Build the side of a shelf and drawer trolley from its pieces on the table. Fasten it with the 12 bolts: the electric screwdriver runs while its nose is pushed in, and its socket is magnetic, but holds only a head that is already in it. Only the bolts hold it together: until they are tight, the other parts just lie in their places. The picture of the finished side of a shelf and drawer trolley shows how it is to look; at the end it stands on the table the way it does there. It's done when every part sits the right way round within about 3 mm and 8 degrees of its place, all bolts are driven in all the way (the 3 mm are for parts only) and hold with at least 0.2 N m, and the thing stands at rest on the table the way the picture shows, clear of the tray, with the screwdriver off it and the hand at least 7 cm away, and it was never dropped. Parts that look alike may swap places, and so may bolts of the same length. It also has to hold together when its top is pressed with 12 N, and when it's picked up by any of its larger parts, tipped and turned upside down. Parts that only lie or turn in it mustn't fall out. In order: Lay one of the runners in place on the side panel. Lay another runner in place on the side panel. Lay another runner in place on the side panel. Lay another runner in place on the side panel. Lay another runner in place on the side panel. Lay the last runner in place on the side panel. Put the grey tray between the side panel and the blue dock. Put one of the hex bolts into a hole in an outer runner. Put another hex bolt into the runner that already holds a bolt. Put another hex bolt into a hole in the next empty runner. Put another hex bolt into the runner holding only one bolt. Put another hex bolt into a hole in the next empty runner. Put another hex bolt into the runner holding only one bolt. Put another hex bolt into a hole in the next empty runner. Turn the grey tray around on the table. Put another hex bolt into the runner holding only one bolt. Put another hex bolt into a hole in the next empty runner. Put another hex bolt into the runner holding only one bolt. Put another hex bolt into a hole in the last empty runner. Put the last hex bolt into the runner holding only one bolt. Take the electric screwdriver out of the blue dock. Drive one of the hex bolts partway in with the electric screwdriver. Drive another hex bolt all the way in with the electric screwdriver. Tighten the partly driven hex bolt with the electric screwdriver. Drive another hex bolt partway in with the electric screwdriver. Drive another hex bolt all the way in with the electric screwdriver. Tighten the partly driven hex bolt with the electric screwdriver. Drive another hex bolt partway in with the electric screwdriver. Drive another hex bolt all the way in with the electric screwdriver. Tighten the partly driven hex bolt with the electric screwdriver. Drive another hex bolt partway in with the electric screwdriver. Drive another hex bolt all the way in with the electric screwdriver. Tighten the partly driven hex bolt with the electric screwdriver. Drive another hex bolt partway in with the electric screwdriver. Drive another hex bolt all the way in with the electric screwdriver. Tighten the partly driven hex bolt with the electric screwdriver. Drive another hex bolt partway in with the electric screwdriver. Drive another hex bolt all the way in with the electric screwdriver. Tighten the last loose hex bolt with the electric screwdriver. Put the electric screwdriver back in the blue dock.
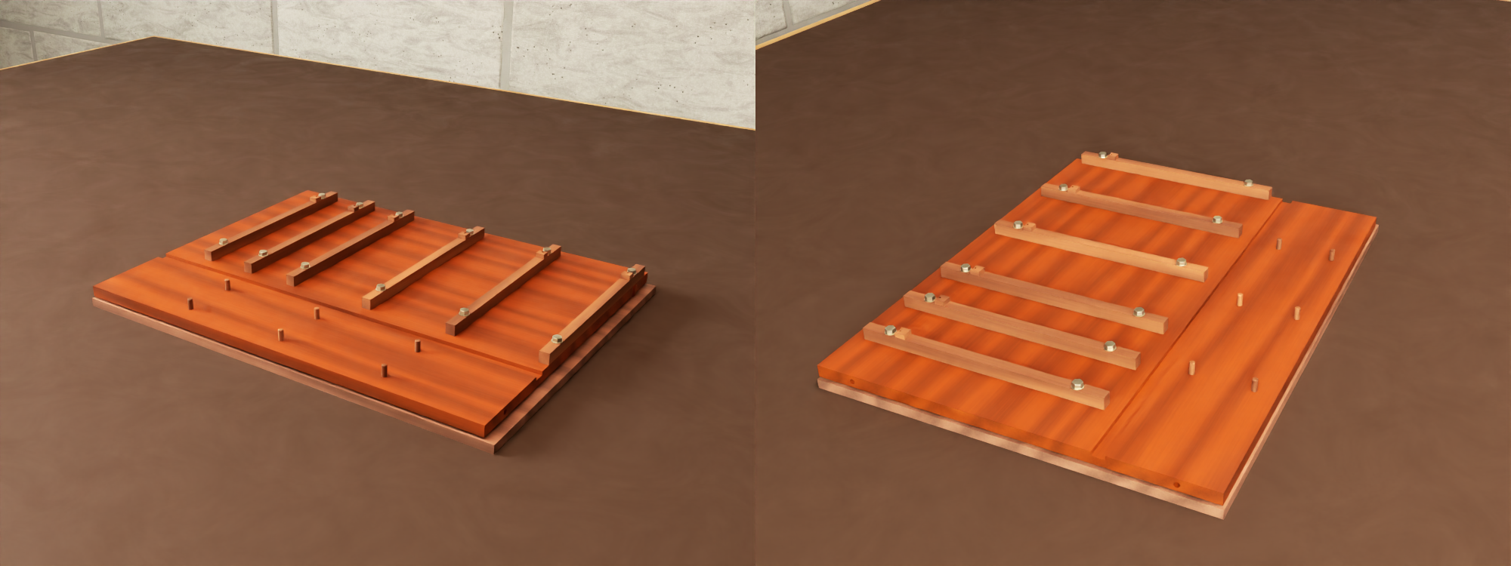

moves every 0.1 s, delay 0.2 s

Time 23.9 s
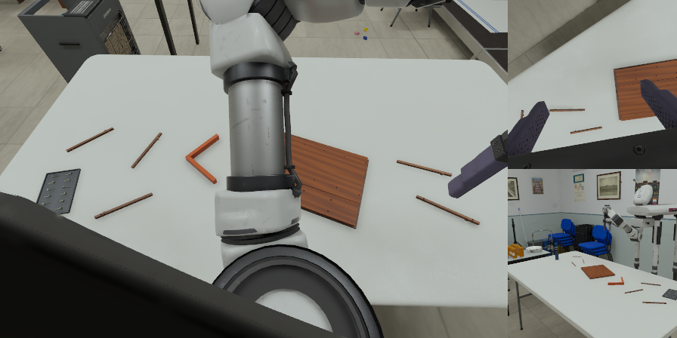C555 R572564283500600500406500533110e496526328

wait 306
R501501502500499500500e504506504
R503504506500498500500e507513508
R505509511500495500500e506515509
R508514517500492500500
R512518524500489500500
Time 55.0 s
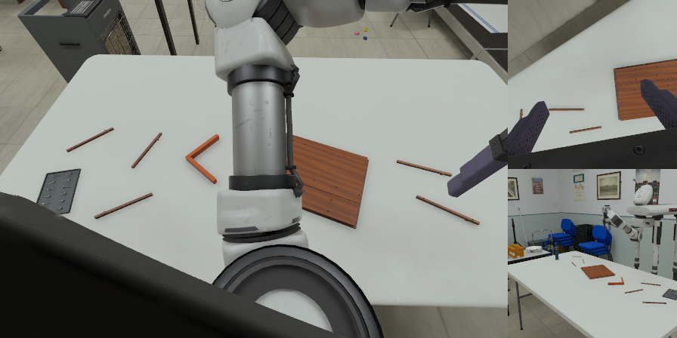C555 R573566286500600500404500529110e498531331

R515523530500486500500
R517527533500484500500
R519529535500484500500
R519529537501483500500
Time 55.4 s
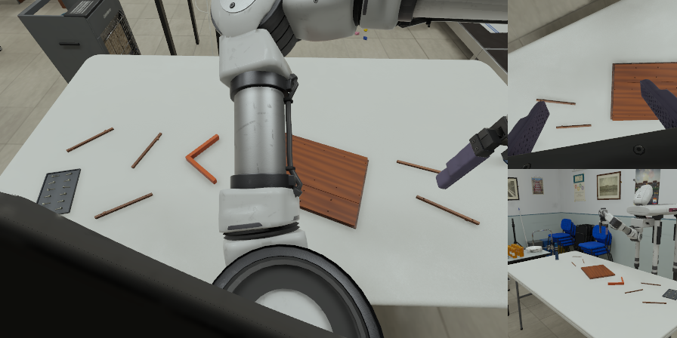C555 R578574296499600499401499513110e498535333

R518530538501483499500
R518530536500483499500
R521530532500483499500
R525530527501483500500
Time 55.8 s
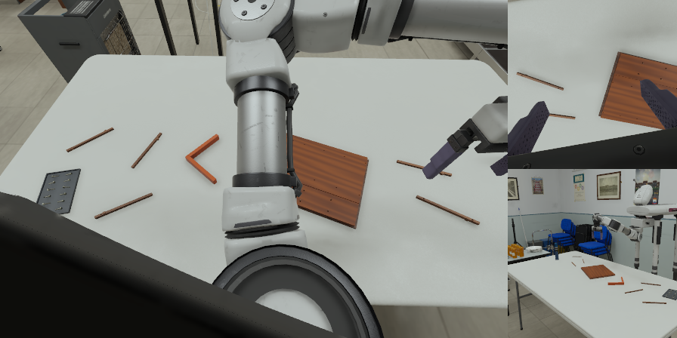C555 R586587312499600499401499487110e500540335

R528530519501483500500
R532531510501483499500
R537531503500483499460
R540530497500483499460
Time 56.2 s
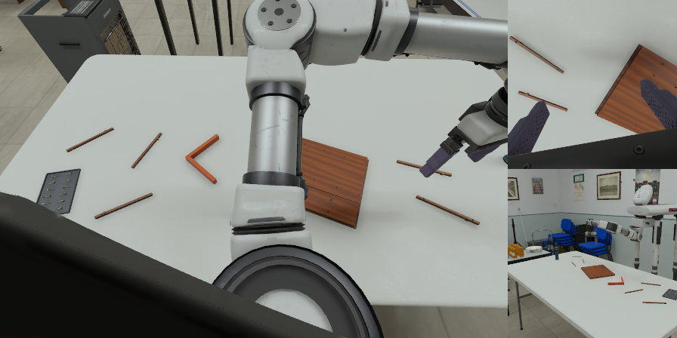C555 R599602323499600500409499459110e510544336

R542530493501483500460
R542531493501483500500
R542530493500483499500
R541528493500483499460
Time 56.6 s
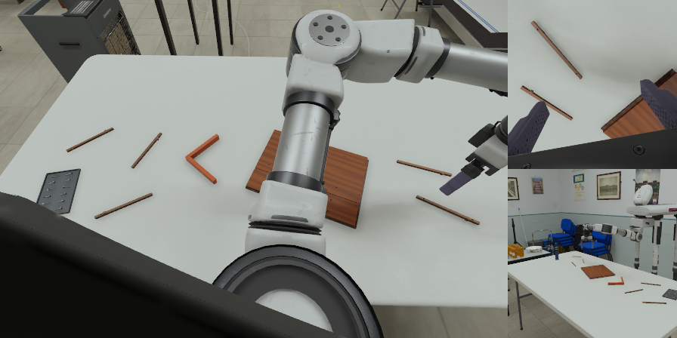C555 R614614321499600500420499440108e528550335

R538525492500485499460
R533523492501487499472
R526518494501489499500
R518513496500492499500
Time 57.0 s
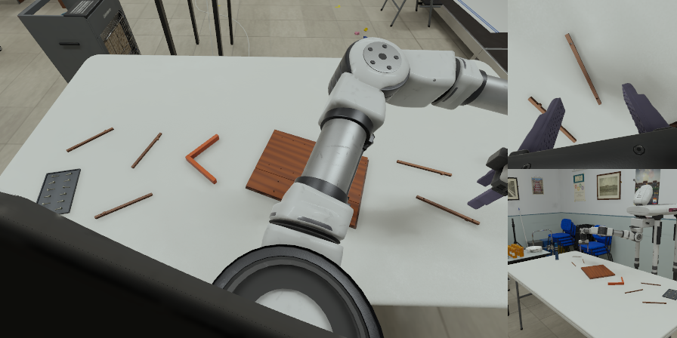C555 R631626319499600500436499423060e544557330

R511510498500495499500
R505509499
R502506499
hold
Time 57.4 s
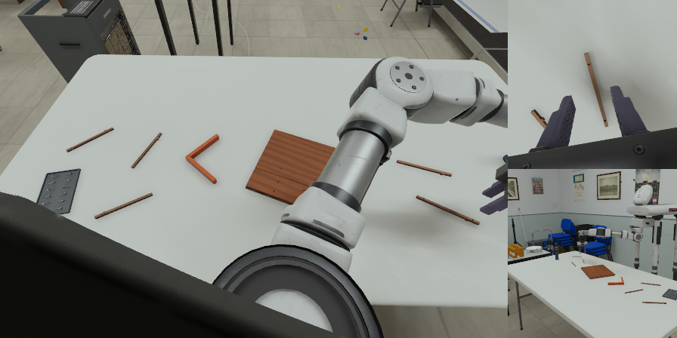C555 R637632317500600500445500416044e549561328

hold
hold
hold
hold
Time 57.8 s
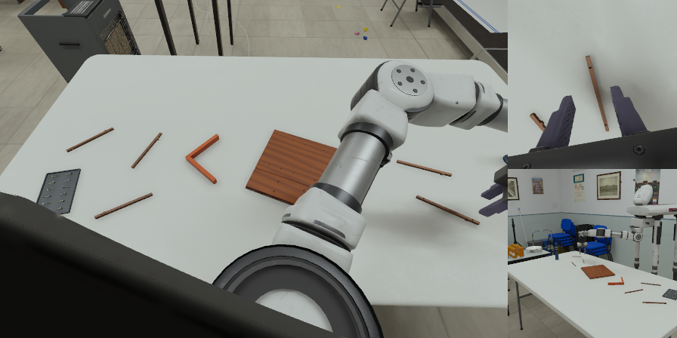C555 R638633317500600500445500416044e549561328

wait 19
R499502500
R498504500
R496509499
R494515498500499500464
R492520498
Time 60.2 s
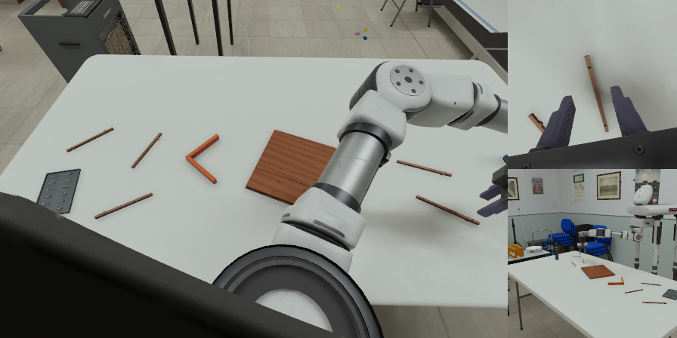C555 R637636317500600500445500416044e549562328

R490522498500499500500
R491521498500499500500
R494517498
R497513499
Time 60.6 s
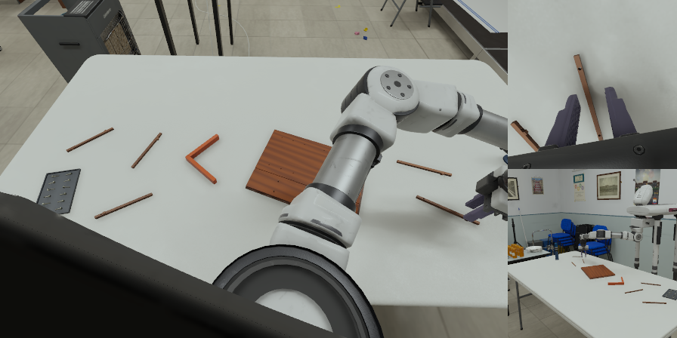C555 R633645316500600500447500415010e546565330

R499510500
R500506501
R500503501
R500502500
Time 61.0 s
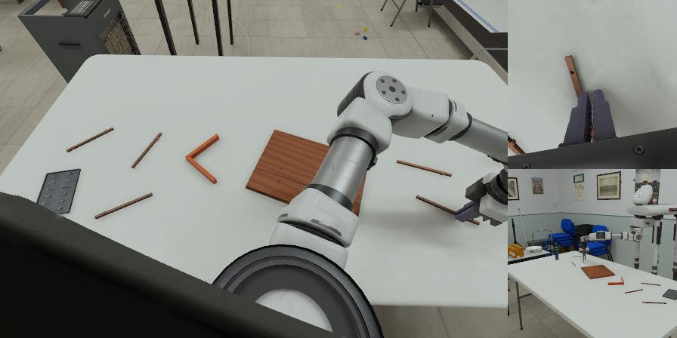C555 R632648316500600500447500415005e546567330

hold
hold
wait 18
R501501501
hold
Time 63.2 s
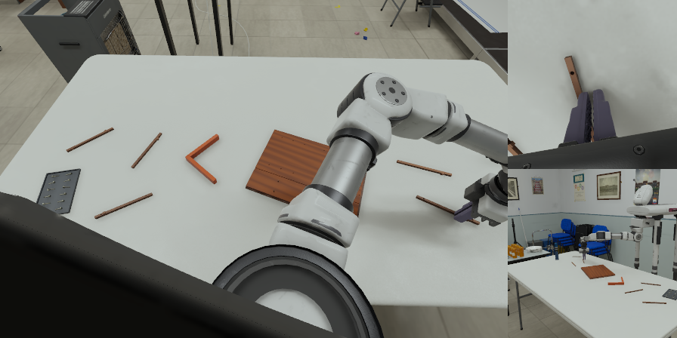C555 R632649316500600500447500415005e546568330

R501502500
R500502499
R500502499
R500500500
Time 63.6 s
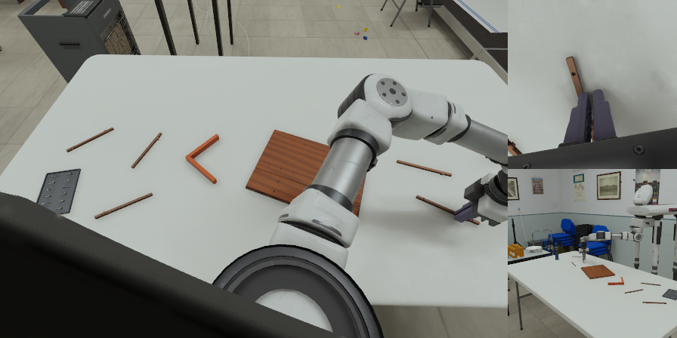C555 R633650316500600500447500415005e547568330

hold
hold
hold
hold
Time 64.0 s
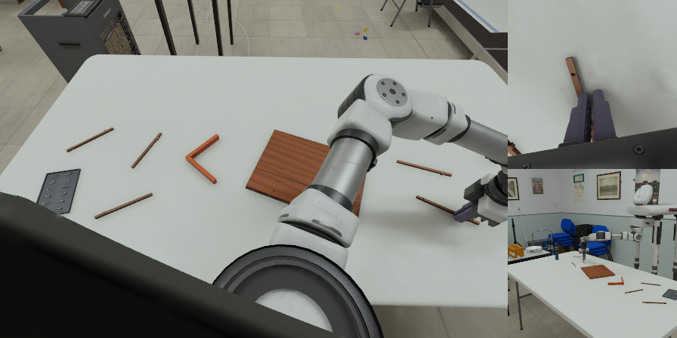C555 R633650316500600500447500415005e546568330

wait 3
R500501500
R500502499
R500503498
R499503497
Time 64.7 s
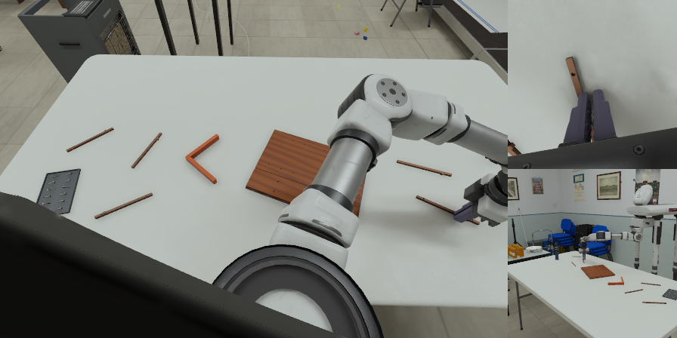C555 R633650316500600500447500415005e547568330

R498503497
R498503496
R498504497
R498504497
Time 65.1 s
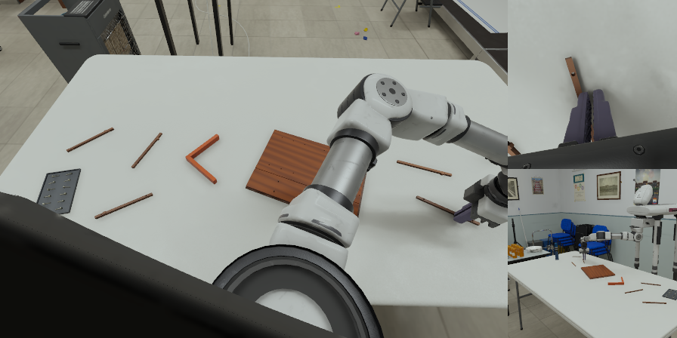C556 R636650314500600501448500415005e550568328

R498503497
R499500498
R500495499500499500515
R502493502
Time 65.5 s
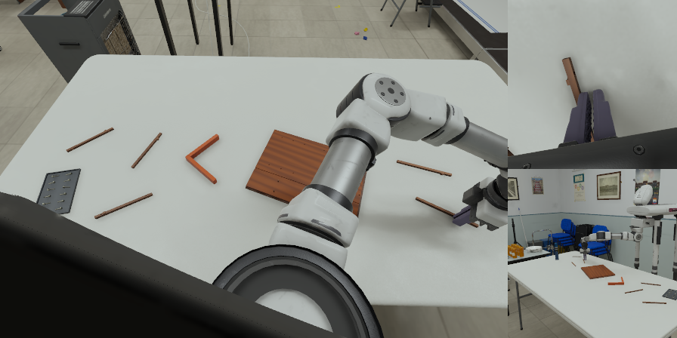C555 R631650313500600500446500416005e546568330

R504495507
R505497510
R506499510
R505500507
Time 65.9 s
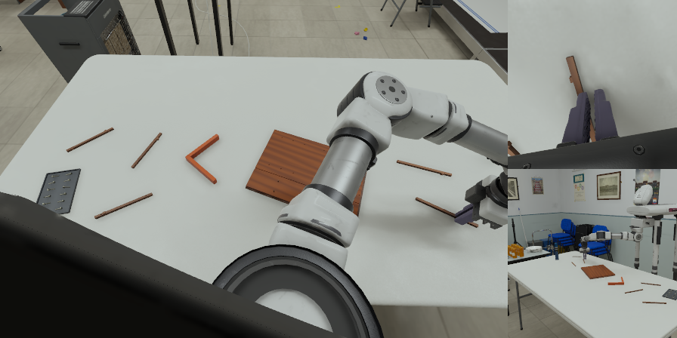C555 R633648316500600500447500415020e546567330

hold
hold
hold
hold
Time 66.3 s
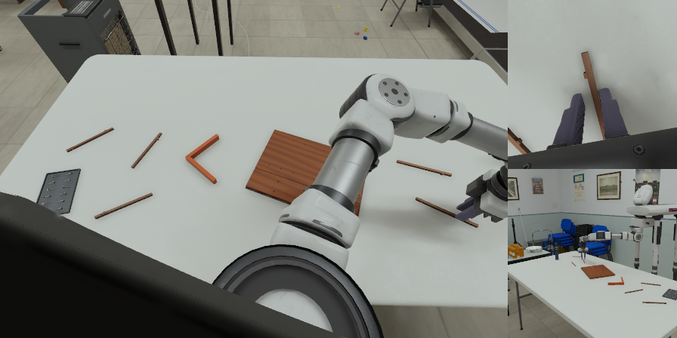C555 R634648318500600500447500415020e547568330

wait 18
R499501499
R498502496
R497502494499501500488
R497502494
R497502494
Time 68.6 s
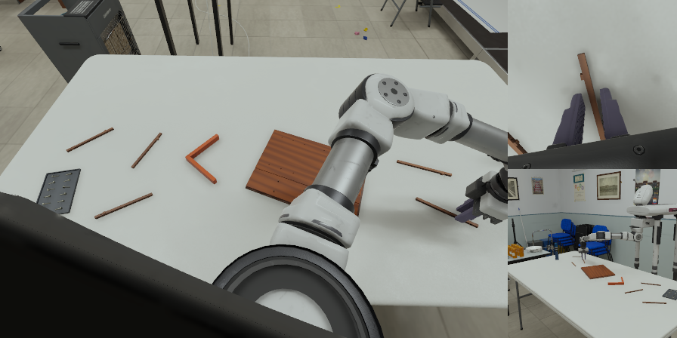C555 R633649316500600500447500415020e547568330

R497502495
R498501497
hold
hold
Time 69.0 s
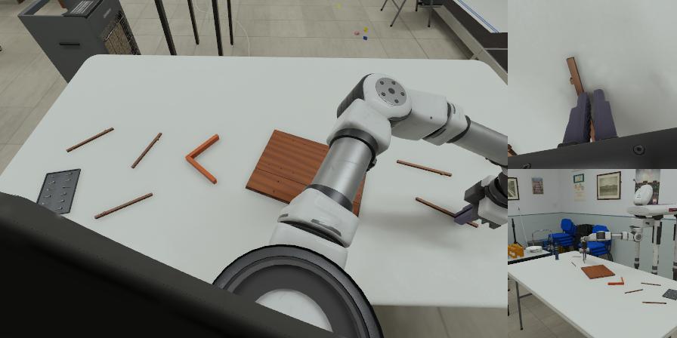C555 R632649314500600499446499416006e546568330

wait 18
R499501500
hold
R500502500
R500502500
R499503500
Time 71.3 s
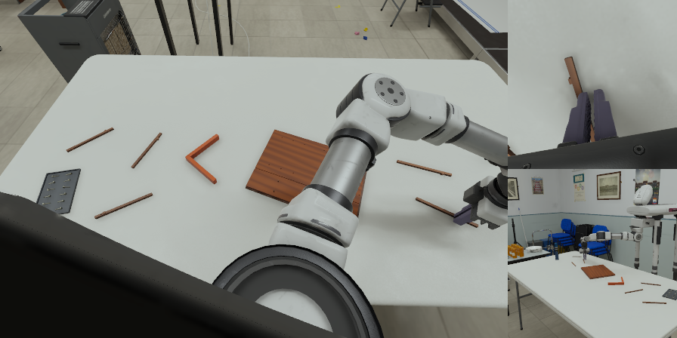C555 R632650314500600499446499416006e546568330

hold
R500502500
R500500500
hold
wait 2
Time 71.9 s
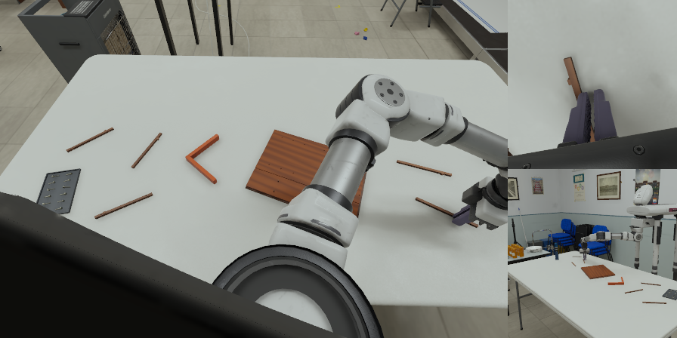C555 R632650314500600499446500416006e546569330

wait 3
R500501500
R500502500
R500502499
R499502498
R498503497
R498503496
R498503496
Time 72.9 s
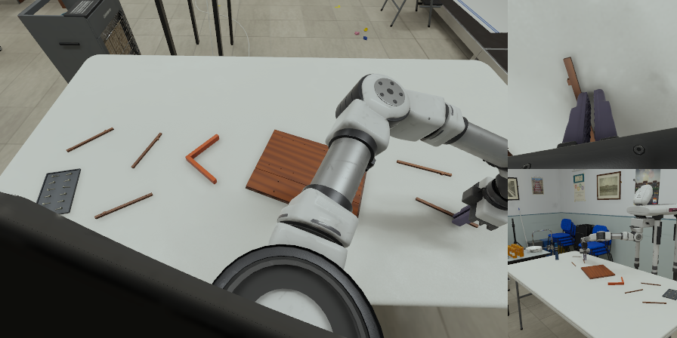C555 R631650314500600500447500415007e546568330

R498503496
R498502497
R498499498
R499495499
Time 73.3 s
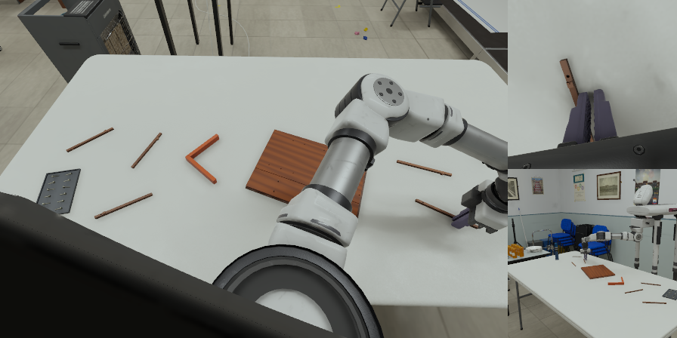C555 R630651312500600500446500416006e545568331

R501493501500500500514
R504494505
R506497509
R506499510
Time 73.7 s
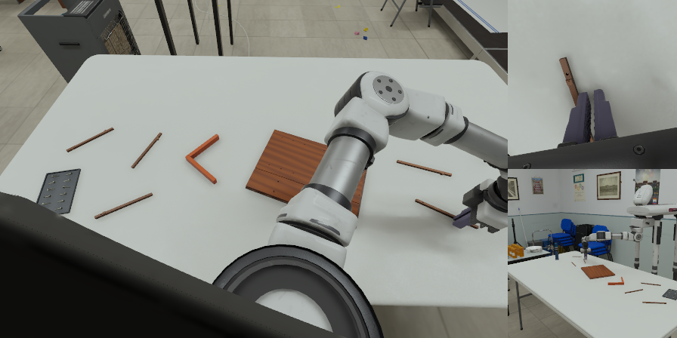C555 R631649313500600500447500416006e545567331

R505500508
R503500504
hold
hold
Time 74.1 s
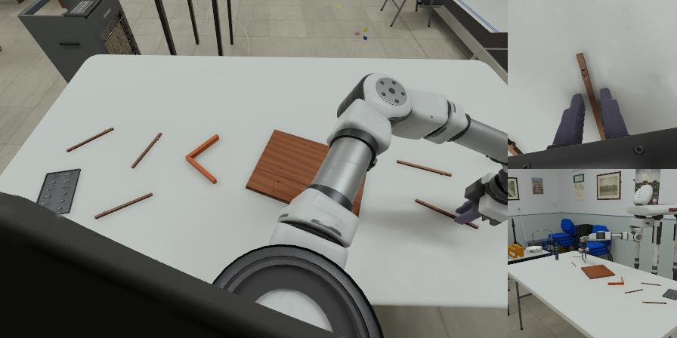C555 R633649316500600499447499416020e546568330

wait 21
R500501501500499500500
R500502501500498500500
R500504500
R501505500
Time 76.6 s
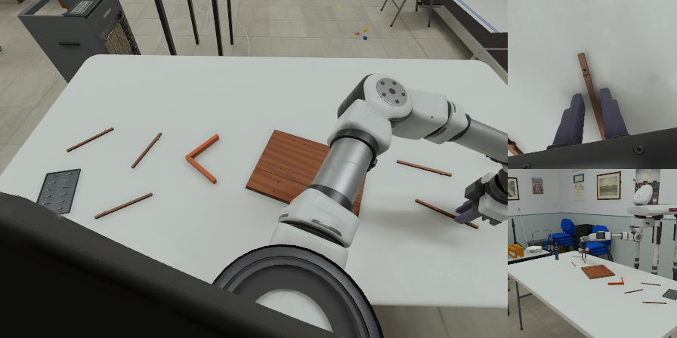C555 R633649316500600500448500415020e546568330

R501505500
R500504500
R500503500
hold
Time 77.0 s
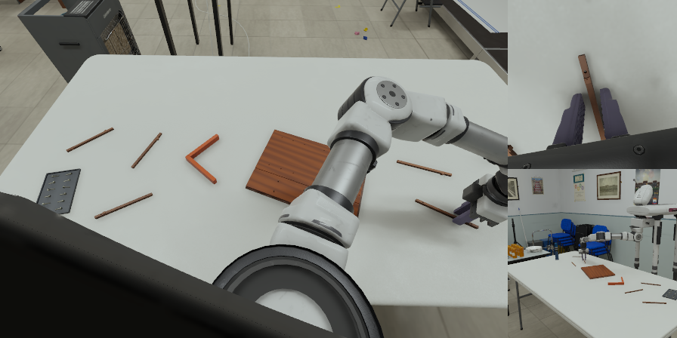C555 R633651316500600499448499415020e547569330

hold
R500500500500500500480
hold
hold
hold
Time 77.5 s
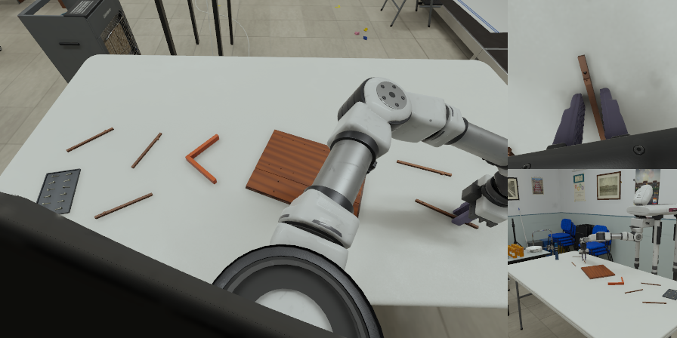C555 R633652316500600499448499415017e547570330

hold
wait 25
R500499500
R500493500
R500485501
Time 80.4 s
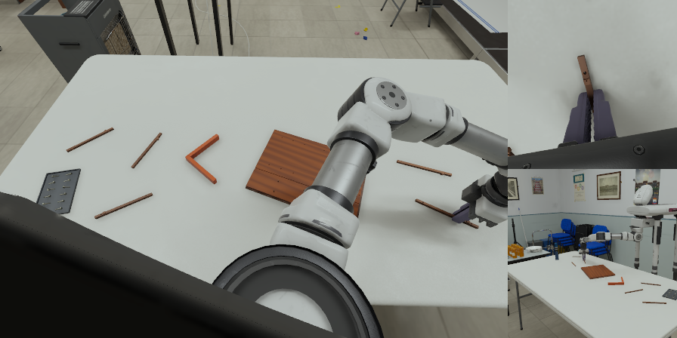C555 R633651316500600499448499415006e547570330

R499474502500499500500
R497468502500497501500
R492473505500493501500
R487484507500488500500
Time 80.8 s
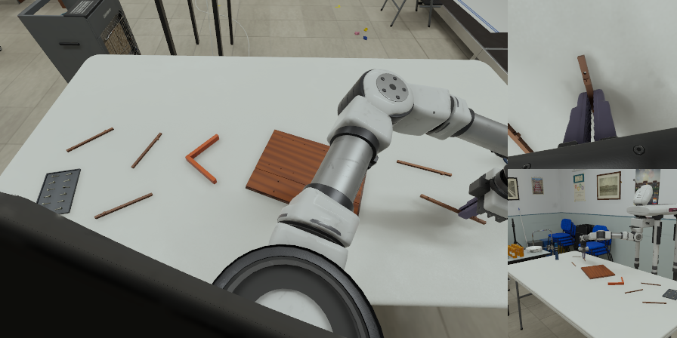C555 R633641317500600500450500414006e545564330

R480492513500482500500
R474497517500477500500
R469498520500473500500
R466498522500470500500
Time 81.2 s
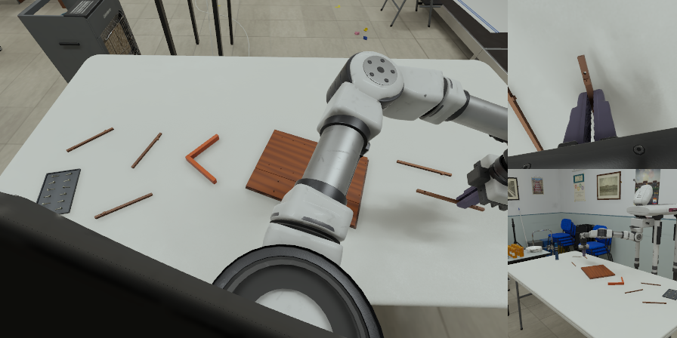C555 R623637323500600500479500402006e537559334

R466499523499470500500
R467499523499470500500
R467499523500470501500
R467499524500470501500
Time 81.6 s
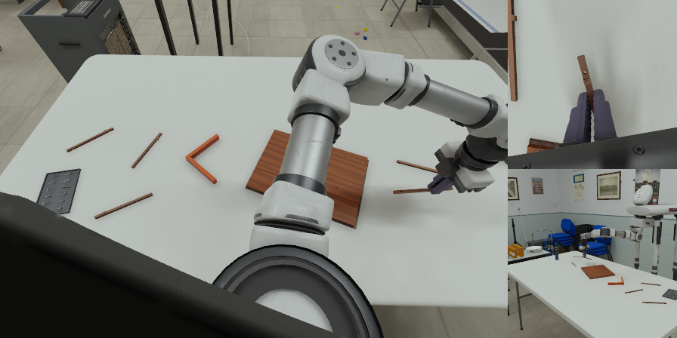C555 R610636332500600499519499402006e522556338

R467499524500470500500
R466499523500470500500
R467498523500470501500
R469498522500471501500
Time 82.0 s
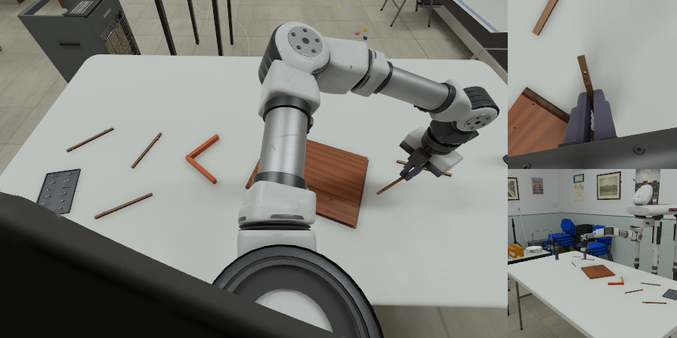C555 R595636342500600500561500420006e508552339

R472499520500474500500
R475499517500477500500
R481499513500483500500
R487500508500488500500
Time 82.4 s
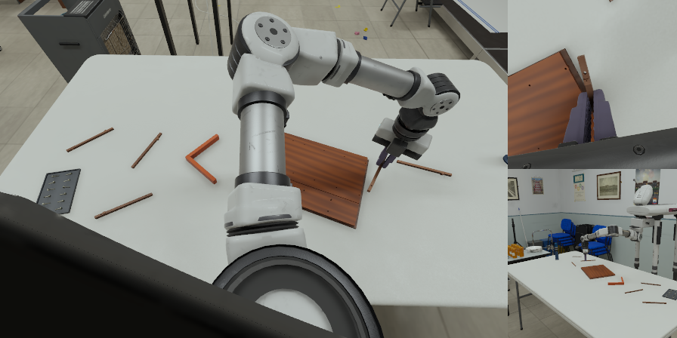C555 R581635351500600500589500454006e497549338

R493504504
R497507502500498500500
R499505501
hold
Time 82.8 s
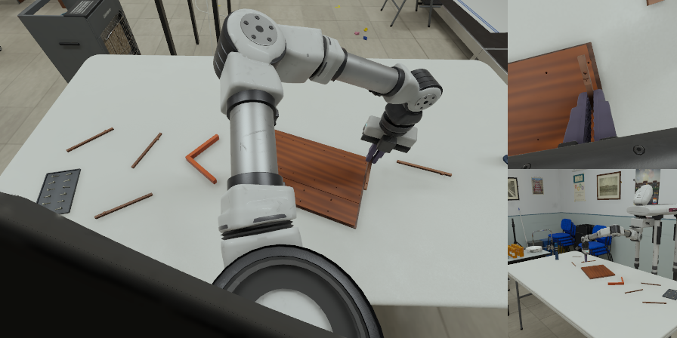C555 R579636353500600500592500461006e495549338

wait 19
R500501500
R500503499
R501505499
R501507499
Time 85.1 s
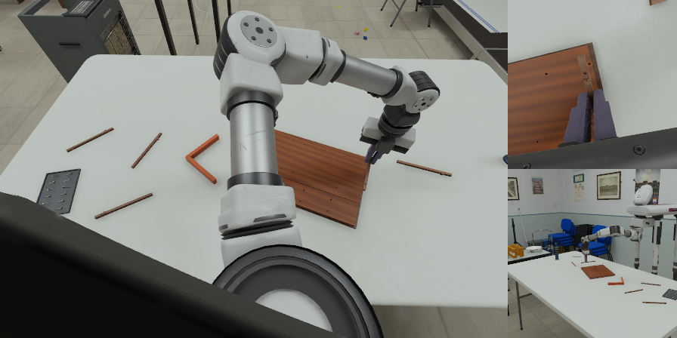C555 R579637353500600500592500461006e494549338

R500510499
R500512499
R500513499
R500512498
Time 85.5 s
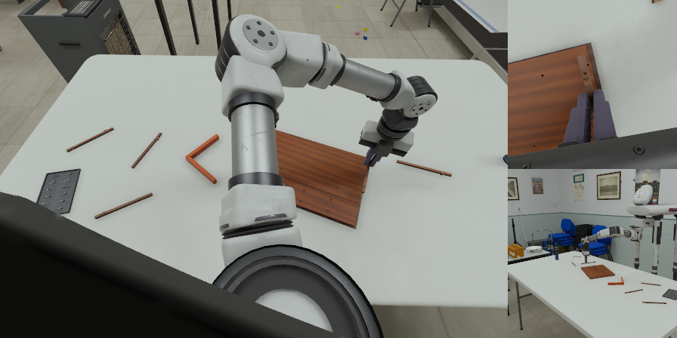C555 R579641353500600500592500461006e495551339

R500511498
R500508499
R500505500
R500503500501499500500
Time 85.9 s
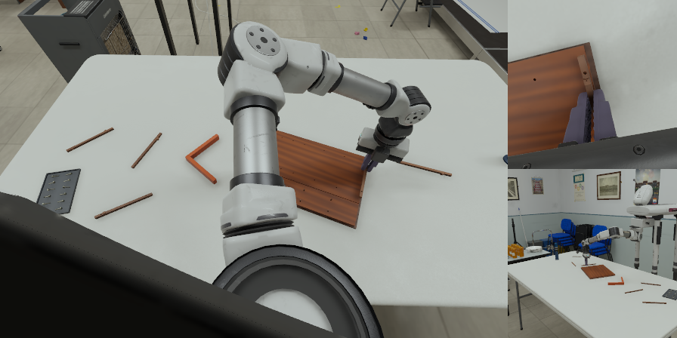C555 R579646352500600500592500461006e496554339

R500502500
R500500500500500500500
hold
hold
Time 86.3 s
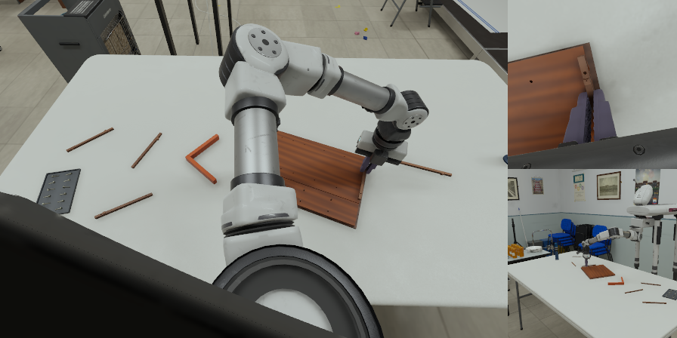C555 R579647352500600500592500461006e496554339

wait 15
R500501500
R500503500
R500504500
R500503500
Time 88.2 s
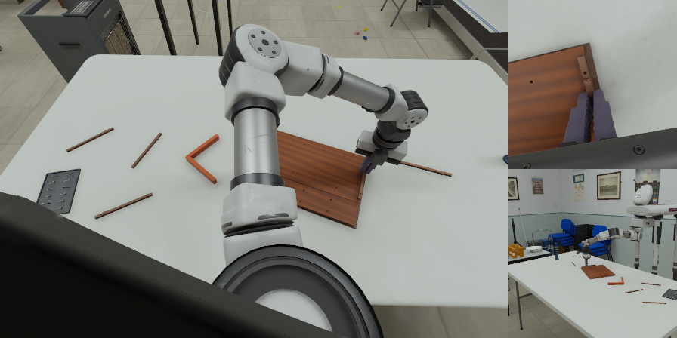C555 R579648352500600500592500461006e496554339

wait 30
R500501500500500500515
R500501500500500500512
hold
hold
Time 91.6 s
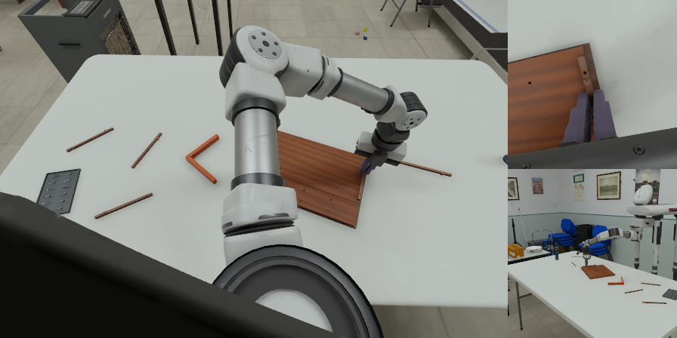C555 R579648352500600500592500461006e496554339

hold
hold
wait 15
R500496500
R500489500e501489500
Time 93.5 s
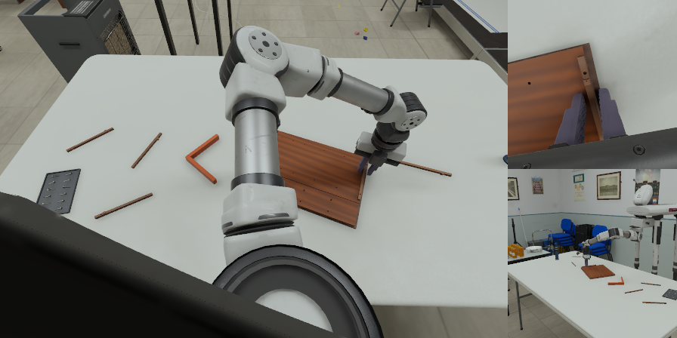C555 R579648352500600500592500461018e496555339

R500481500e501480500
R500476500e501475501
R500477500e501477501
R500481500e501480501
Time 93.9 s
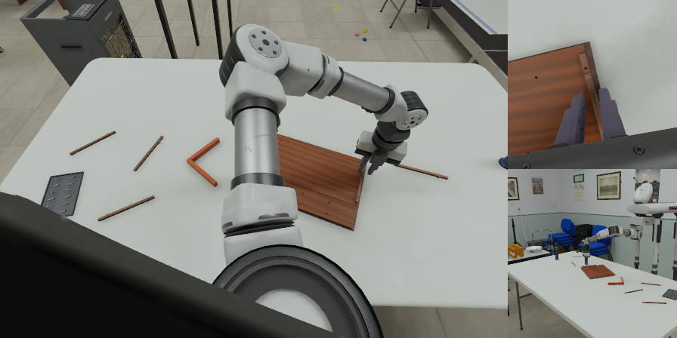C556 R582644348500600500592500462018e500552335

R500488500
R500495500
hold
hold
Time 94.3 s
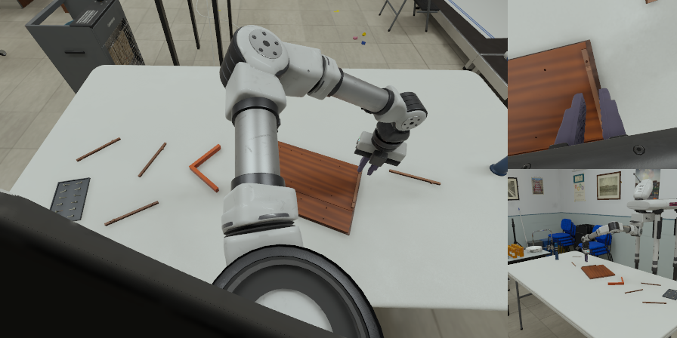C555 R582647352500600500592500461018e500554340

hold
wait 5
B502495500
B504487500
B507478500
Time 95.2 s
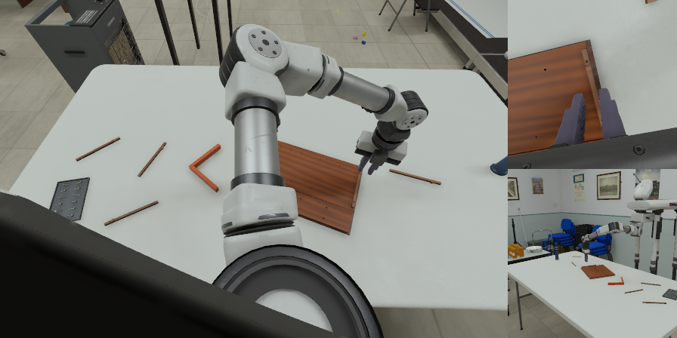C555 R582647352500600500592500461018e500553340

B509474500
B508477500
B505486500
hold
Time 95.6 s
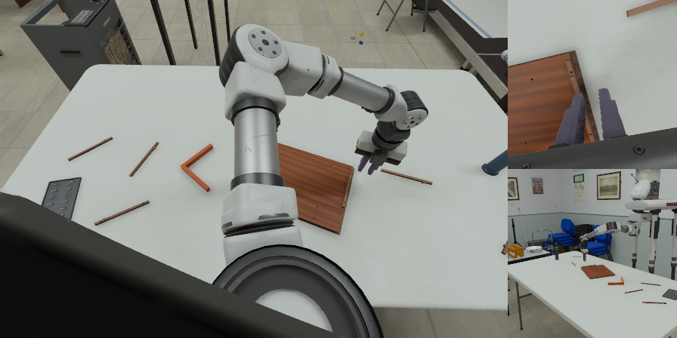C556 R586649349500600500592500461018e504556336

hold
hold
hold
hold
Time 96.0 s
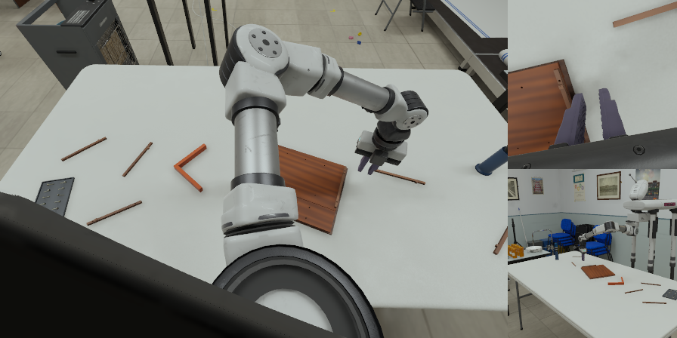C556 R588646351500600500592500462018e505553338

hold
hold
hold
hold
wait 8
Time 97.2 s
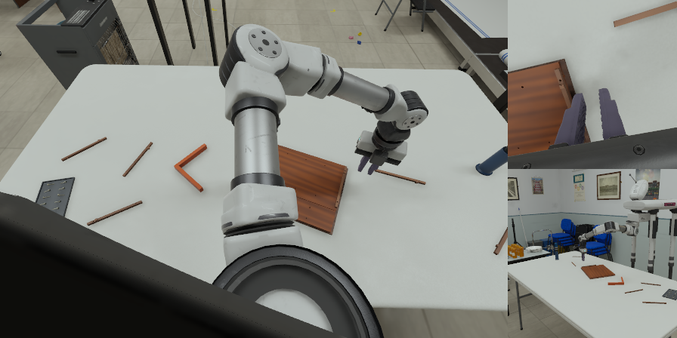C555 R582647350500600500592500461018e499553337

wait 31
R501500499500501500500
R504500498500505500500
R508500496500509500526
R512499493500515500500
R516499491500520500500
R520499489500524500500
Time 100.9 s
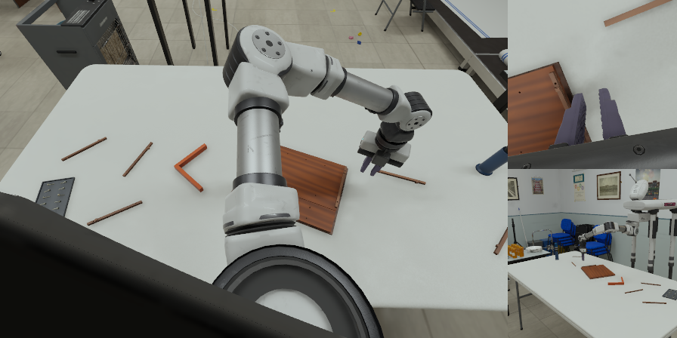C555 R585646348500600500586500449021e502554337

R522500488500527500500
R524500487500529500500
R525499485500529500500
R525499484500529500500
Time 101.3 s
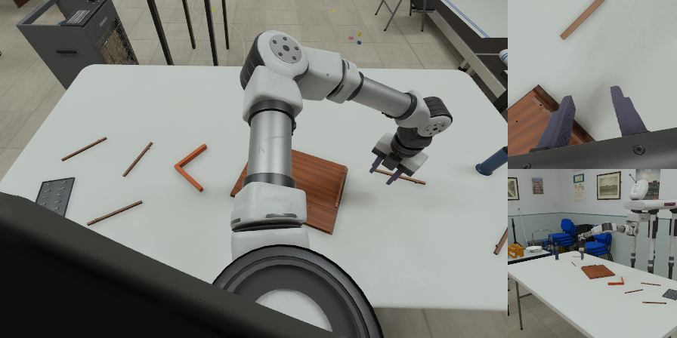C555 R594646343500600500559500420044e509557338

R524499486500529500500
R523500487500529500500
R523499486500528500500
R523499485500528500500
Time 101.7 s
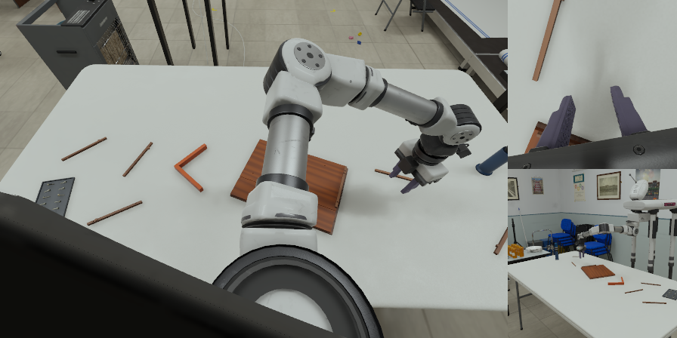C555 R605646337500600500519500402044e519559337

R523499485500529500500
R524498485500529500500
R524498486500529500500
R523499487500529500500
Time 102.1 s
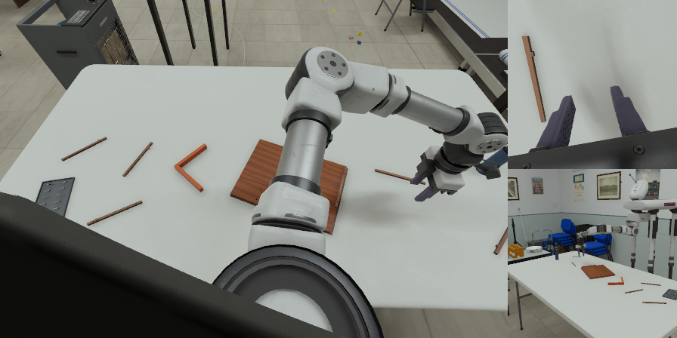C555 R615645330500600500476499403044e529562336

R523499487500529499500
R523498487500529499500
R523499487500529500500
R523499487500528500500
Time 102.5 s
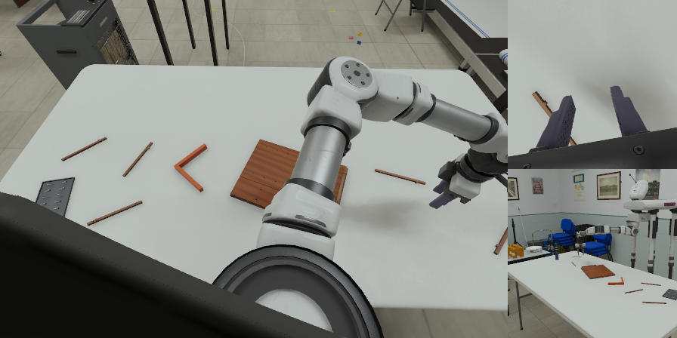C555 R627644324500600500432500427044e538564333

R523499486500528500500
R524499486500529500500
R525499486500529500500
R525500487500529500500
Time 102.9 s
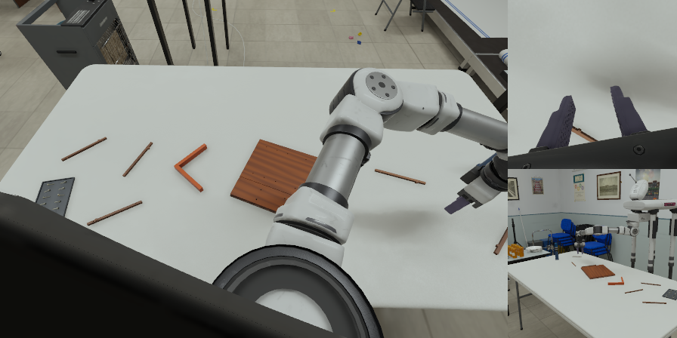C555 R636644318499600499410499457044e548567328

R525500486500529499500
R524499486500529499500
R523498486501529500500
R523498486501529500500
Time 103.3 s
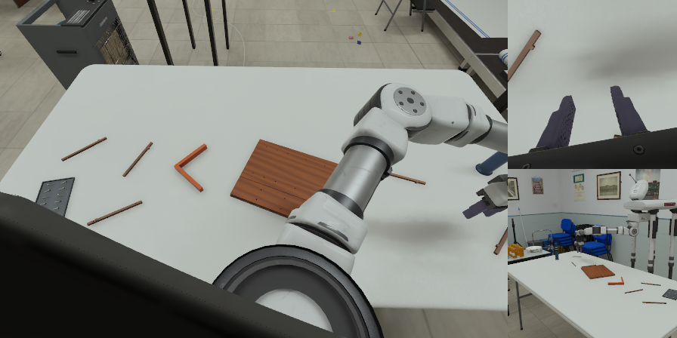C555 R646644312499600499400499500044e558569322

R523498485500529500500
R523499486500529500500
R524499486500529499500
R523499488500526499500
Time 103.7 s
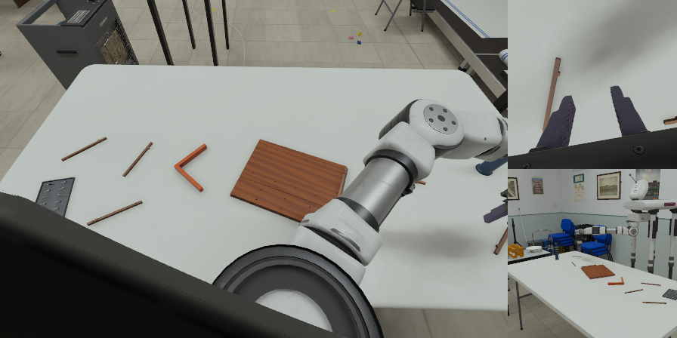C555 R657643306499600500410499543044e568571314

R519499489500523500500
R515499491500518500500
R510500494501513499500
R506502497501507499500
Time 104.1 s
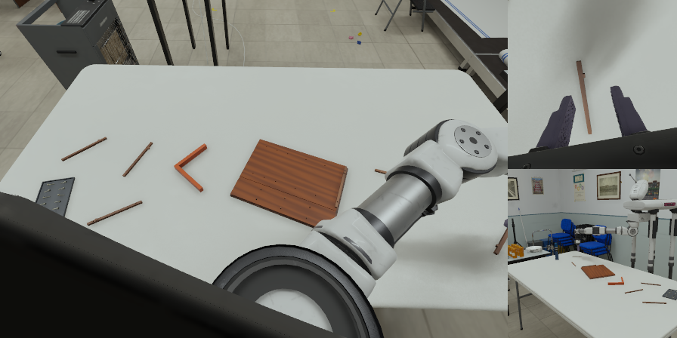C555 R665643301499600500430500571044e576573306

R503506499500503500500
R501506500
hold
hold
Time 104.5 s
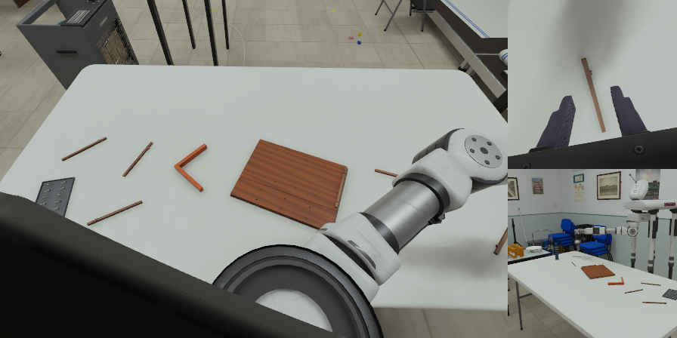C555 R667645300499600500435500576044e577574304

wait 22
R501501500
R502503500
R504507500
R506512500500500500464
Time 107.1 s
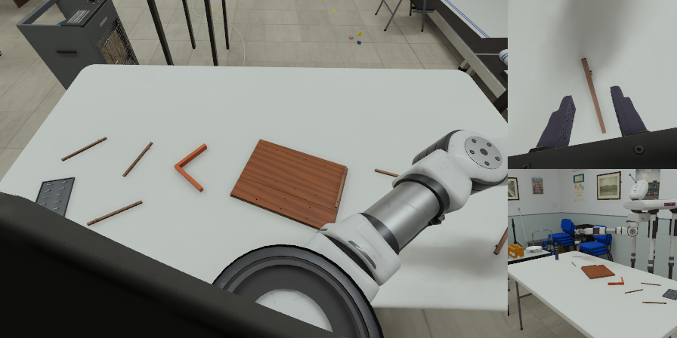C555 R667645300499600500435500576044e578575303

R508516499500499500500
R510519498
R509520499
R508519499
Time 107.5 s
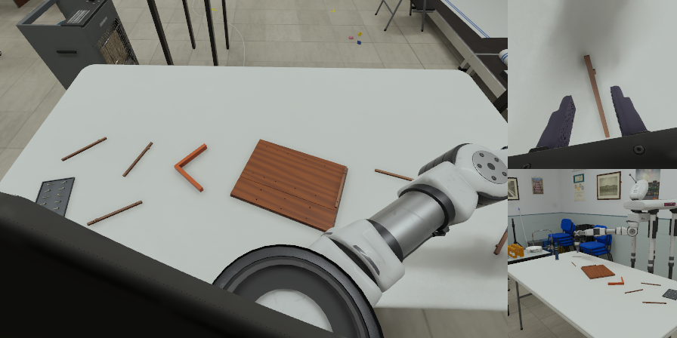C555 R671652300499600500434500575033e581579297

R506515499
R505512499
R503509500
R501508500500499500500
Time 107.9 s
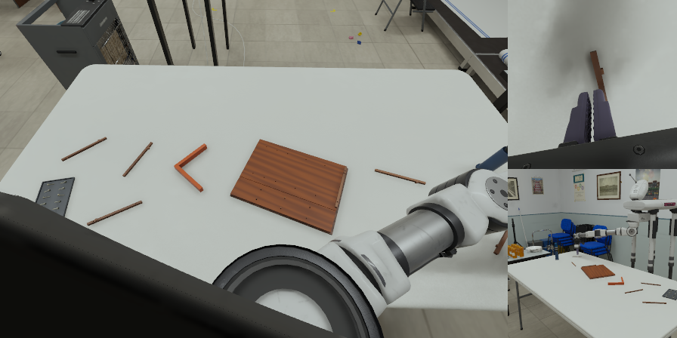C555 R673659300499600500434500575005e585584290

R500505501
R500503500
hold
hold
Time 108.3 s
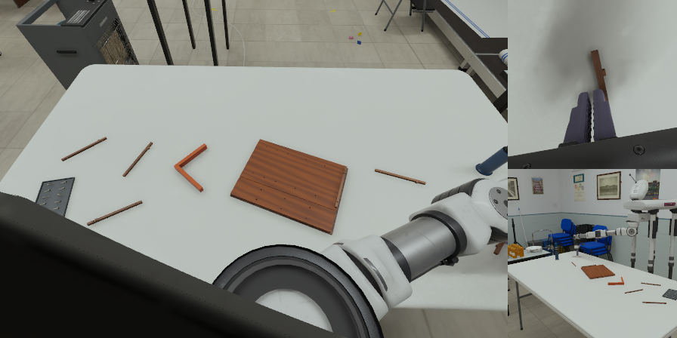C555 R673661300499600500433500575005e586586289

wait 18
R500501499
hold
R500502499
hold
R500502500
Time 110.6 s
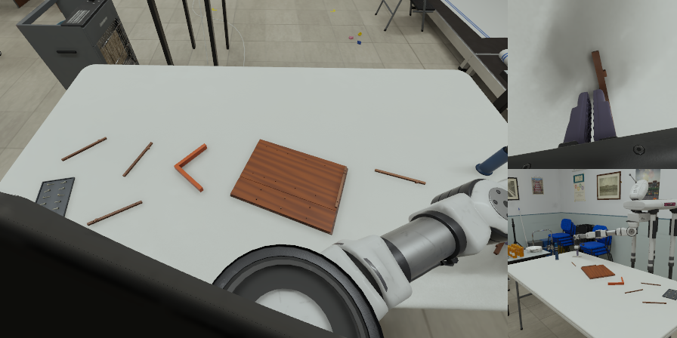C555 R673662299499600500433500575005e586586288

R500503500
hold
R500500500
hold
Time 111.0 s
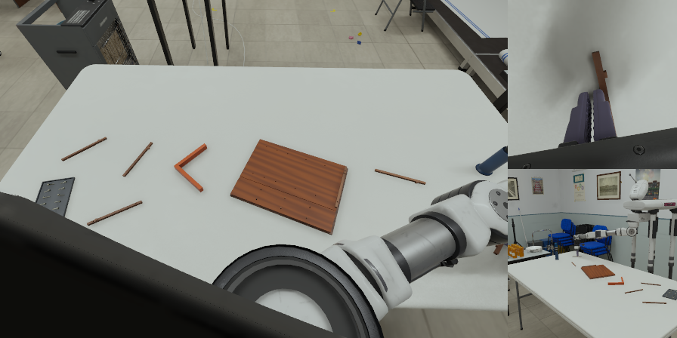C555 R673662299499600500433500575005e586586288

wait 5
R500501500
hold
R500502499
R501502498
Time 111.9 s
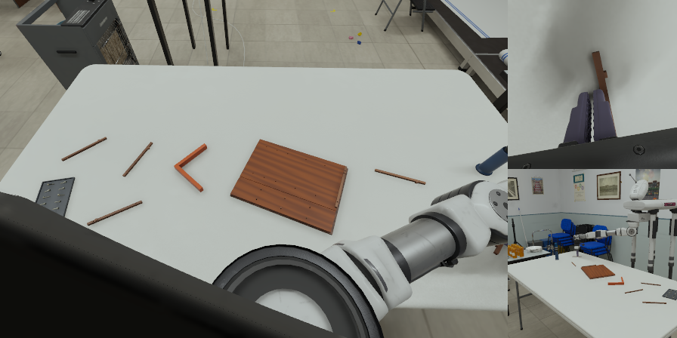C555 R673662299499600500433500575005e586586288

R502502498
R502503498
R501503498
R501503498
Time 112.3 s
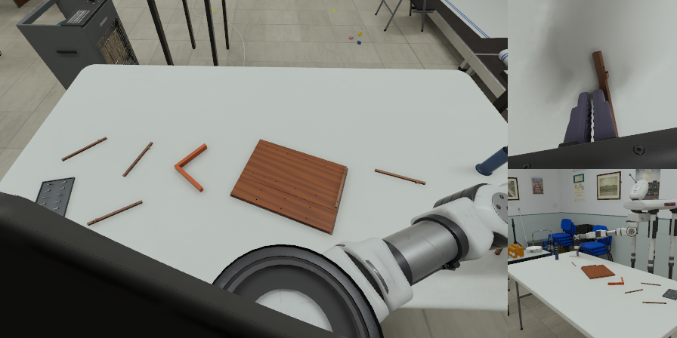C555 R674663298499600500433500575005e587587286

R502502497
R503500496
R502497498
R500494500500500500515
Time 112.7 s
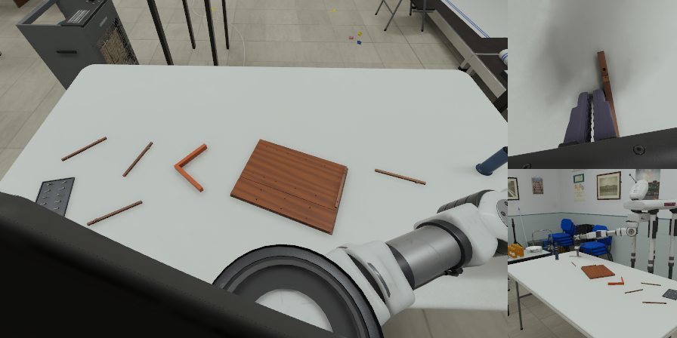C555 R675663297499600500433500575005e588587284

R498493504
R494495507
R492497509
R492498510
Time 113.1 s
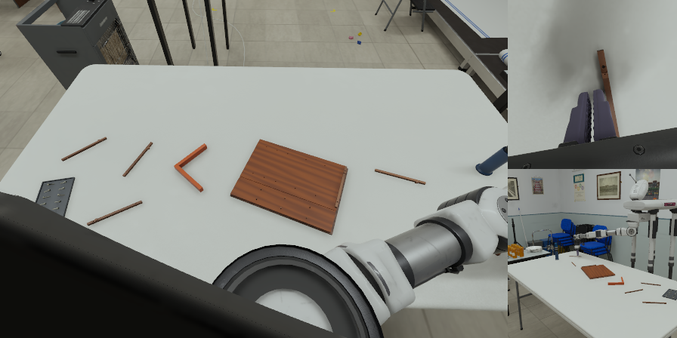C555 R674661299499600500433499575013e586585288

R495499507
R498500502
hold
hold
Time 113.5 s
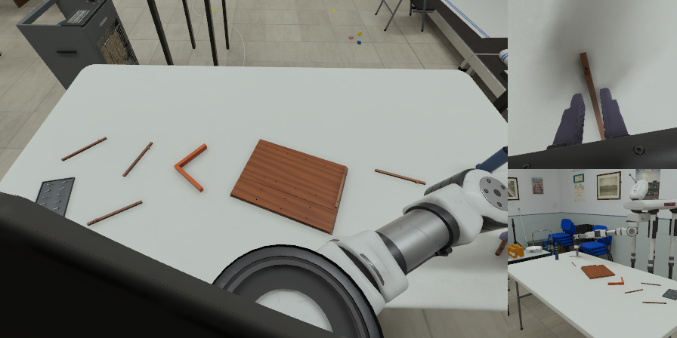C555 R672660301499600500433500575020e584585293

hold
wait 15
R500501501500501499500
R500503501
R500505501500501500500
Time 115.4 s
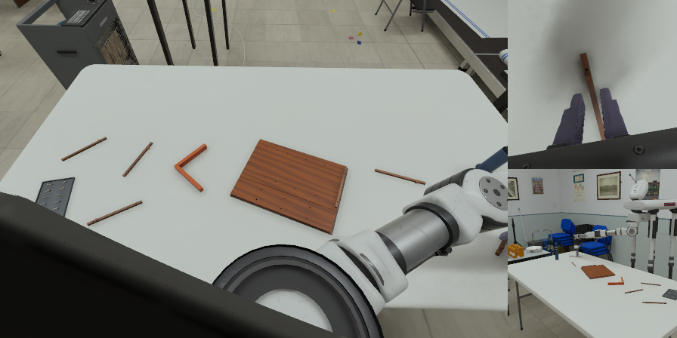C555 R672661301500600500434500575020e583585293

R500506499
R500505499
R500504500
hold
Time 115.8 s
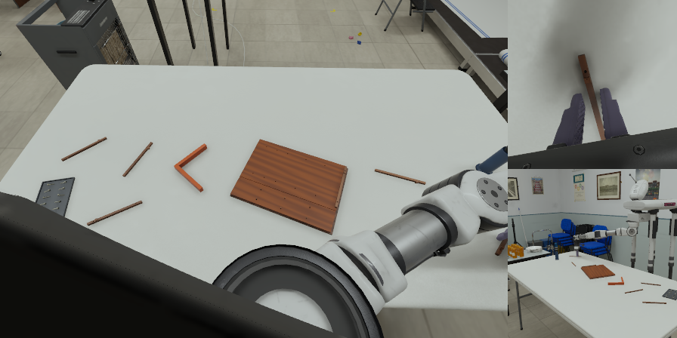C555 R672663301500600500434500576020e583586293

hold
R500500500500500500480
hold
hold
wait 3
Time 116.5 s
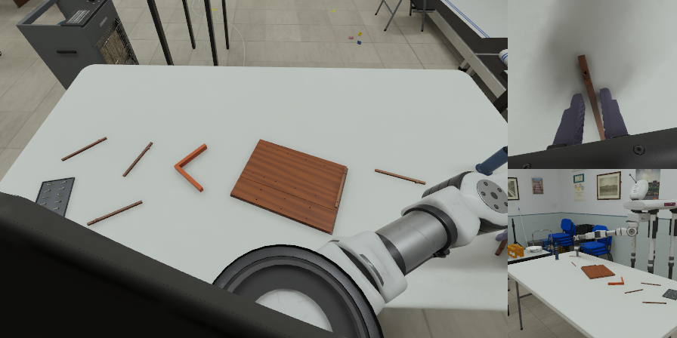C555 R672663301500600500434500576011e584586292

hold
hold
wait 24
R500497500
R500491500
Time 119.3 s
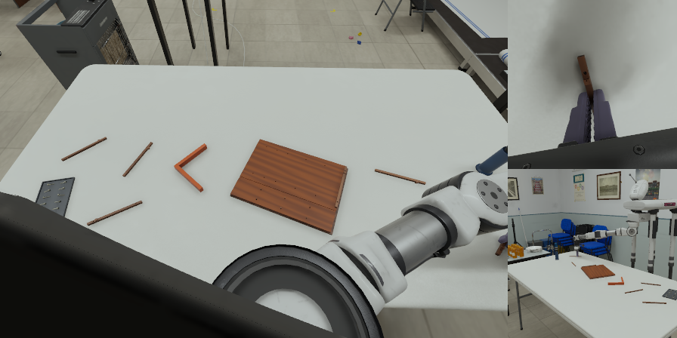C555 R672663301500600500434500576006e584586292

R500482501
R499473501500499500500
R496471502500496500500
R491478504500492500500
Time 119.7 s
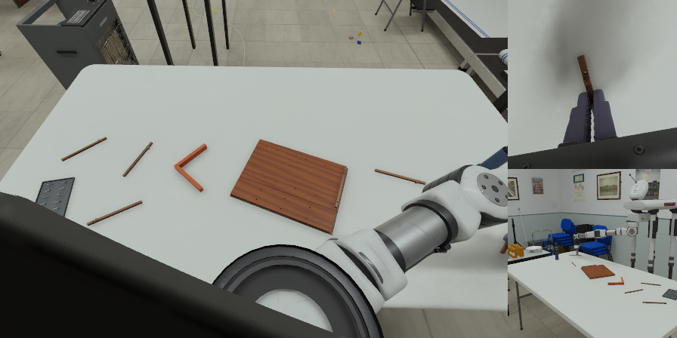C555 R672656302500600500434500575006e583582295

R485488506500487500500
R479494510499482500500
R473498512499477500500
R469500514500474501500
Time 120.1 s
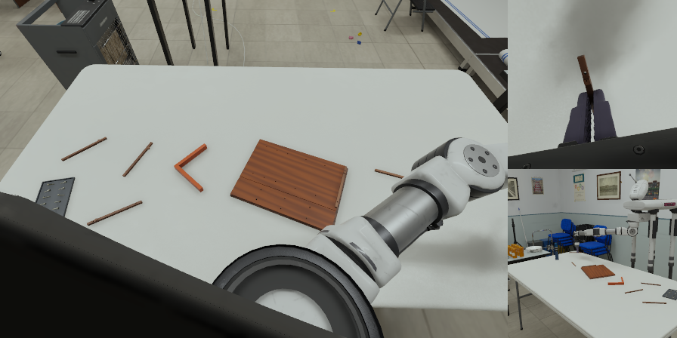C555 R665649305500600500421500561006e576577306

R468500515500472501500
R468499516499471500500
R467499515499471500500
R467499515500471501500
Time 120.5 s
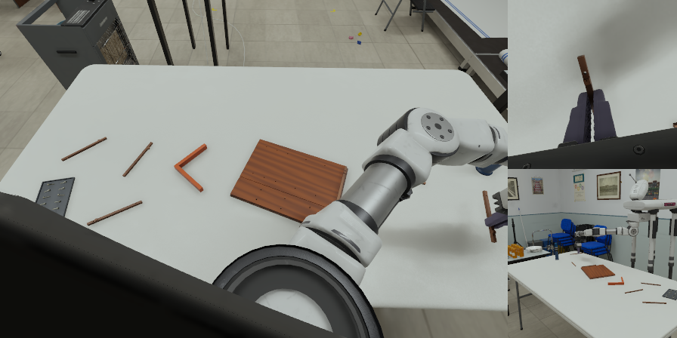C555 R652649311500600500403500524006e563574319

R467500515500471501500
R467499515500471500500
R467498516500471500500
R467498516499471500500
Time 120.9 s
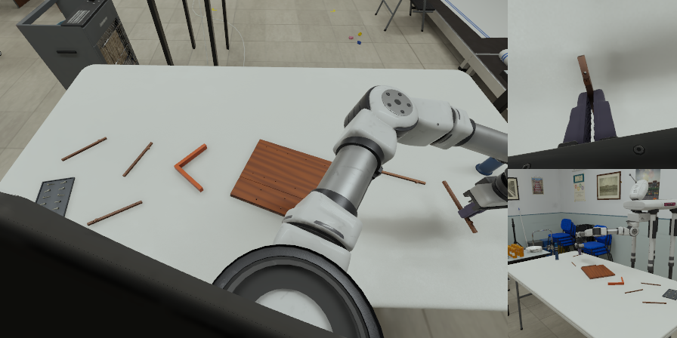C555 R637649318500600501402500480006e549571328

R467500516499471500500
R468500516500471501500
R468500516500471501500
R467500515500471500500
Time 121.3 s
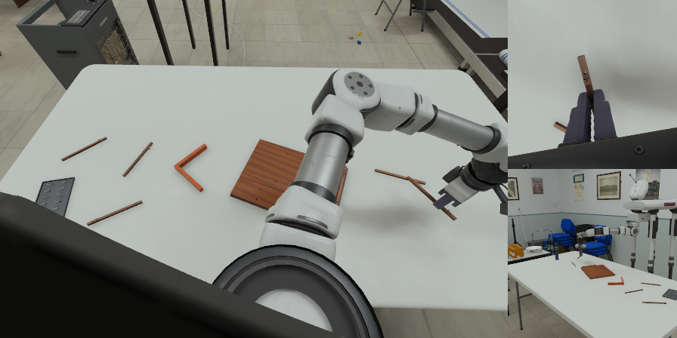C555 R623648325500600500420500440006e536568334

R467499515500471500500
R468499515500471500500
R469499515500471500500
R468499515499471500500
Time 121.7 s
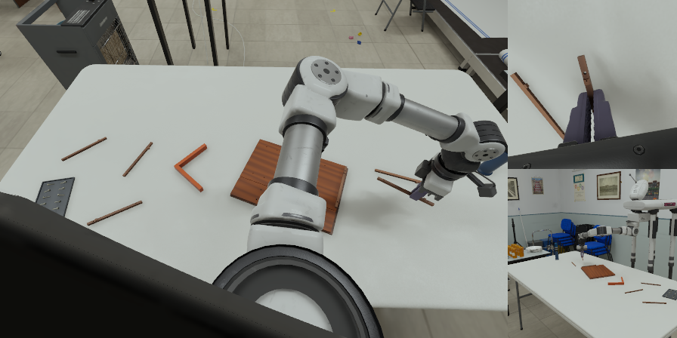C555 R607648332500600501458501409006e522565338

R468498516499471500500
R467499516500472501500
R467499516500472501500
R468499516500471500500
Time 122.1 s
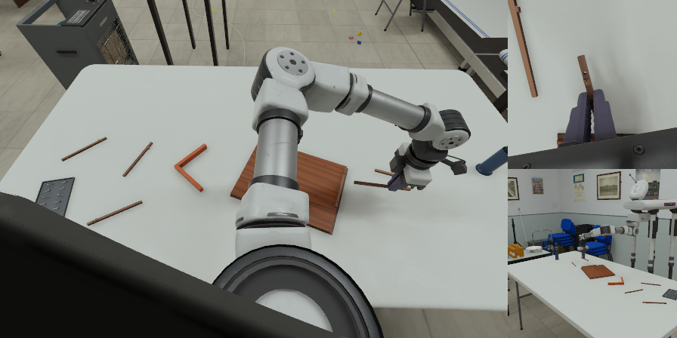C555 R592647339500600500501500400006e508562339

R468499516500471500500
R467499516500471501500
R467499515500471501500
R467499516500471500500
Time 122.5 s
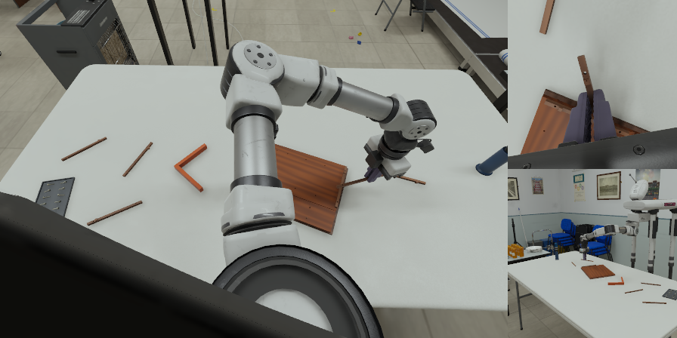C555 R578647346499600500544500410006e495559338

R468499515500472500500
R468498514500472500500
R470499513500473500500
R473500512500476500500
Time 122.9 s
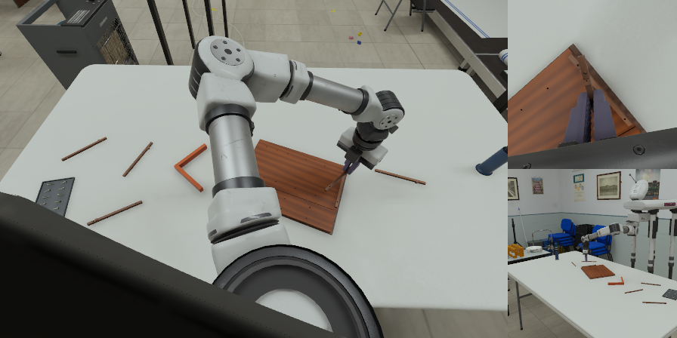C555 R564646352500600500578500437006e483556335

R479500510500481500500
R485501508500487500500
R491503505500492501500
R496506502500496501500
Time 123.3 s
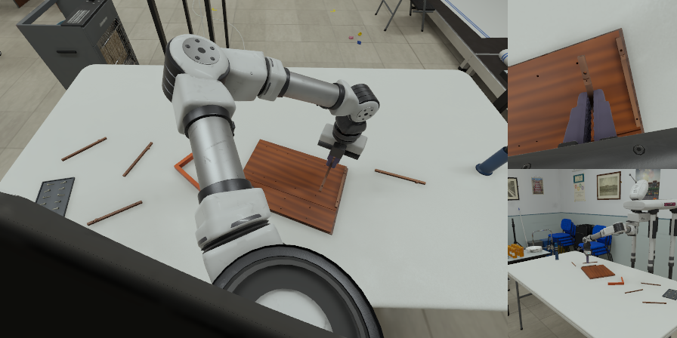C555 R556647356500600500591500457006e476555332

R499506500
hold
R500501500
hold
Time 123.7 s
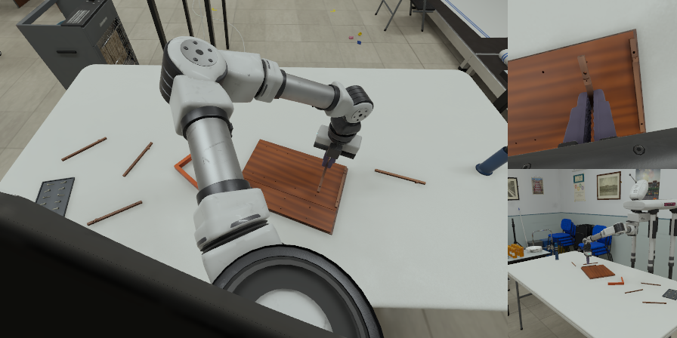C555 R555649356499600500592501461006e476555333

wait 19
R500501500500500499500
R499504500
R499506500
R499509500
R499511500
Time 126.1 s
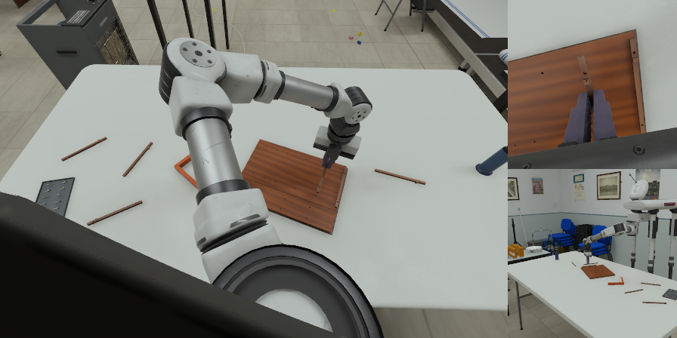C555 R555650356500600500592500461006e475556333

R499512499
R500512499
R500510500
R500508500
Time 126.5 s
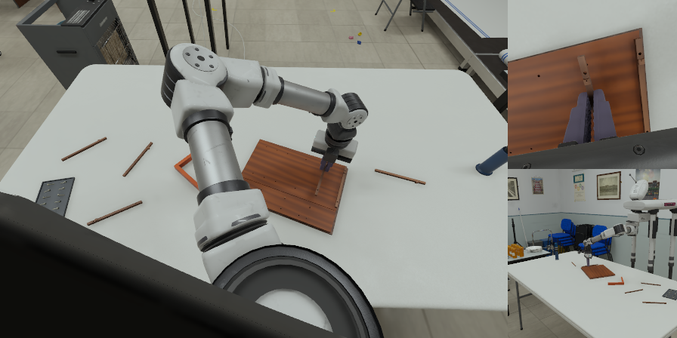C555 R554655356500600500592500461006e476559333

R500507500
R500505500
hold
hold
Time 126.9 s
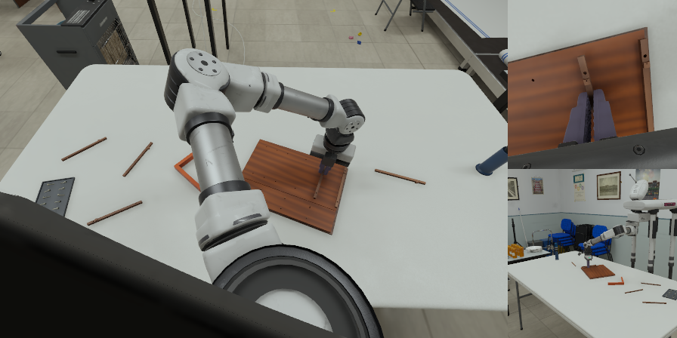C555 R554658356500600500592500461006e476561334

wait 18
R500500500500499500500
hold
R500500500500499500500
hold
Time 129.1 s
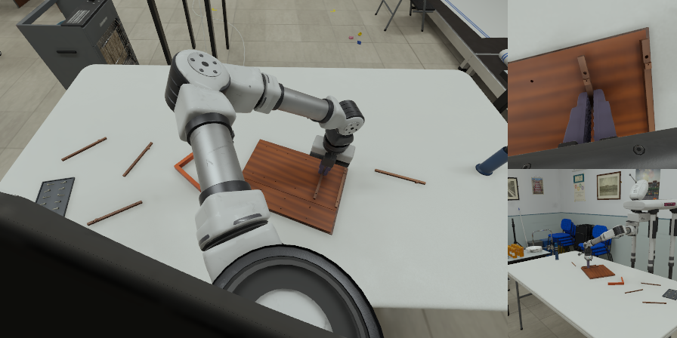C555 R554658356500600500592500461006e476561334

hold
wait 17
R501500501500501500500
hold
hold
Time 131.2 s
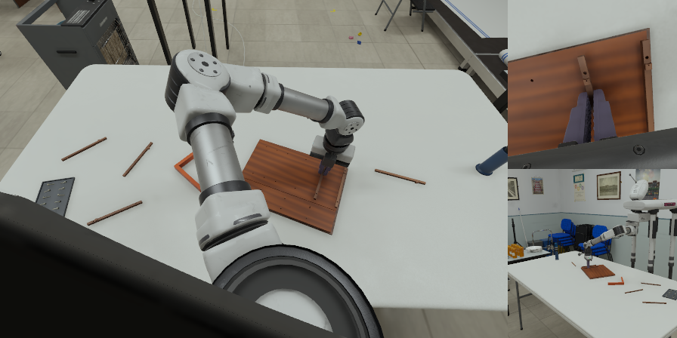C555 R554658356500600500592500462006e476561334

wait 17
R500501500
R500503500
R500504500
R500504500
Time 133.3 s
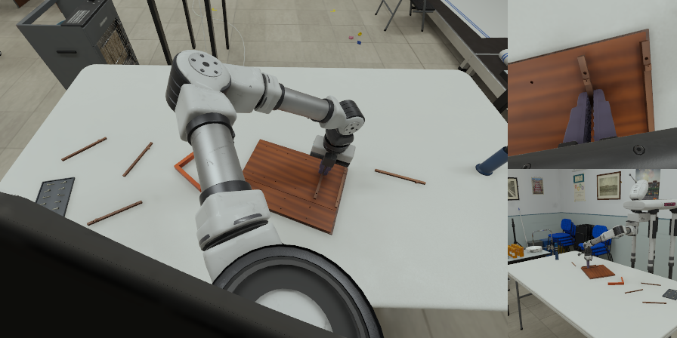C555 R555659356500600500592500461006e476561334

hold
hold
hold
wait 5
R500501500500500500500
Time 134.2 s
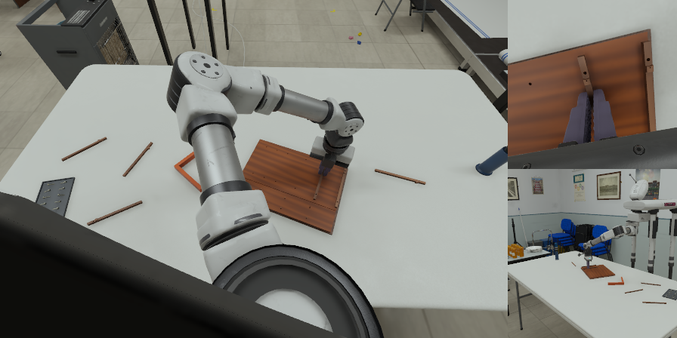C555 R555660356500600500592500461006e477562334

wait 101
R500501500500500500514
R500501500500500500512
hold
hold
hold
hold
R501497500
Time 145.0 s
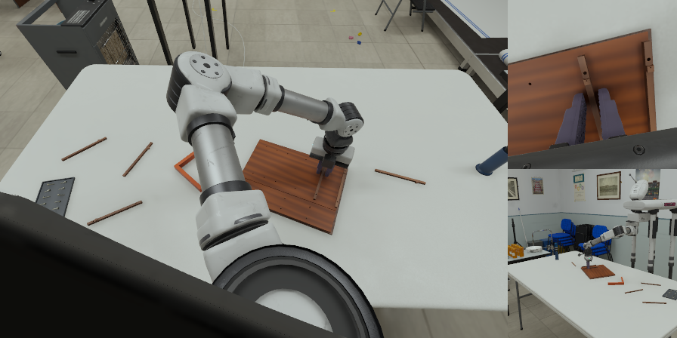C555 R555660356500600500592500461018e476562334

R500489499
R501481499500501500500
R504475499500502500500
R510475499500505500500
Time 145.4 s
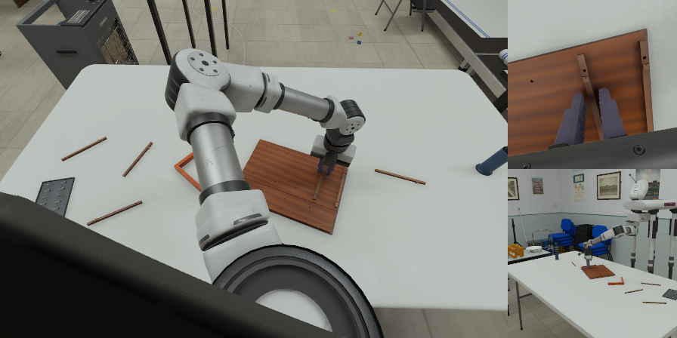C555 R555654356500600500592500460018e476559333

R518484499500511500500
R527493498500516500526
R537497499500522500500
R544497499500526500500
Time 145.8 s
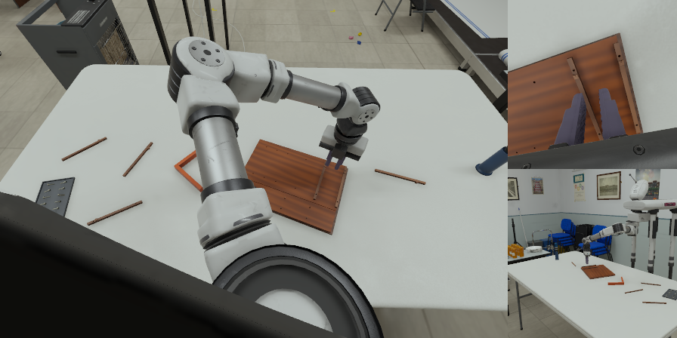C555 R564648356500600500583500444018e481556335

R548497498500528501500
R549496497500529500500
R549496497500530500500
R550496498500530500500
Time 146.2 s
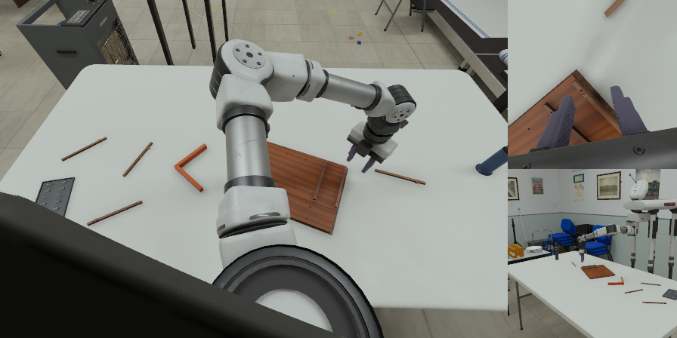C555 R583647355500600500556500417044e499560338

R551496497500529500500
R551497495500529499500
R550497496501529499500
R547497497501528500500
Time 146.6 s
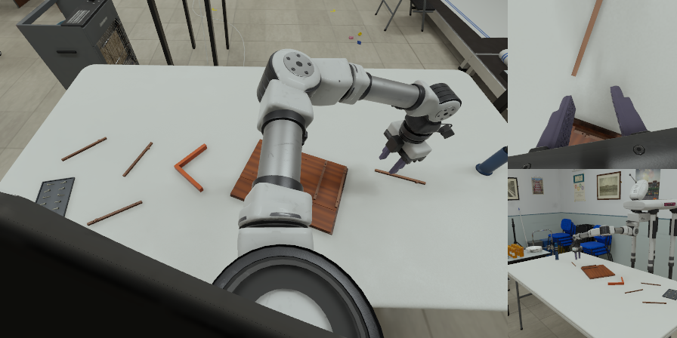C555 R608645353500600499509499400044e519564338

R542496497500525500500
R535496498500521500500
R526498499500516499500
R518501499501511499500
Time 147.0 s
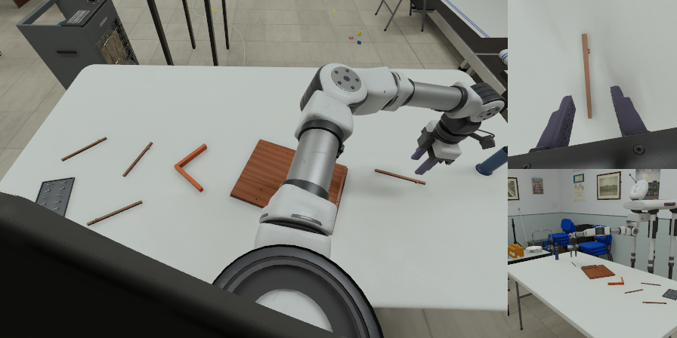C555 R623643352499600499477499403044e537568334

R510504500
R504505501500501500500
R500503501
hold
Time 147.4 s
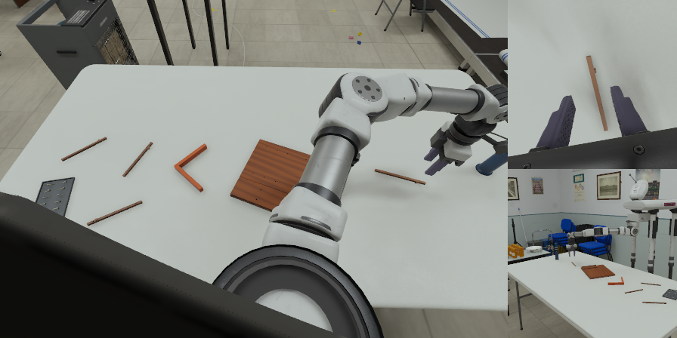C555 R628645352499600500467500406044e542570332

R500500500
hold
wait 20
R500502500
R499504501
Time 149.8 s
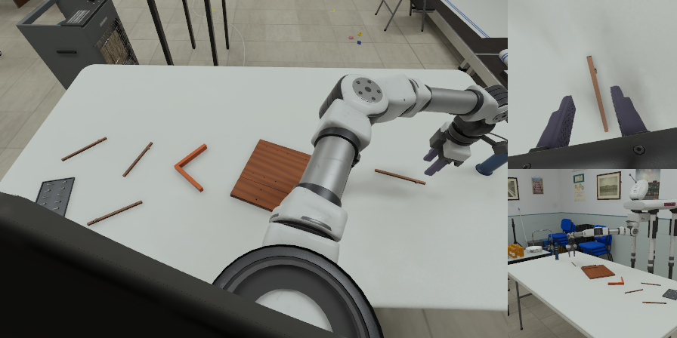C555 R628645352500600500467500406044e542570332

R498508503
R497513505
R496519507500501500464
R495522508
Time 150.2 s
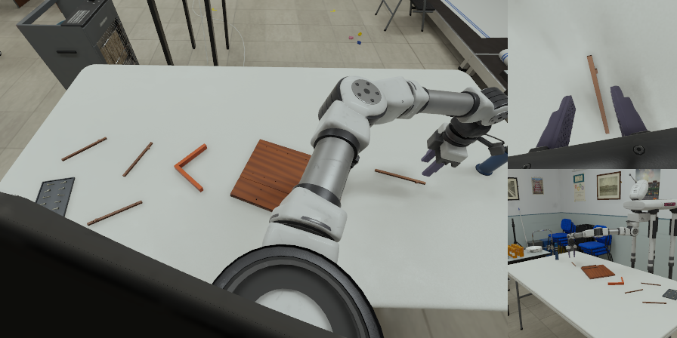C555 R627649354499600500467499406044e542572332

R495522506
R497518504
R499514502
R500511501
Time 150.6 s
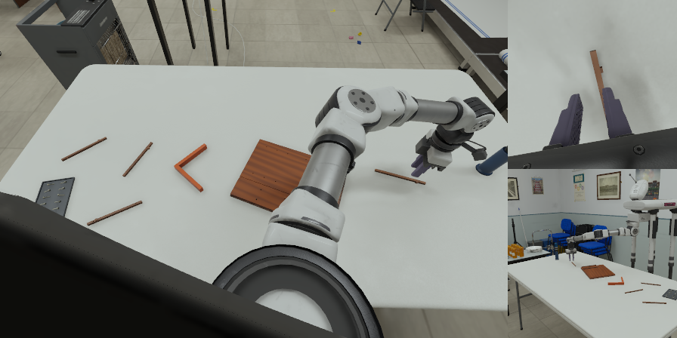C555 R626657356499600499466499406011e542577332

R500508500
R500505500
hold
hold
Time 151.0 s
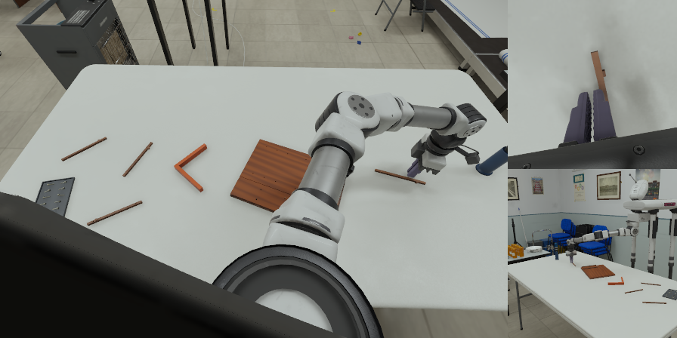C555 R626661356499600500466499406005e542579331

R499500500
hold
hold
hold
hold
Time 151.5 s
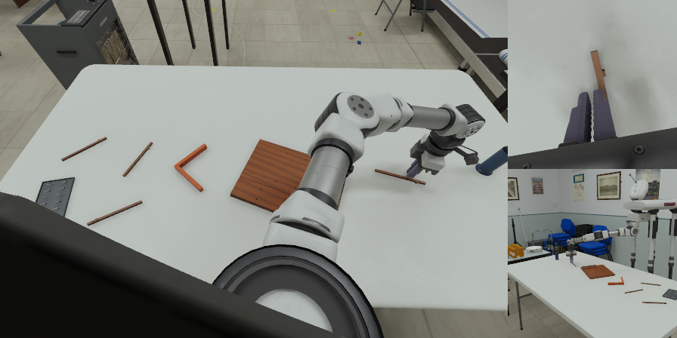C555 R625661356500600500466499406005e542579331

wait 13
R500501501
hold
R501502500
hold
R500502500
R499502500
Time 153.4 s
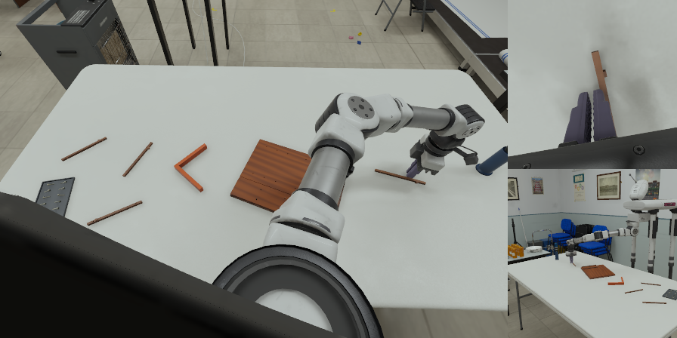C555 R626662356499600500466499406005e543579331

R499502500
R500502501
R500500500
hold
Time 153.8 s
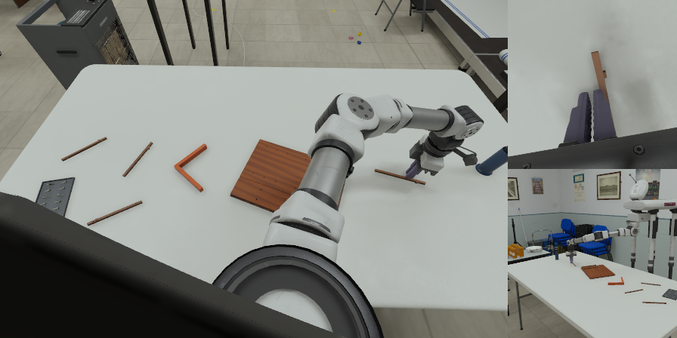C555 R626662356500600500466499406005e543580331

hold
hold
hold
hold
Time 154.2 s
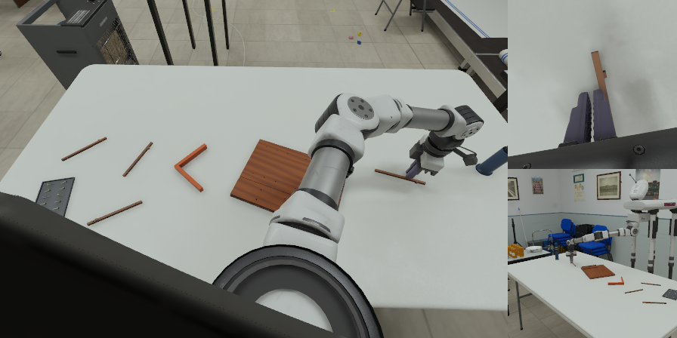C555 R625662356499600500466499406005e542580331

hold
R500501500
R501502501
R501502502
R501503502
R501503502
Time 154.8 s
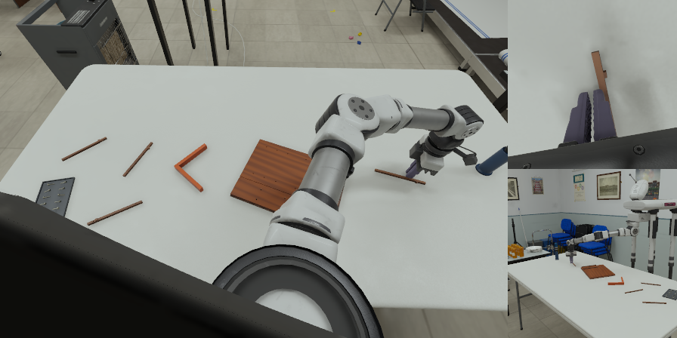C555 R626662357500600500466499406005e543580331

R501503502
R502503503
R502502503
R502501504
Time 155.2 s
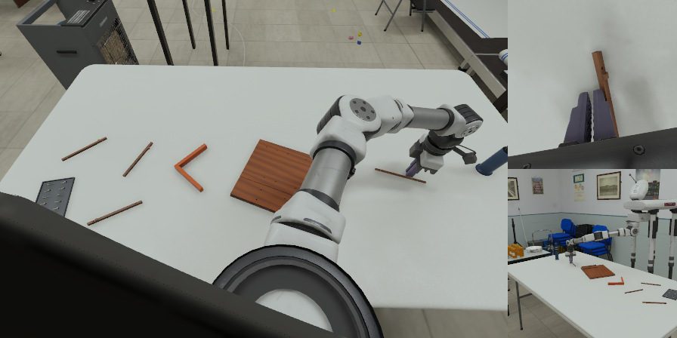C555 R626663358500600499466499406005e544581331

R501498503
R501495501
R499493497500500500515
R497495492
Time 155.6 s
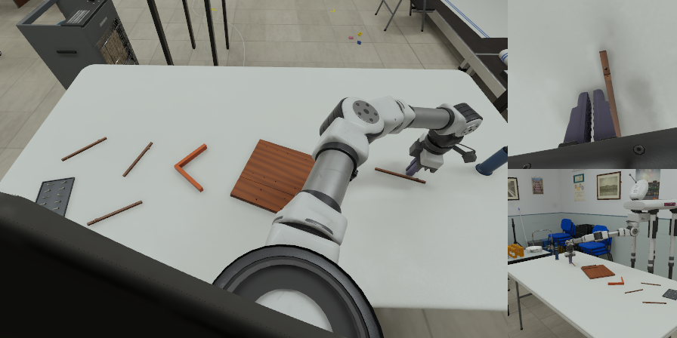C555 R627662359500600500466499406005e545580330

R495497490
R495499489
R497500491
R499500495
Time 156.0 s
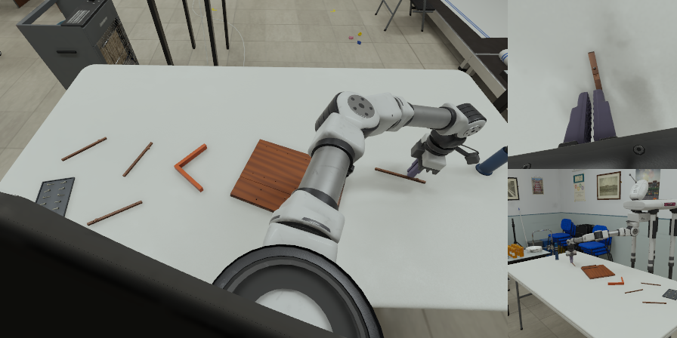C555 R625661355500600500466500406019e541578332

hold
hold
hold
hold
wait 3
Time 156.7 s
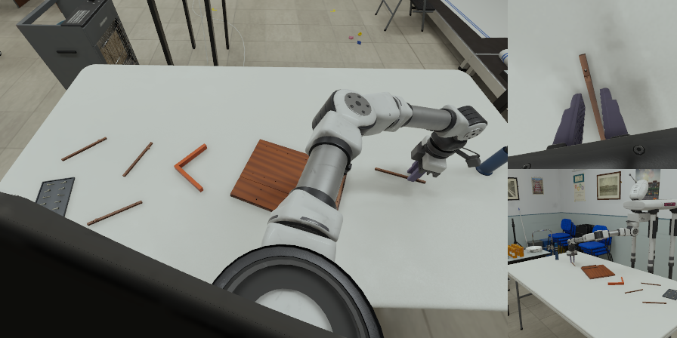C555 R625661354499600499466499406020e541578332

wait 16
R499501500
R499503501501501499500
R499505501
R500505500
R500505500
R500504500
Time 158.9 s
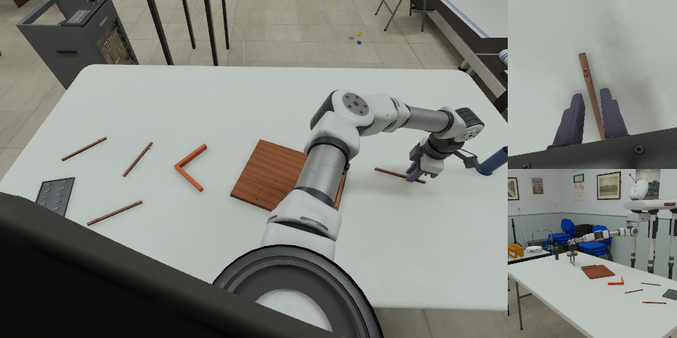C555 R625662354500600500466500406020e540579332

hold
R500501500
R500500500500500500480
hold
hold
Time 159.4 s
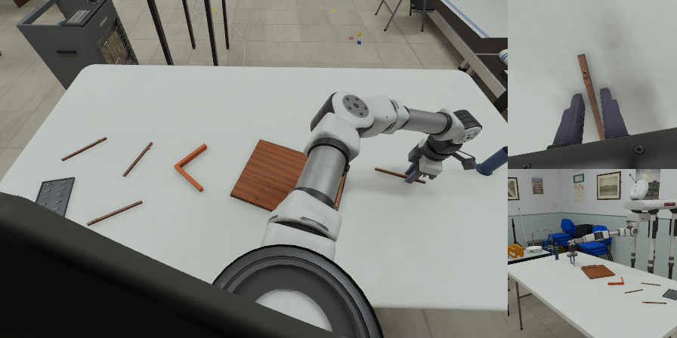C555 R624663354500600500466500406020e540579332

hold
hold
hold
hold
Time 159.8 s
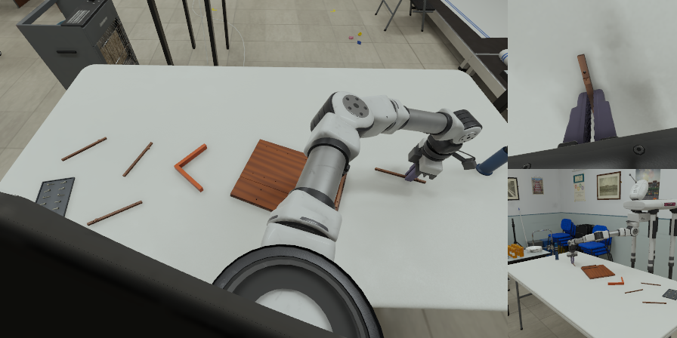C555 R624663354500600500466500406006e540579332

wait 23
R501497500
R501491500
R500482500
R498472501500499500500
R493470501500497500500
R486478501499493501500
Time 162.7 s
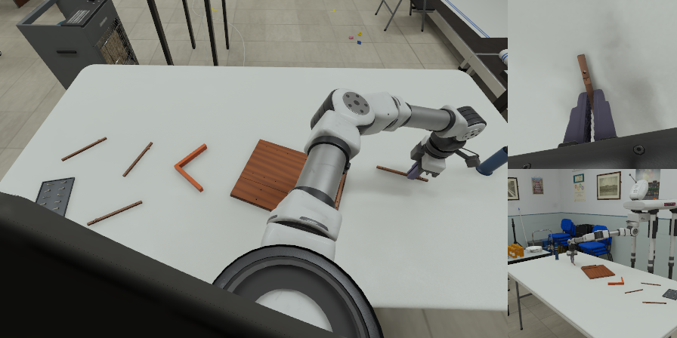C555 R624658354500600500466501406006e539575333

R476488503499487501500
R466495504500482500500
R458498505500478500500
R452498505499475500500
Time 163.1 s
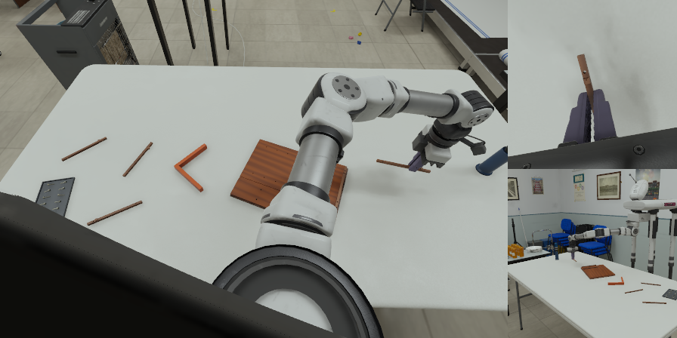C555 R617649355500600500480500402006e528569336

R448498505499473500500
R446498505500473500500
R446498505500473501500
R447498505499473501500
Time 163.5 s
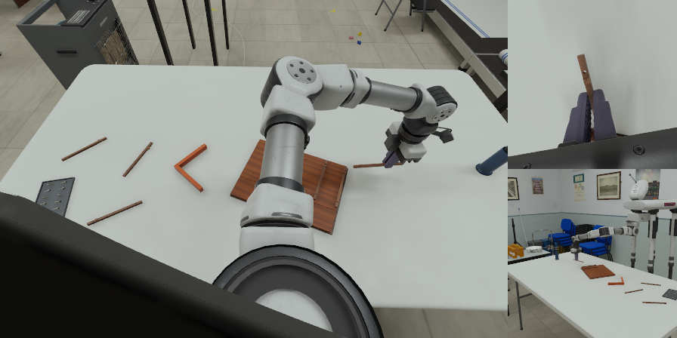C555 R592648358500600501523501403006e507564339

R447498505499473500500
R447499505500473500500
R447498506500473500500
R448498506499473501500
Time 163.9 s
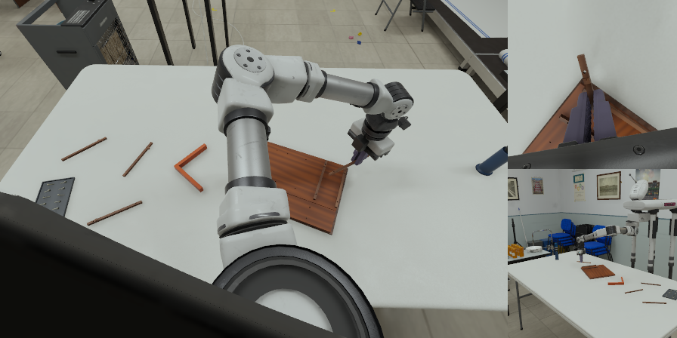C555 R572648359500600500556500417006e486560337

R451498505499475501500
R456497505500478500500
R464498504500482500500
R473500502500487500500
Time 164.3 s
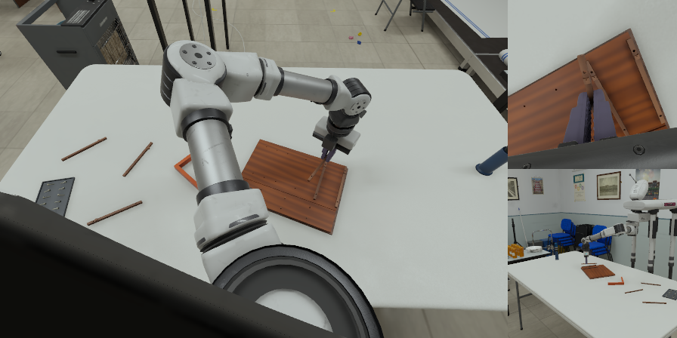C555 R548646362500600500586500448006e470555330

R484502501500491500500
R493505500
R498506500500499501500
R500504500
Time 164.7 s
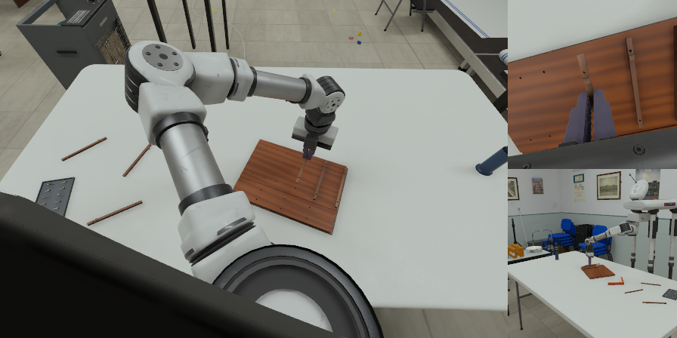C555 R540647363500600500592500461006e464554327

hold
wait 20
R500501500
R501503500
R501506499
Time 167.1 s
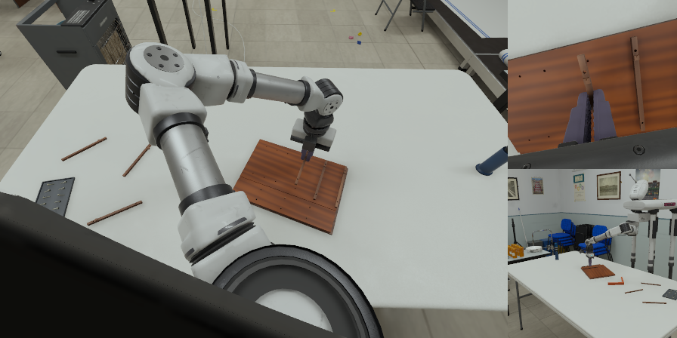C555 R540648362499600500592501461006e464555328

R500508499
R500510500
R500512501
R500514500
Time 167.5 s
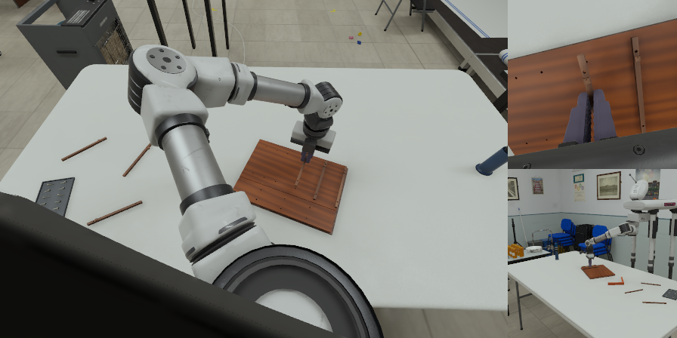C555 R540651362499600500592501461006e465557328

R499513500
R500510500
R500508500
R500506500
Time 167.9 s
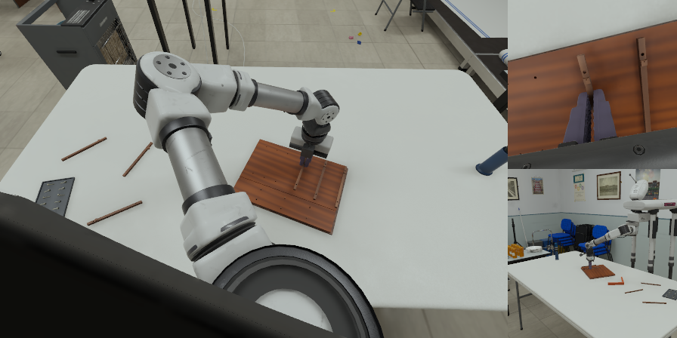C555 R540657362499600500592501461006e465560329

hold
R500501500
hold
hold
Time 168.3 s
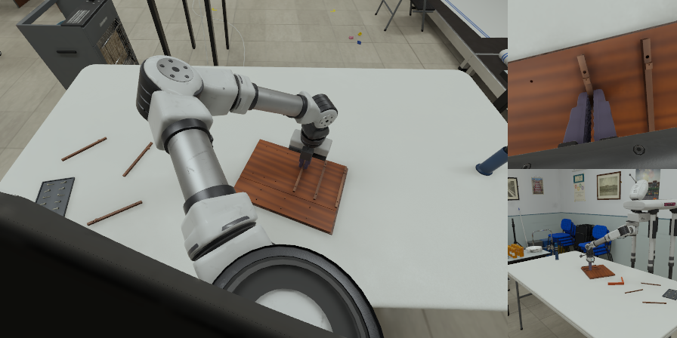C555 R540659362499600500592501461006e466561329

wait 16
R501500500
R501500500501500500500
hold
hold
hold
hold
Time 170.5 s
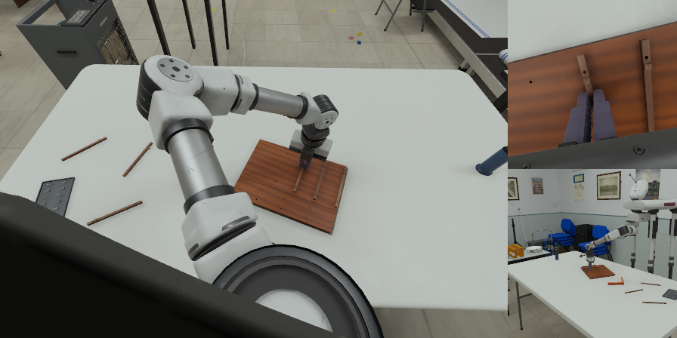C555 R540659362499600501592501461006e466560329

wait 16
R499500499
hold
R500500500
hold
hold
hold
hold
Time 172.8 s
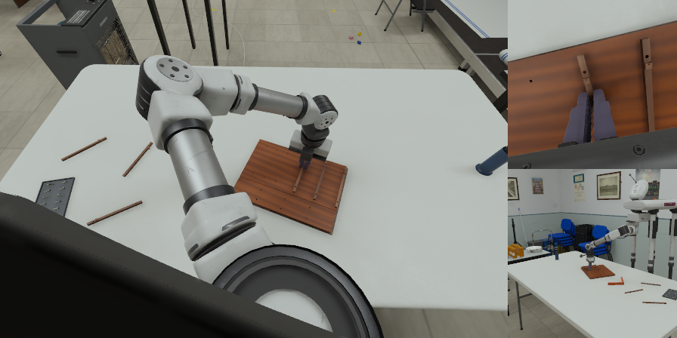C555 R540659362499600501592501461006e466560329

hold
hold
hold
hold
hold
hold
hold
hold
hold
hold
hold
hold
hold
R500501500
R500503500
R500503500
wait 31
R500501500500500500515
R500501500500500500512
hold
hold
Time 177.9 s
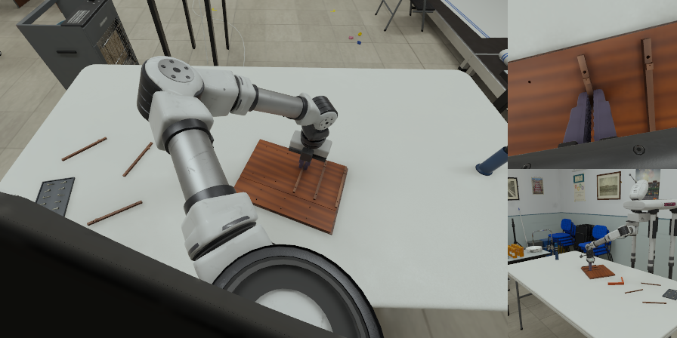C555 R540660362499600501592501461006e466561330

hold
hold
R500496500
R500490500
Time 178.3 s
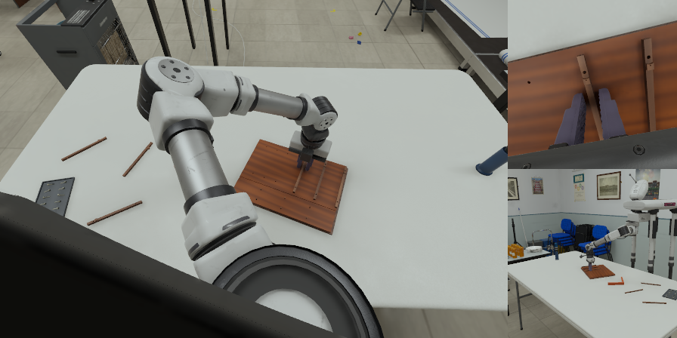C555 R540660362499600501592501461018e466561330

R500482500
R500474500
R500473499
R500480499
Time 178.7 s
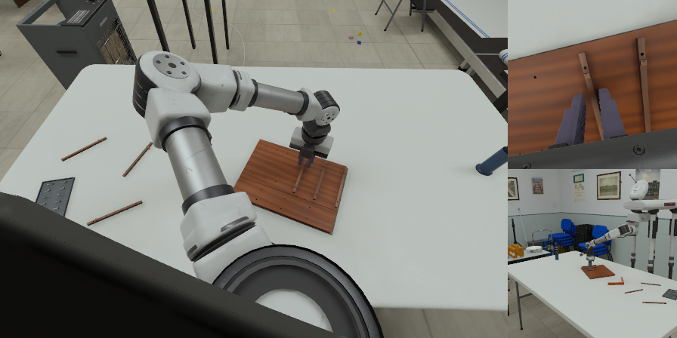C555 R540652362499600501592501461018e465557328

R500489500
R500496501
hold
R500500500
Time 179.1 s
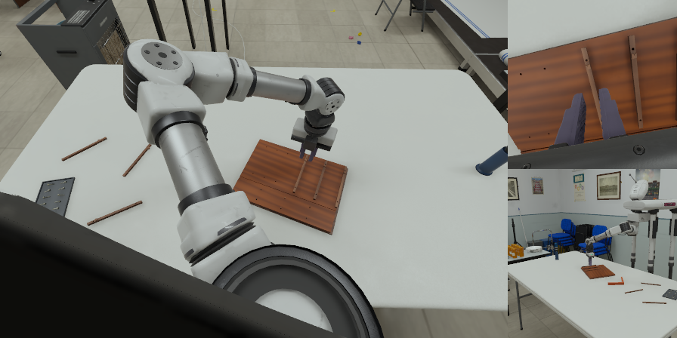C555 R540646362499600501592501461018e464553327

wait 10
B498503500
B495508500
B490513500
B486519500
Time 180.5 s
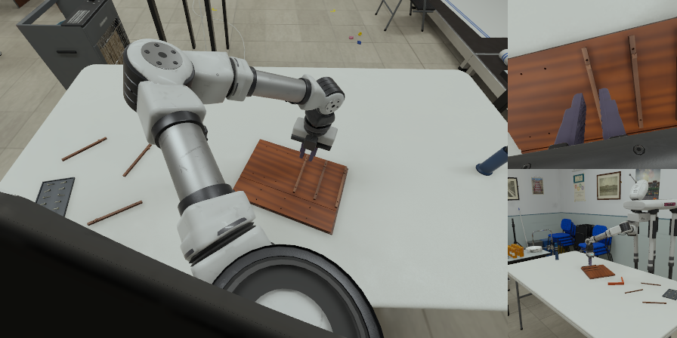C555 R538647362499600501592501461018e463553327

B483525500
B480529500
B477533500
B474536500
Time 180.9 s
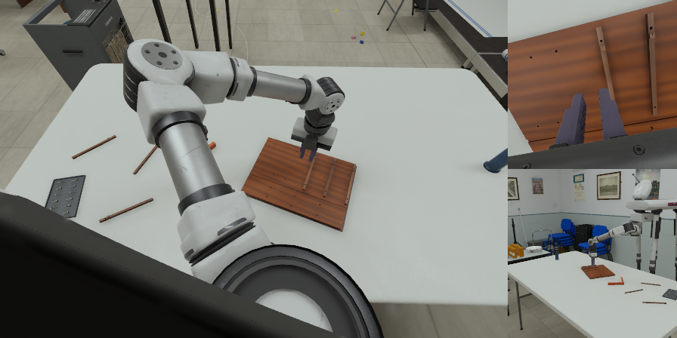C556 R530654358499600501592501461018e454561324

B472539500
B471541501
B471542501
B471541500
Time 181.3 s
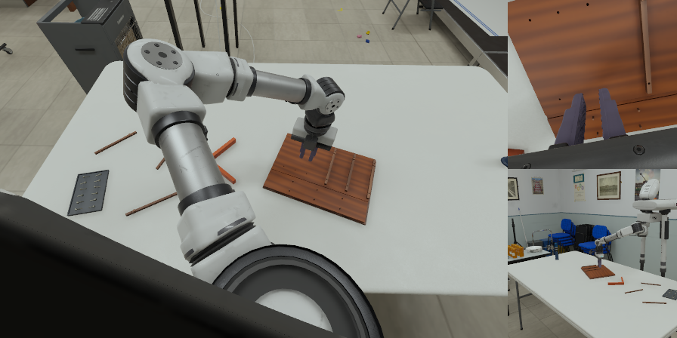C556 R535649361499600501592501461018e457556325

B472540500
B473539500
B474537500
B476533500
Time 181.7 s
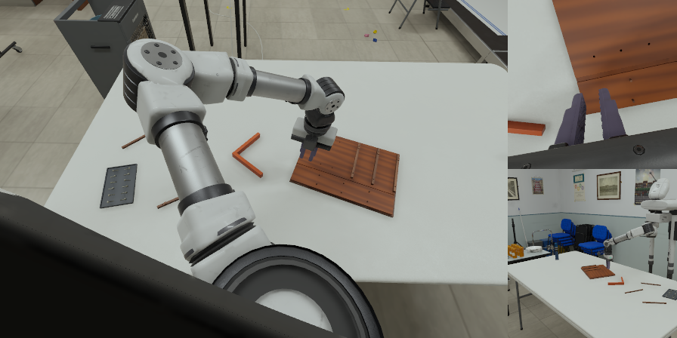C556 R537648361499600501592501461018e459555326

B479529500
B482525500
B486520500
B490515500
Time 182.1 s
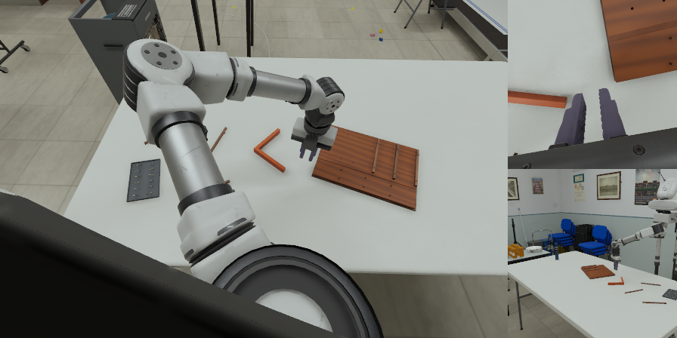C556 R536647360499600501592501460018e459553326

B494509500
hold
hold
hold
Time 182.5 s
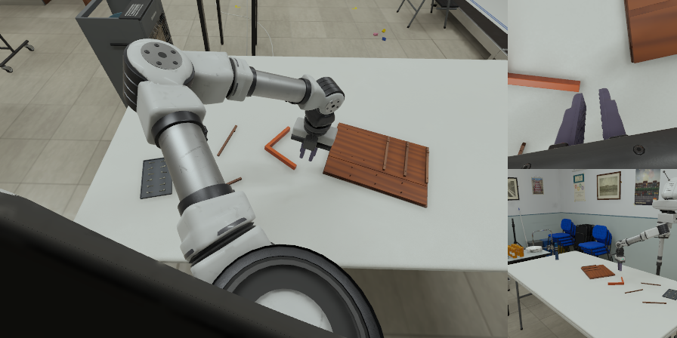C556 R543649361499600501592501461018e467556326

hold
hold
hold
hold
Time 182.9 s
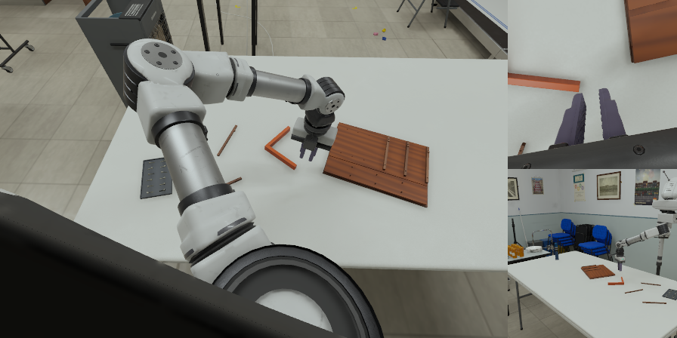C556 R543649361499600501592501461018e468556326

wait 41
R499500500500499500500
R497500501500498500500
R491500503500494500500
R483500506500489500526
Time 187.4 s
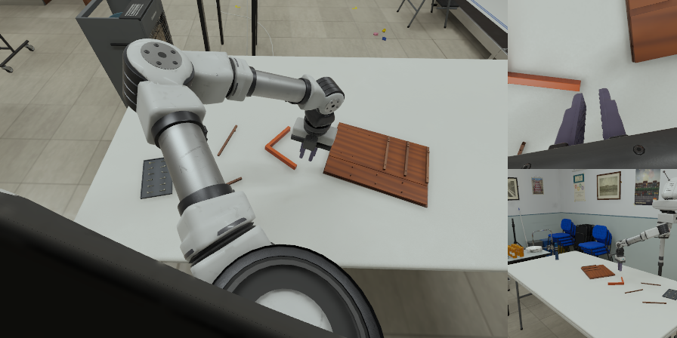C556 R542649361499600501593501464018e467556326

R473499509500483500500
R464499511500478500500
R459499512500475500500
R457499514500472500500
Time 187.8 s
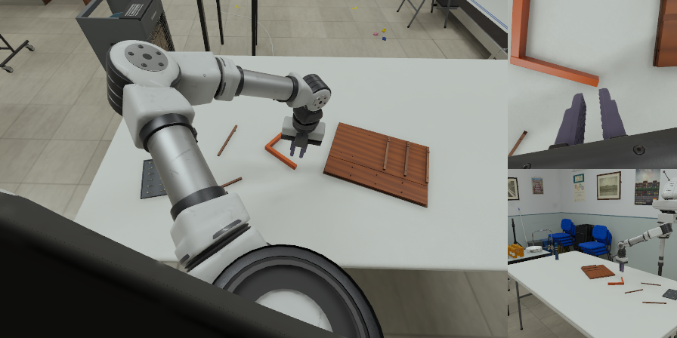C556 R529649365499600501600501491039e461554322

R455498515500471500500
R454498514500471500500
R454498514500471500500
R454498514500471500500
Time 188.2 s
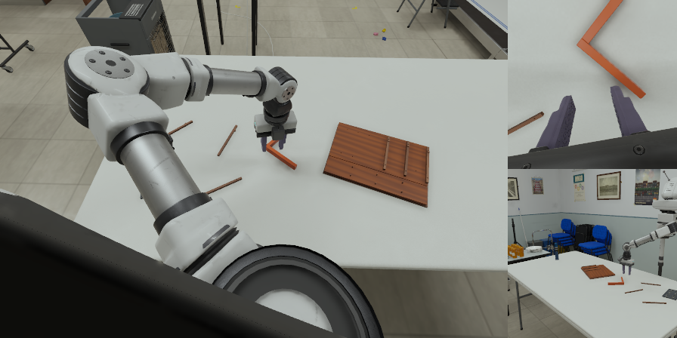C556 R512648371499600500596501529044e452553315

R455498514500472500500
R455498514500472500500
R455499514500472500500
R454499514500471500500
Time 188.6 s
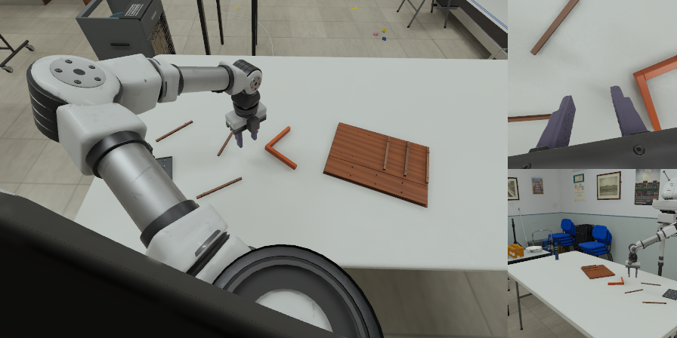C556 R493647377499600500575501567044e446552309

R454498514500471500500
R454498514500471500500
R455498513500472500500
R455498513500472500500
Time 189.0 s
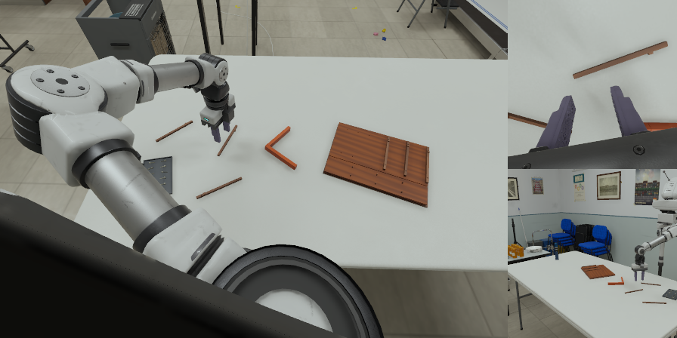C556 R470646384500600499534501594044e443553306

R456498514500471501500
R456498514500471501500
R455498514501472500500
R454498513501472500500
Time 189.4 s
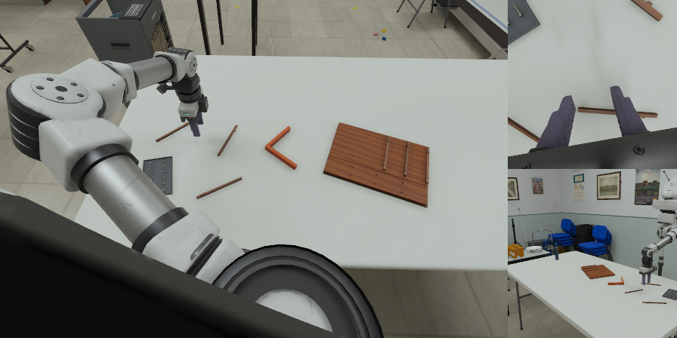C556 R453645389500600499496501600044e442556306

R454499514500471501500
R456500515500472501500
R461499513500476500500
R467500509500479500500
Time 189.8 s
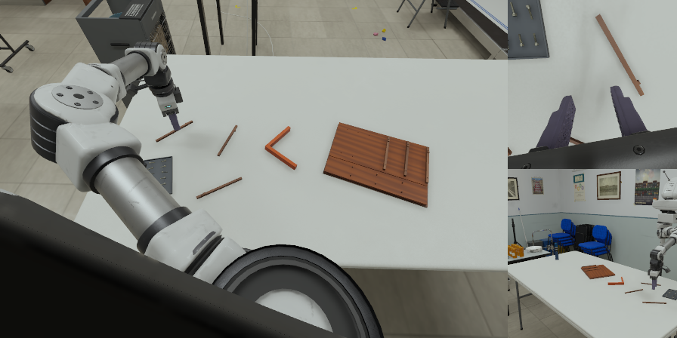C556 R431645396500600499450501587044e444562309

R475501507501484501500
R484501505501490501500
R492504502500495500500
R497506501
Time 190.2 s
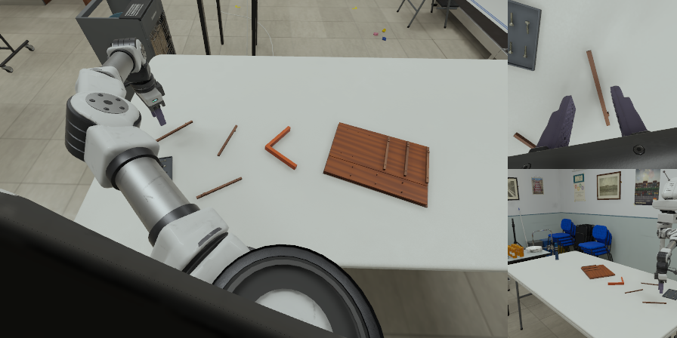C556 R422645399500600500433500574044e447568314

hold
R500501500500500501500
hold
hold
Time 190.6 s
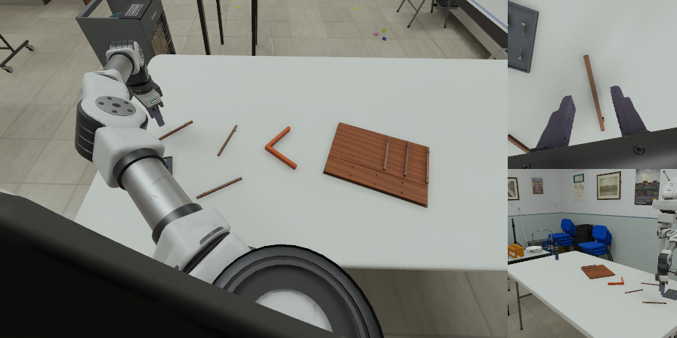C556 R421647399500600499432500574044e448569315

hold
hold
R500500500
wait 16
R500501500
R501503500
R503507499
R506513499500501500500
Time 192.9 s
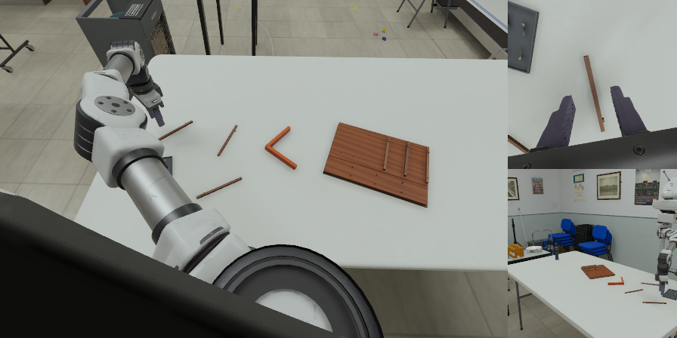C556 R421647399500600500432500574044e448570315

R508518498500501500464
R509522498500501500500
R509522499
R507520499500501500500
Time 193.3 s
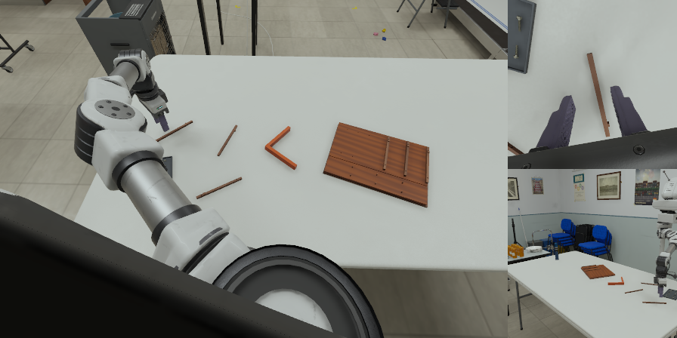C556 R424655398500600499433500575044e447572314

R505517499
R503512500
R502509500
R500506500
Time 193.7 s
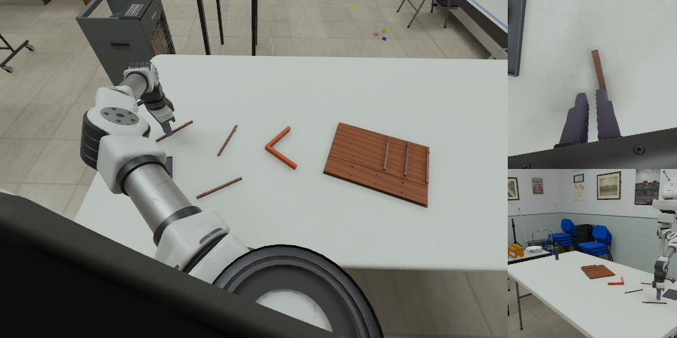C556 R427662398500600499434500575005e447575314

R499504500
hold
hold
hold
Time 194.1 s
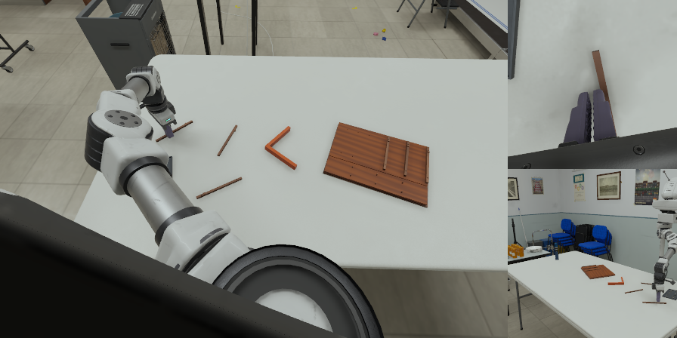C556 R427664398500600499434500575005e447577315

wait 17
R500501501
R500502501
R500503501
R499503500
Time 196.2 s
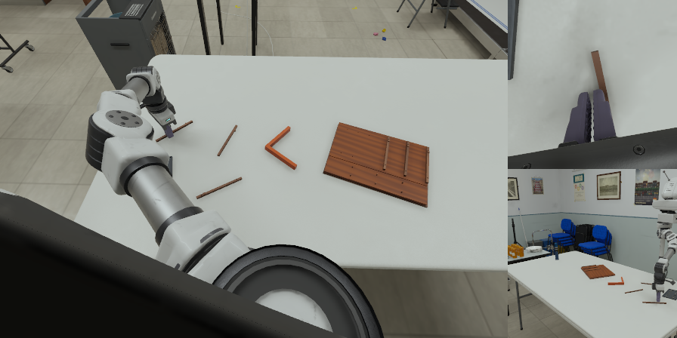C556 R427664398500600499434500575005e448577315

R500503500
R500500500
hold
hold
hold
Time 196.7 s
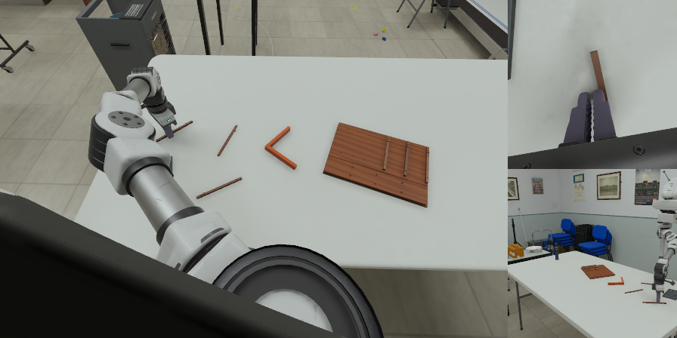C556 R427665398500600500434500575005e448577315

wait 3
R500501500
hold
R501502499
hold
R502502498
R503503497
R503503496
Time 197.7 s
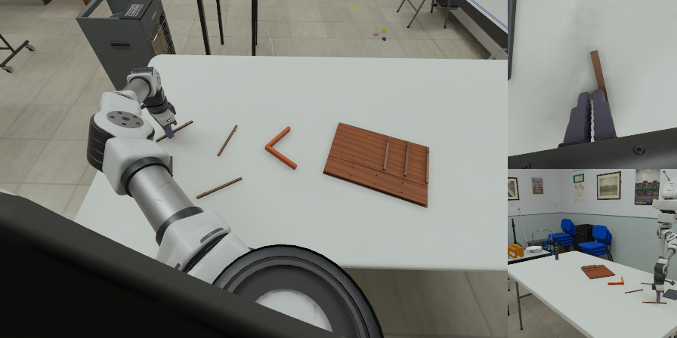C556 R427664398500600500434500575006e447577315

R503504496
R503504496
R502501497
R501495498
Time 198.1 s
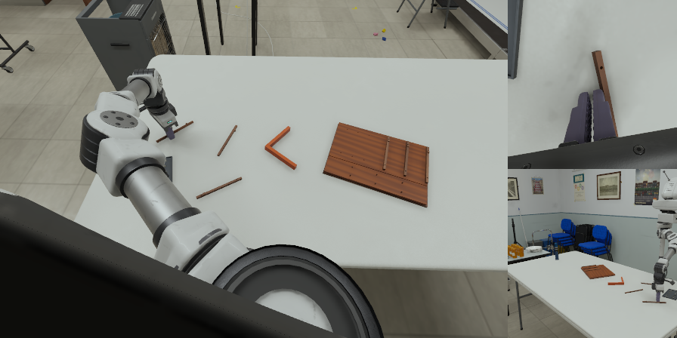C556 R428666396500600500434500575005e446576313

R499493501500500500515
R495494505
R493497509
R492499510
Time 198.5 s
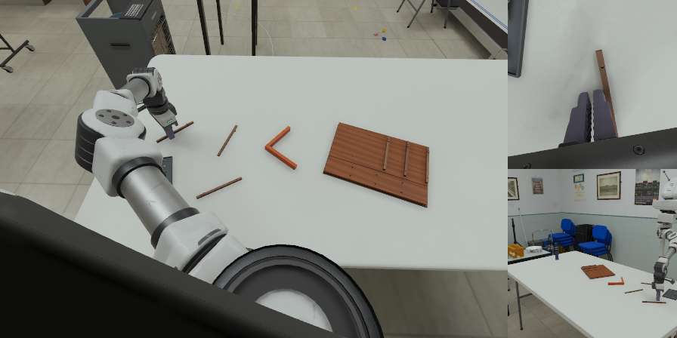C556 R427663397500600500434500575012e446575314

R495500508
R497500504
hold
hold
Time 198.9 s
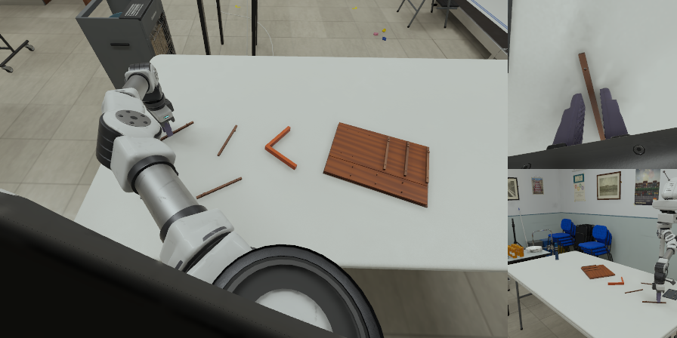C556 R425663400500600499434500575020e450579317

hold
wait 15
R500501499500501500500
R501502497
R501504497
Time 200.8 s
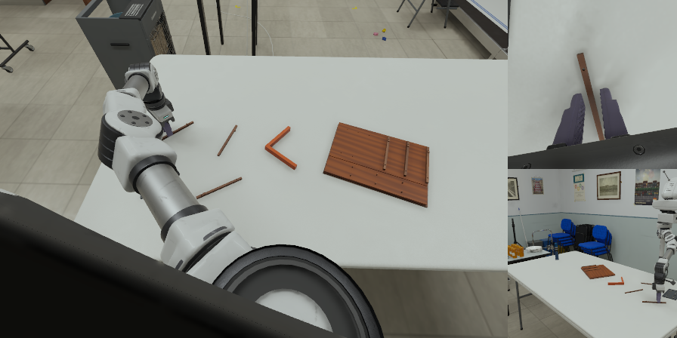C556 R425663400500600499435500576020e450579317

R500505499
R501505500
R500504501
hold
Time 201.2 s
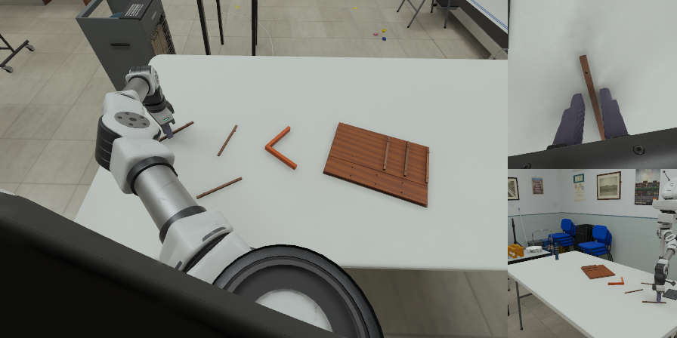C556 R425665399500600499435500576020e450579317

R500501500
R500500500500500500480
hold
hold
hold
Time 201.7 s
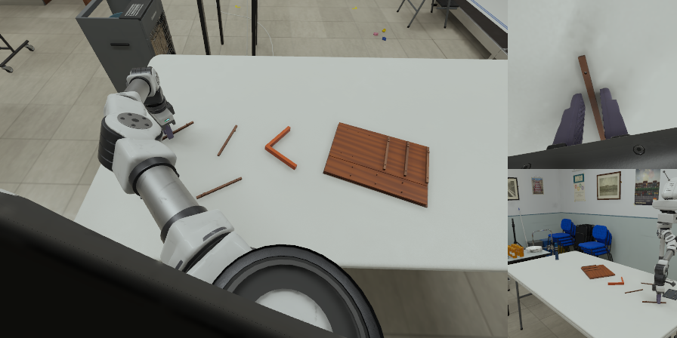C556 R425665399500600499435500576020e450580317

hold
hold
hold
hold
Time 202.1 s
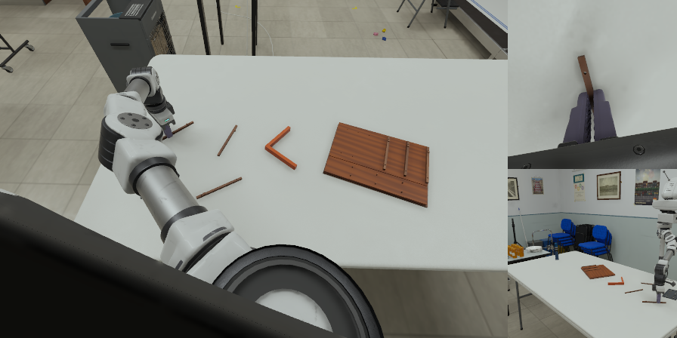C556 R425665399500600500435500576006e450580317

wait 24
R500497500
R500490500
R500480499500501500500
R501470499500502500500
R504470499500505499500
R509479499500509499500
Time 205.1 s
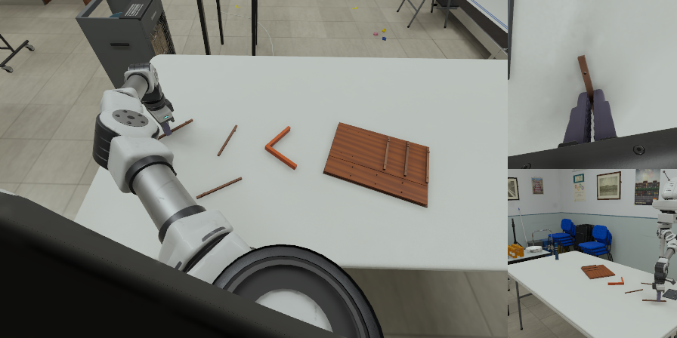C556 R425657399500600500436500577006e448574315

R515490499500515500500
R520496499500521500500
R523499497499525500500
R526499497500528500500
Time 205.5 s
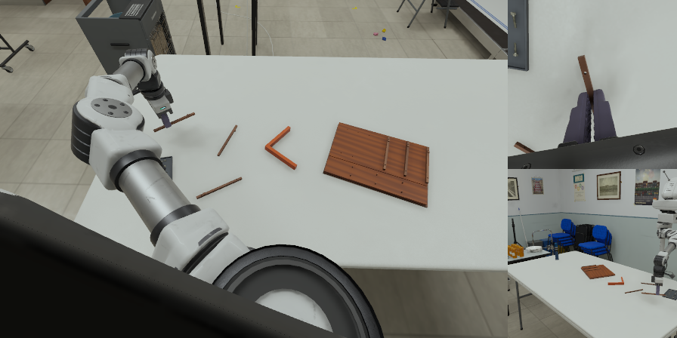C556 R431651399500600500454500589006e446568313

R528498498500529500500
R528499498500530499500
R528500498500530499500
R528500497500530500500
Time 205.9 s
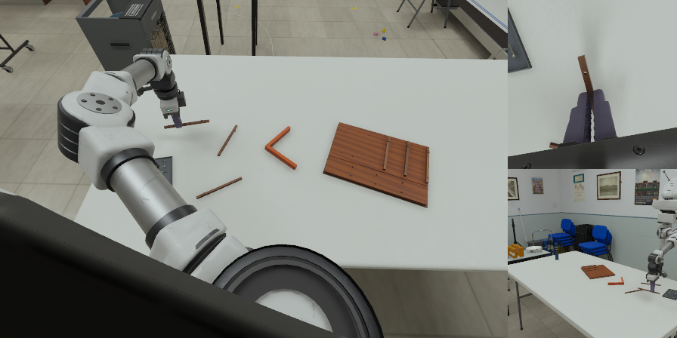C556 R443651397500600500496500600006e445565312

R529500497500530500500
R529500497500529500500
R528500497500529500500
R527499497500530500500
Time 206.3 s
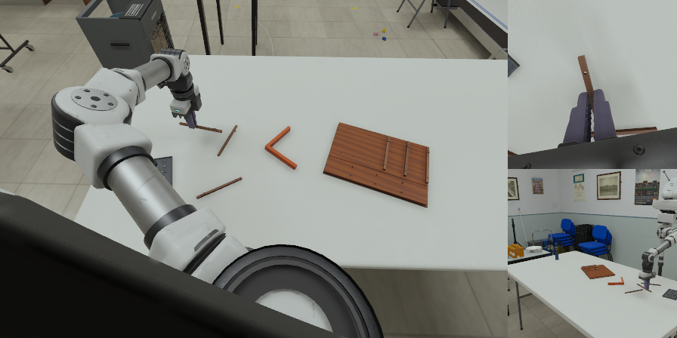C556 R454651396500600500536500593006e445563311

R527499497500530499500
R527499498500530500500
R527500497500530500500
R528500497500530500500
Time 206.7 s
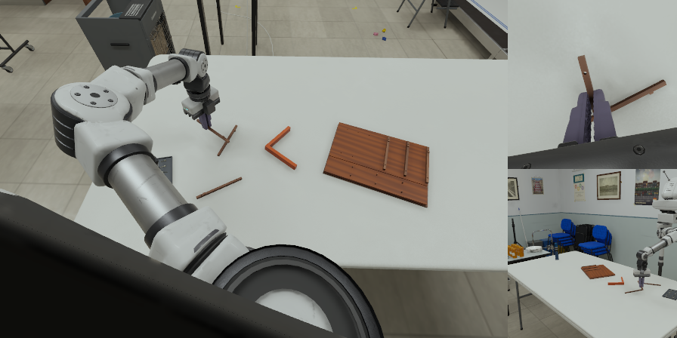C556 R467650395500600500577500564006e446562312

R528500498500529500500
R528500498499529500500
R527500498499530500500
R528499498500530500500
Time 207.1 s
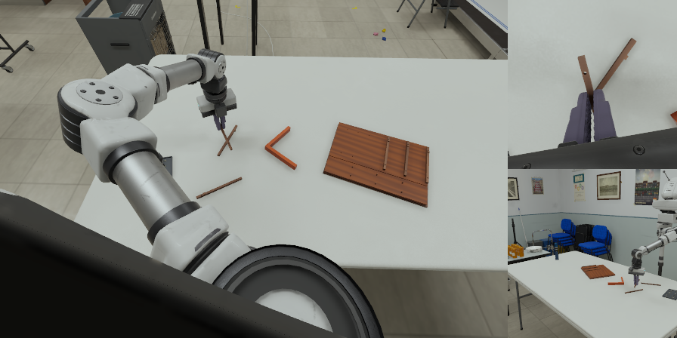C556 R478650394500600500596500529006e449562315

R528499498500530499500
R528499498500530499500
R527500497500529500500
R527499497500529500500
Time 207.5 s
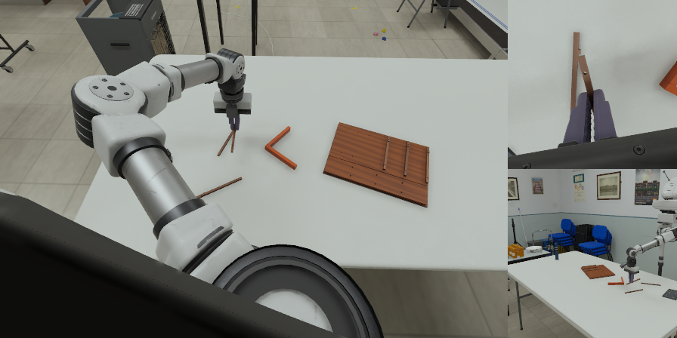C556 R492650393500600499597500478006e452563317

R528499498500530500500
R528499498500530500500
R527500498500530500500
R527500497500530500500
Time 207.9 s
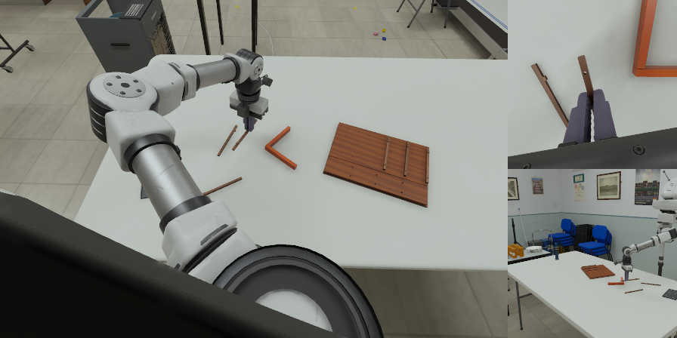C556 R504650392500600500578500437006e456564321

R527500497500530500500
R528499497500529500500
R528499497500529499500
R528499497500530500500
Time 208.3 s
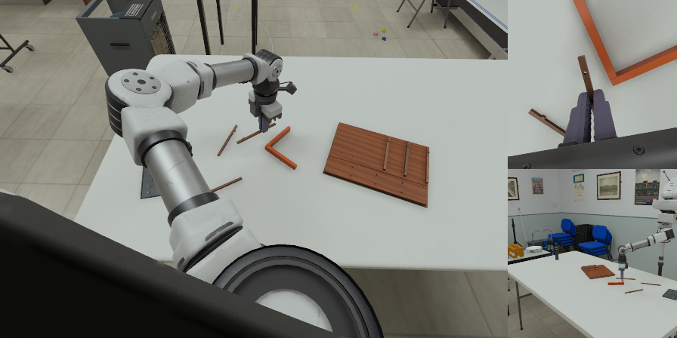C556 R514650391499600500547500412006e461565324

R528498496500530500500
R528498496500530500500
R528499497500530500500
R528500498500530500500
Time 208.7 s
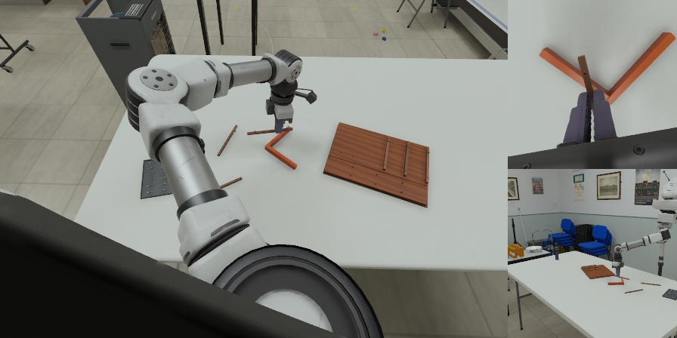C556 R526649389500600500503500400006e466566328

R528501498500530500500
R528501497500530500500
R528501497500529500500
R528500498500529500500
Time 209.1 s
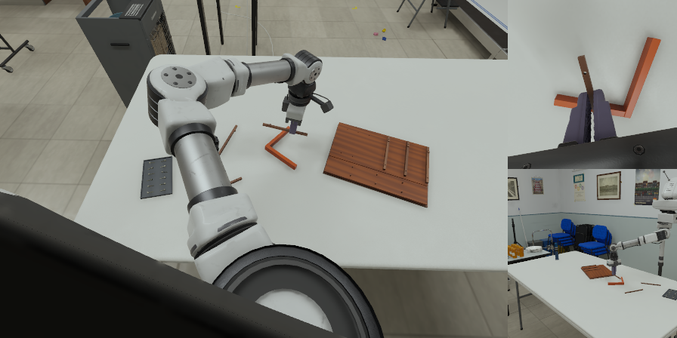C556 R539649388499600500458500409006e474568331

R528499498500530500500
R527500498500530500500
R527500498500530500500
R528500497500530499500
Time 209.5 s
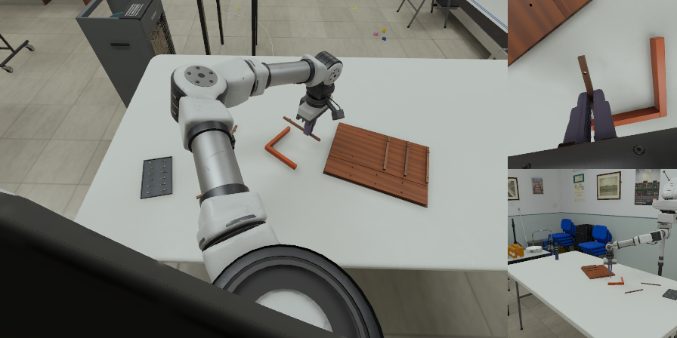C556 R552649387499600500419499441006e482570334

R528499497500530499500
R528498496500530500500
R529498496501530500500
R528499497501530500500
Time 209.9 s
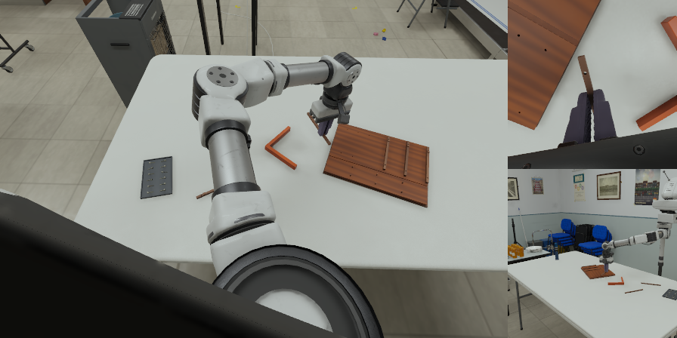C556 R565649386500600499401500483006e491571337

R526500497500528500500
R523500497500524500500
R519500498500520500500
R513500499500515500500
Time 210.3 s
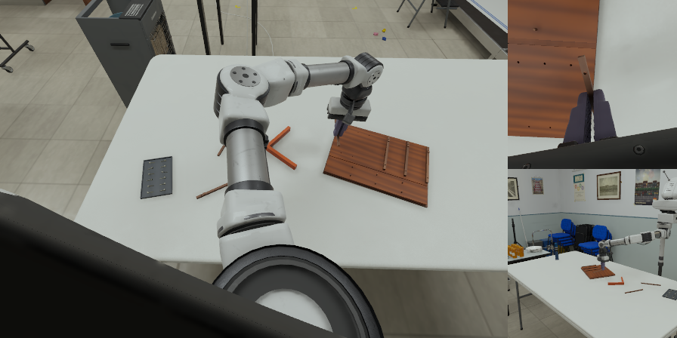C556 R576648384500600500403500524006e500573338

R508503500500509500500
R503505501
R500505500500501500500
R500503500
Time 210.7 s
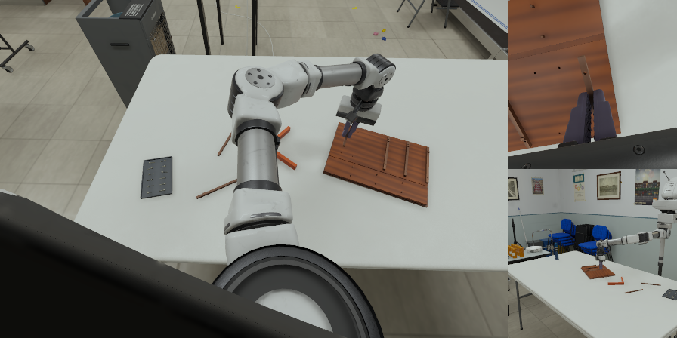C556 R580650384500600500408500539006e504574338

R500501500
hold
hold
hold
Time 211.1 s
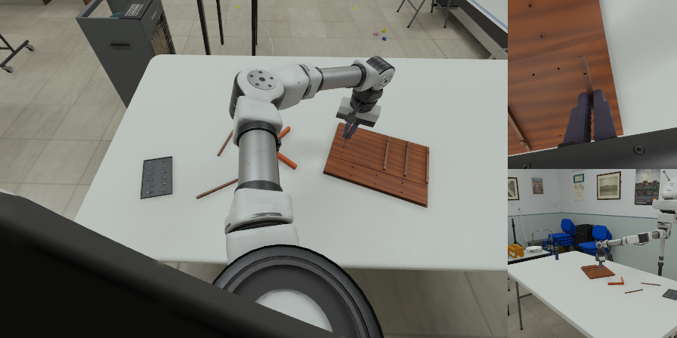C556 R580650384500600500408500539006e504574338

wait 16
R500501500
R500502500
R501504500
R502506500
R502510500
R501512500
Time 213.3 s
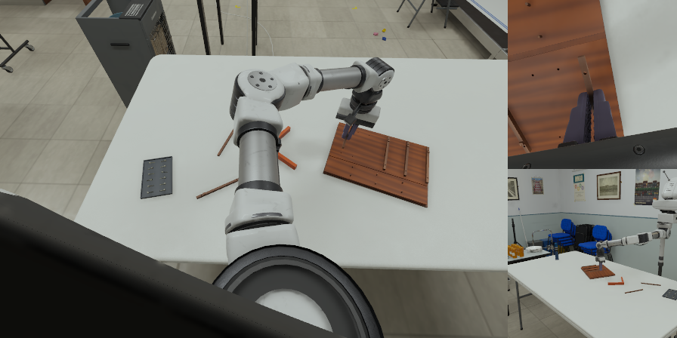C556 R581652384500600500408500539006e505575338

R501513500
R501512500501500500500
R501511499
R501509499
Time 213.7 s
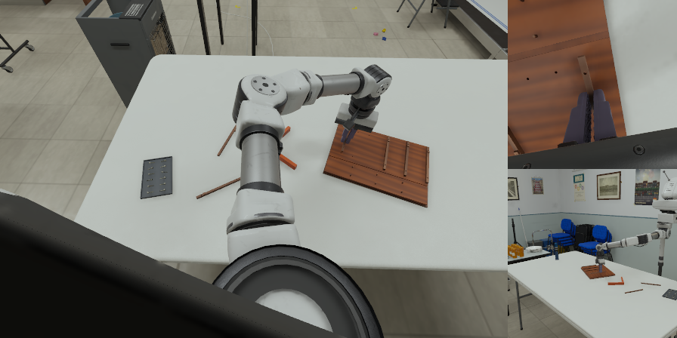C556 R581657384500600500408500539006e506578338

R500506500
R500504500
hold
hold
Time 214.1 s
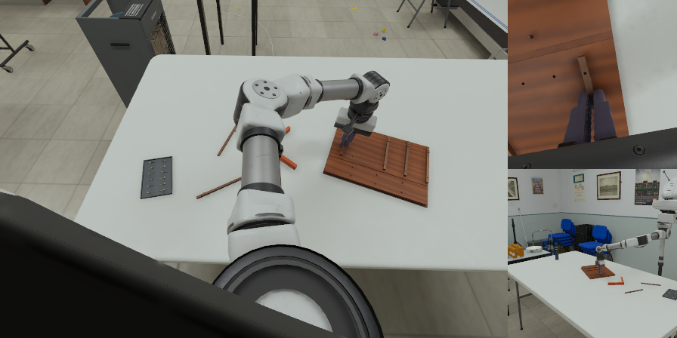C556 R581660384500600500408500539006e506580338

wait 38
R499500500
hold
hold
hold
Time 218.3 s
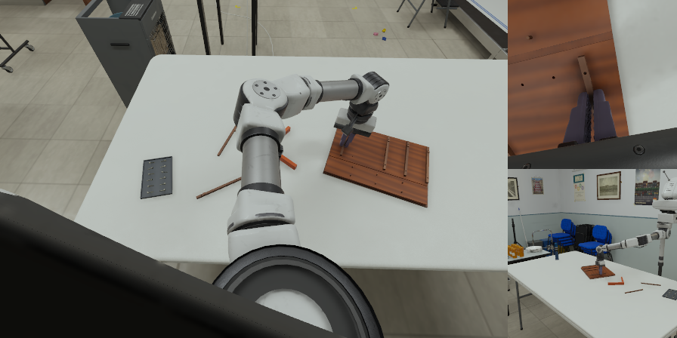C556 R581661384500600501408500539006e506580338

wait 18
R500501500
R500503500
R500504500
hold
R500501500
hold
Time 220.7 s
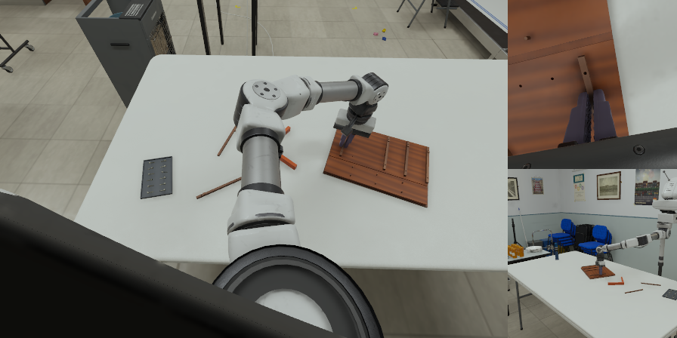C556 R581662384500600500408500539006e506580338

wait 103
R500500500500500500515
R500500500500500500512
hold
hold
hold
hold
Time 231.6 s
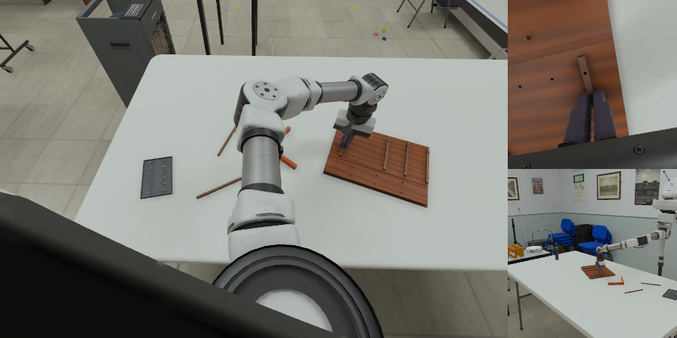C556 R581662384500600500408500539018e506580338

hold
R500492500
R499483500
R497476500500498500500
R494476501500495500500
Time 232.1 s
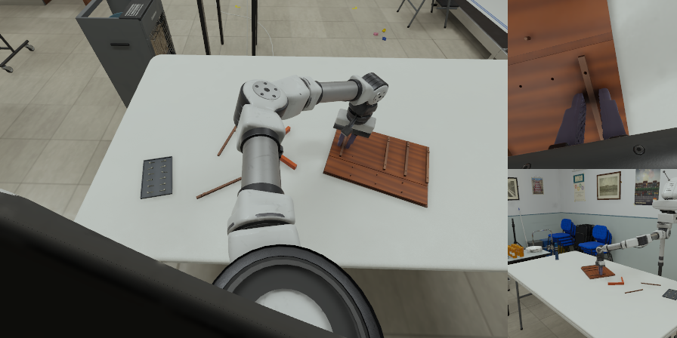C556 R581659384500600500408500539018e505578338

R489484502500490500500
R483493504500484500526
R477498506500478500500
R473498507500474500500
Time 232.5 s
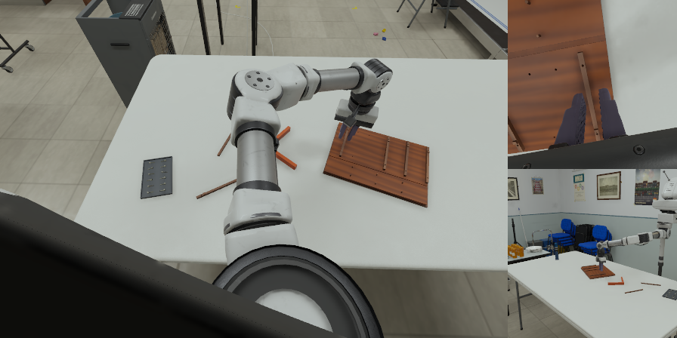C556 R577651384500600501404499528018e500574338

R470498508500472500500
R468498508499471500500
R467498507499470500500
R467498507500470500500
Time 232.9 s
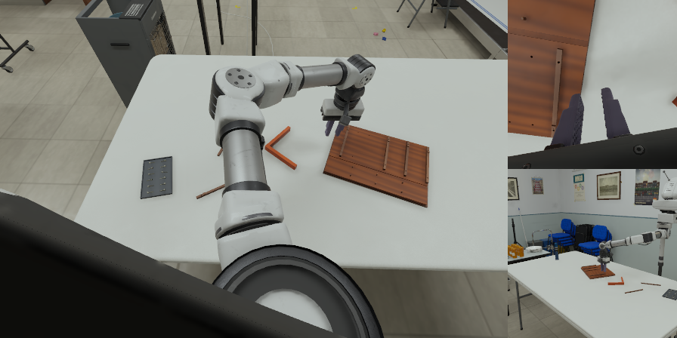C556 R565650388499600501401500489037e491572337

R467498507500470500500
R467498507500470500500
R467498508500470500500
R467498508500470500500
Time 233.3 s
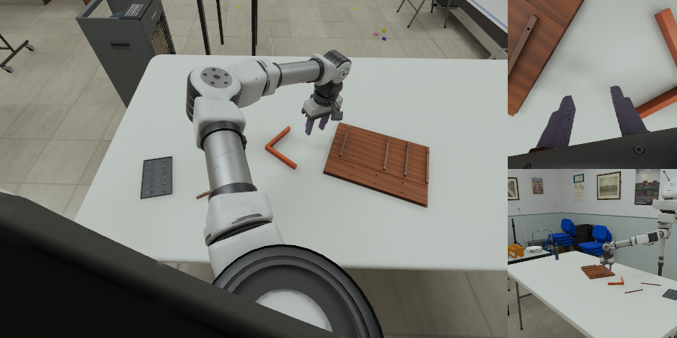C556 R549649391499600500419500441044e481570334

R467499508500470500500
R468499507500470500500
R468498507500470500500
R468498508500470500500
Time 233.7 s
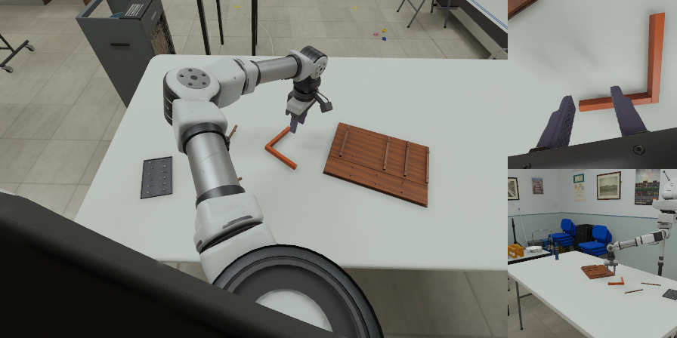C556 R536649394499600500449500414044e473569331

R468498508500470500500
R468498507500471500500
R468498507500471500500
R468498508500470500500
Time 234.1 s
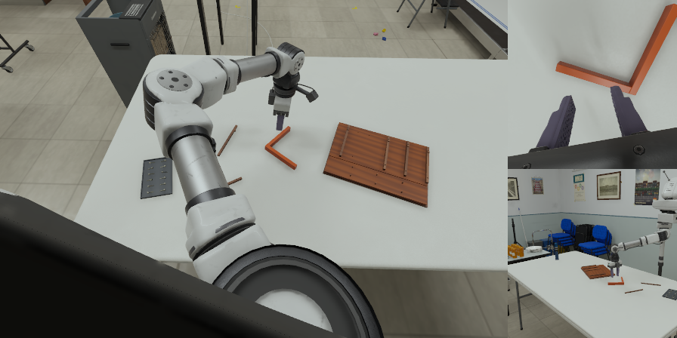C556 R520648398500600500497500400044e467568328

R468497507500470500500
R468497507500470500500
R469498507500470500500
R469498507500470500500
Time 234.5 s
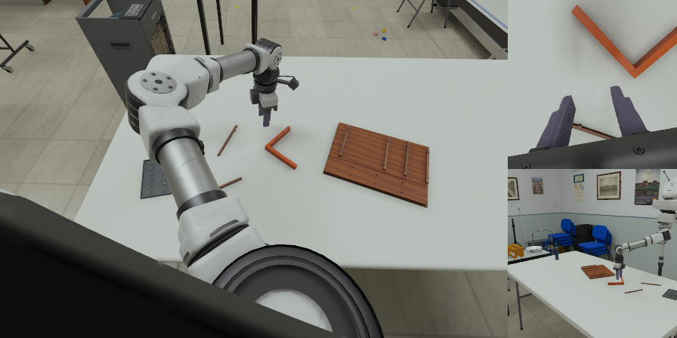C556 R508647400500600500537500407044e462567325

R469497507500471500500
R469497507500471500500
R471498507500473500500
R474499506500477501500
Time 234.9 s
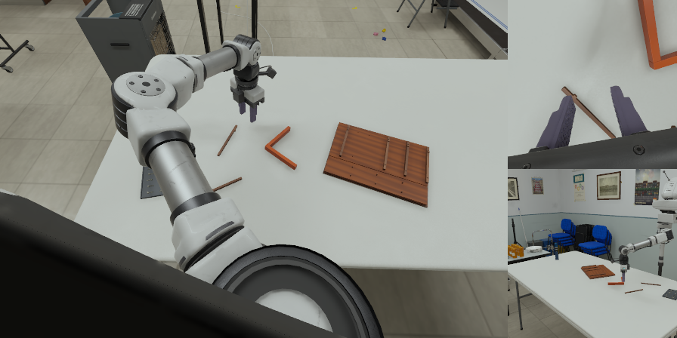C556 R494646404500600500574500433044e459566323

R481500504500482501500
R487500503500488500500
R493503501501493500500
R497506500
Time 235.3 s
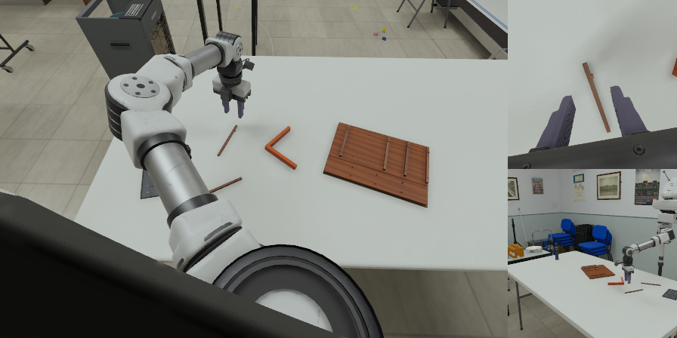C556 R484645406500600499592500461044e458567322

R499505500500500500500
hold
hold
hold
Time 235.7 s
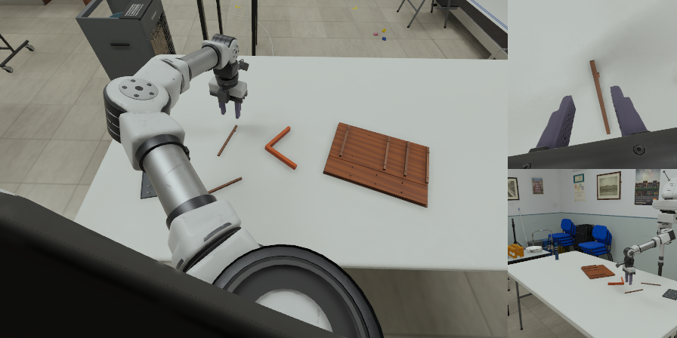C556 R483647406500600500593500463044e457567322

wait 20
R500501500
R499503499
R497508496
R495514494
R494519493500500500464
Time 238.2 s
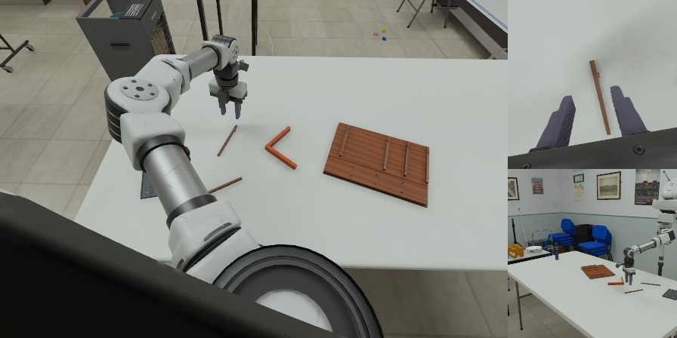C556 R482649405500600500593500463044e457568322

R494522492
R494521493
R495519495
R497516497500501500500
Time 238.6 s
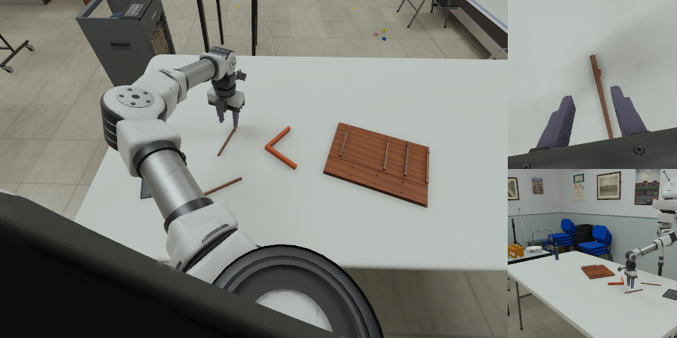C556 R480656402500600500593500463044e454572320

R499511498
R500507499
R500505499
hold
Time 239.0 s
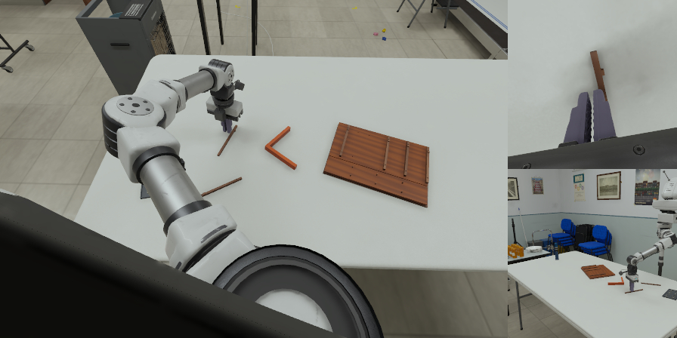C556 R479662401500600500593500462005e453574320

hold
hold
hold
hold
hold
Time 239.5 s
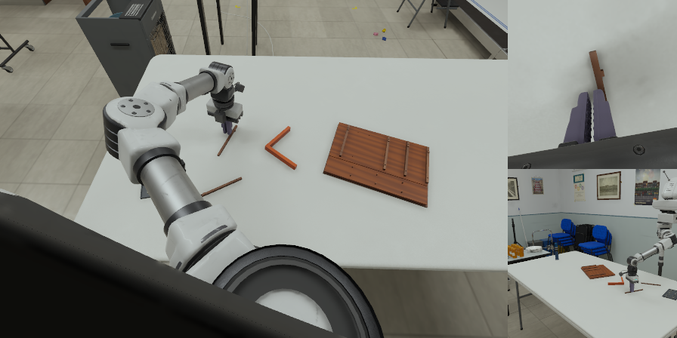C556 R479663401500600500593500462005e453575320

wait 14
R499501501
R498502501
R499502501
R499502501
R500502500
R500502500
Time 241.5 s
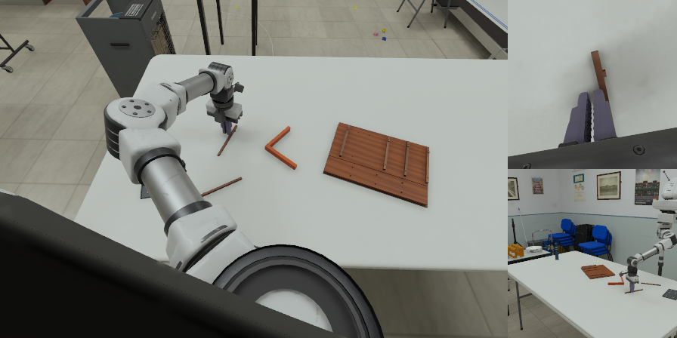C556 R478664401500600500593500462005e454576320

R500503499
R500503499
R500500500
hold
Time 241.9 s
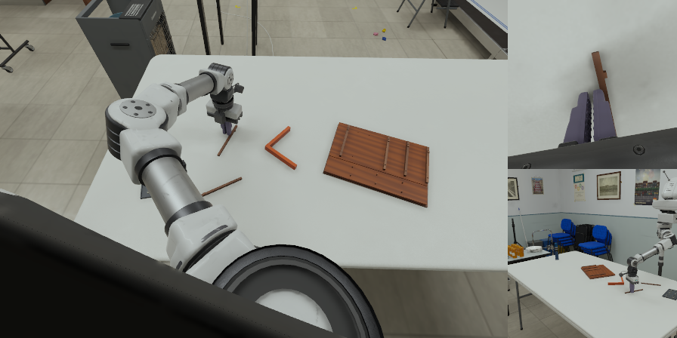C556 R478665401500600500593500462005e454576320

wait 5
R500501499
R499502499
R499502500
R498502500
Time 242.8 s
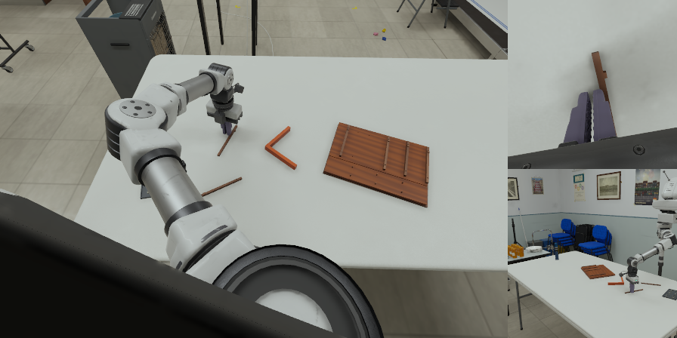C556 R479665401500600500593500462005e454576320

R497502500
R496502501
R496502501
R497502501
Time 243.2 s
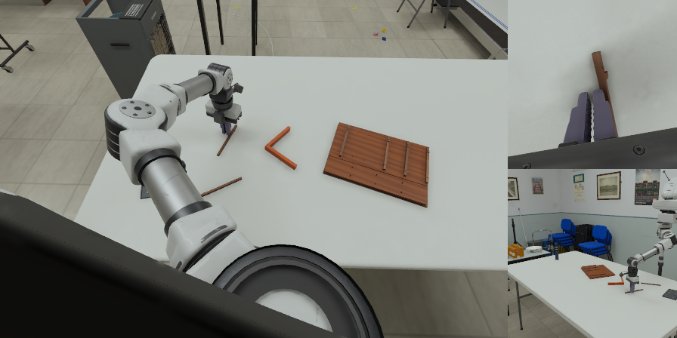C556 R477665402500600500593500462005e453576320

R497501501
R497500501
R497497501
R500494500500500500515
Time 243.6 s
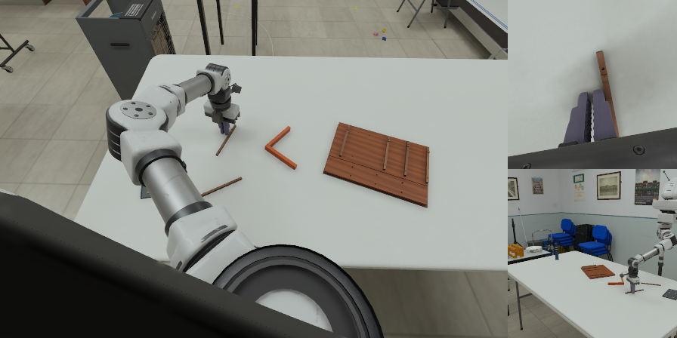C556 R476665402500600500593500462005e454577320

R505493498
R510495496
R512497496
R510499496
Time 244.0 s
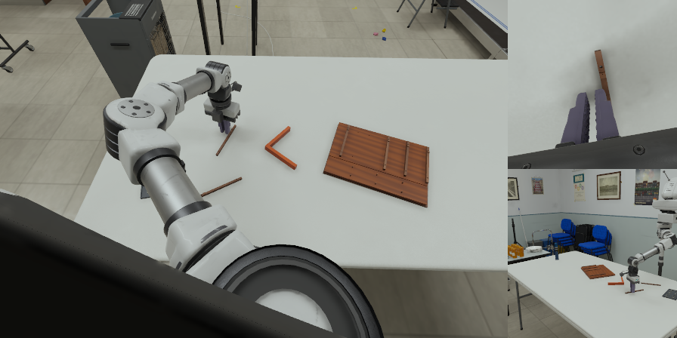C556 R479663401500600500593500462020e453575320

R506500498
hold
hold
hold
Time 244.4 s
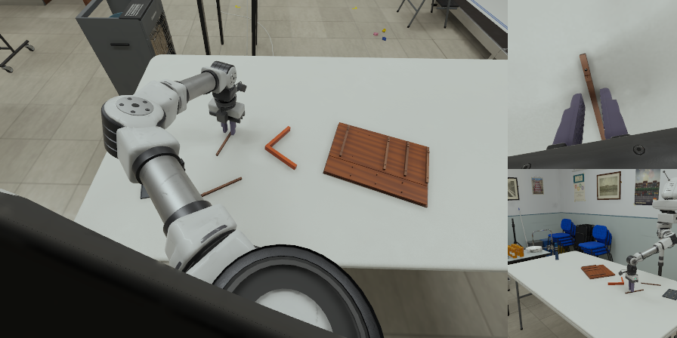C556 R481663400500600500593500462020e453574320

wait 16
R500502499
R500504499
R500505499
R500505500
R499505500
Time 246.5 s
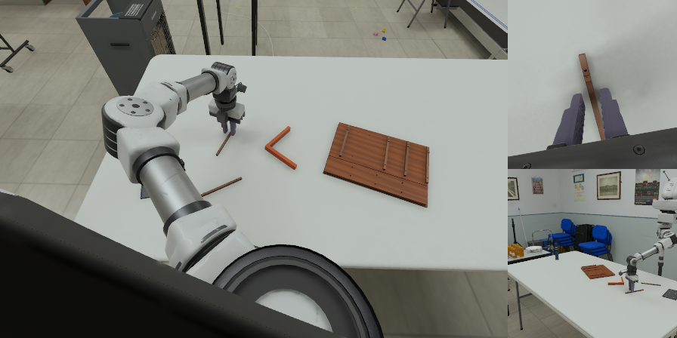C556 R481664400500600500593500462020e453575320

R499504500
hold
hold
R500500500500500500480
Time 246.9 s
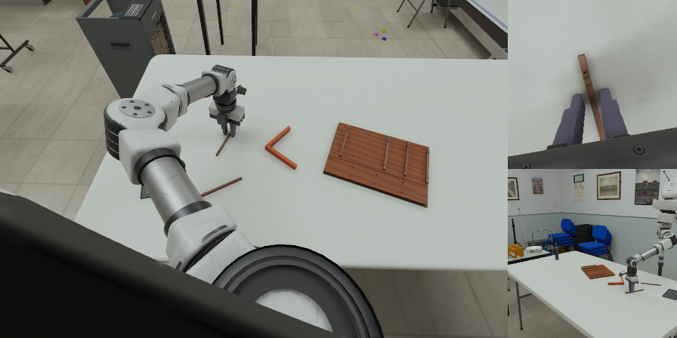C556 R481666400500600500593500462020e453576320

hold
hold
hold
hold
hold
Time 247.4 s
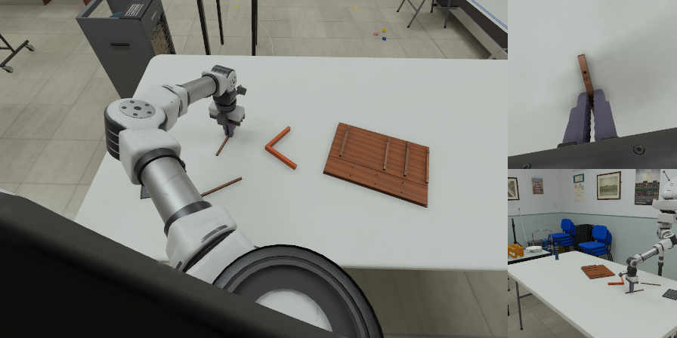C556 R481666400500600500593500462006e453576320

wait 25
R500498501
R500492501
R501483500
R502473500
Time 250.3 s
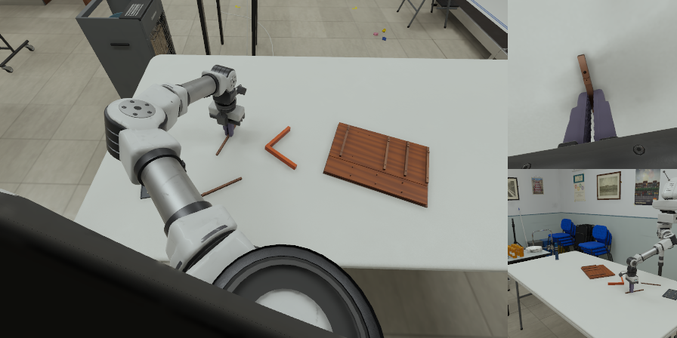C556 R481663400500600500593500462006e453575320

R505470500
R512477500
R521487499
R532494498
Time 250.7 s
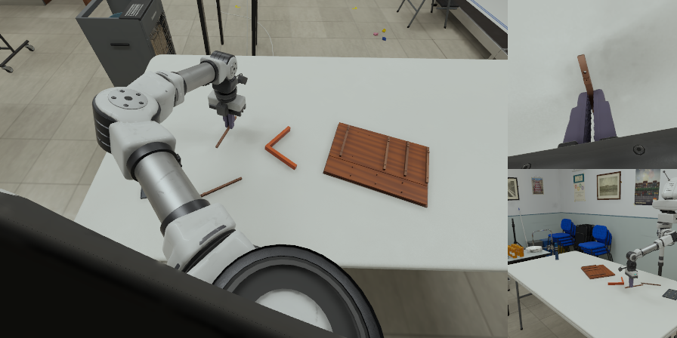C556 R485652400500600500593500462006e453569319

R540497497
R547499496
R549499496
R550499495
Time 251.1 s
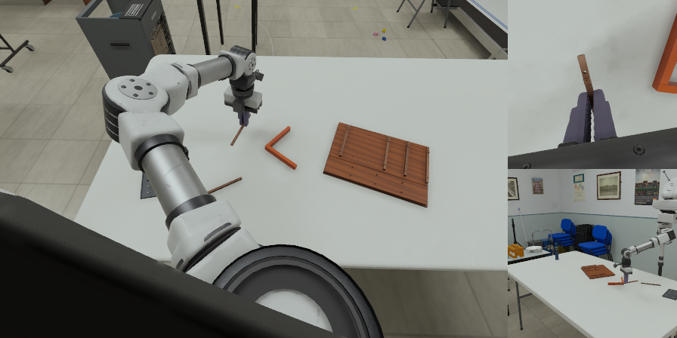C556 R503651399500600500593500462006e459566323

R550499495
R550500496500501500500
R550500497
R551499497
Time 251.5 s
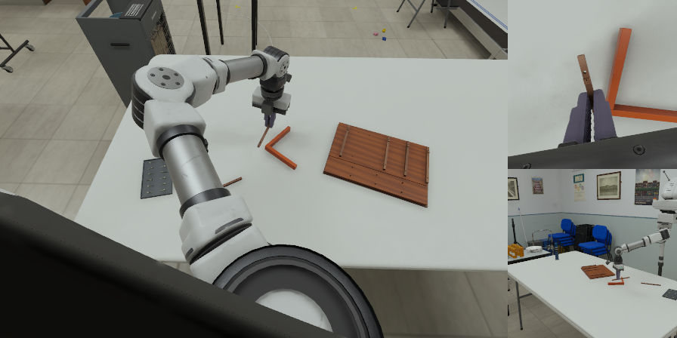C556 R522651397500600500592500462006e469566329

R552498497
R552498497
R552498498
R552498497
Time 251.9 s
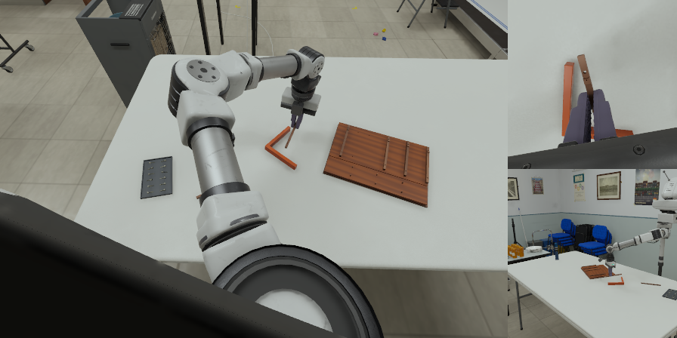C556 R547650395499600500592500462006e483567334

R552498496
R551499496
R550499497
R550499496
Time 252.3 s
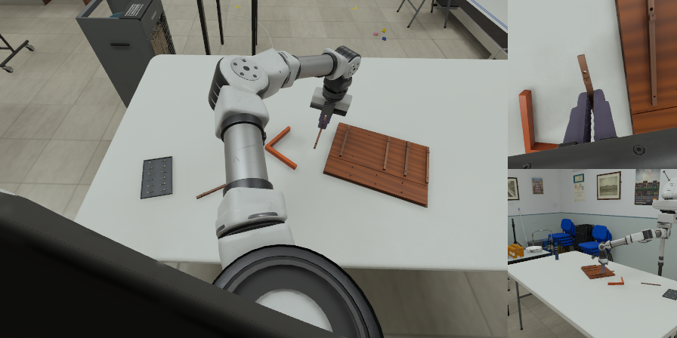C556 R570650394499600500592500462006e500569338

R548499496500501499500
R542500497
R533500498
R524501499
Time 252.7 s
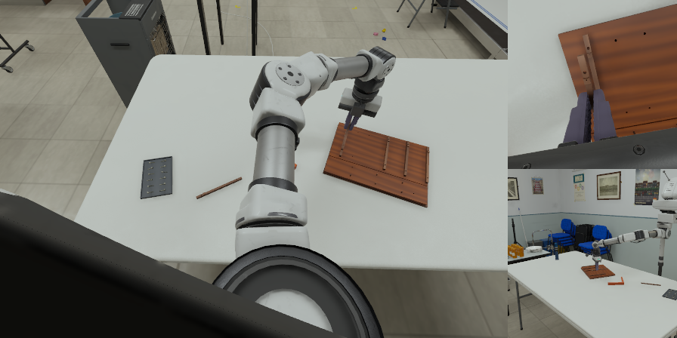C556 R587649393500600499592500461006e518572338

R515502500
R507505500
R502505500
R500503501
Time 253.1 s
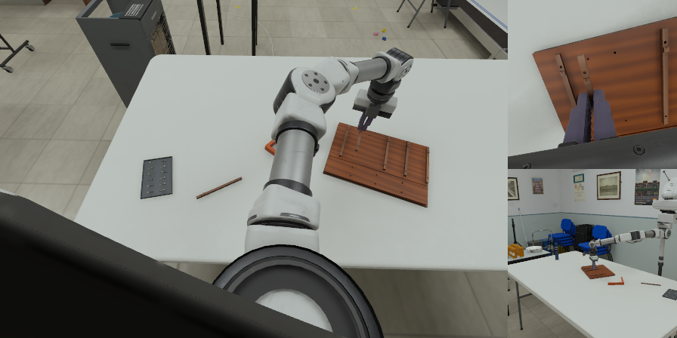C556 R595650392500600499592500461006e526574337

hold
R500500500
hold
hold
hold
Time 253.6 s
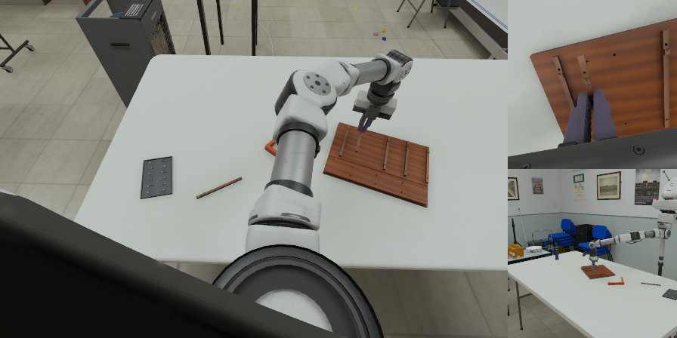C556 R595651392500600500592500461006e526574337

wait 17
R500501500
R500503500
R500506500
R500508500
R500511500
R501512500
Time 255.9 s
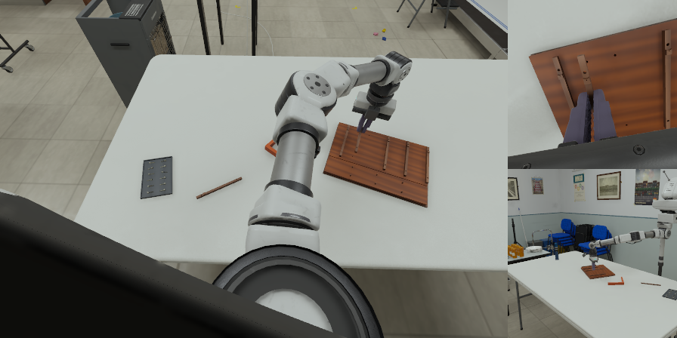C556 R595653392500600499592500461006e527575337

R501513499
R501512499
R500509500
R500507500
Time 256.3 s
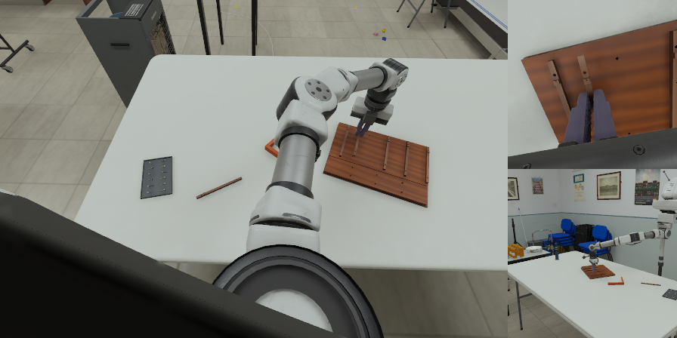C556 R595659392500600499592500461006e528579337

R500504500
R500502500
hold
hold
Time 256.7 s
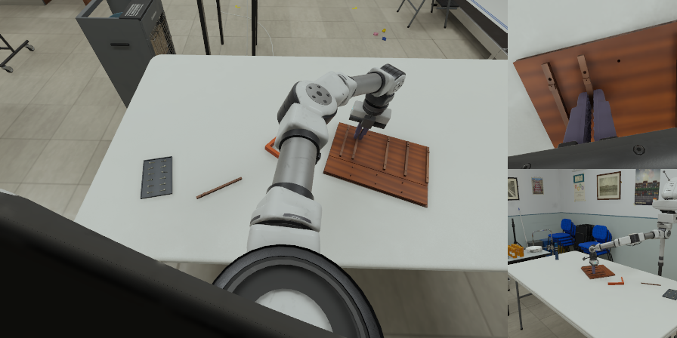C556 R595661392500600499592500461006e528580336

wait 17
R500502500
R500503500
R500504500
hold
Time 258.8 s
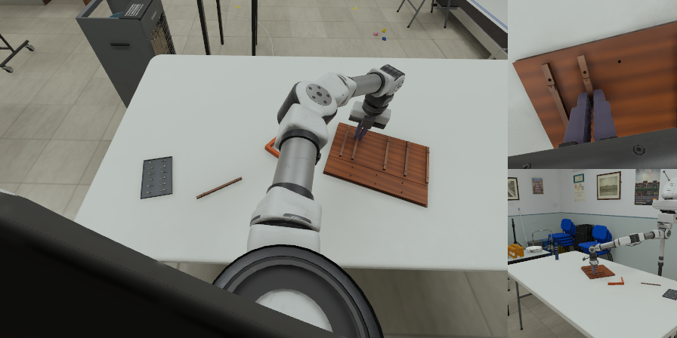C556 R595662392500600499592500461006e528580336

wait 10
R500502500
hold
R500502500500500501500
hold
hold
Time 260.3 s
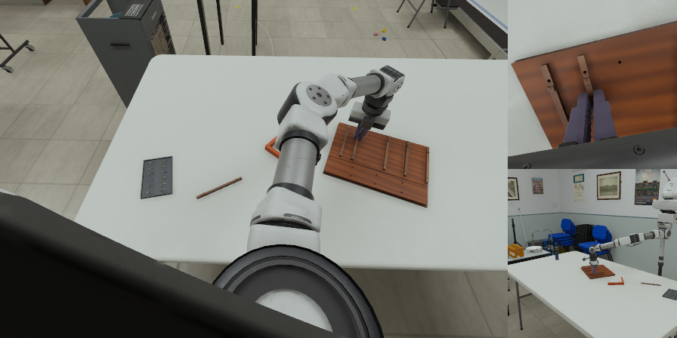C556 R595662392500600500592500461006e528580336

hold
hold
R500502500500500500500
hold
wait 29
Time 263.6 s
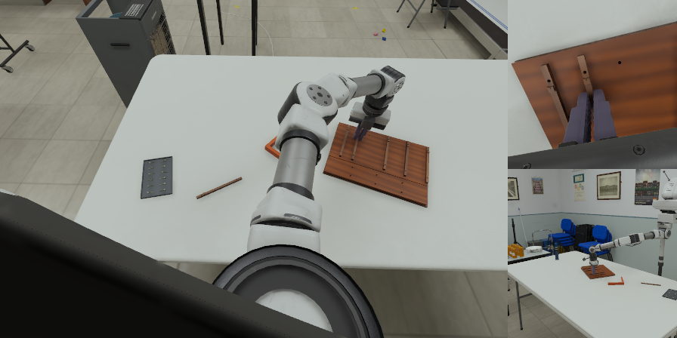C556 R595662392500600500592500461006e528580336

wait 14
R500502500499500500514
R500502500499500500512
hold
hold
R500495500
R500487500
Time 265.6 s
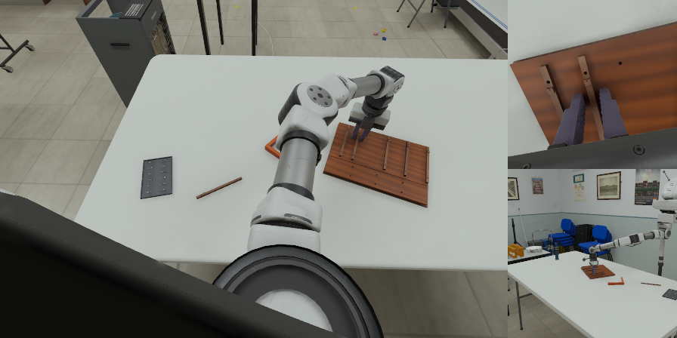C556 R595662392500600500592500461018e528581336

R498479499
R496474498
R491478496500502500500
R483488493500504500500
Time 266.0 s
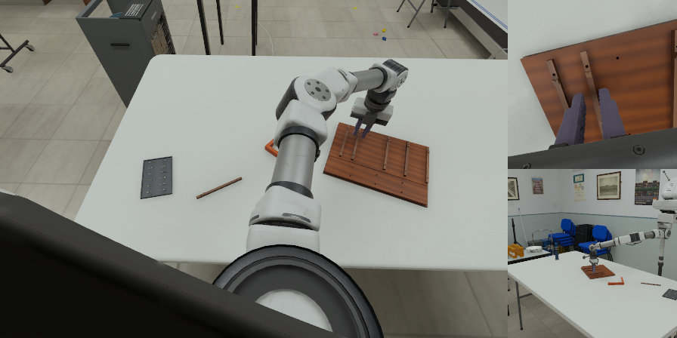C556 R594654392500600500592500461018e526576337

R473496490500505500526
R464498487500506500500
R457497484500508500500
R454496481499509500500
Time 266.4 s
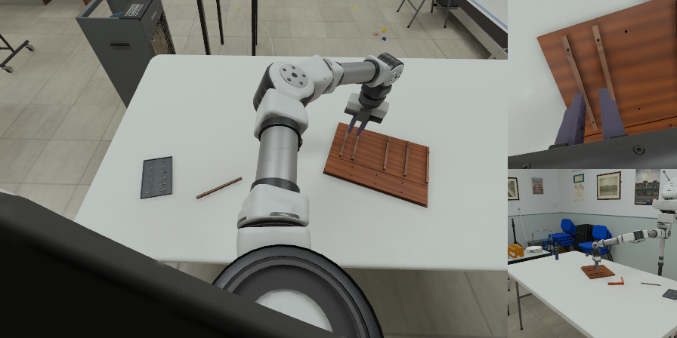C556 R583651388500600501589500454024e511570338

R452496480499509500500
R452496481499509500500
R452496481499509501500
R452497482499509501500
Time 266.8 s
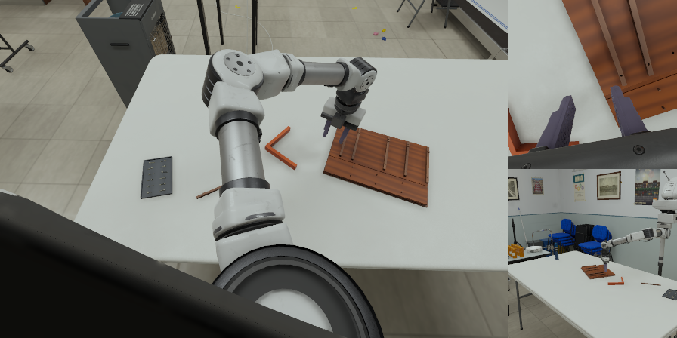C556 R563649379500600500582500443044e488564335

R452497482500509500500
R452498482500508500500
R452497482499508500500
R452497482499509500500
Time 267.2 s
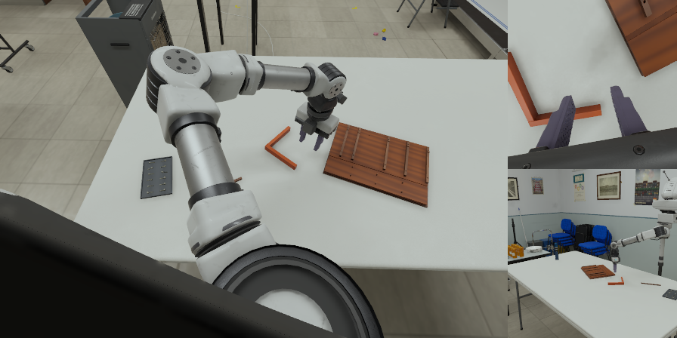C556 R539648370500600501573500431044e469559327

R453497482499509501500
R453497482499509501500
R453498481500509500500
R452498481500509500500
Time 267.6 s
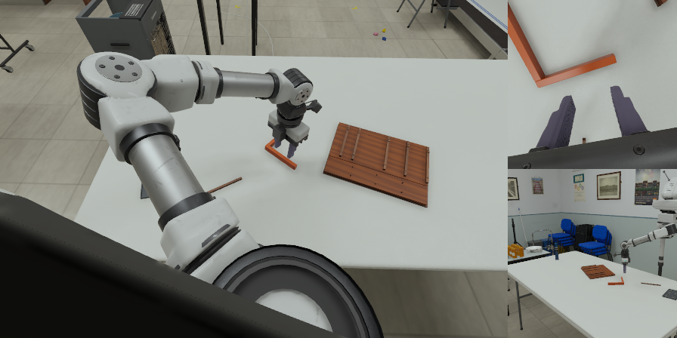C556 R521646363500600500564500423044e452555315

R453497482499508500500
R454497483499508500500
R457498484500508500500
R462498486500507501500
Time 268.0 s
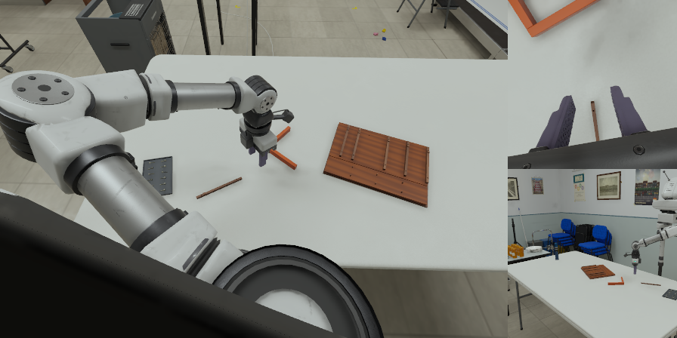C556 R498645355500600500552500415044e438552300

R470499489500505501500
R479500492499504500500
R488503495
R495506498500501500500
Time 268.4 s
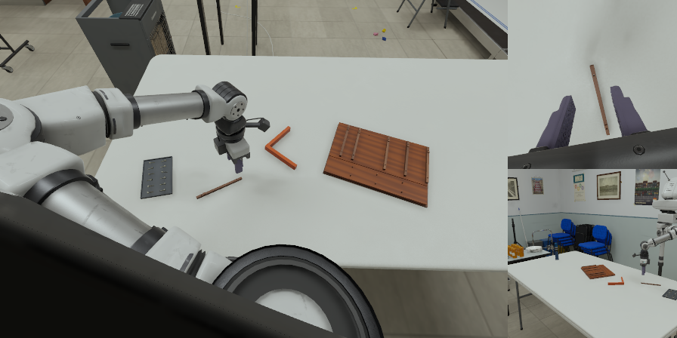C556 R487645350500600500546500411044e432551288

R499506500
hold
R500501500
hold
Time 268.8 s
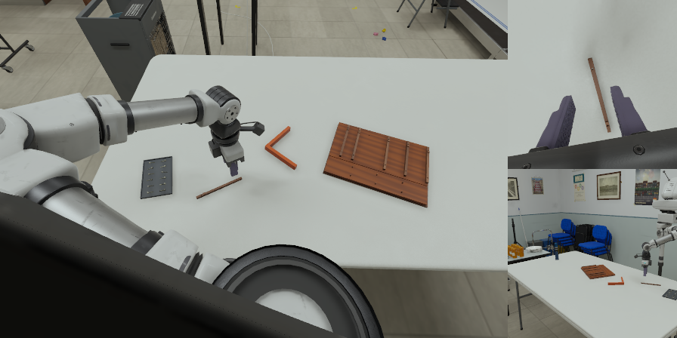C556 R486647350500600500545500411044e431552288

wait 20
R499502500
R499504499
R498508498
R496512497500499500476
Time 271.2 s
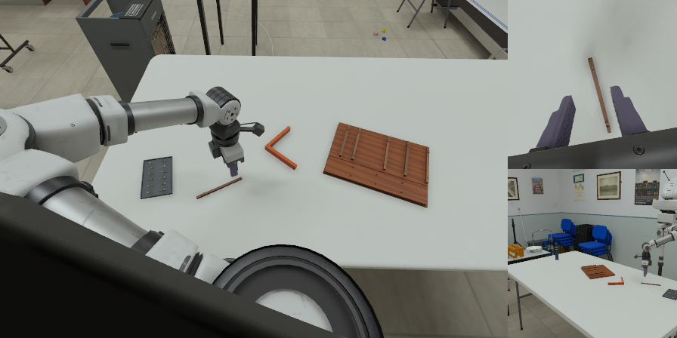C556 R485648350500600500545500411044e431552288

R495517497
R495522497
R495523497500499500500
R495520497
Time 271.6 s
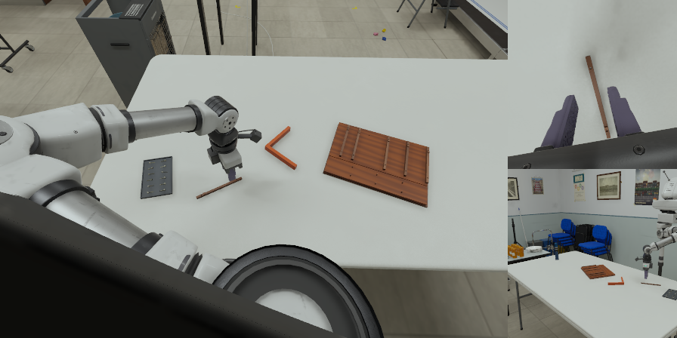C556 R484655349500600500546500411023e430556288

R496516497
R497514498
R499512499
R500509499
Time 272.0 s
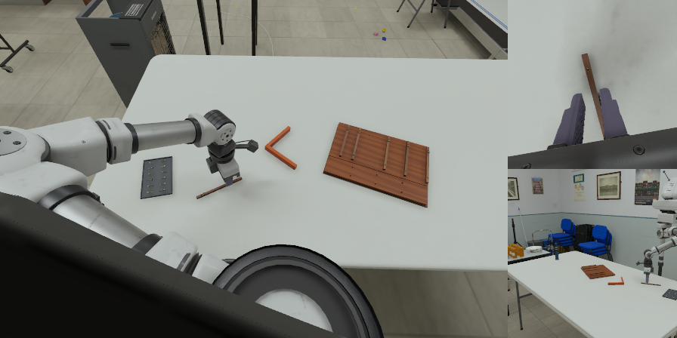C556 R482662347500600500546500411020e429560288

R500506500
R500504500
hold
hold
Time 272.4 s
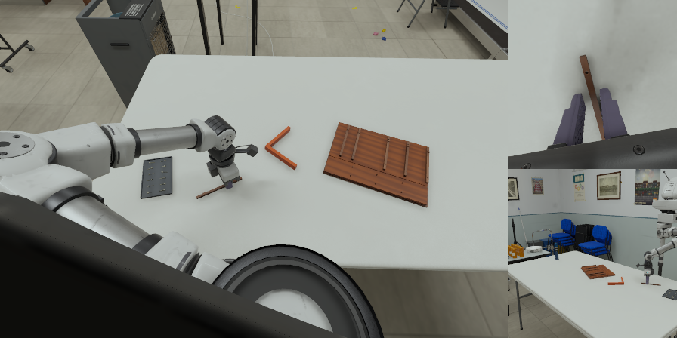C556 R482666347500600500546500411020e429562289

R500500500500500500480
hold
hold
hold
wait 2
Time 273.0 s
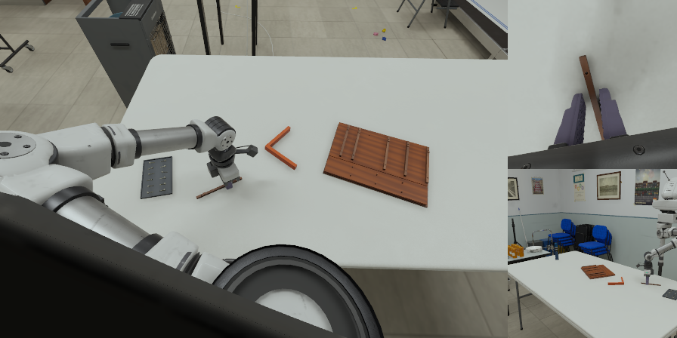C556 R482666347500600500546500411006e429562289

hold
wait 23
R500496500
R500490499
R501480499
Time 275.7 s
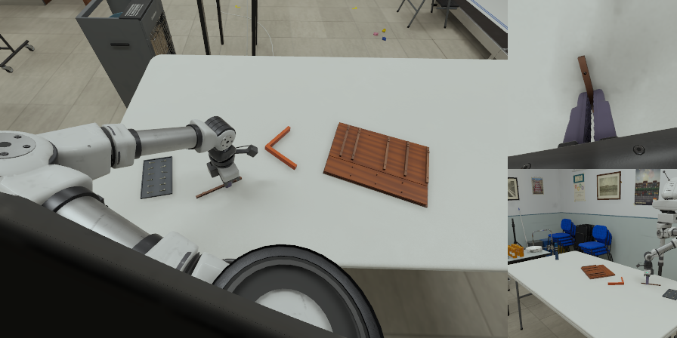C556 R482664347500600500546500411006e429562289

R502470499
R507471500500504500500
R513479503500508500500
R522489506499514500500
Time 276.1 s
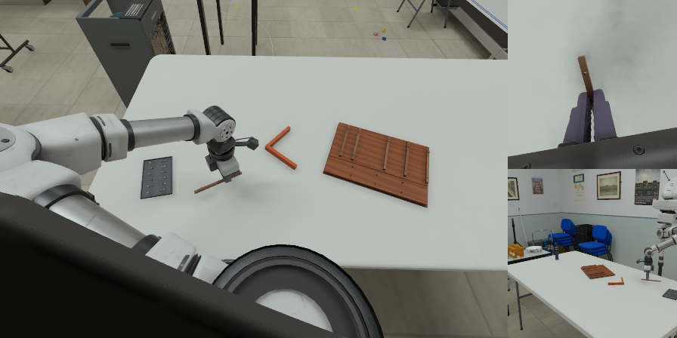C556 R483654347500600500545500410006e429555287

R531496507499519500500
R540499510500523500500
R546500511500526500500
R548500512500528500500
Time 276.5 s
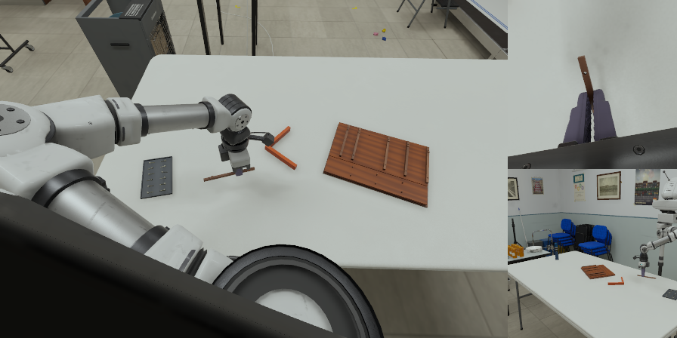C556 R496651350500600499519499402006e435555296

R548500512501529500500
R548499512501529500500
R548498511500528500500
R547498512500528500500
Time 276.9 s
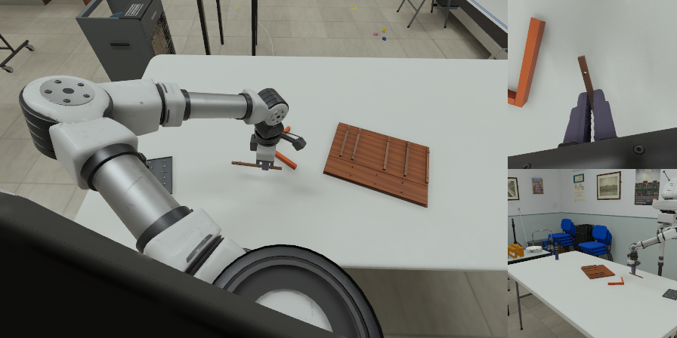C556 R520651356499600500470500404006e446558311

R546498513500529500500
R546497513500529499500
R546497513500528499500
R547498512501528500500
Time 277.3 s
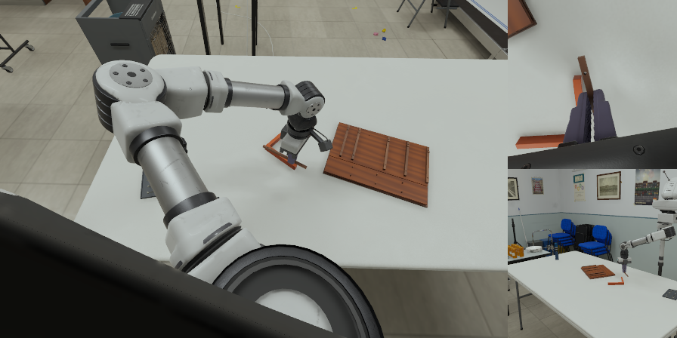C556 R538650361500600499437499423006e461561324

R548499511501529500500
R547499511500529500500
R546498512500528500500
R546498512501528500500
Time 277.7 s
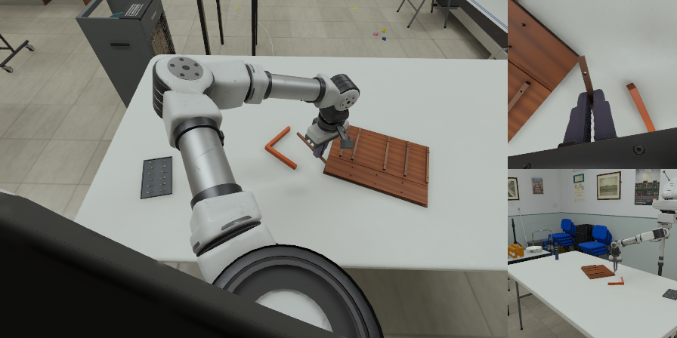C556 R558649366499600500410499457006e479565333

R547499511501529499500
R548500511500529499500
R547500511500528500500
R543500510501526500500
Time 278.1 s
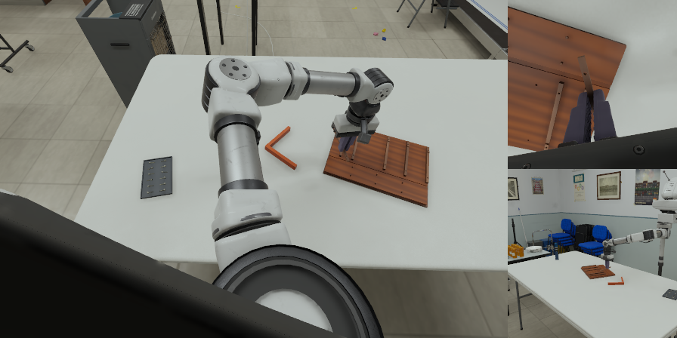C556 R581649371500600499400500504006e498569338

R538500510501522500500
R529499509501517500500
R520500507500513499500
R511503504500508499500
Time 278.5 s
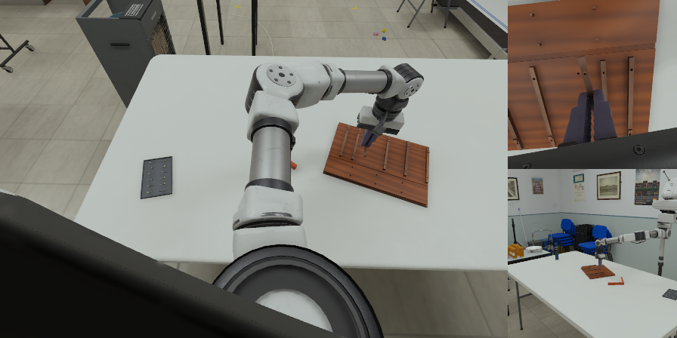C556 R595649375499600500405499532006e515572338

R505506502
R501505501
hold
hold
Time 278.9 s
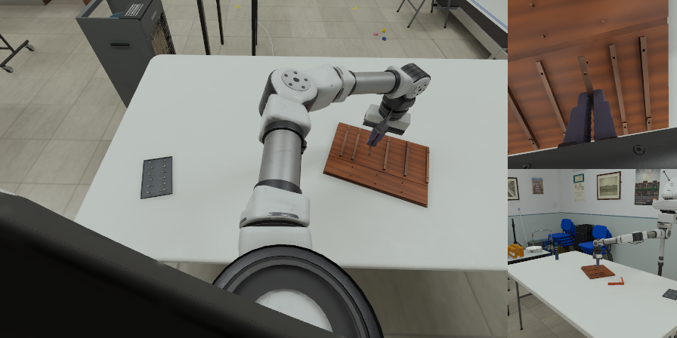C556 R599651376500600500408500539006e518574338

R500500500
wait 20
R500501500
R501502500
R501504500
R501506500
R500509500
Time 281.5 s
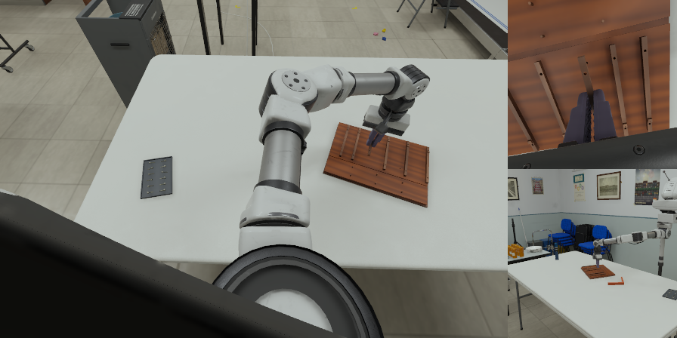C556 R599652376500600500408500538006e519575338

R500512500
R501513500501500500500
R501512500
R500511500
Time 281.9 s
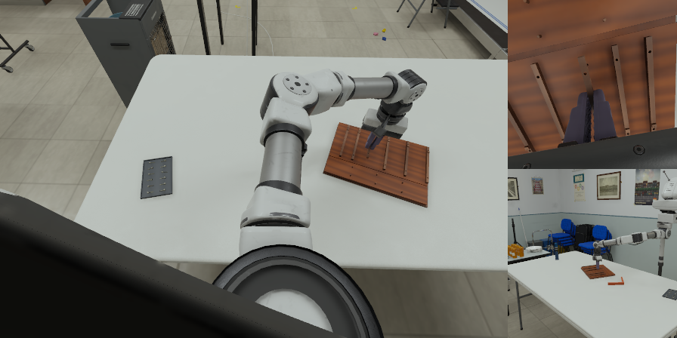C556 R599656376500600500408500539006e519577338

R499509500
R500506500
R500504500
hold
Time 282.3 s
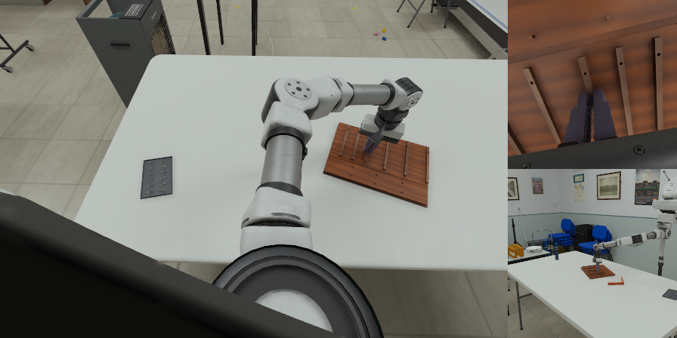C556 R599660376500600501408500539006e520579338

hold
hold
hold
hold
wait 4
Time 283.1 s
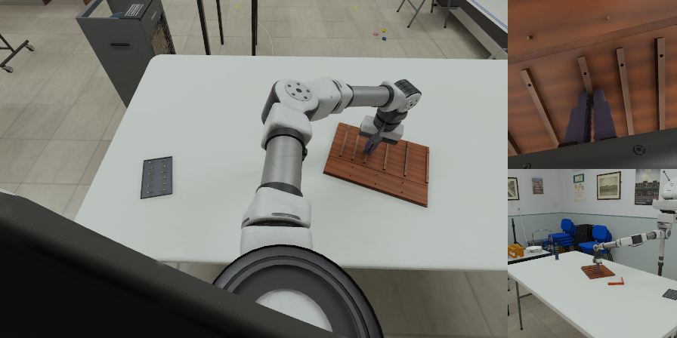C556 R599661376500600501408500539006e520580338

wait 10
R500500501500501500500
hold
R499500501
hold
R500500500
hold
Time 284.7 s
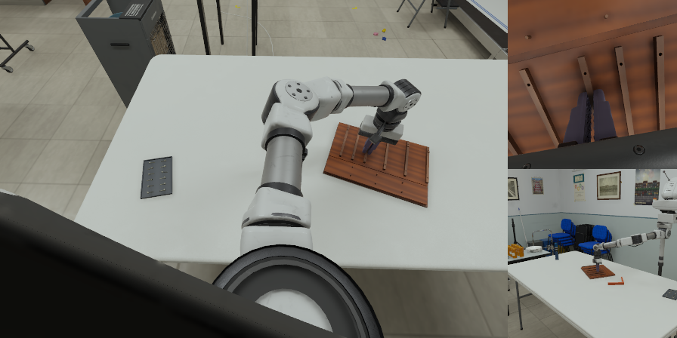C556 R599661376500600501408500539006e520580338

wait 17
R500500499
hold
hold
hold
hold
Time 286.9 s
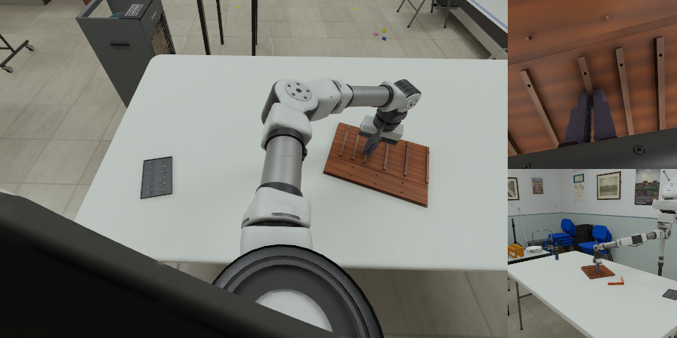C556 R599661376500600501408500539006e520580338

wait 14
R499500500500500501500
R499500501
hold
hold
hold
hold
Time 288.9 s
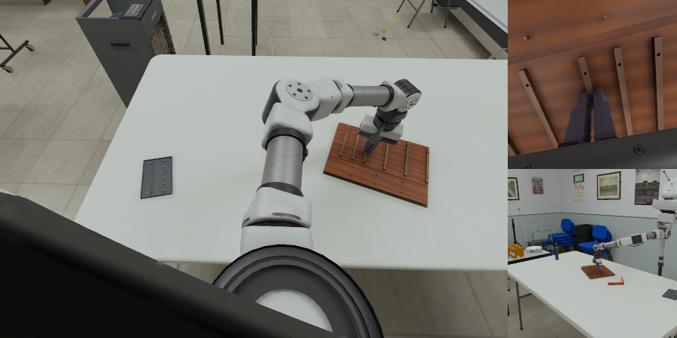C556 R599661376499600501408499539006e520580338

hold
hold
hold
hold
hold
hold
hold
hold
hold
hold
hold
hold
hold
hold
hold
hold
R501500500
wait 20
R500500499
hold
hold
hold
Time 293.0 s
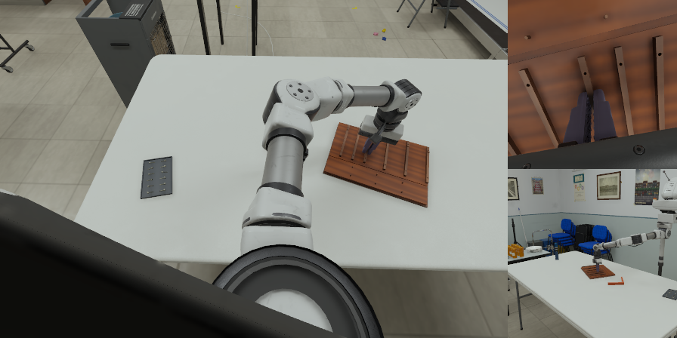C556 R599661376499600501408499539006e520580338

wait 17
R500501500
R500503500
R500504500
hold
hold
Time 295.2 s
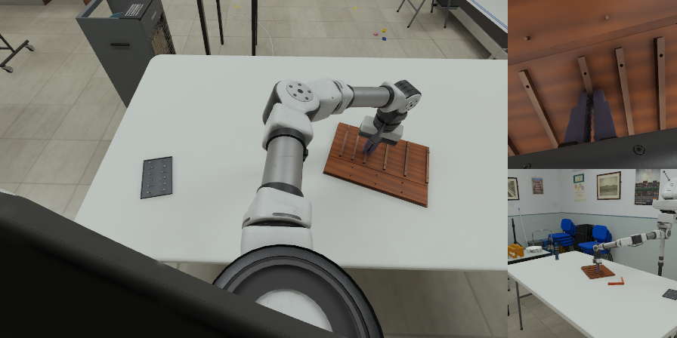C556 R599662376499600500408499539006e521580338

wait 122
R500501500501500500514
R500501500501500500512
hold
hold
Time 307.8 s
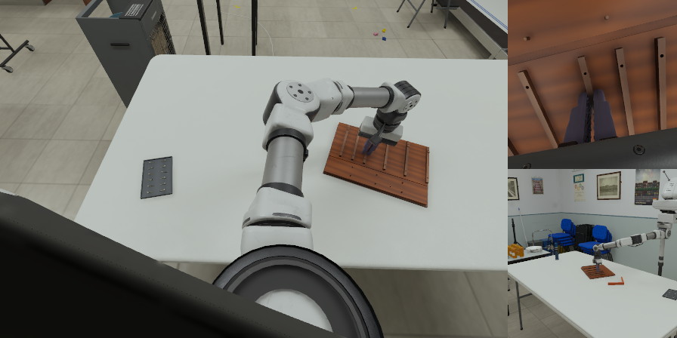C556 R599662376499600501408499539006e521580338

hold
hold
R500496500
R499487500
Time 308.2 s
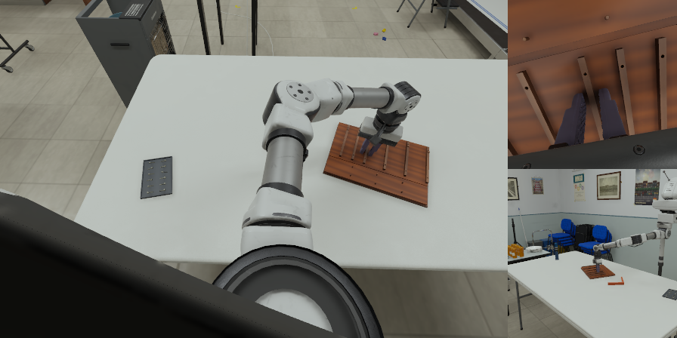C556 R599662376499600501408499539018e520580338

R498479500
R495475500500498500500
R489479499500493500500
R481488498500488500500
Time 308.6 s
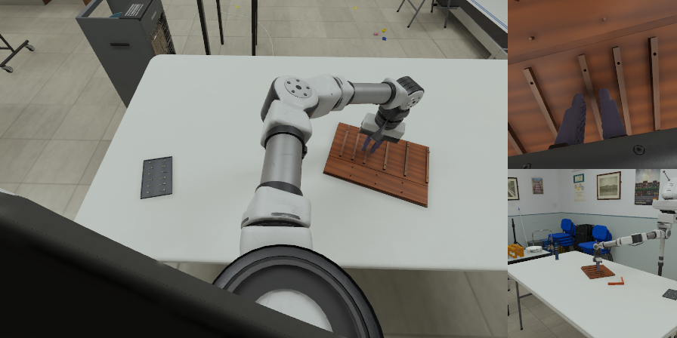C556 R598654376499600501408499538018e518576338

R472496498499483500540
R463499497499478500540
R457499497499474500540
R454499497500471500540
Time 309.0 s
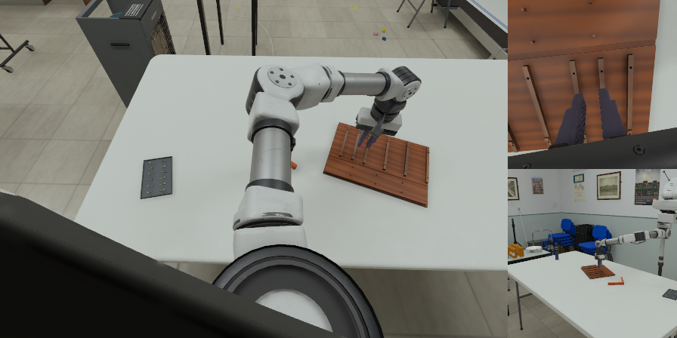C556 R588651375499600501402499519018e506572338

R453499497500471500540
R453499497499471500540
R453498498499471500540
R452498498499471500540
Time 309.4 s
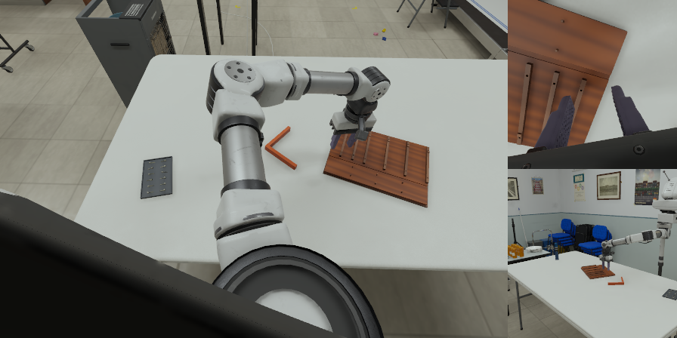C556 R568651374499600501403499476060e487568336

R451498498499470500528
R450498498500470501500
R451499497500471501500
R452500496500471500500
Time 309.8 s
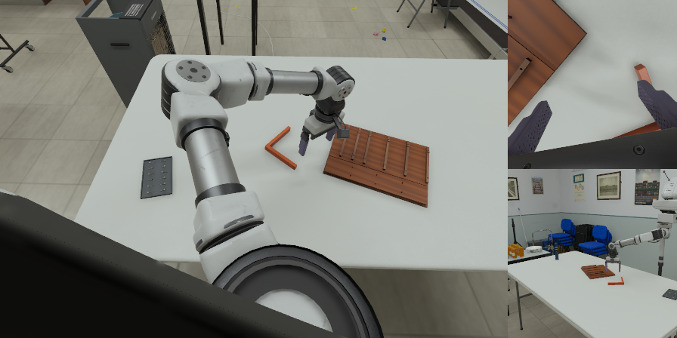C556 R544649373499600500427499432110e470564329

R451499496500471500500
R451498496499471500500
R451498497499471500500
R451497497500471500500
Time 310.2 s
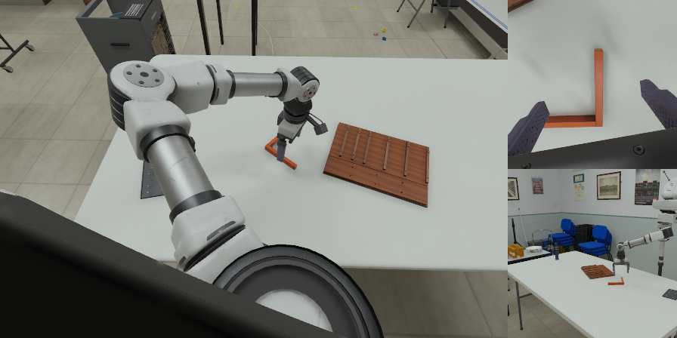C556 R525649371499600500458499409110e455561320

R451497496500471500500
R452498495500471500500
R452499496500471500500
R452498497500471500500
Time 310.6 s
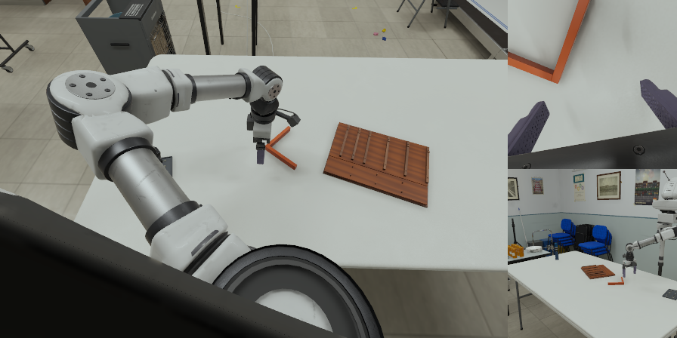C556 R501648369500600499507499400110e444558308

R452498497500471500500
R453499496500471500500
R452499497500471500500
R451498498500471501500
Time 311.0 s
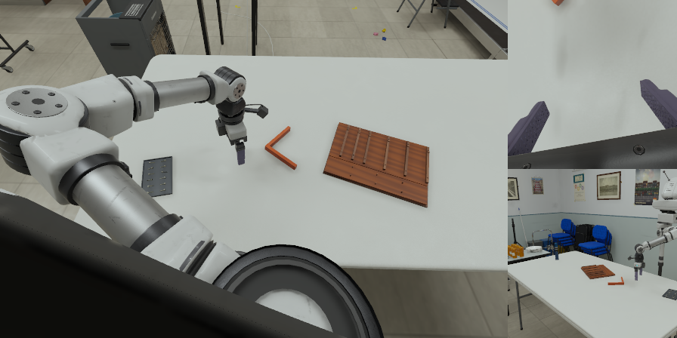C556 R481647368500600499550499413110e436555297

R451497497500471501500
R453497497500471500500
R453498497500471500500
R453498497500471500500
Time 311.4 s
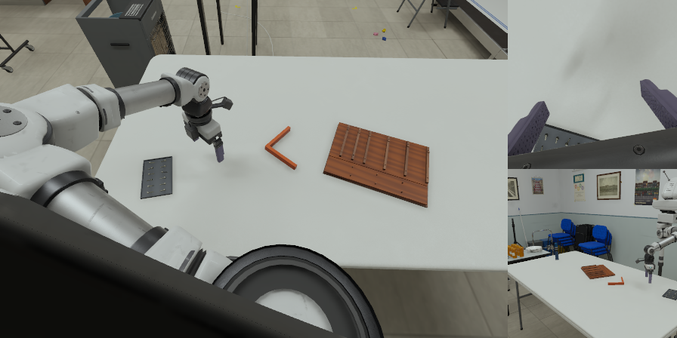C556 R462646367500600499579500439110e431554288

R452499497500471500500
R451499496500472500500
R454499497500473501500
R460499498500476501500
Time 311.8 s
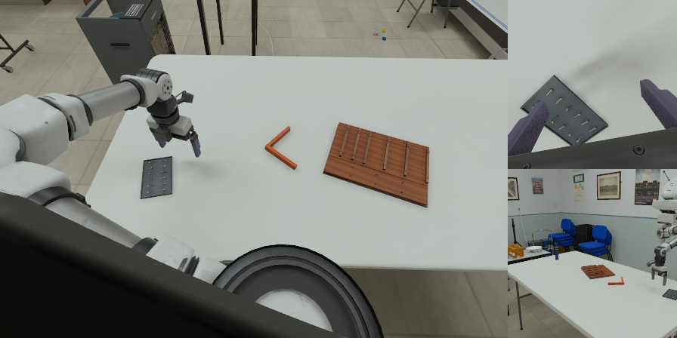C556 R438646365501600499599499484110e428554282

R468500498500481500500
R477500499500486500500
R486502500500491501500
R494505500500496501500
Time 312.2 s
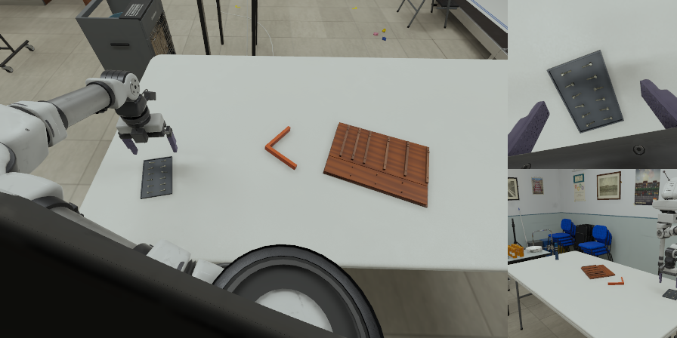C556 R424645364501600500599499514110e427555280

R498505500
R500503500
hold
hold
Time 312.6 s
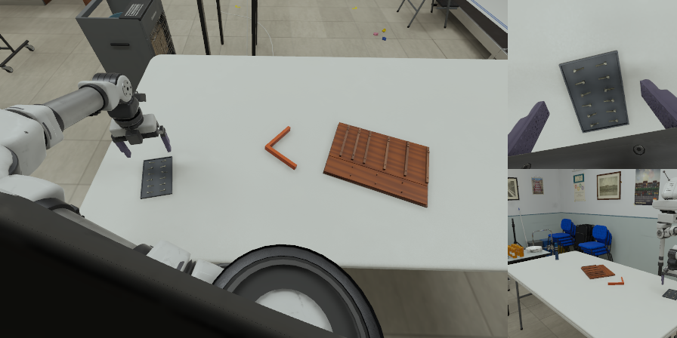C556 R422647364500600499598500518110e427556281

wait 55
R500501499
R501503498
R501507495
R501512491
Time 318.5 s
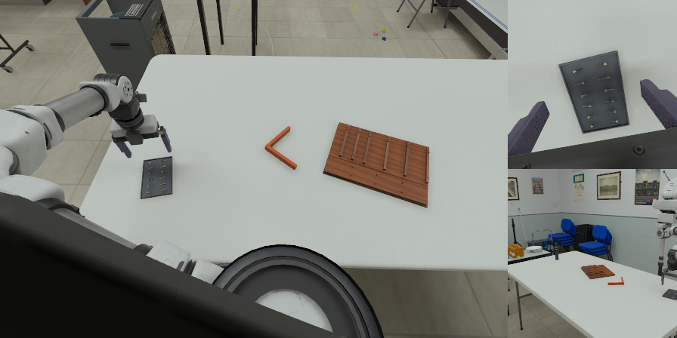C556 R423648364500600500598500518110e426556280

R502518488
R504522486
R504522485
R503520486
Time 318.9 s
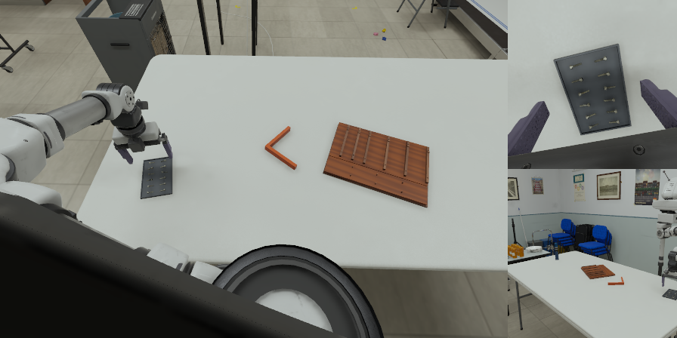C556 R423654360500600500598500518110e425558278

R502517490500499500500
R501514494
R500511497
R500509499
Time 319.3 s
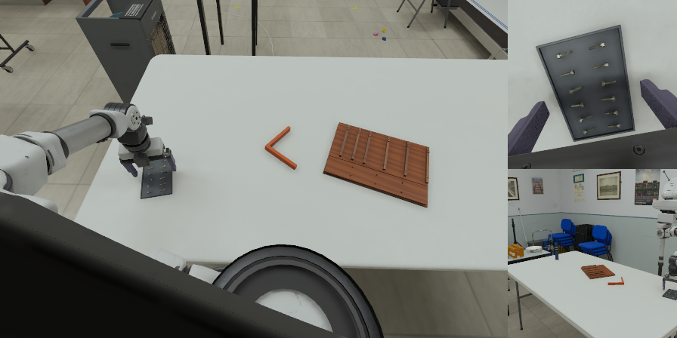C556 R424663355500600500598500519110e424561276

R500507500
R500504500
R500502500
R500501500500500500460
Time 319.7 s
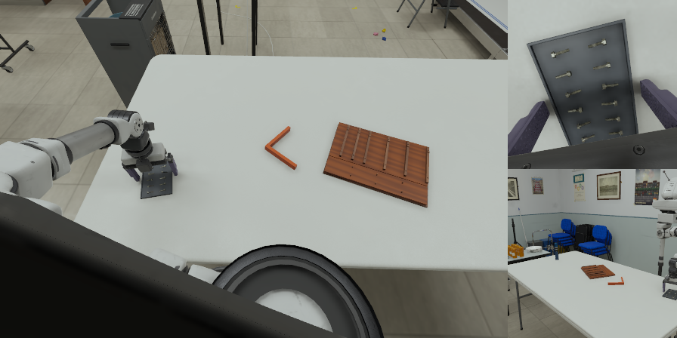C556 R424666354500600500598500519110e424563276

R500500500500500500460
R500500500500500500460
hold
R500500500500500500460
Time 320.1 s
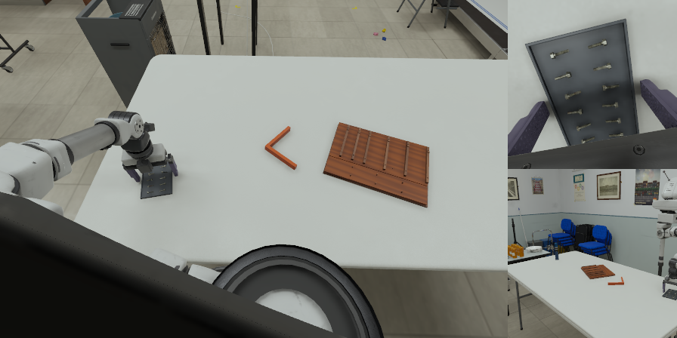C556 R424666354500600500598500519110e424563276

R500500500500500500460
R500500500500500500490
R500500500500500500490
R500500500500500500490
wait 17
R500494500
R500487501
R500472502
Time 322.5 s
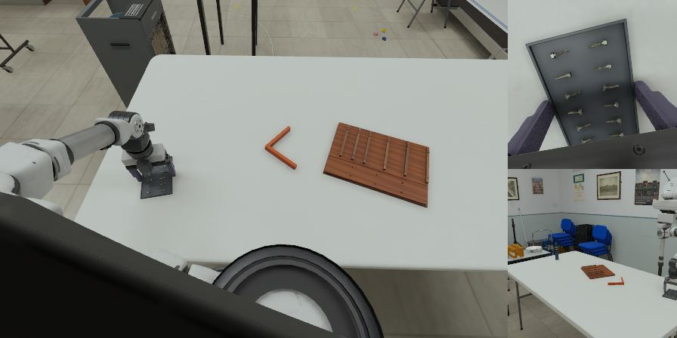C556 R424665354500600499598500519096e424562276

R499456501
R499458500
R499470500
R500484500
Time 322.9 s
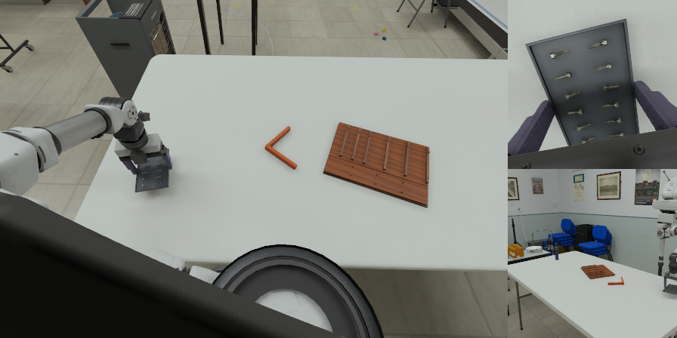C556 R424651354500600500598500519096e425554273

hold
R500496500
hold
hold
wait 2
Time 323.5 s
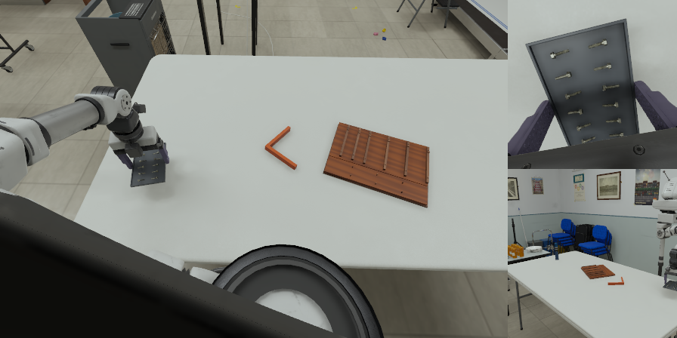C556 R424648355500600499598500519096e425552272

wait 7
B501497500
B502493500
B504488500
B505484500
B507480500
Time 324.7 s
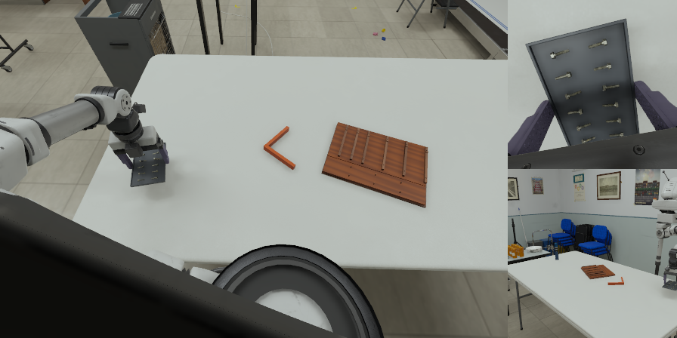C556 R426648354500600500598500519096e427552272

B508477500
B509473500
B510469500
B511466500
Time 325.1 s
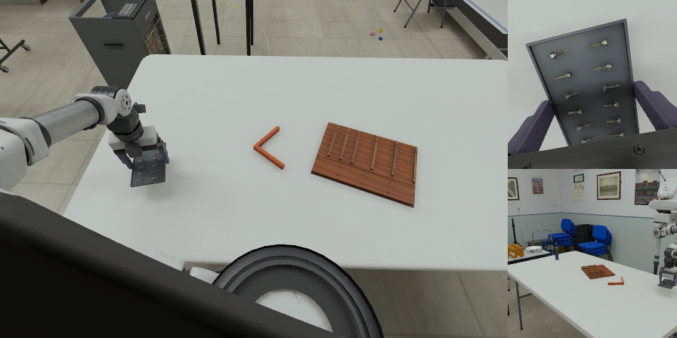C555 R429648359500600499598500517096e427552277

B512464500
B512462500
B513460500
B514458500
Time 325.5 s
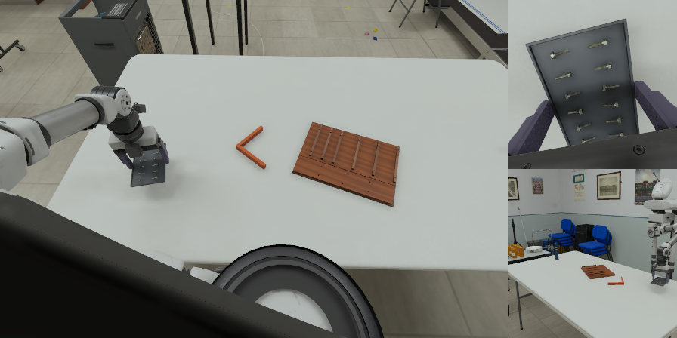C555 R427647354500600499598500520096e426551272

B514457500
B514457500
B514457500
B514457500
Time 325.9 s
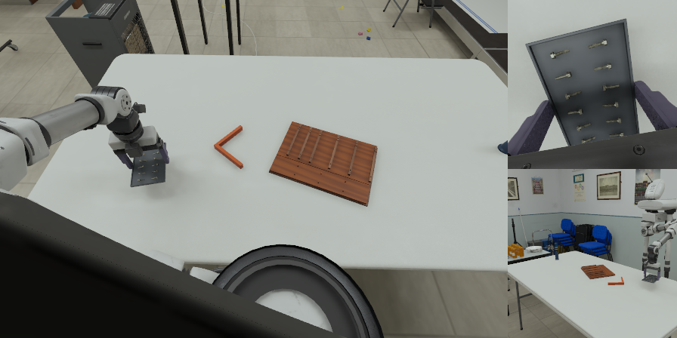C556 R426648353500600499598500519096e427552271

B514457500
B514459500
B513461500
B512462501
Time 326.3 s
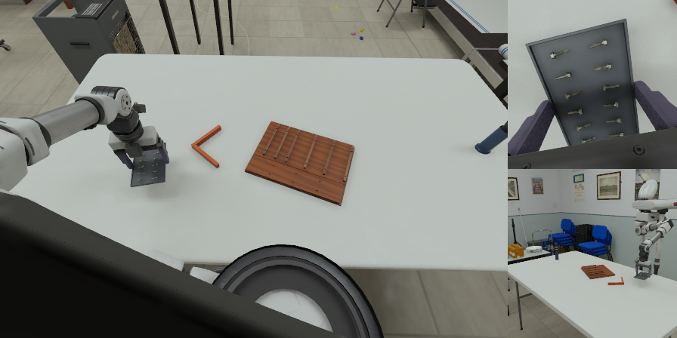C556 R427646354500600500598500519096e426551271

B511464501
B511468500
B510471499
B509474500
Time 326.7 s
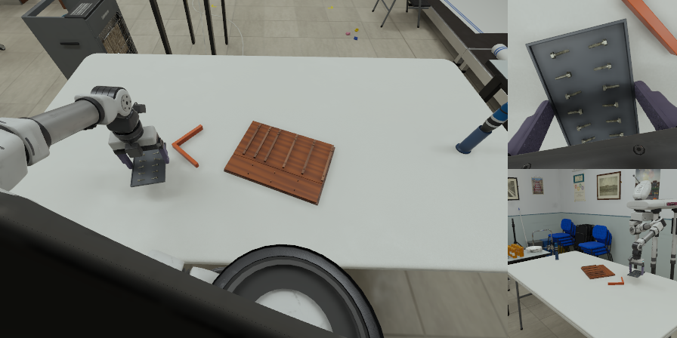C556 R426644359500600500598500519096e427548277

B507478500
B506482500
B504486500
B503490500
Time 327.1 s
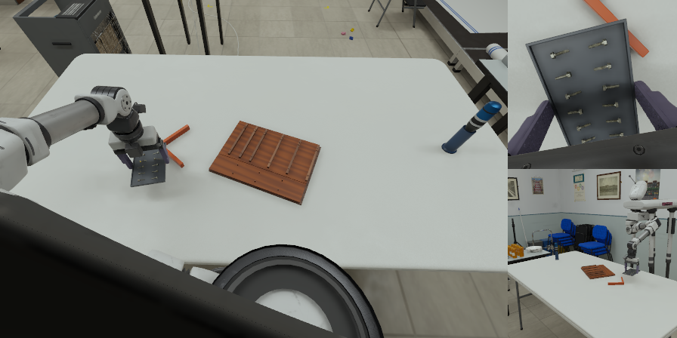C556 R424645352500600500598500520096e426549270

B502494500
hold
hold
hold
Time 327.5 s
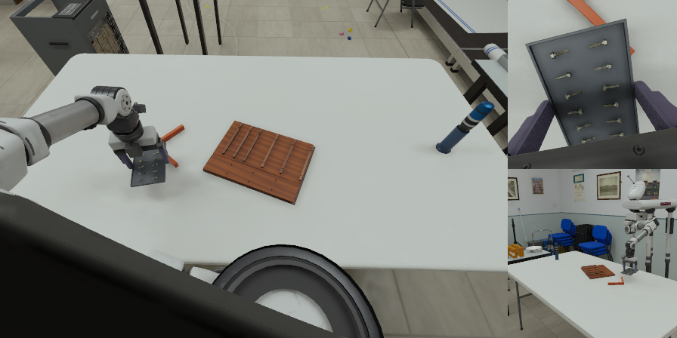C556 R417652354500600499598500519096e418556272

hold
hold
hold
hold
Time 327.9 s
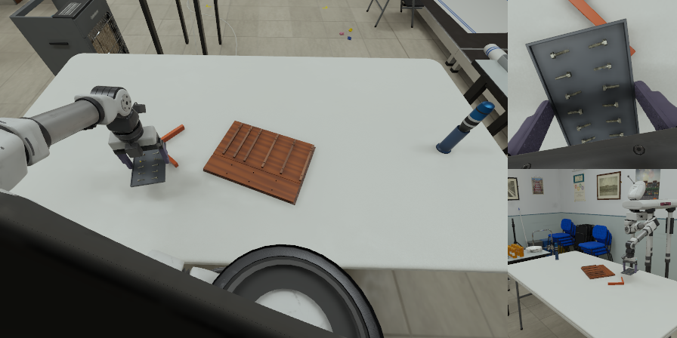C556 R417652354500600499598500519096e418556271

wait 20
R502497500
R504497500500501500500
R512497501500502500500
R520497502500504500500
R531497504500506500500
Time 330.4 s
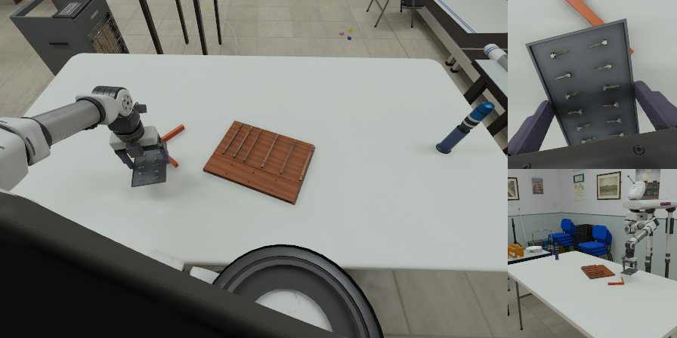C556 R419652354500600499598500518096e418556272

R539498505500507500500
R546498505500509500500
R549498505500510500500
R552498505500510500500
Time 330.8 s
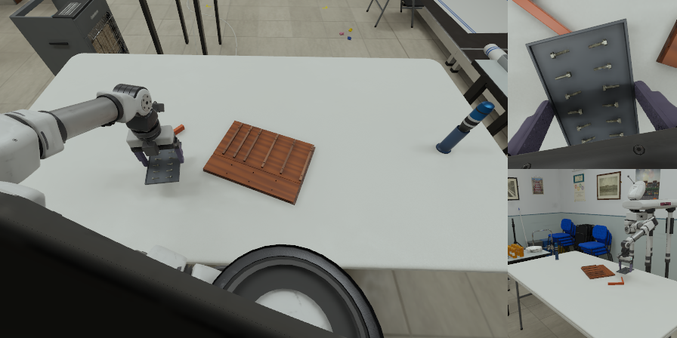C556 R433653355500600499600500509096e420554277

R554498506500509499500
R553499505500509499500
R552499504500510500500
R551497504500510500500
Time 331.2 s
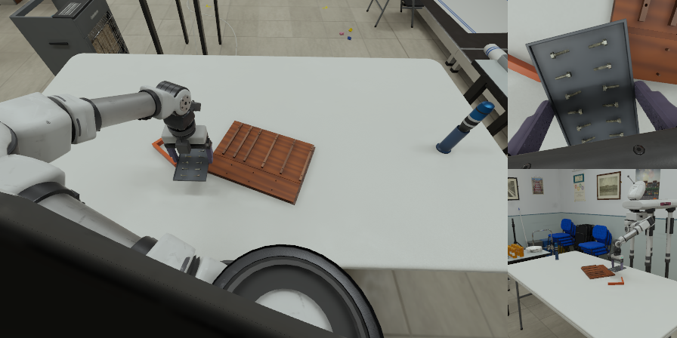C556 R459653358500600499600500492096e425553286

R550495506500510500500
R551496506500510500500
R552497505500510499500
R552497505500510499500
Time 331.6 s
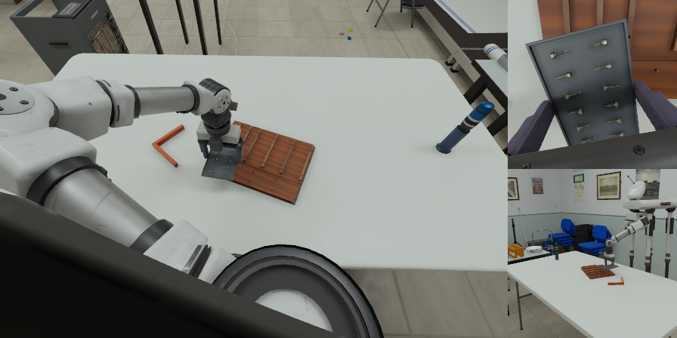C556 R481653361499600499597500477096e432553298

R550497505500510500500
R550498505501509500500
R550498504501509500500
R550497504500510500500
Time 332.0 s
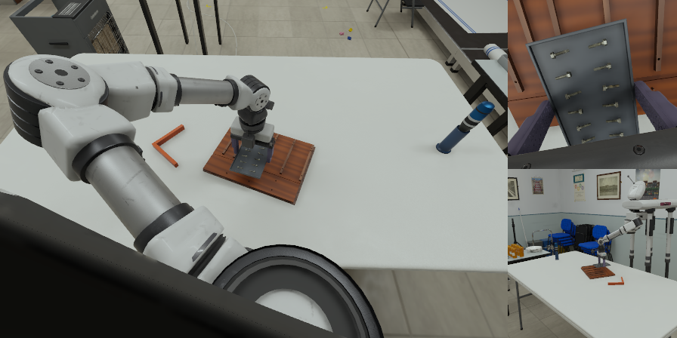C556 R500653363500600499594500465096e442554310

R551497505500510500500
R552497506500510499500
R553497505500510499500
R552497504500510500500
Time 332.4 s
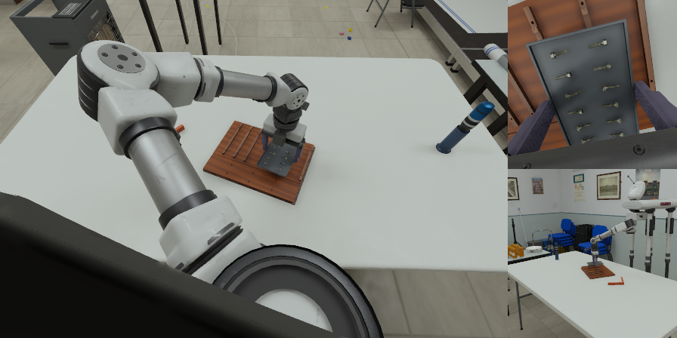C556 R526654365500600499586500449096e456558322

R552497504501510500500
R553497504501509500500
R553497504500509500500
R553497505500510499500
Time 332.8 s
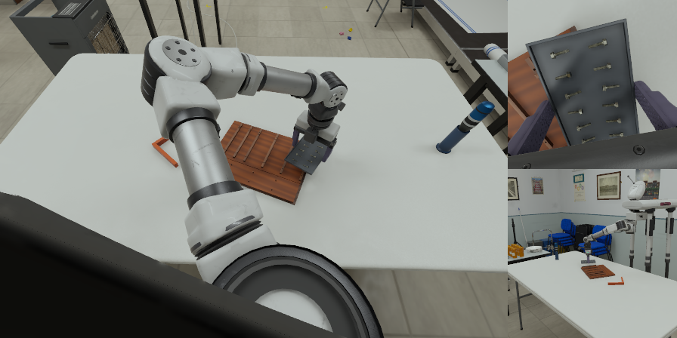C556 R548654367499600500578500437096e473561331

R551497506500510499500
R550497505501510499500
R548498504501509500500
R542501502500508500500
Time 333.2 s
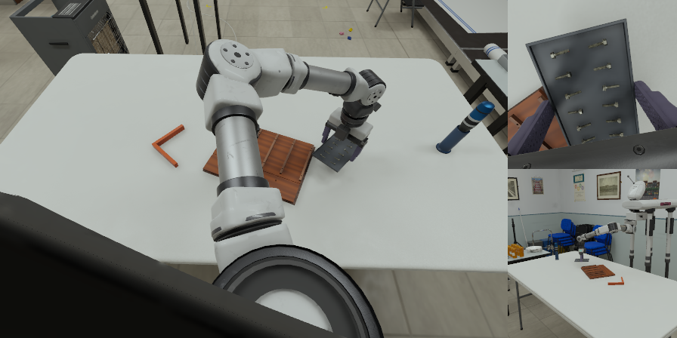C556 R568654369500600499569500428096e493566336

R535503502500506499500
R525505503501504499500
R515506503501503500500
R506510501
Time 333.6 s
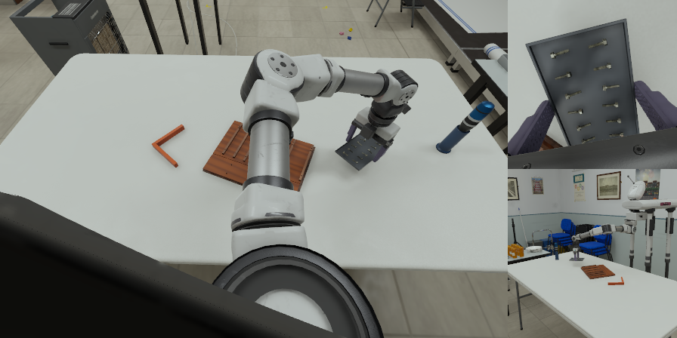C556 R587657371500600500560500420096e507572337

R502513500
R500513500
R499511500
R499509500
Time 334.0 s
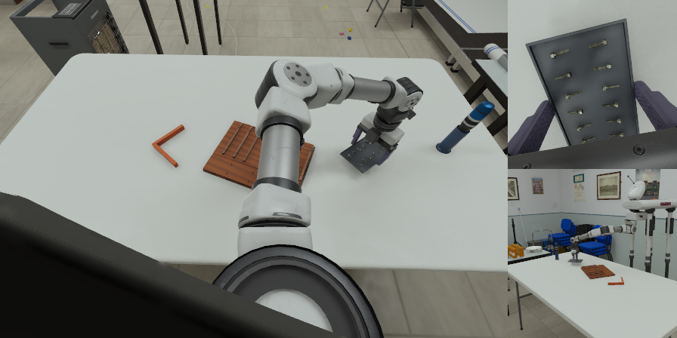C556 R589664371500600500559500419096e510576337

R500507500
R500505500
R500504500
R501502500
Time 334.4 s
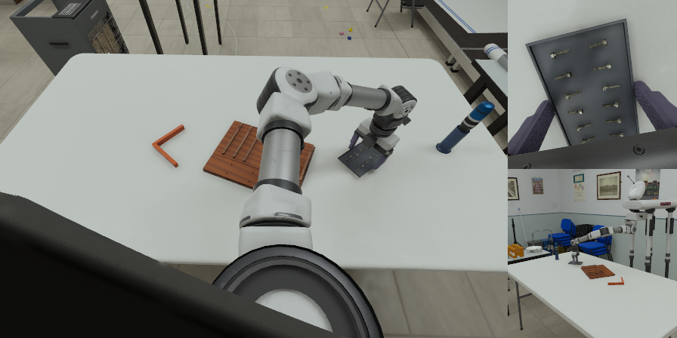C556 R589669371500600500559500419096e511579337

R501500500
R500499500
R500500499
hold
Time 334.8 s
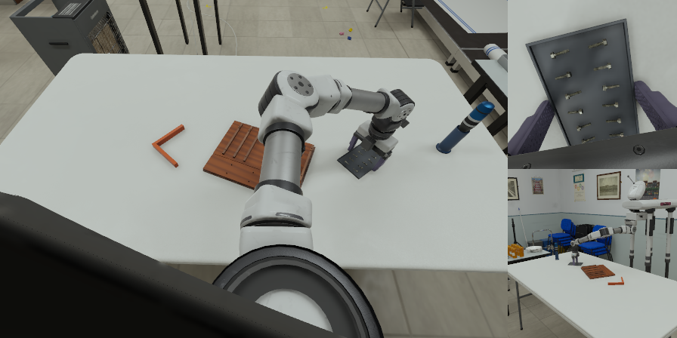C556 R589670371500600500559500419096e512579337

hold
hold
hold
hold
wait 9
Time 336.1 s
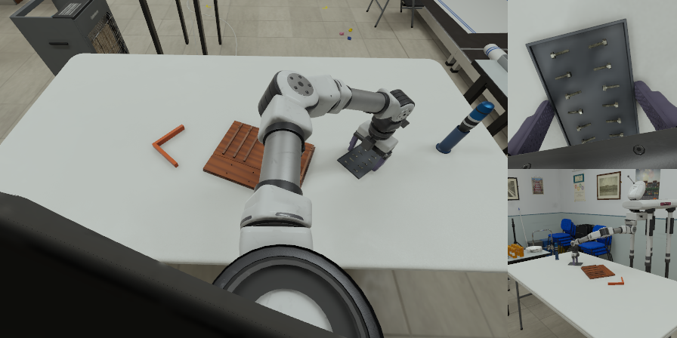C556 R589670371500600500559500419096e512579337

hold
hold
hold
hold
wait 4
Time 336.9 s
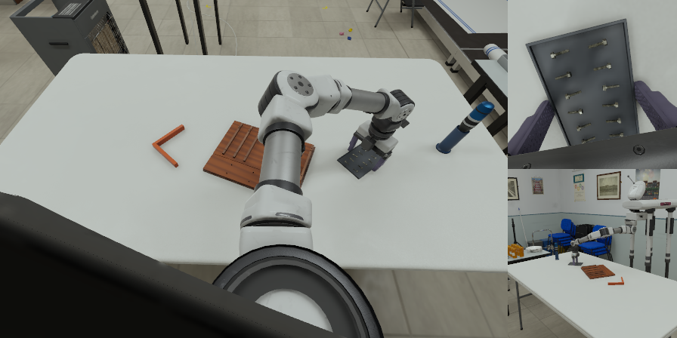C556 R589670371500600500559500419096e512579337

hold
hold
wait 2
R500500500
hold
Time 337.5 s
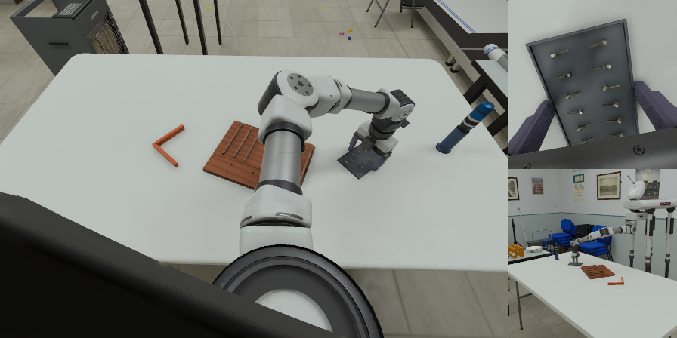C556 R589670371500600500559500419096e512579337

hold
hold
hold
hold
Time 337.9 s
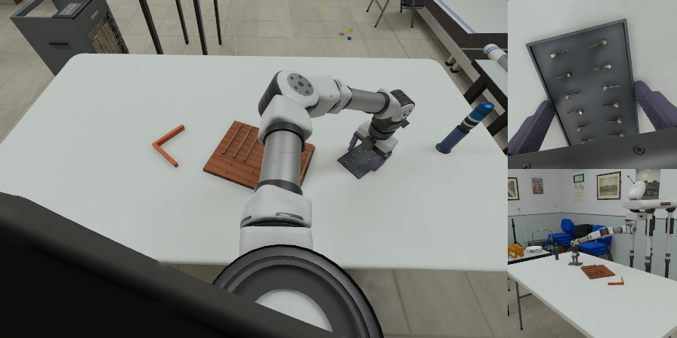C556 R589670371500600500559500419096e512579337

hold
hold
hold
hold
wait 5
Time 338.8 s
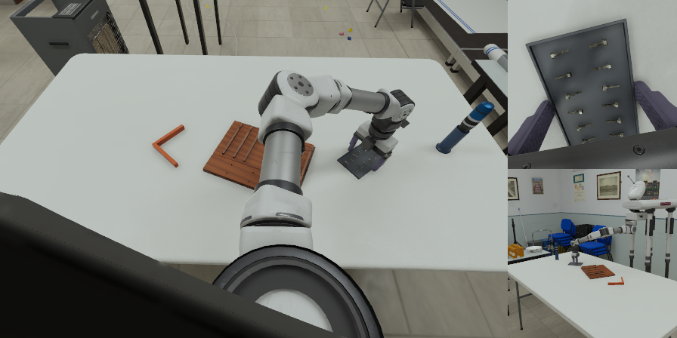C556 R589670371500600500559500419096e512579337

hold
hold
hold
hold
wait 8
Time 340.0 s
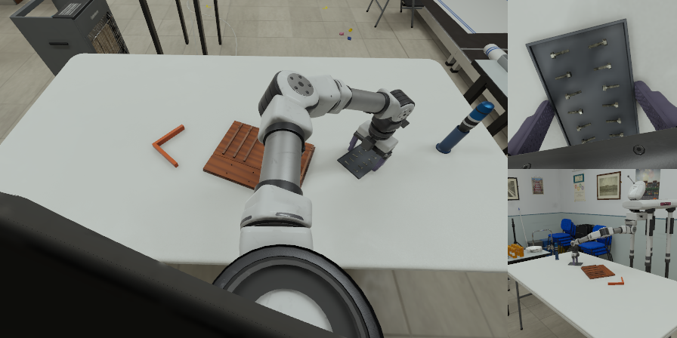C556 R589670371500600500559500419096e512579337

hold
hold
hold
hold
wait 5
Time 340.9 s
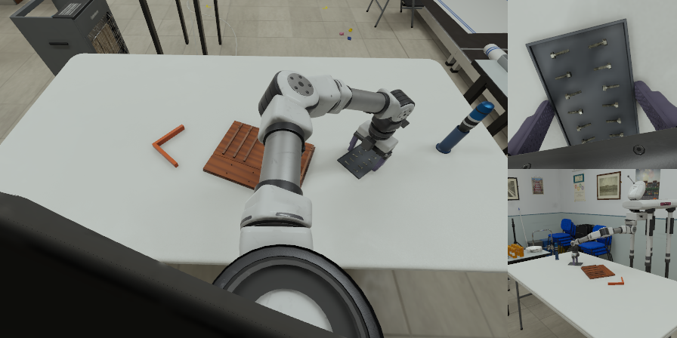C556 R589670371500600500559500419096e512579337

hold
hold
hold
hold
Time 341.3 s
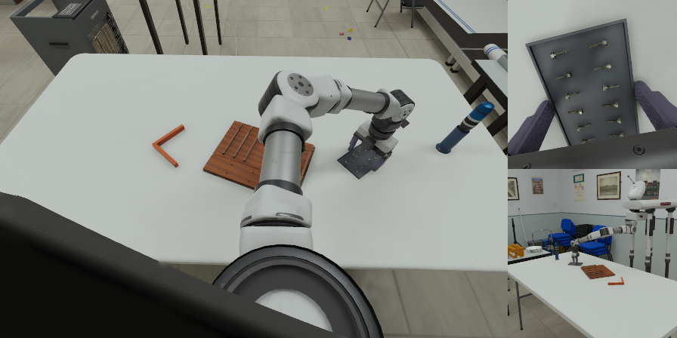C556 R589670371500600500559500419096e512579337

hold
hold
hold
hold
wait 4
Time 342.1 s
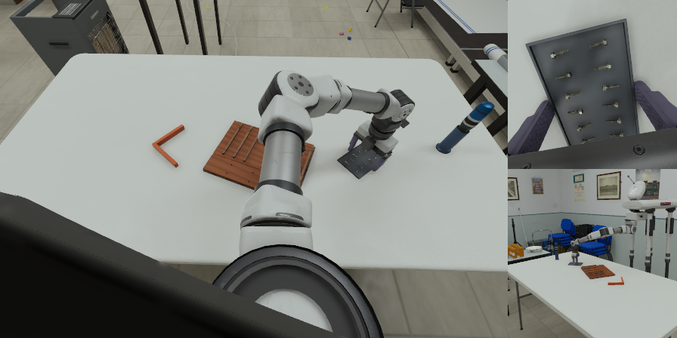C556 R589670371500600500559500419096e512579337

hold
hold
hold
hold
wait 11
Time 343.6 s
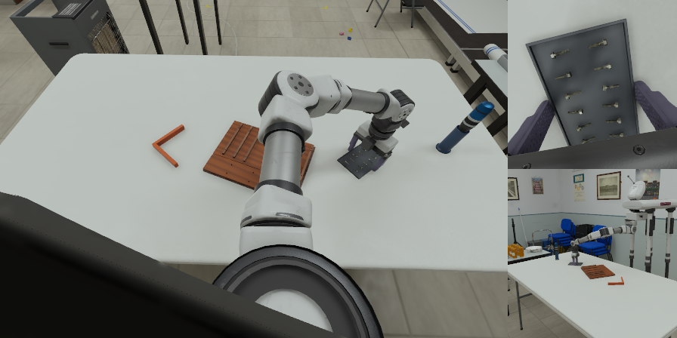C556 R589670371500600500559500419096e512579337

hold
hold
hold
hold
hold
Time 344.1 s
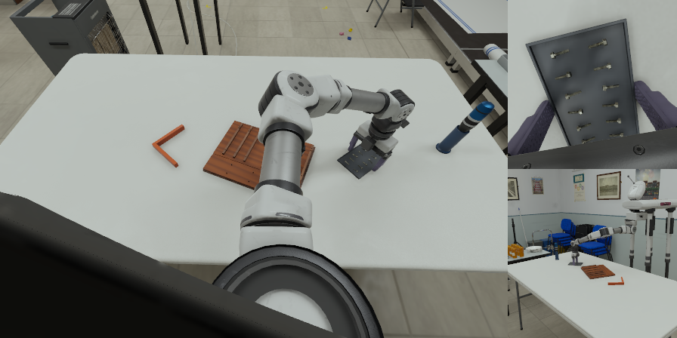C556 R589670371500600500559500419096e512579337

hold
hold
hold
hold
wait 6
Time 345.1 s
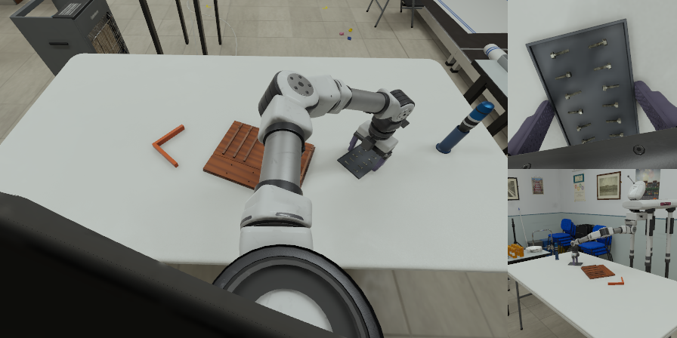C556 R589670371500600500559500419096e512579337

hold
hold
hold
R500502500500500500514
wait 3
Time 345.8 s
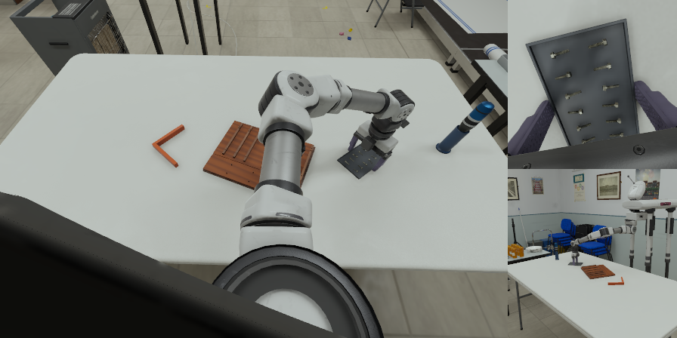C556 R589670371500600500559500419096e512580337

R500502500
hold
hold
R500497499
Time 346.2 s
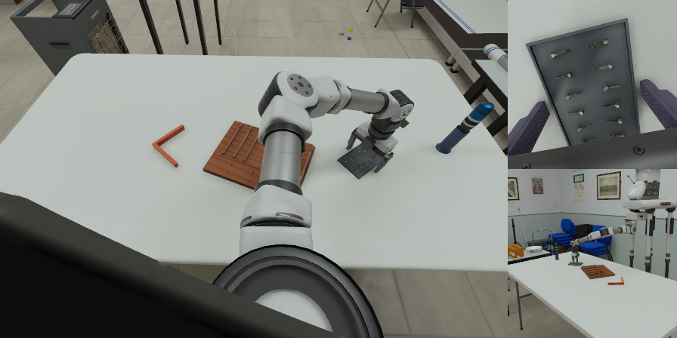C556 R589670371500600500559500419110e512580337

R500490499
R501478501
R502468501
R502470499501496498500
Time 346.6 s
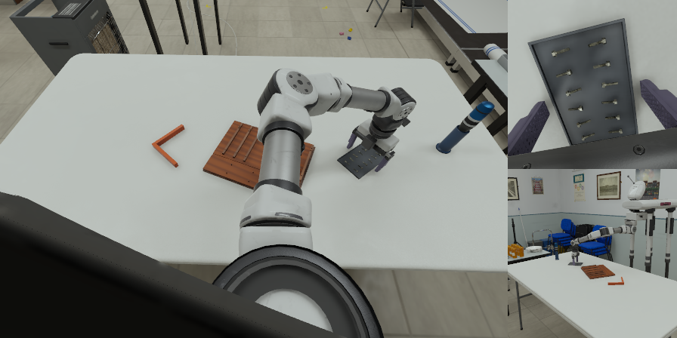C556 R589665371500600500559500419110e511577337

R503478497503492496500
R504488496505488494500
R505496494507483493460
R505500493510479491460
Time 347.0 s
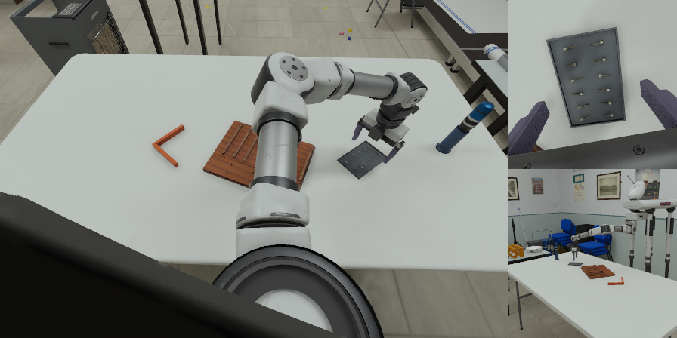C556 R591655370506600507570500429110e507570337

R506500493512477491460
R506499493513476492460
R506499493513475492460
R504499493514475494460e512490498
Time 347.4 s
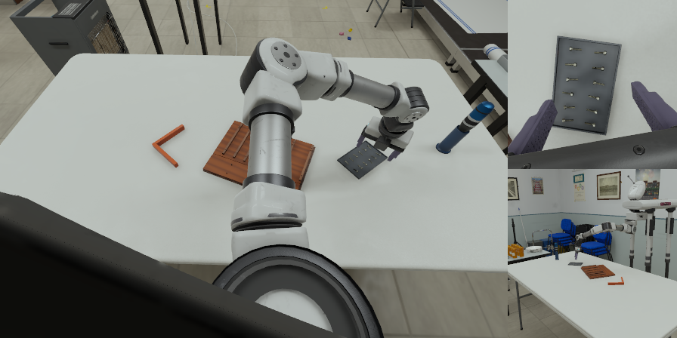C556 R593655367513595528590501457070e504563336

R504498493515475495460
R504498493516475497460
R503498493516475499460
R502498493516475500470
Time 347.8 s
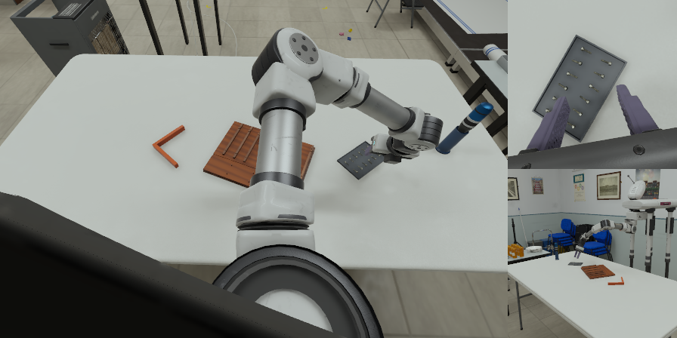C556 R595655364505587550599500489043e512561335

R501498492516475501500
R501498491515475503500
R501498490515475504500
R501499491513478505500
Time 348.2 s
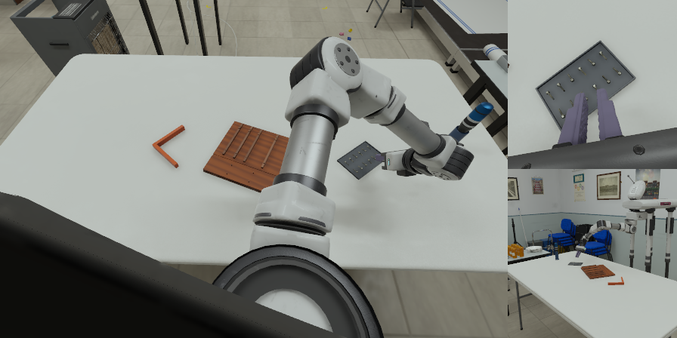C556 R595654361478570568595500531013e529565332

R501501492510482505500
R500505494507487504500
R499509495505492503500
R500512497503496502500
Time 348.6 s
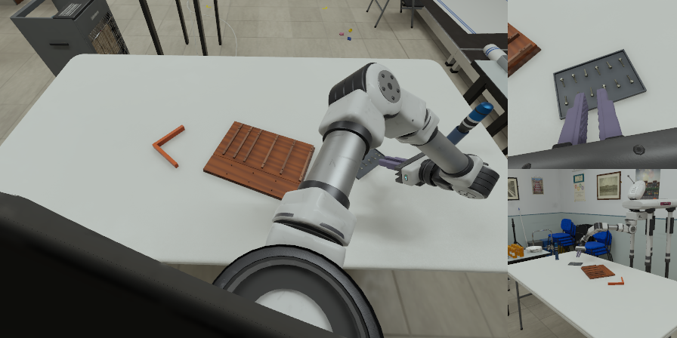C556 R596655357458559569585500553013e544572327

R500514499
R500513500
R500510500
R500507500
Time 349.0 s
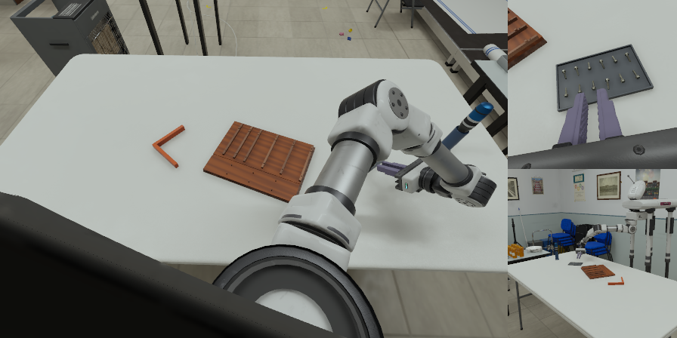C556 R596660357455557569584500555013e547577326

R500504500
R500502500
hold
hold
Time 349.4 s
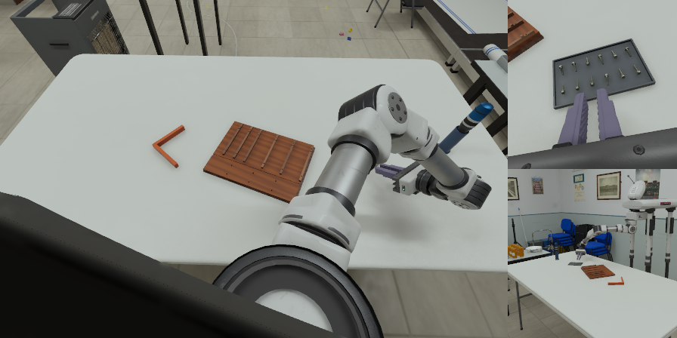C556 R596662357455557569584500554013e547578325

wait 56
R498501502
R497502505
R494504509
R492505513
R491506515
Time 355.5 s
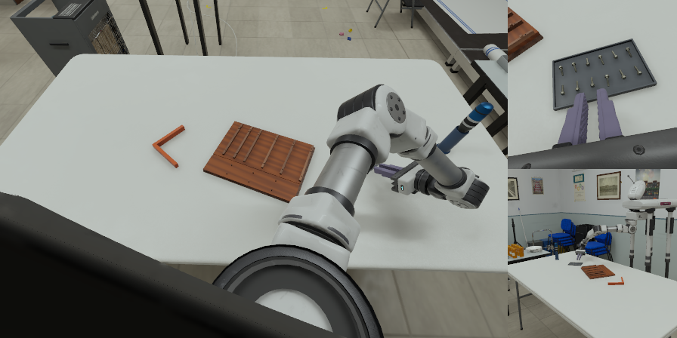C556 R595663358455557569584500554013e546579326

R491506513
R493506509
R496506506
R497505504
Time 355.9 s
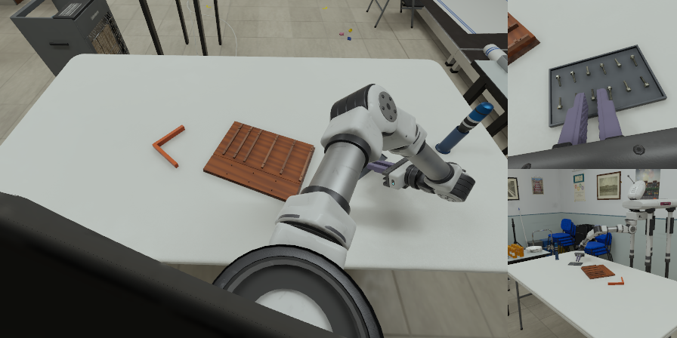C556 R591666364455557569584500554013e543580328

R498503502
R499501501
hold
hold
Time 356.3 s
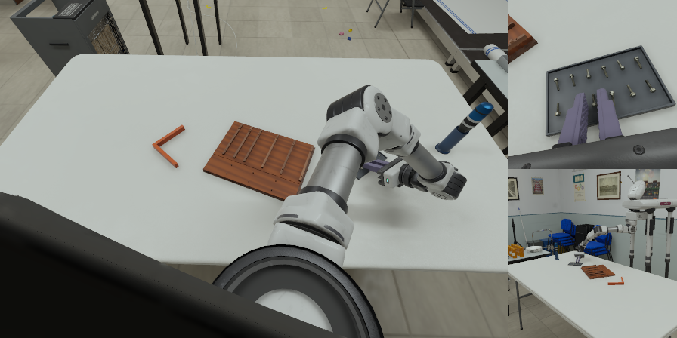C556 R590667366455557569584500554013e543580328

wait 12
R500501500
R500502500
R501502500
R501502500
R500502500
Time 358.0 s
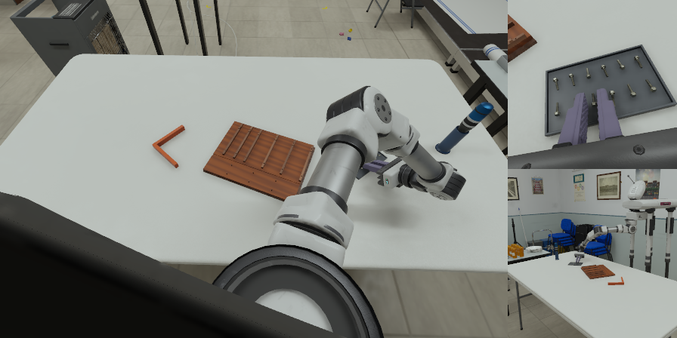C556 R590668366455557569584500554013e543581328

R500500500
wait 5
R499500500500500500487
hold
hold
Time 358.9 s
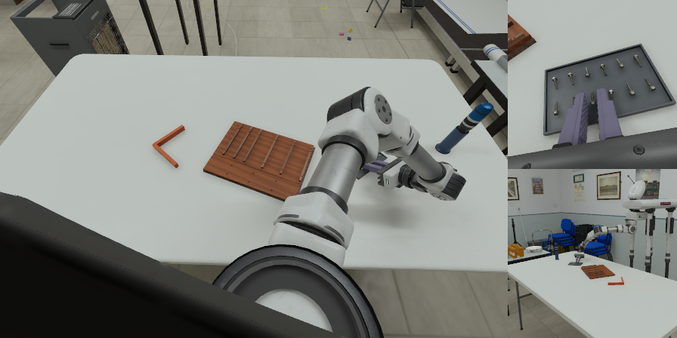C556 R590668365455557569584500554013e543581328

hold
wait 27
R500496501
R500489501
R499478501
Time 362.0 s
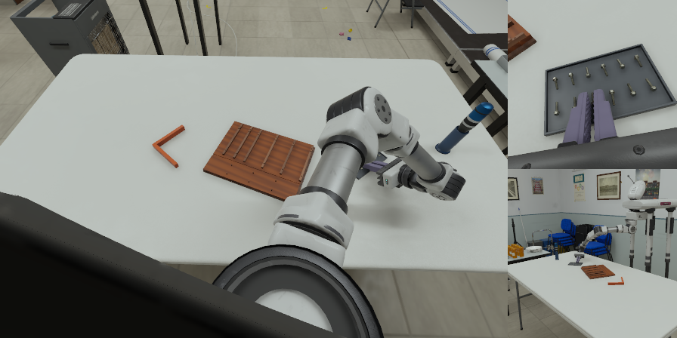C556 R590668366455557569584500554006e543581328

R498468501499499500500
R492469503497498498500
R484479505495498497500
R475490509493496495500
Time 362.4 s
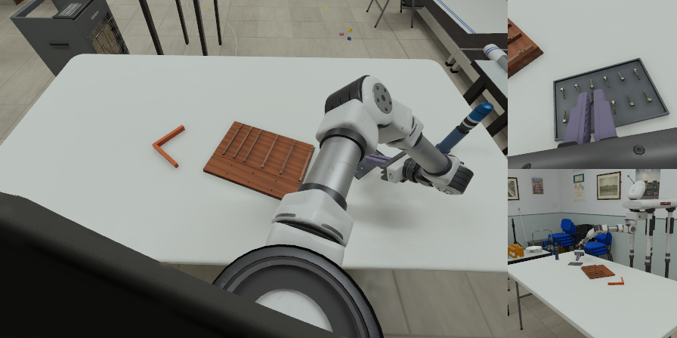C556 R589657366455558568584500555006e538572330

R467499512490494494500
R459503515488493492500
R454504516486493490500
R452503516486492489500
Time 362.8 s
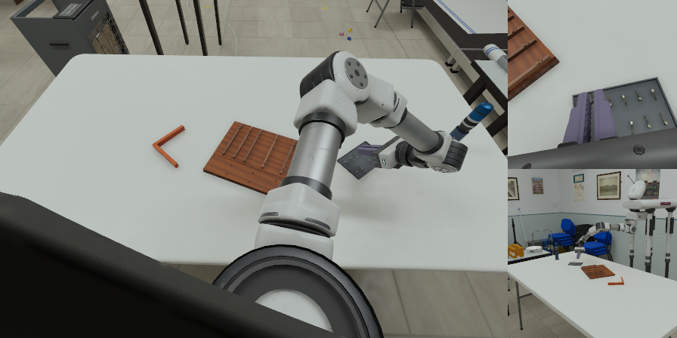C556 R574654371457571555579500562006e521567335

R452503517486492488500
R453502517486492488500
R454502517487492488500
R455501517487492488500
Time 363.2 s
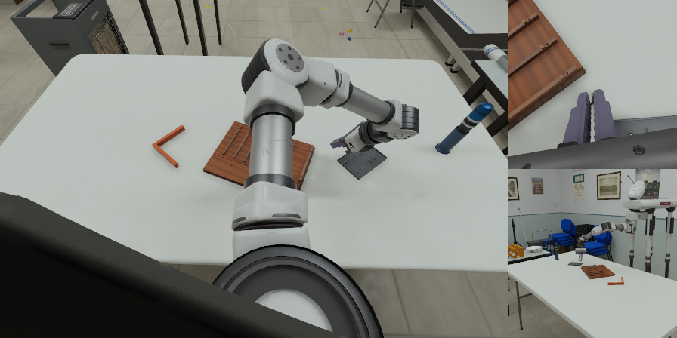C556 R554655378466588533571501570006e495565336

R455501517487493487500
R454500516488493487500
R453500516489492487500
R454500515489492486500
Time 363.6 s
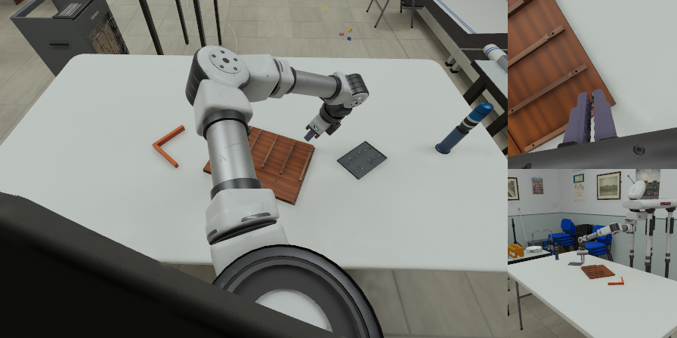C556 R536656385479597514564503577006e473568332

R454501516489493485500
R454501517489493486500
R454501518490492486500
R455500519490492485500
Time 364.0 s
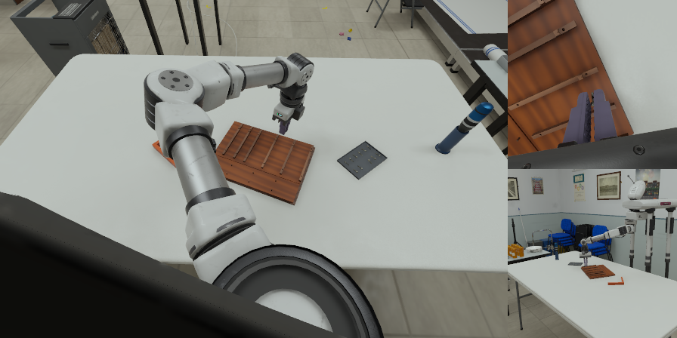C556 R513656393502600494554504584006e459576327

R454500519491493485500
R457499518492494486500
R461498517493494487500
R469499513495495490500
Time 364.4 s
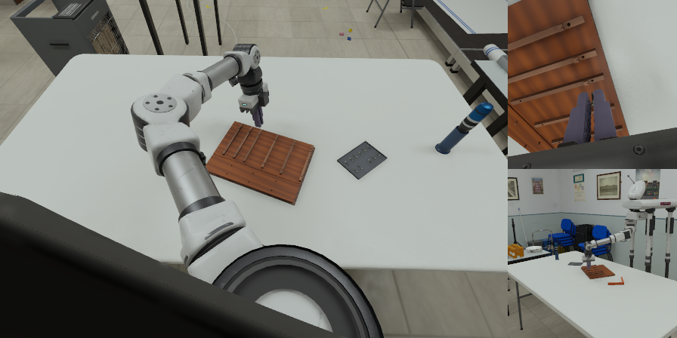C556 R494655401526595482546505589006e456584325

R477500509496496492500
R486502505
R494505503499499498500
R498505501
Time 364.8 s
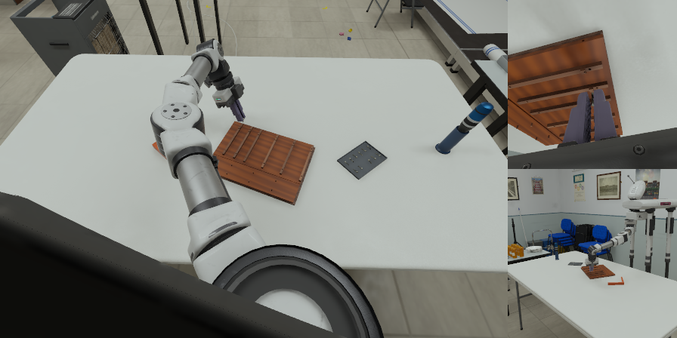C556 R483655405539589478541505591006e464589329

hold
hold
hold
hold
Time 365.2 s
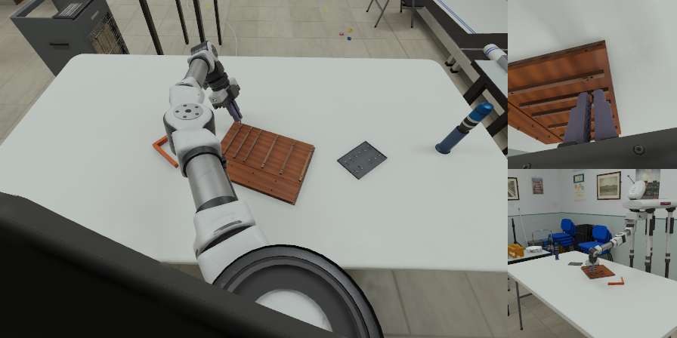C556 R483656405540589478541505591006e466590329

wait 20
R500501500
R500503500
R499505501
R498507501
R498506501
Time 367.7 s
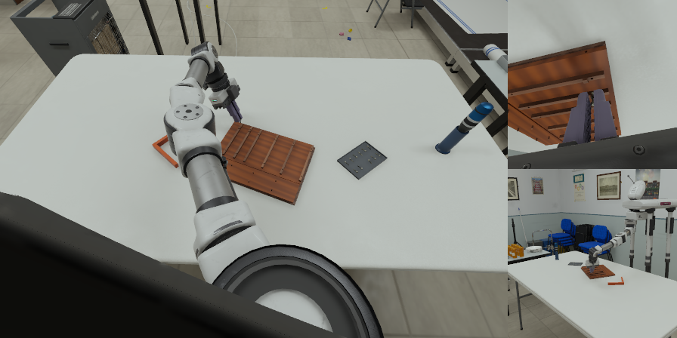C556 R483658406540589478541505591006e467591330

R499505501
R500503501
hold
hold
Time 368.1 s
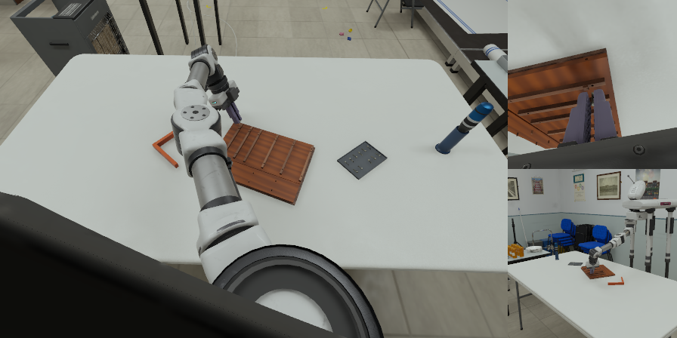C556 R482660406540589478541505591006e469592331

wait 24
R500501500
R500503500
R500504501
R500504501
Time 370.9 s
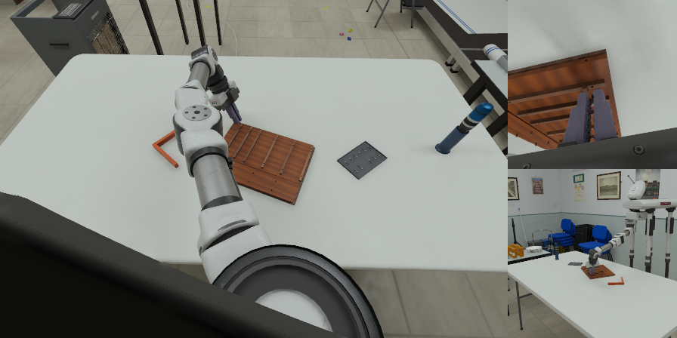C556 R482660406540589478541505591006e469593331

hold
R500501500
hold
hold
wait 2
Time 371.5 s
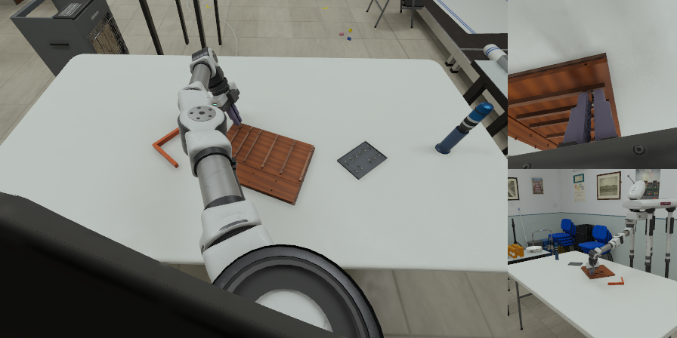C556 R482661406540589478541505591006e471593331

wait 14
R500501500
R500503500
R500505500e498505500
R500506500
R500505500
hold
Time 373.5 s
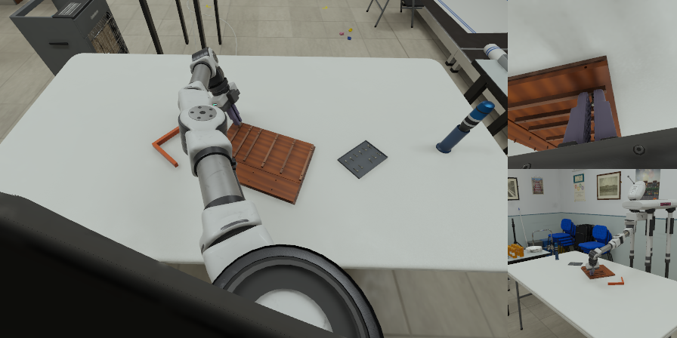C556 R482662406540589478541505591006e471594331

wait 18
R500500500500500500515
R500500500500500500507
hold
hold
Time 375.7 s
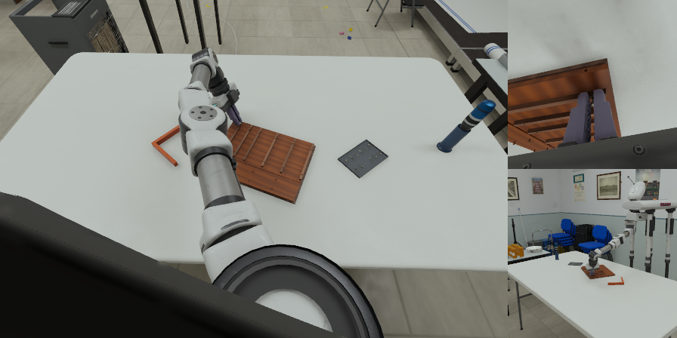C556 R482662406540589478541505591006e471593331

hold
hold
R500499500
R500491500
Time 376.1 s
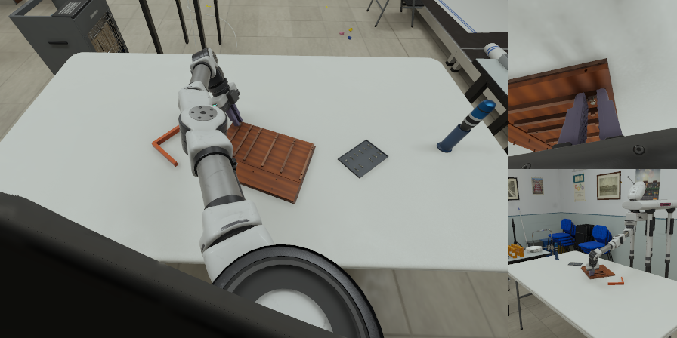C556 R482662406540589478541505591013e471593331

R500481500
R504479499501500502500
R509482497501501503500e477489491
R517490492502503506500
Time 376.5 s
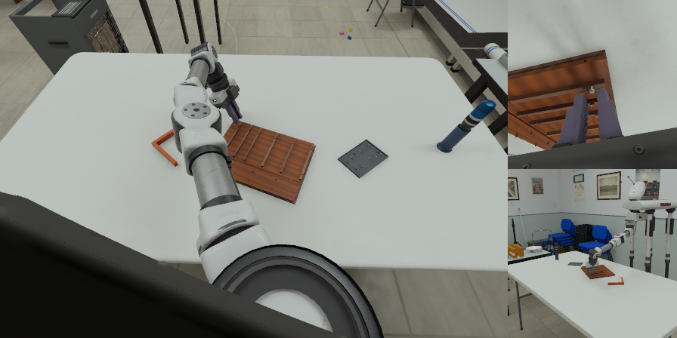C556 R484655406538590478541505591013e466589330

R525497489504504509500
R533499486506505511500
R540502483507505513500e489484494
R544502482508506514500
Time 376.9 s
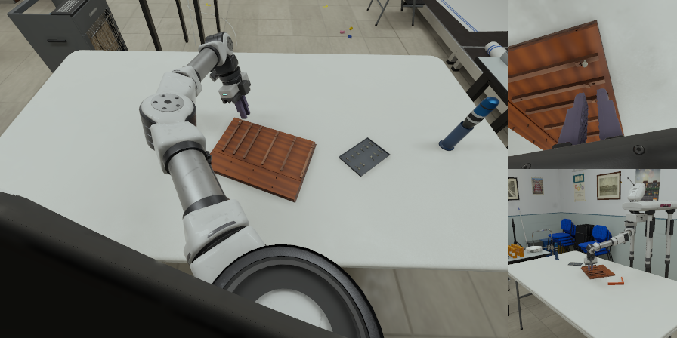C556 R497645404525595482545505589013e461574328

R545501482509507514500
R545500482510507514500
R545499483510507514500
R546499484510507514500
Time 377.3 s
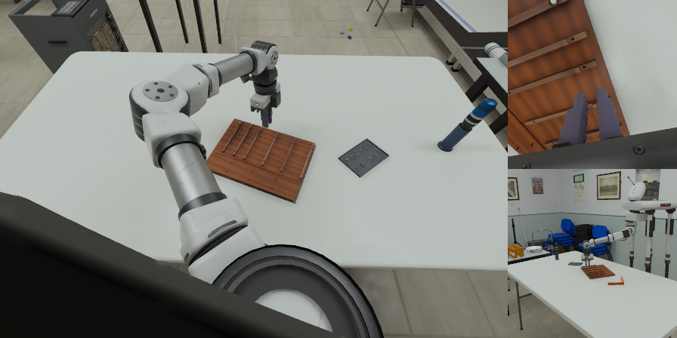C556 R519646395500600496554503584013e463567329

R546499484510507514500
R545499484510507514500
R544499483511507513500e540489512
R544499483512507513500
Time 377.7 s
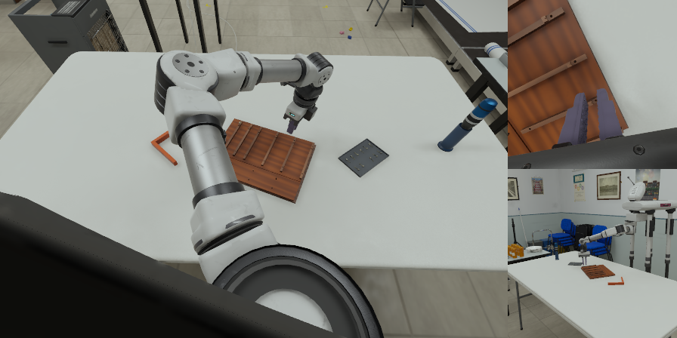C556 R539646388479597513562503578013e477559334

R545499484512506513500
R547499484512506512500
R547498483512507512500
R548497483512507512500
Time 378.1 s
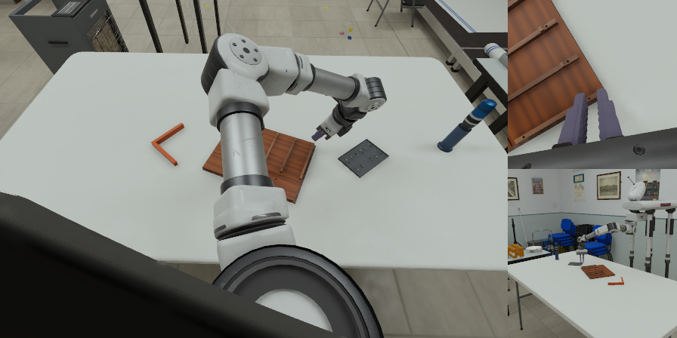C556 R556646382466589530568501573013e498556338

R549497484513507512500
R548499484513507511500
R547499483513507511500
R541499485512506509500
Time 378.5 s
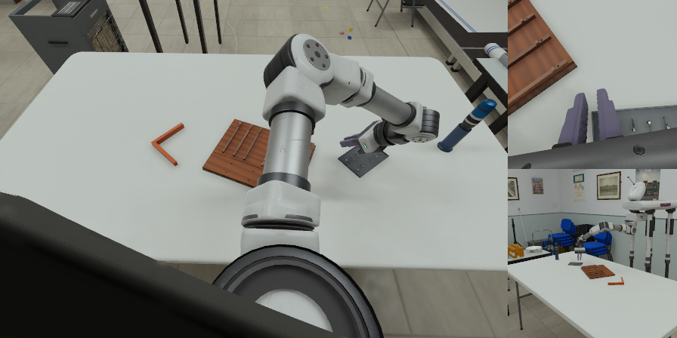C556 R580645374455572553576500565013e524558337

R533501487510506507500
R523505490508504505500
R515509493505502503500
R507512496502501502500
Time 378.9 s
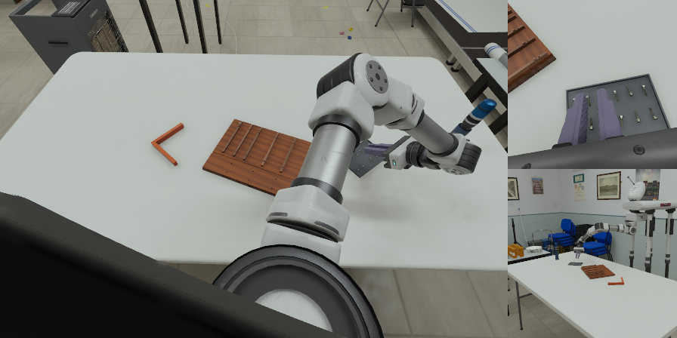C556 R592646369452560565580500559013e543563331

R502513499501501501500
R500512500
R501509500
R500506500
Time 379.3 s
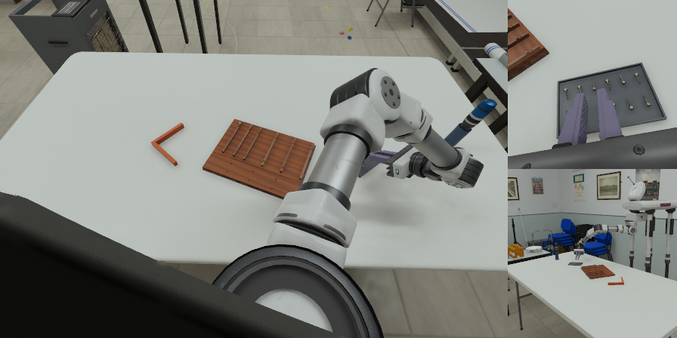C556 R594651368452557567581500558013e547567330

R499505500
hold
hold
hold
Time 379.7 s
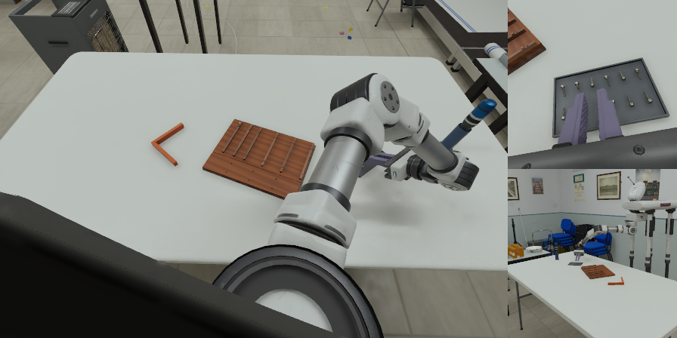C556 R594653368452557567581500558013e547569330

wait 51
R499500501
R498501504
R495504508
R491507512
R489508514
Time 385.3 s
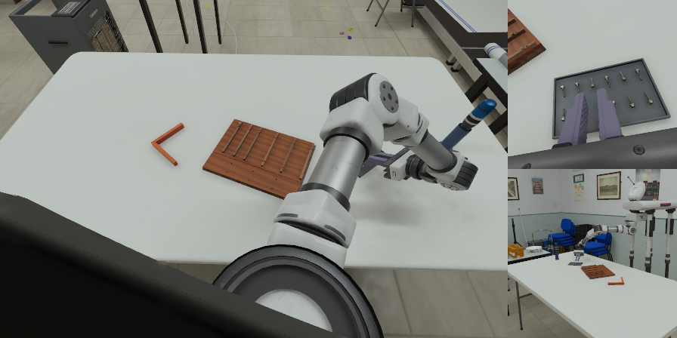C556 R593654369452557567581500558013e546569330

R490507514500499500500
R493507511
R496506506
R497505503
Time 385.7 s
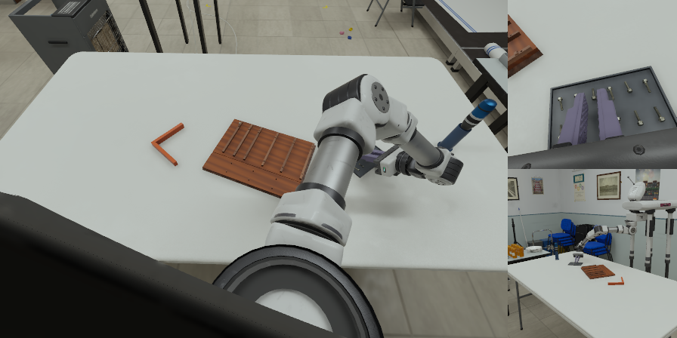C556 R589657375452557566581500559013e544571331

R498505502
R499504501
R500503501
R500501501
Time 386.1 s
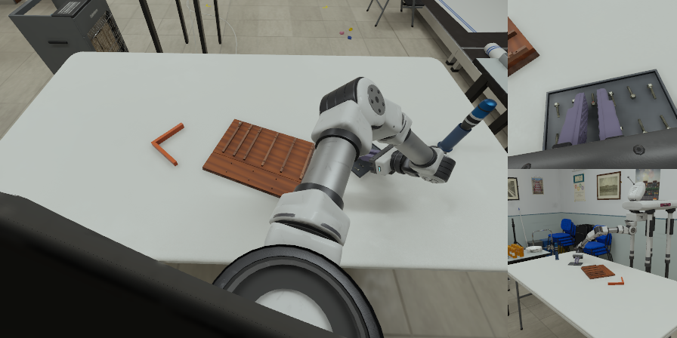C556 R588659376452557566581500559013e543572332

R500501500500500500487
hold
hold
hold
hold
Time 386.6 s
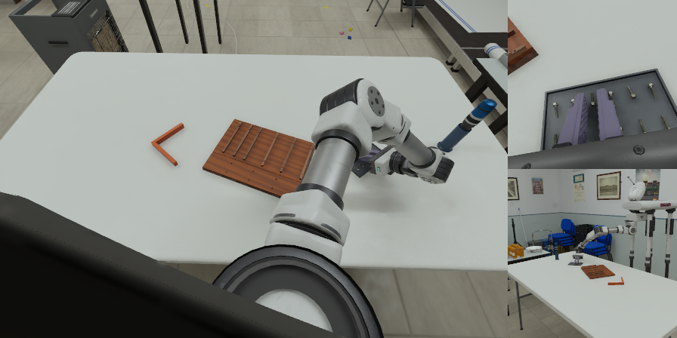C556 R588659376451557566581500559008e544572332

hold
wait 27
R500498500
R500492500
R499482501
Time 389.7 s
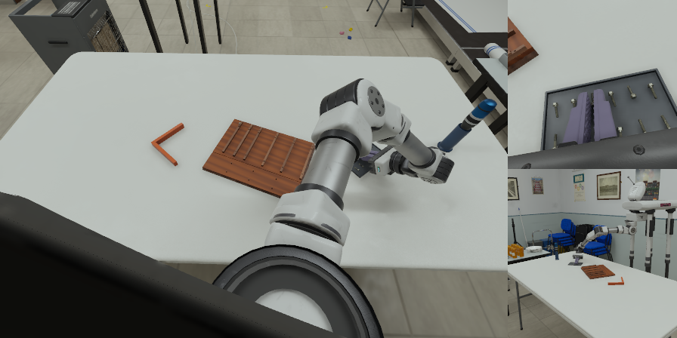C556 R588659376452557566581500559006e543572332

R498472500499500500500
R494469500498499499500
R488474500497498497500
R478484501494497495500
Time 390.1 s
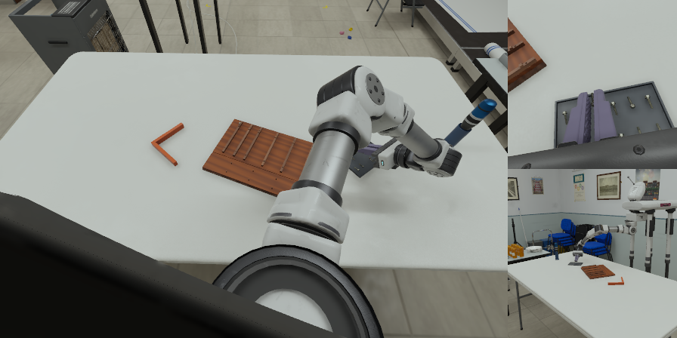C556 R587649376452558565581500559006e540564333

R469494501491496494500
R461501501489495492500
R455504502487494490500
R451503503487493488500
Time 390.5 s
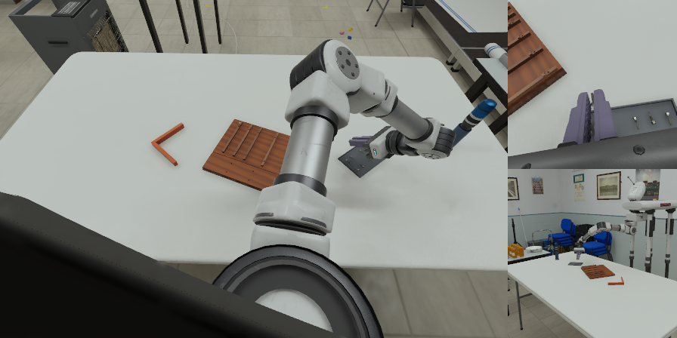C556 R571645377455572553576500564006e523557337

R449503502487493487500
R449503502487493487500
R449503503487493487500
R450503503487493487500
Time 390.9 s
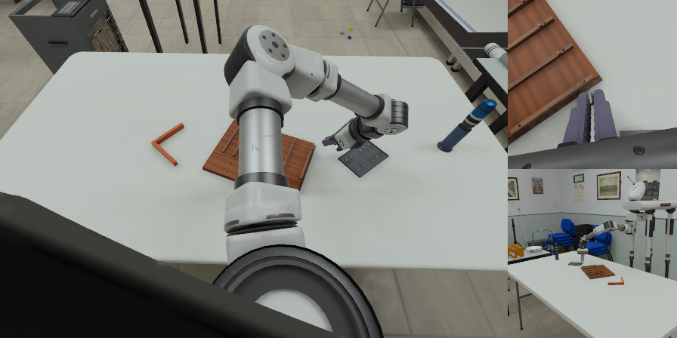C556 R552646377465587535570499571006e495554337

R450502501488493487500
R450501500488493486500
R450501500488493486500
R449501501489493486500
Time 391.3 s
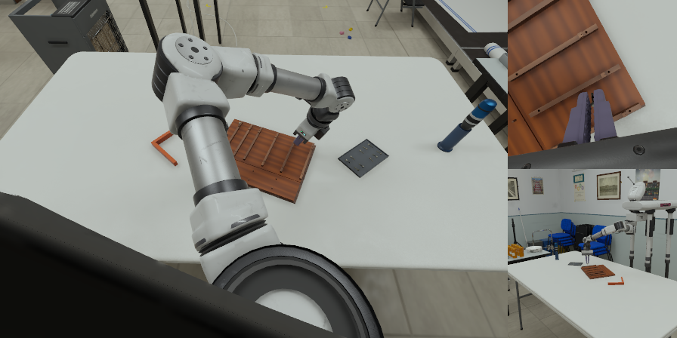C556 R530647378481597515562500578006e468555329

R450501502490493485500
R450501502490493485500
R450500502490493485500
R451500502491493485500
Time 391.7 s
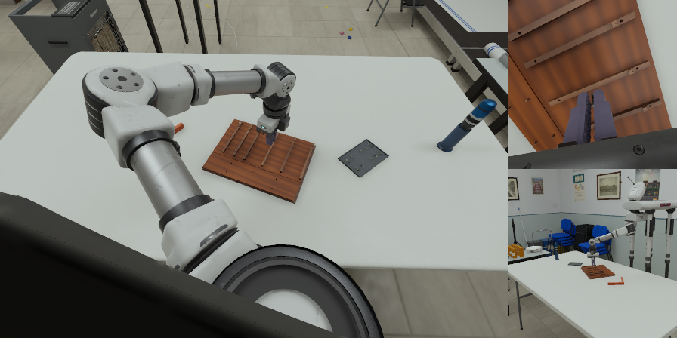C556 R508647379503600498553500585006e447561317

R451500502491493484500
R453500502492494485500
R458500502493494486500
R466501502494495489500
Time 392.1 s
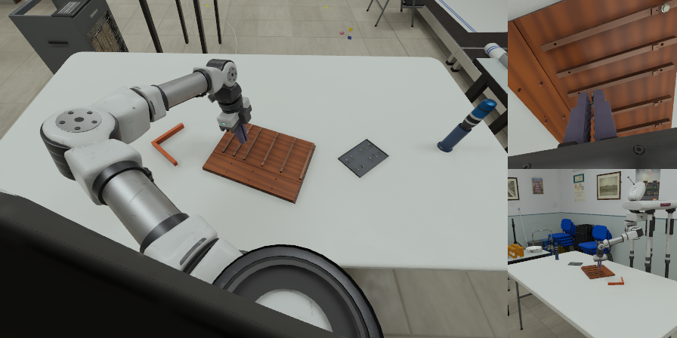C556 R485647380530594486544500590006e436570307

R474503502496497492500
R483505501498498495500
R492508501499498497500
R498509501
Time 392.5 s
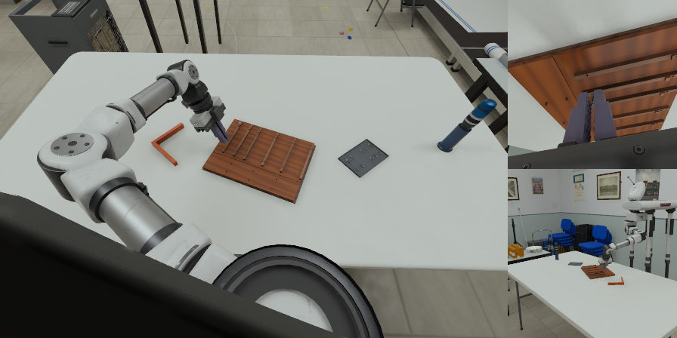C556 R475648380541589483539500592006e434576304

R500507501
R500504500
hold
hold
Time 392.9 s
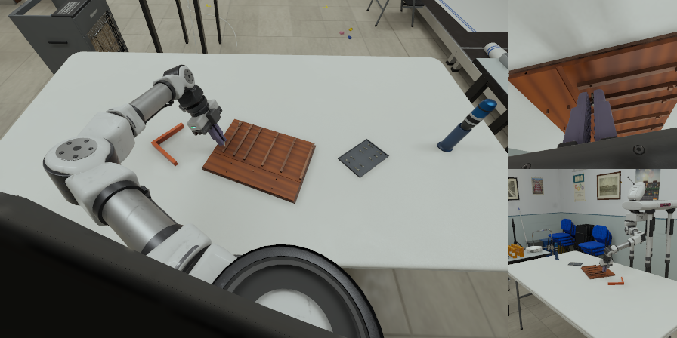C556 R475651381542589483538500592006e434578304

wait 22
R500501500
hold
R500502500
R499502500
R499503500
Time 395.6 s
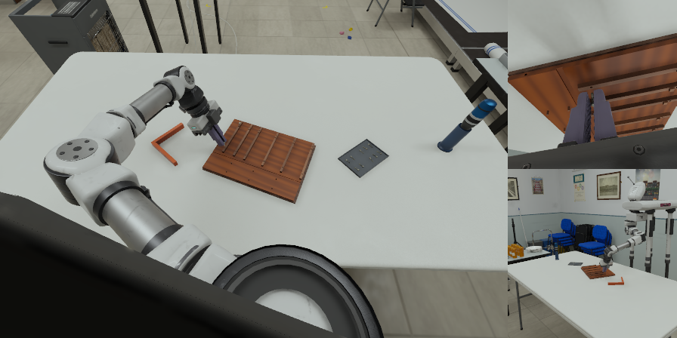C556 R475651381542589483538500592006e434578304

R500503500
R500503500
R500502500
hold
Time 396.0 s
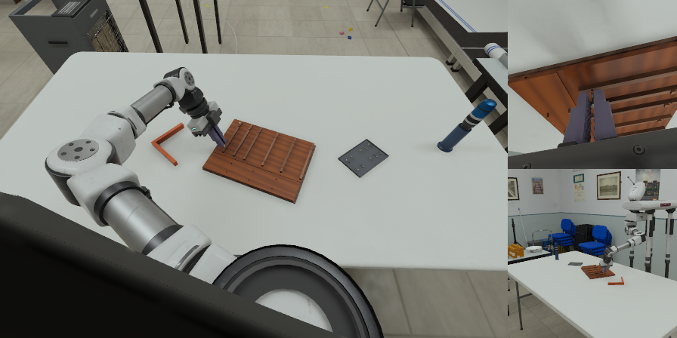C556 R474652381542589483539500592006e434579304

hold
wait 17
R500502500
R500505500
R500506500
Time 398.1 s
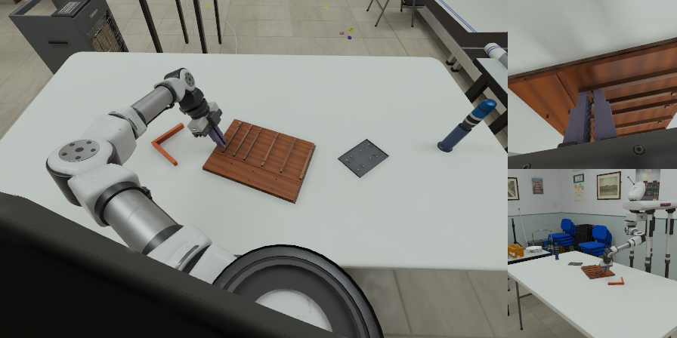C556 R474653381542589483539500592006e434579304

R500506500e500508500
hold
hold
hold
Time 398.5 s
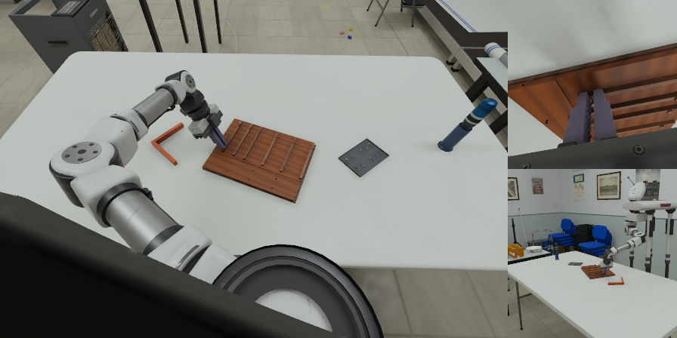C556 R474655381542589483538500592006e434581304

hold
hold
hold
hold
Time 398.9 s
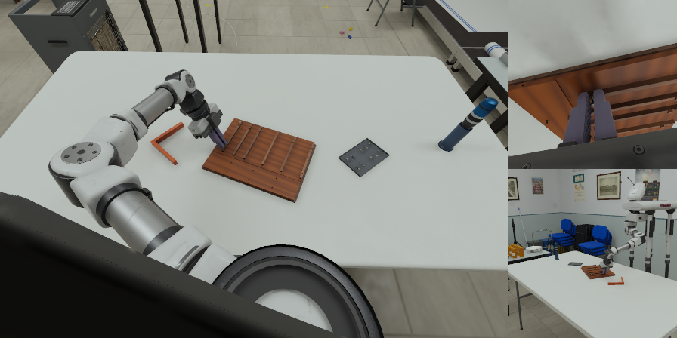C556 R474654381542589483539500592006e434581304

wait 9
R500501500
hold
R499501500
R499501501
R500501500
hold
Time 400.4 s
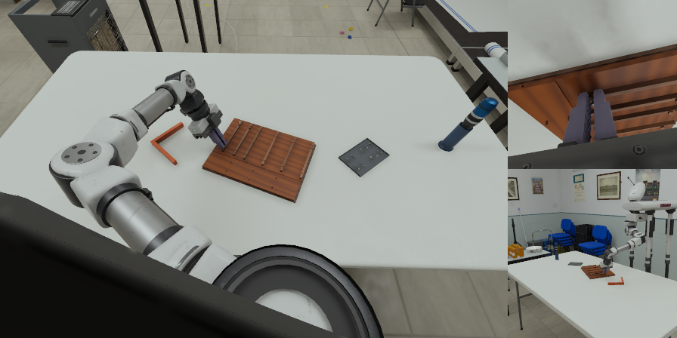C556 R474654381542589483539500592006e434581304

R500501500
hold
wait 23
R501501499
hold
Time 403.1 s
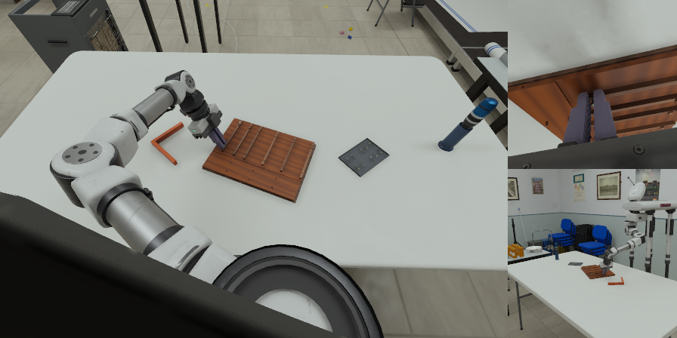C556 R474655381542589483539500592006e434581305

hold
hold
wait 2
Re501494502
hold
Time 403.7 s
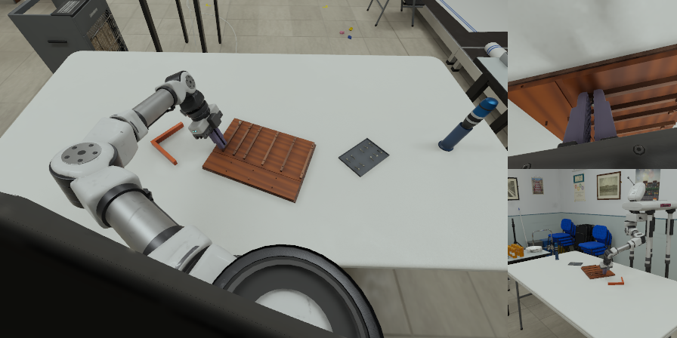C556 R475655380542589483538500592006e434581304

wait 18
R500500500500500500515
R500500500500500500507
hold
hold
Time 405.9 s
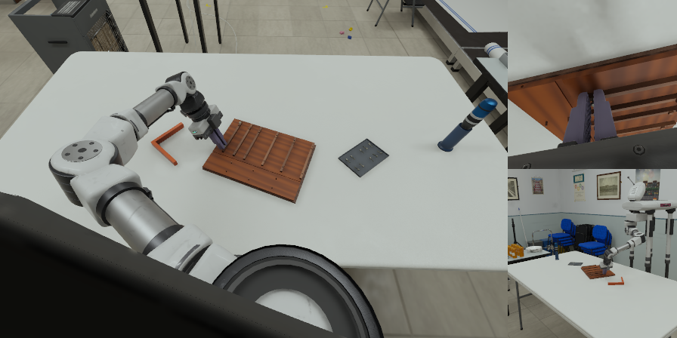C556 R475655380542589483538500592006e434580305

R500498500
R499490500
R500481501
R504477500500501501500
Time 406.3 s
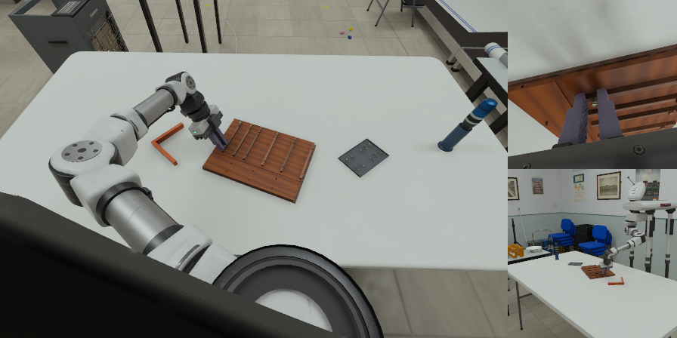C556 R475655380542589483538500592013e434579304

R510480499501502503500
R519489498502502506500
R529497497503503508500
R538501497505504510500
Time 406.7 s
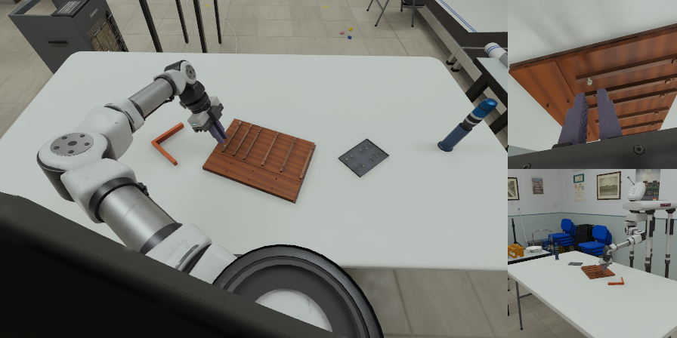C556 R479646380537591483540500592013e434573305

R544502498507504513500
R548503497507505514500
R549503497507505514500
R549502498508505514500
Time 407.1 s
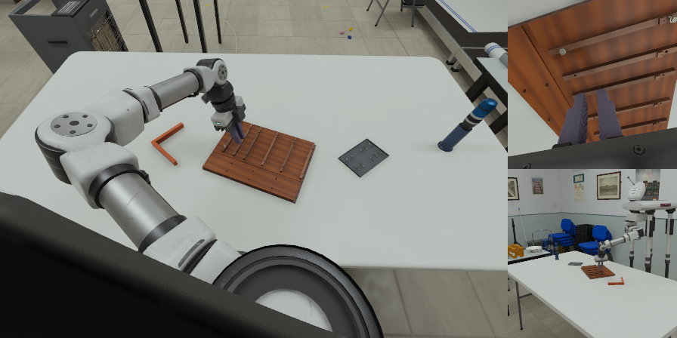C556 R494646379521597489545500589013e440564311

R550500498508505514500
R550498497508505513500e540485527
R550497497508505513500
R551498497509505513500
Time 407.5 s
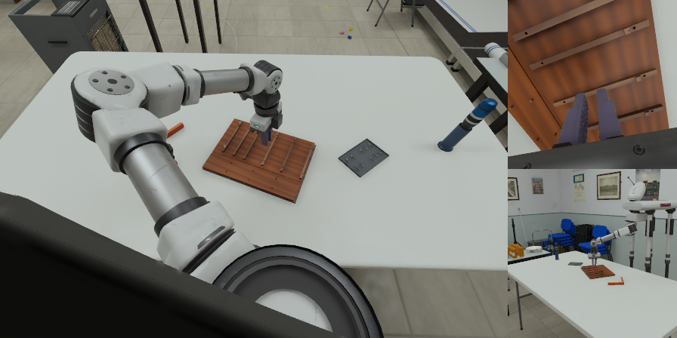C556 R519647378497600501553500585013e456556323

R552498498509505513500
R551498498509505513500
R550499499510505513500
R550499498510505513500
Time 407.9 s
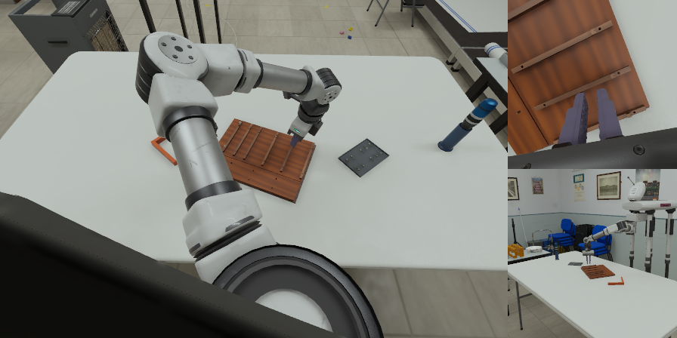C556 R541646377478596516559500581013e479551333

R551498498510505513500
R551497499510505512500
R550497499511505512500
R551497498511505512500
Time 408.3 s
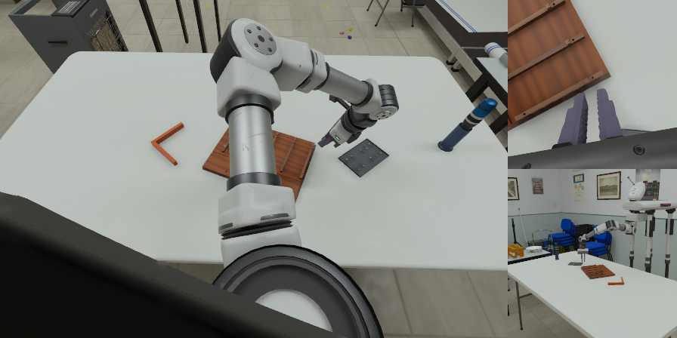C556 R563645376462587532565500576013e508552337

R552498498511505512500
R551498499511505511500
R550498499511505511500
R544500499510504509500
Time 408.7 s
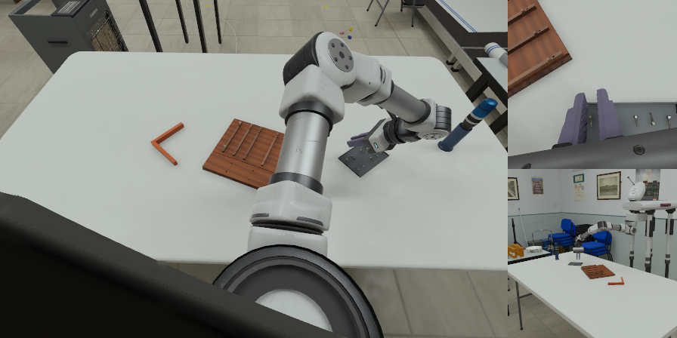C556 R583644376452574546570500572013e536559333

R537503499509504507500
R526506499506503506500
R517509499504502504500
R508512500
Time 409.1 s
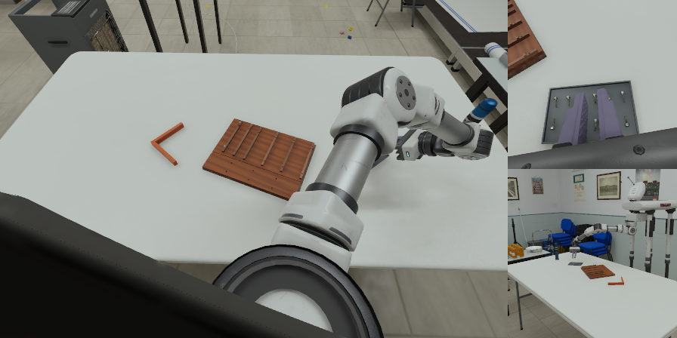C556 R602645375445559559574500568013e556568325

R502514501
R500512501
R500510500
R500507500
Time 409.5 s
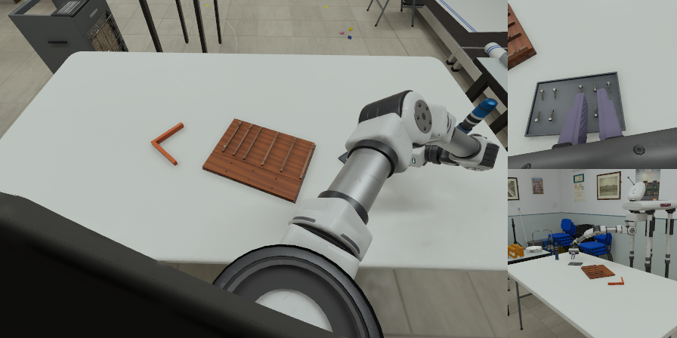C556 R604651375445557561574500567013e559573323

R500505500
hold
hold
hold
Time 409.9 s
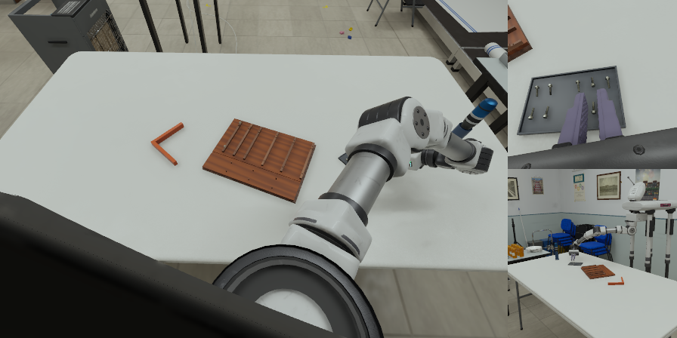C556 R604653375445557561574500567013e559574322

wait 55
R499501502
R497502504
R492504508
R489506512500499500500
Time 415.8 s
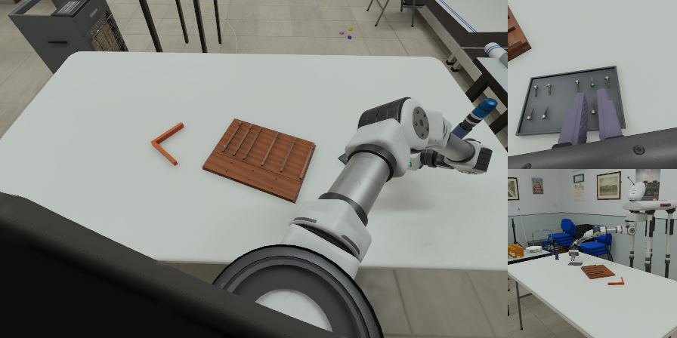C556 R603653376445558561574500567013e559574323

R488508513e490511506
R490508512500499500500
R492507509
R495507504
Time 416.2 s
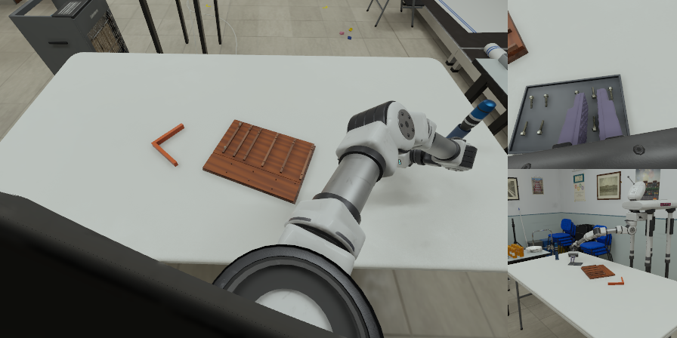C556 R594664380444558560573500568013e551585323

R497504503
R498504502
R499503502
R499502501
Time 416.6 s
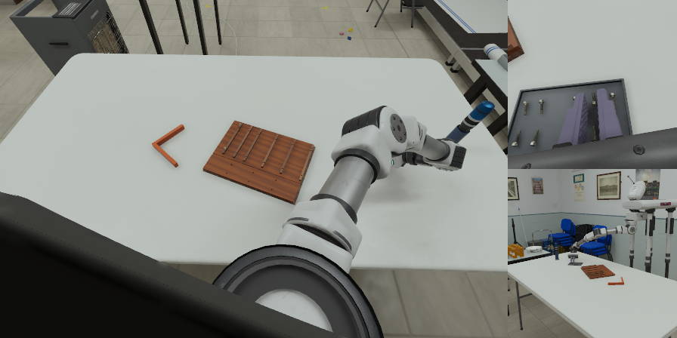C556 R593667381444558560573500568013e551587323

hold
R500501500500500500487
hold
hold
hold
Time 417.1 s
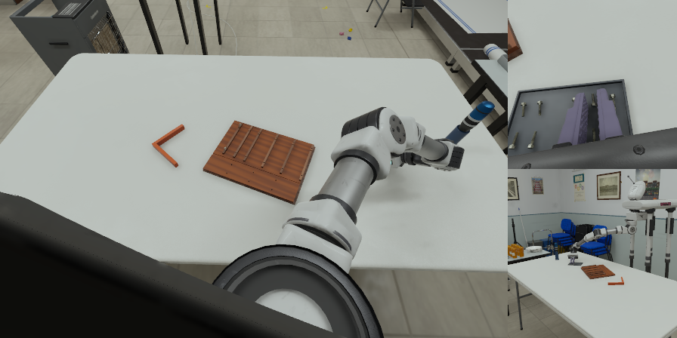C556 R593667381444557560573500568011e551588323

hold
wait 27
R500497499
R500491499
R500480501
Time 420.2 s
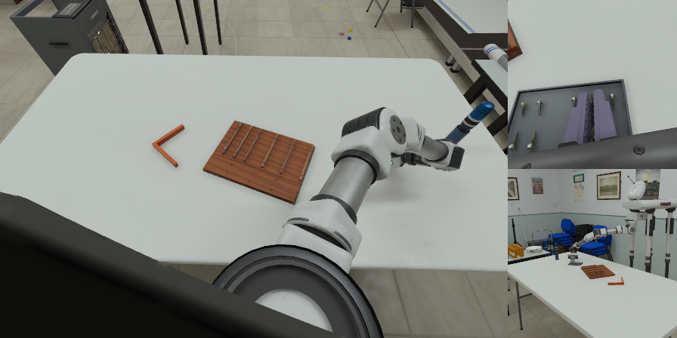C556 R593667381444557560573500568006e551588323

R500469502500499500500
R495468502498499498500
R487476502496498496500
R476487505493497494500
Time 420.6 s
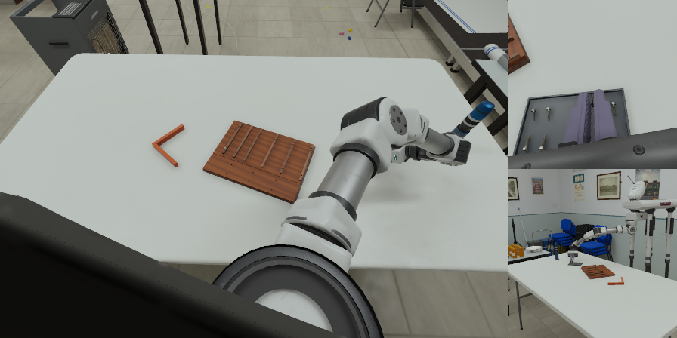C556 R592656381445559559573500569006e547579325

R466496506490496491500
R458501508489495489500
R452504508487494487500
R449505509486493486500
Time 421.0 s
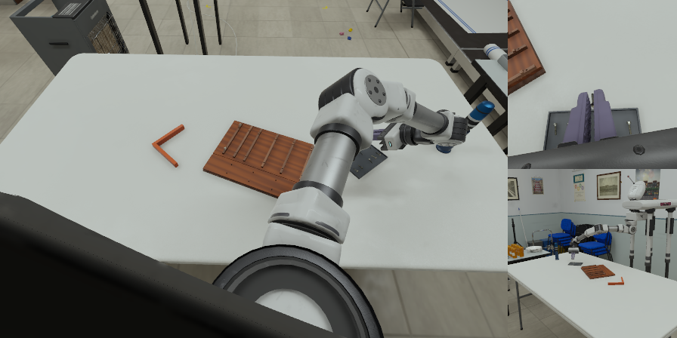C556 R578653384450572548569500572006e529571333

R449505509486493485500
R450503509487494484500
R450502510487494484500
R451501511487494484500
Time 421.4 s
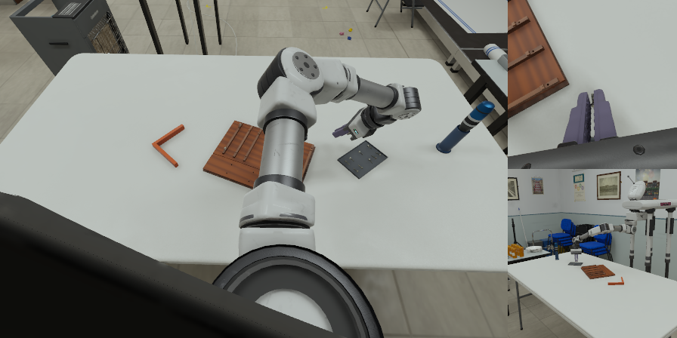C556 R556654388465590527562501579006e500568337

R452502512488494484500
R452502512489494484500
R451501510489494484500
R450500509489494484500
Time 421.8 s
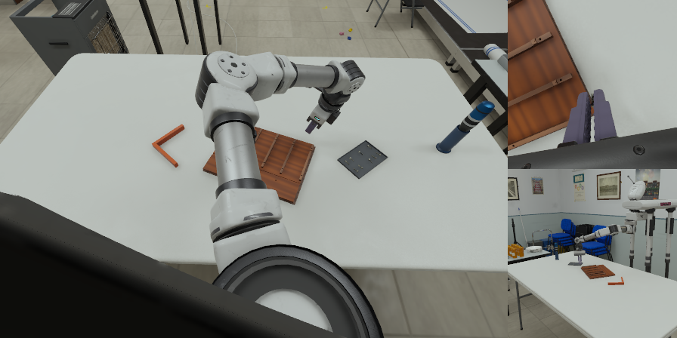C556 R538655392484598509555501583006e476572333

R451500510490494483500
R452500510490494483500
R452500510490495483500
R454500509491495483500
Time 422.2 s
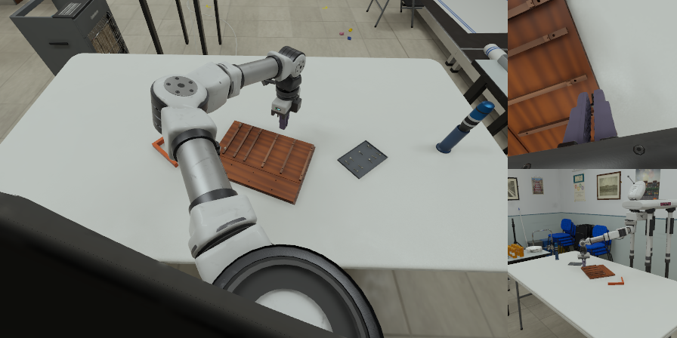C556 R516655396509599493548502588006e459579327

R458500509492495485500
R465501508494496488500
R475503506496497491500
R485506504498498494500
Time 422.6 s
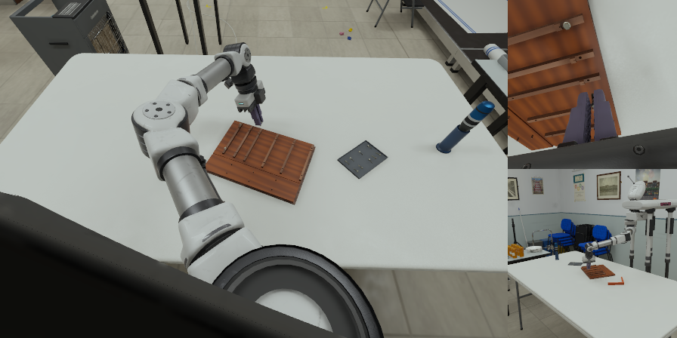C556 R495655400535592481541503591006e455587324

R493509503
R498509502
R499507501
hold
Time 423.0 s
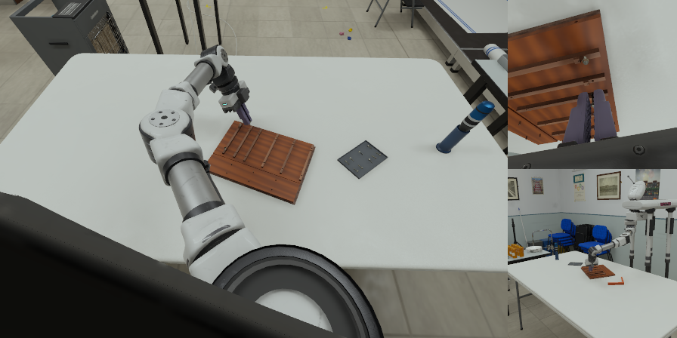C556 R491658402541589480540502592006e457591325

hold
hold
hold
hold
hold
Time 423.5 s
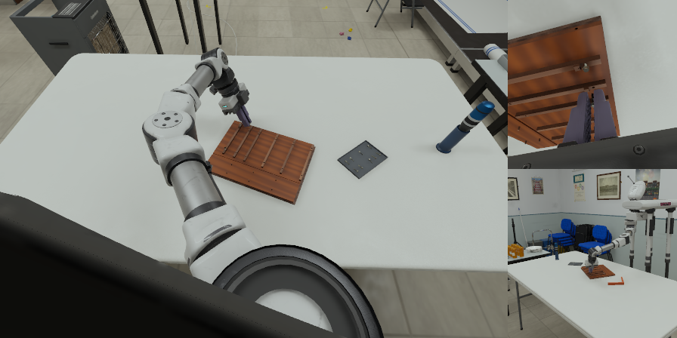C556 R491659402540589480540502592006e457591325

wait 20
R500501500
hold
R501502501
R501504501
R501504501499500500500
R500504500
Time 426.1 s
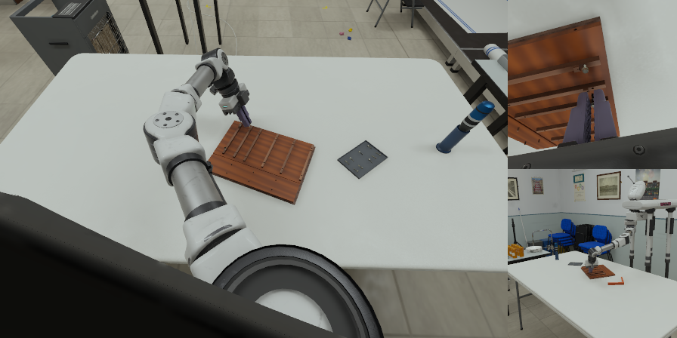C556 R491660402540589480540502592006e458592325

R500503500
R500502500
hold
hold
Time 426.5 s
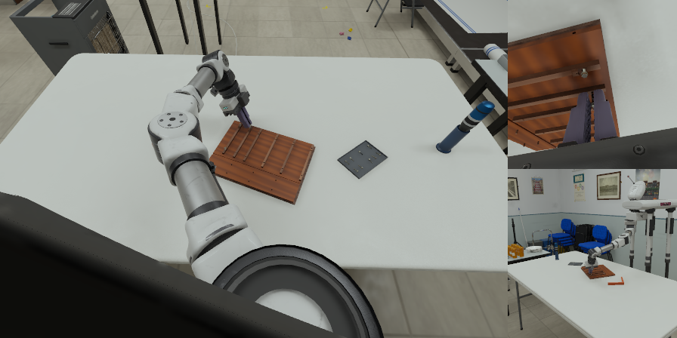C556 R491661402540589479540503592006e459592326

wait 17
R500501500
R500503500
R500506500
R500506500e498508499
R500504500
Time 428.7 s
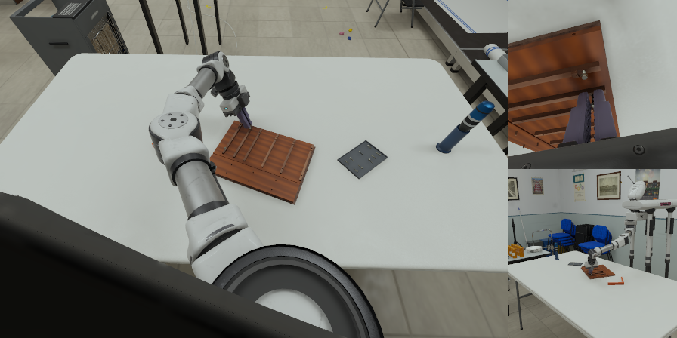C556 R491663402541589479540503592006e459593326

hold
hold
hold
hold
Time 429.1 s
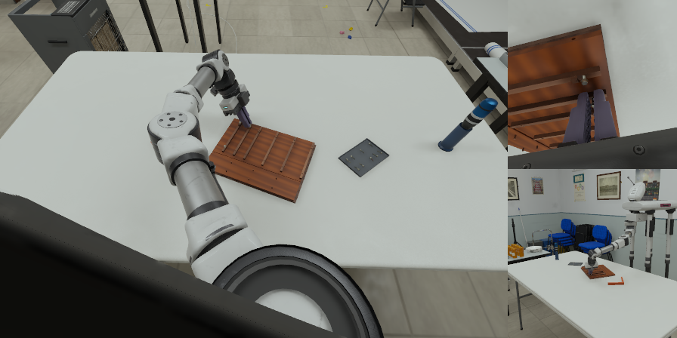C556 R496655404540589479540503592006e463586328

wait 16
R500500500500500500515
R500500500500500500507
hold
hold
hold
hold
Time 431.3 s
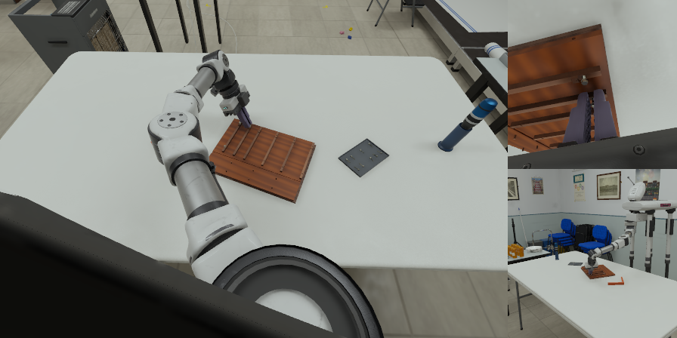C556 R496655404540589479540503592013e463586328

R500495500
R500486501
R502479500
R506479497501501502500
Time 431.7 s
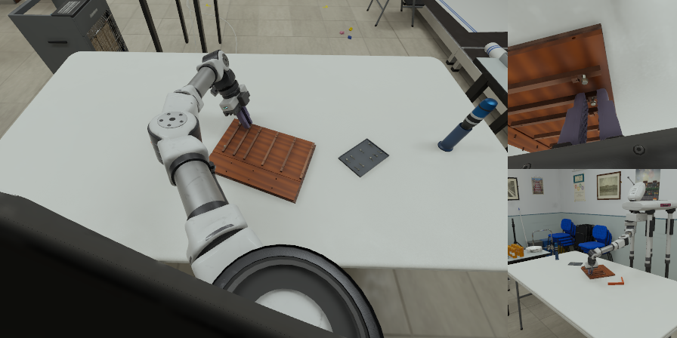C556 R496653404540589479540503592013e462585328

R511485494503502504500
R519494490504503507500
R526500486505504510500
R534502482506506513500
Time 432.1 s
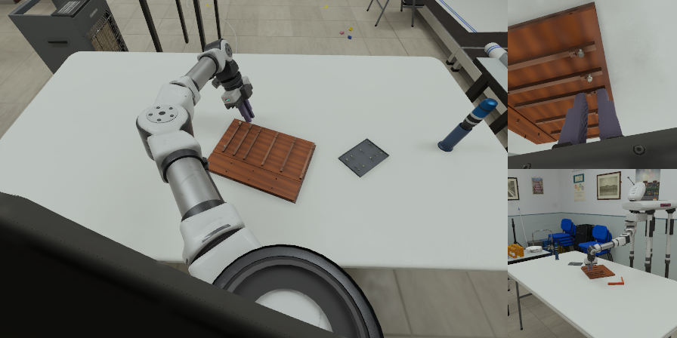C556 R501646402534592482542502591013e458579326

R538502480507506514500
R541501478508507515500
R541501478509507515500
R541501478510507515500
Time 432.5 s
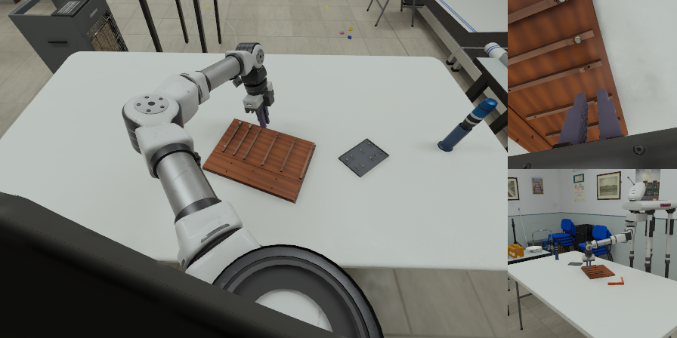C556 R514647395516598489549502587013e459571327

R541501478510507515500
R543500479510507514500
R544499481510507514500e538486515
R543497481511507514500
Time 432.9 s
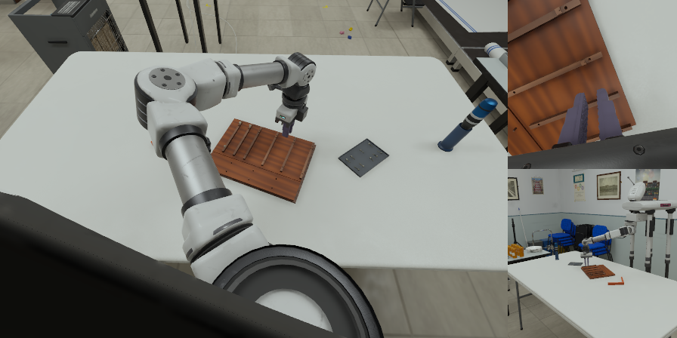C556 R532647385492600503558502582013e470561332

R543497481511507513500
R543499480511507513500
R544499479512507513500
R544499479513507513500
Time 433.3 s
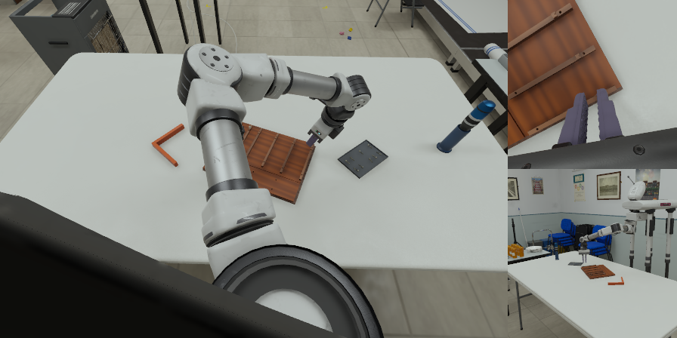C556 R550654373472593524567501575013e486564335

R545498479513507512500
R545496479513507512500
R544495479513507512500
R542496480513507511500
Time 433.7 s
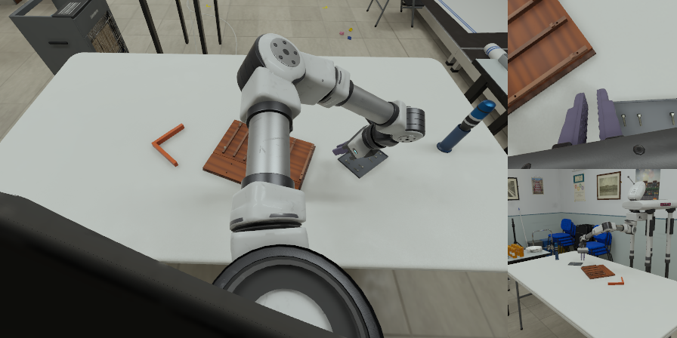C556 R569653364459579545574500567013e513564336

R539499481512506510500
R533501484511505508500
R526504488509504506500
R517508492506503504500
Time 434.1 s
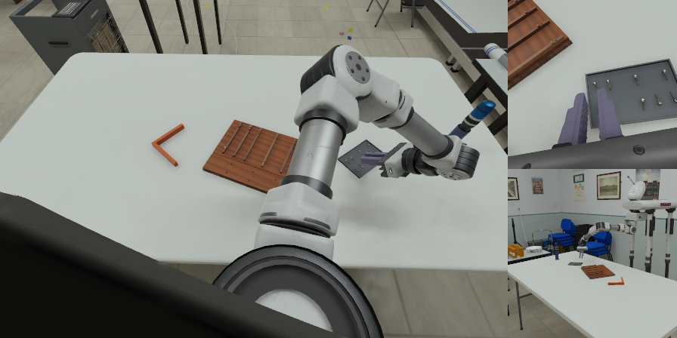C556 R584652357453565560579501561013e537568330

R510511496503502502500
R504513499
R501513500
R500511500
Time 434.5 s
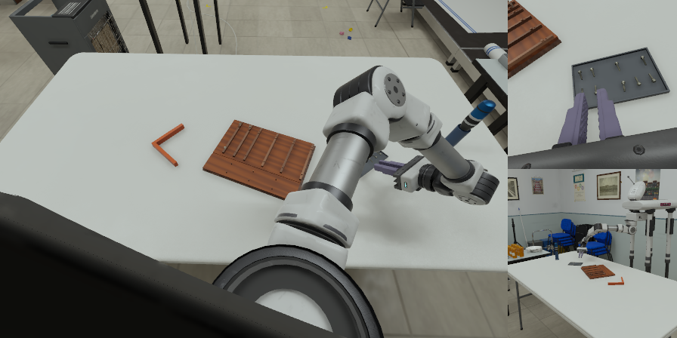C556 R591656354453557567582500558013e544573327

R500508500
R499505500
hold
R500501500
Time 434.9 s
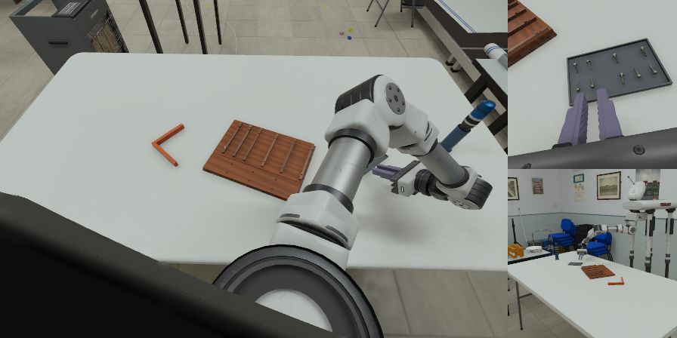C556 R591660354453557567582500558013e545575327

hold
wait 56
R499501501
R498502504
R495504508500501500500
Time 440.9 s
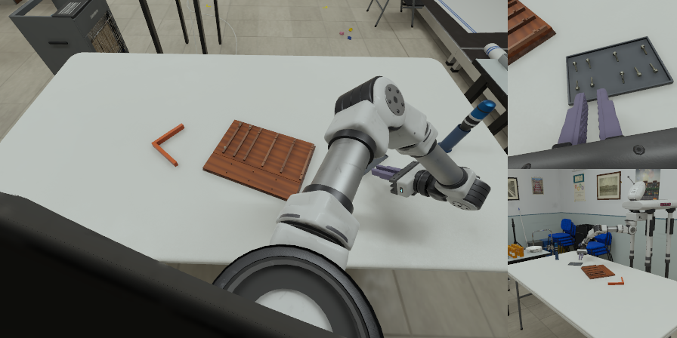C556 R591660354453557567582500558013e545575327

R491506513
R489508514500501500500
R490508513500501500500
R493507510
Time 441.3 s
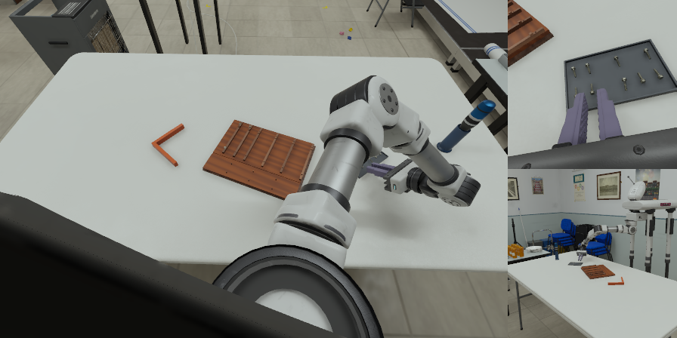C556 R587663360454557568583500556013e542576328

R495505506
R497504502
R499504501
R499503501
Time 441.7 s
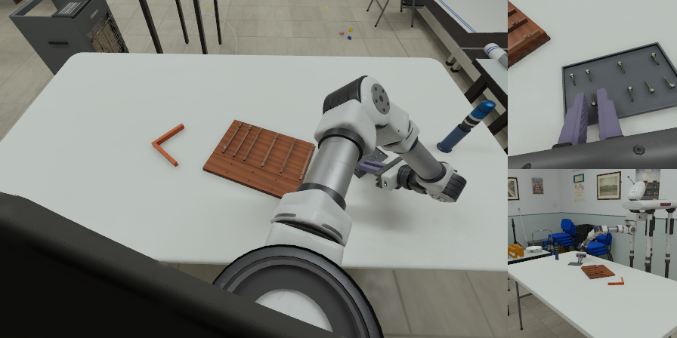C556 R585665362454557568583500556013e540577329

R500502501
hold
R500501500
R500500500500500500487
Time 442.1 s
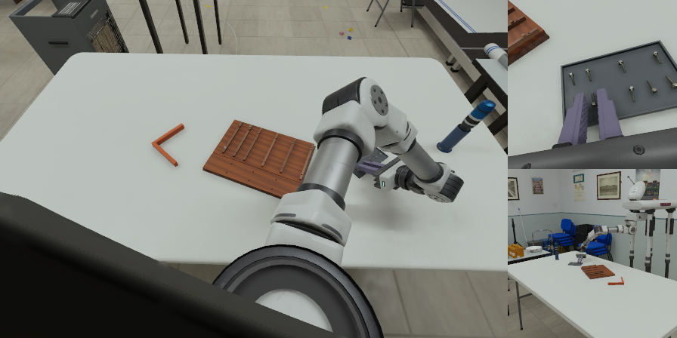C556 R585666362454557568583500556013e540577329

hold
hold
hold
hold
hold
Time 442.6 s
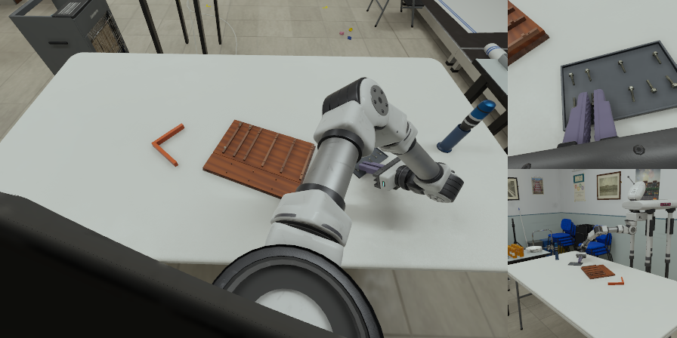C556 R585666362454557568583500556006e540577329

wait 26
R500496500
R500489500
R500477500
R498468500499500500500
R492469501498499499500
R486477502496498497500
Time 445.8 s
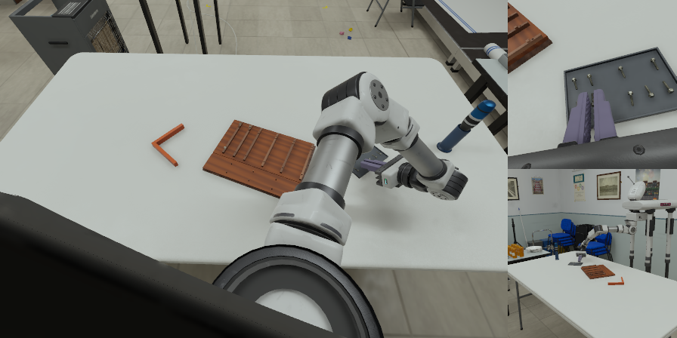C556 R585657362454558568583500556006e538571330

R477489503493496495500
R468499505490494493500
R459504506487493491500
R454504506486493490500
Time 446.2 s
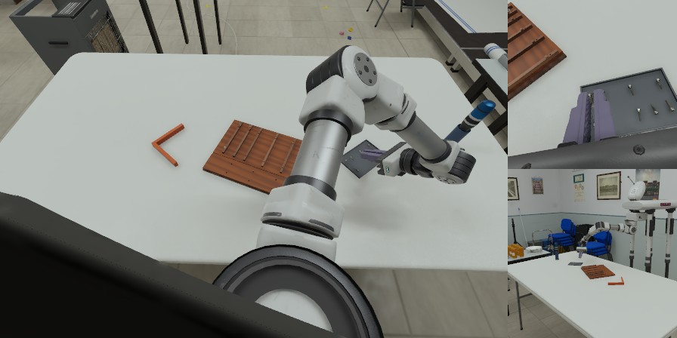C556 R577651363455565561580500559006e524564333

R452503505486493489500
R451503504486492488500
R451503504486492487500
R452503504486492487500
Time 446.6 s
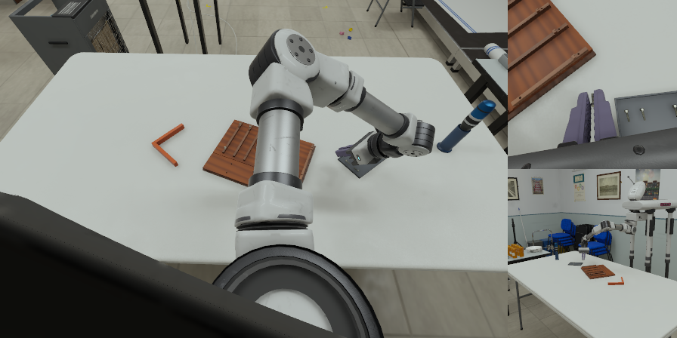C556 R554653366463585538573501569006e497560335

R452503504487492487500
R453502504487492487500
R453501504488493486500
R453501505488493485500
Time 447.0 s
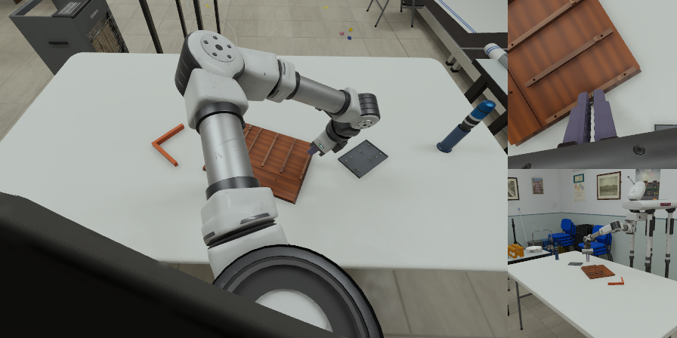C556 R536654367476595519565501576006e469561329

R454500505488492485500
R454500505489492485500
R454501505490493485500
R454501505490493485500
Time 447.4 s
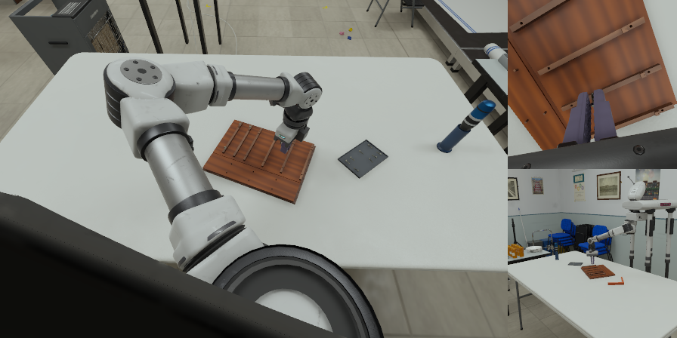C556 R516654369497600500556502583006e446567317

R454500506490492485500
R455498507491493485500
R459499506492494486500
R465500505494494488500
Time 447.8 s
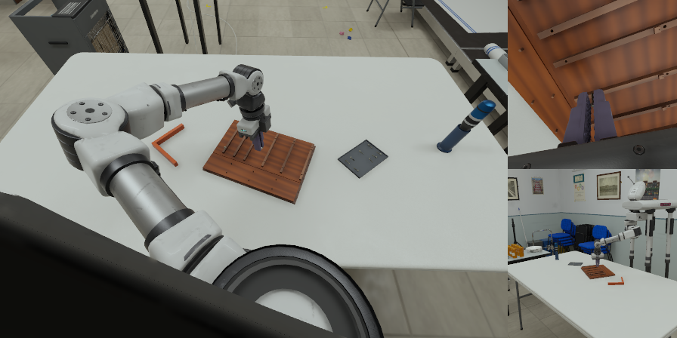C556 R493654372524596484546503589006e433576306

R474502504495496491500
R482504504497497493500
R490507503
R496510501499499499500
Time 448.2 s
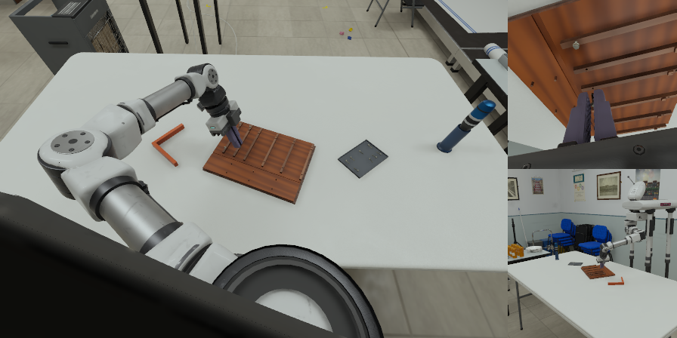C556 R481654374539590479541503591006e430582302

R499508501
R499505501
R499503500
hold
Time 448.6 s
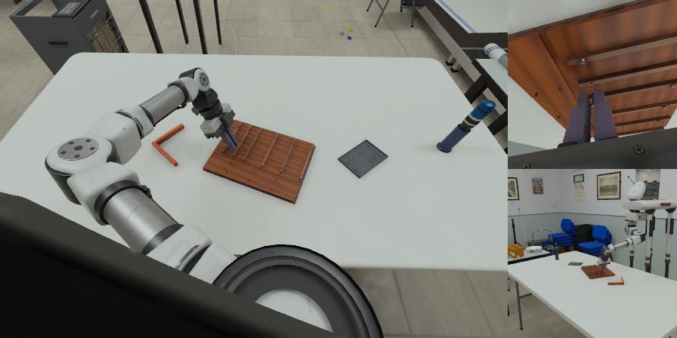C556 R480657375540589479540503592006e430585303

hold
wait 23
R500500501
R500501501
R500503500
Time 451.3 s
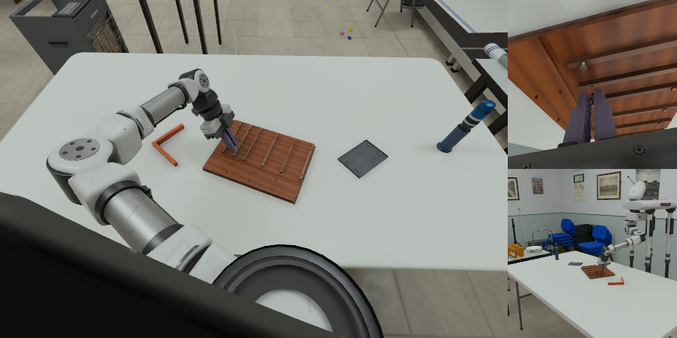C556 R480658375540589479540503592006e431585303

R500504500
R499503500
R499503500
R499503500
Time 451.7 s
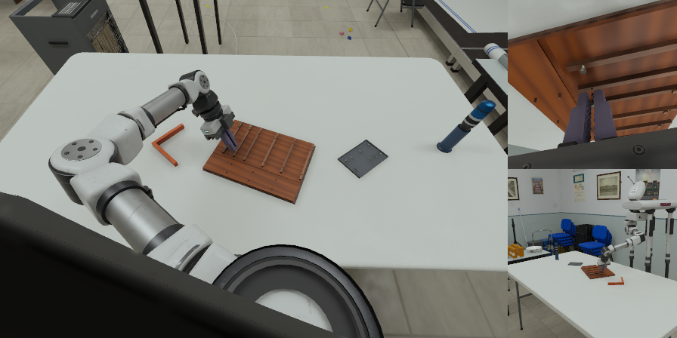C556 R480659375540589479540503592006e431585303

R500502501
hold
hold
hold
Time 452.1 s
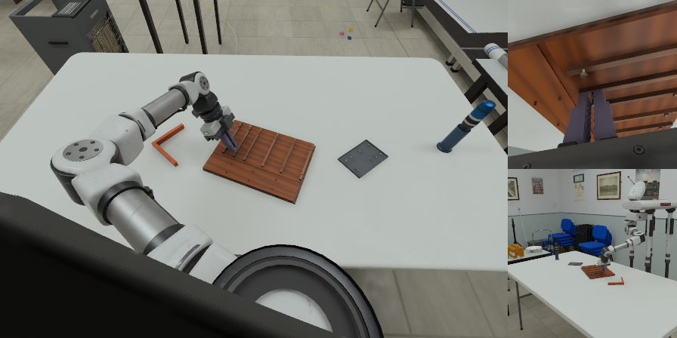C556 R480660375540589479540503592006e431586303

hold
hold
hold
hold
hold
hold
hold
hold
hold
hold
hold
hold
hold
hold
hold
hold
hold
R500500499
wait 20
R500503500
R500505500e500507499
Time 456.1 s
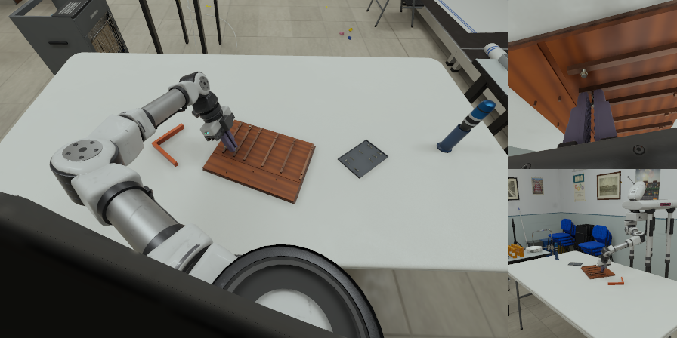C556 R480660375540589479540503592006e431586303

R500506500
R499505500
R500503500
hold
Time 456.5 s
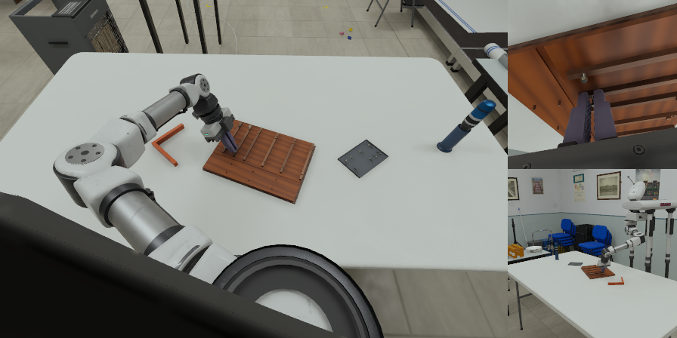C556 R479662375540589479540503592006e431588303

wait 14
R500501500
hold
R500501500
hold
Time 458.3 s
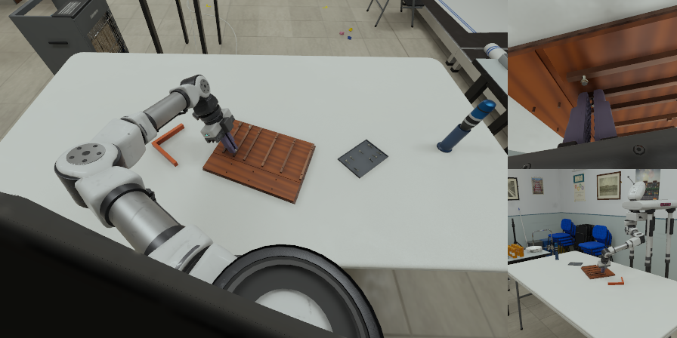C556 R480662375540589479540503592006e431588303

R500501500
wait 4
Re500495501
hold
hold
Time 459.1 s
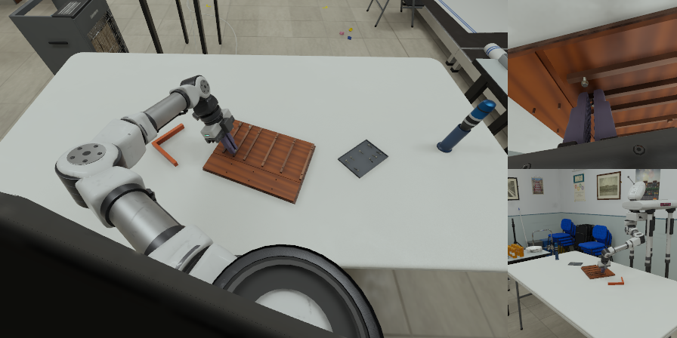C556 R479663375540589479540503592006e431587303

hold
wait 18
R500501500
hold
hold
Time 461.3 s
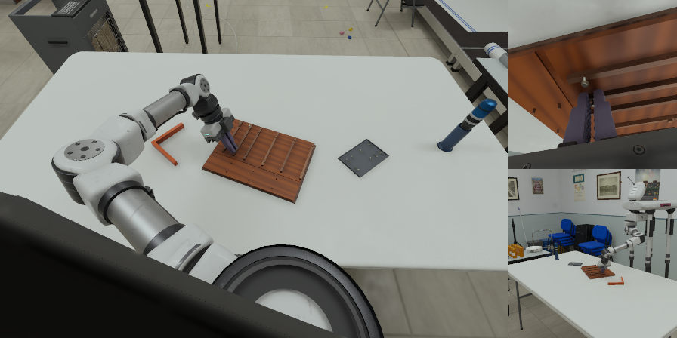C556 R484656377540589479540503591006e435580305

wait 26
R499500500
hold
hold
hold
hold
Re501494501
hold
hold
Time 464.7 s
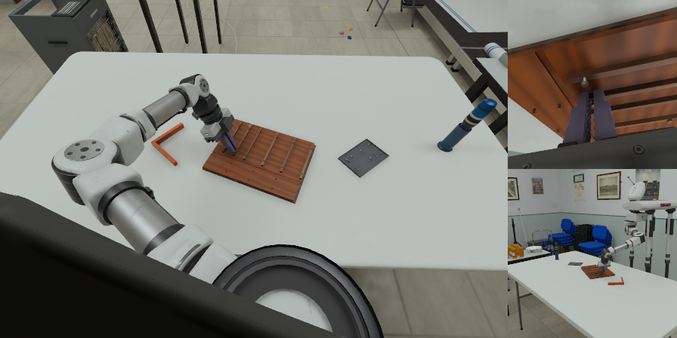C556 R483656377540589479540503592006e435579305

hold
hold
hold
hold
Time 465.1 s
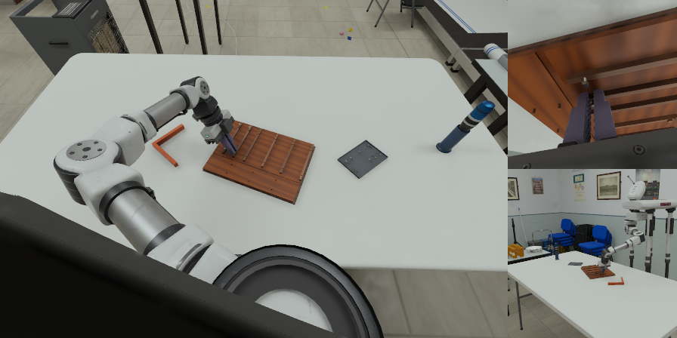C556 R479663375541589479540503592006e431587303

hold
hold
hold
hold
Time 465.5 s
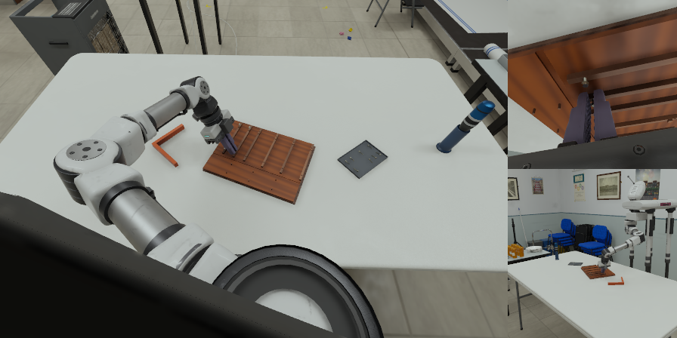C556 R479663375541589479540503592006e431586303

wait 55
R500500500500500500515
R500500500500500500507
hold
hold
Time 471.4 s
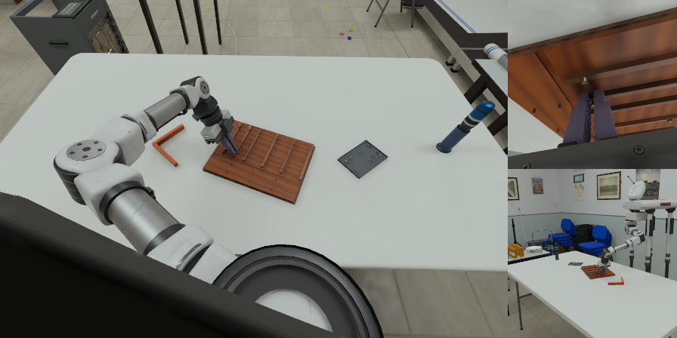C556 R479663375541589479540503592017e431587303

hold
hold
hold
R500493500
R500484499
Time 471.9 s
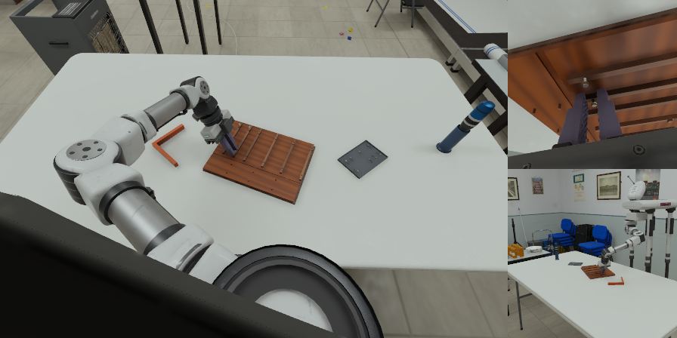C556 R479663374541589479540503592013e431586303

R502478499501501501500
R507478498501501502500
R515485498502502505500
R524495498503503507500
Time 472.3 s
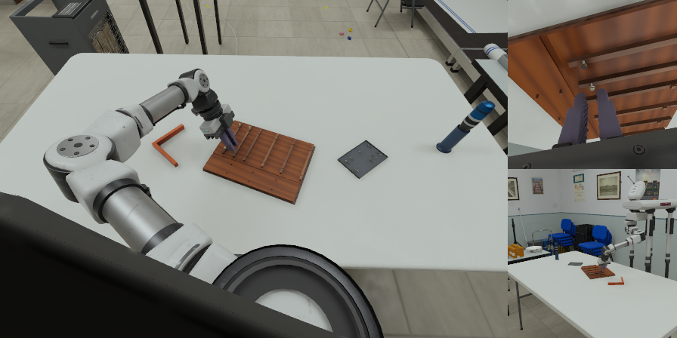C556 R481655374539590480541503591013e430581303

R534500497505504510500
R542501496506504513500
R546501494507505514500
R548501494508506514500
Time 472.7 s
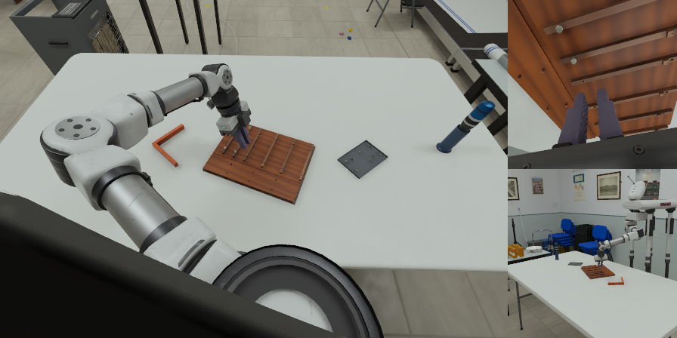C556 R495654373524596484545503589013e435573308

R549501494508506513500
R549500494508505513500
R549499495509505514500
R550498497509506514500
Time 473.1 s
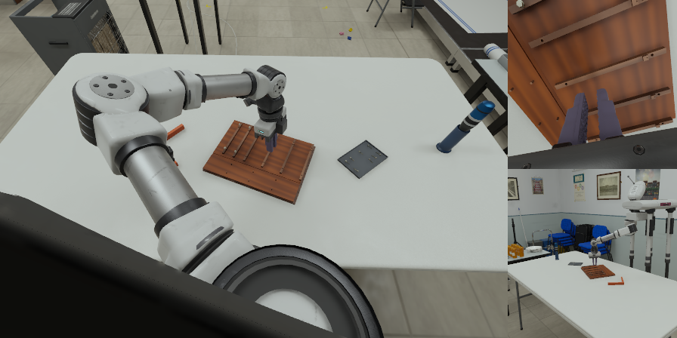C556 R516655370503600495552503585013e449564319

R551498498509506513500
R551499498510505512500
R550498498510505513500
R549498497510506513500
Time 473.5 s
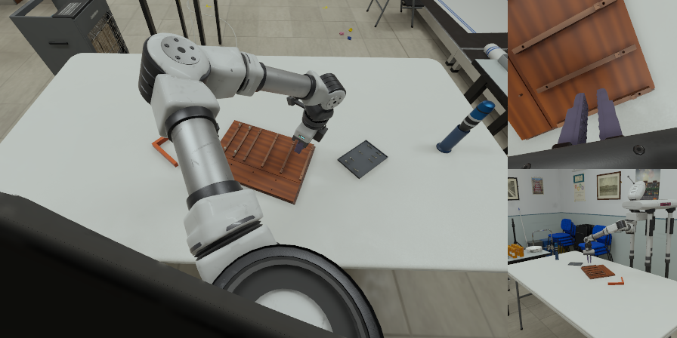C556 R540654369481597512559502581013e473558330

R550498497511506512500
R549499497511506512500
R550499497511506512500
R550499496511505512500
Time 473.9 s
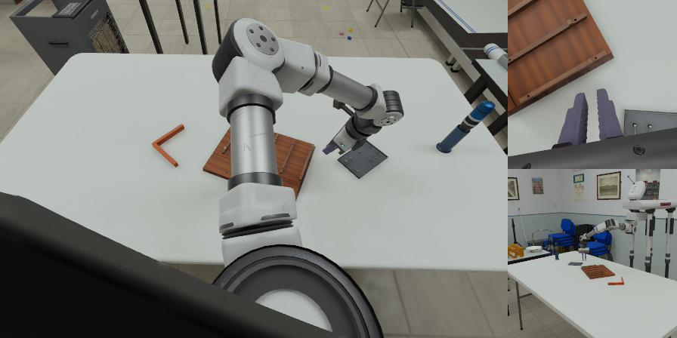C556 R562653368465589529566501575013e501558335

R550498495511505511500
R551497496512506511500
R550497497512506511500
R548498497512506511500
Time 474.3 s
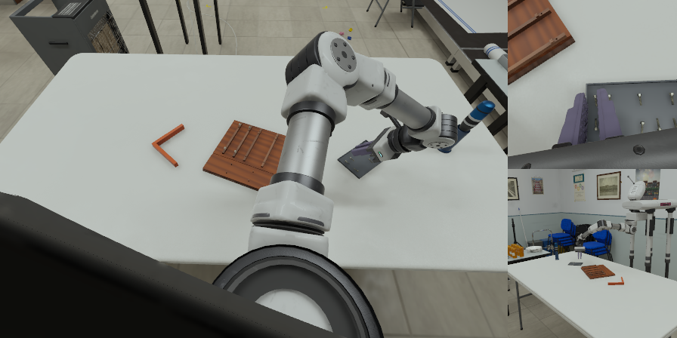C556 R584652366453575547572501570013e530563332

R543499498511505509500
R537502498509505507500
R527507499507504505500
R518510499505503503500
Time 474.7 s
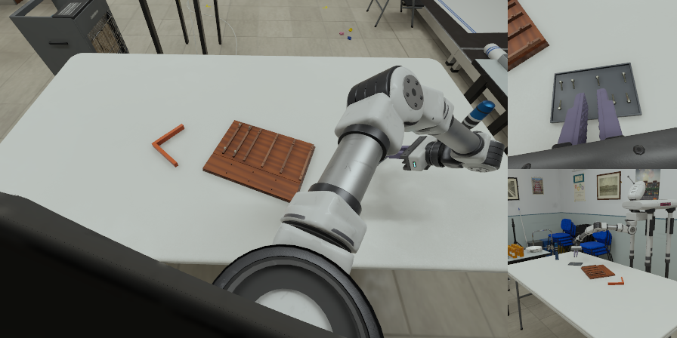C556 R602652365448561561576500565013e552571322

R510512499
R503513499501500501500
R500512500
R500510500
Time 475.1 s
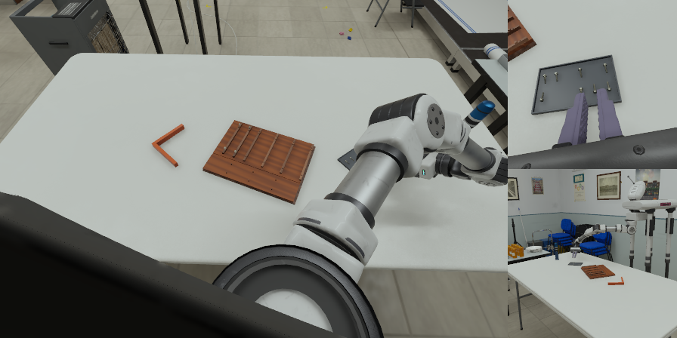C556 R605657365448557563577500564013e559578318

R501507500
R500505499
hold
hold
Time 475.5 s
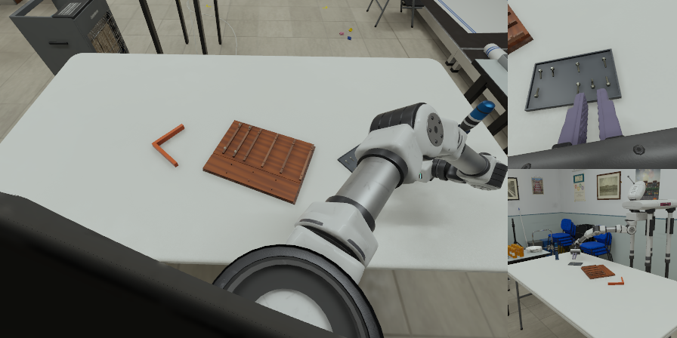C556 R606660365448557563577500564013e560580317

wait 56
R500501501
R498502503
R495503506
R491506511
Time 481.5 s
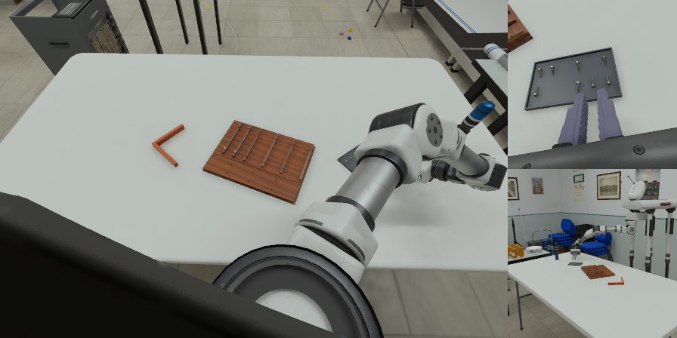C556 R605661365448557563577500564013e559580317

R489508514500499500500e490510508
R490508514
R492507510500499500500e492510506
R495505506
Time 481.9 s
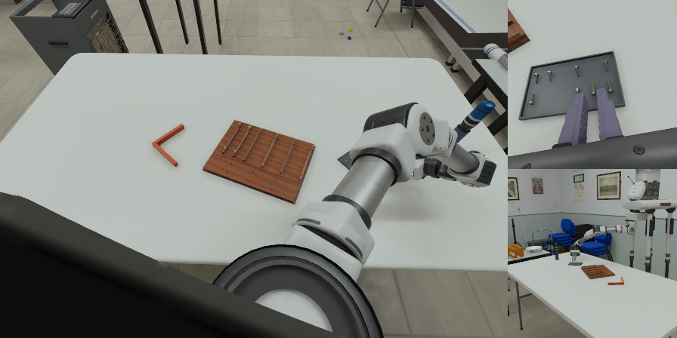C556 R601664370447557563577500564013e556584320

R496506503
R498504503
R499504502
R500502501
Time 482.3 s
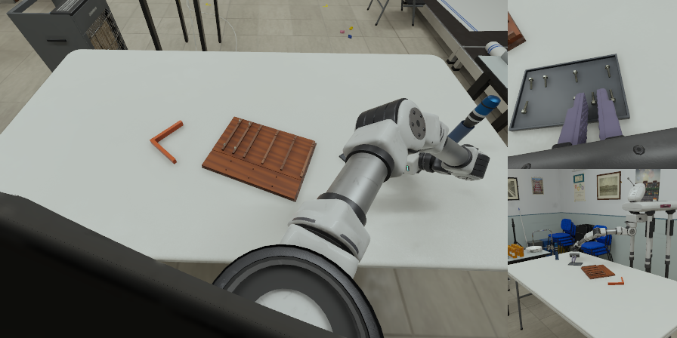C556 R605655371447557562576500565013e560574319

R500501501
R499501500500500500487
hold
R500501500
hold
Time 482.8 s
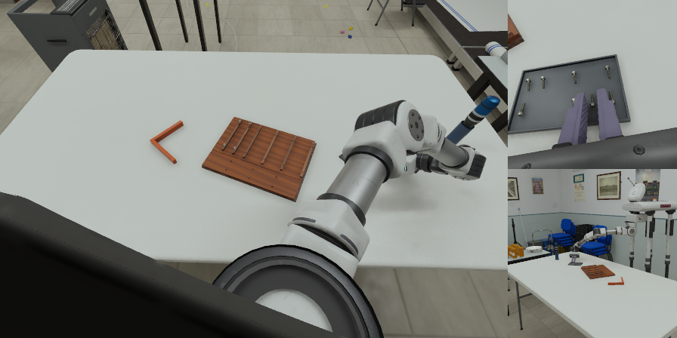C556 R605655371447557563576500565013e560575320

hold
hold
hold
hold
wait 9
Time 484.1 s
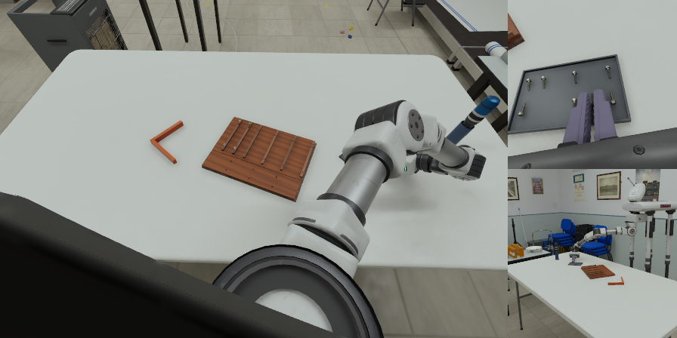C556 R605655371446557563576500565006e560575319

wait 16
R500500500
R500495500
R500487500
R499474500499500499500
R496467501
R489471503497498498500
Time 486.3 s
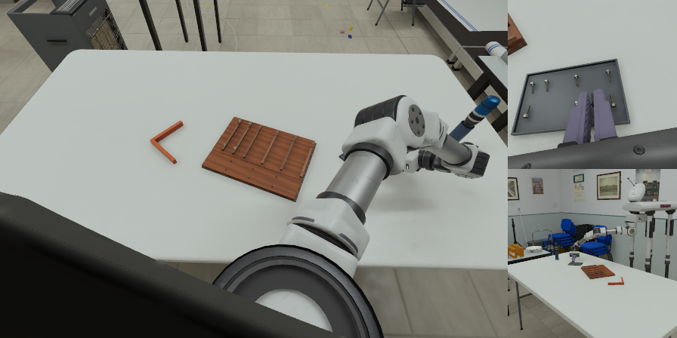C556 R604648371447558562576500565006e559570321

R482481505494497496500
R471491509492496493500
R462499510489495490500
R455503511487494488500
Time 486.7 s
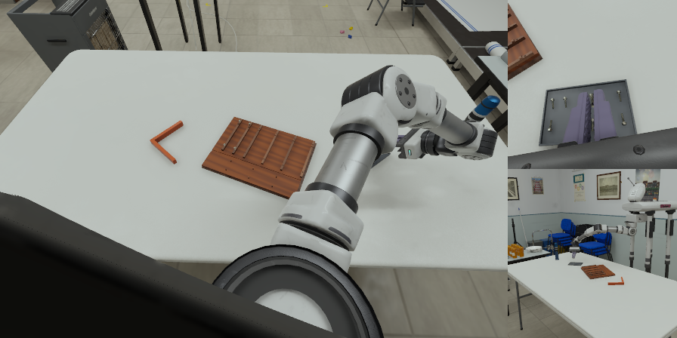C556 R597641374449565556574500567006e547561326

R452504512486493487500
R451504512485493486500
R451503512486493485500
R452503511487493485500
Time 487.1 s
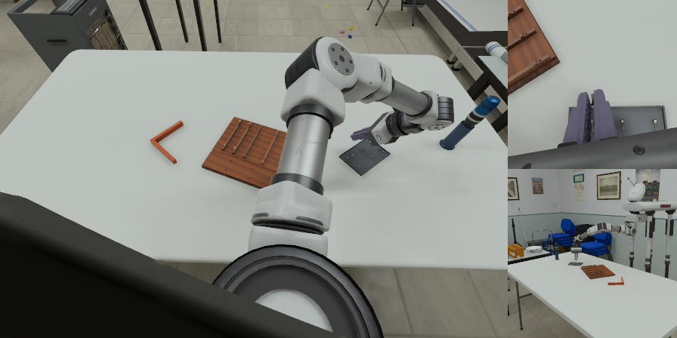C556 R574642379461586533566501575006e521556334

R453503510487493485500
R453502511487493485500
R452501512487493484500
R452501513488494484500
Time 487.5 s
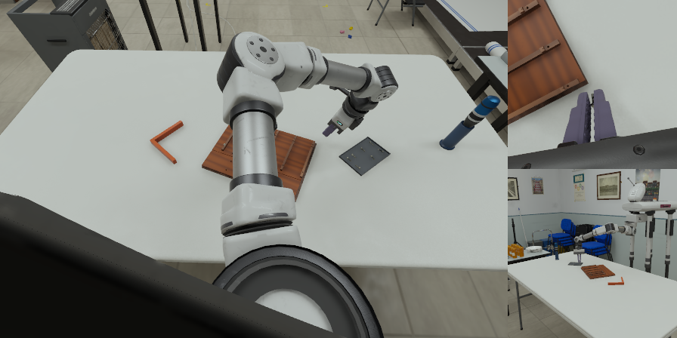C556 R553643384480597512558502581006e494556334

R452501514488494484500
R452501514489493483500
R453500514489493483500
R453499514490494483500
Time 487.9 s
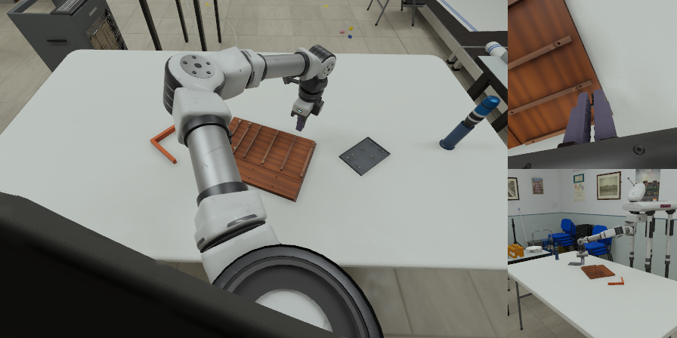C556 R532643390505600494550503586006e472563328

R454499514491494483500
R458499512492494485500
R465500509493495487500
R473502507494496490500
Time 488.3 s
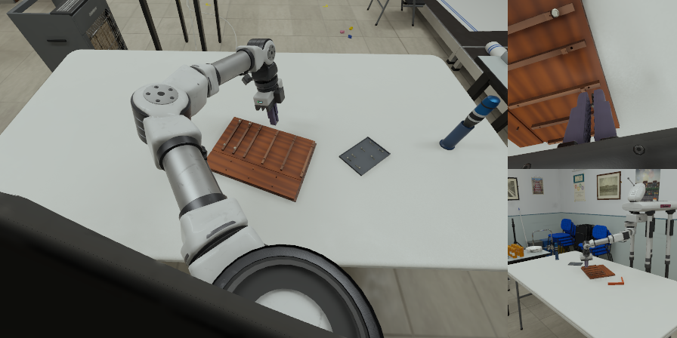C556 R515643395528595483544503590006e461572323

R481505505496497493500
R490509503498499496500
R496511501
R499508500
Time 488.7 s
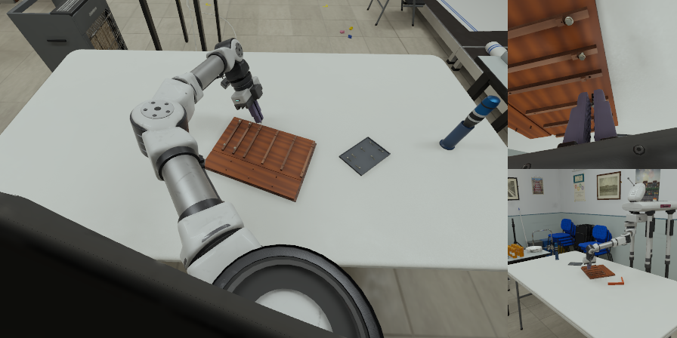C556 R506645397540589478541504591006e461578323

R500505500
hold
hold
hold
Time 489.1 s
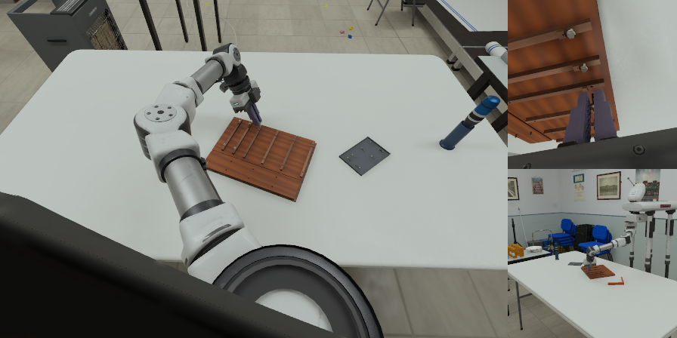C556 R506647397540589479541504591006e461580323

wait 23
R500501500
R500502500
R500503500
R499503500
R499504500
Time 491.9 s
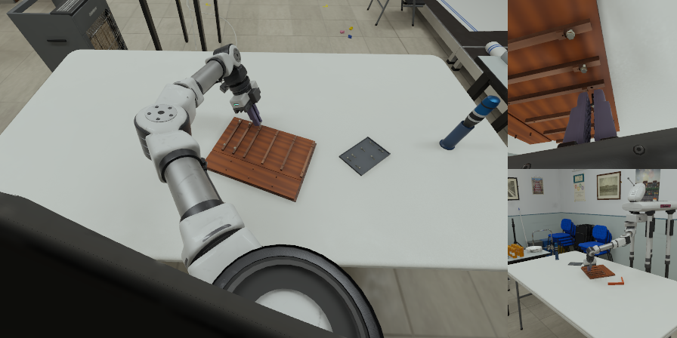C556 R506648397540589479541504591006e461580323

R499504500
R500503500
hold
hold
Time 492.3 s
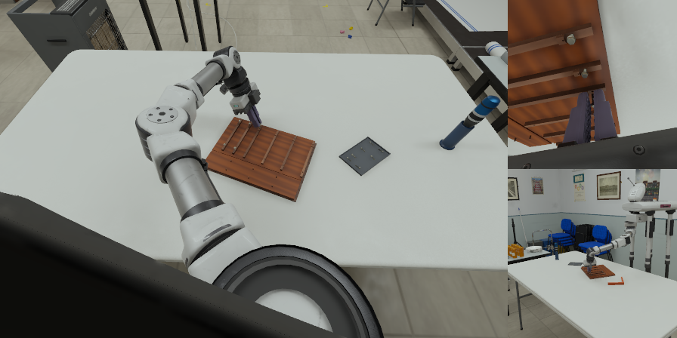C556 R506649397540589479541504591006e461581323

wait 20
R501501500
hold
hold
hold
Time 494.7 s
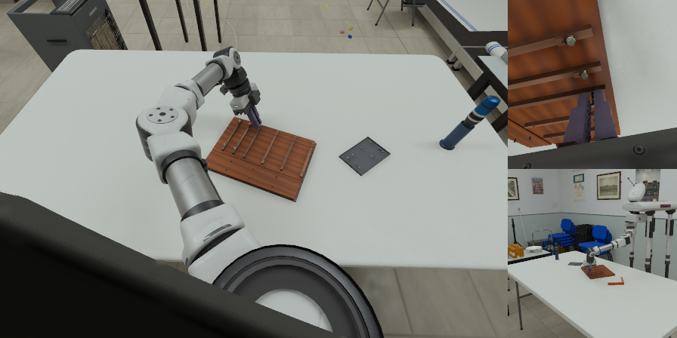C556 R506650397540589479541504591006e461581323

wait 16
R500502500
R500505500
R500506500e498507499
hold
hold
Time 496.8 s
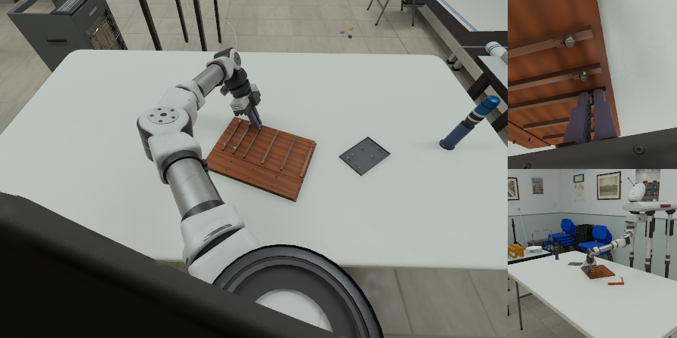C556 R506651397540589479541504591006e461582323

R500499500
hold
hold
hold
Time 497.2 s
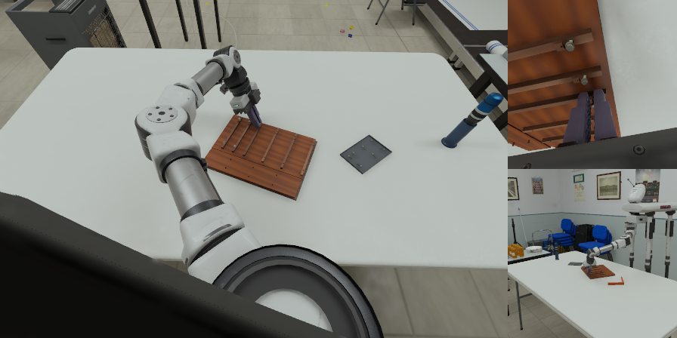C556 R502652399540589479539504592006e459583324

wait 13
R500500500500500500515
R500500500500500500507
hold
hold
hold
hold
hold
hold
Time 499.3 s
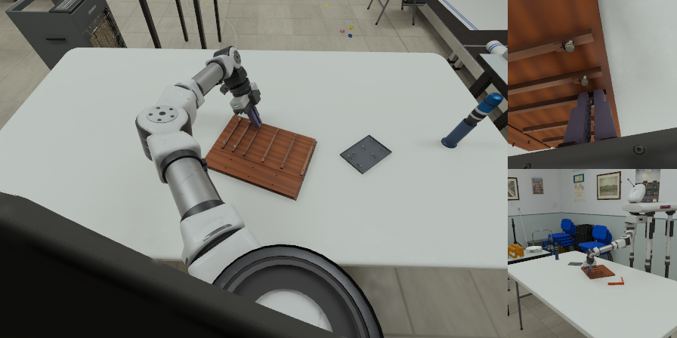C556 R502652399540589479539504592010e459583324

R500499500
R500492500
R500483499
R502479497501500501500
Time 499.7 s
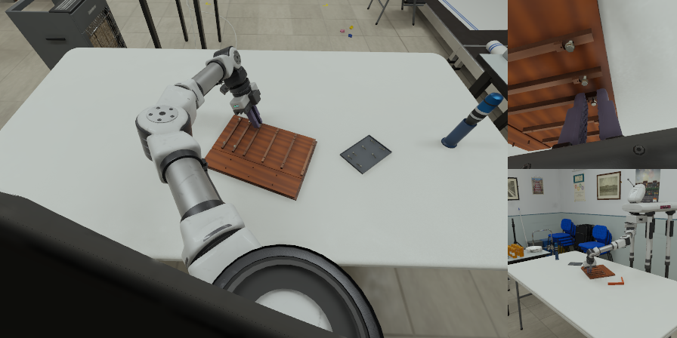C556 R502651399540589479539504592013e459582324

R507481496502501503500
R514488492503502506500
R521496488504503509500
R529500483506504512500
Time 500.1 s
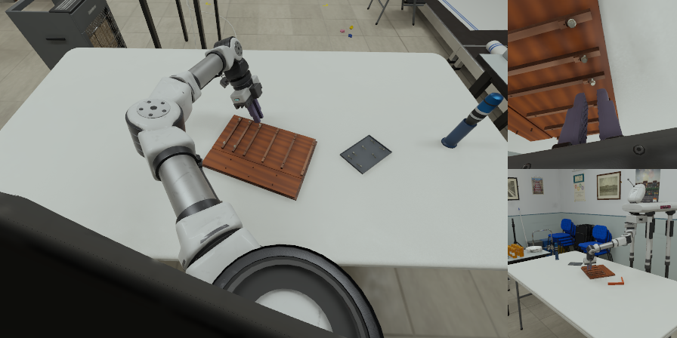C556 R504643398537591481540503592013e456576323

R536500480507505515500
R539501478509505516500
R540501477510506517500
R541500477510506517500
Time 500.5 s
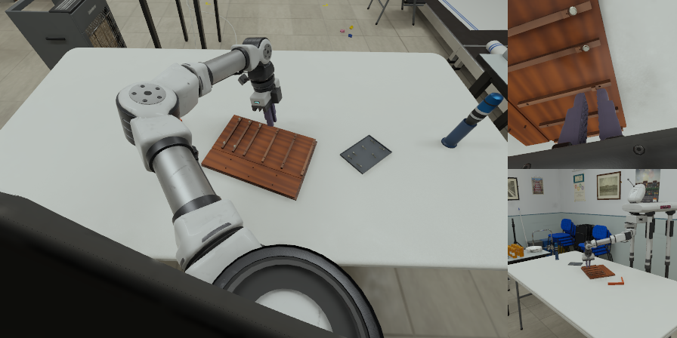C556 R518643390517598488545503589013e459566324

R542500477510506516500e534479513
R542500477510506516500
R541499477511506516500
R541498477512506516500
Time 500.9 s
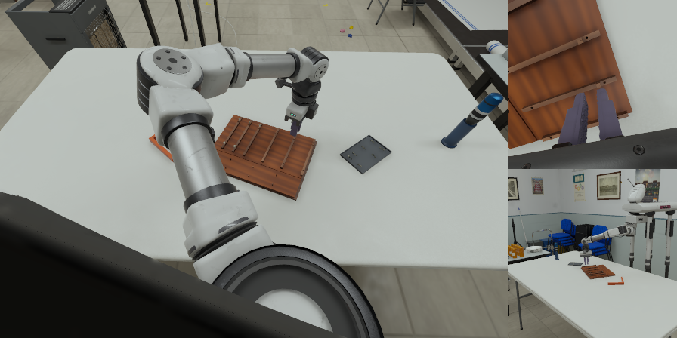C556 R538643379488599505553502585013e473556330

R540498478512506516500
R541498479512506515500
R542498479512506515500
R542498479513506515500
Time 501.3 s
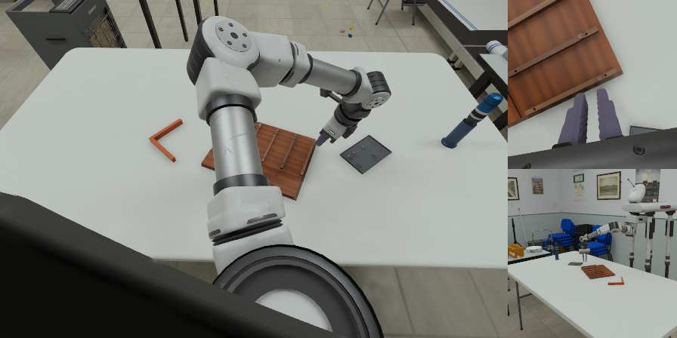C556 R554643371468592522559501580013e497550334

R542497479513506514500
R542496479513506514500
R542497479513506513500
R537500480512505511500
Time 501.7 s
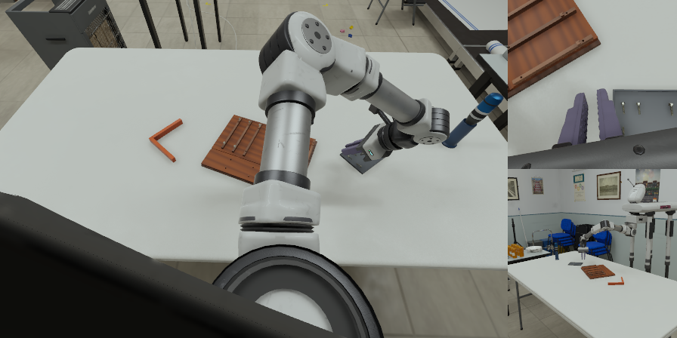C556 R575641361451575544567500574013e525552333

R530503483510504509500
R522506488507503507500
R514510493504502505500
R507512496502501502500
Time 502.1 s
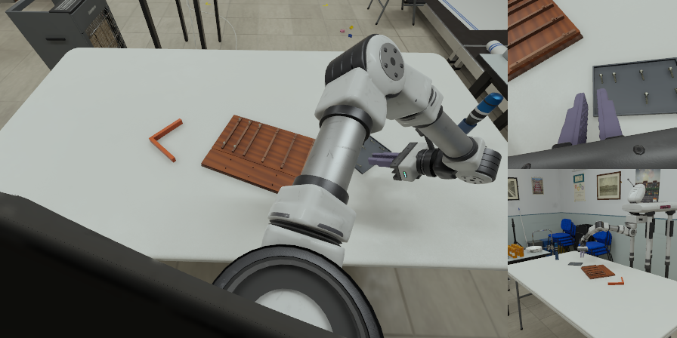C556 R588642354444559558572500570013e546558327

R502513498
R500511500
R500510501
R500507501
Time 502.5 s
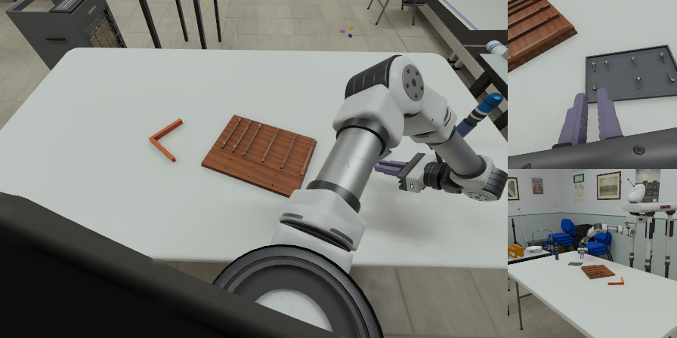C556 R590648353443557559572500569013e550562326

R500505500
hold
hold
hold
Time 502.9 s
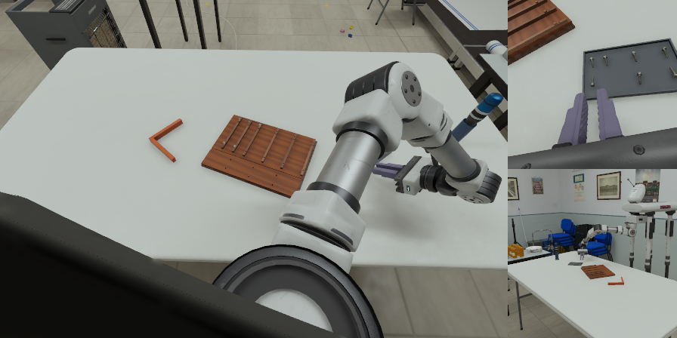C556 R590650353443557559572500569013e550564326

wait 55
R499501502
R497502504
R493504508
R488506513
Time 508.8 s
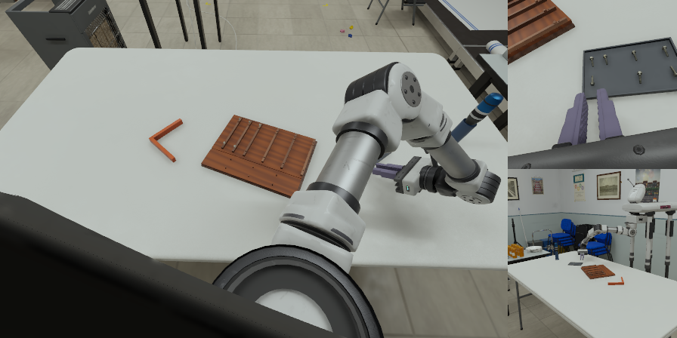C556 R590650354443557559572500569013e550564327

R486506515
R488506513500501500500
R491506509
R495505506
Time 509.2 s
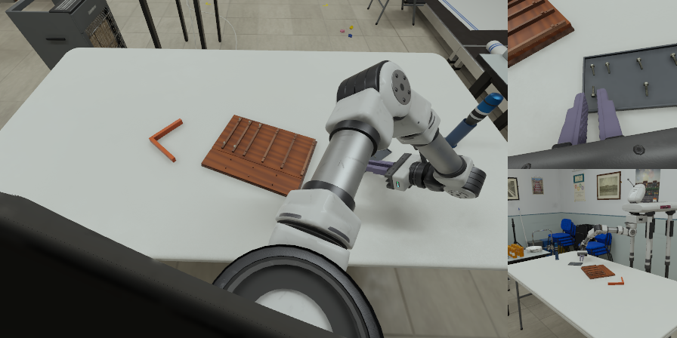C556 R585652359444557559572500569013e546564329

R498504504
hold
R500501501500500500497
R501500501
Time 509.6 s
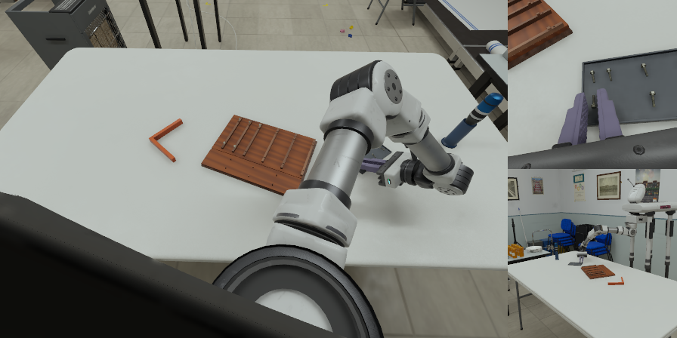C556 R583655361444557560573500569013e545565329

R502501502
hold
R501501500500500500506
R500501500
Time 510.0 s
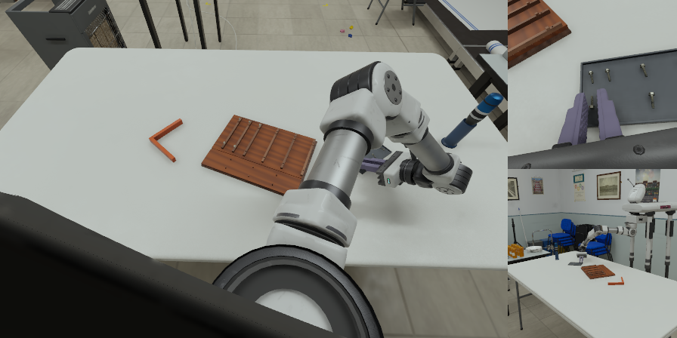C556 R583655362444557560573500569010e545566329

R500502500
R500502500
hold
R500501500500500500491
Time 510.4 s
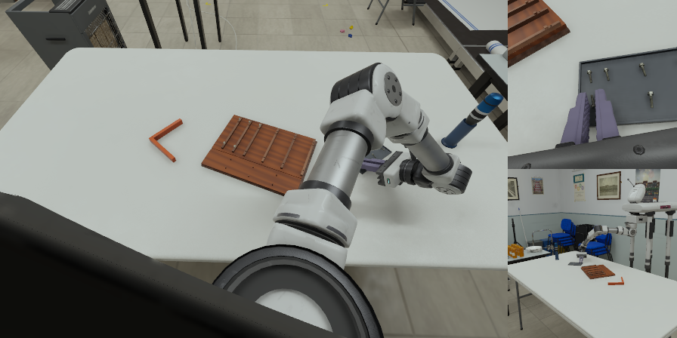C556 R583656362444557560573500569009e545566329

hold
hold
hold
hold
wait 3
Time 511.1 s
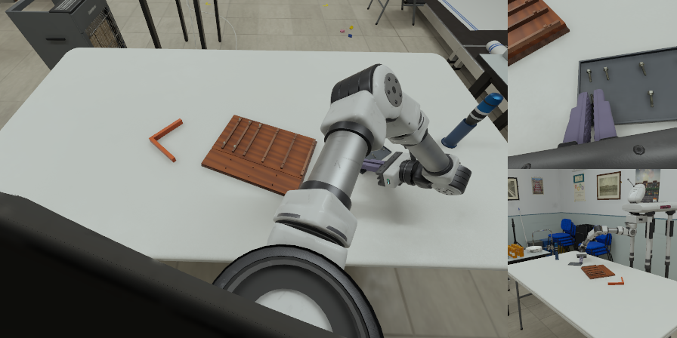C556 R584656362444557560573500569006e545566329

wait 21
R500497500
R500492500
R499481500
R498470501
R494469501499499498500
R488476501496498497500
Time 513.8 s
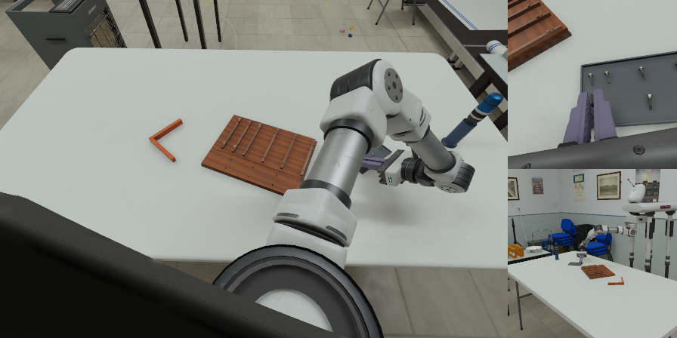C556 R583648362444557560573500568006e543560329

R480486501494497494500
R472496502491497491500
R463501503489496489500e441493514
R456503504487495486500e427499514
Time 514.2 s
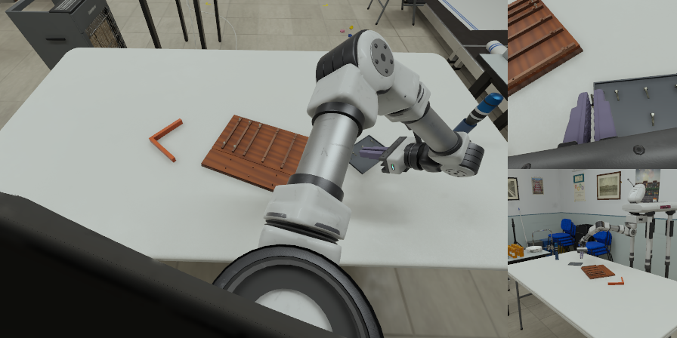C556 R575641362448567553571499571006e530552332

R453504506487494484500
R452506506487494484500
R453505505487494484500
R452502506487494483500
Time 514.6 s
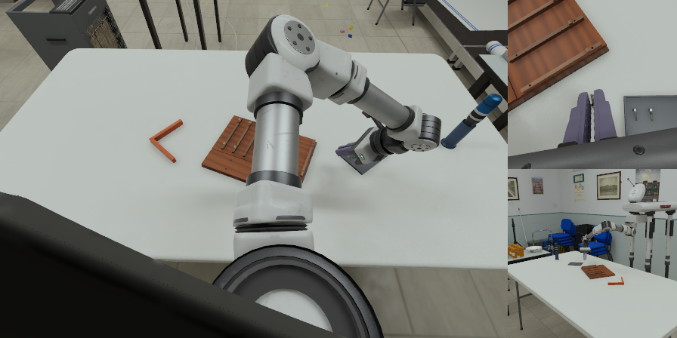C556 R561640361461584537566498575006e500548333

R452501506488494483500
R452501505489494483500
R453500506489494482500
R453500507489494482500
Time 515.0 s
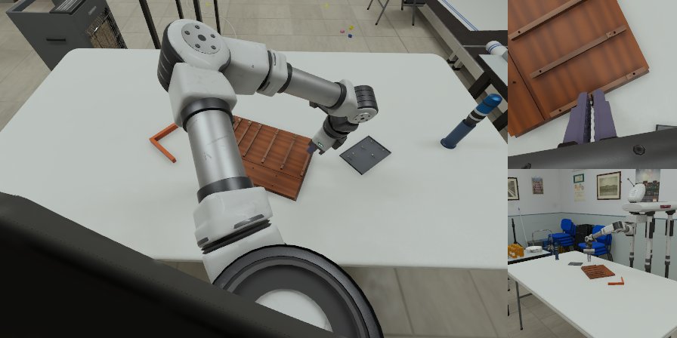C556 R540641363481597518559496581006e468550324

R453500506490494482500
R454501505491493482500
R455500506491493482500e459530465
R456500507491494481500
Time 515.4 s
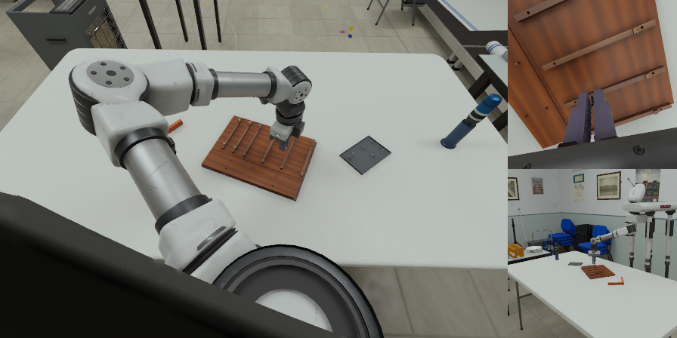C556 R519641366508600502549494587006e445558309

R459500506492495483500
R464500505494495485500
R472502504496496489500
R481505503497497492500
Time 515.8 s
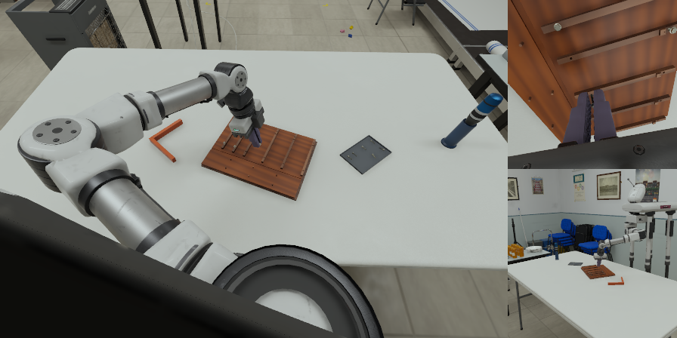C556 R496643370537592492537493593006e431573298

R490508502498498496500
R496510500
R499509500
R500506500500500500500
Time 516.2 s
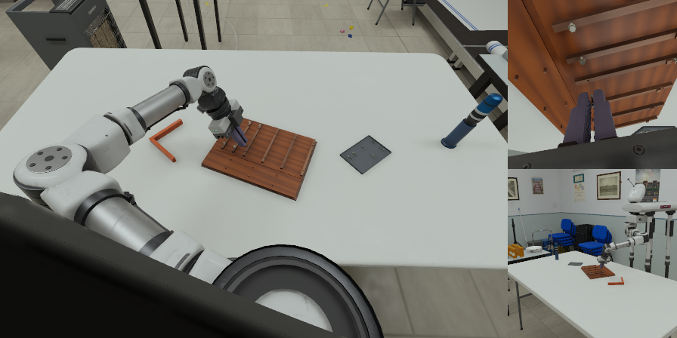C556 R491646371545589490534493594006e429578295

R501503500
hold
R500500500
hold
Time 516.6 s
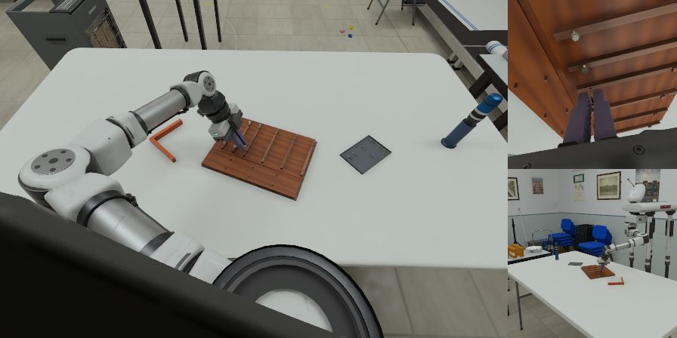C556 R491648371544589490534493594006e429579295

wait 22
R500501500
hold
R500502500
R500503500
R500503499
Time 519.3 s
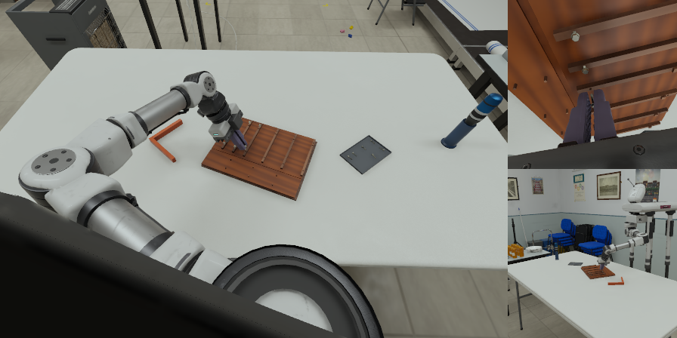C556 R491648371544589490534493594006e429579295

R500503499
hold
R500502500
hold
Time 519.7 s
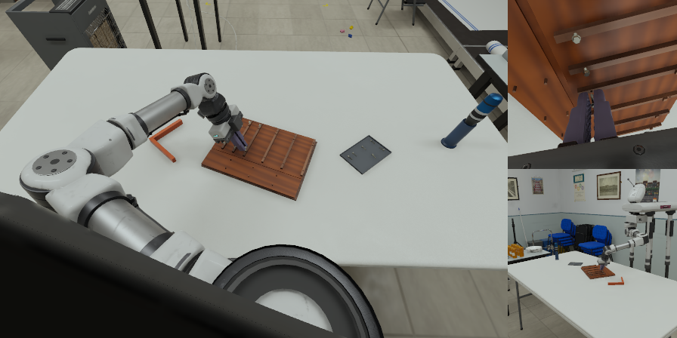C556 R491650371544589490534493594006e429579295

hold
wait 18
R501500501
hold
hold
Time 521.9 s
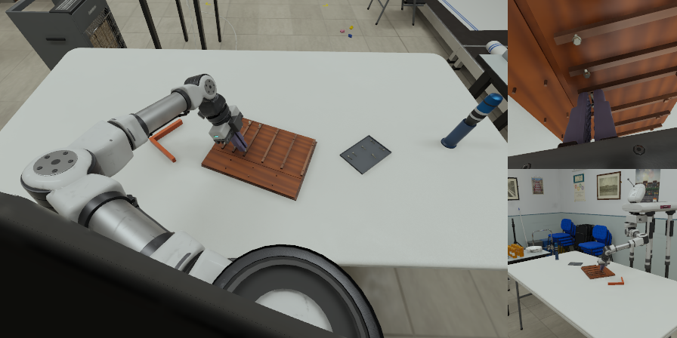C556 R491650371544589490534493594006e430580295

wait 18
R500500499
hold
hold
hold
hold
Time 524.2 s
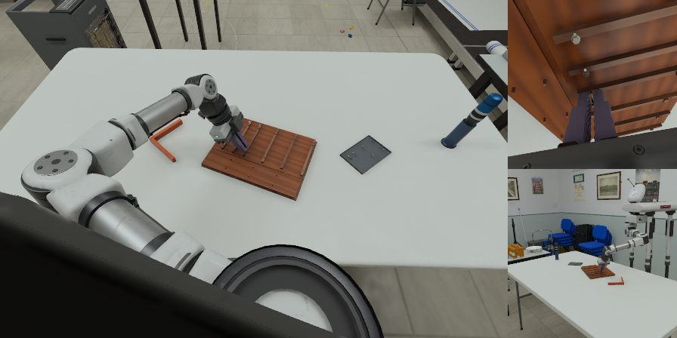C556 R491650371544589490534493594006e430580295

hold
hold
hold
hold
hold
hold
hold
hold
hold
hold
hold
hold
hold
hold
hold
R499500501
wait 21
R500499499
hold
hold
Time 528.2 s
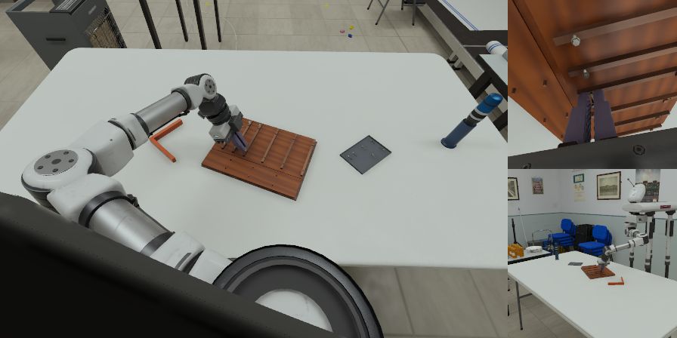C556 R491650371544589490534493594006e430580295

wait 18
R500500501
hold
hold
hold
hold
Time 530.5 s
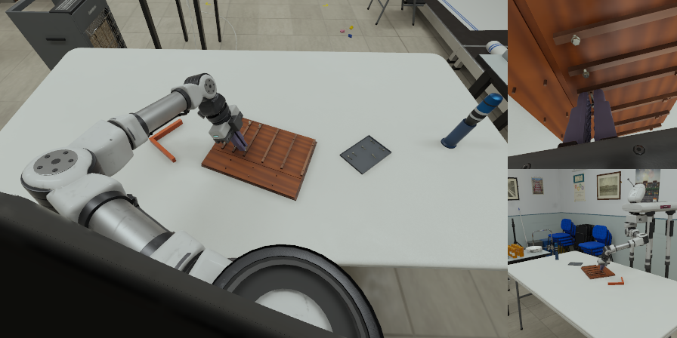C556 R491650371544589490534493594006e430579295

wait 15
R500503500
R500505500e500507500
R500507500
R500506500
R500503500
hold
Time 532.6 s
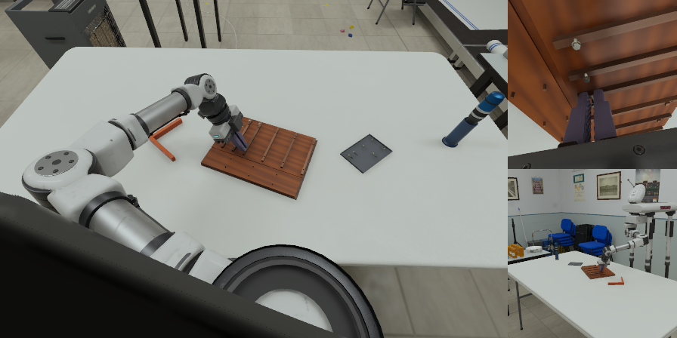C556 R491651371544589490534493594006e430580295

hold
hold
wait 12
R500501499
hold
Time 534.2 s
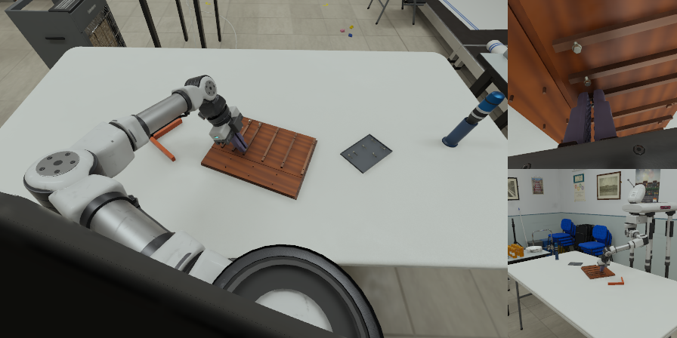C556 R491651371544589490534493594006e430580295

hold
R500501500
hold
hold
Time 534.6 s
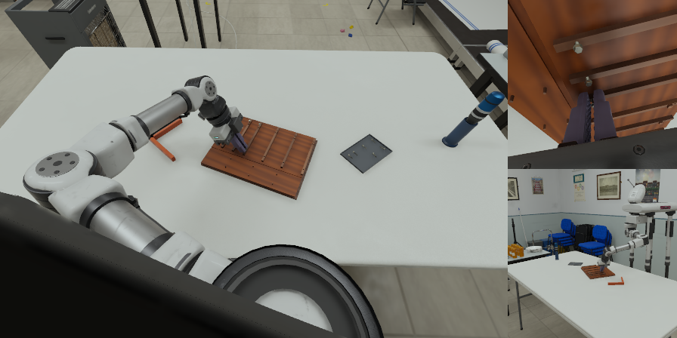C556 R491651371545589490534493594006e430581295

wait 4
Re501492502
hold
hold
hold
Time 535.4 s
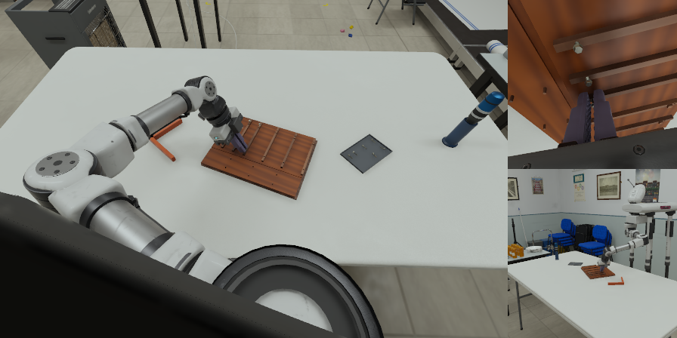C556 R491651371544589490534493594006e430579296

hold
hold
hold
hold
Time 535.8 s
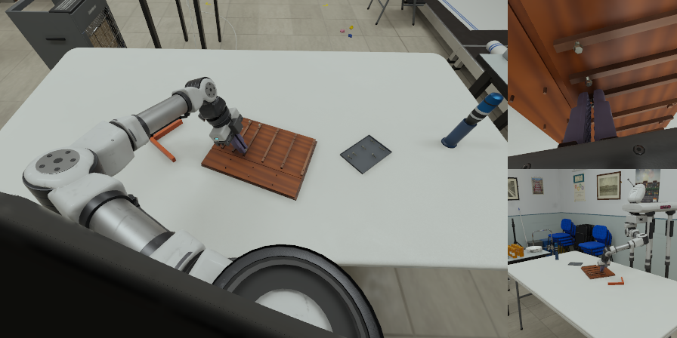C556 R491652371545589490534493594006e430580296

hold
hold
hold
hold
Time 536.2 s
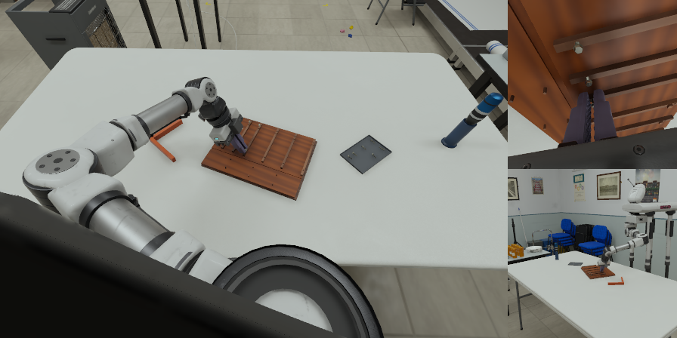C556 R491652371545589490534493594006e430580296

hold
hold
hold
hold
hold
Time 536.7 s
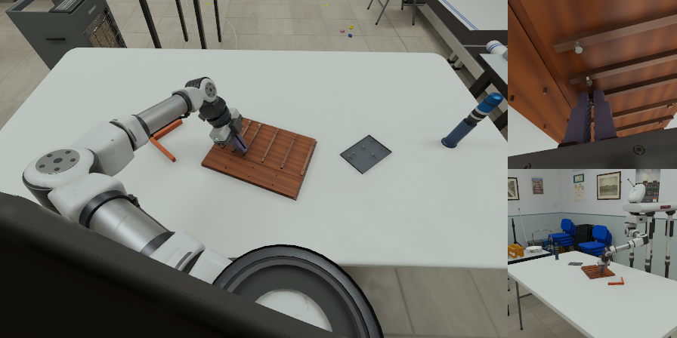C556 R491652371545589490534493594006e430580296

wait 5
R500500501
hold
hold
hold
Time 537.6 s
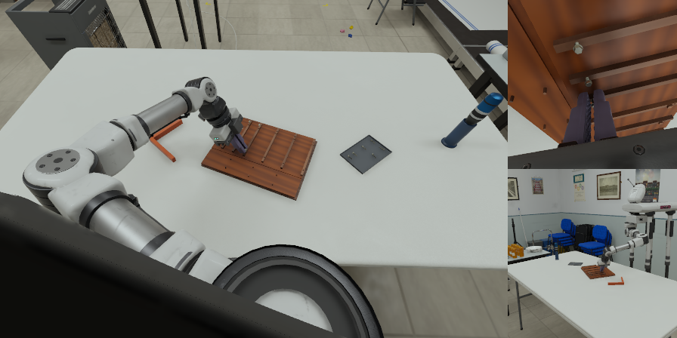C556 R491652371544589490534493594006e430580296

hold
Re501495501
hold
hold
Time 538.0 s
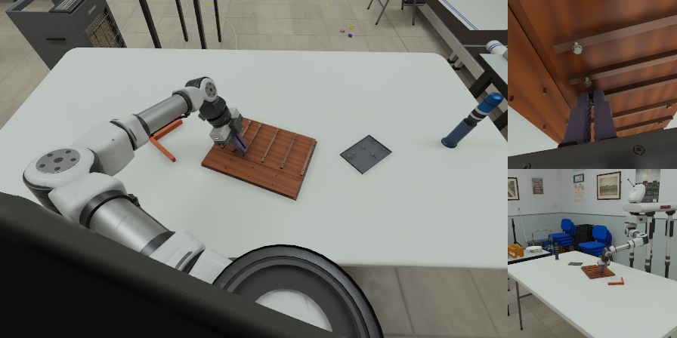C556 R491652371544589490534493594006e430579296

hold
hold
hold
hold
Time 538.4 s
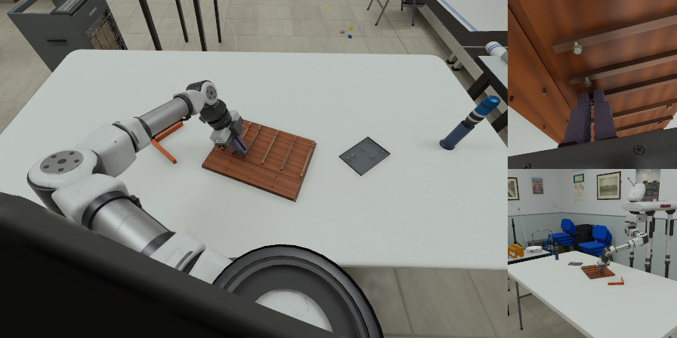C556 R494652369544589490535493593006e432578295

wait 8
R500501499
hold
R500501499
hold
hold
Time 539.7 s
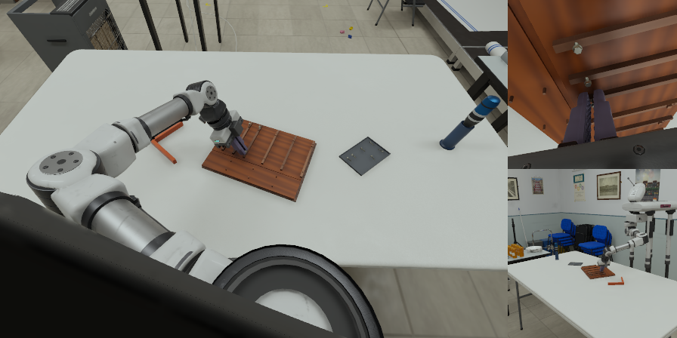C556 R494652369544589490535493593006e432578295

hold
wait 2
Re501495502
hold
hold
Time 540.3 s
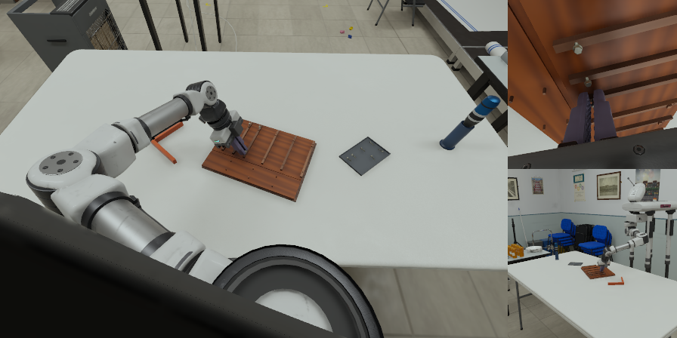C556 R494652369544589490535493593006e432577295

hold
hold
hold
hold
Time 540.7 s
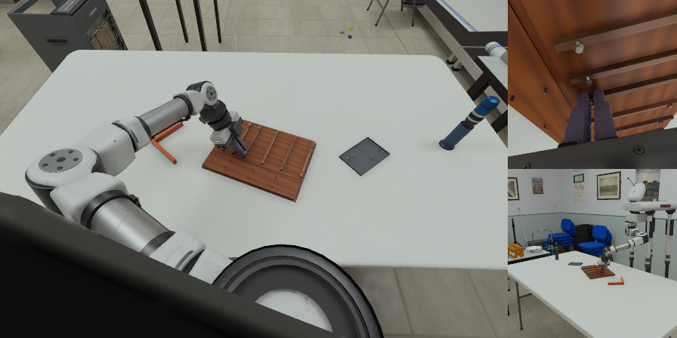C556 R494652369544589490535493593006e432577295

hold
hold
hold
hold
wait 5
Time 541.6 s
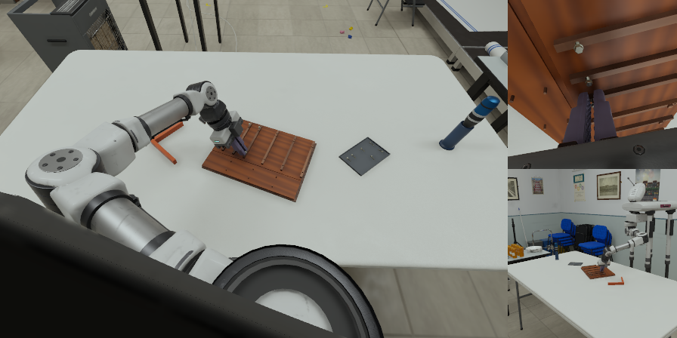C556 R494652369544589490535493593006e432577295

hold
hold
hold
R500502500500500500514
R500502500500500500507
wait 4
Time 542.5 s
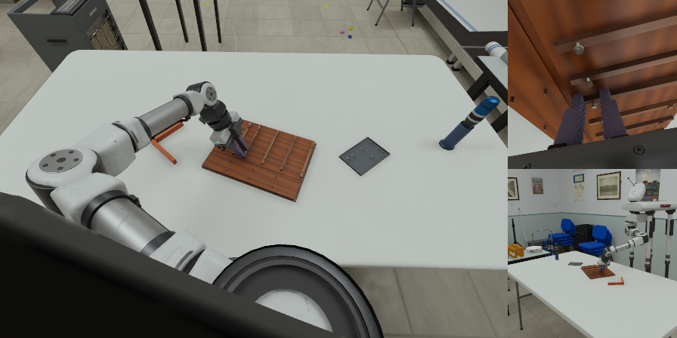C556 R493653369544589489535493593013e432577295

R501500500
R501493500
R501484500
R502477500500500501500
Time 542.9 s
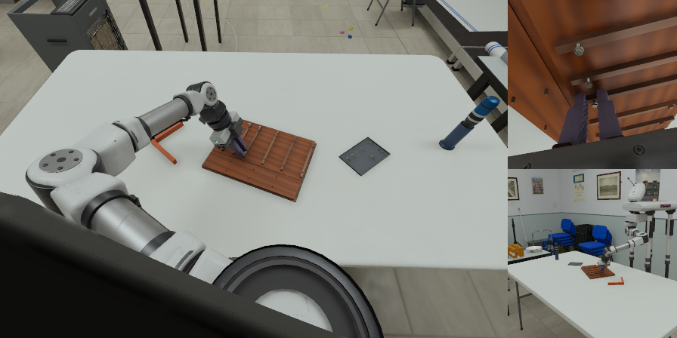C556 R494652369544589489535493593013e432577295

R506476499501501502500
R514485499502503504500
R522495499503504507500
R532501499504505510500
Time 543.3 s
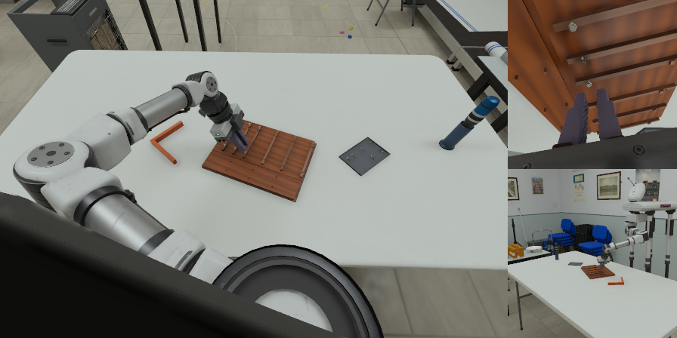C556 R497643369541591490537493593013e432570296

R540501498505505513500
R545501497506506514500
R547500498507507514500
R547500498508507515500
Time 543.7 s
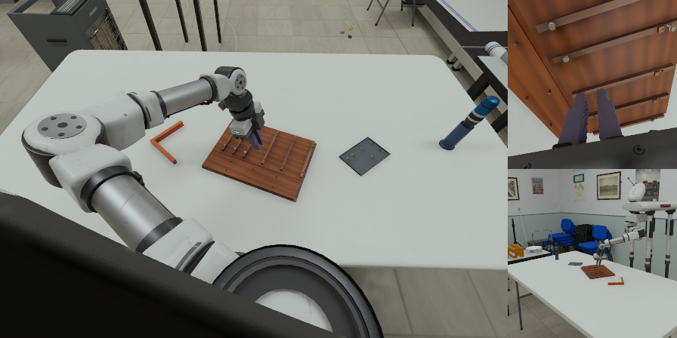C556 R513643368523597494546494589013e442561306

R547499499508507515500e544481532
R548499499508506514500
R548500499509506514500
R549500499509507514500
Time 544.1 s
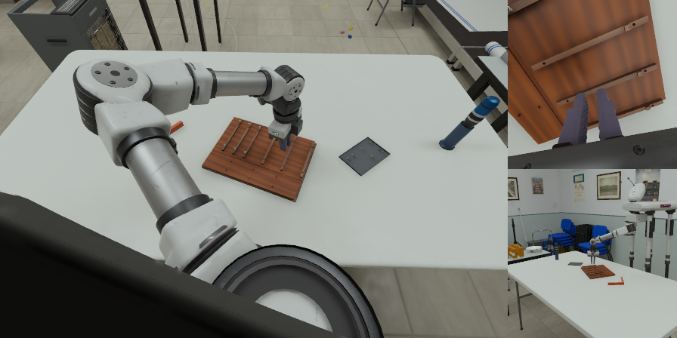C556 R531643367504600503555495583013e461552321

R549499499509507513500
R548500500510506513500
R547500500510506513500
R548499499510507513500
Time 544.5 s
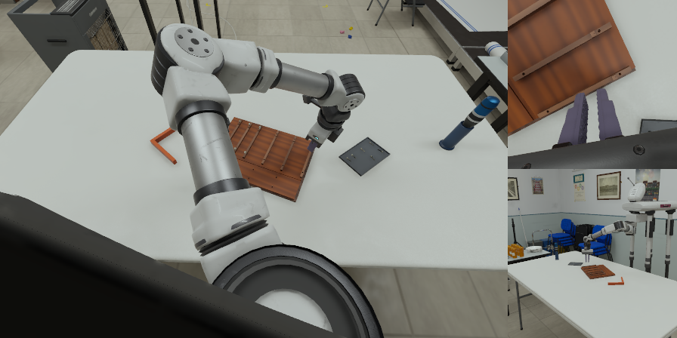C556 R553643367484597517564496577013e487549331

R548499498511507513500
R549499498511506512500
R550499498511506511500
R551498498512506511500
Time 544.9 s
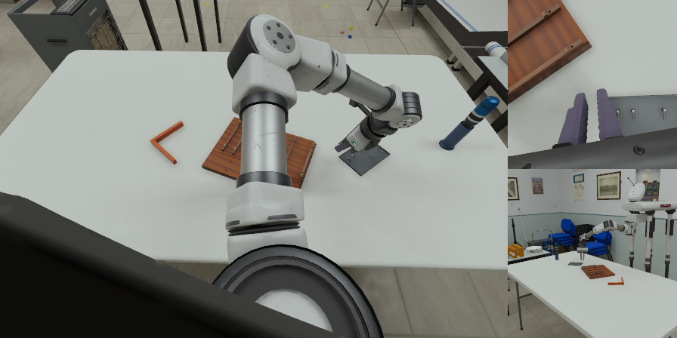C556 R576643367467587536572498569013e516550333

R550498498513506511500
R549498498512506511500
R546498499512506510500
R540500499511506509500
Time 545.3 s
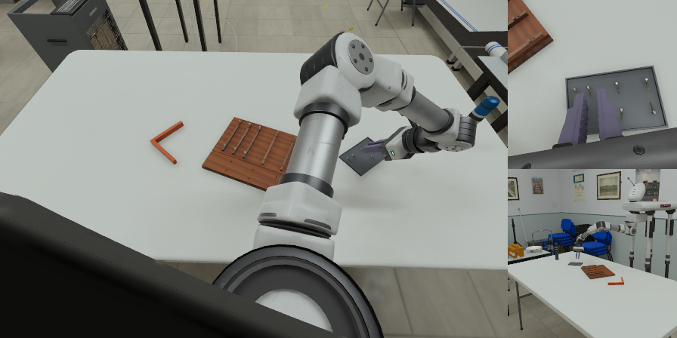C556 R596642366458574552578499563013e544557327

R533502499509505507500
R524505500507503505500
R516508500505502503500
R508511501
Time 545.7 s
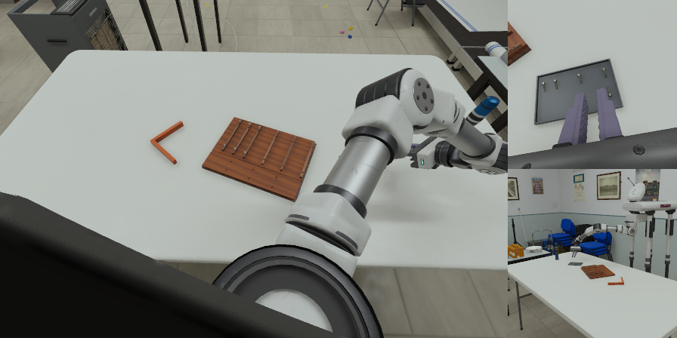C556 R613643365454559566582500557013e561565318

R503512501
R500513501
R500510500
R500507500
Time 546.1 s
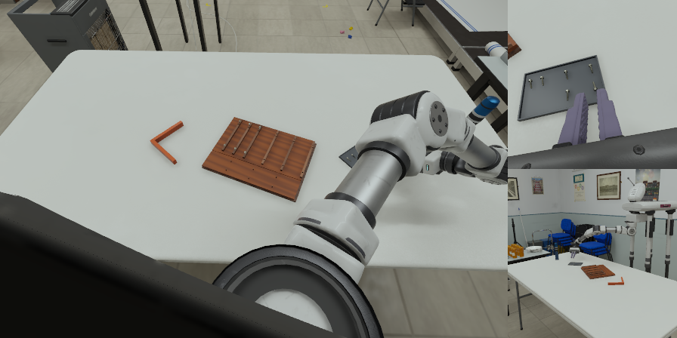C556 R615647366454557568583500556013e564569316

R500504500
R500502500
hold
hold
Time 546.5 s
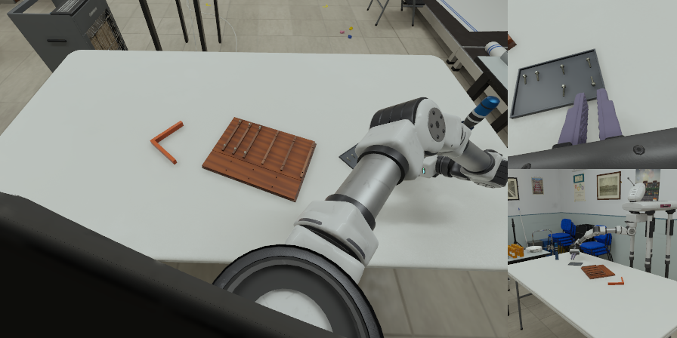C556 R615650366454557568583500556013e565571316

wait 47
R499501502
R497502505e496504503
R494503509e492508507
R491505514
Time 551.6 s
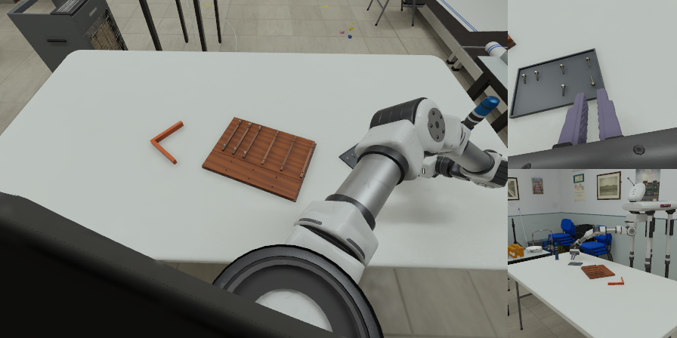C556 R615650366454557568583500556013e564572317

R490506515
R491508513
R493506511
R496505507
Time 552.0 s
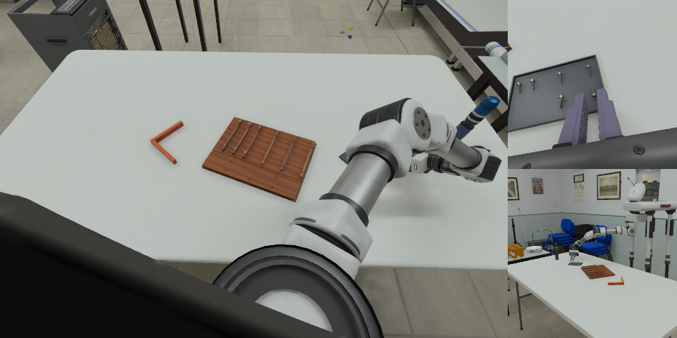C556 R611653372454557568583500556013e561574319

R498503503
R499502502500500500497
R499501500
R499501499500500500507
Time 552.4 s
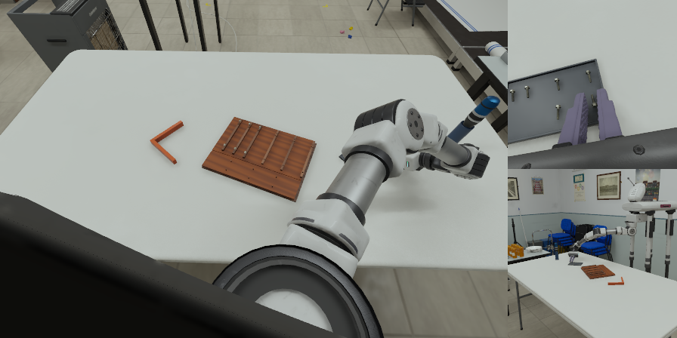C556 R610654375454557568583500556013e560575320

R499500499
R498500499
hold
R500501500
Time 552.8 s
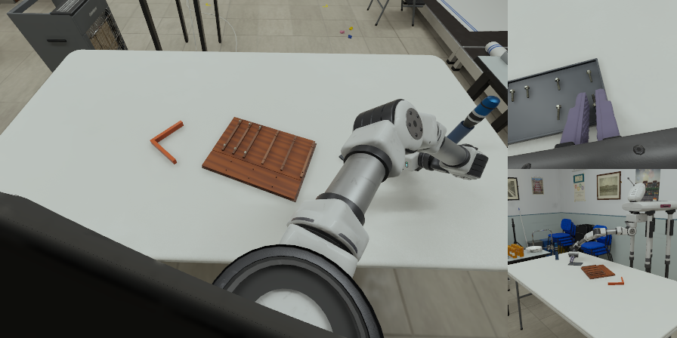C556 R609655374454557568583500556010e560575320

hold
R500502500
R500502500
R500502499
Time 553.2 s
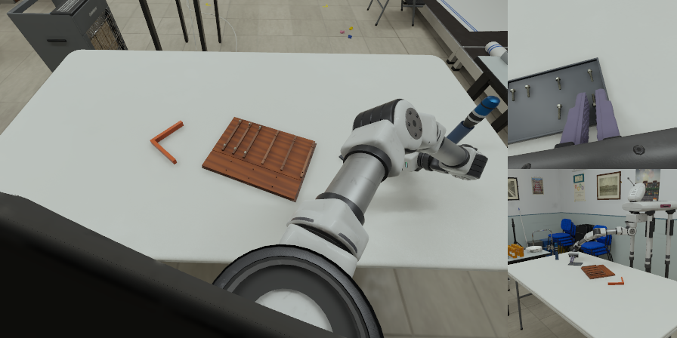C556 R609655374454557568583500556010e560575320

hold
R500501500500500500490
hold
hold
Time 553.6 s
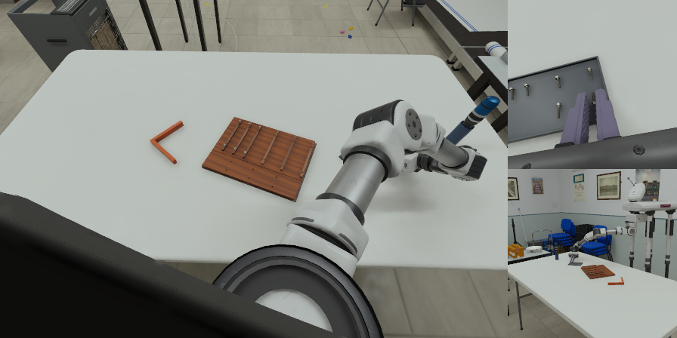C556 R609656374454557568583500556010e560575320

hold
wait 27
R500500500
R499495500
R499488501
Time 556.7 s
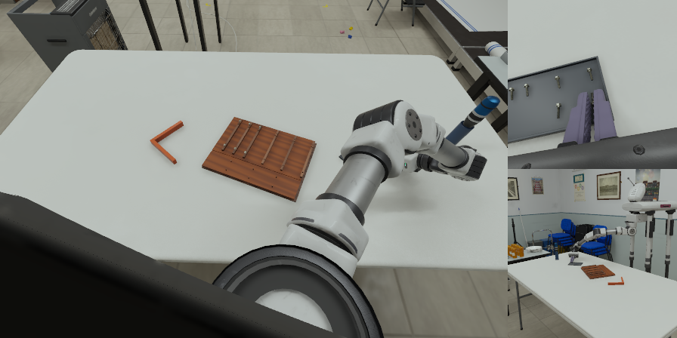C556 R609656374454557568583500556006e560575320

R499476501
R498467501499499500500
R492470502497498498500
R484480503494497496500
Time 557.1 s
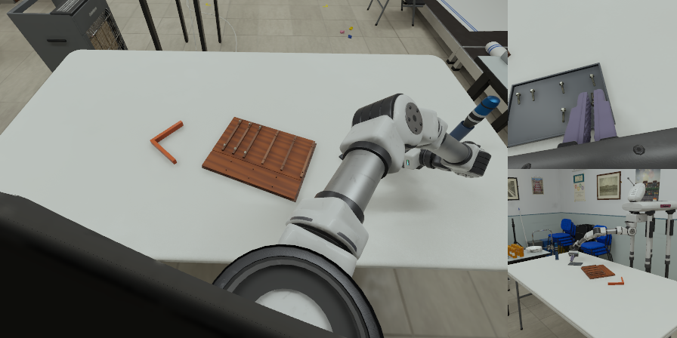C556 R608648374454558568583500556006e557569321

R473492505491496493500
R465501506488494491500
R457503507485492488500
R452502508483491486500
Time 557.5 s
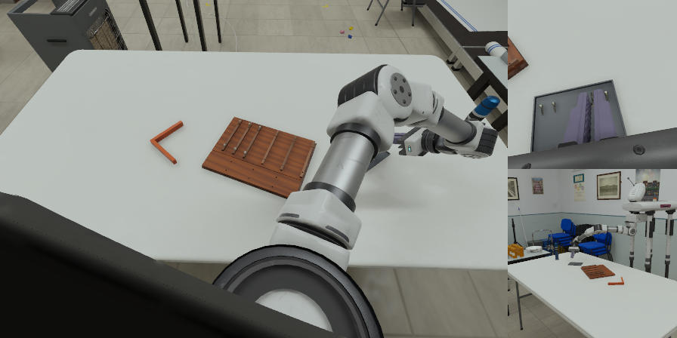C556 R597642376456570556579500562006e543561328

R449501509483491485500
R451502508484491484500
R452502507485491483500
R451501507485491483500
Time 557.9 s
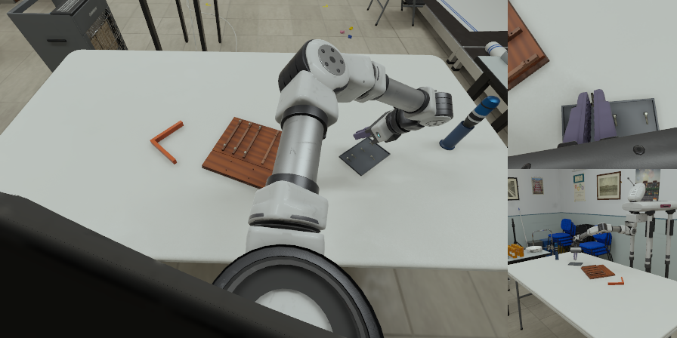C556 R576642379469590532570499572006e515557335

R451501507485491483500
R453502508486491482500
R454502509487491482500
R453501511488491481500
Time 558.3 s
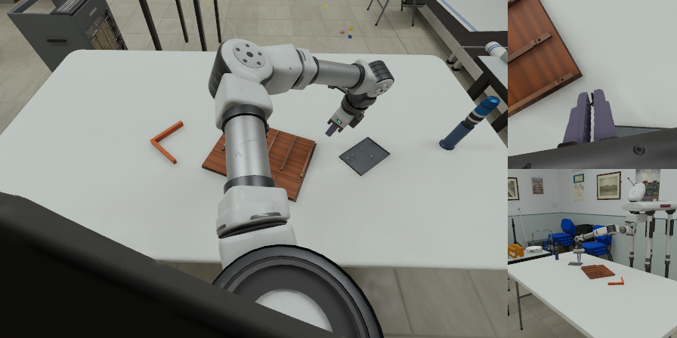C556 R555643382491599508559499581006e486560333

R453500510488491481500
R454499510489491481500
R458499510491492482500
R462499510492493483500
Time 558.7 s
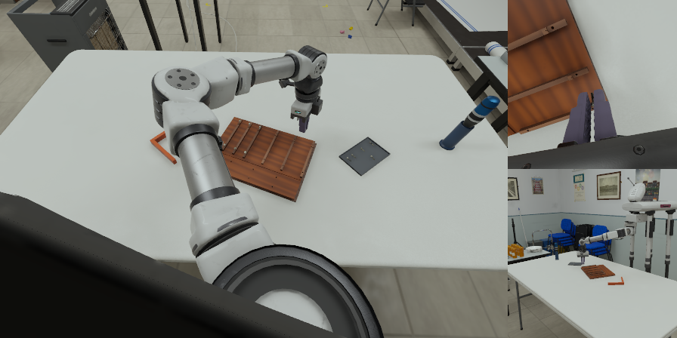C556 R535643387520598491547498588006e465569325

R471502508494494487500
R479505506496496491500
R488508503498498495500
R495510501499499498500
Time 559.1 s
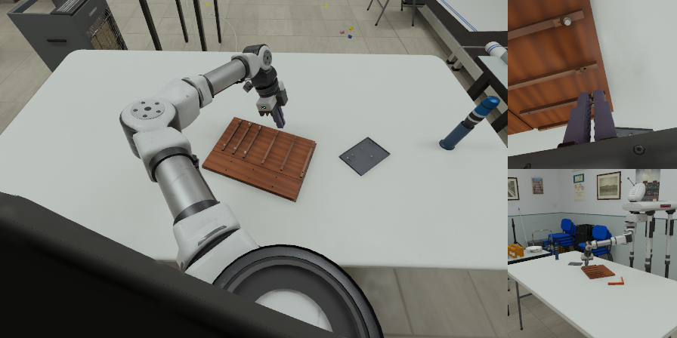C556 R523643390539591485539498592006e456578320

R499509500
R500506500
R500503500
hold
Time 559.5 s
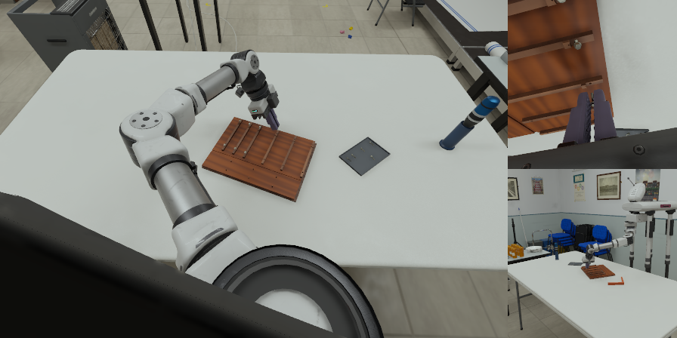C556 R521647391543589485538498593006e456580320

hold
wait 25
R499501500
R499502500
R500503500
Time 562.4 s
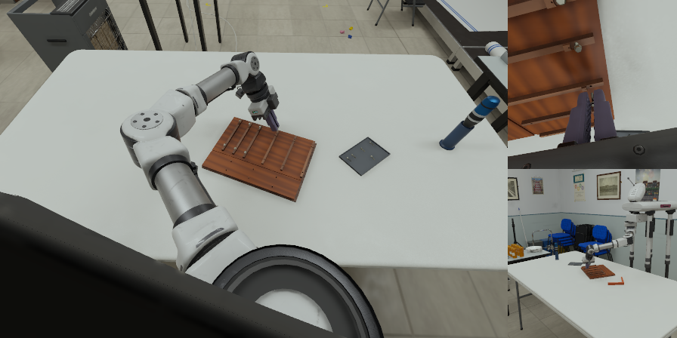C556 R521647391542589485538498593006e456581320

R500504500
R500504500
hold
R500501500
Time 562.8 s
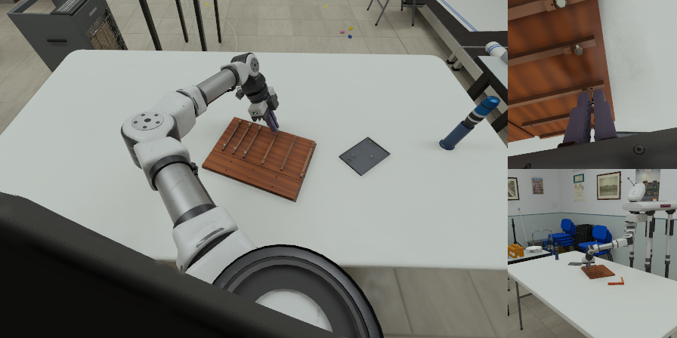C556 R520649391542589484538498593006e456581320

R500501500
hold
hold
hold
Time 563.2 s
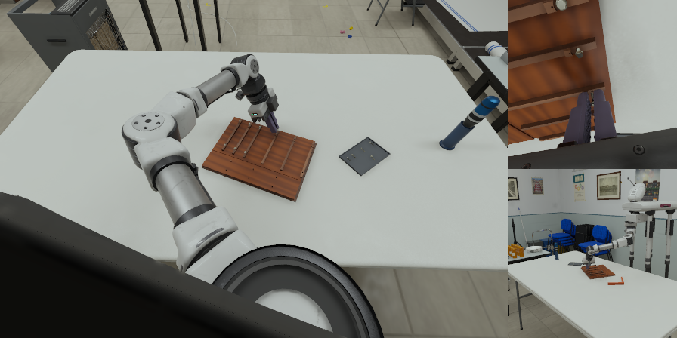C556 R520649391542589485538498593006e456582320

hold
hold
hold
hold
hold
hold
hold
hold
hold
hold
hold
hold
hold
hold
hold
hold
R501500500
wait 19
R500502500e499505499
R500504500
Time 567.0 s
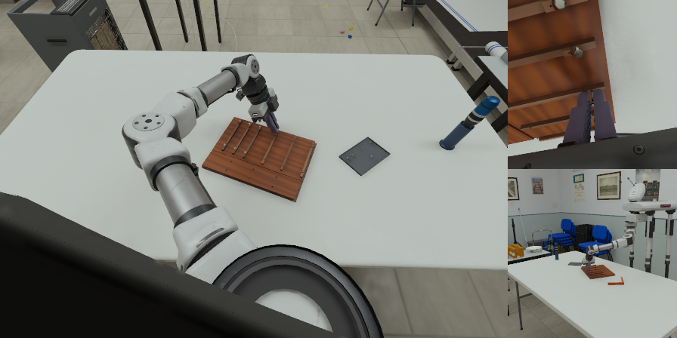C556 R521649391542589485538498593006e456582320

R500506500
R500506500
R500505499e500508500
hold
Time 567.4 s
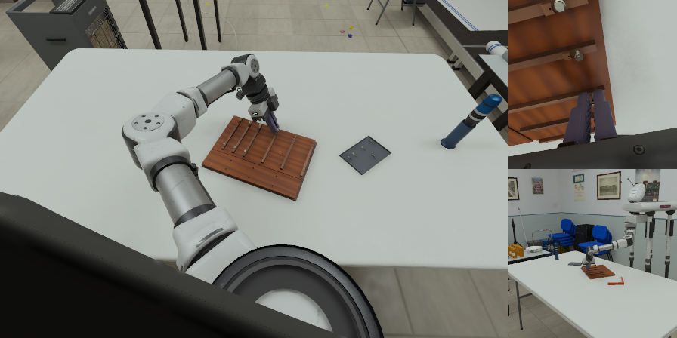C556 R521650390542589485538498593006e456582320

R500501500
hold
hold
hold
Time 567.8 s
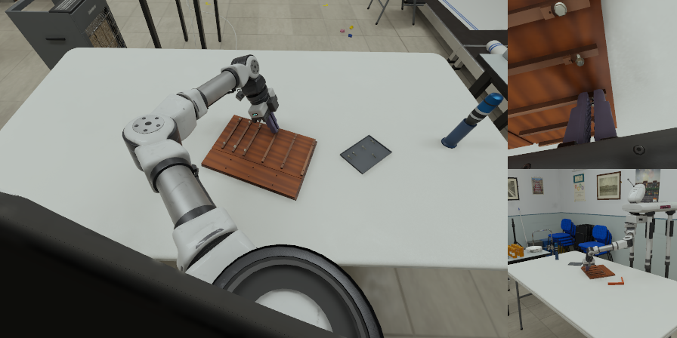C556 R517652393543589485536498593006e454586321

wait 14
R500500500500500500514
R500500500500500500507
hold
hold
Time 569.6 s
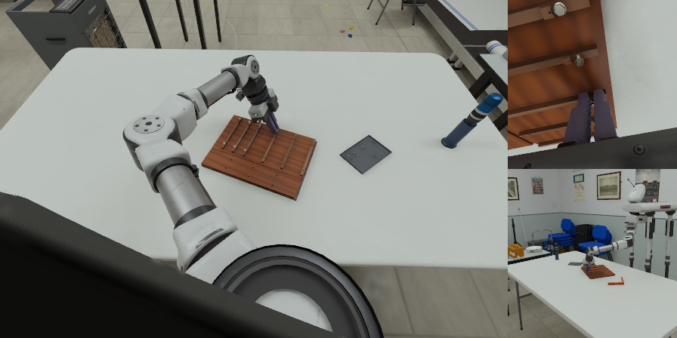C556 R517652393543589485536498593006e454586321

hold
R500493500
R500484500
R502479499500502500500
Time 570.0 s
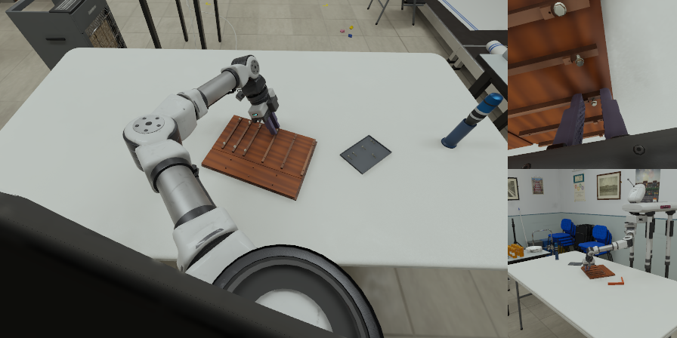C556 R517652393543589485536498593020e454585321

R506480498500504501500
R513486497501509502500
R519493495501514502540
R525497494502519503540
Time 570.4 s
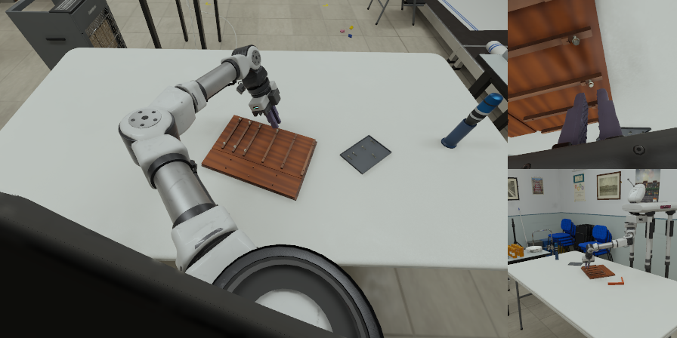C556 R519644392541590484540498591013e455581322

R530498493503524505540
R534498492504527505540
R537498492504527505540
R537498492505528504540
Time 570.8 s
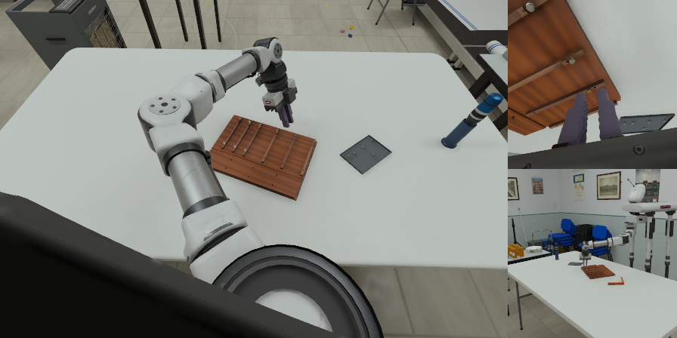C556 R533642389527593475571498570034e467578329

R536497492505528503540
R535497493505528503540
R536497494506528502533
R537497494507528502500
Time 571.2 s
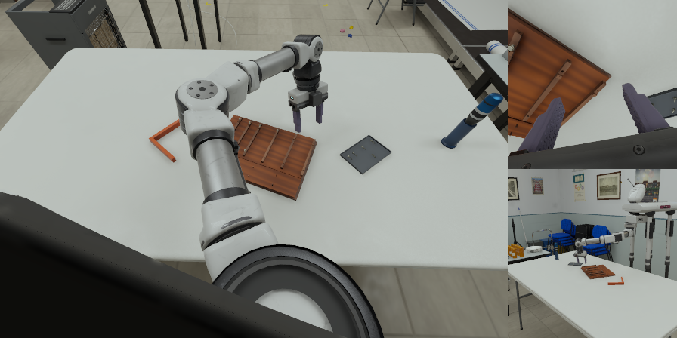C556 R546641386513595473592499540085e482575335

R536497493507528501500
R537497493506528500500
R538497493506528500500
R539497493506528499500
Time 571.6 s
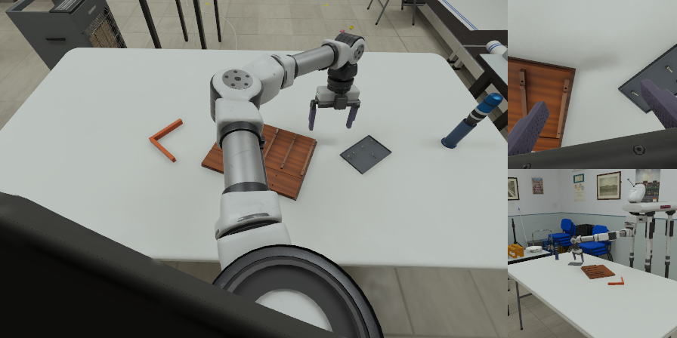C556 R562640384500598480600499497110e496573338

R540498494506528498500
R540498495506528497500
R540498495506528497500
R537498495505526497500
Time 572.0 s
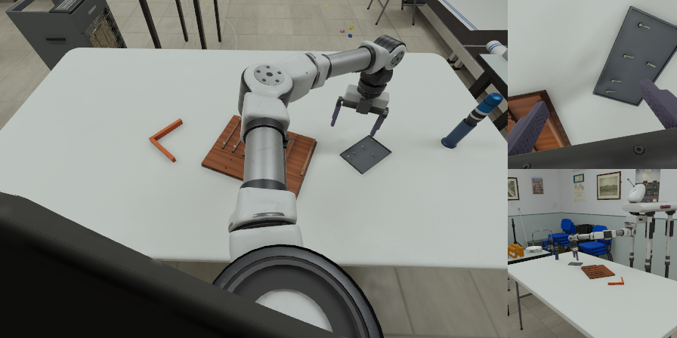C556 R582638381495599491587500451110e509571338

R532498495504522497500
R525498495503517497500
R518500497502512497500
R510502498501507498500
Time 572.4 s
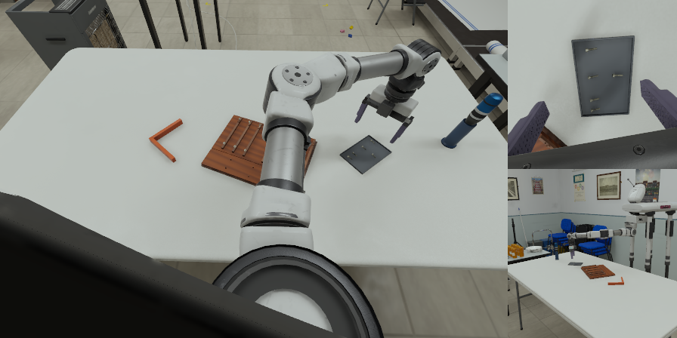C556 R596638379498600499566500424110e518571338

R504505499500503499500
R501505500
hold
hold
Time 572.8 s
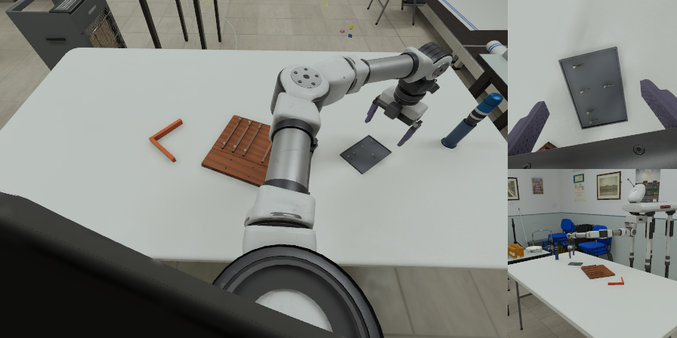C556 R599639379499600499560500420110e520572337

hold
R500500500
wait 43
R499503499
R497506497
R494512496
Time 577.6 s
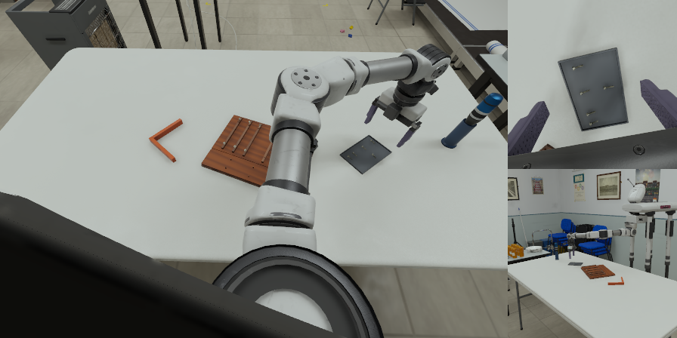C556 R599640379500600499560500420110e519573337

R491517494
R490521492
R489522491
R490521493
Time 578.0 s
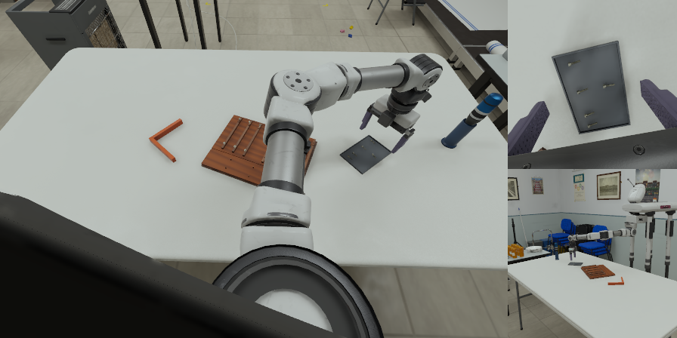C556 R595647376499600499560500420110e515575338

R491519495
R494516496
R497512497
R498510499
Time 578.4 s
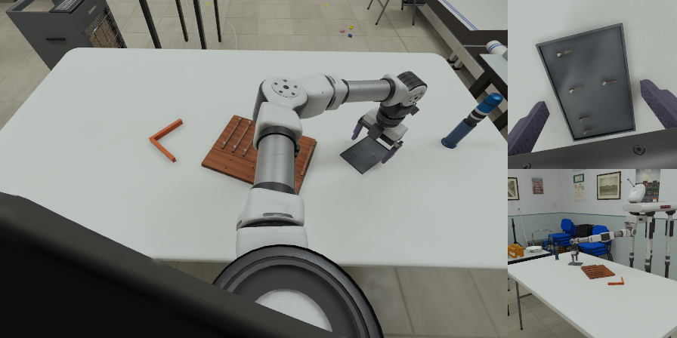C556 R591655373500600499560500420110e511579338

R499508500
R500505500
R501502500
hold
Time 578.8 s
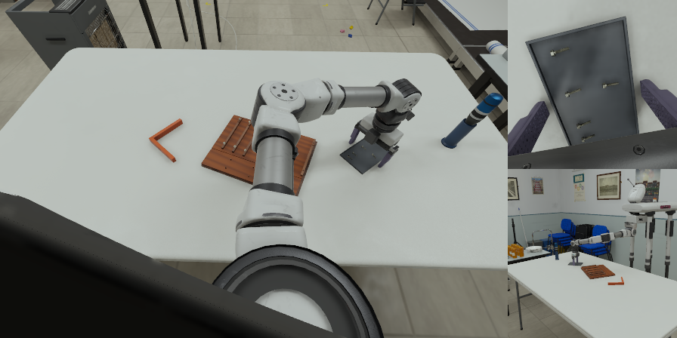C556 R591658373499600499560500420110e511581338

hold
R500500500501500500460
R500500500501500500460
R500500500500500500460
hold
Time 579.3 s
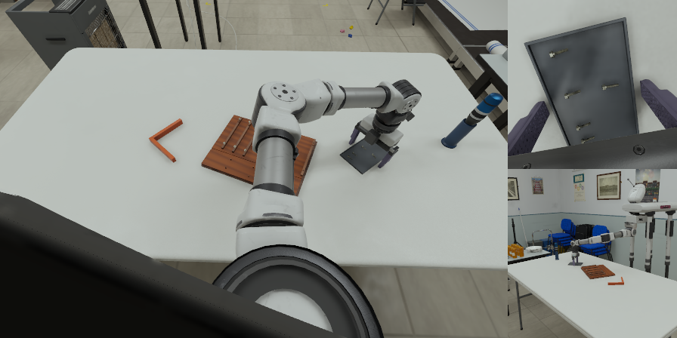C556 R591658373499600500560500420110e511581338

R500500500500500500460
R500500500500500500490
R500500500500500500490
R500500500500500500490
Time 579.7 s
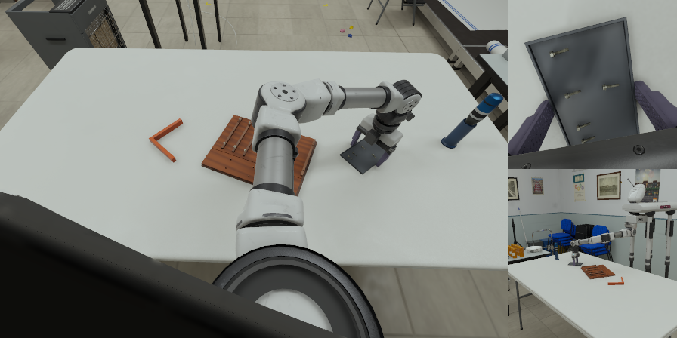C556 R591658373499600500560500420096e511581338

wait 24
R500494500500501500500
R499488500500502500500
R500487500500506500500
R500488500500511500500
R500493500500517500500
R500496501500523500500
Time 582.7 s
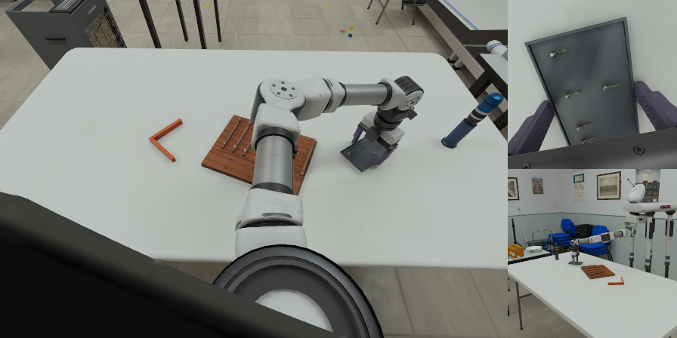C556 R591655373499600500552500415096e510579338

R500497500500527500500
R500496500500529499500
R500496500500530499500
R500497500500531500500
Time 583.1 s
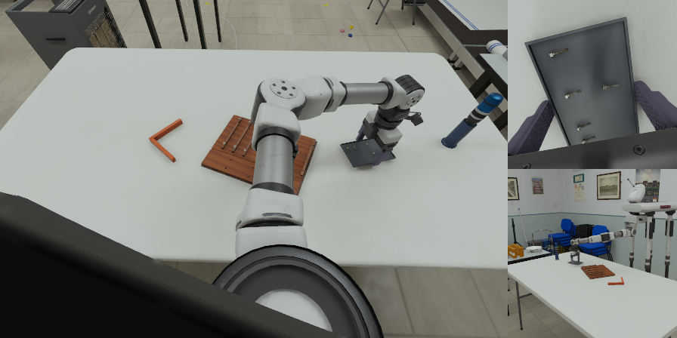C556 R591655373500600500509500400096e510579338

R500497499500531500500
R500497500500531500500
R500496500501531500500
R500497500501531500500
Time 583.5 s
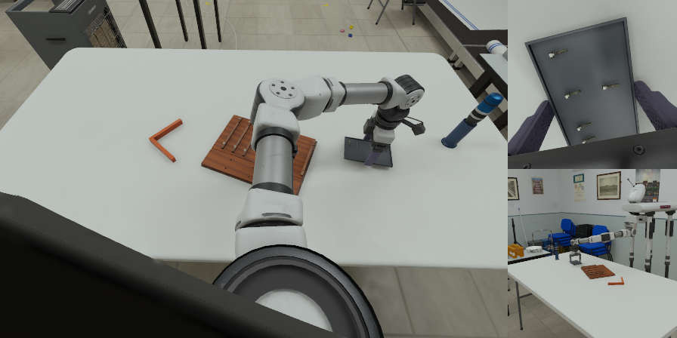C556 R591655373500600499468499405096e510579338

R500497500500531500500
R500497500499531500500
R500496500500531500500
R500496500500531500500
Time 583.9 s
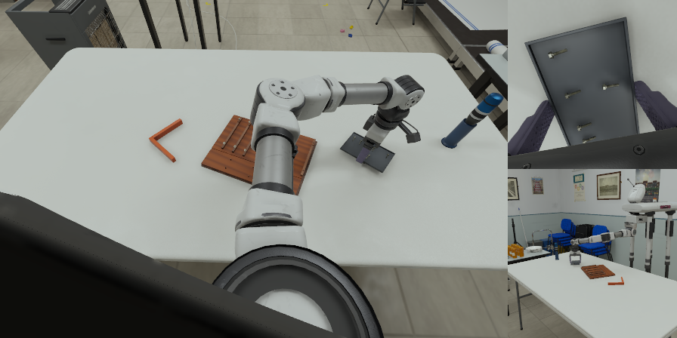C556 R591655373500600500424499435096e510579338

R500496500500531500500
R501497499500531500500
R500497499500531500500
R500497499500531500500
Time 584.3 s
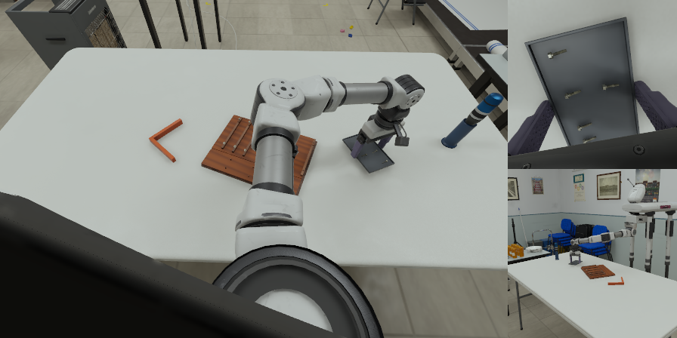C556 R591655373499600500402499478096e510579338

R500496500500531500500
R500496500500531500500
R500497500500531500500
R500497500500531500500
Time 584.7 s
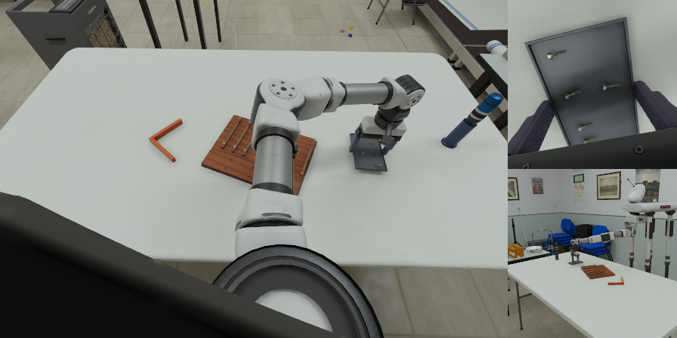C556 R591655373499600500402499520096e510579338

R500497500500530500500
R500496500500529500500
R500496500500525500500
R499497500500519500500
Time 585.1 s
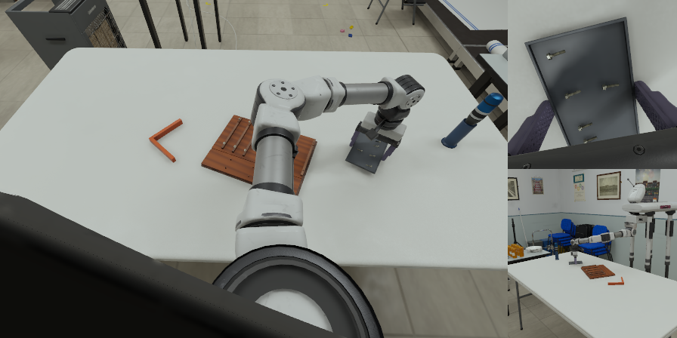C556 R592655373499600500421500562096e510579338

R499498500500513500500
R500500500500508500500
R500501500500504500500
R500501499
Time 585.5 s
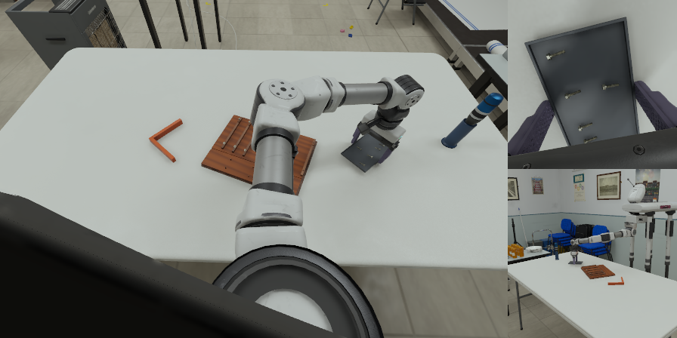C556 R591656374499600500437500578096e510580338

R499501499
R500501499
R500501500
R500501500
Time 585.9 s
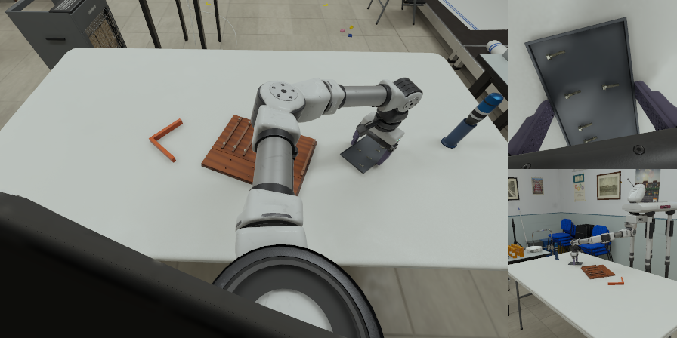C556 R591658373499600500438500578096e510581338

R500500500
hold
hold
hold
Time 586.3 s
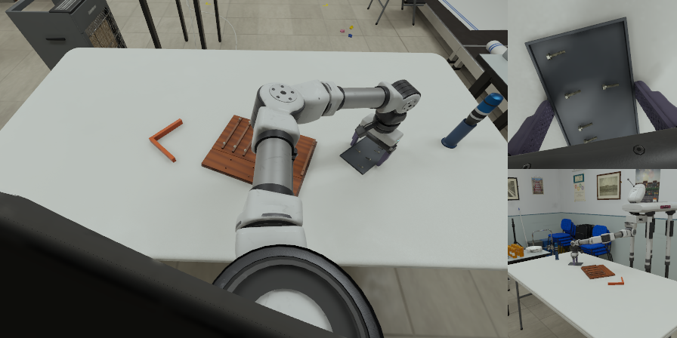C556 R592658374500600500438500578096e510581338

hold
R500499500
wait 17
R500502500500501500514
hold
hold
hold
hold
hold
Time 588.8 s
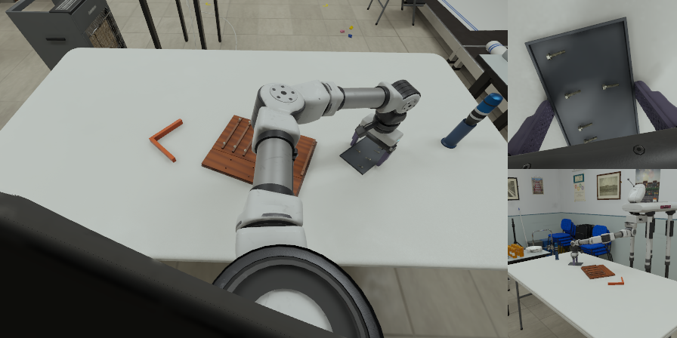C556 R592659374500600500438500579107e510582338

R499501501500500500500
R499496500
R499489500
R500478499
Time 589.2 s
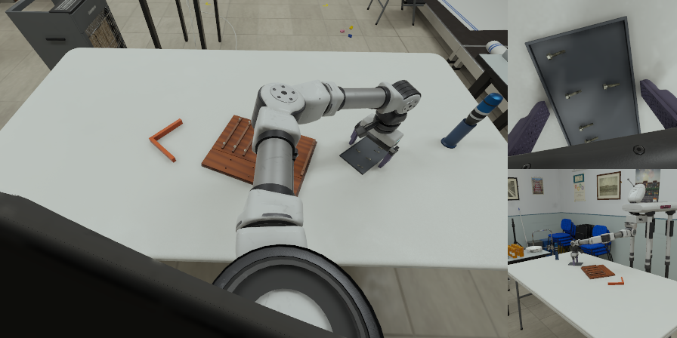C556 R592658374500600500438500579110e510581338

R501469499500499500500
R502470499499495501500
R504479499498491502500
R506490500498485503500
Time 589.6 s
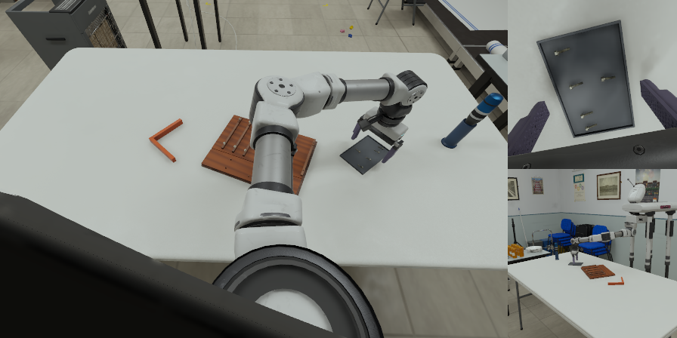C556 R592648373500600500437500578110e510575338

R508497500497480503500
R510500499496476503500
R511500499495473503500
R512500499495472503500
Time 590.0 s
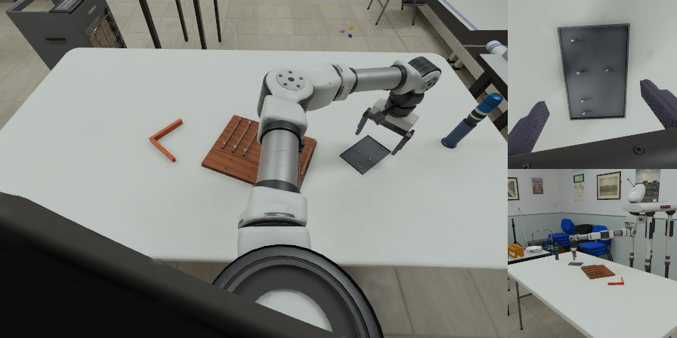C556 R595644373496600494417500555110e516574338

R512500499495472502500
R513499499494472501500
R514499499494471501500
R514500499494471500500
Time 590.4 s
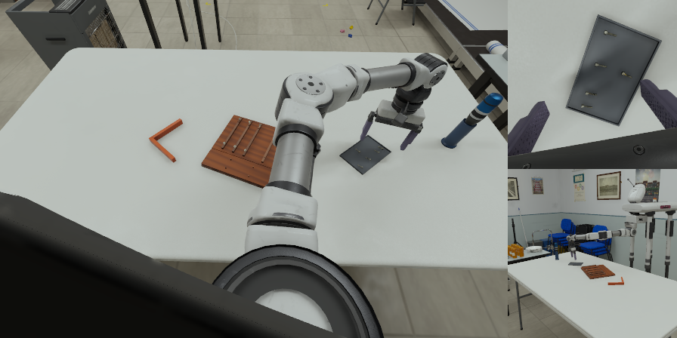C556 R600644373497599486402500521110e524576337

R514500499494472499500
R514499499494472499500
R514499499495472499500
R514500500495471498500
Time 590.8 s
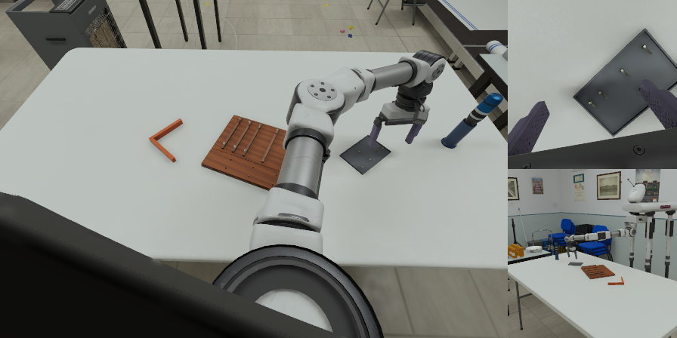C556 R607644373507597476404500472110e528578336

R515500500495471496500
R515500500495472496500
R514499501495472496500
R515499501496471495500
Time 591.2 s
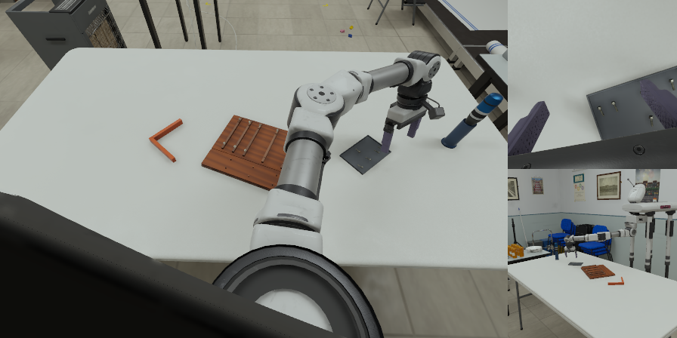C556 R612644373520595475422500438110e526580336

R515499501497471495500
R513500502497471495500
R511500502498472494500
R507500501498472494500
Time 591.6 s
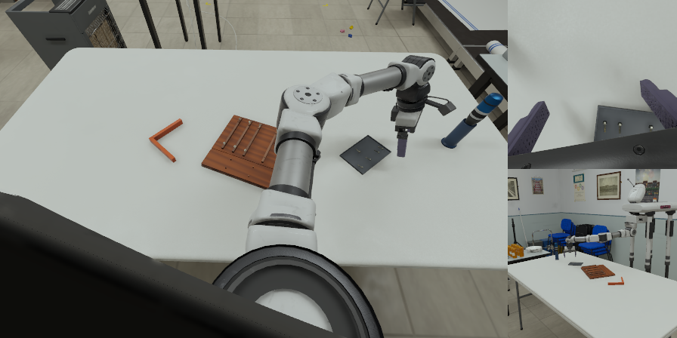C556 R619643373536592482455500411110e520581337

R503499500499471494460
R498498500500471493460e472494503
R493498499500471493460
R490499499500471494460
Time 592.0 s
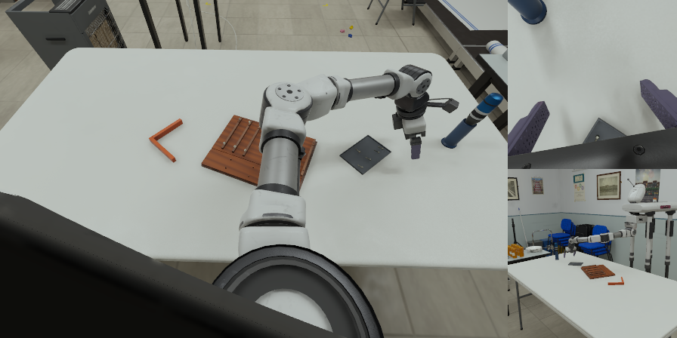C556 R621643373548588499497500400110e509579338

R490498500501471494460
R489500499502471494460e487485499
R488500499502471494460
R488500500503471495467
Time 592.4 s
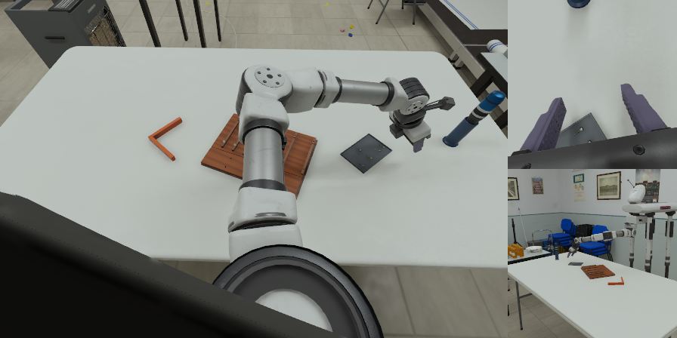C556 R620640371551582525544501410046e504569338

R488499500504471496500
R488499499504471496500
R487499499504471496500
R486499498505471496500
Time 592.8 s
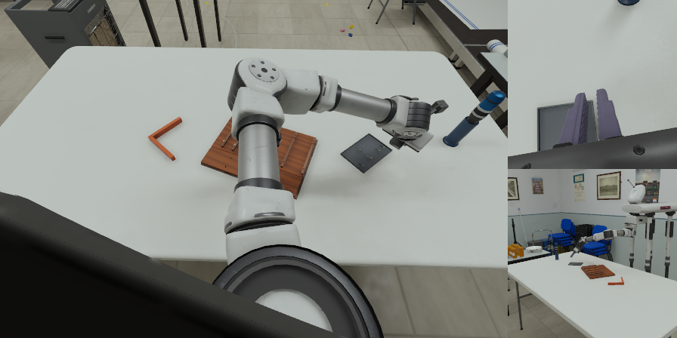C556 R615639371542577547574501433013e504570338

R485499498506471497500
R484500498506470498500
R483500498506470499500
R483500497506471500500
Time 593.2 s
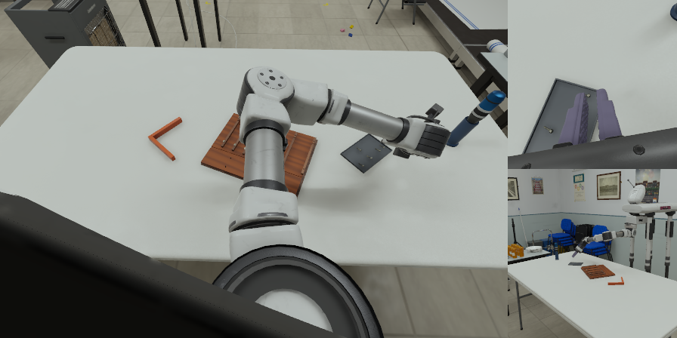C556 R608639370518570569597499476013e510574338

R483499496506471501500e531503497
R483499495505471502500e536489495
R483500495505471502500e539479493
R485501495505475502500e535481492
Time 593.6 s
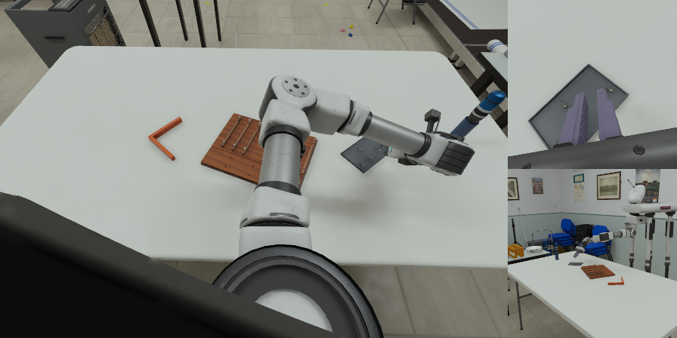C556 R601639369490564576599500513013e523575337

R487505494504479502500e528491492
R491508496502485502500e520498494
R494510498502491501500e514501495
R497512499501495501500
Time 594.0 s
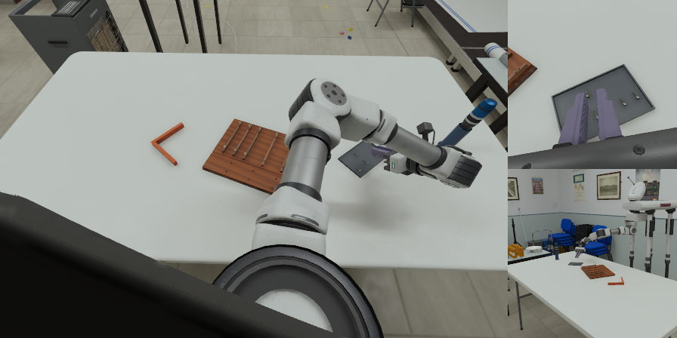C556 R593646368462558572588500547013e534575336

R500512500500498500500
R500513499
R500509500
R500507500
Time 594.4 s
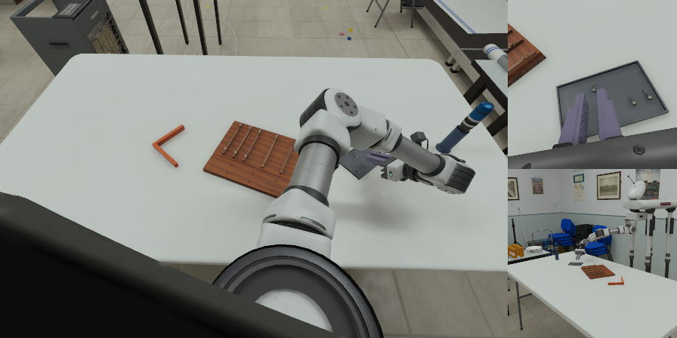C556 R589659365458557570586500551013e532587332

R500504500
hold
R500500500
hold
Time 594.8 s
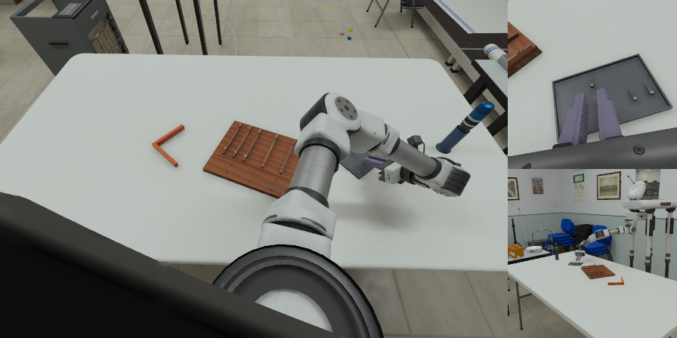C556 R588662365458557570586500551013e532588332

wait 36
R499501501
R497502504
R495504508
R493506513500499500500
R492507514
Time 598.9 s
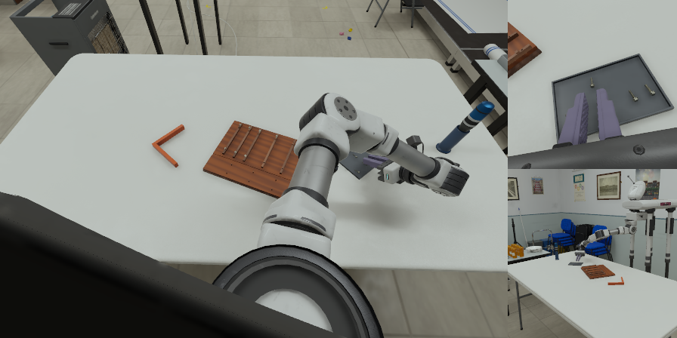C556 R587662367458557570586500551013e532588332

R491507513
R493507510
R496506507
R498504504
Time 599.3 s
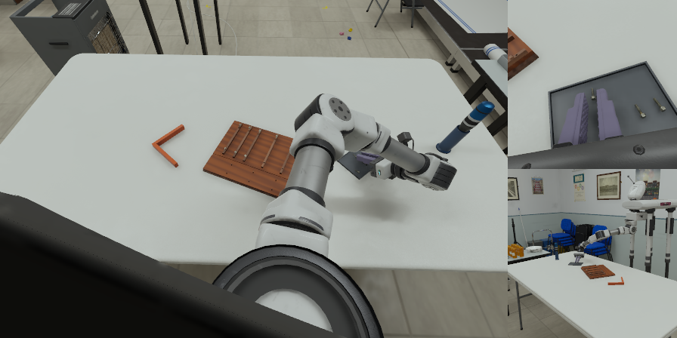C556 R584665372457557570585500552013e529589333

R499502502
hold
R500501500
hold
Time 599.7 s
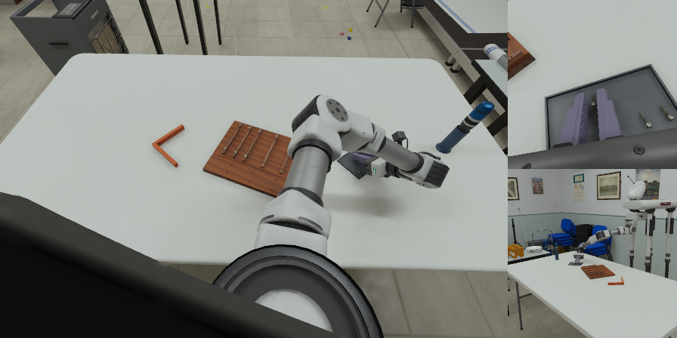C556 R583667374457557570585500552013e529590333

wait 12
R500501500
hold
R500502500
hold
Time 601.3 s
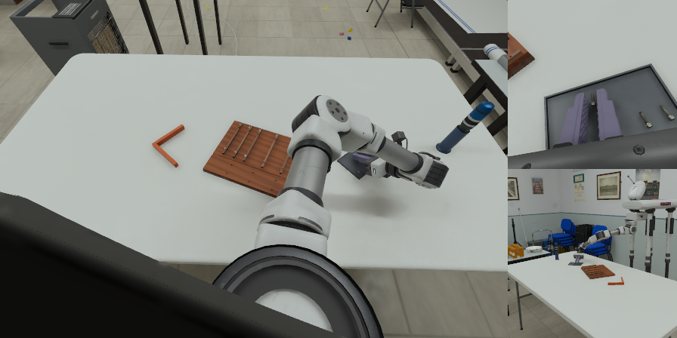C556 R583667374457557570585500552013e529590333

R500502500
R500500500
hold
hold
hold
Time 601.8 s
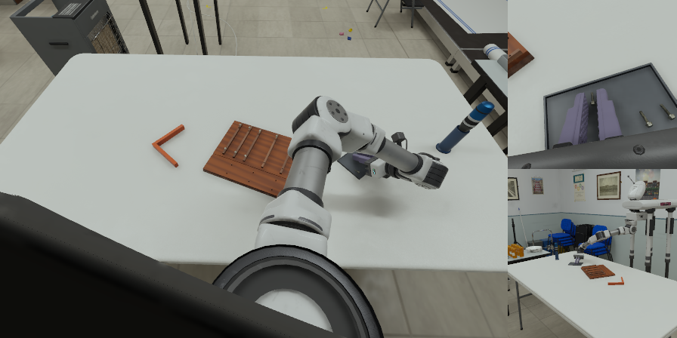C556 R583667374457557570585500552013e529590333

hold
hold
R500500500500500500488
hold
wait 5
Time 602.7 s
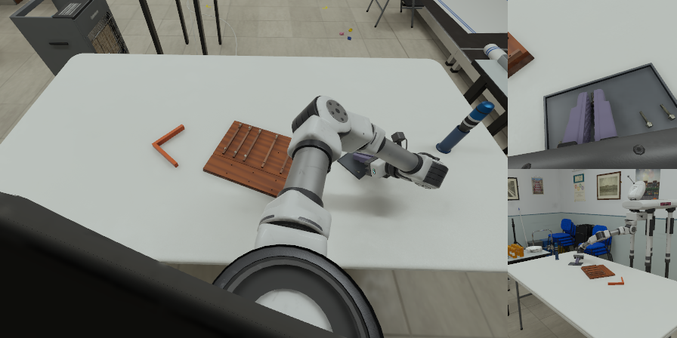C556 R583667374457557570585500552006e529590333

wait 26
R500498500
R500492500
R499483500
R498473500
R495469500498498499500
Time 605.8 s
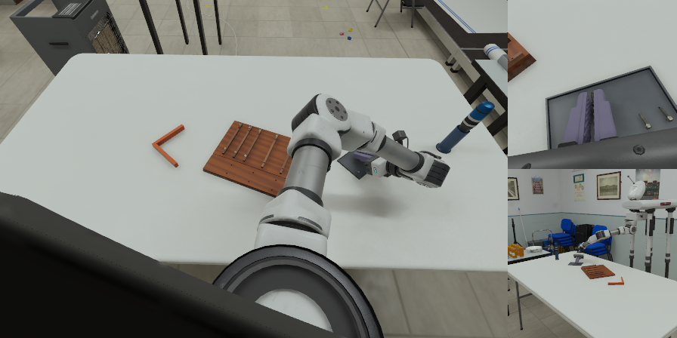C556 R583662374458557570586500552006e528588333

R489475499495497497500
R480485498491495495500
R469496496487493492500
R460502495484491489500
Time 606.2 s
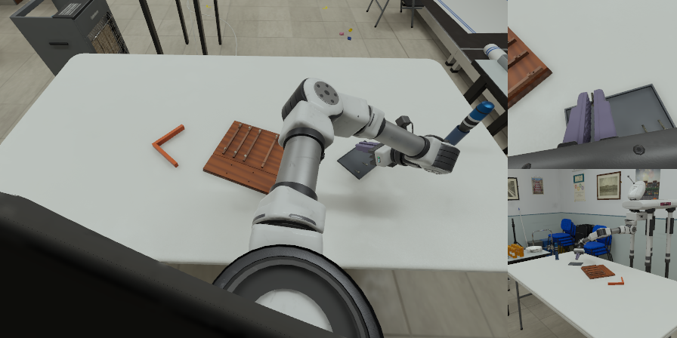C556 R577653373458566562582500557006e519581336

R453504494482490486500
R450504493481489484500
R449503494481489483500
R450503494482489482500
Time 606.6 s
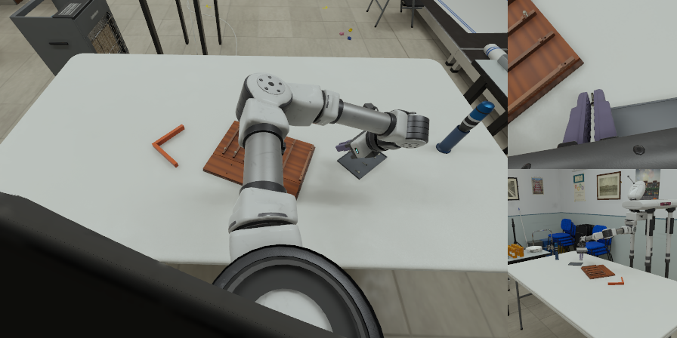C556 R559654370465585539574500567006e492581337

R449502493482489482500
R449501492483489481500
R451501494484488480500
R452501495485489480500
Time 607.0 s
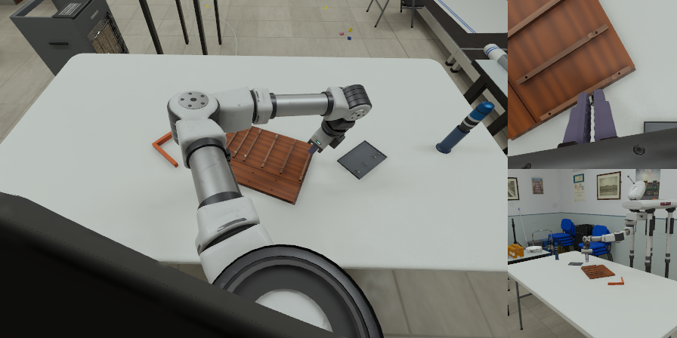C556 R537655367487599510562500578006e461587328

R453501496486489479500
R455500496487489479500
R458499496489490481500
R464500497491492483500
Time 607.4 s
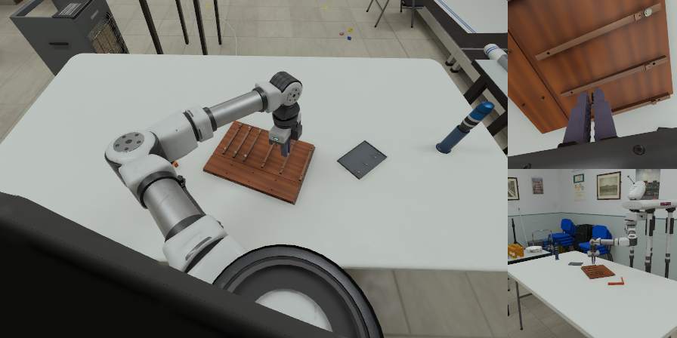C556 R516655365519598489548500588006e439597310

R473502498493494487500
R482505498496496492500
R491508499498498496500
R496509500499499498500
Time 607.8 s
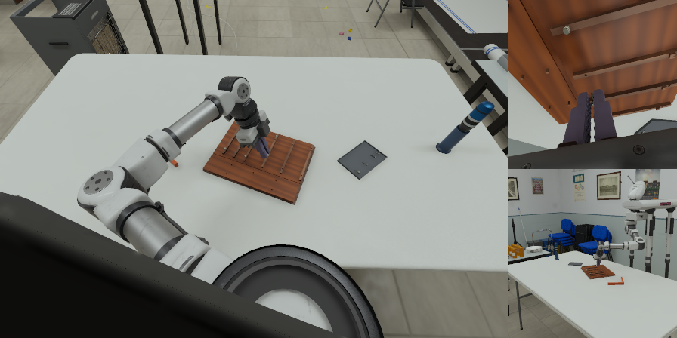C556 R504656364540590482539500592006e432604299

R499508501
R500505500e502506499
R500502500
hold
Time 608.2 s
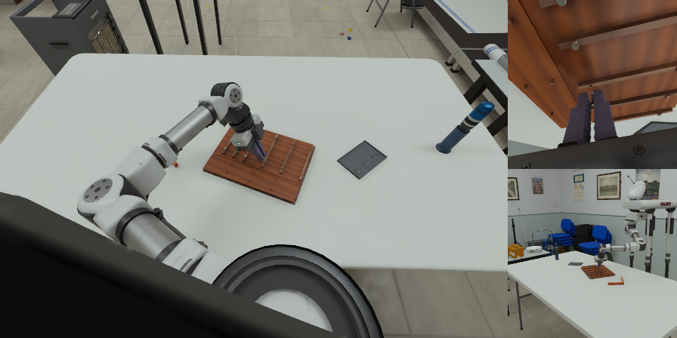C556 R503659364542589482539501592006e432607298

hold
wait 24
R500501500
R500502500
R500503500
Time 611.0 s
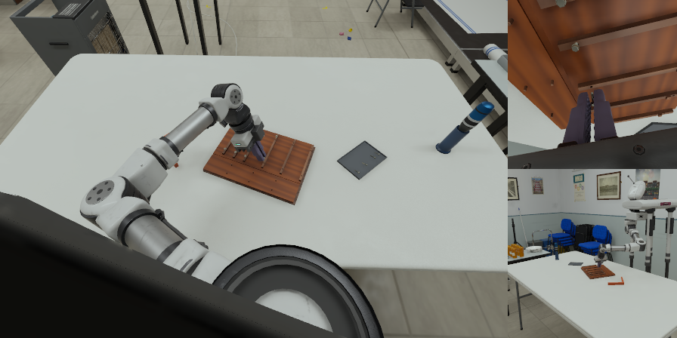C556 R503659364542589482539501592006e432607297

R500503500
R500503500
R500503500
R500503499
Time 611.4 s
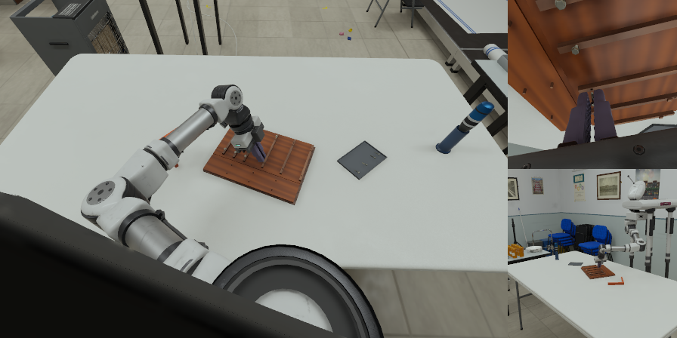C556 R503661364542589482539501592006e432608297

hold
hold
hold
hold
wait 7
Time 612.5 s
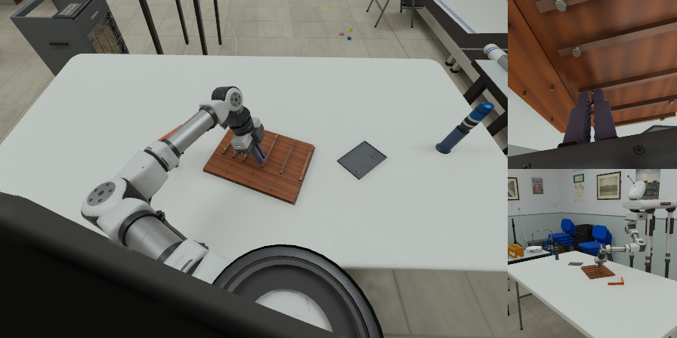C556 R503661364542589482539501592006e432608297

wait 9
R500503500
R500505500
R500506500e500507501
R500500500e500500500
hold
hold
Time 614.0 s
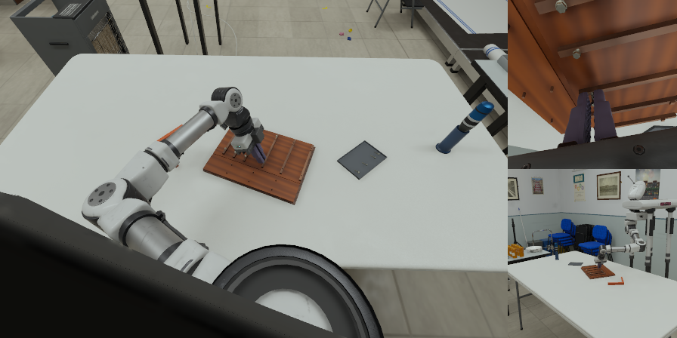C556 R503662364542589482539500592006e432609297

hold
hold
hold
hold
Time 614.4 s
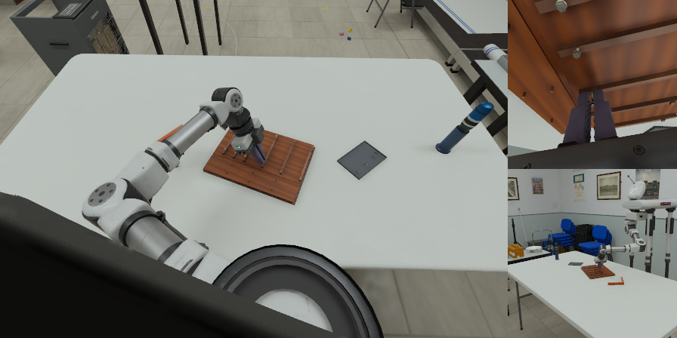C556 R503662364542589482539501592006e432609297

hold
hold
hold
hold
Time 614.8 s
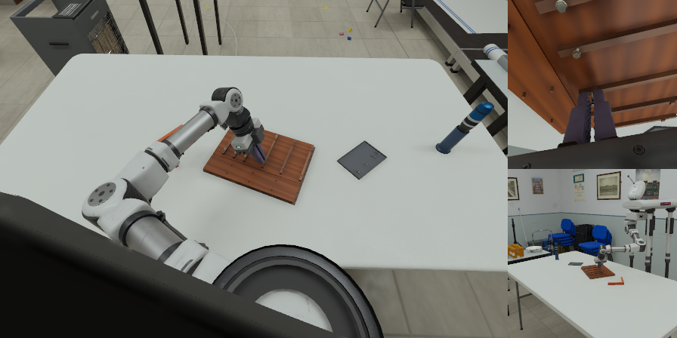C556 R503662364542589482539501592006e432608297

hold
hold
hold
R500498500
R500495500
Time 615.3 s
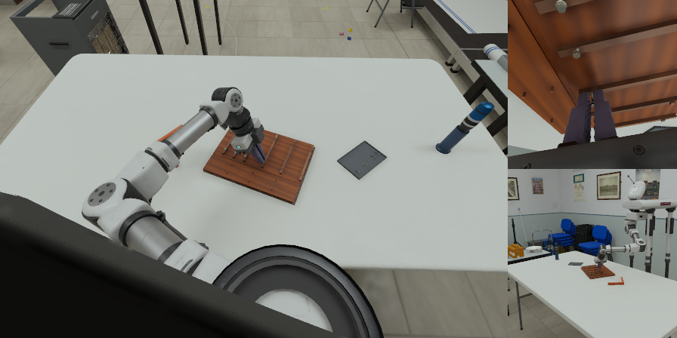C556 R503662364542589482539501592006e432608297

R500493500e500492500
R500494500
R500498500
hold
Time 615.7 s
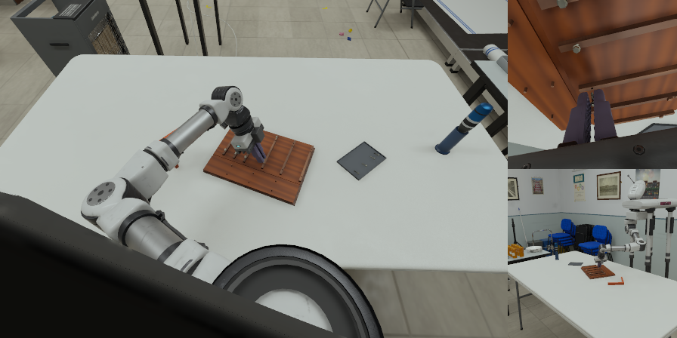C556 R507653364542589482539500592006e436600297

hold
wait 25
R500501500
hold
R501502500
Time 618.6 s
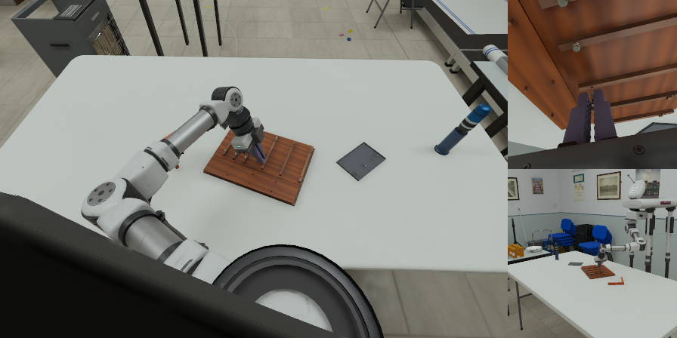C556 R507654364542589482539501592006e436601297

R501503501
R500503500
R500503500
R500502500
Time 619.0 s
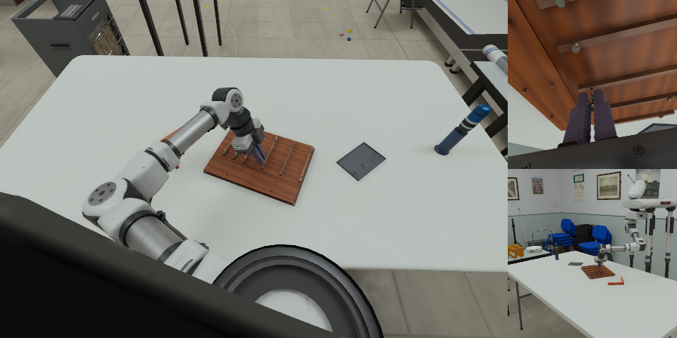C556 R507655364542589482539501592006e436602297

hold
hold
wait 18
R500502500
R500504500
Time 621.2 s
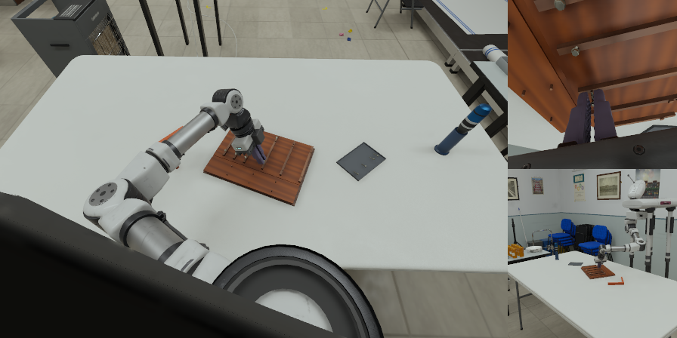C556 R507656364542589482539501592006e436602297

R500505500
hold
hold
hold
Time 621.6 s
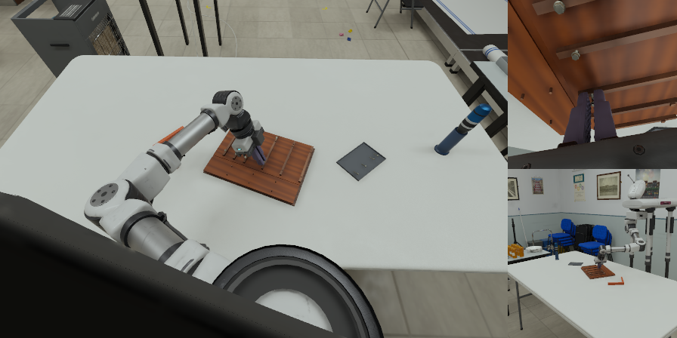C556 R507657364542589482539501592006e436602297

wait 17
R500501500
R500502500
R500503500
R500503500
hold
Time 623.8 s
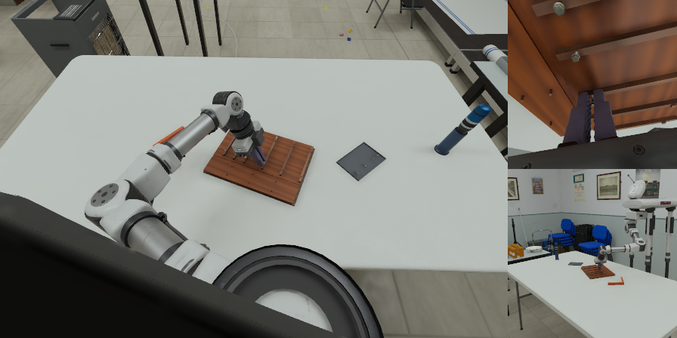C556 R507658364542589482539501592006e436603297

hold
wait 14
R500501499
hold
R500501500
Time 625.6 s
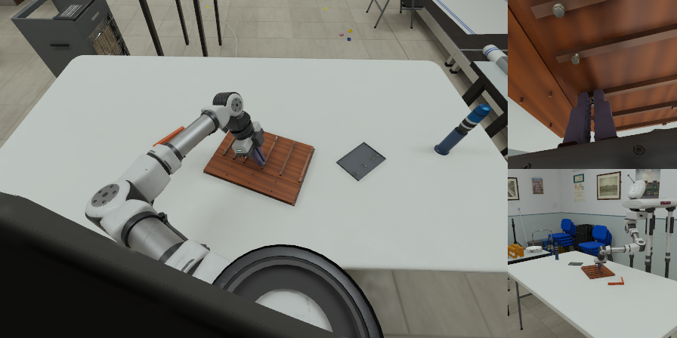C556 R507659364542589482539500592006e436603297

hold
hold
hold
hold
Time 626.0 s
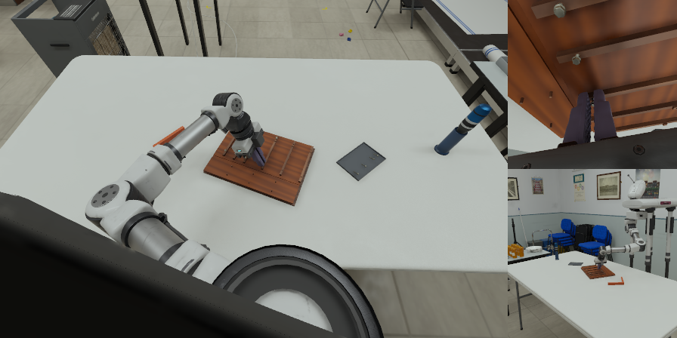C556 R507659364542589482539501592006e436603297

hold
hold
Re497489502
hold
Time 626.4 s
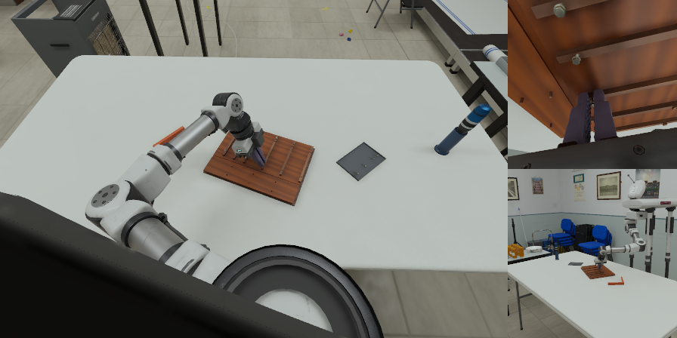C556 R507659364542589482539501592006e436603297

hold
hold
hold
hold
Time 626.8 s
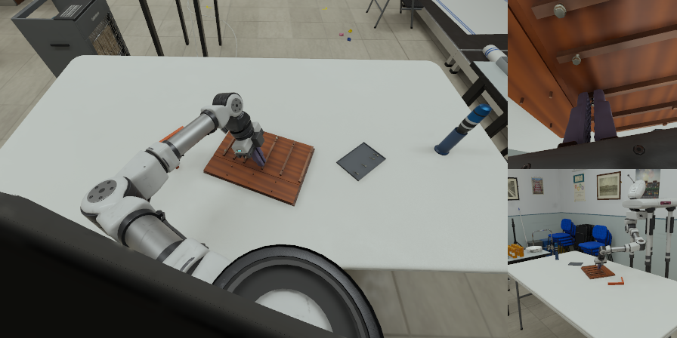C556 R507659364542589482539500592006e436600298

hold
hold
hold
hold
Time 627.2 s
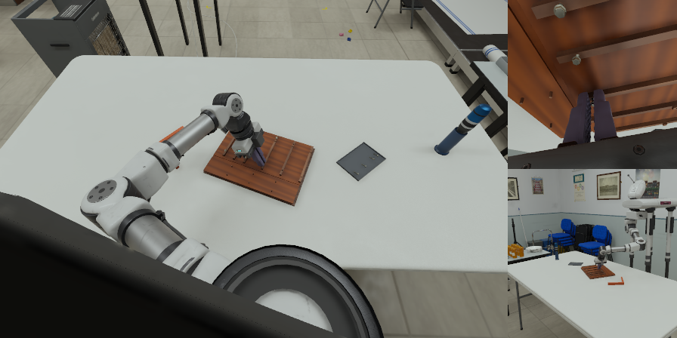C556 R507659364542589482539500592006e436600298

hold
hold
hold
hold
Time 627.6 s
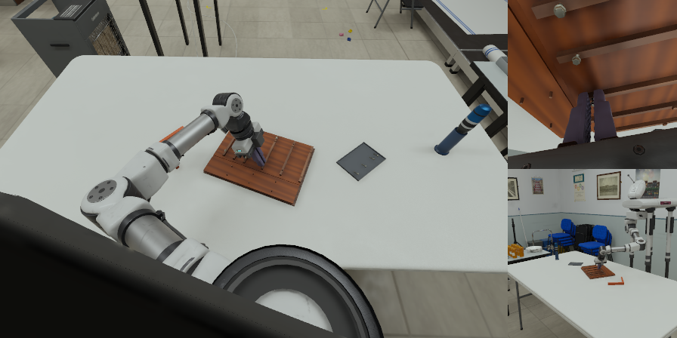C556 R507659364542589482539500592006e436600298

hold
hold
hold
hold
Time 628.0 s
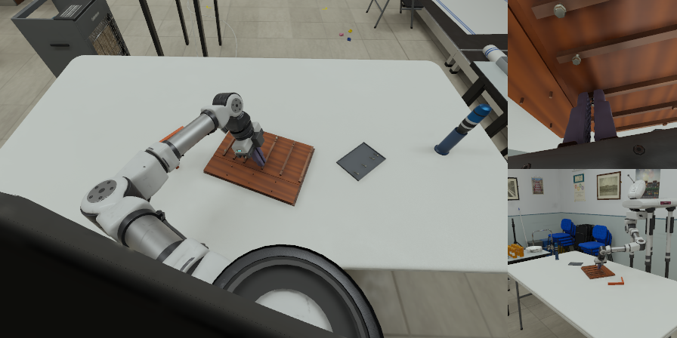C556 R507659364542589482539500592006e436600298

hold
hold
hold
hold
hold
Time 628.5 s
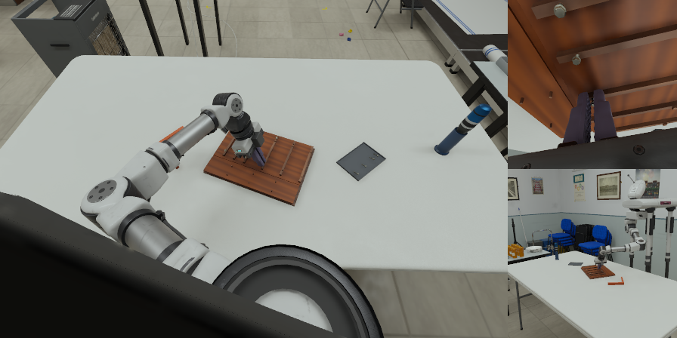C556 R507659364542589482539500592006e436600298

R500501501
hold
hold
R500501500
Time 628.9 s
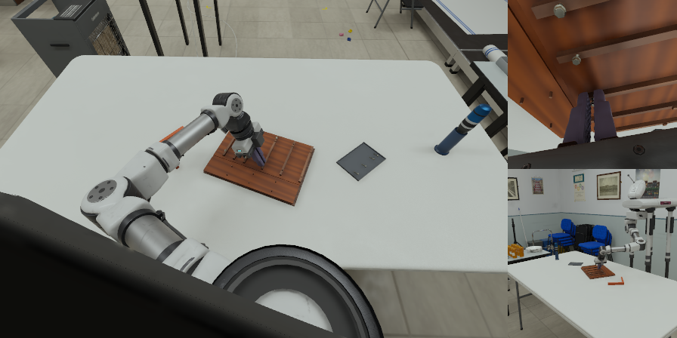C556 R507659364542589482539501592006e436600298

hold
Re498492502
hold
hold
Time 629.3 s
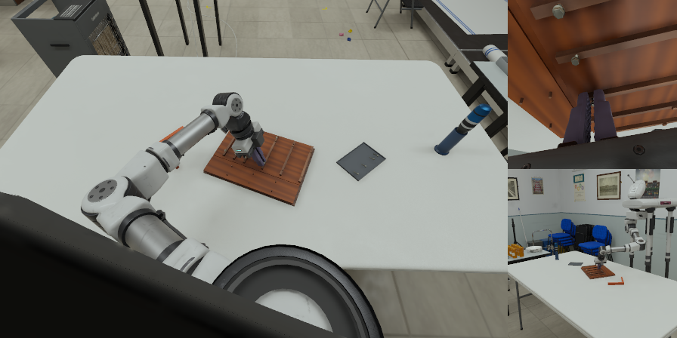C556 R507659364542589482539500592006e435599298

hold
hold
hold
hold
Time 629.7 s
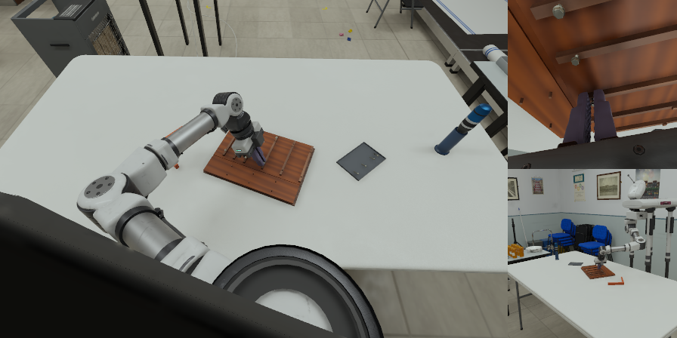C556 R507659364542589482539500592006e435598298

hold
hold
hold
hold
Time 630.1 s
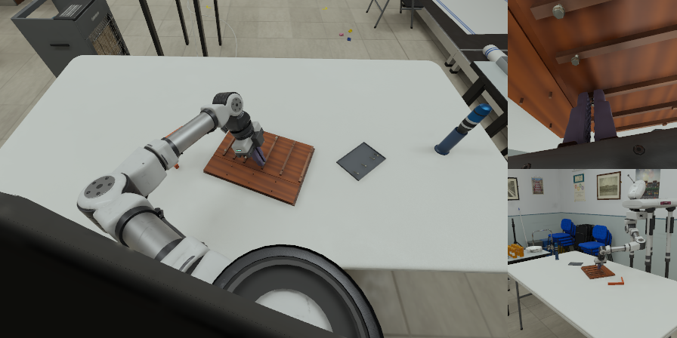C556 R507659364542589482539500592006e435598298

hold
hold
hold
hold
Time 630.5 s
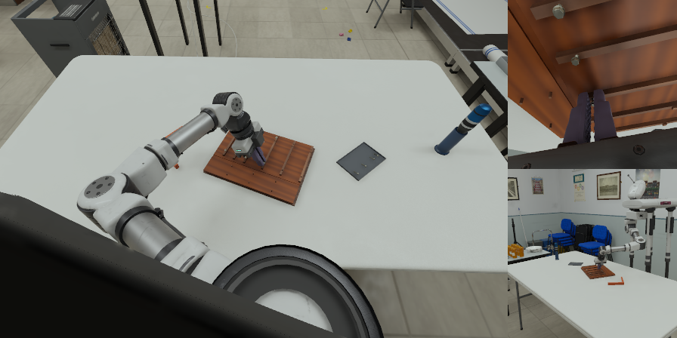C556 R507659364542589482539500592006e435598298

hold
hold
hold
hold
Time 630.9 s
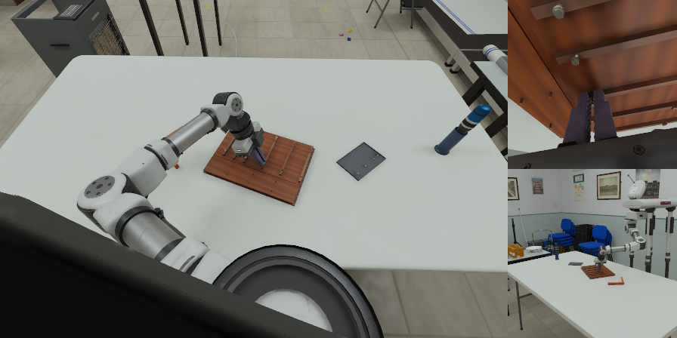C556 R507659364542589482539500592006e435598298

hold
hold
hold
R499500500
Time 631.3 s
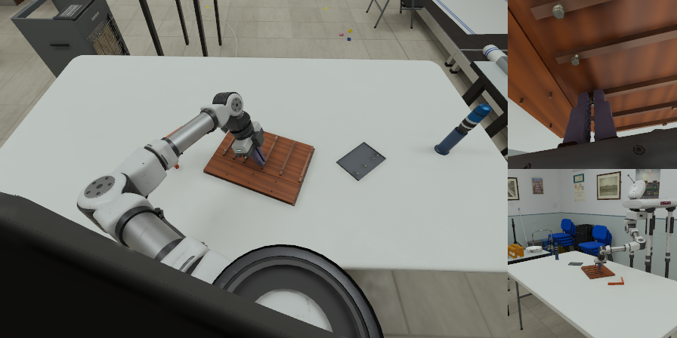C556 R507659364542589482539500592006e435598298

hold
hold
hold
hold
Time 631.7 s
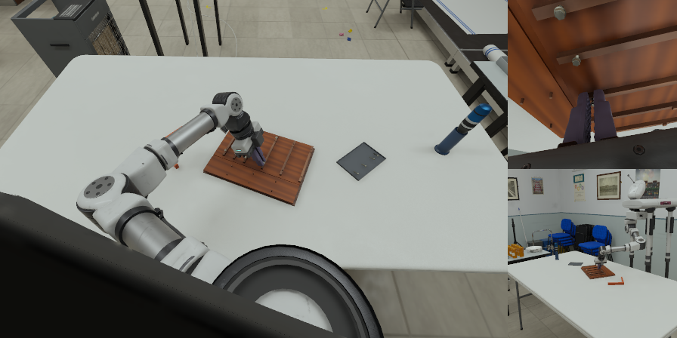C556 R507659364542589482539501592006e435598298

hold
Re499493502
hold
hold
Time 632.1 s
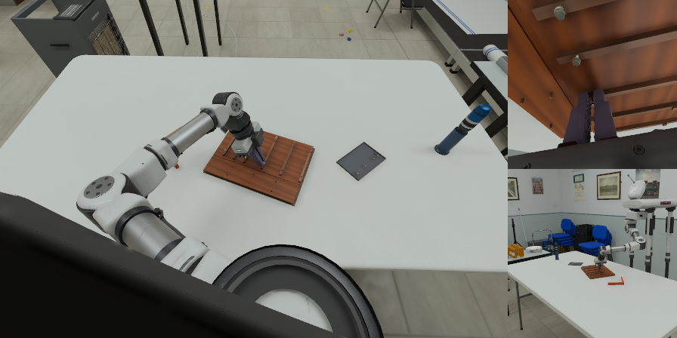C556 R507659364542589482539501592006e435597298

hold
hold
hold
hold
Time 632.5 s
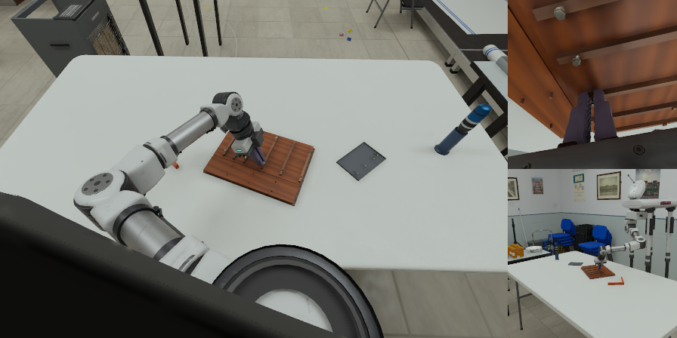C556 R507659364542589482539501592006e435596299

hold
hold
hold
hold
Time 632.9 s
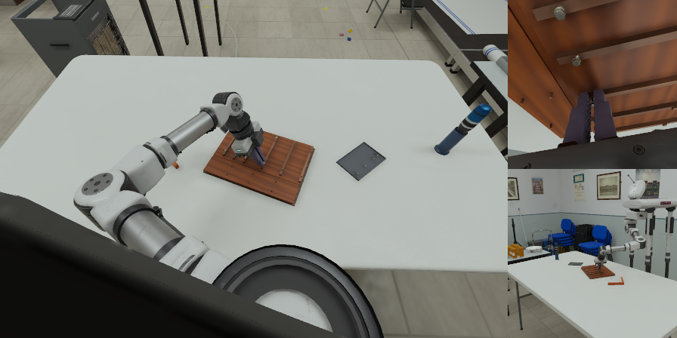C556 R507659364542589482539501592006e435596299

hold
hold
hold
hold
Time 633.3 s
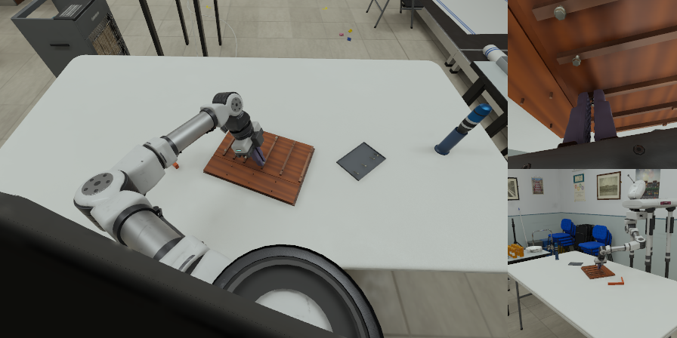C556 R507659364542589482539501592006e435596299

hold
hold
hold
hold
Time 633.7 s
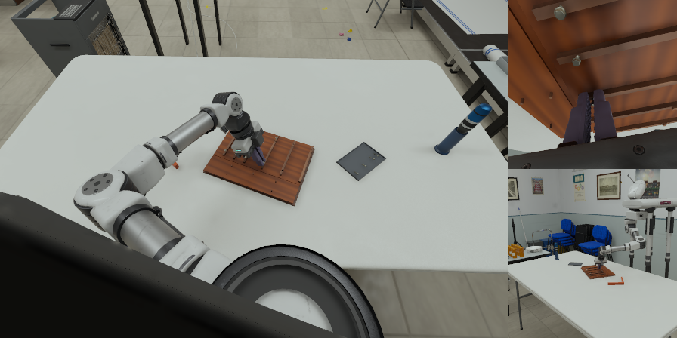C556 R507659364542589482539501592006e435596299

hold
R500501500
hold
hold
R501501500
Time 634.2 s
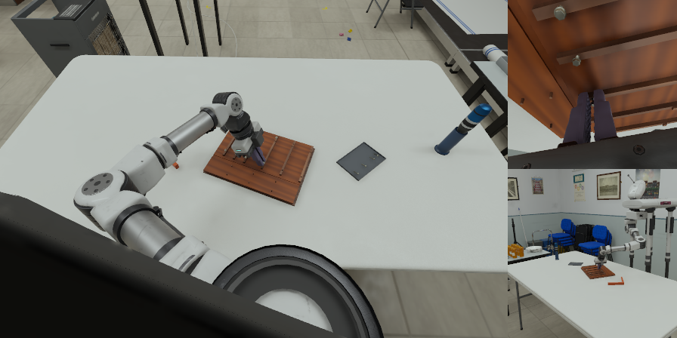C556 R507659364542589482539500592006e435596299

hold
hold
hold
hold
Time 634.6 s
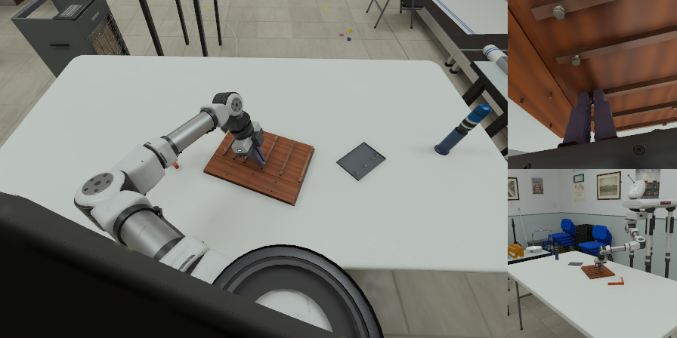C556 R507659364542589482539501592006e435596299

Re499492502
hold
R500501500
hold
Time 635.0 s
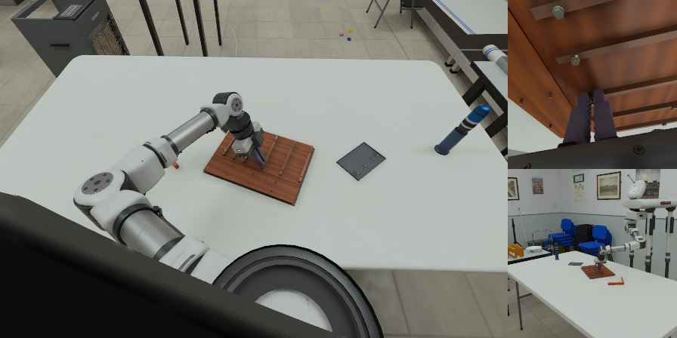C556 R507659364542589482539500592006e435594299

hold
hold
hold
hold
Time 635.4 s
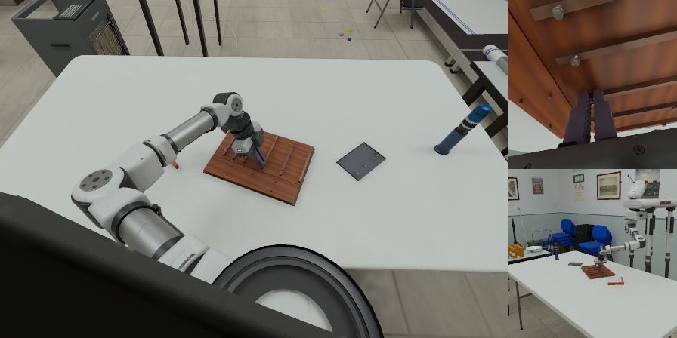C556 R507659364542589482539500592006e435594299

hold
hold
hold
hold
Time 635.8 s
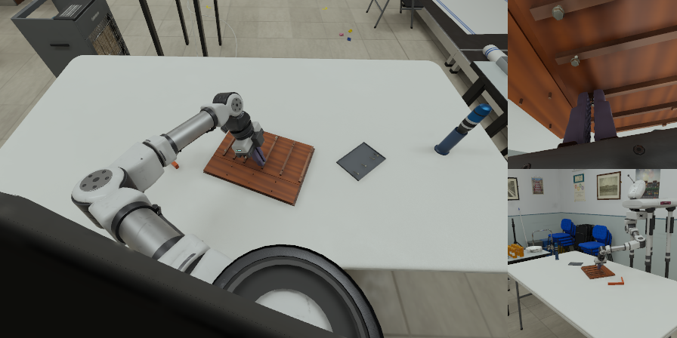C556 R507659364542589482539500592006e435594299

hold
hold
hold
hold
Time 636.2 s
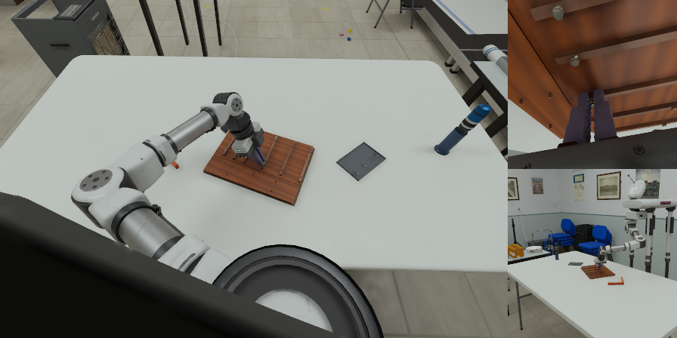C556 R507659364542589482539500592006e435594299

hold
hold
hold
hold
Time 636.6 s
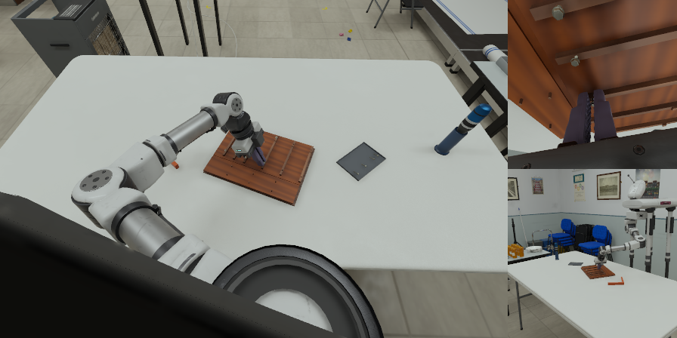C556 R507659364542589482539500592006e435594299

hold
hold
hold
hold
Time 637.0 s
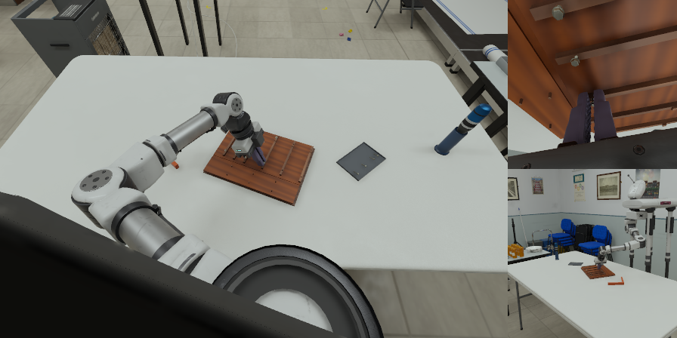C556 R507659364542589482539500592006e435594299

hold
hold
hold
hold
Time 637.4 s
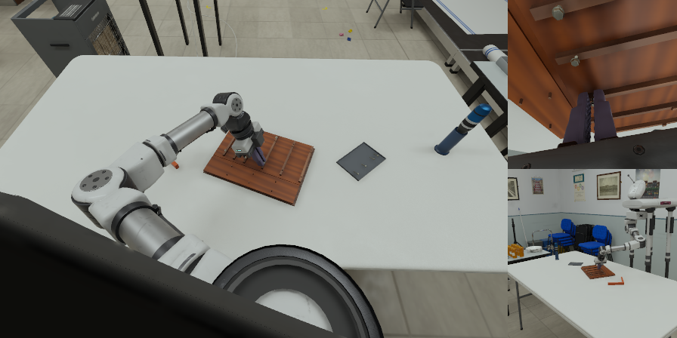C556 R507659364542589482539500592006e435594299

hold
hold
hold
hold
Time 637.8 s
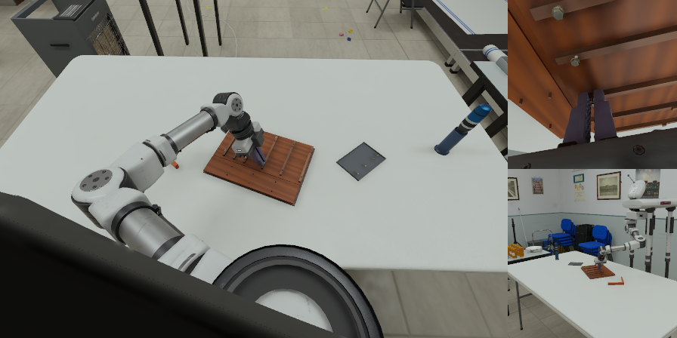C556 R507659364542589482539500592006e435594299

hold
hold
hold
hold
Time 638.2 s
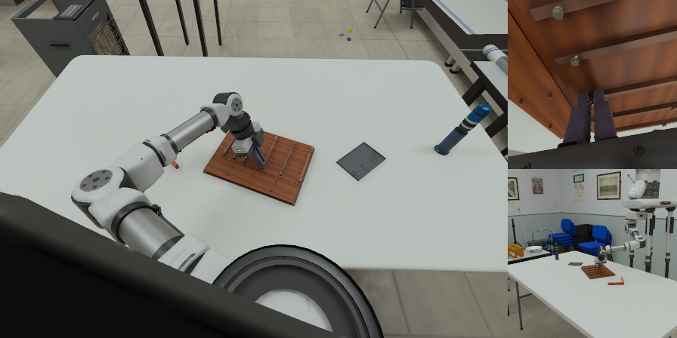C556 R507659364542589482539500592006e435594299

hold
hold
hold
hold
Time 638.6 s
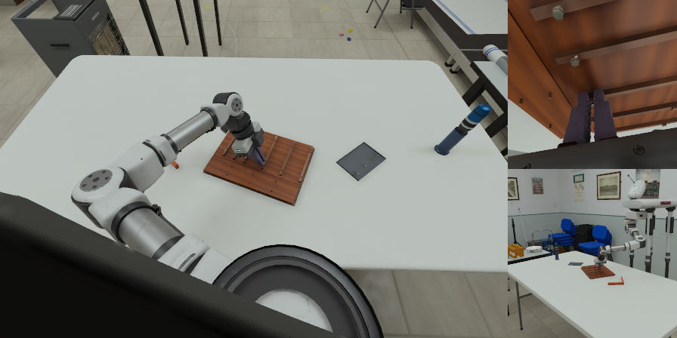C556 R507659364542589482539500592006e435594299

hold
hold
hold
hold
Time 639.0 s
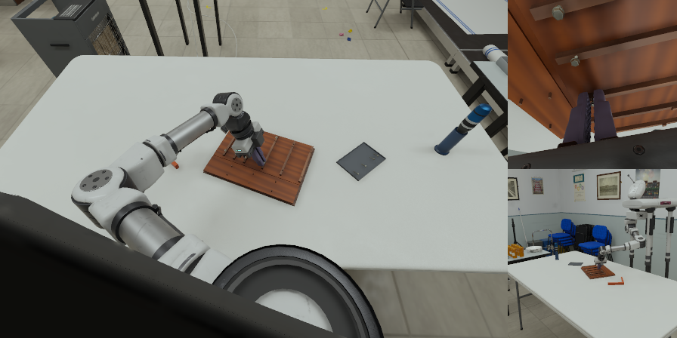C556 R507659364542589482539500592006e435594299

hold
hold
hold
hold
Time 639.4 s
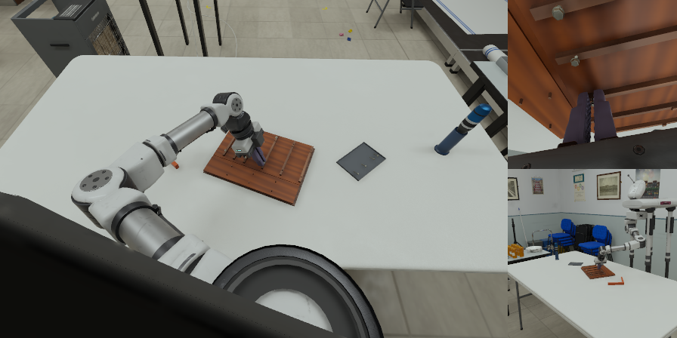C556 R507659364542589482539500592006e435594299

hold
hold
hold
hold
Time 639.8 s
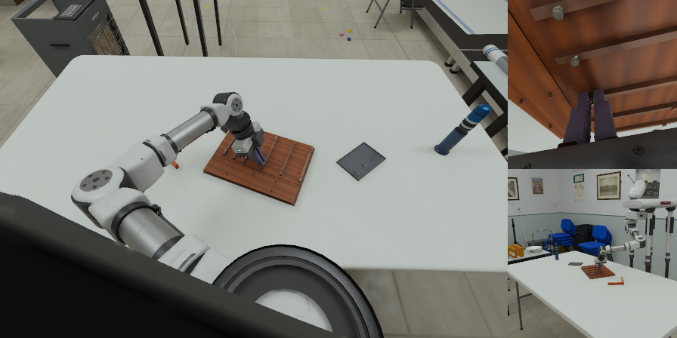C556 R507659364542589482539500592006e435594299

hold
hold
hold
hold
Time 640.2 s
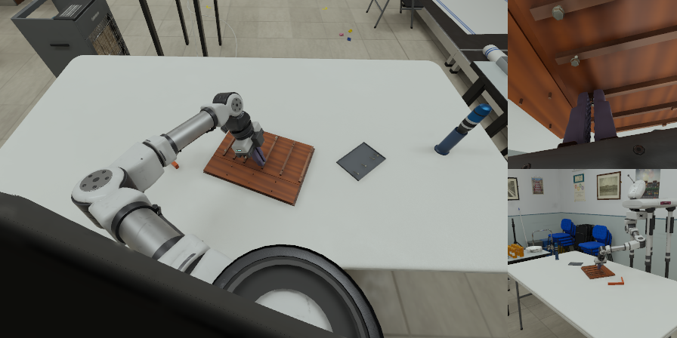C556 R507659364542589482539500592006e435594299

hold
hold
hold
hold
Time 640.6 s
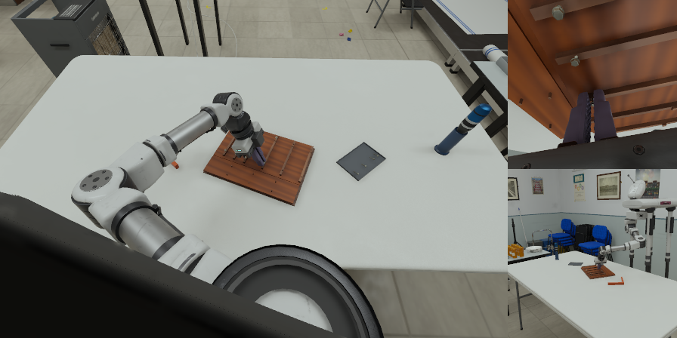C556 R507659364542589482539500592006e435594299

hold
hold
hold
hold
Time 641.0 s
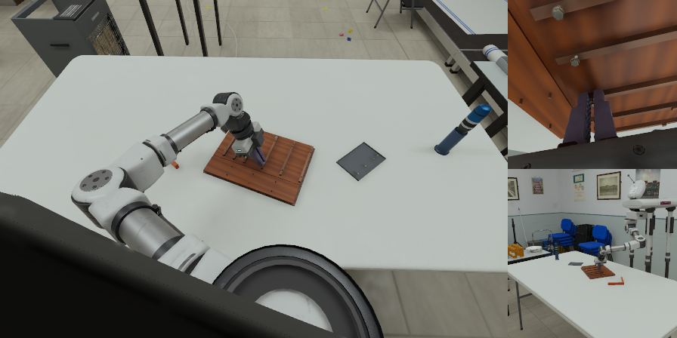C556 R507659364542589482539500592006e435594299

hold
hold
hold
hold
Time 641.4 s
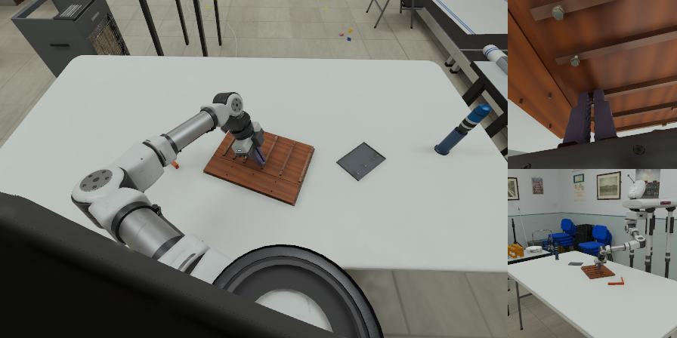C556 R507659364542589482539500592006e435594299

R500501500500500500514
R500501500500500500507
hold
hold
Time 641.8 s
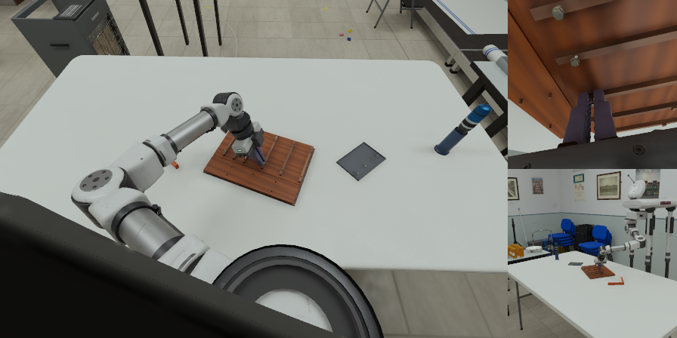C556 R507659364542589482539500592006e435594299

R500498500
R500489500
R501480500
R504477500501501502500
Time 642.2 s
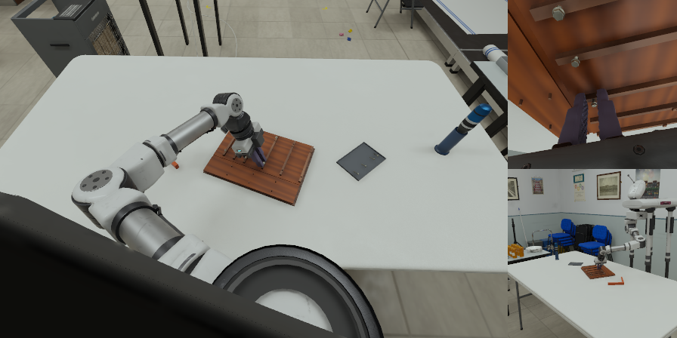C556 R507657364542589482539500592013e434593299

R510480500502501504500
R519489500503502507500
R527498500504503509500
R537501500505504513500
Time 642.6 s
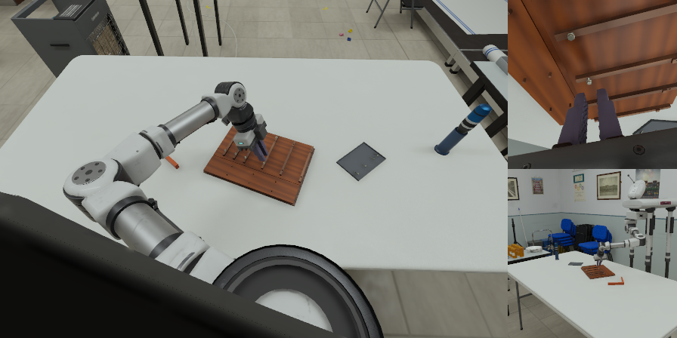C556 R511649364536592484540500592013e435587302

R544501500507505516500
R547501500509506517500e539481538
R547501500510506517500
R547500500510505517500
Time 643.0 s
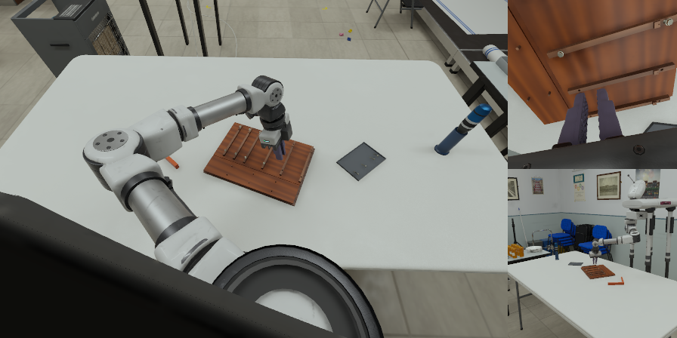C556 R527650364517598490546501589013e448579317

R548500500510505516500
R548499500510506516500
R547500500511506517500
R548500501511505516500
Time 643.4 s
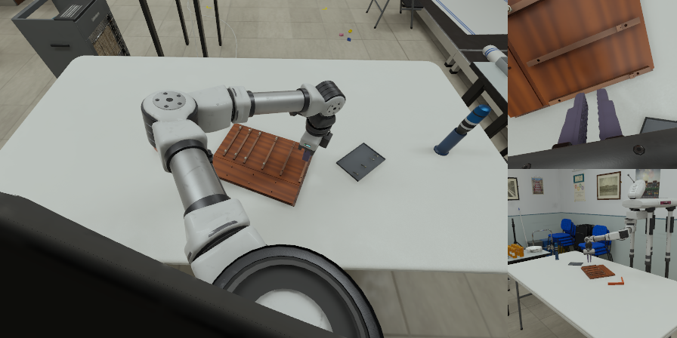C556 R547651364491600505553500585013e473572332

R549499501511505515500
R548499501512506516500
R548499502513506516500
R549497502513506515500
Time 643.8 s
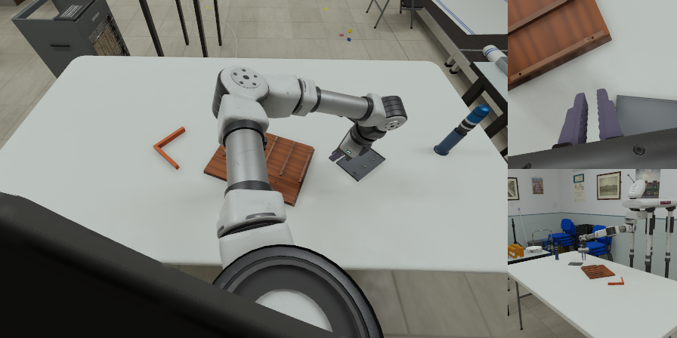C556 R571651365466591525561501579013e506569338

R549496502513506514500
R549497501513506514500
R548498500512505514500
R543500500511505512500
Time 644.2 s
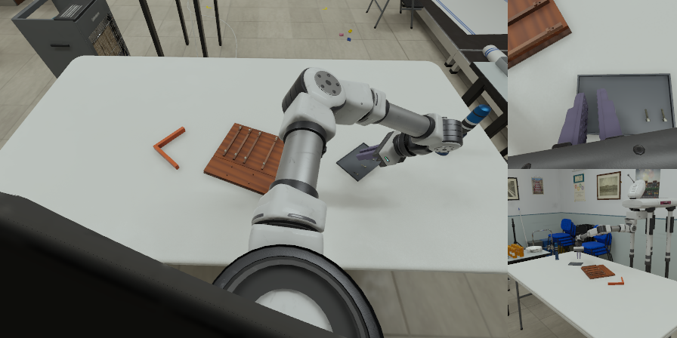C556 R590649366452577543566500575013e538571332

R534502500510504509500
R523506501507503506500
R514510501504502504500
R507513501
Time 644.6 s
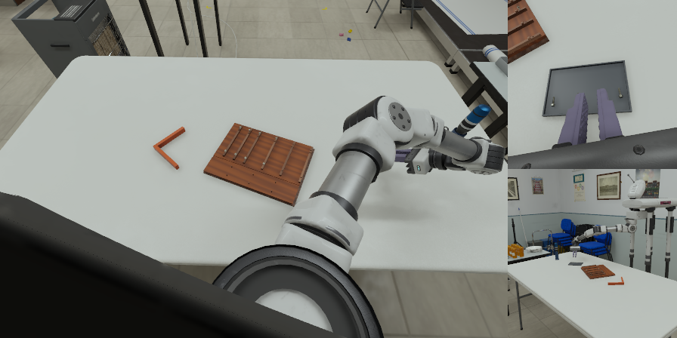C556 R607650366444560557571500571013e559578320

R502513500
R500512500
R500509500
R500507500
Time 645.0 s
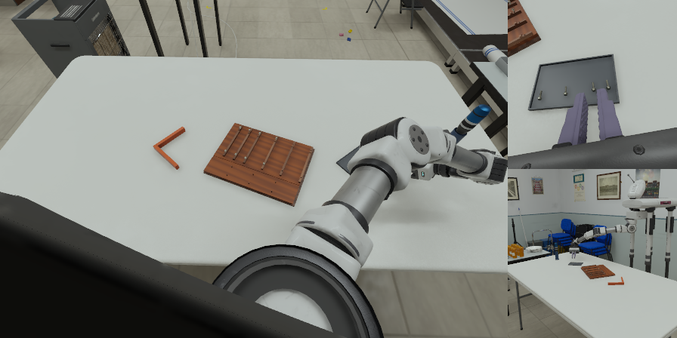C556 R609655366443557559572500570013e563583317

R500504500
hold
hold
hold
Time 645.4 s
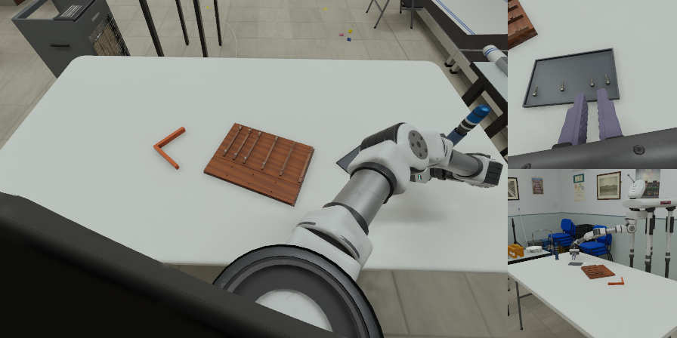C556 R610657366443558559572500570013e563584316

R500500500
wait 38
R499501501
R497502503
R493504506
R489506510
R487507513
R488507512
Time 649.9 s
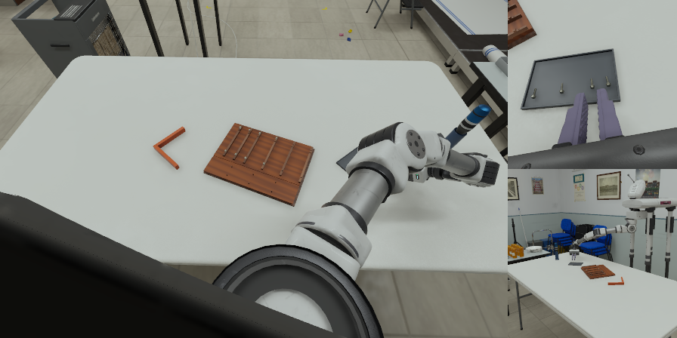C556 R607659368443557559572500570013e561584318

R491507509
R494506506
R497505503
R498504502
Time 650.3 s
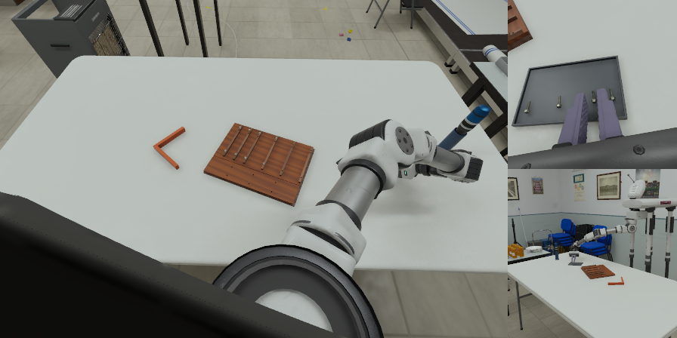C556 R603662373443558559572500570013e558586320

R499504501
hold
R500501500
R499500500500500500487
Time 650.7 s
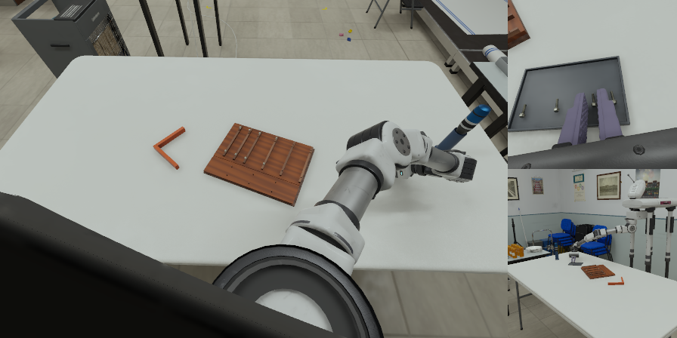C556 R602663373443558559572500570013e558586319

hold
hold
hold
hold
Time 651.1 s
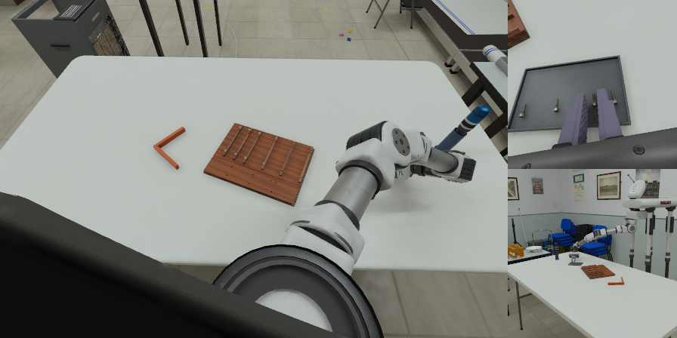C556 R602663373443557559572500570013e558586320

hold
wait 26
R500497500
R501492500
R500482500
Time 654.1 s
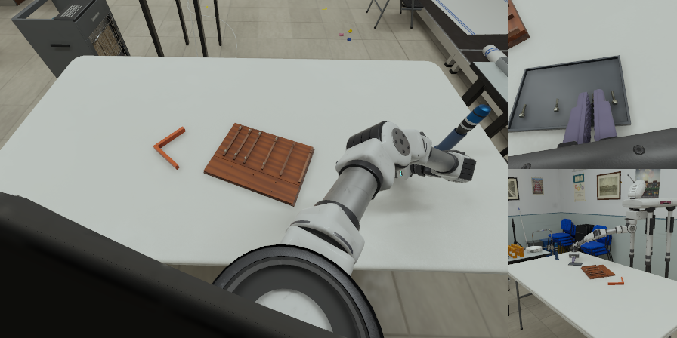C556 R602663373443557559572500570006e558586320

R499472501
R495469502498499499500
R489474502496498496500
R481484504493496493500
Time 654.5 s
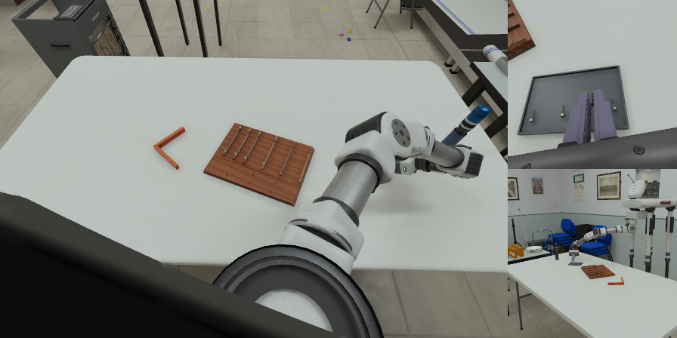C556 R602654373443558559572500570006e555578323

R472495505489495490500
R465502507485493486500
R458505508483492483500
R455505508482492481500
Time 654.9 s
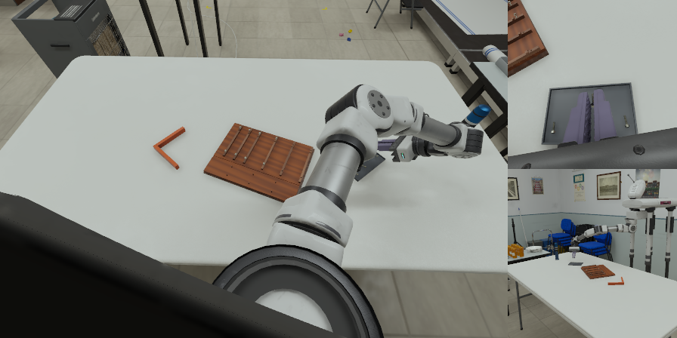C556 R590649375450575544566501575006e537571332

R455504507482492479500
R455503507483492479500
R455503508483492479500
R456502509483492478500
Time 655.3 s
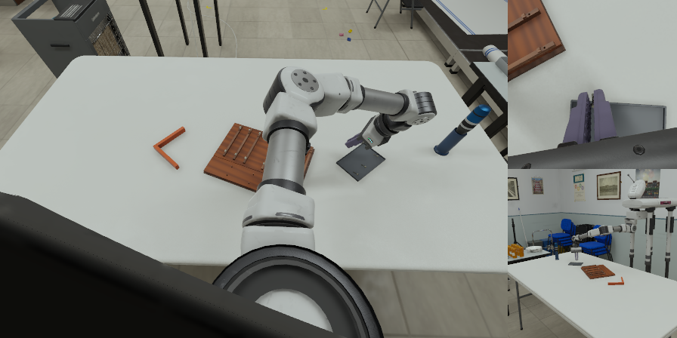C556 R573650378469593520559502581006e505571338

R456501508484492478500
R455500508486492478500
R456501508486493477500
R460501508488493478500
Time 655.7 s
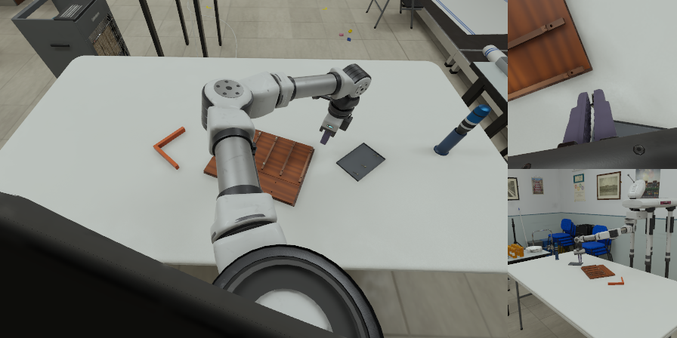C556 R554651382500600494550505587006e477578333

R465500507490494482500e469526482
R473500505492496486500
R482504504494497490500
R490507502497498494500
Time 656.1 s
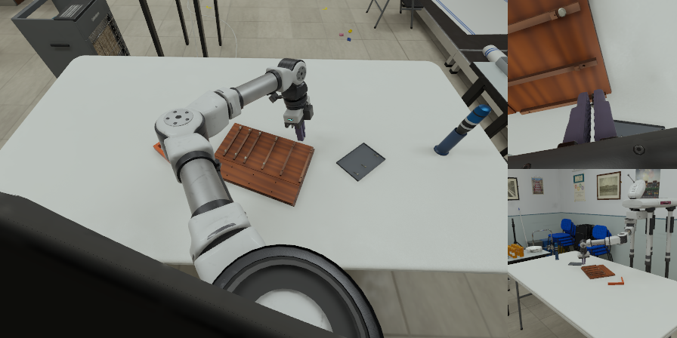C556 R536651385533592478542506590006e463589325

R496509500
R498509500
R499507500500500500500
hold
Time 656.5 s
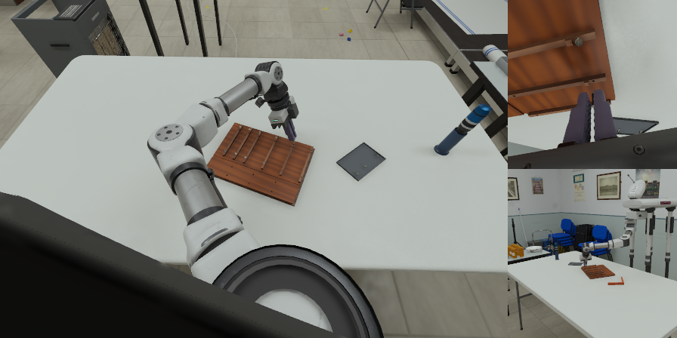C556 R533654386539589476541506591006e461592324

R500501500
hold
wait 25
R501501501
R501502501
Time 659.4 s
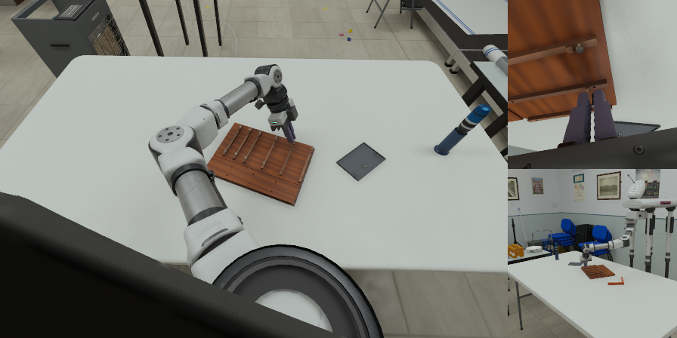C556 R533655386539589476541506591006e461592324

R501503501
R501503501
R501503501
R501503501
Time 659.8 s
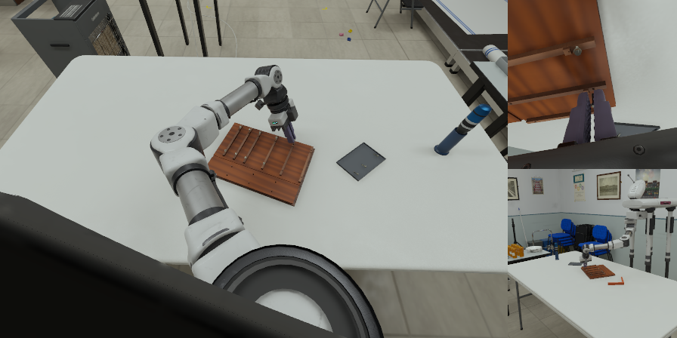C556 R533656386539589476541506591006e462593324

R501503500
hold
hold
hold
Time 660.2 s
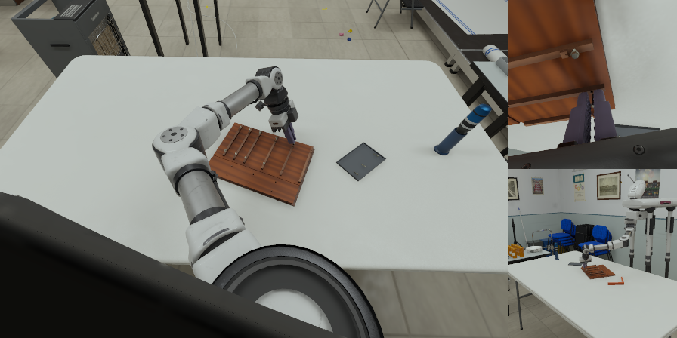C556 R534657386539589476541506591006e463593324

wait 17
R499500499
hold
hold
hold
hold
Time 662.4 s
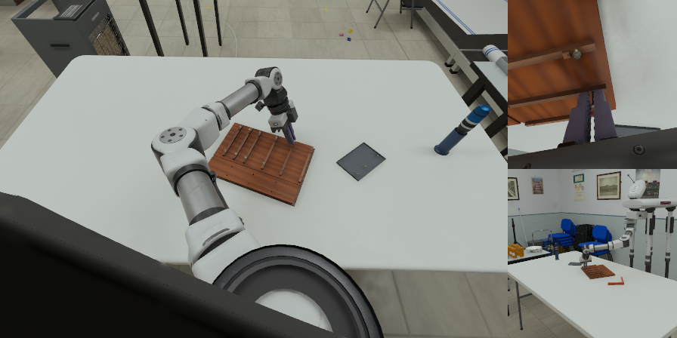C556 R533657386539589476541506591006e462593324

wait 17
R501500501
hold
hold
hold
hold
hold
hold
hold
hold
hold
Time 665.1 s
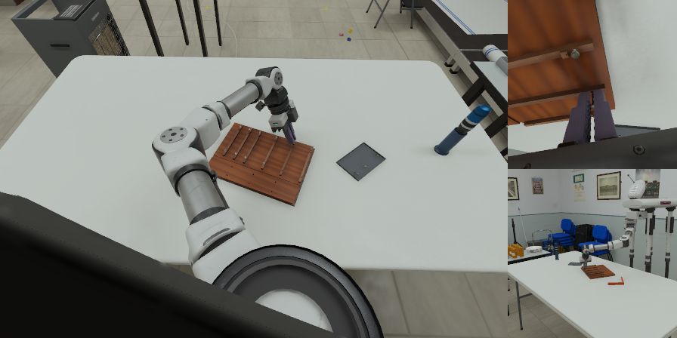C556 R534657386539589476541506591006e463593324

hold
hold
hold
hold
hold
hold
hold
hold
hold
hold
R500500499
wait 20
R499500500
hold
R499499500
hold
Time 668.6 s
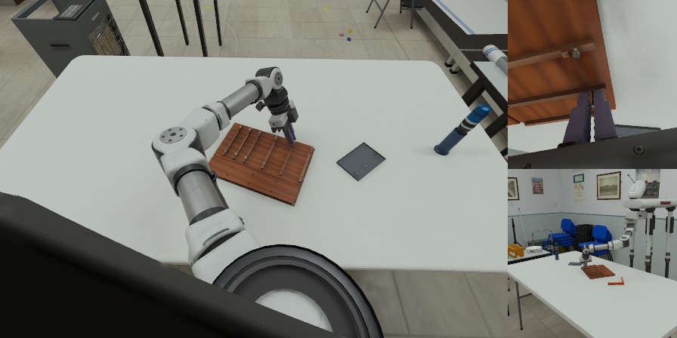C556 R533657386539589476541506591006e462593324

hold
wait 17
R501500501
hold
R501500500
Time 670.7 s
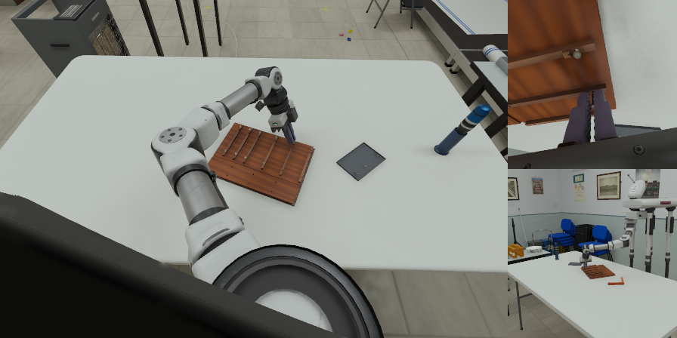C556 R534656386539589476541506591006e462593324

hold
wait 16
R500502500
R500504500
R500506500e500507500
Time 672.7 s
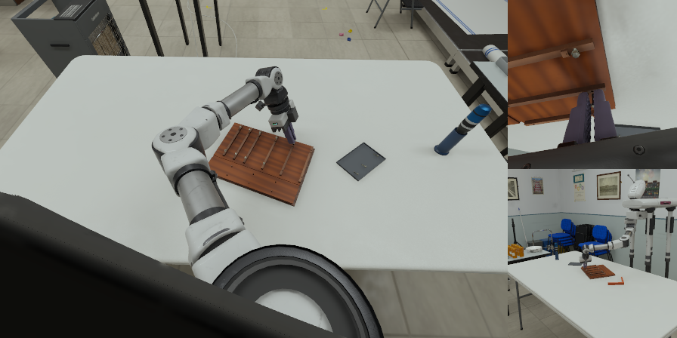C556 R534657386539589476541506591006e463593324

R500506500
R500500500e500497500
hold
hold
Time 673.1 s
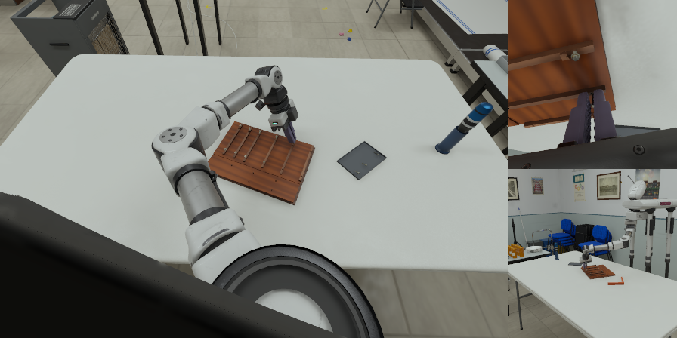C556 R530663386539589476541506591006e459600324

hold
hold
hold
hold
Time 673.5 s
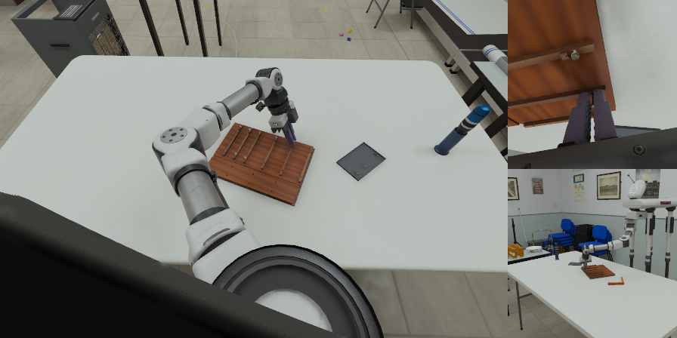C556 R534657386539589476541506591006e463594324

hold
hold
hold
hold
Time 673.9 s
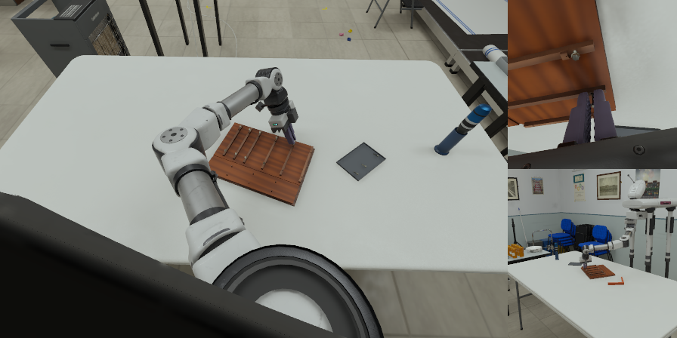C556 R534657386539589476541506591006e463594324

hold
hold
hold
R500499500
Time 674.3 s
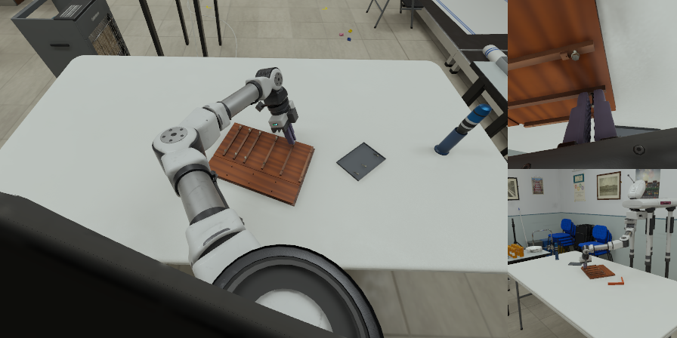C556 R534657386539589476541506591006e463594324

R500495500
R500492500e500492500
R500494500
hold
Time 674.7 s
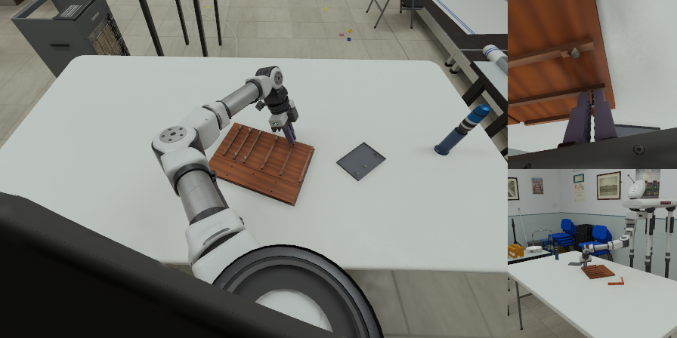C556 R534655386539589476541506591006e462592324

hold
hold
hold
hold
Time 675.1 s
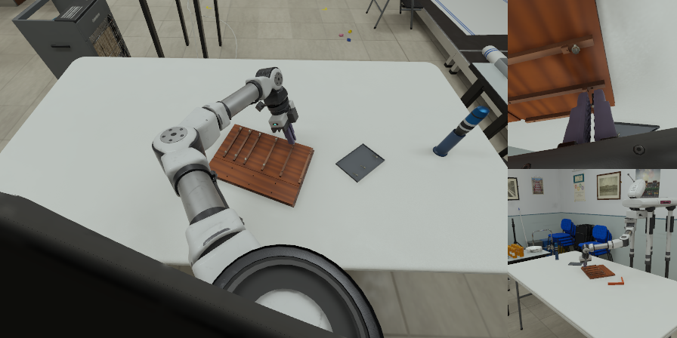C556 R533658387539589477541506591006e462595325

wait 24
R500501500
R500502500
R500503500
R500503500
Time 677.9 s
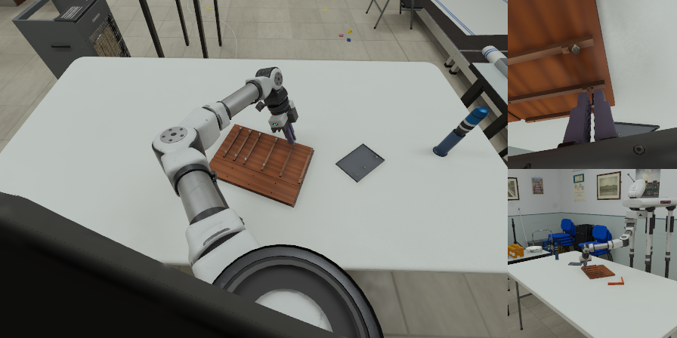C556 R533659387539589477541506591006e462595325

R499503500
R499503500
hold
hold
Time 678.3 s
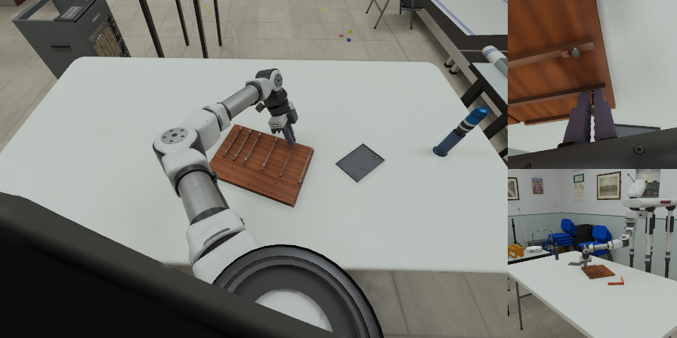C556 R533660387539589477541506591006e462596325

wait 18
R500502500
R500503500
R500504500
R500503500
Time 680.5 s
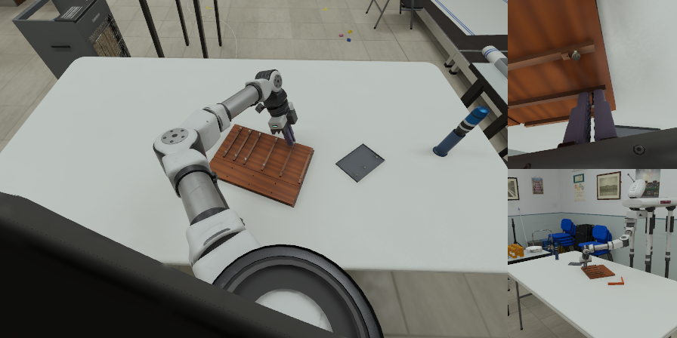C556 R533661387539589477541506591006e463596325

hold
hold
hold
hold
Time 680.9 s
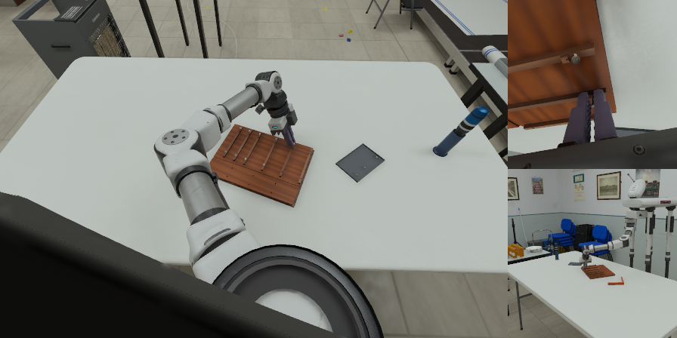C556 R533662387539589477541506591006e463596325

hold
hold
hold
hold
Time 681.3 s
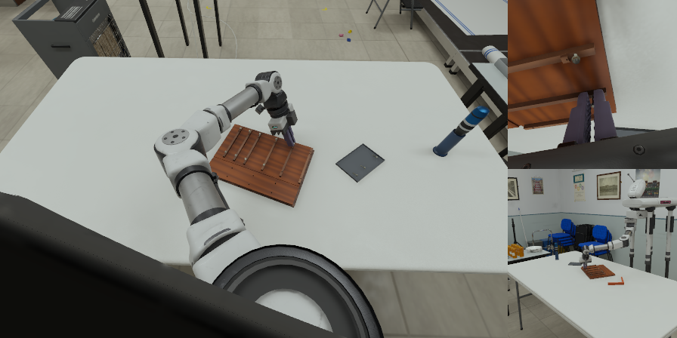C556 R533662387539589477541506591006e463596325

hold
hold
hold
hold
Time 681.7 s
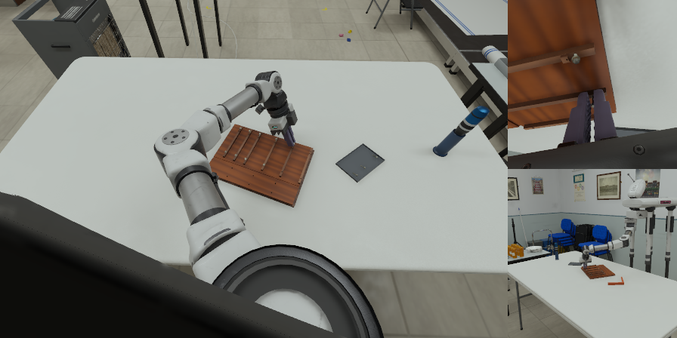C556 R533662387539589477541506591006e463596325

hold
hold
hold
hold
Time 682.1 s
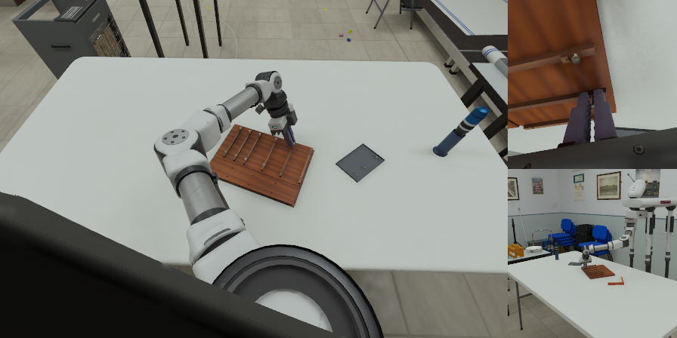C556 R533662387539589477541506591006e463596325

hold
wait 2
R500501500
R500502500
R500503500e500505500
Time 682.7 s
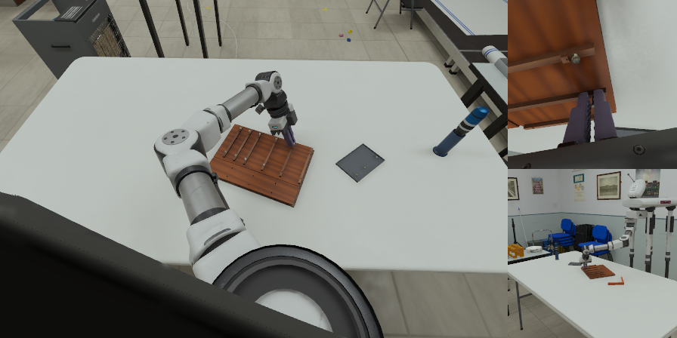C556 R533662387539589477541506591006e463596325

hold
hold
hold
R500500500
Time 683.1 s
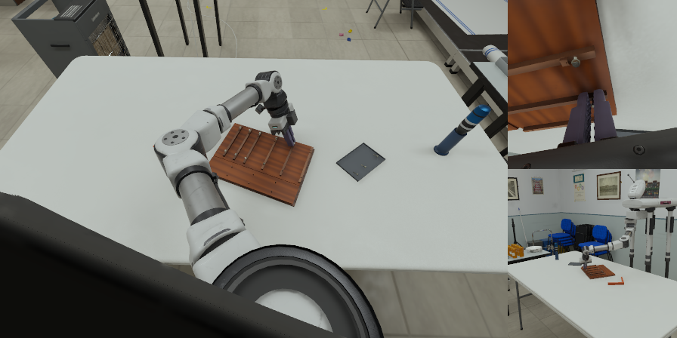C556 R533660386539589476541506591006e463595324

hold
hold
hold
hold
hold
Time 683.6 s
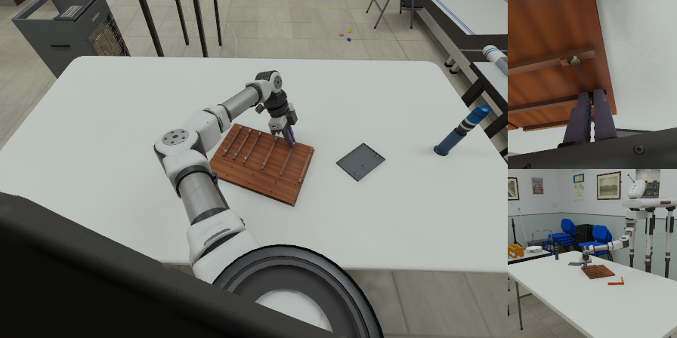C556 R533660386539589476541506591006e463595324

hold
hold
hold
hold
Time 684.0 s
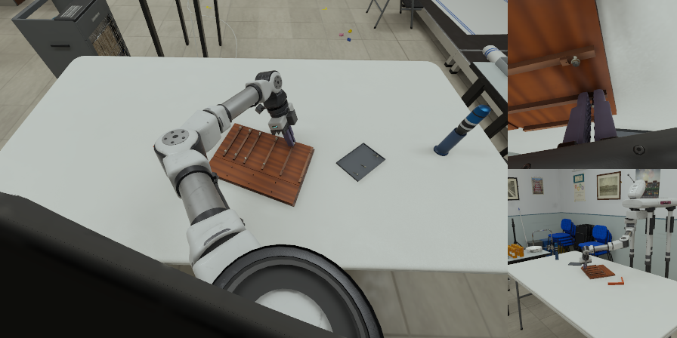C556 R533660386539589476541506591006e463595324

hold
hold
hold
hold
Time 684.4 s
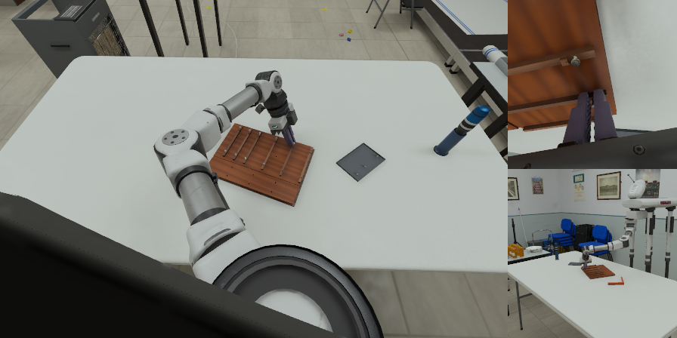C556 R533660386539589476541506591006e463595324

hold
R500500500500500500515
R500500500500500500507
hold
hold
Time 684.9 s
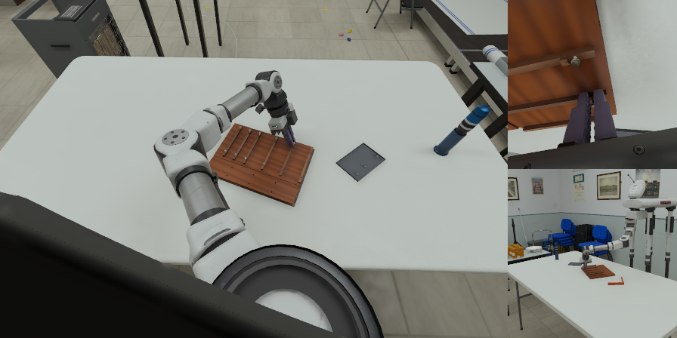C556 R533660386539589476541506591012e463595324

hold
R500492500
R500482500
R502478499501500502500
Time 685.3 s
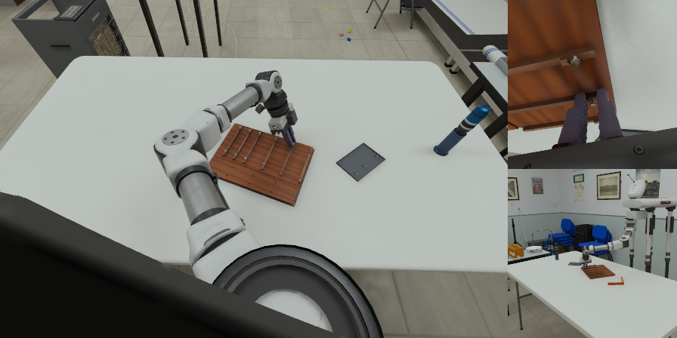C556 R533659386539589476541506591013e463594324

R507481497502501504500
R516489492504503508500
R525497488506504513500
R532501485509506518500
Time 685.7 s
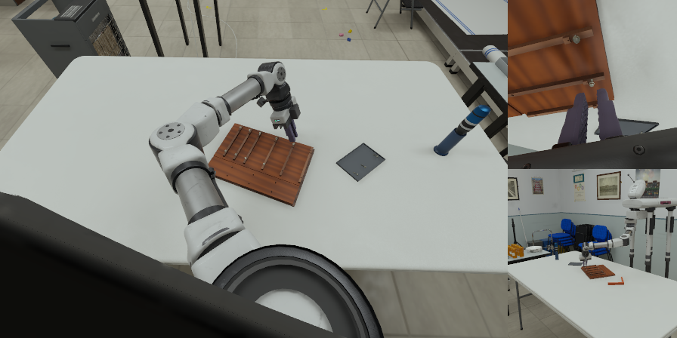C556 R537651384532592479542506590013e463588326

R538501482512507521500
R542501480514507522500
R543500481515507523500
R543499482515508523500
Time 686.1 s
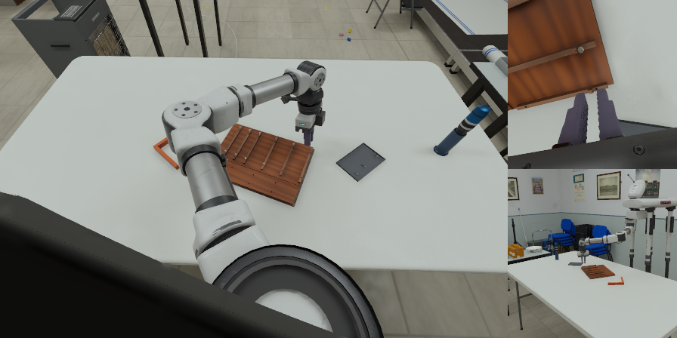C556 R550651378506599491548505587013e476578333

R543498484516508522500e568485511
R544497484517508522500
R545496483517508522500
R545495482518508521500
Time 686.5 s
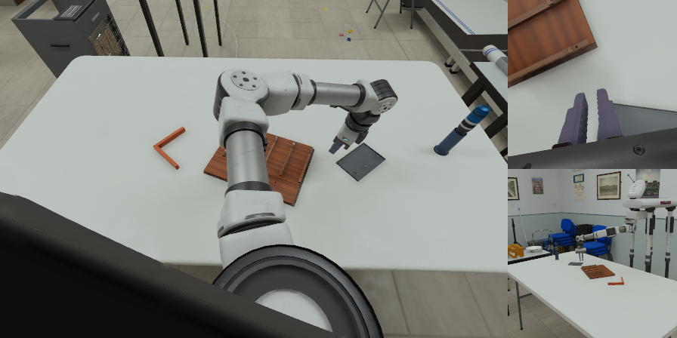C556 R569651370473595516557503582013e505570338

R545498481518508520500
R542498483517508518500
R537500485515507515500
R528503488512505511500
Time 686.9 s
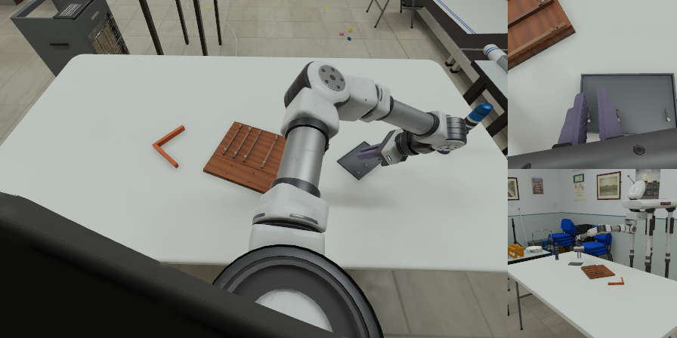C556 R585654363450575544566501575013e535575331

R519507492508504508500
R511510496504503504500
R505514498502501501500
R502513500
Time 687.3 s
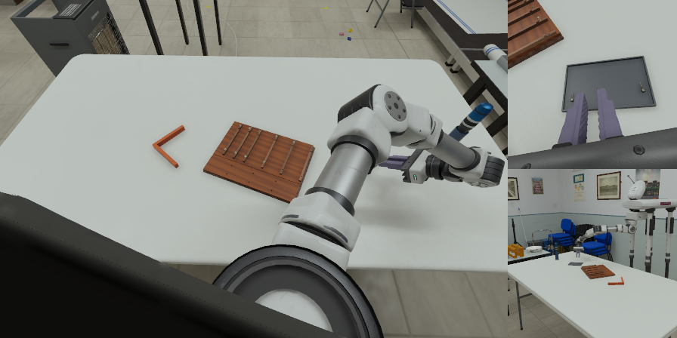C556 R596656358443558558571500570013e550580324

R501511500
R500508500
R500505500
hold
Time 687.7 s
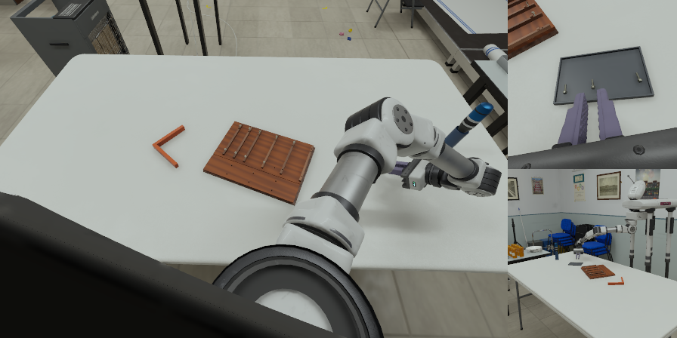C556 R597661358443557559572499570013e551584323

hold
hold
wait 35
R498501502
R496502504
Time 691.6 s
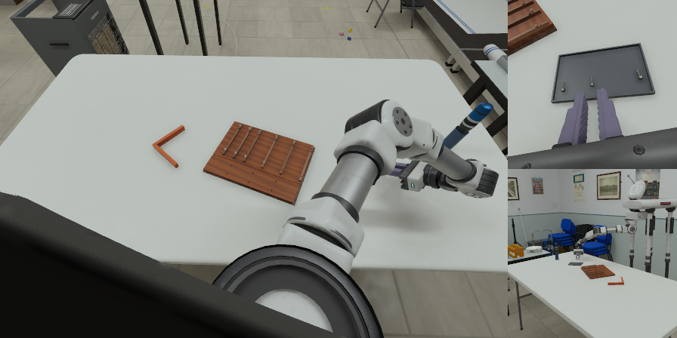C556 R597662358443557559572499570013e552584323

R492505507
R488507511
R487508513
R489508512
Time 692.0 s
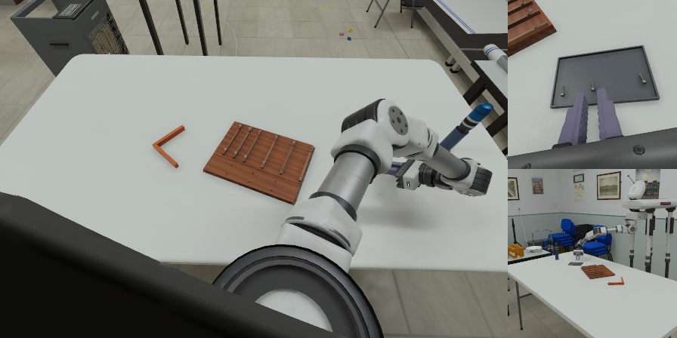C556 R593664362443557559572499570013e549584324

R492507509
R495506505
R497505503
R498504502
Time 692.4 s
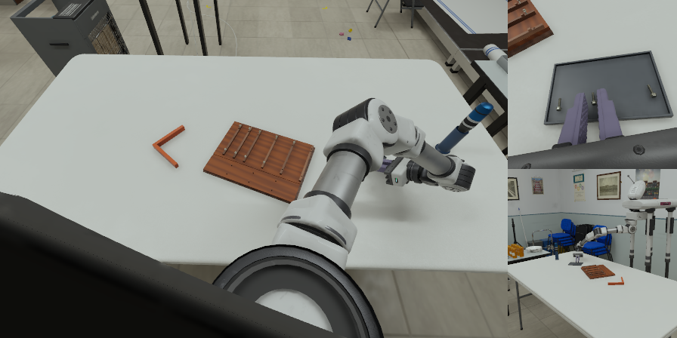C556 R590667365443557559572499570013e547586326

R499502502
R500501501
hold
R500501500500500501487
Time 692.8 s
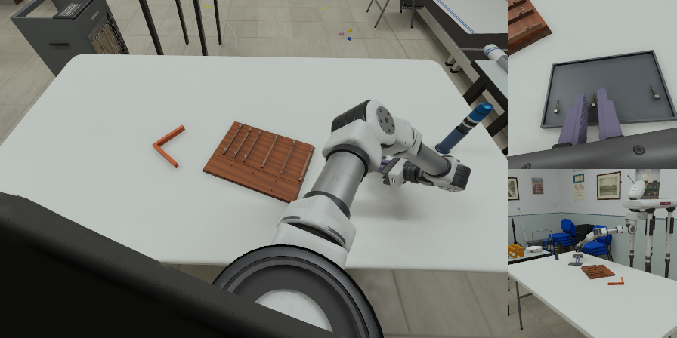C556 R589668366443557559572499570013e546586326

hold
hold
hold
hold
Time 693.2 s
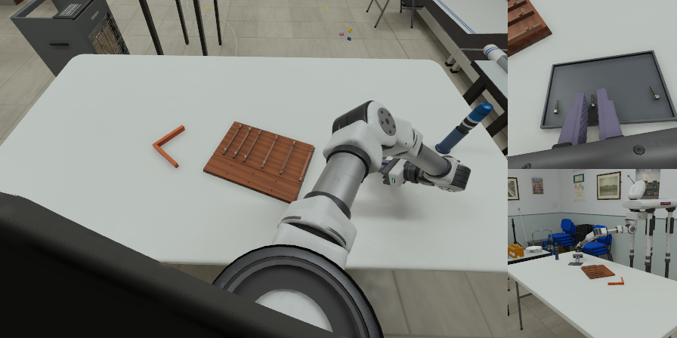C556 R589668366443557559572500570010e547587326

hold
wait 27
R500498500
R500493500
R500483500
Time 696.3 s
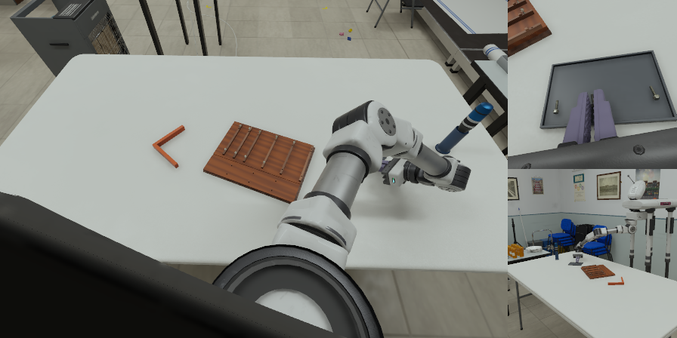C556 R589668366443557559572500570006e547586326

R499472499499500499500
R496469499498499498500
R490475499496498496500
R481485499493497493500
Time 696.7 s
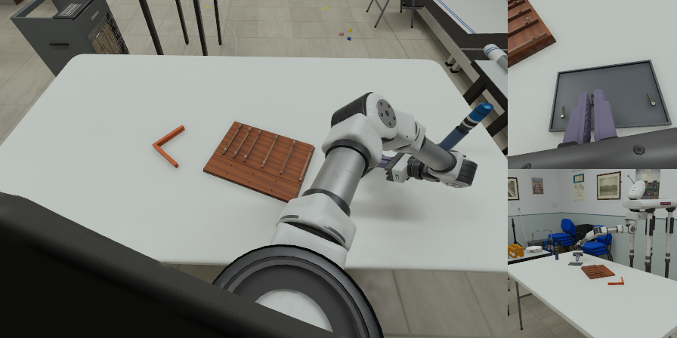C556 R589659366443558559572500570006e543579328

R472495499490496490500
R464502497486495486500
R457505495484493482500
R453505494483492480500
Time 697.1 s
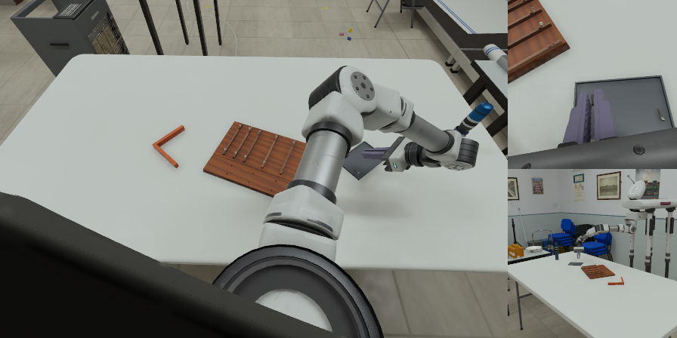C556 R580654365449571548568500573006e524572335

R452503494483492479500
R453502495484493479500
R454503496484493478500
R454503496485492477500
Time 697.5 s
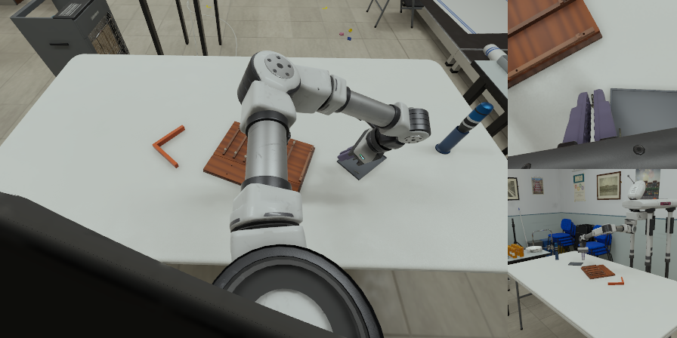C556 R560656362470593523560499580006e488571336

R454501496486492477500
R454500495486493477500
R455499495487493477500
R459498495489493478500
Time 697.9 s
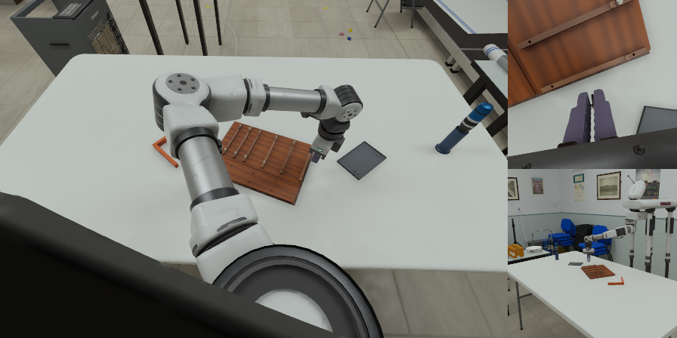C556 R540656360502600500550499587006e453578323

R464499496491494481500
R472502498493495485500
R480505499495496489500
R487507499497498493500
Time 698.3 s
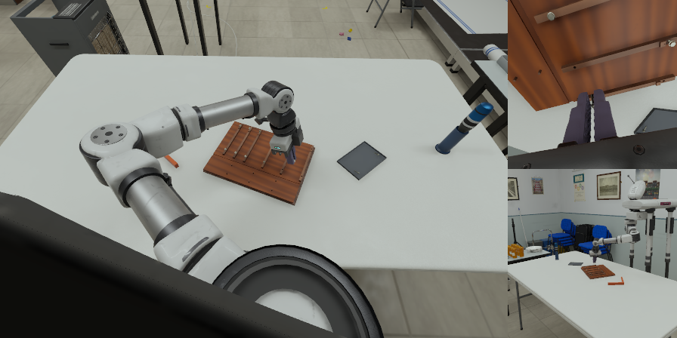C556 R523655358533593487541498591006e434589306

R494509499
R498510500499500500500
R499507501
R499504501
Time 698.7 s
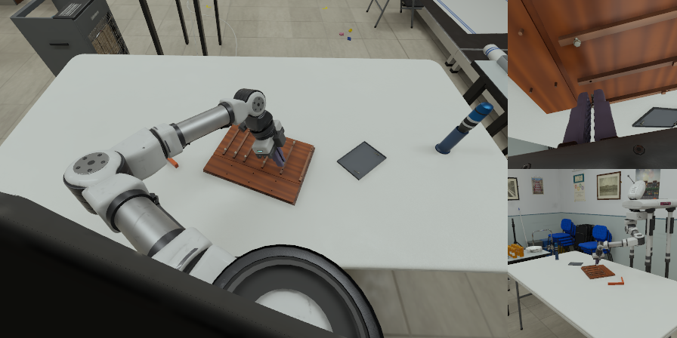C556 R518659358542589484538498592006e432594302

hold
hold
hold
hold
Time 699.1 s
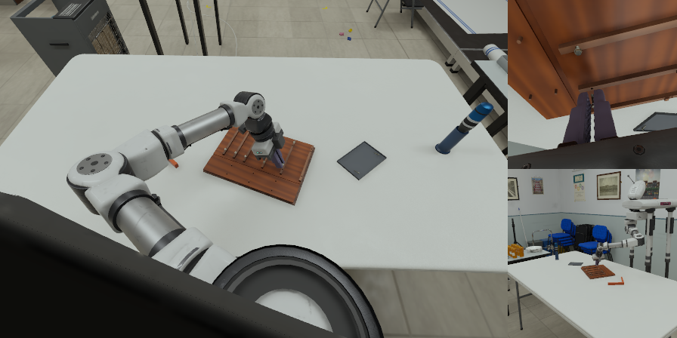C556 R518660358542590484538499592006e432594303

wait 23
R501501500
R501502500
R500503500
R500503500
R501503499
R501503499
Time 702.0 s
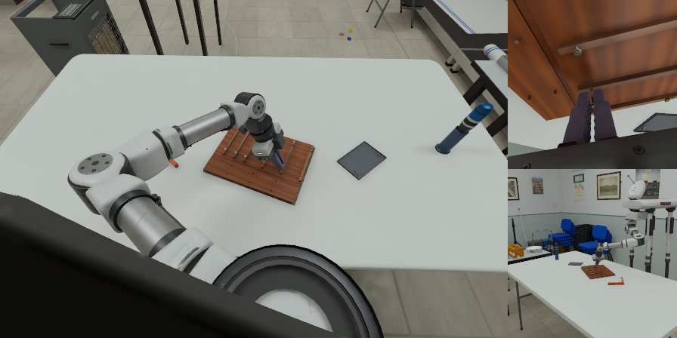C556 R518661358542590484538499592006e432595303

R501502500
hold
hold
hold
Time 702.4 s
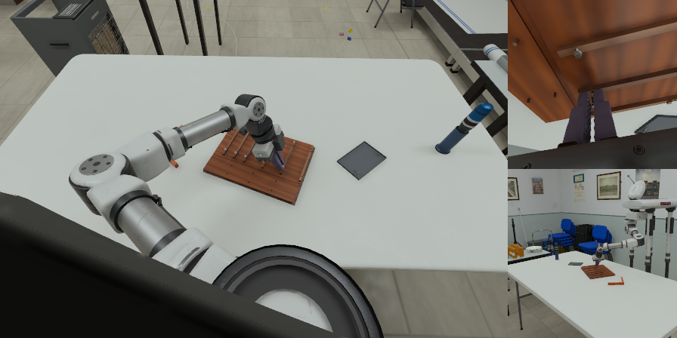C556 R518662358542590484538499592006e432595303

hold
hold
hold
hold
hold
hold
hold
hold
hold
hold
hold
hold
hold
hold
hold
hold
hold
hold
R499500500
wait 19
R500502500e500506499
R500505500
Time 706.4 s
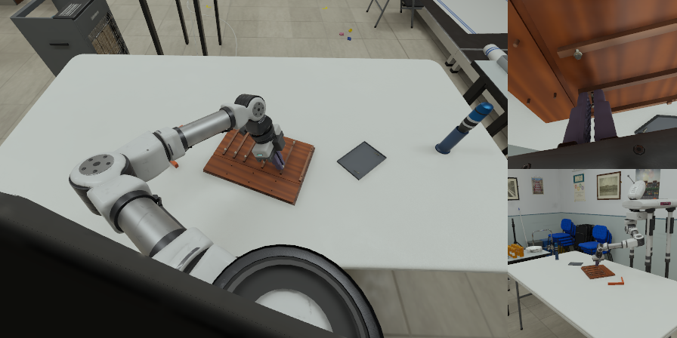C556 R518662358542590484538499592006e432595303

R500506500
R500500500
hold
hold
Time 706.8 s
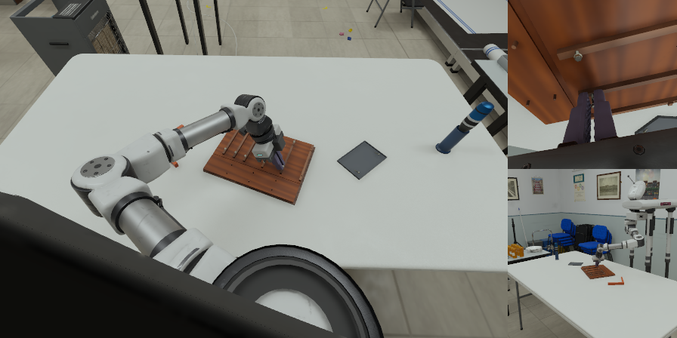C556 R518662358542589484538499592006e432596302

hold
hold
hold
hold
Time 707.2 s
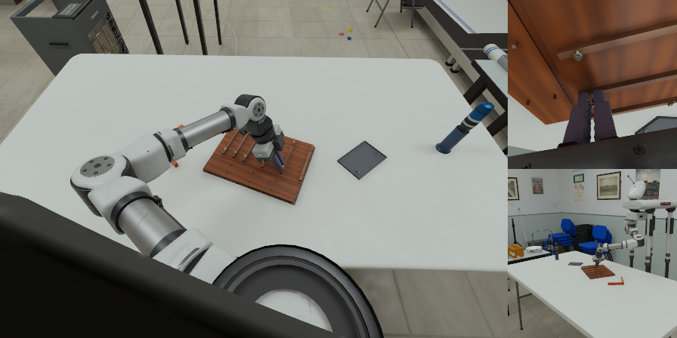C556 R518662358542590484538499592006e432596303

hold
hold
hold
hold
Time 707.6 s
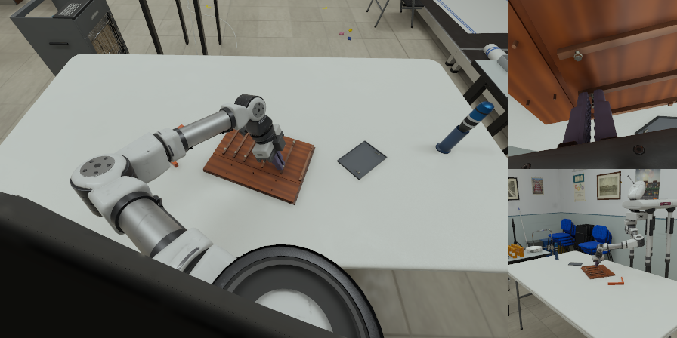C556 R518662358542590484538499592006e432596303

hold
hold
hold
R500499500
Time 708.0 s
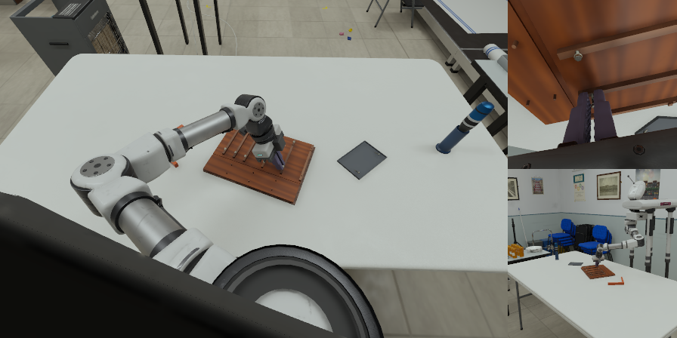C556 R518662358542590484538499592006e432596303

R500496500
R500493500
R500493500e500493500
hold
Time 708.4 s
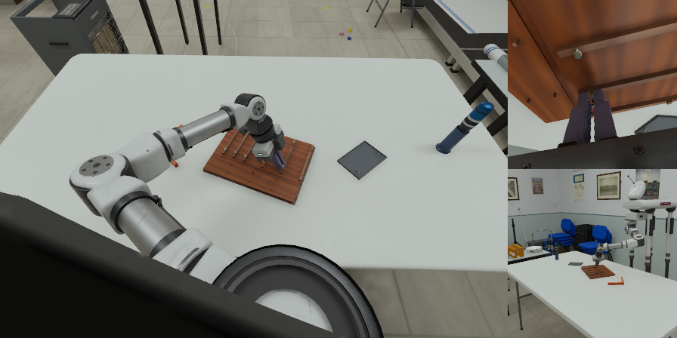C556 R518660358542590484538499592006e432595303

hold
hold
hold
hold
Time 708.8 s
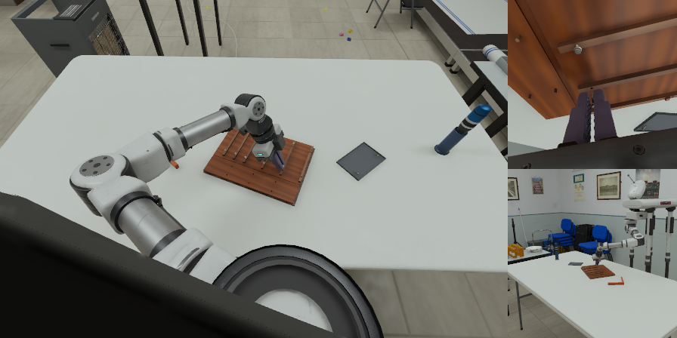C556 R522655358542590484538499592006e436589303

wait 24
R500501500
R500503500
R500504500
R500503500
R499502500
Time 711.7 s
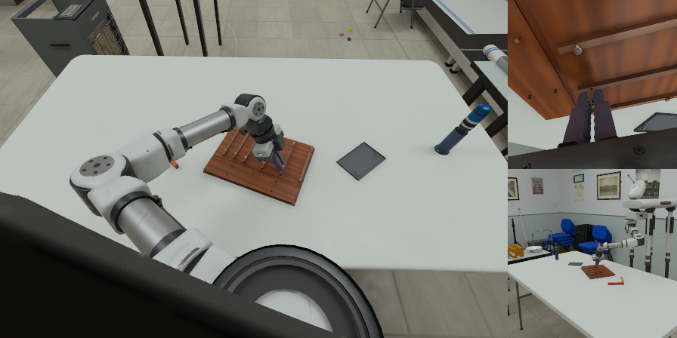C556 R522655358542590484538499592006e436589303

R499502500
hold
hold
hold
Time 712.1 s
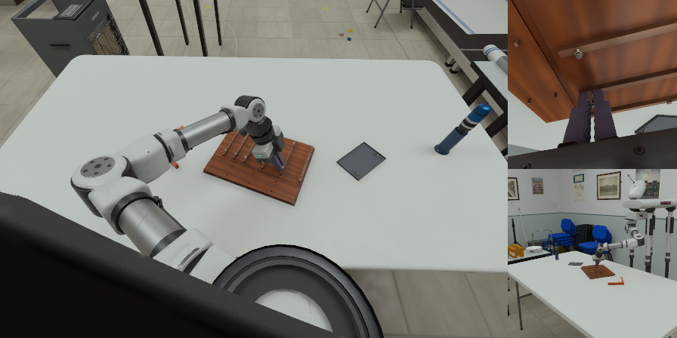C556 R521656358542590484538499592006e436590302

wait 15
R500500501
hold
R501500501
hold
hold
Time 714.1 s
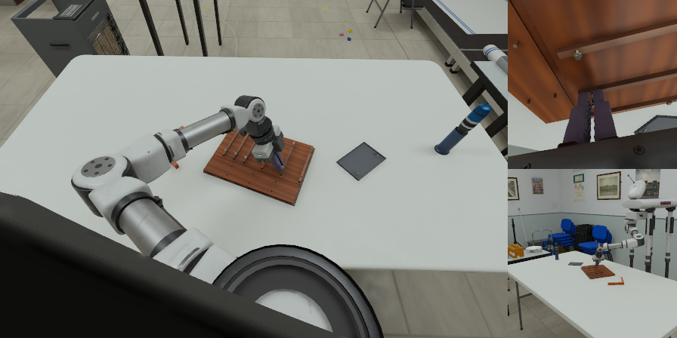C556 R522656358542590484538499592006e436590303

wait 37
R500500499
hold
hold
hold
hold
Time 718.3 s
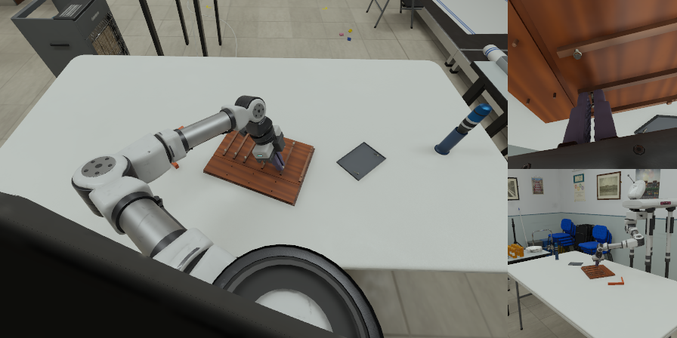C556 R522656358542590484538499592006e436590303

hold
hold
hold
hold
hold
hold
hold
hold
hold
hold
hold
hold
hold
hold
hold
hold
hold
R499500500
hold
R499500500
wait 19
R501500501
hold
hold
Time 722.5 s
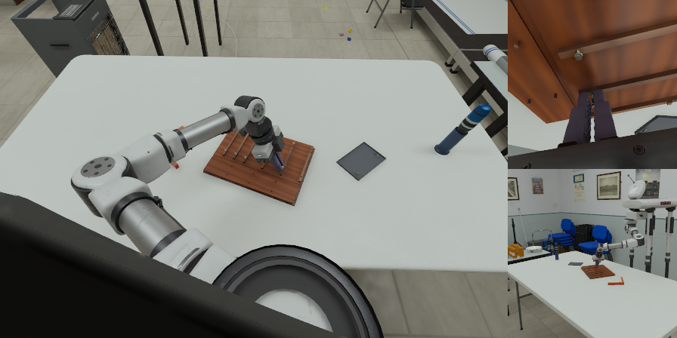C556 R521656358542590484538499592006e436589303

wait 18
R500501500
R500503500
R500504500
R500503500
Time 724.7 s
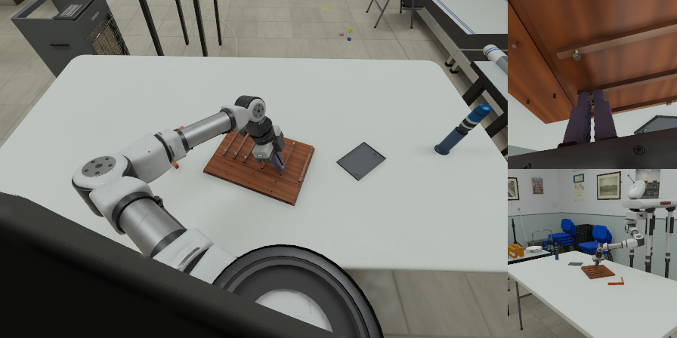C556 R522657359542589484538499592006e436590303

R500500500
hold
hold
hold
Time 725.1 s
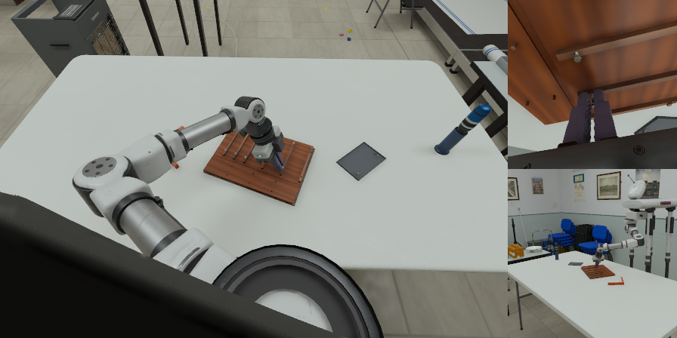C556 R522657359542590484538499592006e436590303

hold
hold
hold
hold
hold
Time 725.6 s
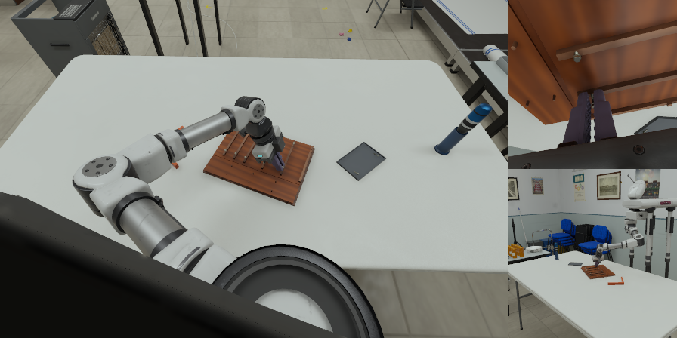C556 R522657359542590484538499592006e436590303

hold
hold
hold
hold
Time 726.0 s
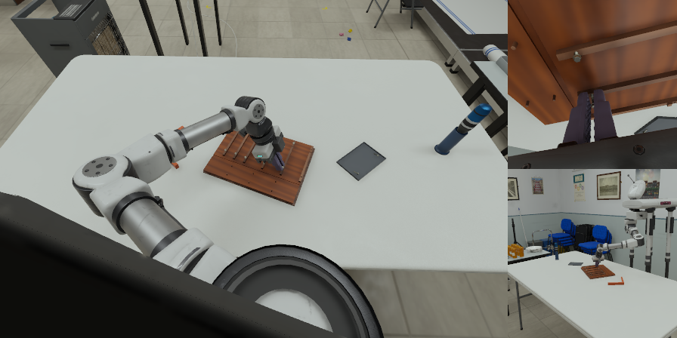C556 R522657359542590484538499592006e436590303

hold
R500498500
R500494500
R500492500e500492500
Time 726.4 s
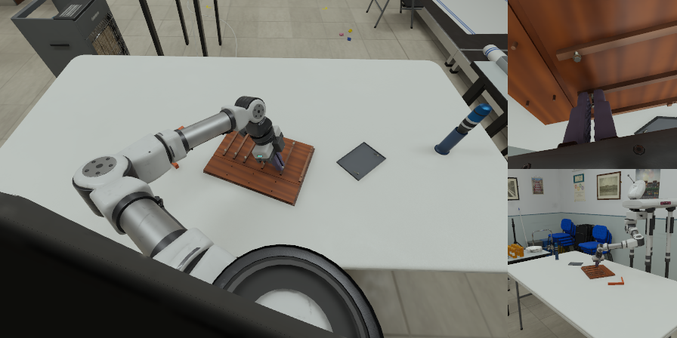C556 R522656358542590484538499592006e436590303

R500495500
hold
hold
hold
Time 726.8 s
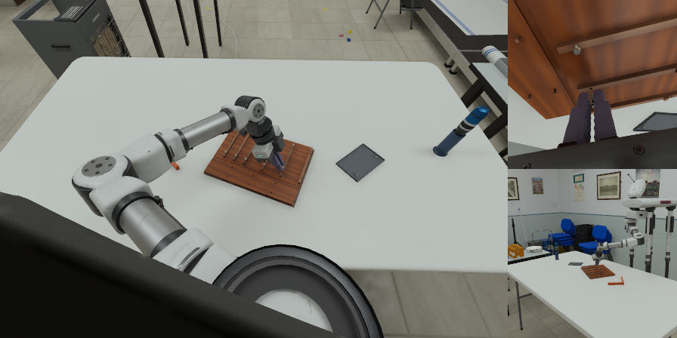C556 R521658360542590484538499593006e436591304

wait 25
R500501500
R500503500
R500504500
R500503500
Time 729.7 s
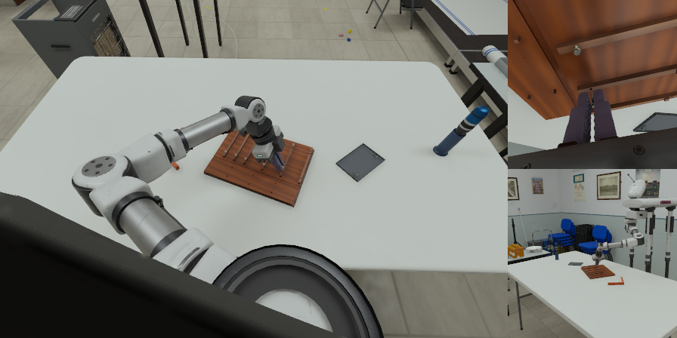C556 R521659360542590484538499593006e436591304

R500502500
R500502500
hold
hold
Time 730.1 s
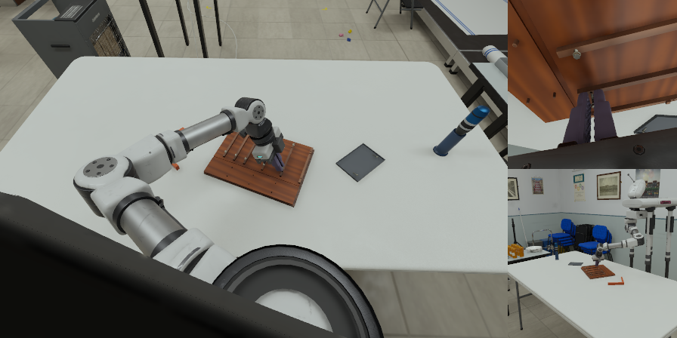C556 R521660360542590484538499593006e436592304

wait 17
R500500499
hold
hold
hold
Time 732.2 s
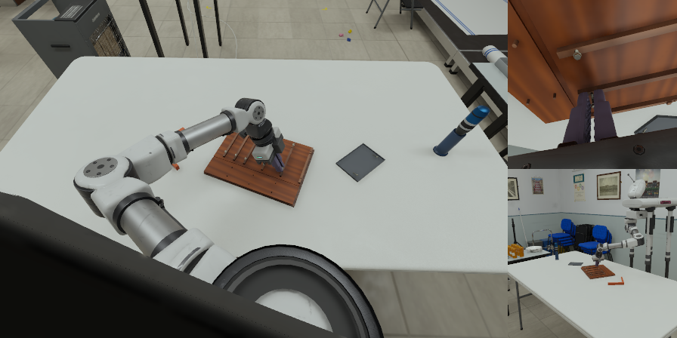C556 R521660359542590484538499593006e436592304

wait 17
R500502500
R500504500
R500504500
hold
hold
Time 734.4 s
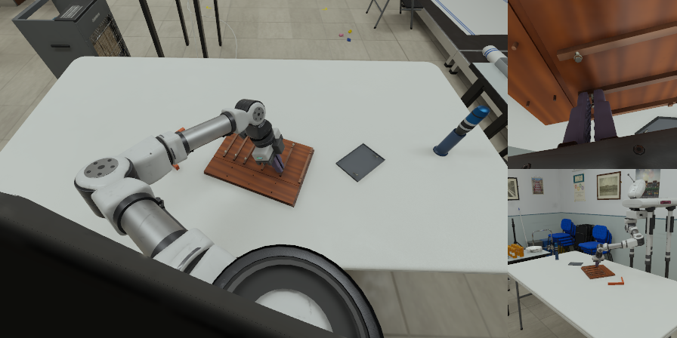C556 R521661359542590484538499593006e436592304

hold
hold
hold
hold
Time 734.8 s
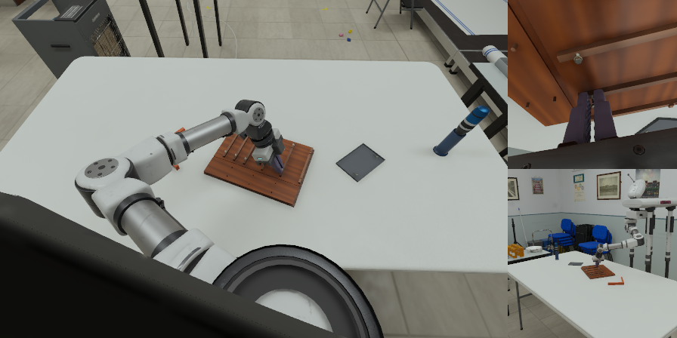C556 R521661359542590484538499593006e436592304

hold
hold
hold
hold
hold
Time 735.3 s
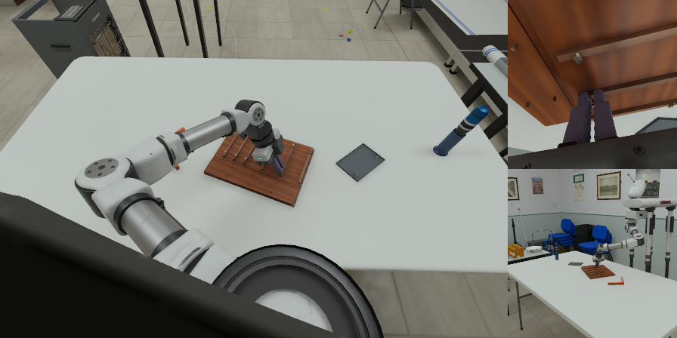C556 R521661359542590484538499593006e436592304

hold
hold
hold
hold
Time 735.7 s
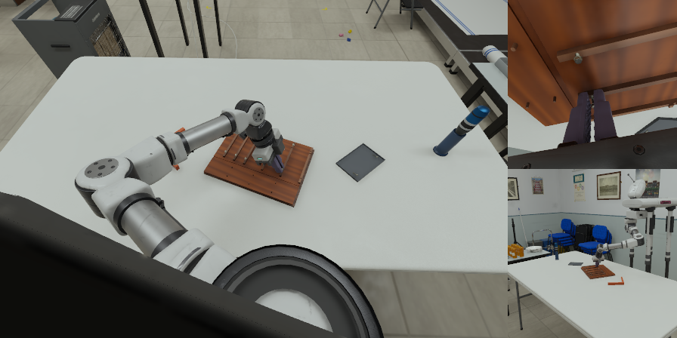C556 R521661359542590484538499593006e436592304

hold
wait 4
R500501500
R500503500e499505499
R500504500
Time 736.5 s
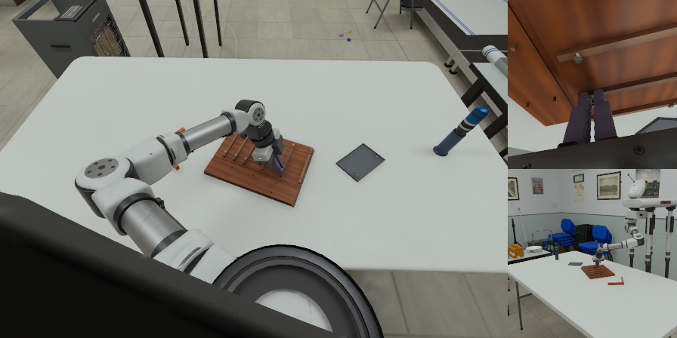C556 R521661359542590484538499593006e436592304

hold
hold
hold
hold
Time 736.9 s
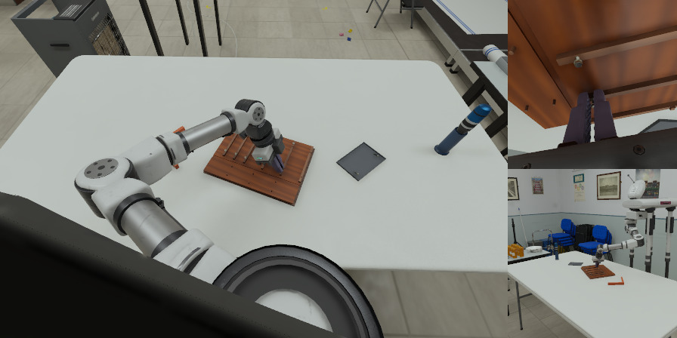C556 R522659358542590484538499592006e436591303

hold
hold
hold
hold
hold
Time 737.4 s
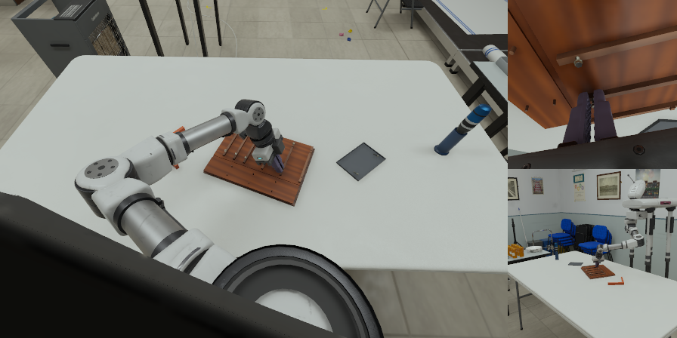C556 R522659358542590484538499592006e436591303

hold
hold
hold
hold
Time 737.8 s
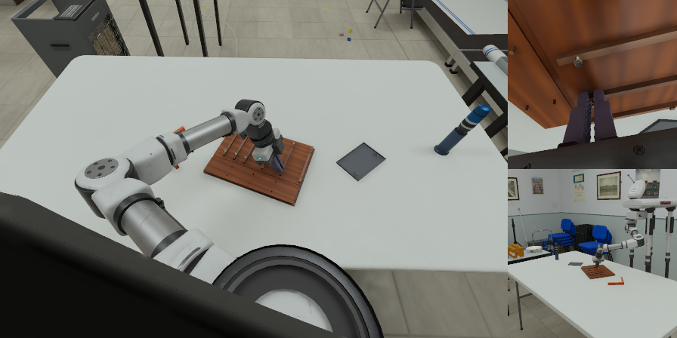C556 R522659358542590484538499592006e436591303

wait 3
R500501500
hold
R500501501
hold
R500501500
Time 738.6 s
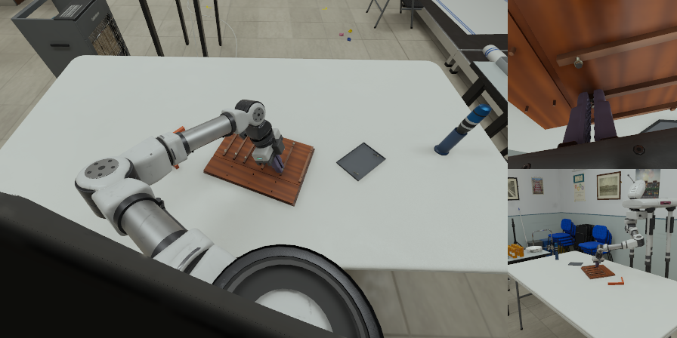C556 R521660359542590484538499592006e436591303

hold
hold
hold
hold
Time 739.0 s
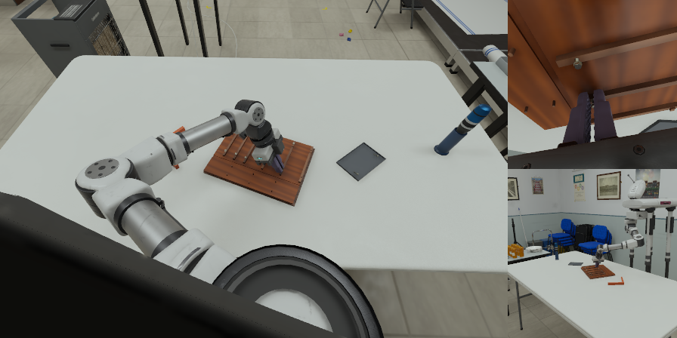C556 R521660359542589484538499592006e436591303

Re500489504
hold
hold
hold
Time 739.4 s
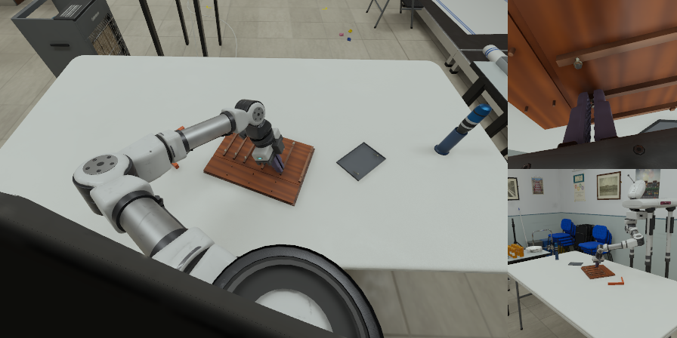C556 R522659359542589484538499592006e436588304

hold
hold
hold
hold
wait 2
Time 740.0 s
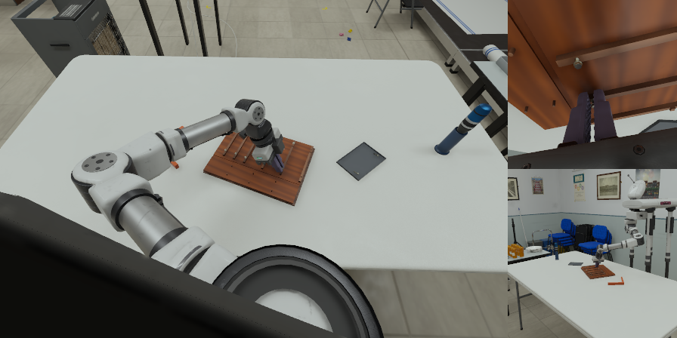C556 R522659359542589484538499592006e436588304

hold
hold
hold
hold
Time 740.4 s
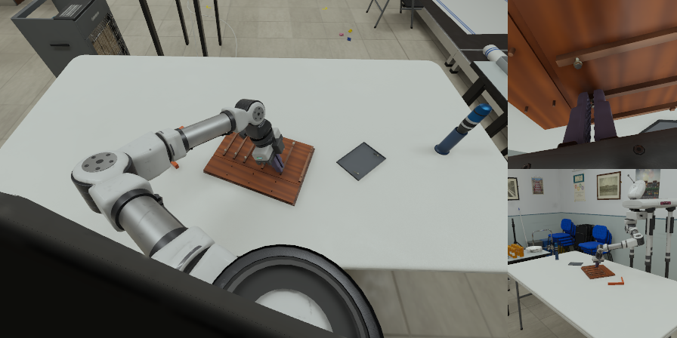C556 R522659359542589484538499592006e436588304

hold
hold
hold
hold
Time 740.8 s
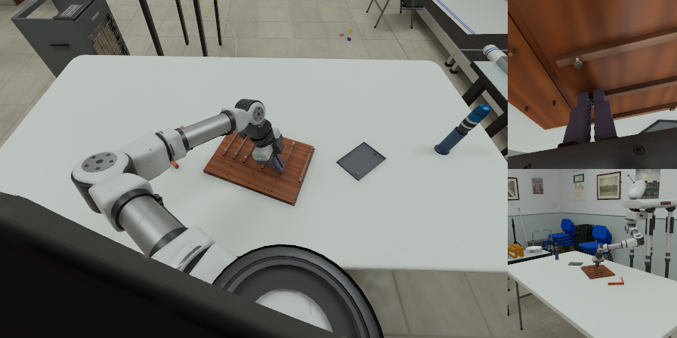C556 R522659359542589484538499592006e436588304

hold
hold
hold
hold
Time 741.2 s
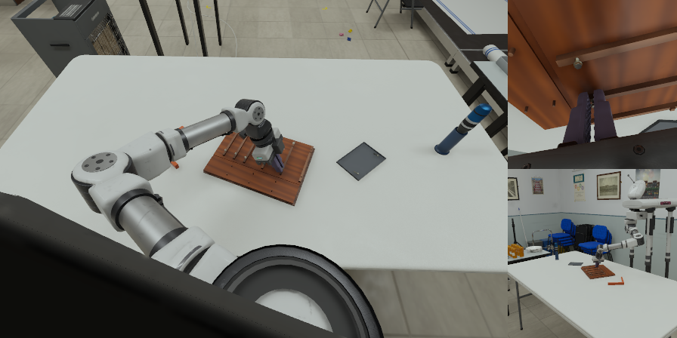C556 R522659359542589484538499592006e436588304

R500501499
hold
hold
R500500500
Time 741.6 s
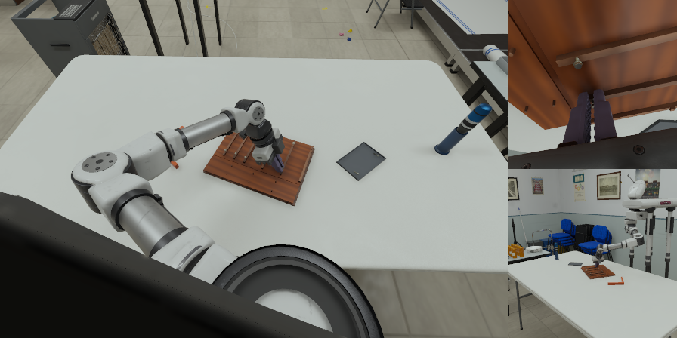C556 R522659358542589484538499592006e436588303

hold
hold
Re500491502
hold
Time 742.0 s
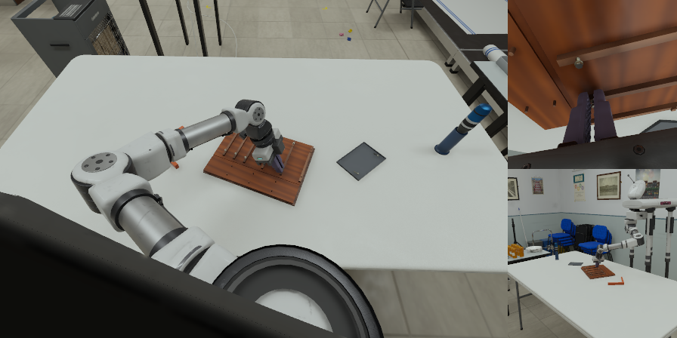C556 R522659358542590484538499592006e436588303

hold
hold
hold
hold
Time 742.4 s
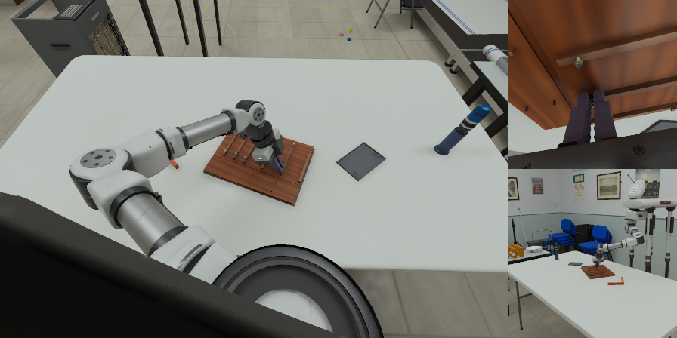C556 R522660358542590484538499592006e436586304

hold
hold
hold
hold
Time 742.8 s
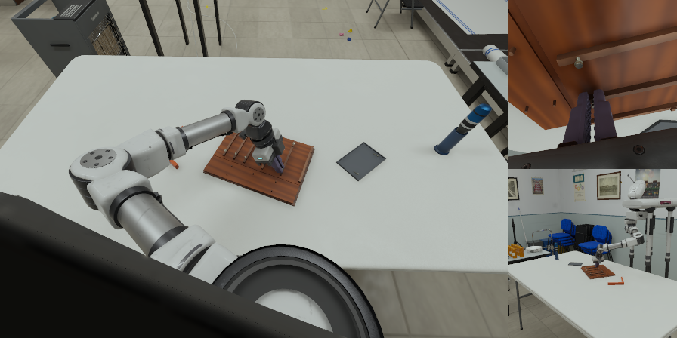C556 R522659358542590484538499592006e436586304

hold
hold
hold
hold
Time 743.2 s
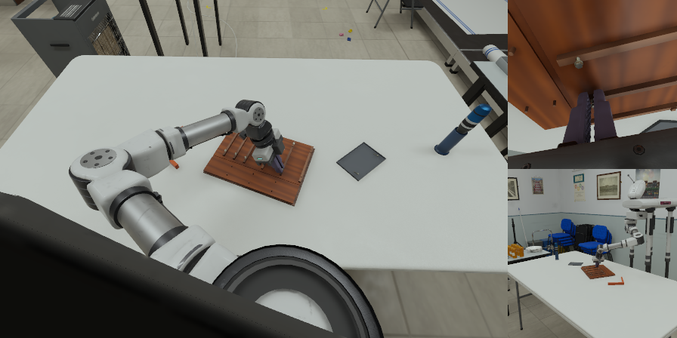C556 R522659358542590484538499592006e436586304

hold
hold
hold
hold
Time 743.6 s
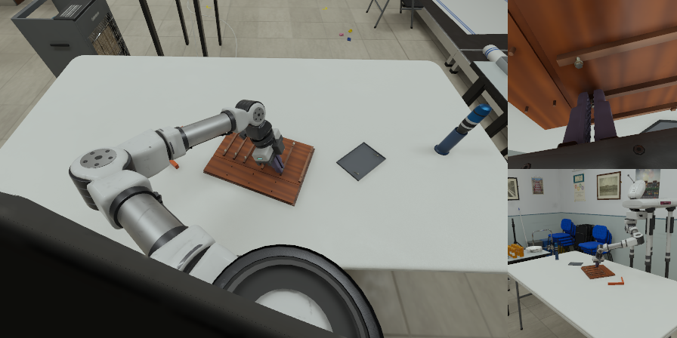C556 R522659358542590484538499592006e436586304

R500500500500500500515
R500500500500500500507
hold
hold
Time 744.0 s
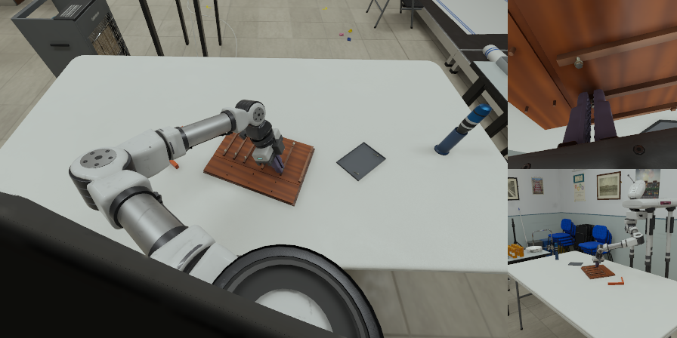C556 R522659358542590484538499592006e436586304

hold
hold
hold
R500494500
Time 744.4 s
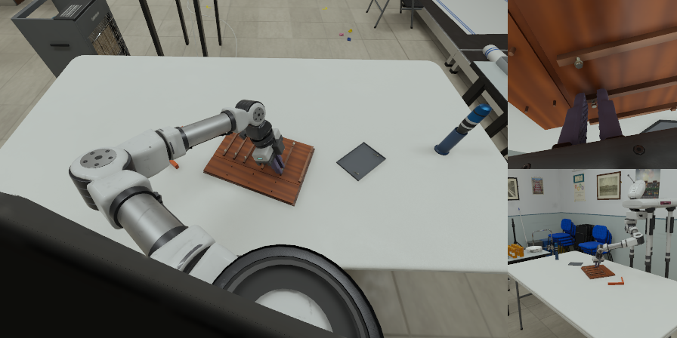C556 R522659358542590484538499592013e436586304

R500485500
R502478499501500501500
R506477499501501503500
R514484498503503508500
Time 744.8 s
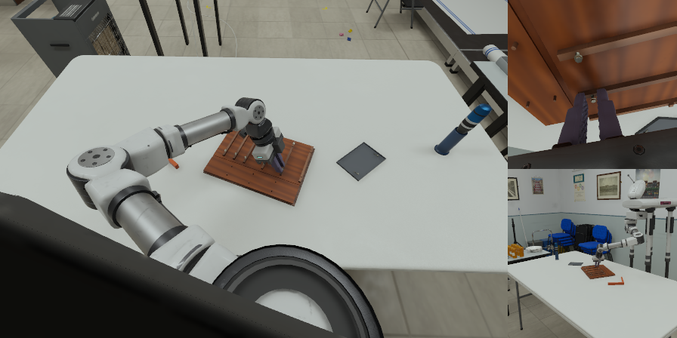C556 R522654358541590485538498592013e436582304

R523493497505504512500
R532499496508505517500
R539500495510506521500
R544500495512507523500e561470543
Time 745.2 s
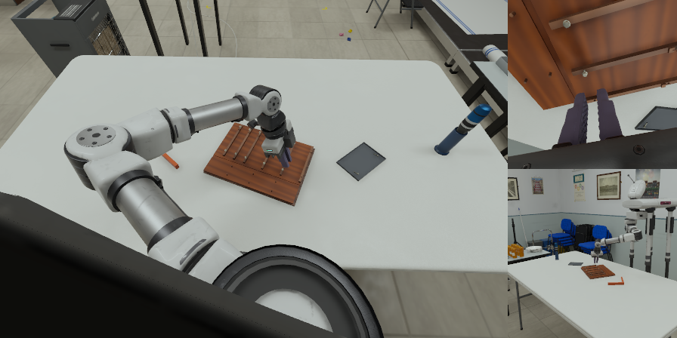C556 R531650357524597490544499590013e444572314

R545500494513507524500
R546499494514507524500
R548498495515507524500
R549499495516507523500
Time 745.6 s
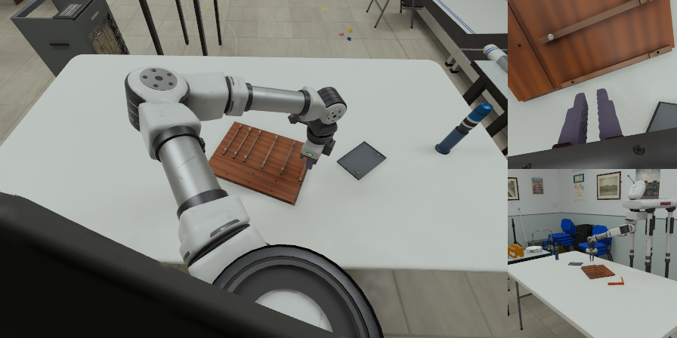C556 R548649355493600505552499585013e475558331

R548498494516508523500
R548498494516508522500
R549497496517507521500
R545497496517506519500
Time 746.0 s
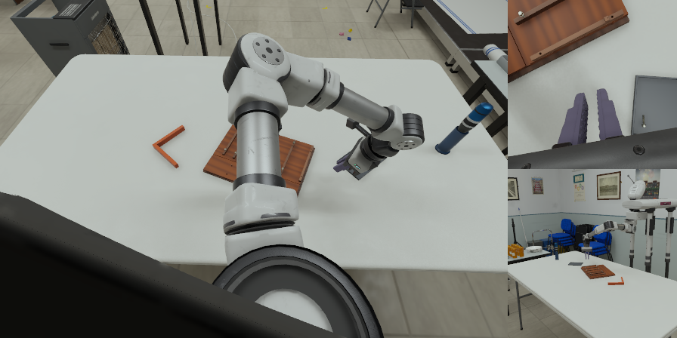C556 R571648352458584534563500578013e516556336

R539499495515506517500
R530503496511505513500
R521507497508503508500
R512511499505502505500
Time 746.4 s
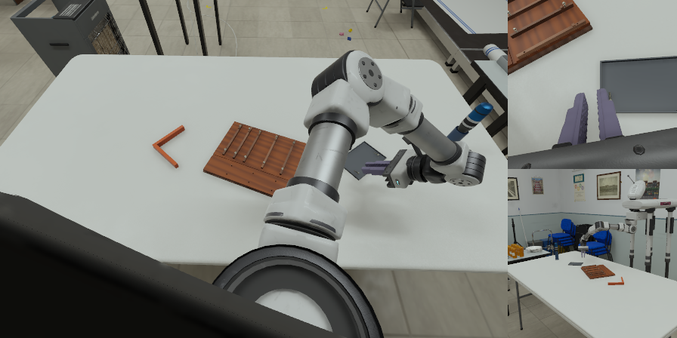C556 R587647351444564553568500573013e546563328

R505514500
R501513501
R501511500
R501508500
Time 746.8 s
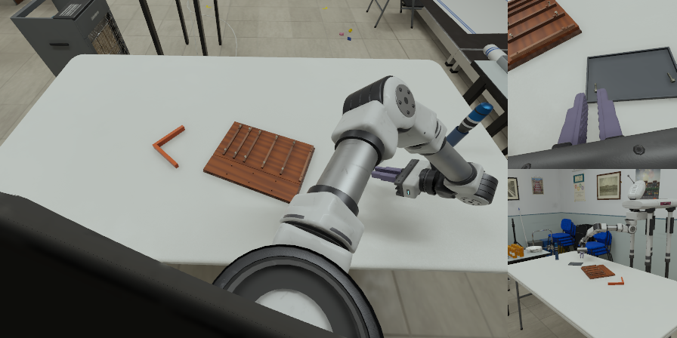C556 R592652351441557557570500572013e552568325

R500505500
R500503500
hold
hold
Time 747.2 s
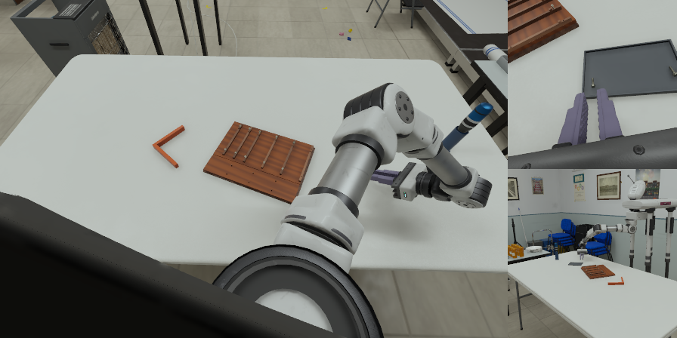C556 R592655351441557558570500571013e553570325

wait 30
R499500501
R497501503
R494503506
R490506510
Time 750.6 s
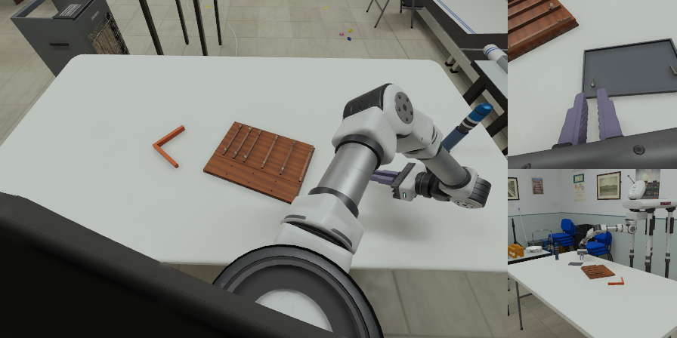C556 R591656351441557557570500571013e552570325

R487508513
R487508513500499500500
R490507510
R494505506
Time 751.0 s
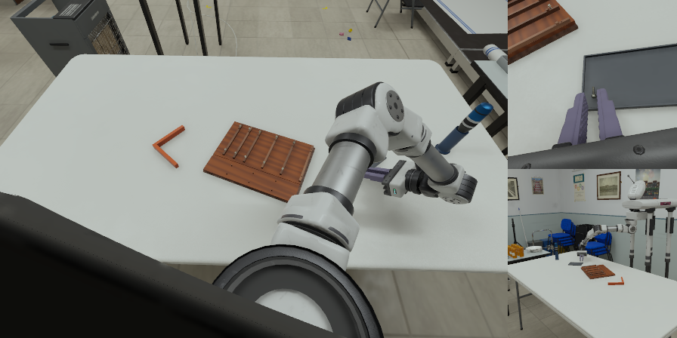C556 R586658356441557557570500572013e549571327

R497504503500500500497
R499502502
R500501502500500500506
R501501501
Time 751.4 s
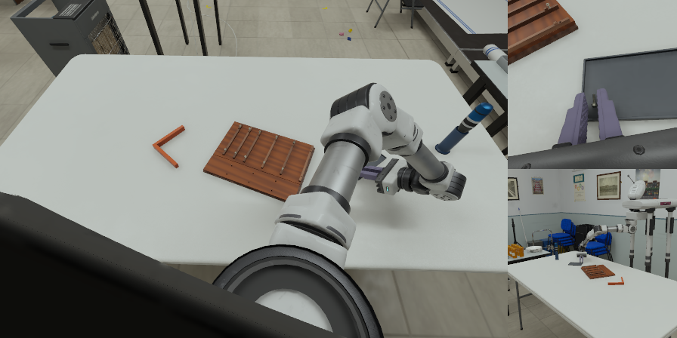C556 R585660358441557557569500572010e548572327

hold
R501502500
R500503500
R500502501
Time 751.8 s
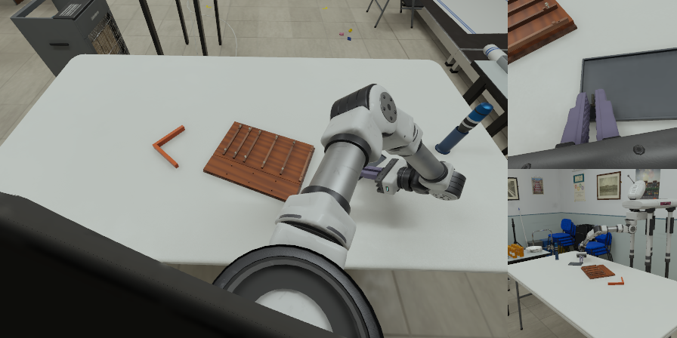C556 R585661358441557557569500572009e548572327

R500501501
hold
R500500500500500500491
hold
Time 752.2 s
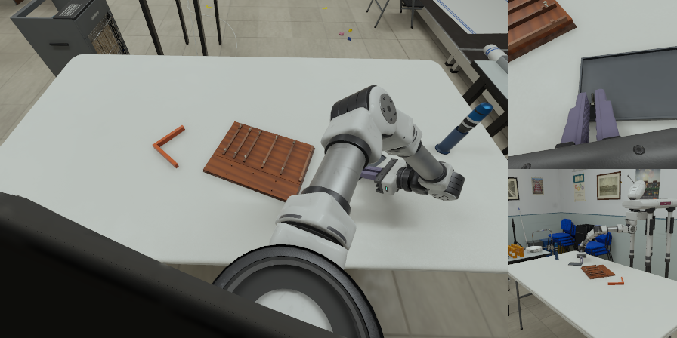C556 R585661358441557557569500572009e548573327

hold
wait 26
R500499500
R500494500
R500486500
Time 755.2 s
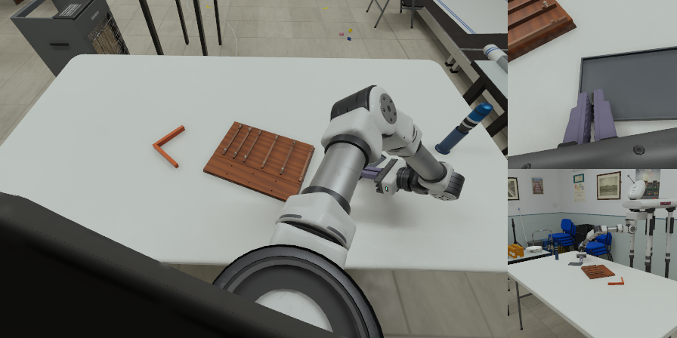C556 R585661358441557557569500572006e548573327

R499475500500500499500
R497468500499500499500
R494472502496498496500
R489482505493496493500
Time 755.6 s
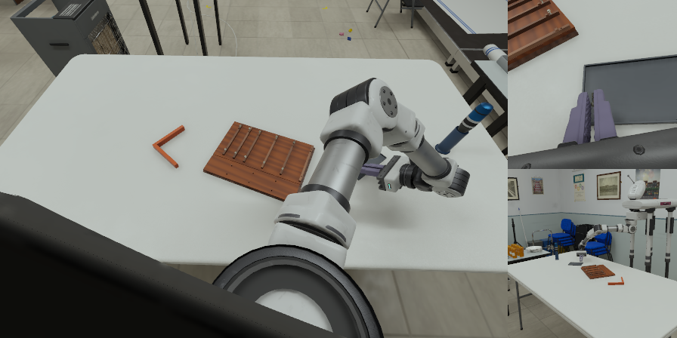C556 R585651358442558557570500572006e545565328

R483493508489495489500
R479500511485494485500
R475503513482493481500
R473503514481492479500
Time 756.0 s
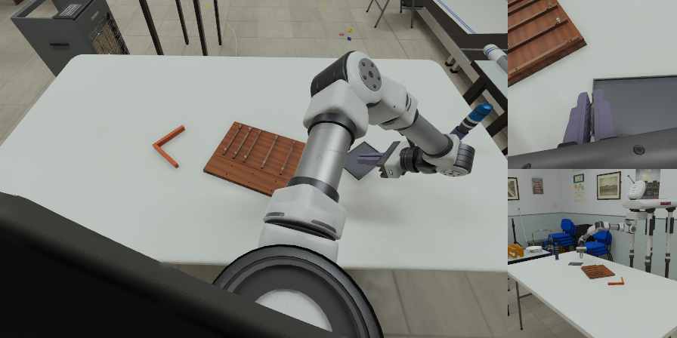C556 R578647362449575542564501577006e529559334

R473503515482492478500
R474502515482492477500
R475502514482492476500
R475502514483492476500
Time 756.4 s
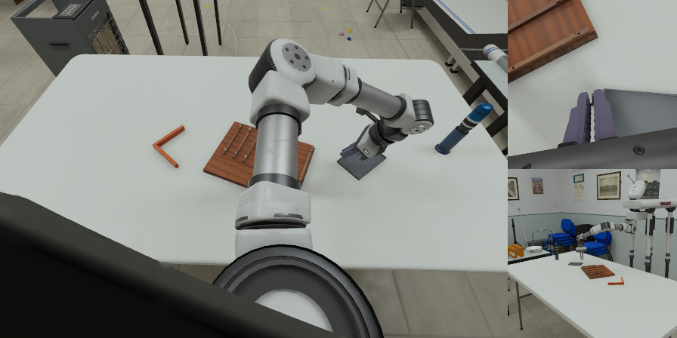C556 R566648368474596513555504583006e500560337

R476502516484492476500
R476502517485492475500
R477501515487493477500
R480499513489494479500
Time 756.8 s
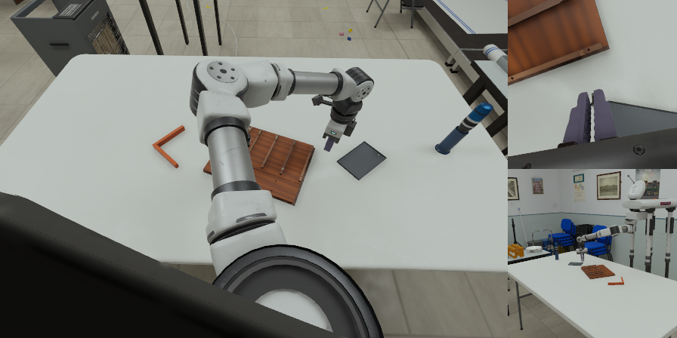C556 R557649374506599490548506588006e476571333

R485500510491496484500
R488503508494497489500
R493507504497498494500
R497509502499499497500
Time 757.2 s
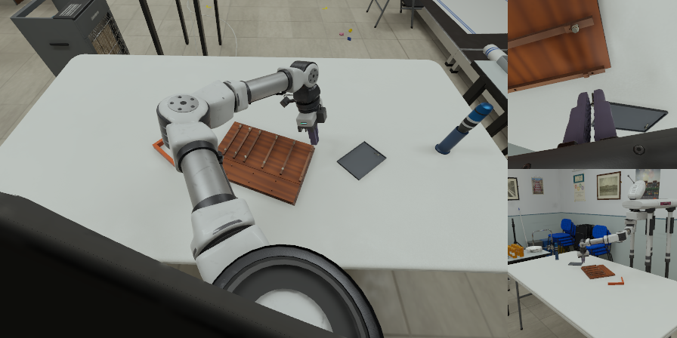C556 R549649379534591477542507590006e466581328

R500508500
R500506501
hold
R501501500
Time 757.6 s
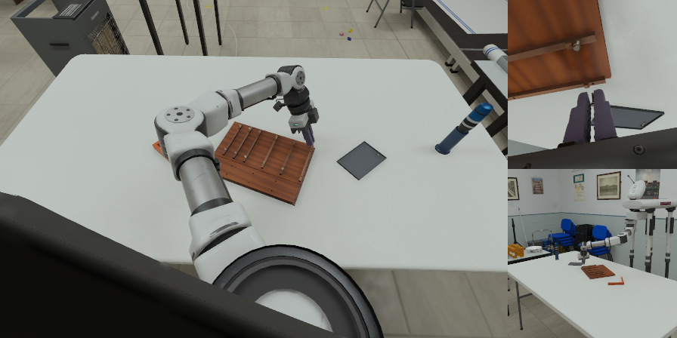C556 R548652380538589476542507591006e466584328

hold
hold
hold
hold
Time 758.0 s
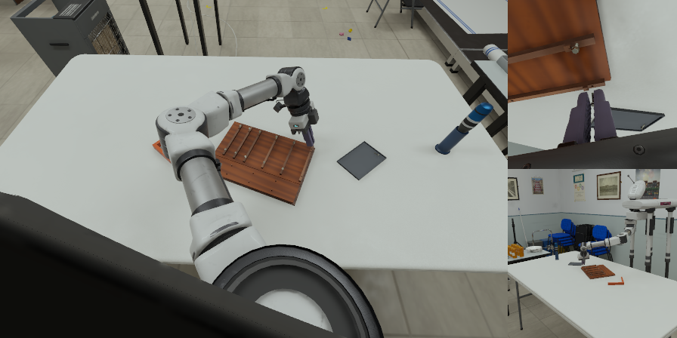C556 R548653380538589476542507591006e466584328

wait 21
R500501500
R501503500
R501504499
R500504499
R500504500
R500503500
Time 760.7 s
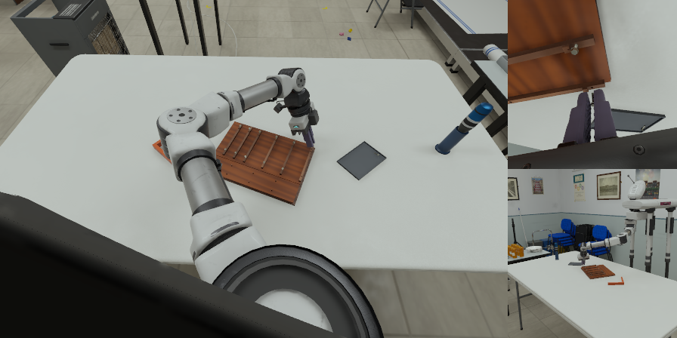C556 R548654379538589476542507591006e466585328

R501502499
hold
R500501500
hold
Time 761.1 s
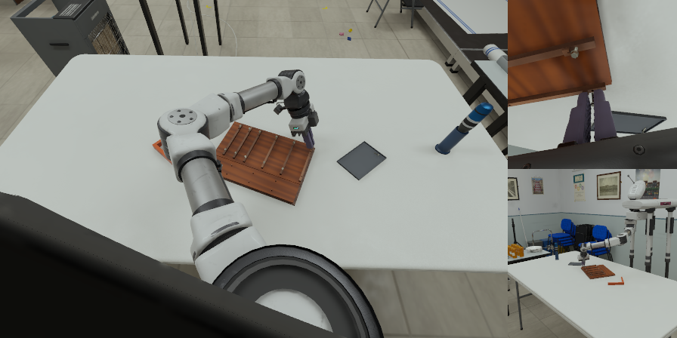C556 R548655379538589476542507591006e466585328

hold
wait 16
R499500500
hold
hold
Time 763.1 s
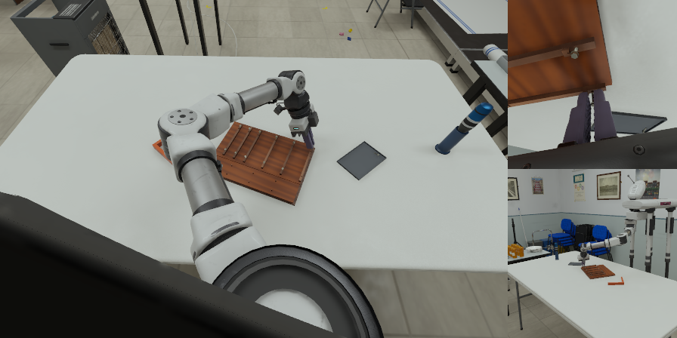C556 R548655379538589476541507591006e466585328

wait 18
R500503500e501506500
R500506500
R500506500
R500504500
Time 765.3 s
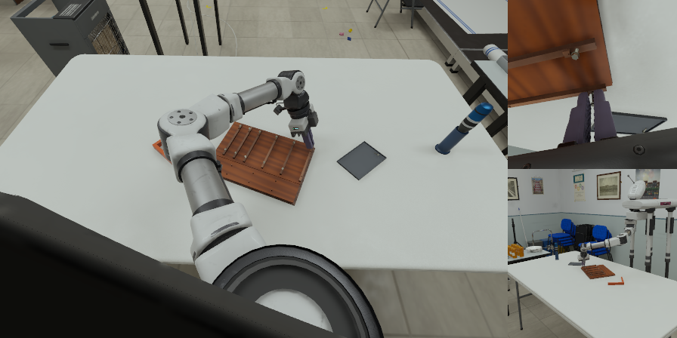C556 R548656379538589476542507591006e466587328

hold
hold
hold
hold
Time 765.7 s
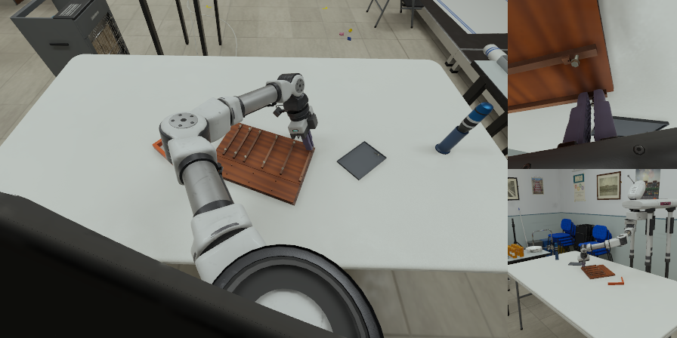C556 R548657379538589476542507591006e466587328

hold
hold
hold
hold
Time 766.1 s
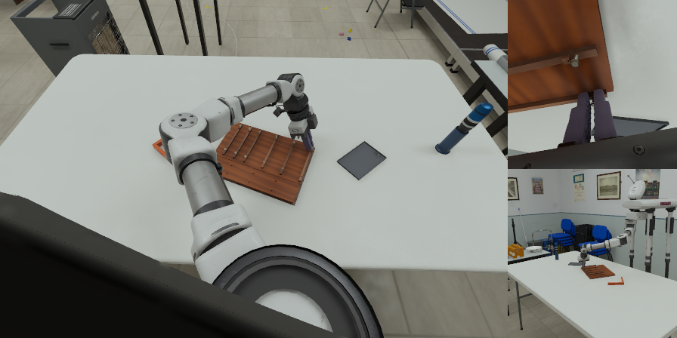C556 R548657379538589476542507591006e466587328

hold
hold
hold
hold
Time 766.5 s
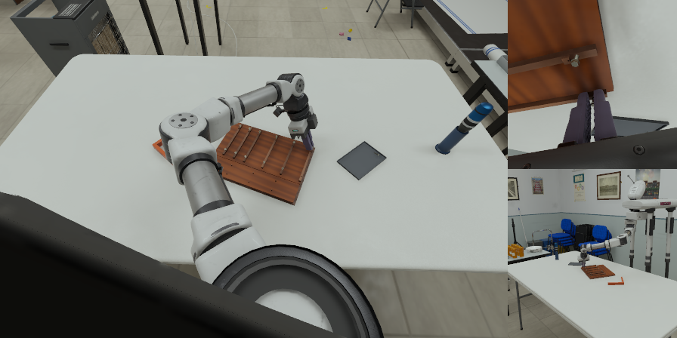C556 R548657379538589476542507591006e466587328

hold
hold
hold
hold
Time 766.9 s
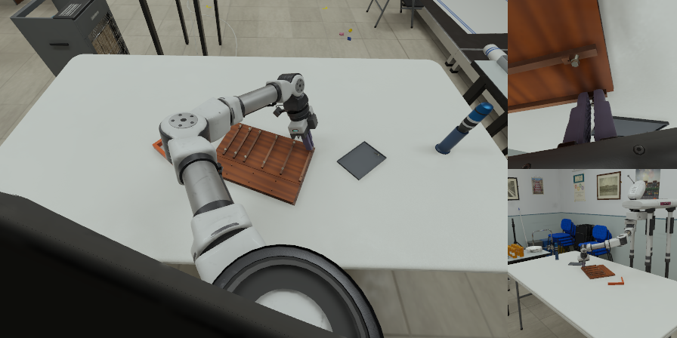C556 R548657379538589476542507591006e466587328

hold
hold
hold
R500500500500500500514
R500500500500500500507
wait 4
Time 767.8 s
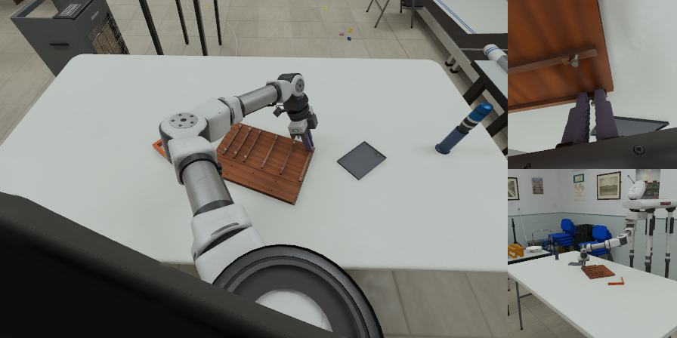C556 R548657379538589476542507591015e466587328

R500497500
R501488500
R502480500500501501500
R505479499501501503500
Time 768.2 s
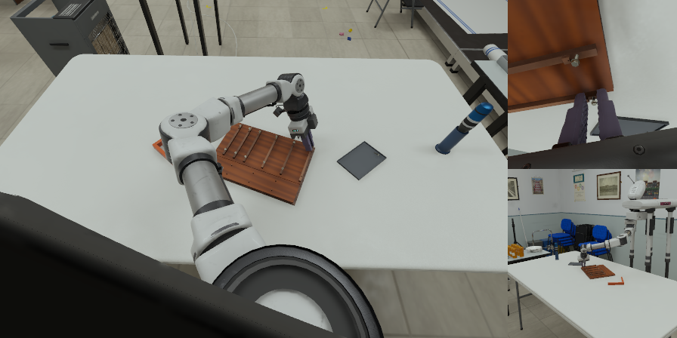C556 R548655379538589476542507591013e466586328

R510485498503502506500
R518493496505505510500
R526499494508507515500
R533501492511508519500
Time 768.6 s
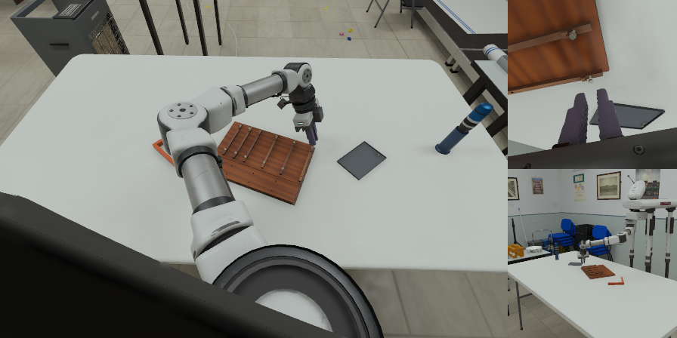C556 R553649378529593478545507589013e470579331

R538501492514509522500
R541500492516510523500
R543500492517511522500
R543499493518511522500
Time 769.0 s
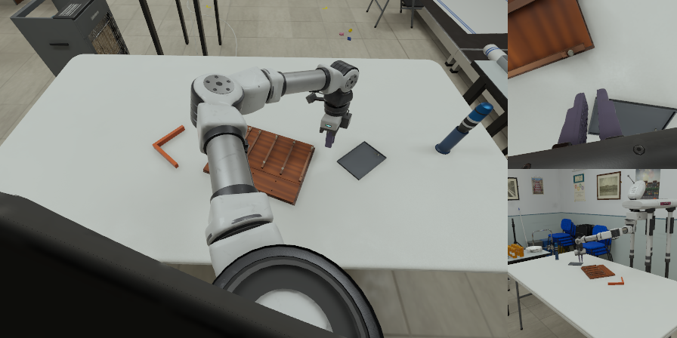C556 R569649375496600496555505584013e493567337

R543498494519510521500
R544497494519511520500
R545497494520511519500
R545498493521511519500
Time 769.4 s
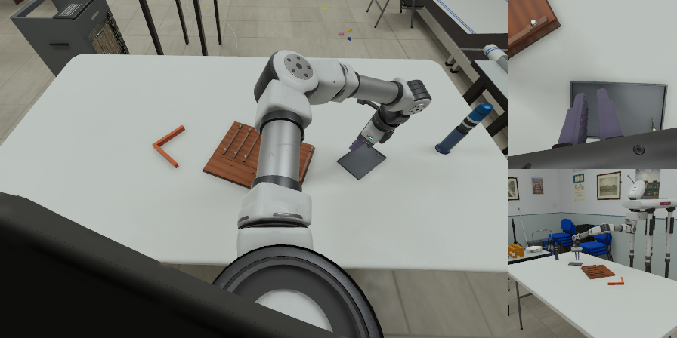C556 R585649373470593522565503576013e525562335

R543499492520511517500
R538500493518510514500
R530502496515508511500
R521506497511505508500
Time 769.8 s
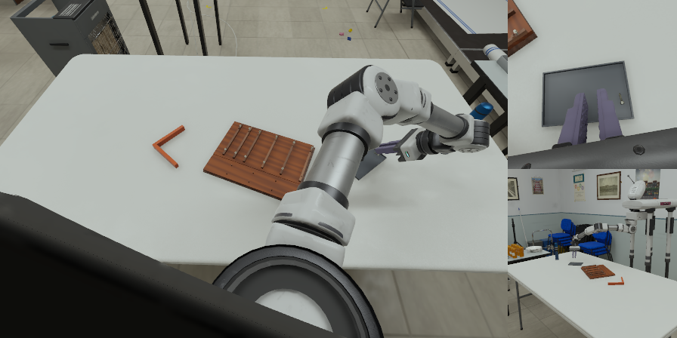C556 R604648370454571553576501565013e554567324

R514509498507503505500
R507512499503502502500
R502512500
R501511500
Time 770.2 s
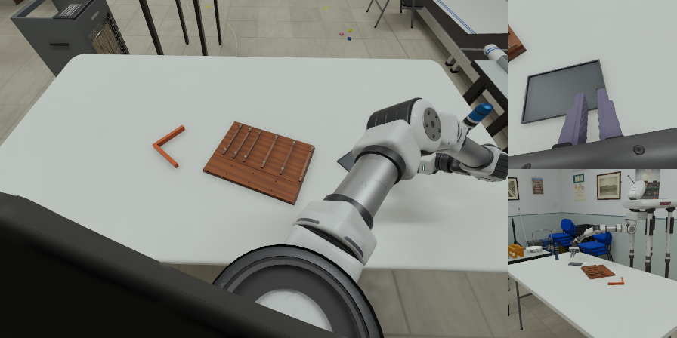C556 R613650368451557566580500560013e563574317

R501509500
R500506500
R499503500
hold
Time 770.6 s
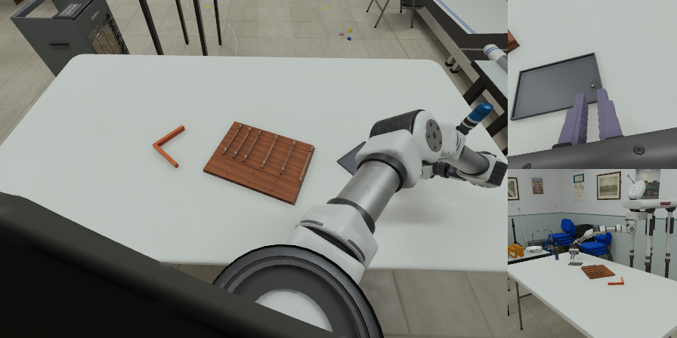C556 R613655368452557566581500559013e564576316

hold
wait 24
R499501502
R497502504
R493505508e494505505
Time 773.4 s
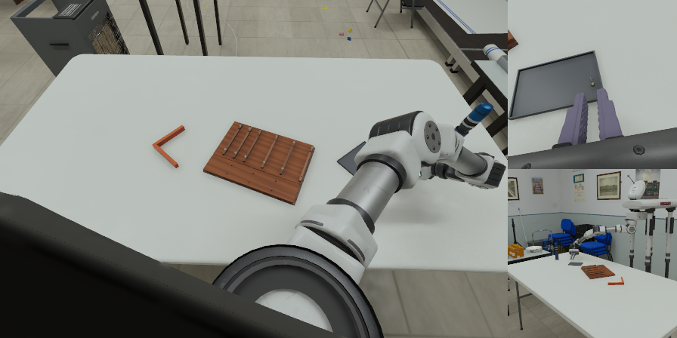C556 R613655368452557566581500559013e564576316

R490507513500501500500e489510508
R489508515
R490507514
R493508510
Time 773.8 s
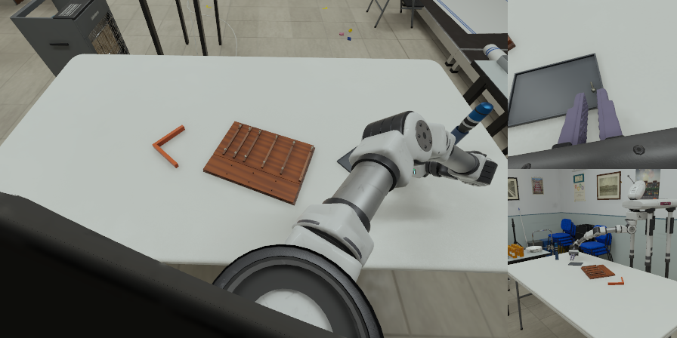C556 R605664374452557566581500559013e557586319

R496505507
R497503504
hold
R499501500
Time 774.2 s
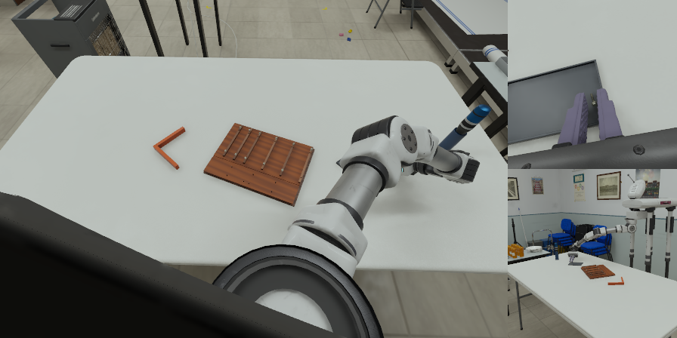C556 R607662377452557566581500559013e559583320

R499501499500500500497
R499500499
R499500498500500500506
R499500498
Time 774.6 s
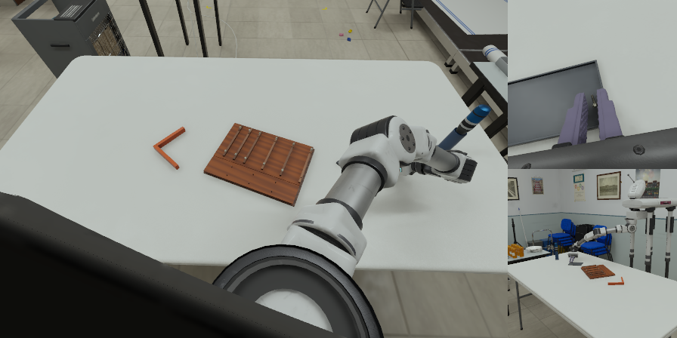C556 R606662377452557566581500559010e559583320

R499500499
R499501499
hold
R500501500
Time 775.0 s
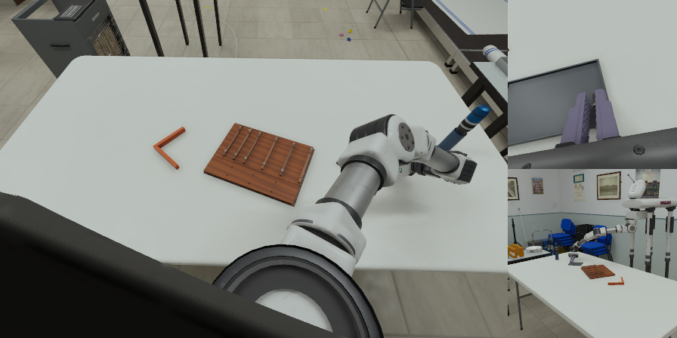C556 R606663376452557566581500558009e558582320

R500502501
hold
R500501500
R500501500500500500491
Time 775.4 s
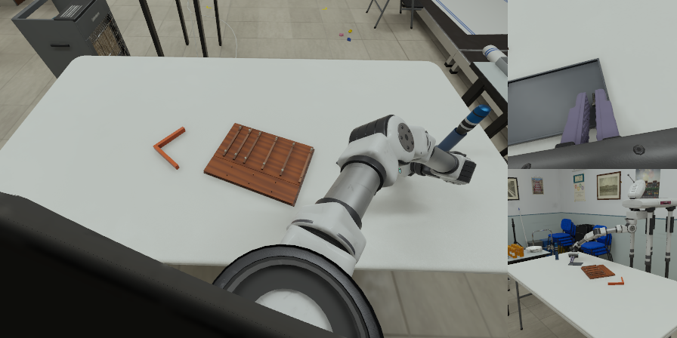C556 R606663376452557566581500559009e558583320

hold
hold
hold
hold
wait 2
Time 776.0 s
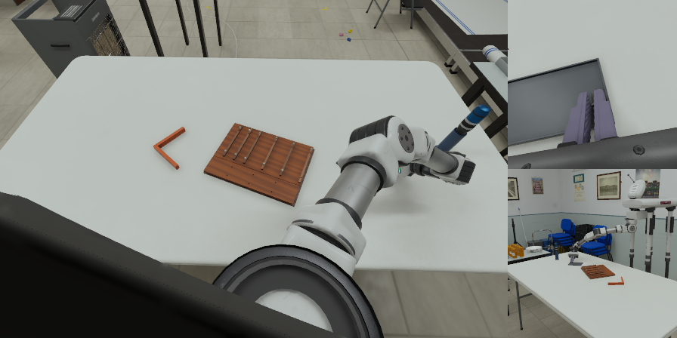C556 R606663376452557567581500559006e558583320

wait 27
R500496500
R499489500
R499477500
R498468500499500500500
R493470499497498498500
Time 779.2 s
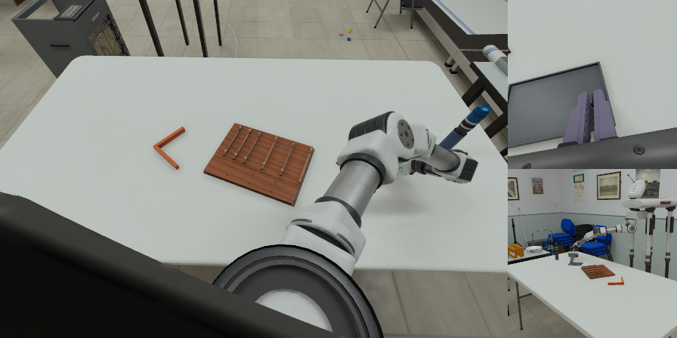C556 R606656376452558567581500558006e557579321

R486478496494496496500
R477490493490494493500
R469500490486493490500
R461504486482491487500
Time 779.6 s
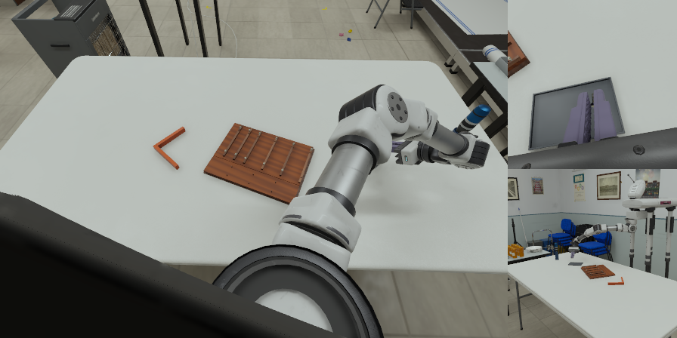C556 R598649374454568556577500563006e547569328

R456505483480489484500
R453505483480489483500
R452505484480489482500
R454503485480489481500
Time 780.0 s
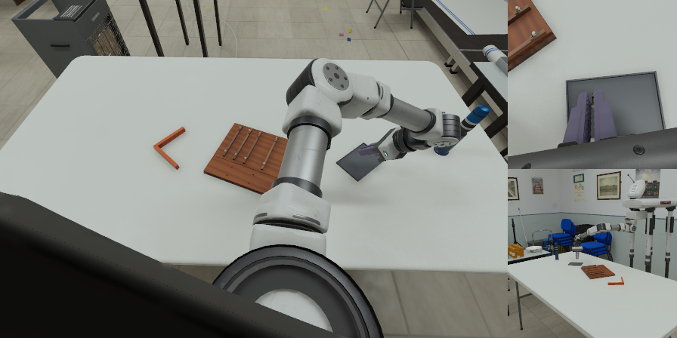C556 R579650367467590528568502574006e520565336

R455502484481489480500
R456502484482489479500
R456501485483489479500
R456501485484489478500
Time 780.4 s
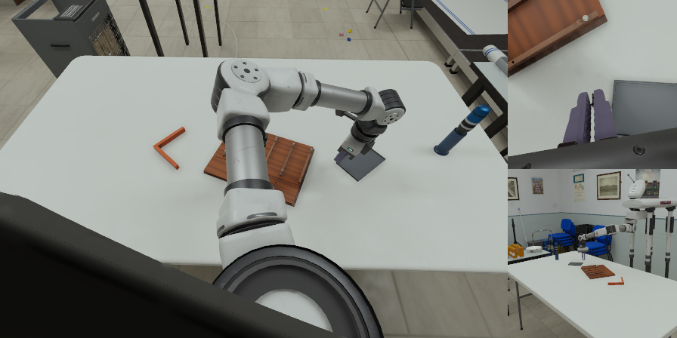C556 R562651361490599502557504582006e484568335

R457501485485490478500
R461500486487492480500
R467499488489493482500
R476502491492494486500
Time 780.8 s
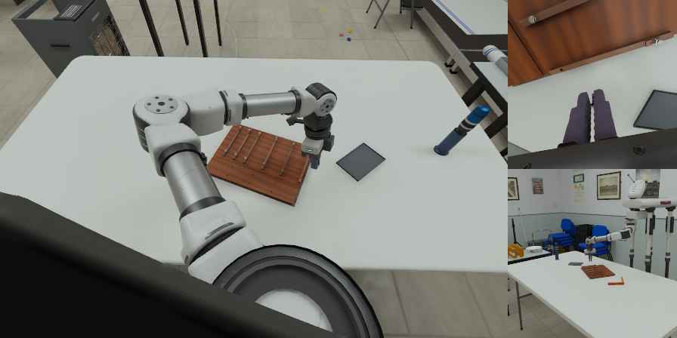C556 R542651354526594480546507589006e453578321

R484505495495496491500
R492507497497498496500
R497509499
R500508500
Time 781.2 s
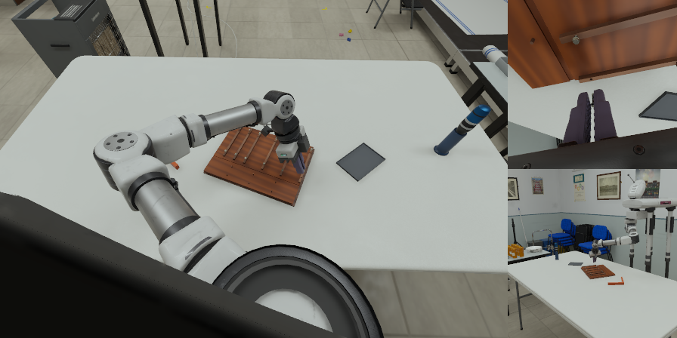C556 R536652352538589475542507591006e443585312

R501506500
hold
hold
hold
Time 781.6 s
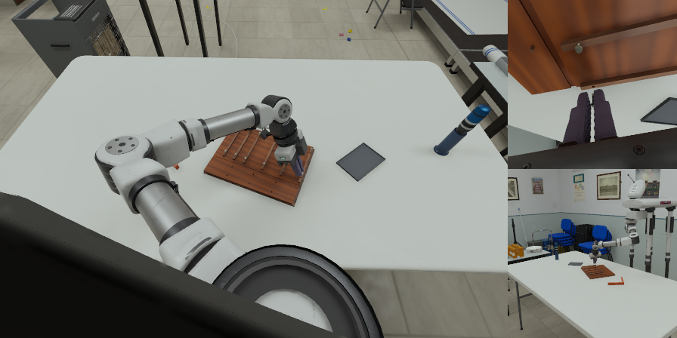C556 R536655352538589475542508591006e443587312

hold
hold
hold
R500500500500500499500
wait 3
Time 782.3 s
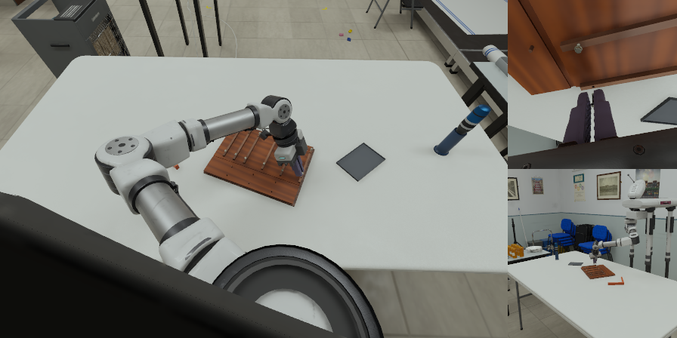C556 R536655352539589475542507591006e443587311

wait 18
R500501500
R500503500
R500504500
R501504500
R501503501
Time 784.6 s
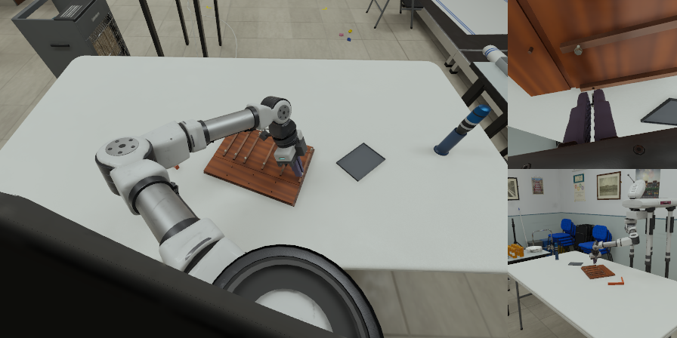C556 R536656352539589475542507591006e443587311

R501502501
R500501500
hold
hold
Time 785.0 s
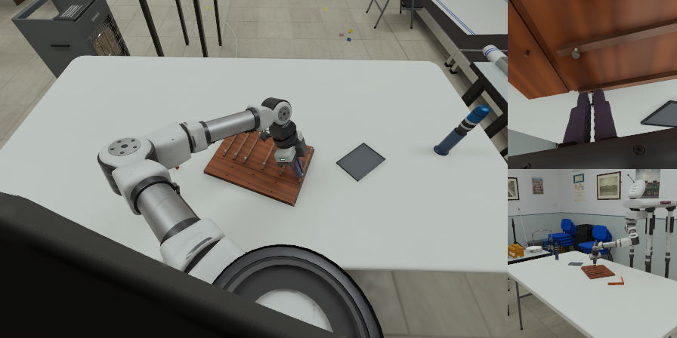C556 R536657352539589475542507591006e444588312

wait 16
R500501500
R500502500
R500505500e500507500
R500506500
R500506500
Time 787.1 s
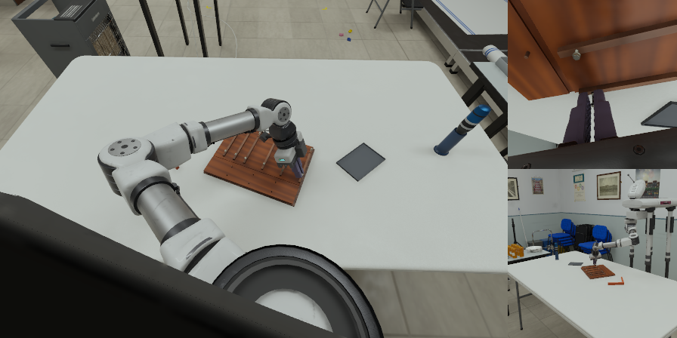C556 R536659352538589475542507591006e444589312

hold
hold
hold
hold
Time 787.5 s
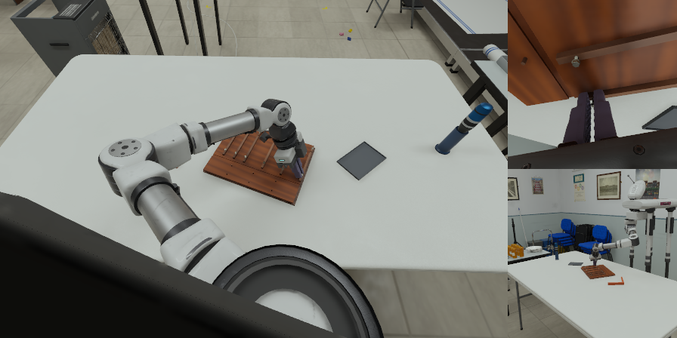C556 R536658352539589475542507591006e444588312

hold
hold
hold
hold
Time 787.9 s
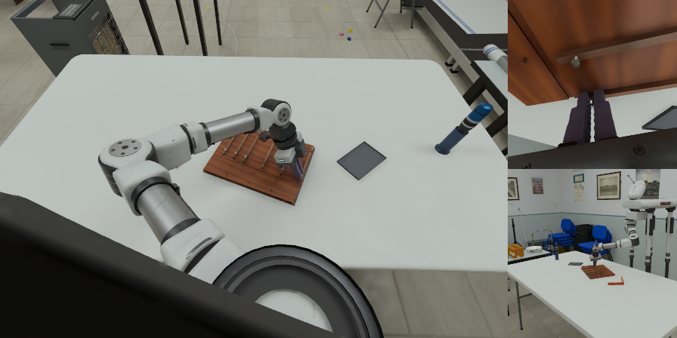C556 R536658352539589475542507591006e444588312

hold
hold
hold
hold
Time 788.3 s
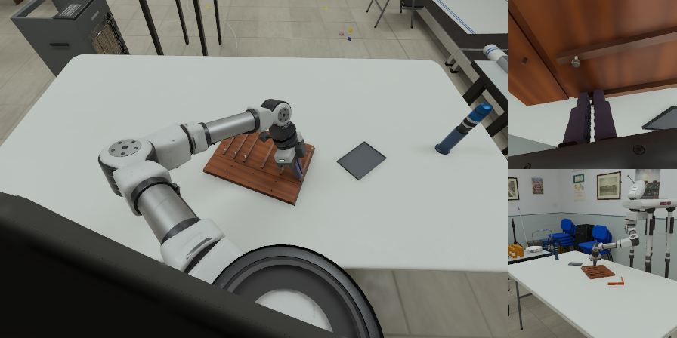C556 R536658352539589475542507591006e444588312

hold
hold
hold
hold
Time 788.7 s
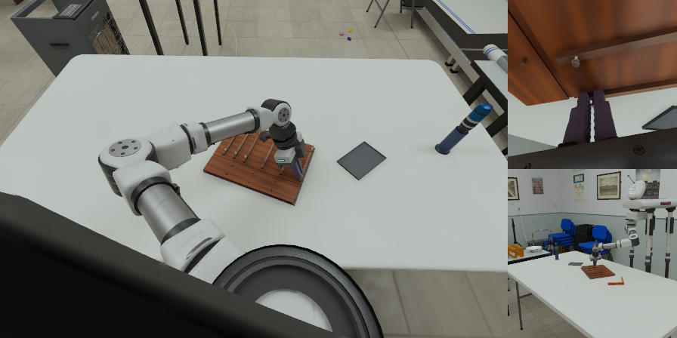C556 R536658352539589475542507591006e444588312

R500501500
hold
hold
R500501499
hold
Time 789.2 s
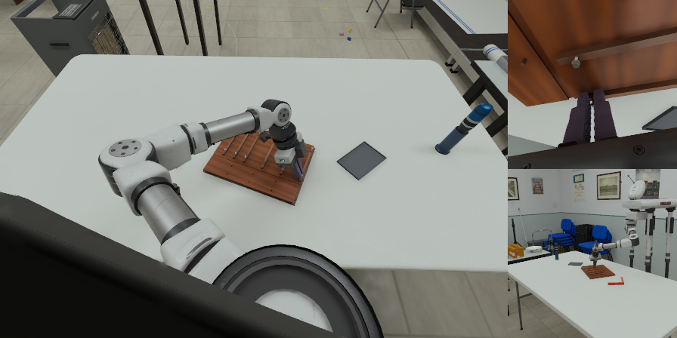C556 R536658352539589475542507591006e444589312

R500501500
hold
hold
hold
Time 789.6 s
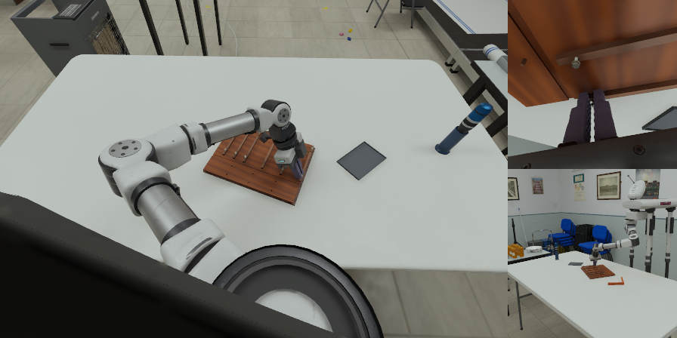C556 R536658352539589475542507591006e444589312

Re501490504
hold
hold
hold
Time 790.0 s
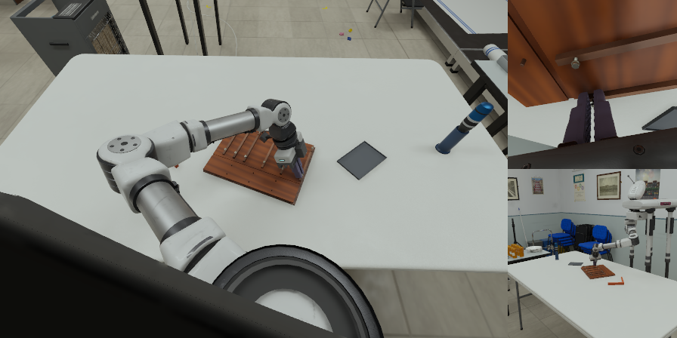C556 R533665352539589475542507591006e440593312

hold
hold
hold
hold
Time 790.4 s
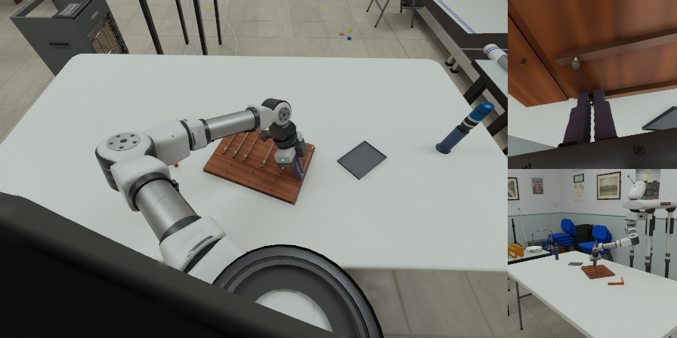C556 R533664352539589475542507591006e440592312

hold
hold
hold
hold
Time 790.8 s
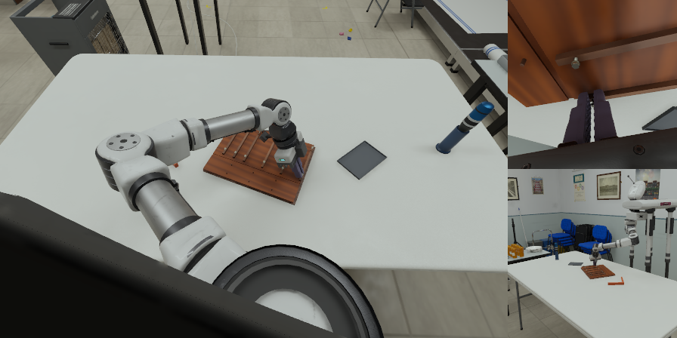C556 R533664352539589475542507591006e440592312

hold
hold
hold
hold
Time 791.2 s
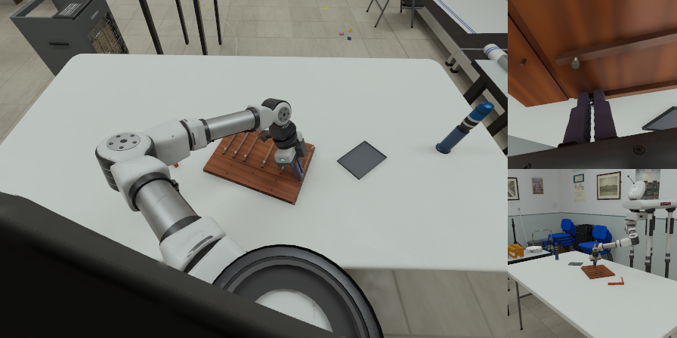C556 R533664352539589475542507591006e440592312

hold
hold
hold
hold
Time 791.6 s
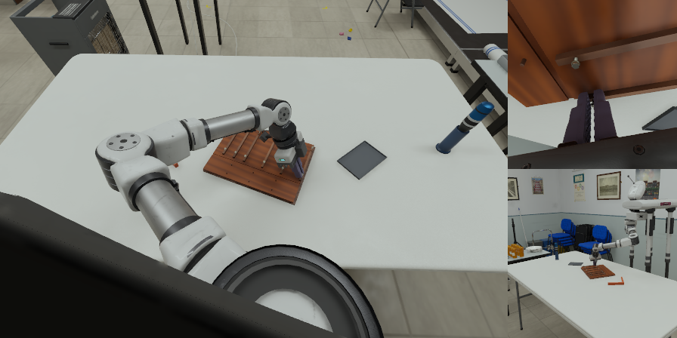C556 R533664352539589475542507591006e440592312

hold
hold
hold
R500501500
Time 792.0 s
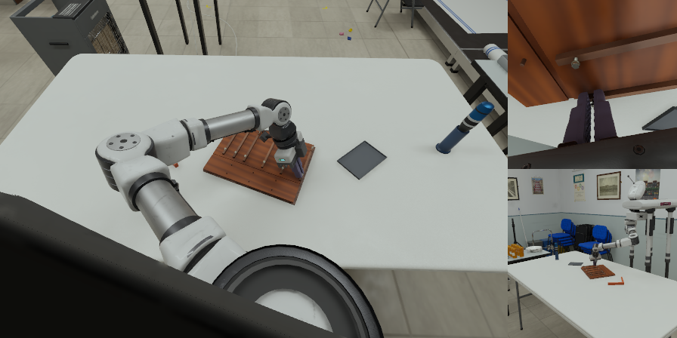C556 R533664352539589475542507591006e440592312

hold
hold
hold
hold
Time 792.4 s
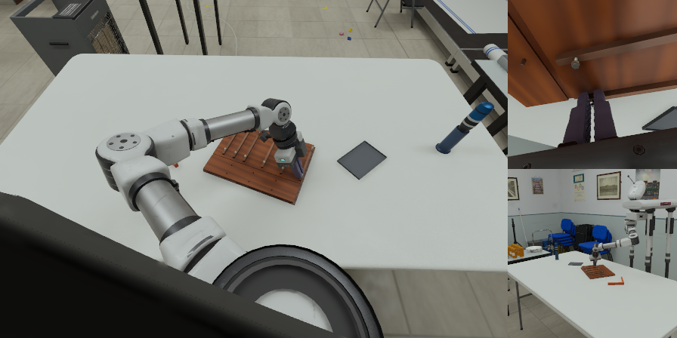C556 R533664352539589475542507591006e440592312

Re502491503
hold
hold
hold
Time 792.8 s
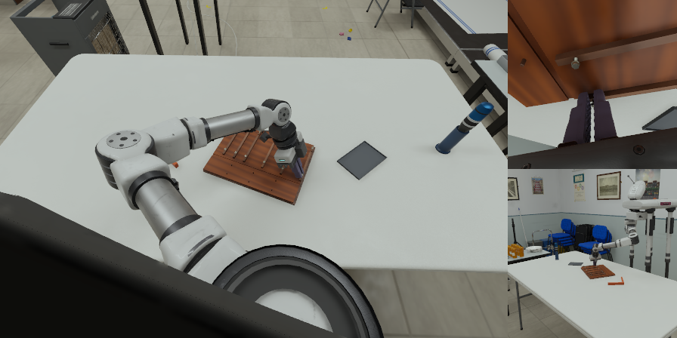C556 R533665352539589475542507591006e441590313

hold
hold
hold
hold
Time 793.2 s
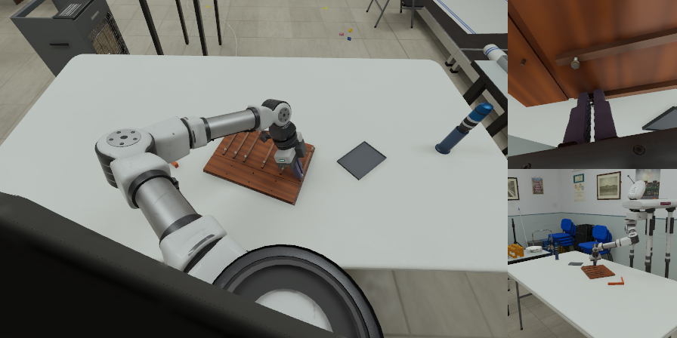C556 R533665352539589475542507591006e441591313

hold
hold
hold
hold
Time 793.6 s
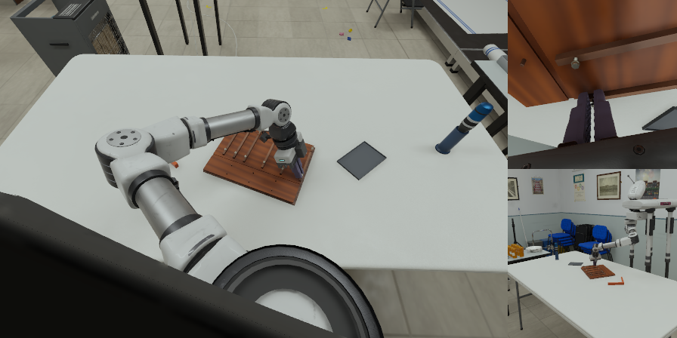C556 R533665352539589475542507591006e441591313

hold
hold
hold
hold
hold
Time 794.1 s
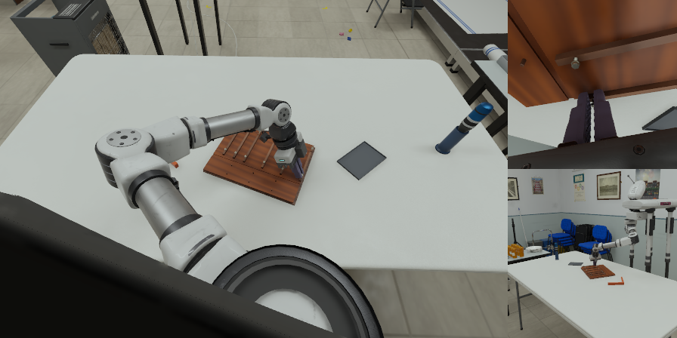C556 R533665352539589475542507591006e441591313

hold
hold
hold
hold
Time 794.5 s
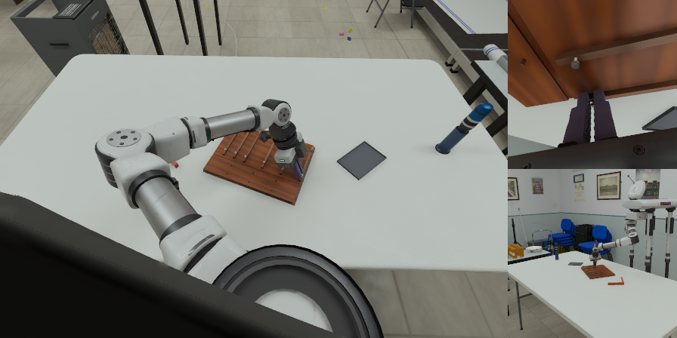C556 R533665352539589475542507591006e441591313

hold
R500500501
hold
R501501501
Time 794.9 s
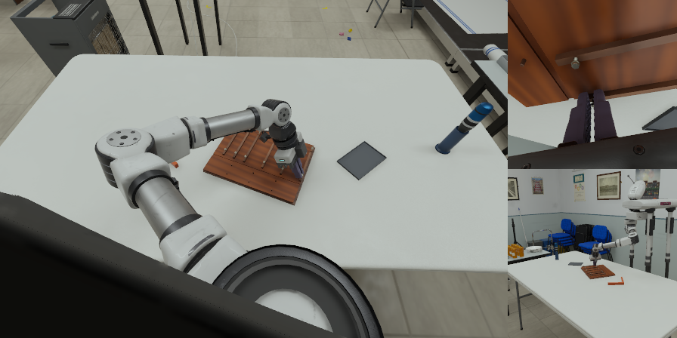C556 R533665352539589475542507591006e441591313

hold
hold
hold
Re501492502
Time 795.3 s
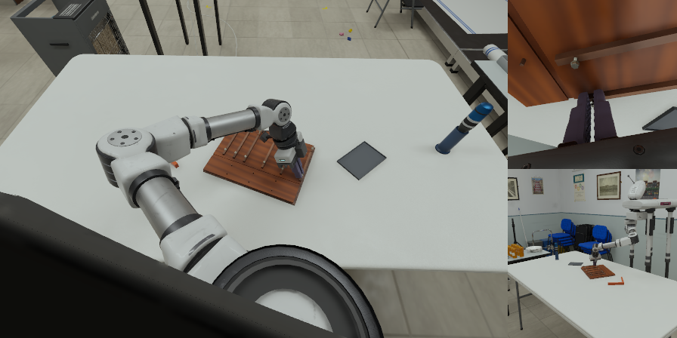C556 R533665352538589475542508590006e441591313

hold
hold
hold
hold
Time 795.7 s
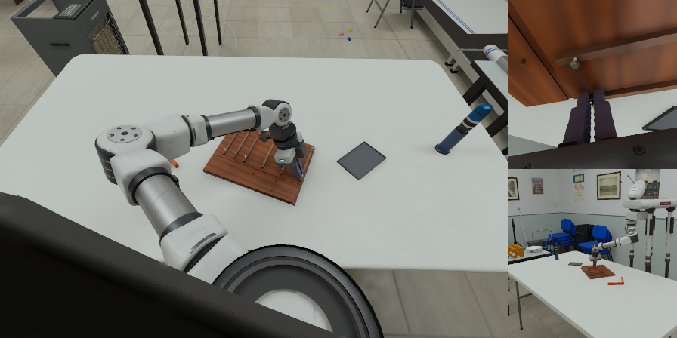C556 R537658352538589475542508590006e445582314

hold
hold
hold
hold
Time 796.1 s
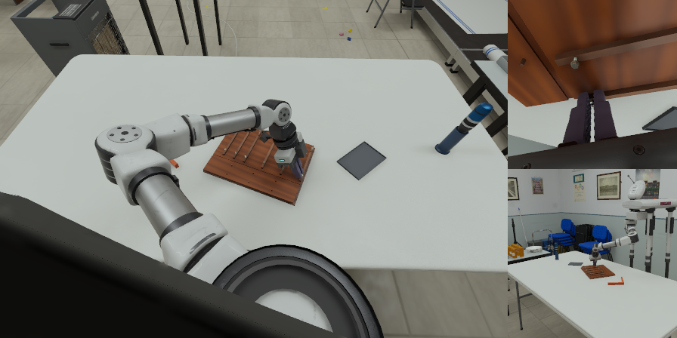C556 R537658352538589475542508590006e445582314

hold
hold
hold
hold
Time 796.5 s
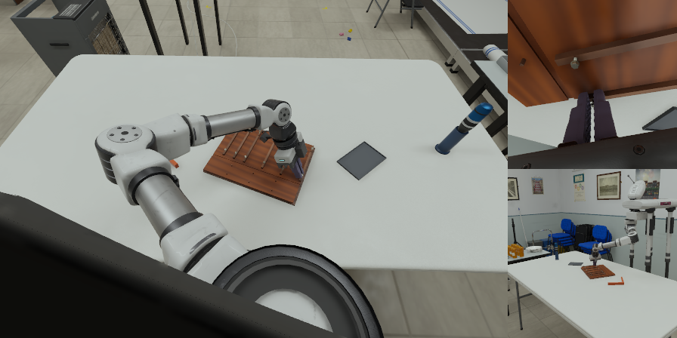C556 R537658352538589475542508590006e445582314

hold
hold
hold
hold
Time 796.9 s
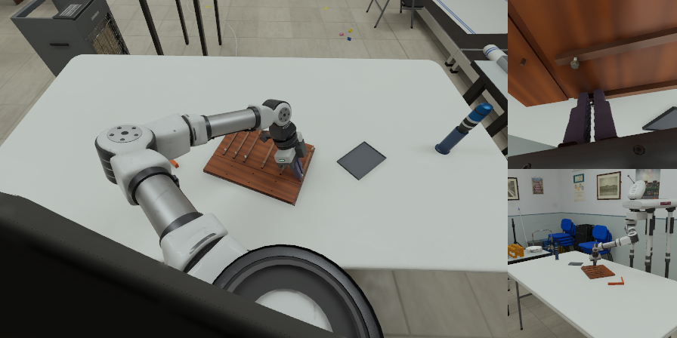C556 R537658352538589475542508590006e445582314

hold
hold
hold
hold
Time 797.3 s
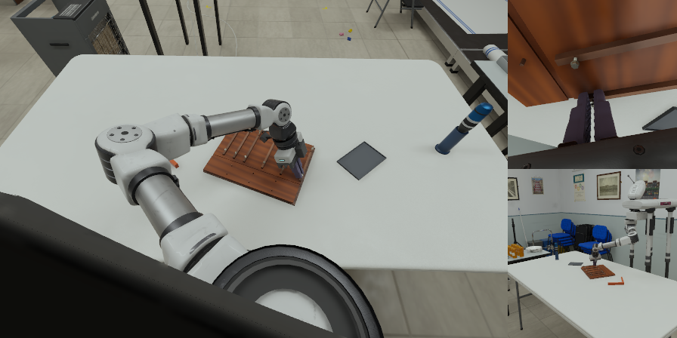C556 R537658352538589475542508590006e445582314

hold
hold
hold
hold
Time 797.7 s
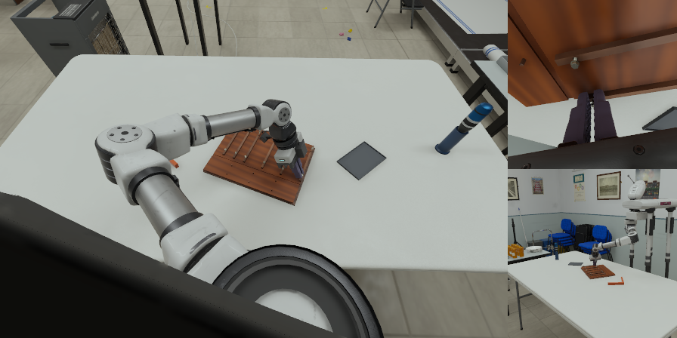C556 R537658352538589475542508590006e445582314

hold
hold
hold
hold
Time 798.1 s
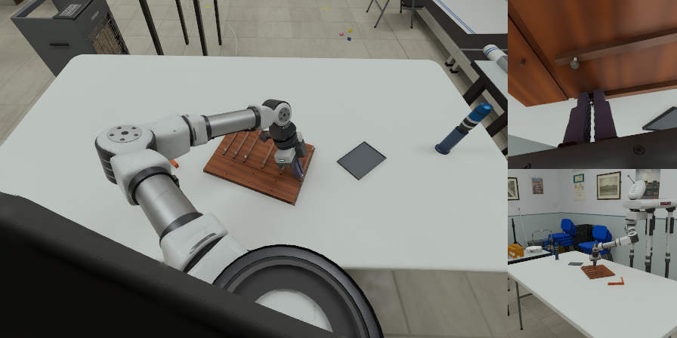C556 R537658352538589475542508590006e445582314

hold
hold
hold
hold
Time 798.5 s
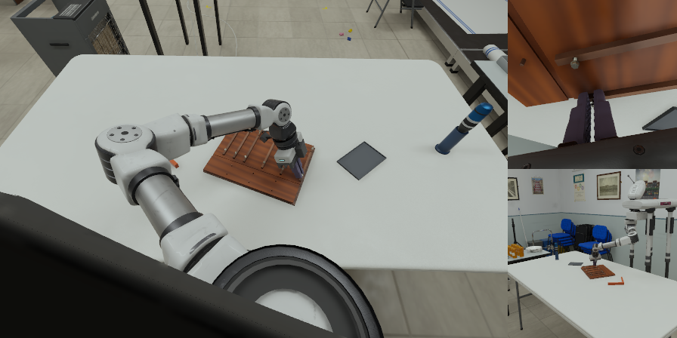C556 R537658352538589475542508590006e445582314

hold
hold
hold
hold
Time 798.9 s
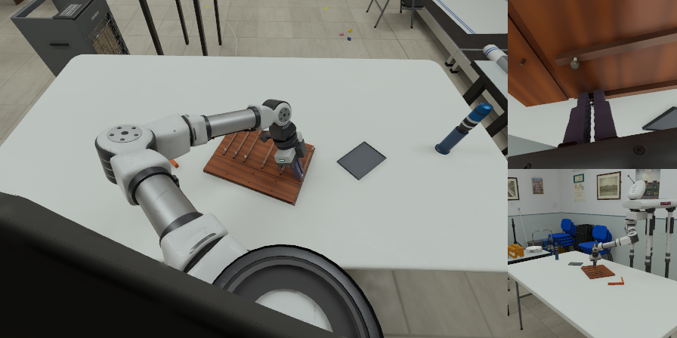C556 R537658352538589475542508590006e445582314

hold
hold
hold
hold
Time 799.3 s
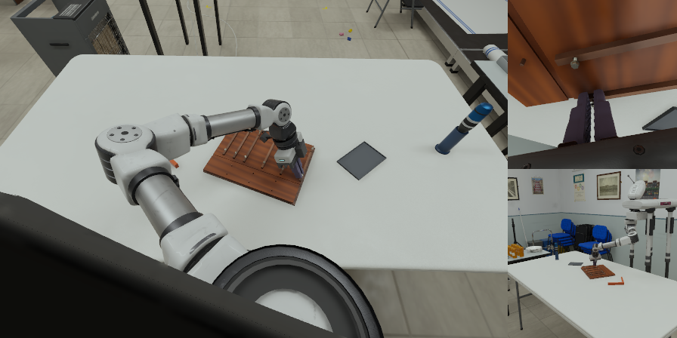C556 R537658352538589475542508590006e445582314

hold
hold
hold
hold
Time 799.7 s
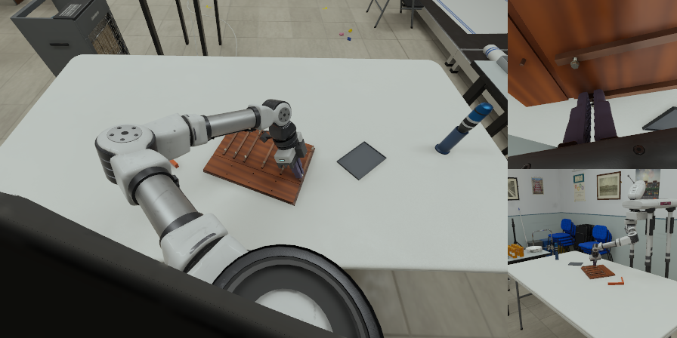C556 R537658352538589475542508590006e445582314

hold
hold
hold
hold
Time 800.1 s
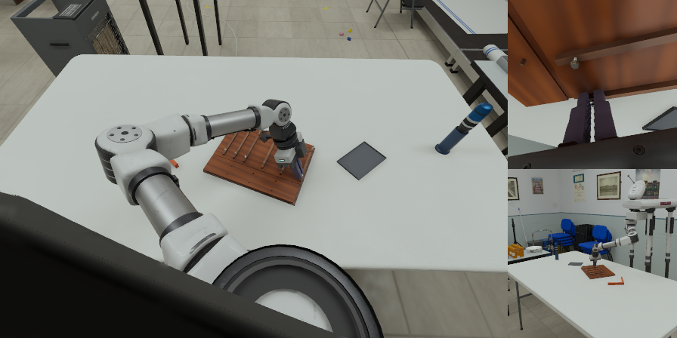C556 R537658352538589475542508590006e445582314

hold
hold
hold
hold
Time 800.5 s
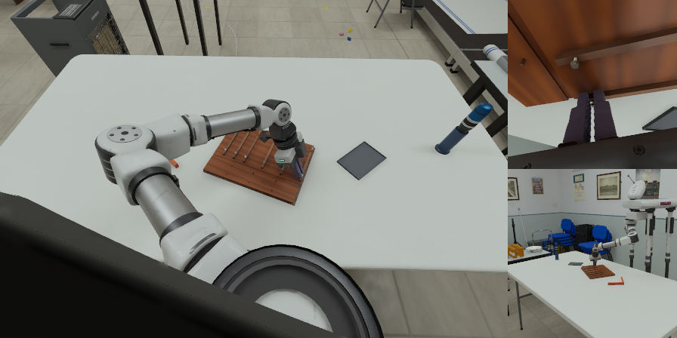C556 R537658352538589475542508590006e445582314

hold
hold
hold
hold
hold
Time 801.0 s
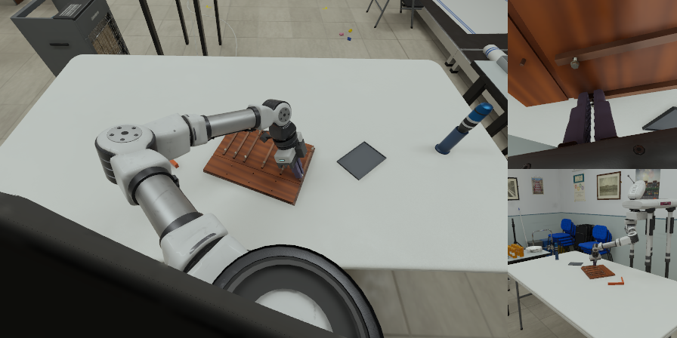C556 R537658352538589475542508590006e445582314

hold
hold
hold
hold
hold
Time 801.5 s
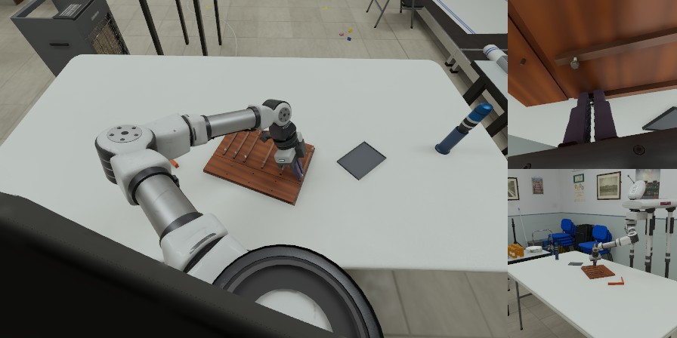C556 R537658352538589475542508590006e445582314

hold
hold
hold
hold
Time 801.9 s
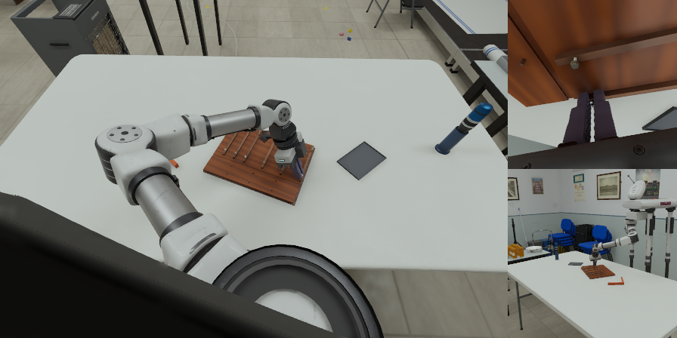C556 R537658352538589475542508590006e445582314

hold
hold
hold
hold
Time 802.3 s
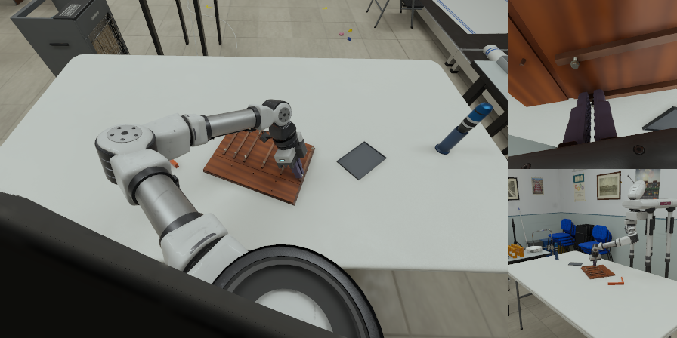C556 R537658352538589475542508590006e445582314

hold
hold
hold
hold
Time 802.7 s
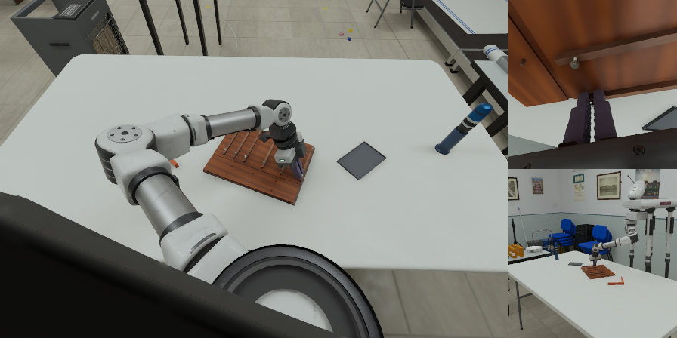C556 R537658352538589475542508590006e445582314

hold
hold
hold
hold
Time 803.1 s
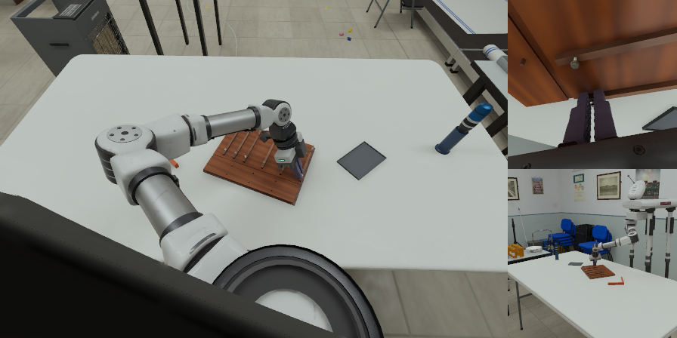C556 R537658352538589475542508590006e445582314

hold
hold
hold
hold
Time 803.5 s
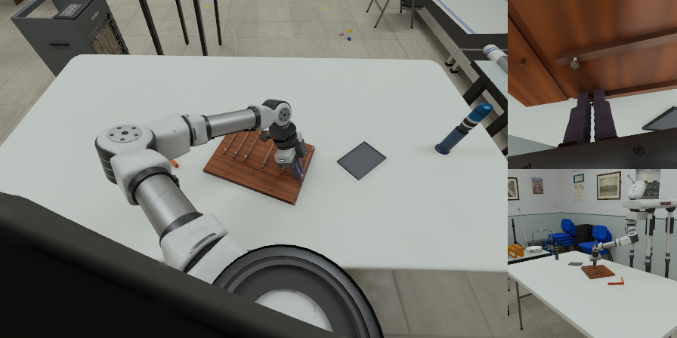C556 R537658352538589475542508590006e445582314

hold
hold
hold
hold
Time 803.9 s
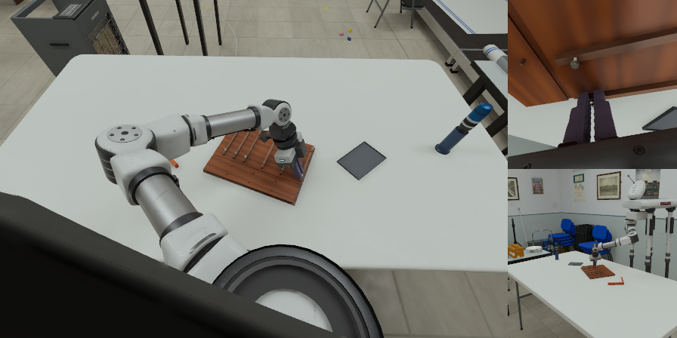C556 R537658352538589475542508590006e445582314

hold
hold
hold
hold
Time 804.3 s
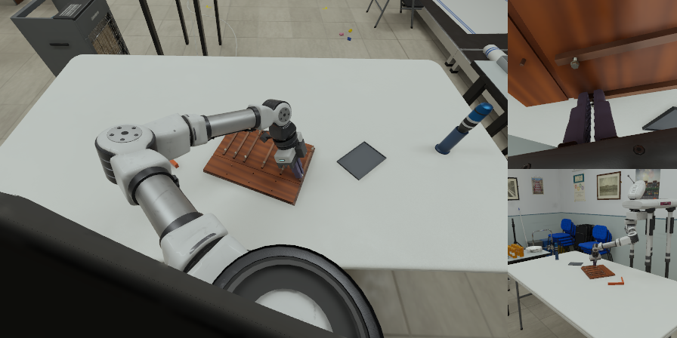C556 R537658352538589475542508590006e445582314

hold
hold
hold
hold
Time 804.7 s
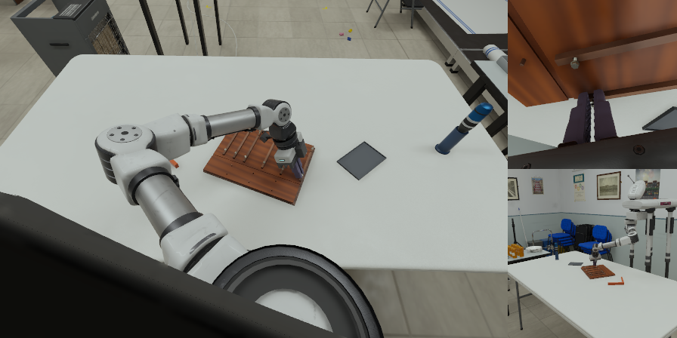C556 R537658352538589475542508590006e445582314

hold
hold
hold
hold
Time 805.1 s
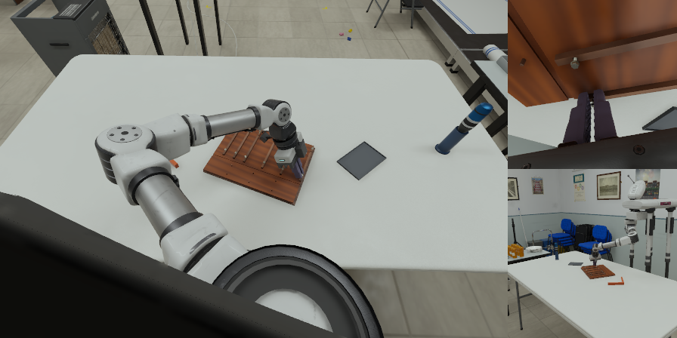C556 R537658352538589475542508590006e445582314

hold
hold
hold
hold
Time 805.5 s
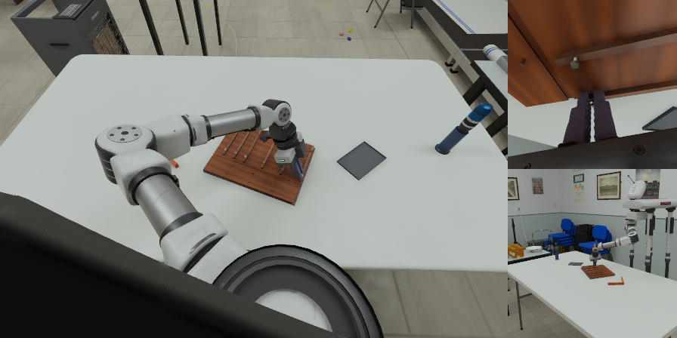C556 R537658352538589475542508590006e445582314

hold
hold
hold
hold
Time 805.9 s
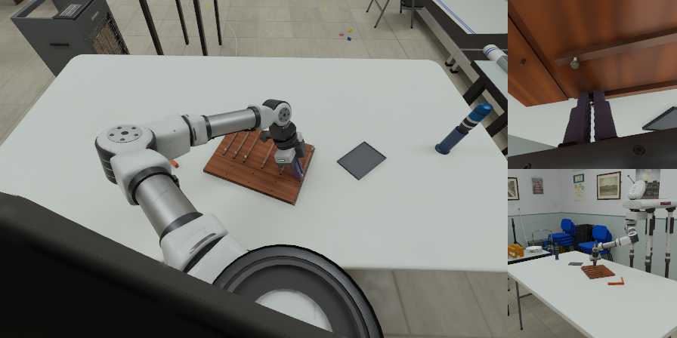C556 R537658352538589475542508590006e445582314

R500501501501500500514
R500501501501500500507
hold
hold
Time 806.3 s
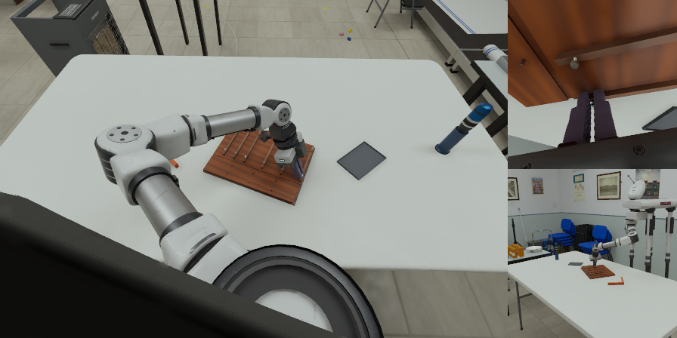C556 R537658352538589475542507590006e445582314

hold
hold
R500494499
R500483499
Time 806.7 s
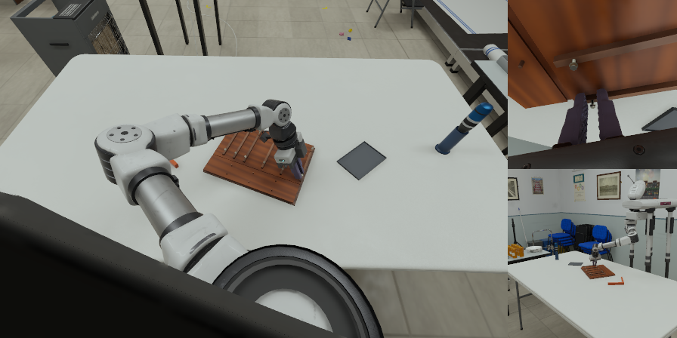C556 R536658352538589475542507591013e445582314

R500474500
R500471500
R500477499
R500488500
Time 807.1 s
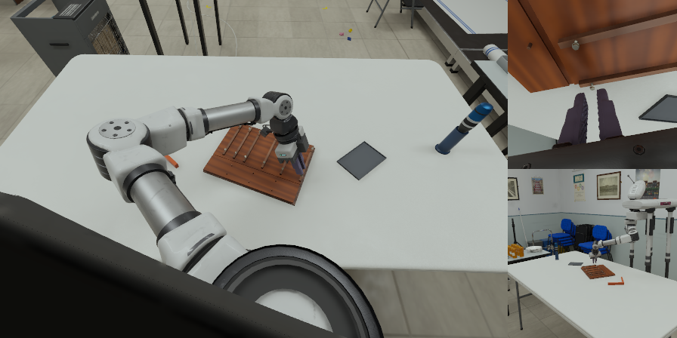C556 R536649352538589476542507591013e444576313

hold
hold
hold
hold
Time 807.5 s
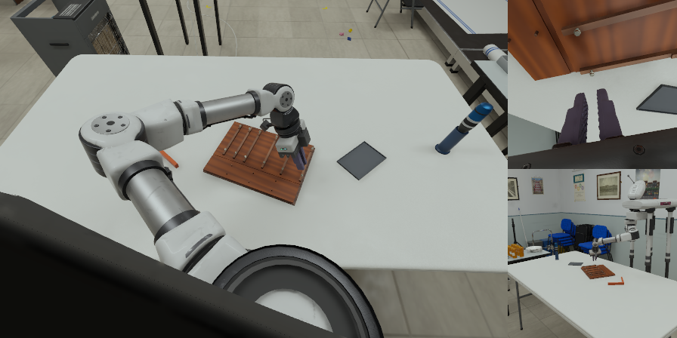C556 R536646352538589476542507591013e443574313

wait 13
B503497500
B510491500
B520482500
B529474500
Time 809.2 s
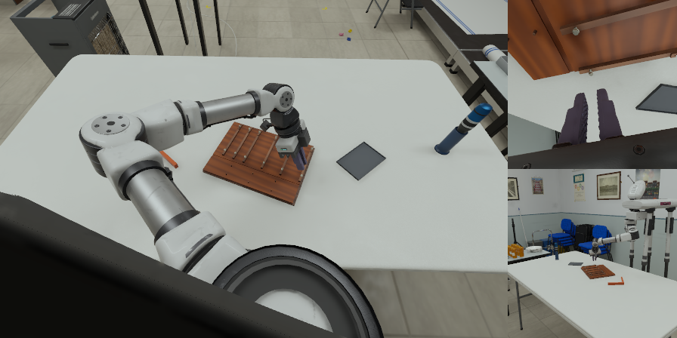C556 R539645354539589476542507591013e445575314

B536468500
B540465500
B540464500
B537466500
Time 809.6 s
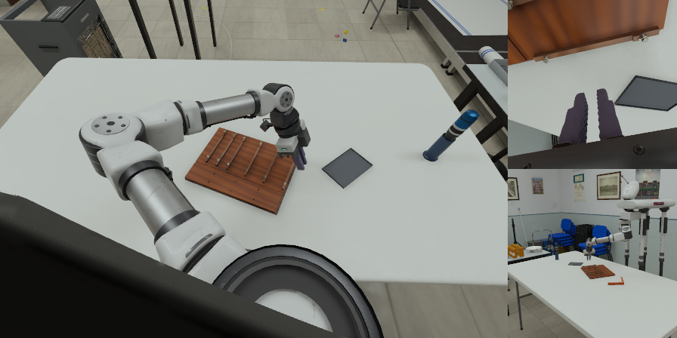C556 R544650355539589476541507591013e448579314

B532471500
B526477500
B517485500
hold
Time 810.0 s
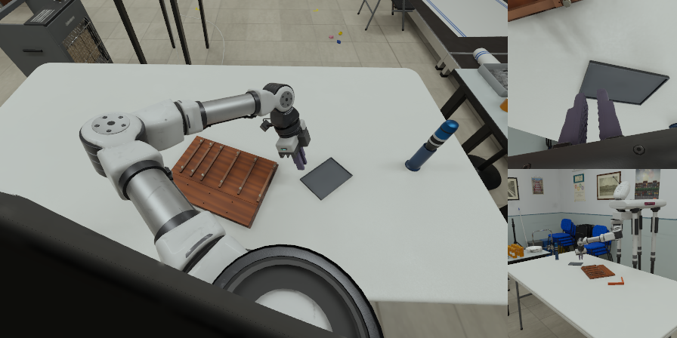C556 R540647357538589475542507590013e445576317

R499499499500500500500
hold
hold
hold
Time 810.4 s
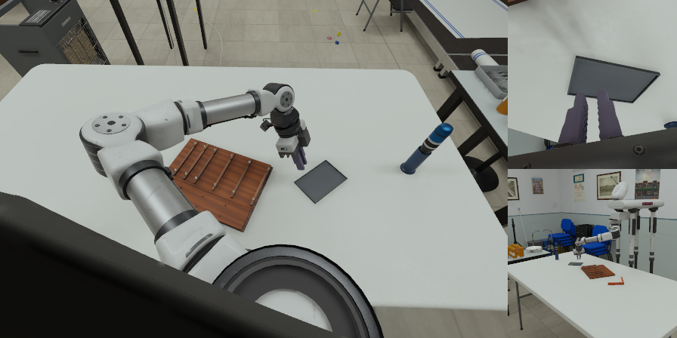C556 R538651352538589475543507590013e444579314

hold
hold
hold
R500500500
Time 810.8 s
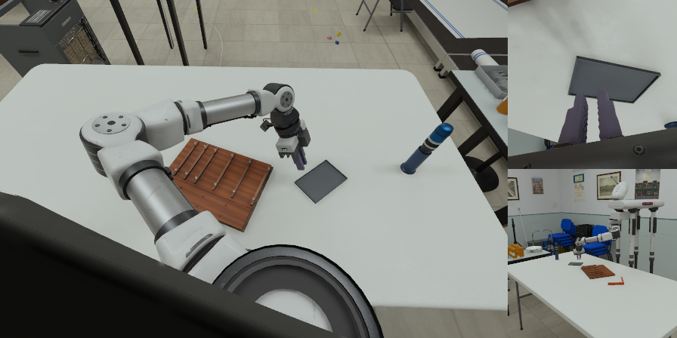C556 R538651352538589475543507590013e445580314

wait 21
R500499500
R500496500
R500490500
R500482500
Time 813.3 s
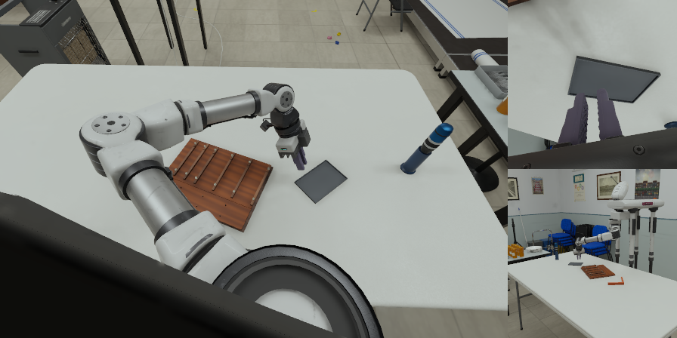C556 R538650352538589475543507590013e445579314

R499474501
R499466501
R500461500
R501458499
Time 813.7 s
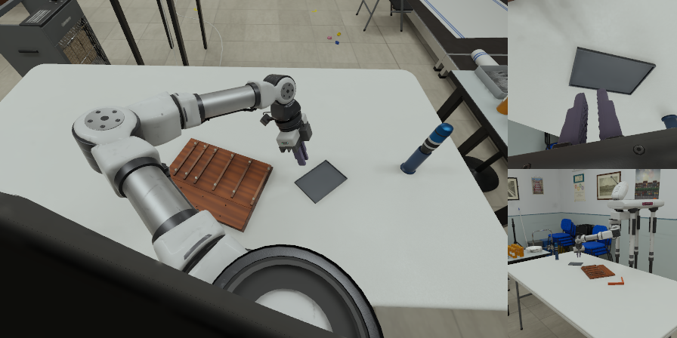C556 R538639352538589475543507590013e444573313

R502457499
R504459499500502500500
R508464500500505501500e509485506
R517471502501509502500
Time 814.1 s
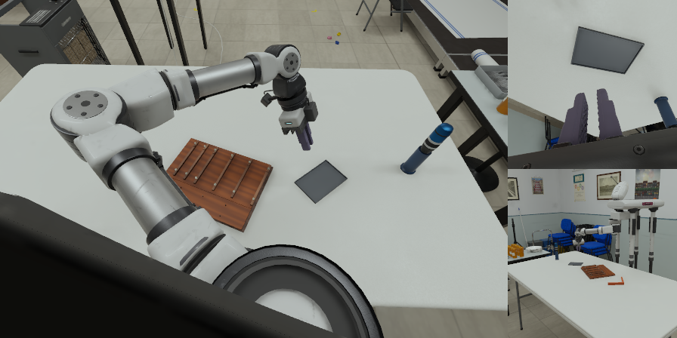C556 R539621352537589475544507590013e444563312

R527479503502513503540
R536489503503517504540
R543495504505521505540
R548499505506523505540
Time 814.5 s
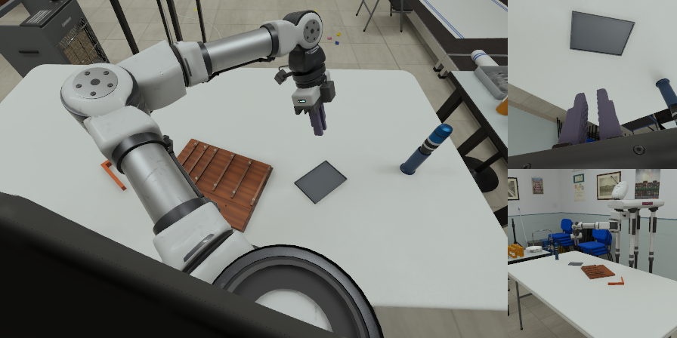C556 R550612353528592471559507580020e457559321

R550500505506524504536
R550501505507524503500
R550500505507524503500
R550499505507524503500
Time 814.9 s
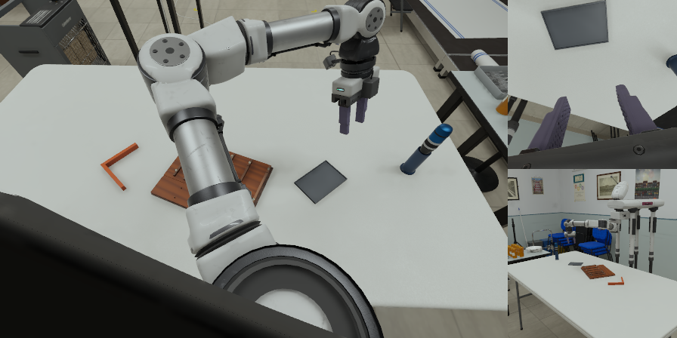C556 R568611354514595472581505558070e482557332

R551500506508524502500
R551501507508524500500
R550501508508524500500
R550501508508524499500
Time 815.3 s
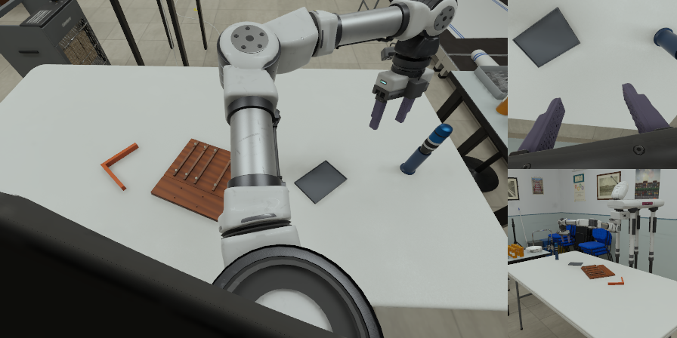C556 R593611357501598480598504521070e509557335

R551500508508524498500
R551500508508524498500
R548501507508522498500
R540501506506518497500
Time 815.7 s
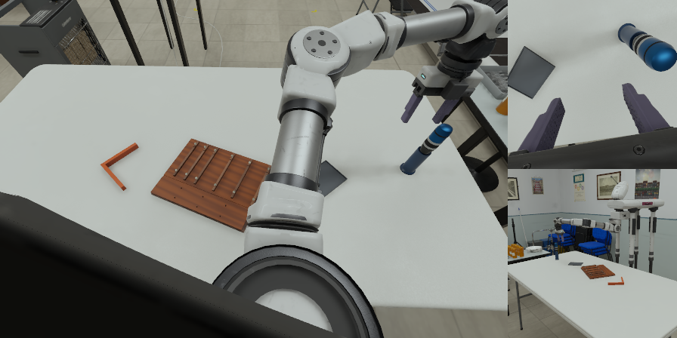C556 R612611360497599490599502489070e533558332

R531500505505514497500
R521501504504510498500
R513501503502506499500
hold
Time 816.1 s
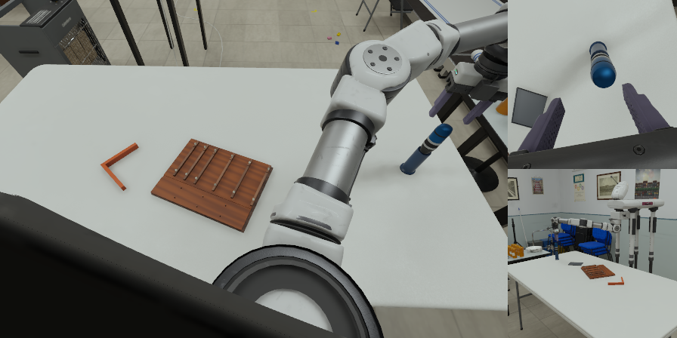C556 R629611361499600499593501464070e548560326

hold
hold
hold
hold
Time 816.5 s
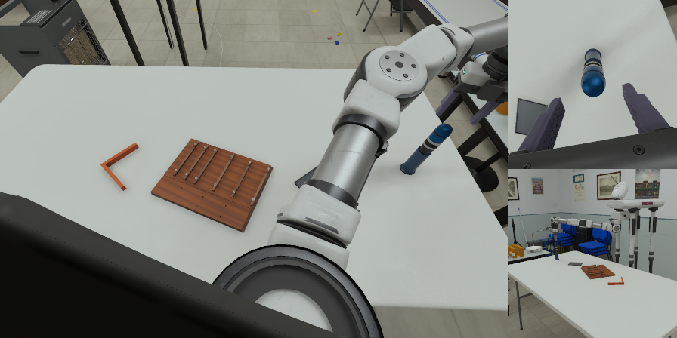C556 R631612362499600500592501461070e549560325

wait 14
R501502500
R501505500
R500511499
R500517499
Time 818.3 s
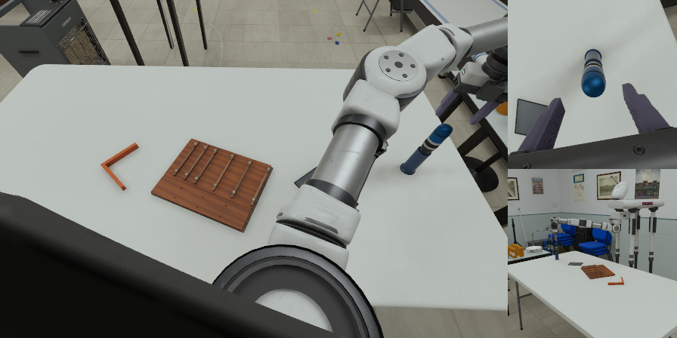C556 R631613362499600500592501461070e549561325

R501522499
R501523498
R500521499
R500520500
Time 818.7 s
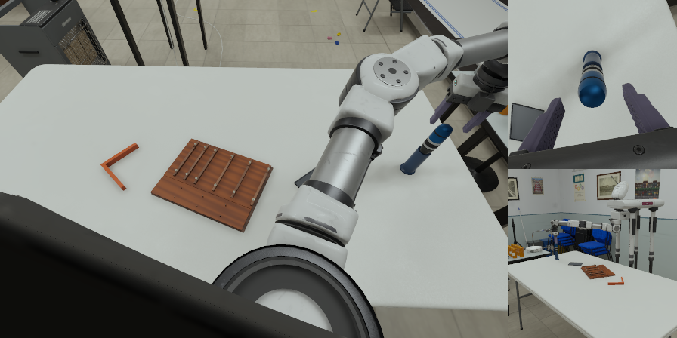C556 R631622361499600500592501461070e549564326

R500520500
R500521500
R500520500
R500517500
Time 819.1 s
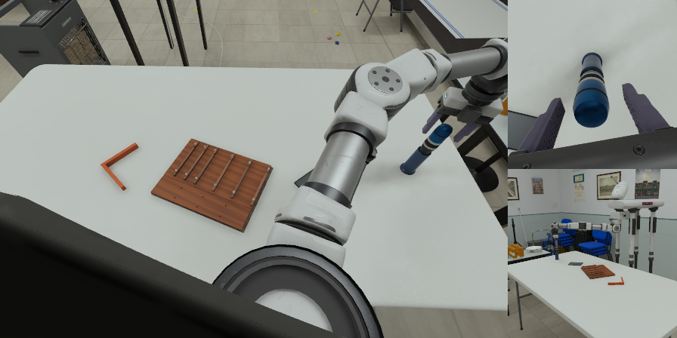C556 R631630361499600500592501461070e548569327

R501512500
R500508500
R500504500
hold
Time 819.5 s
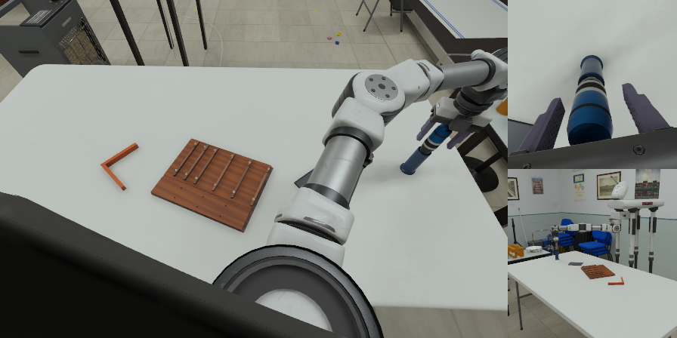C556 R631636361499600500592501461070e548572327

hold
R500500500500500500460
R500500500500500500460
R500500500500500500460
hold
R500500500500500500460
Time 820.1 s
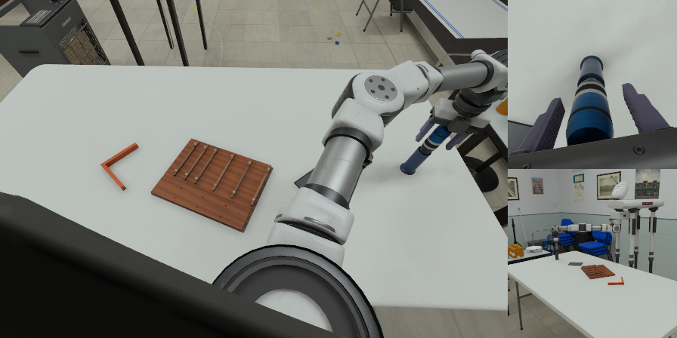C556 R631636361499600500592501461049e548572327

R500500500500500500460
R501500499500500499490
R501500499500500499490
R501500500500500500490
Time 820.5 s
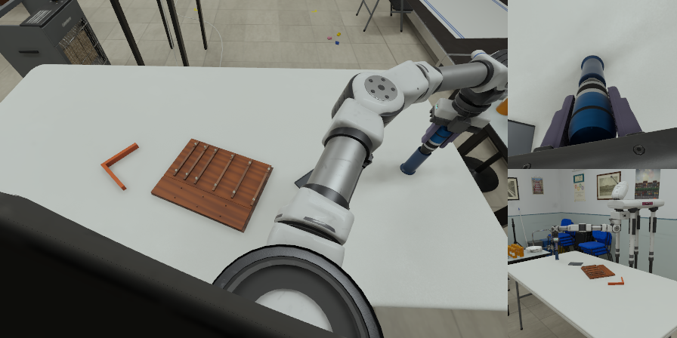C556 R631636361499600500592500461038e548572327

hold
hold
hold
hold
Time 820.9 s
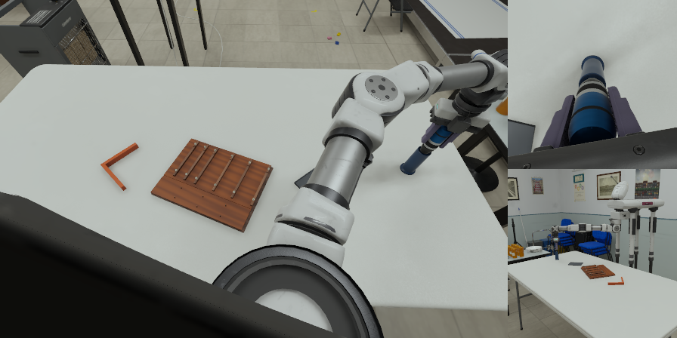C556 R631636361499600500592501461038e548572327

R501500499500500499500
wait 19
R501498499
R501494499
R501487499
R500479500
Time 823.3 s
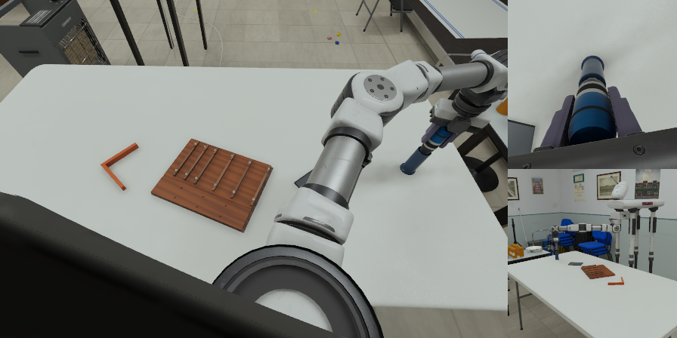C556 R631636361499600500592501461038e548571327

R499472501
R500467500
R501464500
R501463502
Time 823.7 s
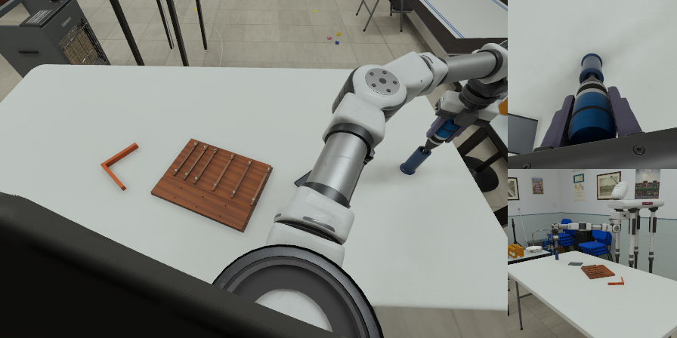C556 R631625361500600500592500461038e548566327

R501465501
R501469500
R500477499
R498483500
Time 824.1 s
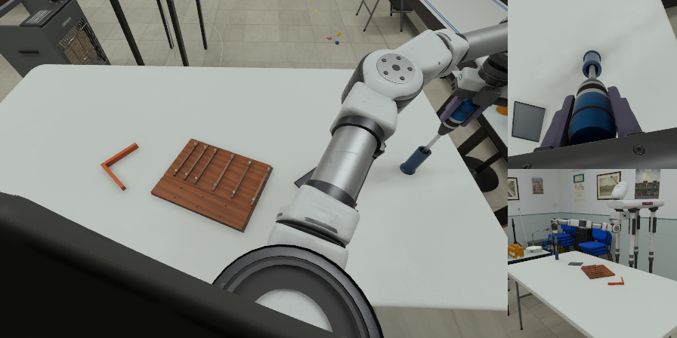C556 R632610362500600500592500461038e550559325

R492490500
R483495500
R472497499
R463498497
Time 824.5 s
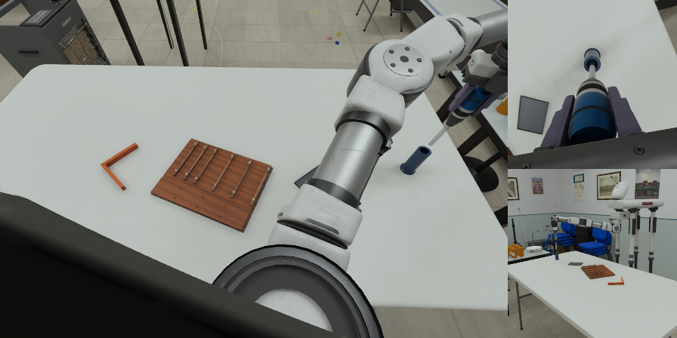C556 R629606362500600500592500461038e546557326

R467499496
R477500497
R489500498
R496499500
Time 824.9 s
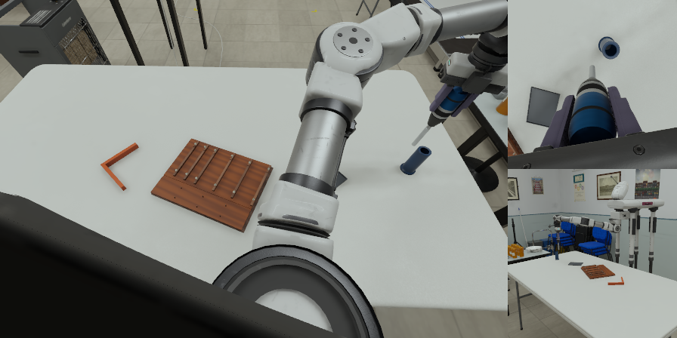C556 R616606361500600500592500461038e530554332

hold
hold
hold
hold
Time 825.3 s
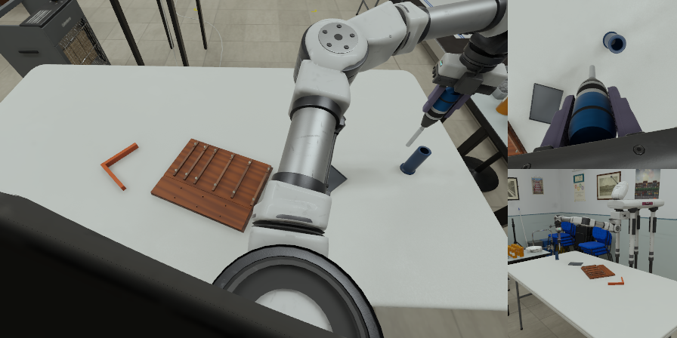C556 R614606361500600500592500461038e529554332

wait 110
R498499499
R495499499
R488499500
R479500500
R468500499
R459501498
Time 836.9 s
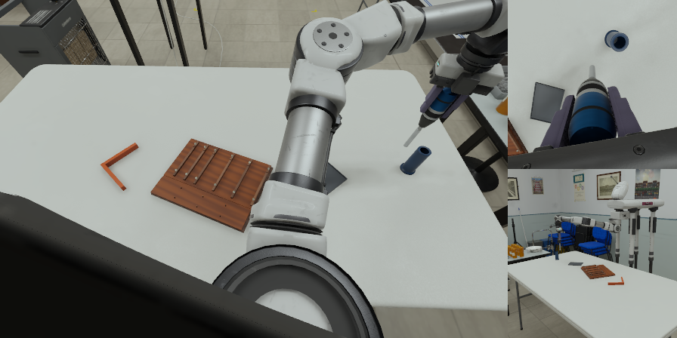C556 R609606360500600500592500461038e523553333

R452502498
R448503499e449502500
R447503499
R448503498
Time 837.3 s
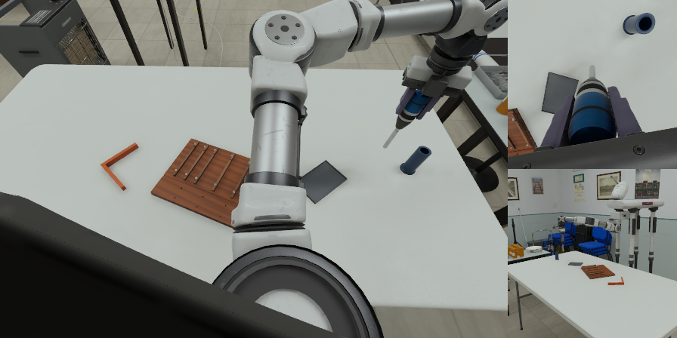C556 R589607360500600500592500461038e502553334

R448503498
R448503498
R447502498
R446501499
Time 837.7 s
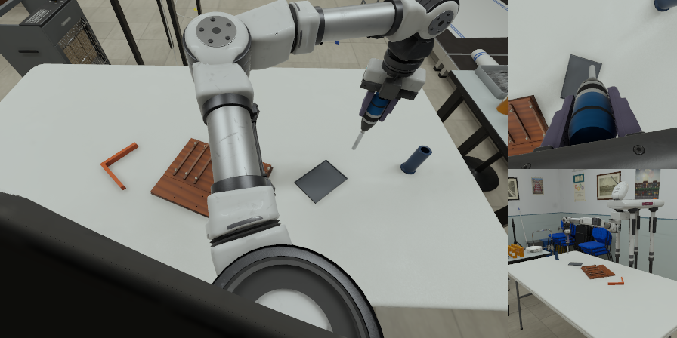C556 R566609359500600500592500461038e480552330

R447502499
R449503499
R449503499
R448502498
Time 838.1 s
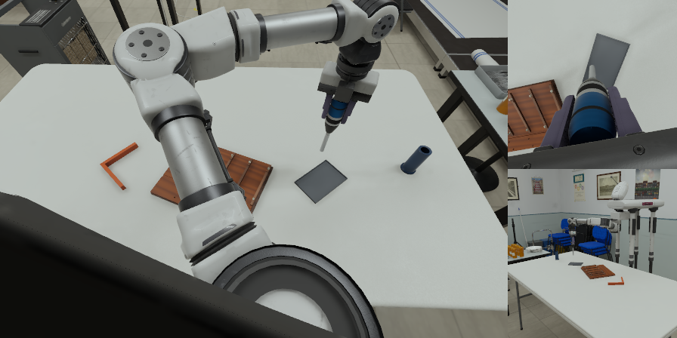C556 R543610359500600500592500461038e461553322

R448501497
R449501497
R449501497
R449502496
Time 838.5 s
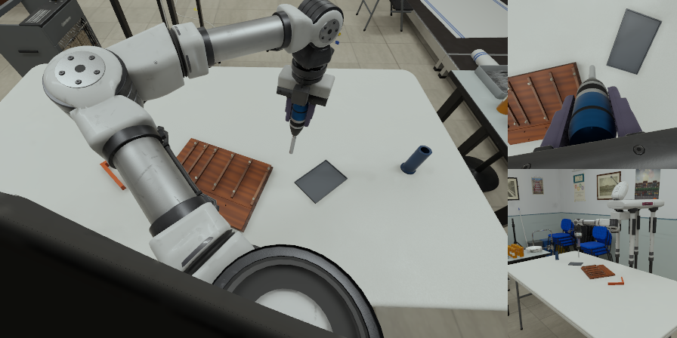C556 R520611358500600500592500461038e444554309

R449502497
R448502498
R448503499
R449504499e481511471
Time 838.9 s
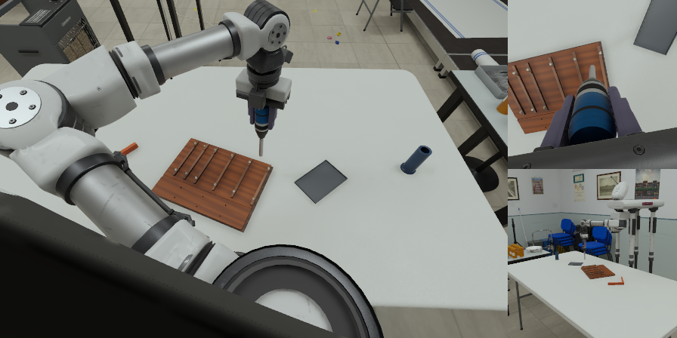C556 R498612357500600500592500461038e432557295

R448503499
R447503499
R447502499
R449502499
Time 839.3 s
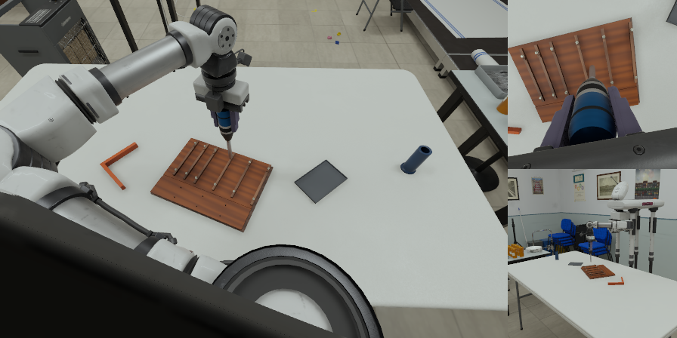C556 R477611357500600500592500462038e424558282

R450502498
R453502498
R459502498
R467505498
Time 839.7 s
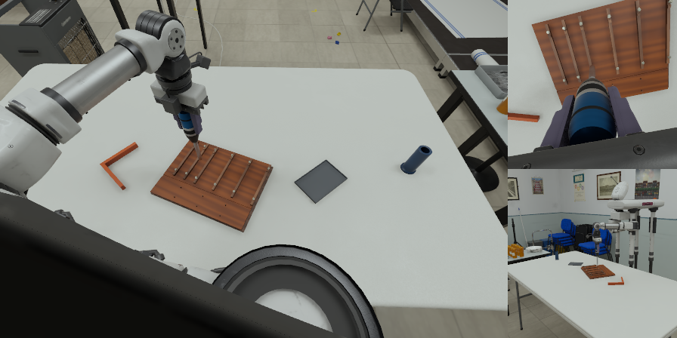C556 R452613356500600500592500462038e420560272

R477509499
R486512499
R494514500
R498514501
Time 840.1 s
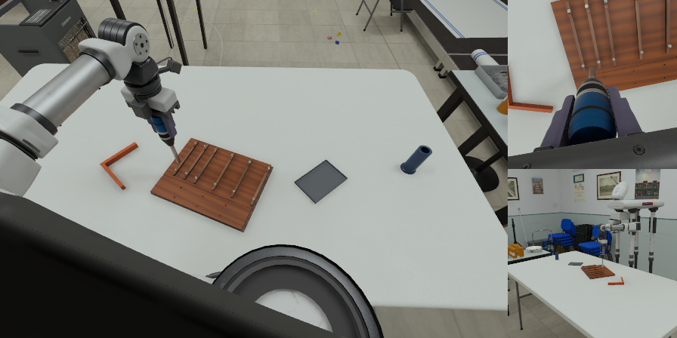C556 R441617356500600500592500462038e419563268

R500510500
R500505500
hold
hold
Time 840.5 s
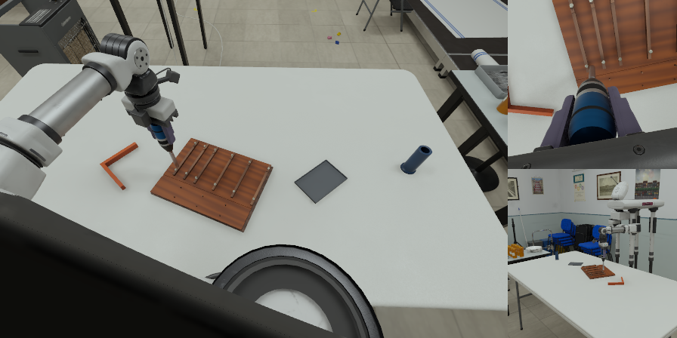C556 R440622356500600500592500462038e418565268

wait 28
R499500500
hold
R497501501
R496502501
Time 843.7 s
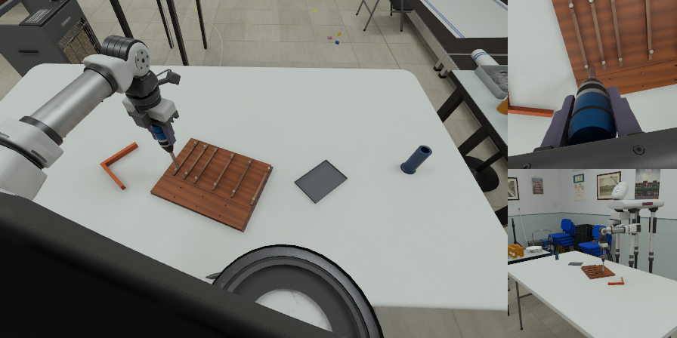C556 R440622356500600500592500462038e418565268

R495503501
R495503502
R496504501
R498504501
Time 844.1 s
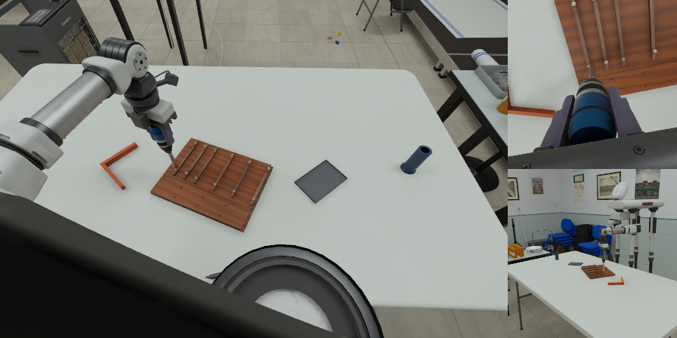C556 R438624357500600500592500462038e418566269

R499503500
hold
R500499500
hold
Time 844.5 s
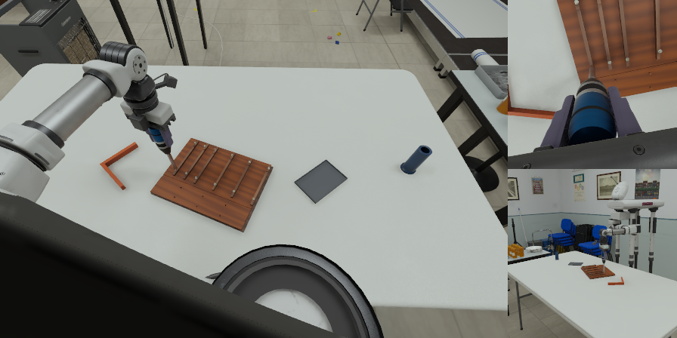C556 R438625357500600500592500462038e418567269

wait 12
R500500500
R500501500
R499501500
R499501500
R500501499
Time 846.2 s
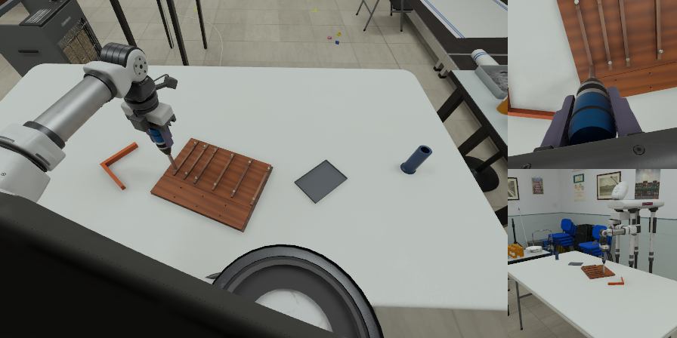C556 R437626357500600500592500462038e418567269

R500501499
R500502500
hold
R500502501
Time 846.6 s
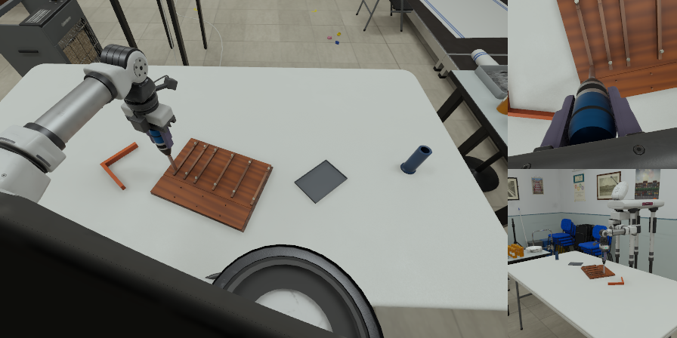C556 R439629357500600500592500461038e419570269

R500503501
R500503500
R500504500
hold
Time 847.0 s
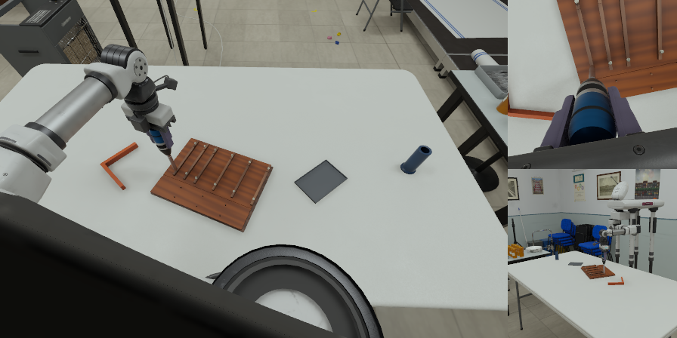C556 R438630358500600499592500461038e419571270

R500503500
hold
hold
R500501500
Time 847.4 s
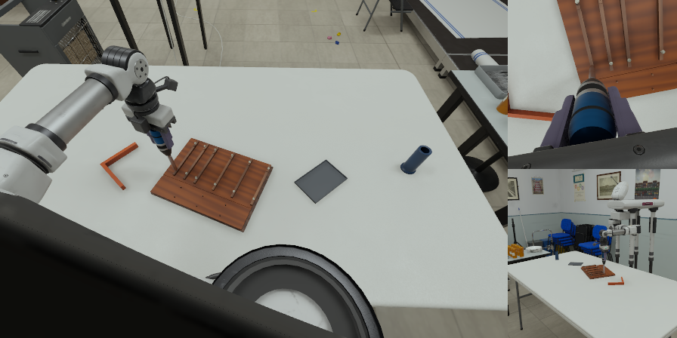C556 R438630358500600500592500461038e419571270

hold
R500500501
R500499501
hold
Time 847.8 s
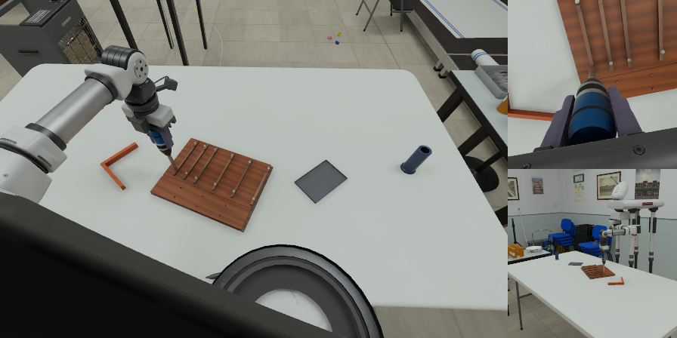C556 R438630358500600500592500461038e419571270

hold
hold
hold
hold
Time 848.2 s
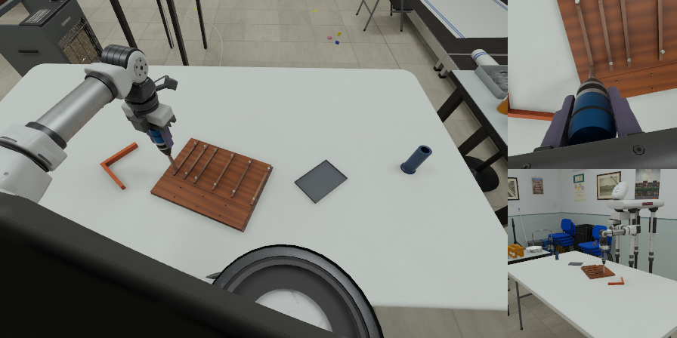C556 R437627357500600499592500462038e418568269

hold
hold
hold
hold
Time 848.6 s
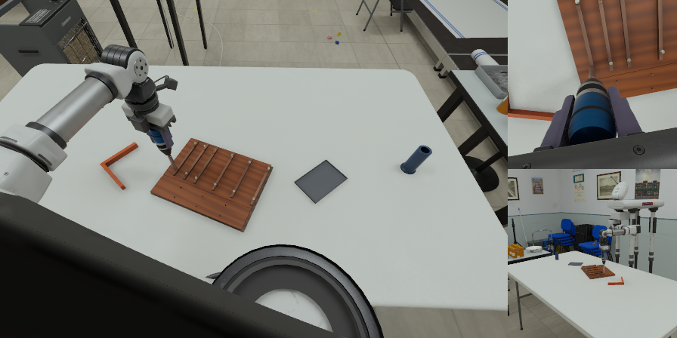C556 R437627357500600499592500462038e418568269

hold
hold
hold
hold
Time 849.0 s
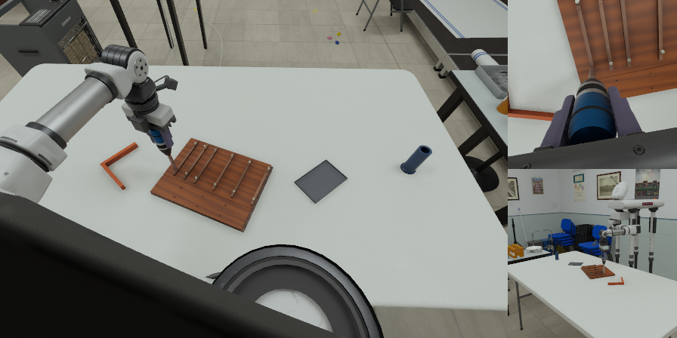C556 R437627357500600499592500462038e418568269

R500500500
R500502500
R500504500
R500505500
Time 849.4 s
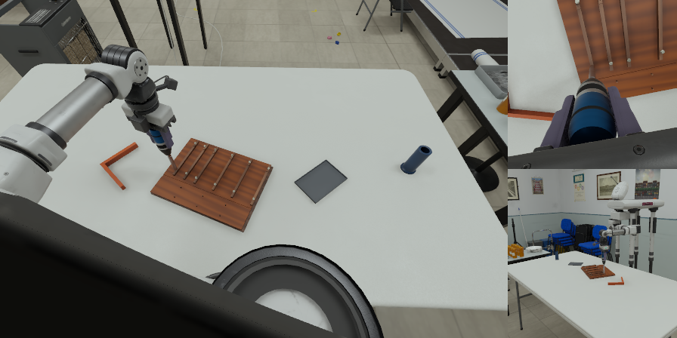C556 R437627357500600500592500462038e418568269

R500505500
hold
R500504500
R500505500
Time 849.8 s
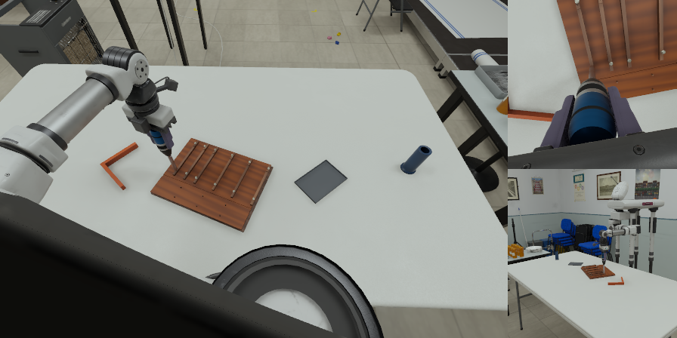C556 R438631358500600500592500461038e419571270

hold
hold
hold
hold
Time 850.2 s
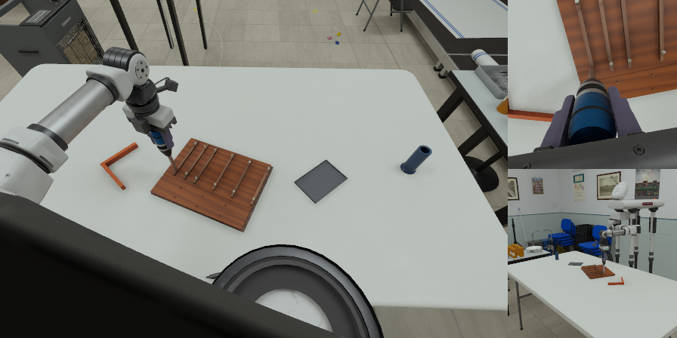C556 R438631358500600500592500461038e419571270

hold
hold
hold
hold
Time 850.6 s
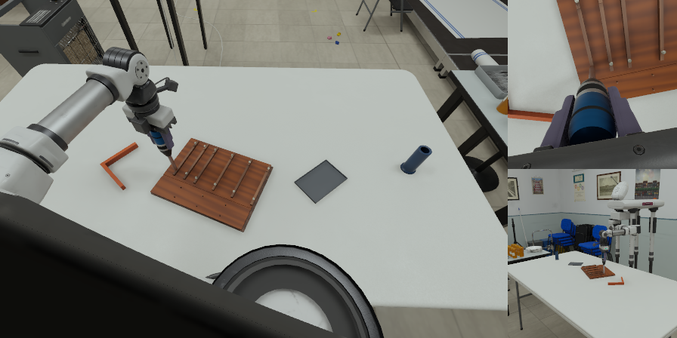C556 R438631358500600500592500461038e419571270

hold
hold
R500503500
R500502500
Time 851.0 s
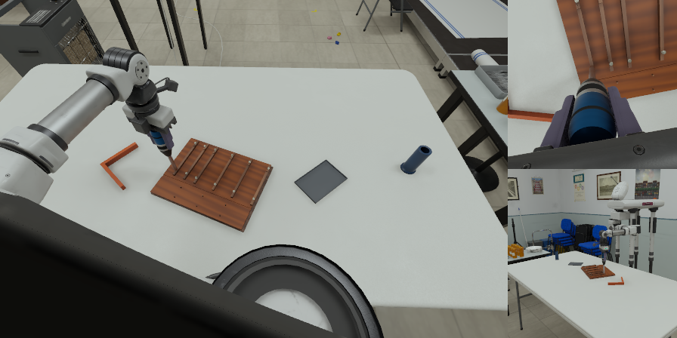C556 R438631358500600500592500461038e419571270

R500501500
R500501500
R500500500
hold
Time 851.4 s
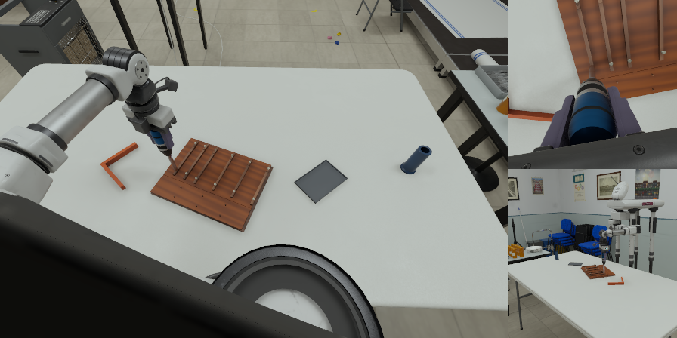C556 R438631358500600500592500461038e419571270

hold
hold
hold
hold
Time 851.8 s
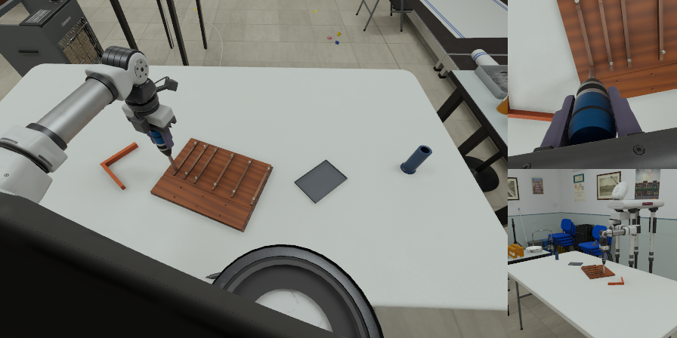C556 R437627357500600500592500462038e418568269

hold
hold
hold
hold
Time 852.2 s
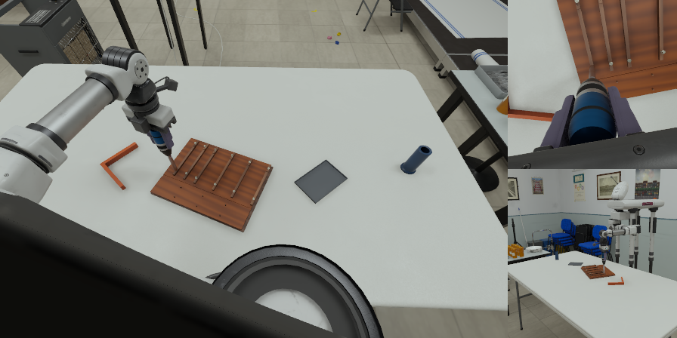C556 R438630358500600500592500461038e419571270

hold
hold
hold
hold
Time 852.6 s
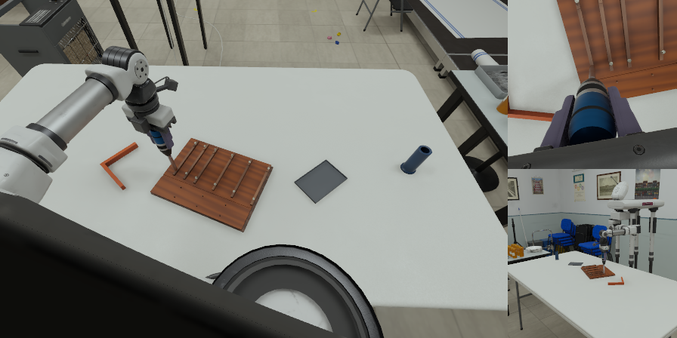C556 R438630358500600500592500461038e419571270

hold
hold
hold
hold
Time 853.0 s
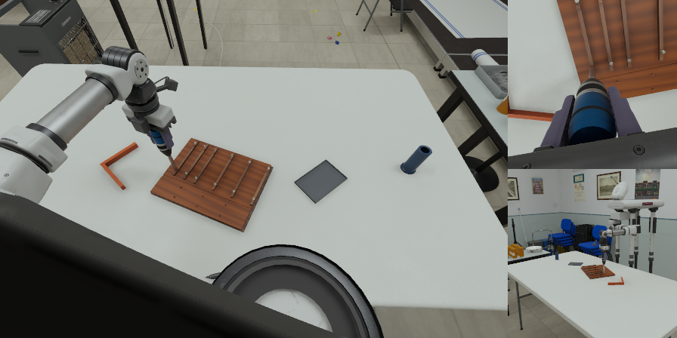C556 R438630358500600500592500461038e419571270

hold
hold
hold
R501501501498500501500
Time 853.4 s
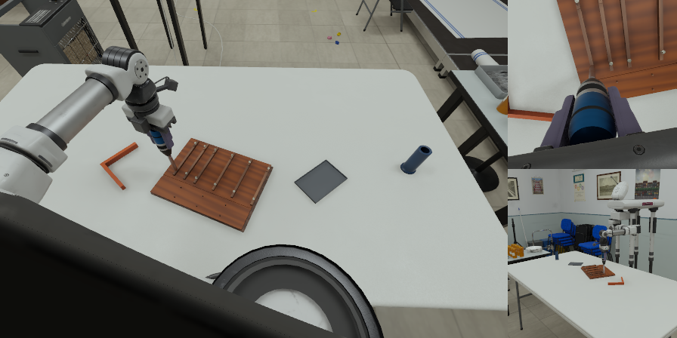C556 R438630358500600500592500461038e419571270

R502501504496500502500
R504501510491500503500
R506502515485500505500
R508504519483500507500
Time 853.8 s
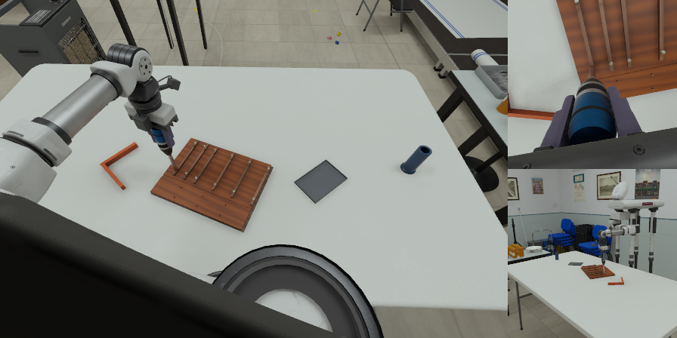C556 R440630361496599490592499461038e421569276

R509504519482500508500
R509505518483500507500e532493552
R508505517484500507500e535491548
R505499511490500505500e526490532
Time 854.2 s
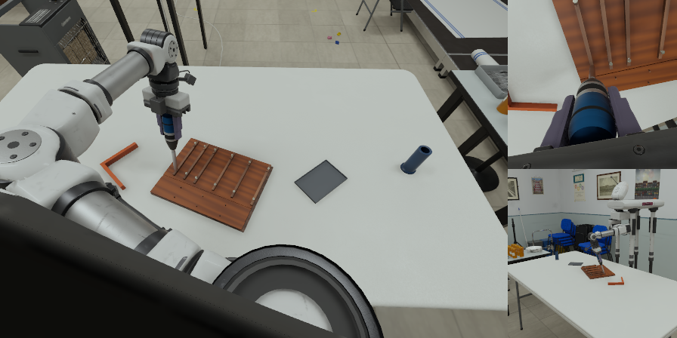C556 R442629367486593467592500462038e432563299

R501490504
R500488500502500499500e501488497
R501492501503500498500
R504496505505500498500
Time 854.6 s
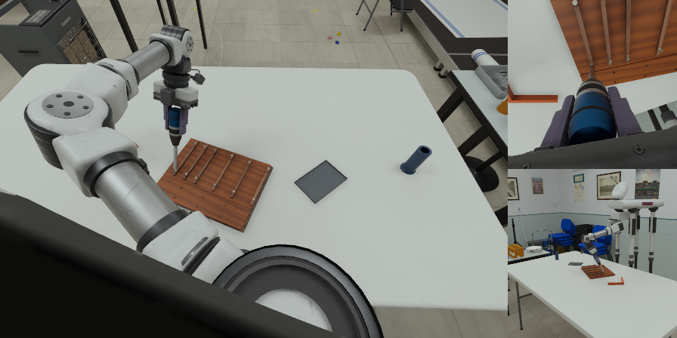C556 R444630370483590460592500461038e439562306

R507495510508500497500
R509493512511500495500
R511492515513500494500
R512492517515500494500
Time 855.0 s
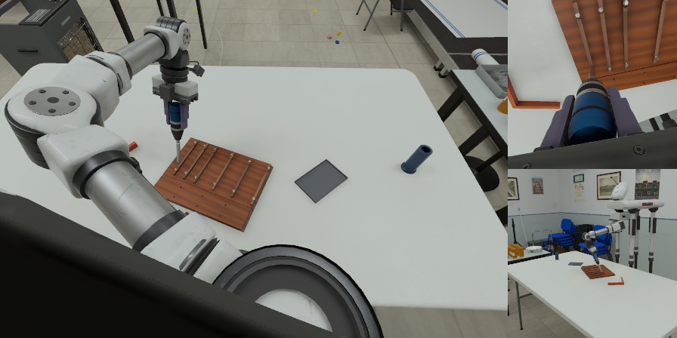C556 R446624375489596473592500462038e437557303

R512493517515500493500
R510495514513500494500
R508496511511500495500
R505498508508500497500
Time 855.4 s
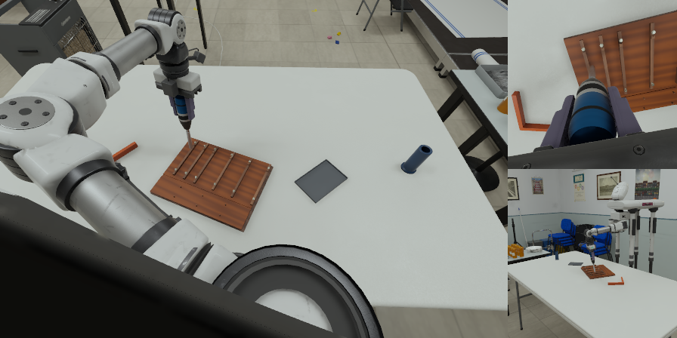C556 R450622381497600491592500462038e433557298

R502500504504500498500
R502502502502500499500
R501502501
R500501500
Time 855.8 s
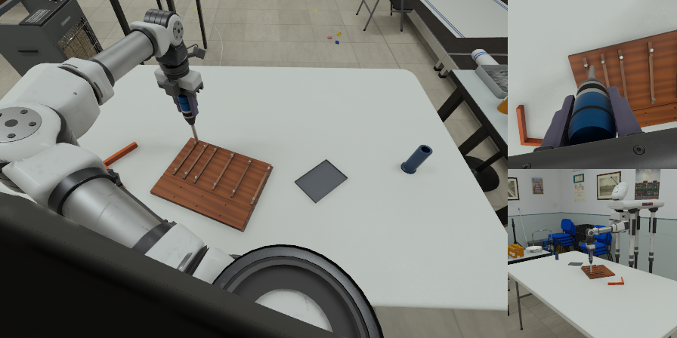C556 R452623383500600500592499461038e431558296

R500500500
hold
hold
hold
hold
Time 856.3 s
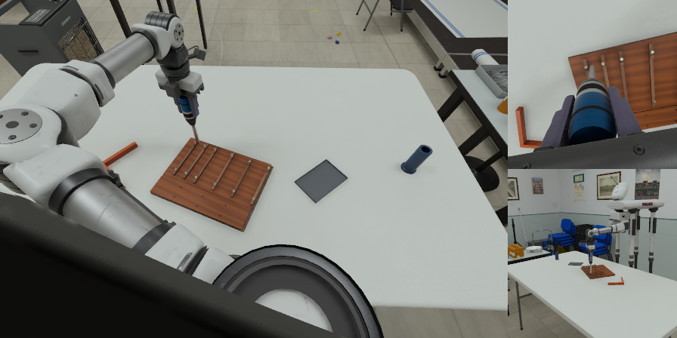C556 R452623383500600500592500462038e431558296

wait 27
R499499501
R497500501
R496500501
R495500501
R494500502
R495501502
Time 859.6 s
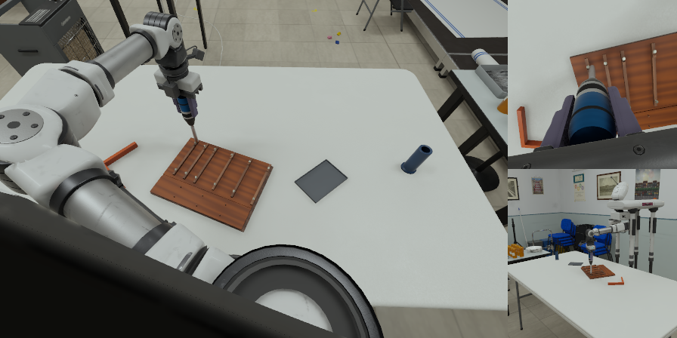C556 R450624384500600500592500462038e431559296

R497501502
R498502501
R499502500
R500502500
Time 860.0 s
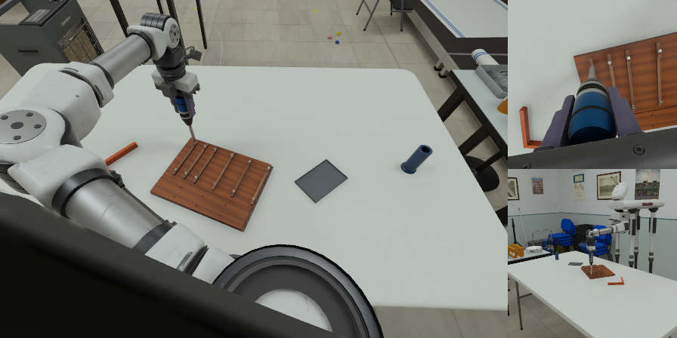C556 R449625385500600500592500462038e431559297

R500501500
R500501500
R500501499
hold
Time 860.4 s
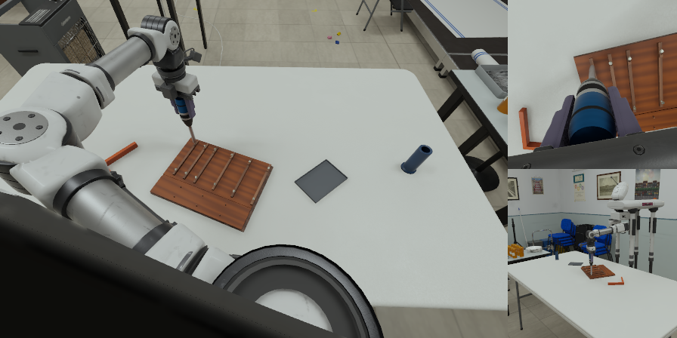C556 R449626385500600500592499462038e431560297

R500502500
R500502500
hold
R500502499
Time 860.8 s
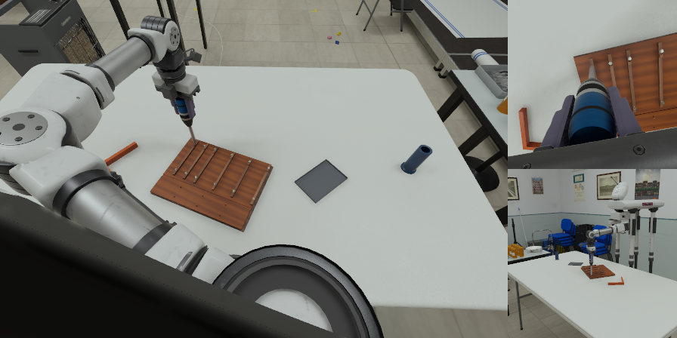C556 R449626385500600500592500462038e431560297

hold
R500503498
hold
R500504499
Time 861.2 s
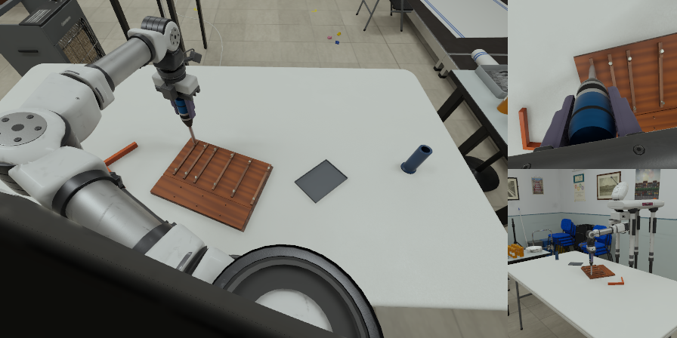C556 R449626385500600500592500461038e431560296

hold
R500504500
R500504499
hold
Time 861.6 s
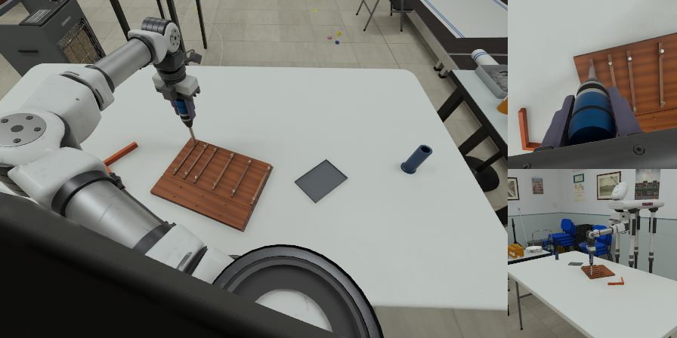C556 R449627385500600500592500461038e431560296

R500501499
R500500500
R500500500
R500500499
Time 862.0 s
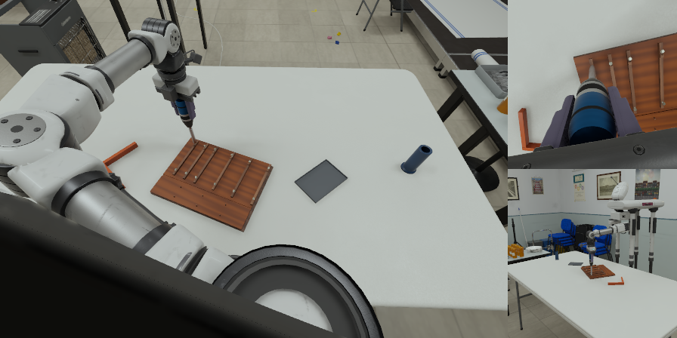C556 R449626385500600500592500462038e431560296

R500500499
hold
hold
hold
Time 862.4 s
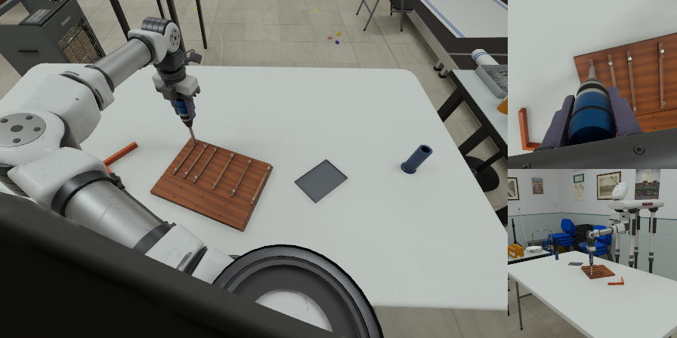C556 R449626384500600500592500462038e431560296

hold
hold
hold
hold
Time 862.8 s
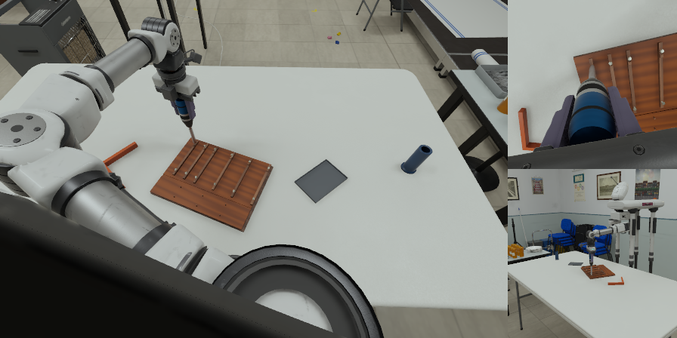C556 R449626384500600500592500462038e431560296

hold
hold
hold
hold
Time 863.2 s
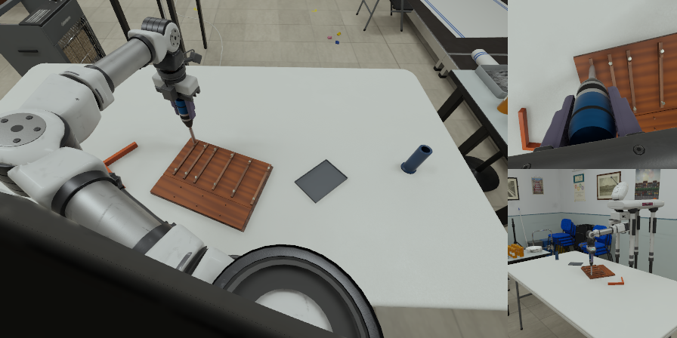C556 R449626384500600500592500462038e431560296

hold
hold
R500501500
hold
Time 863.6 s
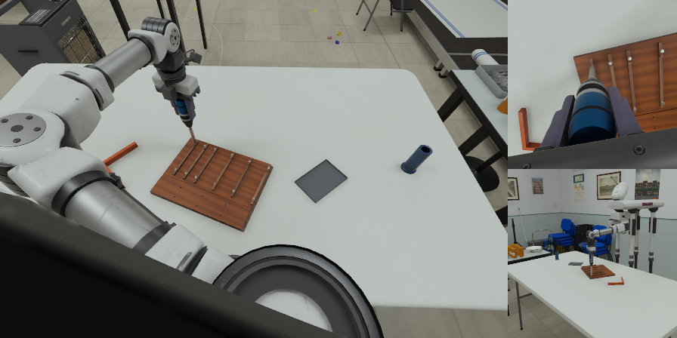C556 R449626384500600500592500462038e431560296

R501501500
R501501501
hold
R499501501
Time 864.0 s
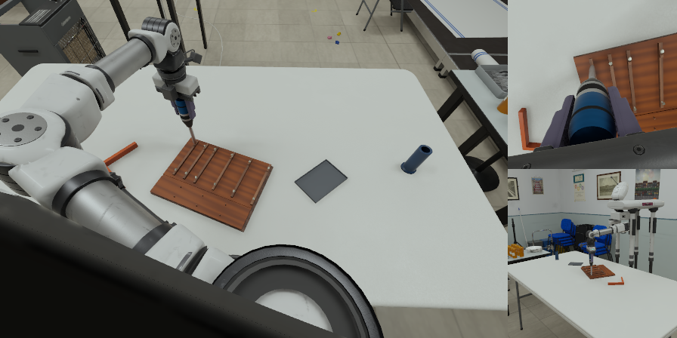C556 R449626385500600500592500462038e431560297

hold
R498501500
R498501499
R499501498
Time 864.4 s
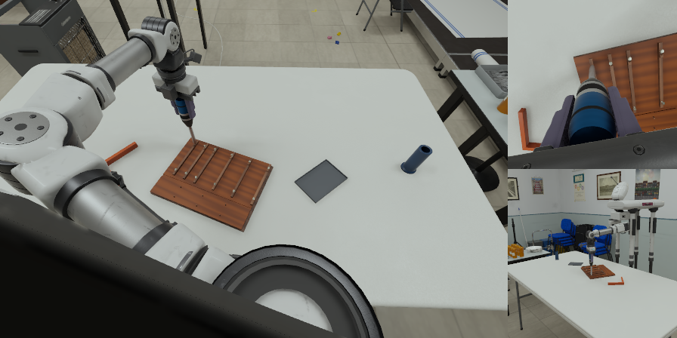C556 R449626385501600499592499461038e431560297

R500501498
R501501498
hold
R502501499
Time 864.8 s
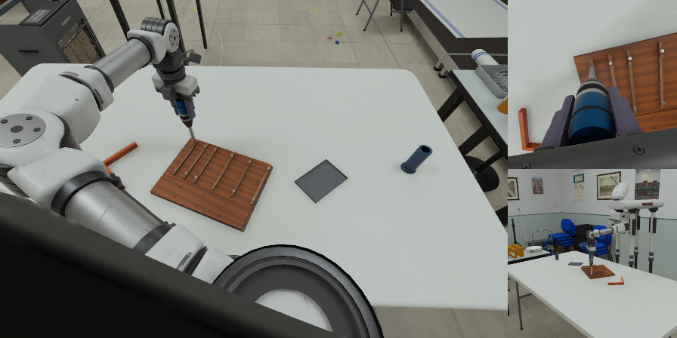C556 R449626384500600501592500461038e431560296

R502501500
R502501502
R501500502
R500500502
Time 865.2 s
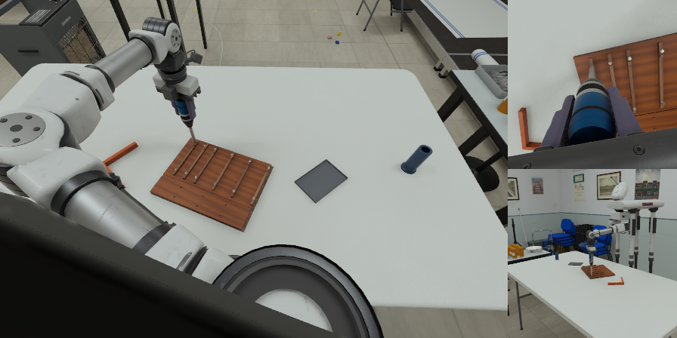C556 R449626385500600500592500462038e431560297

R499500502
R499500501
R500500499
R500500498
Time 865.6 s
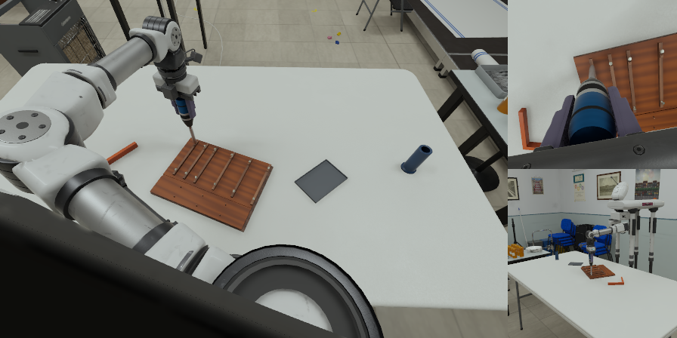C556 R449626385500600499592499462038e432560297

hold
hold
hold
hold
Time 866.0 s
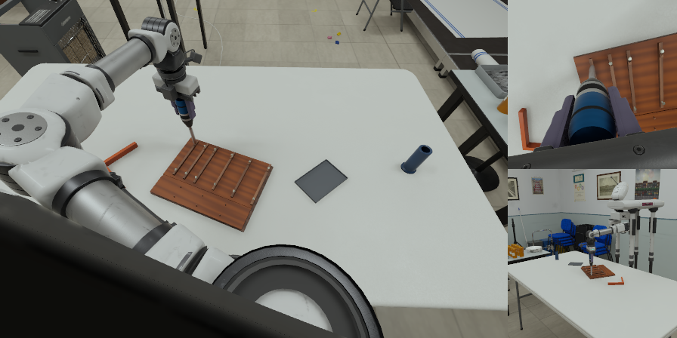C556 R449626385500600500592500461038e431560296

hold
hold
hold
hold
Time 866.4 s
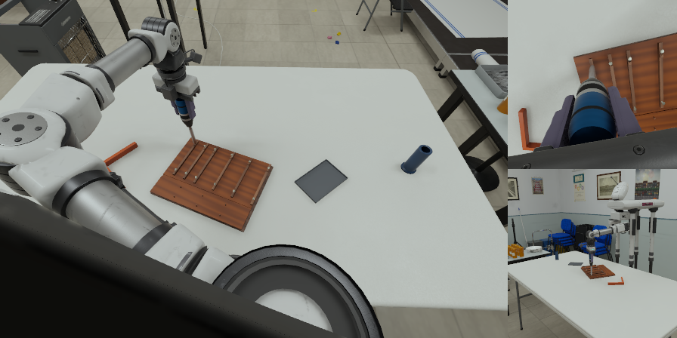C556 R449626385500600500592500461038e431560296

hold
hold
hold
hold
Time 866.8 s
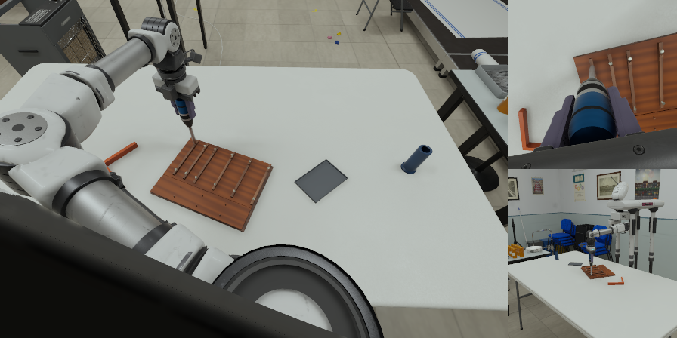C556 R449626385500600500592500462038e431560296

hold
hold
R500502500
R500503500
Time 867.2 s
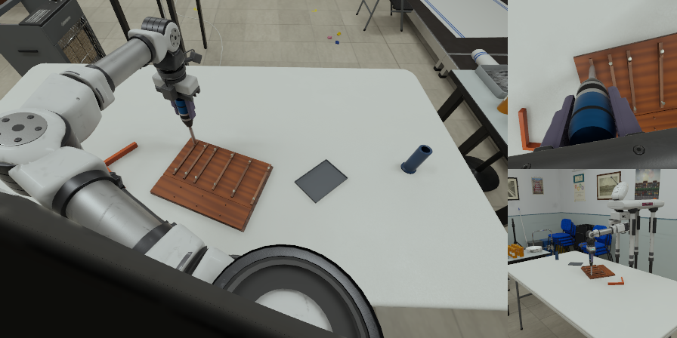C556 R449626385500600500592500462038e431560296

R500505500
R500505500
R500505500
hold
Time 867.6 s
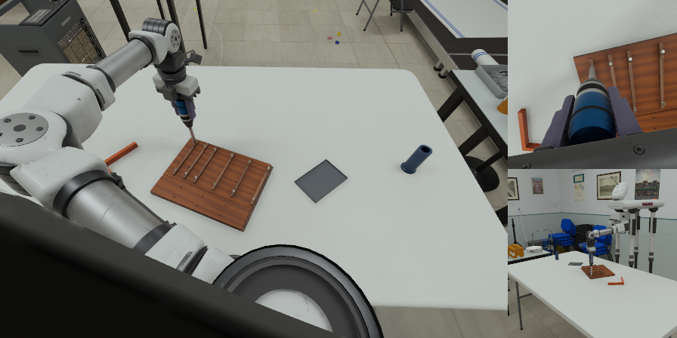C556 R449627385500600500592500462038e431560297

R500505500
hold
hold
hold
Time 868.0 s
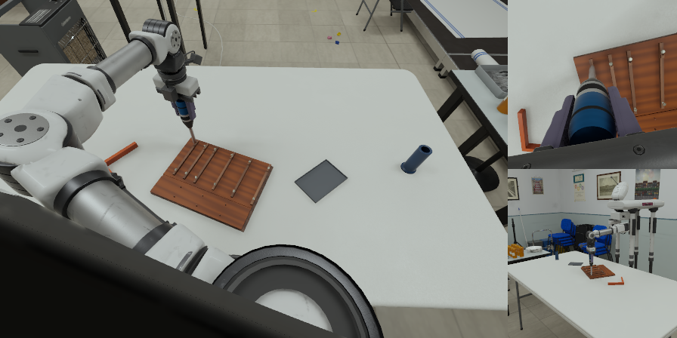C556 R449627385500600500592500462038e431561297

hold
hold
hold
hold
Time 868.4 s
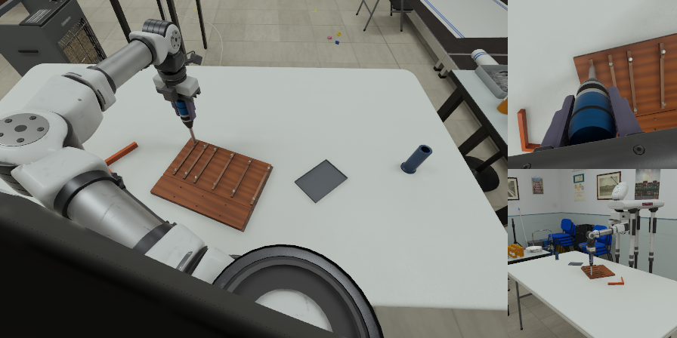C556 R449627385500600500592500462038e431561297

hold
hold
hold
R500503500
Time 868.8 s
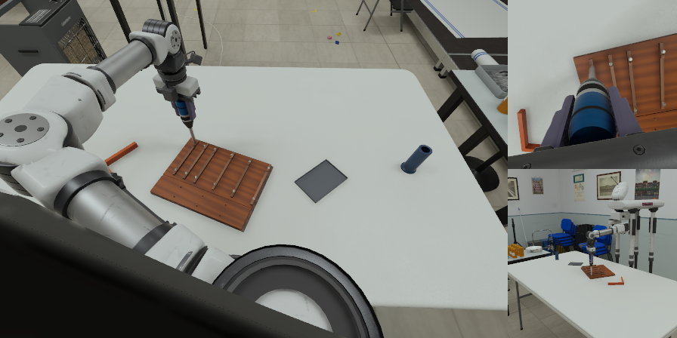C556 R449627385500600500592500462038e431561297

R500502500
R500501500
R500500500
hold
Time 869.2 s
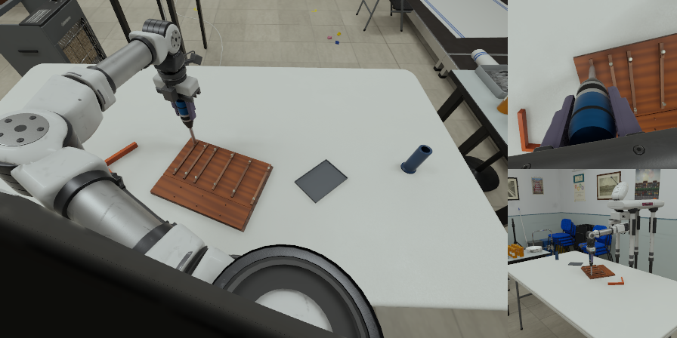C556 R449627385500600500592500462038e431561297

hold
hold
hold
hold
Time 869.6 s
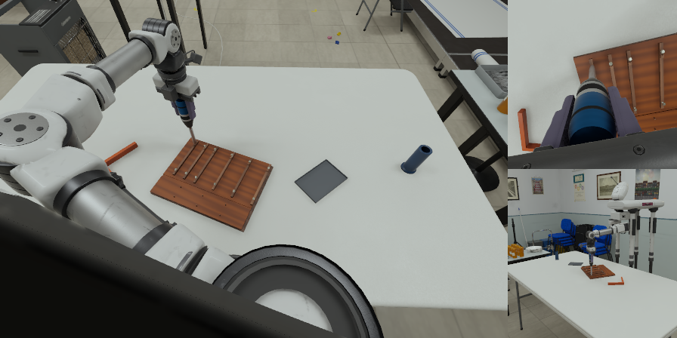C556 R449627385500600500592500462038e431560297

hold
hold
hold
hold
hold
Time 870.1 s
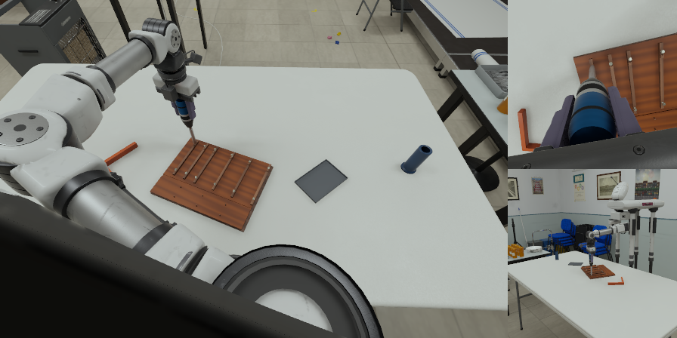C556 R449627385500600500592500462038e431560297

hold
hold
hold
hold
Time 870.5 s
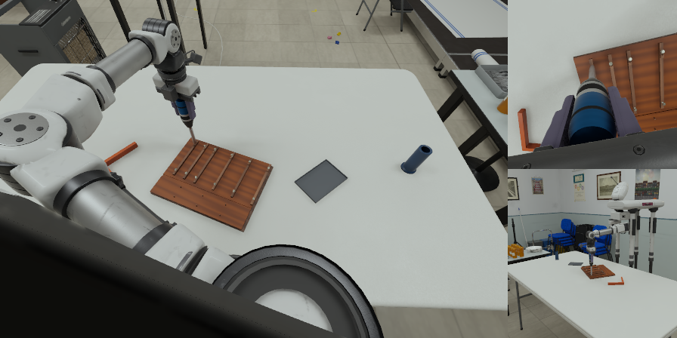C556 R449627385500600500592500462038e431560297

R500502500
R500503501
R500504501
hold
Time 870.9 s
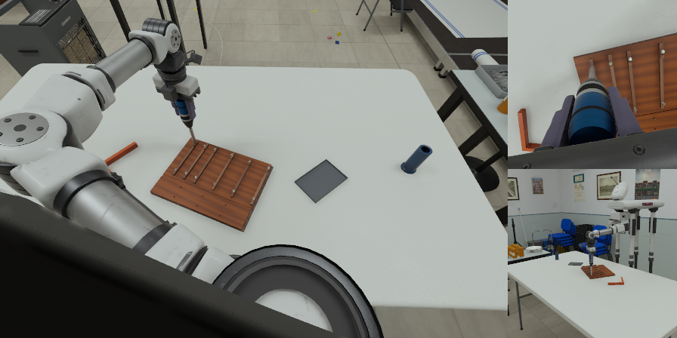C556 R449627385500600500592500462038e431561297

R500504500
hold
R500504500
R500504501
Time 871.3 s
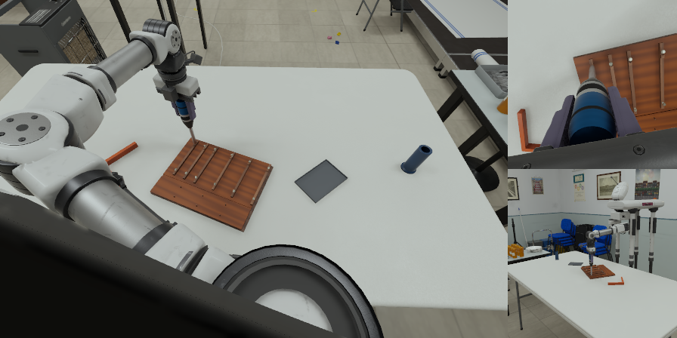C556 R449627385500600500592500462038e431561297

R500505501
hold
hold
hold
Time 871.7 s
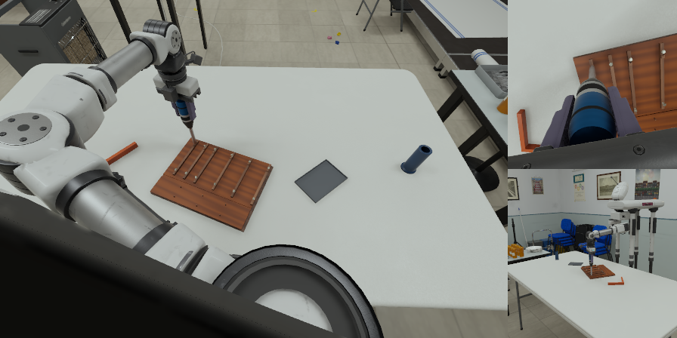C556 R449628385500600499592499462038e431561297

R501504500
R501505500
hold
hold
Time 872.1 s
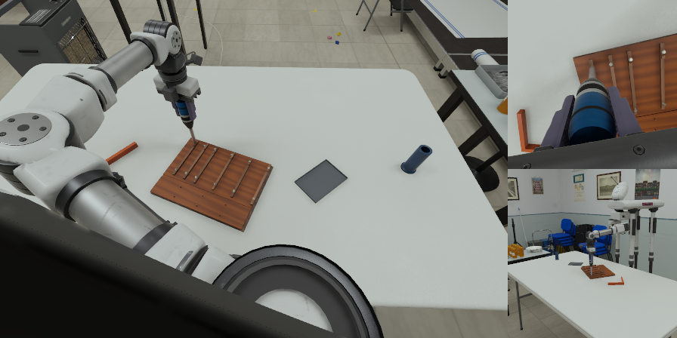C556 R449628385500600500592500462038e431561297

hold
hold
R500505501
hold
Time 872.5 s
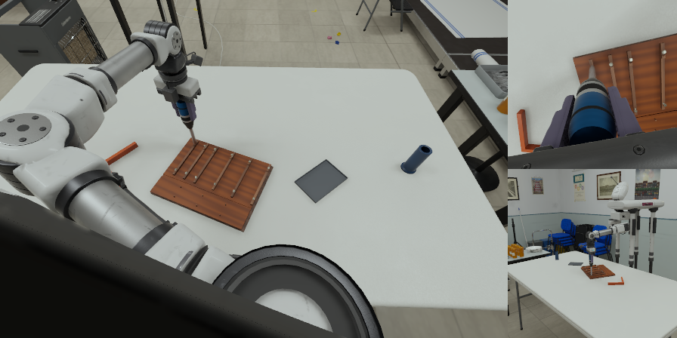C556 R449628385500600500592500462038e431561297

hold
hold
hold
R500505500
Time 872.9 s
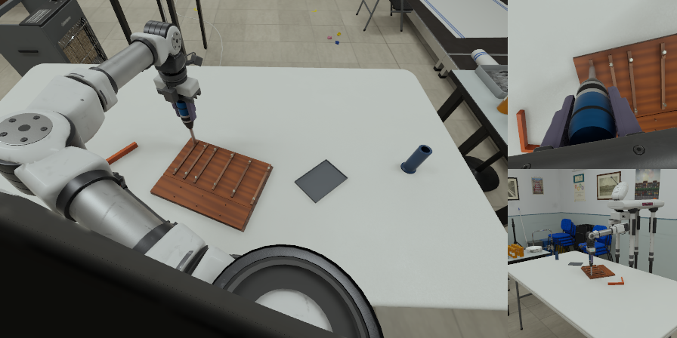C556 R449628385500600499592500462038e431561297

hold
hold
hold
hold
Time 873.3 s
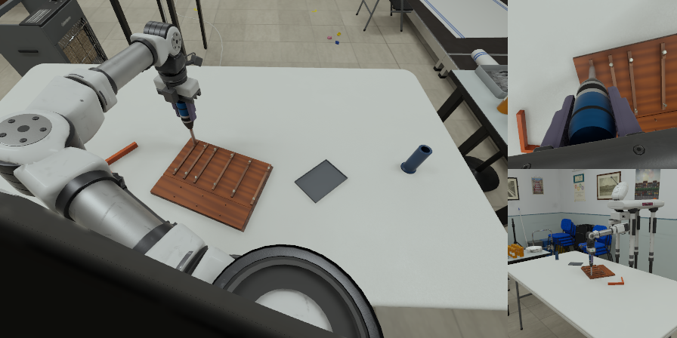C556 R449629385500600500592500462038e431561297

R500505501
hold
hold
hold
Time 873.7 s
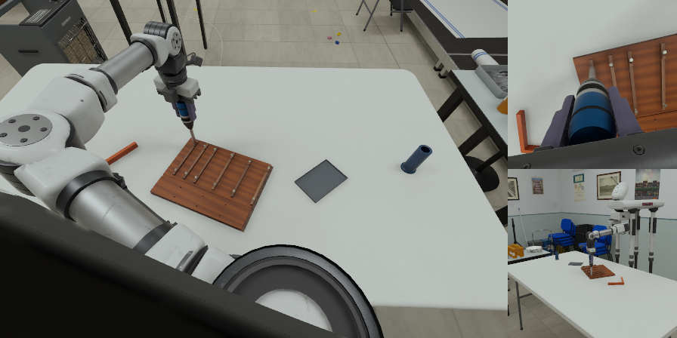C556 R449629385500600499592499462038e431561297

hold
hold
Re501494500
hold
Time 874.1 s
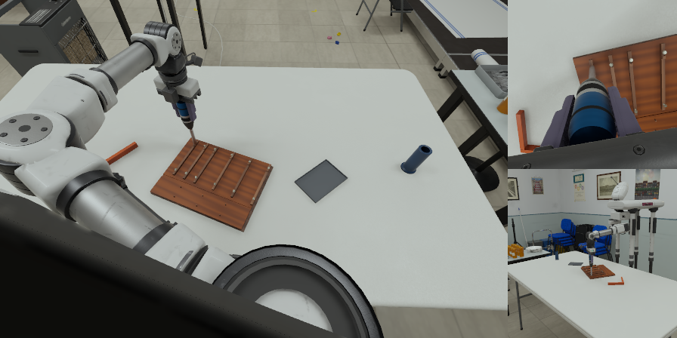C556 R449629385500600499592500462037e431561297

hold
hold
hold
hold
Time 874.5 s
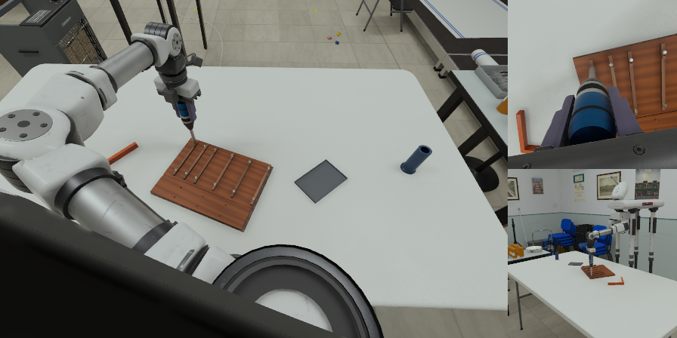C556 R449629385500600499592500462037e432560298

hold
hold
hold
hold
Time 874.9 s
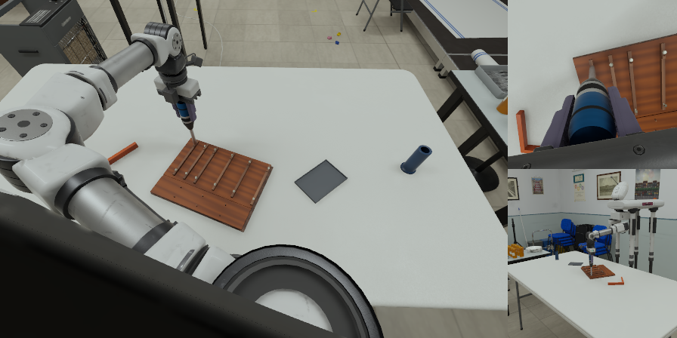C556 R449629385500600499592500462037e432560298

hold
hold
hold
hold
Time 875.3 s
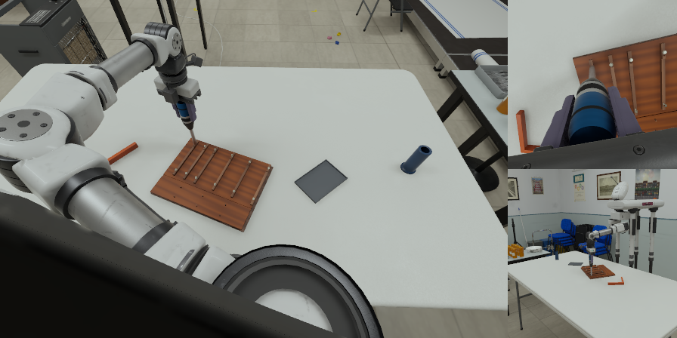C556 R449629385500600499592500462037e432560298

hold
R502502499501500502500
R505498498502500504500
R510498496504500509500
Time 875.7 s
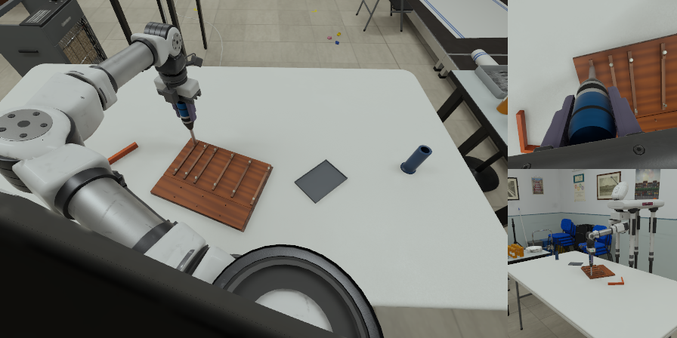C556 R450629385498600500592502462037e432559297

R516501494506500514500
R519503493507501517500
R519504493507501517500
R518504493507500516500
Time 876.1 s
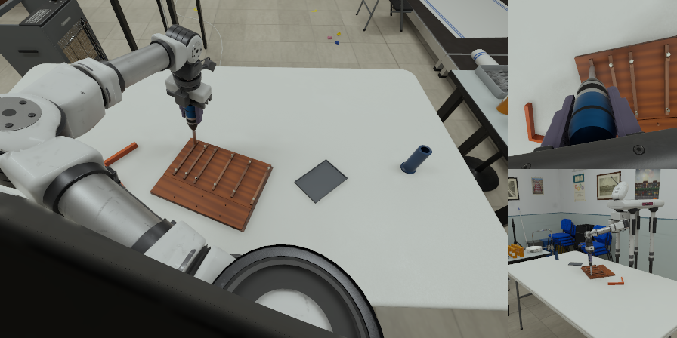C556 R457629382476597510589526462037e433552296

R518504493507500515500
R512499495505500510500e507494508
R505491498e499501501
R498490498499500498500
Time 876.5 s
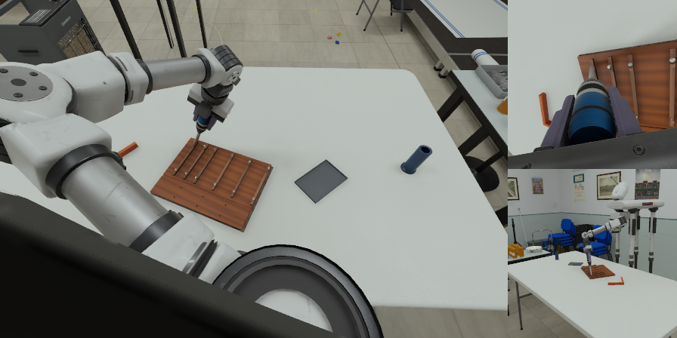C556 R463629379459589518583545466037e437546300

R494493497498500497500e492508492
R490495492498500495500
R484495485497500492500
R477493478495500489500
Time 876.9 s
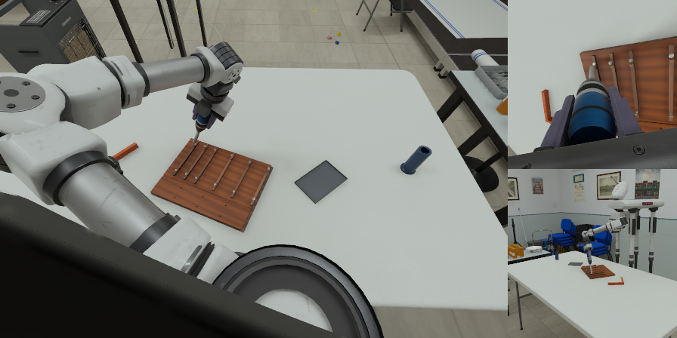C556 R461630377465592515585538463037e434553296

R472492474494500486500
R469493472494500485500
R468494473494500485500
R473495477494500487500
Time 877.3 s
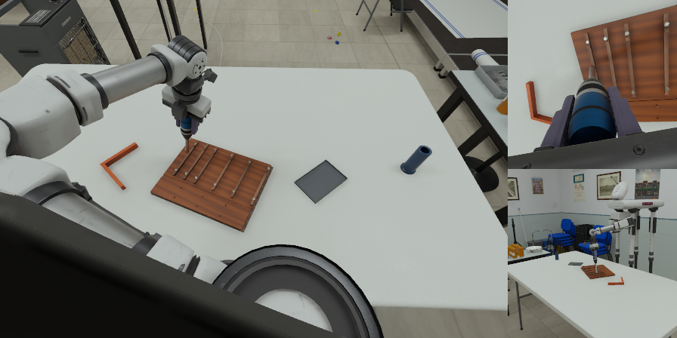C556 R448627366485599507591516461037e425554281

R478497482495500490500
R485498488497500493500
R491500493498500496500
R496501497
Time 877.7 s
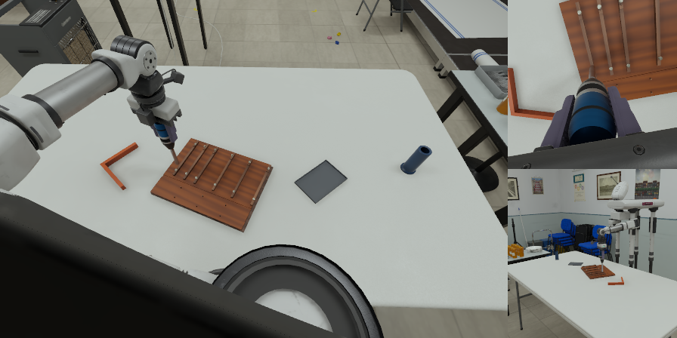C556 R440626359499600501592501460037e421558271

R499502499
hold
hold
hold
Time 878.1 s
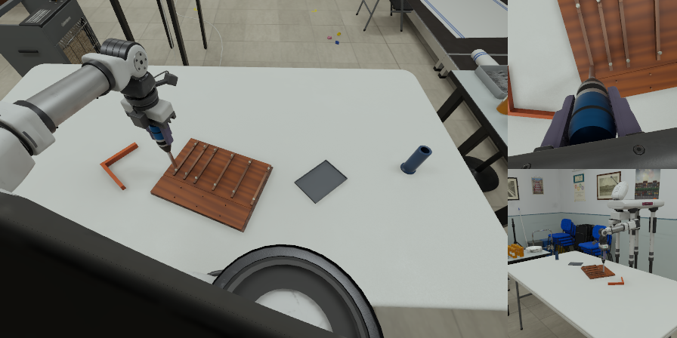C556 R439627358500600500592500460037e421558271

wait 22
R499500498
R498503496
R499505497
R500505499
R500504500
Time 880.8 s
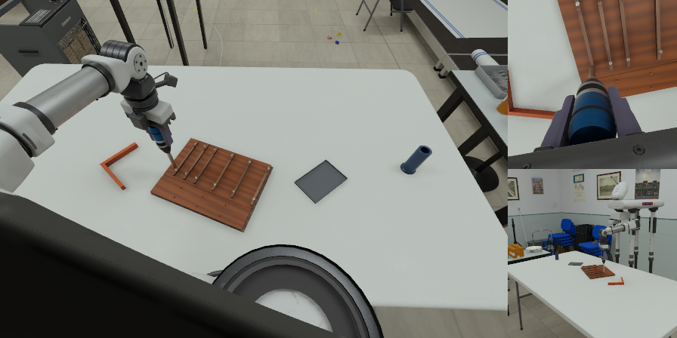C556 R438628357500600500592500460037e420559270

R500504500
R500505499
hold
R500504500
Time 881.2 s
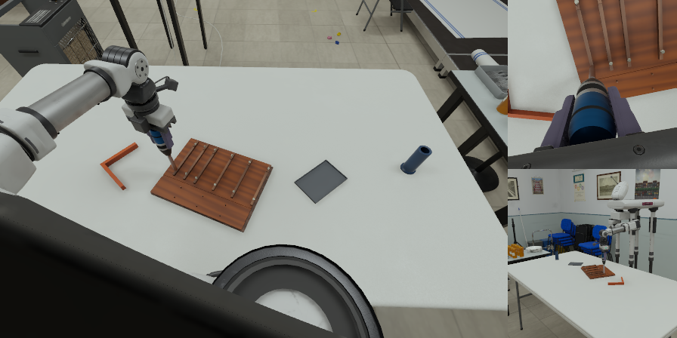C556 R439630357500600500592500460037e420560270

hold
R500503500
hold
R500504499
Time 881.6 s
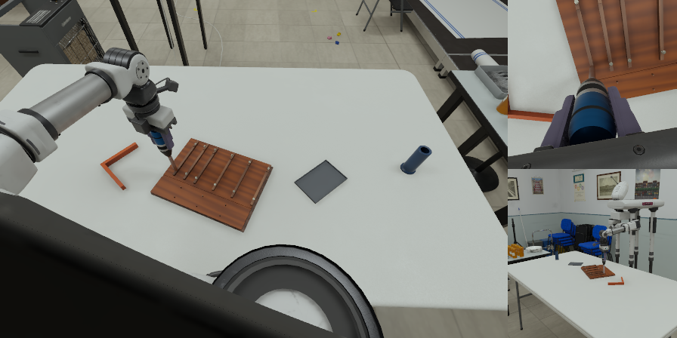C556 R439631358500600500592500460037e420560270

hold
R500504500
hold
hold
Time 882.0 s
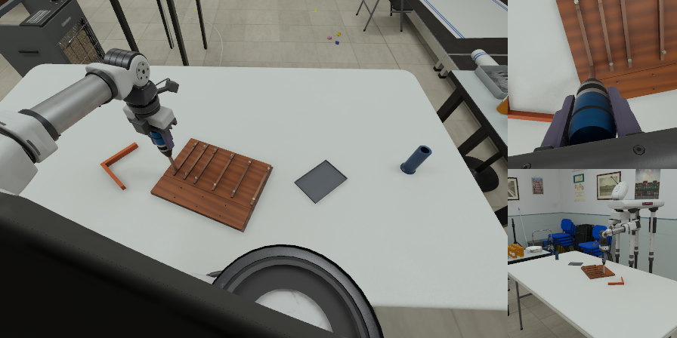C556 R439631358500600500592500460037e420560270

R500504499
hold
hold
R500504500
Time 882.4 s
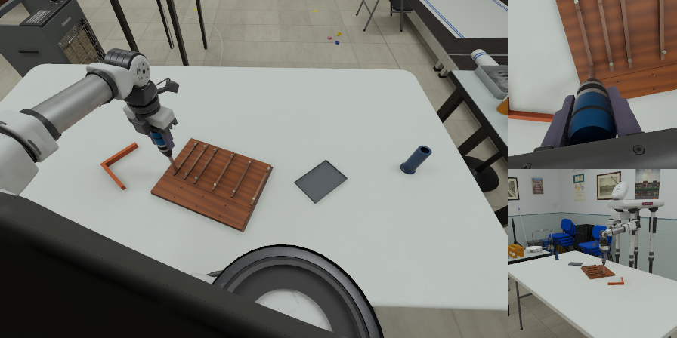C556 R439632358499600500592501460037e420560270

hold
R500504500
hold
R500504499
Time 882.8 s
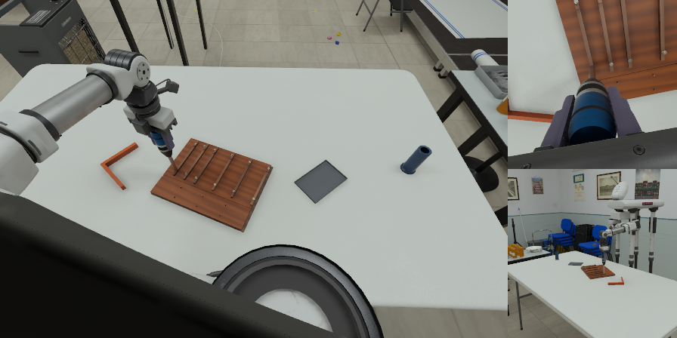C556 R439632358499600500592501460037e420560270

hold
R500504500
R500505500
hold
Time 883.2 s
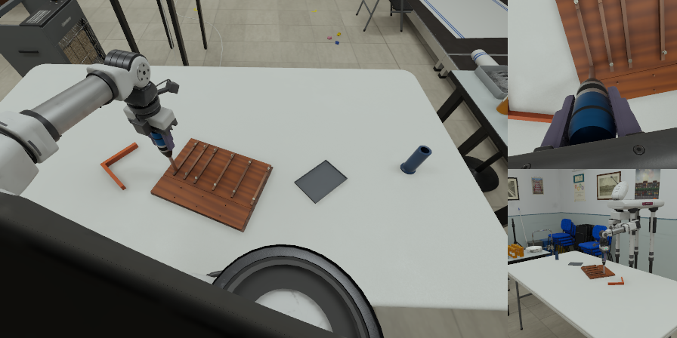C556 R439632358499600500592501460037e420561270

hold
hold
hold
hold
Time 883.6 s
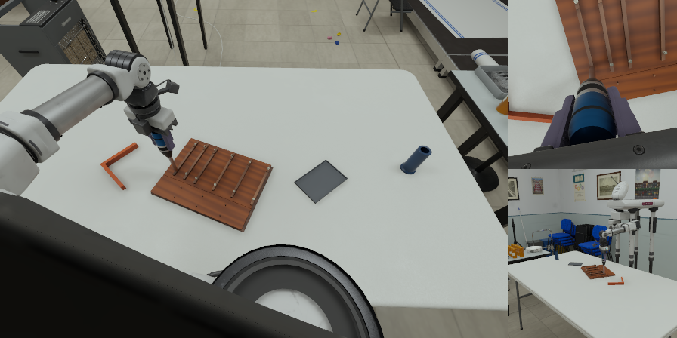C556 R439632358499600500592501460037e420561270

hold
R500505499
hold
hold
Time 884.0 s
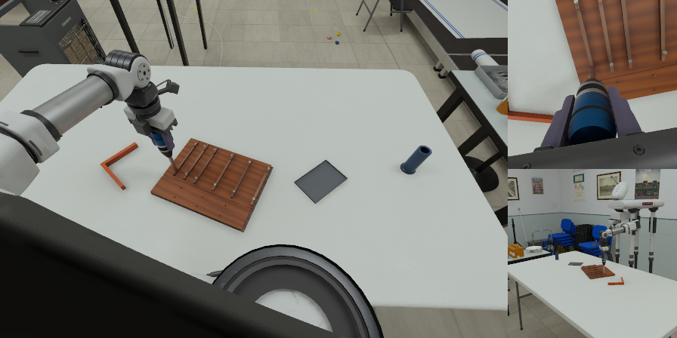C556 R439632358499600500592501460037e420561270

R500504500499500499500
hold
hold
R500505499
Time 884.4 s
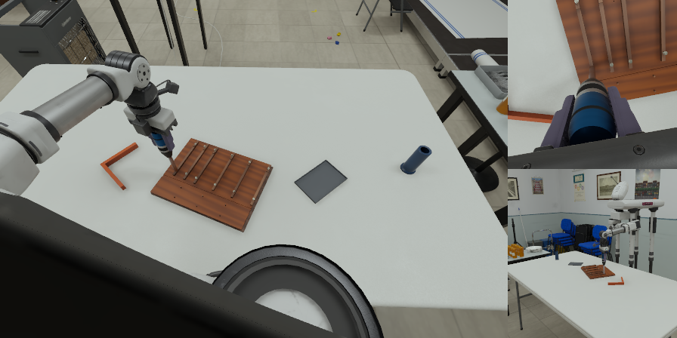C556 R438632358500600500592500461037e420561271

hold
hold
hold
hold
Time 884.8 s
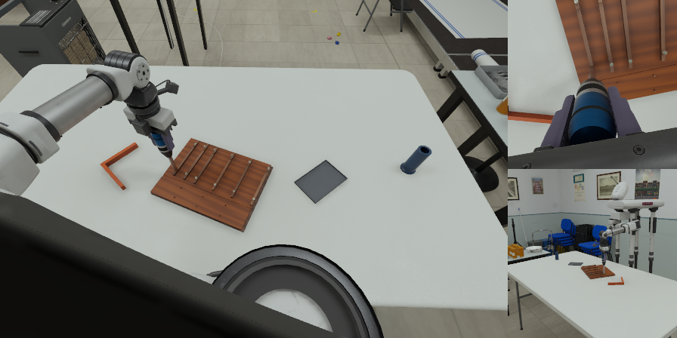C556 R438632358500600500592500461037e420561270

Re504486502
hold
hold
hold
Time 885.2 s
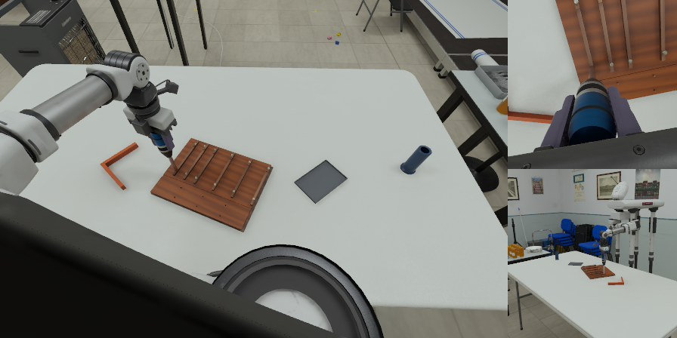C556 R438632358500600500592500461037e421557271

hold
hold
hold
hold
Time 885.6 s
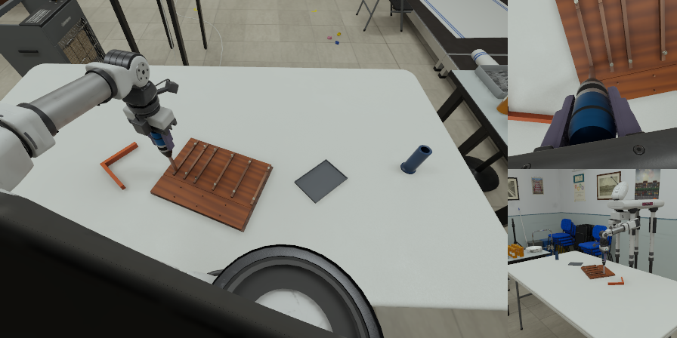C556 R437629357500600500592500461037e421553270

hold
hold
hold
hold
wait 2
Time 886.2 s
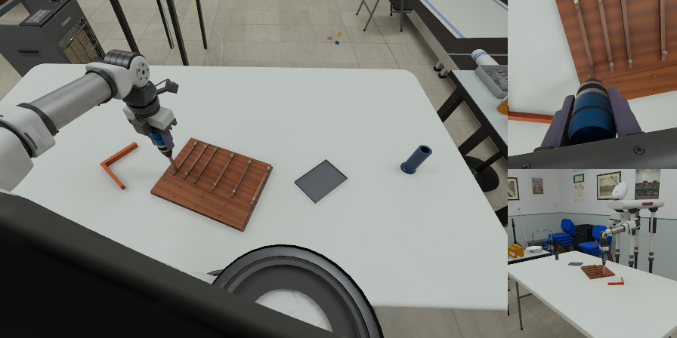C556 R437629357500600500592500461037e421553270

hold
hold
hold
hold
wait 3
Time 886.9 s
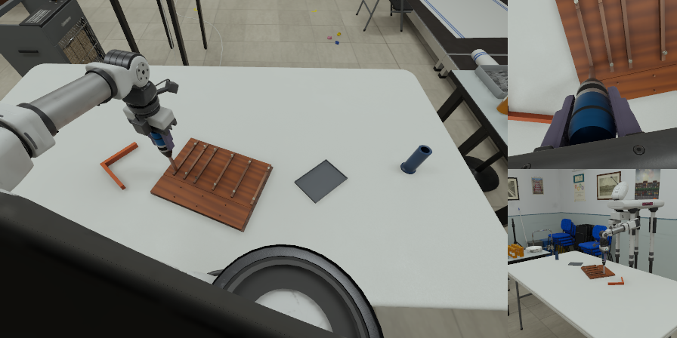C556 R437629357500600500592500461037e421553270

hold
hold
hold
hold
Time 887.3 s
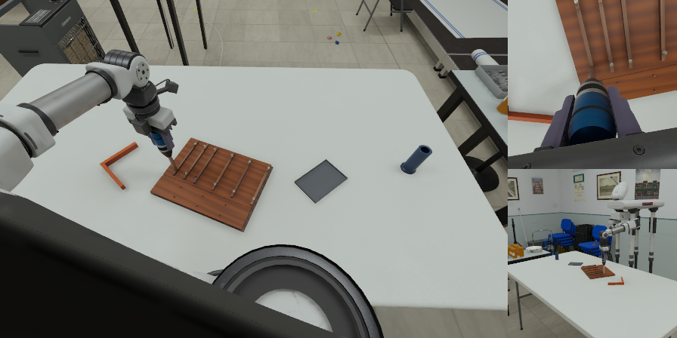C556 R437629357500600500592500461037e421553270

hold
hold
hold
hold
hold
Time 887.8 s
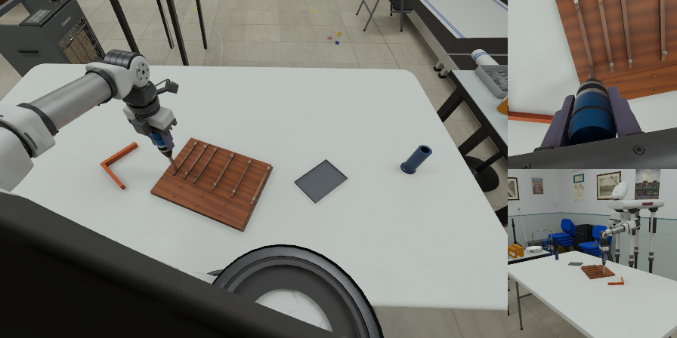C556 R437629357500600500592500461037e421553270

hold
hold
hold
hold
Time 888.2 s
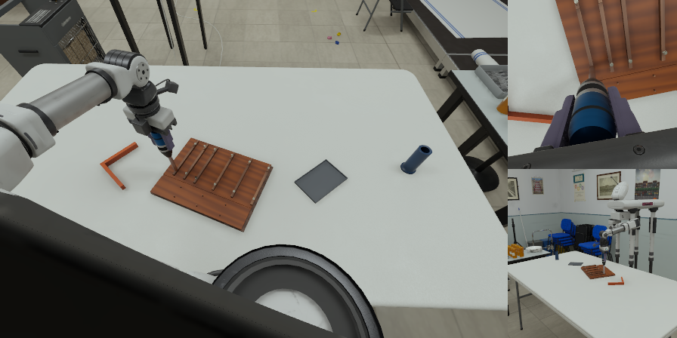C556 R437629357500600500592500461037e421553270

hold
hold
hold
hold
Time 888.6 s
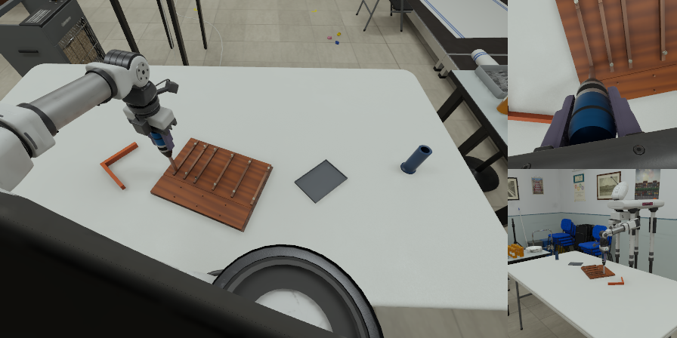C556 R437629357500600500592500461037e421553270

hold
hold
hold
hold
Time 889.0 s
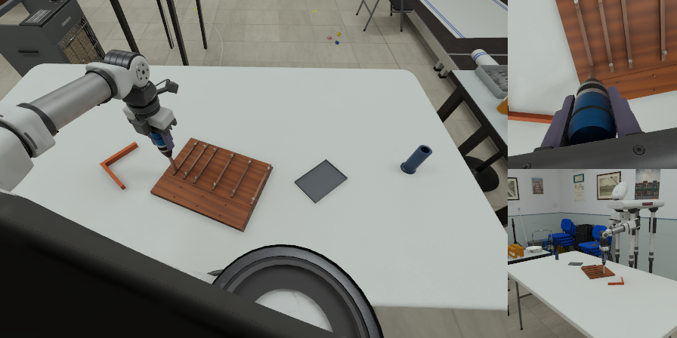C556 R437629357500600500592500461037e421553270

hold
hold
hold
hold
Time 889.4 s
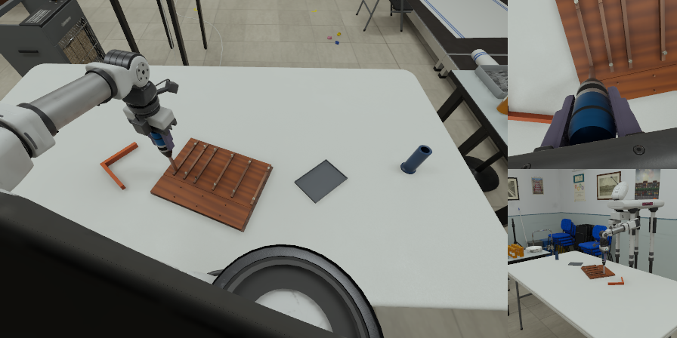C556 R437629357500600500592500461037e421553270

hold
hold
hold
hold
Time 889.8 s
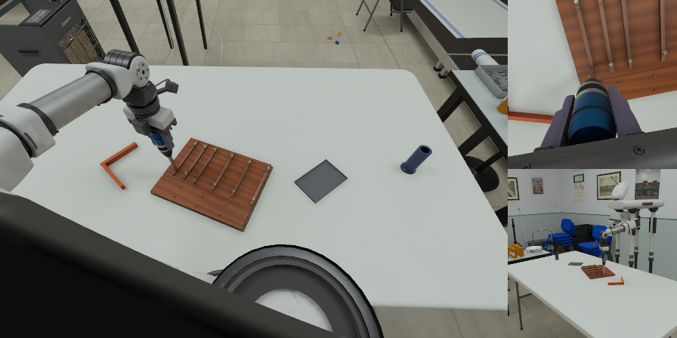C556 R437629357500600500592500461037e421553270

hold
hold
hold
hold
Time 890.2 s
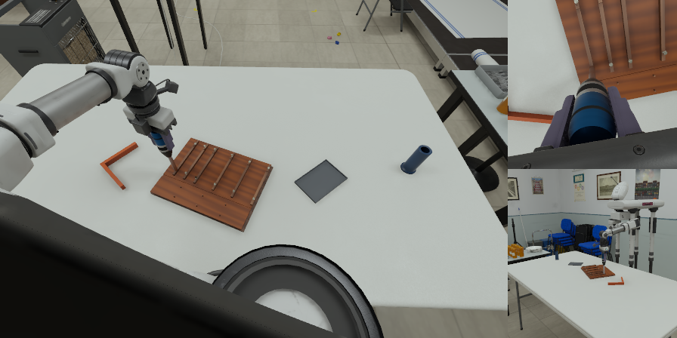C556 R437629357500600500592500461037e421553270

hold
hold
hold
hold
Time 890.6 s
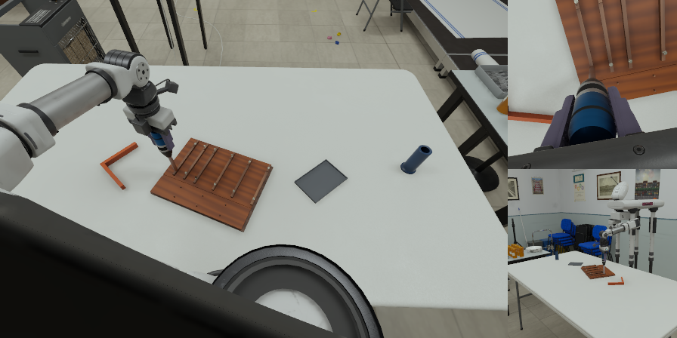C556 R437629357500600500592500461037e421553270

hold
hold
hold
hold
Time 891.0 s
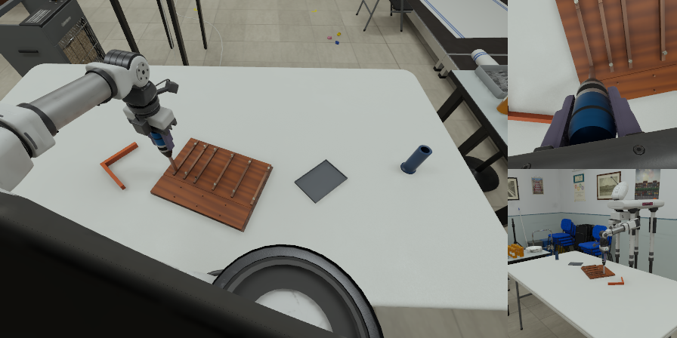C556 R437629357500600500592500461037e421553270

hold
R501504499500500500500
R503501498501500503500
R507497497502500506500
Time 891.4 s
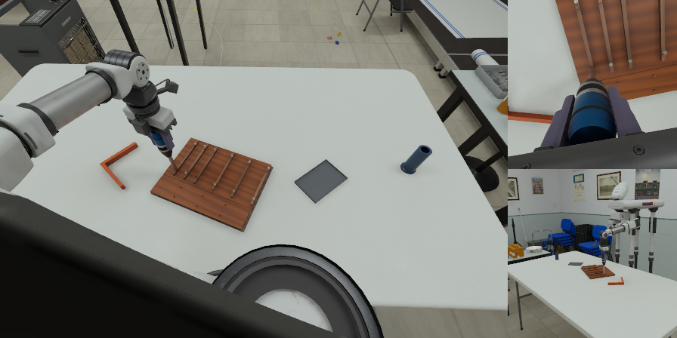C556 R437629357500600500592500461037e421553270

R513499495504500510500
R518502493506500515500
R519503492507500516500e502493502
R518505492506500516500e499504505
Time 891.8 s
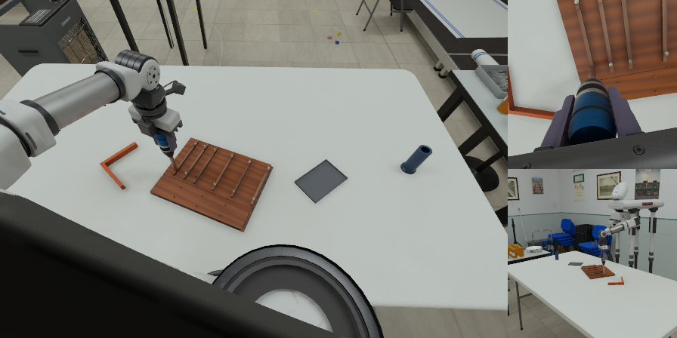C556 R443628355483598507591518462037e423546269

R517506492506500515500e500507510
R516504492505500513500e501509511
R509496496503500507500
R502489500500500500500
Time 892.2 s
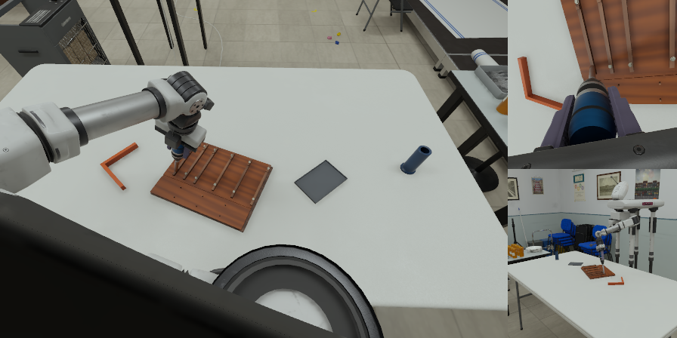C556 R451634352460590517583543464037e423552273

R498490501499500497500
R497494501498500496500
R496495502497500494500
R494494503496500492500
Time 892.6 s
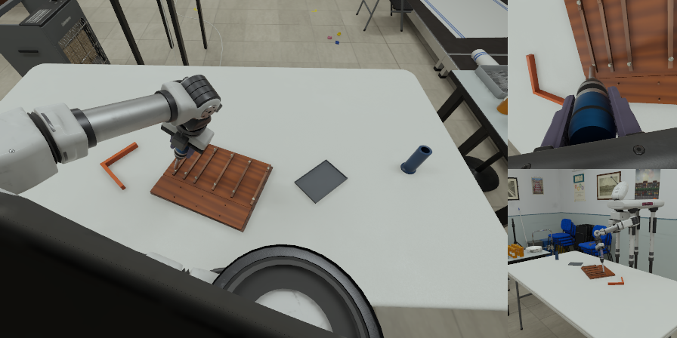C556 R450627352462591516584541464037e423548271

R492492503495500489500
R491491503494500486500
R491492504494500484500
R491493504495500485500
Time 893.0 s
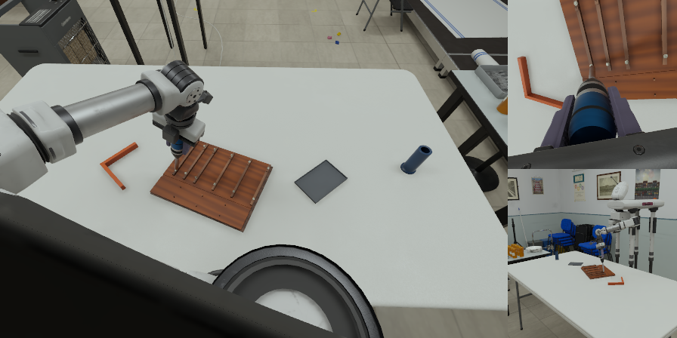C556 R447625353475596510589527462037e421551268

R492494503495500488500
R494496501496500491500
R496499501498500495500
R498501501499499497500
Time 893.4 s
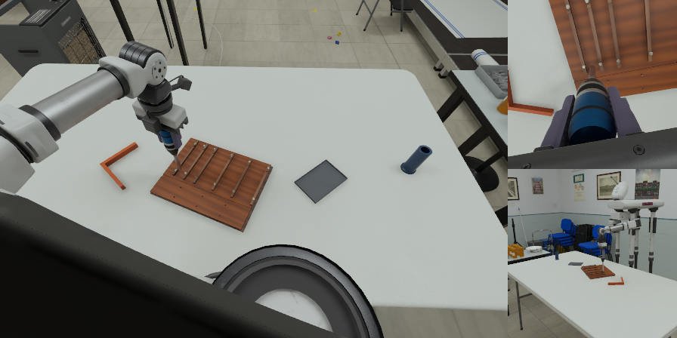C556 R444623354496600501592504461037e420555267

R499502500
R499502500
R500501500
hold
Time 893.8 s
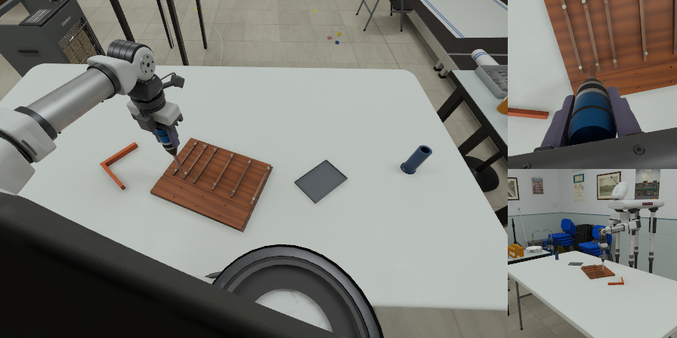C556 R443623354500600500592500462037e419557268

hold
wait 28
R501499499
R503500498
R504500498
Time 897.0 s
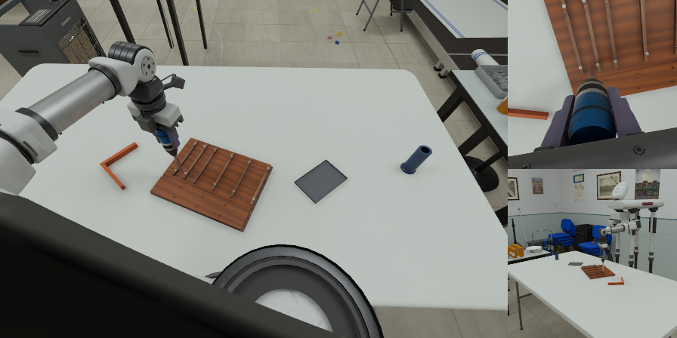C556 R443624354500600500592500462037e419557268

R504500498
R504500498
R504501498
R503501499
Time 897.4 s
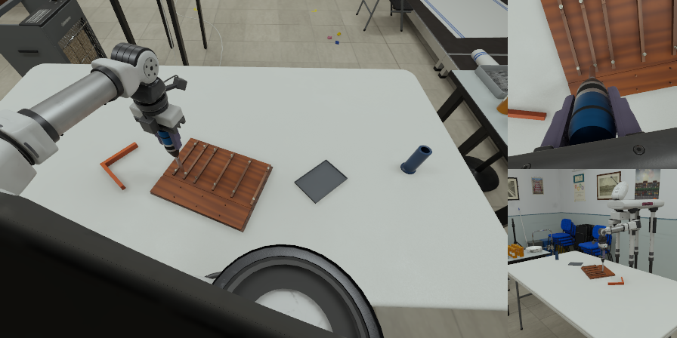C556 R445624353500600500592500462037e419557267

R501501499
hold
hold
R501499500
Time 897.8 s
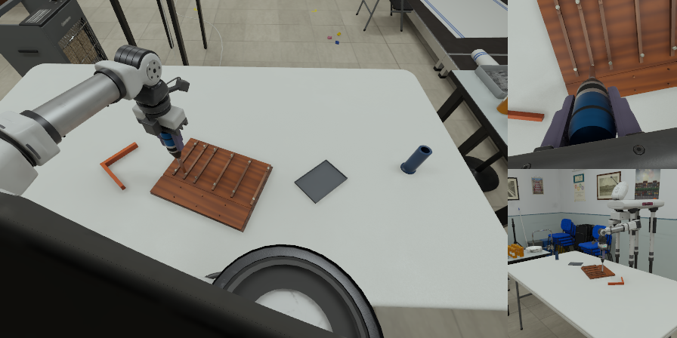C556 R446625353500600500592500462037e419557267

hold
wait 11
R500500500
R500501500
R500501500
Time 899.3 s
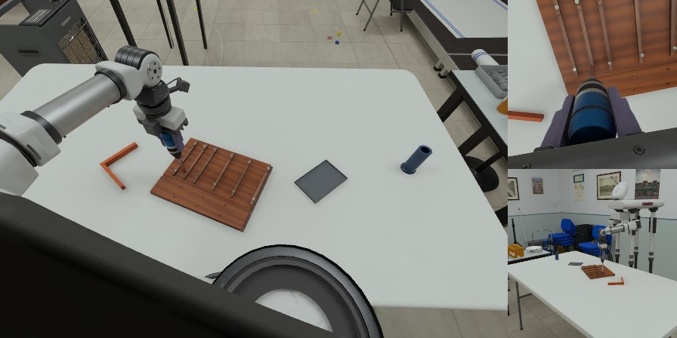C556 R446625353500600500592500462037e419557267

R501501500
R501501500
R500501500
R500502500
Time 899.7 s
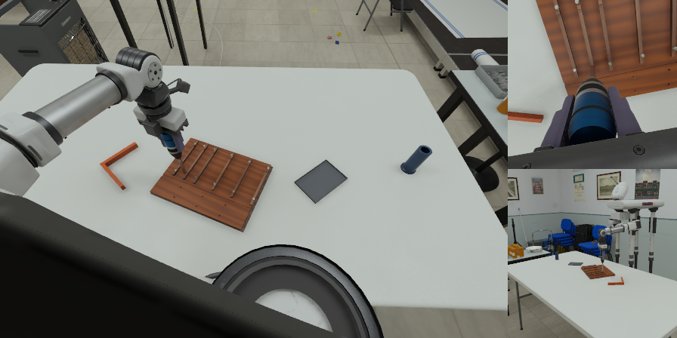C556 R446626353500600500592500462037e419557268

hold
R500503500
hold
R499503500
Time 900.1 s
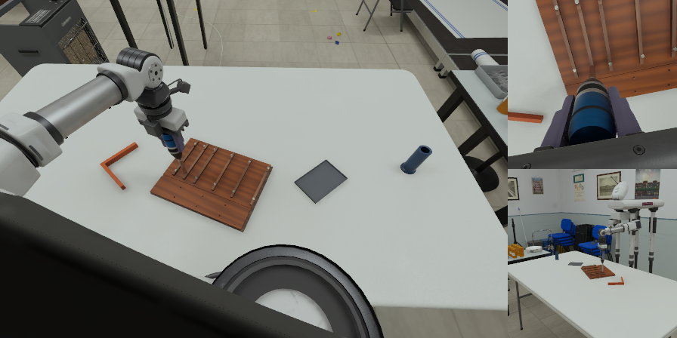C556 R446626353500600500592500462037e419558268

R499504500
R500505500
hold
R500503500
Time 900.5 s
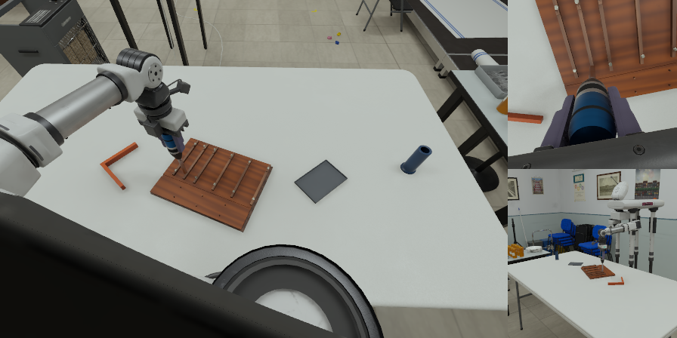C556 R446627353500600500592500462037e419558268

hold
R500502500
R499500500
R500499500
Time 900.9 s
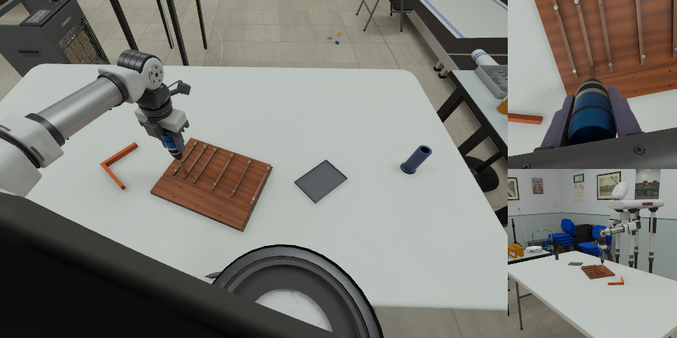C556 R446627354500600500592500462037e419558268

R500499500
hold
hold
hold
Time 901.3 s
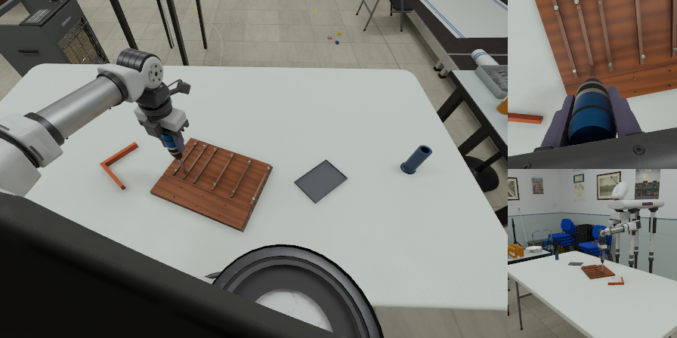C556 R446627353500600500592500462037e419558268

hold
hold
hold
hold
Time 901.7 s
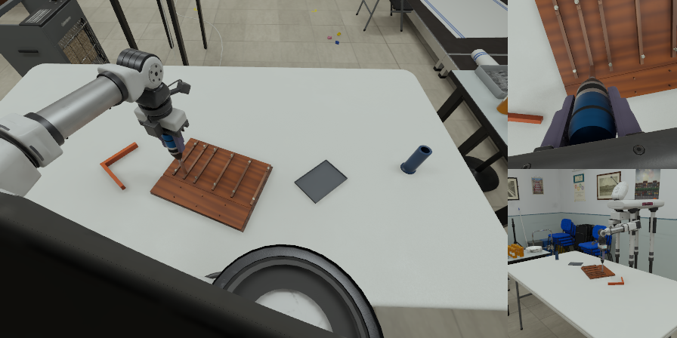C556 R446627353500600500592500462037e419558268

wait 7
R500502500
R500503500
R500504500
R500505500
hold
R500504500
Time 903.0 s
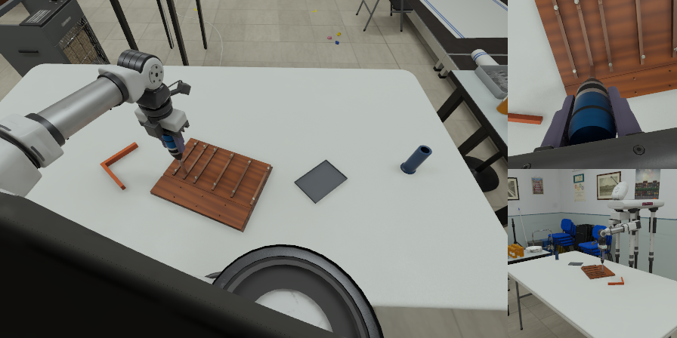C556 R446627354500600500592500462037e419558268

hold
hold
hold
hold
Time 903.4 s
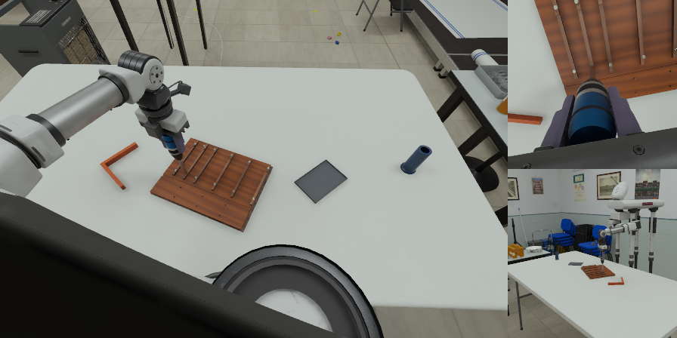C556 R446628354500600500592500462037e419558268

hold
hold
hold
hold
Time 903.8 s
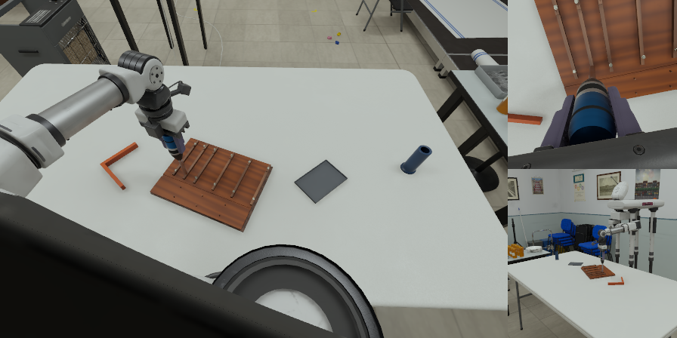C556 R446628354500600500592500462037e419558268

hold
hold
hold
hold
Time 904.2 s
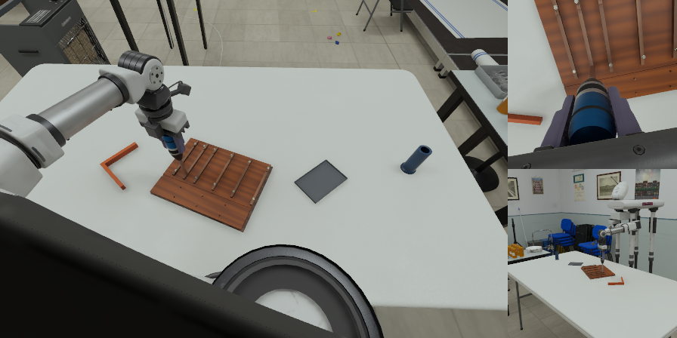C556 R446628354500600500592500462037e419558268

R500502500
R500501500
R499500500
R499499500
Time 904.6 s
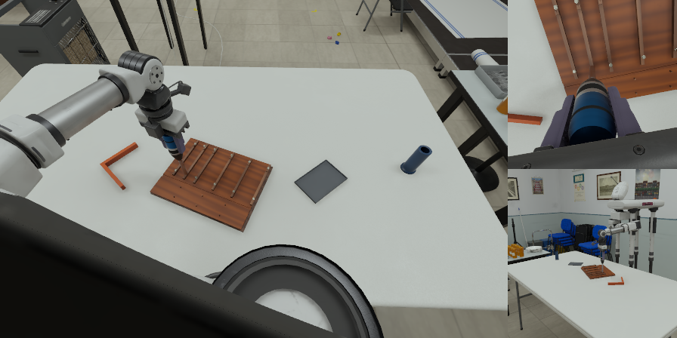C556 R446628353500600500592500462037e419558268

hold
hold
hold
hold
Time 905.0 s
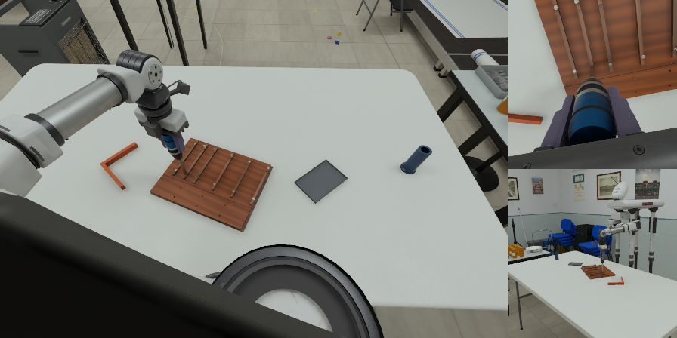C556 R446627353501600500592499462037e419558268

hold
hold
hold
hold
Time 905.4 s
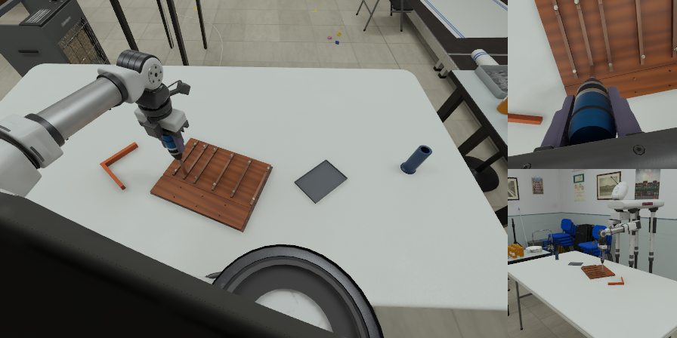C556 R446627353501600500592499462037e419558268

hold
hold
hold
hold
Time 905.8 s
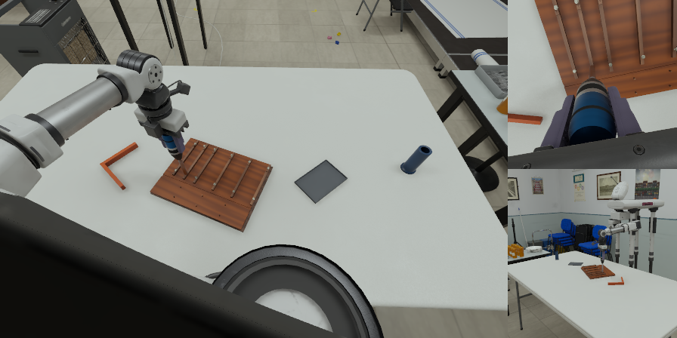C556 R446627353501600500592499462037e419558268

hold
hold
hold
hold
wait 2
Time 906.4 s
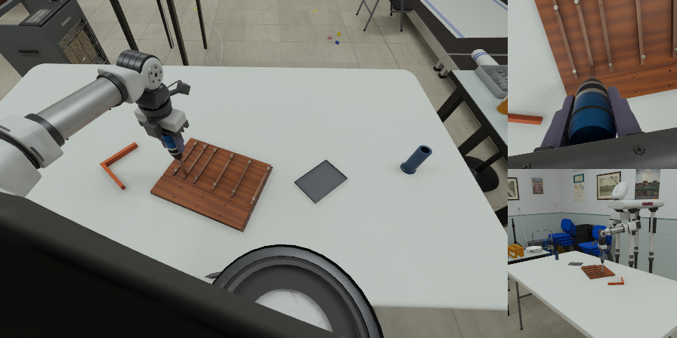C556 R446627353501600500592499462037e419558268

hold
hold
R501500503497500502500
R503500507494500503500
R505501512489501505500
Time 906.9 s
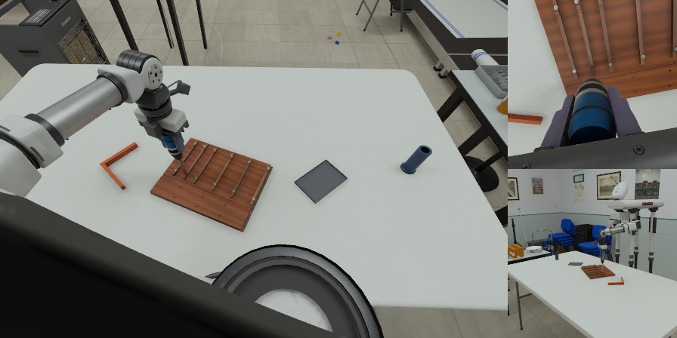C556 R446627354499600497592500462037e420558269

R507502516485501507500
R508503518483500508500
R508504518483500508500
R507504517483500507500
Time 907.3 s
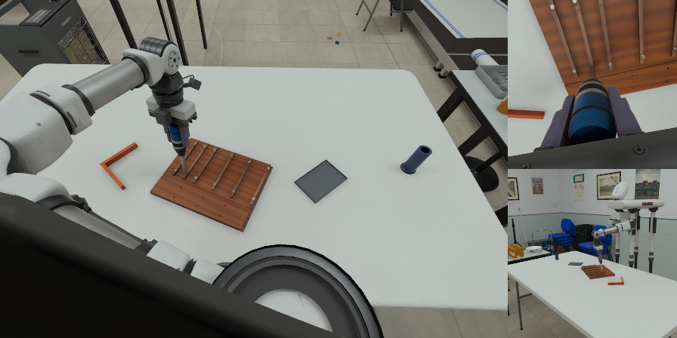C556 R449628361491597478592500461037e427556289

R506503516485500507500
R504497510492500504500e521495526
R502490503
R501489500503500499500
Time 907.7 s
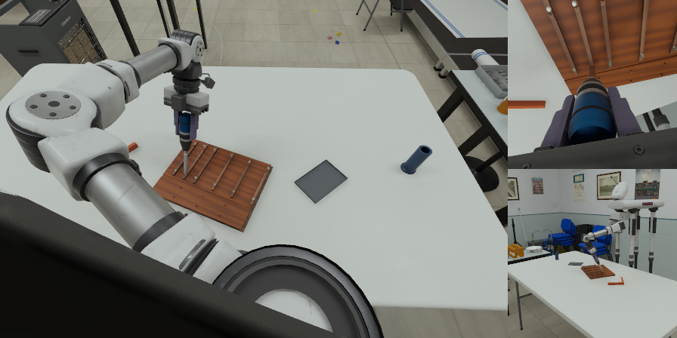C556 R451629367483589458592500462037e439557306

R502494502504500499500
R505496507505500498500e498494496
R507494510508500496500
R509492513512500495500
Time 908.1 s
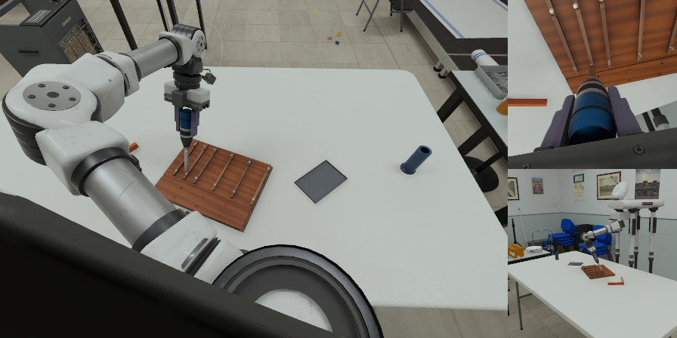C556 R454629369485592465592500461037e439557305

R511492515515500494500e490503486
R512493517515500493500
R511494517515500493500
R509494514513500495500
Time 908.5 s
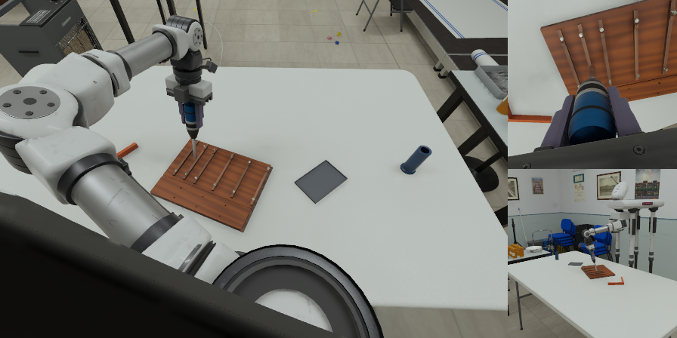C556 R458627375493598483592500461037e435558300

R507497510510500496500
R505499507506500497500
R503501503503500498500
R501502501
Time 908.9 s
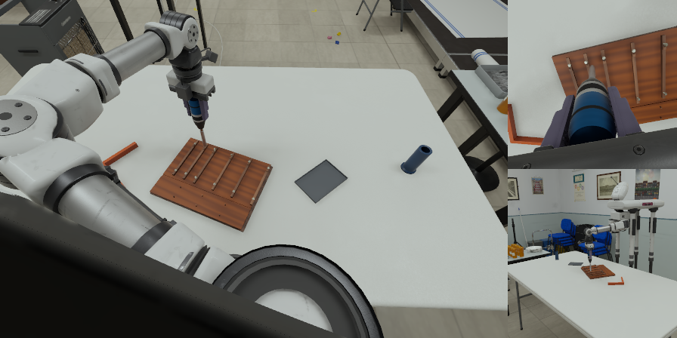C556 R460622380500600499592500461037e432555295

R500502500
R500501500
hold
hold
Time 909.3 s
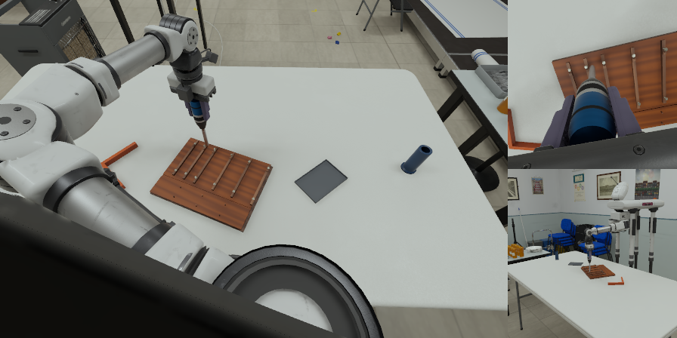C556 R461623380500600499592499461037e431556295

hold
hold
hold
R500499500
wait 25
R499499500
R498499501
R497500502
R496501502
R495501502
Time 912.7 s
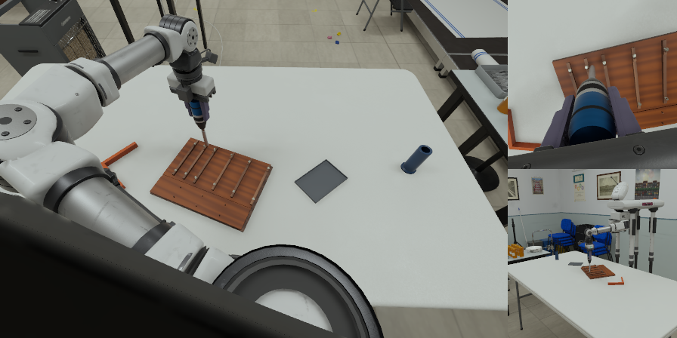C556 R460624380500600499592499462037e431556295

R495500502
R496500501
R497501501
R498501501
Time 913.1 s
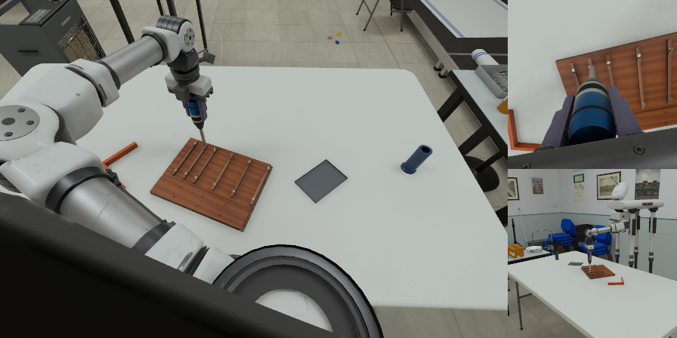C556 R458624381500600499592499461037e431557296

R500501500
R500501500
R500501500
R500501500
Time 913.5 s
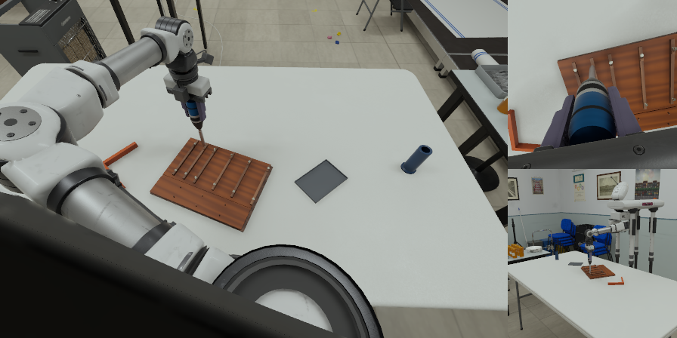C556 R458625381500600499592499461037e431557296

R500501500
hold
R500500500
R501500500
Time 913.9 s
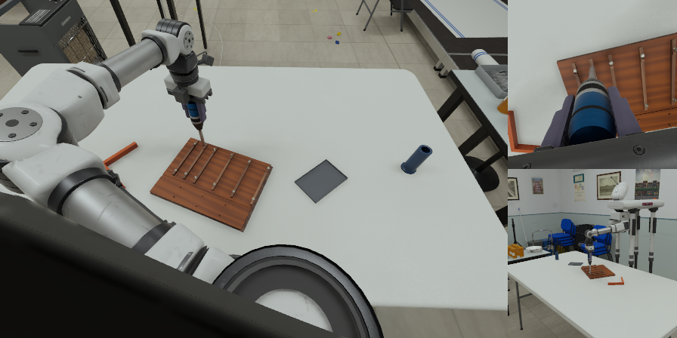C556 R457626381500600499592499461037e431558296

R501501500
R502501500
R502502500
hold
R501502499
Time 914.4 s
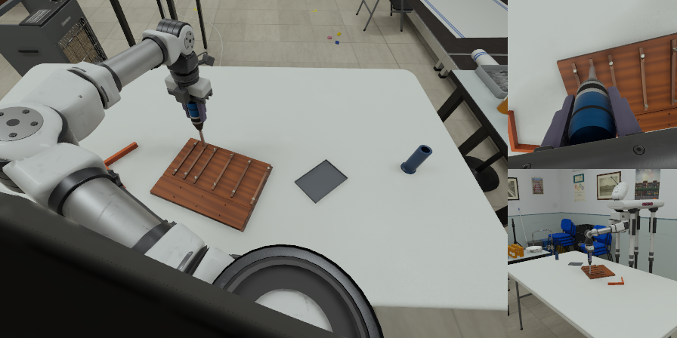C556 R458626381500600499592500462037e431558296

R501503500
R500503500
hold
hold
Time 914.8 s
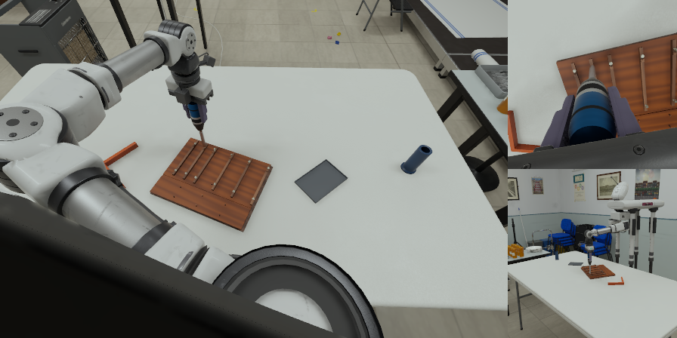C556 R458627381499600499592500461037e431558296

R501502500
R501501500
R501499500
R501499500
R501499500
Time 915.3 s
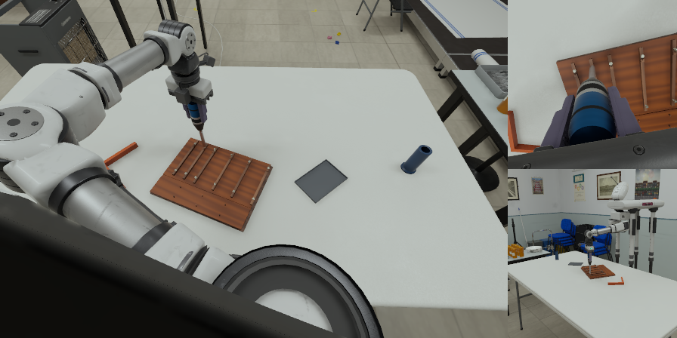C556 R458626381500600499592500461037e431558296

hold
hold
hold
hold
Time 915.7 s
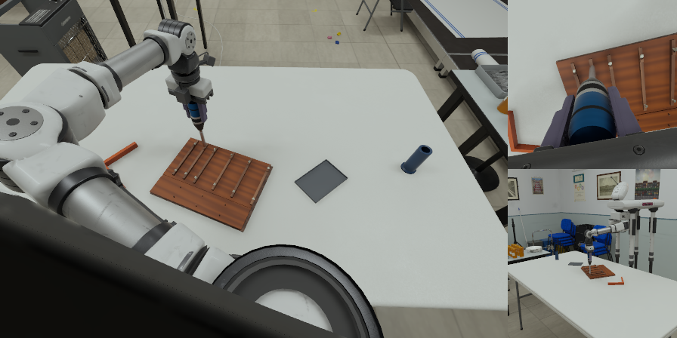C556 R458626381500600499592500461037e431557296

hold
hold
hold
hold
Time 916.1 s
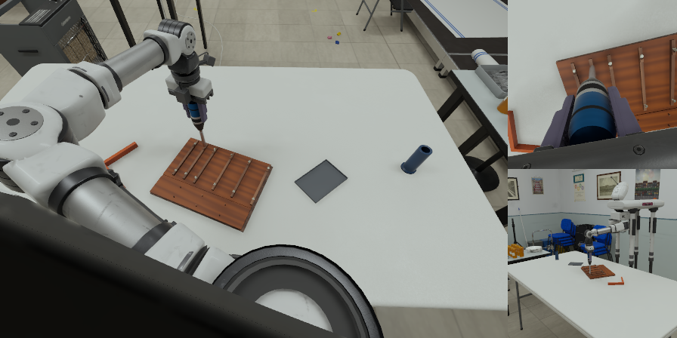C556 R458626381500600499592500461037e432557296

hold
hold
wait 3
R500501500
R499502500
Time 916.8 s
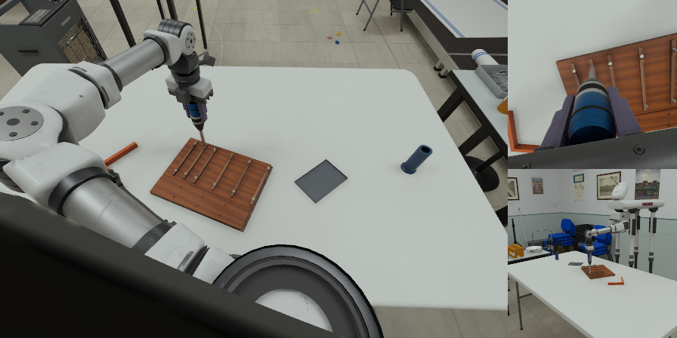C556 R458626381500600499592500461037e432557296

R499503500
R500505500
R500505500
R500505500
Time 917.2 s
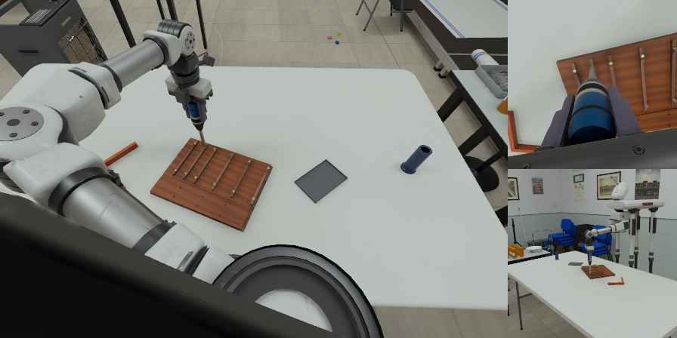C556 R458627381500600499592500461037e431558296

R500505501
R501505501
hold
hold
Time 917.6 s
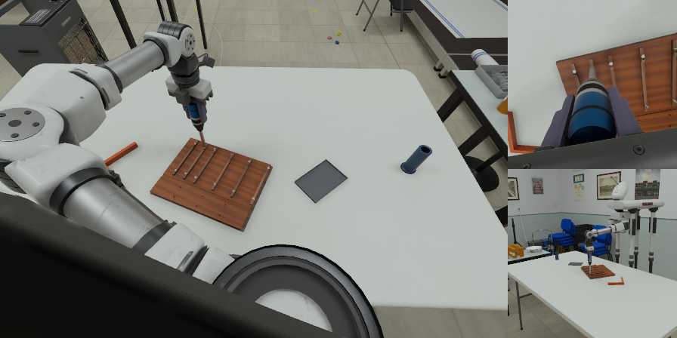C556 R458627382500600499592500462037e432558297

R500504500
hold
hold
hold
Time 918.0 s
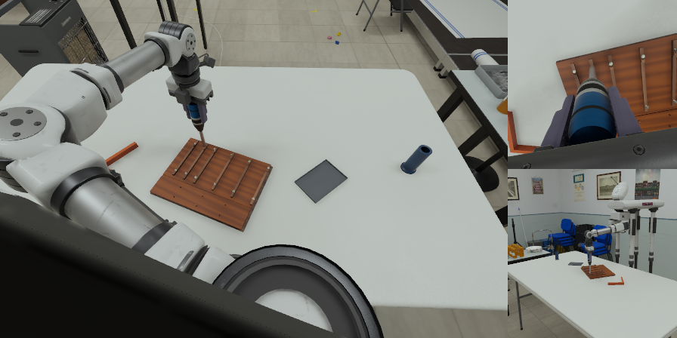C556 R458627382500600499592500461037e431558297

hold
hold
hold
hold
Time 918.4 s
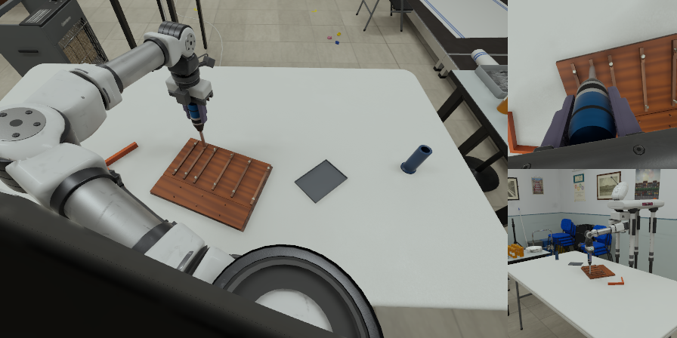C556 R458627382500600499592500461037e431558297

R500503500
R500502500
R500501500
R500500500
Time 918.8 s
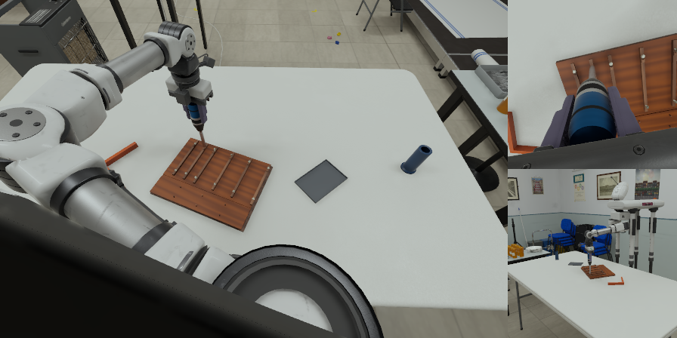C556 R458627382500600499592500461037e431558297

hold
hold
hold
hold
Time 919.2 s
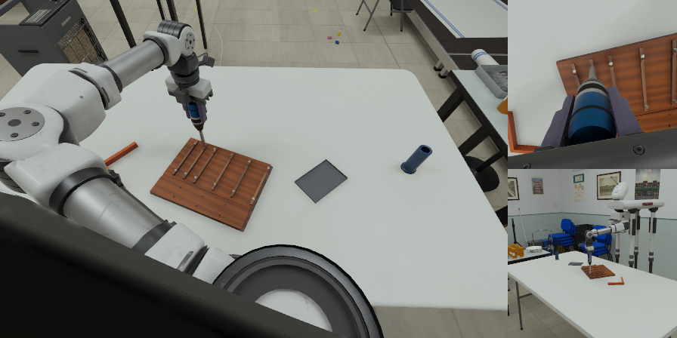C556 R458627381500600499592500461037e431558296

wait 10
R501503501
hold
R501504501
R500504501
R500504501
hold
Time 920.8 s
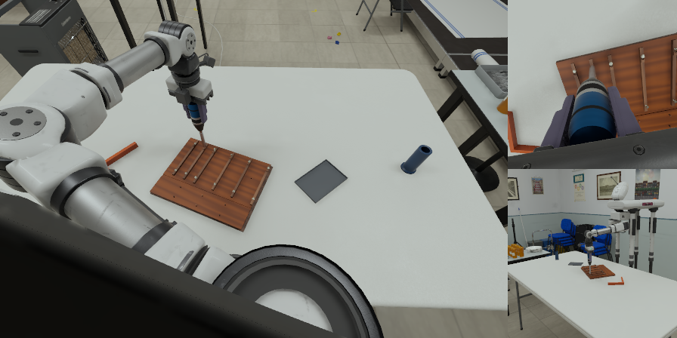C556 R458627382500600498592500461037e432558297

R501504501
R501505501
hold
hold
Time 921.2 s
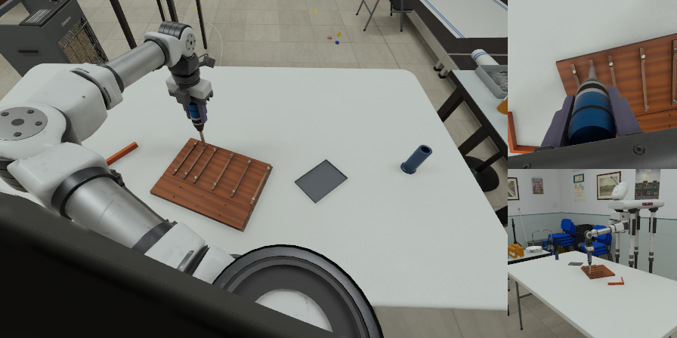C556 R458628382500600498592500462037e432558297

hold
R500505501
hold
hold
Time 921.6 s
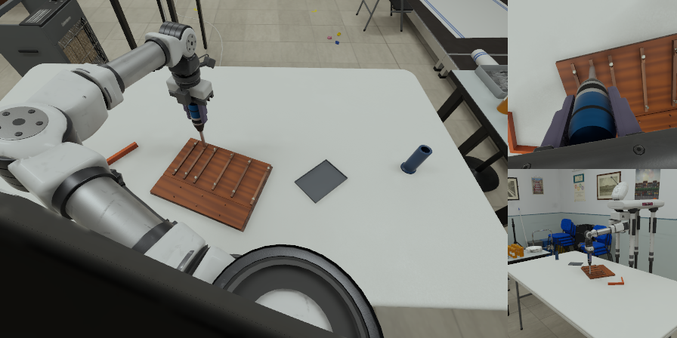C556 R458628382500600498592500461037e432559297

hold
hold
R501505500
hold
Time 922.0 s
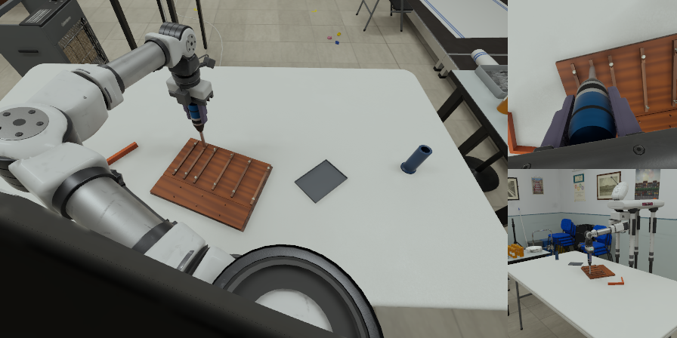C556 R458628382500600498592499461037e432559297

hold
R500505501
hold
hold
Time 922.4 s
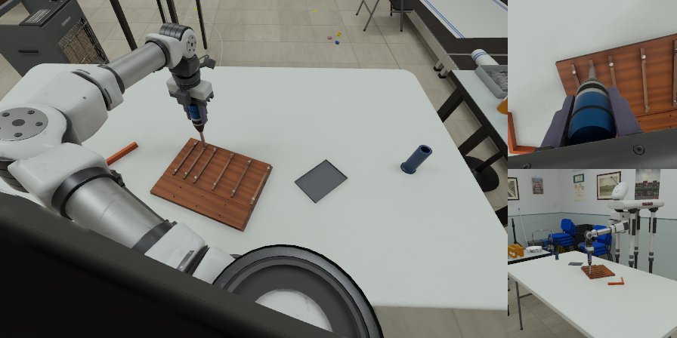C556 R458628382500600499592500462037e432559297

hold
hold
hold
R500505501
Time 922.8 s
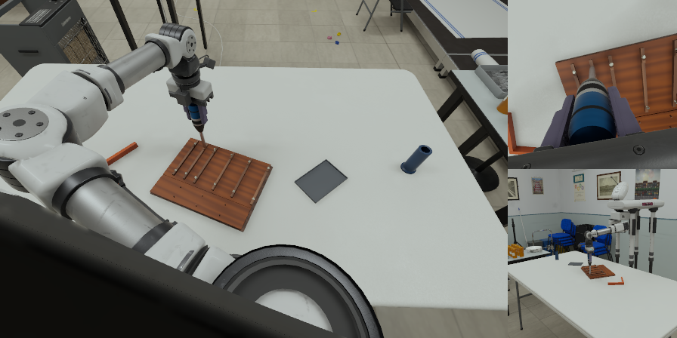C556 R458628382500600498592500461037e432559297

hold
hold
R501505501
hold
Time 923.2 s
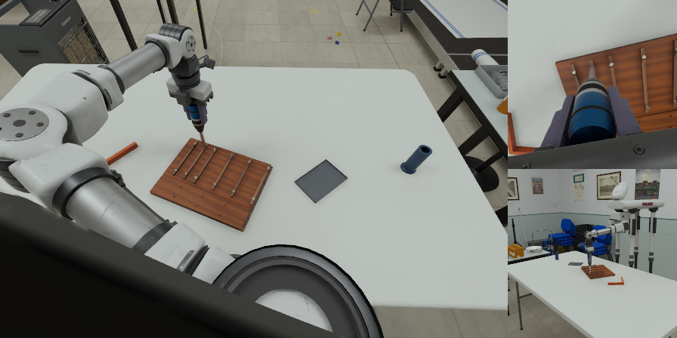C556 R458629382500600498592499461037e432559297

hold
R500505501
hold
hold
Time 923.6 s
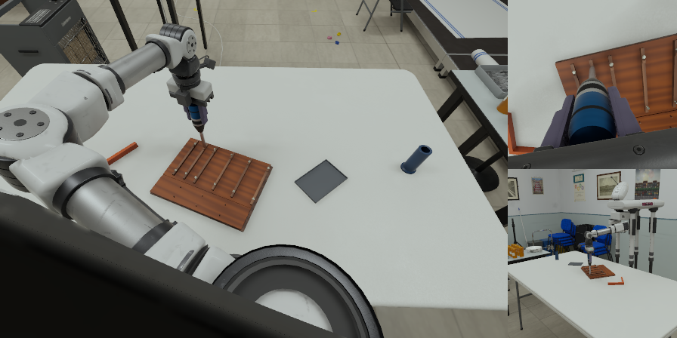C556 R458629382500600498592500462037e432559297

R501505501
hold
hold
hold
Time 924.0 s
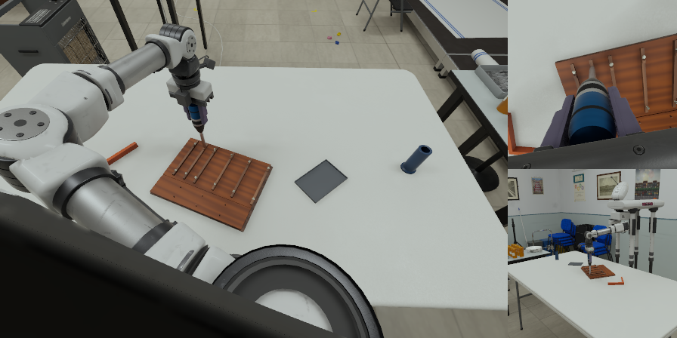C556 R458629382500600498592500462037e432559297

Re500494498
hold
hold
hold
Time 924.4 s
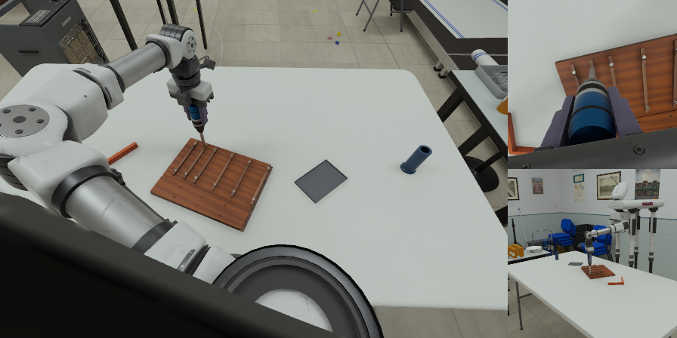C556 R458629382500600498592500462037e432557297

hold
hold
hold
hold
hold
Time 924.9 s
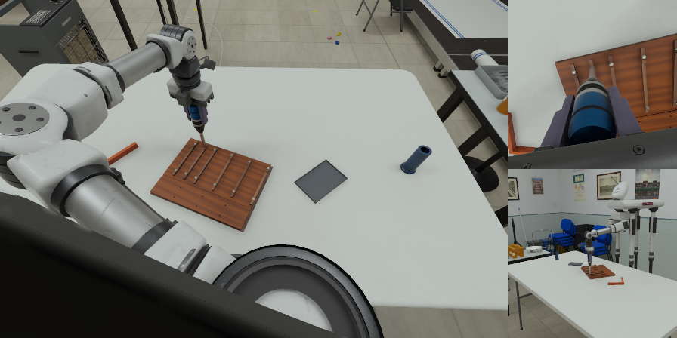C556 R458629382500600498592500461037e432557298

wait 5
R501505500502500500500
R503501499502500502500
R507498497503500505500
R513500494505500510500
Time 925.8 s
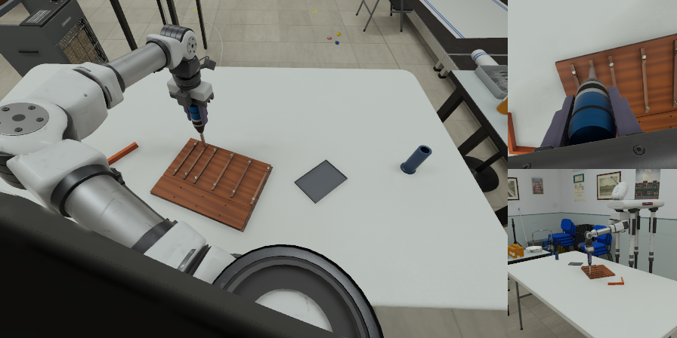C556 R458629381498600499592502462037e432556297

R518502492507500515500
R520503491508501516500
R519505492507501516500
R517505492506500515500e511495513
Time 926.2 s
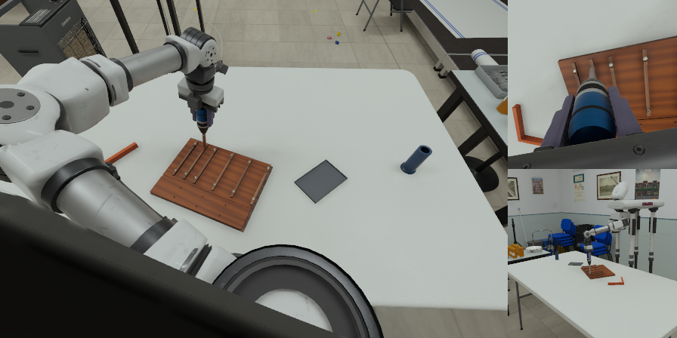C556 R465629378477597510589525463037e435548297

R515504493505500513500e507505513
R508496496503500507500
R501489499501500501500
R497489498499500497500
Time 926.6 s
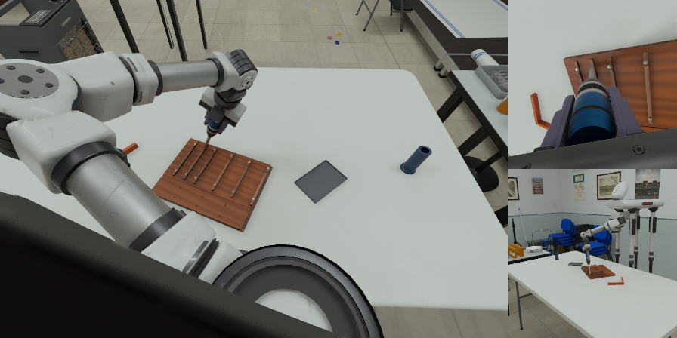C556 R472634375460590517582544464037e439550302

R494494495498500496500
R488495490497500494500
R482494484496500491500
R474492478495499488500
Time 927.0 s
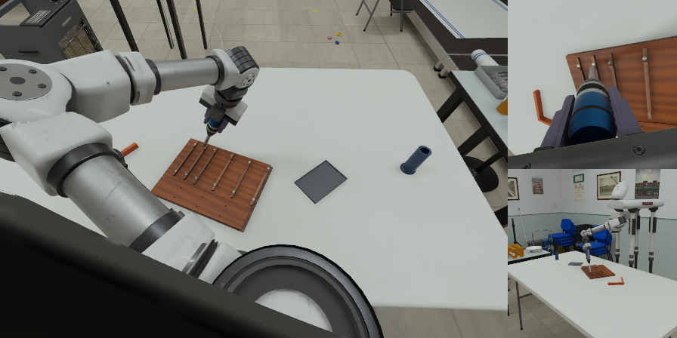C556 R470630373465592515585538463037e436549297

R469492474494500486500
R468493473494500485500
R469494474494500485500
R474496479495500488500
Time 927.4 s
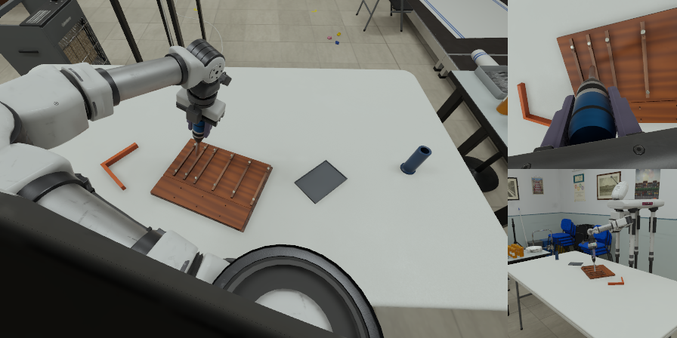C556 R459628364481598508590520461037e426551280

R480498484496500491500
R489500490497500494500
R495501494498500497500
R497502498
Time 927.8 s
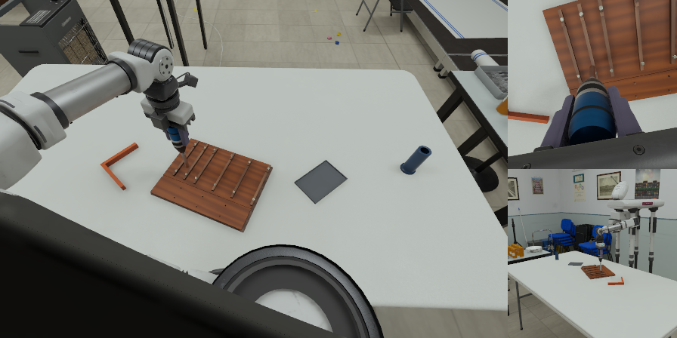C556 R448627356499600501592502461037e422555270

R499502500
R500501500
hold
hold
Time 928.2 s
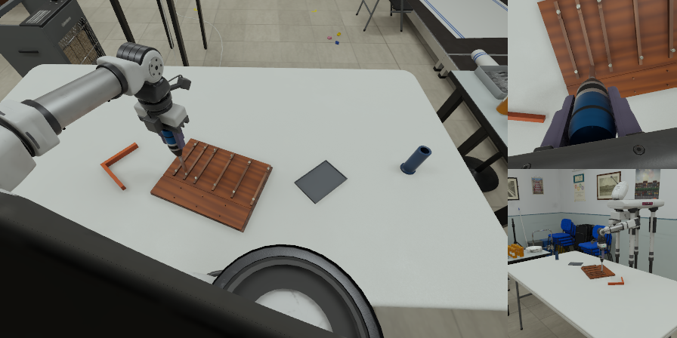C556 R448628355500600500592500460037e421556270

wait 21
R500500499
R499502497
R499504496
R499505498
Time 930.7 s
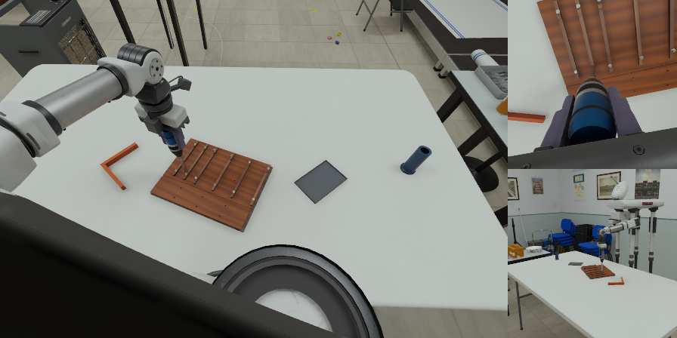C556 R447629354500600500592500461037e421556269

R500505499
R501504500
R501505500
R500505500
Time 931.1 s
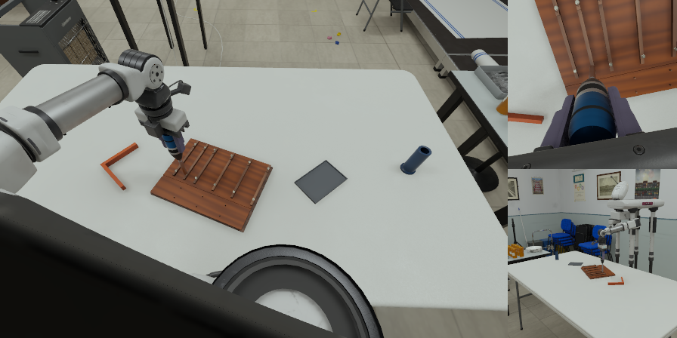C556 R447630354500600500592500460037e421557269

hold
hold
R500503500
R500504500
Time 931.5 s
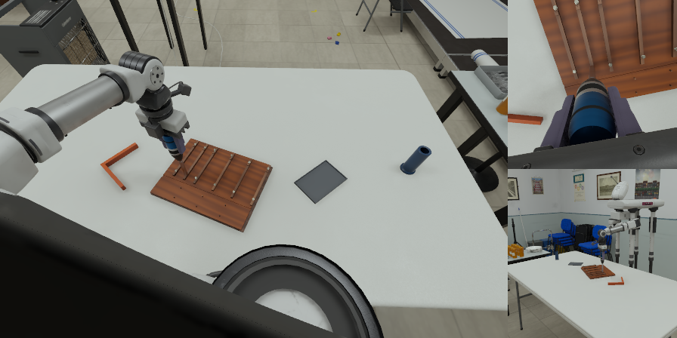C556 R447631354500600499592500460037e421557269

hold
hold
R500504500
hold
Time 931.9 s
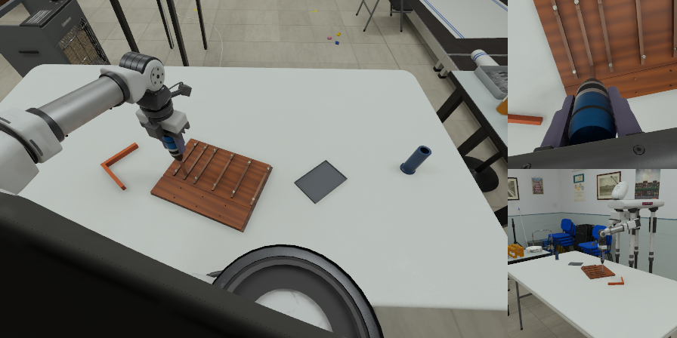C556 R447631354500600500592500461037e421557269

hold
R500504500
hold
hold
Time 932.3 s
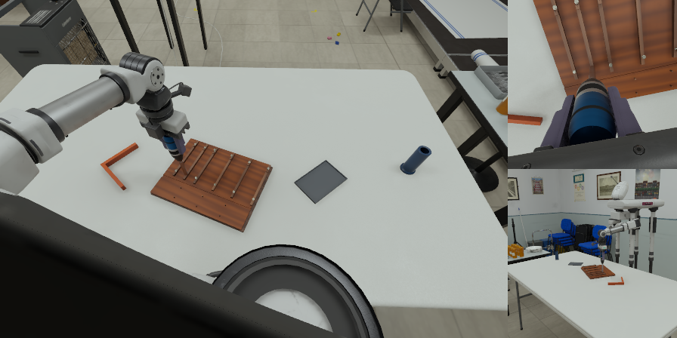C556 R447632354500600499592500461037e421558270

R500504500
hold
R500504500
hold
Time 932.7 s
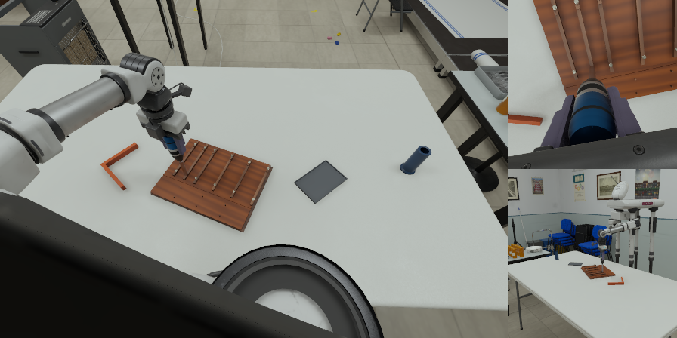C556 R447632354500600499592500461037e421558270

R500504500
R500505500
hold
hold
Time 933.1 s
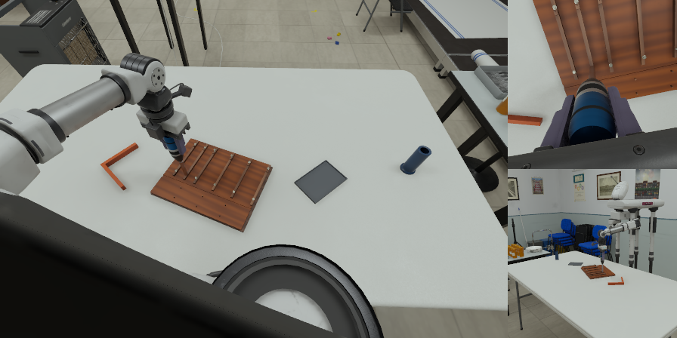C556 R447632354500600499592500461037e421558270

hold
hold
hold
hold
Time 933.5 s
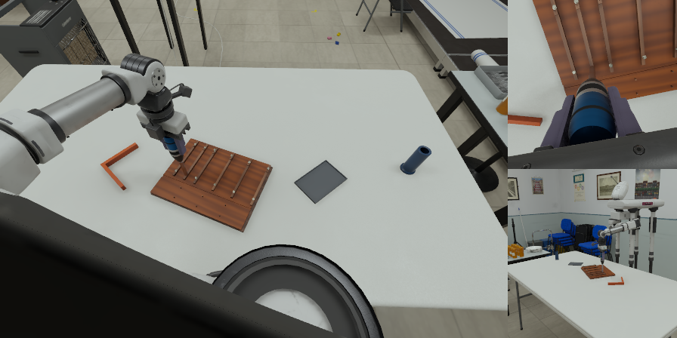C556 R447632354500600499592500461037e421558270

R500505500
hold
R500504500
hold
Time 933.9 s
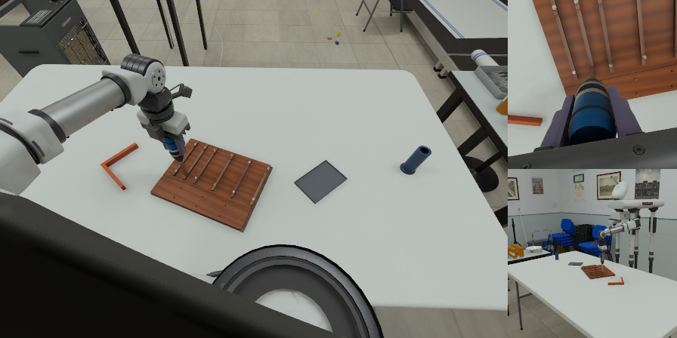C556 R447633354500600499592500460037e421558270

hold
hold
R500505500
hold
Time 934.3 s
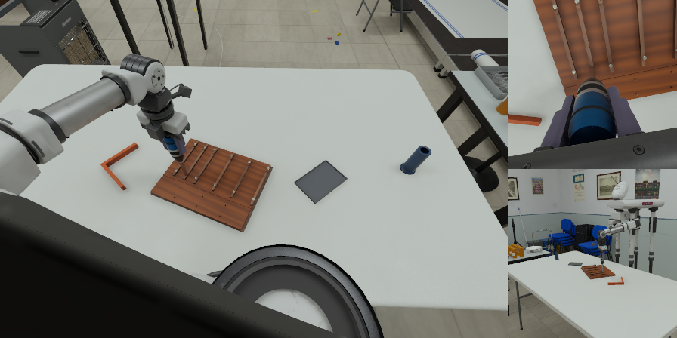C556 R447633354500600500592500461037e421558270

hold
hold
hold
hold
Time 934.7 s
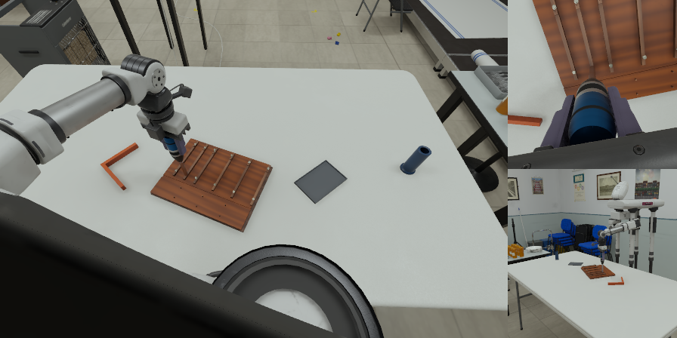C556 R447633354500600500592500461037e421558270

hold
Re504487502
hold
hold
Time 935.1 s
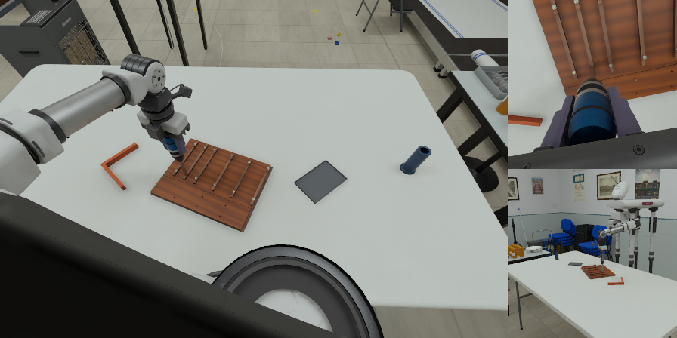C556 R447633354500600500592500461037e421556270

hold
hold
hold
hold
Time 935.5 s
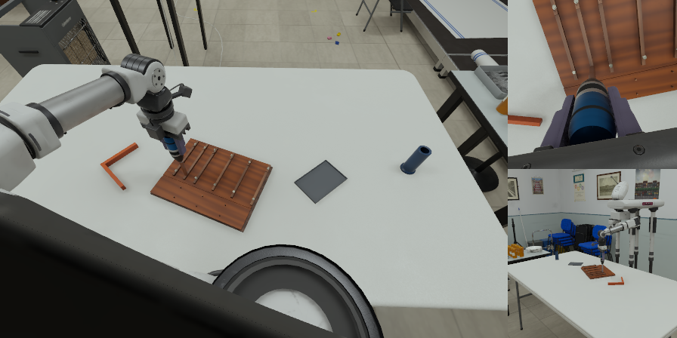C556 R447632354500600500592500461037e422554270

hold
hold
hold
hold
hold
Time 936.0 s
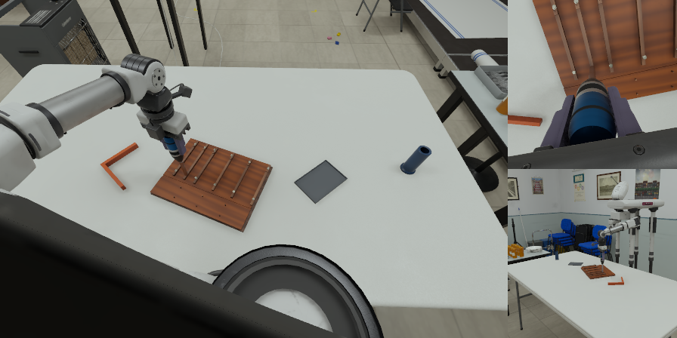C556 R447632354500600500592500461037e422554270

hold
hold
hold
hold
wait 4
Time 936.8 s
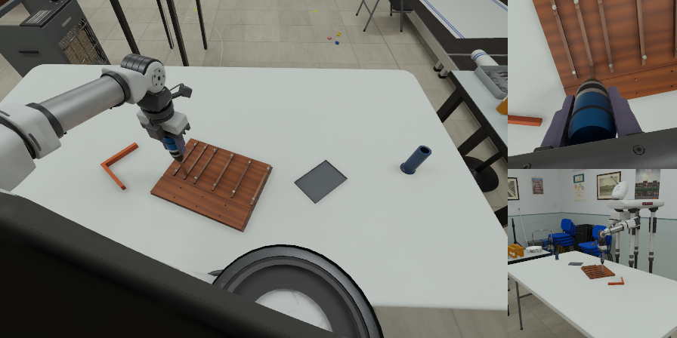C556 R447632354500600500592500461037e422554270

hold
hold
hold
hold
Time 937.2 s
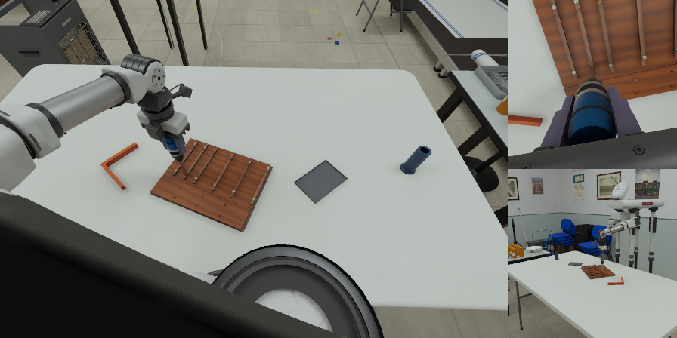C556 R447632354500600500592500461037e422554270

hold
hold
hold
hold
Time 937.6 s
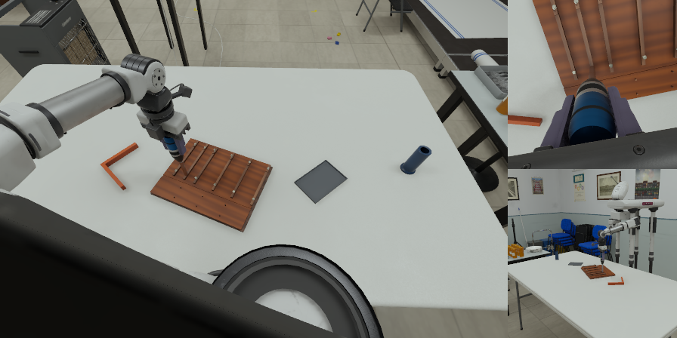C556 R447632354500600500592500461037e422554270

hold
hold
hold
hold
hold
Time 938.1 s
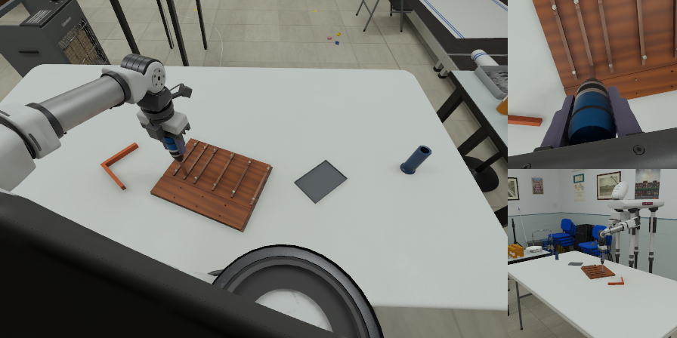C556 R447632354500600500592500461037e422554270

hold
hold
hold
hold
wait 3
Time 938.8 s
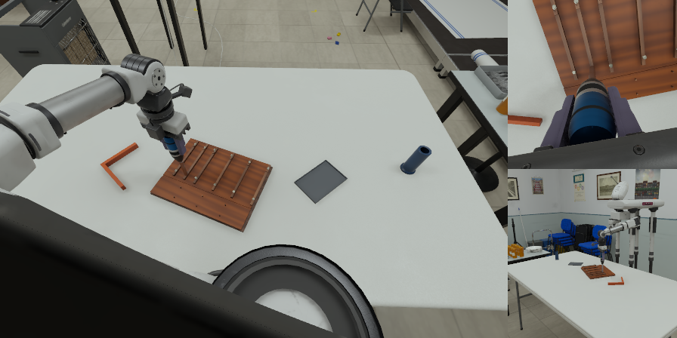C556 R447632354500600500592500461037e422554270

hold
hold
hold
hold
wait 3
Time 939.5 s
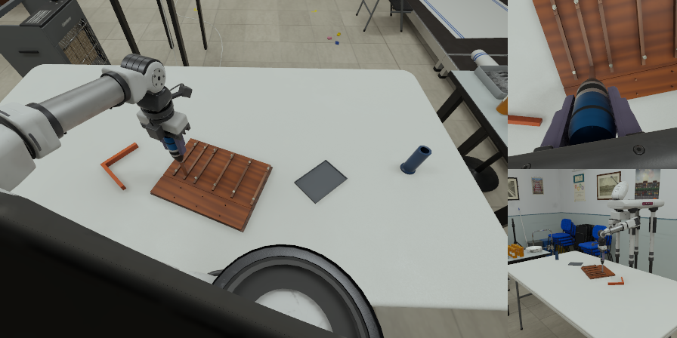C556 R447632354500600500592500461037e422554270

hold
hold
hold
hold
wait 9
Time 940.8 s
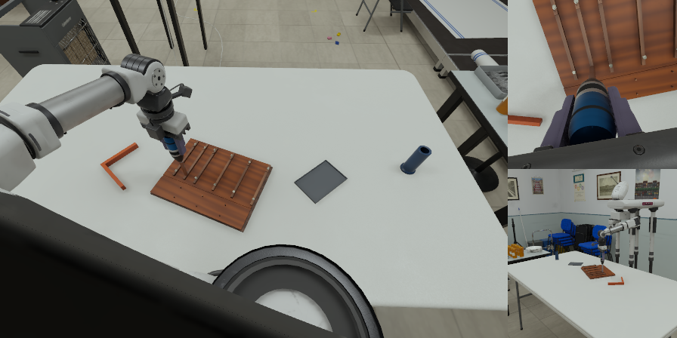C556 R447632354500600500592500460037e422554270

hold
hold
R502502500501500501500
R505498498502500504500
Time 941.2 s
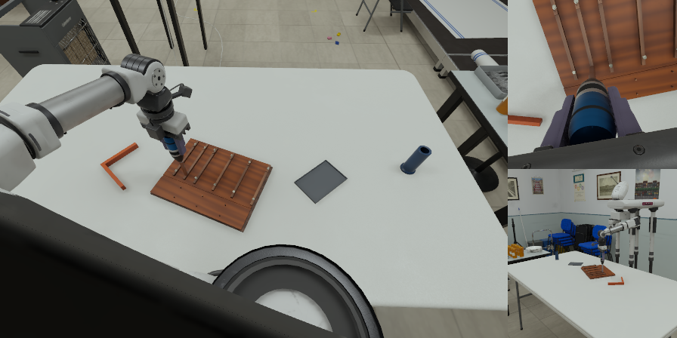C556 R447632354500600500592500461037e422554270

R510497496504500509500
R516500494506500514500e502493500
R519502493507500516500e502498505
R520503493507500516500e501504510
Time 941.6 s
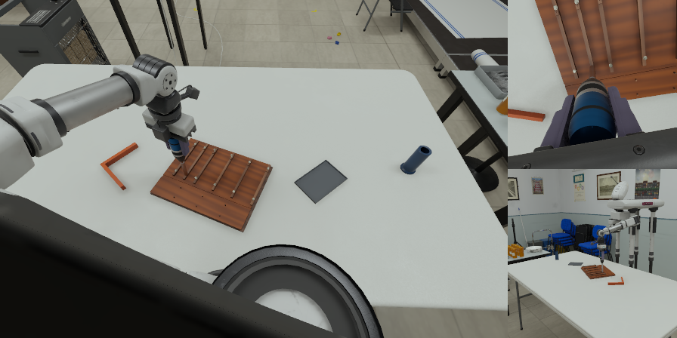C556 R452632352486599505591515461037e423550270

R520504492507500516500e502505514
R519504492507500515500
R513498495504500509500
R504491498501500502500e500502500
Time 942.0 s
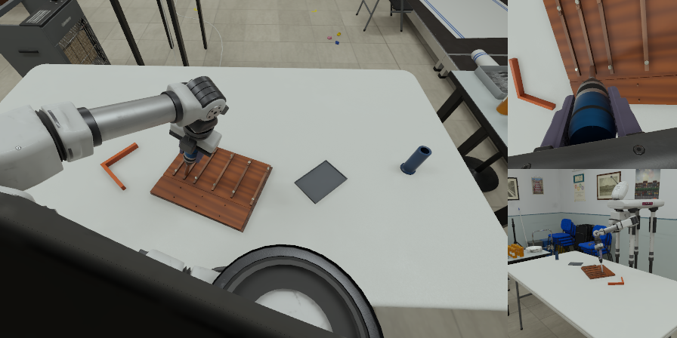C556 R460634349461591516583542464037e425550276

R498490500499500498500e495509493
R497494501499500497500e494511492
R497495501498500495500
R495495502497500493500
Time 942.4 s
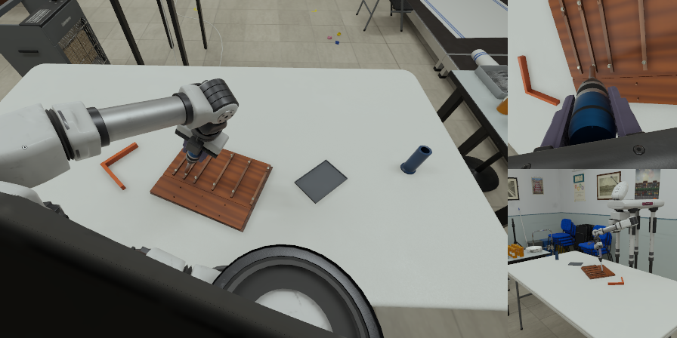C556 R460630349462591517584542465037e424552275

R493493503496500490500
R491492503494500486500
R490491504494500484500
R490491504494500485500
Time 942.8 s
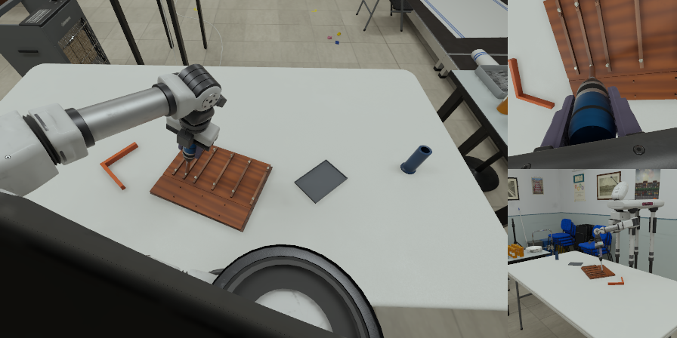C556 R456625349476597510589526463037e421552270

R492493504495500487500
R493496503496500490500
R494499502497500493500
R497501501498500496500
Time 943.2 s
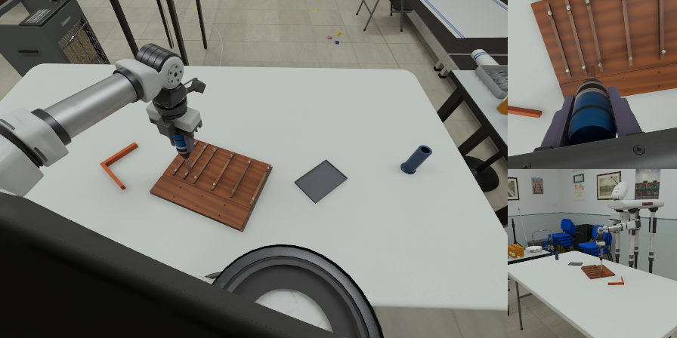C556 R452622351498600501592503462037e419557267

R499502500
R500502500
R500501500
hold
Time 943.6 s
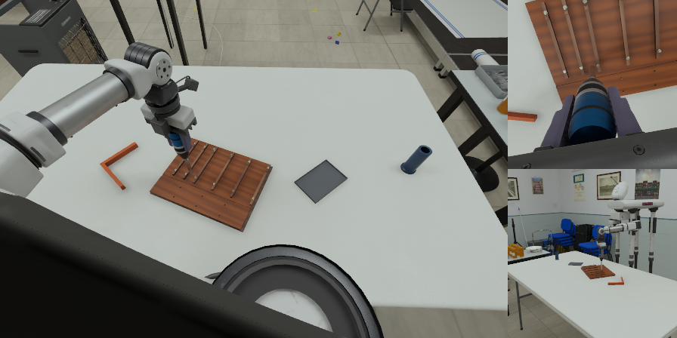C556 R452623351500600500592500462037e419558267

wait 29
R501500499
hold
R502500498
R504500497
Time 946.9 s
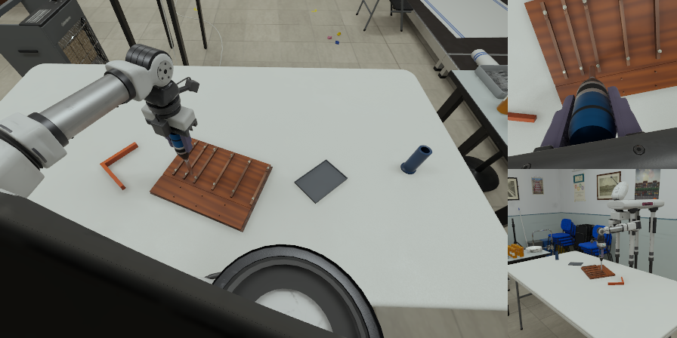C556 R452624351500600500592500462037e419559267

R504500497
R504500497
R504501498
R503502498
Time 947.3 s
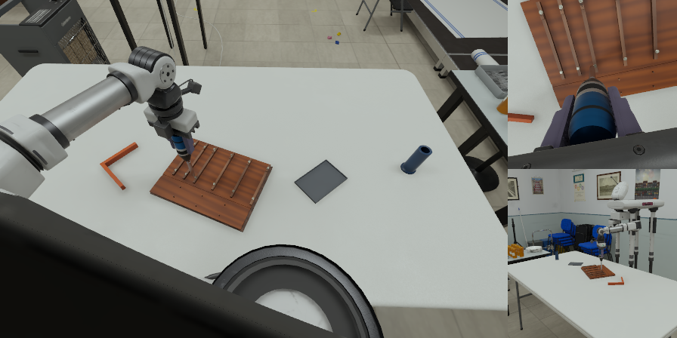C556 R454624350500600500592500462037e419559267

R502501499
R500500500
R500500500
hold
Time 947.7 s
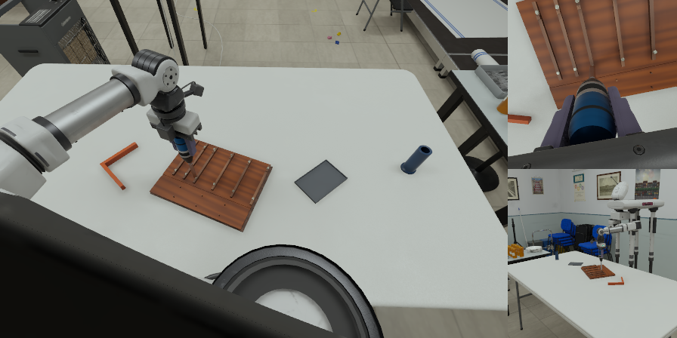C556 R454625349500600500592500462037e419559267

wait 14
R500500499
R500502499
R500502500
hold
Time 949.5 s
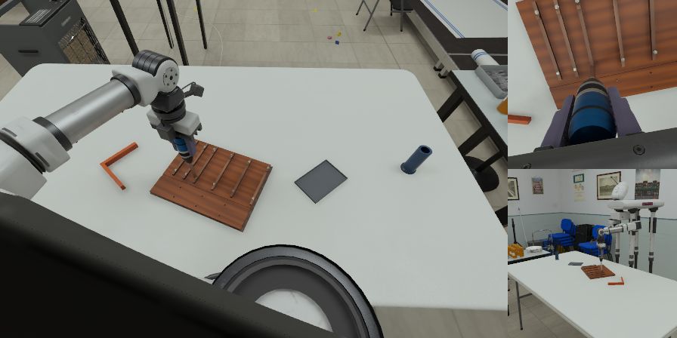C556 R454626349500600500592500462037e419559267

R500502500
R500502500
R500502501
R501502501
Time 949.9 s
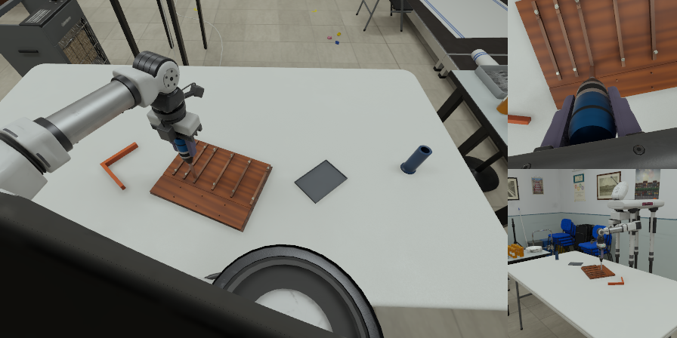C556 R454626349500600500592500462037e419559267

R502503501
hold
R501503501
R501504501
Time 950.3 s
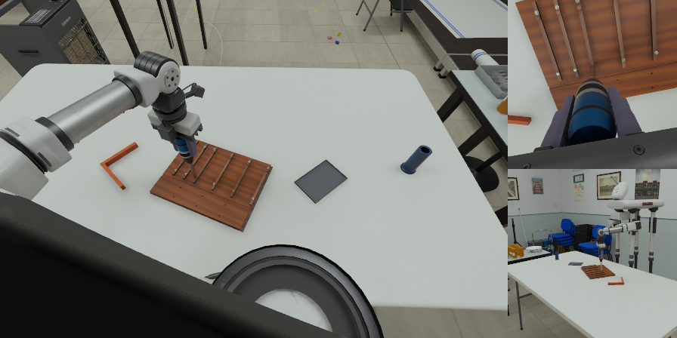C556 R455626350499600500592501462037e419559268

hold
R501504500
hold
R500502500
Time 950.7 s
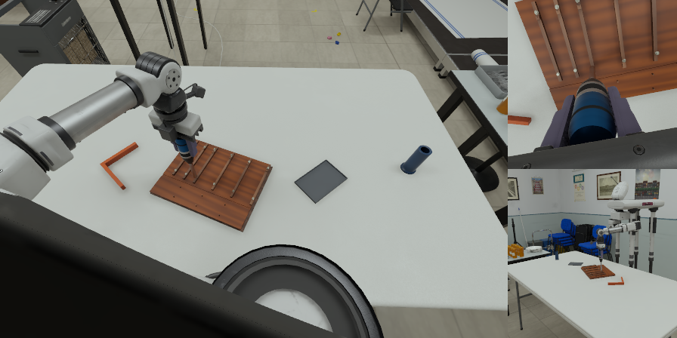C556 R455627350499600500592501461037e419560268

R499501500
R499500500
R500499500
R500499500500500500500
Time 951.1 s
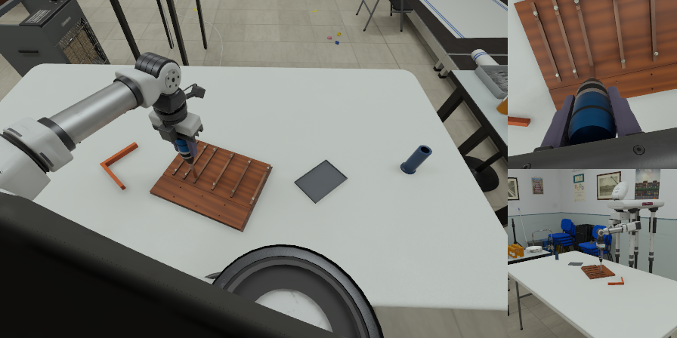C556 R455627350500600500592500462037e419560268

hold
hold
hold
hold
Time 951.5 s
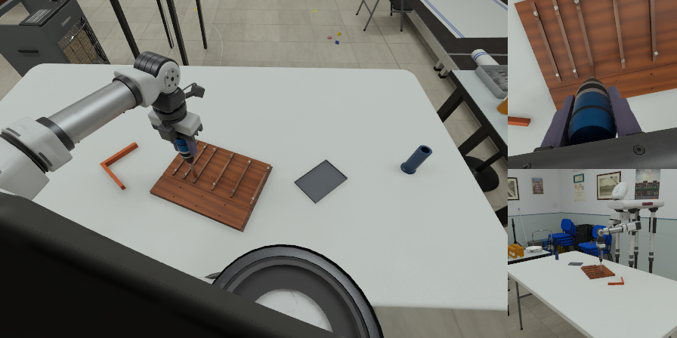C556 R455627350500600500592500462037e419560267

hold
hold
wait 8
R500501500
R500502500
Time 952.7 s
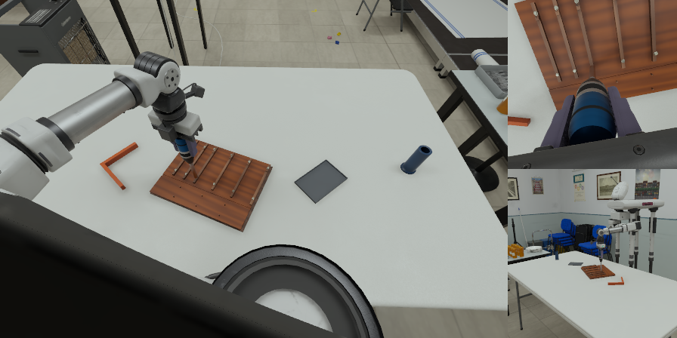C556 R455627350500600500592500462037e419560267

R500504500
R500505500
hold
R500504500
hold
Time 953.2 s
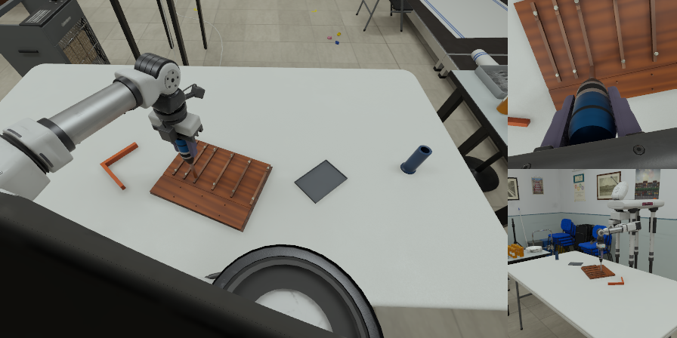C556 R455627350500600500592500462037e419560268

R500504500
R500504500
hold
hold
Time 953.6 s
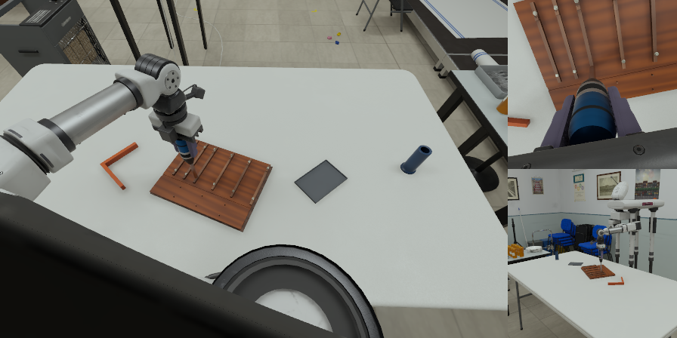C556 R455628350500600500592500462037e419560268

hold
hold
hold
hold
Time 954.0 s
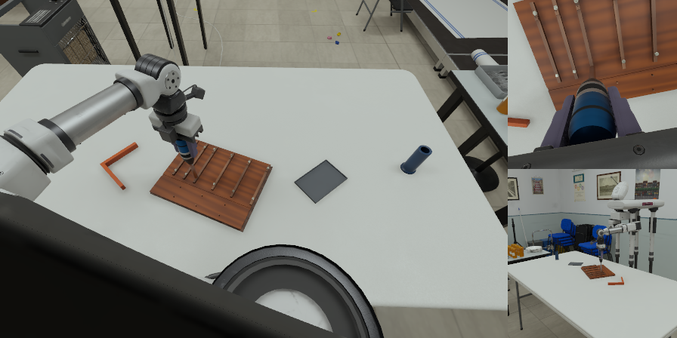C556 R455628350500600500592500462037e419560268

hold
hold
hold
R500502500
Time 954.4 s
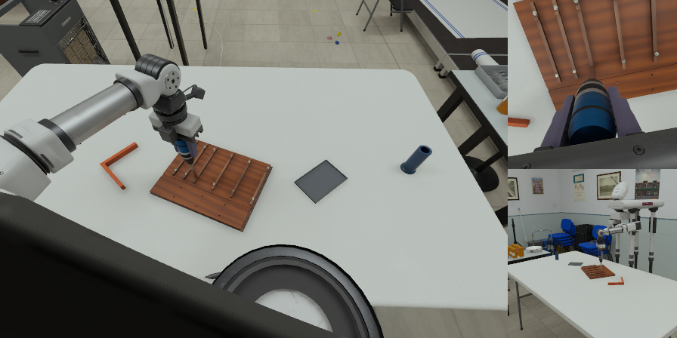C556 R455628350500600500592500462037e419560268

hold
R500501500
R500500500
R500500500
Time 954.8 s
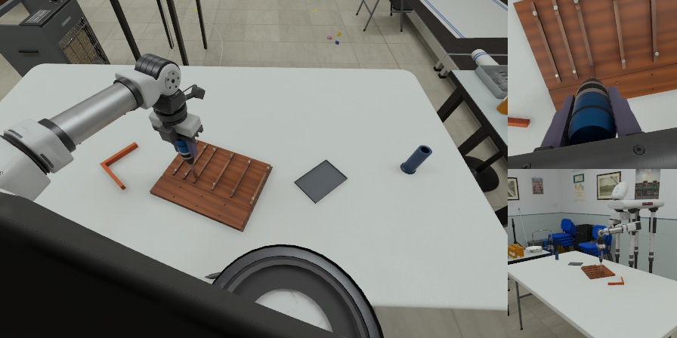C556 R455627350500600500592500462037e419560268

hold
hold
hold
hold
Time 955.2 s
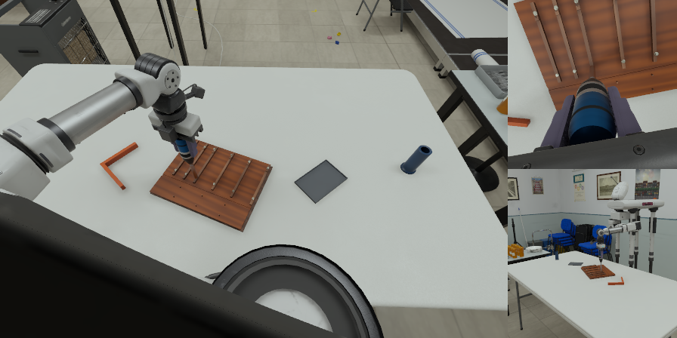C556 R455627350500600500592500462037e419560268

hold
hold
hold
hold
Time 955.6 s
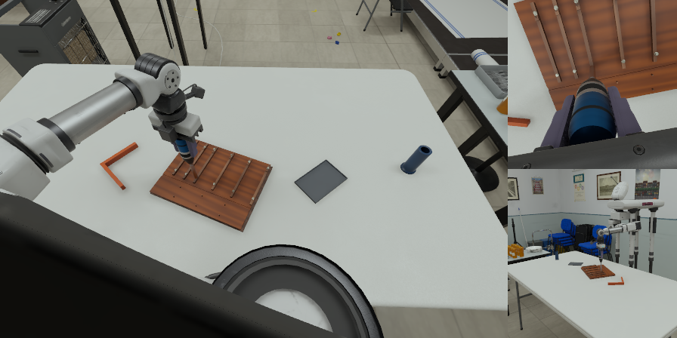C556 R455627350500600500592500462037e419560268

hold
hold
hold
hold
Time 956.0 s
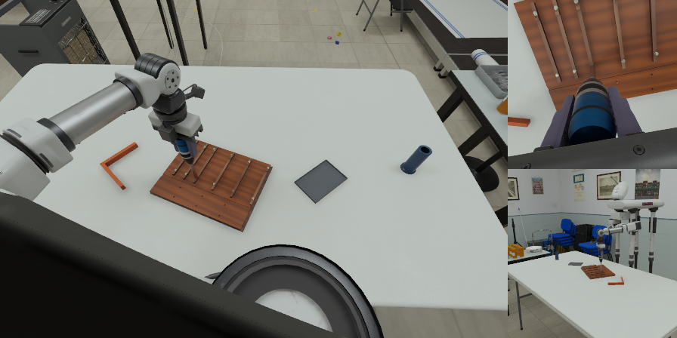C556 R455627350500600500592500462037e419560268

hold
hold
hold
hold
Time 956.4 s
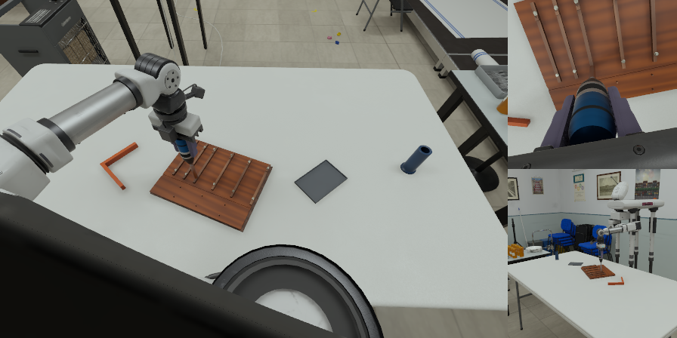C556 R455627350500600500592500462037e419560268

hold
hold
hold
R501501503498500501500
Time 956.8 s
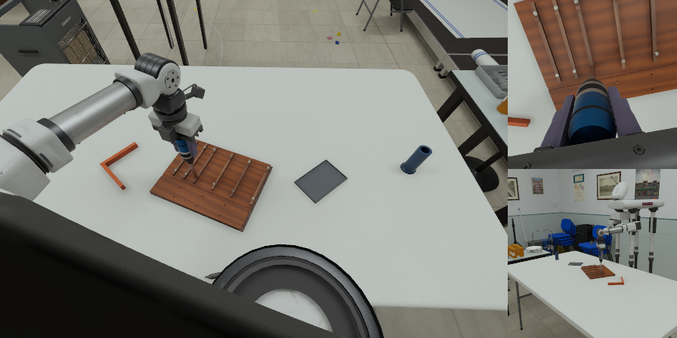C556 R455627350500600500592500462037e419560268

R502501506495500502500
R505502512490500504500
R507502517485500506500
R510503520483500508500
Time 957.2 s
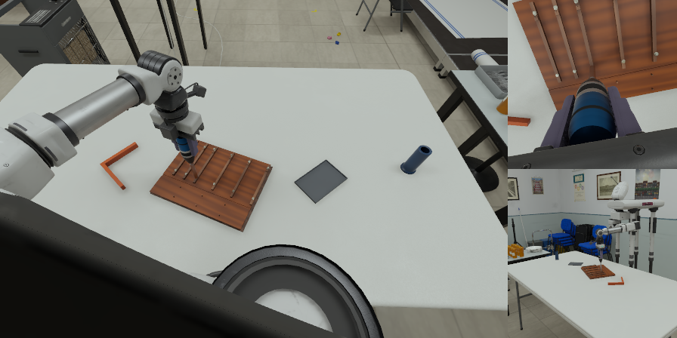C556 R456627353497600492592499462037e421559276

R510504519483500508500
R508505518484500507500
R506504516485500506500e531498543
R504498510491501504500
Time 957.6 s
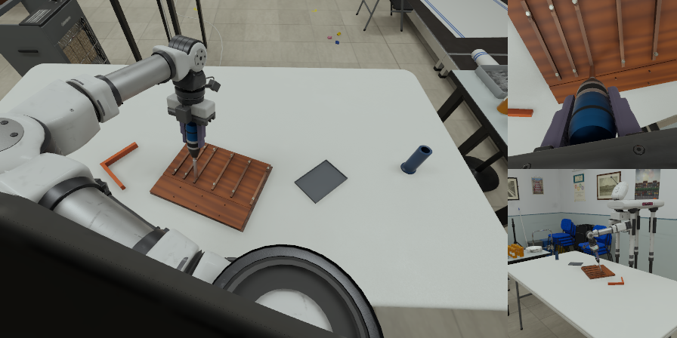C556 R459629360487594468592500462037e433558299

R501490502499500501500
R500489500503500499500
R502492503503500499500
R505495507505500498500
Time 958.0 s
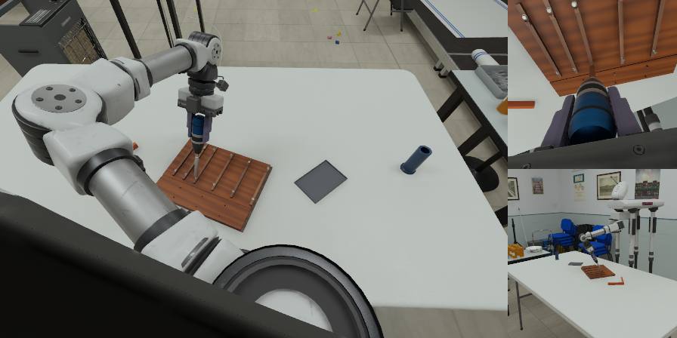C556 R461631363483590460592500461037e438559305

R507495510508500496500
R509492512512500495500
R511491515515500494500
R512492517515500493500
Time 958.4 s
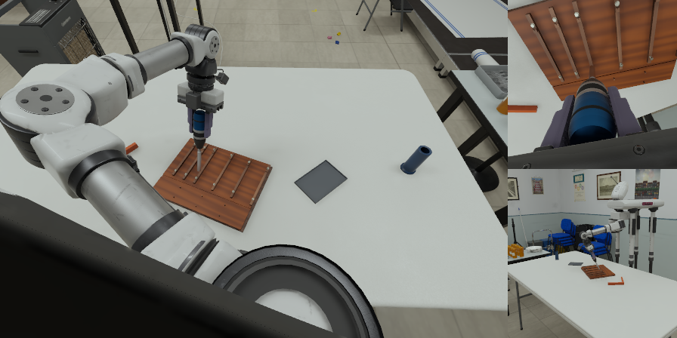C556 R464628367488595471592500461037e437558302

R513493516514500493500
R511495513513500494500
R508497510511500496500
R505499507507500497500
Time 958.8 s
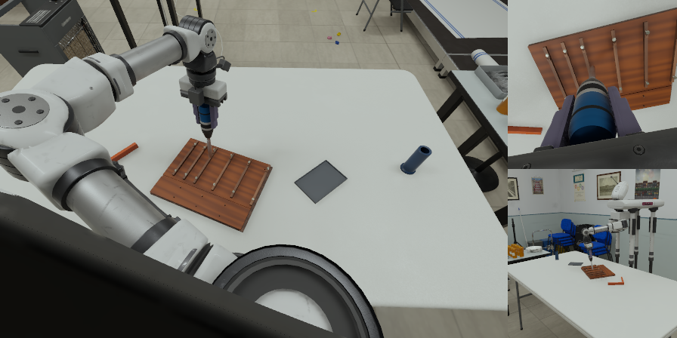C556 R469626374496599490592500461037e433558297

R503501504
R501502502501500499500
R500502500
hold
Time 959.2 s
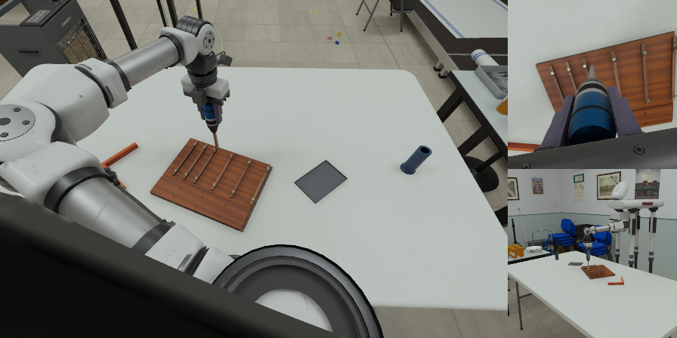C556 R471626376500600499592499461037e432559296

R500500500
hold
hold
hold
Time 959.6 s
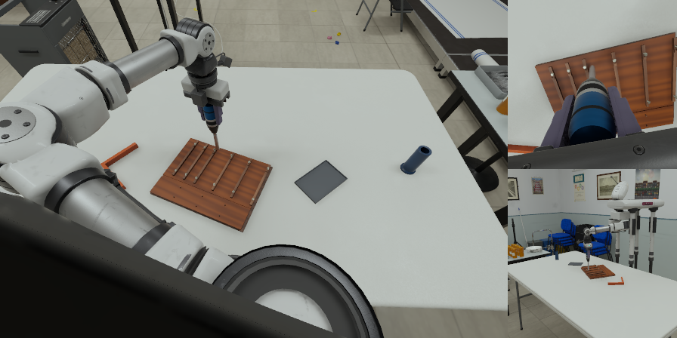C556 R471627376500600499592499461037e432560296

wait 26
R498499500
R497500501
R495501502
R494501503
R493501503
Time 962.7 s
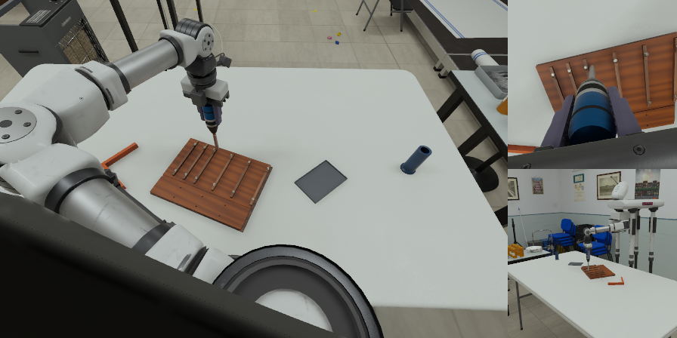C556 R470627377500600499592499460037e432560296

R494501502
R496501501
R497501501
R499502501
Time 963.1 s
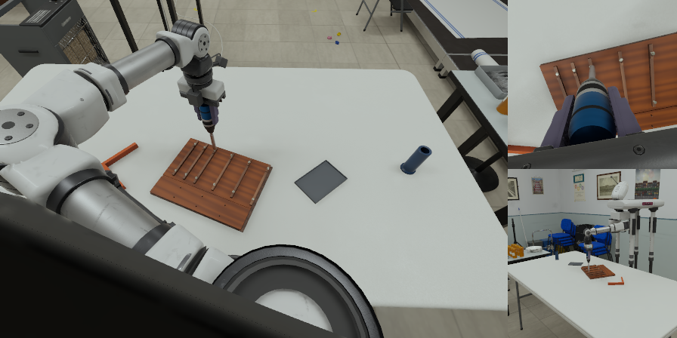C556 R468628378501600499592499461037e432561296

R500502500
R500501499
R500501499
R500501500
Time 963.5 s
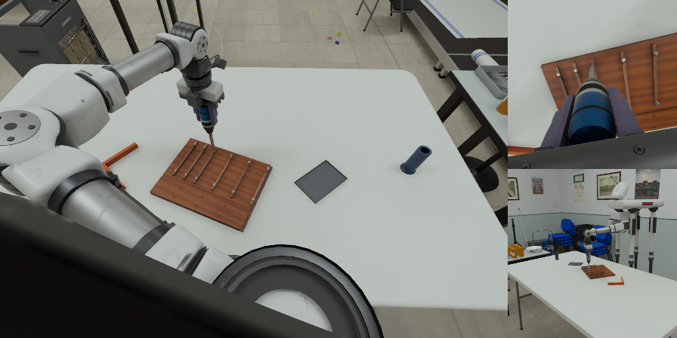C556 R467629378500600499592499461037e431561296

hold
hold
R500500500
hold
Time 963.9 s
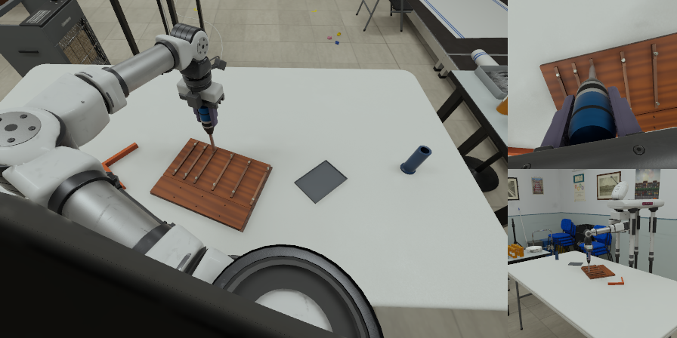C556 R467630378501600499592499461037e431562296

R501501500
R501501499
R501502499
hold
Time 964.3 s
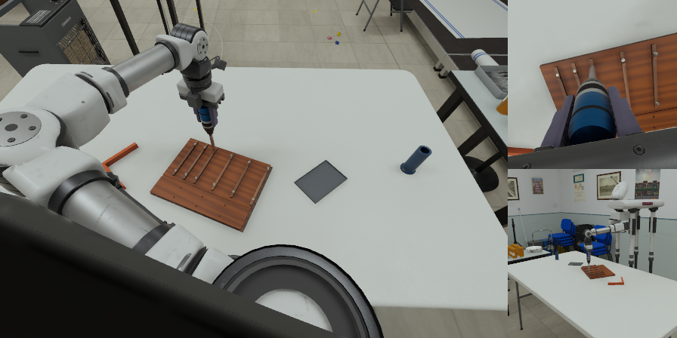C556 R468630378501600499592499461037e431562296

R500503500
R500504500
hold
hold
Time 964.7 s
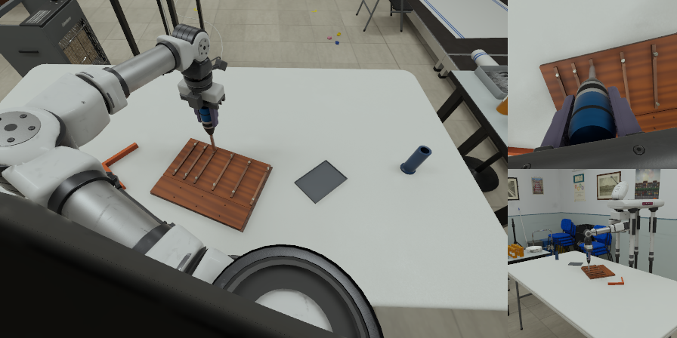C556 R468630378500600500592499461037e431562296

hold
R500502500500500500500
R500501500
R500500500
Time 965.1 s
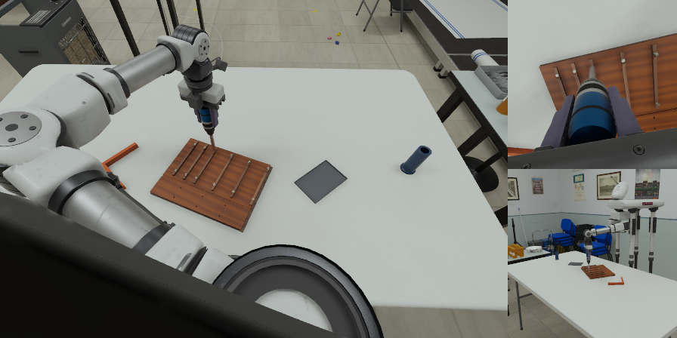C556 R468630378500600500592500461037e431562296

R500499500
hold
hold
hold
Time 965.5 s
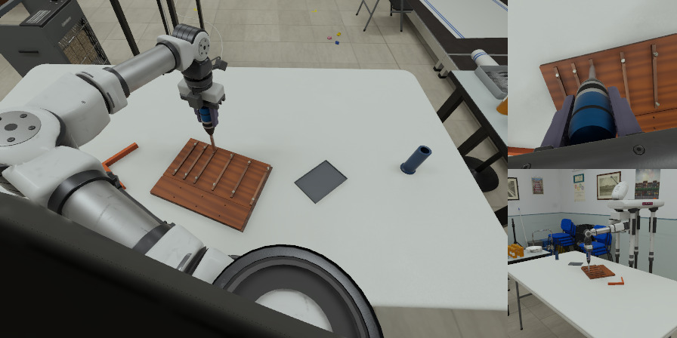C556 R468630378500600500592500461037e431562296

hold
hold
hold
hold
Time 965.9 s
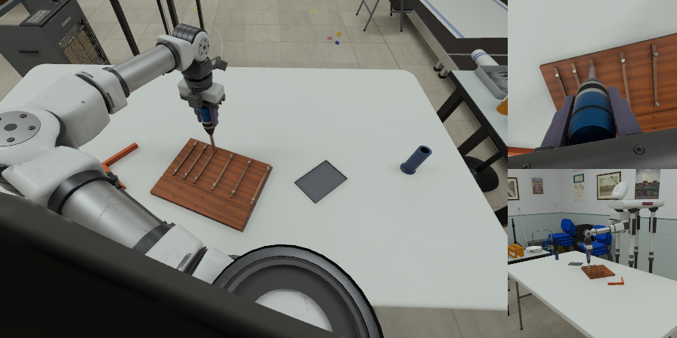C556 R468630378500600500592500461037e431562296

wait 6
R500501500
R499503500
R499504500
R499505500
hold
R500504500
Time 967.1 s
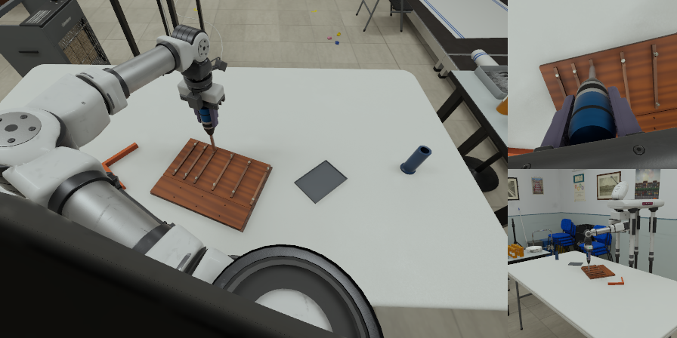C556 R468631378501600500592499461037e431562296

R500505500
hold
hold
hold
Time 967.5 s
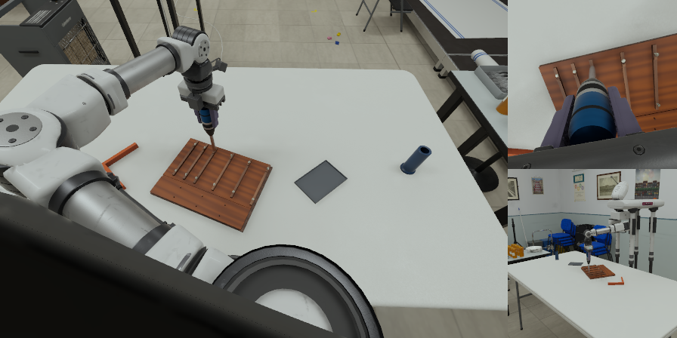C556 R468631378500600500592499461037e431562296

hold
hold
hold
hold
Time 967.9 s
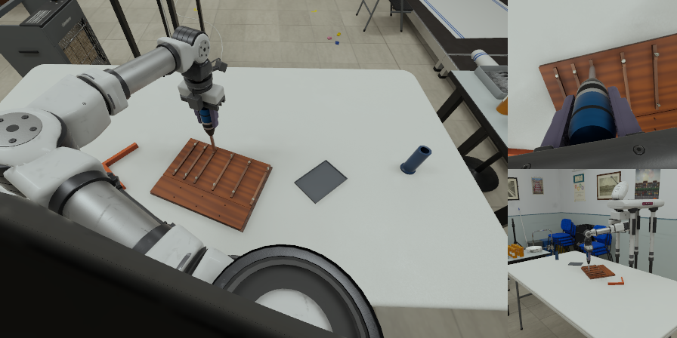C556 R468631378500600500592499461037e431562296

hold
hold
hold
hold
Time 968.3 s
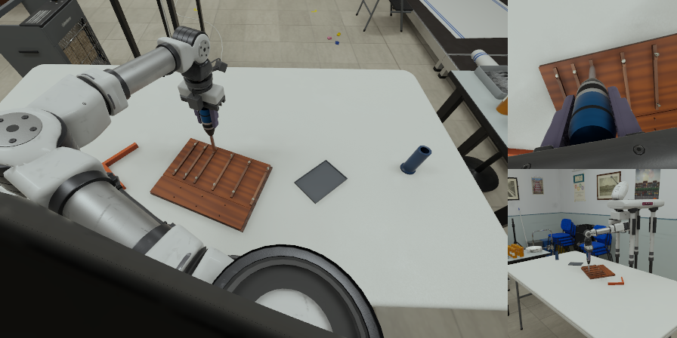C556 R468631378500600500592499461037e431562296

hold
R499502500
R500501500
R500500500
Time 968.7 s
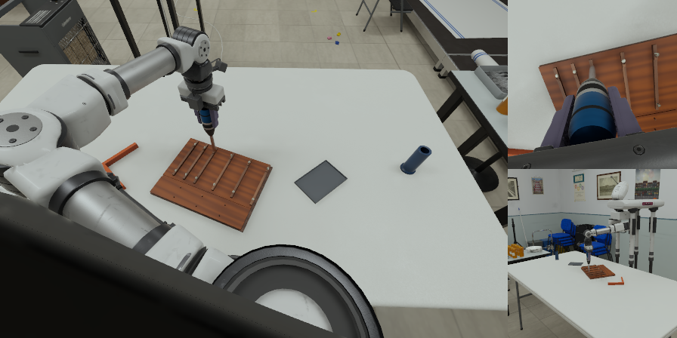C556 R468631378501600500592499461037e431562296

R500500500
hold
hold
hold
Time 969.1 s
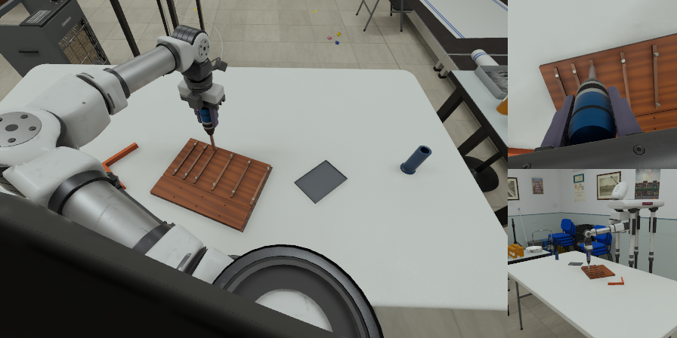C556 R468631378500600500592499461037e431562296

hold
hold
hold
hold
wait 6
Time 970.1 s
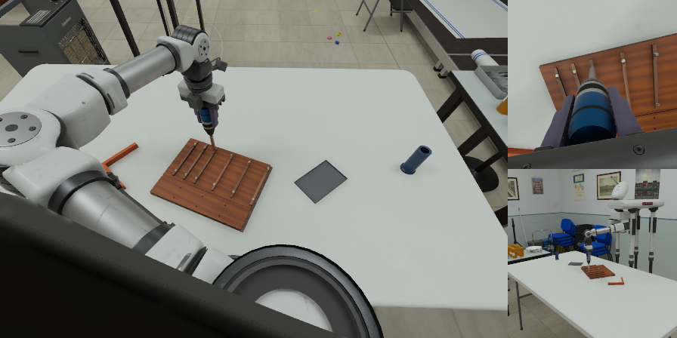C556 R468631378500600500592499461037e431562296

hold
R500503501
R500504501
hold
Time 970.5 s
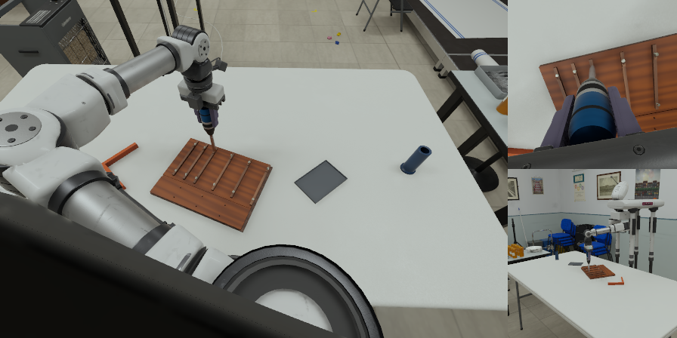C556 R468631378500600499592499461037e431562296

R500503501
R500504501
hold
hold
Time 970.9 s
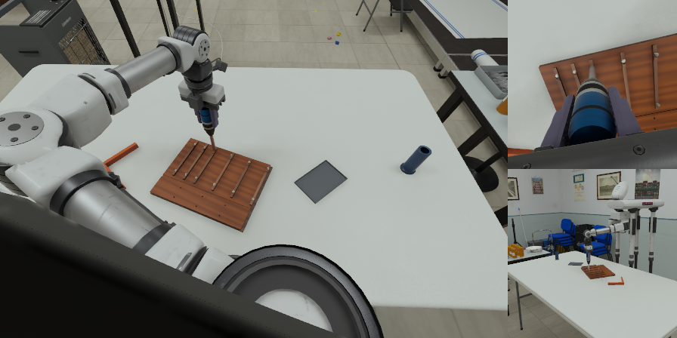C556 R468631378500600499592499461037e432562297

R500504500
hold
hold
R500504501
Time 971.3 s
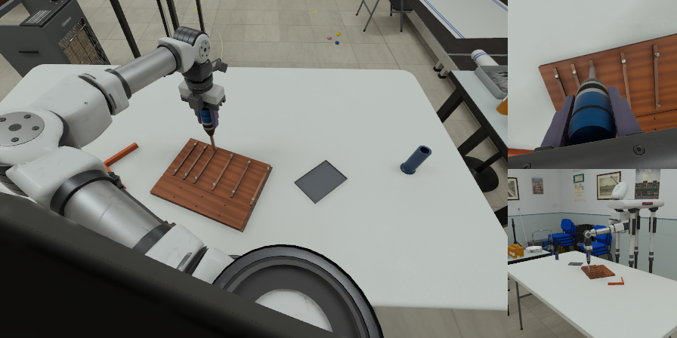C556 R468632378500600499592499461037e432562297

hold
R500504501
hold
R500505500
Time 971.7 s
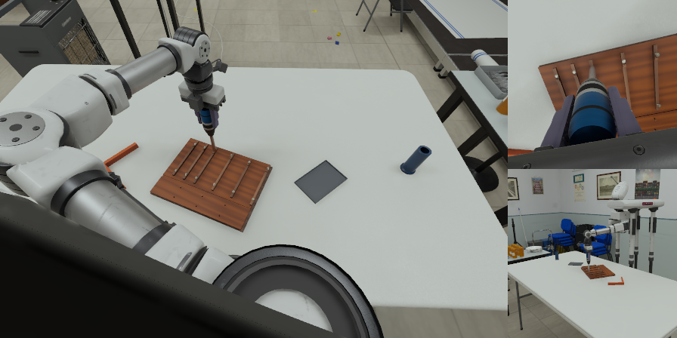C556 R468632378500600499592499461037e432563297

hold
hold
hold
hold
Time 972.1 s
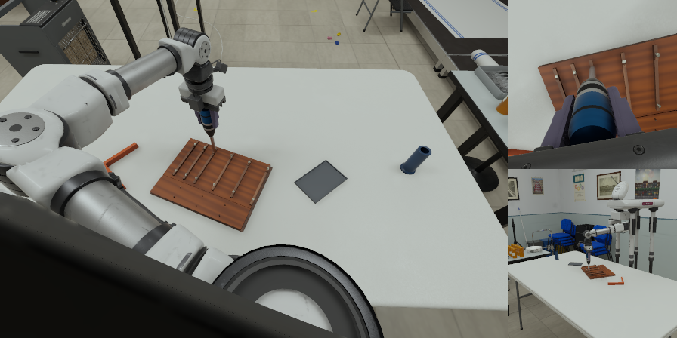C556 R468632378500600499592499461037e431563297

R500504501
hold
hold
R500505500
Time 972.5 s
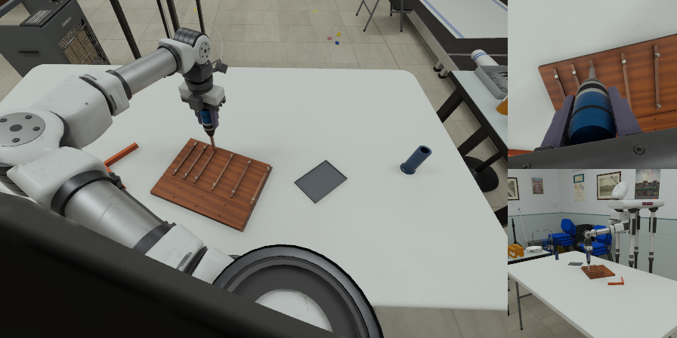C556 R468632378500600499592499461037e432563297

hold
hold
hold
hold
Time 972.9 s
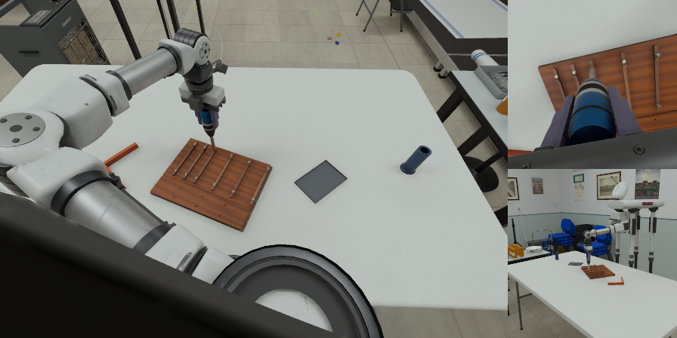C556 R468632378500600499592499461037e431563297

hold
hold
R500505501
hold
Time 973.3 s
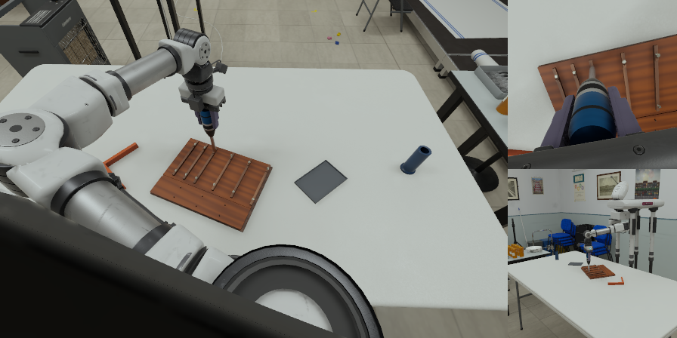C556 R468632378500600499592499461037e431563297

hold
hold
hold
hold
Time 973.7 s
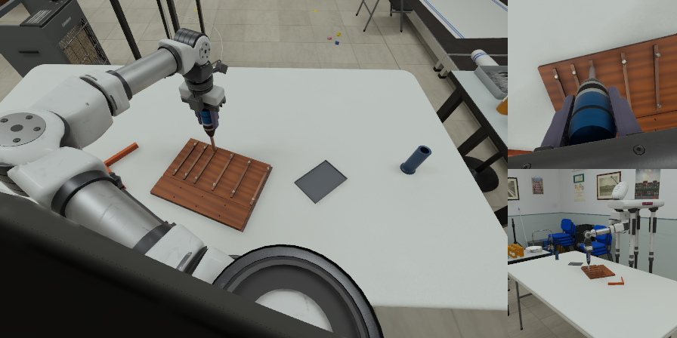C556 R468632378500600499592499461037e432563297

hold
Re503487500
hold
hold
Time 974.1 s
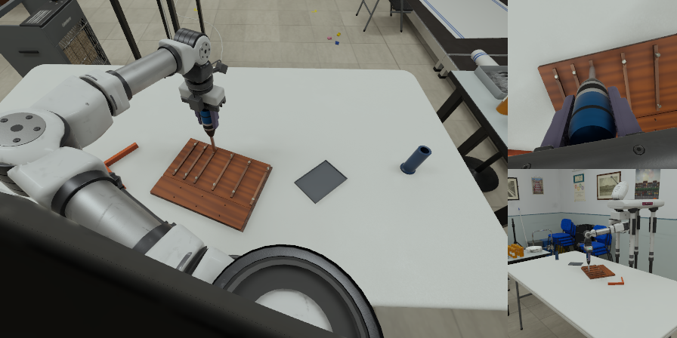C556 R468632378501600499592499461037e432561297

hold
hold
hold
hold
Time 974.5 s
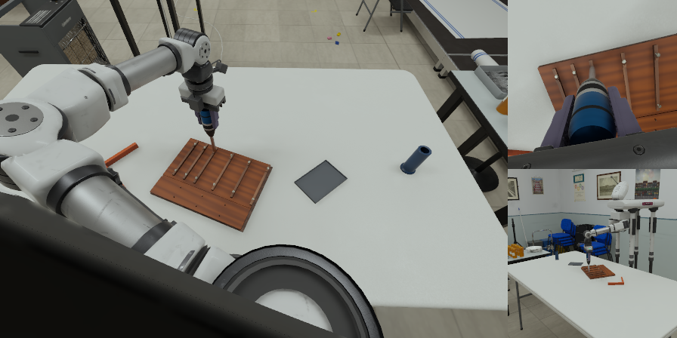C556 R468632378500600499592499461037e432559297

hold
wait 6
R501503500501500501500
R504499498502500504500
R508497496503500508500
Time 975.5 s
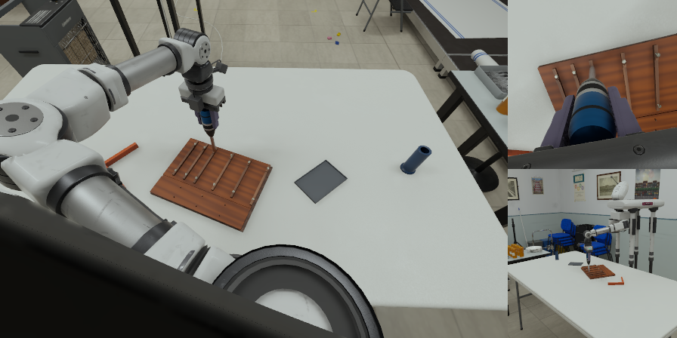C556 R468632378500600500592500461037e432559297

R514499494505500513500
R518502492507500516500
R519504491507500517500
R518505492507500517500e513495515
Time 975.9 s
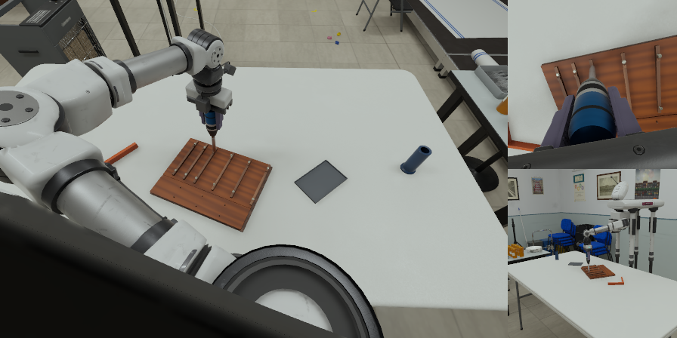C556 R473631376485599506591516461037e436551298

R517505493506500516500e512504518
R514502495504500512500
R507494498502500505500e505501506
R501489499500500500500e495505496
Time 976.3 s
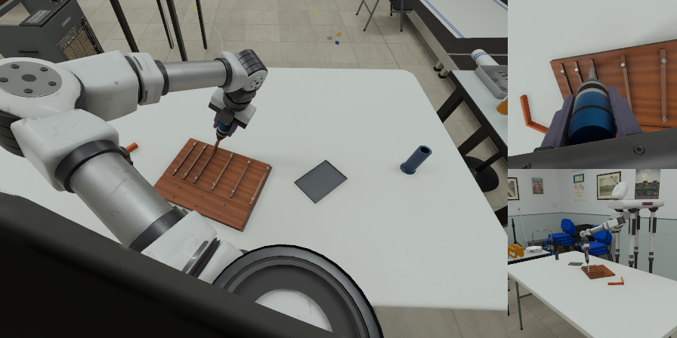C556 R480634372461591516583542464037e442550305

R496492497499500497500e490508491
R492495493498500495500
R486495487497500493500
R479493481496500490500e476504468
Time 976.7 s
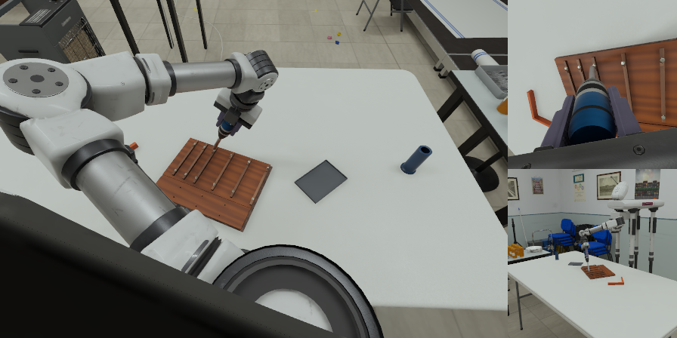C556 R480631371462591516584541464037e438552301

R472492476495500487500
R468492473494500485500
R468493473493500485500
R471493476493500487500
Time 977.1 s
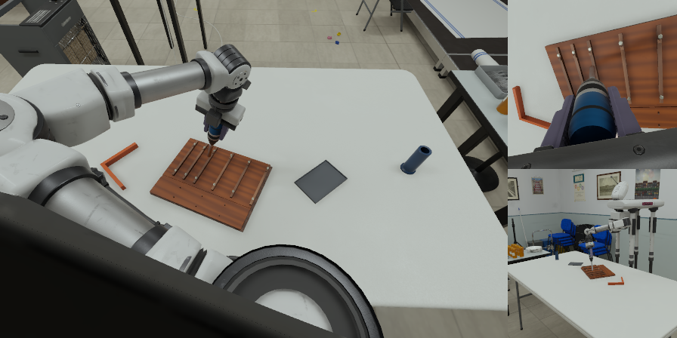C556 R470628362478597510589524462037e427555284

R477495480495500489500
R483497485497500492500
R489500491498500495500
R495502496
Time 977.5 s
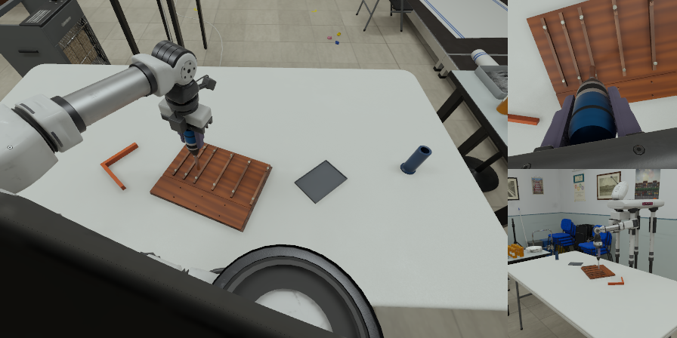C556 R458626353497600501592503460037e421558270

R499503499499500499500
hold
hold
R500499500
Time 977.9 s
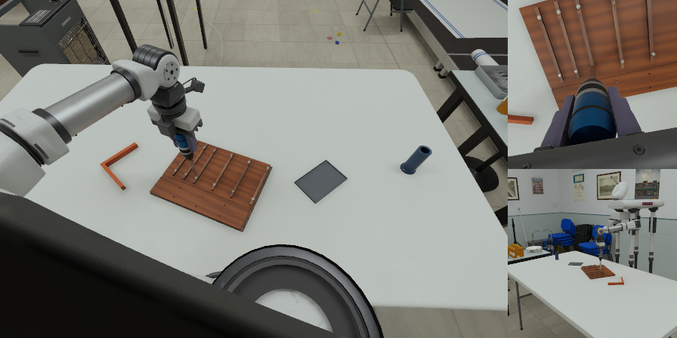C556 R456627351501600499592499460037e420560269

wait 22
R500500499
R499502498
R498503497
R499504497
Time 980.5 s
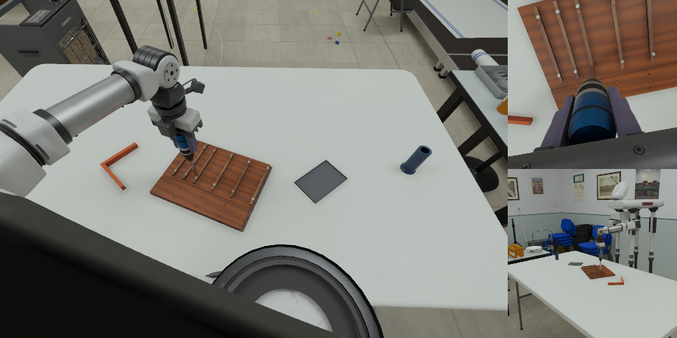C556 R456628351500600500592500460037e420560269

R500504499
R500504500
R500504500
R500505500
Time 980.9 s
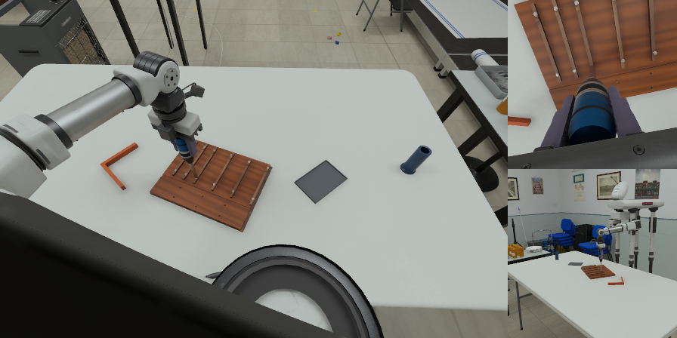C556 R456630350500600500592500460037e420561268

R500505500
hold
hold
R500504500
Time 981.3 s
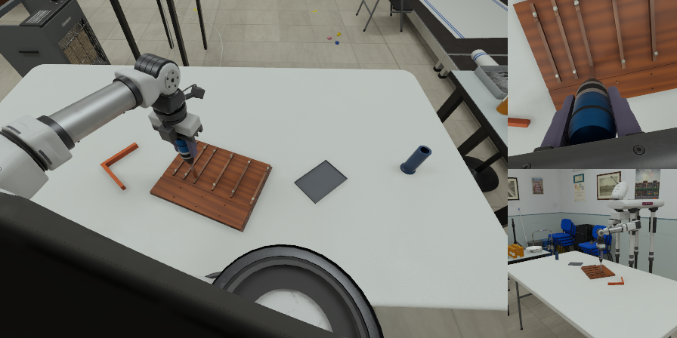C556 R456631350500600499592500461037e420561269

hold
R500503500
R500504500
hold
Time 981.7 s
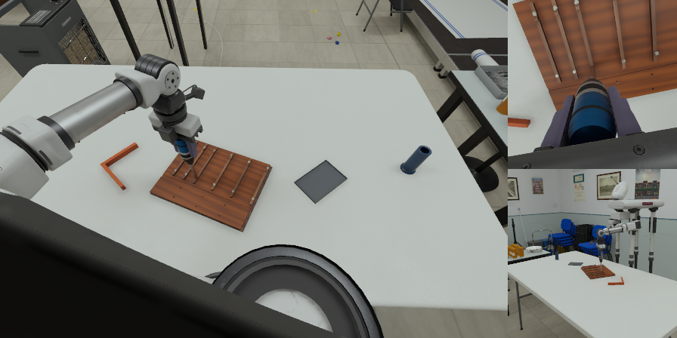C556 R456631350500600499592500460037e420561269

R500504500
hold
R500504500
hold
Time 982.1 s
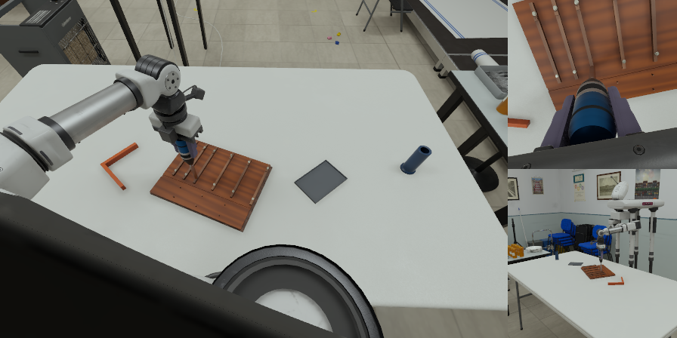C556 R456631350500600499592500460037e420562269

R500504500
hold
R500504500
R500505500
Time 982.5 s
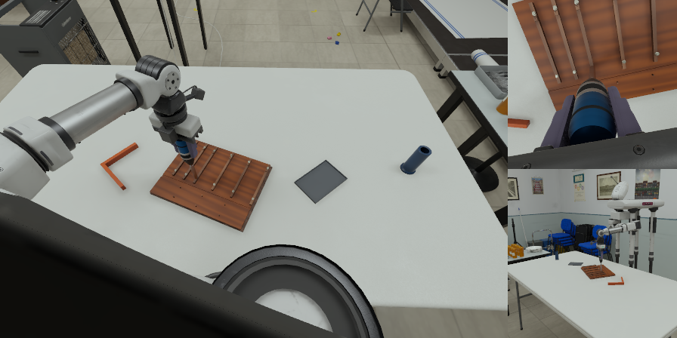C556 R456631350500600499592499460037e420562269

hold
hold
hold
hold
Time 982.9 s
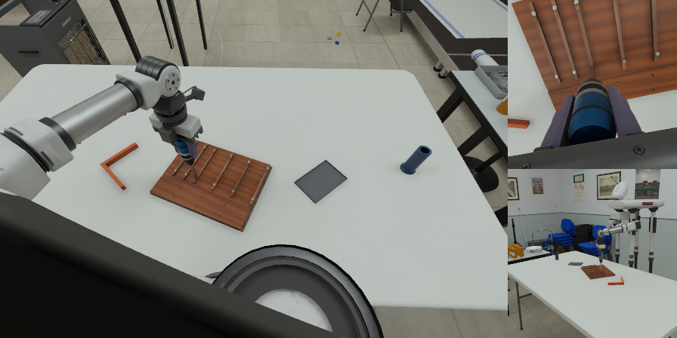C556 R456632351500600499592499460037e420562269

hold
R500504500
R500505500
hold
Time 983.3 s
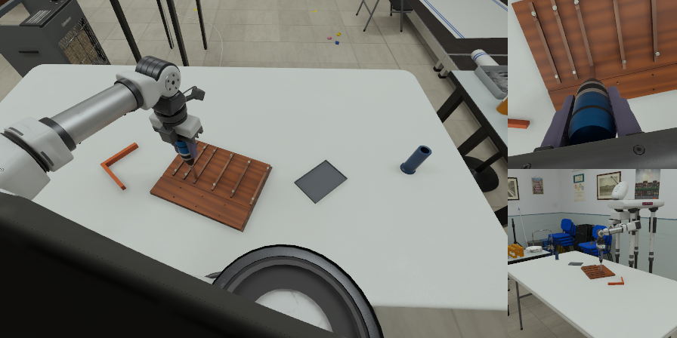C556 R456632351500600499592499460037e420562269

hold
hold
hold
hold
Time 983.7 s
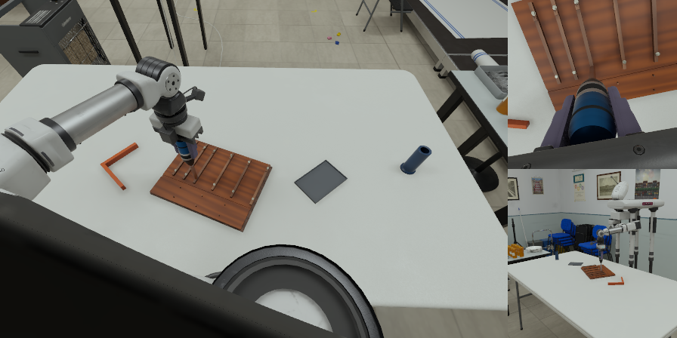C556 R456632351500600499592499460037e420562269

hold
R500505500
hold
hold
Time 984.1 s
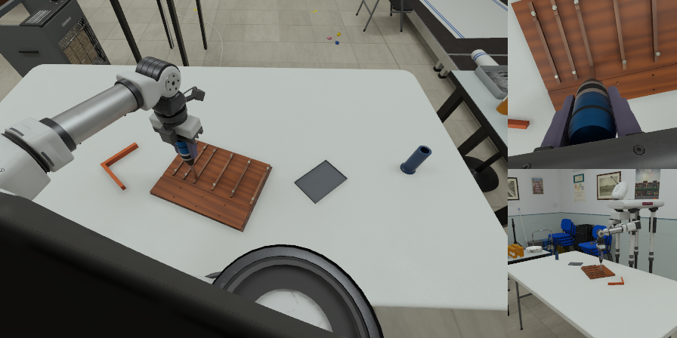C556 R456632350500600499592499460037e420562269

hold
hold
hold
hold
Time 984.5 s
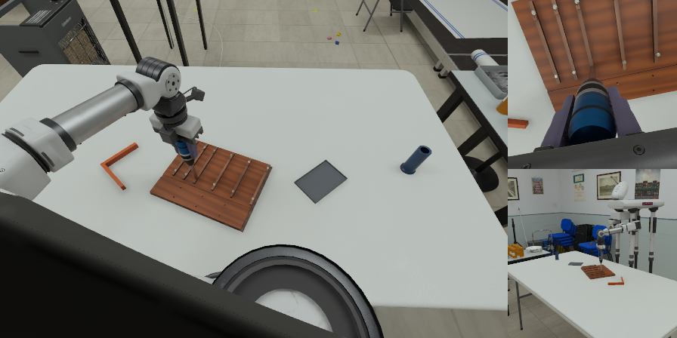C556 R456632351500600499592499461037e420562269

hold
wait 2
Re507472502
hold
hold
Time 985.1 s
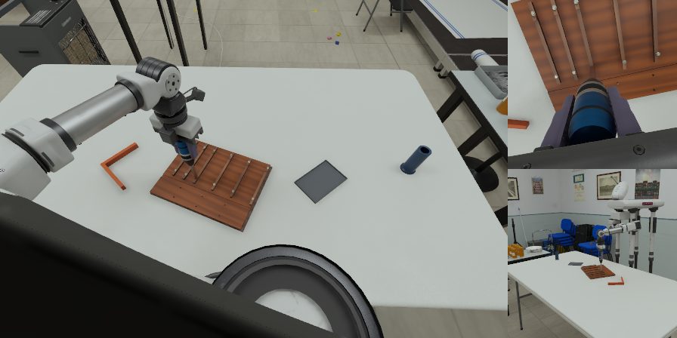C556 R455632350501600500592499460037e421557269

hold
hold
hold
hold
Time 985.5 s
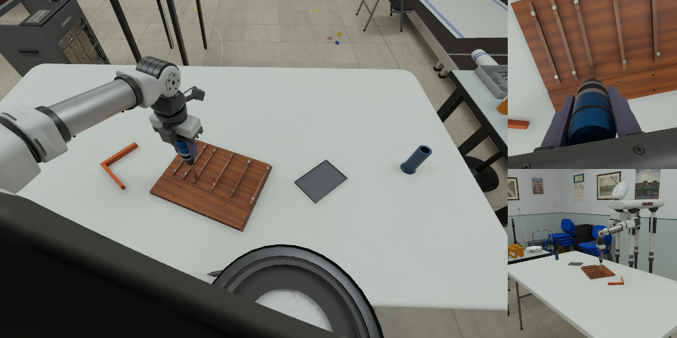C556 R454629350500600499592499461037e421551269

hold
hold
hold
hold
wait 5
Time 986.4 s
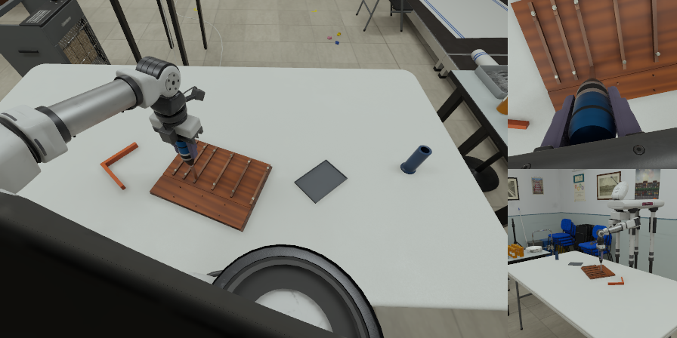C556 R454629350500600499592499461037e421552269

hold
hold
hold
hold
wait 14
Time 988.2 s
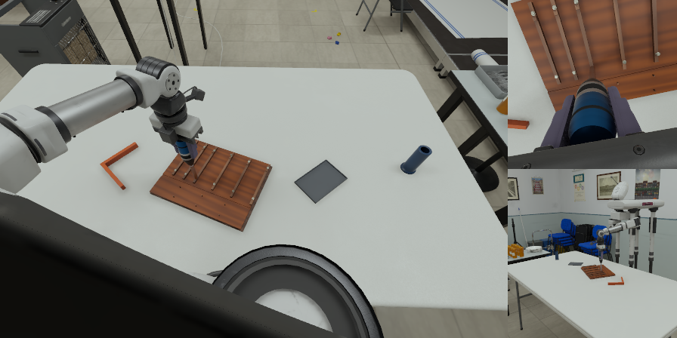C556 R454629350500600499592499461037e421552269

hold
hold
hold
hold
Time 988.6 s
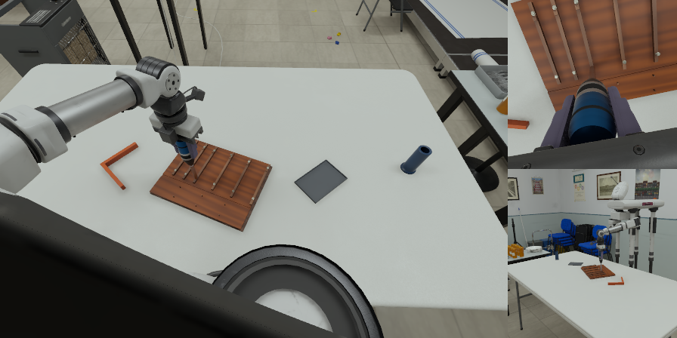C556 R454629350500600499592499461037e421552269

hold
hold
hold
hold
hold
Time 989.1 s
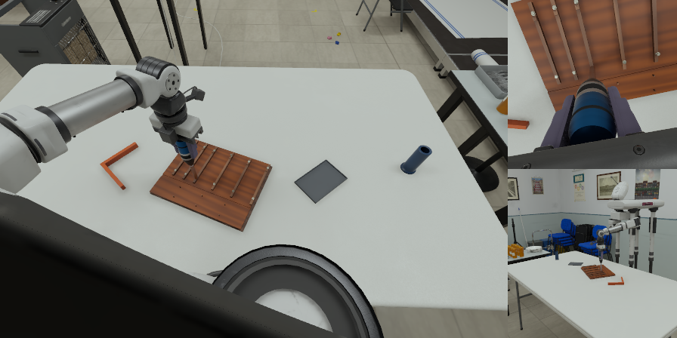C556 R454629350500600500592499461037e421552269

hold
hold
hold
hold
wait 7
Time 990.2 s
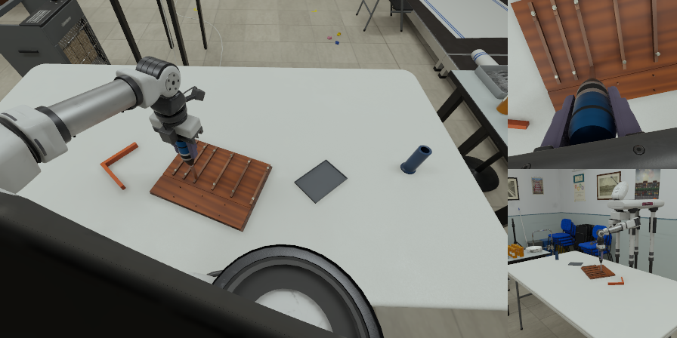C556 R454629350500600500592499461037e421552269

hold
hold
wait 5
R502502499501500502500
R505498498502500504500
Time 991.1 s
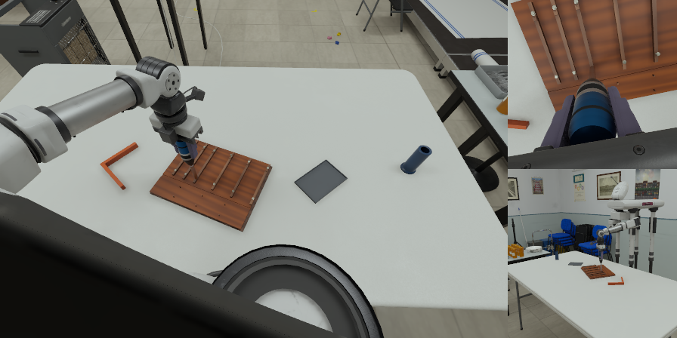C556 R454629350500600500592499461037e421552269

R510497496503500508500
R516500493505500513500e506485506
R519502492507500516500e504494510
R519503492507500517500e503502515
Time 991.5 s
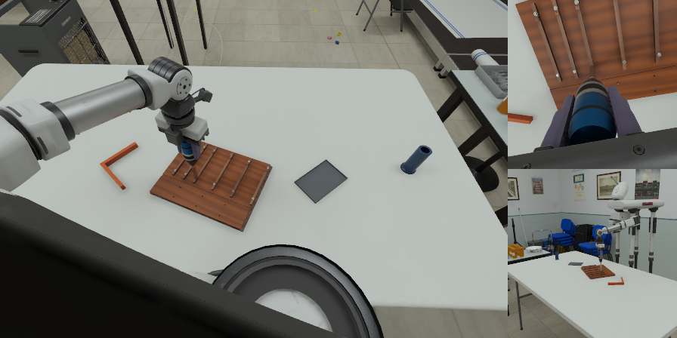C556 R460628348483598507591518462037e423546270

R518504492506500516500e504508520
R517504491506500515500e506507523
R512500493504500510500
R505492498
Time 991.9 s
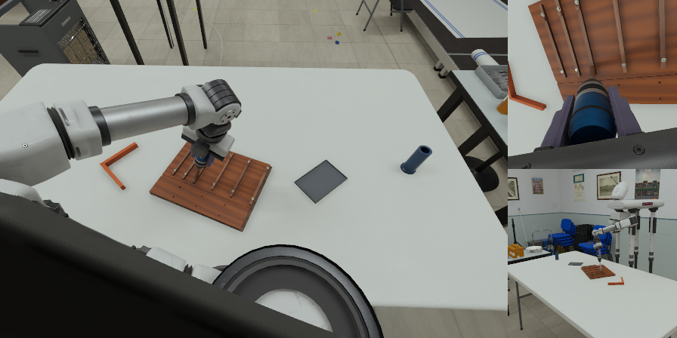C556 R467630344460590517583543465037e425548278

R501490501500500499500
R499493501499500497500
R499495500498500495500
R500494501497500493500
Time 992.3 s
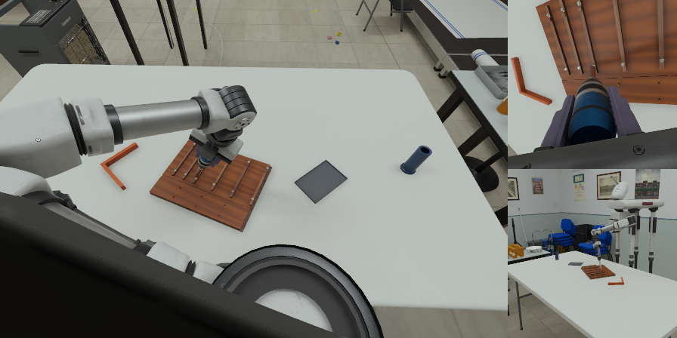C556 R469631344461591517583542464037e426550279

R499493500496500490500
R498492500494500487500
R498491500493500485500
R498492501494500484500
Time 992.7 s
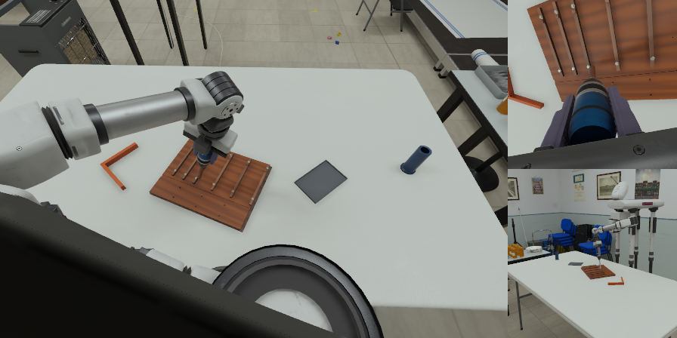C556 R468628344475596510589527462037e423552273

R498494501495500486500
R498496501496500490500
R499498501497500493500
R499500500498500496500
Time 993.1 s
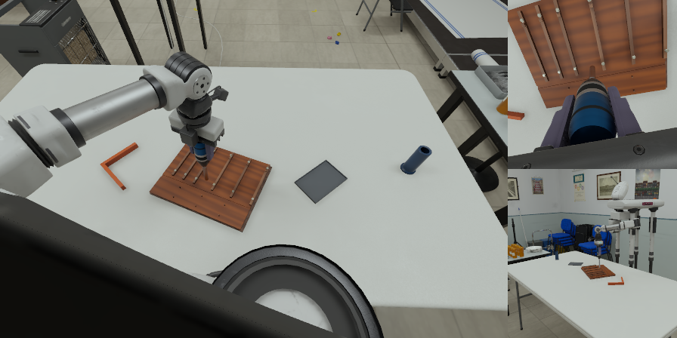C556 R467626345497600501592503461037e421557269

R500502500499500498500
R500502500
R500501500
R500500499
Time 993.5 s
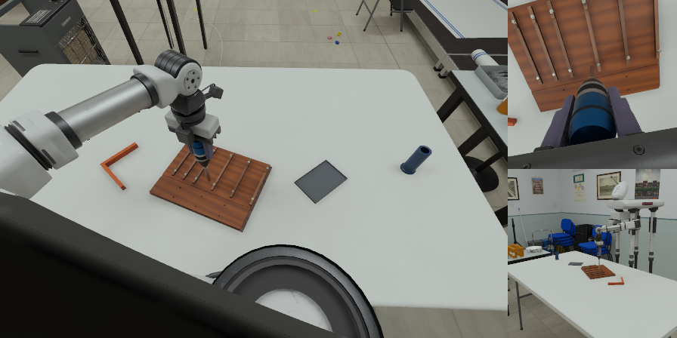C556 R467627345500600500592500461037e420559269

hold
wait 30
R501499500
R503500499
R505500498
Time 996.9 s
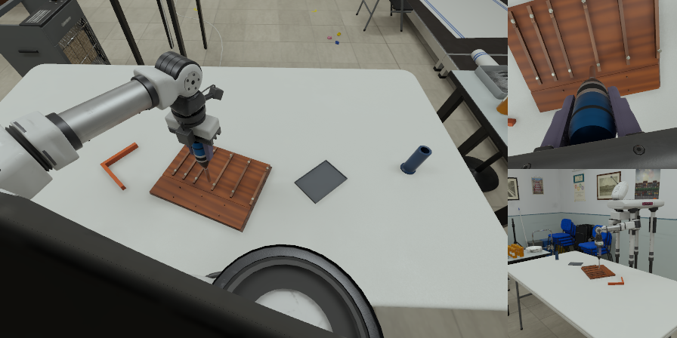C556 R467627345500600500592500461037e420559269

R505500497
R505500497
R505501498
R504501498
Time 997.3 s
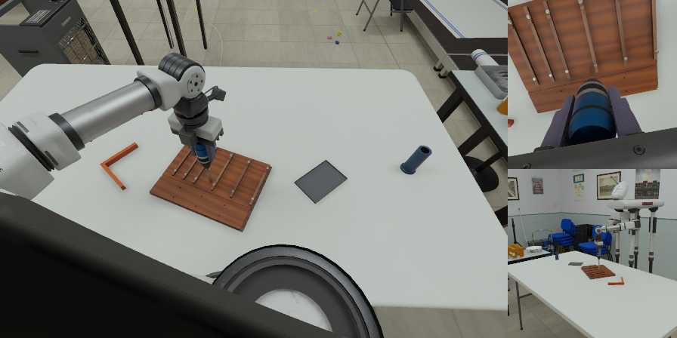C556 R469627344500600500592500461037e420559269

R502501499
hold
hold
R500499500
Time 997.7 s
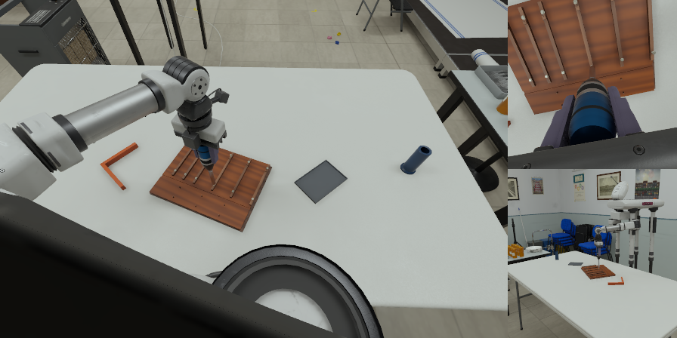C556 R471628343500600500592500461037e420560269

hold
hold
R500499500
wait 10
R500500500
R500501500
R500502500
R500502500
R500501500
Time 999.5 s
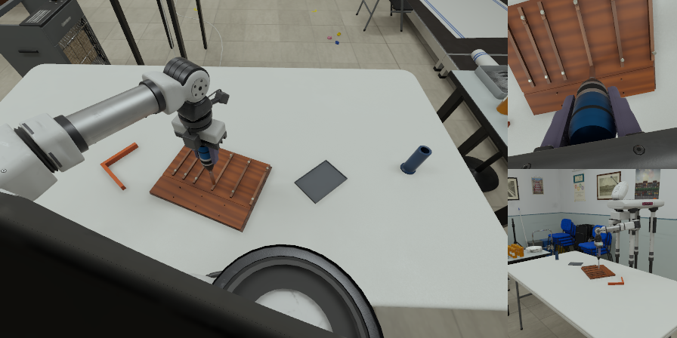C556 R471629344500600500592500461037e420560269

hold
R500501499
hold
R500501500
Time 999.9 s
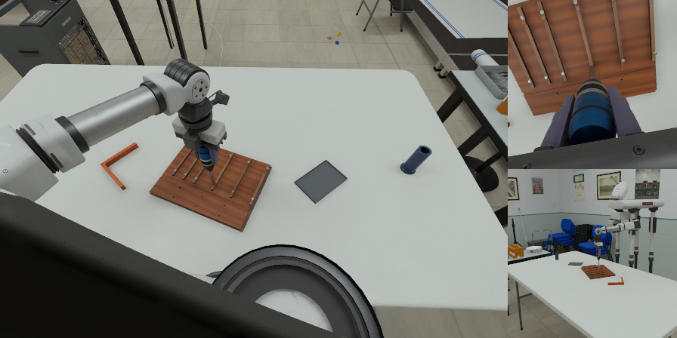C556 R471629344500600500592500461037e420560270

R500500501
hold
R500501500
R500502500
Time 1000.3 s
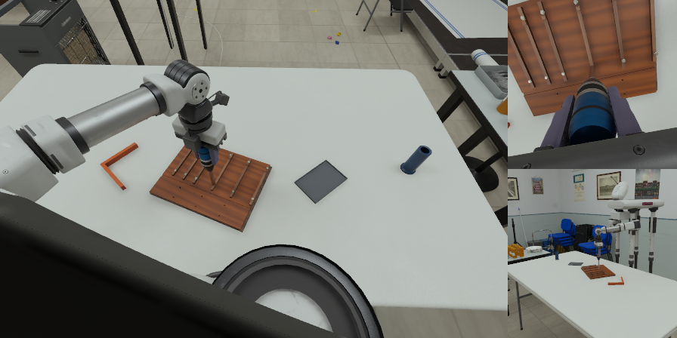C556 R470630344500600500592500461037e420560270

R499503500
R499503500
R500503500
hold
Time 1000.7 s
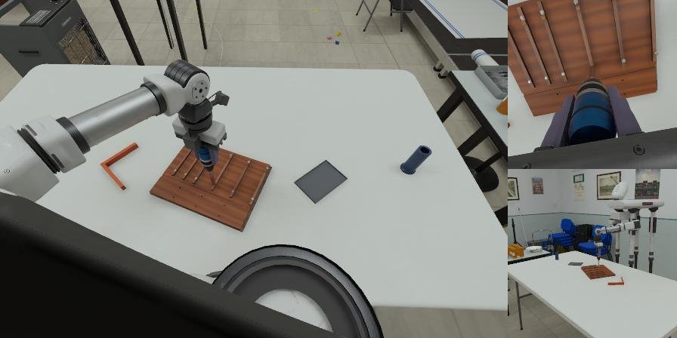C556 R470630344500600500592500460037e420561270

R500502500
R500501500
R500500500
R500499500
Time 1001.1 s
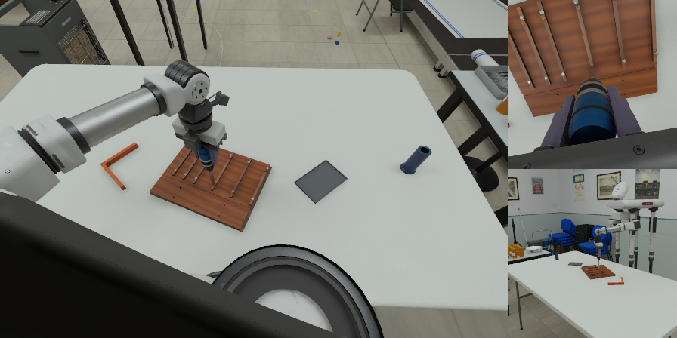C556 R470630344500600500592500460037e420561270

hold
hold
hold
hold
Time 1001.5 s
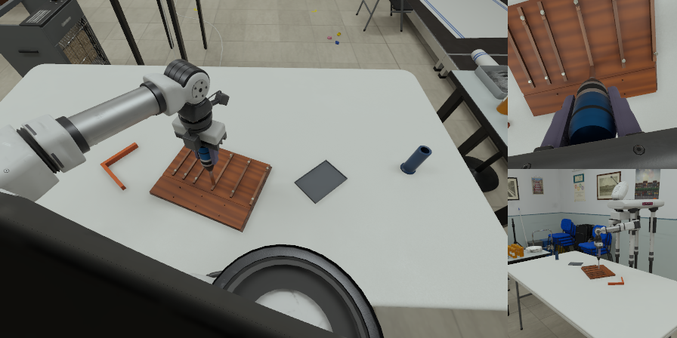C556 R470630344500600500592500461037e420560270

hold
hold
hold
hold
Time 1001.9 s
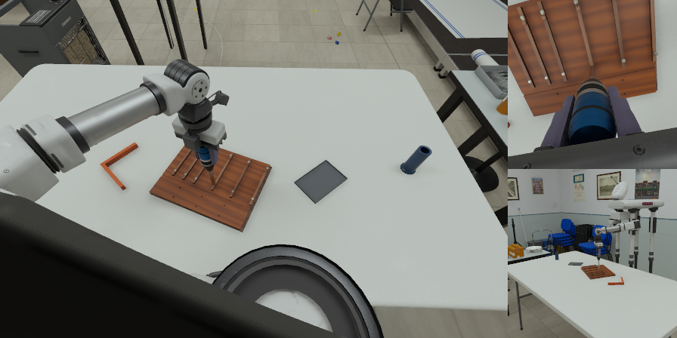C556 R470630344500600500592500461037e420560270

hold
hold
hold
hold
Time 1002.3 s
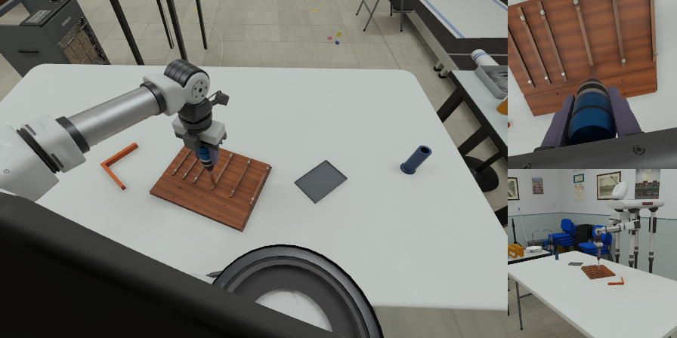C556 R470630344500600500592500461037e420560270

hold
hold
R500501500
R500503500
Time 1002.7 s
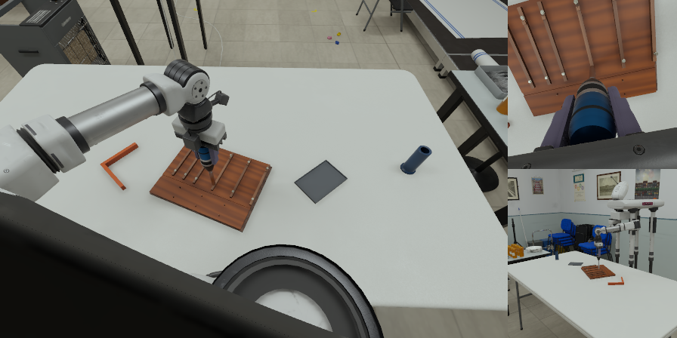C556 R470630344500600500592500461037e420560270

R500504500
R500505500
R500505500
R500505500
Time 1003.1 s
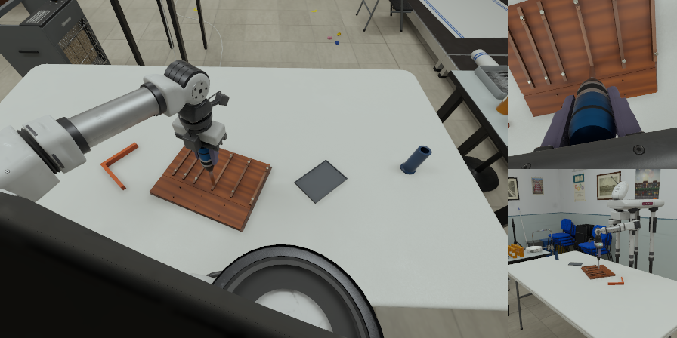C556 R470631344500600500592500461037e420561270

hold
R500504500
hold
hold
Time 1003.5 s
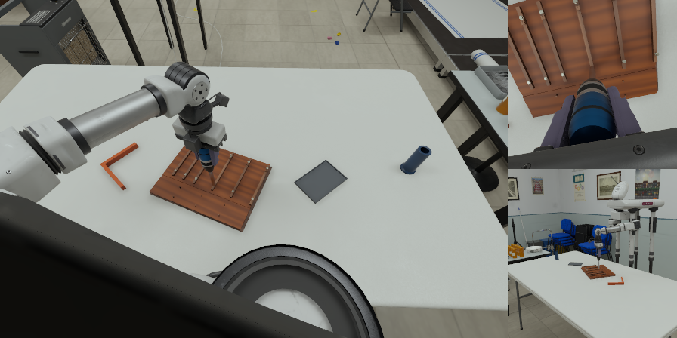C556 R470631344500600500592500461037e420561270

hold
hold
hold
hold
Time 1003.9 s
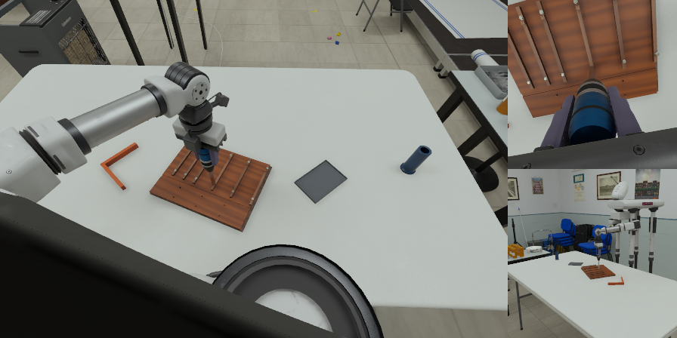C556 R470631344500600500592500461037e420561270

hold
hold
hold
hold
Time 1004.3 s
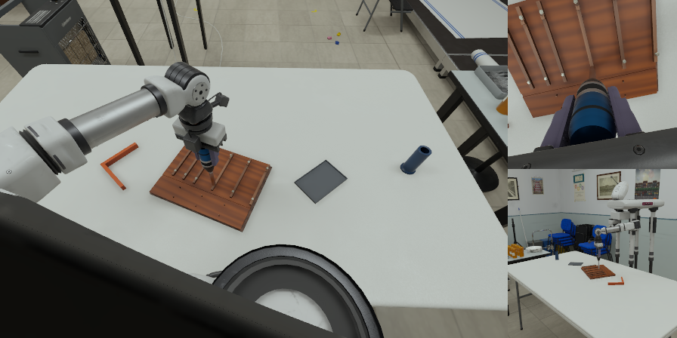C556 R470631344500600500592500461037e420561270

R500502500
R500501500
R500500500
R500500500
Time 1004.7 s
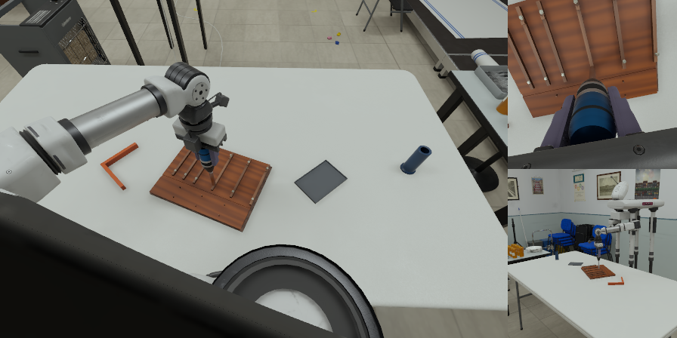C556 R470631344500600500592500461037e420561270

R500500500
hold
hold
hold
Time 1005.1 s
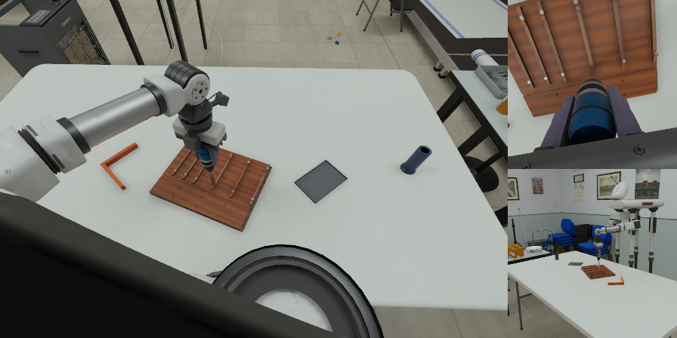C556 R470630344500600500592500461037e420561270

hold
hold
hold
hold
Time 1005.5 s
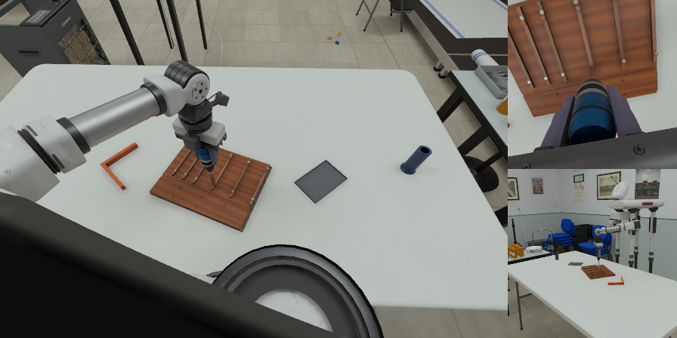C556 R470630344500600500592500461037e420561270

hold
hold
hold
hold
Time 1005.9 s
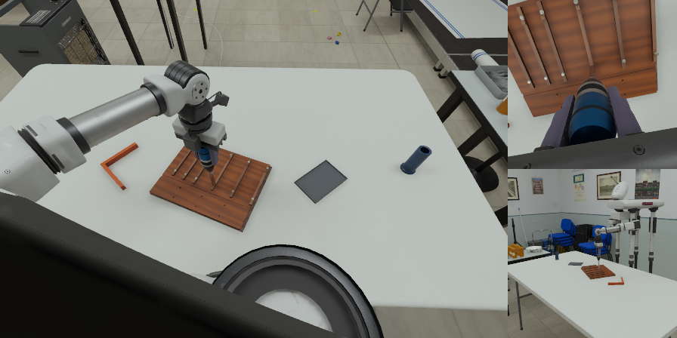C556 R470630344500600500592500461037e420561270

hold
hold
hold
hold
hold
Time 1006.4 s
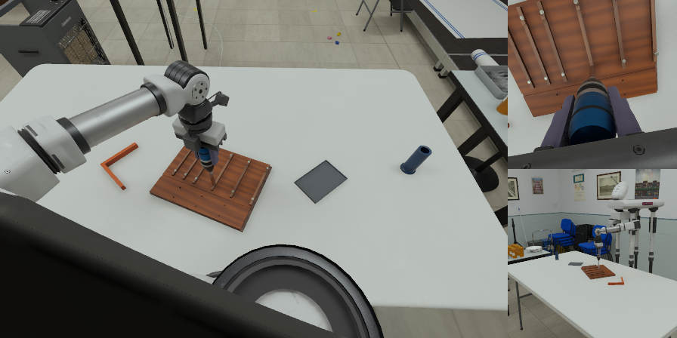C556 R470630344500600500592500461037e420561270

hold
hold
hold
R500501501499500500500
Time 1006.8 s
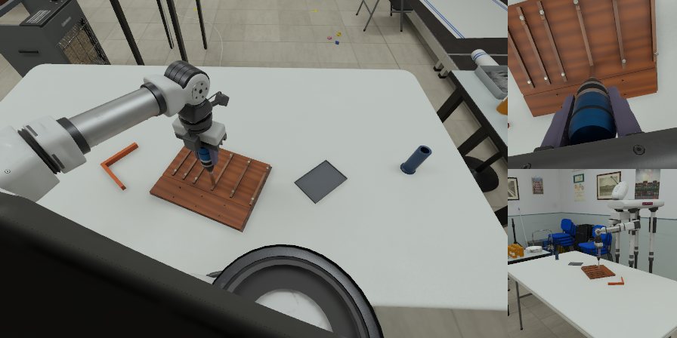C556 R470630344500600500592500461037e420561270

R501501504497500501500
R502501508494500503500
R505502514489500505500
R508502518484500507500
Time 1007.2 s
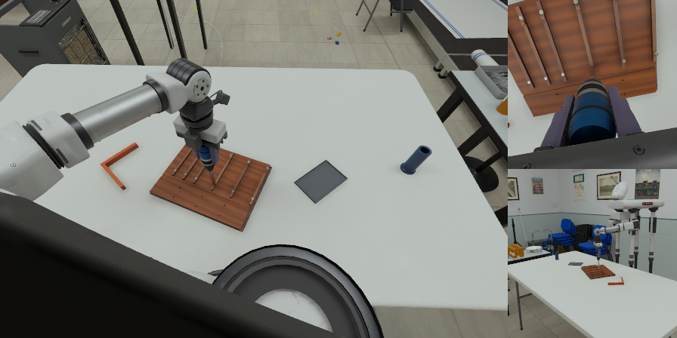C556 R471631346497600493592499461037e422560275

R508503520483500508500
R508504519484500508500
R507504518485500507500
R506502515487500506500e529500538
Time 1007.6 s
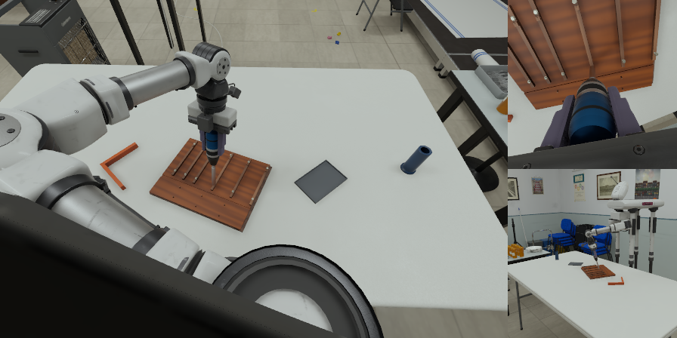C556 R474632353488594470592499461037e433559297

R503495508e518490519
R501489502
R500490501503501499500e500489496
R501495504504500498500
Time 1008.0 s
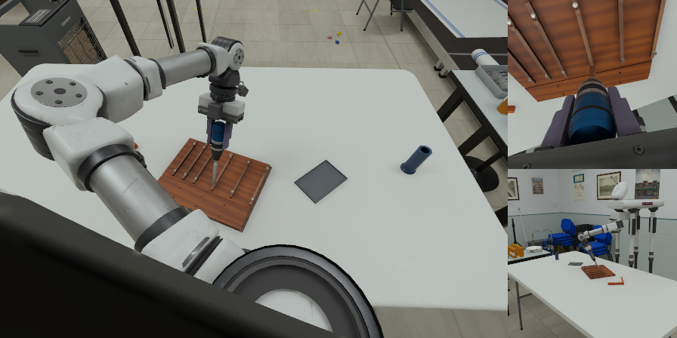C556 R476630357483590460592500461037e441557306

R502495509506500498500
R503493512509500496500
R504492516513500495500
R504492519515500494500e488506487
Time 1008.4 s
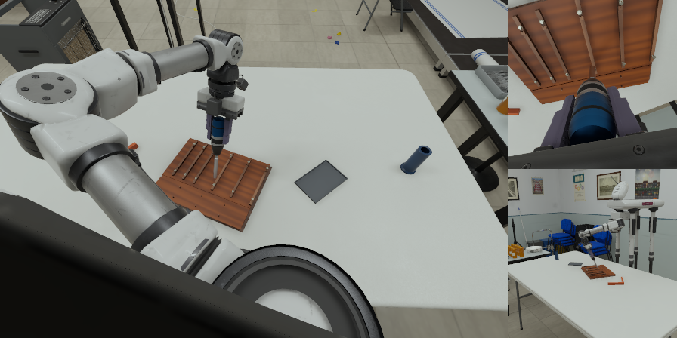C556 R477628362487595470592500461037e439554304

R505492520515500493500
R504494519514500493500
R502495515512500495500
R502497511509500496500
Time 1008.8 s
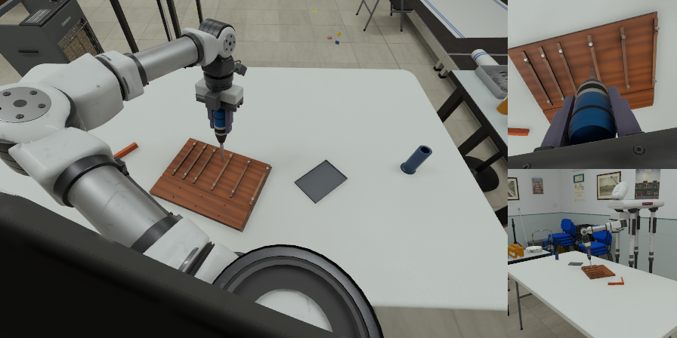C556 R479626369496599489592500461037e435557299

R501500507506500498500
R501502504503500499500
R500502502
R500502501
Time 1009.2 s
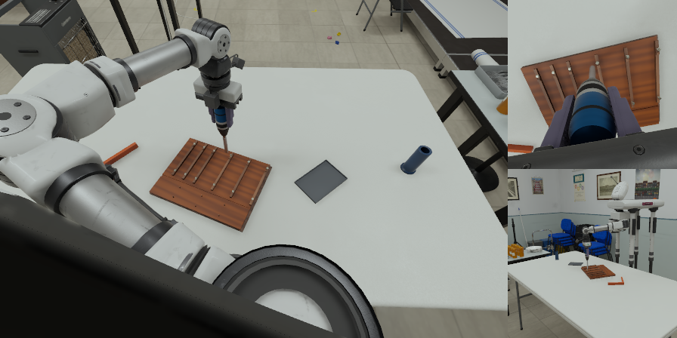C556 R479626373500600499592500461037e433558296

R500501500
hold
hold
hold
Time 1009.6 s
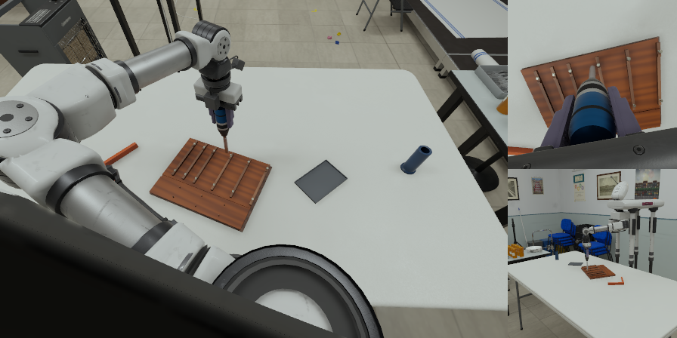C556 R479627373500600499592500461037e433558297

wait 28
R501499499
R503499499
R504500499
R504500498
R505501498
R505501498
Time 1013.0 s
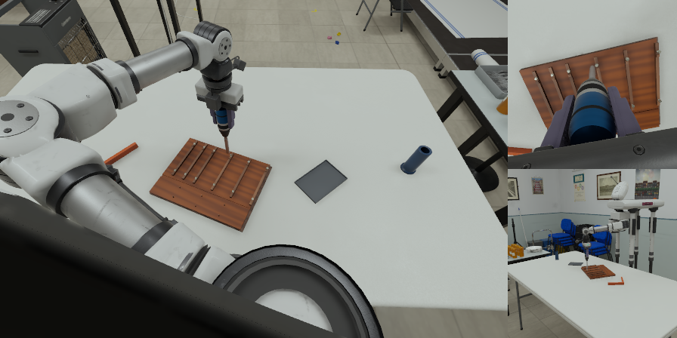C556 R481627372500600499592500461037e433558297

R504501499
R502501500
R500502500
R500502500
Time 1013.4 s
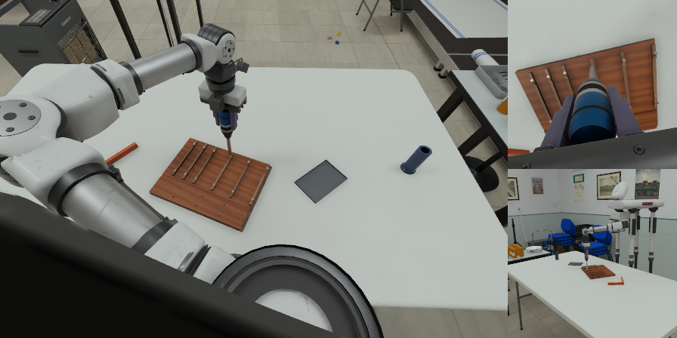C556 R482628372500600499592500461037e433559298

R500502499
R500501499
R499501500
R500500500
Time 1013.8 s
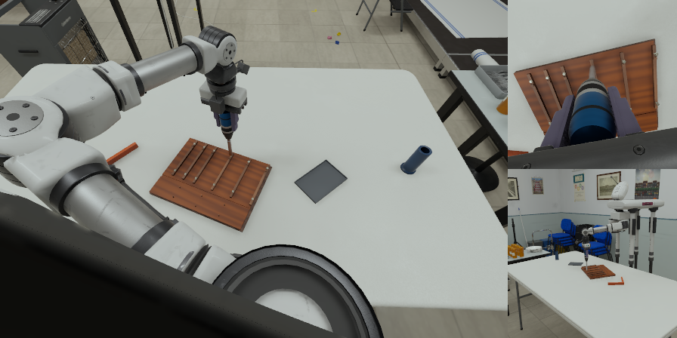C556 R482629372500600499592500461037e433559298

hold
hold
R500501499
R500501498
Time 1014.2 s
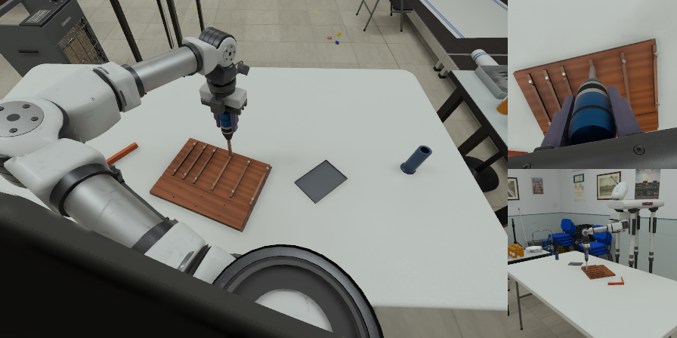C556 R482629372500600499592500461037e433559298

hold
R500502499
R500502499500500500500
R500503499
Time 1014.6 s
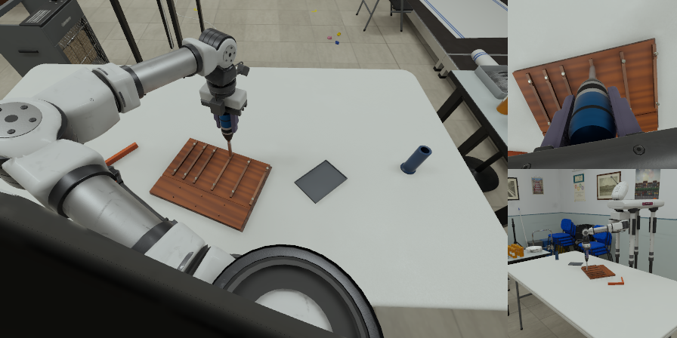C556 R482630372500600500592500461037e433559297

R500503500
R501503500
hold
R500502500
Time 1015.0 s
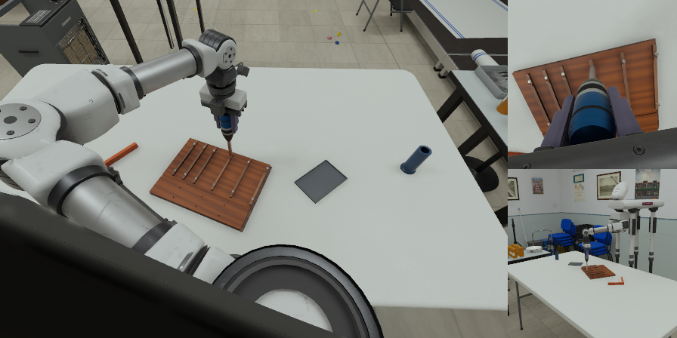C556 R482630372500600500592500461037e433559297

R500501500
R500500500
R500499500
R500499500
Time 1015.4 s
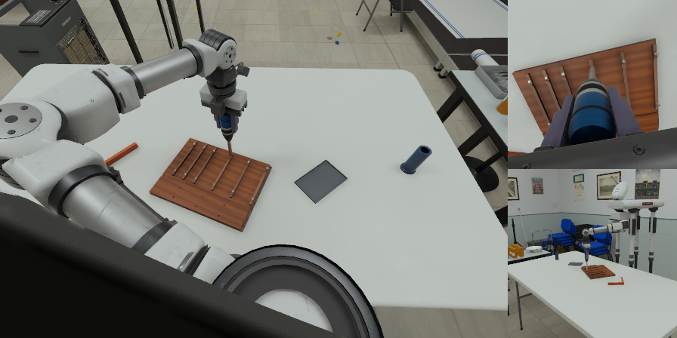C556 R482630372500600500592500461037e433559297

hold
hold
hold
hold
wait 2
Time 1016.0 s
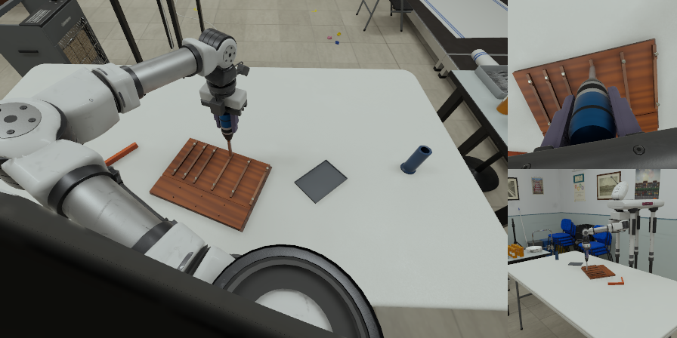C556 R482630371500600500592500461037e433559297

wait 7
R501501500
R500502501
R500504501
R500505501
R500504501
R500504501
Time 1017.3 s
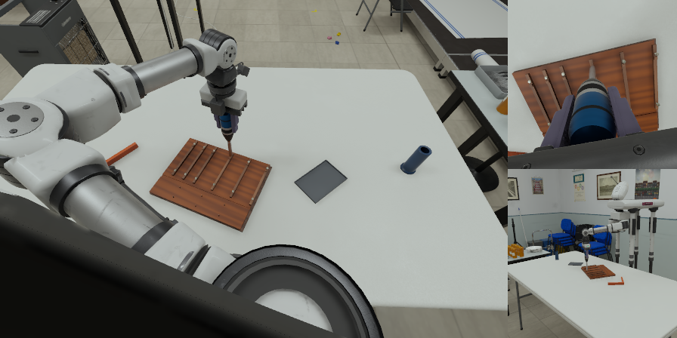C556 R482630372500600499592500461037e433560298

R500505501
hold
R500504500
hold
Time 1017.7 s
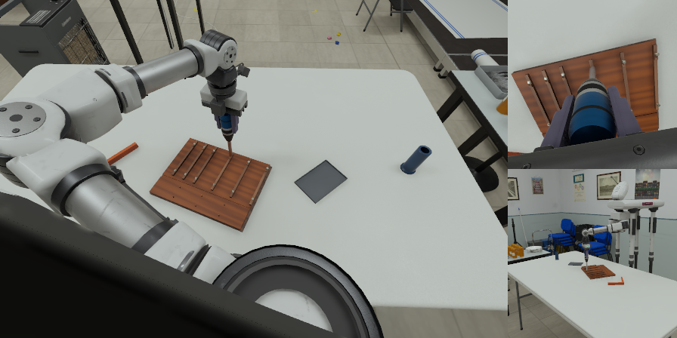C556 R482631372500600499592500461037e433560298

hold
hold
hold
hold
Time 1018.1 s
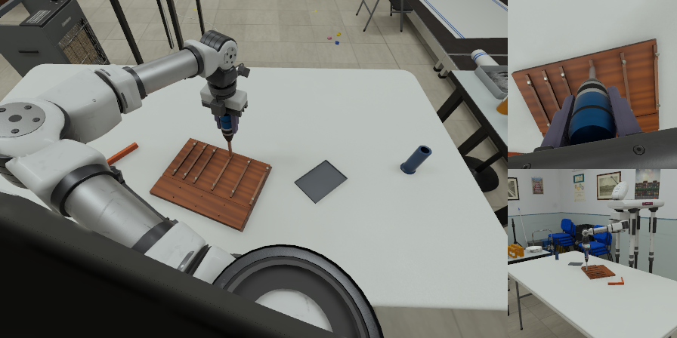C556 R482631372500600499592500461037e433560298

hold
hold
hold
hold
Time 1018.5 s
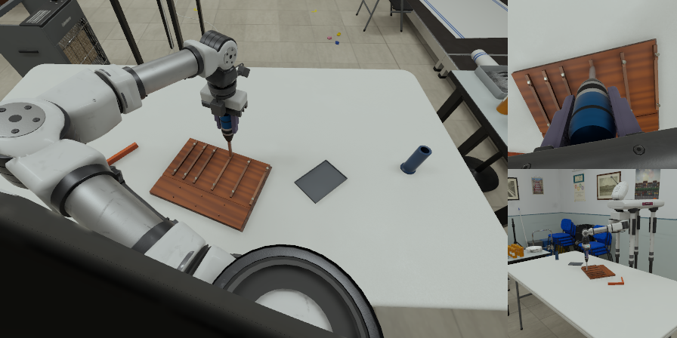C556 R482631372500600499592500461037e433560298

hold
R500501501
R500500501
R500500500
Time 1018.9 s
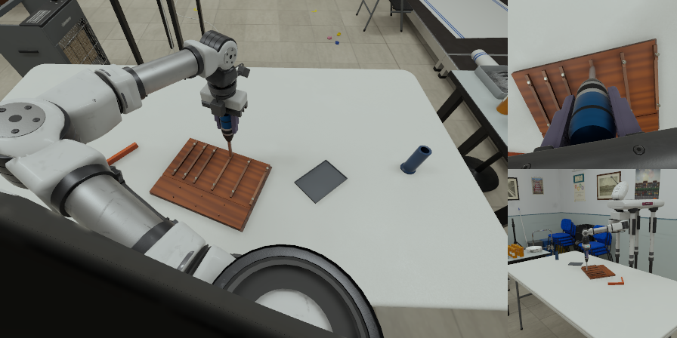C556 R482631372500600499592500461037e433560298

R500500500
hold
hold
hold
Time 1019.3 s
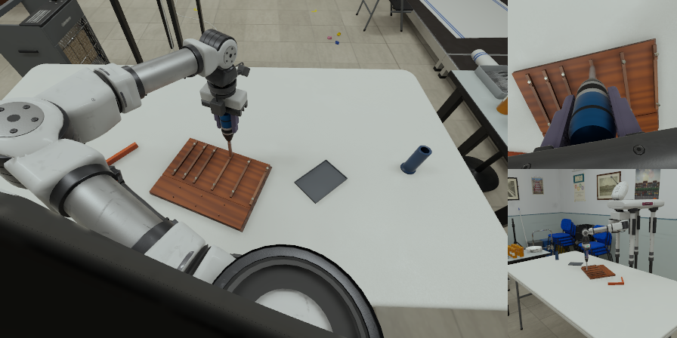C556 R482630372500600499592500461037e433559298

hold
hold
hold
hold
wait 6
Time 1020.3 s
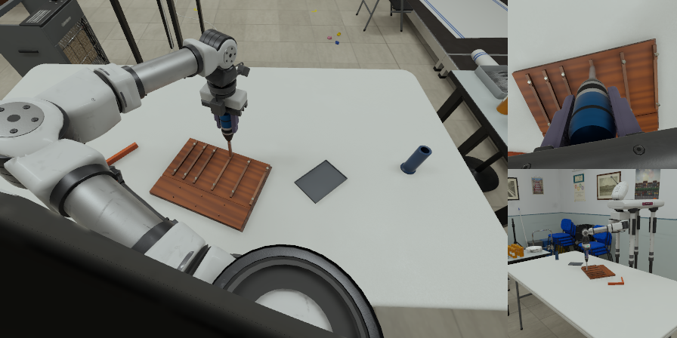C556 R482630372500600499592500461037e433560298

R500502501
R501503501
R501503501
R500503501
R500503501
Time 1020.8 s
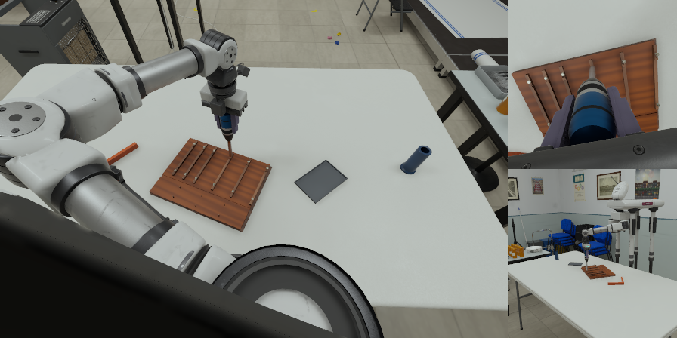C556 R482631372499600499592500461037e433560298

R500504501
hold
hold
hold
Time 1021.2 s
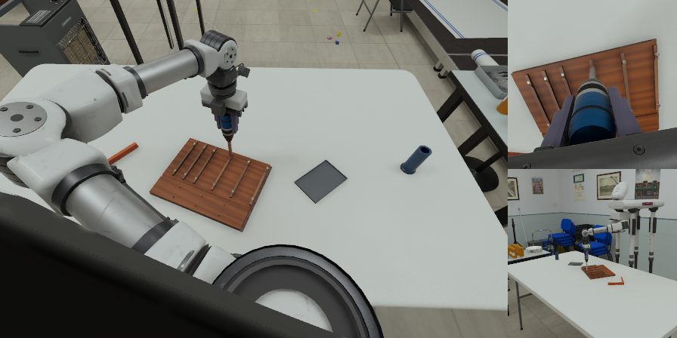C556 R482631372500600499592500461037e433560298

R500504501
hold
hold
hold
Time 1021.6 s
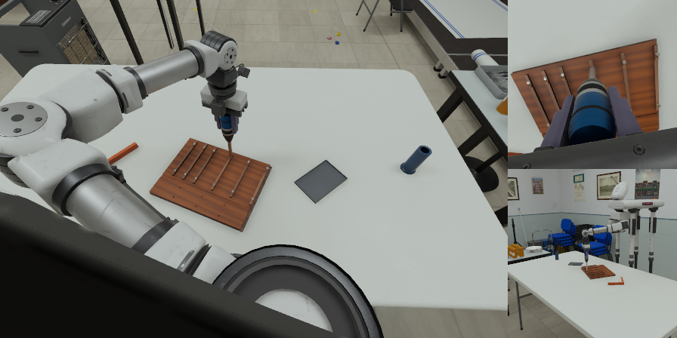C556 R482631372500600499592500461037e433560298

R500504501
hold
hold
hold
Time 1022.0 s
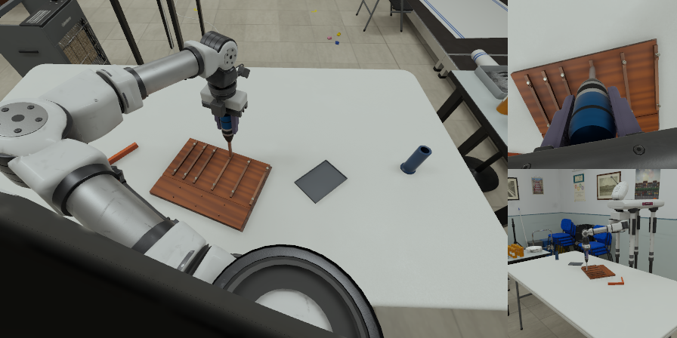C556 R482632372500600499592500461037e433560298

R501504501
hold
hold
hold
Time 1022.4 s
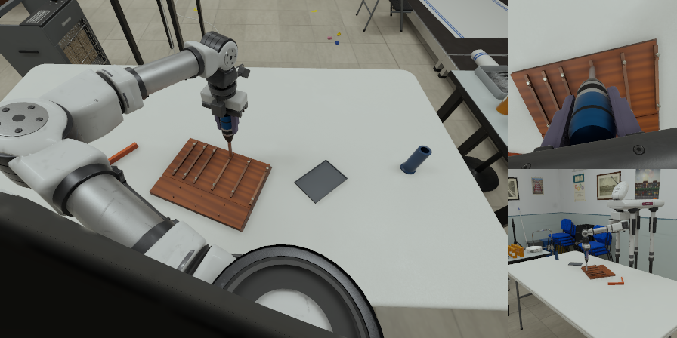C556 R482632372499600499592500461037e433560299

R500504501
hold
hold
hold
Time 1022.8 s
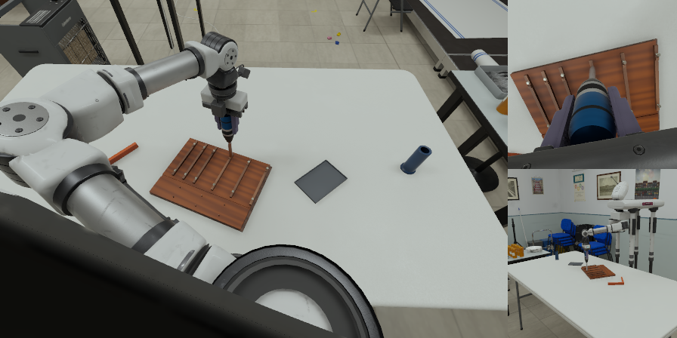C556 R482632372500600499592500461037e433560299

hold
R500504501
hold
hold
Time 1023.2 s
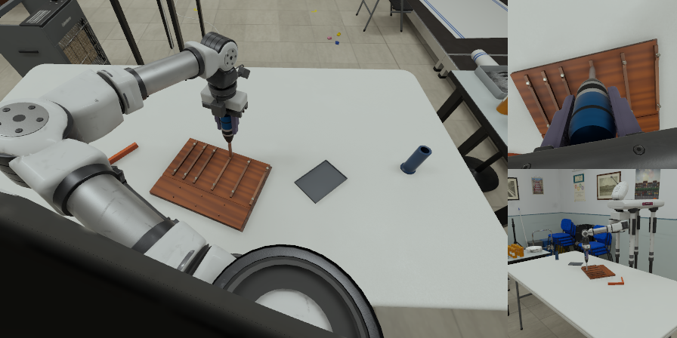C556 R482632372500600499592500461037e433560299

R500504501
hold
hold
hold
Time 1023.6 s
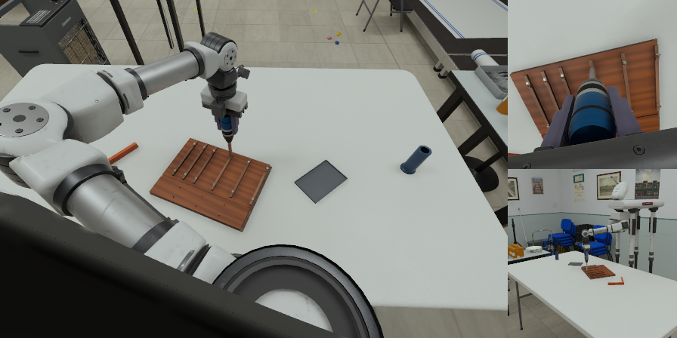C556 R482632372500600499592500462037e433561298

R501504501
hold
hold
hold
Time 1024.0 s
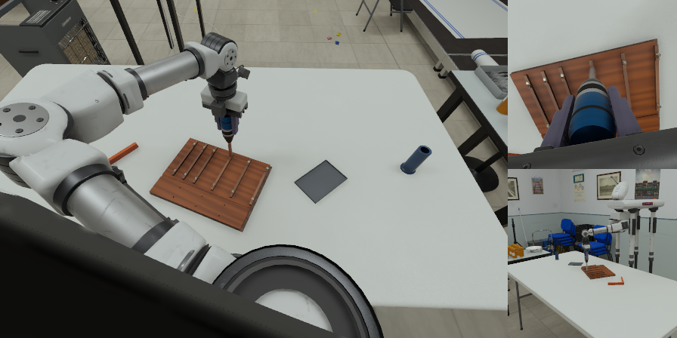C556 R482632372499600499592500461037e433560299

R500504501
hold
hold
Re504484499
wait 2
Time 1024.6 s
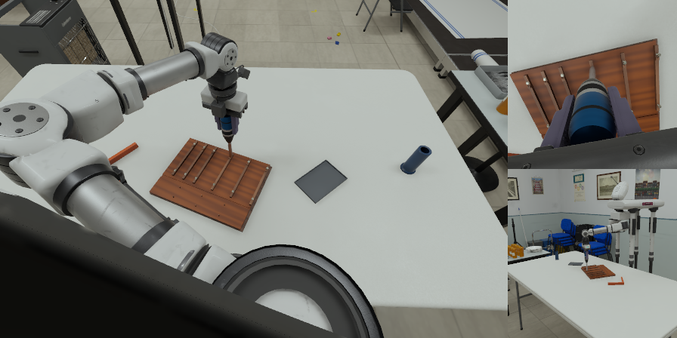C556 R482632372500600499592500461037e434558299

hold
hold
hold
hold
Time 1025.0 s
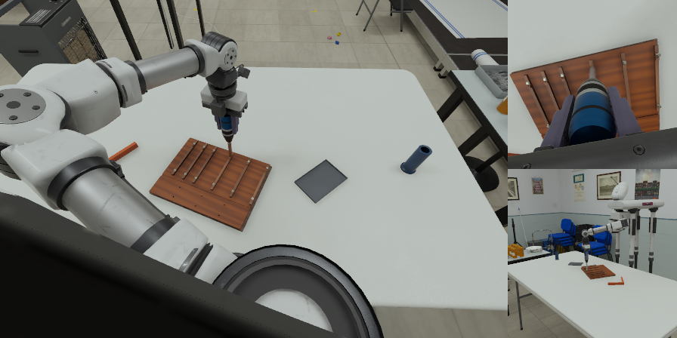C556 R481629372500600499592500462037e434553298

hold
hold
hold
hold
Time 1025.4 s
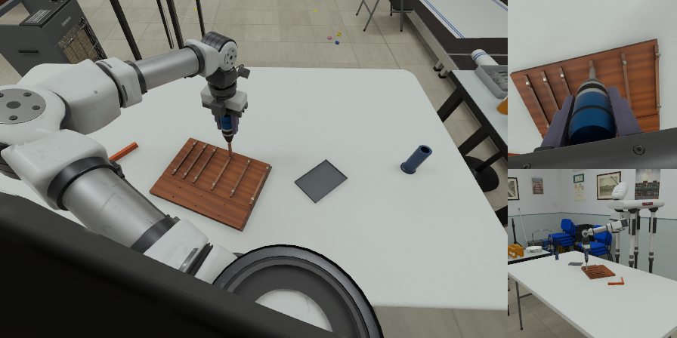C556 R481629372500600499592500462037e434553298

hold
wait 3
R502502500502500501500
R505498498503500503500
R510497495504500508500
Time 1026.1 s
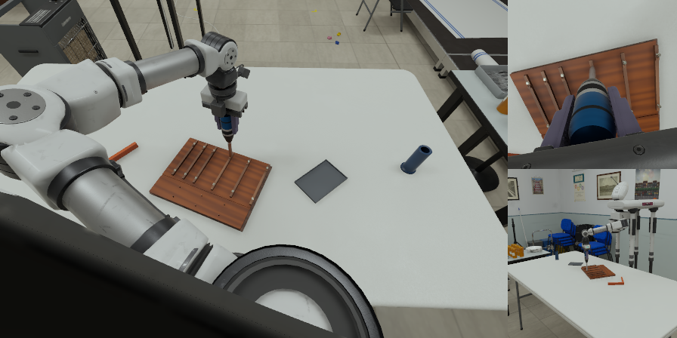C556 R481629372499600499592500462037e434552298

R516500493506500513500e511485509
R519502491507501516500e513494515
R519503492507500516500
R519505492506500516500e519498521
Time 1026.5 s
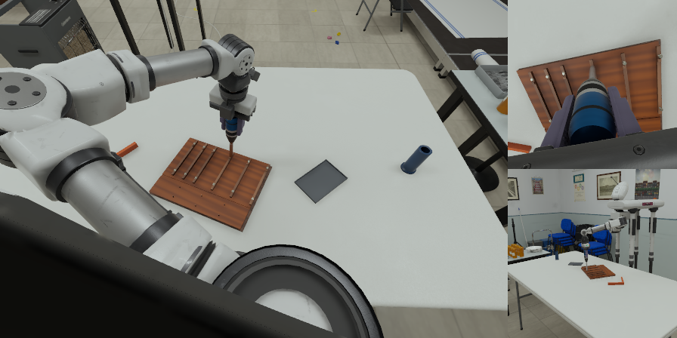C556 R486628369483598507591518462037e438547302

R518505492506500515500e519507523
R513500494504500511500
R504492497501500503500e503501504
R498489498500500498500
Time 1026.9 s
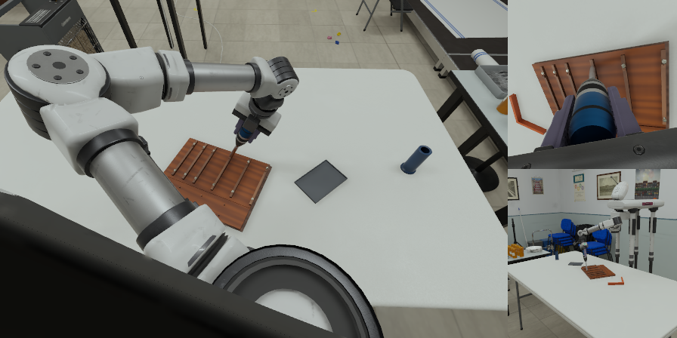C556 R495634366460590517583543464037e447551311

R494493496499500497500
R491496492498500496500
R486495487497500493500
R478492481495500489500
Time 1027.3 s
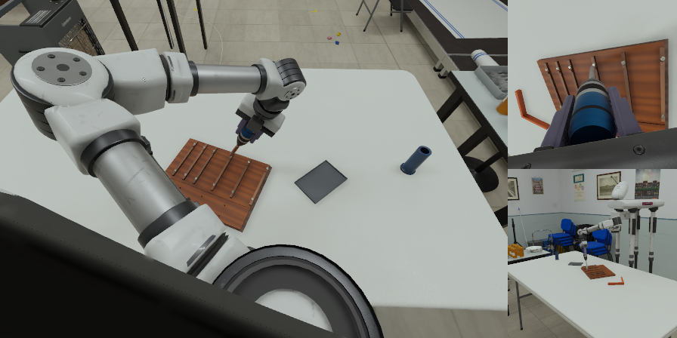C556 R494631364463592516584540464037e443551307

R471489476494500486500
R468490473494500485500
R468492473494500485500
R471494476494500487500
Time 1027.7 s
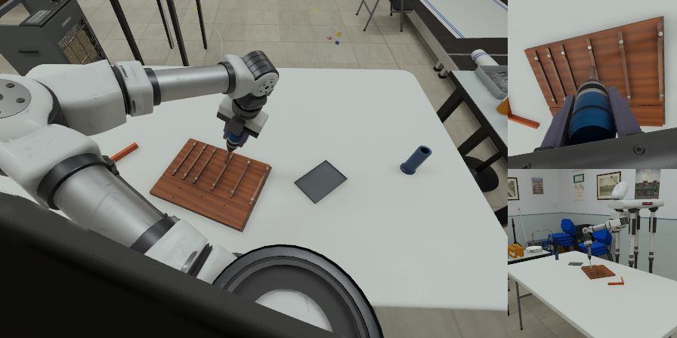C556 R482627354482598508590520462037e429552288

R477497481495500489500
R484500487496500492500
R491502493498500496500
R496503496499500499500
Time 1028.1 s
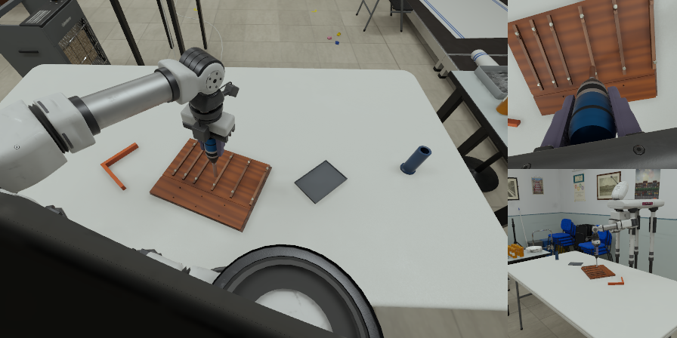C556 R472626346499600501592501461037e421557272

R499503499
hold
R500500500
hold
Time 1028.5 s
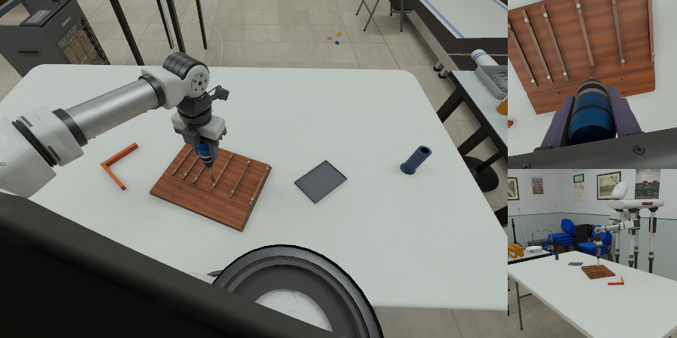C556 R471627345500600500592500461037e421558271

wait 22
R500500499
R500502497
R500504497
R500504498
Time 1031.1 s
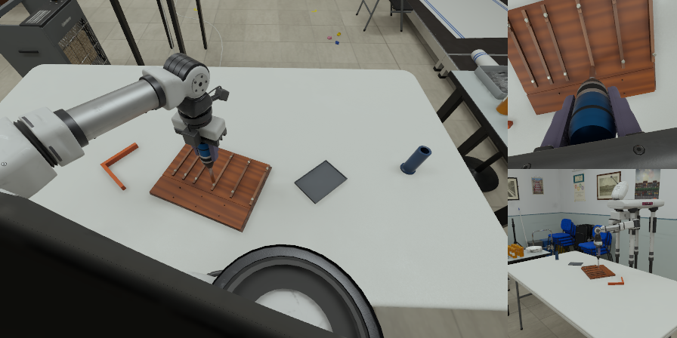C556 R470628344500600500592500461037e421558270

R500504500
R500504500
R500504500
R500504500
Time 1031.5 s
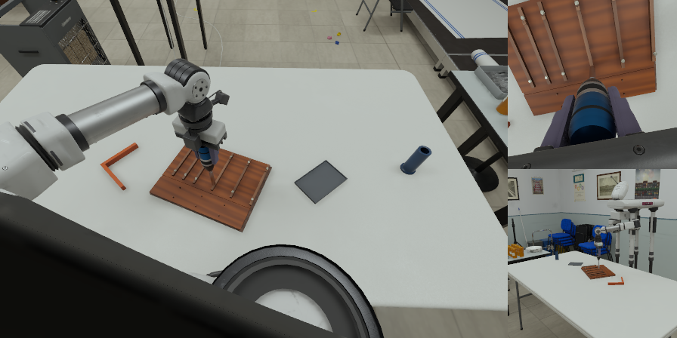C556 R470630344500600500592500461037e420559270

R500504500
R500503500500500499500
hold
R500502500
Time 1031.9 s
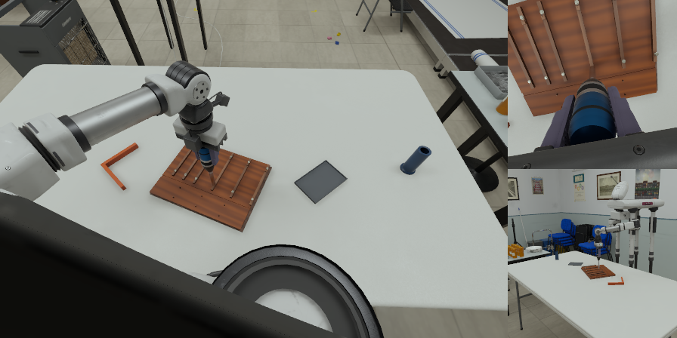C556 R470631344499600500592501461037e420560270

R500503500
R500504500
hold
hold
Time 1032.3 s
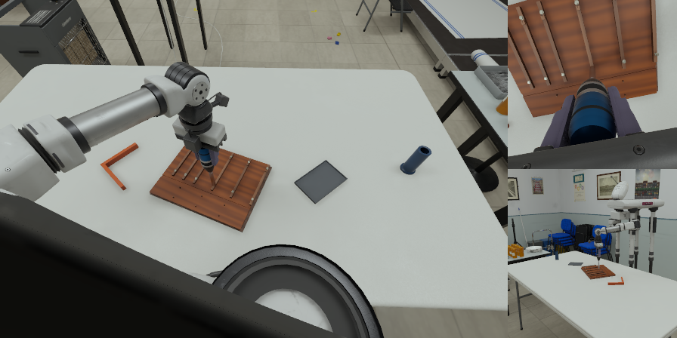C556 R470631344500600500592500461037e420560270

R501503500
hold
R500504500
hold
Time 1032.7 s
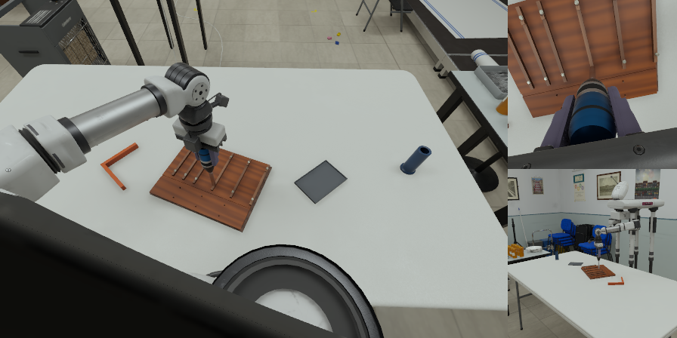C556 R470632344500600500592500461037e420560270

hold
hold
hold
R501504500
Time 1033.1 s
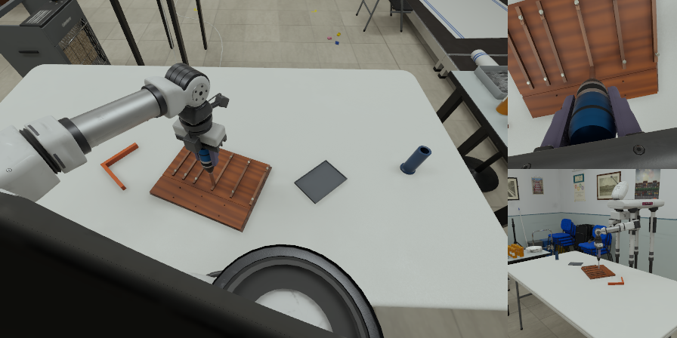C556 R470632344500600500592500461037e420560270

hold
hold
hold
hold
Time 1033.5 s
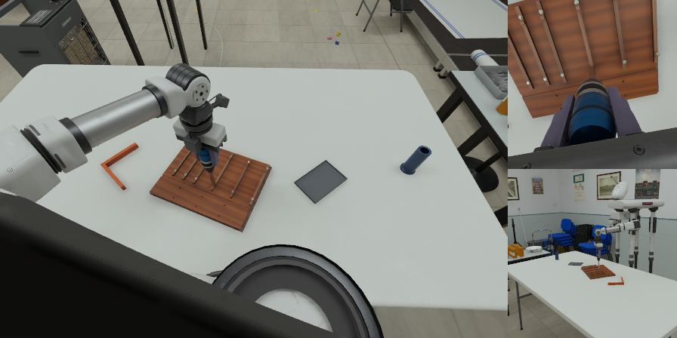C556 R470632344500600500592500461037e420560271

R500504500
hold
hold
hold
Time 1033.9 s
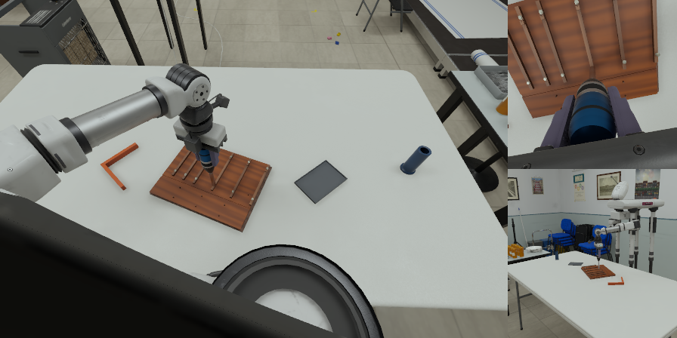C556 R470632344500600500592500461037e420560270

R500504500
hold
hold
R501504500
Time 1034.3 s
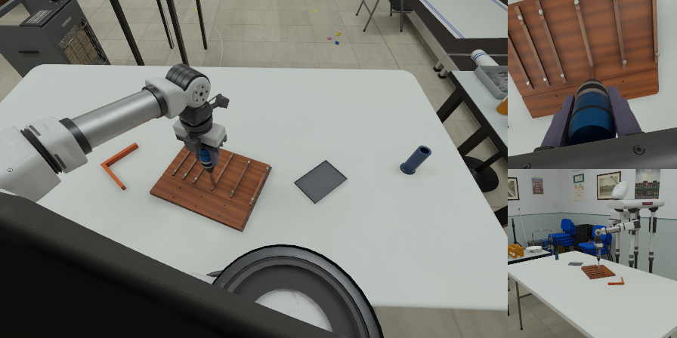C556 R470632344500600500592500461037e420561270

hold
hold
R500504500
hold
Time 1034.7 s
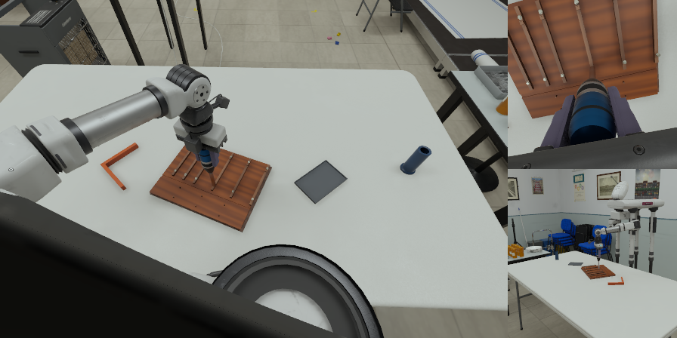C556 R470632344500600500592500461037e420561271

hold
hold
hold
hold
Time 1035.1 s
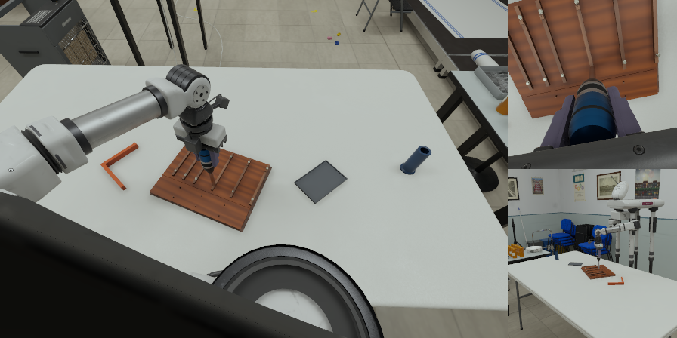C556 R470633344500600500592500461037e420561271

hold
Re508470502
hold
hold
hold
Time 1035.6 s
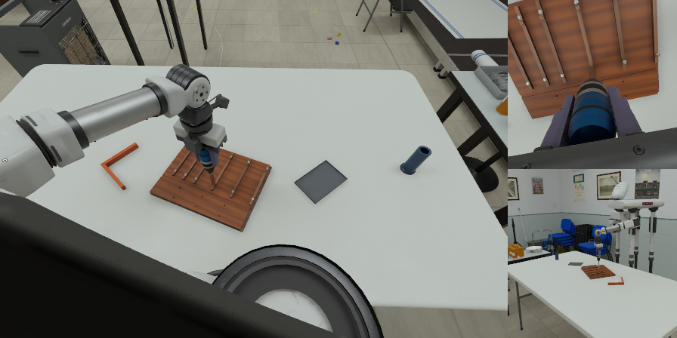C556 R470633344500600500592500461037e422553271

hold
hold
hold
hold
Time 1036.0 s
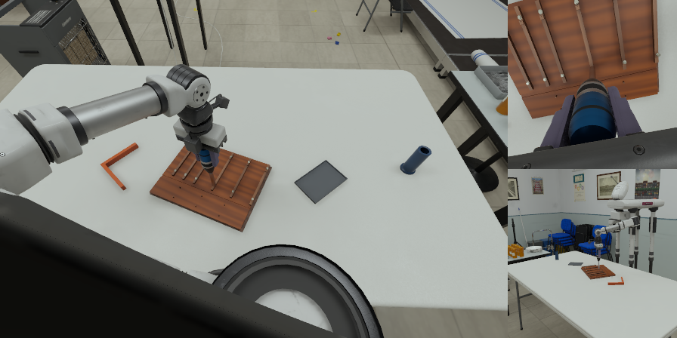C556 R470632344500600500592500461037e422553271

hold
hold
hold
hold
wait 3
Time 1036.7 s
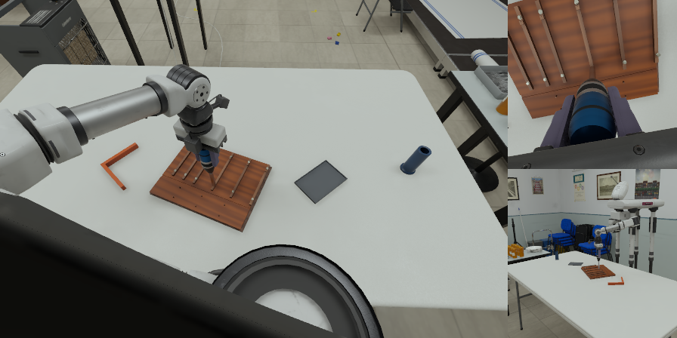C556 R470632344500600500592500461037e422553271

hold
hold
hold
hold
hold
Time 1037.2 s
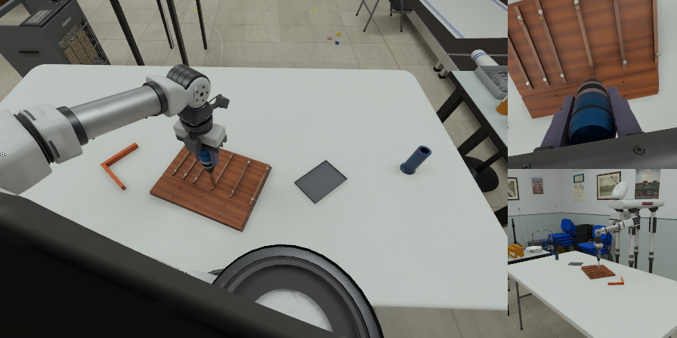C556 R470632344500600500592500461037e422553271

hold
hold
hold
hold
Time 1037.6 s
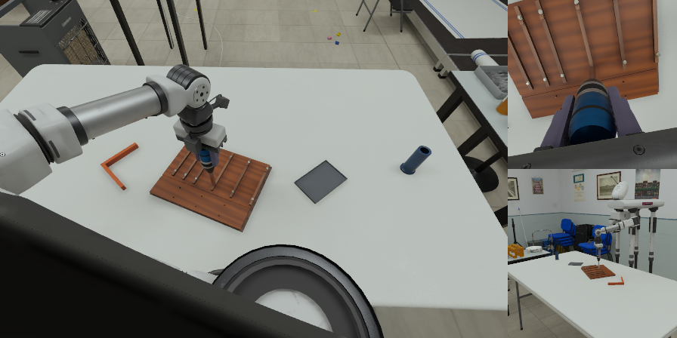C556 R470632344500600500592500461037e422553271

hold
hold
hold
hold
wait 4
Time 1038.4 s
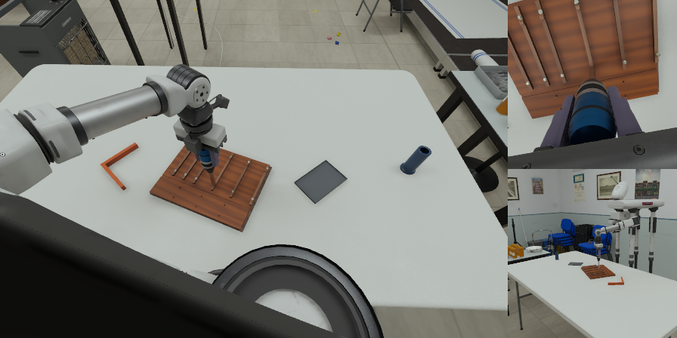C556 R470632344500600500592500461037e422553271

hold
hold
hold
hold
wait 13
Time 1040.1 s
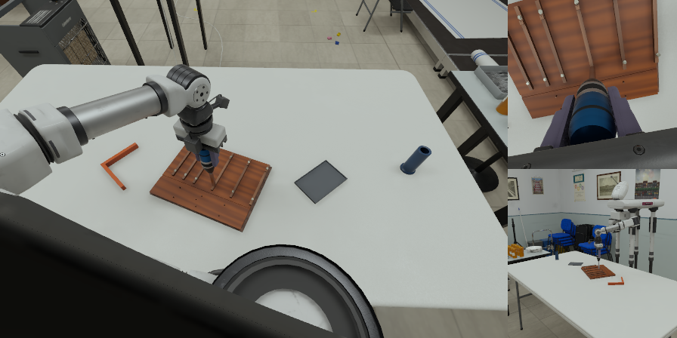C556 R470632344500600500592500461037e422553271

hold
hold
hold
hold
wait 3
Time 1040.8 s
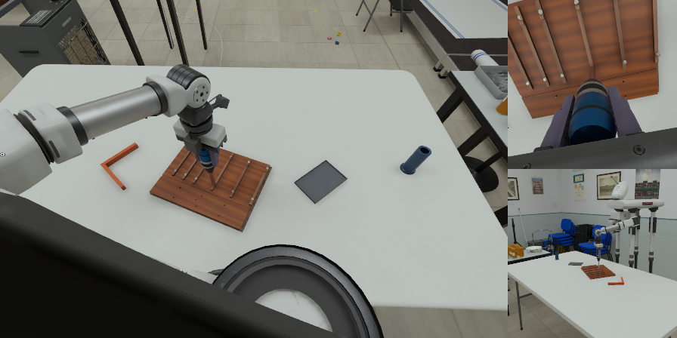C556 R470632344500600500592500461037e422553271

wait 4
R502502499501500501500
R505498498502500504500
R509497496503500508500e504495506
R515499494505500513500e504499513
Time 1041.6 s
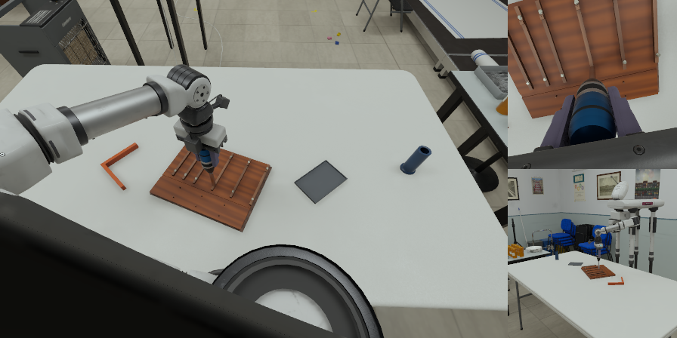C556 R471632344497600501592503461037e423551271

R519500493507500516500e506501521
R520501493507500516500e508504528
R520502493507500516500
R519503493507500515500
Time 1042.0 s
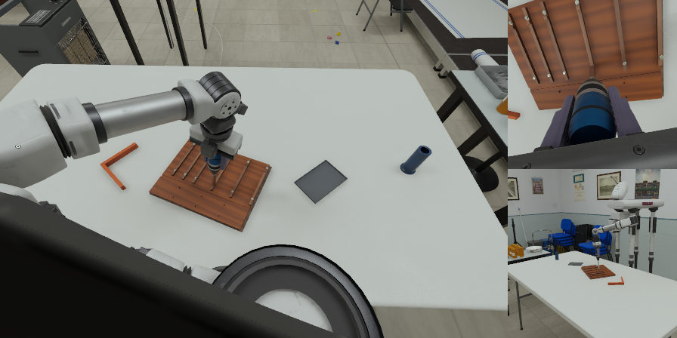C556 R478632341474596511588528463037e426551280

R514498494505500511500e516495526
R506491497e504502507
R500490499499500499500e495508495
R498494500498500497500e492511492
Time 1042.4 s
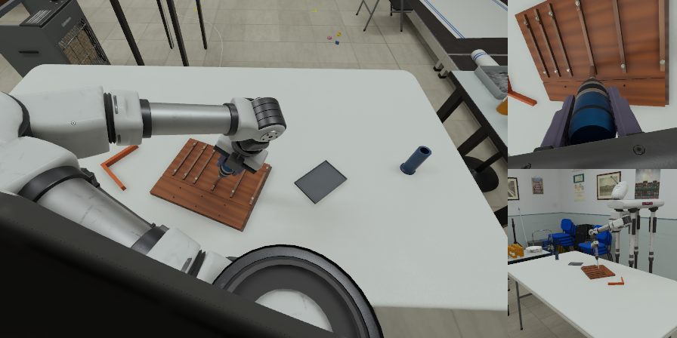C556 R484632338459590518583544465037e431550290

R499496501498500495500
R499495500497500493500
R498493499496500490500
R498492499494500486500
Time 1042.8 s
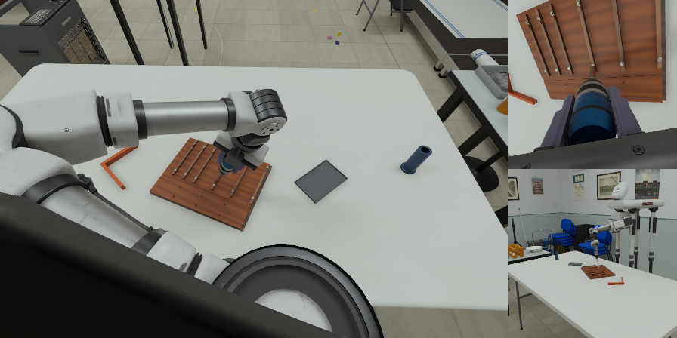C556 R483626339466593514586537464037e427550285

R498492501494500485500
R497493501494500485500
R498494500495500486500
R498495500496500489500
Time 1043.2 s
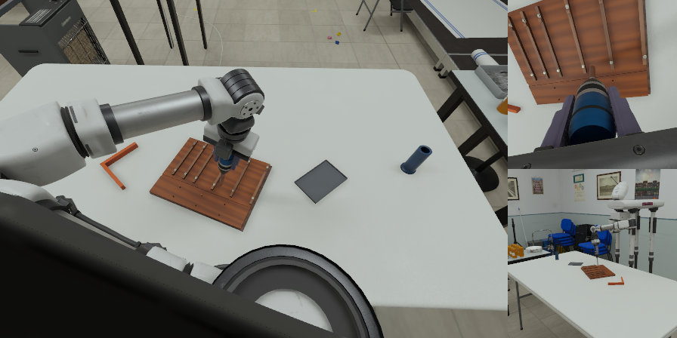C556 R482623338484599506591517462037e422555276

R498498500497500493500
R499501500498500496500
R499502500499500498500
R499502500
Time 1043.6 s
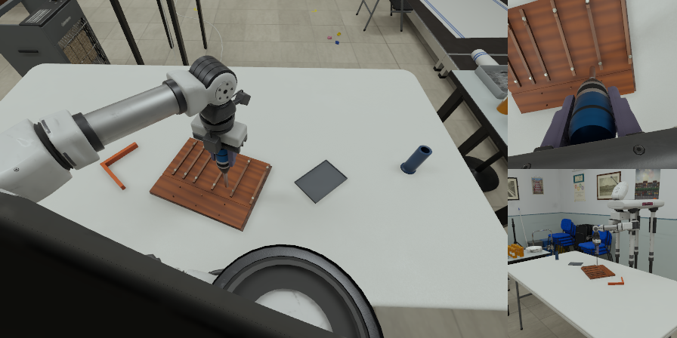C556 R481622338499600500592501462037e420559272

R500502500
hold
hold
hold
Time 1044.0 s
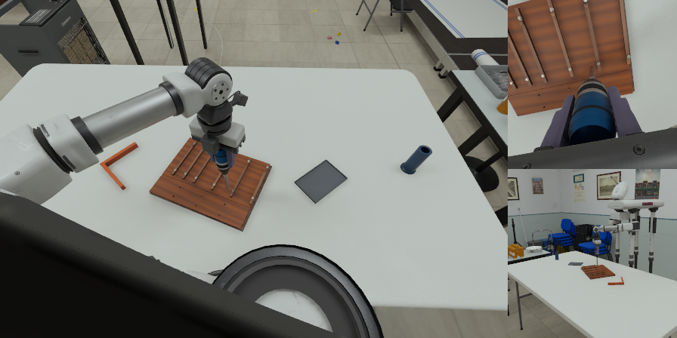C556 R481624339500600500592500462037e420560272

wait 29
R501499500
R503499499
R505500498
R505500498
R505501498e500504503
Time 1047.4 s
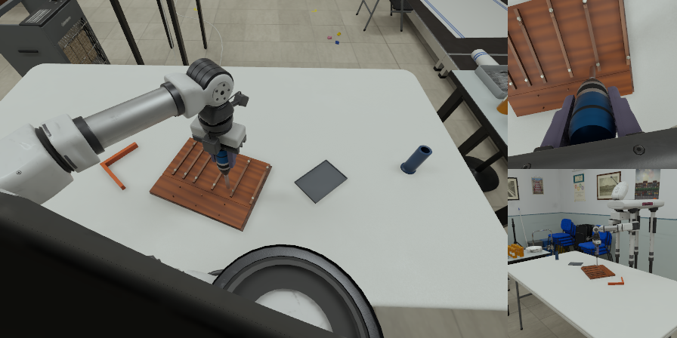C556 R482624338500600500592500462037e420560272

R505501498
R504501499
R502501500
hold
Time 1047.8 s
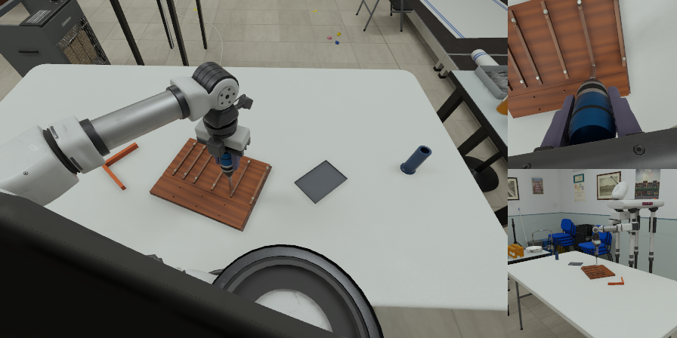C556 R485628338500600500592500461037e421565274

R500500500
hold
hold
hold
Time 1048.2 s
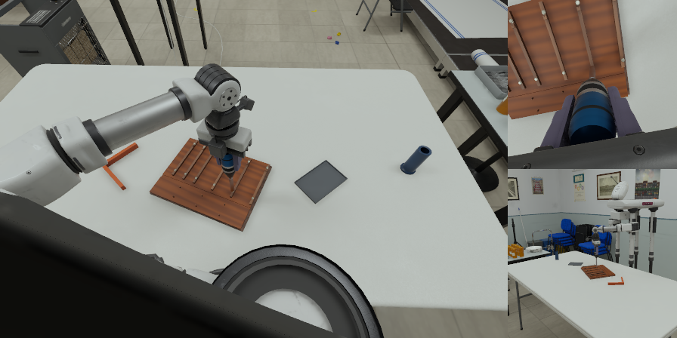C556 R485629338500600500592500461037e421565274

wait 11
R501500499
R501501499
R501501500
R500501500
R500501500
R500501500
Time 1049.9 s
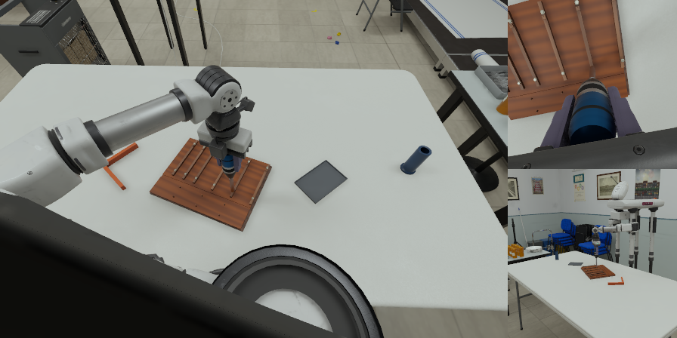C556 R485629338500600500592500461037e421565275

hold
hold
hold
R500502500
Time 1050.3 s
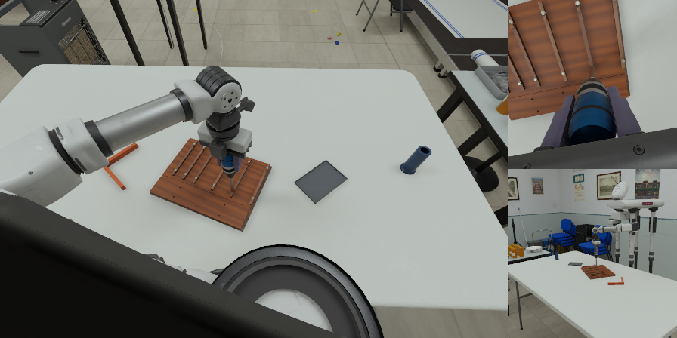C556 R485629338500600500592500461037e421565275

hold
R500502500
R500503500
R500504500
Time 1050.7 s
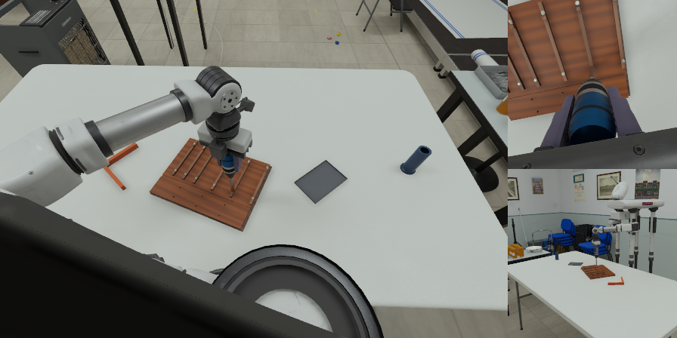C556 R485630338500600500592500461037e421565275

R500504500
hold
R500503500
hold
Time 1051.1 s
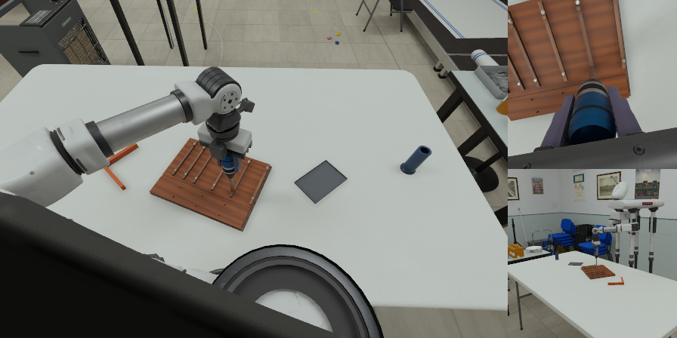C556 R485630338500600500592500461037e421566275

R500500500
R500499500
R499499500
R499499500
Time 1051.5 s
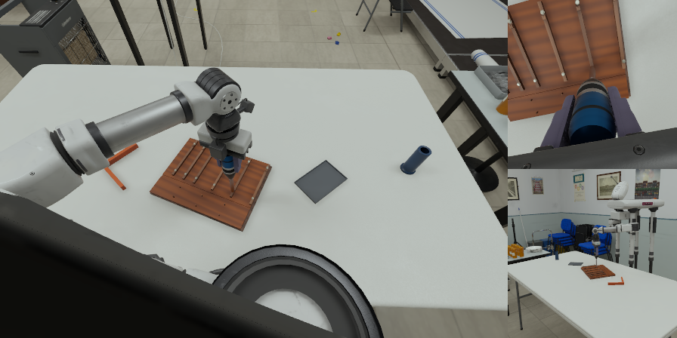C556 R485630338500600500592500461037e421566275

hold
hold
hold
hold
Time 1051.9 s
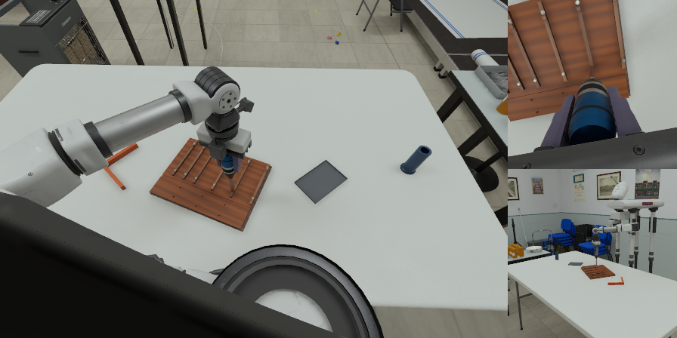C556 R485630338501600500592500461037e421566274

hold
hold
hold
hold
hold
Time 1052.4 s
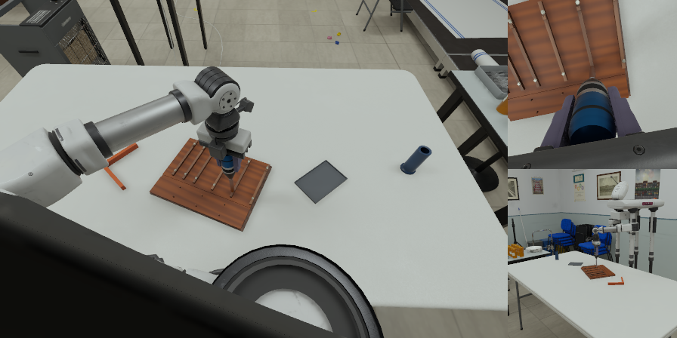C556 R485630338500600500592500461037e421566274

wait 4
R500500500
R501502500
R501503500
R500504500
R500504500
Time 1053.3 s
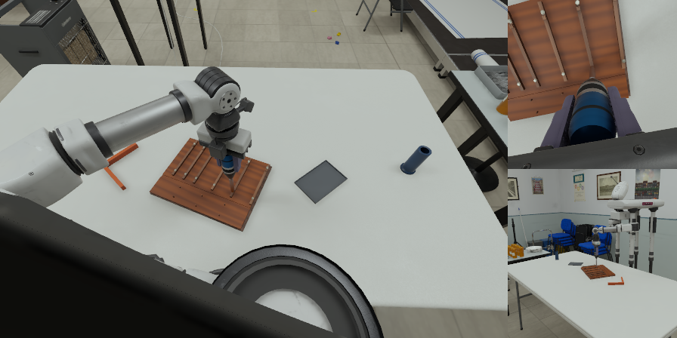C556 R485630338500600500592500461037e421566275

R500504500
hold
R501503500
R501503500
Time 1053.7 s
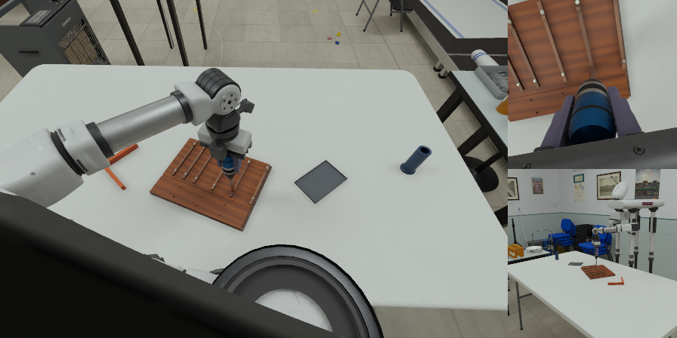C556 R485631338500600500592500461037e421566275

hold
hold
hold
hold
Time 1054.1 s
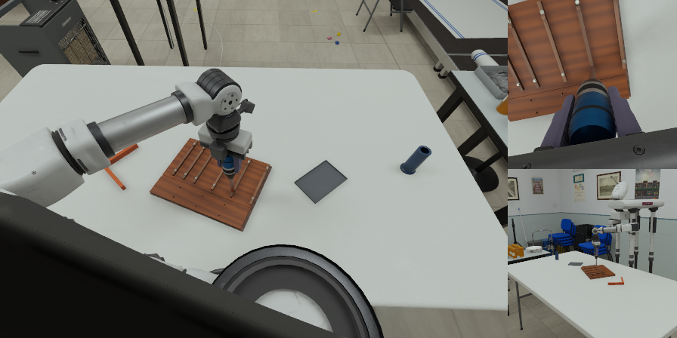C556 R485631338500600500592500461037e421566275

hold
hold
hold
hold
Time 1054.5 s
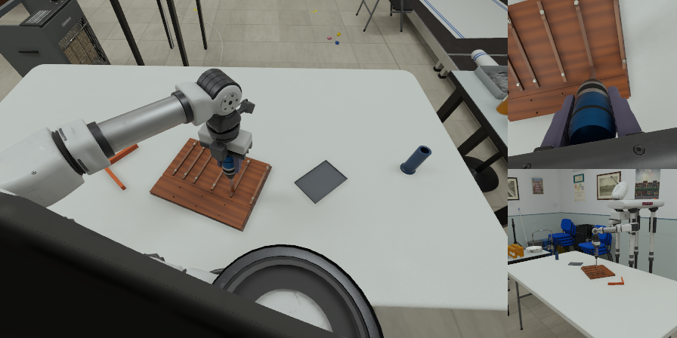C556 R485631338500600500592500461037e421566275

hold
hold
R500501500
R500500500
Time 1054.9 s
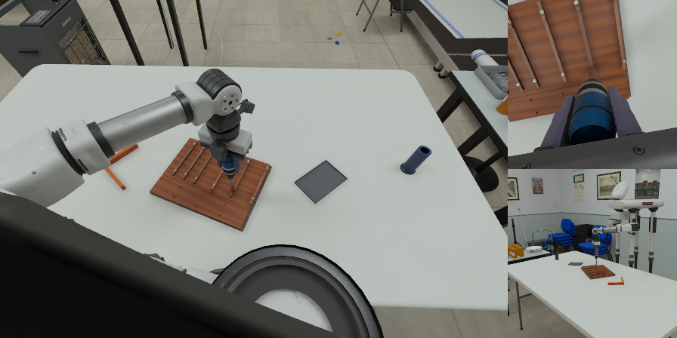C556 R485631338500600500592500461037e421566275

R500499500
hold
hold
hold
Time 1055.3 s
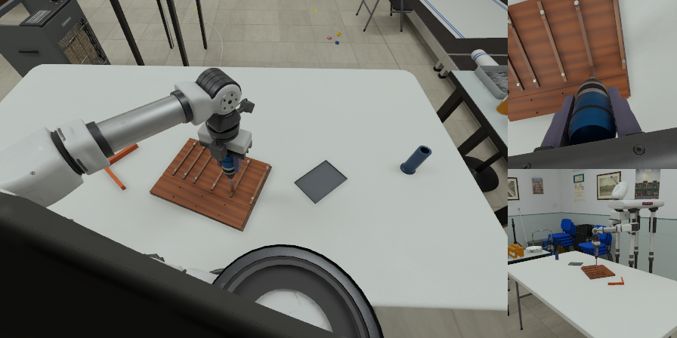C556 R485630338500600500592500461037e421566275

hold
hold
hold
hold
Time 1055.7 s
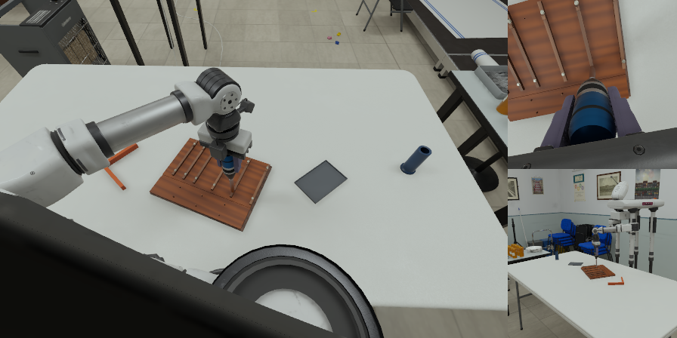C556 R485630338500600500592500461037e421566275

hold
hold
hold
hold
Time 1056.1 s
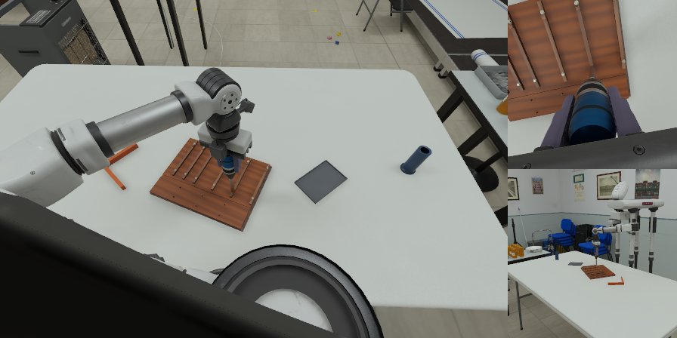C556 R485630338500600500592500461037e421566275

hold
hold
hold
hold
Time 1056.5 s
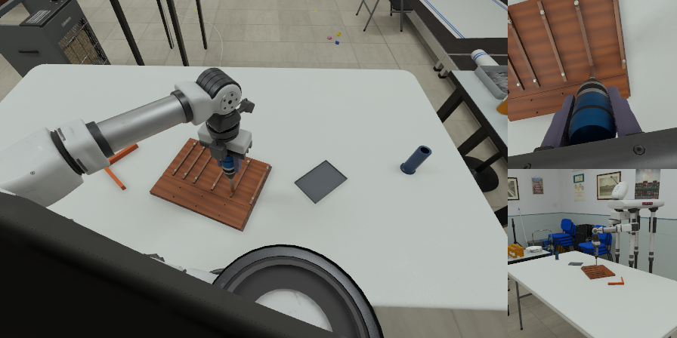C556 R485630338500600500592500461037e421566275

hold
hold
hold
hold
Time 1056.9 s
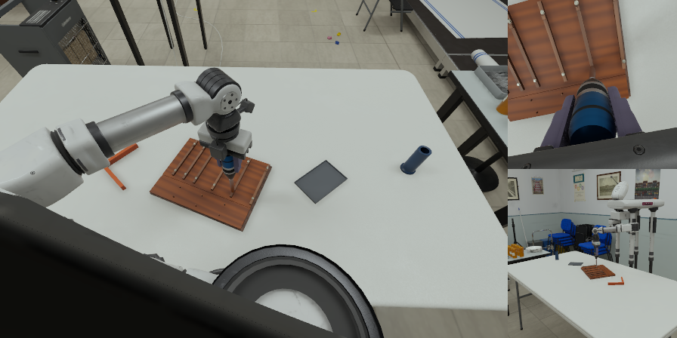C556 R485630338500600500592500461037e421566275

hold
R500500501499500500500
R502500504497500501500
R504500508493500503500
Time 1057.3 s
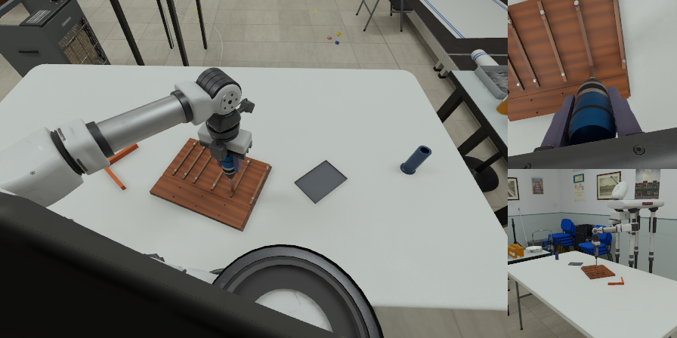C556 R485630338500600500592500461037e421566275

R506500513488500505500
R507501517485500506500
R508503519483500507500
R508504519483500507500
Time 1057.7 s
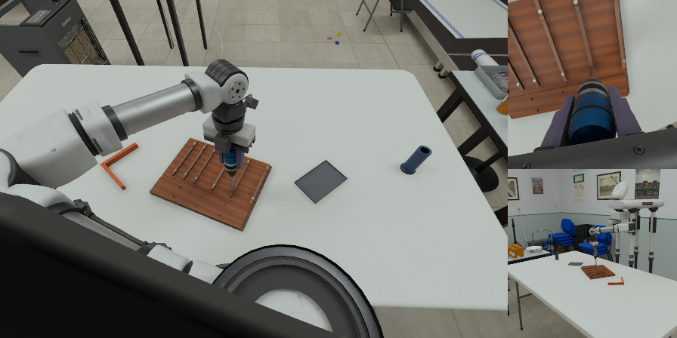C556 R488631343493598483592500461037e428563290

R508504517484501507500e532496542
R506502514487500506500e530491533
R503495508494500503500
R500490502
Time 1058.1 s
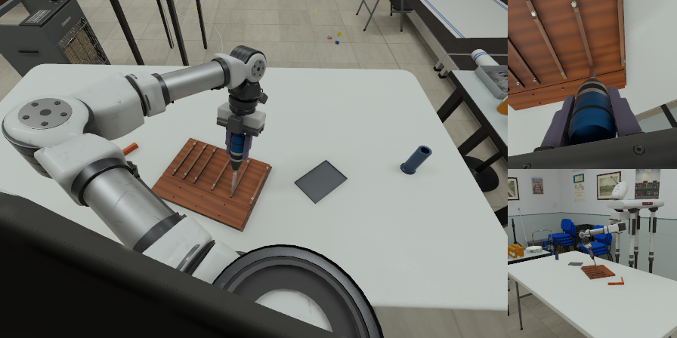C556 R491633350484591462592500461037e442561309

R499491501503500499500
R500495504504500498500
R502495509506500497500
R503493513509500496500
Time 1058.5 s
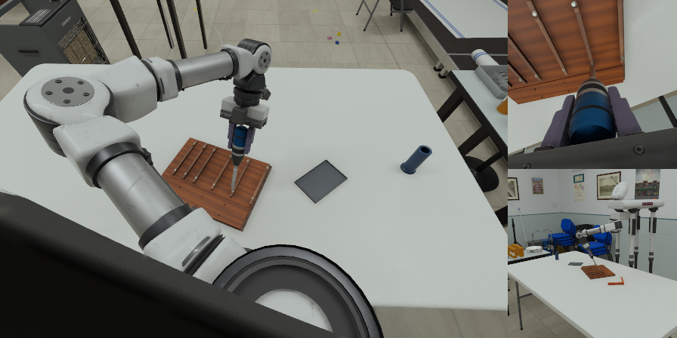C556 R490627352484591462592500462037e441556308

R503491517513500495500
R504491520515500494500
R504493520515500493500
R503495518514500494500
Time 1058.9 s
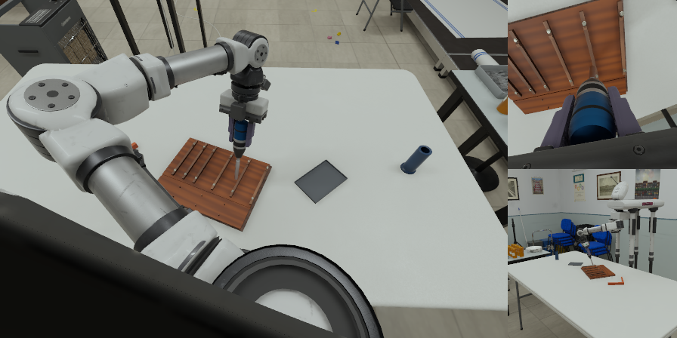C556 R491624359491597479592500461037e438555304

R503495514512500495500
R502497511509500496500
R502499508506500497500
R500502504503500499500
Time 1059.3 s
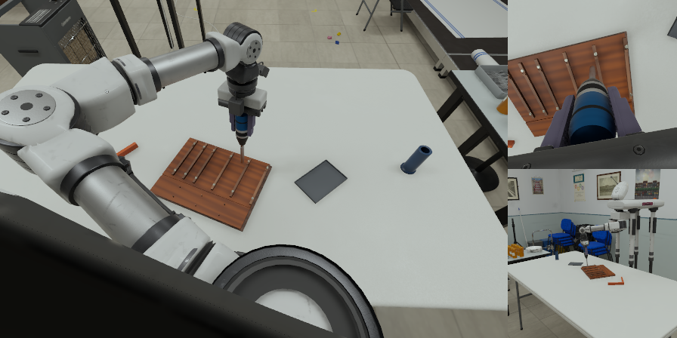C556 R492622365498600495592500462037e434556300

R500502501
R500502500
hold
hold
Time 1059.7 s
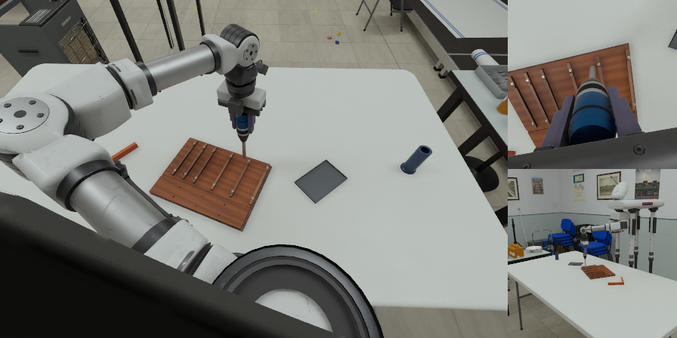C556 R493623367500600499592500461037e434557299

hold
hold
hold
hold
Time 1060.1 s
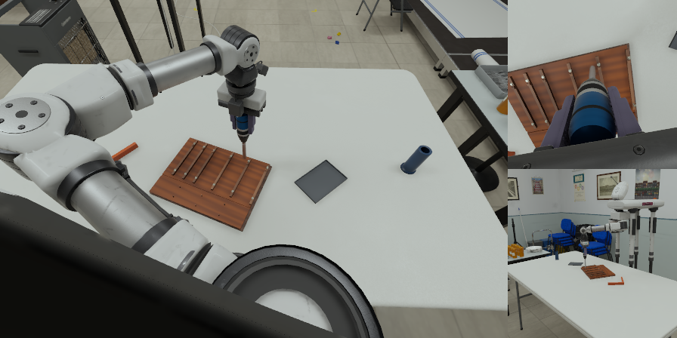C556 R493623367500600499592500461037e434557299

hold
hold
hold
hold
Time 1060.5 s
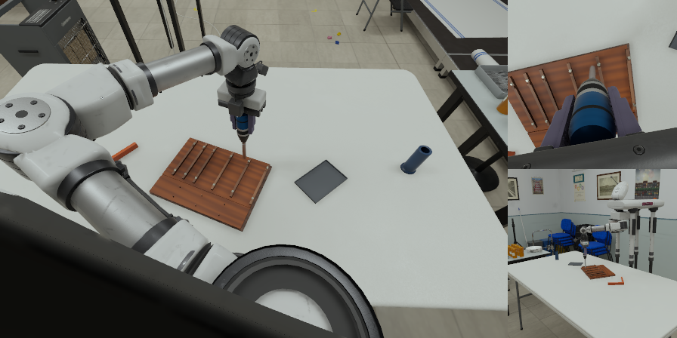C556 R493623367500600499592500461037e434557299

hold
hold
hold
hold
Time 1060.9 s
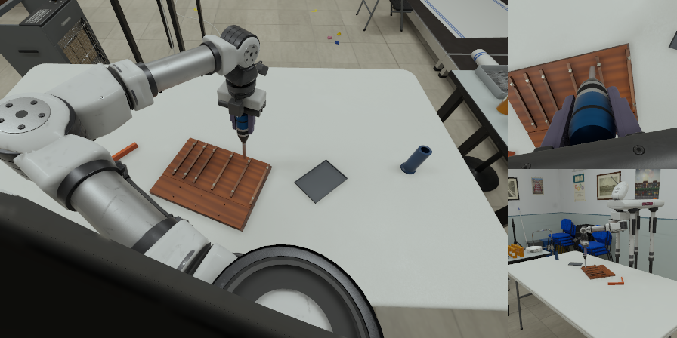C556 R493623367500600499592500461037e434557299

hold
hold
hold
hold
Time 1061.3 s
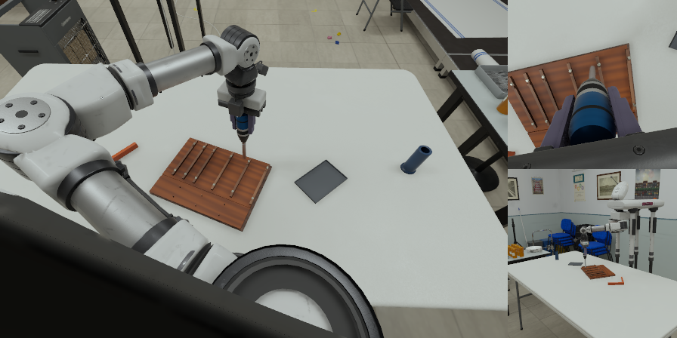C556 R493623367500600499592500461037e434557299

hold
hold
hold
hold
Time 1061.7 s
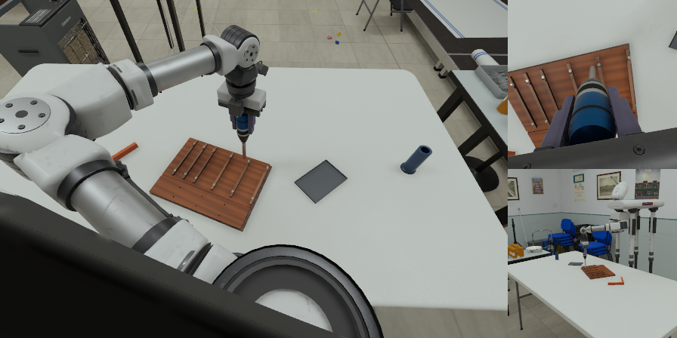C556 R493623367500600499592500461037e434557299

hold
hold
hold
hold
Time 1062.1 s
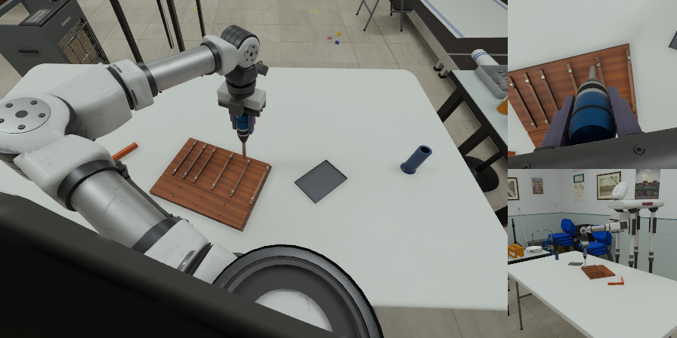C556 R493623367500600499592500461037e434557299

hold
hold
hold
hold
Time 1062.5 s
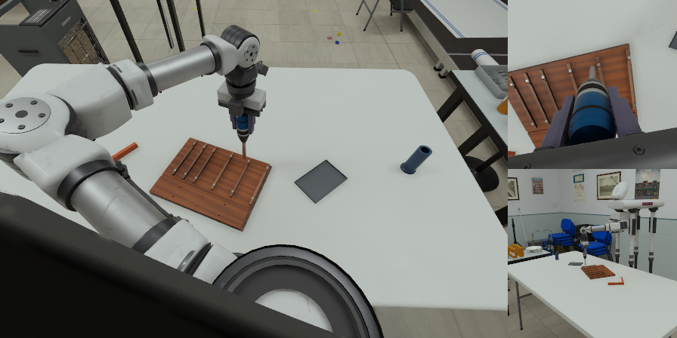C556 R493623367500600499592500461037e434557299

hold
hold
R501499499
R502499499
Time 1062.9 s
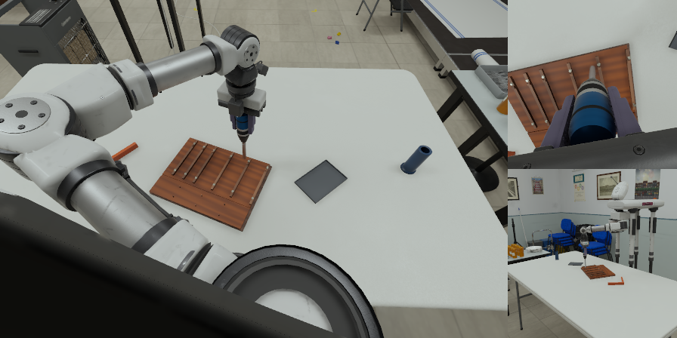C556 R493623367500600499592500461037e434557299

R504500499
R505500498
R506501498
R506501498
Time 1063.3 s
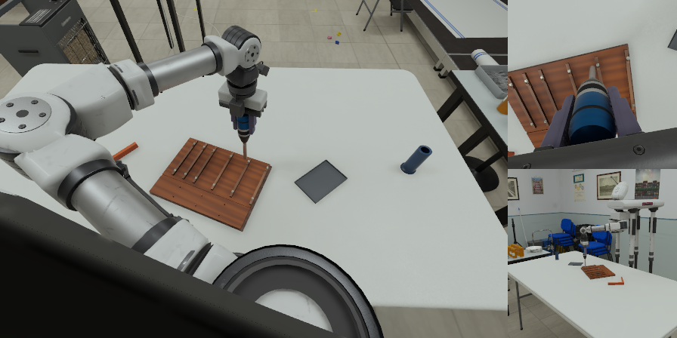C556 R494624366500600499592500461037e434557300

R505501498
R504501499
R502502500
R500502500
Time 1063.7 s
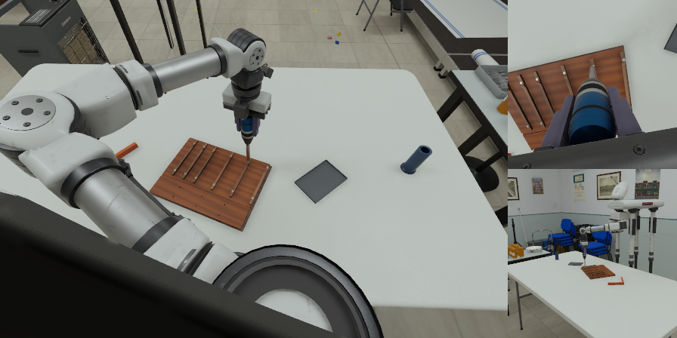C556 R496625366500600499592500461037e435557301

R500502500
R500502499
hold
R500502500
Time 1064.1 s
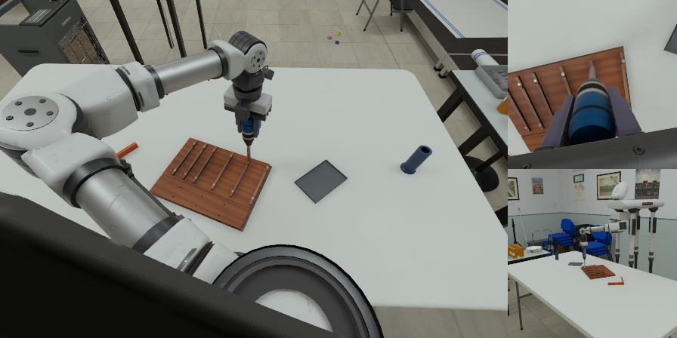C556 R496626366500600499592500461037e435557301

R500503501
hold
hold
hold
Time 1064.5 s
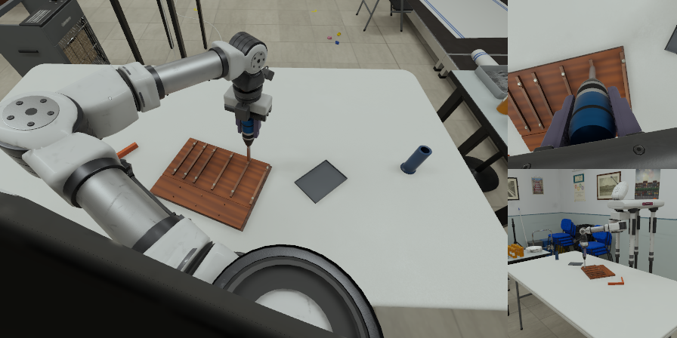C556 R497629366499600499592500461037e436560302

R500502500
R499503500
hold
R500504500
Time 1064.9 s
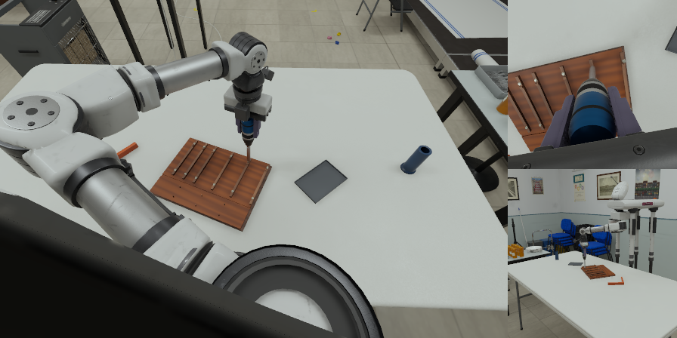C556 R497629366499600499592500461037e436561302

R500504499
R500505499
hold
hold
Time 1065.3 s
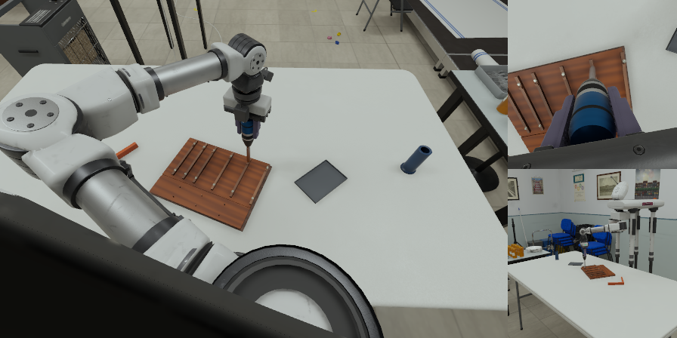C556 R497630366500600500592500461037e435561301

R500502500
R500501500
R500500500
R500499500
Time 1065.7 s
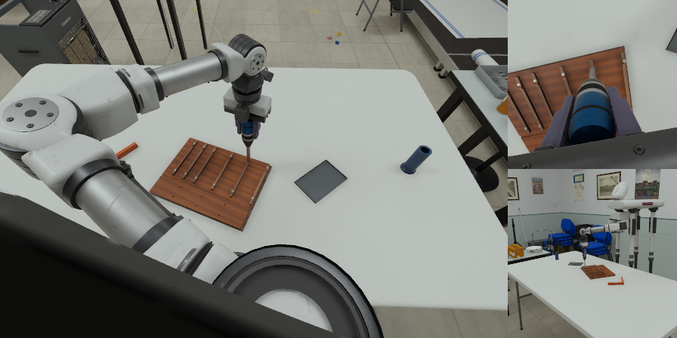C556 R497630366500600500592500461037e435561301

hold
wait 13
R500501500
R501503500
R501504500
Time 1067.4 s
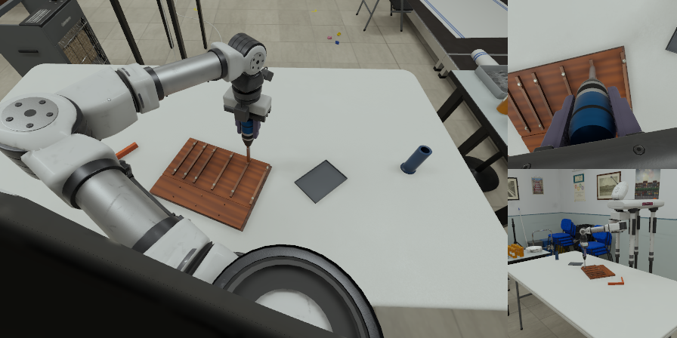C556 R496627366500600499592500461037e435558301

R501505500
R500505500
R500505500
hold
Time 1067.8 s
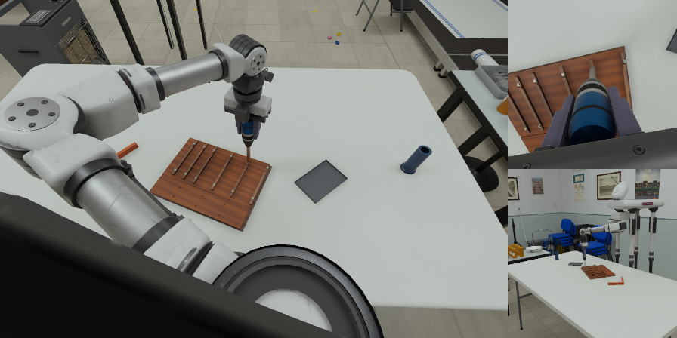C556 R497630366499600499592500461037e436561302

hold
hold
hold
hold
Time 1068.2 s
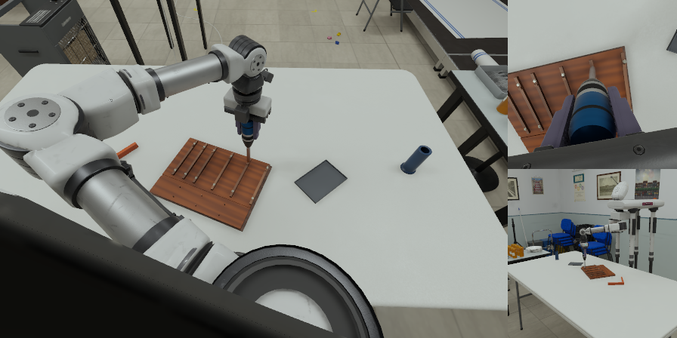C556 R497631366499600499592500461037e435561302

hold
hold
hold
hold
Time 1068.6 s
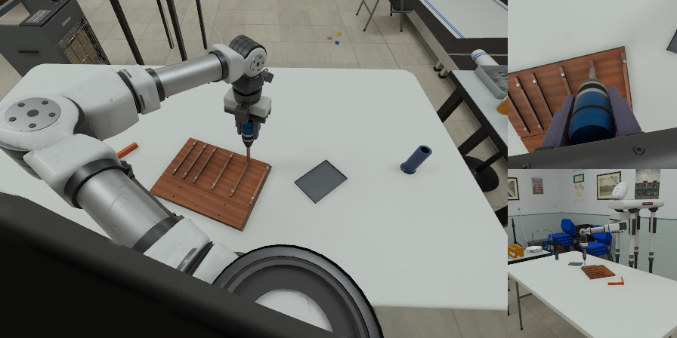C556 R497631366499600499592500461037e435561302

hold
hold
hold
R500502500
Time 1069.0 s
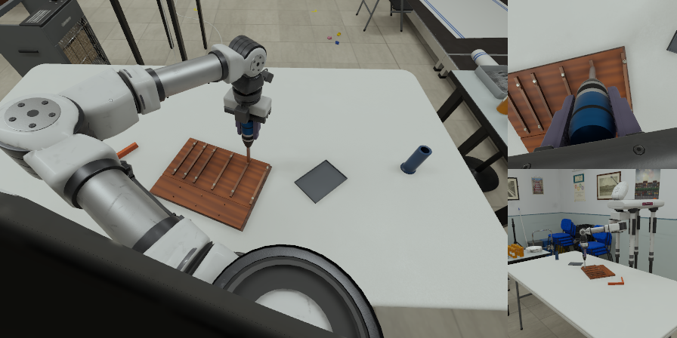C556 R497631366499600499592500461037e435561302

R500501500
R500500500
R500500500
hold
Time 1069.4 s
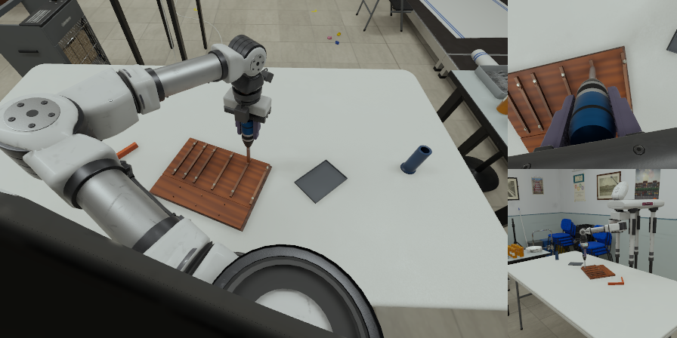C556 R497630366500600499592500461037e435561302

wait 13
R500502501
R500503501
R500504501
hold
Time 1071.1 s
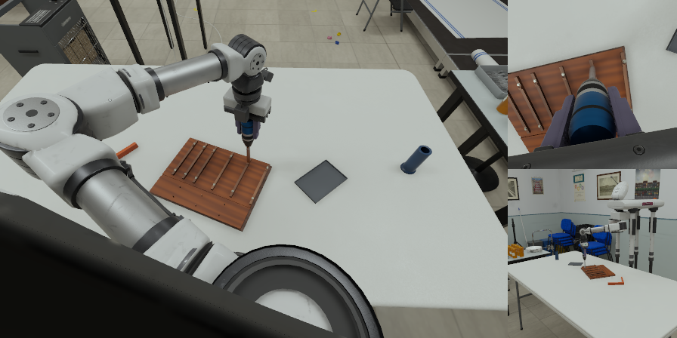C556 R497630366500600499592500461037e435561302

R501503500
R501503500
R500504500
hold
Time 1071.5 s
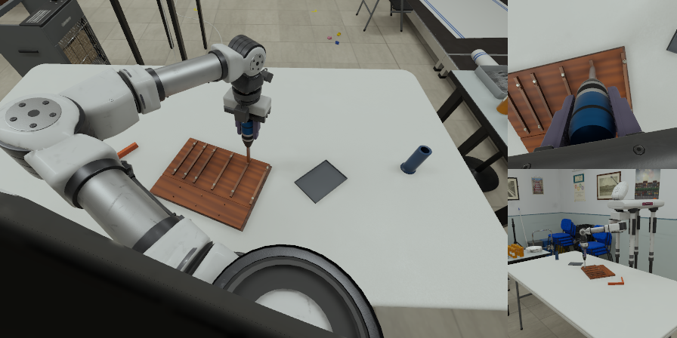C556 R497631366499600499592500461037e436561302

hold
R500504501
hold
hold
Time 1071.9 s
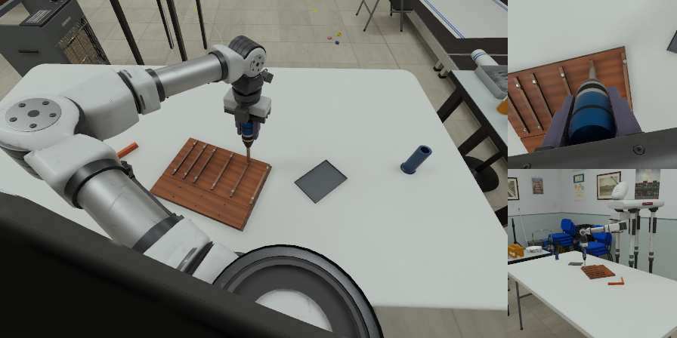C556 R497631366500600499592500461037e435562302

hold
R501504500
hold
hold
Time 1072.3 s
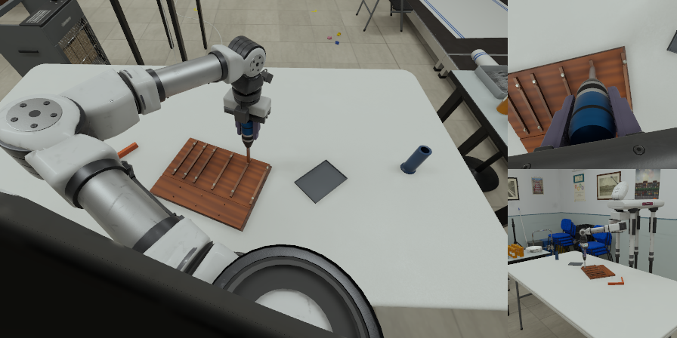C556 R497631366500600499592500461037e436562302

hold
R500504501
hold
hold
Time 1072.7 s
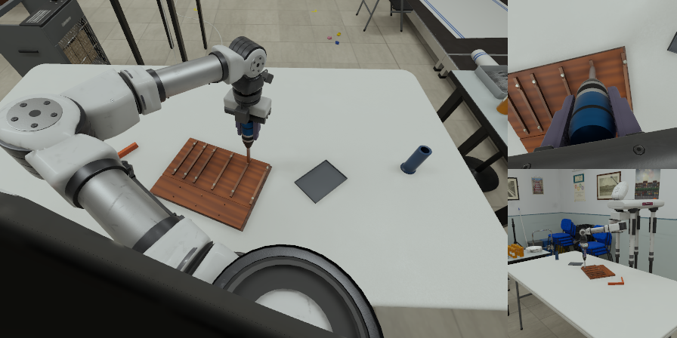C556 R497631366499600499592500461037e436562302

R501504500
hold
hold
R500504501
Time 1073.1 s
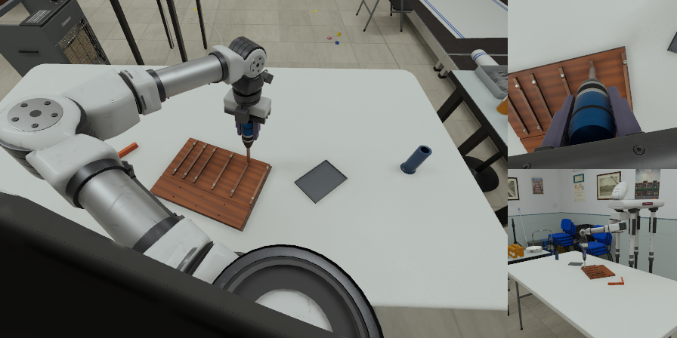C556 R497632366499600499592500461037e436562302

hold
hold
hold
R500504500
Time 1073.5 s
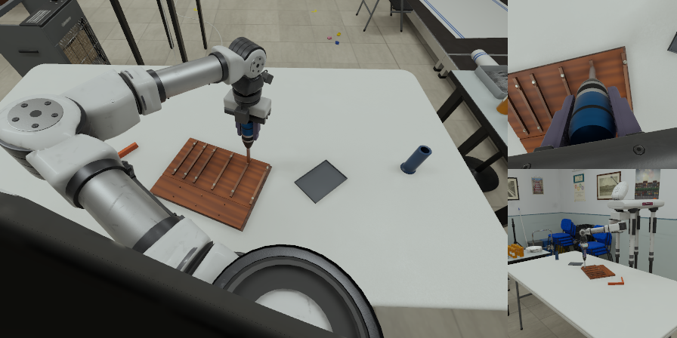C556 R497632366500600499592500461037e436562302

hold
hold
R501504501
hold
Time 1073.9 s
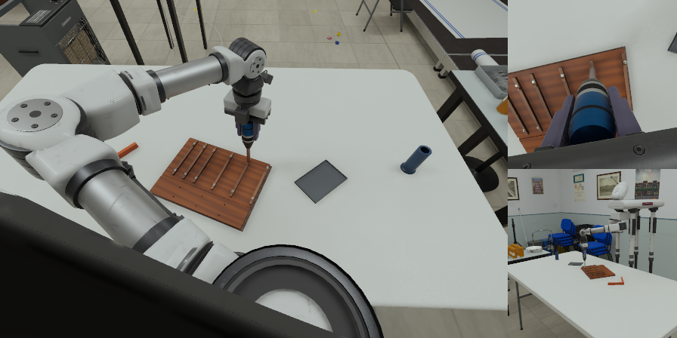C556 R497632366500600499592500461037e435562302

hold
hold
R500504500501500499500
hold
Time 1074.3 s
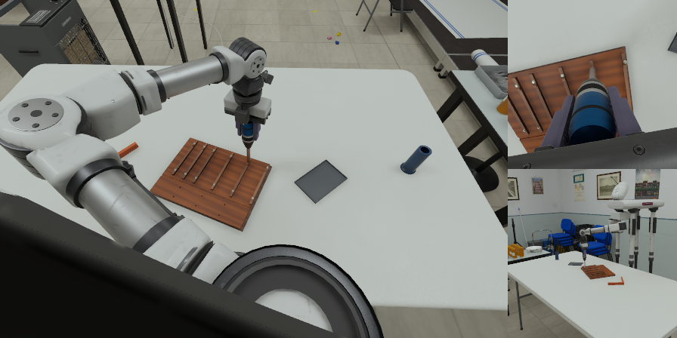C556 R497632366499600499592500461037e436562302

hold
hold
Re507476501
Re507476500
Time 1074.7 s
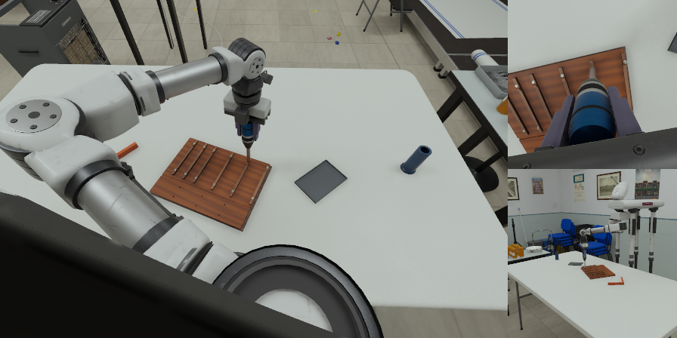C556 R497632366500600499592500461037e435562302

hold
hold
hold
hold
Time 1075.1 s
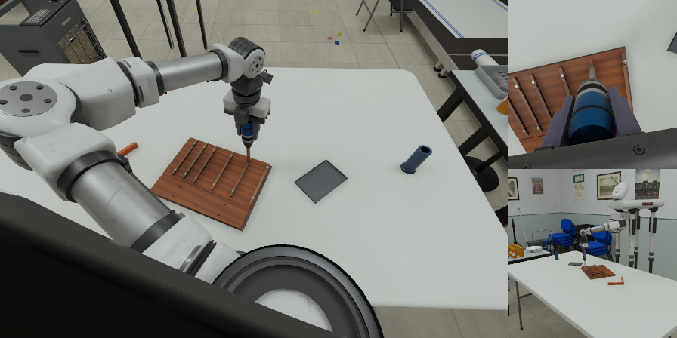C556 R496629366500600499592500462037e436552301

hold
hold
hold
hold
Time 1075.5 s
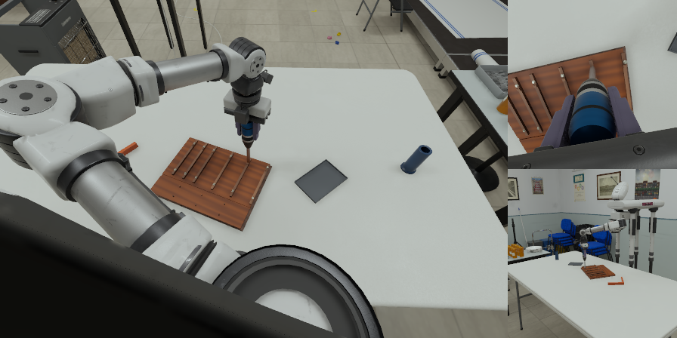C556 R496629366500600499592500462037e436552301

hold
hold
hold
hold
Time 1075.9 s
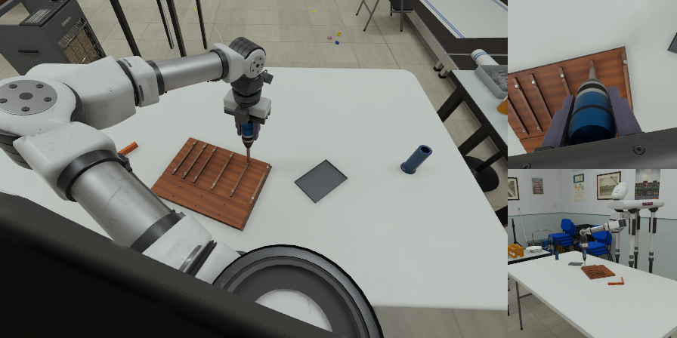C556 R496629366500600499592500462037e436552301

R501504501
R503501499501500502500
R507498497503500506500
R513499494505500511500
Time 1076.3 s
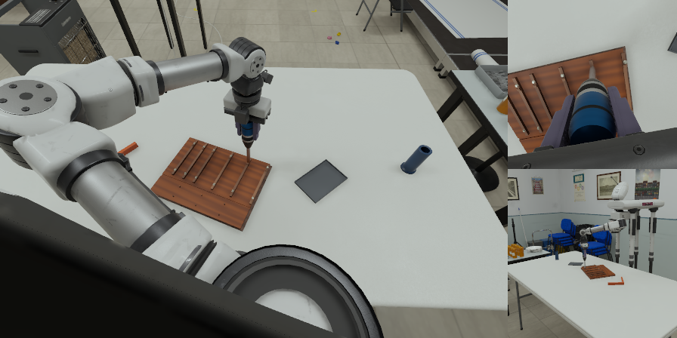C556 R496628366498600500592501462037e437551302

R518501492507500515500e519490518
R520504492507501517500e522498524
R520504492506500516500
R519505492506500515500e527502526
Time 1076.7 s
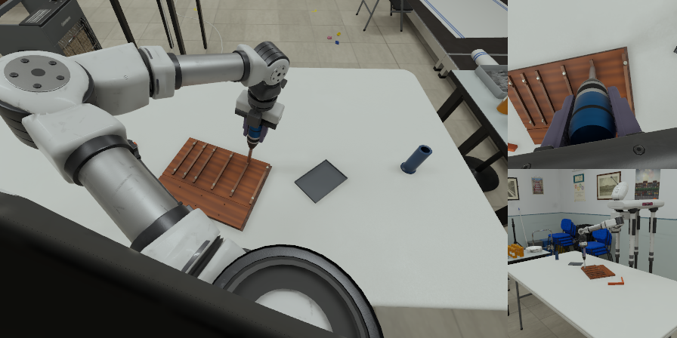C556 R503628363476597510589525463037e445547309

R516503493506500513500e523510523
R509496496
R501490499
R496490498499500498500
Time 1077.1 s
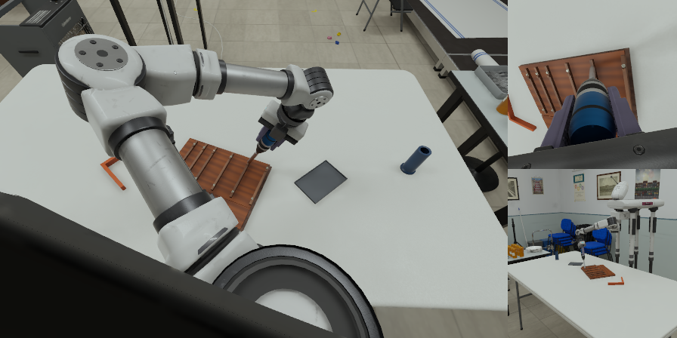C556 R511633360460590517583544465037e455552317

R494494495498500497500
R488495489497500494500
R482494483497500491500
R475492477495500488500
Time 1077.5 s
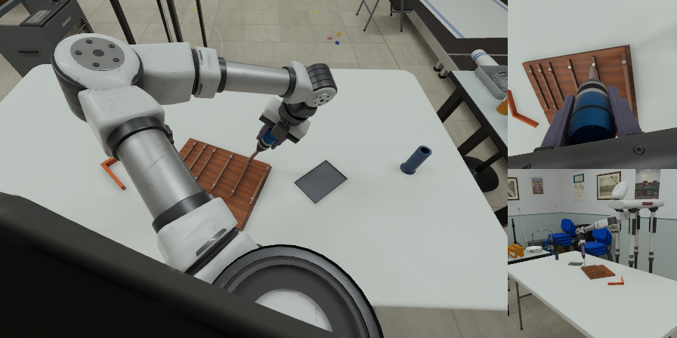C556 R509631358463592515584540464037e450550313

R471491473494500486500e456510450
R468492473493500485500
R469494474493500485500
R474496479495500487500
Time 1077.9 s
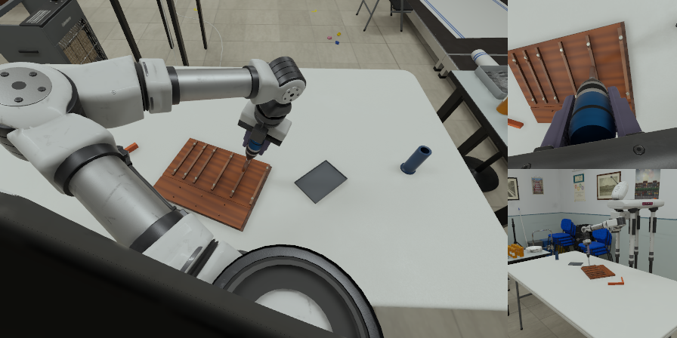C556 R497627348481598508590520462037e431554292

R480498483496500491500
R487500489497500495500
R493501495498500497500
R497502498
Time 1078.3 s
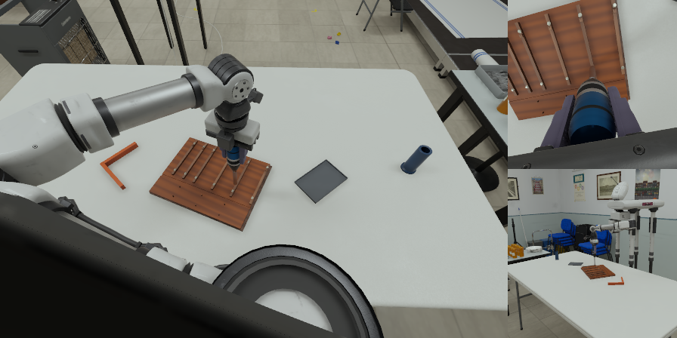C556 R485623339499600500592501461037e422555276

R498502500
R500501500
hold
hold
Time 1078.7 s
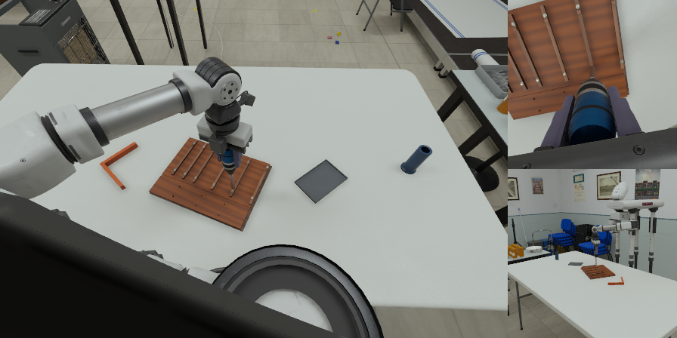C556 R484624339500600500592500461037e421556275

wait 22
R499500499
R498502498
R498503497
R499503498
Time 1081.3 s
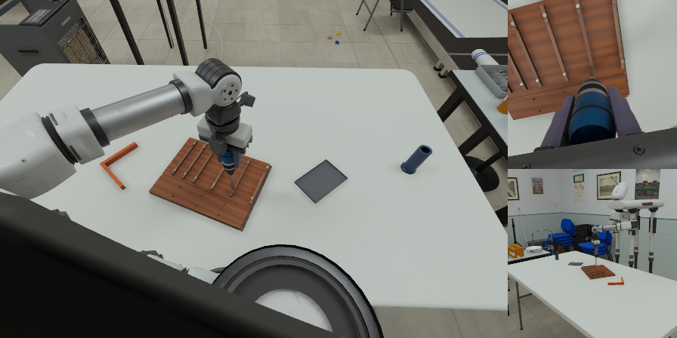C556 R484625338500600499592500461037e421557274

R500504500
R500504500
R500504500
R500504500
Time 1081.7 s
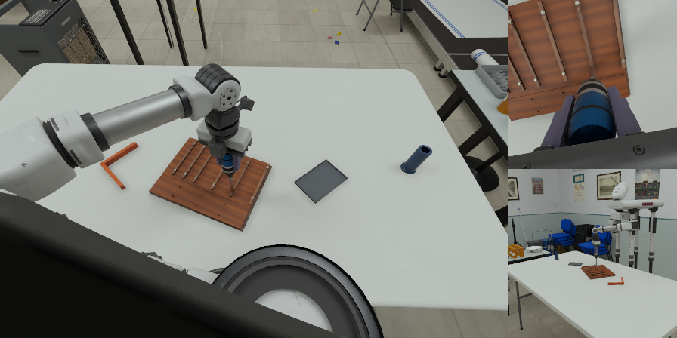C556 R484626338500600499592500461037e421558274

R500504500
R500504500
R500503500
R500503500
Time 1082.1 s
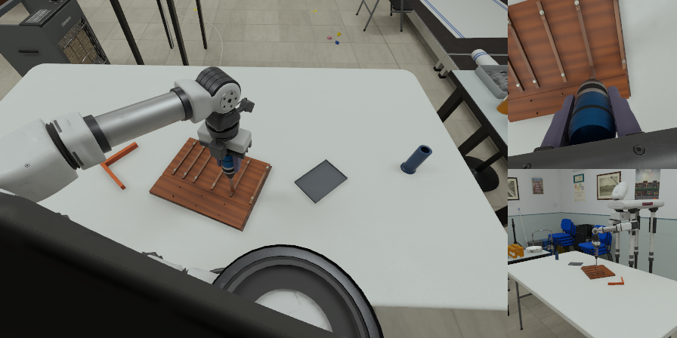C556 R484627338500600500592500461037e421558275

hold
R500503500
R500504500
hold
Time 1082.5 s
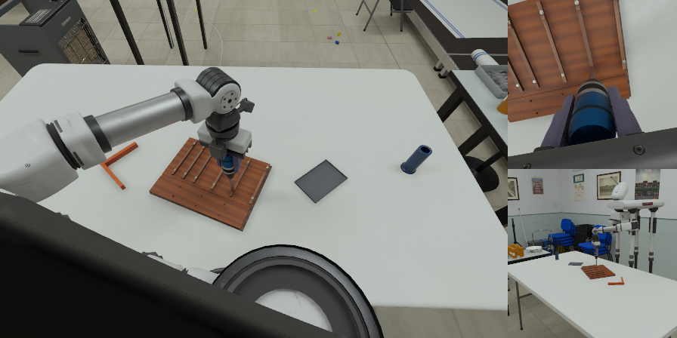C556 R484628338500600500592500461037e421558275

hold
hold
R500503500
hold
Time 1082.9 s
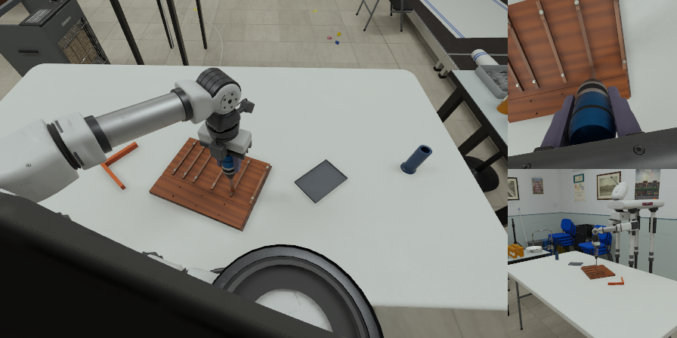C556 R484628338500600500592500462037e421558275

R500504500
hold
hold
hold
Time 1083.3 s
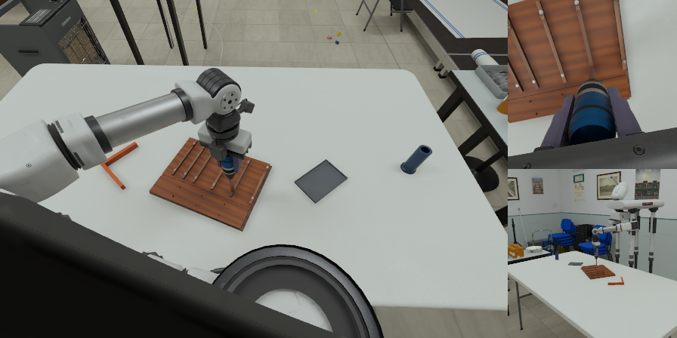C556 R484628338500600500592500462037e421558275

hold
R500504500
hold
hold
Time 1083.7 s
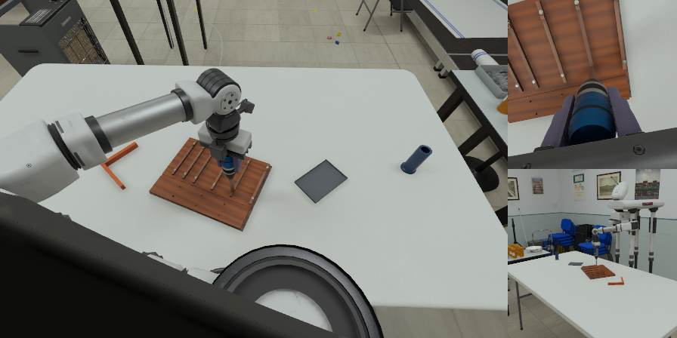C556 R484628338500600500592500462037e421559275

hold
hold
hold
R500504500
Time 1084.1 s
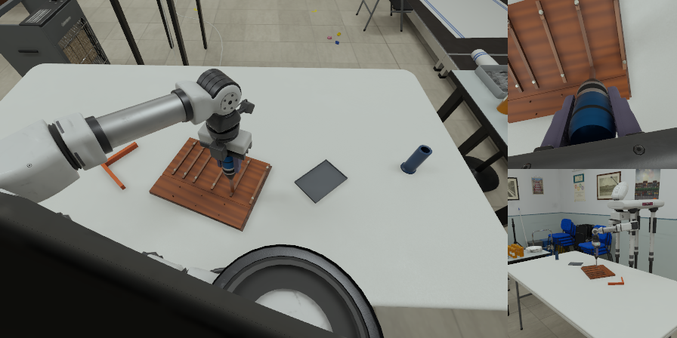C556 R484628338500600500592500462037e421559275

hold
hold
hold
hold
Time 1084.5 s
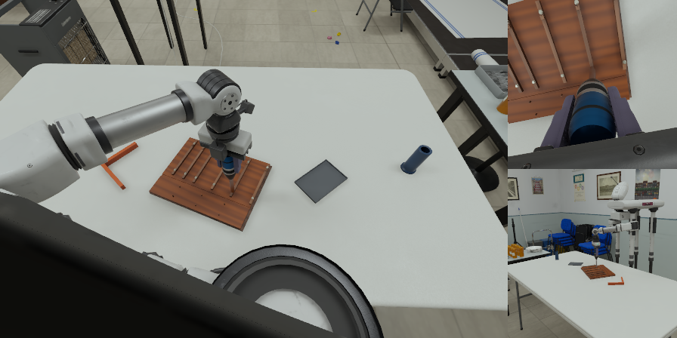C556 R484629338500600500592500462037e421559275

hold
R500504500
hold
hold
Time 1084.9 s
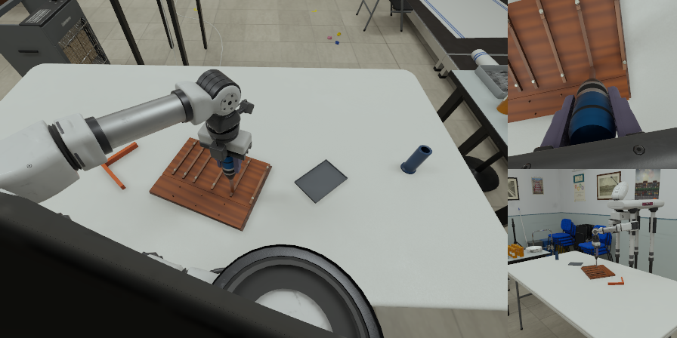C556 R484629338500600500592500462037e421559275

hold
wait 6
Re510459501
hold
hold
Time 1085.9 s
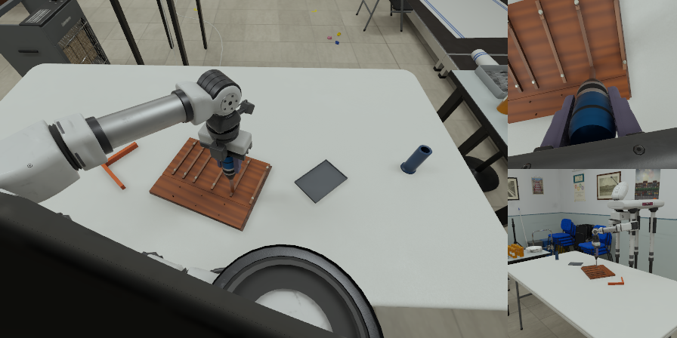C556 R484629338500600499592500461037e423552275

hold
hold
hold
hold
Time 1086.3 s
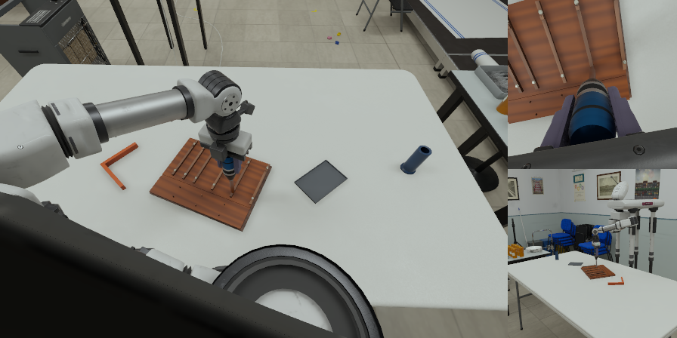C556 R485632338500600500592500461037e424551276

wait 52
R500503500
R503500499501500503500
R507497497503500506500
R513498494505500511500e507497516
R517501492506500515500e511501527
R519502492507500517500e515504536
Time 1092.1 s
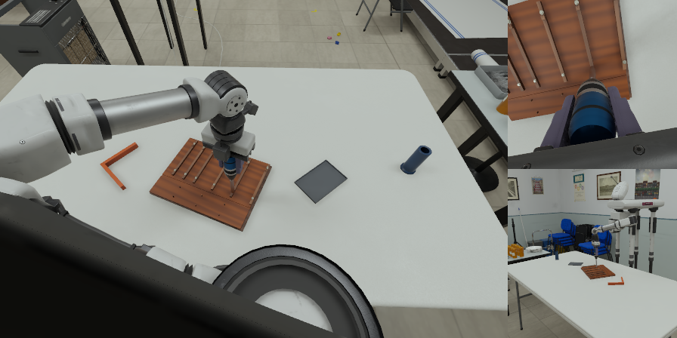C556 R488631337490599504592511461037e426549279

R519502492507500516500e520503541
R518503492506500516500
R516501492505500514500
R510494495503500508500e517497520
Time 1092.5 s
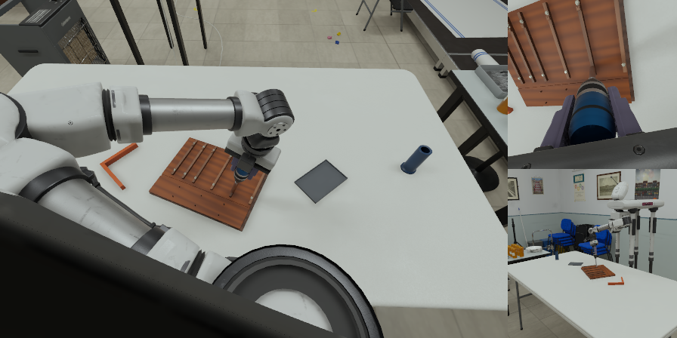C556 R494629334468594514587535464037e435546296

R503490499500500501500e499504500
R499491500499500497500
R499495500499500496500
R500496500498500494500
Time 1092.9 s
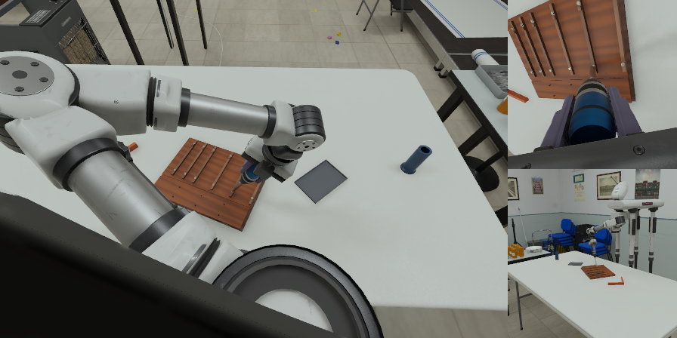C556 R497627332461590516584543465037e438546300

R499494501496500491500
R498492500494500488500
R498492500494500486500
R498492501494500485500
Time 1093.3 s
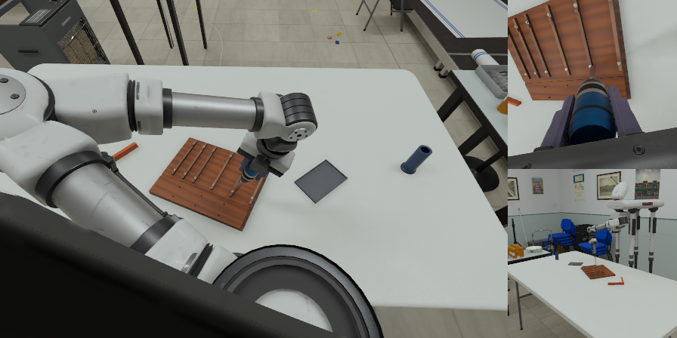C556 R497625332471595512587532463037e432548292

R498493501494500485500
R498495501495500488500
R498497501496500491500
R499499500498500494500
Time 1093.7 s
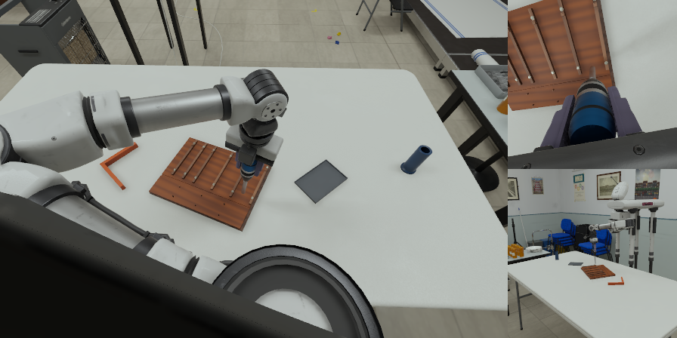C556 R496622333494600502592506462037e424555282

R499501500499500497500
R500502500
R500502500
R500501500
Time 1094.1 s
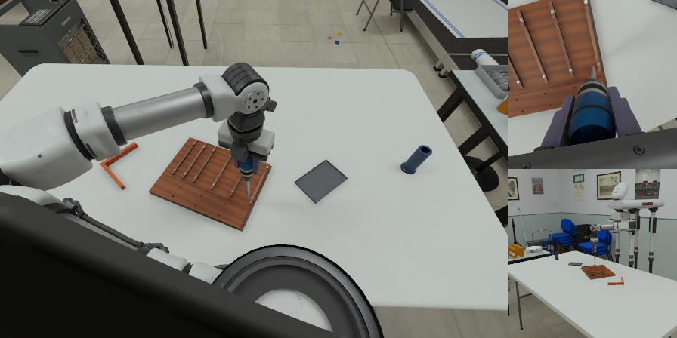C556 R496623333500600500592500462037e423558280

hold
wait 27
R501500500
R503500499
R504500498
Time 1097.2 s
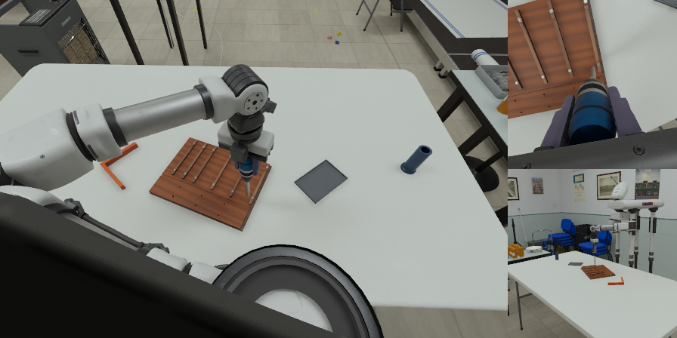C556 R496623333500600500592500462037e423558280

R505500498
R506501498
R505501498
R503502498
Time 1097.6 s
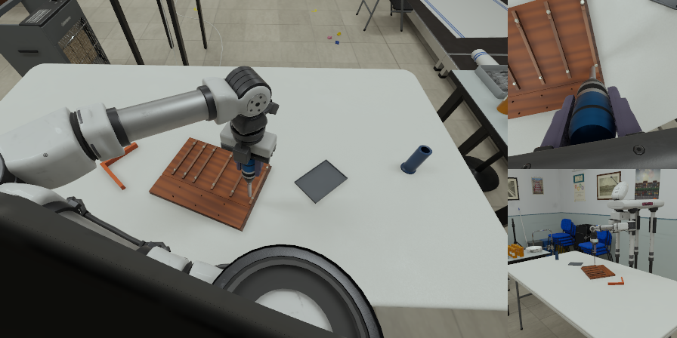C556 R498624332500600500592500462037e424558282

R502502499
hold
R500500500
hold
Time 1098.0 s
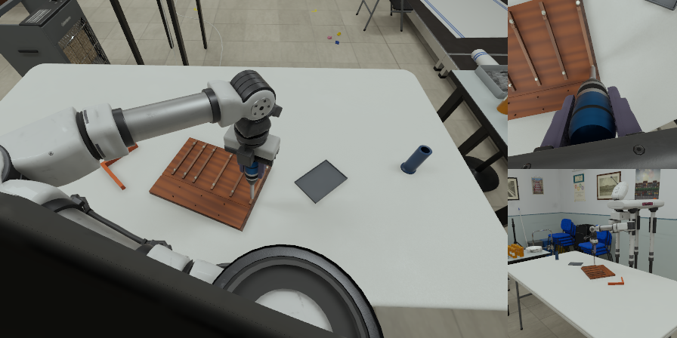C556 R499625331500600500592500462037e424558282

hold
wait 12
R501500500
R501501500
R501501500
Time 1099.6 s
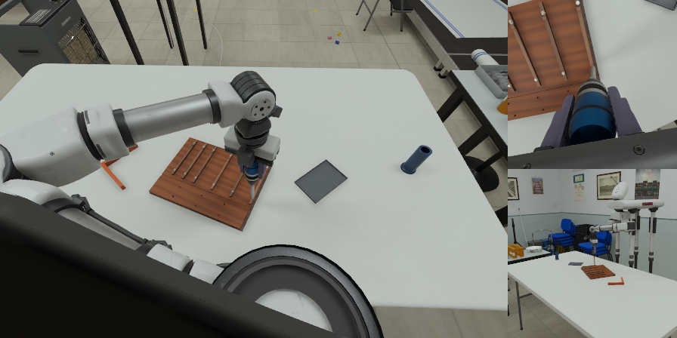C556 R499625331500600500592500462037e424559283

R500501500
R500501500
hold
hold
R500502500
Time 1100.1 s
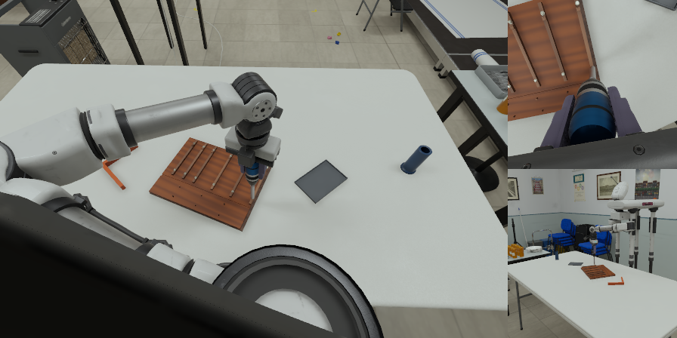C556 R499626332500600500592500461037e424559283

R499502500
R499502500
hold
R499503500
hold
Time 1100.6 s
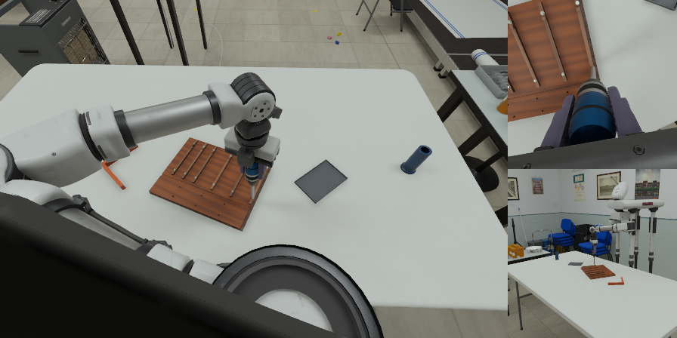C556 R499626332500600500592500461037e424559283

R500503501
R500503501
hold
R500502500
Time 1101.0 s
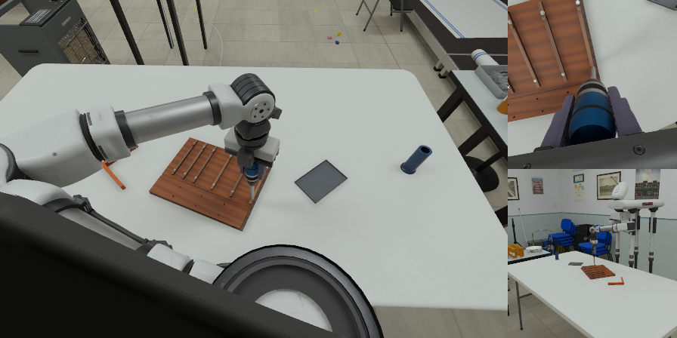C556 R499627332500600500592500461037e424559283

hold
R500501499
R500500499
R500499500
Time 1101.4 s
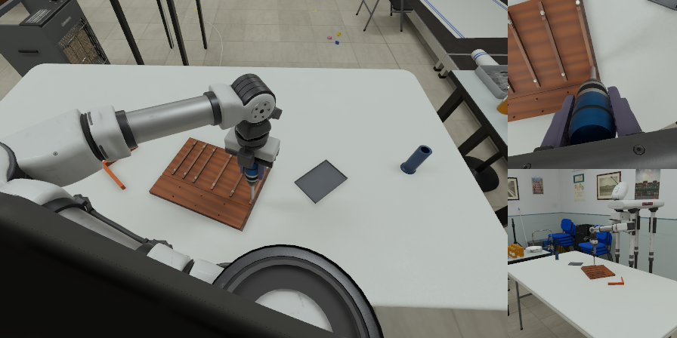C556 R499627332500600500592500462037e424559283

hold
hold
hold
hold
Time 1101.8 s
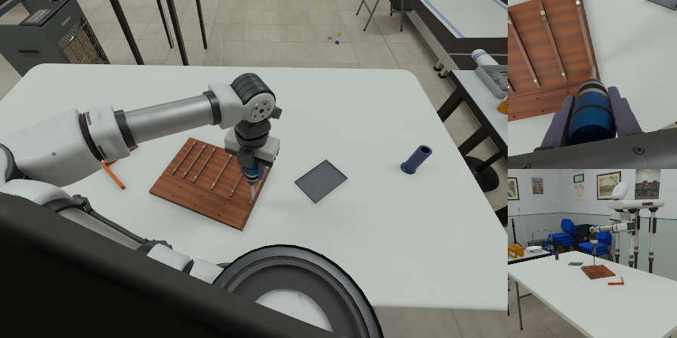C556 R499626332500600500592500461037e424559283

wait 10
R500502500
R500504500
R500504500
R500504500
R500504500
R500504500
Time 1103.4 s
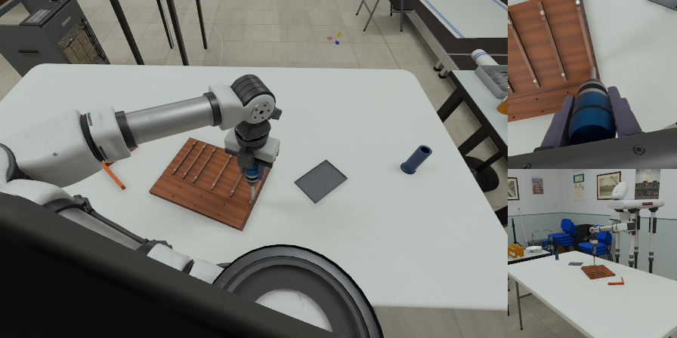C556 R499627332500600500592500462037e424559283

R500504500
hold
R500504500
hold
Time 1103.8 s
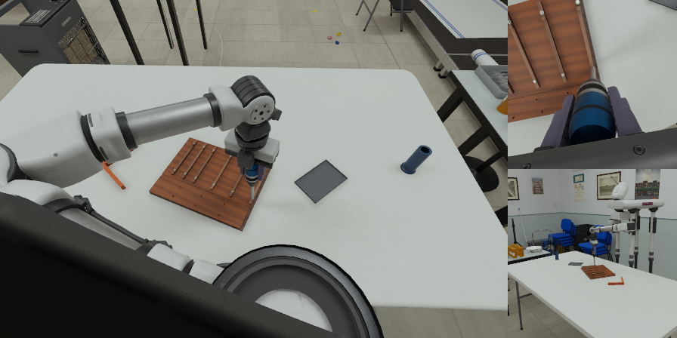C556 R499627332500600500592500462037e424560283

hold
hold
hold
hold
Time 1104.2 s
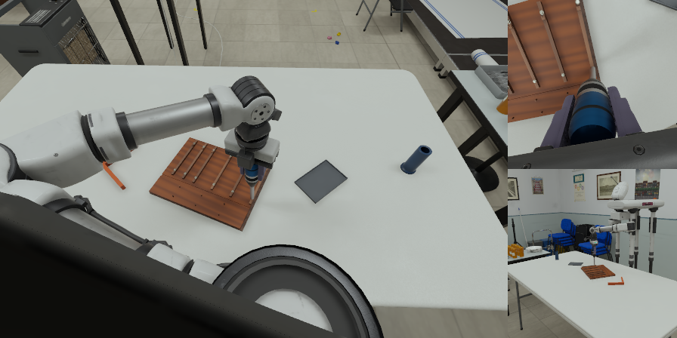C556 R499628332500600500592500462037e424560283

hold
hold
hold
hold
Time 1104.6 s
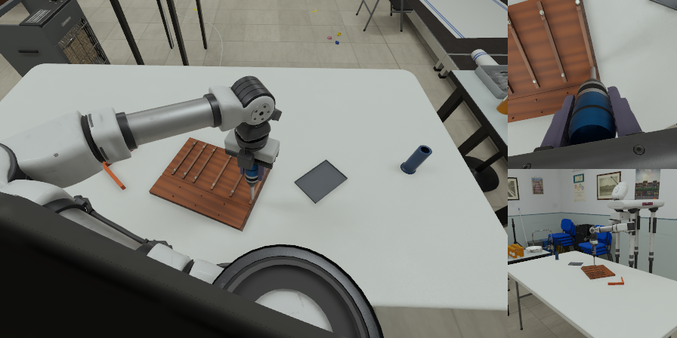C556 R499628332500600500592500462037e424560283

R500501500
R500500500
R500500500
R500500500
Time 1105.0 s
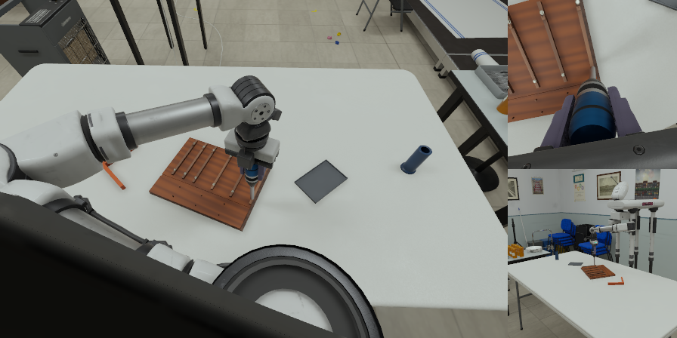C556 R499627332500600500592500462037e424559283

hold
hold
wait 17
R501501502498500500500
R502501505495500501500
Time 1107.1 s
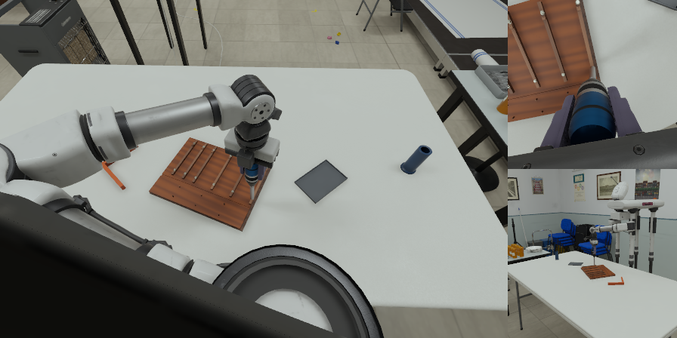C556 R499627332500600500592500462037e424559283

R504501510491500504500
R507503516486500506500
R508504519483500507500
R508505519483500507500
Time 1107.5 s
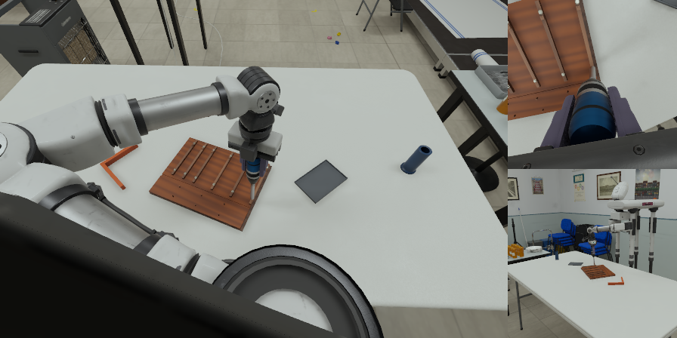C556 R501627337493598483592500462037e430558294

R507506517484500507500
R507506516484500507500
R505500511489500505500e524496523
R502492504497501502500e511485507
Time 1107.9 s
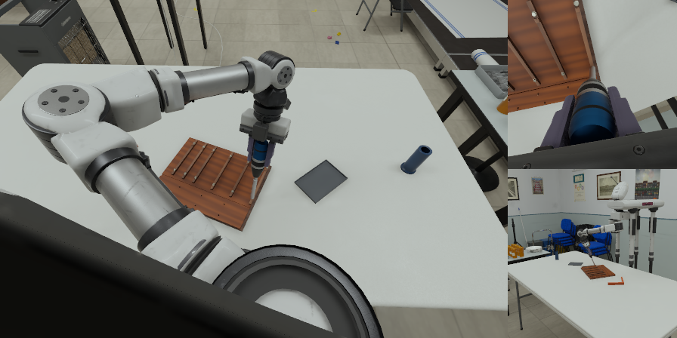C556 R504630345483590459592500462037e443560311

R500489501502500499500
R500492503503500498500
R501496507505500498500
R502495511508500497500
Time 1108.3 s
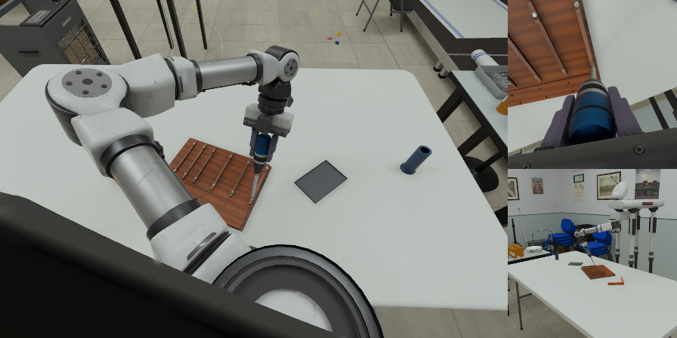C556 R506630346484591462592500461037e446559313

R503492515511500496500
R504490518514500494500
R504492520515500493500
R504493519515500494500e488505489
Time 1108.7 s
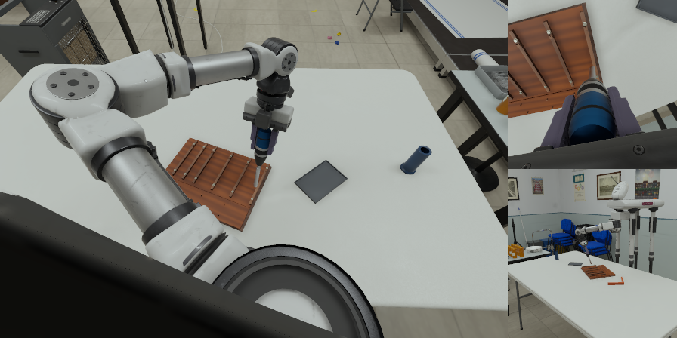C556 R507627353491597479592500461037e444557310

R504494517513500495500
R503496514511500495500
R501499509507500496500
R500500505504500498500
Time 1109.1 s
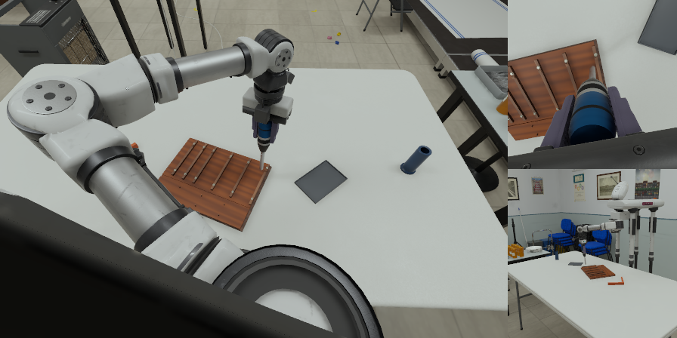C556 R509626359498600496592500461037e439559305

R500501502
R500502501
R500502500
hold
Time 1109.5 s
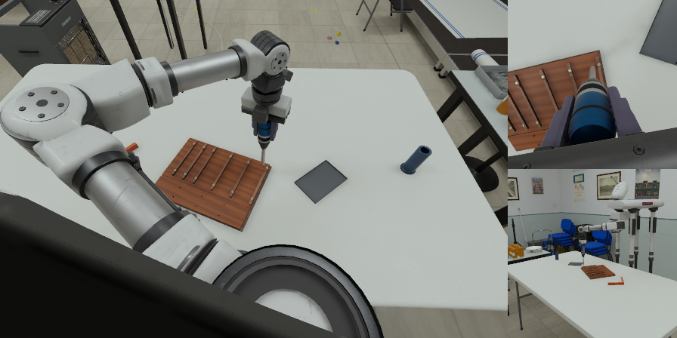C556 R509627361500600499592500461037e438560305

hold
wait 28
R501499500
R502499499
R504499498
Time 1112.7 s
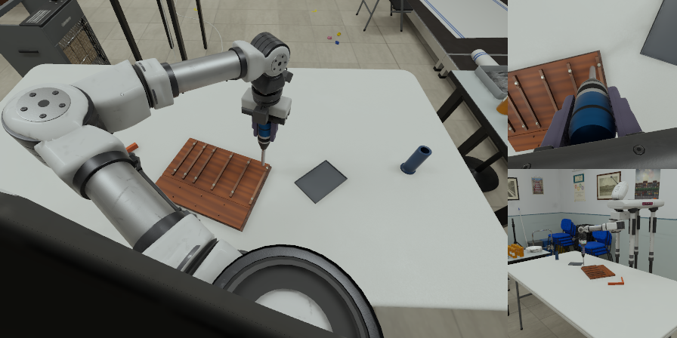C556 R509627360500600499592500461037e438560305

R505499498
R505500498
R506501498
R505502498
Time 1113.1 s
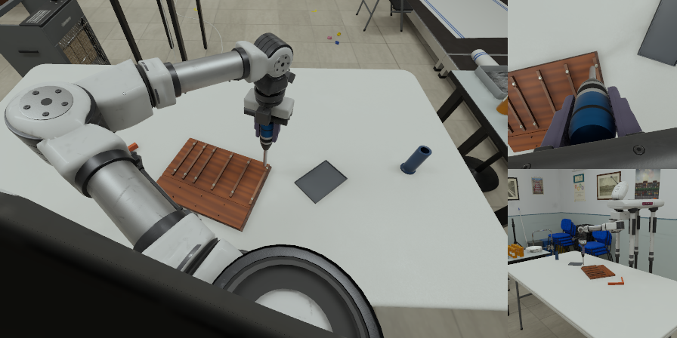C556 R511627360500600499592500461037e439560306

R503502499
R502502499
R501501499
R500501500
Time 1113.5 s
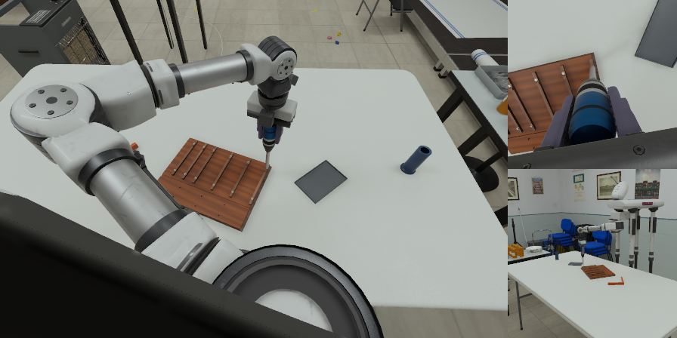C556 R512629359500600499592500461037e440560307

R500501500
R500501500
R500501500501500500500
hold
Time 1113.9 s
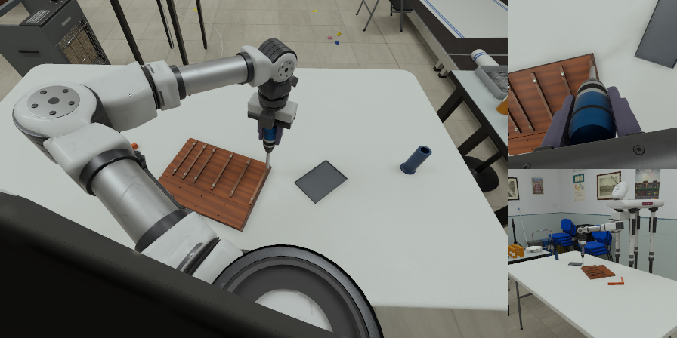C556 R512629359500600499592500461037e440561307

R500500500
hold
R500500501
R499501501
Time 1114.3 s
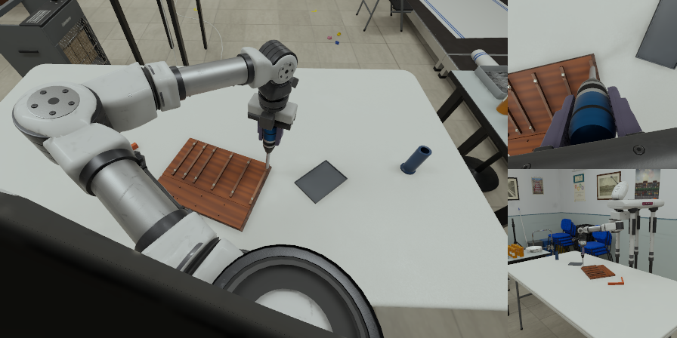C556 R512630359500600500592501461037e440561307

R499501501
R499502501
R499503501
hold
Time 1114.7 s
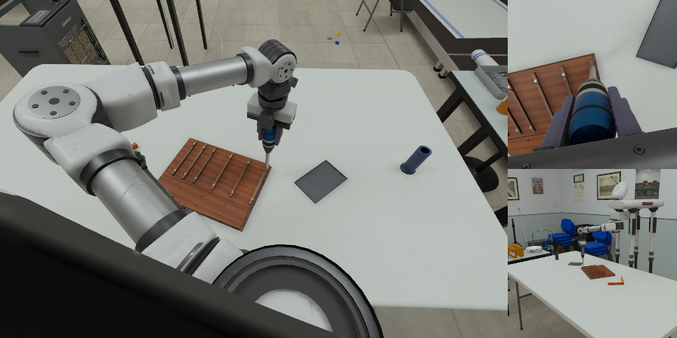C556 R512630360500600499592500461037e440561307

R499503501
R500503501
hold
R500502500
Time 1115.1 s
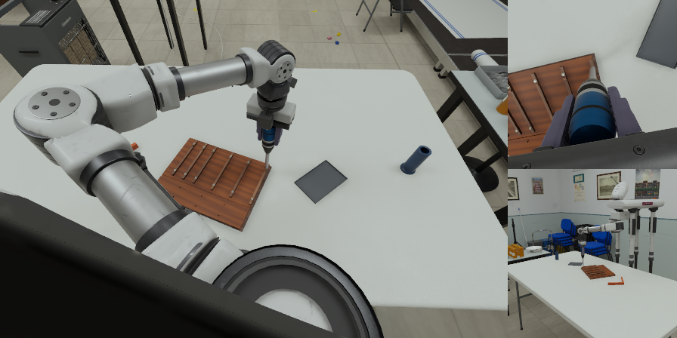C556 R512630360500600499592500461037e440561307

R500501500
R499499500
R499498501
hold
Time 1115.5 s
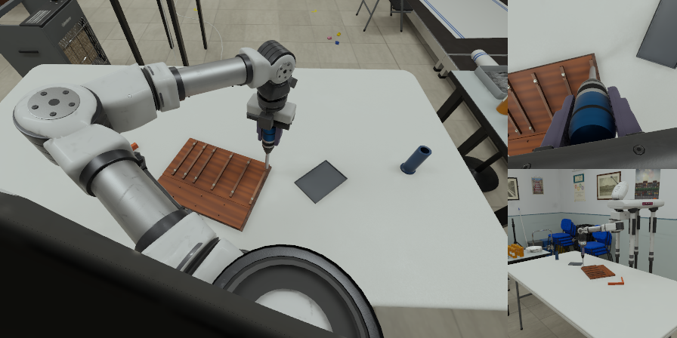C556 R512630360500600499592500461037e439561307

R500499500
hold
hold
hold
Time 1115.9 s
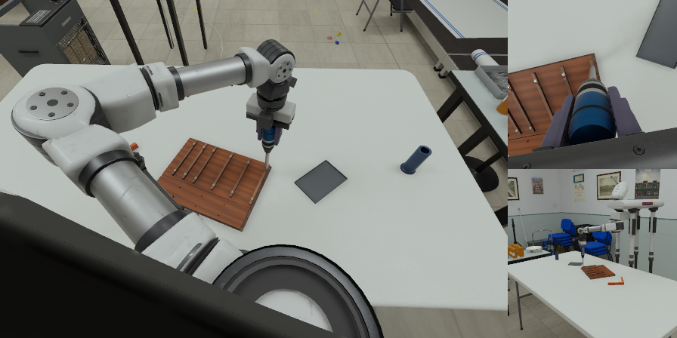C556 R512630359500600500592500461037e439561306

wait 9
R500501500
R500503500
R500504500
R500505501
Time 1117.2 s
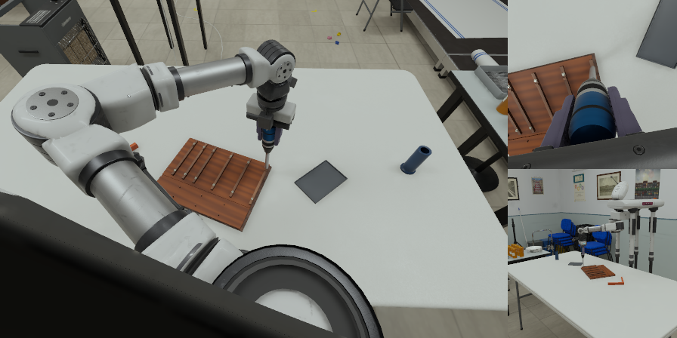C556 R512630359500600500592500461037e439561306

R500505501
R500505501
R500505500
hold
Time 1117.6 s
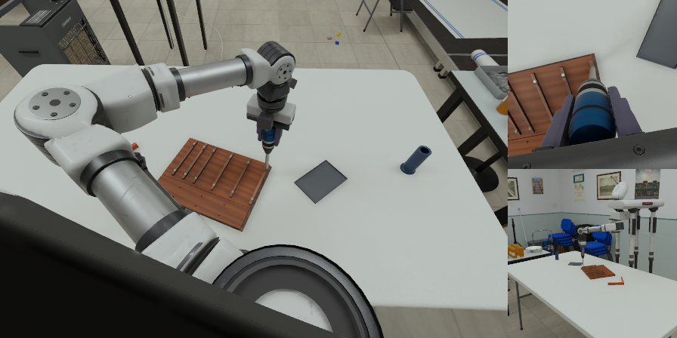C556 R512631360500600499592500461037e440562307

hold
hold
hold
hold
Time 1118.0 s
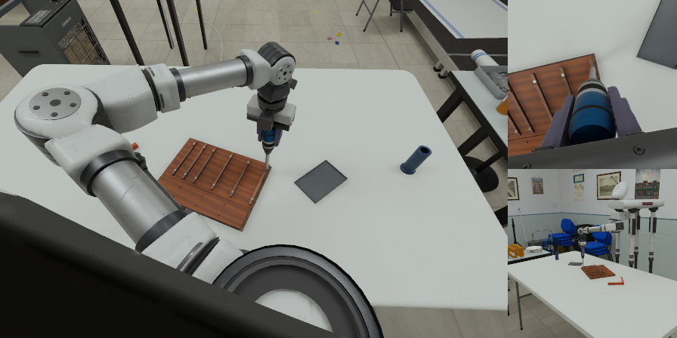C556 R512631360500600500592500461037e440562307

hold
hold
hold
hold
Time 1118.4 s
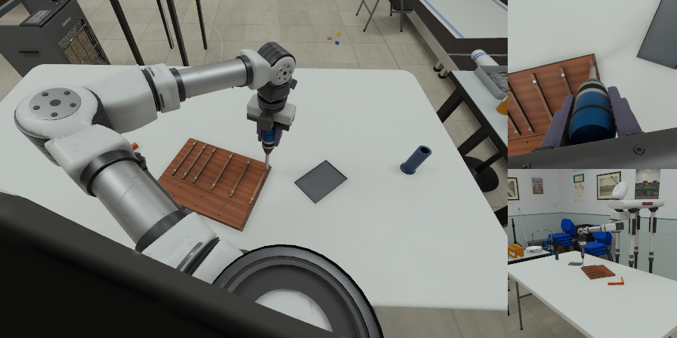C556 R512631360500600500592500461037e440562307

hold
hold
R500502501
R500501501
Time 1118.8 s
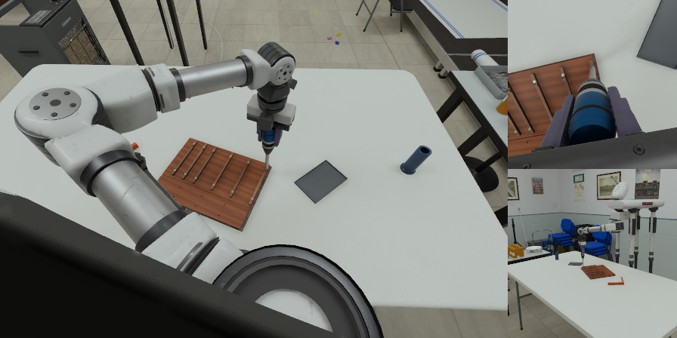C556 R512631360500600500592500461037e440562307

R500500500
R500500500
hold
hold
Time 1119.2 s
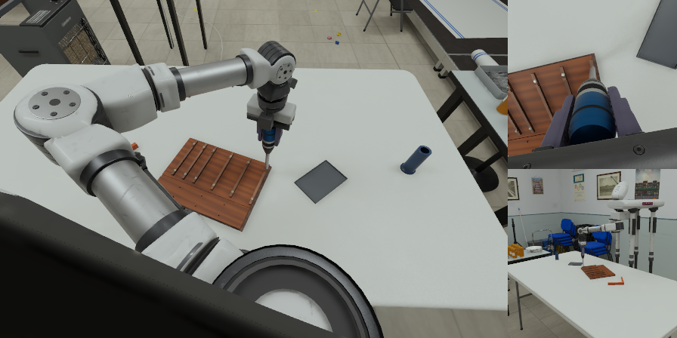C556 R512630359500600500592500461037e440561307

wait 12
R500502501
R500503501
R500504501
hold
R500503501
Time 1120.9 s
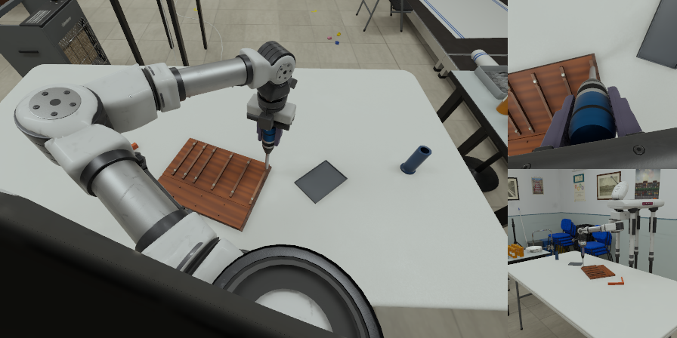C556 R512631360500600499592500461037e440561307

R500503501
R500504501
hold
R500504501
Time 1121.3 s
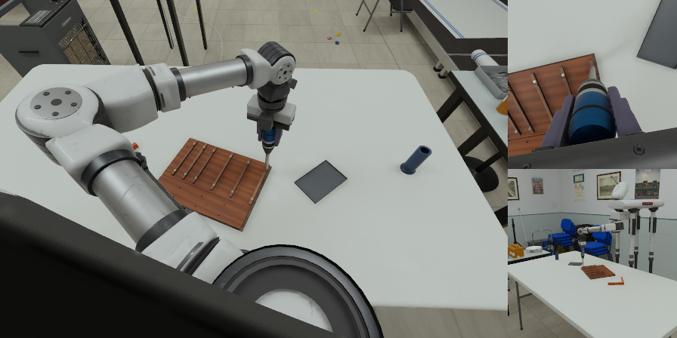C556 R512631360500600499592500461037e440562307

hold
hold
R500504501
hold
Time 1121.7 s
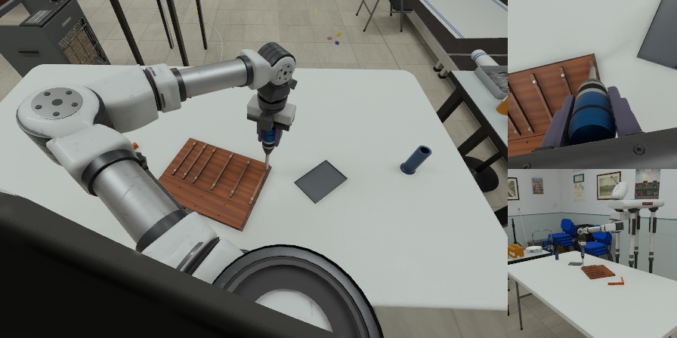C556 R512631360500600499592500461037e440562307

R500504501
R500504501
hold
R500504501
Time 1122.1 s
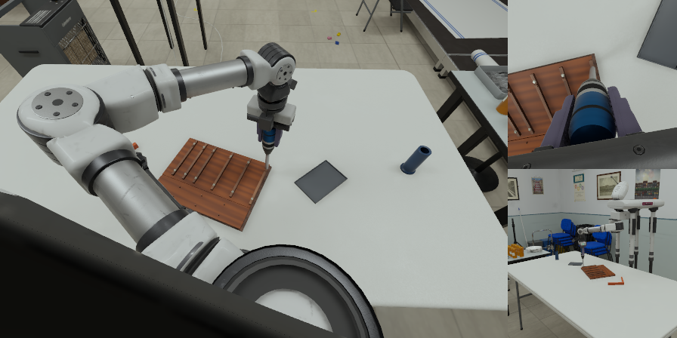C556 R512632360500600499592500461037e440562307

hold
R500505501
hold
hold
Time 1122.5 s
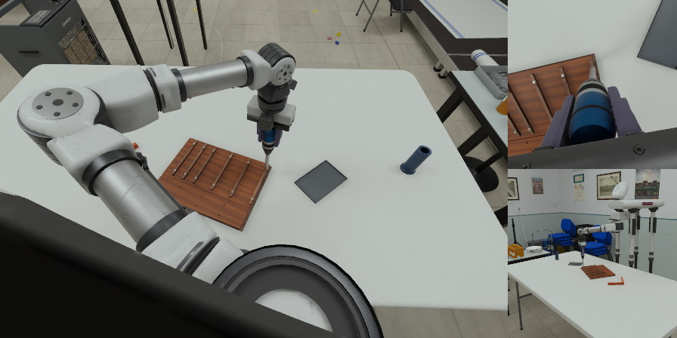C556 R512632360500600499592500461037e440562307

hold
hold
hold
R500504501
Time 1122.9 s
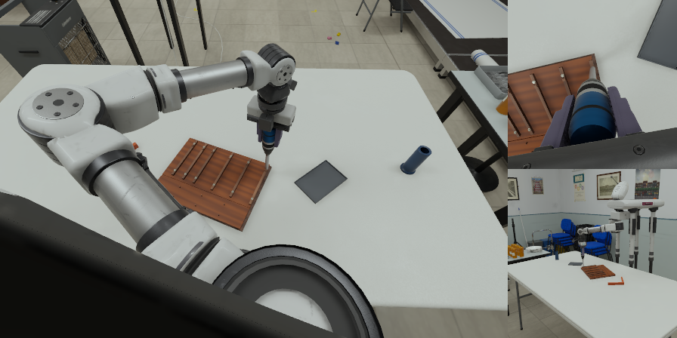C556 R512632360500600499592500461037e440562307

hold
hold
R500505501
hold
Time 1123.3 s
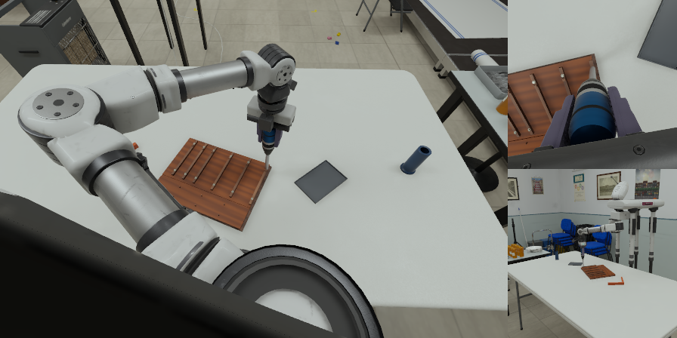C556 R512632360500600499592500461037e440562307

R500504501
hold
hold
hold
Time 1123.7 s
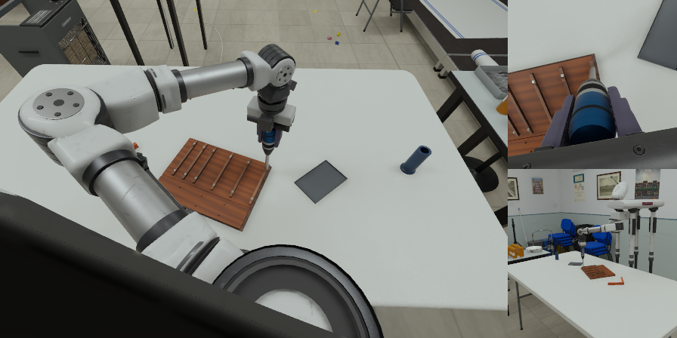C556 R512632360500600499592500461037e440562307

hold
R500505501
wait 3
Re506473498
hold
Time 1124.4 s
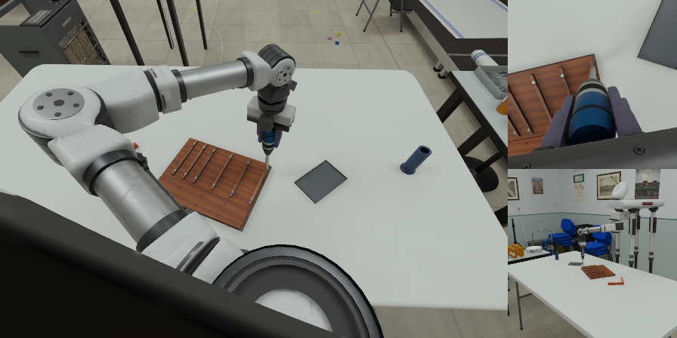C556 R512632360500600499592500461037e440562308

hold
hold
hold
hold
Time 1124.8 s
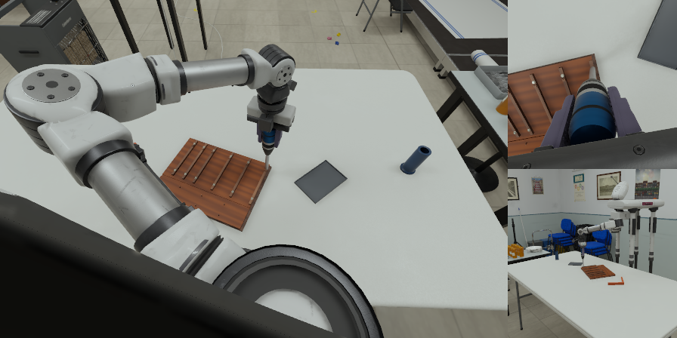C556 R512632360500600499592500461037e442555307

hold
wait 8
R501503500501500501500
R503499499502500503500
R508497496504500507500
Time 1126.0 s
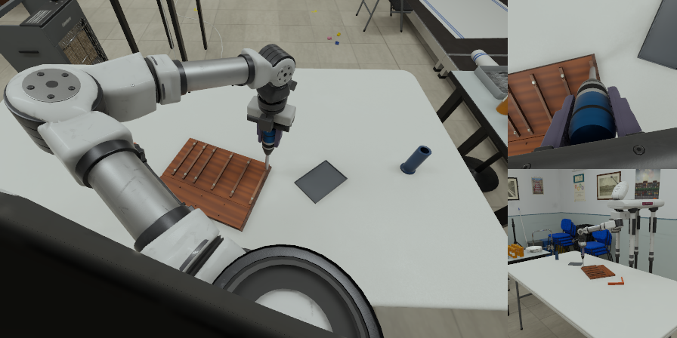C556 R512632360499600499592501461037e442555307

R514500493506500512500
R518502492507500516500e528493523
R519503492507500517500e532500527
R519504492507500517500e536500527
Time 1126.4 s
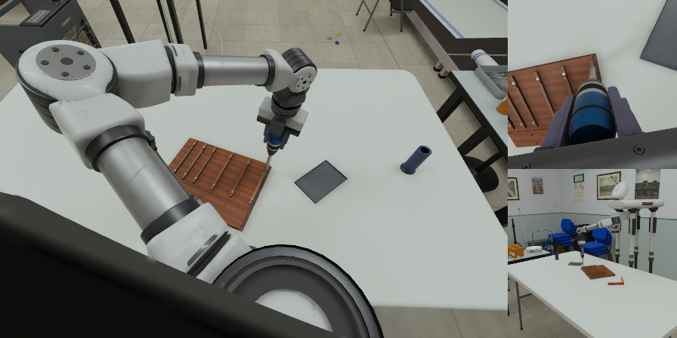C556 R518632357482598508590519462037e451550313

R518505492507501516500e536505526
R515502494505500513500e529509521
R507494498502500505500
R500490499500500499500
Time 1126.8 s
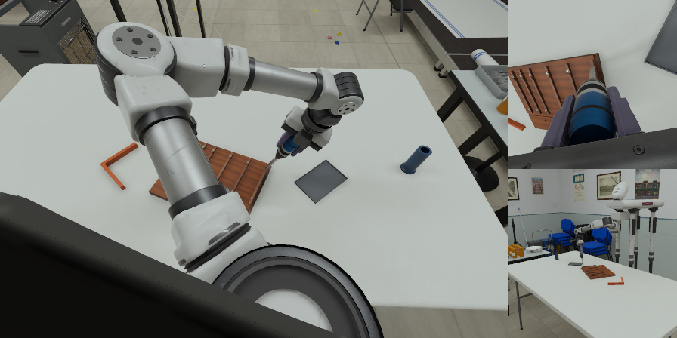C556 R525633354459590517583544465037e465551324

R496492496499500497500
R492495492498500496500
R487494487497500493500
R480492482496500490500
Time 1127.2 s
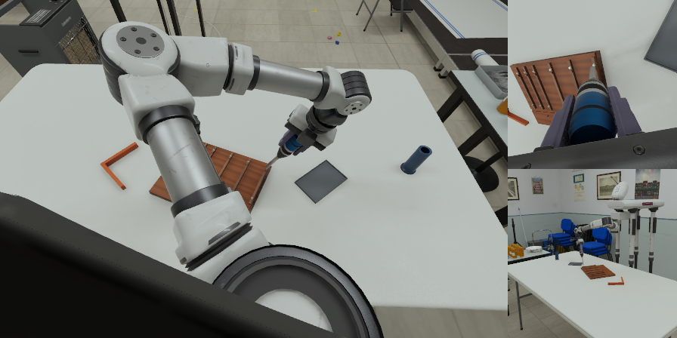C556 R524630352463591516584541464037e462550321

R472492477494500487500
R469493474493500485500
R469494474494500485500
R472494476494500486500
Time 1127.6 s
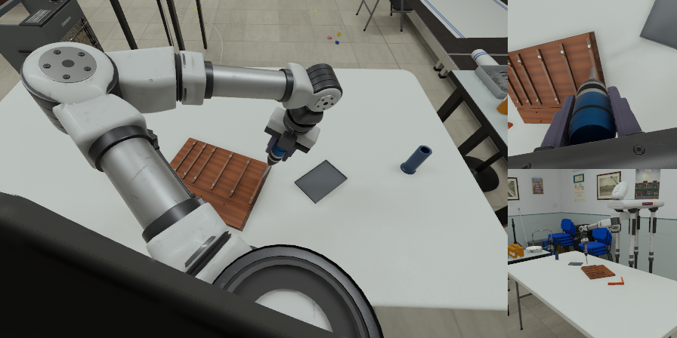C556 R511627342483598507590518461037e441552305

R477495480495500489500
R482497485496500492500
R489500490498500495500
R495502495499500498500
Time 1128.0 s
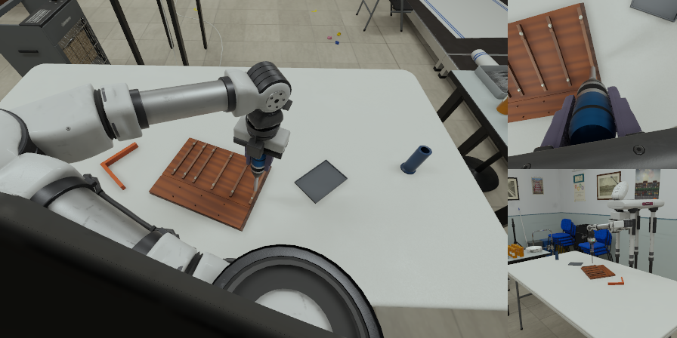C556 R501626334499600501592501461037e427557286

R498503498
R499502500
hold
hold
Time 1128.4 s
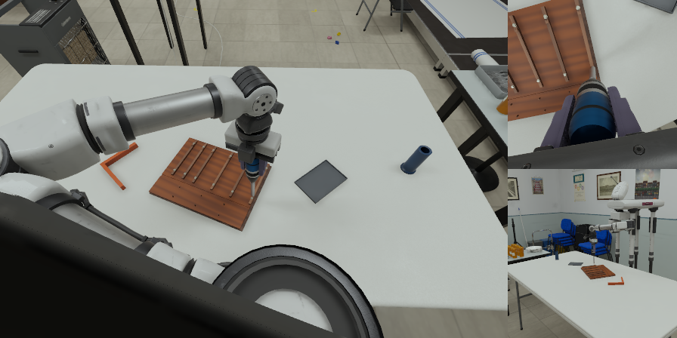C556 R500627333500600500592500461037e425559284

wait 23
R499501498
R498503496
R498503497
R499503499
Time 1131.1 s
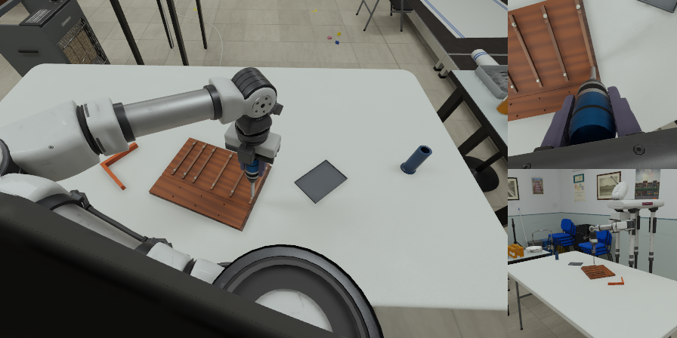C556 R500628332500600500592500461037e425559283

R500504499
R501504499
R501503500
R500503500
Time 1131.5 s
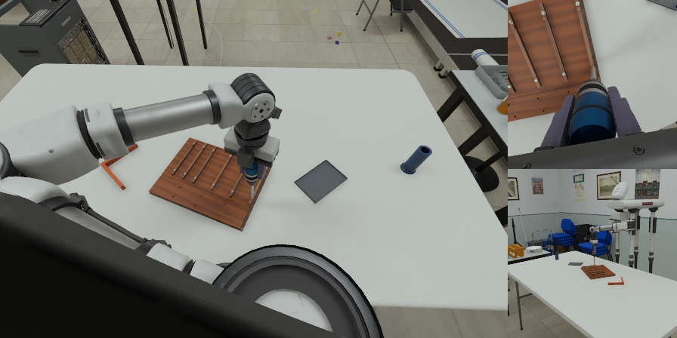C556 R500630332500600500592501461037e425560283

R500504500500500499500
hold
R500503500
R500503500
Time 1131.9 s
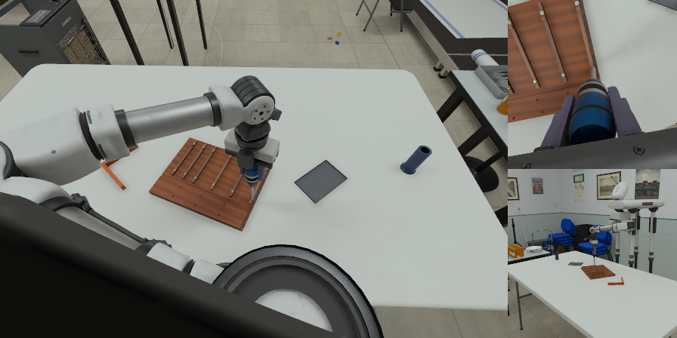C556 R500631332500600500592500461037e425561283

hold
R500503500
R500504500
hold
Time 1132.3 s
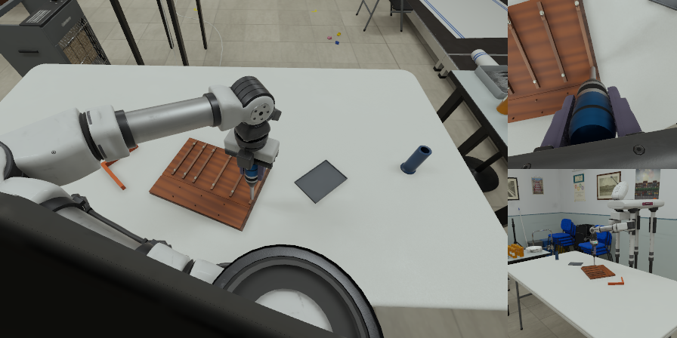C556 R500631332500600500592500461037e425561283

hold
hold
hold
R500504500
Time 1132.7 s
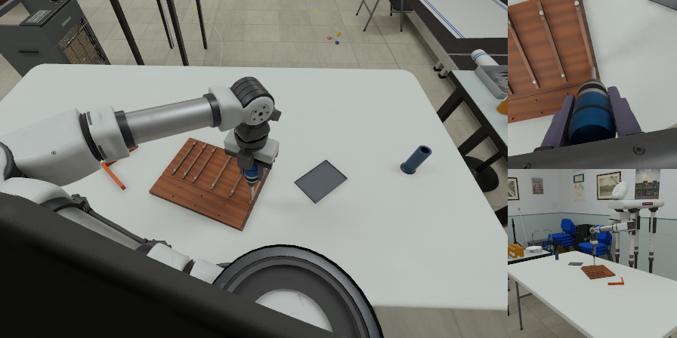C556 R500631332500600500592500461037e425561283

hold
hold
hold
hold
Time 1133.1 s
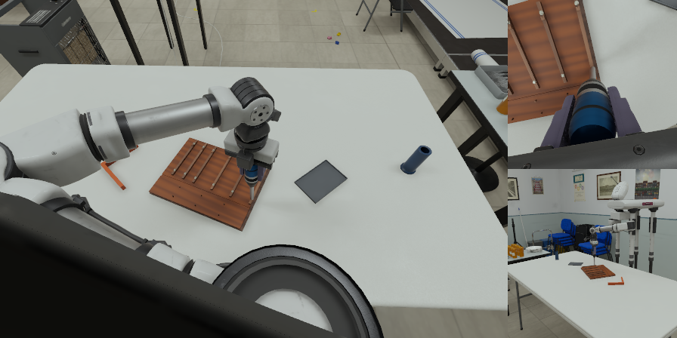C556 R500631332500600500592500461037e425561283

R501504500
hold
hold
R500503500
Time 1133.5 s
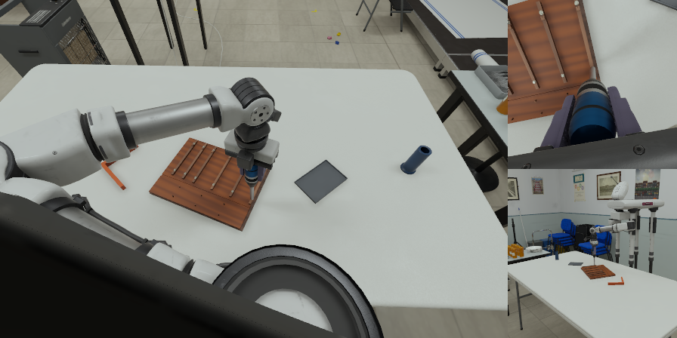C556 R500631332500600500592500461037e425561284

hold
R500504500
hold
hold
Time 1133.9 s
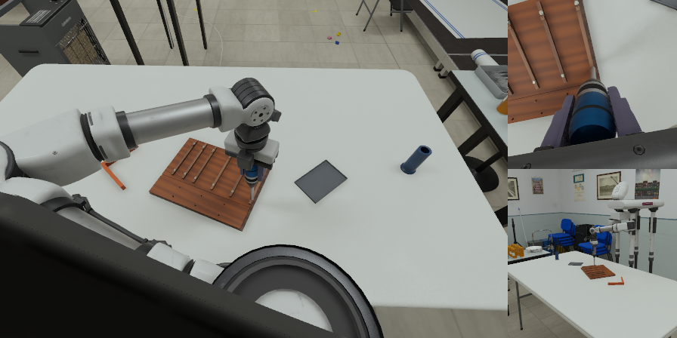C556 R500632332500600500592500461037e425561283

hold
hold
R500504500
hold
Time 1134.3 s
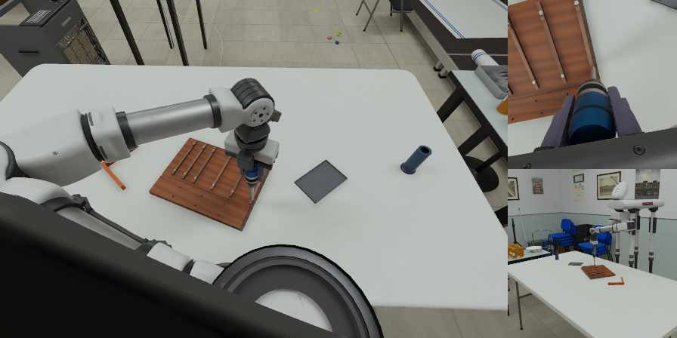C556 R500632332500600500592500461037e425561283

hold
hold
hold
hold
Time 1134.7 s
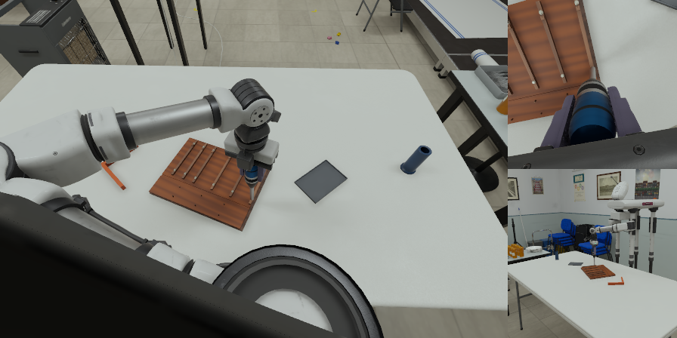C556 R500632332500600500592500461037e425561283

hold
hold
Re510462501
hold
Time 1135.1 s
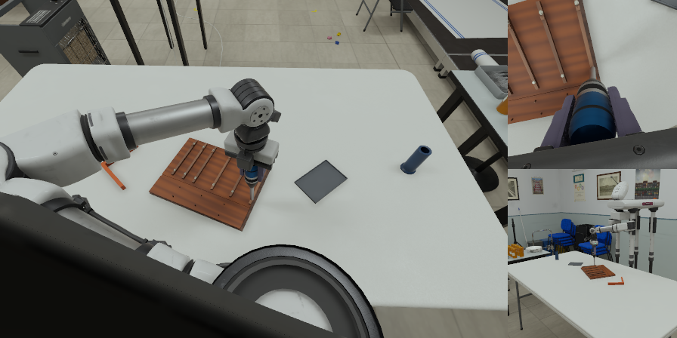C556 R500632332500600500592500461037e425561283

hold
hold
hold
hold
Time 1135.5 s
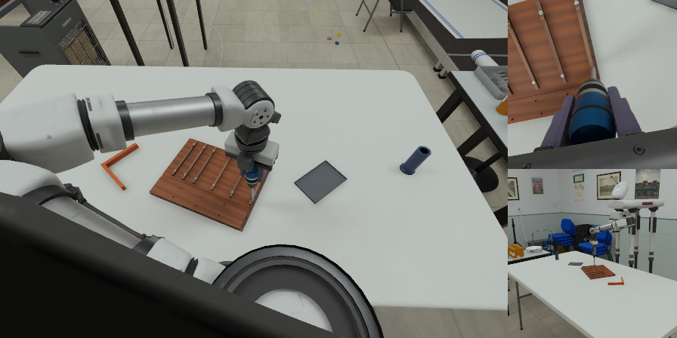C556 R500633332500600500592500461037e427552284

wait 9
R501503500499500500500
R503499502498500503500
R507497504497500506500
R513499507494500511500e524496538
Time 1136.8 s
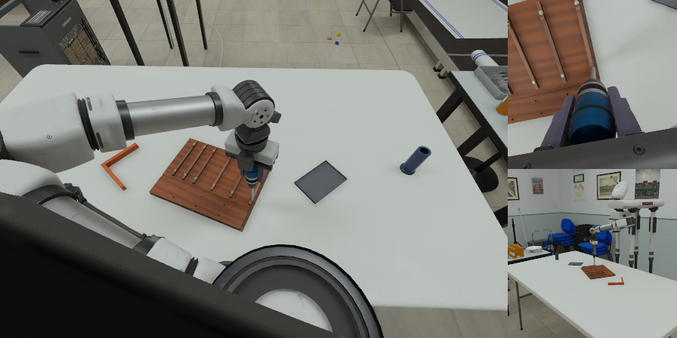C556 R500632332498600499592501461037e428551285

R517501510492500515500e532506552
R519503510492500516500
R518503509493500516500
R517504508494501515500
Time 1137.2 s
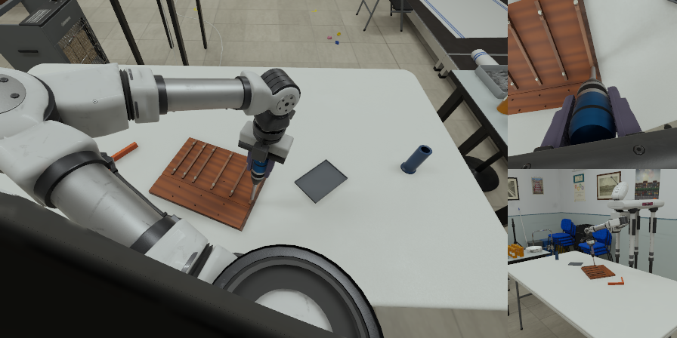C556 R506628336477597487591516461037e441547305

R514503508494501513500
R508496505
R502490501500500500500
R500489499502499498500
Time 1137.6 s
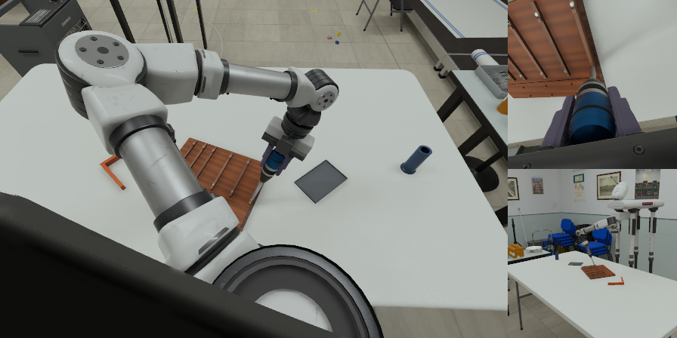C556 R513633339460590480586529457037e457550318

R501492499502499497500
R503491498503500495500
R504488497504500492500
R504484497506499489500
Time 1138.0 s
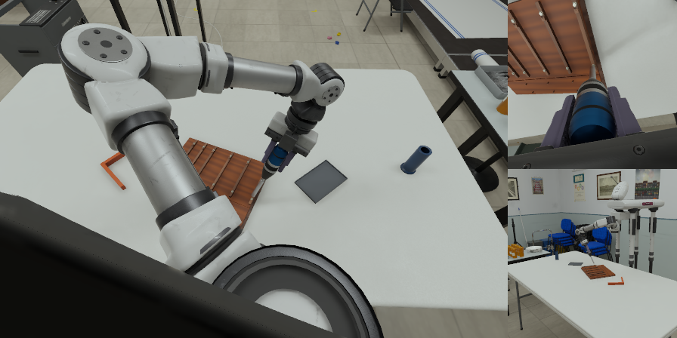C556 R513629338464592482587526459037e454548315

R505483497507499486500
R505483496507500486500
R505485496506501486500
R504488497505501488500e478510480
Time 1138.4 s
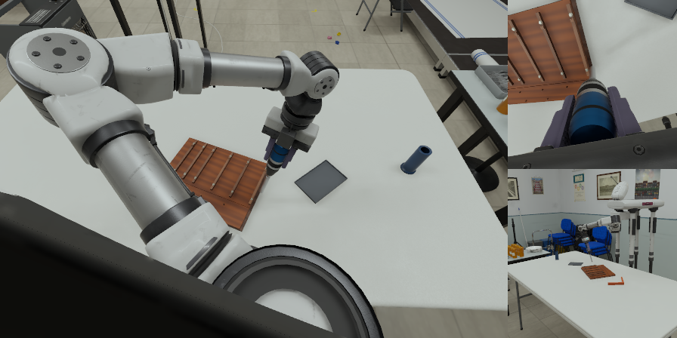C556 R515623337481598491591514461037e444546305

R503491498505500490500
R503494499503500494500
R502497499502501497500
R501498500
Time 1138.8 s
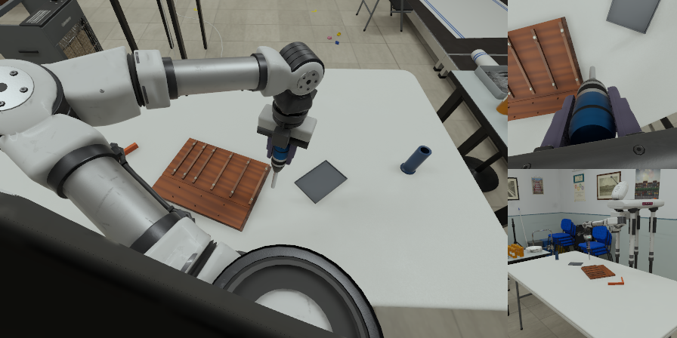C556 R517619336498600499592502461037e436550298

R500499500500500499500
hold
hold
hold
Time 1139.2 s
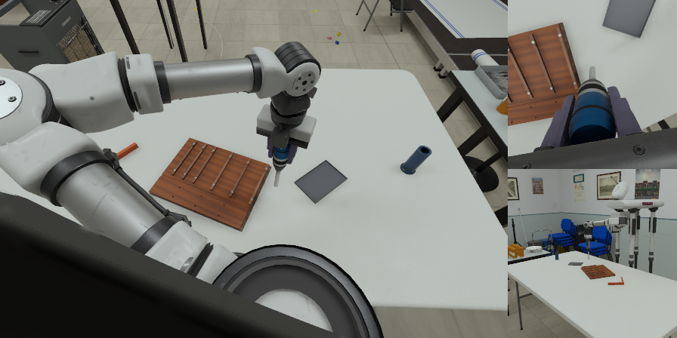C556 R517618336500600500592500461037e436551297

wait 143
R499494500
R499486500
R501476501
R504469501
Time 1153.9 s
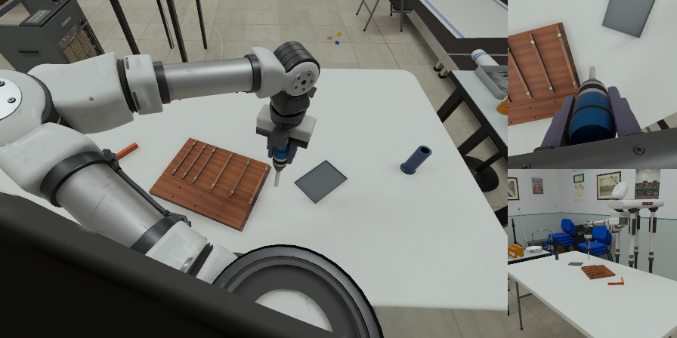C556 R517616336500600500592500461037e436550297

R511472502500501500500e508494507
R520482504500503500500e512506520
R531493507500504500500e520509531
R540498510500505500500
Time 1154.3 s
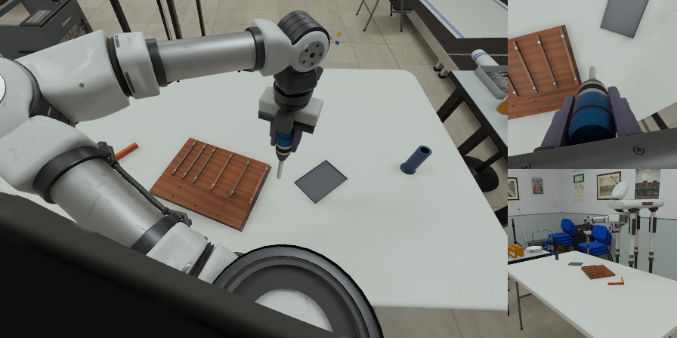C556 R520606336500600500591500460037e439548300

R546499512500507500500
R550498512500507500500
R553498513500507500500
R554499513501507500500
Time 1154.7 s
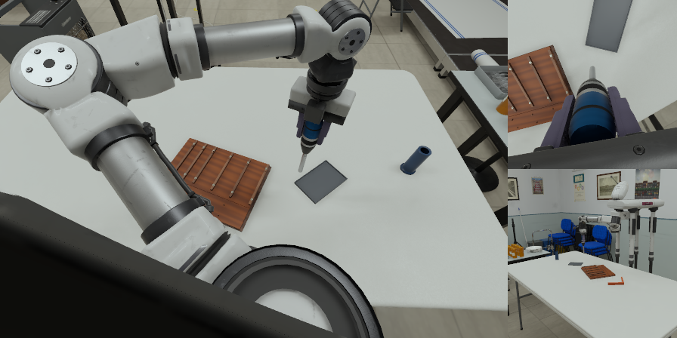C556 R541605341500600499587500451037e455548316

R554499512501507499500
R553499510500507499500
R553499510500507499500
R553498510501507500500
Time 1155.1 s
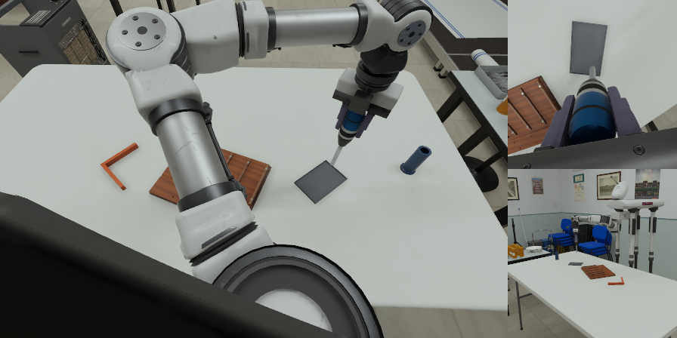C556 R562605346500600499582500443037e476548328

R552498512501507500500
R551498514501507499500
R551499515500507499500
R552499514500507500500
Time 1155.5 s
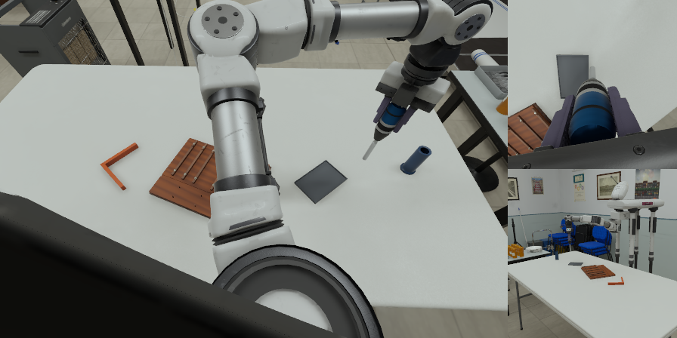C556 R587605351500600500575500433037e499549333

R553499513501507500500
R552498512501507499500
R550498512501507499500
R547499512501506500500
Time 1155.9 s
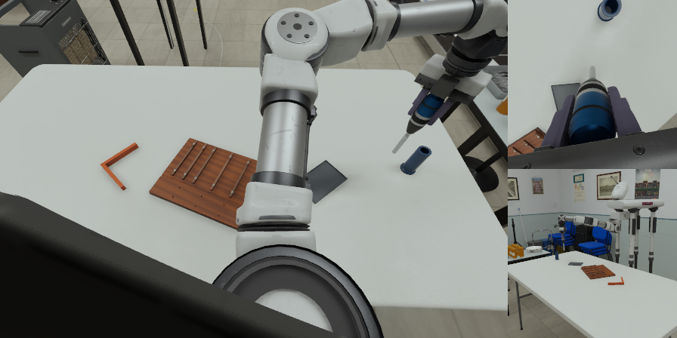C556 R608605356499600499568500427037e524553332

R540499510501505500500
R531498508500504499500
R519501506500503499500
R510505504
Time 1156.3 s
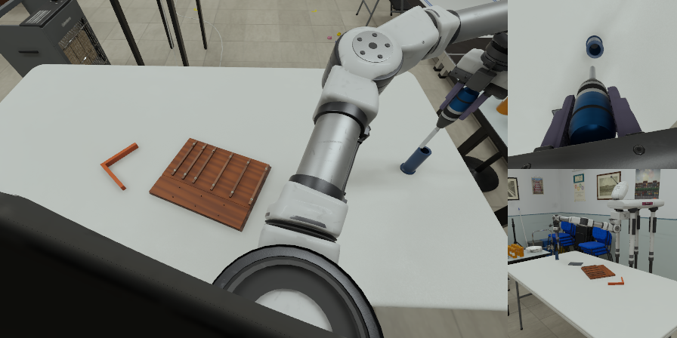C556 R627605360499600499562500421037e546556326

R504504503
R500501501
R499499500
hold
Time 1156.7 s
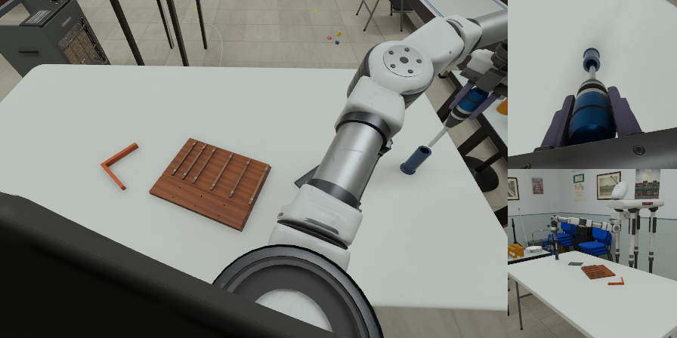C556 R631607361500600499560500420037e550558324

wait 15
R500499500
R500501501
R500504501
R500507500
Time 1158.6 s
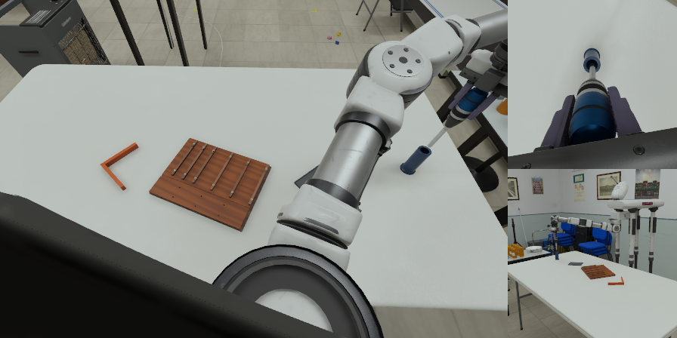C556 R631607362500600499560500420037e550558324

R500510500
R500515500
R500520500
R499525500
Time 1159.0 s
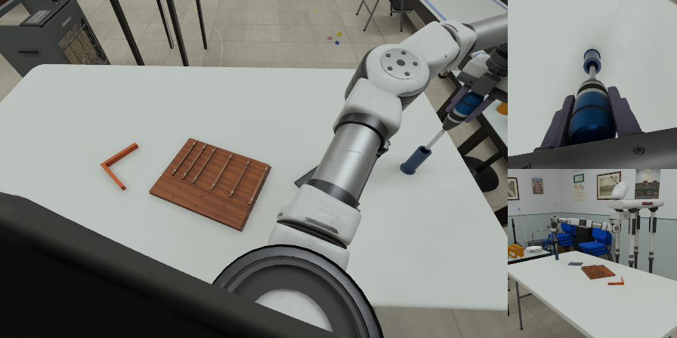C556 R631611362500600499560500420037e549561325

R500528500
R500528500
R501525500
R500522500
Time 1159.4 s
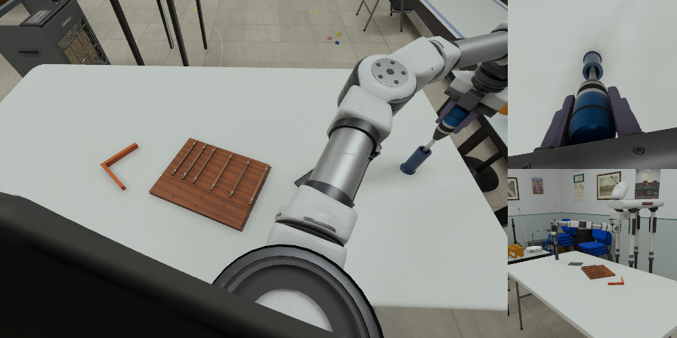C556 R631623362500600499560500420037e548566327

R500518499
R500514500
R501510500
R500507500
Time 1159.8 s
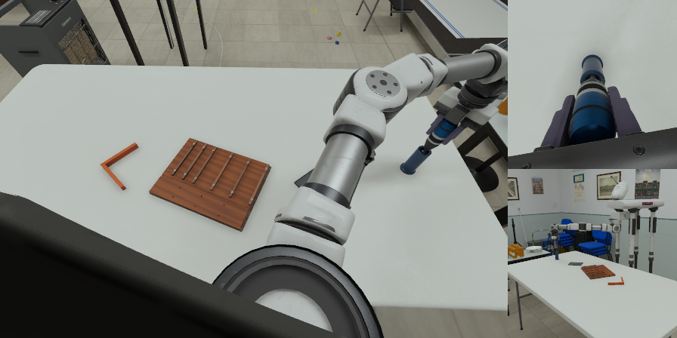C556 R631633362500600499560500420037e548570327

R500505500
R500503500
hold
R501502501
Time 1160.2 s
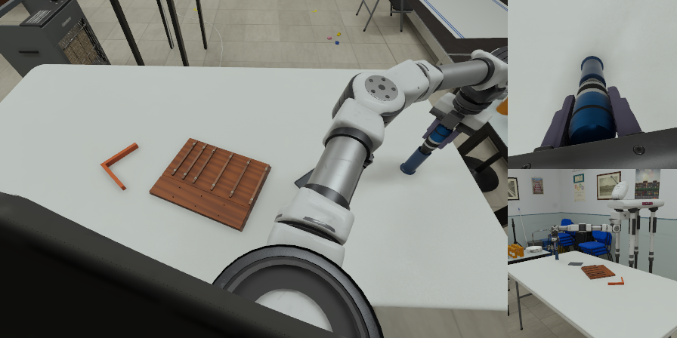C556 R631636362500600499560500420037e548572327

hold
hold
hold
hold
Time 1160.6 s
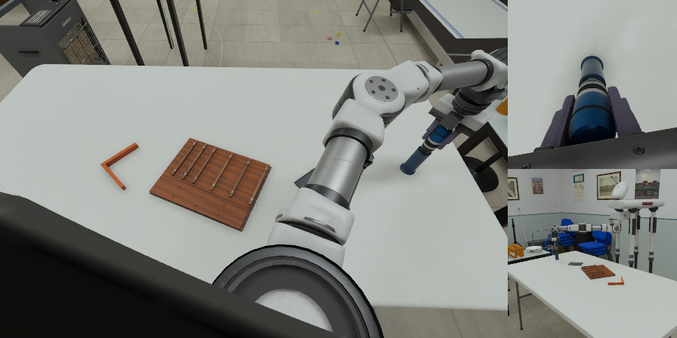C556 R631636362499600499560500420037e549572327

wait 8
R501502501501500499533
hold
hold
hold
hold
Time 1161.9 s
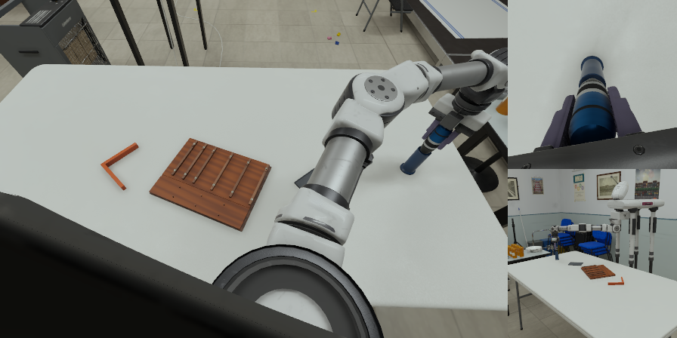C556 R631636362500600499560500420044e549572327

hold
hold
hold
R500499500
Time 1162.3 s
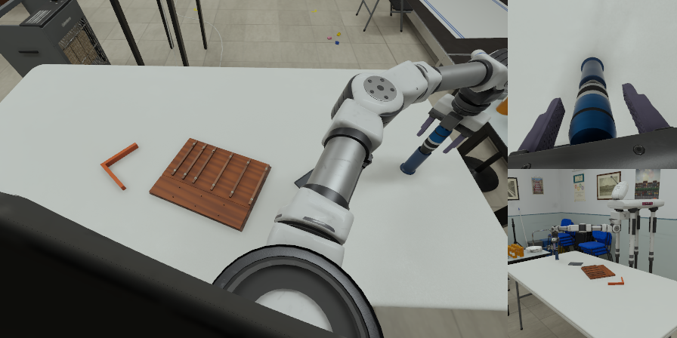C556 R631636362500600500560500420070e548572327

R500496499
R499489499
R499481500
R499474501
R499468501
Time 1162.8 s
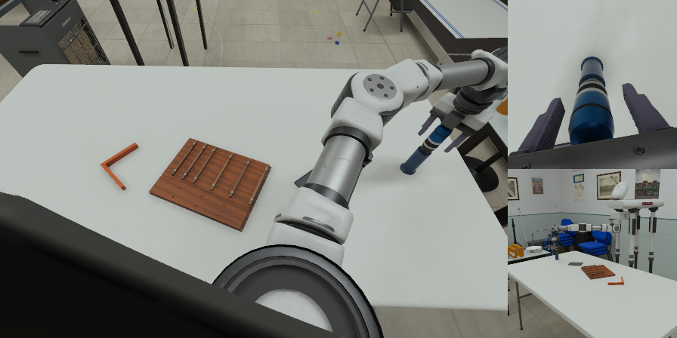C556 R631632362500600500560500420070e548570328

R499466501
R500471501
R501478500
R501485500
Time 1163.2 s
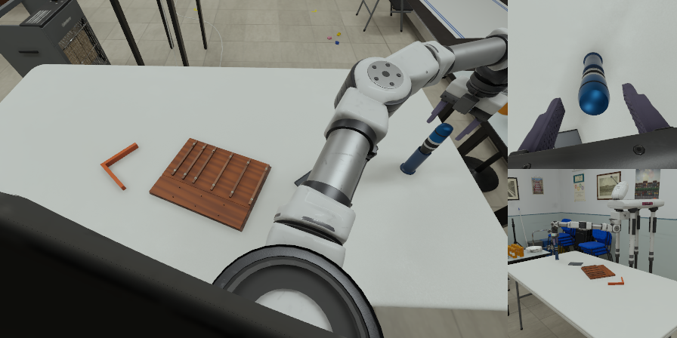C556 R631618362500600500560500420070e548563326

R500492500
hold
hold
hold
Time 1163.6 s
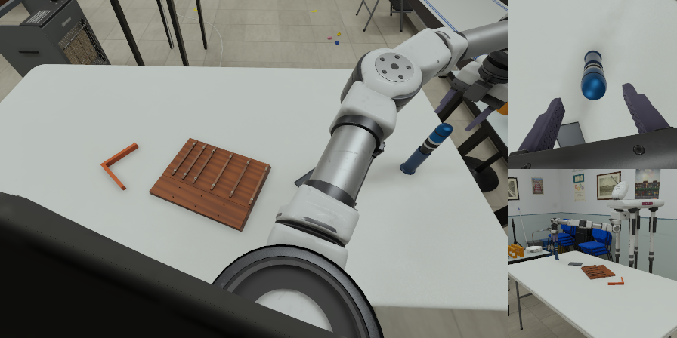C556 R631614362500600500560500420070e549561326

hold
hold
hold
hold
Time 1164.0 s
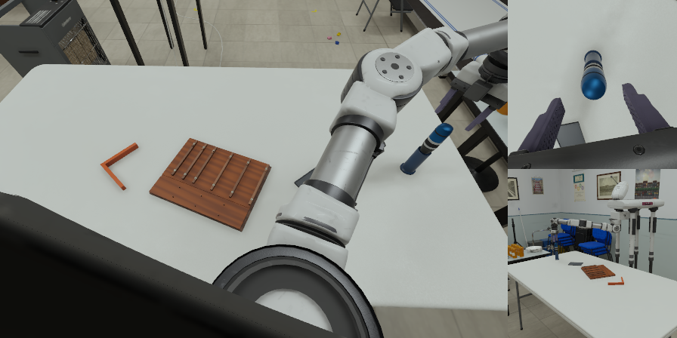C556 R631614362500600500560500420070e549561326

hold
hold
hold
hold
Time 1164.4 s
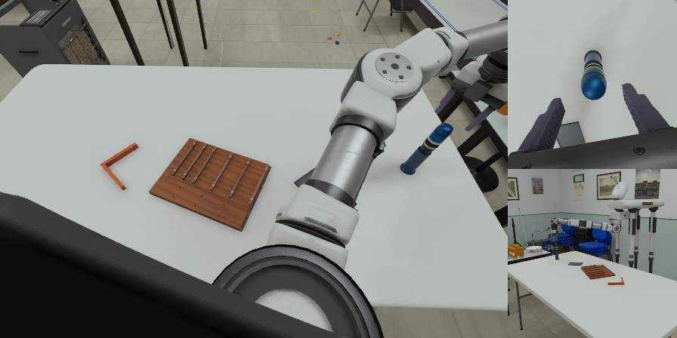C556 R631614362500600500560500420070e549561326

done
